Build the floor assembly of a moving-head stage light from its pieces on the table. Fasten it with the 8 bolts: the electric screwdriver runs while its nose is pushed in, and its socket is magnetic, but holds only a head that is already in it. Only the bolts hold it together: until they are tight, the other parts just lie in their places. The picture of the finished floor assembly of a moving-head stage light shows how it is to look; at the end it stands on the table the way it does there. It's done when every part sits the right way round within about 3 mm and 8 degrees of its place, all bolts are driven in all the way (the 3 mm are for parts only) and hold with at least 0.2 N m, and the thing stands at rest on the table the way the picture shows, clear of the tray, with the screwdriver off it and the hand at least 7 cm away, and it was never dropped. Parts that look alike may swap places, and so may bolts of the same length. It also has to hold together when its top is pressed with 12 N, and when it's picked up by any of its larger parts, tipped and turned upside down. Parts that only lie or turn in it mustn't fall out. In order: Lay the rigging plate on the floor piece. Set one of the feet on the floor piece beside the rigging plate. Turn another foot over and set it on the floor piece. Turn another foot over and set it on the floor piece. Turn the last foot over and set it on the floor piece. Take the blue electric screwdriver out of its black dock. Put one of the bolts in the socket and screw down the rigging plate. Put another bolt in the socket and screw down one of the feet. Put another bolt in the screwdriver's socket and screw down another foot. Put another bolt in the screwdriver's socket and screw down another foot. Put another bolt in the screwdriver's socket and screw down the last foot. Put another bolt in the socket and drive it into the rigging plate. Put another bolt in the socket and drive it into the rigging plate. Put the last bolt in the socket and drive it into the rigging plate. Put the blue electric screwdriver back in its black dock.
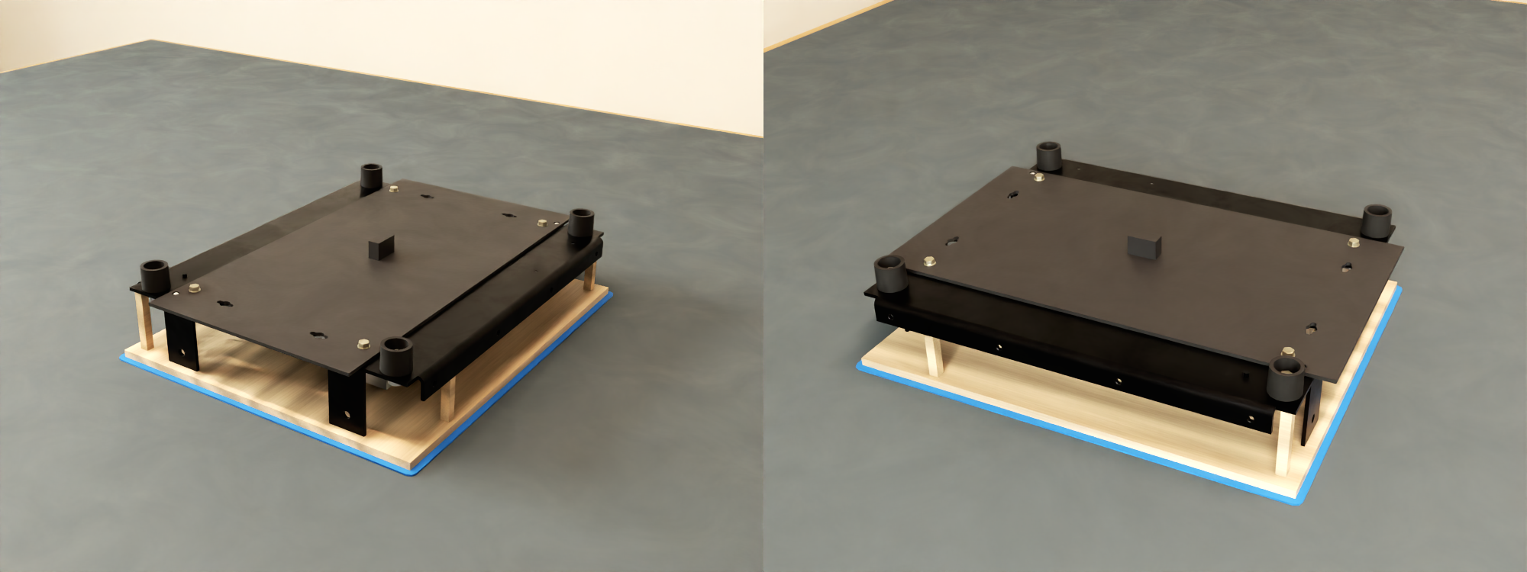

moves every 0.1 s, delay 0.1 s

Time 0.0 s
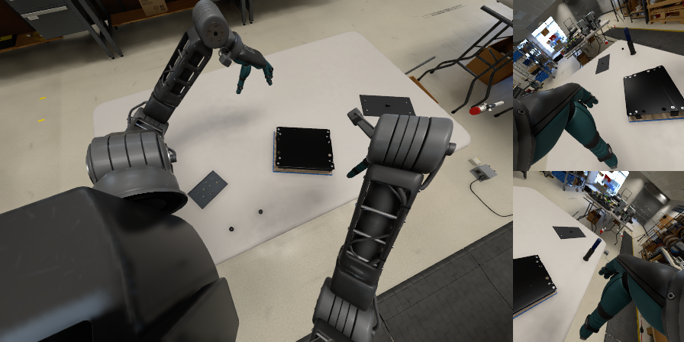C568 R575598293500600500592500539096t515488623i521606624m504606625r487607622e547610214 L501609374500600500408500461096t515512623i521394624m504394625r487393622e414614333 E567567

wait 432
Re506497497
Re518490490
Re527483485
Re530479483
Re529476483
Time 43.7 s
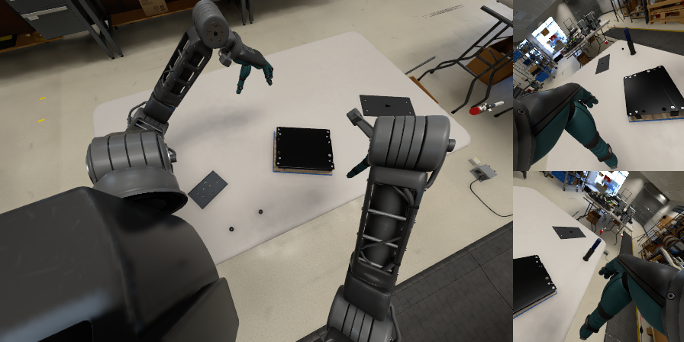C568 R575598292500600500592500539096t515488623i521606624m504606625r487607622e556604209 L501609374500600500408500461096t515512623i521394624m504394625r487393622e414615333 E567567

Re528473483
Re526470484
Re523469484
Re521466485
Re519464486
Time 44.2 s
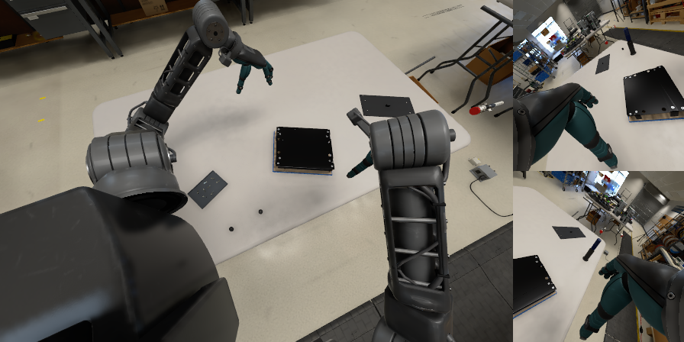C568 R575598292500600500592500539096t515488623i521606624m504606625r487607622e566593203 L501609374500600500408500461096t515512623i521394624m504394625r487393622e414614334 E567567

Re516463487
Re513461488
Re511459489
Re508458490
Re505457491 Le500500501
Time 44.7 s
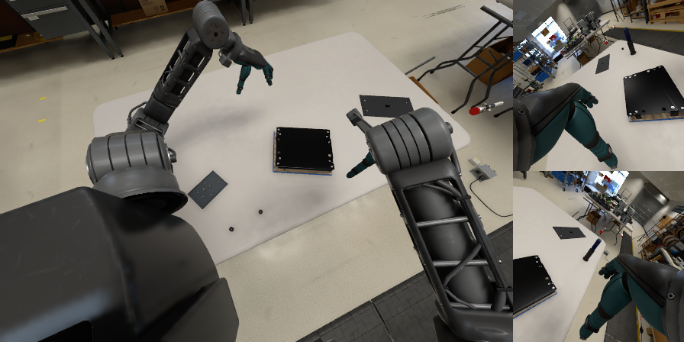C567 R576597292500600500592500540096t515488623i521606624m504606625r487607622e576568195 L501608373500600500408500460096t515512623i521394624m504394625r487393622e415613331 E567567

Re501455493
Re498458494
Re495455496
R500498500e493457497
R500496500 L500498500
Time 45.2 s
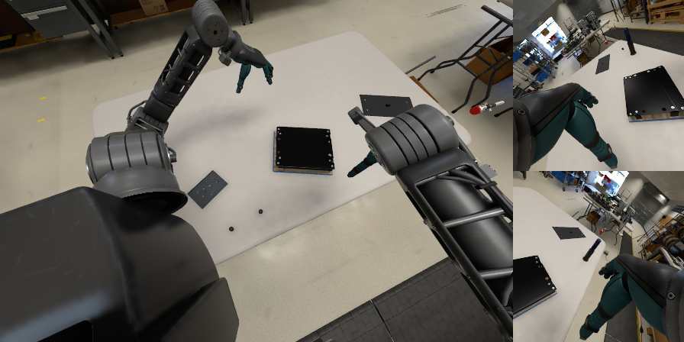C568 R575598293500600500592500539096t515488623i521606624m504606625r487607622e574551193 L501609375500600500408500461096t515512623i521394624m504394625r487393622e414614334 E567567

R499491500e496486499 L500493500
R499482501 L500484500
R500474502 L501478500
R500466501 L501471500
R500462501 L500469501
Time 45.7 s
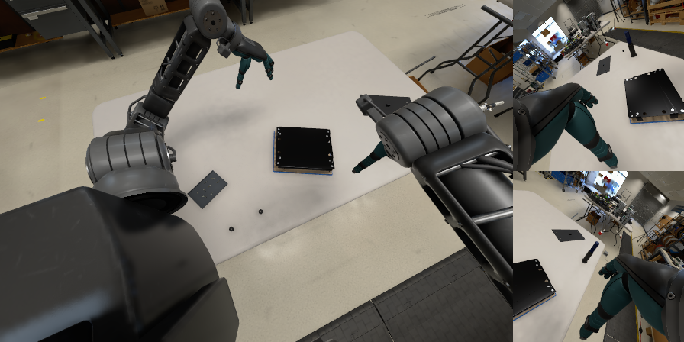C568 R575588293500600500592500539096t515488623i521606624m504606625r487607622e571541193 L501601374500600500408500461096t515512623i521394624m504394625r487393622e416610338 E567567

R501458501e493481500 L499470501
R502459501 L499475500
R501463499 L500482499
R500470498 L500489500
R499478498 L500494500
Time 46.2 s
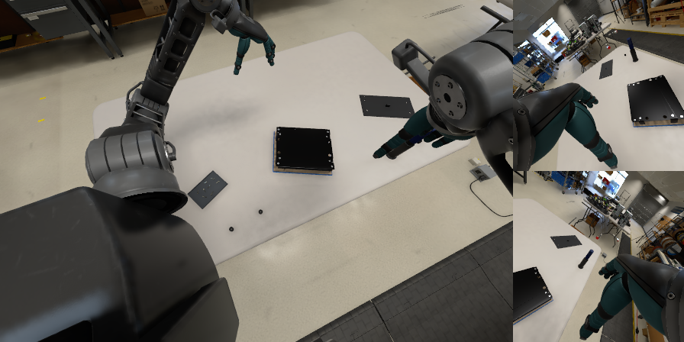C568 R575571293500600500592500539096t515488623i521606624m504606625r487607622e569535193 L501590374500600500408500461096t515512623i521394624m504394625r487393622e418605343 E567567

R500485499
R500493500
hold
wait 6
B500501500
B500508500
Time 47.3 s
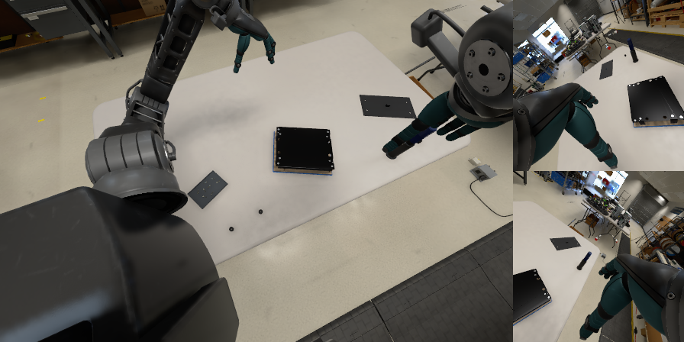C568 R575565293500600500592500539096t515488623i521606624m504606625r487607622e567532193 L501589374500600500408500461096t515512623i521394624m504394625r487393622e419604344 E567567

B500519500
B500533500
B500545500
B499555500
B499562500
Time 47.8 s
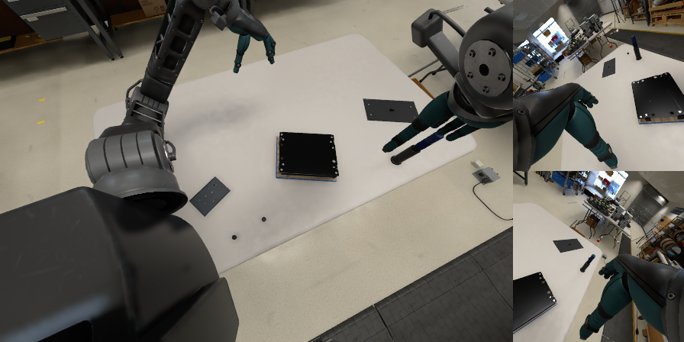C568 R570561301500600500592500539096t515488623i521606624m504606625r487607622e561528205 L495585383500600500408500461096t515512623i521394624m504394625r487393622e412599355 E567567

B500567500
B500570500
B499571500
B499569501
B500564501
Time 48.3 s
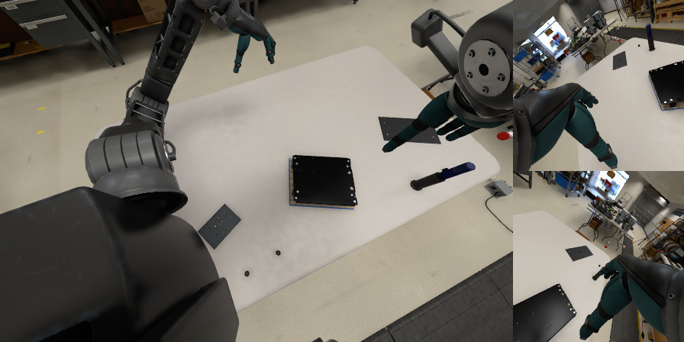C568 R573567297500600500592500539096t515488623i521606624m504606625r487607622e565534198 L498591379500600500408500461096t515512623i521394624m504394625r487393622e416605348 E567567

B500556500
B500547500
B499536500
B500522500
hold
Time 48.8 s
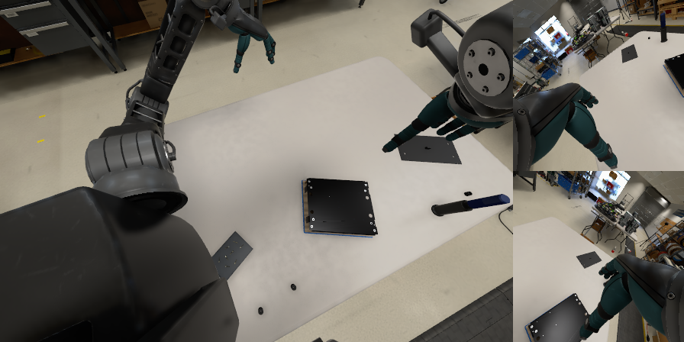C567 R572566298500600500592500539096t515488623i521606624m504606625r487607622e564533199 L497589380500600500408500461096t515512623i521394624m504394625r487393622e415604349 E567567

B500500503
B499498510
B500499519
B501501528
B500501536
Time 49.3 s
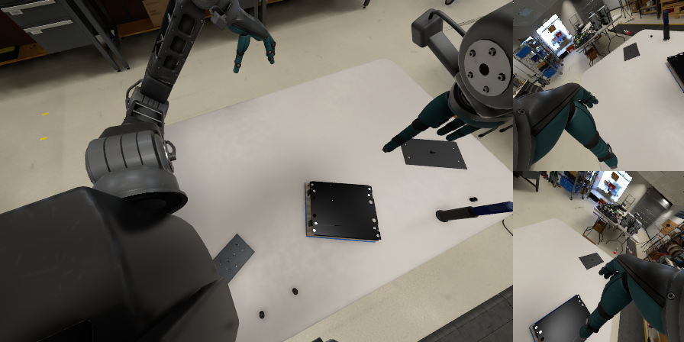C568 R571561295500600500592500539096t515488623i521606624m504606625r487607622e563528196 L496585377500600500408500460096t515512623i521394624m504394625r487393622e414599346 E567567

B500501544
B500500551
B500500558
B500500564
B500500570
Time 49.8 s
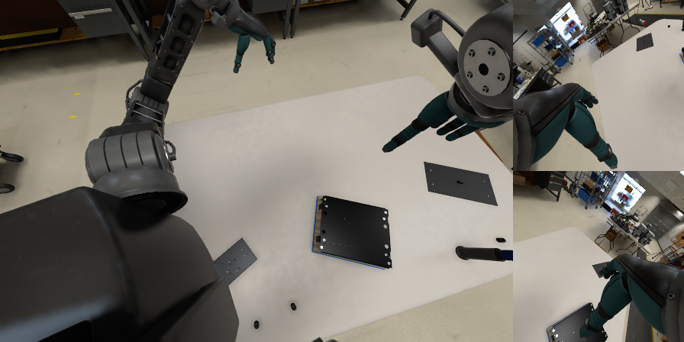C567 R568566294500600500591500541096t515488623i521606624m504606625r487607622e562532195 L492589374500600500409500459096t515512623i521394624m504394625r487393622e410604342 E567567

B500500575
B500500580
B500500583
B500500586
B500500589
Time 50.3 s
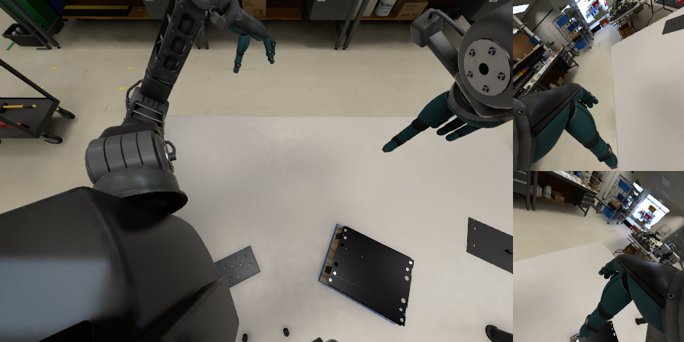C567 R570569299500600500590500545096t515488623i521606624m504606625r487607622e569536203 L491593377500600500411500455096t515512623i521394624m504394625r487393622e407607339 E567567

B500500591
B500500591
B500500590
B500500589
B500500587
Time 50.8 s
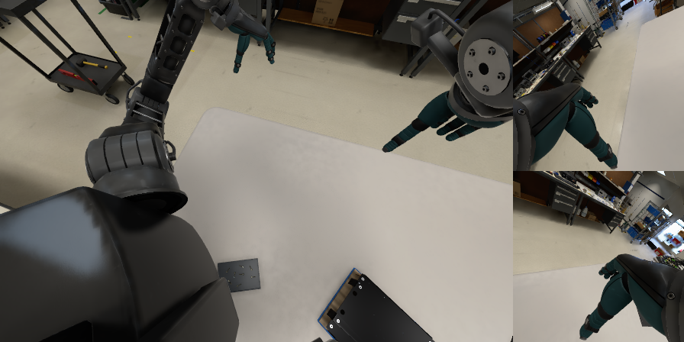C567 R569565301500600500591500542096t515488623i521606624m504606625r487607622e565532201 L492589380500600500409500458096t515512623i521394624m504394625r487393622e411603346 E567567

B500500584
B500500581
B500500577
B500500572
B500500566
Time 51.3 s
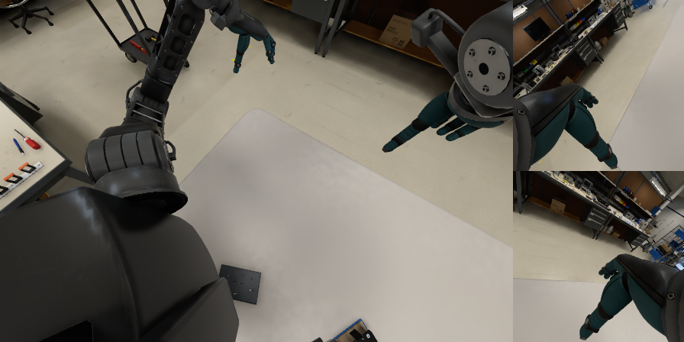C567 R569566298500600500590500544096t515488623i521606624m504606625r487607622e567533201 L490590375500600500410500456096t515512623i521394624m504394625r487393622e407605339 E567567

B500500560
B500500553
B500500546
B500500538
B500500530
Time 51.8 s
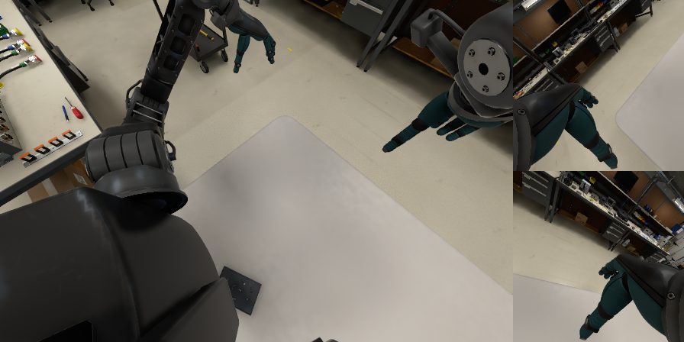C567 R570566297500600500591500540096t515488623i521606624m504606625r487607622e564533198 L494590378500600500409500459096t515512623i521394624m504394625r487393622e413605346 E567567

B500500521
B500500513
hold
hold
hold
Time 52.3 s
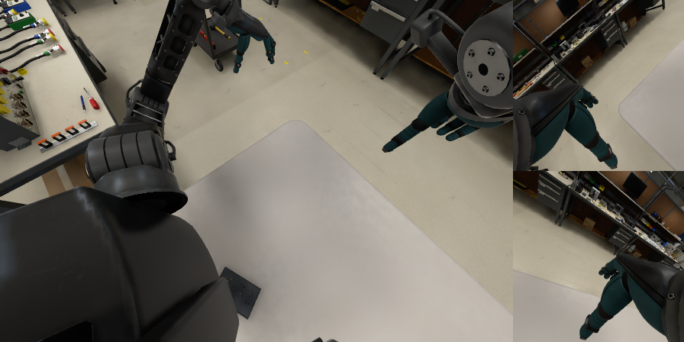C568 R576570292500600500592500539096t515488623i521606624m504606625r487607622e568536193 L501593374500600500408500461096t515512623i521394624m504394625r487393622e419608343 E567567

hold
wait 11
R500502500 L500502500
R500507500e500507500 L500507500e500507500
R500513500 L500513500
R500519500e500519500 L500519500e500519501
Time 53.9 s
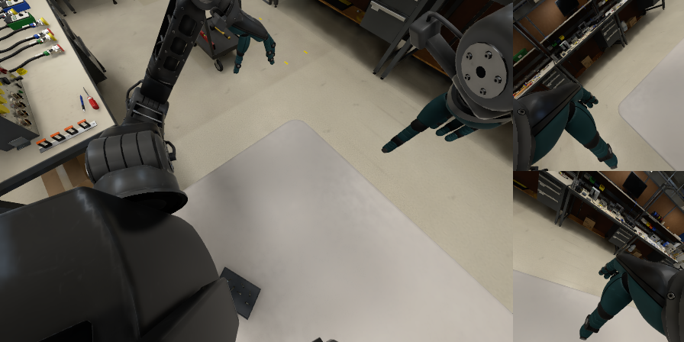C568 R576571292500600500592500539096t515488623i521606624m504606625r487607622e568537192 L501595374500600500408500461096t515512623i521394624m504394625r487393622e419608343 E567567

R500522500e499524500 L500522500e501523502
R500529500e498531500 L500528500e501530503
R500530500e497532500 L500530500e500532504
R500534500e497536500 L500534500e499535504
R500536499e496539499 L500537499e499538505
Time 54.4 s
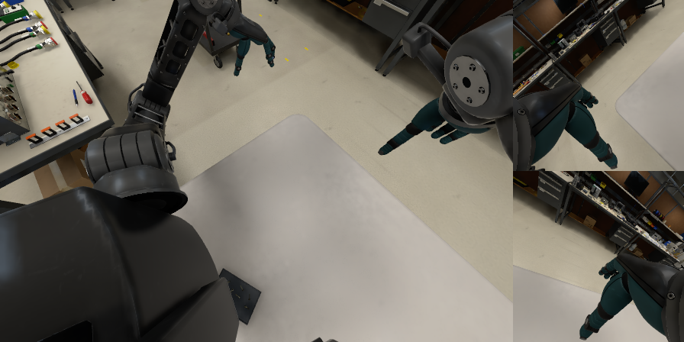C568 R570570294500600500592500539096t515488623i521606624m504606625r487607622e564534195 L496594376500600500408500460096t515512623i521394624m504394625r487393622e414606343 E567567

R500538499e495541499 L500539499e498541507
R500540500e493543499 L500540500e498543509
R500540500e491543499 L499540500e497544512
R500539500e488543498 L499539500e497545515
R500537500e487541497 L500537500e496544519
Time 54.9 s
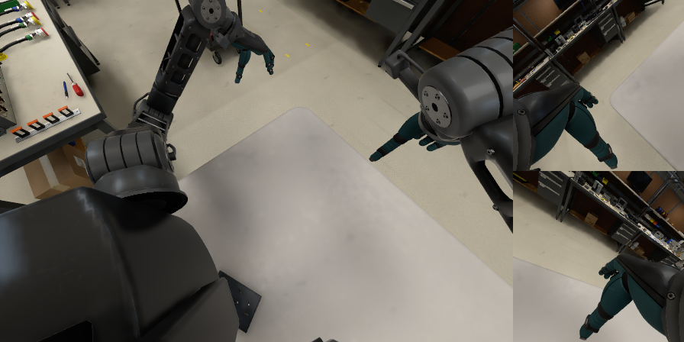C567 R573581293500600500592500539096t515488623i521606624m504606625r487607622e569546194 L499604375499600500408499461096t515512623i521394624m504394625r487393622e418617339 E567567

R500535500e485539497 L500535500e496543522
R500531500e484536497 L500531500e495541524
R500527499e483532496 L499528499e495538526
R500522499e482527496 L499523500e495534527
R501517500e482522496 L499518500e495529527
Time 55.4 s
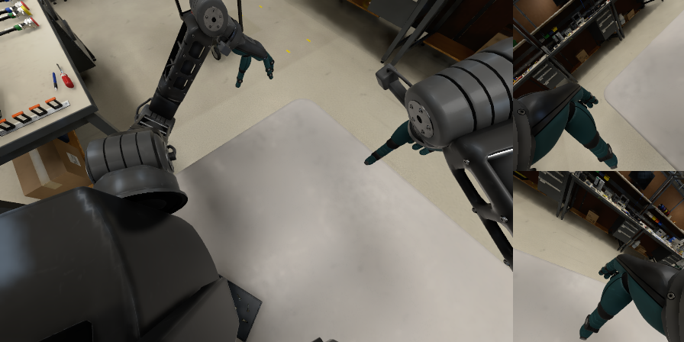C567 R572579299500600500592500539096t515488623i521606624m504606625r487607622e569543200 L498602381499600500408499461096t515512623i521394624m504394625r487393622e417613343 E567567

R501511500e482516497 L500512500e495522527
R500506500e483510497 L500506500e495516525
Re485506497 Le496510522
Re487504498 Le497507517
Re490503498 Le497504512
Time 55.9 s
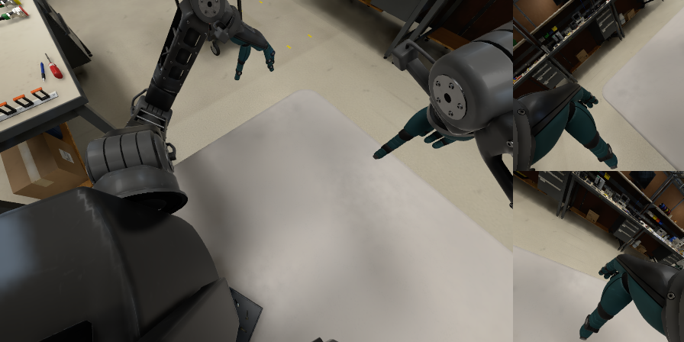C567 R573573295500600500592500539096t515488623i521606624m504606625r487607622e567539196 L498597377500600500408500460096t515512623i521394624m504394625r487393622e416611343 E567567

hold
hold
hold
hold
R500501500
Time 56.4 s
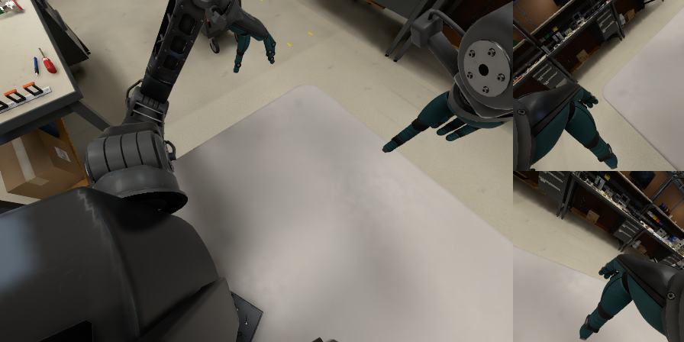C567 R572565294500600500592500539096t515488623i521606624m504606625r487607622e564532195 L498589376500600500408500461096t515512623i521394624m504394625r487393622e415604346 E567567

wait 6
E497500
E483498
E460495
E431492
E401489
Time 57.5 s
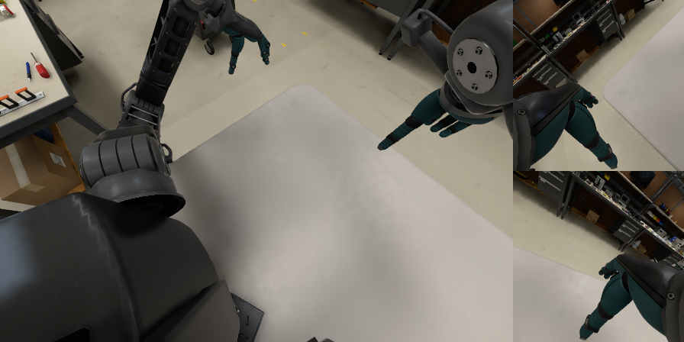C568 R571567295500600500591500542096t515488623i521606624m504606625r487607622e567534195 L494591374500600500409500458096t515512623i521394624m504394625r487393622e413605341 E562567

E374486
E352483
E335481
E324479
E318479
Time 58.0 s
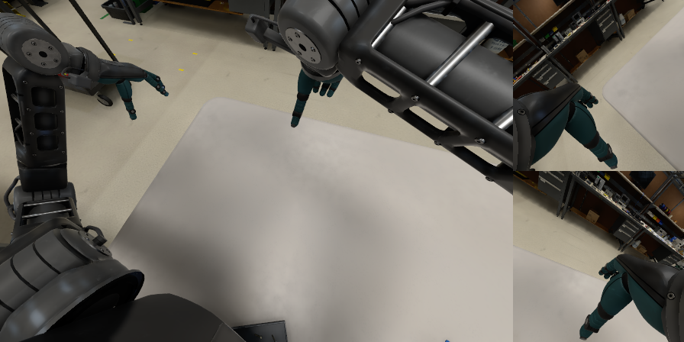C564 R526567322500600500554500584096t515488623i521606624m504606625r487607622e576533235 L419590348500600500446500416096t515512623i521394624m504394625r487393622e368605277 E528563

E320479
E328480
E343482
E364484
E389487
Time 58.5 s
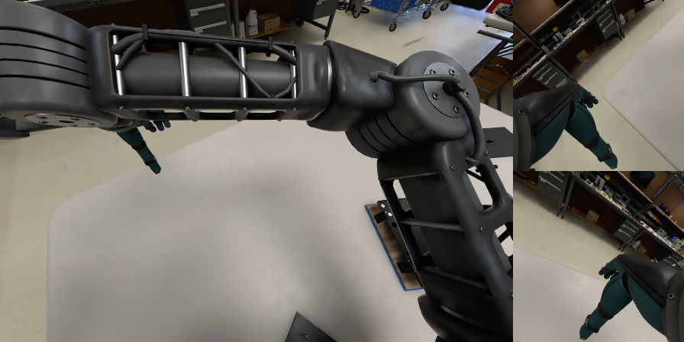C558 R448573306500600500468500595096t515488623i521606624m504606625r487607622e546540291 L360597238500600500532500405096t515512623i521394624m504394625r487393622e385611154 E477557

E419490
E450494
hold
hold
hold
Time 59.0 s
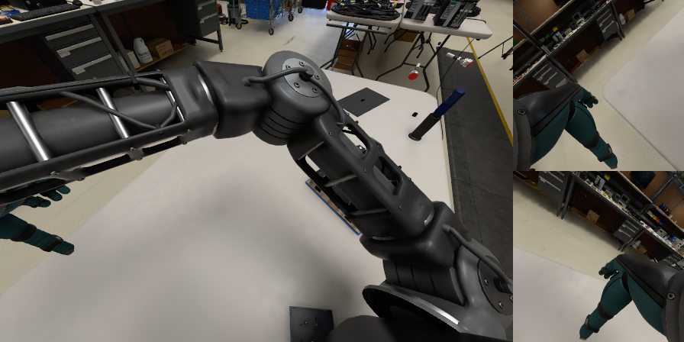C554 R415569278500600500427500568096t515488623i521606624m504606625r487607622e509536311 L370593176500600500573500432096t515512623i521394624m504394625r487393622e431608114 E452554

hold
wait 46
Rt504502501i501503499m500501500
Rt526517503i503514493m500509499r499503499
Rt552551493i507526485m501523494r497516494
Rt553581473i511532477m501542480r493529485
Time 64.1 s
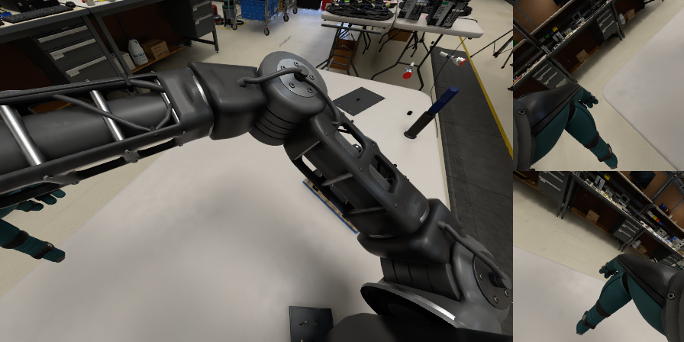C553 R416569275500600500426500567096t530496625i523612622m504611625r487608621e510536309 L373593173500600500574500433096t515512623i521394624m504394625r487393622e436608111 E452554

Rt530581463i510528476m502540475r492530480
Rt505555470m501525480r493526478
Rt498521486i503508490m501511488
Rt494510495
Rt496505497m500502498
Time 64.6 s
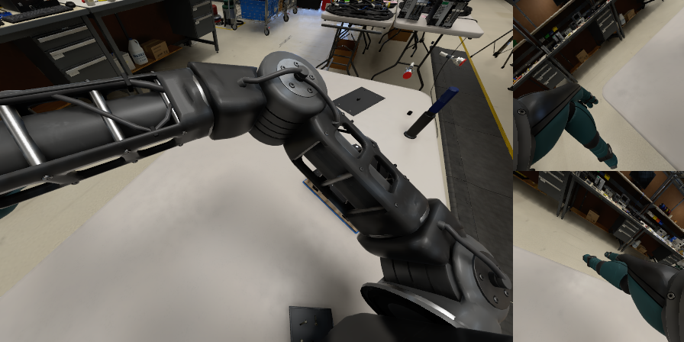C553 R416569275500600500426500567052t573583589i534645595m506656599r478647595e510536309 L373593173500600500574500433096t515512623i521394624m504394625r487393622e436608111 E452554

Rr499501498
hold
hold
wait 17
Ri500499500m500499501r500502498
R502500502i499495506m500494507r501497503 L500498502500501500500
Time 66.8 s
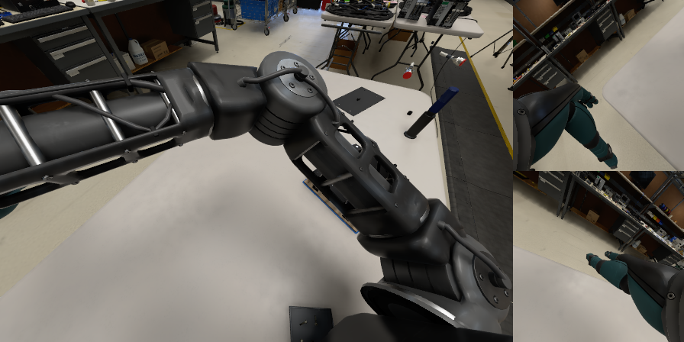C553 R416569275500600500426500567048t568588586i534645594m506657598r477645597e510536309 L373593173500600500574500433096t515512623i521394624m504394625r487393622e436608111 E452554

R506501505500501500500t499501500i500499502m500497503r500500499 L499495505500502500500
R513502511501503500500t497502499i500499501m500493508r501496504 L496489511501505499500
R521503518502505500500t496503499i499496504m500487512r501489511 L494483519502509499500
R528504524502506500500t496503499i499496504m500487512 L491476527502512499500
R533506528502507500500t495503498i499494505m500484513r502486512 L489472534502515499500
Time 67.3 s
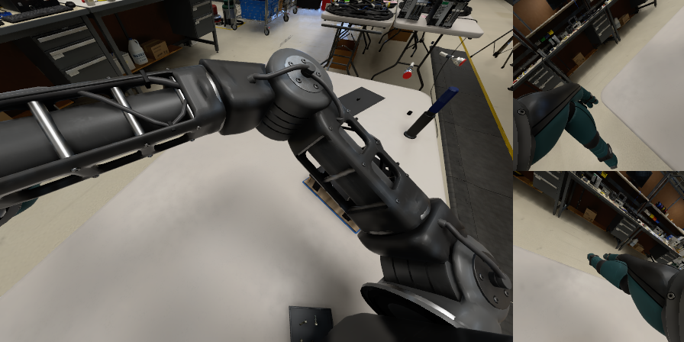C553 R422570280500600502429499571036t565590586i533637604m506645610r478638605e516537316 L371588178501600501568500426096t515512623i521394624m504394625r487393622e429599111 E452554

R535506530503508500500i499495504m500482512r502486509e530499522 L488471539503516498500
R535505531503508499500t497502499i499495503m500481511r502486508 L488473541503517498500
R535504531503508499500t498501499i500495502m500482508r502484508 L488476540503517499500
R535505531502508499500i500496502m500482506r502483507 L487478539503518499500
R535506530502508499500i500496501m500482505r502483506e532501516 L487481539502517500500e495420516
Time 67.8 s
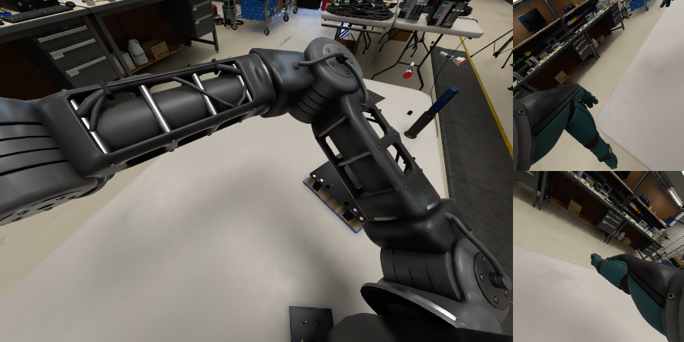C553 R438572294500600506438495578015t561593584i531626613m506621626r481618618e528537324 L366576196505600504547501412096t515512623i521394624m504394625r487393622e422573112 E452554

R534506529503508500500i499497500m500481504r502483504 L487484541501517501500
R534506528503508500500i499497500m500482502r502483503 L489489541499516503500
R535506529503508500500i499496501m500483501r502484502 L490491538498514504500
R535506530503508499500i499490503m500486500r501486501 L493494530498510504500
R535506530503508499500t507496503i499488504m500520497r498515497e534506510 L496497520499507503500
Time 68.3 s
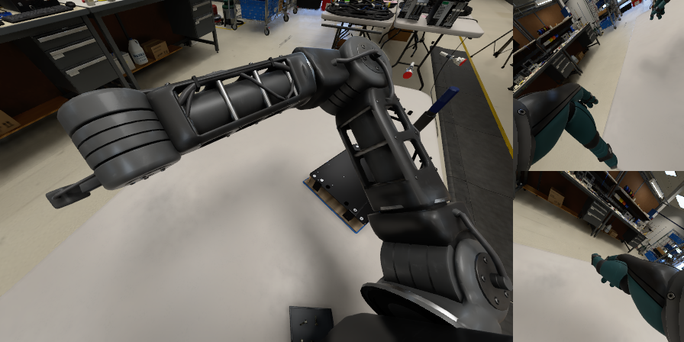C553 R456576308501599510450492586000t560593583i530618617m506593631r484591625e544539332 L360568215503600501520501402096t515512623i521394624m504394625r487393622e418540125 E452554

R535506530502508499500 L498498510499504502500
R535506529502508500500t506496502r498518497
R535508530503508500500t504497501
R534508530503508499500e535509504
R534507531503508499500
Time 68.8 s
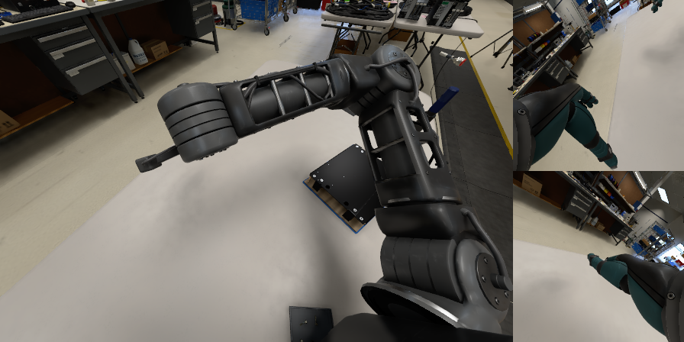C553 R475579325503599515463487592006t567589586i529606621m506612628r482606622e566545337 L359567221500600500513500401096t515512623i521394624m504394625r487393622e417536131 E452554

R535506531503508500500
R536507532503509500500
R536508531502509500500
R535508530502508499500
R534507530503508499500e534513494
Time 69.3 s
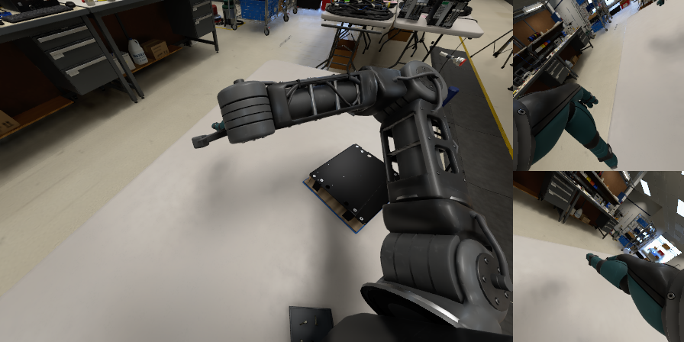C553 R493583341505598518477483596007t569588587i529606621m506612628r482606622e584552336 L359567221500600500513500401096t515512623i521394624m504394625r487393622e417536130 E452554

R534506530503508500500
R535506531503508500500
R536507530503508500500
R535508530503508500500
R535507529503508500500
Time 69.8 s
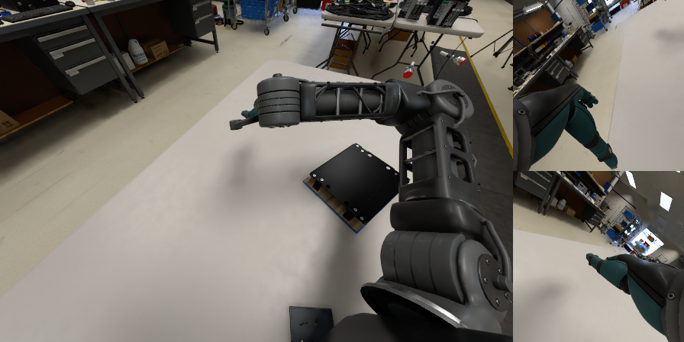C553 R509585355508597522489479597007t569588587i529606621m506613628r482606622e597558333 L359566221500600500513500401096t515512623i521394624m504394625r487393622e417536131 E452554

R535506529503508499500
R535506530503508499500
R535506531503508500500
R535506532503508500500
R535506531503508500500
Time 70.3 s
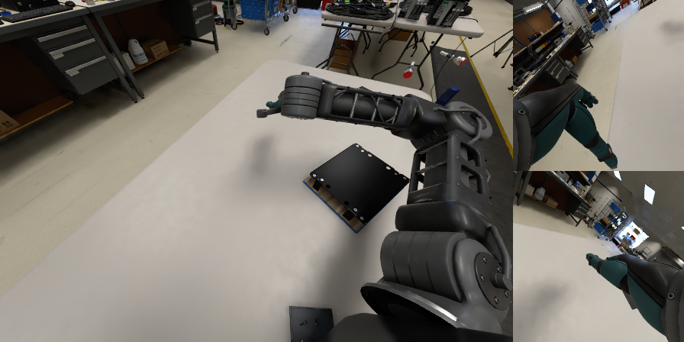C553 R527588370512596525502475597007t569588587i529606621m506613628r482606622e610566327 L359566221500600500513500401096t515512623i521394624m504394625r487393622e417536131 E452554

R535507531503508500500
R534508530503508500500
R535509529503508500500
R535508529503508500500
R536508530503508500500
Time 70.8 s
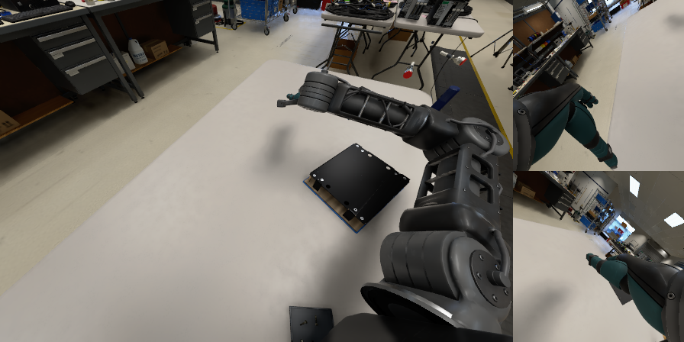C553 R544592385515595527515470594007t569588587i529606621m506613628r482606622e619571320 L359566221500600500514500401096t515512623i521394624m504394625r487393622e417536131 E452554

R536507530503508500500
R535508530503508500500e507508492
R535508529503508500500
R535507530503508500500
R536507530503508500500
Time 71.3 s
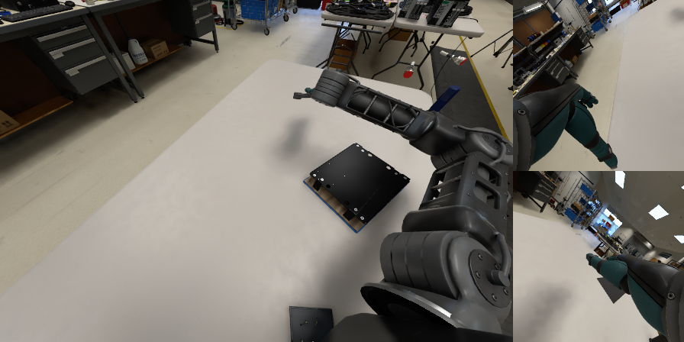C553 R564596401520594529530466589007t569588587i529606621m506613628r482606622e624574315 L359566221500600500513500401096t515512623i521394624m504394625r487393622e417536131 E452554

R536507531503508500500
R535507531503508500500
R535507531504508500500
R533508530503508500500
R533508530503508499500
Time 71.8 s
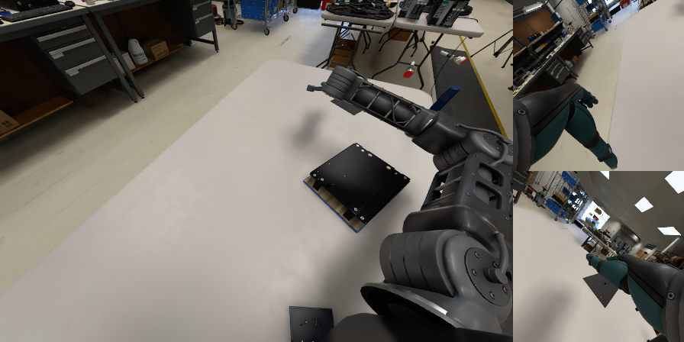C553 R582599417524592531542462582007t569588587i529606621m506613628r482606622e623574316 L359566221500600500513500401096t515512623i521394624m504394625r487393622e417536131 E452554

R532508531503508499500
R533508531503508500500
R533509531503507500500
R534509530504507500500
R535509530504508500500
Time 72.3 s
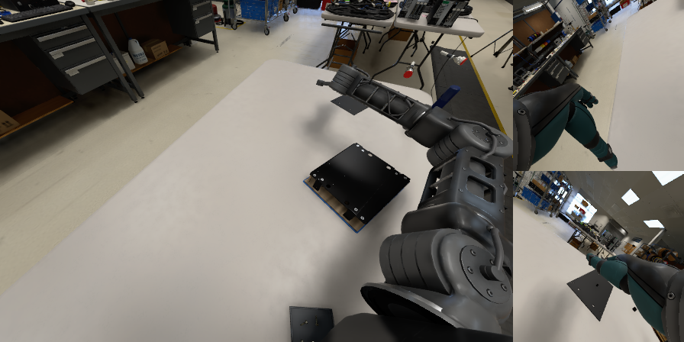C553 R597603431528591531551459575007t569588587i529606621m506613628r482606622e620572319 L359566221500600500513500401096t515512623i521394624m504394625r487393622e417536131 E452554

R535511530503508500500
R534513530503508500500e479492516
R531518528503507500500
R529524526503507500500e472494519
R526528522502506499500
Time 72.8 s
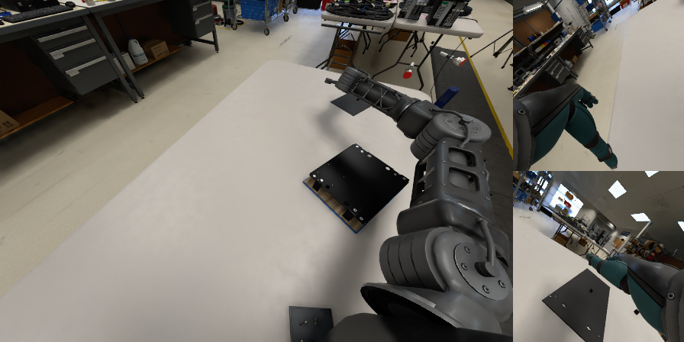C553 R616612447532589531562455565007t569588587i529606621m506613628r482606622e608570328 L359567221500600500514500401096t515512623i521394624m504394625r487393622e417536130 E452554

R523525519502505500500
R517521515502504500500
R512514511e474506512 L500500500
R505508506501501500500
hold
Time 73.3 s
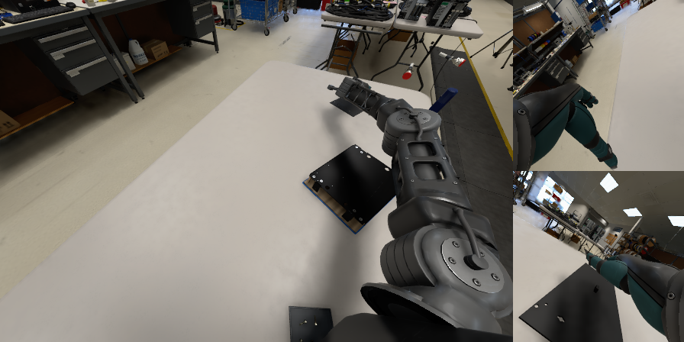C554 R625622451535589531566454559007t569588587i529606621m506613628r482606622e593573332 L358568217500600500514500401096t515512623i521394624m504394625r487393622e416536127 E452554

hold
hold
R500501500
hold
hold
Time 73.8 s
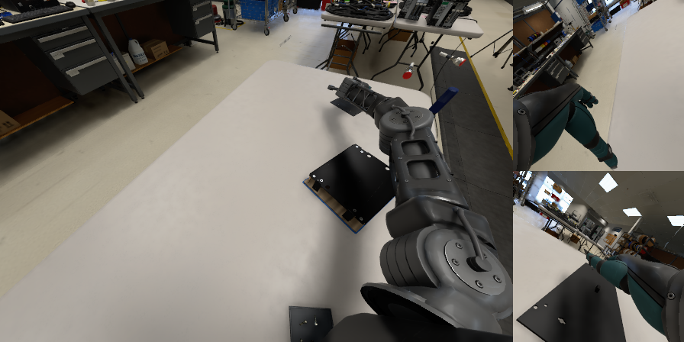C553 R626623455535588531566453559007t569588587i529606621m506613628r482606622e594573335 L359568221500600500513500401096t515512623i521394624m504394625r487393622e417536130 E452554

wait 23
R500502500
R500504500
R500509501
R500512501
R500514501
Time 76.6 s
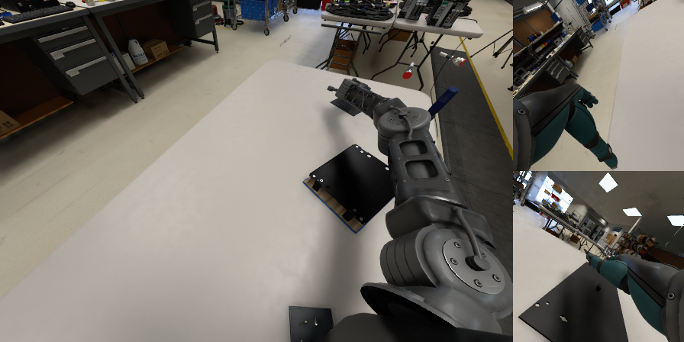C553 R626625455535588531566453559007t569588587i529606621m506613628r482606622e592575336 L359568221500600500513500401096t515512623i521394624m504394625r487393622e417536130 E452554

R499513501
R500511501
R500508501
R500505500
R500503500
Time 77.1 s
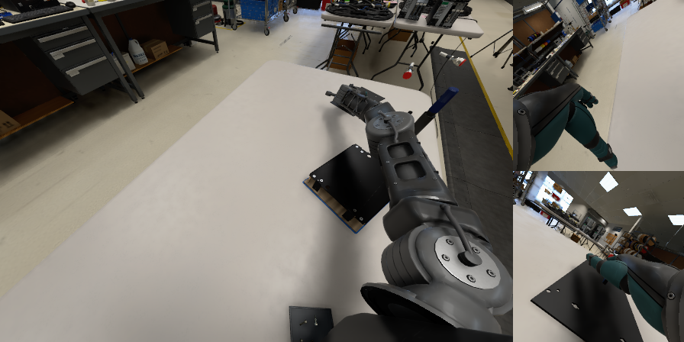C553 R626630455535588531566453559007t569588587i529606621m506613628r482606622e588578337 L359568221500600500513500401096t515512623i521394624m504394625r487393622e417536130 E452554

hold
hold
hold
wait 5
Ri498489502m500489502r501489502
R500499500
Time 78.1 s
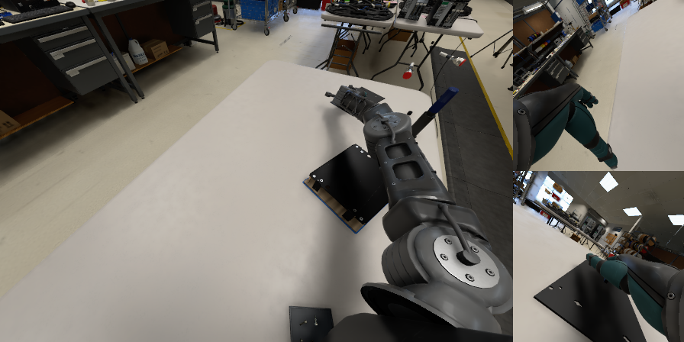C553 R626631455535588531566453559005t569588587i529604621m506611629r482604623e588579337 L359568221500600500513500401096t515512623i521394624m504394625r487393622e417536130 E452554

R501498500i498489501m500495501r501489502
R500497500i499489501m500503499r502489501
R499498499i499489500r502489500
R499498499i499488500r500502500
R500498500i499495500
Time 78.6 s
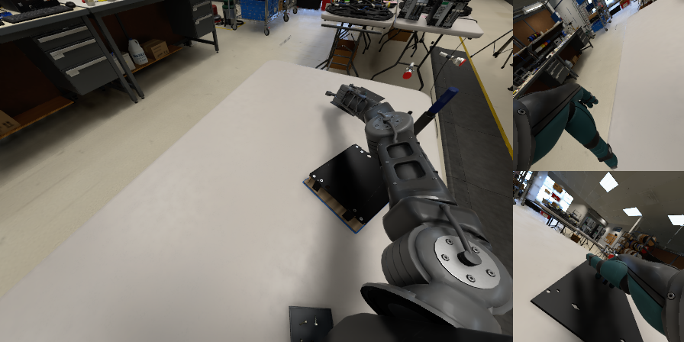C553 R626630455535588531566453559000t569588587i526587623m506610628r484589624e588578337 L359568221500600500514500401096t515512623i521394624m504394625r487393622e417536130 E452554

R500498500t499501500i500500501m500494501r500497500
R500498499t497502499i499497500m500488502r501488500
R500498499t496503499i498487499m500482503r502482500
R499498499i498485498m500481502r502487500
R496499498t496503499i499488498m499481501r502486498
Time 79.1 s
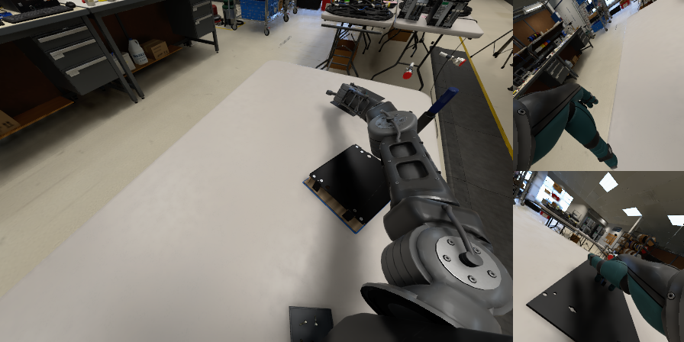C553 R627628456535588531566453559000t565590586i524575622m506601630r485578625e590577337 L359568221500600500513500401096t515512623i521394624m504394625r487393622e417536130 E452554

R493501496500500500500i499490497m499482500r501488497
R492501494t497502499i499490497m500483500r501489497
R491501493i499491497m500483499r501490497
R489501492i499491497m500482499r501491498
R488502491t498501499i499492496m500483499r501493498
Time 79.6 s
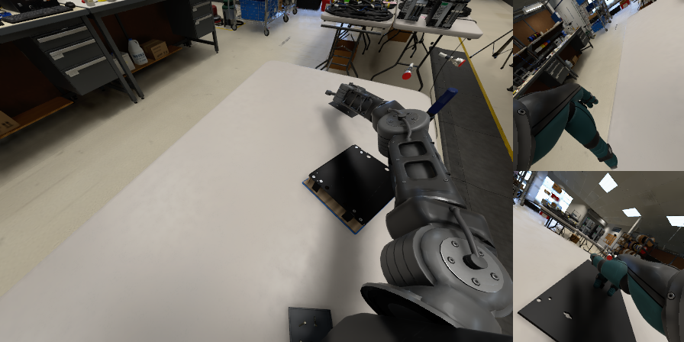C554 R626625453535588532566453559000t562593585i523561618m505593631r487565621e595573335 L361566219500600500514500401096t515512623i521394624m504394625r487393622e419534129 E452554

R486502489i499493496m500483499r501494498
R484502488i499494496m500483498
R482502487r501492496
R481503487i500498499r500492496
R481503486m500485498r500492496
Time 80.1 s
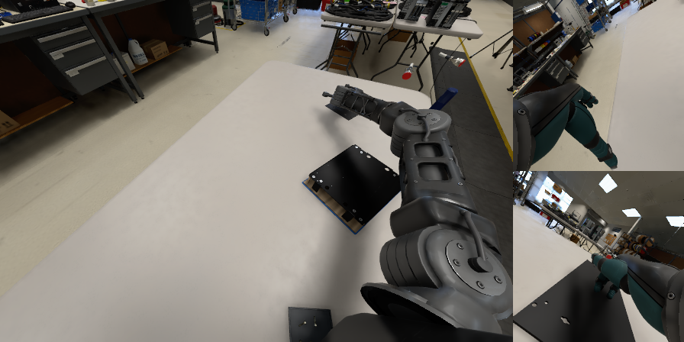C554 R620625448535588532566453559000t560594584i522552613m505588631r488555617e603570331 L361566219501600500514500401096t515512623i521394624m504394625r487393622e419534129 E452554

R481503486i500501501m500484498r501493497
R481503486r501496499
R482503486
R482503486m500484498r500500501
R482504486m500485498r500499500
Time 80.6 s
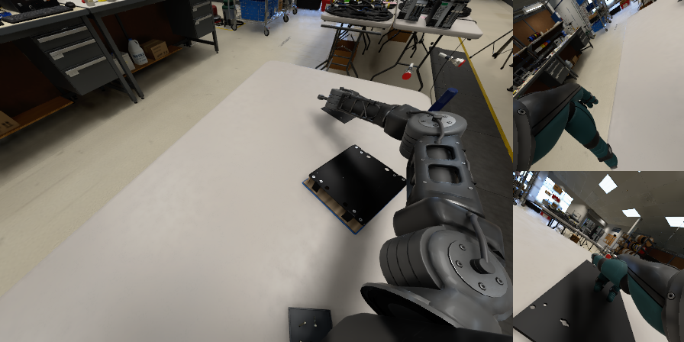C554 R614625443535588532565453559000t560594584i522553614m505586631r489550615e608570328 L361566219501600500514500401096t515512623i521394624m504394625r487393622e419534129 E452554

R482504485i500499500
R481504485
R481504485
R481504485
R481504485
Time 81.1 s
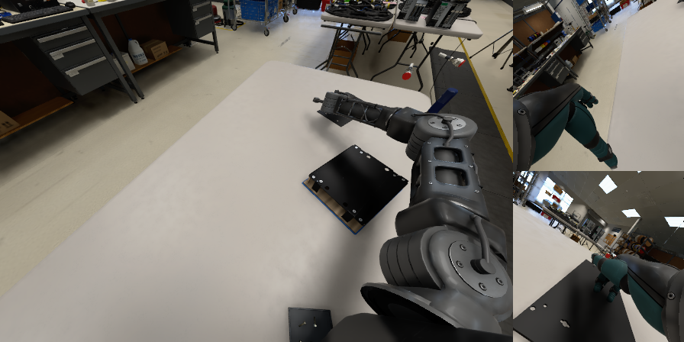C554 R608625437535588531566453559000t560594584i522552614m505586631r489549614e611570327 L361566219501600500514500401096t515512623i521394624m504394625r487393622e419534129 E452554

R481504485
R481504485
R481504485
R481504485
R481504485
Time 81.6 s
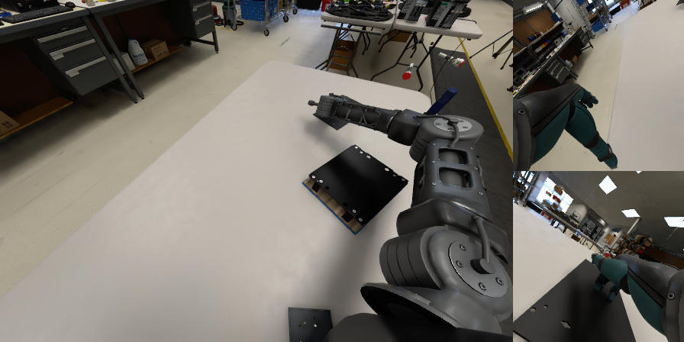C554 R601625431535588532566453559000t560594584i522552614m505587631r489549614e613570325 L361566219501600500514500401096t515512623i521394624m504394625r487393622e419534129 E452554

R481504485m500486498
R482504486r500499500
R481504485
R481503485m500484497r500500501
R481504484
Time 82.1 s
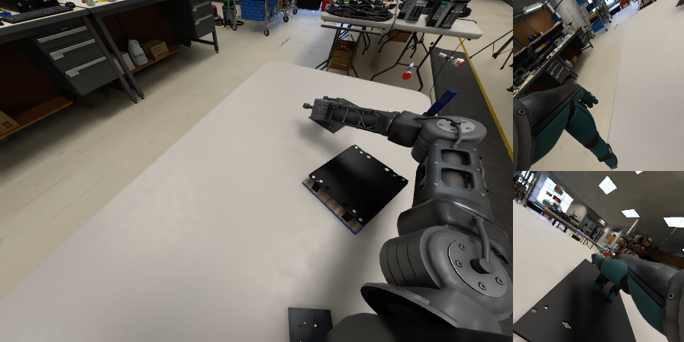C554 R595625426535588531566453559000t560594584i522552614m505587631r489549614e614570324 L361566219501600500514500401096t515512623i521394624m504394625r487393622e419534129 E452554

R482504485r500500501
R482504485m500485498r499500500
R481504485r500499500
R481504484500500500500m500485498
R481504484
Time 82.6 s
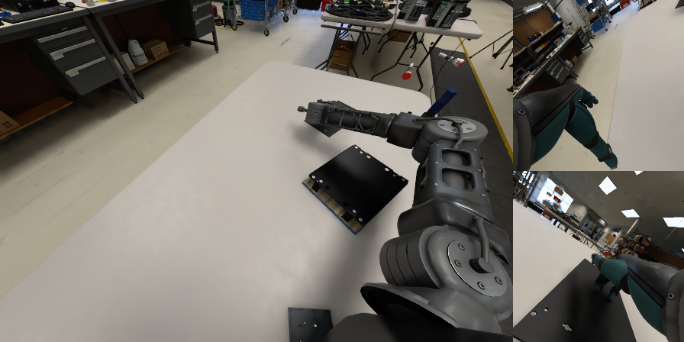C554 R588625420535588531566453559000t560594584i522552614m505583630r488550614e614570324 L361566219500600500514500401096t515512623i521394624m504394625r487393622e419534129 E452554

R481504484
R480503485r500499500
R484503488i500501500m501496499
R488503490
R492503492m500498500r500499499
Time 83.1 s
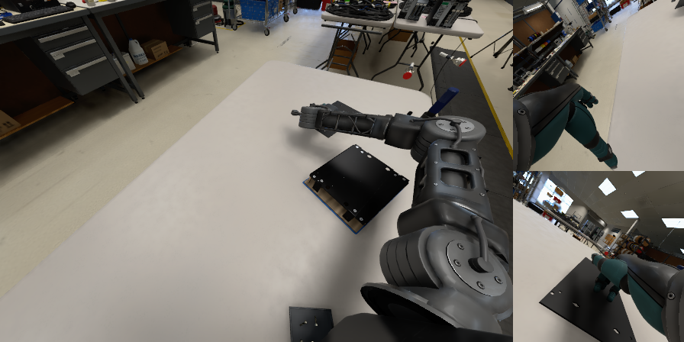C553 R580627415536588532566452558000t560594584i522552614m506575629r488551615e612572325 L359568221500600500513500401096t515512623i521394624m504394625r487393622e417536130 E452554

R494503494i500501500
Rm500499500
hold
Rm500497499
Rm500496499
hold
Rm500497500
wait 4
R501502500
R501499501
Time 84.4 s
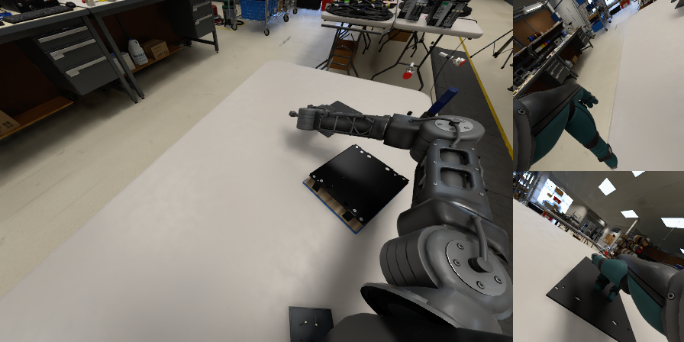C553 R579627414536588532566452558000t560594584i522553614m506577630r488550614e612572326 L359568221500600500513500401096t515512623i521394624m504394625r487393622e417536130 E452554

R502495502r500500501
R502487502
R503480502m500491497
R503477502
R502479501m500492497
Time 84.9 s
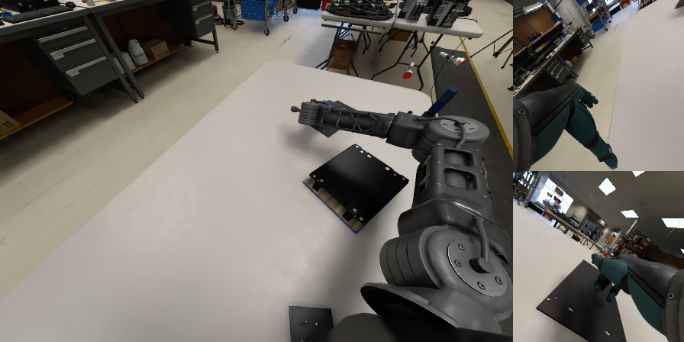C553 R580620415535588531566453558000t560594584i522553614m506567627r488550615e613572325 L359568221500600500513500401096t515512623i521394624m504394625r487393622e417536130 E452554

R501484501i500501501m500493497r500501500
R501489501i500502501r500502500
Rm500496498
R500498500i500502501m500497498r500503501
Ri500502501
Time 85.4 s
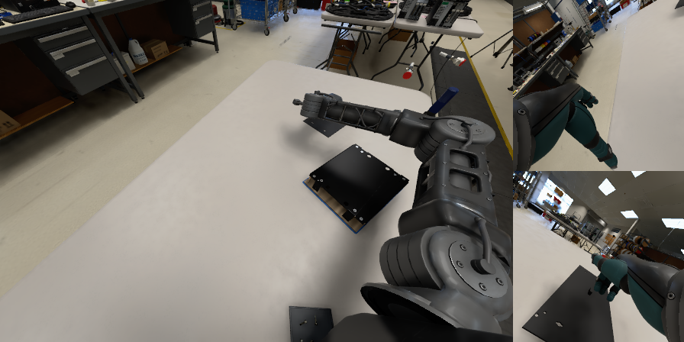C553 R581615415535588531566453559000t560594584i522555615m506560624r488552615e614571324 L359568221500600500513500401096t515512623i521394624m504394625r487393622e417536130 E452554

Ri501503501r500503501
R500500500m500501500
Ri501502500r499502501
Rt502499501
Rt503498501i500501500m500501500r500501501
Rt504498501r500501500
Rt503498501
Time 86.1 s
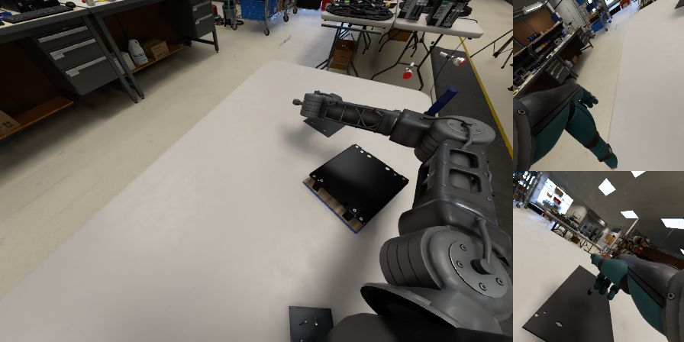C553 R580615415535588531566453558000t564592585i523559616m506561623r488557617e614571324 L359568221500600500513500401096t515512623i521394624m504394625r487393622e417536130 E452554

Rt503498501
Rt502498501m500501500
Rt502498501
hold
Rt502499500
hold
Rt501499500
Ri500501501
hold
hold
Rt501500500
hold
hold
hold
Rt499500500
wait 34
R500497500
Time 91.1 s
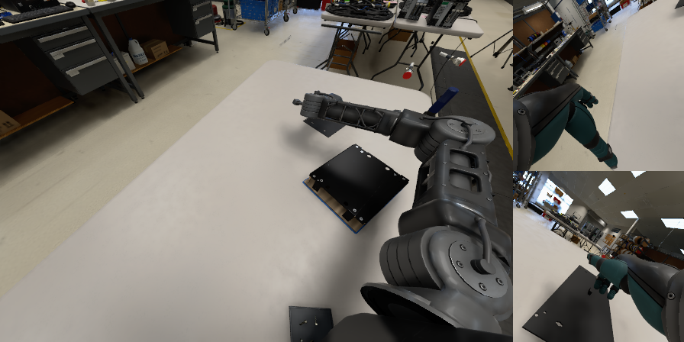C553 R581615415535588531566453558000t567589586i523560617m506561623r488557617e614571324 L359568221500600500513500401096t515512623i521394624m504394625r487393622e417536130 E452554

R500493500
R499486500
R499479500
R499470501
R500464501
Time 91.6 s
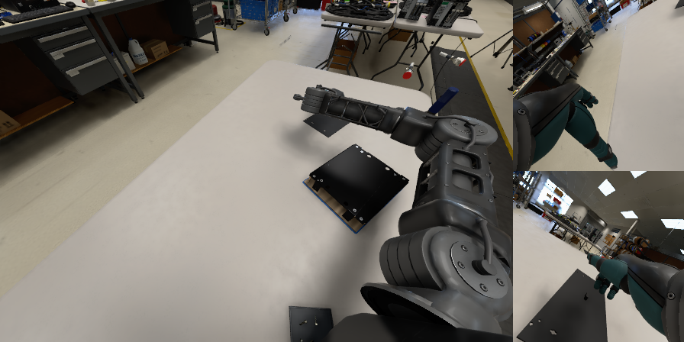C553 R580609415535588531566453559000t567589586i523560617m506561623r488557617e614571324 L359568221500600500513500401096t515512623i521394624m504394625r487393622e417536130 E452554

R500460501
R500460500
R500459500
R500459499
R500459499
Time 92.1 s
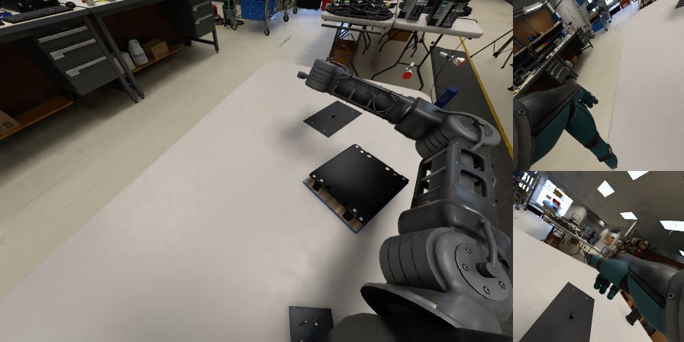C553 R580587415535588531566453559000t567589586i523560617m506561623r488557617e614569324 L359568221500600500513500401096t515512623i521394624m504394625r487393622e417536130 E452554

R500461499
R499464499
R499469500
R500477500
R500484501
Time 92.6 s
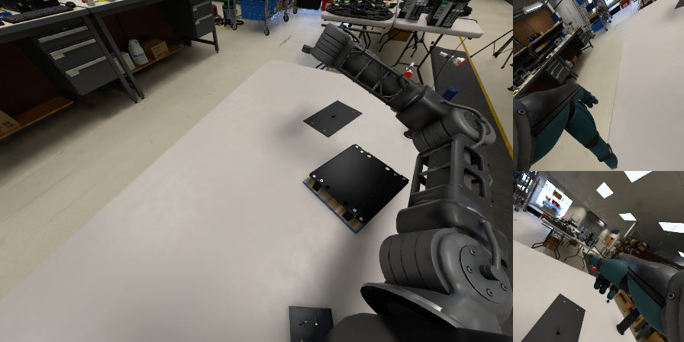C553 R580571415535588531566453559000t567589586i523560617m506561623r488557617e612567326 L359568221500600500513500401096t515512623i521394624m504394625r487393622e417536130 E452554

R500491501
hold
hold
hold
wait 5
B500500498
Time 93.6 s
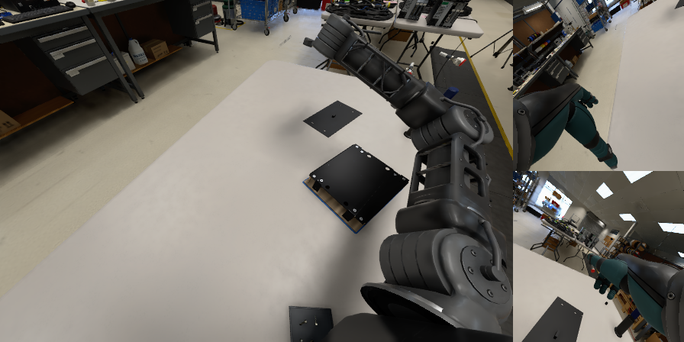C553 R580568415535588531566453559000t567589586i523560617m506561623r488557617e610567327 L359568221500600500513500401096t515512623i521394624m504394625r487393622e417536130 E452554

B500500487
B500500469
B500500450
B500500438
B500500433
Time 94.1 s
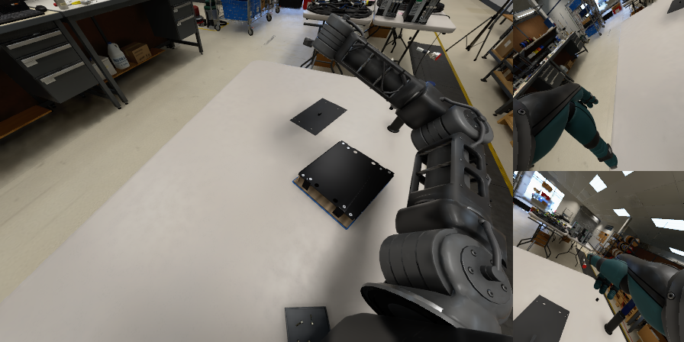C554 R589570411537588530569453556000t567589586i523560617m506561623r488557617e616568321 L360569226500600500509500400096t515512623i521394624m504394625r487393622e414538134 E452554

B500500436
B500500445
B500500461
B500500481
hold
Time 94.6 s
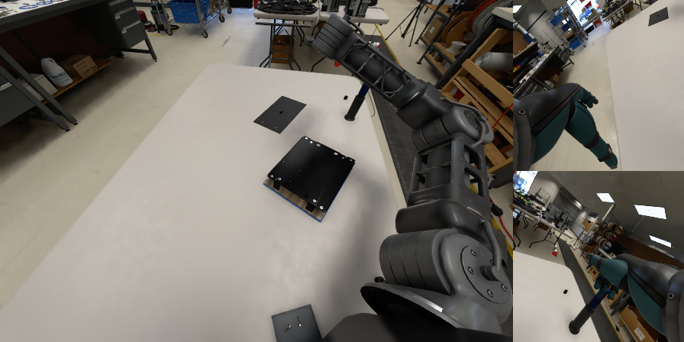C554 R583569412535588531566453558000t567589586i523560617m506561623r488557617e612568324 L361569220500600499513499401096t515512623i521394624m504394625r487393622e418538128 E452554

hold
hold
hold
hold
hold
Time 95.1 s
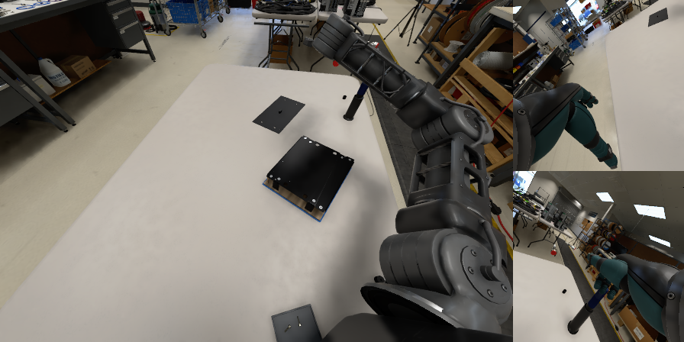C554 R582569413535588531566453559000t567589586i523560617m506561623r488557617e612568324 L361569218500600500514500401096t515512623i521394624m504394625r487393622e418538128 E452554

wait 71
Rt501500500
Rt506487509i500507505m499495496r500499499
Rt501456528i498524510m499485482r501489490
Rt476424538i496537508m500483467r502483473
Rt450416529i496537502m502488459r503483461
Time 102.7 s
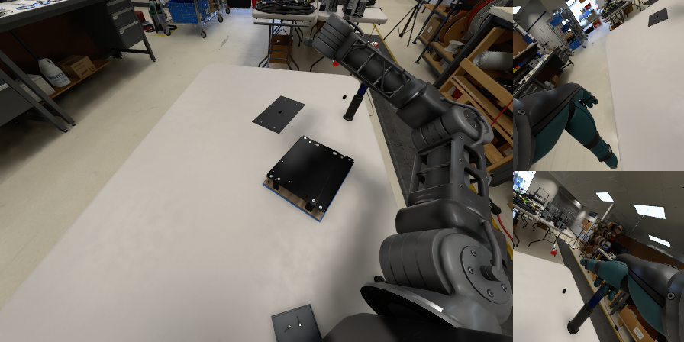C554 R581569413535588531566453559000t573565603i522575625m503551612r488550611e612568324 L361569218500600500514500401096t515512623i521394624m504394625r487393622e418538128 E452554

Rt451439513i495520498m502496470r501494461
Rt466469500i496509498m500499488
Rt486486497i497503499m500500495r500502489
Rt492494498i498503499r500501497
hold
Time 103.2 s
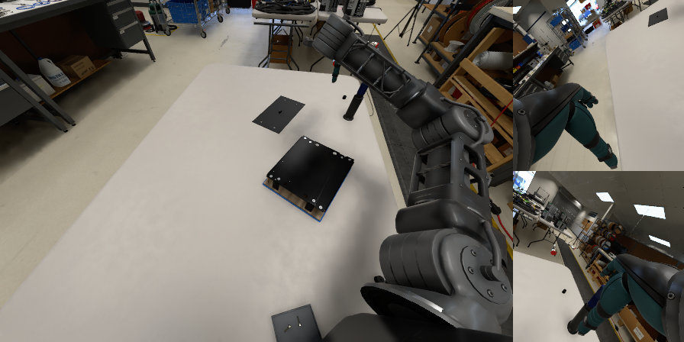C554 R581569413535588531566453559069t518490624i516605624m506543576r490540567e612568324 L361569218500600500514500401096t515512623i521394624m504394625r487393622e418538128 E452554

hold
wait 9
R499501500500499500500t500509502i500491502
R498502501499498500500t500511502i500489502
R496505502498495500500t500512501i500487501
R492509504497491500500t500510498i500489494
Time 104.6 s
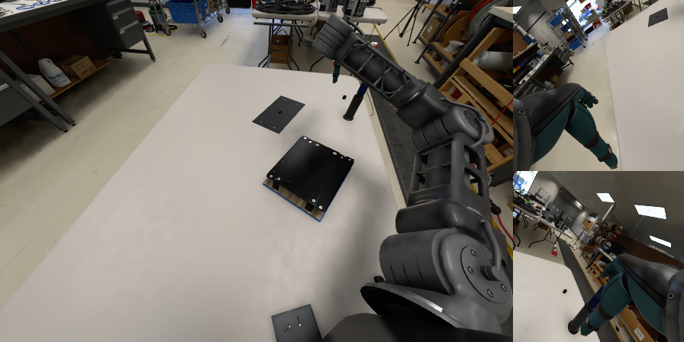C554 R581570413535588531565453560058t515497625i515596626m506543575r490540566e612568324 L361569218500600500514500401096t515512623i521394624m504394625r487393622e418538128 E452554

R489514505496487500500t500509494i500490490
R487517507495484500500t500510488i501488483
R486518508495482500500t501511484i501489487
R485518509495482500500t501511487i501490492
R484518508494482500500t501513492i501490498
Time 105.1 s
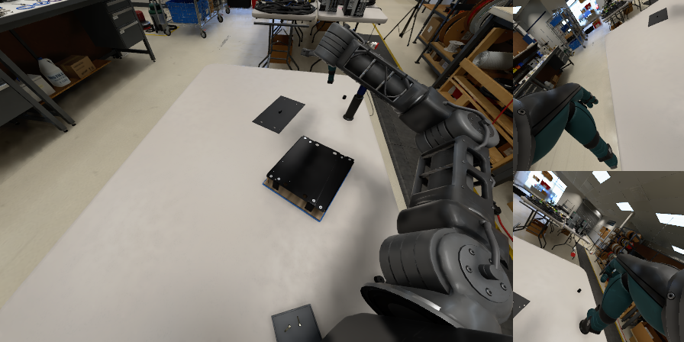C554 R575577416527591532547458578031t516513611i516576609m506543575r490540566e615570322 L361569218500600500514500401096t515512623i521394624m504394625r487393622e418538128 E452554

R484518508494482500500t501510497i502489500
R484519508494482500500t501511499i501495500
R485519508495482500500t500505500i500499499
R484519508495481500500t500503498i501493496m500500498r500500498
R484518508495481500500t501510495i503484492m500500497r500500497
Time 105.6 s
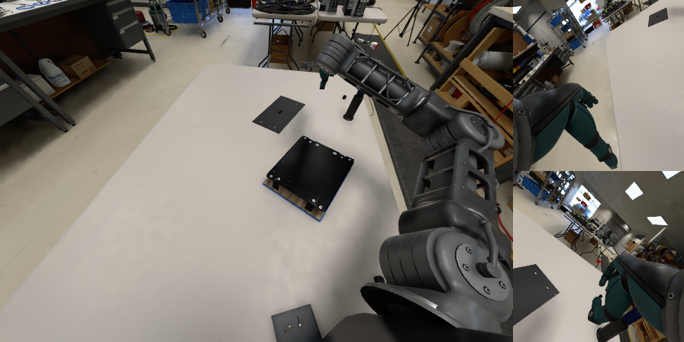C554 R567586420519594530523466591013t517527606i518567608m506543575r490540566e617570321 L361569218500600500514500401096t515512623i521394624m504394625r487393622e418538128 E452554

R484518508494482500500t502519491i504477488m500500497r500500497
R485517509494482500500t502519492i503483492m500500497r500500497
R486518509494482500500t500493504i498512507m500500502r500500502
R485519509495482500500m500500503r500500503
R484520509494482500500i497513506m500500502
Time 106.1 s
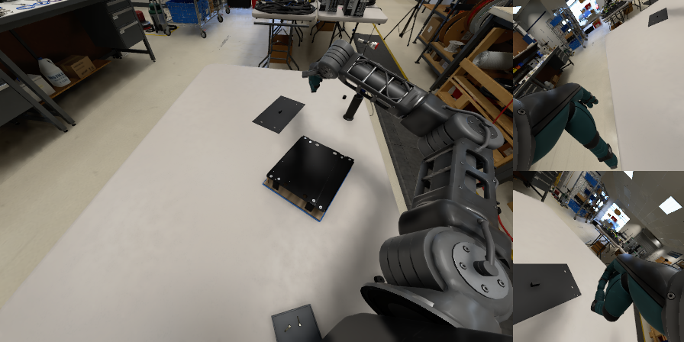C554 R558596424510596524490477597000t518537603i520555604m506543572r490540564e616570322 L361569218500600500514500401096t515512623i521394624m504394625r487393622e418538128 E452554

R483519509494482500500m500500501
R483518509494482500500
R484518509495482500500
R484518510495482500500
R484518510494482500500
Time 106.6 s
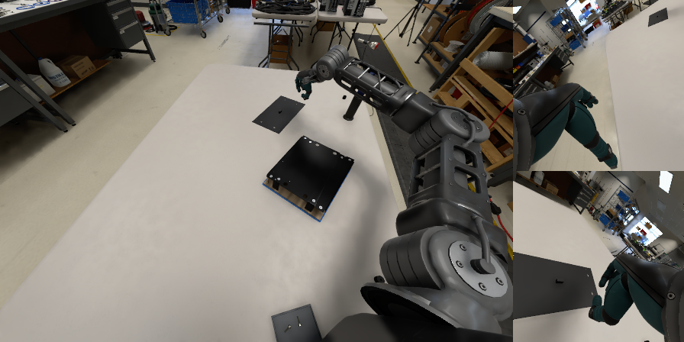C554 R550606429504599517460486591010t518529606i518565608m506543574r490540566e609570326 L361569218500600500514500401096t515512623i521394624m504394625r487393622e418538128 E452554

R482518509494481500500
R483518509495481500500
R483519509495482500500e471499514
R483519509494482500500
R483517509495483500500
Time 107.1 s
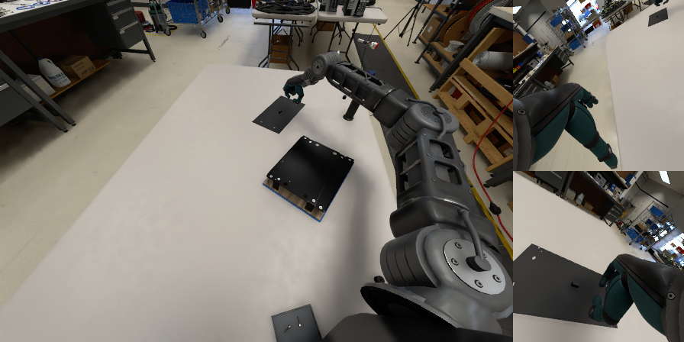C554 R541615433500600507434495575010t518529606i518565608m506543574r490540566e595570333 L361569218500600500514500401096t515512623i521394624m504394625r487393622e418537128 E452554

R485516509495484500500
R488512507496487500500
R491509504497491499500
R495506503499495499500
hold
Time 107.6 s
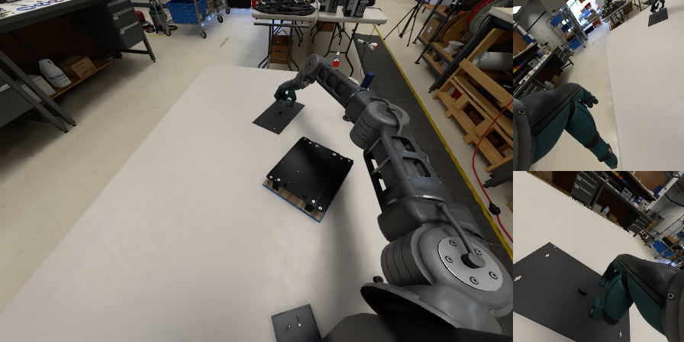C554 R529620435500600500418500557010t518529606i518565608m506543574r490540566e572571338 L359568214500600500515500401096t515512623i521394624m504394625r487393622e418536125 E452554

R501501501500499500500
hold
hold
hold
hold
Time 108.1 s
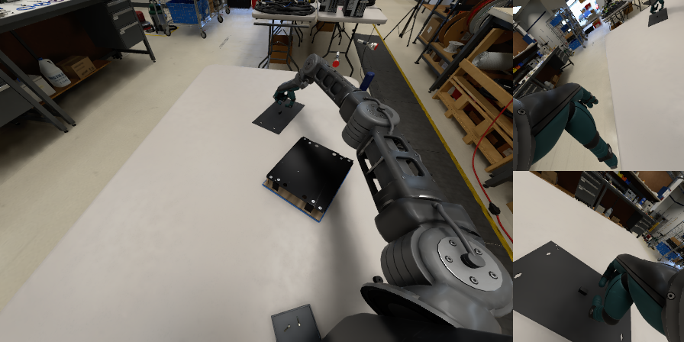C554 R529621435500600500417500555010t518529606i518565608m506543574r490540566e571571338 L359568214500600500515500401096t515512623i521394624m504394625r487393622e418536125 E452554

hold
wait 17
R499501499
R498502497
R497504495
R496506492
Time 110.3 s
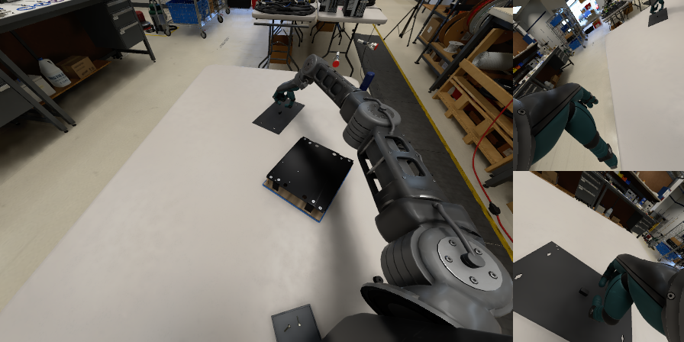C554 R529621435500600500417500555010t518529606i518565608m506543574r490540566e573572338 L359568214500600500515500401096t515512623i521394624m504394625r487393622e418536125 E452554

R494509491
R494511491
R495511493
R498510495
R499508497
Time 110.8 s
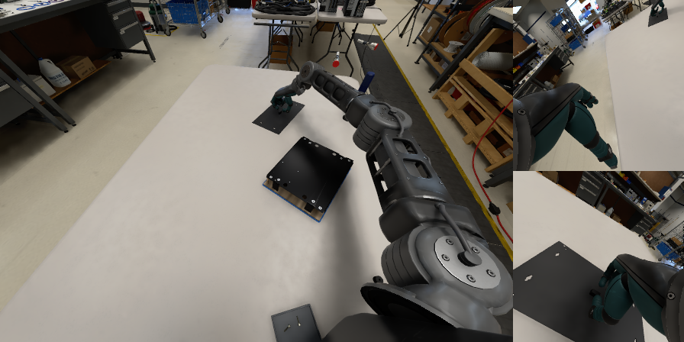C554 R526625431500600500417500555010t518529606i518565608m506543574r490540566e579573337 L359568214500600500515500401096t515512623i521394624m504394625r487393622e418536125 E452554

R499506499
R499505500
hold
R500501500
hold
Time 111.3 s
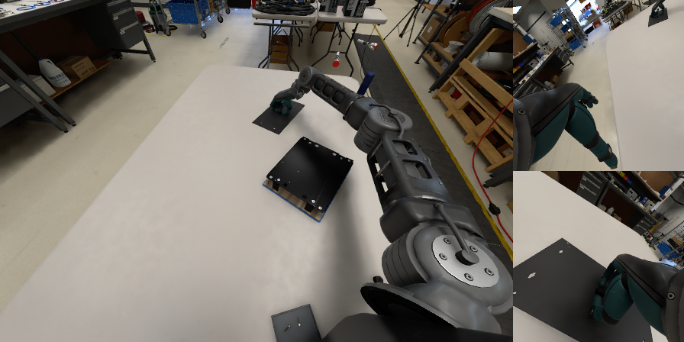C554 R526628430500600500417500555010t518529606i518565608m506543574r490540566e580574336 L359568214500600500515500401096t515512623i521394624m504394625r487393622e418536125 E452554

hold
hold
hold
hold
hold
hold
hold
R500501500
R499502500
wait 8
Rt500503500i500499500
Rt500505498i501495498m500500499r500500499
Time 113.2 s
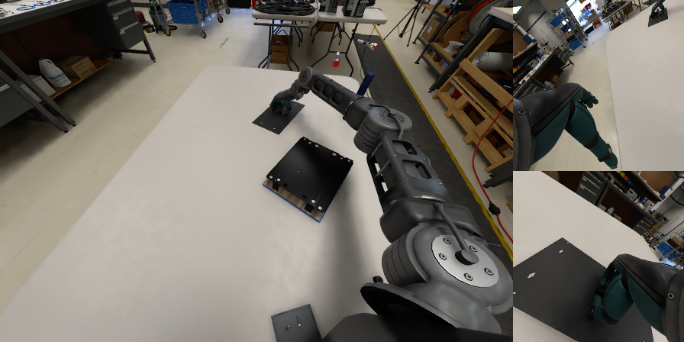C554 R526629430500600500417500555009t518529606i518564608m506543574r490540566e580575336 L359568214500600500515500401096t515512623i521394624m504394625r487393622e418536125 E452554

Rt501512495i502489495m500500497r500500497
R501500500t502518491i504483491m500500497
Rt502516492i503485492m500500497r500500497
Rt501512495i502489495m500500497r500500497
Rt501512494m500500497
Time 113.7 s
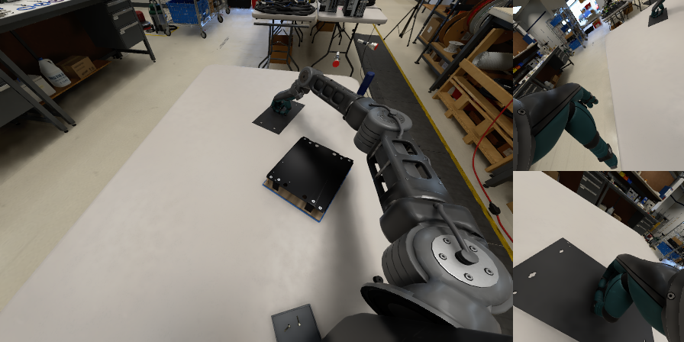C554 R526629430500600500417500555000t518537604i519557605m506543570r490540563e580575337 L359568214500600500515500401096t515512623i521394624m504394625r487393622e418536125 E452554

Rt502514492i503487492m500500497r500500497
Rt502516491i504484491m500500497r500501497
Rt502516490m500500497
Rm500500497r500501497
Rt502517490i504484490m500501498r500501498
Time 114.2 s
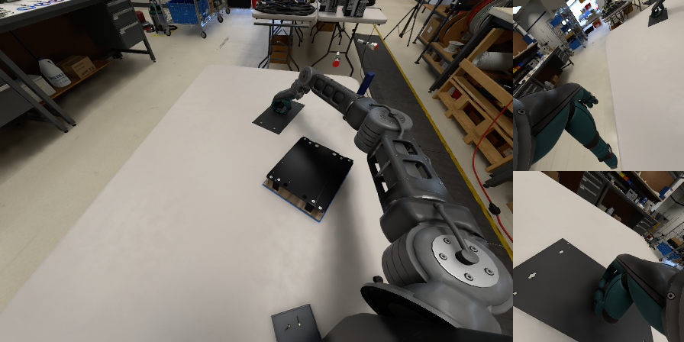C554 R526628430500600500417500555000t518538605i519557607m506543565r490541558e580574336 L359568214500600500515500401096t515512623i521394624m504394625r487393622e418536125 E452554

Rm500501498
Rt502517489r500501499
Rm500501499r500501499
R501501500i504484489
R501500500
R501498500
R500495500
R500491501
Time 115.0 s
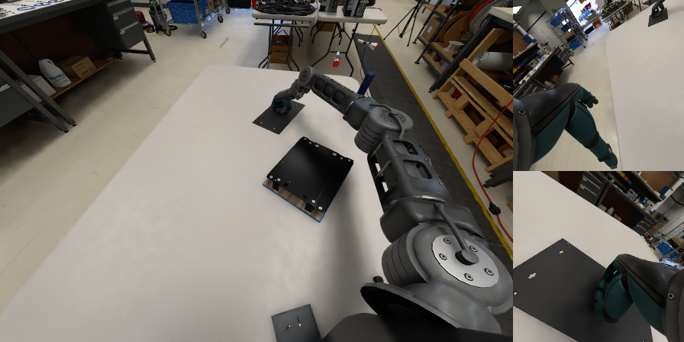C554 R526628430500600500417500555000t518538605i519557607m506545563r490543556e580574336 L359567214500600500515500401096t515512623i521394624m504394625r487393622e418536125 E452554

R500486501t502519488i504482488
R499482502
R499480501
R499482501i504481486
R500487501
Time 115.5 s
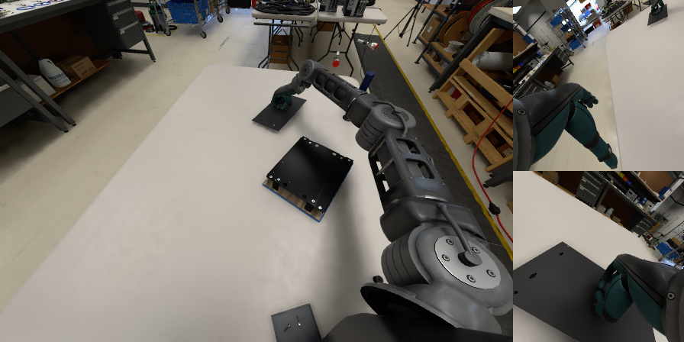C554 R526622430500600500417500555000t518538606i519557608m506545563r490543556e580573337 L359567214500600500515500401096t515512623i521394624m504394625r487393622e418536125 E452554

R500492501
hold
hold
R500498501
hold
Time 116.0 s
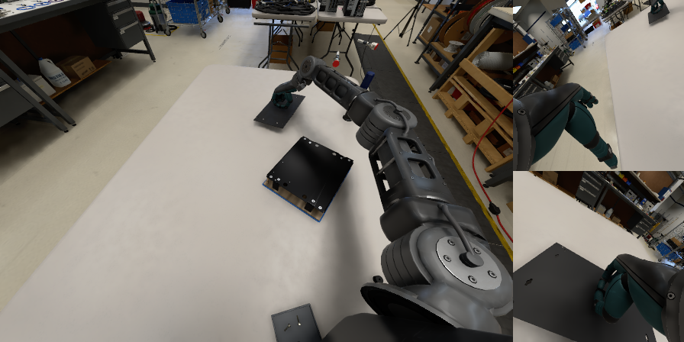C554 R526620430500600500417500555000t518538606i519556608m506545563r490543556e580572337 L359567214500600500515500401096t515512623i521394624m504394625r487393622e418535125 E452554

hold
hold
hold
hold
hold
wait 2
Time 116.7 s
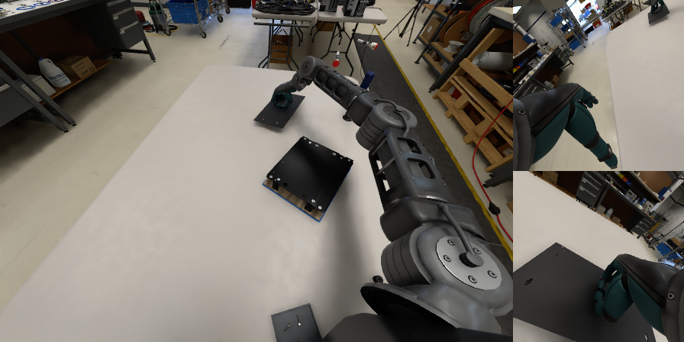C554 R526620430500600500417500555000t518538606i519556608m506545563r490543556e580572337 L359567214500600500515500401096t515512623i521394624m504394625r487393622e418536125 E452554

Ri504481485
hold
hold
hold
hold
hold
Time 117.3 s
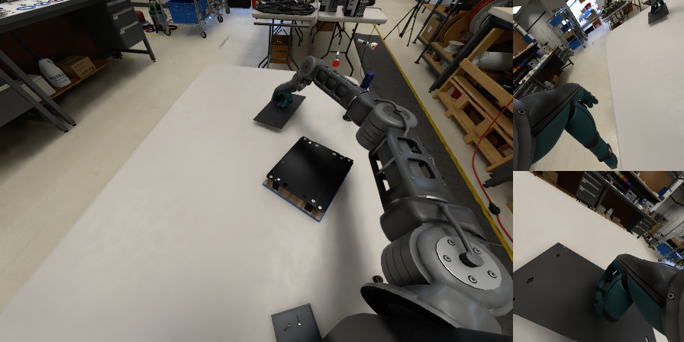C554 R526620430500600500417500555000t518538606i519556608m506545563r490543556e580572337 L359567214500600500515500401096t515512623i521394624m504394625r487393622e418536125 E452554

hold
hold
hold
hold
R500495501
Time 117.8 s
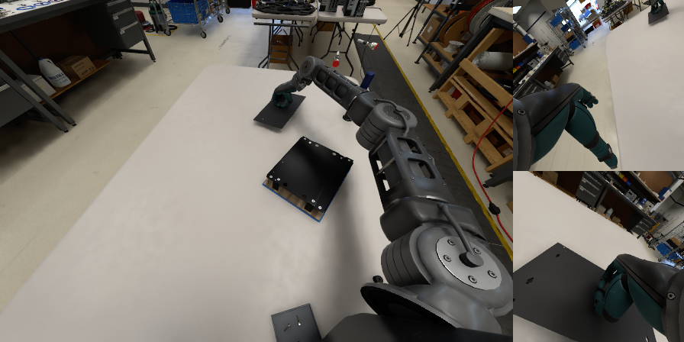C554 R526620430500600500417500555000t518538606i519556608m506545563r490543556e580572337 L359568214500600500515500401096t515512623i521394624m504394625r487393622e418536125 E452554

R500492501
R500486501
R500481501
R500476501
R500473501
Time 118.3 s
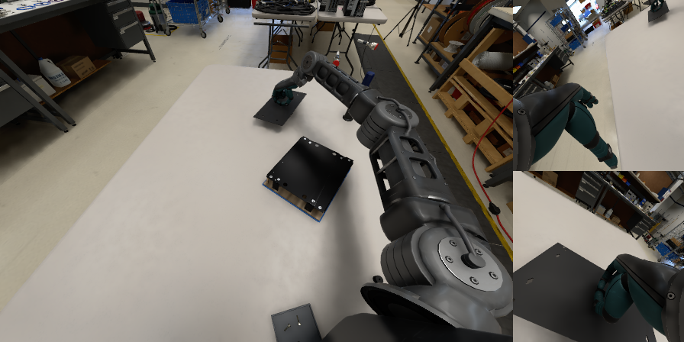C554 R526614430500600500417500555000t518538606i519556608m506545563r490543556e580570337 L359568214500600500515500401096t515512623i521394624m504394625r487393622e418536125 E452554

R500471501
R499470501t503519488
R499473501
R499476500
R500481501
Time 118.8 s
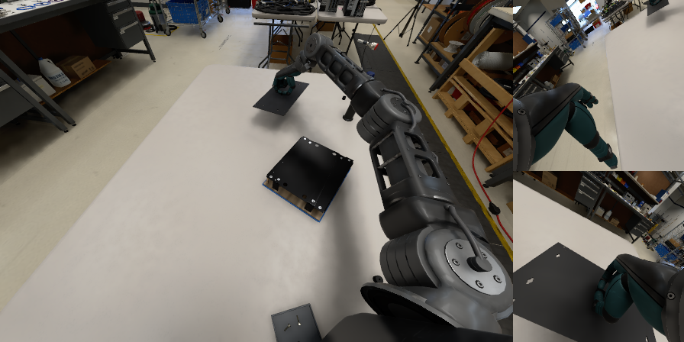C554 R526601430500600500417500555000t518538607i519556609m506545563r490543556e579566337 L359568214500600500515500401096t515512623i521394624m504394625r487393622e418536125 E452554

R500487501e498492500
Le500500500
R500496501e500497500
Le500504501
Ri505481484e501495499
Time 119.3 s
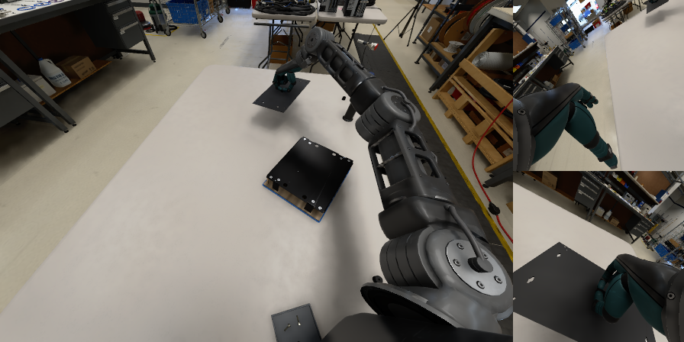C554 R526599430500600500417500555000t518538607i519556609m506545563r490543556e578565337 L359568214500600500515499401096t515512623i521394624m504394625r487393622e418536125 E452554

hold
hold
hold
hold
hold
hold
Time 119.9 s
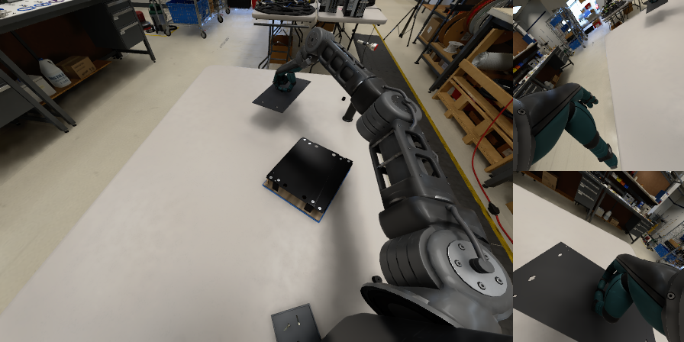C554 R526600430500600500417500555000t518538607i518556609m506545563r490543556e578565337 L359569214500600500515500401096t515512623i521394624m504394625r487393622e418536125 E452554

hold
Rt503518488
hold
hold
hold
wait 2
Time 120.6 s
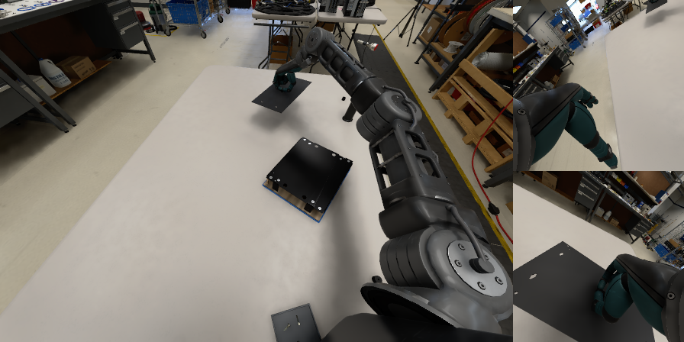C554 R526600430500600500417500555000t518538607i518556608m506545563r490543556e578565337 L359569214500600500515500401096t515512623i521394624m504394625r487393622e418536125 E452554

hold
hold
hold
hold
hold
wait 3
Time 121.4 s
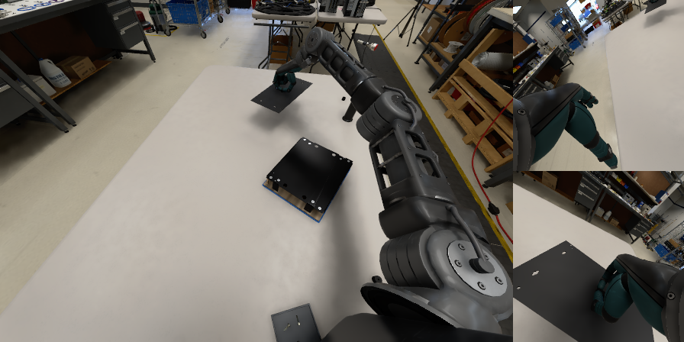C554 R526600430500600500417500555000t518538607i518556608m506545563r490543556e578565337 L359569214500600500515500401096t515512623i521394624m504394625r487393622e418536125 E452554

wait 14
Rt502518488
hold
hold
hold
hold
hold
hold
hold
hold
hold
Ri505481483
hold
hold
hold
hold
hold
hold
hold
hold
hold
hold
hold
Rt501518488
hold
hold
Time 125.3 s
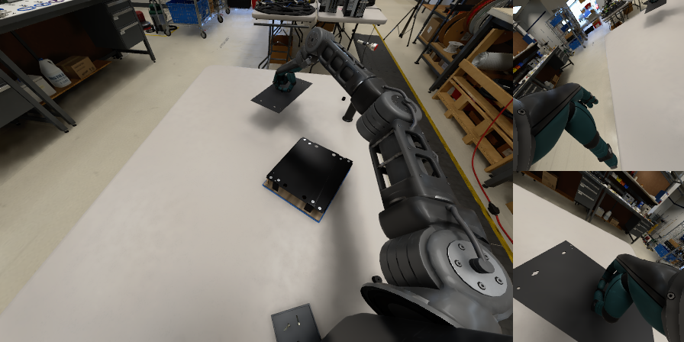C554 R526600430500600500417500555000t518538607i518556608m506545563r490543556e578565337 L359569214500600500515500401096t515512623i521394624m504394625r487393622e418536125 E452554

hold
hold
hold
hold
hold
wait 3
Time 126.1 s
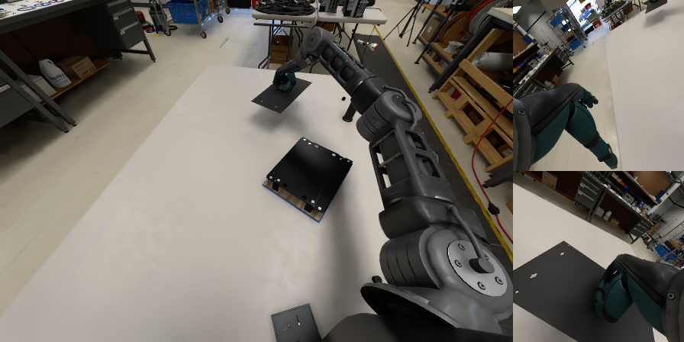C554 R526600430500600500417500555000t518538607i518556608m506545563r490543556e578565337 L359569214500600500515500401096t515512623i521394624m504394625r487393622e418536125 E452554

hold
Rt502518489
hold
hold
hold
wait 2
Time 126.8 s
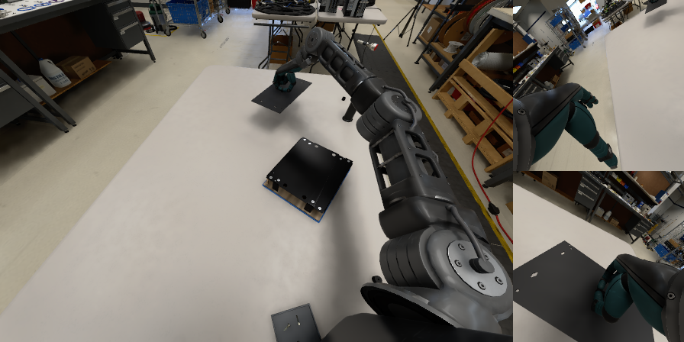C554 R526600430500600500417500555000t518538607i518556608m506545563r490543556e578565337 L359569214500600500515500401096t515512623i521394624m504394625r487393622e418536125 E452554

hold
hold
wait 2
R500498498
R501498493
R504498485500502500500
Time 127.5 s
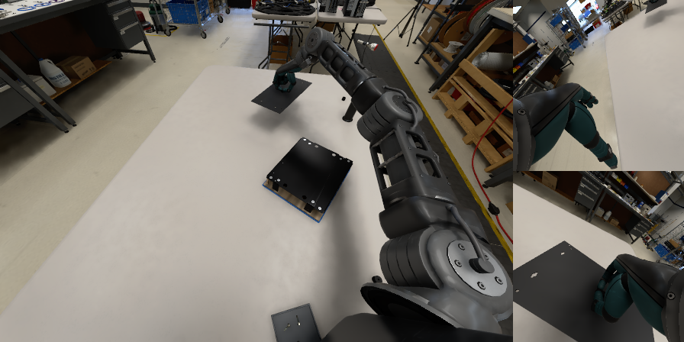C554 R526600429500600500417500555000t518538607i518556608m506545563r490543556e580565337 L359569214500600500515500401096t515512623i521394624m504394625r487393622e418536125 E452554

R507498476500503500500
R509498468500504500500
R508498462500504500500
R508498459500504500500
R507498459500504501500
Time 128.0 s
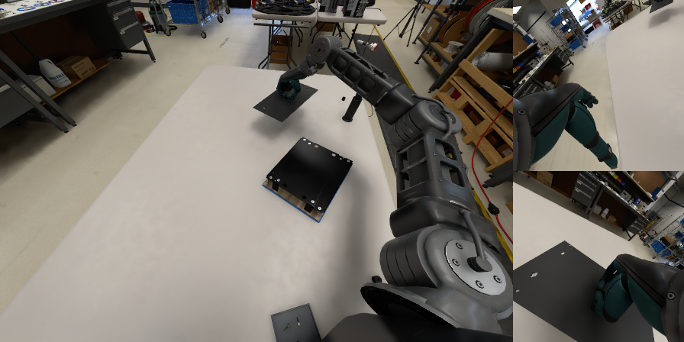C554 R529600415500600500420500560000t518538607i518556608m506545563r490543556e597567331 L359569214500600500515500401096t515512623i521394624m504394625r487393622e418536125 E452554

R508497460500504501500
R508496460499504500500
R508496462499504500500t501518488
R507497466499503500500
R506497474500502500500
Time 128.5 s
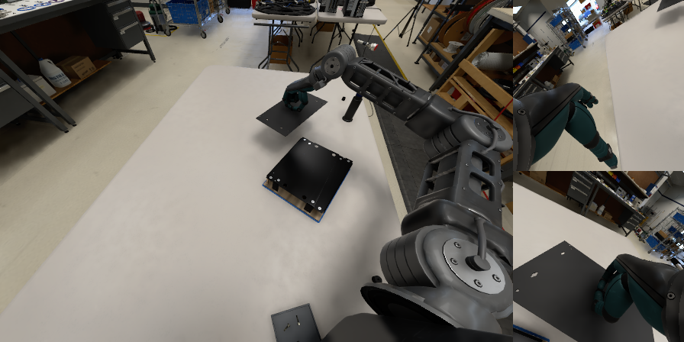C554 R534600393500600500425500566000t518538607i519556608m506545563r490543556e617567318 L359569214500600500515500401096t515512623i521394624m504394625r487393622e418536125 E452554

R503497482500502500500
R501496491
hold
R500497501
hold
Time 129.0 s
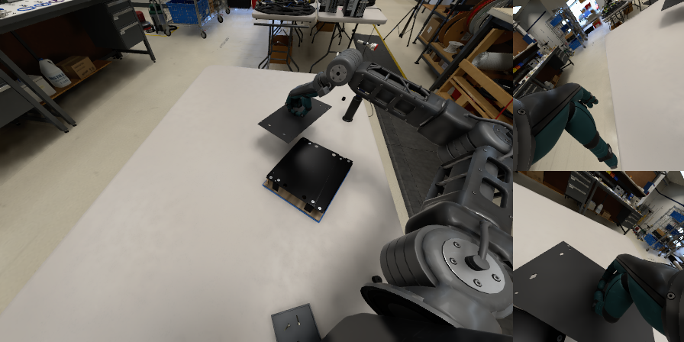C554 R535599388500600500426500567000t518538607i519556608m506545563r490543556e621567315 L359569214500600500515500401096t515512623i521394624m504394625r487393622e418536125 E452554

hold
hold
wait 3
R499497501
R497497501500499500500 B500500498
R495498501 B500500496
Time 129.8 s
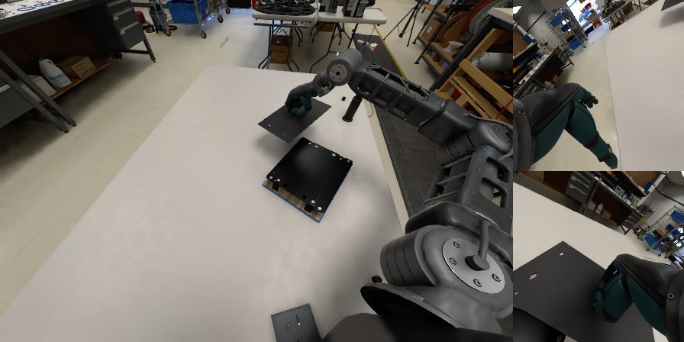C554 R535599388500600500426500567000t518538607i519556608m506545563r490543556e621567315 L359569214500600500515500401096t515512623i521394624m504394625r487393622e418536125 E452554

R493498501500499500500 B500500494
R491498501500499500500 B500500493
R488497501500498500500 B500500491
R486497501500498500500 B500500489
R484497501500497500500 B500500487
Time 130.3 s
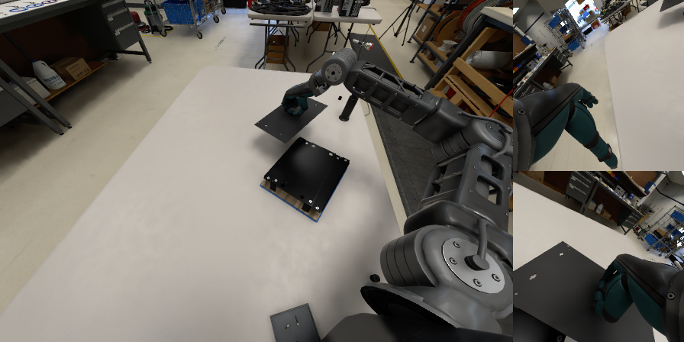C554 R535601391500600500427500568000t518538607i519556608m506545563r490543556e621569318 L358571223500600500512500401096t515512623i521394624m504394625r487393622e414538132 E452554

R482498501500497500500 B500500486
R480498501500497500500 B500500485
R478498500500497500500 B500500483
R477498500500496500500 B500500482
R475498499500496500500 B500500480
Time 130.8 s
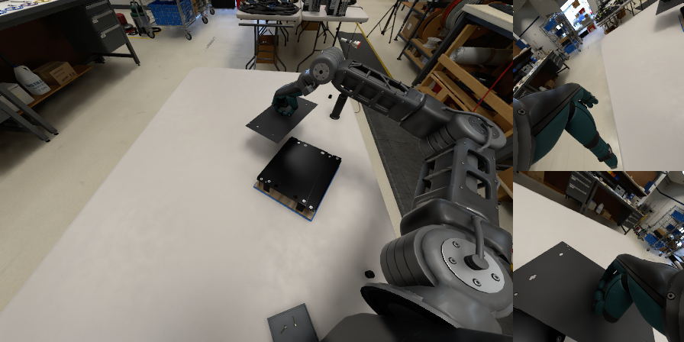C554 R527602389500600500423500564000t518538607i519556608m506545563r490543556e616570321 L360571220500600500513500401096t515512623i521394624m504394625r487393622e416539130 E452554

R474498499500496500500 B500500479
R472497499501496501500 B500500478
R471497498501495501500 B500500478
R470497497500495500500 B500500477
R469498497500495500500e479497512 B500500475
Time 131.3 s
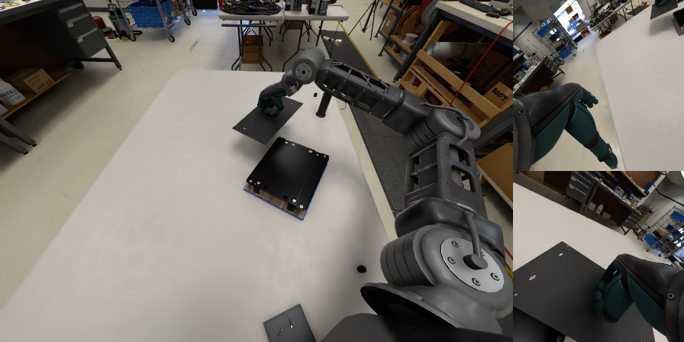C553 R514602389500600500418500558000t518538607i519556608m506545563r490543556e608570328 L361571220500600500513499401096t515512623i521394624m504394625r487393622e418538129 E452554

R468497497500495500500 B500500474
R468497496500495500500 B500500474
R467498495500495500500 B500500474
R467498494500495500500 B500500474
R467498493500495500500e476497508 B500500473
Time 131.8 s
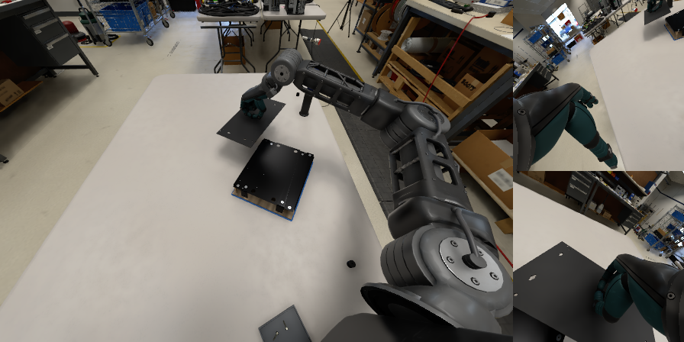C553 R496603387500600500413500549000t518538607i519556608m506545563r490543556e595571334 L361573220500600499513499401096t515512623i521394624m504394625r487393622e417539130 E452554

R467498492500495500500 Le500503501 B500500473
R467497492501495501500e476496507 B500500473
R468498492501495501500 Le501505501 B500500474
R468494491501495501500e476492505 B500500474
R469500491500495500500 Le500506501 B500500474
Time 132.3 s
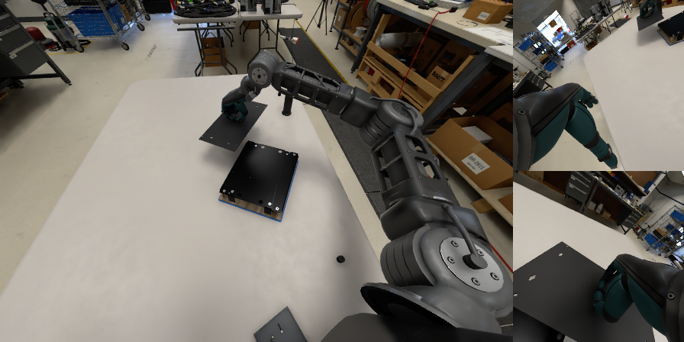C554 R480602382499600500410499543000t518538607i519556608m506545563r490543556e583571334 L358572221500600500511500401096t515512623i521394624m504394625r487393622e413539130 E452554

R469495491500495500500e475493504 B500500475
R471500491500495500500 Le500505501 B500500476
R471495490500495500500e477493502 B500500476
R473500490500496500500 Le501505501 B500500477
R474495490500496501500e479493501 B500500478
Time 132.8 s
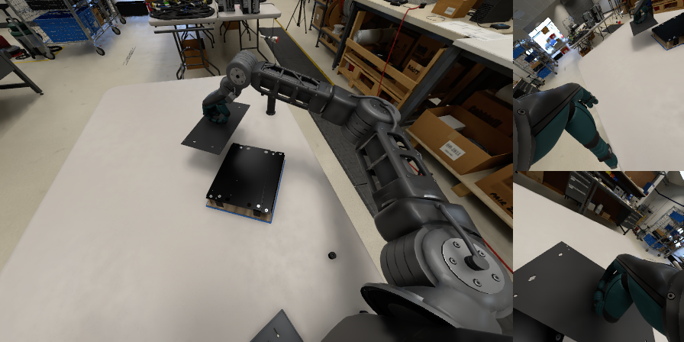C554 R465600381501600500406501535000t518538607i519556608m506545563r490543556e571567342 L359569224501600499512499401096t515512623i521394624m504394625r487393622e415535133 E452554

R476500490500496500500 Le500505501 B500500479
R477495491500496500500e481493499 B500500480
R479500491500496500500 B500500482
R480495492500497501500 B500500483
R482498492500497500500 B500500485
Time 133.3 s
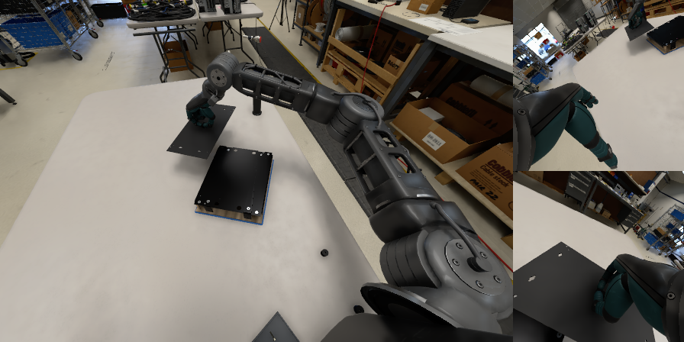C554 R454600371500600500404500528000t518538607i519556608m506545563r490543556e561567336 L359570217500600500513500401096t515512623i521394624m504394625r487393622e416537126 E452554

R484499493500497500500 B500500486
R486498493t502518488 B500500488
R488497494500498500500 B500500489
R490497495 B500500491
R492497497501498500500 B500500492
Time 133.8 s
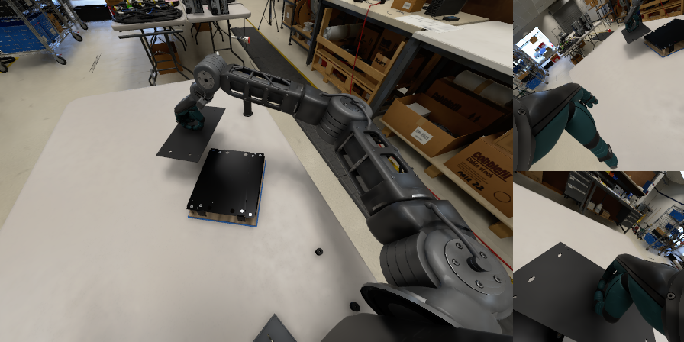C554 R446599368500600500403500522000t518538607i519556608m506545563r490543556e554566339 L361569217500600500514500401096t515512623i521394624m504394625r487393622e420536127 E452554

R493497498 B500500494
R495497499 B500500496
R497497499
hold
hold
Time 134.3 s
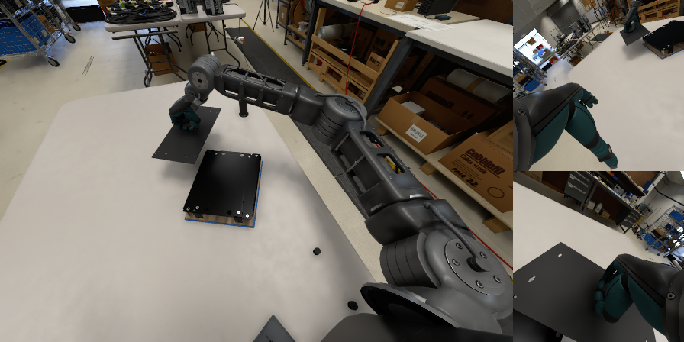C554 R442599367500600500402500520000t518538607i519556608m506545563r490543556e551566339 L361569217500600500515500401096t515512623i521394624m504394625r487393622e420536127 E452554

R500498500
hold
hold
hold
hold
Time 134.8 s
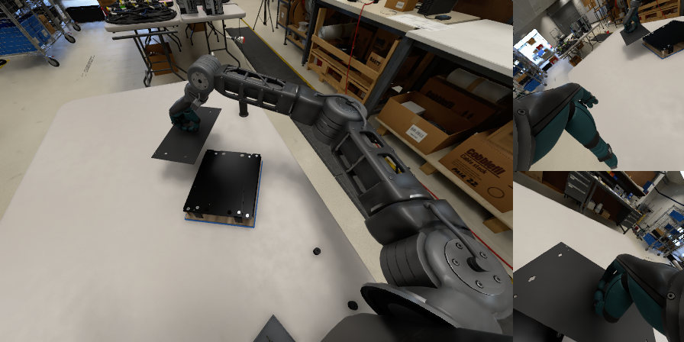C554 R442599366500600500402500520000t518538607i519556608m506545563r490543556e551566339 L361569217500600500515500401096t515512623i521394624m504394625r487393622e420536127 E452554

hold
hold
hold
hold
hold
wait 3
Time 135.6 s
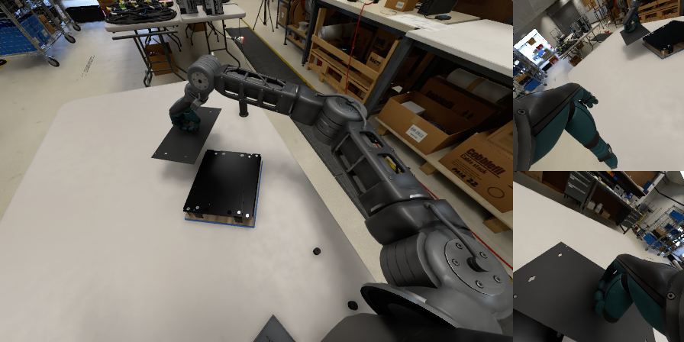C554 R442599367500600500402500520000t518538607i519556608m506545563r490543556e551566339 L361569217500600500515500401096t515512623i521394624m504394625r487393622e420536127 E452554

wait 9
Ri505481484
hold
hold
Rt503518488
hold
hold
hold
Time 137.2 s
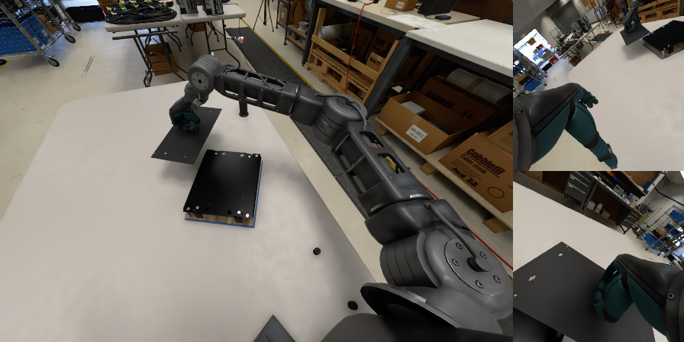C554 R442599366500600500402500520000t518538607i519556608m506545563r490543556e551566339 L361569217500600500515500401096t515512623i521394624m504394625r487393622e420536127 E452554

hold
hold
hold
hold
hold
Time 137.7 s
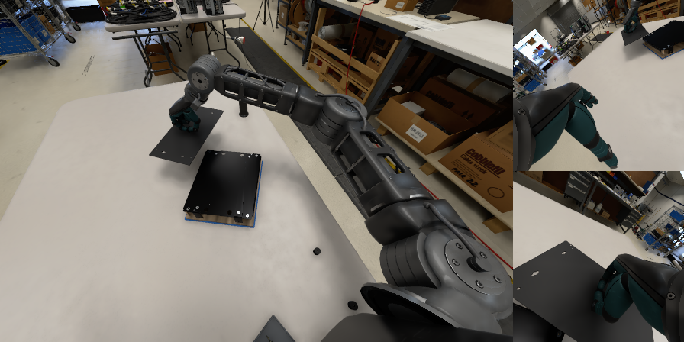C554 R442599366500600500402500520000t518538607i519556608m506545563r490543556e551566339 L361569217500600500515500401096t515512623i521394624m504394625r487393622e420536127 E452554

hold
hold
hold
hold
hold
hold
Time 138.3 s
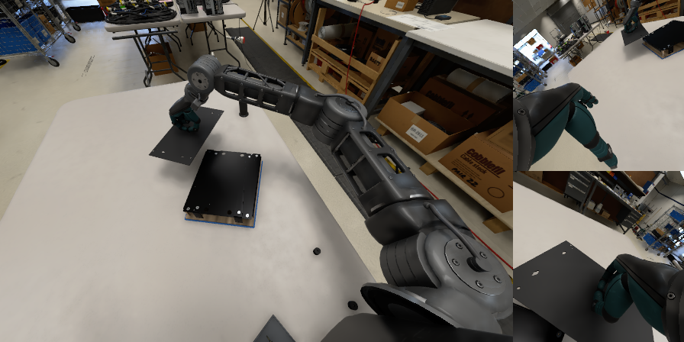C554 R442599366500600500402500520000t518538607i519556608m506545563r490543556e551566339 L361569217500600500515500401096t515512623i521394624m504394625r487393622e420536127 E452554

hold
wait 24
Rt501519487
hold
hold
hold
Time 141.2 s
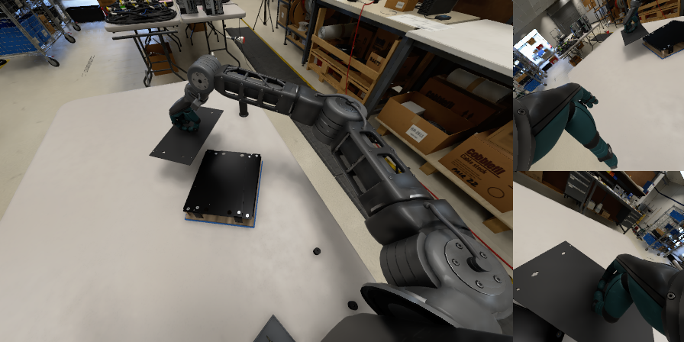C554 R442599366500600500402500520000t518538607i519556608m506545563r490543556e551566339 L361569217500600500515500401096t515512623i521394624m504394625r487393622e420536127 E452554

hold
hold
Rt502518488
hold
hold
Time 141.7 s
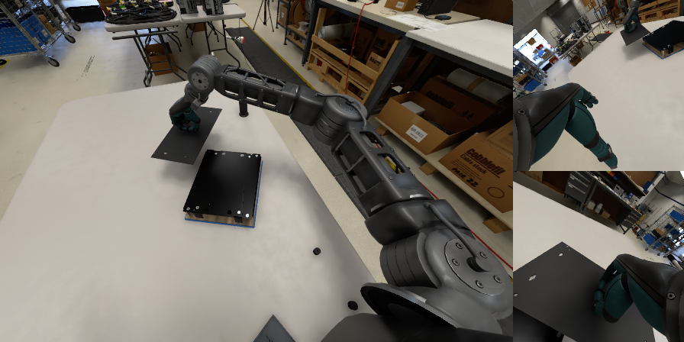C554 R442599366500600500402500520000t518538607i519556608m506545563r490543556e551566339 L361569217500600500515500401096t515512623i521394624m504394625r487393622e420536127 E452554

hold
hold
hold
hold
hold
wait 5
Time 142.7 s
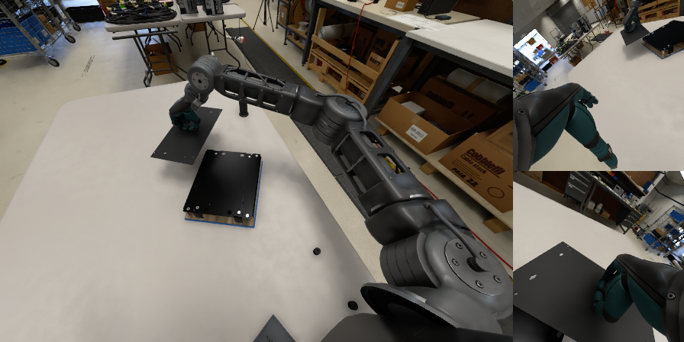C554 R442599366500600500402500520000t518538607i519556608m506545563r490543556e551566339 L361569217500600500515500401096t515512623i521394624m504394625r487393622e420536127 E452554

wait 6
R500498500
R503497497
R507497493
R513497486
R519497480
R524497473
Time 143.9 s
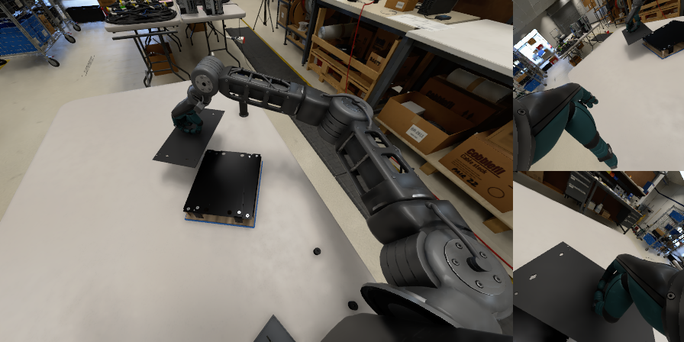C554 R446599362500600501402500520000t518538607i519556608m506545563r490543556e555566339 L361568217500600500515500401096t515512623i521394624m504394625r487393622e420536127 E452554

R527498470
R528500467
R528501467e533498499
R527502467499499500500 Le500500500
R526502468e528499497
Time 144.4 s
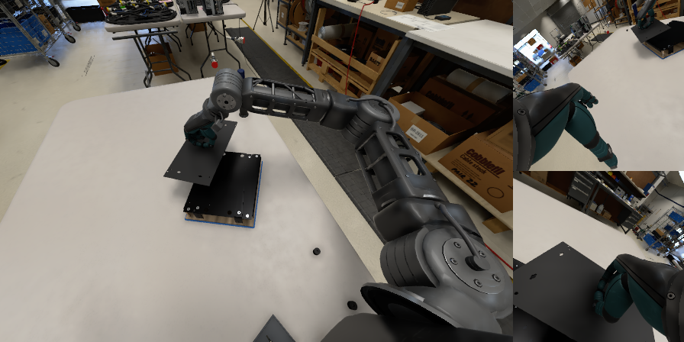C553 R458602351500600501402499522000t518538607i519556608m506545563r490543556e569569343 L357571222500600500513500401096t515512623i521394624m504394625r487393622e415538132 E452554

R527506468
R527505468t502519487
R525510471
R521508476
R515506483
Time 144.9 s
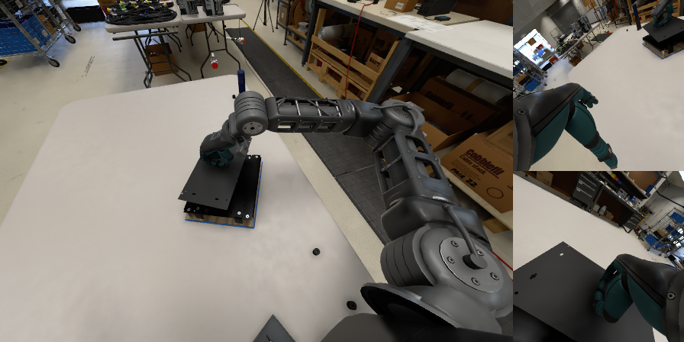C553 R471607334499600500402499521000t518538607i519556608m506545563r490543556e585571340 L357572222500600500513500401096t515512623i521394624m504394625r487393622e415538131 E452554

R510504489
R505501495
hold
hold
hold
hold
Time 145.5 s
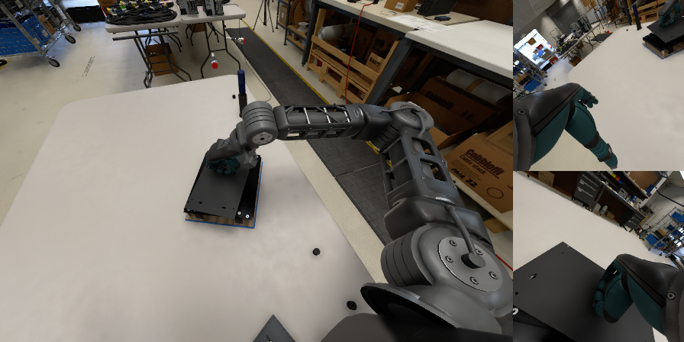C553 R474609331500600500402500521000t518538607i519556608m506545563r490543556e588571339 L357572223500600500513500401096t515512623i521394624m504394625r487393622e415538131 E452554

hold
hold
hold
hold
hold
hold
hold
hold
hold
hold
hold
hold
hold
hold
hold
Ri505481485
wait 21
R500499500
R499502500
R499505500
R499507501
R500508501
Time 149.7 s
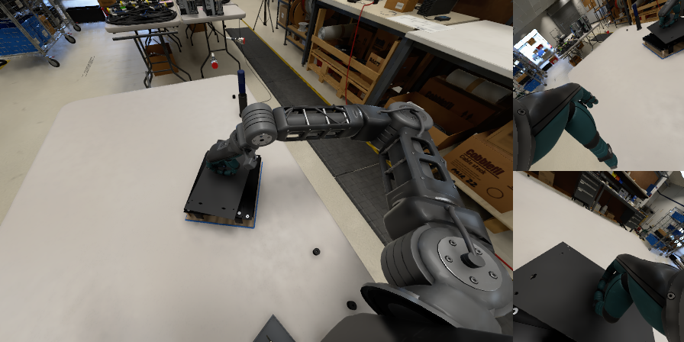C553 R474610331500600500402500521000t518538607i519556608m506545563r490543556e588571339 L357572222500600500513500401096t515512623i521394624m504394625r487393622e415538131 E452554

R500509501
R500509500
R500508500500501500500
R499506500
R499504501
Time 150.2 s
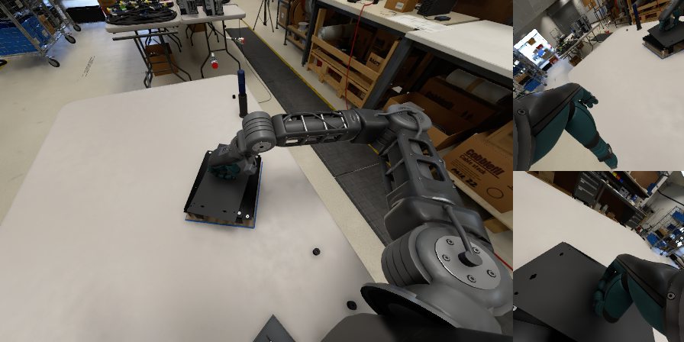C553 R474616331500600500402500522000t518538607i519556608m506545563r490543556e588573339 L357572222500600500513500401096t515512623i521394624m504394625r487393622e415538131 E452554

R499503501
R500503501
R500502500
R500501500
hold
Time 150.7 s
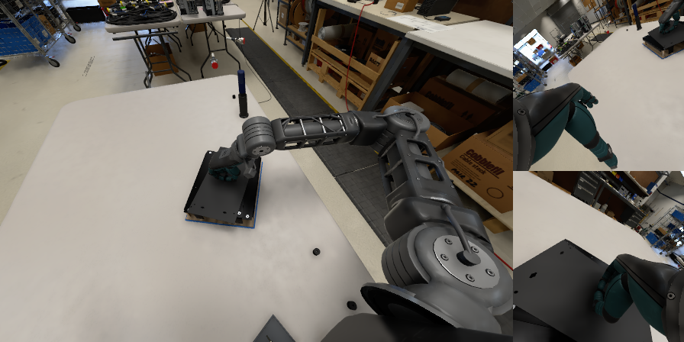C553 R474618331500600500402500522000t518538607i519556608m506545563r490543556e588574339 L357572222500600500513500401096t515512623i521394624m504394625r487393622e415538131 E452554

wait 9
R500499500
hold
R500500500
R499501500
hold
R499502500
hold
hold
Ri504482486
hold
hold
hold
hold
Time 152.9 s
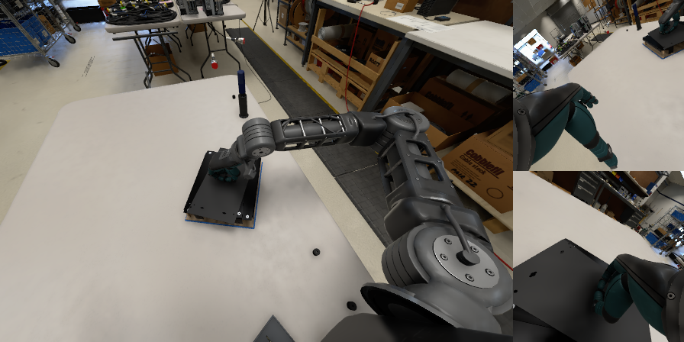C553 R474619331499600500402499522000t518538607i519556608m506545563r490543556e588574339 L357572223500600500513500401096t515512623i521394624m504394625r487393622e415538131 E452554

hold
hold
hold
Rt502519487
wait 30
R500501500500499500500i504483487
R499501500500497500500t501516489i503485489
R499501500500494500500t501515490i503486490
R499500501500493500500t501514491
R498500501500493500500i503487491
R497500502t501513492i503488492
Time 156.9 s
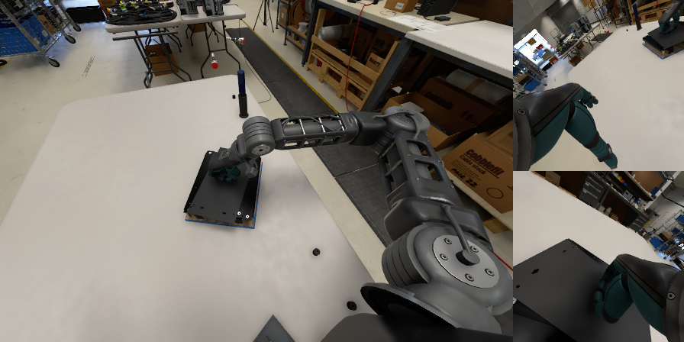C553 R474619331499600500401499514000t518537607i519556608m506545563r490543556e588574339 L357572223500600500513500401096t515512623i521394624m504394625r487393622e415538131 E452554

R497500502
R498500502
R498500502t500512492
R498500503
Rt500512493i502489493
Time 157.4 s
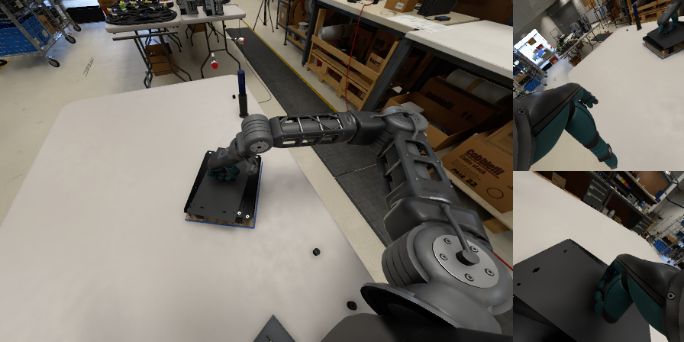C553 R473619332499600500401499512000t518537607i519556607m506545563r490543556e587574339 L357572222500600500513500401096t515512623i521394624m504394625r487393622e415538131 E452554

R498500501
Ri502489493
hold
hold
R501500502t503512493
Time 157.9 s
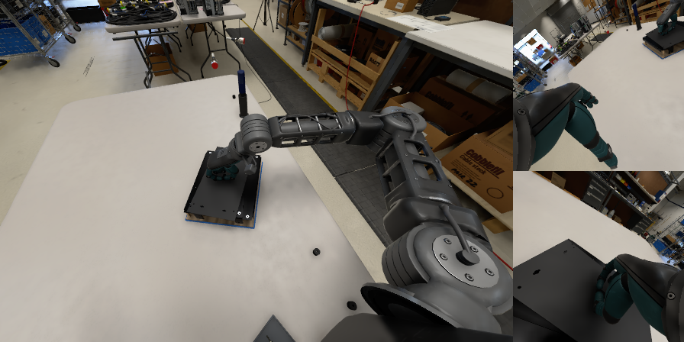C553 R472619332499600500401499512000t516537607i519556608m506545563r490543556e587574339 L357572222500600500513500401096t515512623i521394624m504394625r487393622e415538131 E452554

hold
R501500503
hold
R500500502
hold
hold
R499500502
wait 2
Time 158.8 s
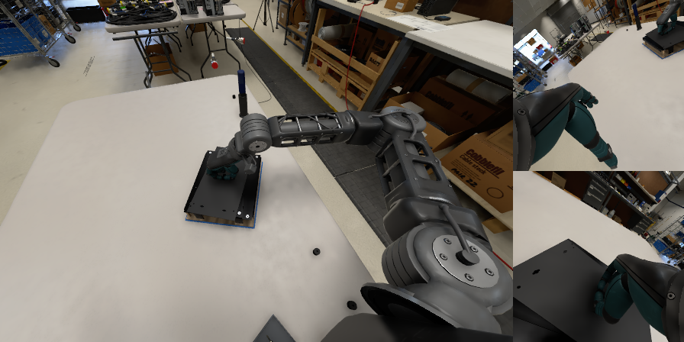C553 R472619332499600500401499512000t517537607i519556608m506545563r490543556e586574339 L357572222500600500513500401096t515512623i521394624m504394625r487393622e415538131 E452554

hold
hold
Rt503513493
hold
hold
hold
hold
hold
hold
hold
hold
hold
hold
Ri502490493
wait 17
Ri502490494
hold
hold
R500500500
hold
hold
Rt502513492
hold
hold
hold
R501500499
R502500498
R503500498
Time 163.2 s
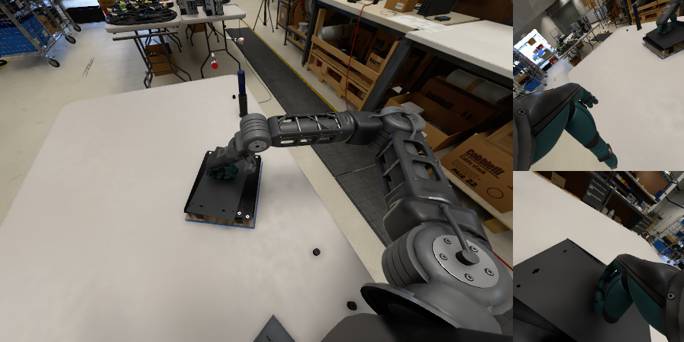C553 R472619333499600500401499512000t518537607i519556608m506545563r490543556e586574339 L357572223500600500513500401096t515512623i521394624m504394625r487393622e415538131 E452554

R503500498
R503500498
R503500498
R503500498
R503500498
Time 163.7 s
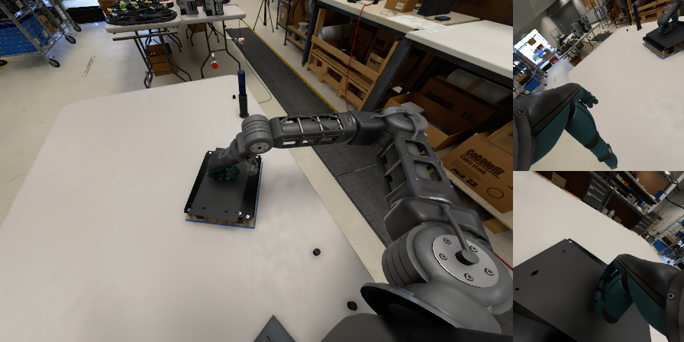C553 R473619332499600500401499512000t518538607i520556608m506545563r490543556e588574339 L357572223500600500513500401096t515512623i521394624m504394625r487393622e415538131 E452554

R503500498i501489493
R503500498
R503500498
Rt502512493
R501500499t500510494i499490494
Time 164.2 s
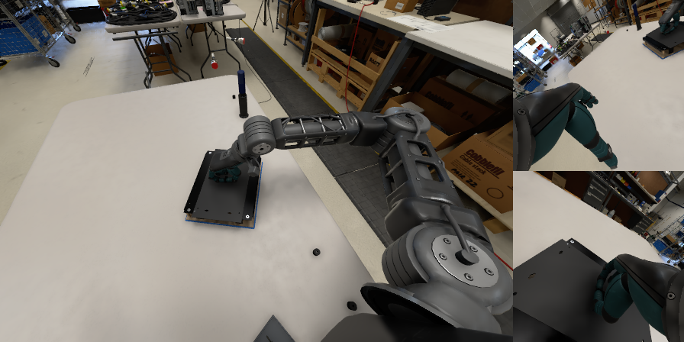C553 R474619331499600500401499512000t519539606i522556607m506545563r490543556e589574338 L357572222500600500513500401096t515512623i521394624m504394625r487393622e415538131 E452554

R502500498
hold
Ri502489493
Rt502510494
hold
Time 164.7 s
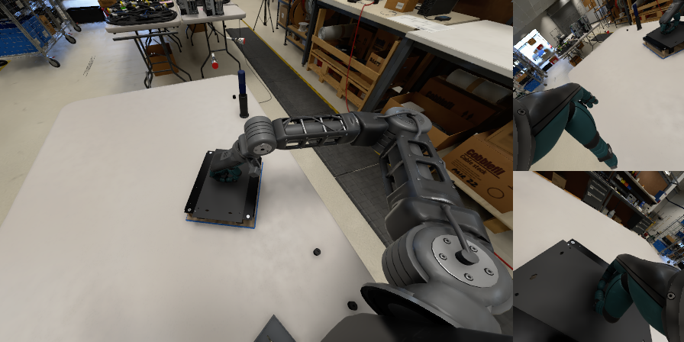C553 R475619331499600500401499512000t519540606i521556608m506545563r490543556e589574338 L357572223500600500513500401096t515512623i521394624m504394625r487393622e415538131 E452554

hold
Rt500510494
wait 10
Ri498488492
hold
hold
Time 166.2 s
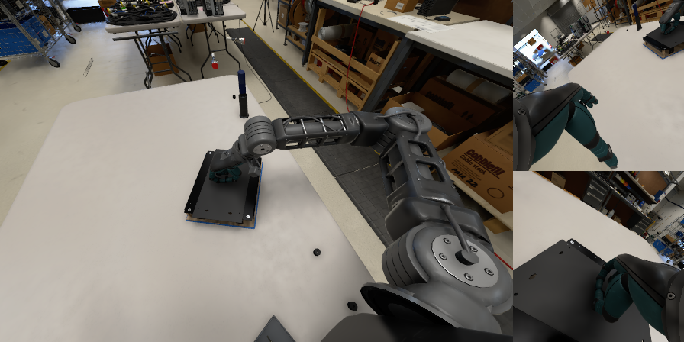C553 R474619330499600500401499512000t518540606i522556608m506545563r490543556e589574338 L357572222500600500513500401096t515512623i521394624m504394625r487393622e415538131 E452554

Rt502510494
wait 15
Rt503509495
hold
hold
hold
hold
hold
hold
R502503500t502507497i500490494
Rt501502499i500497499
R502502500t500499500i500501500
Rt499498500i498502500
hold
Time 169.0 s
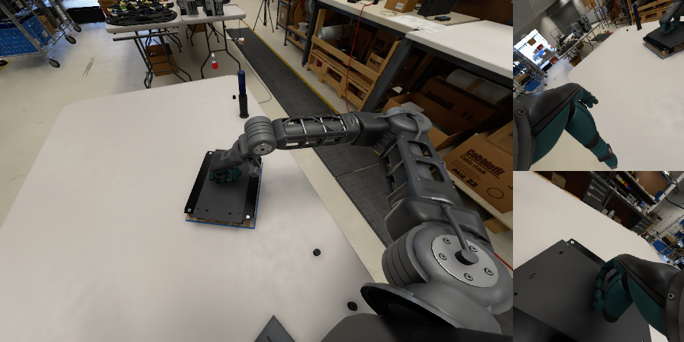C553 R475619330499600500401499512000t519540606i522557608m506545563r490543556e589574338 L357572222500600500513500401096t515512623i521394624m504394625r487393622e415538131 E452554

hold
Rt500496500i500503499
R500499500
Rm500500501
Ri498501500m500499505r500498505
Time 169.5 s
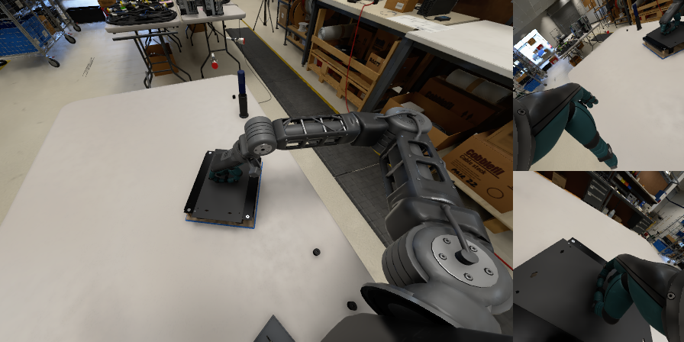C553 R475620331499600500401499512002t518536606i522560608m506545563r490543556e589574338 L357572222500600500513500401096t515512623i521394624m504394625r487393622e415538131 E452554

Rt499496500i497502500m500500506r500497506
Rm500500506r500498508
Ri498502500m500500506r500499506
Rm500499505
Rt500498500i499502500m500499504r500500502
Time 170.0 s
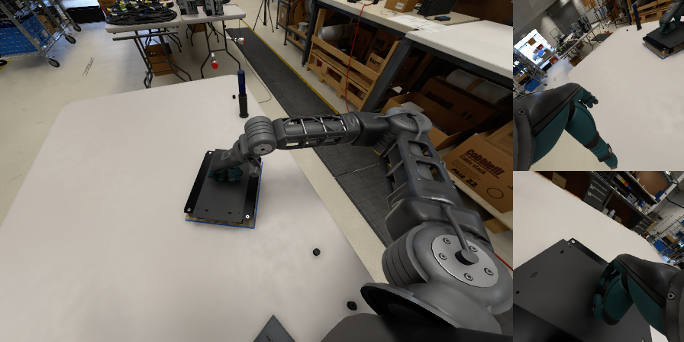C553 R475619331499600500401499512007t517531606i519563608m506544570r490540564e589574338 L357572223500600500513500401096t515512623i521394624m504394625r487393622e415538131 E452554

Rr500500501
R500498500
R500495500
R499492500
R499488500
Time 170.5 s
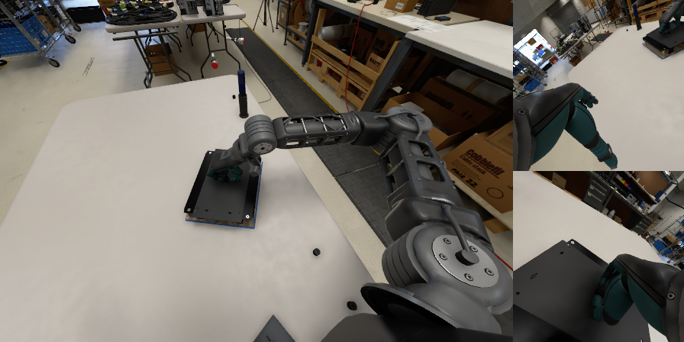C553 R475618331499600500401499512010t517529606i518565608m506543574r490540566e589574338 L357572223500600500513500401096t515512623i521394624m504394625r487393622e415538131 E452554

R499487500
R500491500
hold
hold
hold
hold
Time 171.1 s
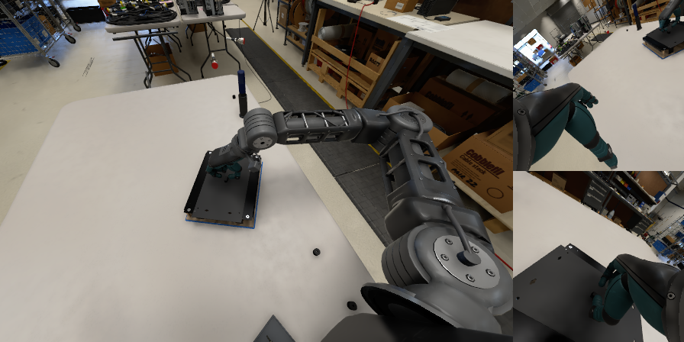C553 R475614331499600500401499512010t517529606i518565608m506543574r490540566e589573338 L357572223500600500513500401096t515512623i521394624m504394625r487393622e415538131 E452554

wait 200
R500498500
R500495499
R500489500
R501483500
R501476501
R501470501e497489501
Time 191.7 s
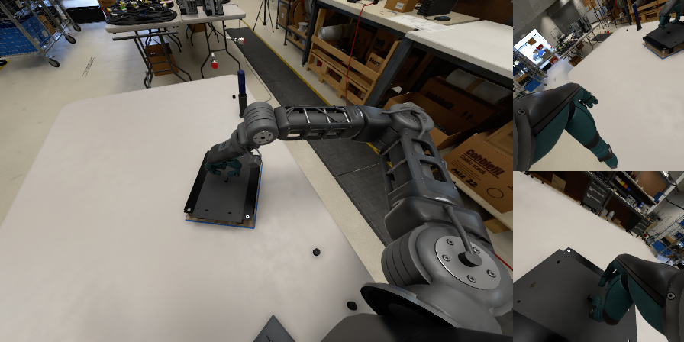C553 R475609330499600500401499512010t517529606i518565608m506543574r490540566e589572338 L357572223500600500513500401096t515512623i521394624m504394625r487393622e415538131 E452554

R499468501
R499471500
R500478500
R500484500
R500491500
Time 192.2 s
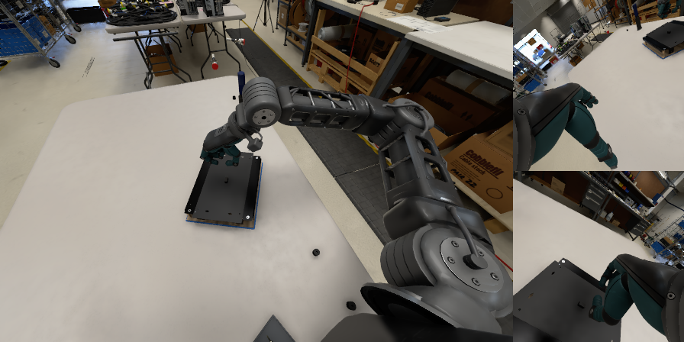C553 R475596331499600500401499512010t517529606i518565608m506543574r490540566e587569339 L357573222500600500513500401096t515512623i521394624m504394625r487393622e415539131 E452554

hold
hold
hold
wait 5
B500500501
B500500507
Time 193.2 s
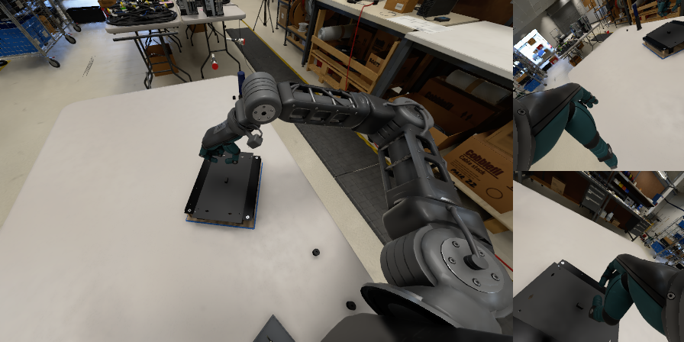C553 R475595331499600500401499512010t517529606i518565608m506543574r490540566e586569339 L357573222500600500514500401096t515512623i521394624m504394625r487393622e415539131 E452554

B500500518
B500500530
B500500542
B500500552
B500500562
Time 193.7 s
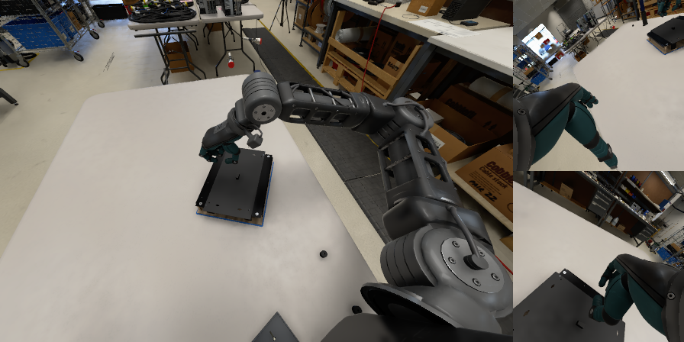C554 R474595326499600500400499510010t517529606i518565608m506543574r490540566e588569336 L359573215500600500516500401096t515512623i521394624m504394625r487393622e417539127 E452554

B500500570
B500500576
B500500581
B500500584
B500500586
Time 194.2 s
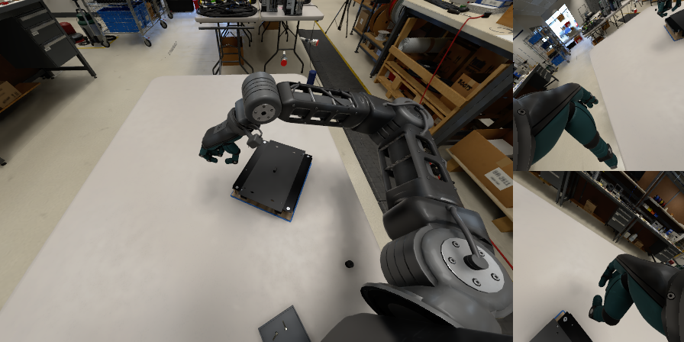C553 R469597323499600500400499504010t517529606i518565608m506543574r490540566e580570340 L360574207500600500521500402096t515512623i521394624m504394625r487393622e424540120 E452554

B500500586
B500500584
B500500580
B500500574
B500500567
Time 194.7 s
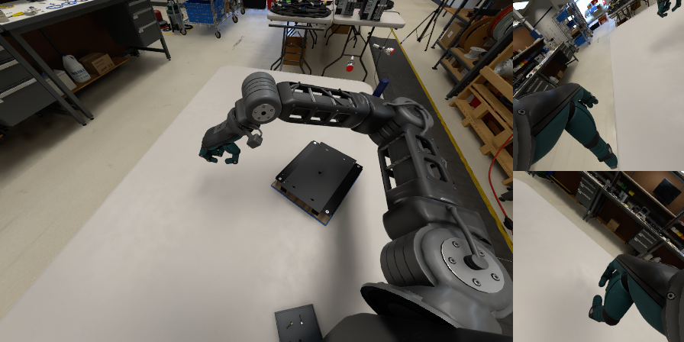C554 R469593323500600500400500506010t517529606i518565608m506543574r490540566e580567337 L358571208500600500519500402096t515512623i521394624m504394625r487393622e420537120 E452554

B500500559
B500500550
B500500539
B500500527
B500500515
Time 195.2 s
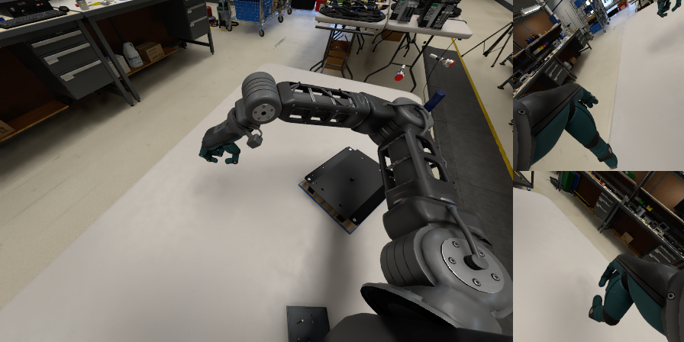C554 R473594325499600500401499511010t517529606i518565608m506543574r490540566e586567334 L356571216500600500514500401096t515512623i521394624m504394625r487393622e414537126 E452554

hold
hold
hold
hold
hold
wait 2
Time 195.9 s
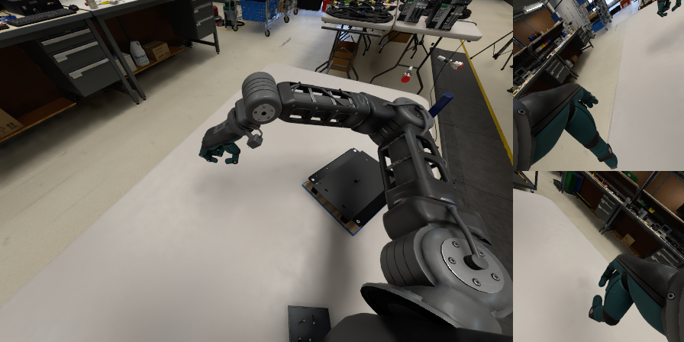C554 R477594326499600500401499512010t517529606i518565608m506543574r490540566e589568335 L359572218500600500513500401096t515512623i521394624m504394625r487393622e416538127 E452554

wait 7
R500502500 L500502500
R500508500e500508500 L500508500e500508500
R500517500e500517500 L500517500e500517500
R500523500e500524500 L500523500e500524500
R500522500e500524500 L500522500e500524500
R500518500 L500518500
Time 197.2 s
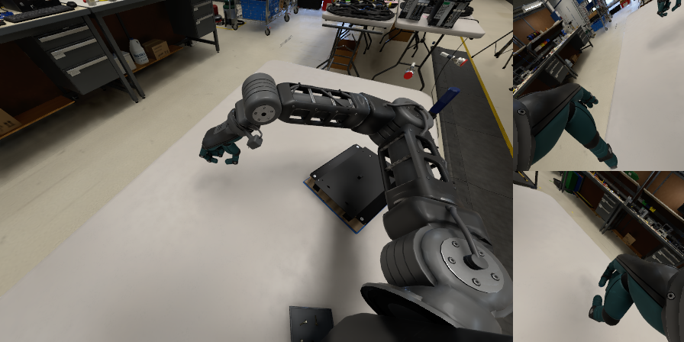C554 R474597330499600500401499511010t517529606i518565608m506543574r490540566e585569339 L357574221500600500514500401096t515512623i521394624m504394625r487393622e415539130 E452554

Re500510500 L500510500
hold
R500501500
hold
L500500500
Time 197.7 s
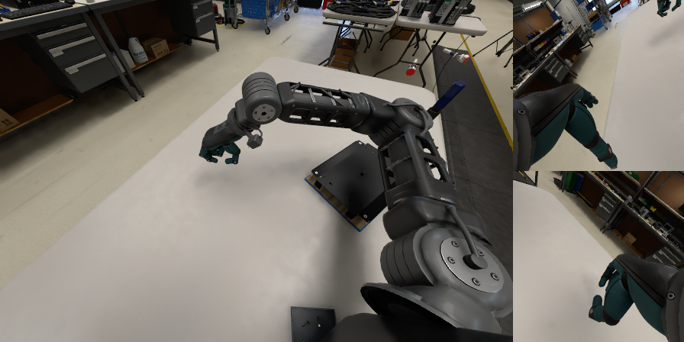C554 R472598331499600500401499511010t517529606i518565608m506543574r490540566e583571341 L355575222500600500514500401096t515512623i521394624m504394625r487393622e413541131 E452554

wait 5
Rt500497505i498504506
Rt501487514i497516515
Rt501475518i497531516
Rt499466513i499535509
Rt499471504
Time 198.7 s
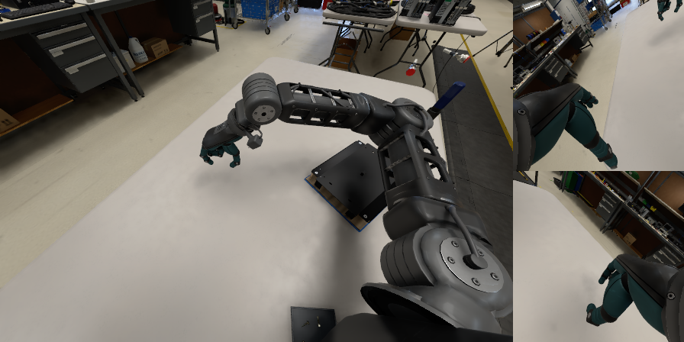C554 R472598331499600500401499511039t518512622i514588624m506543574r490540566e584572341 L355575222500600500514500401096t515512623i521394624m504394625r487393622e413541131 E452554

Rt497483499
Rt498492498
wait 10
E498500
E484500
E464500
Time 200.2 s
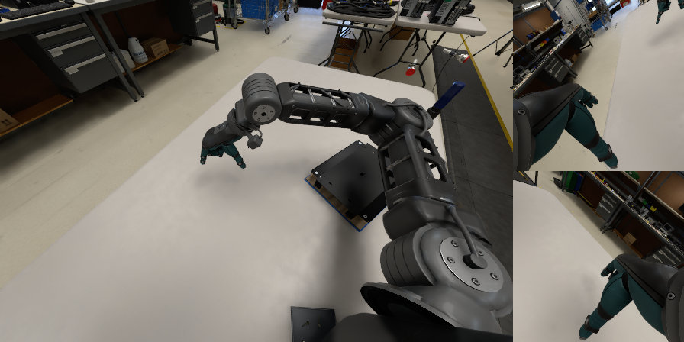C554 R472598331499600500401499511072t515488623i515605624m506543574r490540566e583572341 L355575222500600500514500401096t515512623i521394624m504394625r487393622e413541131 E451554

E449500
E453500
hold
hold
hold
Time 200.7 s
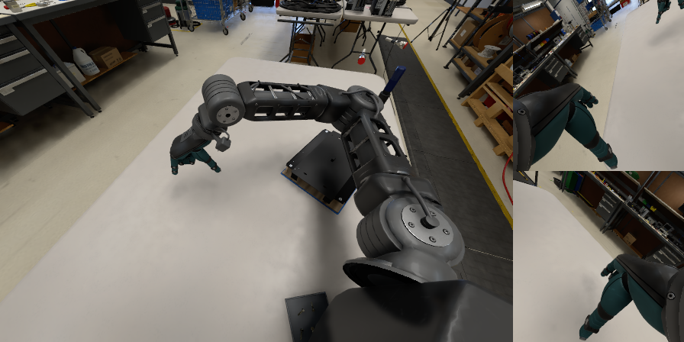C554 R457596320499600500400499491072t515488623i515605624m506543574r490540566e565570351 L364574190500600500533500406096t515512623i521394624m504394625r487393622e439540113 E441554

hold
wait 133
R501500501t500508502i500493502
R504500504500502500500t500512501i500489501
R508499508499505501500t500512501i500489501
R515499514498510501500t500511500i500488500
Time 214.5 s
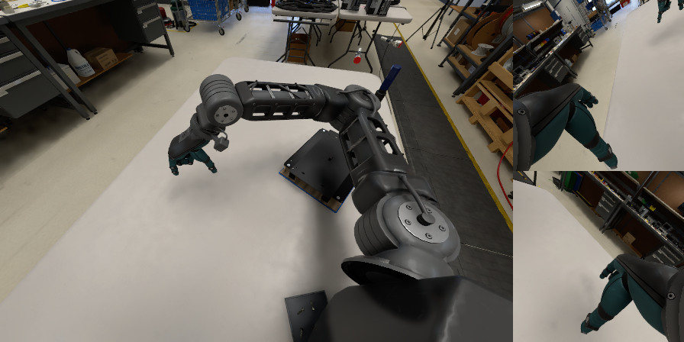C554 R457596321499600500400499492055t515499625i515594625m506543574r490540566e565570352 L365574188500600500535500406096t515512623i521394624m504394625r487393622e441540111 E440554

R522499520497513501500t500511500i500488500
R527499525497516501500t500512500i500488500
R530499528497518502500t500512500i500489500
R531500528496519502500t500511500i500488500
R532500528496519502500t500510500i500490500
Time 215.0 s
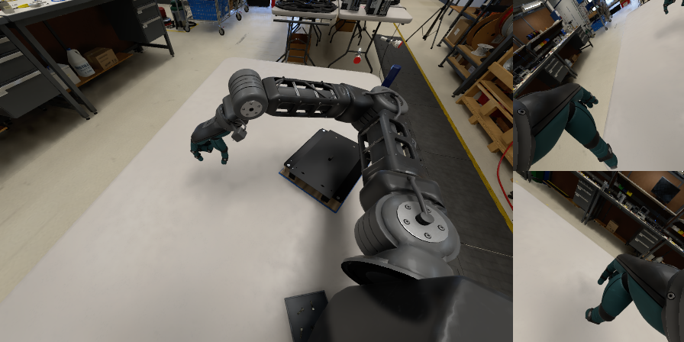C554 R470596333495600495402496520030t515515625i515577626m506543574r490540566e583569348 L365574188500600500535500406096t515512623i521394624m504394625r487393622e441540111 E440554

R531501528496519502500t500508500i500495500
R531501528497519502500t500500499i500497500
R531501528497519502500t501512497i502484496m500500498r500500499e533500482
R532500529496519502500t502526492i504470490m500500497r500500497
R531501529496519502500t503536487i505465484m500500497
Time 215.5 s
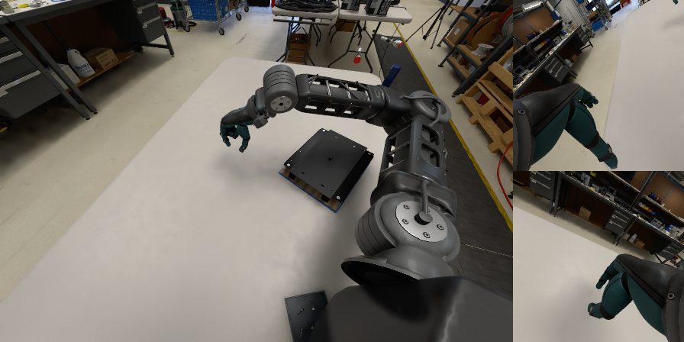C554 R483596346490599491413495548013t516525623i516564624m506543573r490540565e598568342 L365574188500600500535500406096t515512623i521394624m504394625r487393622e441540111 E440554

R531500529496519501500t499493502i498513503m500500502r500500501
R531501529497519501500m500500502e523500482
R532500530497519502500m500500503
R532500530497519502500
R532500529496519502500
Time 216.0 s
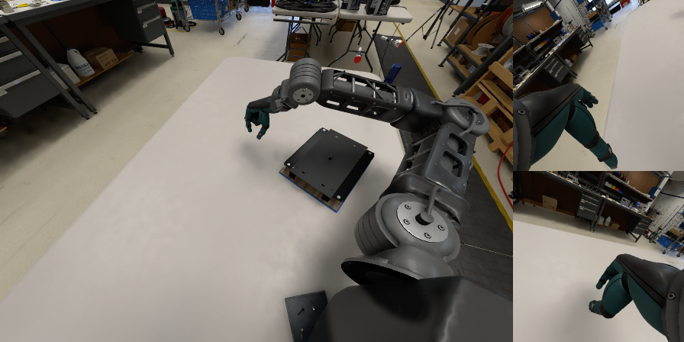C554 R501595362482598489436497577017t515524624i515570625m506543574r490540566e613567330 L365573188500600500535500406096t515512623i521394624m504394625r487393622e441539112 E440554

R532500527496519502500
R531500526496519502500e514502485
R532501526497519501500
R531501526497519501500
R532502527496519501500
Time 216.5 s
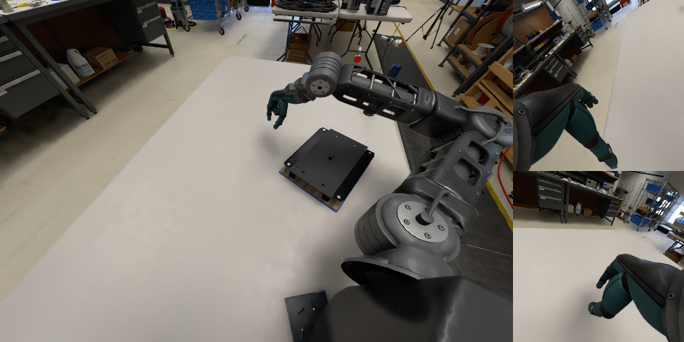C554 R516595375476596490464501593018t515523624i515570625m506543574r490540566e620567323 L365573188500600500535500406096t515512623i521394624m504394625r487393622e441539112 E440554

R531502527496519502500
R531502527497519502500e506501492
R530502527497519502500
R530501527498519502500
R529501527499519502500
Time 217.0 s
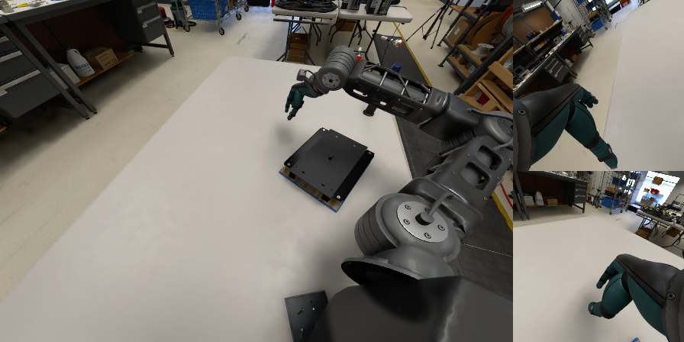C554 R530596388470595492493506600018t515523624i515570625m506543574r490540566e622567319 L365573188500600500535500406096t515512623i521394624m504394625r487393622e441539112 E440554

R530502527501518502500
R529503527502517503500
R530503526504517503500e504502494
R528503525505517503500
R528503524506517503500
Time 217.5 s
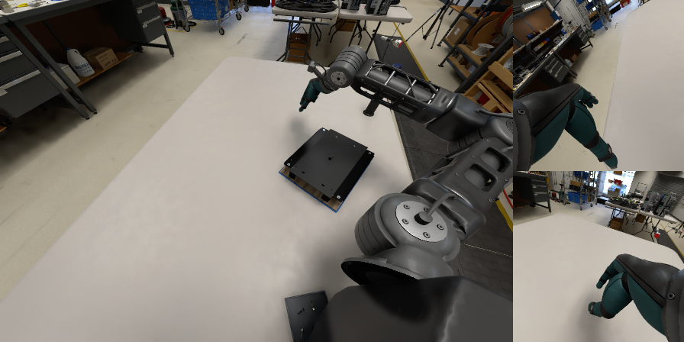C554 R546597403464593507526503597018t515523624i515570625m506543574r490540566e625566316 L365573188500600500535500406096t515512623i521394624m504394625r487393622e441539112 E440554

R529503524506517503500
R530503524505517503500
R529504524505517503500
R529504524505517503500
R528503524505517503500e499504503
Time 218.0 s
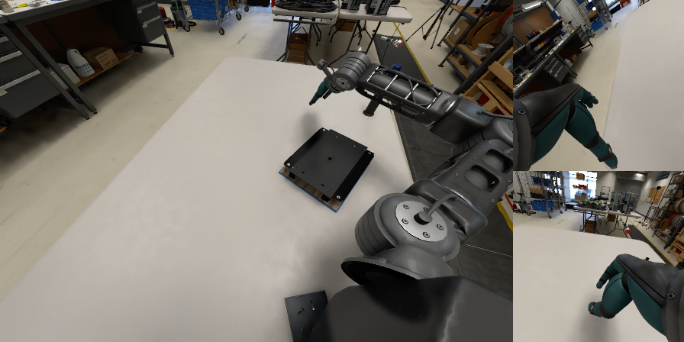C554 R560599416464589526553497585018t515523624i515570625m506543574r490540566e625566314 L365573188500600500535500406096t515512623i521394624m504394625r487393622e441539112 E440554

R527503524505517503500
R526503525506518503500
R527505525506518503500
R527503525505517503500
R527503524505517503500
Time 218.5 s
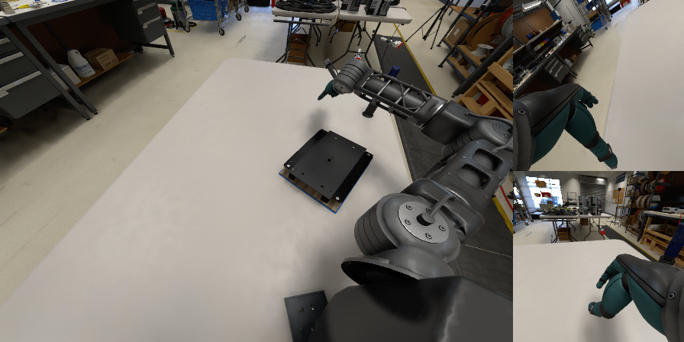C553 R579603428470584544577494564018t515523624i515570625m506543574r490540566e627569316 L366576190500600500534500406096t515512623i521394624m504394625r487393622e441541112 E440554

R527504523505517503500
R527504524506517503500
R527505525505517503500
R527504525505517503500e487506516
R527503526505517503500
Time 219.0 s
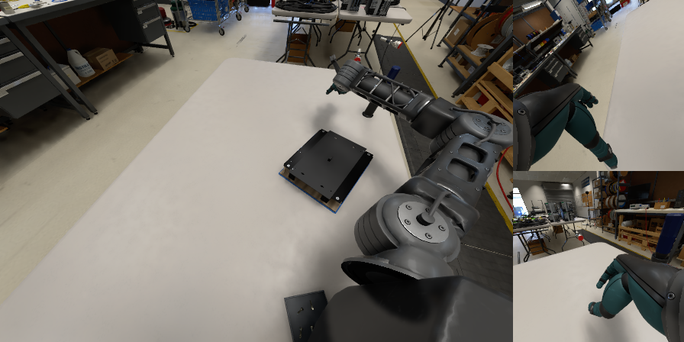C553 R592605439479579557591495541018t515523624i515570625m506543574r490540566e623570321 L366575190500600500534500406096t515512623i521394624m504394625r487393622e441541112 E440554

R528504526505517503500
R527504526506517503500
R527506525506518503500
R527505524505517503500
R527505520504516502500
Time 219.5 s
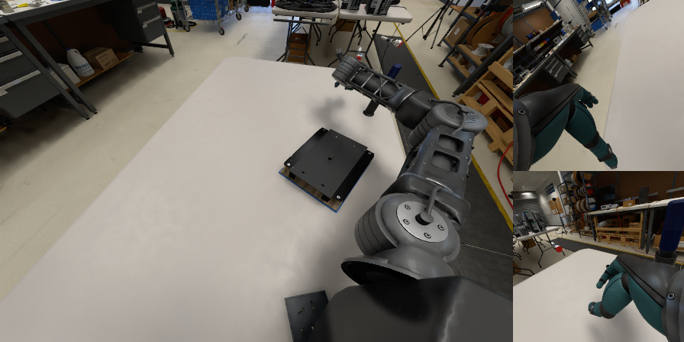C554 R602605456494572569599498511018t515523624i515570625m506543574r490540566e609570334 L365573188500600500535500406096t515512623i521394624m504394625r487393622e441539112 E440554

R527506515504514502500
R527508508503511501500
R528509502502509501500
R528510498500507500500
R527510496500506500500
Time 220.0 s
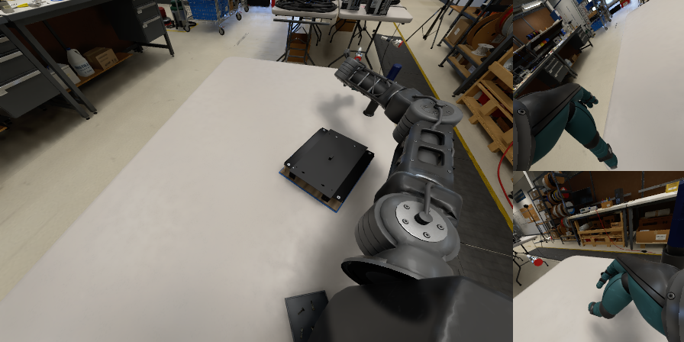C554 R616609459505569572600500492018t515523624i515570625m506543574r490540566e604570338 L365573188500600500535500406096t515512623i521394624m504394625r487393622e441539112 E440554

R527511495500505500500
R527511494500505500500
R526510494500505500500
R521508495500504500500
R515505497500503500500
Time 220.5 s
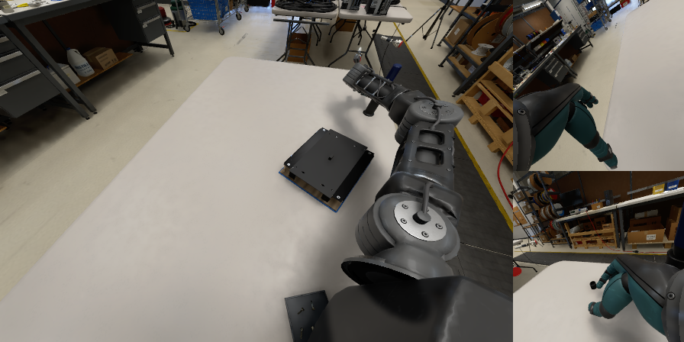C554 R628613457511569571599500485018t515523624i515570625m506543574r490540566e604571337 L365573188500600500535500406096t515512623i521394624m504394625r487393622e441539112 E440554

R509503499
hold
hold
R500500500500501500500
hold
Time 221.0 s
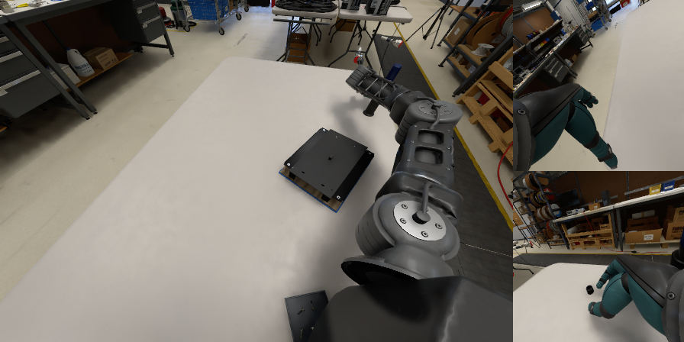C554 R632614457512569571598500482018t515523624i515570625m506543574r490540566e604571337 L365573188500600500535500406096t515512623i521394624m504394625r487393622e441539112 E440554

hold
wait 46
R502500501
R504501503
R507502507
R509503510
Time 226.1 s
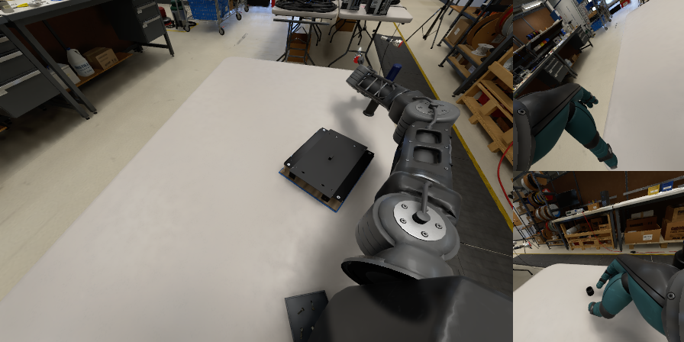C554 R633615458513569571598500482018t515523624i515570625m506543574r490540566e602571339 L365573188500600500535500406096t515512623i521394624m504394625r487393622e441539112 E440554

R512503512
R512504511
R510506510
R507506507
R503505504
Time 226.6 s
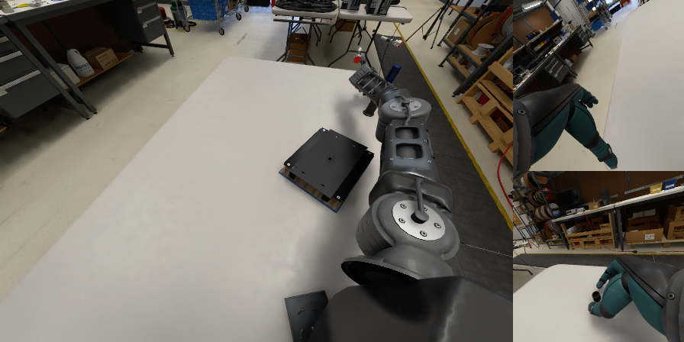C554 R638617463513569571598501482018t515523624i515570625m506543574r490540566e591574345 L365573188500600500535500406096t515512623i521394624m504394625r487393622e441539112 E440554

R502505501
R501505500
hold
R500501500
hold
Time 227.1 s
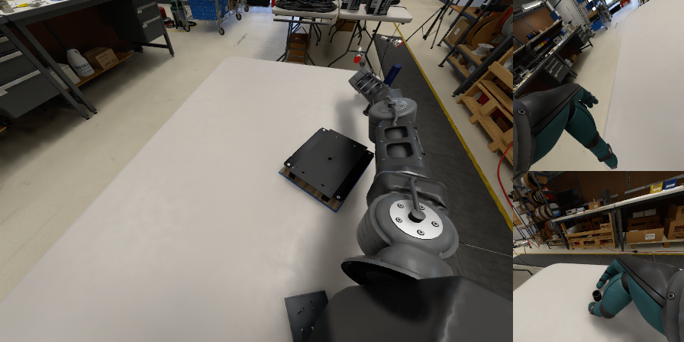C554 R639619464513569571598500482018t515523624i515570625m506543574r490540566e589575346 L365573188500600500535500406096t515512623i521394624m504394625r487393622e441539112 E440554

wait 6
Rt500505500i500496500
hold
hold
Rt500499500i500501500
Rt500503499i500496499m500500498r500500499
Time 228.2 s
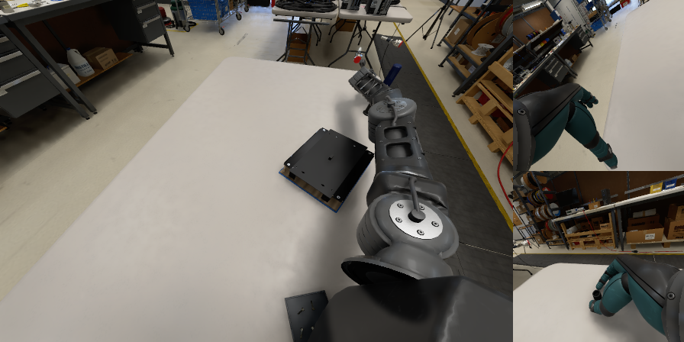C554 R639619464513569571598500482013t515527624i515567625m506543574r490540566e589575346 L365573188500600500535500406096t515512623i521394624m504394625r487393622e441539112 E440554

Rt500504499i500495499m500500497r500500497
Rm500500497
Rm500500497r500500497
Rt500502500i500498500m500500497r500500497
Rm500500497
Rt500502500m500500497r500501498
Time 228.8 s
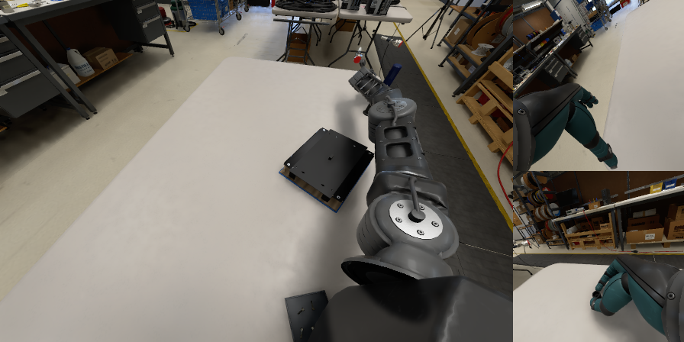C554 R639619464513569571598500482006t515532623i515562624m507543569r490540561e589575346 L365573188500600500535500406096t515512623i521394624m504394625r487393622e441539112 E440554

Rt500503500i500498500
Rm500501498r500501499
Ri500497500r500501499
Rt500503499i501496499
hold
Rt500504499
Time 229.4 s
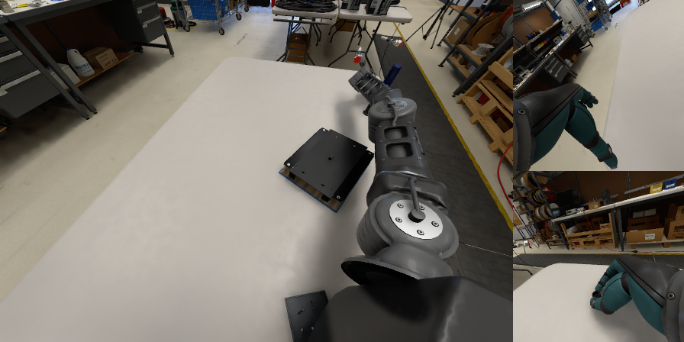C554 R639619464513569571598500482005t515533624i515561625m507544566r490542559e589575346 L365573188500600500535500406096t515512623i521394624m504394625r487393622e441539112 E440554

hold
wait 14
Rt501504499
hold
hold
hold
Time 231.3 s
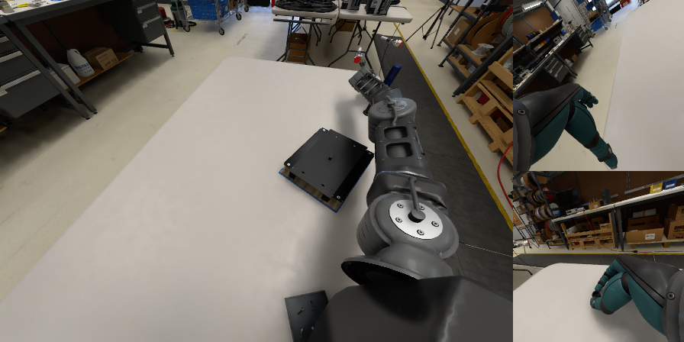C554 R639619464513569571598500482005t516533624i516561625m507544566r490542559e589575346 L365573188500600500535500406096t515512623i521394624m504394625r487393622e441539112 E440554

hold
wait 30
R500499500
R500497499
R498494498
R496492495
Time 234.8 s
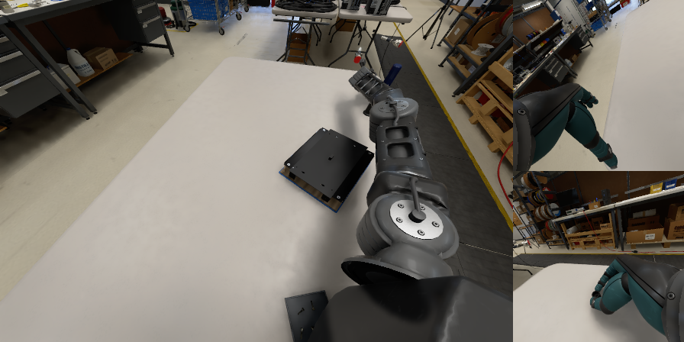C554 R639618463513569571598500482005t516533624i516561625m507544566r490542559e590575346 L365573188500600500535500406096t515512623i521394624m504394625r487393622e441539112 E440554

R492490492
R489489489
R484489488500499500500
R479489490500498500500
R473489495500496500500
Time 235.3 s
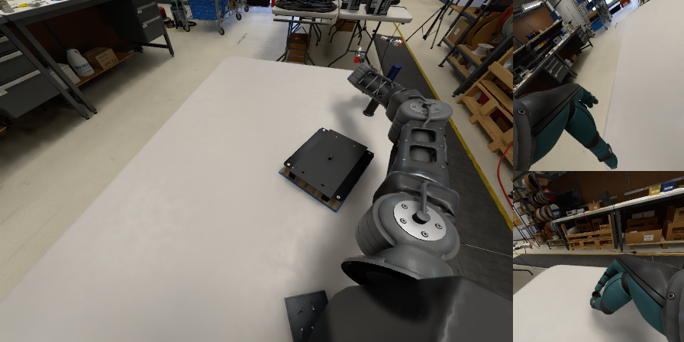C554 R632612458512569571599500483005t516533624i516561625m507544566r490542559e603571338 L365573188500600500535500406096t515512623i521394624m504394625r487393622e441539112 E440554

R468490501500494500500e506502496
R465490505500493500500 Le500498500
R463488506500493500500e498502501
R461488505500492500500
R460491501500490500500
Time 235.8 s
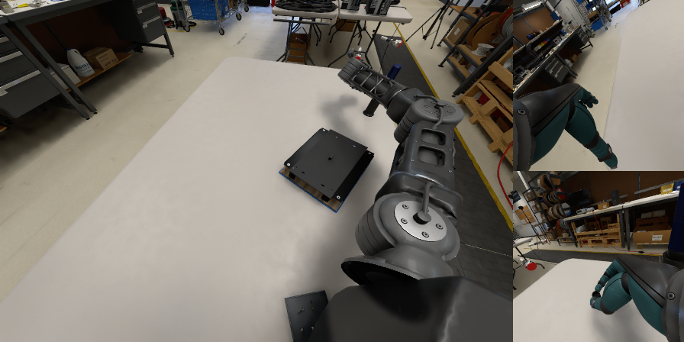C554 R616608459505569572600500493005t516533624i516561625m507544566r490542559e604570338 L365573188500600500535500406096t515512623i521394624m504394625r487393622e441539112 E440554

R460489494500489500500
R459491488500488500500
R457492482500487500500
R456492478500486500500e517501485
R454492476500486501500 Le500496499
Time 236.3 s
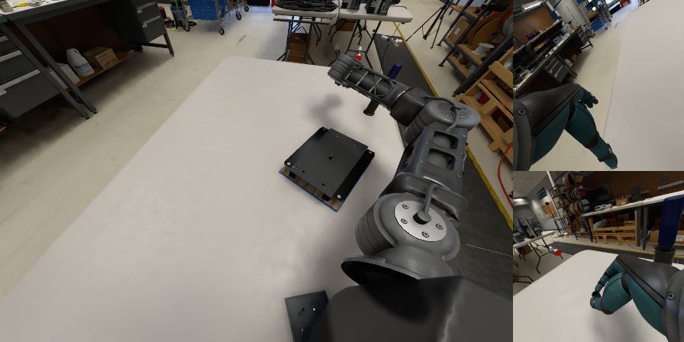C554 R595602454491569572599499513005t516533624i516561625m507544566r490542559e608569334 L365572188500600500535500406096t515512623i521394624m504394625r487393622e441539112 E440554

R454492476500486501500e512503489
R454492477500486501500 Le500494498
R455496477499485500500e508508492
R456492477500485500500 Le500495498
R456496477499485500500e505507495
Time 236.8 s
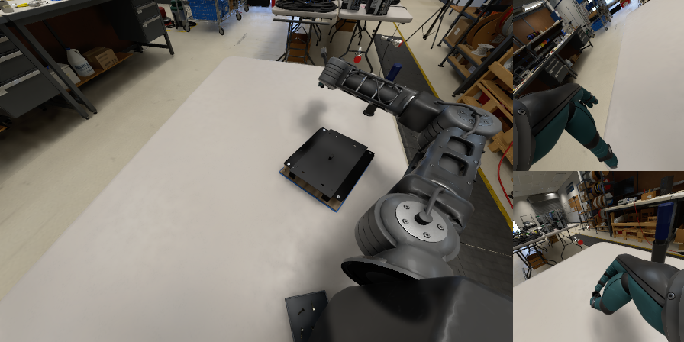C554 R569599441472569566592500539005t516533624i516561625m507544566r490542559e615569328 L365573188501600500535499406096t515512623i521394624m504394625r487393622e441540112 E440554

R456492477500486500500 Le500495499
R456497478499486500500e501507499
R456493479500486500500
R456495480500485500500
R457493479500485500500
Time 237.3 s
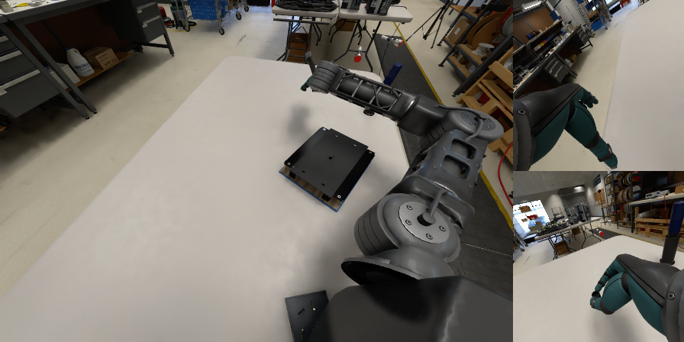C554 R546595429457569558580499560005t516533624i516561625m507544566r490542559e616569327 L365572188500600500535500406096t515512623i521394624m504394625r487393622e441539112 E440554

R457495478500486501500
R457496478500486501500
R456497479500486500500
R455497480500485500500
R454497480500485500500
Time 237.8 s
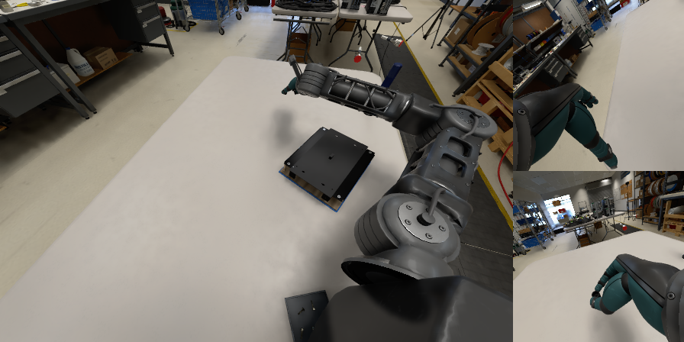C554 R524593418444569546563499578005t516533624i516561625m507544566r490542559e613569330 L365572188500600500535500406096t515512623i521394624m504394625r487393622e441539112 E440554

R454496478500486500500
R456496478500487500500
R459497479499487500500
R466499483499489500500
R475499487500492500500
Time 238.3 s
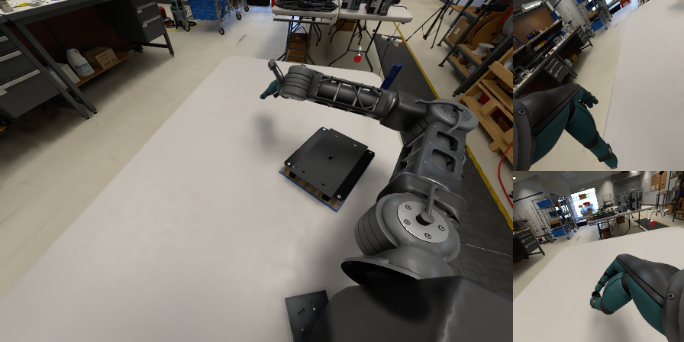C554 R503591407436570532544500590005t516533624i516561625m507544566r490542559e607569335 L365572188500600500535500406096t515512623i521394624m504394625r487393622e441539112 E440554

R485499492500495501500
R494500496
R498500499500499500500
hold
hold
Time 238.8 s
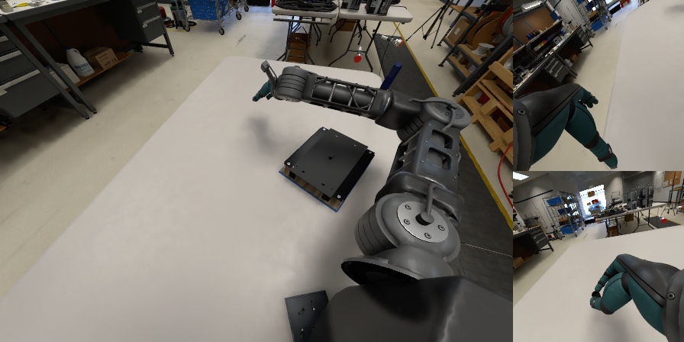C554 R499591405434569529540500592005t516533624i516561625m507544566r490542559e605569336 L365572188500600500535500406096t515512623i521394624m504394625r487393622e441539112 E440554

hold
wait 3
R500499500 L500499500
R500496500 L500496500
R500491500e500491500 L500491500e500491500
R500486500e500484500 L500486500e500485500
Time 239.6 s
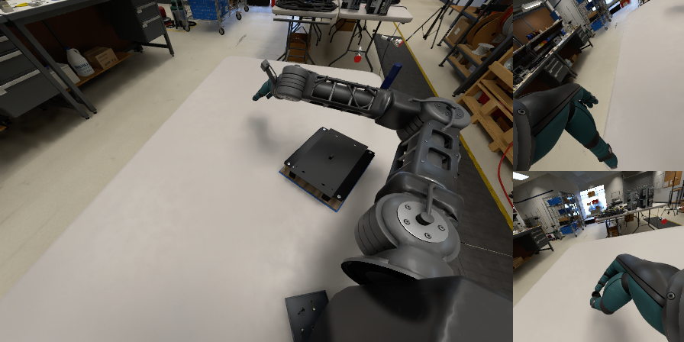C554 R499590405434569529540500592005t516533624i516561625m507544566r490542559e605569336 L365571188500600500535500406096t515512623i521394624m504394625r487393622e441539112 E440554

R500481500e501478500 L500481500e500479499
R500478500e500476500 L500478500e500477500
R500472500e500471500 L500472500e500471500
R500469500e500468500 L500469500e500468500
R500465500e500465500 L500465500e499465499
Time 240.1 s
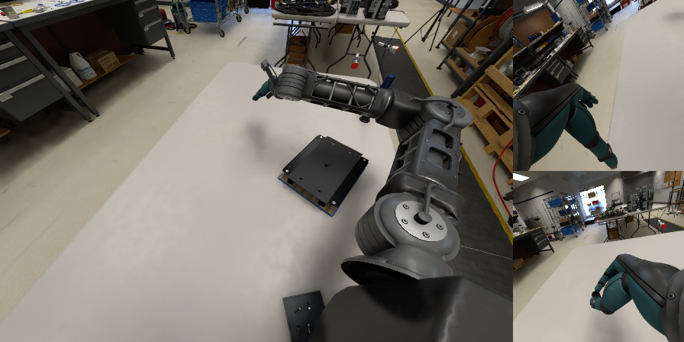C553 R499589405434569529541500591005t516533624i516561625m507544566r490542559e605568336 L364570189500600500534500406096t515512623i521394624m504394625r487393622e439538113 E440554

R500463500e500463500 L500463500e498462498
R500461500e500460500 L500461501e498459497
R500460500e501459500 L499460500e497457495
R501460500e501459501 L499460500e495455493
R500460500e501460502 L500460500e494455491
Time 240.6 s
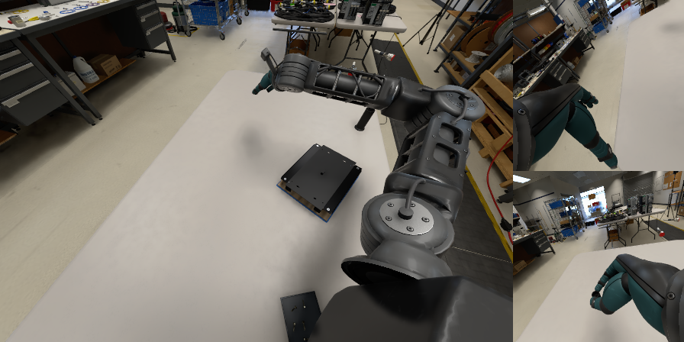C554 R501583403434569529541500591005t516533624i516561625m507544566r490542559e607563334 L365564187500600500535500406096t515512623i521394624m504394625r487393622e443534113 E440554

R500461500e501461502 L500462500e493454489
R500464500e501463503 L500463500e491455486
R501467501e502465504 L500467500e490456484
R500470500e502469504 L500471500e489459483
R500474500e502473505 L499474501e488461482
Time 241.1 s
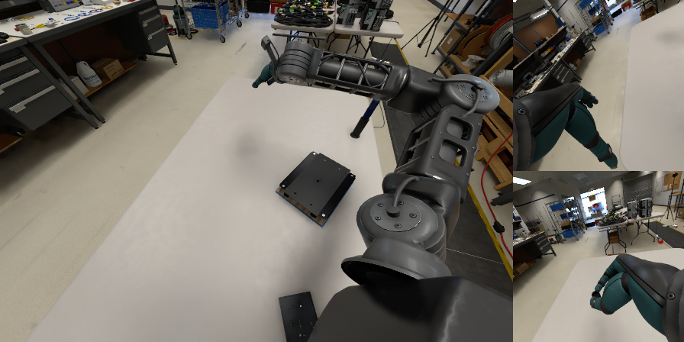C554 R500574405434569530541500591005t516533624i516561625m507544566r490542559e605552334 L364555189500600500534500406096t515512623i521394624m504394625r487393622e442525117 E440554

R500479500e503477505 L499478501e488465481
R500484500e503482505 L499483500e488470481
R500489499e502487505 L500489500e488476481
R500494499 Le489483483
R500498500e502497504 Le490489485
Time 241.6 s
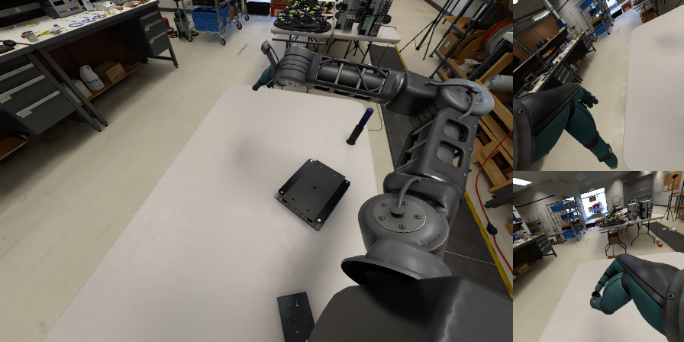C554 R501580405434569530541500591005t516533624i516561625m507544566r490542559e606557334 L364561190500600500534500406096t515512623i521394624m504394625r487393622e441529116 E440554

Le492493488
Re500507503 L500500500e494496492
hold
hold
hold
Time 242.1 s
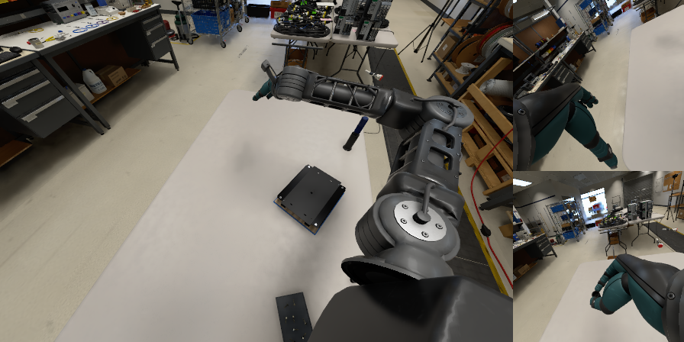C554 R501594406434569530541500591005t516533624i516561625m507544566r490542559e607570337 L364575192500600500534500406096t515512623i521394624m504394625r487393622e439541114 E440554

hold
hold
hold
B497499500
B490498500
B480495500
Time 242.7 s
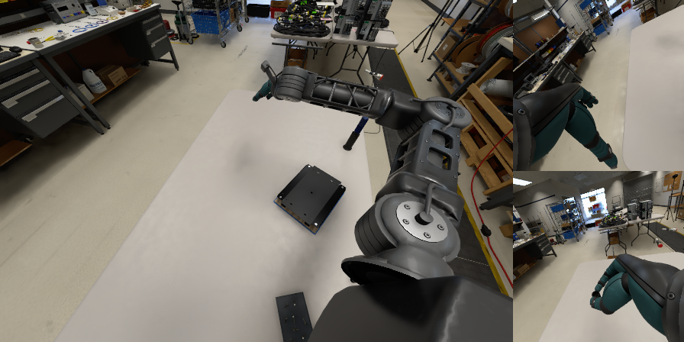C554 R501593406434569530541500591005t516533624i516561625m507544566r490542559e607571337 L364574192500600500534500406096t515512623i521394624m504394625r487393622e439541114 E440554

B471493500
B462490500
B454488499
B447486499
B441485499
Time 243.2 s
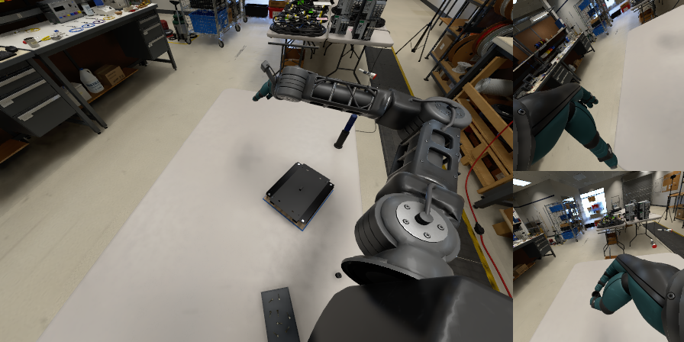C554 R502590404434569530541500591005t516533624i516561625m507544566r490542559e608567334 L365571189500600500534500406096t515512623i521394624m504394625r487393622e440537112 E440554

B436484500
B431483500
B428481500
B427480499
B426481499
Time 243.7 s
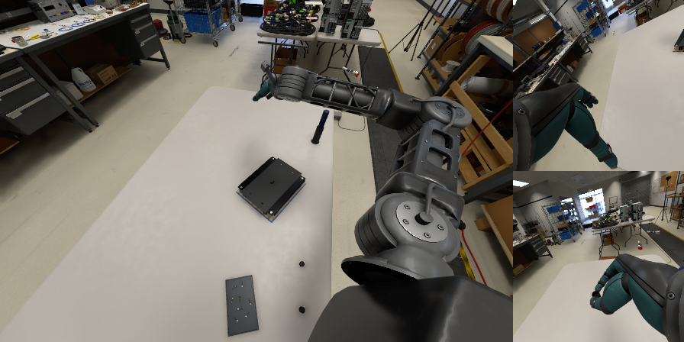C554 R507592402434569530541500591005t516533624i516561625m507544566r490542559e613569332 L370573187500600500534500406096t515512623i521394624m504394625r487393622e446539110 E440554

B427482499
B429482500
B432482500
B436483500
B441485499
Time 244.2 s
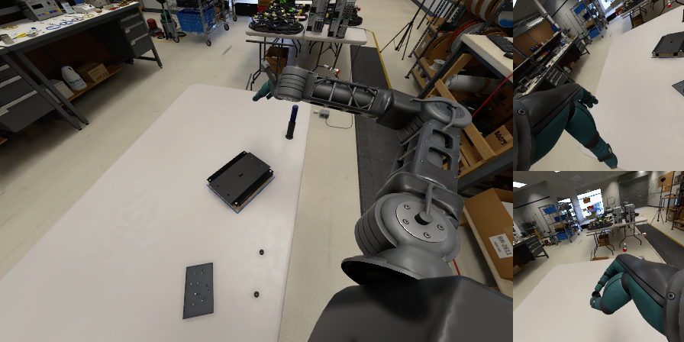C554 R503590403434569530541500591005t516533624i516561625m507544566r490542559e608568333 L366571188500600500534500406096t515512623i521394624m504394625r487393622e441538111 E440554

B447486499
B455488499
B463490500
B471493500
B480495500
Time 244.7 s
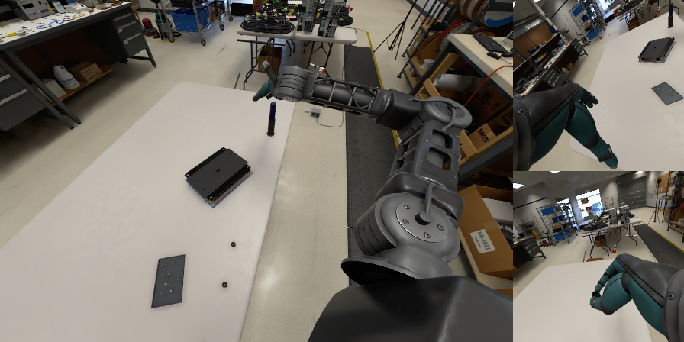C554 R504591402435570530542500591005t516533624i516561625m507544566r490542559e609569332 L366572188501600500533500406096t515512623i521394624m504394625r487393622e440539111 E440554

B490497500
hold
L498499501
hold
hold
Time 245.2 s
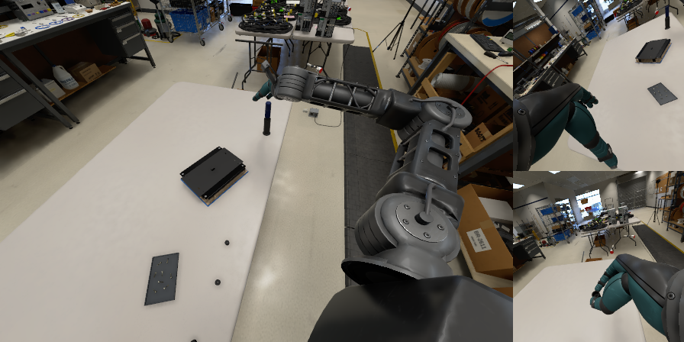C553 R500591404434569529540500592005t516533624i516561625m507544566r490542559e607568336 L366572187500600500535500406096t515512623i521394624m504394625r487393622e443538111 E440554

hold
hold
hold
hold
hold
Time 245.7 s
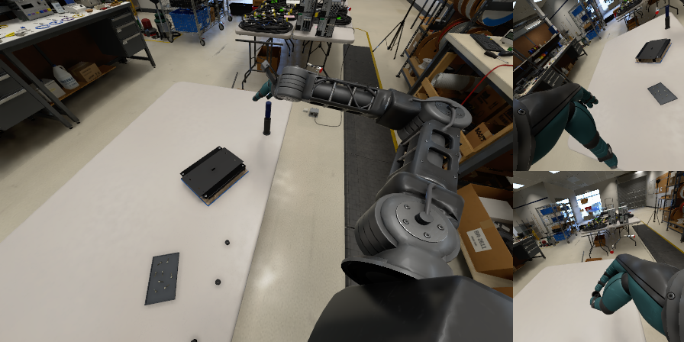C553 R500591404434569529540500592005t516533624i516561625m507544566r490542559e607568336 L367572187500600500535500406096t515512623i521394624m504394625r487393622e443538111 E440554

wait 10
E501500
E514502
E541504
E576508
E609511
E635514
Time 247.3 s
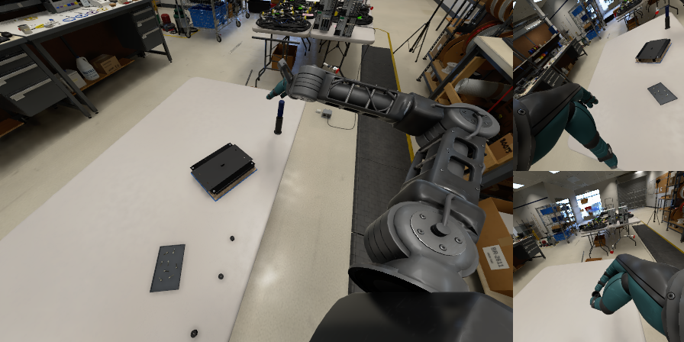C554 R514590403436569534547500588005t516533624i516561625m507544566r490542559e615568327 L364572198500600500528500404096t515512623i521394624m504394625r487393622e434538116 E450555

E647515
E646514
E630513
E602510
E565507
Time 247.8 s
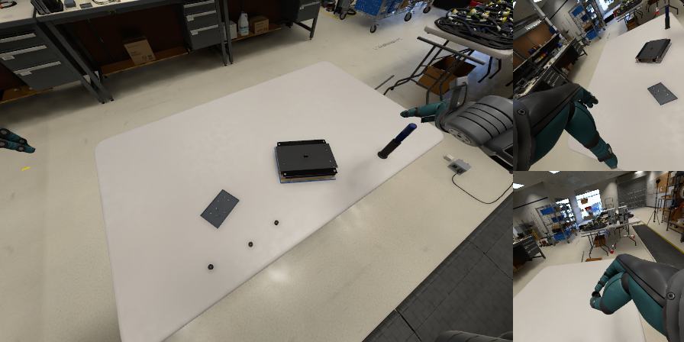C559 R620584358473569567593500538005t516533624i516561625m507544566r490542559e648561235 L372565296500600500460500408096t515512623i521394624m504394625r487393622e374531189 E490559

hold
hold
hold
hold
hold
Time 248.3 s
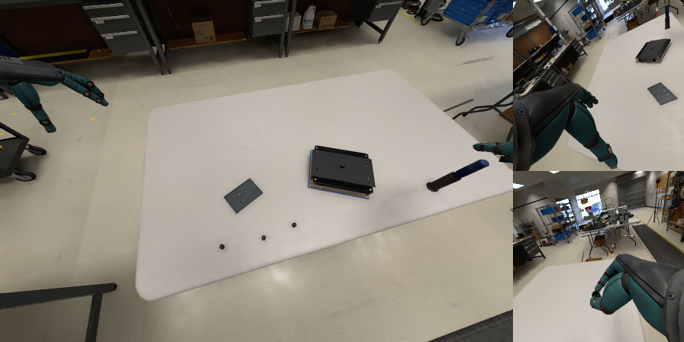C560 R647592317493569572599500511005t516533624i516561625m507544566r490542559e640570190 L392574326500600500436500423096t515512623i521394624m504394625r487393622e364540222 E500560

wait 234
R500501501
R499505503
R497511506
R493518511
R491526516
R490532520
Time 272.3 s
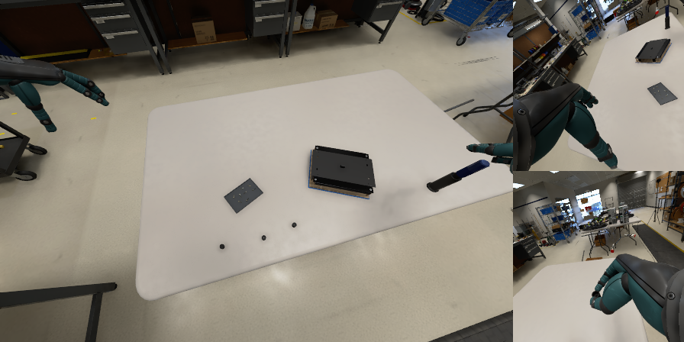C560 R645598319493570571599500510005t516533624i516561625m507544566r490542559e640571194 L392574326500600500436500423096t515512623i521394624m504394625r487393622e364540223 E500560

R490536522
R489538523
R489539523
R488539523
R487540523
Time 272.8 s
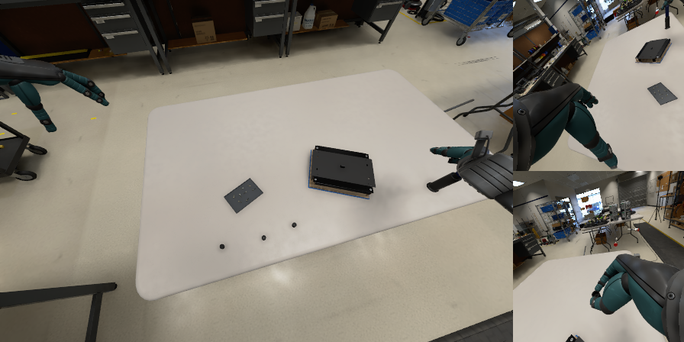C560 R640616331493570571599500510004t516533624i516561625m507544566r490542559e640574208 L392574326500600500436500423096t515512623i521394624m504394625r487393622e364540223 E500560

R487541524
R487542524
R487542524
R488543523
R488544523e488514533
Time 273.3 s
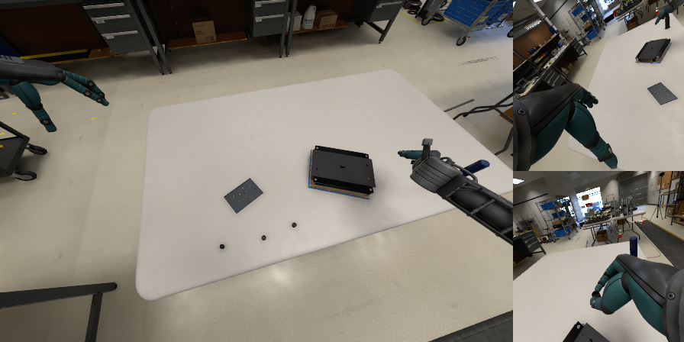C560 R633637343493569572599500510004t516533624i516561625m507544566r490542559e637581224 L392574326500600500436500423096t515512623i521394624m504394625r487393622e364540223 E500560

R489543522
R490538520
R492534515
R494524511
R497515507
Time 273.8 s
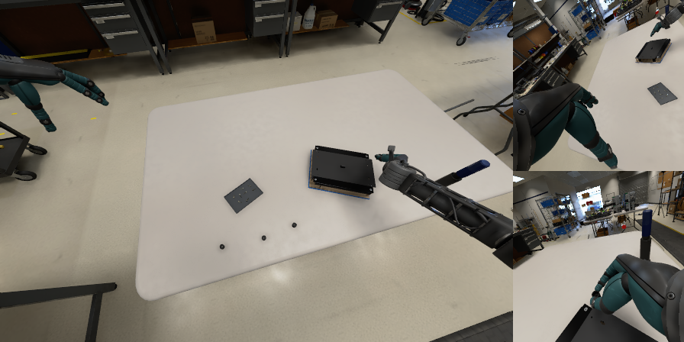C560 R629655352493569572599500510004t516533624i516561625m507544566r490542559e631587235 L392573326500600500436500423096t515512623i521394624m504394625r487393622e364540223 E500560

R499506503
hold
hold
hold
hold
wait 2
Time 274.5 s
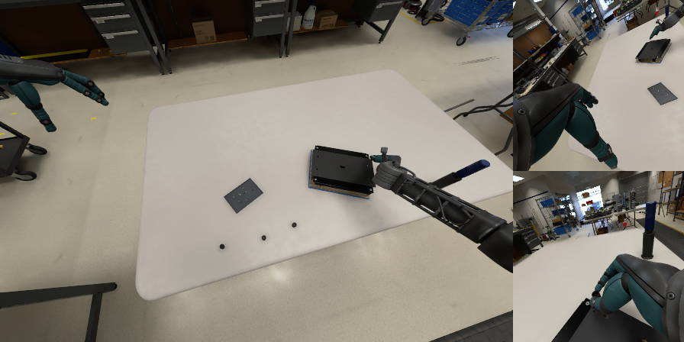C560 R628659354493569572599500510004t516533624i516561625m507544566r490542559e630589238 L392573326500600500436500423096t515512623i521394624m504394625r487393622e364540223 E500560

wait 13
R500501502
R500503504
R499505507
R498507510
R498508513
R497509514
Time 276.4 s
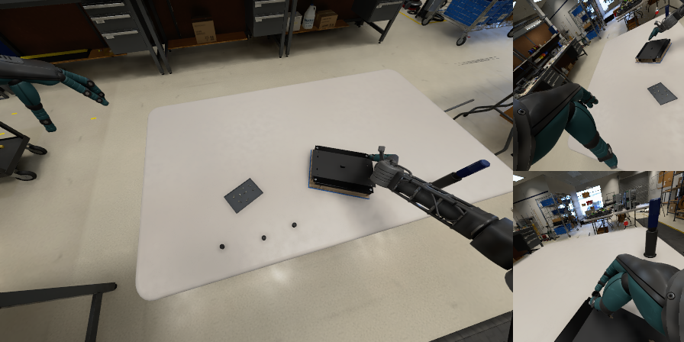C560 R628661357493569572599500510004t516533624i516561625m507544566r490542559e627591242 L392573326500600500436500423096t515512623i521394624m504394625r487393622e364540223 E500560

R498509512
R498508509
R500507505
R500505502
R500503500
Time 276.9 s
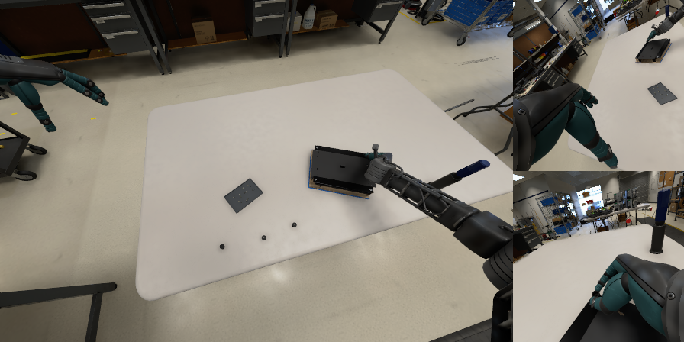C560 R627665361493569572599500510004t516533624i516561625m507544566r490542559e624594245 L392573326500600500436500423096t515512623i521394624m504394625r487393622e364540223 E500560

R500502500
hold
hold
hold
hold
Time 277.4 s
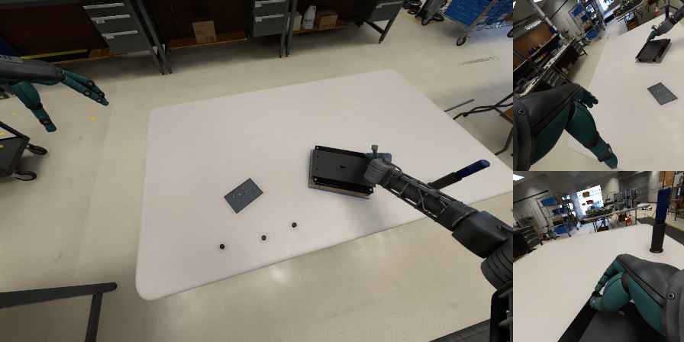C560 R627666361493569572599500510005t516533624i516561625m507544566r490542559e623594246 L392573326500600500436500423096t515512623i521394624m504394625r487393622e364540223 E500560

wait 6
Rt500503500i500498500
Rt500501500i500499500
Rt500499500i500501500
Rt500497500i500503500
hold
hold
Rt500498500m500500502r500499503
Rt499497500i499501500m500501504r500499505
Ri499502500r500499505
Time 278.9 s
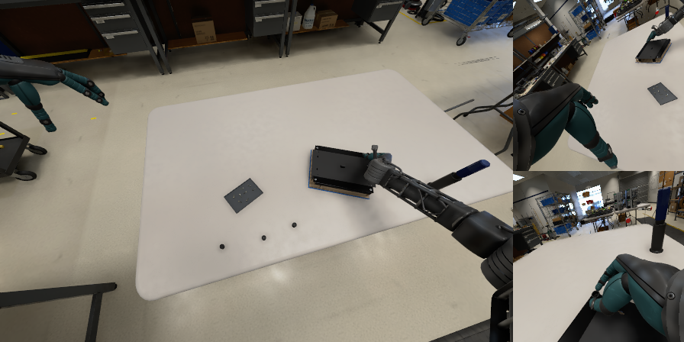C560 R627666361493569572599500510010t516530624i516565625m507544567r490541560e623594246 L392573326500600500436500423096t515512623i521394624m504394625r487393622e364540223 E500560

Rm499501503r500499504
R500499500m499500502
R500497500m500500502
R501494500m500500502r500500501e502494500
R501492500m500500502
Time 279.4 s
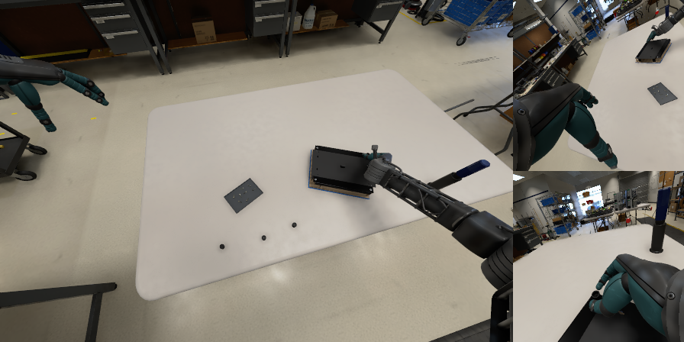C560 R627665361493569572599500510013t515528624i515567625m506545571r490540565e624593245 L392573326500600500436500423096t515512623i521394624m504394625r487393622e364540223 E500560

R500492500
R500495500m500499501
R500498500m500499501
hold
Rm500500501
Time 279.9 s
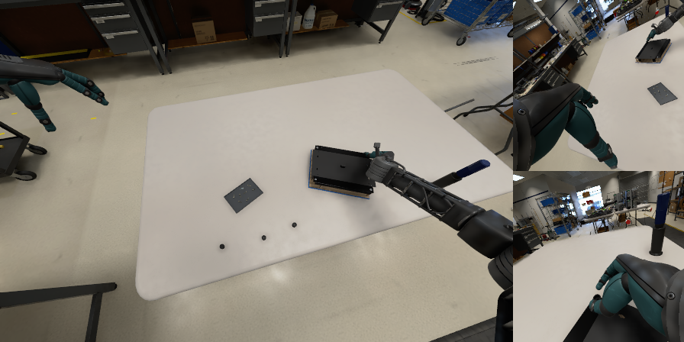C560 R627662361493569572599500510013t515527624i515567625m506544574r490540566e624592245 L392573326500600500436500423096t515512623i521394624m504394625r487393622e364540223 E500560

Rm500500501
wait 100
R500497500
R500493500500499500500t500498500i500501500
R498489498500498498500
R495486496499497497500t500497500i500503500
R489487491498495494500
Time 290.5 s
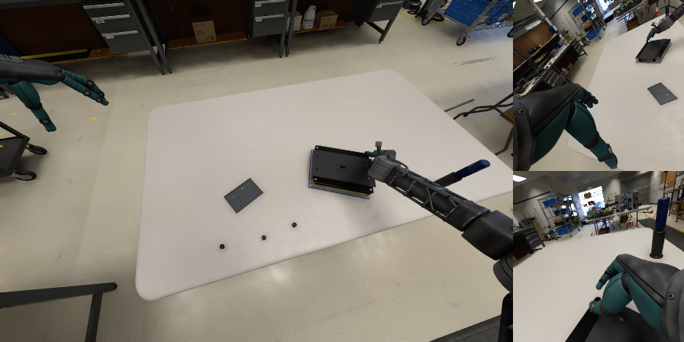C560 R626659361493570571599498513015t515526624i515568625m506544574r490540566e626590244 L392573326500600500436500423096t515512623i521394624m504394625r487393622e364540223 E500560

R484488487497492491500t500498500
R479493483496489488500
R477496482495488487500
R476499481495488487500
R475499480495488487500e505494492
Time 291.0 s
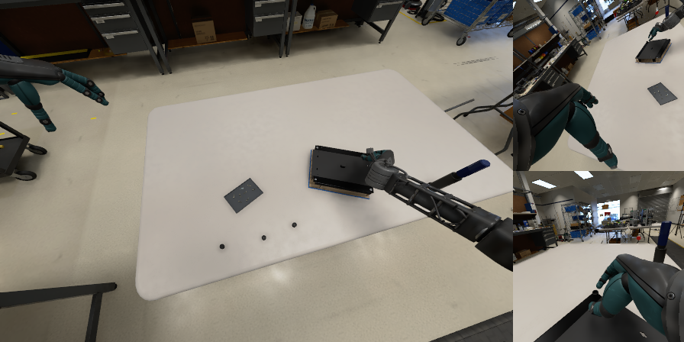C560 R616655352495576565593480530018t515524624i515570625m506544574r490540566e630588239 L392573326500600500436500423096t515512623i521394624m504394625r487393622e364540223 E500560

R475498480495488486500
R475498481496487486500
R476499481496487486500
R477499480495488487500
R477498481495488487500
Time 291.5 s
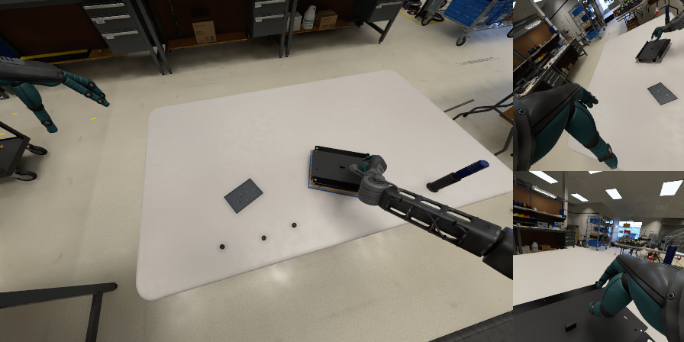C560 R608651344501582558578463551018t515524624i515570625m506544574r490540566e635582236 L396569329500600500435500424096t515512623i521394624m504394625r487393622e367536225 E500560

R476498481495488486500
R475500481495487486500
R475500481495487486500
R475500481495488487500e501497500
R475500481495488487500
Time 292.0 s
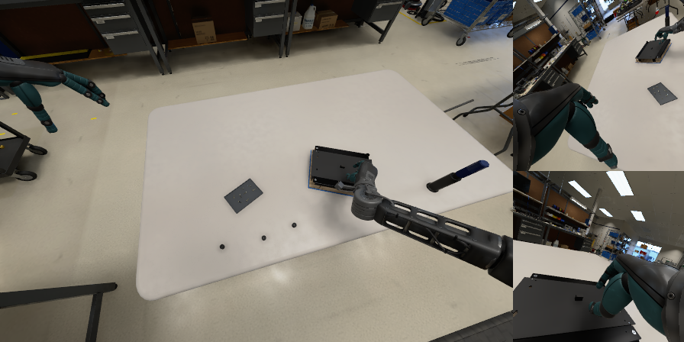C560 R597650335509585552557453567018t515524624i515570625m506544574r490540566e636582235 L396569329500600500435500424096t515512623i521394624m504394625r487393622e367536225 E500560

R475500481495488487500
R475501481495488486500
R474503481495487486500
R473503481495487486500
R474503481495488487500
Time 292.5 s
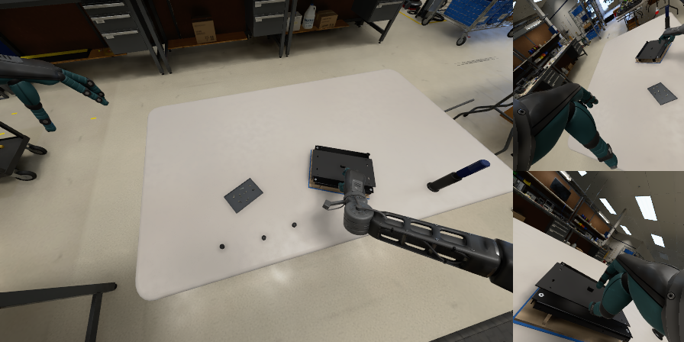C560 R581655324518586548529449581018t515524624i515570625m506544574r490540566e633585233 L392573326500600500436500423096t515512623i521394624m504394625r487393622e364540223 E500560

R474503480496488487500e496500507
R475503480495488486500
R475503481495487486500
R475504481495487486500
R475505480495487487500
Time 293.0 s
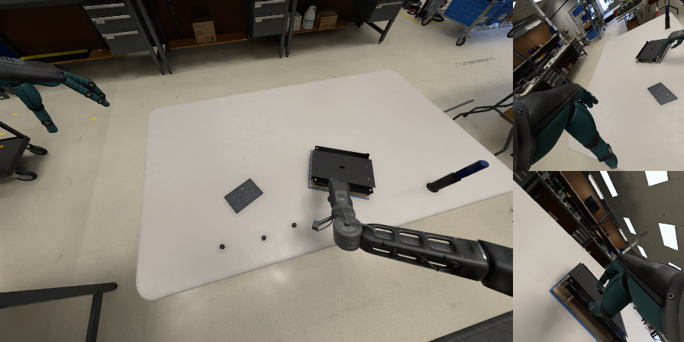C560 R571653315530584546496453588018t515524624i515570625m506544574r490540566e634582239 L396570329500600500435500424096t515512623i521394624m504394625r487393622e367536225 E500560

R476505480495488487500
R476505480495488487500e492502514
R476505480495488486500
R475505480495488486500
R475506480495488486500
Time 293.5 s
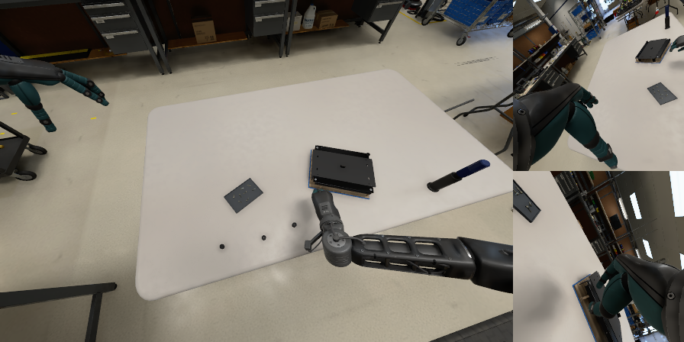C560 R556659303540579546467465588018t515524624i515570625m506544574r490540566e626588244 L392573326500600500436500423096t515512623i521394624m504394625r487393622e364540223 E500560

R474507480495488486500
R475507480495488486500
R475506479495487487500e482505520
R475506479495487487500
R476506480495488486500
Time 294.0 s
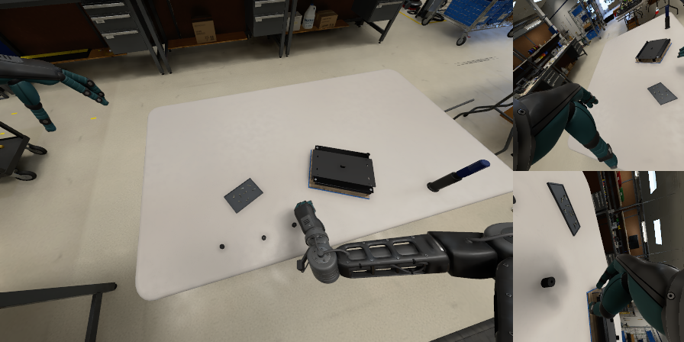C560 R544662293547573550442483580018t515524624i515570625m506544574r490540566e618591253 L392573326500600499436500423096t515512623i521394624m504394625r487393622e364540223 E500560

R478506481496489487500
R480505483496490489500
R485504487497492492500
R490503492498495494500
R495502496
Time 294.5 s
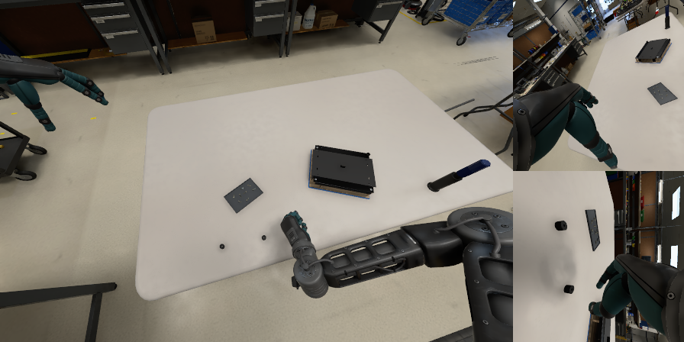C560 R535663286551567553429498571018t515524624i515570625m506544574r490540566e611594260 L392573326500600500436500423096t515512623i521394624m504394625r487393622e364540223 E500560

R498501498499499499500
hold
hold
hold
hold
hold
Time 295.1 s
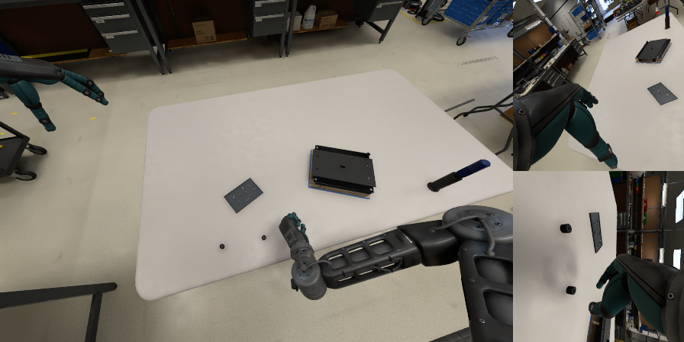C560 R534664285552567553428500570018t515524624i515570625m506544574r490540566e609595261 L392573326500600500436500423096t515512623i521394624m504394625r487393622e364540223 E500560

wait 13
R500502500
R500504501e497499502
R501509501
R501513501
R502519500
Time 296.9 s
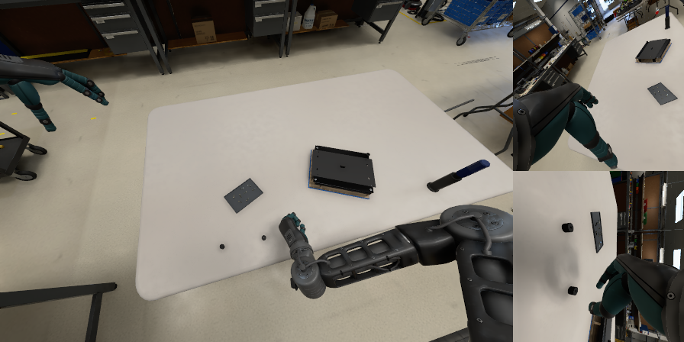C560 R535667285552567553428500570018t515524624i515570625m506544574r490540566e608596261 L392573327500600500436500423096t515512623i521394624m504394625r487393622e364540223 E500560

R502520501e502516491
R501519501
R500517500
R498513499
R498510499
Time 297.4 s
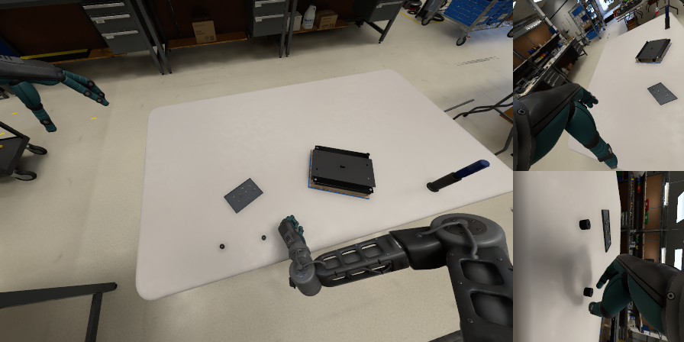C560 R535676285552567553428500570018t515524624i515570625m506544574r490540566e608601259 L392574326500600500436500423096t515512623i521394624m504394625r487393622e364540223 E500560

R499507498
R500505499
hold
R500501500
hold
hold
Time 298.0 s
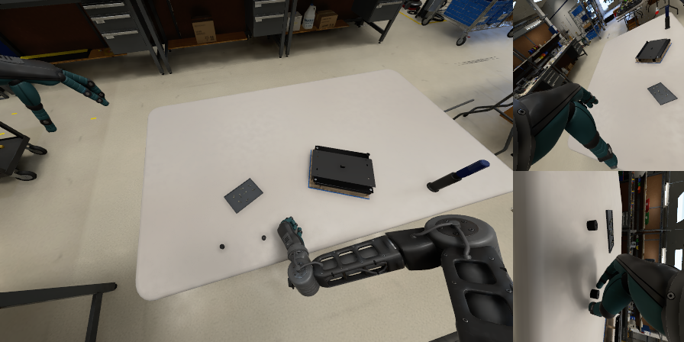C560 R535679285552567553428500570018t515524624i515570625m506544574r490540566e607603259 L392574326500600500436500423096t515512623i521394624m504394625r487393622e364540223 E500560

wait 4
Rt500504500i500496500
hold
Ri500496500
Rt501500500i500499500
Rt501504499i501495499m500500498r500500498
Rm500500497r500500497
Rm500500497
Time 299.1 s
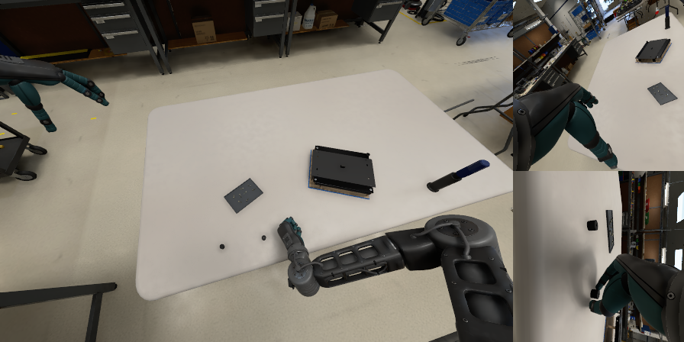C560 R535679285552567553428500570012t515528624i516566625m506544574r490540566e607603259 L392574326500600500436500423096t515512623i521394624m504394625r487393622e364540223 E500560

Rt500502500i500498500m500500497r500500497
Rt500502500m500500497r500500497
Ri500498500m500500497
Rt500503500i500497499m500500497r500501498
Rm500500497r500501498
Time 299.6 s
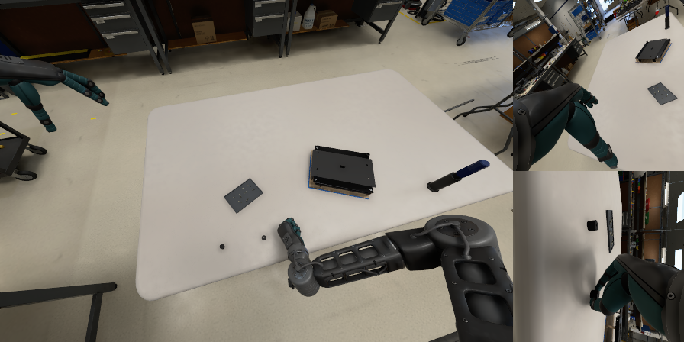C560 R535679285552567553428500570006t516531623i516561625m506544569r490540561e607603259 L392574326500600500436500423096t515512623i521394624m504394625r487393622e364540223 E500560

hold
Rt500503499r500501499
hold
hold
hold
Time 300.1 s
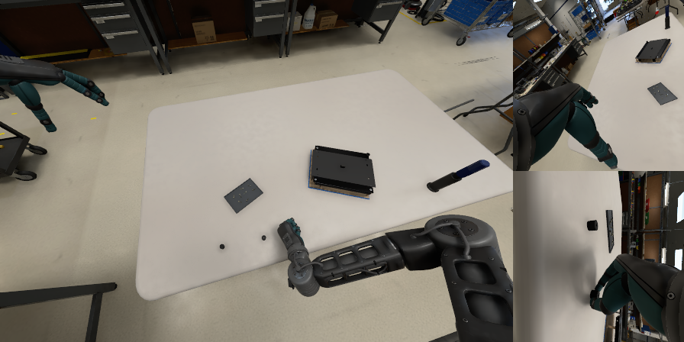C560 R535679285552567553428500570005t516532623i516561624m507544566r490542559e607603259 L392574326500600500436500423096t515512623i521394624m504394625r487393622e364540223 E500560

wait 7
R500498500
R500497501
R500495501498500502500
R501494501496500504500
R502493501493500507500
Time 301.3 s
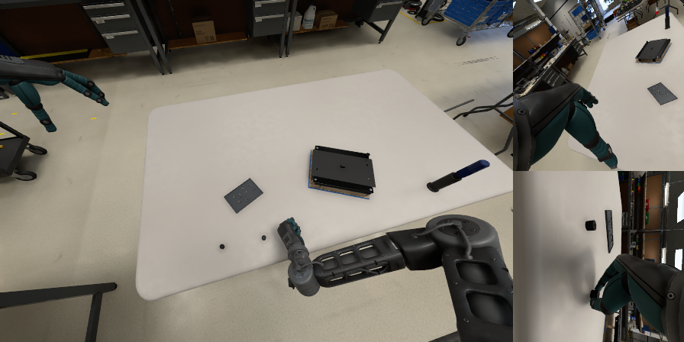C560 R535678285551568553428500570005t516532623i516561624m507544566r490542559e608603258 L392574326500600500436500423096t515512623i521394624m504394625r487393622e364540223 E500560

R502494501490500509500
R502495502488500512500
R502496502486500513500
R503498502486500514500
R503498502486500514500
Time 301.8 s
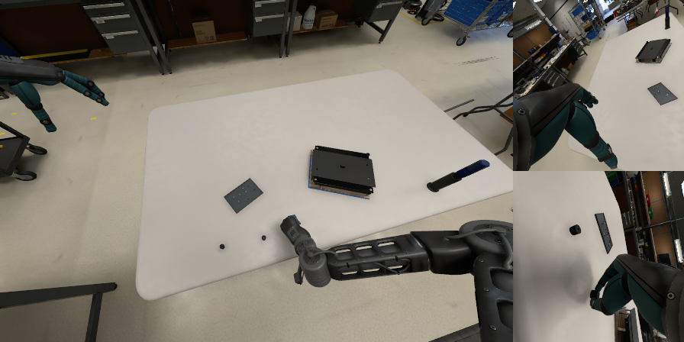C560 R535676285539583540428500570005t516532623i516561624m507544566r490542559e617595253 L392574326500600500436500423096t515512623i521394624m504394625r487393622e364540223 E500560

R503498503486500514500
R503498503485500514500e515482486
R503499503486500514500
R503499503486500514500
R502500503486500514500
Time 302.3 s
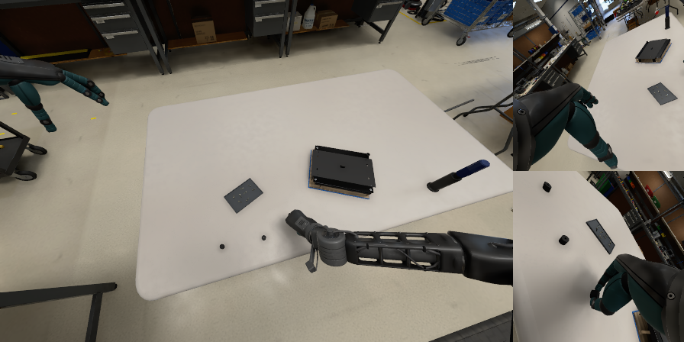C560 R536675285515598515428500570005t516532623i516561624m507544566r490542559e627586244 L392573327500600500436500423096t515512623i521394624m504394625r487393622e364540223 E500560

R502500503485500514500
R502500503485500514500
R503500502486500514500
R503500502486500513500e500487502
R503501502486500513500
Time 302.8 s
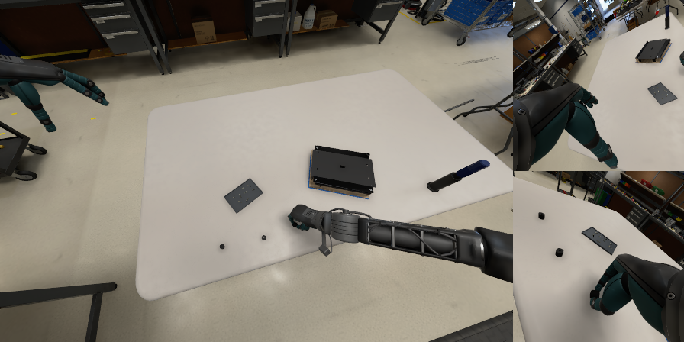C560 R536675286493599493428500569005t516532623i516561624m507544566r490542559e629581242 L392573326500600500436500423096t515512623i521394624m504394625r487393622e364540223 E500560

R501501501488500511500e493481514
R502501503491501509500
R502501502492501507500
R502500502492501507500e502507497
R500502500490500509500
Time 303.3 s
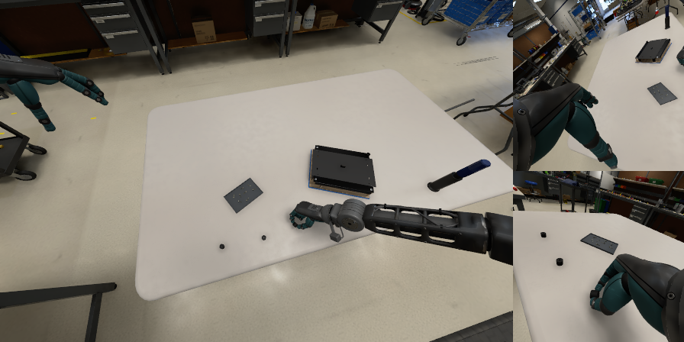C560 R536675286476594475428500570005t516532623i516561624m507544566r490542559e626573247 L392573326500600500436500423096t515512623i521394624m504394625r487393622e364540223 E500560

R501502501488500512500t500503500
R503502501487500513500
R502502502488500513500
R501503502490500511500
R500506501492500508500t500504499i500497500
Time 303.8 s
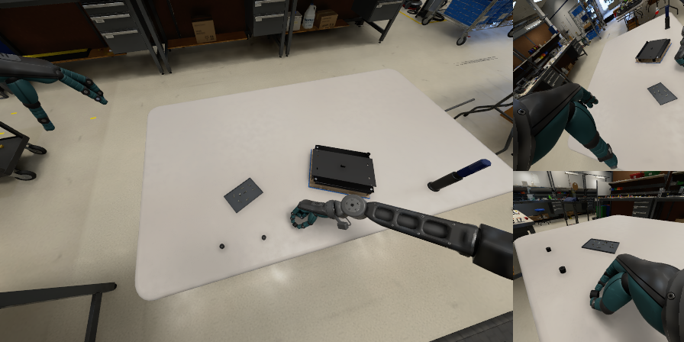C560 R536675286459581458428500570005t515532624i516561624m507544566r490542559e629587241 L392572326500600500436500423096t515512623i521394624m504394625r487393622e364540223 E500560

R500507500
R499507500498500502500
R500505500i500495499
R500503500t501504499
Re500503497
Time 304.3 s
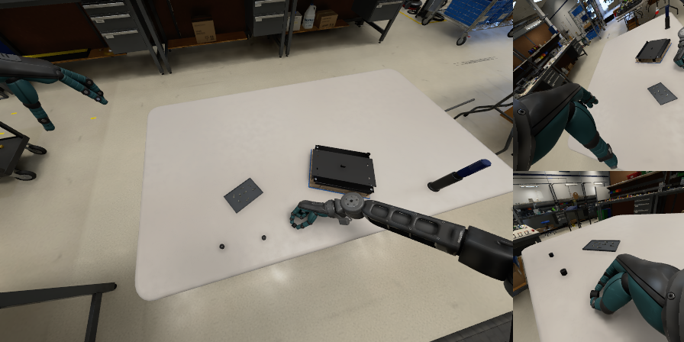C560 R536678286453574452428500570005t515533624i515561625m507544566r490542559e627592241 L392573326500600500436500423096t515512623i521394624m504394625r487393622e364540223 E500560

R500501500i501495499
Rt500505499
hold
hold
hold
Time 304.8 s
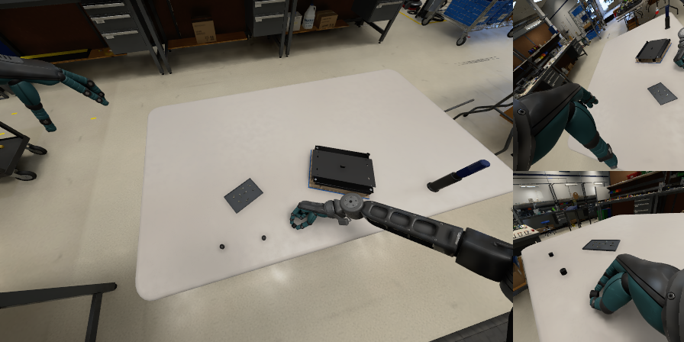C560 R536679286453574452428500570004t516533624i516561625m507544566r490542559e627594240 L392573326500600500436500423096t515512623i521394624m504394625r487393622e364540223 E500560

hold
hold
Rt499504499i500496499
Rt500502500i500498500
Rt500499500i500501500
Rt500498500i500502500
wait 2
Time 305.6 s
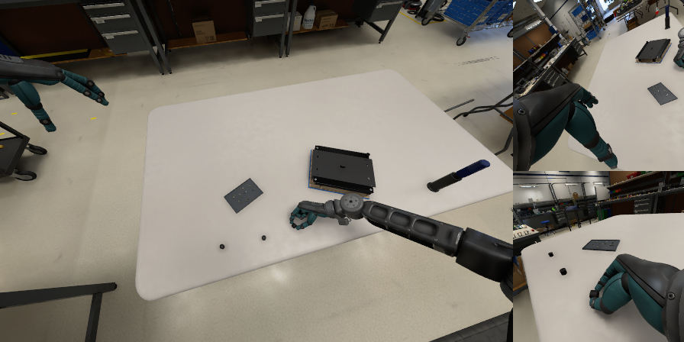C560 R536679286453574452428500570007t516531624i516562625m507544566r490542559e627594240 L392573326500600500436500423096t515512623i521394624m504394625r487393622e364540223 E500560

Rt500497500i500503500
Rt500496500i500504500
hold
Rt499497500i499503500
Rt499496500i499505500m500500501r500500501
Rt499495500i499505500m500499503r500499504
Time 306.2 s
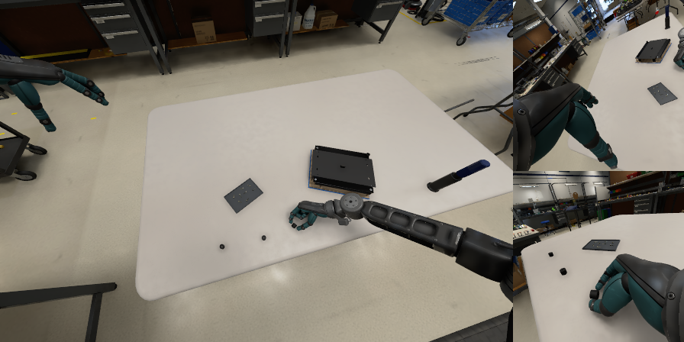C560 R536679286453574452428500570012t516528624i516566625m507544566r490542559e627594240 L392573326500600500436500423096t515512623i521394624m504394625r487393622e364540223 E500560

Rt499495500i499505500m500498504r500499505
Rm500498504r500499505
Rt499500500i500501500m500501506r500499504
Rt500506499i501495499m500502502r500500501
Rm500501499r500500497
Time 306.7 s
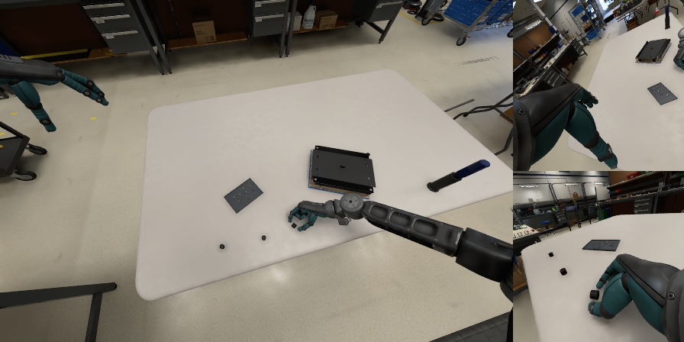C560 R536679286453574452428500570017t516524624i515570625m507542572r490540565e627594240 L392573326500600500436500423096t515512623i521394624m504394625r487393622e364540223 E500560

Rm500500497r500500497
Ri500498500m500500497r500500497
Rt500501500m500500497r500500497
Rm500500497
Rt499496501i499504501m500500502r500500505
R499499500502500499500
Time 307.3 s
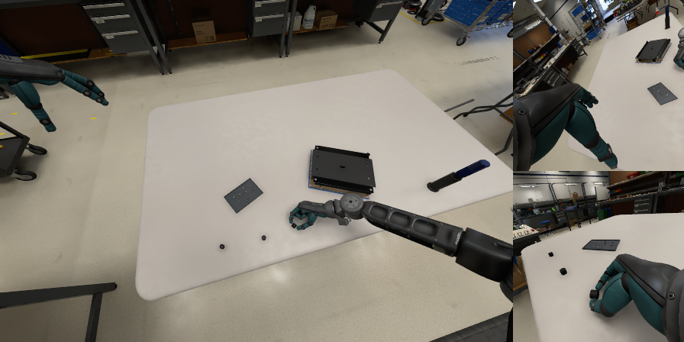C560 R536679286453574452428500570009t516529623i516565624m507543568r490541560e627594240 L392573326500600500436500423096t515512623i521394624m504394625r487393622e364540223 E500560

R499499500503500497500i499503501r500500505
R499499499506500494500t500497501m500500502
R499499498508500491500m500500502
R499498497511500489500t500499501
R499498497512500488500m499500502
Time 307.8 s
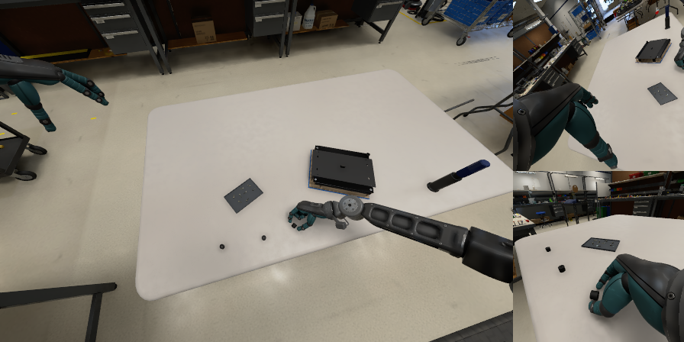C560 R536678286462584461428500570016t516525624i515569626m507543572r490540566e628588241 L392573326500600500436500423096t515512623i521394624m504394625r487393622e364540223 E500560

R498499498512500489500
R498499499510500491500t499500500
R499499499508500492500m500501501
R499499498507499493500
R499499497507499493500
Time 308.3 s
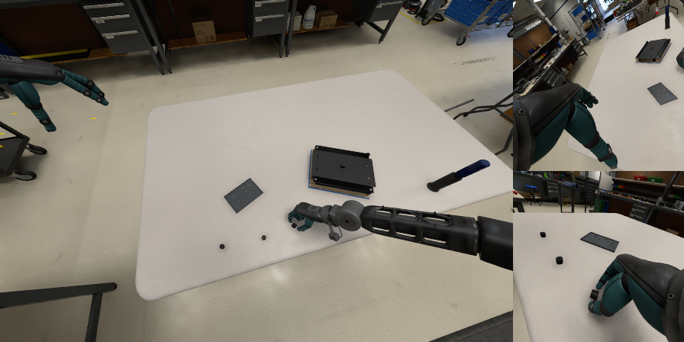C560 R536678286476594476428500570016t515525625i515569626m506543574r490540566e625575248 L392573326500600500436500423096t515512623i521394624m504394625r487393622e364540223 E500560

R498500497507500493500e503506495
R498500498507501493500
R498499499508500492500
R498499499511500489500
R498500498513500487500
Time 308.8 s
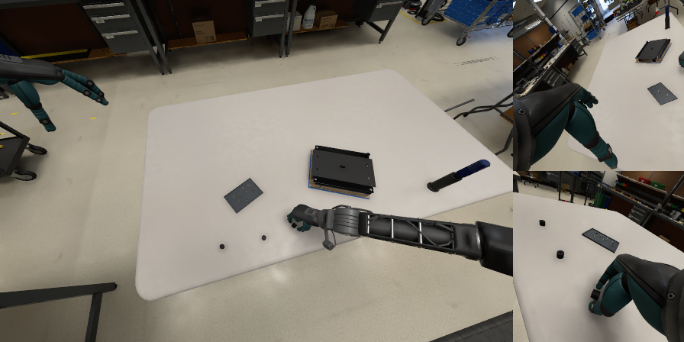C560 R535678285490599489428500569016t515525625i515569626m506544574r490540566e628581243 L392573326500600500436500423096t515512623i521394624m504394625r487393622e364540223 E500560

R497500498514500487500
R497499498514500487500
R497500498514500487500
R497501497514500486500
R497501497514500486500
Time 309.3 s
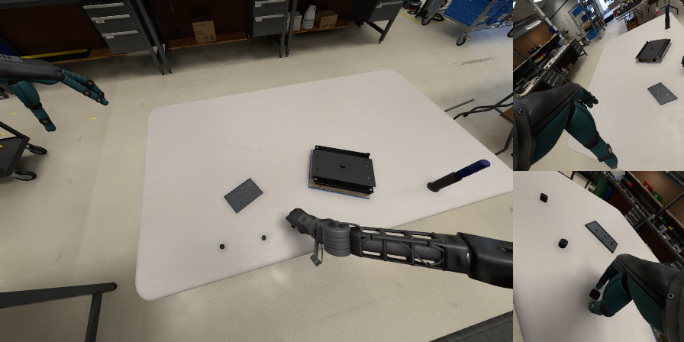C560 R535678285511599510428500570016t515525625i515569626m506544574r490540566e627588243 L392573326500600500436500423096t515512623i521394624m504394625r487393622e364540223 E500560

R497501497514500487500
R497501497514500487500
R497501496514500486500
R497502497514500486500
R498503498514500486500
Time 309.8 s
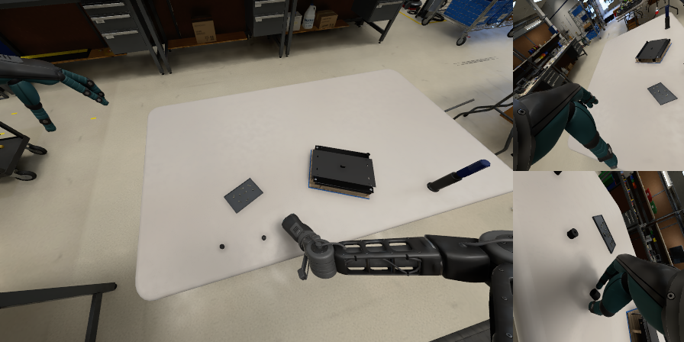C560 R535678285533588533429500570016t515525625i515569626m506544574r490540566e621595249 L392573326500600500436500423096t515512623i521394624m504394625r487393622e364540223 E500560

R498503498514500487500
R498502497513500488500e479515513
R498502497511500489500
R498501500508500491500
R499502500505500494500
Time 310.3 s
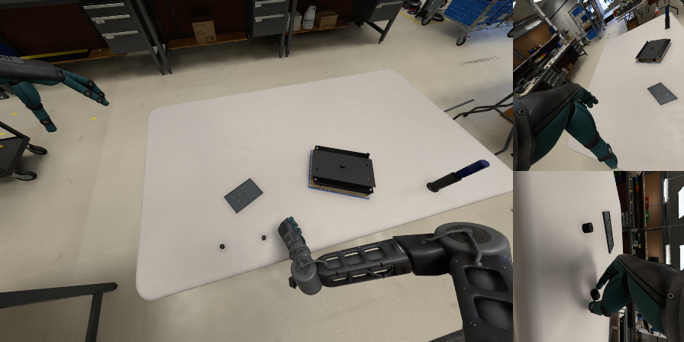C560 R534679284550569551429500570016t515525625i515569626m506544574r490540566e609605256 L392574327500600500436500423096t515512623i521394624m504394625r487393622e364540223 E500560

hold
R501501500501500499500
hold
hold
hold
hold
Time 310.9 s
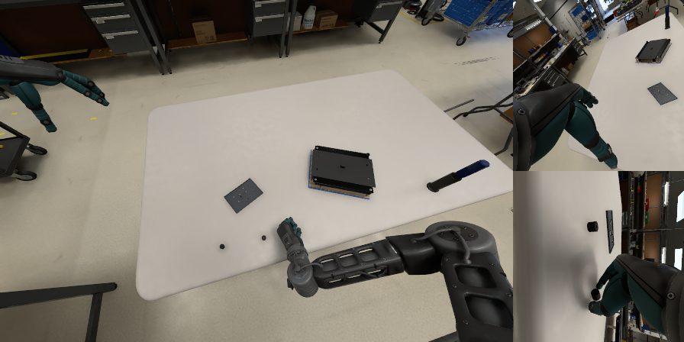C560 R534679284552567553429500570016t515525625i515569626m506544574r490540566e608606256 L392574326500600500436500423096t515512623i521394624m504394625r487393622e364540223 E500560

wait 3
Rt500502500i500498500
Rt501506499i501494499m500500499r500500499
Rt501507499i501493499m500500497r500500497
Rt500506499i500494499
Rt500504499i500496499m500500497r500500497
Rt500503499i500497499m500500497r500500497
Rt500503499m500500497
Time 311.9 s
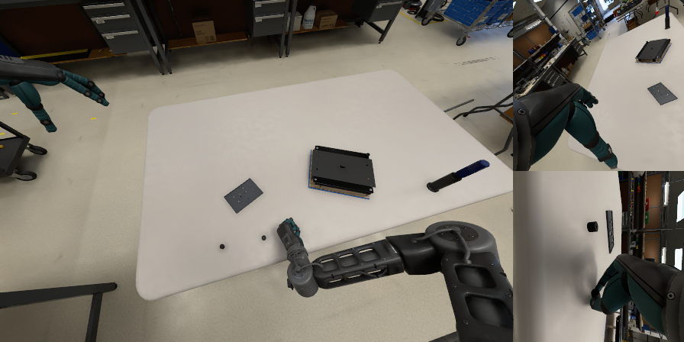C560 R534679284552567553429500570006t515532624i516562625m506544571r490540563e608606256 L392574326500600500436500423096t515512623i521394624m504394625r487393622e364540223 E500560

Rm500500497r500501497
Rm500500497
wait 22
R500499500
R500497500
R500492499
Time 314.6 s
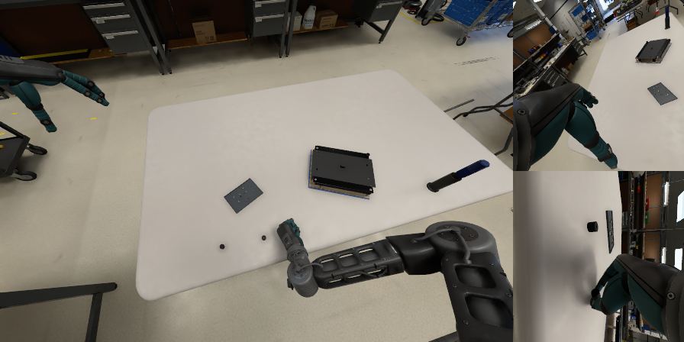C560 R534679284552567553429500570005t515532623i516561624m506544566r490541559e608606256 L392574326500600500436500423096t515512623i521394624m504394625r487393622e364540223 E500560

R500487499
R501480500
R503475501500501501500e508487500
R507474503500503503500
R511476505501505506500
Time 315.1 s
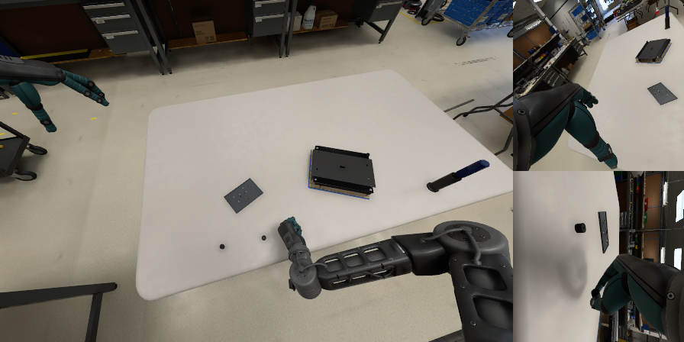C560 R535670284552568553429499570005t515532623i516561624m506544566r490541559e612601255 L392574326500600500436500423096t515512623i521394624m504394625r487393622e364540223 E500560

R517482506501507509500
R522487507502509512500
R525492508501511514500
R527493509501512515500
R527494509502512515500e523485473
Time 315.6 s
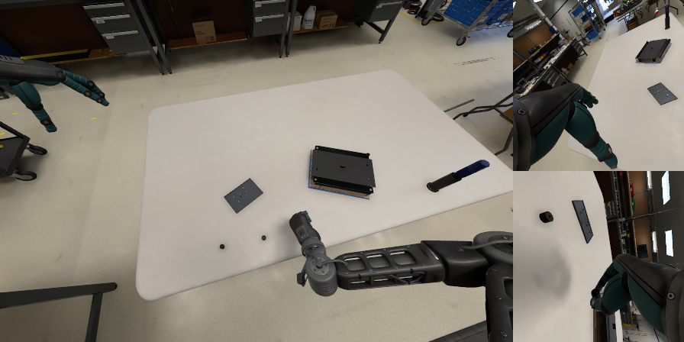C560 R543663287546575548440487579005t515532623i516561624m506544566r490541559e621597247 L392574326500600500436500423096t515512623i521394624m504394625r487393622e364540223 E500560

R529495509502512515500
R529496509502511515500
R528496508501511515500
R527496507501512515500
R527496508502512515500
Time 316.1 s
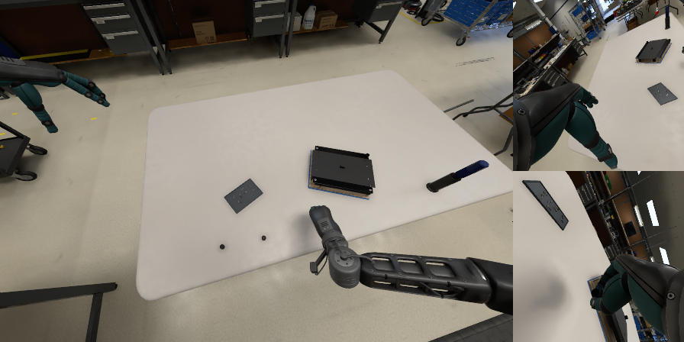C560 R561657293533585541465471589005t515532623i516561624m506544566r490541559e637584231 L396570329500600500435500424096t515512623i521394624m504394625r487393622e367536225 E500560

R527497509502512514500
R527497509501511514500
R527497508501511515500
R528496508502512515500
R528496509502512515500
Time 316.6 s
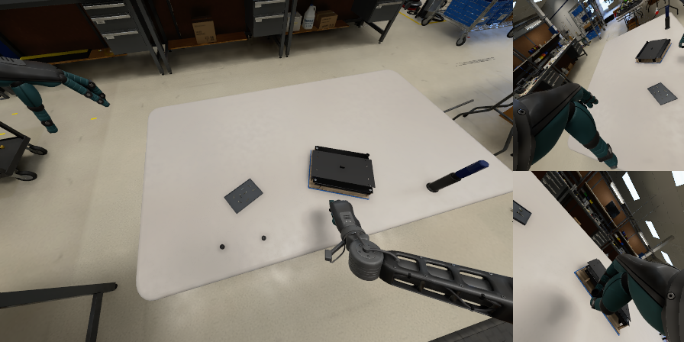C560 R574655297518591538492463593005t515533623i516561624m506544566r490541559e641578219 L396569329500600500435500424096t515512623i521394624m504394625r487393622e367536225 E500560

R528497509501512515500
R528498509501512515500
R528498508501512515500
R528498508502512515500
R528497508502511515500
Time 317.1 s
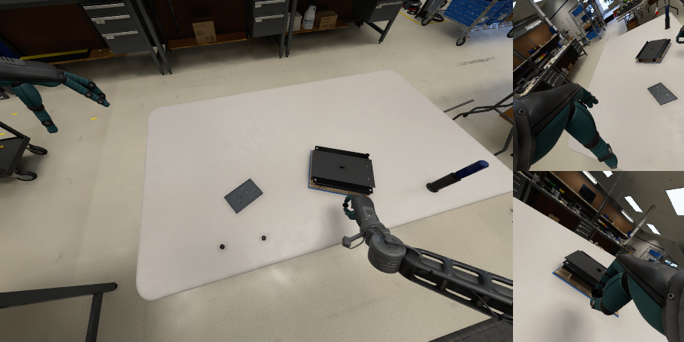C560 R586654301504593537518463591005t515533623i516561624m506544566r490541559e643574211 L396570329500600500435500424096t515512623i521394624m504394625r487393622e367536225 E500560

R528498508502511515500
R528499508501512515500
R528500508501512515500e501498488
R527500508501512515500
R528500508502512514500
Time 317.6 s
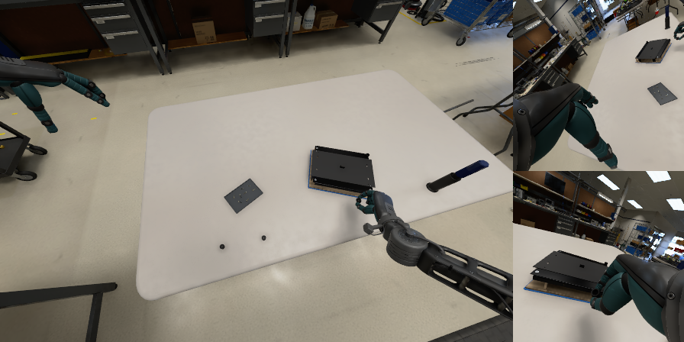C560 R601653306485590541548470582005t515533623i516561624m506544566r490541559e644571203 L396570329500600500435500424096t515512623i521394624m504394625r487393622e367536226 E500560

R528499508502512514500
R528501508501511515500
R527501507501511515500
R527502507502512515500
R527503507502512515500
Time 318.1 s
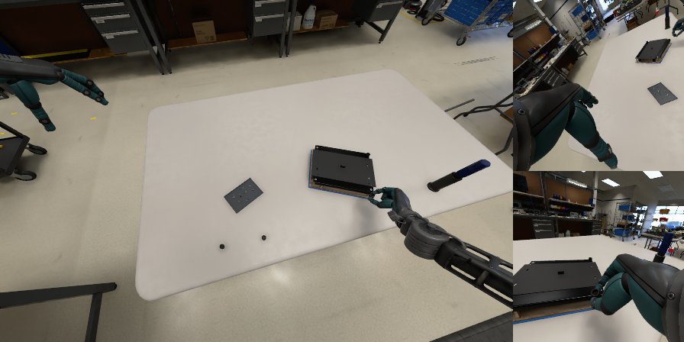C560 R611657308472583548569483570005t515533623i516561624m506544566r490541559e641573199 L392573326500600500436500423096t515512623i521394624m504394625r487393622e364540223 E500560

R526504507501511514500
R524505506501510512500
R518504505501508509500
R512504504500506506500
R506502502500503504500t501502500
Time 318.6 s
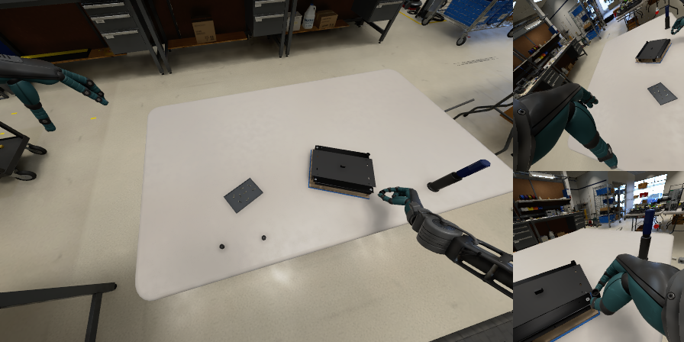C560 R622658311464575555582498557005t515533623i516561624m506544566r490541559e641574199 L392573326500600500436500423096t515512623i521394624m504394625r487393622e364540223 E500560

R503501501
hold
Ri500497500
Rt500503499
hold
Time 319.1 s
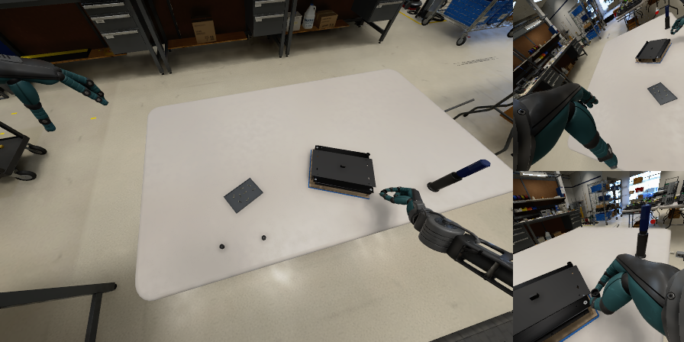C560 R623659312463574556583500556005t516532624i516561625m506544566r490541559e641574199 L392573326500600500436500423096t515512623i521394624m504394625r487393622e364540223 E500560

Rt500504499i501496499
hold
hold
Ri500496499
hold
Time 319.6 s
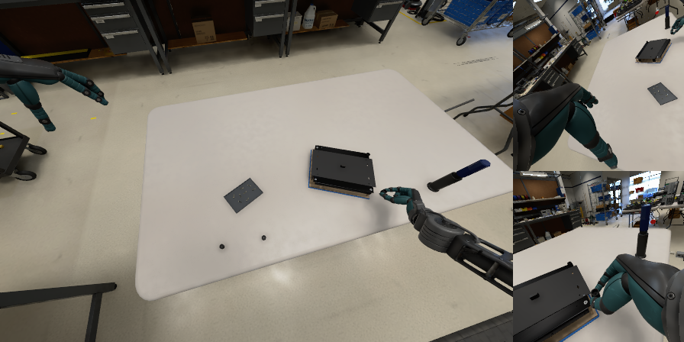C560 R623659312463574556583500556004t516533624i516561625m506544566r490541559e641574199 L392573326500600500436500423096t515512623i521394624m504394625r487393622e364540223 E500560

hold
hold
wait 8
R499501501t499503500
R497502503
R495505506i501495499
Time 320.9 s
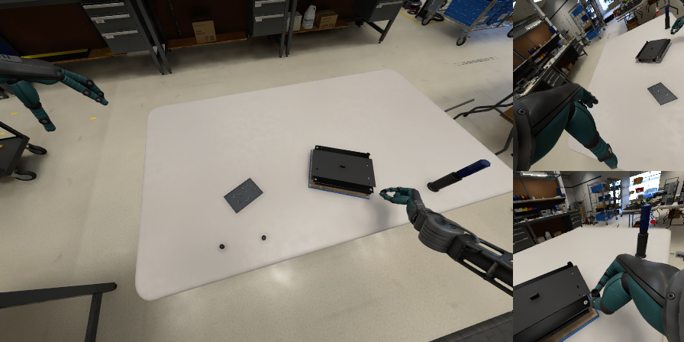C560 R623659312463574556583500556005t515533624i515561625m506544566r490541559e641574200 L392573326500600500436500423096t515512623i521394624m504394625r487393622e364540223 E500560

R494507509t501505499
R493509510t501505499
R492510511
R493510509i500495499
R495509507
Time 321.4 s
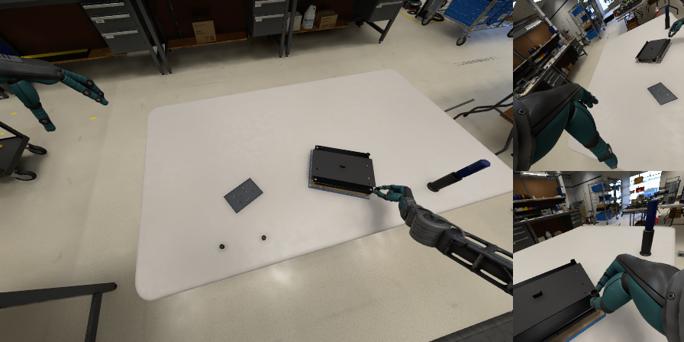C560 R620662316463574556583500556004t515533624i516561625m506544566r490541559e640576205 L392573326500600500436500423096t515512623i521394624m504394625r487393622e364540223 E500560

R497506504t500505499
R498504502i501494498
R500503501
Rt501506498
hold
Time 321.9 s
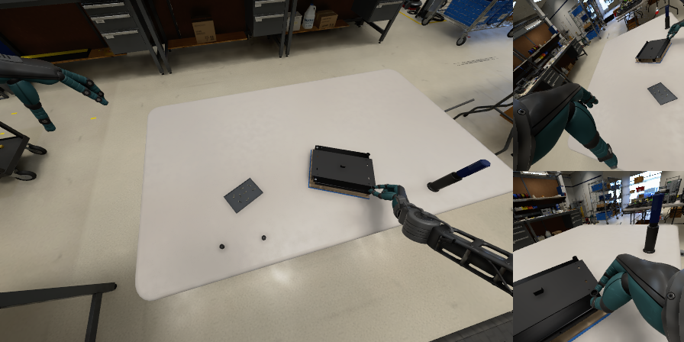C560 R618666318463574556583500556004t515533624i516560625m506544566r490541559e640578209 L392573326500600500436500423096t515512623i521394624m504394625r487393622e364540223 E500560

hold
Rt501506499
hold
hold
hold
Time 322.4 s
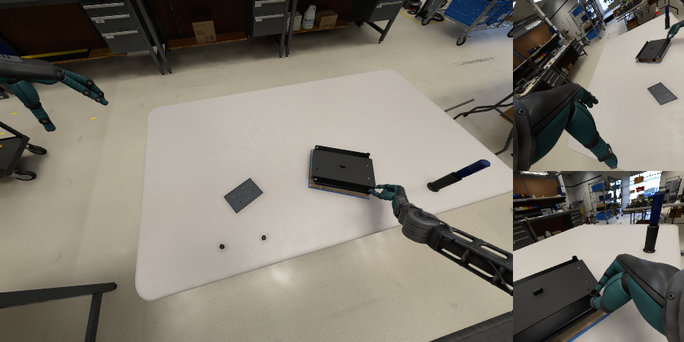C560 R618666318463574556583500556004t515533625i516560625m506544566r490541559e640578209 L392573326500600500436500423096t515512623i521394624m504394625r487393622e364540223 E500560

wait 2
Rt500504499i500496499
Rt500501500i500499500
Rt500498500i500502500
Rt500497500i500503500
hold
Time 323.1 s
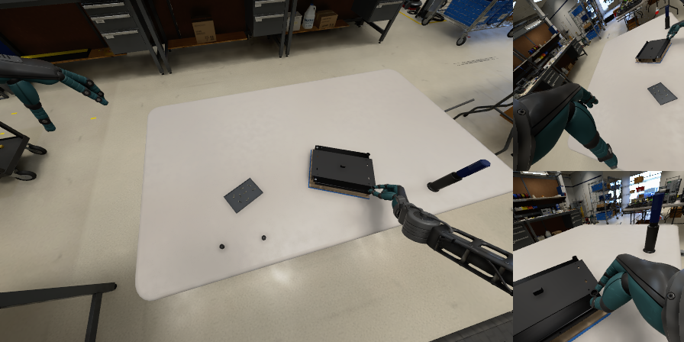C560 R618666318463574556583500556006t515532625i516562625m506544566r490541559e640578209 L392573326500600500436500423096t515512623i521394624m504394625r487393622e364540223 E500560

hold
Rt500496500i499503500m500500502r500499503
Rm500501504r500499505
Rm500500504r500499505
Ri500501500m500501504r500500504
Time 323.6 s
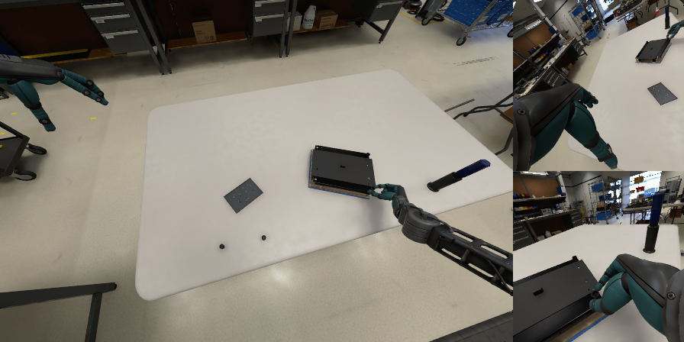C560 R618666318463574556583500556012t515527625i515566625m506544569r490540563e640578209 L392573326500600500436500423096t515512623i521394624m504394625r487393622e364540223 E500560

Rm500500502
Rm500500502
R500499500m500500502
R500497500
R500494500m500500502
R500491500
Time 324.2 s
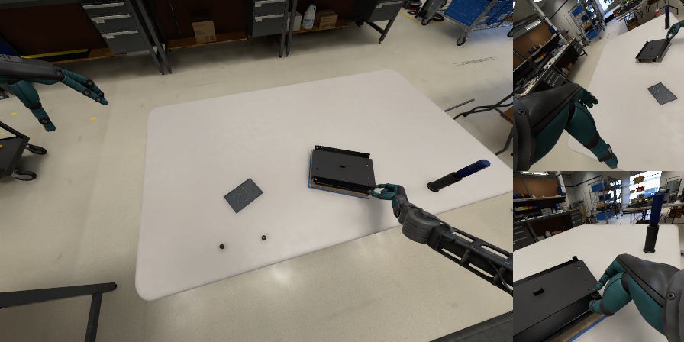C560 R618665318463574556583500556013t515527625i515567625m507544573r490541566e640578208 L392573326500600500436500423096t515512623i521394624m504394625r487393622e364540223 E500560

R500491500
hold
hold
hold
hold
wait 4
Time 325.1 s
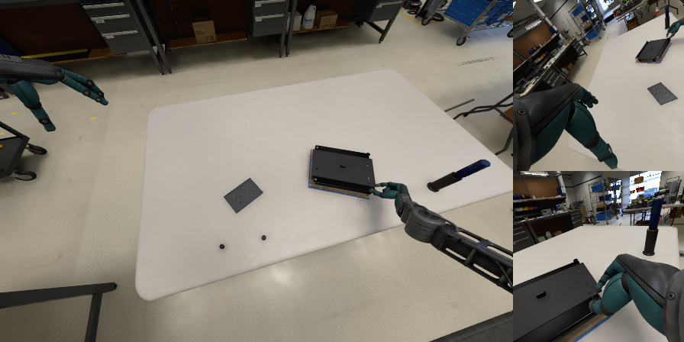C560 R618662318463574556583500556013t515527625i515567625m507544574r490541566e640577207 L392573326500600500436500423096t515512623i521394624m504394625r487393622e364540223 E500560

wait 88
R500497500
R500494499t500499500i500501500
R498489499500499499500
R494486498500497497500
R488486495501495495500t500498500i500502500
R482489492501493492500t500499500i500501500
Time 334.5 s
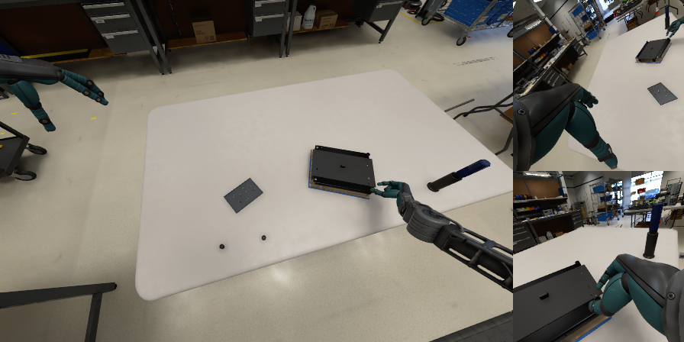C560 R617658318463575555582498558015t515526625i515567625m507544574r490541566e640576204 L392573326500600500436500423096t515512623i521394624m504394625r487393622e364540223 E500560

R476492490501490489500t500498500i500503500
R472495490501488487500
R470497490501488487500
R468498490501488487500
R468498489502488486500
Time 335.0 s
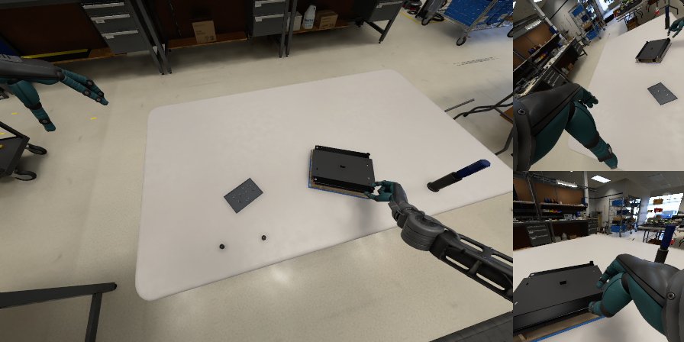C560 R604655312470581550568481571018t515524625i515570625m507544574r490541566e641575203 L392573326500600500436500423096t515512623i521394624m504394625r487393622e364540223 E500560

R468498488502488486500
R469499488501488486500
R469499488501487487500
R469499488501487487500
R470499488501488487500
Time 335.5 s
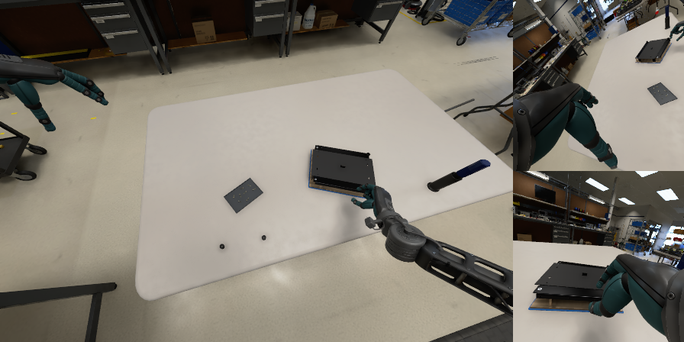C560 R590654307479586547548467581018t515524625i515571625m507544574r490541566e640577205 L392573326500600500436500423096t515512623i521394624m504394625r487393622e364540223 E500560

R470500488501488486500
R470500488501488486500
R469501488501488487500
R470501488502488487500
R469502488502487487500
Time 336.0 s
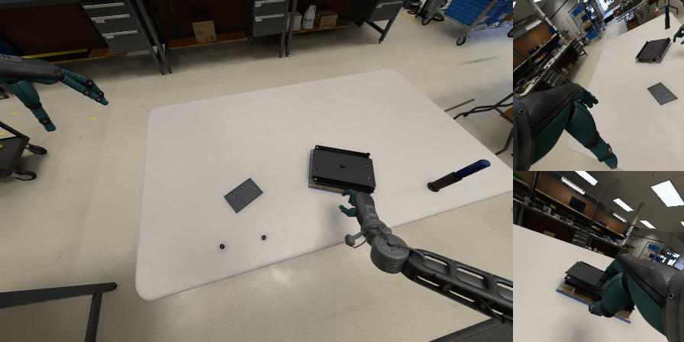C560 R574654300491589546518456588018t515524625i515571625m507544574r490541566e640580210 L392573326500600500436500423096t515512623i521394624m504394625r487393622e364540223 E500560

R468502488501487486500
R468502488501488486500e495510519
R468501488501488486500
R469502488501488487500
R469503488501488487500e493513522
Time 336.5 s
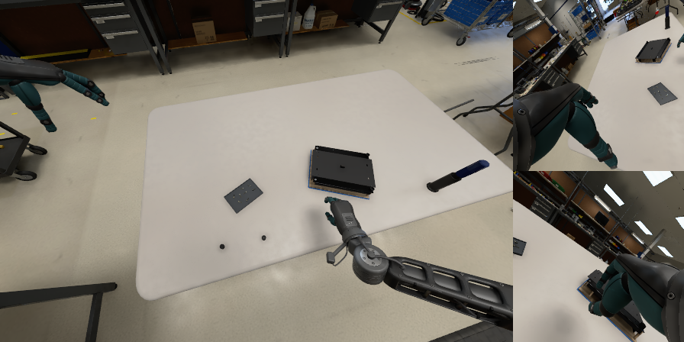C560 R560656295502588547491453588018t515524625i515571625m507544574r490541566e638585217 L392574326500600500436500423096t515512623i521394624m504394625r487393622e364540223 E500560

R469503488501488487500
R469503489502488486500
R469503488501488486500
R469504487501487486500
R469504488501488487500
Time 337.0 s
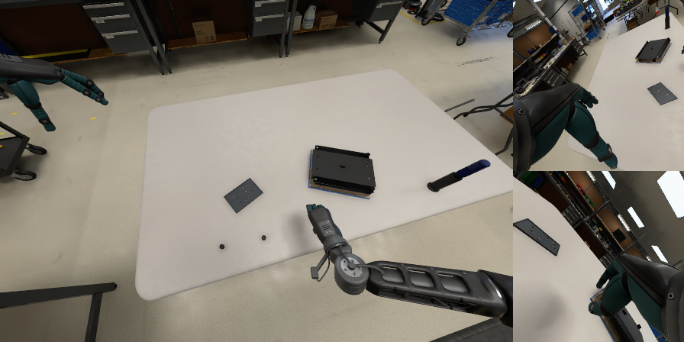C560 R544656289513585551459458581018t515524625i515571625m507544574r490541566e632593231 L392573326500600500436500423096t515512623i521394624m504394625r487393622e364540223 E500560

R470505489501488487500e482514528
R469505489501488486500
R469505488501488486500
R469506486501488486500
R470507486501488487500e473514527
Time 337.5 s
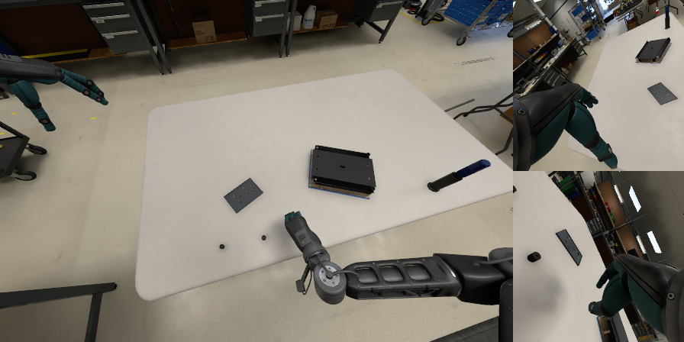C560 R530658284521580556437468571018t515524625i515571625m507544574r490541566e624600242 L392573326500600500436500423096t515512623i521394624m504394625r487393622e364540223 E500560

R470506487501487487500
R471505489501487486500
R471506488501488486500
R470506487501488486500
R471507488501489487500e466509521
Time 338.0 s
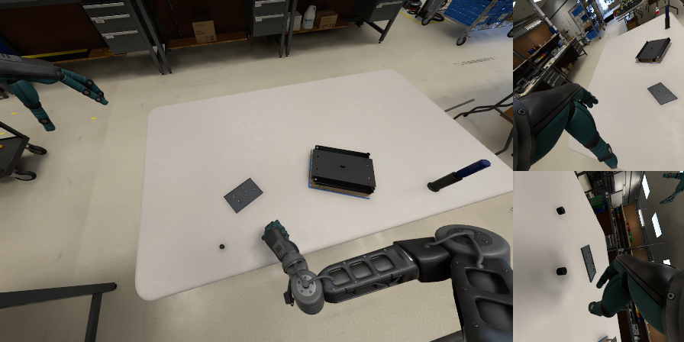C560 R514661277527573563416486553018t515524625i515571625m507544574r490541566e606608257 L392573326500600500436500423096t515512623i521394624m504394625r487393622e364540223 E500560

R475506489501490489500
R481505492501492491500
R487504494500494494500
R493502497500497497500
R497501499500499499500
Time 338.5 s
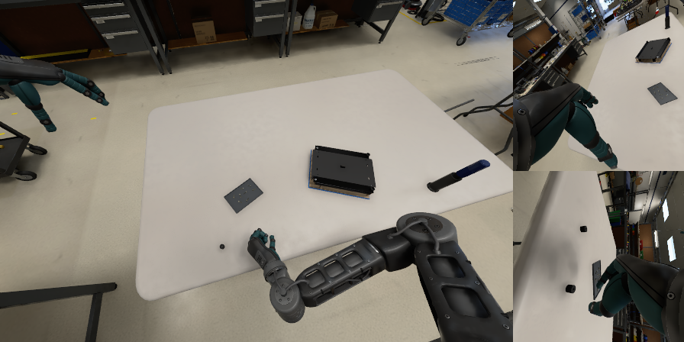C560 R504664273529567568408499540018t515524625i515571625m507544574r490541566e596611262 L392573326500600500436500423096t515512623i521394624m504394625r487393622e364540223 E500560

hold
hold
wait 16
R500501500
R500503501
R501507501
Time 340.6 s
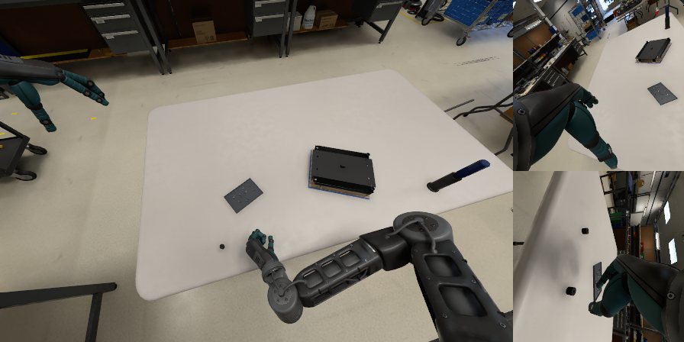C560 R504665273529567568408500539018t515524625i515571625m507544574r490541566e595611263 L392573326500600500436500423096t515512623i521394624m504394625r487393622e364540223 E500560

R502511501
R502515501e500503499
R502518501
R502519501
R501518500
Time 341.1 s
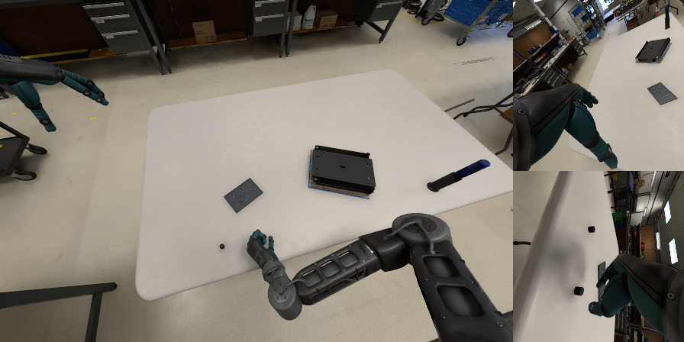C560 R504671273529567568408500539018t515524625i515571625m507544574r490541566e595613261 L392573326500600500436500423096t515512623i521394624m504394625r487393622e364540223 E500560

R500515499
R499512499
R500509499
R500506499e497500501
R500503499
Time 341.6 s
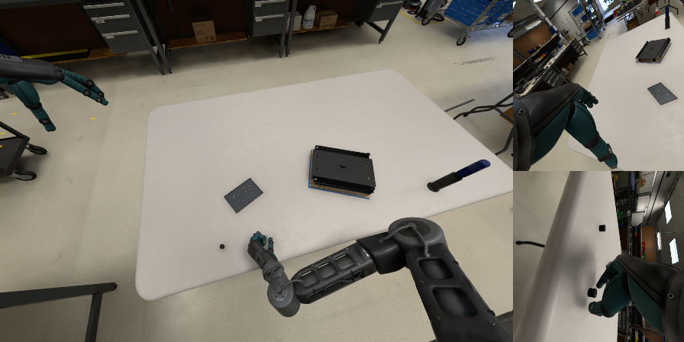C560 R504678273529567568408500539018t515524625i515571625m507544574r490541566e594615260 L392573326500600500436500423096t515512623i521394624m504394625r487393622e364540223 E500560

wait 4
R500500500
hold
hold
Rt501503500i500499500
Rt501506500i500495500
hold
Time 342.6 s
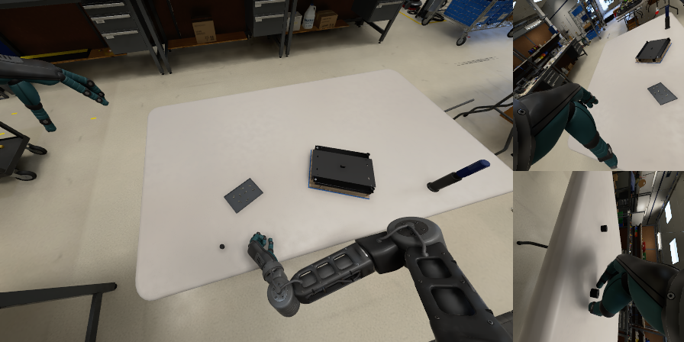C560 R504678273529567568408500539017t515525625i515570625m507544574r490541566e594615261 L392573326500600500436500423096t515512623i521394624m504394625r487393622e364540223 E500560

Rt500503500i500495500
Rt500504499i500497499
Rt500506499i500495499m500500497r500500498
Rt500501500i500499500m500500501r500500501
Rt500502501i500498501
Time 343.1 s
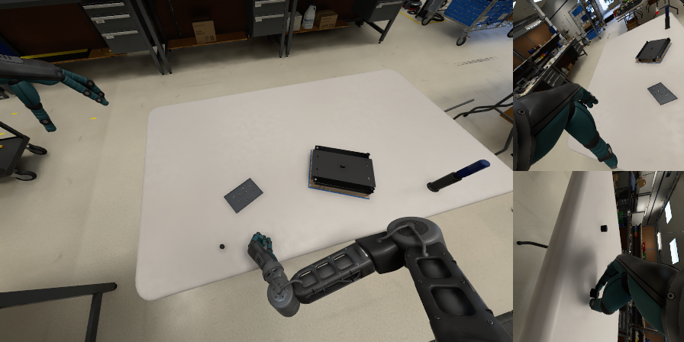C560 R504678273529567568408500539007t516532624i515564625m507544573r490541565e594615261 L392573326500600500436500423096t515512623i521394624m504394625r487393622e364540223 E500560

Rt499500500i500501500r500500501
Rt500506499i500495499m500500498r500500498
Rt500507498i501493498m500500497r500500497
Rr500500497
Ri501495499m500500497r500500497
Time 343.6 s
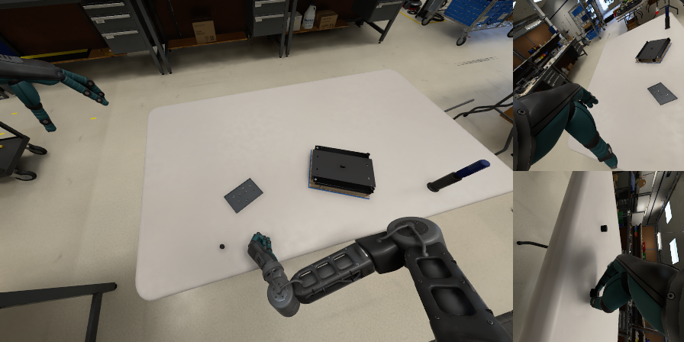C560 R504678273529567568408500539004t515534624i515562625m507544572r490541564e594615261 L392573326500600500436500423096t515512623i521394624m504394625r487393622e364540223 E500560

Rm500500497r500500497
Rm500500497r500500497
Rm500500497r500501498
Rm500500497r500501498
hold
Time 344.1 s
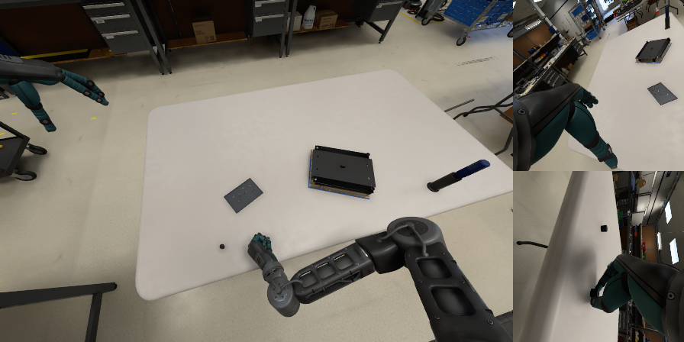C560 R504678273529567568408500539004t515534624i516562625m507544568r490541560e594615261 L392573326500600500436500423096t515512623i521394624m504394625r487393622e364540223 E500560

hold
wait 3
R500499500
R500498499
R500496500499500501500
R500494500496500502500
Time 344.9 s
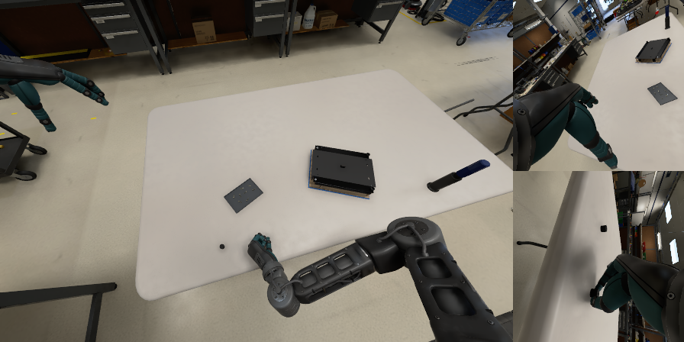C560 R504678273529567568408500539004t515534624i516562625m507544566r490542559e594615261 L392573326500600500436500423096t515512623i521394624m504394625r487393622e364540223 E500560

R500493501492500503500
R501494502489500504500
R501495503486500506500
R501496503483500507500
R501497503482500508500
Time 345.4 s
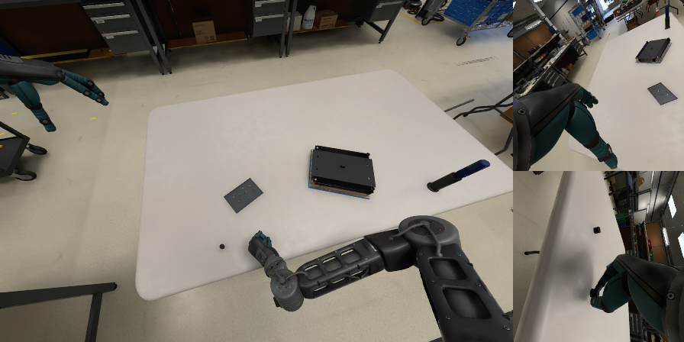C560 R504676273524580556408500539004t515534624i516562625m507544566r490542559e601609260 L392573326500600500436500423096t515512623i521394624m504394625r487393622e364540223 E500560

R501498504482500508500t501505499e518480499
R501499503482500508500
R501499504481500508500
R502499503481500508500
R502499504482500508500
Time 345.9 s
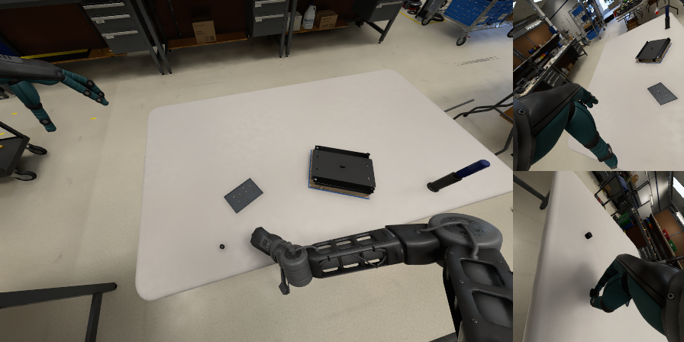C560 R504675273513594531408500539004t515534624i516562625m507544566r490542559e607602259 L392573326500600500436500423096t515512623i521394624m504394625r487393622e364540223 E500560

R502499503482500508500
R501499503482500508500
R502499503482500508500
R501500503481500508500e500478508
R501500504481500508500
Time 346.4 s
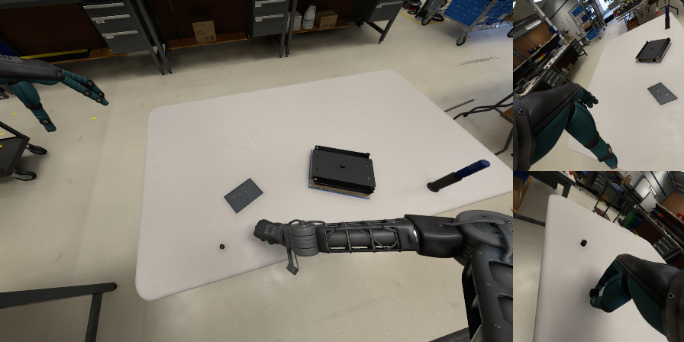C560 R505675273498600497408500539004t515534624i516562625m507544566r490542559e612592260 L392573326500600500436500423096t515512623i521394624m504394625r487393622e364540223 E500560

R501500504482500507500
R502501503482500507500e493481510
R502501503483500507500e496494504
R501501504483501507500i500494499
R501502502483500507500
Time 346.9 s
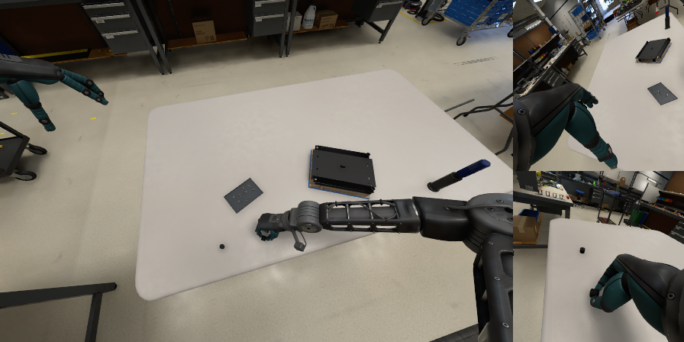C560 R505675274486594467408500539004t515534624i516562625m507544566r490542559e610586263 L392573326500600500436500423096t515512623i521394624m504394625r487393622e364540223 E500560

R501503502482500508500
R501503502482500508500
R501503502484500507500
R500504501488500505500
R500505501492500504500
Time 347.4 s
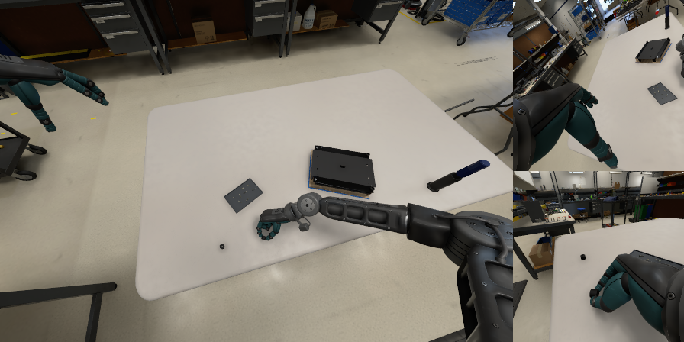C560 R505676275476578442408500539004t515534624i515562626m507544566r490542559e610600258 L392573326500600500436500423096t515512623i521394624m504394625r487393622e364540223 E500560

R500507501t500505498
R500507500
hold
R500502500t500505499i501494498
R500501500
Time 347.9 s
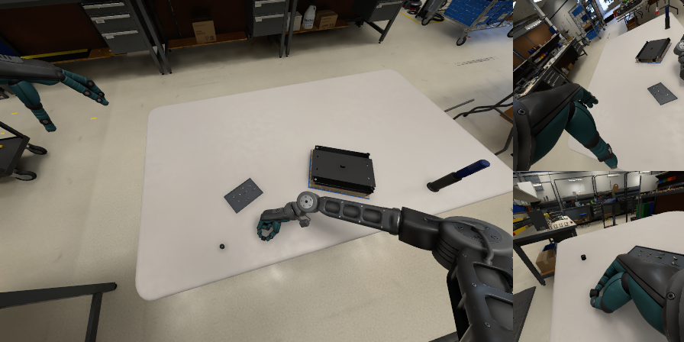C560 R505678275474574439408500539004t515534624i515562626m507544566r490542559e609602257 L392573326500600500436500423096t515512623i521394624m504394625r487393622e364540223 E500560

hold
hold
hold
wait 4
Rt500503499i501496499
Rt500501500i500499500
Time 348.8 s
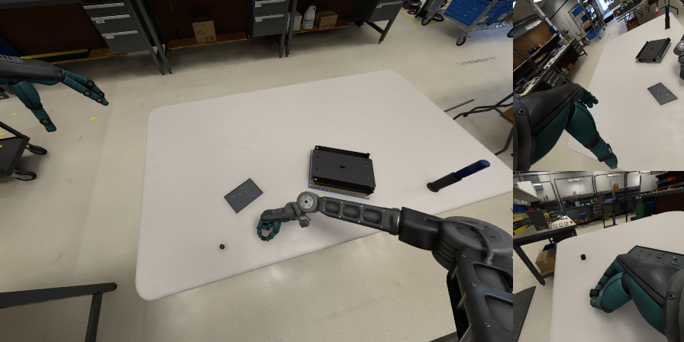C560 R505679275474575439408500539004t515534624i515562625m507544566r490542559e609602257 L392573326500600500436500423096t515512623i521394624m504394625r487393622e364540223 E500560

Rt500499500i500501500
Rt500497500i500502500
hold
Ri500501500
Rt499496500i499503500
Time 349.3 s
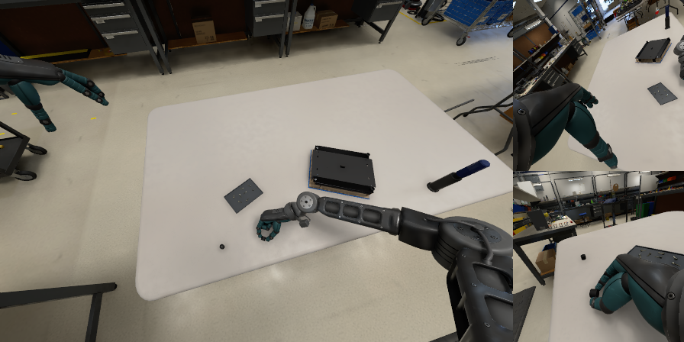C560 R505679275474575439408500539007t516532624i516564626m507544566r490542559e609602257 L392573326500600500436500423096t515512623i521394624m504394625r487393622e364540223 E500560

Rt499496500i499502500
Rt499495500
Ri500501500
Rt500494501i500503500m500500502r500499502
Rt499494501i500504500r500499504
Ri500502500r500499505
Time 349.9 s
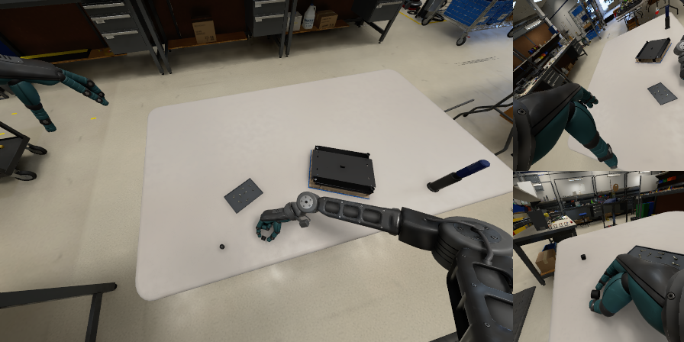C560 R505679275474575439408500539014t516526624i515567625m507544567r490541560e609602257 L392573326500600500436500423096t515512623i521394624m504394625r487393622e364540223 E500560

Rt499496500m499500502r500500505
Rr500500503
Rm500500502r500500502
Rt498498500m500500502
Rt498499500m500500502
Rt499501500i500498500m500500504
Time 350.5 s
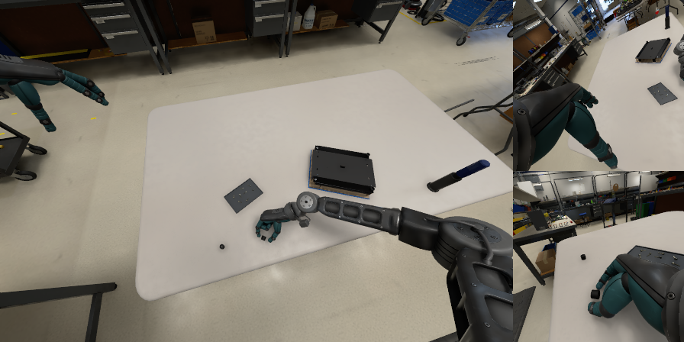C560 R505679275474575439408500539018t516523624i515568625m506544571r490540566e609602257 L392573326500600500436500423096t515512623i521394624m504394625r487393622e364540223 E500560

Rt500506499i501494499m500500501r500500499
Rm500500498r500500497
Rt499502500i499502500m500500502r500500501
Rm500500502
Rt499497501r500500502
R500500500501500499500m500500501
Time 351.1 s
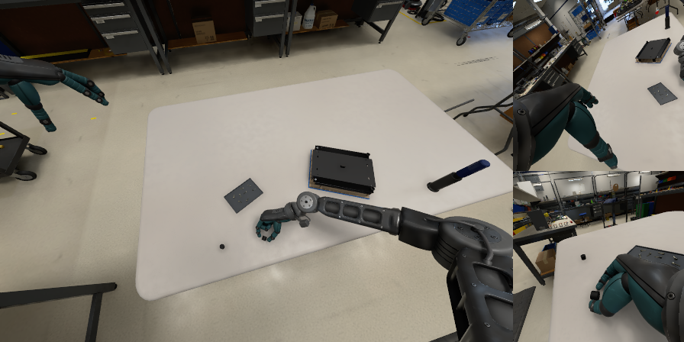C560 R505679275474575439408500539014t516527624i515568625m506544574r490540566e609602257 L392573326500600500436500423096t515512623i521394624m504394625r487393622e364540223 E500560

R500500499504500498500i500501500
R499499498508500497500t499498500
R499499498511500495500e503482507
R499498497514500494500
R499498497517500493500t498498500
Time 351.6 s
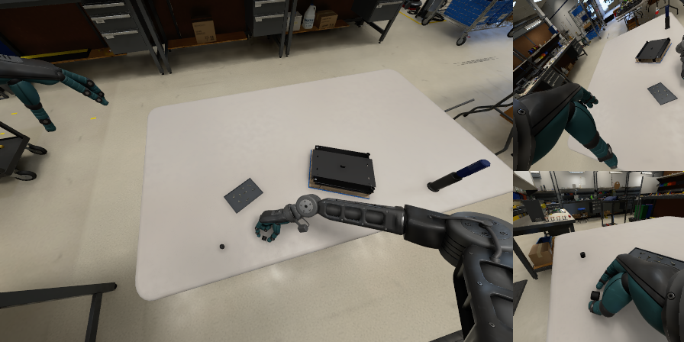C560 R505678274479584450408500539016t516525624i515568625m507543574r490540566e610596260 L392573326500600499436500423096t515512623i521394624m504394625r487393622e364540223 E500560

R499498497517500493500
R499499497517500493500
R499499496515499494500t499500500
R499499496513499494500
R498499496512500495500t500501500
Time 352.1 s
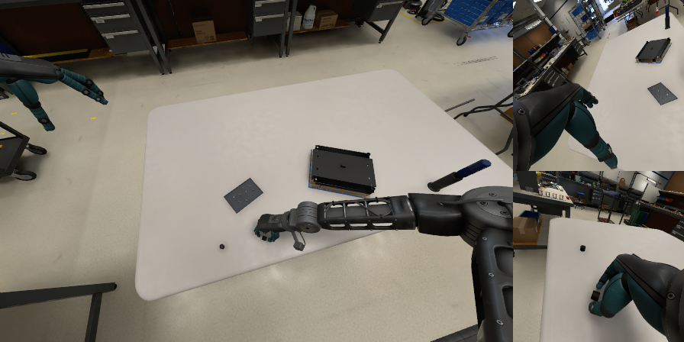C560 R505678274488596473408500539016t514524624i515568625m507543574r490540566e607582266 L392573327500600500436500423096t515512623i521394624m504394625r487393622e364540223 E500560

R498500497514501494500
R499500497516500493500
R499500498518500492500
R499499498518500493500
R498500497518500493500
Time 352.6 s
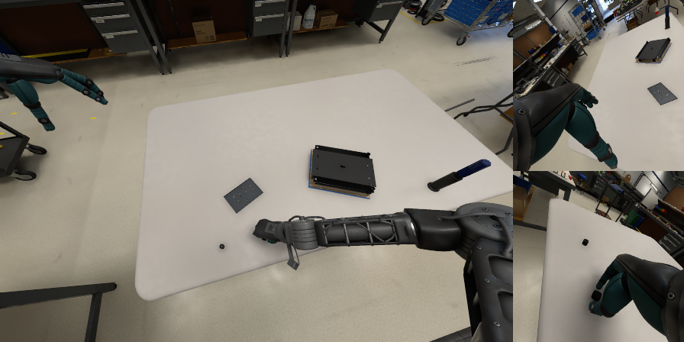C560 R504677273501600501408500539016t515525624i515568625m507543574r490540566e610593260 L392573326500600500436500423096t515512623i521394624m504394625r487393622e364540223 E500560

R499500497518500492500
R498500497518500492500
R498501497518500493500e489516501
R498502496518500493500
R498501496518500492500
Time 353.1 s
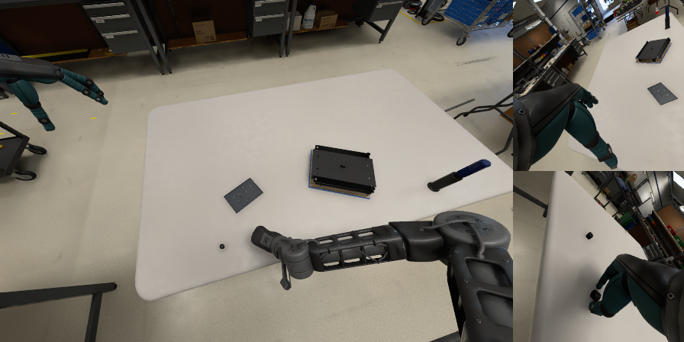C560 R504678273513594531408500539016t515525624i515568625m507543574r490540566e606602260 L392573326500600500436500423096t515512623i521394624m504394625r487393622e364540223 E500560

R498501496518500492500
R498502497518500492500
R499502497518499492500
R498502497517500493500e480515504
R499502497515500494500
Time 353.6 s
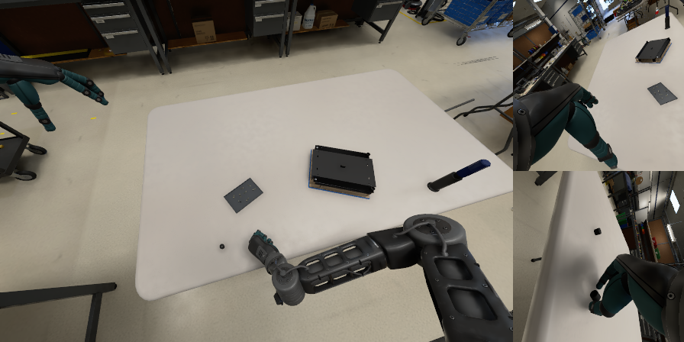C560 R504678272525578558408500539016t515525624i515568625m507543574r490540566e597611261 L392573326500600500436500423096t515512623i521394624m504394625r487393622e364540223 E500560

R499502497513500495500
R500502499509500496500
R500502499505500497500
hold
R500500500501500499500
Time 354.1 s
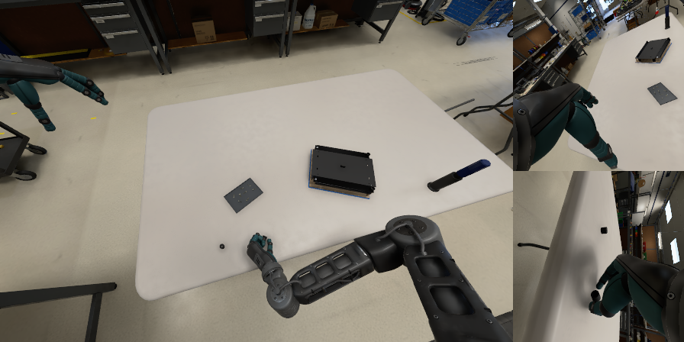C560 R504678272529567568408500539016t515525624i515568625m507543574r490540566e593615261 L392573326500600500436500423096t515512623i521394624m504394625r487393622e364540223 E500560

hold
hold
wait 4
Rt501505500i500496500
hold
Ri500496500
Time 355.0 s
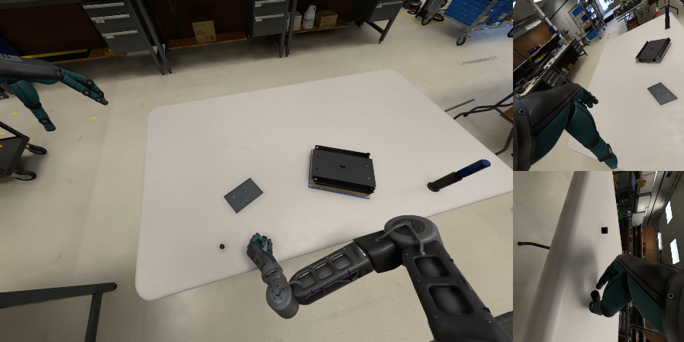C560 R504678272529567568408500539011t515528624i515566625m507543574r490540566e592615261 L392573326500600500436500423096t515512623i521394624m504394625r487393622e364540223 E500560

hold
Rt500505499i500495499m500500497r500500498
Ri501495499r500500497
Rt500505499m500500497r500500497
Ri500496499m500500497r500500497
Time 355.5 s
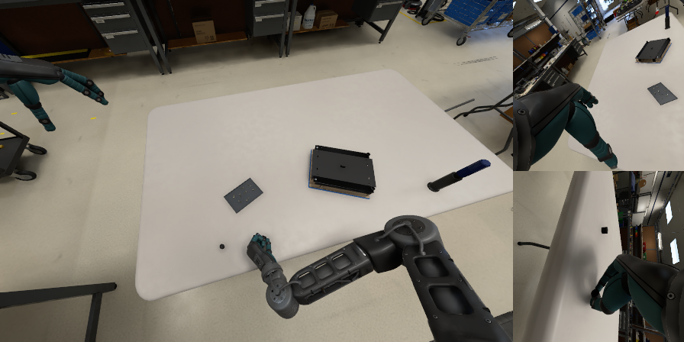C560 R504678272529567568408500539005t515532624i516562625m507543572r490540564e592615261 L392573326500600500436500423096t515512623i521394624m504394625r487393622e364540223 E500560

Rm500500497r500500497
Rm500500497
Rt500504499m500500497r500501498
Rr500501498
hold
Rt501504499
hold
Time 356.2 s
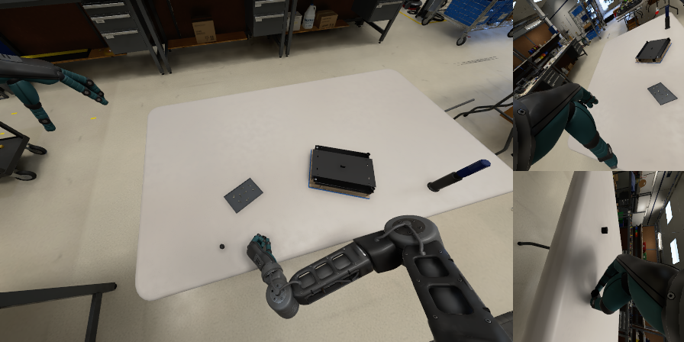C560 R504678272529567568408500539004t515533624i515561625m507544567r490541559e592615261 L392573326500600500436500423096t515512623i521394624m504394625r487393622e364540223 E500560

hold
hold
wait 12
R500499500
R500497500
R500492500
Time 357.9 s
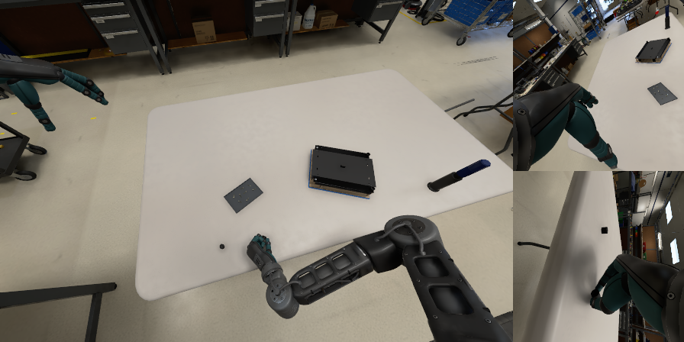C560 R504678272529567568408500539004t516533624i515561625m507544567r490541559e592615261 L392573326500600500436500423096t515512623i521394624m504394625r487393622e364540223 E500560

R500487500
R500480501500500501500e503491504
R502475503
R506474508499502503500
R511477514497504505500
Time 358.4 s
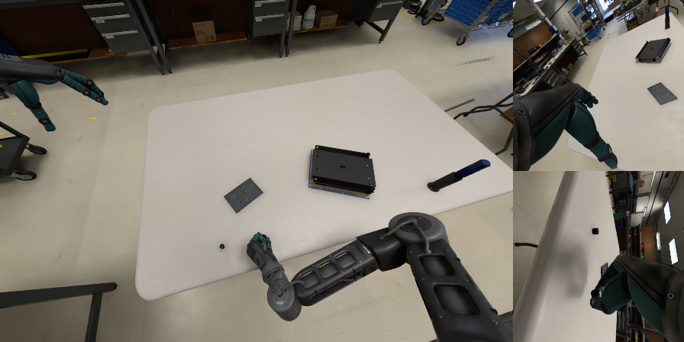C560 R504669272529567568408499539004t516533624i515561625m507544567r490541559e595610263 L392573326500600500436500423096t515512623i521394624m504394625r487393622e364540223 E500560

R517482523495506508500
R521488530493507510500e534475489
R524492534492508512500
R524493534492509513500
R525494533492509514500
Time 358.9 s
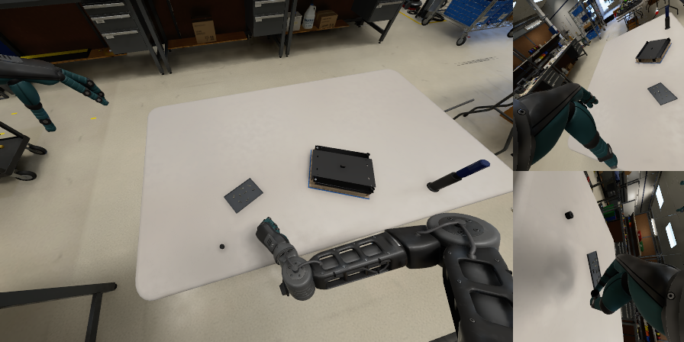C560 R513663285524578557414490550004t516533624i515561625m507544567r490541559e611600257 L392573327500600500436500423096t515512623i521394624m504394625r487393622e364540223 E500560

R525494533492509513500e528480481
R526494533492509513500t500504499
R525494533493509513500
R525496533493509513500
R525496533492509513500
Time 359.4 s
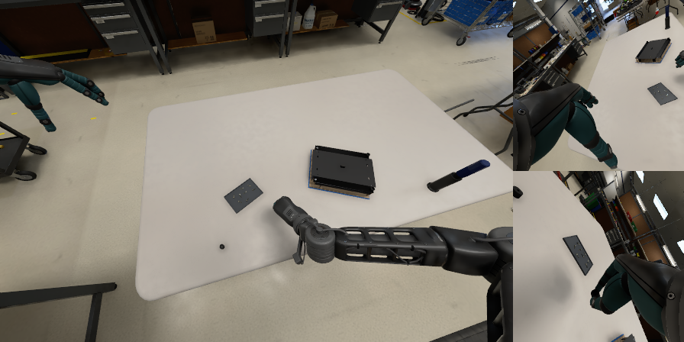C560 R525660301513589543427479565004t516533624i515561625m507544567r490541559e623592247 L392573326500600500436500423096t515512623i521394624m504394625r487393622e364540223 E500560

R526496534492509513500
R526496533492508513500e510487490
R526497533492508513500
R526496535492509513500
R526497535492509513500
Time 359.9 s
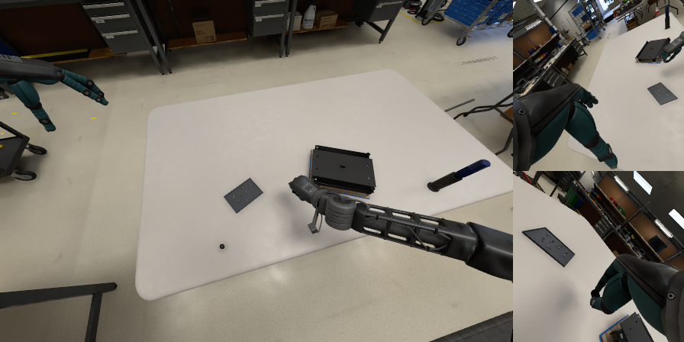C560 R536659315499595530441475577004t516533624i515561625m507544567r490541559e627587243 L392573326500600500436500423096t515512623i521394624m504394625r487393622e364540223 E500560

R526497535493509513500
R526497534493509513500
R526498533492509513500e498488506
R526499533492509513500
R526499533492509513500
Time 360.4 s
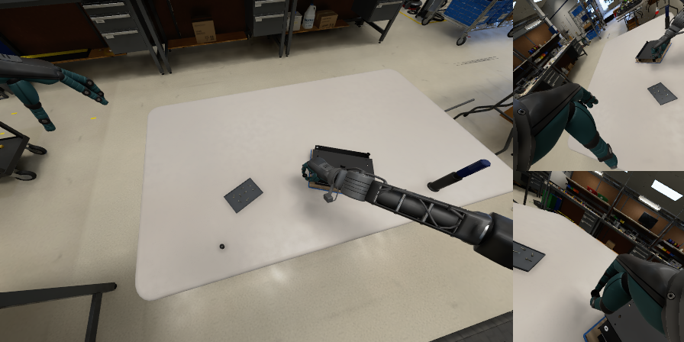C560 R549657332481596519460475588004t516533624i515561625m507544567r490541559e628583243 L392573326500600500436500423096t515512623i521394624m504394625r487393622e364540223 E500560

R522501527494507510500
R515500520496505507500
R510501513497504505500
R509501511497503505500
R510501511497503504500e492486511
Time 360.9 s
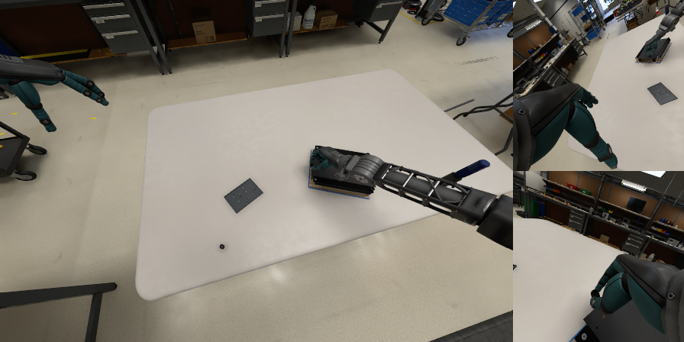C560 R558657344466593512475478594004t516533624i515561625m507544567r490541559e624575250 L392573326500600500436500423096t515512623i521394624m504394625r487393622e364540223 E500560

R511500514497504504500
R513501517496505506500
R515501521495506508500
R519500524494506510500
R521499528494507511500
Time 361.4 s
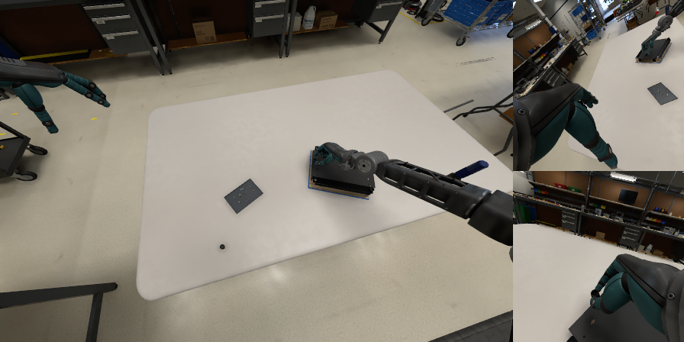C560 R568654355457590509485483597004t516533624i515561625m507544567r490541559e625579253 L396570329500600499435500424096t515512623i521394624m504394625r487393622e367536225 E500560

R524501531493508512500
R525502533493509513500
R525503532492509513500
R523503530493508511500
R519503525495507509500
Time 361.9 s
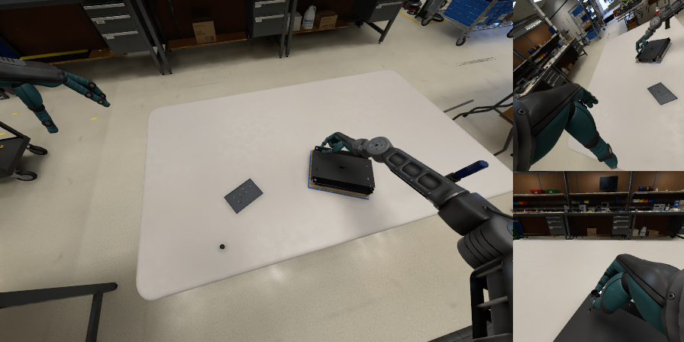C560 R578654368441581505499493600004t515533624i515561625m507544567r490541559e618589258 L396570329500600500435500424096t515512623i521394624m504394625r487393622e367536225 E500560

R513504518496505506500
R509504510498504504500
R504502505499502502500
hold
R500499500
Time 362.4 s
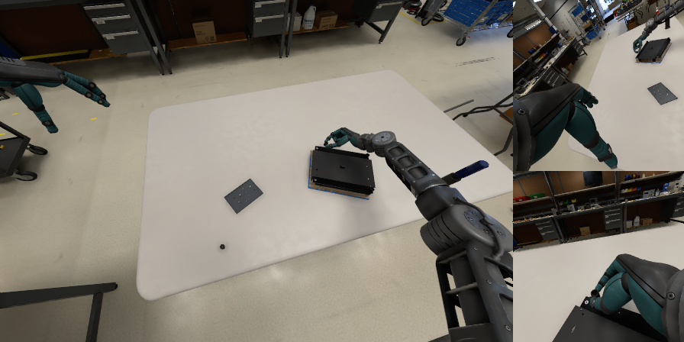C560 R584656376433574505507500600004t516533624i515561625m507544567r490541559e607594265 L396570329500600500435500424096t515512623i521394624m504394625r487393622e367536225 E500560

hold
hold
hold
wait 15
R499501500
R498503500
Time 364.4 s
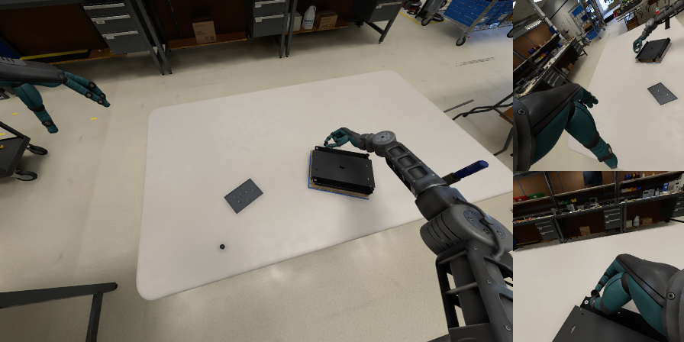C560 R584655376433574505507500600004t516533624i515561625m507544567r490541559e608594264 L396570329500600500435500424096t515512623i521394624m504394625r487393622e367536225 E500560

R494505500
R491507500
R488509500
R487510501
R488510501
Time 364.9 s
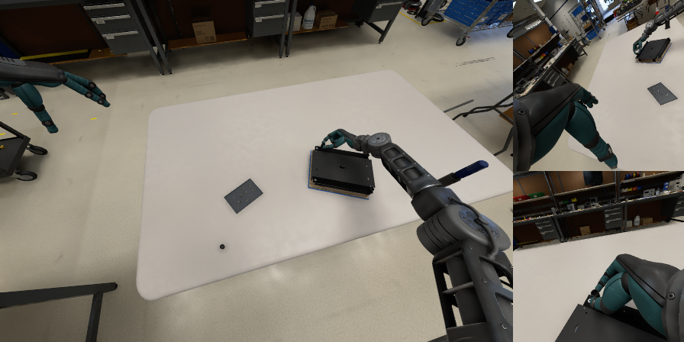C560 R581658376433574505507500600004t516533624i515561625m507544567r490541559e607595265 L396570329500600500435500424096t515512623i521394624m504394625r487393622e367536225 E500560

R490509501
R494507500
R498505500
R500504500
hold
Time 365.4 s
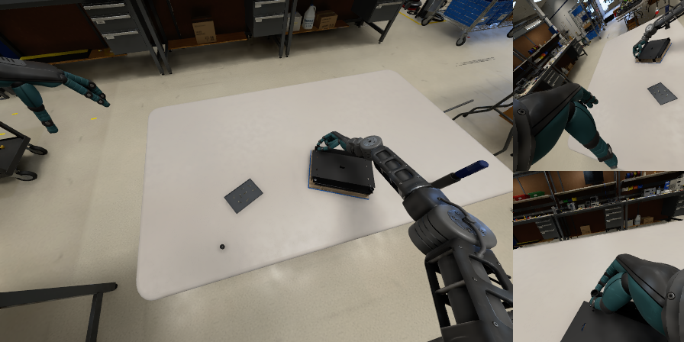C560 R577662377433574505508500600004t516533624i515561625m507544567r490541559e604598266 L396570329500600500435500424096t515512623i521394624m504394625r487393622e367536225 E500560

hold
hold
hold
hold
hold
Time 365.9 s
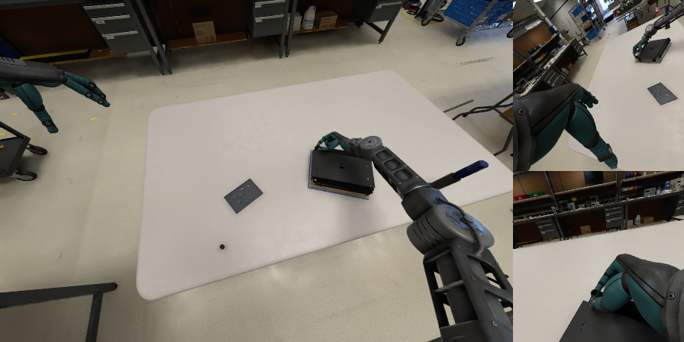C560 R577662377433574505507500600004t516533624i515561625m507544567r490541559e604598266 L396570329500600500435500424096t515512623i521394624m504394625r487393622e367536225 E500560

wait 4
R499501500
Rt500503499
Rt500501500i500499500
Rt500499500i500501500
Rt500497500i500503500
Rt500497500
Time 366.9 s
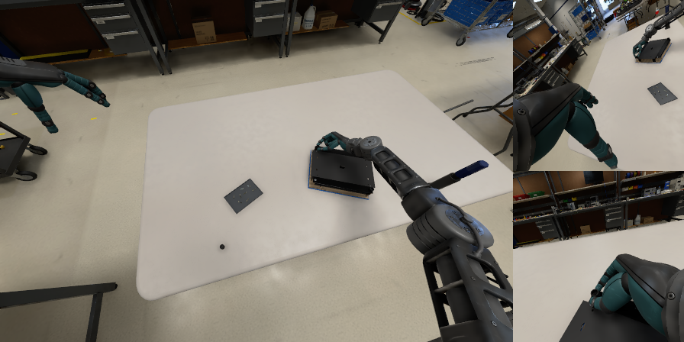C560 R577663377433574505507500600005t516533624i515563625m507544567r490541559e603598266 L396570329500600500435500424096t515512623i521394624m504394625r487393622e367536225 E500560

Ri500502500
Rt499497500
hold
hold
R500498499t499497501
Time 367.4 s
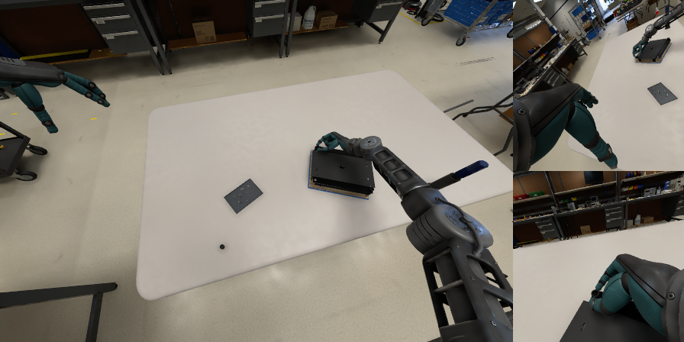C560 R576663377433574505507500600008t517531623i516565625m507544567r490541559e603598266 L396570329500600500435500424096t515512623i521394624m504394625r487393622e367536225 E500560

R501495499
R501492500m500500501r500500501
R500490500i500501500m500499503r500499504
R500492500t500499500m500500505r500499505
R500496500t499499500i499502500m500500505r500499505
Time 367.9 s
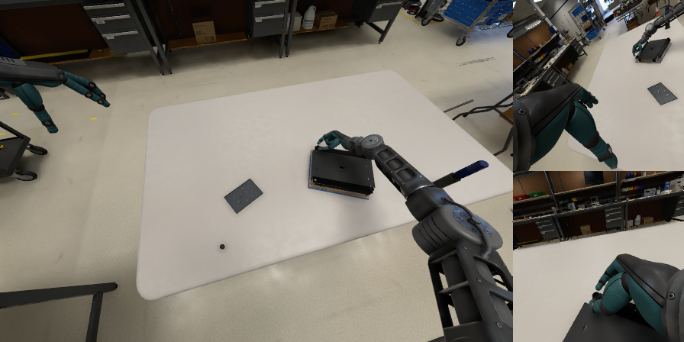C560 R577660376433574505507500600011t516528624i516565625m507543568r490541561e606596265 L396570329500600500435500424096t515512623i521394624m504394625r487393622e367536225 E500560

Rm499501504
Rr500500502
Rm500500502
hold
Rm500500501
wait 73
R500498500
R500495500
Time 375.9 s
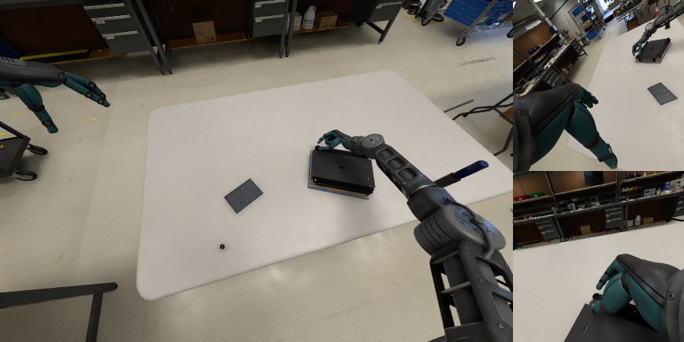C560 R577659376433574505507500600013t515527624i515567625m506543574r490540566e606596265 L396570329500600500435500424096t515512623i521394624m504394625r487393622e367536225 E500560

R498490499501499499500t500498500i500501500
R494486495502498498500
R488484488504496495500t500497500i500503500
R480486479506493493500e527481485
R472489471508491491500t500498500
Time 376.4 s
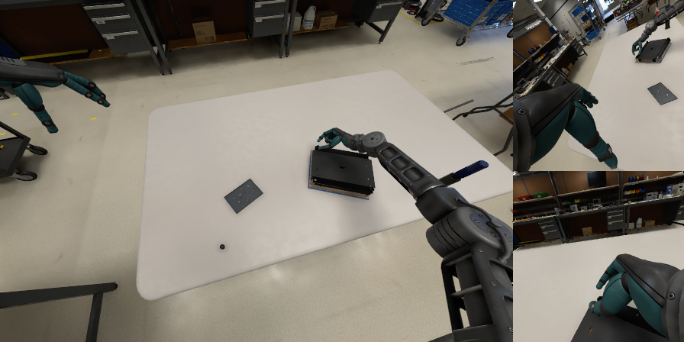C560 R573653373437577506504496600016t515525624i515569625m506543574r490540566e615591261 L396570329500600500435500424096t515512623i521394624m504394625r487393622e367536225 E500560

R466493467509490489500
R462495465510489488500
R461497465510488488500
R465498467509489490500
R475498475506492493500
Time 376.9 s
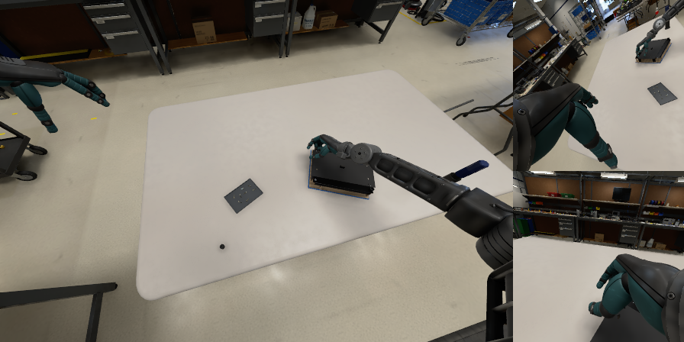C560 R557651357452587509483480597018t515524624i515570625m506543574r490540566e623577256 L396569329500600500435500424096t515512623i521394624m504394625r487393622e367536225 E500560

R483498482504495495500e499477504
R486499485503496496500
R485500485503495496500
R486501485503496495500
R480499480506494493500
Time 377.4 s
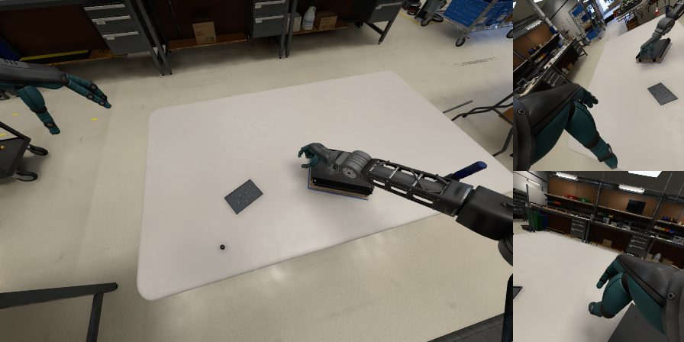C560 R548652348458590511472475593018t515523624i515570625m506543574r490540566e624577255 L396571329500600499435500424096t515512623i521394624m504394625r487393622e366536225 E500560

R471500471508491490500
R464502465510489489500
R462501465511489488500
R464502464511489488500
R464502463511488488500
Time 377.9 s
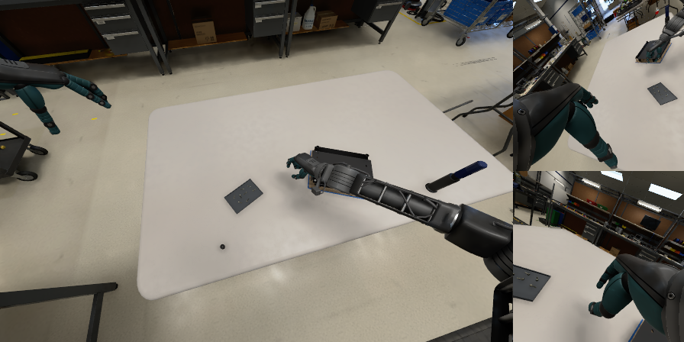C560 R533652334473594520454469583018t515523624i515570625m506543574r490540566e625588250 L396571329500600500435500424096t515512623i521394624m504394625r487393622e366536225 E500560

R463503462511488488500
R462503463511488488500e490512509
R462503462510489488500
R462503462510489488500
R463503462510488487500
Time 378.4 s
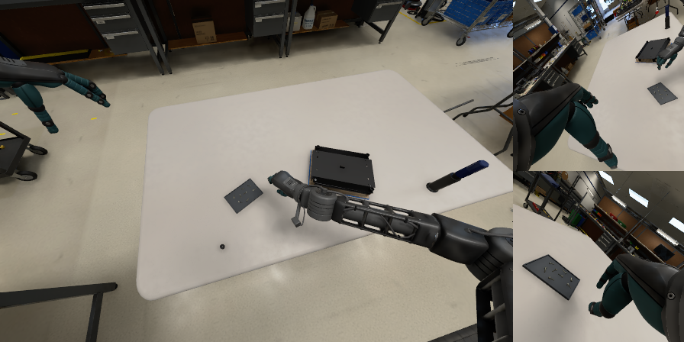C560 R515652316487593534432467566018t515523624i515570625m506543574r490540566e620594253 L396570329500600500435500424096t515512623i521394624m504394625r487393622e367536225 E500560

R464506463511488487500
R465507463511488488500e475513517
R465507462510489488500
R464506463510489488500
R463507462510489488500
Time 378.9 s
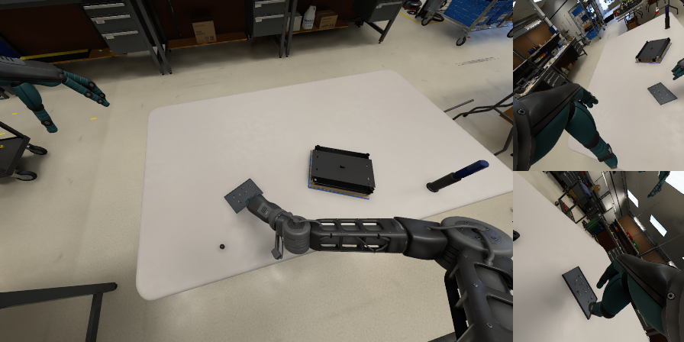C560 R498654298499587549414474545018t515523624i515570625m506543574r490540566e607601262 L396569329500600499435500424096t515512623i521394624m504394625r487393622e367536225 E500560

R463508462510488488500
R463508461511488487500e454514516
R464509461511489487500
R465509462510489488500
R468509465509489489500e452512509
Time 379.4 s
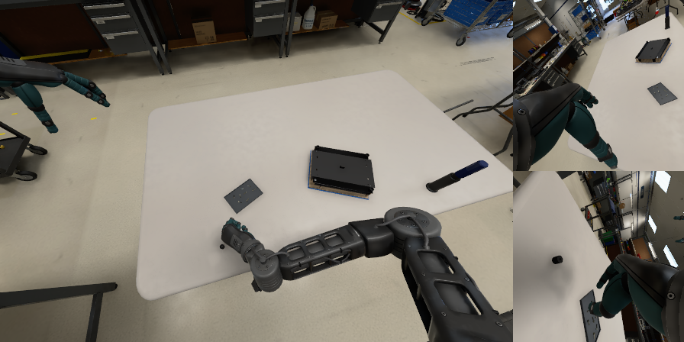C560 R479658279505576565403488523018t515523624i515570625m506543574r490540566e584609269 L396570329500600500435500424096t515512623i521394624m504394625r487393622e366536225 E500560

R471507469509490490500
R477505477507493492500
R485503484504495494500
R493502492
R498501497501499499500
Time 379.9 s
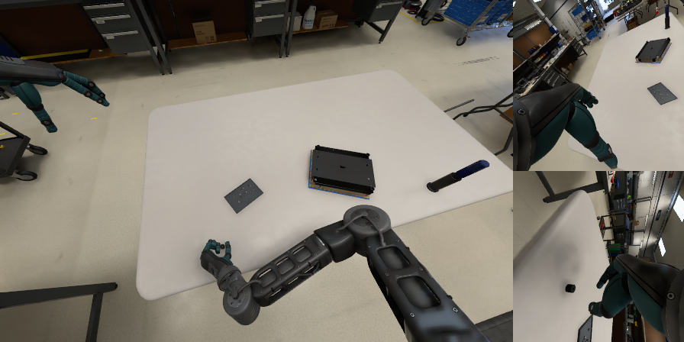C560 R468660267506567574400500509018t515523624i515570625m506543574r490540566e569612270 L396569329500600500435500424096t515512623i521394624m504394625r487393622e367535225 E500560

hold
hold
hold
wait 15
R500501500
R500503501
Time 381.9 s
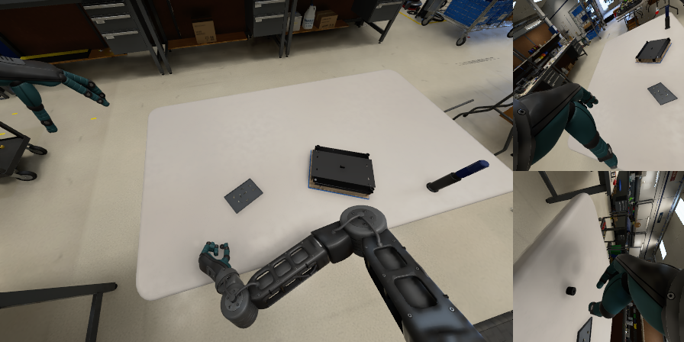C560 R467660267506567574400500509018t515523624i515570625m506543574r490540566e569612270 L396569329500600500435500424096t515512623i521394624m504394625r487393622e367536225 E500560

R500508501
R501512502
R501516502e501502498
R502519502e503506495
R501519502e506512490
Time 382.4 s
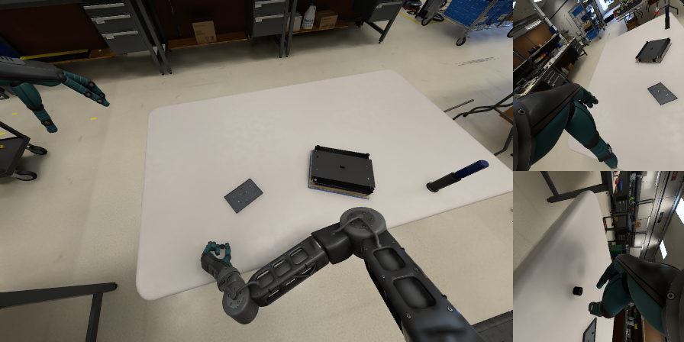C560 R468667268506567574400500509018t515523624i515570625m506543574r490540566e569614269 L396569329500600500435500424096t515512623i521394624m504394625r487393622e367535225 E500560

R501518500
R501514499e504512490
R500511499
R499508498
R499505498
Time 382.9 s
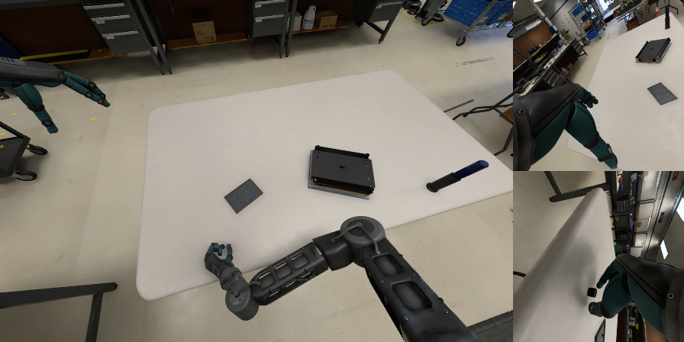C560 R468674268506567574400500509018t515523624i515570625m506543574r490540566e571619265 L396570329500600500435500424096t515512623i521394624m504394625r487393622e367536225 E500560

R499503498
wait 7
Rt500501500
Rt500505500i500496500
hold
Ri500496500
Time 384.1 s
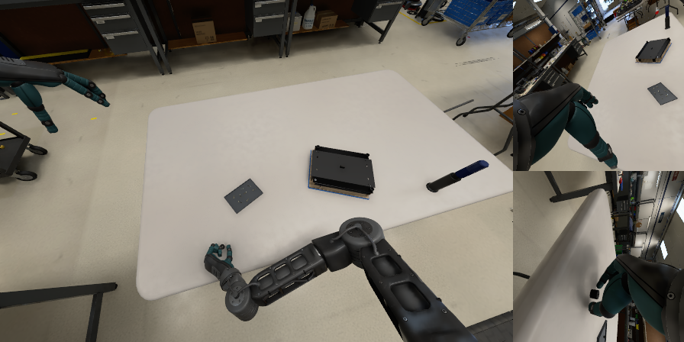C560 R468675267506567574400500509017t515525624i515570625m506543574r490540566e571620264 L396570329500600500435500424096t515512623i521394624m504394625r487393622e367536225 E500560

Rt500499500i500500501
Rt501504499i501496499m500500499r500500499
Rt501505499i501495499m500500497r500500497
Ri501494498
Rm500500497r500500497
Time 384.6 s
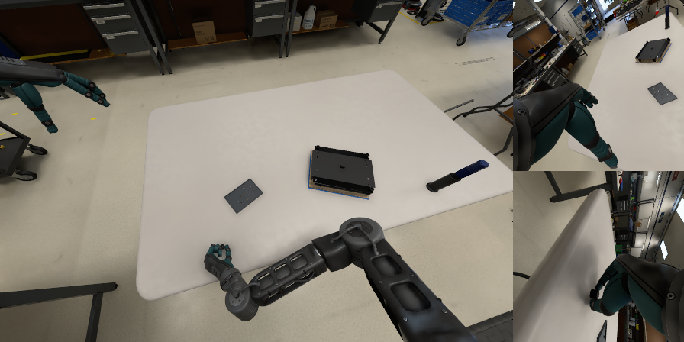C560 R468675267506567574400500509006t516532623i516563624m506543572r490540563e571620264 L396570329500600500435500424096t515512623i521394624m504394625r487393622e367536225 E500560

Rt500502500i500498500m500500497r500500497
Rm500500497
Rm500500497r500501498
Rt500503499i500497499r500501498
Rm500501498
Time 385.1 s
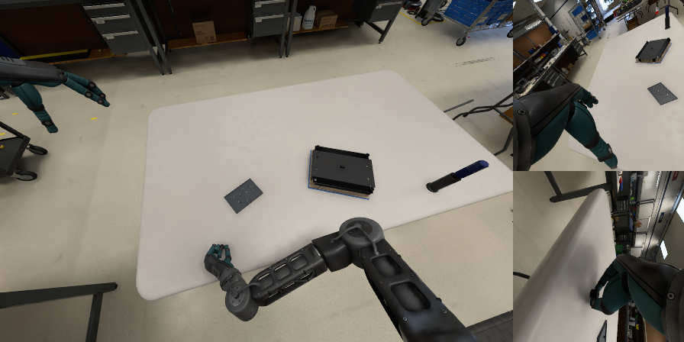C560 R468675267506567574400500509005t515532624i516562625m506543568r490541560e571620264 L396570329500600500435500424096t515512623i521394624m504394625r487393622e367536225 E500560

hold
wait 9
R500499500
R500498500
R500496500498500500500
R500494501495500500500
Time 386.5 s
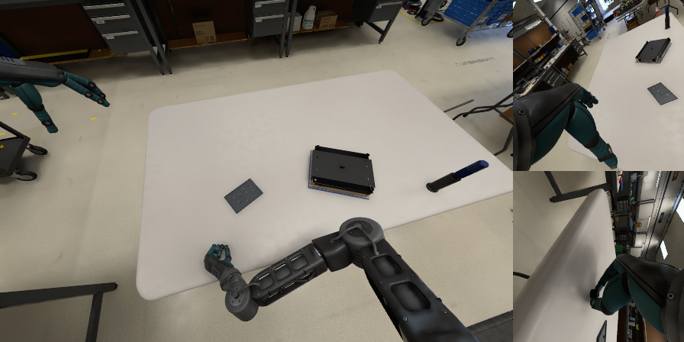C560 R468674267506567574400500508005t515533623i516562624m506544566r490541559e571620265 L396570329500600500435500424096t515512623i521394624m504394625r487393622e367536225 E500560

R501493502491500501500
R501493502487500501500
R501495502484500501500
R499496503482500501500
R499497503481500502500e510488507
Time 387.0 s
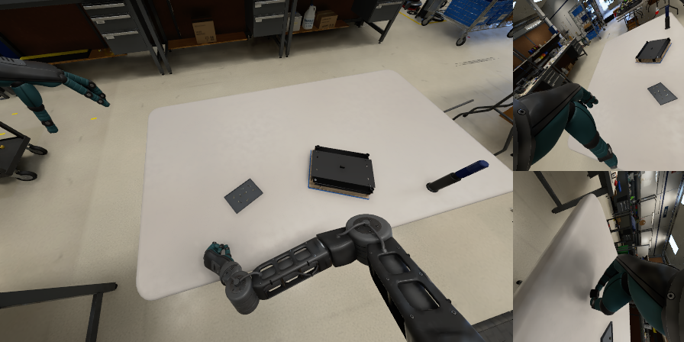C560 R468672267506578562400500509005t515533623i516562624m506544566r490541559e574617266 L396570329500600500435500424096t515512623i521394624m504394625r487393622e367536225 E500560

R500498503480500502500
R501498504480500502500
R501499504480500501500
R500499505480500502500
R500500504480500502500
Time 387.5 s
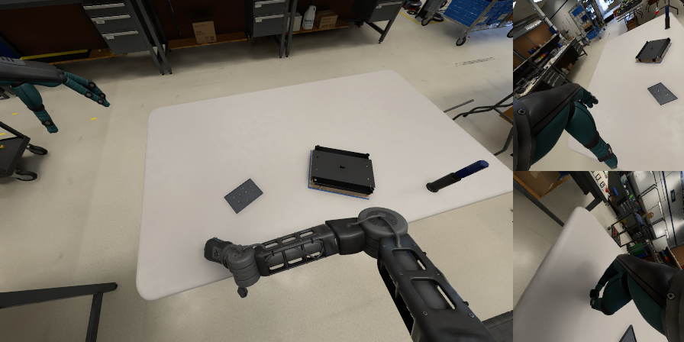C560 R468672268503596529400501508005t515533623i516562624m506544566r490541559e579610270 L396570329500600500435500424096t515512623i521394624m504394625r487393622e367536225 E500560

R501500504480500502500
R501499503480500501500
R500499504480500501500e501486507
R500500504480500502500
R500501504480500502500
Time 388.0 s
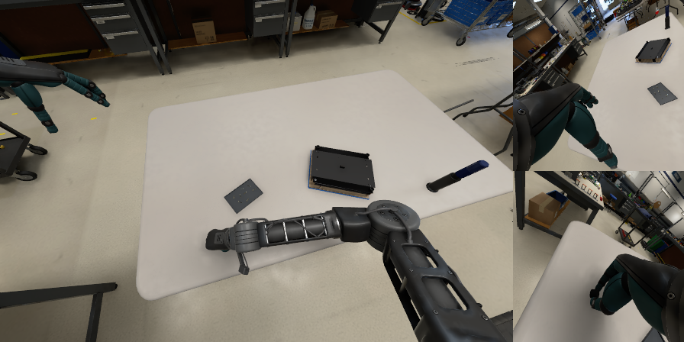C560 R468671268500600495400500508005t515533623i516562624m506544566r490541559e581604273 L396569329500600500435500424096t515512623i521394624m504394625r487393622e367535225 E500560

R501501504480500502500
R500501503480500501500
R500501503480500501500
R500502502480500502500
R500501503480501502500
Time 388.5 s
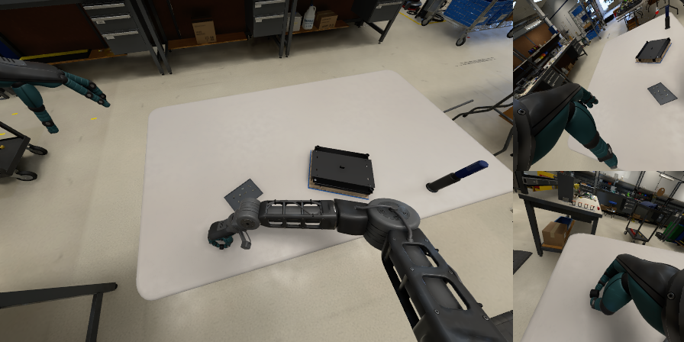C560 R468672269497593462400500508005t515533623i516562624m506544566r490541559e579607271 L396570329500600500435500424096t515512623i521394624m504394625r487393622e367536225 E500560

R501502502481501501500
R500503503482500501500e490513495
R500505502485500502500
R500505502489500502500
R501506501493500500500
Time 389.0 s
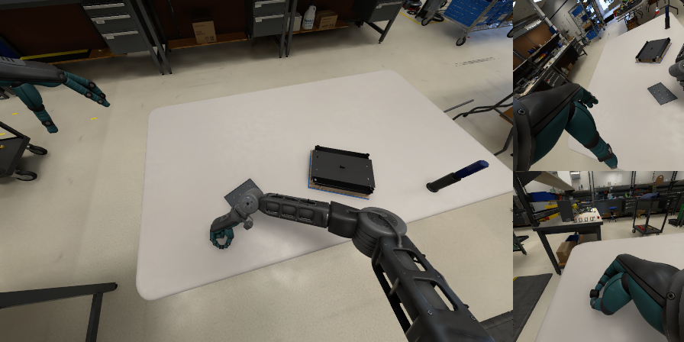C560 R468672269494577437400500509005t515533623i516562624m506544566r490541559e575614268 L396570329500600500435500424096t515512623i521394624m504394625r487393622e367536225 E500560

R500507500
R499506500
R500504500
hold
R500501500
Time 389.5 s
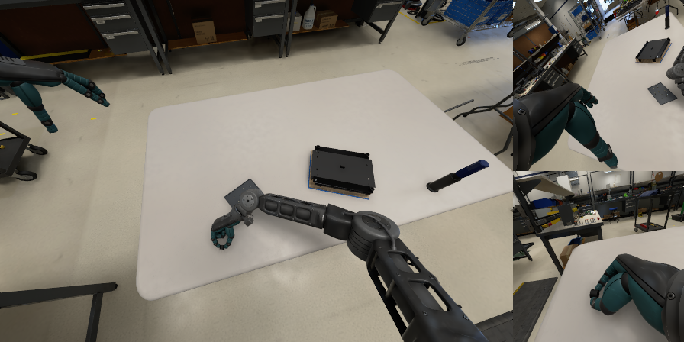C560 R468675269494574433400500509005t515533623i516562624m506544566r490541559e574615268 L396569329500600500435500424096t515512623i521394624m504394625r487393622e367536225 E500560

hold
hold
Rt499503500
hold
hold
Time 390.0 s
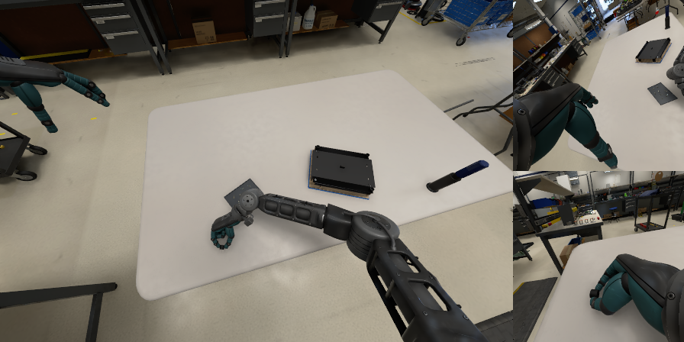C560 R468675270494574433400500509005t516533624i516562624m506544566r490541559e574615268 L396569329500600500435500424096t515512623i521394624m504394625r487393622e367536225 E500560

hold
hold
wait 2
Rt500501500i500499500
Rt500499500i500501500
Rt500498500i500502500
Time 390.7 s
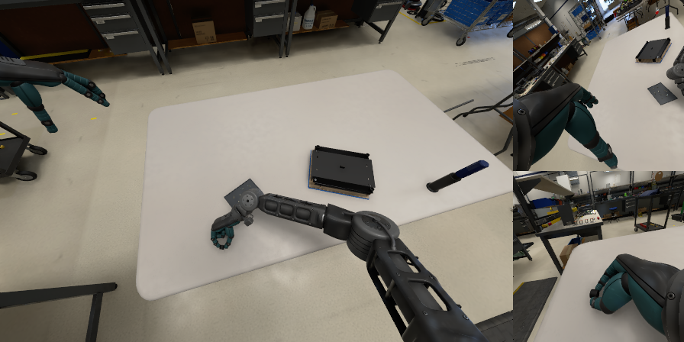C560 R468675270494574433400500509006t516533624i516562625m506544566r490541559e574615268 L396569329500600500435500424096t515512623i521394624m504394625r487393622e367536225 E500560

hold
hold
Rt500496500i500502500
Rt499496500
Rt499496500i500499500
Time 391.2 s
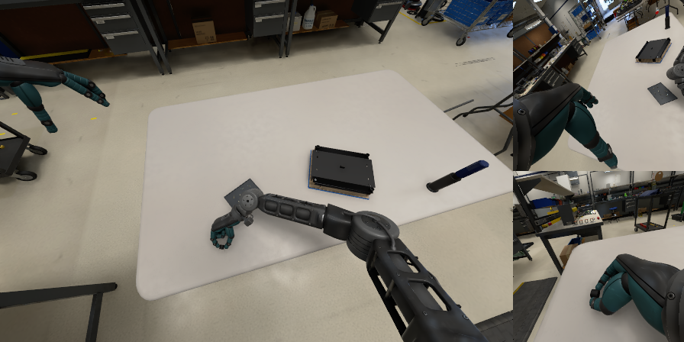C560 R468675269494574433400500509008t516531624i516565624m506544566r490541559e574615268 L396569329500600500435500424096t515512623i521394624m504394625r487393622e367536225 E500560

Rt499497501i500499500
Rt499497501
hold
hold
hold
Rt498498500
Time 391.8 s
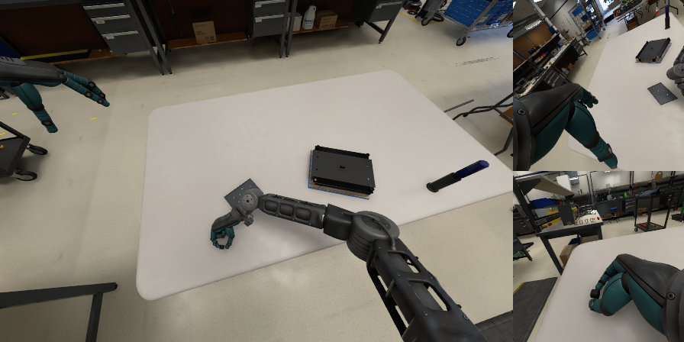C560 R468675269494574433400500509010t516529624i516564624m506544566r490541559e574615268 L396569329500600500435500424096t515512623i521394624m504394625r487393622e367536225 E500560

hold
hold
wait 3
R501500500501500500500
R501500499504500500500
R501499499508500500500
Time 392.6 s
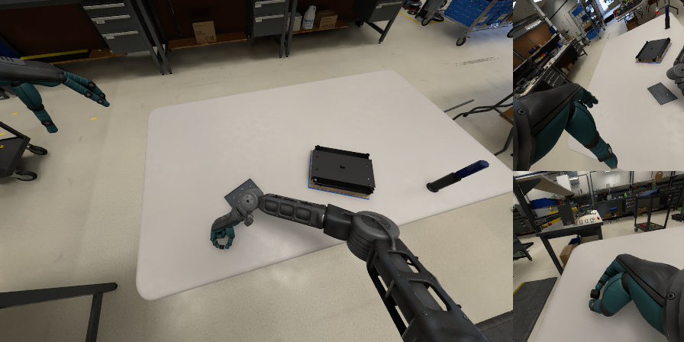C560 R468675269494575434400500509011t516528624i516564624m506544566r490541559e574615268 L396569329500600500435500424096t515512623i521394624m504394625r487393622e367536225 E500560

R500499498512500499500t498498501
R500498497515500499500
R500498497517500499500e508482509
R500498497519500499500t497499500
R500498496519500498500
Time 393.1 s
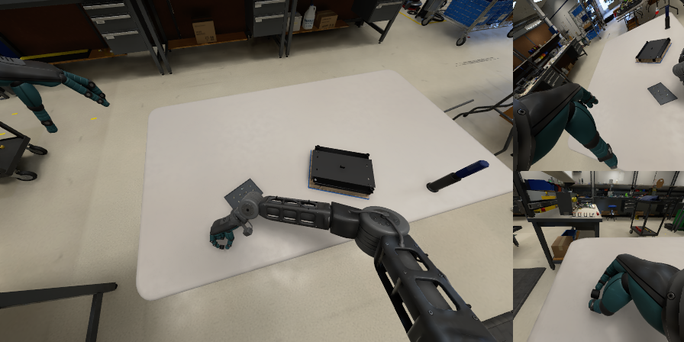C560 R468675269496587451400500509011t516528624i516564624m506544566r490541559e578610270 L396569329500600500435500424096t515512623i521394624m504394625r487393622e367536225 E500560

R500498496519500498500
R500498496519500499500t498500500
R499499496519499499500t500499500
R499499496519499499500t501499500i499502501m500499503r500499503
R499500495519500498500i499503501m500499505r500499505
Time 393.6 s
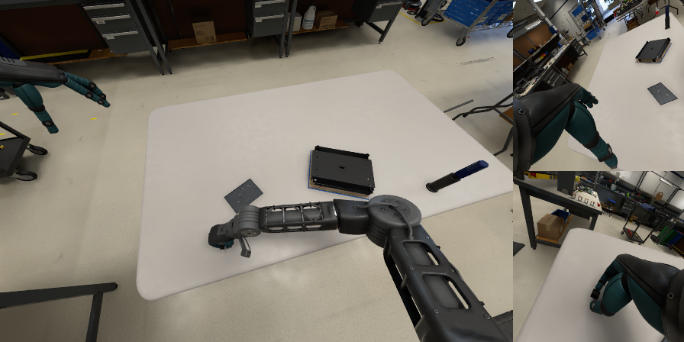C560 R468675268499599485400500508012t514527624i516564624m506544566r490541559e580602274 L396570329500600500435500424096t515512623i521394624m504394625r487393622e367536225 E500560

R499500496519500498500t501499500m500500505r500499506
R499501495519500499500t501499500i500502500m500500505
R500500496520500499500m500500502e497510496
R501501496520500498500m500500502r500500501
R500500497520500498500m500500502
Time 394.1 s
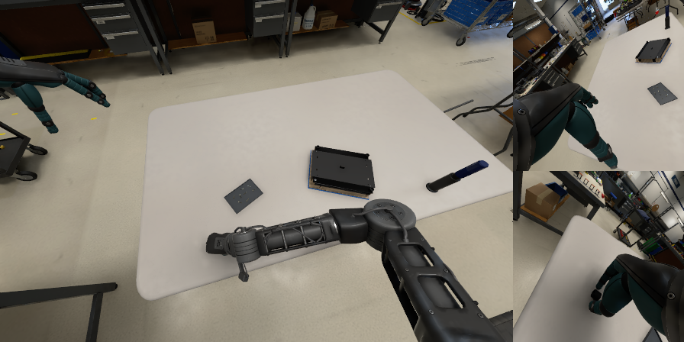C560 R468675267501598518400500509015t515526624i515568625m507543573r490540565e579607272 L396570329500600499435500424096t515512623i521394624m504394625r487393622e367536225 E500560

R499501497519500498500
R499501496519500499500
R499501496519500499500
R500502496519500498500
R500502496519500498500
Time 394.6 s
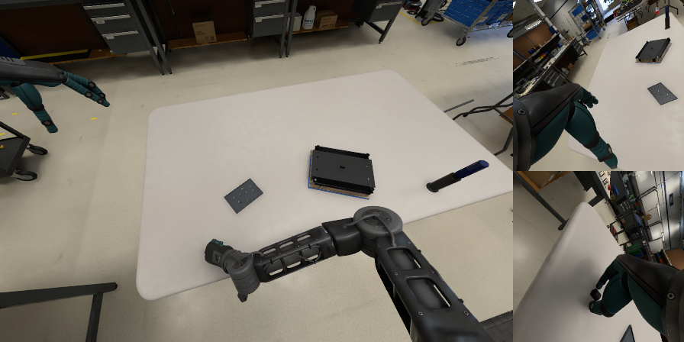C560 R468674267504587548400500509015t515526624i515568625m507543574r490540566e575613269 L396570329500600500435500424096t515512623i521394624m504394625r487393622e367536225 E500560

R500502496519500498500
R500502497517500499500
R499502498515500499500
R500502499510500499500e497511491
R500501499506500499500
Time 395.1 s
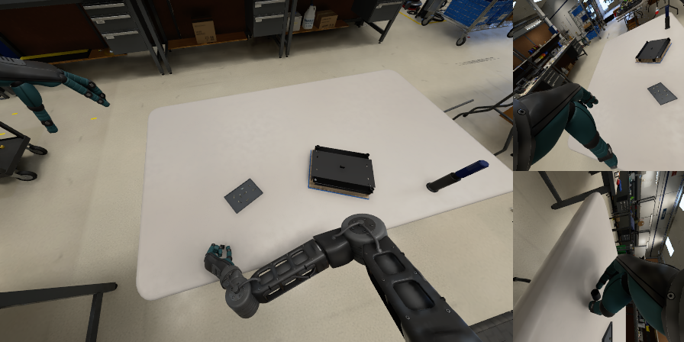C560 R468675266506571570400500509015t515526624i515568625m507543574r490540566e571618266 L396570329500600500435500424096t515512623i521394624m504394625r487393622e367536225 E500560

R501501500503500500500e503507493
hold
hold
hold
hold
hold
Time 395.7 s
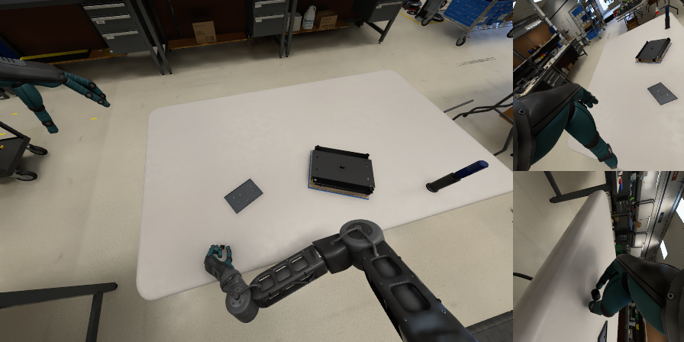C560 R468675266506567574400500509015t515526624i515568625m507543574r490540566e571621263 L396570329500600500435500424096t515512623i521394624m504394625r487393622e367536225 E500560

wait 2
Rt500505500i500496500
hold
Ri500495500
Ri500497499m500500499
Rt500505499i500495499m500500497r500500498
Rt500505499i500495499r500500497
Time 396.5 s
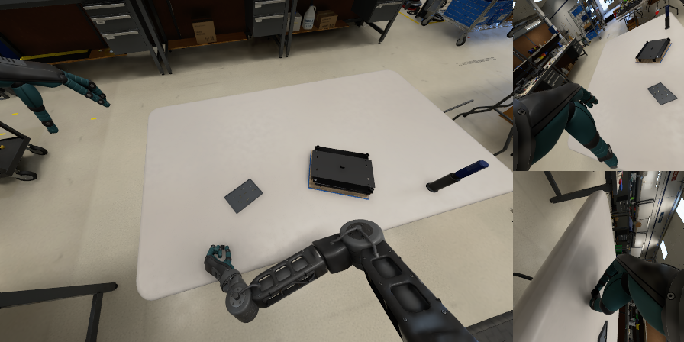C560 R468675266506567574400500509006t515531624i516562625m507543573r490540565e571621263 L396570329500600500435500424096t515512623i521394624m504394625r487393622e367536225 E500560

Rm500500497
Rt500504499m500500497r500500497
Ri500496499m500500497r500500497
Ri501496499m500500497
Rt501504499m500500497r500501498
hold
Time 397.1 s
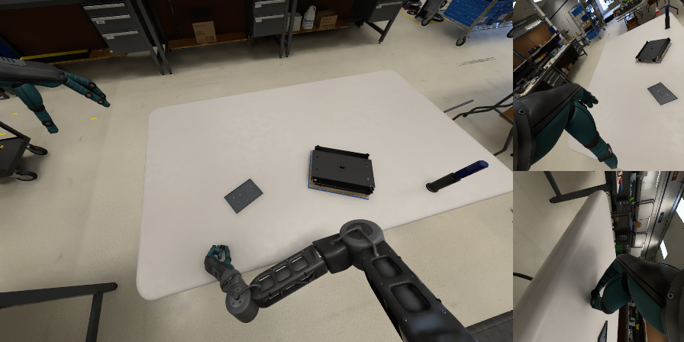C560 R468675266506567574400500509004t515533624i515561625m507543569r490540560e571621263 L396570329500600500435500424096t515512623i521394624m504394625r487393622e367536225 E500560

Rm500501498
Rr500501499
Rt500504499
hold
hold
hold
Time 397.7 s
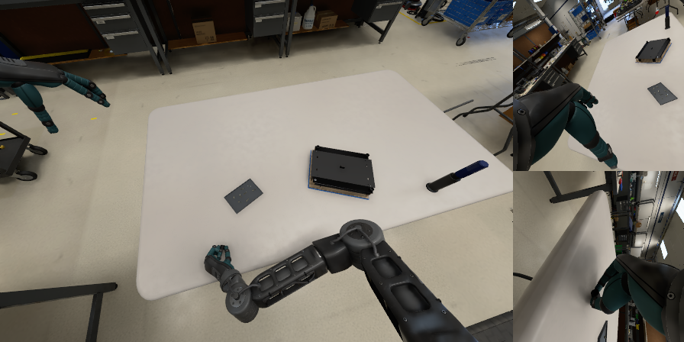C560 R468675266506567574400500509005t515533624i516561625m507544566r490542559e571621263 L396570329500600500435500424096t515512623i521394624m504394625r487393622e367536225 E500560

Rt501504499
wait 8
R500499500
R500497500
R500493500
R500487500
R501481500
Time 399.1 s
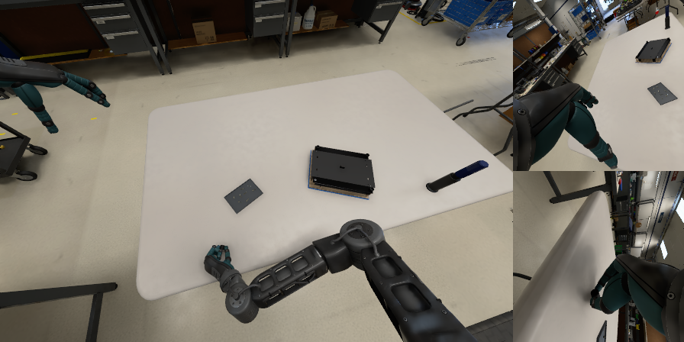C560 R468674266506567574400500508005t516533624i516561625m507544566r490542559e571621264 L396570329500600500435500424096t515512623i521394624m504394625r487393622e367536225 E500560

R502475500500501500500
R505475503499502502500
R510477507498504504500
R516483511496507507500i500495499e521494501
R522488514495510509500
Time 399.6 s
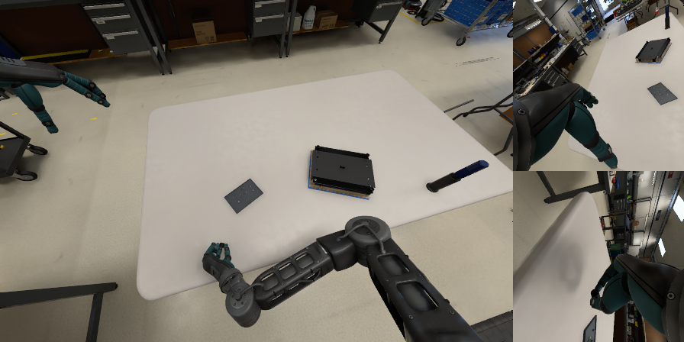C560 R471662268506569572401496512005t516533624i516561625m507544566r490542559e577618265 L396570329500600500435500424096t515512623i521394624m504394625r487393622e367536225 E500560

R525493516494511511500
R526495516494511512500
R527496516494511512500t501505499
R526496517495511512500e532495489
R526496517495511511500
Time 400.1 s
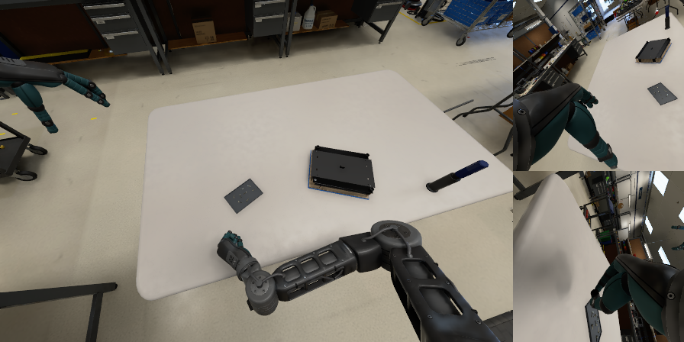C560 R482659275505576565406481530005t516533624i515561625m507544566r490542559e590617261 L396570329500600500435500424096t515512623i521394624m504394625r487393622e367536225 E500560

R526495518495511511500
R527495517494512512500t500504499
R527496517494512512500
R527497516494511512500
R526497517494511512500e526489485
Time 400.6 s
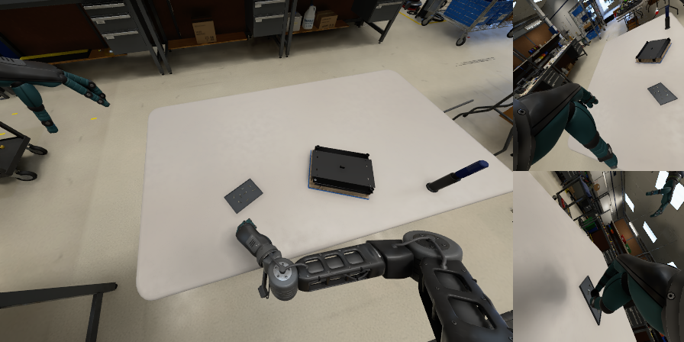C560 R496657283500583555421466551004t516533624i515561625m507544566r490542559e608613252 L396570329500600500435500424096t515512623i521394624m504394625r487393622e367536225 E500560

R527497517494511511500i501495498
R527497517494511511500
R528498516494511512500
R527498515495511512500t500505499
R527498516495512512500
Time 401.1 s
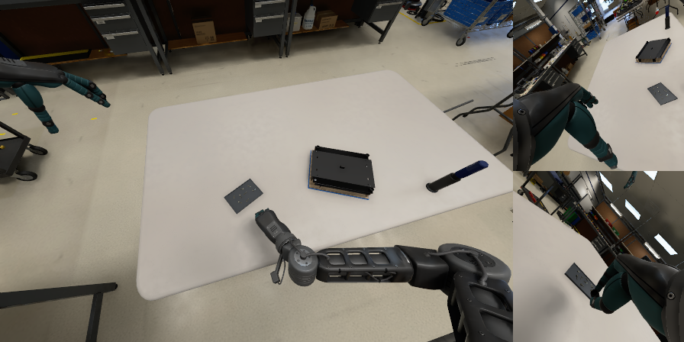C560 R508656291493588547438459567005t516533624i516560625m507544566r490542559e618609245 L396570329500600500435500424096t515512623i521394624m504394625r487393622e367536225 E500560

R527498517494512512500
R528497517494511511500e517485487
R528497516494511511500
R528497517494511512500
R528499517494511512500
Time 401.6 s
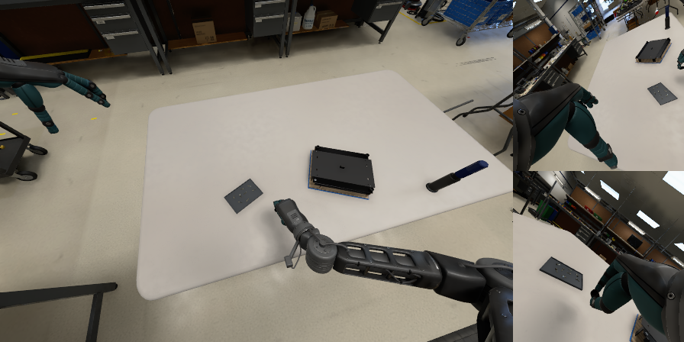C560 R523655299483590540464456583005t516533624i516560625m507544566r490542559e628602236 L396570329500600500435500424096t515512623i521394624m504394625r487393622e367536225 E500560

R528499516494511512500
R529499516494512511500
R529499517494512511500
R528499517494511511500
R527500516494511512500
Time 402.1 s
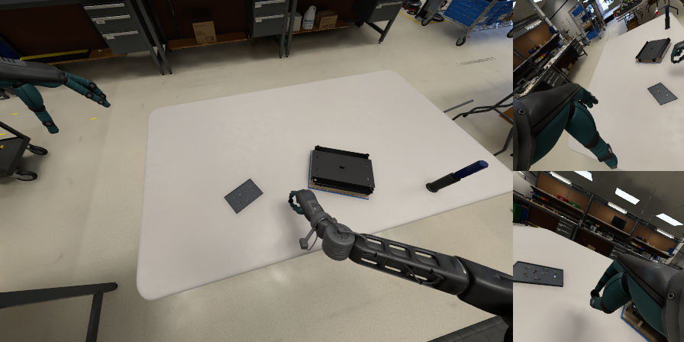C560 R537654307472589535490461592005t515533624i516560625m507544566r490542559e634596230 L396570329500600500435500424096t515512623i521394624m504394625r487393622e367536225 E500560

R528500516494511512500
R528500515494511512500
R527501515494511512500
R527501516494512511500e505490496
R527500517494512511500
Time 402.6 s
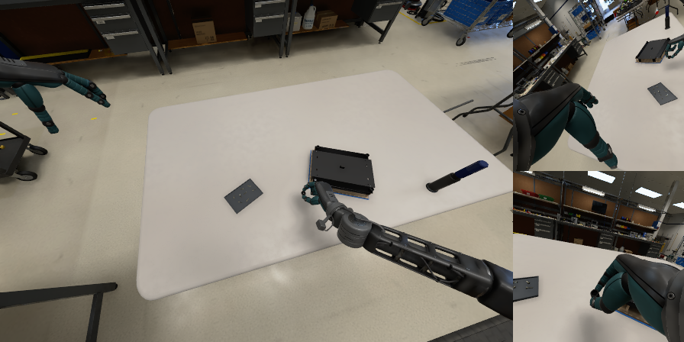C560 R550654315460586532515471595005t515533624i516560625m507544566r490542559e637591225 L396570329500600500435500424096t515512623i521394624m504394625r487393622e367536225 E500560

R527499517495511511500
R527501516494511512500
R527502516494511512500
R527502516494512512500
R526502515495511511500i500496499
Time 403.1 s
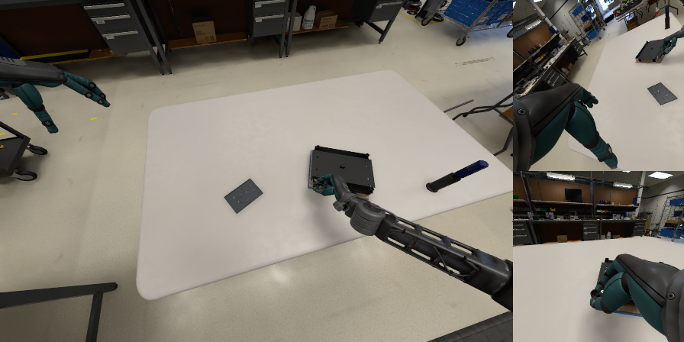C560 R564654323449580533538486591005t515533624i516560625m507544566r490542559e638588223 L396570329500600500435500424096t515512623i521394624m504394625r487393622e367536225 E500560

R524503513495510510500
R520503510496508507500
R513502507497505505500
R507502504498503503500
R503501502
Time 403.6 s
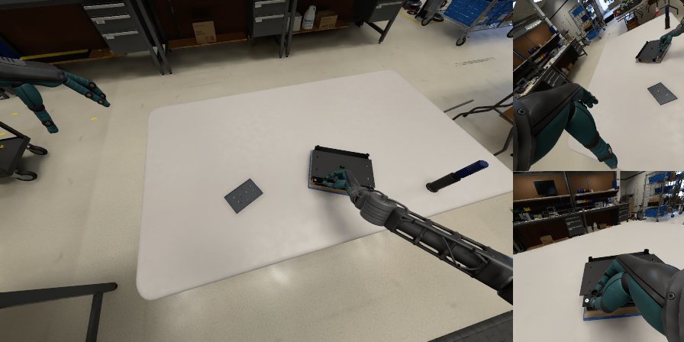C560 R573655328443574535551499586004t515533624i516561625m507544566r490542559e639587223 L396570329500600500435500424096t515512623i521394624m504394625r487393622e367536225 E500560

hold
hold
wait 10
Ri501495499
hold
hold
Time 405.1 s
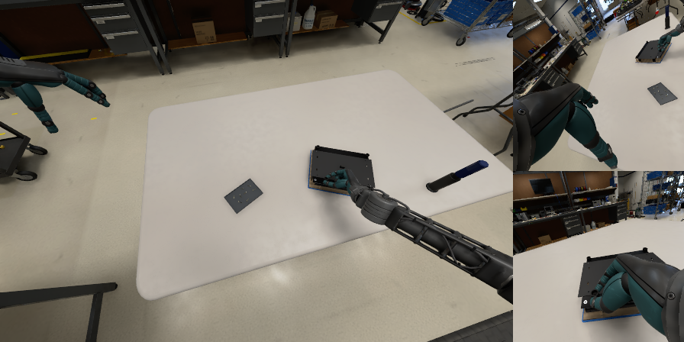C560 R573655329443574535552500585004t516533624i516561625m507544566r490542559e639587223 L396570329500600500435500424096t515512623i521394624m504394625r487393622e367536225 E500560

hold
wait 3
R499501501
R497503502
R494505503
R491507505
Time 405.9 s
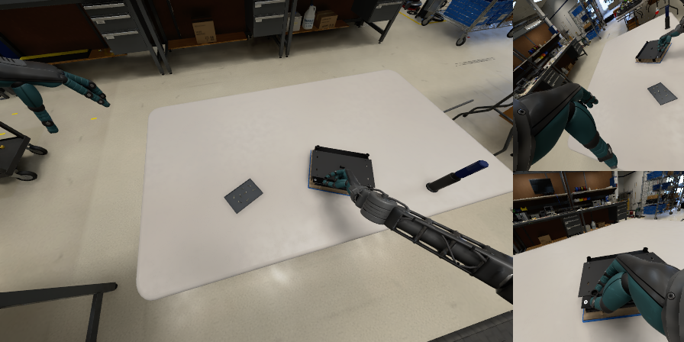C560 R573656329443574535552500585004t515533624i516561625m507544566r490542559e638588223 L396570329500600500435500424096t515512623i521394624m504394625r487393622e367536225 E500560

R489509506
R489510507
R490510506
R492509504
R495508502
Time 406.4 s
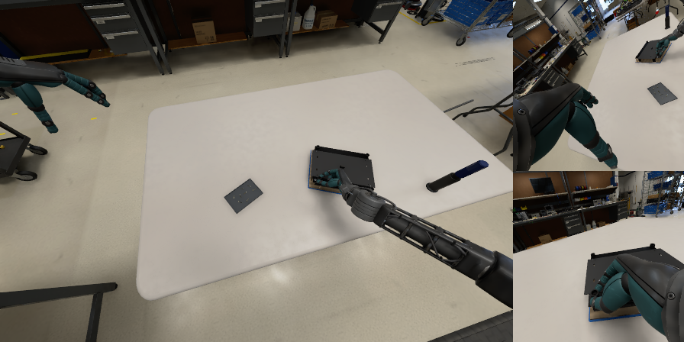C560 R568660332443574535552500585004t515533624i516561625m507544566r490542559e635594228 L396570329500600500435500424096t515512623i521394624m504394625r487393622e367536225 E500560

R497506501e498501504
R499503501
R500501502
hold
hold
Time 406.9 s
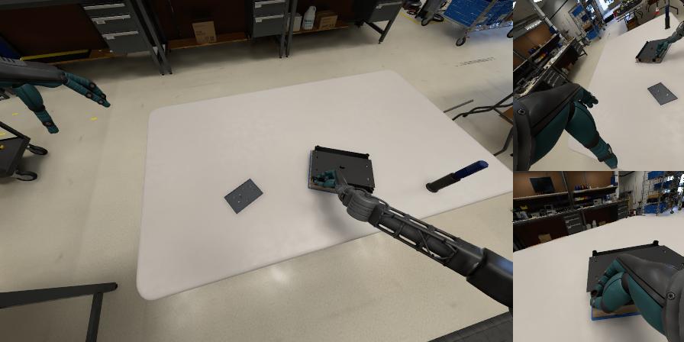C560 R567663333443574535552500585004t515533624i516561625m507544566r490542559e634594229 L396570329500600500435500424096t515512623i521394624m504394625r487393622e367536225 E500560

hold
R500500500
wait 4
Rt500504499
Rt500502500i500498500
Rt500499500i500501500
Rt500498500i500502500
hold
hold
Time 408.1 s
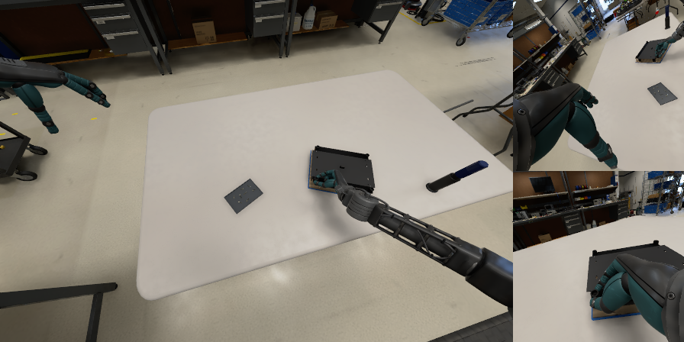C560 R567663333443574535552500585007t515531624i516562625m507544566r490542559e634594229 L396570329500600500435500424096t515512623i521394624m504394625r487393622e367536225 E500560

Rt500498500i499501500m500500502r500499502
Rt500496500i499503500m500499505r500499504
Ri499504500m500500506r500499505
Ri500503500m499500505r500499505
Ri500503500
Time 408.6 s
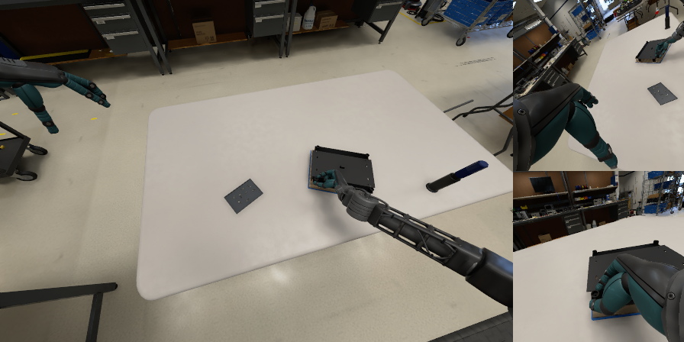C560 R567663333443574535552500585011t515527624i515564625m507544571r490541563e634594229 L396570329500600500435500424096t515512623i521394624m504394625r487393622e367536225 E500560

Ri500503501
Ri500503501
R500498500i500504501
R500495501i499504501
R500492501
R500491500i500499500m500500501
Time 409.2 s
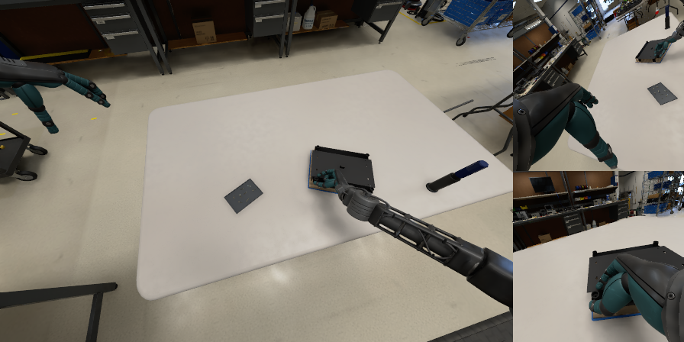C560 R567661333443574535552500585014t515527624i515569626m506544573r490540565e635594229 L396570329500600500435500424096t515512623i521394624m504394625r487393622e367536225 E500560

R499493499
hold
Rr500500501
Rm500500501
hold
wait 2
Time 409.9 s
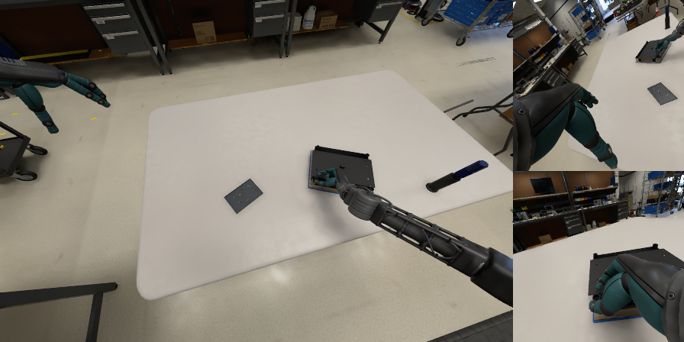C560 R566659333443574535552500585013t515527624i515567626m506544574r490540566e635593229 L396570329500600500435500424096t515512623i521394624m504394625r487393622e367536225 E500560

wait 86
R501498500
R501495500
R500489500
R500483500
R500475500
R500468500
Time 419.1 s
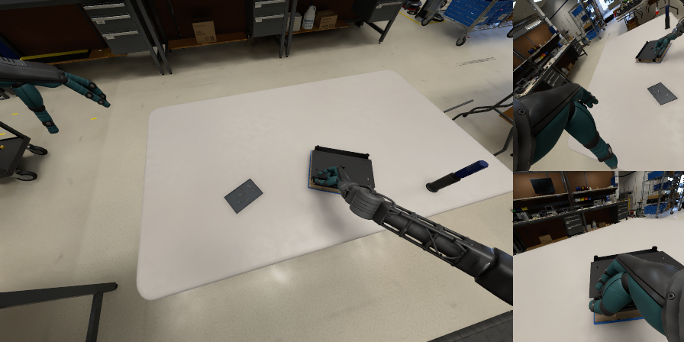C560 R566654333443574535552500585013t515527624i515567626m506544574r490540566e636590228 L396570329500600500435500424096t515512623i521394624m504394625r487393622e367536225 E500560

R500467500
R500471500
R500479500
R500486500
R501493500
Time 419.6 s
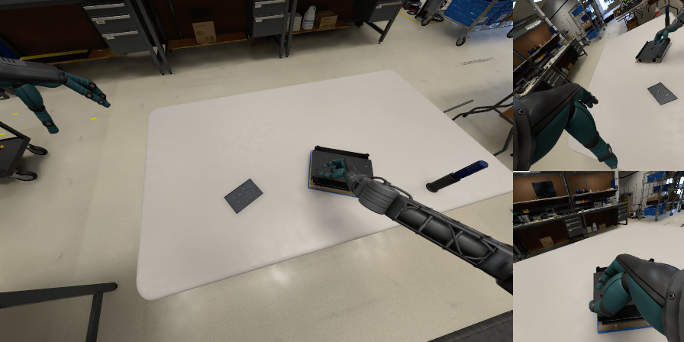C560 R567641332443574535552500585013t515527624i515567626m506544574r490540566e638585226 L396570329500600500435500424096t515512623i521394624m504394625r487393622e366536225 E500560

hold
hold
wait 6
B506502500
B519505500
R499499502 B535509500
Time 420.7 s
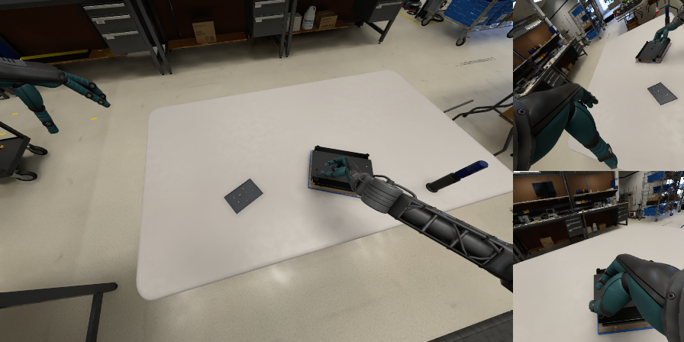C560 R567640332443574535552500585013t515527624i515567626m506544574r490540566e638585227 L396570329500600499435500424096t515512623i521394624m504394625r487393622e366536226 E500560

B547512500
B552514500
B549513500
B538510500
B522506500
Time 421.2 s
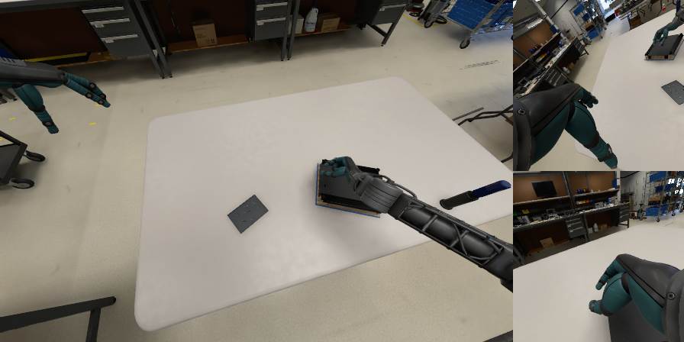C560 R561643341443574535552500585013t515527624i515567626m506544574r490540566e633589236 L391574337500600500436500424096t515512623i521394624m504394625r487393622e361540234 E500560

B507502495
B499500480
B497499461
B499500445
B500500439
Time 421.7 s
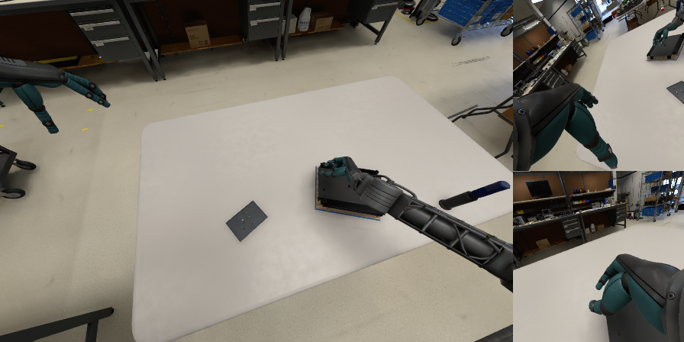C560 R572640330444574537555500584013t515527624i515567626m506544574r490540566e641585219 L401571332500600499433500426096t515512623i521394624m504394625r487393622e370536232 E500560

B501500442
B500500455
B500500474
hold
hold
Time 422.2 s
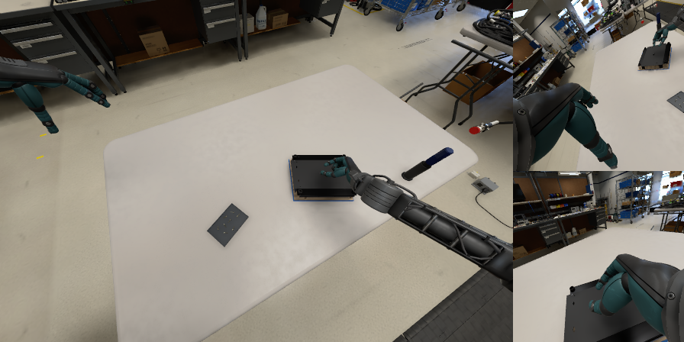C560 R562640338443574535553500585013t515527624i515567626m506544574r490540566e633585231 L391571336500600499435499424096t515512623i521394624m504394625r487393622e361536232 E500560

hold
hold
hold
hold
hold
hold
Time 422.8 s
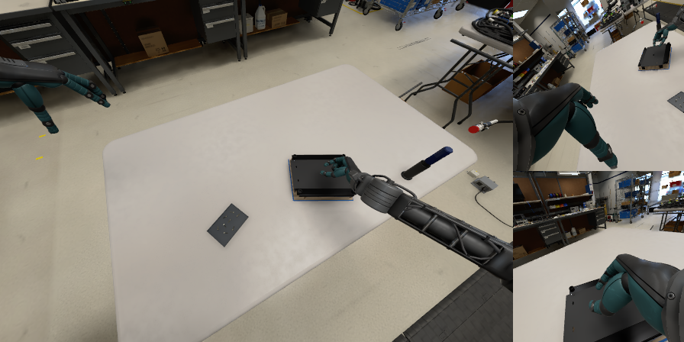C560 R561640339443574535552500585013t515527624i515567626m506544574r490540566e633585232 L390571335500600500436500424096t515512623i521394624m504394625r487393622e361537231 E500560

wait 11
E499500
E484500
E459500
E435500
E428500
E444500
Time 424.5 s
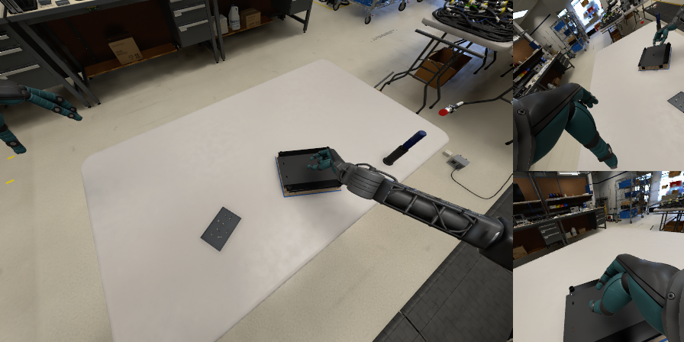C560 R553641339439574527541500591013t515527624i515567626m506544574r490540566e638586243 L384571313500600500446500416096t515512623i521394624m504394625r487393622e368537207 E489560

hold
hold
hold
hold
hold
hold
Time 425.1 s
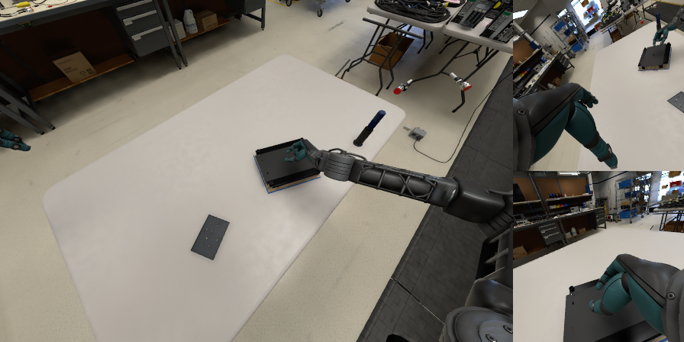C560 R534637345435574515523500597013t515527624i515567626m506544574r490540566e635582266 L373567288500600500463500407096t515512623i521394624m504394625r487393622e377533180 E482560

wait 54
Rt512505500i501502498m500500503
Rt537521493i503506492m499506513r499502508
Rt550540479i505509486m499519526r498511524
Rt540555463i505509483m499533530r497523532
Rt517550461i504509489m500532523r498530529
Rt499534472i503507495m500522511r499525516
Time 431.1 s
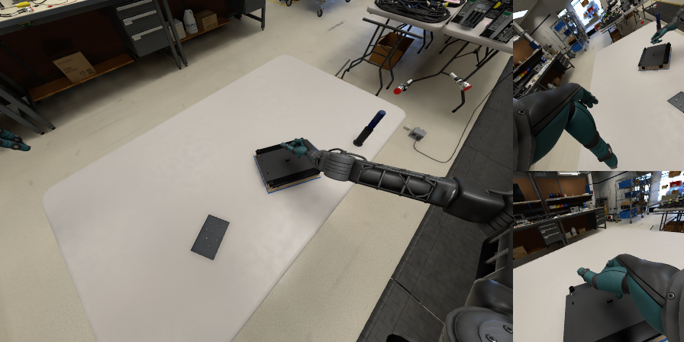C560 R534637345435574515523500597000t571580593i521576608m505572607r488560598e635582266 L373567288500600500463500407096t515512623i521394624m504394625r487393622e377533180 E482560

Rt499514486i502504497m500512504r500515507
Rt496506496m500505501r499510503
Rt497502500
hold
Rr500501500
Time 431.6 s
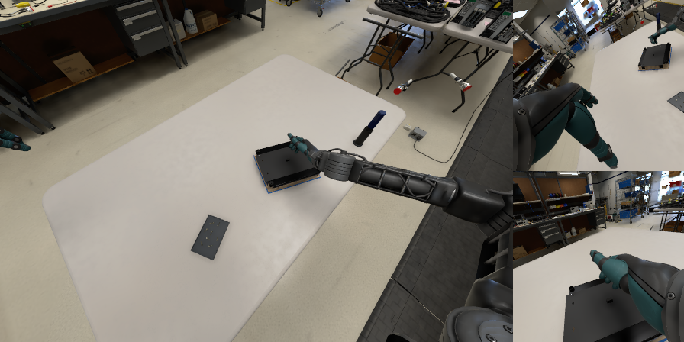C560 R534637345435574515523500597000t564596580i523580605m505584611r486578606e635582266 L373567288500600500463500407096t515512623i521394624m504394625r487393622e377533180 E482560

hold
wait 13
Re500508497
Re500513495
Re500516493
Re499515493
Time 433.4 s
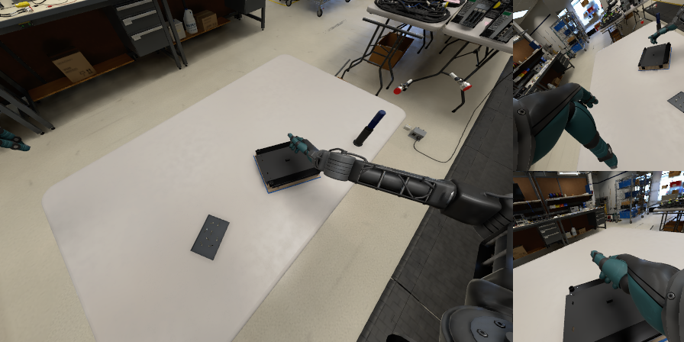C560 R534636345435574515523500597000t564596580i523580605m505584611r487578606e635586265 L373567288500600500463500407096t515512623i521394624m504394625r487393622e377533180 E482560

Re499516493
Re498518493
Re498519492
Re496520491
Re495522490
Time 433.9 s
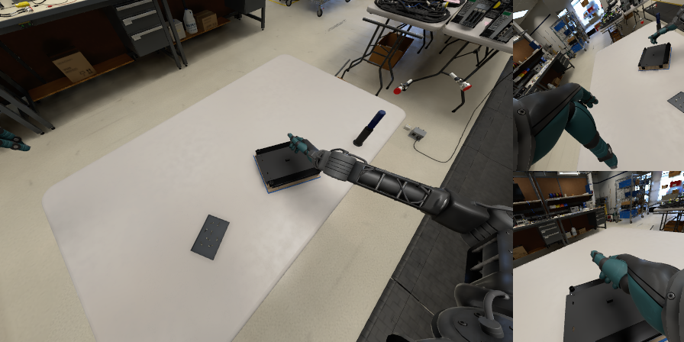C560 R533641348435574515523500597000t564596580i523580605m505584611r487578606e633597264 L372571291500600500462500407096t515512623i521394624m504394625r487393622e376537184 E482560

Re494525490
Re492526489
Re490528488
Re488529487
Re485532486
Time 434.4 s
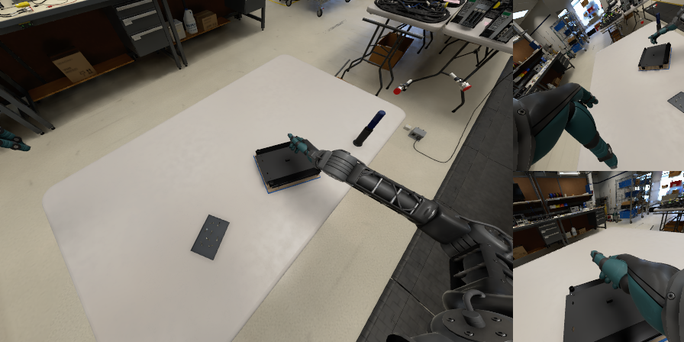C560 R533641348435574515523500597000t564596580i523580605m505584611r487578606e629612258 L372572291500600500462500407096t515512623i521394624m504394625r487393622e376537184 E482560

Re482532485
Re479533484
Re476533484
Re473533484
Re470531485
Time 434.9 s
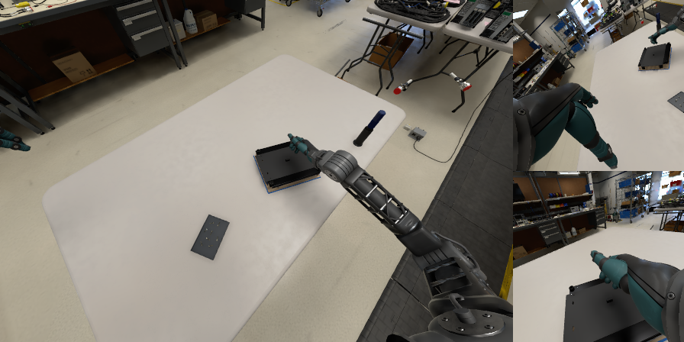C560 R534637345435574515523500597000t564596580i523580605m505584611r487578606e622621249 L373567288500600500463500407096t515512623i521394624m504394625r487393622e377533180 E482560

R500500500e470528485
R505500501500500501500
R513500502500500502500e499504491
R526500503500500504500
R535500503500500506500
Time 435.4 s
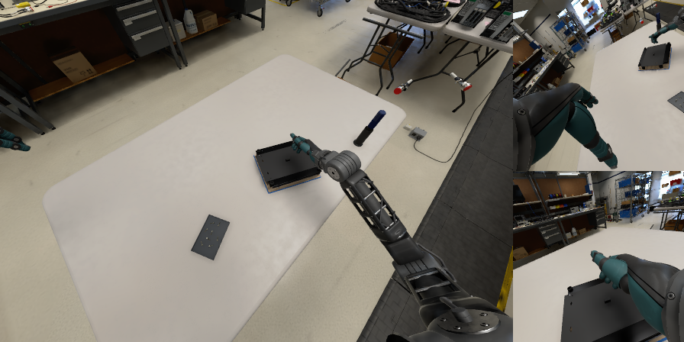C560 R539637345433572515522501597000t564596580i523580605m505584611r487578606e614630241 L373567288500600500463500407096t515512623i521394624m504394625r487393622e378533180 E482560

R544501503500500507500
R550501504500500509500
R553500505500500510500
R552500506501500510500
R550500507501500510500
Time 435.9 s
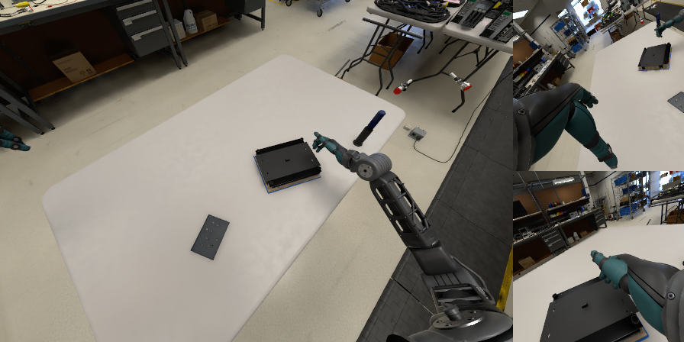C560 R562641350423561515522504597000t564596580i523580605m505584611r487578606e625628235 L372571291500600500462500407096t515512623i521394624m504394625r487393622e376537184 E482560

R549501507501501510500
R548501508502503511500
R547501509504504511500
R547501509504505511500
R548499510504505511500
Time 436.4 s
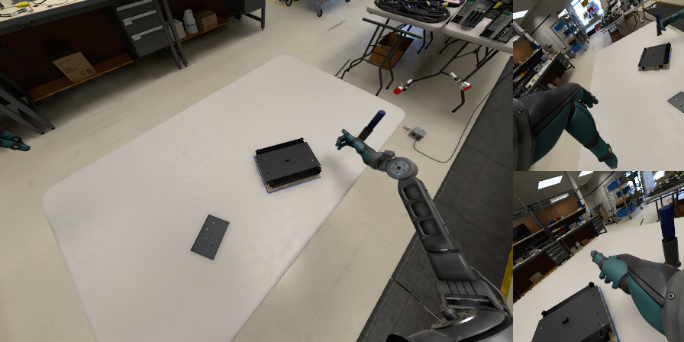C560 R585640354414545522526503597000t564596580i523580605m505584611r487578606e625628230 L372571291500600500462500407096t515512623i521394624m504394625r487393622e376537184 E482560

R548500511505506512500
R548501512505507512500
R546502512505509512500
R546501513506510511500
R546501514507512510500
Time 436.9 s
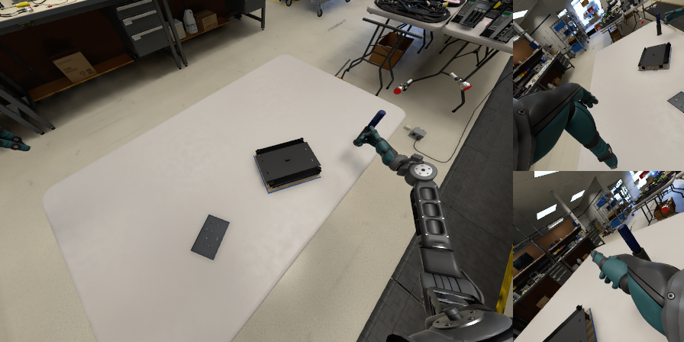C560 R608635357410527534536502593000t564596580i523580605m505584611r487578606e621628230 L373567288500600500463500407096t515512623i521394624m504394625r487393622e377533180 E482560

R545501514507513510500
R543501515506514510500
R542501517506514509500
R539500518506515508500
R536500517506515508500
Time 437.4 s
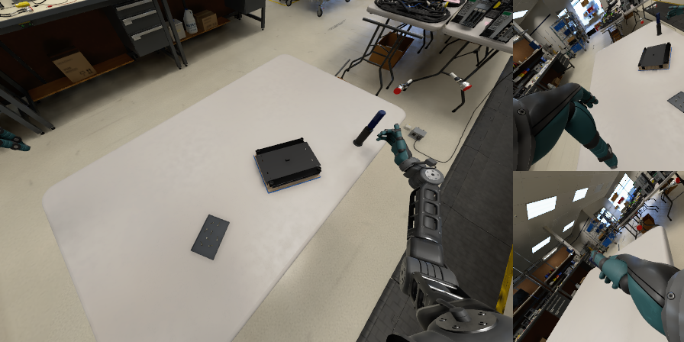C560 R629639368417507556556499583000t564596580i523580605m505584611r487578606e613635242 L372571291500600500462500407096t515512623i521394624m504394625r487393622e376537184 E482560

R531500516505515506500
R527500516504516505500
R521500517503516504500
R516500517503516503500
R511499518503516503500
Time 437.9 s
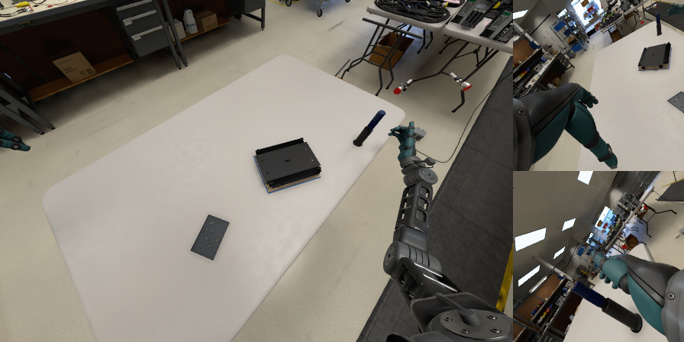C560 R645639378437494577577499563000t564596580i523580605m505584611r487578606e605636253 L372571291500600500462500407096t515512623i521394624m504394625r487393622e376537184 E482560

R507500518503516503500
R502500519503516503500
R498499519503515503500
R495499518503514503500
R494499516502512503500
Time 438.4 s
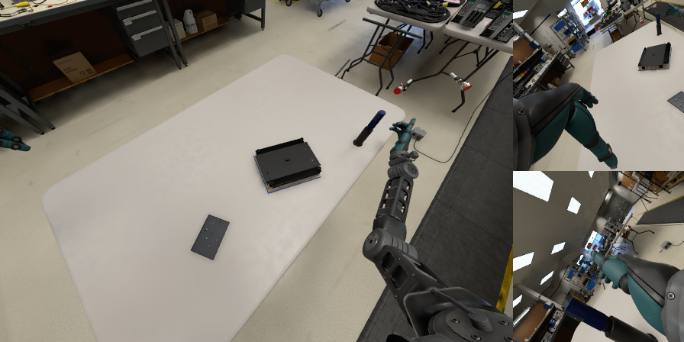C560 R647638388459487590591501541000t564596580i523580605m505584611r487578606e593636262 L372571291500600500462500407096t515512623i521394624m504394625r487393622e376537184 E482560

R495499512501509502500
R496499508501506501500
hold
hold
hold
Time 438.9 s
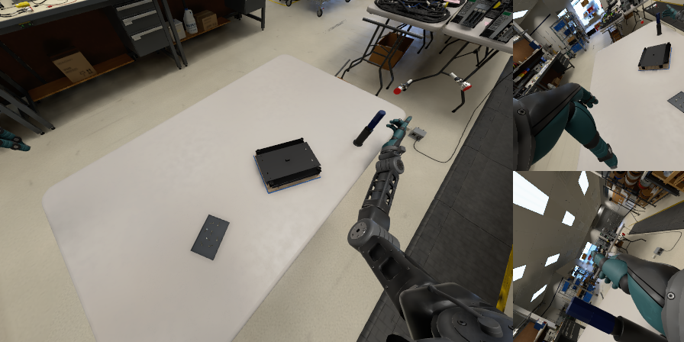C560 R646634389468484593594502533000t564596580i523580605m505584611r487578606e587631264 L373567288500600500463500407096t515512623i521394624m504394625r487393622e377533180 E482560

hold
hold
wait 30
R498500502
R495499504
R491498508
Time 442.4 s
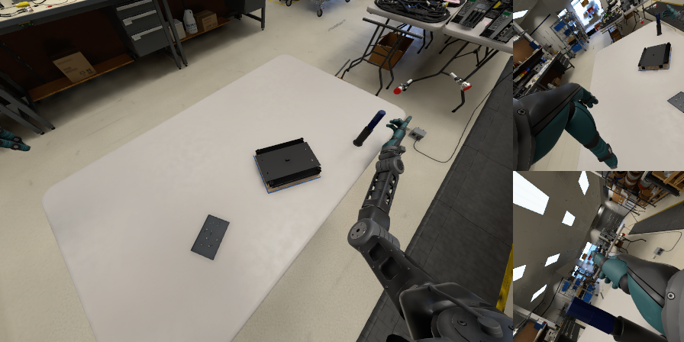C560 R645638392468484593595502533000t564596580i523580605m505584611r487578606e586635267 L372571291500600500462500407096t515512623i521394624m504394625r487393622e376537184 E482560

R487498511
R484498513500501500500
R482498512
R482497511
R484497508
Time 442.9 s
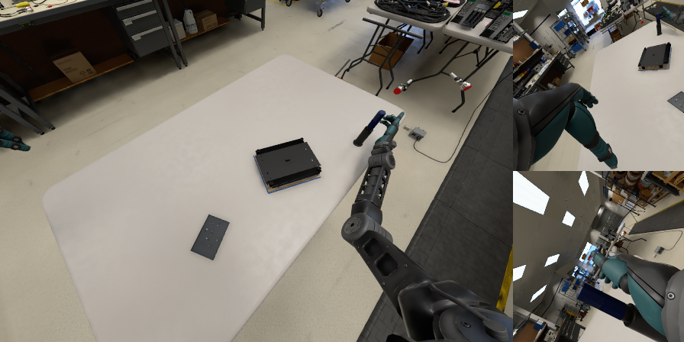C560 R639633395469484594595502532000t564596580i523580605m505584611r487578606e582630268 L373567288500600500463500407096t515512623i521394624m504394625r487393622e377533180 E482560

R486498506
R487499504e495502499
R487499503
R488499502
R489499501
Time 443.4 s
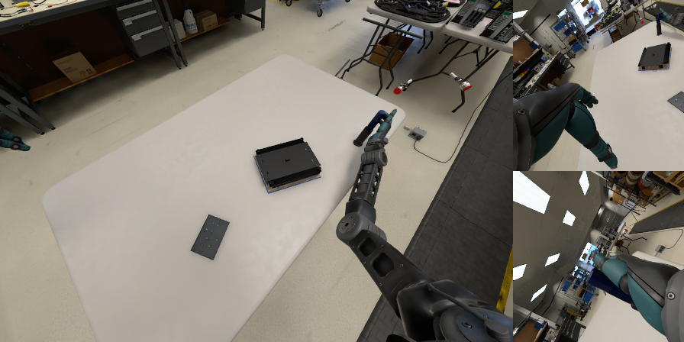C560 R631631397469485594595502532000t564596580i523580605m505584611r487578606e578630269 L373567288500600500463500407096t515512623i521394624m504394625r487393622e377533180 E482560

R490499502
R493500501
R496500501
hold
hold
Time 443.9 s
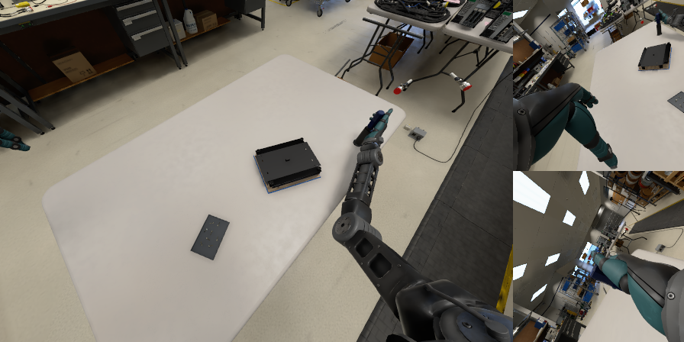C560 R628631398469484594595502532000t564596580i523580605m505584611r487578606e576630269 L373567288500600500463500407096t515512623i521394624m504394625r487393622e378533180 E482560

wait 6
Ri499487493m500486492r501487492
hold
Ri500495498m500486492r501487492
Ri500505503m500488490r500495497
Rm500490490r500502502
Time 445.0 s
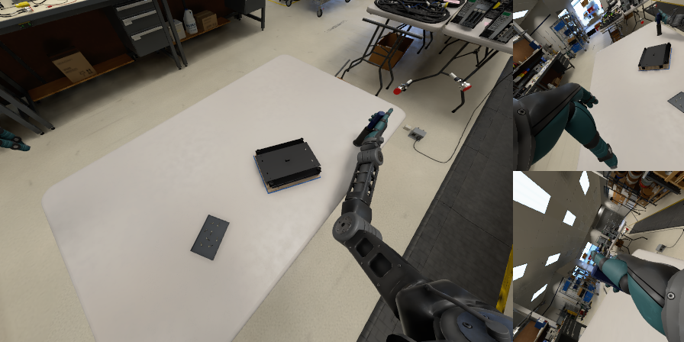C560 R628631398468484594595502532000t564596580i523572601m505569602r488565598e576630269 L373567288500600500463500407096t515512623i521394624m504394625r487393622e377533180 E482560

Ri500497498m500498498r500498498
Rm500498498r500497498
Ri500494496m500497497r500496497
Ri500494496r500495496
Ri500493495m500495495r500495495
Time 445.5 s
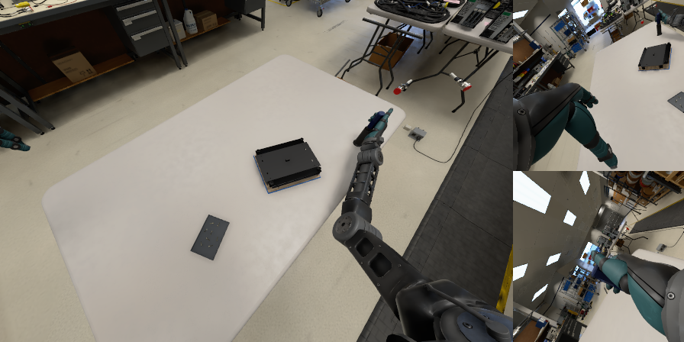C560 R628631398468484593594502533000t564596580i523571600m505563597r487563597e576630269 L373567288500600500463500407096t515512623i521394624m504394625r487393622e377533180 E482560

Ri500493495m500495494r500495495
Ri500493495m500495494r500495495
R499502499
R499502499500501501500i500495496m500496495
R500501500501501501500i500495496r501497496
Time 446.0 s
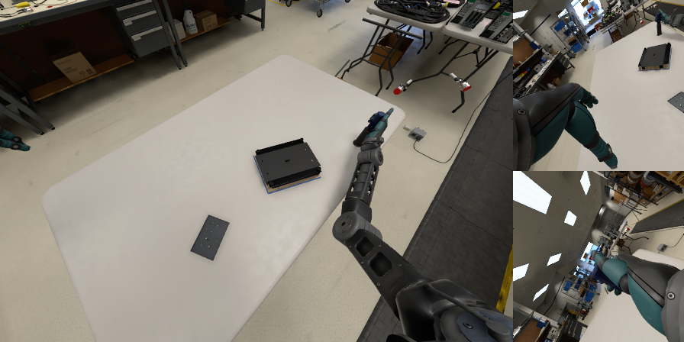C560 R628631398468484593594501533000t564596579i523565598m504557594r487558592e576629269 L373567288500600500463500407096t515512623i521394624m504394625r487393622e377533180 E482560

R500501501501500501500m500496495r501497496
R501500503501500502500i499495496m500497495r500497496
R502499504502501502500m500497495r500497496
R501498504503501502500i499496496m500497495r500497496
R500498506503501501500i500496496m500497495r500497496
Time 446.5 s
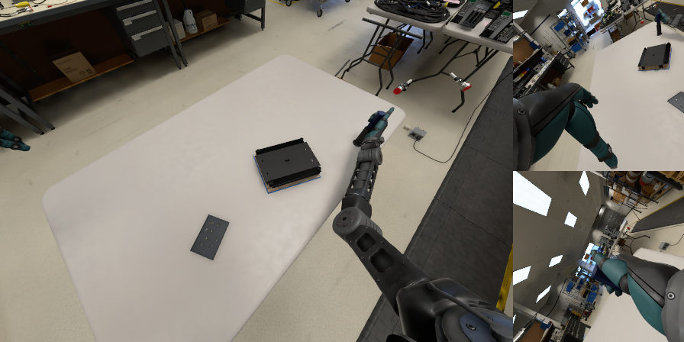C560 R629635402469479593595502532000t565596579i522560596m505551590r488554589e574630276 L372571291500600500462500407096t515512623i521394624m504394625r487393622e376537184 E482560

R501497507503500501500i500496496m500497495
R502496507504500501500i500496496m500498495r500498496
R501496507504500502500i500496496m500498495r500498496
R501496507504500502500i500496496m500498495r500498496
R500497506503500501500i500496496m500498495r500498496
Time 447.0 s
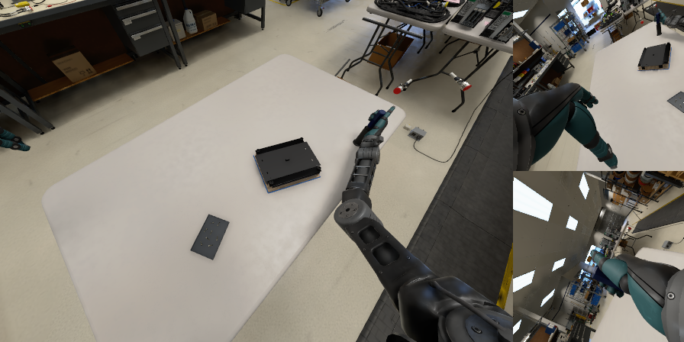C560 R630634404470474592595502532000t566596579i522555593m505546584r488551585e575627280 L372571291500600500462500407096t515512623i521394624m504394625r487393622e376537184 E482560

R500497505503500501500i500496496m500498495r500498496
Ri500497495m500499495r500498496
Ri500497495m500499495r500498496
R499498503i500497495m500499495r500498496
Ri500497495m500499495r500499496
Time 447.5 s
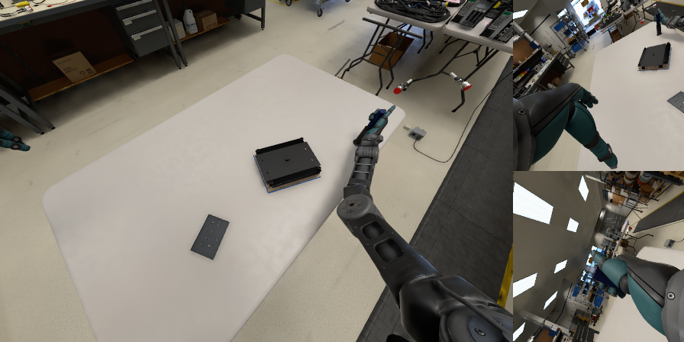C560 R630633406470472591595502532000t565596579i522550589m505541577r488548579e576624282 L372571291500600500462500407096t515512623i521394624m504394625r487393622e376537184 E482560

Ri500497495m500499495r500499496
Ri500497495m500499495r500499496
Ri500497495m500499495r500499496
Rm500499495r500499496
R498498502501500501500i500497495m500500495r500499496
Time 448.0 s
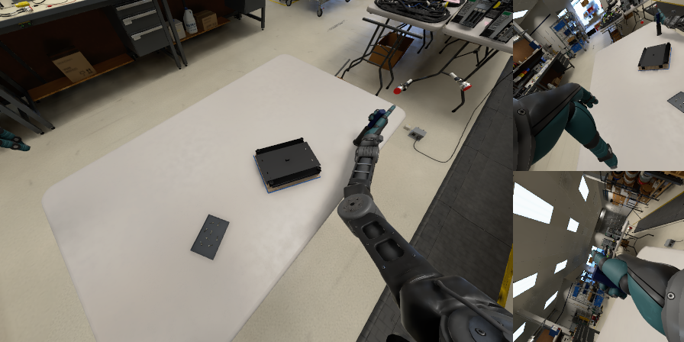C560 R630633406470471591595502532000t565596579i521546587m505539574r488546577e577624282 L372571291500600500462500407096t515512623i521394624m504394625r487393622e376537184 E482560

Rm500500495r500499496
Ri500498495m500500495
Ri500498495m500500495r500499496
Ri500498495m500500495
Ri500498495m500500495r500499496
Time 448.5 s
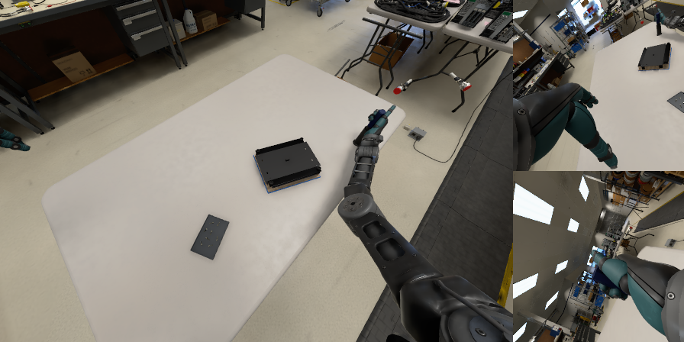C560 R631633406470471591595502532000t565596579i521543585m505537572r488543575e577624283 L372571291500600500462500407096t515512623i521394624m504394625r487393622e376537184 E482560

Ri500498495m500500495r500499496
Ri500498495m500500495
Ri500498495m500500495r500499496
Ri500498495m500500494r500500496
Ri500498495r500500495
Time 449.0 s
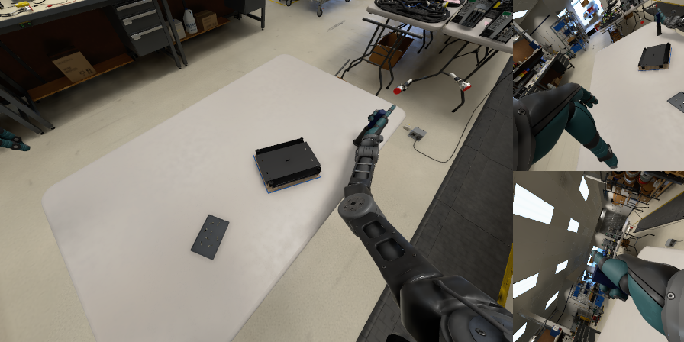C560 R631633406470471591595502532000t565596579i521541584m505536570r489542574e577624283 L372571291500600500462500407096t515512623i521394624m504394625r487393622e376537184 E482560

Ri500498495r500500495
Ri500498495m500500494
Ri500498494r500500495
R498499501
R498497501r500500495
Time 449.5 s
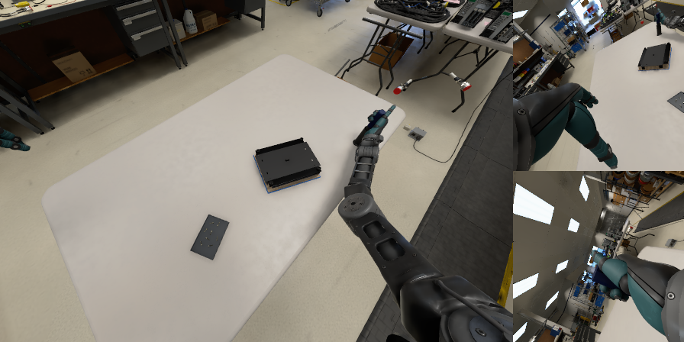C560 R631632406469471591595501532000t565596579i521539582m505534569r489540572e577624283 L372571291500600500462500407096t515512623i521394624m504394625r487393622e376537184 E482560

R498495501i500498494m500500494
R497490501r500500495
R498486502
R498482502i500498494m500501494
R500480501r500500495
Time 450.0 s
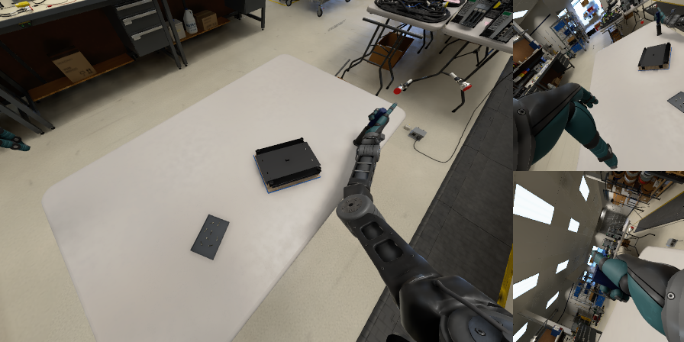C560 R630629406470470591595502532000t565596579i521538581m505533568r489539571e576625282 L372571291500600500462500407096t515512623i521394624m504394625r487393622e376537184 E482560

R501480500m500501494
R501480500
R500480501i500499494m500501494r500500495
R501479501
R501478501i500499494
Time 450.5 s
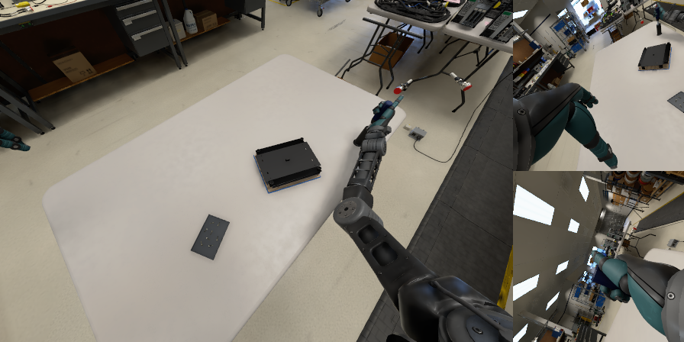C560 R631615404470470591595502532000t565596579i521537579m506532566r489537570e576623277 L373567288500600500463500407096t515512623i521394624m504394625r487393622e378533180 E482560

R501475500i500499494m500501494r499501495
R500470500
R500468499i500499494m500502494r500501495
R500470500m499502494r500501495
R500475500i500499494
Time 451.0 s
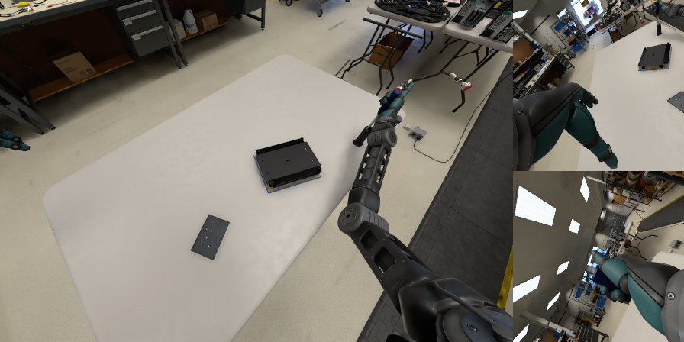C560 R631601404470470591595502532000t564596579i521536578m506532565r489536569e584626273 L373567288500600500463500407096t515512623i521394624m504394625r487393622e378533180 E482560

R500482501m500502494r500501495
R500489501r500501495
R500495501i500499494m500502494
Rr500501495
Rm500502494
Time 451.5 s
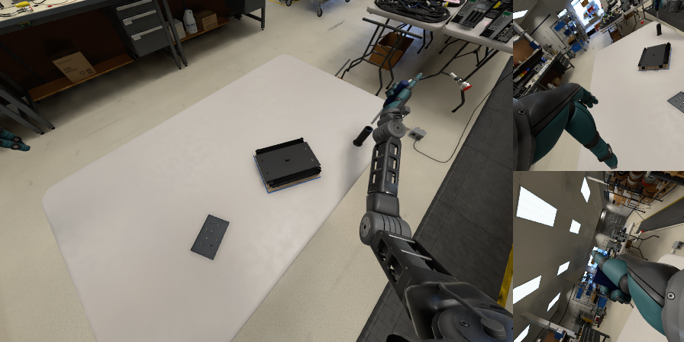C560 R630599406470470591595503532000t564596579i521535577m506531565r489535568e593629272 L372571291500600500462500407096t515512623i521394624m504394625r487393622e376537184 E482560

Ri500499494m500502494r500501495
Rr500501494
Rm499502494
Ri500499494m499502494
hold
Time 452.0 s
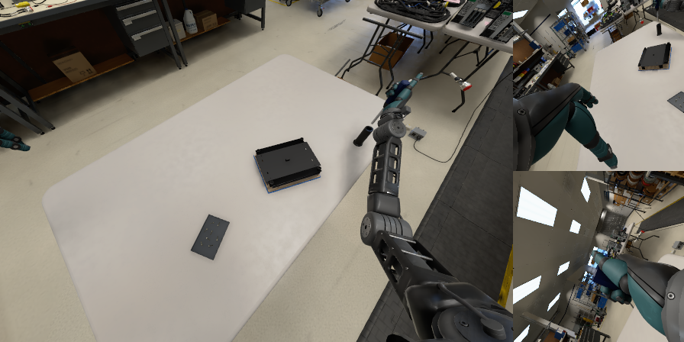C560 R631594404470470591595502532000t564596579i521534576m505530564r489534566e594625269 L373567288500600500463500407096t515512623i521394624m504394625r487393622e377533180 E482560

Ri500499494r499501494
hold
Ri500499494
Ri501499493
Rr500502494
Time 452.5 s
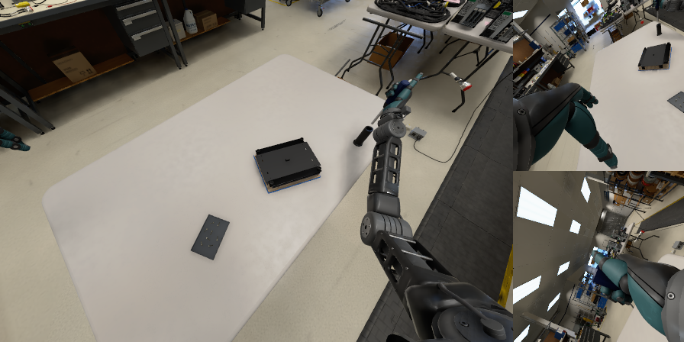C560 R630599406470470591595502532000t564597579i521533576m505530563r488533565e593630272 L372571291500600500462500407096t515512623i521394624m504394625r487393622e376537184 E482560

hold
Rm500503495
Rr500502494
hold
hold
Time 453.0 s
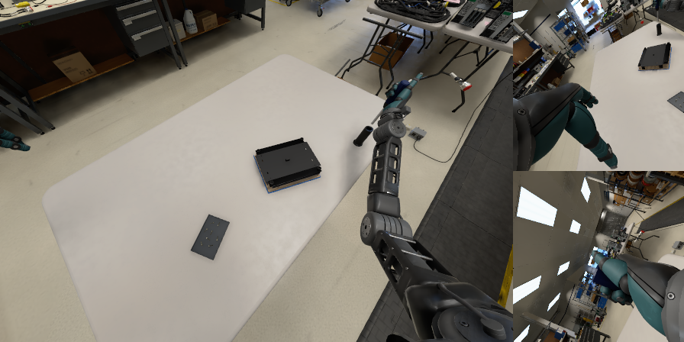C560 R630599406470470591595502532000t564597579i522532575m506529562r489533564e593630272 L372571291500600500462500407096t515512623i521394624m504394625r487393622e376537184 E482560

Ri500500493
hold
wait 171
E512500
E535500
E561500
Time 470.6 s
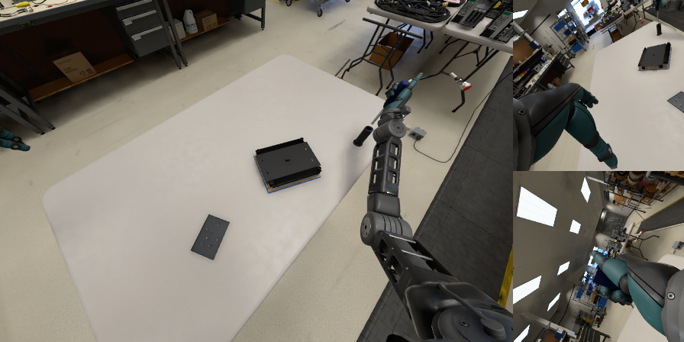C560 R631594403470470591595502532000t564597579i521532575m506529562r489533564e594625269 L373567288500600500462500407096t515512623i521394624m504394625r487393622e377533180 E483560

E573500
E561500
hold
hold
hold
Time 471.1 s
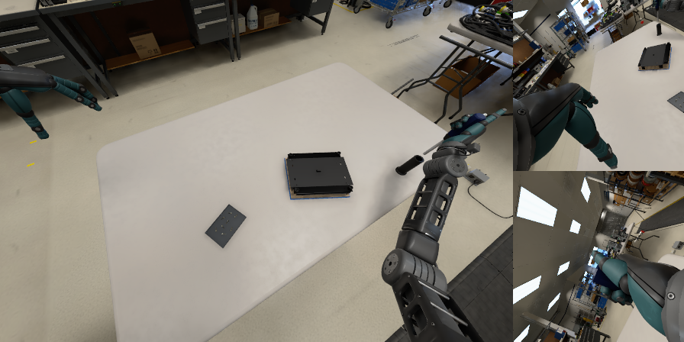C560 R671598364496470595600502505000t564597579i521532575m506529562r489533564e598628246 L391570325500600500438500421096t515512623i521394624m504394625r487393622e365536220 E499560

hold
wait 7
Li499500500m500504500
Li498500500m500524497r500516501
Li496500500m501551480r500544493
Li495500500m502556456r502563465
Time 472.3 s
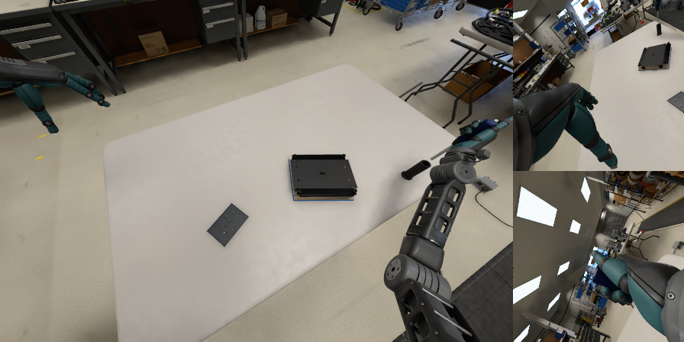C560 R672598364500470595600502501000t564597579i521532575m506529562r489533564e595629248 L390571335500600500435500424096t515512623i520394624m504408624r487402622e361536231 E500560

Lm502536456r503550448
Lm501514472r502522456
Lr501504479
Lm500501495r500501493
Lr500500495
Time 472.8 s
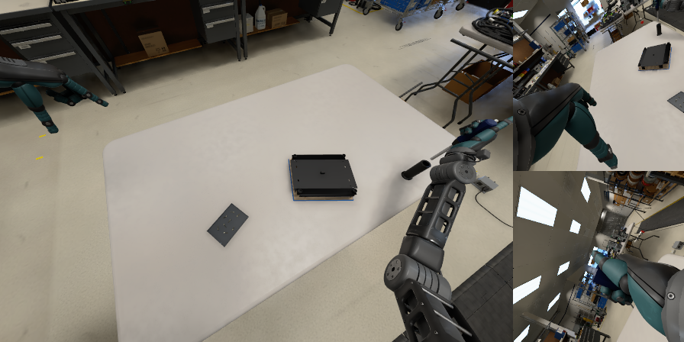C560 R672598364500470595600502501000t564597579i521532575m506529562r489533564e595629248 L390571335500600500435500424071t515512623i515396624m506457578r490460570e361536231 E500560

hold
hold
hold
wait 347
R498499500499499500500
R494497499499498500500
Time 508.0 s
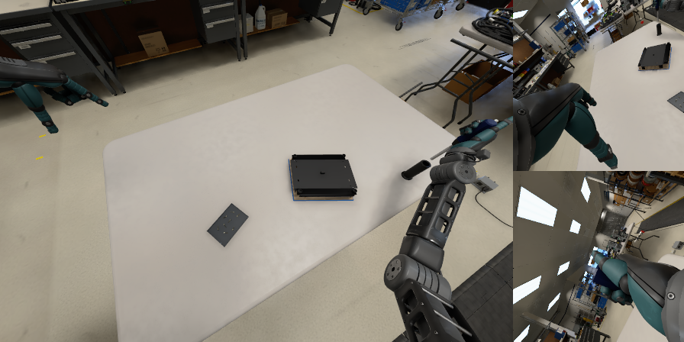C560 R672598364500470595600502501000t564597579i521532575m506529562r489533564e595629248 L390571335500600500435500424071t515512623i515396624m506456575r490460566e361536231 E500560

R487495496499495499500
R477492495500492499500
R466490495500489500500
R459489494500488500500
R457488494500487500500
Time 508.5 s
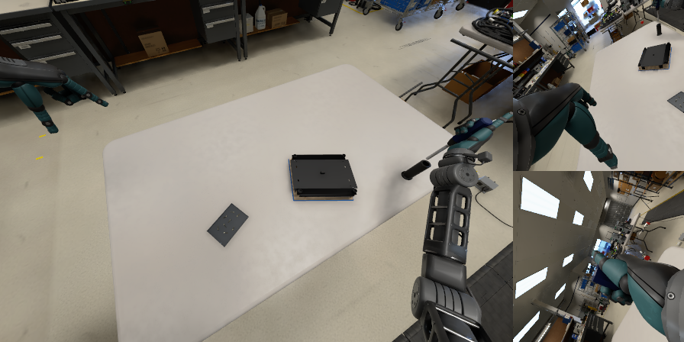C560 R660594362488470595599502513000t564597579i521532574m506529562r489533564e605628236 L390571335500600500435500424071t515512623i515396624m506456575r490460566e361536231 E500560

R458487493500487500500
R458486493500486499500i500500493
R458486493500486499500e515491480
R457487493500486499500
R457488493500487500500
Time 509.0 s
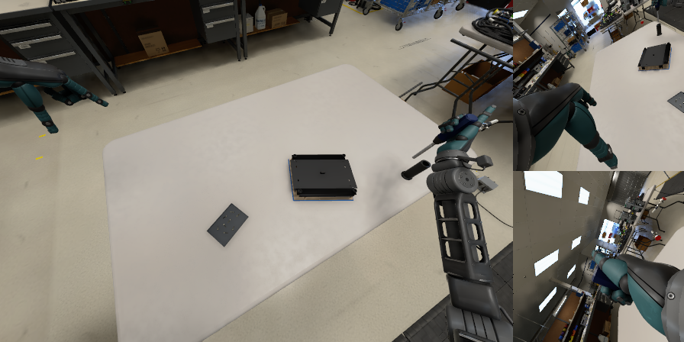C560 R635588358465470589593502537000t564597579i521532574m506529562r489533564e615624221 L390571335500600500435500424071t515512623i515396624m506456575r490460566e361537231 E500560

R458488493500487500500
R459486493500487499500e516482488
R458486493500487499500
R457488493500486499500e515481492
R457490492500486500500
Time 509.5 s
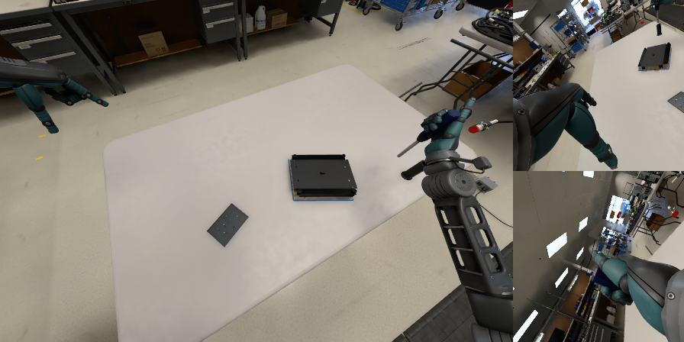C560 R615582354449469580584501554000t564597579i521532574m506529562r489533564e621618216 L390571335500600500435500424071t515512623i515396624m506456575r490460566e361536231 E500560

R457489492499487499500
R456488493500487499500
R456488494500487499500e508487503
R456489494500487500500
R457488493500487499500
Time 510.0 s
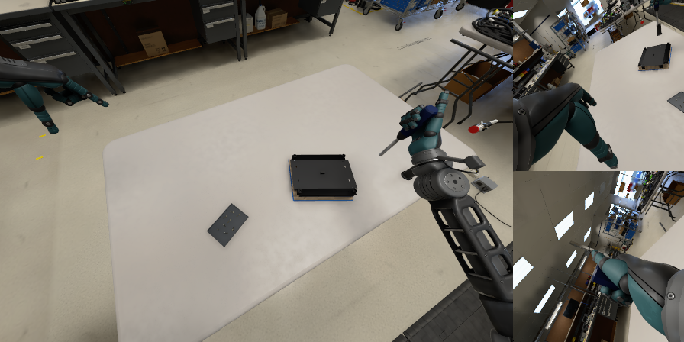C560 R592577350432469566569501572000t564597579i521532574m506529562r489533564e625612215 L390571335500600500435500424071t515512623i515396624m506456575r490460566e361537231 E500560

R458489493500486499500
R457490494500486499500
R456490494500487500500
R456490495500487499500
R456490495500487499500
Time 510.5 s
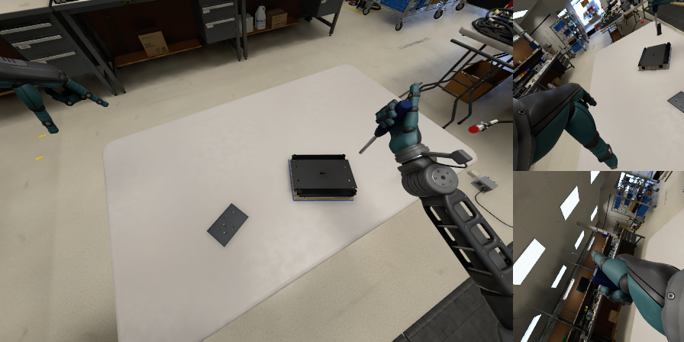C560 R568572346417469547549501587000t564597579i521532574m506529562r489533564e627607221 L390571335500600499435500424071t515512623i515396624m506456575r490460566e361536231 E500560

R457490495500487499500
R456491494500487499500
R456491494500487499500
R456491494500487500500
R457490494500487500500
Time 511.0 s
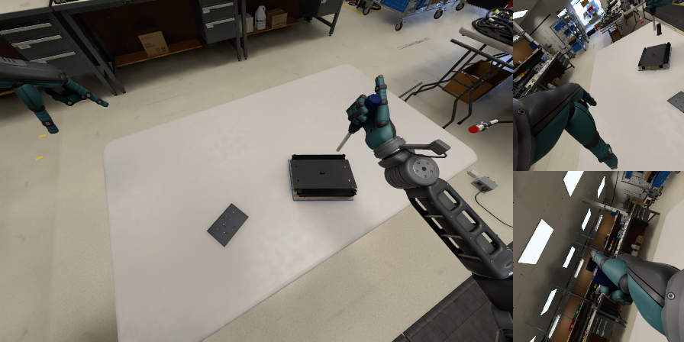C560 R548568343409469529531500595000t564597579i521532574m506529562r489533564e627605229 L390571335500600499435500424071t515512623i515396624m506456575r490460566e361536231 E500560

R457491494500487499500
R457491494500487499500
R456492494500487499500
R456492494500487499500
R456493494500487499500i500500493
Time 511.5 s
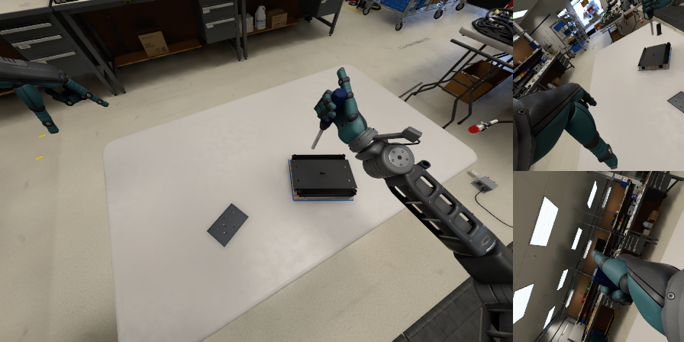C560 R523563339405469506506500600000t564597579i521532574m506529562r489533564e622602244 L390571335500600499435500424071t515512623i515396624m506456575r490460566e361536231 E500560

R457493495500487499500e481502528
R456493495500487499500e478503528
R455493495500487499500r499502494e477501529
R454492494500487499500e477497529
R454492494500488499500e475497529
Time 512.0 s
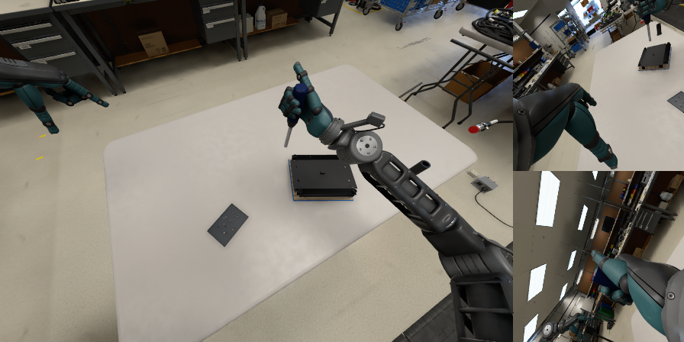C560 R503560336406469486486500599000t564597579i521532574m506529562r489532563e613603256 L390571335500600499435500424071t515512623i515396624m506456575r490460566e361537231 E500560

R457492494501488499500e475496527
R460494495501489500500
R469494496500492500500
R479496496500495499500
R490498498500497499500i500500493
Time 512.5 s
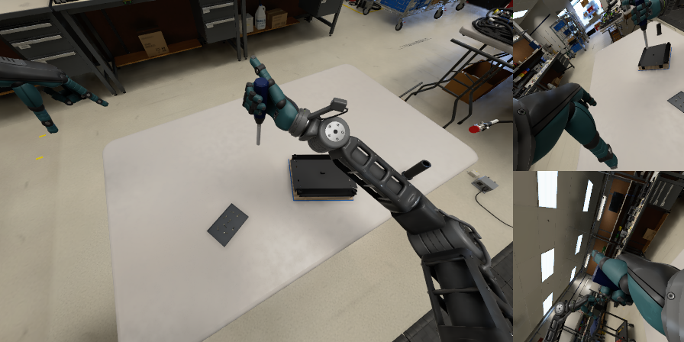C560 R483556332410469469468499595000t564597579i521532574m506529562r488532563e599603269 L390570335500600500435500424071t515512623i515396624m506456575r490460566e361536231 E500560

hold
hold
R500499500
R500499500501500499500
R500499500
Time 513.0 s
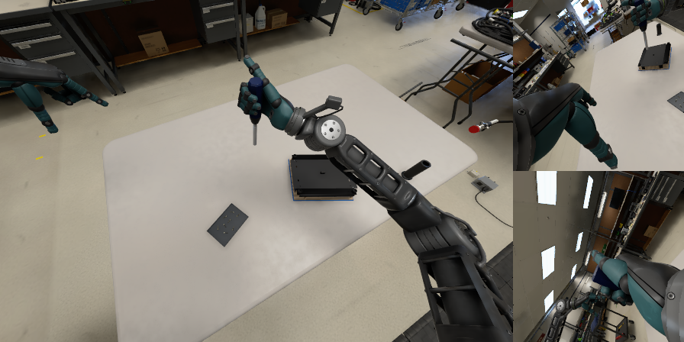C560 R482556332410470468466499594000t564597579i521531574m506529562r488532563e598603270 L390570335500600500435500424071t515512623i515396624m506456575r490460566e361536231 E500560

hold
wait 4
L499500500
L497501499
L493503496
L488506494e496504493
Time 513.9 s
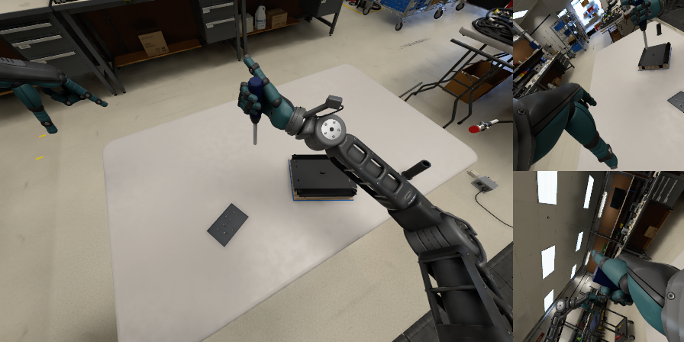C560 R482556332410470467466499594000t564597579i521531574m506529562r488532563e598603270 L389571334500600500435500424071t515512623i515396624m506456575r490460566e361537230 E500560

L484510491499500500500
L481513489e494508489
L478516486499500499500
L477518484499501498500e492514486
L476524482498502498500
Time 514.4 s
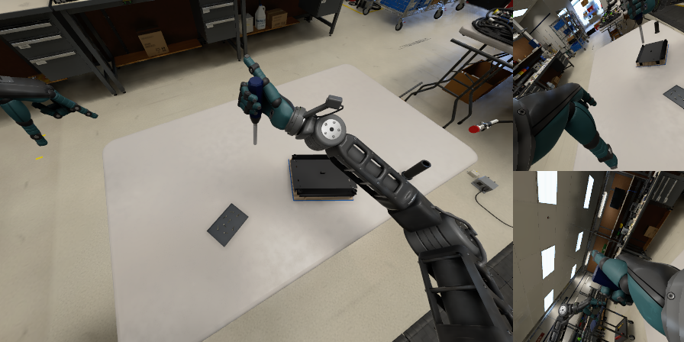C560 R482556332410470467466499594000t564597579i521531574m506529562r488532563e598603270 L381577329501600499435500424071t515512623i515396624m506456575r490460566e358541226 E500560

L478528481498503498500e491518485
L481533480497503497500
L486536480497505496500e492525487
L492542480497507495500e493531489
L500544481498509494500e495532491
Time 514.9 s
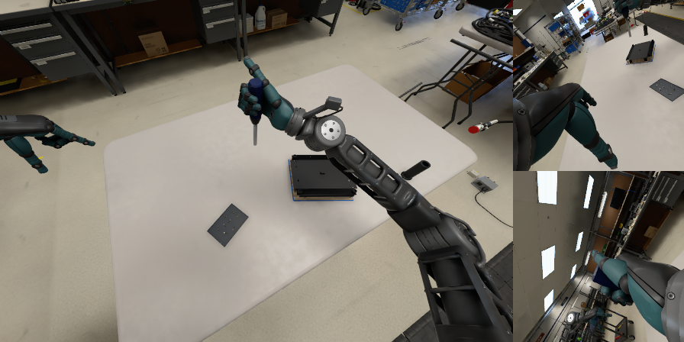C560 R482557332410470467466499594000t564597579i521531574m506529562r488532563e598603270 L371595318507600494430501429071t515512623i515396624m506456575r490460566e353556218 E500560

L508547483498511492500
L518548486499514492500
L528548488500517491500e500540505
L539547491500519491500e503541510
L551543495501522491500e506542517
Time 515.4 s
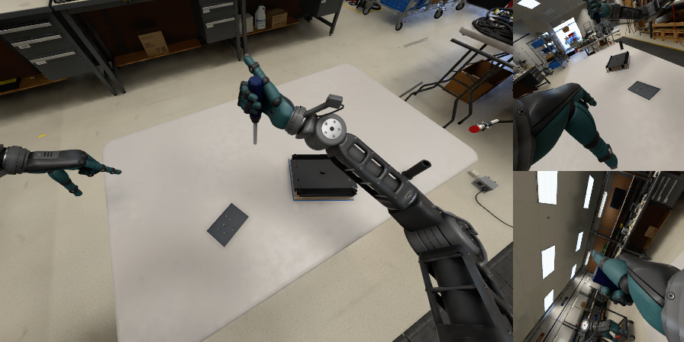C560 R482556332410470467466499594000t564597579i521531574m506529562r488532563e598602270 L382618311520598489415511449071t515512623i515396624m506456575r490460566e352575218 E500560

L559540496502524491500e509541523
L567534497504527491500e513538528
L573528497505529491500e516533533
L577522495506531492500e519528538
L578516493507533493500e522523541
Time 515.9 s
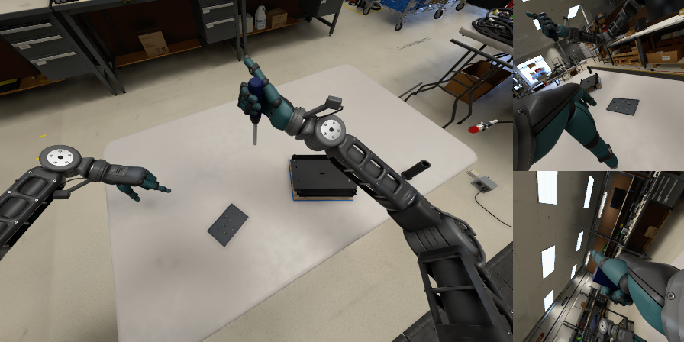C560 R482557332410470467466499594000t564597579i521531574m506529562r488532563e598603270 L416635309527595484404527494071t515512623i515396624m506456575r490460566e359593233 E500560

L578510491508534494500e525516544
L576507488508535495500e527510546
L571503484508535497500e528504546
L565501481509535498500e529498545
L557500479509535500500e531492544
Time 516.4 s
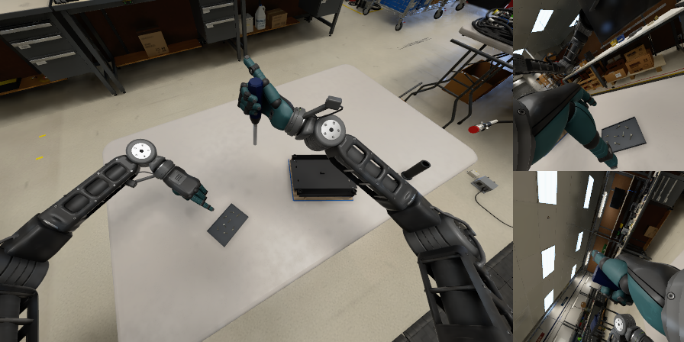C560 R482556332410470467466499594000t564597579i521531573m506529562r488532563e598603270 L453638302524595482421530554071t515512623i515396624m506456575r490460566e372598255 E500560

L549501478509535501500e532486541
L541501477508534502500e532482538
L533502478507532504500e531479535
L525503480507530505500e530477531
L517503483507528506500e529474527
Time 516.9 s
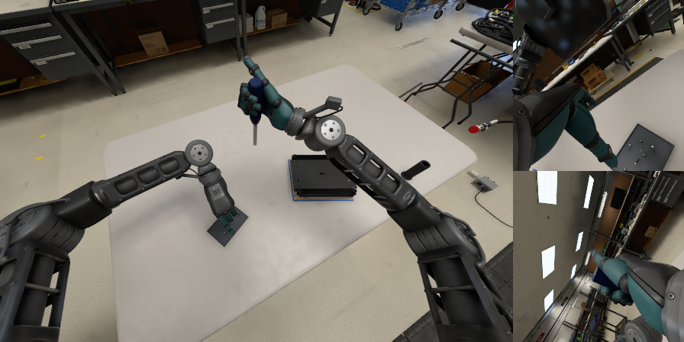C560 R482557332410470467466499594000t564597579i521531573m506529562r488532563e598603270 L472639291509599485463517592071t515512623i515396624m506456575r490460566e388589274 E500560

L511503485506526507500e528473523
L505504488506524508500e527473520
L501503491505522508500e525474517
L498502494504519508500e522476513
L496502495503517508500e520478511
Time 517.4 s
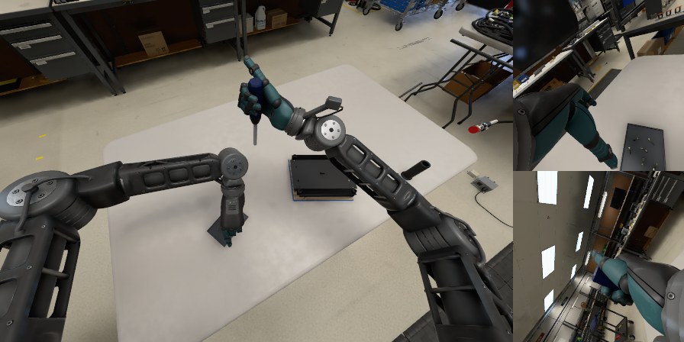C560 R482557332410470467466499594000t564597579i521531573m506529562r488532563e598603270 L474641286493600494499506600071t515512623i515396624m506456575r490460566e399578282 E500560

Re501497500 L495501497503514508500e518479508
L494502499502511507500e515484506
L495498500502509505500
L495502501501507504500e509490503
L497500500501505503500
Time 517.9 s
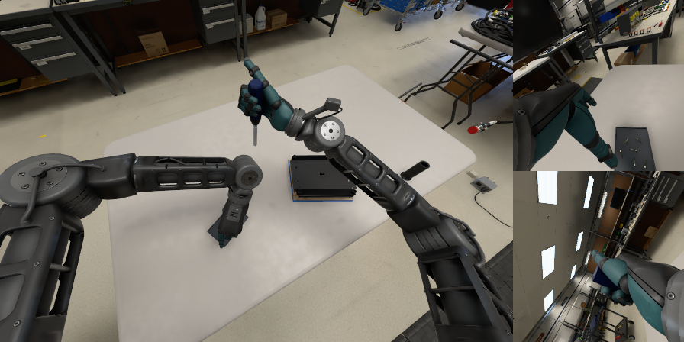C560 R482558332410470467466499594000t564597579i521531573m506529562r488532563e598603269 L471642285481598501521503598071t515512623i515396624m506456575r490460566e408569286 E500560

L498500500
hold
hold
hold
hold
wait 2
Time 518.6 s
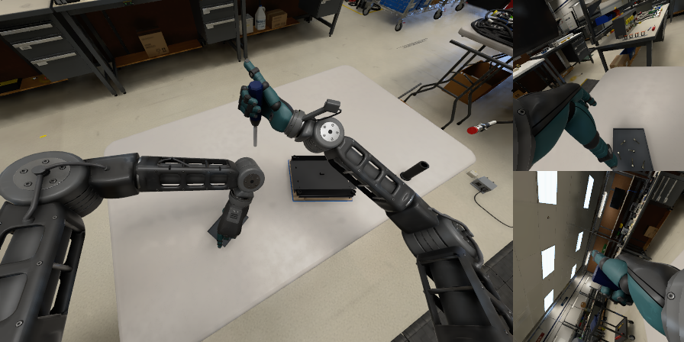C560 R488556329410470467466499594000t564597579i521531573m506529562r488532563e604602266 L476641282479598502522503597071t515512623i515396624m506456575r490460566e415567283 E500560

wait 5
Lt500497501i500503501
L500504501t500488501i500512501
L500510501t500489501
L500522501t500488500i500511497
L499534501t500491496i500510489
L499545501t500489490i501512482e510522501
L500551501t501487483i501511485
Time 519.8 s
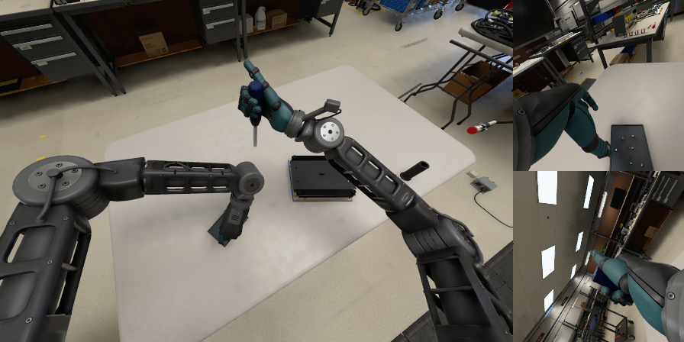C560 R488556329410470467466499594000t564597579i521531573m506529562r488532563e604602266 L476649282479598502522503597047t515497624i515413622m506456575r490460566e416572284 E500560

L501550500i501510492
L501546499t501489491i501510498e512524500
L500533499501501500500t500490497i501512500
L499521500t500490499i501512500
L500509500t501491499i501505500
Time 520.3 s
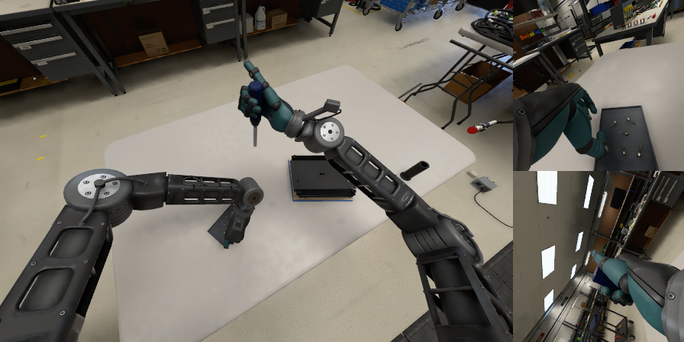C560 R482558332410470467466499594000t564597579i521531573m506529562r488532563e598604269 L470675285479598502523503597018t517478607i517433608m506456575r490460566e416585287 E500560

L500504500500500500500i501504500
L500501500t501494500i500502500
Lt500502499i501505498m500500499
Lt500493496i502513494m500500497r500500497
Lt502484491i504519488
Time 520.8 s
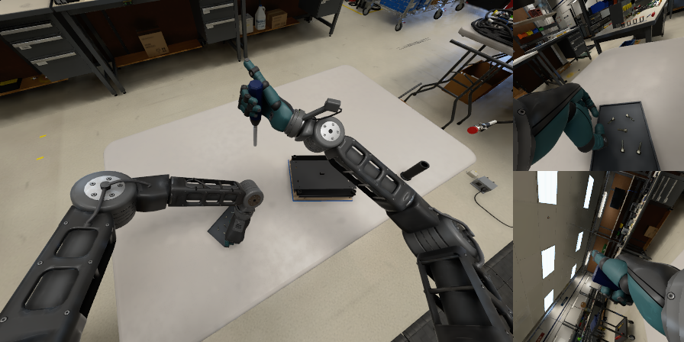C560 R482558332410470467466499594000t564597579i521531573m506529562r488532563e598604269 L470676285479598502523503597007t518471606i519440607m506456574r490460566e417586287 E500560

Lt503479490i504518488m500500497r500500497
Lt500503503i498490505m500500502r500500502
hold
Lt499506504
hold
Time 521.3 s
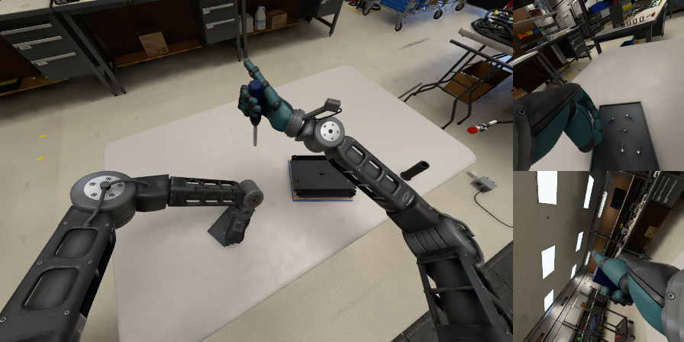C560 R482558332410470467466499594000t564597579i521531573m506529562r488532563e598604269 L470676285479598502523503597001t518465605i519442607m506457574r490460565e417586287 E500560

hold
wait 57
L499500501
L497501501
L494503502
L491505503
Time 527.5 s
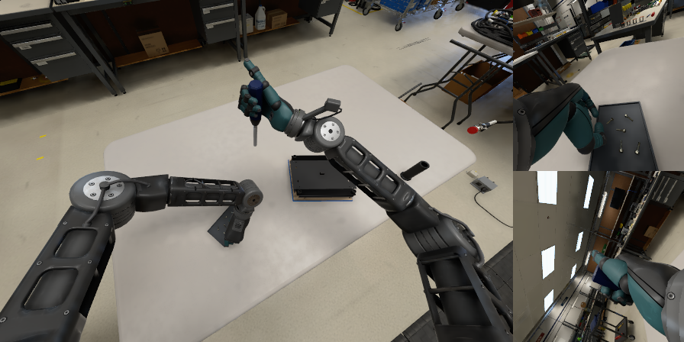C560 R482558332410470467466499594000t564597579i521531573m506529562r488532563e598604269 L469677286479598502523503597004t517467606i518440607m506457574r490459566e416586286 E500560

L490506504
L491507504
L493507502
L496507501
L498505500
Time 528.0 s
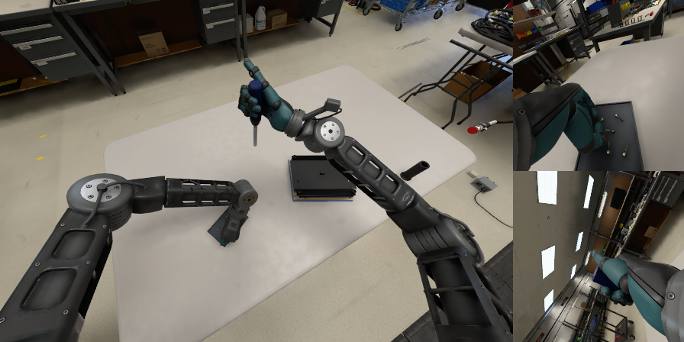C560 R482558332410470467466499594000t564597579i521531573m506529562r488532563e598604269 L465680287479598502523503597004t517467606i518440607m506457574r490459566e414587286 E500560

L500504500
L501503500
hold
hold
L500501500
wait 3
Lt499501501
hold
hold
Lt500500501i500501500
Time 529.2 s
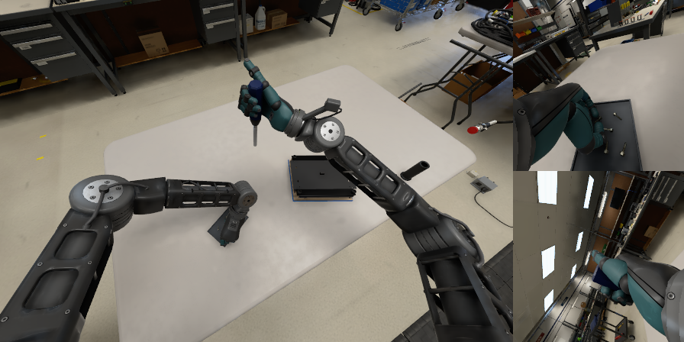C560 R482558332410470467466499594000t564597579i521531573m506529562r488532563e598604269 L465681287479598502523503597003t518467606i518440607m506457574r490459566e414588286 E500560

Lt500497499i500503499m500500498r500500498
Lt500496499m500500497r500500497
Li500503499m500500497
Li500502499m500500497r500500497
Lt500499500m500500497r500500497
Lt500499500i500501500m500500497
Lt500499500i500501500m500500497r500499497
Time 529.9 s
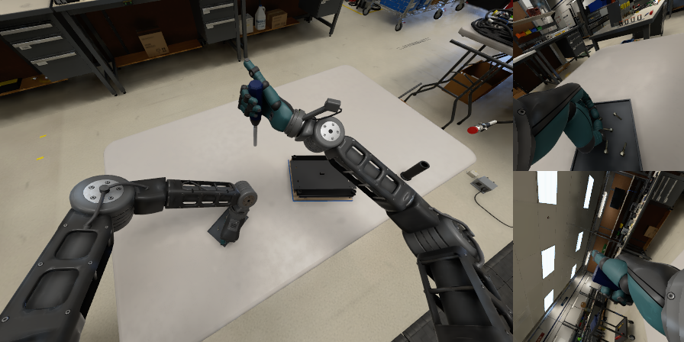C560 R482558332410470467466499594000t564597579i521531573m506529562r488532563e598604269 L465681287479598502523503597000t518462605i519443606m506456569r490459561e414588286 E500560

Lt500499500i500501500m500500497
Lt500498500i500502500r500499498
Lm500499498r500499499
hold
Lt500498500i500502500
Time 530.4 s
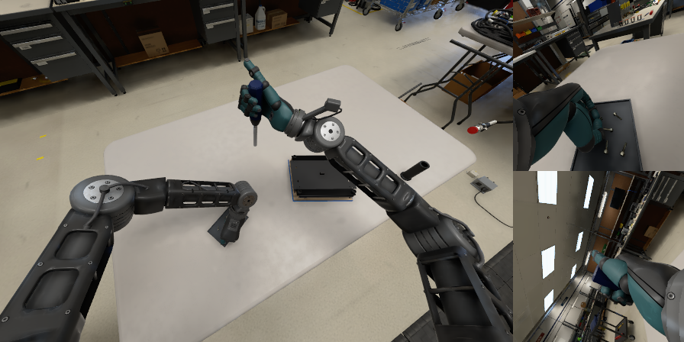C560 R482558332410470467466499594000t564597579i521531573m506529562r488532563e598604269 L465681287479598502523503597000t518460605i519445606m506456565r490458558e414588286 E500560

hold
Lr500500499
Lt500498499i500502499
hold
hold
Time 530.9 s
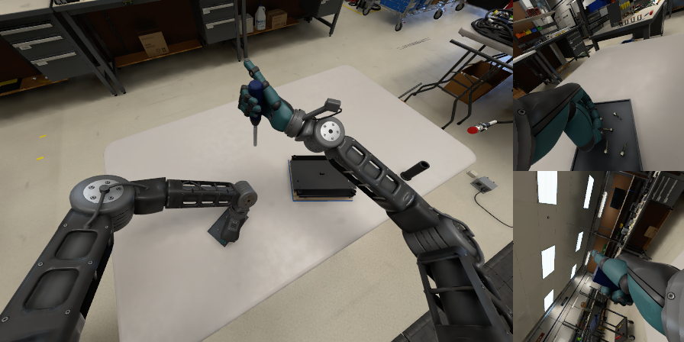C560 R482558332410470467466499594000t564597579i521531573m506529562r488532563e598604269 L465681287479598502523503597000t518460605i519446607m506456565r490458557e414588286 E500560

hold
hold
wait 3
Lt500499500i500501500
Lt500502501i500499501m500501503r500501502
L499501500t500500501i500501500m500501509r500502508
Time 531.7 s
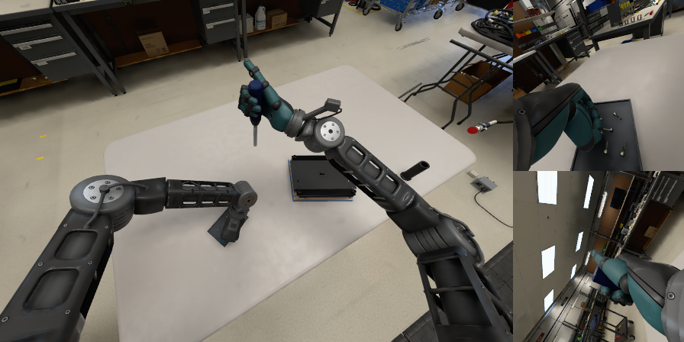C560 R482558332410470467466499594000t564597579i521531573m506529562r488532563e598604269 L465681287479598502523503597000t518460605i519446607m506456565r490458557e414588286 E500560

Lt500498499i500503499m500501505r500501505
Lm500499500r500500501
Lm500500497
Lm500500497r500500497
Lm500500497r500499497
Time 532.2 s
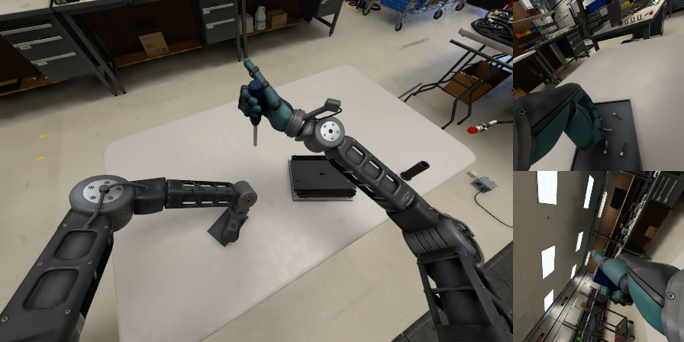C560 R482558332410470467466499594000t564597579i521531573m506529562r488532563e598604269 L465681287479598502523503597000t518460605i519446607m507456568r490459561e414588285 E500560

hold
Lm500499498r500499498
Lm500499498
hold
L500500500
L500500499
L500499499
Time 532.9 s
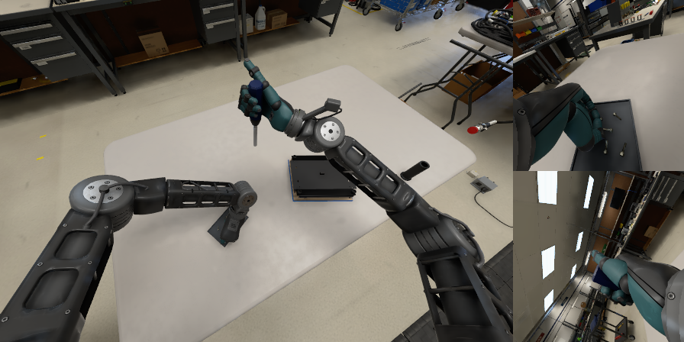C560 R482558332410470467466499594000t564597579i521531573m506529562r488532563e598604269 L465681287479598502523503597000t518460605i519446607m507455564r490458557e414588286 E500560

L501498499t500497499
L501496500
L500495501
L499494501
L499494501
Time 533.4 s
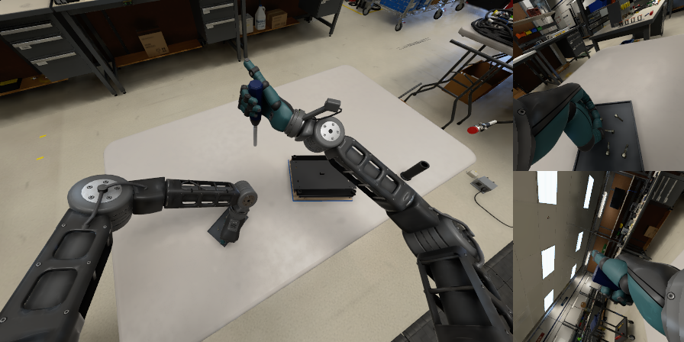C560 R482558332410470467466499594000t564597579i521531573m506529562r488532563e598604269 L465680287479598502523503597000t518459605i519446607m507455564r490458557e413587286 E500560

L500495501
L500497501
hold
hold
hold
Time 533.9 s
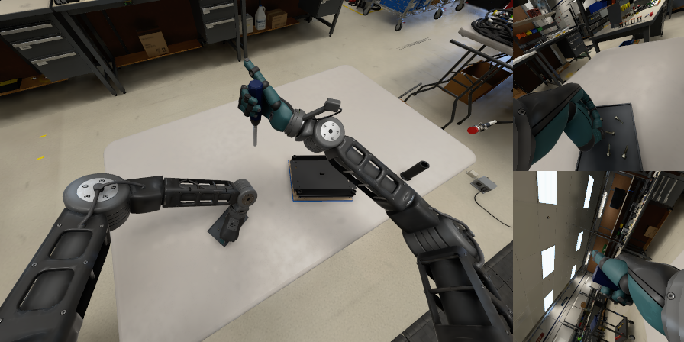C560 R482558332410470467466499594000t564597579i521531573m506529562r488532563e598604269 L465678287479598502523503597000t518459605i519446607m507455564r490458557e413587286 E500560

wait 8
Lt501497499
hold
hold
hold
hold
hold
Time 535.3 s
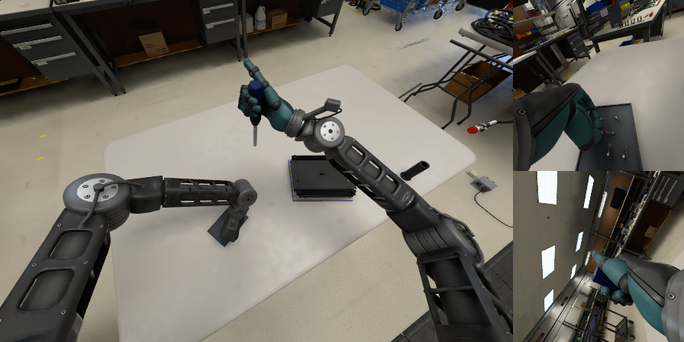C560 R482558332410470467466499594000t564597579i521531573m506529562r488532563e598604269 L465678287479598502523503597000t518459606i519446607m507455564r490458557e413587286 E500560

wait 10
L500498500t500498499
L500494500i500502499m500501501r500500501
L500488501t500499499m500501502
L501482502500502501500i500501499m500501503r500501502
L503480504501506503500r500501502
L506481507502510506500i500501500m500500502r500501502
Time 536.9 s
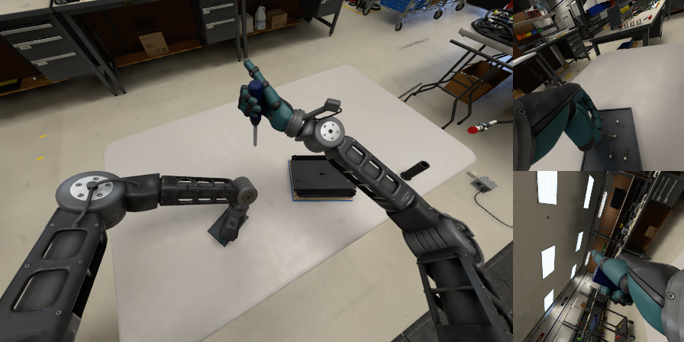C560 R482558332410470467466499594000t564597579i521531573m506529562r488532563e598604269 L465672288477597503526503597000t518459605i519446607m507456567r490459559e413583286 E500560

L508485508503513507500t500499500m500500502r500500502e524487507
L508488510504515508500
L508490510504516509500
L508491509505516510500m500500501
L509490508505517509500
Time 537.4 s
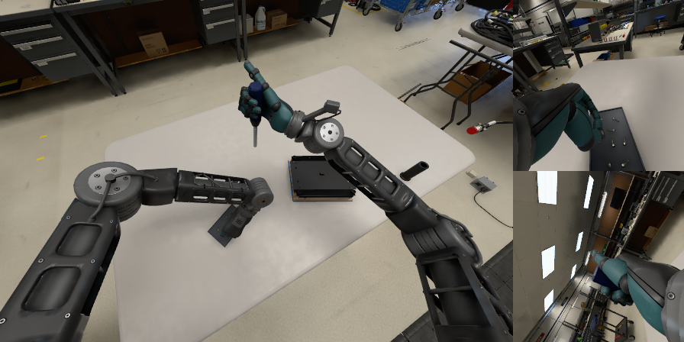C560 R488557329410470467466499594000t564597579i521531573m506529562r488532563e604603266 L474665289466593517549502587000t518459606i519446608m507457569r490459561e431578286 E500560

L509491509506517509500r500500501
L508492510506517508500
L508491510507517508500e524489501
L507491509507517507500
L508492509508517507500m500500501
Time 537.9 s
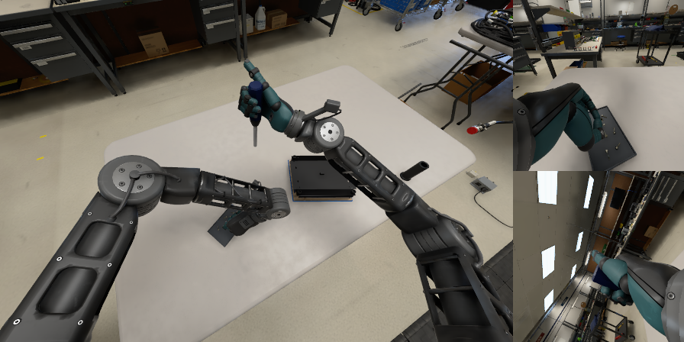C560 R488557329410470467466499594000t564597579i521531573m506529562r488532563e604603266 L478660295462585537572502569000t518459606i519446608m507457569r490459562e444573287 E500560

L507492509508516506500e513499499
L507492509508516506500e507505499
L506492509509516505500e503507499
L506492510509517505500e502506499
L506492509509517505500e501505500
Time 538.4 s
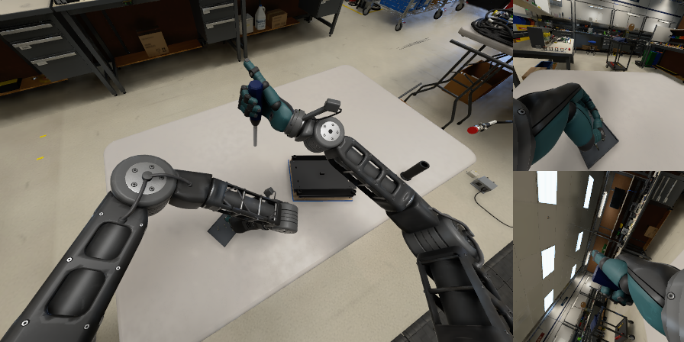C560 R482558332410470467466499594000t564597579i521531573m506529562r488532563e598604269 L476656304468574559589501546000t518459606i519446608m507457570r490459562e442575289 E500560

L505493510510517504500e500505500
L505493510510517503500e500502500
L506492510510517503500
L507495510510517502500e502497500
L507494510510517502500e499498500
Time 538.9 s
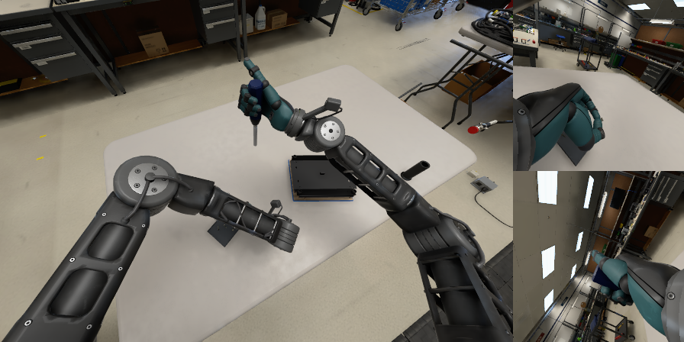C560 R482557332410470467466499594000t564597579i521531573m506529561r488532563e598603269 L480652309485561578598501518000t518459606i519446608m507457570r490459562e443575289 E500560

L505494510510516501500e495499501
L505494510510517500500
L505494511510517500500e495495501
L505493511511517499500e492497501
L505496511510516498500e491499501
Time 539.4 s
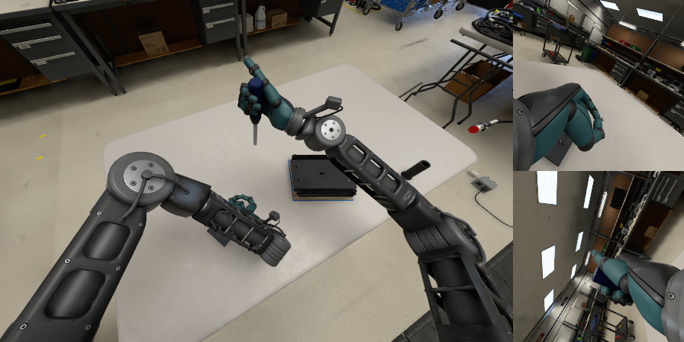C560 R482556332410470467466499594000t564597579i521531573m506529561r488532563e598603270 L483647315509546588599501490000t518459606i519447608m507457570r490459562e440572290 E500560

L505496510510517498500
L504494511510517498500e494491501
Re499498498 L505495512510517497500e490496501
L504495512509517496500e484500500
L504495512509517496500e482500500
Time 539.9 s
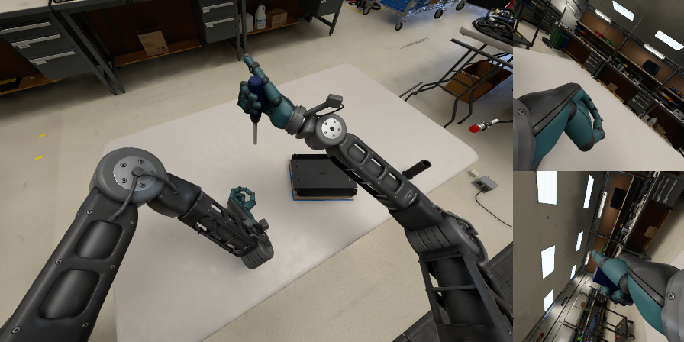C560 R488555326410470468467499594000t564597579i521531573m506529561r488532563e603602263 L492643314534532588593501464000t518459606i519447608m507457570r490459562e442569284 E500560

L504498512509517495500e481504500
L505497512509517494500e479504500
L505493513509517494500e478502499
L504494513508516494500e477502498
L504496513508516493500e477504497
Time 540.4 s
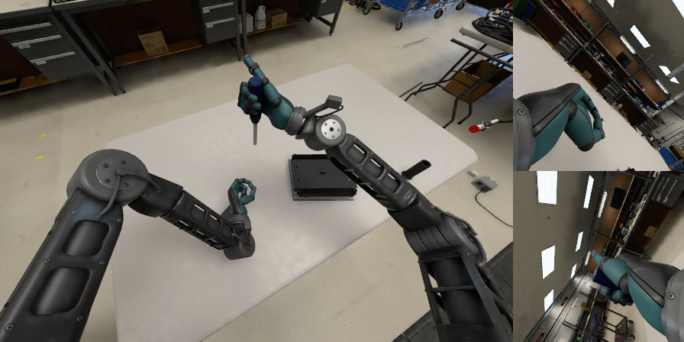C560 R482556332410470467466499594000t564597579i521531573m506529561r488532563e598602270 L490640326563513577577500437000t518459606i519447608m507457570r490459562e425571290 E500560

L505498513507517493500e478506497
L505499513507517493500e478507496
L505497514506517492500e478508496
L505496513506517491500e479508495
Rr500502494 L505499514505517491500e480512494
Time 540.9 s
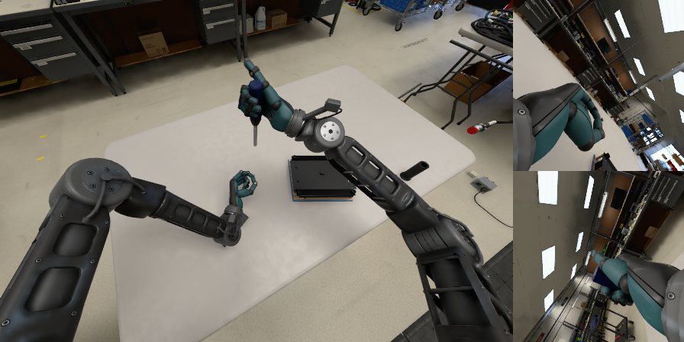C560 R488557329410470467466499594000t564597579i521531573m506529561r488532563e604603266 L500639329583495556556500417000t518459606i519447608m507457570r490459562e421576285 E500560

L505496513505516492500e482510494
L504499513504515493500e485512494
L504499510503512494500e488512495
L502499507502508496500
L501500504501505498500e495507497
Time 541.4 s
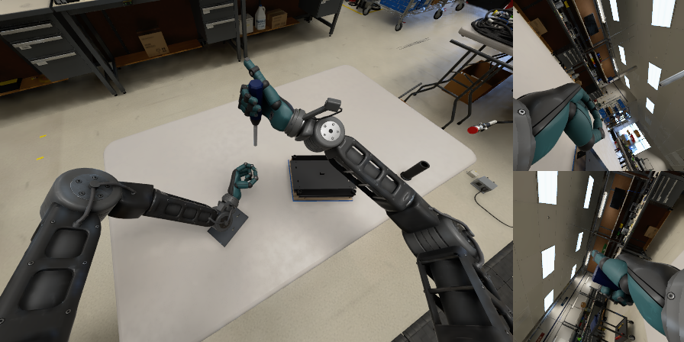C560 R482558332410470467466499594000t564597579i521531573m506529561r489532562e598604269 L497639337592482535536500407000t518459606i519447608m507457570r490459562e408582285 E500560

L500499502500502499500
L499500501
hold
hold
hold
hold
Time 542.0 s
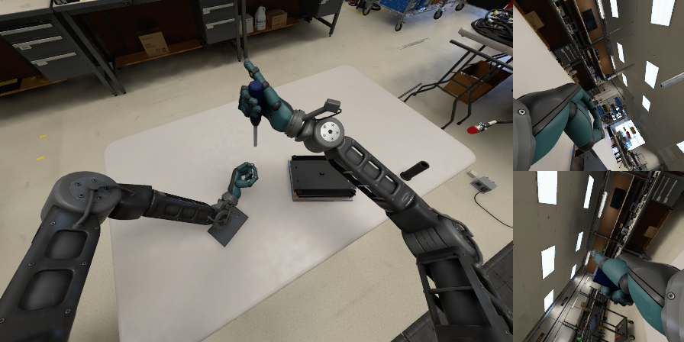C560 R482558332410470467466499594000t564597579i521531573m506529561r489532562e598604269 L497639337592481534534500406000t518459606i519447608m507457570r490459562e407583285 E500560

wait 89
R501502500
R502505500500500500500
R504511499500499501500
R506517498500499503500
R508525498500498504500
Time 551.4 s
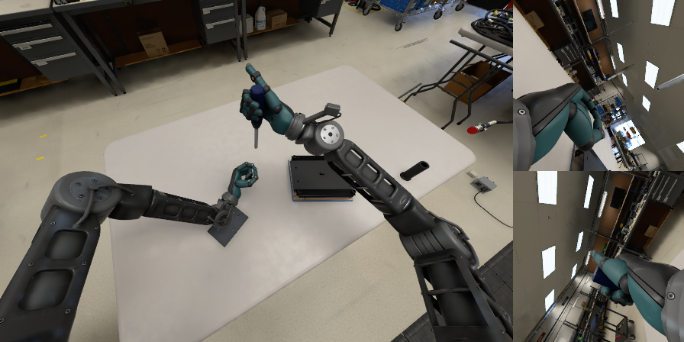C560 R484562332411468467466499594000t564597579i521531573m506529561r489532562e597609266 L497639337592481534534500406000t518459606i519447608m507457570r490459562e407583285 E500560

R509530498500498505500
R510533498501498505500
R510534498501498505500
R510532498500498505500
R509527499500498504500e485524482
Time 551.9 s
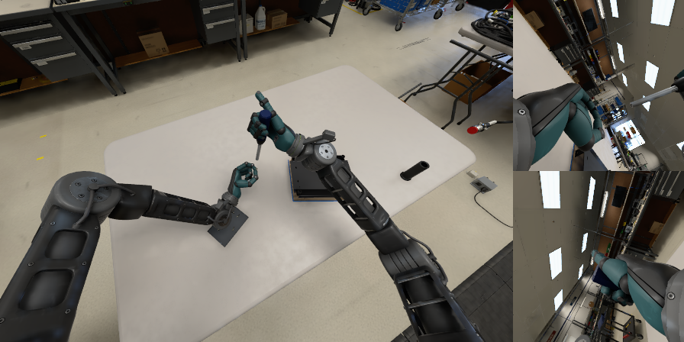C560 R489578330415461464463495593000t564597579i521531573m506529561r489532562e590626256 L497639337592481534534500406000t518459606i519447608m507457570r490459562e407583285 E500560

R507520500500498503500
R504513500
R502507500
hold
hold
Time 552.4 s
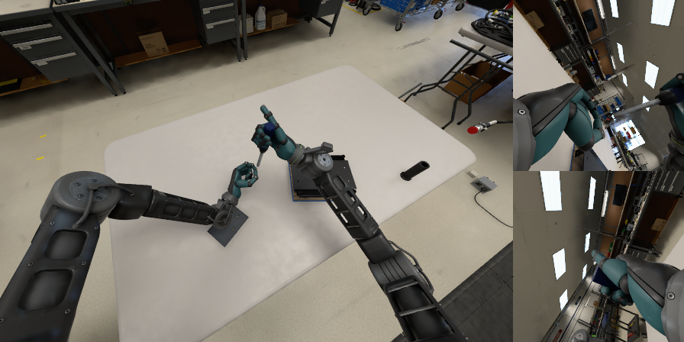C560 R491584330417458463461494592000t564597579i521531573m506529561r489532562e586631252 L497639337592481534534500406000t518459606i519447608m507457570r490459562e407583285 E500560

hold
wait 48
R500501501
R499505501
R498509500500499500500
R498511500
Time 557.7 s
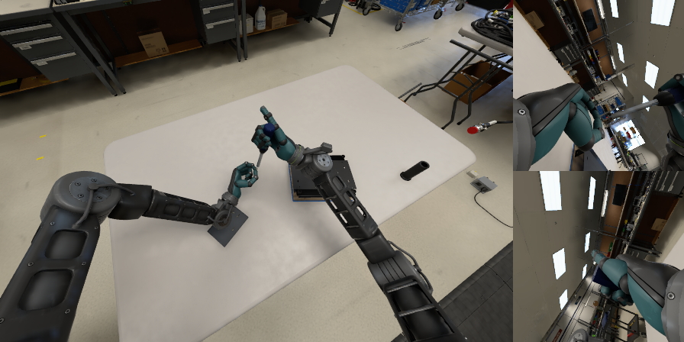C560 R491586330417458462461494592000t564597579i521531573m506529561r489532562e586631251 L497639337592481534534500406000t518459606i519447608m507457570r490459562e407583285 E500560

R498509501501499500500
R499506501
R499503501
R500502500
R500501500
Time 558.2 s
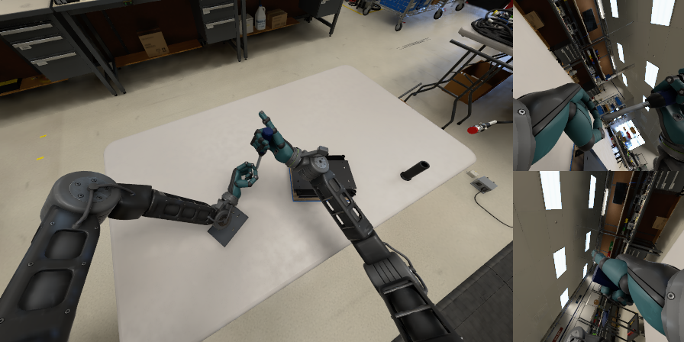C560 R490589330418458461460494592000t564597579i521531573m506529561r489532562e584633251 L497639337592481534534500406000t518459606i519447608m507457570r490459562e407583285 E500560

R500501500
hold
R500500500
hold
hold
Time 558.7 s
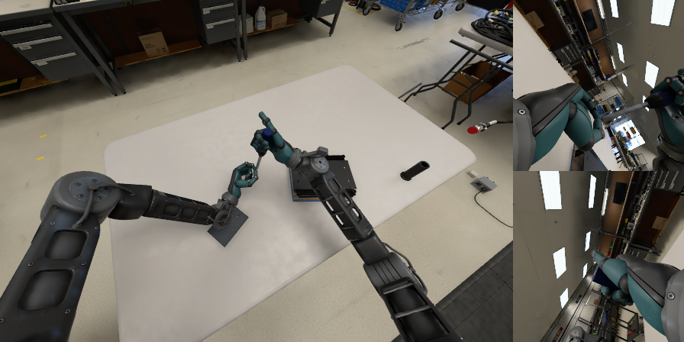C560 R490590330418458461460494592000t564597579i521531573m506529561r489532562e584633251 L497639337592481534534500406000t518459606i519447608m507457570r490459562e407583285 E500560

hold
hold
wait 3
R500500500500498500500
R500500499501496500500
R501500498501494500500
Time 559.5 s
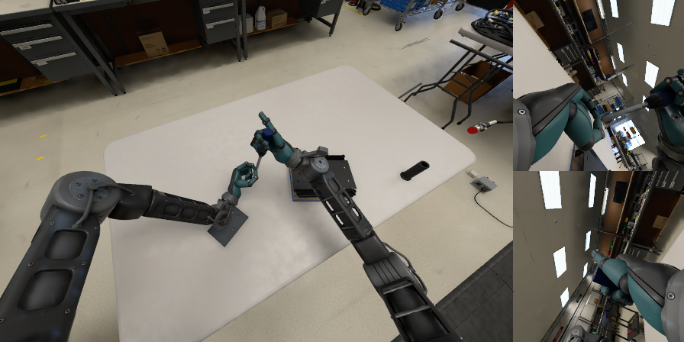C560 R490590330419458459458493591000t564597579i521531573m506529561r489532562e583633251 L497639337592481534534500406000t518459606i519447608m507457570r490459562e407583285 E500560

R501500498501494499500
R500500499501497499500
R499500501500504500500
R498500503499510500500
R498500504498513500500
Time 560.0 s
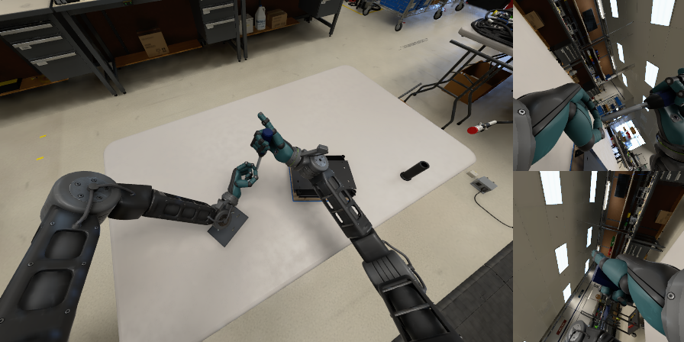C560 R490590330418458460459493591000t564597579i521531573m506529561r489532562e583633251 L497639337592481534534500406000t518459606i519446608m507457570r490459562e407583285 E500560

R499499503498510500500
R500499501500503500500
R500500499501497500500
R500500499501494500500 L500499501
R501499498501494499500i500500493e503495507
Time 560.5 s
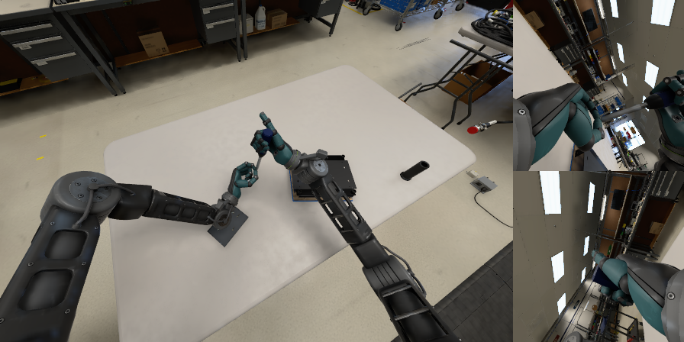C560 R490590331416458465464494593000t564597579i521531573m505529561r489532562e583634249 L497639337592481534534500406000t517459606i519446608m507457570r490459562e407583285 E500560

R501498499
R501497500r500502494
R500496500 L500500500t501498499
R500495500
R501495500
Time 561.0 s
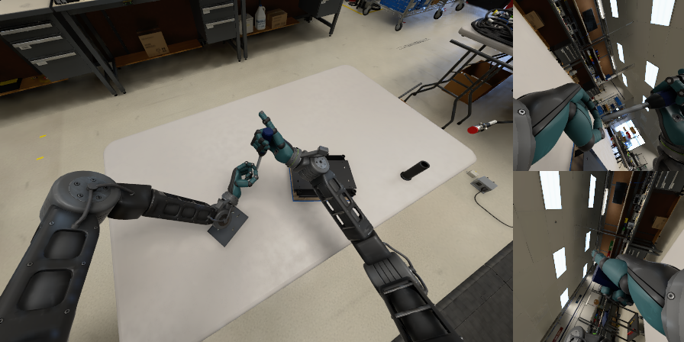C560 R490589330418458461460494591000t564597579i521531573m505529561r489531561e584632251 L497639337592481534534500406000t518460606i519446608m507457570r490459562e407583285 E500560

R501494500
R501493500
R501493500
R501493501 Lt499500500
Li500501499
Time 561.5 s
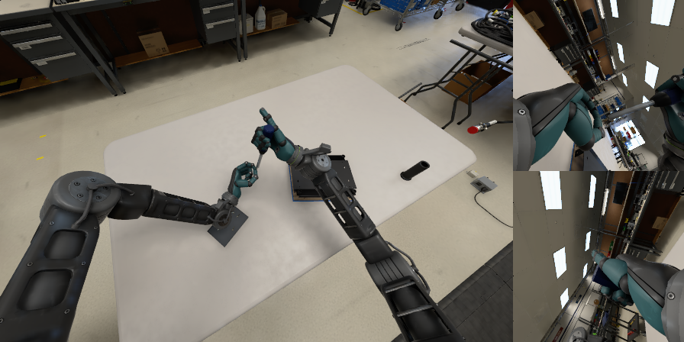C560 R491586330418458461460494592000t564597579i521531573m505529561r489531561e585631252 L497639337592481534534500406000t518458606i519447608m507457570r490459562e407583285 E500560

R500499500
hold
hold
hold
hold
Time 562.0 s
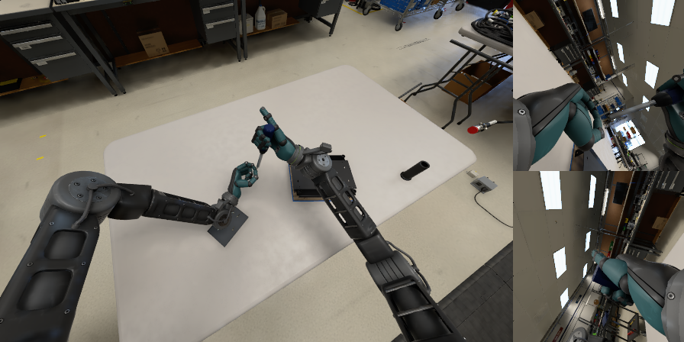C560 R491586330418458461460494592000t564597579i521531573m505529561r489531561e585631252 L497639337592481534534500406000t517459606i519447607m507457570r490459562e407583285 E500560

hold
hold
hold
hold
hold
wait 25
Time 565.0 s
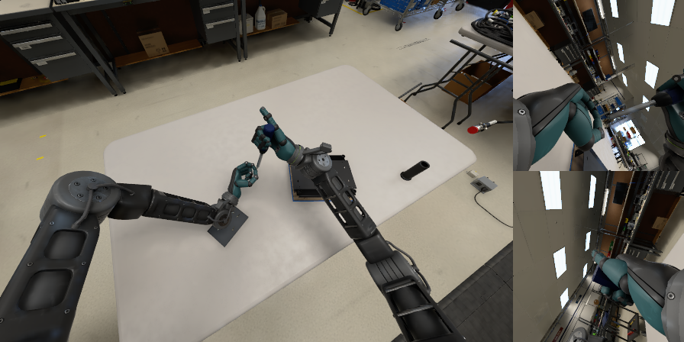C560 R491586330418458461460494592000t564597579i521531573m505529561r489531561e585631252 L497639337592481534534500406000t517459606i519447607m507457570r490459562e407583285 E500560

hold
hold
hold
hold
hold
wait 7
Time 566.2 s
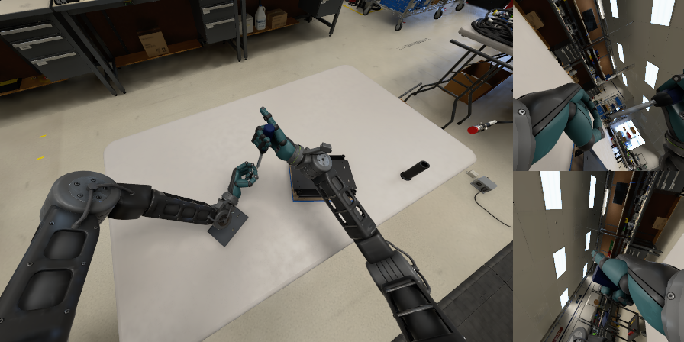C560 R491586330418458461460494592000t564597579i521531573m505529561r489531561e585631252 L497639337592481534534500406000t517459606i519447607m507457570r490459562e407583285 E500560

hold
hold
hold
hold
hold
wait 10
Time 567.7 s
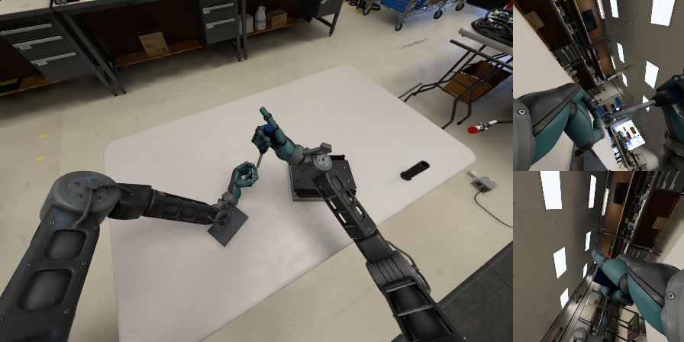C560 R491586330418458461460494592000t564597579i521531573m505529561r489531561e585631252 L497639337592481534534500406000t517459606i519447607m507457570r490459562e407583285 E500560

hold
hold
hold
hold
hold
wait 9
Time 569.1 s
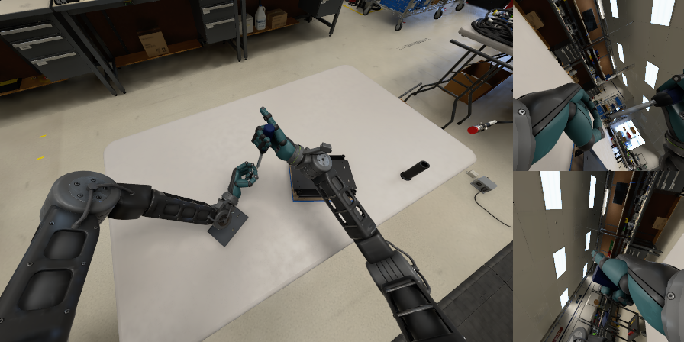C560 R491586330418458461460494592000t564597579i521531573m505529561r489531561e585631252 L497639337592481534534500406000t517459606i519447607m507457570r490459562e407583285 E500560

hold
hold
hold
hold
hold
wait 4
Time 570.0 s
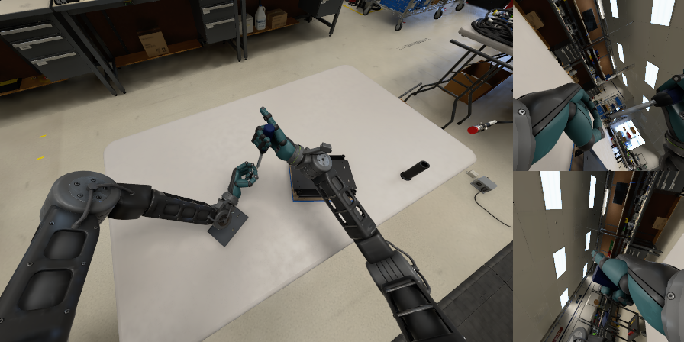C560 R491586330418458461460494592000t564597579i521531573m505529561r489531561e585631252 L497639337592481534534500406000t517459606i519447607m507457570r490459562e407583285 E500560

hold
hold
hold
hold
hold
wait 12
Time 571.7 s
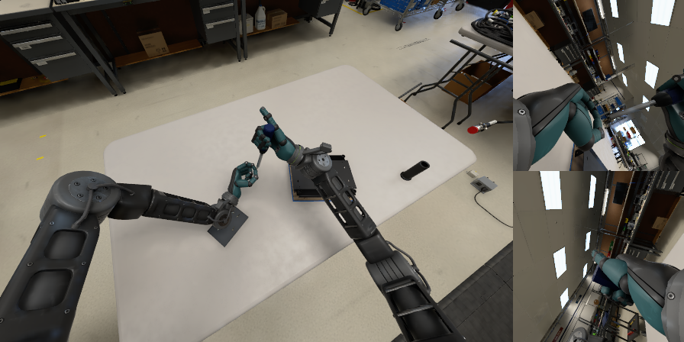C560 R491586330418458461460494592000t564597579i521531573m505529561r489531561e585631252 L497639337592481534534500406000t517459606i519447607m507457570r490459562e407583285 E500560

hold
hold
hold
hold
hold
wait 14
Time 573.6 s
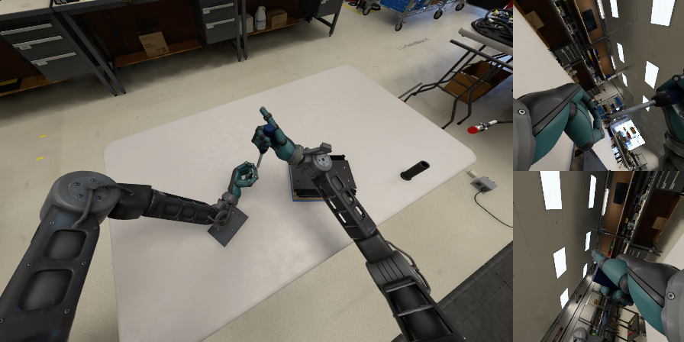C560 R491586330418458461460494592000t564597579i521531573m505529561r489531561e585631252 L497639337592481534534500406000t517459606i519447607m507457570r490459562e407583285 E500560

hold
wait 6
R500498500 L499500500
R500496501 L496501498e493503497
R501491502500501499500 L492502497e487507494
R503487505499502498500 L487503496499500499500t500502500i500499500m500500502r500501502e481511490
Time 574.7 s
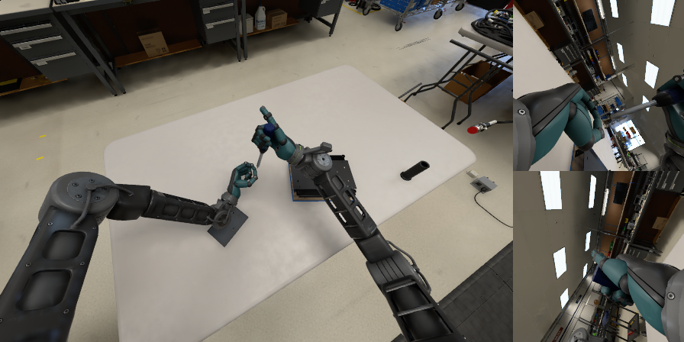C560 R491584331417458462461494592000t564597579i521531573m505529561r489531561e586631252 L495639336592481534534500406000t517459606i519447607m507457570r490459562e405584284 E500560

R508485509497504496500 L485504496498499496500t500505500i499495500r500501503e479514488
R515487514494507494500 L487503497497497493500t500505500m499500503r500501504e481519487
R522490517493510492500 L492503499496496489500e486523487
R525492520492512490500 L496502501494495486500m500500502e492525487
R526496522492513489500 L498502503493495484500
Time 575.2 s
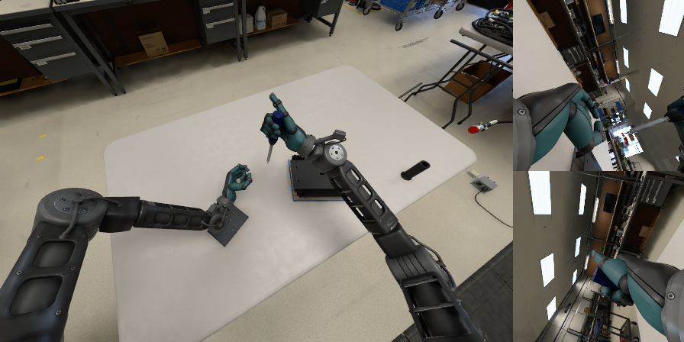C560 R497579337411463474471505595000t564597579i521531572m505529561r489531561e595624255 L490640335588473539538491408000t517464606i518442607m506457573r490460566e398590279 E500560

R525499523492514490500 L500501504493494483500
R525503523494516491500 L501500505493494483500
R525505522495516493500 L501501504493494482500
R525509521497517494500 L500501504493494483500
R523513521499517495500 L501502503492494483500
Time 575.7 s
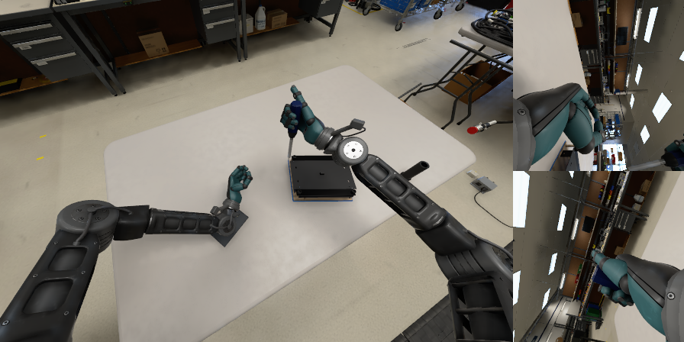C560 R511581350403476505500519598000t564597579i521531572m505529561r489531561e615601256 L489640338571453552540466415000t517464606i518442608m507457574r490460566e400602275 E500560

R523518522501517496500 L501501504492494483500
R522524523502517497500 L501501504492494483500
R521529522504516498500 L500500504493494483500
R519533520507514499500 L501501504493494483500
R518538519508512500500 L501501504493494483500
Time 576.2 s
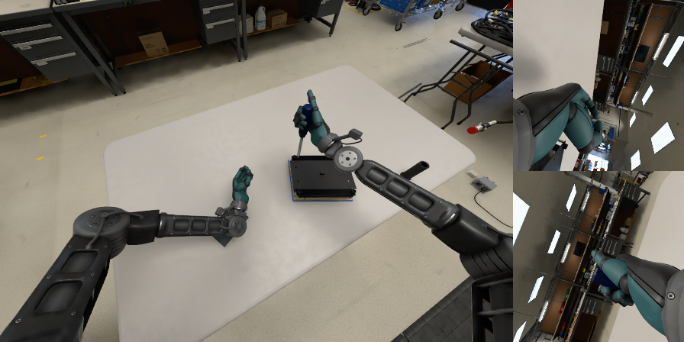C560 R522593362407478530528512595000t564597579i521531572m505529561r489531561e616598256 L489640340549443566535444425000t517464606i518442608m507457574r490460566e404608274 E500560

R517539518509510501500 L502501504493494483500
R515538516508508501500 L502501504492495483500
R511536512506506501500 L502500505492494483500
R507529508504503500500 L502500504492494483500
R504523504502502500500 L502500504493494483500
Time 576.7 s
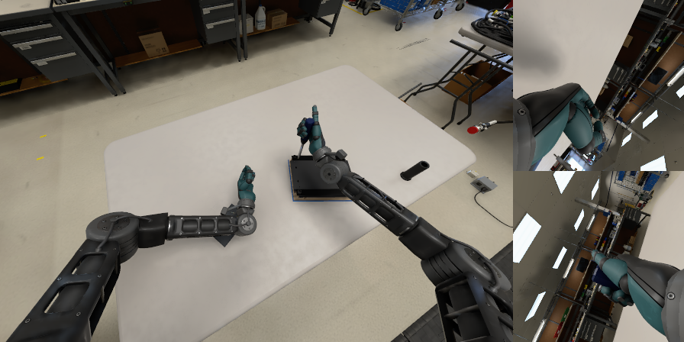C560 R528610368412472538539502592000t564597579i521531572m505529561r489531561e609611254 L488640343527441576524428435000t517464606i518442608m507457574r490460566e407612272 E500560

R503516502 L501500504493494483500
R500511500 L501500505493494483500e507504500
R499506500 L501500504493494483500
L502499505493495483500
L501500505492494483500
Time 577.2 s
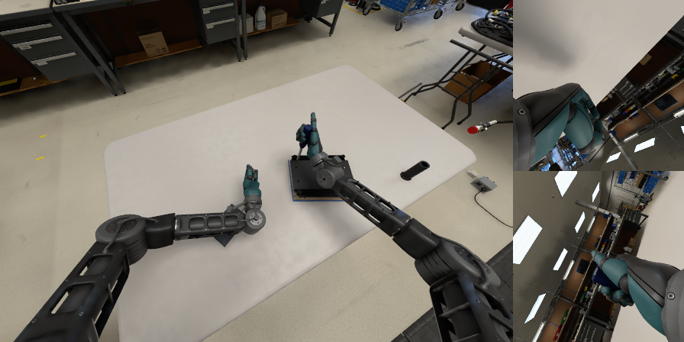C560 R529616369412472539540501592000t564597579i521531572m505529561r489531561e607613255 L488641345500448585505415448000t517464606i518442608m507457574r490460566e412616271 E500560

L501500505492494483500
L501500504493493483500
L501499504494492484500
L501499505494491484500
L502500506494491484500
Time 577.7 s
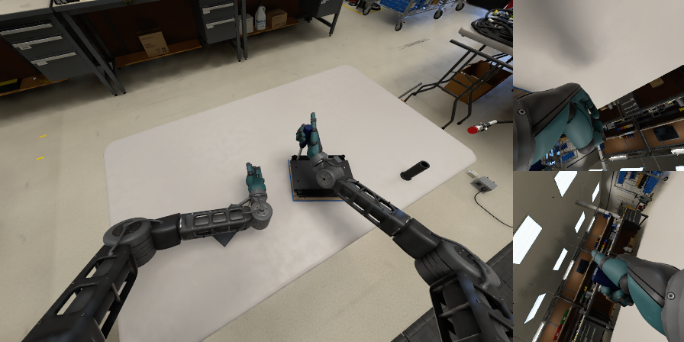C560 R529616369412472539540501592000t564597579i521531572m505529561r489531561e607613255 L487641348475462589485411458000t517464606i518442608m507457574r490460566e416619270 E500560

L502500506493491484500
L502500506493491484500
L501500506494491484500
L501500506494491484500e509499503
L500499506494491484500
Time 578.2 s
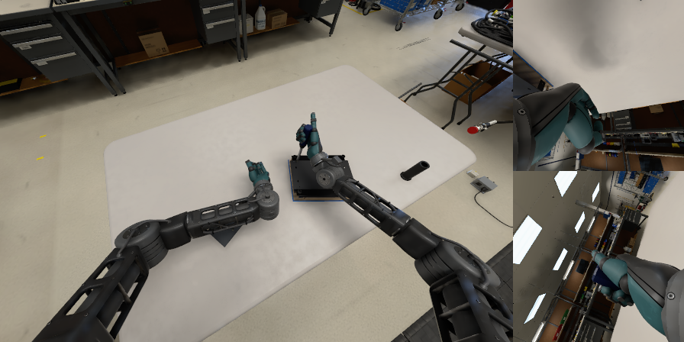C560 R529616369412472539540501592000t564597579i521531572m505529561r489531561e607613255 L487642350453482586467413464000t517464606i518442608m507457574r490460566e422621270 E500560

L501498506494491484500
L501500506494491484500e509500501
L501500506494491484500
L500499506494491484500
L500499506493491484500
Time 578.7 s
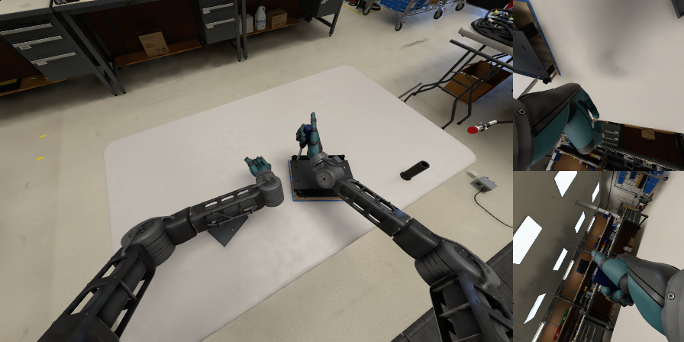C560 R529616369412472539540501592000t564597579i521531572m505529561r489531561e607613255 L487643353438506578449421466000t517464606i518442608m507457574r490460566e426621271 E500560

L499499506493491484500
L499500506494491484500
L499500506494491484500
L499501506494491484500
L499500507494490484500
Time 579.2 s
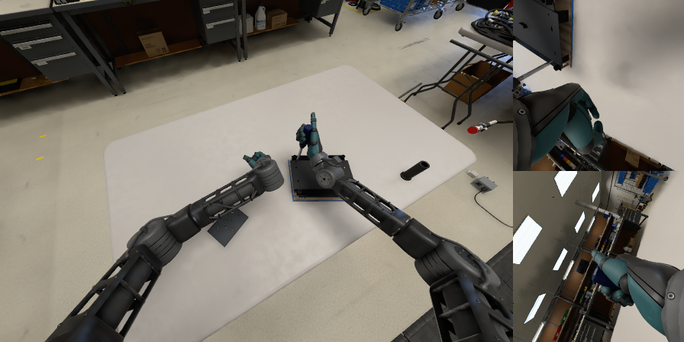C560 R529616369412472539540501592000t564597579i521531572m505529561r489531561e607613255 L486644355432532566434434465000t517464606i518442608m507457574r490460566e430622270 E500560

L500500507494490484500
L499500508494491484500
L498500507494491484500
L498500507494491484500
L498500507494491484500
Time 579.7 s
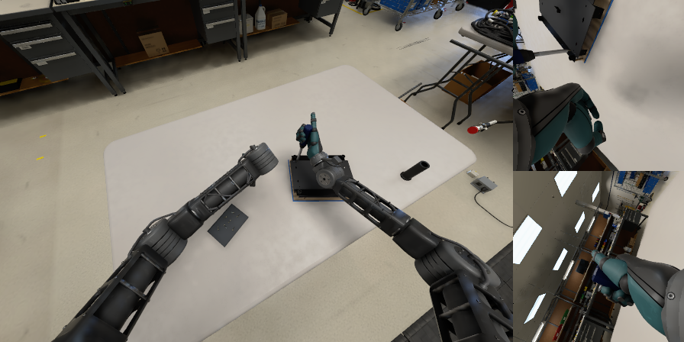C560 R529616369412472539540501592000t564597579i521531572m505529561r489531561e607613255 L486645358435558550424449459000t517464606i518442608m507457574r490460566e433622270 E500560

L498501507494491484500
L497501507494491484500
L498502507494491484500
L498501507494491484500e499498502
L498501507494491484500e494495505
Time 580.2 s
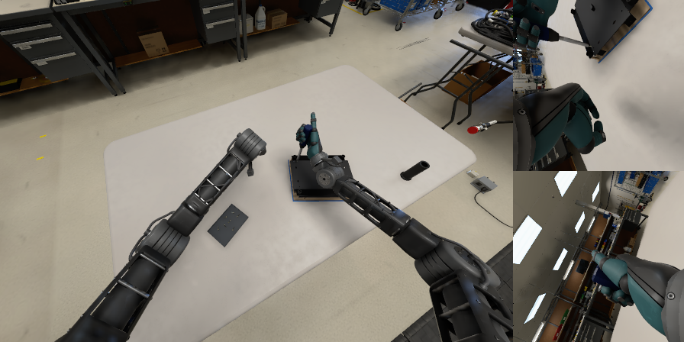C560 R529616369412472539540501592000t564597579i521531572m505529561r489531561e607613255 L485646361446577535420465452000t517464606i518442608m507457574r490460566e434622270 E500560

L497500508494491484500e490493506
L497502507494491484500e489493505
L497502507494491484500e489493505
L497503507494491483500
L497503507494491483500e492498502
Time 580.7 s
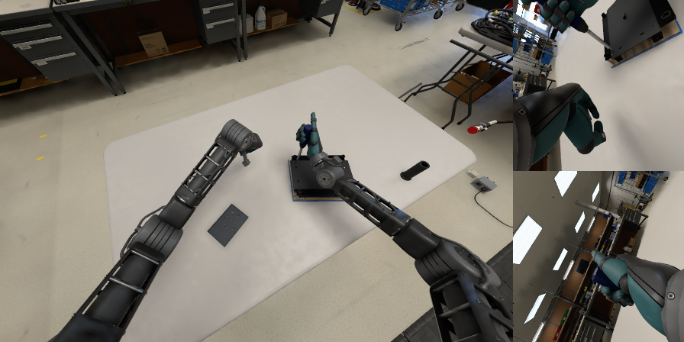C560 R529616369412472539540501592000t564597579i521531572m505529561r489531561e607613255 L485648364468593517421483441000t517464606i518442608m507457574r490460566e429619273 E500560

L497503507494491484500e490497502
L495502507494490484500
L495502506494491485500
L497503505494492486500e495501499
L499503504496494489500e492498501
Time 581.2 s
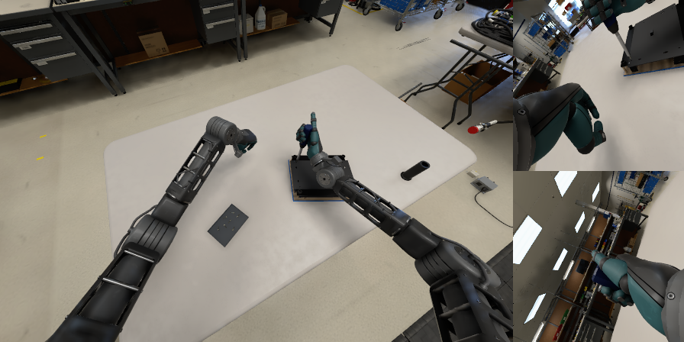C560 R529616369412472539540501592000t564597579i521531572m505529561r489531561e607613255 L484649366492600503428497430000t517464606i518442608m507457574r490460566e426618273 E500560

L498501504497495492500
L499500502e494498500
L500500500499499498500
hold
L500500500
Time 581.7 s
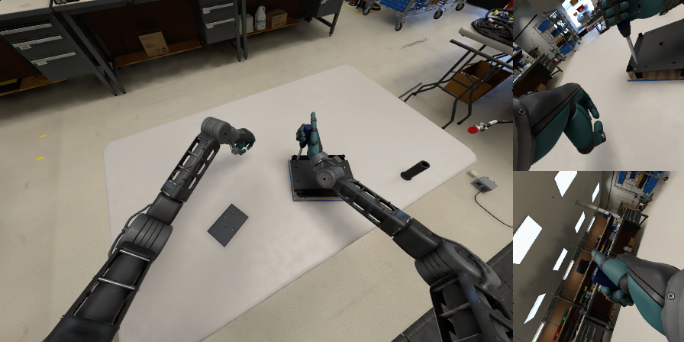C560 R529616369412472539540501592000t564597579i521531572m505529561r489531561e607613255 L484650367500600500432500427000t517464606i518442608m507457574r490460566e424617273 E500560

hold
hold
hold
hold
hold
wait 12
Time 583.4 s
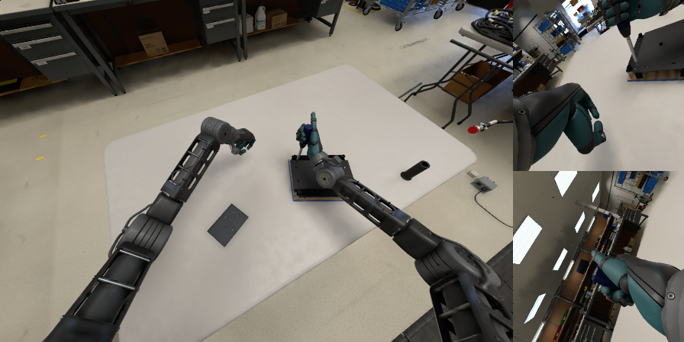C560 R529616369412472539540501592000t564597579i521531572m505529561r489531561e607613255 L484650367500600500431500427000t517464606i518442608m507457574r490460566e424617273 E500560

hold
hold
hold
hold
hold
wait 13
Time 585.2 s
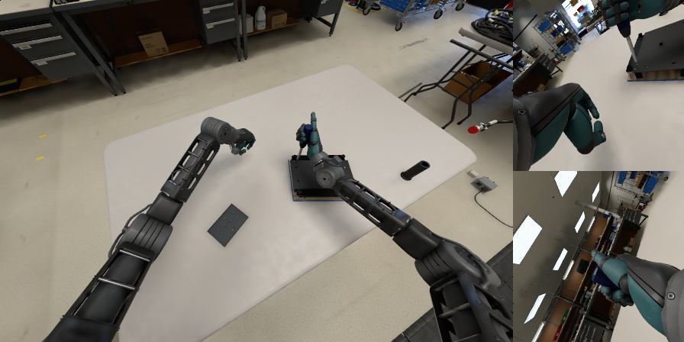C560 R529616369412472539540501592000t564597579i521531572m505529561r489531561e607613255 L484650367500600500431500427000t517464606i518442608m507457574r490460566e424617273 E500560

hold
hold
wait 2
R500501501
R499502501
R498504501
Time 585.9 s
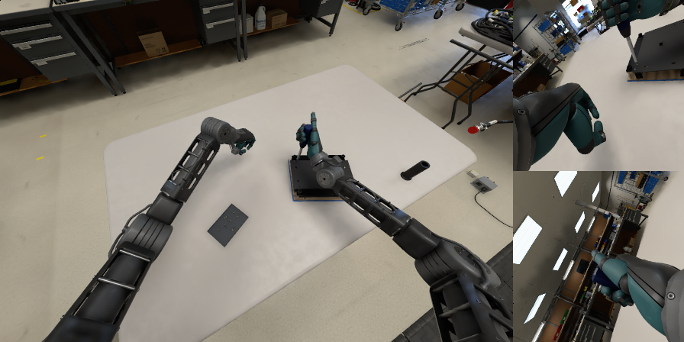C560 R529617369412472539540501592000t564597579i521531572m505529561r489531561e607613255 L484650367500600500431500427000t517464606i518442608m507457574r490460566e424617273 E500560

R498504501
R500504501
R501502501
R501502501
R500502501
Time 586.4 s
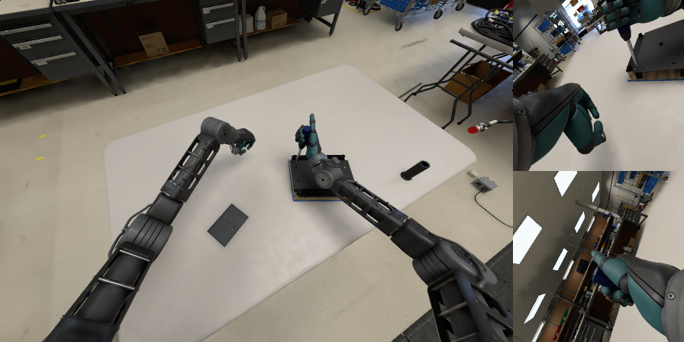C560 R529618369412472539540501592000t564597579i521531572m505529561r489531561e606614255 L484650367500600500431500427000t517464606i518442608m507457574r490460566e424617273 E500560

R499502501
R499502500
hold
hold
hold
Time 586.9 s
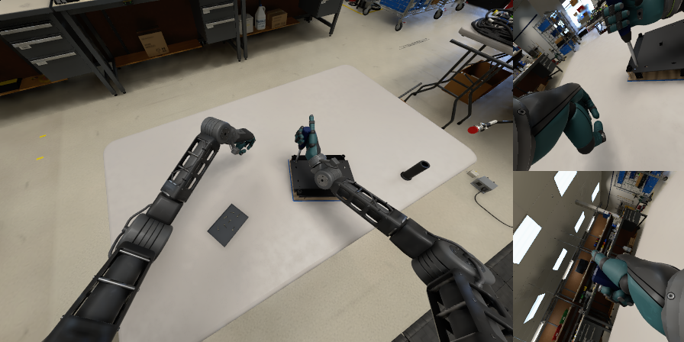C560 R528619369412472539540501592000t564597579i521531572m505529561r489531561e606614255 L484650367500600500431500427000t517464606i518442608m507457574r490460566e424617273 E500560

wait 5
R500500501
R500501501
R500502501
R500502500r500503494
hold
hold
R500500500
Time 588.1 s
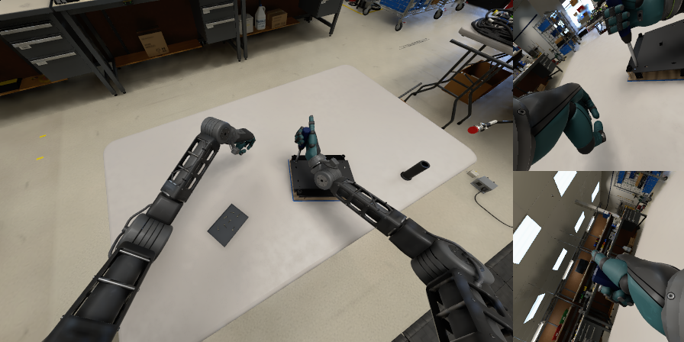C560 R528620369412472539540501592000t564597579i521531572m505529561r489531561e605614255 L484650367500600500431500427000t517464606i518442608m507457574r490460566e424617273 E500560

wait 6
R500500500
R500502500
R500503500
R500503501
R500504500
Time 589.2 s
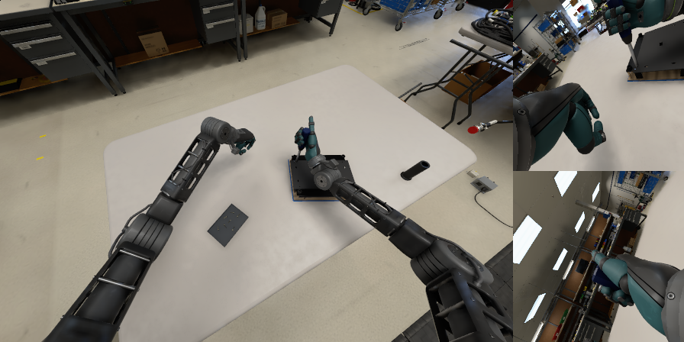C560 R528621369412472539540501592000t564597579i521531572m505529561r489531561e605614255 L484650367500600500431500427000t517464606i518442608m507457574r490460566e424617273 E500560

R500506500
R500506499
R501506499
hold
hold
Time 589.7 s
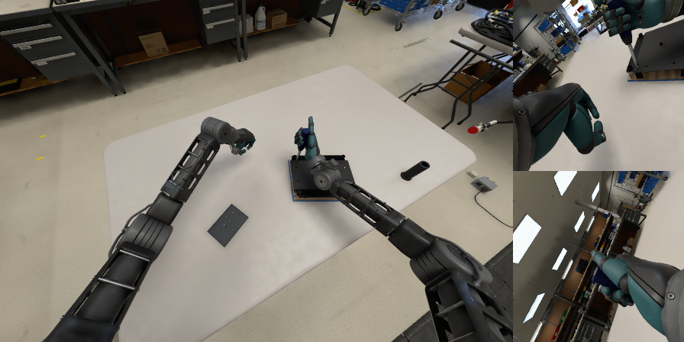C560 R528622369412473539540501592000t564597579i521531572m506529561r489531561e605614255 L484650367500600500431500427000t517464606i518442608m507457574r490460566e424617273 E500560

R501505498
hold
R501506498
hold
hold
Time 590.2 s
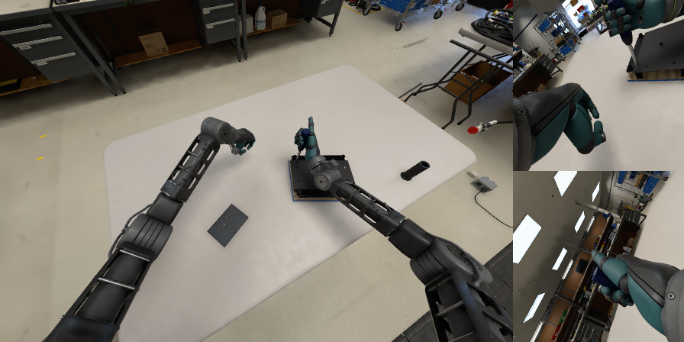C560 R528622369412472539540501592000t564597579i521531572m506529561r489531561e605614255 L484650367500600500431500427000t517464606i518442608m507457574r490460566e424617273 E500560

R501505498
hold
hold
hold
R500505499
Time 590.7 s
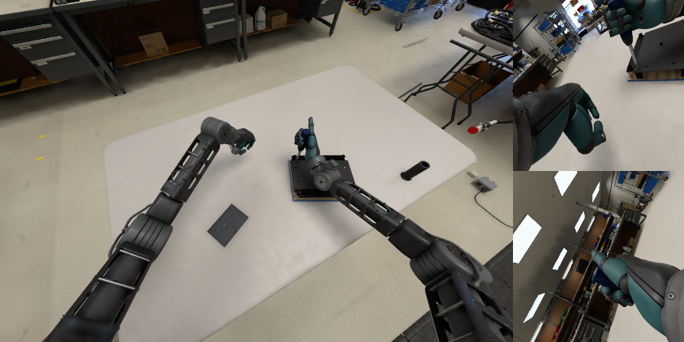C560 R528622369412472539540501592000t564597579i521531572m506529561r489531561e605614255 L484650367500600500431500427000t517464606i518442608m507457574r490460566e424617273 E500560

hold
hold
hold
hold
hold
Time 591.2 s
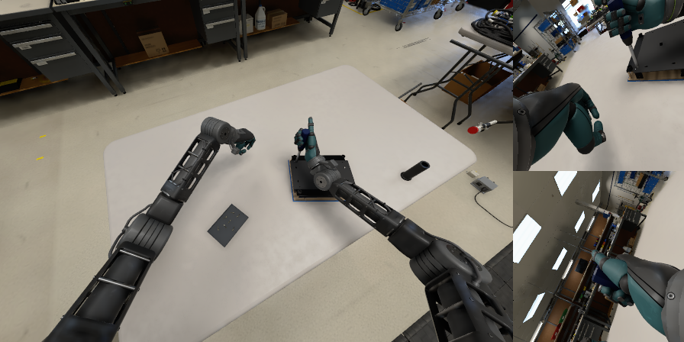C560 R528622369412473539540501592000t564597579i521531572m506529561r489531561e605615255 L484650367500600500431500427000t517464606i518442608m507457574r490460566e424617273 E500560

hold
R501505498
hold
hold
hold
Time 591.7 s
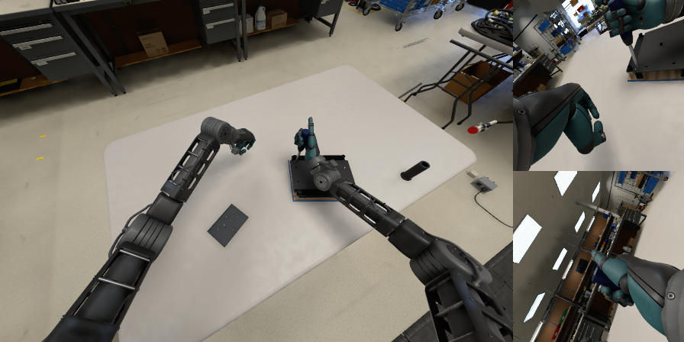C560 R528622369412472539540501592000t564597579i521531572m506529561r489531561e605615255 L484650367500600500431500427000t517464606i518442608m507457574r490460566e424617273 E500560

R500506499
hold
hold
R501505498
hold
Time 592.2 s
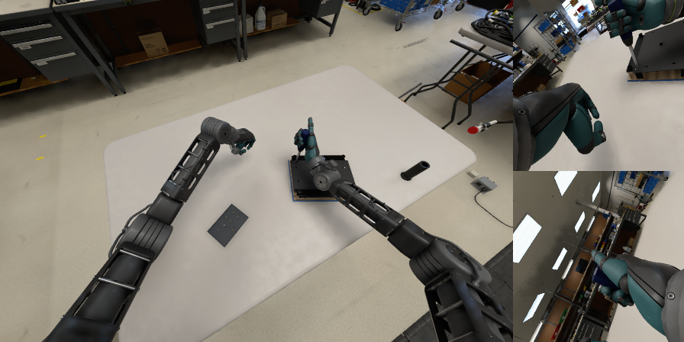C560 R528622369412473539540501592000t564597579i521531572m506529561r489531561e605615255 L484650367500600500431500427000t517464606i518442608m507457574r490460566e424617273 E500560

hold
hold
hold
R500505499
hold
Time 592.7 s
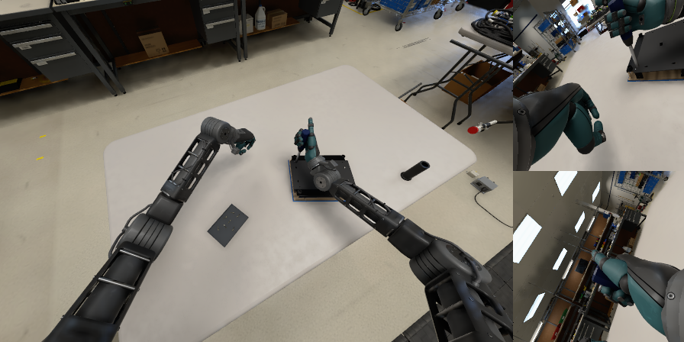C560 R528622369412472539540501592000t564597579i521531572m506529561r489531561e605615255 L484650367500600500431500427000t517464606i518442608m507457574r490460566e424617273 E500560

hold
hold
R501505498
hold
R501506498
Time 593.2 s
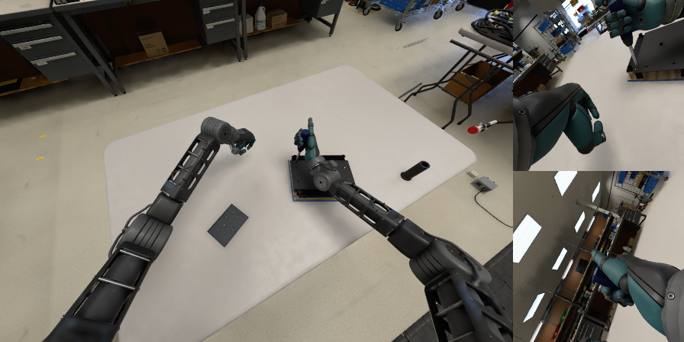C560 R528623369412473539540501592000t564597579i521531572m506529561r489531561e605615255 L484650367500600500431500427000t517464606i518442608m507457574r490460566e424617273 E500560

hold
R501505499
R501505499
hold
hold
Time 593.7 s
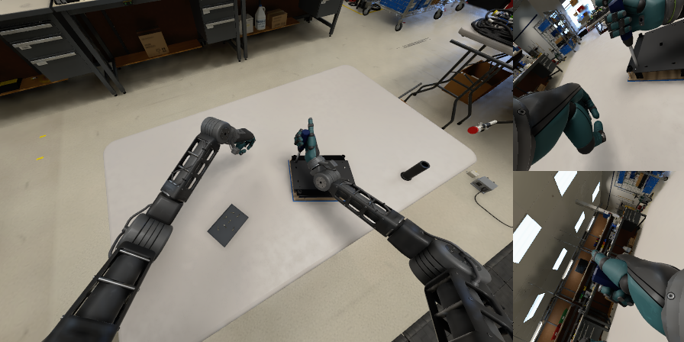C560 R528623369412472539540501592000t564597579i521531572m506529561r489531561e605615255 L484650367500600500431500427000t517464606i518442608m507457574r490460566e424617273 E500560

R500506499
hold
Rr500503494
R501505498499500500500
hold
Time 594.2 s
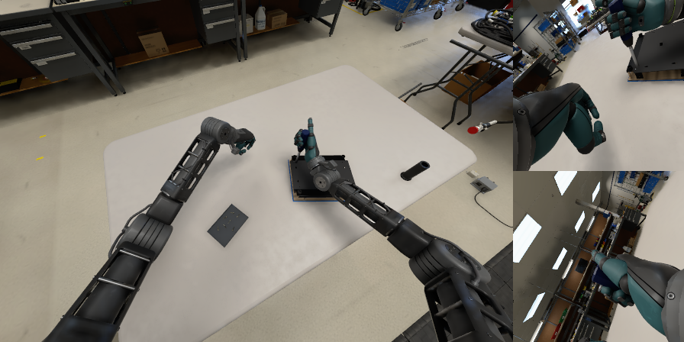C560 R528623369412473538540501592000t564597579i521530572m506529560r489530560e605615256 L484650367500600500431500427000t517464606i518442608m507457574r490460566e424617273 E500560

hold
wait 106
Lt500501500i500499500
R501505499 L500501498500502500500
R500504499 L500502495500504501500t500502500i500498500
R500502499 L499503490499507502500
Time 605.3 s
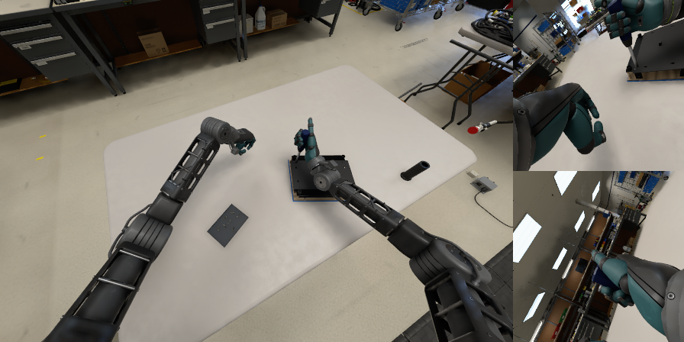C560 R528623369412473538540501592000t564597579i521530572m506529560r489530560e605614256 L484650366499600500430500429001t517465606i518441608m507457574r490460566e423617273 E500560

R501499499 L499504485498511502500
R501494500 L499505481498515503500
R501490500e503495501 L500506479498517504500
R500481500 L500506478498518504500
R499476500500499500500 L500506479497518504500
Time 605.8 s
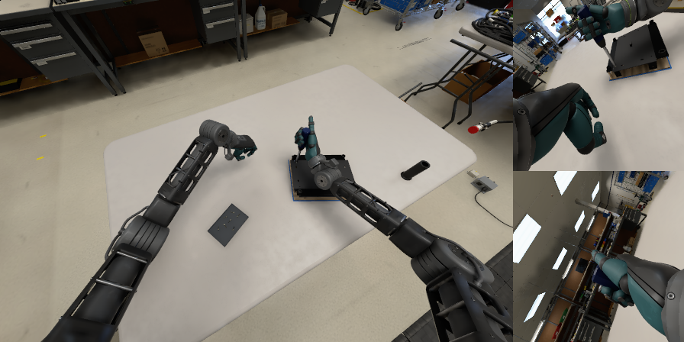C560 R528619369412472538540501592000t564597579i521530572m505529560r489530560e606613256 L484652357493600498415494448003t517466606i518440608m507457574r490460566e421618272 E500560

R495472497500497500500 L500507479497518504500
R490470493500495500500 L501507479497518504500
R485467489500493499500 L501508478498518504500
R480466485500490499500 L500508478497518504500
R477464481500489499500 L498509478497518503500
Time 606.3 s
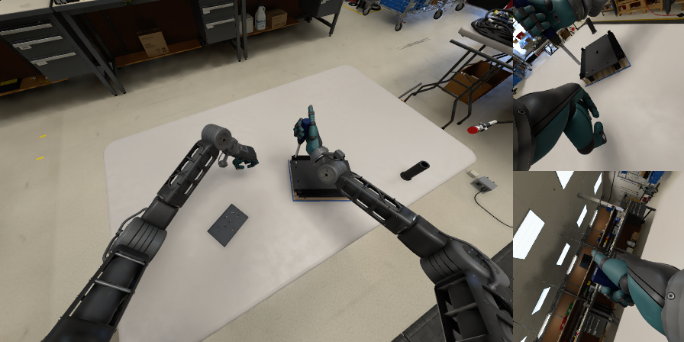C560 R522604365409472530530501595000t564597579i521530572m505529560r489530560e609609256 L483656346486599498404485478003t517466606i518440608m507457574r490460566e419619271 E500560

R474463479499488500500 L498509479497518502500
R473463479499487500500 L498510478496518501500
R472463479500486500500 L498510478495518499500
R472464479501487499500 L498510479494518498500
R472465478500487499500 L498511478494518498500
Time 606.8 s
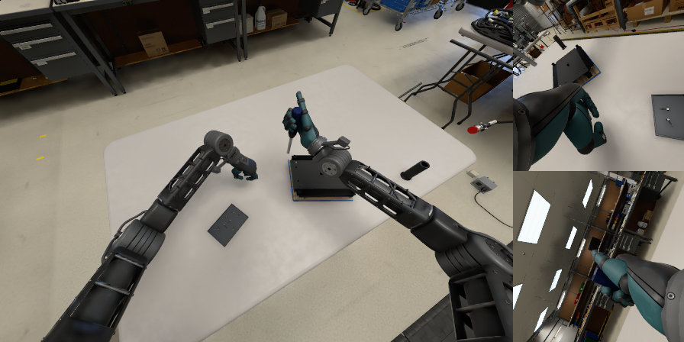C560 R509586354404472509509501600000t564597579i521530572m505529560r489530560e612600259 L482661335484599496402485510003t517466606i518440608m507457574r490460566e418621270 E500560

R472467478500487499500 L498512477494518498500
R472467480500487499500 L498513477495518498500
R472469480500487499500 L499512478495519498500
R472471480500487499500 L499511478494519498500
R473473479500487499500 L499512477494518498500
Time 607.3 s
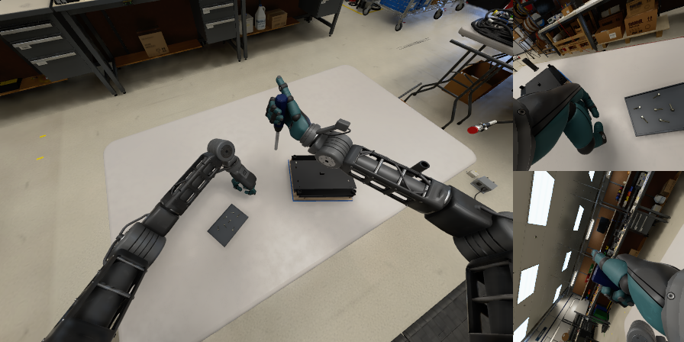C560 R495570342405472488487502599000t564597579i521530572m505529560r489530560e612584267 L481667324486599492410490542003t517466606i518440608m507457574r490460566e418622268 E500560

R473473479500487500500 L499512477494518497500
R475475481500488500500 L499513477494518497500
R477480484500489499500 L499513478494518498500
R483485489500492499500 L499512480495517498500
R489489492501494499500 L499510482496515498500e501499501
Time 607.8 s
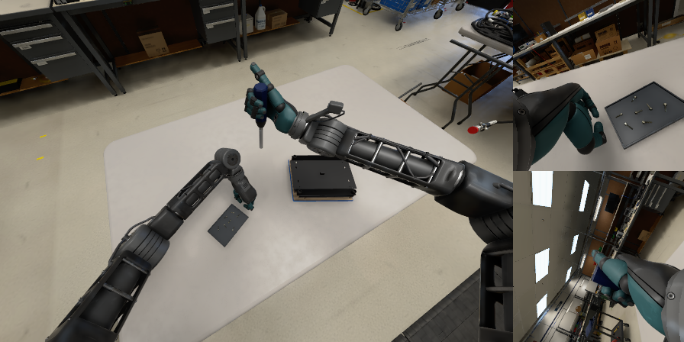C560 R483559333409472470468502595000t564597579i521530572m505529560r489530560e607570273 L481673312487598486427499568003t517466606i518440608m507457574r490460566e420624267 E500560

R495495497 L499508486497512499500
R498497499 L499506491498508499500e498495504
L500504496
L499501499499501500500
hold
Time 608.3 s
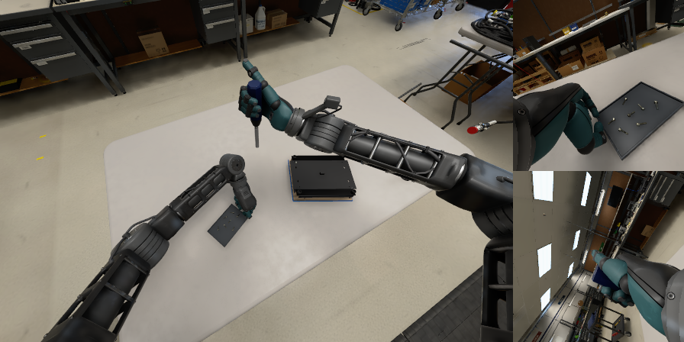C560 R482558332410473468466502594000t564597579i521530572m505529560r489530560e606568273 L480676308486598485436503577003t517466606i518440608m507457574r490460566e419623268 E500560

hold
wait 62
L499501500
L498502499
L496503497
L494505495
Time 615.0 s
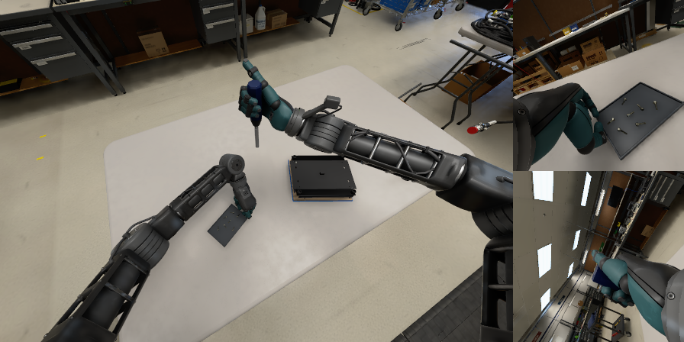C560 R482558332409473468466502594000t564597579i521530572m505529560r489530560e606568273 L480676307486598484436503577003t517466606i518440608m507457574r490460566e419623267 E500560

L492506495
L492508495
L493507496
L495508496
L497507498
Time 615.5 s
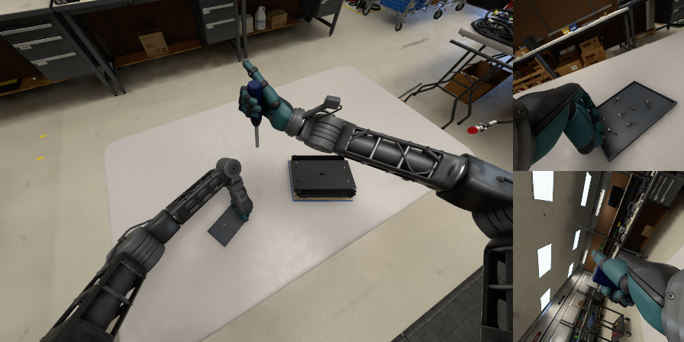C560 R482558332409473468466502594000t564597579i521530572m505529560r489530560e606568273 L477679305486598485436503577003t517466606i518440608m507457574r490460566e416625265 E500560

L499506499
L500504500
L500503500t500501501
Li500499500
Lt500502502
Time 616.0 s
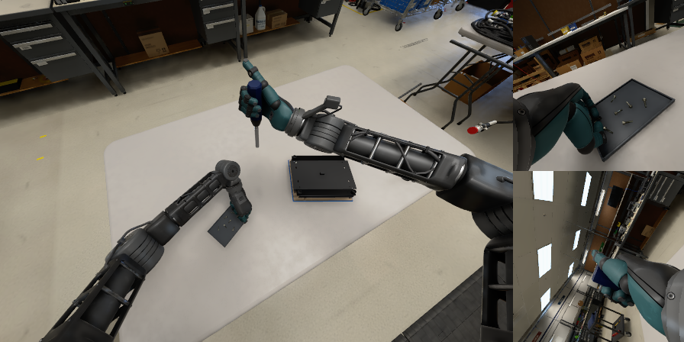C560 R482558332409473468466502594000t564597579i521530572m505529560r489530560e606568273 L476682305486598485436503577002t518466605i518440607m507457574r490460566e416625265 E500560

hold
Li499499501
Lt499503503
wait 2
Lt499504503
Lt499500502i500503500
Lt500499500i501503499r500500499
Lt500497499i501504498m500500497r500500497
Lt500497499i501503498
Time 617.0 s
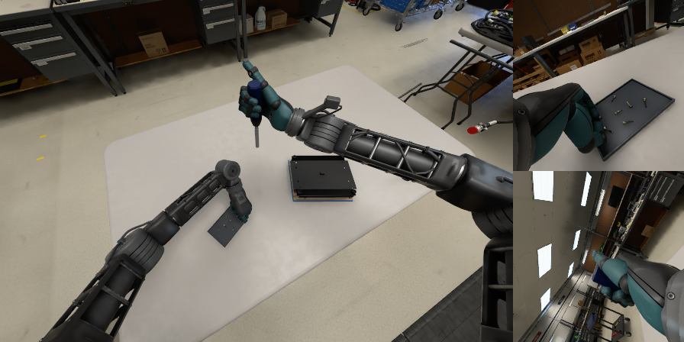C560 R482558332409472468466502594000t564597579i521530572m505529560r489530560e606568273 L476681305486598485436503577000t518465605i519442607m507457573r490460565e416625265 E500560

Li500502499m500500497r500500497
L500500500m500500497r500500497
L500500500t500499500i500501500m500500497
Lt500499500i500501500m500500497r500500497
Lt500499500i500501500m500500497r500499497
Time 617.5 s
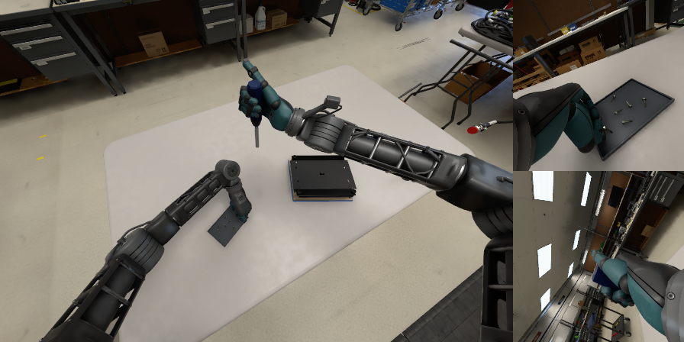C560 R482558332409473468466502594000t564597579i521530572m505529560r489530560e606568273 L476682305486598485436503577000t518462604i519444606m507457569r490460561e416625265 E500560

Lt500499500i500501500m500500497
Lt500498500i500501500r500499498
Li500502500m500499498r500499498
hold
Lt499503502i499498502m500500505r500501506
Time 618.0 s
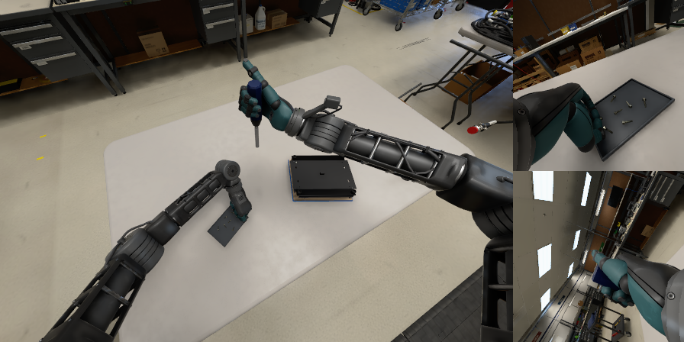C560 R482558332409473468466502594000t564597579i521530572m505529560r489530560e606568273 L476682305486598484436503577000t518460604i519446606m507456565r490458557e416625265 E500560

Lt499506503i499495502r500501506
L501500500
Lt499504502i500497501r500500504
L501501499t499503502m499500502
Lt499500500i500501499m499500504
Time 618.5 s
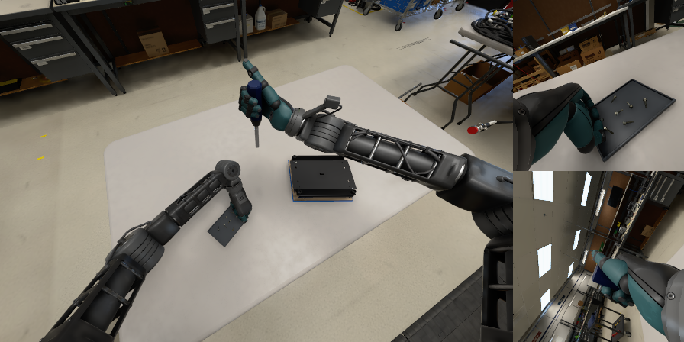C560 R482558332409472468466502594000t564597579i521530572m505529560r489530560e606568273 L476681305486598485436503577000t518464606i519442608m507456570r490459565e416625265 E500560

Lt500496499i500504498m500500501r500500498
Lt500496499m500500497r500500497
Lm500500497
Lt500498499m500500497r500500497
Li500501500m500500497r500500497
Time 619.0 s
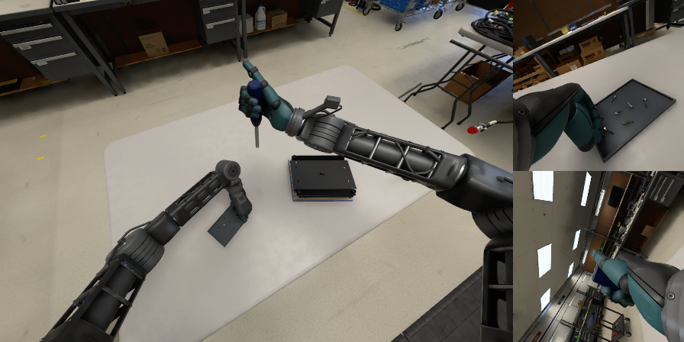C560 R482558332409472468466502594000t564597579i521530572m505529560r489530560e606568273 L476682305486598485436503577000t518460605i519445606m506457570r490459563e416625265 E500560

Li500501500
Lt500499500i500502500m500500497r500499497
Lm500499498
Lt500498500m500499498r500499498
hold
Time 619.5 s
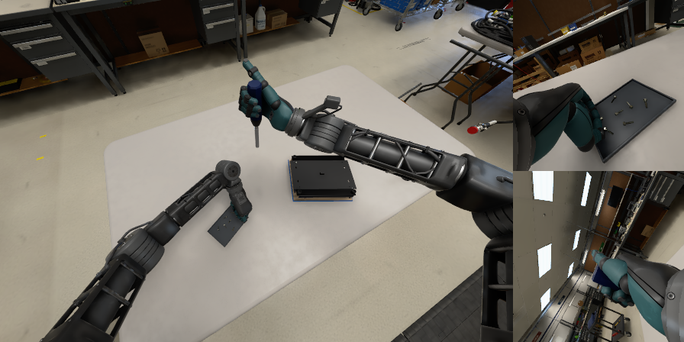C560 R482558332409473468466502594000t564597579i521530572m505529560r489530560e606568273 L476682304486598484436503577000t518459605i519446607m506456565r490458558e416625265 E500560

Li500502499r500499499
hold
Lt500498499
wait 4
L500499500
hold
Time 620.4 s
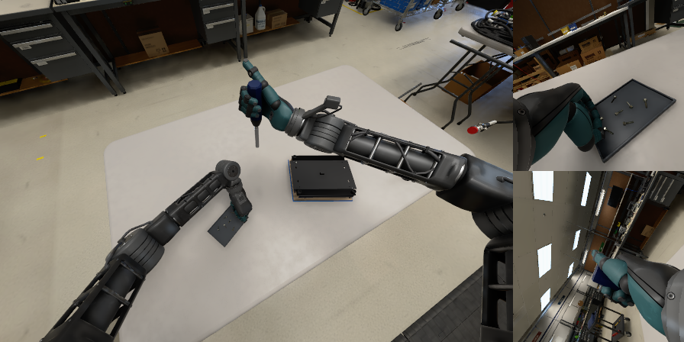C560 R482558332409472468466502594000t564597579i521530572m505529560r489530560e606568273 L476682304486598485436503577000t518459605i519446607m506456565r490457557e416625265 E500560

L500498500
L500496500
L500495500
L499494501
L499494501
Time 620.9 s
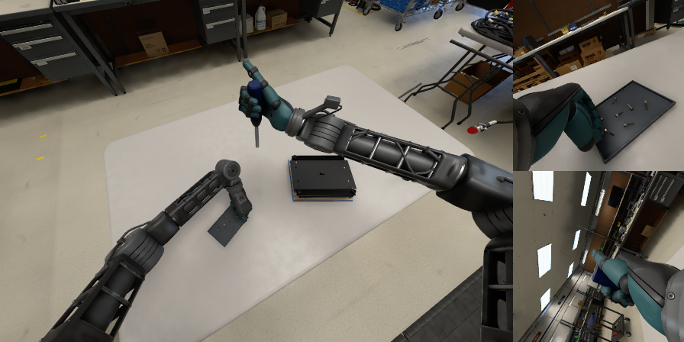C560 R482558332409473468466502594000t564597579i521530572m505529560r489530560e606568273 L476680304486598485436503577000t518459605i519446607m506456565r490457557e415625265 E500560

L499495501
L500498500
hold
hold
hold
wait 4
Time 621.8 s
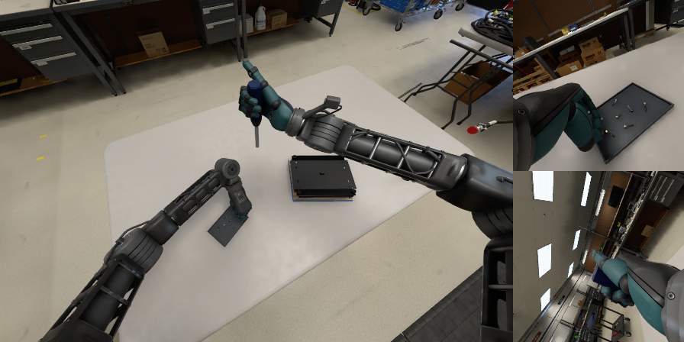C560 R482558332409473468466502594000t564597579i521530572m505529560r489530560e606568273 L476678305486598484436503577000t518459605i519446607m506456565r490457557e415625265 E500560

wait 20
L500499500
L500496500t500499500
L500492500i500501499m500500501r500501501e495495504
L501486501500498501500m500500502r500501502e492490507
L501482503499496502500i500501500
L502481504497493503500m500501502r500500502
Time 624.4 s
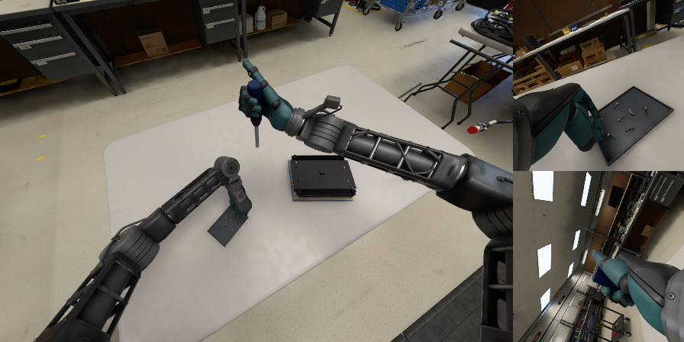C560 R482558332409472468466502594000t564597579i521530572m505529560r489530560e606568273 L476673305485598484434502575000t518459605i519446607m506456566r490458559e413622267 E500560

L504483505495489504500m500501502
L505486507494486506500m500500502r500501502
L505488509493484506500m500500502
L505490510492483506500
L504491509492483505500r500500501
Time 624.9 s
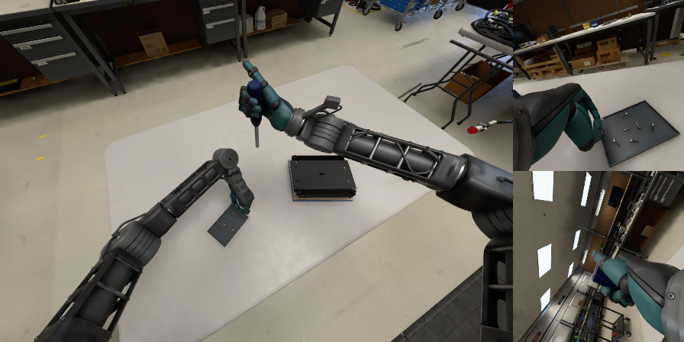C560 R482558332409472468466502594000t564597579i521530572m505529560r489530560e606568273 L478667307482594472420503560000t518459606i519446607m506456569r490459561e415621269 E500560

L504491509492483505500m500500501
L505490510492483504500
L505491510492483504500
L504491509491483504500
L503492508491483503500
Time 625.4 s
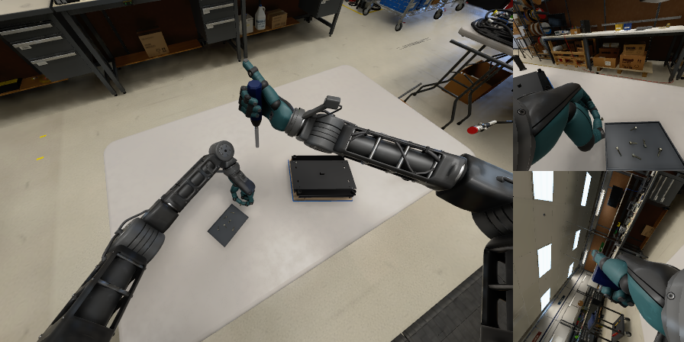C560 R482558332409472468466502594000t564597579i521530572m505529560r489530560e606568273 L480662312487586452405502530000t518459606i519446607m507457570r490459562e418619271 E500560

L504492508491483502500
L504493508491483502500
L504492508490483501500
L503493508490483500500
L502493509491482500500
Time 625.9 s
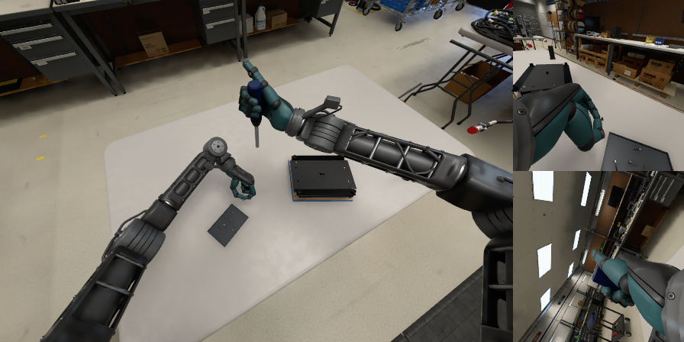C560 R482558332409473468466502594000t564597579i521530572m505529560r489530560e606568273 L483657315501577436400502501000t518459606i519446607m507457570r490459562e418620270 E500560

L502494508491482500500
L502494508491483499500e492504495
L502494508490483498500
L502493508490483497500
L503493507491483497500
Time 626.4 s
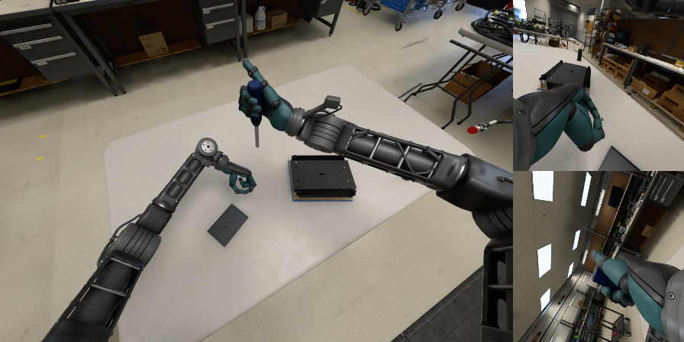C560 R482558332409473468466502594000t564597579i521530572m505529560r489530560e606568273 L485654318521566428404502473000t518459606i519446607m507457570r490459562e415622268 E500560

L503493507491483497500
L502494507491482496500
L501494507492482495500
L501495506492483495500
L502494506492483494500
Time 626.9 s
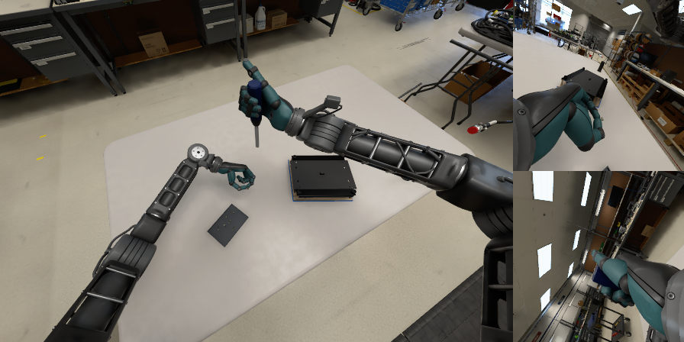C560 R482558332409473468466502594000t564597579i521530572m505529560r489530560e606568273 L487650322547553429416502446000t518459606i519446607m507457570r490459562e411626262 E500560

L503495506492483494500
L503495506493483493500
L503496506494483493500
L503496505494483493500
L503495505494482492500e494512477
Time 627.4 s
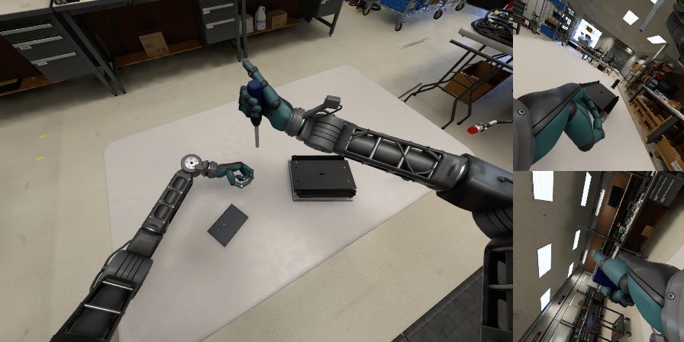C560 R482558332409473468466502594000t564597579i521530572m505529560r489530560e606568273 L489647326573537443438501422000t518459606i519446607m507457570r490459562e408634251 E500560

L503495505494482492500
L502496505495483491500
L503496505496483491500
L504496505496483491500
L504496504496483491500
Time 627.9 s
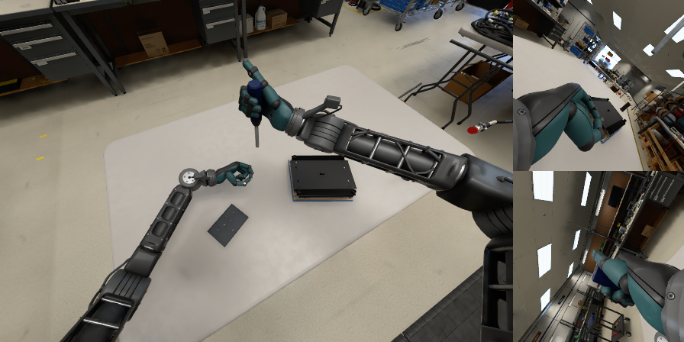C560 R482558332409473468466502594000t564597579i521530572m505529560r489530560e606568273 L491644329590522463461501408000t518459606i519446607m507457570r490459562e407639241 E500560

L504497504497483490500
L505497504498482490500
L504497504498482490500
L504497504499483490500
L504497504500483490500
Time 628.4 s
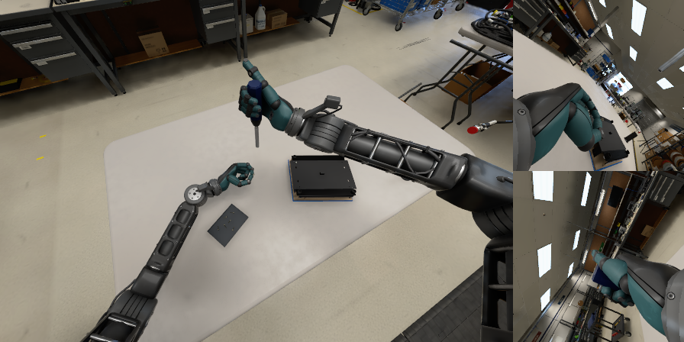C560 R482558332409473468466502594000t564597579i521530572m505529560r489530560e606568273 L493642332599505491491501400000t518459606i519446607m507457570r490459562e412645229 E500560

L506496504500483490500e518507479
L506497504500483490500e516506482
L505497505501483491500e520505483
L504498505502484492500e527506482
L505498504502485492500
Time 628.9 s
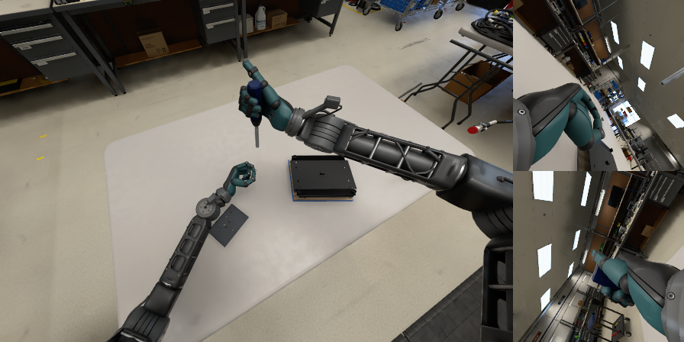C560 R482558332409472468466502594000t564597579i521530572m505529560r489530560e606568273 L496639336597487522522501403000t518459606i519446607m507457570r490459562e424649217 E500560

L504499503501489494500
L503499501500493496500
L501499501500497498500
hold
hold
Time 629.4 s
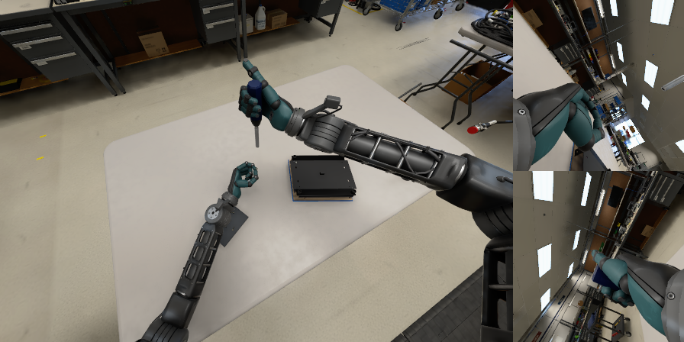C560 R482558332409473468466502594000t564597579i521530572m505529560r489530560e606568273 L497639337593481533533500406000t518459606i519446607m507457570r490459562e435650212 E500560

L500500500
hold
Lt501500500
hold
hold
hold
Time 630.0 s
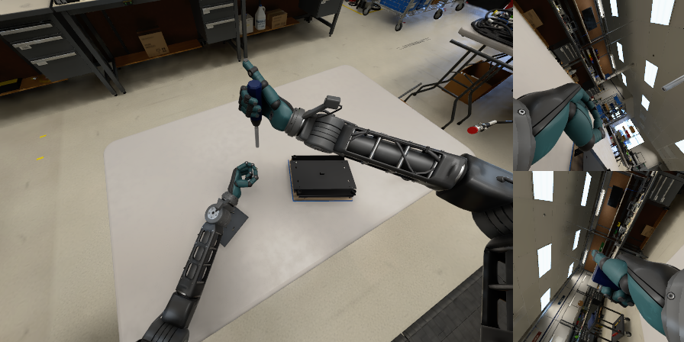C560 R482558332409473468466502594000t564597579i521530572m505529560r489530560e606568273 L497639337593481533533500406000t518459606i519446607m507457570r490459562e435650212 E500560

hold
Lt499499500
hold
hold
hold
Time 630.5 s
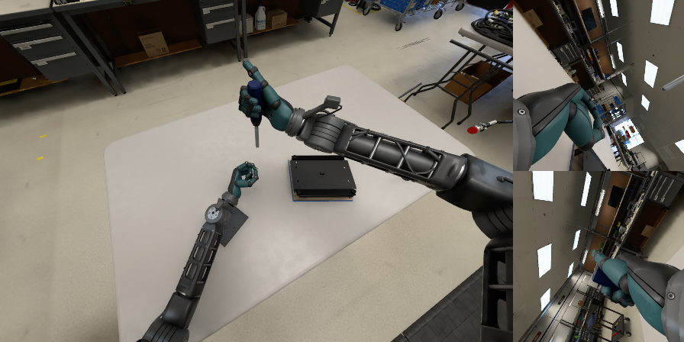C560 R482558332409472468466502594000t564597579i521530572m505529560r489530560e606568273 L497639337593481533533500406000t518459606i519446607m507457570r490459562e435650212 E500560

hold
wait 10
Lt501499500
hold
hold
hold
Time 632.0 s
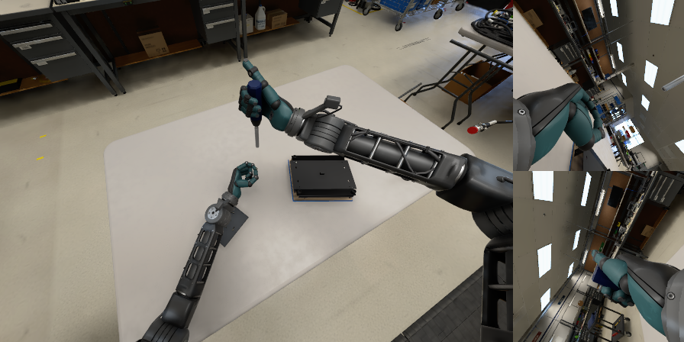C560 R482558332409473468466502594000t564597579i521530572m505529560r489530560e606568273 L497639337593481533533500406000t518459606i519446607m507457570r490459562e435650212 E500560

Lt500499499
hold
hold
hold
hold
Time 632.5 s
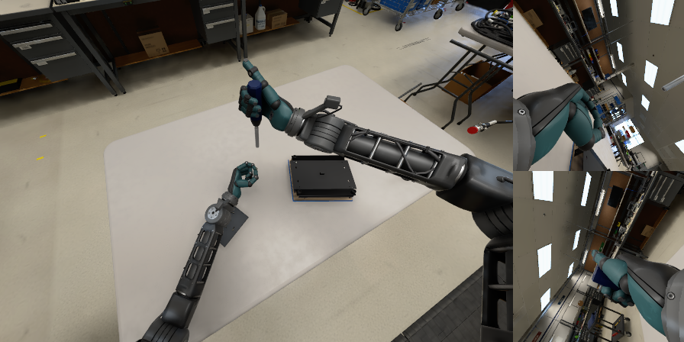C560 R482558332409473468466502594000t564597579i521530572m505529560r489530560e606568273 L497639337593481533533500406000t518459606i519446607m507457570r490459562e435650212 E500560

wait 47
R500500500
R500503500
R499508500500499499500
R498514500500498498500
R497520500500498498500
R497528499500497498500
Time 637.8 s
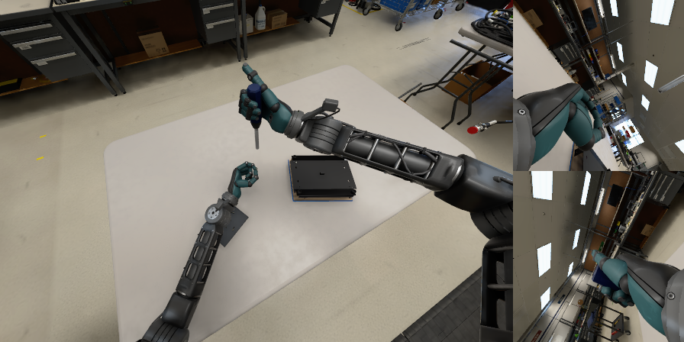C560 R481562332410474466464502593000t564597579i521530572m505529560r489530560e606569274 L497639337593481533533500406000t518459606i519446607m507457570r490459562e435650212 E500560

R496534499500497497500
R496536498500496497500
R496534498500496497500
R496531499500497497500
R496526499
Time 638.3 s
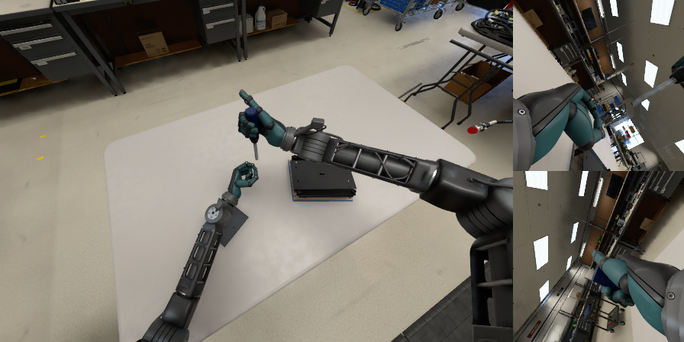C560 R480579331411477461459504591000t564597579i521530572m505529560r489530560e602573276 L497639337593481533533500406000t518459606i519446607m507457570r490459562e435650212 E500560

R497518500500498498500
R499512500
R500505500
R500502500
hold
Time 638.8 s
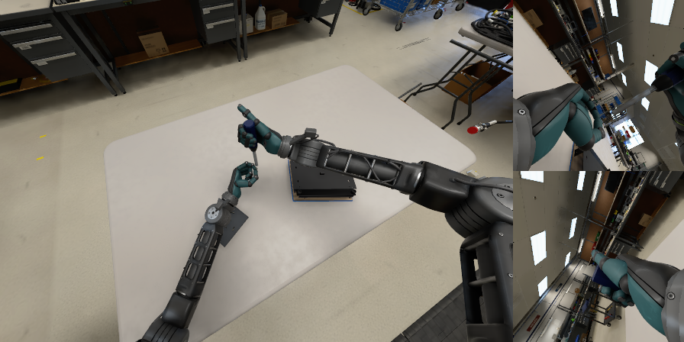C560 R479586331411478459457505590000t564597579i521530572m505529560r489530560e601575277 L497639337593481533533500406000t518459606i519446607m507457570r490459562e435650212 E500560

hold
hold
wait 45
R500502500
R500506500501501500500
R500509501501502500500
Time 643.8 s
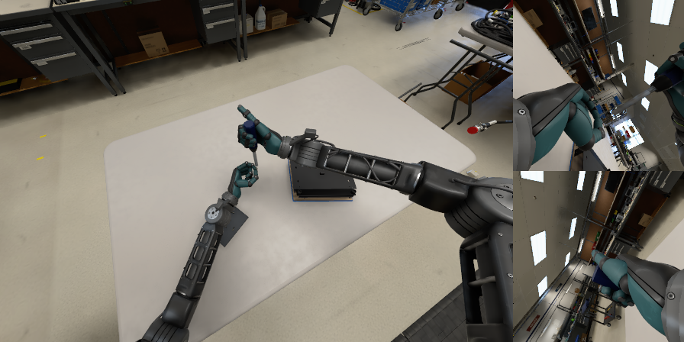C560 R479587331411478459457505590000t564597579i521530572m505529560r489530560e601575277 L497639337593481533533500406000t518459606i519446607m507457570r490459562e435650212 E500560

R500510502500503500500
R500509502
R500506501
R500503500501500499500
R500502500
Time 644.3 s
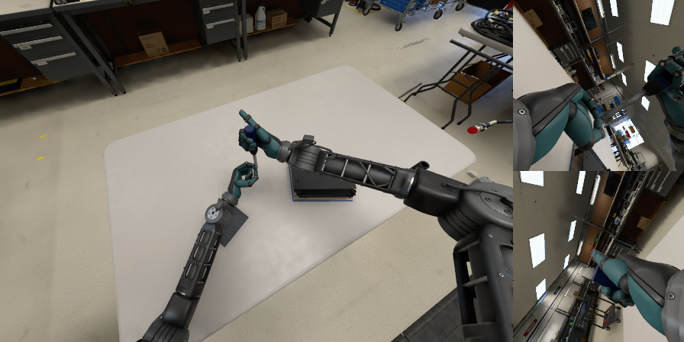C560 R479591331410478462460504592000t564597579i521530572m505529560r489530560e601579276 L497639337593481533533500406000t518459606i519446607m507457570r490459562e435650212 E500560

R500502500
hold
hold
hold
hold
hold
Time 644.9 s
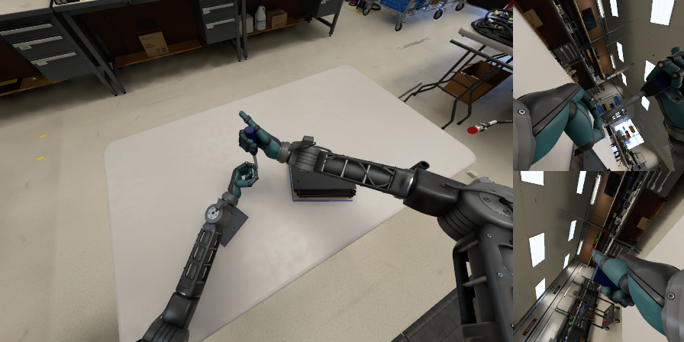C560 R479592331410479462460504592000t564597579i521530572m505529560r489530560e601579276 L497639337593481533533500406000t518459606i519446607m507457570r490459562e436650212 E500560

L500499500
hold
hold
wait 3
R500500500500498500500
R501500499499496500500
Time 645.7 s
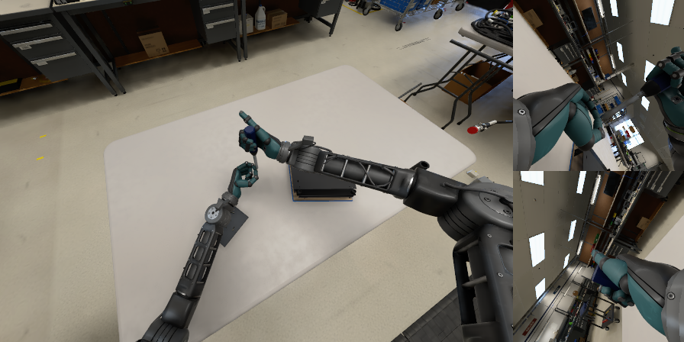C560 R479592331410478461459504591000t564597579i521530572m505529560r489530560e600579276 L497639337593481533533500406000t518459606i519446607m507457570r490459562e435650212 E500560

R501500498499494500500
R501501499500494500500
R500500500500499499500
R499500502501506499500 Li500501500
R498500503501511500500
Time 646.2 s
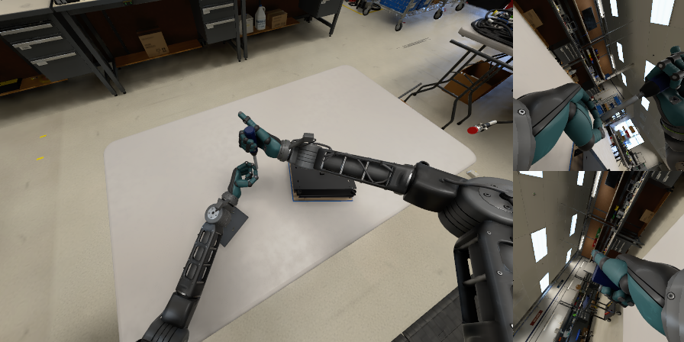C560 R479592331412479458457505590000t564597579i521530572m505529560r489530560e600578277 L497638337593481533533500406000t518459606i519446608m507457570r490459562e435650212 E500560

R498500503502512500500
R499500502501508500500
R500499501501502500500
R501499500500496500500
R501499498500494499500
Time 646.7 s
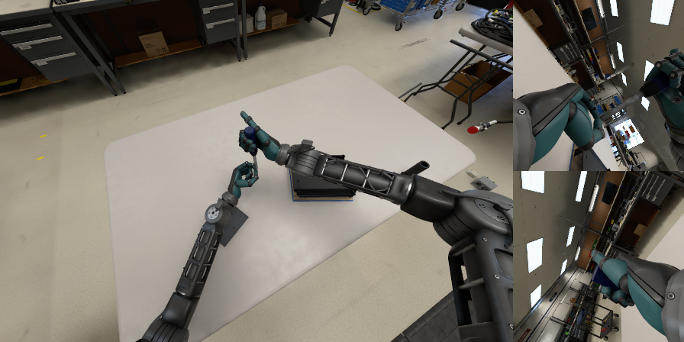C560 R478592332408478466465504594000t564597579i521530572m505529560r489530560e602583275 L497639337593481533533500406000t518459606i519446608m507457570r490459562e435650212 E500560

R501499498500494499500
R500499499
R500497500
R500496501
R500495501
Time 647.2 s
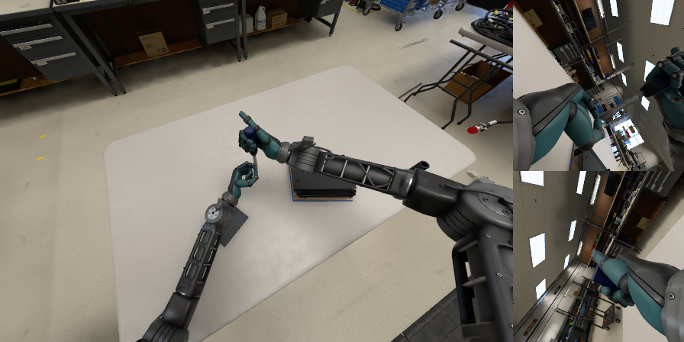C560 R479591331410478462460504592000t564597579i521530572m505529560r489530560e601579276 L497639337593481533533500406000t518459606i519446608m507457570r490459562e435650212 E500560

R499495501
R499493500
R500492500e501492501
R500492500 Le500500500
R500493500
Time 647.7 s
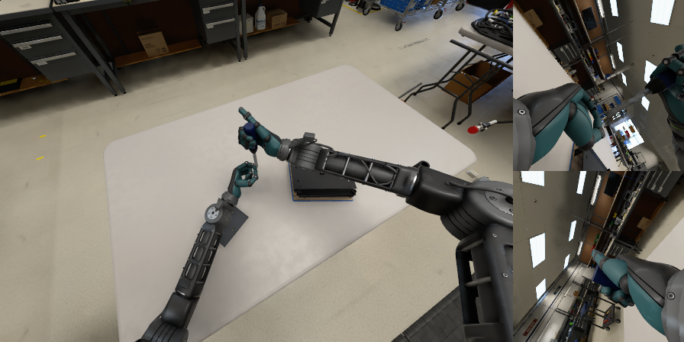C560 R479588331410478462460504592000t564597579i521530572m505529560r489530560e601577277 L497638337593481533533500406000t518459606i519446608m507457570r490459562e435650212 E500560

R500500500 L500500500e500500500
hold
hold
hold
hold
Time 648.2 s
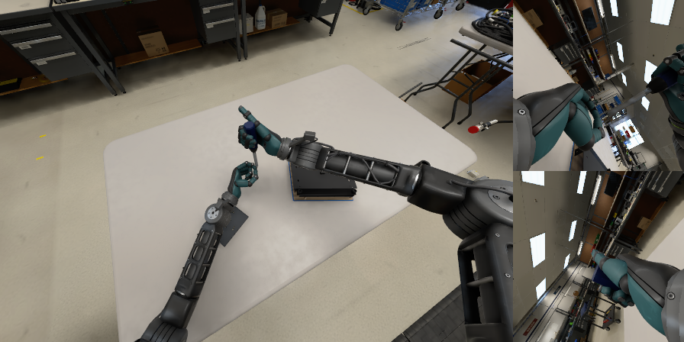C560 R479588331410478462460504592000t564597579i521530572m505529560r489530560e601576277 L497638337593481533533500406000t518459606i519446608m507457570r490459562e434650212 E500560

hold
hold
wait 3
R500499500
R500498500
R500497500
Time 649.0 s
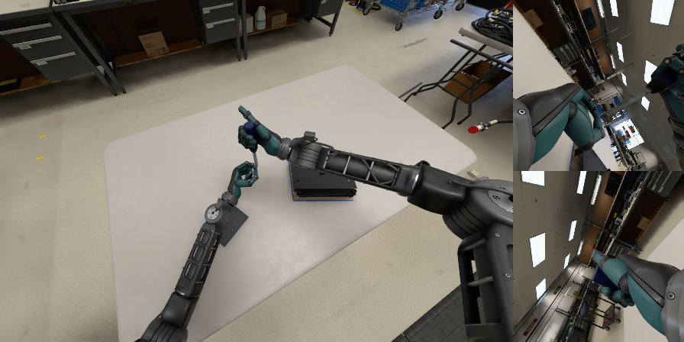C560 R479588331410478462460504592000t564597579i521530572m505529560r489530560e601576276 L497638337593481533533500406000t518459606i519446608m507457570r490459562e435650212 E500560

hold
R500497501
hold
hold
hold
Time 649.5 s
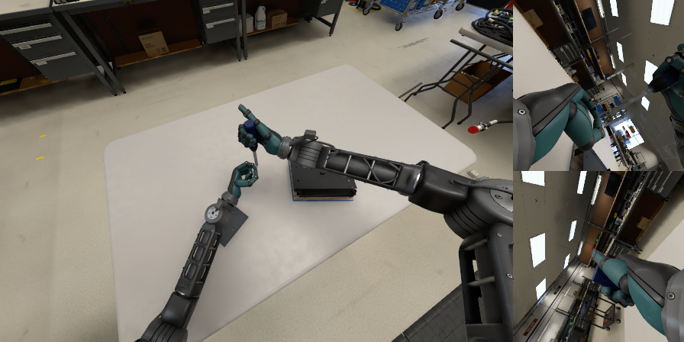C560 R479587332410478462460504592000t564597579i521530572m505529560r489530560e601576277 L497638337593481533533500406000t518459606i519446608m507457570r490459562e435650212 E500560

hold
R500499500
hold
hold
hold
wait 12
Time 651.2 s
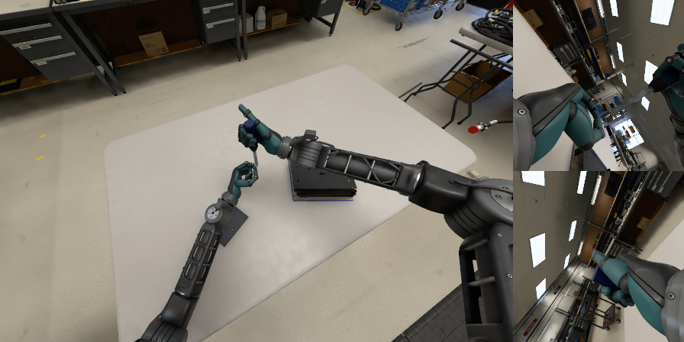C560 R479587332410478462460504592000t564597579i521530572m505529560r489530560e601576276 L497638337593481533533500406000t518459606i519446608m507457570r490459562e434650212 E500560

hold
hold
hold
hold
hold
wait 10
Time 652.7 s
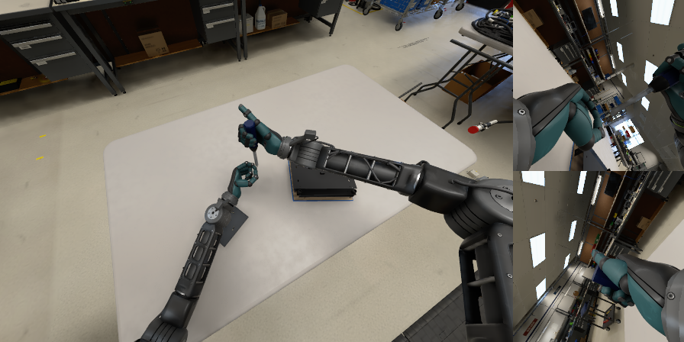C560 R479587332410478462460504592000t564597579i521530572m505529560r489530560e601576276 L497638337593481533533500406000t518459606i519446608m507457570r490459562e435650212 E500560

hold
hold
hold
hold
hold
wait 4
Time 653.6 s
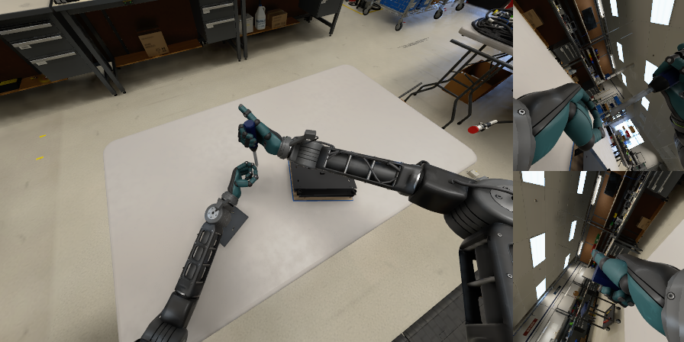C560 R479587332410478462460504592000t564597579i521530572m505529560r489530560e601576276 L497638337593481533533500406000t518459606i519446608m507457570r490459562e435650212 E500560

hold
hold
hold
hold
hold
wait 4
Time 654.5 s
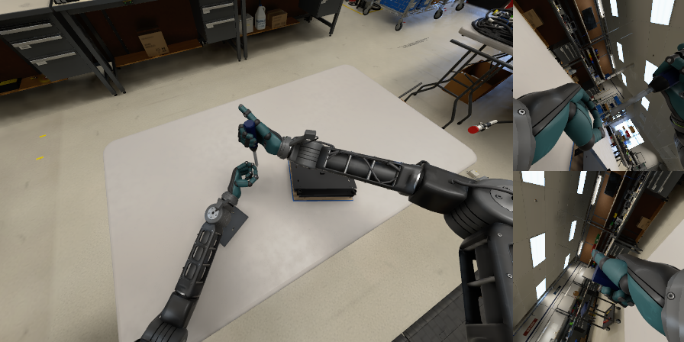C560 R479587332410478462460504592000t564597579i521530572m505529560r489530560e601576276 L497638337593481533533500406000t518459606i519446608m507457570r490459562e435650212 E500560

hold
hold
R500497500 L498500499
R500494500 L495501498
R503491502500502500500 L489502497500500501500t499501500i500500499m500500501r500500501e488500498
R508491506500504500500 L485502497500501502500t500504501i500497500m500500502r500501503e478500500
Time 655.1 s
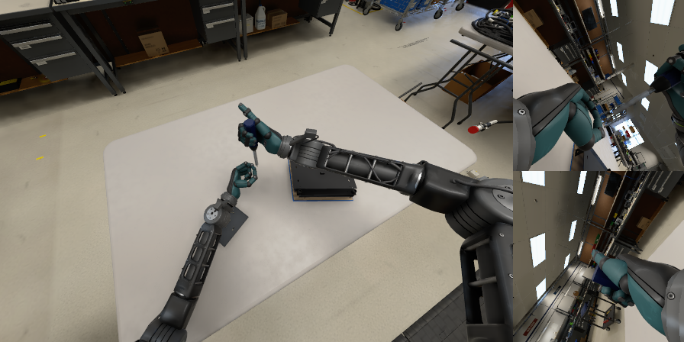C560 R479585332410478462460504592000t564597579i521530572m505529560r489530560e601575276 L496638336593481533533500406000t518459606i519446608m507457570r490459562e434650212 E500560

R517497514500508500500 L482502499501502505500t499506501i499496500m500501503r500501504e471499504
R524504521501512501500 L483501503503504507500t500505501m500500502
R532512527501515501500 L486500508504505511500t500503500i500498500m500500502e466494519
R535516530501517501500 L488499513504507514500m500499502
R537519532501518501500 L488499516505507516500i500499500
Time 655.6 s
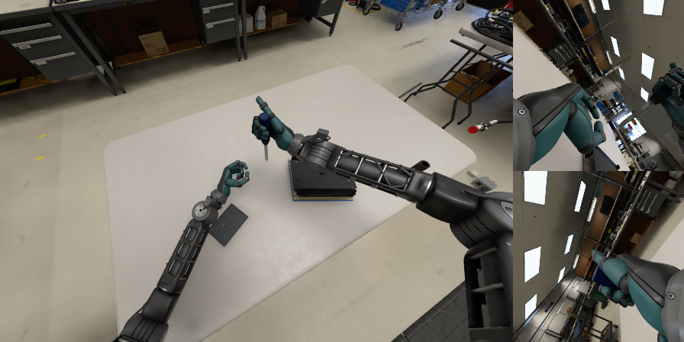C560 R492587343404477482480503598000t564597579i521530572m505529560r489530559e608583270 L488639338597494525526509404000t518464606i519442608m507457573r490460566e416648218 E500560

R536521532501518502500 L488498517505508516500
R538521532501518502500 L490498516505508517500
R538521532501518502500 L490498516505508517500
R536519533501518502500e499525490 L489499517505507517500
R535519533501518501500 L490500517505507517500
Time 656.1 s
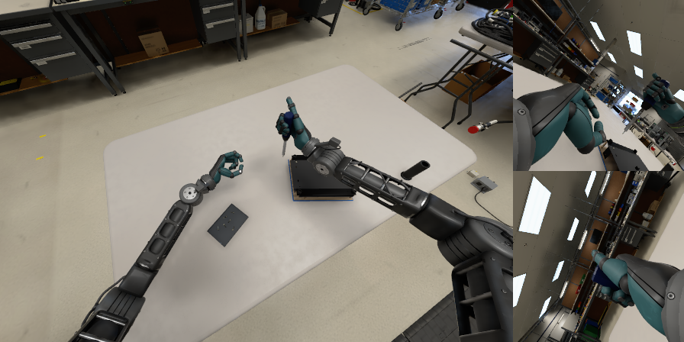C560 R510598360404474511511501599000t564597579i521530572m505529560r489530559e610597264 L482640346597520513508522403001t518465606i518441608m507456574r490460566e402640233 E500560

R534519532501517501500 L491500516505508517500
R533520529501516501500 L491499516505508517500
R527521523500513502500 L491500515505508517500
R520520518500510501500 L491500515505507516500
R510518511500506500500 L491502515505507517500
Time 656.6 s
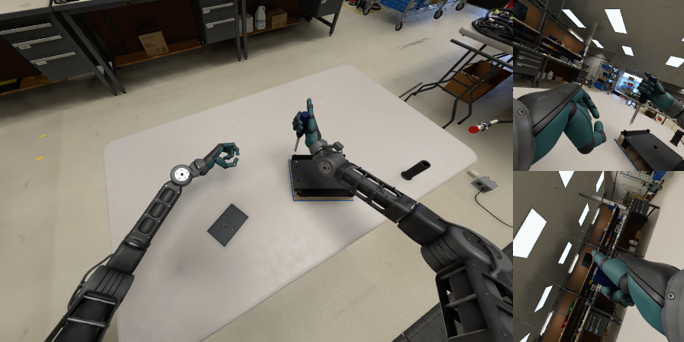C560 R525608374410471533535500594000t564597579i521530572m505529560r489530559e606606262 L477640353588547504488530406001t518465606i518441608m507456574r490460566e397632246 E500560

R505515506500503500500 L491502515505507517500
R501513501 L491503516505508517500
R501509500 L491503515505508517500
R500504500 L492504515505508517500
L492504515505507517500
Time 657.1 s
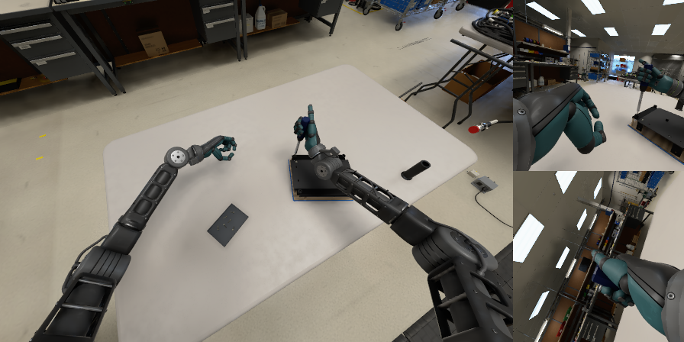C560 R527613375411471535537500593000t564597579i521530572m505529560r489530559e604608262 L473643359573568498468532411001t518465606i518441608m507456574r490460566e396625255 E500560

L492505515505507516500
L492505515505507517500
L492506515505508517500
L493506515505508517500
L493507513504507515500
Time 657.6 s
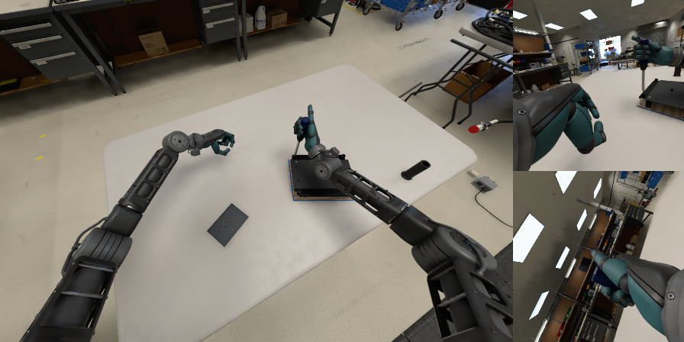C560 R527613375411471535537500593000t564597579i521530572m505529560r489530559e604608262 L467647368548588497447527420001t518465606i518441608m507456574r490460566e400616266 E500560

L494506511504506513500
L495505508503504510500
L497503505502503507500
hold
L500500501
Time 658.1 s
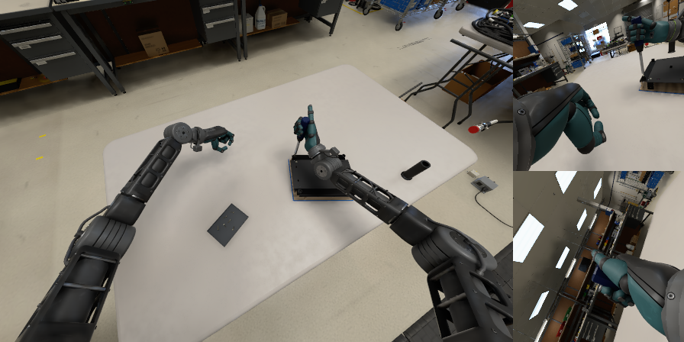C560 R527614375411471535537500593000t564597579i521530572m505529560r489530559e604608262 L464649371534594498437521425001t518465606i518441608m507456574r490460566e402612271 E500560

hold
hold
hold
hold
hold
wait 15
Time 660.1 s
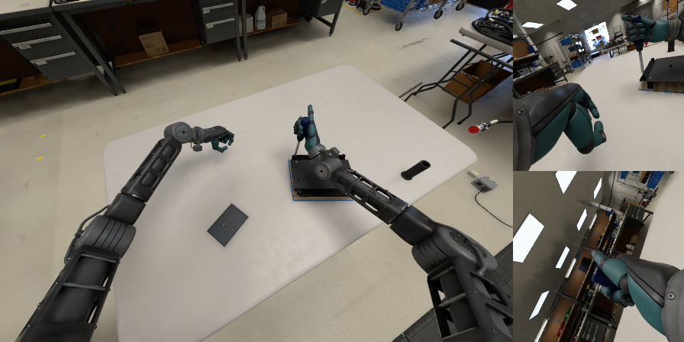C560 R527613375411471535537500593000t564597579i521530572m505529560r489530559e604608262 L465649371534594498437521425001t518465606i518441608m507456574r490460566e402612271 E500560

hold
hold
hold
hold
hold
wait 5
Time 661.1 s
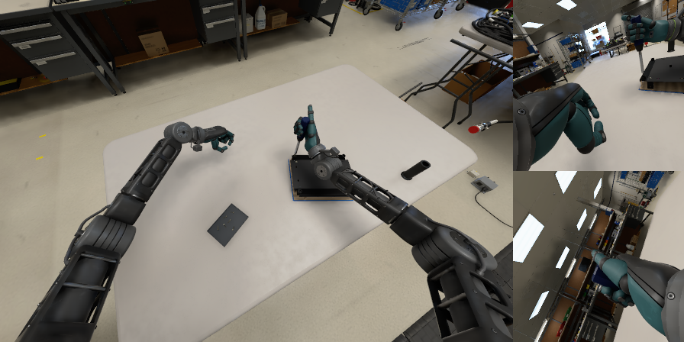C560 R527613375411471535537500593000t564597579i521530572m505529560r489530559e604608262 L465649371534594498437521425001t518465606i518441608m507456574r490460566e402612271 E500560

hold
hold
hold
hold
hold
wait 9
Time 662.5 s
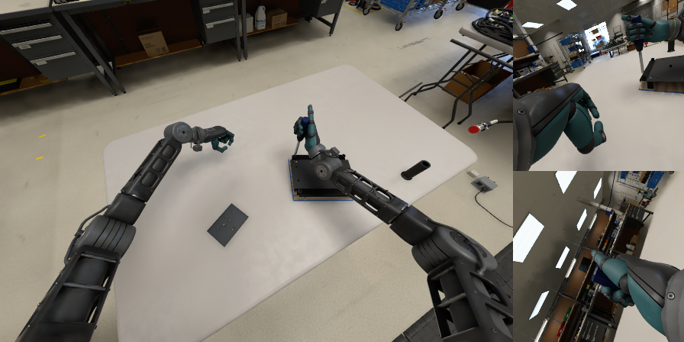C560 R527613375411471535537500593000t564597579i521530572m505529560r489530559e604608262 L465649371534594498437521425001t518465606i518441608m507456574r490460566e402612271 E500560

hold
hold
hold
hold
hold
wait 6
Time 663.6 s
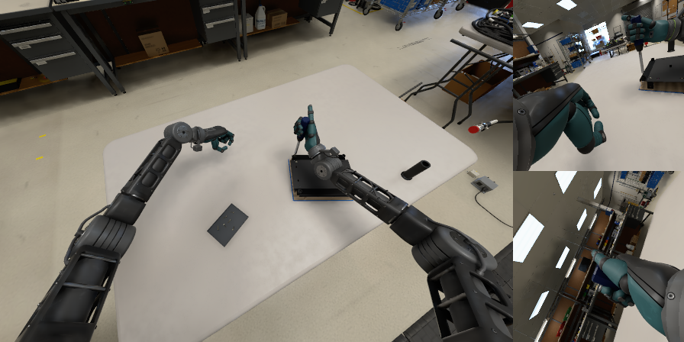C560 R527613375411471535537500593000t564597579i521530572m505529560r489530559e604608262 L465649371534594498437521425001t518465606i518441608m507456574r490460566e402612271 E500560

hold
R500500500
R499502500
R499504500
R499504500
R499504500
R499503500
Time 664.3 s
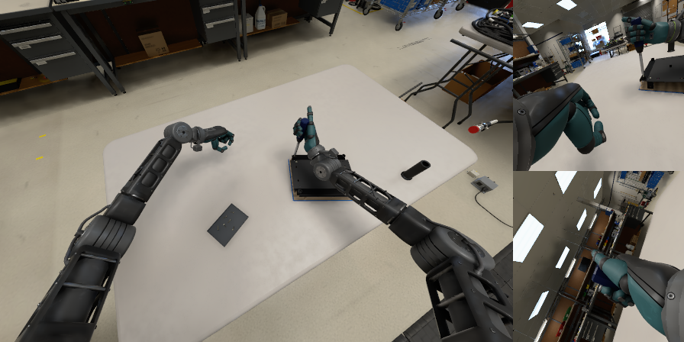C560 R526615375411471535537500593000t564597579i521530572m505529560r489530559e604608262 L465649371534594498437521425001t518465606i518441608m507456574r490460566e402612271 E500560

R499503500
R500502500
R500502501
R500502501
hold
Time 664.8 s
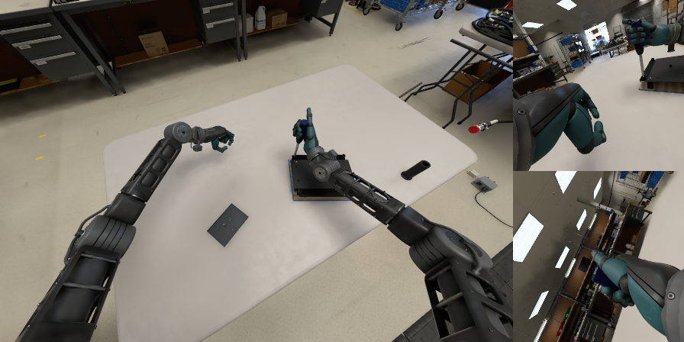C560 R526617375411471535537500593000t564597579i521530572m505529560r489530559e603609262 L465649371534594498437521425001t518465606i518441608m507456574r490460566e402612271 E500560

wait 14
R500499500
R501498500
R502497500
R502497501
hold
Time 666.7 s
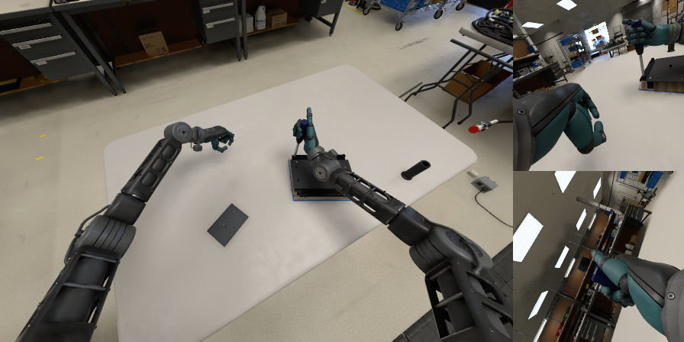C560 R527616375411471536537500593000t564597579i521530571m505529560r489530559e603609262 L465649371534594498437521425001t518465606i518441608m507456574r490460566e403612271 E500560

R501499501
R501501501
R501502501
R500502501
hold
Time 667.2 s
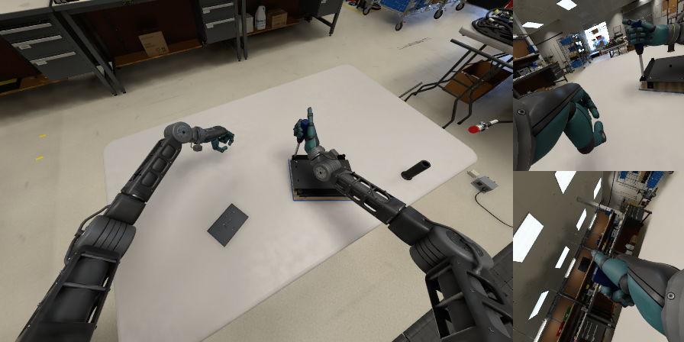C560 R527617375411471535537500593000t564597579i521530571m505529560r489530559e603608262 L465649371534594498437521425001t518465606i518441608m507456574r490460566e402612271 E500560

R500501500
R500500500
hold
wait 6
R500501501
hold
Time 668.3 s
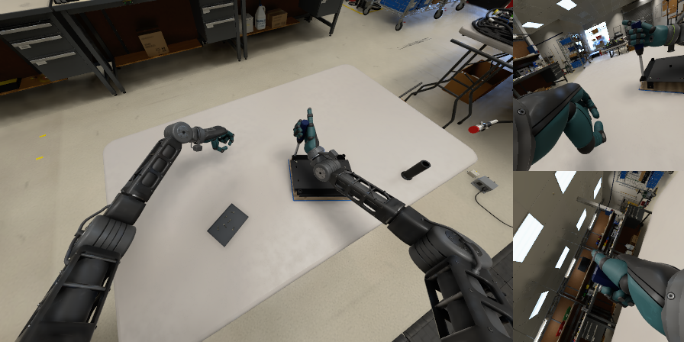C560 R527617375411471535537500593000t564597579i521530571m505529560r489530559e603609262 L465649371534594498437521425001t518465606i518441608m507456574r490460566e402612271 E500560

R499502500
R499502500
R499503500
R499502500
R498501499
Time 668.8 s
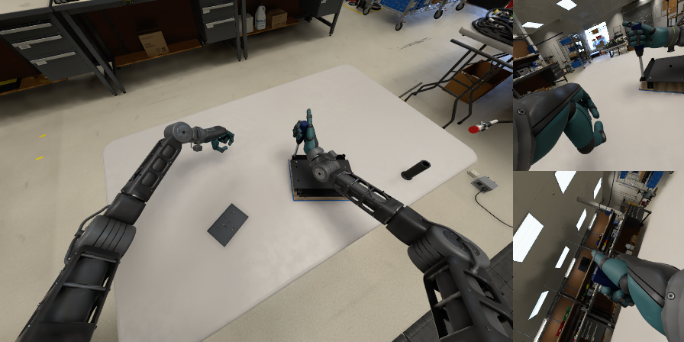C560 R527618375411471535537500593000t564597579i521530571m505529560r489530559e602609263 L465649371534594498437521425001t518465606i518441608m507456574r490460566e402612271 E500560

R498501499
hold
R499500501
hold
R500500502
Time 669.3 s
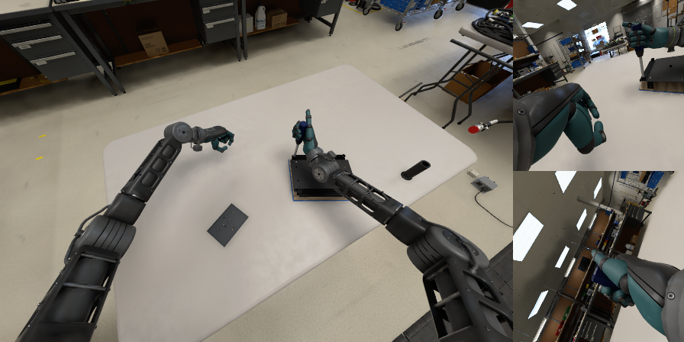C560 R526619375411472535537500593000t564597579i521530572m505529560r489530559e602609263 L465649371534594498437521425001t518465606i518441608m507456574r490460566e402612271 E500560

hold
R501500501
R501500499
R501500498
R501500498
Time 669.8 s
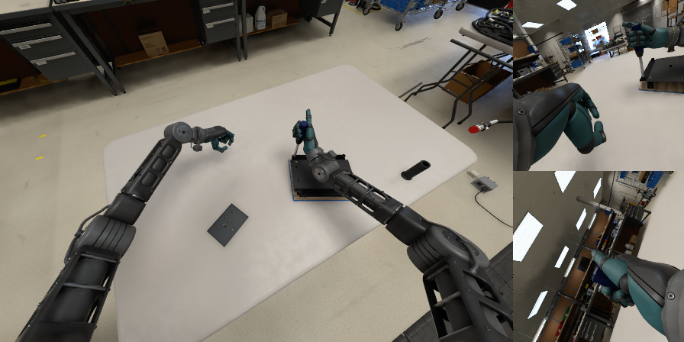C560 R526619375411472535537500593000t564597579i521530571m505529560r489530559e602609263 L465649371534594498437521425001t518465606i518441608m507456574r490460566e402612271 E500560

R501500498
R502500499
Re501497500
hold
R501501501
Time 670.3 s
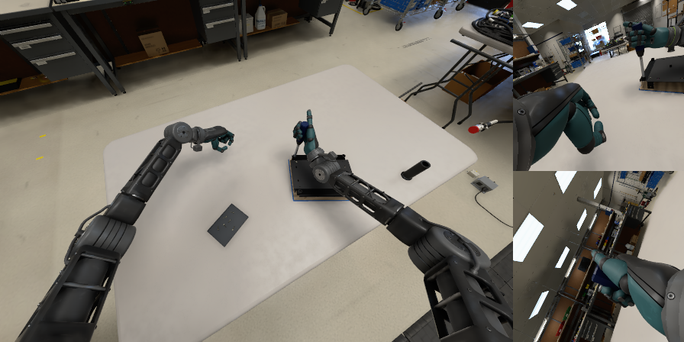C560 R527619375411471535537500593000t564597579i521530571m505529560r489530559e603609262 L465649371534594498437521425001t518465606i518441608m507456574r490460566e403611271 E500560

hold
R500501501
R499501500
hold
R499501499
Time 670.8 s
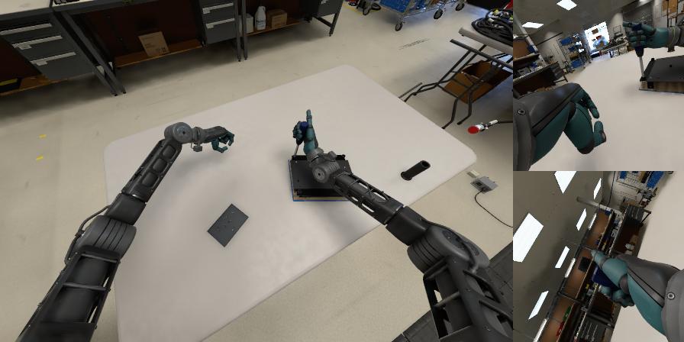C560 R527619375411471535537500593000t564597579i521530571m505529560r489530559e602609262 L465649371534594498437521425001t518465606i518441608m507456574r490460566e403612271 E500560

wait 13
R500502500
R499504499
R499505499
R499506498
R500506499
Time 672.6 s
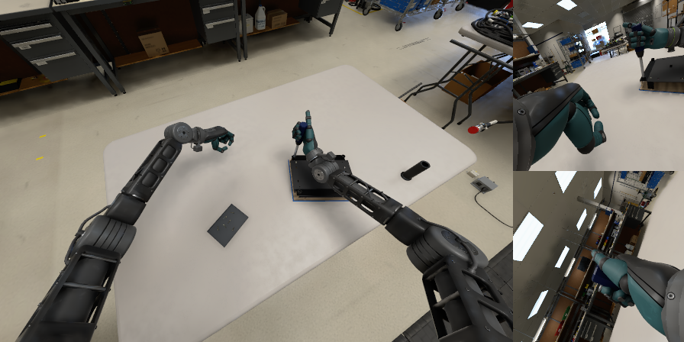C560 R526620375411472535537500593000t564597579i521530572m505529560r489530559e602609262 L465649371534594498437521425001t518465606i518441608m507456574r490460566e403612271 E500560

hold
hold
hold
R501504499
hold
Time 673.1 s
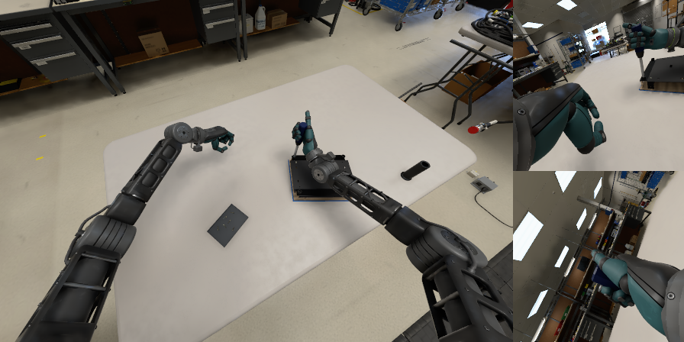C560 R526620375411472535537500593000t564597579i521530572m506529560r489530559e602609262 L465649371534594498437521425001t518465606i518441608m507456574r490460566e403612271 E500560

hold
hold
hold
hold
hold
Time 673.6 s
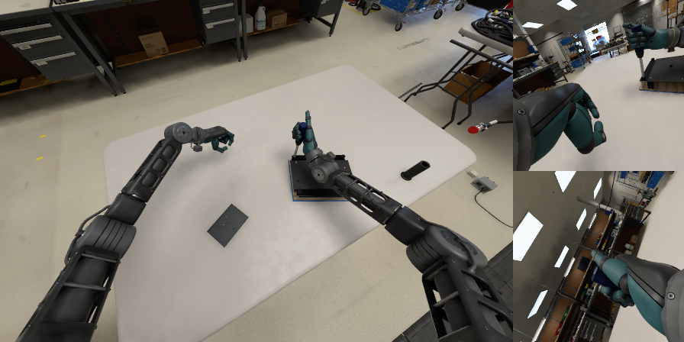C560 R526620375411472535537500593000t564597579i521530572m506529560r489530559e602609262 L465649371534594498437521425001t518465606i518441608m507456574r490460566e403612271 E500560

hold
hold
hold
hold
R500504498
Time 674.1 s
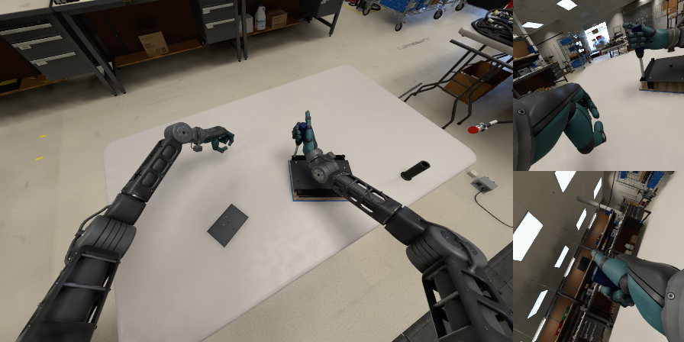C560 R526620375411472535537500593000t564597579i521530572m506529560r489530559e602609263 L465649371534594498437521425001t518465606i518441608m507456574r490460566e403612271 E500560

hold
hold
hold
hold
hold
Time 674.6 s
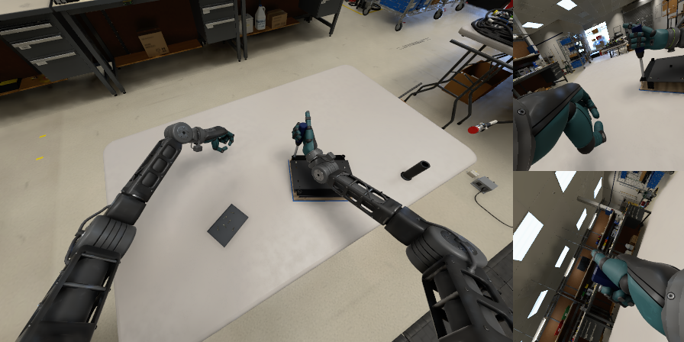C560 R526621375411472535537500593000t564597579i521530572m506529560r489530559e602610262 L465649371534594498437521425001t518465606i518441608m507456574r490460566e403612271 E500560

hold
hold
hold
hold
hold
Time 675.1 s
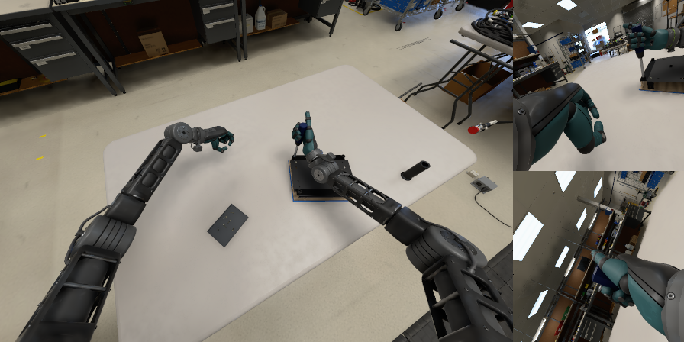C560 R526621375411472535537500593000t564597579i521530572m506529560r489530559e602610262 L465649371534594498437521425001t518465606i518441608m507456574r490460566e403612271 E500560

hold
hold
hold
hold
hold
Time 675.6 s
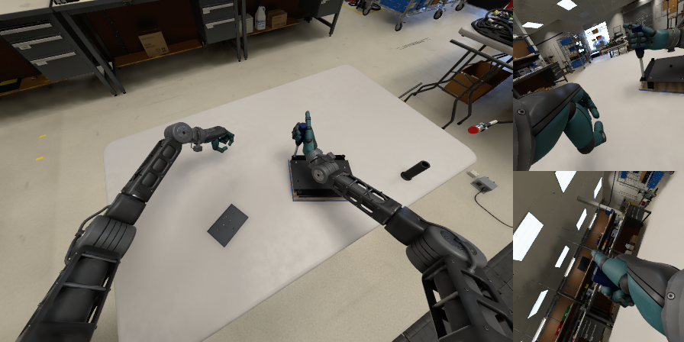C560 R526621375411472535537500593000t564597579i521530572m506529560r489530559e602610262 L465649371534594498437521425001t518465606i518441608m507456574r490460566e403612271 E500560

R501504499
hold
R501505499
hold
hold
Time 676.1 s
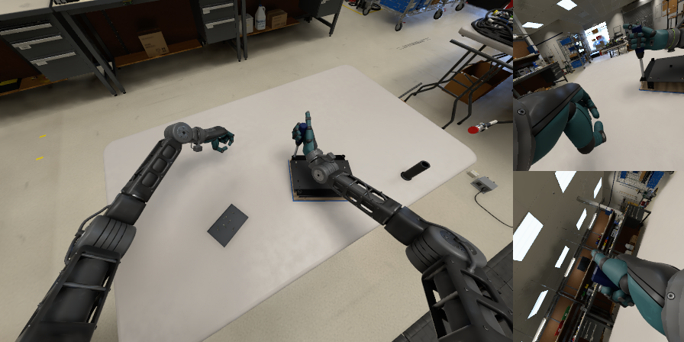C560 R526621375411472535537500593000t564597579i521530572m506529560r489530559e602610262 L465649371534594498437521425001t518465606i518441608m507456574r490460566e403612271 E500560

R501505498
hold
hold
R501504498
R501504497
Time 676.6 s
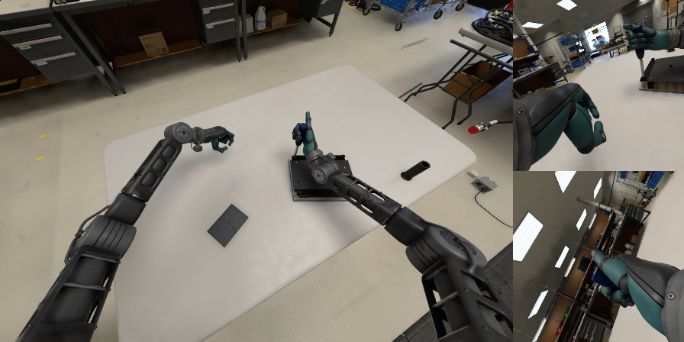C560 R527621375411472535537500593000t564597579i521530572m506529560r489530559e602610262 L465649371534594498437521425001t518465606i518441608m507456574r490460566e403612271 E500560

hold
hold
R501505498
hold
hold
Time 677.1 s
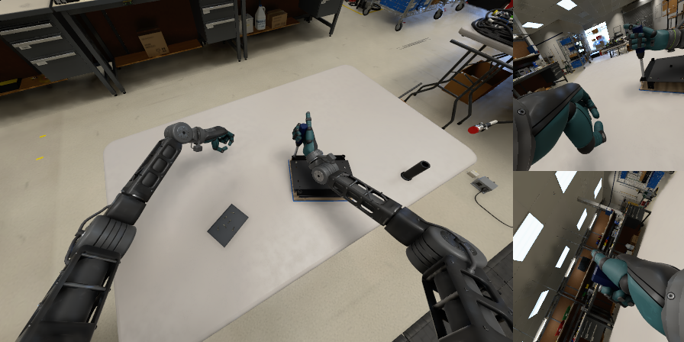C560 R527621375411471535537499593000t565597579i521530571m506529560r489530559e602610262 L465649371534594498437521425001t518465606i518441608m507456574r490460566e403612271 E500560

hold
R501505499
Rr499503494
L500501499
R501505498
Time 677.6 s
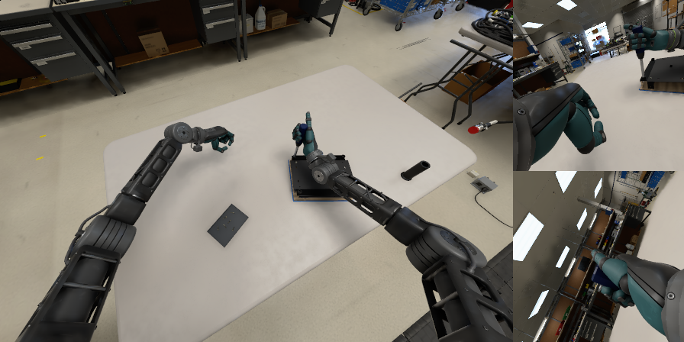C560 R527621375411471535537500593000t565597578i521530571m506529560r489530559e602610262 L465649371534594498437521425001t518465606i518441608m507456574r490460566e403612271 E500560

hold
hold
hold
hold
hold
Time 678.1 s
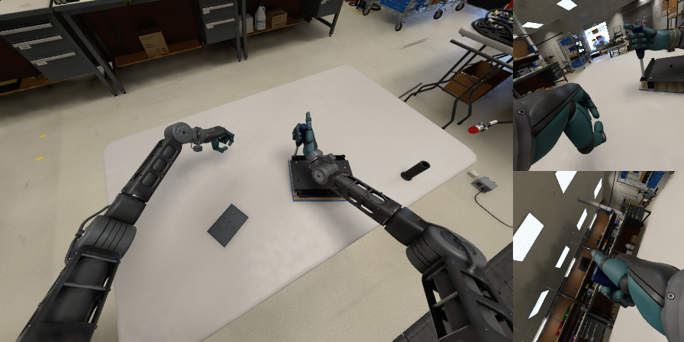C560 R527621375411471535537499593000t565597578i521530571m506529560r489530559e602610262 L465649371534594498437521425001t518465606i518441608m507456574r490460566e403612271 E500560

hold
hold
hold
hold
hold
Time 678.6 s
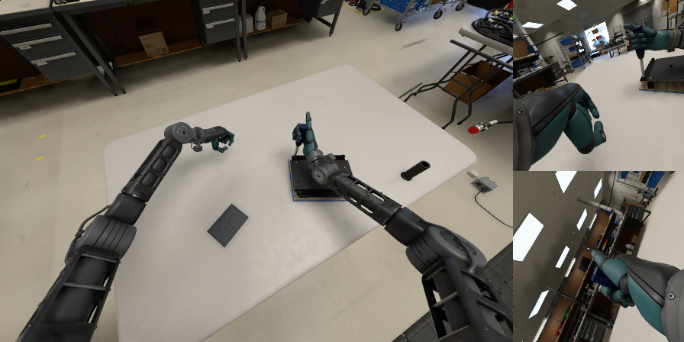C560 R527621375411471535537499593000t565597578i521530571m506529560r489530559e602610262 L465649371534594498437521425001t518465606i518441608m507456574r490460566e403612271 E500560

hold
hold
hold
hold
hold
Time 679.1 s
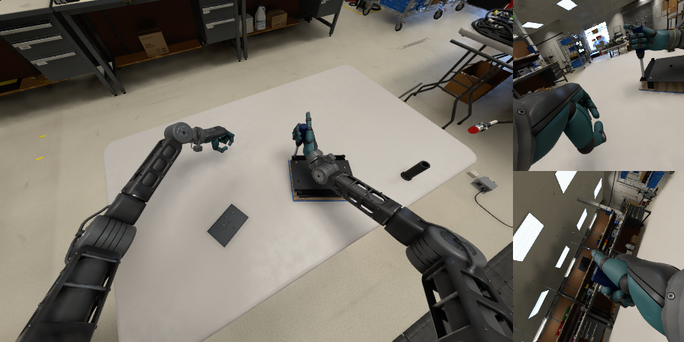C560 R527621375411471535537499593000t565597578i521530571m506529560r489530559e602610262 L465649371534594498437521425001t518465606i518441608m507456574r490460566e403612271 E500560

hold
hold
hold
hold
hold
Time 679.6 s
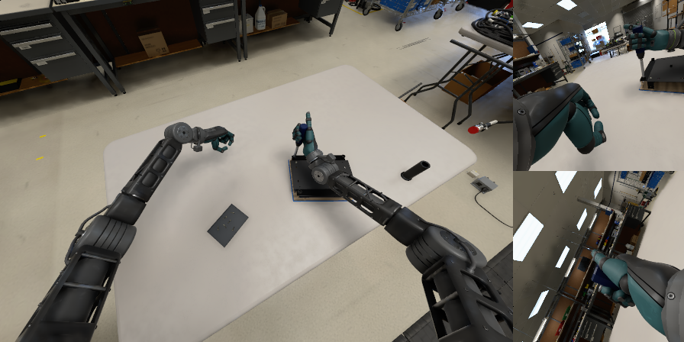C560 R527621375411471535537499593000t565597578i521530571m506529560r489530559e602610262 L465649371534594498437521425001t518465606i518441608m507456574r490460566e403612271 E500560

hold
hold
hold
hold
hold
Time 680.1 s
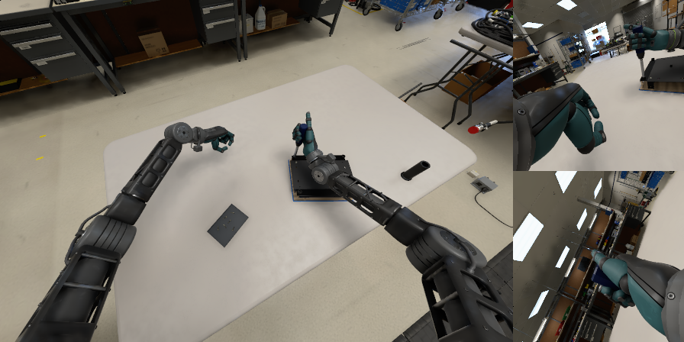C560 R527621375411471535537499593000t565597578i521530571m506529560r489530559e602610262 L465649371534594498437521425001t518465606i518441608m507456574r490460566e403612271 E500560

hold
hold
hold
hold
hold
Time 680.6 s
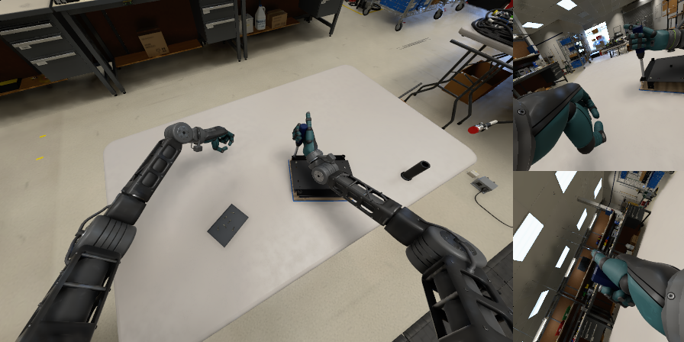C560 R527621375411471535537499593000t565597578i521530571m506529560r489530559e602610262 L465649371534594498437521425001t518465606i518441608m507456574r490460566e403612271 E500560

hold
hold
hold
hold
hold
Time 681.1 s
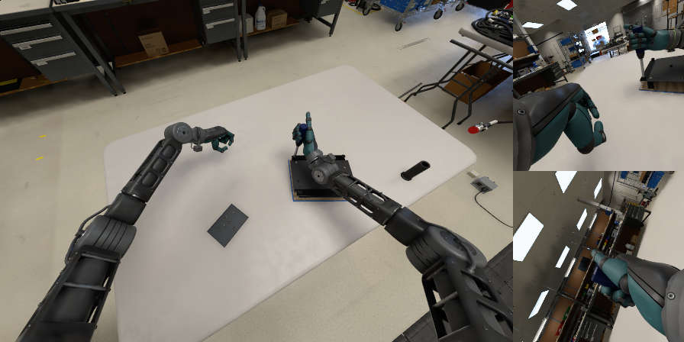C560 R527621375411471535537499593000t565597578i521530571m506529560r489530559e602610262 L465649371534594498437521425001t518465606i518441608m507456574r490460566e403612271 E500560

hold
hold
hold
hold
hold
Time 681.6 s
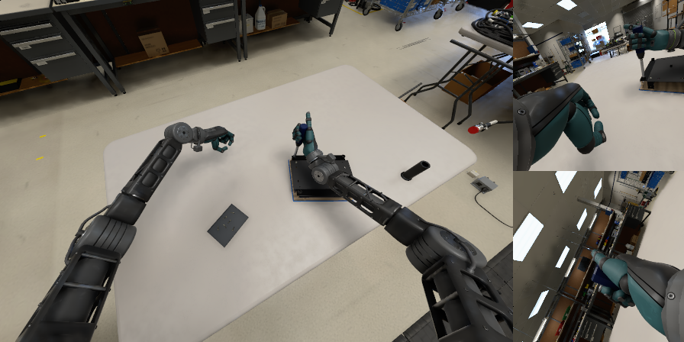C560 R527621375411471535537499593000t565597578i521530571m506529560r489530559e602610262 L465649371534594498437521425001t518465606i518441608m507456574r490460566e403612271 E500560

hold
hold
hold
hold
hold
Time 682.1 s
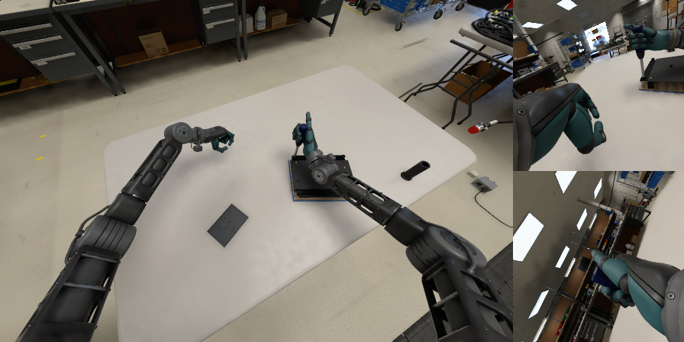C560 R527621375411471535537499593000t565597578i521530571m506529560r489530559e602610262 L465649371534594498437521425001t518465606i518441608m507456574r490460566e403612271 E500560

hold
hold
hold
hold
hold
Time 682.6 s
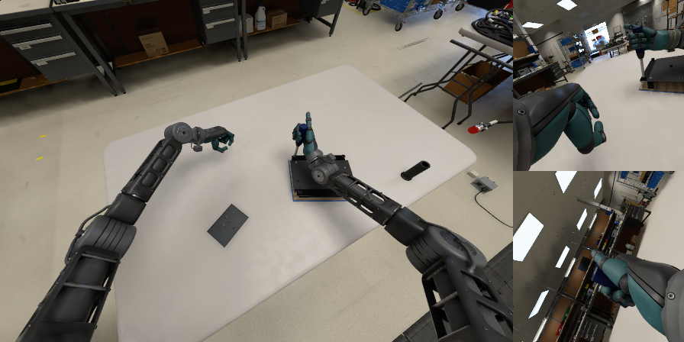C560 R527621375411471535537499593000t565597578i521530571m506529560r489530559e602610262 L465649371534594498437521425001t518465606i518441608m507456574r490460566e403612271 E500560

hold
hold
hold
hold
hold
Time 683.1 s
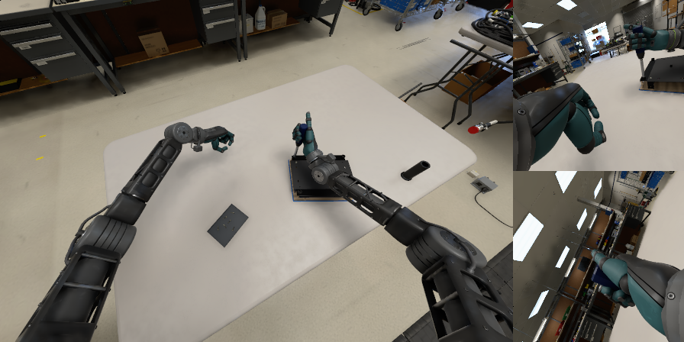C560 R527621375411471535537499593000t565597578i521530571m506529560r489530559e602610262 L465649371534594498437521425001t518465606i518441608m507456574r490460566e403612271 E500560

hold
hold
hold
hold
hold
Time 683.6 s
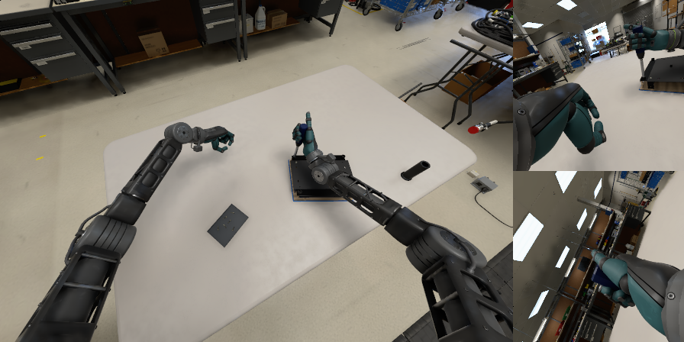C560 R527621375411471535537499593000t565597578i521530571m506529560r489530559e602610262 L465649371534594498437521425001t518465606i518441608m507456574r490460566e403612271 E500560

hold
hold
hold
hold
hold
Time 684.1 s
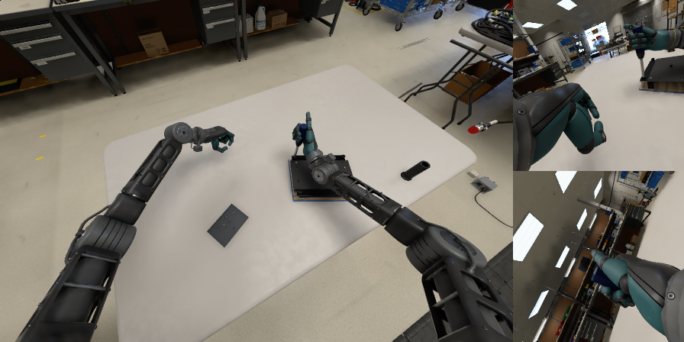C560 R527621375411471535537499593000t565597578i521530571m506529560r489530559e602610262 L465649371534594498437521425001t518465606i518441608m507456574r490460566e403612271 E500560

hold
hold
hold
hold
hold
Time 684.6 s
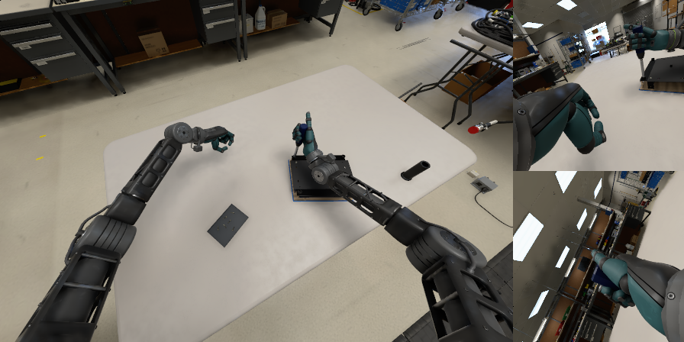C560 R527621375411471535537499593000t565597578i521530571m506529560r489530559e602610262 L465649371534594498437521425001t518465606i518441608m507456574r490460566e403612271 E500560

hold
hold
hold
hold
hold
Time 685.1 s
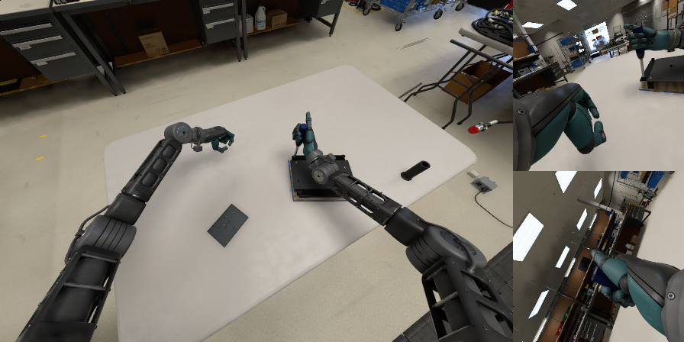C560 R527621375411471535537499593000t565597578i521530571m506529560r489530559e602610262 L465649371534594498437521425001t518465606i518441608m507456574r490460566e403612271 E500560

hold
hold
hold
hold
hold
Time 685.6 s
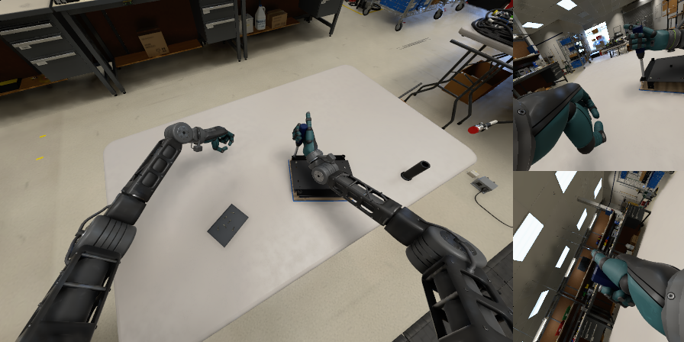C560 R527621375411471535537499593000t565597578i521530571m506529560r488530559e602610262 L465649371534594498437521425001t518465606i518441608m507456574r490460566e403612271 E500560

hold
hold
hold
hold
hold
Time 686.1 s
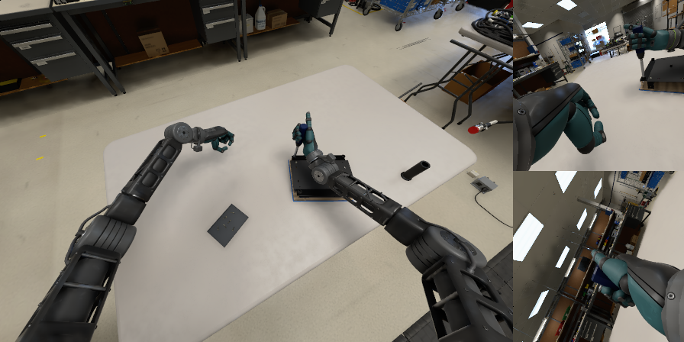C560 R527621375411471535537499593000t565597578i521530571m506529560r488530559e602610262 L465649371534594498437521425001t518465606i518441608m507456574r490460566e403612271 E500560

hold
hold
hold
hold
hold
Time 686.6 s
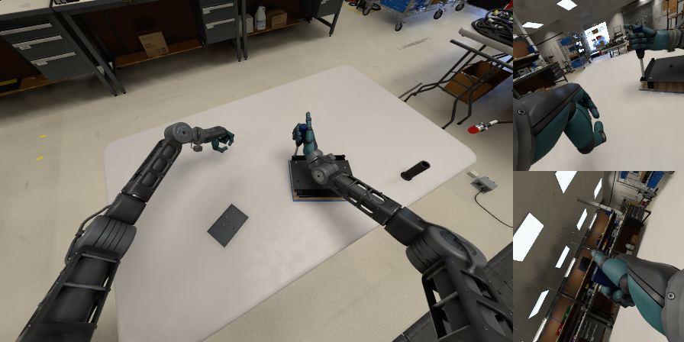C560 R527621375411471535537499593000t565597578i521530571m506529560r488530559e602610262 L465649371534594498437521425001t518465606i518441608m507456574r490460566e403612271 E500560

hold
hold
hold
hold
hold
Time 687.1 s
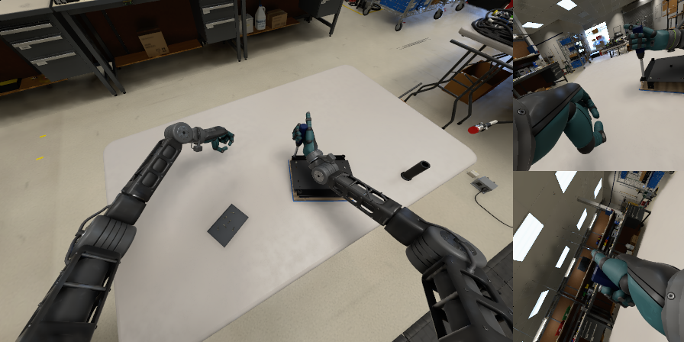C560 R527621375411471535537499593000t565597578i521530571m506529560r488530559e602610262 L465649371534594498437521425001t518465606i518441608m507456574r490460566e403612271 E500560

hold
hold
hold
hold
hold
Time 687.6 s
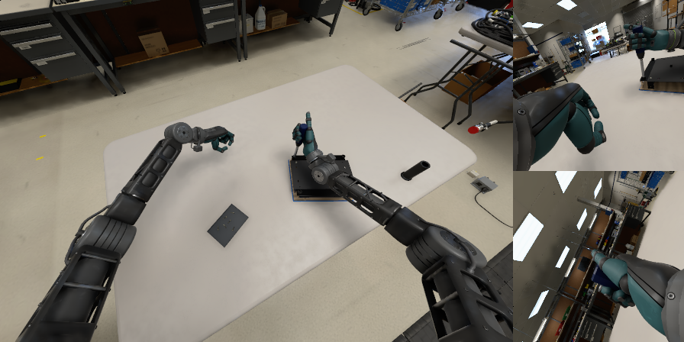C560 R527621375411471535537499593000t565597578i521530571m506529560r488530559e602610262 L465649371534594498437521425001t518465606i518441608m507456574r490460566e403612271 E500560

hold
hold
hold
hold
hold
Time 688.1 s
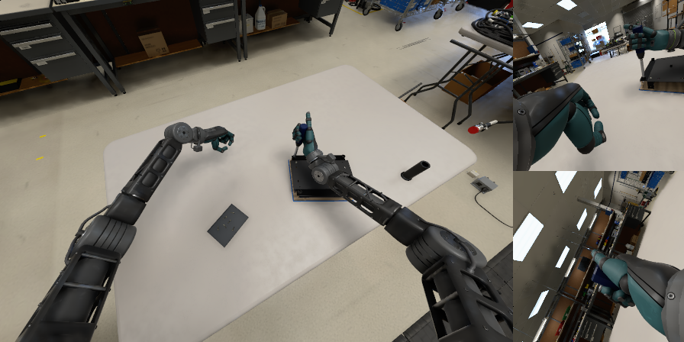C560 R527621375411471535537499593000t565597578i521530571m506529560r488530559e602610262 L465649371534594498437521425001t518465606i518441608m507456574r490460566e403612271 E500560

hold
hold
hold
hold
hold
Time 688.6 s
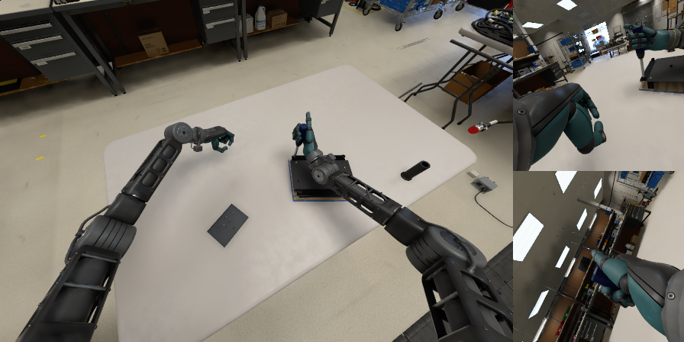C560 R527621375411471535537499593000t565597578i521530571m506529560r488530559e602610262 L465649371534594498437521425001t518465606i518441608m507456574r490460566e403612271 E500560

hold
hold
hold
hold
hold
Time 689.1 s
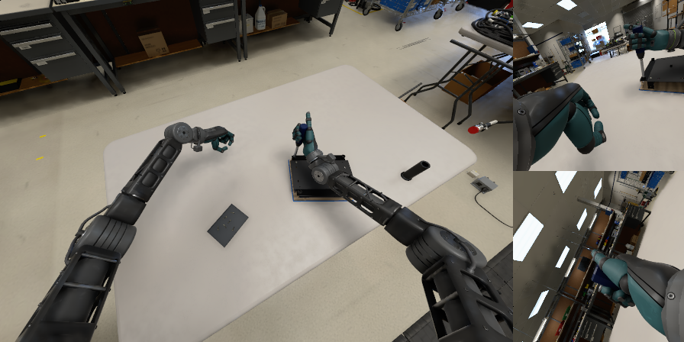C560 R527621375411471535537499593000t565597578i521530571m506529560r488530559e602610262 L465649371534594498437521425001t518465606i518441608m507456574r490460566e403612271 E500560

L500501498501501501500
R501504499 L500501497501502501500
R500502500 L500502494502505502500
R500499500 L500502491503509504500
R500495500 L501503488504513506500
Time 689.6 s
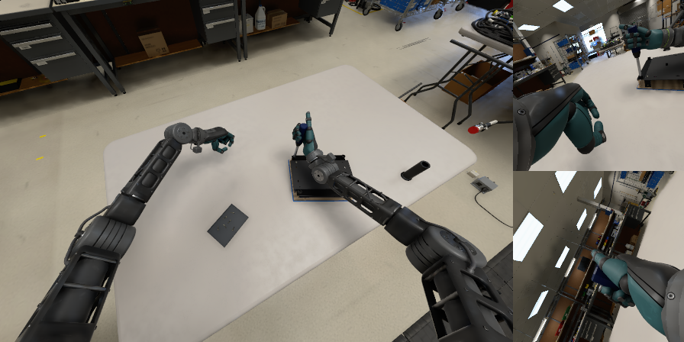C560 R527621375411472535537500593000t565597578i521530571m506528560r488529559e602610262 L464650369531595499432521430001t518465606i518441608m507456574r490460566e402612270 E500560

R501490500 L502502486505515507500
R500483500 L502503484505516508500
R498475500 L502502484506516508500e494496500
R496473497499498500500 L502503484506517508500
R492471493499496500500e511488499 L502503484505517507500
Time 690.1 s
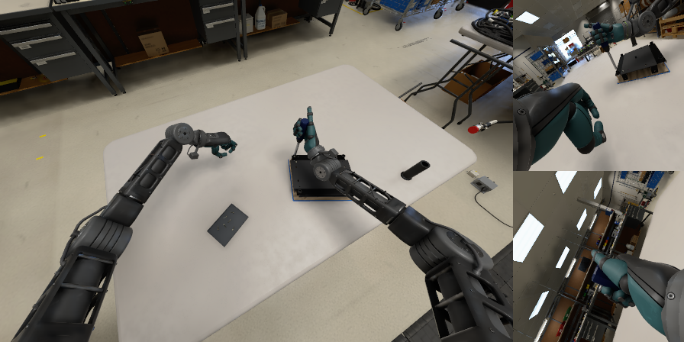C560 R526613375411471535536500593000t564597579i521530571m505528560r488529559e604608262 L465651362518598502413517453001t518465606i518441608m507456574r490460566e400611270 E500560

R489469488500494500500 L502503484505517507500
R483468484500492499500 L502503485505517507500
R480468481500490499500 L501503484505517507500
R476467480500489500500 L501503484505517507500
R476467479500488500500 L501503483505517507500
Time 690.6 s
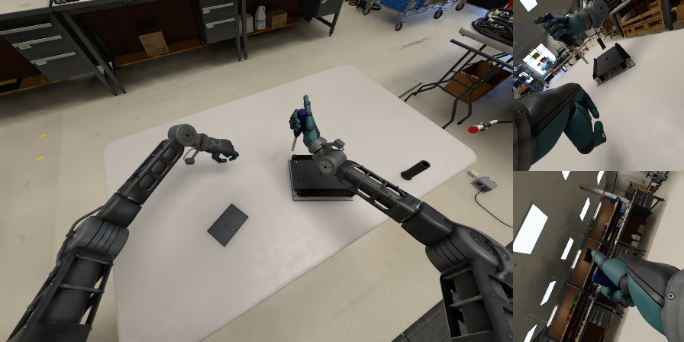C560 R517597366407471522523501597000t564597579i521530571m505528560r488529559e609602262 L465653354507599507402508482001t518465606i518441608m507456574r490460566e398610270 E500560

R475466478500488500500 L501503484505517507500
R475466477501488499500 L501504484505517506500
R474467476500487499500 L501504484505518506500
R473466475500487499500 L501505483505518506500
R474466475500487499500 L501504484504518507500
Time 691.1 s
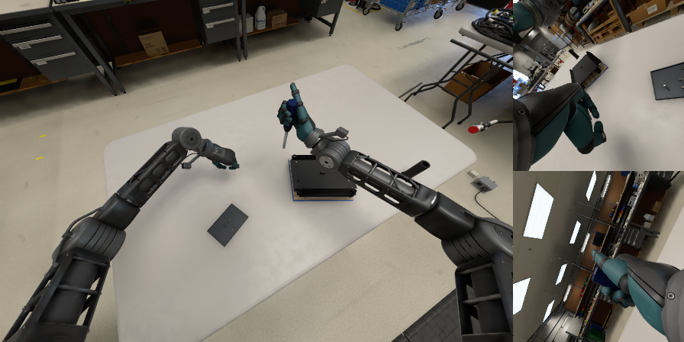C560 R506582355404471504504501600000t564597579i521530571m505528560r488529559e611594264 L465655347500599515400499509001t518465606i518441608m507456574r490460566e397610269 E500560

R474468475500487500500 L501505483504517507500
R474469475500487500500 L501504484504517506500
R473472475500487499500 L501505484504517506500
R472472475501487499500 L500504484503518506500
R474475477501488499500 L500504484503518506500
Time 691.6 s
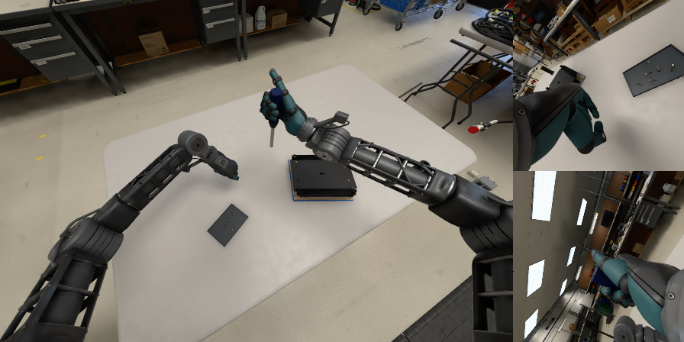C560 R491566340406471481480501598000t564597579i521530571m505528560r488529559e610578270 L466657338494597524410485541001t518465606i518441608m507456574r490460566e396610269 E500560

R476478479500489500500 L500504484503518506500e497496501
R481483483500491500500 L501505484503517505500
R486488488500494499500 L501505484502517505500
R492493494500497499500 L501505484502517506500
L501504485502518506500
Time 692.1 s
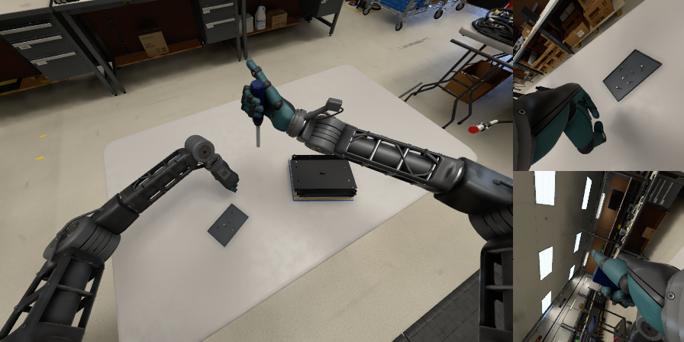C560 R482558332410471469467501594000t564597579i521530571m505528560r488529559e607570273 L466659330493595530428474565001t518465606i518441608m507456574r490460566e395608269 E500560

R499499500 L501504484502518505500
L500505484502518505500
R500499500 L500506484501518506500
L500505484501518506500
L501505484500518506500
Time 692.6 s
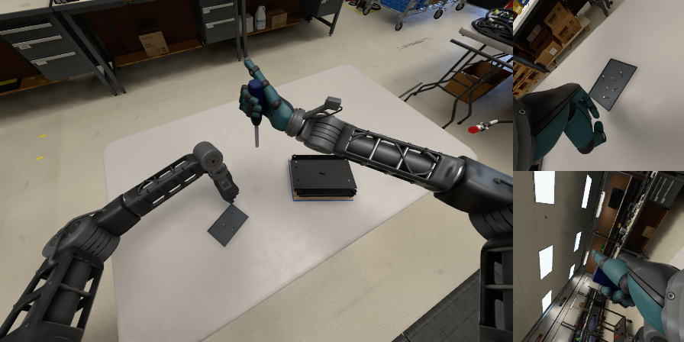C560 R482558332410471468467501594000t564597579i521530571m505528560r488529559e606570273 L466661323494594535452467581001t518465606i518441608m507456574r490460566e395608269 E500560

L500506484500518506500
L500506484499518506500
L501505484499518506500
L501505484499518506500
L500506484499518506500
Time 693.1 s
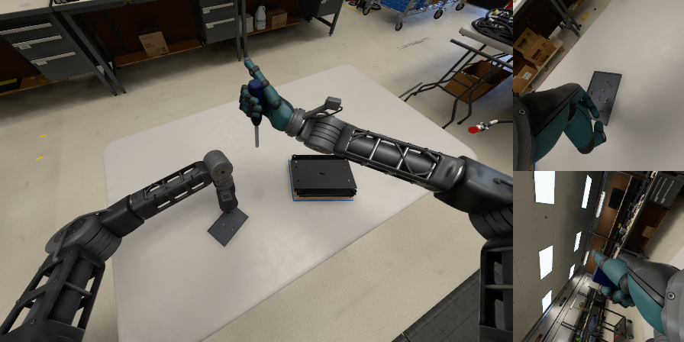C560 R482558332410471468467501594000t564597579i521530571m505528560r488529559e607570273 L466664314497593536486464592001t518465606i518441608m507456574r490460566e396608270 E500560

L499506485498518506500
L500506485498518506500
L501506485497518507500
L501506485497518507500
L501506486496517507500e508494508
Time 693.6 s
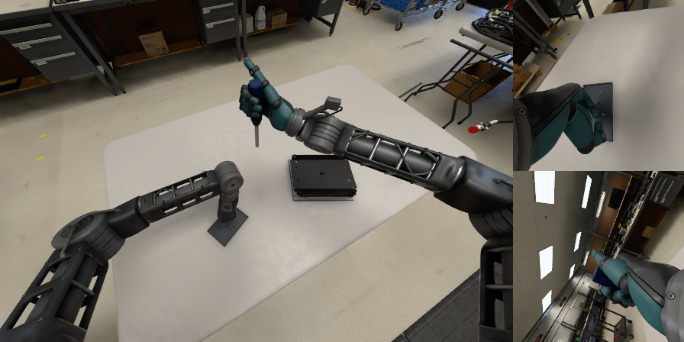C560 R482558332410471468467501594000t564597579i521530571m505528560r488529559e607570273 L466667306497594533520468593001t518465606i518441608m507456574r490460566e399608272 E500560

L500506486496517506500e507489510
L500505486496517507500e508486512
L501505485495517507500e510486512
L502506484494517507500e513486513
L501507484493516507500e514486512
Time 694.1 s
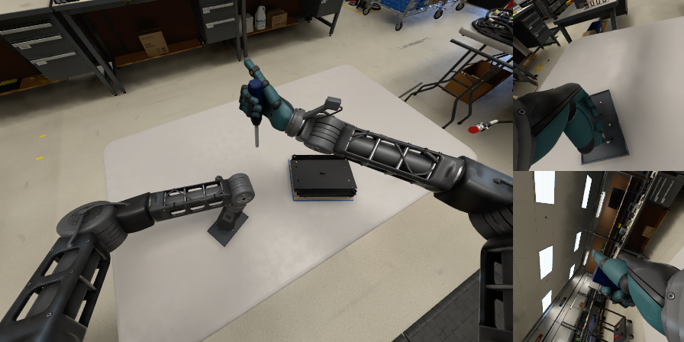C560 R482558332410471468467501594000t564597579i521530571m505528560r488529558e607570273 L466670299495596528547477586001t518465606i518441608m507456574r490460566e402603276 E500560

L501507484493516508500e517487512
L501507485493516508500e519487512
L501507486493516508500e521488512
L501506488493514507500e520487511
L500504490494511506500e518488509
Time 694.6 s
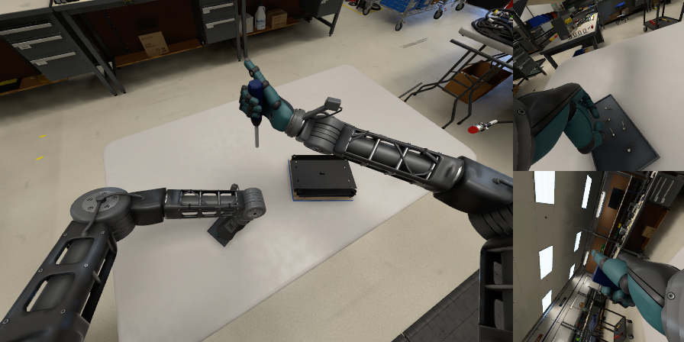C560 R482558332410471468467501594000t564597579i521530571m505528560r488529558e606570273 L467674291489598519571495570001t518465606i518441608m507456574r490460566e410596282 E500560

L501502493496508504500e514490507
L501502496497505503500
L500501498
hold
hold
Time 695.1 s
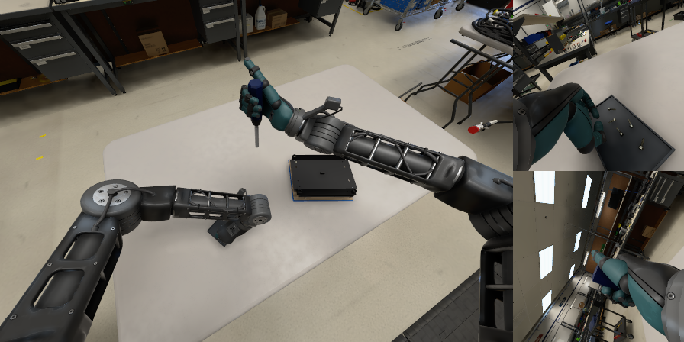C560 R482558332410471468467501594000t564597578i521530571m505528560r488529558e606570273 L466675289485598514578503563001t518465606i518441608m507456574r490460566e417592285 E500560

hold
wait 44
L500500501e501496501
L500501502
L499503504e504492503
L497505506
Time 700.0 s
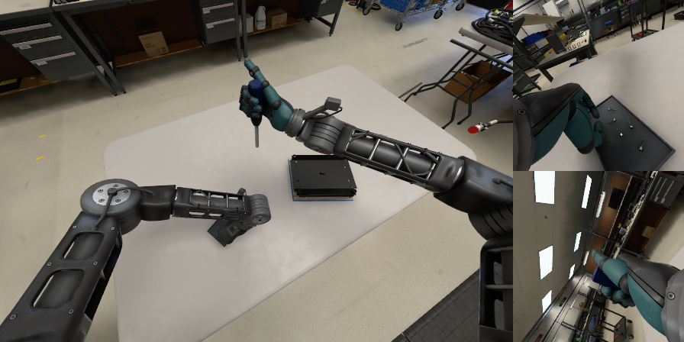C560 R482558332410471468467501594000t564597578i521530571m505528560r488529558e607570273 L466675289485598514578503563001t518465606i518441608m507456574r490460566e417591285 E500560

L496505509e503492503
L495507510
L496507510
L497508508
L498507504
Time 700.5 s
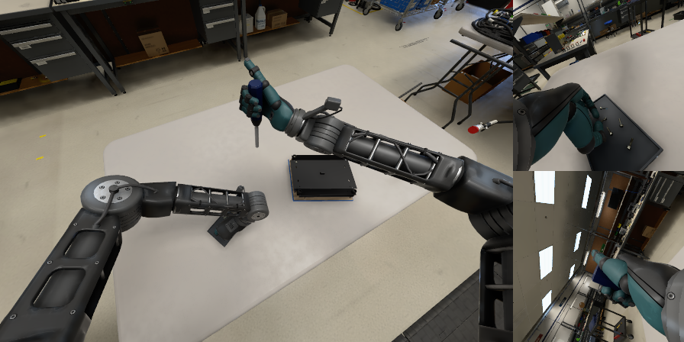C560 R482558332410471468467501594000t564597579i521530571m505528560r488529558e607570273 L465678293485598514578503563001t518465606i518441608m507456574r490460566e418590286 E500560

L499506502
L500504500
L500503500
hold
L499502500
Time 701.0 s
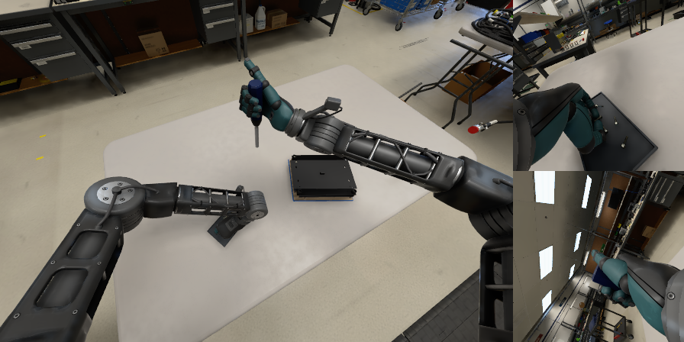C560 R482558332410471468467501594000t564597579i521530571m505528560r488529558e607570273 L464681294485598514578503563000t518463605i518441608m507456574r490460566e419591286 E500560

Lt499503502
Lt499503503
hold
hold
Lt500504503
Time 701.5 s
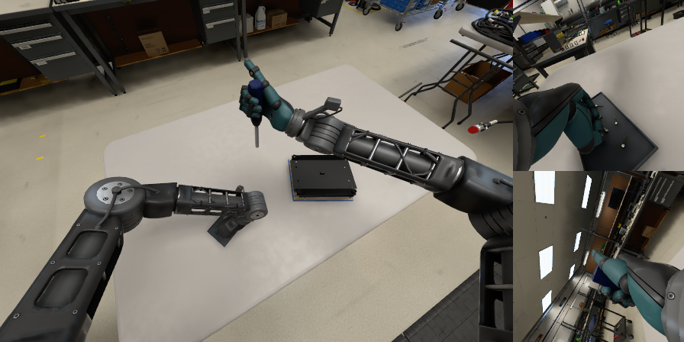C560 R482558332410471468467501594000t564597578i521530571m505528560r488529558e607570273 L464681294485598514578503563000t517463605i518441608m507456574r490460566e419591286 E500560

L499502501500500500500
Lt500504503
Lt500501501i500501499
Lt501497499i501504498m500500497r500499498
L500502500r500500497
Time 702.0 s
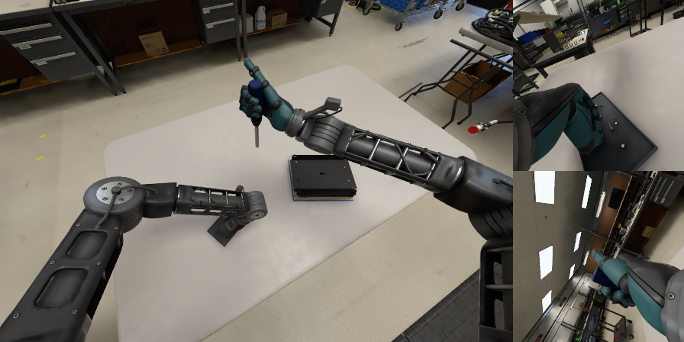C560 R482558332410471468467501594000t564597578i521530571m505528560r488529558e607570273 L464681294485598515578502563000t517464606i518441608m507456574r490460566e418591286 E500560

Li500503499m500500497
L500500500m500500497r500500497
Lt500499500i500501500m500500497r500500497
Lm500500497
Lt500499500i500501500m500500497r500499497
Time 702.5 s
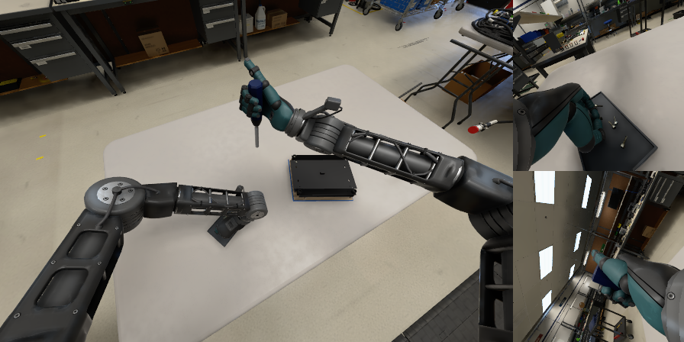C560 R482558332410471468467501594000t564597578i521530571m505528560r488529558e607570273 L464681294485598514578502563000t518461605i519446606m507456569r490460561e419591286 E500560

Lt500498500i500501500m500500497
Lt499501502i499498502m499500506r500500506
Lt499502502r500501506
Lr500500506
L500500500t500503502m500500502r500500502
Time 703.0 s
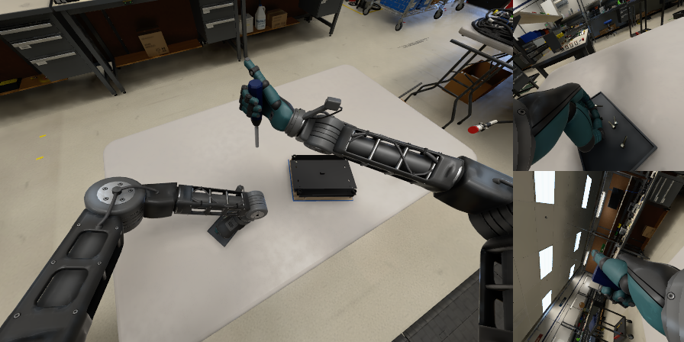C560 R482558332410471468467501594000t564597579i521530571m505528560r488529558e607570273 L464681294485598514578502563000t518460605i519444608m506457572r490460565e419591286 E500560

Lt500503502m500500501
L499501499m500500501
Lt500497501i501505500
hold
Lt500496500
Lt500500499i500501499
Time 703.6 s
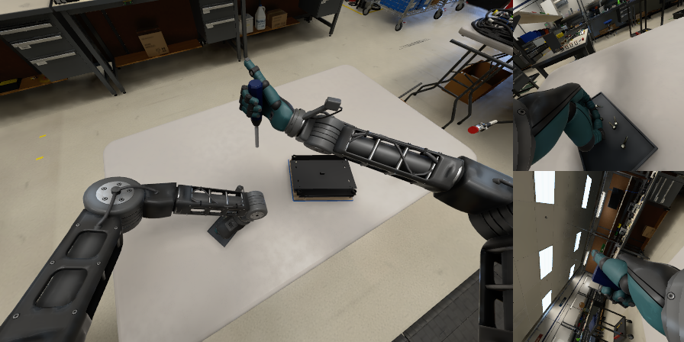C560 R482558332410471468467501594000t564597579i521530571m505528560r488529558e607570273 L464680294485598515578502563000t518460606i519447608m506457574r490460566e418591286 E500560

Lt500498498i500503498m500500498r500500498
Li500503497m500500497r500500497
Lt500497498m500500497
Li501503498m500500497r500500497
Lm500500497r500500497
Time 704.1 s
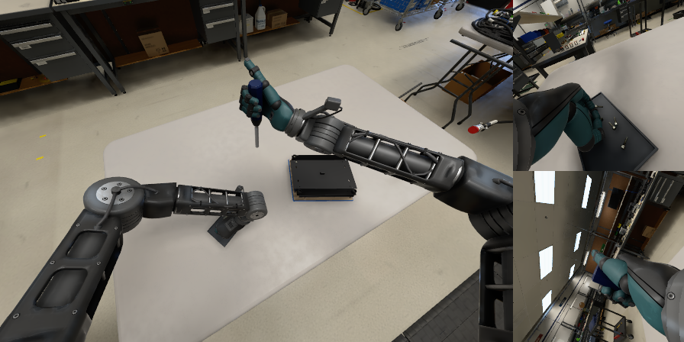C560 R482558332410471468467501594000t564597579i521530571m505528560r488529558e607570273 L464681294485598514578502563000t518460605i519447607m506457571r490460563e418591286 E500560

Lm500500497
L500500500m500500497r500500497
Lm500500497
L500499500m500500497r500499498
L500498500m500499498
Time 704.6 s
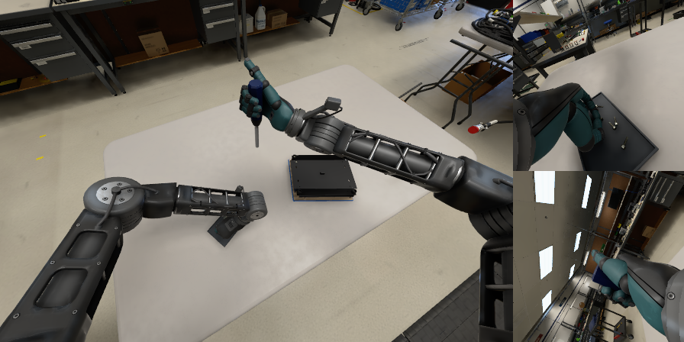C560 R482558332410471468467501594000t564597579i521530571m505528560r488529558e607570273 L464681294485598514578503563000t518460605i520447607m506457566r490460559e418591286 E500560

L500496500t501497499r500499499
L500495501m500499499r500499499
L500494501r500499499
L500493501
L500494501
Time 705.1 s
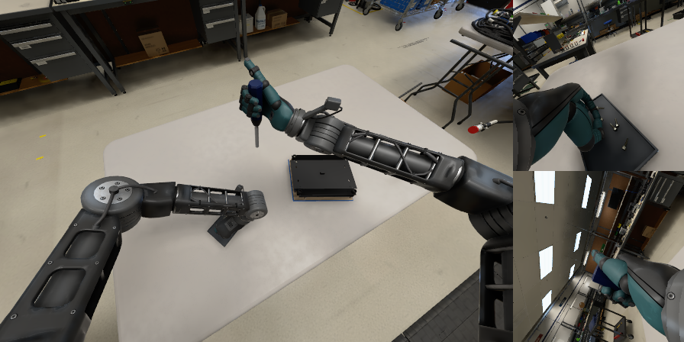C560 R482558332410471468467501594000t564597579i521530571m505528560r488529558e607570273 L464678294485598514578502563000t518460606i519447608m506455564r490458558e418590286 E500560

hold
hold
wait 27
L500499500
L499496500t501498500i500503499m500500501
L499491501t501499500i500502499r500500501
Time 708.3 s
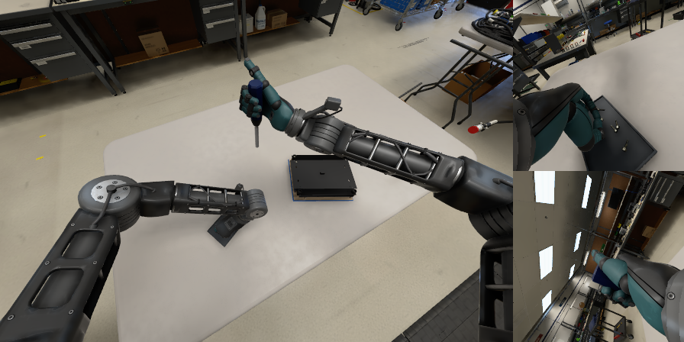C560 R482558332410471468467501594000t564597579i521530571m505528560r488529558e607570273 L464677294485598514578503563000t518460606i519447608m506455564r490458557e417589286 E500560

L497485503501502500500t500499500m500501502r500501502
L493481506501505500500m500501503
L487480512501509501500r500501502
L481481518501512501500i500501499m500500502r500500502
L478484522501516501500m500500502
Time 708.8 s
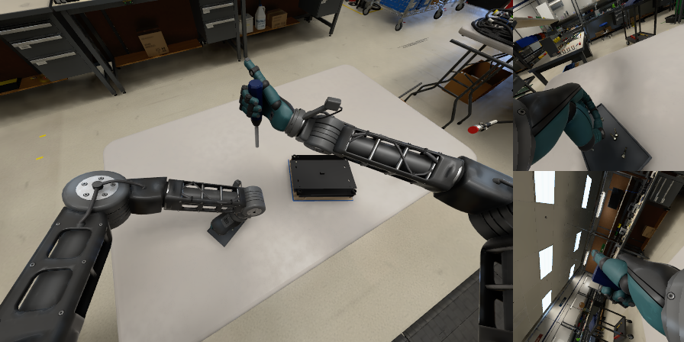C560 R482558332410471468467501594000t564597579i521530571m505528560r488529558e606570273 L461670296486598516582502558000t518460606i519447608m506457567r490459559e414584286 E500560

L476487524502518502500
L478489524504519502500r500500501
L482489523505518502500e488479498
L485489521506518502500
L487490519506518502500m500500501
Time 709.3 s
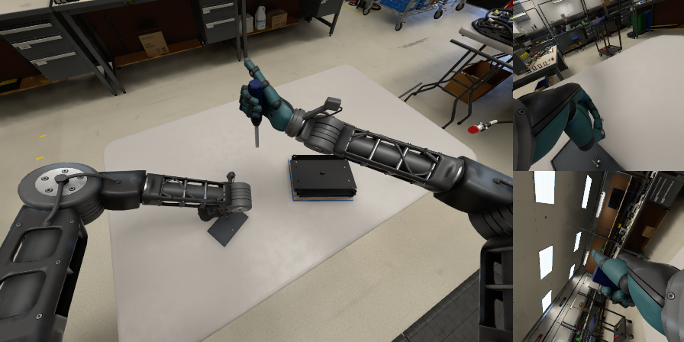C560 R482558332410471468467501594000t564597579i521530571m505528560r488529558e607570273 L450663309490596526596502529000t518460606i519447608m506457569r490459562e405573285 E500560

L490491517507517501500
L492490516508517501500
L495490516510517500500
L497490515510517500500
L500491513510516499500
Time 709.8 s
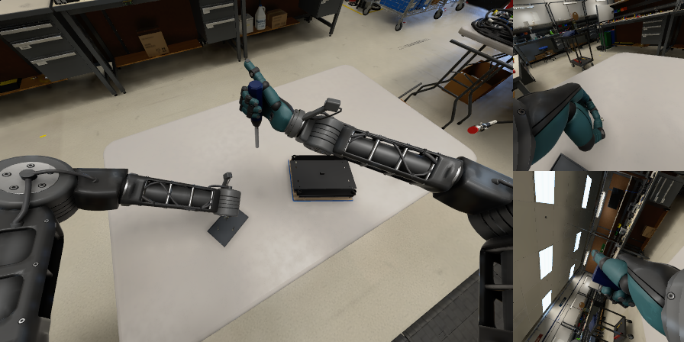C560 R482558332410471468467501594000t564597578i521530571m505528560r488529558e607570273 L446658318499591541600502499000t518460606i519447608m506457570r490459562e400566283 E500560

L502491512511516499500
L503492511511515498500
L504491510511515497500
L506492510512514496500
L509492509512514496500
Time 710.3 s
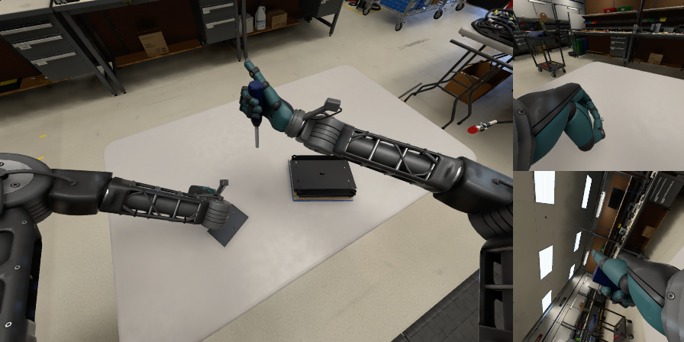C560 R482558332410471468467501594000t564597578i521530571m505528560r488529558e607570273 L448653324515582555596501472000t518460606i519447608m506457570r490459562e395562281 E500560

L511493509512514495500
L512492508512514494500
L512493508512514494500
L513493507512514493500
L515493507512513492500
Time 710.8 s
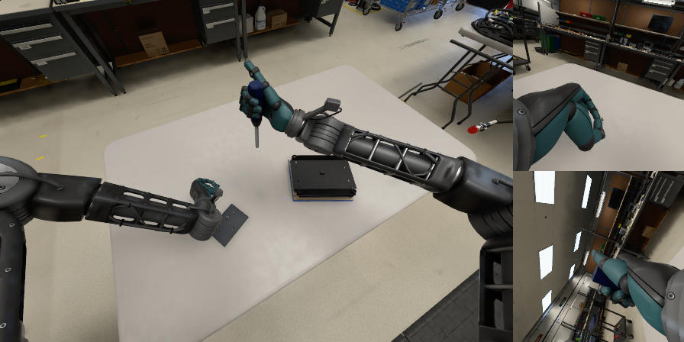C560 R482558332410471468467501594000t564597578i521530571m505528560r488529558e607570273 L455649329536567565587501450000t518459606i519447608m506457570r490459562e392561279 E500560

L515494506512513492500i500501500
L517494506512513491500
L518495506511513490500
L520495507511512489500
L521495506511512489500e495517498
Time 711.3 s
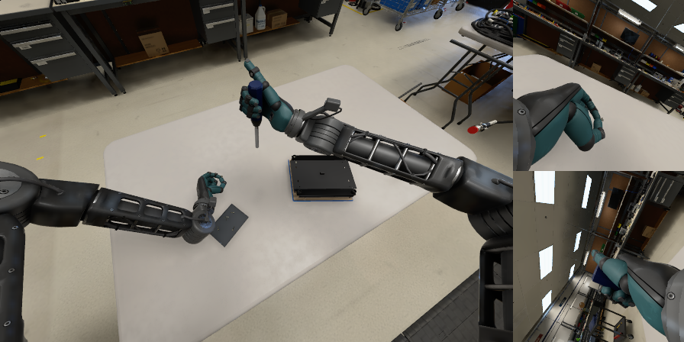C560 R482558332410471468467501594000t564597579i521530571m505528560r488529558e607570273 L464645332560547565574500432000t518459606i519447608m506457570r490459562e390565278 E500560

L522495506511512489500e492523495
L522495505510512488500e490527493
Re500500500 L524496506510512487500e493529494
L526493506509512486500i500502499e496528495
L526495506509512486500e501528496
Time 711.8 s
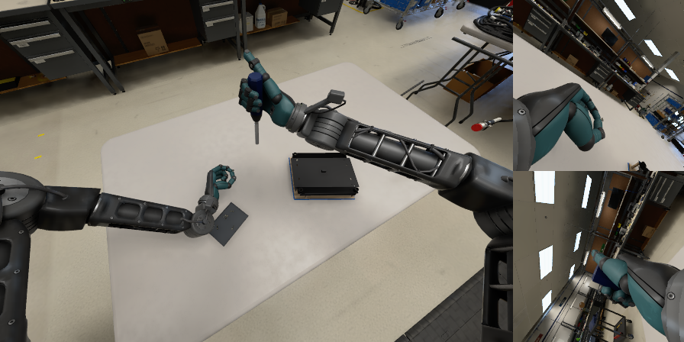C561 R489554326410471468467501594000t564597578i521530571m505528560r488529558e614568267 L482638328578524558560500420000t518459606i519447608m506457570r490459562e395571270 E500560

L526499505509512486500e504531496
L526498504508511486500e507530497
L526498504507510486500
L525498503506510486500
L524499502505509488500
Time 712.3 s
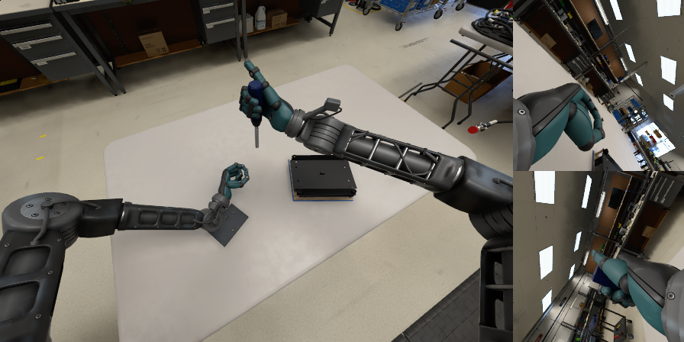C560 R482558332410471468467501594000t564597578i521530571m505528560r488529558e607570273 L489639337590496543543500410000t518460606i519447608m506457570r490459562e390589275 E500560

L517500502504506491500
L511500502503504494500
hold
hold
L500500500
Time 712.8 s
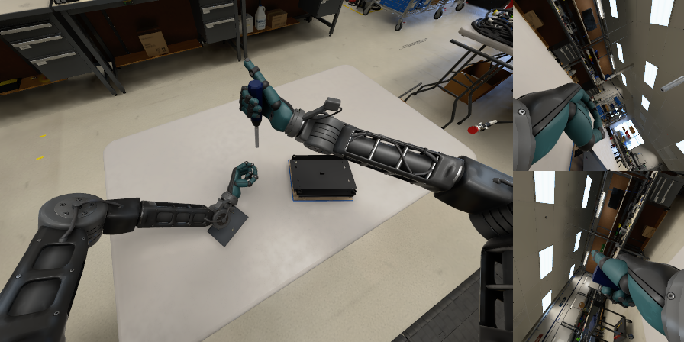C560 R482558332410471468467501594000t564597578i521530571m505528560r488529558e606570273 L497638337592481533534500406000t518460606i519447608m506457570r490459562e397594277 E500560

hold
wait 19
Li500501500
hold
hold
hold
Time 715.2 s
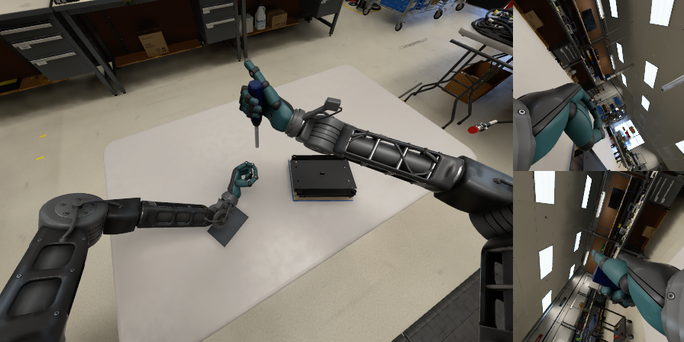C560 R482558332410471468467501594000t564597578i521530571m505528560r488529558e606570273 L497638337592481533534500406000t518460606i519447608m506457570r490459562e397594277 E500560

hold
hold
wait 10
Lt499499499
hold
hold
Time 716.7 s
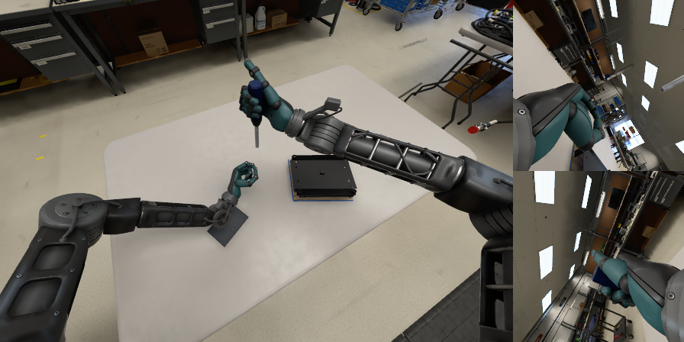C560 R482558332410471468467501594000t564597578i521530571m505528560r488529558e606570273 L497638337592481533534500406000t517459606i519447608m506457570r490459562e397594277 E500560

Li500502499
hold
hold
Lt501499500
hold
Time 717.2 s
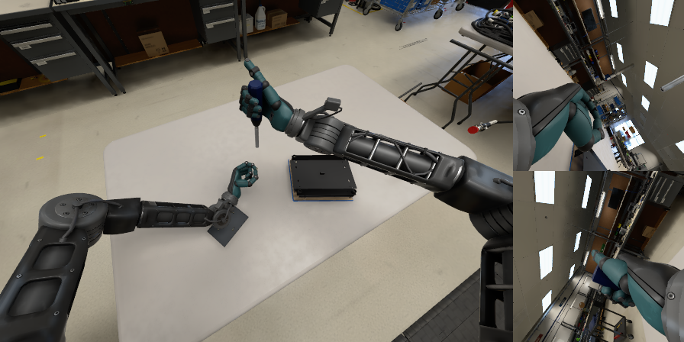C560 R482558332410471468467501594000t564597578i521530571m505528560r488529558e606570273 L497638337592481533534500406000t517460606i519447608m506457570r490459562e397594277 E500560

hold
hold
hold
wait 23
R500500500
R500503500500498500500
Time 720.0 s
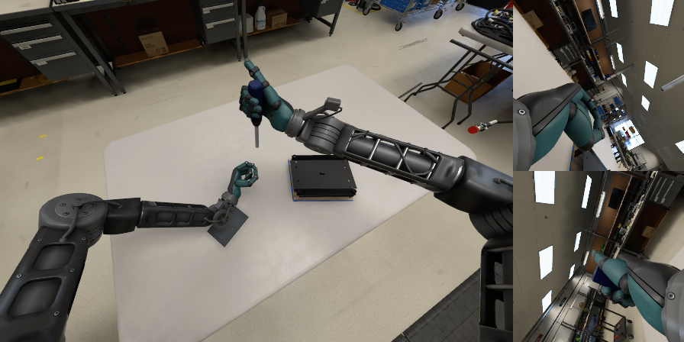C560 R482558332410471468467501594000t564597578i521530571m505528560r488529558e606570273 L497638337592481533534500406000t518460606i519447608m506457570r490459562e397594277 E500560

R500507499500496500500
R501513498501492500500
R503520497501489501500
R505527496501485501500
R506531494500483501500
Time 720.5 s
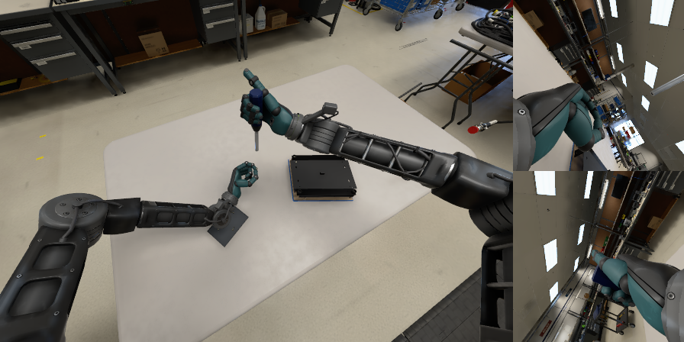C560 R483564331415470458456500590000t564597578i521530571m505528560r488529558e605567274 L497638337592481533534500406000t518460606i519447608m506457570r490459562e397594277 E500560

R506532493501482501500
R506533494501482501500
R505530495501483501500
R504525496500486501500
R503517496501490501500
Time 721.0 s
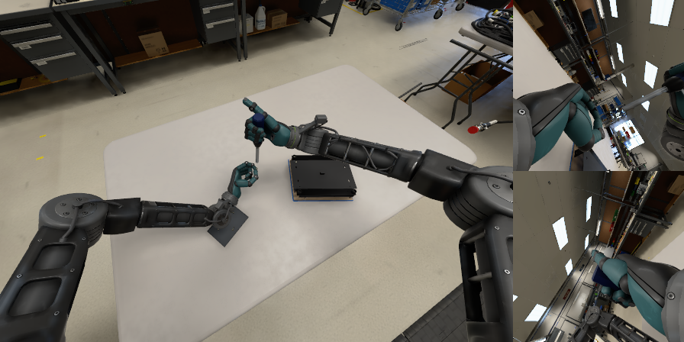C560 R487580327432468434431498573000t564597578i521530571m505529560r488529558e597570280 L497638337592481533534500406000t518460606i519447608m506457570r490459562e397594277 E500560

R502511498501493500500
R501504499
R500501500
hold
hold
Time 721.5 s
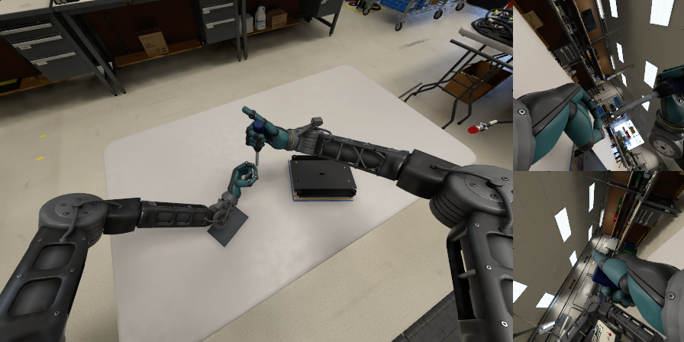C560 R488584326437468429426497567000t564597578i521530571m505529560r488529558e592572282 L497638337592481533534500406000t518460606i519447608m506457570r490459562e397594277 E500560

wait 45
R500501500501500500500
R501506498502500500500
R502510496504499501500
R503512494504499501500
R503510495504499501500
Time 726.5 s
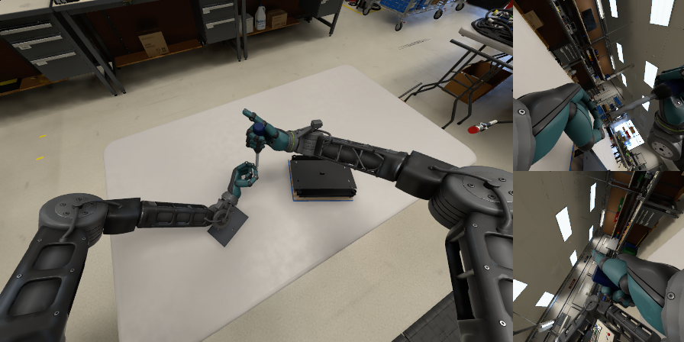C560 R488586325438469428425495567000t564597578i521530571m505529560r488529558e592574282 L497638337592481533534500406000t518460606i519447608m506457570r490459562e397594277 E500560

R502507497 L500499500
hold
R500502501
R500501501
R500501500
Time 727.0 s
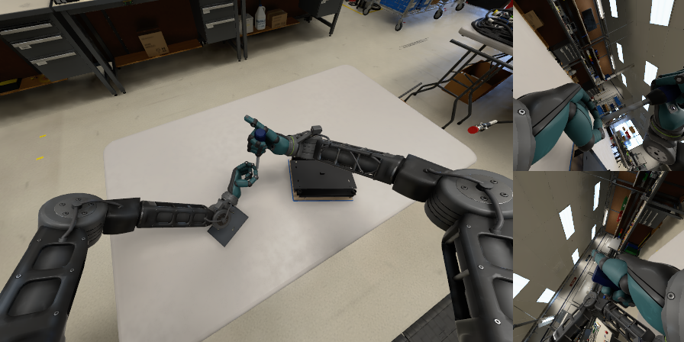C560 R489590324439471427425492566000t564597578i521530571m505529560r488529558e592576282 L497638337592481533534500406000t518460606i519447608m506457570r490459562e397594277 E500560

hold
R500500500
hold
hold
hold
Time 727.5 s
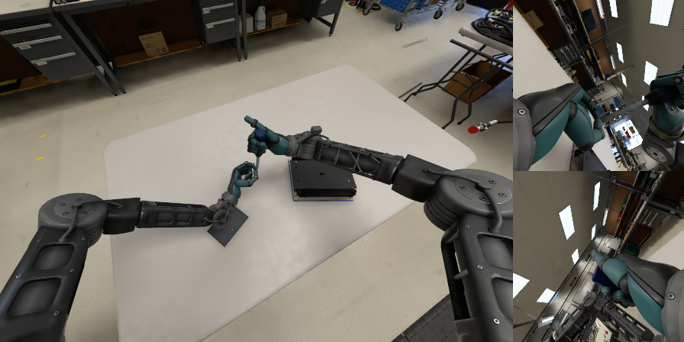C560 R489590324439471427425492566000t564597578i521530571m505529560r488529558e592576282 L497638337592481533534500406000t518460606i519447608m506457570r490459562e397594277 E500560

R500500500501500499500
hold
hold
hold
R501499500501499499500
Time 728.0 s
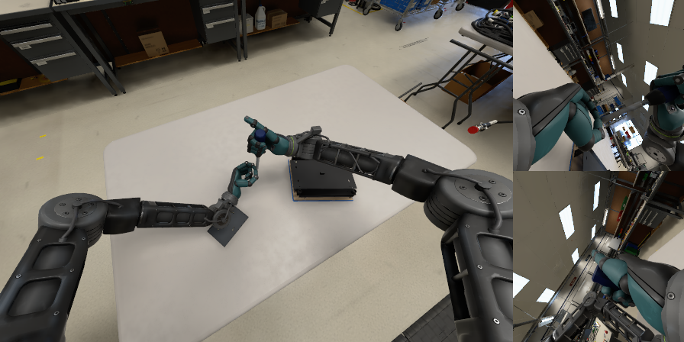C560 R489590323439471426425492566000t564597578i521530571m505529560r488529558e592576282 L497638337592481533534500406000t518460606i519447608m506457570r490459562e397594277 E500560

R501500499501496499500
R502500499501494499500
R502500499501494499500
R501500500501498499500 Lt500498499
R499500501501504499500
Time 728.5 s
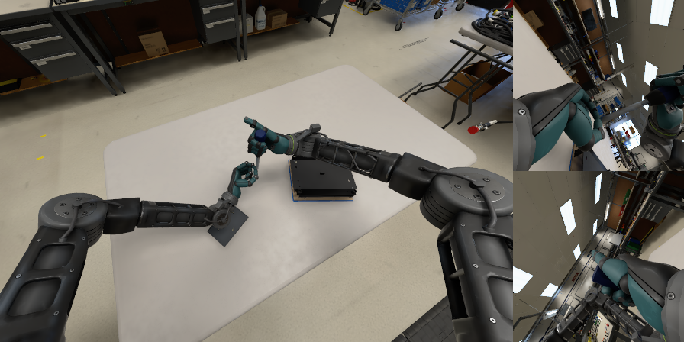C560 R490590323444472423421492561000t564597578i521530571m505529560r488529558e590576283 L497638337592481533534500406000t518460607i519447608m506457570r490459562e397594277 E500560

R497500503500510500500
R497499503500513500500
R498499502500510500500
R500499501501503499500
R501500500501497499500
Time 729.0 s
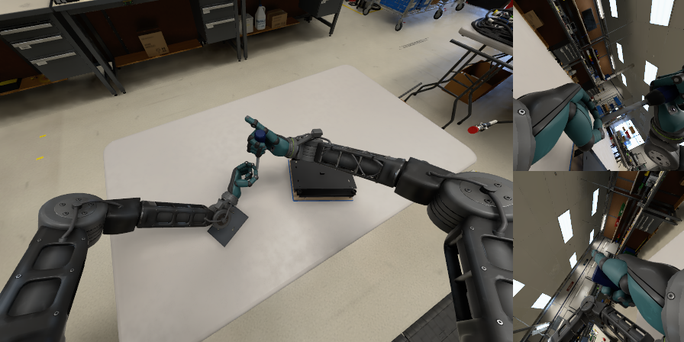C560 R488590324434471431430492571000t564597578i521530571m505529560r488529558e595577280 L497638337592481533534500406000t517460607i519447608m506457570r490459562e397594277 E500560

R501500499501494499500
R501500499501494499500
R501498499
R501497500
R500496500
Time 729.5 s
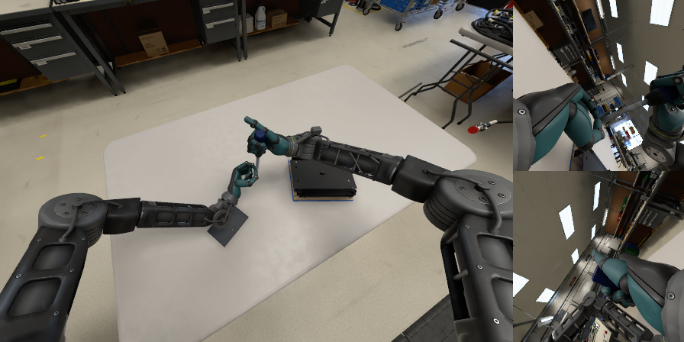C560 R489591323439471426425492566000t564597578i521530571m505529560r488529558e592576281 L497638337592481533534500406000t517460607i519447609m506457570r490459562e397594277 E500560

R500495501
R500494500
R500493500
R500493500
R500492501
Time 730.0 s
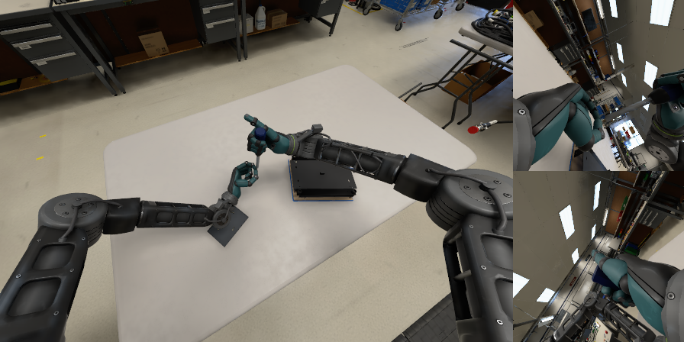C560 R489588323439471426425492566000t564597579i521530571m505529560r488529558e593575281 L497638337592481533534500406000t517459606i519447608m506457570r490459562e397594277 E500560

R501493500
R501495500
R500498500500500500500
R500499500
hold
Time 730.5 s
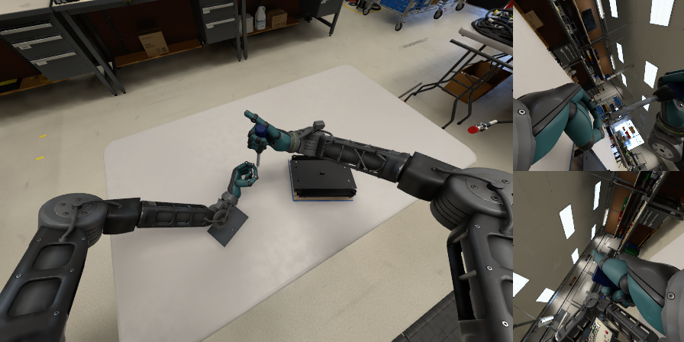C560 R489586323439472426425492566000t564597579i521530571m505529560r488529558e594574281 L497638337592481533534500406000t517459606i519448608m506457570r490459562e397594277 E500560

hold
hold
hold
hold
hold
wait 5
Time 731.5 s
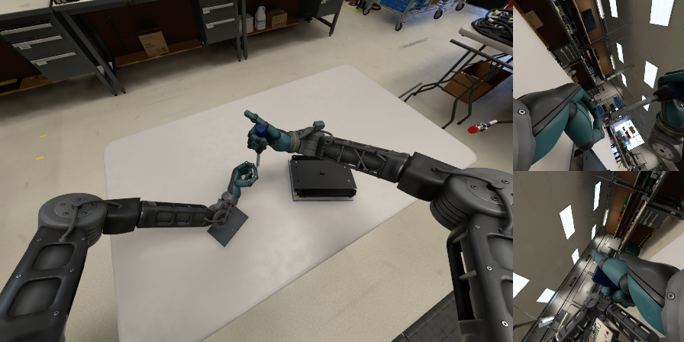C560 R489586323439471426425492566000t564597579i521530571m505529560r488529558e594574281 L497638337592481533534500406000t517459606i519448608m506457570r490459562e397594277 E500560

hold
hold
hold
hold
hold
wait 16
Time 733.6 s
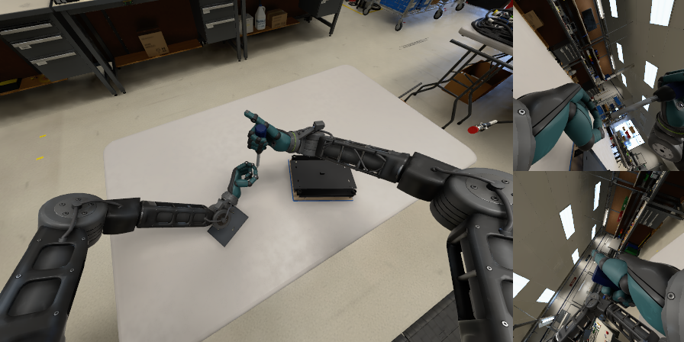C560 R489586323439471426425492566000t564597579i521530571m505529560r488529558e594574281 L497638337592481533534500406000t517459606i519448608m506457570r490459562e397594277 E500560

hold
hold
hold
hold
hold
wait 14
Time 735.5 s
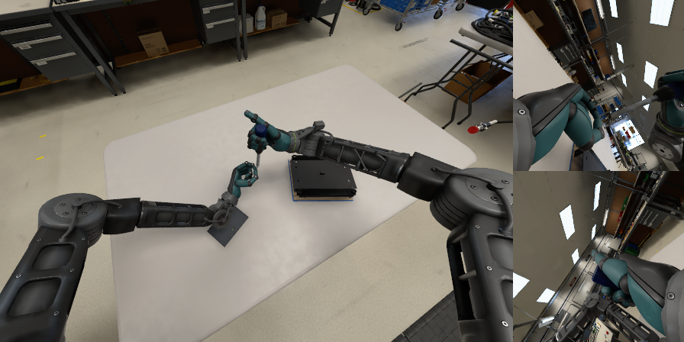C560 R489586323439471426425492566000t564597579i521530571m505529560r488529558e594574281 L497638337592481533534500406000t517459606i519448608m506457570r490459562e397594277 E500560

hold
hold
hold
hold
hold
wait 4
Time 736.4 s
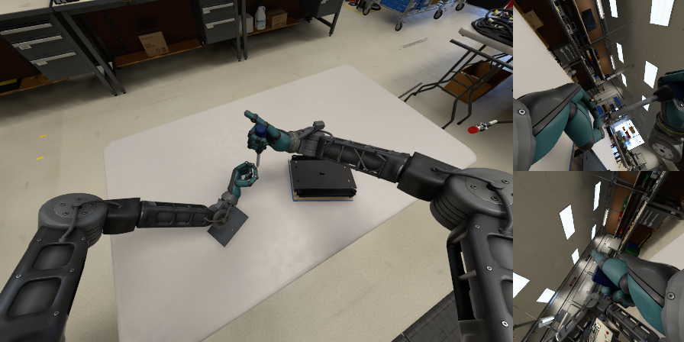C560 R489586323439471426425492566000t564597579i521530571m505529560r488529558e594574281 L497638337592481533534500406000t517459606i519448608m506457570r490459562e397594277 E500560

hold
hold
hold
hold
hold
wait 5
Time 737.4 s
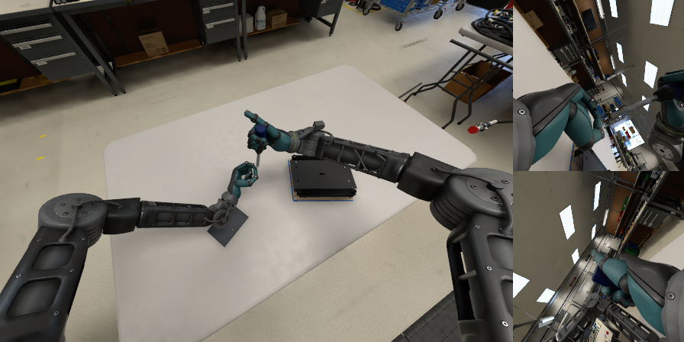C560 R489586323439471426425492566000t564597579i521530571m505529560r488529558e594574281 L497638337592481533534500406000t517459606i519448608m506457570r490459562e397594277 E500560

hold
hold
hold
hold
hold
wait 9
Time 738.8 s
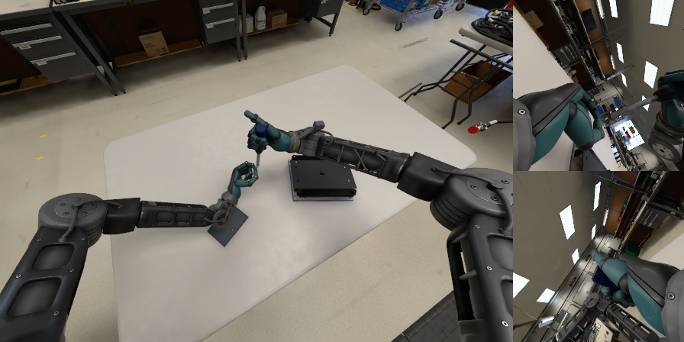C560 R489586323439471426425492566000t564597579i521530571m505529560r488529558e594574281 L497638337592481533534500406000t517459606i519448608m506457570r490459562e397594277 E500560

hold
hold
hold
hold
hold
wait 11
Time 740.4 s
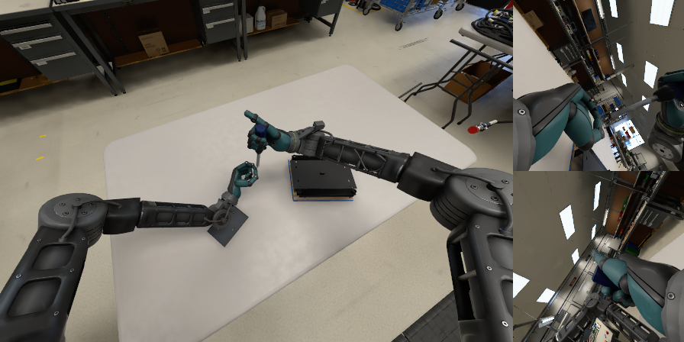C560 R489586323439471426425492566000t564597579i521530571m505529560r488529558e594574281 L497638337592481533534500406000t517459606i519448608m506457570r490459562e397594277 E500560

hold
hold
hold
hold
hold
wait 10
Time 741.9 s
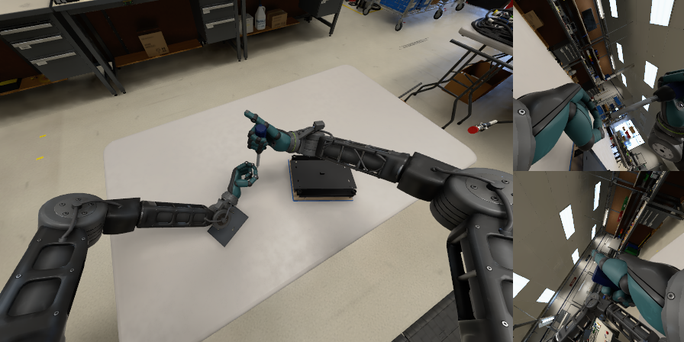C560 R489586323439471426425492566000t564597579i521530571m505529560r488529558e594574281 L497638337592481533534500406000t517459606i519448608m506457570r490459562e397594277 E500560

hold
hold
hold
hold
hold
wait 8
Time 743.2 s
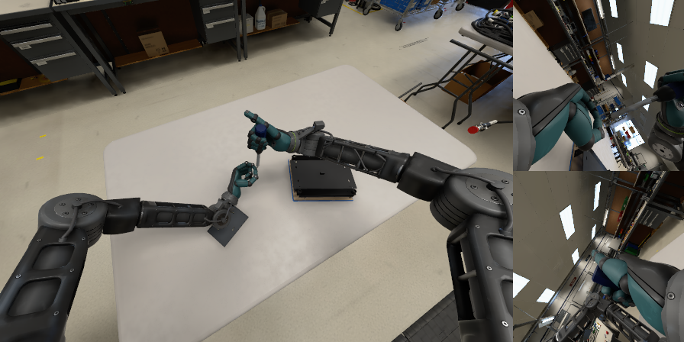C560 R489586323439471426425492566000t564597579i521530571m505529560r488529558e594574281 L497638337592481533534500406000t517459606i519448608m506457570r490459562e397594277 E500560

hold
hold
hold
hold
hold
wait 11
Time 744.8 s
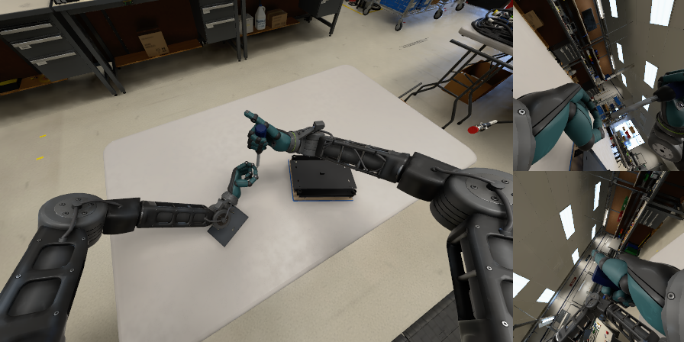C560 R489586323439471426425492566000t564597579i521530571m505529560r488529558e594574281 L497638337592481533534500406000t517459606i519448608m506457570r490459562e397594277 E500560

hold
hold
hold
hold
hold
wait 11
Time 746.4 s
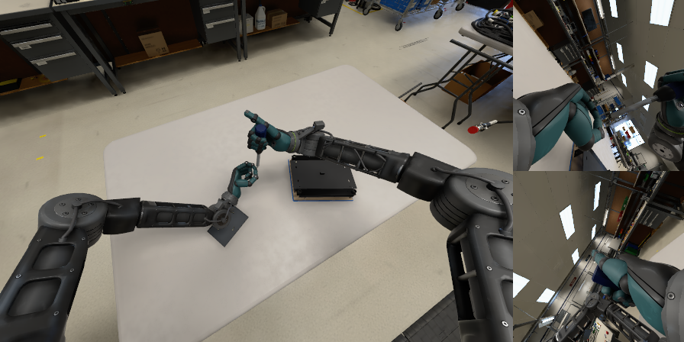C560 R489586323439471426425492566000t564597579i521530571m505529560r488529558e594574281 L497638337592481533534500406000t517459606i519448608m506457570r490459562e397594277 E500560

hold
hold
hold
hold
hold
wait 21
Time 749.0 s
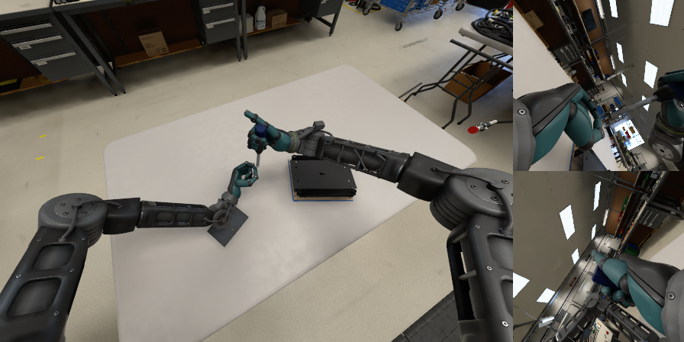C560 R489586323439471426425492566000t564597579i521530571m505529560r488529558e594574281 L497638337592481533534500406000t517459606i519448608m506457570r490459562e397594277 E500560

hold
hold
hold
hold
hold
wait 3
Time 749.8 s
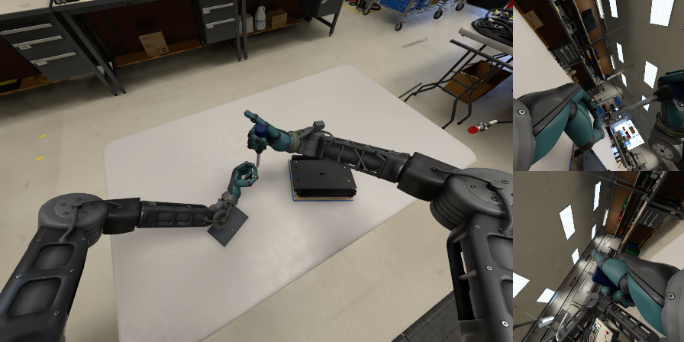C560 R489586323439471426425492566000t564597579i521530571m505529560r488529558e594574281 L497638337592481533534500406000t517459606i519448608m506457570r490459562e397594277 E500560

hold
hold
hold
hold
hold
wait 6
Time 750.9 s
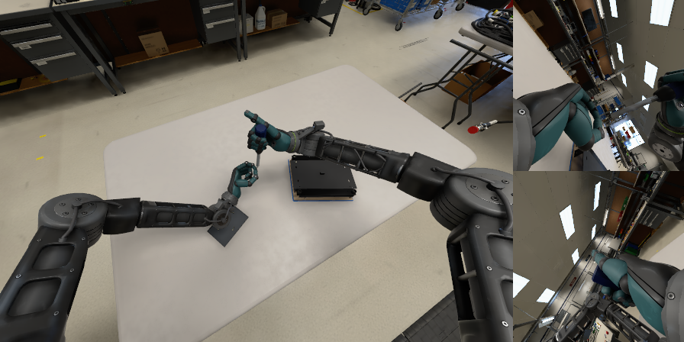C560 R489586323439471426425492566000t564597579i521530571m505529560r488529558e594574281 L497638337592481533534500406000t517459606i519448608m506457570r490459562e397594277 E500560

hold
hold
hold
hold
hold
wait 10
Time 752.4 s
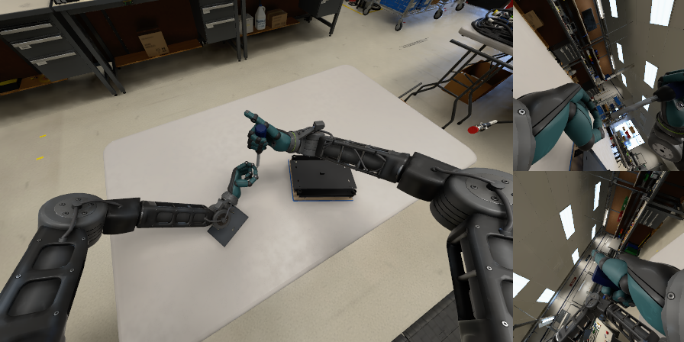C560 R489586323439471426425492566000t564597579i521530571m505529560r488529558e594574281 L497638337592481533534500406000t517459606i519448608m506457570r490459562e397594277 E500560

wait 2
R499498500 L499501500
R499496500 L496501499
R500493500500501500500e502493500 L491502498r500501501
R503491500500503500500 L486503496499499499500t500501500i500499500m500500502r500501502e491499496
R506492501500505499500 L483504497497498497500t500505500i499495500r500501504
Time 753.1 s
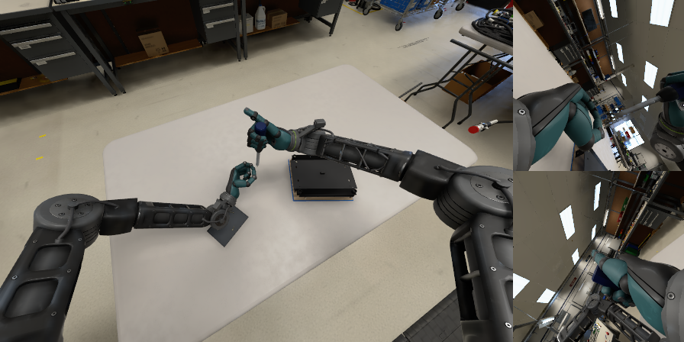C560 R489584323438471427426492566000t564597579i521530571m505529560r488529558e594572281 L494638336592481533534500406000t517459606i519448608m506457570r490459562e395593277 E500560

R510494502500509499500 L482502500495496495500t500506500i499494500m500499503
R515503503500513499500 L483505504493493493500m500500502
R518507502500516500500 L484501506491491490500m500500502r500500501
R519510502499518500500 L487500508490490488500m500500502
R519512503499518500500 L487499510489490487500
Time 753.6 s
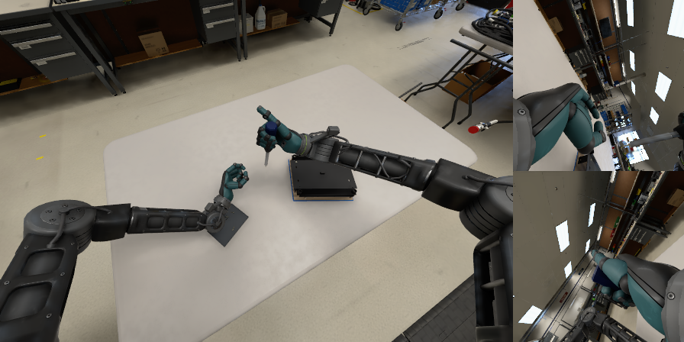C560 R496585325423471444443493582000t564597579i521530571m505529560r488529558e606572273 L485639338584474547544483412001t517465606i518442608m506457574r490460566e391595273 E500560

R519511503499518500500r500503494 L489500509489490487500
R519511503499518500500 L490500509489490487500
R518511502499519500500 L492499508490489487500
R518512502499519499500 L492500508490489487500
R518512501499518499500 L493500508490490486500
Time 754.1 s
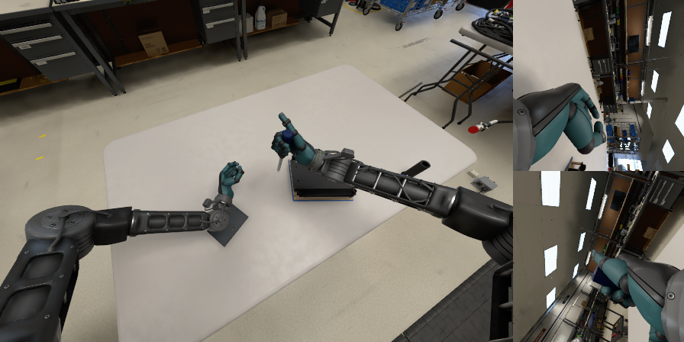C560 R504590327410470469469495595000t564597579i521530571m505529560r488529557e616579264 L480639343569467564551459424001t517465606i518441608m506456574r490460566e390598272 E500560

R518511501499518499500 L494501508490490486500
R517510502499518500500 L495501508490490486500e506504502
R517511502499518500500 L496500507491490486500
R517511502500518500500 L496500507491490485500
R517512502500519499500 L497501507491489485500
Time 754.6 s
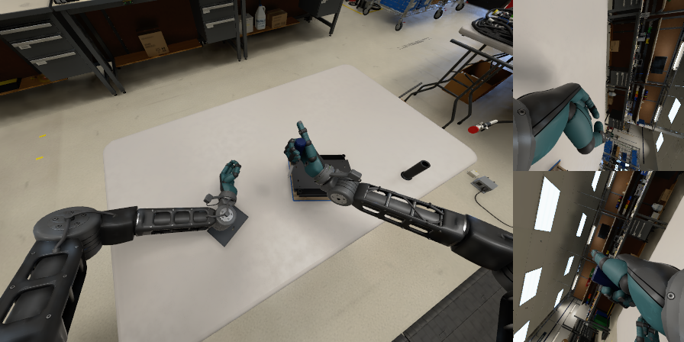C560 R513596329405470501503497600000t564597579i521530571m505529560r488529557e624589250 L476639348546465582549433444001t517465606i518441608m506456574r490460566e393601272 E500560

R517511502499519499500 L498501507491489485500
R517511502499519500500 L499500507491490486500
R517510502499518500500 L499500507491490485500
R516511502499518499500 L500500506491490485500
R515511502499518499500 L501500505491490485500
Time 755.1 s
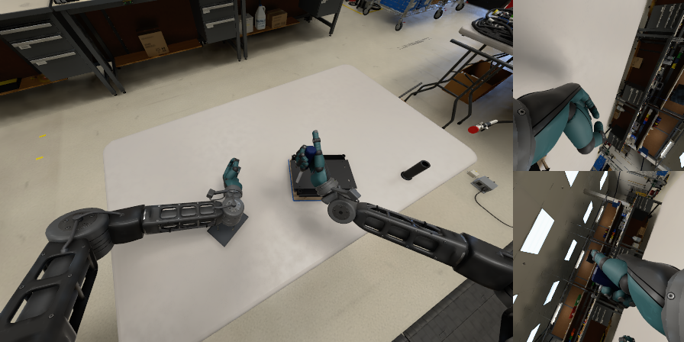C560 R522602331410470532534498594000t564597579i521530571m505529560r488529557e626594244 L474639351522470593537414464001t517465606i518441608m506456574r490460566e397605272 E500560

R514512502499517499500 L501500505491490485500
R511514502499515500500 L501499505492490485500
R508515502499511500500 L502499505492489485500
R506517501499507500500 L503500504492489485500
R503516501500504500500 L504500504492490485500
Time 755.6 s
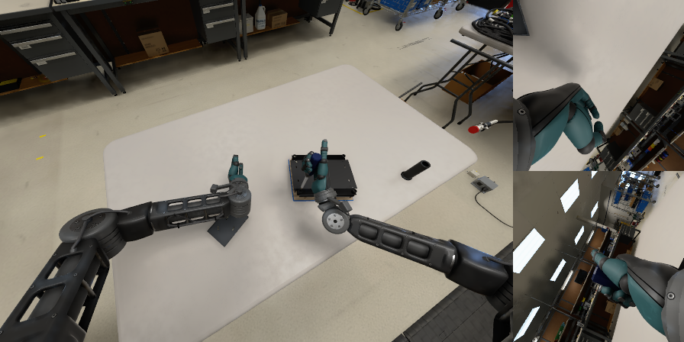C560 R528608333419471551553499585000t564597579i521530571m505529560r488529557e624598244 L474640354500480598520404481001t517465606i518441608m506456574r490460566e400607273 E500560

R501515501 L504500504492490486500
R500510501e498501503 L504500505492490486500
R500505500 L505500504492490485500
R500501500 L505499504492490485500
R499500500499500499500 L505499504491490485500
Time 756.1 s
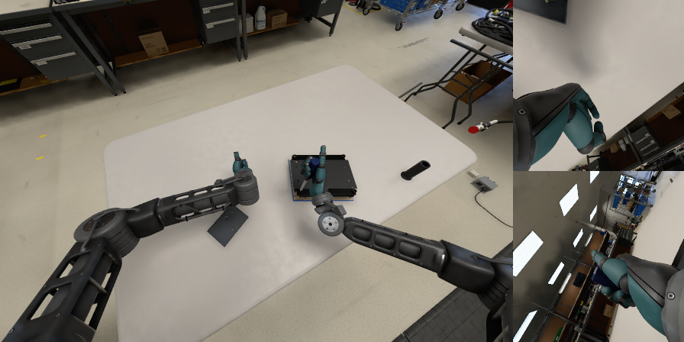C560 R529614333420471553555499583000t564597579i521530571m505529560r488529557e623600244 L475641355480497598497400496001t517465606i518441608m506456574r490460566e406609274 E500560

L505500503491490485500
L506500503492490485500
L507500503492489486500
R500500500 L508500503492489486500
L508500503491490486500
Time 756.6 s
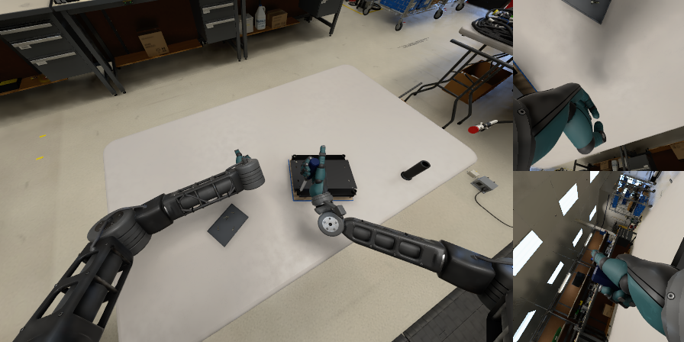C560 R528614333420471553555500583000t564597579i521530571m505529560r488529557e623600245 L478642357463520591469405508001t517465606i518441608m506456574r490460566e413612275 E500560

L508500503491490485500
L508500503491490485500
L509500503492489486500
L510500502491489486500
L510500502491490486500
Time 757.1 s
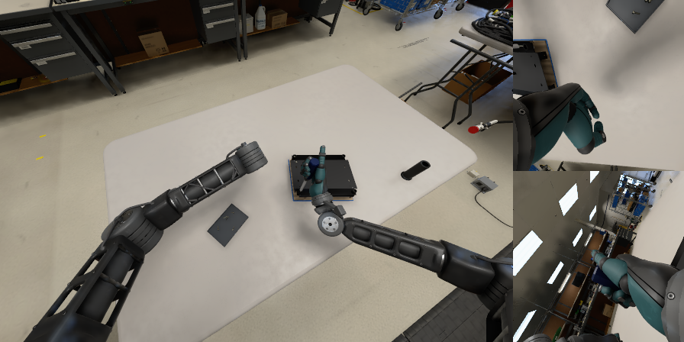C560 R528614333420471553555500583000t564597579i521530571m505529560r488529557e623600245 L482643358455544578444418514001t517465606i518441608m506456574r490460566e420613276 E500560

L510501501491490486500
L510501501491490486500
L511501502491490486500
L511501502491490486500
L511501502490490486500
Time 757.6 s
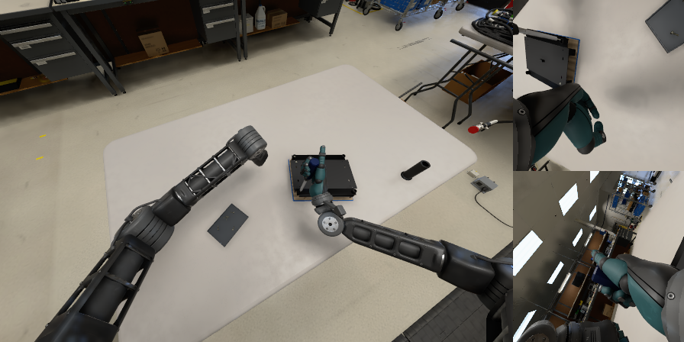C560 R528614333420471553555500583000t564597579i521530571m505529560r488529557e623600245 L487644358456566561424437514001t517465606i518441608m506456574r490460566e426613277 E500560

L511501501490490486500
L512501501490490487500
L513501500490490487500
L513501500490490487500
L513502500490491486500
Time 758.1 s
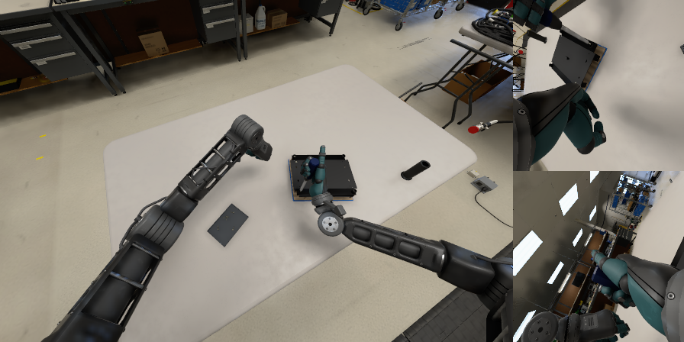C560 R528614333420471553555500583000t564597579i521530571m505529560r488529557e623600244 L494645357465584541410458509001t517465606i518441608m506456574r490460566e433613277 E500560

L513503500489491486500
L514503500489491486500
L514503499489490487500
L515503499489491487500
L515503498488491487500e508496502
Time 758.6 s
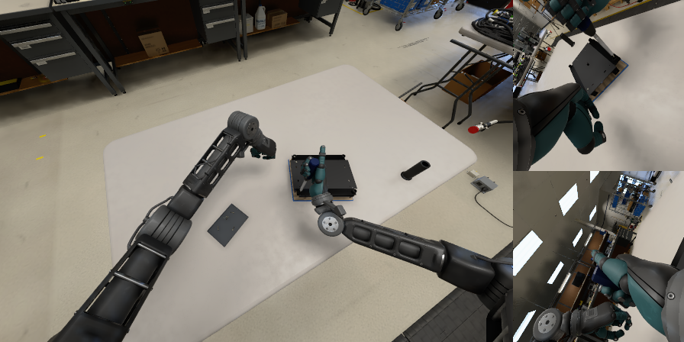C560 R528614333420471553555500583000t564597579i521530571m505529560r488529557e623600244 L500647356480596521402479500001t517465606i518441608m506456574r490460566e437613277 E500560

L515502499488492487500e504494503
L514503499490492488500e500494503
L512503499492494490500
L508503499494496493500e498497502
L505502499496497496500
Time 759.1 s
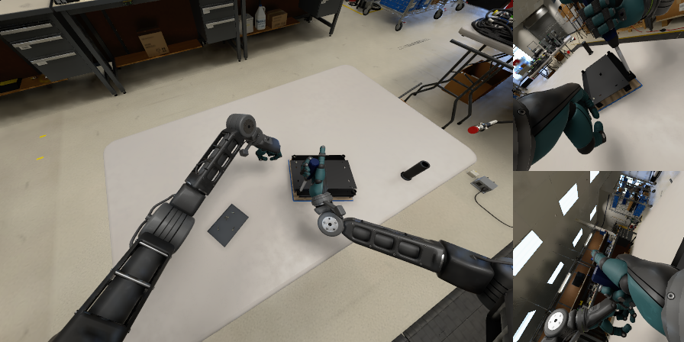C560 R528615333420472553555500583000t564597579i521530571m505529560r488529557e623600244 L509649354499600501401499489001t517465606i518441608m506456574r490460566e440610278 E500560

hold
hold
hold
hold
hold
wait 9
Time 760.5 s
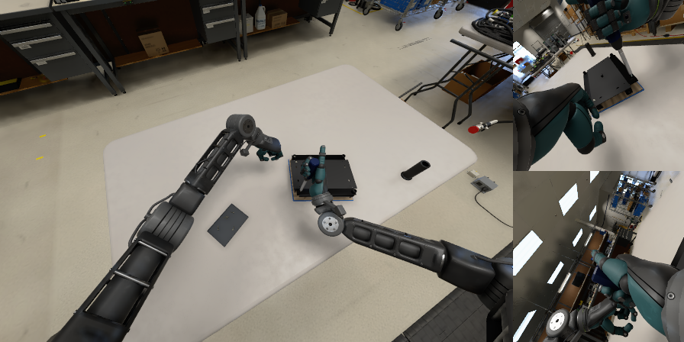C560 R528614333420471553555500583000t564597579i521530571m505529560r488529557e623600244 L509649354500600500401500488001t517465606i518441608m506456574r490460566e439610279 E500560

hold
hold
hold
hold
hold
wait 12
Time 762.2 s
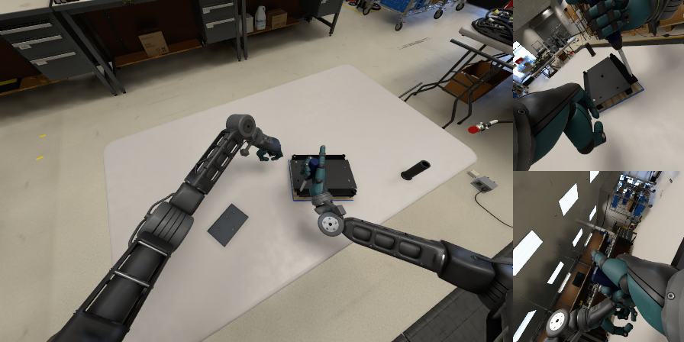C560 R528614333420471553555500583000t564597579i521530571m505529560r488529557e623600244 L509649354500600500401500488001t517465606i518441608m506456574r490460566e439610279 E500560

hold
hold
hold
hold
hold
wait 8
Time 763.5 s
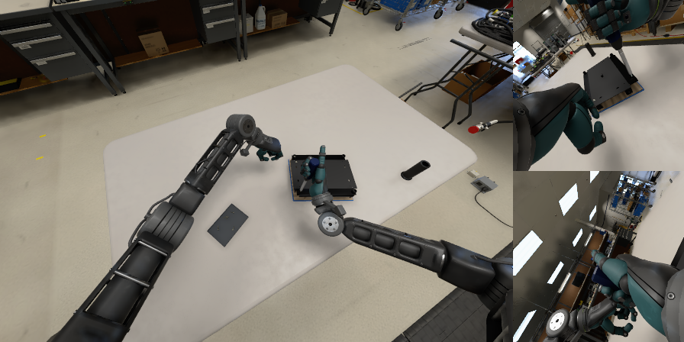C560 R528614333420471553555500583000t564597579i521530571m505529560r488529557e623600244 L509649354500600500401500488001t517465606i518441608m506456574r490460566e439610279 E500560

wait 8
R500501500
R501503500
R501504500
R500504500
R499504500
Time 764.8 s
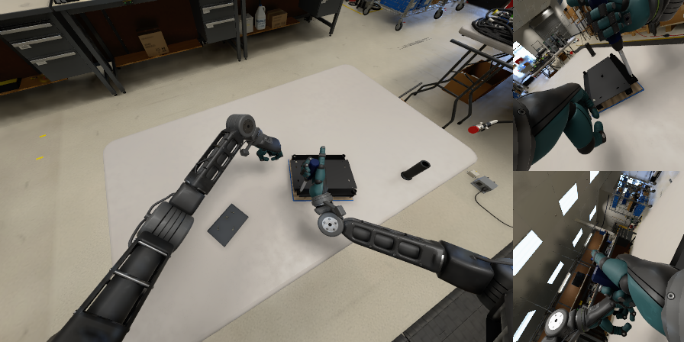C560 R529615333420472553555500583000t564597579i521530571m505529560r488529557e623601244 L509649354500600500401500488001t517465606i518441608m506456574r490460566e439610279 E500560

R499504500
R500503500
R501502500
R501502500
hold
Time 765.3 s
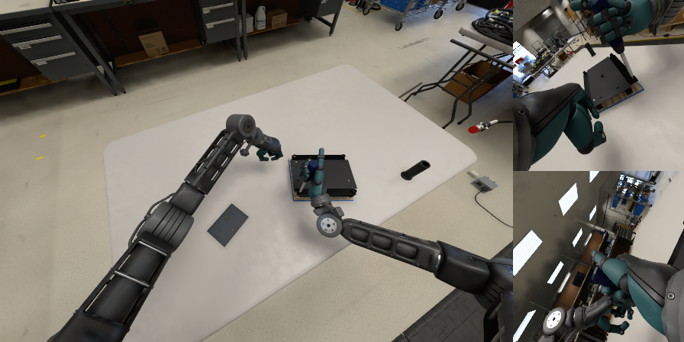C560 R528617333420471553555500583000t564597578i521530571m505529560r488529557e622601244 L509649354500600500401500488001t517465606i518441608m506456574r490460566e439610279 E500560

R500502501
hold
hold
hold
hold
hold
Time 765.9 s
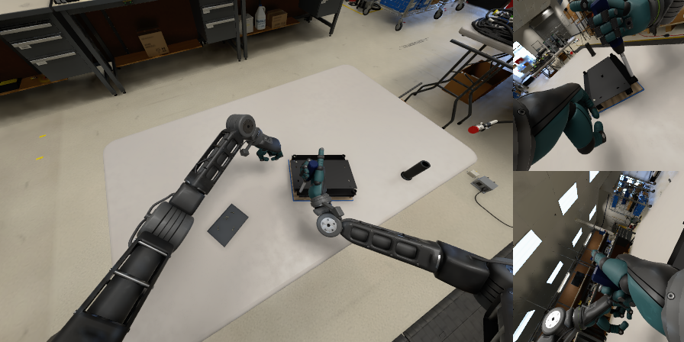C560 R528617333420472553555500583000t565597578i521530571m505529560r489529557e622601244 L509649354500600500401500488001t517465606i518441608m506456574r490460566e439610278 E500560

hold
hold
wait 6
R501501500
R501499500
R500498500
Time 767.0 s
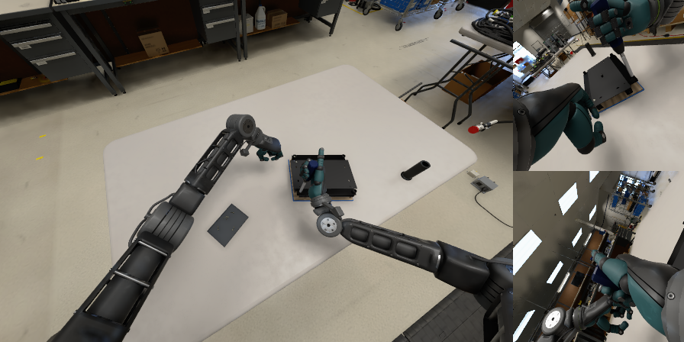C560 R528617333420472553556500583000t565597578i521530571m505529560r489529557e622601244 L509649354500600500401500488001t517465606i518441608m506456574r490460566e439610278 E500560

R500497501
R499497502
R499499503
hold
R500501501
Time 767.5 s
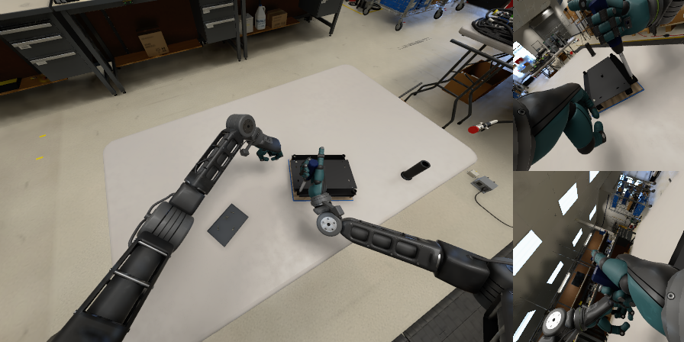C560 R528616334420472553555500583000t565597578i521530571m505529560r489529557e622601245 L509649354500600500401500488001t517465606i518441608m506456574r490460566e439610279 E500560

R500502500
R500502500
hold
hold
R500500500
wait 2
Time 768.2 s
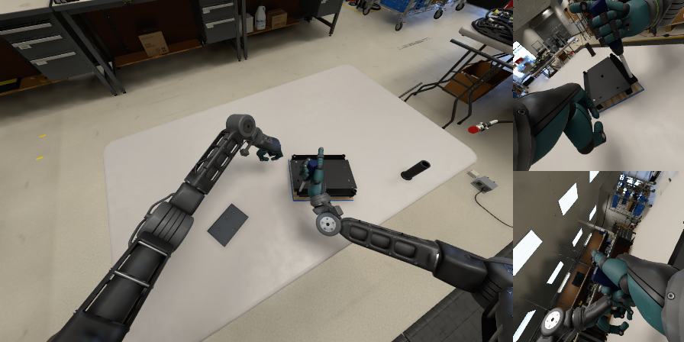C560 R528617334420471553555500583000t565597578i521530571m505529560r489529557e622602245 L509649354500600500401500488001t517465606i518441608m506456574r490460566e439610279 E500560

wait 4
R500500501
R499501501
R499502501
R499503501
hold
R500502501
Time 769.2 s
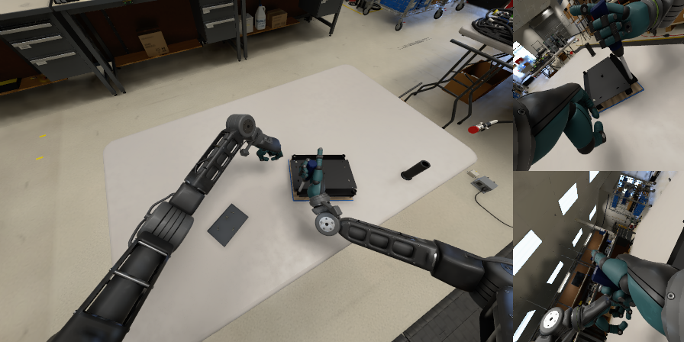C560 R528618334420472553555500583000t565597578i521530571m505529560r489529557e621602245 L509649354500600500401500488001t517465606i518441608m506456574r490460566e439610279 E500560

R499501500
R498502500
R498501501
hold
R500500502
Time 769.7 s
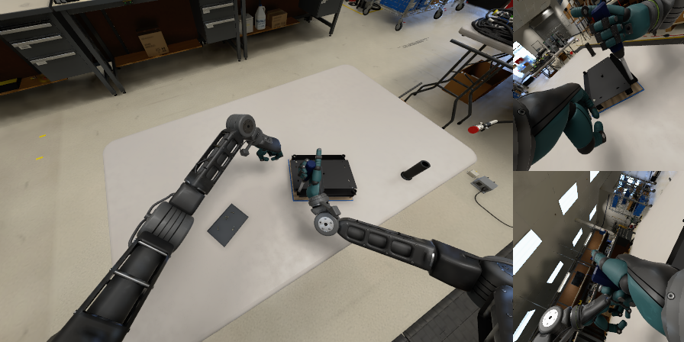C560 R527619334420472553555499583000t565597579i521530571m505529560r489529557e621603246 L509649354500600500401500488001t517465606i518441608m506456574r490460566e439610279 E500560

hold
R501500501
Rr500503494
R501500500
R501500499
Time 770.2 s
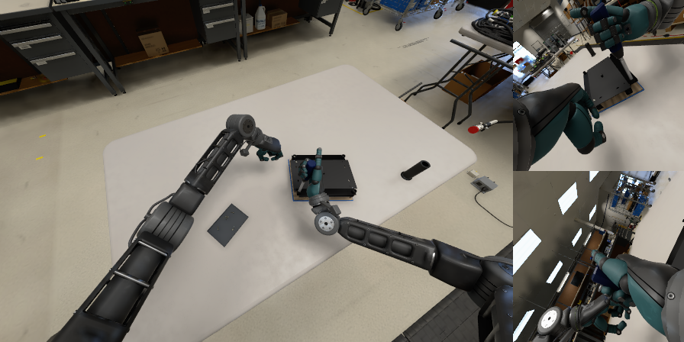C560 R528619335420472553555500583000t565597579i521530571m505528560r489529557e621603246 L509649354500600500401500488001t517465606i518441608m506456574r490460566e439610279 E500560

R500500498
R499500497
R499500497
R500500498
R501500499
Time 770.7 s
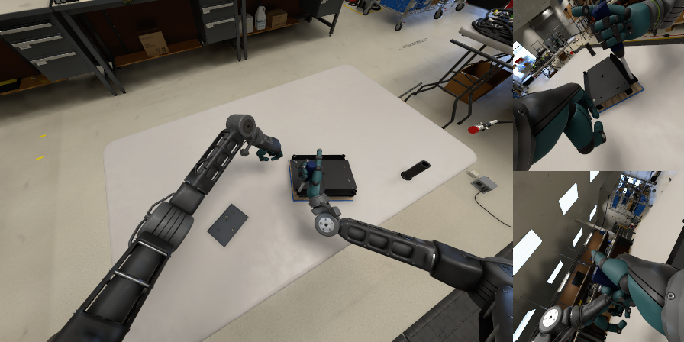C560 R528619334420472553555499583000t565597579i521530571m505528560r489529556e621603245 L509649354500600500401500488001t517465606i518441608m506456574r490460566e439610278 E500560

R502501500
hold
R502500501 L500500500
hold
R499500501
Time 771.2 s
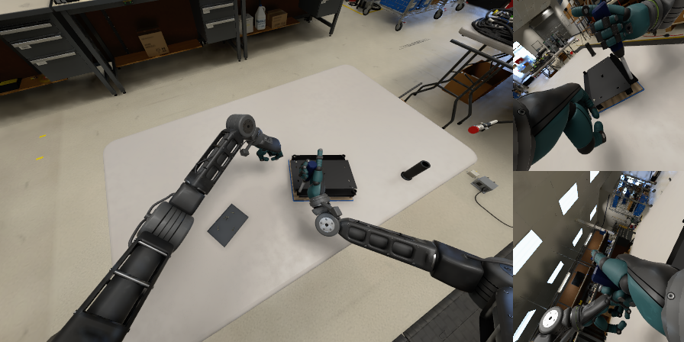C560 R528619334420472553555499583000t565597578i521530571m505528560r489529556e621603245 L509649354500600500401500488001t517465606i518441608m506456574r490460566e439610278 E500560

hold
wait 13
R500501500
R499502500
R499504500
R499506499
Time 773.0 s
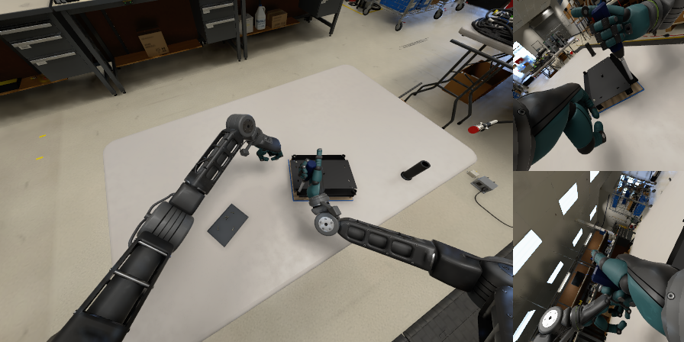C560 R528619334420472553555499583000t565597579i521530571m505528560r489529556e621603245 L509649354500600500401500488001t517465606i518441608m506456574r490460566e439610278 E500560

R500506499
R500505499
hold
R500504498
hold
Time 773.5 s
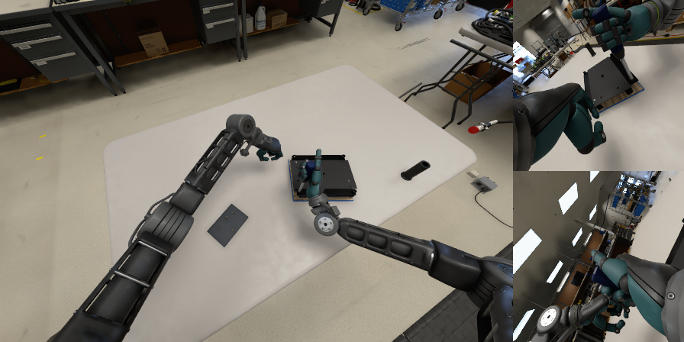C560 R527620334420472553555499583000t565597579i521530571m505528560r489529556e621603245 L509649354500600500401500488001t517465606i518441608m506456574r490460566e439610278 E500560

hold
hold
hold
R500504499
hold
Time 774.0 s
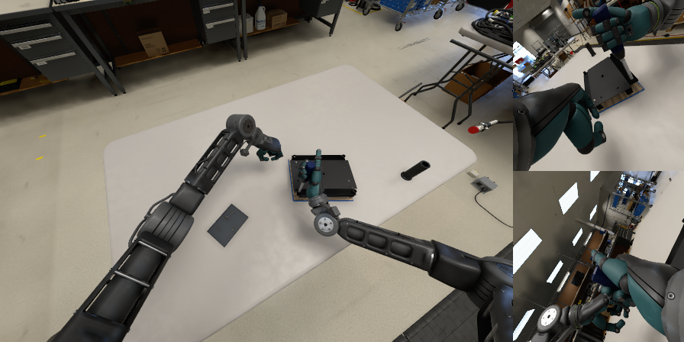C560 R527620334420472553555499583000t565596579i521530571m505528560r489529556e621603245 L509649354500600500401500488001t517465606i518441608m506456574r490460566e439610278 E500560

hold
hold
hold
hold
hold
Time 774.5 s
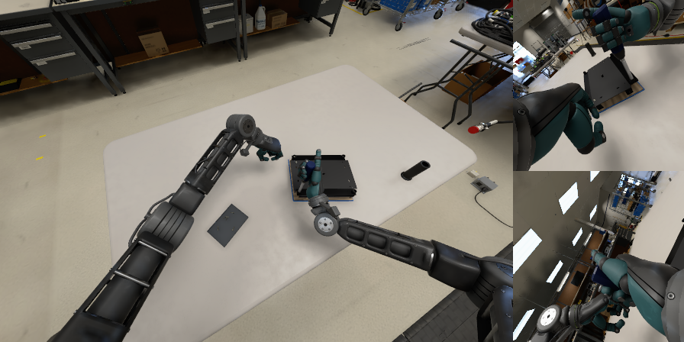C560 R527620334420473553555499583000t565596579i521530571m505528560r489529556e621603245 L509649354500600500401500488001t517465606i518441608m506456574r490460566e439610278 E500560

hold
R500504499
hold
hold
hold
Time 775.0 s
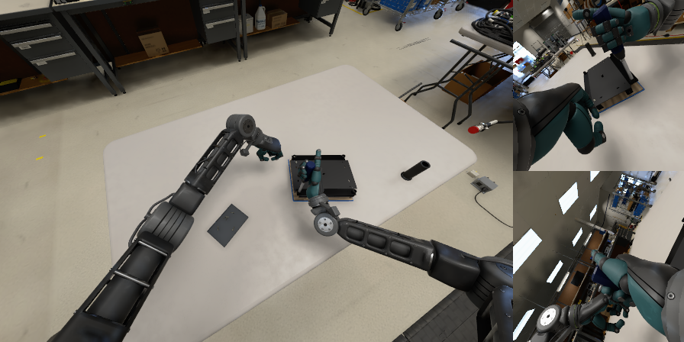C560 R527620334420473553555499583000t565596579i521530571m505528560r489529556e621603245 L509649354500600500401500488001t517465606i518441608m506456574r490460566e439610278 E500560

hold
hold
hold
hold
hold
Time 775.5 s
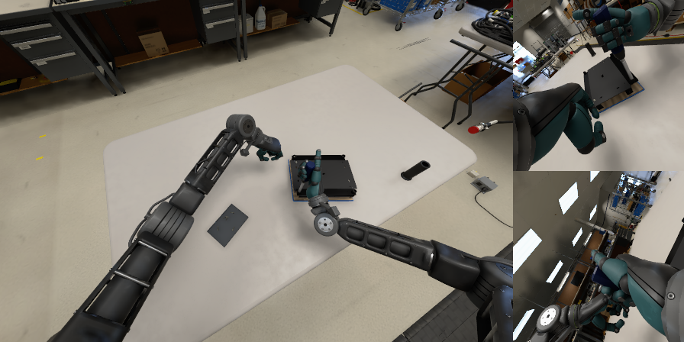C560 R527620334420473553555499583000t565596579i521530571m505528560r489529556e621603245 L509649354500600500401500488001t517465606i518441608m506456574r490460566e439610278 E500560

hold
hold
hold
hold
hold
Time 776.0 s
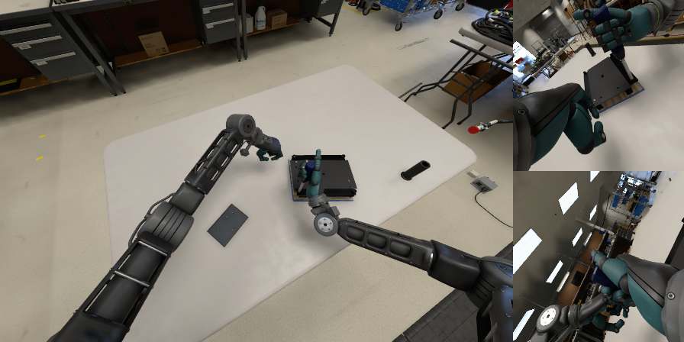C560 R527621334420473553555499583000t565596579i521530571m505528560r489529556e621603245 L509649354500600500401500488001t517465606i518441608m506456574r490460566e439610278 E500560

hold
R500503499
R501504499
R501505499
hold
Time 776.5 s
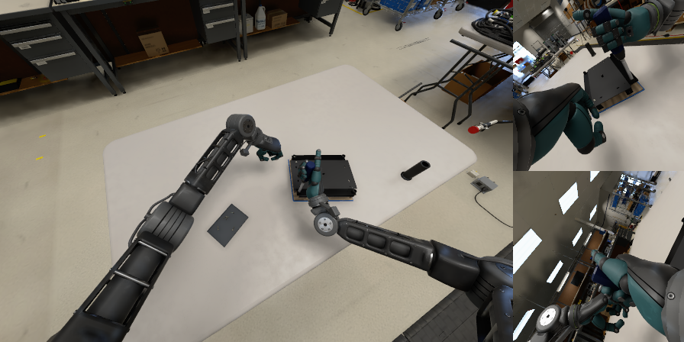C560 R527621334420472553555499583000t565596579i521530571m505528560r489529556e620604245 L509649354500600500401500488001t517465606i518441608m506456574r490460566e439610278 E500560

R500504498
hold
R500504497
hold
hold
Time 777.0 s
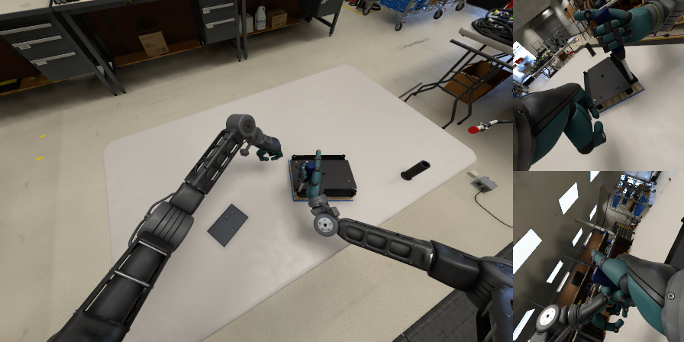C560 R527621334420472553555499583000t565596579i521530571m505528560r489529556e620604245 L509649354500600500401500488001t517465606i518441608m506456574r490460566e439610278 E500560

R501504498
hold
R501504497
hold
hold
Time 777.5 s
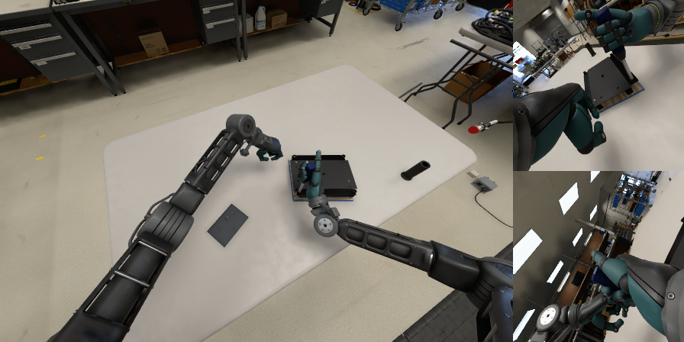C560 R527621334420472553555499583000t565596579i521530571m505528560r489529556e621604245 L509649354500600500401500488001t517465606i518441608m506456574r490460566e439610278 E500560

R501505498
hold
hold
R501505498
hold
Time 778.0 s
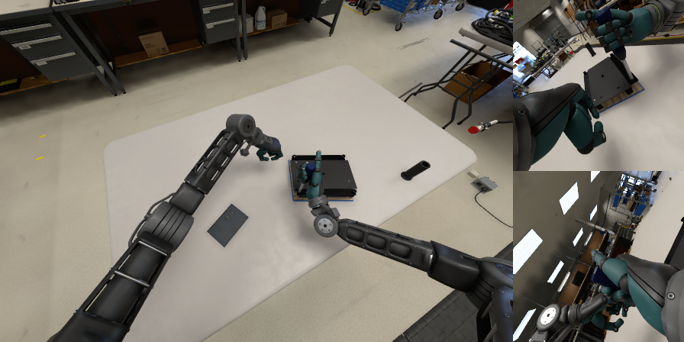C560 R528621334420472552555499584000t565596578i521530571m505528560r489528556e621604245 L509649354500600500401500488001t517465606i518441608m506456574r490460566e439610278 E500560

Ri501500495
hold
hold
hold
hold
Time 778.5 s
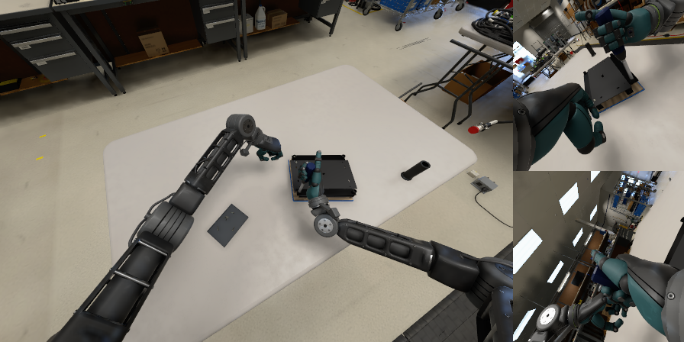C560 R528621334420472553555499583000t565596578i521530571m505528560r489529556e621604245 L509649354500600500401500488001t517465606i518441608m506456574r490460566e439610278 E500560

hold
hold
hold
hold
hold
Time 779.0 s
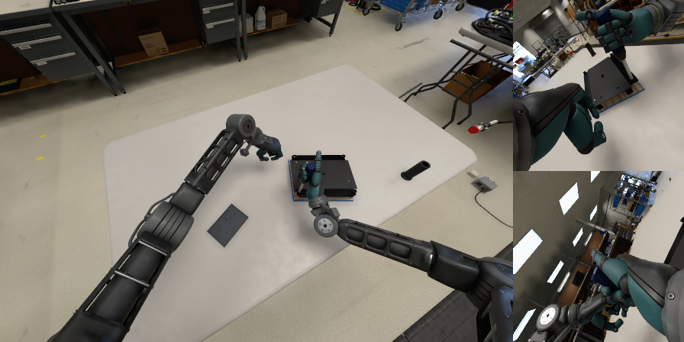C560 R528621334420472553555499583000t565596578i521530571m505528560r489529556e621604245 L509649354500600500401500488001t517465606i518441608m506456574r490460566e439610278 E500560

hold
hold
hold
hold
hold
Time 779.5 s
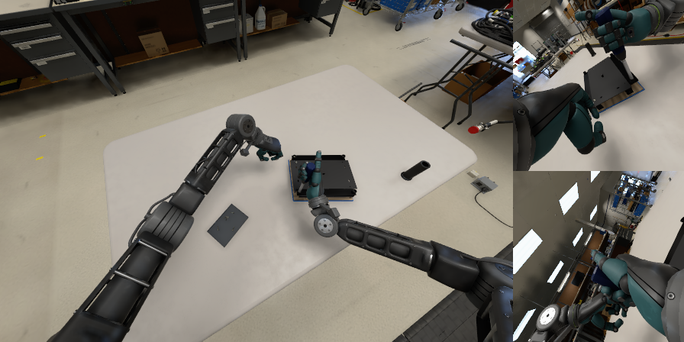C560 R528621334420472553555499583000t565596578i521530571m505528560r489529556e621604245 L509649354500600500401500488001t517465606i518441608m506456574r490460566e439610278 E500560

hold
hold
hold
hold
hold
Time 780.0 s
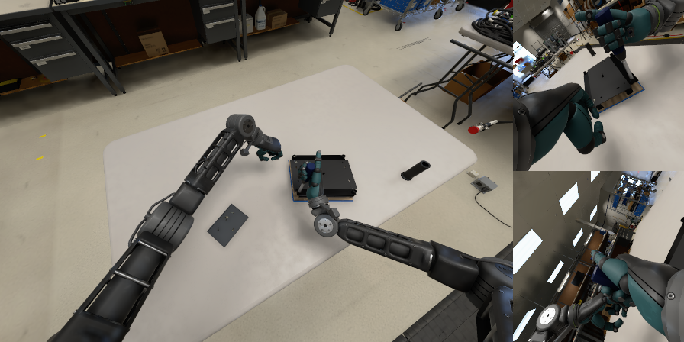C560 R528621334420472553555499583000t565596578i521530571m505528560r489529556e621604245 L509649354500600500401500488001t517465606i518441608m506456574r490460566e439610278 E500560

hold
hold
hold
hold
hold
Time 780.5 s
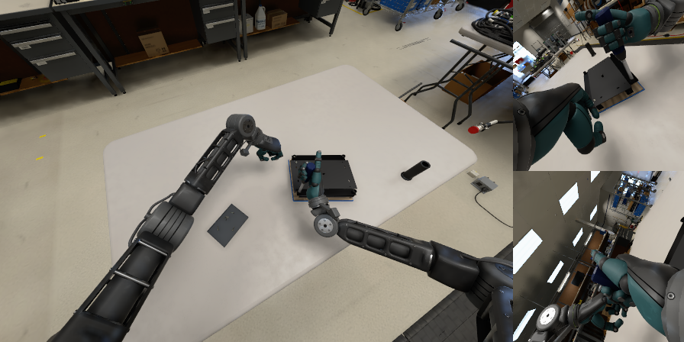C560 R528621334420472553555499583000t565596578i521530571m505528560r489529556e621604245 L509649354500600500401500488001t517465606i518441608m506456574r490460566e439610278 E500560

hold
hold
hold
hold
hold
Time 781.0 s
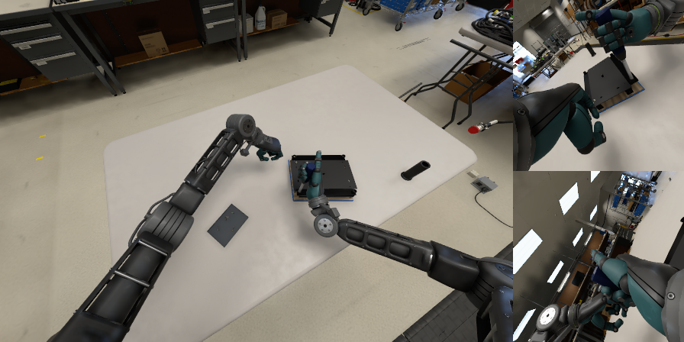C560 R528621334420472553555499583000t565596578i521530571m505528560r489529556e621604245 L509649354500600500401500488001t517465606i518441608m506456574r490460566e439610278 E500560

hold
hold
hold
hold
hold
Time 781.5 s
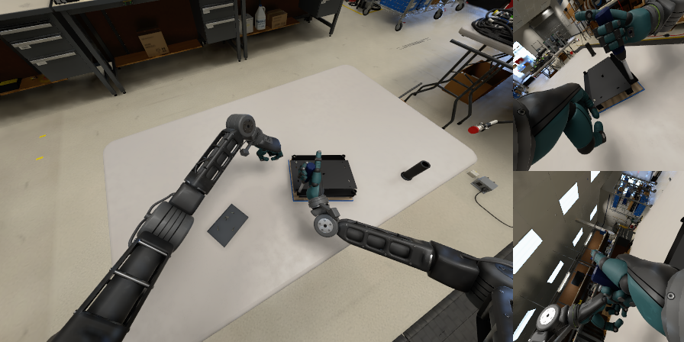C560 R528621334420472553555499583000t565596578i521530571m505528560r489529556e621604245 L509649354500600500401500488001t517465606i518441608m506456574r490460566e439610278 E500560

hold
hold
hold
hold
hold
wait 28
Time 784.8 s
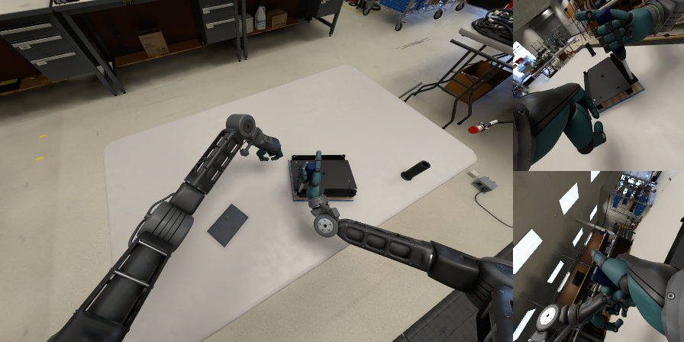C560 R528621334420472553555499583000t565596578i521530571m505528560r489529556e621604245 L509649354500600500401500488001t517465606i518441608m506456574r490460566e439610278 E500560

hold
hold
hold
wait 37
Li500499499
L499501498500499500500
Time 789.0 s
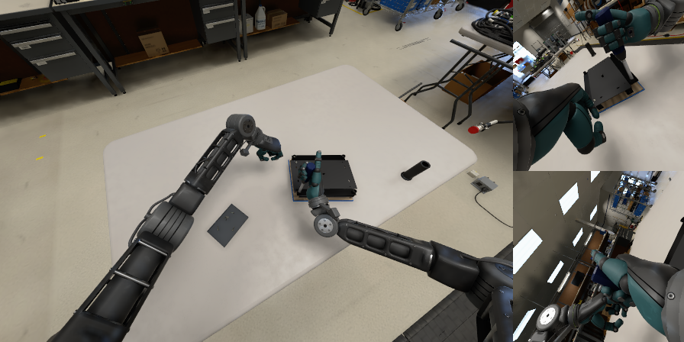C560 R528621334420472553555499583000t565596578i521530571m505528560r489529556e621604245 L509649354500600500401500488001t517465606i518441608m506456574r490460566e439610278 E500560

R501503499 L497502496499497501500t500502500i500498500
R501501499 L493503492498493502500
R501498500 L489505489498490503500
R501494500 L486506486497486504500i500499500
R501489500e503493501 L484507484496484504500
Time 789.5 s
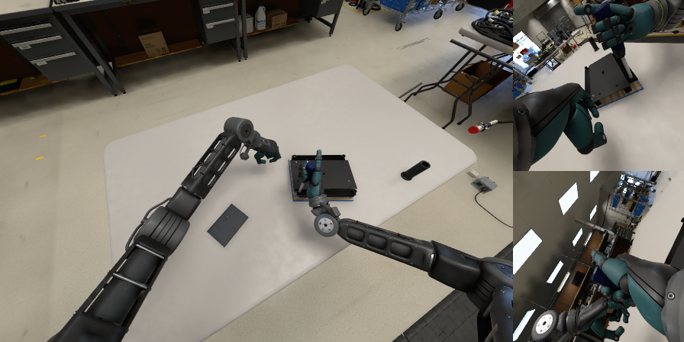C560 R528620334420472553555499583000t565596578i521530571m505528560r489529556e621603245 L505650350496600497403496474004t517467606i518439608m506456574r490460566e434615275 E500560

R500481500500499500500 L484506483496483504500
R498476501 L484507483497483504500
R494472501500497500500 L484507483498482504500e476513486
R489469501500494500500 L482508482498482503500
R484466500500490500500 L482508483498482503500
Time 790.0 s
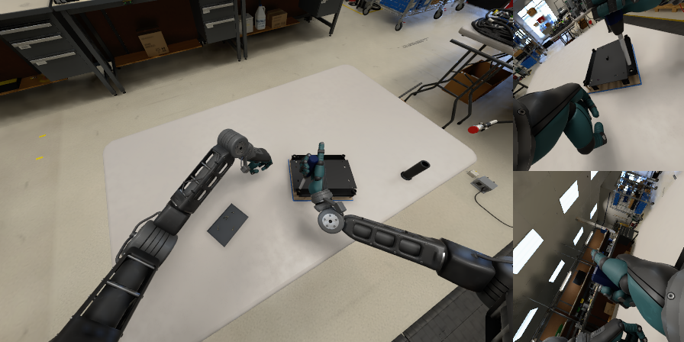C560 R526610334419471551553500585000t565597578i521530571m505528560r489528556e622600245 L497653342492599491415488449004t517467606i518439608m506456574r490460566e426622270 E500560

R479463500500487499500 L483508483499482502500
R476464500500485499500 L485508483500482502500
R474464501500484500500e499486511 L484509483500482502500
R474466501499484500500 L483510483500482501500
R474466501500485499500 L483510482501482500500
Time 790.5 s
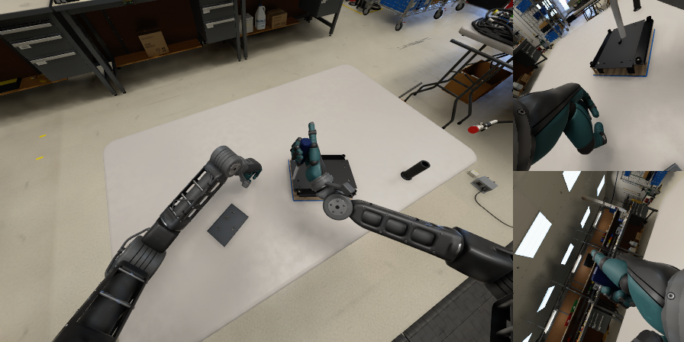C560 R515593333409471530531500595000t565597578i521530571m505528560r489528556e623594248 L489658333492599487435485426004t517467606i518439608m506456574r490460566e416629261 E500560

R474467501500485499500 L483510481502482500500
R474467501500484499500 L482511481502482500500
R474468501500484500500e491493516 L481511481503482499500
R474469501500485500500 L481512481503482498500
R474471500500485500500 L482512481504483497500e484509471
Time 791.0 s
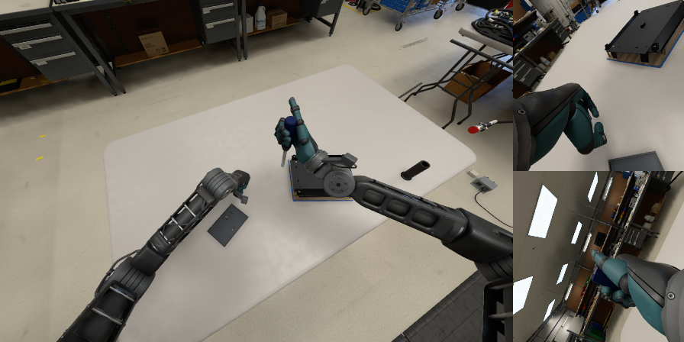C560 R500575333404471502502500600000t565597578i521530571m505528560r489528556e618590257 L479664323498599490464490407004t517467606i518439608m506456574r490460566e407637245 E500560

R475475501500486499500e484504517 L484512482504484497500
R476478503500487499500e486486521 L484511482505485496500
R477476503500487500500r500504494 L484511482505485495500
R478476502500486500500 L483512482506485494500
R478479501500487499500 L482512482506485493500
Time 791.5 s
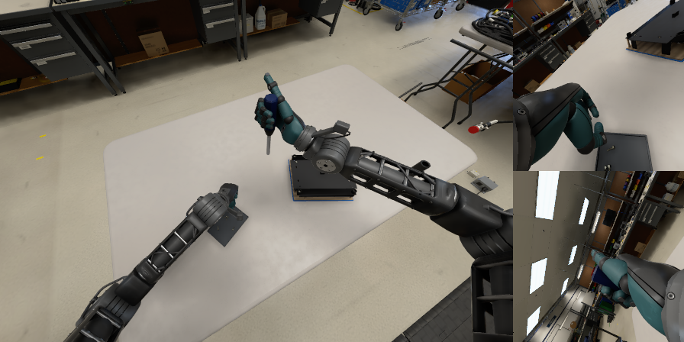C560 R489564333406471482481499598000t565597578i521530571m505528560r489528556e613584266 L472668315507600498488499401004t517467606i518439608m506456574r490460566e402640232 E500560

R481483501500489499500 L481512482506486493500
R487488500499492499500 L483511482506488493500
R493493500500495499500 L487509485506490493500
R497497500 L491507490504493495500
R499499500 L495505495502496497500
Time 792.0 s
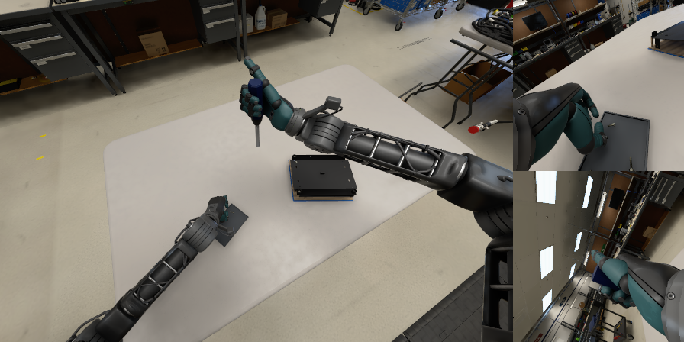C560 R482558332410471468466500594000t565597578i521530571m505528560r489528556e606567274 L464674307519598511510510401004t517467606i518439608m506456574r490460566e395641210 E500560

L498502499501498499500
hold
hold
hold
hold
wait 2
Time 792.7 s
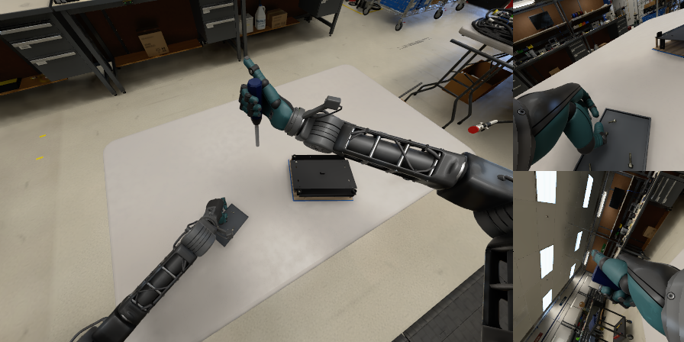C560 R482557332410471468466500594000t565597578i521530571m505528560r489528556e606567273 L463674307519597513512510401004t517467606i518439608m506456574r490460566e395641209 E500560

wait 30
L502502500
L504503500
L507505500
L509506501
L511508501
L511508501
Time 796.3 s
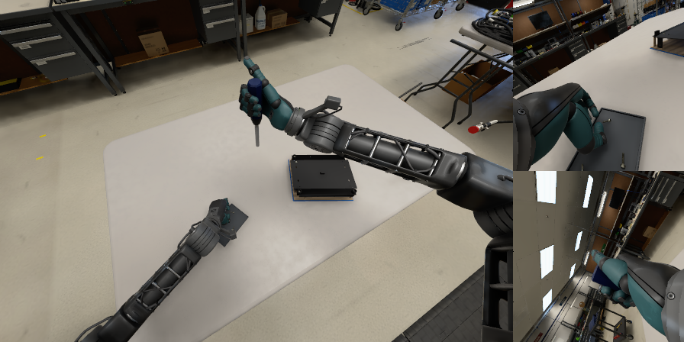C560 R482557332410471468466500594000t565597578i521530571m505528560r489528556e606567273 L467677307519597513512510401004t517467606i518439608m506456574r490460566e399642209 E500560

L508508501
L504507501
L501505501
L500504500
L500503501
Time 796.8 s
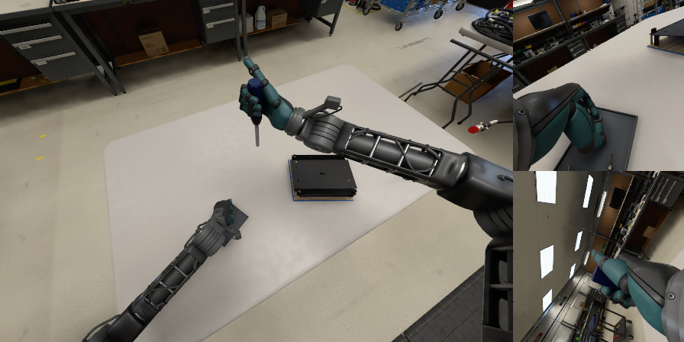C560 R482557332410471468466500594000t565597578i521530571m505528560r489528556e606567273 L469680307519597513512510401004t517467606i518439608m506456574r490460566e401643209 E500560

hold
L500503501t500501501
L500503500t500501502
hold
Lt500502502
Lt500502503
hold
Lt500502503
Lt500500502i500502500
Lt500499500i500502499m500500499
Lt500497499i500504498m500500497r500500497
Lt500497499
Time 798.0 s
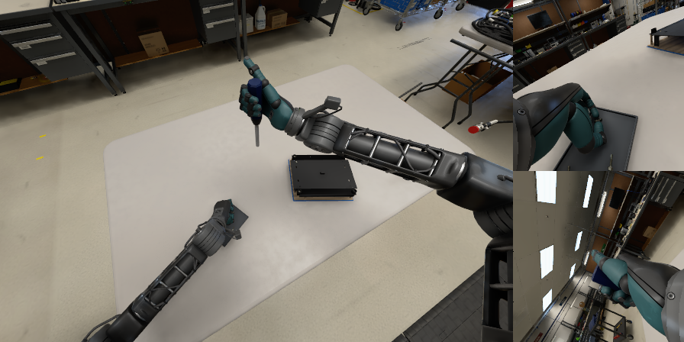C560 R482557332410471468466500594000t565597578i521530571m505528560r489528556e606567273 L469680307519597512512510401002t518465605i518441607m506456573r490460566e401643209 E500560

Lm500500497r500500497
Lt500499500m500500497r500500497
Lm500500497r500500497
Lt500499501i500501501m500500497
Lt500499501i500501500m500500497r500499497
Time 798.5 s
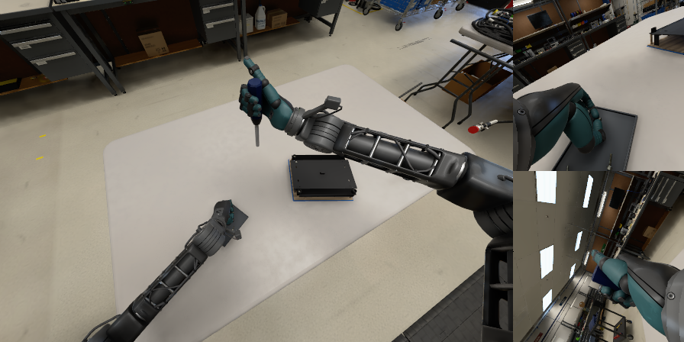C560 R482557332410471468466500594000t565597578i521530571m505528560r489528556e606567273 L469681307519597513512510401000t518462604i519443606m507456569r490460561e401643209 E500560

Li500502500m500500497
Lt500499501m500500497
Lm500499498r500499499
Li500501500r500499499
Lt500499500i500501500r500499499
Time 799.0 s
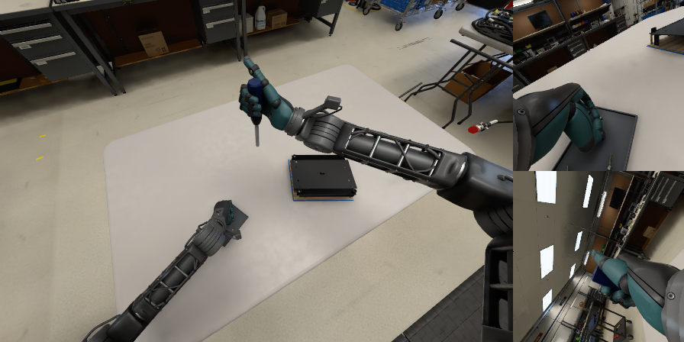C560 R482557332410471468466500594000t565597578i521530571m505528560r489528556e606567273 L469680307519597513512510401000t518461604i519445606m507455565r490458558e401643209 E500560

hold
Lt500499500i500502500
hold
hold
Lt500498500
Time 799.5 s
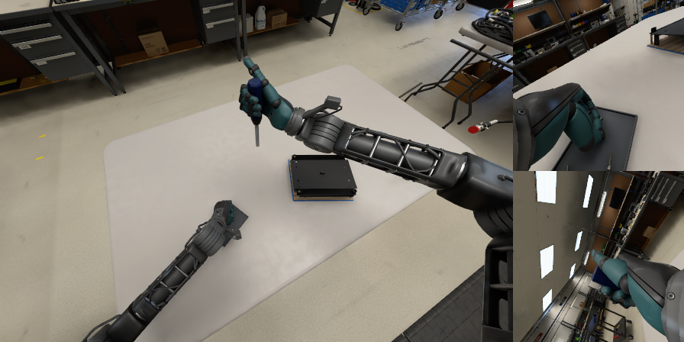C560 R482557332410471468466500594000t565597578i521530571m505528560r489528556e606567273 L469681307519597513512510401000t518460604i519446607m507455565r490458557e401643209 E500560

hold
hold
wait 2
L499499500i501502499
L499498500
L500497500t500498500
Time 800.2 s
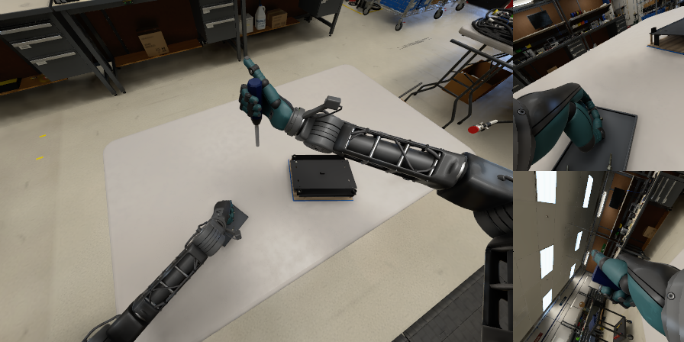C560 R482557332410471468466500594000t565597578i521530571m505528560r489528556e606567273 L469680307519597513512510401000t518460604i519446607m507455565r490458557e401643209 E500560

L500496501i500502499
L500494501
L499493501
L499494500
hold
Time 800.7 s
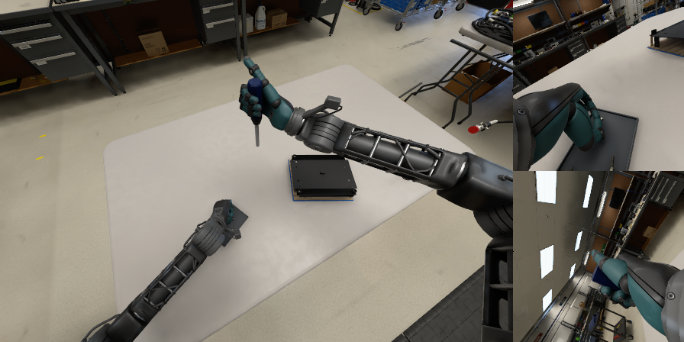C560 R482557332410471468466500594000t565597578i521530571m505528560r489528556e606567273 L469678307519597513512510401000t518459605i519446607m507455565r490458557e401643210 E500560

hold
Lt500497499
L500500501
hold
Li500503499
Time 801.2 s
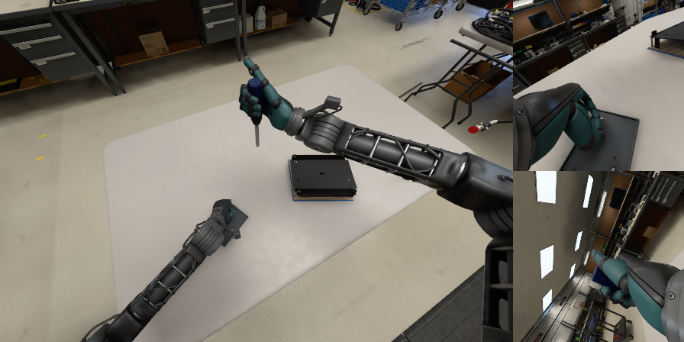C560 R482557332410471468466500594000t565597578i521530571m505528560r489528556e606567273 L469677307519597513512510401000t518459605i519446607m507455565r490458557e401643210 E500560

hold
hold
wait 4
Lt501497498
hold
hold
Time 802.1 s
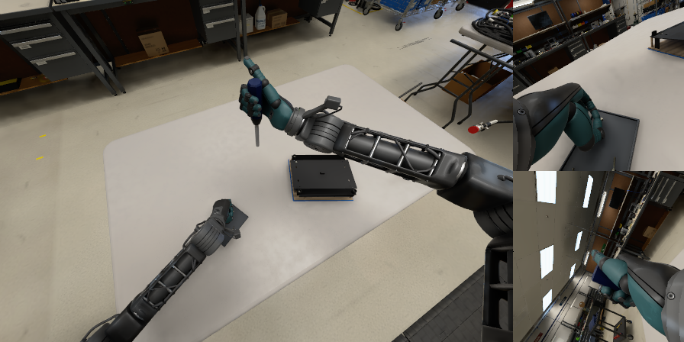C560 R482557332410471468466500594000t565597578i521530571m505528560r489528556e606567273 L469677307519597513512510401000t518459605i519446607m507455565r490458557e401643210 E500560

hold
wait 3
L500498500i500502499
L500495500t500498499m500500501r500500501
L500489501500500499500i500501500e496497504
L499484503500500498500t500499499m500501502r500501502
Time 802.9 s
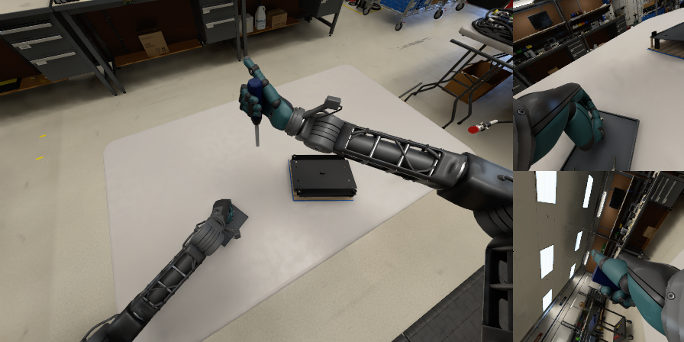C560 R482557332410471468466500594000t565597578i521530571m505528560r489528556e606567273 L469677307519597513512510401000t518459605i519446607m507455565r490458557e401643210 E500560

L498479506501500495500m500501502r500501502
L498478509501500490500m500501503r500501502
L499479511501500486500r500500502
L498481514501500484500
L498482516501499482500t500499500m500500501r500500501
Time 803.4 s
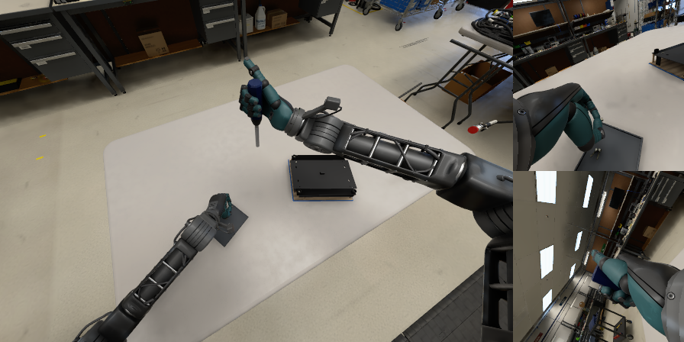C560 R482558332410471468466500594000t565597578i521530571m505528560r489528556e606567273 L469666311534593514514510401000t518459605i519446608m507457568r490459561e397642212 E500560

L498484517502499481500
L500485517502499481500m500500501
L500486516502500482500r500500501
L500486516502500482500
L500486516502499481500
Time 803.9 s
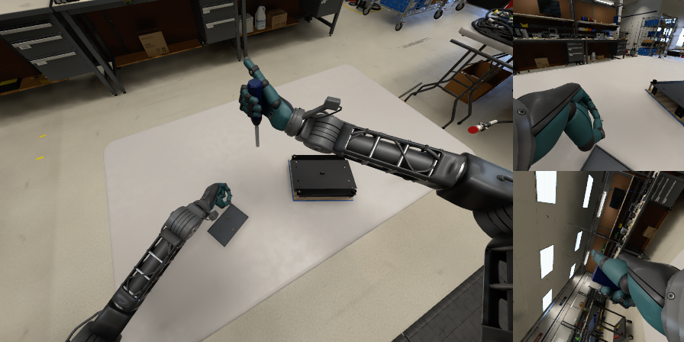C560 R482558332410471468466500594000t565597578i521530571m505528560r489528556e606567273 L470658319561578516517507402000t518459606i519446608m507457569r490459562e395640213 E500560

L501487516502499481500
L502487515503499482500
L502488515503499482500
L503488515503499482500
L504489515503499482500
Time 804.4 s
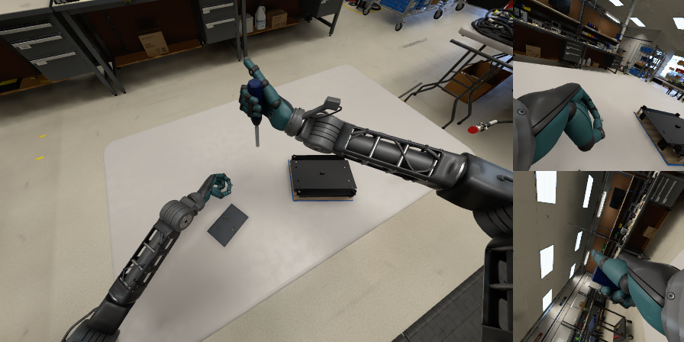C560 R482558332410471468466500594000t565597578i521530571m505528560r489528556e606567273 L471651326580557520520505402000t518459606i519446608m507457569r490459562e394640214 E500560

L505490514503499482500
L506491513503498482500
L508491512503498482500
L510492511503498482500m500500501
L511492512503499482500
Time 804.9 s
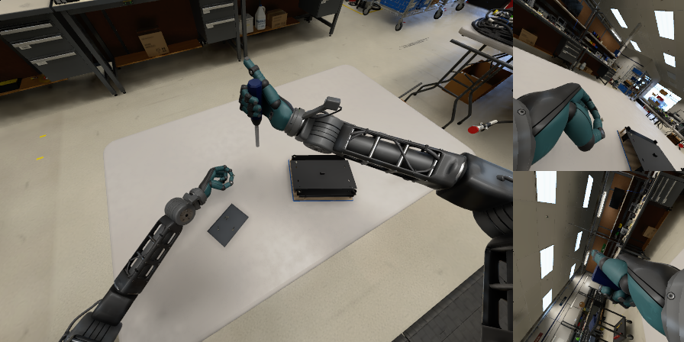C560 R482558332410471468466500594000t565597578i521530571m505528560r489528556e606567273 L474645333593528524524503403000t518459606i519446608m507457569r490459562e395640218 E500560

L514494511503498483500
L516495510503497483500
L521496506503497483500
L524496504504497485500
L529495501504496487500
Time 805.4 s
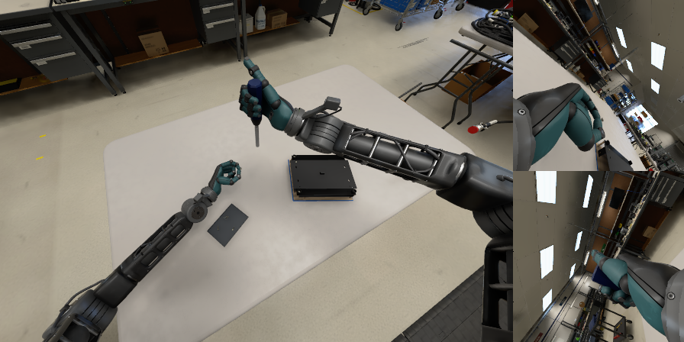C560 R482558332410471468466500594000t565597578i521530571m505528560r489528556e606567273 L483640339596495528528501404000t518459606i519446608m507457570r490459562e390634233 E500560

L532496497503496490500
L528498495501497493500
L520498495501498496500
L511499497500498498500
L505500498
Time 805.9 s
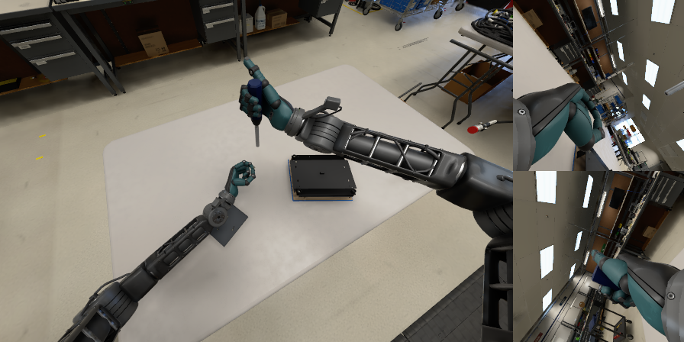C560 R482558332410471468466500594000t565597578i521530571m505528560r489528556e606567274 L495638338593482533533500406000t518459606i519446608m507457570r490459562e401640232 E500560

L502500499
hold
hold
hold
hold
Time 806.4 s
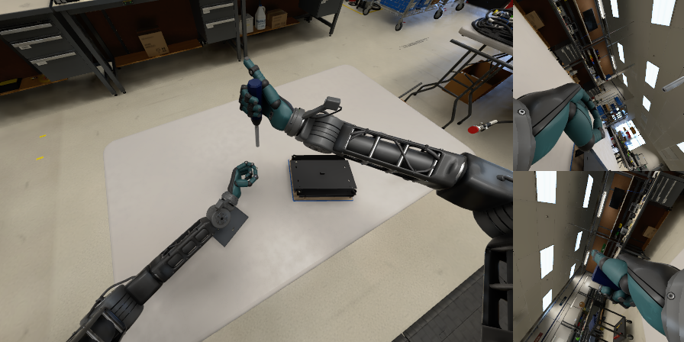C560 R482558332410471468466500594000t565597578i521530571m505528560r489528556e606567273 L497638337592481534534500406000t518459606i519446608m507457570r490459562e403641231 E500560

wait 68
R500502500
R500507500500501500500
R501516500501502501500
R502525500501503501500
R503534500501503502500
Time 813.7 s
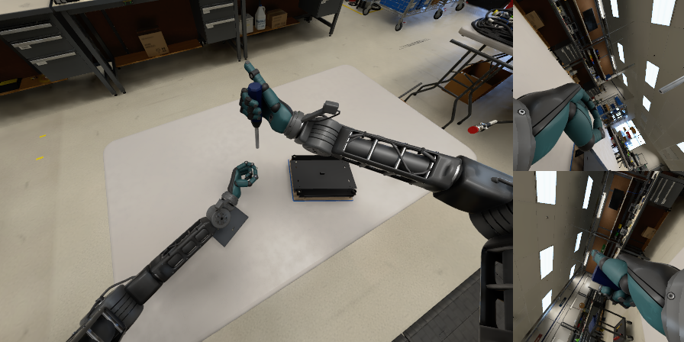C560 R482561332410471469468499595000t565597578i521530571m505528560r489528556e606570273 L497638337592481534534500406000t518459606i519446608m507457570r490459562e403641231 E500560

R503539500501503502500
R502540500501504502500
R501536500501504502500
R501528499501503502500
R502518499
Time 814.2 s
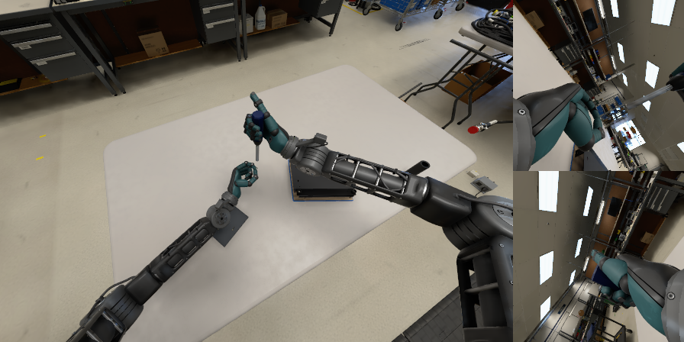C560 R483579332409468474474497596000t565597578i521530571m505528560r489528556e606585272 L497638337592481534534500406000t518459606i519446608m507457570r490459562e403641231 E500560

R501509500
R501504501
hold
hold
hold
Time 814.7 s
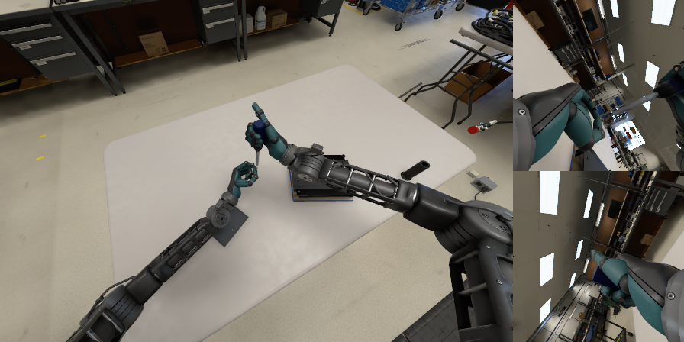C560 R484584332409467475475496597000t565597578i521530571m505528560r489528556e605589271 L497638337592481534534500406000t518459606i519446608m507457570r490459562e403641231 E500560

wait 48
R499502500500501500500
R499507501500502500500
R499511501500502499500
R499511501500502499500
R500509500500502500500
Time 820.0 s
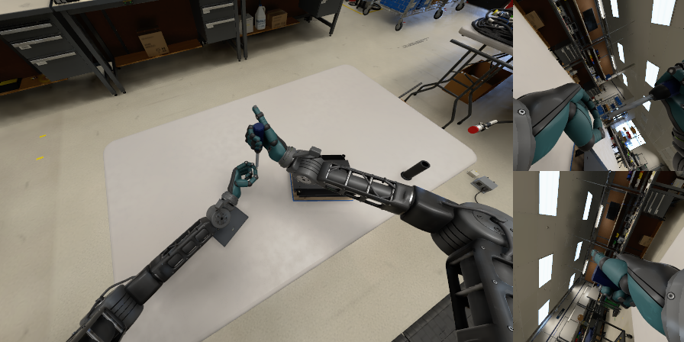C560 R484587333409467477477496597000t565597578i521530571m505528560r489528556e605591270 L497638337592481534534500406000t518459606i519446608m507457570r490459562e403641231 E500560

R500506500
R500503500
hold
R500501500
hold
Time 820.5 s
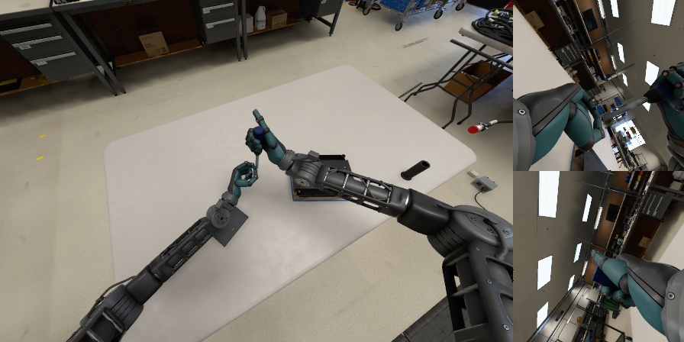C560 R484590333408466478478496598000t565597578i521530571m505528560r489528556e604593270 L497638337592481534534500406000t518459606i519446608m507457570r490459562e403641231 E500560

hold
hold
hold
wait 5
R500500500
R500500500500498499500
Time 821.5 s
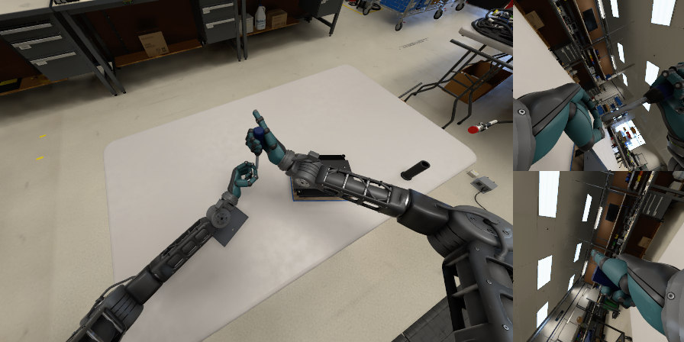C560 R484590333408466478478496598000t565597578i521530571m505528560r489528556e604593270 L497638337592481534534500406000t518459606i519446608m507457570r490459562e403641231 E500560

R500500499501496499500
R501499498501494499500
R501500498500494500500
R501500499500499500500
R500500502500506500500
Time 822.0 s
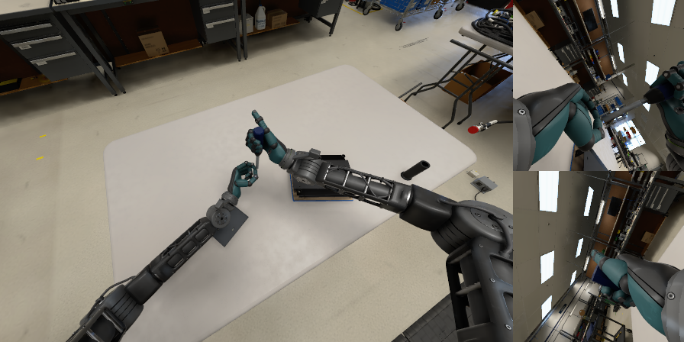C560 R484590332410467471471495596000t565597578i521530571m505528560r489528556e604589271 L497638337592481534534500406000t518459606i519446608m507457570r490459562e403641231 E500560

R499501504500511499500e502519492
R498500504500512499500
R499500503500508499500
R500500500500502500500
R500499499500496500500
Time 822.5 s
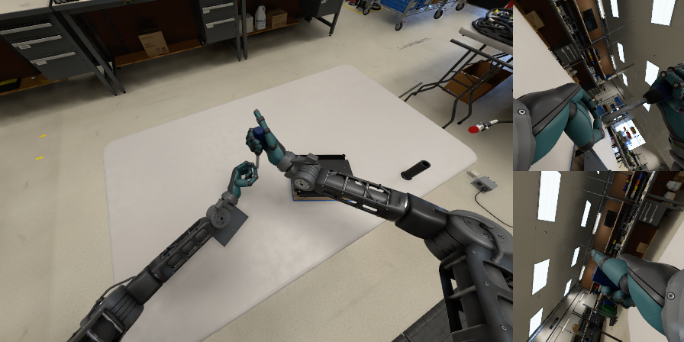C560 R484590334407467485485496599000t565597578i521530571m505528560r489528556e605597268 L497638337592481534534500406000t518459606i519446608m507457570r490459562e403641230 E500560

R500499498500494500500
R500498499500495500500
R500498499500497500500
R500497499
R500496500
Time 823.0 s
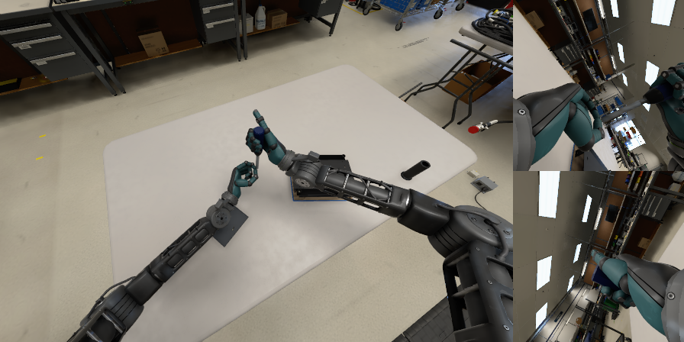C560 R484590333408466479479496598000t565597578i521530571m505528560r489528555e605593270 L497638337592481534534500406000t518459606i519446608m507457570r490459562e403641230 E500560

R500495500500500499500
R500494500
R500493500
R501493500
R501493500
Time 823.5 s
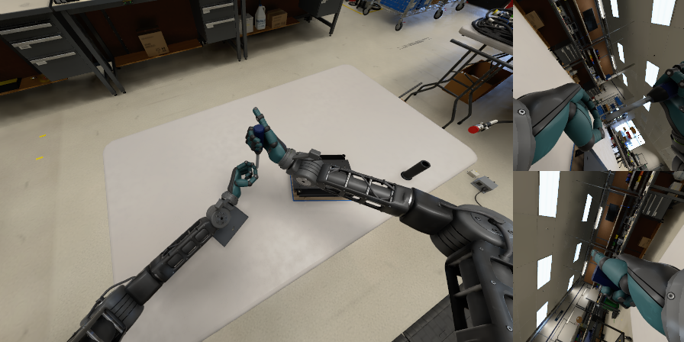C560 R484587333408467478478496598000t565597578i521530571m505528560r489528555e605592270 L497638337592481534534500406000t518459606i519446608m507457570r490459562e403641230 E500560

R500494501
R500495501
hold
hold
hold
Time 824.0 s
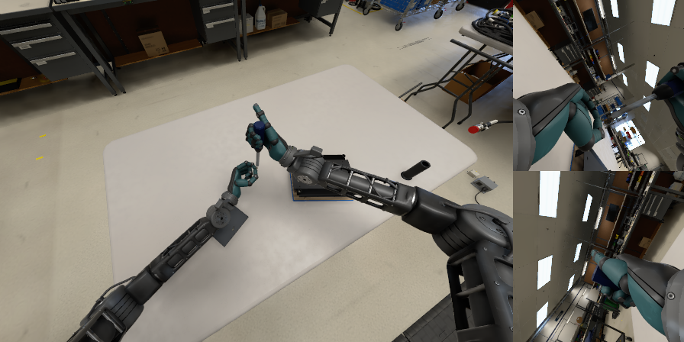C560 R484585333408467478478496598000t565597578i521530571m505528560r489528555e606591270 L497638337592481534534500406000t518459606i519446608m507457570r490459562e403641230 E500560

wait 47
R500501499501500500500
R501505497502500500500
R502509495503501501500
R502510495504501501500
R502508495503501501500
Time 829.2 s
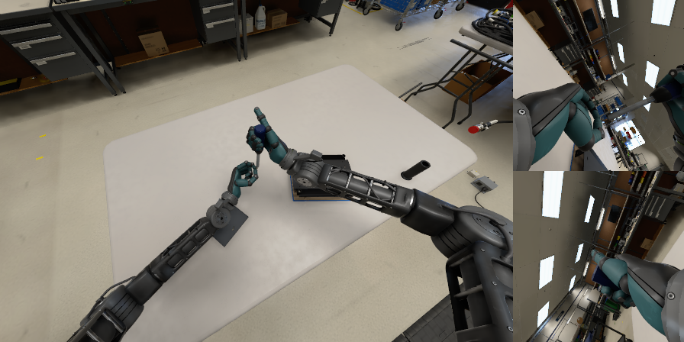C560 R485588331408466478479492598000t565597578i521530571m505528560r489528555e606593269 L497638337592481534534500406000t518459606i519446608m507457570r490459562e403641230 E500560

R501504498
R500503499501500500500
hold
R499501500
hold
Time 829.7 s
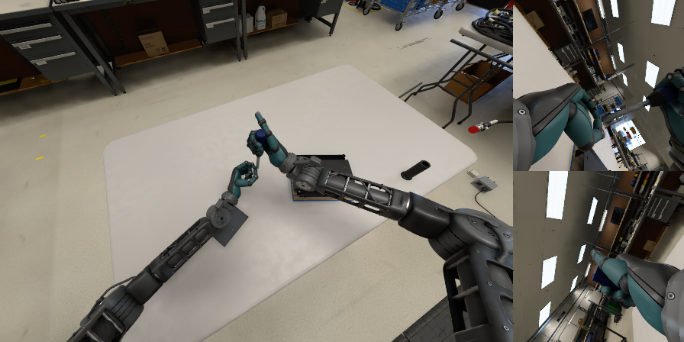C560 R485589330409466478480490597000t565597578i521530571m505528560r489528555e605594268 L497638337592481534534500406000t518459606i519446608m507457570r490459562e403641230 E500560

R500501501
hold
hold
hold
R500499500
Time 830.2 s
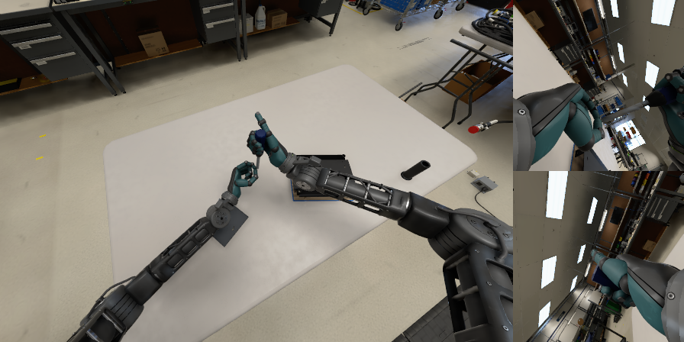C560 R485590330409466477480490597000t565596578i521530571m505528560r489528555e605594269 L497638337592481534534500406000t518459606i519446608m507457570r490459562e403641230 E500560

hold
hold
hold
hold
R500500499500498500500
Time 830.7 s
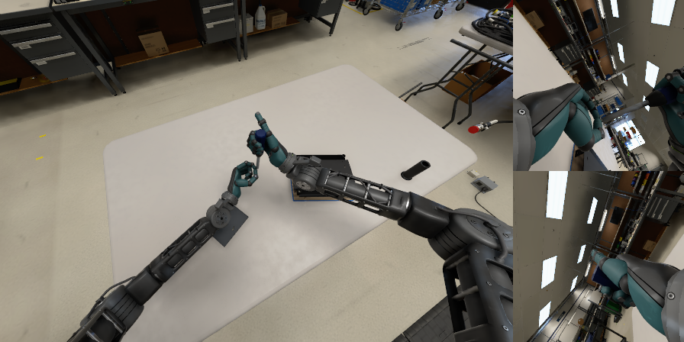C560 R485590330409466477480490597000t565597578i521530571m505528560r489528555e605594269 L497638337592481534534500406000t518459606i519446608m507457570r490459562e403641230 E500560

R500500498500494499500
R501500497501492499500
R501499498501491499500
R500500499500497500500
R499499502500506500500
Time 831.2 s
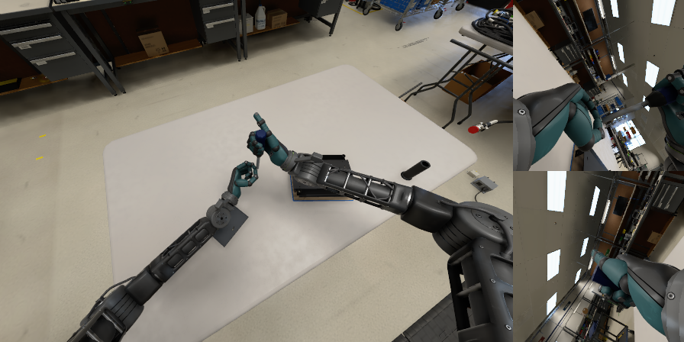C560 R485590329411467468470489595000t565597578i521530571m505528560r489528555e605590271 L497638337592481534534500406000t518459606i519446608m507457570r490459562e403641230 E500560

R498500505499514500500
R499500506499517501500e500532485
R499501504499513500500
R499500501500505500500
R500500499500496499500
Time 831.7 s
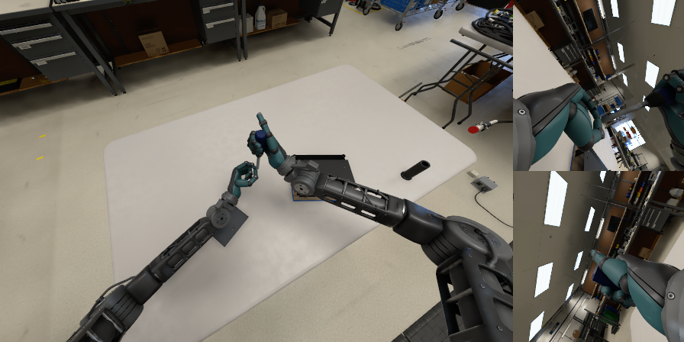C560 R485590332407466487489490599000t565596578i521530571m505528560r489528555e605601266 L496638337592481534534499406000t517459606i519446608m507457570r490459562e403641231 E500560

R501500498500491499500
R501499498500492499500
R500498498
R500497499500498500500
R500496500
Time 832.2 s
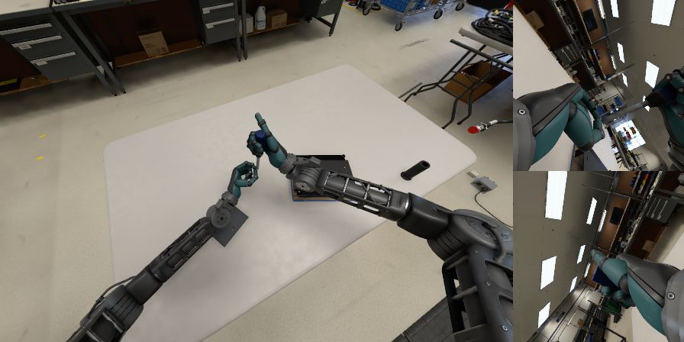C560 R485590330409466478480491597000t565596578i521530571m505528560r489528555e605595268 L496638337592481534534500406000t518460606i519446608m507457570r490459562e403641230 E500560

R500495501
R500494500
R501493499
R501493500
R501493500
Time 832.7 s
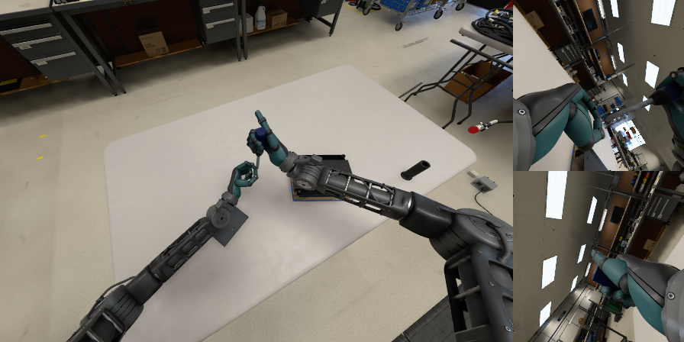C560 R485587330409466477479491597000t565596578i521530571m505528560r489528555e606594268 L497638337592481534534500406000t518460606i519446608m507457570r490459562e403641230 E500560

R500493500
R500495500
R500497500
hold
hold
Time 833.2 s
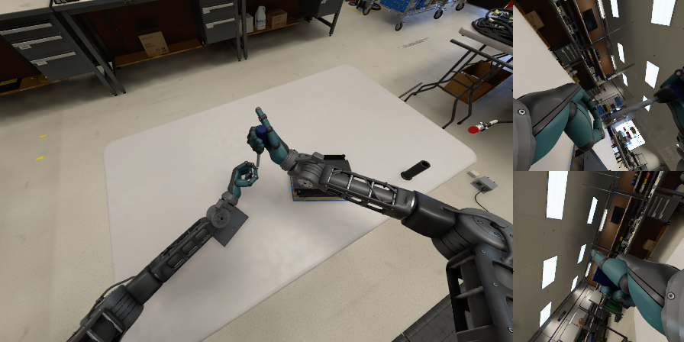C560 R485585330409466477479490597000t565596578i521530571m505528560r489528555e606593268 L497638337592481534534500406000t518460606i519446608m507457570r490459562e403641230 E500560

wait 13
R499496500
R499492500500499499500
R498484501500498498500
R497478502499497498500
R496470501499497498500
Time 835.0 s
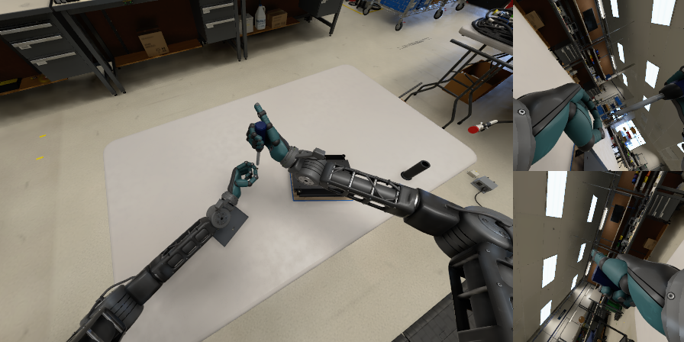C560 R485581330409467476477491597000t565596578i521530571m505528560r489528555e607591269 L497638337592481534534500406000t518460606i519446608m507457570r490459562e403641231 E500560

R496466501498496497500
R497462502498495497500
R498463503498495497500
R498467504499496497500
R498473503499497498500
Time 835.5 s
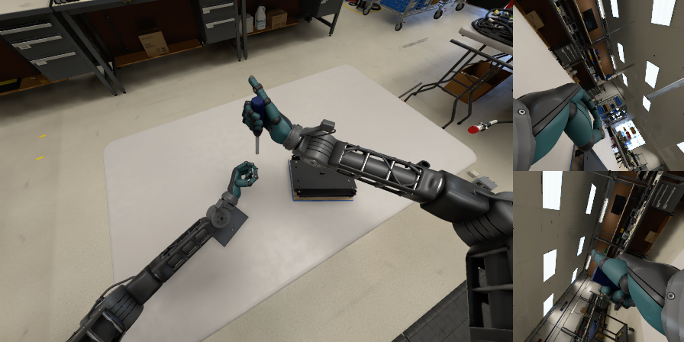C560 R483563331410469470469496595000t565596578i521530571m505528560r489528555e607576272 L497638337592481534534500406000t518460606i519446608m507457570r490459562e403641230 E500560

R498481501499498498500
R498488501
R499494501500499499500
hold
hold
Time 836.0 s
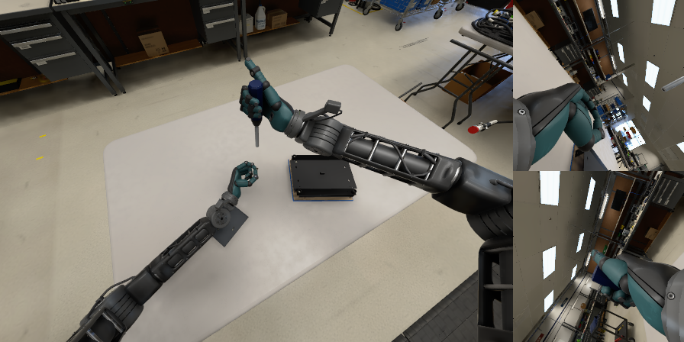C560 R482558332410470468467497594000t565596578i521530571m505528560r489528555e606571273 L497638337592481534534500406000t518460606i519446608m507457570r490459562e403641230 E500560

hold
hold
R500499500
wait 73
R500501500
R500504501500502500500
R500510502500504500500
R499517503499506500500
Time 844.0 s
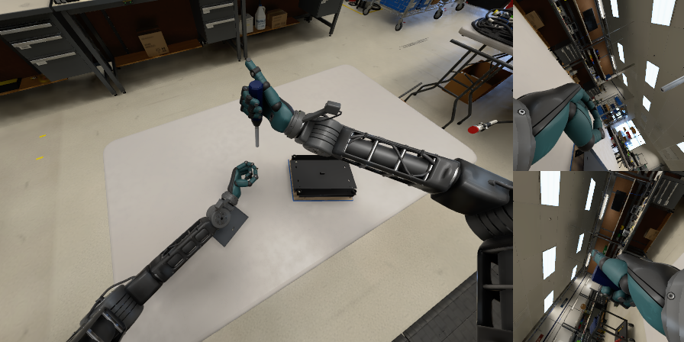C560 R482559332409470470469497595000t565596578i521530571m505528560r489528555e607574273 L497638337592481534534500406000t518460606i519446608m507457570r490459562e403641230 E500560

R499523505499507500500e499532496
R499529505499509501500e497545493
R500532506499511501500
R500534505499512501500e489567482
R501531506499512501500e485564479
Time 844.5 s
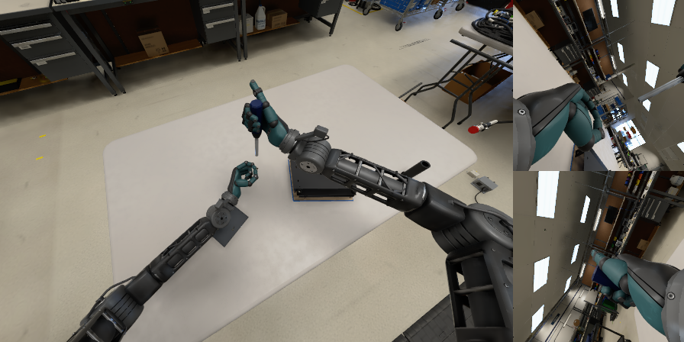C560 R482573335406468486485499599000t565596578i521530571m505528560r489528555e604597268 L497638337592481534534500406000t518460606i519446608m507457570r490459562e403641230 E500560

R500527505499510501500e486547482
R500520504499508500500
R499513503500506500500
R499509503
hold
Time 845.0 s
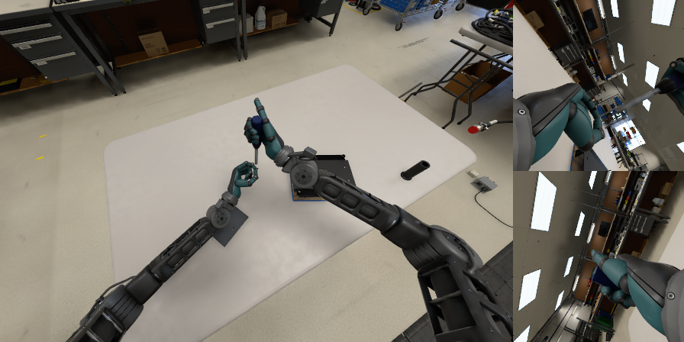C560 R482583337406467498497500600000t565596578i521530571m505528560r489528555e600611263 L497638337592481534534500406000t518460606i519446608m507457570r490459562e403641231 E500560

hold
hold
hold
hold
hold
hold
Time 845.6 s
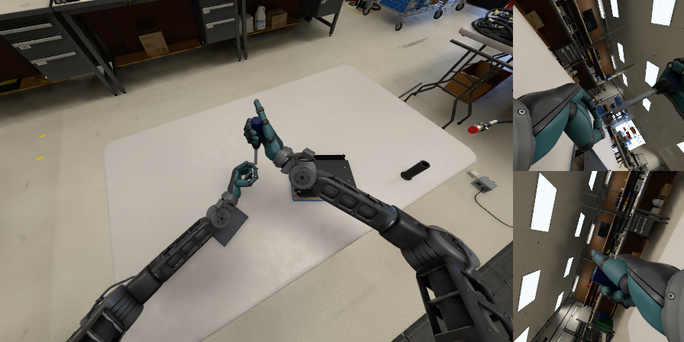C560 R482583338406467498498500600000t565596578i521530571m505528560r489528555e600611263 L497638337592481534534500406000t518460606i519446608m507457570r490459562e403641231 E500560

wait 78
R501497501
R501494501
R504488500
R507483500501499500500 L500500500500501500500
R513480499503498500500e507499496 L501502500500503501500
R517480499503497499500e511494495 L500503501500504502500
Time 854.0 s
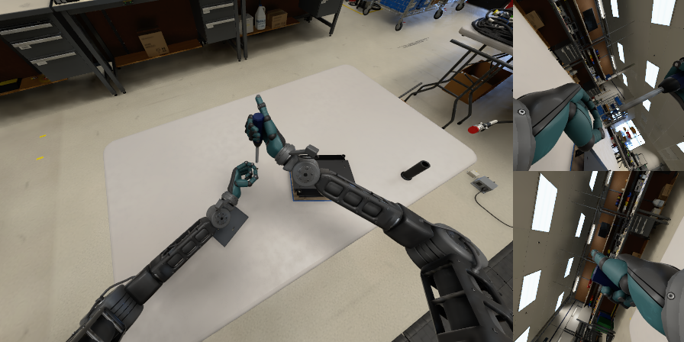C560 R484578338406466497497499600000t565596578i521530571m505528560r489528555e602609263 L497638337593481533533500406000t518460606i519446608m507457570r490459562e402640232 E500560

R522480499504496499500 L499505502499506504500
R529477498504494500500 L500507502498508507500
R536476497504492500500 L500509503498509510500
R540474495501491499500 L499510502498509513500
R541474494499490498500 L499512502497509514500
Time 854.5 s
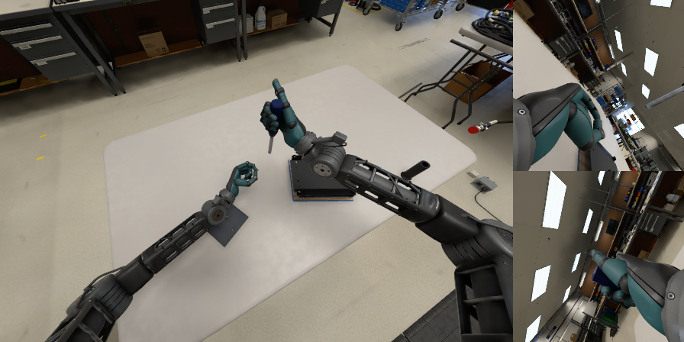C560 R496569336406467487489493599000t565596578i521530571m505528560r489528555e613591263 L497642337597491523523500403000t518460606i519446608m507457570r490459562e396635238 E500560

R541473494498489498500 L499512501497508516500
R540474495498489498500 L500512501498507517500
R536476496498491498500 L501512500499507517500
R531480496498492498500 L502512501499506517500
R522486498499494498500 L500511502499506518500
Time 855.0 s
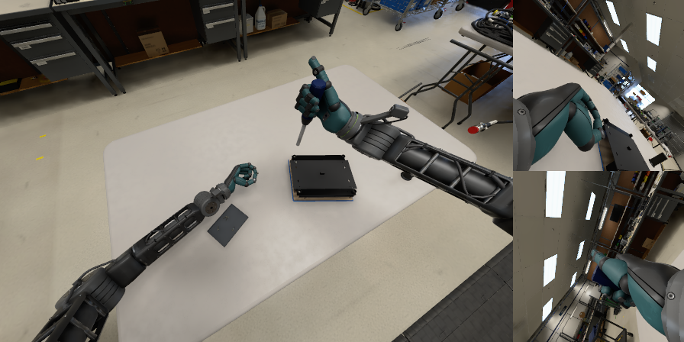C560 R516556332409469473473496596000t565596578i521530571m505528560r489528555e624568255 L497649337598518510510501400000t518459606i519446608m507457570r490459562e393632241 E500560

R513491498500496499500 L501512501499505518500
R506495499 L500512502500505518500
R501498500500499500500 L500512502500504518500
L501512502500504519500
L502512501500504519500
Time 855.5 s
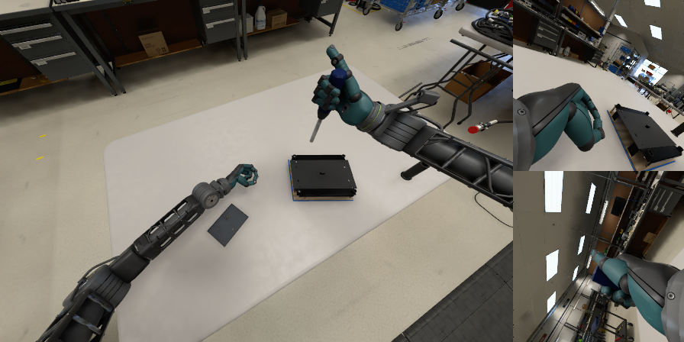C560 R522552331410469468467497594000t565596578i521530571m505528560r489528555e626564252 L497656338588547501501502400000t518459606i519446608m507457570r490459562e396632243 E500560

L502512501501504519500
L502513501501504519500
L502513500501504519500
L502513500502504519500
L502513500502504519500
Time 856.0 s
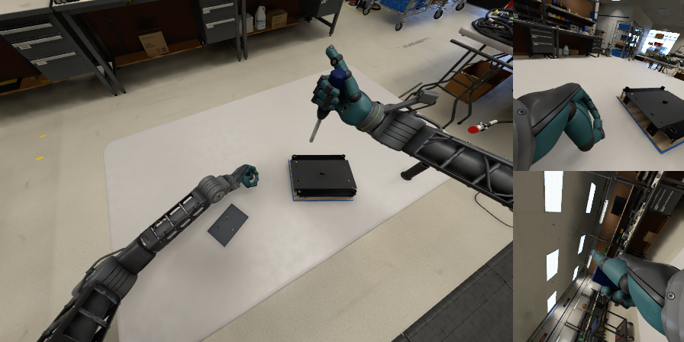C560 R522552332411469468467497594000t565596578i521530571m505528560r489528555e626564252 L497664338566575496492502400000t518459606i519446608m507457570r490459562e400631250 E500560

L502513500502503519500e508495514
L503513500502503518500
L502513500503503518500
L502514499503503518500
L503513499503503517500
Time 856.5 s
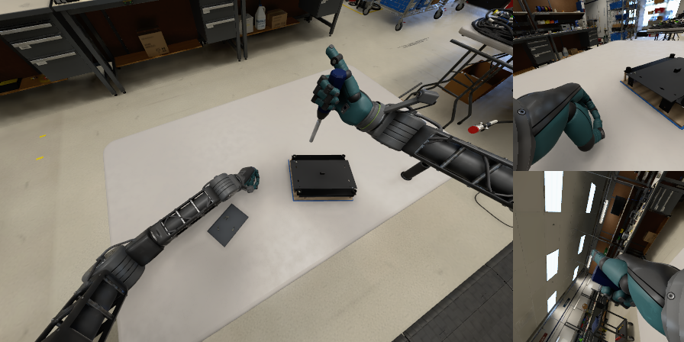C560 R522552331411469468467497594000t565596578i521530571m505528560r489528555e626564252 L496671338539592497486503401000t518459606i519446608m507457570r490459562e405629256 E500560

L503513500502503514500
L502513500501502511500
L500512500
L500511499500500503500
L500510500
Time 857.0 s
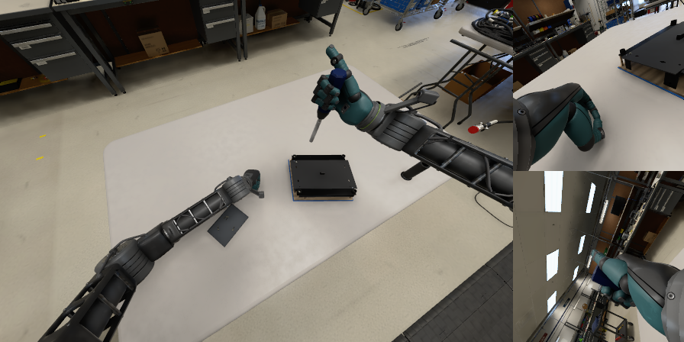C560 R522552331411469468467497594000t565596578i521530571m505528560r489528555e626564252 L497678337521598498483502402000t518459606i519446608m507457570r490459562e410629258 E500560

L501508500
L500506501
hold
L500504499500500500500
hold
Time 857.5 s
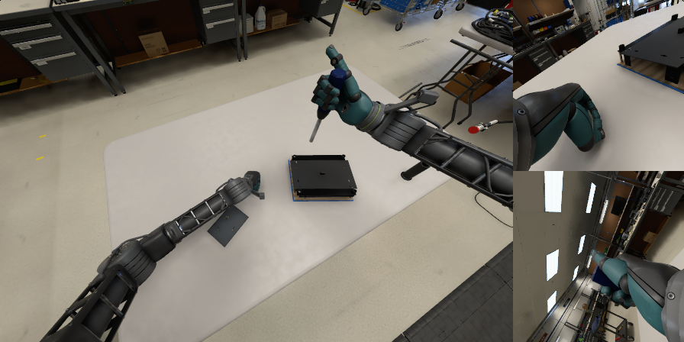C560 R522552331411469468467497594000t565596578i521530571m505528560r489528555e626564252 L497680338521598499483502402000t518459605i519446608m507457570r490459562e410630257 E500560

hold
hold
hold
hold
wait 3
Lt500499500i500501500
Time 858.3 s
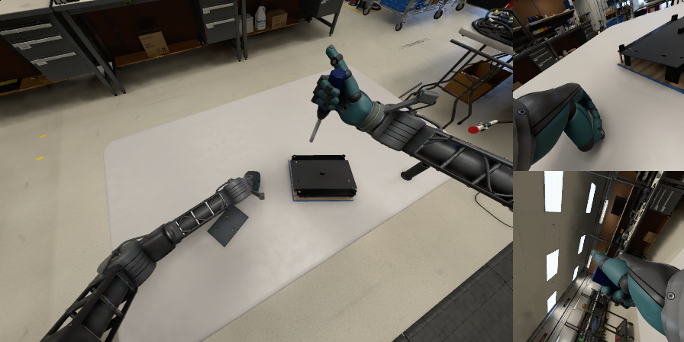C560 R522552332411469468467497594000t565596578i521530571m505528560r489528555e626564252 L497680338521598499483503402000t518459605i519446608m507457570r490459562e410630257 E500560

Lt500502500i500498500
hold
hold
hold
Lt500504501i500498500
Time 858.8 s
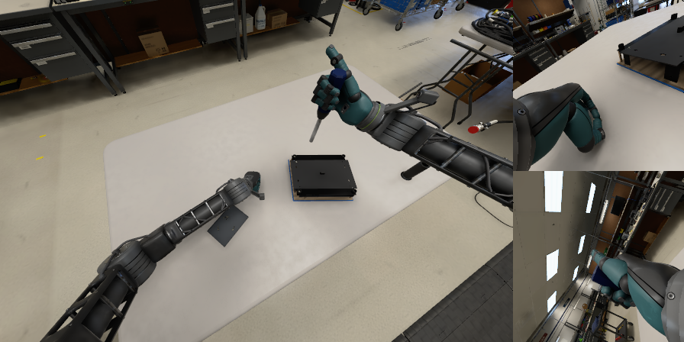C560 R522552331411469468467497594000t565596578i521530571m505528560r489528555e626564252 L497681337521598499482502402000t518461604i519444608m507457570r490459562e410630257 E500560

hold
L500500500t500502501i500497500m500500501r500500501
hold
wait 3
L500498500
L500495500
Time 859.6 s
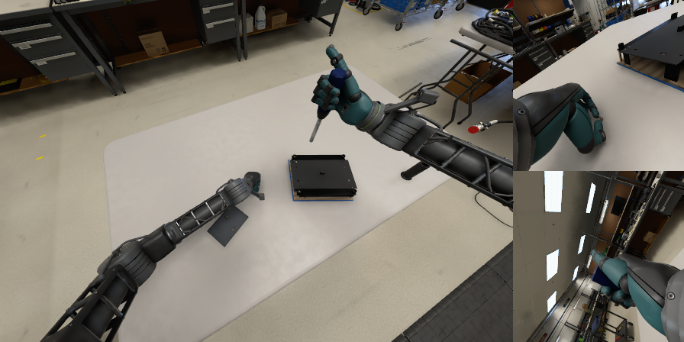C560 R522552331411469468467497594000t565596578i521530571m505528560r489528555e626564252 L497681337521598499483502402000t518463606i519441608m507457571r490459563e410630257 E500560

L500492501m500500501r500501501
L498491501t500501500i500501500m500500502r500501502
L492490502t500501501m499500503r500501502
L487490503r500500502
L484491503
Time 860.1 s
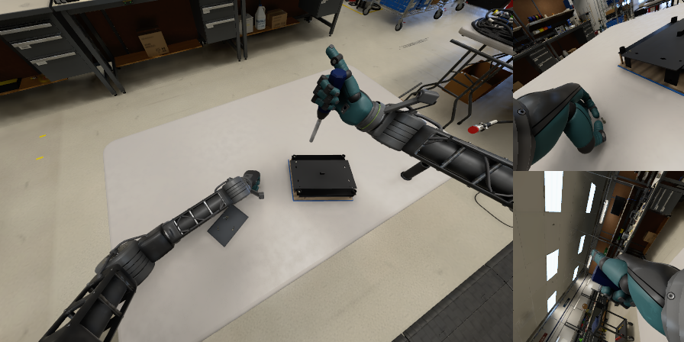C560 R522552331411469468467497594000t565596578i521530571m505528560r489528555e626564252 L495677338521598499483502402000t518464606i519441608m506457573r490460565e408629257 E500560

L486494503r500500501
L492497501
hold
hold
hold
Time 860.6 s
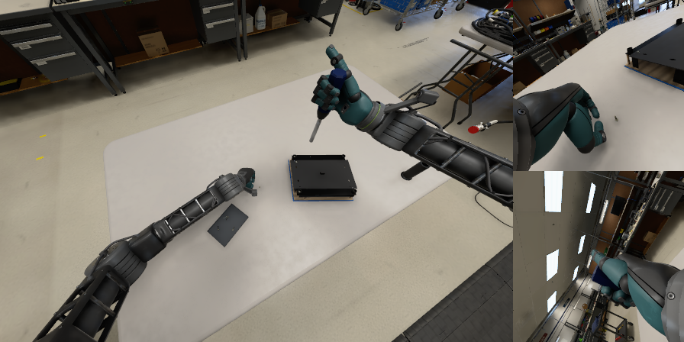C560 R522552331411469468467497594000t565596578i521530571m505528560r489528555e626564252 L490675338521598499482502402000t518465607i519441608m506457574r490460566e405628257 E500560

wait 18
L501499500
L504499500e500498503
L508498499t500500499i500501499
L514498498t500497498i500503498m500500499r500500499
L519497496t500496498i500505498m500500497r500500497
L523498495t500495498i500505498
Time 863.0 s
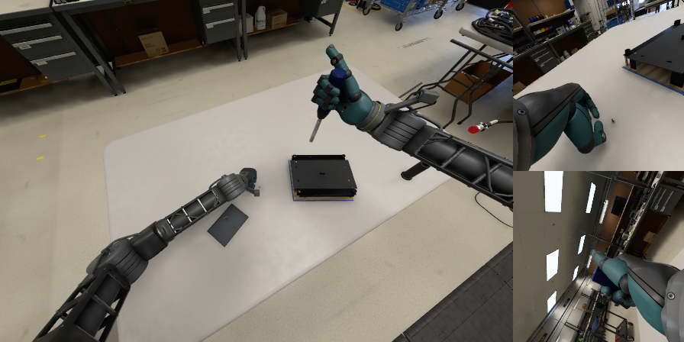C560 R522552331411469468467497594000t565596578i521530571m505528560r489528555e626564252 L494674338521598498483502402000t518463605i519443607m506457573r490460566e408628259 E500560

L521500496t500497499i500502499m500500497r500500497
L515504497t500497499i500503499m500500497r500500497
L508507499t500497499m500500497
L502510499i500503499m500500497r500500497
L499509500t500497499i500503499m500500497r500499497
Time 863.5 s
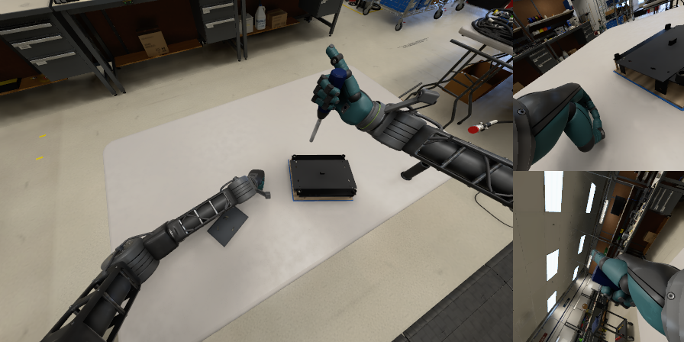C560 R522552331411469468467497594000t565596578i521530571m505528560r489528555e626564252 L502676336521598499483502402000t518459604i519447605m506457568r490460561e413629259 E500560

L496507501m500500497
L495504501t501497499m500500497r500499497
L494502501t501496499i501503499m500499498r500499498
L494501501m500499498r500499498
L494500502r500499499
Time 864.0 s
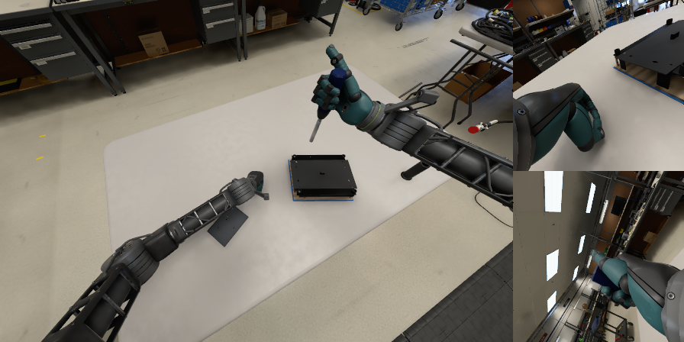C560 R522552331411469468467497594000t565596578i521530571m505528560r489528555e626564252 L500678336521598499483502402000t518459605i519447606m506456564r490458557e411630258 E500560

L495499501i500504499m500499499r500499499
L495496501t500496498
L494492501
L492489502i501504498
L489487503t501495497
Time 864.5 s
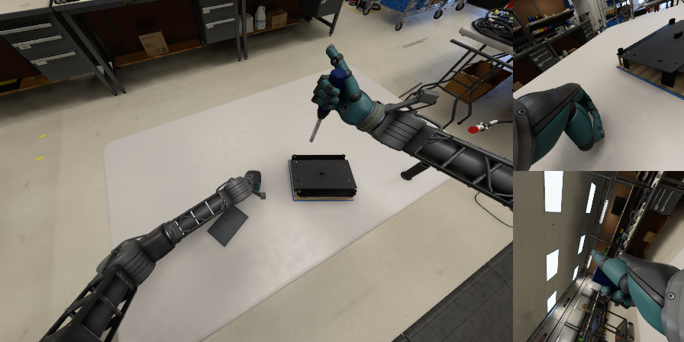C560 R522552331411469468467497594000t565596578i521530571m505528560r489528555e626564252 L497677337521598499483502402000t518458605i519448606m506455563r490457556e410629258 E500560

L486487503
L486489502
L489492502e489494501
L494495501
hold
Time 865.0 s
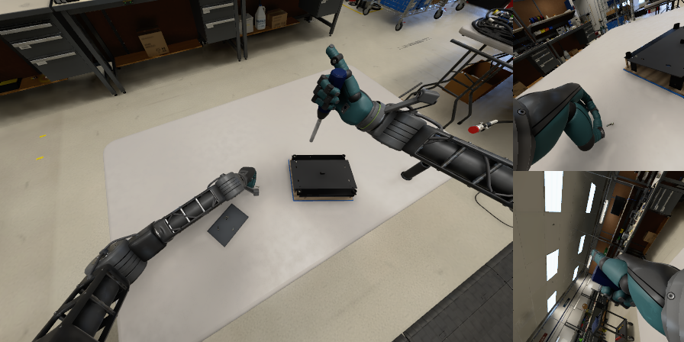C560 R522552331411469468467497594000t565596578i521530571m505528560r489528555e626564252 L491671338521598499483502402000t518458605i520448606m506455563r490457556e405627258 E500560

hold
L500500500
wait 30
L500500501500501500500t500496498i500503499m500500501r500500501
L500501502500502500500t500499499i499500500m500501505r500502504
L499504502500504500500t500506501i499493501m500499507r500503507
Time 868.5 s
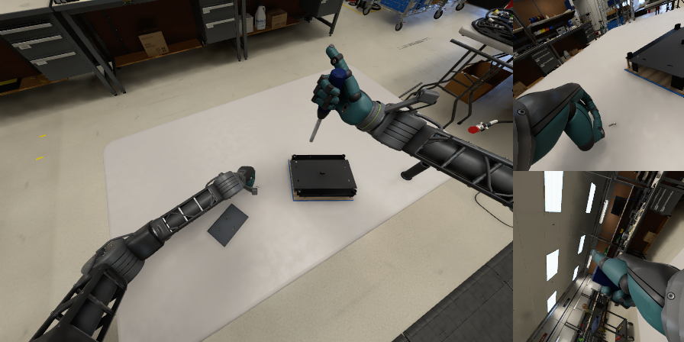C560 R522552331411469468467497594000t565596578i521530571m505528560r489528555e626564252 L491671338521598498482502402000t518458606i519448607m506455563r490457556e404626258 E500560

L499508502500505500500t500508501i499491501m500500507r500501506
L499511502500505500500m500500504r500501506
L500511502500504500500m500500502r500500504
L500508501m500500502
Lm500500502
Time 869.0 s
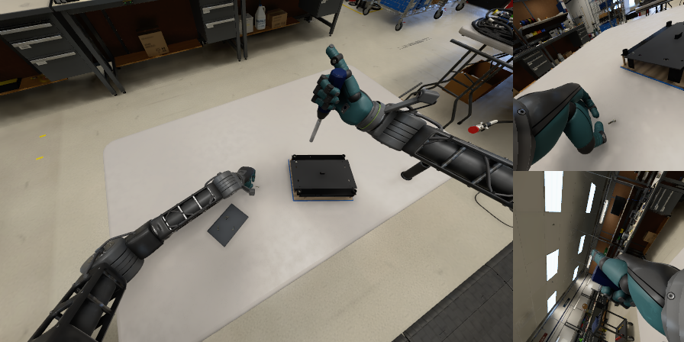C560 R522552331411469468467497594000t565596578i521530571m505528560r489528555e626564252 L490675339520598497475502403003t518466607i518440608m506456571r490460565e403626259 E500560

Lm500500502
hold
Lm500500501
Lm500501501
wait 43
L501500500500501500500
L502501500
L504503500
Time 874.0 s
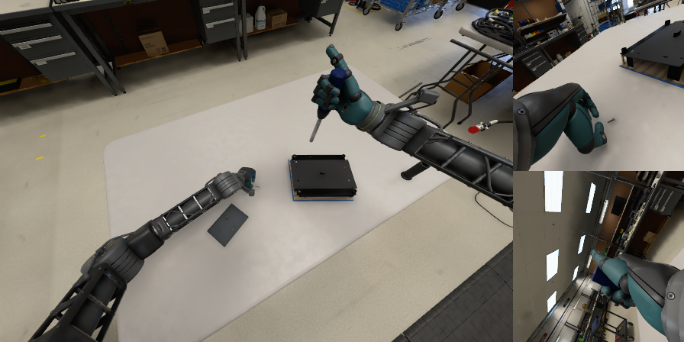C560 R522552331411469468467497594000t565596578i521530571m505528560r489528555e626564252 L490676339520598497474502403004t518467607i518439608m506457574r490460566e403626258 E500560

L507505499
L510507498
L511507497
L508507498
L506507499
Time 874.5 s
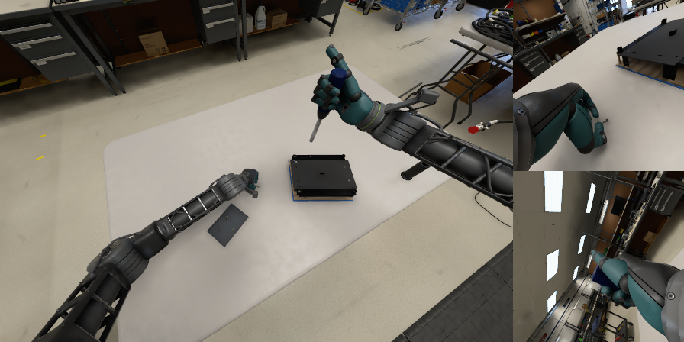C560 R522552331411469468467497594000t565596578i521530571m505528560r489528555e626564252 L494678338520598497474502404004t518467607i518439608m506457574r490460566e407628259 E500560

L504507500
L502506500
L501504500
L500503500
hold
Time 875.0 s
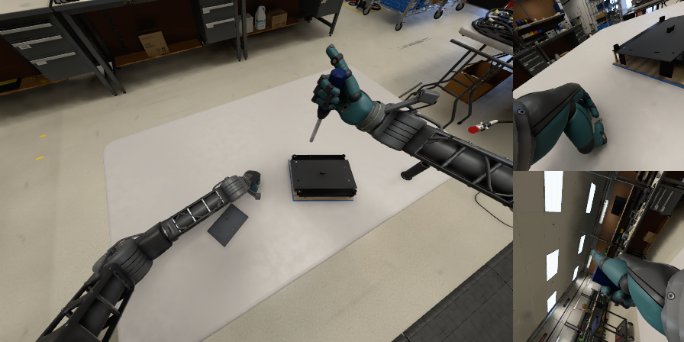C560 R522552331411469468467497594000t565596578i521530571m505528560r489528555e626564252 L496681338521598497474502404003t518466606i518439608m506457574r490460566e408628258 E500560

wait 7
Lt500499501i500502500
Lt500499499i500502499
Lt500496498i500504498m500500497r500500498
Lr500500497
Lm500500497
Lt500498500m500500497r500500497
Lt500499501i500501500m500500497r500500497
Lm500500497
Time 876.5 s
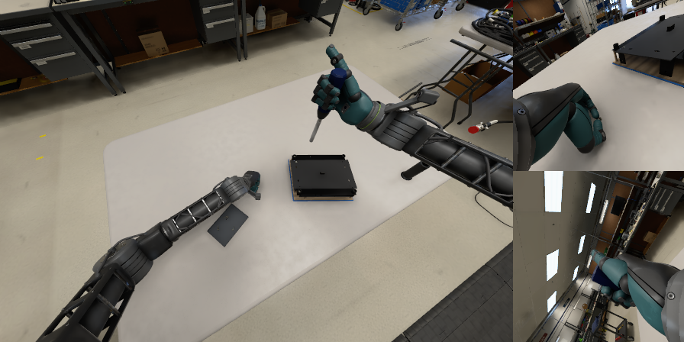C560 R522552331411469468467497594000t565596578i521530571m505528560r489528555e626564252 L496681338520598497474502404000t518462604i519443606m506457570r490459562e408628258 E500560

Lt500499500i500501500m500500497r500499497
Li500501500m500500497
Lt500498500i500501500m500499498r500499498
Li500501500m500499498r500499498
Li500501500r500499499
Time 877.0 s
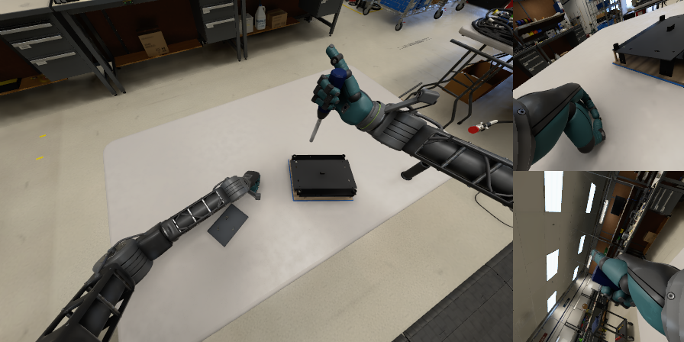C560 R522552331411469468467497594000t565596578i521530571m505528560r489528555e626564252 L496681338520598497474502404000t518461604i519445606m506456565r490458558e408628258 E500560

Li500502500
Lt500499500
hold
Lt500498500i500501500
hold
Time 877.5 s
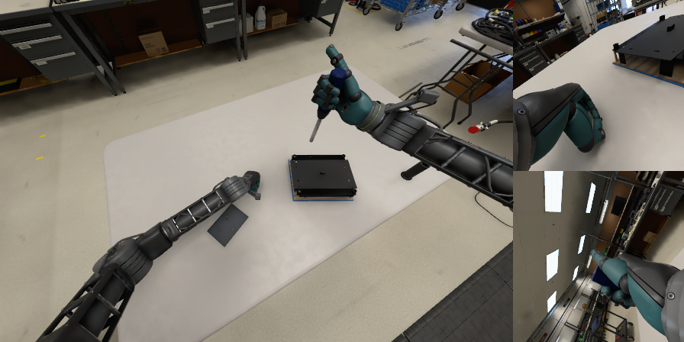C560 R522552331411469468467497594000t565596578i521530571m505528560r489528555e626564252 L496681338520598497474502404000t518460604i519446606m506456564r490458557e408628258 E500560

hold
Li500502500
Li500502499
hold
Lt500498499
hold
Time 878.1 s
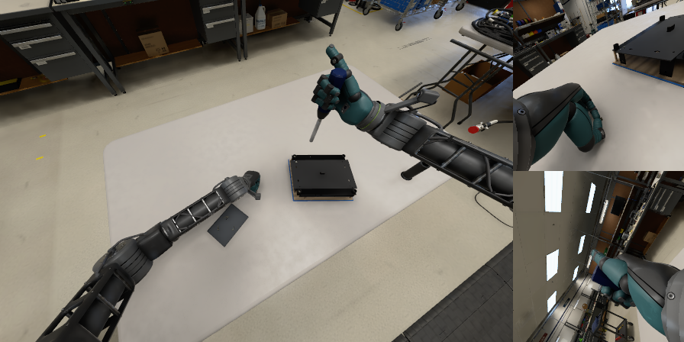C560 R522552331411469468467497594000t565596578i521530571m505528560r489528555e626564252 L496681338520598497474502404000t518460605i519446607m506456564r490458557e408628258 E500560

L500500500
L500499500t500498500
L500498500
L500496500
L499494500i500503499
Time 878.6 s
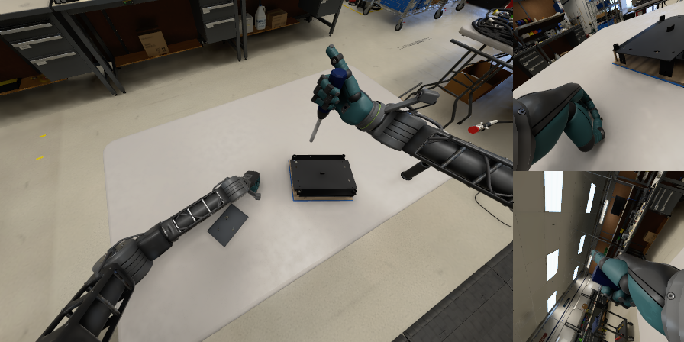C560 R522552331411469468467497594000t565596578i521530571m505528560r489528555e626564252 L496681337520598497474502404000t518459605i519446607m506456564r490458557e408628258 E500560

L499493500
L500492501t500498499
L501494501t500497499
hold
hold
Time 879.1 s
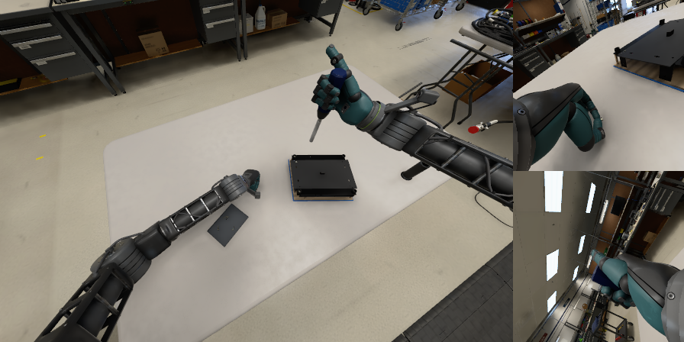C560 R522552332411469468467497594000t565596578i521530571m505528560r489528555e626564252 L496678338520598497474502404000t518459606i519446607m506456564r490458557e408628259 E500560

hold
Li501503498
hold
hold
hold
hold
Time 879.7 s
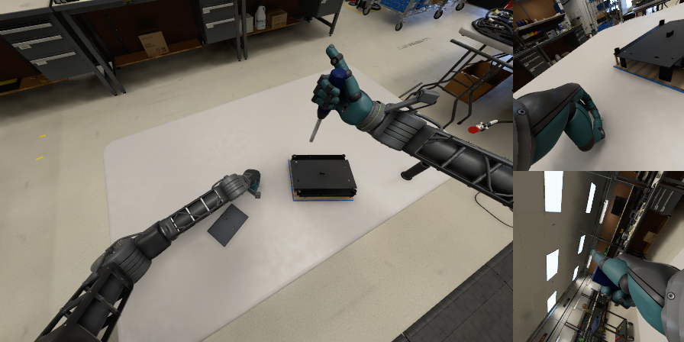C560 R522552331411469468467497594000t565596578i521530571m505528560r489528555e626564252 L496678338520598497474502404000t518459606i519446607m506456564r490458557e408628259 E500560

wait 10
Li500503499
L499496500t500498499i500502499m500500501
L499492500m500500502r500500501
L499485500500500498500t500499499r500501502
L500480498499499495500i500501499m500500502e492495501
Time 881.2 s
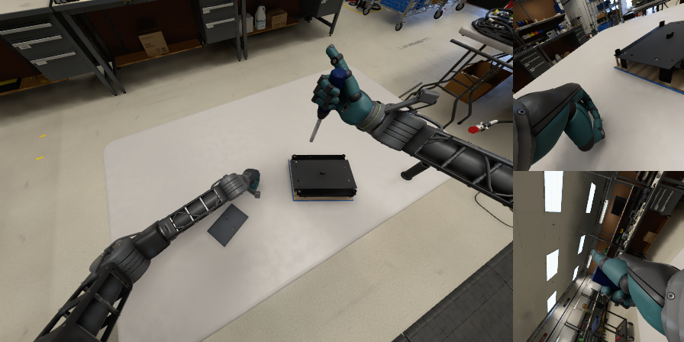C560 R522552332411469468467497594000t565596578i521530571m505528560r489528555e626564252 L495675337521598497474502404000t518459606i519446608m506456566r490458558e407627259 E500560

L498477496498498492500m500500502r500501502
L496477494497498488500m500500502
L494481491496497485500i500501500m500500502r500500502
L493482490496496483500
R500499500 L493484490496496482500m500500502
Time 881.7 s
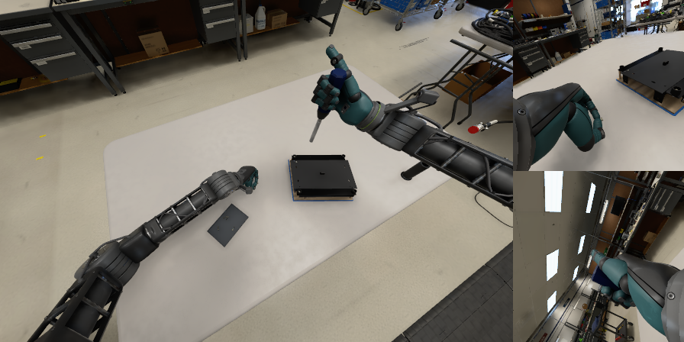C560 R522552331411469468467497594000t565596578i521530571m505528560r489528555e626564252 L494665334538592494478502402000t518459606i519446607m507456568r490459561e401626256 E500560

L493485491496496481500
L493486491496496481500
L493486491496496481500
L494486491497496481500r500501501
L494487492497496481500t500499500
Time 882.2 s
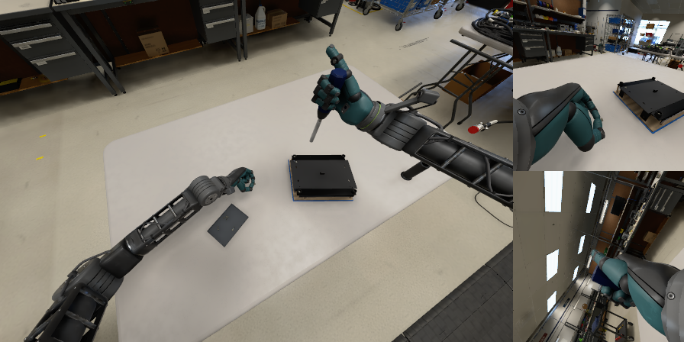C560 R522552332411469468467497594000t565596578i521530571m505528560r489528555e626564252 L492656329568572492487502401000t518459605i519446608m507456570r490459561e391628245 E500560

L495488491498496481500
L495489492498496482500
L496490493498495482500
L497490494498495481500e492501485
L498490494499495481500
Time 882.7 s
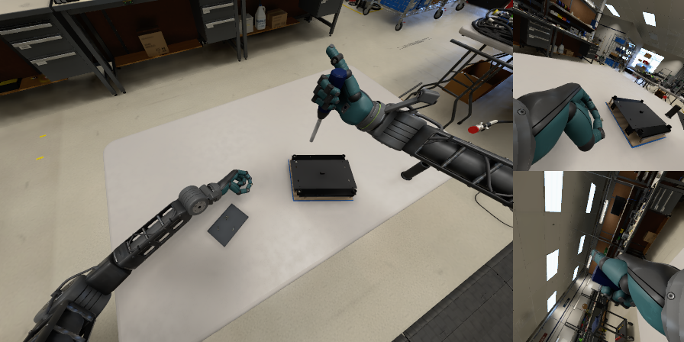C560 R522552332411469468467497594000t565596578i521530571m505528560r489528555e626564252 L490650326587550495494501400000t518459606i519446608m507456570r490460562e387629237 E500560

L498491495499494482500
L499492496500494482500
L500492497500494482500
L500492500501493482500
L500493502501493482500
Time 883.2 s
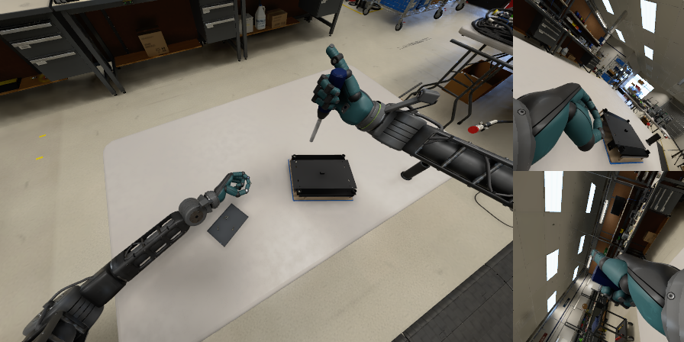C560 R522552332411469468467497594000t565596578i521530571m505528560r489528555e626564252 L490644324598520504504501400000t518459606i519446608m507456570r490460562e384630231 E500560

L502495504501492483500
L502494507502491484500
L508494509502490484500
L511494514502489486500
L513494520502489489500
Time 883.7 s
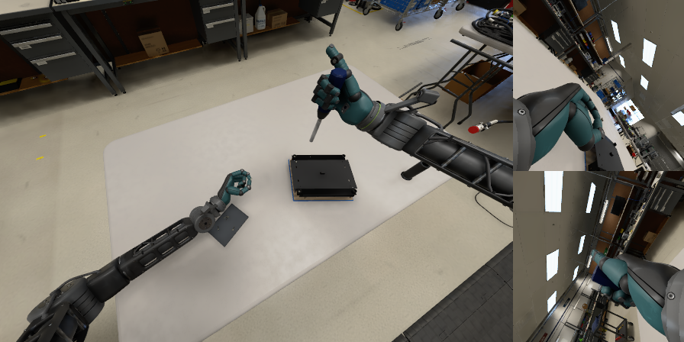C560 R522552331411469468467497594000t565596578i521530571m505528560r489528555e626564252 L493640329597490522522500402000t518459606i519446608m507456570r490460562e387631235 E500560

L513495521502489492500
L510496518501491495500
L507498513500494497500
L503498507
L501499503
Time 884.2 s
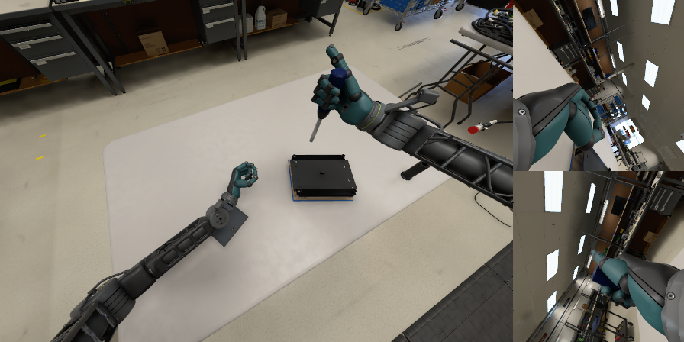C560 R522552332411469468467497594000t565596578i521530571m505528560r489528555e626564252 L497638337592481533534500406000t518459606i519446608m507456570r490460562e399638235 E500560

hold
hold
hold
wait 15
R495500500
R489501500
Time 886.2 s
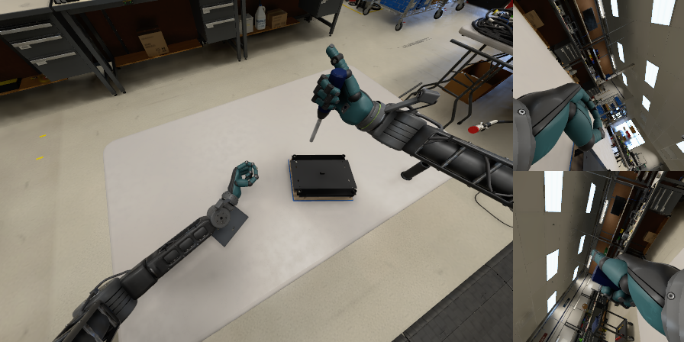C560 R522552332411469468467497594000t565596578i521530571m505528560r489528555e626564252 L497638337592481533534499406000t518459606i519446608m507456570r490460562e400638235 E500560

R478503500
R469504500
R458505500
R453507501
R451508501e477511527
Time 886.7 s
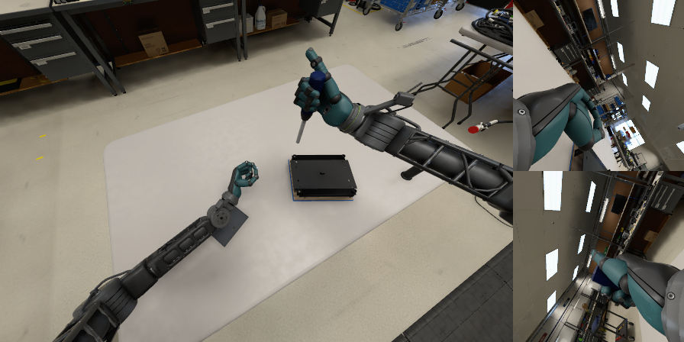C560 R508554332411469467467497594000t565596578i521530571m505528560r489528555e619567261 L497638337592481533534499406000t518459606i519446608m507456570r490460562e400638235 E500560

R452508501
R456507500
R461506500
R471503500
R481501500
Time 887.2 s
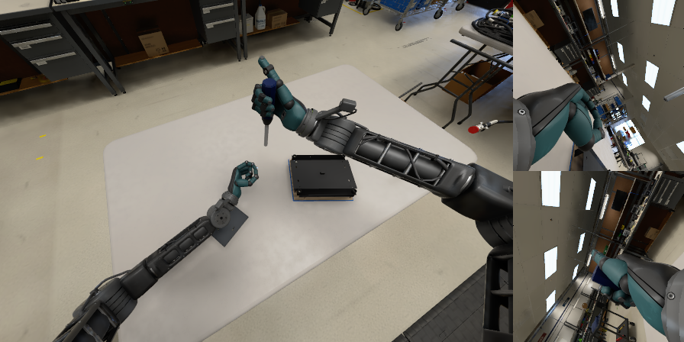C560 R487557332411469467466497594000t565596578i521530571m505528560r489528555e609573271 L497638337592481533534499406000t518459606i519446608m507456570r490460562e400638235 E500560

R491500500
hold
hold
hold
hold
hold
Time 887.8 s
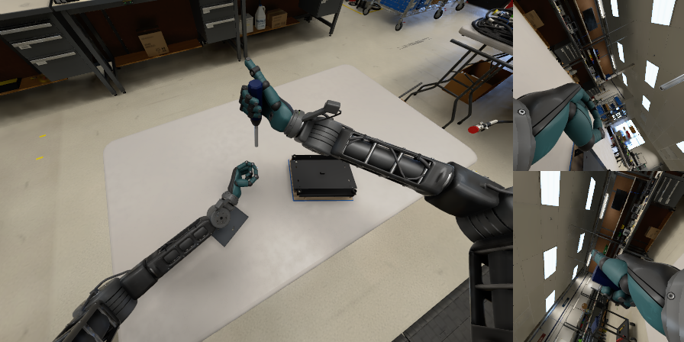C560 R482558332411469468467497594000t565596578i521530571m505528560r489528555e606576273 L497638337592481533534500406000t518459606i519446608m507456570r490460562e400638235 E500560

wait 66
R500500500
R500503500
R500507501500501499500
R500513500
R501519499500502500500
R500526499501502500500
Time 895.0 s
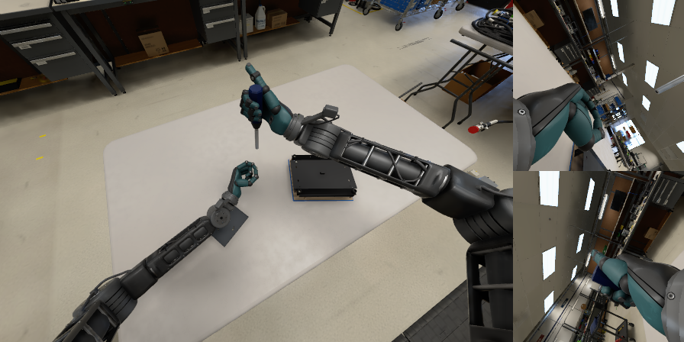C560 R482562332410469469468497595000t565596578i521530571m505528560r489528555e606579272 L497638337592481533534500406000t518459606i519446608m507456570r490460562e400638235 E500560

R500531499501503500500
R499533500501503499500
R499533501500503499500
R499529501500503500500
R499524500
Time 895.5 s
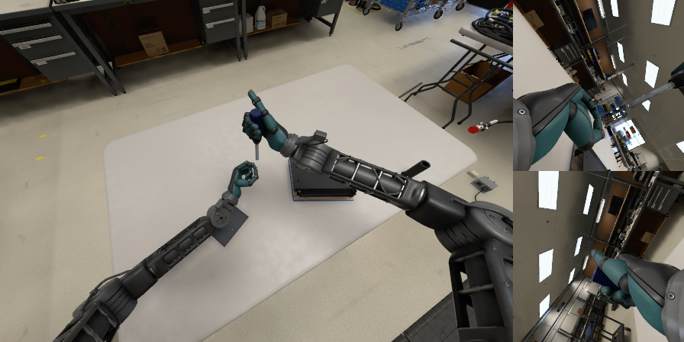C560 R482578332409470473473497596000t565596578i521530571m505528560r489528555e605591270 L497638337592481533534499406000t518459606i519446608m507456570r490460562e400638235 E500560

R499517500501501500500
R500510500501501499500
R500505501
hold
R500500500
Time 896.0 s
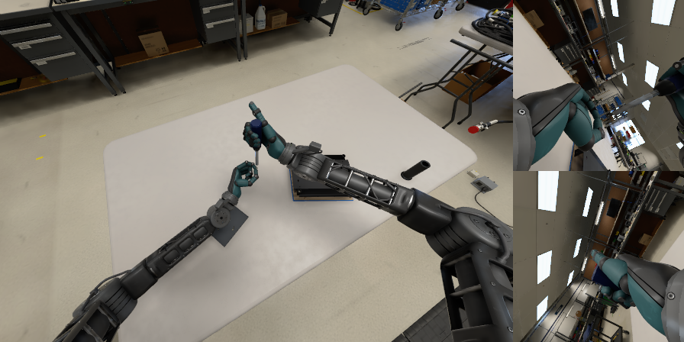C560 R482584332408470475475496597000t565596578i521530571m505528560r489528555e605594269 L497638337592481533534499406000t518459606i519446608m507456570r490460562e400638235 E500560

hold
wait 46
R500503501
R500507501500501500500e499503499
R500511501500502500500
R500511500500503500500
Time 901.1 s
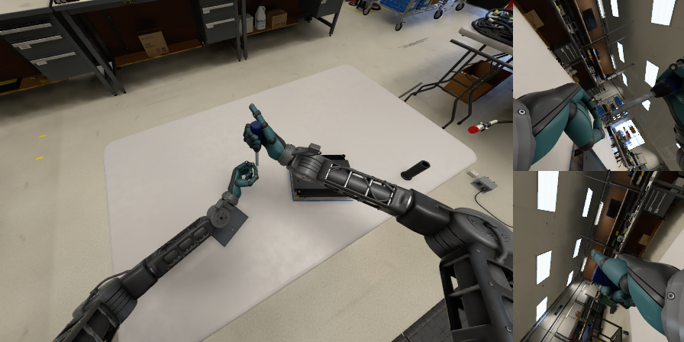C560 R482586332408470475475496597000t565596578i521530571m505528560r489528555e604595269 L497638337592481533534499406000t518459606i519446608m507456570r490460562e399638235 E500560

R500509500
R500505500
R501502501
L500499501
R500501500
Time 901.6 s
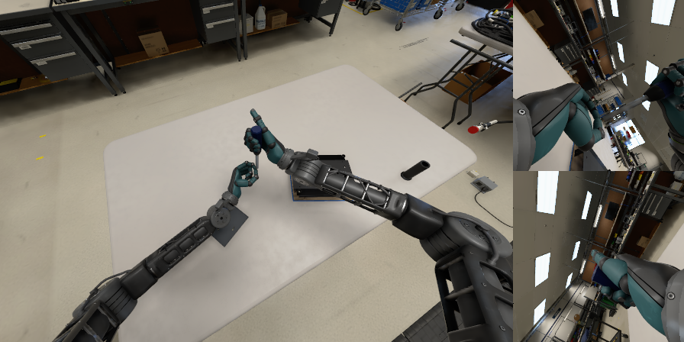C560 R482590333407470477478496597000t565596578i521530571m505528560r489528555e604598268 L497638337592481533534500406000t518459606i519446608m507456570r490460562e399638235 E500560

R500501500
hold
hold
hold
hold
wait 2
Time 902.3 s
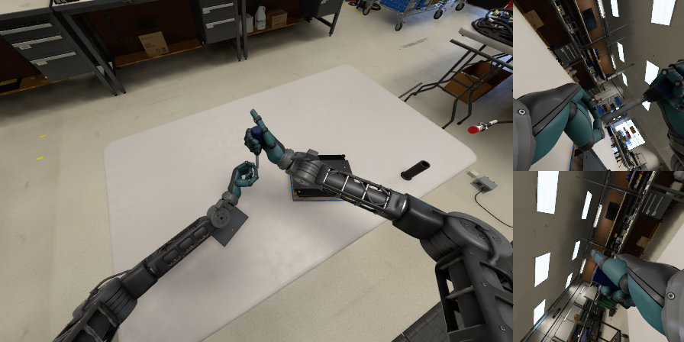C560 R482590333407470477478496597000t565596578i521530571m505528560r489528555e604598268 L497638337592481533534499406000t517459606i519446608m507456570r490460562e400638235 E500560

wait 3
R500499500
R500498500
hold
R499498501
R499499500
R499500500
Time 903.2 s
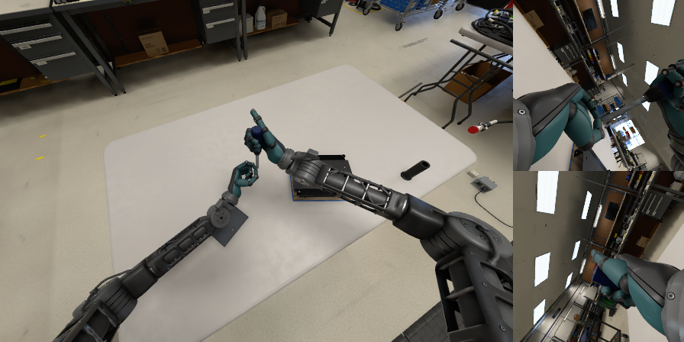C560 R482589333407470477478496597000t565596578i521530571m505528560r489528555e604598268 L497638337592481533534500406000t517459606i519446608m507456570r490460562e400638235 E500560

R500501500
hold
hold
R500500500
hold
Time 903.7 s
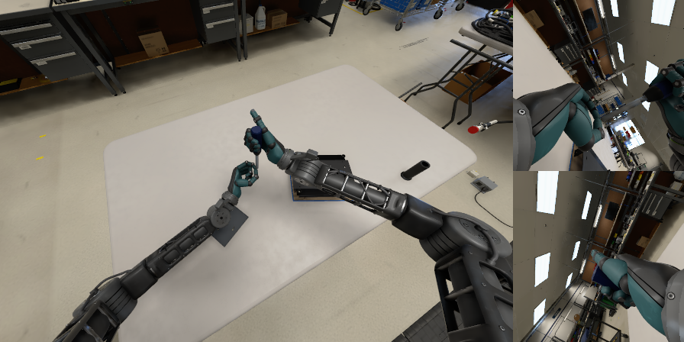C560 R482590333407470477478496597000t565596578i521530571m505528560r489528555e604599268 L497638337592481533534500406000t517459606i519446608m507456570r490460562e400638235 E500560

hold
hold
hold
hold
hold
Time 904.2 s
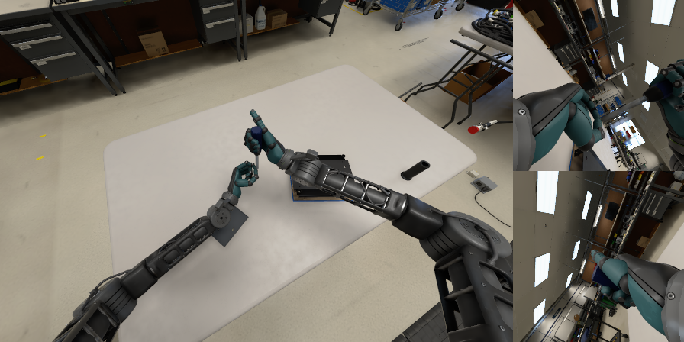C560 R482590333407470477478496597000t565596578i521530571m505528560r489528555e604599268 L497638337592481533534499406000t517459606i519446608m507456570r490460562e400638235 E500560

hold
R500500499500497499500
R500500498500494499500
R501500498500493499500
hold
R499500500500502500500
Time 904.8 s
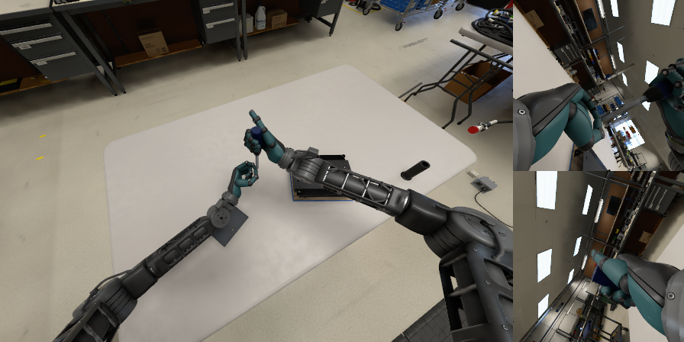C560 R483590332409470472472496596000t565596578i521530571m505528560r489528555e604594270 L497638337592481533534500406000t517459606i519446608m507456570r490460562e400638235 E500560

R498500503500509500500
R498501503500512500500
R500501504500511500500
R500500502500505499500
R501500500500499499500
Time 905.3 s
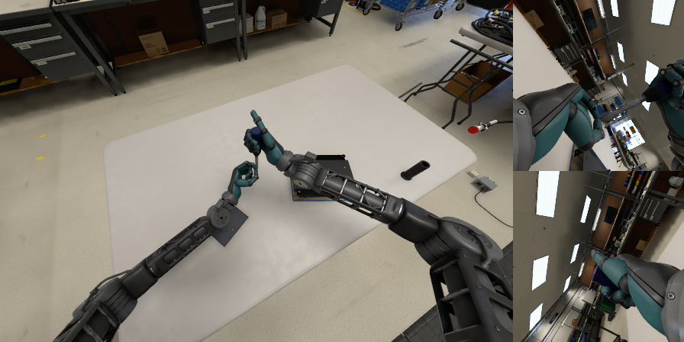C560 R482590333406469484484496599000t565596578i521530571m505528560r489528555e603605265 L497638337592481533534499406000t517459606i519446608m507456570r490460562e400638235 E500560

R501499499500495499500
R501500499500494499500 Lt501499499
R500499499500496499500
R500498500
R500496500
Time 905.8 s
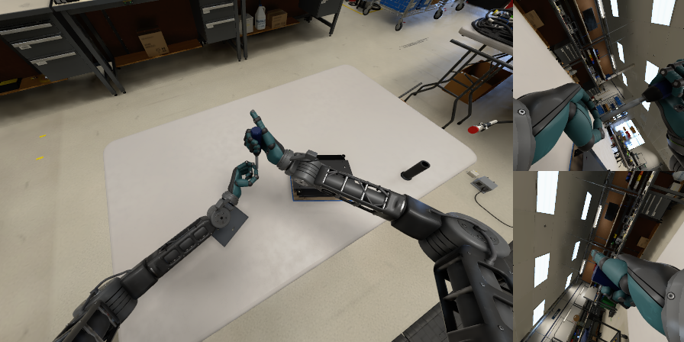C560 R482590333407470478478496597000t565596578i521530571m505528560r489528555e604599268 L497638337592481533534500406000t518460606i519446608m507456570r490460562e400638235 E500560

R500495500
R501494500
R501494500
R500492500
R499492500
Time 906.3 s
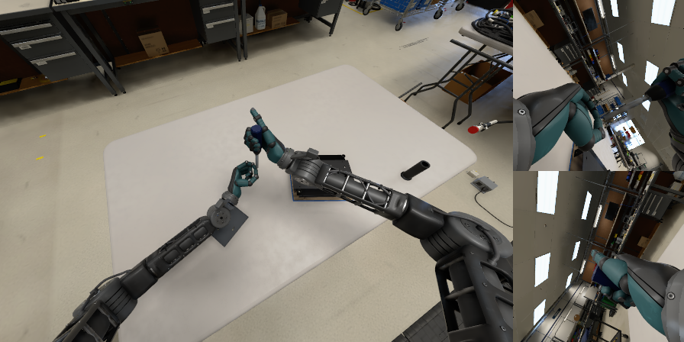C560 R482588332407470478478496597000t565596578i521530571m505528560r489528555e604598268 L497638337592481533534500406000t518460606i519446608m507456570r490460562e400638235 E500560

R499492500 L500501500t499499500
R500494500
R500501500 L500499500
hold
hold
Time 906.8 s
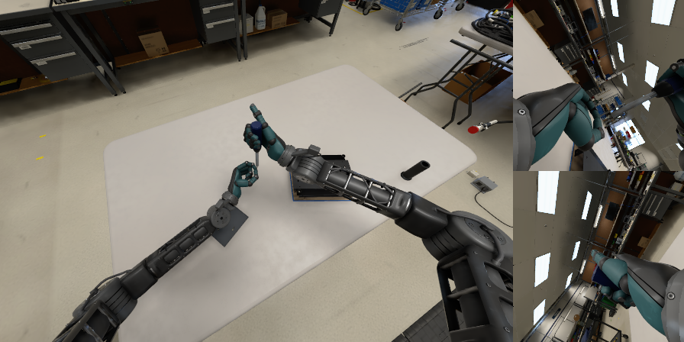C560 R482586333407470478478496597000t565596578i521530571m505528560r489528555e604598268 L497638337592481533534500406000t517459606i519447608m507456570r490460562e400638235 E500560

hold
hold
hold
hold
hold
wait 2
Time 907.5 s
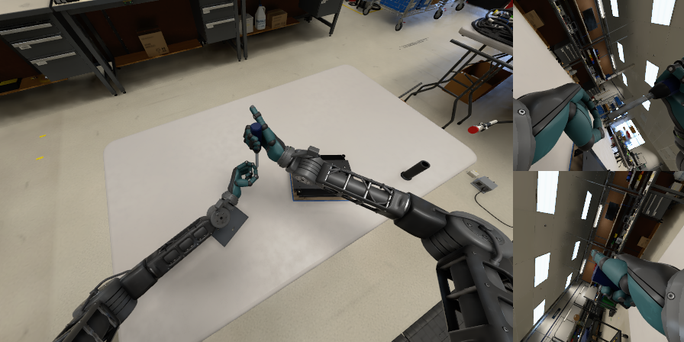C560 R482587332407470478478496597000t565596578i521530571m505528560r489528555e604598268 L497638337592481533534499406000t517459606i519447608m507456570r490460562e400638235 E500560

R500498500
hold
R500497500
hold
R500497500
hold
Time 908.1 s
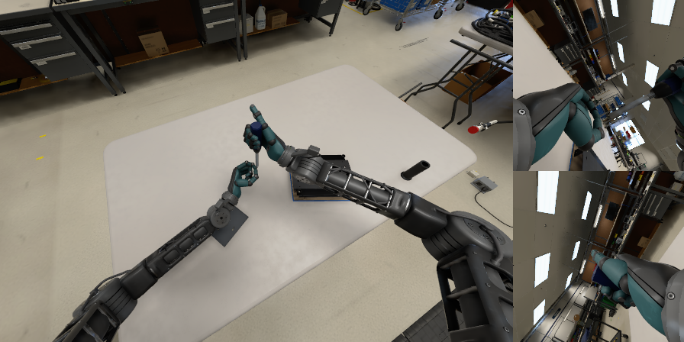C560 R482586332407470478478496597000t565596578i521530571m505528560r489528555e604597268 L497638337592481533534499406000t517459606i519447608m507456570r490460562e400638235 E500560

hold
hold
hold
hold
hold
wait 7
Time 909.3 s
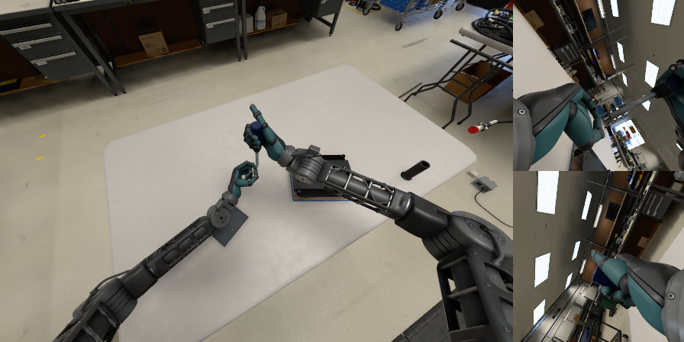C560 R482585332407470478478496597000t565596578i521530571m505528560r489528555e604597268 L497638337592481533534499406000t517459606i519447608m507456570r490460562e400638235 E500560

hold
hold
hold
hold
hold
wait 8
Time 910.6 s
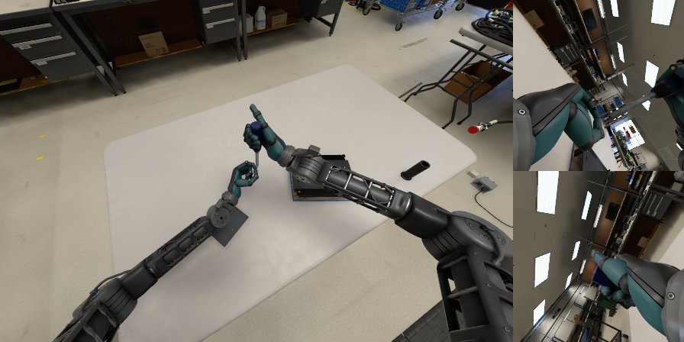C560 R482585332407470478478496597000t565596578i521530571m505528560r489528555e604597268 L497638337592481533534499406000t517459606i519447608m507456570r490460562e400638235 E500560

hold
hold
hold
hold
hold
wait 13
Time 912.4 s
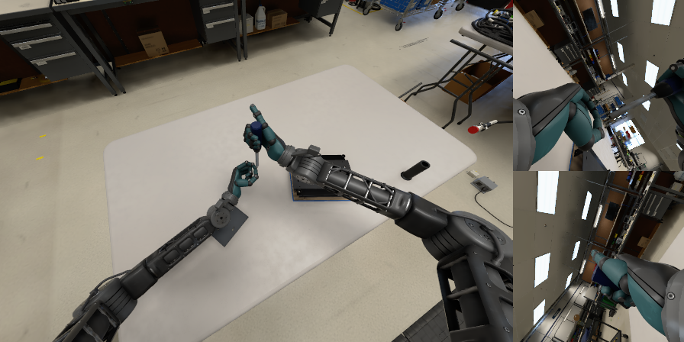C560 R482585332407470478478496597000t565596578i521530571m505528560r489528555e604597268 L497638337592481533534499406000t517459606i519447608m507456570r490460562e400638235 E500560

hold
hold
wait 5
R500498500 L499501500
R500496500 L496501499
R502492500 L492502498m500500501
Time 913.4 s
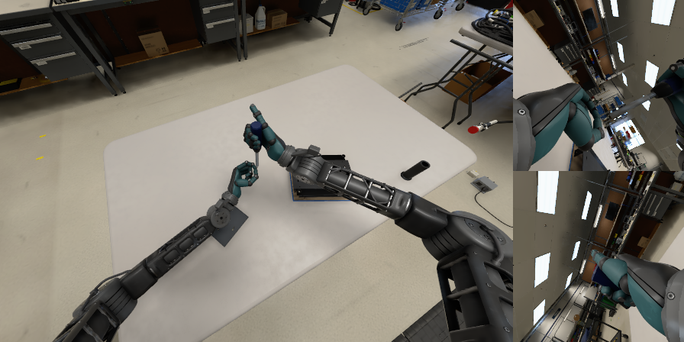C560 R482585332407470478478496597000t565596578i521530571m505528560r489528555e604597268 L497638337592481533534499406000t517459606i519447608m507456570r490460562e399638235 E500560

R506490500501501500500 L488502496500500501500t500502500i500499500m500500502r500500502
R513491500501503500500 L487502497501501504500t500505501i499496500m500501503r500500503
R522496500500506499500 L489501499502503507500t500506501i499495500m500501503r500500504
R531501500500508499500 L494499503503504511500m500500502r500500502
R538506500500510500500 L500498507504505514500t500502500m500500502
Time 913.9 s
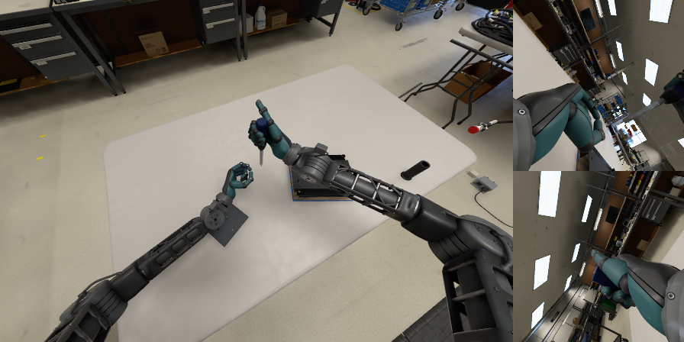C560 R489582333406470483483496599000t565596578i521530571m505528560r489528555e610599262 L491639336594487531531503405000t517463606i518443608m507457573r490460566e393635234 E500560

R541509500500510500500 L504497509505506517500
R542511500500511500500 L506497510505507518500
R542510501501511500500 L507497510505506518500
R542512500500511500500 L507497511505506518500
R543511499500511500500 L507500509504506518500
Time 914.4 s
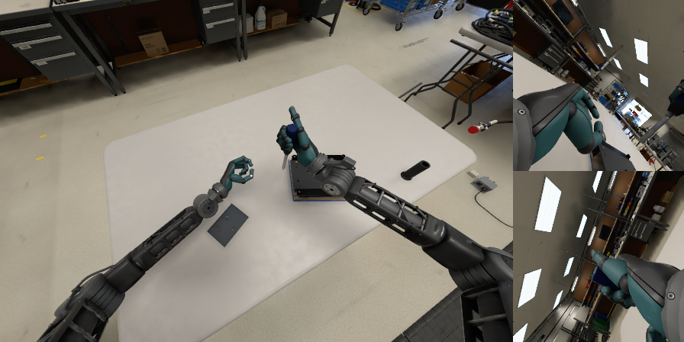C560 R507586333405470499500496600000t565596578i521530571m505528560r489528555e618604249 L493638340597510522520517404000t517465606i518441608m507457574r490460566e394635237 E500560

R542511499500511500500e516498471 L506500511505506518500
R540510500500511500500 L505500512505506518500
R541509500500511500500 L505500512505507518500
R542510500500511500500 L507500510505508517500
R543510500500511500500 L508502509505510516500e496483527
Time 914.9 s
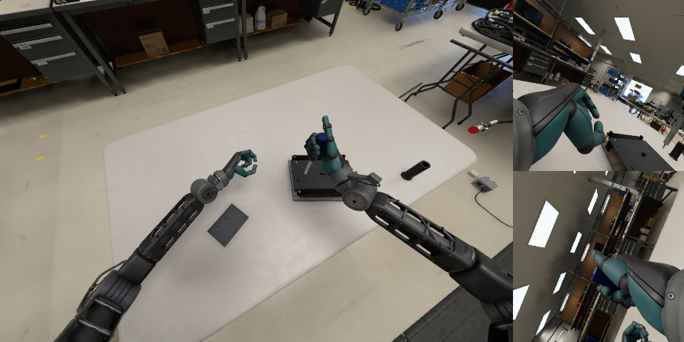C560 R531593333406470519521496598000t565596578i521530571m505528560r489528555e627602231 L497640345590541512500530404000t517465606i518441608m507457574r490460566e401635244 E500560

R542510501500511500500 L507501510506512514500
R542510502500511500500 L507501511506513513500
R542509503500511500500 L507502511506513513500
R541509502500511499500 L508503511505513513500
R541510501500511499500 L508504510506513513500
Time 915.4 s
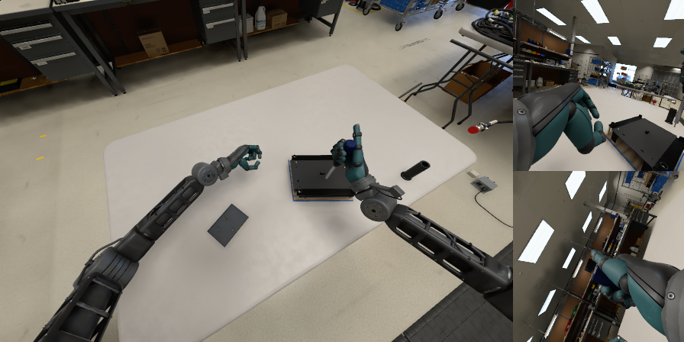C560 R550597334411470535537496593000t565596578i521530571m505528560r489528555e632596224 L500641349581559501475536410000t517465606i518441608m507457574r490460566e400627255 E500560

R541511500500511500500 L509503510506513513500
R542511500500511500500 L508504509506513514500
R541510500500511500500 L508503510506513514500
R540511500500511500500 L508504510506513513500
R537512500500510500500 L508505510505513513500
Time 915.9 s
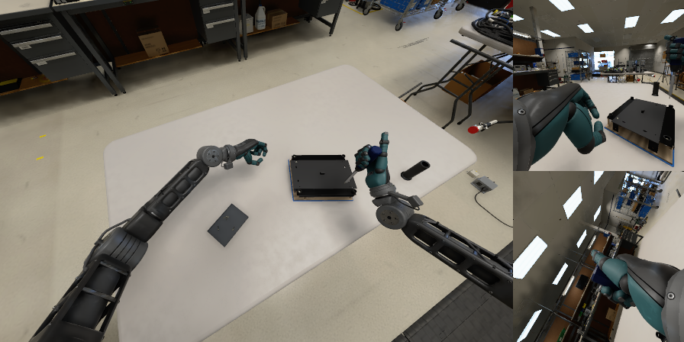C560 R573603335420470552556496583000t565596578i521530571m505528560r489528555e636587218 L503644353562578491445535424000t517465606i518441608m507457574r490460566e409619268 E500560

R532514500500509500500 L508507510505512513500
R524515501499507500500 L509507510506512513500
R516517501499504500500 L508507509506512513500
R507516500 L507506508505512512500
R502514500500501500500 L505505507504510510500e516482514
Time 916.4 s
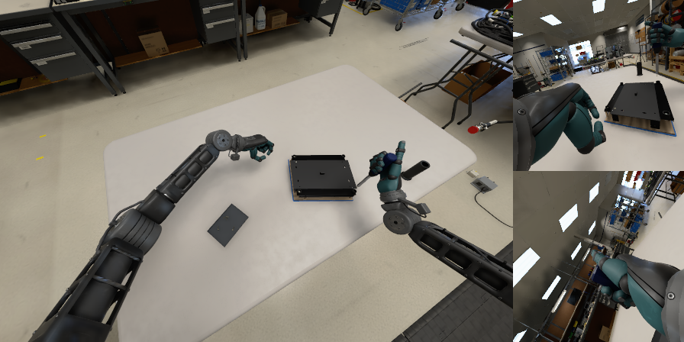C560 R586611335427470561565496576000t565596578i521530571m505528560r489528555e636588217 L507648358541590487423527442000t517465606i518441608m507457574r490460566e420611277 E500560

R500510500 L504503505503507507500
R500506500 L502502503502503504500
R500501499499500499500
R500500500
L500500500500500500500
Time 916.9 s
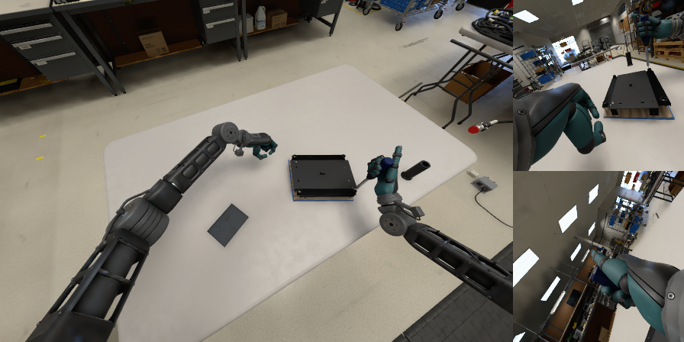C560 R586614335427470562566497575000t565596578i521530571m505528560r489528555e635589217 L508649360532594488417522449000t517465606i518441608m507457574r490460566e424607280 E500560

hold
R500499500
hold
hold
hold
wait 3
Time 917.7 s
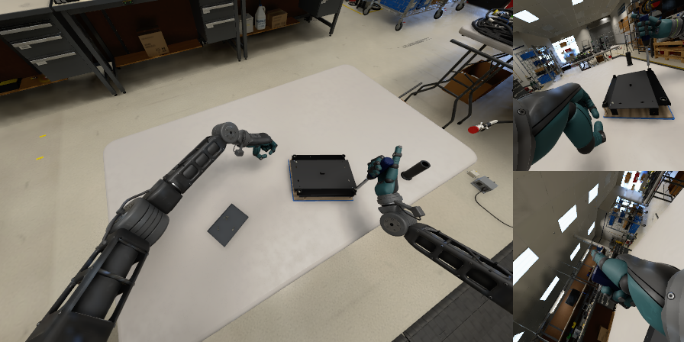C560 R586614335427470562566497575000t565596578i521530571m505528560r489528555e635589217 L508649360532594488417522449000t517465606i518441608m507457574r490460566e423607280 E500560

hold
hold
hold
hold
hold
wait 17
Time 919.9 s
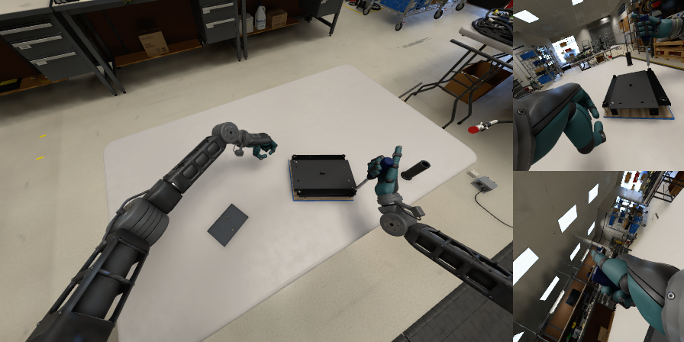C560 R586614335427470562566497575000t565596578i521530571m505528560r489528555e635589217 L508649360532594488417522449000t517465606i518441608m507457574r490460566e423607280 E500560

hold
hold
hold
hold
hold
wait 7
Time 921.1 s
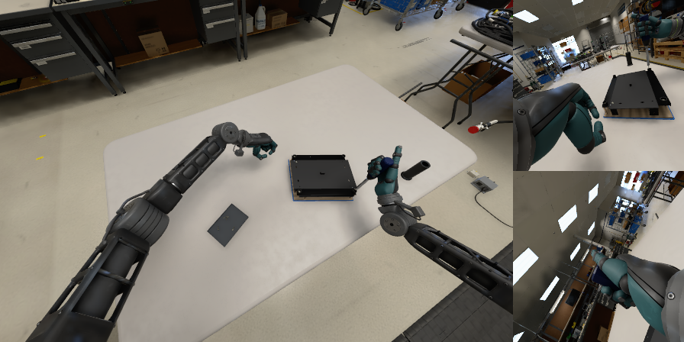C560 R586614335427470562566497575000t565596578i521530571m505528560r489528555e635589217 L508649360532594488417522449000t517465606i518441608m507457574r490460566e423607280 E500560

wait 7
R500500500
R500502501e500499503
R500503501
R500503501
R500503500
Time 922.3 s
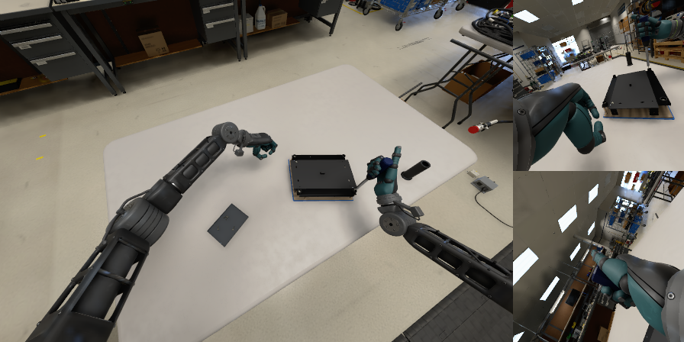C560 R586615335427470562566497575000t565596578i521530571m505528560r489528555e635589218 L508649360532594488417522449000t517465606i518441608m507457574r490460566e423607280 E500560

R500504500
R500503501
R500503501
R500502500
R500502500
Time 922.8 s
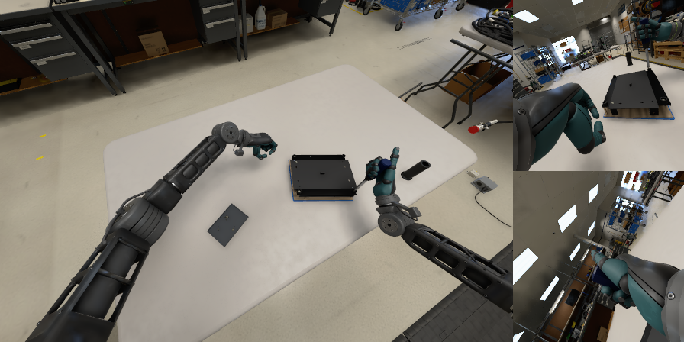C560 R586617335427470562566497575000t565596578i521530571m505528560r489528555e635591218 L508649360532594488417522449000t517465606i518441608m507457574r490460566e423607280 E500560

hold
R500501500
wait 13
R500500500
R500498499
R500498498
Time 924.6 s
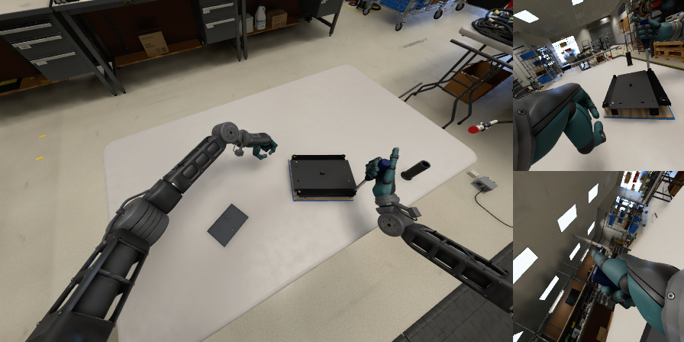C560 R586617336427470562566497575000t565596578i521530571m505528560r489528555e635591218 L508649360532594488417522449000t517465606i518441608m507457574r490460566e423607280 E500560

R500497497
hold
R500499499
R501501500
R501502500
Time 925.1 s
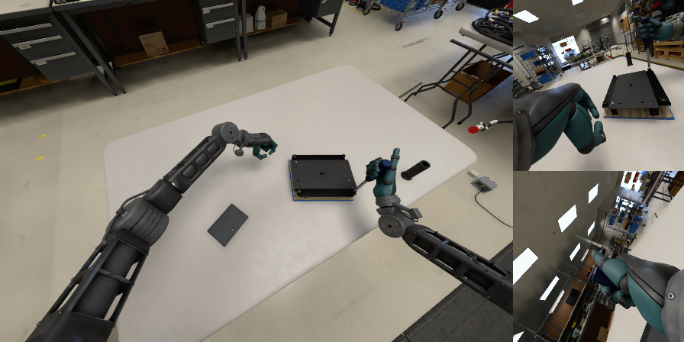C560 R586616334427470562566497575000t565596578i521530571m505528560r489528555e635590217 L508649360532594488417522449000t517465606i518441608m507457574r490460566e423607280 E500560

hold
R500501500
hold
hold
R500501500
hold
hold
R500501500
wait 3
R500500499
R500498499
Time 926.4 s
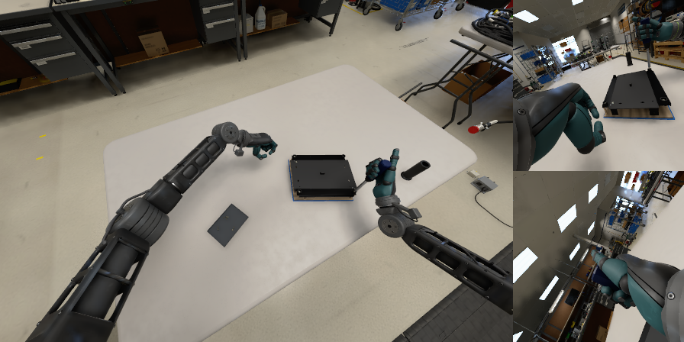C560 R586617335427471562566497575000t565596578i521530571m505528560r489528555e635590217 L508649360532594488417522449000t517465606i518441608m507457574r490460566e423607280 E500560

R500497500
hold
hold
R501499501
hold
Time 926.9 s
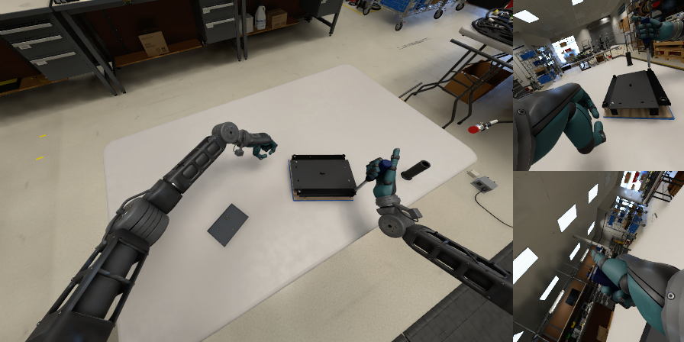C560 R586616335427470562566497575000t565596578i521530571m505528560r489528555e635590217 L508649360532594488417522449000t517465606i518441608m507457574r490460566e423607280 E500560

R500501500
R500502500
R500502500
hold
hold
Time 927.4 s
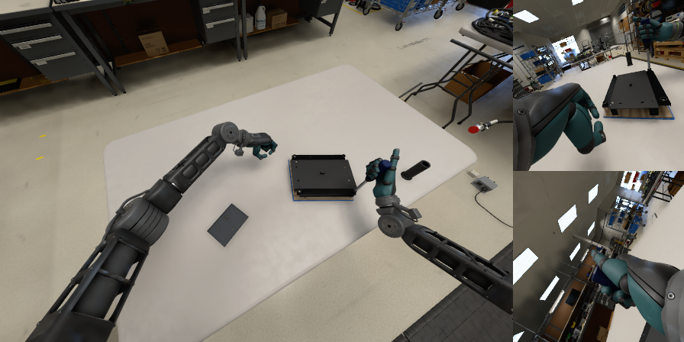C560 R586617335427470562566497575000t565596578i521530571m505528560r489528555e635590217 L508649360532594488417522449000t517465606i518441608m507457574r490460566e423607280 E500560

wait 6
R500500501
R500501501
R500502501
R501502501
R501502501
R500502500
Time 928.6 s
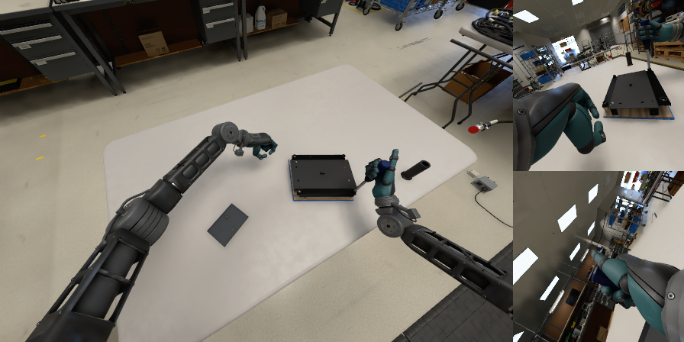C560 R586618335427470562566497575000t565596578i521530571m505528560r489528555e635591218 L508649360532594488417522449000t517465606i518441608m507457574r490460566e423607280 E500560

R500502500
R500502501
R500501502
R501500502
hold
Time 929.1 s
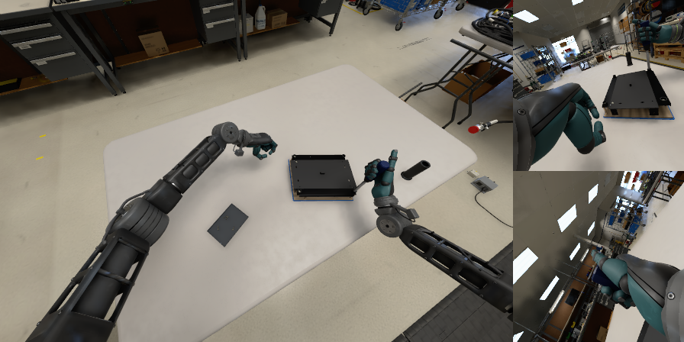C560 R586619335427470562566497575000t565596578i521530571m505528560r489528555e634592218 L508649360532594488417522449000t517465606i518441608m507457574r490460566e423607280 E500560

R502500500
R502500499
hold
R500500499
R499500499
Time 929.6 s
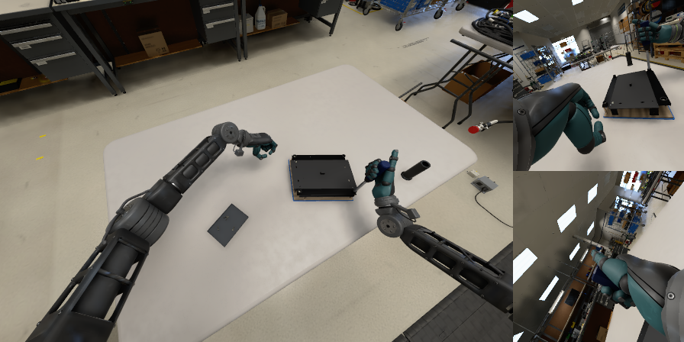C560 R587619335428470562566497575000t565596578i521530571m505528560r489528555e634592218 L508649360532594488417522449000t517465606i518441608m507457574r490460566e423607280 E500560

R498500500
R498500500
R497500500
hold
R499500499r499503495
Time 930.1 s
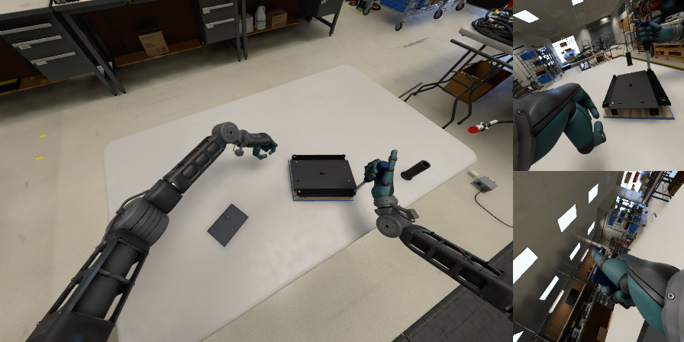C560 R586619335427470562566496575000t565596578i521530571m505528560r489528555e634592218 L508649360532594488417522449000t517465606i518441608m507457574r490460566e423607280 E500560

R500500498
R501500498
hold
R502500500
R501500501
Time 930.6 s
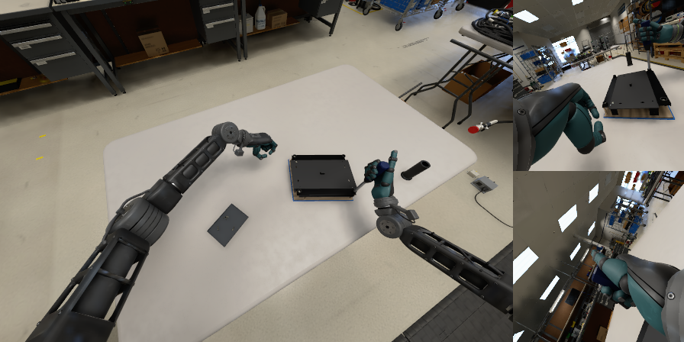C560 R586619334427470562565496576000t565596578i521530571m505528560r488528555e634592217 L508649360532594488417522449000t517465606i518441608m507457574r490460566e423607280 E500560

R501500502
hold
hold
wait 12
R500502500
R499503500
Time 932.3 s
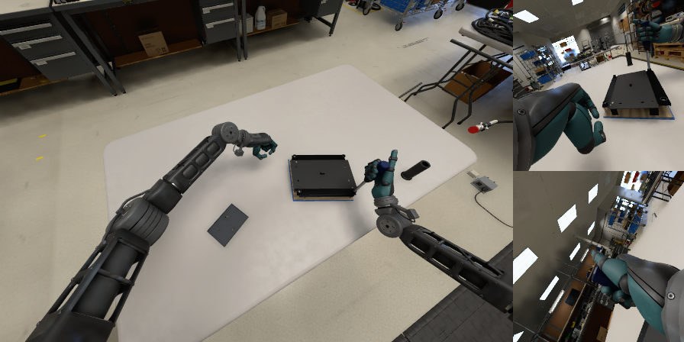C560 R586619335427470562566496575000t565596578i521530571m505528560r488528554e634592218 L508649360532594488417522449000t517465606i518441608m507457574r490460566e423607280 E500560

R499505500
R499506500
hold
hold
R500504499
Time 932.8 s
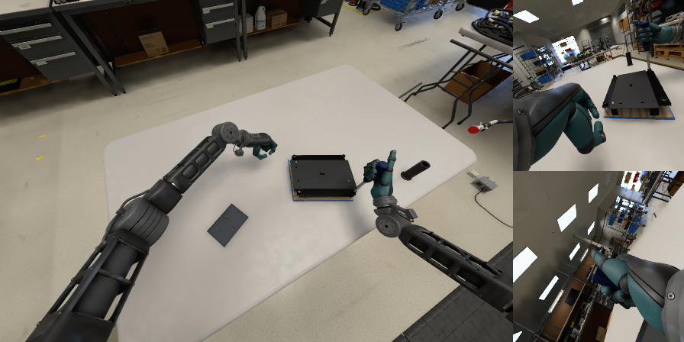C560 R586620335427471562566496575000t565596578i521530571m505528560r489528554e634593218 L508649360532594488417522449000t517465606i518441608m507457574r490460566e423607280 E500560

hold
R499504498
hold
R500504498
hold
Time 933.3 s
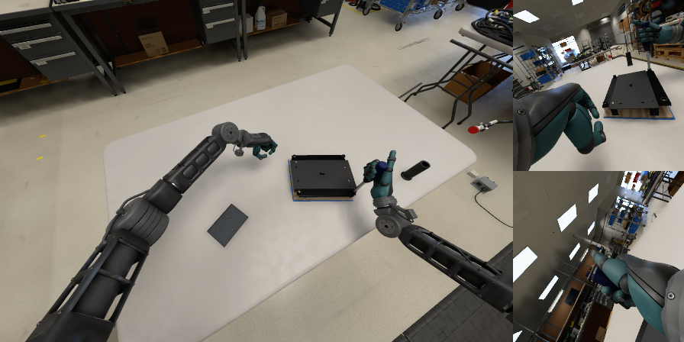C560 R586620335427471562566496575000t565596578i521530571m505528560r489528554e634593218 L508649360532594488417522449000t517465606i518441608m507457574r490460566e423607280 E500560

R500504499
hold
hold
hold
hold
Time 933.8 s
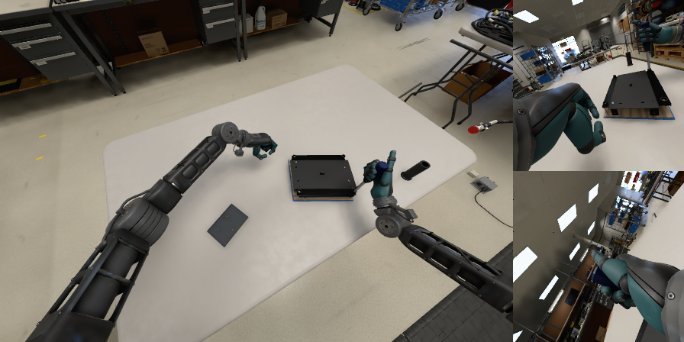C560 R586620335427471562566496575000t565596578i521530571m505528560r489528554e634593218 L508649360532594488417522449000t517465606i518441608m507457574r490460566e423607280 E500560

hold
hold
hold
hold
R499504499
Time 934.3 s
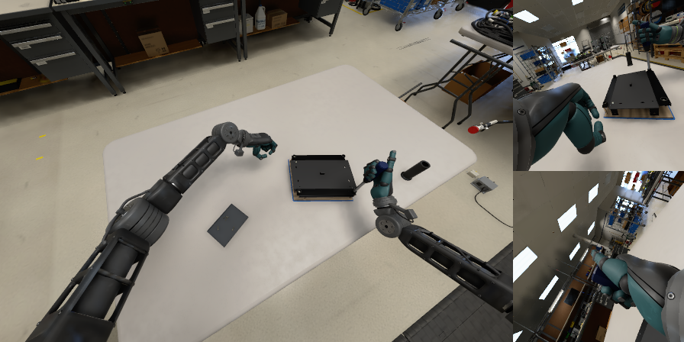C560 R586620335427471562566496575000t565596578i521530571m505528560r489528554e634593218 L508649360532594488417522449000t517465606i518441608m507457574r490460566e423607280 E500560

hold
hold
R500504498
hold
hold
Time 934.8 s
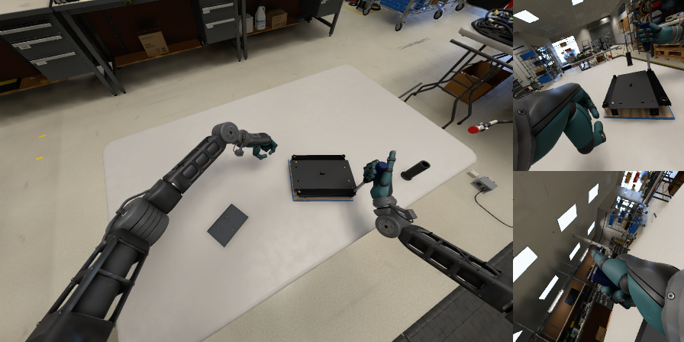C560 R586620335427471562566496575000t565596578i521530571m505528560r489528554e634593218 L508649360532594488417522449000t517465606i518441608m507457574r490460566e423607280 E500560

hold
hold
hold
hold
hold
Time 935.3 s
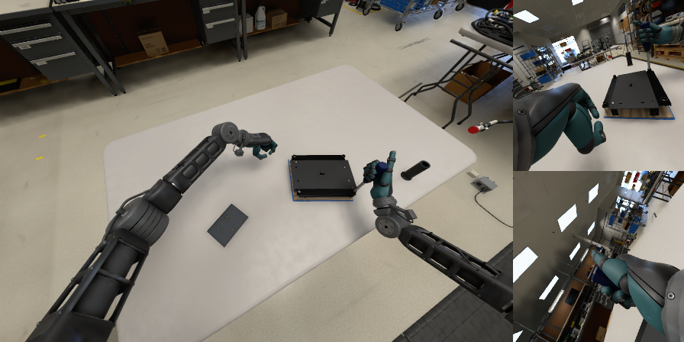C560 R586620335427471562566496575000t565596578i521530571m505528560r489528554e634593218 L508649360532594488417522449000t517465606i518441608m507457574r490460566e423607280 E500560

hold
hold
hold
hold
R499504499
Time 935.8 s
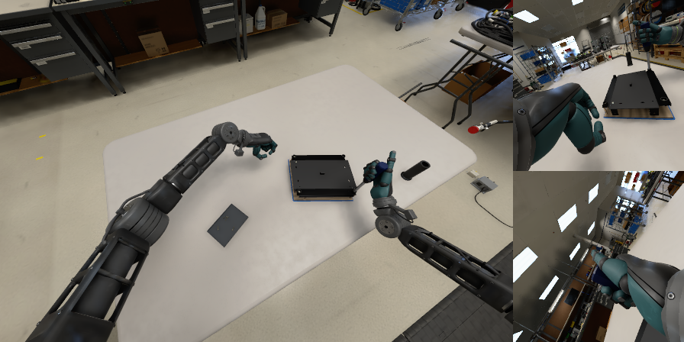C560 R586620335427471562566496575000t565596578i521530571m505528560r489528554e634593218 L508649360532594488417522449000t517465606i518441608m507457574r490460566e423607280 E500560

R499505498
hold
hold
R500504497
hold
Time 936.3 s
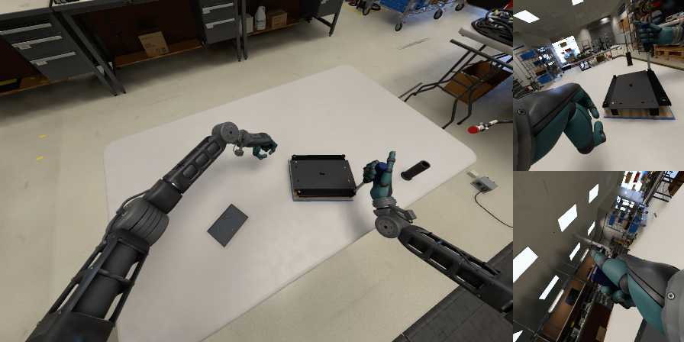C560 R586621335427471562566496575000t565596578i521530571m505528560r489528554e634593218 L508649360532594488417522449000t517465606i518441608m507457574r490460566e423607280 E500560

hold
hold
R499505497
R500505497
hold
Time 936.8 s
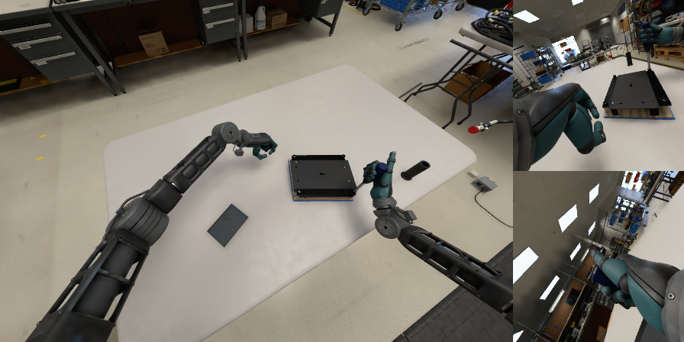C560 R586621334427470562566496575000t565596578i521530571m505528560r489528554e634593217 L508649360532594488417522449000t517465606i518441608m507457574r490460566e423607280 E500560

hold
R500505497
hold
hold
hold
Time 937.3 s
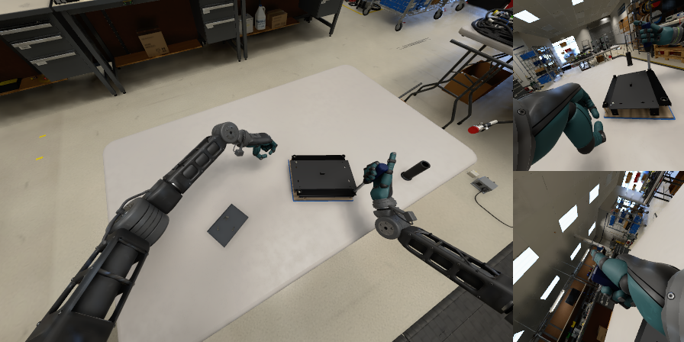C560 R586621334427470561565495575000t565596578i521530571m505528560r488528555e634593217 L508649360532594488417522449000t517465606i518441608m507457574r490460566e423607280 E500560

R500505498
hold
R500506498
Rr500504495
hold
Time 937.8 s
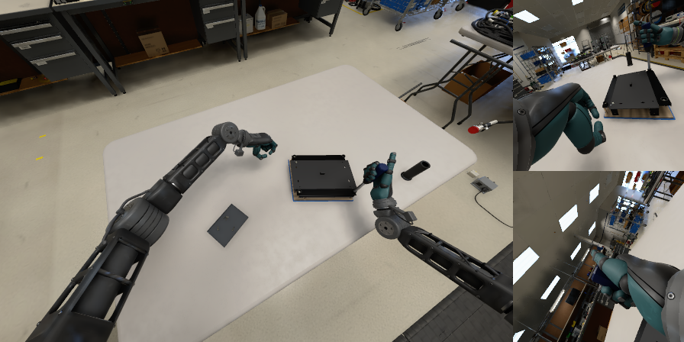C560 R586621334427470561565495576000t565596578i521530571m505528560r488528554e634593217 L508649360532594488417522449000t517465606i518441608m507457574r490460566e423607280 E500560

hold
hold
hold
hold
hold
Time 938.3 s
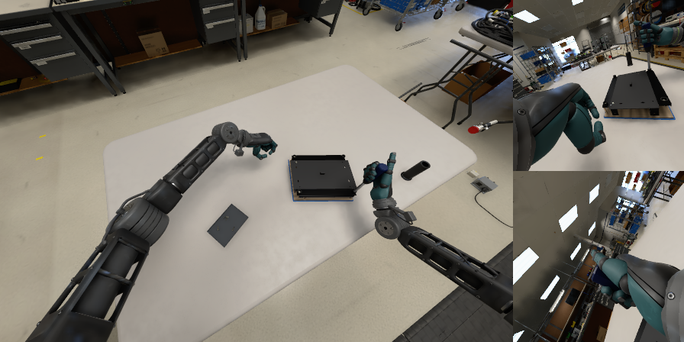C560 R586621334427470561565495575000t565596578i521530571m505528560r489528554e634593217 L508649360532594488417522449000t517465606i518441608m507457574r490460566e423607280 E500560

hold
hold
hold
hold
hold
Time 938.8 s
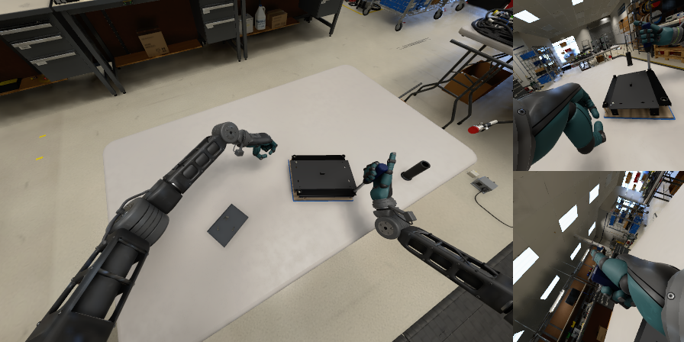C560 R586621334427470561565495575000t565596578i521530571m505528560r489528554e634593217 L508649360532594488417522449000t517465606i518441608m507457574r490460566e423607280 E500560

hold
hold
hold
hold
hold
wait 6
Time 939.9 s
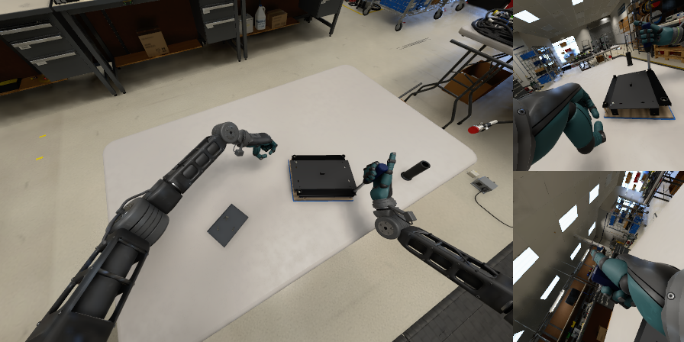C560 R586621334427470561565495575000t565596578i521530571m505528560r489528554e634593217 L508649360532594488417522449000t517465606i518441608m507457574r490460566e423607280 E500560

hold
hold
hold
hold
hold
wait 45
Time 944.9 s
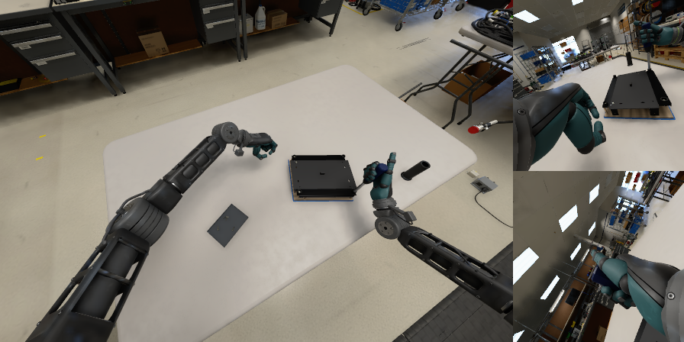C560 R586621334427470562566495575000t565596578i521530571m505528560r489528554e634593217 L508649360532594488417522449000t517465606i518441608m507457574r490460566e423607280 E500560

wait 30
Lt500501500i500499500
R500504498 L498501496
R500503498 L494502492500501501500t500502500i500498500
R500501499 L487504485500501502500
R501499500 L481506478499502503500
R501495501 L476508470499503503500
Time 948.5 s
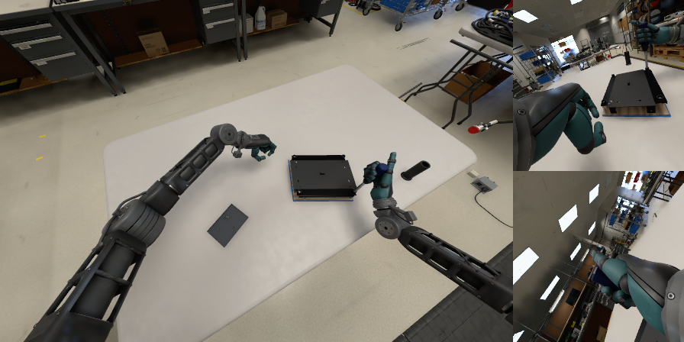C560 R586621334427470562565496575000t565596578i521530571m505528560r489528554e634593217 L505650357531594488416521450003t517466606i518440608m507457574r490460566e420608278 E500560

R500491501 L473508466499503503500
R499483502 L471510464499503503500e460505480
R498478502 L470511464499503504500
R492474502500498500500 L469512464499504504500
R485474500499495500500 L468513463498504504500
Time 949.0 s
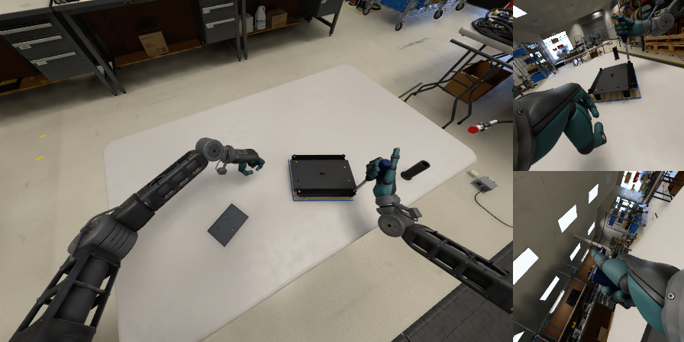C560 R586615335427470562566496575000t565596578i521530571m505528560r489528554e635590217 L492654341525596486413516454003t517466606i518439608m507457574r490460566e401612270 E500560

R475473499500492500500 L468514463498504504500
R468473500500490499500 L469514464499503504500
R462474500500489500500 L470515465499503504500
R460475499500488500500 L469516465499503504500
R459475499500488500500 L470518465499503504500
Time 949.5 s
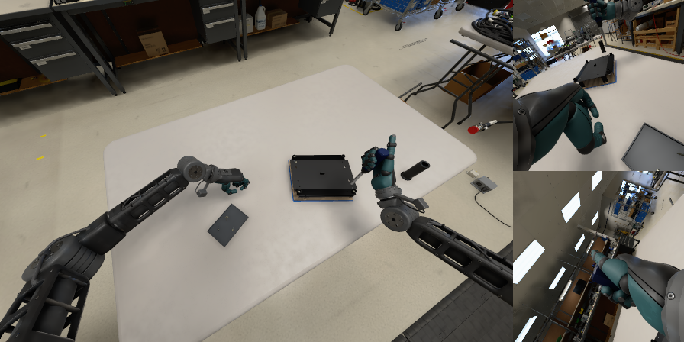C560 R573602335420470552555497583000t565596578i521530571m505528560r489528554e636586218 L476661323517597483409509458003t517466606i518439608m507457574r490460566e384613257 E500560

R460475499500488499500 L471518466499503504500
R459475499500488499500 L473518468499503503500
R459476500500487499500 L474518469499503503500
R459476500500487499500 L477517472499503503500
R460477500499488499500 L480514475499503503500
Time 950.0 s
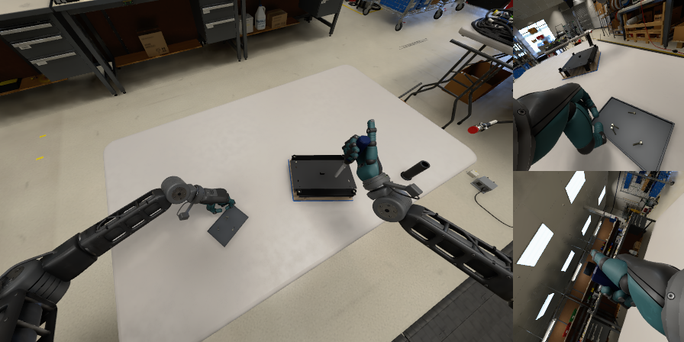C560 R552590333411470534536497593000t565596578i521530571m505528560r489528554e634591223 L461670306510598482407503463003t517466606i518439608m507457574r490460566e372610244 E500560

R460478501499488500500 L486510482499502502500e489491490
R460478501500488500500 L490507488
R460479501500488500500 L494503495
R460479501500488499500
R460480500500488499500
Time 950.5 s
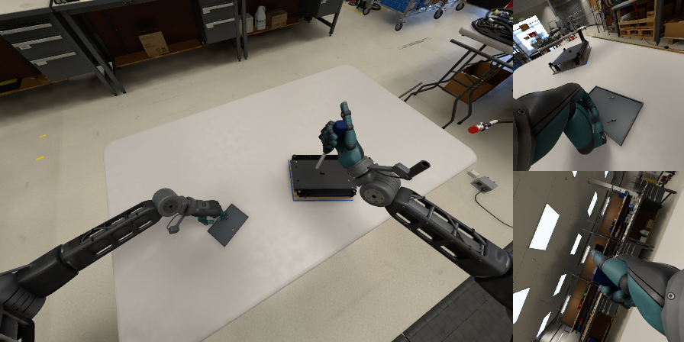C560 R529578333406469512514497599000t565596578i521530571m505528560r489528554e628598236 L454675297507598480406499465003t517466606i518439608m507457574r490460566e367606238 E500560

R460480500500488499500
R459481500500488499500
R460481501500488499500 L500500500
R459481501500488499500
R459481501500488499500
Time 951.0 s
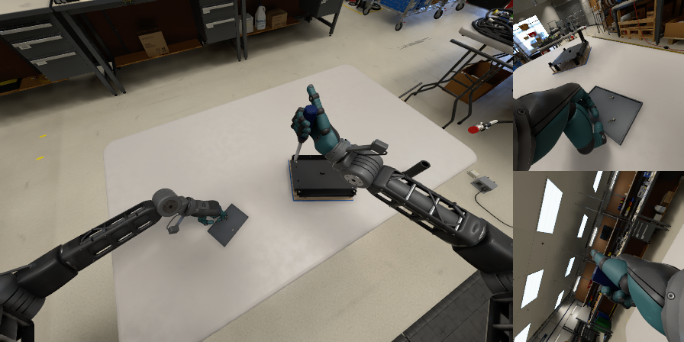C560 R511570332405470494495497600000t565596578i521530571m505528560r489528554e622593250 L454675297507598480406499465003t517466606i518439608m507457574r490460566e367606238 E500560

R458482501500488500500
R458482500500488500500
R460484500500489499500
R464484499500490499500
R472488499500493499500
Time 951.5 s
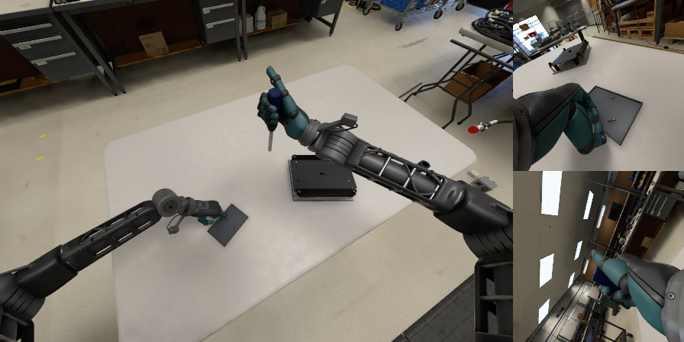C560 R490561332408469474474497597000t565596578i521530571m505528560r489528554e612582267 L454675297507598480406499465003t517466606i518439608m507457574r490460566e367606238 E500560

R481492499500496499500
R491497500500498499500
R497499500
hold
hold
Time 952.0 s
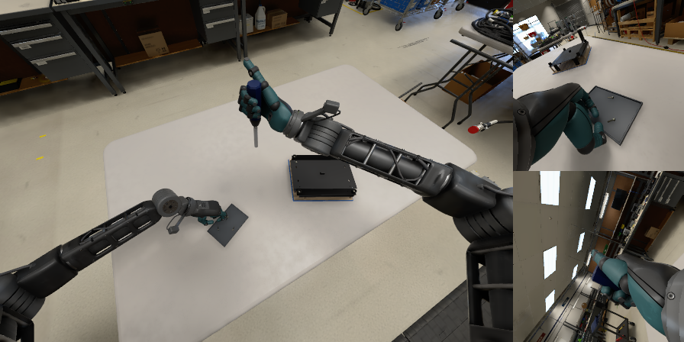C560 R482557331411470467467497594000t565596578i521530571m505528560r489528554e606577273 L454675297507598480406499465003t517466606i518439608m507457574r490460566e367606238 E500560

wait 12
L500500500
L501501499
L501502497
L502504493
L503506491
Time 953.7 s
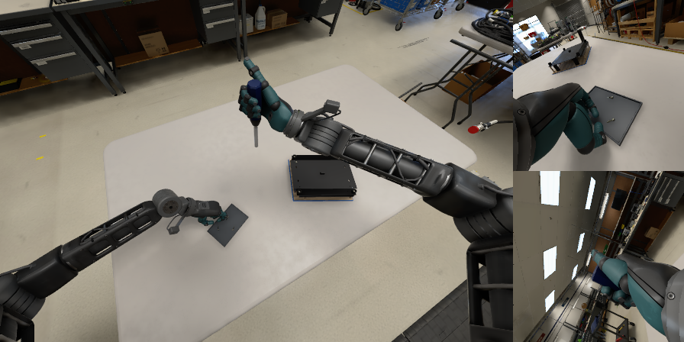C560 R482557331410470468467497594000t565596578i521530571m505528560r489528554e606577273 L454675296507598480406499465003t517466606i518439608m507457574r490460566e367606238 E500560

L504508490
L504508491
L503507494
L501507496
L500506498
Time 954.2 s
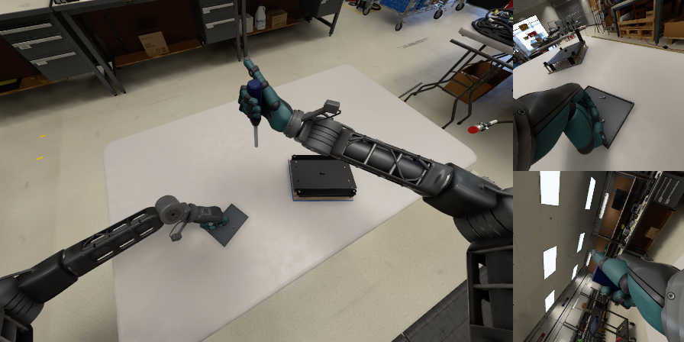C560 R482557331410470467467497594000t565596578i521530571m505528560r489528554e606577273 L456679292507598480406499465003t517466606i518439608m507457574r490460566e367607236 E500560

L500505500
L500503501
hold
L500502500500500501500
hold
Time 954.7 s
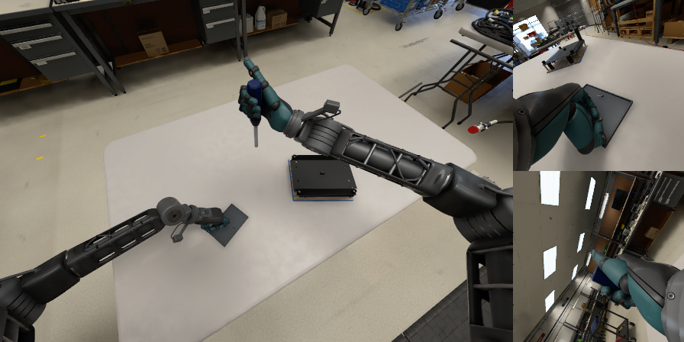C560 R482557331410470468467497594000t565596578i521530571m505528560r489528554e606577273 L456681292507598480406500465003t517466606i518440608m507457574r490460566e367608236 E500560

Lt500501501
Li499499501
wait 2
Lt500502501
Li499498501
Lt500500501i500500501
Lt500497499i500502499m500500498r500500499
Lt500496499i500503499m500500497r500500497
Lm500500497
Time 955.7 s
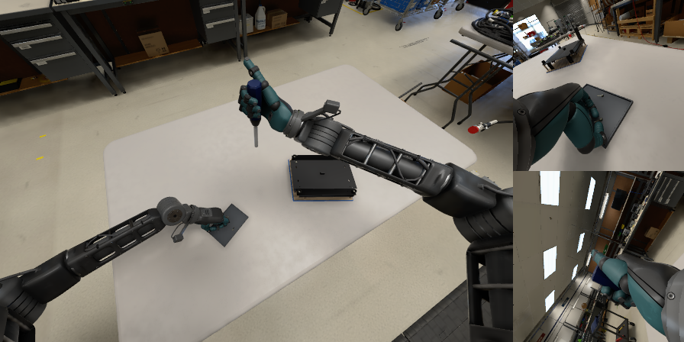C560 R482557331410470467467497594000t565596578i521530571m505528560r489528554e606577273 L456681292506598481406499465002t518466606i518441607m507457573r490460565e367608236 E500560

Lm500500497r500500497
Lt500498500i500501500m500500497r500500497
Li500501500m500500497
Li500502500m500500497r500500497
Lt500499500m500500497r500499497
Lt500498500m500500497
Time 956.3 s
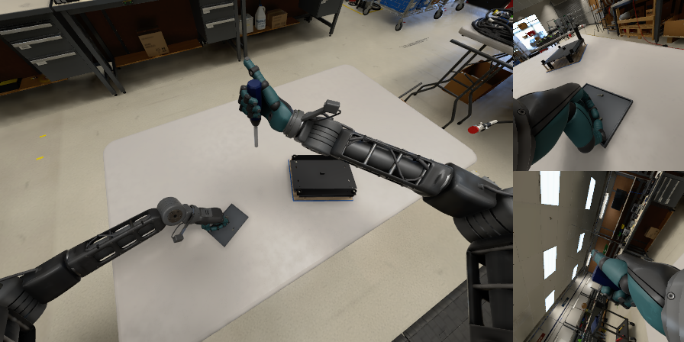C560 R482557331410470467467497594000t565596578i521530571m505528560r489528554e606577273 L456681292506598480406499465000t518462605i519444606m507457568r490460560e367608236 E500560

Li500501500m500499498
Li500501500m500499498r500499499
Lt500499500i500502500
L500500500t500499500
Lt500498500
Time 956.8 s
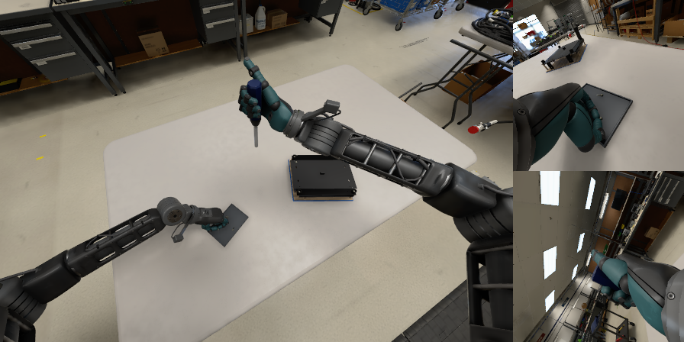C560 R482557331410470468467497594000t565596578i521530571m505528560r489528554e606577273 L456681292506598480406499465000t518460605i519446606m507456564r490458558e367608236 E500560

Li500501500
L500499500i500502500
hold
L500498500t500498499
L499497501i501503499
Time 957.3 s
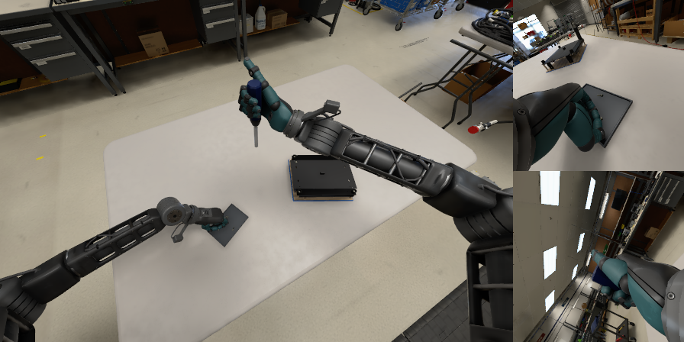C560 R482557331410470468467497594000t565596578i521530571m505528560r489528554e606577273 L456681292506598480406499466000t518460605i519446607m507456564r490458558e367608236 E500560

L499495501t500497499
L500494501
L501493500
L501494500
hold
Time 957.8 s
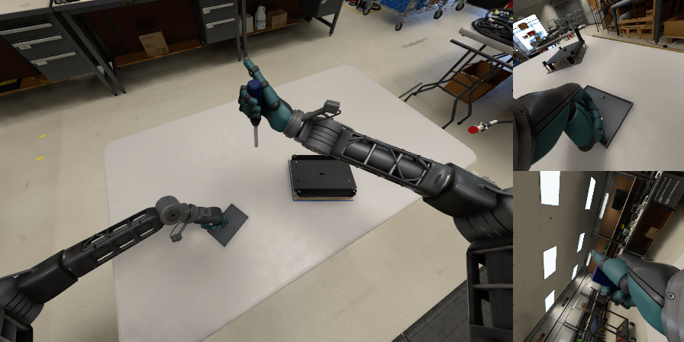C560 R482557331410470468467497594000t565596578i521530571m505528560r489528554e606577273 L456678292506598480406499466000t518459606i520447607m507456564r490458557e366607236 E500560

hold
hold
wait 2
Li500503498
hold
hold
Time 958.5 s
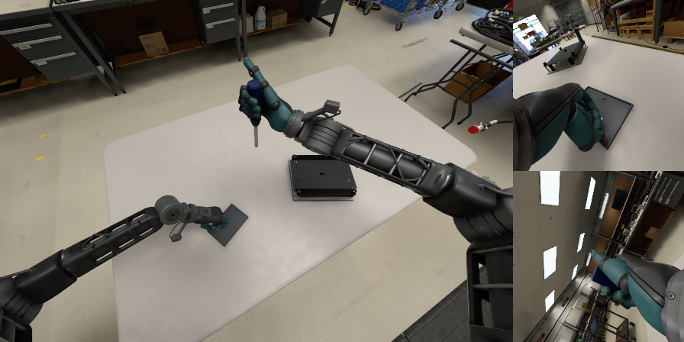C560 R482557331410470468467497594000t565596578i521530571m505528560r489528554e606577273 L456677292506598480406499466000t518459606i519447607m507456564r490458557e366607236 E500560

hold
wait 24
L500499500t501498499
L500495500m500500501
L501490501i500502499m500500502r500500501
L503485502498499499500t500499500r500501502
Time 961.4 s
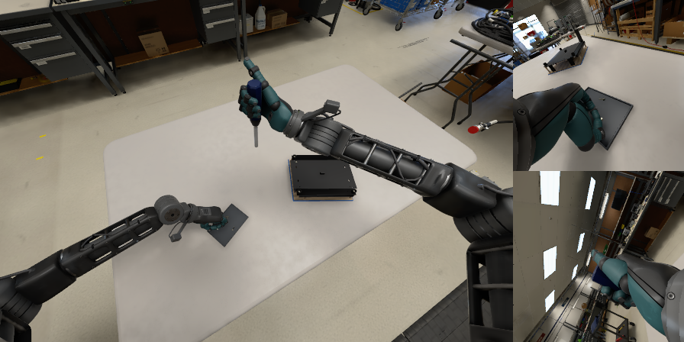C560 R482557331410470468467497594000t565596578i521530571m505528560r489528554e606577273 L456676292506598480406499465000t518460606i519447607m507456565r490458558e366606236 E500560

L506481503497497498500m500500502
L511479505494494497500i500501499m500500502r500501502
L516481506492491496500m500500502r500500502
L521484508490489495500m499500502
L523486509489488495500
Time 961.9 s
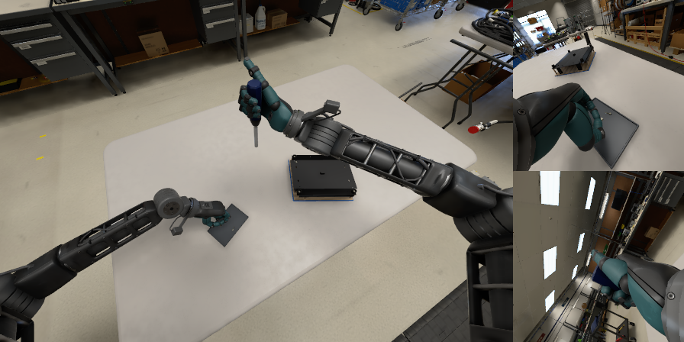C560 R482557331410470468467497594000t565596578i521530571m505528560r489528554e606577273 L463666294514595471411499455000t518459606i519446607m507456568r490459561e368607239 E500560

L523487510489487494500r500500501
L522488511489486493500m500500501
L521489510490486492500
L520490510490487491500
L519490509490487491500m500500501
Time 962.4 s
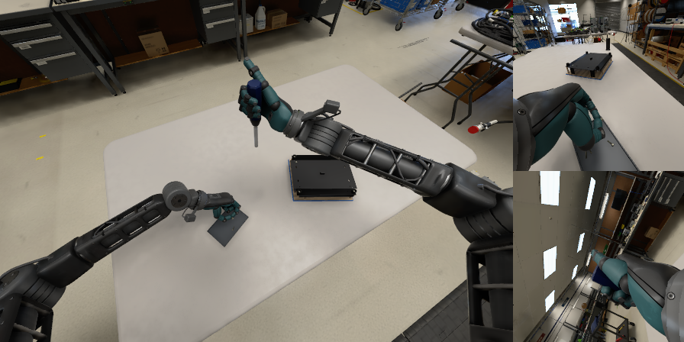C560 R482557331410470468467497594000t565596578i521530571m505528560r489528554e606577273 L473661298531586460422499438000t518459606i519446607m506456569r490459562e372610243 E500560

L518489510490487491500
L517489510491487491500
L516489511492486490500
L515490512493486489500
L514491512493487489500e504505499
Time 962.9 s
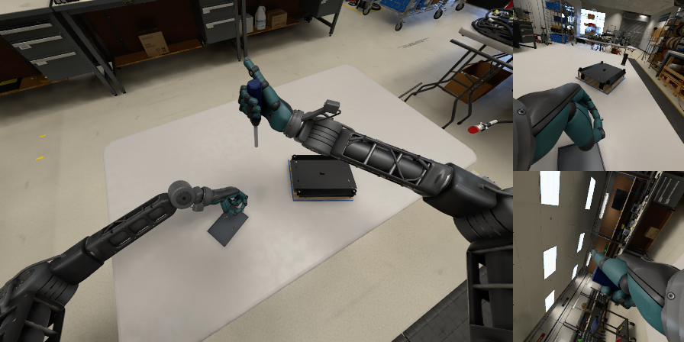C560 R482557331410470467467497594000t565596578i521530571m505528560r489528554e606577273 L484654303556571457440500420000t518459606i519446607m506456570r490459562e376615243 E500560

L513493512493487489500
L512492513493487489500
L511493512494486488500
L510493512495486488500
L509493512495487488500
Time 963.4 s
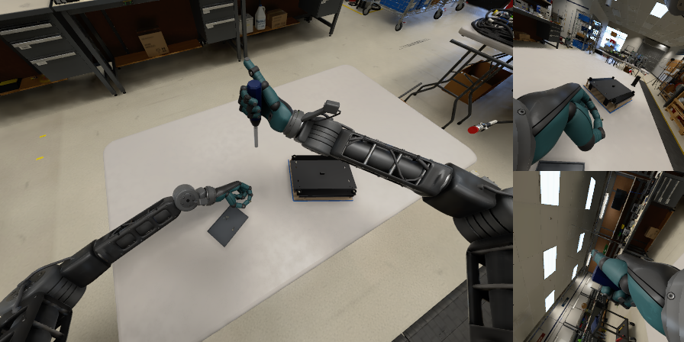C560 R482558331410470467467497594000t565596578i521530571m505528560r489528554e606577273 L490650310577553466460500408000t518459606i519446607m506456570r490459562e378619242 E500560

L509493512496487488500
L508493513496487487500
L507493512497486487500
L506493513497486487500
L506493513498487487500
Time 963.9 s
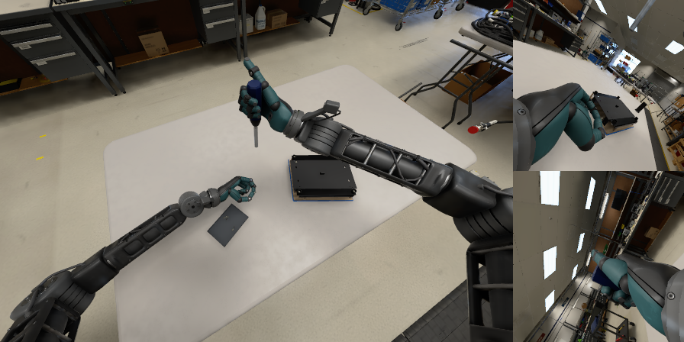C560 R482558331410470467467497594000t565596578i521530571m505528560r489528554e606577273 L495645317593533483482500402000t518459606i519446607m506456570r490459562e381624238 E500560

L505494514499487487500
L504494514499487487500
L504495514499486487500t499500500
L503495515500486487500
L503496516501486487500
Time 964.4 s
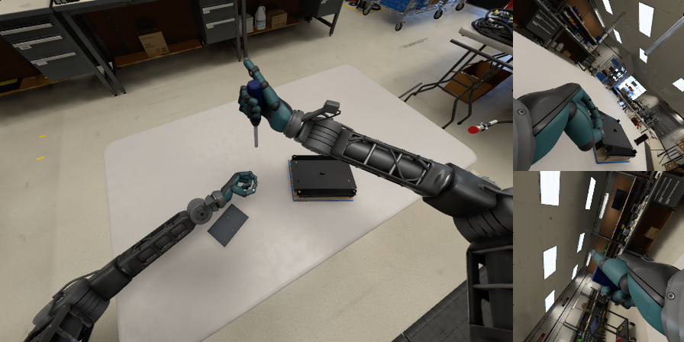C560 R482558331410470467467497594000t565596578i521530571m505528560r489528554e606577273 L497641325599511504504500400000t518459606i519446607m506456570r490459562e389633233 E500560

L501496517502487487500
L500496517502487487500
L498496518503487487500
L500497515503487488500t501500500e522513497
L500497513503489490500
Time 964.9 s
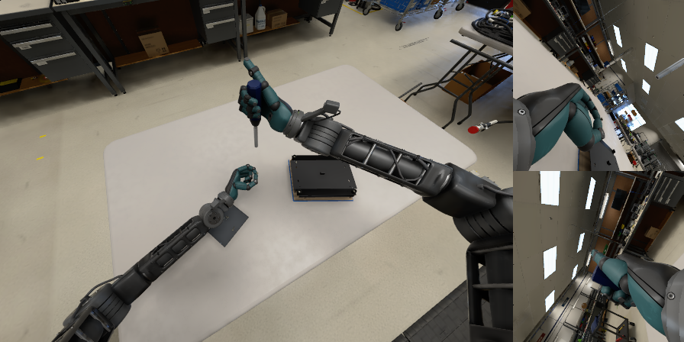C560 R482558331410470468467497594000t565596578i521530571m505528560r489528554e606577273 L497638334596488526526501404000t517460606i519446607m506456570r490459562e398639232 E500560

L500499510501492493500
L499499507501495496500t500499500
hold
hold
L500500500
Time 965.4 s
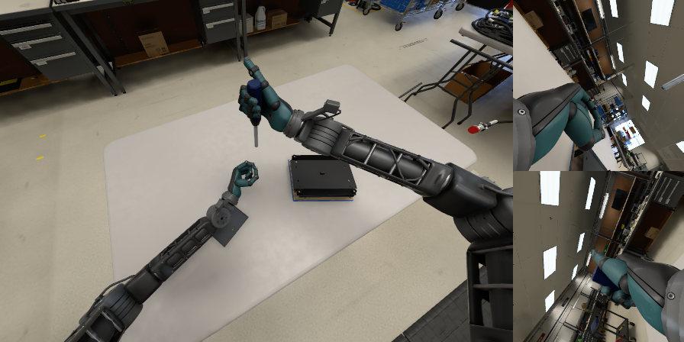C560 R482557331410470467467497594000t565596578i521530571m505528560r489528554e606577273 L497638337592481533534500406000t518460606i519447607m506456570r490459562e403641231 E500560

hold
Lt500499499i500501500
hold
hold
hold
hold
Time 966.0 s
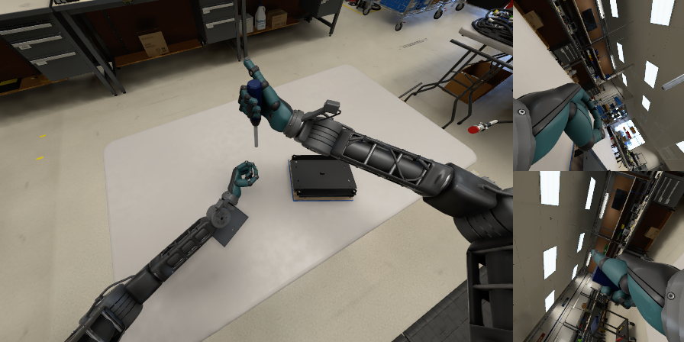C560 R482557331410470468467497594000t565596578i521530571m505528560r489528554e606577273 L497638337592481533534500406000t518460606i519446607m506456570r490459562e403641231 E500560

hold
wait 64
R500501501
R501504502500501500500
R502510503500503500500
R502516504500506501500
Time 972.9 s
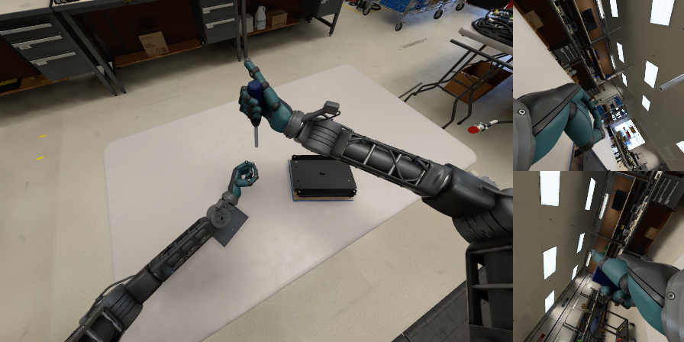C560 R482559332410469469468497595000t565596578i521530571m505528560r489528554e606579273 L497638337592481533534500406000t518460606i519446607m506456570r490459562e403641231 E500560

R502523505499508501500
R502529505498510502500
R502533505498511502500
R503535506498511502500
R503532507499511502500
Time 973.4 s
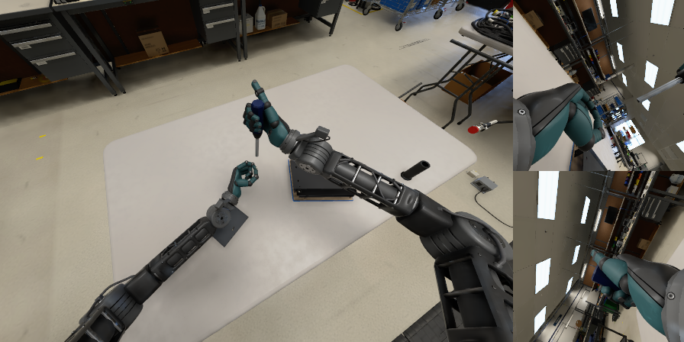C560 R483572335407466483483499598000t565596578i521530571m505528560r489528554e604598268 L497638337592481533534500406000t518460606i519446607m506456570r490459562e403641231 E500560

R503528507499510502500
R502522505499508501500
R501515503499505501500
R500508502499503500500
hold
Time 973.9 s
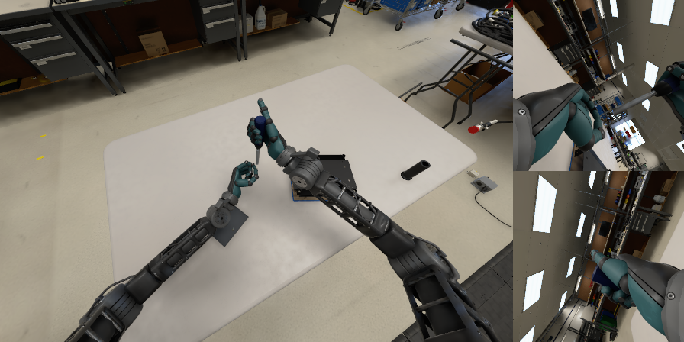C560 R484584338407464497496501600000t565596578i521530571m505528560r489528554e595621257 L497638337592481533534500406000t518460606i519446607m506456570r490459562e403641231 E500560

hold
hold
hold
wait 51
R500502500500499500500
R500505500500498500500
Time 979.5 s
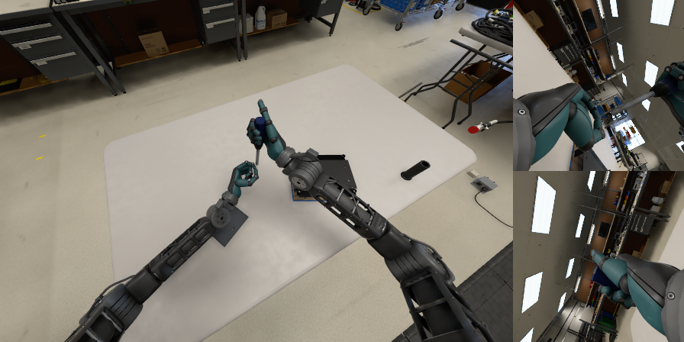C560 R484584338407464497496501600000t565596578i521530571m505528560r489528554e595622257 L497638337592481533534500406000t518460606i519446607m506456570r490459562e403641231 E500560

R500508500500498500500
R500509499501497500500
R500508499
R500505500500499499500
R500503500
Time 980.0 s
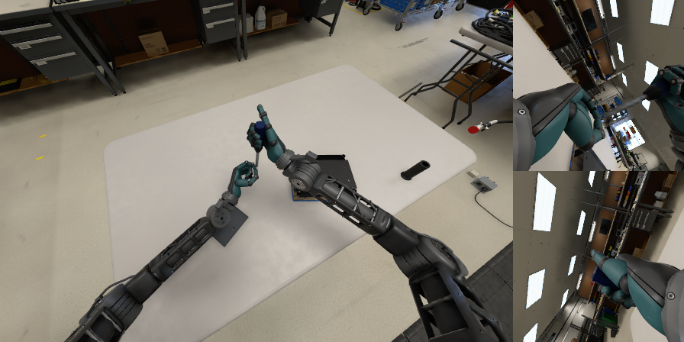C560 R484588338407463493493500600000t565596578i521530571m505528560r489528554e598617259 L497638337592481533534500406000t518460606i519446607m506456570r490459562e403641231 E500560

R500502500
R500501500
R500501500
hold
hold
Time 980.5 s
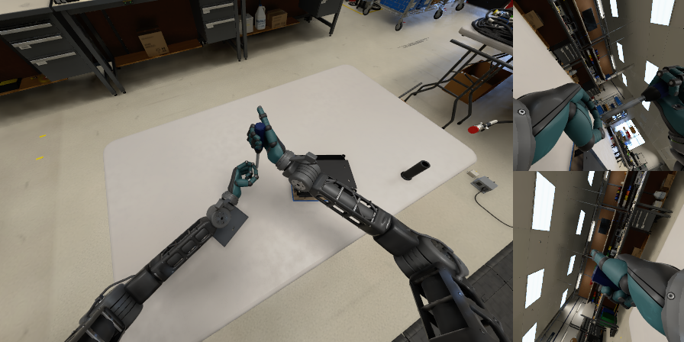C560 R484589338407464494493500600000t565596578i521530571m505528560r489528554e598617259 L497638337592481533534500406000t518459606i519446608m506456570r490459562e403641231 E500560

hold
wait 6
R500499500
R500498500
R499497500
hold
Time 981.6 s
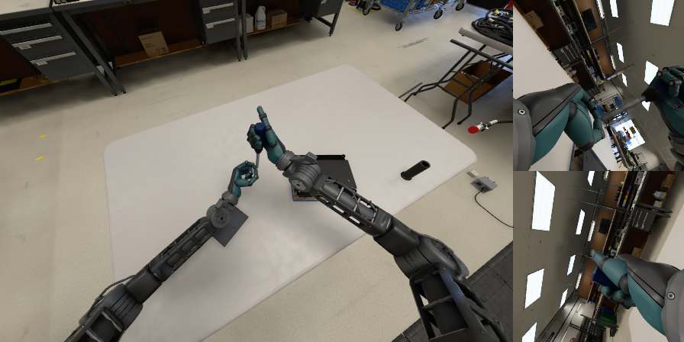C560 R484588338407464494493501600000t565596578i521530571m505528560r489528554e598617259 L497638337592481533534500406000t518459606i519446608m506456570r490459562e403641231 E500560

R499499499
R500501499 L500500500
hold
R500501501
hold
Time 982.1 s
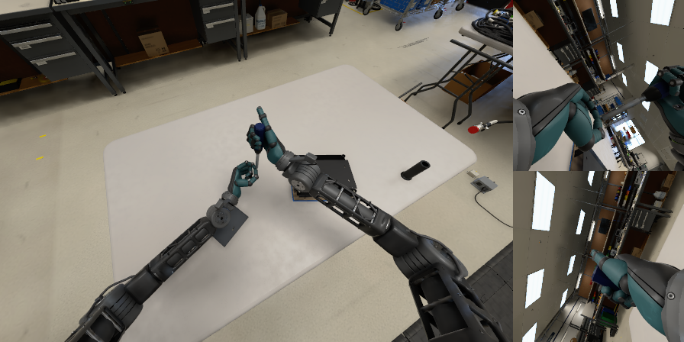C560 R484589337407464494493501600000t565596578i521530571m505528560r489528554e598617259 L497638337592481533534500406000t518459606i519446608m506456570r490459562e403641231 E500560

hold
hold
hold
hold
hold
R500500500
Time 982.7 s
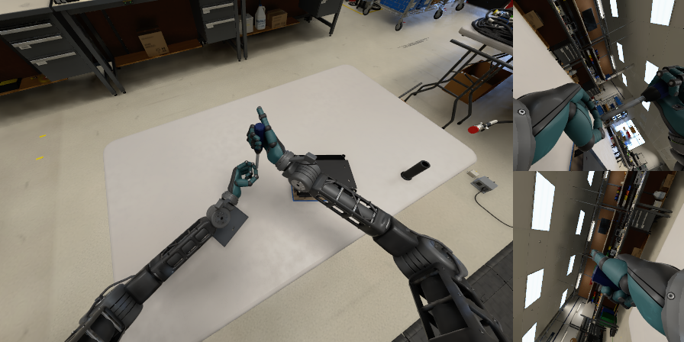C560 R484589337407464494493501600000t565596578i521530571m505528560r489528554e598617259 L497638337592481533534500406000t518460606i519446608m506456570r490459562e403641231 E500560

hold
hold
R499499499501498500500
R499499498501496500500
R500499499501494500500
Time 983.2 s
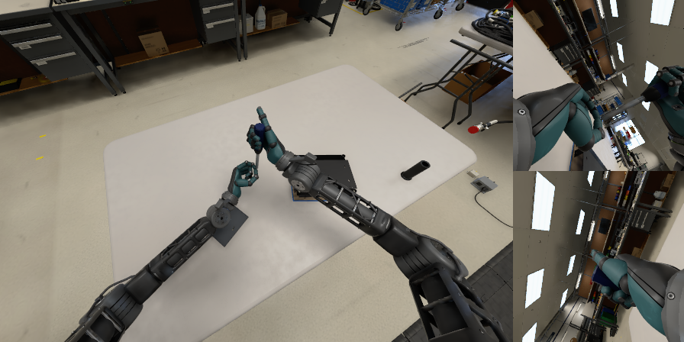C560 R484589337407463492491500600000t565596578i521530571m505528560r489528554e599615260 L497638337592481533534500406000t518459606i519446608m506456570r490459562e403641231 E500560

R501500499500494500500
R500500500500497500500
R499500501500504500500
R498500502500510499500
R499500503500512499500
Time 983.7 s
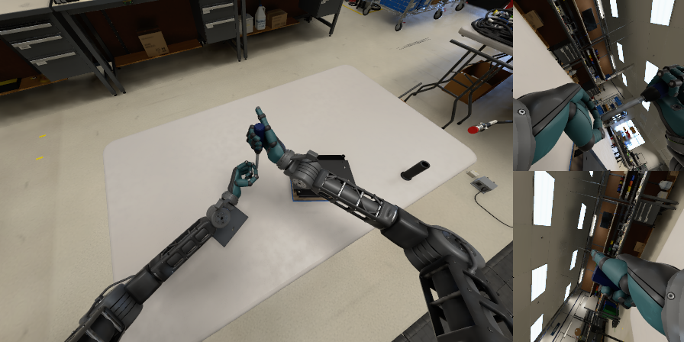C560 R484589337408463489488500599000t565596578i521530571m505528560r489528554e600612262 L497638337592481533534500406000t518459606i519446608m506456570r490459562e403641231 E500560

R500501503500509500500
R501500502500503500500
R500499500501498500500
R500498499501494500500
R501499499501494500500e518470517
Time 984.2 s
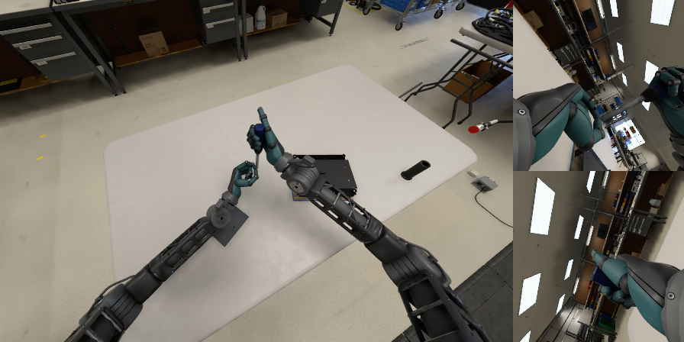C560 R484589338407464498498501600000t565596578i521530571m505528560r489528554e594624256 L497638337592481533534500406000t518459606i519446608m506456570r490459562e403641231 E500560

R502498500
R501498500500499500500
R499497499
R499495500
R500494501
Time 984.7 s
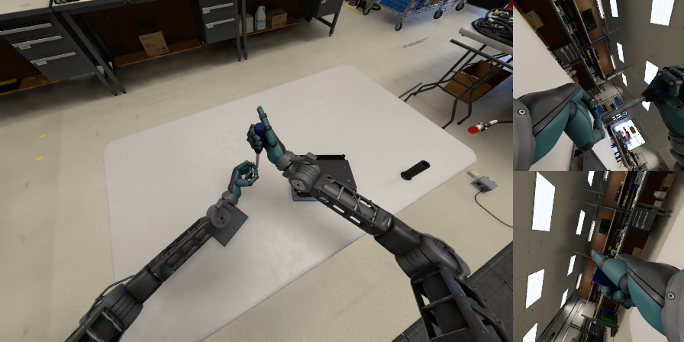C560 R484588337407463493493501600000t565596578i521530571m505528560r489528554e598616260 L497638337592481533534500406000t518459606i519446608m506456570r490459562e403641231 E500560

R500493501
R500493500
R500492500
R501493501
R500499500
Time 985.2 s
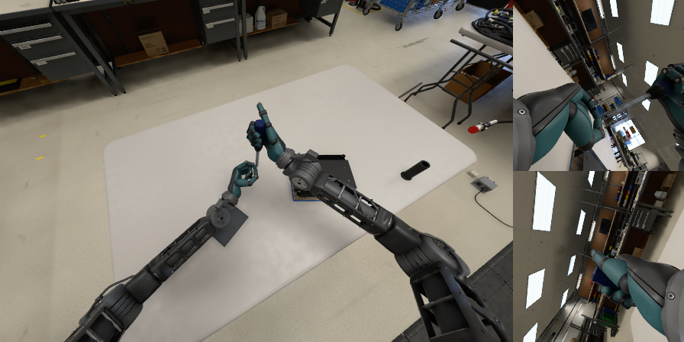C560 R484586337407463493493500600000t565596578i521530571m505528560r489528554e598616260 L497638337592481533534500406000t518459606i519447607m506456570r490459562e403641231 E500560

hold
hold
hold
hold
hold
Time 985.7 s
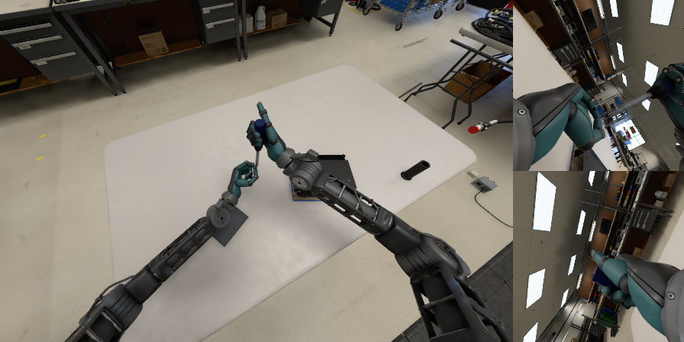C560 R484585337407463493493500600000t565596578i521530571m505528560r489528554e598616260 L497638337592481533534500406000t518459606i519447607m506456570r490459562e403641231 E500560

hold
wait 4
R500498501499500499500
hold
R500497500
hold
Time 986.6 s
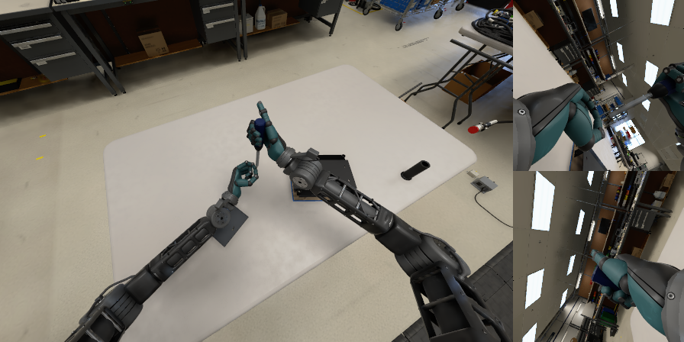C560 R484585338407464494493501600000t565596578i521530571m505528560r489528554e598616260 L497638337592481533534500406000t518459606i519447607m506456570r490459562e403641231 E500560

R499497499
hold
hold
hold
hold
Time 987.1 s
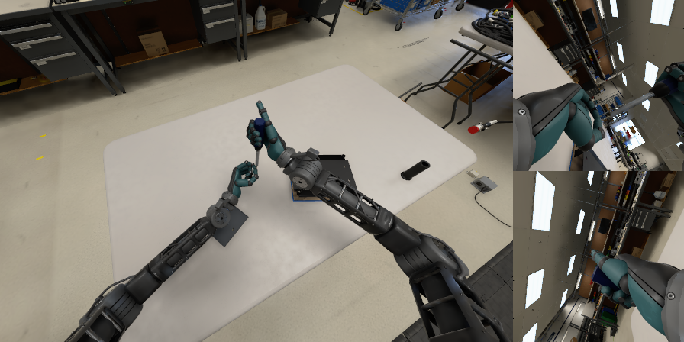C560 R484584337407464494493501600000t565596578i521530571m505528560r489528554e598617260 L497638337592481533534500406000t518459606i519447607m506456570r490459562e403641231 E500560

hold
hold
hold
hold
hold
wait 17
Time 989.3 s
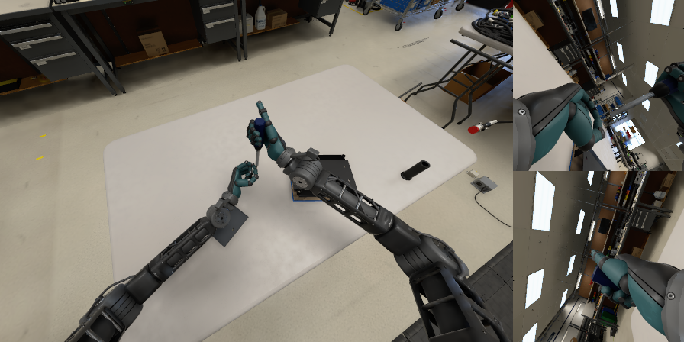C560 R484584337407464494493501600000t565596578i521530571m505528560r489528554e598617260 L497638337592481533534500406000t518459606i519447607m506456570r490459562e403641231 E500560

hold
hold
hold
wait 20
R500498501 L499500500
R500496501 L497500499
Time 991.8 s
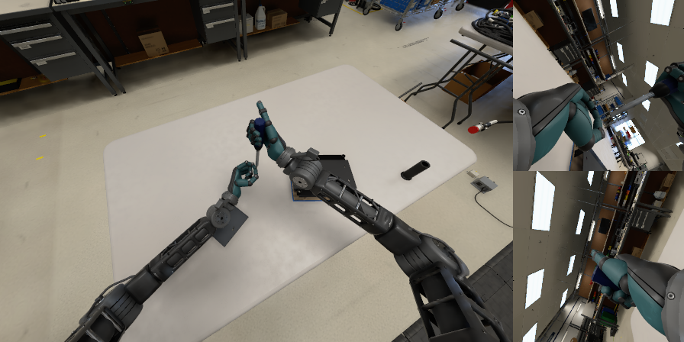C560 R484584337407464494493501600000t565596578i521530571m505528560r489528554e598617260 L497638337592481533534500406000t518459606i519447607m506456570r490459562e403641231 E500560

R502493501 L493501498r500501501
R506490502500501500500 L488502497500500501500t500501500i500499500m500500502r500501502
R513491505500503500500 L485503497501501503500t500504500i500496500m500501503r500501503
R521495508500505499500 L485502498501502506500t499505501i499495501m500501503r500500503
R529500512501507499500 L487500501502503509500m500500502
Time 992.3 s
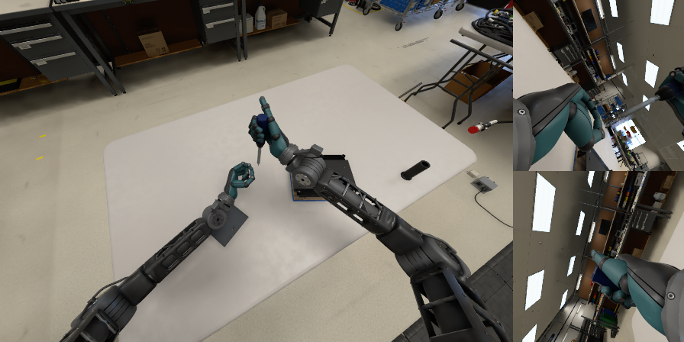C560 R487581338407463495494501600000t565596578i521530571m505528560r489528554e599617259 L493638336593483533533501406000t518460606i519445607m506457571r490460564e399639230 E500560

R536504514501508499500 L492499504503505512500m500499502
R540509516501509499500 L495498507504506515500t500501500i500499500r500500501
R542510516500510499500 L495497509503506517500
R542511516500510499500 L495498509503506517500
R542512515500509499500 L496498508503506517500
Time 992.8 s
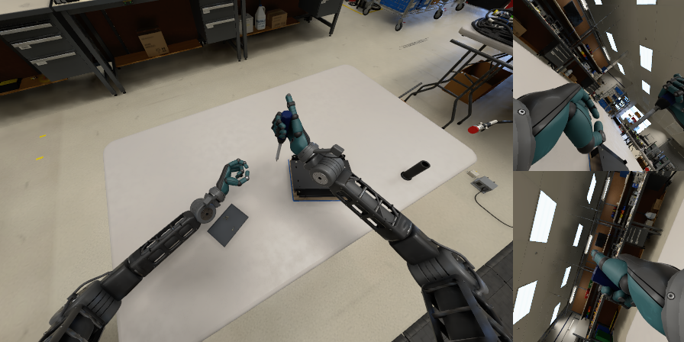C560 R504584346407465508508500600000t565596578i521530571m505528560r489528554e605618252 L489639338597502525525512404000t517464606i518441608m506456574r490460566e391634234 E500560

R542512516500509499500 L496499509504506517500
R542511517500510499500 L497499509504506517500
R540510516501510499500 L496500509504506517500
R539510516501510499500 L496500509503506517500
R540510517500510499500 L497500509503507517500
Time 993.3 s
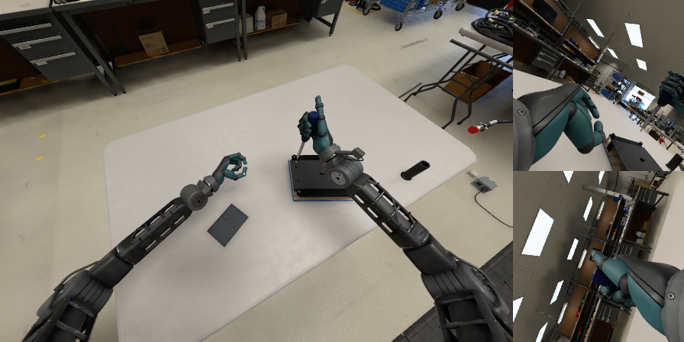C560 R525590354409466523525500597000t565596578i521530571m505528560r489528554e611618245 L487640341594529516509523403001t517464606i518441608m506456574r490460566e387628240 E500560

R541511517500509499500 L497500509503507517500
R541511517500509499500 L496501508504506517500
R542511517500510499500 L497502508504506517500
R541511516500510499500 L499503507503506517500
R540511516500510499500 L498503508503506517500
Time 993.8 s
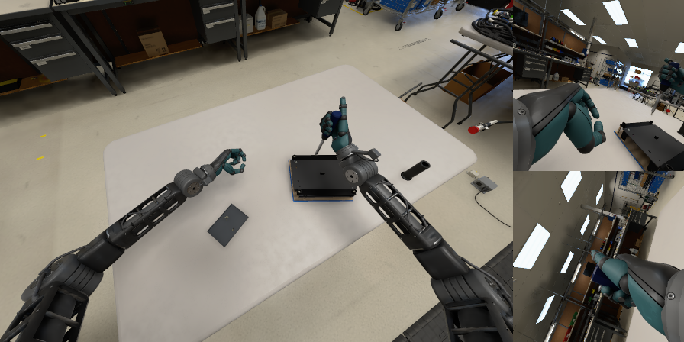C560 R546595362413467537540499592000t565596578i521530571m505528560r489528554e614617241 L485641345583555509491529405001t517464606i518441608m506456574r490460566e384619249 E500560

R540510517500510499500 L498504508503506517500
R540511517500510499500 L498504508504506517500e501485516
R541511517500509499500 L498505508504506517500
R542511517500509499500 L497505508504506517500
R542511516500510499500 L498506508503506517500
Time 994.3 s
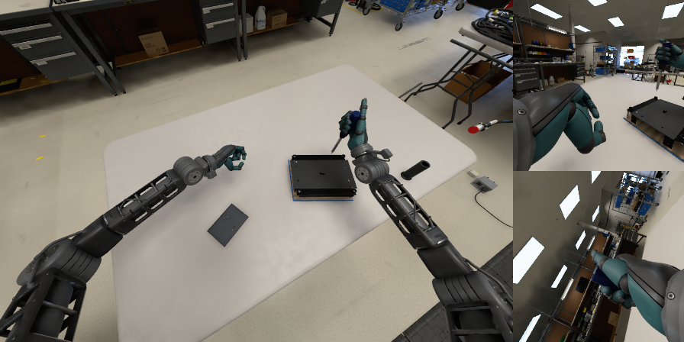C560 R566601371420468551555498584000t565596578i521530571m505528560r489528554e614617241 L483644349564576505473529408001t517464606i518441608m506456574r490460566e384612257 E500560

R539511516500510499500 L498507507503506517500
R533513514500508499500 L499507506503506516500
R525514511500506499500 L499506506503506515500
R516515507500504499500 L500504506503505512500
R507516503 L499503504502503508500
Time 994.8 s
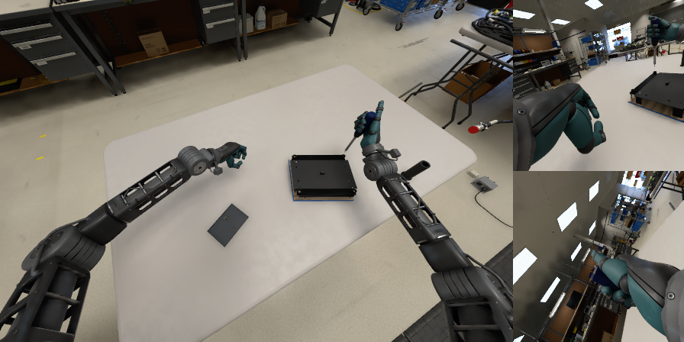C560 R586608379428468562566496575000t565596578i521530571m505528560r489528554e613616244 L481648352539592504454523414001t517464606i518441608m506456574r490460566e388608265 E500560

R501515501499501500500 L499502502501501505500
R500511501
R500506501
hold
hold
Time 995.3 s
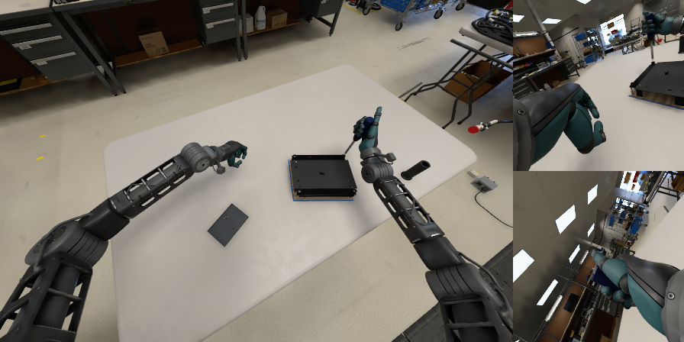C560 R587614379429468563567496574000t565596578i521530571m505528560r489528554e612617244 L480649353534594505451522415001t517464606i518441608m506456574r490460566e389607266 E500560

hold
hold
hold
hold
hold
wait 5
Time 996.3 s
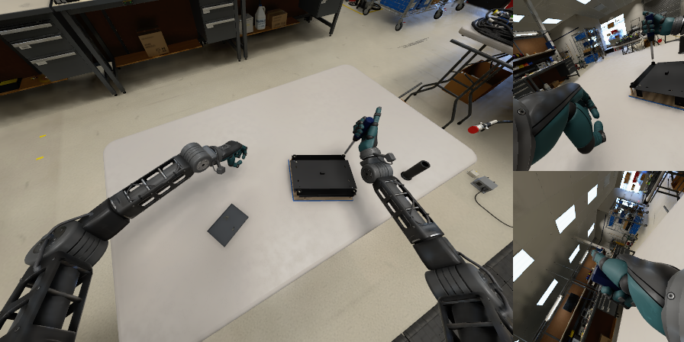C560 R587614379429468563567496574000t565596578i521530571m505528560r489528554e612617244 L480649353534594505452522415001t517464606i518441608m506456574r490460566e389607266 E500560

hold
hold
hold
hold
hold
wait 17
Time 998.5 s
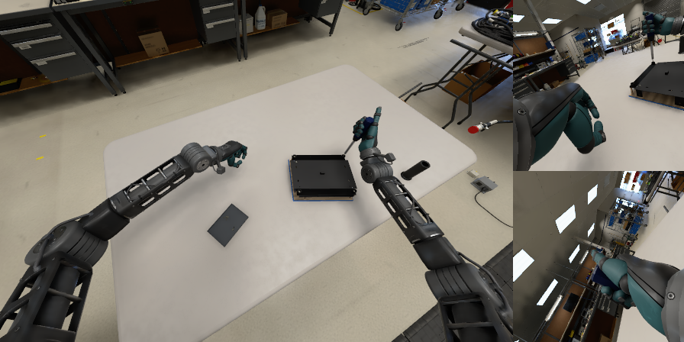C560 R587614379429468563567497574000t565596578i521530571m505528560r489528554e612617244 L480649353534594505452522415001t517464606i518441608m506456574r490460566e389607266 E500560

hold
hold
hold
hold
hold
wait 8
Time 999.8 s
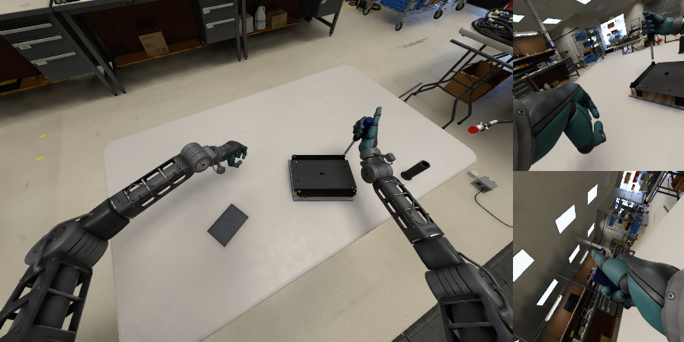C560 R587614379429468563567496574000t565596578i521530571m505528560r489528554e612617244 L480649353534594505452522415001t517464606i518441608m506456574r490460566e389607266 E500560

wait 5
R500500500
R499502500
R498503500
R498504500
R499504501
R500503501
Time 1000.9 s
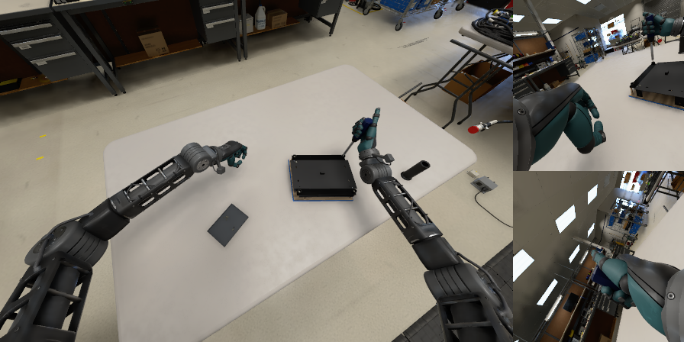C560 R586615379429468563567496574000t565596578i521530571m505528560r489528554e611618244 L480649353534594505452522415001t517464606i518441608m506456574r490460566e389607266 E500560

R501502501
R501502500
hold
R500501500
hold
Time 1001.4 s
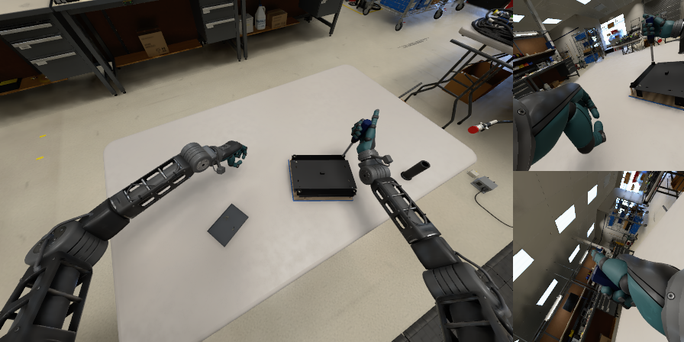C560 R586617379429468563567496574000t565596578i521530571m505528560r489528554e611618245 L480649353534594505452522415001t517464606i518441608m506456574r490460566e389607266 E500560

hold
hold
hold
hold
hold
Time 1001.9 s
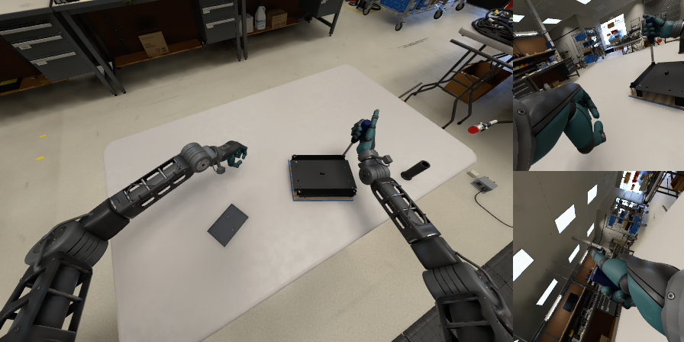C560 R586617379429468563567497574000t565596578i521530571m505528560r489528554e611618245 L480649353534594505452522415001t517464606i518441608m506456574r490460566e389607266 E500560

hold
hold
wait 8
R500499500
R500498500
R501497500
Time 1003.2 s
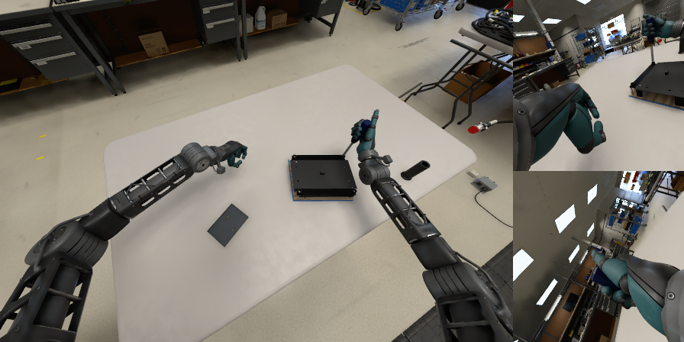C560 R586617379429469563567497574000t565596578i521530571m505528560r489528554e611618245 L480649353534594505452522415001t517464606i518441608m506456574r490460566e389607266 E500560

R502497501
R503499501
hold
R501501500
R500501501
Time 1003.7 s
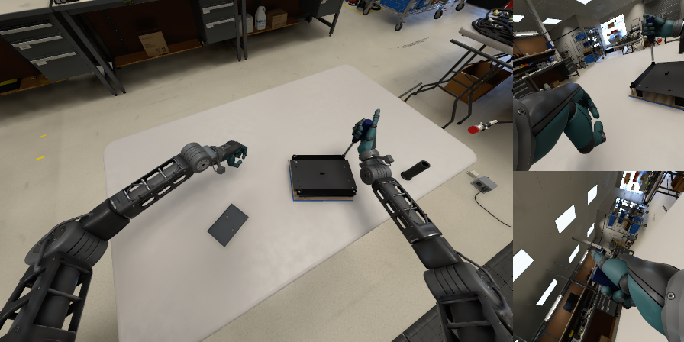C560 R587617379429468563567496574000t565596578i521530571m505528560r489528554e611617245 L480649353534594505452522415001t517464606i518441608m506456574r490460566e389607266 E500560

R499502501
hold
hold
R500501500
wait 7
R500499500
R500498500
R500497499
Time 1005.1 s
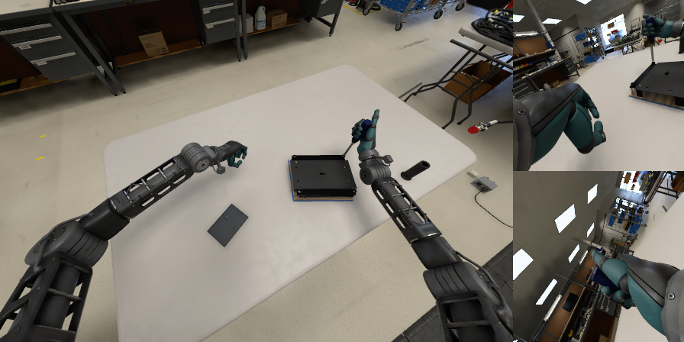C560 R587617380429469563567497574000t565596578i521530571m505528560r489528554e611617245 L480649353534594505452522415001t517464606i518441608m506456574r490460566e389607266 E500560

hold
R500498500
R500499500
R499501500
R499502500
R500502500
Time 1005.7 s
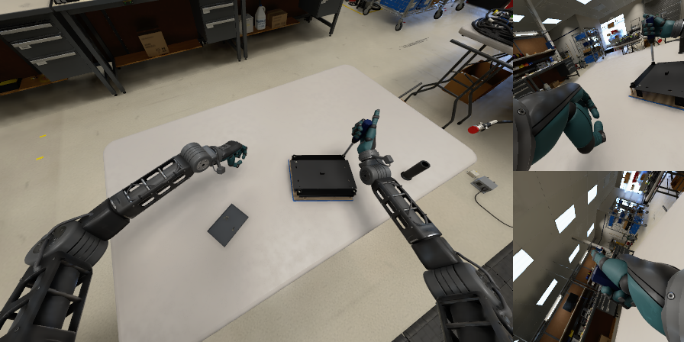C560 R586617379429468563567496574000t565596578i521530571m505528560r489528554e611618245 L480649353534594505452522415001t517464606i518441608m506456574r490460566e389607266 E500560

R500502500
R500502500
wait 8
R500500500
R501499500
R501498499
hold
hold
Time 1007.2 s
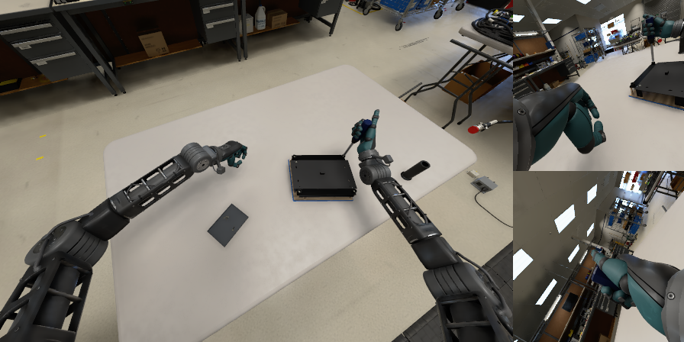C560 R587617379429469563567497574000t565596578i521530571m505528560r489528554e611617244 L480649353534594505452522415001t517464606i518441608m506456574r490460566e389607266 E500560

R500499500
R500500500
R500501500
R500501500
R500502500
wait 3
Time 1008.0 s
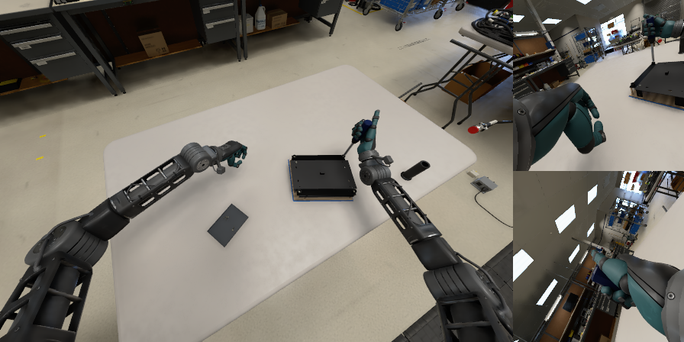C560 R587617379429469563567497574000t565596578i521530571m505528560r489528554e611618244 L480649353534594505452522415001t517464606i518441608m506456574r490460566e389607266 E500560

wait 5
R500501500
R500500500
R501499500
R501498499
R501498500
hold
hold
R500500501
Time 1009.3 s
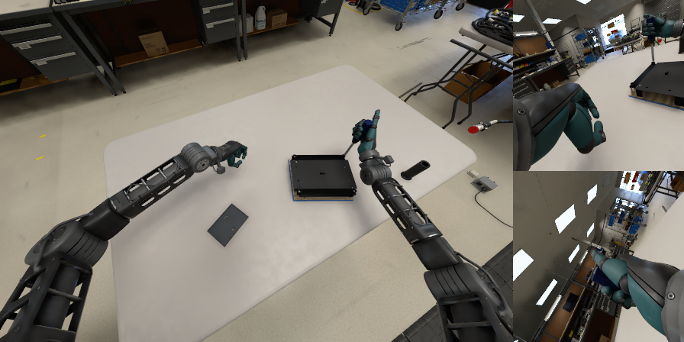C560 R587617379429468563567497574000t565596578i521530571m505528560r489528554e611617244 L480649353534594505452522415001t517464606i518441608m506456574r490460566e389607266 E500560

R500501501
R500502500
R500502500
hold
hold
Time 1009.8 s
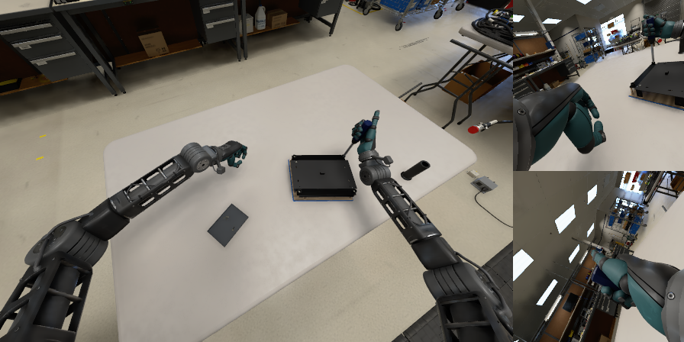C560 R587618379429468563567497574000t565596578i521530571m505528560r489528554e611618245 L480649353534594505452522415001t517464606i518441608m506456574r490460566e389607266 E500560

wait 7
R500501501
R500502501
R500502501
R500502500
R500502500
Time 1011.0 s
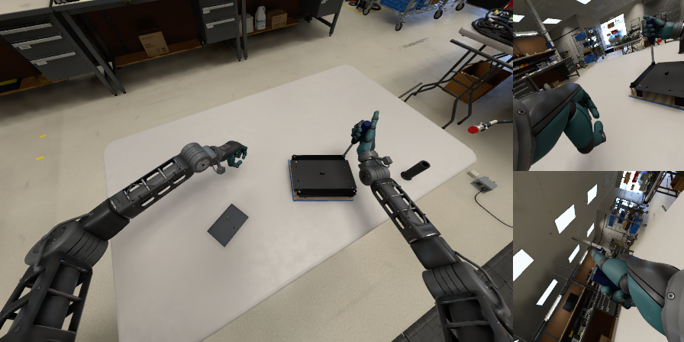C560 R587618379429468563567497574000t565596578i521530571m505528560r489528554e611618245 L480649353534594505452522415001t517464606i518441608m506456574r490460566e389607266 E500560

R500502501
R500501502
hold
R501501501r500504495
hold
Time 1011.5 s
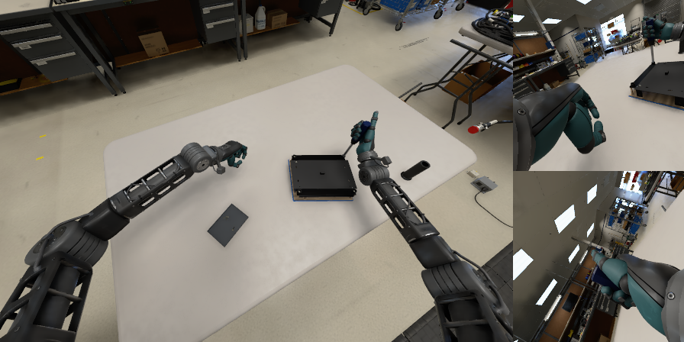C560 R587619380429469563567497574000t565596578i521530571m505528560r489528554e610618245 L480649353534594505452522415001t517464606i518441608m506456574r490460566e389607266 E500560

R501500499
R501500498
hold
hold
R499500500
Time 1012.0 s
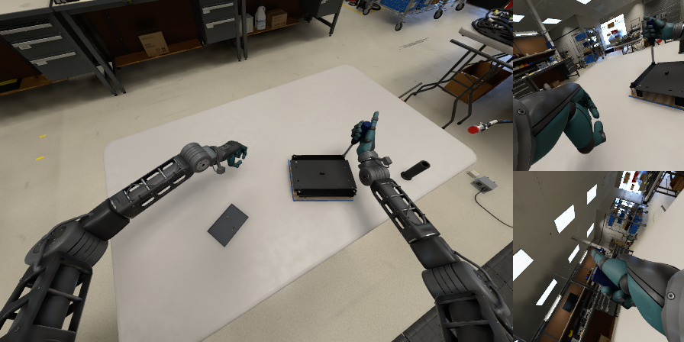C560 R587619379429468563567497574000t565596578i521530571m505528560r489528554e611618245 L480649353534594505452522415001t517464606i518441608m506456574r490460566e389607266 E500560

R498500500
R497500500
hold
hold
R499500499
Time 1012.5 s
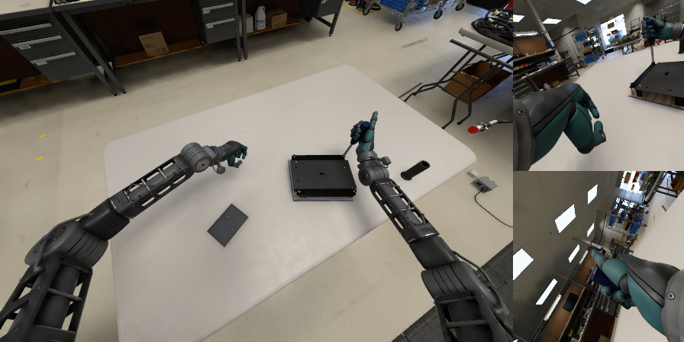C560 R586619379429469563567496574000t565596578i521530571m505528560r489528554e610618245 L480649353534594505452522415001t517464606i518441608m506456574r490460566e389607266 E500560

R500500498
R501500498
hold
R501500500
R501501502
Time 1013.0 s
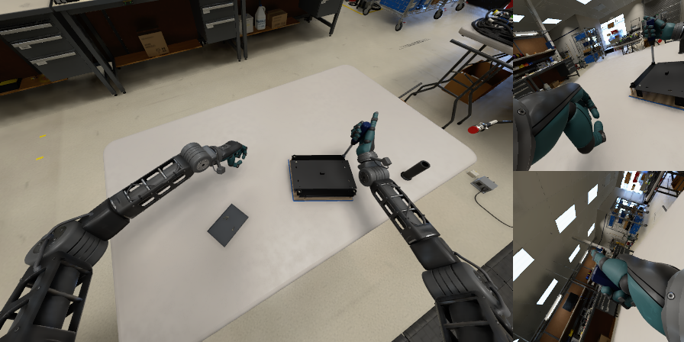C560 R587619379429469563567496574000t565596578i521530571m505528560r489528554e611618245 L480649353534594505452522415001t517464606i518441608m506456574r490460566e389607266 E500560

hold
hold
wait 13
R500502500
R499504500
R498505499
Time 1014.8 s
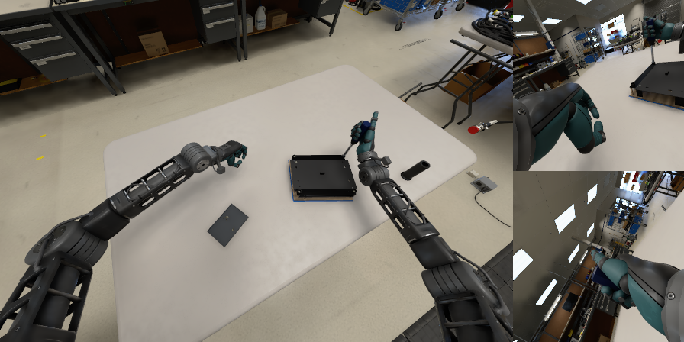C560 R587619379429469563567496574000t565596578i521530571m505528560r489528554e610618245 L480649353534594505452522415001t517464606i518441608m506456574r490460566e389607266 E500560

R499506499
hold
hold
hold
hold
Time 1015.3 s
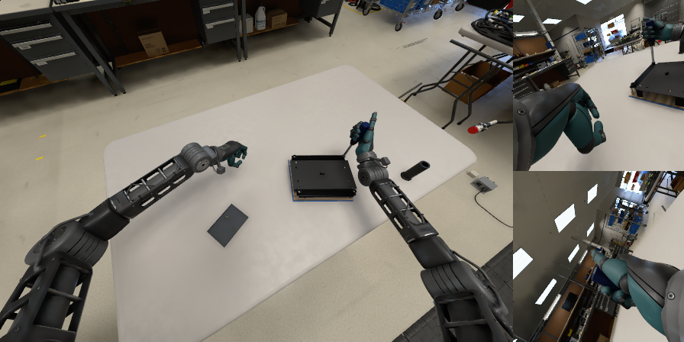C560 R586620380429469563567496574000t565596578i521530571m505528560r489528554e610618245 L480649353534594505452522415001t517464606i518441608m506456574r490460566e389607265 E500560

hold
hold
hold
hold
hold
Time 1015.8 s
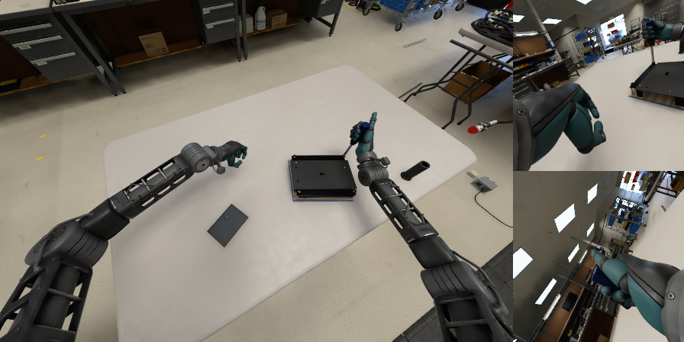C560 R586620380429469563567496574000t565596578i521530571m505528560r489528554e610618245 L480649353534594505452522415001t517464606i518441608m506456574r490460566e389607265 E500560

R500504498
hold
R500504499
hold
hold
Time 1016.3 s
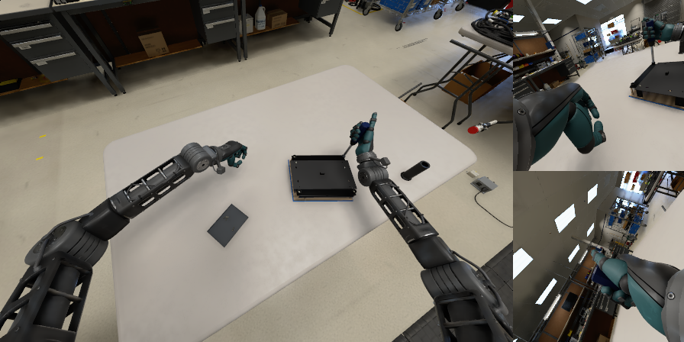C560 R586620379429469563567496574000t565596578i521530571m505528560r489528554e610618245 L480649353534594505452522415001t517464606i518441608m506456574r490460566e389607265 E500560

hold
hold
hold
R500504499
hold
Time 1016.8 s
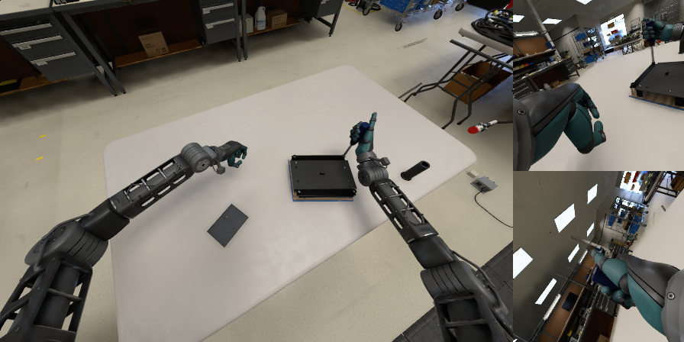C560 R586620379429469563567496574000t565596578i521530571m505528560r489528554e610618245 L480649353534594505452522415001t517464606i518441608m506456574r490460566e389607265 E500560

hold
hold
hold
hold
hold
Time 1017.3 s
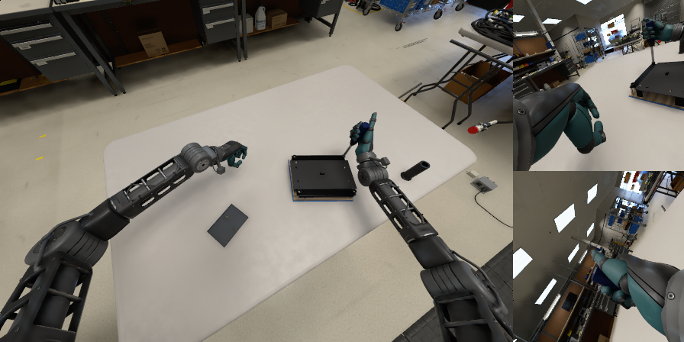C560 R586620380429469563567496574000t565596578i521530571m505528560r489528554e610618245 L480649353534594505452522415001t517464606i518441608m506456574r490460566e389607265 E500560

hold
hold
hold
hold
hold
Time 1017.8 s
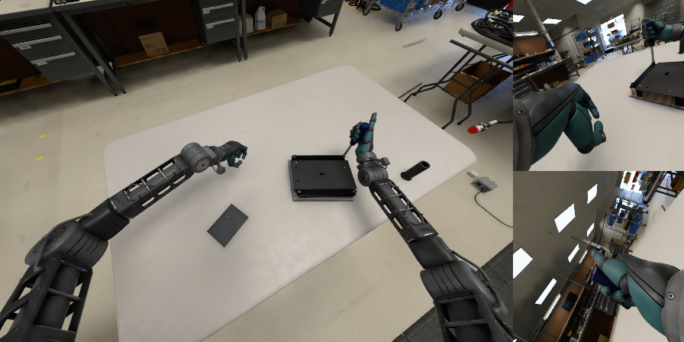C560 R586621379429469563567496574000t565596578i521530571m505528560r489528554e610618245 L480649353534594505452522415001t517464606i518441608m506456574r490460566e389607265 E500560

hold
hold
R500504499
R500504498
R500504498
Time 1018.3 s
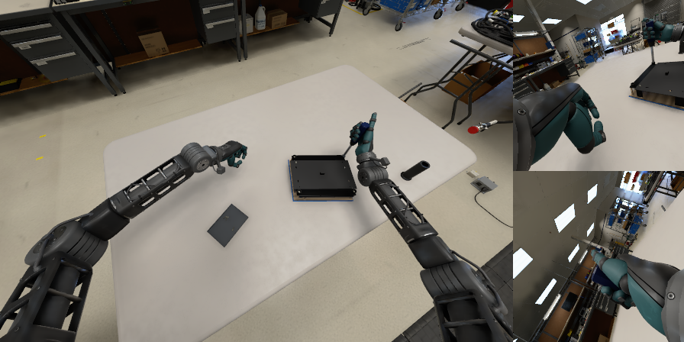C560 R586621379429469563567496574000t565596578i521530571m505528560r489528554e610618245 L480649353534594505452522415001t517464606i518441608m506456574r490460566e389607265 E500560

hold
R500504498 L500501499
hold
R500504497
hold
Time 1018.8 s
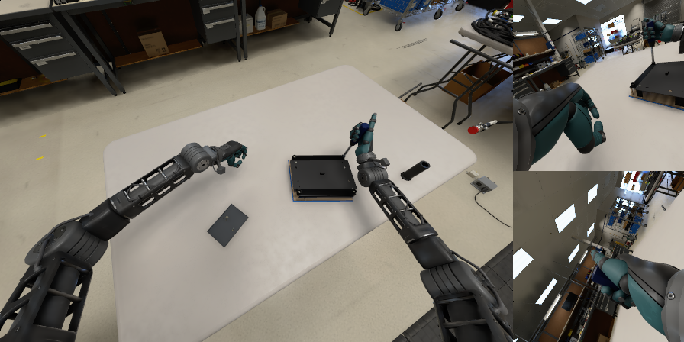C560 R586621379429469563567496574000t565596578i521530571m505528560r489528554e610618245 L481649353534594505452522415001t517464606i518441608m506456574r490460566e389607265 E500560

R501504497
hold
hold
R500505498
hold
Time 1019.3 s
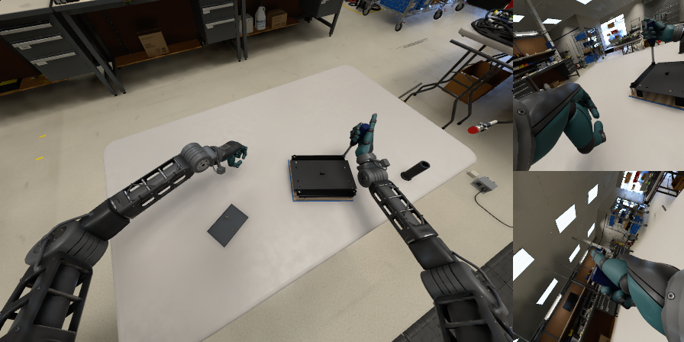C560 R587621379429469563567496574000t565596578i521530571m505528560r489528554e610618245 L481649353534594505452522415001t517464606i518441608m506456574r490460566e389607265 E500560

hold
hold
R500505498
hold
R500505498
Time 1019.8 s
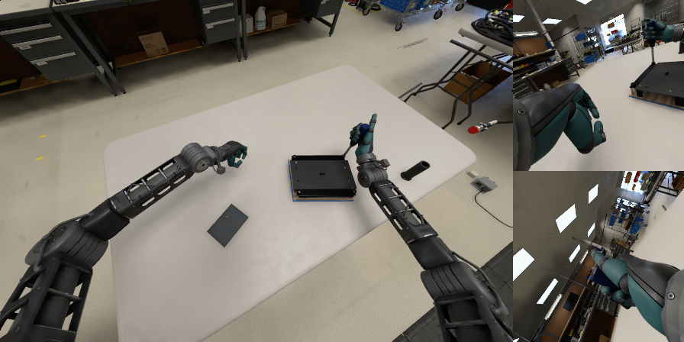C560 R587621379429469563567496574000t566596578i521530571m505528560r489528554e610618245 L481649353534594505452522415001t517464606i518441608m506456574r490460566e389607265 E500560

hold
hold
hold
hold
hold
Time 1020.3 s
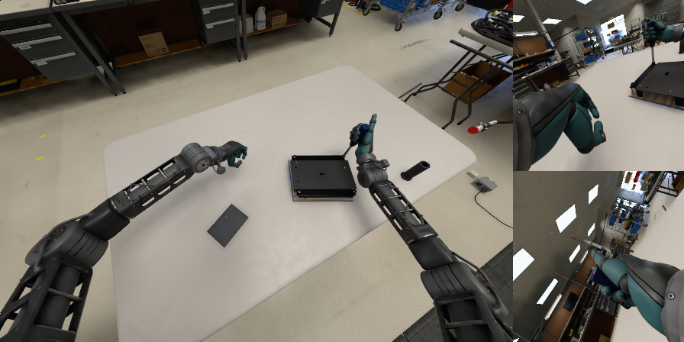C560 R586621378429469563567495574000t566596578i521530571m505528560r489528554e610618245 L481649353534594505452522415001t517464606i518441608m506456574r490460566e389607265 E500560

hold
hold
hold
hold
hold
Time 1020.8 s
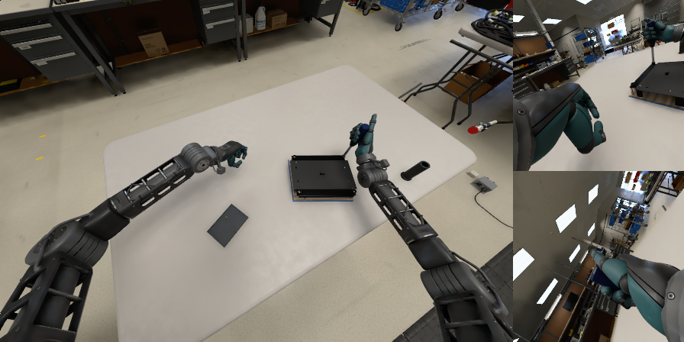C560 R586621378429469563567495574000t566596578i521530571m505528560r489528554e610618245 L481649353534594505452522415001t517464606i518441608m506456574r490460566e389607265 E500560

hold
hold
hold
hold
hold
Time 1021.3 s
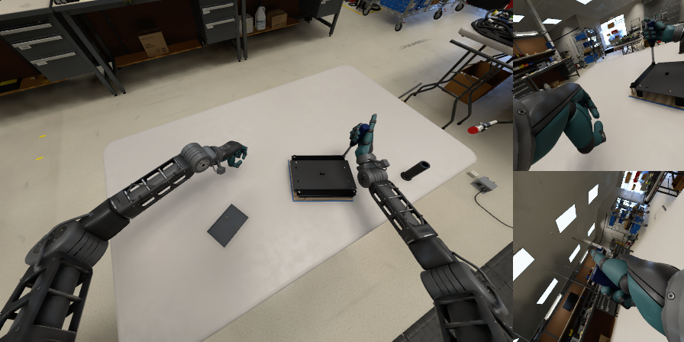C560 R586621378429469563567495574000t566596578i521530571m505528560r489528554e610618245 L481649353534594505452522415001t517464606i518441608m506456574r490460566e389607265 E500560

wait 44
R501504499
R501502499
R501501500
R501501500
R501501500
R501500500
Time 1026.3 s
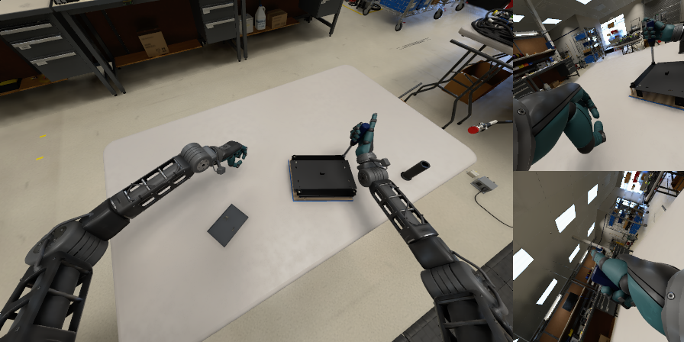C560 R587621379429469563567496574000t566596578i521530571m505528560r489528554e610618245 L481649353534594505452522415001t517464606i518441608m506456574r490460566e389607265 E500560

hold
hold
hold
L500500500
hold
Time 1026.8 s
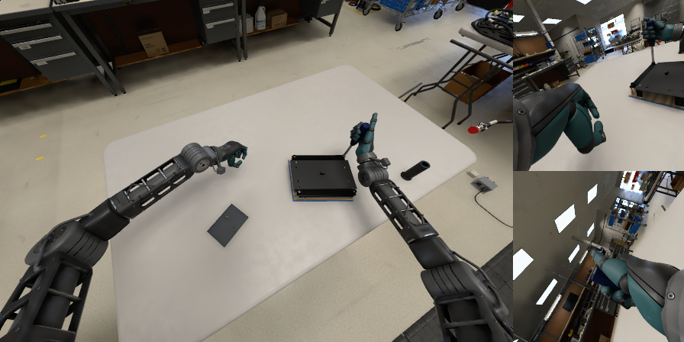C560 R587620379429469563567496574000t565596578i521530571m505528560r489528554e610618245 L481649353534594505452522415001t517464606i518441608m506456574r490460566e389607266 E500560

hold
hold
hold
hold
hold
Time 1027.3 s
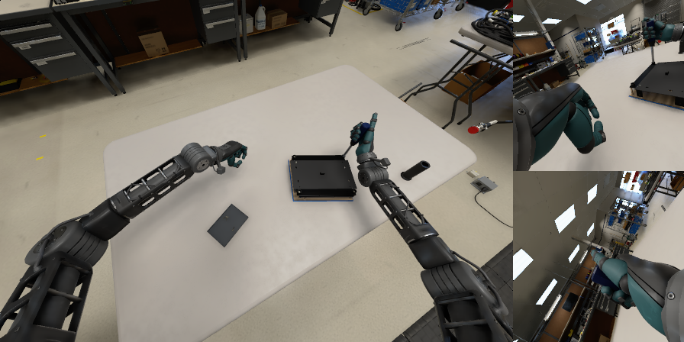C560 R587620379429469563567496574000t565596578i521530571m505528560r489528554e610618245 L481649353534594505452522415001t517464606i518441608m506456574r490460566e389607266 E500560

hold
hold
hold
hold
R500502499
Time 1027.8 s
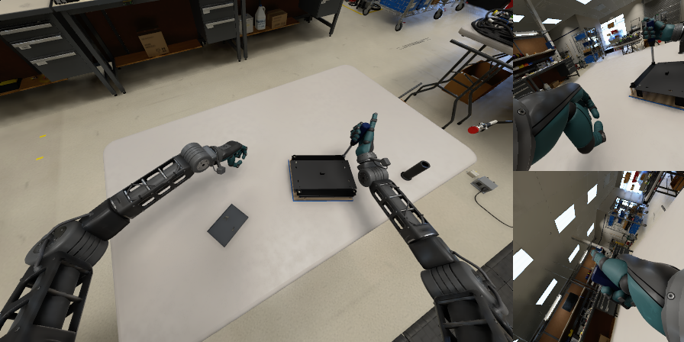C560 R587620379429469563567496574000t565596578i521530571m505528560r489528554e610618245 L481649353534594505452522415001t517464606i518441608m506456574r490460566e389607266 E500560

R500504498
R500505498
R500506498
R500506498
R500506497
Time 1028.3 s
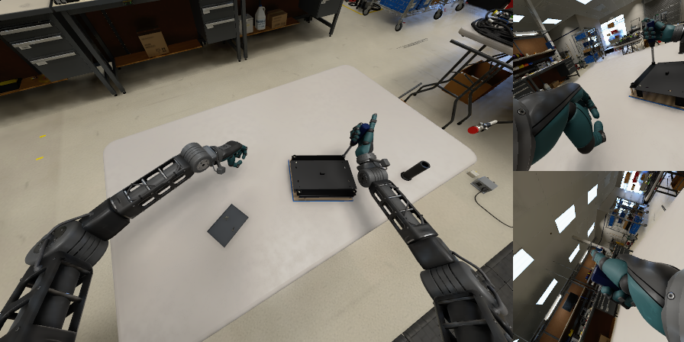C560 R587621379429468563567496574000t565596578i521530571m505528559r489528553e610618245 L481649353534594505452522415001t517464606i518441608m506456574r490460566e389607265 E500560

hold
hold
hold
hold
hold
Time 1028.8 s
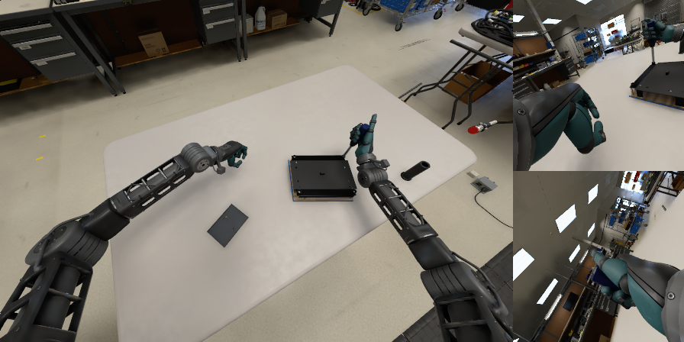C560 R587621378429469563567496574000t566596578i521530571m505528560r489528554e610618245 L481649353534594505452522415001t517464606i518441608m506456574r490460566e389607265 E500560

hold
hold
hold
hold
hold
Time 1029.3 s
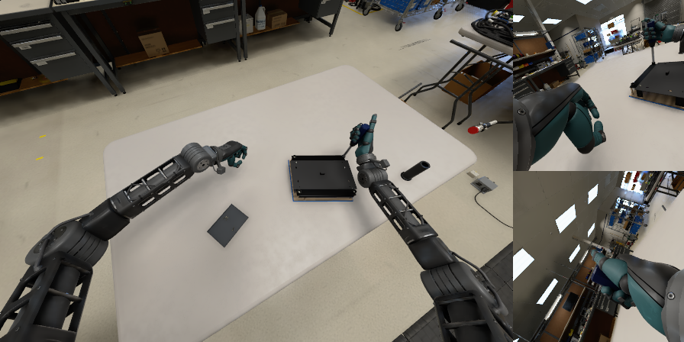C560 R587621378429469563567496574000t566596578i521530571m505528560r489528554e610618245 L481649353534594505452522415001t517464606i518441608m506456574r490460566e389607265 E500560

hold
hold
hold
hold
hold
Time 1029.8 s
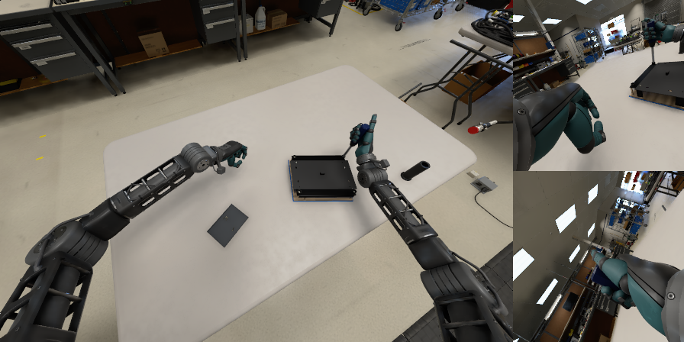C560 R587621378429469563567496574000t566596578i521530571m505528560r489528554e610618245 L481649353534594505452522415001t517464606i518441608m506456574r490460566e389607265 E500560

hold
hold
hold
hold
hold
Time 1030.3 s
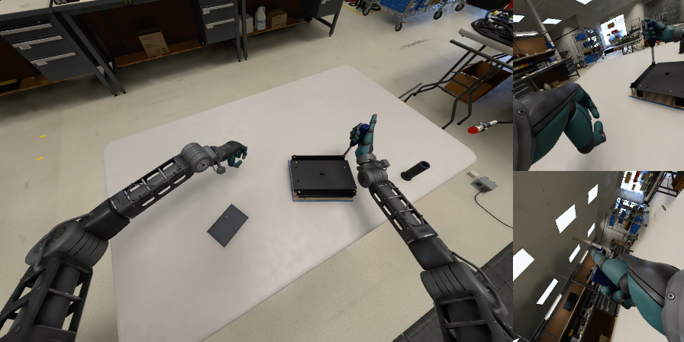C560 R587621378429469563567496574000t566596578i521530571m505528560r489528554e610618245 L481649353534594505452522415001t517464606i518441608m506456574r490460566e389607265 E500560

hold
hold
hold
hold
hold
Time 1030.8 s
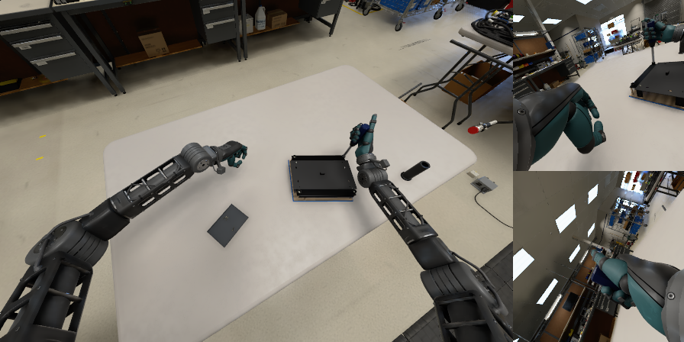C560 R587621378429469563567496574000t566596578i521530571m505528560r489528554e610618245 L481649353534594505452522415001t517464606i518441608m506456574r490460566e389607265 E500560

hold
hold
hold
hold
hold
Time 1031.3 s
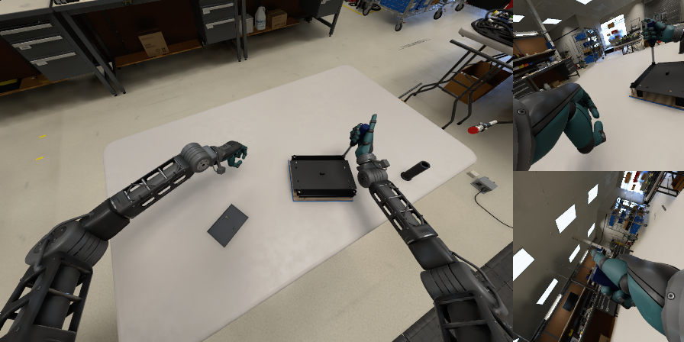C560 R587621378429469563567496574000t566596578i521530571m505528560r489528554e610618245 L481649353534594505452522415001t517464606i518441608m506456574r490460566e389607265 E500560

hold
hold
hold
hold
hold
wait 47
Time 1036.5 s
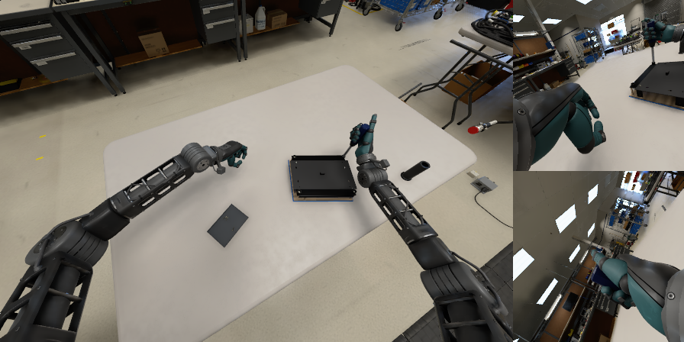C560 R587621378429469563567496574000t566596578i521530571m505528560r489528554e610618245 L481649353534594505452522415001t517464606i518441608m506456574r490460566e389607265 E500560

hold
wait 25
L500501497500502500500t500499499i500502499m500500499r500500499
R501504499 L499501495500503501500m500500498r500500498
R501502499 L498503491500506501500m500500497r500500497
R501499500 L499504486500510502500
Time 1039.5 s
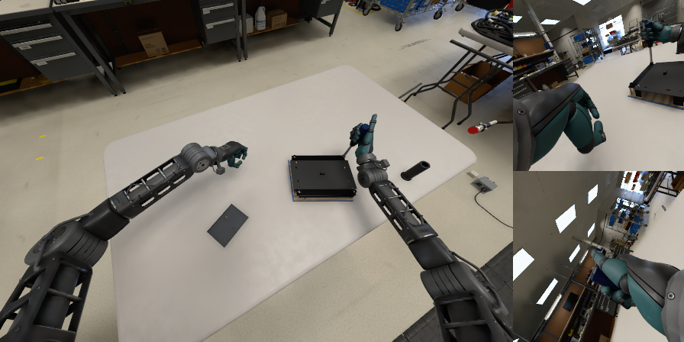C560 R587621379429469563567496574000t566596578i521530571m505528560r489528554e610618245 L480649353534594504450522416000t517464606i518442608m506456573r490460565e389607265 E500560

R501495500 L499506482500514502500m500500498
R501490501 L499506480500517502500r500500499
R500483501 L497507478500518502500
R498475501 L498507477500519503500
R492475499499499499500 L499507477500519503500
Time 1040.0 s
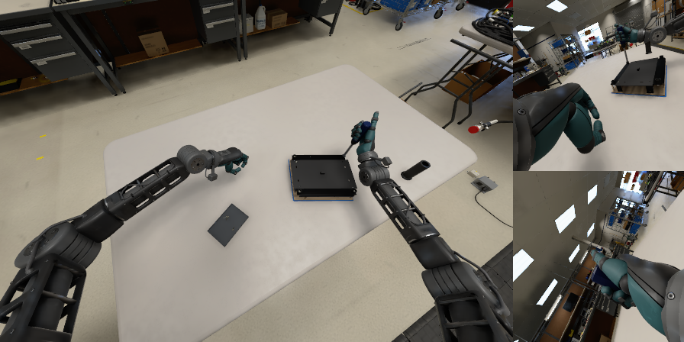C560 R587616379429468563567496574000t565596578i521531572m505528560r489528554e611617244 L479652343530595496428520433000t517463605i519443607m506456570r490460563e386606264 E500560

R482476496499497499500 L498508477499519503500
R472477492500495500500 L497510477499518503500
R464480489500493500500 L497510477500518503500
R459482488500492500500 L498510477500518503500
R458481488500492500500 L499509477500519503500e501500501
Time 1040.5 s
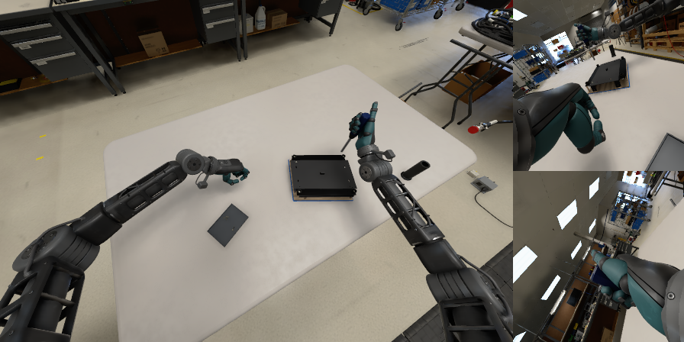C560 R574606375424469558562497579000t565596578i521531572m505528560r489528554e612619242 L478657331522597488410516459000t517463605i519443607m506456570r490460563e385607262 E500560

R457481488500492500500 L499510478500519503500
R456480487500491499500 L498510478500518503500
R456479486500491499500 L498512477499518503500
R457480485500490499500 L499512477499518503500
R459480485500490500500 L499512477500519503500
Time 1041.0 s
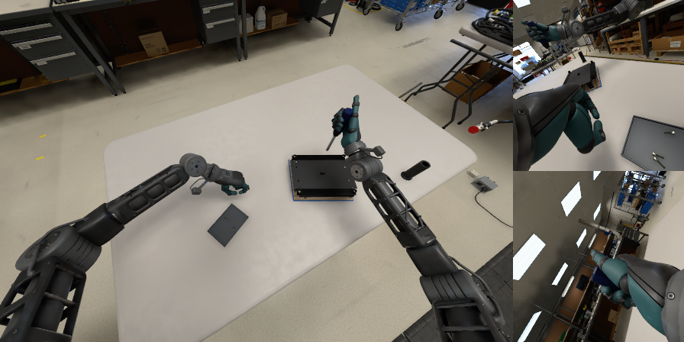C560 R552596369417469546550497587000t565596578i521531572m505528560r489528553e609622242 L477662319512598482401511490000t517463605i519443607m506456570r490460563e387608263 E500560

R462479486500490500500 L498511477500519503500
R463476486500489500500 L499512477500518503500
R462475485500488499500 L499513477500518503500
R463474484500488499500 L499514477500518503500e506501504
R464473482500487499500 L499514477499519503500
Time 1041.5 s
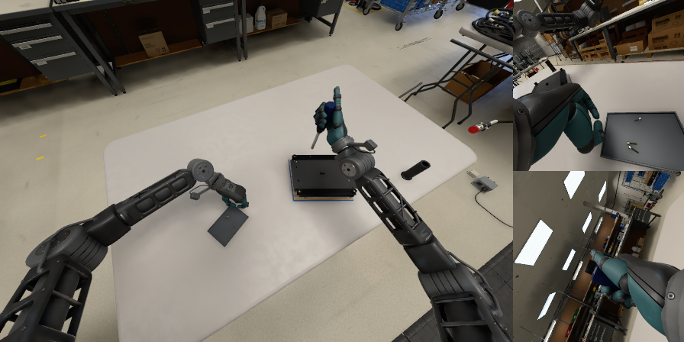C560 R533585361410468530533497594000t565596578i521531572m505528560r489528553e610617247 L476668307501598481403506522000t517463605i519443607m506456570r490460563e389609264 E500560

R466472481500486499500 L498513479499517503500
R470470481500485499500 L499512481500516502500
R475471480500484499500 L500510485500513502500
R481471478500484499500 L500507489500509501500
R488473478500484499500 L500504494500505501500
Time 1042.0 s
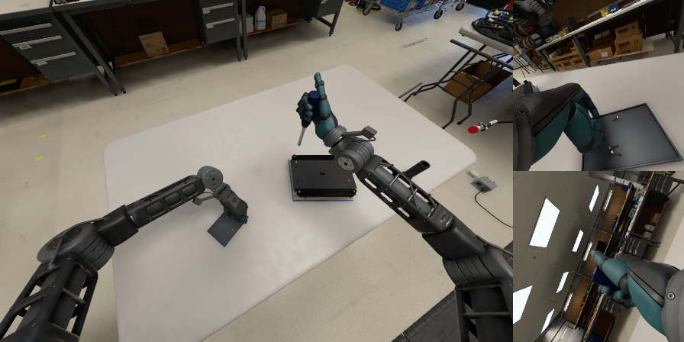C560 R517571350405468507508497600000t565596578i521531572m505528560r489528553e618595255 L474674297492598481412502547000t517463605i519443607m506456570r490460563e392611265 E500560

R495473478500484500500
R501473478500484499500
R507473478500484499500
R512475480500485499500
R515479483500486499500
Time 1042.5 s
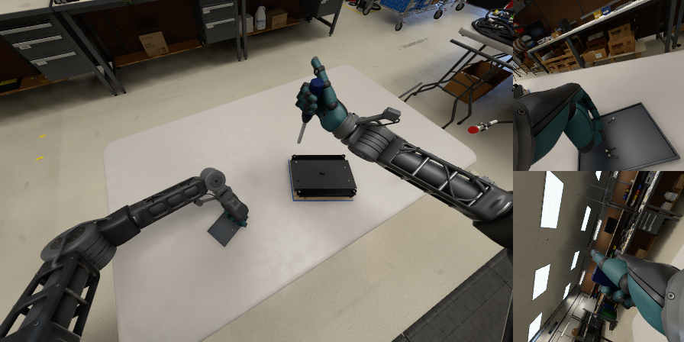C560 R516559339407468484484497599000t565596578i521531571m505528560r489528553e623576256 L474675296491598481413502550000t517463605i519443607m506456570r490460563e392611265 E500560

R514483486500488499500
R511488490500492499500
R507493494501495499500
R503497498501498500500
hold
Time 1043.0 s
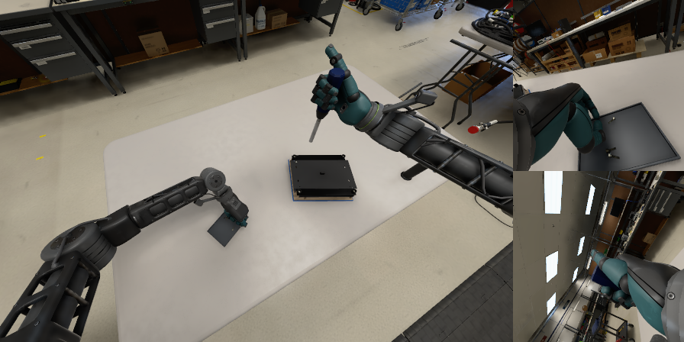C560 R522552332411469468467497594000t565596578i521531571m505528560r489528553e626567252 L474675296491598481413502549000t517463605i519443607m506456570r490460563e392611265 E500560

hold
hold
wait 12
L500500499t501497499i501502499
L499501498t501495498i501504498m500500497r500499498
L497503496t501495498i501505498r500500497
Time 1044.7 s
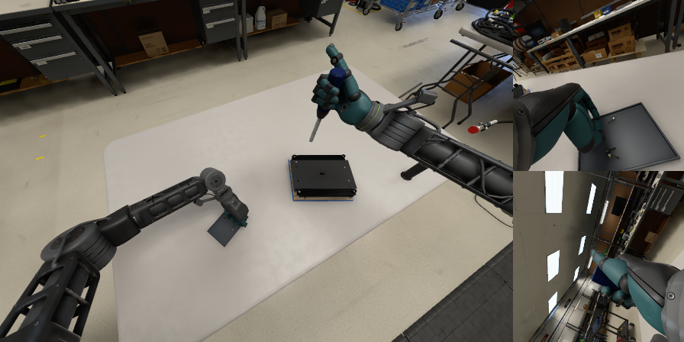C560 R522551332411468468467497594000t565596578i521531571m505528560r489528553e626567252 L474675296491598481413502549000t518462605i519444607m506456570r490460563e392611265 E500560

L496506494t500496499m500500497r500500497
L495507492i500503499m500500497r500499497
L494508491t500497499m500500497r500499497
L495507492i500503499m500500497
L497506495t501496499m500499498r500499498
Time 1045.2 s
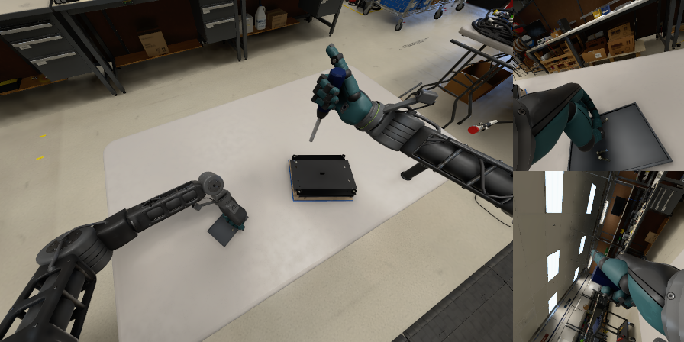C560 R522551332411468468467497594000t565596578i521530571m505528560r489528553e626567252 L472678293491598481413502549000t518459604i519447606m507456565r490458558e389612262 E500560

L499505498i501503499m500499498
L499505500r500499499
L498503500i501504498
L496501500t500496498
L494500501i500504499
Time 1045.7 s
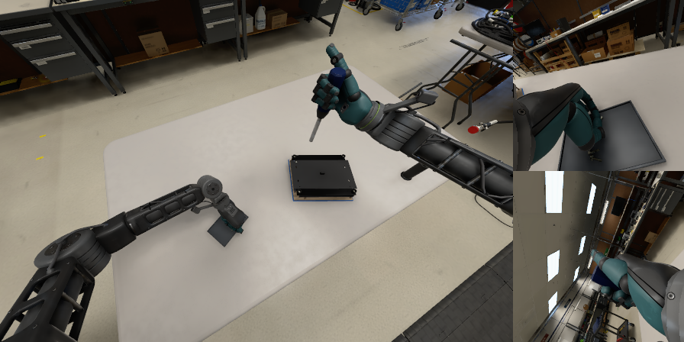C560 R522551332411468468467497594000t565596578i521531571m505528560r489528553e626567252 L471680292491598481413502549000t518458605i520447606m507455563r490457556e389612262 E500560

L493500501
L493500501
L493501501i501504498
L493501501t501495498
L493501500
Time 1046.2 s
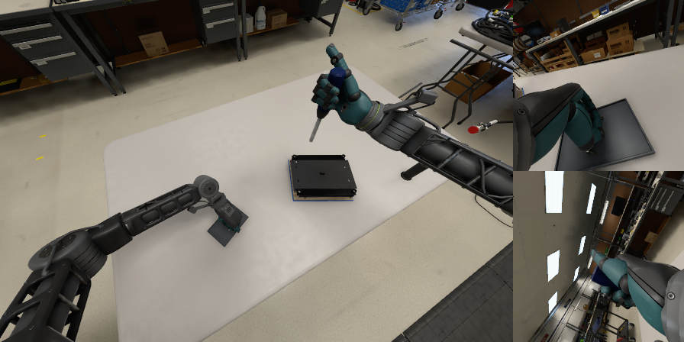C560 R522551332411468468467497594000t565596578i521530571m505528560r489528553e626567252 L468680292491598481413502549000t518458605i520448606m507455563r490457556e387612260 E500560

L494500500
L496500500
L498498500
L500496501
L502493503t500496498m500500501
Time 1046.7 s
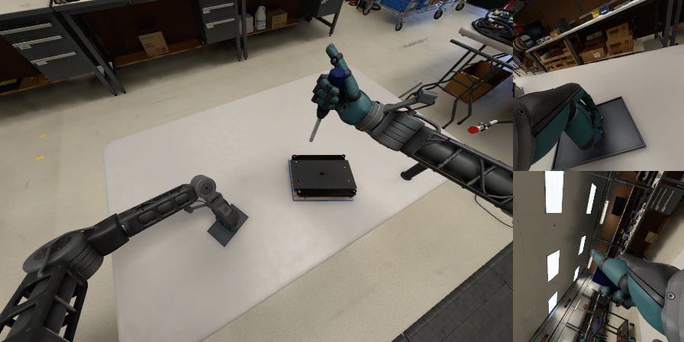C560 R522551332411468468467497594000t565596578i521530571m505528560r489528553e626567252 L466680292491598481413502549000t518458605i520448607m507455563r490457556e386611260 E500560

L503491507t500499499i500501500m500501505r500501504e502495507
R500499500 L505490510t500504500i499496501m500501506r500501505
L506491512t500506501i499494501m500502508r500503507
L507492511m500500507r500502507
L506494508r500501505
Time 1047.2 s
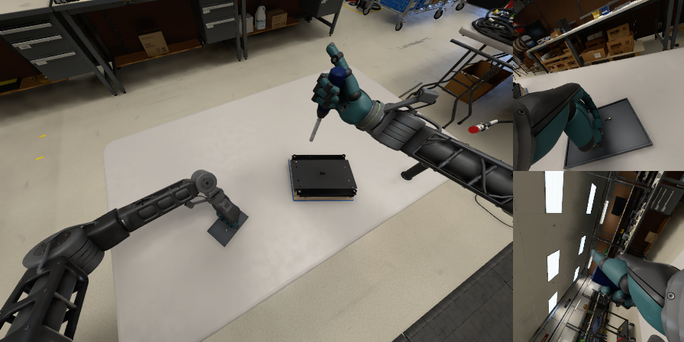C560 R522551332411468468467497594000t565596578i521531571m505528560r489528553e626567252 L467675295491598481413502549000t518461606i519445607m507457569r490459561e387609263 E500560

L503496505i499499500
Lt500501500
L500500501
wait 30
L500498500
L500496500
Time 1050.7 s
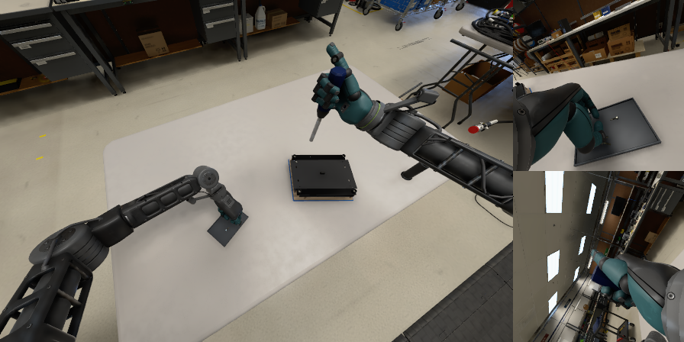C560 R522551332411468468467497594000t565596578i521531571m505528560r489528553e626567252 L469674298491598481413502549001t518465606i518441608m507456574r490460566e389609264 E500560

L501493500500502500500t500501500i500499500
L501492499500505500500
L502494497500509500500t500502500i500498500
L502498495499512500500
L502503494499513499500
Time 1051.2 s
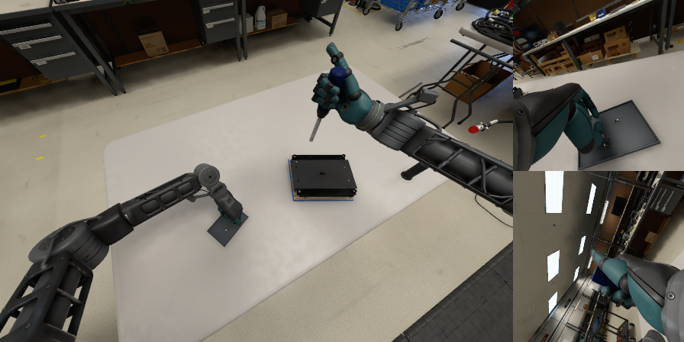C560 R522551332411468468467497594000t565596578i521531571m505528560r489528553e626567252 L469671297490598482418502557003t518466606i518440608m507456574r490460566e391608266 E500560

L502507495500513499500
L501509496500510500500
L501508497500507500500
L500505498500504500500
L500503500500502500500
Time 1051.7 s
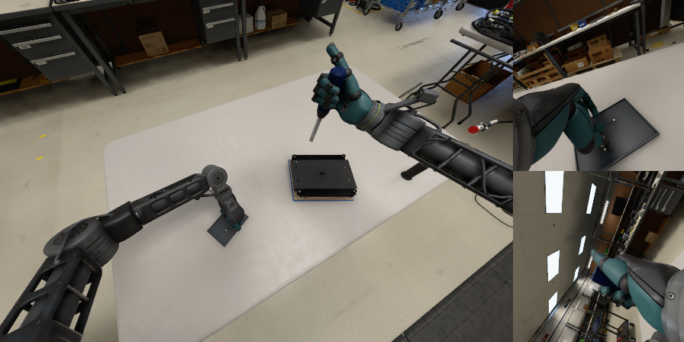C560 R522551332411468468467497594000t565596578i521531571m505528560r489528553e626567252 L470674295488598483429503570004t518466606i518439608m507456574r490460566e394610268 E500560

hold
L500500501
hold
hold
L500500500
hold
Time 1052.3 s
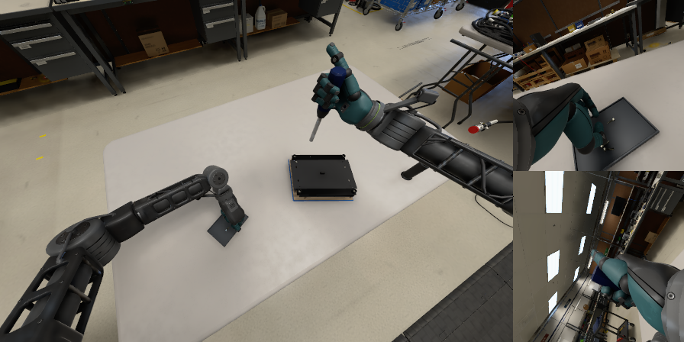C560 R522551332411468468467497594000t565596578i521531571m505528560r489528553e626567252 L470675295487598484430503571004t518466606i518439608m507456574r490460566e395610268 E500560

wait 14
L499501499
L498502498
L496504496
L494505495
L493506493
L493507493
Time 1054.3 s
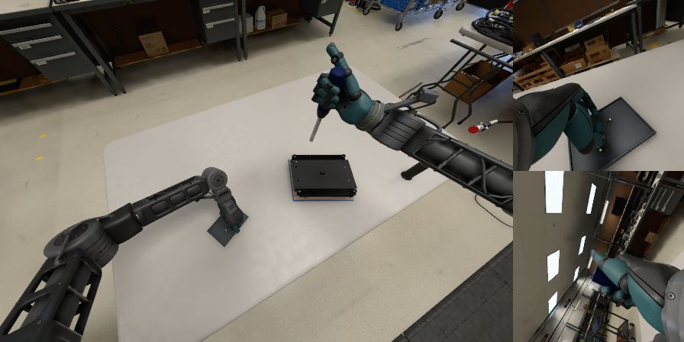C560 R522551332411468468467497594000t565596578i521531571m505528560r489528553e626567252 L468676293487598484429503571004t518466606i518439608m507456574r490460566e393610266 E500560

L495507495
L497506497
L499505499
L499505500
hold
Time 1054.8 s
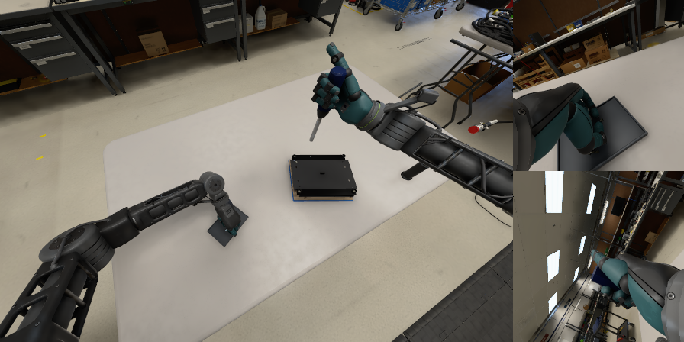C560 R522551332411468468467497594000t565596578i521531571m505528560r489528553e626567252 L466679291487598484429503571004t518466606i518439608m507456574r490460566e392611264 E500560

L500502500
L501501500
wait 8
L500501500
L501502500t499500501
hold
Lt499501501
hold
hold
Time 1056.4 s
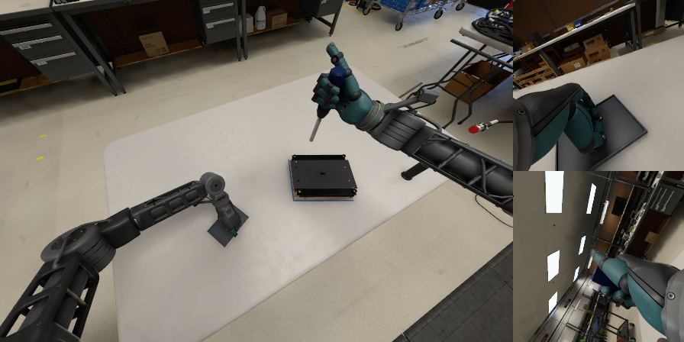C560 R522551332411468468467497594000t565596578i521531571m505528560r489528553e626567252 L466680291487598484429503571003t518466606i518439608m507456574r490460566e392612264 E500560

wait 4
Lt499500501i500501500
Lt500497499i500503498m500500499r500500499
Lt500496499i500504498m500500497r500500497
hold
Li500502500m500500497r500500497
Lm500500497r500500497
Lm500500497
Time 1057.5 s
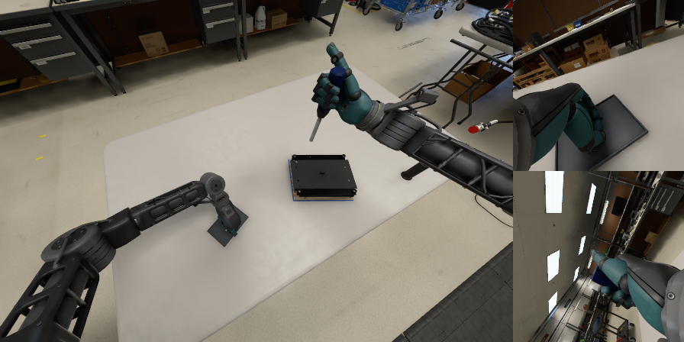C560 R522551332411468468467497594000t565596578i521531571m505528560r489528553e626567252 L466680291487598484429503571000t518462605i519443606m507456570r490460562e392612264 E500560

Lt500499500i500501500m500500497r500500497
L500500500i500502500m500500497r500499497
Lt500498500m500500497
Lm500499498r500499499
Lt500498500i500501500r500499499
Li500502500
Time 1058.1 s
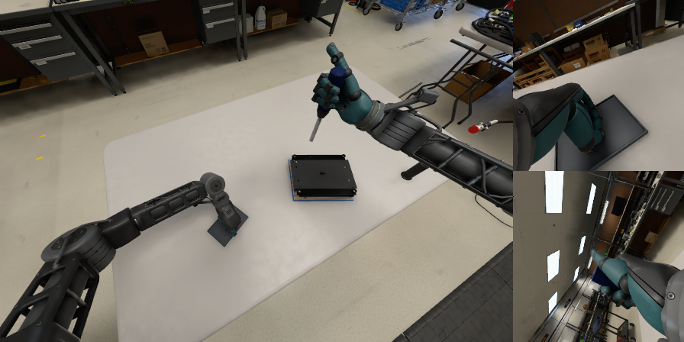C560 R522551332411468468467497594000t565596578i521530571m505528560r489528553e626567252 L466680291487598484429503571000t518460605i519446606m507456565r490458558e392612264 E500560

Lt500498500
hold
Li500502499
Lt500498499
hold
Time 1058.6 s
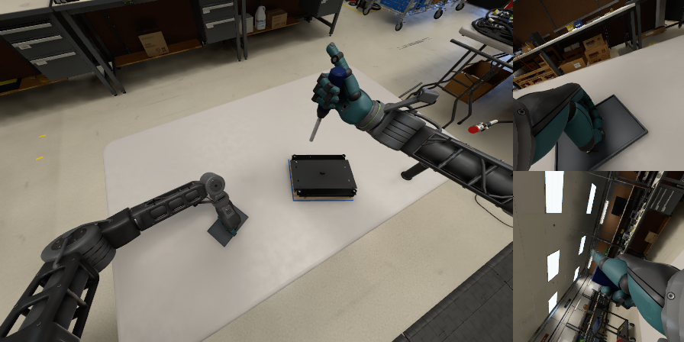C560 R522551332411468468467497594000t565596578i521531571m505528560r489528553e626567252 L466680291487598484429503571000t518460605i519446607m507455565r490458557e392612264 E500560

hold
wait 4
L500500500
L500499500
L500498500
L500497500
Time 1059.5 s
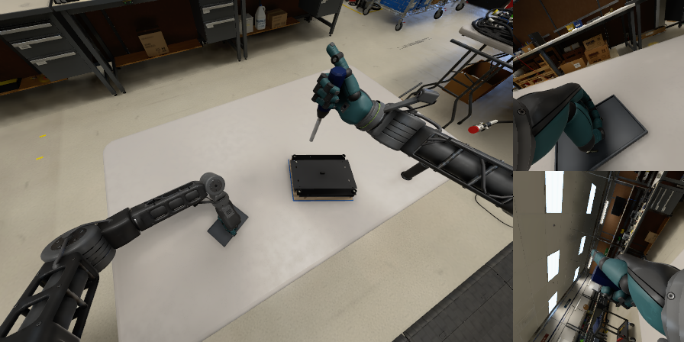C560 R522551332411468468467497594000t565596578i521530571m505528560r489528553e626567252 L466680291487598484429503571000t518460605i519446607m507455565r490458557e392612264 E500560

L500496501
L499494501e499494502
L500493501
L500494500
hold
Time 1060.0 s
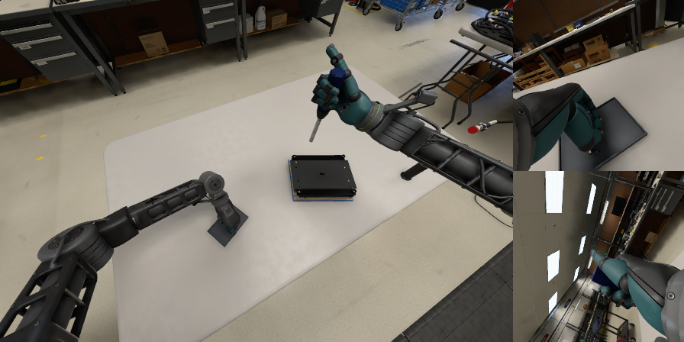C560 R522552332411468468467496594000t565596578i521531571m505528560r489528553e626567252 L466678291487598484429503571000t518460605i519446607m507455565r490458557e391610265 E500560

hold
hold
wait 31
L500499500
L500495501t500499500
L500491501i500501500m500500501r500500501
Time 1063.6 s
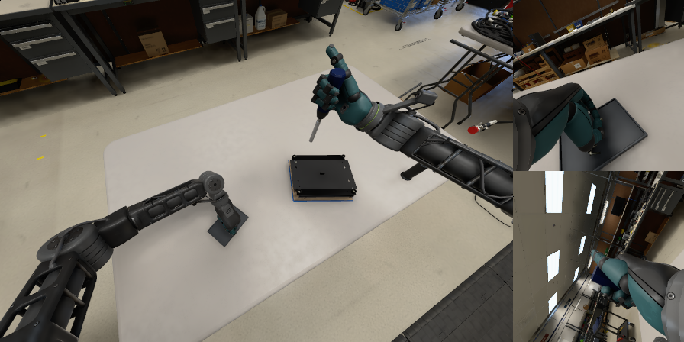C560 R522552332411468468467497594000t565596578i521530571m505528560r489528553e626567252 L466677291487598484429503571000t518460605i519446607m507455565r490458557e391610265 E500560

L501484502500498500500m500501502r500500502
L501479502500496500500m500501503r500501502
L502476504499492501500r500501502
L503475506499488501500m500500502r500501502
L505475508499485500500
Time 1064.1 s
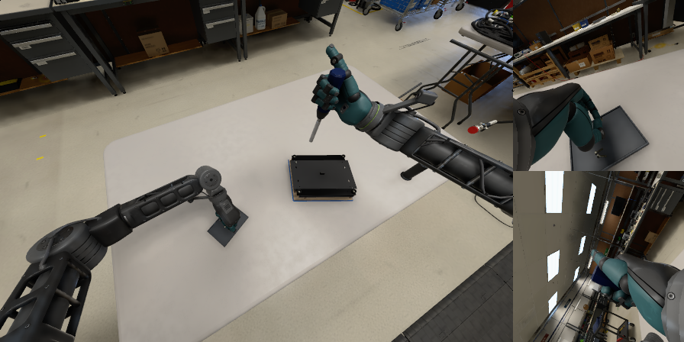C560 R522552332411468468467497594000t565596578i521531571m505528560r489528553e626567252 L467669292488598482424503565000t518460605i519446607m507456568r490459560e389608265 E500560

L505477509499483500500m500500502
L506479510498482501500r500500501
L506480510498481501500
L506481511497481501500e492492499
L505483510497481501500
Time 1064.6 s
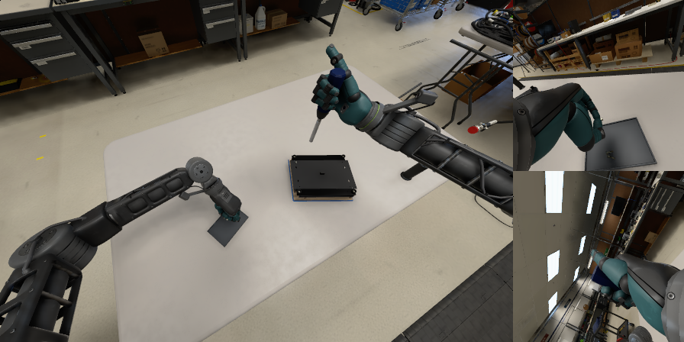C560 R522552332411468468467497594000t565596578i521531571m505528560r489528553e626567252 L470657297493597477408503539000t518460605i519446607m507457569r490459562e385605264 E500560

L506484510496482501500
L506483510496482501500
L506483511495482500500
L505484511495481500500
L505486511494481500500
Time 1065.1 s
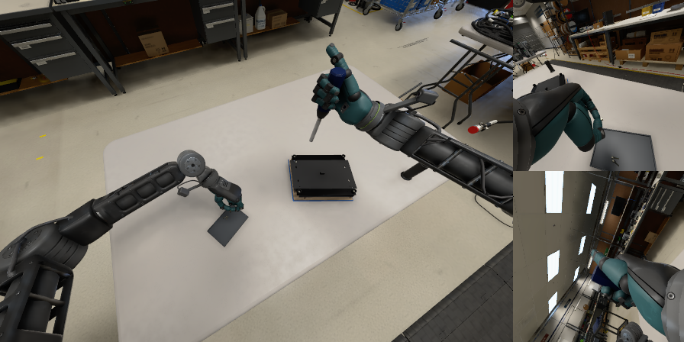C560 R522551332411468468467497594000t565596578i521530571m505528560r489528553e626567252 L473648301500595468400503508000t518460605i519446607m507456570r490459562e382601263 E500560

L505486511494482500500
L506487511493482499500
L506489510493482499500
L505490510493483498500
L505491510493483498500e496496498
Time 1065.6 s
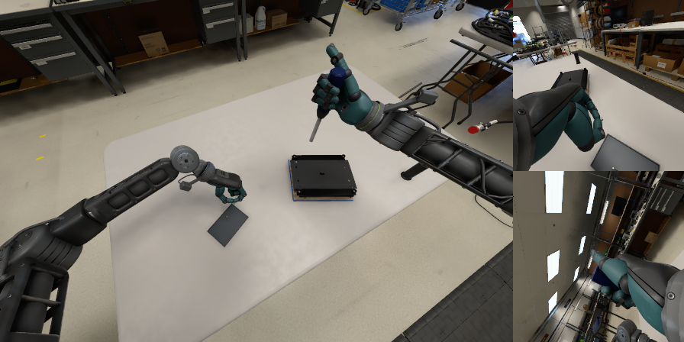C560 R522551332411468468467497594000t565596578i521531571m505528560r489528553e626567252 L476641307514590459404503474000t518460605i519446607m507456570r490459562e380600262 E500560

L505491511493483497500
L505492510492483497500
L504492510492484496500
L505493509492484495500
L505493509492484494500
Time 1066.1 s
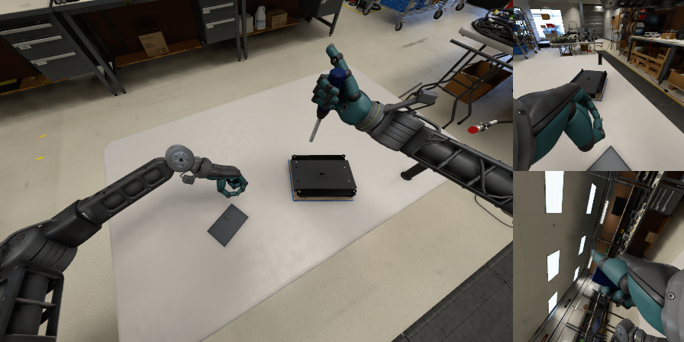C560 R522552332411468468467497594000t565596578i521531571m505528560r489528553e626567252 L479637312532583453415502447000t518460605i519446607m507456570r490459562e378600261 E500560

L505494509492483494500
L505495510492483494500
L505496510492484493500
L505497510493484492500
L504497509493484492500
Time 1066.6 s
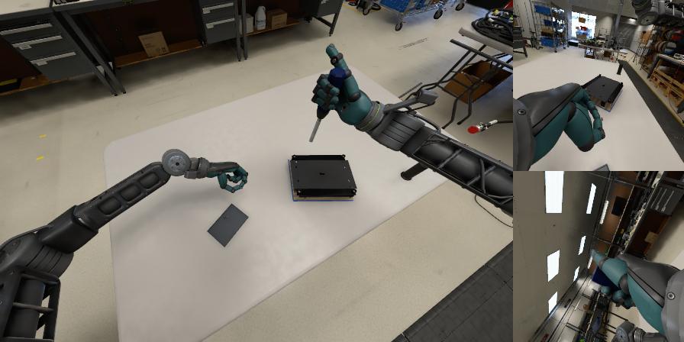C560 R522552332411468468467497594000t565596578i521531571m505528560r489528553e626567252 L482634316551572454432502427000t518460605i519446607m507456570r490459562e377601258 E500560

L504498508493485491500e494501493
L504498508494485490500
L505499509494485490500
L505500508494485489500
L506501508495485489500
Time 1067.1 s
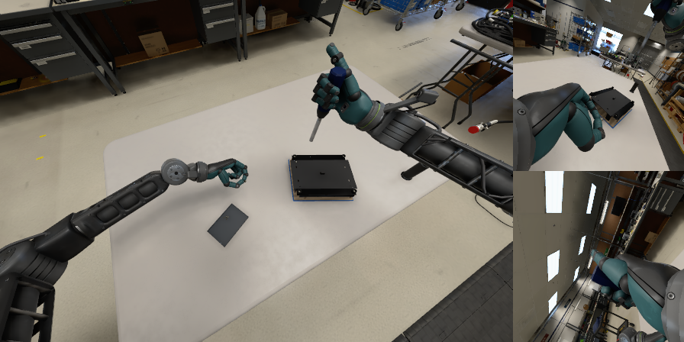C560 R522551332411468468467497594000t565596578i521531571m505528560r489528553e626567252 L486632321575556464456502410000t518460605i519446607m507456570r490459562e374603254 E500560

L505502508495485489500
L505502509496485488500
L505503509496485487500
L506503508497486487500
L506504507498486488500
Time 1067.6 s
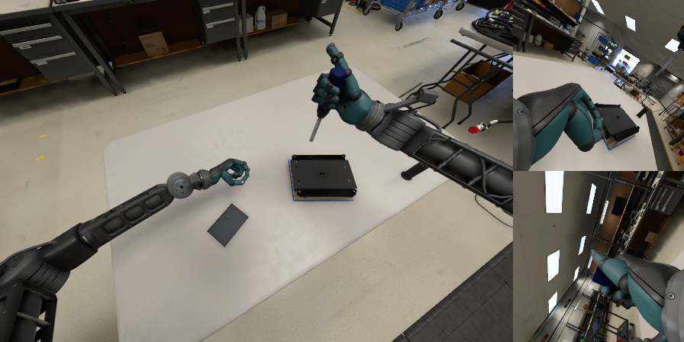C560 R522551332411468468467497594000t565596578i521530571m505528560r489528553e626567252 L489633326592536482480501402000t518460605i519446607m507456570r490459562e374607250 E500560

L506504507498486487500e501498503
L506503508499486486500e502491510
L505505509499486486500
L505506509500486487500
L506508507500487486500
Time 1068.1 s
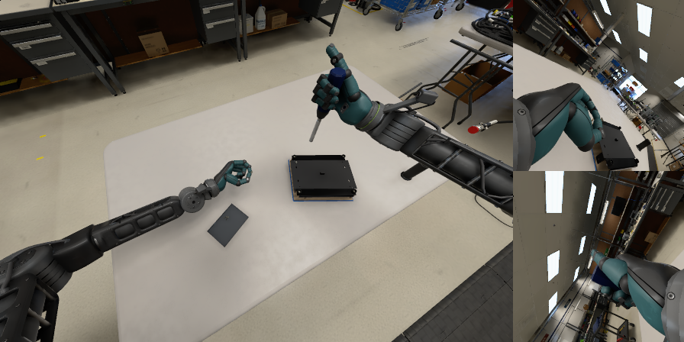C560 R522551332411468468467496594000t565596578i521531571m505528560r489528553e626567252 L492634330599516502502501400000t518459605i519446607m507456570r490459562e375606252 E500560

L507507507501487486500
L507507508502487486500
L508506508503487486500
L507507507503488487500
L506506505502489489500
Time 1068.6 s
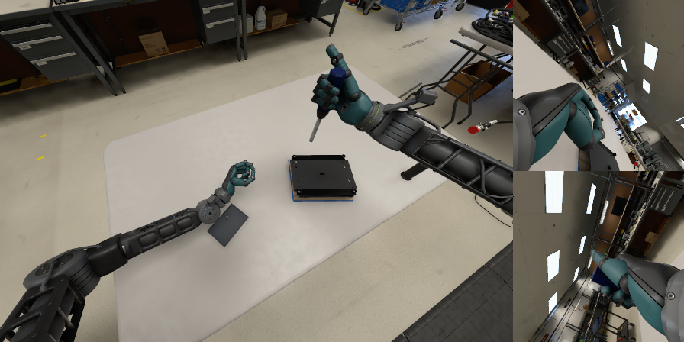C560 R522551332411468468467497594000t565596578i521531571m505528560r489528553e626567252 L496637335596490526526501403000t518459605i519446607m507456570r490459562e386620251 E500560

L504504504502492492500
L503503503501495494500
hold
L500501501500499499500
hold
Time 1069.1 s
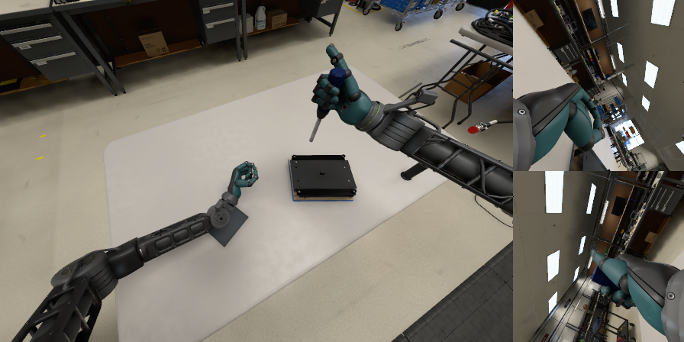C560 R522551332411468468467497594000t565596578i521531571m505528560r489528553e626567252 L497638337592481533534500406000t518459605i519446607m507456570r490459562e391625250 E500560

L500500500
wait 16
R497500500
R492501500
R481503500
R471505500
R460506500
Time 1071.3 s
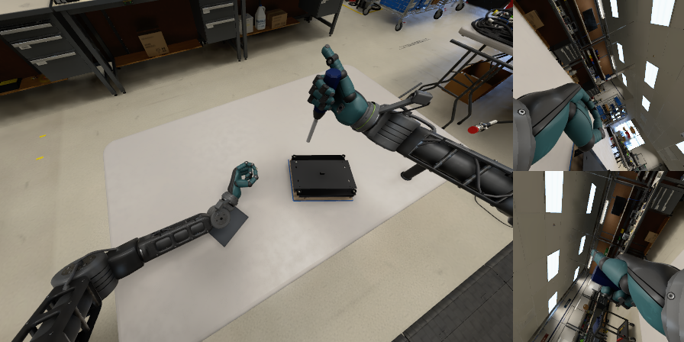C560 R519552332411468468467497594000t565596578i521530571m505528560r489528553e624568254 L497638337592481533534500406000t518459605i519446607m507456570r490459562e391625250 E500560

R455506500
R452507500
R453506500
R456505500
R460505500
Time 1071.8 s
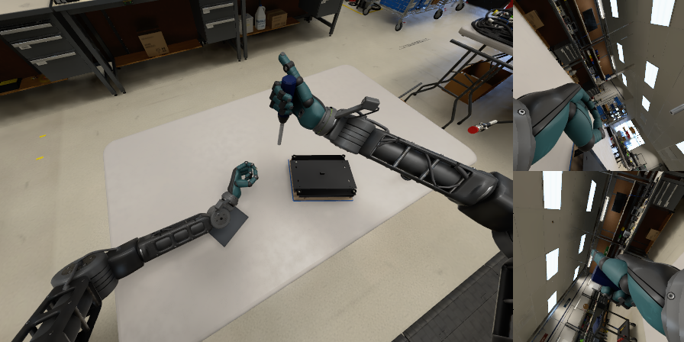C560 R497556332411468467467496594000t565596578i521530571m505528560r489528553e615574266 L497638337592481533534500406000t518459605i519446607m507456570r490459562e391625250 E500560

R468504500
R478503500
R489501501
hold
hold
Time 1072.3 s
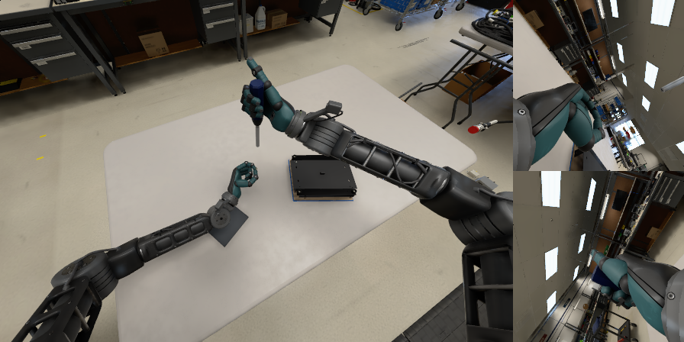C560 R483558332411468468467497594000t565596578i521530571m505528560r489528553e606580273 L497638337592481533534500406000t518459605i519446607m507456570r490459562e391625250 E500560

hold
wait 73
R500504500501501500500
R500510500501503500500
R501520500500505501500
R502528501500507502500
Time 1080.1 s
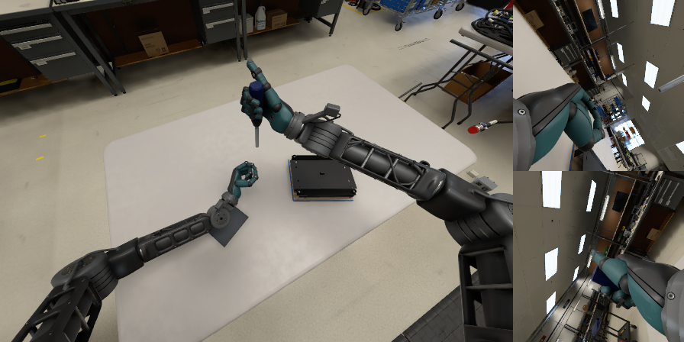C560 R483559332410468469469496595000t565596578i521530571m505528560r489528553e606583272 L497638337592481533534500406000t518459605i519446607m507456570r490459562e391625250 E500560

R503536501501509503500
R504538501501510503500
R504537500500510503500
R505533501500509503500
R503525500500506502500
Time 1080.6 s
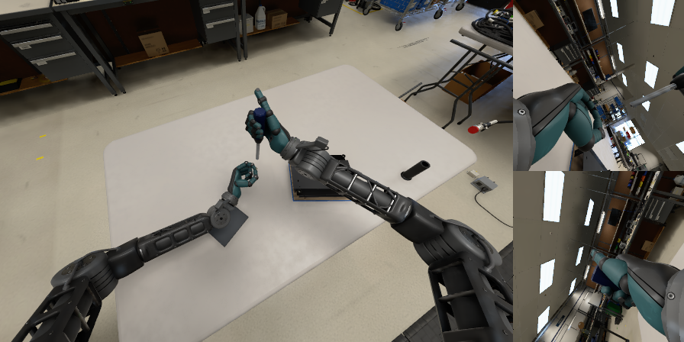C560 R485576333408464482483494598000t565596578i521530571m505528560r489528553e603606264 L497638337592481533534500406000t518459605i519446607m507456570r490459562e391625250 E500560

R502516501501504501500
R500506500
R500502501500501500500
hold
R500500500
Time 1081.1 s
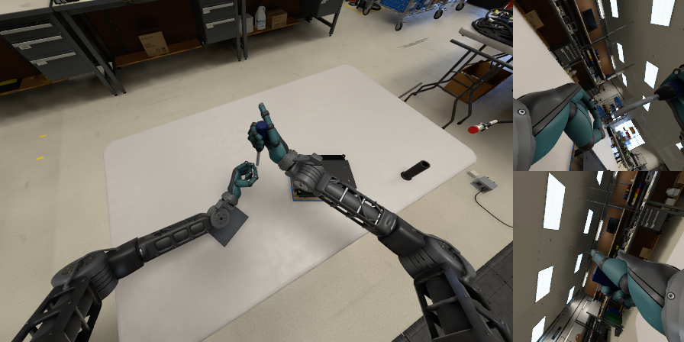C560 R485583334408462488490494599000t565596578i521530571m505528560r489528553e600616259 L497638337592481533534500406000t518459605i519446607m507456570r490459562e391625250 E500560

hold
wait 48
R499501500
R498506499501501499500
R496510497502501498500
R496512497502502498500
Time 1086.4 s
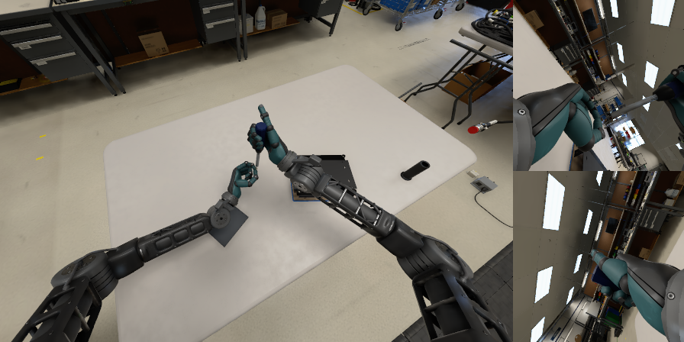C560 R485585333408463489491493599000t565596578i521530571m505528560r489528553e600617258 L497638337592481533534500406000t518459605i519446607m507456570r490459562e391625250 E500560

R496510498502501498500
R498507499 L500499500
R499502500
R500501501
R499501501
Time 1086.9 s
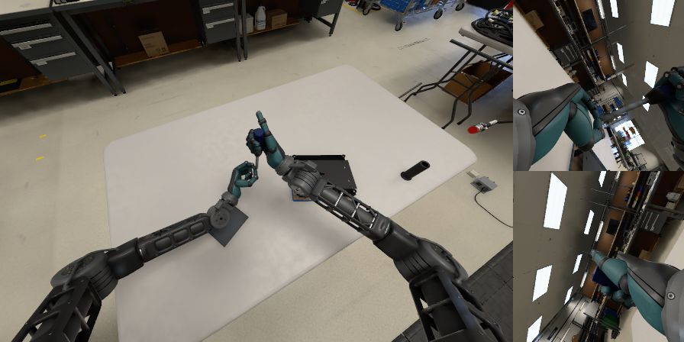C560 R484589332407464489492491599000t565596578i521530571m505528560r489528553e598619257 L497638337592481533534500406000t518459605i519446607m507456570r490459562e391625250 E500560

hold
R500500500
hold
hold
hold
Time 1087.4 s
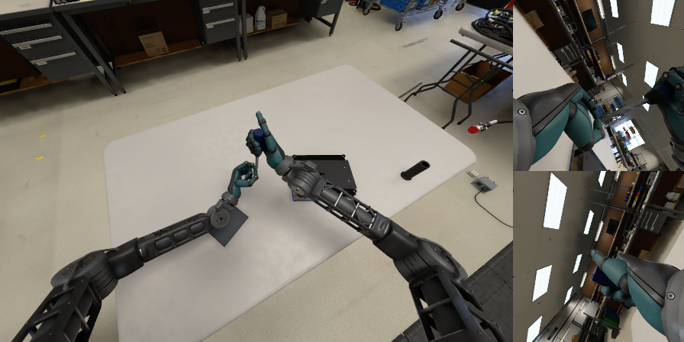C560 R484589332407464489492491599000t565596578i521531571m505528560r489528553e598619257 L497638337592481533534500406000t518459605i519446607m507456570r490459562e391625250 E500560

hold
hold
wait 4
R499499499501497499500
R500499498501494499500
R501499498501493499500
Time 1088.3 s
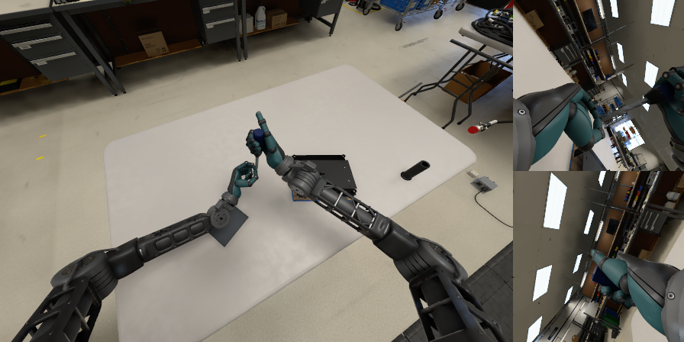C560 R483589332407465487489491599000t565596578i521531571m505528560r489528553e600615259 L497638336592481533534500406000t518459605i519446607m507456570r490459562e391625250 E500560

R501500500
R500500501500503499500
R499500503500509500500
R499500503500512500500 Li500501500
R500500504500511500500
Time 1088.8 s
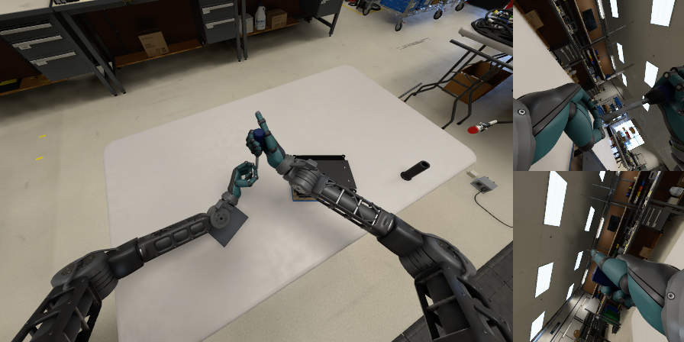C560 R484589332407464489492491599000t565596578i521531571m505528560r489528553e597621256 L497638337592481533534500406000t518459605i519446608m507456570r490459562e391625250 E500560

R501500502500505500500
R500500500500498500500
R500499499501494499500
R501499500501494499500
R501499500
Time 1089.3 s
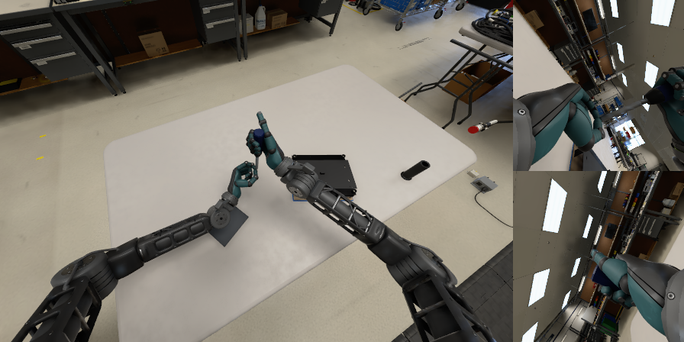C560 R484590333407464492495491599000t565596578i521531571m505528560r489528553e596622255 L497638337592481533534500406000t518459605i519446608m507456570r490459562e391625250 E500560

R500498499
R500497499
R501495500
R501494501
R500494500
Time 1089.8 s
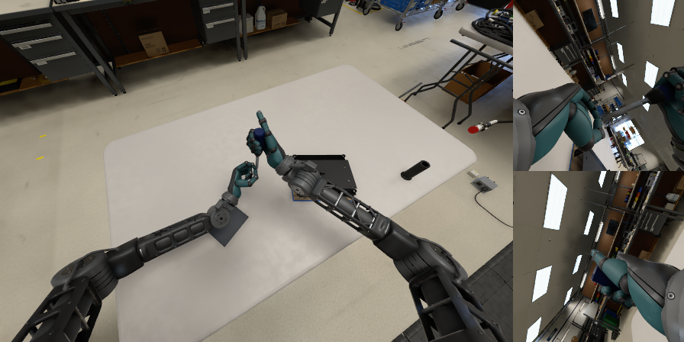C560 R484588333407464490492491599000t565596578i521531571m505528560r489528553e599619257 L497638337592481533534500406000t518459605i519446608m507456570r490459562e391625250 E500560

R499493499
R499492499
R500493499
R500502501 Li500501499
hold
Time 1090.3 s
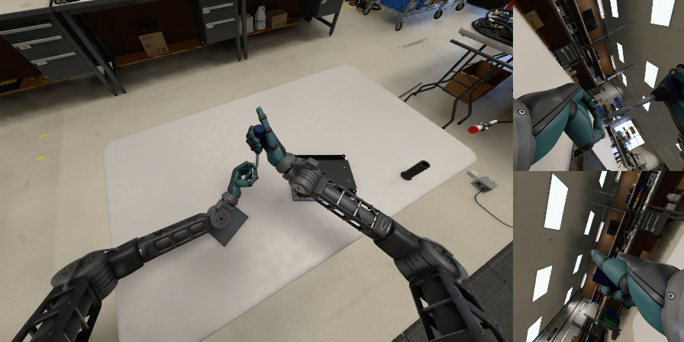C560 R484585332407465489492491599000t565596578i521531571m505528560r489528553e599618257 L497638337592481533534500406000t518459605i519446608m507456570r490459562e391625250 E500560

hold
Lt500500501
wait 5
R500499500
R500498499499500500500
R500497499
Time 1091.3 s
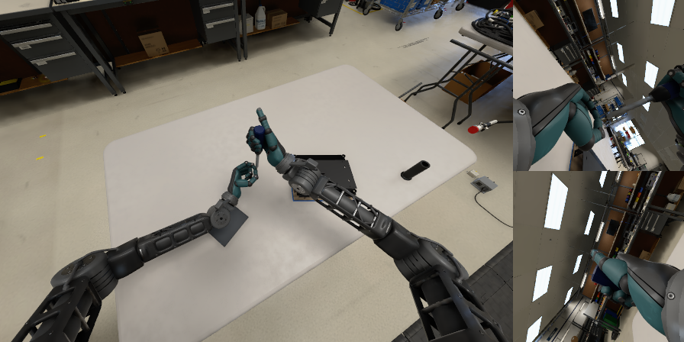C560 R484587332407464490492491599000t565596578i521531571m505528560r489528553e599619257 L497638337592481533534500406000t518459606i519447607m507456570r490459562e391625250 E500560

R500496499
R500495500
R501495500
hold
hold
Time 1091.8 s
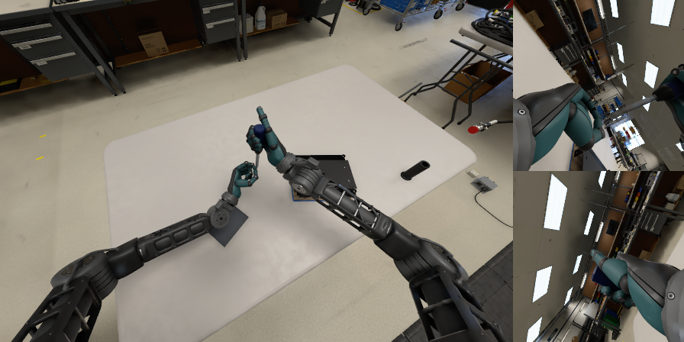C560 R484585332407464490492491599000t565596578i521531571m505528560r489528553e599619257 L497638337592481533534500406000t518459606i519447607m507456570r490459562e391625250 E500560

hold
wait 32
R500499500
R500496500 L498501499
R500494500 L495501498r500500501
R502492501 L489502496500500501500t500501500i500500499m499500501
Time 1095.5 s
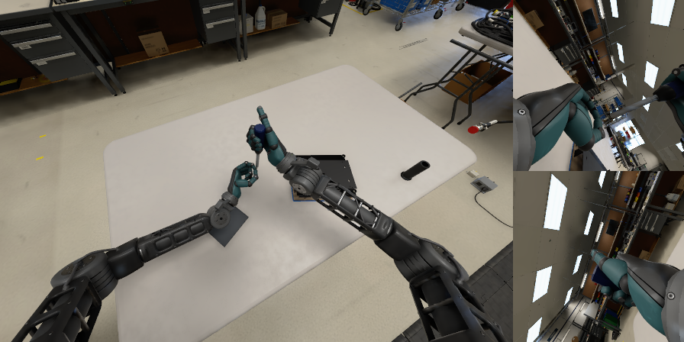C560 R484584332407464490492492599000t565596578i521531571m505528560r489528553e599619257 L496638336592481533534500406000t518459606i519447607m507456570r490459562e390625249 E500560

R506493501500501499500 L485502494501501502500t500503500i500497500m499500502r500501503
R514498501500504499500 L483502492501502504500t499505500i499495500m500501503r500501504
R521505501499506499500 L485501491502504507500m500501503
R527514501499507499500 L488500490503506511500m500500502
R532519502499508499500 L489498491504507514500m500499502
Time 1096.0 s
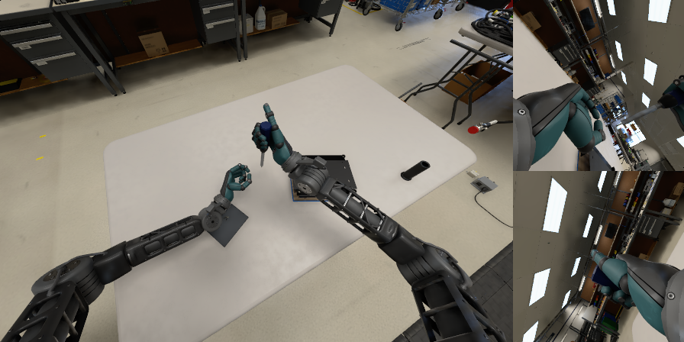C560 R490584333407465495498493600000t565596578i521531571m505528560r489528553e602621251 L489639332595487530530504405000t517464606i518442607m506457573r490460566e382620246 E500560

R535523502499509499500 L491497492505508516500
R535523502499509499500 L491498491505508516500
R535523502499508499500 L492498492505509516500
R535522503499508499500 L494497493504509516500
R536522504499509499500 L495497496504508517500e487479502
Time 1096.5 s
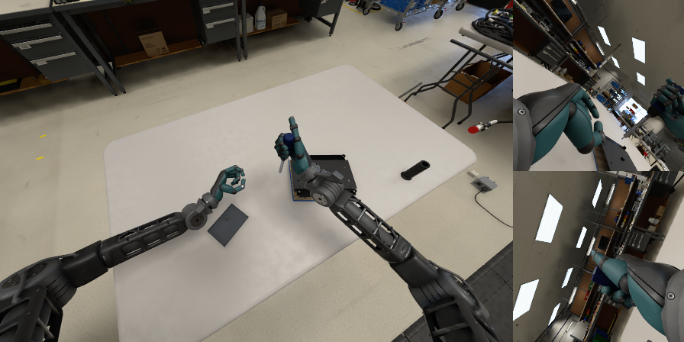C560 R508595334406466510512494599000t565596578i521531571m505528560r489528553e608625237 L485639328598512516514518403000t517464606i518441608m506456574r490460566e373610246 E500560

R535522503499509499500 L496498496505508517500
R532523502499508499500 L496499496505508516500
R530522502499507499500 L497498496505509516500
R524522503499506499500 L497499498504509516500
R517521503499505499500 L497499500504508517500
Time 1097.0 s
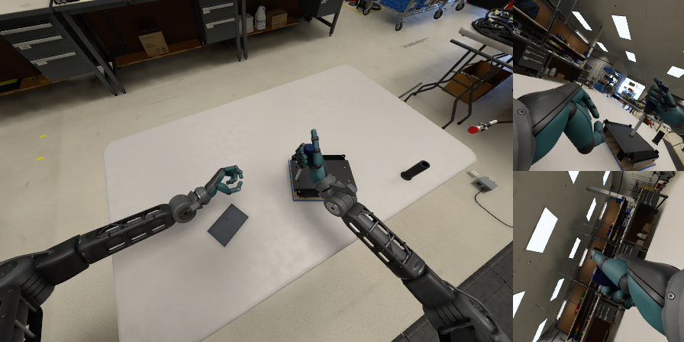C560 R525607336408468523526496597000t565596578i521531571m505528560r489528553e611626227 L483639325592538505494527404000t517464606i518441608m506456574r490460566e369602247 E500560

R508519502 L498500502504508517500e500500500
R503516500 L500501502505508516500e502504500
R501512500 L501501503505508516500
R500507500 L500500504505508516500
L500500506505508517500
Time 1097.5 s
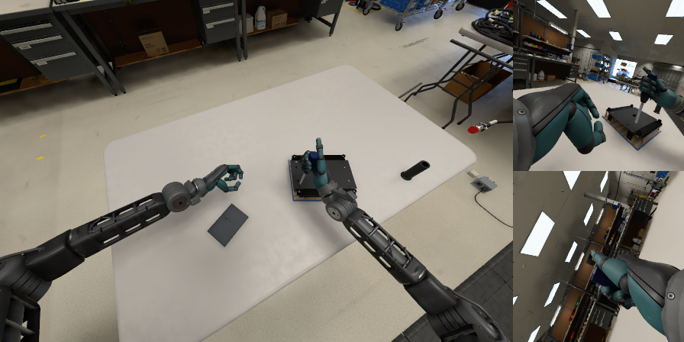C560 R528615336409468526529496596000t565596578i521531571m505528560r489528553e611627226 L482641325580560497474530408000t517464606i518441608m506456574r490460566e370602248 E500560

L501502506504508517500
L503503507504508516500
L503503509505508516500
L503503509505509517500
L503503510505509517500
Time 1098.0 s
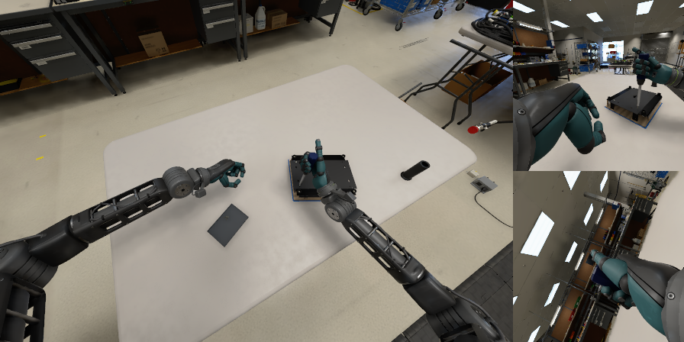C560 R528616336409468526529496596000t565596578i521531571m505528560r489528553e611627225 L482643329557582493452526416000t517464606i518441608m506456574r490460566e374598256 E500560

L504504511504508516500
L505505512504508516500
L505505513505508517500
L506505515505508517500
L506506515505508516500
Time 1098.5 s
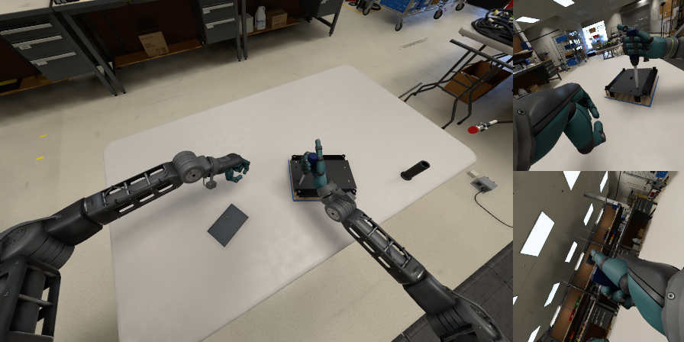C560 R528616336409468526529496596000t565596578i521531571m505528560r489528553e611627225 L483645335530595494434516426000t517464606i518441608m506456574r490460566e382596266 E500560

L507506516505508516500
L506506515504507515500
L506505514504506514500
L504503510503505510500
L503502506502503506500
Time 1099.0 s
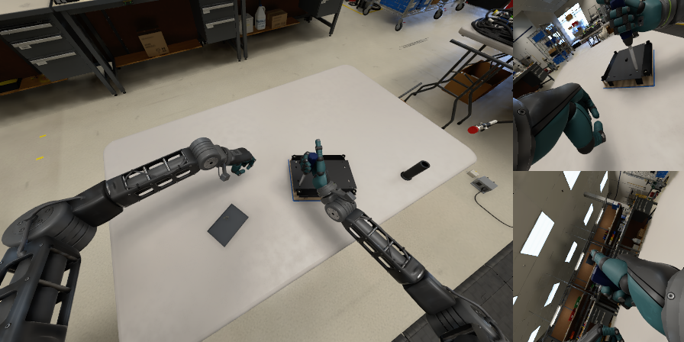C560 R528616336409468526529496596000t565596578i521531571m505528560r489528553e611627225 L484648342506600498424503435000t517464606i518441608m506456574r490460566e390593274 E500560

L501501503501502503500
hold
hold
hold
hold
hold
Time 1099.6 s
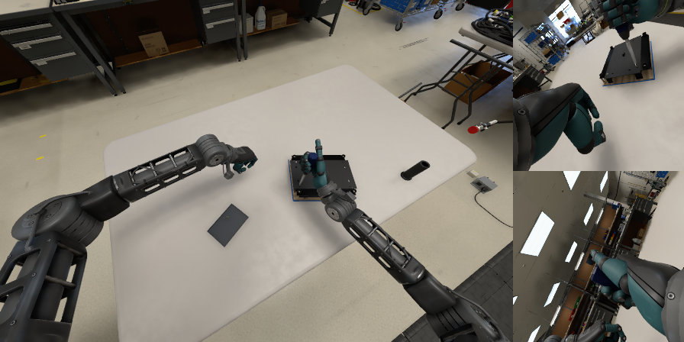C560 R528616336409468526529496596000t565596578i521531571m505528560r489528553e611627225 L485649343500600500422500438000t517464606i518441608m506456574r490460566e393592276 E500560

hold
hold
hold
hold
hold
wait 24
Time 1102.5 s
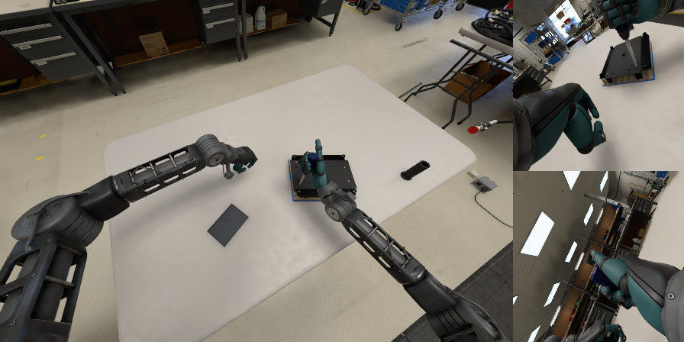C560 R528616336409468526529496596000t565596578i521531571m505528560r489528553e611627226 L485649343500600500422500438000t517464606i518441608m506456574r490460566e393592276 E500560

hold
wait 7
R501501500
R502502500
R502503500
R501503500
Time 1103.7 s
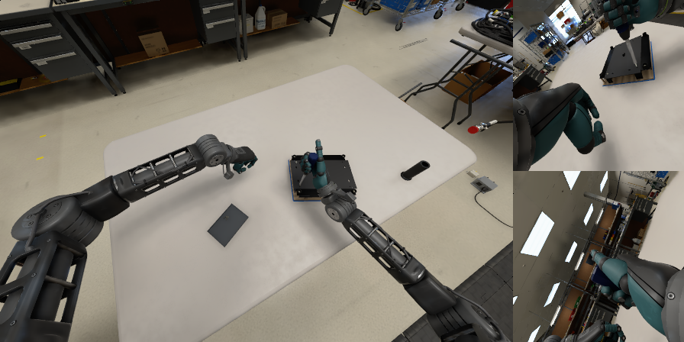C560 R528616336409468526529496596000t565596578i521531571m505528560r489528553e612626225 L485649343500600500422500438000t517464606i518441608m506456574r490460566e393592276 E500560

R500503500
R500503500
R500502500
R500502500
R500502500
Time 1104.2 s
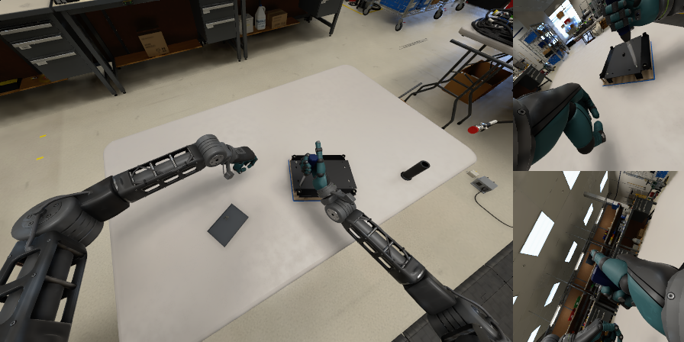C560 R528618336409468526529496596000t565596578i521531571m505528560r489528553e612626225 L485649343500600500422500438000t517464606i518441608m506456574r490460566e393592276 E500560

R500503500
hold
hold
hold
hold
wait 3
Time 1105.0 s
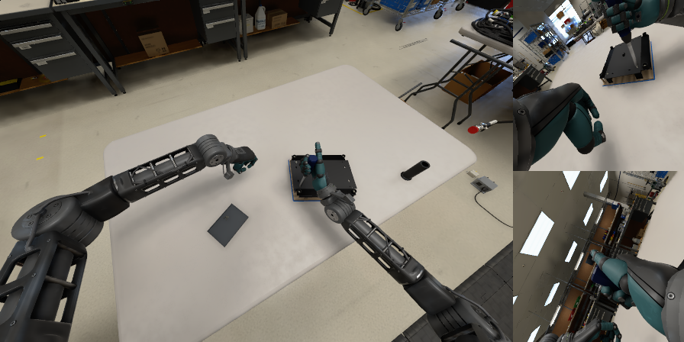C560 R528619336409468526529496596000t565596578i521531571m505528560r489528553e612626225 L485649343500600500422500438000t517464606i518441608m506456574r490460566e393592276 E500560

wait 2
R500501501
R500502501
R500502500
R500501499
hold
R500500500
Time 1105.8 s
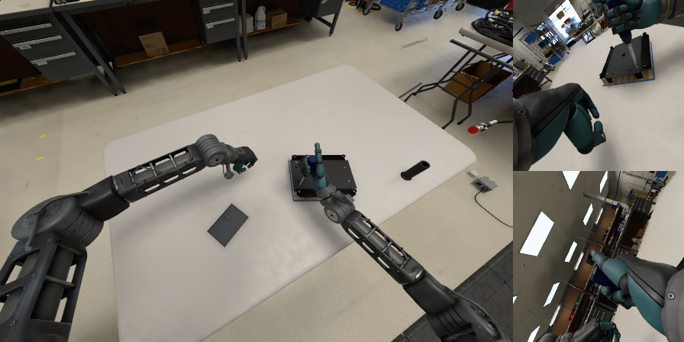C560 R528620336409468526529496596000t565596578i521531571m505528560r489528553e611627225 L485649343500600500422500438000t517464606i518441608m506456574r490460566e393592276 E500560

hold
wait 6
R500501500
R500502499
R500503499
R501503499
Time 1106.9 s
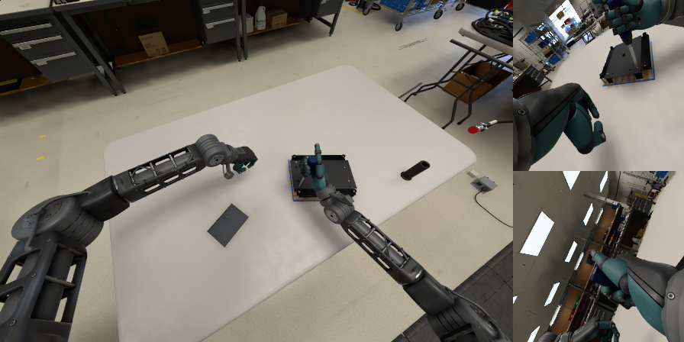C560 R528620336409468526529496596000t565596578i521531571m505528560r489528553e611627225 L485649343500600500422500438000t517464606i518441608m506456574r490460566e393592276 E500560

R501505499
R501506499
R501506499
R501505499
R501506498
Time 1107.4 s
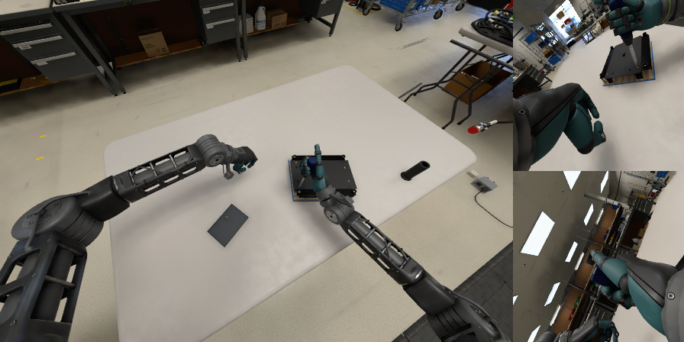C560 R528621335409468526529496596000t565596578i521531571m505528560r489528553e612627225 L485649343500600500422500438000t517464606i518441608m506456574r490460566e393593276 E500560

hold
hold
R502505498
hold
hold
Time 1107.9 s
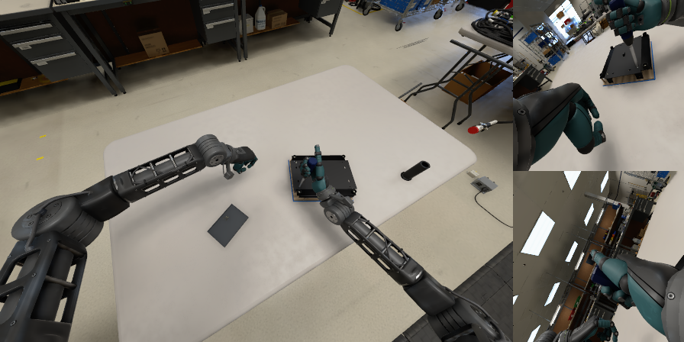C560 R529621335409468526529495596000t566596578i521531571m505528560r489528553e612626225 L485649343500600500422500438000t517464606i518441608m506456574r490460566e393593276 E500560

R501506499
hold
hold
R501505498
hold
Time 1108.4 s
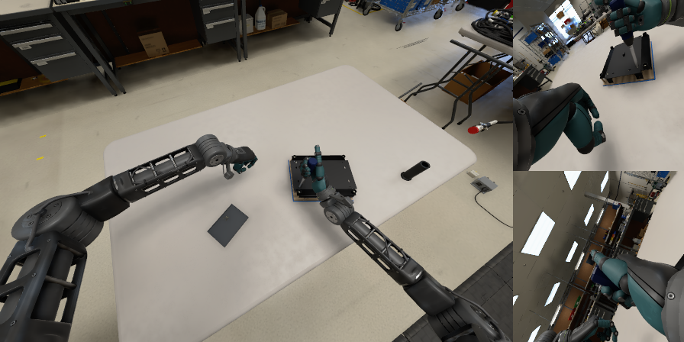C560 R529621335409468526529495596000t566596578i521531571m505528560r489528553e612626225 L485649343500600500422500438000t517464606i518441608m506456574r490460566e393593276 E500560

hold
R501506499
hold
hold
hold
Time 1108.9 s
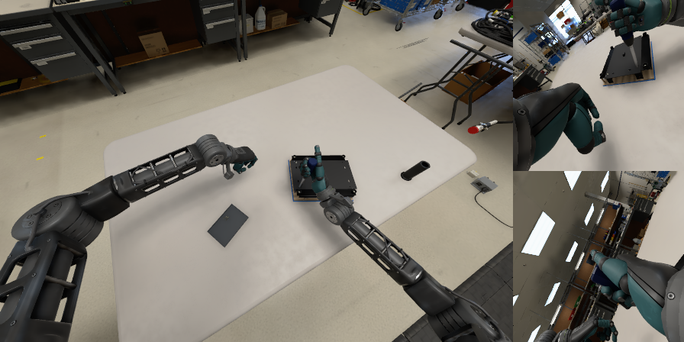C560 R529622335409468526529495596000t566596578i521531571m505528560r489528553e612626225 L485649343500600500422500438000t517464606i518441608m506456574r490460566e393593276 E500560

hold
R501506498
hold
hold
hold
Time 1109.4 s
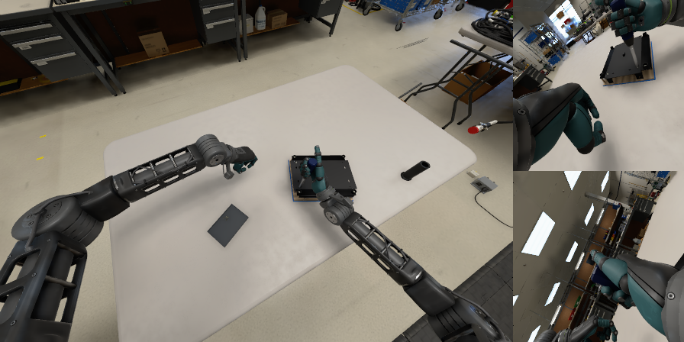C560 R529622335409468526529495596000t566596578i521531571m505528560r489528553e612626225 L485649343500600500422500438000t517464606i518441608m506456574r490460566e393593276 E500560

hold
R501506499
hold
hold
hold
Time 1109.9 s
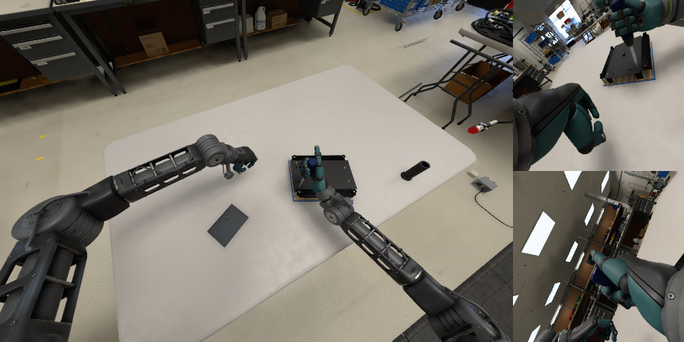C560 R528622335409468526529495596000t566596578i521531571m505528560r489528553e612626225 L485649343500600500422500438000t517464606i518441608m506456574r490460566e393593276 E500560

hold
hold
hold
hold
hold
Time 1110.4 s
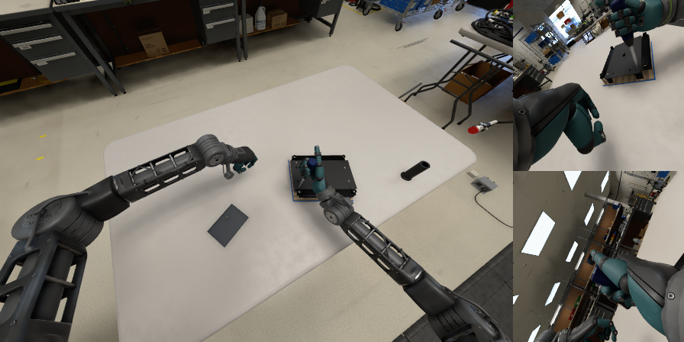C560 R529622335409468526529495596000t566596578i521531571m505528560r489528553e612626225 L485649343500600500422500438000t517464606i518441608m506456574r490460566e393593276 E500560

hold
R501506499
hold
hold
hold
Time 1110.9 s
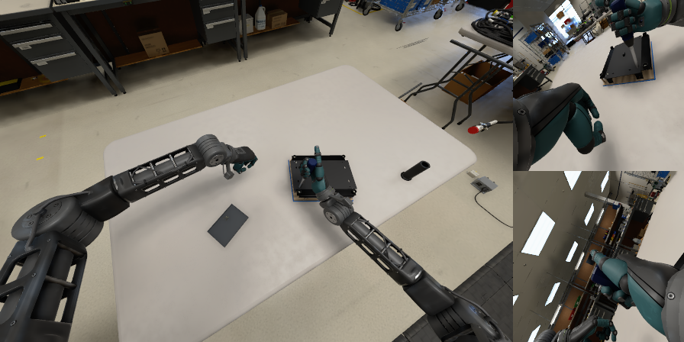C560 R529622335409468526529495596000t566596578i521531571m505528560r489528553e612627225 L485649343500600500422500438000t517464606i518441608m506456574r490460566e393593276 E500560

hold
hold
hold
R501506499
hold
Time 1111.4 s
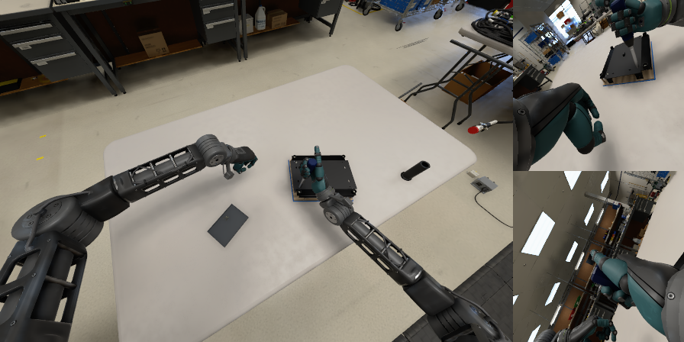C560 R529622335409468526529495596000t566596578i521531571m505528560r489528553e612627225 L485649343500600500422500438000t517464606i518441608m506456574r490460566e393593276 E500560

R500506498
hold
hold
hold
R501506499498501500500 L500501499
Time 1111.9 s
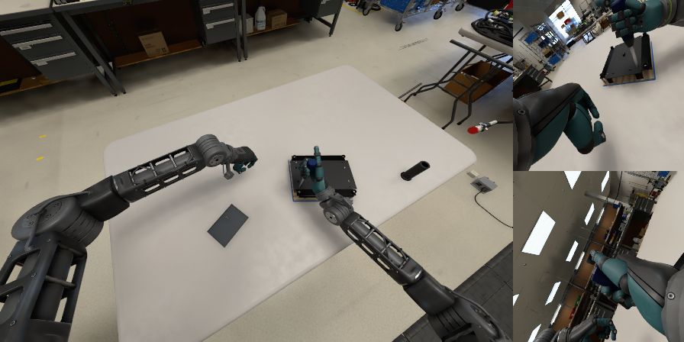C560 R528623335409468525528495596000t566596578i521530571m505528560r489528553e612626225 L485649343500600500422500438000t517464606i518441608m506456574r490460566e393593276 E500560

hold
hold
hold
hold
hold
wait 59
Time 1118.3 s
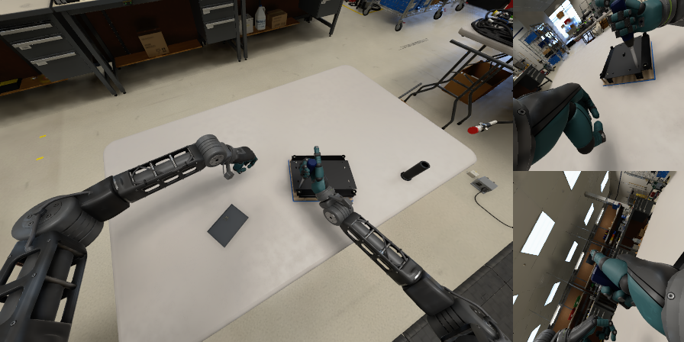C560 R528623335409468526529495596000t566596578i521530571m505528560r489528553e611627225 L485649343500600500422500438000t517464606i518441608m506456574r490460566e393593276 E500560

hold
hold
hold
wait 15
R501504499
R501503499
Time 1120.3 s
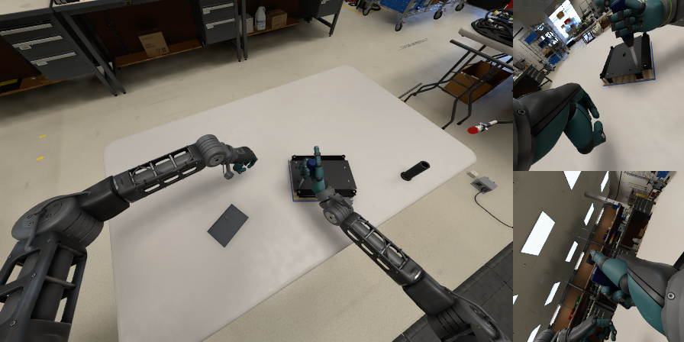C560 R528623335409468526529495596000t566596578i521530571m505528560r489528553e611627225 L485649343500600500422500438000t517464606i518441608m506456574r490460566e393593276 E500560

R501502500
R500501500
R500501500
R500501500
hold
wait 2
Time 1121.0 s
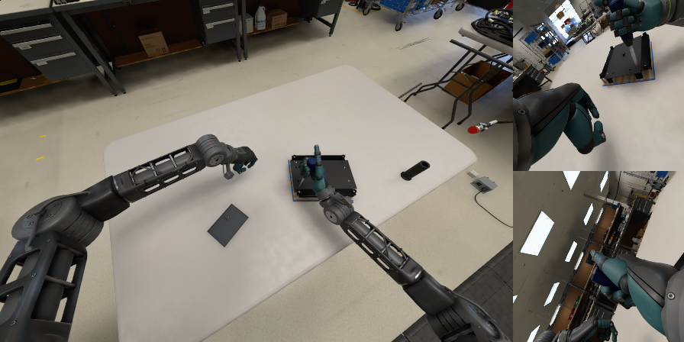C560 R528622335409469526529496596000t566596578i521530571m505528560r489528553e611627225 L485649343500600500422500438000t517464606i518441608m506456574r490460566e393593276 E500560

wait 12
R501503499
R501504499
R501505499
R501505498
R501505498
R501506498
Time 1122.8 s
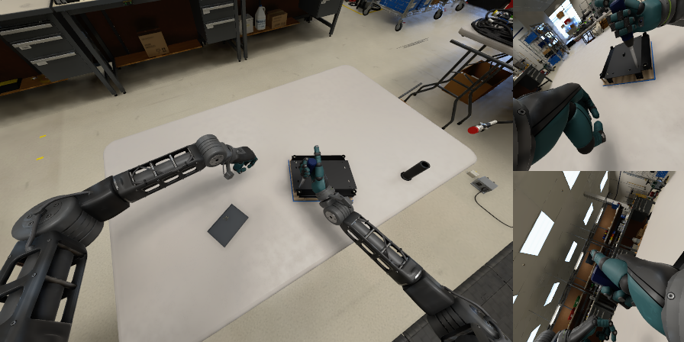C560 R528622335409468526529496596000t565596578i521530571m505528559r489528553e611627225 L485649344500600500422500438000t517464606i518441608m506456574r490460566e393593276 E500560

R501505498
hold
hold
hold
hold
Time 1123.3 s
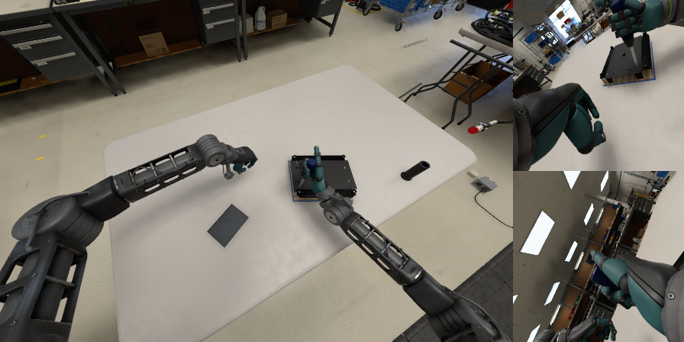C560 R528623335409469526529495596000t566596578i521530571m505528560r489528553e612626225 L485649344500600500422500438000t517464606i518441608m506456574r490460566e393593276 E500560

hold
hold
hold
hold
hold
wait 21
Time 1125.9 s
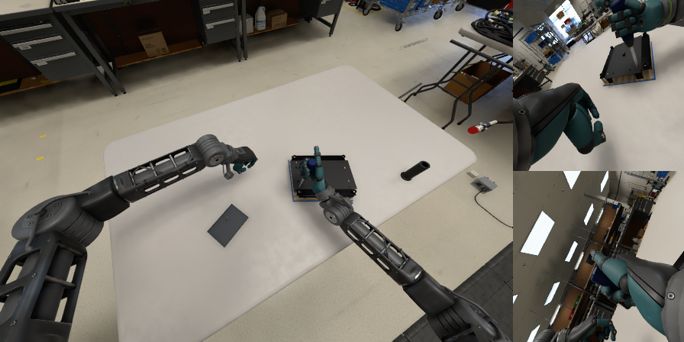C560 R528623335409469526529495596000t566596578i521530571m505528560r489528553e612627225 L485649344500600500422500438000t517464606i518441608m506456574r490460566e393593276 E500560

hold
hold
hold
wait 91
Lt500499500i500501500
R501504499 L500501498499501500500m500500499r500500499
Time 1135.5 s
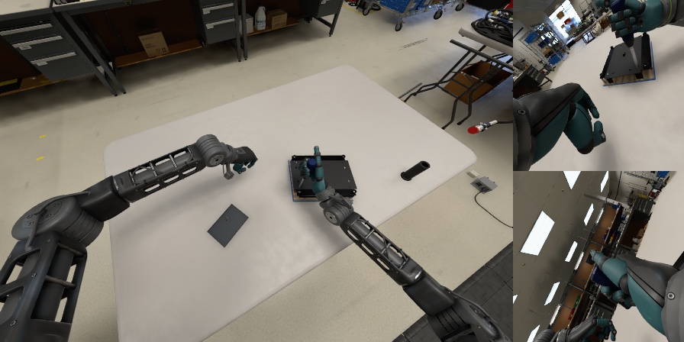C560 R528623335409469526529495596000t566596578i521530571m505528560r489528553e612627225 L485649344500600500422500438000t517464606i518441608m506456574r490460566e393593276 E500560

R501503499 L499502496499503500500m500500498r500499498
R501501500 L497503493499507500500m500500497r500500497
R500499501 L496505489498512500500r500499498
R500495501 L495506486498515500500m500500498r500500498e495499498
R500490501 L494507485497517500500
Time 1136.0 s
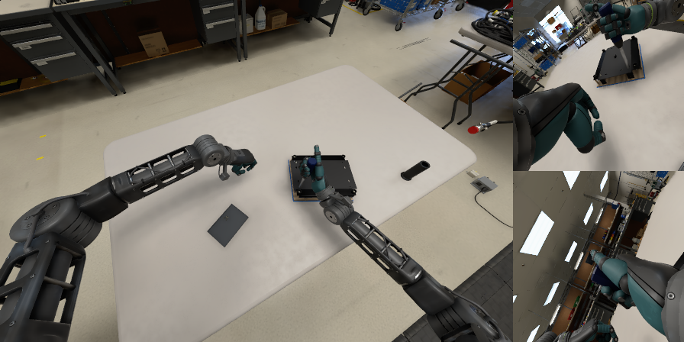C560 R528622335409469526529496596000t566596578i521531571m505528560r489528553e612627225 L484650340500600498415499448000t517463606i518442608m507456571r490459563e392593275 E500560

R500483501 L493507485497518500500i500501500
R498475501 L494508485497519500500
R495474499499499499500 L494509484497519500500t500499500
R491470497500497500500 L493509483497518500500
R485466496500494500500 L493509484497518500500
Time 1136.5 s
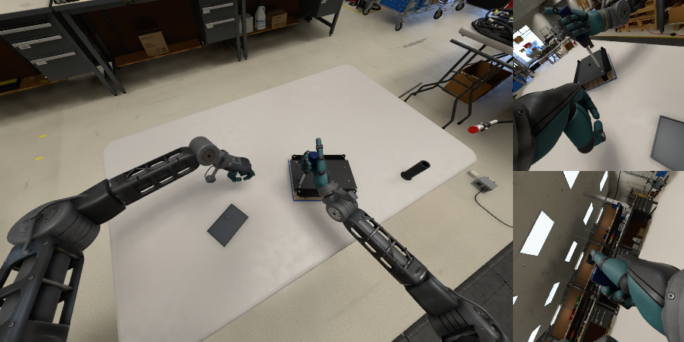C560 R526611335408468525527497596000t565596579i521531571m505528560r489528553e612626225 L480654331498600493402497480000t517463606i518443608m507456570r490459563e391595273 E500560

R480463496500492500500 L493509485497518500500
R477461496500491499500 L494509486497519500500i500501500
R477460495500490499500 L494510485497518500500
R479458494500489499500 L494511484497518500500t500499500e506502502
R482457494500488500500 L494511485497518500500
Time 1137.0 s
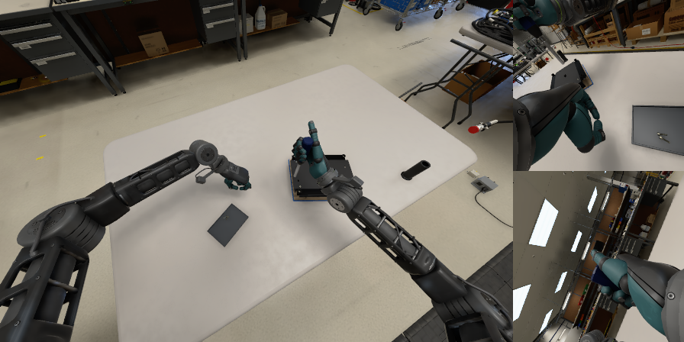C560 R516593332406468512514497599000t565596579i521531571m505528560r489528553e614621233 L477659324496599490400497508000t517462606i519444608m507456570r490459563e392597273 E500560

R486456497500487500500 L494511485497519500500
R490456499500487499500 L494513485497519501500
R499455501501487499500e518441527 L494512484497518501500
R505456501500486499500 L494512485497518501500t500499500
R512458502500486499500 L494513484497518500500
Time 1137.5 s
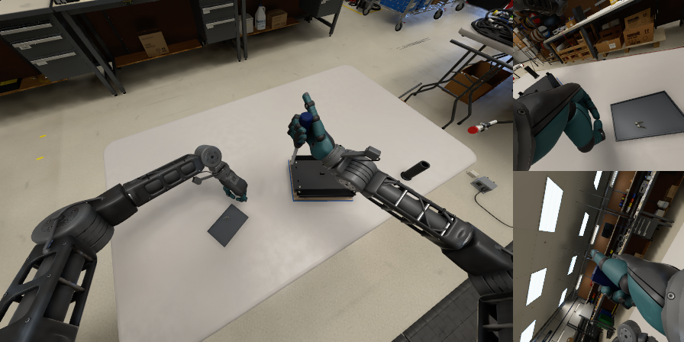C560 R512570330406468489489497599000t565596579i521531571m505528560r489528553e623593249 L473666316491599487410498543000t517462606i519444608m507456570r490459563e396600274 E500560

R517457503500486499500 L495513485497518500500i500501500
R519463505500487499500 L495514484497518500500
R519468506500489499500 L495513485497519500500e510502504
R515478505500492499500 L494513486497517500500i500501499
R511485503500494499500 L494512488498515501500
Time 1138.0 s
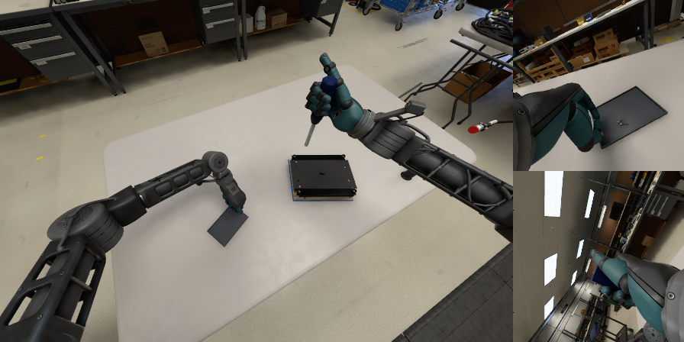C560 R520554332410468471470497596000t565596579i521531571m505528560r489528553e626574252 L471671308488598485426501567000t517461606i519444608m507456570r490459563e399602275 E500560

R505492501 L495510490499511501500
R501496500501499500500 L497506493499508500500i500501500
L498503497499504500500
L499501499
Lt500499499
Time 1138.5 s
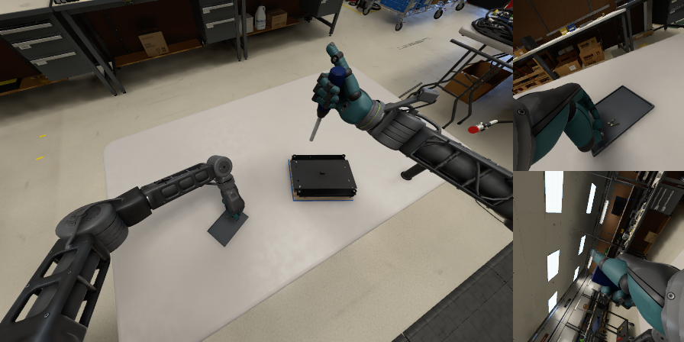C560 R522551332411468468467497594000t565596579i521531571m505528560r489528553e626571252 L469675305485598485436502577000t517461606i519445607m507456570r490459563e402603276 E500560

R500500500
Lt500499500
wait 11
Lt500497499i500503499m500500499
L499501499t501495498i501505498m500500497r500499498
L496503497t501495497r500500497
L493506495t501495498i501505498m500500497r500500497
L492508494m500500497r500499497
L492508494m500500497r500499497
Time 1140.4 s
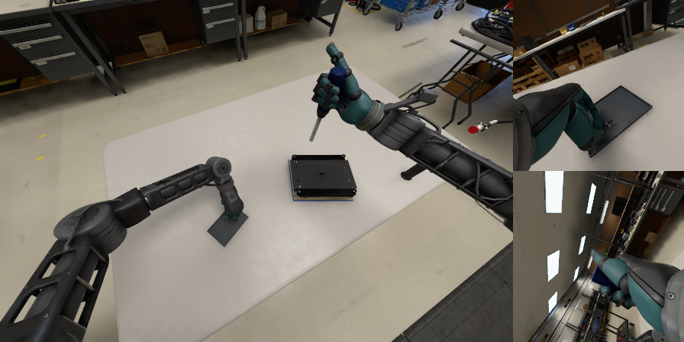C560 R522551332411468468467497594000t565596579i521531571m505528560r489528553e626572252 L467676303485598485436502577000t518458606i519447607m507456567r490459560e400604274 E500560

L493508495t501495497m500500497
L495507497i501505498m500499498r500499498
L497506498
L500504500m500499499r500499499
L501504501
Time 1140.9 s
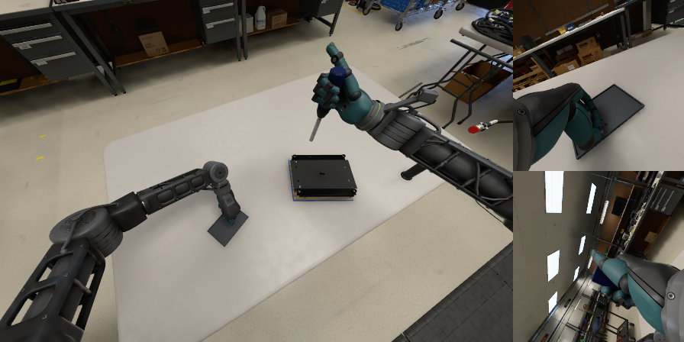C560 R522551332411468468467497594000t565596579i521531571m505528560r489528553e626571252 L465679302485598485436502577000t518458606i520448607m507456563r490457556e398605273 E500560

L503504501
L504504501
L506502501
L507502502i500504498
L508502502
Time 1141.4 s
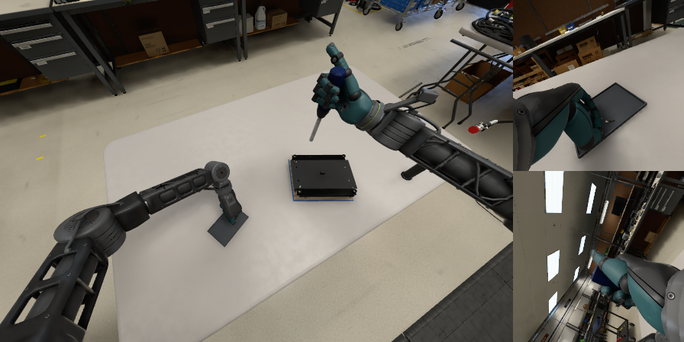C560 R522551332411468468467497594000t565596579i521531571m505528560r489528553e626572252 L466680302485598485436502577000t518459606i520448607m507455563r490457556e400605274 E500560

L507502502
L506502502
L505501501
L505500501
L504499501
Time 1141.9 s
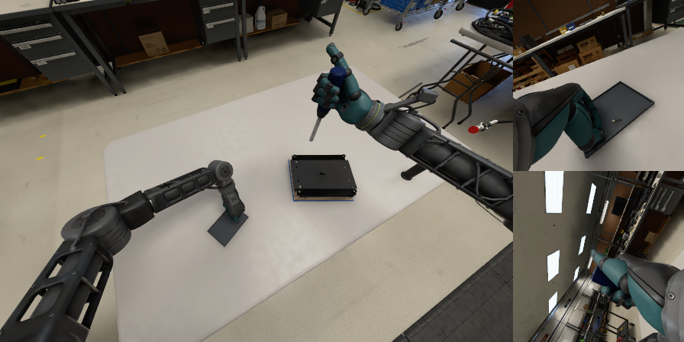C560 R522551332411468468467497594000t565596579i521531571m505528560r489528553e626572252 L469680303485598485436502577000t518459606i519448606m507455563r490457556e402606274 E500560

L503496501
L503493502i501503498m500500501
L506490505t500498499i500500499m500502503r500501504e504493505
L509489507t500504501i499495501m500500506r500501505
L510489509t500506501i499494501m500502508r500503508
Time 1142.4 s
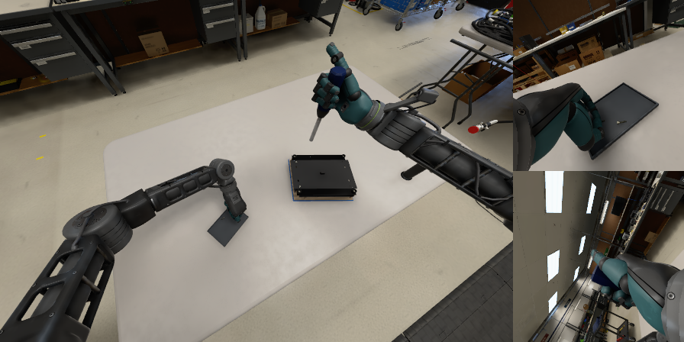C560 R522551332411468468467497594000t565596579i521531571m505528560r489528553e626571252 L471677304485598485436502577000t518458606i519447607m507456565r490458558e405604276 E500560

L509492507m500500505r500502507
L507494505r500501505
L504497504m499500502
hold
Lm500500502
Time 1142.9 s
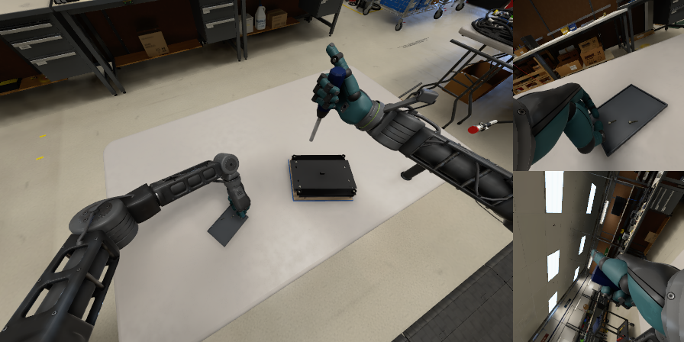C560 R522551332411468468467497594000t565596579i521531571m505528560r489528553e626572252 L475674307485598485436502577000t518464607i518442608m507457571r490460566e407603278 E500560

Lm500499502
hold
hold
Lm500500501
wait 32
L500499500
L500497500
L500494500501498502500t500501500i500499500
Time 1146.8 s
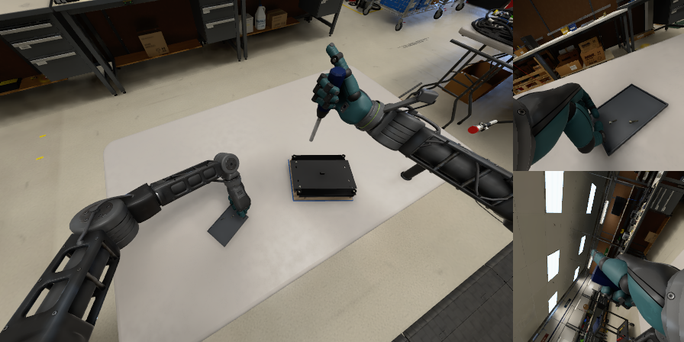C560 R522551332411468468467497594000t565596579i521531571m505528560r489528553e626572252 L475674307485598485436502577000t518465607i518441608m506457574r490460566e407603278 E500560

L500492500502494503500
L500492500502491505500t500502500
L499494499502488507500t500501500
L500496499503486509500t500501500i500499500
L499498499504484509500
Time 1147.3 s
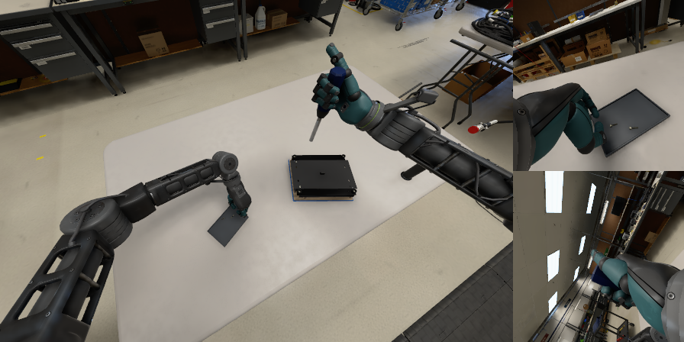C560 R522551332411468468467497594000t565596579i521531571m505528560r489528553e626572252 L474670307478596486425492566002t518466607i519440608m506457574r490460566e404601277 E500560

L498498499504484509500
L498499499504484509500
L499499499504484509500e493492501
L500499499504484509500
L500499499504484509500
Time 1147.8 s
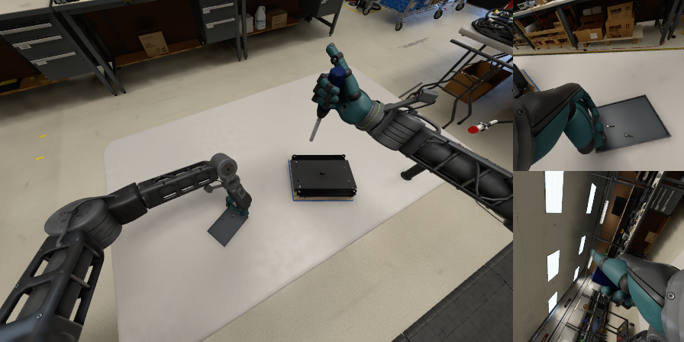C560 R522551332411468468467497594000t565596579i521531571m505528560r489528553e626572252 L473670306467593485413477544003t518466607i519440608m506457574r490460566e400599277 E500560

R500499500 L499499499503484509500
L499500499503485510500
L499500499504485510500
L500500499504485509500
L499499499504484509500
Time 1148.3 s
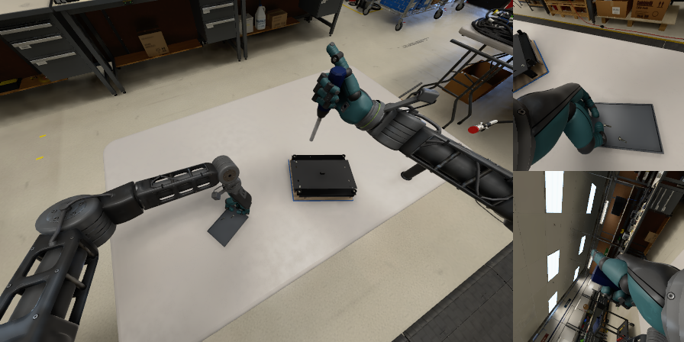C560 R522551332411468468467497594000t565596579i521531571m505528560r489528553e626571252 L473669306456588480410458515003t518466607i519440608m506457574r490460566e398596277 E500560

L499500499504484509500
L499500499504484509500
L499500500504485509500
L499500500503485510500e504493504
L499500500503484509500
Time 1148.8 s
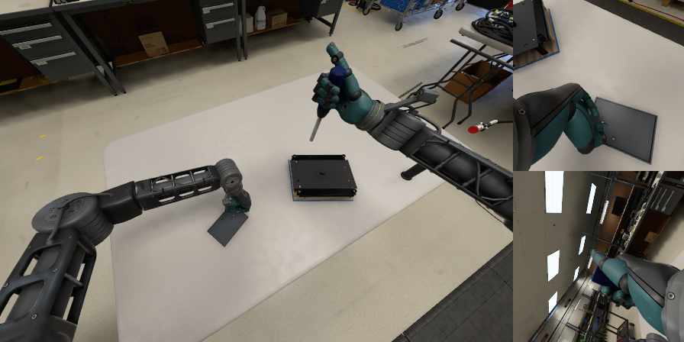C560 R522551332411468468467497594000t565596579i521531571m505528560r489528553e626571252 L472669305449581472418444488003t518466607i519440608m506457574r490460566e399594278 E500560

L499500500504484509500
L498501499504484508500
L499501499505484507500
L498500499506484504500
L497500499506483501500
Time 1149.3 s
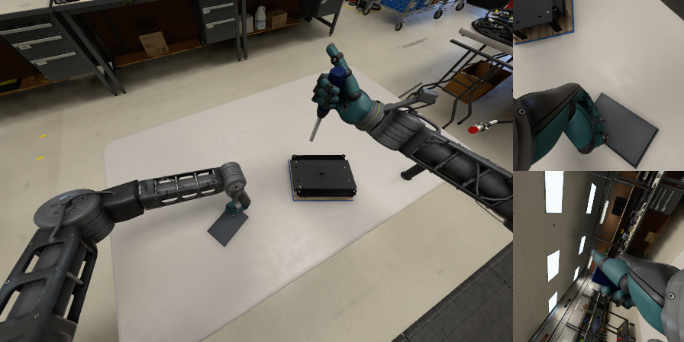C560 R522551332411468468467497594000t565596579i521531571m505528560r489528553e626572252 L471669304448577464432437462003t518466607i519440608m506457574r490460566e399593279 E500560

L496500499507483498500
L497500499507483497500
L498500499508483497500
L498501499508482497500e486498492
L497501498508482497500
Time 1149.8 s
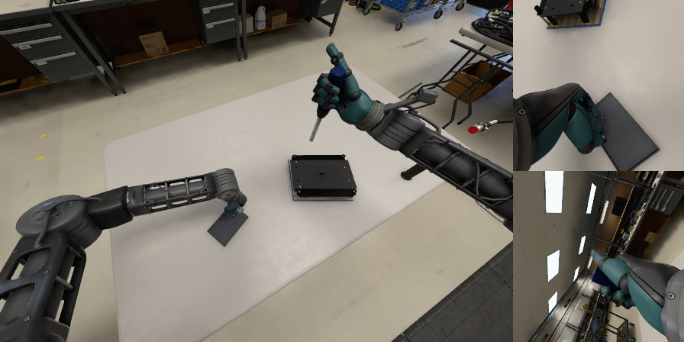C560 R522551332411468468467497594000t565596579i521531571m505528560r489528553e626572252 L470670303463584460446446436003t518466607i519440608m506457574r490460566e392593275 E500560

L496501498508483497500
L496501498508483497500
L497501498508483497500
L497501498508483497500
L497502498508483497500
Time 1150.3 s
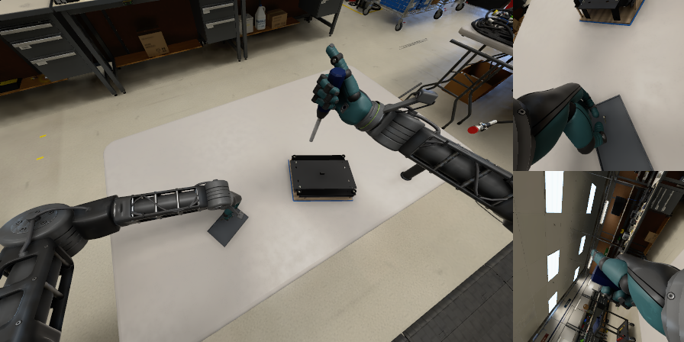C560 R522552332411468468467497594000t565596579i521531571m505528560r489528553e626572252 L469671303479591464466459416003t518466607i519440608m506457574r490460566e386594270 E500560

L497501498508482497500
L497502498508482497500
L497502498508483497500
L496502498508483497500e494504493
L496502497508483497500
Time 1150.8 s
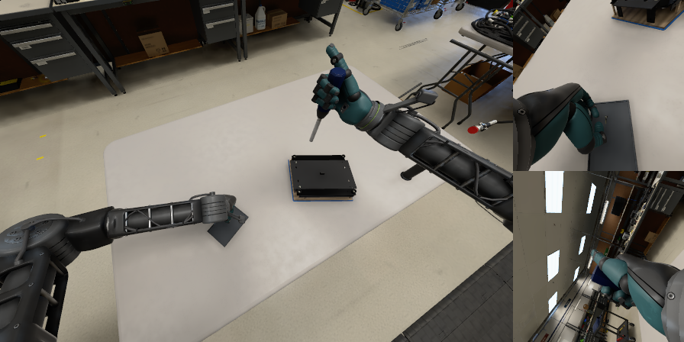C560 R522552332411468468467497594000t565596579i521531571m505528560r489528553e626572252 L468672302494596473492473404003t518466607i519440608m506457574r490460566e382597266 E500560

L497502497508483497500
L498503497508483497500
L498502498508482497500
L497503497508482497500
L497502497508483497500
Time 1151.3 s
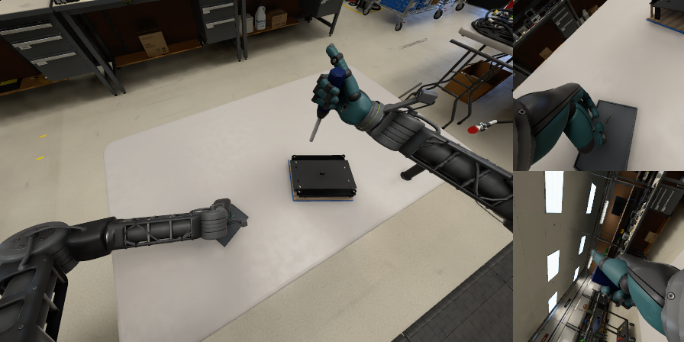C560 R522552332411468468467497594000t565596579i521531571m505528560r489528553e626572252 L467673301506599487520486403003t518466607i519440608m506457574r490460566e382602263 E500560

L497503497508483497500e502509497
L498503497508483497500
L498503497508483497500
L498503497508483497500
L498503497508483497500
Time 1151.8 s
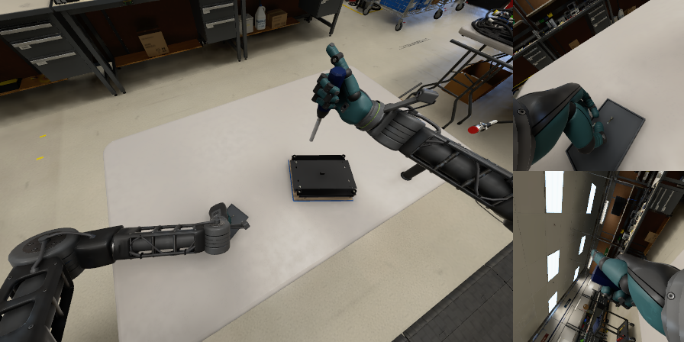C560 R522551332411468468467497594000t565596579i521531571m505528560r489528553e626572252 L466674300513599502545496411003t518466607i519440608m506457574r490460566e383606261 E500560

L498503497507484498500
L498502498506487498500
L499501499504492499500
L500501499502495499500
L500501500501498500500
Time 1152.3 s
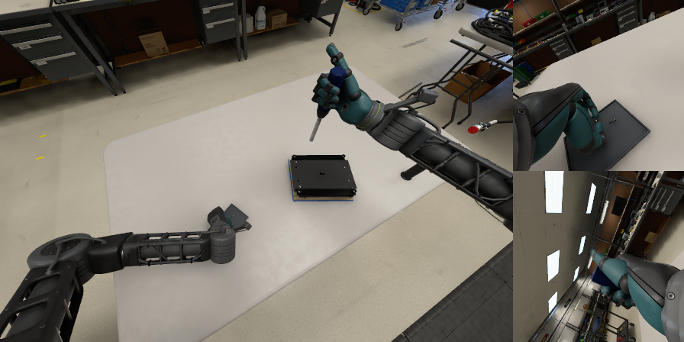C560 R522551332411468468467497594000t565596579i521531571m505528560r489528553e626572252 L465675299514598515564502423003t518466607i519440608m506457574r490460566e386612259 E500560

hold
hold
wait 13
L501500501
L503502502
L506504504e506500505
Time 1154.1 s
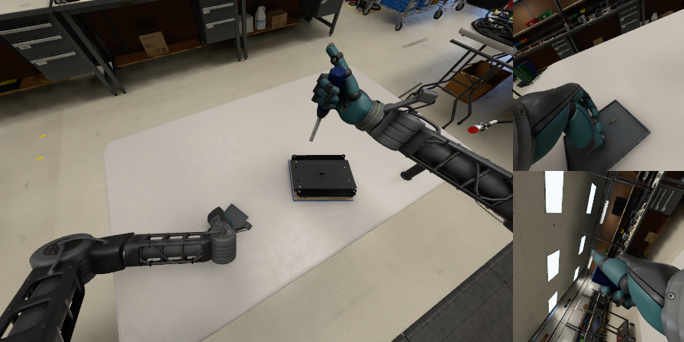C560 R522551332411468468467497594000t565596579i521531571m505528560r489528553e626572252 L465675300514598515564503423003t518466607i519440608m506457574r490460566e386612259 E500560

L508506505
L509506506
L508507506
L507507505
L504507504
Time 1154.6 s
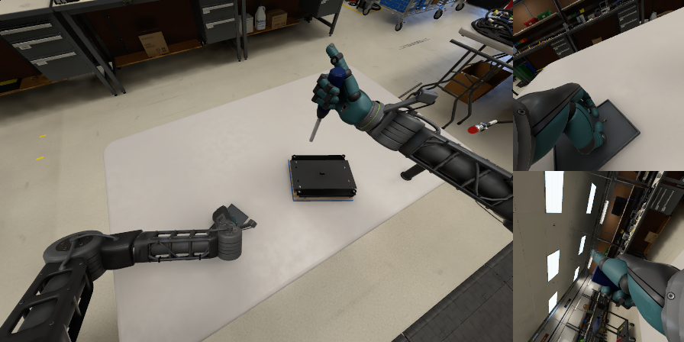C560 R522551332411468468467497594000t565596579i521531571m505528560r489528553e626572252 L469679302514598515564503423003t518466607i519440608m506457574r490460566e391614261 E500560

L502507502
L501506501
L500504500
L500502500
hold
Lt500501501
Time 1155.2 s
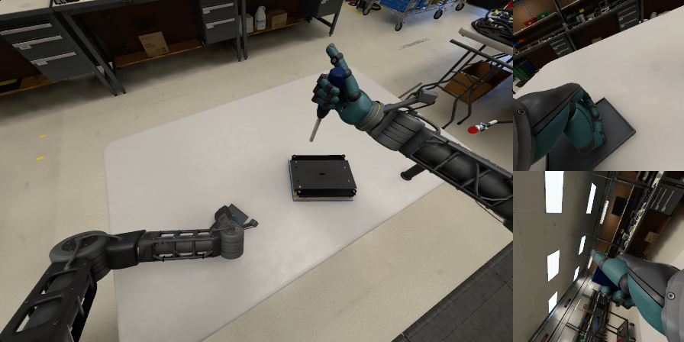C560 R522551332411468468467497594000t565596579i521531571m505528560r489528553e626572252 L470681303514598515564503423003t518466606i519440608m506457574r490460566e392615261 E500560

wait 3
Lt500502501
hold
hold
Lt500500501i500501500
Lt500497499i500503498m500500498r500500498
Li500504498m500500497r500500497
Lt500497499m500500497
Lm500500497r500500497
Lt500498500i500501500m500500497r500500497
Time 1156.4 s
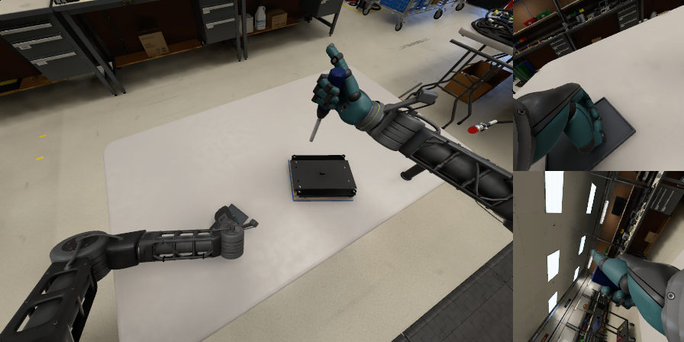C560 R522551332411468468467497594000t565596579i521531571m505528560r489528553e626572252 L470681303514598515564503423000t518463605i519443606m506457571r490460563e392615261 E500560

Lt500499500m500500497
Lt500499500i500501500m500500497r500500497
Lt500499500i500502500m500500497r500499498
Lt500499500m500500497r500499498
Lm500499498r500499499
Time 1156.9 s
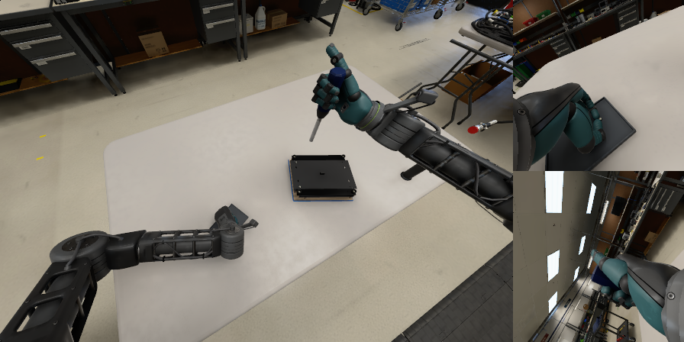C560 R522551332411468468467497594000t565596579i521531571m505528560r489528553e626572252 L470681303514598515564503423000t518462604i519445606m506456566r490459559e392615261 E500560

Lt500498500i500501500r500499499
Li500501500m500499499r500499499
hold
Lt500498500i500502500
hold
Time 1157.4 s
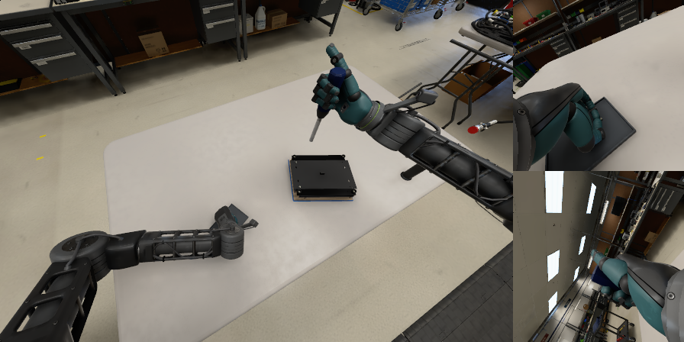C560 R522551332411468468467497594000t565596579i521531571m505528560r489528553e626572252 L470681303514598515564503423000t518460604i519446606m506455565r490458558e392615261 E500560

hold
hold
Lt500498500i500502499
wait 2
Lt500498499
hold
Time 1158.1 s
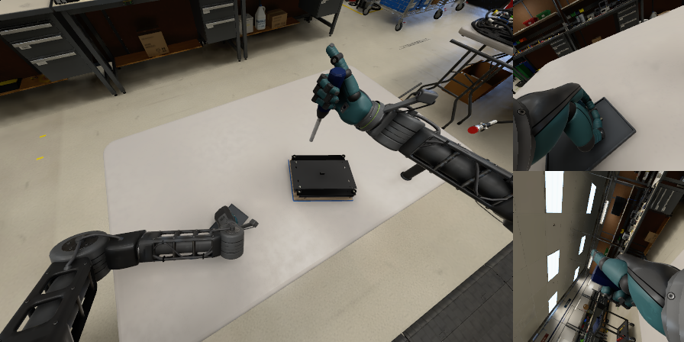C560 R522551332411468468467497594000t565596579i521531571m505528560r489528553e626572252 L470681303514598515564503423000t518460605i519446607m507455565r490458558e392615261 E500560

hold
hold
hold
L500499500
L500498500
L500497500
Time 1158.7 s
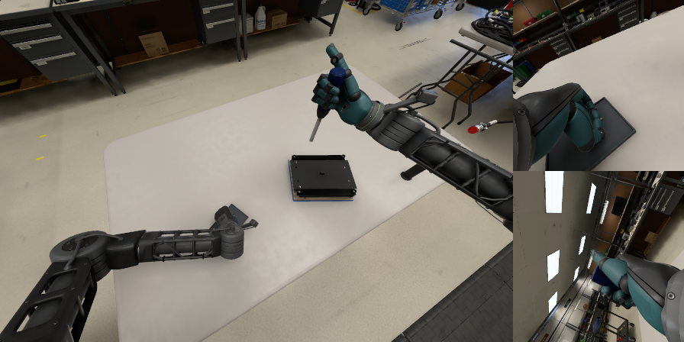C560 R522551332411468468467497594000t565596579i521531571m505528560r489528553e626572252 L470681303514598515564503423000t518460605i519446607m507455565r490458558e392615261 E500560

L500496501i500503499
L500494501
L500493501
L500493501t500497499
hold
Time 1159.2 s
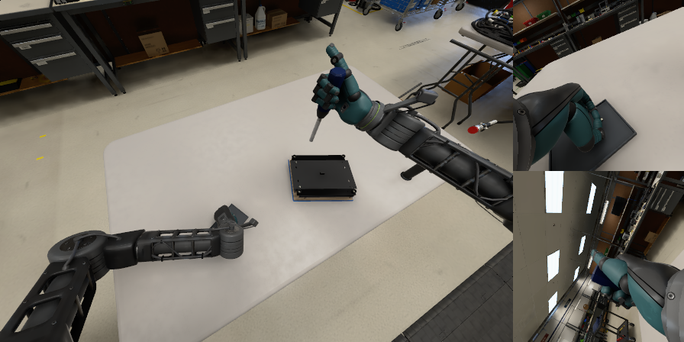C560 R522551332411468468467497594000t565596579i521531571m505528560r489528553e626572252 L470678303514598515564503423000t518460605i519447607m507455564r490458558e391614262 E500560

hold
hold
Li501503498
hold
hold
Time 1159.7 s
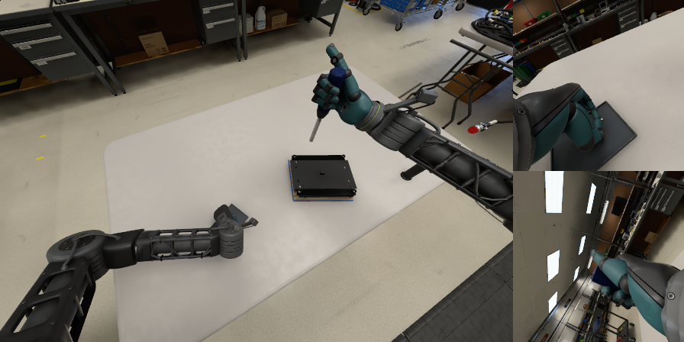C560 R522551332411468468467497594000t565596579i521531571m505528560r489528553e626572252 L470678303514598515564503423000t518460606i519447607m507455564r490458558e391614262 E500560

L500500500
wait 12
Lt501497499
L500499500i500502499
L500495500t501498499m500500501
L500489500501500499500r500501501e498495503
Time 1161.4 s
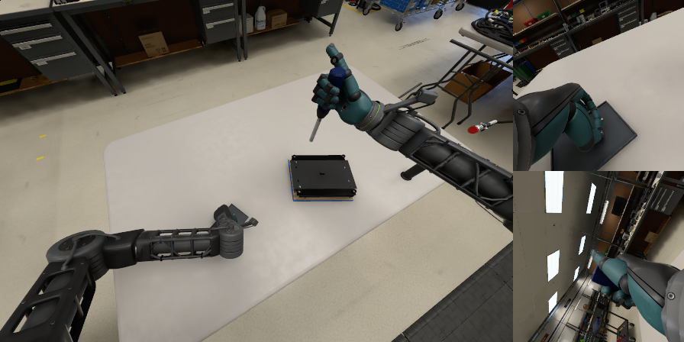C560 R522551332411468468467497594000t565596579i521531571m505528560r489528553e626572252 L470677303514598515564503423000t518459606i519447607m506455565r490458558e391614262 E500560

L501483501502500498500i500501499m500501502r500501502
L503479503503501496500t500499499m500501503
L505477506505502493500r500500502
L506478508508503489500i500501500m500500502r500500502
L507480511510504487500
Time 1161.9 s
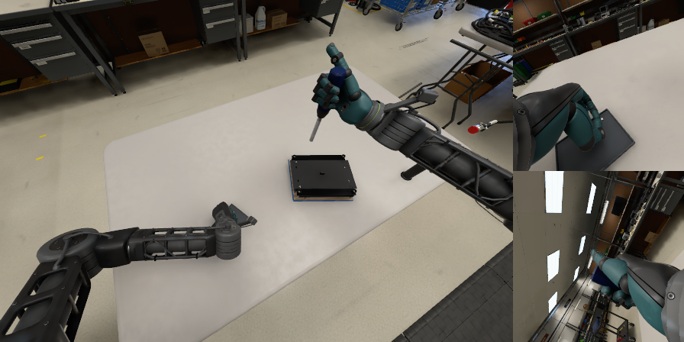C560 R522551332411468468467497594000t565596579i521531571m505528560r489528553e626572252 L472668305522596520563502422000t518460606i519447607m507456568r490459560e387611261 E500560

L508482512511504486500m500500501e484491492
L509483513511505485500m500500501
L509484513511505484500
L509486513510504484500t500499500m500500501r500500501
L509486514510504484500
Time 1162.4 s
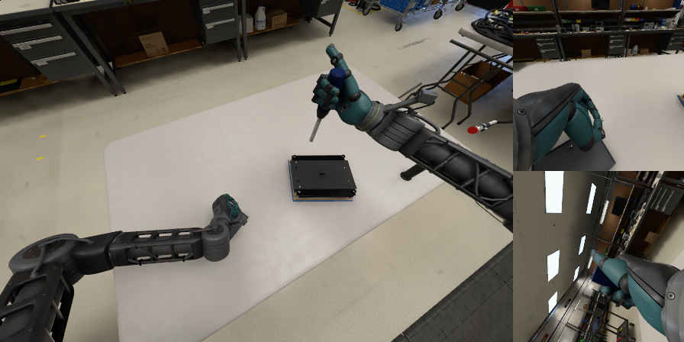C560 R522552332411468468467497594000t565596579i521531571m505528560r489528553e626572252 L477659311546582534557502418000t518460606i519446608m507456569r490459561e380608257 E500560

L510486515510504484500
L509487515510505484500e492498493
L509488514510505484500
L509488514510504484500
L510488513509504484500e498511488
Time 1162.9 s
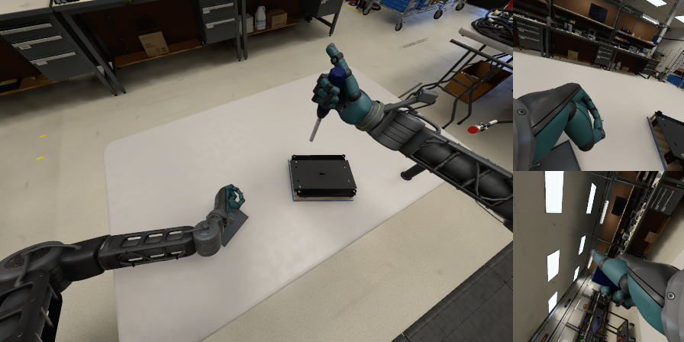C560 R522551332411468468467497594000t565596579i521531571m505528560r489528553e626572252 L482651319569559542551501414000t518459606i519447608m507457569r490459562e377608253 E500560

L510489514509504483500e501516485
L509490514509504483500e503520483
L510490515509504483500m500500501e507523483
L511491515508505483500e511526483
L512492515508505483500e516532478
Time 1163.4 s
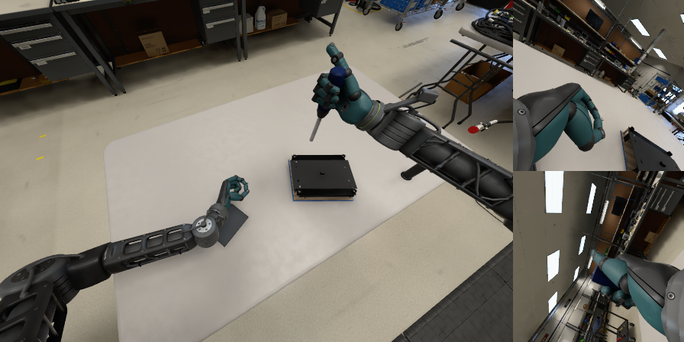C560 R522551332411468468467497594000t565596579i521531571m505528560r489528553e626572252 L488645326585531543545501411000t518459606i519447608m507457570r490459562e379618245 E500560

L512491514508505483500e528546465
L512491514508504483500e544557452
L511493514507504482500
L510494515507503483500
L508497514506503485500
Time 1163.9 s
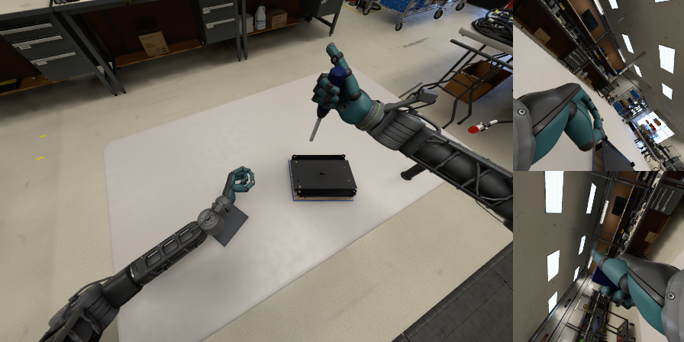C560 R522551332411468468467497594000t565596579i521531571m505528560r489528553e626571252 L494639333593499537537500407000t518459606i519447608m507457570r490459562e403643224 E500560

L506499512505502488500e584526465
L504500507503501491500
L501497505502500494500
L500497503501500497500
L500498501
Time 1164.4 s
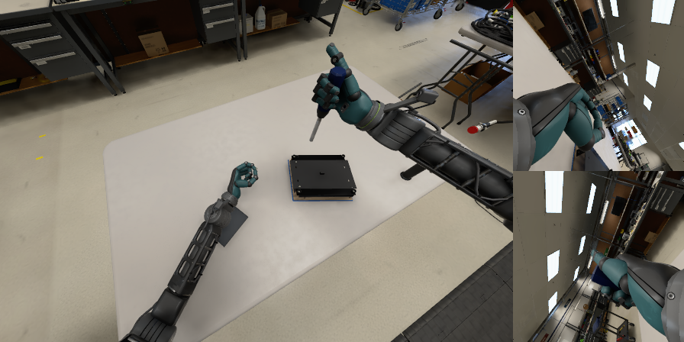C560 R522551332411468468467497594000t565596579i521531571m505528560r489528553e625572252 L497638337592482534534500406000t518459606i519447608m507457570r490459562e427650215 E500560

hold
hold
hold
hold
hold
hold
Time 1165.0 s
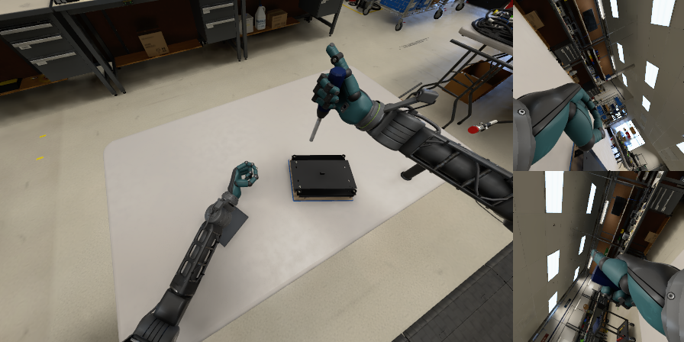C560 R522551332411468468467497594000t565596579i521531571m505528560r489528553e626572252 L497638337592481534534500406000t518459606i519447608m507457570r490459562e428650214 E500560

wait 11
R497500500
R493501500
R483502500
R473504500
R463506499
R456507499
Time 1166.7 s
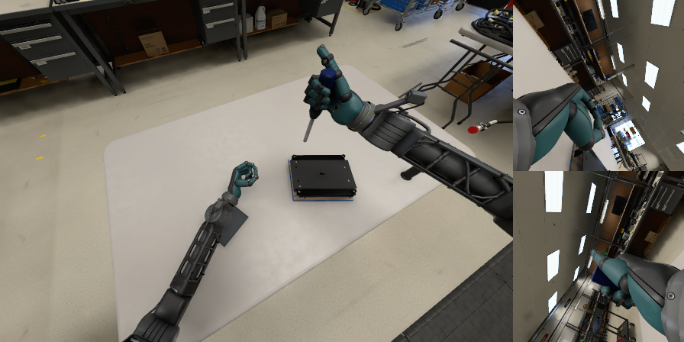C560 R514553332411468467467497594000t565596579i521531571m505528560r489528553e622574257 L497638337592481534534500406000t518459606i519447608m507457570r490459562e428650214 E500560

R452507499
R451507500
R453507500
R458507500
R466506500
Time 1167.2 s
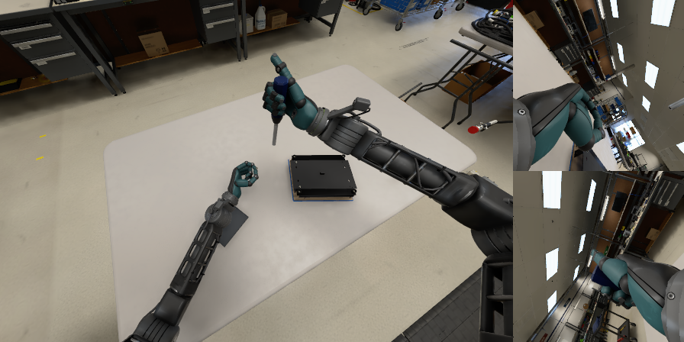C560 R491556332411468467467496594000t565596579i521531571m505528560r489528553e610582269 L497638337592481534534500406000t518459606i519447608m507457570r490459562e429650214 E500560

R477503500
R487501500
hold
hold
hold
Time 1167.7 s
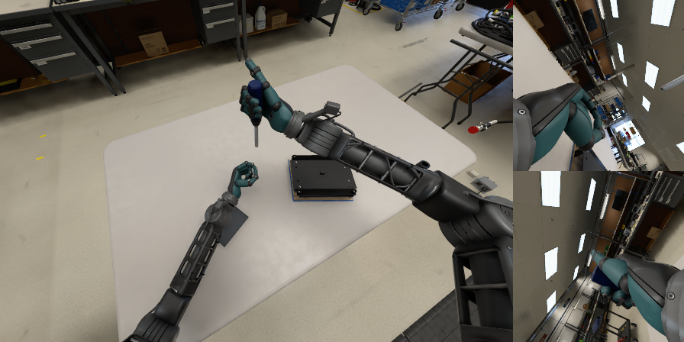C560 R482558332411468468467497594000t565596579i521531571m505528560r489528553e605584272 L497638337592481534534500406000t518459606i519447608m507457570r490459562e428650214 E500560

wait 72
R500501500
R500504500500499500500
R500509500
R500515499500497500500
R501521499500496500500
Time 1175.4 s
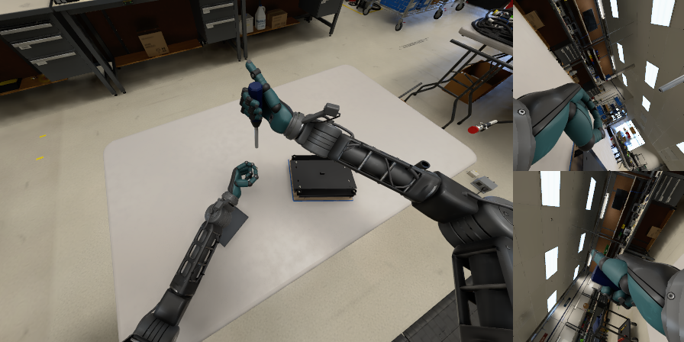C560 R483559332411468467466497594000t565596579i521531571m505528560r489528553e605585272 L497638337592481534534500406000t518459606i519447608m507457570r490459562e428650214 E500560

R502527498500495500500
R502532499500494500500
R501534498501494500500
R501532499501494500500
R502528499500495500500
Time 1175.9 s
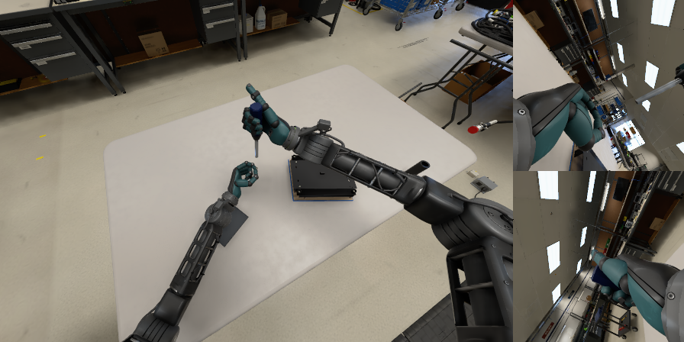C560 R483575331415467459457496590000t565596579i521531571m505528560r489528553e603589272 L497638337592481534534500406000t518459606i519447608m507457570r490459562e428650214 E500560

R501522499500495500500
R501516499
R500510500
R501504500500499499500
hold
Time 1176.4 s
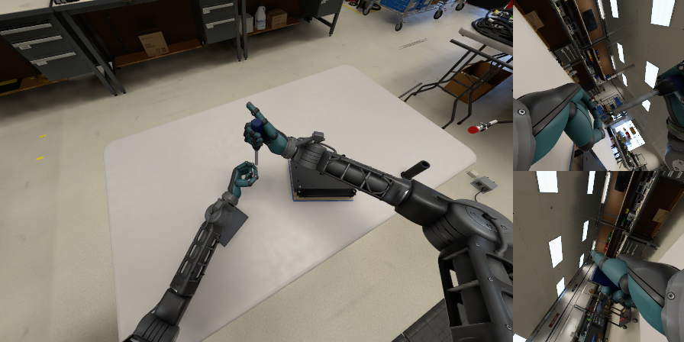C560 R484584330418467454453496588000t565596579i521531571m505528560r489528553e602591273 L497638337592481534534500406000t518459606i519447608m507457570r490459562e428650214 E500560

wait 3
R500500500
hold
hold
Lt499499499
hold
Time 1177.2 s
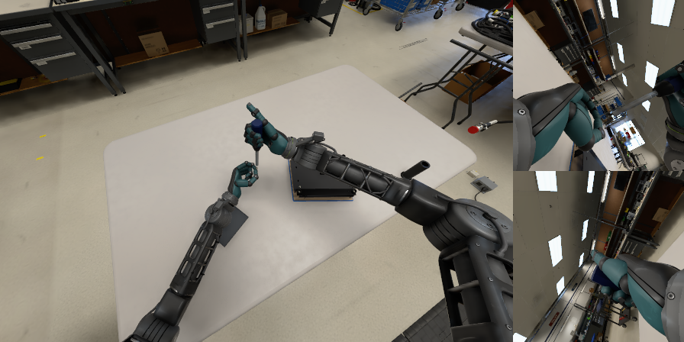C560 R484584330418467453452496588000t565596579i521531571m505528560r489528553e602591273 L497638337592481534534500406000t518459606i519447608m507457570r490459562e428650214 E500560

hold
hold
hold
hold
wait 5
Lt501499500
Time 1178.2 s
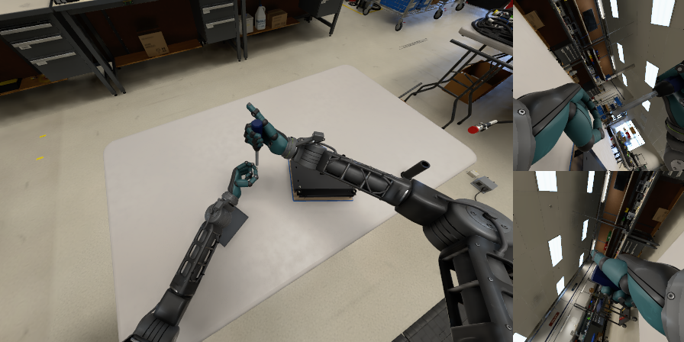C560 R484584330418467453452496588000t565596579i521531571m505528560r489528553e602591273 L497638337592481534534500406000t517459606i519447608m507457570r490459562e428650214 E500560

hold
hold
Lt500499499
hold
hold
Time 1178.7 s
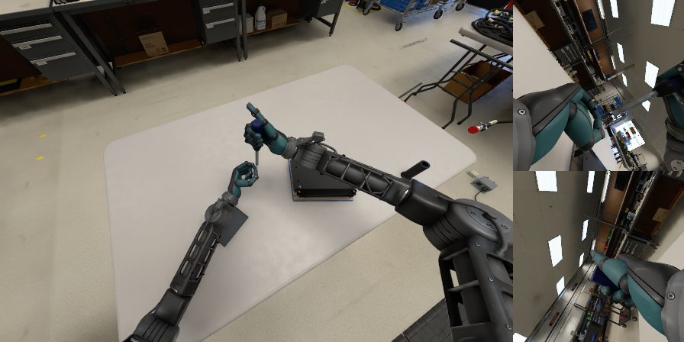C560 R484584330418467453452496588000t565596579i521531571m505528560r489528553e602591273 L497638337592481534534500406000t518459606i519447608m507457570r490459562e428650214 E500560

hold
hold
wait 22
Lt501499500
hold
R500501500500501500500
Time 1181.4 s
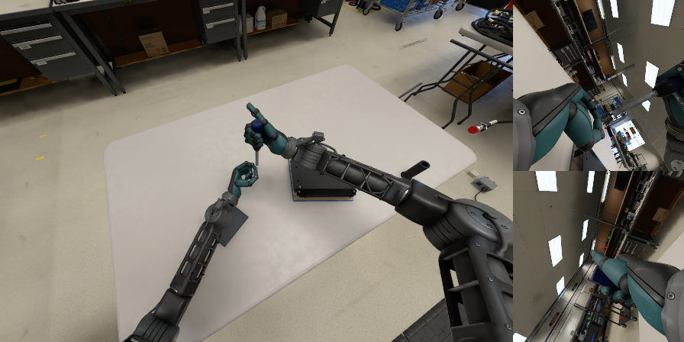C560 R484584330418467453452496588000t565596579i521531571m505528560r489528553e602591273 L497638337592481534534500406000t518459606i519447608m507457570r490459562e428650214 E500560

R500505501500503500500
R500509501500504500500
R500511501501505500500
R499510500
R499507500500502499500 Lt500499499
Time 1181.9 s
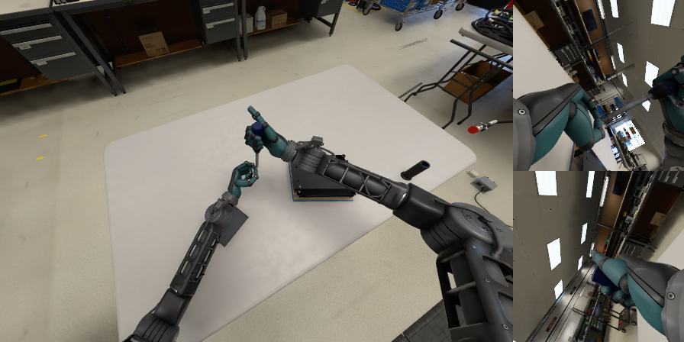C560 R484588330416467458457496590000t565596579i521531571m505528560r489528553e602595271 L497638337592481534534500406000t518459606i519447608m507457570r490459562e428650214 E500560

R499503500500501499500
R500502501
R500501500
R500501500
R500501500
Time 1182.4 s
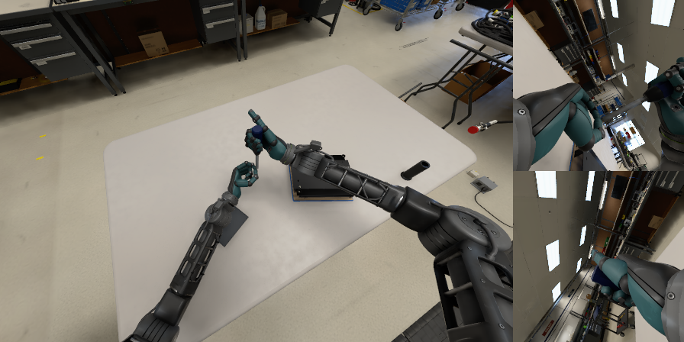C560 R484590330415467459458496591000t565596579i521531571m505528560r489528553e602596271 L497638337592481534534500406000t518459606i519447608m507457570r490459562e428650214 E500560

hold
hold
hold
hold
hold
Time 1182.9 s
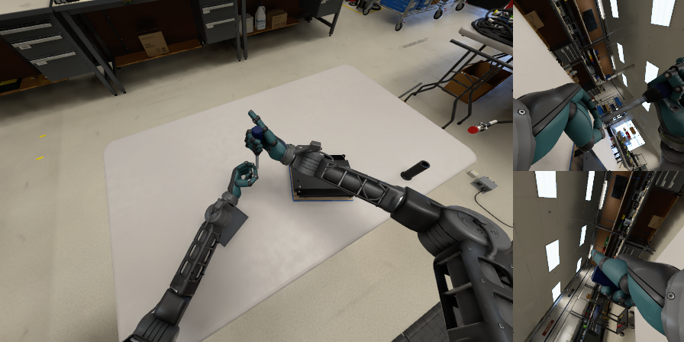C560 R484590330415467459458496591000t565596579i521531571m505528560r489528553e602596271 L497638337592481534534500406000t518459606i519447608m507457570r490459562e428650214 E500560

hold
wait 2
R500500500500498500500
R500500499500496500500
R501500498500494500500
R501500498500494500500 L500499501
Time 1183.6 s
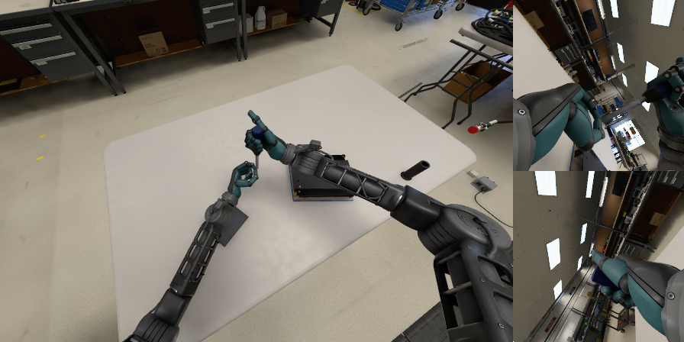C560 R484590330417467455454496589000t565596579i521531571m505528560r489528553e601594272 L497638337592481534534500406000t518459606i519447608m507457570r490459562e428650214 E500560

R500500500500498500500
R499499502500505500500
R499500503500510500500
R499500503500512500500
R499500503500509500500
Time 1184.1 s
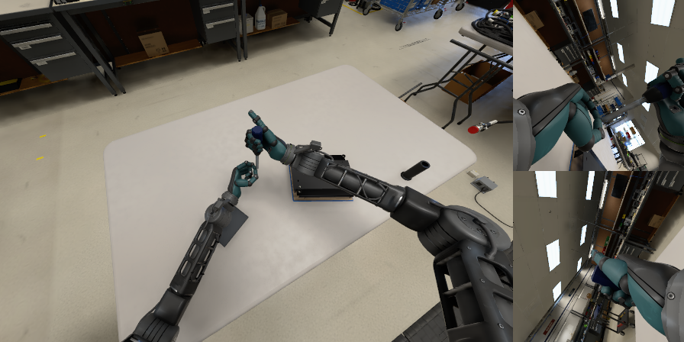C560 R484590331414467462461496592000t565596579i521531571m505528560r489528553e602597270 L497638337592481534534500406000t518459606i519446608m507457570r490459562e428650215 E500560

R499500501500503500500
R500499500500497500500
R501499498500494500500
R501498498500494500500
R500498499
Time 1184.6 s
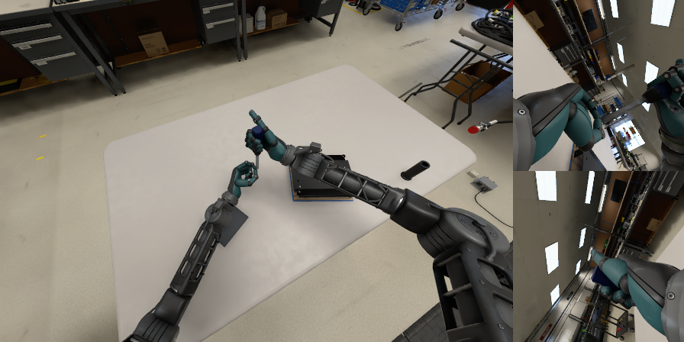C560 R484590331415467460459496591000t565596579i521531571m505528560r489528553e602596270 L497638337592481534534500406000t518460606i519446608m507457570r490459562e428650215 E500560

R499497499 Lt500499500i500502499
R500497500
R500496501
R500495501
R500493501
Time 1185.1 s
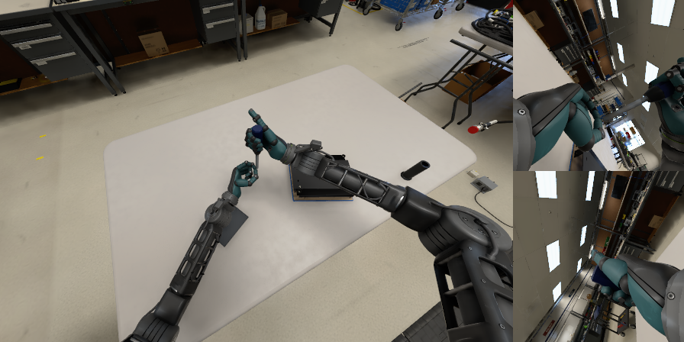C560 R484588331415466459458496591000t565596579i521531571m505528560r489528553e602595271 L497638337592481534534500406000t518460606i519447608m507457570r490459562e428650215 E500560

R500492500
R501492500
R500493500
R500495500
hold
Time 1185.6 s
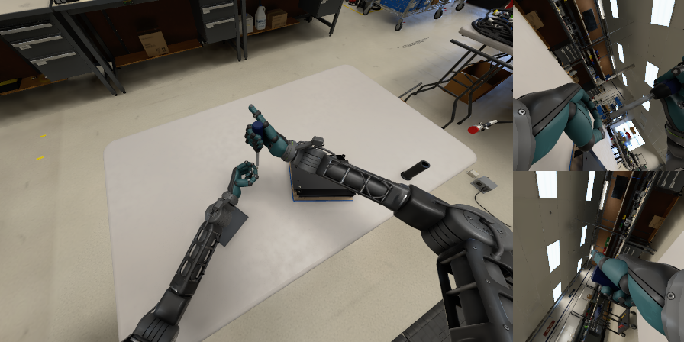C560 R484585331415466459458496591000t565596579i521531571m505528560r489528553e603594271 L497638337592481534534500406000t518460606i519447608m507457570r490459562e428650215 E500560

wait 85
R500499500
R500497500
R501493500
R503486500 L500501500
R506481501501500498500 L500501500500500501500
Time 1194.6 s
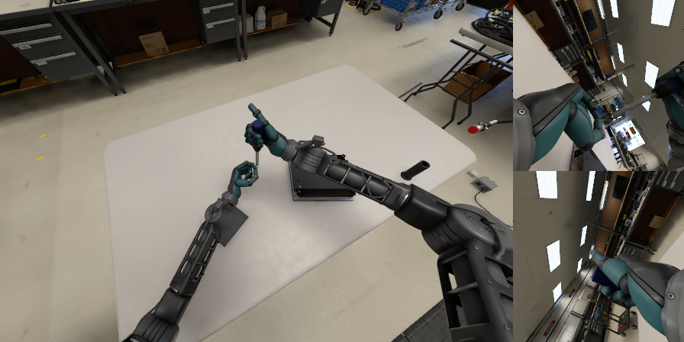C560 R484584330415466459458496591000t565596579i521531571m505528560r489528553e603593271 L497638337592481534534500406000t518460606i519447608m507457570r490459562e428650215 E500560

R513477501 L501503500499501504500e475497511
R521475502501500497500 L500504501498502508500
R528473502501500497500 L499507502496502512500
R533471502502501496500 L500509501495503515500
R538473501501502497500 L501512500495503517500
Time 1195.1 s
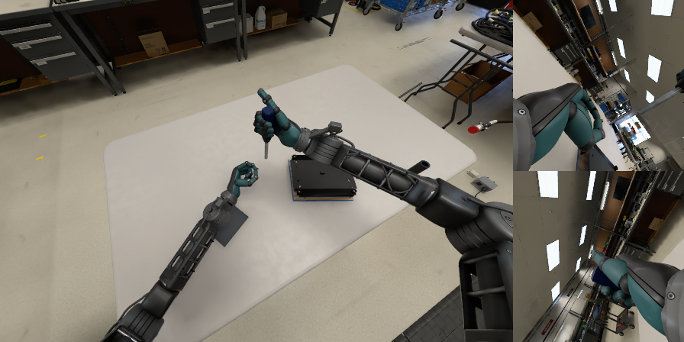C560 R494572331414470459458497591000t565596579i521531571m505528560r489528553e612582267 L497640337594493532532500405000t518460606i519447608m507457570r490459562e407644226 E500560

R539472501501503498500 L499513500495503518500e447460547
R540472500500504500500 L499513500495503518500e461461542
R540470500500504501500 L500513501494504519500e471462539
R537473500500504502500 L500512501495504519500
R533476501501503502500 L500512502495504519500
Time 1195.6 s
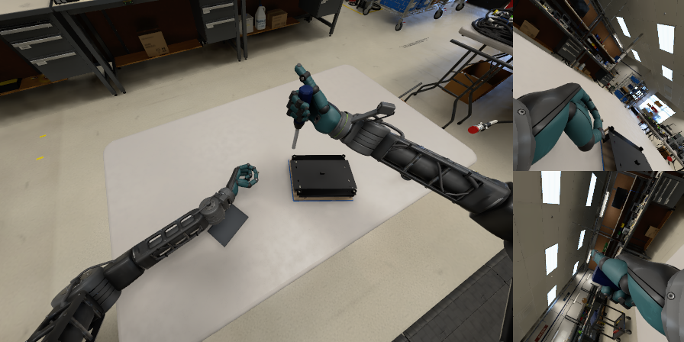C560 R513558331411471464464497593000t565596578i521531571m505528560r489528553e623573256 L497648337593525526527501404000t518460606i519447608m507457570r490459562e388625246 E500560

R524483500500502502500 L501512501496504519500e489462535
R516488500500502501500 L501512501496504519500
R507494500 L501512501496504518500
L500513501496504518500
L501512501496505519500
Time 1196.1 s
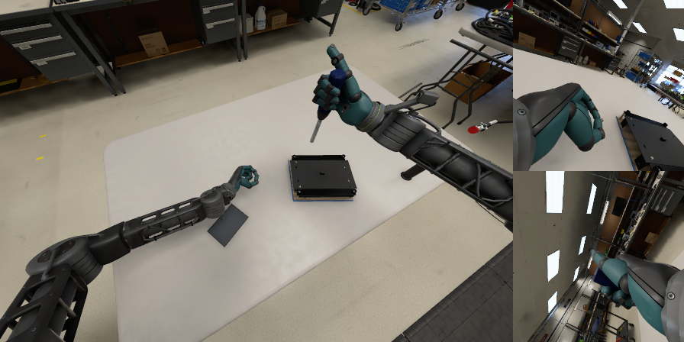C560 R522551331411469468467496594000t565596578i521531571m505528560r489528553e626572252 L497656337582555518520501402000t518460606i519447608m507457570r490459562e386610261 E500560

R500500501 L502512501497505519500e509472526
L503511501498505518500
L503512501498505518500
L502512501498506518500
L502512501498506518500
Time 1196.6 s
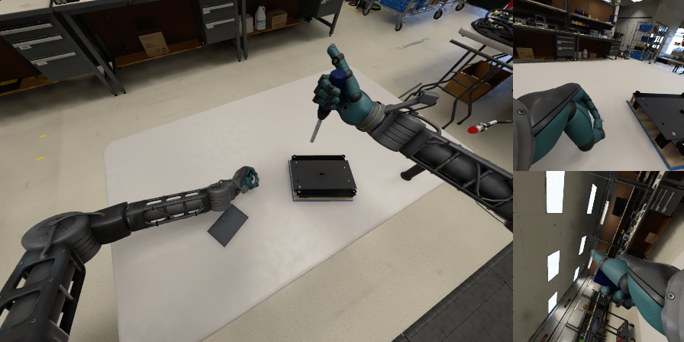C560 R522552332411469468467496594000t565596578i521531571m505528560r489528553e626572252 L497663337562578509511502401000t518460606i519447608m507457570r490459562e392599272 E500560

L502512502499506517500
L503512502499506517500e519485517
L503512501500507517500i500501500
L503512500500509516500
L502513500500510514500
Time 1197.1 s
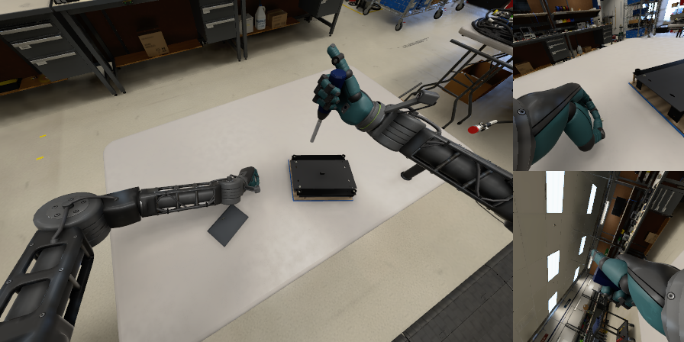C560 R522551332411469468467496594000t565596578i521531571m505528560r489528553e626572252 L497670337537593502499503400000t518460606i519447608m507457570r490459562e401593280 E500560

L502514500501510512500
L501514500501509509500t500498499
L501514500501507506500
L500513500500504503500e506501502
L501512500500502501500
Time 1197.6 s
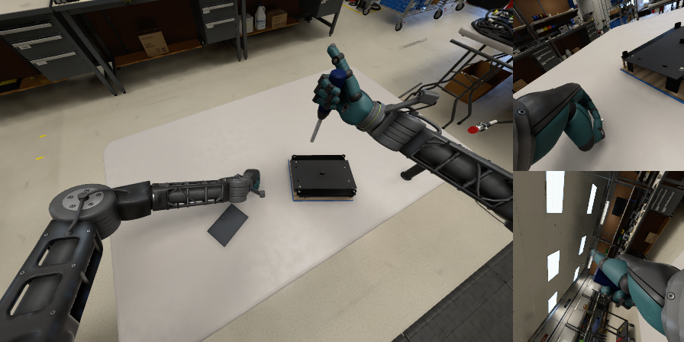C560 R522551332411469468467496594000t565596578i521531571m505528560r489528553e626572252 L497677337521598499484503401000t518459606i519447608m507457570r490459562e406592282 E500560

L500510500500501500500
L500508500
L500506500
L500504501
L500502500
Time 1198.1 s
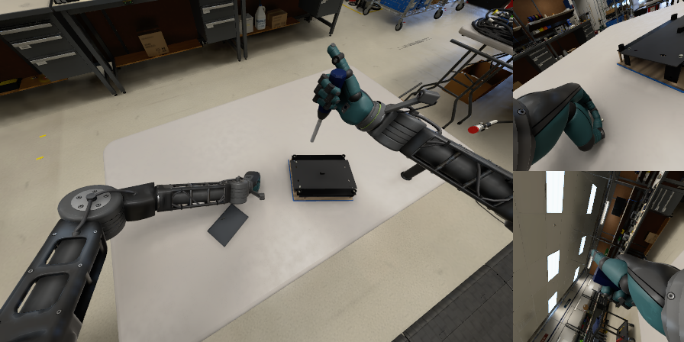C560 R522551332411469468467496594000t565596578i521531571m505528560r489528553e626572252 L497681337521598499483502402000t518459606i519447608m507457570r490459562e407594282 E500560

hold
hold
hold
hold
hold
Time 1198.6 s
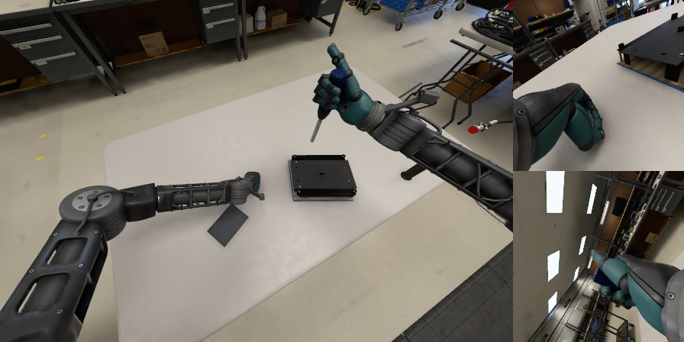C560 R522551332411469468467496594000t565596578i521531571m505528560r489528553e626572252 L497681337521598499483503402000t518459606i519447608m507457570r490459562e407594282 E500560

hold
hold
Lt500499499
Lt500499500i500501500
Lt500501500i500499500
Lt500503500i500497500
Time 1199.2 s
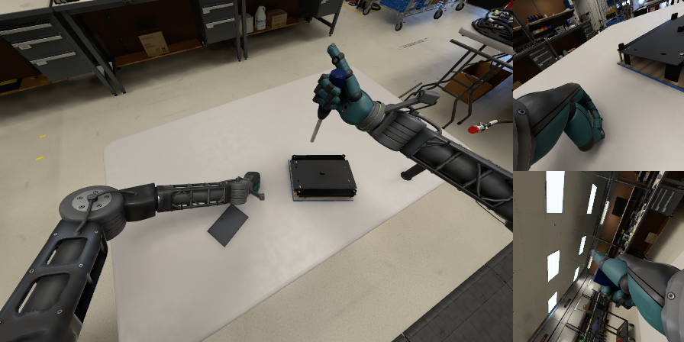C560 R522551332411469468467496594000t565596578i521531571m505528560r489528553e626572252 L497681337521598499483503402000t518459606i519447608m507457570r490459562e407594282 E500560

hold
Li499497500
Lt500503500i499496500m500500501r500500501
Li499496500
hold
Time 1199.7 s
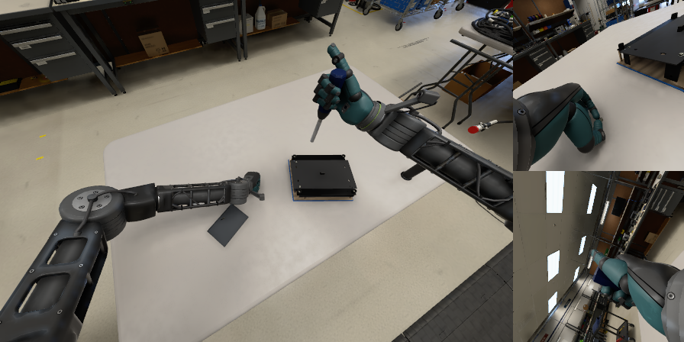C560 R522551332411469468467496594000t565596578i521531571m505528560r489528553e626572252 L497681337521598499483502402000t517462606i518443608m507457570r490459562e407594282 E500560

Li500499500
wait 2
Lm500500501r500501501
L500498500m500500502r500501502
L500496500
L500493501
L499491501i500501499m499500502r500500502
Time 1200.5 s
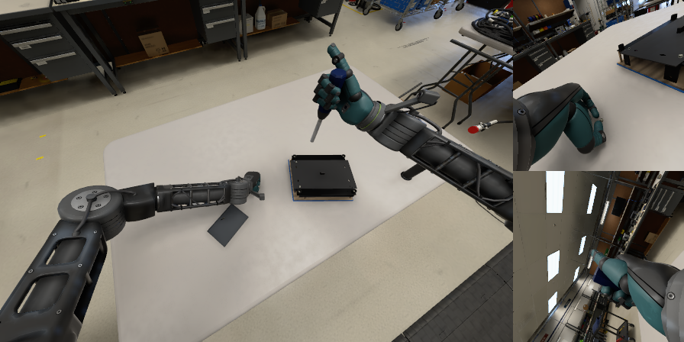C560 R522551332411469468467496594000t565596578i521531571m505528560r489528553e626572252 L497680337521598499483502402001t517464606i518440608m507457573r490460565e407593282 E500560

L494490502i500501500
L487490503r500500501e489490499
L484492504
L485493503
L491496502
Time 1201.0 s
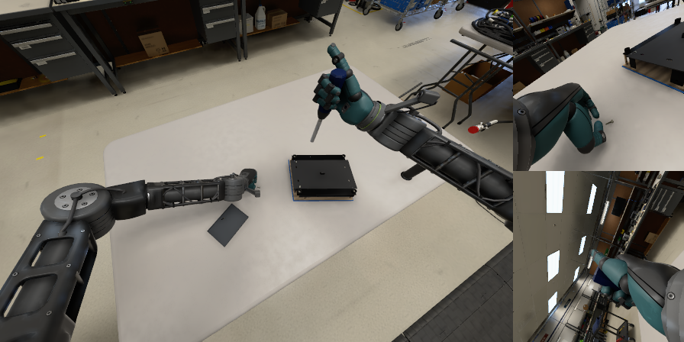C560 R522551332411469468467496594000t565596578i521531571m505528560r489528553e626572252 L491675338521598499483503402001t517464606i518441608m506457574r490460566e402589281 E500560

hold
hold
hold
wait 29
L500499500t500501501
L500497500
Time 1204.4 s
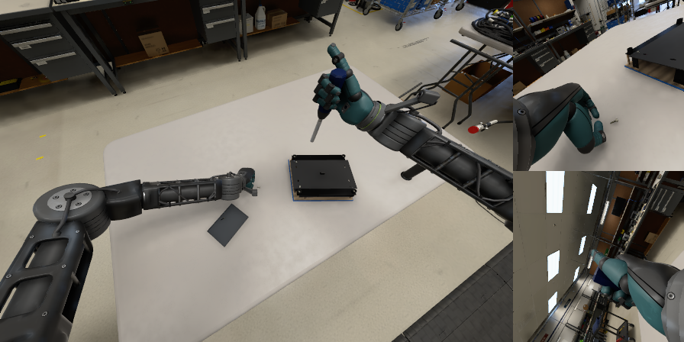C560 R522551332411469468467496594000t565596578i521531571m505528560r489528553e626572252 L491675338521598499483503402001t517464606i518441608m506457574r490460566e401589281 E500560

L500494500500501500500i500499500
L501495500500503500500t500501500
L502497500500504500500t500502500
L503501500500505500500
L503503499500505500500t500501500
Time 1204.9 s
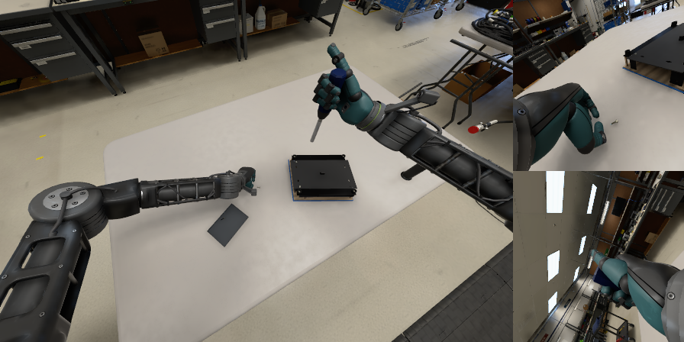C560 R522551332411469468467496594000t565596578i521531571m505528560r489528553e626572252 L491673338521598498478503403003t517466607i518440608m506457574r490460566e401587281 E500560

L502506499500504500500
L501506499
L500505500
hold
hold
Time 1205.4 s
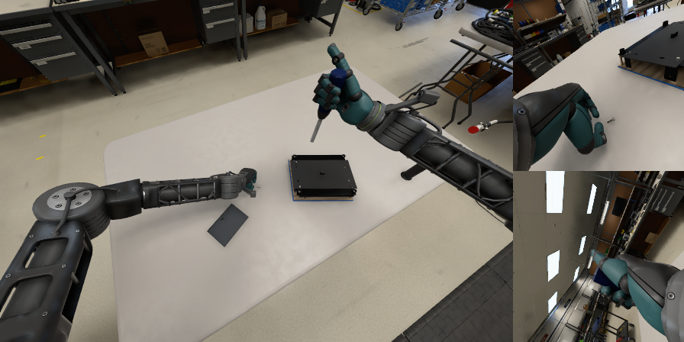C560 R522551332411469468467496594000t565596578i521531571m505528560r489528553e626572252 L492676338520598497474502403003t517467607i518440608m506457574r490460566e401588281 E500560

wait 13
L501500500
L503501499
L506503499e505500502
L508505498
L510507498
L510508498
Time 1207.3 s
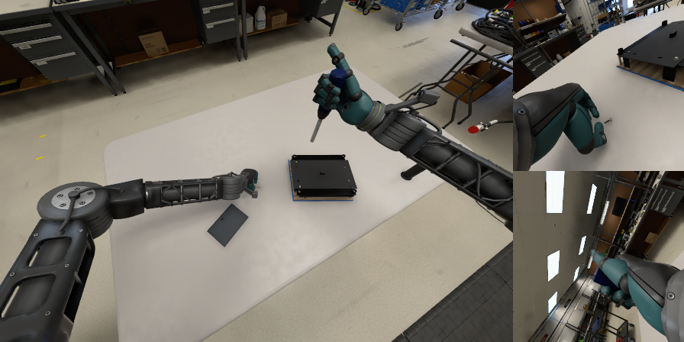C560 R522551332411469468467496594000t565596578i521531571m505528560r489528553e626572252 L494677337521598497474502403003t517467607i518440608m506457574r490460566e404590282 E500560

L508508498
L506507498
L503506499
L501505500
L500504500
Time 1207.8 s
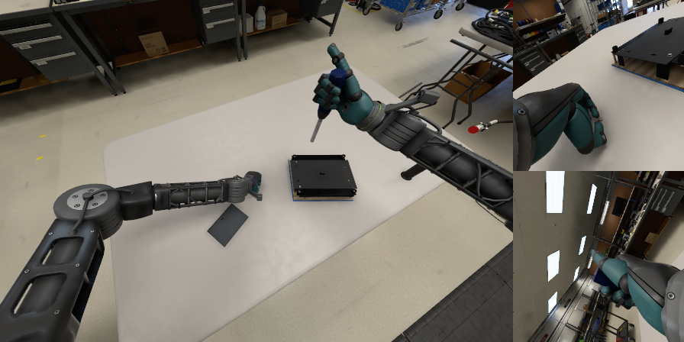C560 R522551332411469468467496594000t565596578i521531571m505528560r489528553e626572252 L497680336521598497474502403003t517467607i518440608m506457574r490460566e406592282 E500560

L500503500
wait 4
Li499499500
hold
hold
hold
Lt500499501
Lt500498500i500503499m500500499r500500499
Lt501496499i501504498m500500497r500500497
hold
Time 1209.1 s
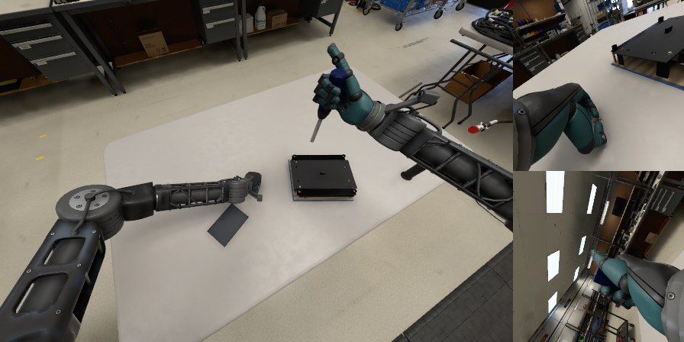C560 R522551332411469468467496594000t565596578i521531571m505528560r489528553e626572252 L497681336521598497474502403002t518466606i518440608m506457574r490460566e406593282 E500560

Lt500497499m500500497r500500497
Li500502500m500500497r500500497
Li500501500m500500497
Lt500499500i500501500m500500497r500500497
Li500501500m500500497r500499497
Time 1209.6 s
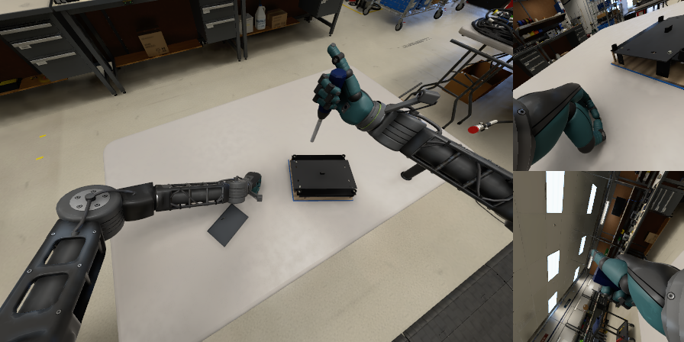C560 R522551332411469468467496594000t565596578i521531571m505528560r489528553e626572252 L497682336521598497474502403000t518462604i519444606m506457569r490460561e406593282 E500560

Lt500498500i500502500m500500497
Lr500499498
Lm500499498r500499499
Lt500498500i500501500r500499499
Li500501500
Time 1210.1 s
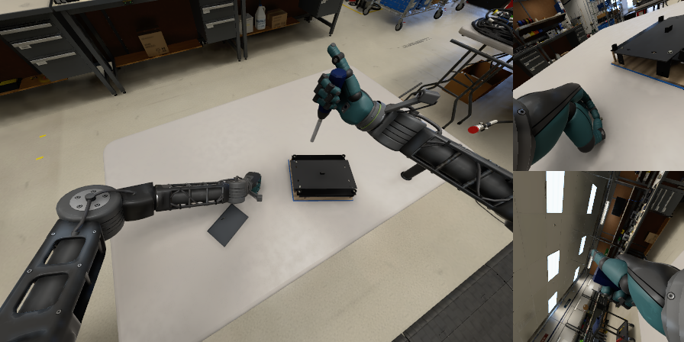C560 R522551332411469468467496594000t565596578i521531571m505528560r489528553e626572252 L497682336521598497474503403000t518460604i519446606m506456565r490458558e406593282 E500560

hold
Li500502500
hold
Lt500498500
hold
hold
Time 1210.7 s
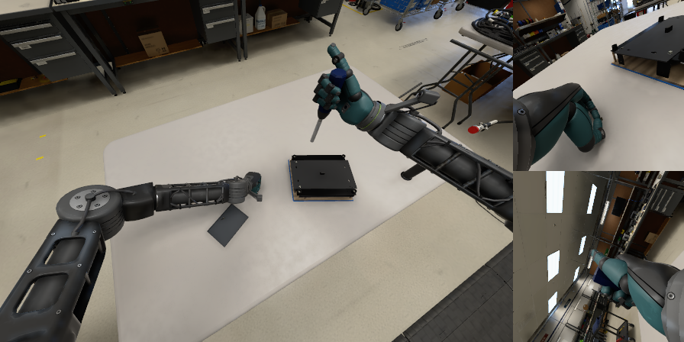C560 R522551332411469468467496594000t565596578i521531571m505528560r489528553e626572252 L497681336521598497474503403000t518460605i519446607m506456565r490458557e406593282 E500560

hold
Li501502499
L500500500
L500499500
L500497500
L500495500t500498499i500503499
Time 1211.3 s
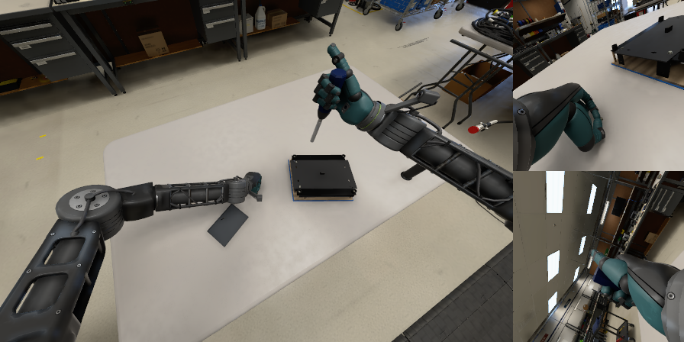C560 R522551332411469468467496594000t565596578i521531571m505528560r489528553e626572252 L497681336521598497474502403000t518460605i520446607m506456565r490458557e406593282 E500560

L500494501
L500493501t500497499
L500493501
L500495501
hold
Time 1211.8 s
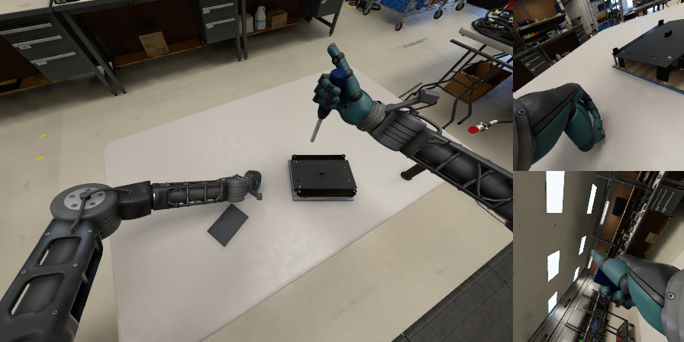C560 R522551332411469468467496594000t565596578i521531571m505528560r489528553e626572252 L497678337520598497474503403000t518460606i519447607m506456565r490458557e405591282 E500560

hold
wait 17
L500499500i500502499
L499495500t501498499m500500501r500500501e499494501
L498490501500500499500i500501499
L496484502500500497500m500500502r500501502
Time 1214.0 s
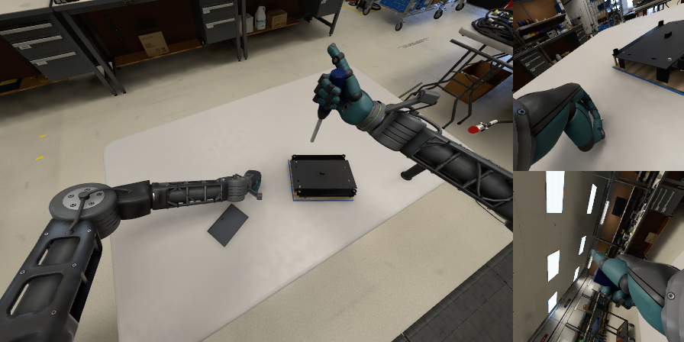C560 R523551332411469468467496594000t565596578i521531571m505528560r489528553e626571252 L497677337521598497474503403000t518460606i519447607m506456565r490458558e405589282 E500560

L493481503499500495500m500500502r500501502
L487478506498499492500t500499500i500501500m500500503r500501502
L482478509496497488500
L477481511496497484500m500500502r500500501e473491488
L476483512496497482500r500500501
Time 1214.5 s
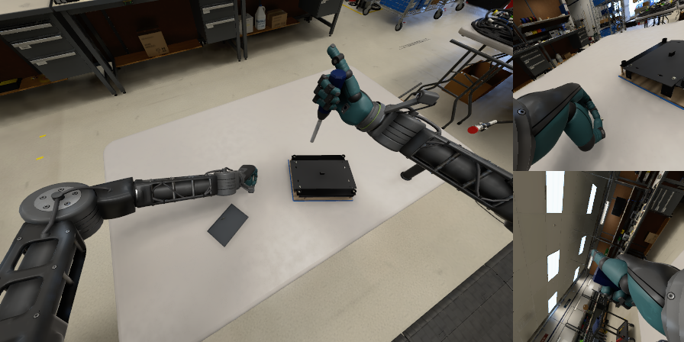C560 R522552332411469468467496594000t565596578i521531571m505528560r489528553e626572252 L491667339534594494477502403000t518459606i519446608m506456568r490459560e394585278 E500560

L476484512496496482500t500499499m500500501
L478485512496496482500m500500501
L479485511496496481500r500500501
L479486510496496481500
L479487510497496482500m500500501
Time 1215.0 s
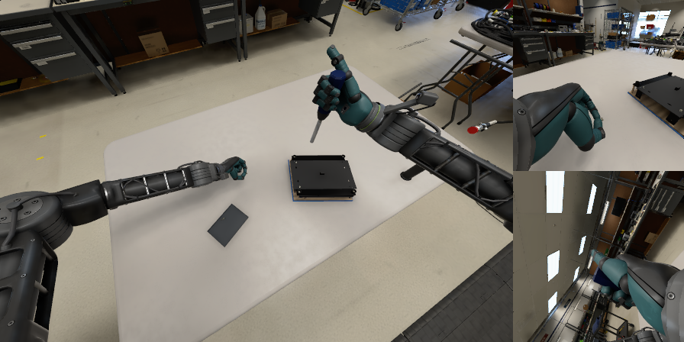C560 R523552332411469468467496594000t565596578i521531571m505528560r489528553e626572252 L482660344559580492483502401000t518459606i519446608m506456569r490459561e386583274 E500560

L480488509498496482500
L481489509498495482500
L483490507498495481500
L485490506498495482500
L487490505498495482500
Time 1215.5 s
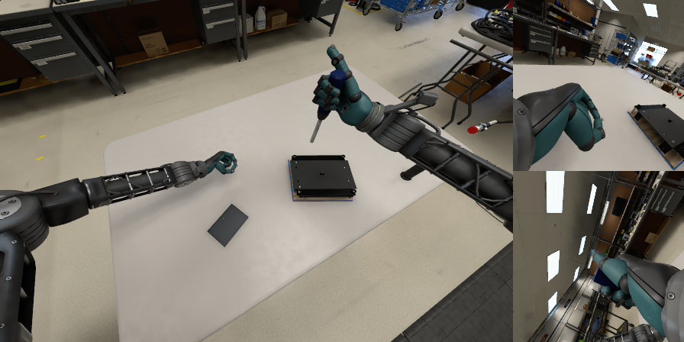C560 R522552332411469468467496594000t565596578i521531571m505528560r489528553e626572252 L473652349584554495493502400000t518459606i519446608m506456570r490459562e381578271 E500560

L489490505499495482500
L491491504499495482500
L493491502500494482500
L496491500500494482500
L499492498500493482500
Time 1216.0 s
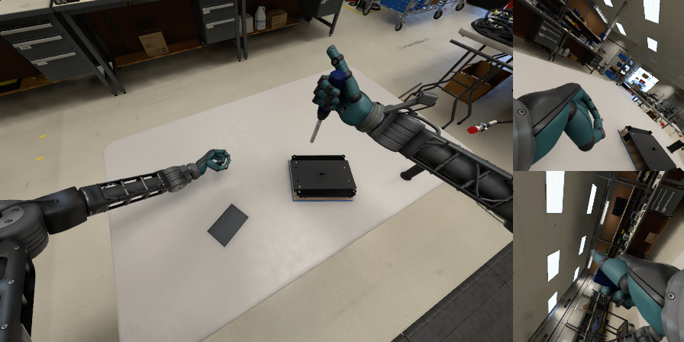C560 R522552332411469468467496594000t565596578i521531571m505528560r489528553e626572252 L468646351596526503502501400000t518459606i519446608m506456570r490459562e379585267 E500560

L505492497501493482500
L511493494502492483500
L518493490502491484500e504524495
L526494486502491485500
L533495483502490486500
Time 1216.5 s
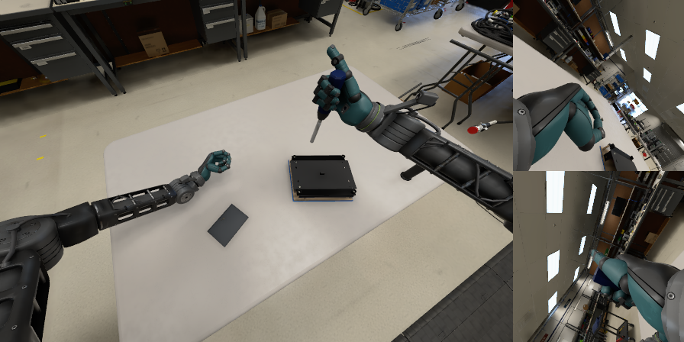C560 R522552332411469468467496594000t565596578i521531571m505528560r489528553e626572252 L473641348599497516516500401000t518459606i519446608m506456570r490459562e380596264 E500560

L539496480502490489500
L542497478502491492500e519526501
L540497479502492495500
L533498483501493497500
L523499488500496498500
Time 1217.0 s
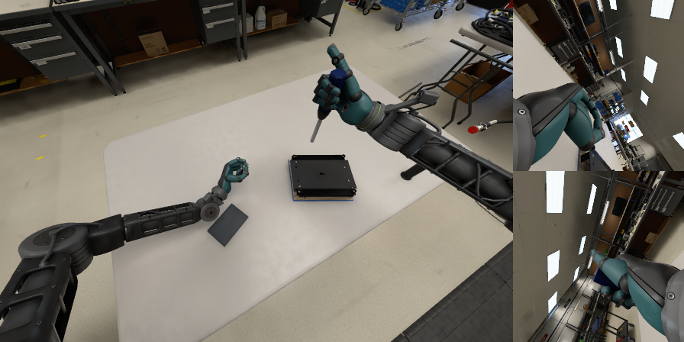C560 R522552332411469468467496594000t565596578i521531571m505528560r489528553e626572252 L492638339594482531531500405000t518459606i519446608m506456570r490459562e388608264 E500560

L515499493500498499500
hold
L502500499
hold
hold
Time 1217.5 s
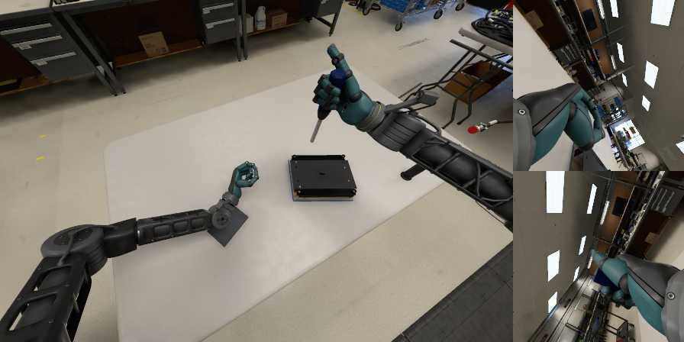C560 R522552332411469468467496594000t565596578i521531571m505528560r489528553e626572252 L497638337592481533534500406000t518459606i519446608m506456570r490459562e390611264 E500560

hold
hold
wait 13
R498500500
R493501500
R484502500
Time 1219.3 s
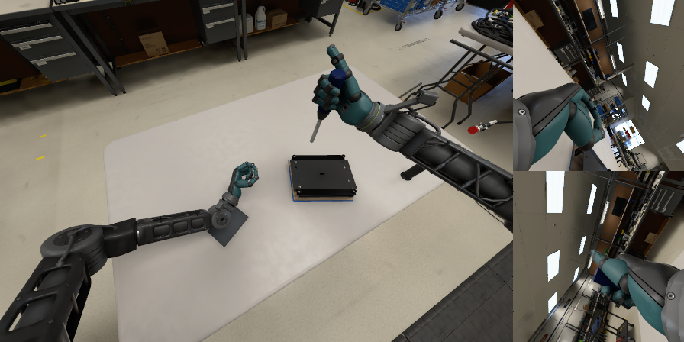C560 R522552332411469468467496594000t565596578i521531571m505528560r489528553e626572252 L497638337592481533534500406000t518459606i519446608m506456570r490459562e390610264 E500560

R473504500
R463505500
R456506500
R453506501
R453506500
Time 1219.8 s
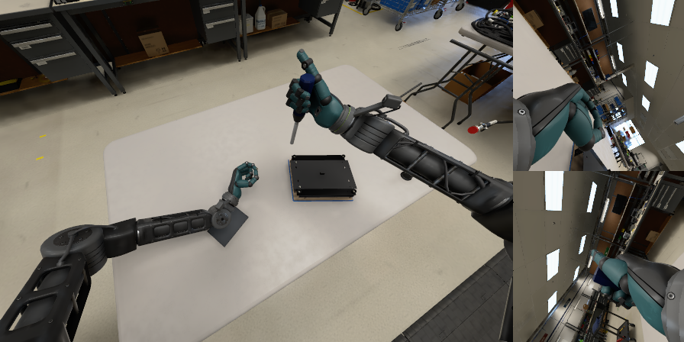C560 R503555332411469467467496594000t565596578i521531571m505528560r489528553e618577262 L497638337592481533534500406000t518459606i519446608m506456570r490459562e390610264 E500560

R454506500
R458506499
R465505499
R475503499
R485502499
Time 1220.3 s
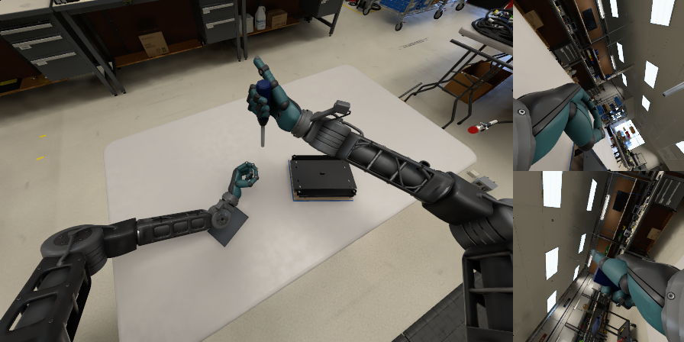C560 R484557331411468467467496594000t565596578i521531571m505528560r489528553e607584271 L497638337592481533534500406000t518459606i519446608m506456570r490459562e390610264 E500560

R493500500
hold
hold
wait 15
Lt499499500
hold
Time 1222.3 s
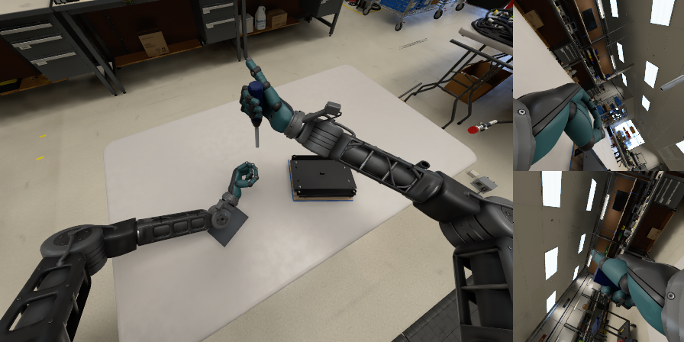C560 R483558332411469468467496594000t565596578i521531571m505528560r489528553e605584272 L497638337592481533534500406000t518459606i519446608m506456570r490459562e390610264 E500560

hold
hold
hold
Li500502499
hold
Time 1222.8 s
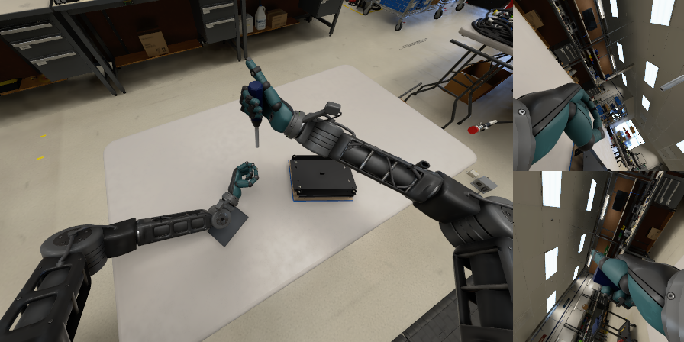C560 R483558332411469468467496594000t565596578i521531571m505528560r489528553e605584272 L497638337592481533534500406000t517459606i519446608m506456570r490459562e390610264 E500560

hold
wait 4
Lt501499499
hold
hold
hold
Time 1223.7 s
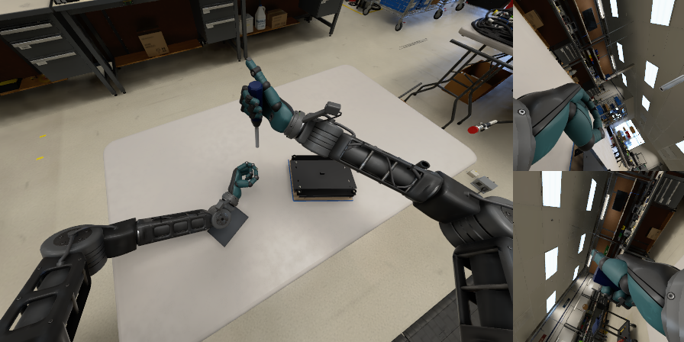C560 R483558332411469468467496594000t565596578i521531571m505528560r489528553e605584272 L497638337592481533534500406000t518459606i519447608m506456570r490459562e390610264 E500560

hold
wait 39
R501503500
R501507499501499500500
R503516498501499501500
R504525497502499502500
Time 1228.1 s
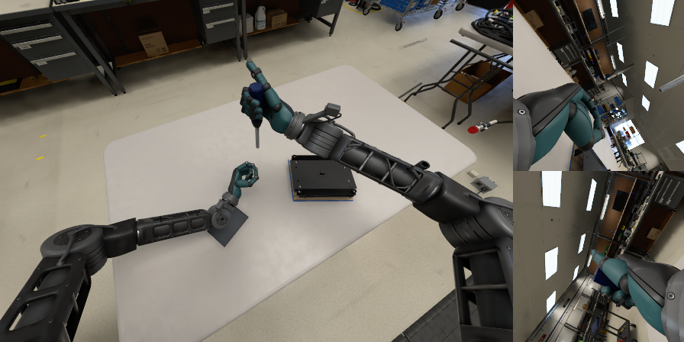C560 R483559331411469467467496594000t565596578i521531571m505528560r489528553e606585272 L497638337592481533534500406000t518459606i519447608m506456570r490459562e390610264 E500560

R505533497502498503500
R505538496502498503500
R506537496502498503500
R506534495502498503500
R505525495502498503500
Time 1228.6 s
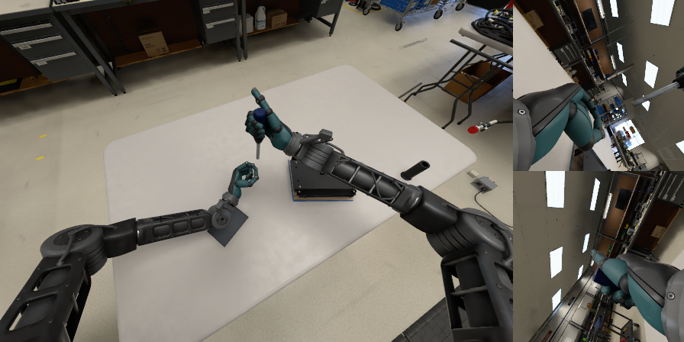C560 R486576329414465464465491593000t565596578i521531571m505528560r489528552e605597268 L497638337592481533534500406000t518459606i519447608m506456570r490459562e390610264 E500560

R503517497
R501508499
R500503500
Li500501500
hold
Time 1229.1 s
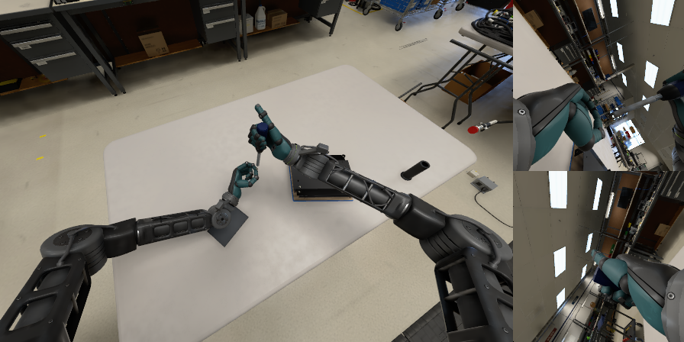C560 R487583328415463462464489592000t565596578i521531571m505528560r489528552e604600267 L497638337592481533534500406000t518459606i519447608m506456570r490459562e390610264 E500560

hold
Li500501499
hold
hold
hold
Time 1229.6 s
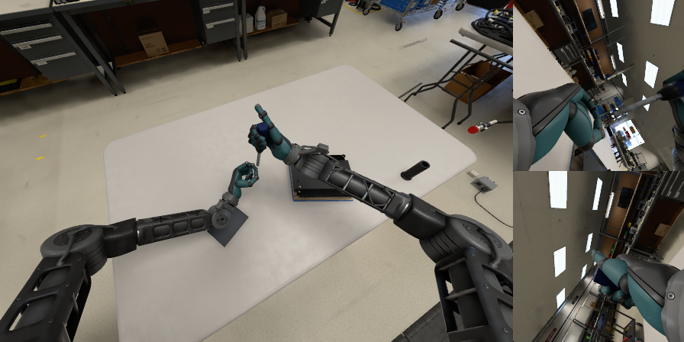C560 R487583328415463462464489592000t565596578i521531571m505528560r489528552e604600267 L497638337592481533534500406000t518459606i519446608m506456570r490459562e390610264 E500560

hold
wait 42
R499503502499501500500
R498507505498503499500
R497512507497504499500
R497513507497504498500
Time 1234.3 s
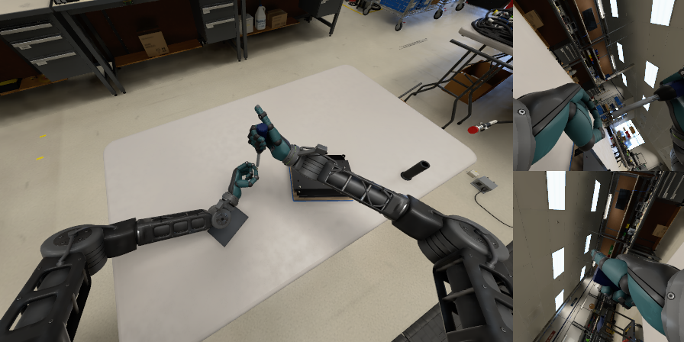C560 R486584329414463465466491594000t565596578i521531571m505528560r489528552e604601267 L497638337592481533534500406000t518459606i519446608m506456570r490459562e390610264 E500560

R498511505498503499500
R499506503 L500499501
R500503501500501500500
R500501500
R500501499
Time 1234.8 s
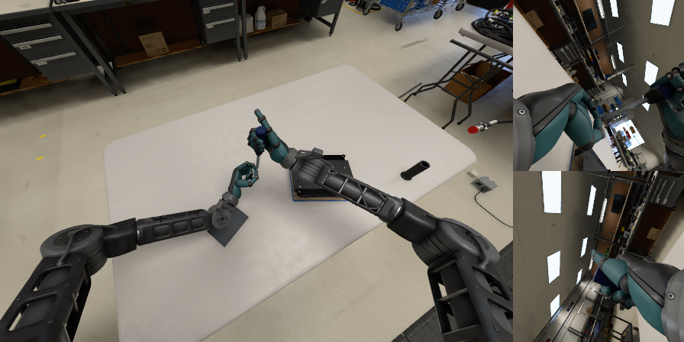C560 R486589331413462469469493595000t565596578i521531571m505528560r489528552e603604266 L497638337592481533534500406000t518459606i519446608m506456570r490459562e390610264 E500560

hold
hold
R500500500
hold
L500500500
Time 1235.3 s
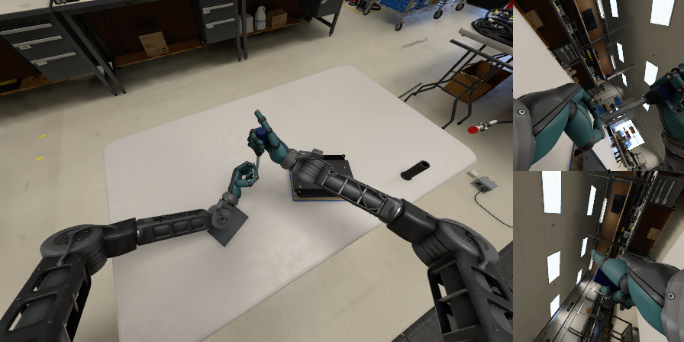C560 R486589331413462469469493595000t565596578i521530571m505528560r489528552e603604266 L497638337592481533534500406000t518459606i519446608m506456570r490459562e390610264 E500560

R500500500500500499500
hold
hold
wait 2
R500499500500498499500
R500500499500495499500
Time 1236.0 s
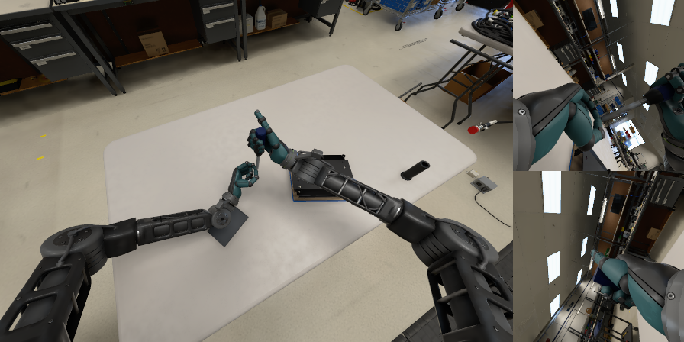C560 R486589331413462469469493595000t565596578i521530571m505528560r489528553e603604266 L497638337592481533534500406000t518459606i519446608m506456570r490459562e390610264 E500560

R501500498501494499500
R501500499501495499500
R500500500500501499500 L500500500
R499500502499507499500
R499500503499511499500
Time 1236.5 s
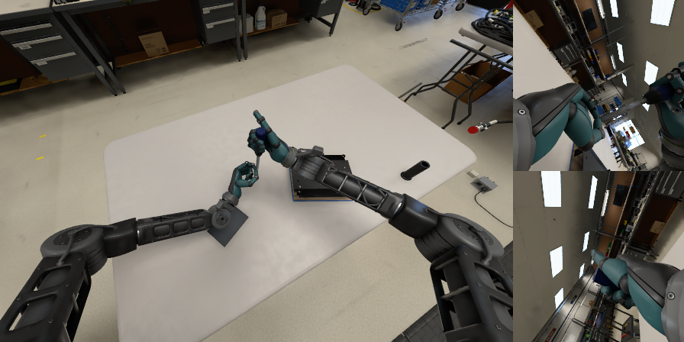C560 R486589331414463465465493593000t565596578i521530571m505528560r489528552e603603266 L497638337592481533534500406000t518459606i519446608m506456570r490459562e390611264 E500560

R499500504500512499500
R499499503500507500500
R500499500500500500500
R501499499500495499500
R501499498501494499500
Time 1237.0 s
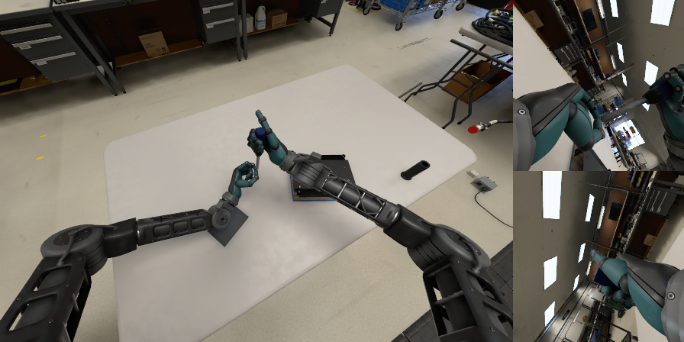C560 R485589332411462475475494597000t565596578i521531571m505528560r489528552e602608264 L497638337592481533534500406000t518459606i519446608m506456570r490459562e390610264 E500560

R501499499500495499500
R500498499
R500497500
R500496500
R501495500
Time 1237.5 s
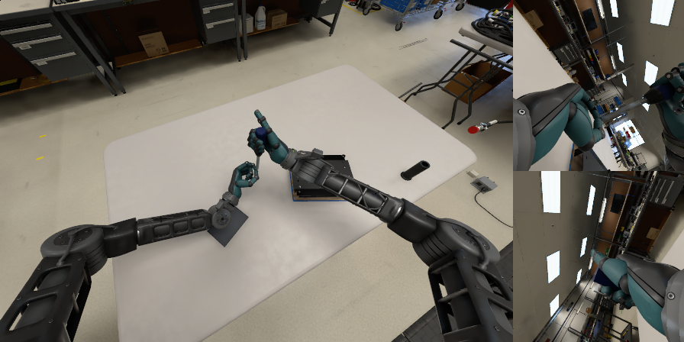C560 R486589331413463469469494595000t565596578i521530571m505528560r489528552e603604266 L497638337592481533534500406000t518459606i519446608m506456570r490459562e390610264 E500560

R501494500
R501492500
R500491500
R500492500
R500494500 Lt499500500
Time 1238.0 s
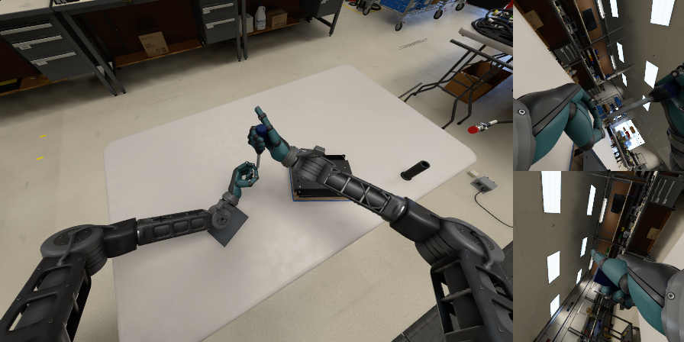C560 R486586331413463469469494595000t565596578i521531571m505528560r489528552e604602266 L497638337592481533534500406000t518459605i519447607m506456570r490459562e390610264 E500560

R500499500
hold
hold
hold
hold
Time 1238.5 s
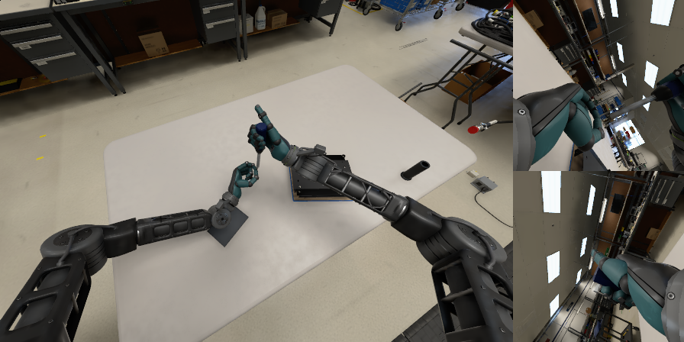C560 R486585331412463469469494595000t565596578i521531571m505528560r489528552e604602266 L497638337592481533534500406000t517459605i519447607m506456570r490459562e390610264 E500560

hold
hold
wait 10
R500500500
hold
hold
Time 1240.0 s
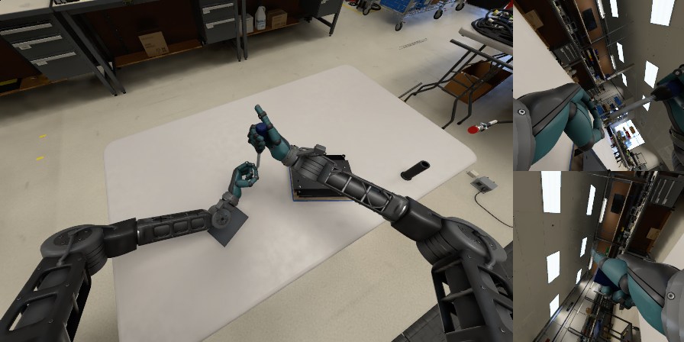C560 R486585331412463469469494595000t565596578i521531571m505528560r489528552e604602266 L497638337592481533534500406000t517459605i519447607m506456570r490459562e390610264 E500560

hold
hold
hold
hold
hold
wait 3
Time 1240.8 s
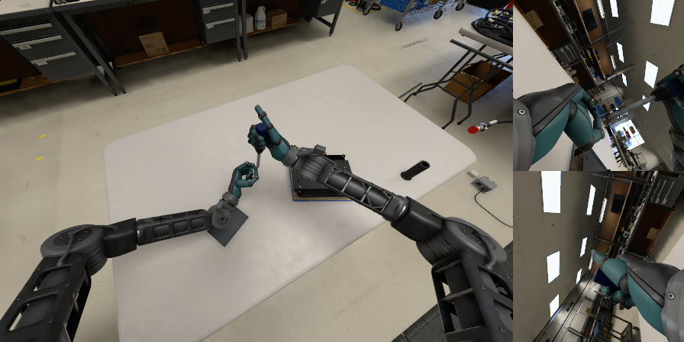C560 R486585331412463469469494595000t565596578i521531571m505528560r489528552e604602266 L497638337592481533534500406000t517459605i519447607m506456570r490459562e390610264 E500560

hold
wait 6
R500498500 L499500500
R500496500 L496500499
R501493500 L492501498
R505490500500502500500 L488503496500501501500t500501501i500499500m500500502r500501502
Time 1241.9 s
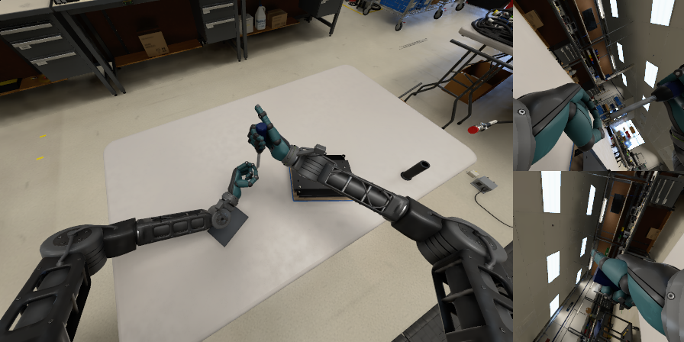C560 R486584331412463469469494595000t565596578i521531571m505528560r489528552e604601266 L496638336592481533534500406000t517459605i519447607m506456570r490459562e389610263 E500560

R512490501500504500500 L488503494501502503500t500504501i499496500r500501503
R521495502500507499500 L491502494502503506500t500505501i499495500m500501503r500501504
R529502503500510499500 L497500494503505509500m500500502
R537508503500513499500 L504499496504507512500t500503500m500500502
R541511503500514499500 L509498495505508514500
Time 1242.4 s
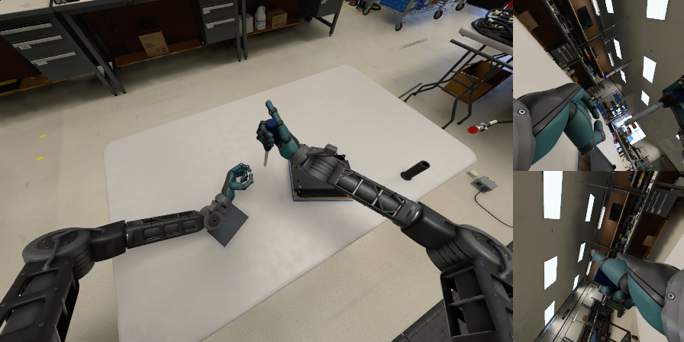C560 R496582332409463479480494598000t565596578i521531571m505528560r489528552e611605257 L492639334595489528529506404000t517464606i518442607m506457573r490460566e384606262 E500560

R542512503500515499500 L510497496506509516500e496483507
R542511504500515500500 L510497496505509516500
R540511504500514500500 L508497498505509516500
R539511504500514500500 L506499498505509516500
R540510504500515499500 L504499500506509516500
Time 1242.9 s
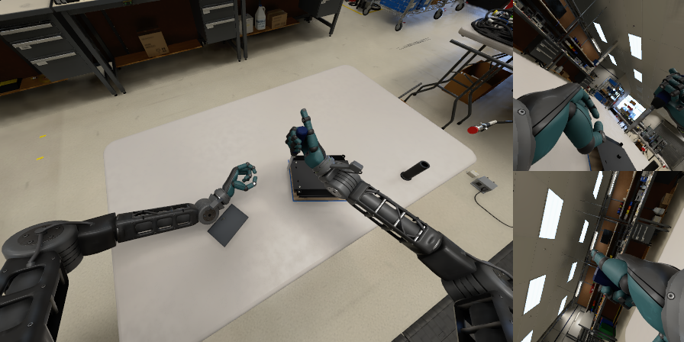C560 R516589335407464503505495600000t565596578i521531571m505528560r489528552e617613240 L497640331598514513510520403001t517465606i518441608m506457574r490460566e382599265 E500560

R540510503499515499500 L502500501506508517500
R540509503499514500500 L500501501506508517500
R540510503500514500500 L500501501506508516500e498481507
R540511504500515500500 L499501502506508516500
R540512504500515499500 L497501503506508516500
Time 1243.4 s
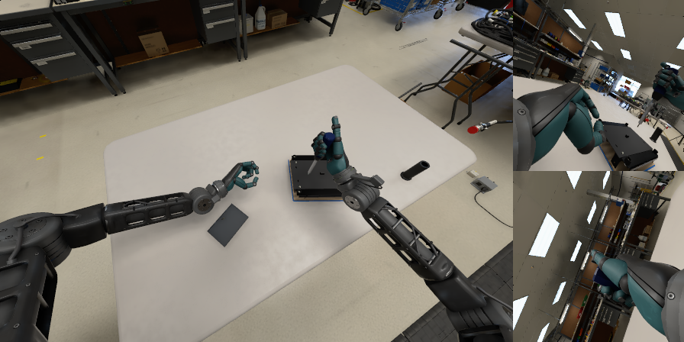C560 R537594337410465526530495595000t565596578i521531571m505528560r489528552e616623223 L498641331592540503490530405001t517465606i518441608m506457574r490460566e381590268 E500560

R540512503499515499500 L494502503506508517500
R539512503499515499500 L493503503506507517500
R538511504500515500500 L492503504506507517500
R538510505500515500500 L491504504506508517500
R539509505500515500500 L489504506505508517500
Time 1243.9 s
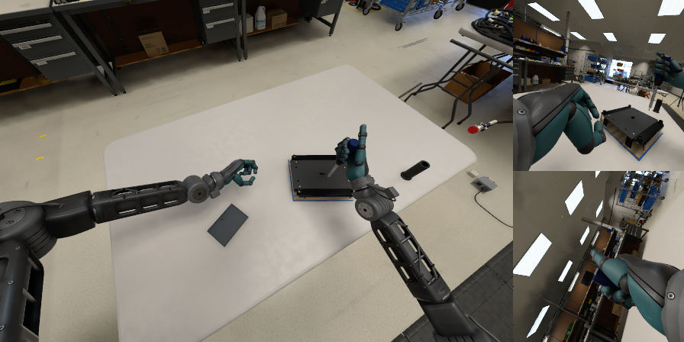C560 R557600339419466549553495585000t565596578i521531571m505528560r489528552e607632211 L494643332576564497468534411001t517465606i518441608m506457574r490460566e380581270 E500560

R540510504499515499500 L488505506505507517500
R540511504499514499500 L486505507505507517500
R539511503499514499500 L484505507506507517500
R537510503500514500500 L482506507505507517500
R532512503500513500500 L482505508505506516500
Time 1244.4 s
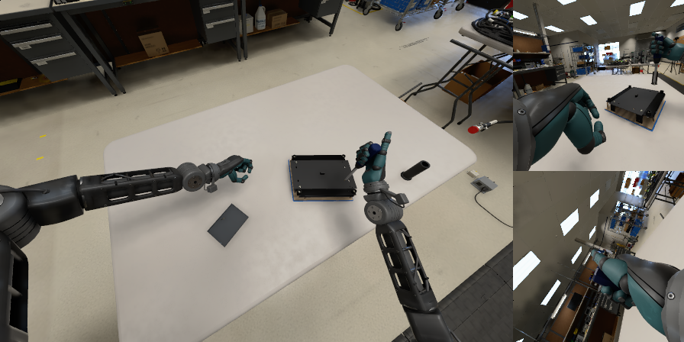C560 R577605342433468567572495569000t565596578i521531571m505528560r489528552e596640205 L486646335554584496448530420001t517465606i518441608m506457574r490460566e383569273 E500560

R524514503500510500500 L482506508504505515500
R517515502499506500500 L486505507504505512500
R509516501499503499500 L491504504503504509500
R504515500 L494503502501502505500
R500511500 L499500501501501503500
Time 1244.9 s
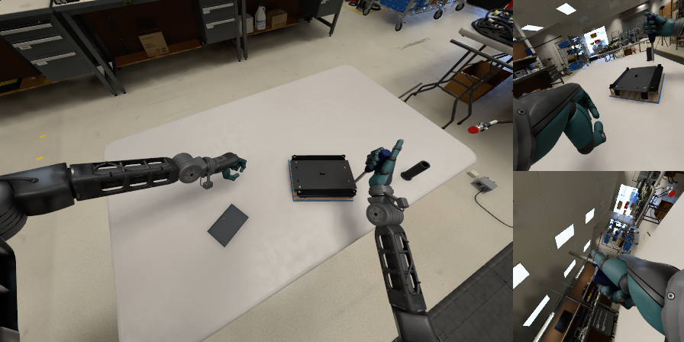C560 R587613343442468575580495560000t565596578i521531571m505528560r489528552e593641204 L478649338535594498436522426001t517465606i518441608m506457574r490460566e385563274 E500560

R499506501
hold
hold
L500500500
hold
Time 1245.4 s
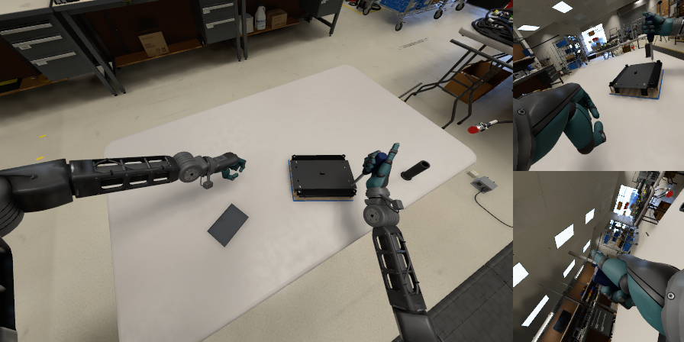C560 R587615343442468575580495560000t565596578i521531571m505528560r489528552e593641204 L478649338534594498436522426001t517465606i518441608m506457574r490460566e386561275 E500560

hold
hold
hold
hold
hold
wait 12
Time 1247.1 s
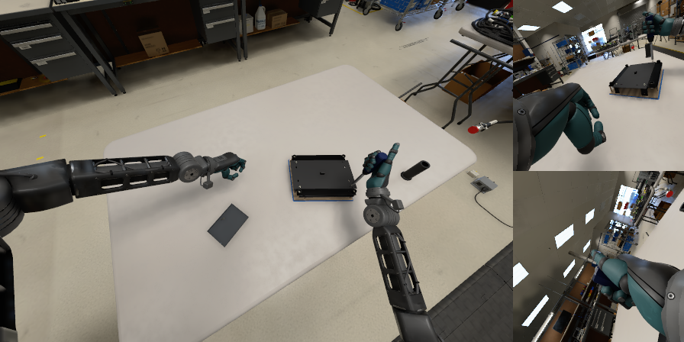C560 R587615343442468575580495560000t565596578i521531571m505528560r489528552e593641204 L478649338534594498436522426001t517465606i518441608m506457574r490460566e386562275 E500560

hold
hold
hold
hold
hold
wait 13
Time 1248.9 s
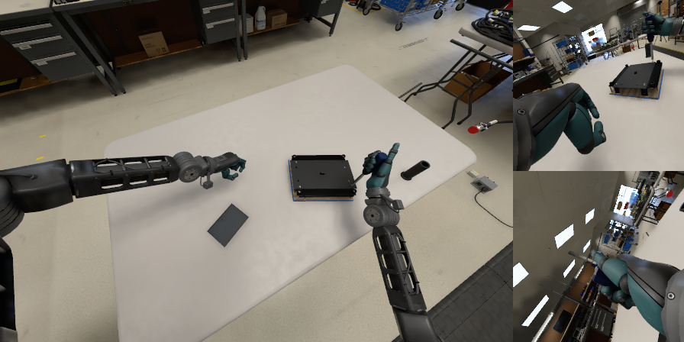C560 R587615343442468575580495560000t565596578i521531571m505528560r489528552e593641204 L478649338534594498436522426001t517465606i518441608m506457574r490460566e386562275 E500560

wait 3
R500501500
R500502501
R500504501
R500503501
R499504500
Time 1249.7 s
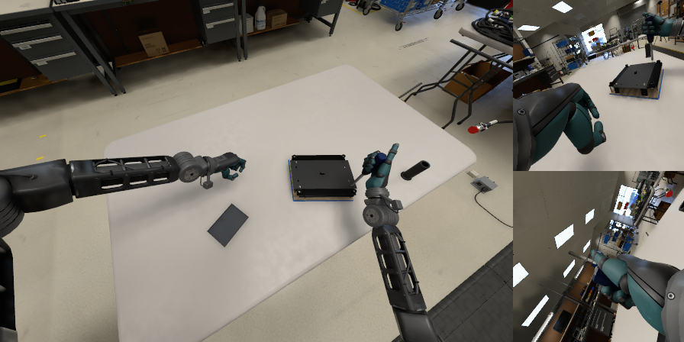C560 R587616343442468575580495560000t565596578i521531571m505528560r489528552e594641204 L478649338534594498436522426001t517465606i518441608m506457574r490460566e386562275 E500560

R499503500
R500503500
R501502501
R501503501
hold
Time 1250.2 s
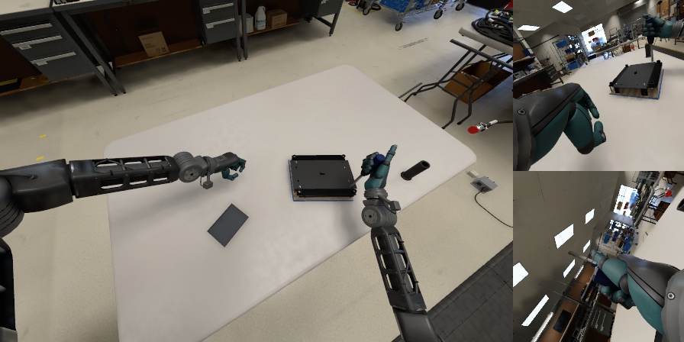C560 R587618343442468575580495560000t565596578i521531571m505528560r489528552e594641204 L478649338534594498436522426001t517465606i518441608m506457574r490460566e386562275 E500560

R500501500
hold
hold
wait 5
R500500500
R500501500
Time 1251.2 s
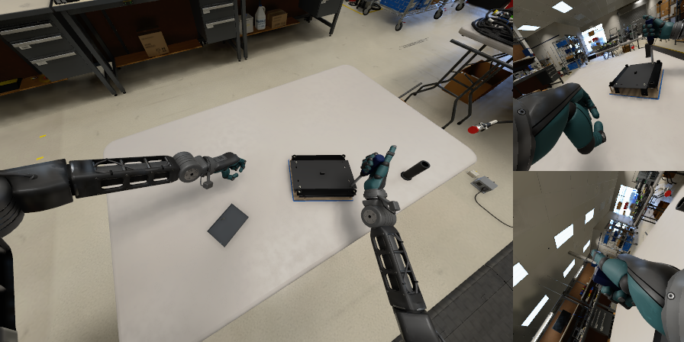C560 R587618343442468575580495560000t565596578i521531571m505528560r489528552e594641204 L478649338534594498436522426001t517465606i518441608m506457574r490460566e386562275 E500560

R500502500
R501502500
R501502500
hold
hold
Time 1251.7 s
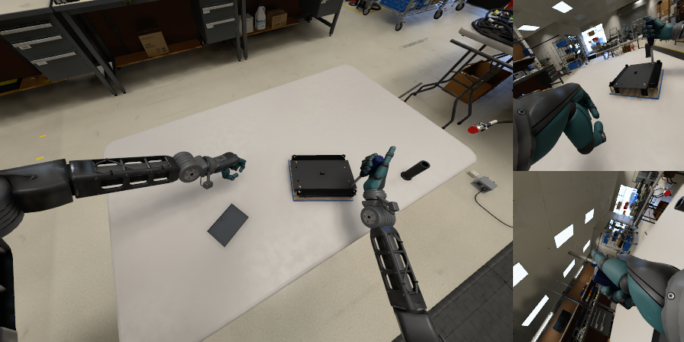C560 R587620343442468575580495560000t565596578i521531571m505528560r489528552e595640204 L478649338534594498436522426001t517465606i518441608m506457574r490460566e386562275 E500560

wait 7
R500501500
R500502500
R500503500
R500504499
R499506498
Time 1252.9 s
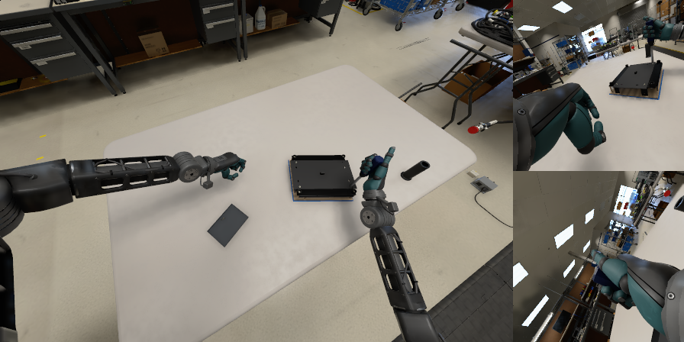C560 R587620343442468575580495560000t565596578i521531571m505528560r489528552e595640204 L478649338534594498436522426001t517465606i518441608m506457574r490460566e386562275 E500560

R499506498
R499506499499500500500
R499506499
hold
R499506498
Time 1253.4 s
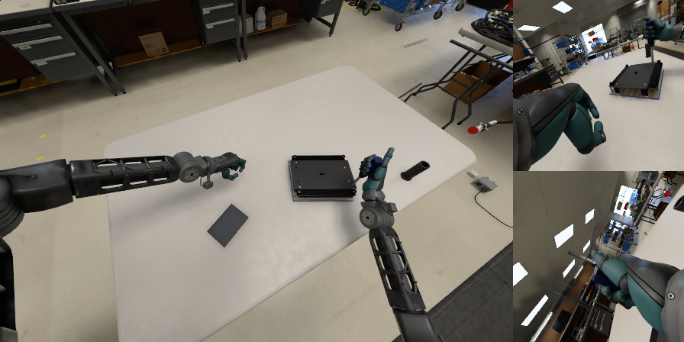C560 R587621343442468575580495560000t565596578i521531571m505528560r489528552e594641203 L478649338534594498436522426001t517465606i518441608m506457574r490460566e386562275 E500560

hold
R499506498
hold
hold
hold
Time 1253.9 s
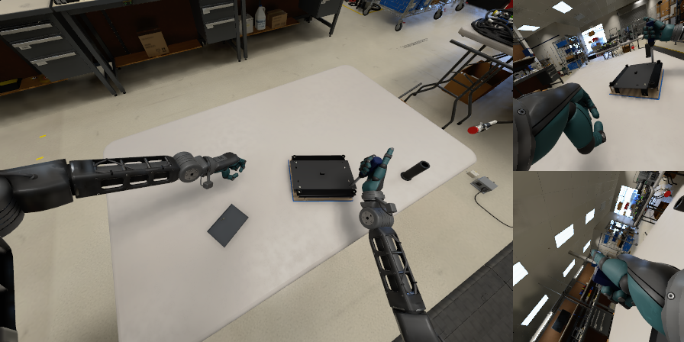C560 R586621343442468575580495560000t566596578i521531571m505528560r489528553e594641203 L478649338534594498436522426001t517465606i518441608m506457574r490460566e386562275 E500560

hold
R500506498
hold
R500506498
hold
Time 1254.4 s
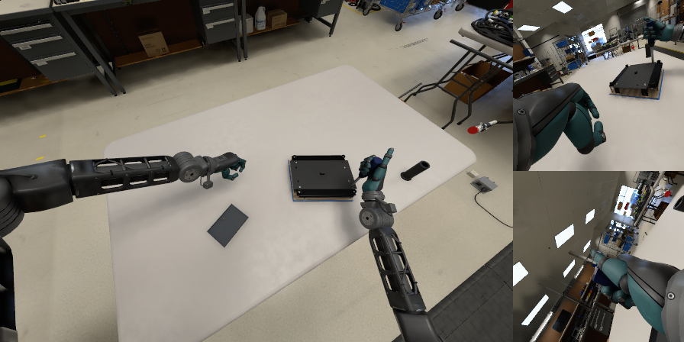C560 R586621342442468575580495560000t566596578i521531571m505528560r489528553e595640203 L478649338534594498436522427001t517465606i518441608m506457574r490460566e386562275 E500560

hold
hold
hold
R500506498
hold
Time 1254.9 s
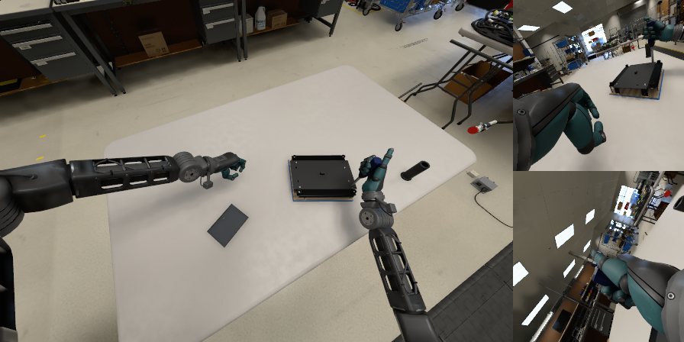C560 R586621342442468575580494560000t566596578i521531571m505528560r489528553e595640203 L478649338534594498436522426001t517465606i518441608m506457574r490460566e386562275 E500560

hold
R499506498
hold
hold
R500507498
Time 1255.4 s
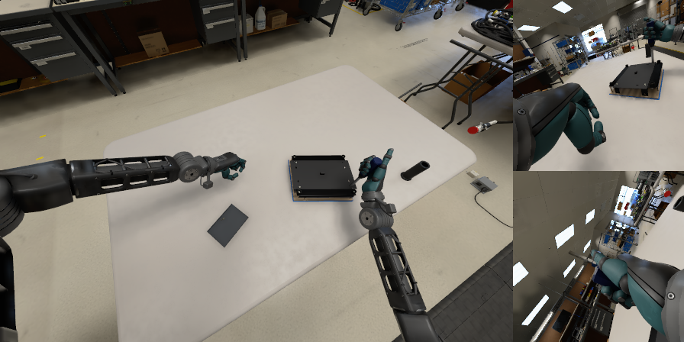C560 R586621342442468575580494560000t566596578i521531571m505528560r489528553e595640203 L478649338534594498436522426001t517465606i518441608m506457574r490460566e386562275 E500560

hold
hold
hold
hold
hold
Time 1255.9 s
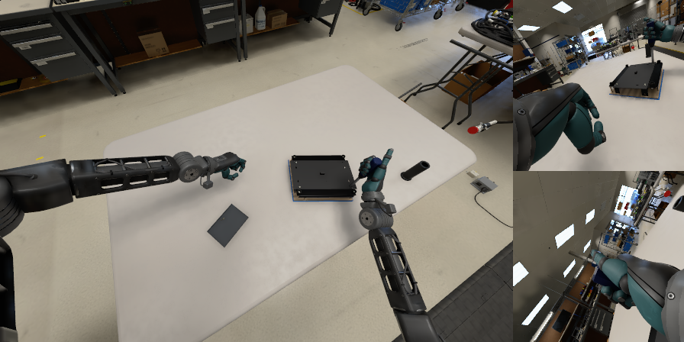C560 R586621342442468575580494560000t566596578i521531571m505528560r489528553e595640203 L478649338534594498436522426001t517465606i518441608m506457574r490460566e386562275 E500560

hold
hold
R499506499
hold
hold
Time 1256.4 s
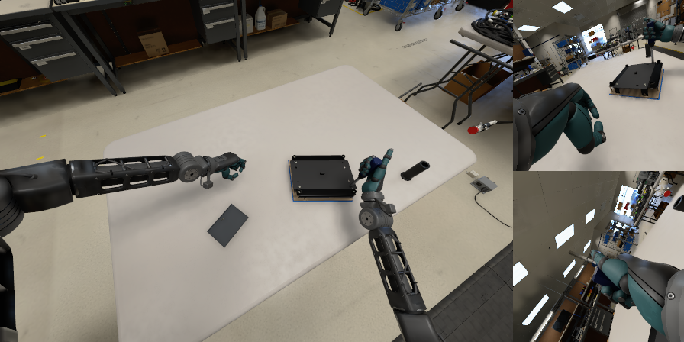C560 R586622342442468575580494560000t566596578i521531571m505528560r489528553e595640203 L478649338534594498436522426001t517465606i518441608m506457574r490460566e386562275 E500560

hold
R500506498
hold
hold
hold
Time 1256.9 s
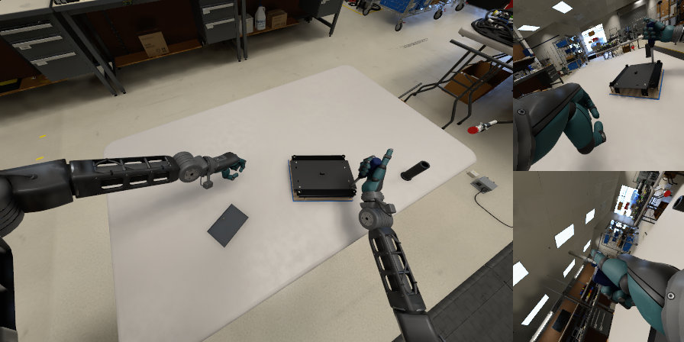C560 R586622342442468575580494560000t566596578i521531571m505528560r489528553e595640203 L478649338534594498436522426001t517465606i518441608m506457574r490460566e386562275 E500560

hold
hold
hold
Re495502499
R500506499
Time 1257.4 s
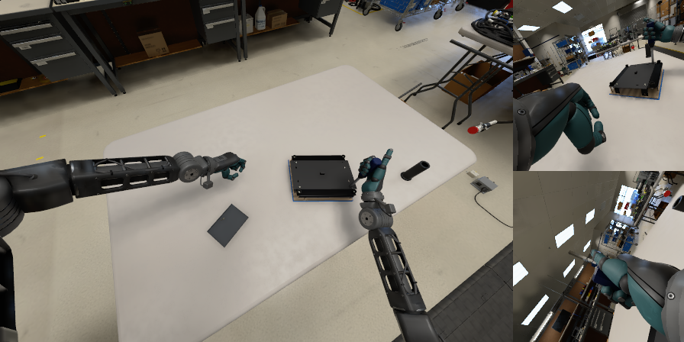C560 R586622342442468575580495560000t566596578i521531571m505528560r489528553e594640203 L478649338534594498436522426001t517465606i518441608m506457574r490460566e386562275 E500560

hold
hold
hold
R499506498
hold
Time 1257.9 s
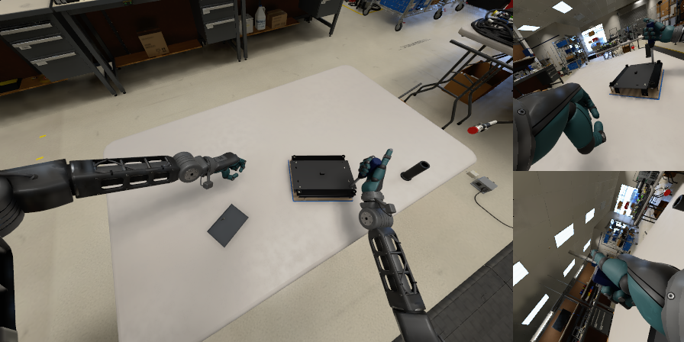C560 R586622343441468575580495560000t565596578i522530571m505528560r489528552e594641203 L478649338534594498436522426001t517465606i518441608m506457574r490460566e386562275 E500560

hold
hold
hold
hold
hold
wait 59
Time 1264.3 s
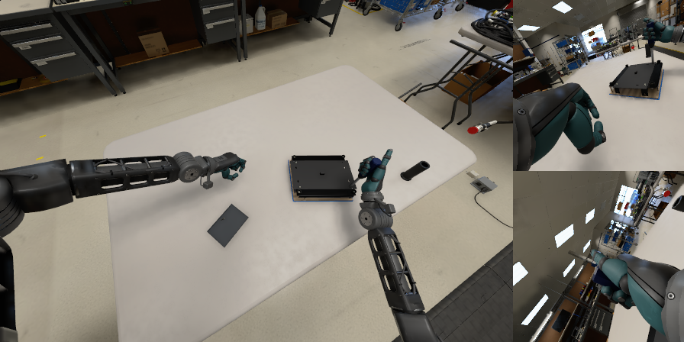C560 R586622342442469575580495560000t566596578i522530571m505528560r489528553e594641203 L478649338534594498436522426001t517465606i518441608m506457574r490460566e386562275 E500560

hold
hold
hold
hold
hold
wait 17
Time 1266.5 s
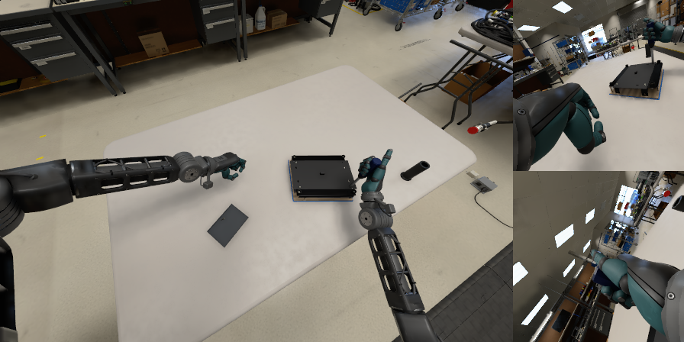C560 R586622342442469575580495560000t566596578i522530571m505528560r489528553e594641203 L478649338534594498436522426001t517465606i518441608m506457574r490460566e386562275 E500560

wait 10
Lt500498500i500502500
R500505499 L499501497499499500500t500498499i500501499r500500499
R500504499 L497502495497499501500m500500498r500500498
R500501500 L495503491494497503500i500501500r500500497
R500499501 L492506487490495505500m500500497
R500494501 L490507484487494506500r500499498
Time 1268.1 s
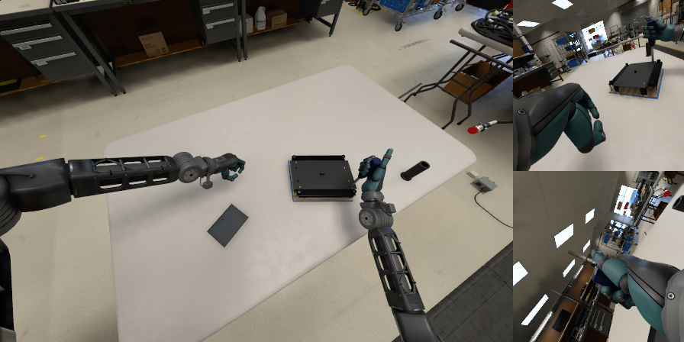C560 R586622343442469575580495560000t566596578i522531571m505528560r489528553e594641203 L477650336532594495437518424000t517463605i519443607m506457572r490460564e387559275 E500560

R500489501 L487510481485493507500
R499481500 L486511479485492507500e503489499
R498477500500499500500 L487510480486491507500e503490499
R492474500500497500500 L487512481489489507500t500499501e504489500
R484474498500495500500 L488512480493488506500e504488500
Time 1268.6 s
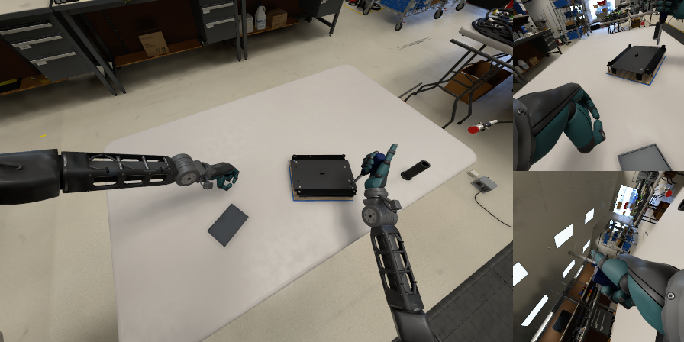C560 R586615343442468575580496560000t565596578i521531571m505528560r489528552e592642204 L471655327524594476447492416000t517463605i519443607m506457571r490459562e390550276 E500560

R476476498500492500500 L489513478497488504500t500499500
R471478497500490500500 L490513479501487502500i500501500
R468477497499489500500 L489513481504486502500
R466476497499488500500 L488513482505485502500e461547475
R463474497500487499500 L487514482506484502500t500499500e467546474
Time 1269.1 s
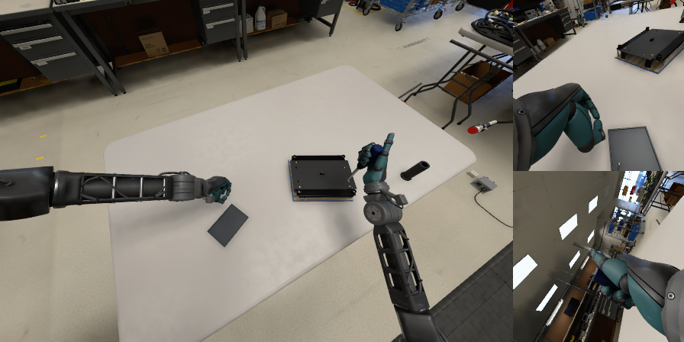C560 R574604342432468566571496570000t565596578i521531571m505528560r489528552e595640206 L465661316523595478467486407000t517462605i519444608m506457571r490459562e382557271 E500560

R463472498500486499500e524486515 L486515480506483502500e473545474
R462470497500485499500 L486516479506483503500
R463469496500484500500 L486517479506483503500
R463471496500483500500 L488519480506484502500i500501500
R463469495500482500500 L489516482505485502500
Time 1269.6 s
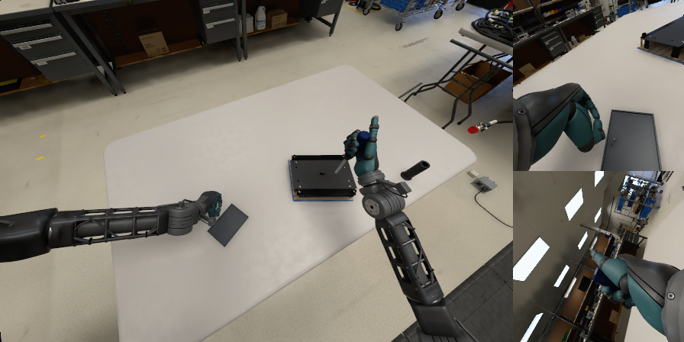C560 R553588339417468546549496587000t565596578i521531571m505528560r489528552e608631216 L457670306522597495499496400000t518461605i519444608m506457570r490459562e369578259 E500560

R464469496500481499500 L491514484504487502500
R466469497500481499500 L495510489503491501500
R470470498500482499500e537435537 L498507493502494501500t500499500
R475474499500484499500
R482478499500486499500 L500501498
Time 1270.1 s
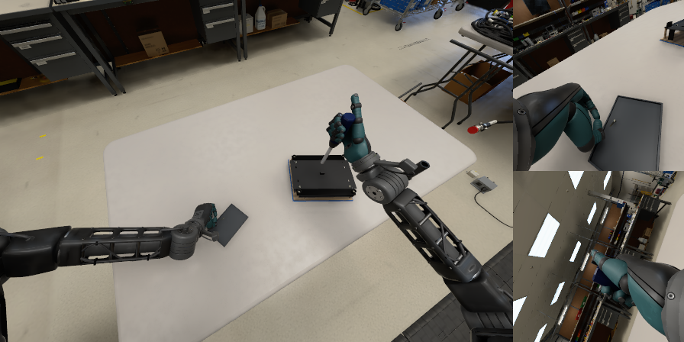C560 R535573336407467517520496598000t565596578i521530571m505528560r489528552e625605233 L453675300520598505516502401000t518460606i519445608m506457570r490459562e369584258 E500560

R485479499500487499500 L500500500500500500500
R486478498500486499500
R485477498500485499500
R487475498500484499500
R487474498500483499500
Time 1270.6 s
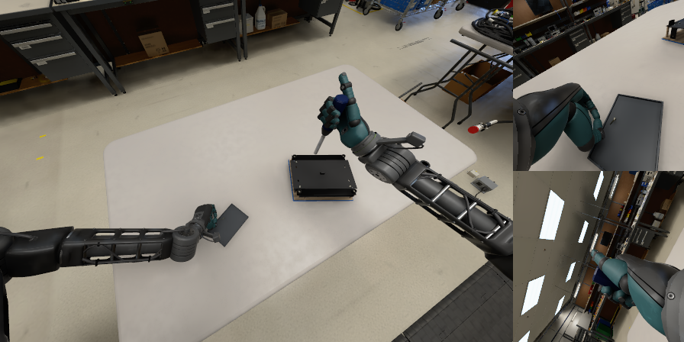C560 R527562335406467495496496600000t565596579i521530571m505528560r489528552e629583244 L454675300520598505516502401000t518460606i519445608m506457570r490459562e369584258 E500560

R488474497500482499500
R490477497500483499500
R494482497500487499500
R496488497500491499500
R498494498
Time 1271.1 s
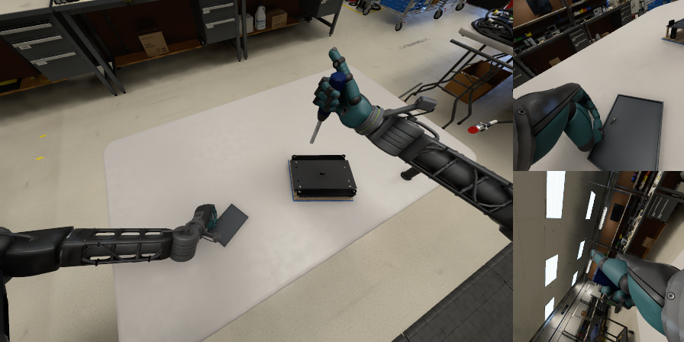C560 R523552332410468470470496595000t565596579i521530571m505528560r489528552e626574251 L454675300520598505516502401000t518460606i519445608m506457570r490459562e369584258 E500560

hold
hold
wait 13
Lt500498499i500503499
L502501500t501495498i501505498m500500498r500500498
L505503500i501505497m500500497r500500497
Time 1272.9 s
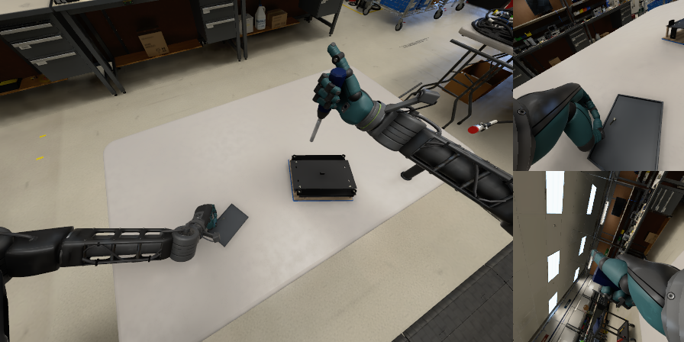C560 R522551332411468468467496594000t565596579i521530571m505528560r489528552e626573252 L454675300520598505516502401000t518459605i519446607m507457570r490459562e370584258 E500560

L509505500t501495498i501504498m500500497
L511506501i501505498m500500497r500499497
L511507501m500500497r500499497
L510508501m500500497
L507507501i501505497m500499498r500499498
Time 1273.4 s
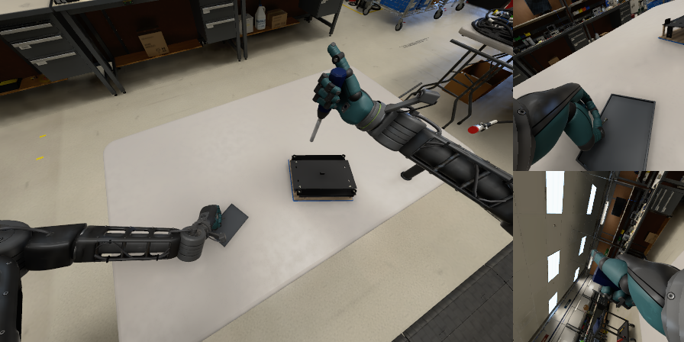C560 R522551332411468468467496594000t565596579i521530571m505528560r489528552e626573252 L459678300520598505516501401000t518458605i519447608m507457565r490458557e374588261 E500560

L505506501t501495497m500499498
L502505501r500499499
L502504499m500499499
L503503498t500495498
L505503498
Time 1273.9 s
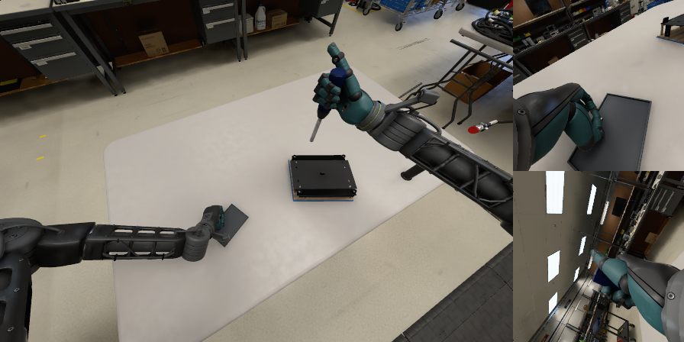C560 R522551332411468468467496594000t565596579i521530571m505528560r489528552e626573252 L460680301520598505516502401000t518458605i520448606m507455563r490457556e375589263 E500560

L506503498
L506503498
L507504497
L507504497
L507503497
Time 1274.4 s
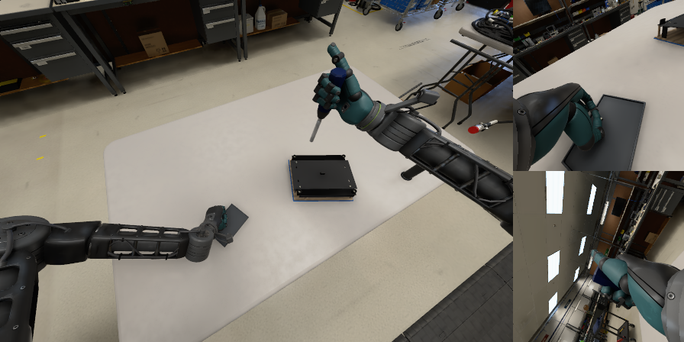C560 R522551332411468468467496594000t565596579i521530571m505528560r489528552e626573252 L463680300520598505516502401000t518458605i520448606m507455563r490457556e377590264 E500560

L505503498
L504502498
L503501498
L501499498
L498496498i500504499
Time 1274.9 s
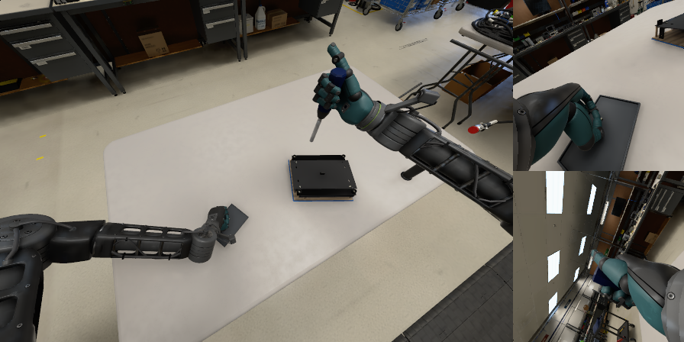C560 R522551332411468468467496594000t565596579i521530571m505528560r489528552e626573252 L465679300520598505516502401000t518458605i520448607m507455563r490457556e378591265 E500560

L494492499t500499499i500501500m500501504r500502504e494492497
L490490499t500504500i499496500m500500507r500501506
L487490499t500506501i499495501m500501510r500502508
L488492498t500506501i499495501r500502507
L491494499m500501504r500501504
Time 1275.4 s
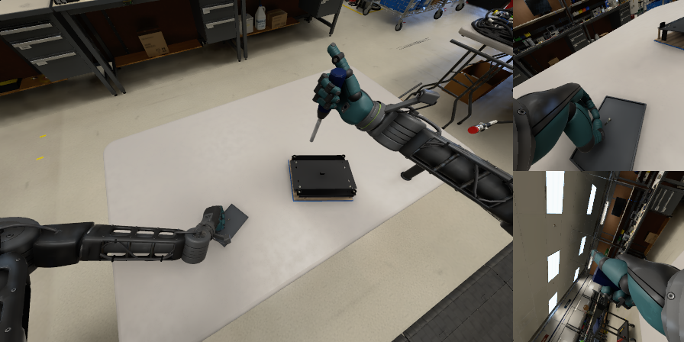C560 R522551332411468468467496594000t565596579i521530571m505528560r489528552e626573252 L460675299520598505516502401000t517463606i519443608m507456572r490459564e374587262 E500560

L495496499m500500502
L497498500r500500501
hold
hold
hold
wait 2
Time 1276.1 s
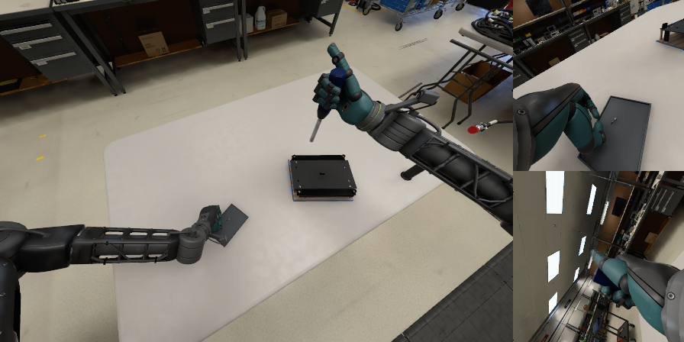C560 R522551332411468468467496594000t565596579i521530571m505528560r489528552e626573252 L459674299520598505516502401001t517465606i518441608m507456574r490460566e372587260 E500560

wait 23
Li500499500
L500497500500499500500
L501494499500498500500t500501500i500499500
L501494499501495500500
L502497499501493500500t500502500i500498500e506502506
L503501498501491500500
L504505498500491500500
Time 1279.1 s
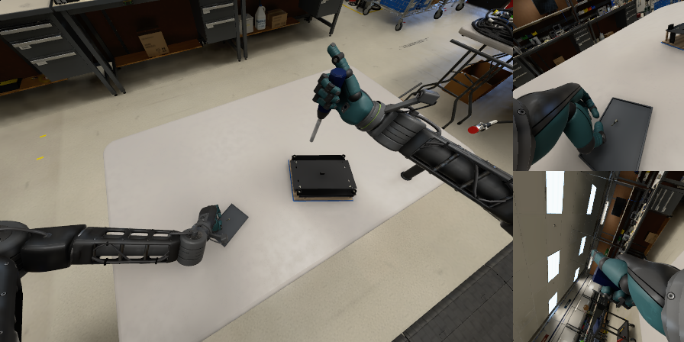C560 R522551332411468468467496594000t565596579i521530571m505528560r489528552e626573252 L459673298520598507524502403003t517466606i518440608m507456574r490460566e374587262 E500560

L503508498500493500500
L502507499500495500500
hold
L500501500
hold
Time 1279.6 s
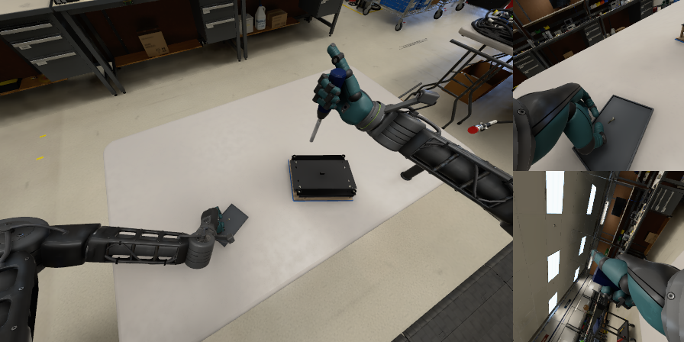C560 R522551332411468468467496594000t565596579i521530571m505528560r489528552e626573252 L460675298519598509533502406004t517467606i518439608m507456574r490460566e377591263 E500560

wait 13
L502501501
L503502501
L506504502
L508506502
L510507503
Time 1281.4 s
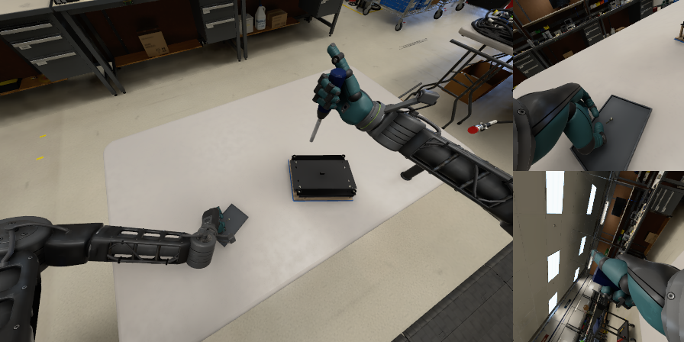C560 R522551332411468468467496594000t565596579i521530571m505528560r489528552e626573252 L461676298519598509533502405004t517467606i518439608m507456574r490460566e378591264 E500560

L510507503
L507507503
L504507502
L501506501e504501503
L500505500
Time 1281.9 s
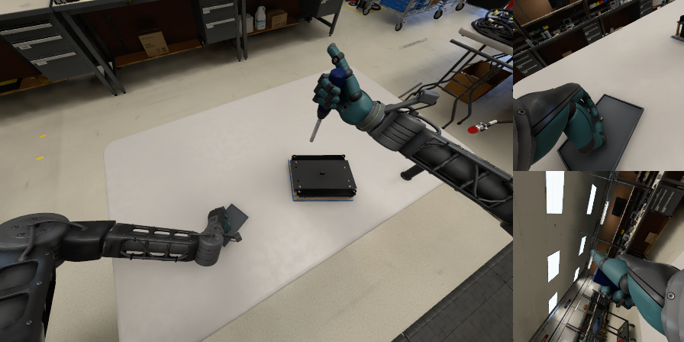C560 R522551332411468468467496594000t565596579i521530571m505528560r489528552e626573252 L465680299519598509533502405004t517467606i518439608m507456574r490460566e382595267 E500560

L500503501
hold
L500502500
hold
L500502500
Li499500499
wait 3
Lt501501502
Lt500500501
Lt500498499i500502499m500500499r500500498
Lt500496499i500503499m500500497r500500497
hold
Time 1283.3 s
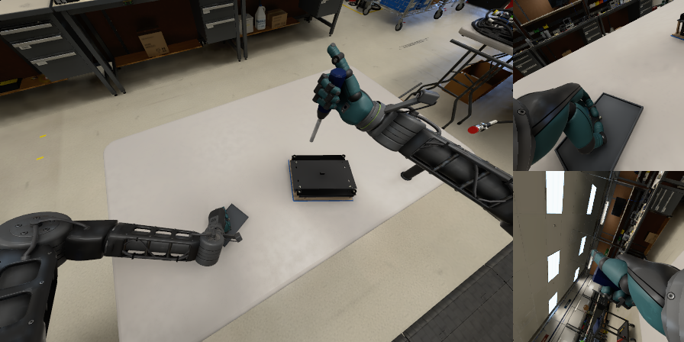C560 R522551332411468468467496594000t565596579i521530571m505528560r489528552e626573252 L465681299519598509533502405002t517465605i518440607m507456573r490460565e382595267 E500560

Lm500500497r500500497
Li500502500m500500497r500500497
Lm500500497
Lt500499500m500500497r500500497
Li500501500m500500497r500499497
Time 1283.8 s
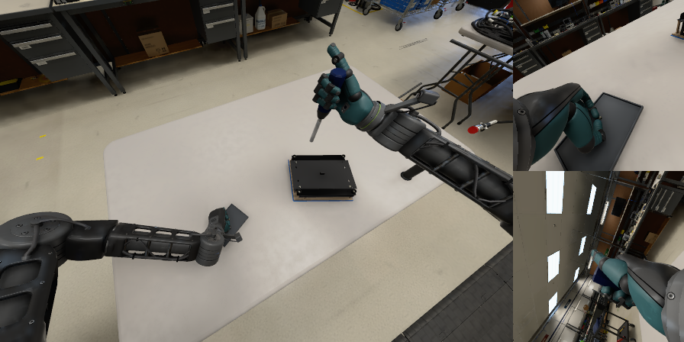C560 R522551332411468468467496594000t565596579i521530571m505528560r489528552e626573252 L465681299519598509533502405000t518462604i519443606m507456568r490460561e382595267 E500560

Lt500498500i500502500m500500497
hold
Lm500499498r500499499
Lt500498500i500501500
Li500501500r500499499
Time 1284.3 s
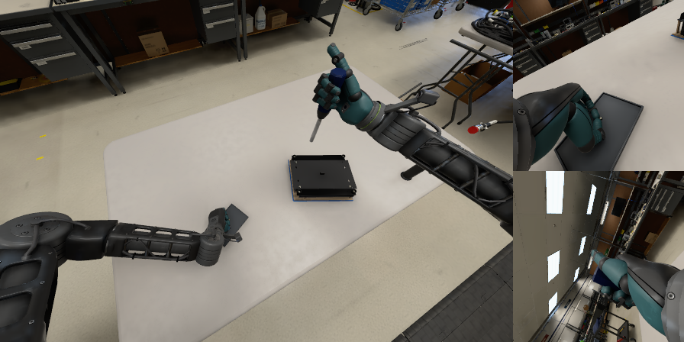C560 R522551332411468468467496594000t565596579i521530571m505528560r489528552e626573252 L465681299519598509533502405000t518460604i519445606m507455565r490458558e382595267 E500560

hold
Lt500499500i500502500
hold
hold
Lt500498500
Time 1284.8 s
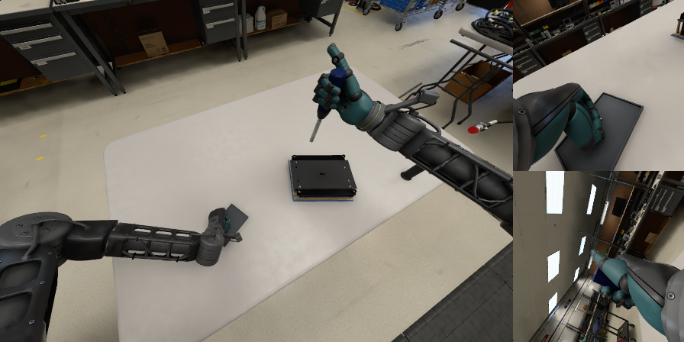C560 R522551332411468468467496594000t565596579i521530571m505528560r489528552e626573252 L465681299519598509533502405000t518460605i519446607m507455565r490458557e382595267 E500560

hold
hold
Li500502499
L500500500
L500499501
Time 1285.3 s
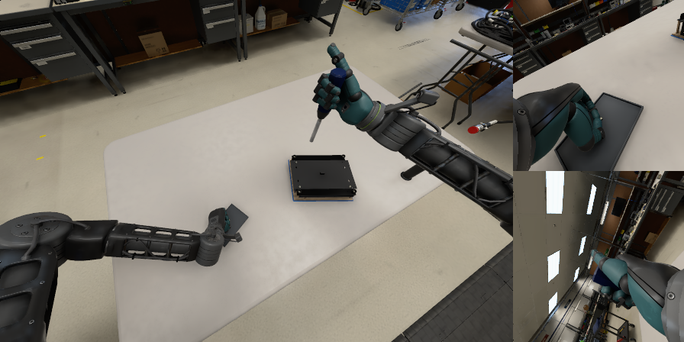C560 R522551332411468468467496594000t565596579i521530571m505528560r489528552e626573252 L465681299519598509533502405000t518459605i519446607m507455565r490458557e382595267 E500560

L500497501t500498499
L501496501
L501494501
L501493501
L500493501
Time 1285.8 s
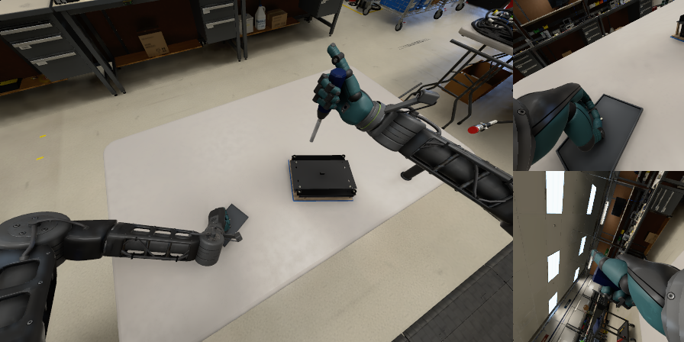C560 R522551332411468468467496594000t565596579i521530571m505528560r489528552e626573252 L465679299519598509533502405000t518459605i519446607m507455565r490458557e382594267 E500560

L500496500
hold
hold
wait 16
L500499500
L500496500i500501500m500500501r500500501
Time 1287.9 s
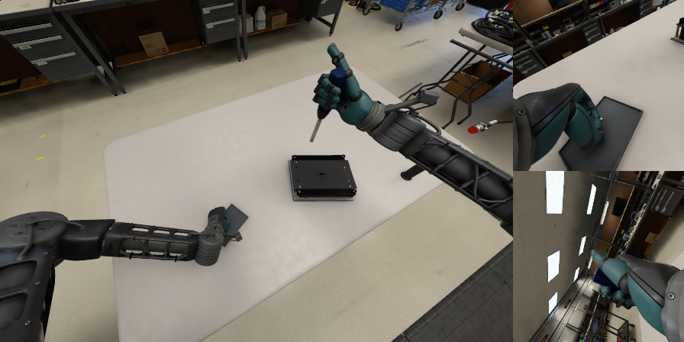C560 R522551332411468468467496594000t565596579i521530571m505528560r489528552e626573252 L465678299519598509533502405000t518459605i519446607m507455565r490458557e382593267 E500560

L500491501t500499500
L501485502501500499500m500501502r500501502
L502480504502500496500m500501502r500501502e493490498
L504478506503500492500m500501503r500501502
L506478509504500489500r500500502
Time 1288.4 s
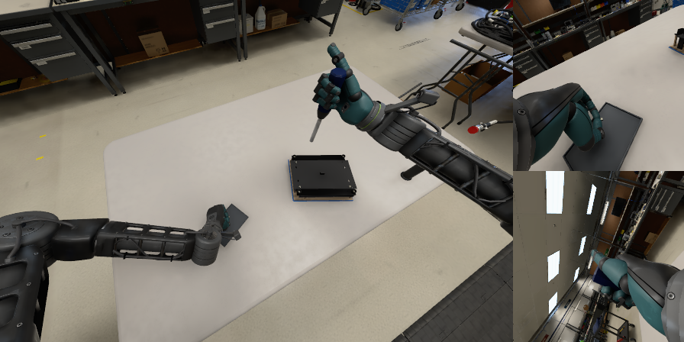C560 R522551332411468468467496594000t565596579i521530571m505528560r489528552e626573252 L466670301524596511533503406000t518459606i519446607m507456567r490459560e379590266 E500560

L508480512504500486500
L511482514505500484500m499500501
L512482515506500482500r500500501e490498490
L511483515506500482500m500500501
L510484515506500482500
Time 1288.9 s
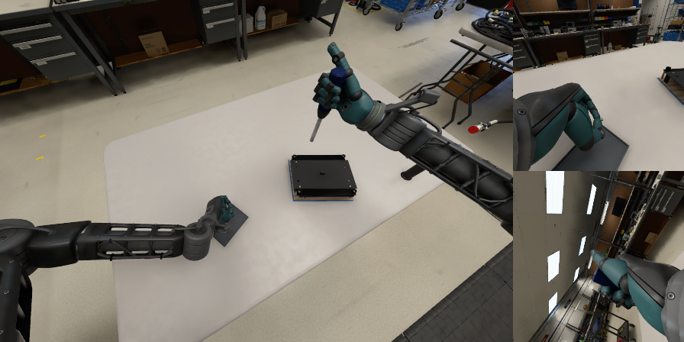C560 R522551332411468468467496594000t565596579i521530571m505528560r489528552e626573252 L473660308549585519533502406000t518459606i519446607m506457569r490459561e373588261 E500560

L510485515506500483500
L511486515506500483500
L511487516506500482500m500500501e497506493
L511488516506500482500
L512488515507500482500e500516491
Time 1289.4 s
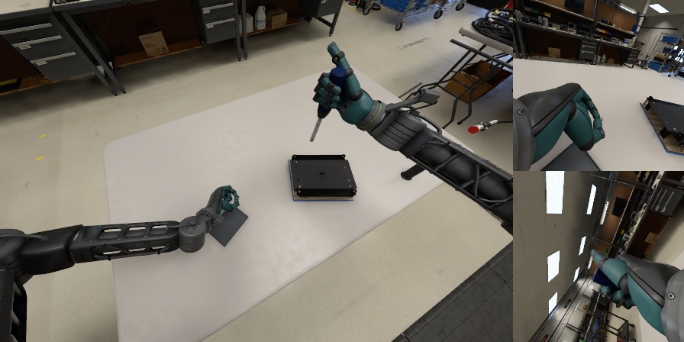C560 R522551332411468468467496594000t565596579i521530571m505528560r489528552e626573252 L478653315570567526534501406000t518459605i519446607m507457569r490459562e371590257 E500560

L512489514507500482500e501524488
L512490514506500482500e503527487
L512490515506500482500e505529487
L512489516506500482500e508533485
L512491515506500483500e512544476
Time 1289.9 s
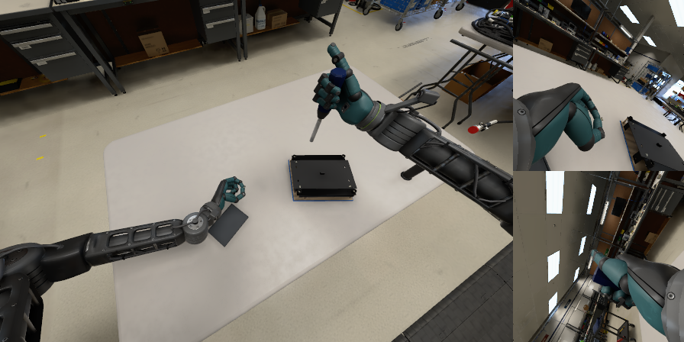C560 R522551332411468468467496594000t565596579i521530571m505528560r489528552e626573252 L486646323587536532534501406000t518459605i519446607m507457570r490459562e373605251 E500560

L512492514506500483500e519553467
L513493514506500483500
L513492516506500483500
L513492517506499482500
L512493516507499482500
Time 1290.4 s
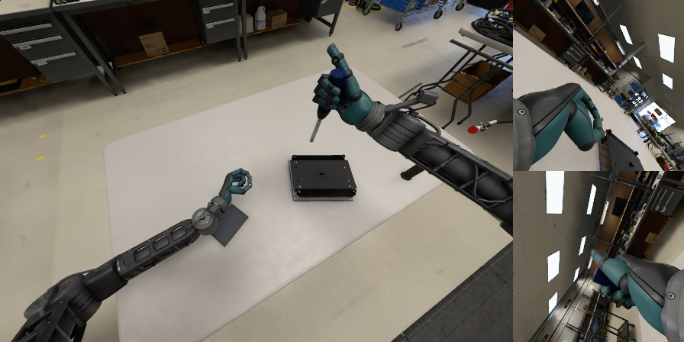C560 R522551332411468468467496594000t565596579i521530571m505528560r489528552e626573252 L492641331594506533533500406000t518459605i519446607m507457570r490459562e389633232 E500560

L511496514506499483500
L509498513505499485500e591537459
L506497511504499489500
L504496508503499492500
L502497504501499496500
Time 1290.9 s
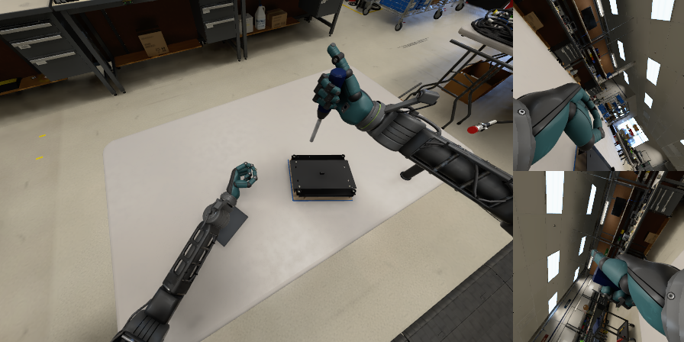C560 R522551332411468468467496594000t565596579i521530571m505528560r489528552e626573252 L496638336593484533534500406000t518459605i519446607m507457570r490459562e421649216 E500560

hold
hold
hold
hold
hold
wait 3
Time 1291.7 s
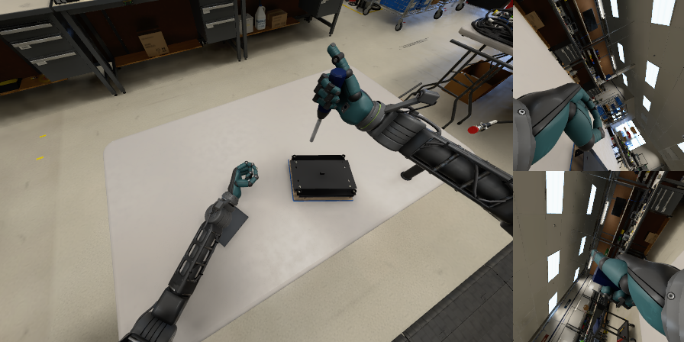C560 R522551332411468468467496594000t565596579i521530571m505528560r489528552e626573252 L497638337592482534534500406000t518459605i519446607m507457570r490459562e427649215 E500560

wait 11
R496500500
R490500500
R479502499
R470504500
R461507499
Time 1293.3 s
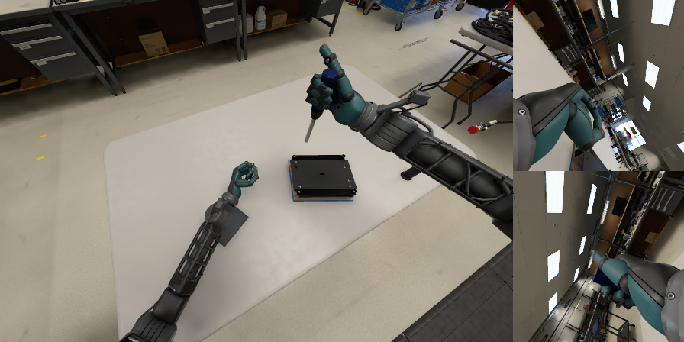C560 R515552332411468468467496594000t565596579i521530571m505528560r489528552e623575255 L497638337592481534534500406000t518459605i519446607m507457570r490459562e427649215 E500560

R455507499
R452506499
R452506501
R455506501500500500500
R459506501
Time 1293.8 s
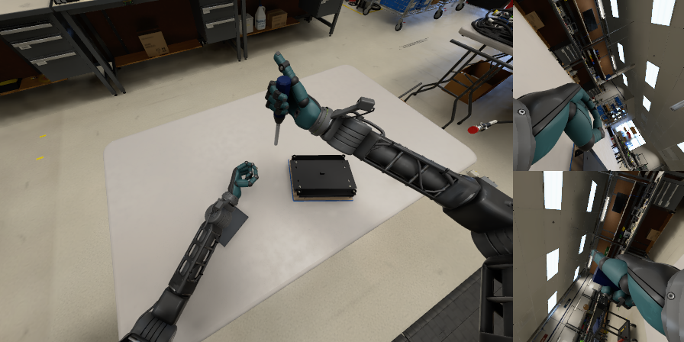C560 R492555332411468467467496594000t565596579i521531571m505528560r489528552e611582267 L497638337592481534534500406000t518459605i519446607m507457570r490459562e427649215 E500560

R469505500
R479503500
R490501501
R496500500
hold
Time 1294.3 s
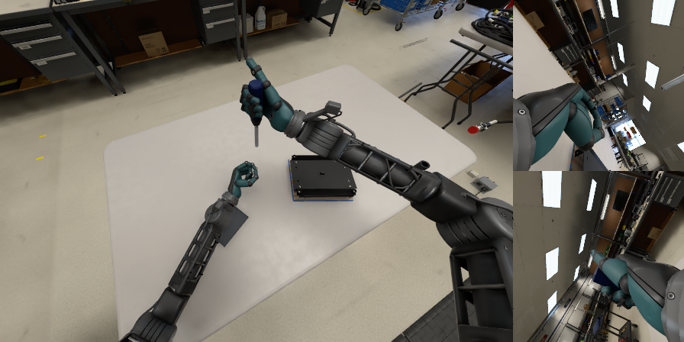C560 R483557332411468468467496594000t565596579i521531571m505528560r489528552e605586272 L497638337592481534534500406000t518459605i519446607m507457570r490459562e427649215 E500560

hold
hold
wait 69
R500501500
R500505500500499500500
R501511500
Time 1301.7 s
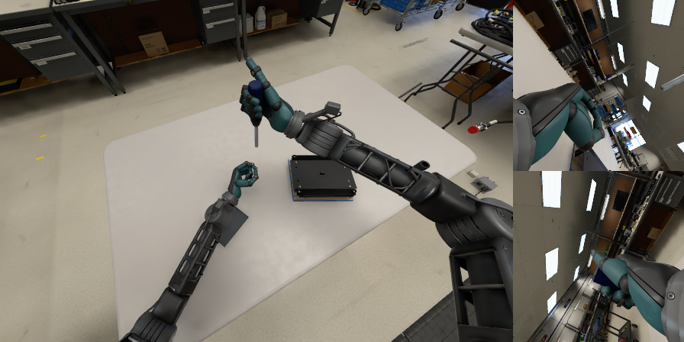C560 R483558332411467467467496594000t565596579i521531571m505528560r489528552e605586272 L497638337592482534534500406000t518459605i519446607m507457570r490459562e426649215 E500560

R503520499500498501500
R504527499501498502500
R505535499501497502500
R505537499500497502500
R506537499500497502500
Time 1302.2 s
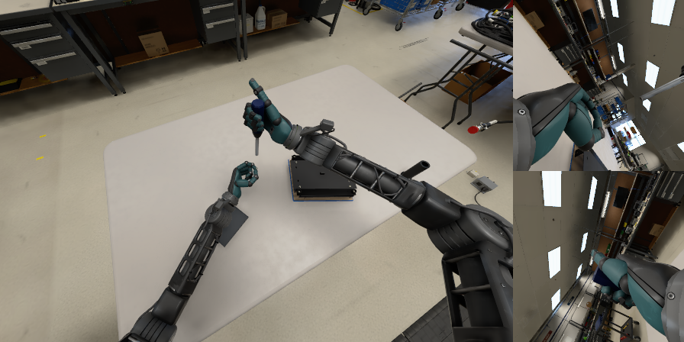C560 R484570331413465464464495593000t565596579i521531571m505528560r489528552e604592270 L497638337592482534534500406000t518459605i519446607m507457570r490459562e426649215 E500560

R505532500500497502500
R503524500
R502514500500499501500
R501506500 L500500501
hold
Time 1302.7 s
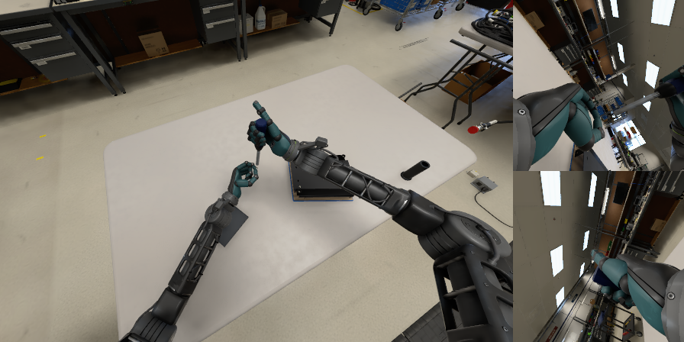C560 R487583331416462462461494592000t565596579i521531571m505528560r489528552e603599268 L497638337592482534534500406000t518459605i519446607m507457570r490459562e427649215 E500560

hold
hold
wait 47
R500502501500501500500
R499507501500502500500
R499511501500503499500
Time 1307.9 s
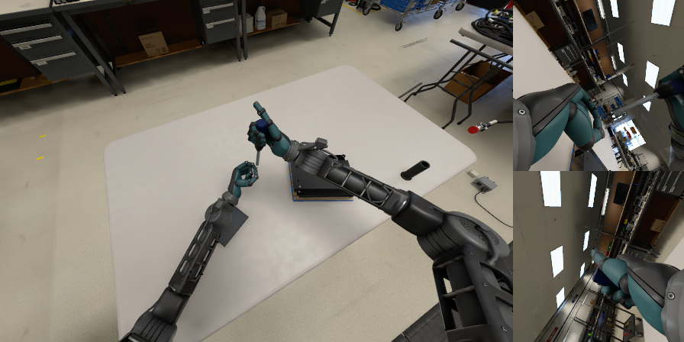C560 R486584331415462463462494592000t565596579i521531571m505528560r489528552e603600268 L497638337592481534534500406000t518459605i519446607m507457570r490459562e427649215 E500560

R499512501500503499500
R499509501
R499506501500501500500
R499502501
R499502501
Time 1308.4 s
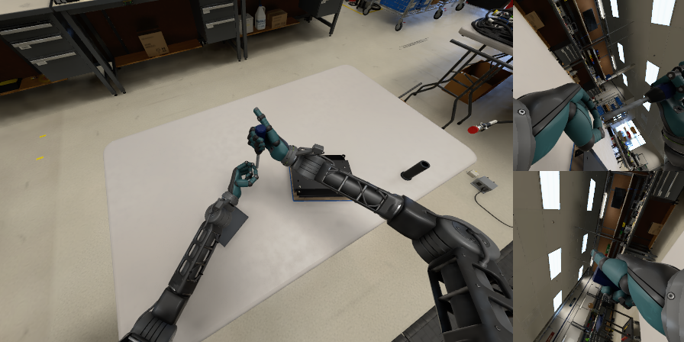C560 R486588332414462465465494593000t565596579i521531571m505528560r489528552e602603267 L497638337592482534534500406000t518459605i519446607m507457570r490459562e427649215 E500560

hold
R500501500
hold
hold
hold
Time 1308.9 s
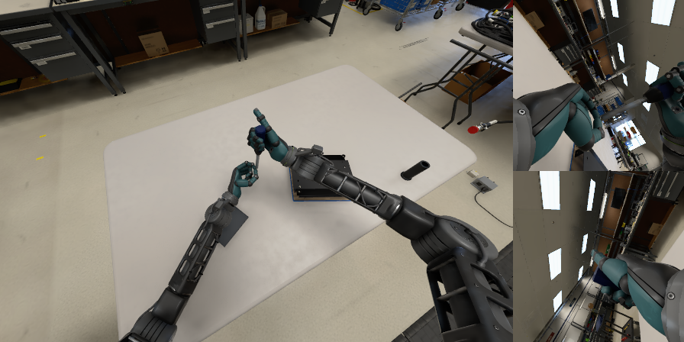C560 R486589332414462465465494593000t565596579i521531571m505528560r489528552e602603267 L497638337592482534534500406000t518459605i519446607m507457570r490459562e427649215 E500560

hold
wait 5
R500500499501498500500
R500500498501496500500
R501500498501494499500
R501500499500494499500
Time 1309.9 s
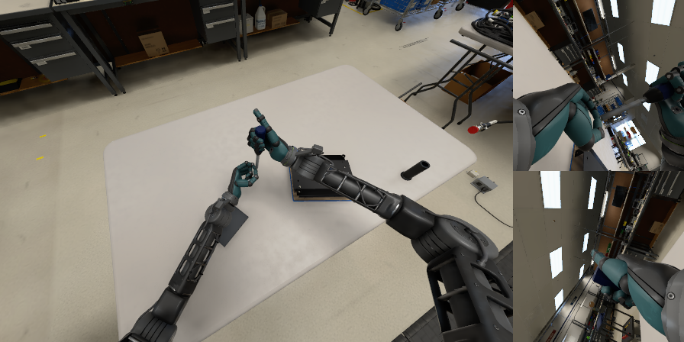C560 R486589331415462463463493592000t565596579i521531571m505528560r489528552e602602268 L497638337592482534534500406000t518459605i519446607m507457570r490459562e427649215 E500560

R500500501500499500500
R499500502500506500500
R498500503499511500500
R498500504499513500500
hold
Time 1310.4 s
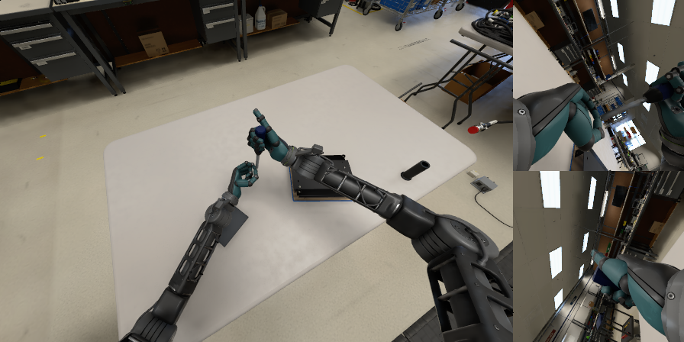C560 R486589332414462466465494594000t565596579i521531571m505528560r489528552e602603267 L497638337592482534534500406000t517459605i519446607m507457570r490459562e427649215 E500560

R500500501500501499500
R501500499500496499500
R501500499501494500500
R500499498501495500500
R500498499
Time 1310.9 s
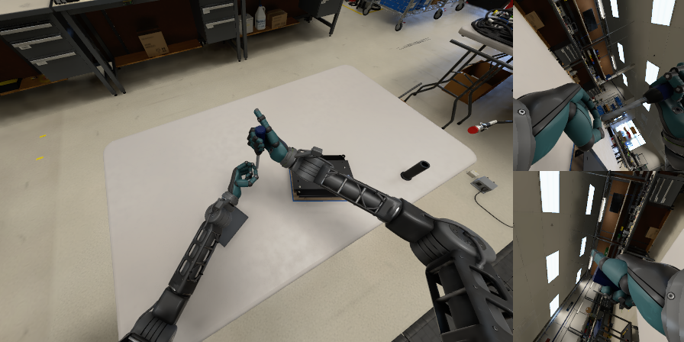C560 R486589332413462467467494594000t565596578i521531571m505528560r489528552e602603267 L497638337592481534534500406000t517459605i519446608m507457570r490459562e427649215 E500560

R501496499500499500500
R501496500 L500500500
R500495500
R500495500
R500493500
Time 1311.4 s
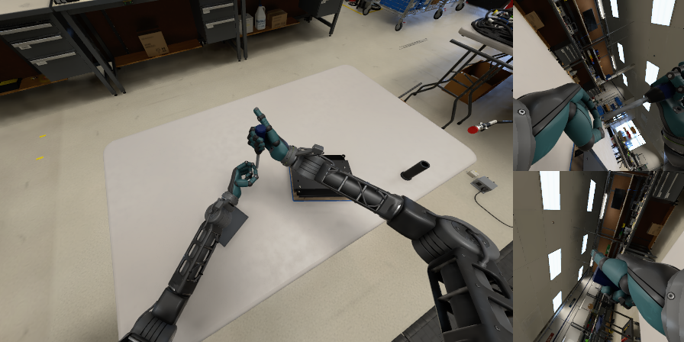C560 R486588332414462466465494594000t565596579i521531571m505528560r489528552e602603267 L497638337592481534534500406000t517459605i519446607m507457570r490459562e426649215 E500560

R500493501
R500492501
R500493500
R500495500
hold
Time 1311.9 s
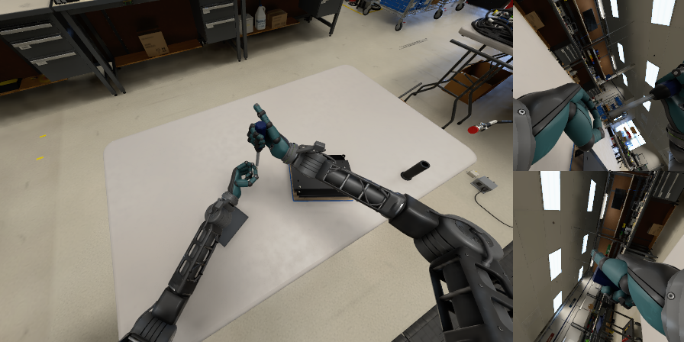C560 R486584332414462466465494594000t565596579i521531571m505528560r489528552e603601267 L497638337592482534534500406000t517459605i519446607m507457570r490459562e426649215 E500560

hold
hold
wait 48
R500501501500502499500
R499504502500507500500
R498508503500512500500
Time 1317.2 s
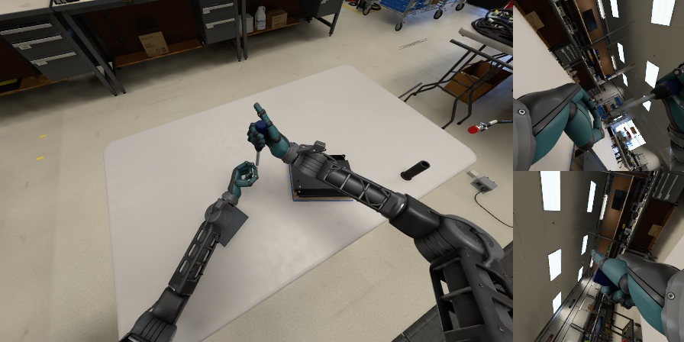C560 R486584332413462467467494594000t565596579i521531571m505528560r489528552e603601267 L497638337592481534534500406000t517459605i519446607m507457570r490459562e426649215 E500560

R497509503499514500500
R498508503499513499500
R499505502499508499500
R499503501
R500501501
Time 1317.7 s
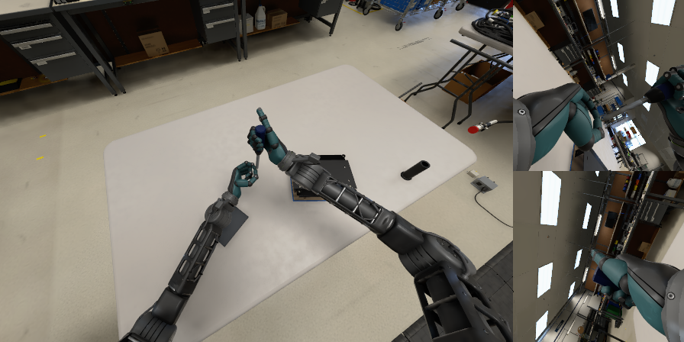C560 R485588334409462484485495599000t565596579i521531571m505528560r489528552e600615260 L497638337592482534534500406000t517459605i519446607m507457570r490459562e426649215 E500560

R500502501
hold
R500501499
hold
R500500500
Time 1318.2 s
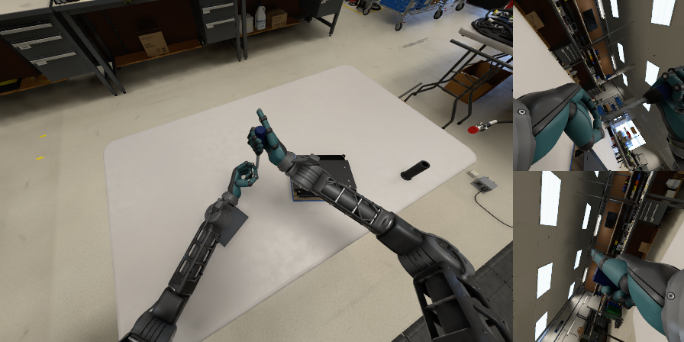C560 R485589334409462484485496599000t565596579i521531571m505528560r489529552e600615260 L497638337592482534534500406000t517459605i519446607m507457570r490459562e426649215 E500560

hold
hold
hold
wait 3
R500499500500498499500
R500499499501495499500
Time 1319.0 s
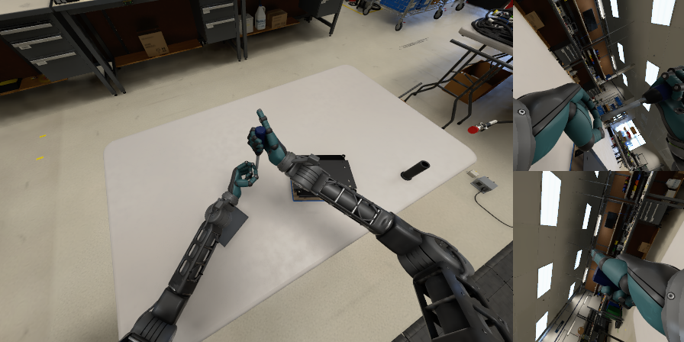C560 R485589334409462484485496599000t565596579i521531571m505528560r489529552e600615260 L497638337592481534534500406000t518459606i519446608m507457570r490459562e427649215 E500560

R501499498501492499500
R501500498501492499500
R501500499500496500500
R500500501500506500500
R498500504500514499500
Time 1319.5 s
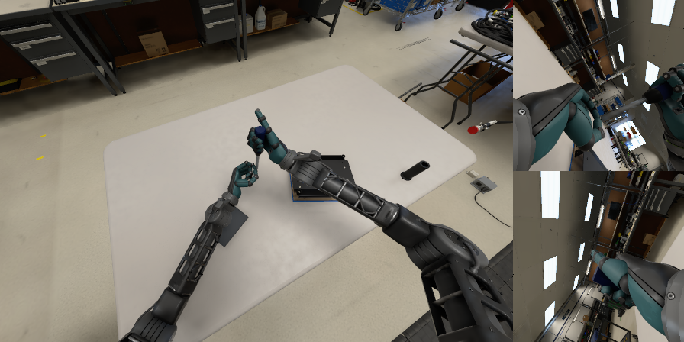C560 R485589333411462476476495597000t565596579i521531571m505528560r489529552e601611262 L497638337592481534534500406000t518459606i519446608m507457570r490459562e426649215 E500560

R497500504499517499500
R499500504499513499500
R501499502500505499500
R502499500501497499500
R502499499501492500500 Lt501499500
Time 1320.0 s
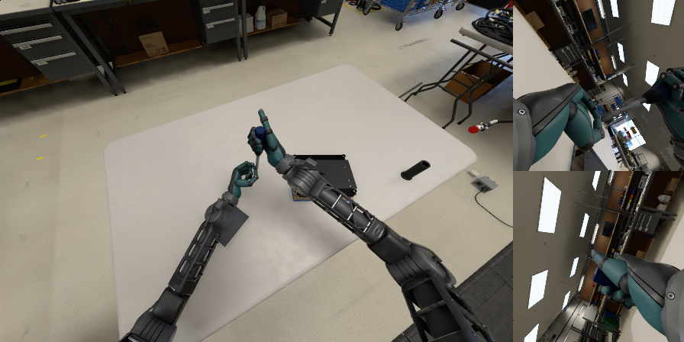C560 R485589335408462493494496600000t565596579i521531571m505528560r489529552e597622256 L497638337592482534534500406000t518459606i519446608m507457570r490459562e427649215 E500560

R502499499500491500500
hold
R500498499
R500497499
R500495500
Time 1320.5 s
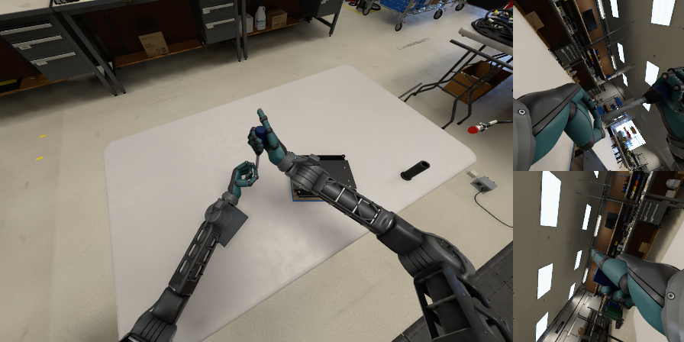C560 R485589334409462485485496599000t565596579i521531571m505528560r489529552e600615260 L497638337592481534534500406000t518459606i519446608m507457570r490459562e427649215 E500560

R500494501
R500494501 Lt500499499
R501493500
R501493500
R501493500 Lt499500500
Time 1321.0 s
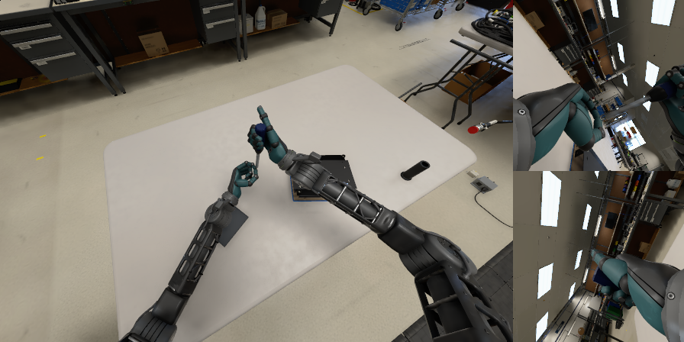C560 R485586334409462485485496599000t565596579i521531571m505528560r489529552e600614260 L497638337592482534534500406000t518459605i519446607m507457570r490459562e426649215 E500560

R500494500
R500499500
hold
hold
hold
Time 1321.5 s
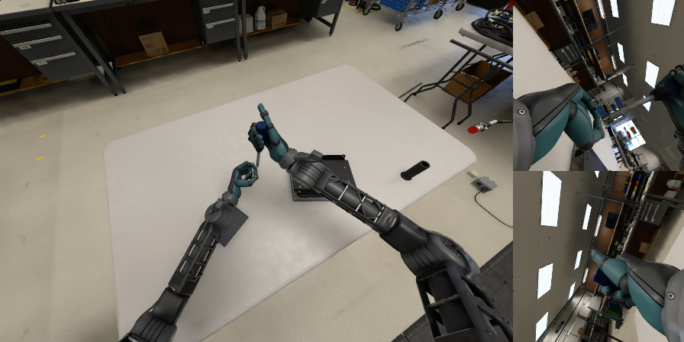C560 R486585334409462485485496599000t565596579i521531571m505528560r489529552e601614260 L497638337592482534534500406000t518459606i519446607m507457570r490459562e426649215 E500560

hold
hold
hold
hold
hold
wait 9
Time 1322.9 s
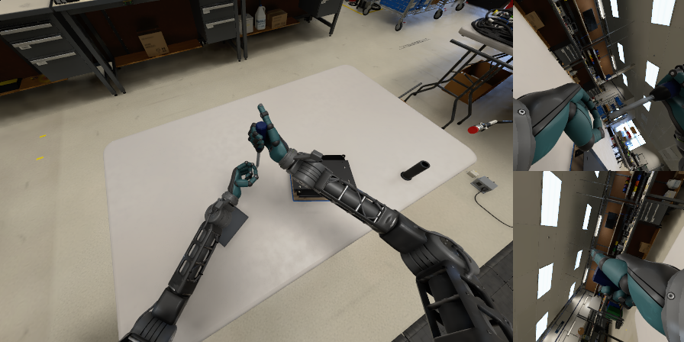C560 R486585334409462485485496599000t565596579i521531571m505528560r489529552e601614260 L497638337592482534534500406000t518459606i519446607m507457570r490459562e426649215 E500560

hold
hold
hold
hold
hold
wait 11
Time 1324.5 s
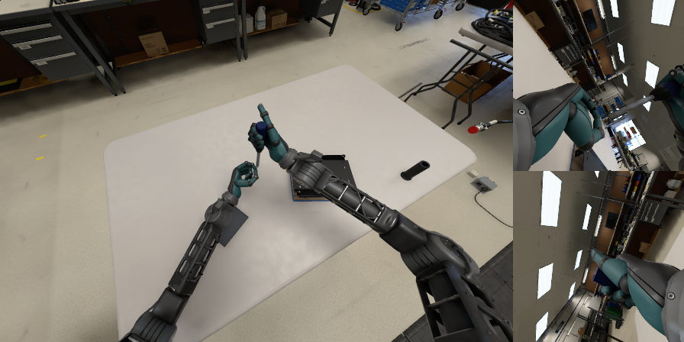C560 R486585334409462485485496599000t565596579i521531571m505528560r489529552e601614260 L497638337592482534534500406000t518459606i519446607m507457570r490459562e426649215 E500560

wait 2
R500498500 L498500499
R500495500 L495501498
R503491501500501500500 L491502497t500501500m500500501r500501501e489499498
R507490503500502499500 L488503496500501501500t500503500i500498500m500500502r500501503
R516493507500504499500 L489503495501502504500t500505501i499496501r500501504
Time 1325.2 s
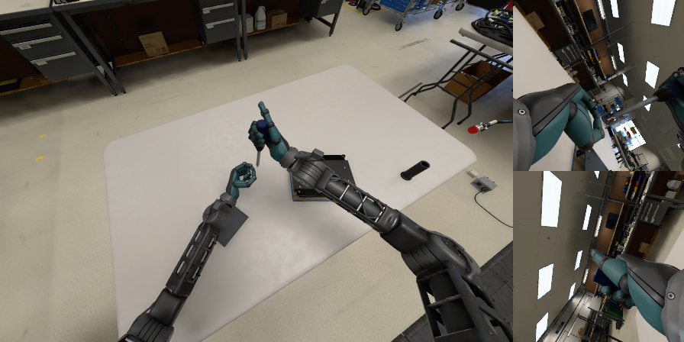C560 R487582335409462486486496599000t565596579i521531571m505528560r489529552e601613260 L494639336592482534534500406000t518460606i519446607m507457571r490459563e422649215 E500560

R525497510500506499500 L494502495502503508500t500505501i499495501m499500502e471494506
R534503512500509499500 L502499497503504511500m499500502
R538508514500510499500 L507497499503505514500m500500502
R540511515500511499500 L510497500504506516500
R540511514500511499500 L510497501504506517500
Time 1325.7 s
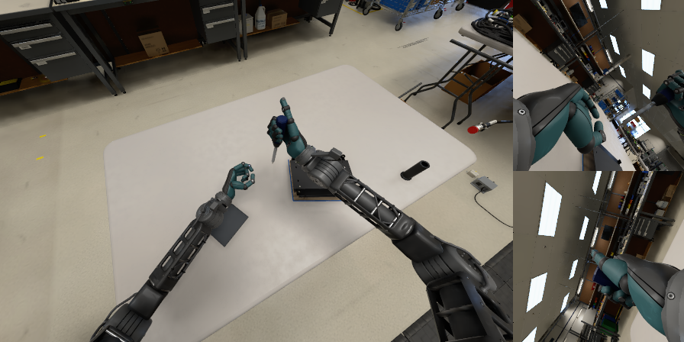C560 R503584341407463499501496600000t565596579i521531571m505528560r489529552e607615252 L495639334596499526526510404001t517465607i518441608m506457574r490460566e405644223 E500560

R540512514500511499500 L509497502504507517500
R539511515500510499500 L507498503503507517500e462465544
R539511516500510499500 L504499504503507517500
R539511515499511499500 L504499503504506517500
R539512514499511499500 L502500504504506517500
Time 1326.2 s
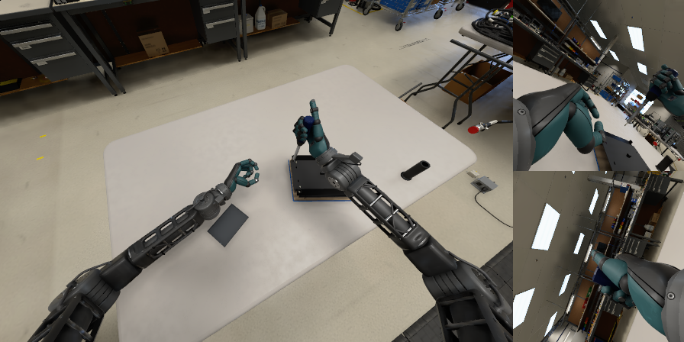C560 R523590349408465516519496598000t565596579i521531571m505528560r489529552e611618243 L498639335595526517511522403001t517465607i518441608m507457574r490460566e388627244 E500560

R539511515500511499500 L501501504504507517500e480451540
R541510515500511499500 L499501506504507517500
R542509515500511499500 L498500507504507517500
R541510514500511499500 L496502506503506517500
R540510513500511499500 L495502507503506518500
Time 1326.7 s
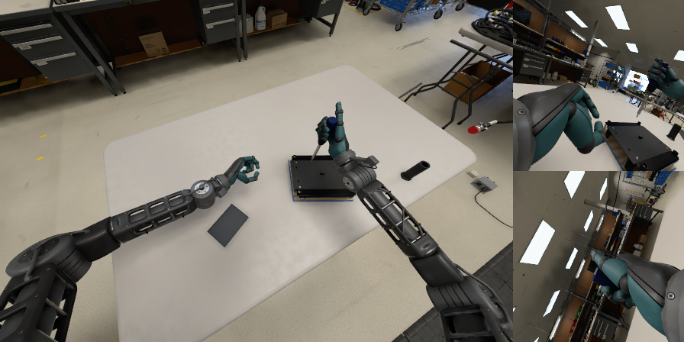C560 R544596357412466533537496593000t565596579i521531571m505528560r489529552e612621237 L497641337585551509493529405001t517465607i518441608m507457574r490460566e381604261 E500560

R539510514499511499500 L492503508503506518500
R539510515499510499500 L491503509504507517500
R540511515500510499500 L490505509504507517500
R540511515500511499500 L490505510503507517500
R540511516500511499500 L488504511503507517500
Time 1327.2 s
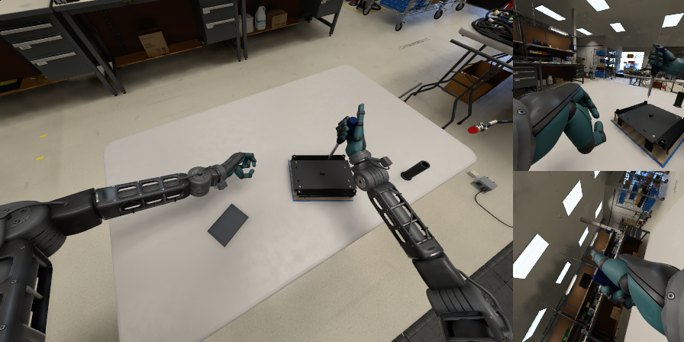C560 R562601363418467547551496586000t565596579i521531571m505529560r489529552e612623234 L493644341569572505476531408001t517465607i518441608m507457574r490460566e382586270 E500560

R539510516499511499500 L486505512503506517500
R538511515499511499500 L484506512504506518500
R534513513499510499500 L483507512504506518500
R527515510500508500500 L482507511503506516500
R520515508500506500500e491507503 L483506510503505514500
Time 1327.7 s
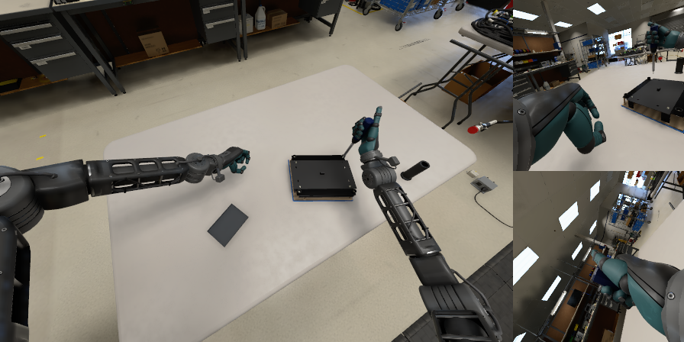C560 R581607371427468561566495575000t565596579i521531571m505529560r489529552e609625235 L484648346546589504457526413001t517465607i518441608m507457574r490460566e389565278 E500560

R512516505 L487504508502504511500
R504516503 L491503505501503507500
R501512501500501499500 L496501503501501504500
R500508501 L499501501
R500503501499501500500
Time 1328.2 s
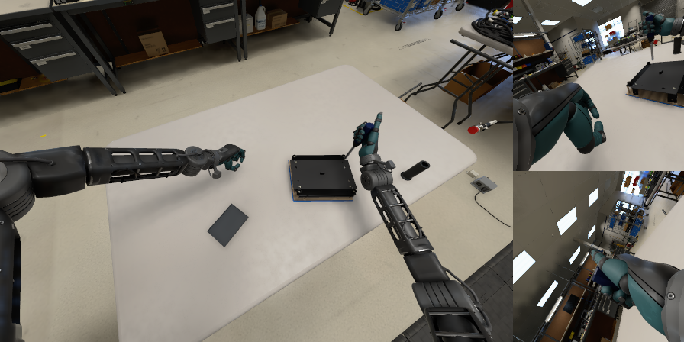C560 R585615373430468564569495572000t565596579i521531571m505529560r489529552e606627236 L478649350534594505450523416001t517465607i518441608m507457574r490460566e395556280 E500560

R500501501499500500500
hold
hold
hold
hold
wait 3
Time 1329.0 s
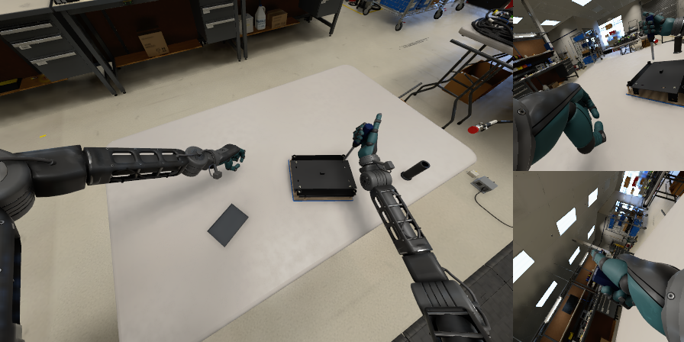C560 R585615373430468564569496572000t565596579i521531571m505529560r489529552e606627236 L479649349534594505450522416001t517465607i518441608m507457574r490460566e395556280 E500560

hold
hold
hold
hold
hold
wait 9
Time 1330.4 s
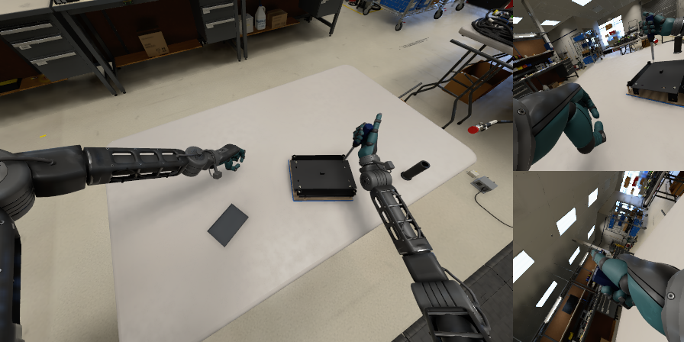C560 R585615373430468564569496572000t565596579i521531571m505529560r489529552e606627236 L478649349534594505450522416001t517465607i518441608m507457574r490460566e395556280 E500560

hold
hold
hold
hold
hold
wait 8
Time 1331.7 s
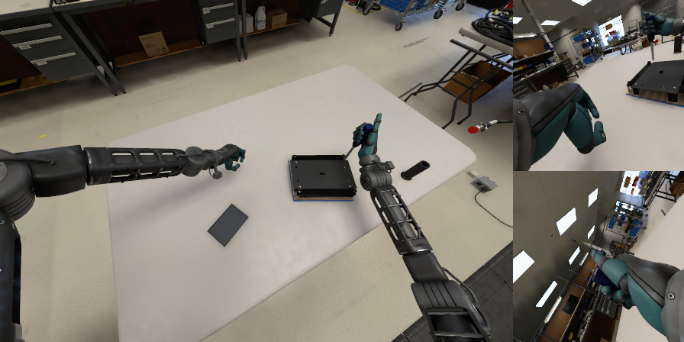C560 R585615373430468564569496572000t565596579i521531571m505529560r489529552e606627236 L478649349534594505450522416001t517465607i518441608m507457574r490460566e395556280 E500560

hold
hold
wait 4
R500501500
R499502500
R499504500
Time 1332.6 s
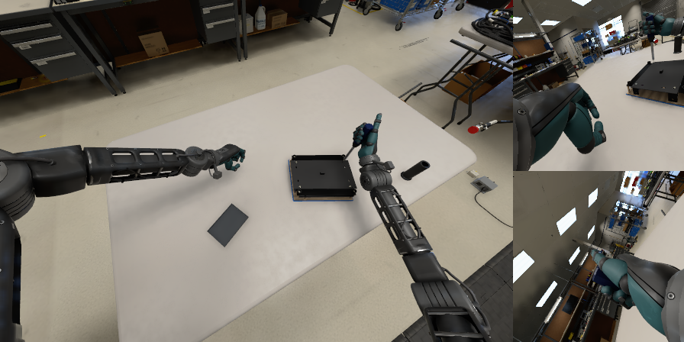C560 R585616373430468564569496572000t565596579i521531571m505529560r489529552e606627236 L478649349534594505450522416001t517465607i518441608m507457574r490460566e395556280 E500560

R500504499
R501503499
R500502500
R500502501
R499502501
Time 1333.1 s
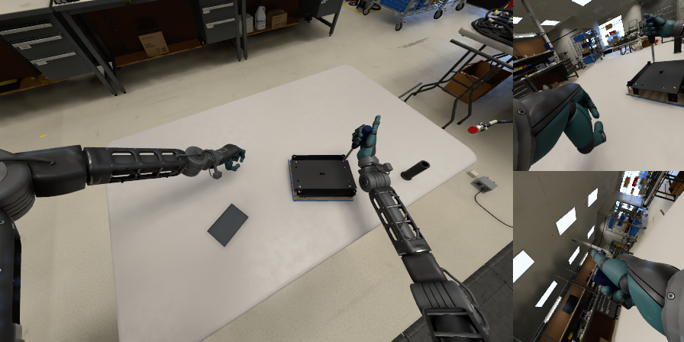C560 R585618373430468564569496572000t565596579i521531571m505529560r489529552e606627236 L478649349534594505450522416001t517465607i518441608m507457574r490460566e395556280 E500560

R500502500
R500502500
hold
hold
hold
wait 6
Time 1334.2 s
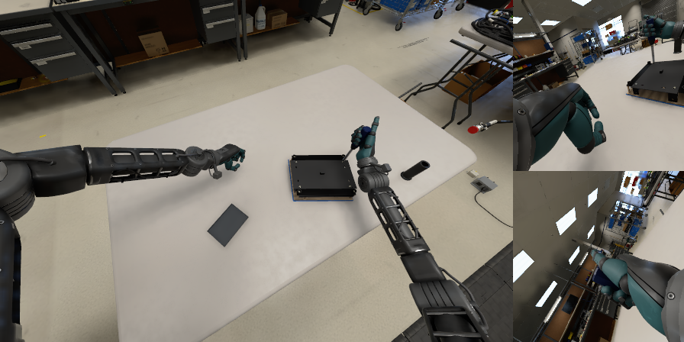C560 R585619373430468564569496572000t565596579i521531571m505529560r489529552e606628236 L478649349534594505450522416001t517465607i518441608m507457574r490460566e395556280 E500560

R500501500
R499502500
R499503500
R500502501
hold
hold
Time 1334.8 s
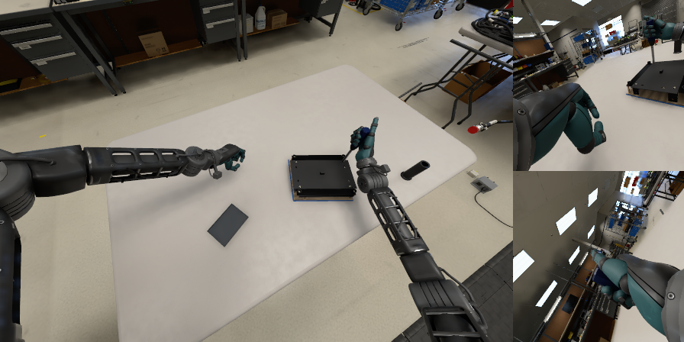C560 R585620373430468564569495572000t565596579i521531571m505529560r489529552e605628236 L478649349534594505450522416001t517465607i518441608m507457574r490460566e395556280 E500560

hold
hold
R500500500
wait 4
R500501500
R500502499
R500503499
R499504499
R499505499
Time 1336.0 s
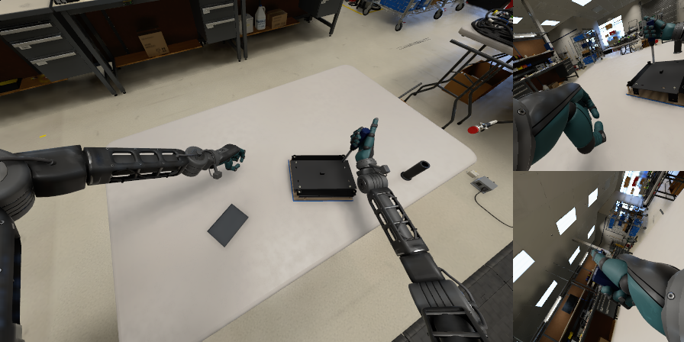C560 R585620372430468564569495572000t565596579i521531571m505529560r489529552e605628236 L479649350534594505450522416001t517465607i518441608m507457574r490460566e395556280 E500560

R499506498
R500506498
R500506498
R500506498
R500506497
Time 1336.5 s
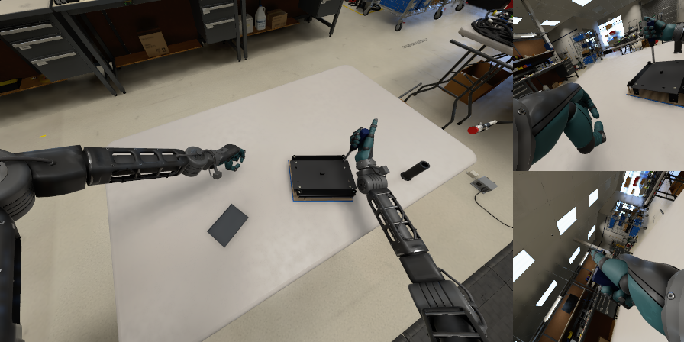C560 R585621372430469564569495572000t565596579i522531571m505529560r489529552e605628236 L479649350534594505450523416001t517465607i518441608m507457574r490460566e395556280 E500560

hold
hold
hold
R500506498
hold
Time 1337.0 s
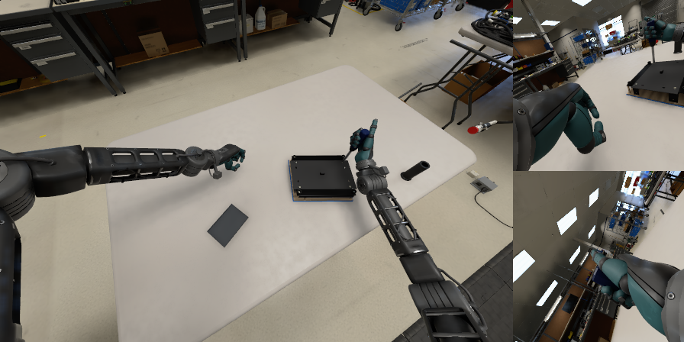C560 R585621372430468564569494572000t565596579i522531571m505529560r489529552e605628236 L479649350534594505450523416001t517465607i518441608m507457574r490460566e395556280 E500560

hold
hold
hold
R500506499
hold
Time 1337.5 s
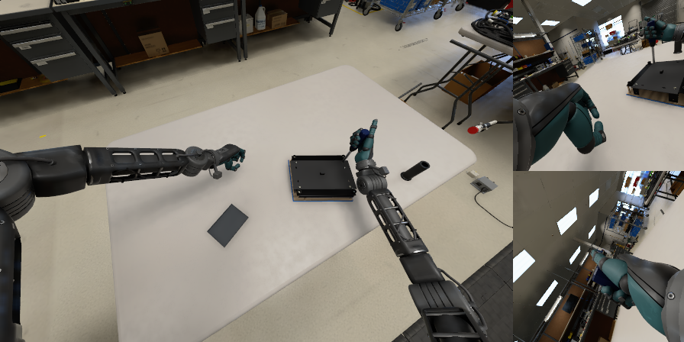C560 R585621372430468564569494572000t565596579i522531571m505529560r489529552e605628236 L479649350534594505450523416001t517465607i518441608m507457574r490460566e395556280 E500560

hold
R499506498
hold
hold
hold
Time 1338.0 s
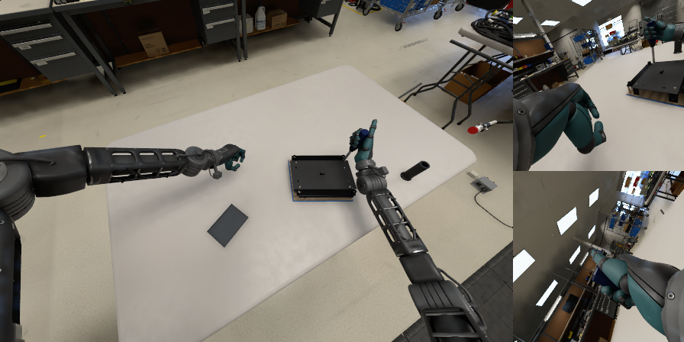C560 R584621372430469564569494572000t565596579i522530571m505529560r489529552e605628236 L479649350534594505450523416001t517465607i518441608m507457574r490460566e395556280 E500560

hold
hold
hold
hold
R500506498
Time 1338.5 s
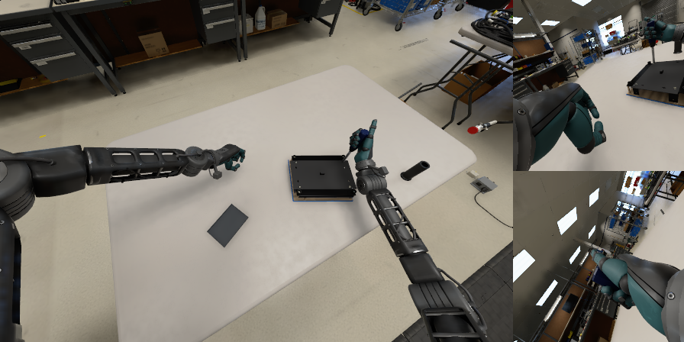C560 R584621372430469564569494572000t565596579i522530571m505529560r489529552e605628236 L479649350534594505450523416001t517465607i518441608m507457574r490460566e395556280 E500560

hold
hold
hold
hold
hold
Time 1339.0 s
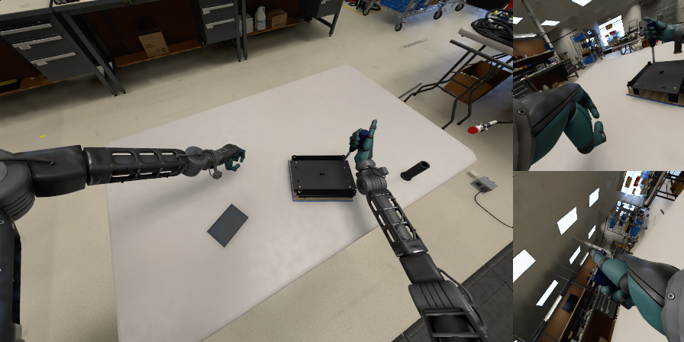C560 R584621372430469564569494572000t565596579i522530571m505529560r489529552e605628236 L479649350534594505450523416001t517465607i518441608m507457574r490460566e395556280 E500560

hold
hold
R500506498
hold
hold
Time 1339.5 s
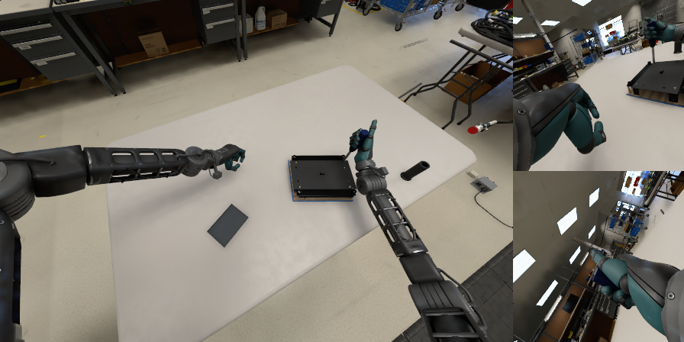C560 R584622372430468564569494572000t565596579i522530571m505529560r489529552e605628236 L479649350534594505450523416001t517465607i518441608m507457574r490460566e395556280 E500560

hold
hold
R500506499
hold
R499506498
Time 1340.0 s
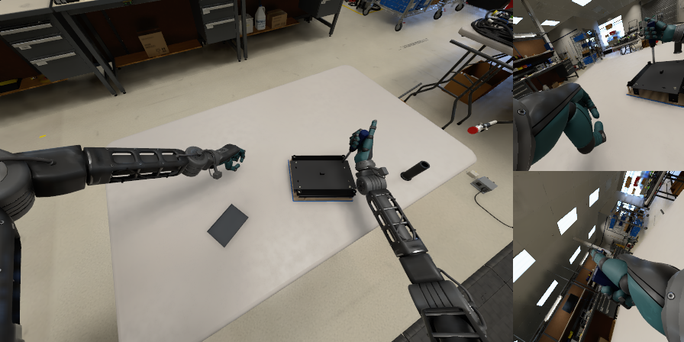C560 R585622372430468564569494572000t565596579i522530571m505529560r489529552e605628236 L479649350534594505450523416001t517465607i518441608m507457574r490460566e395556280 E500560

R499506498
hold
R500507499
hold
hold
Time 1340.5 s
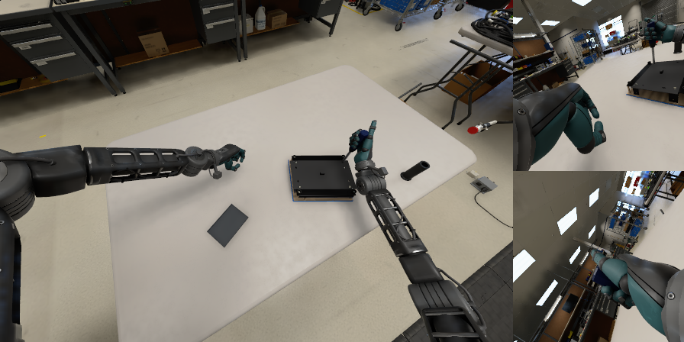C560 R584622372430469564569494572000t565596579i522530571m505529560r489529552e605628236 L479649350534594505450523416001t517465607i518441608m507457574r490460566e395556280 E500560

hold
hold
hold
Rr499503497
hold
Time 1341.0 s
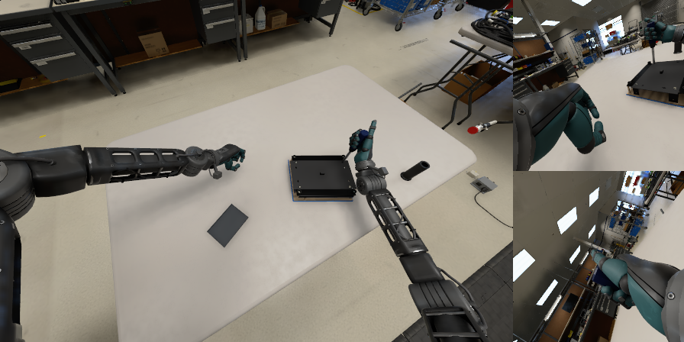C560 R584622372430469564569494573000t565596579i522530571m505529560r489529552e605628236 L478649350534594505450523416001t517465607i518441608m507457574r490460566e395556280 E500560

hold
hold
hold
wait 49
R500504499
R500503499
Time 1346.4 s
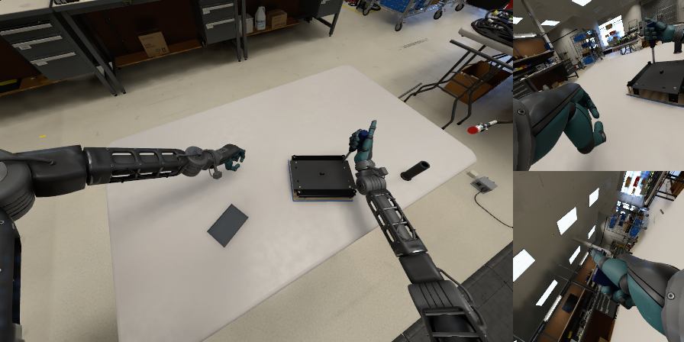C560 R584622372430469564569494572000t565596579i522530571m505529560r489529552e605628236 L479649350534594505450523416001t517465607i518441608m507457574r490460566e395556280 E500560

R501501500
R501500500
R501496501
R501492501
R501485501
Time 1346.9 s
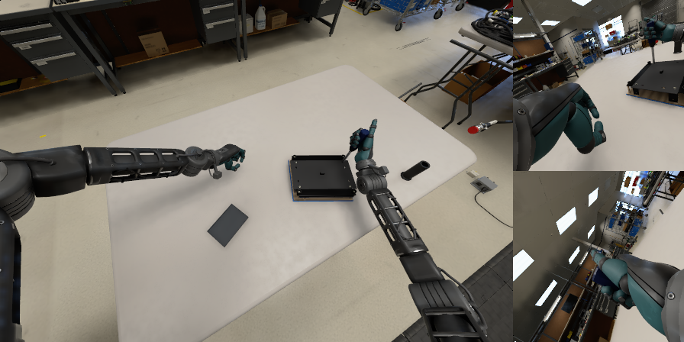C560 R585621372430469564569495572000t565596579i521530571m505529560r489529552e605628236 L478649349534594505450522416001t517465607i518441608m507457574r490460566e395556280 E500560

R500480501
R500482501
R500484500
R501488500
R501492500 L500500500
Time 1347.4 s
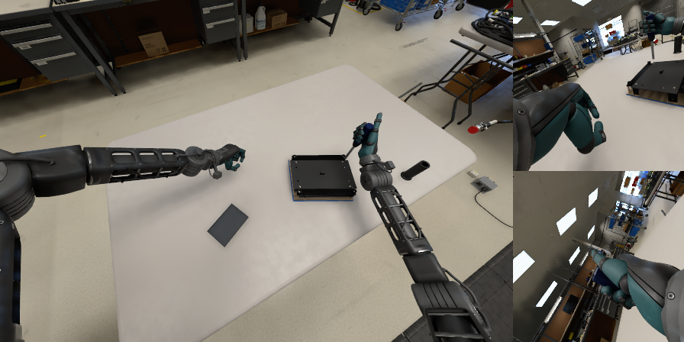C560 R585613373430468564569496572000t565596579i521530571m505529560r489529552e607627236 L478649349534594505450522416001t517465607i518441608m507457574r490460566e395556280 E500560

hold
hold
hold
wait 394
E498500
E482500
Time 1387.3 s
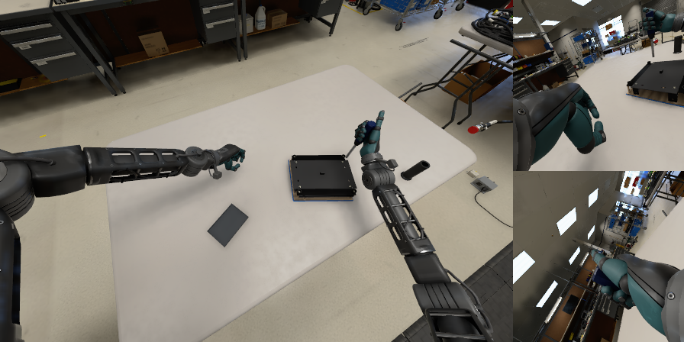C560 R585612373430468564569496572000t565596579i521530571m505529560r489529552e607627236 L478649349534594505450522416001t517465607i518441608m507457574r490460566e395556280 E500560

E457500
E434500
E428500
E446500
hold
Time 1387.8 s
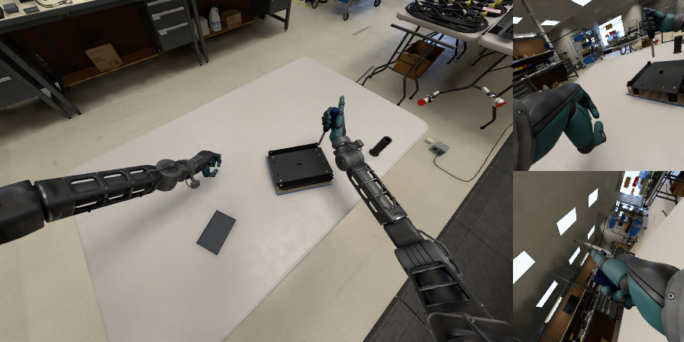C560 R563608379419468549552496585000t565596579i521530571m505529560r489529552e612623249 L463646334532594512468522408001t517465607i518441608m507457574r490460566e396552249 E486560

hold
hold
hold
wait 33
R501499501 L500499500t500507500i499494500
R504498501500501500500 L499495500499501501500i499493499
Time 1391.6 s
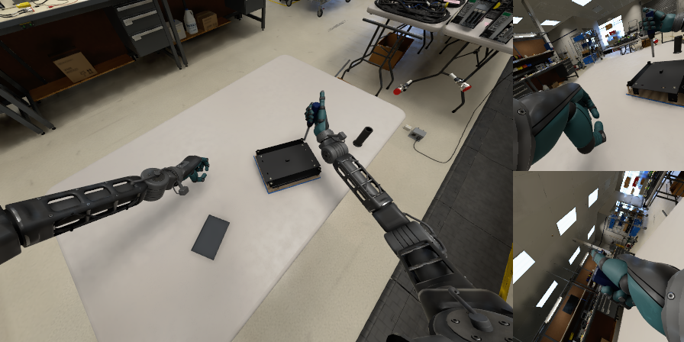C560 R546608384414468540543496590000t565596579i521530571m505529560r489529552e609623261 L452646329530594515478522405002t517466607i518440608m507457574r490460566e395552237 E482560

R510496503500503500500 L497490499499501502500
R520493504501505499500 L493482497499502503500t499511500i499490499
R525492505501507499500 L489479494498502504500i499492500
R519494504 L492484496
R507498502
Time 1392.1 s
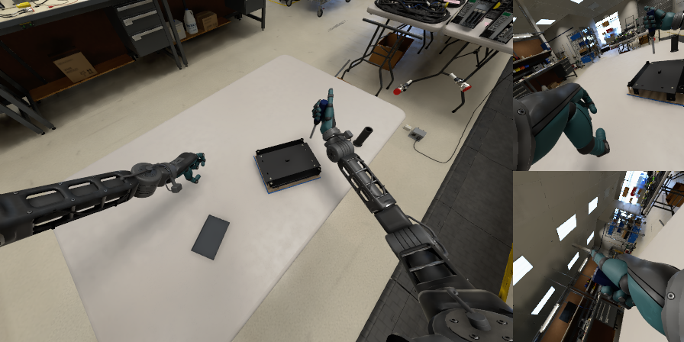C560 R554610389417468546550495586000t565596579i521530571m505529560r489529552e609629262 L448643331526596512474519405022t517480607i517427607m507457574r490460566e395546239 E482560

Li500499500
L500499501500500501500
Le499501499
hold
hold
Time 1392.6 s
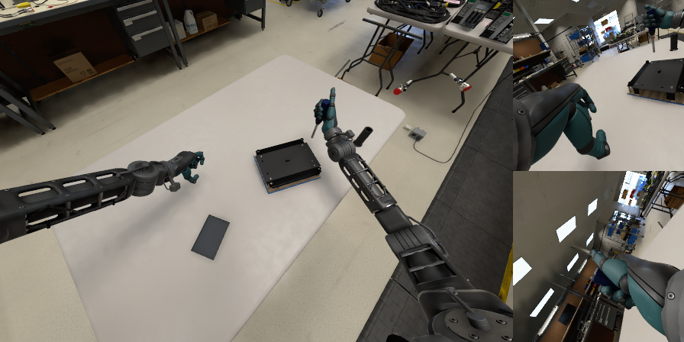C560 R554610389417468546550494586000t565596579i521530571m505529560r489529552e609629262 L448642331525596512474519405023t517480607i517426607m507457574r490460566e396545239 E482560

Le496504498
hold
hold
Le496505498
hold
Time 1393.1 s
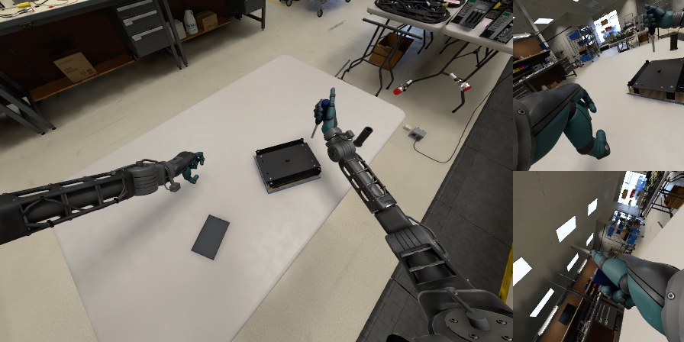C560 R555606386417468546550495586000t565596579i521530571m505529560r489529552e610624259 L448638327525596512475519405023t517480607i517426607m507457574r490460566e395543235 E482560

Le494508497
hold
Le492511495
Le491515494
Le488520492
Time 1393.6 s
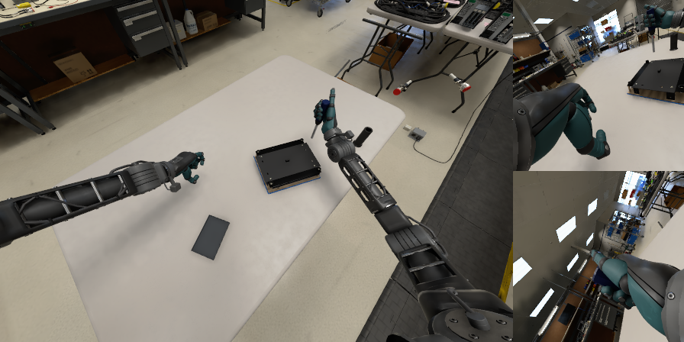C560 R555606386417468546550495586000t565596579i521530571m505529560r489529552e610624259 L448639327525596512475519405023t517480607i517426607m507457574r490460566e393547234 E482560

L501500500e488522491
Le487526490
Le488529489
Le489530489
Le491532489
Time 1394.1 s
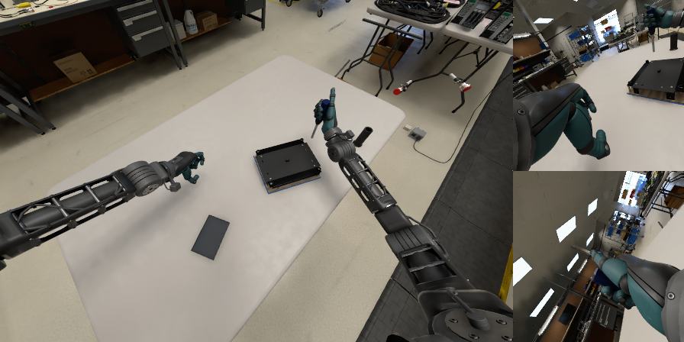C560 R555606386417468546550495586000t565596579i521530571m505529560r489529552e610625259 L449639327525596512475518405023t517480607i517426607m507457574r490460566e386561228 E482560

Re499500500 Le493531489
Le495532490
Le497529490
Le499532491
Le500532491
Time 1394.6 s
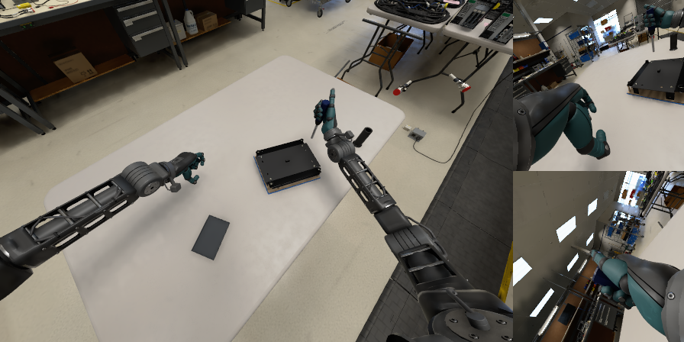C560 R553608391418468547551495586000t565596579i521530571m505529560r489529552e606627263 L445641333525596512474518405023t517480607i517426607m507457574r490460566e380576231 E482560

R505498501500501500500 L497497498i500499500e499525491
R519494504501505500500 L487485494499501503500
R532491508501509499500 L476475489498502505500
R541489509501512499500 L468471485498503506500
R543490510501512500500 L464476482497502506500
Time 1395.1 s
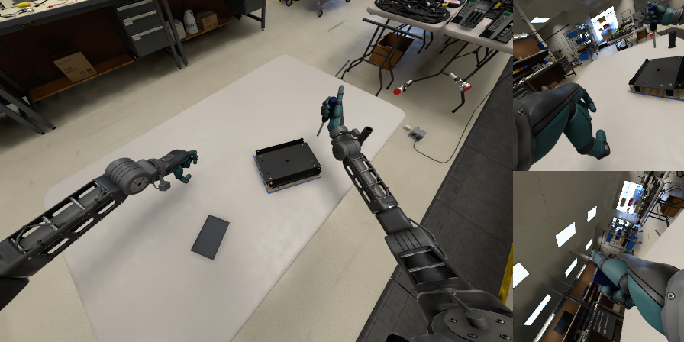C560 R563607391421468552557493582000t565596579i521530571m505529560r489529552e608630261 L441636327521597510472516405024t517480607i517425607m507457574r490460566e380584222 E482560

R546492510501512500500 L462480480497502506500
R547492510500513500500 L461483480498502505500
R547491510500514500500 L459486480498502504500
R547493509499514501500 L457488479498502504500
R549493510499514501500 L457490479498502504500
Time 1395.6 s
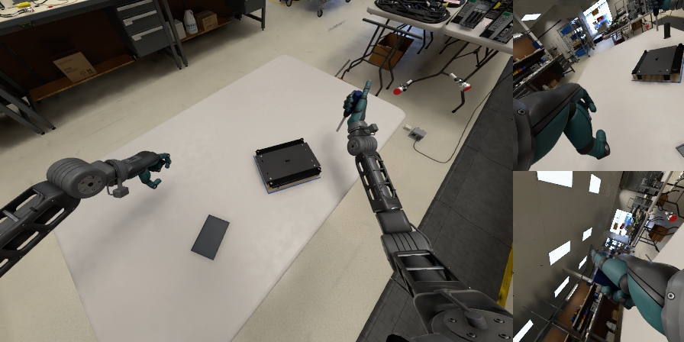C560 R589603397436467569575493566000t565596579i521530571m505529560r489529552e604633260 L419626316512599505467509406024t517480607i517425607m507457574r490460566e373577206 E482560

R550493510499514501500 L457492480498502504500
R549495511499514500500 L457493478498501504500
R547496511499514500500 L455493477498501504500e495491473
R547497512499514501500 L455494476498501503500
R547498512499514501500 L455495477498501503500
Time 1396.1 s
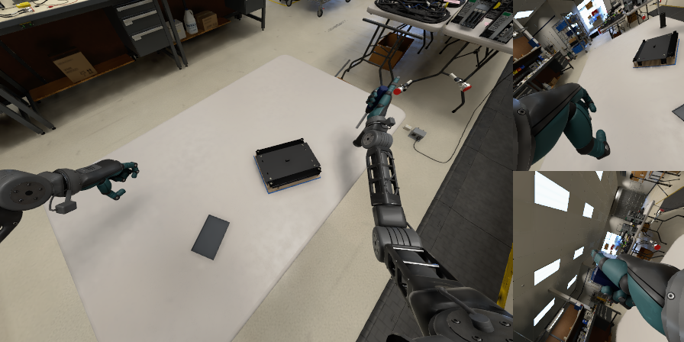C560 R614601402454467583588495547000t565596579i521530571m505529560r489529552e599632265 L396623304505600503464504407024t517480607i517425607m507457574r490460566e370574193 E482560

R543499512498513501500 L456495477499501503500
R537499510498511500500 L457495477499501503500
R526500507499508500500 L459495478499501503500
R517500504500505500500 L466497481498501502500
R508499502 L475498487
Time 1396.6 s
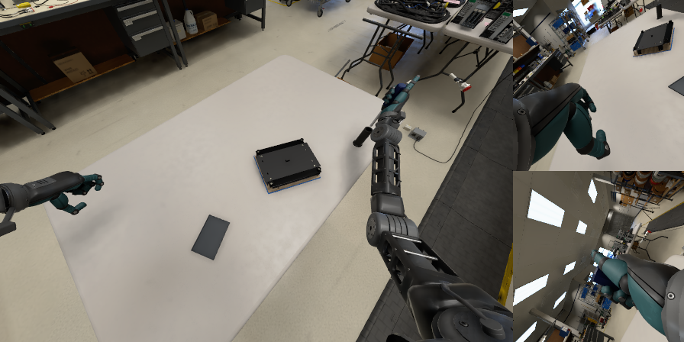C560 R631597404468468589594496533000t565596579i521530571m505529560r489529552e597624269 L378617291501600501463501407024t517480607i517425607m507457574r490460566e371568180 E482560

L484498493
L493499498500500501500
hold
R500499501499500500500
hold
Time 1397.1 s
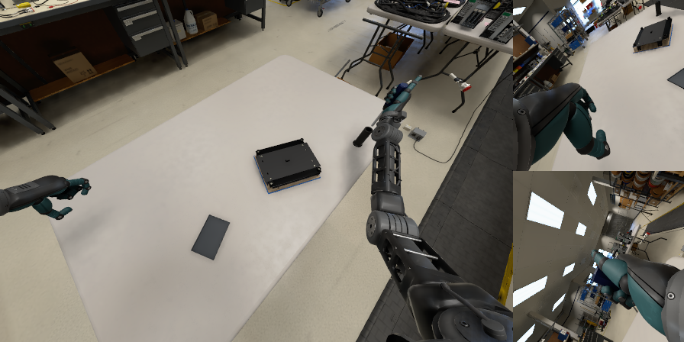C560 R633597404469468589595496532000t565596579i521530571m505529560r489529552e597623270 L372616288500600500463500407024t517480607i517425607m507457574r490460566e371568178 E482560

hold
hold
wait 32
R501502501
R501504501
R501508500500500501500
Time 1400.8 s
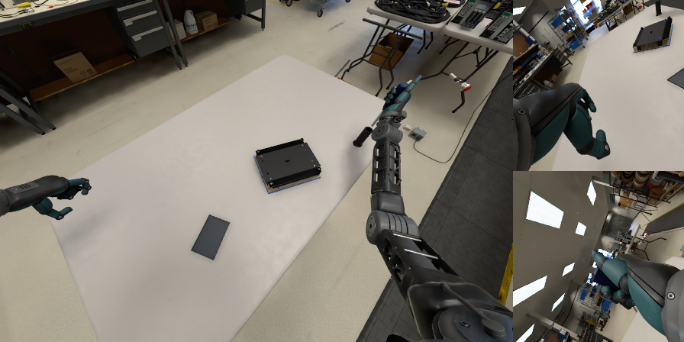C560 R633598405469468589595496532000t565596579i521530571m505529560r489529552e597623270 L373616288500600500463500407024t517480607i517425607m507457574r490460566e371568178 E482560

R501510500
R501512500
R501511501
R500511501
R499509501
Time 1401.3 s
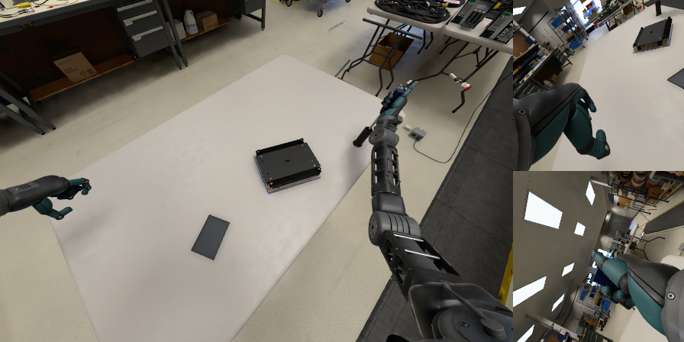C560 R633603404469467589595497532000t565596579i521530571m505529560r489529552e598623269 L373616288500600500463500407024t517480607i517425607m507457574r490460566e371568178 E482560

R500507500 L500500500
R501504500
hold
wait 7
R500500500
R500503500
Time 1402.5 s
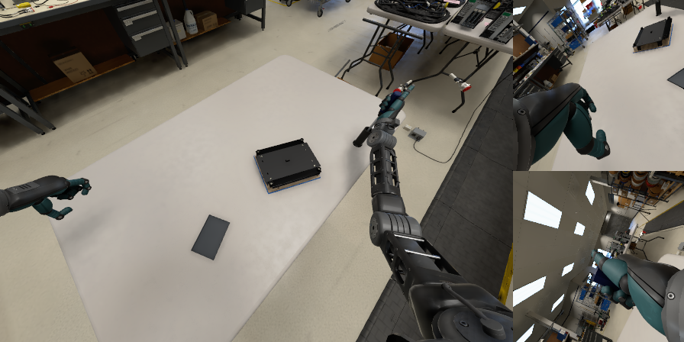C560 R633606404469467589595497532000t565596579i521530571m505529560r489529552e599623269 L373616288500600500463500407024t517480607i517425607m507457574r490460566e371568178 E482560

R500508501
R500515501
R500520501
R501525501
R501528501
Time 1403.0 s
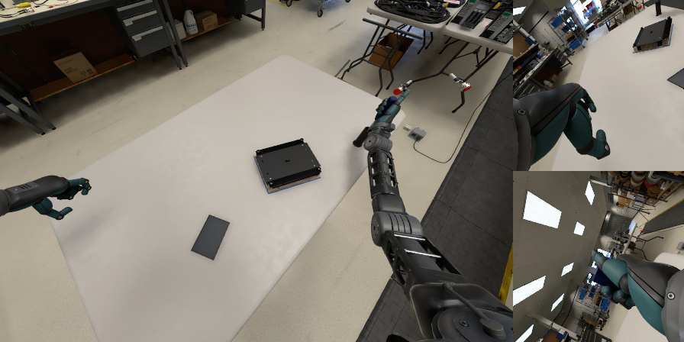C560 R633614404469467589595497532000t565596579i521530571m505529560r489529552e600622270 L373616288500600500463500407024t517480607i517425607m507457574r490460566e371568178 E482560

R501528500
R500525499
R500521500
R500516501
R500511501
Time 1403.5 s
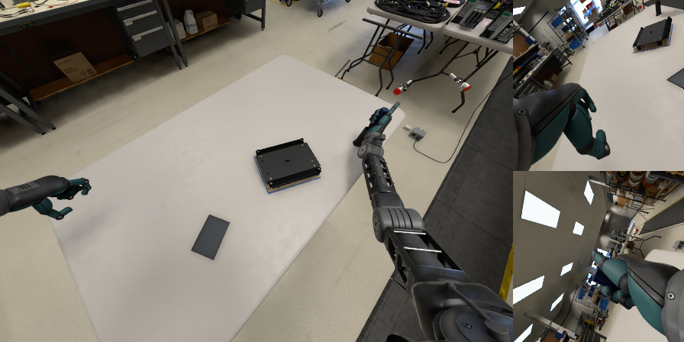C560 R632630407469467589595497531000t565596579i521530571m505529560r489529552e599623276 L372620291500600500463500407024t517480607i517425607m507457574r490460566e370572181 E482560

R500508501
R500505501
R500503501
hold
hold
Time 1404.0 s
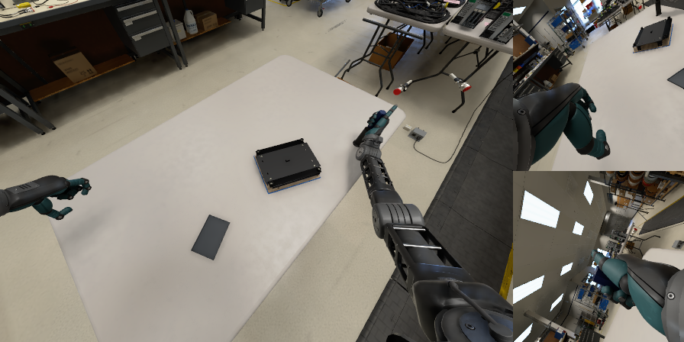C560 R633629404469467589595497532000t565596579i521530571m505529560r489529552e599617275 L373616288500600500463500407024t517480607i517425607m507457574r490460566e371568178 E482560

R500500501
hold
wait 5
R500500501501500500500i500500494m500502494r500503496
Ri500504500m500507502r500505504
Ri501513503m500512513r500513516
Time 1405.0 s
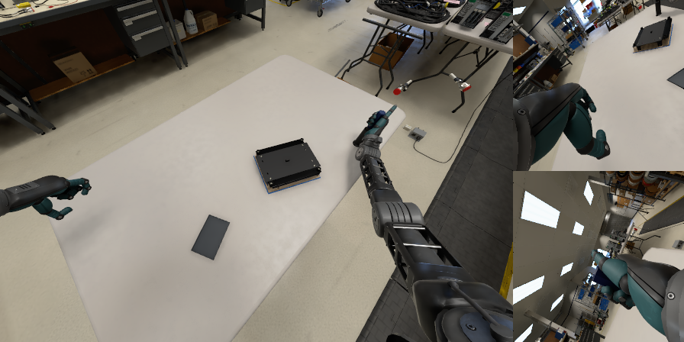C560 R632633407469466589595497531000t565596579i521531571m505528559r489529552e598621279 L372620291500600500463500407024t517480607i517425607m507457574r490460566e370572181 E482560

Ri501519505m500521519r499518522
Ri501518501m500520515r499517518
Ri501513495m500516508r499515510
R501497501t500498503i501512499m500523514r499520515
Rt500497504i501511497m500522513r499519513
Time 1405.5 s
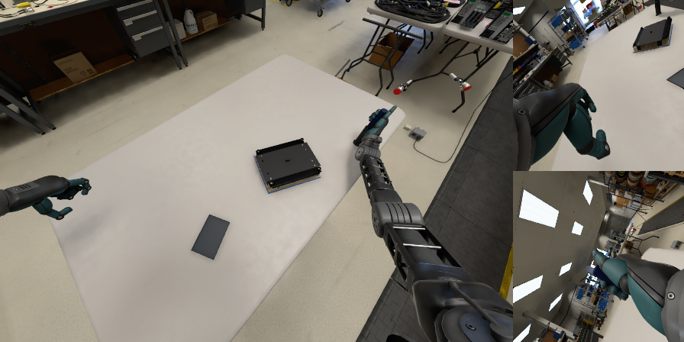C560 R632634407470468590595498531000t564598577i522551586m505546579r488545575e598621278 L372620291500600500463500407024t517480607i517425607m507457574r490460566e370572181 E482560

Ri501511496m500521511r499517511
Rt500496505i501510494m500509504r500505504
Rt499496505i501514502m500503507r500502506
Rt499496506i501515502m500499506r500499506
Rt498496506i501514502m500498506r500499505
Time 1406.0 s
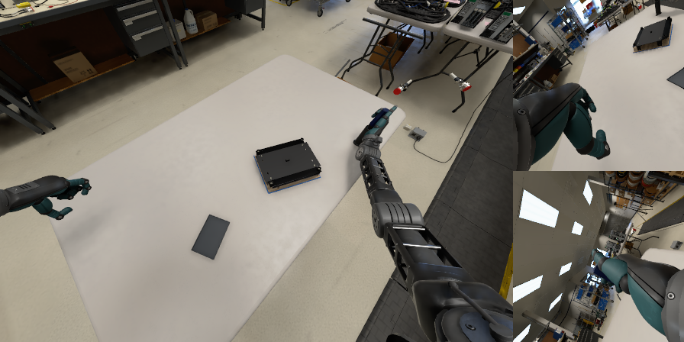C560 R633634407470468590595497531000t566595579i523565593m505568597r487563592e598621278 L372620291500600500463500407024t517480607i517425607m507457574r490460566e370572181 E482560

R499497502502500500500t498498505i500509500m500498503r500499505
Ri501521507m500517513r500518514
Ri501521507m500517512r500521514
Rt497501501i502519507r500520510
Rt499503497i500499504r500505501
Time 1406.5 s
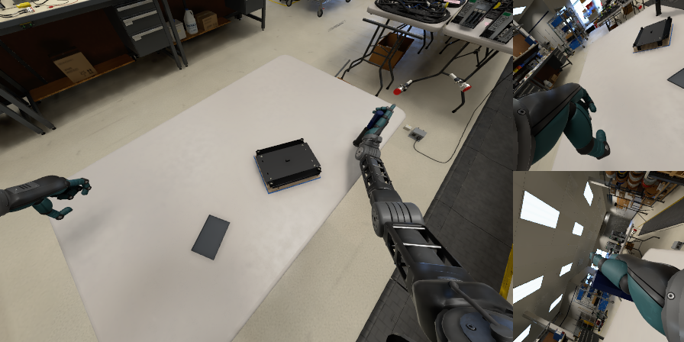C560 R633629405470467590595497531000t565593584i523590601m505582611r487579608e599617276 L373616288500600500463500407024t517480607i517425607m507457574r490460566e371568178 E482560

Ri500492503r500498498
Rt500502497i499489502r500496497
Ri499493501
hold
Ri500498500
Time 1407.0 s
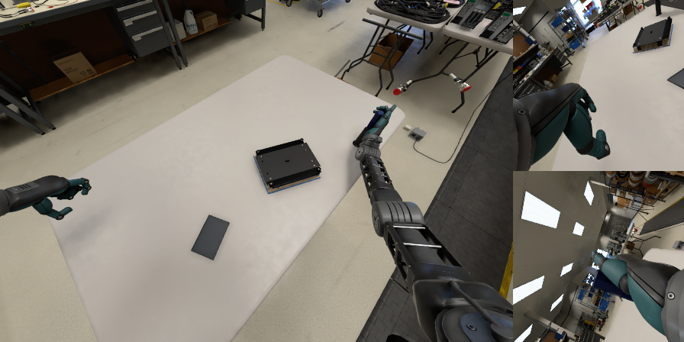C560 R633629405469467589595497531000t564595580i523582605m505584611r487579606e599616276 L373616288500600500463500407024t517480607i517425607m507457574r490460566e371568178 E482560

hold
hold
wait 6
R500500499
R501500499
R503500498
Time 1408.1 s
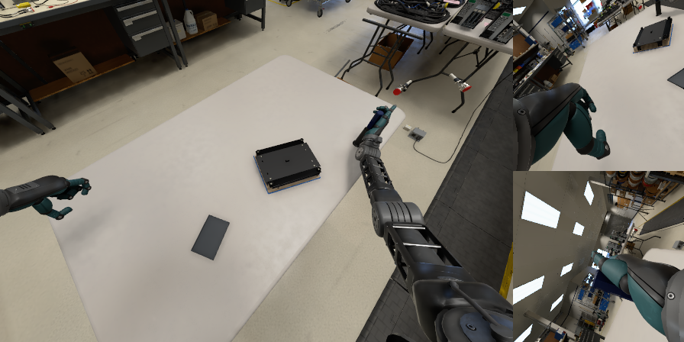C560 R633629404469467589595497531000t564595580i523580605m505584611r487579606e599617276 L373616288500600500463500407024t517480607i517425607m507457574r490460566e371568178 E482560

R505500496
R508500494
R511500492
R514499490
R516499487
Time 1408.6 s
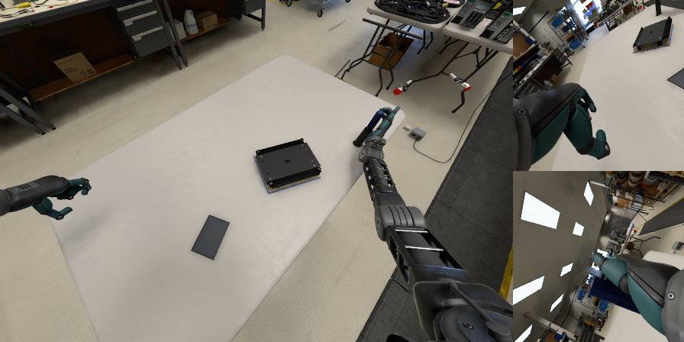C560 R637629401469467589595497531000t564595580i523580605m505584611r487579606e602619272 L373616288500600500463500407024t517480607i517425607m507457574r490460566e371568178 E482560

R518500485
R520501484
R520500484
R519499485
R514500488
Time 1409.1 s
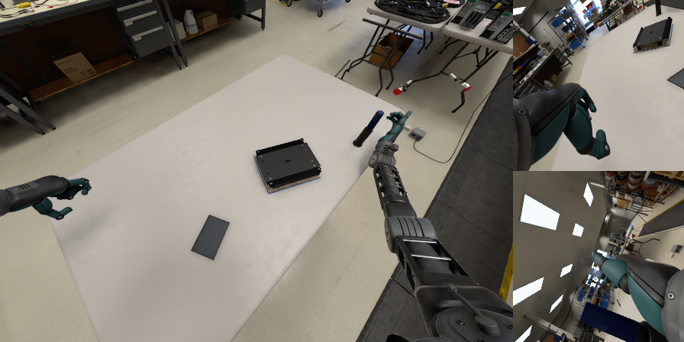C560 R647628394470467589595497531000t564595580i523580605m505584611r487579606e608622265 L373616288500600500463500407024t517480607i517425607m507457574r490460566e371568178 E482560

R509501492
R505500496
L500500500
R501500499
hold
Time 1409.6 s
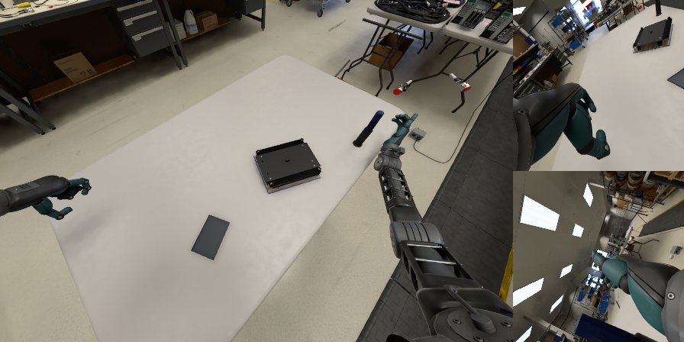C560 R650629391469467589595497531000t564595580i523580605m505584611r487579606e610622263 L373616288500600500463500407024t517480607i517425607m507457574r490460566e371568178 E482560

hold
hold
hold
hold
hold
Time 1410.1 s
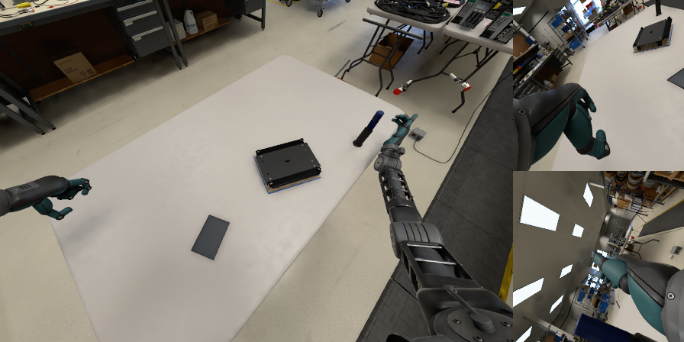C560 R650629391470467589595497531000t564595580i523580605m505584611r487579606e610622263 L373616288500600500463500407024t517480607i517425607m507457574r490460566e371568178 E482560

hold
hold
hold
hold
hold
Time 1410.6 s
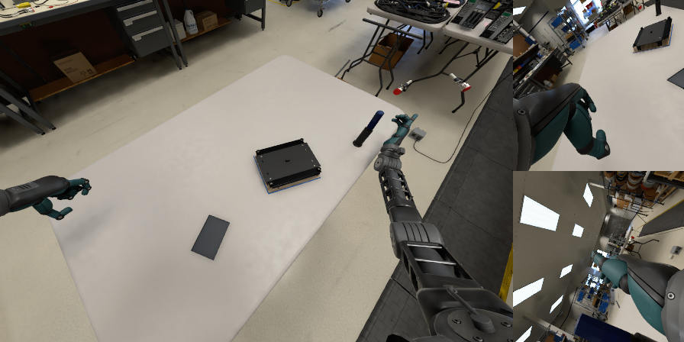C560 R650629391470467589595497531000t564595580i523580605m505584611r487579606e610622263 L373616288500600500463500407024t517480607i517425607m507457574r490460566e371568178 E482560

done
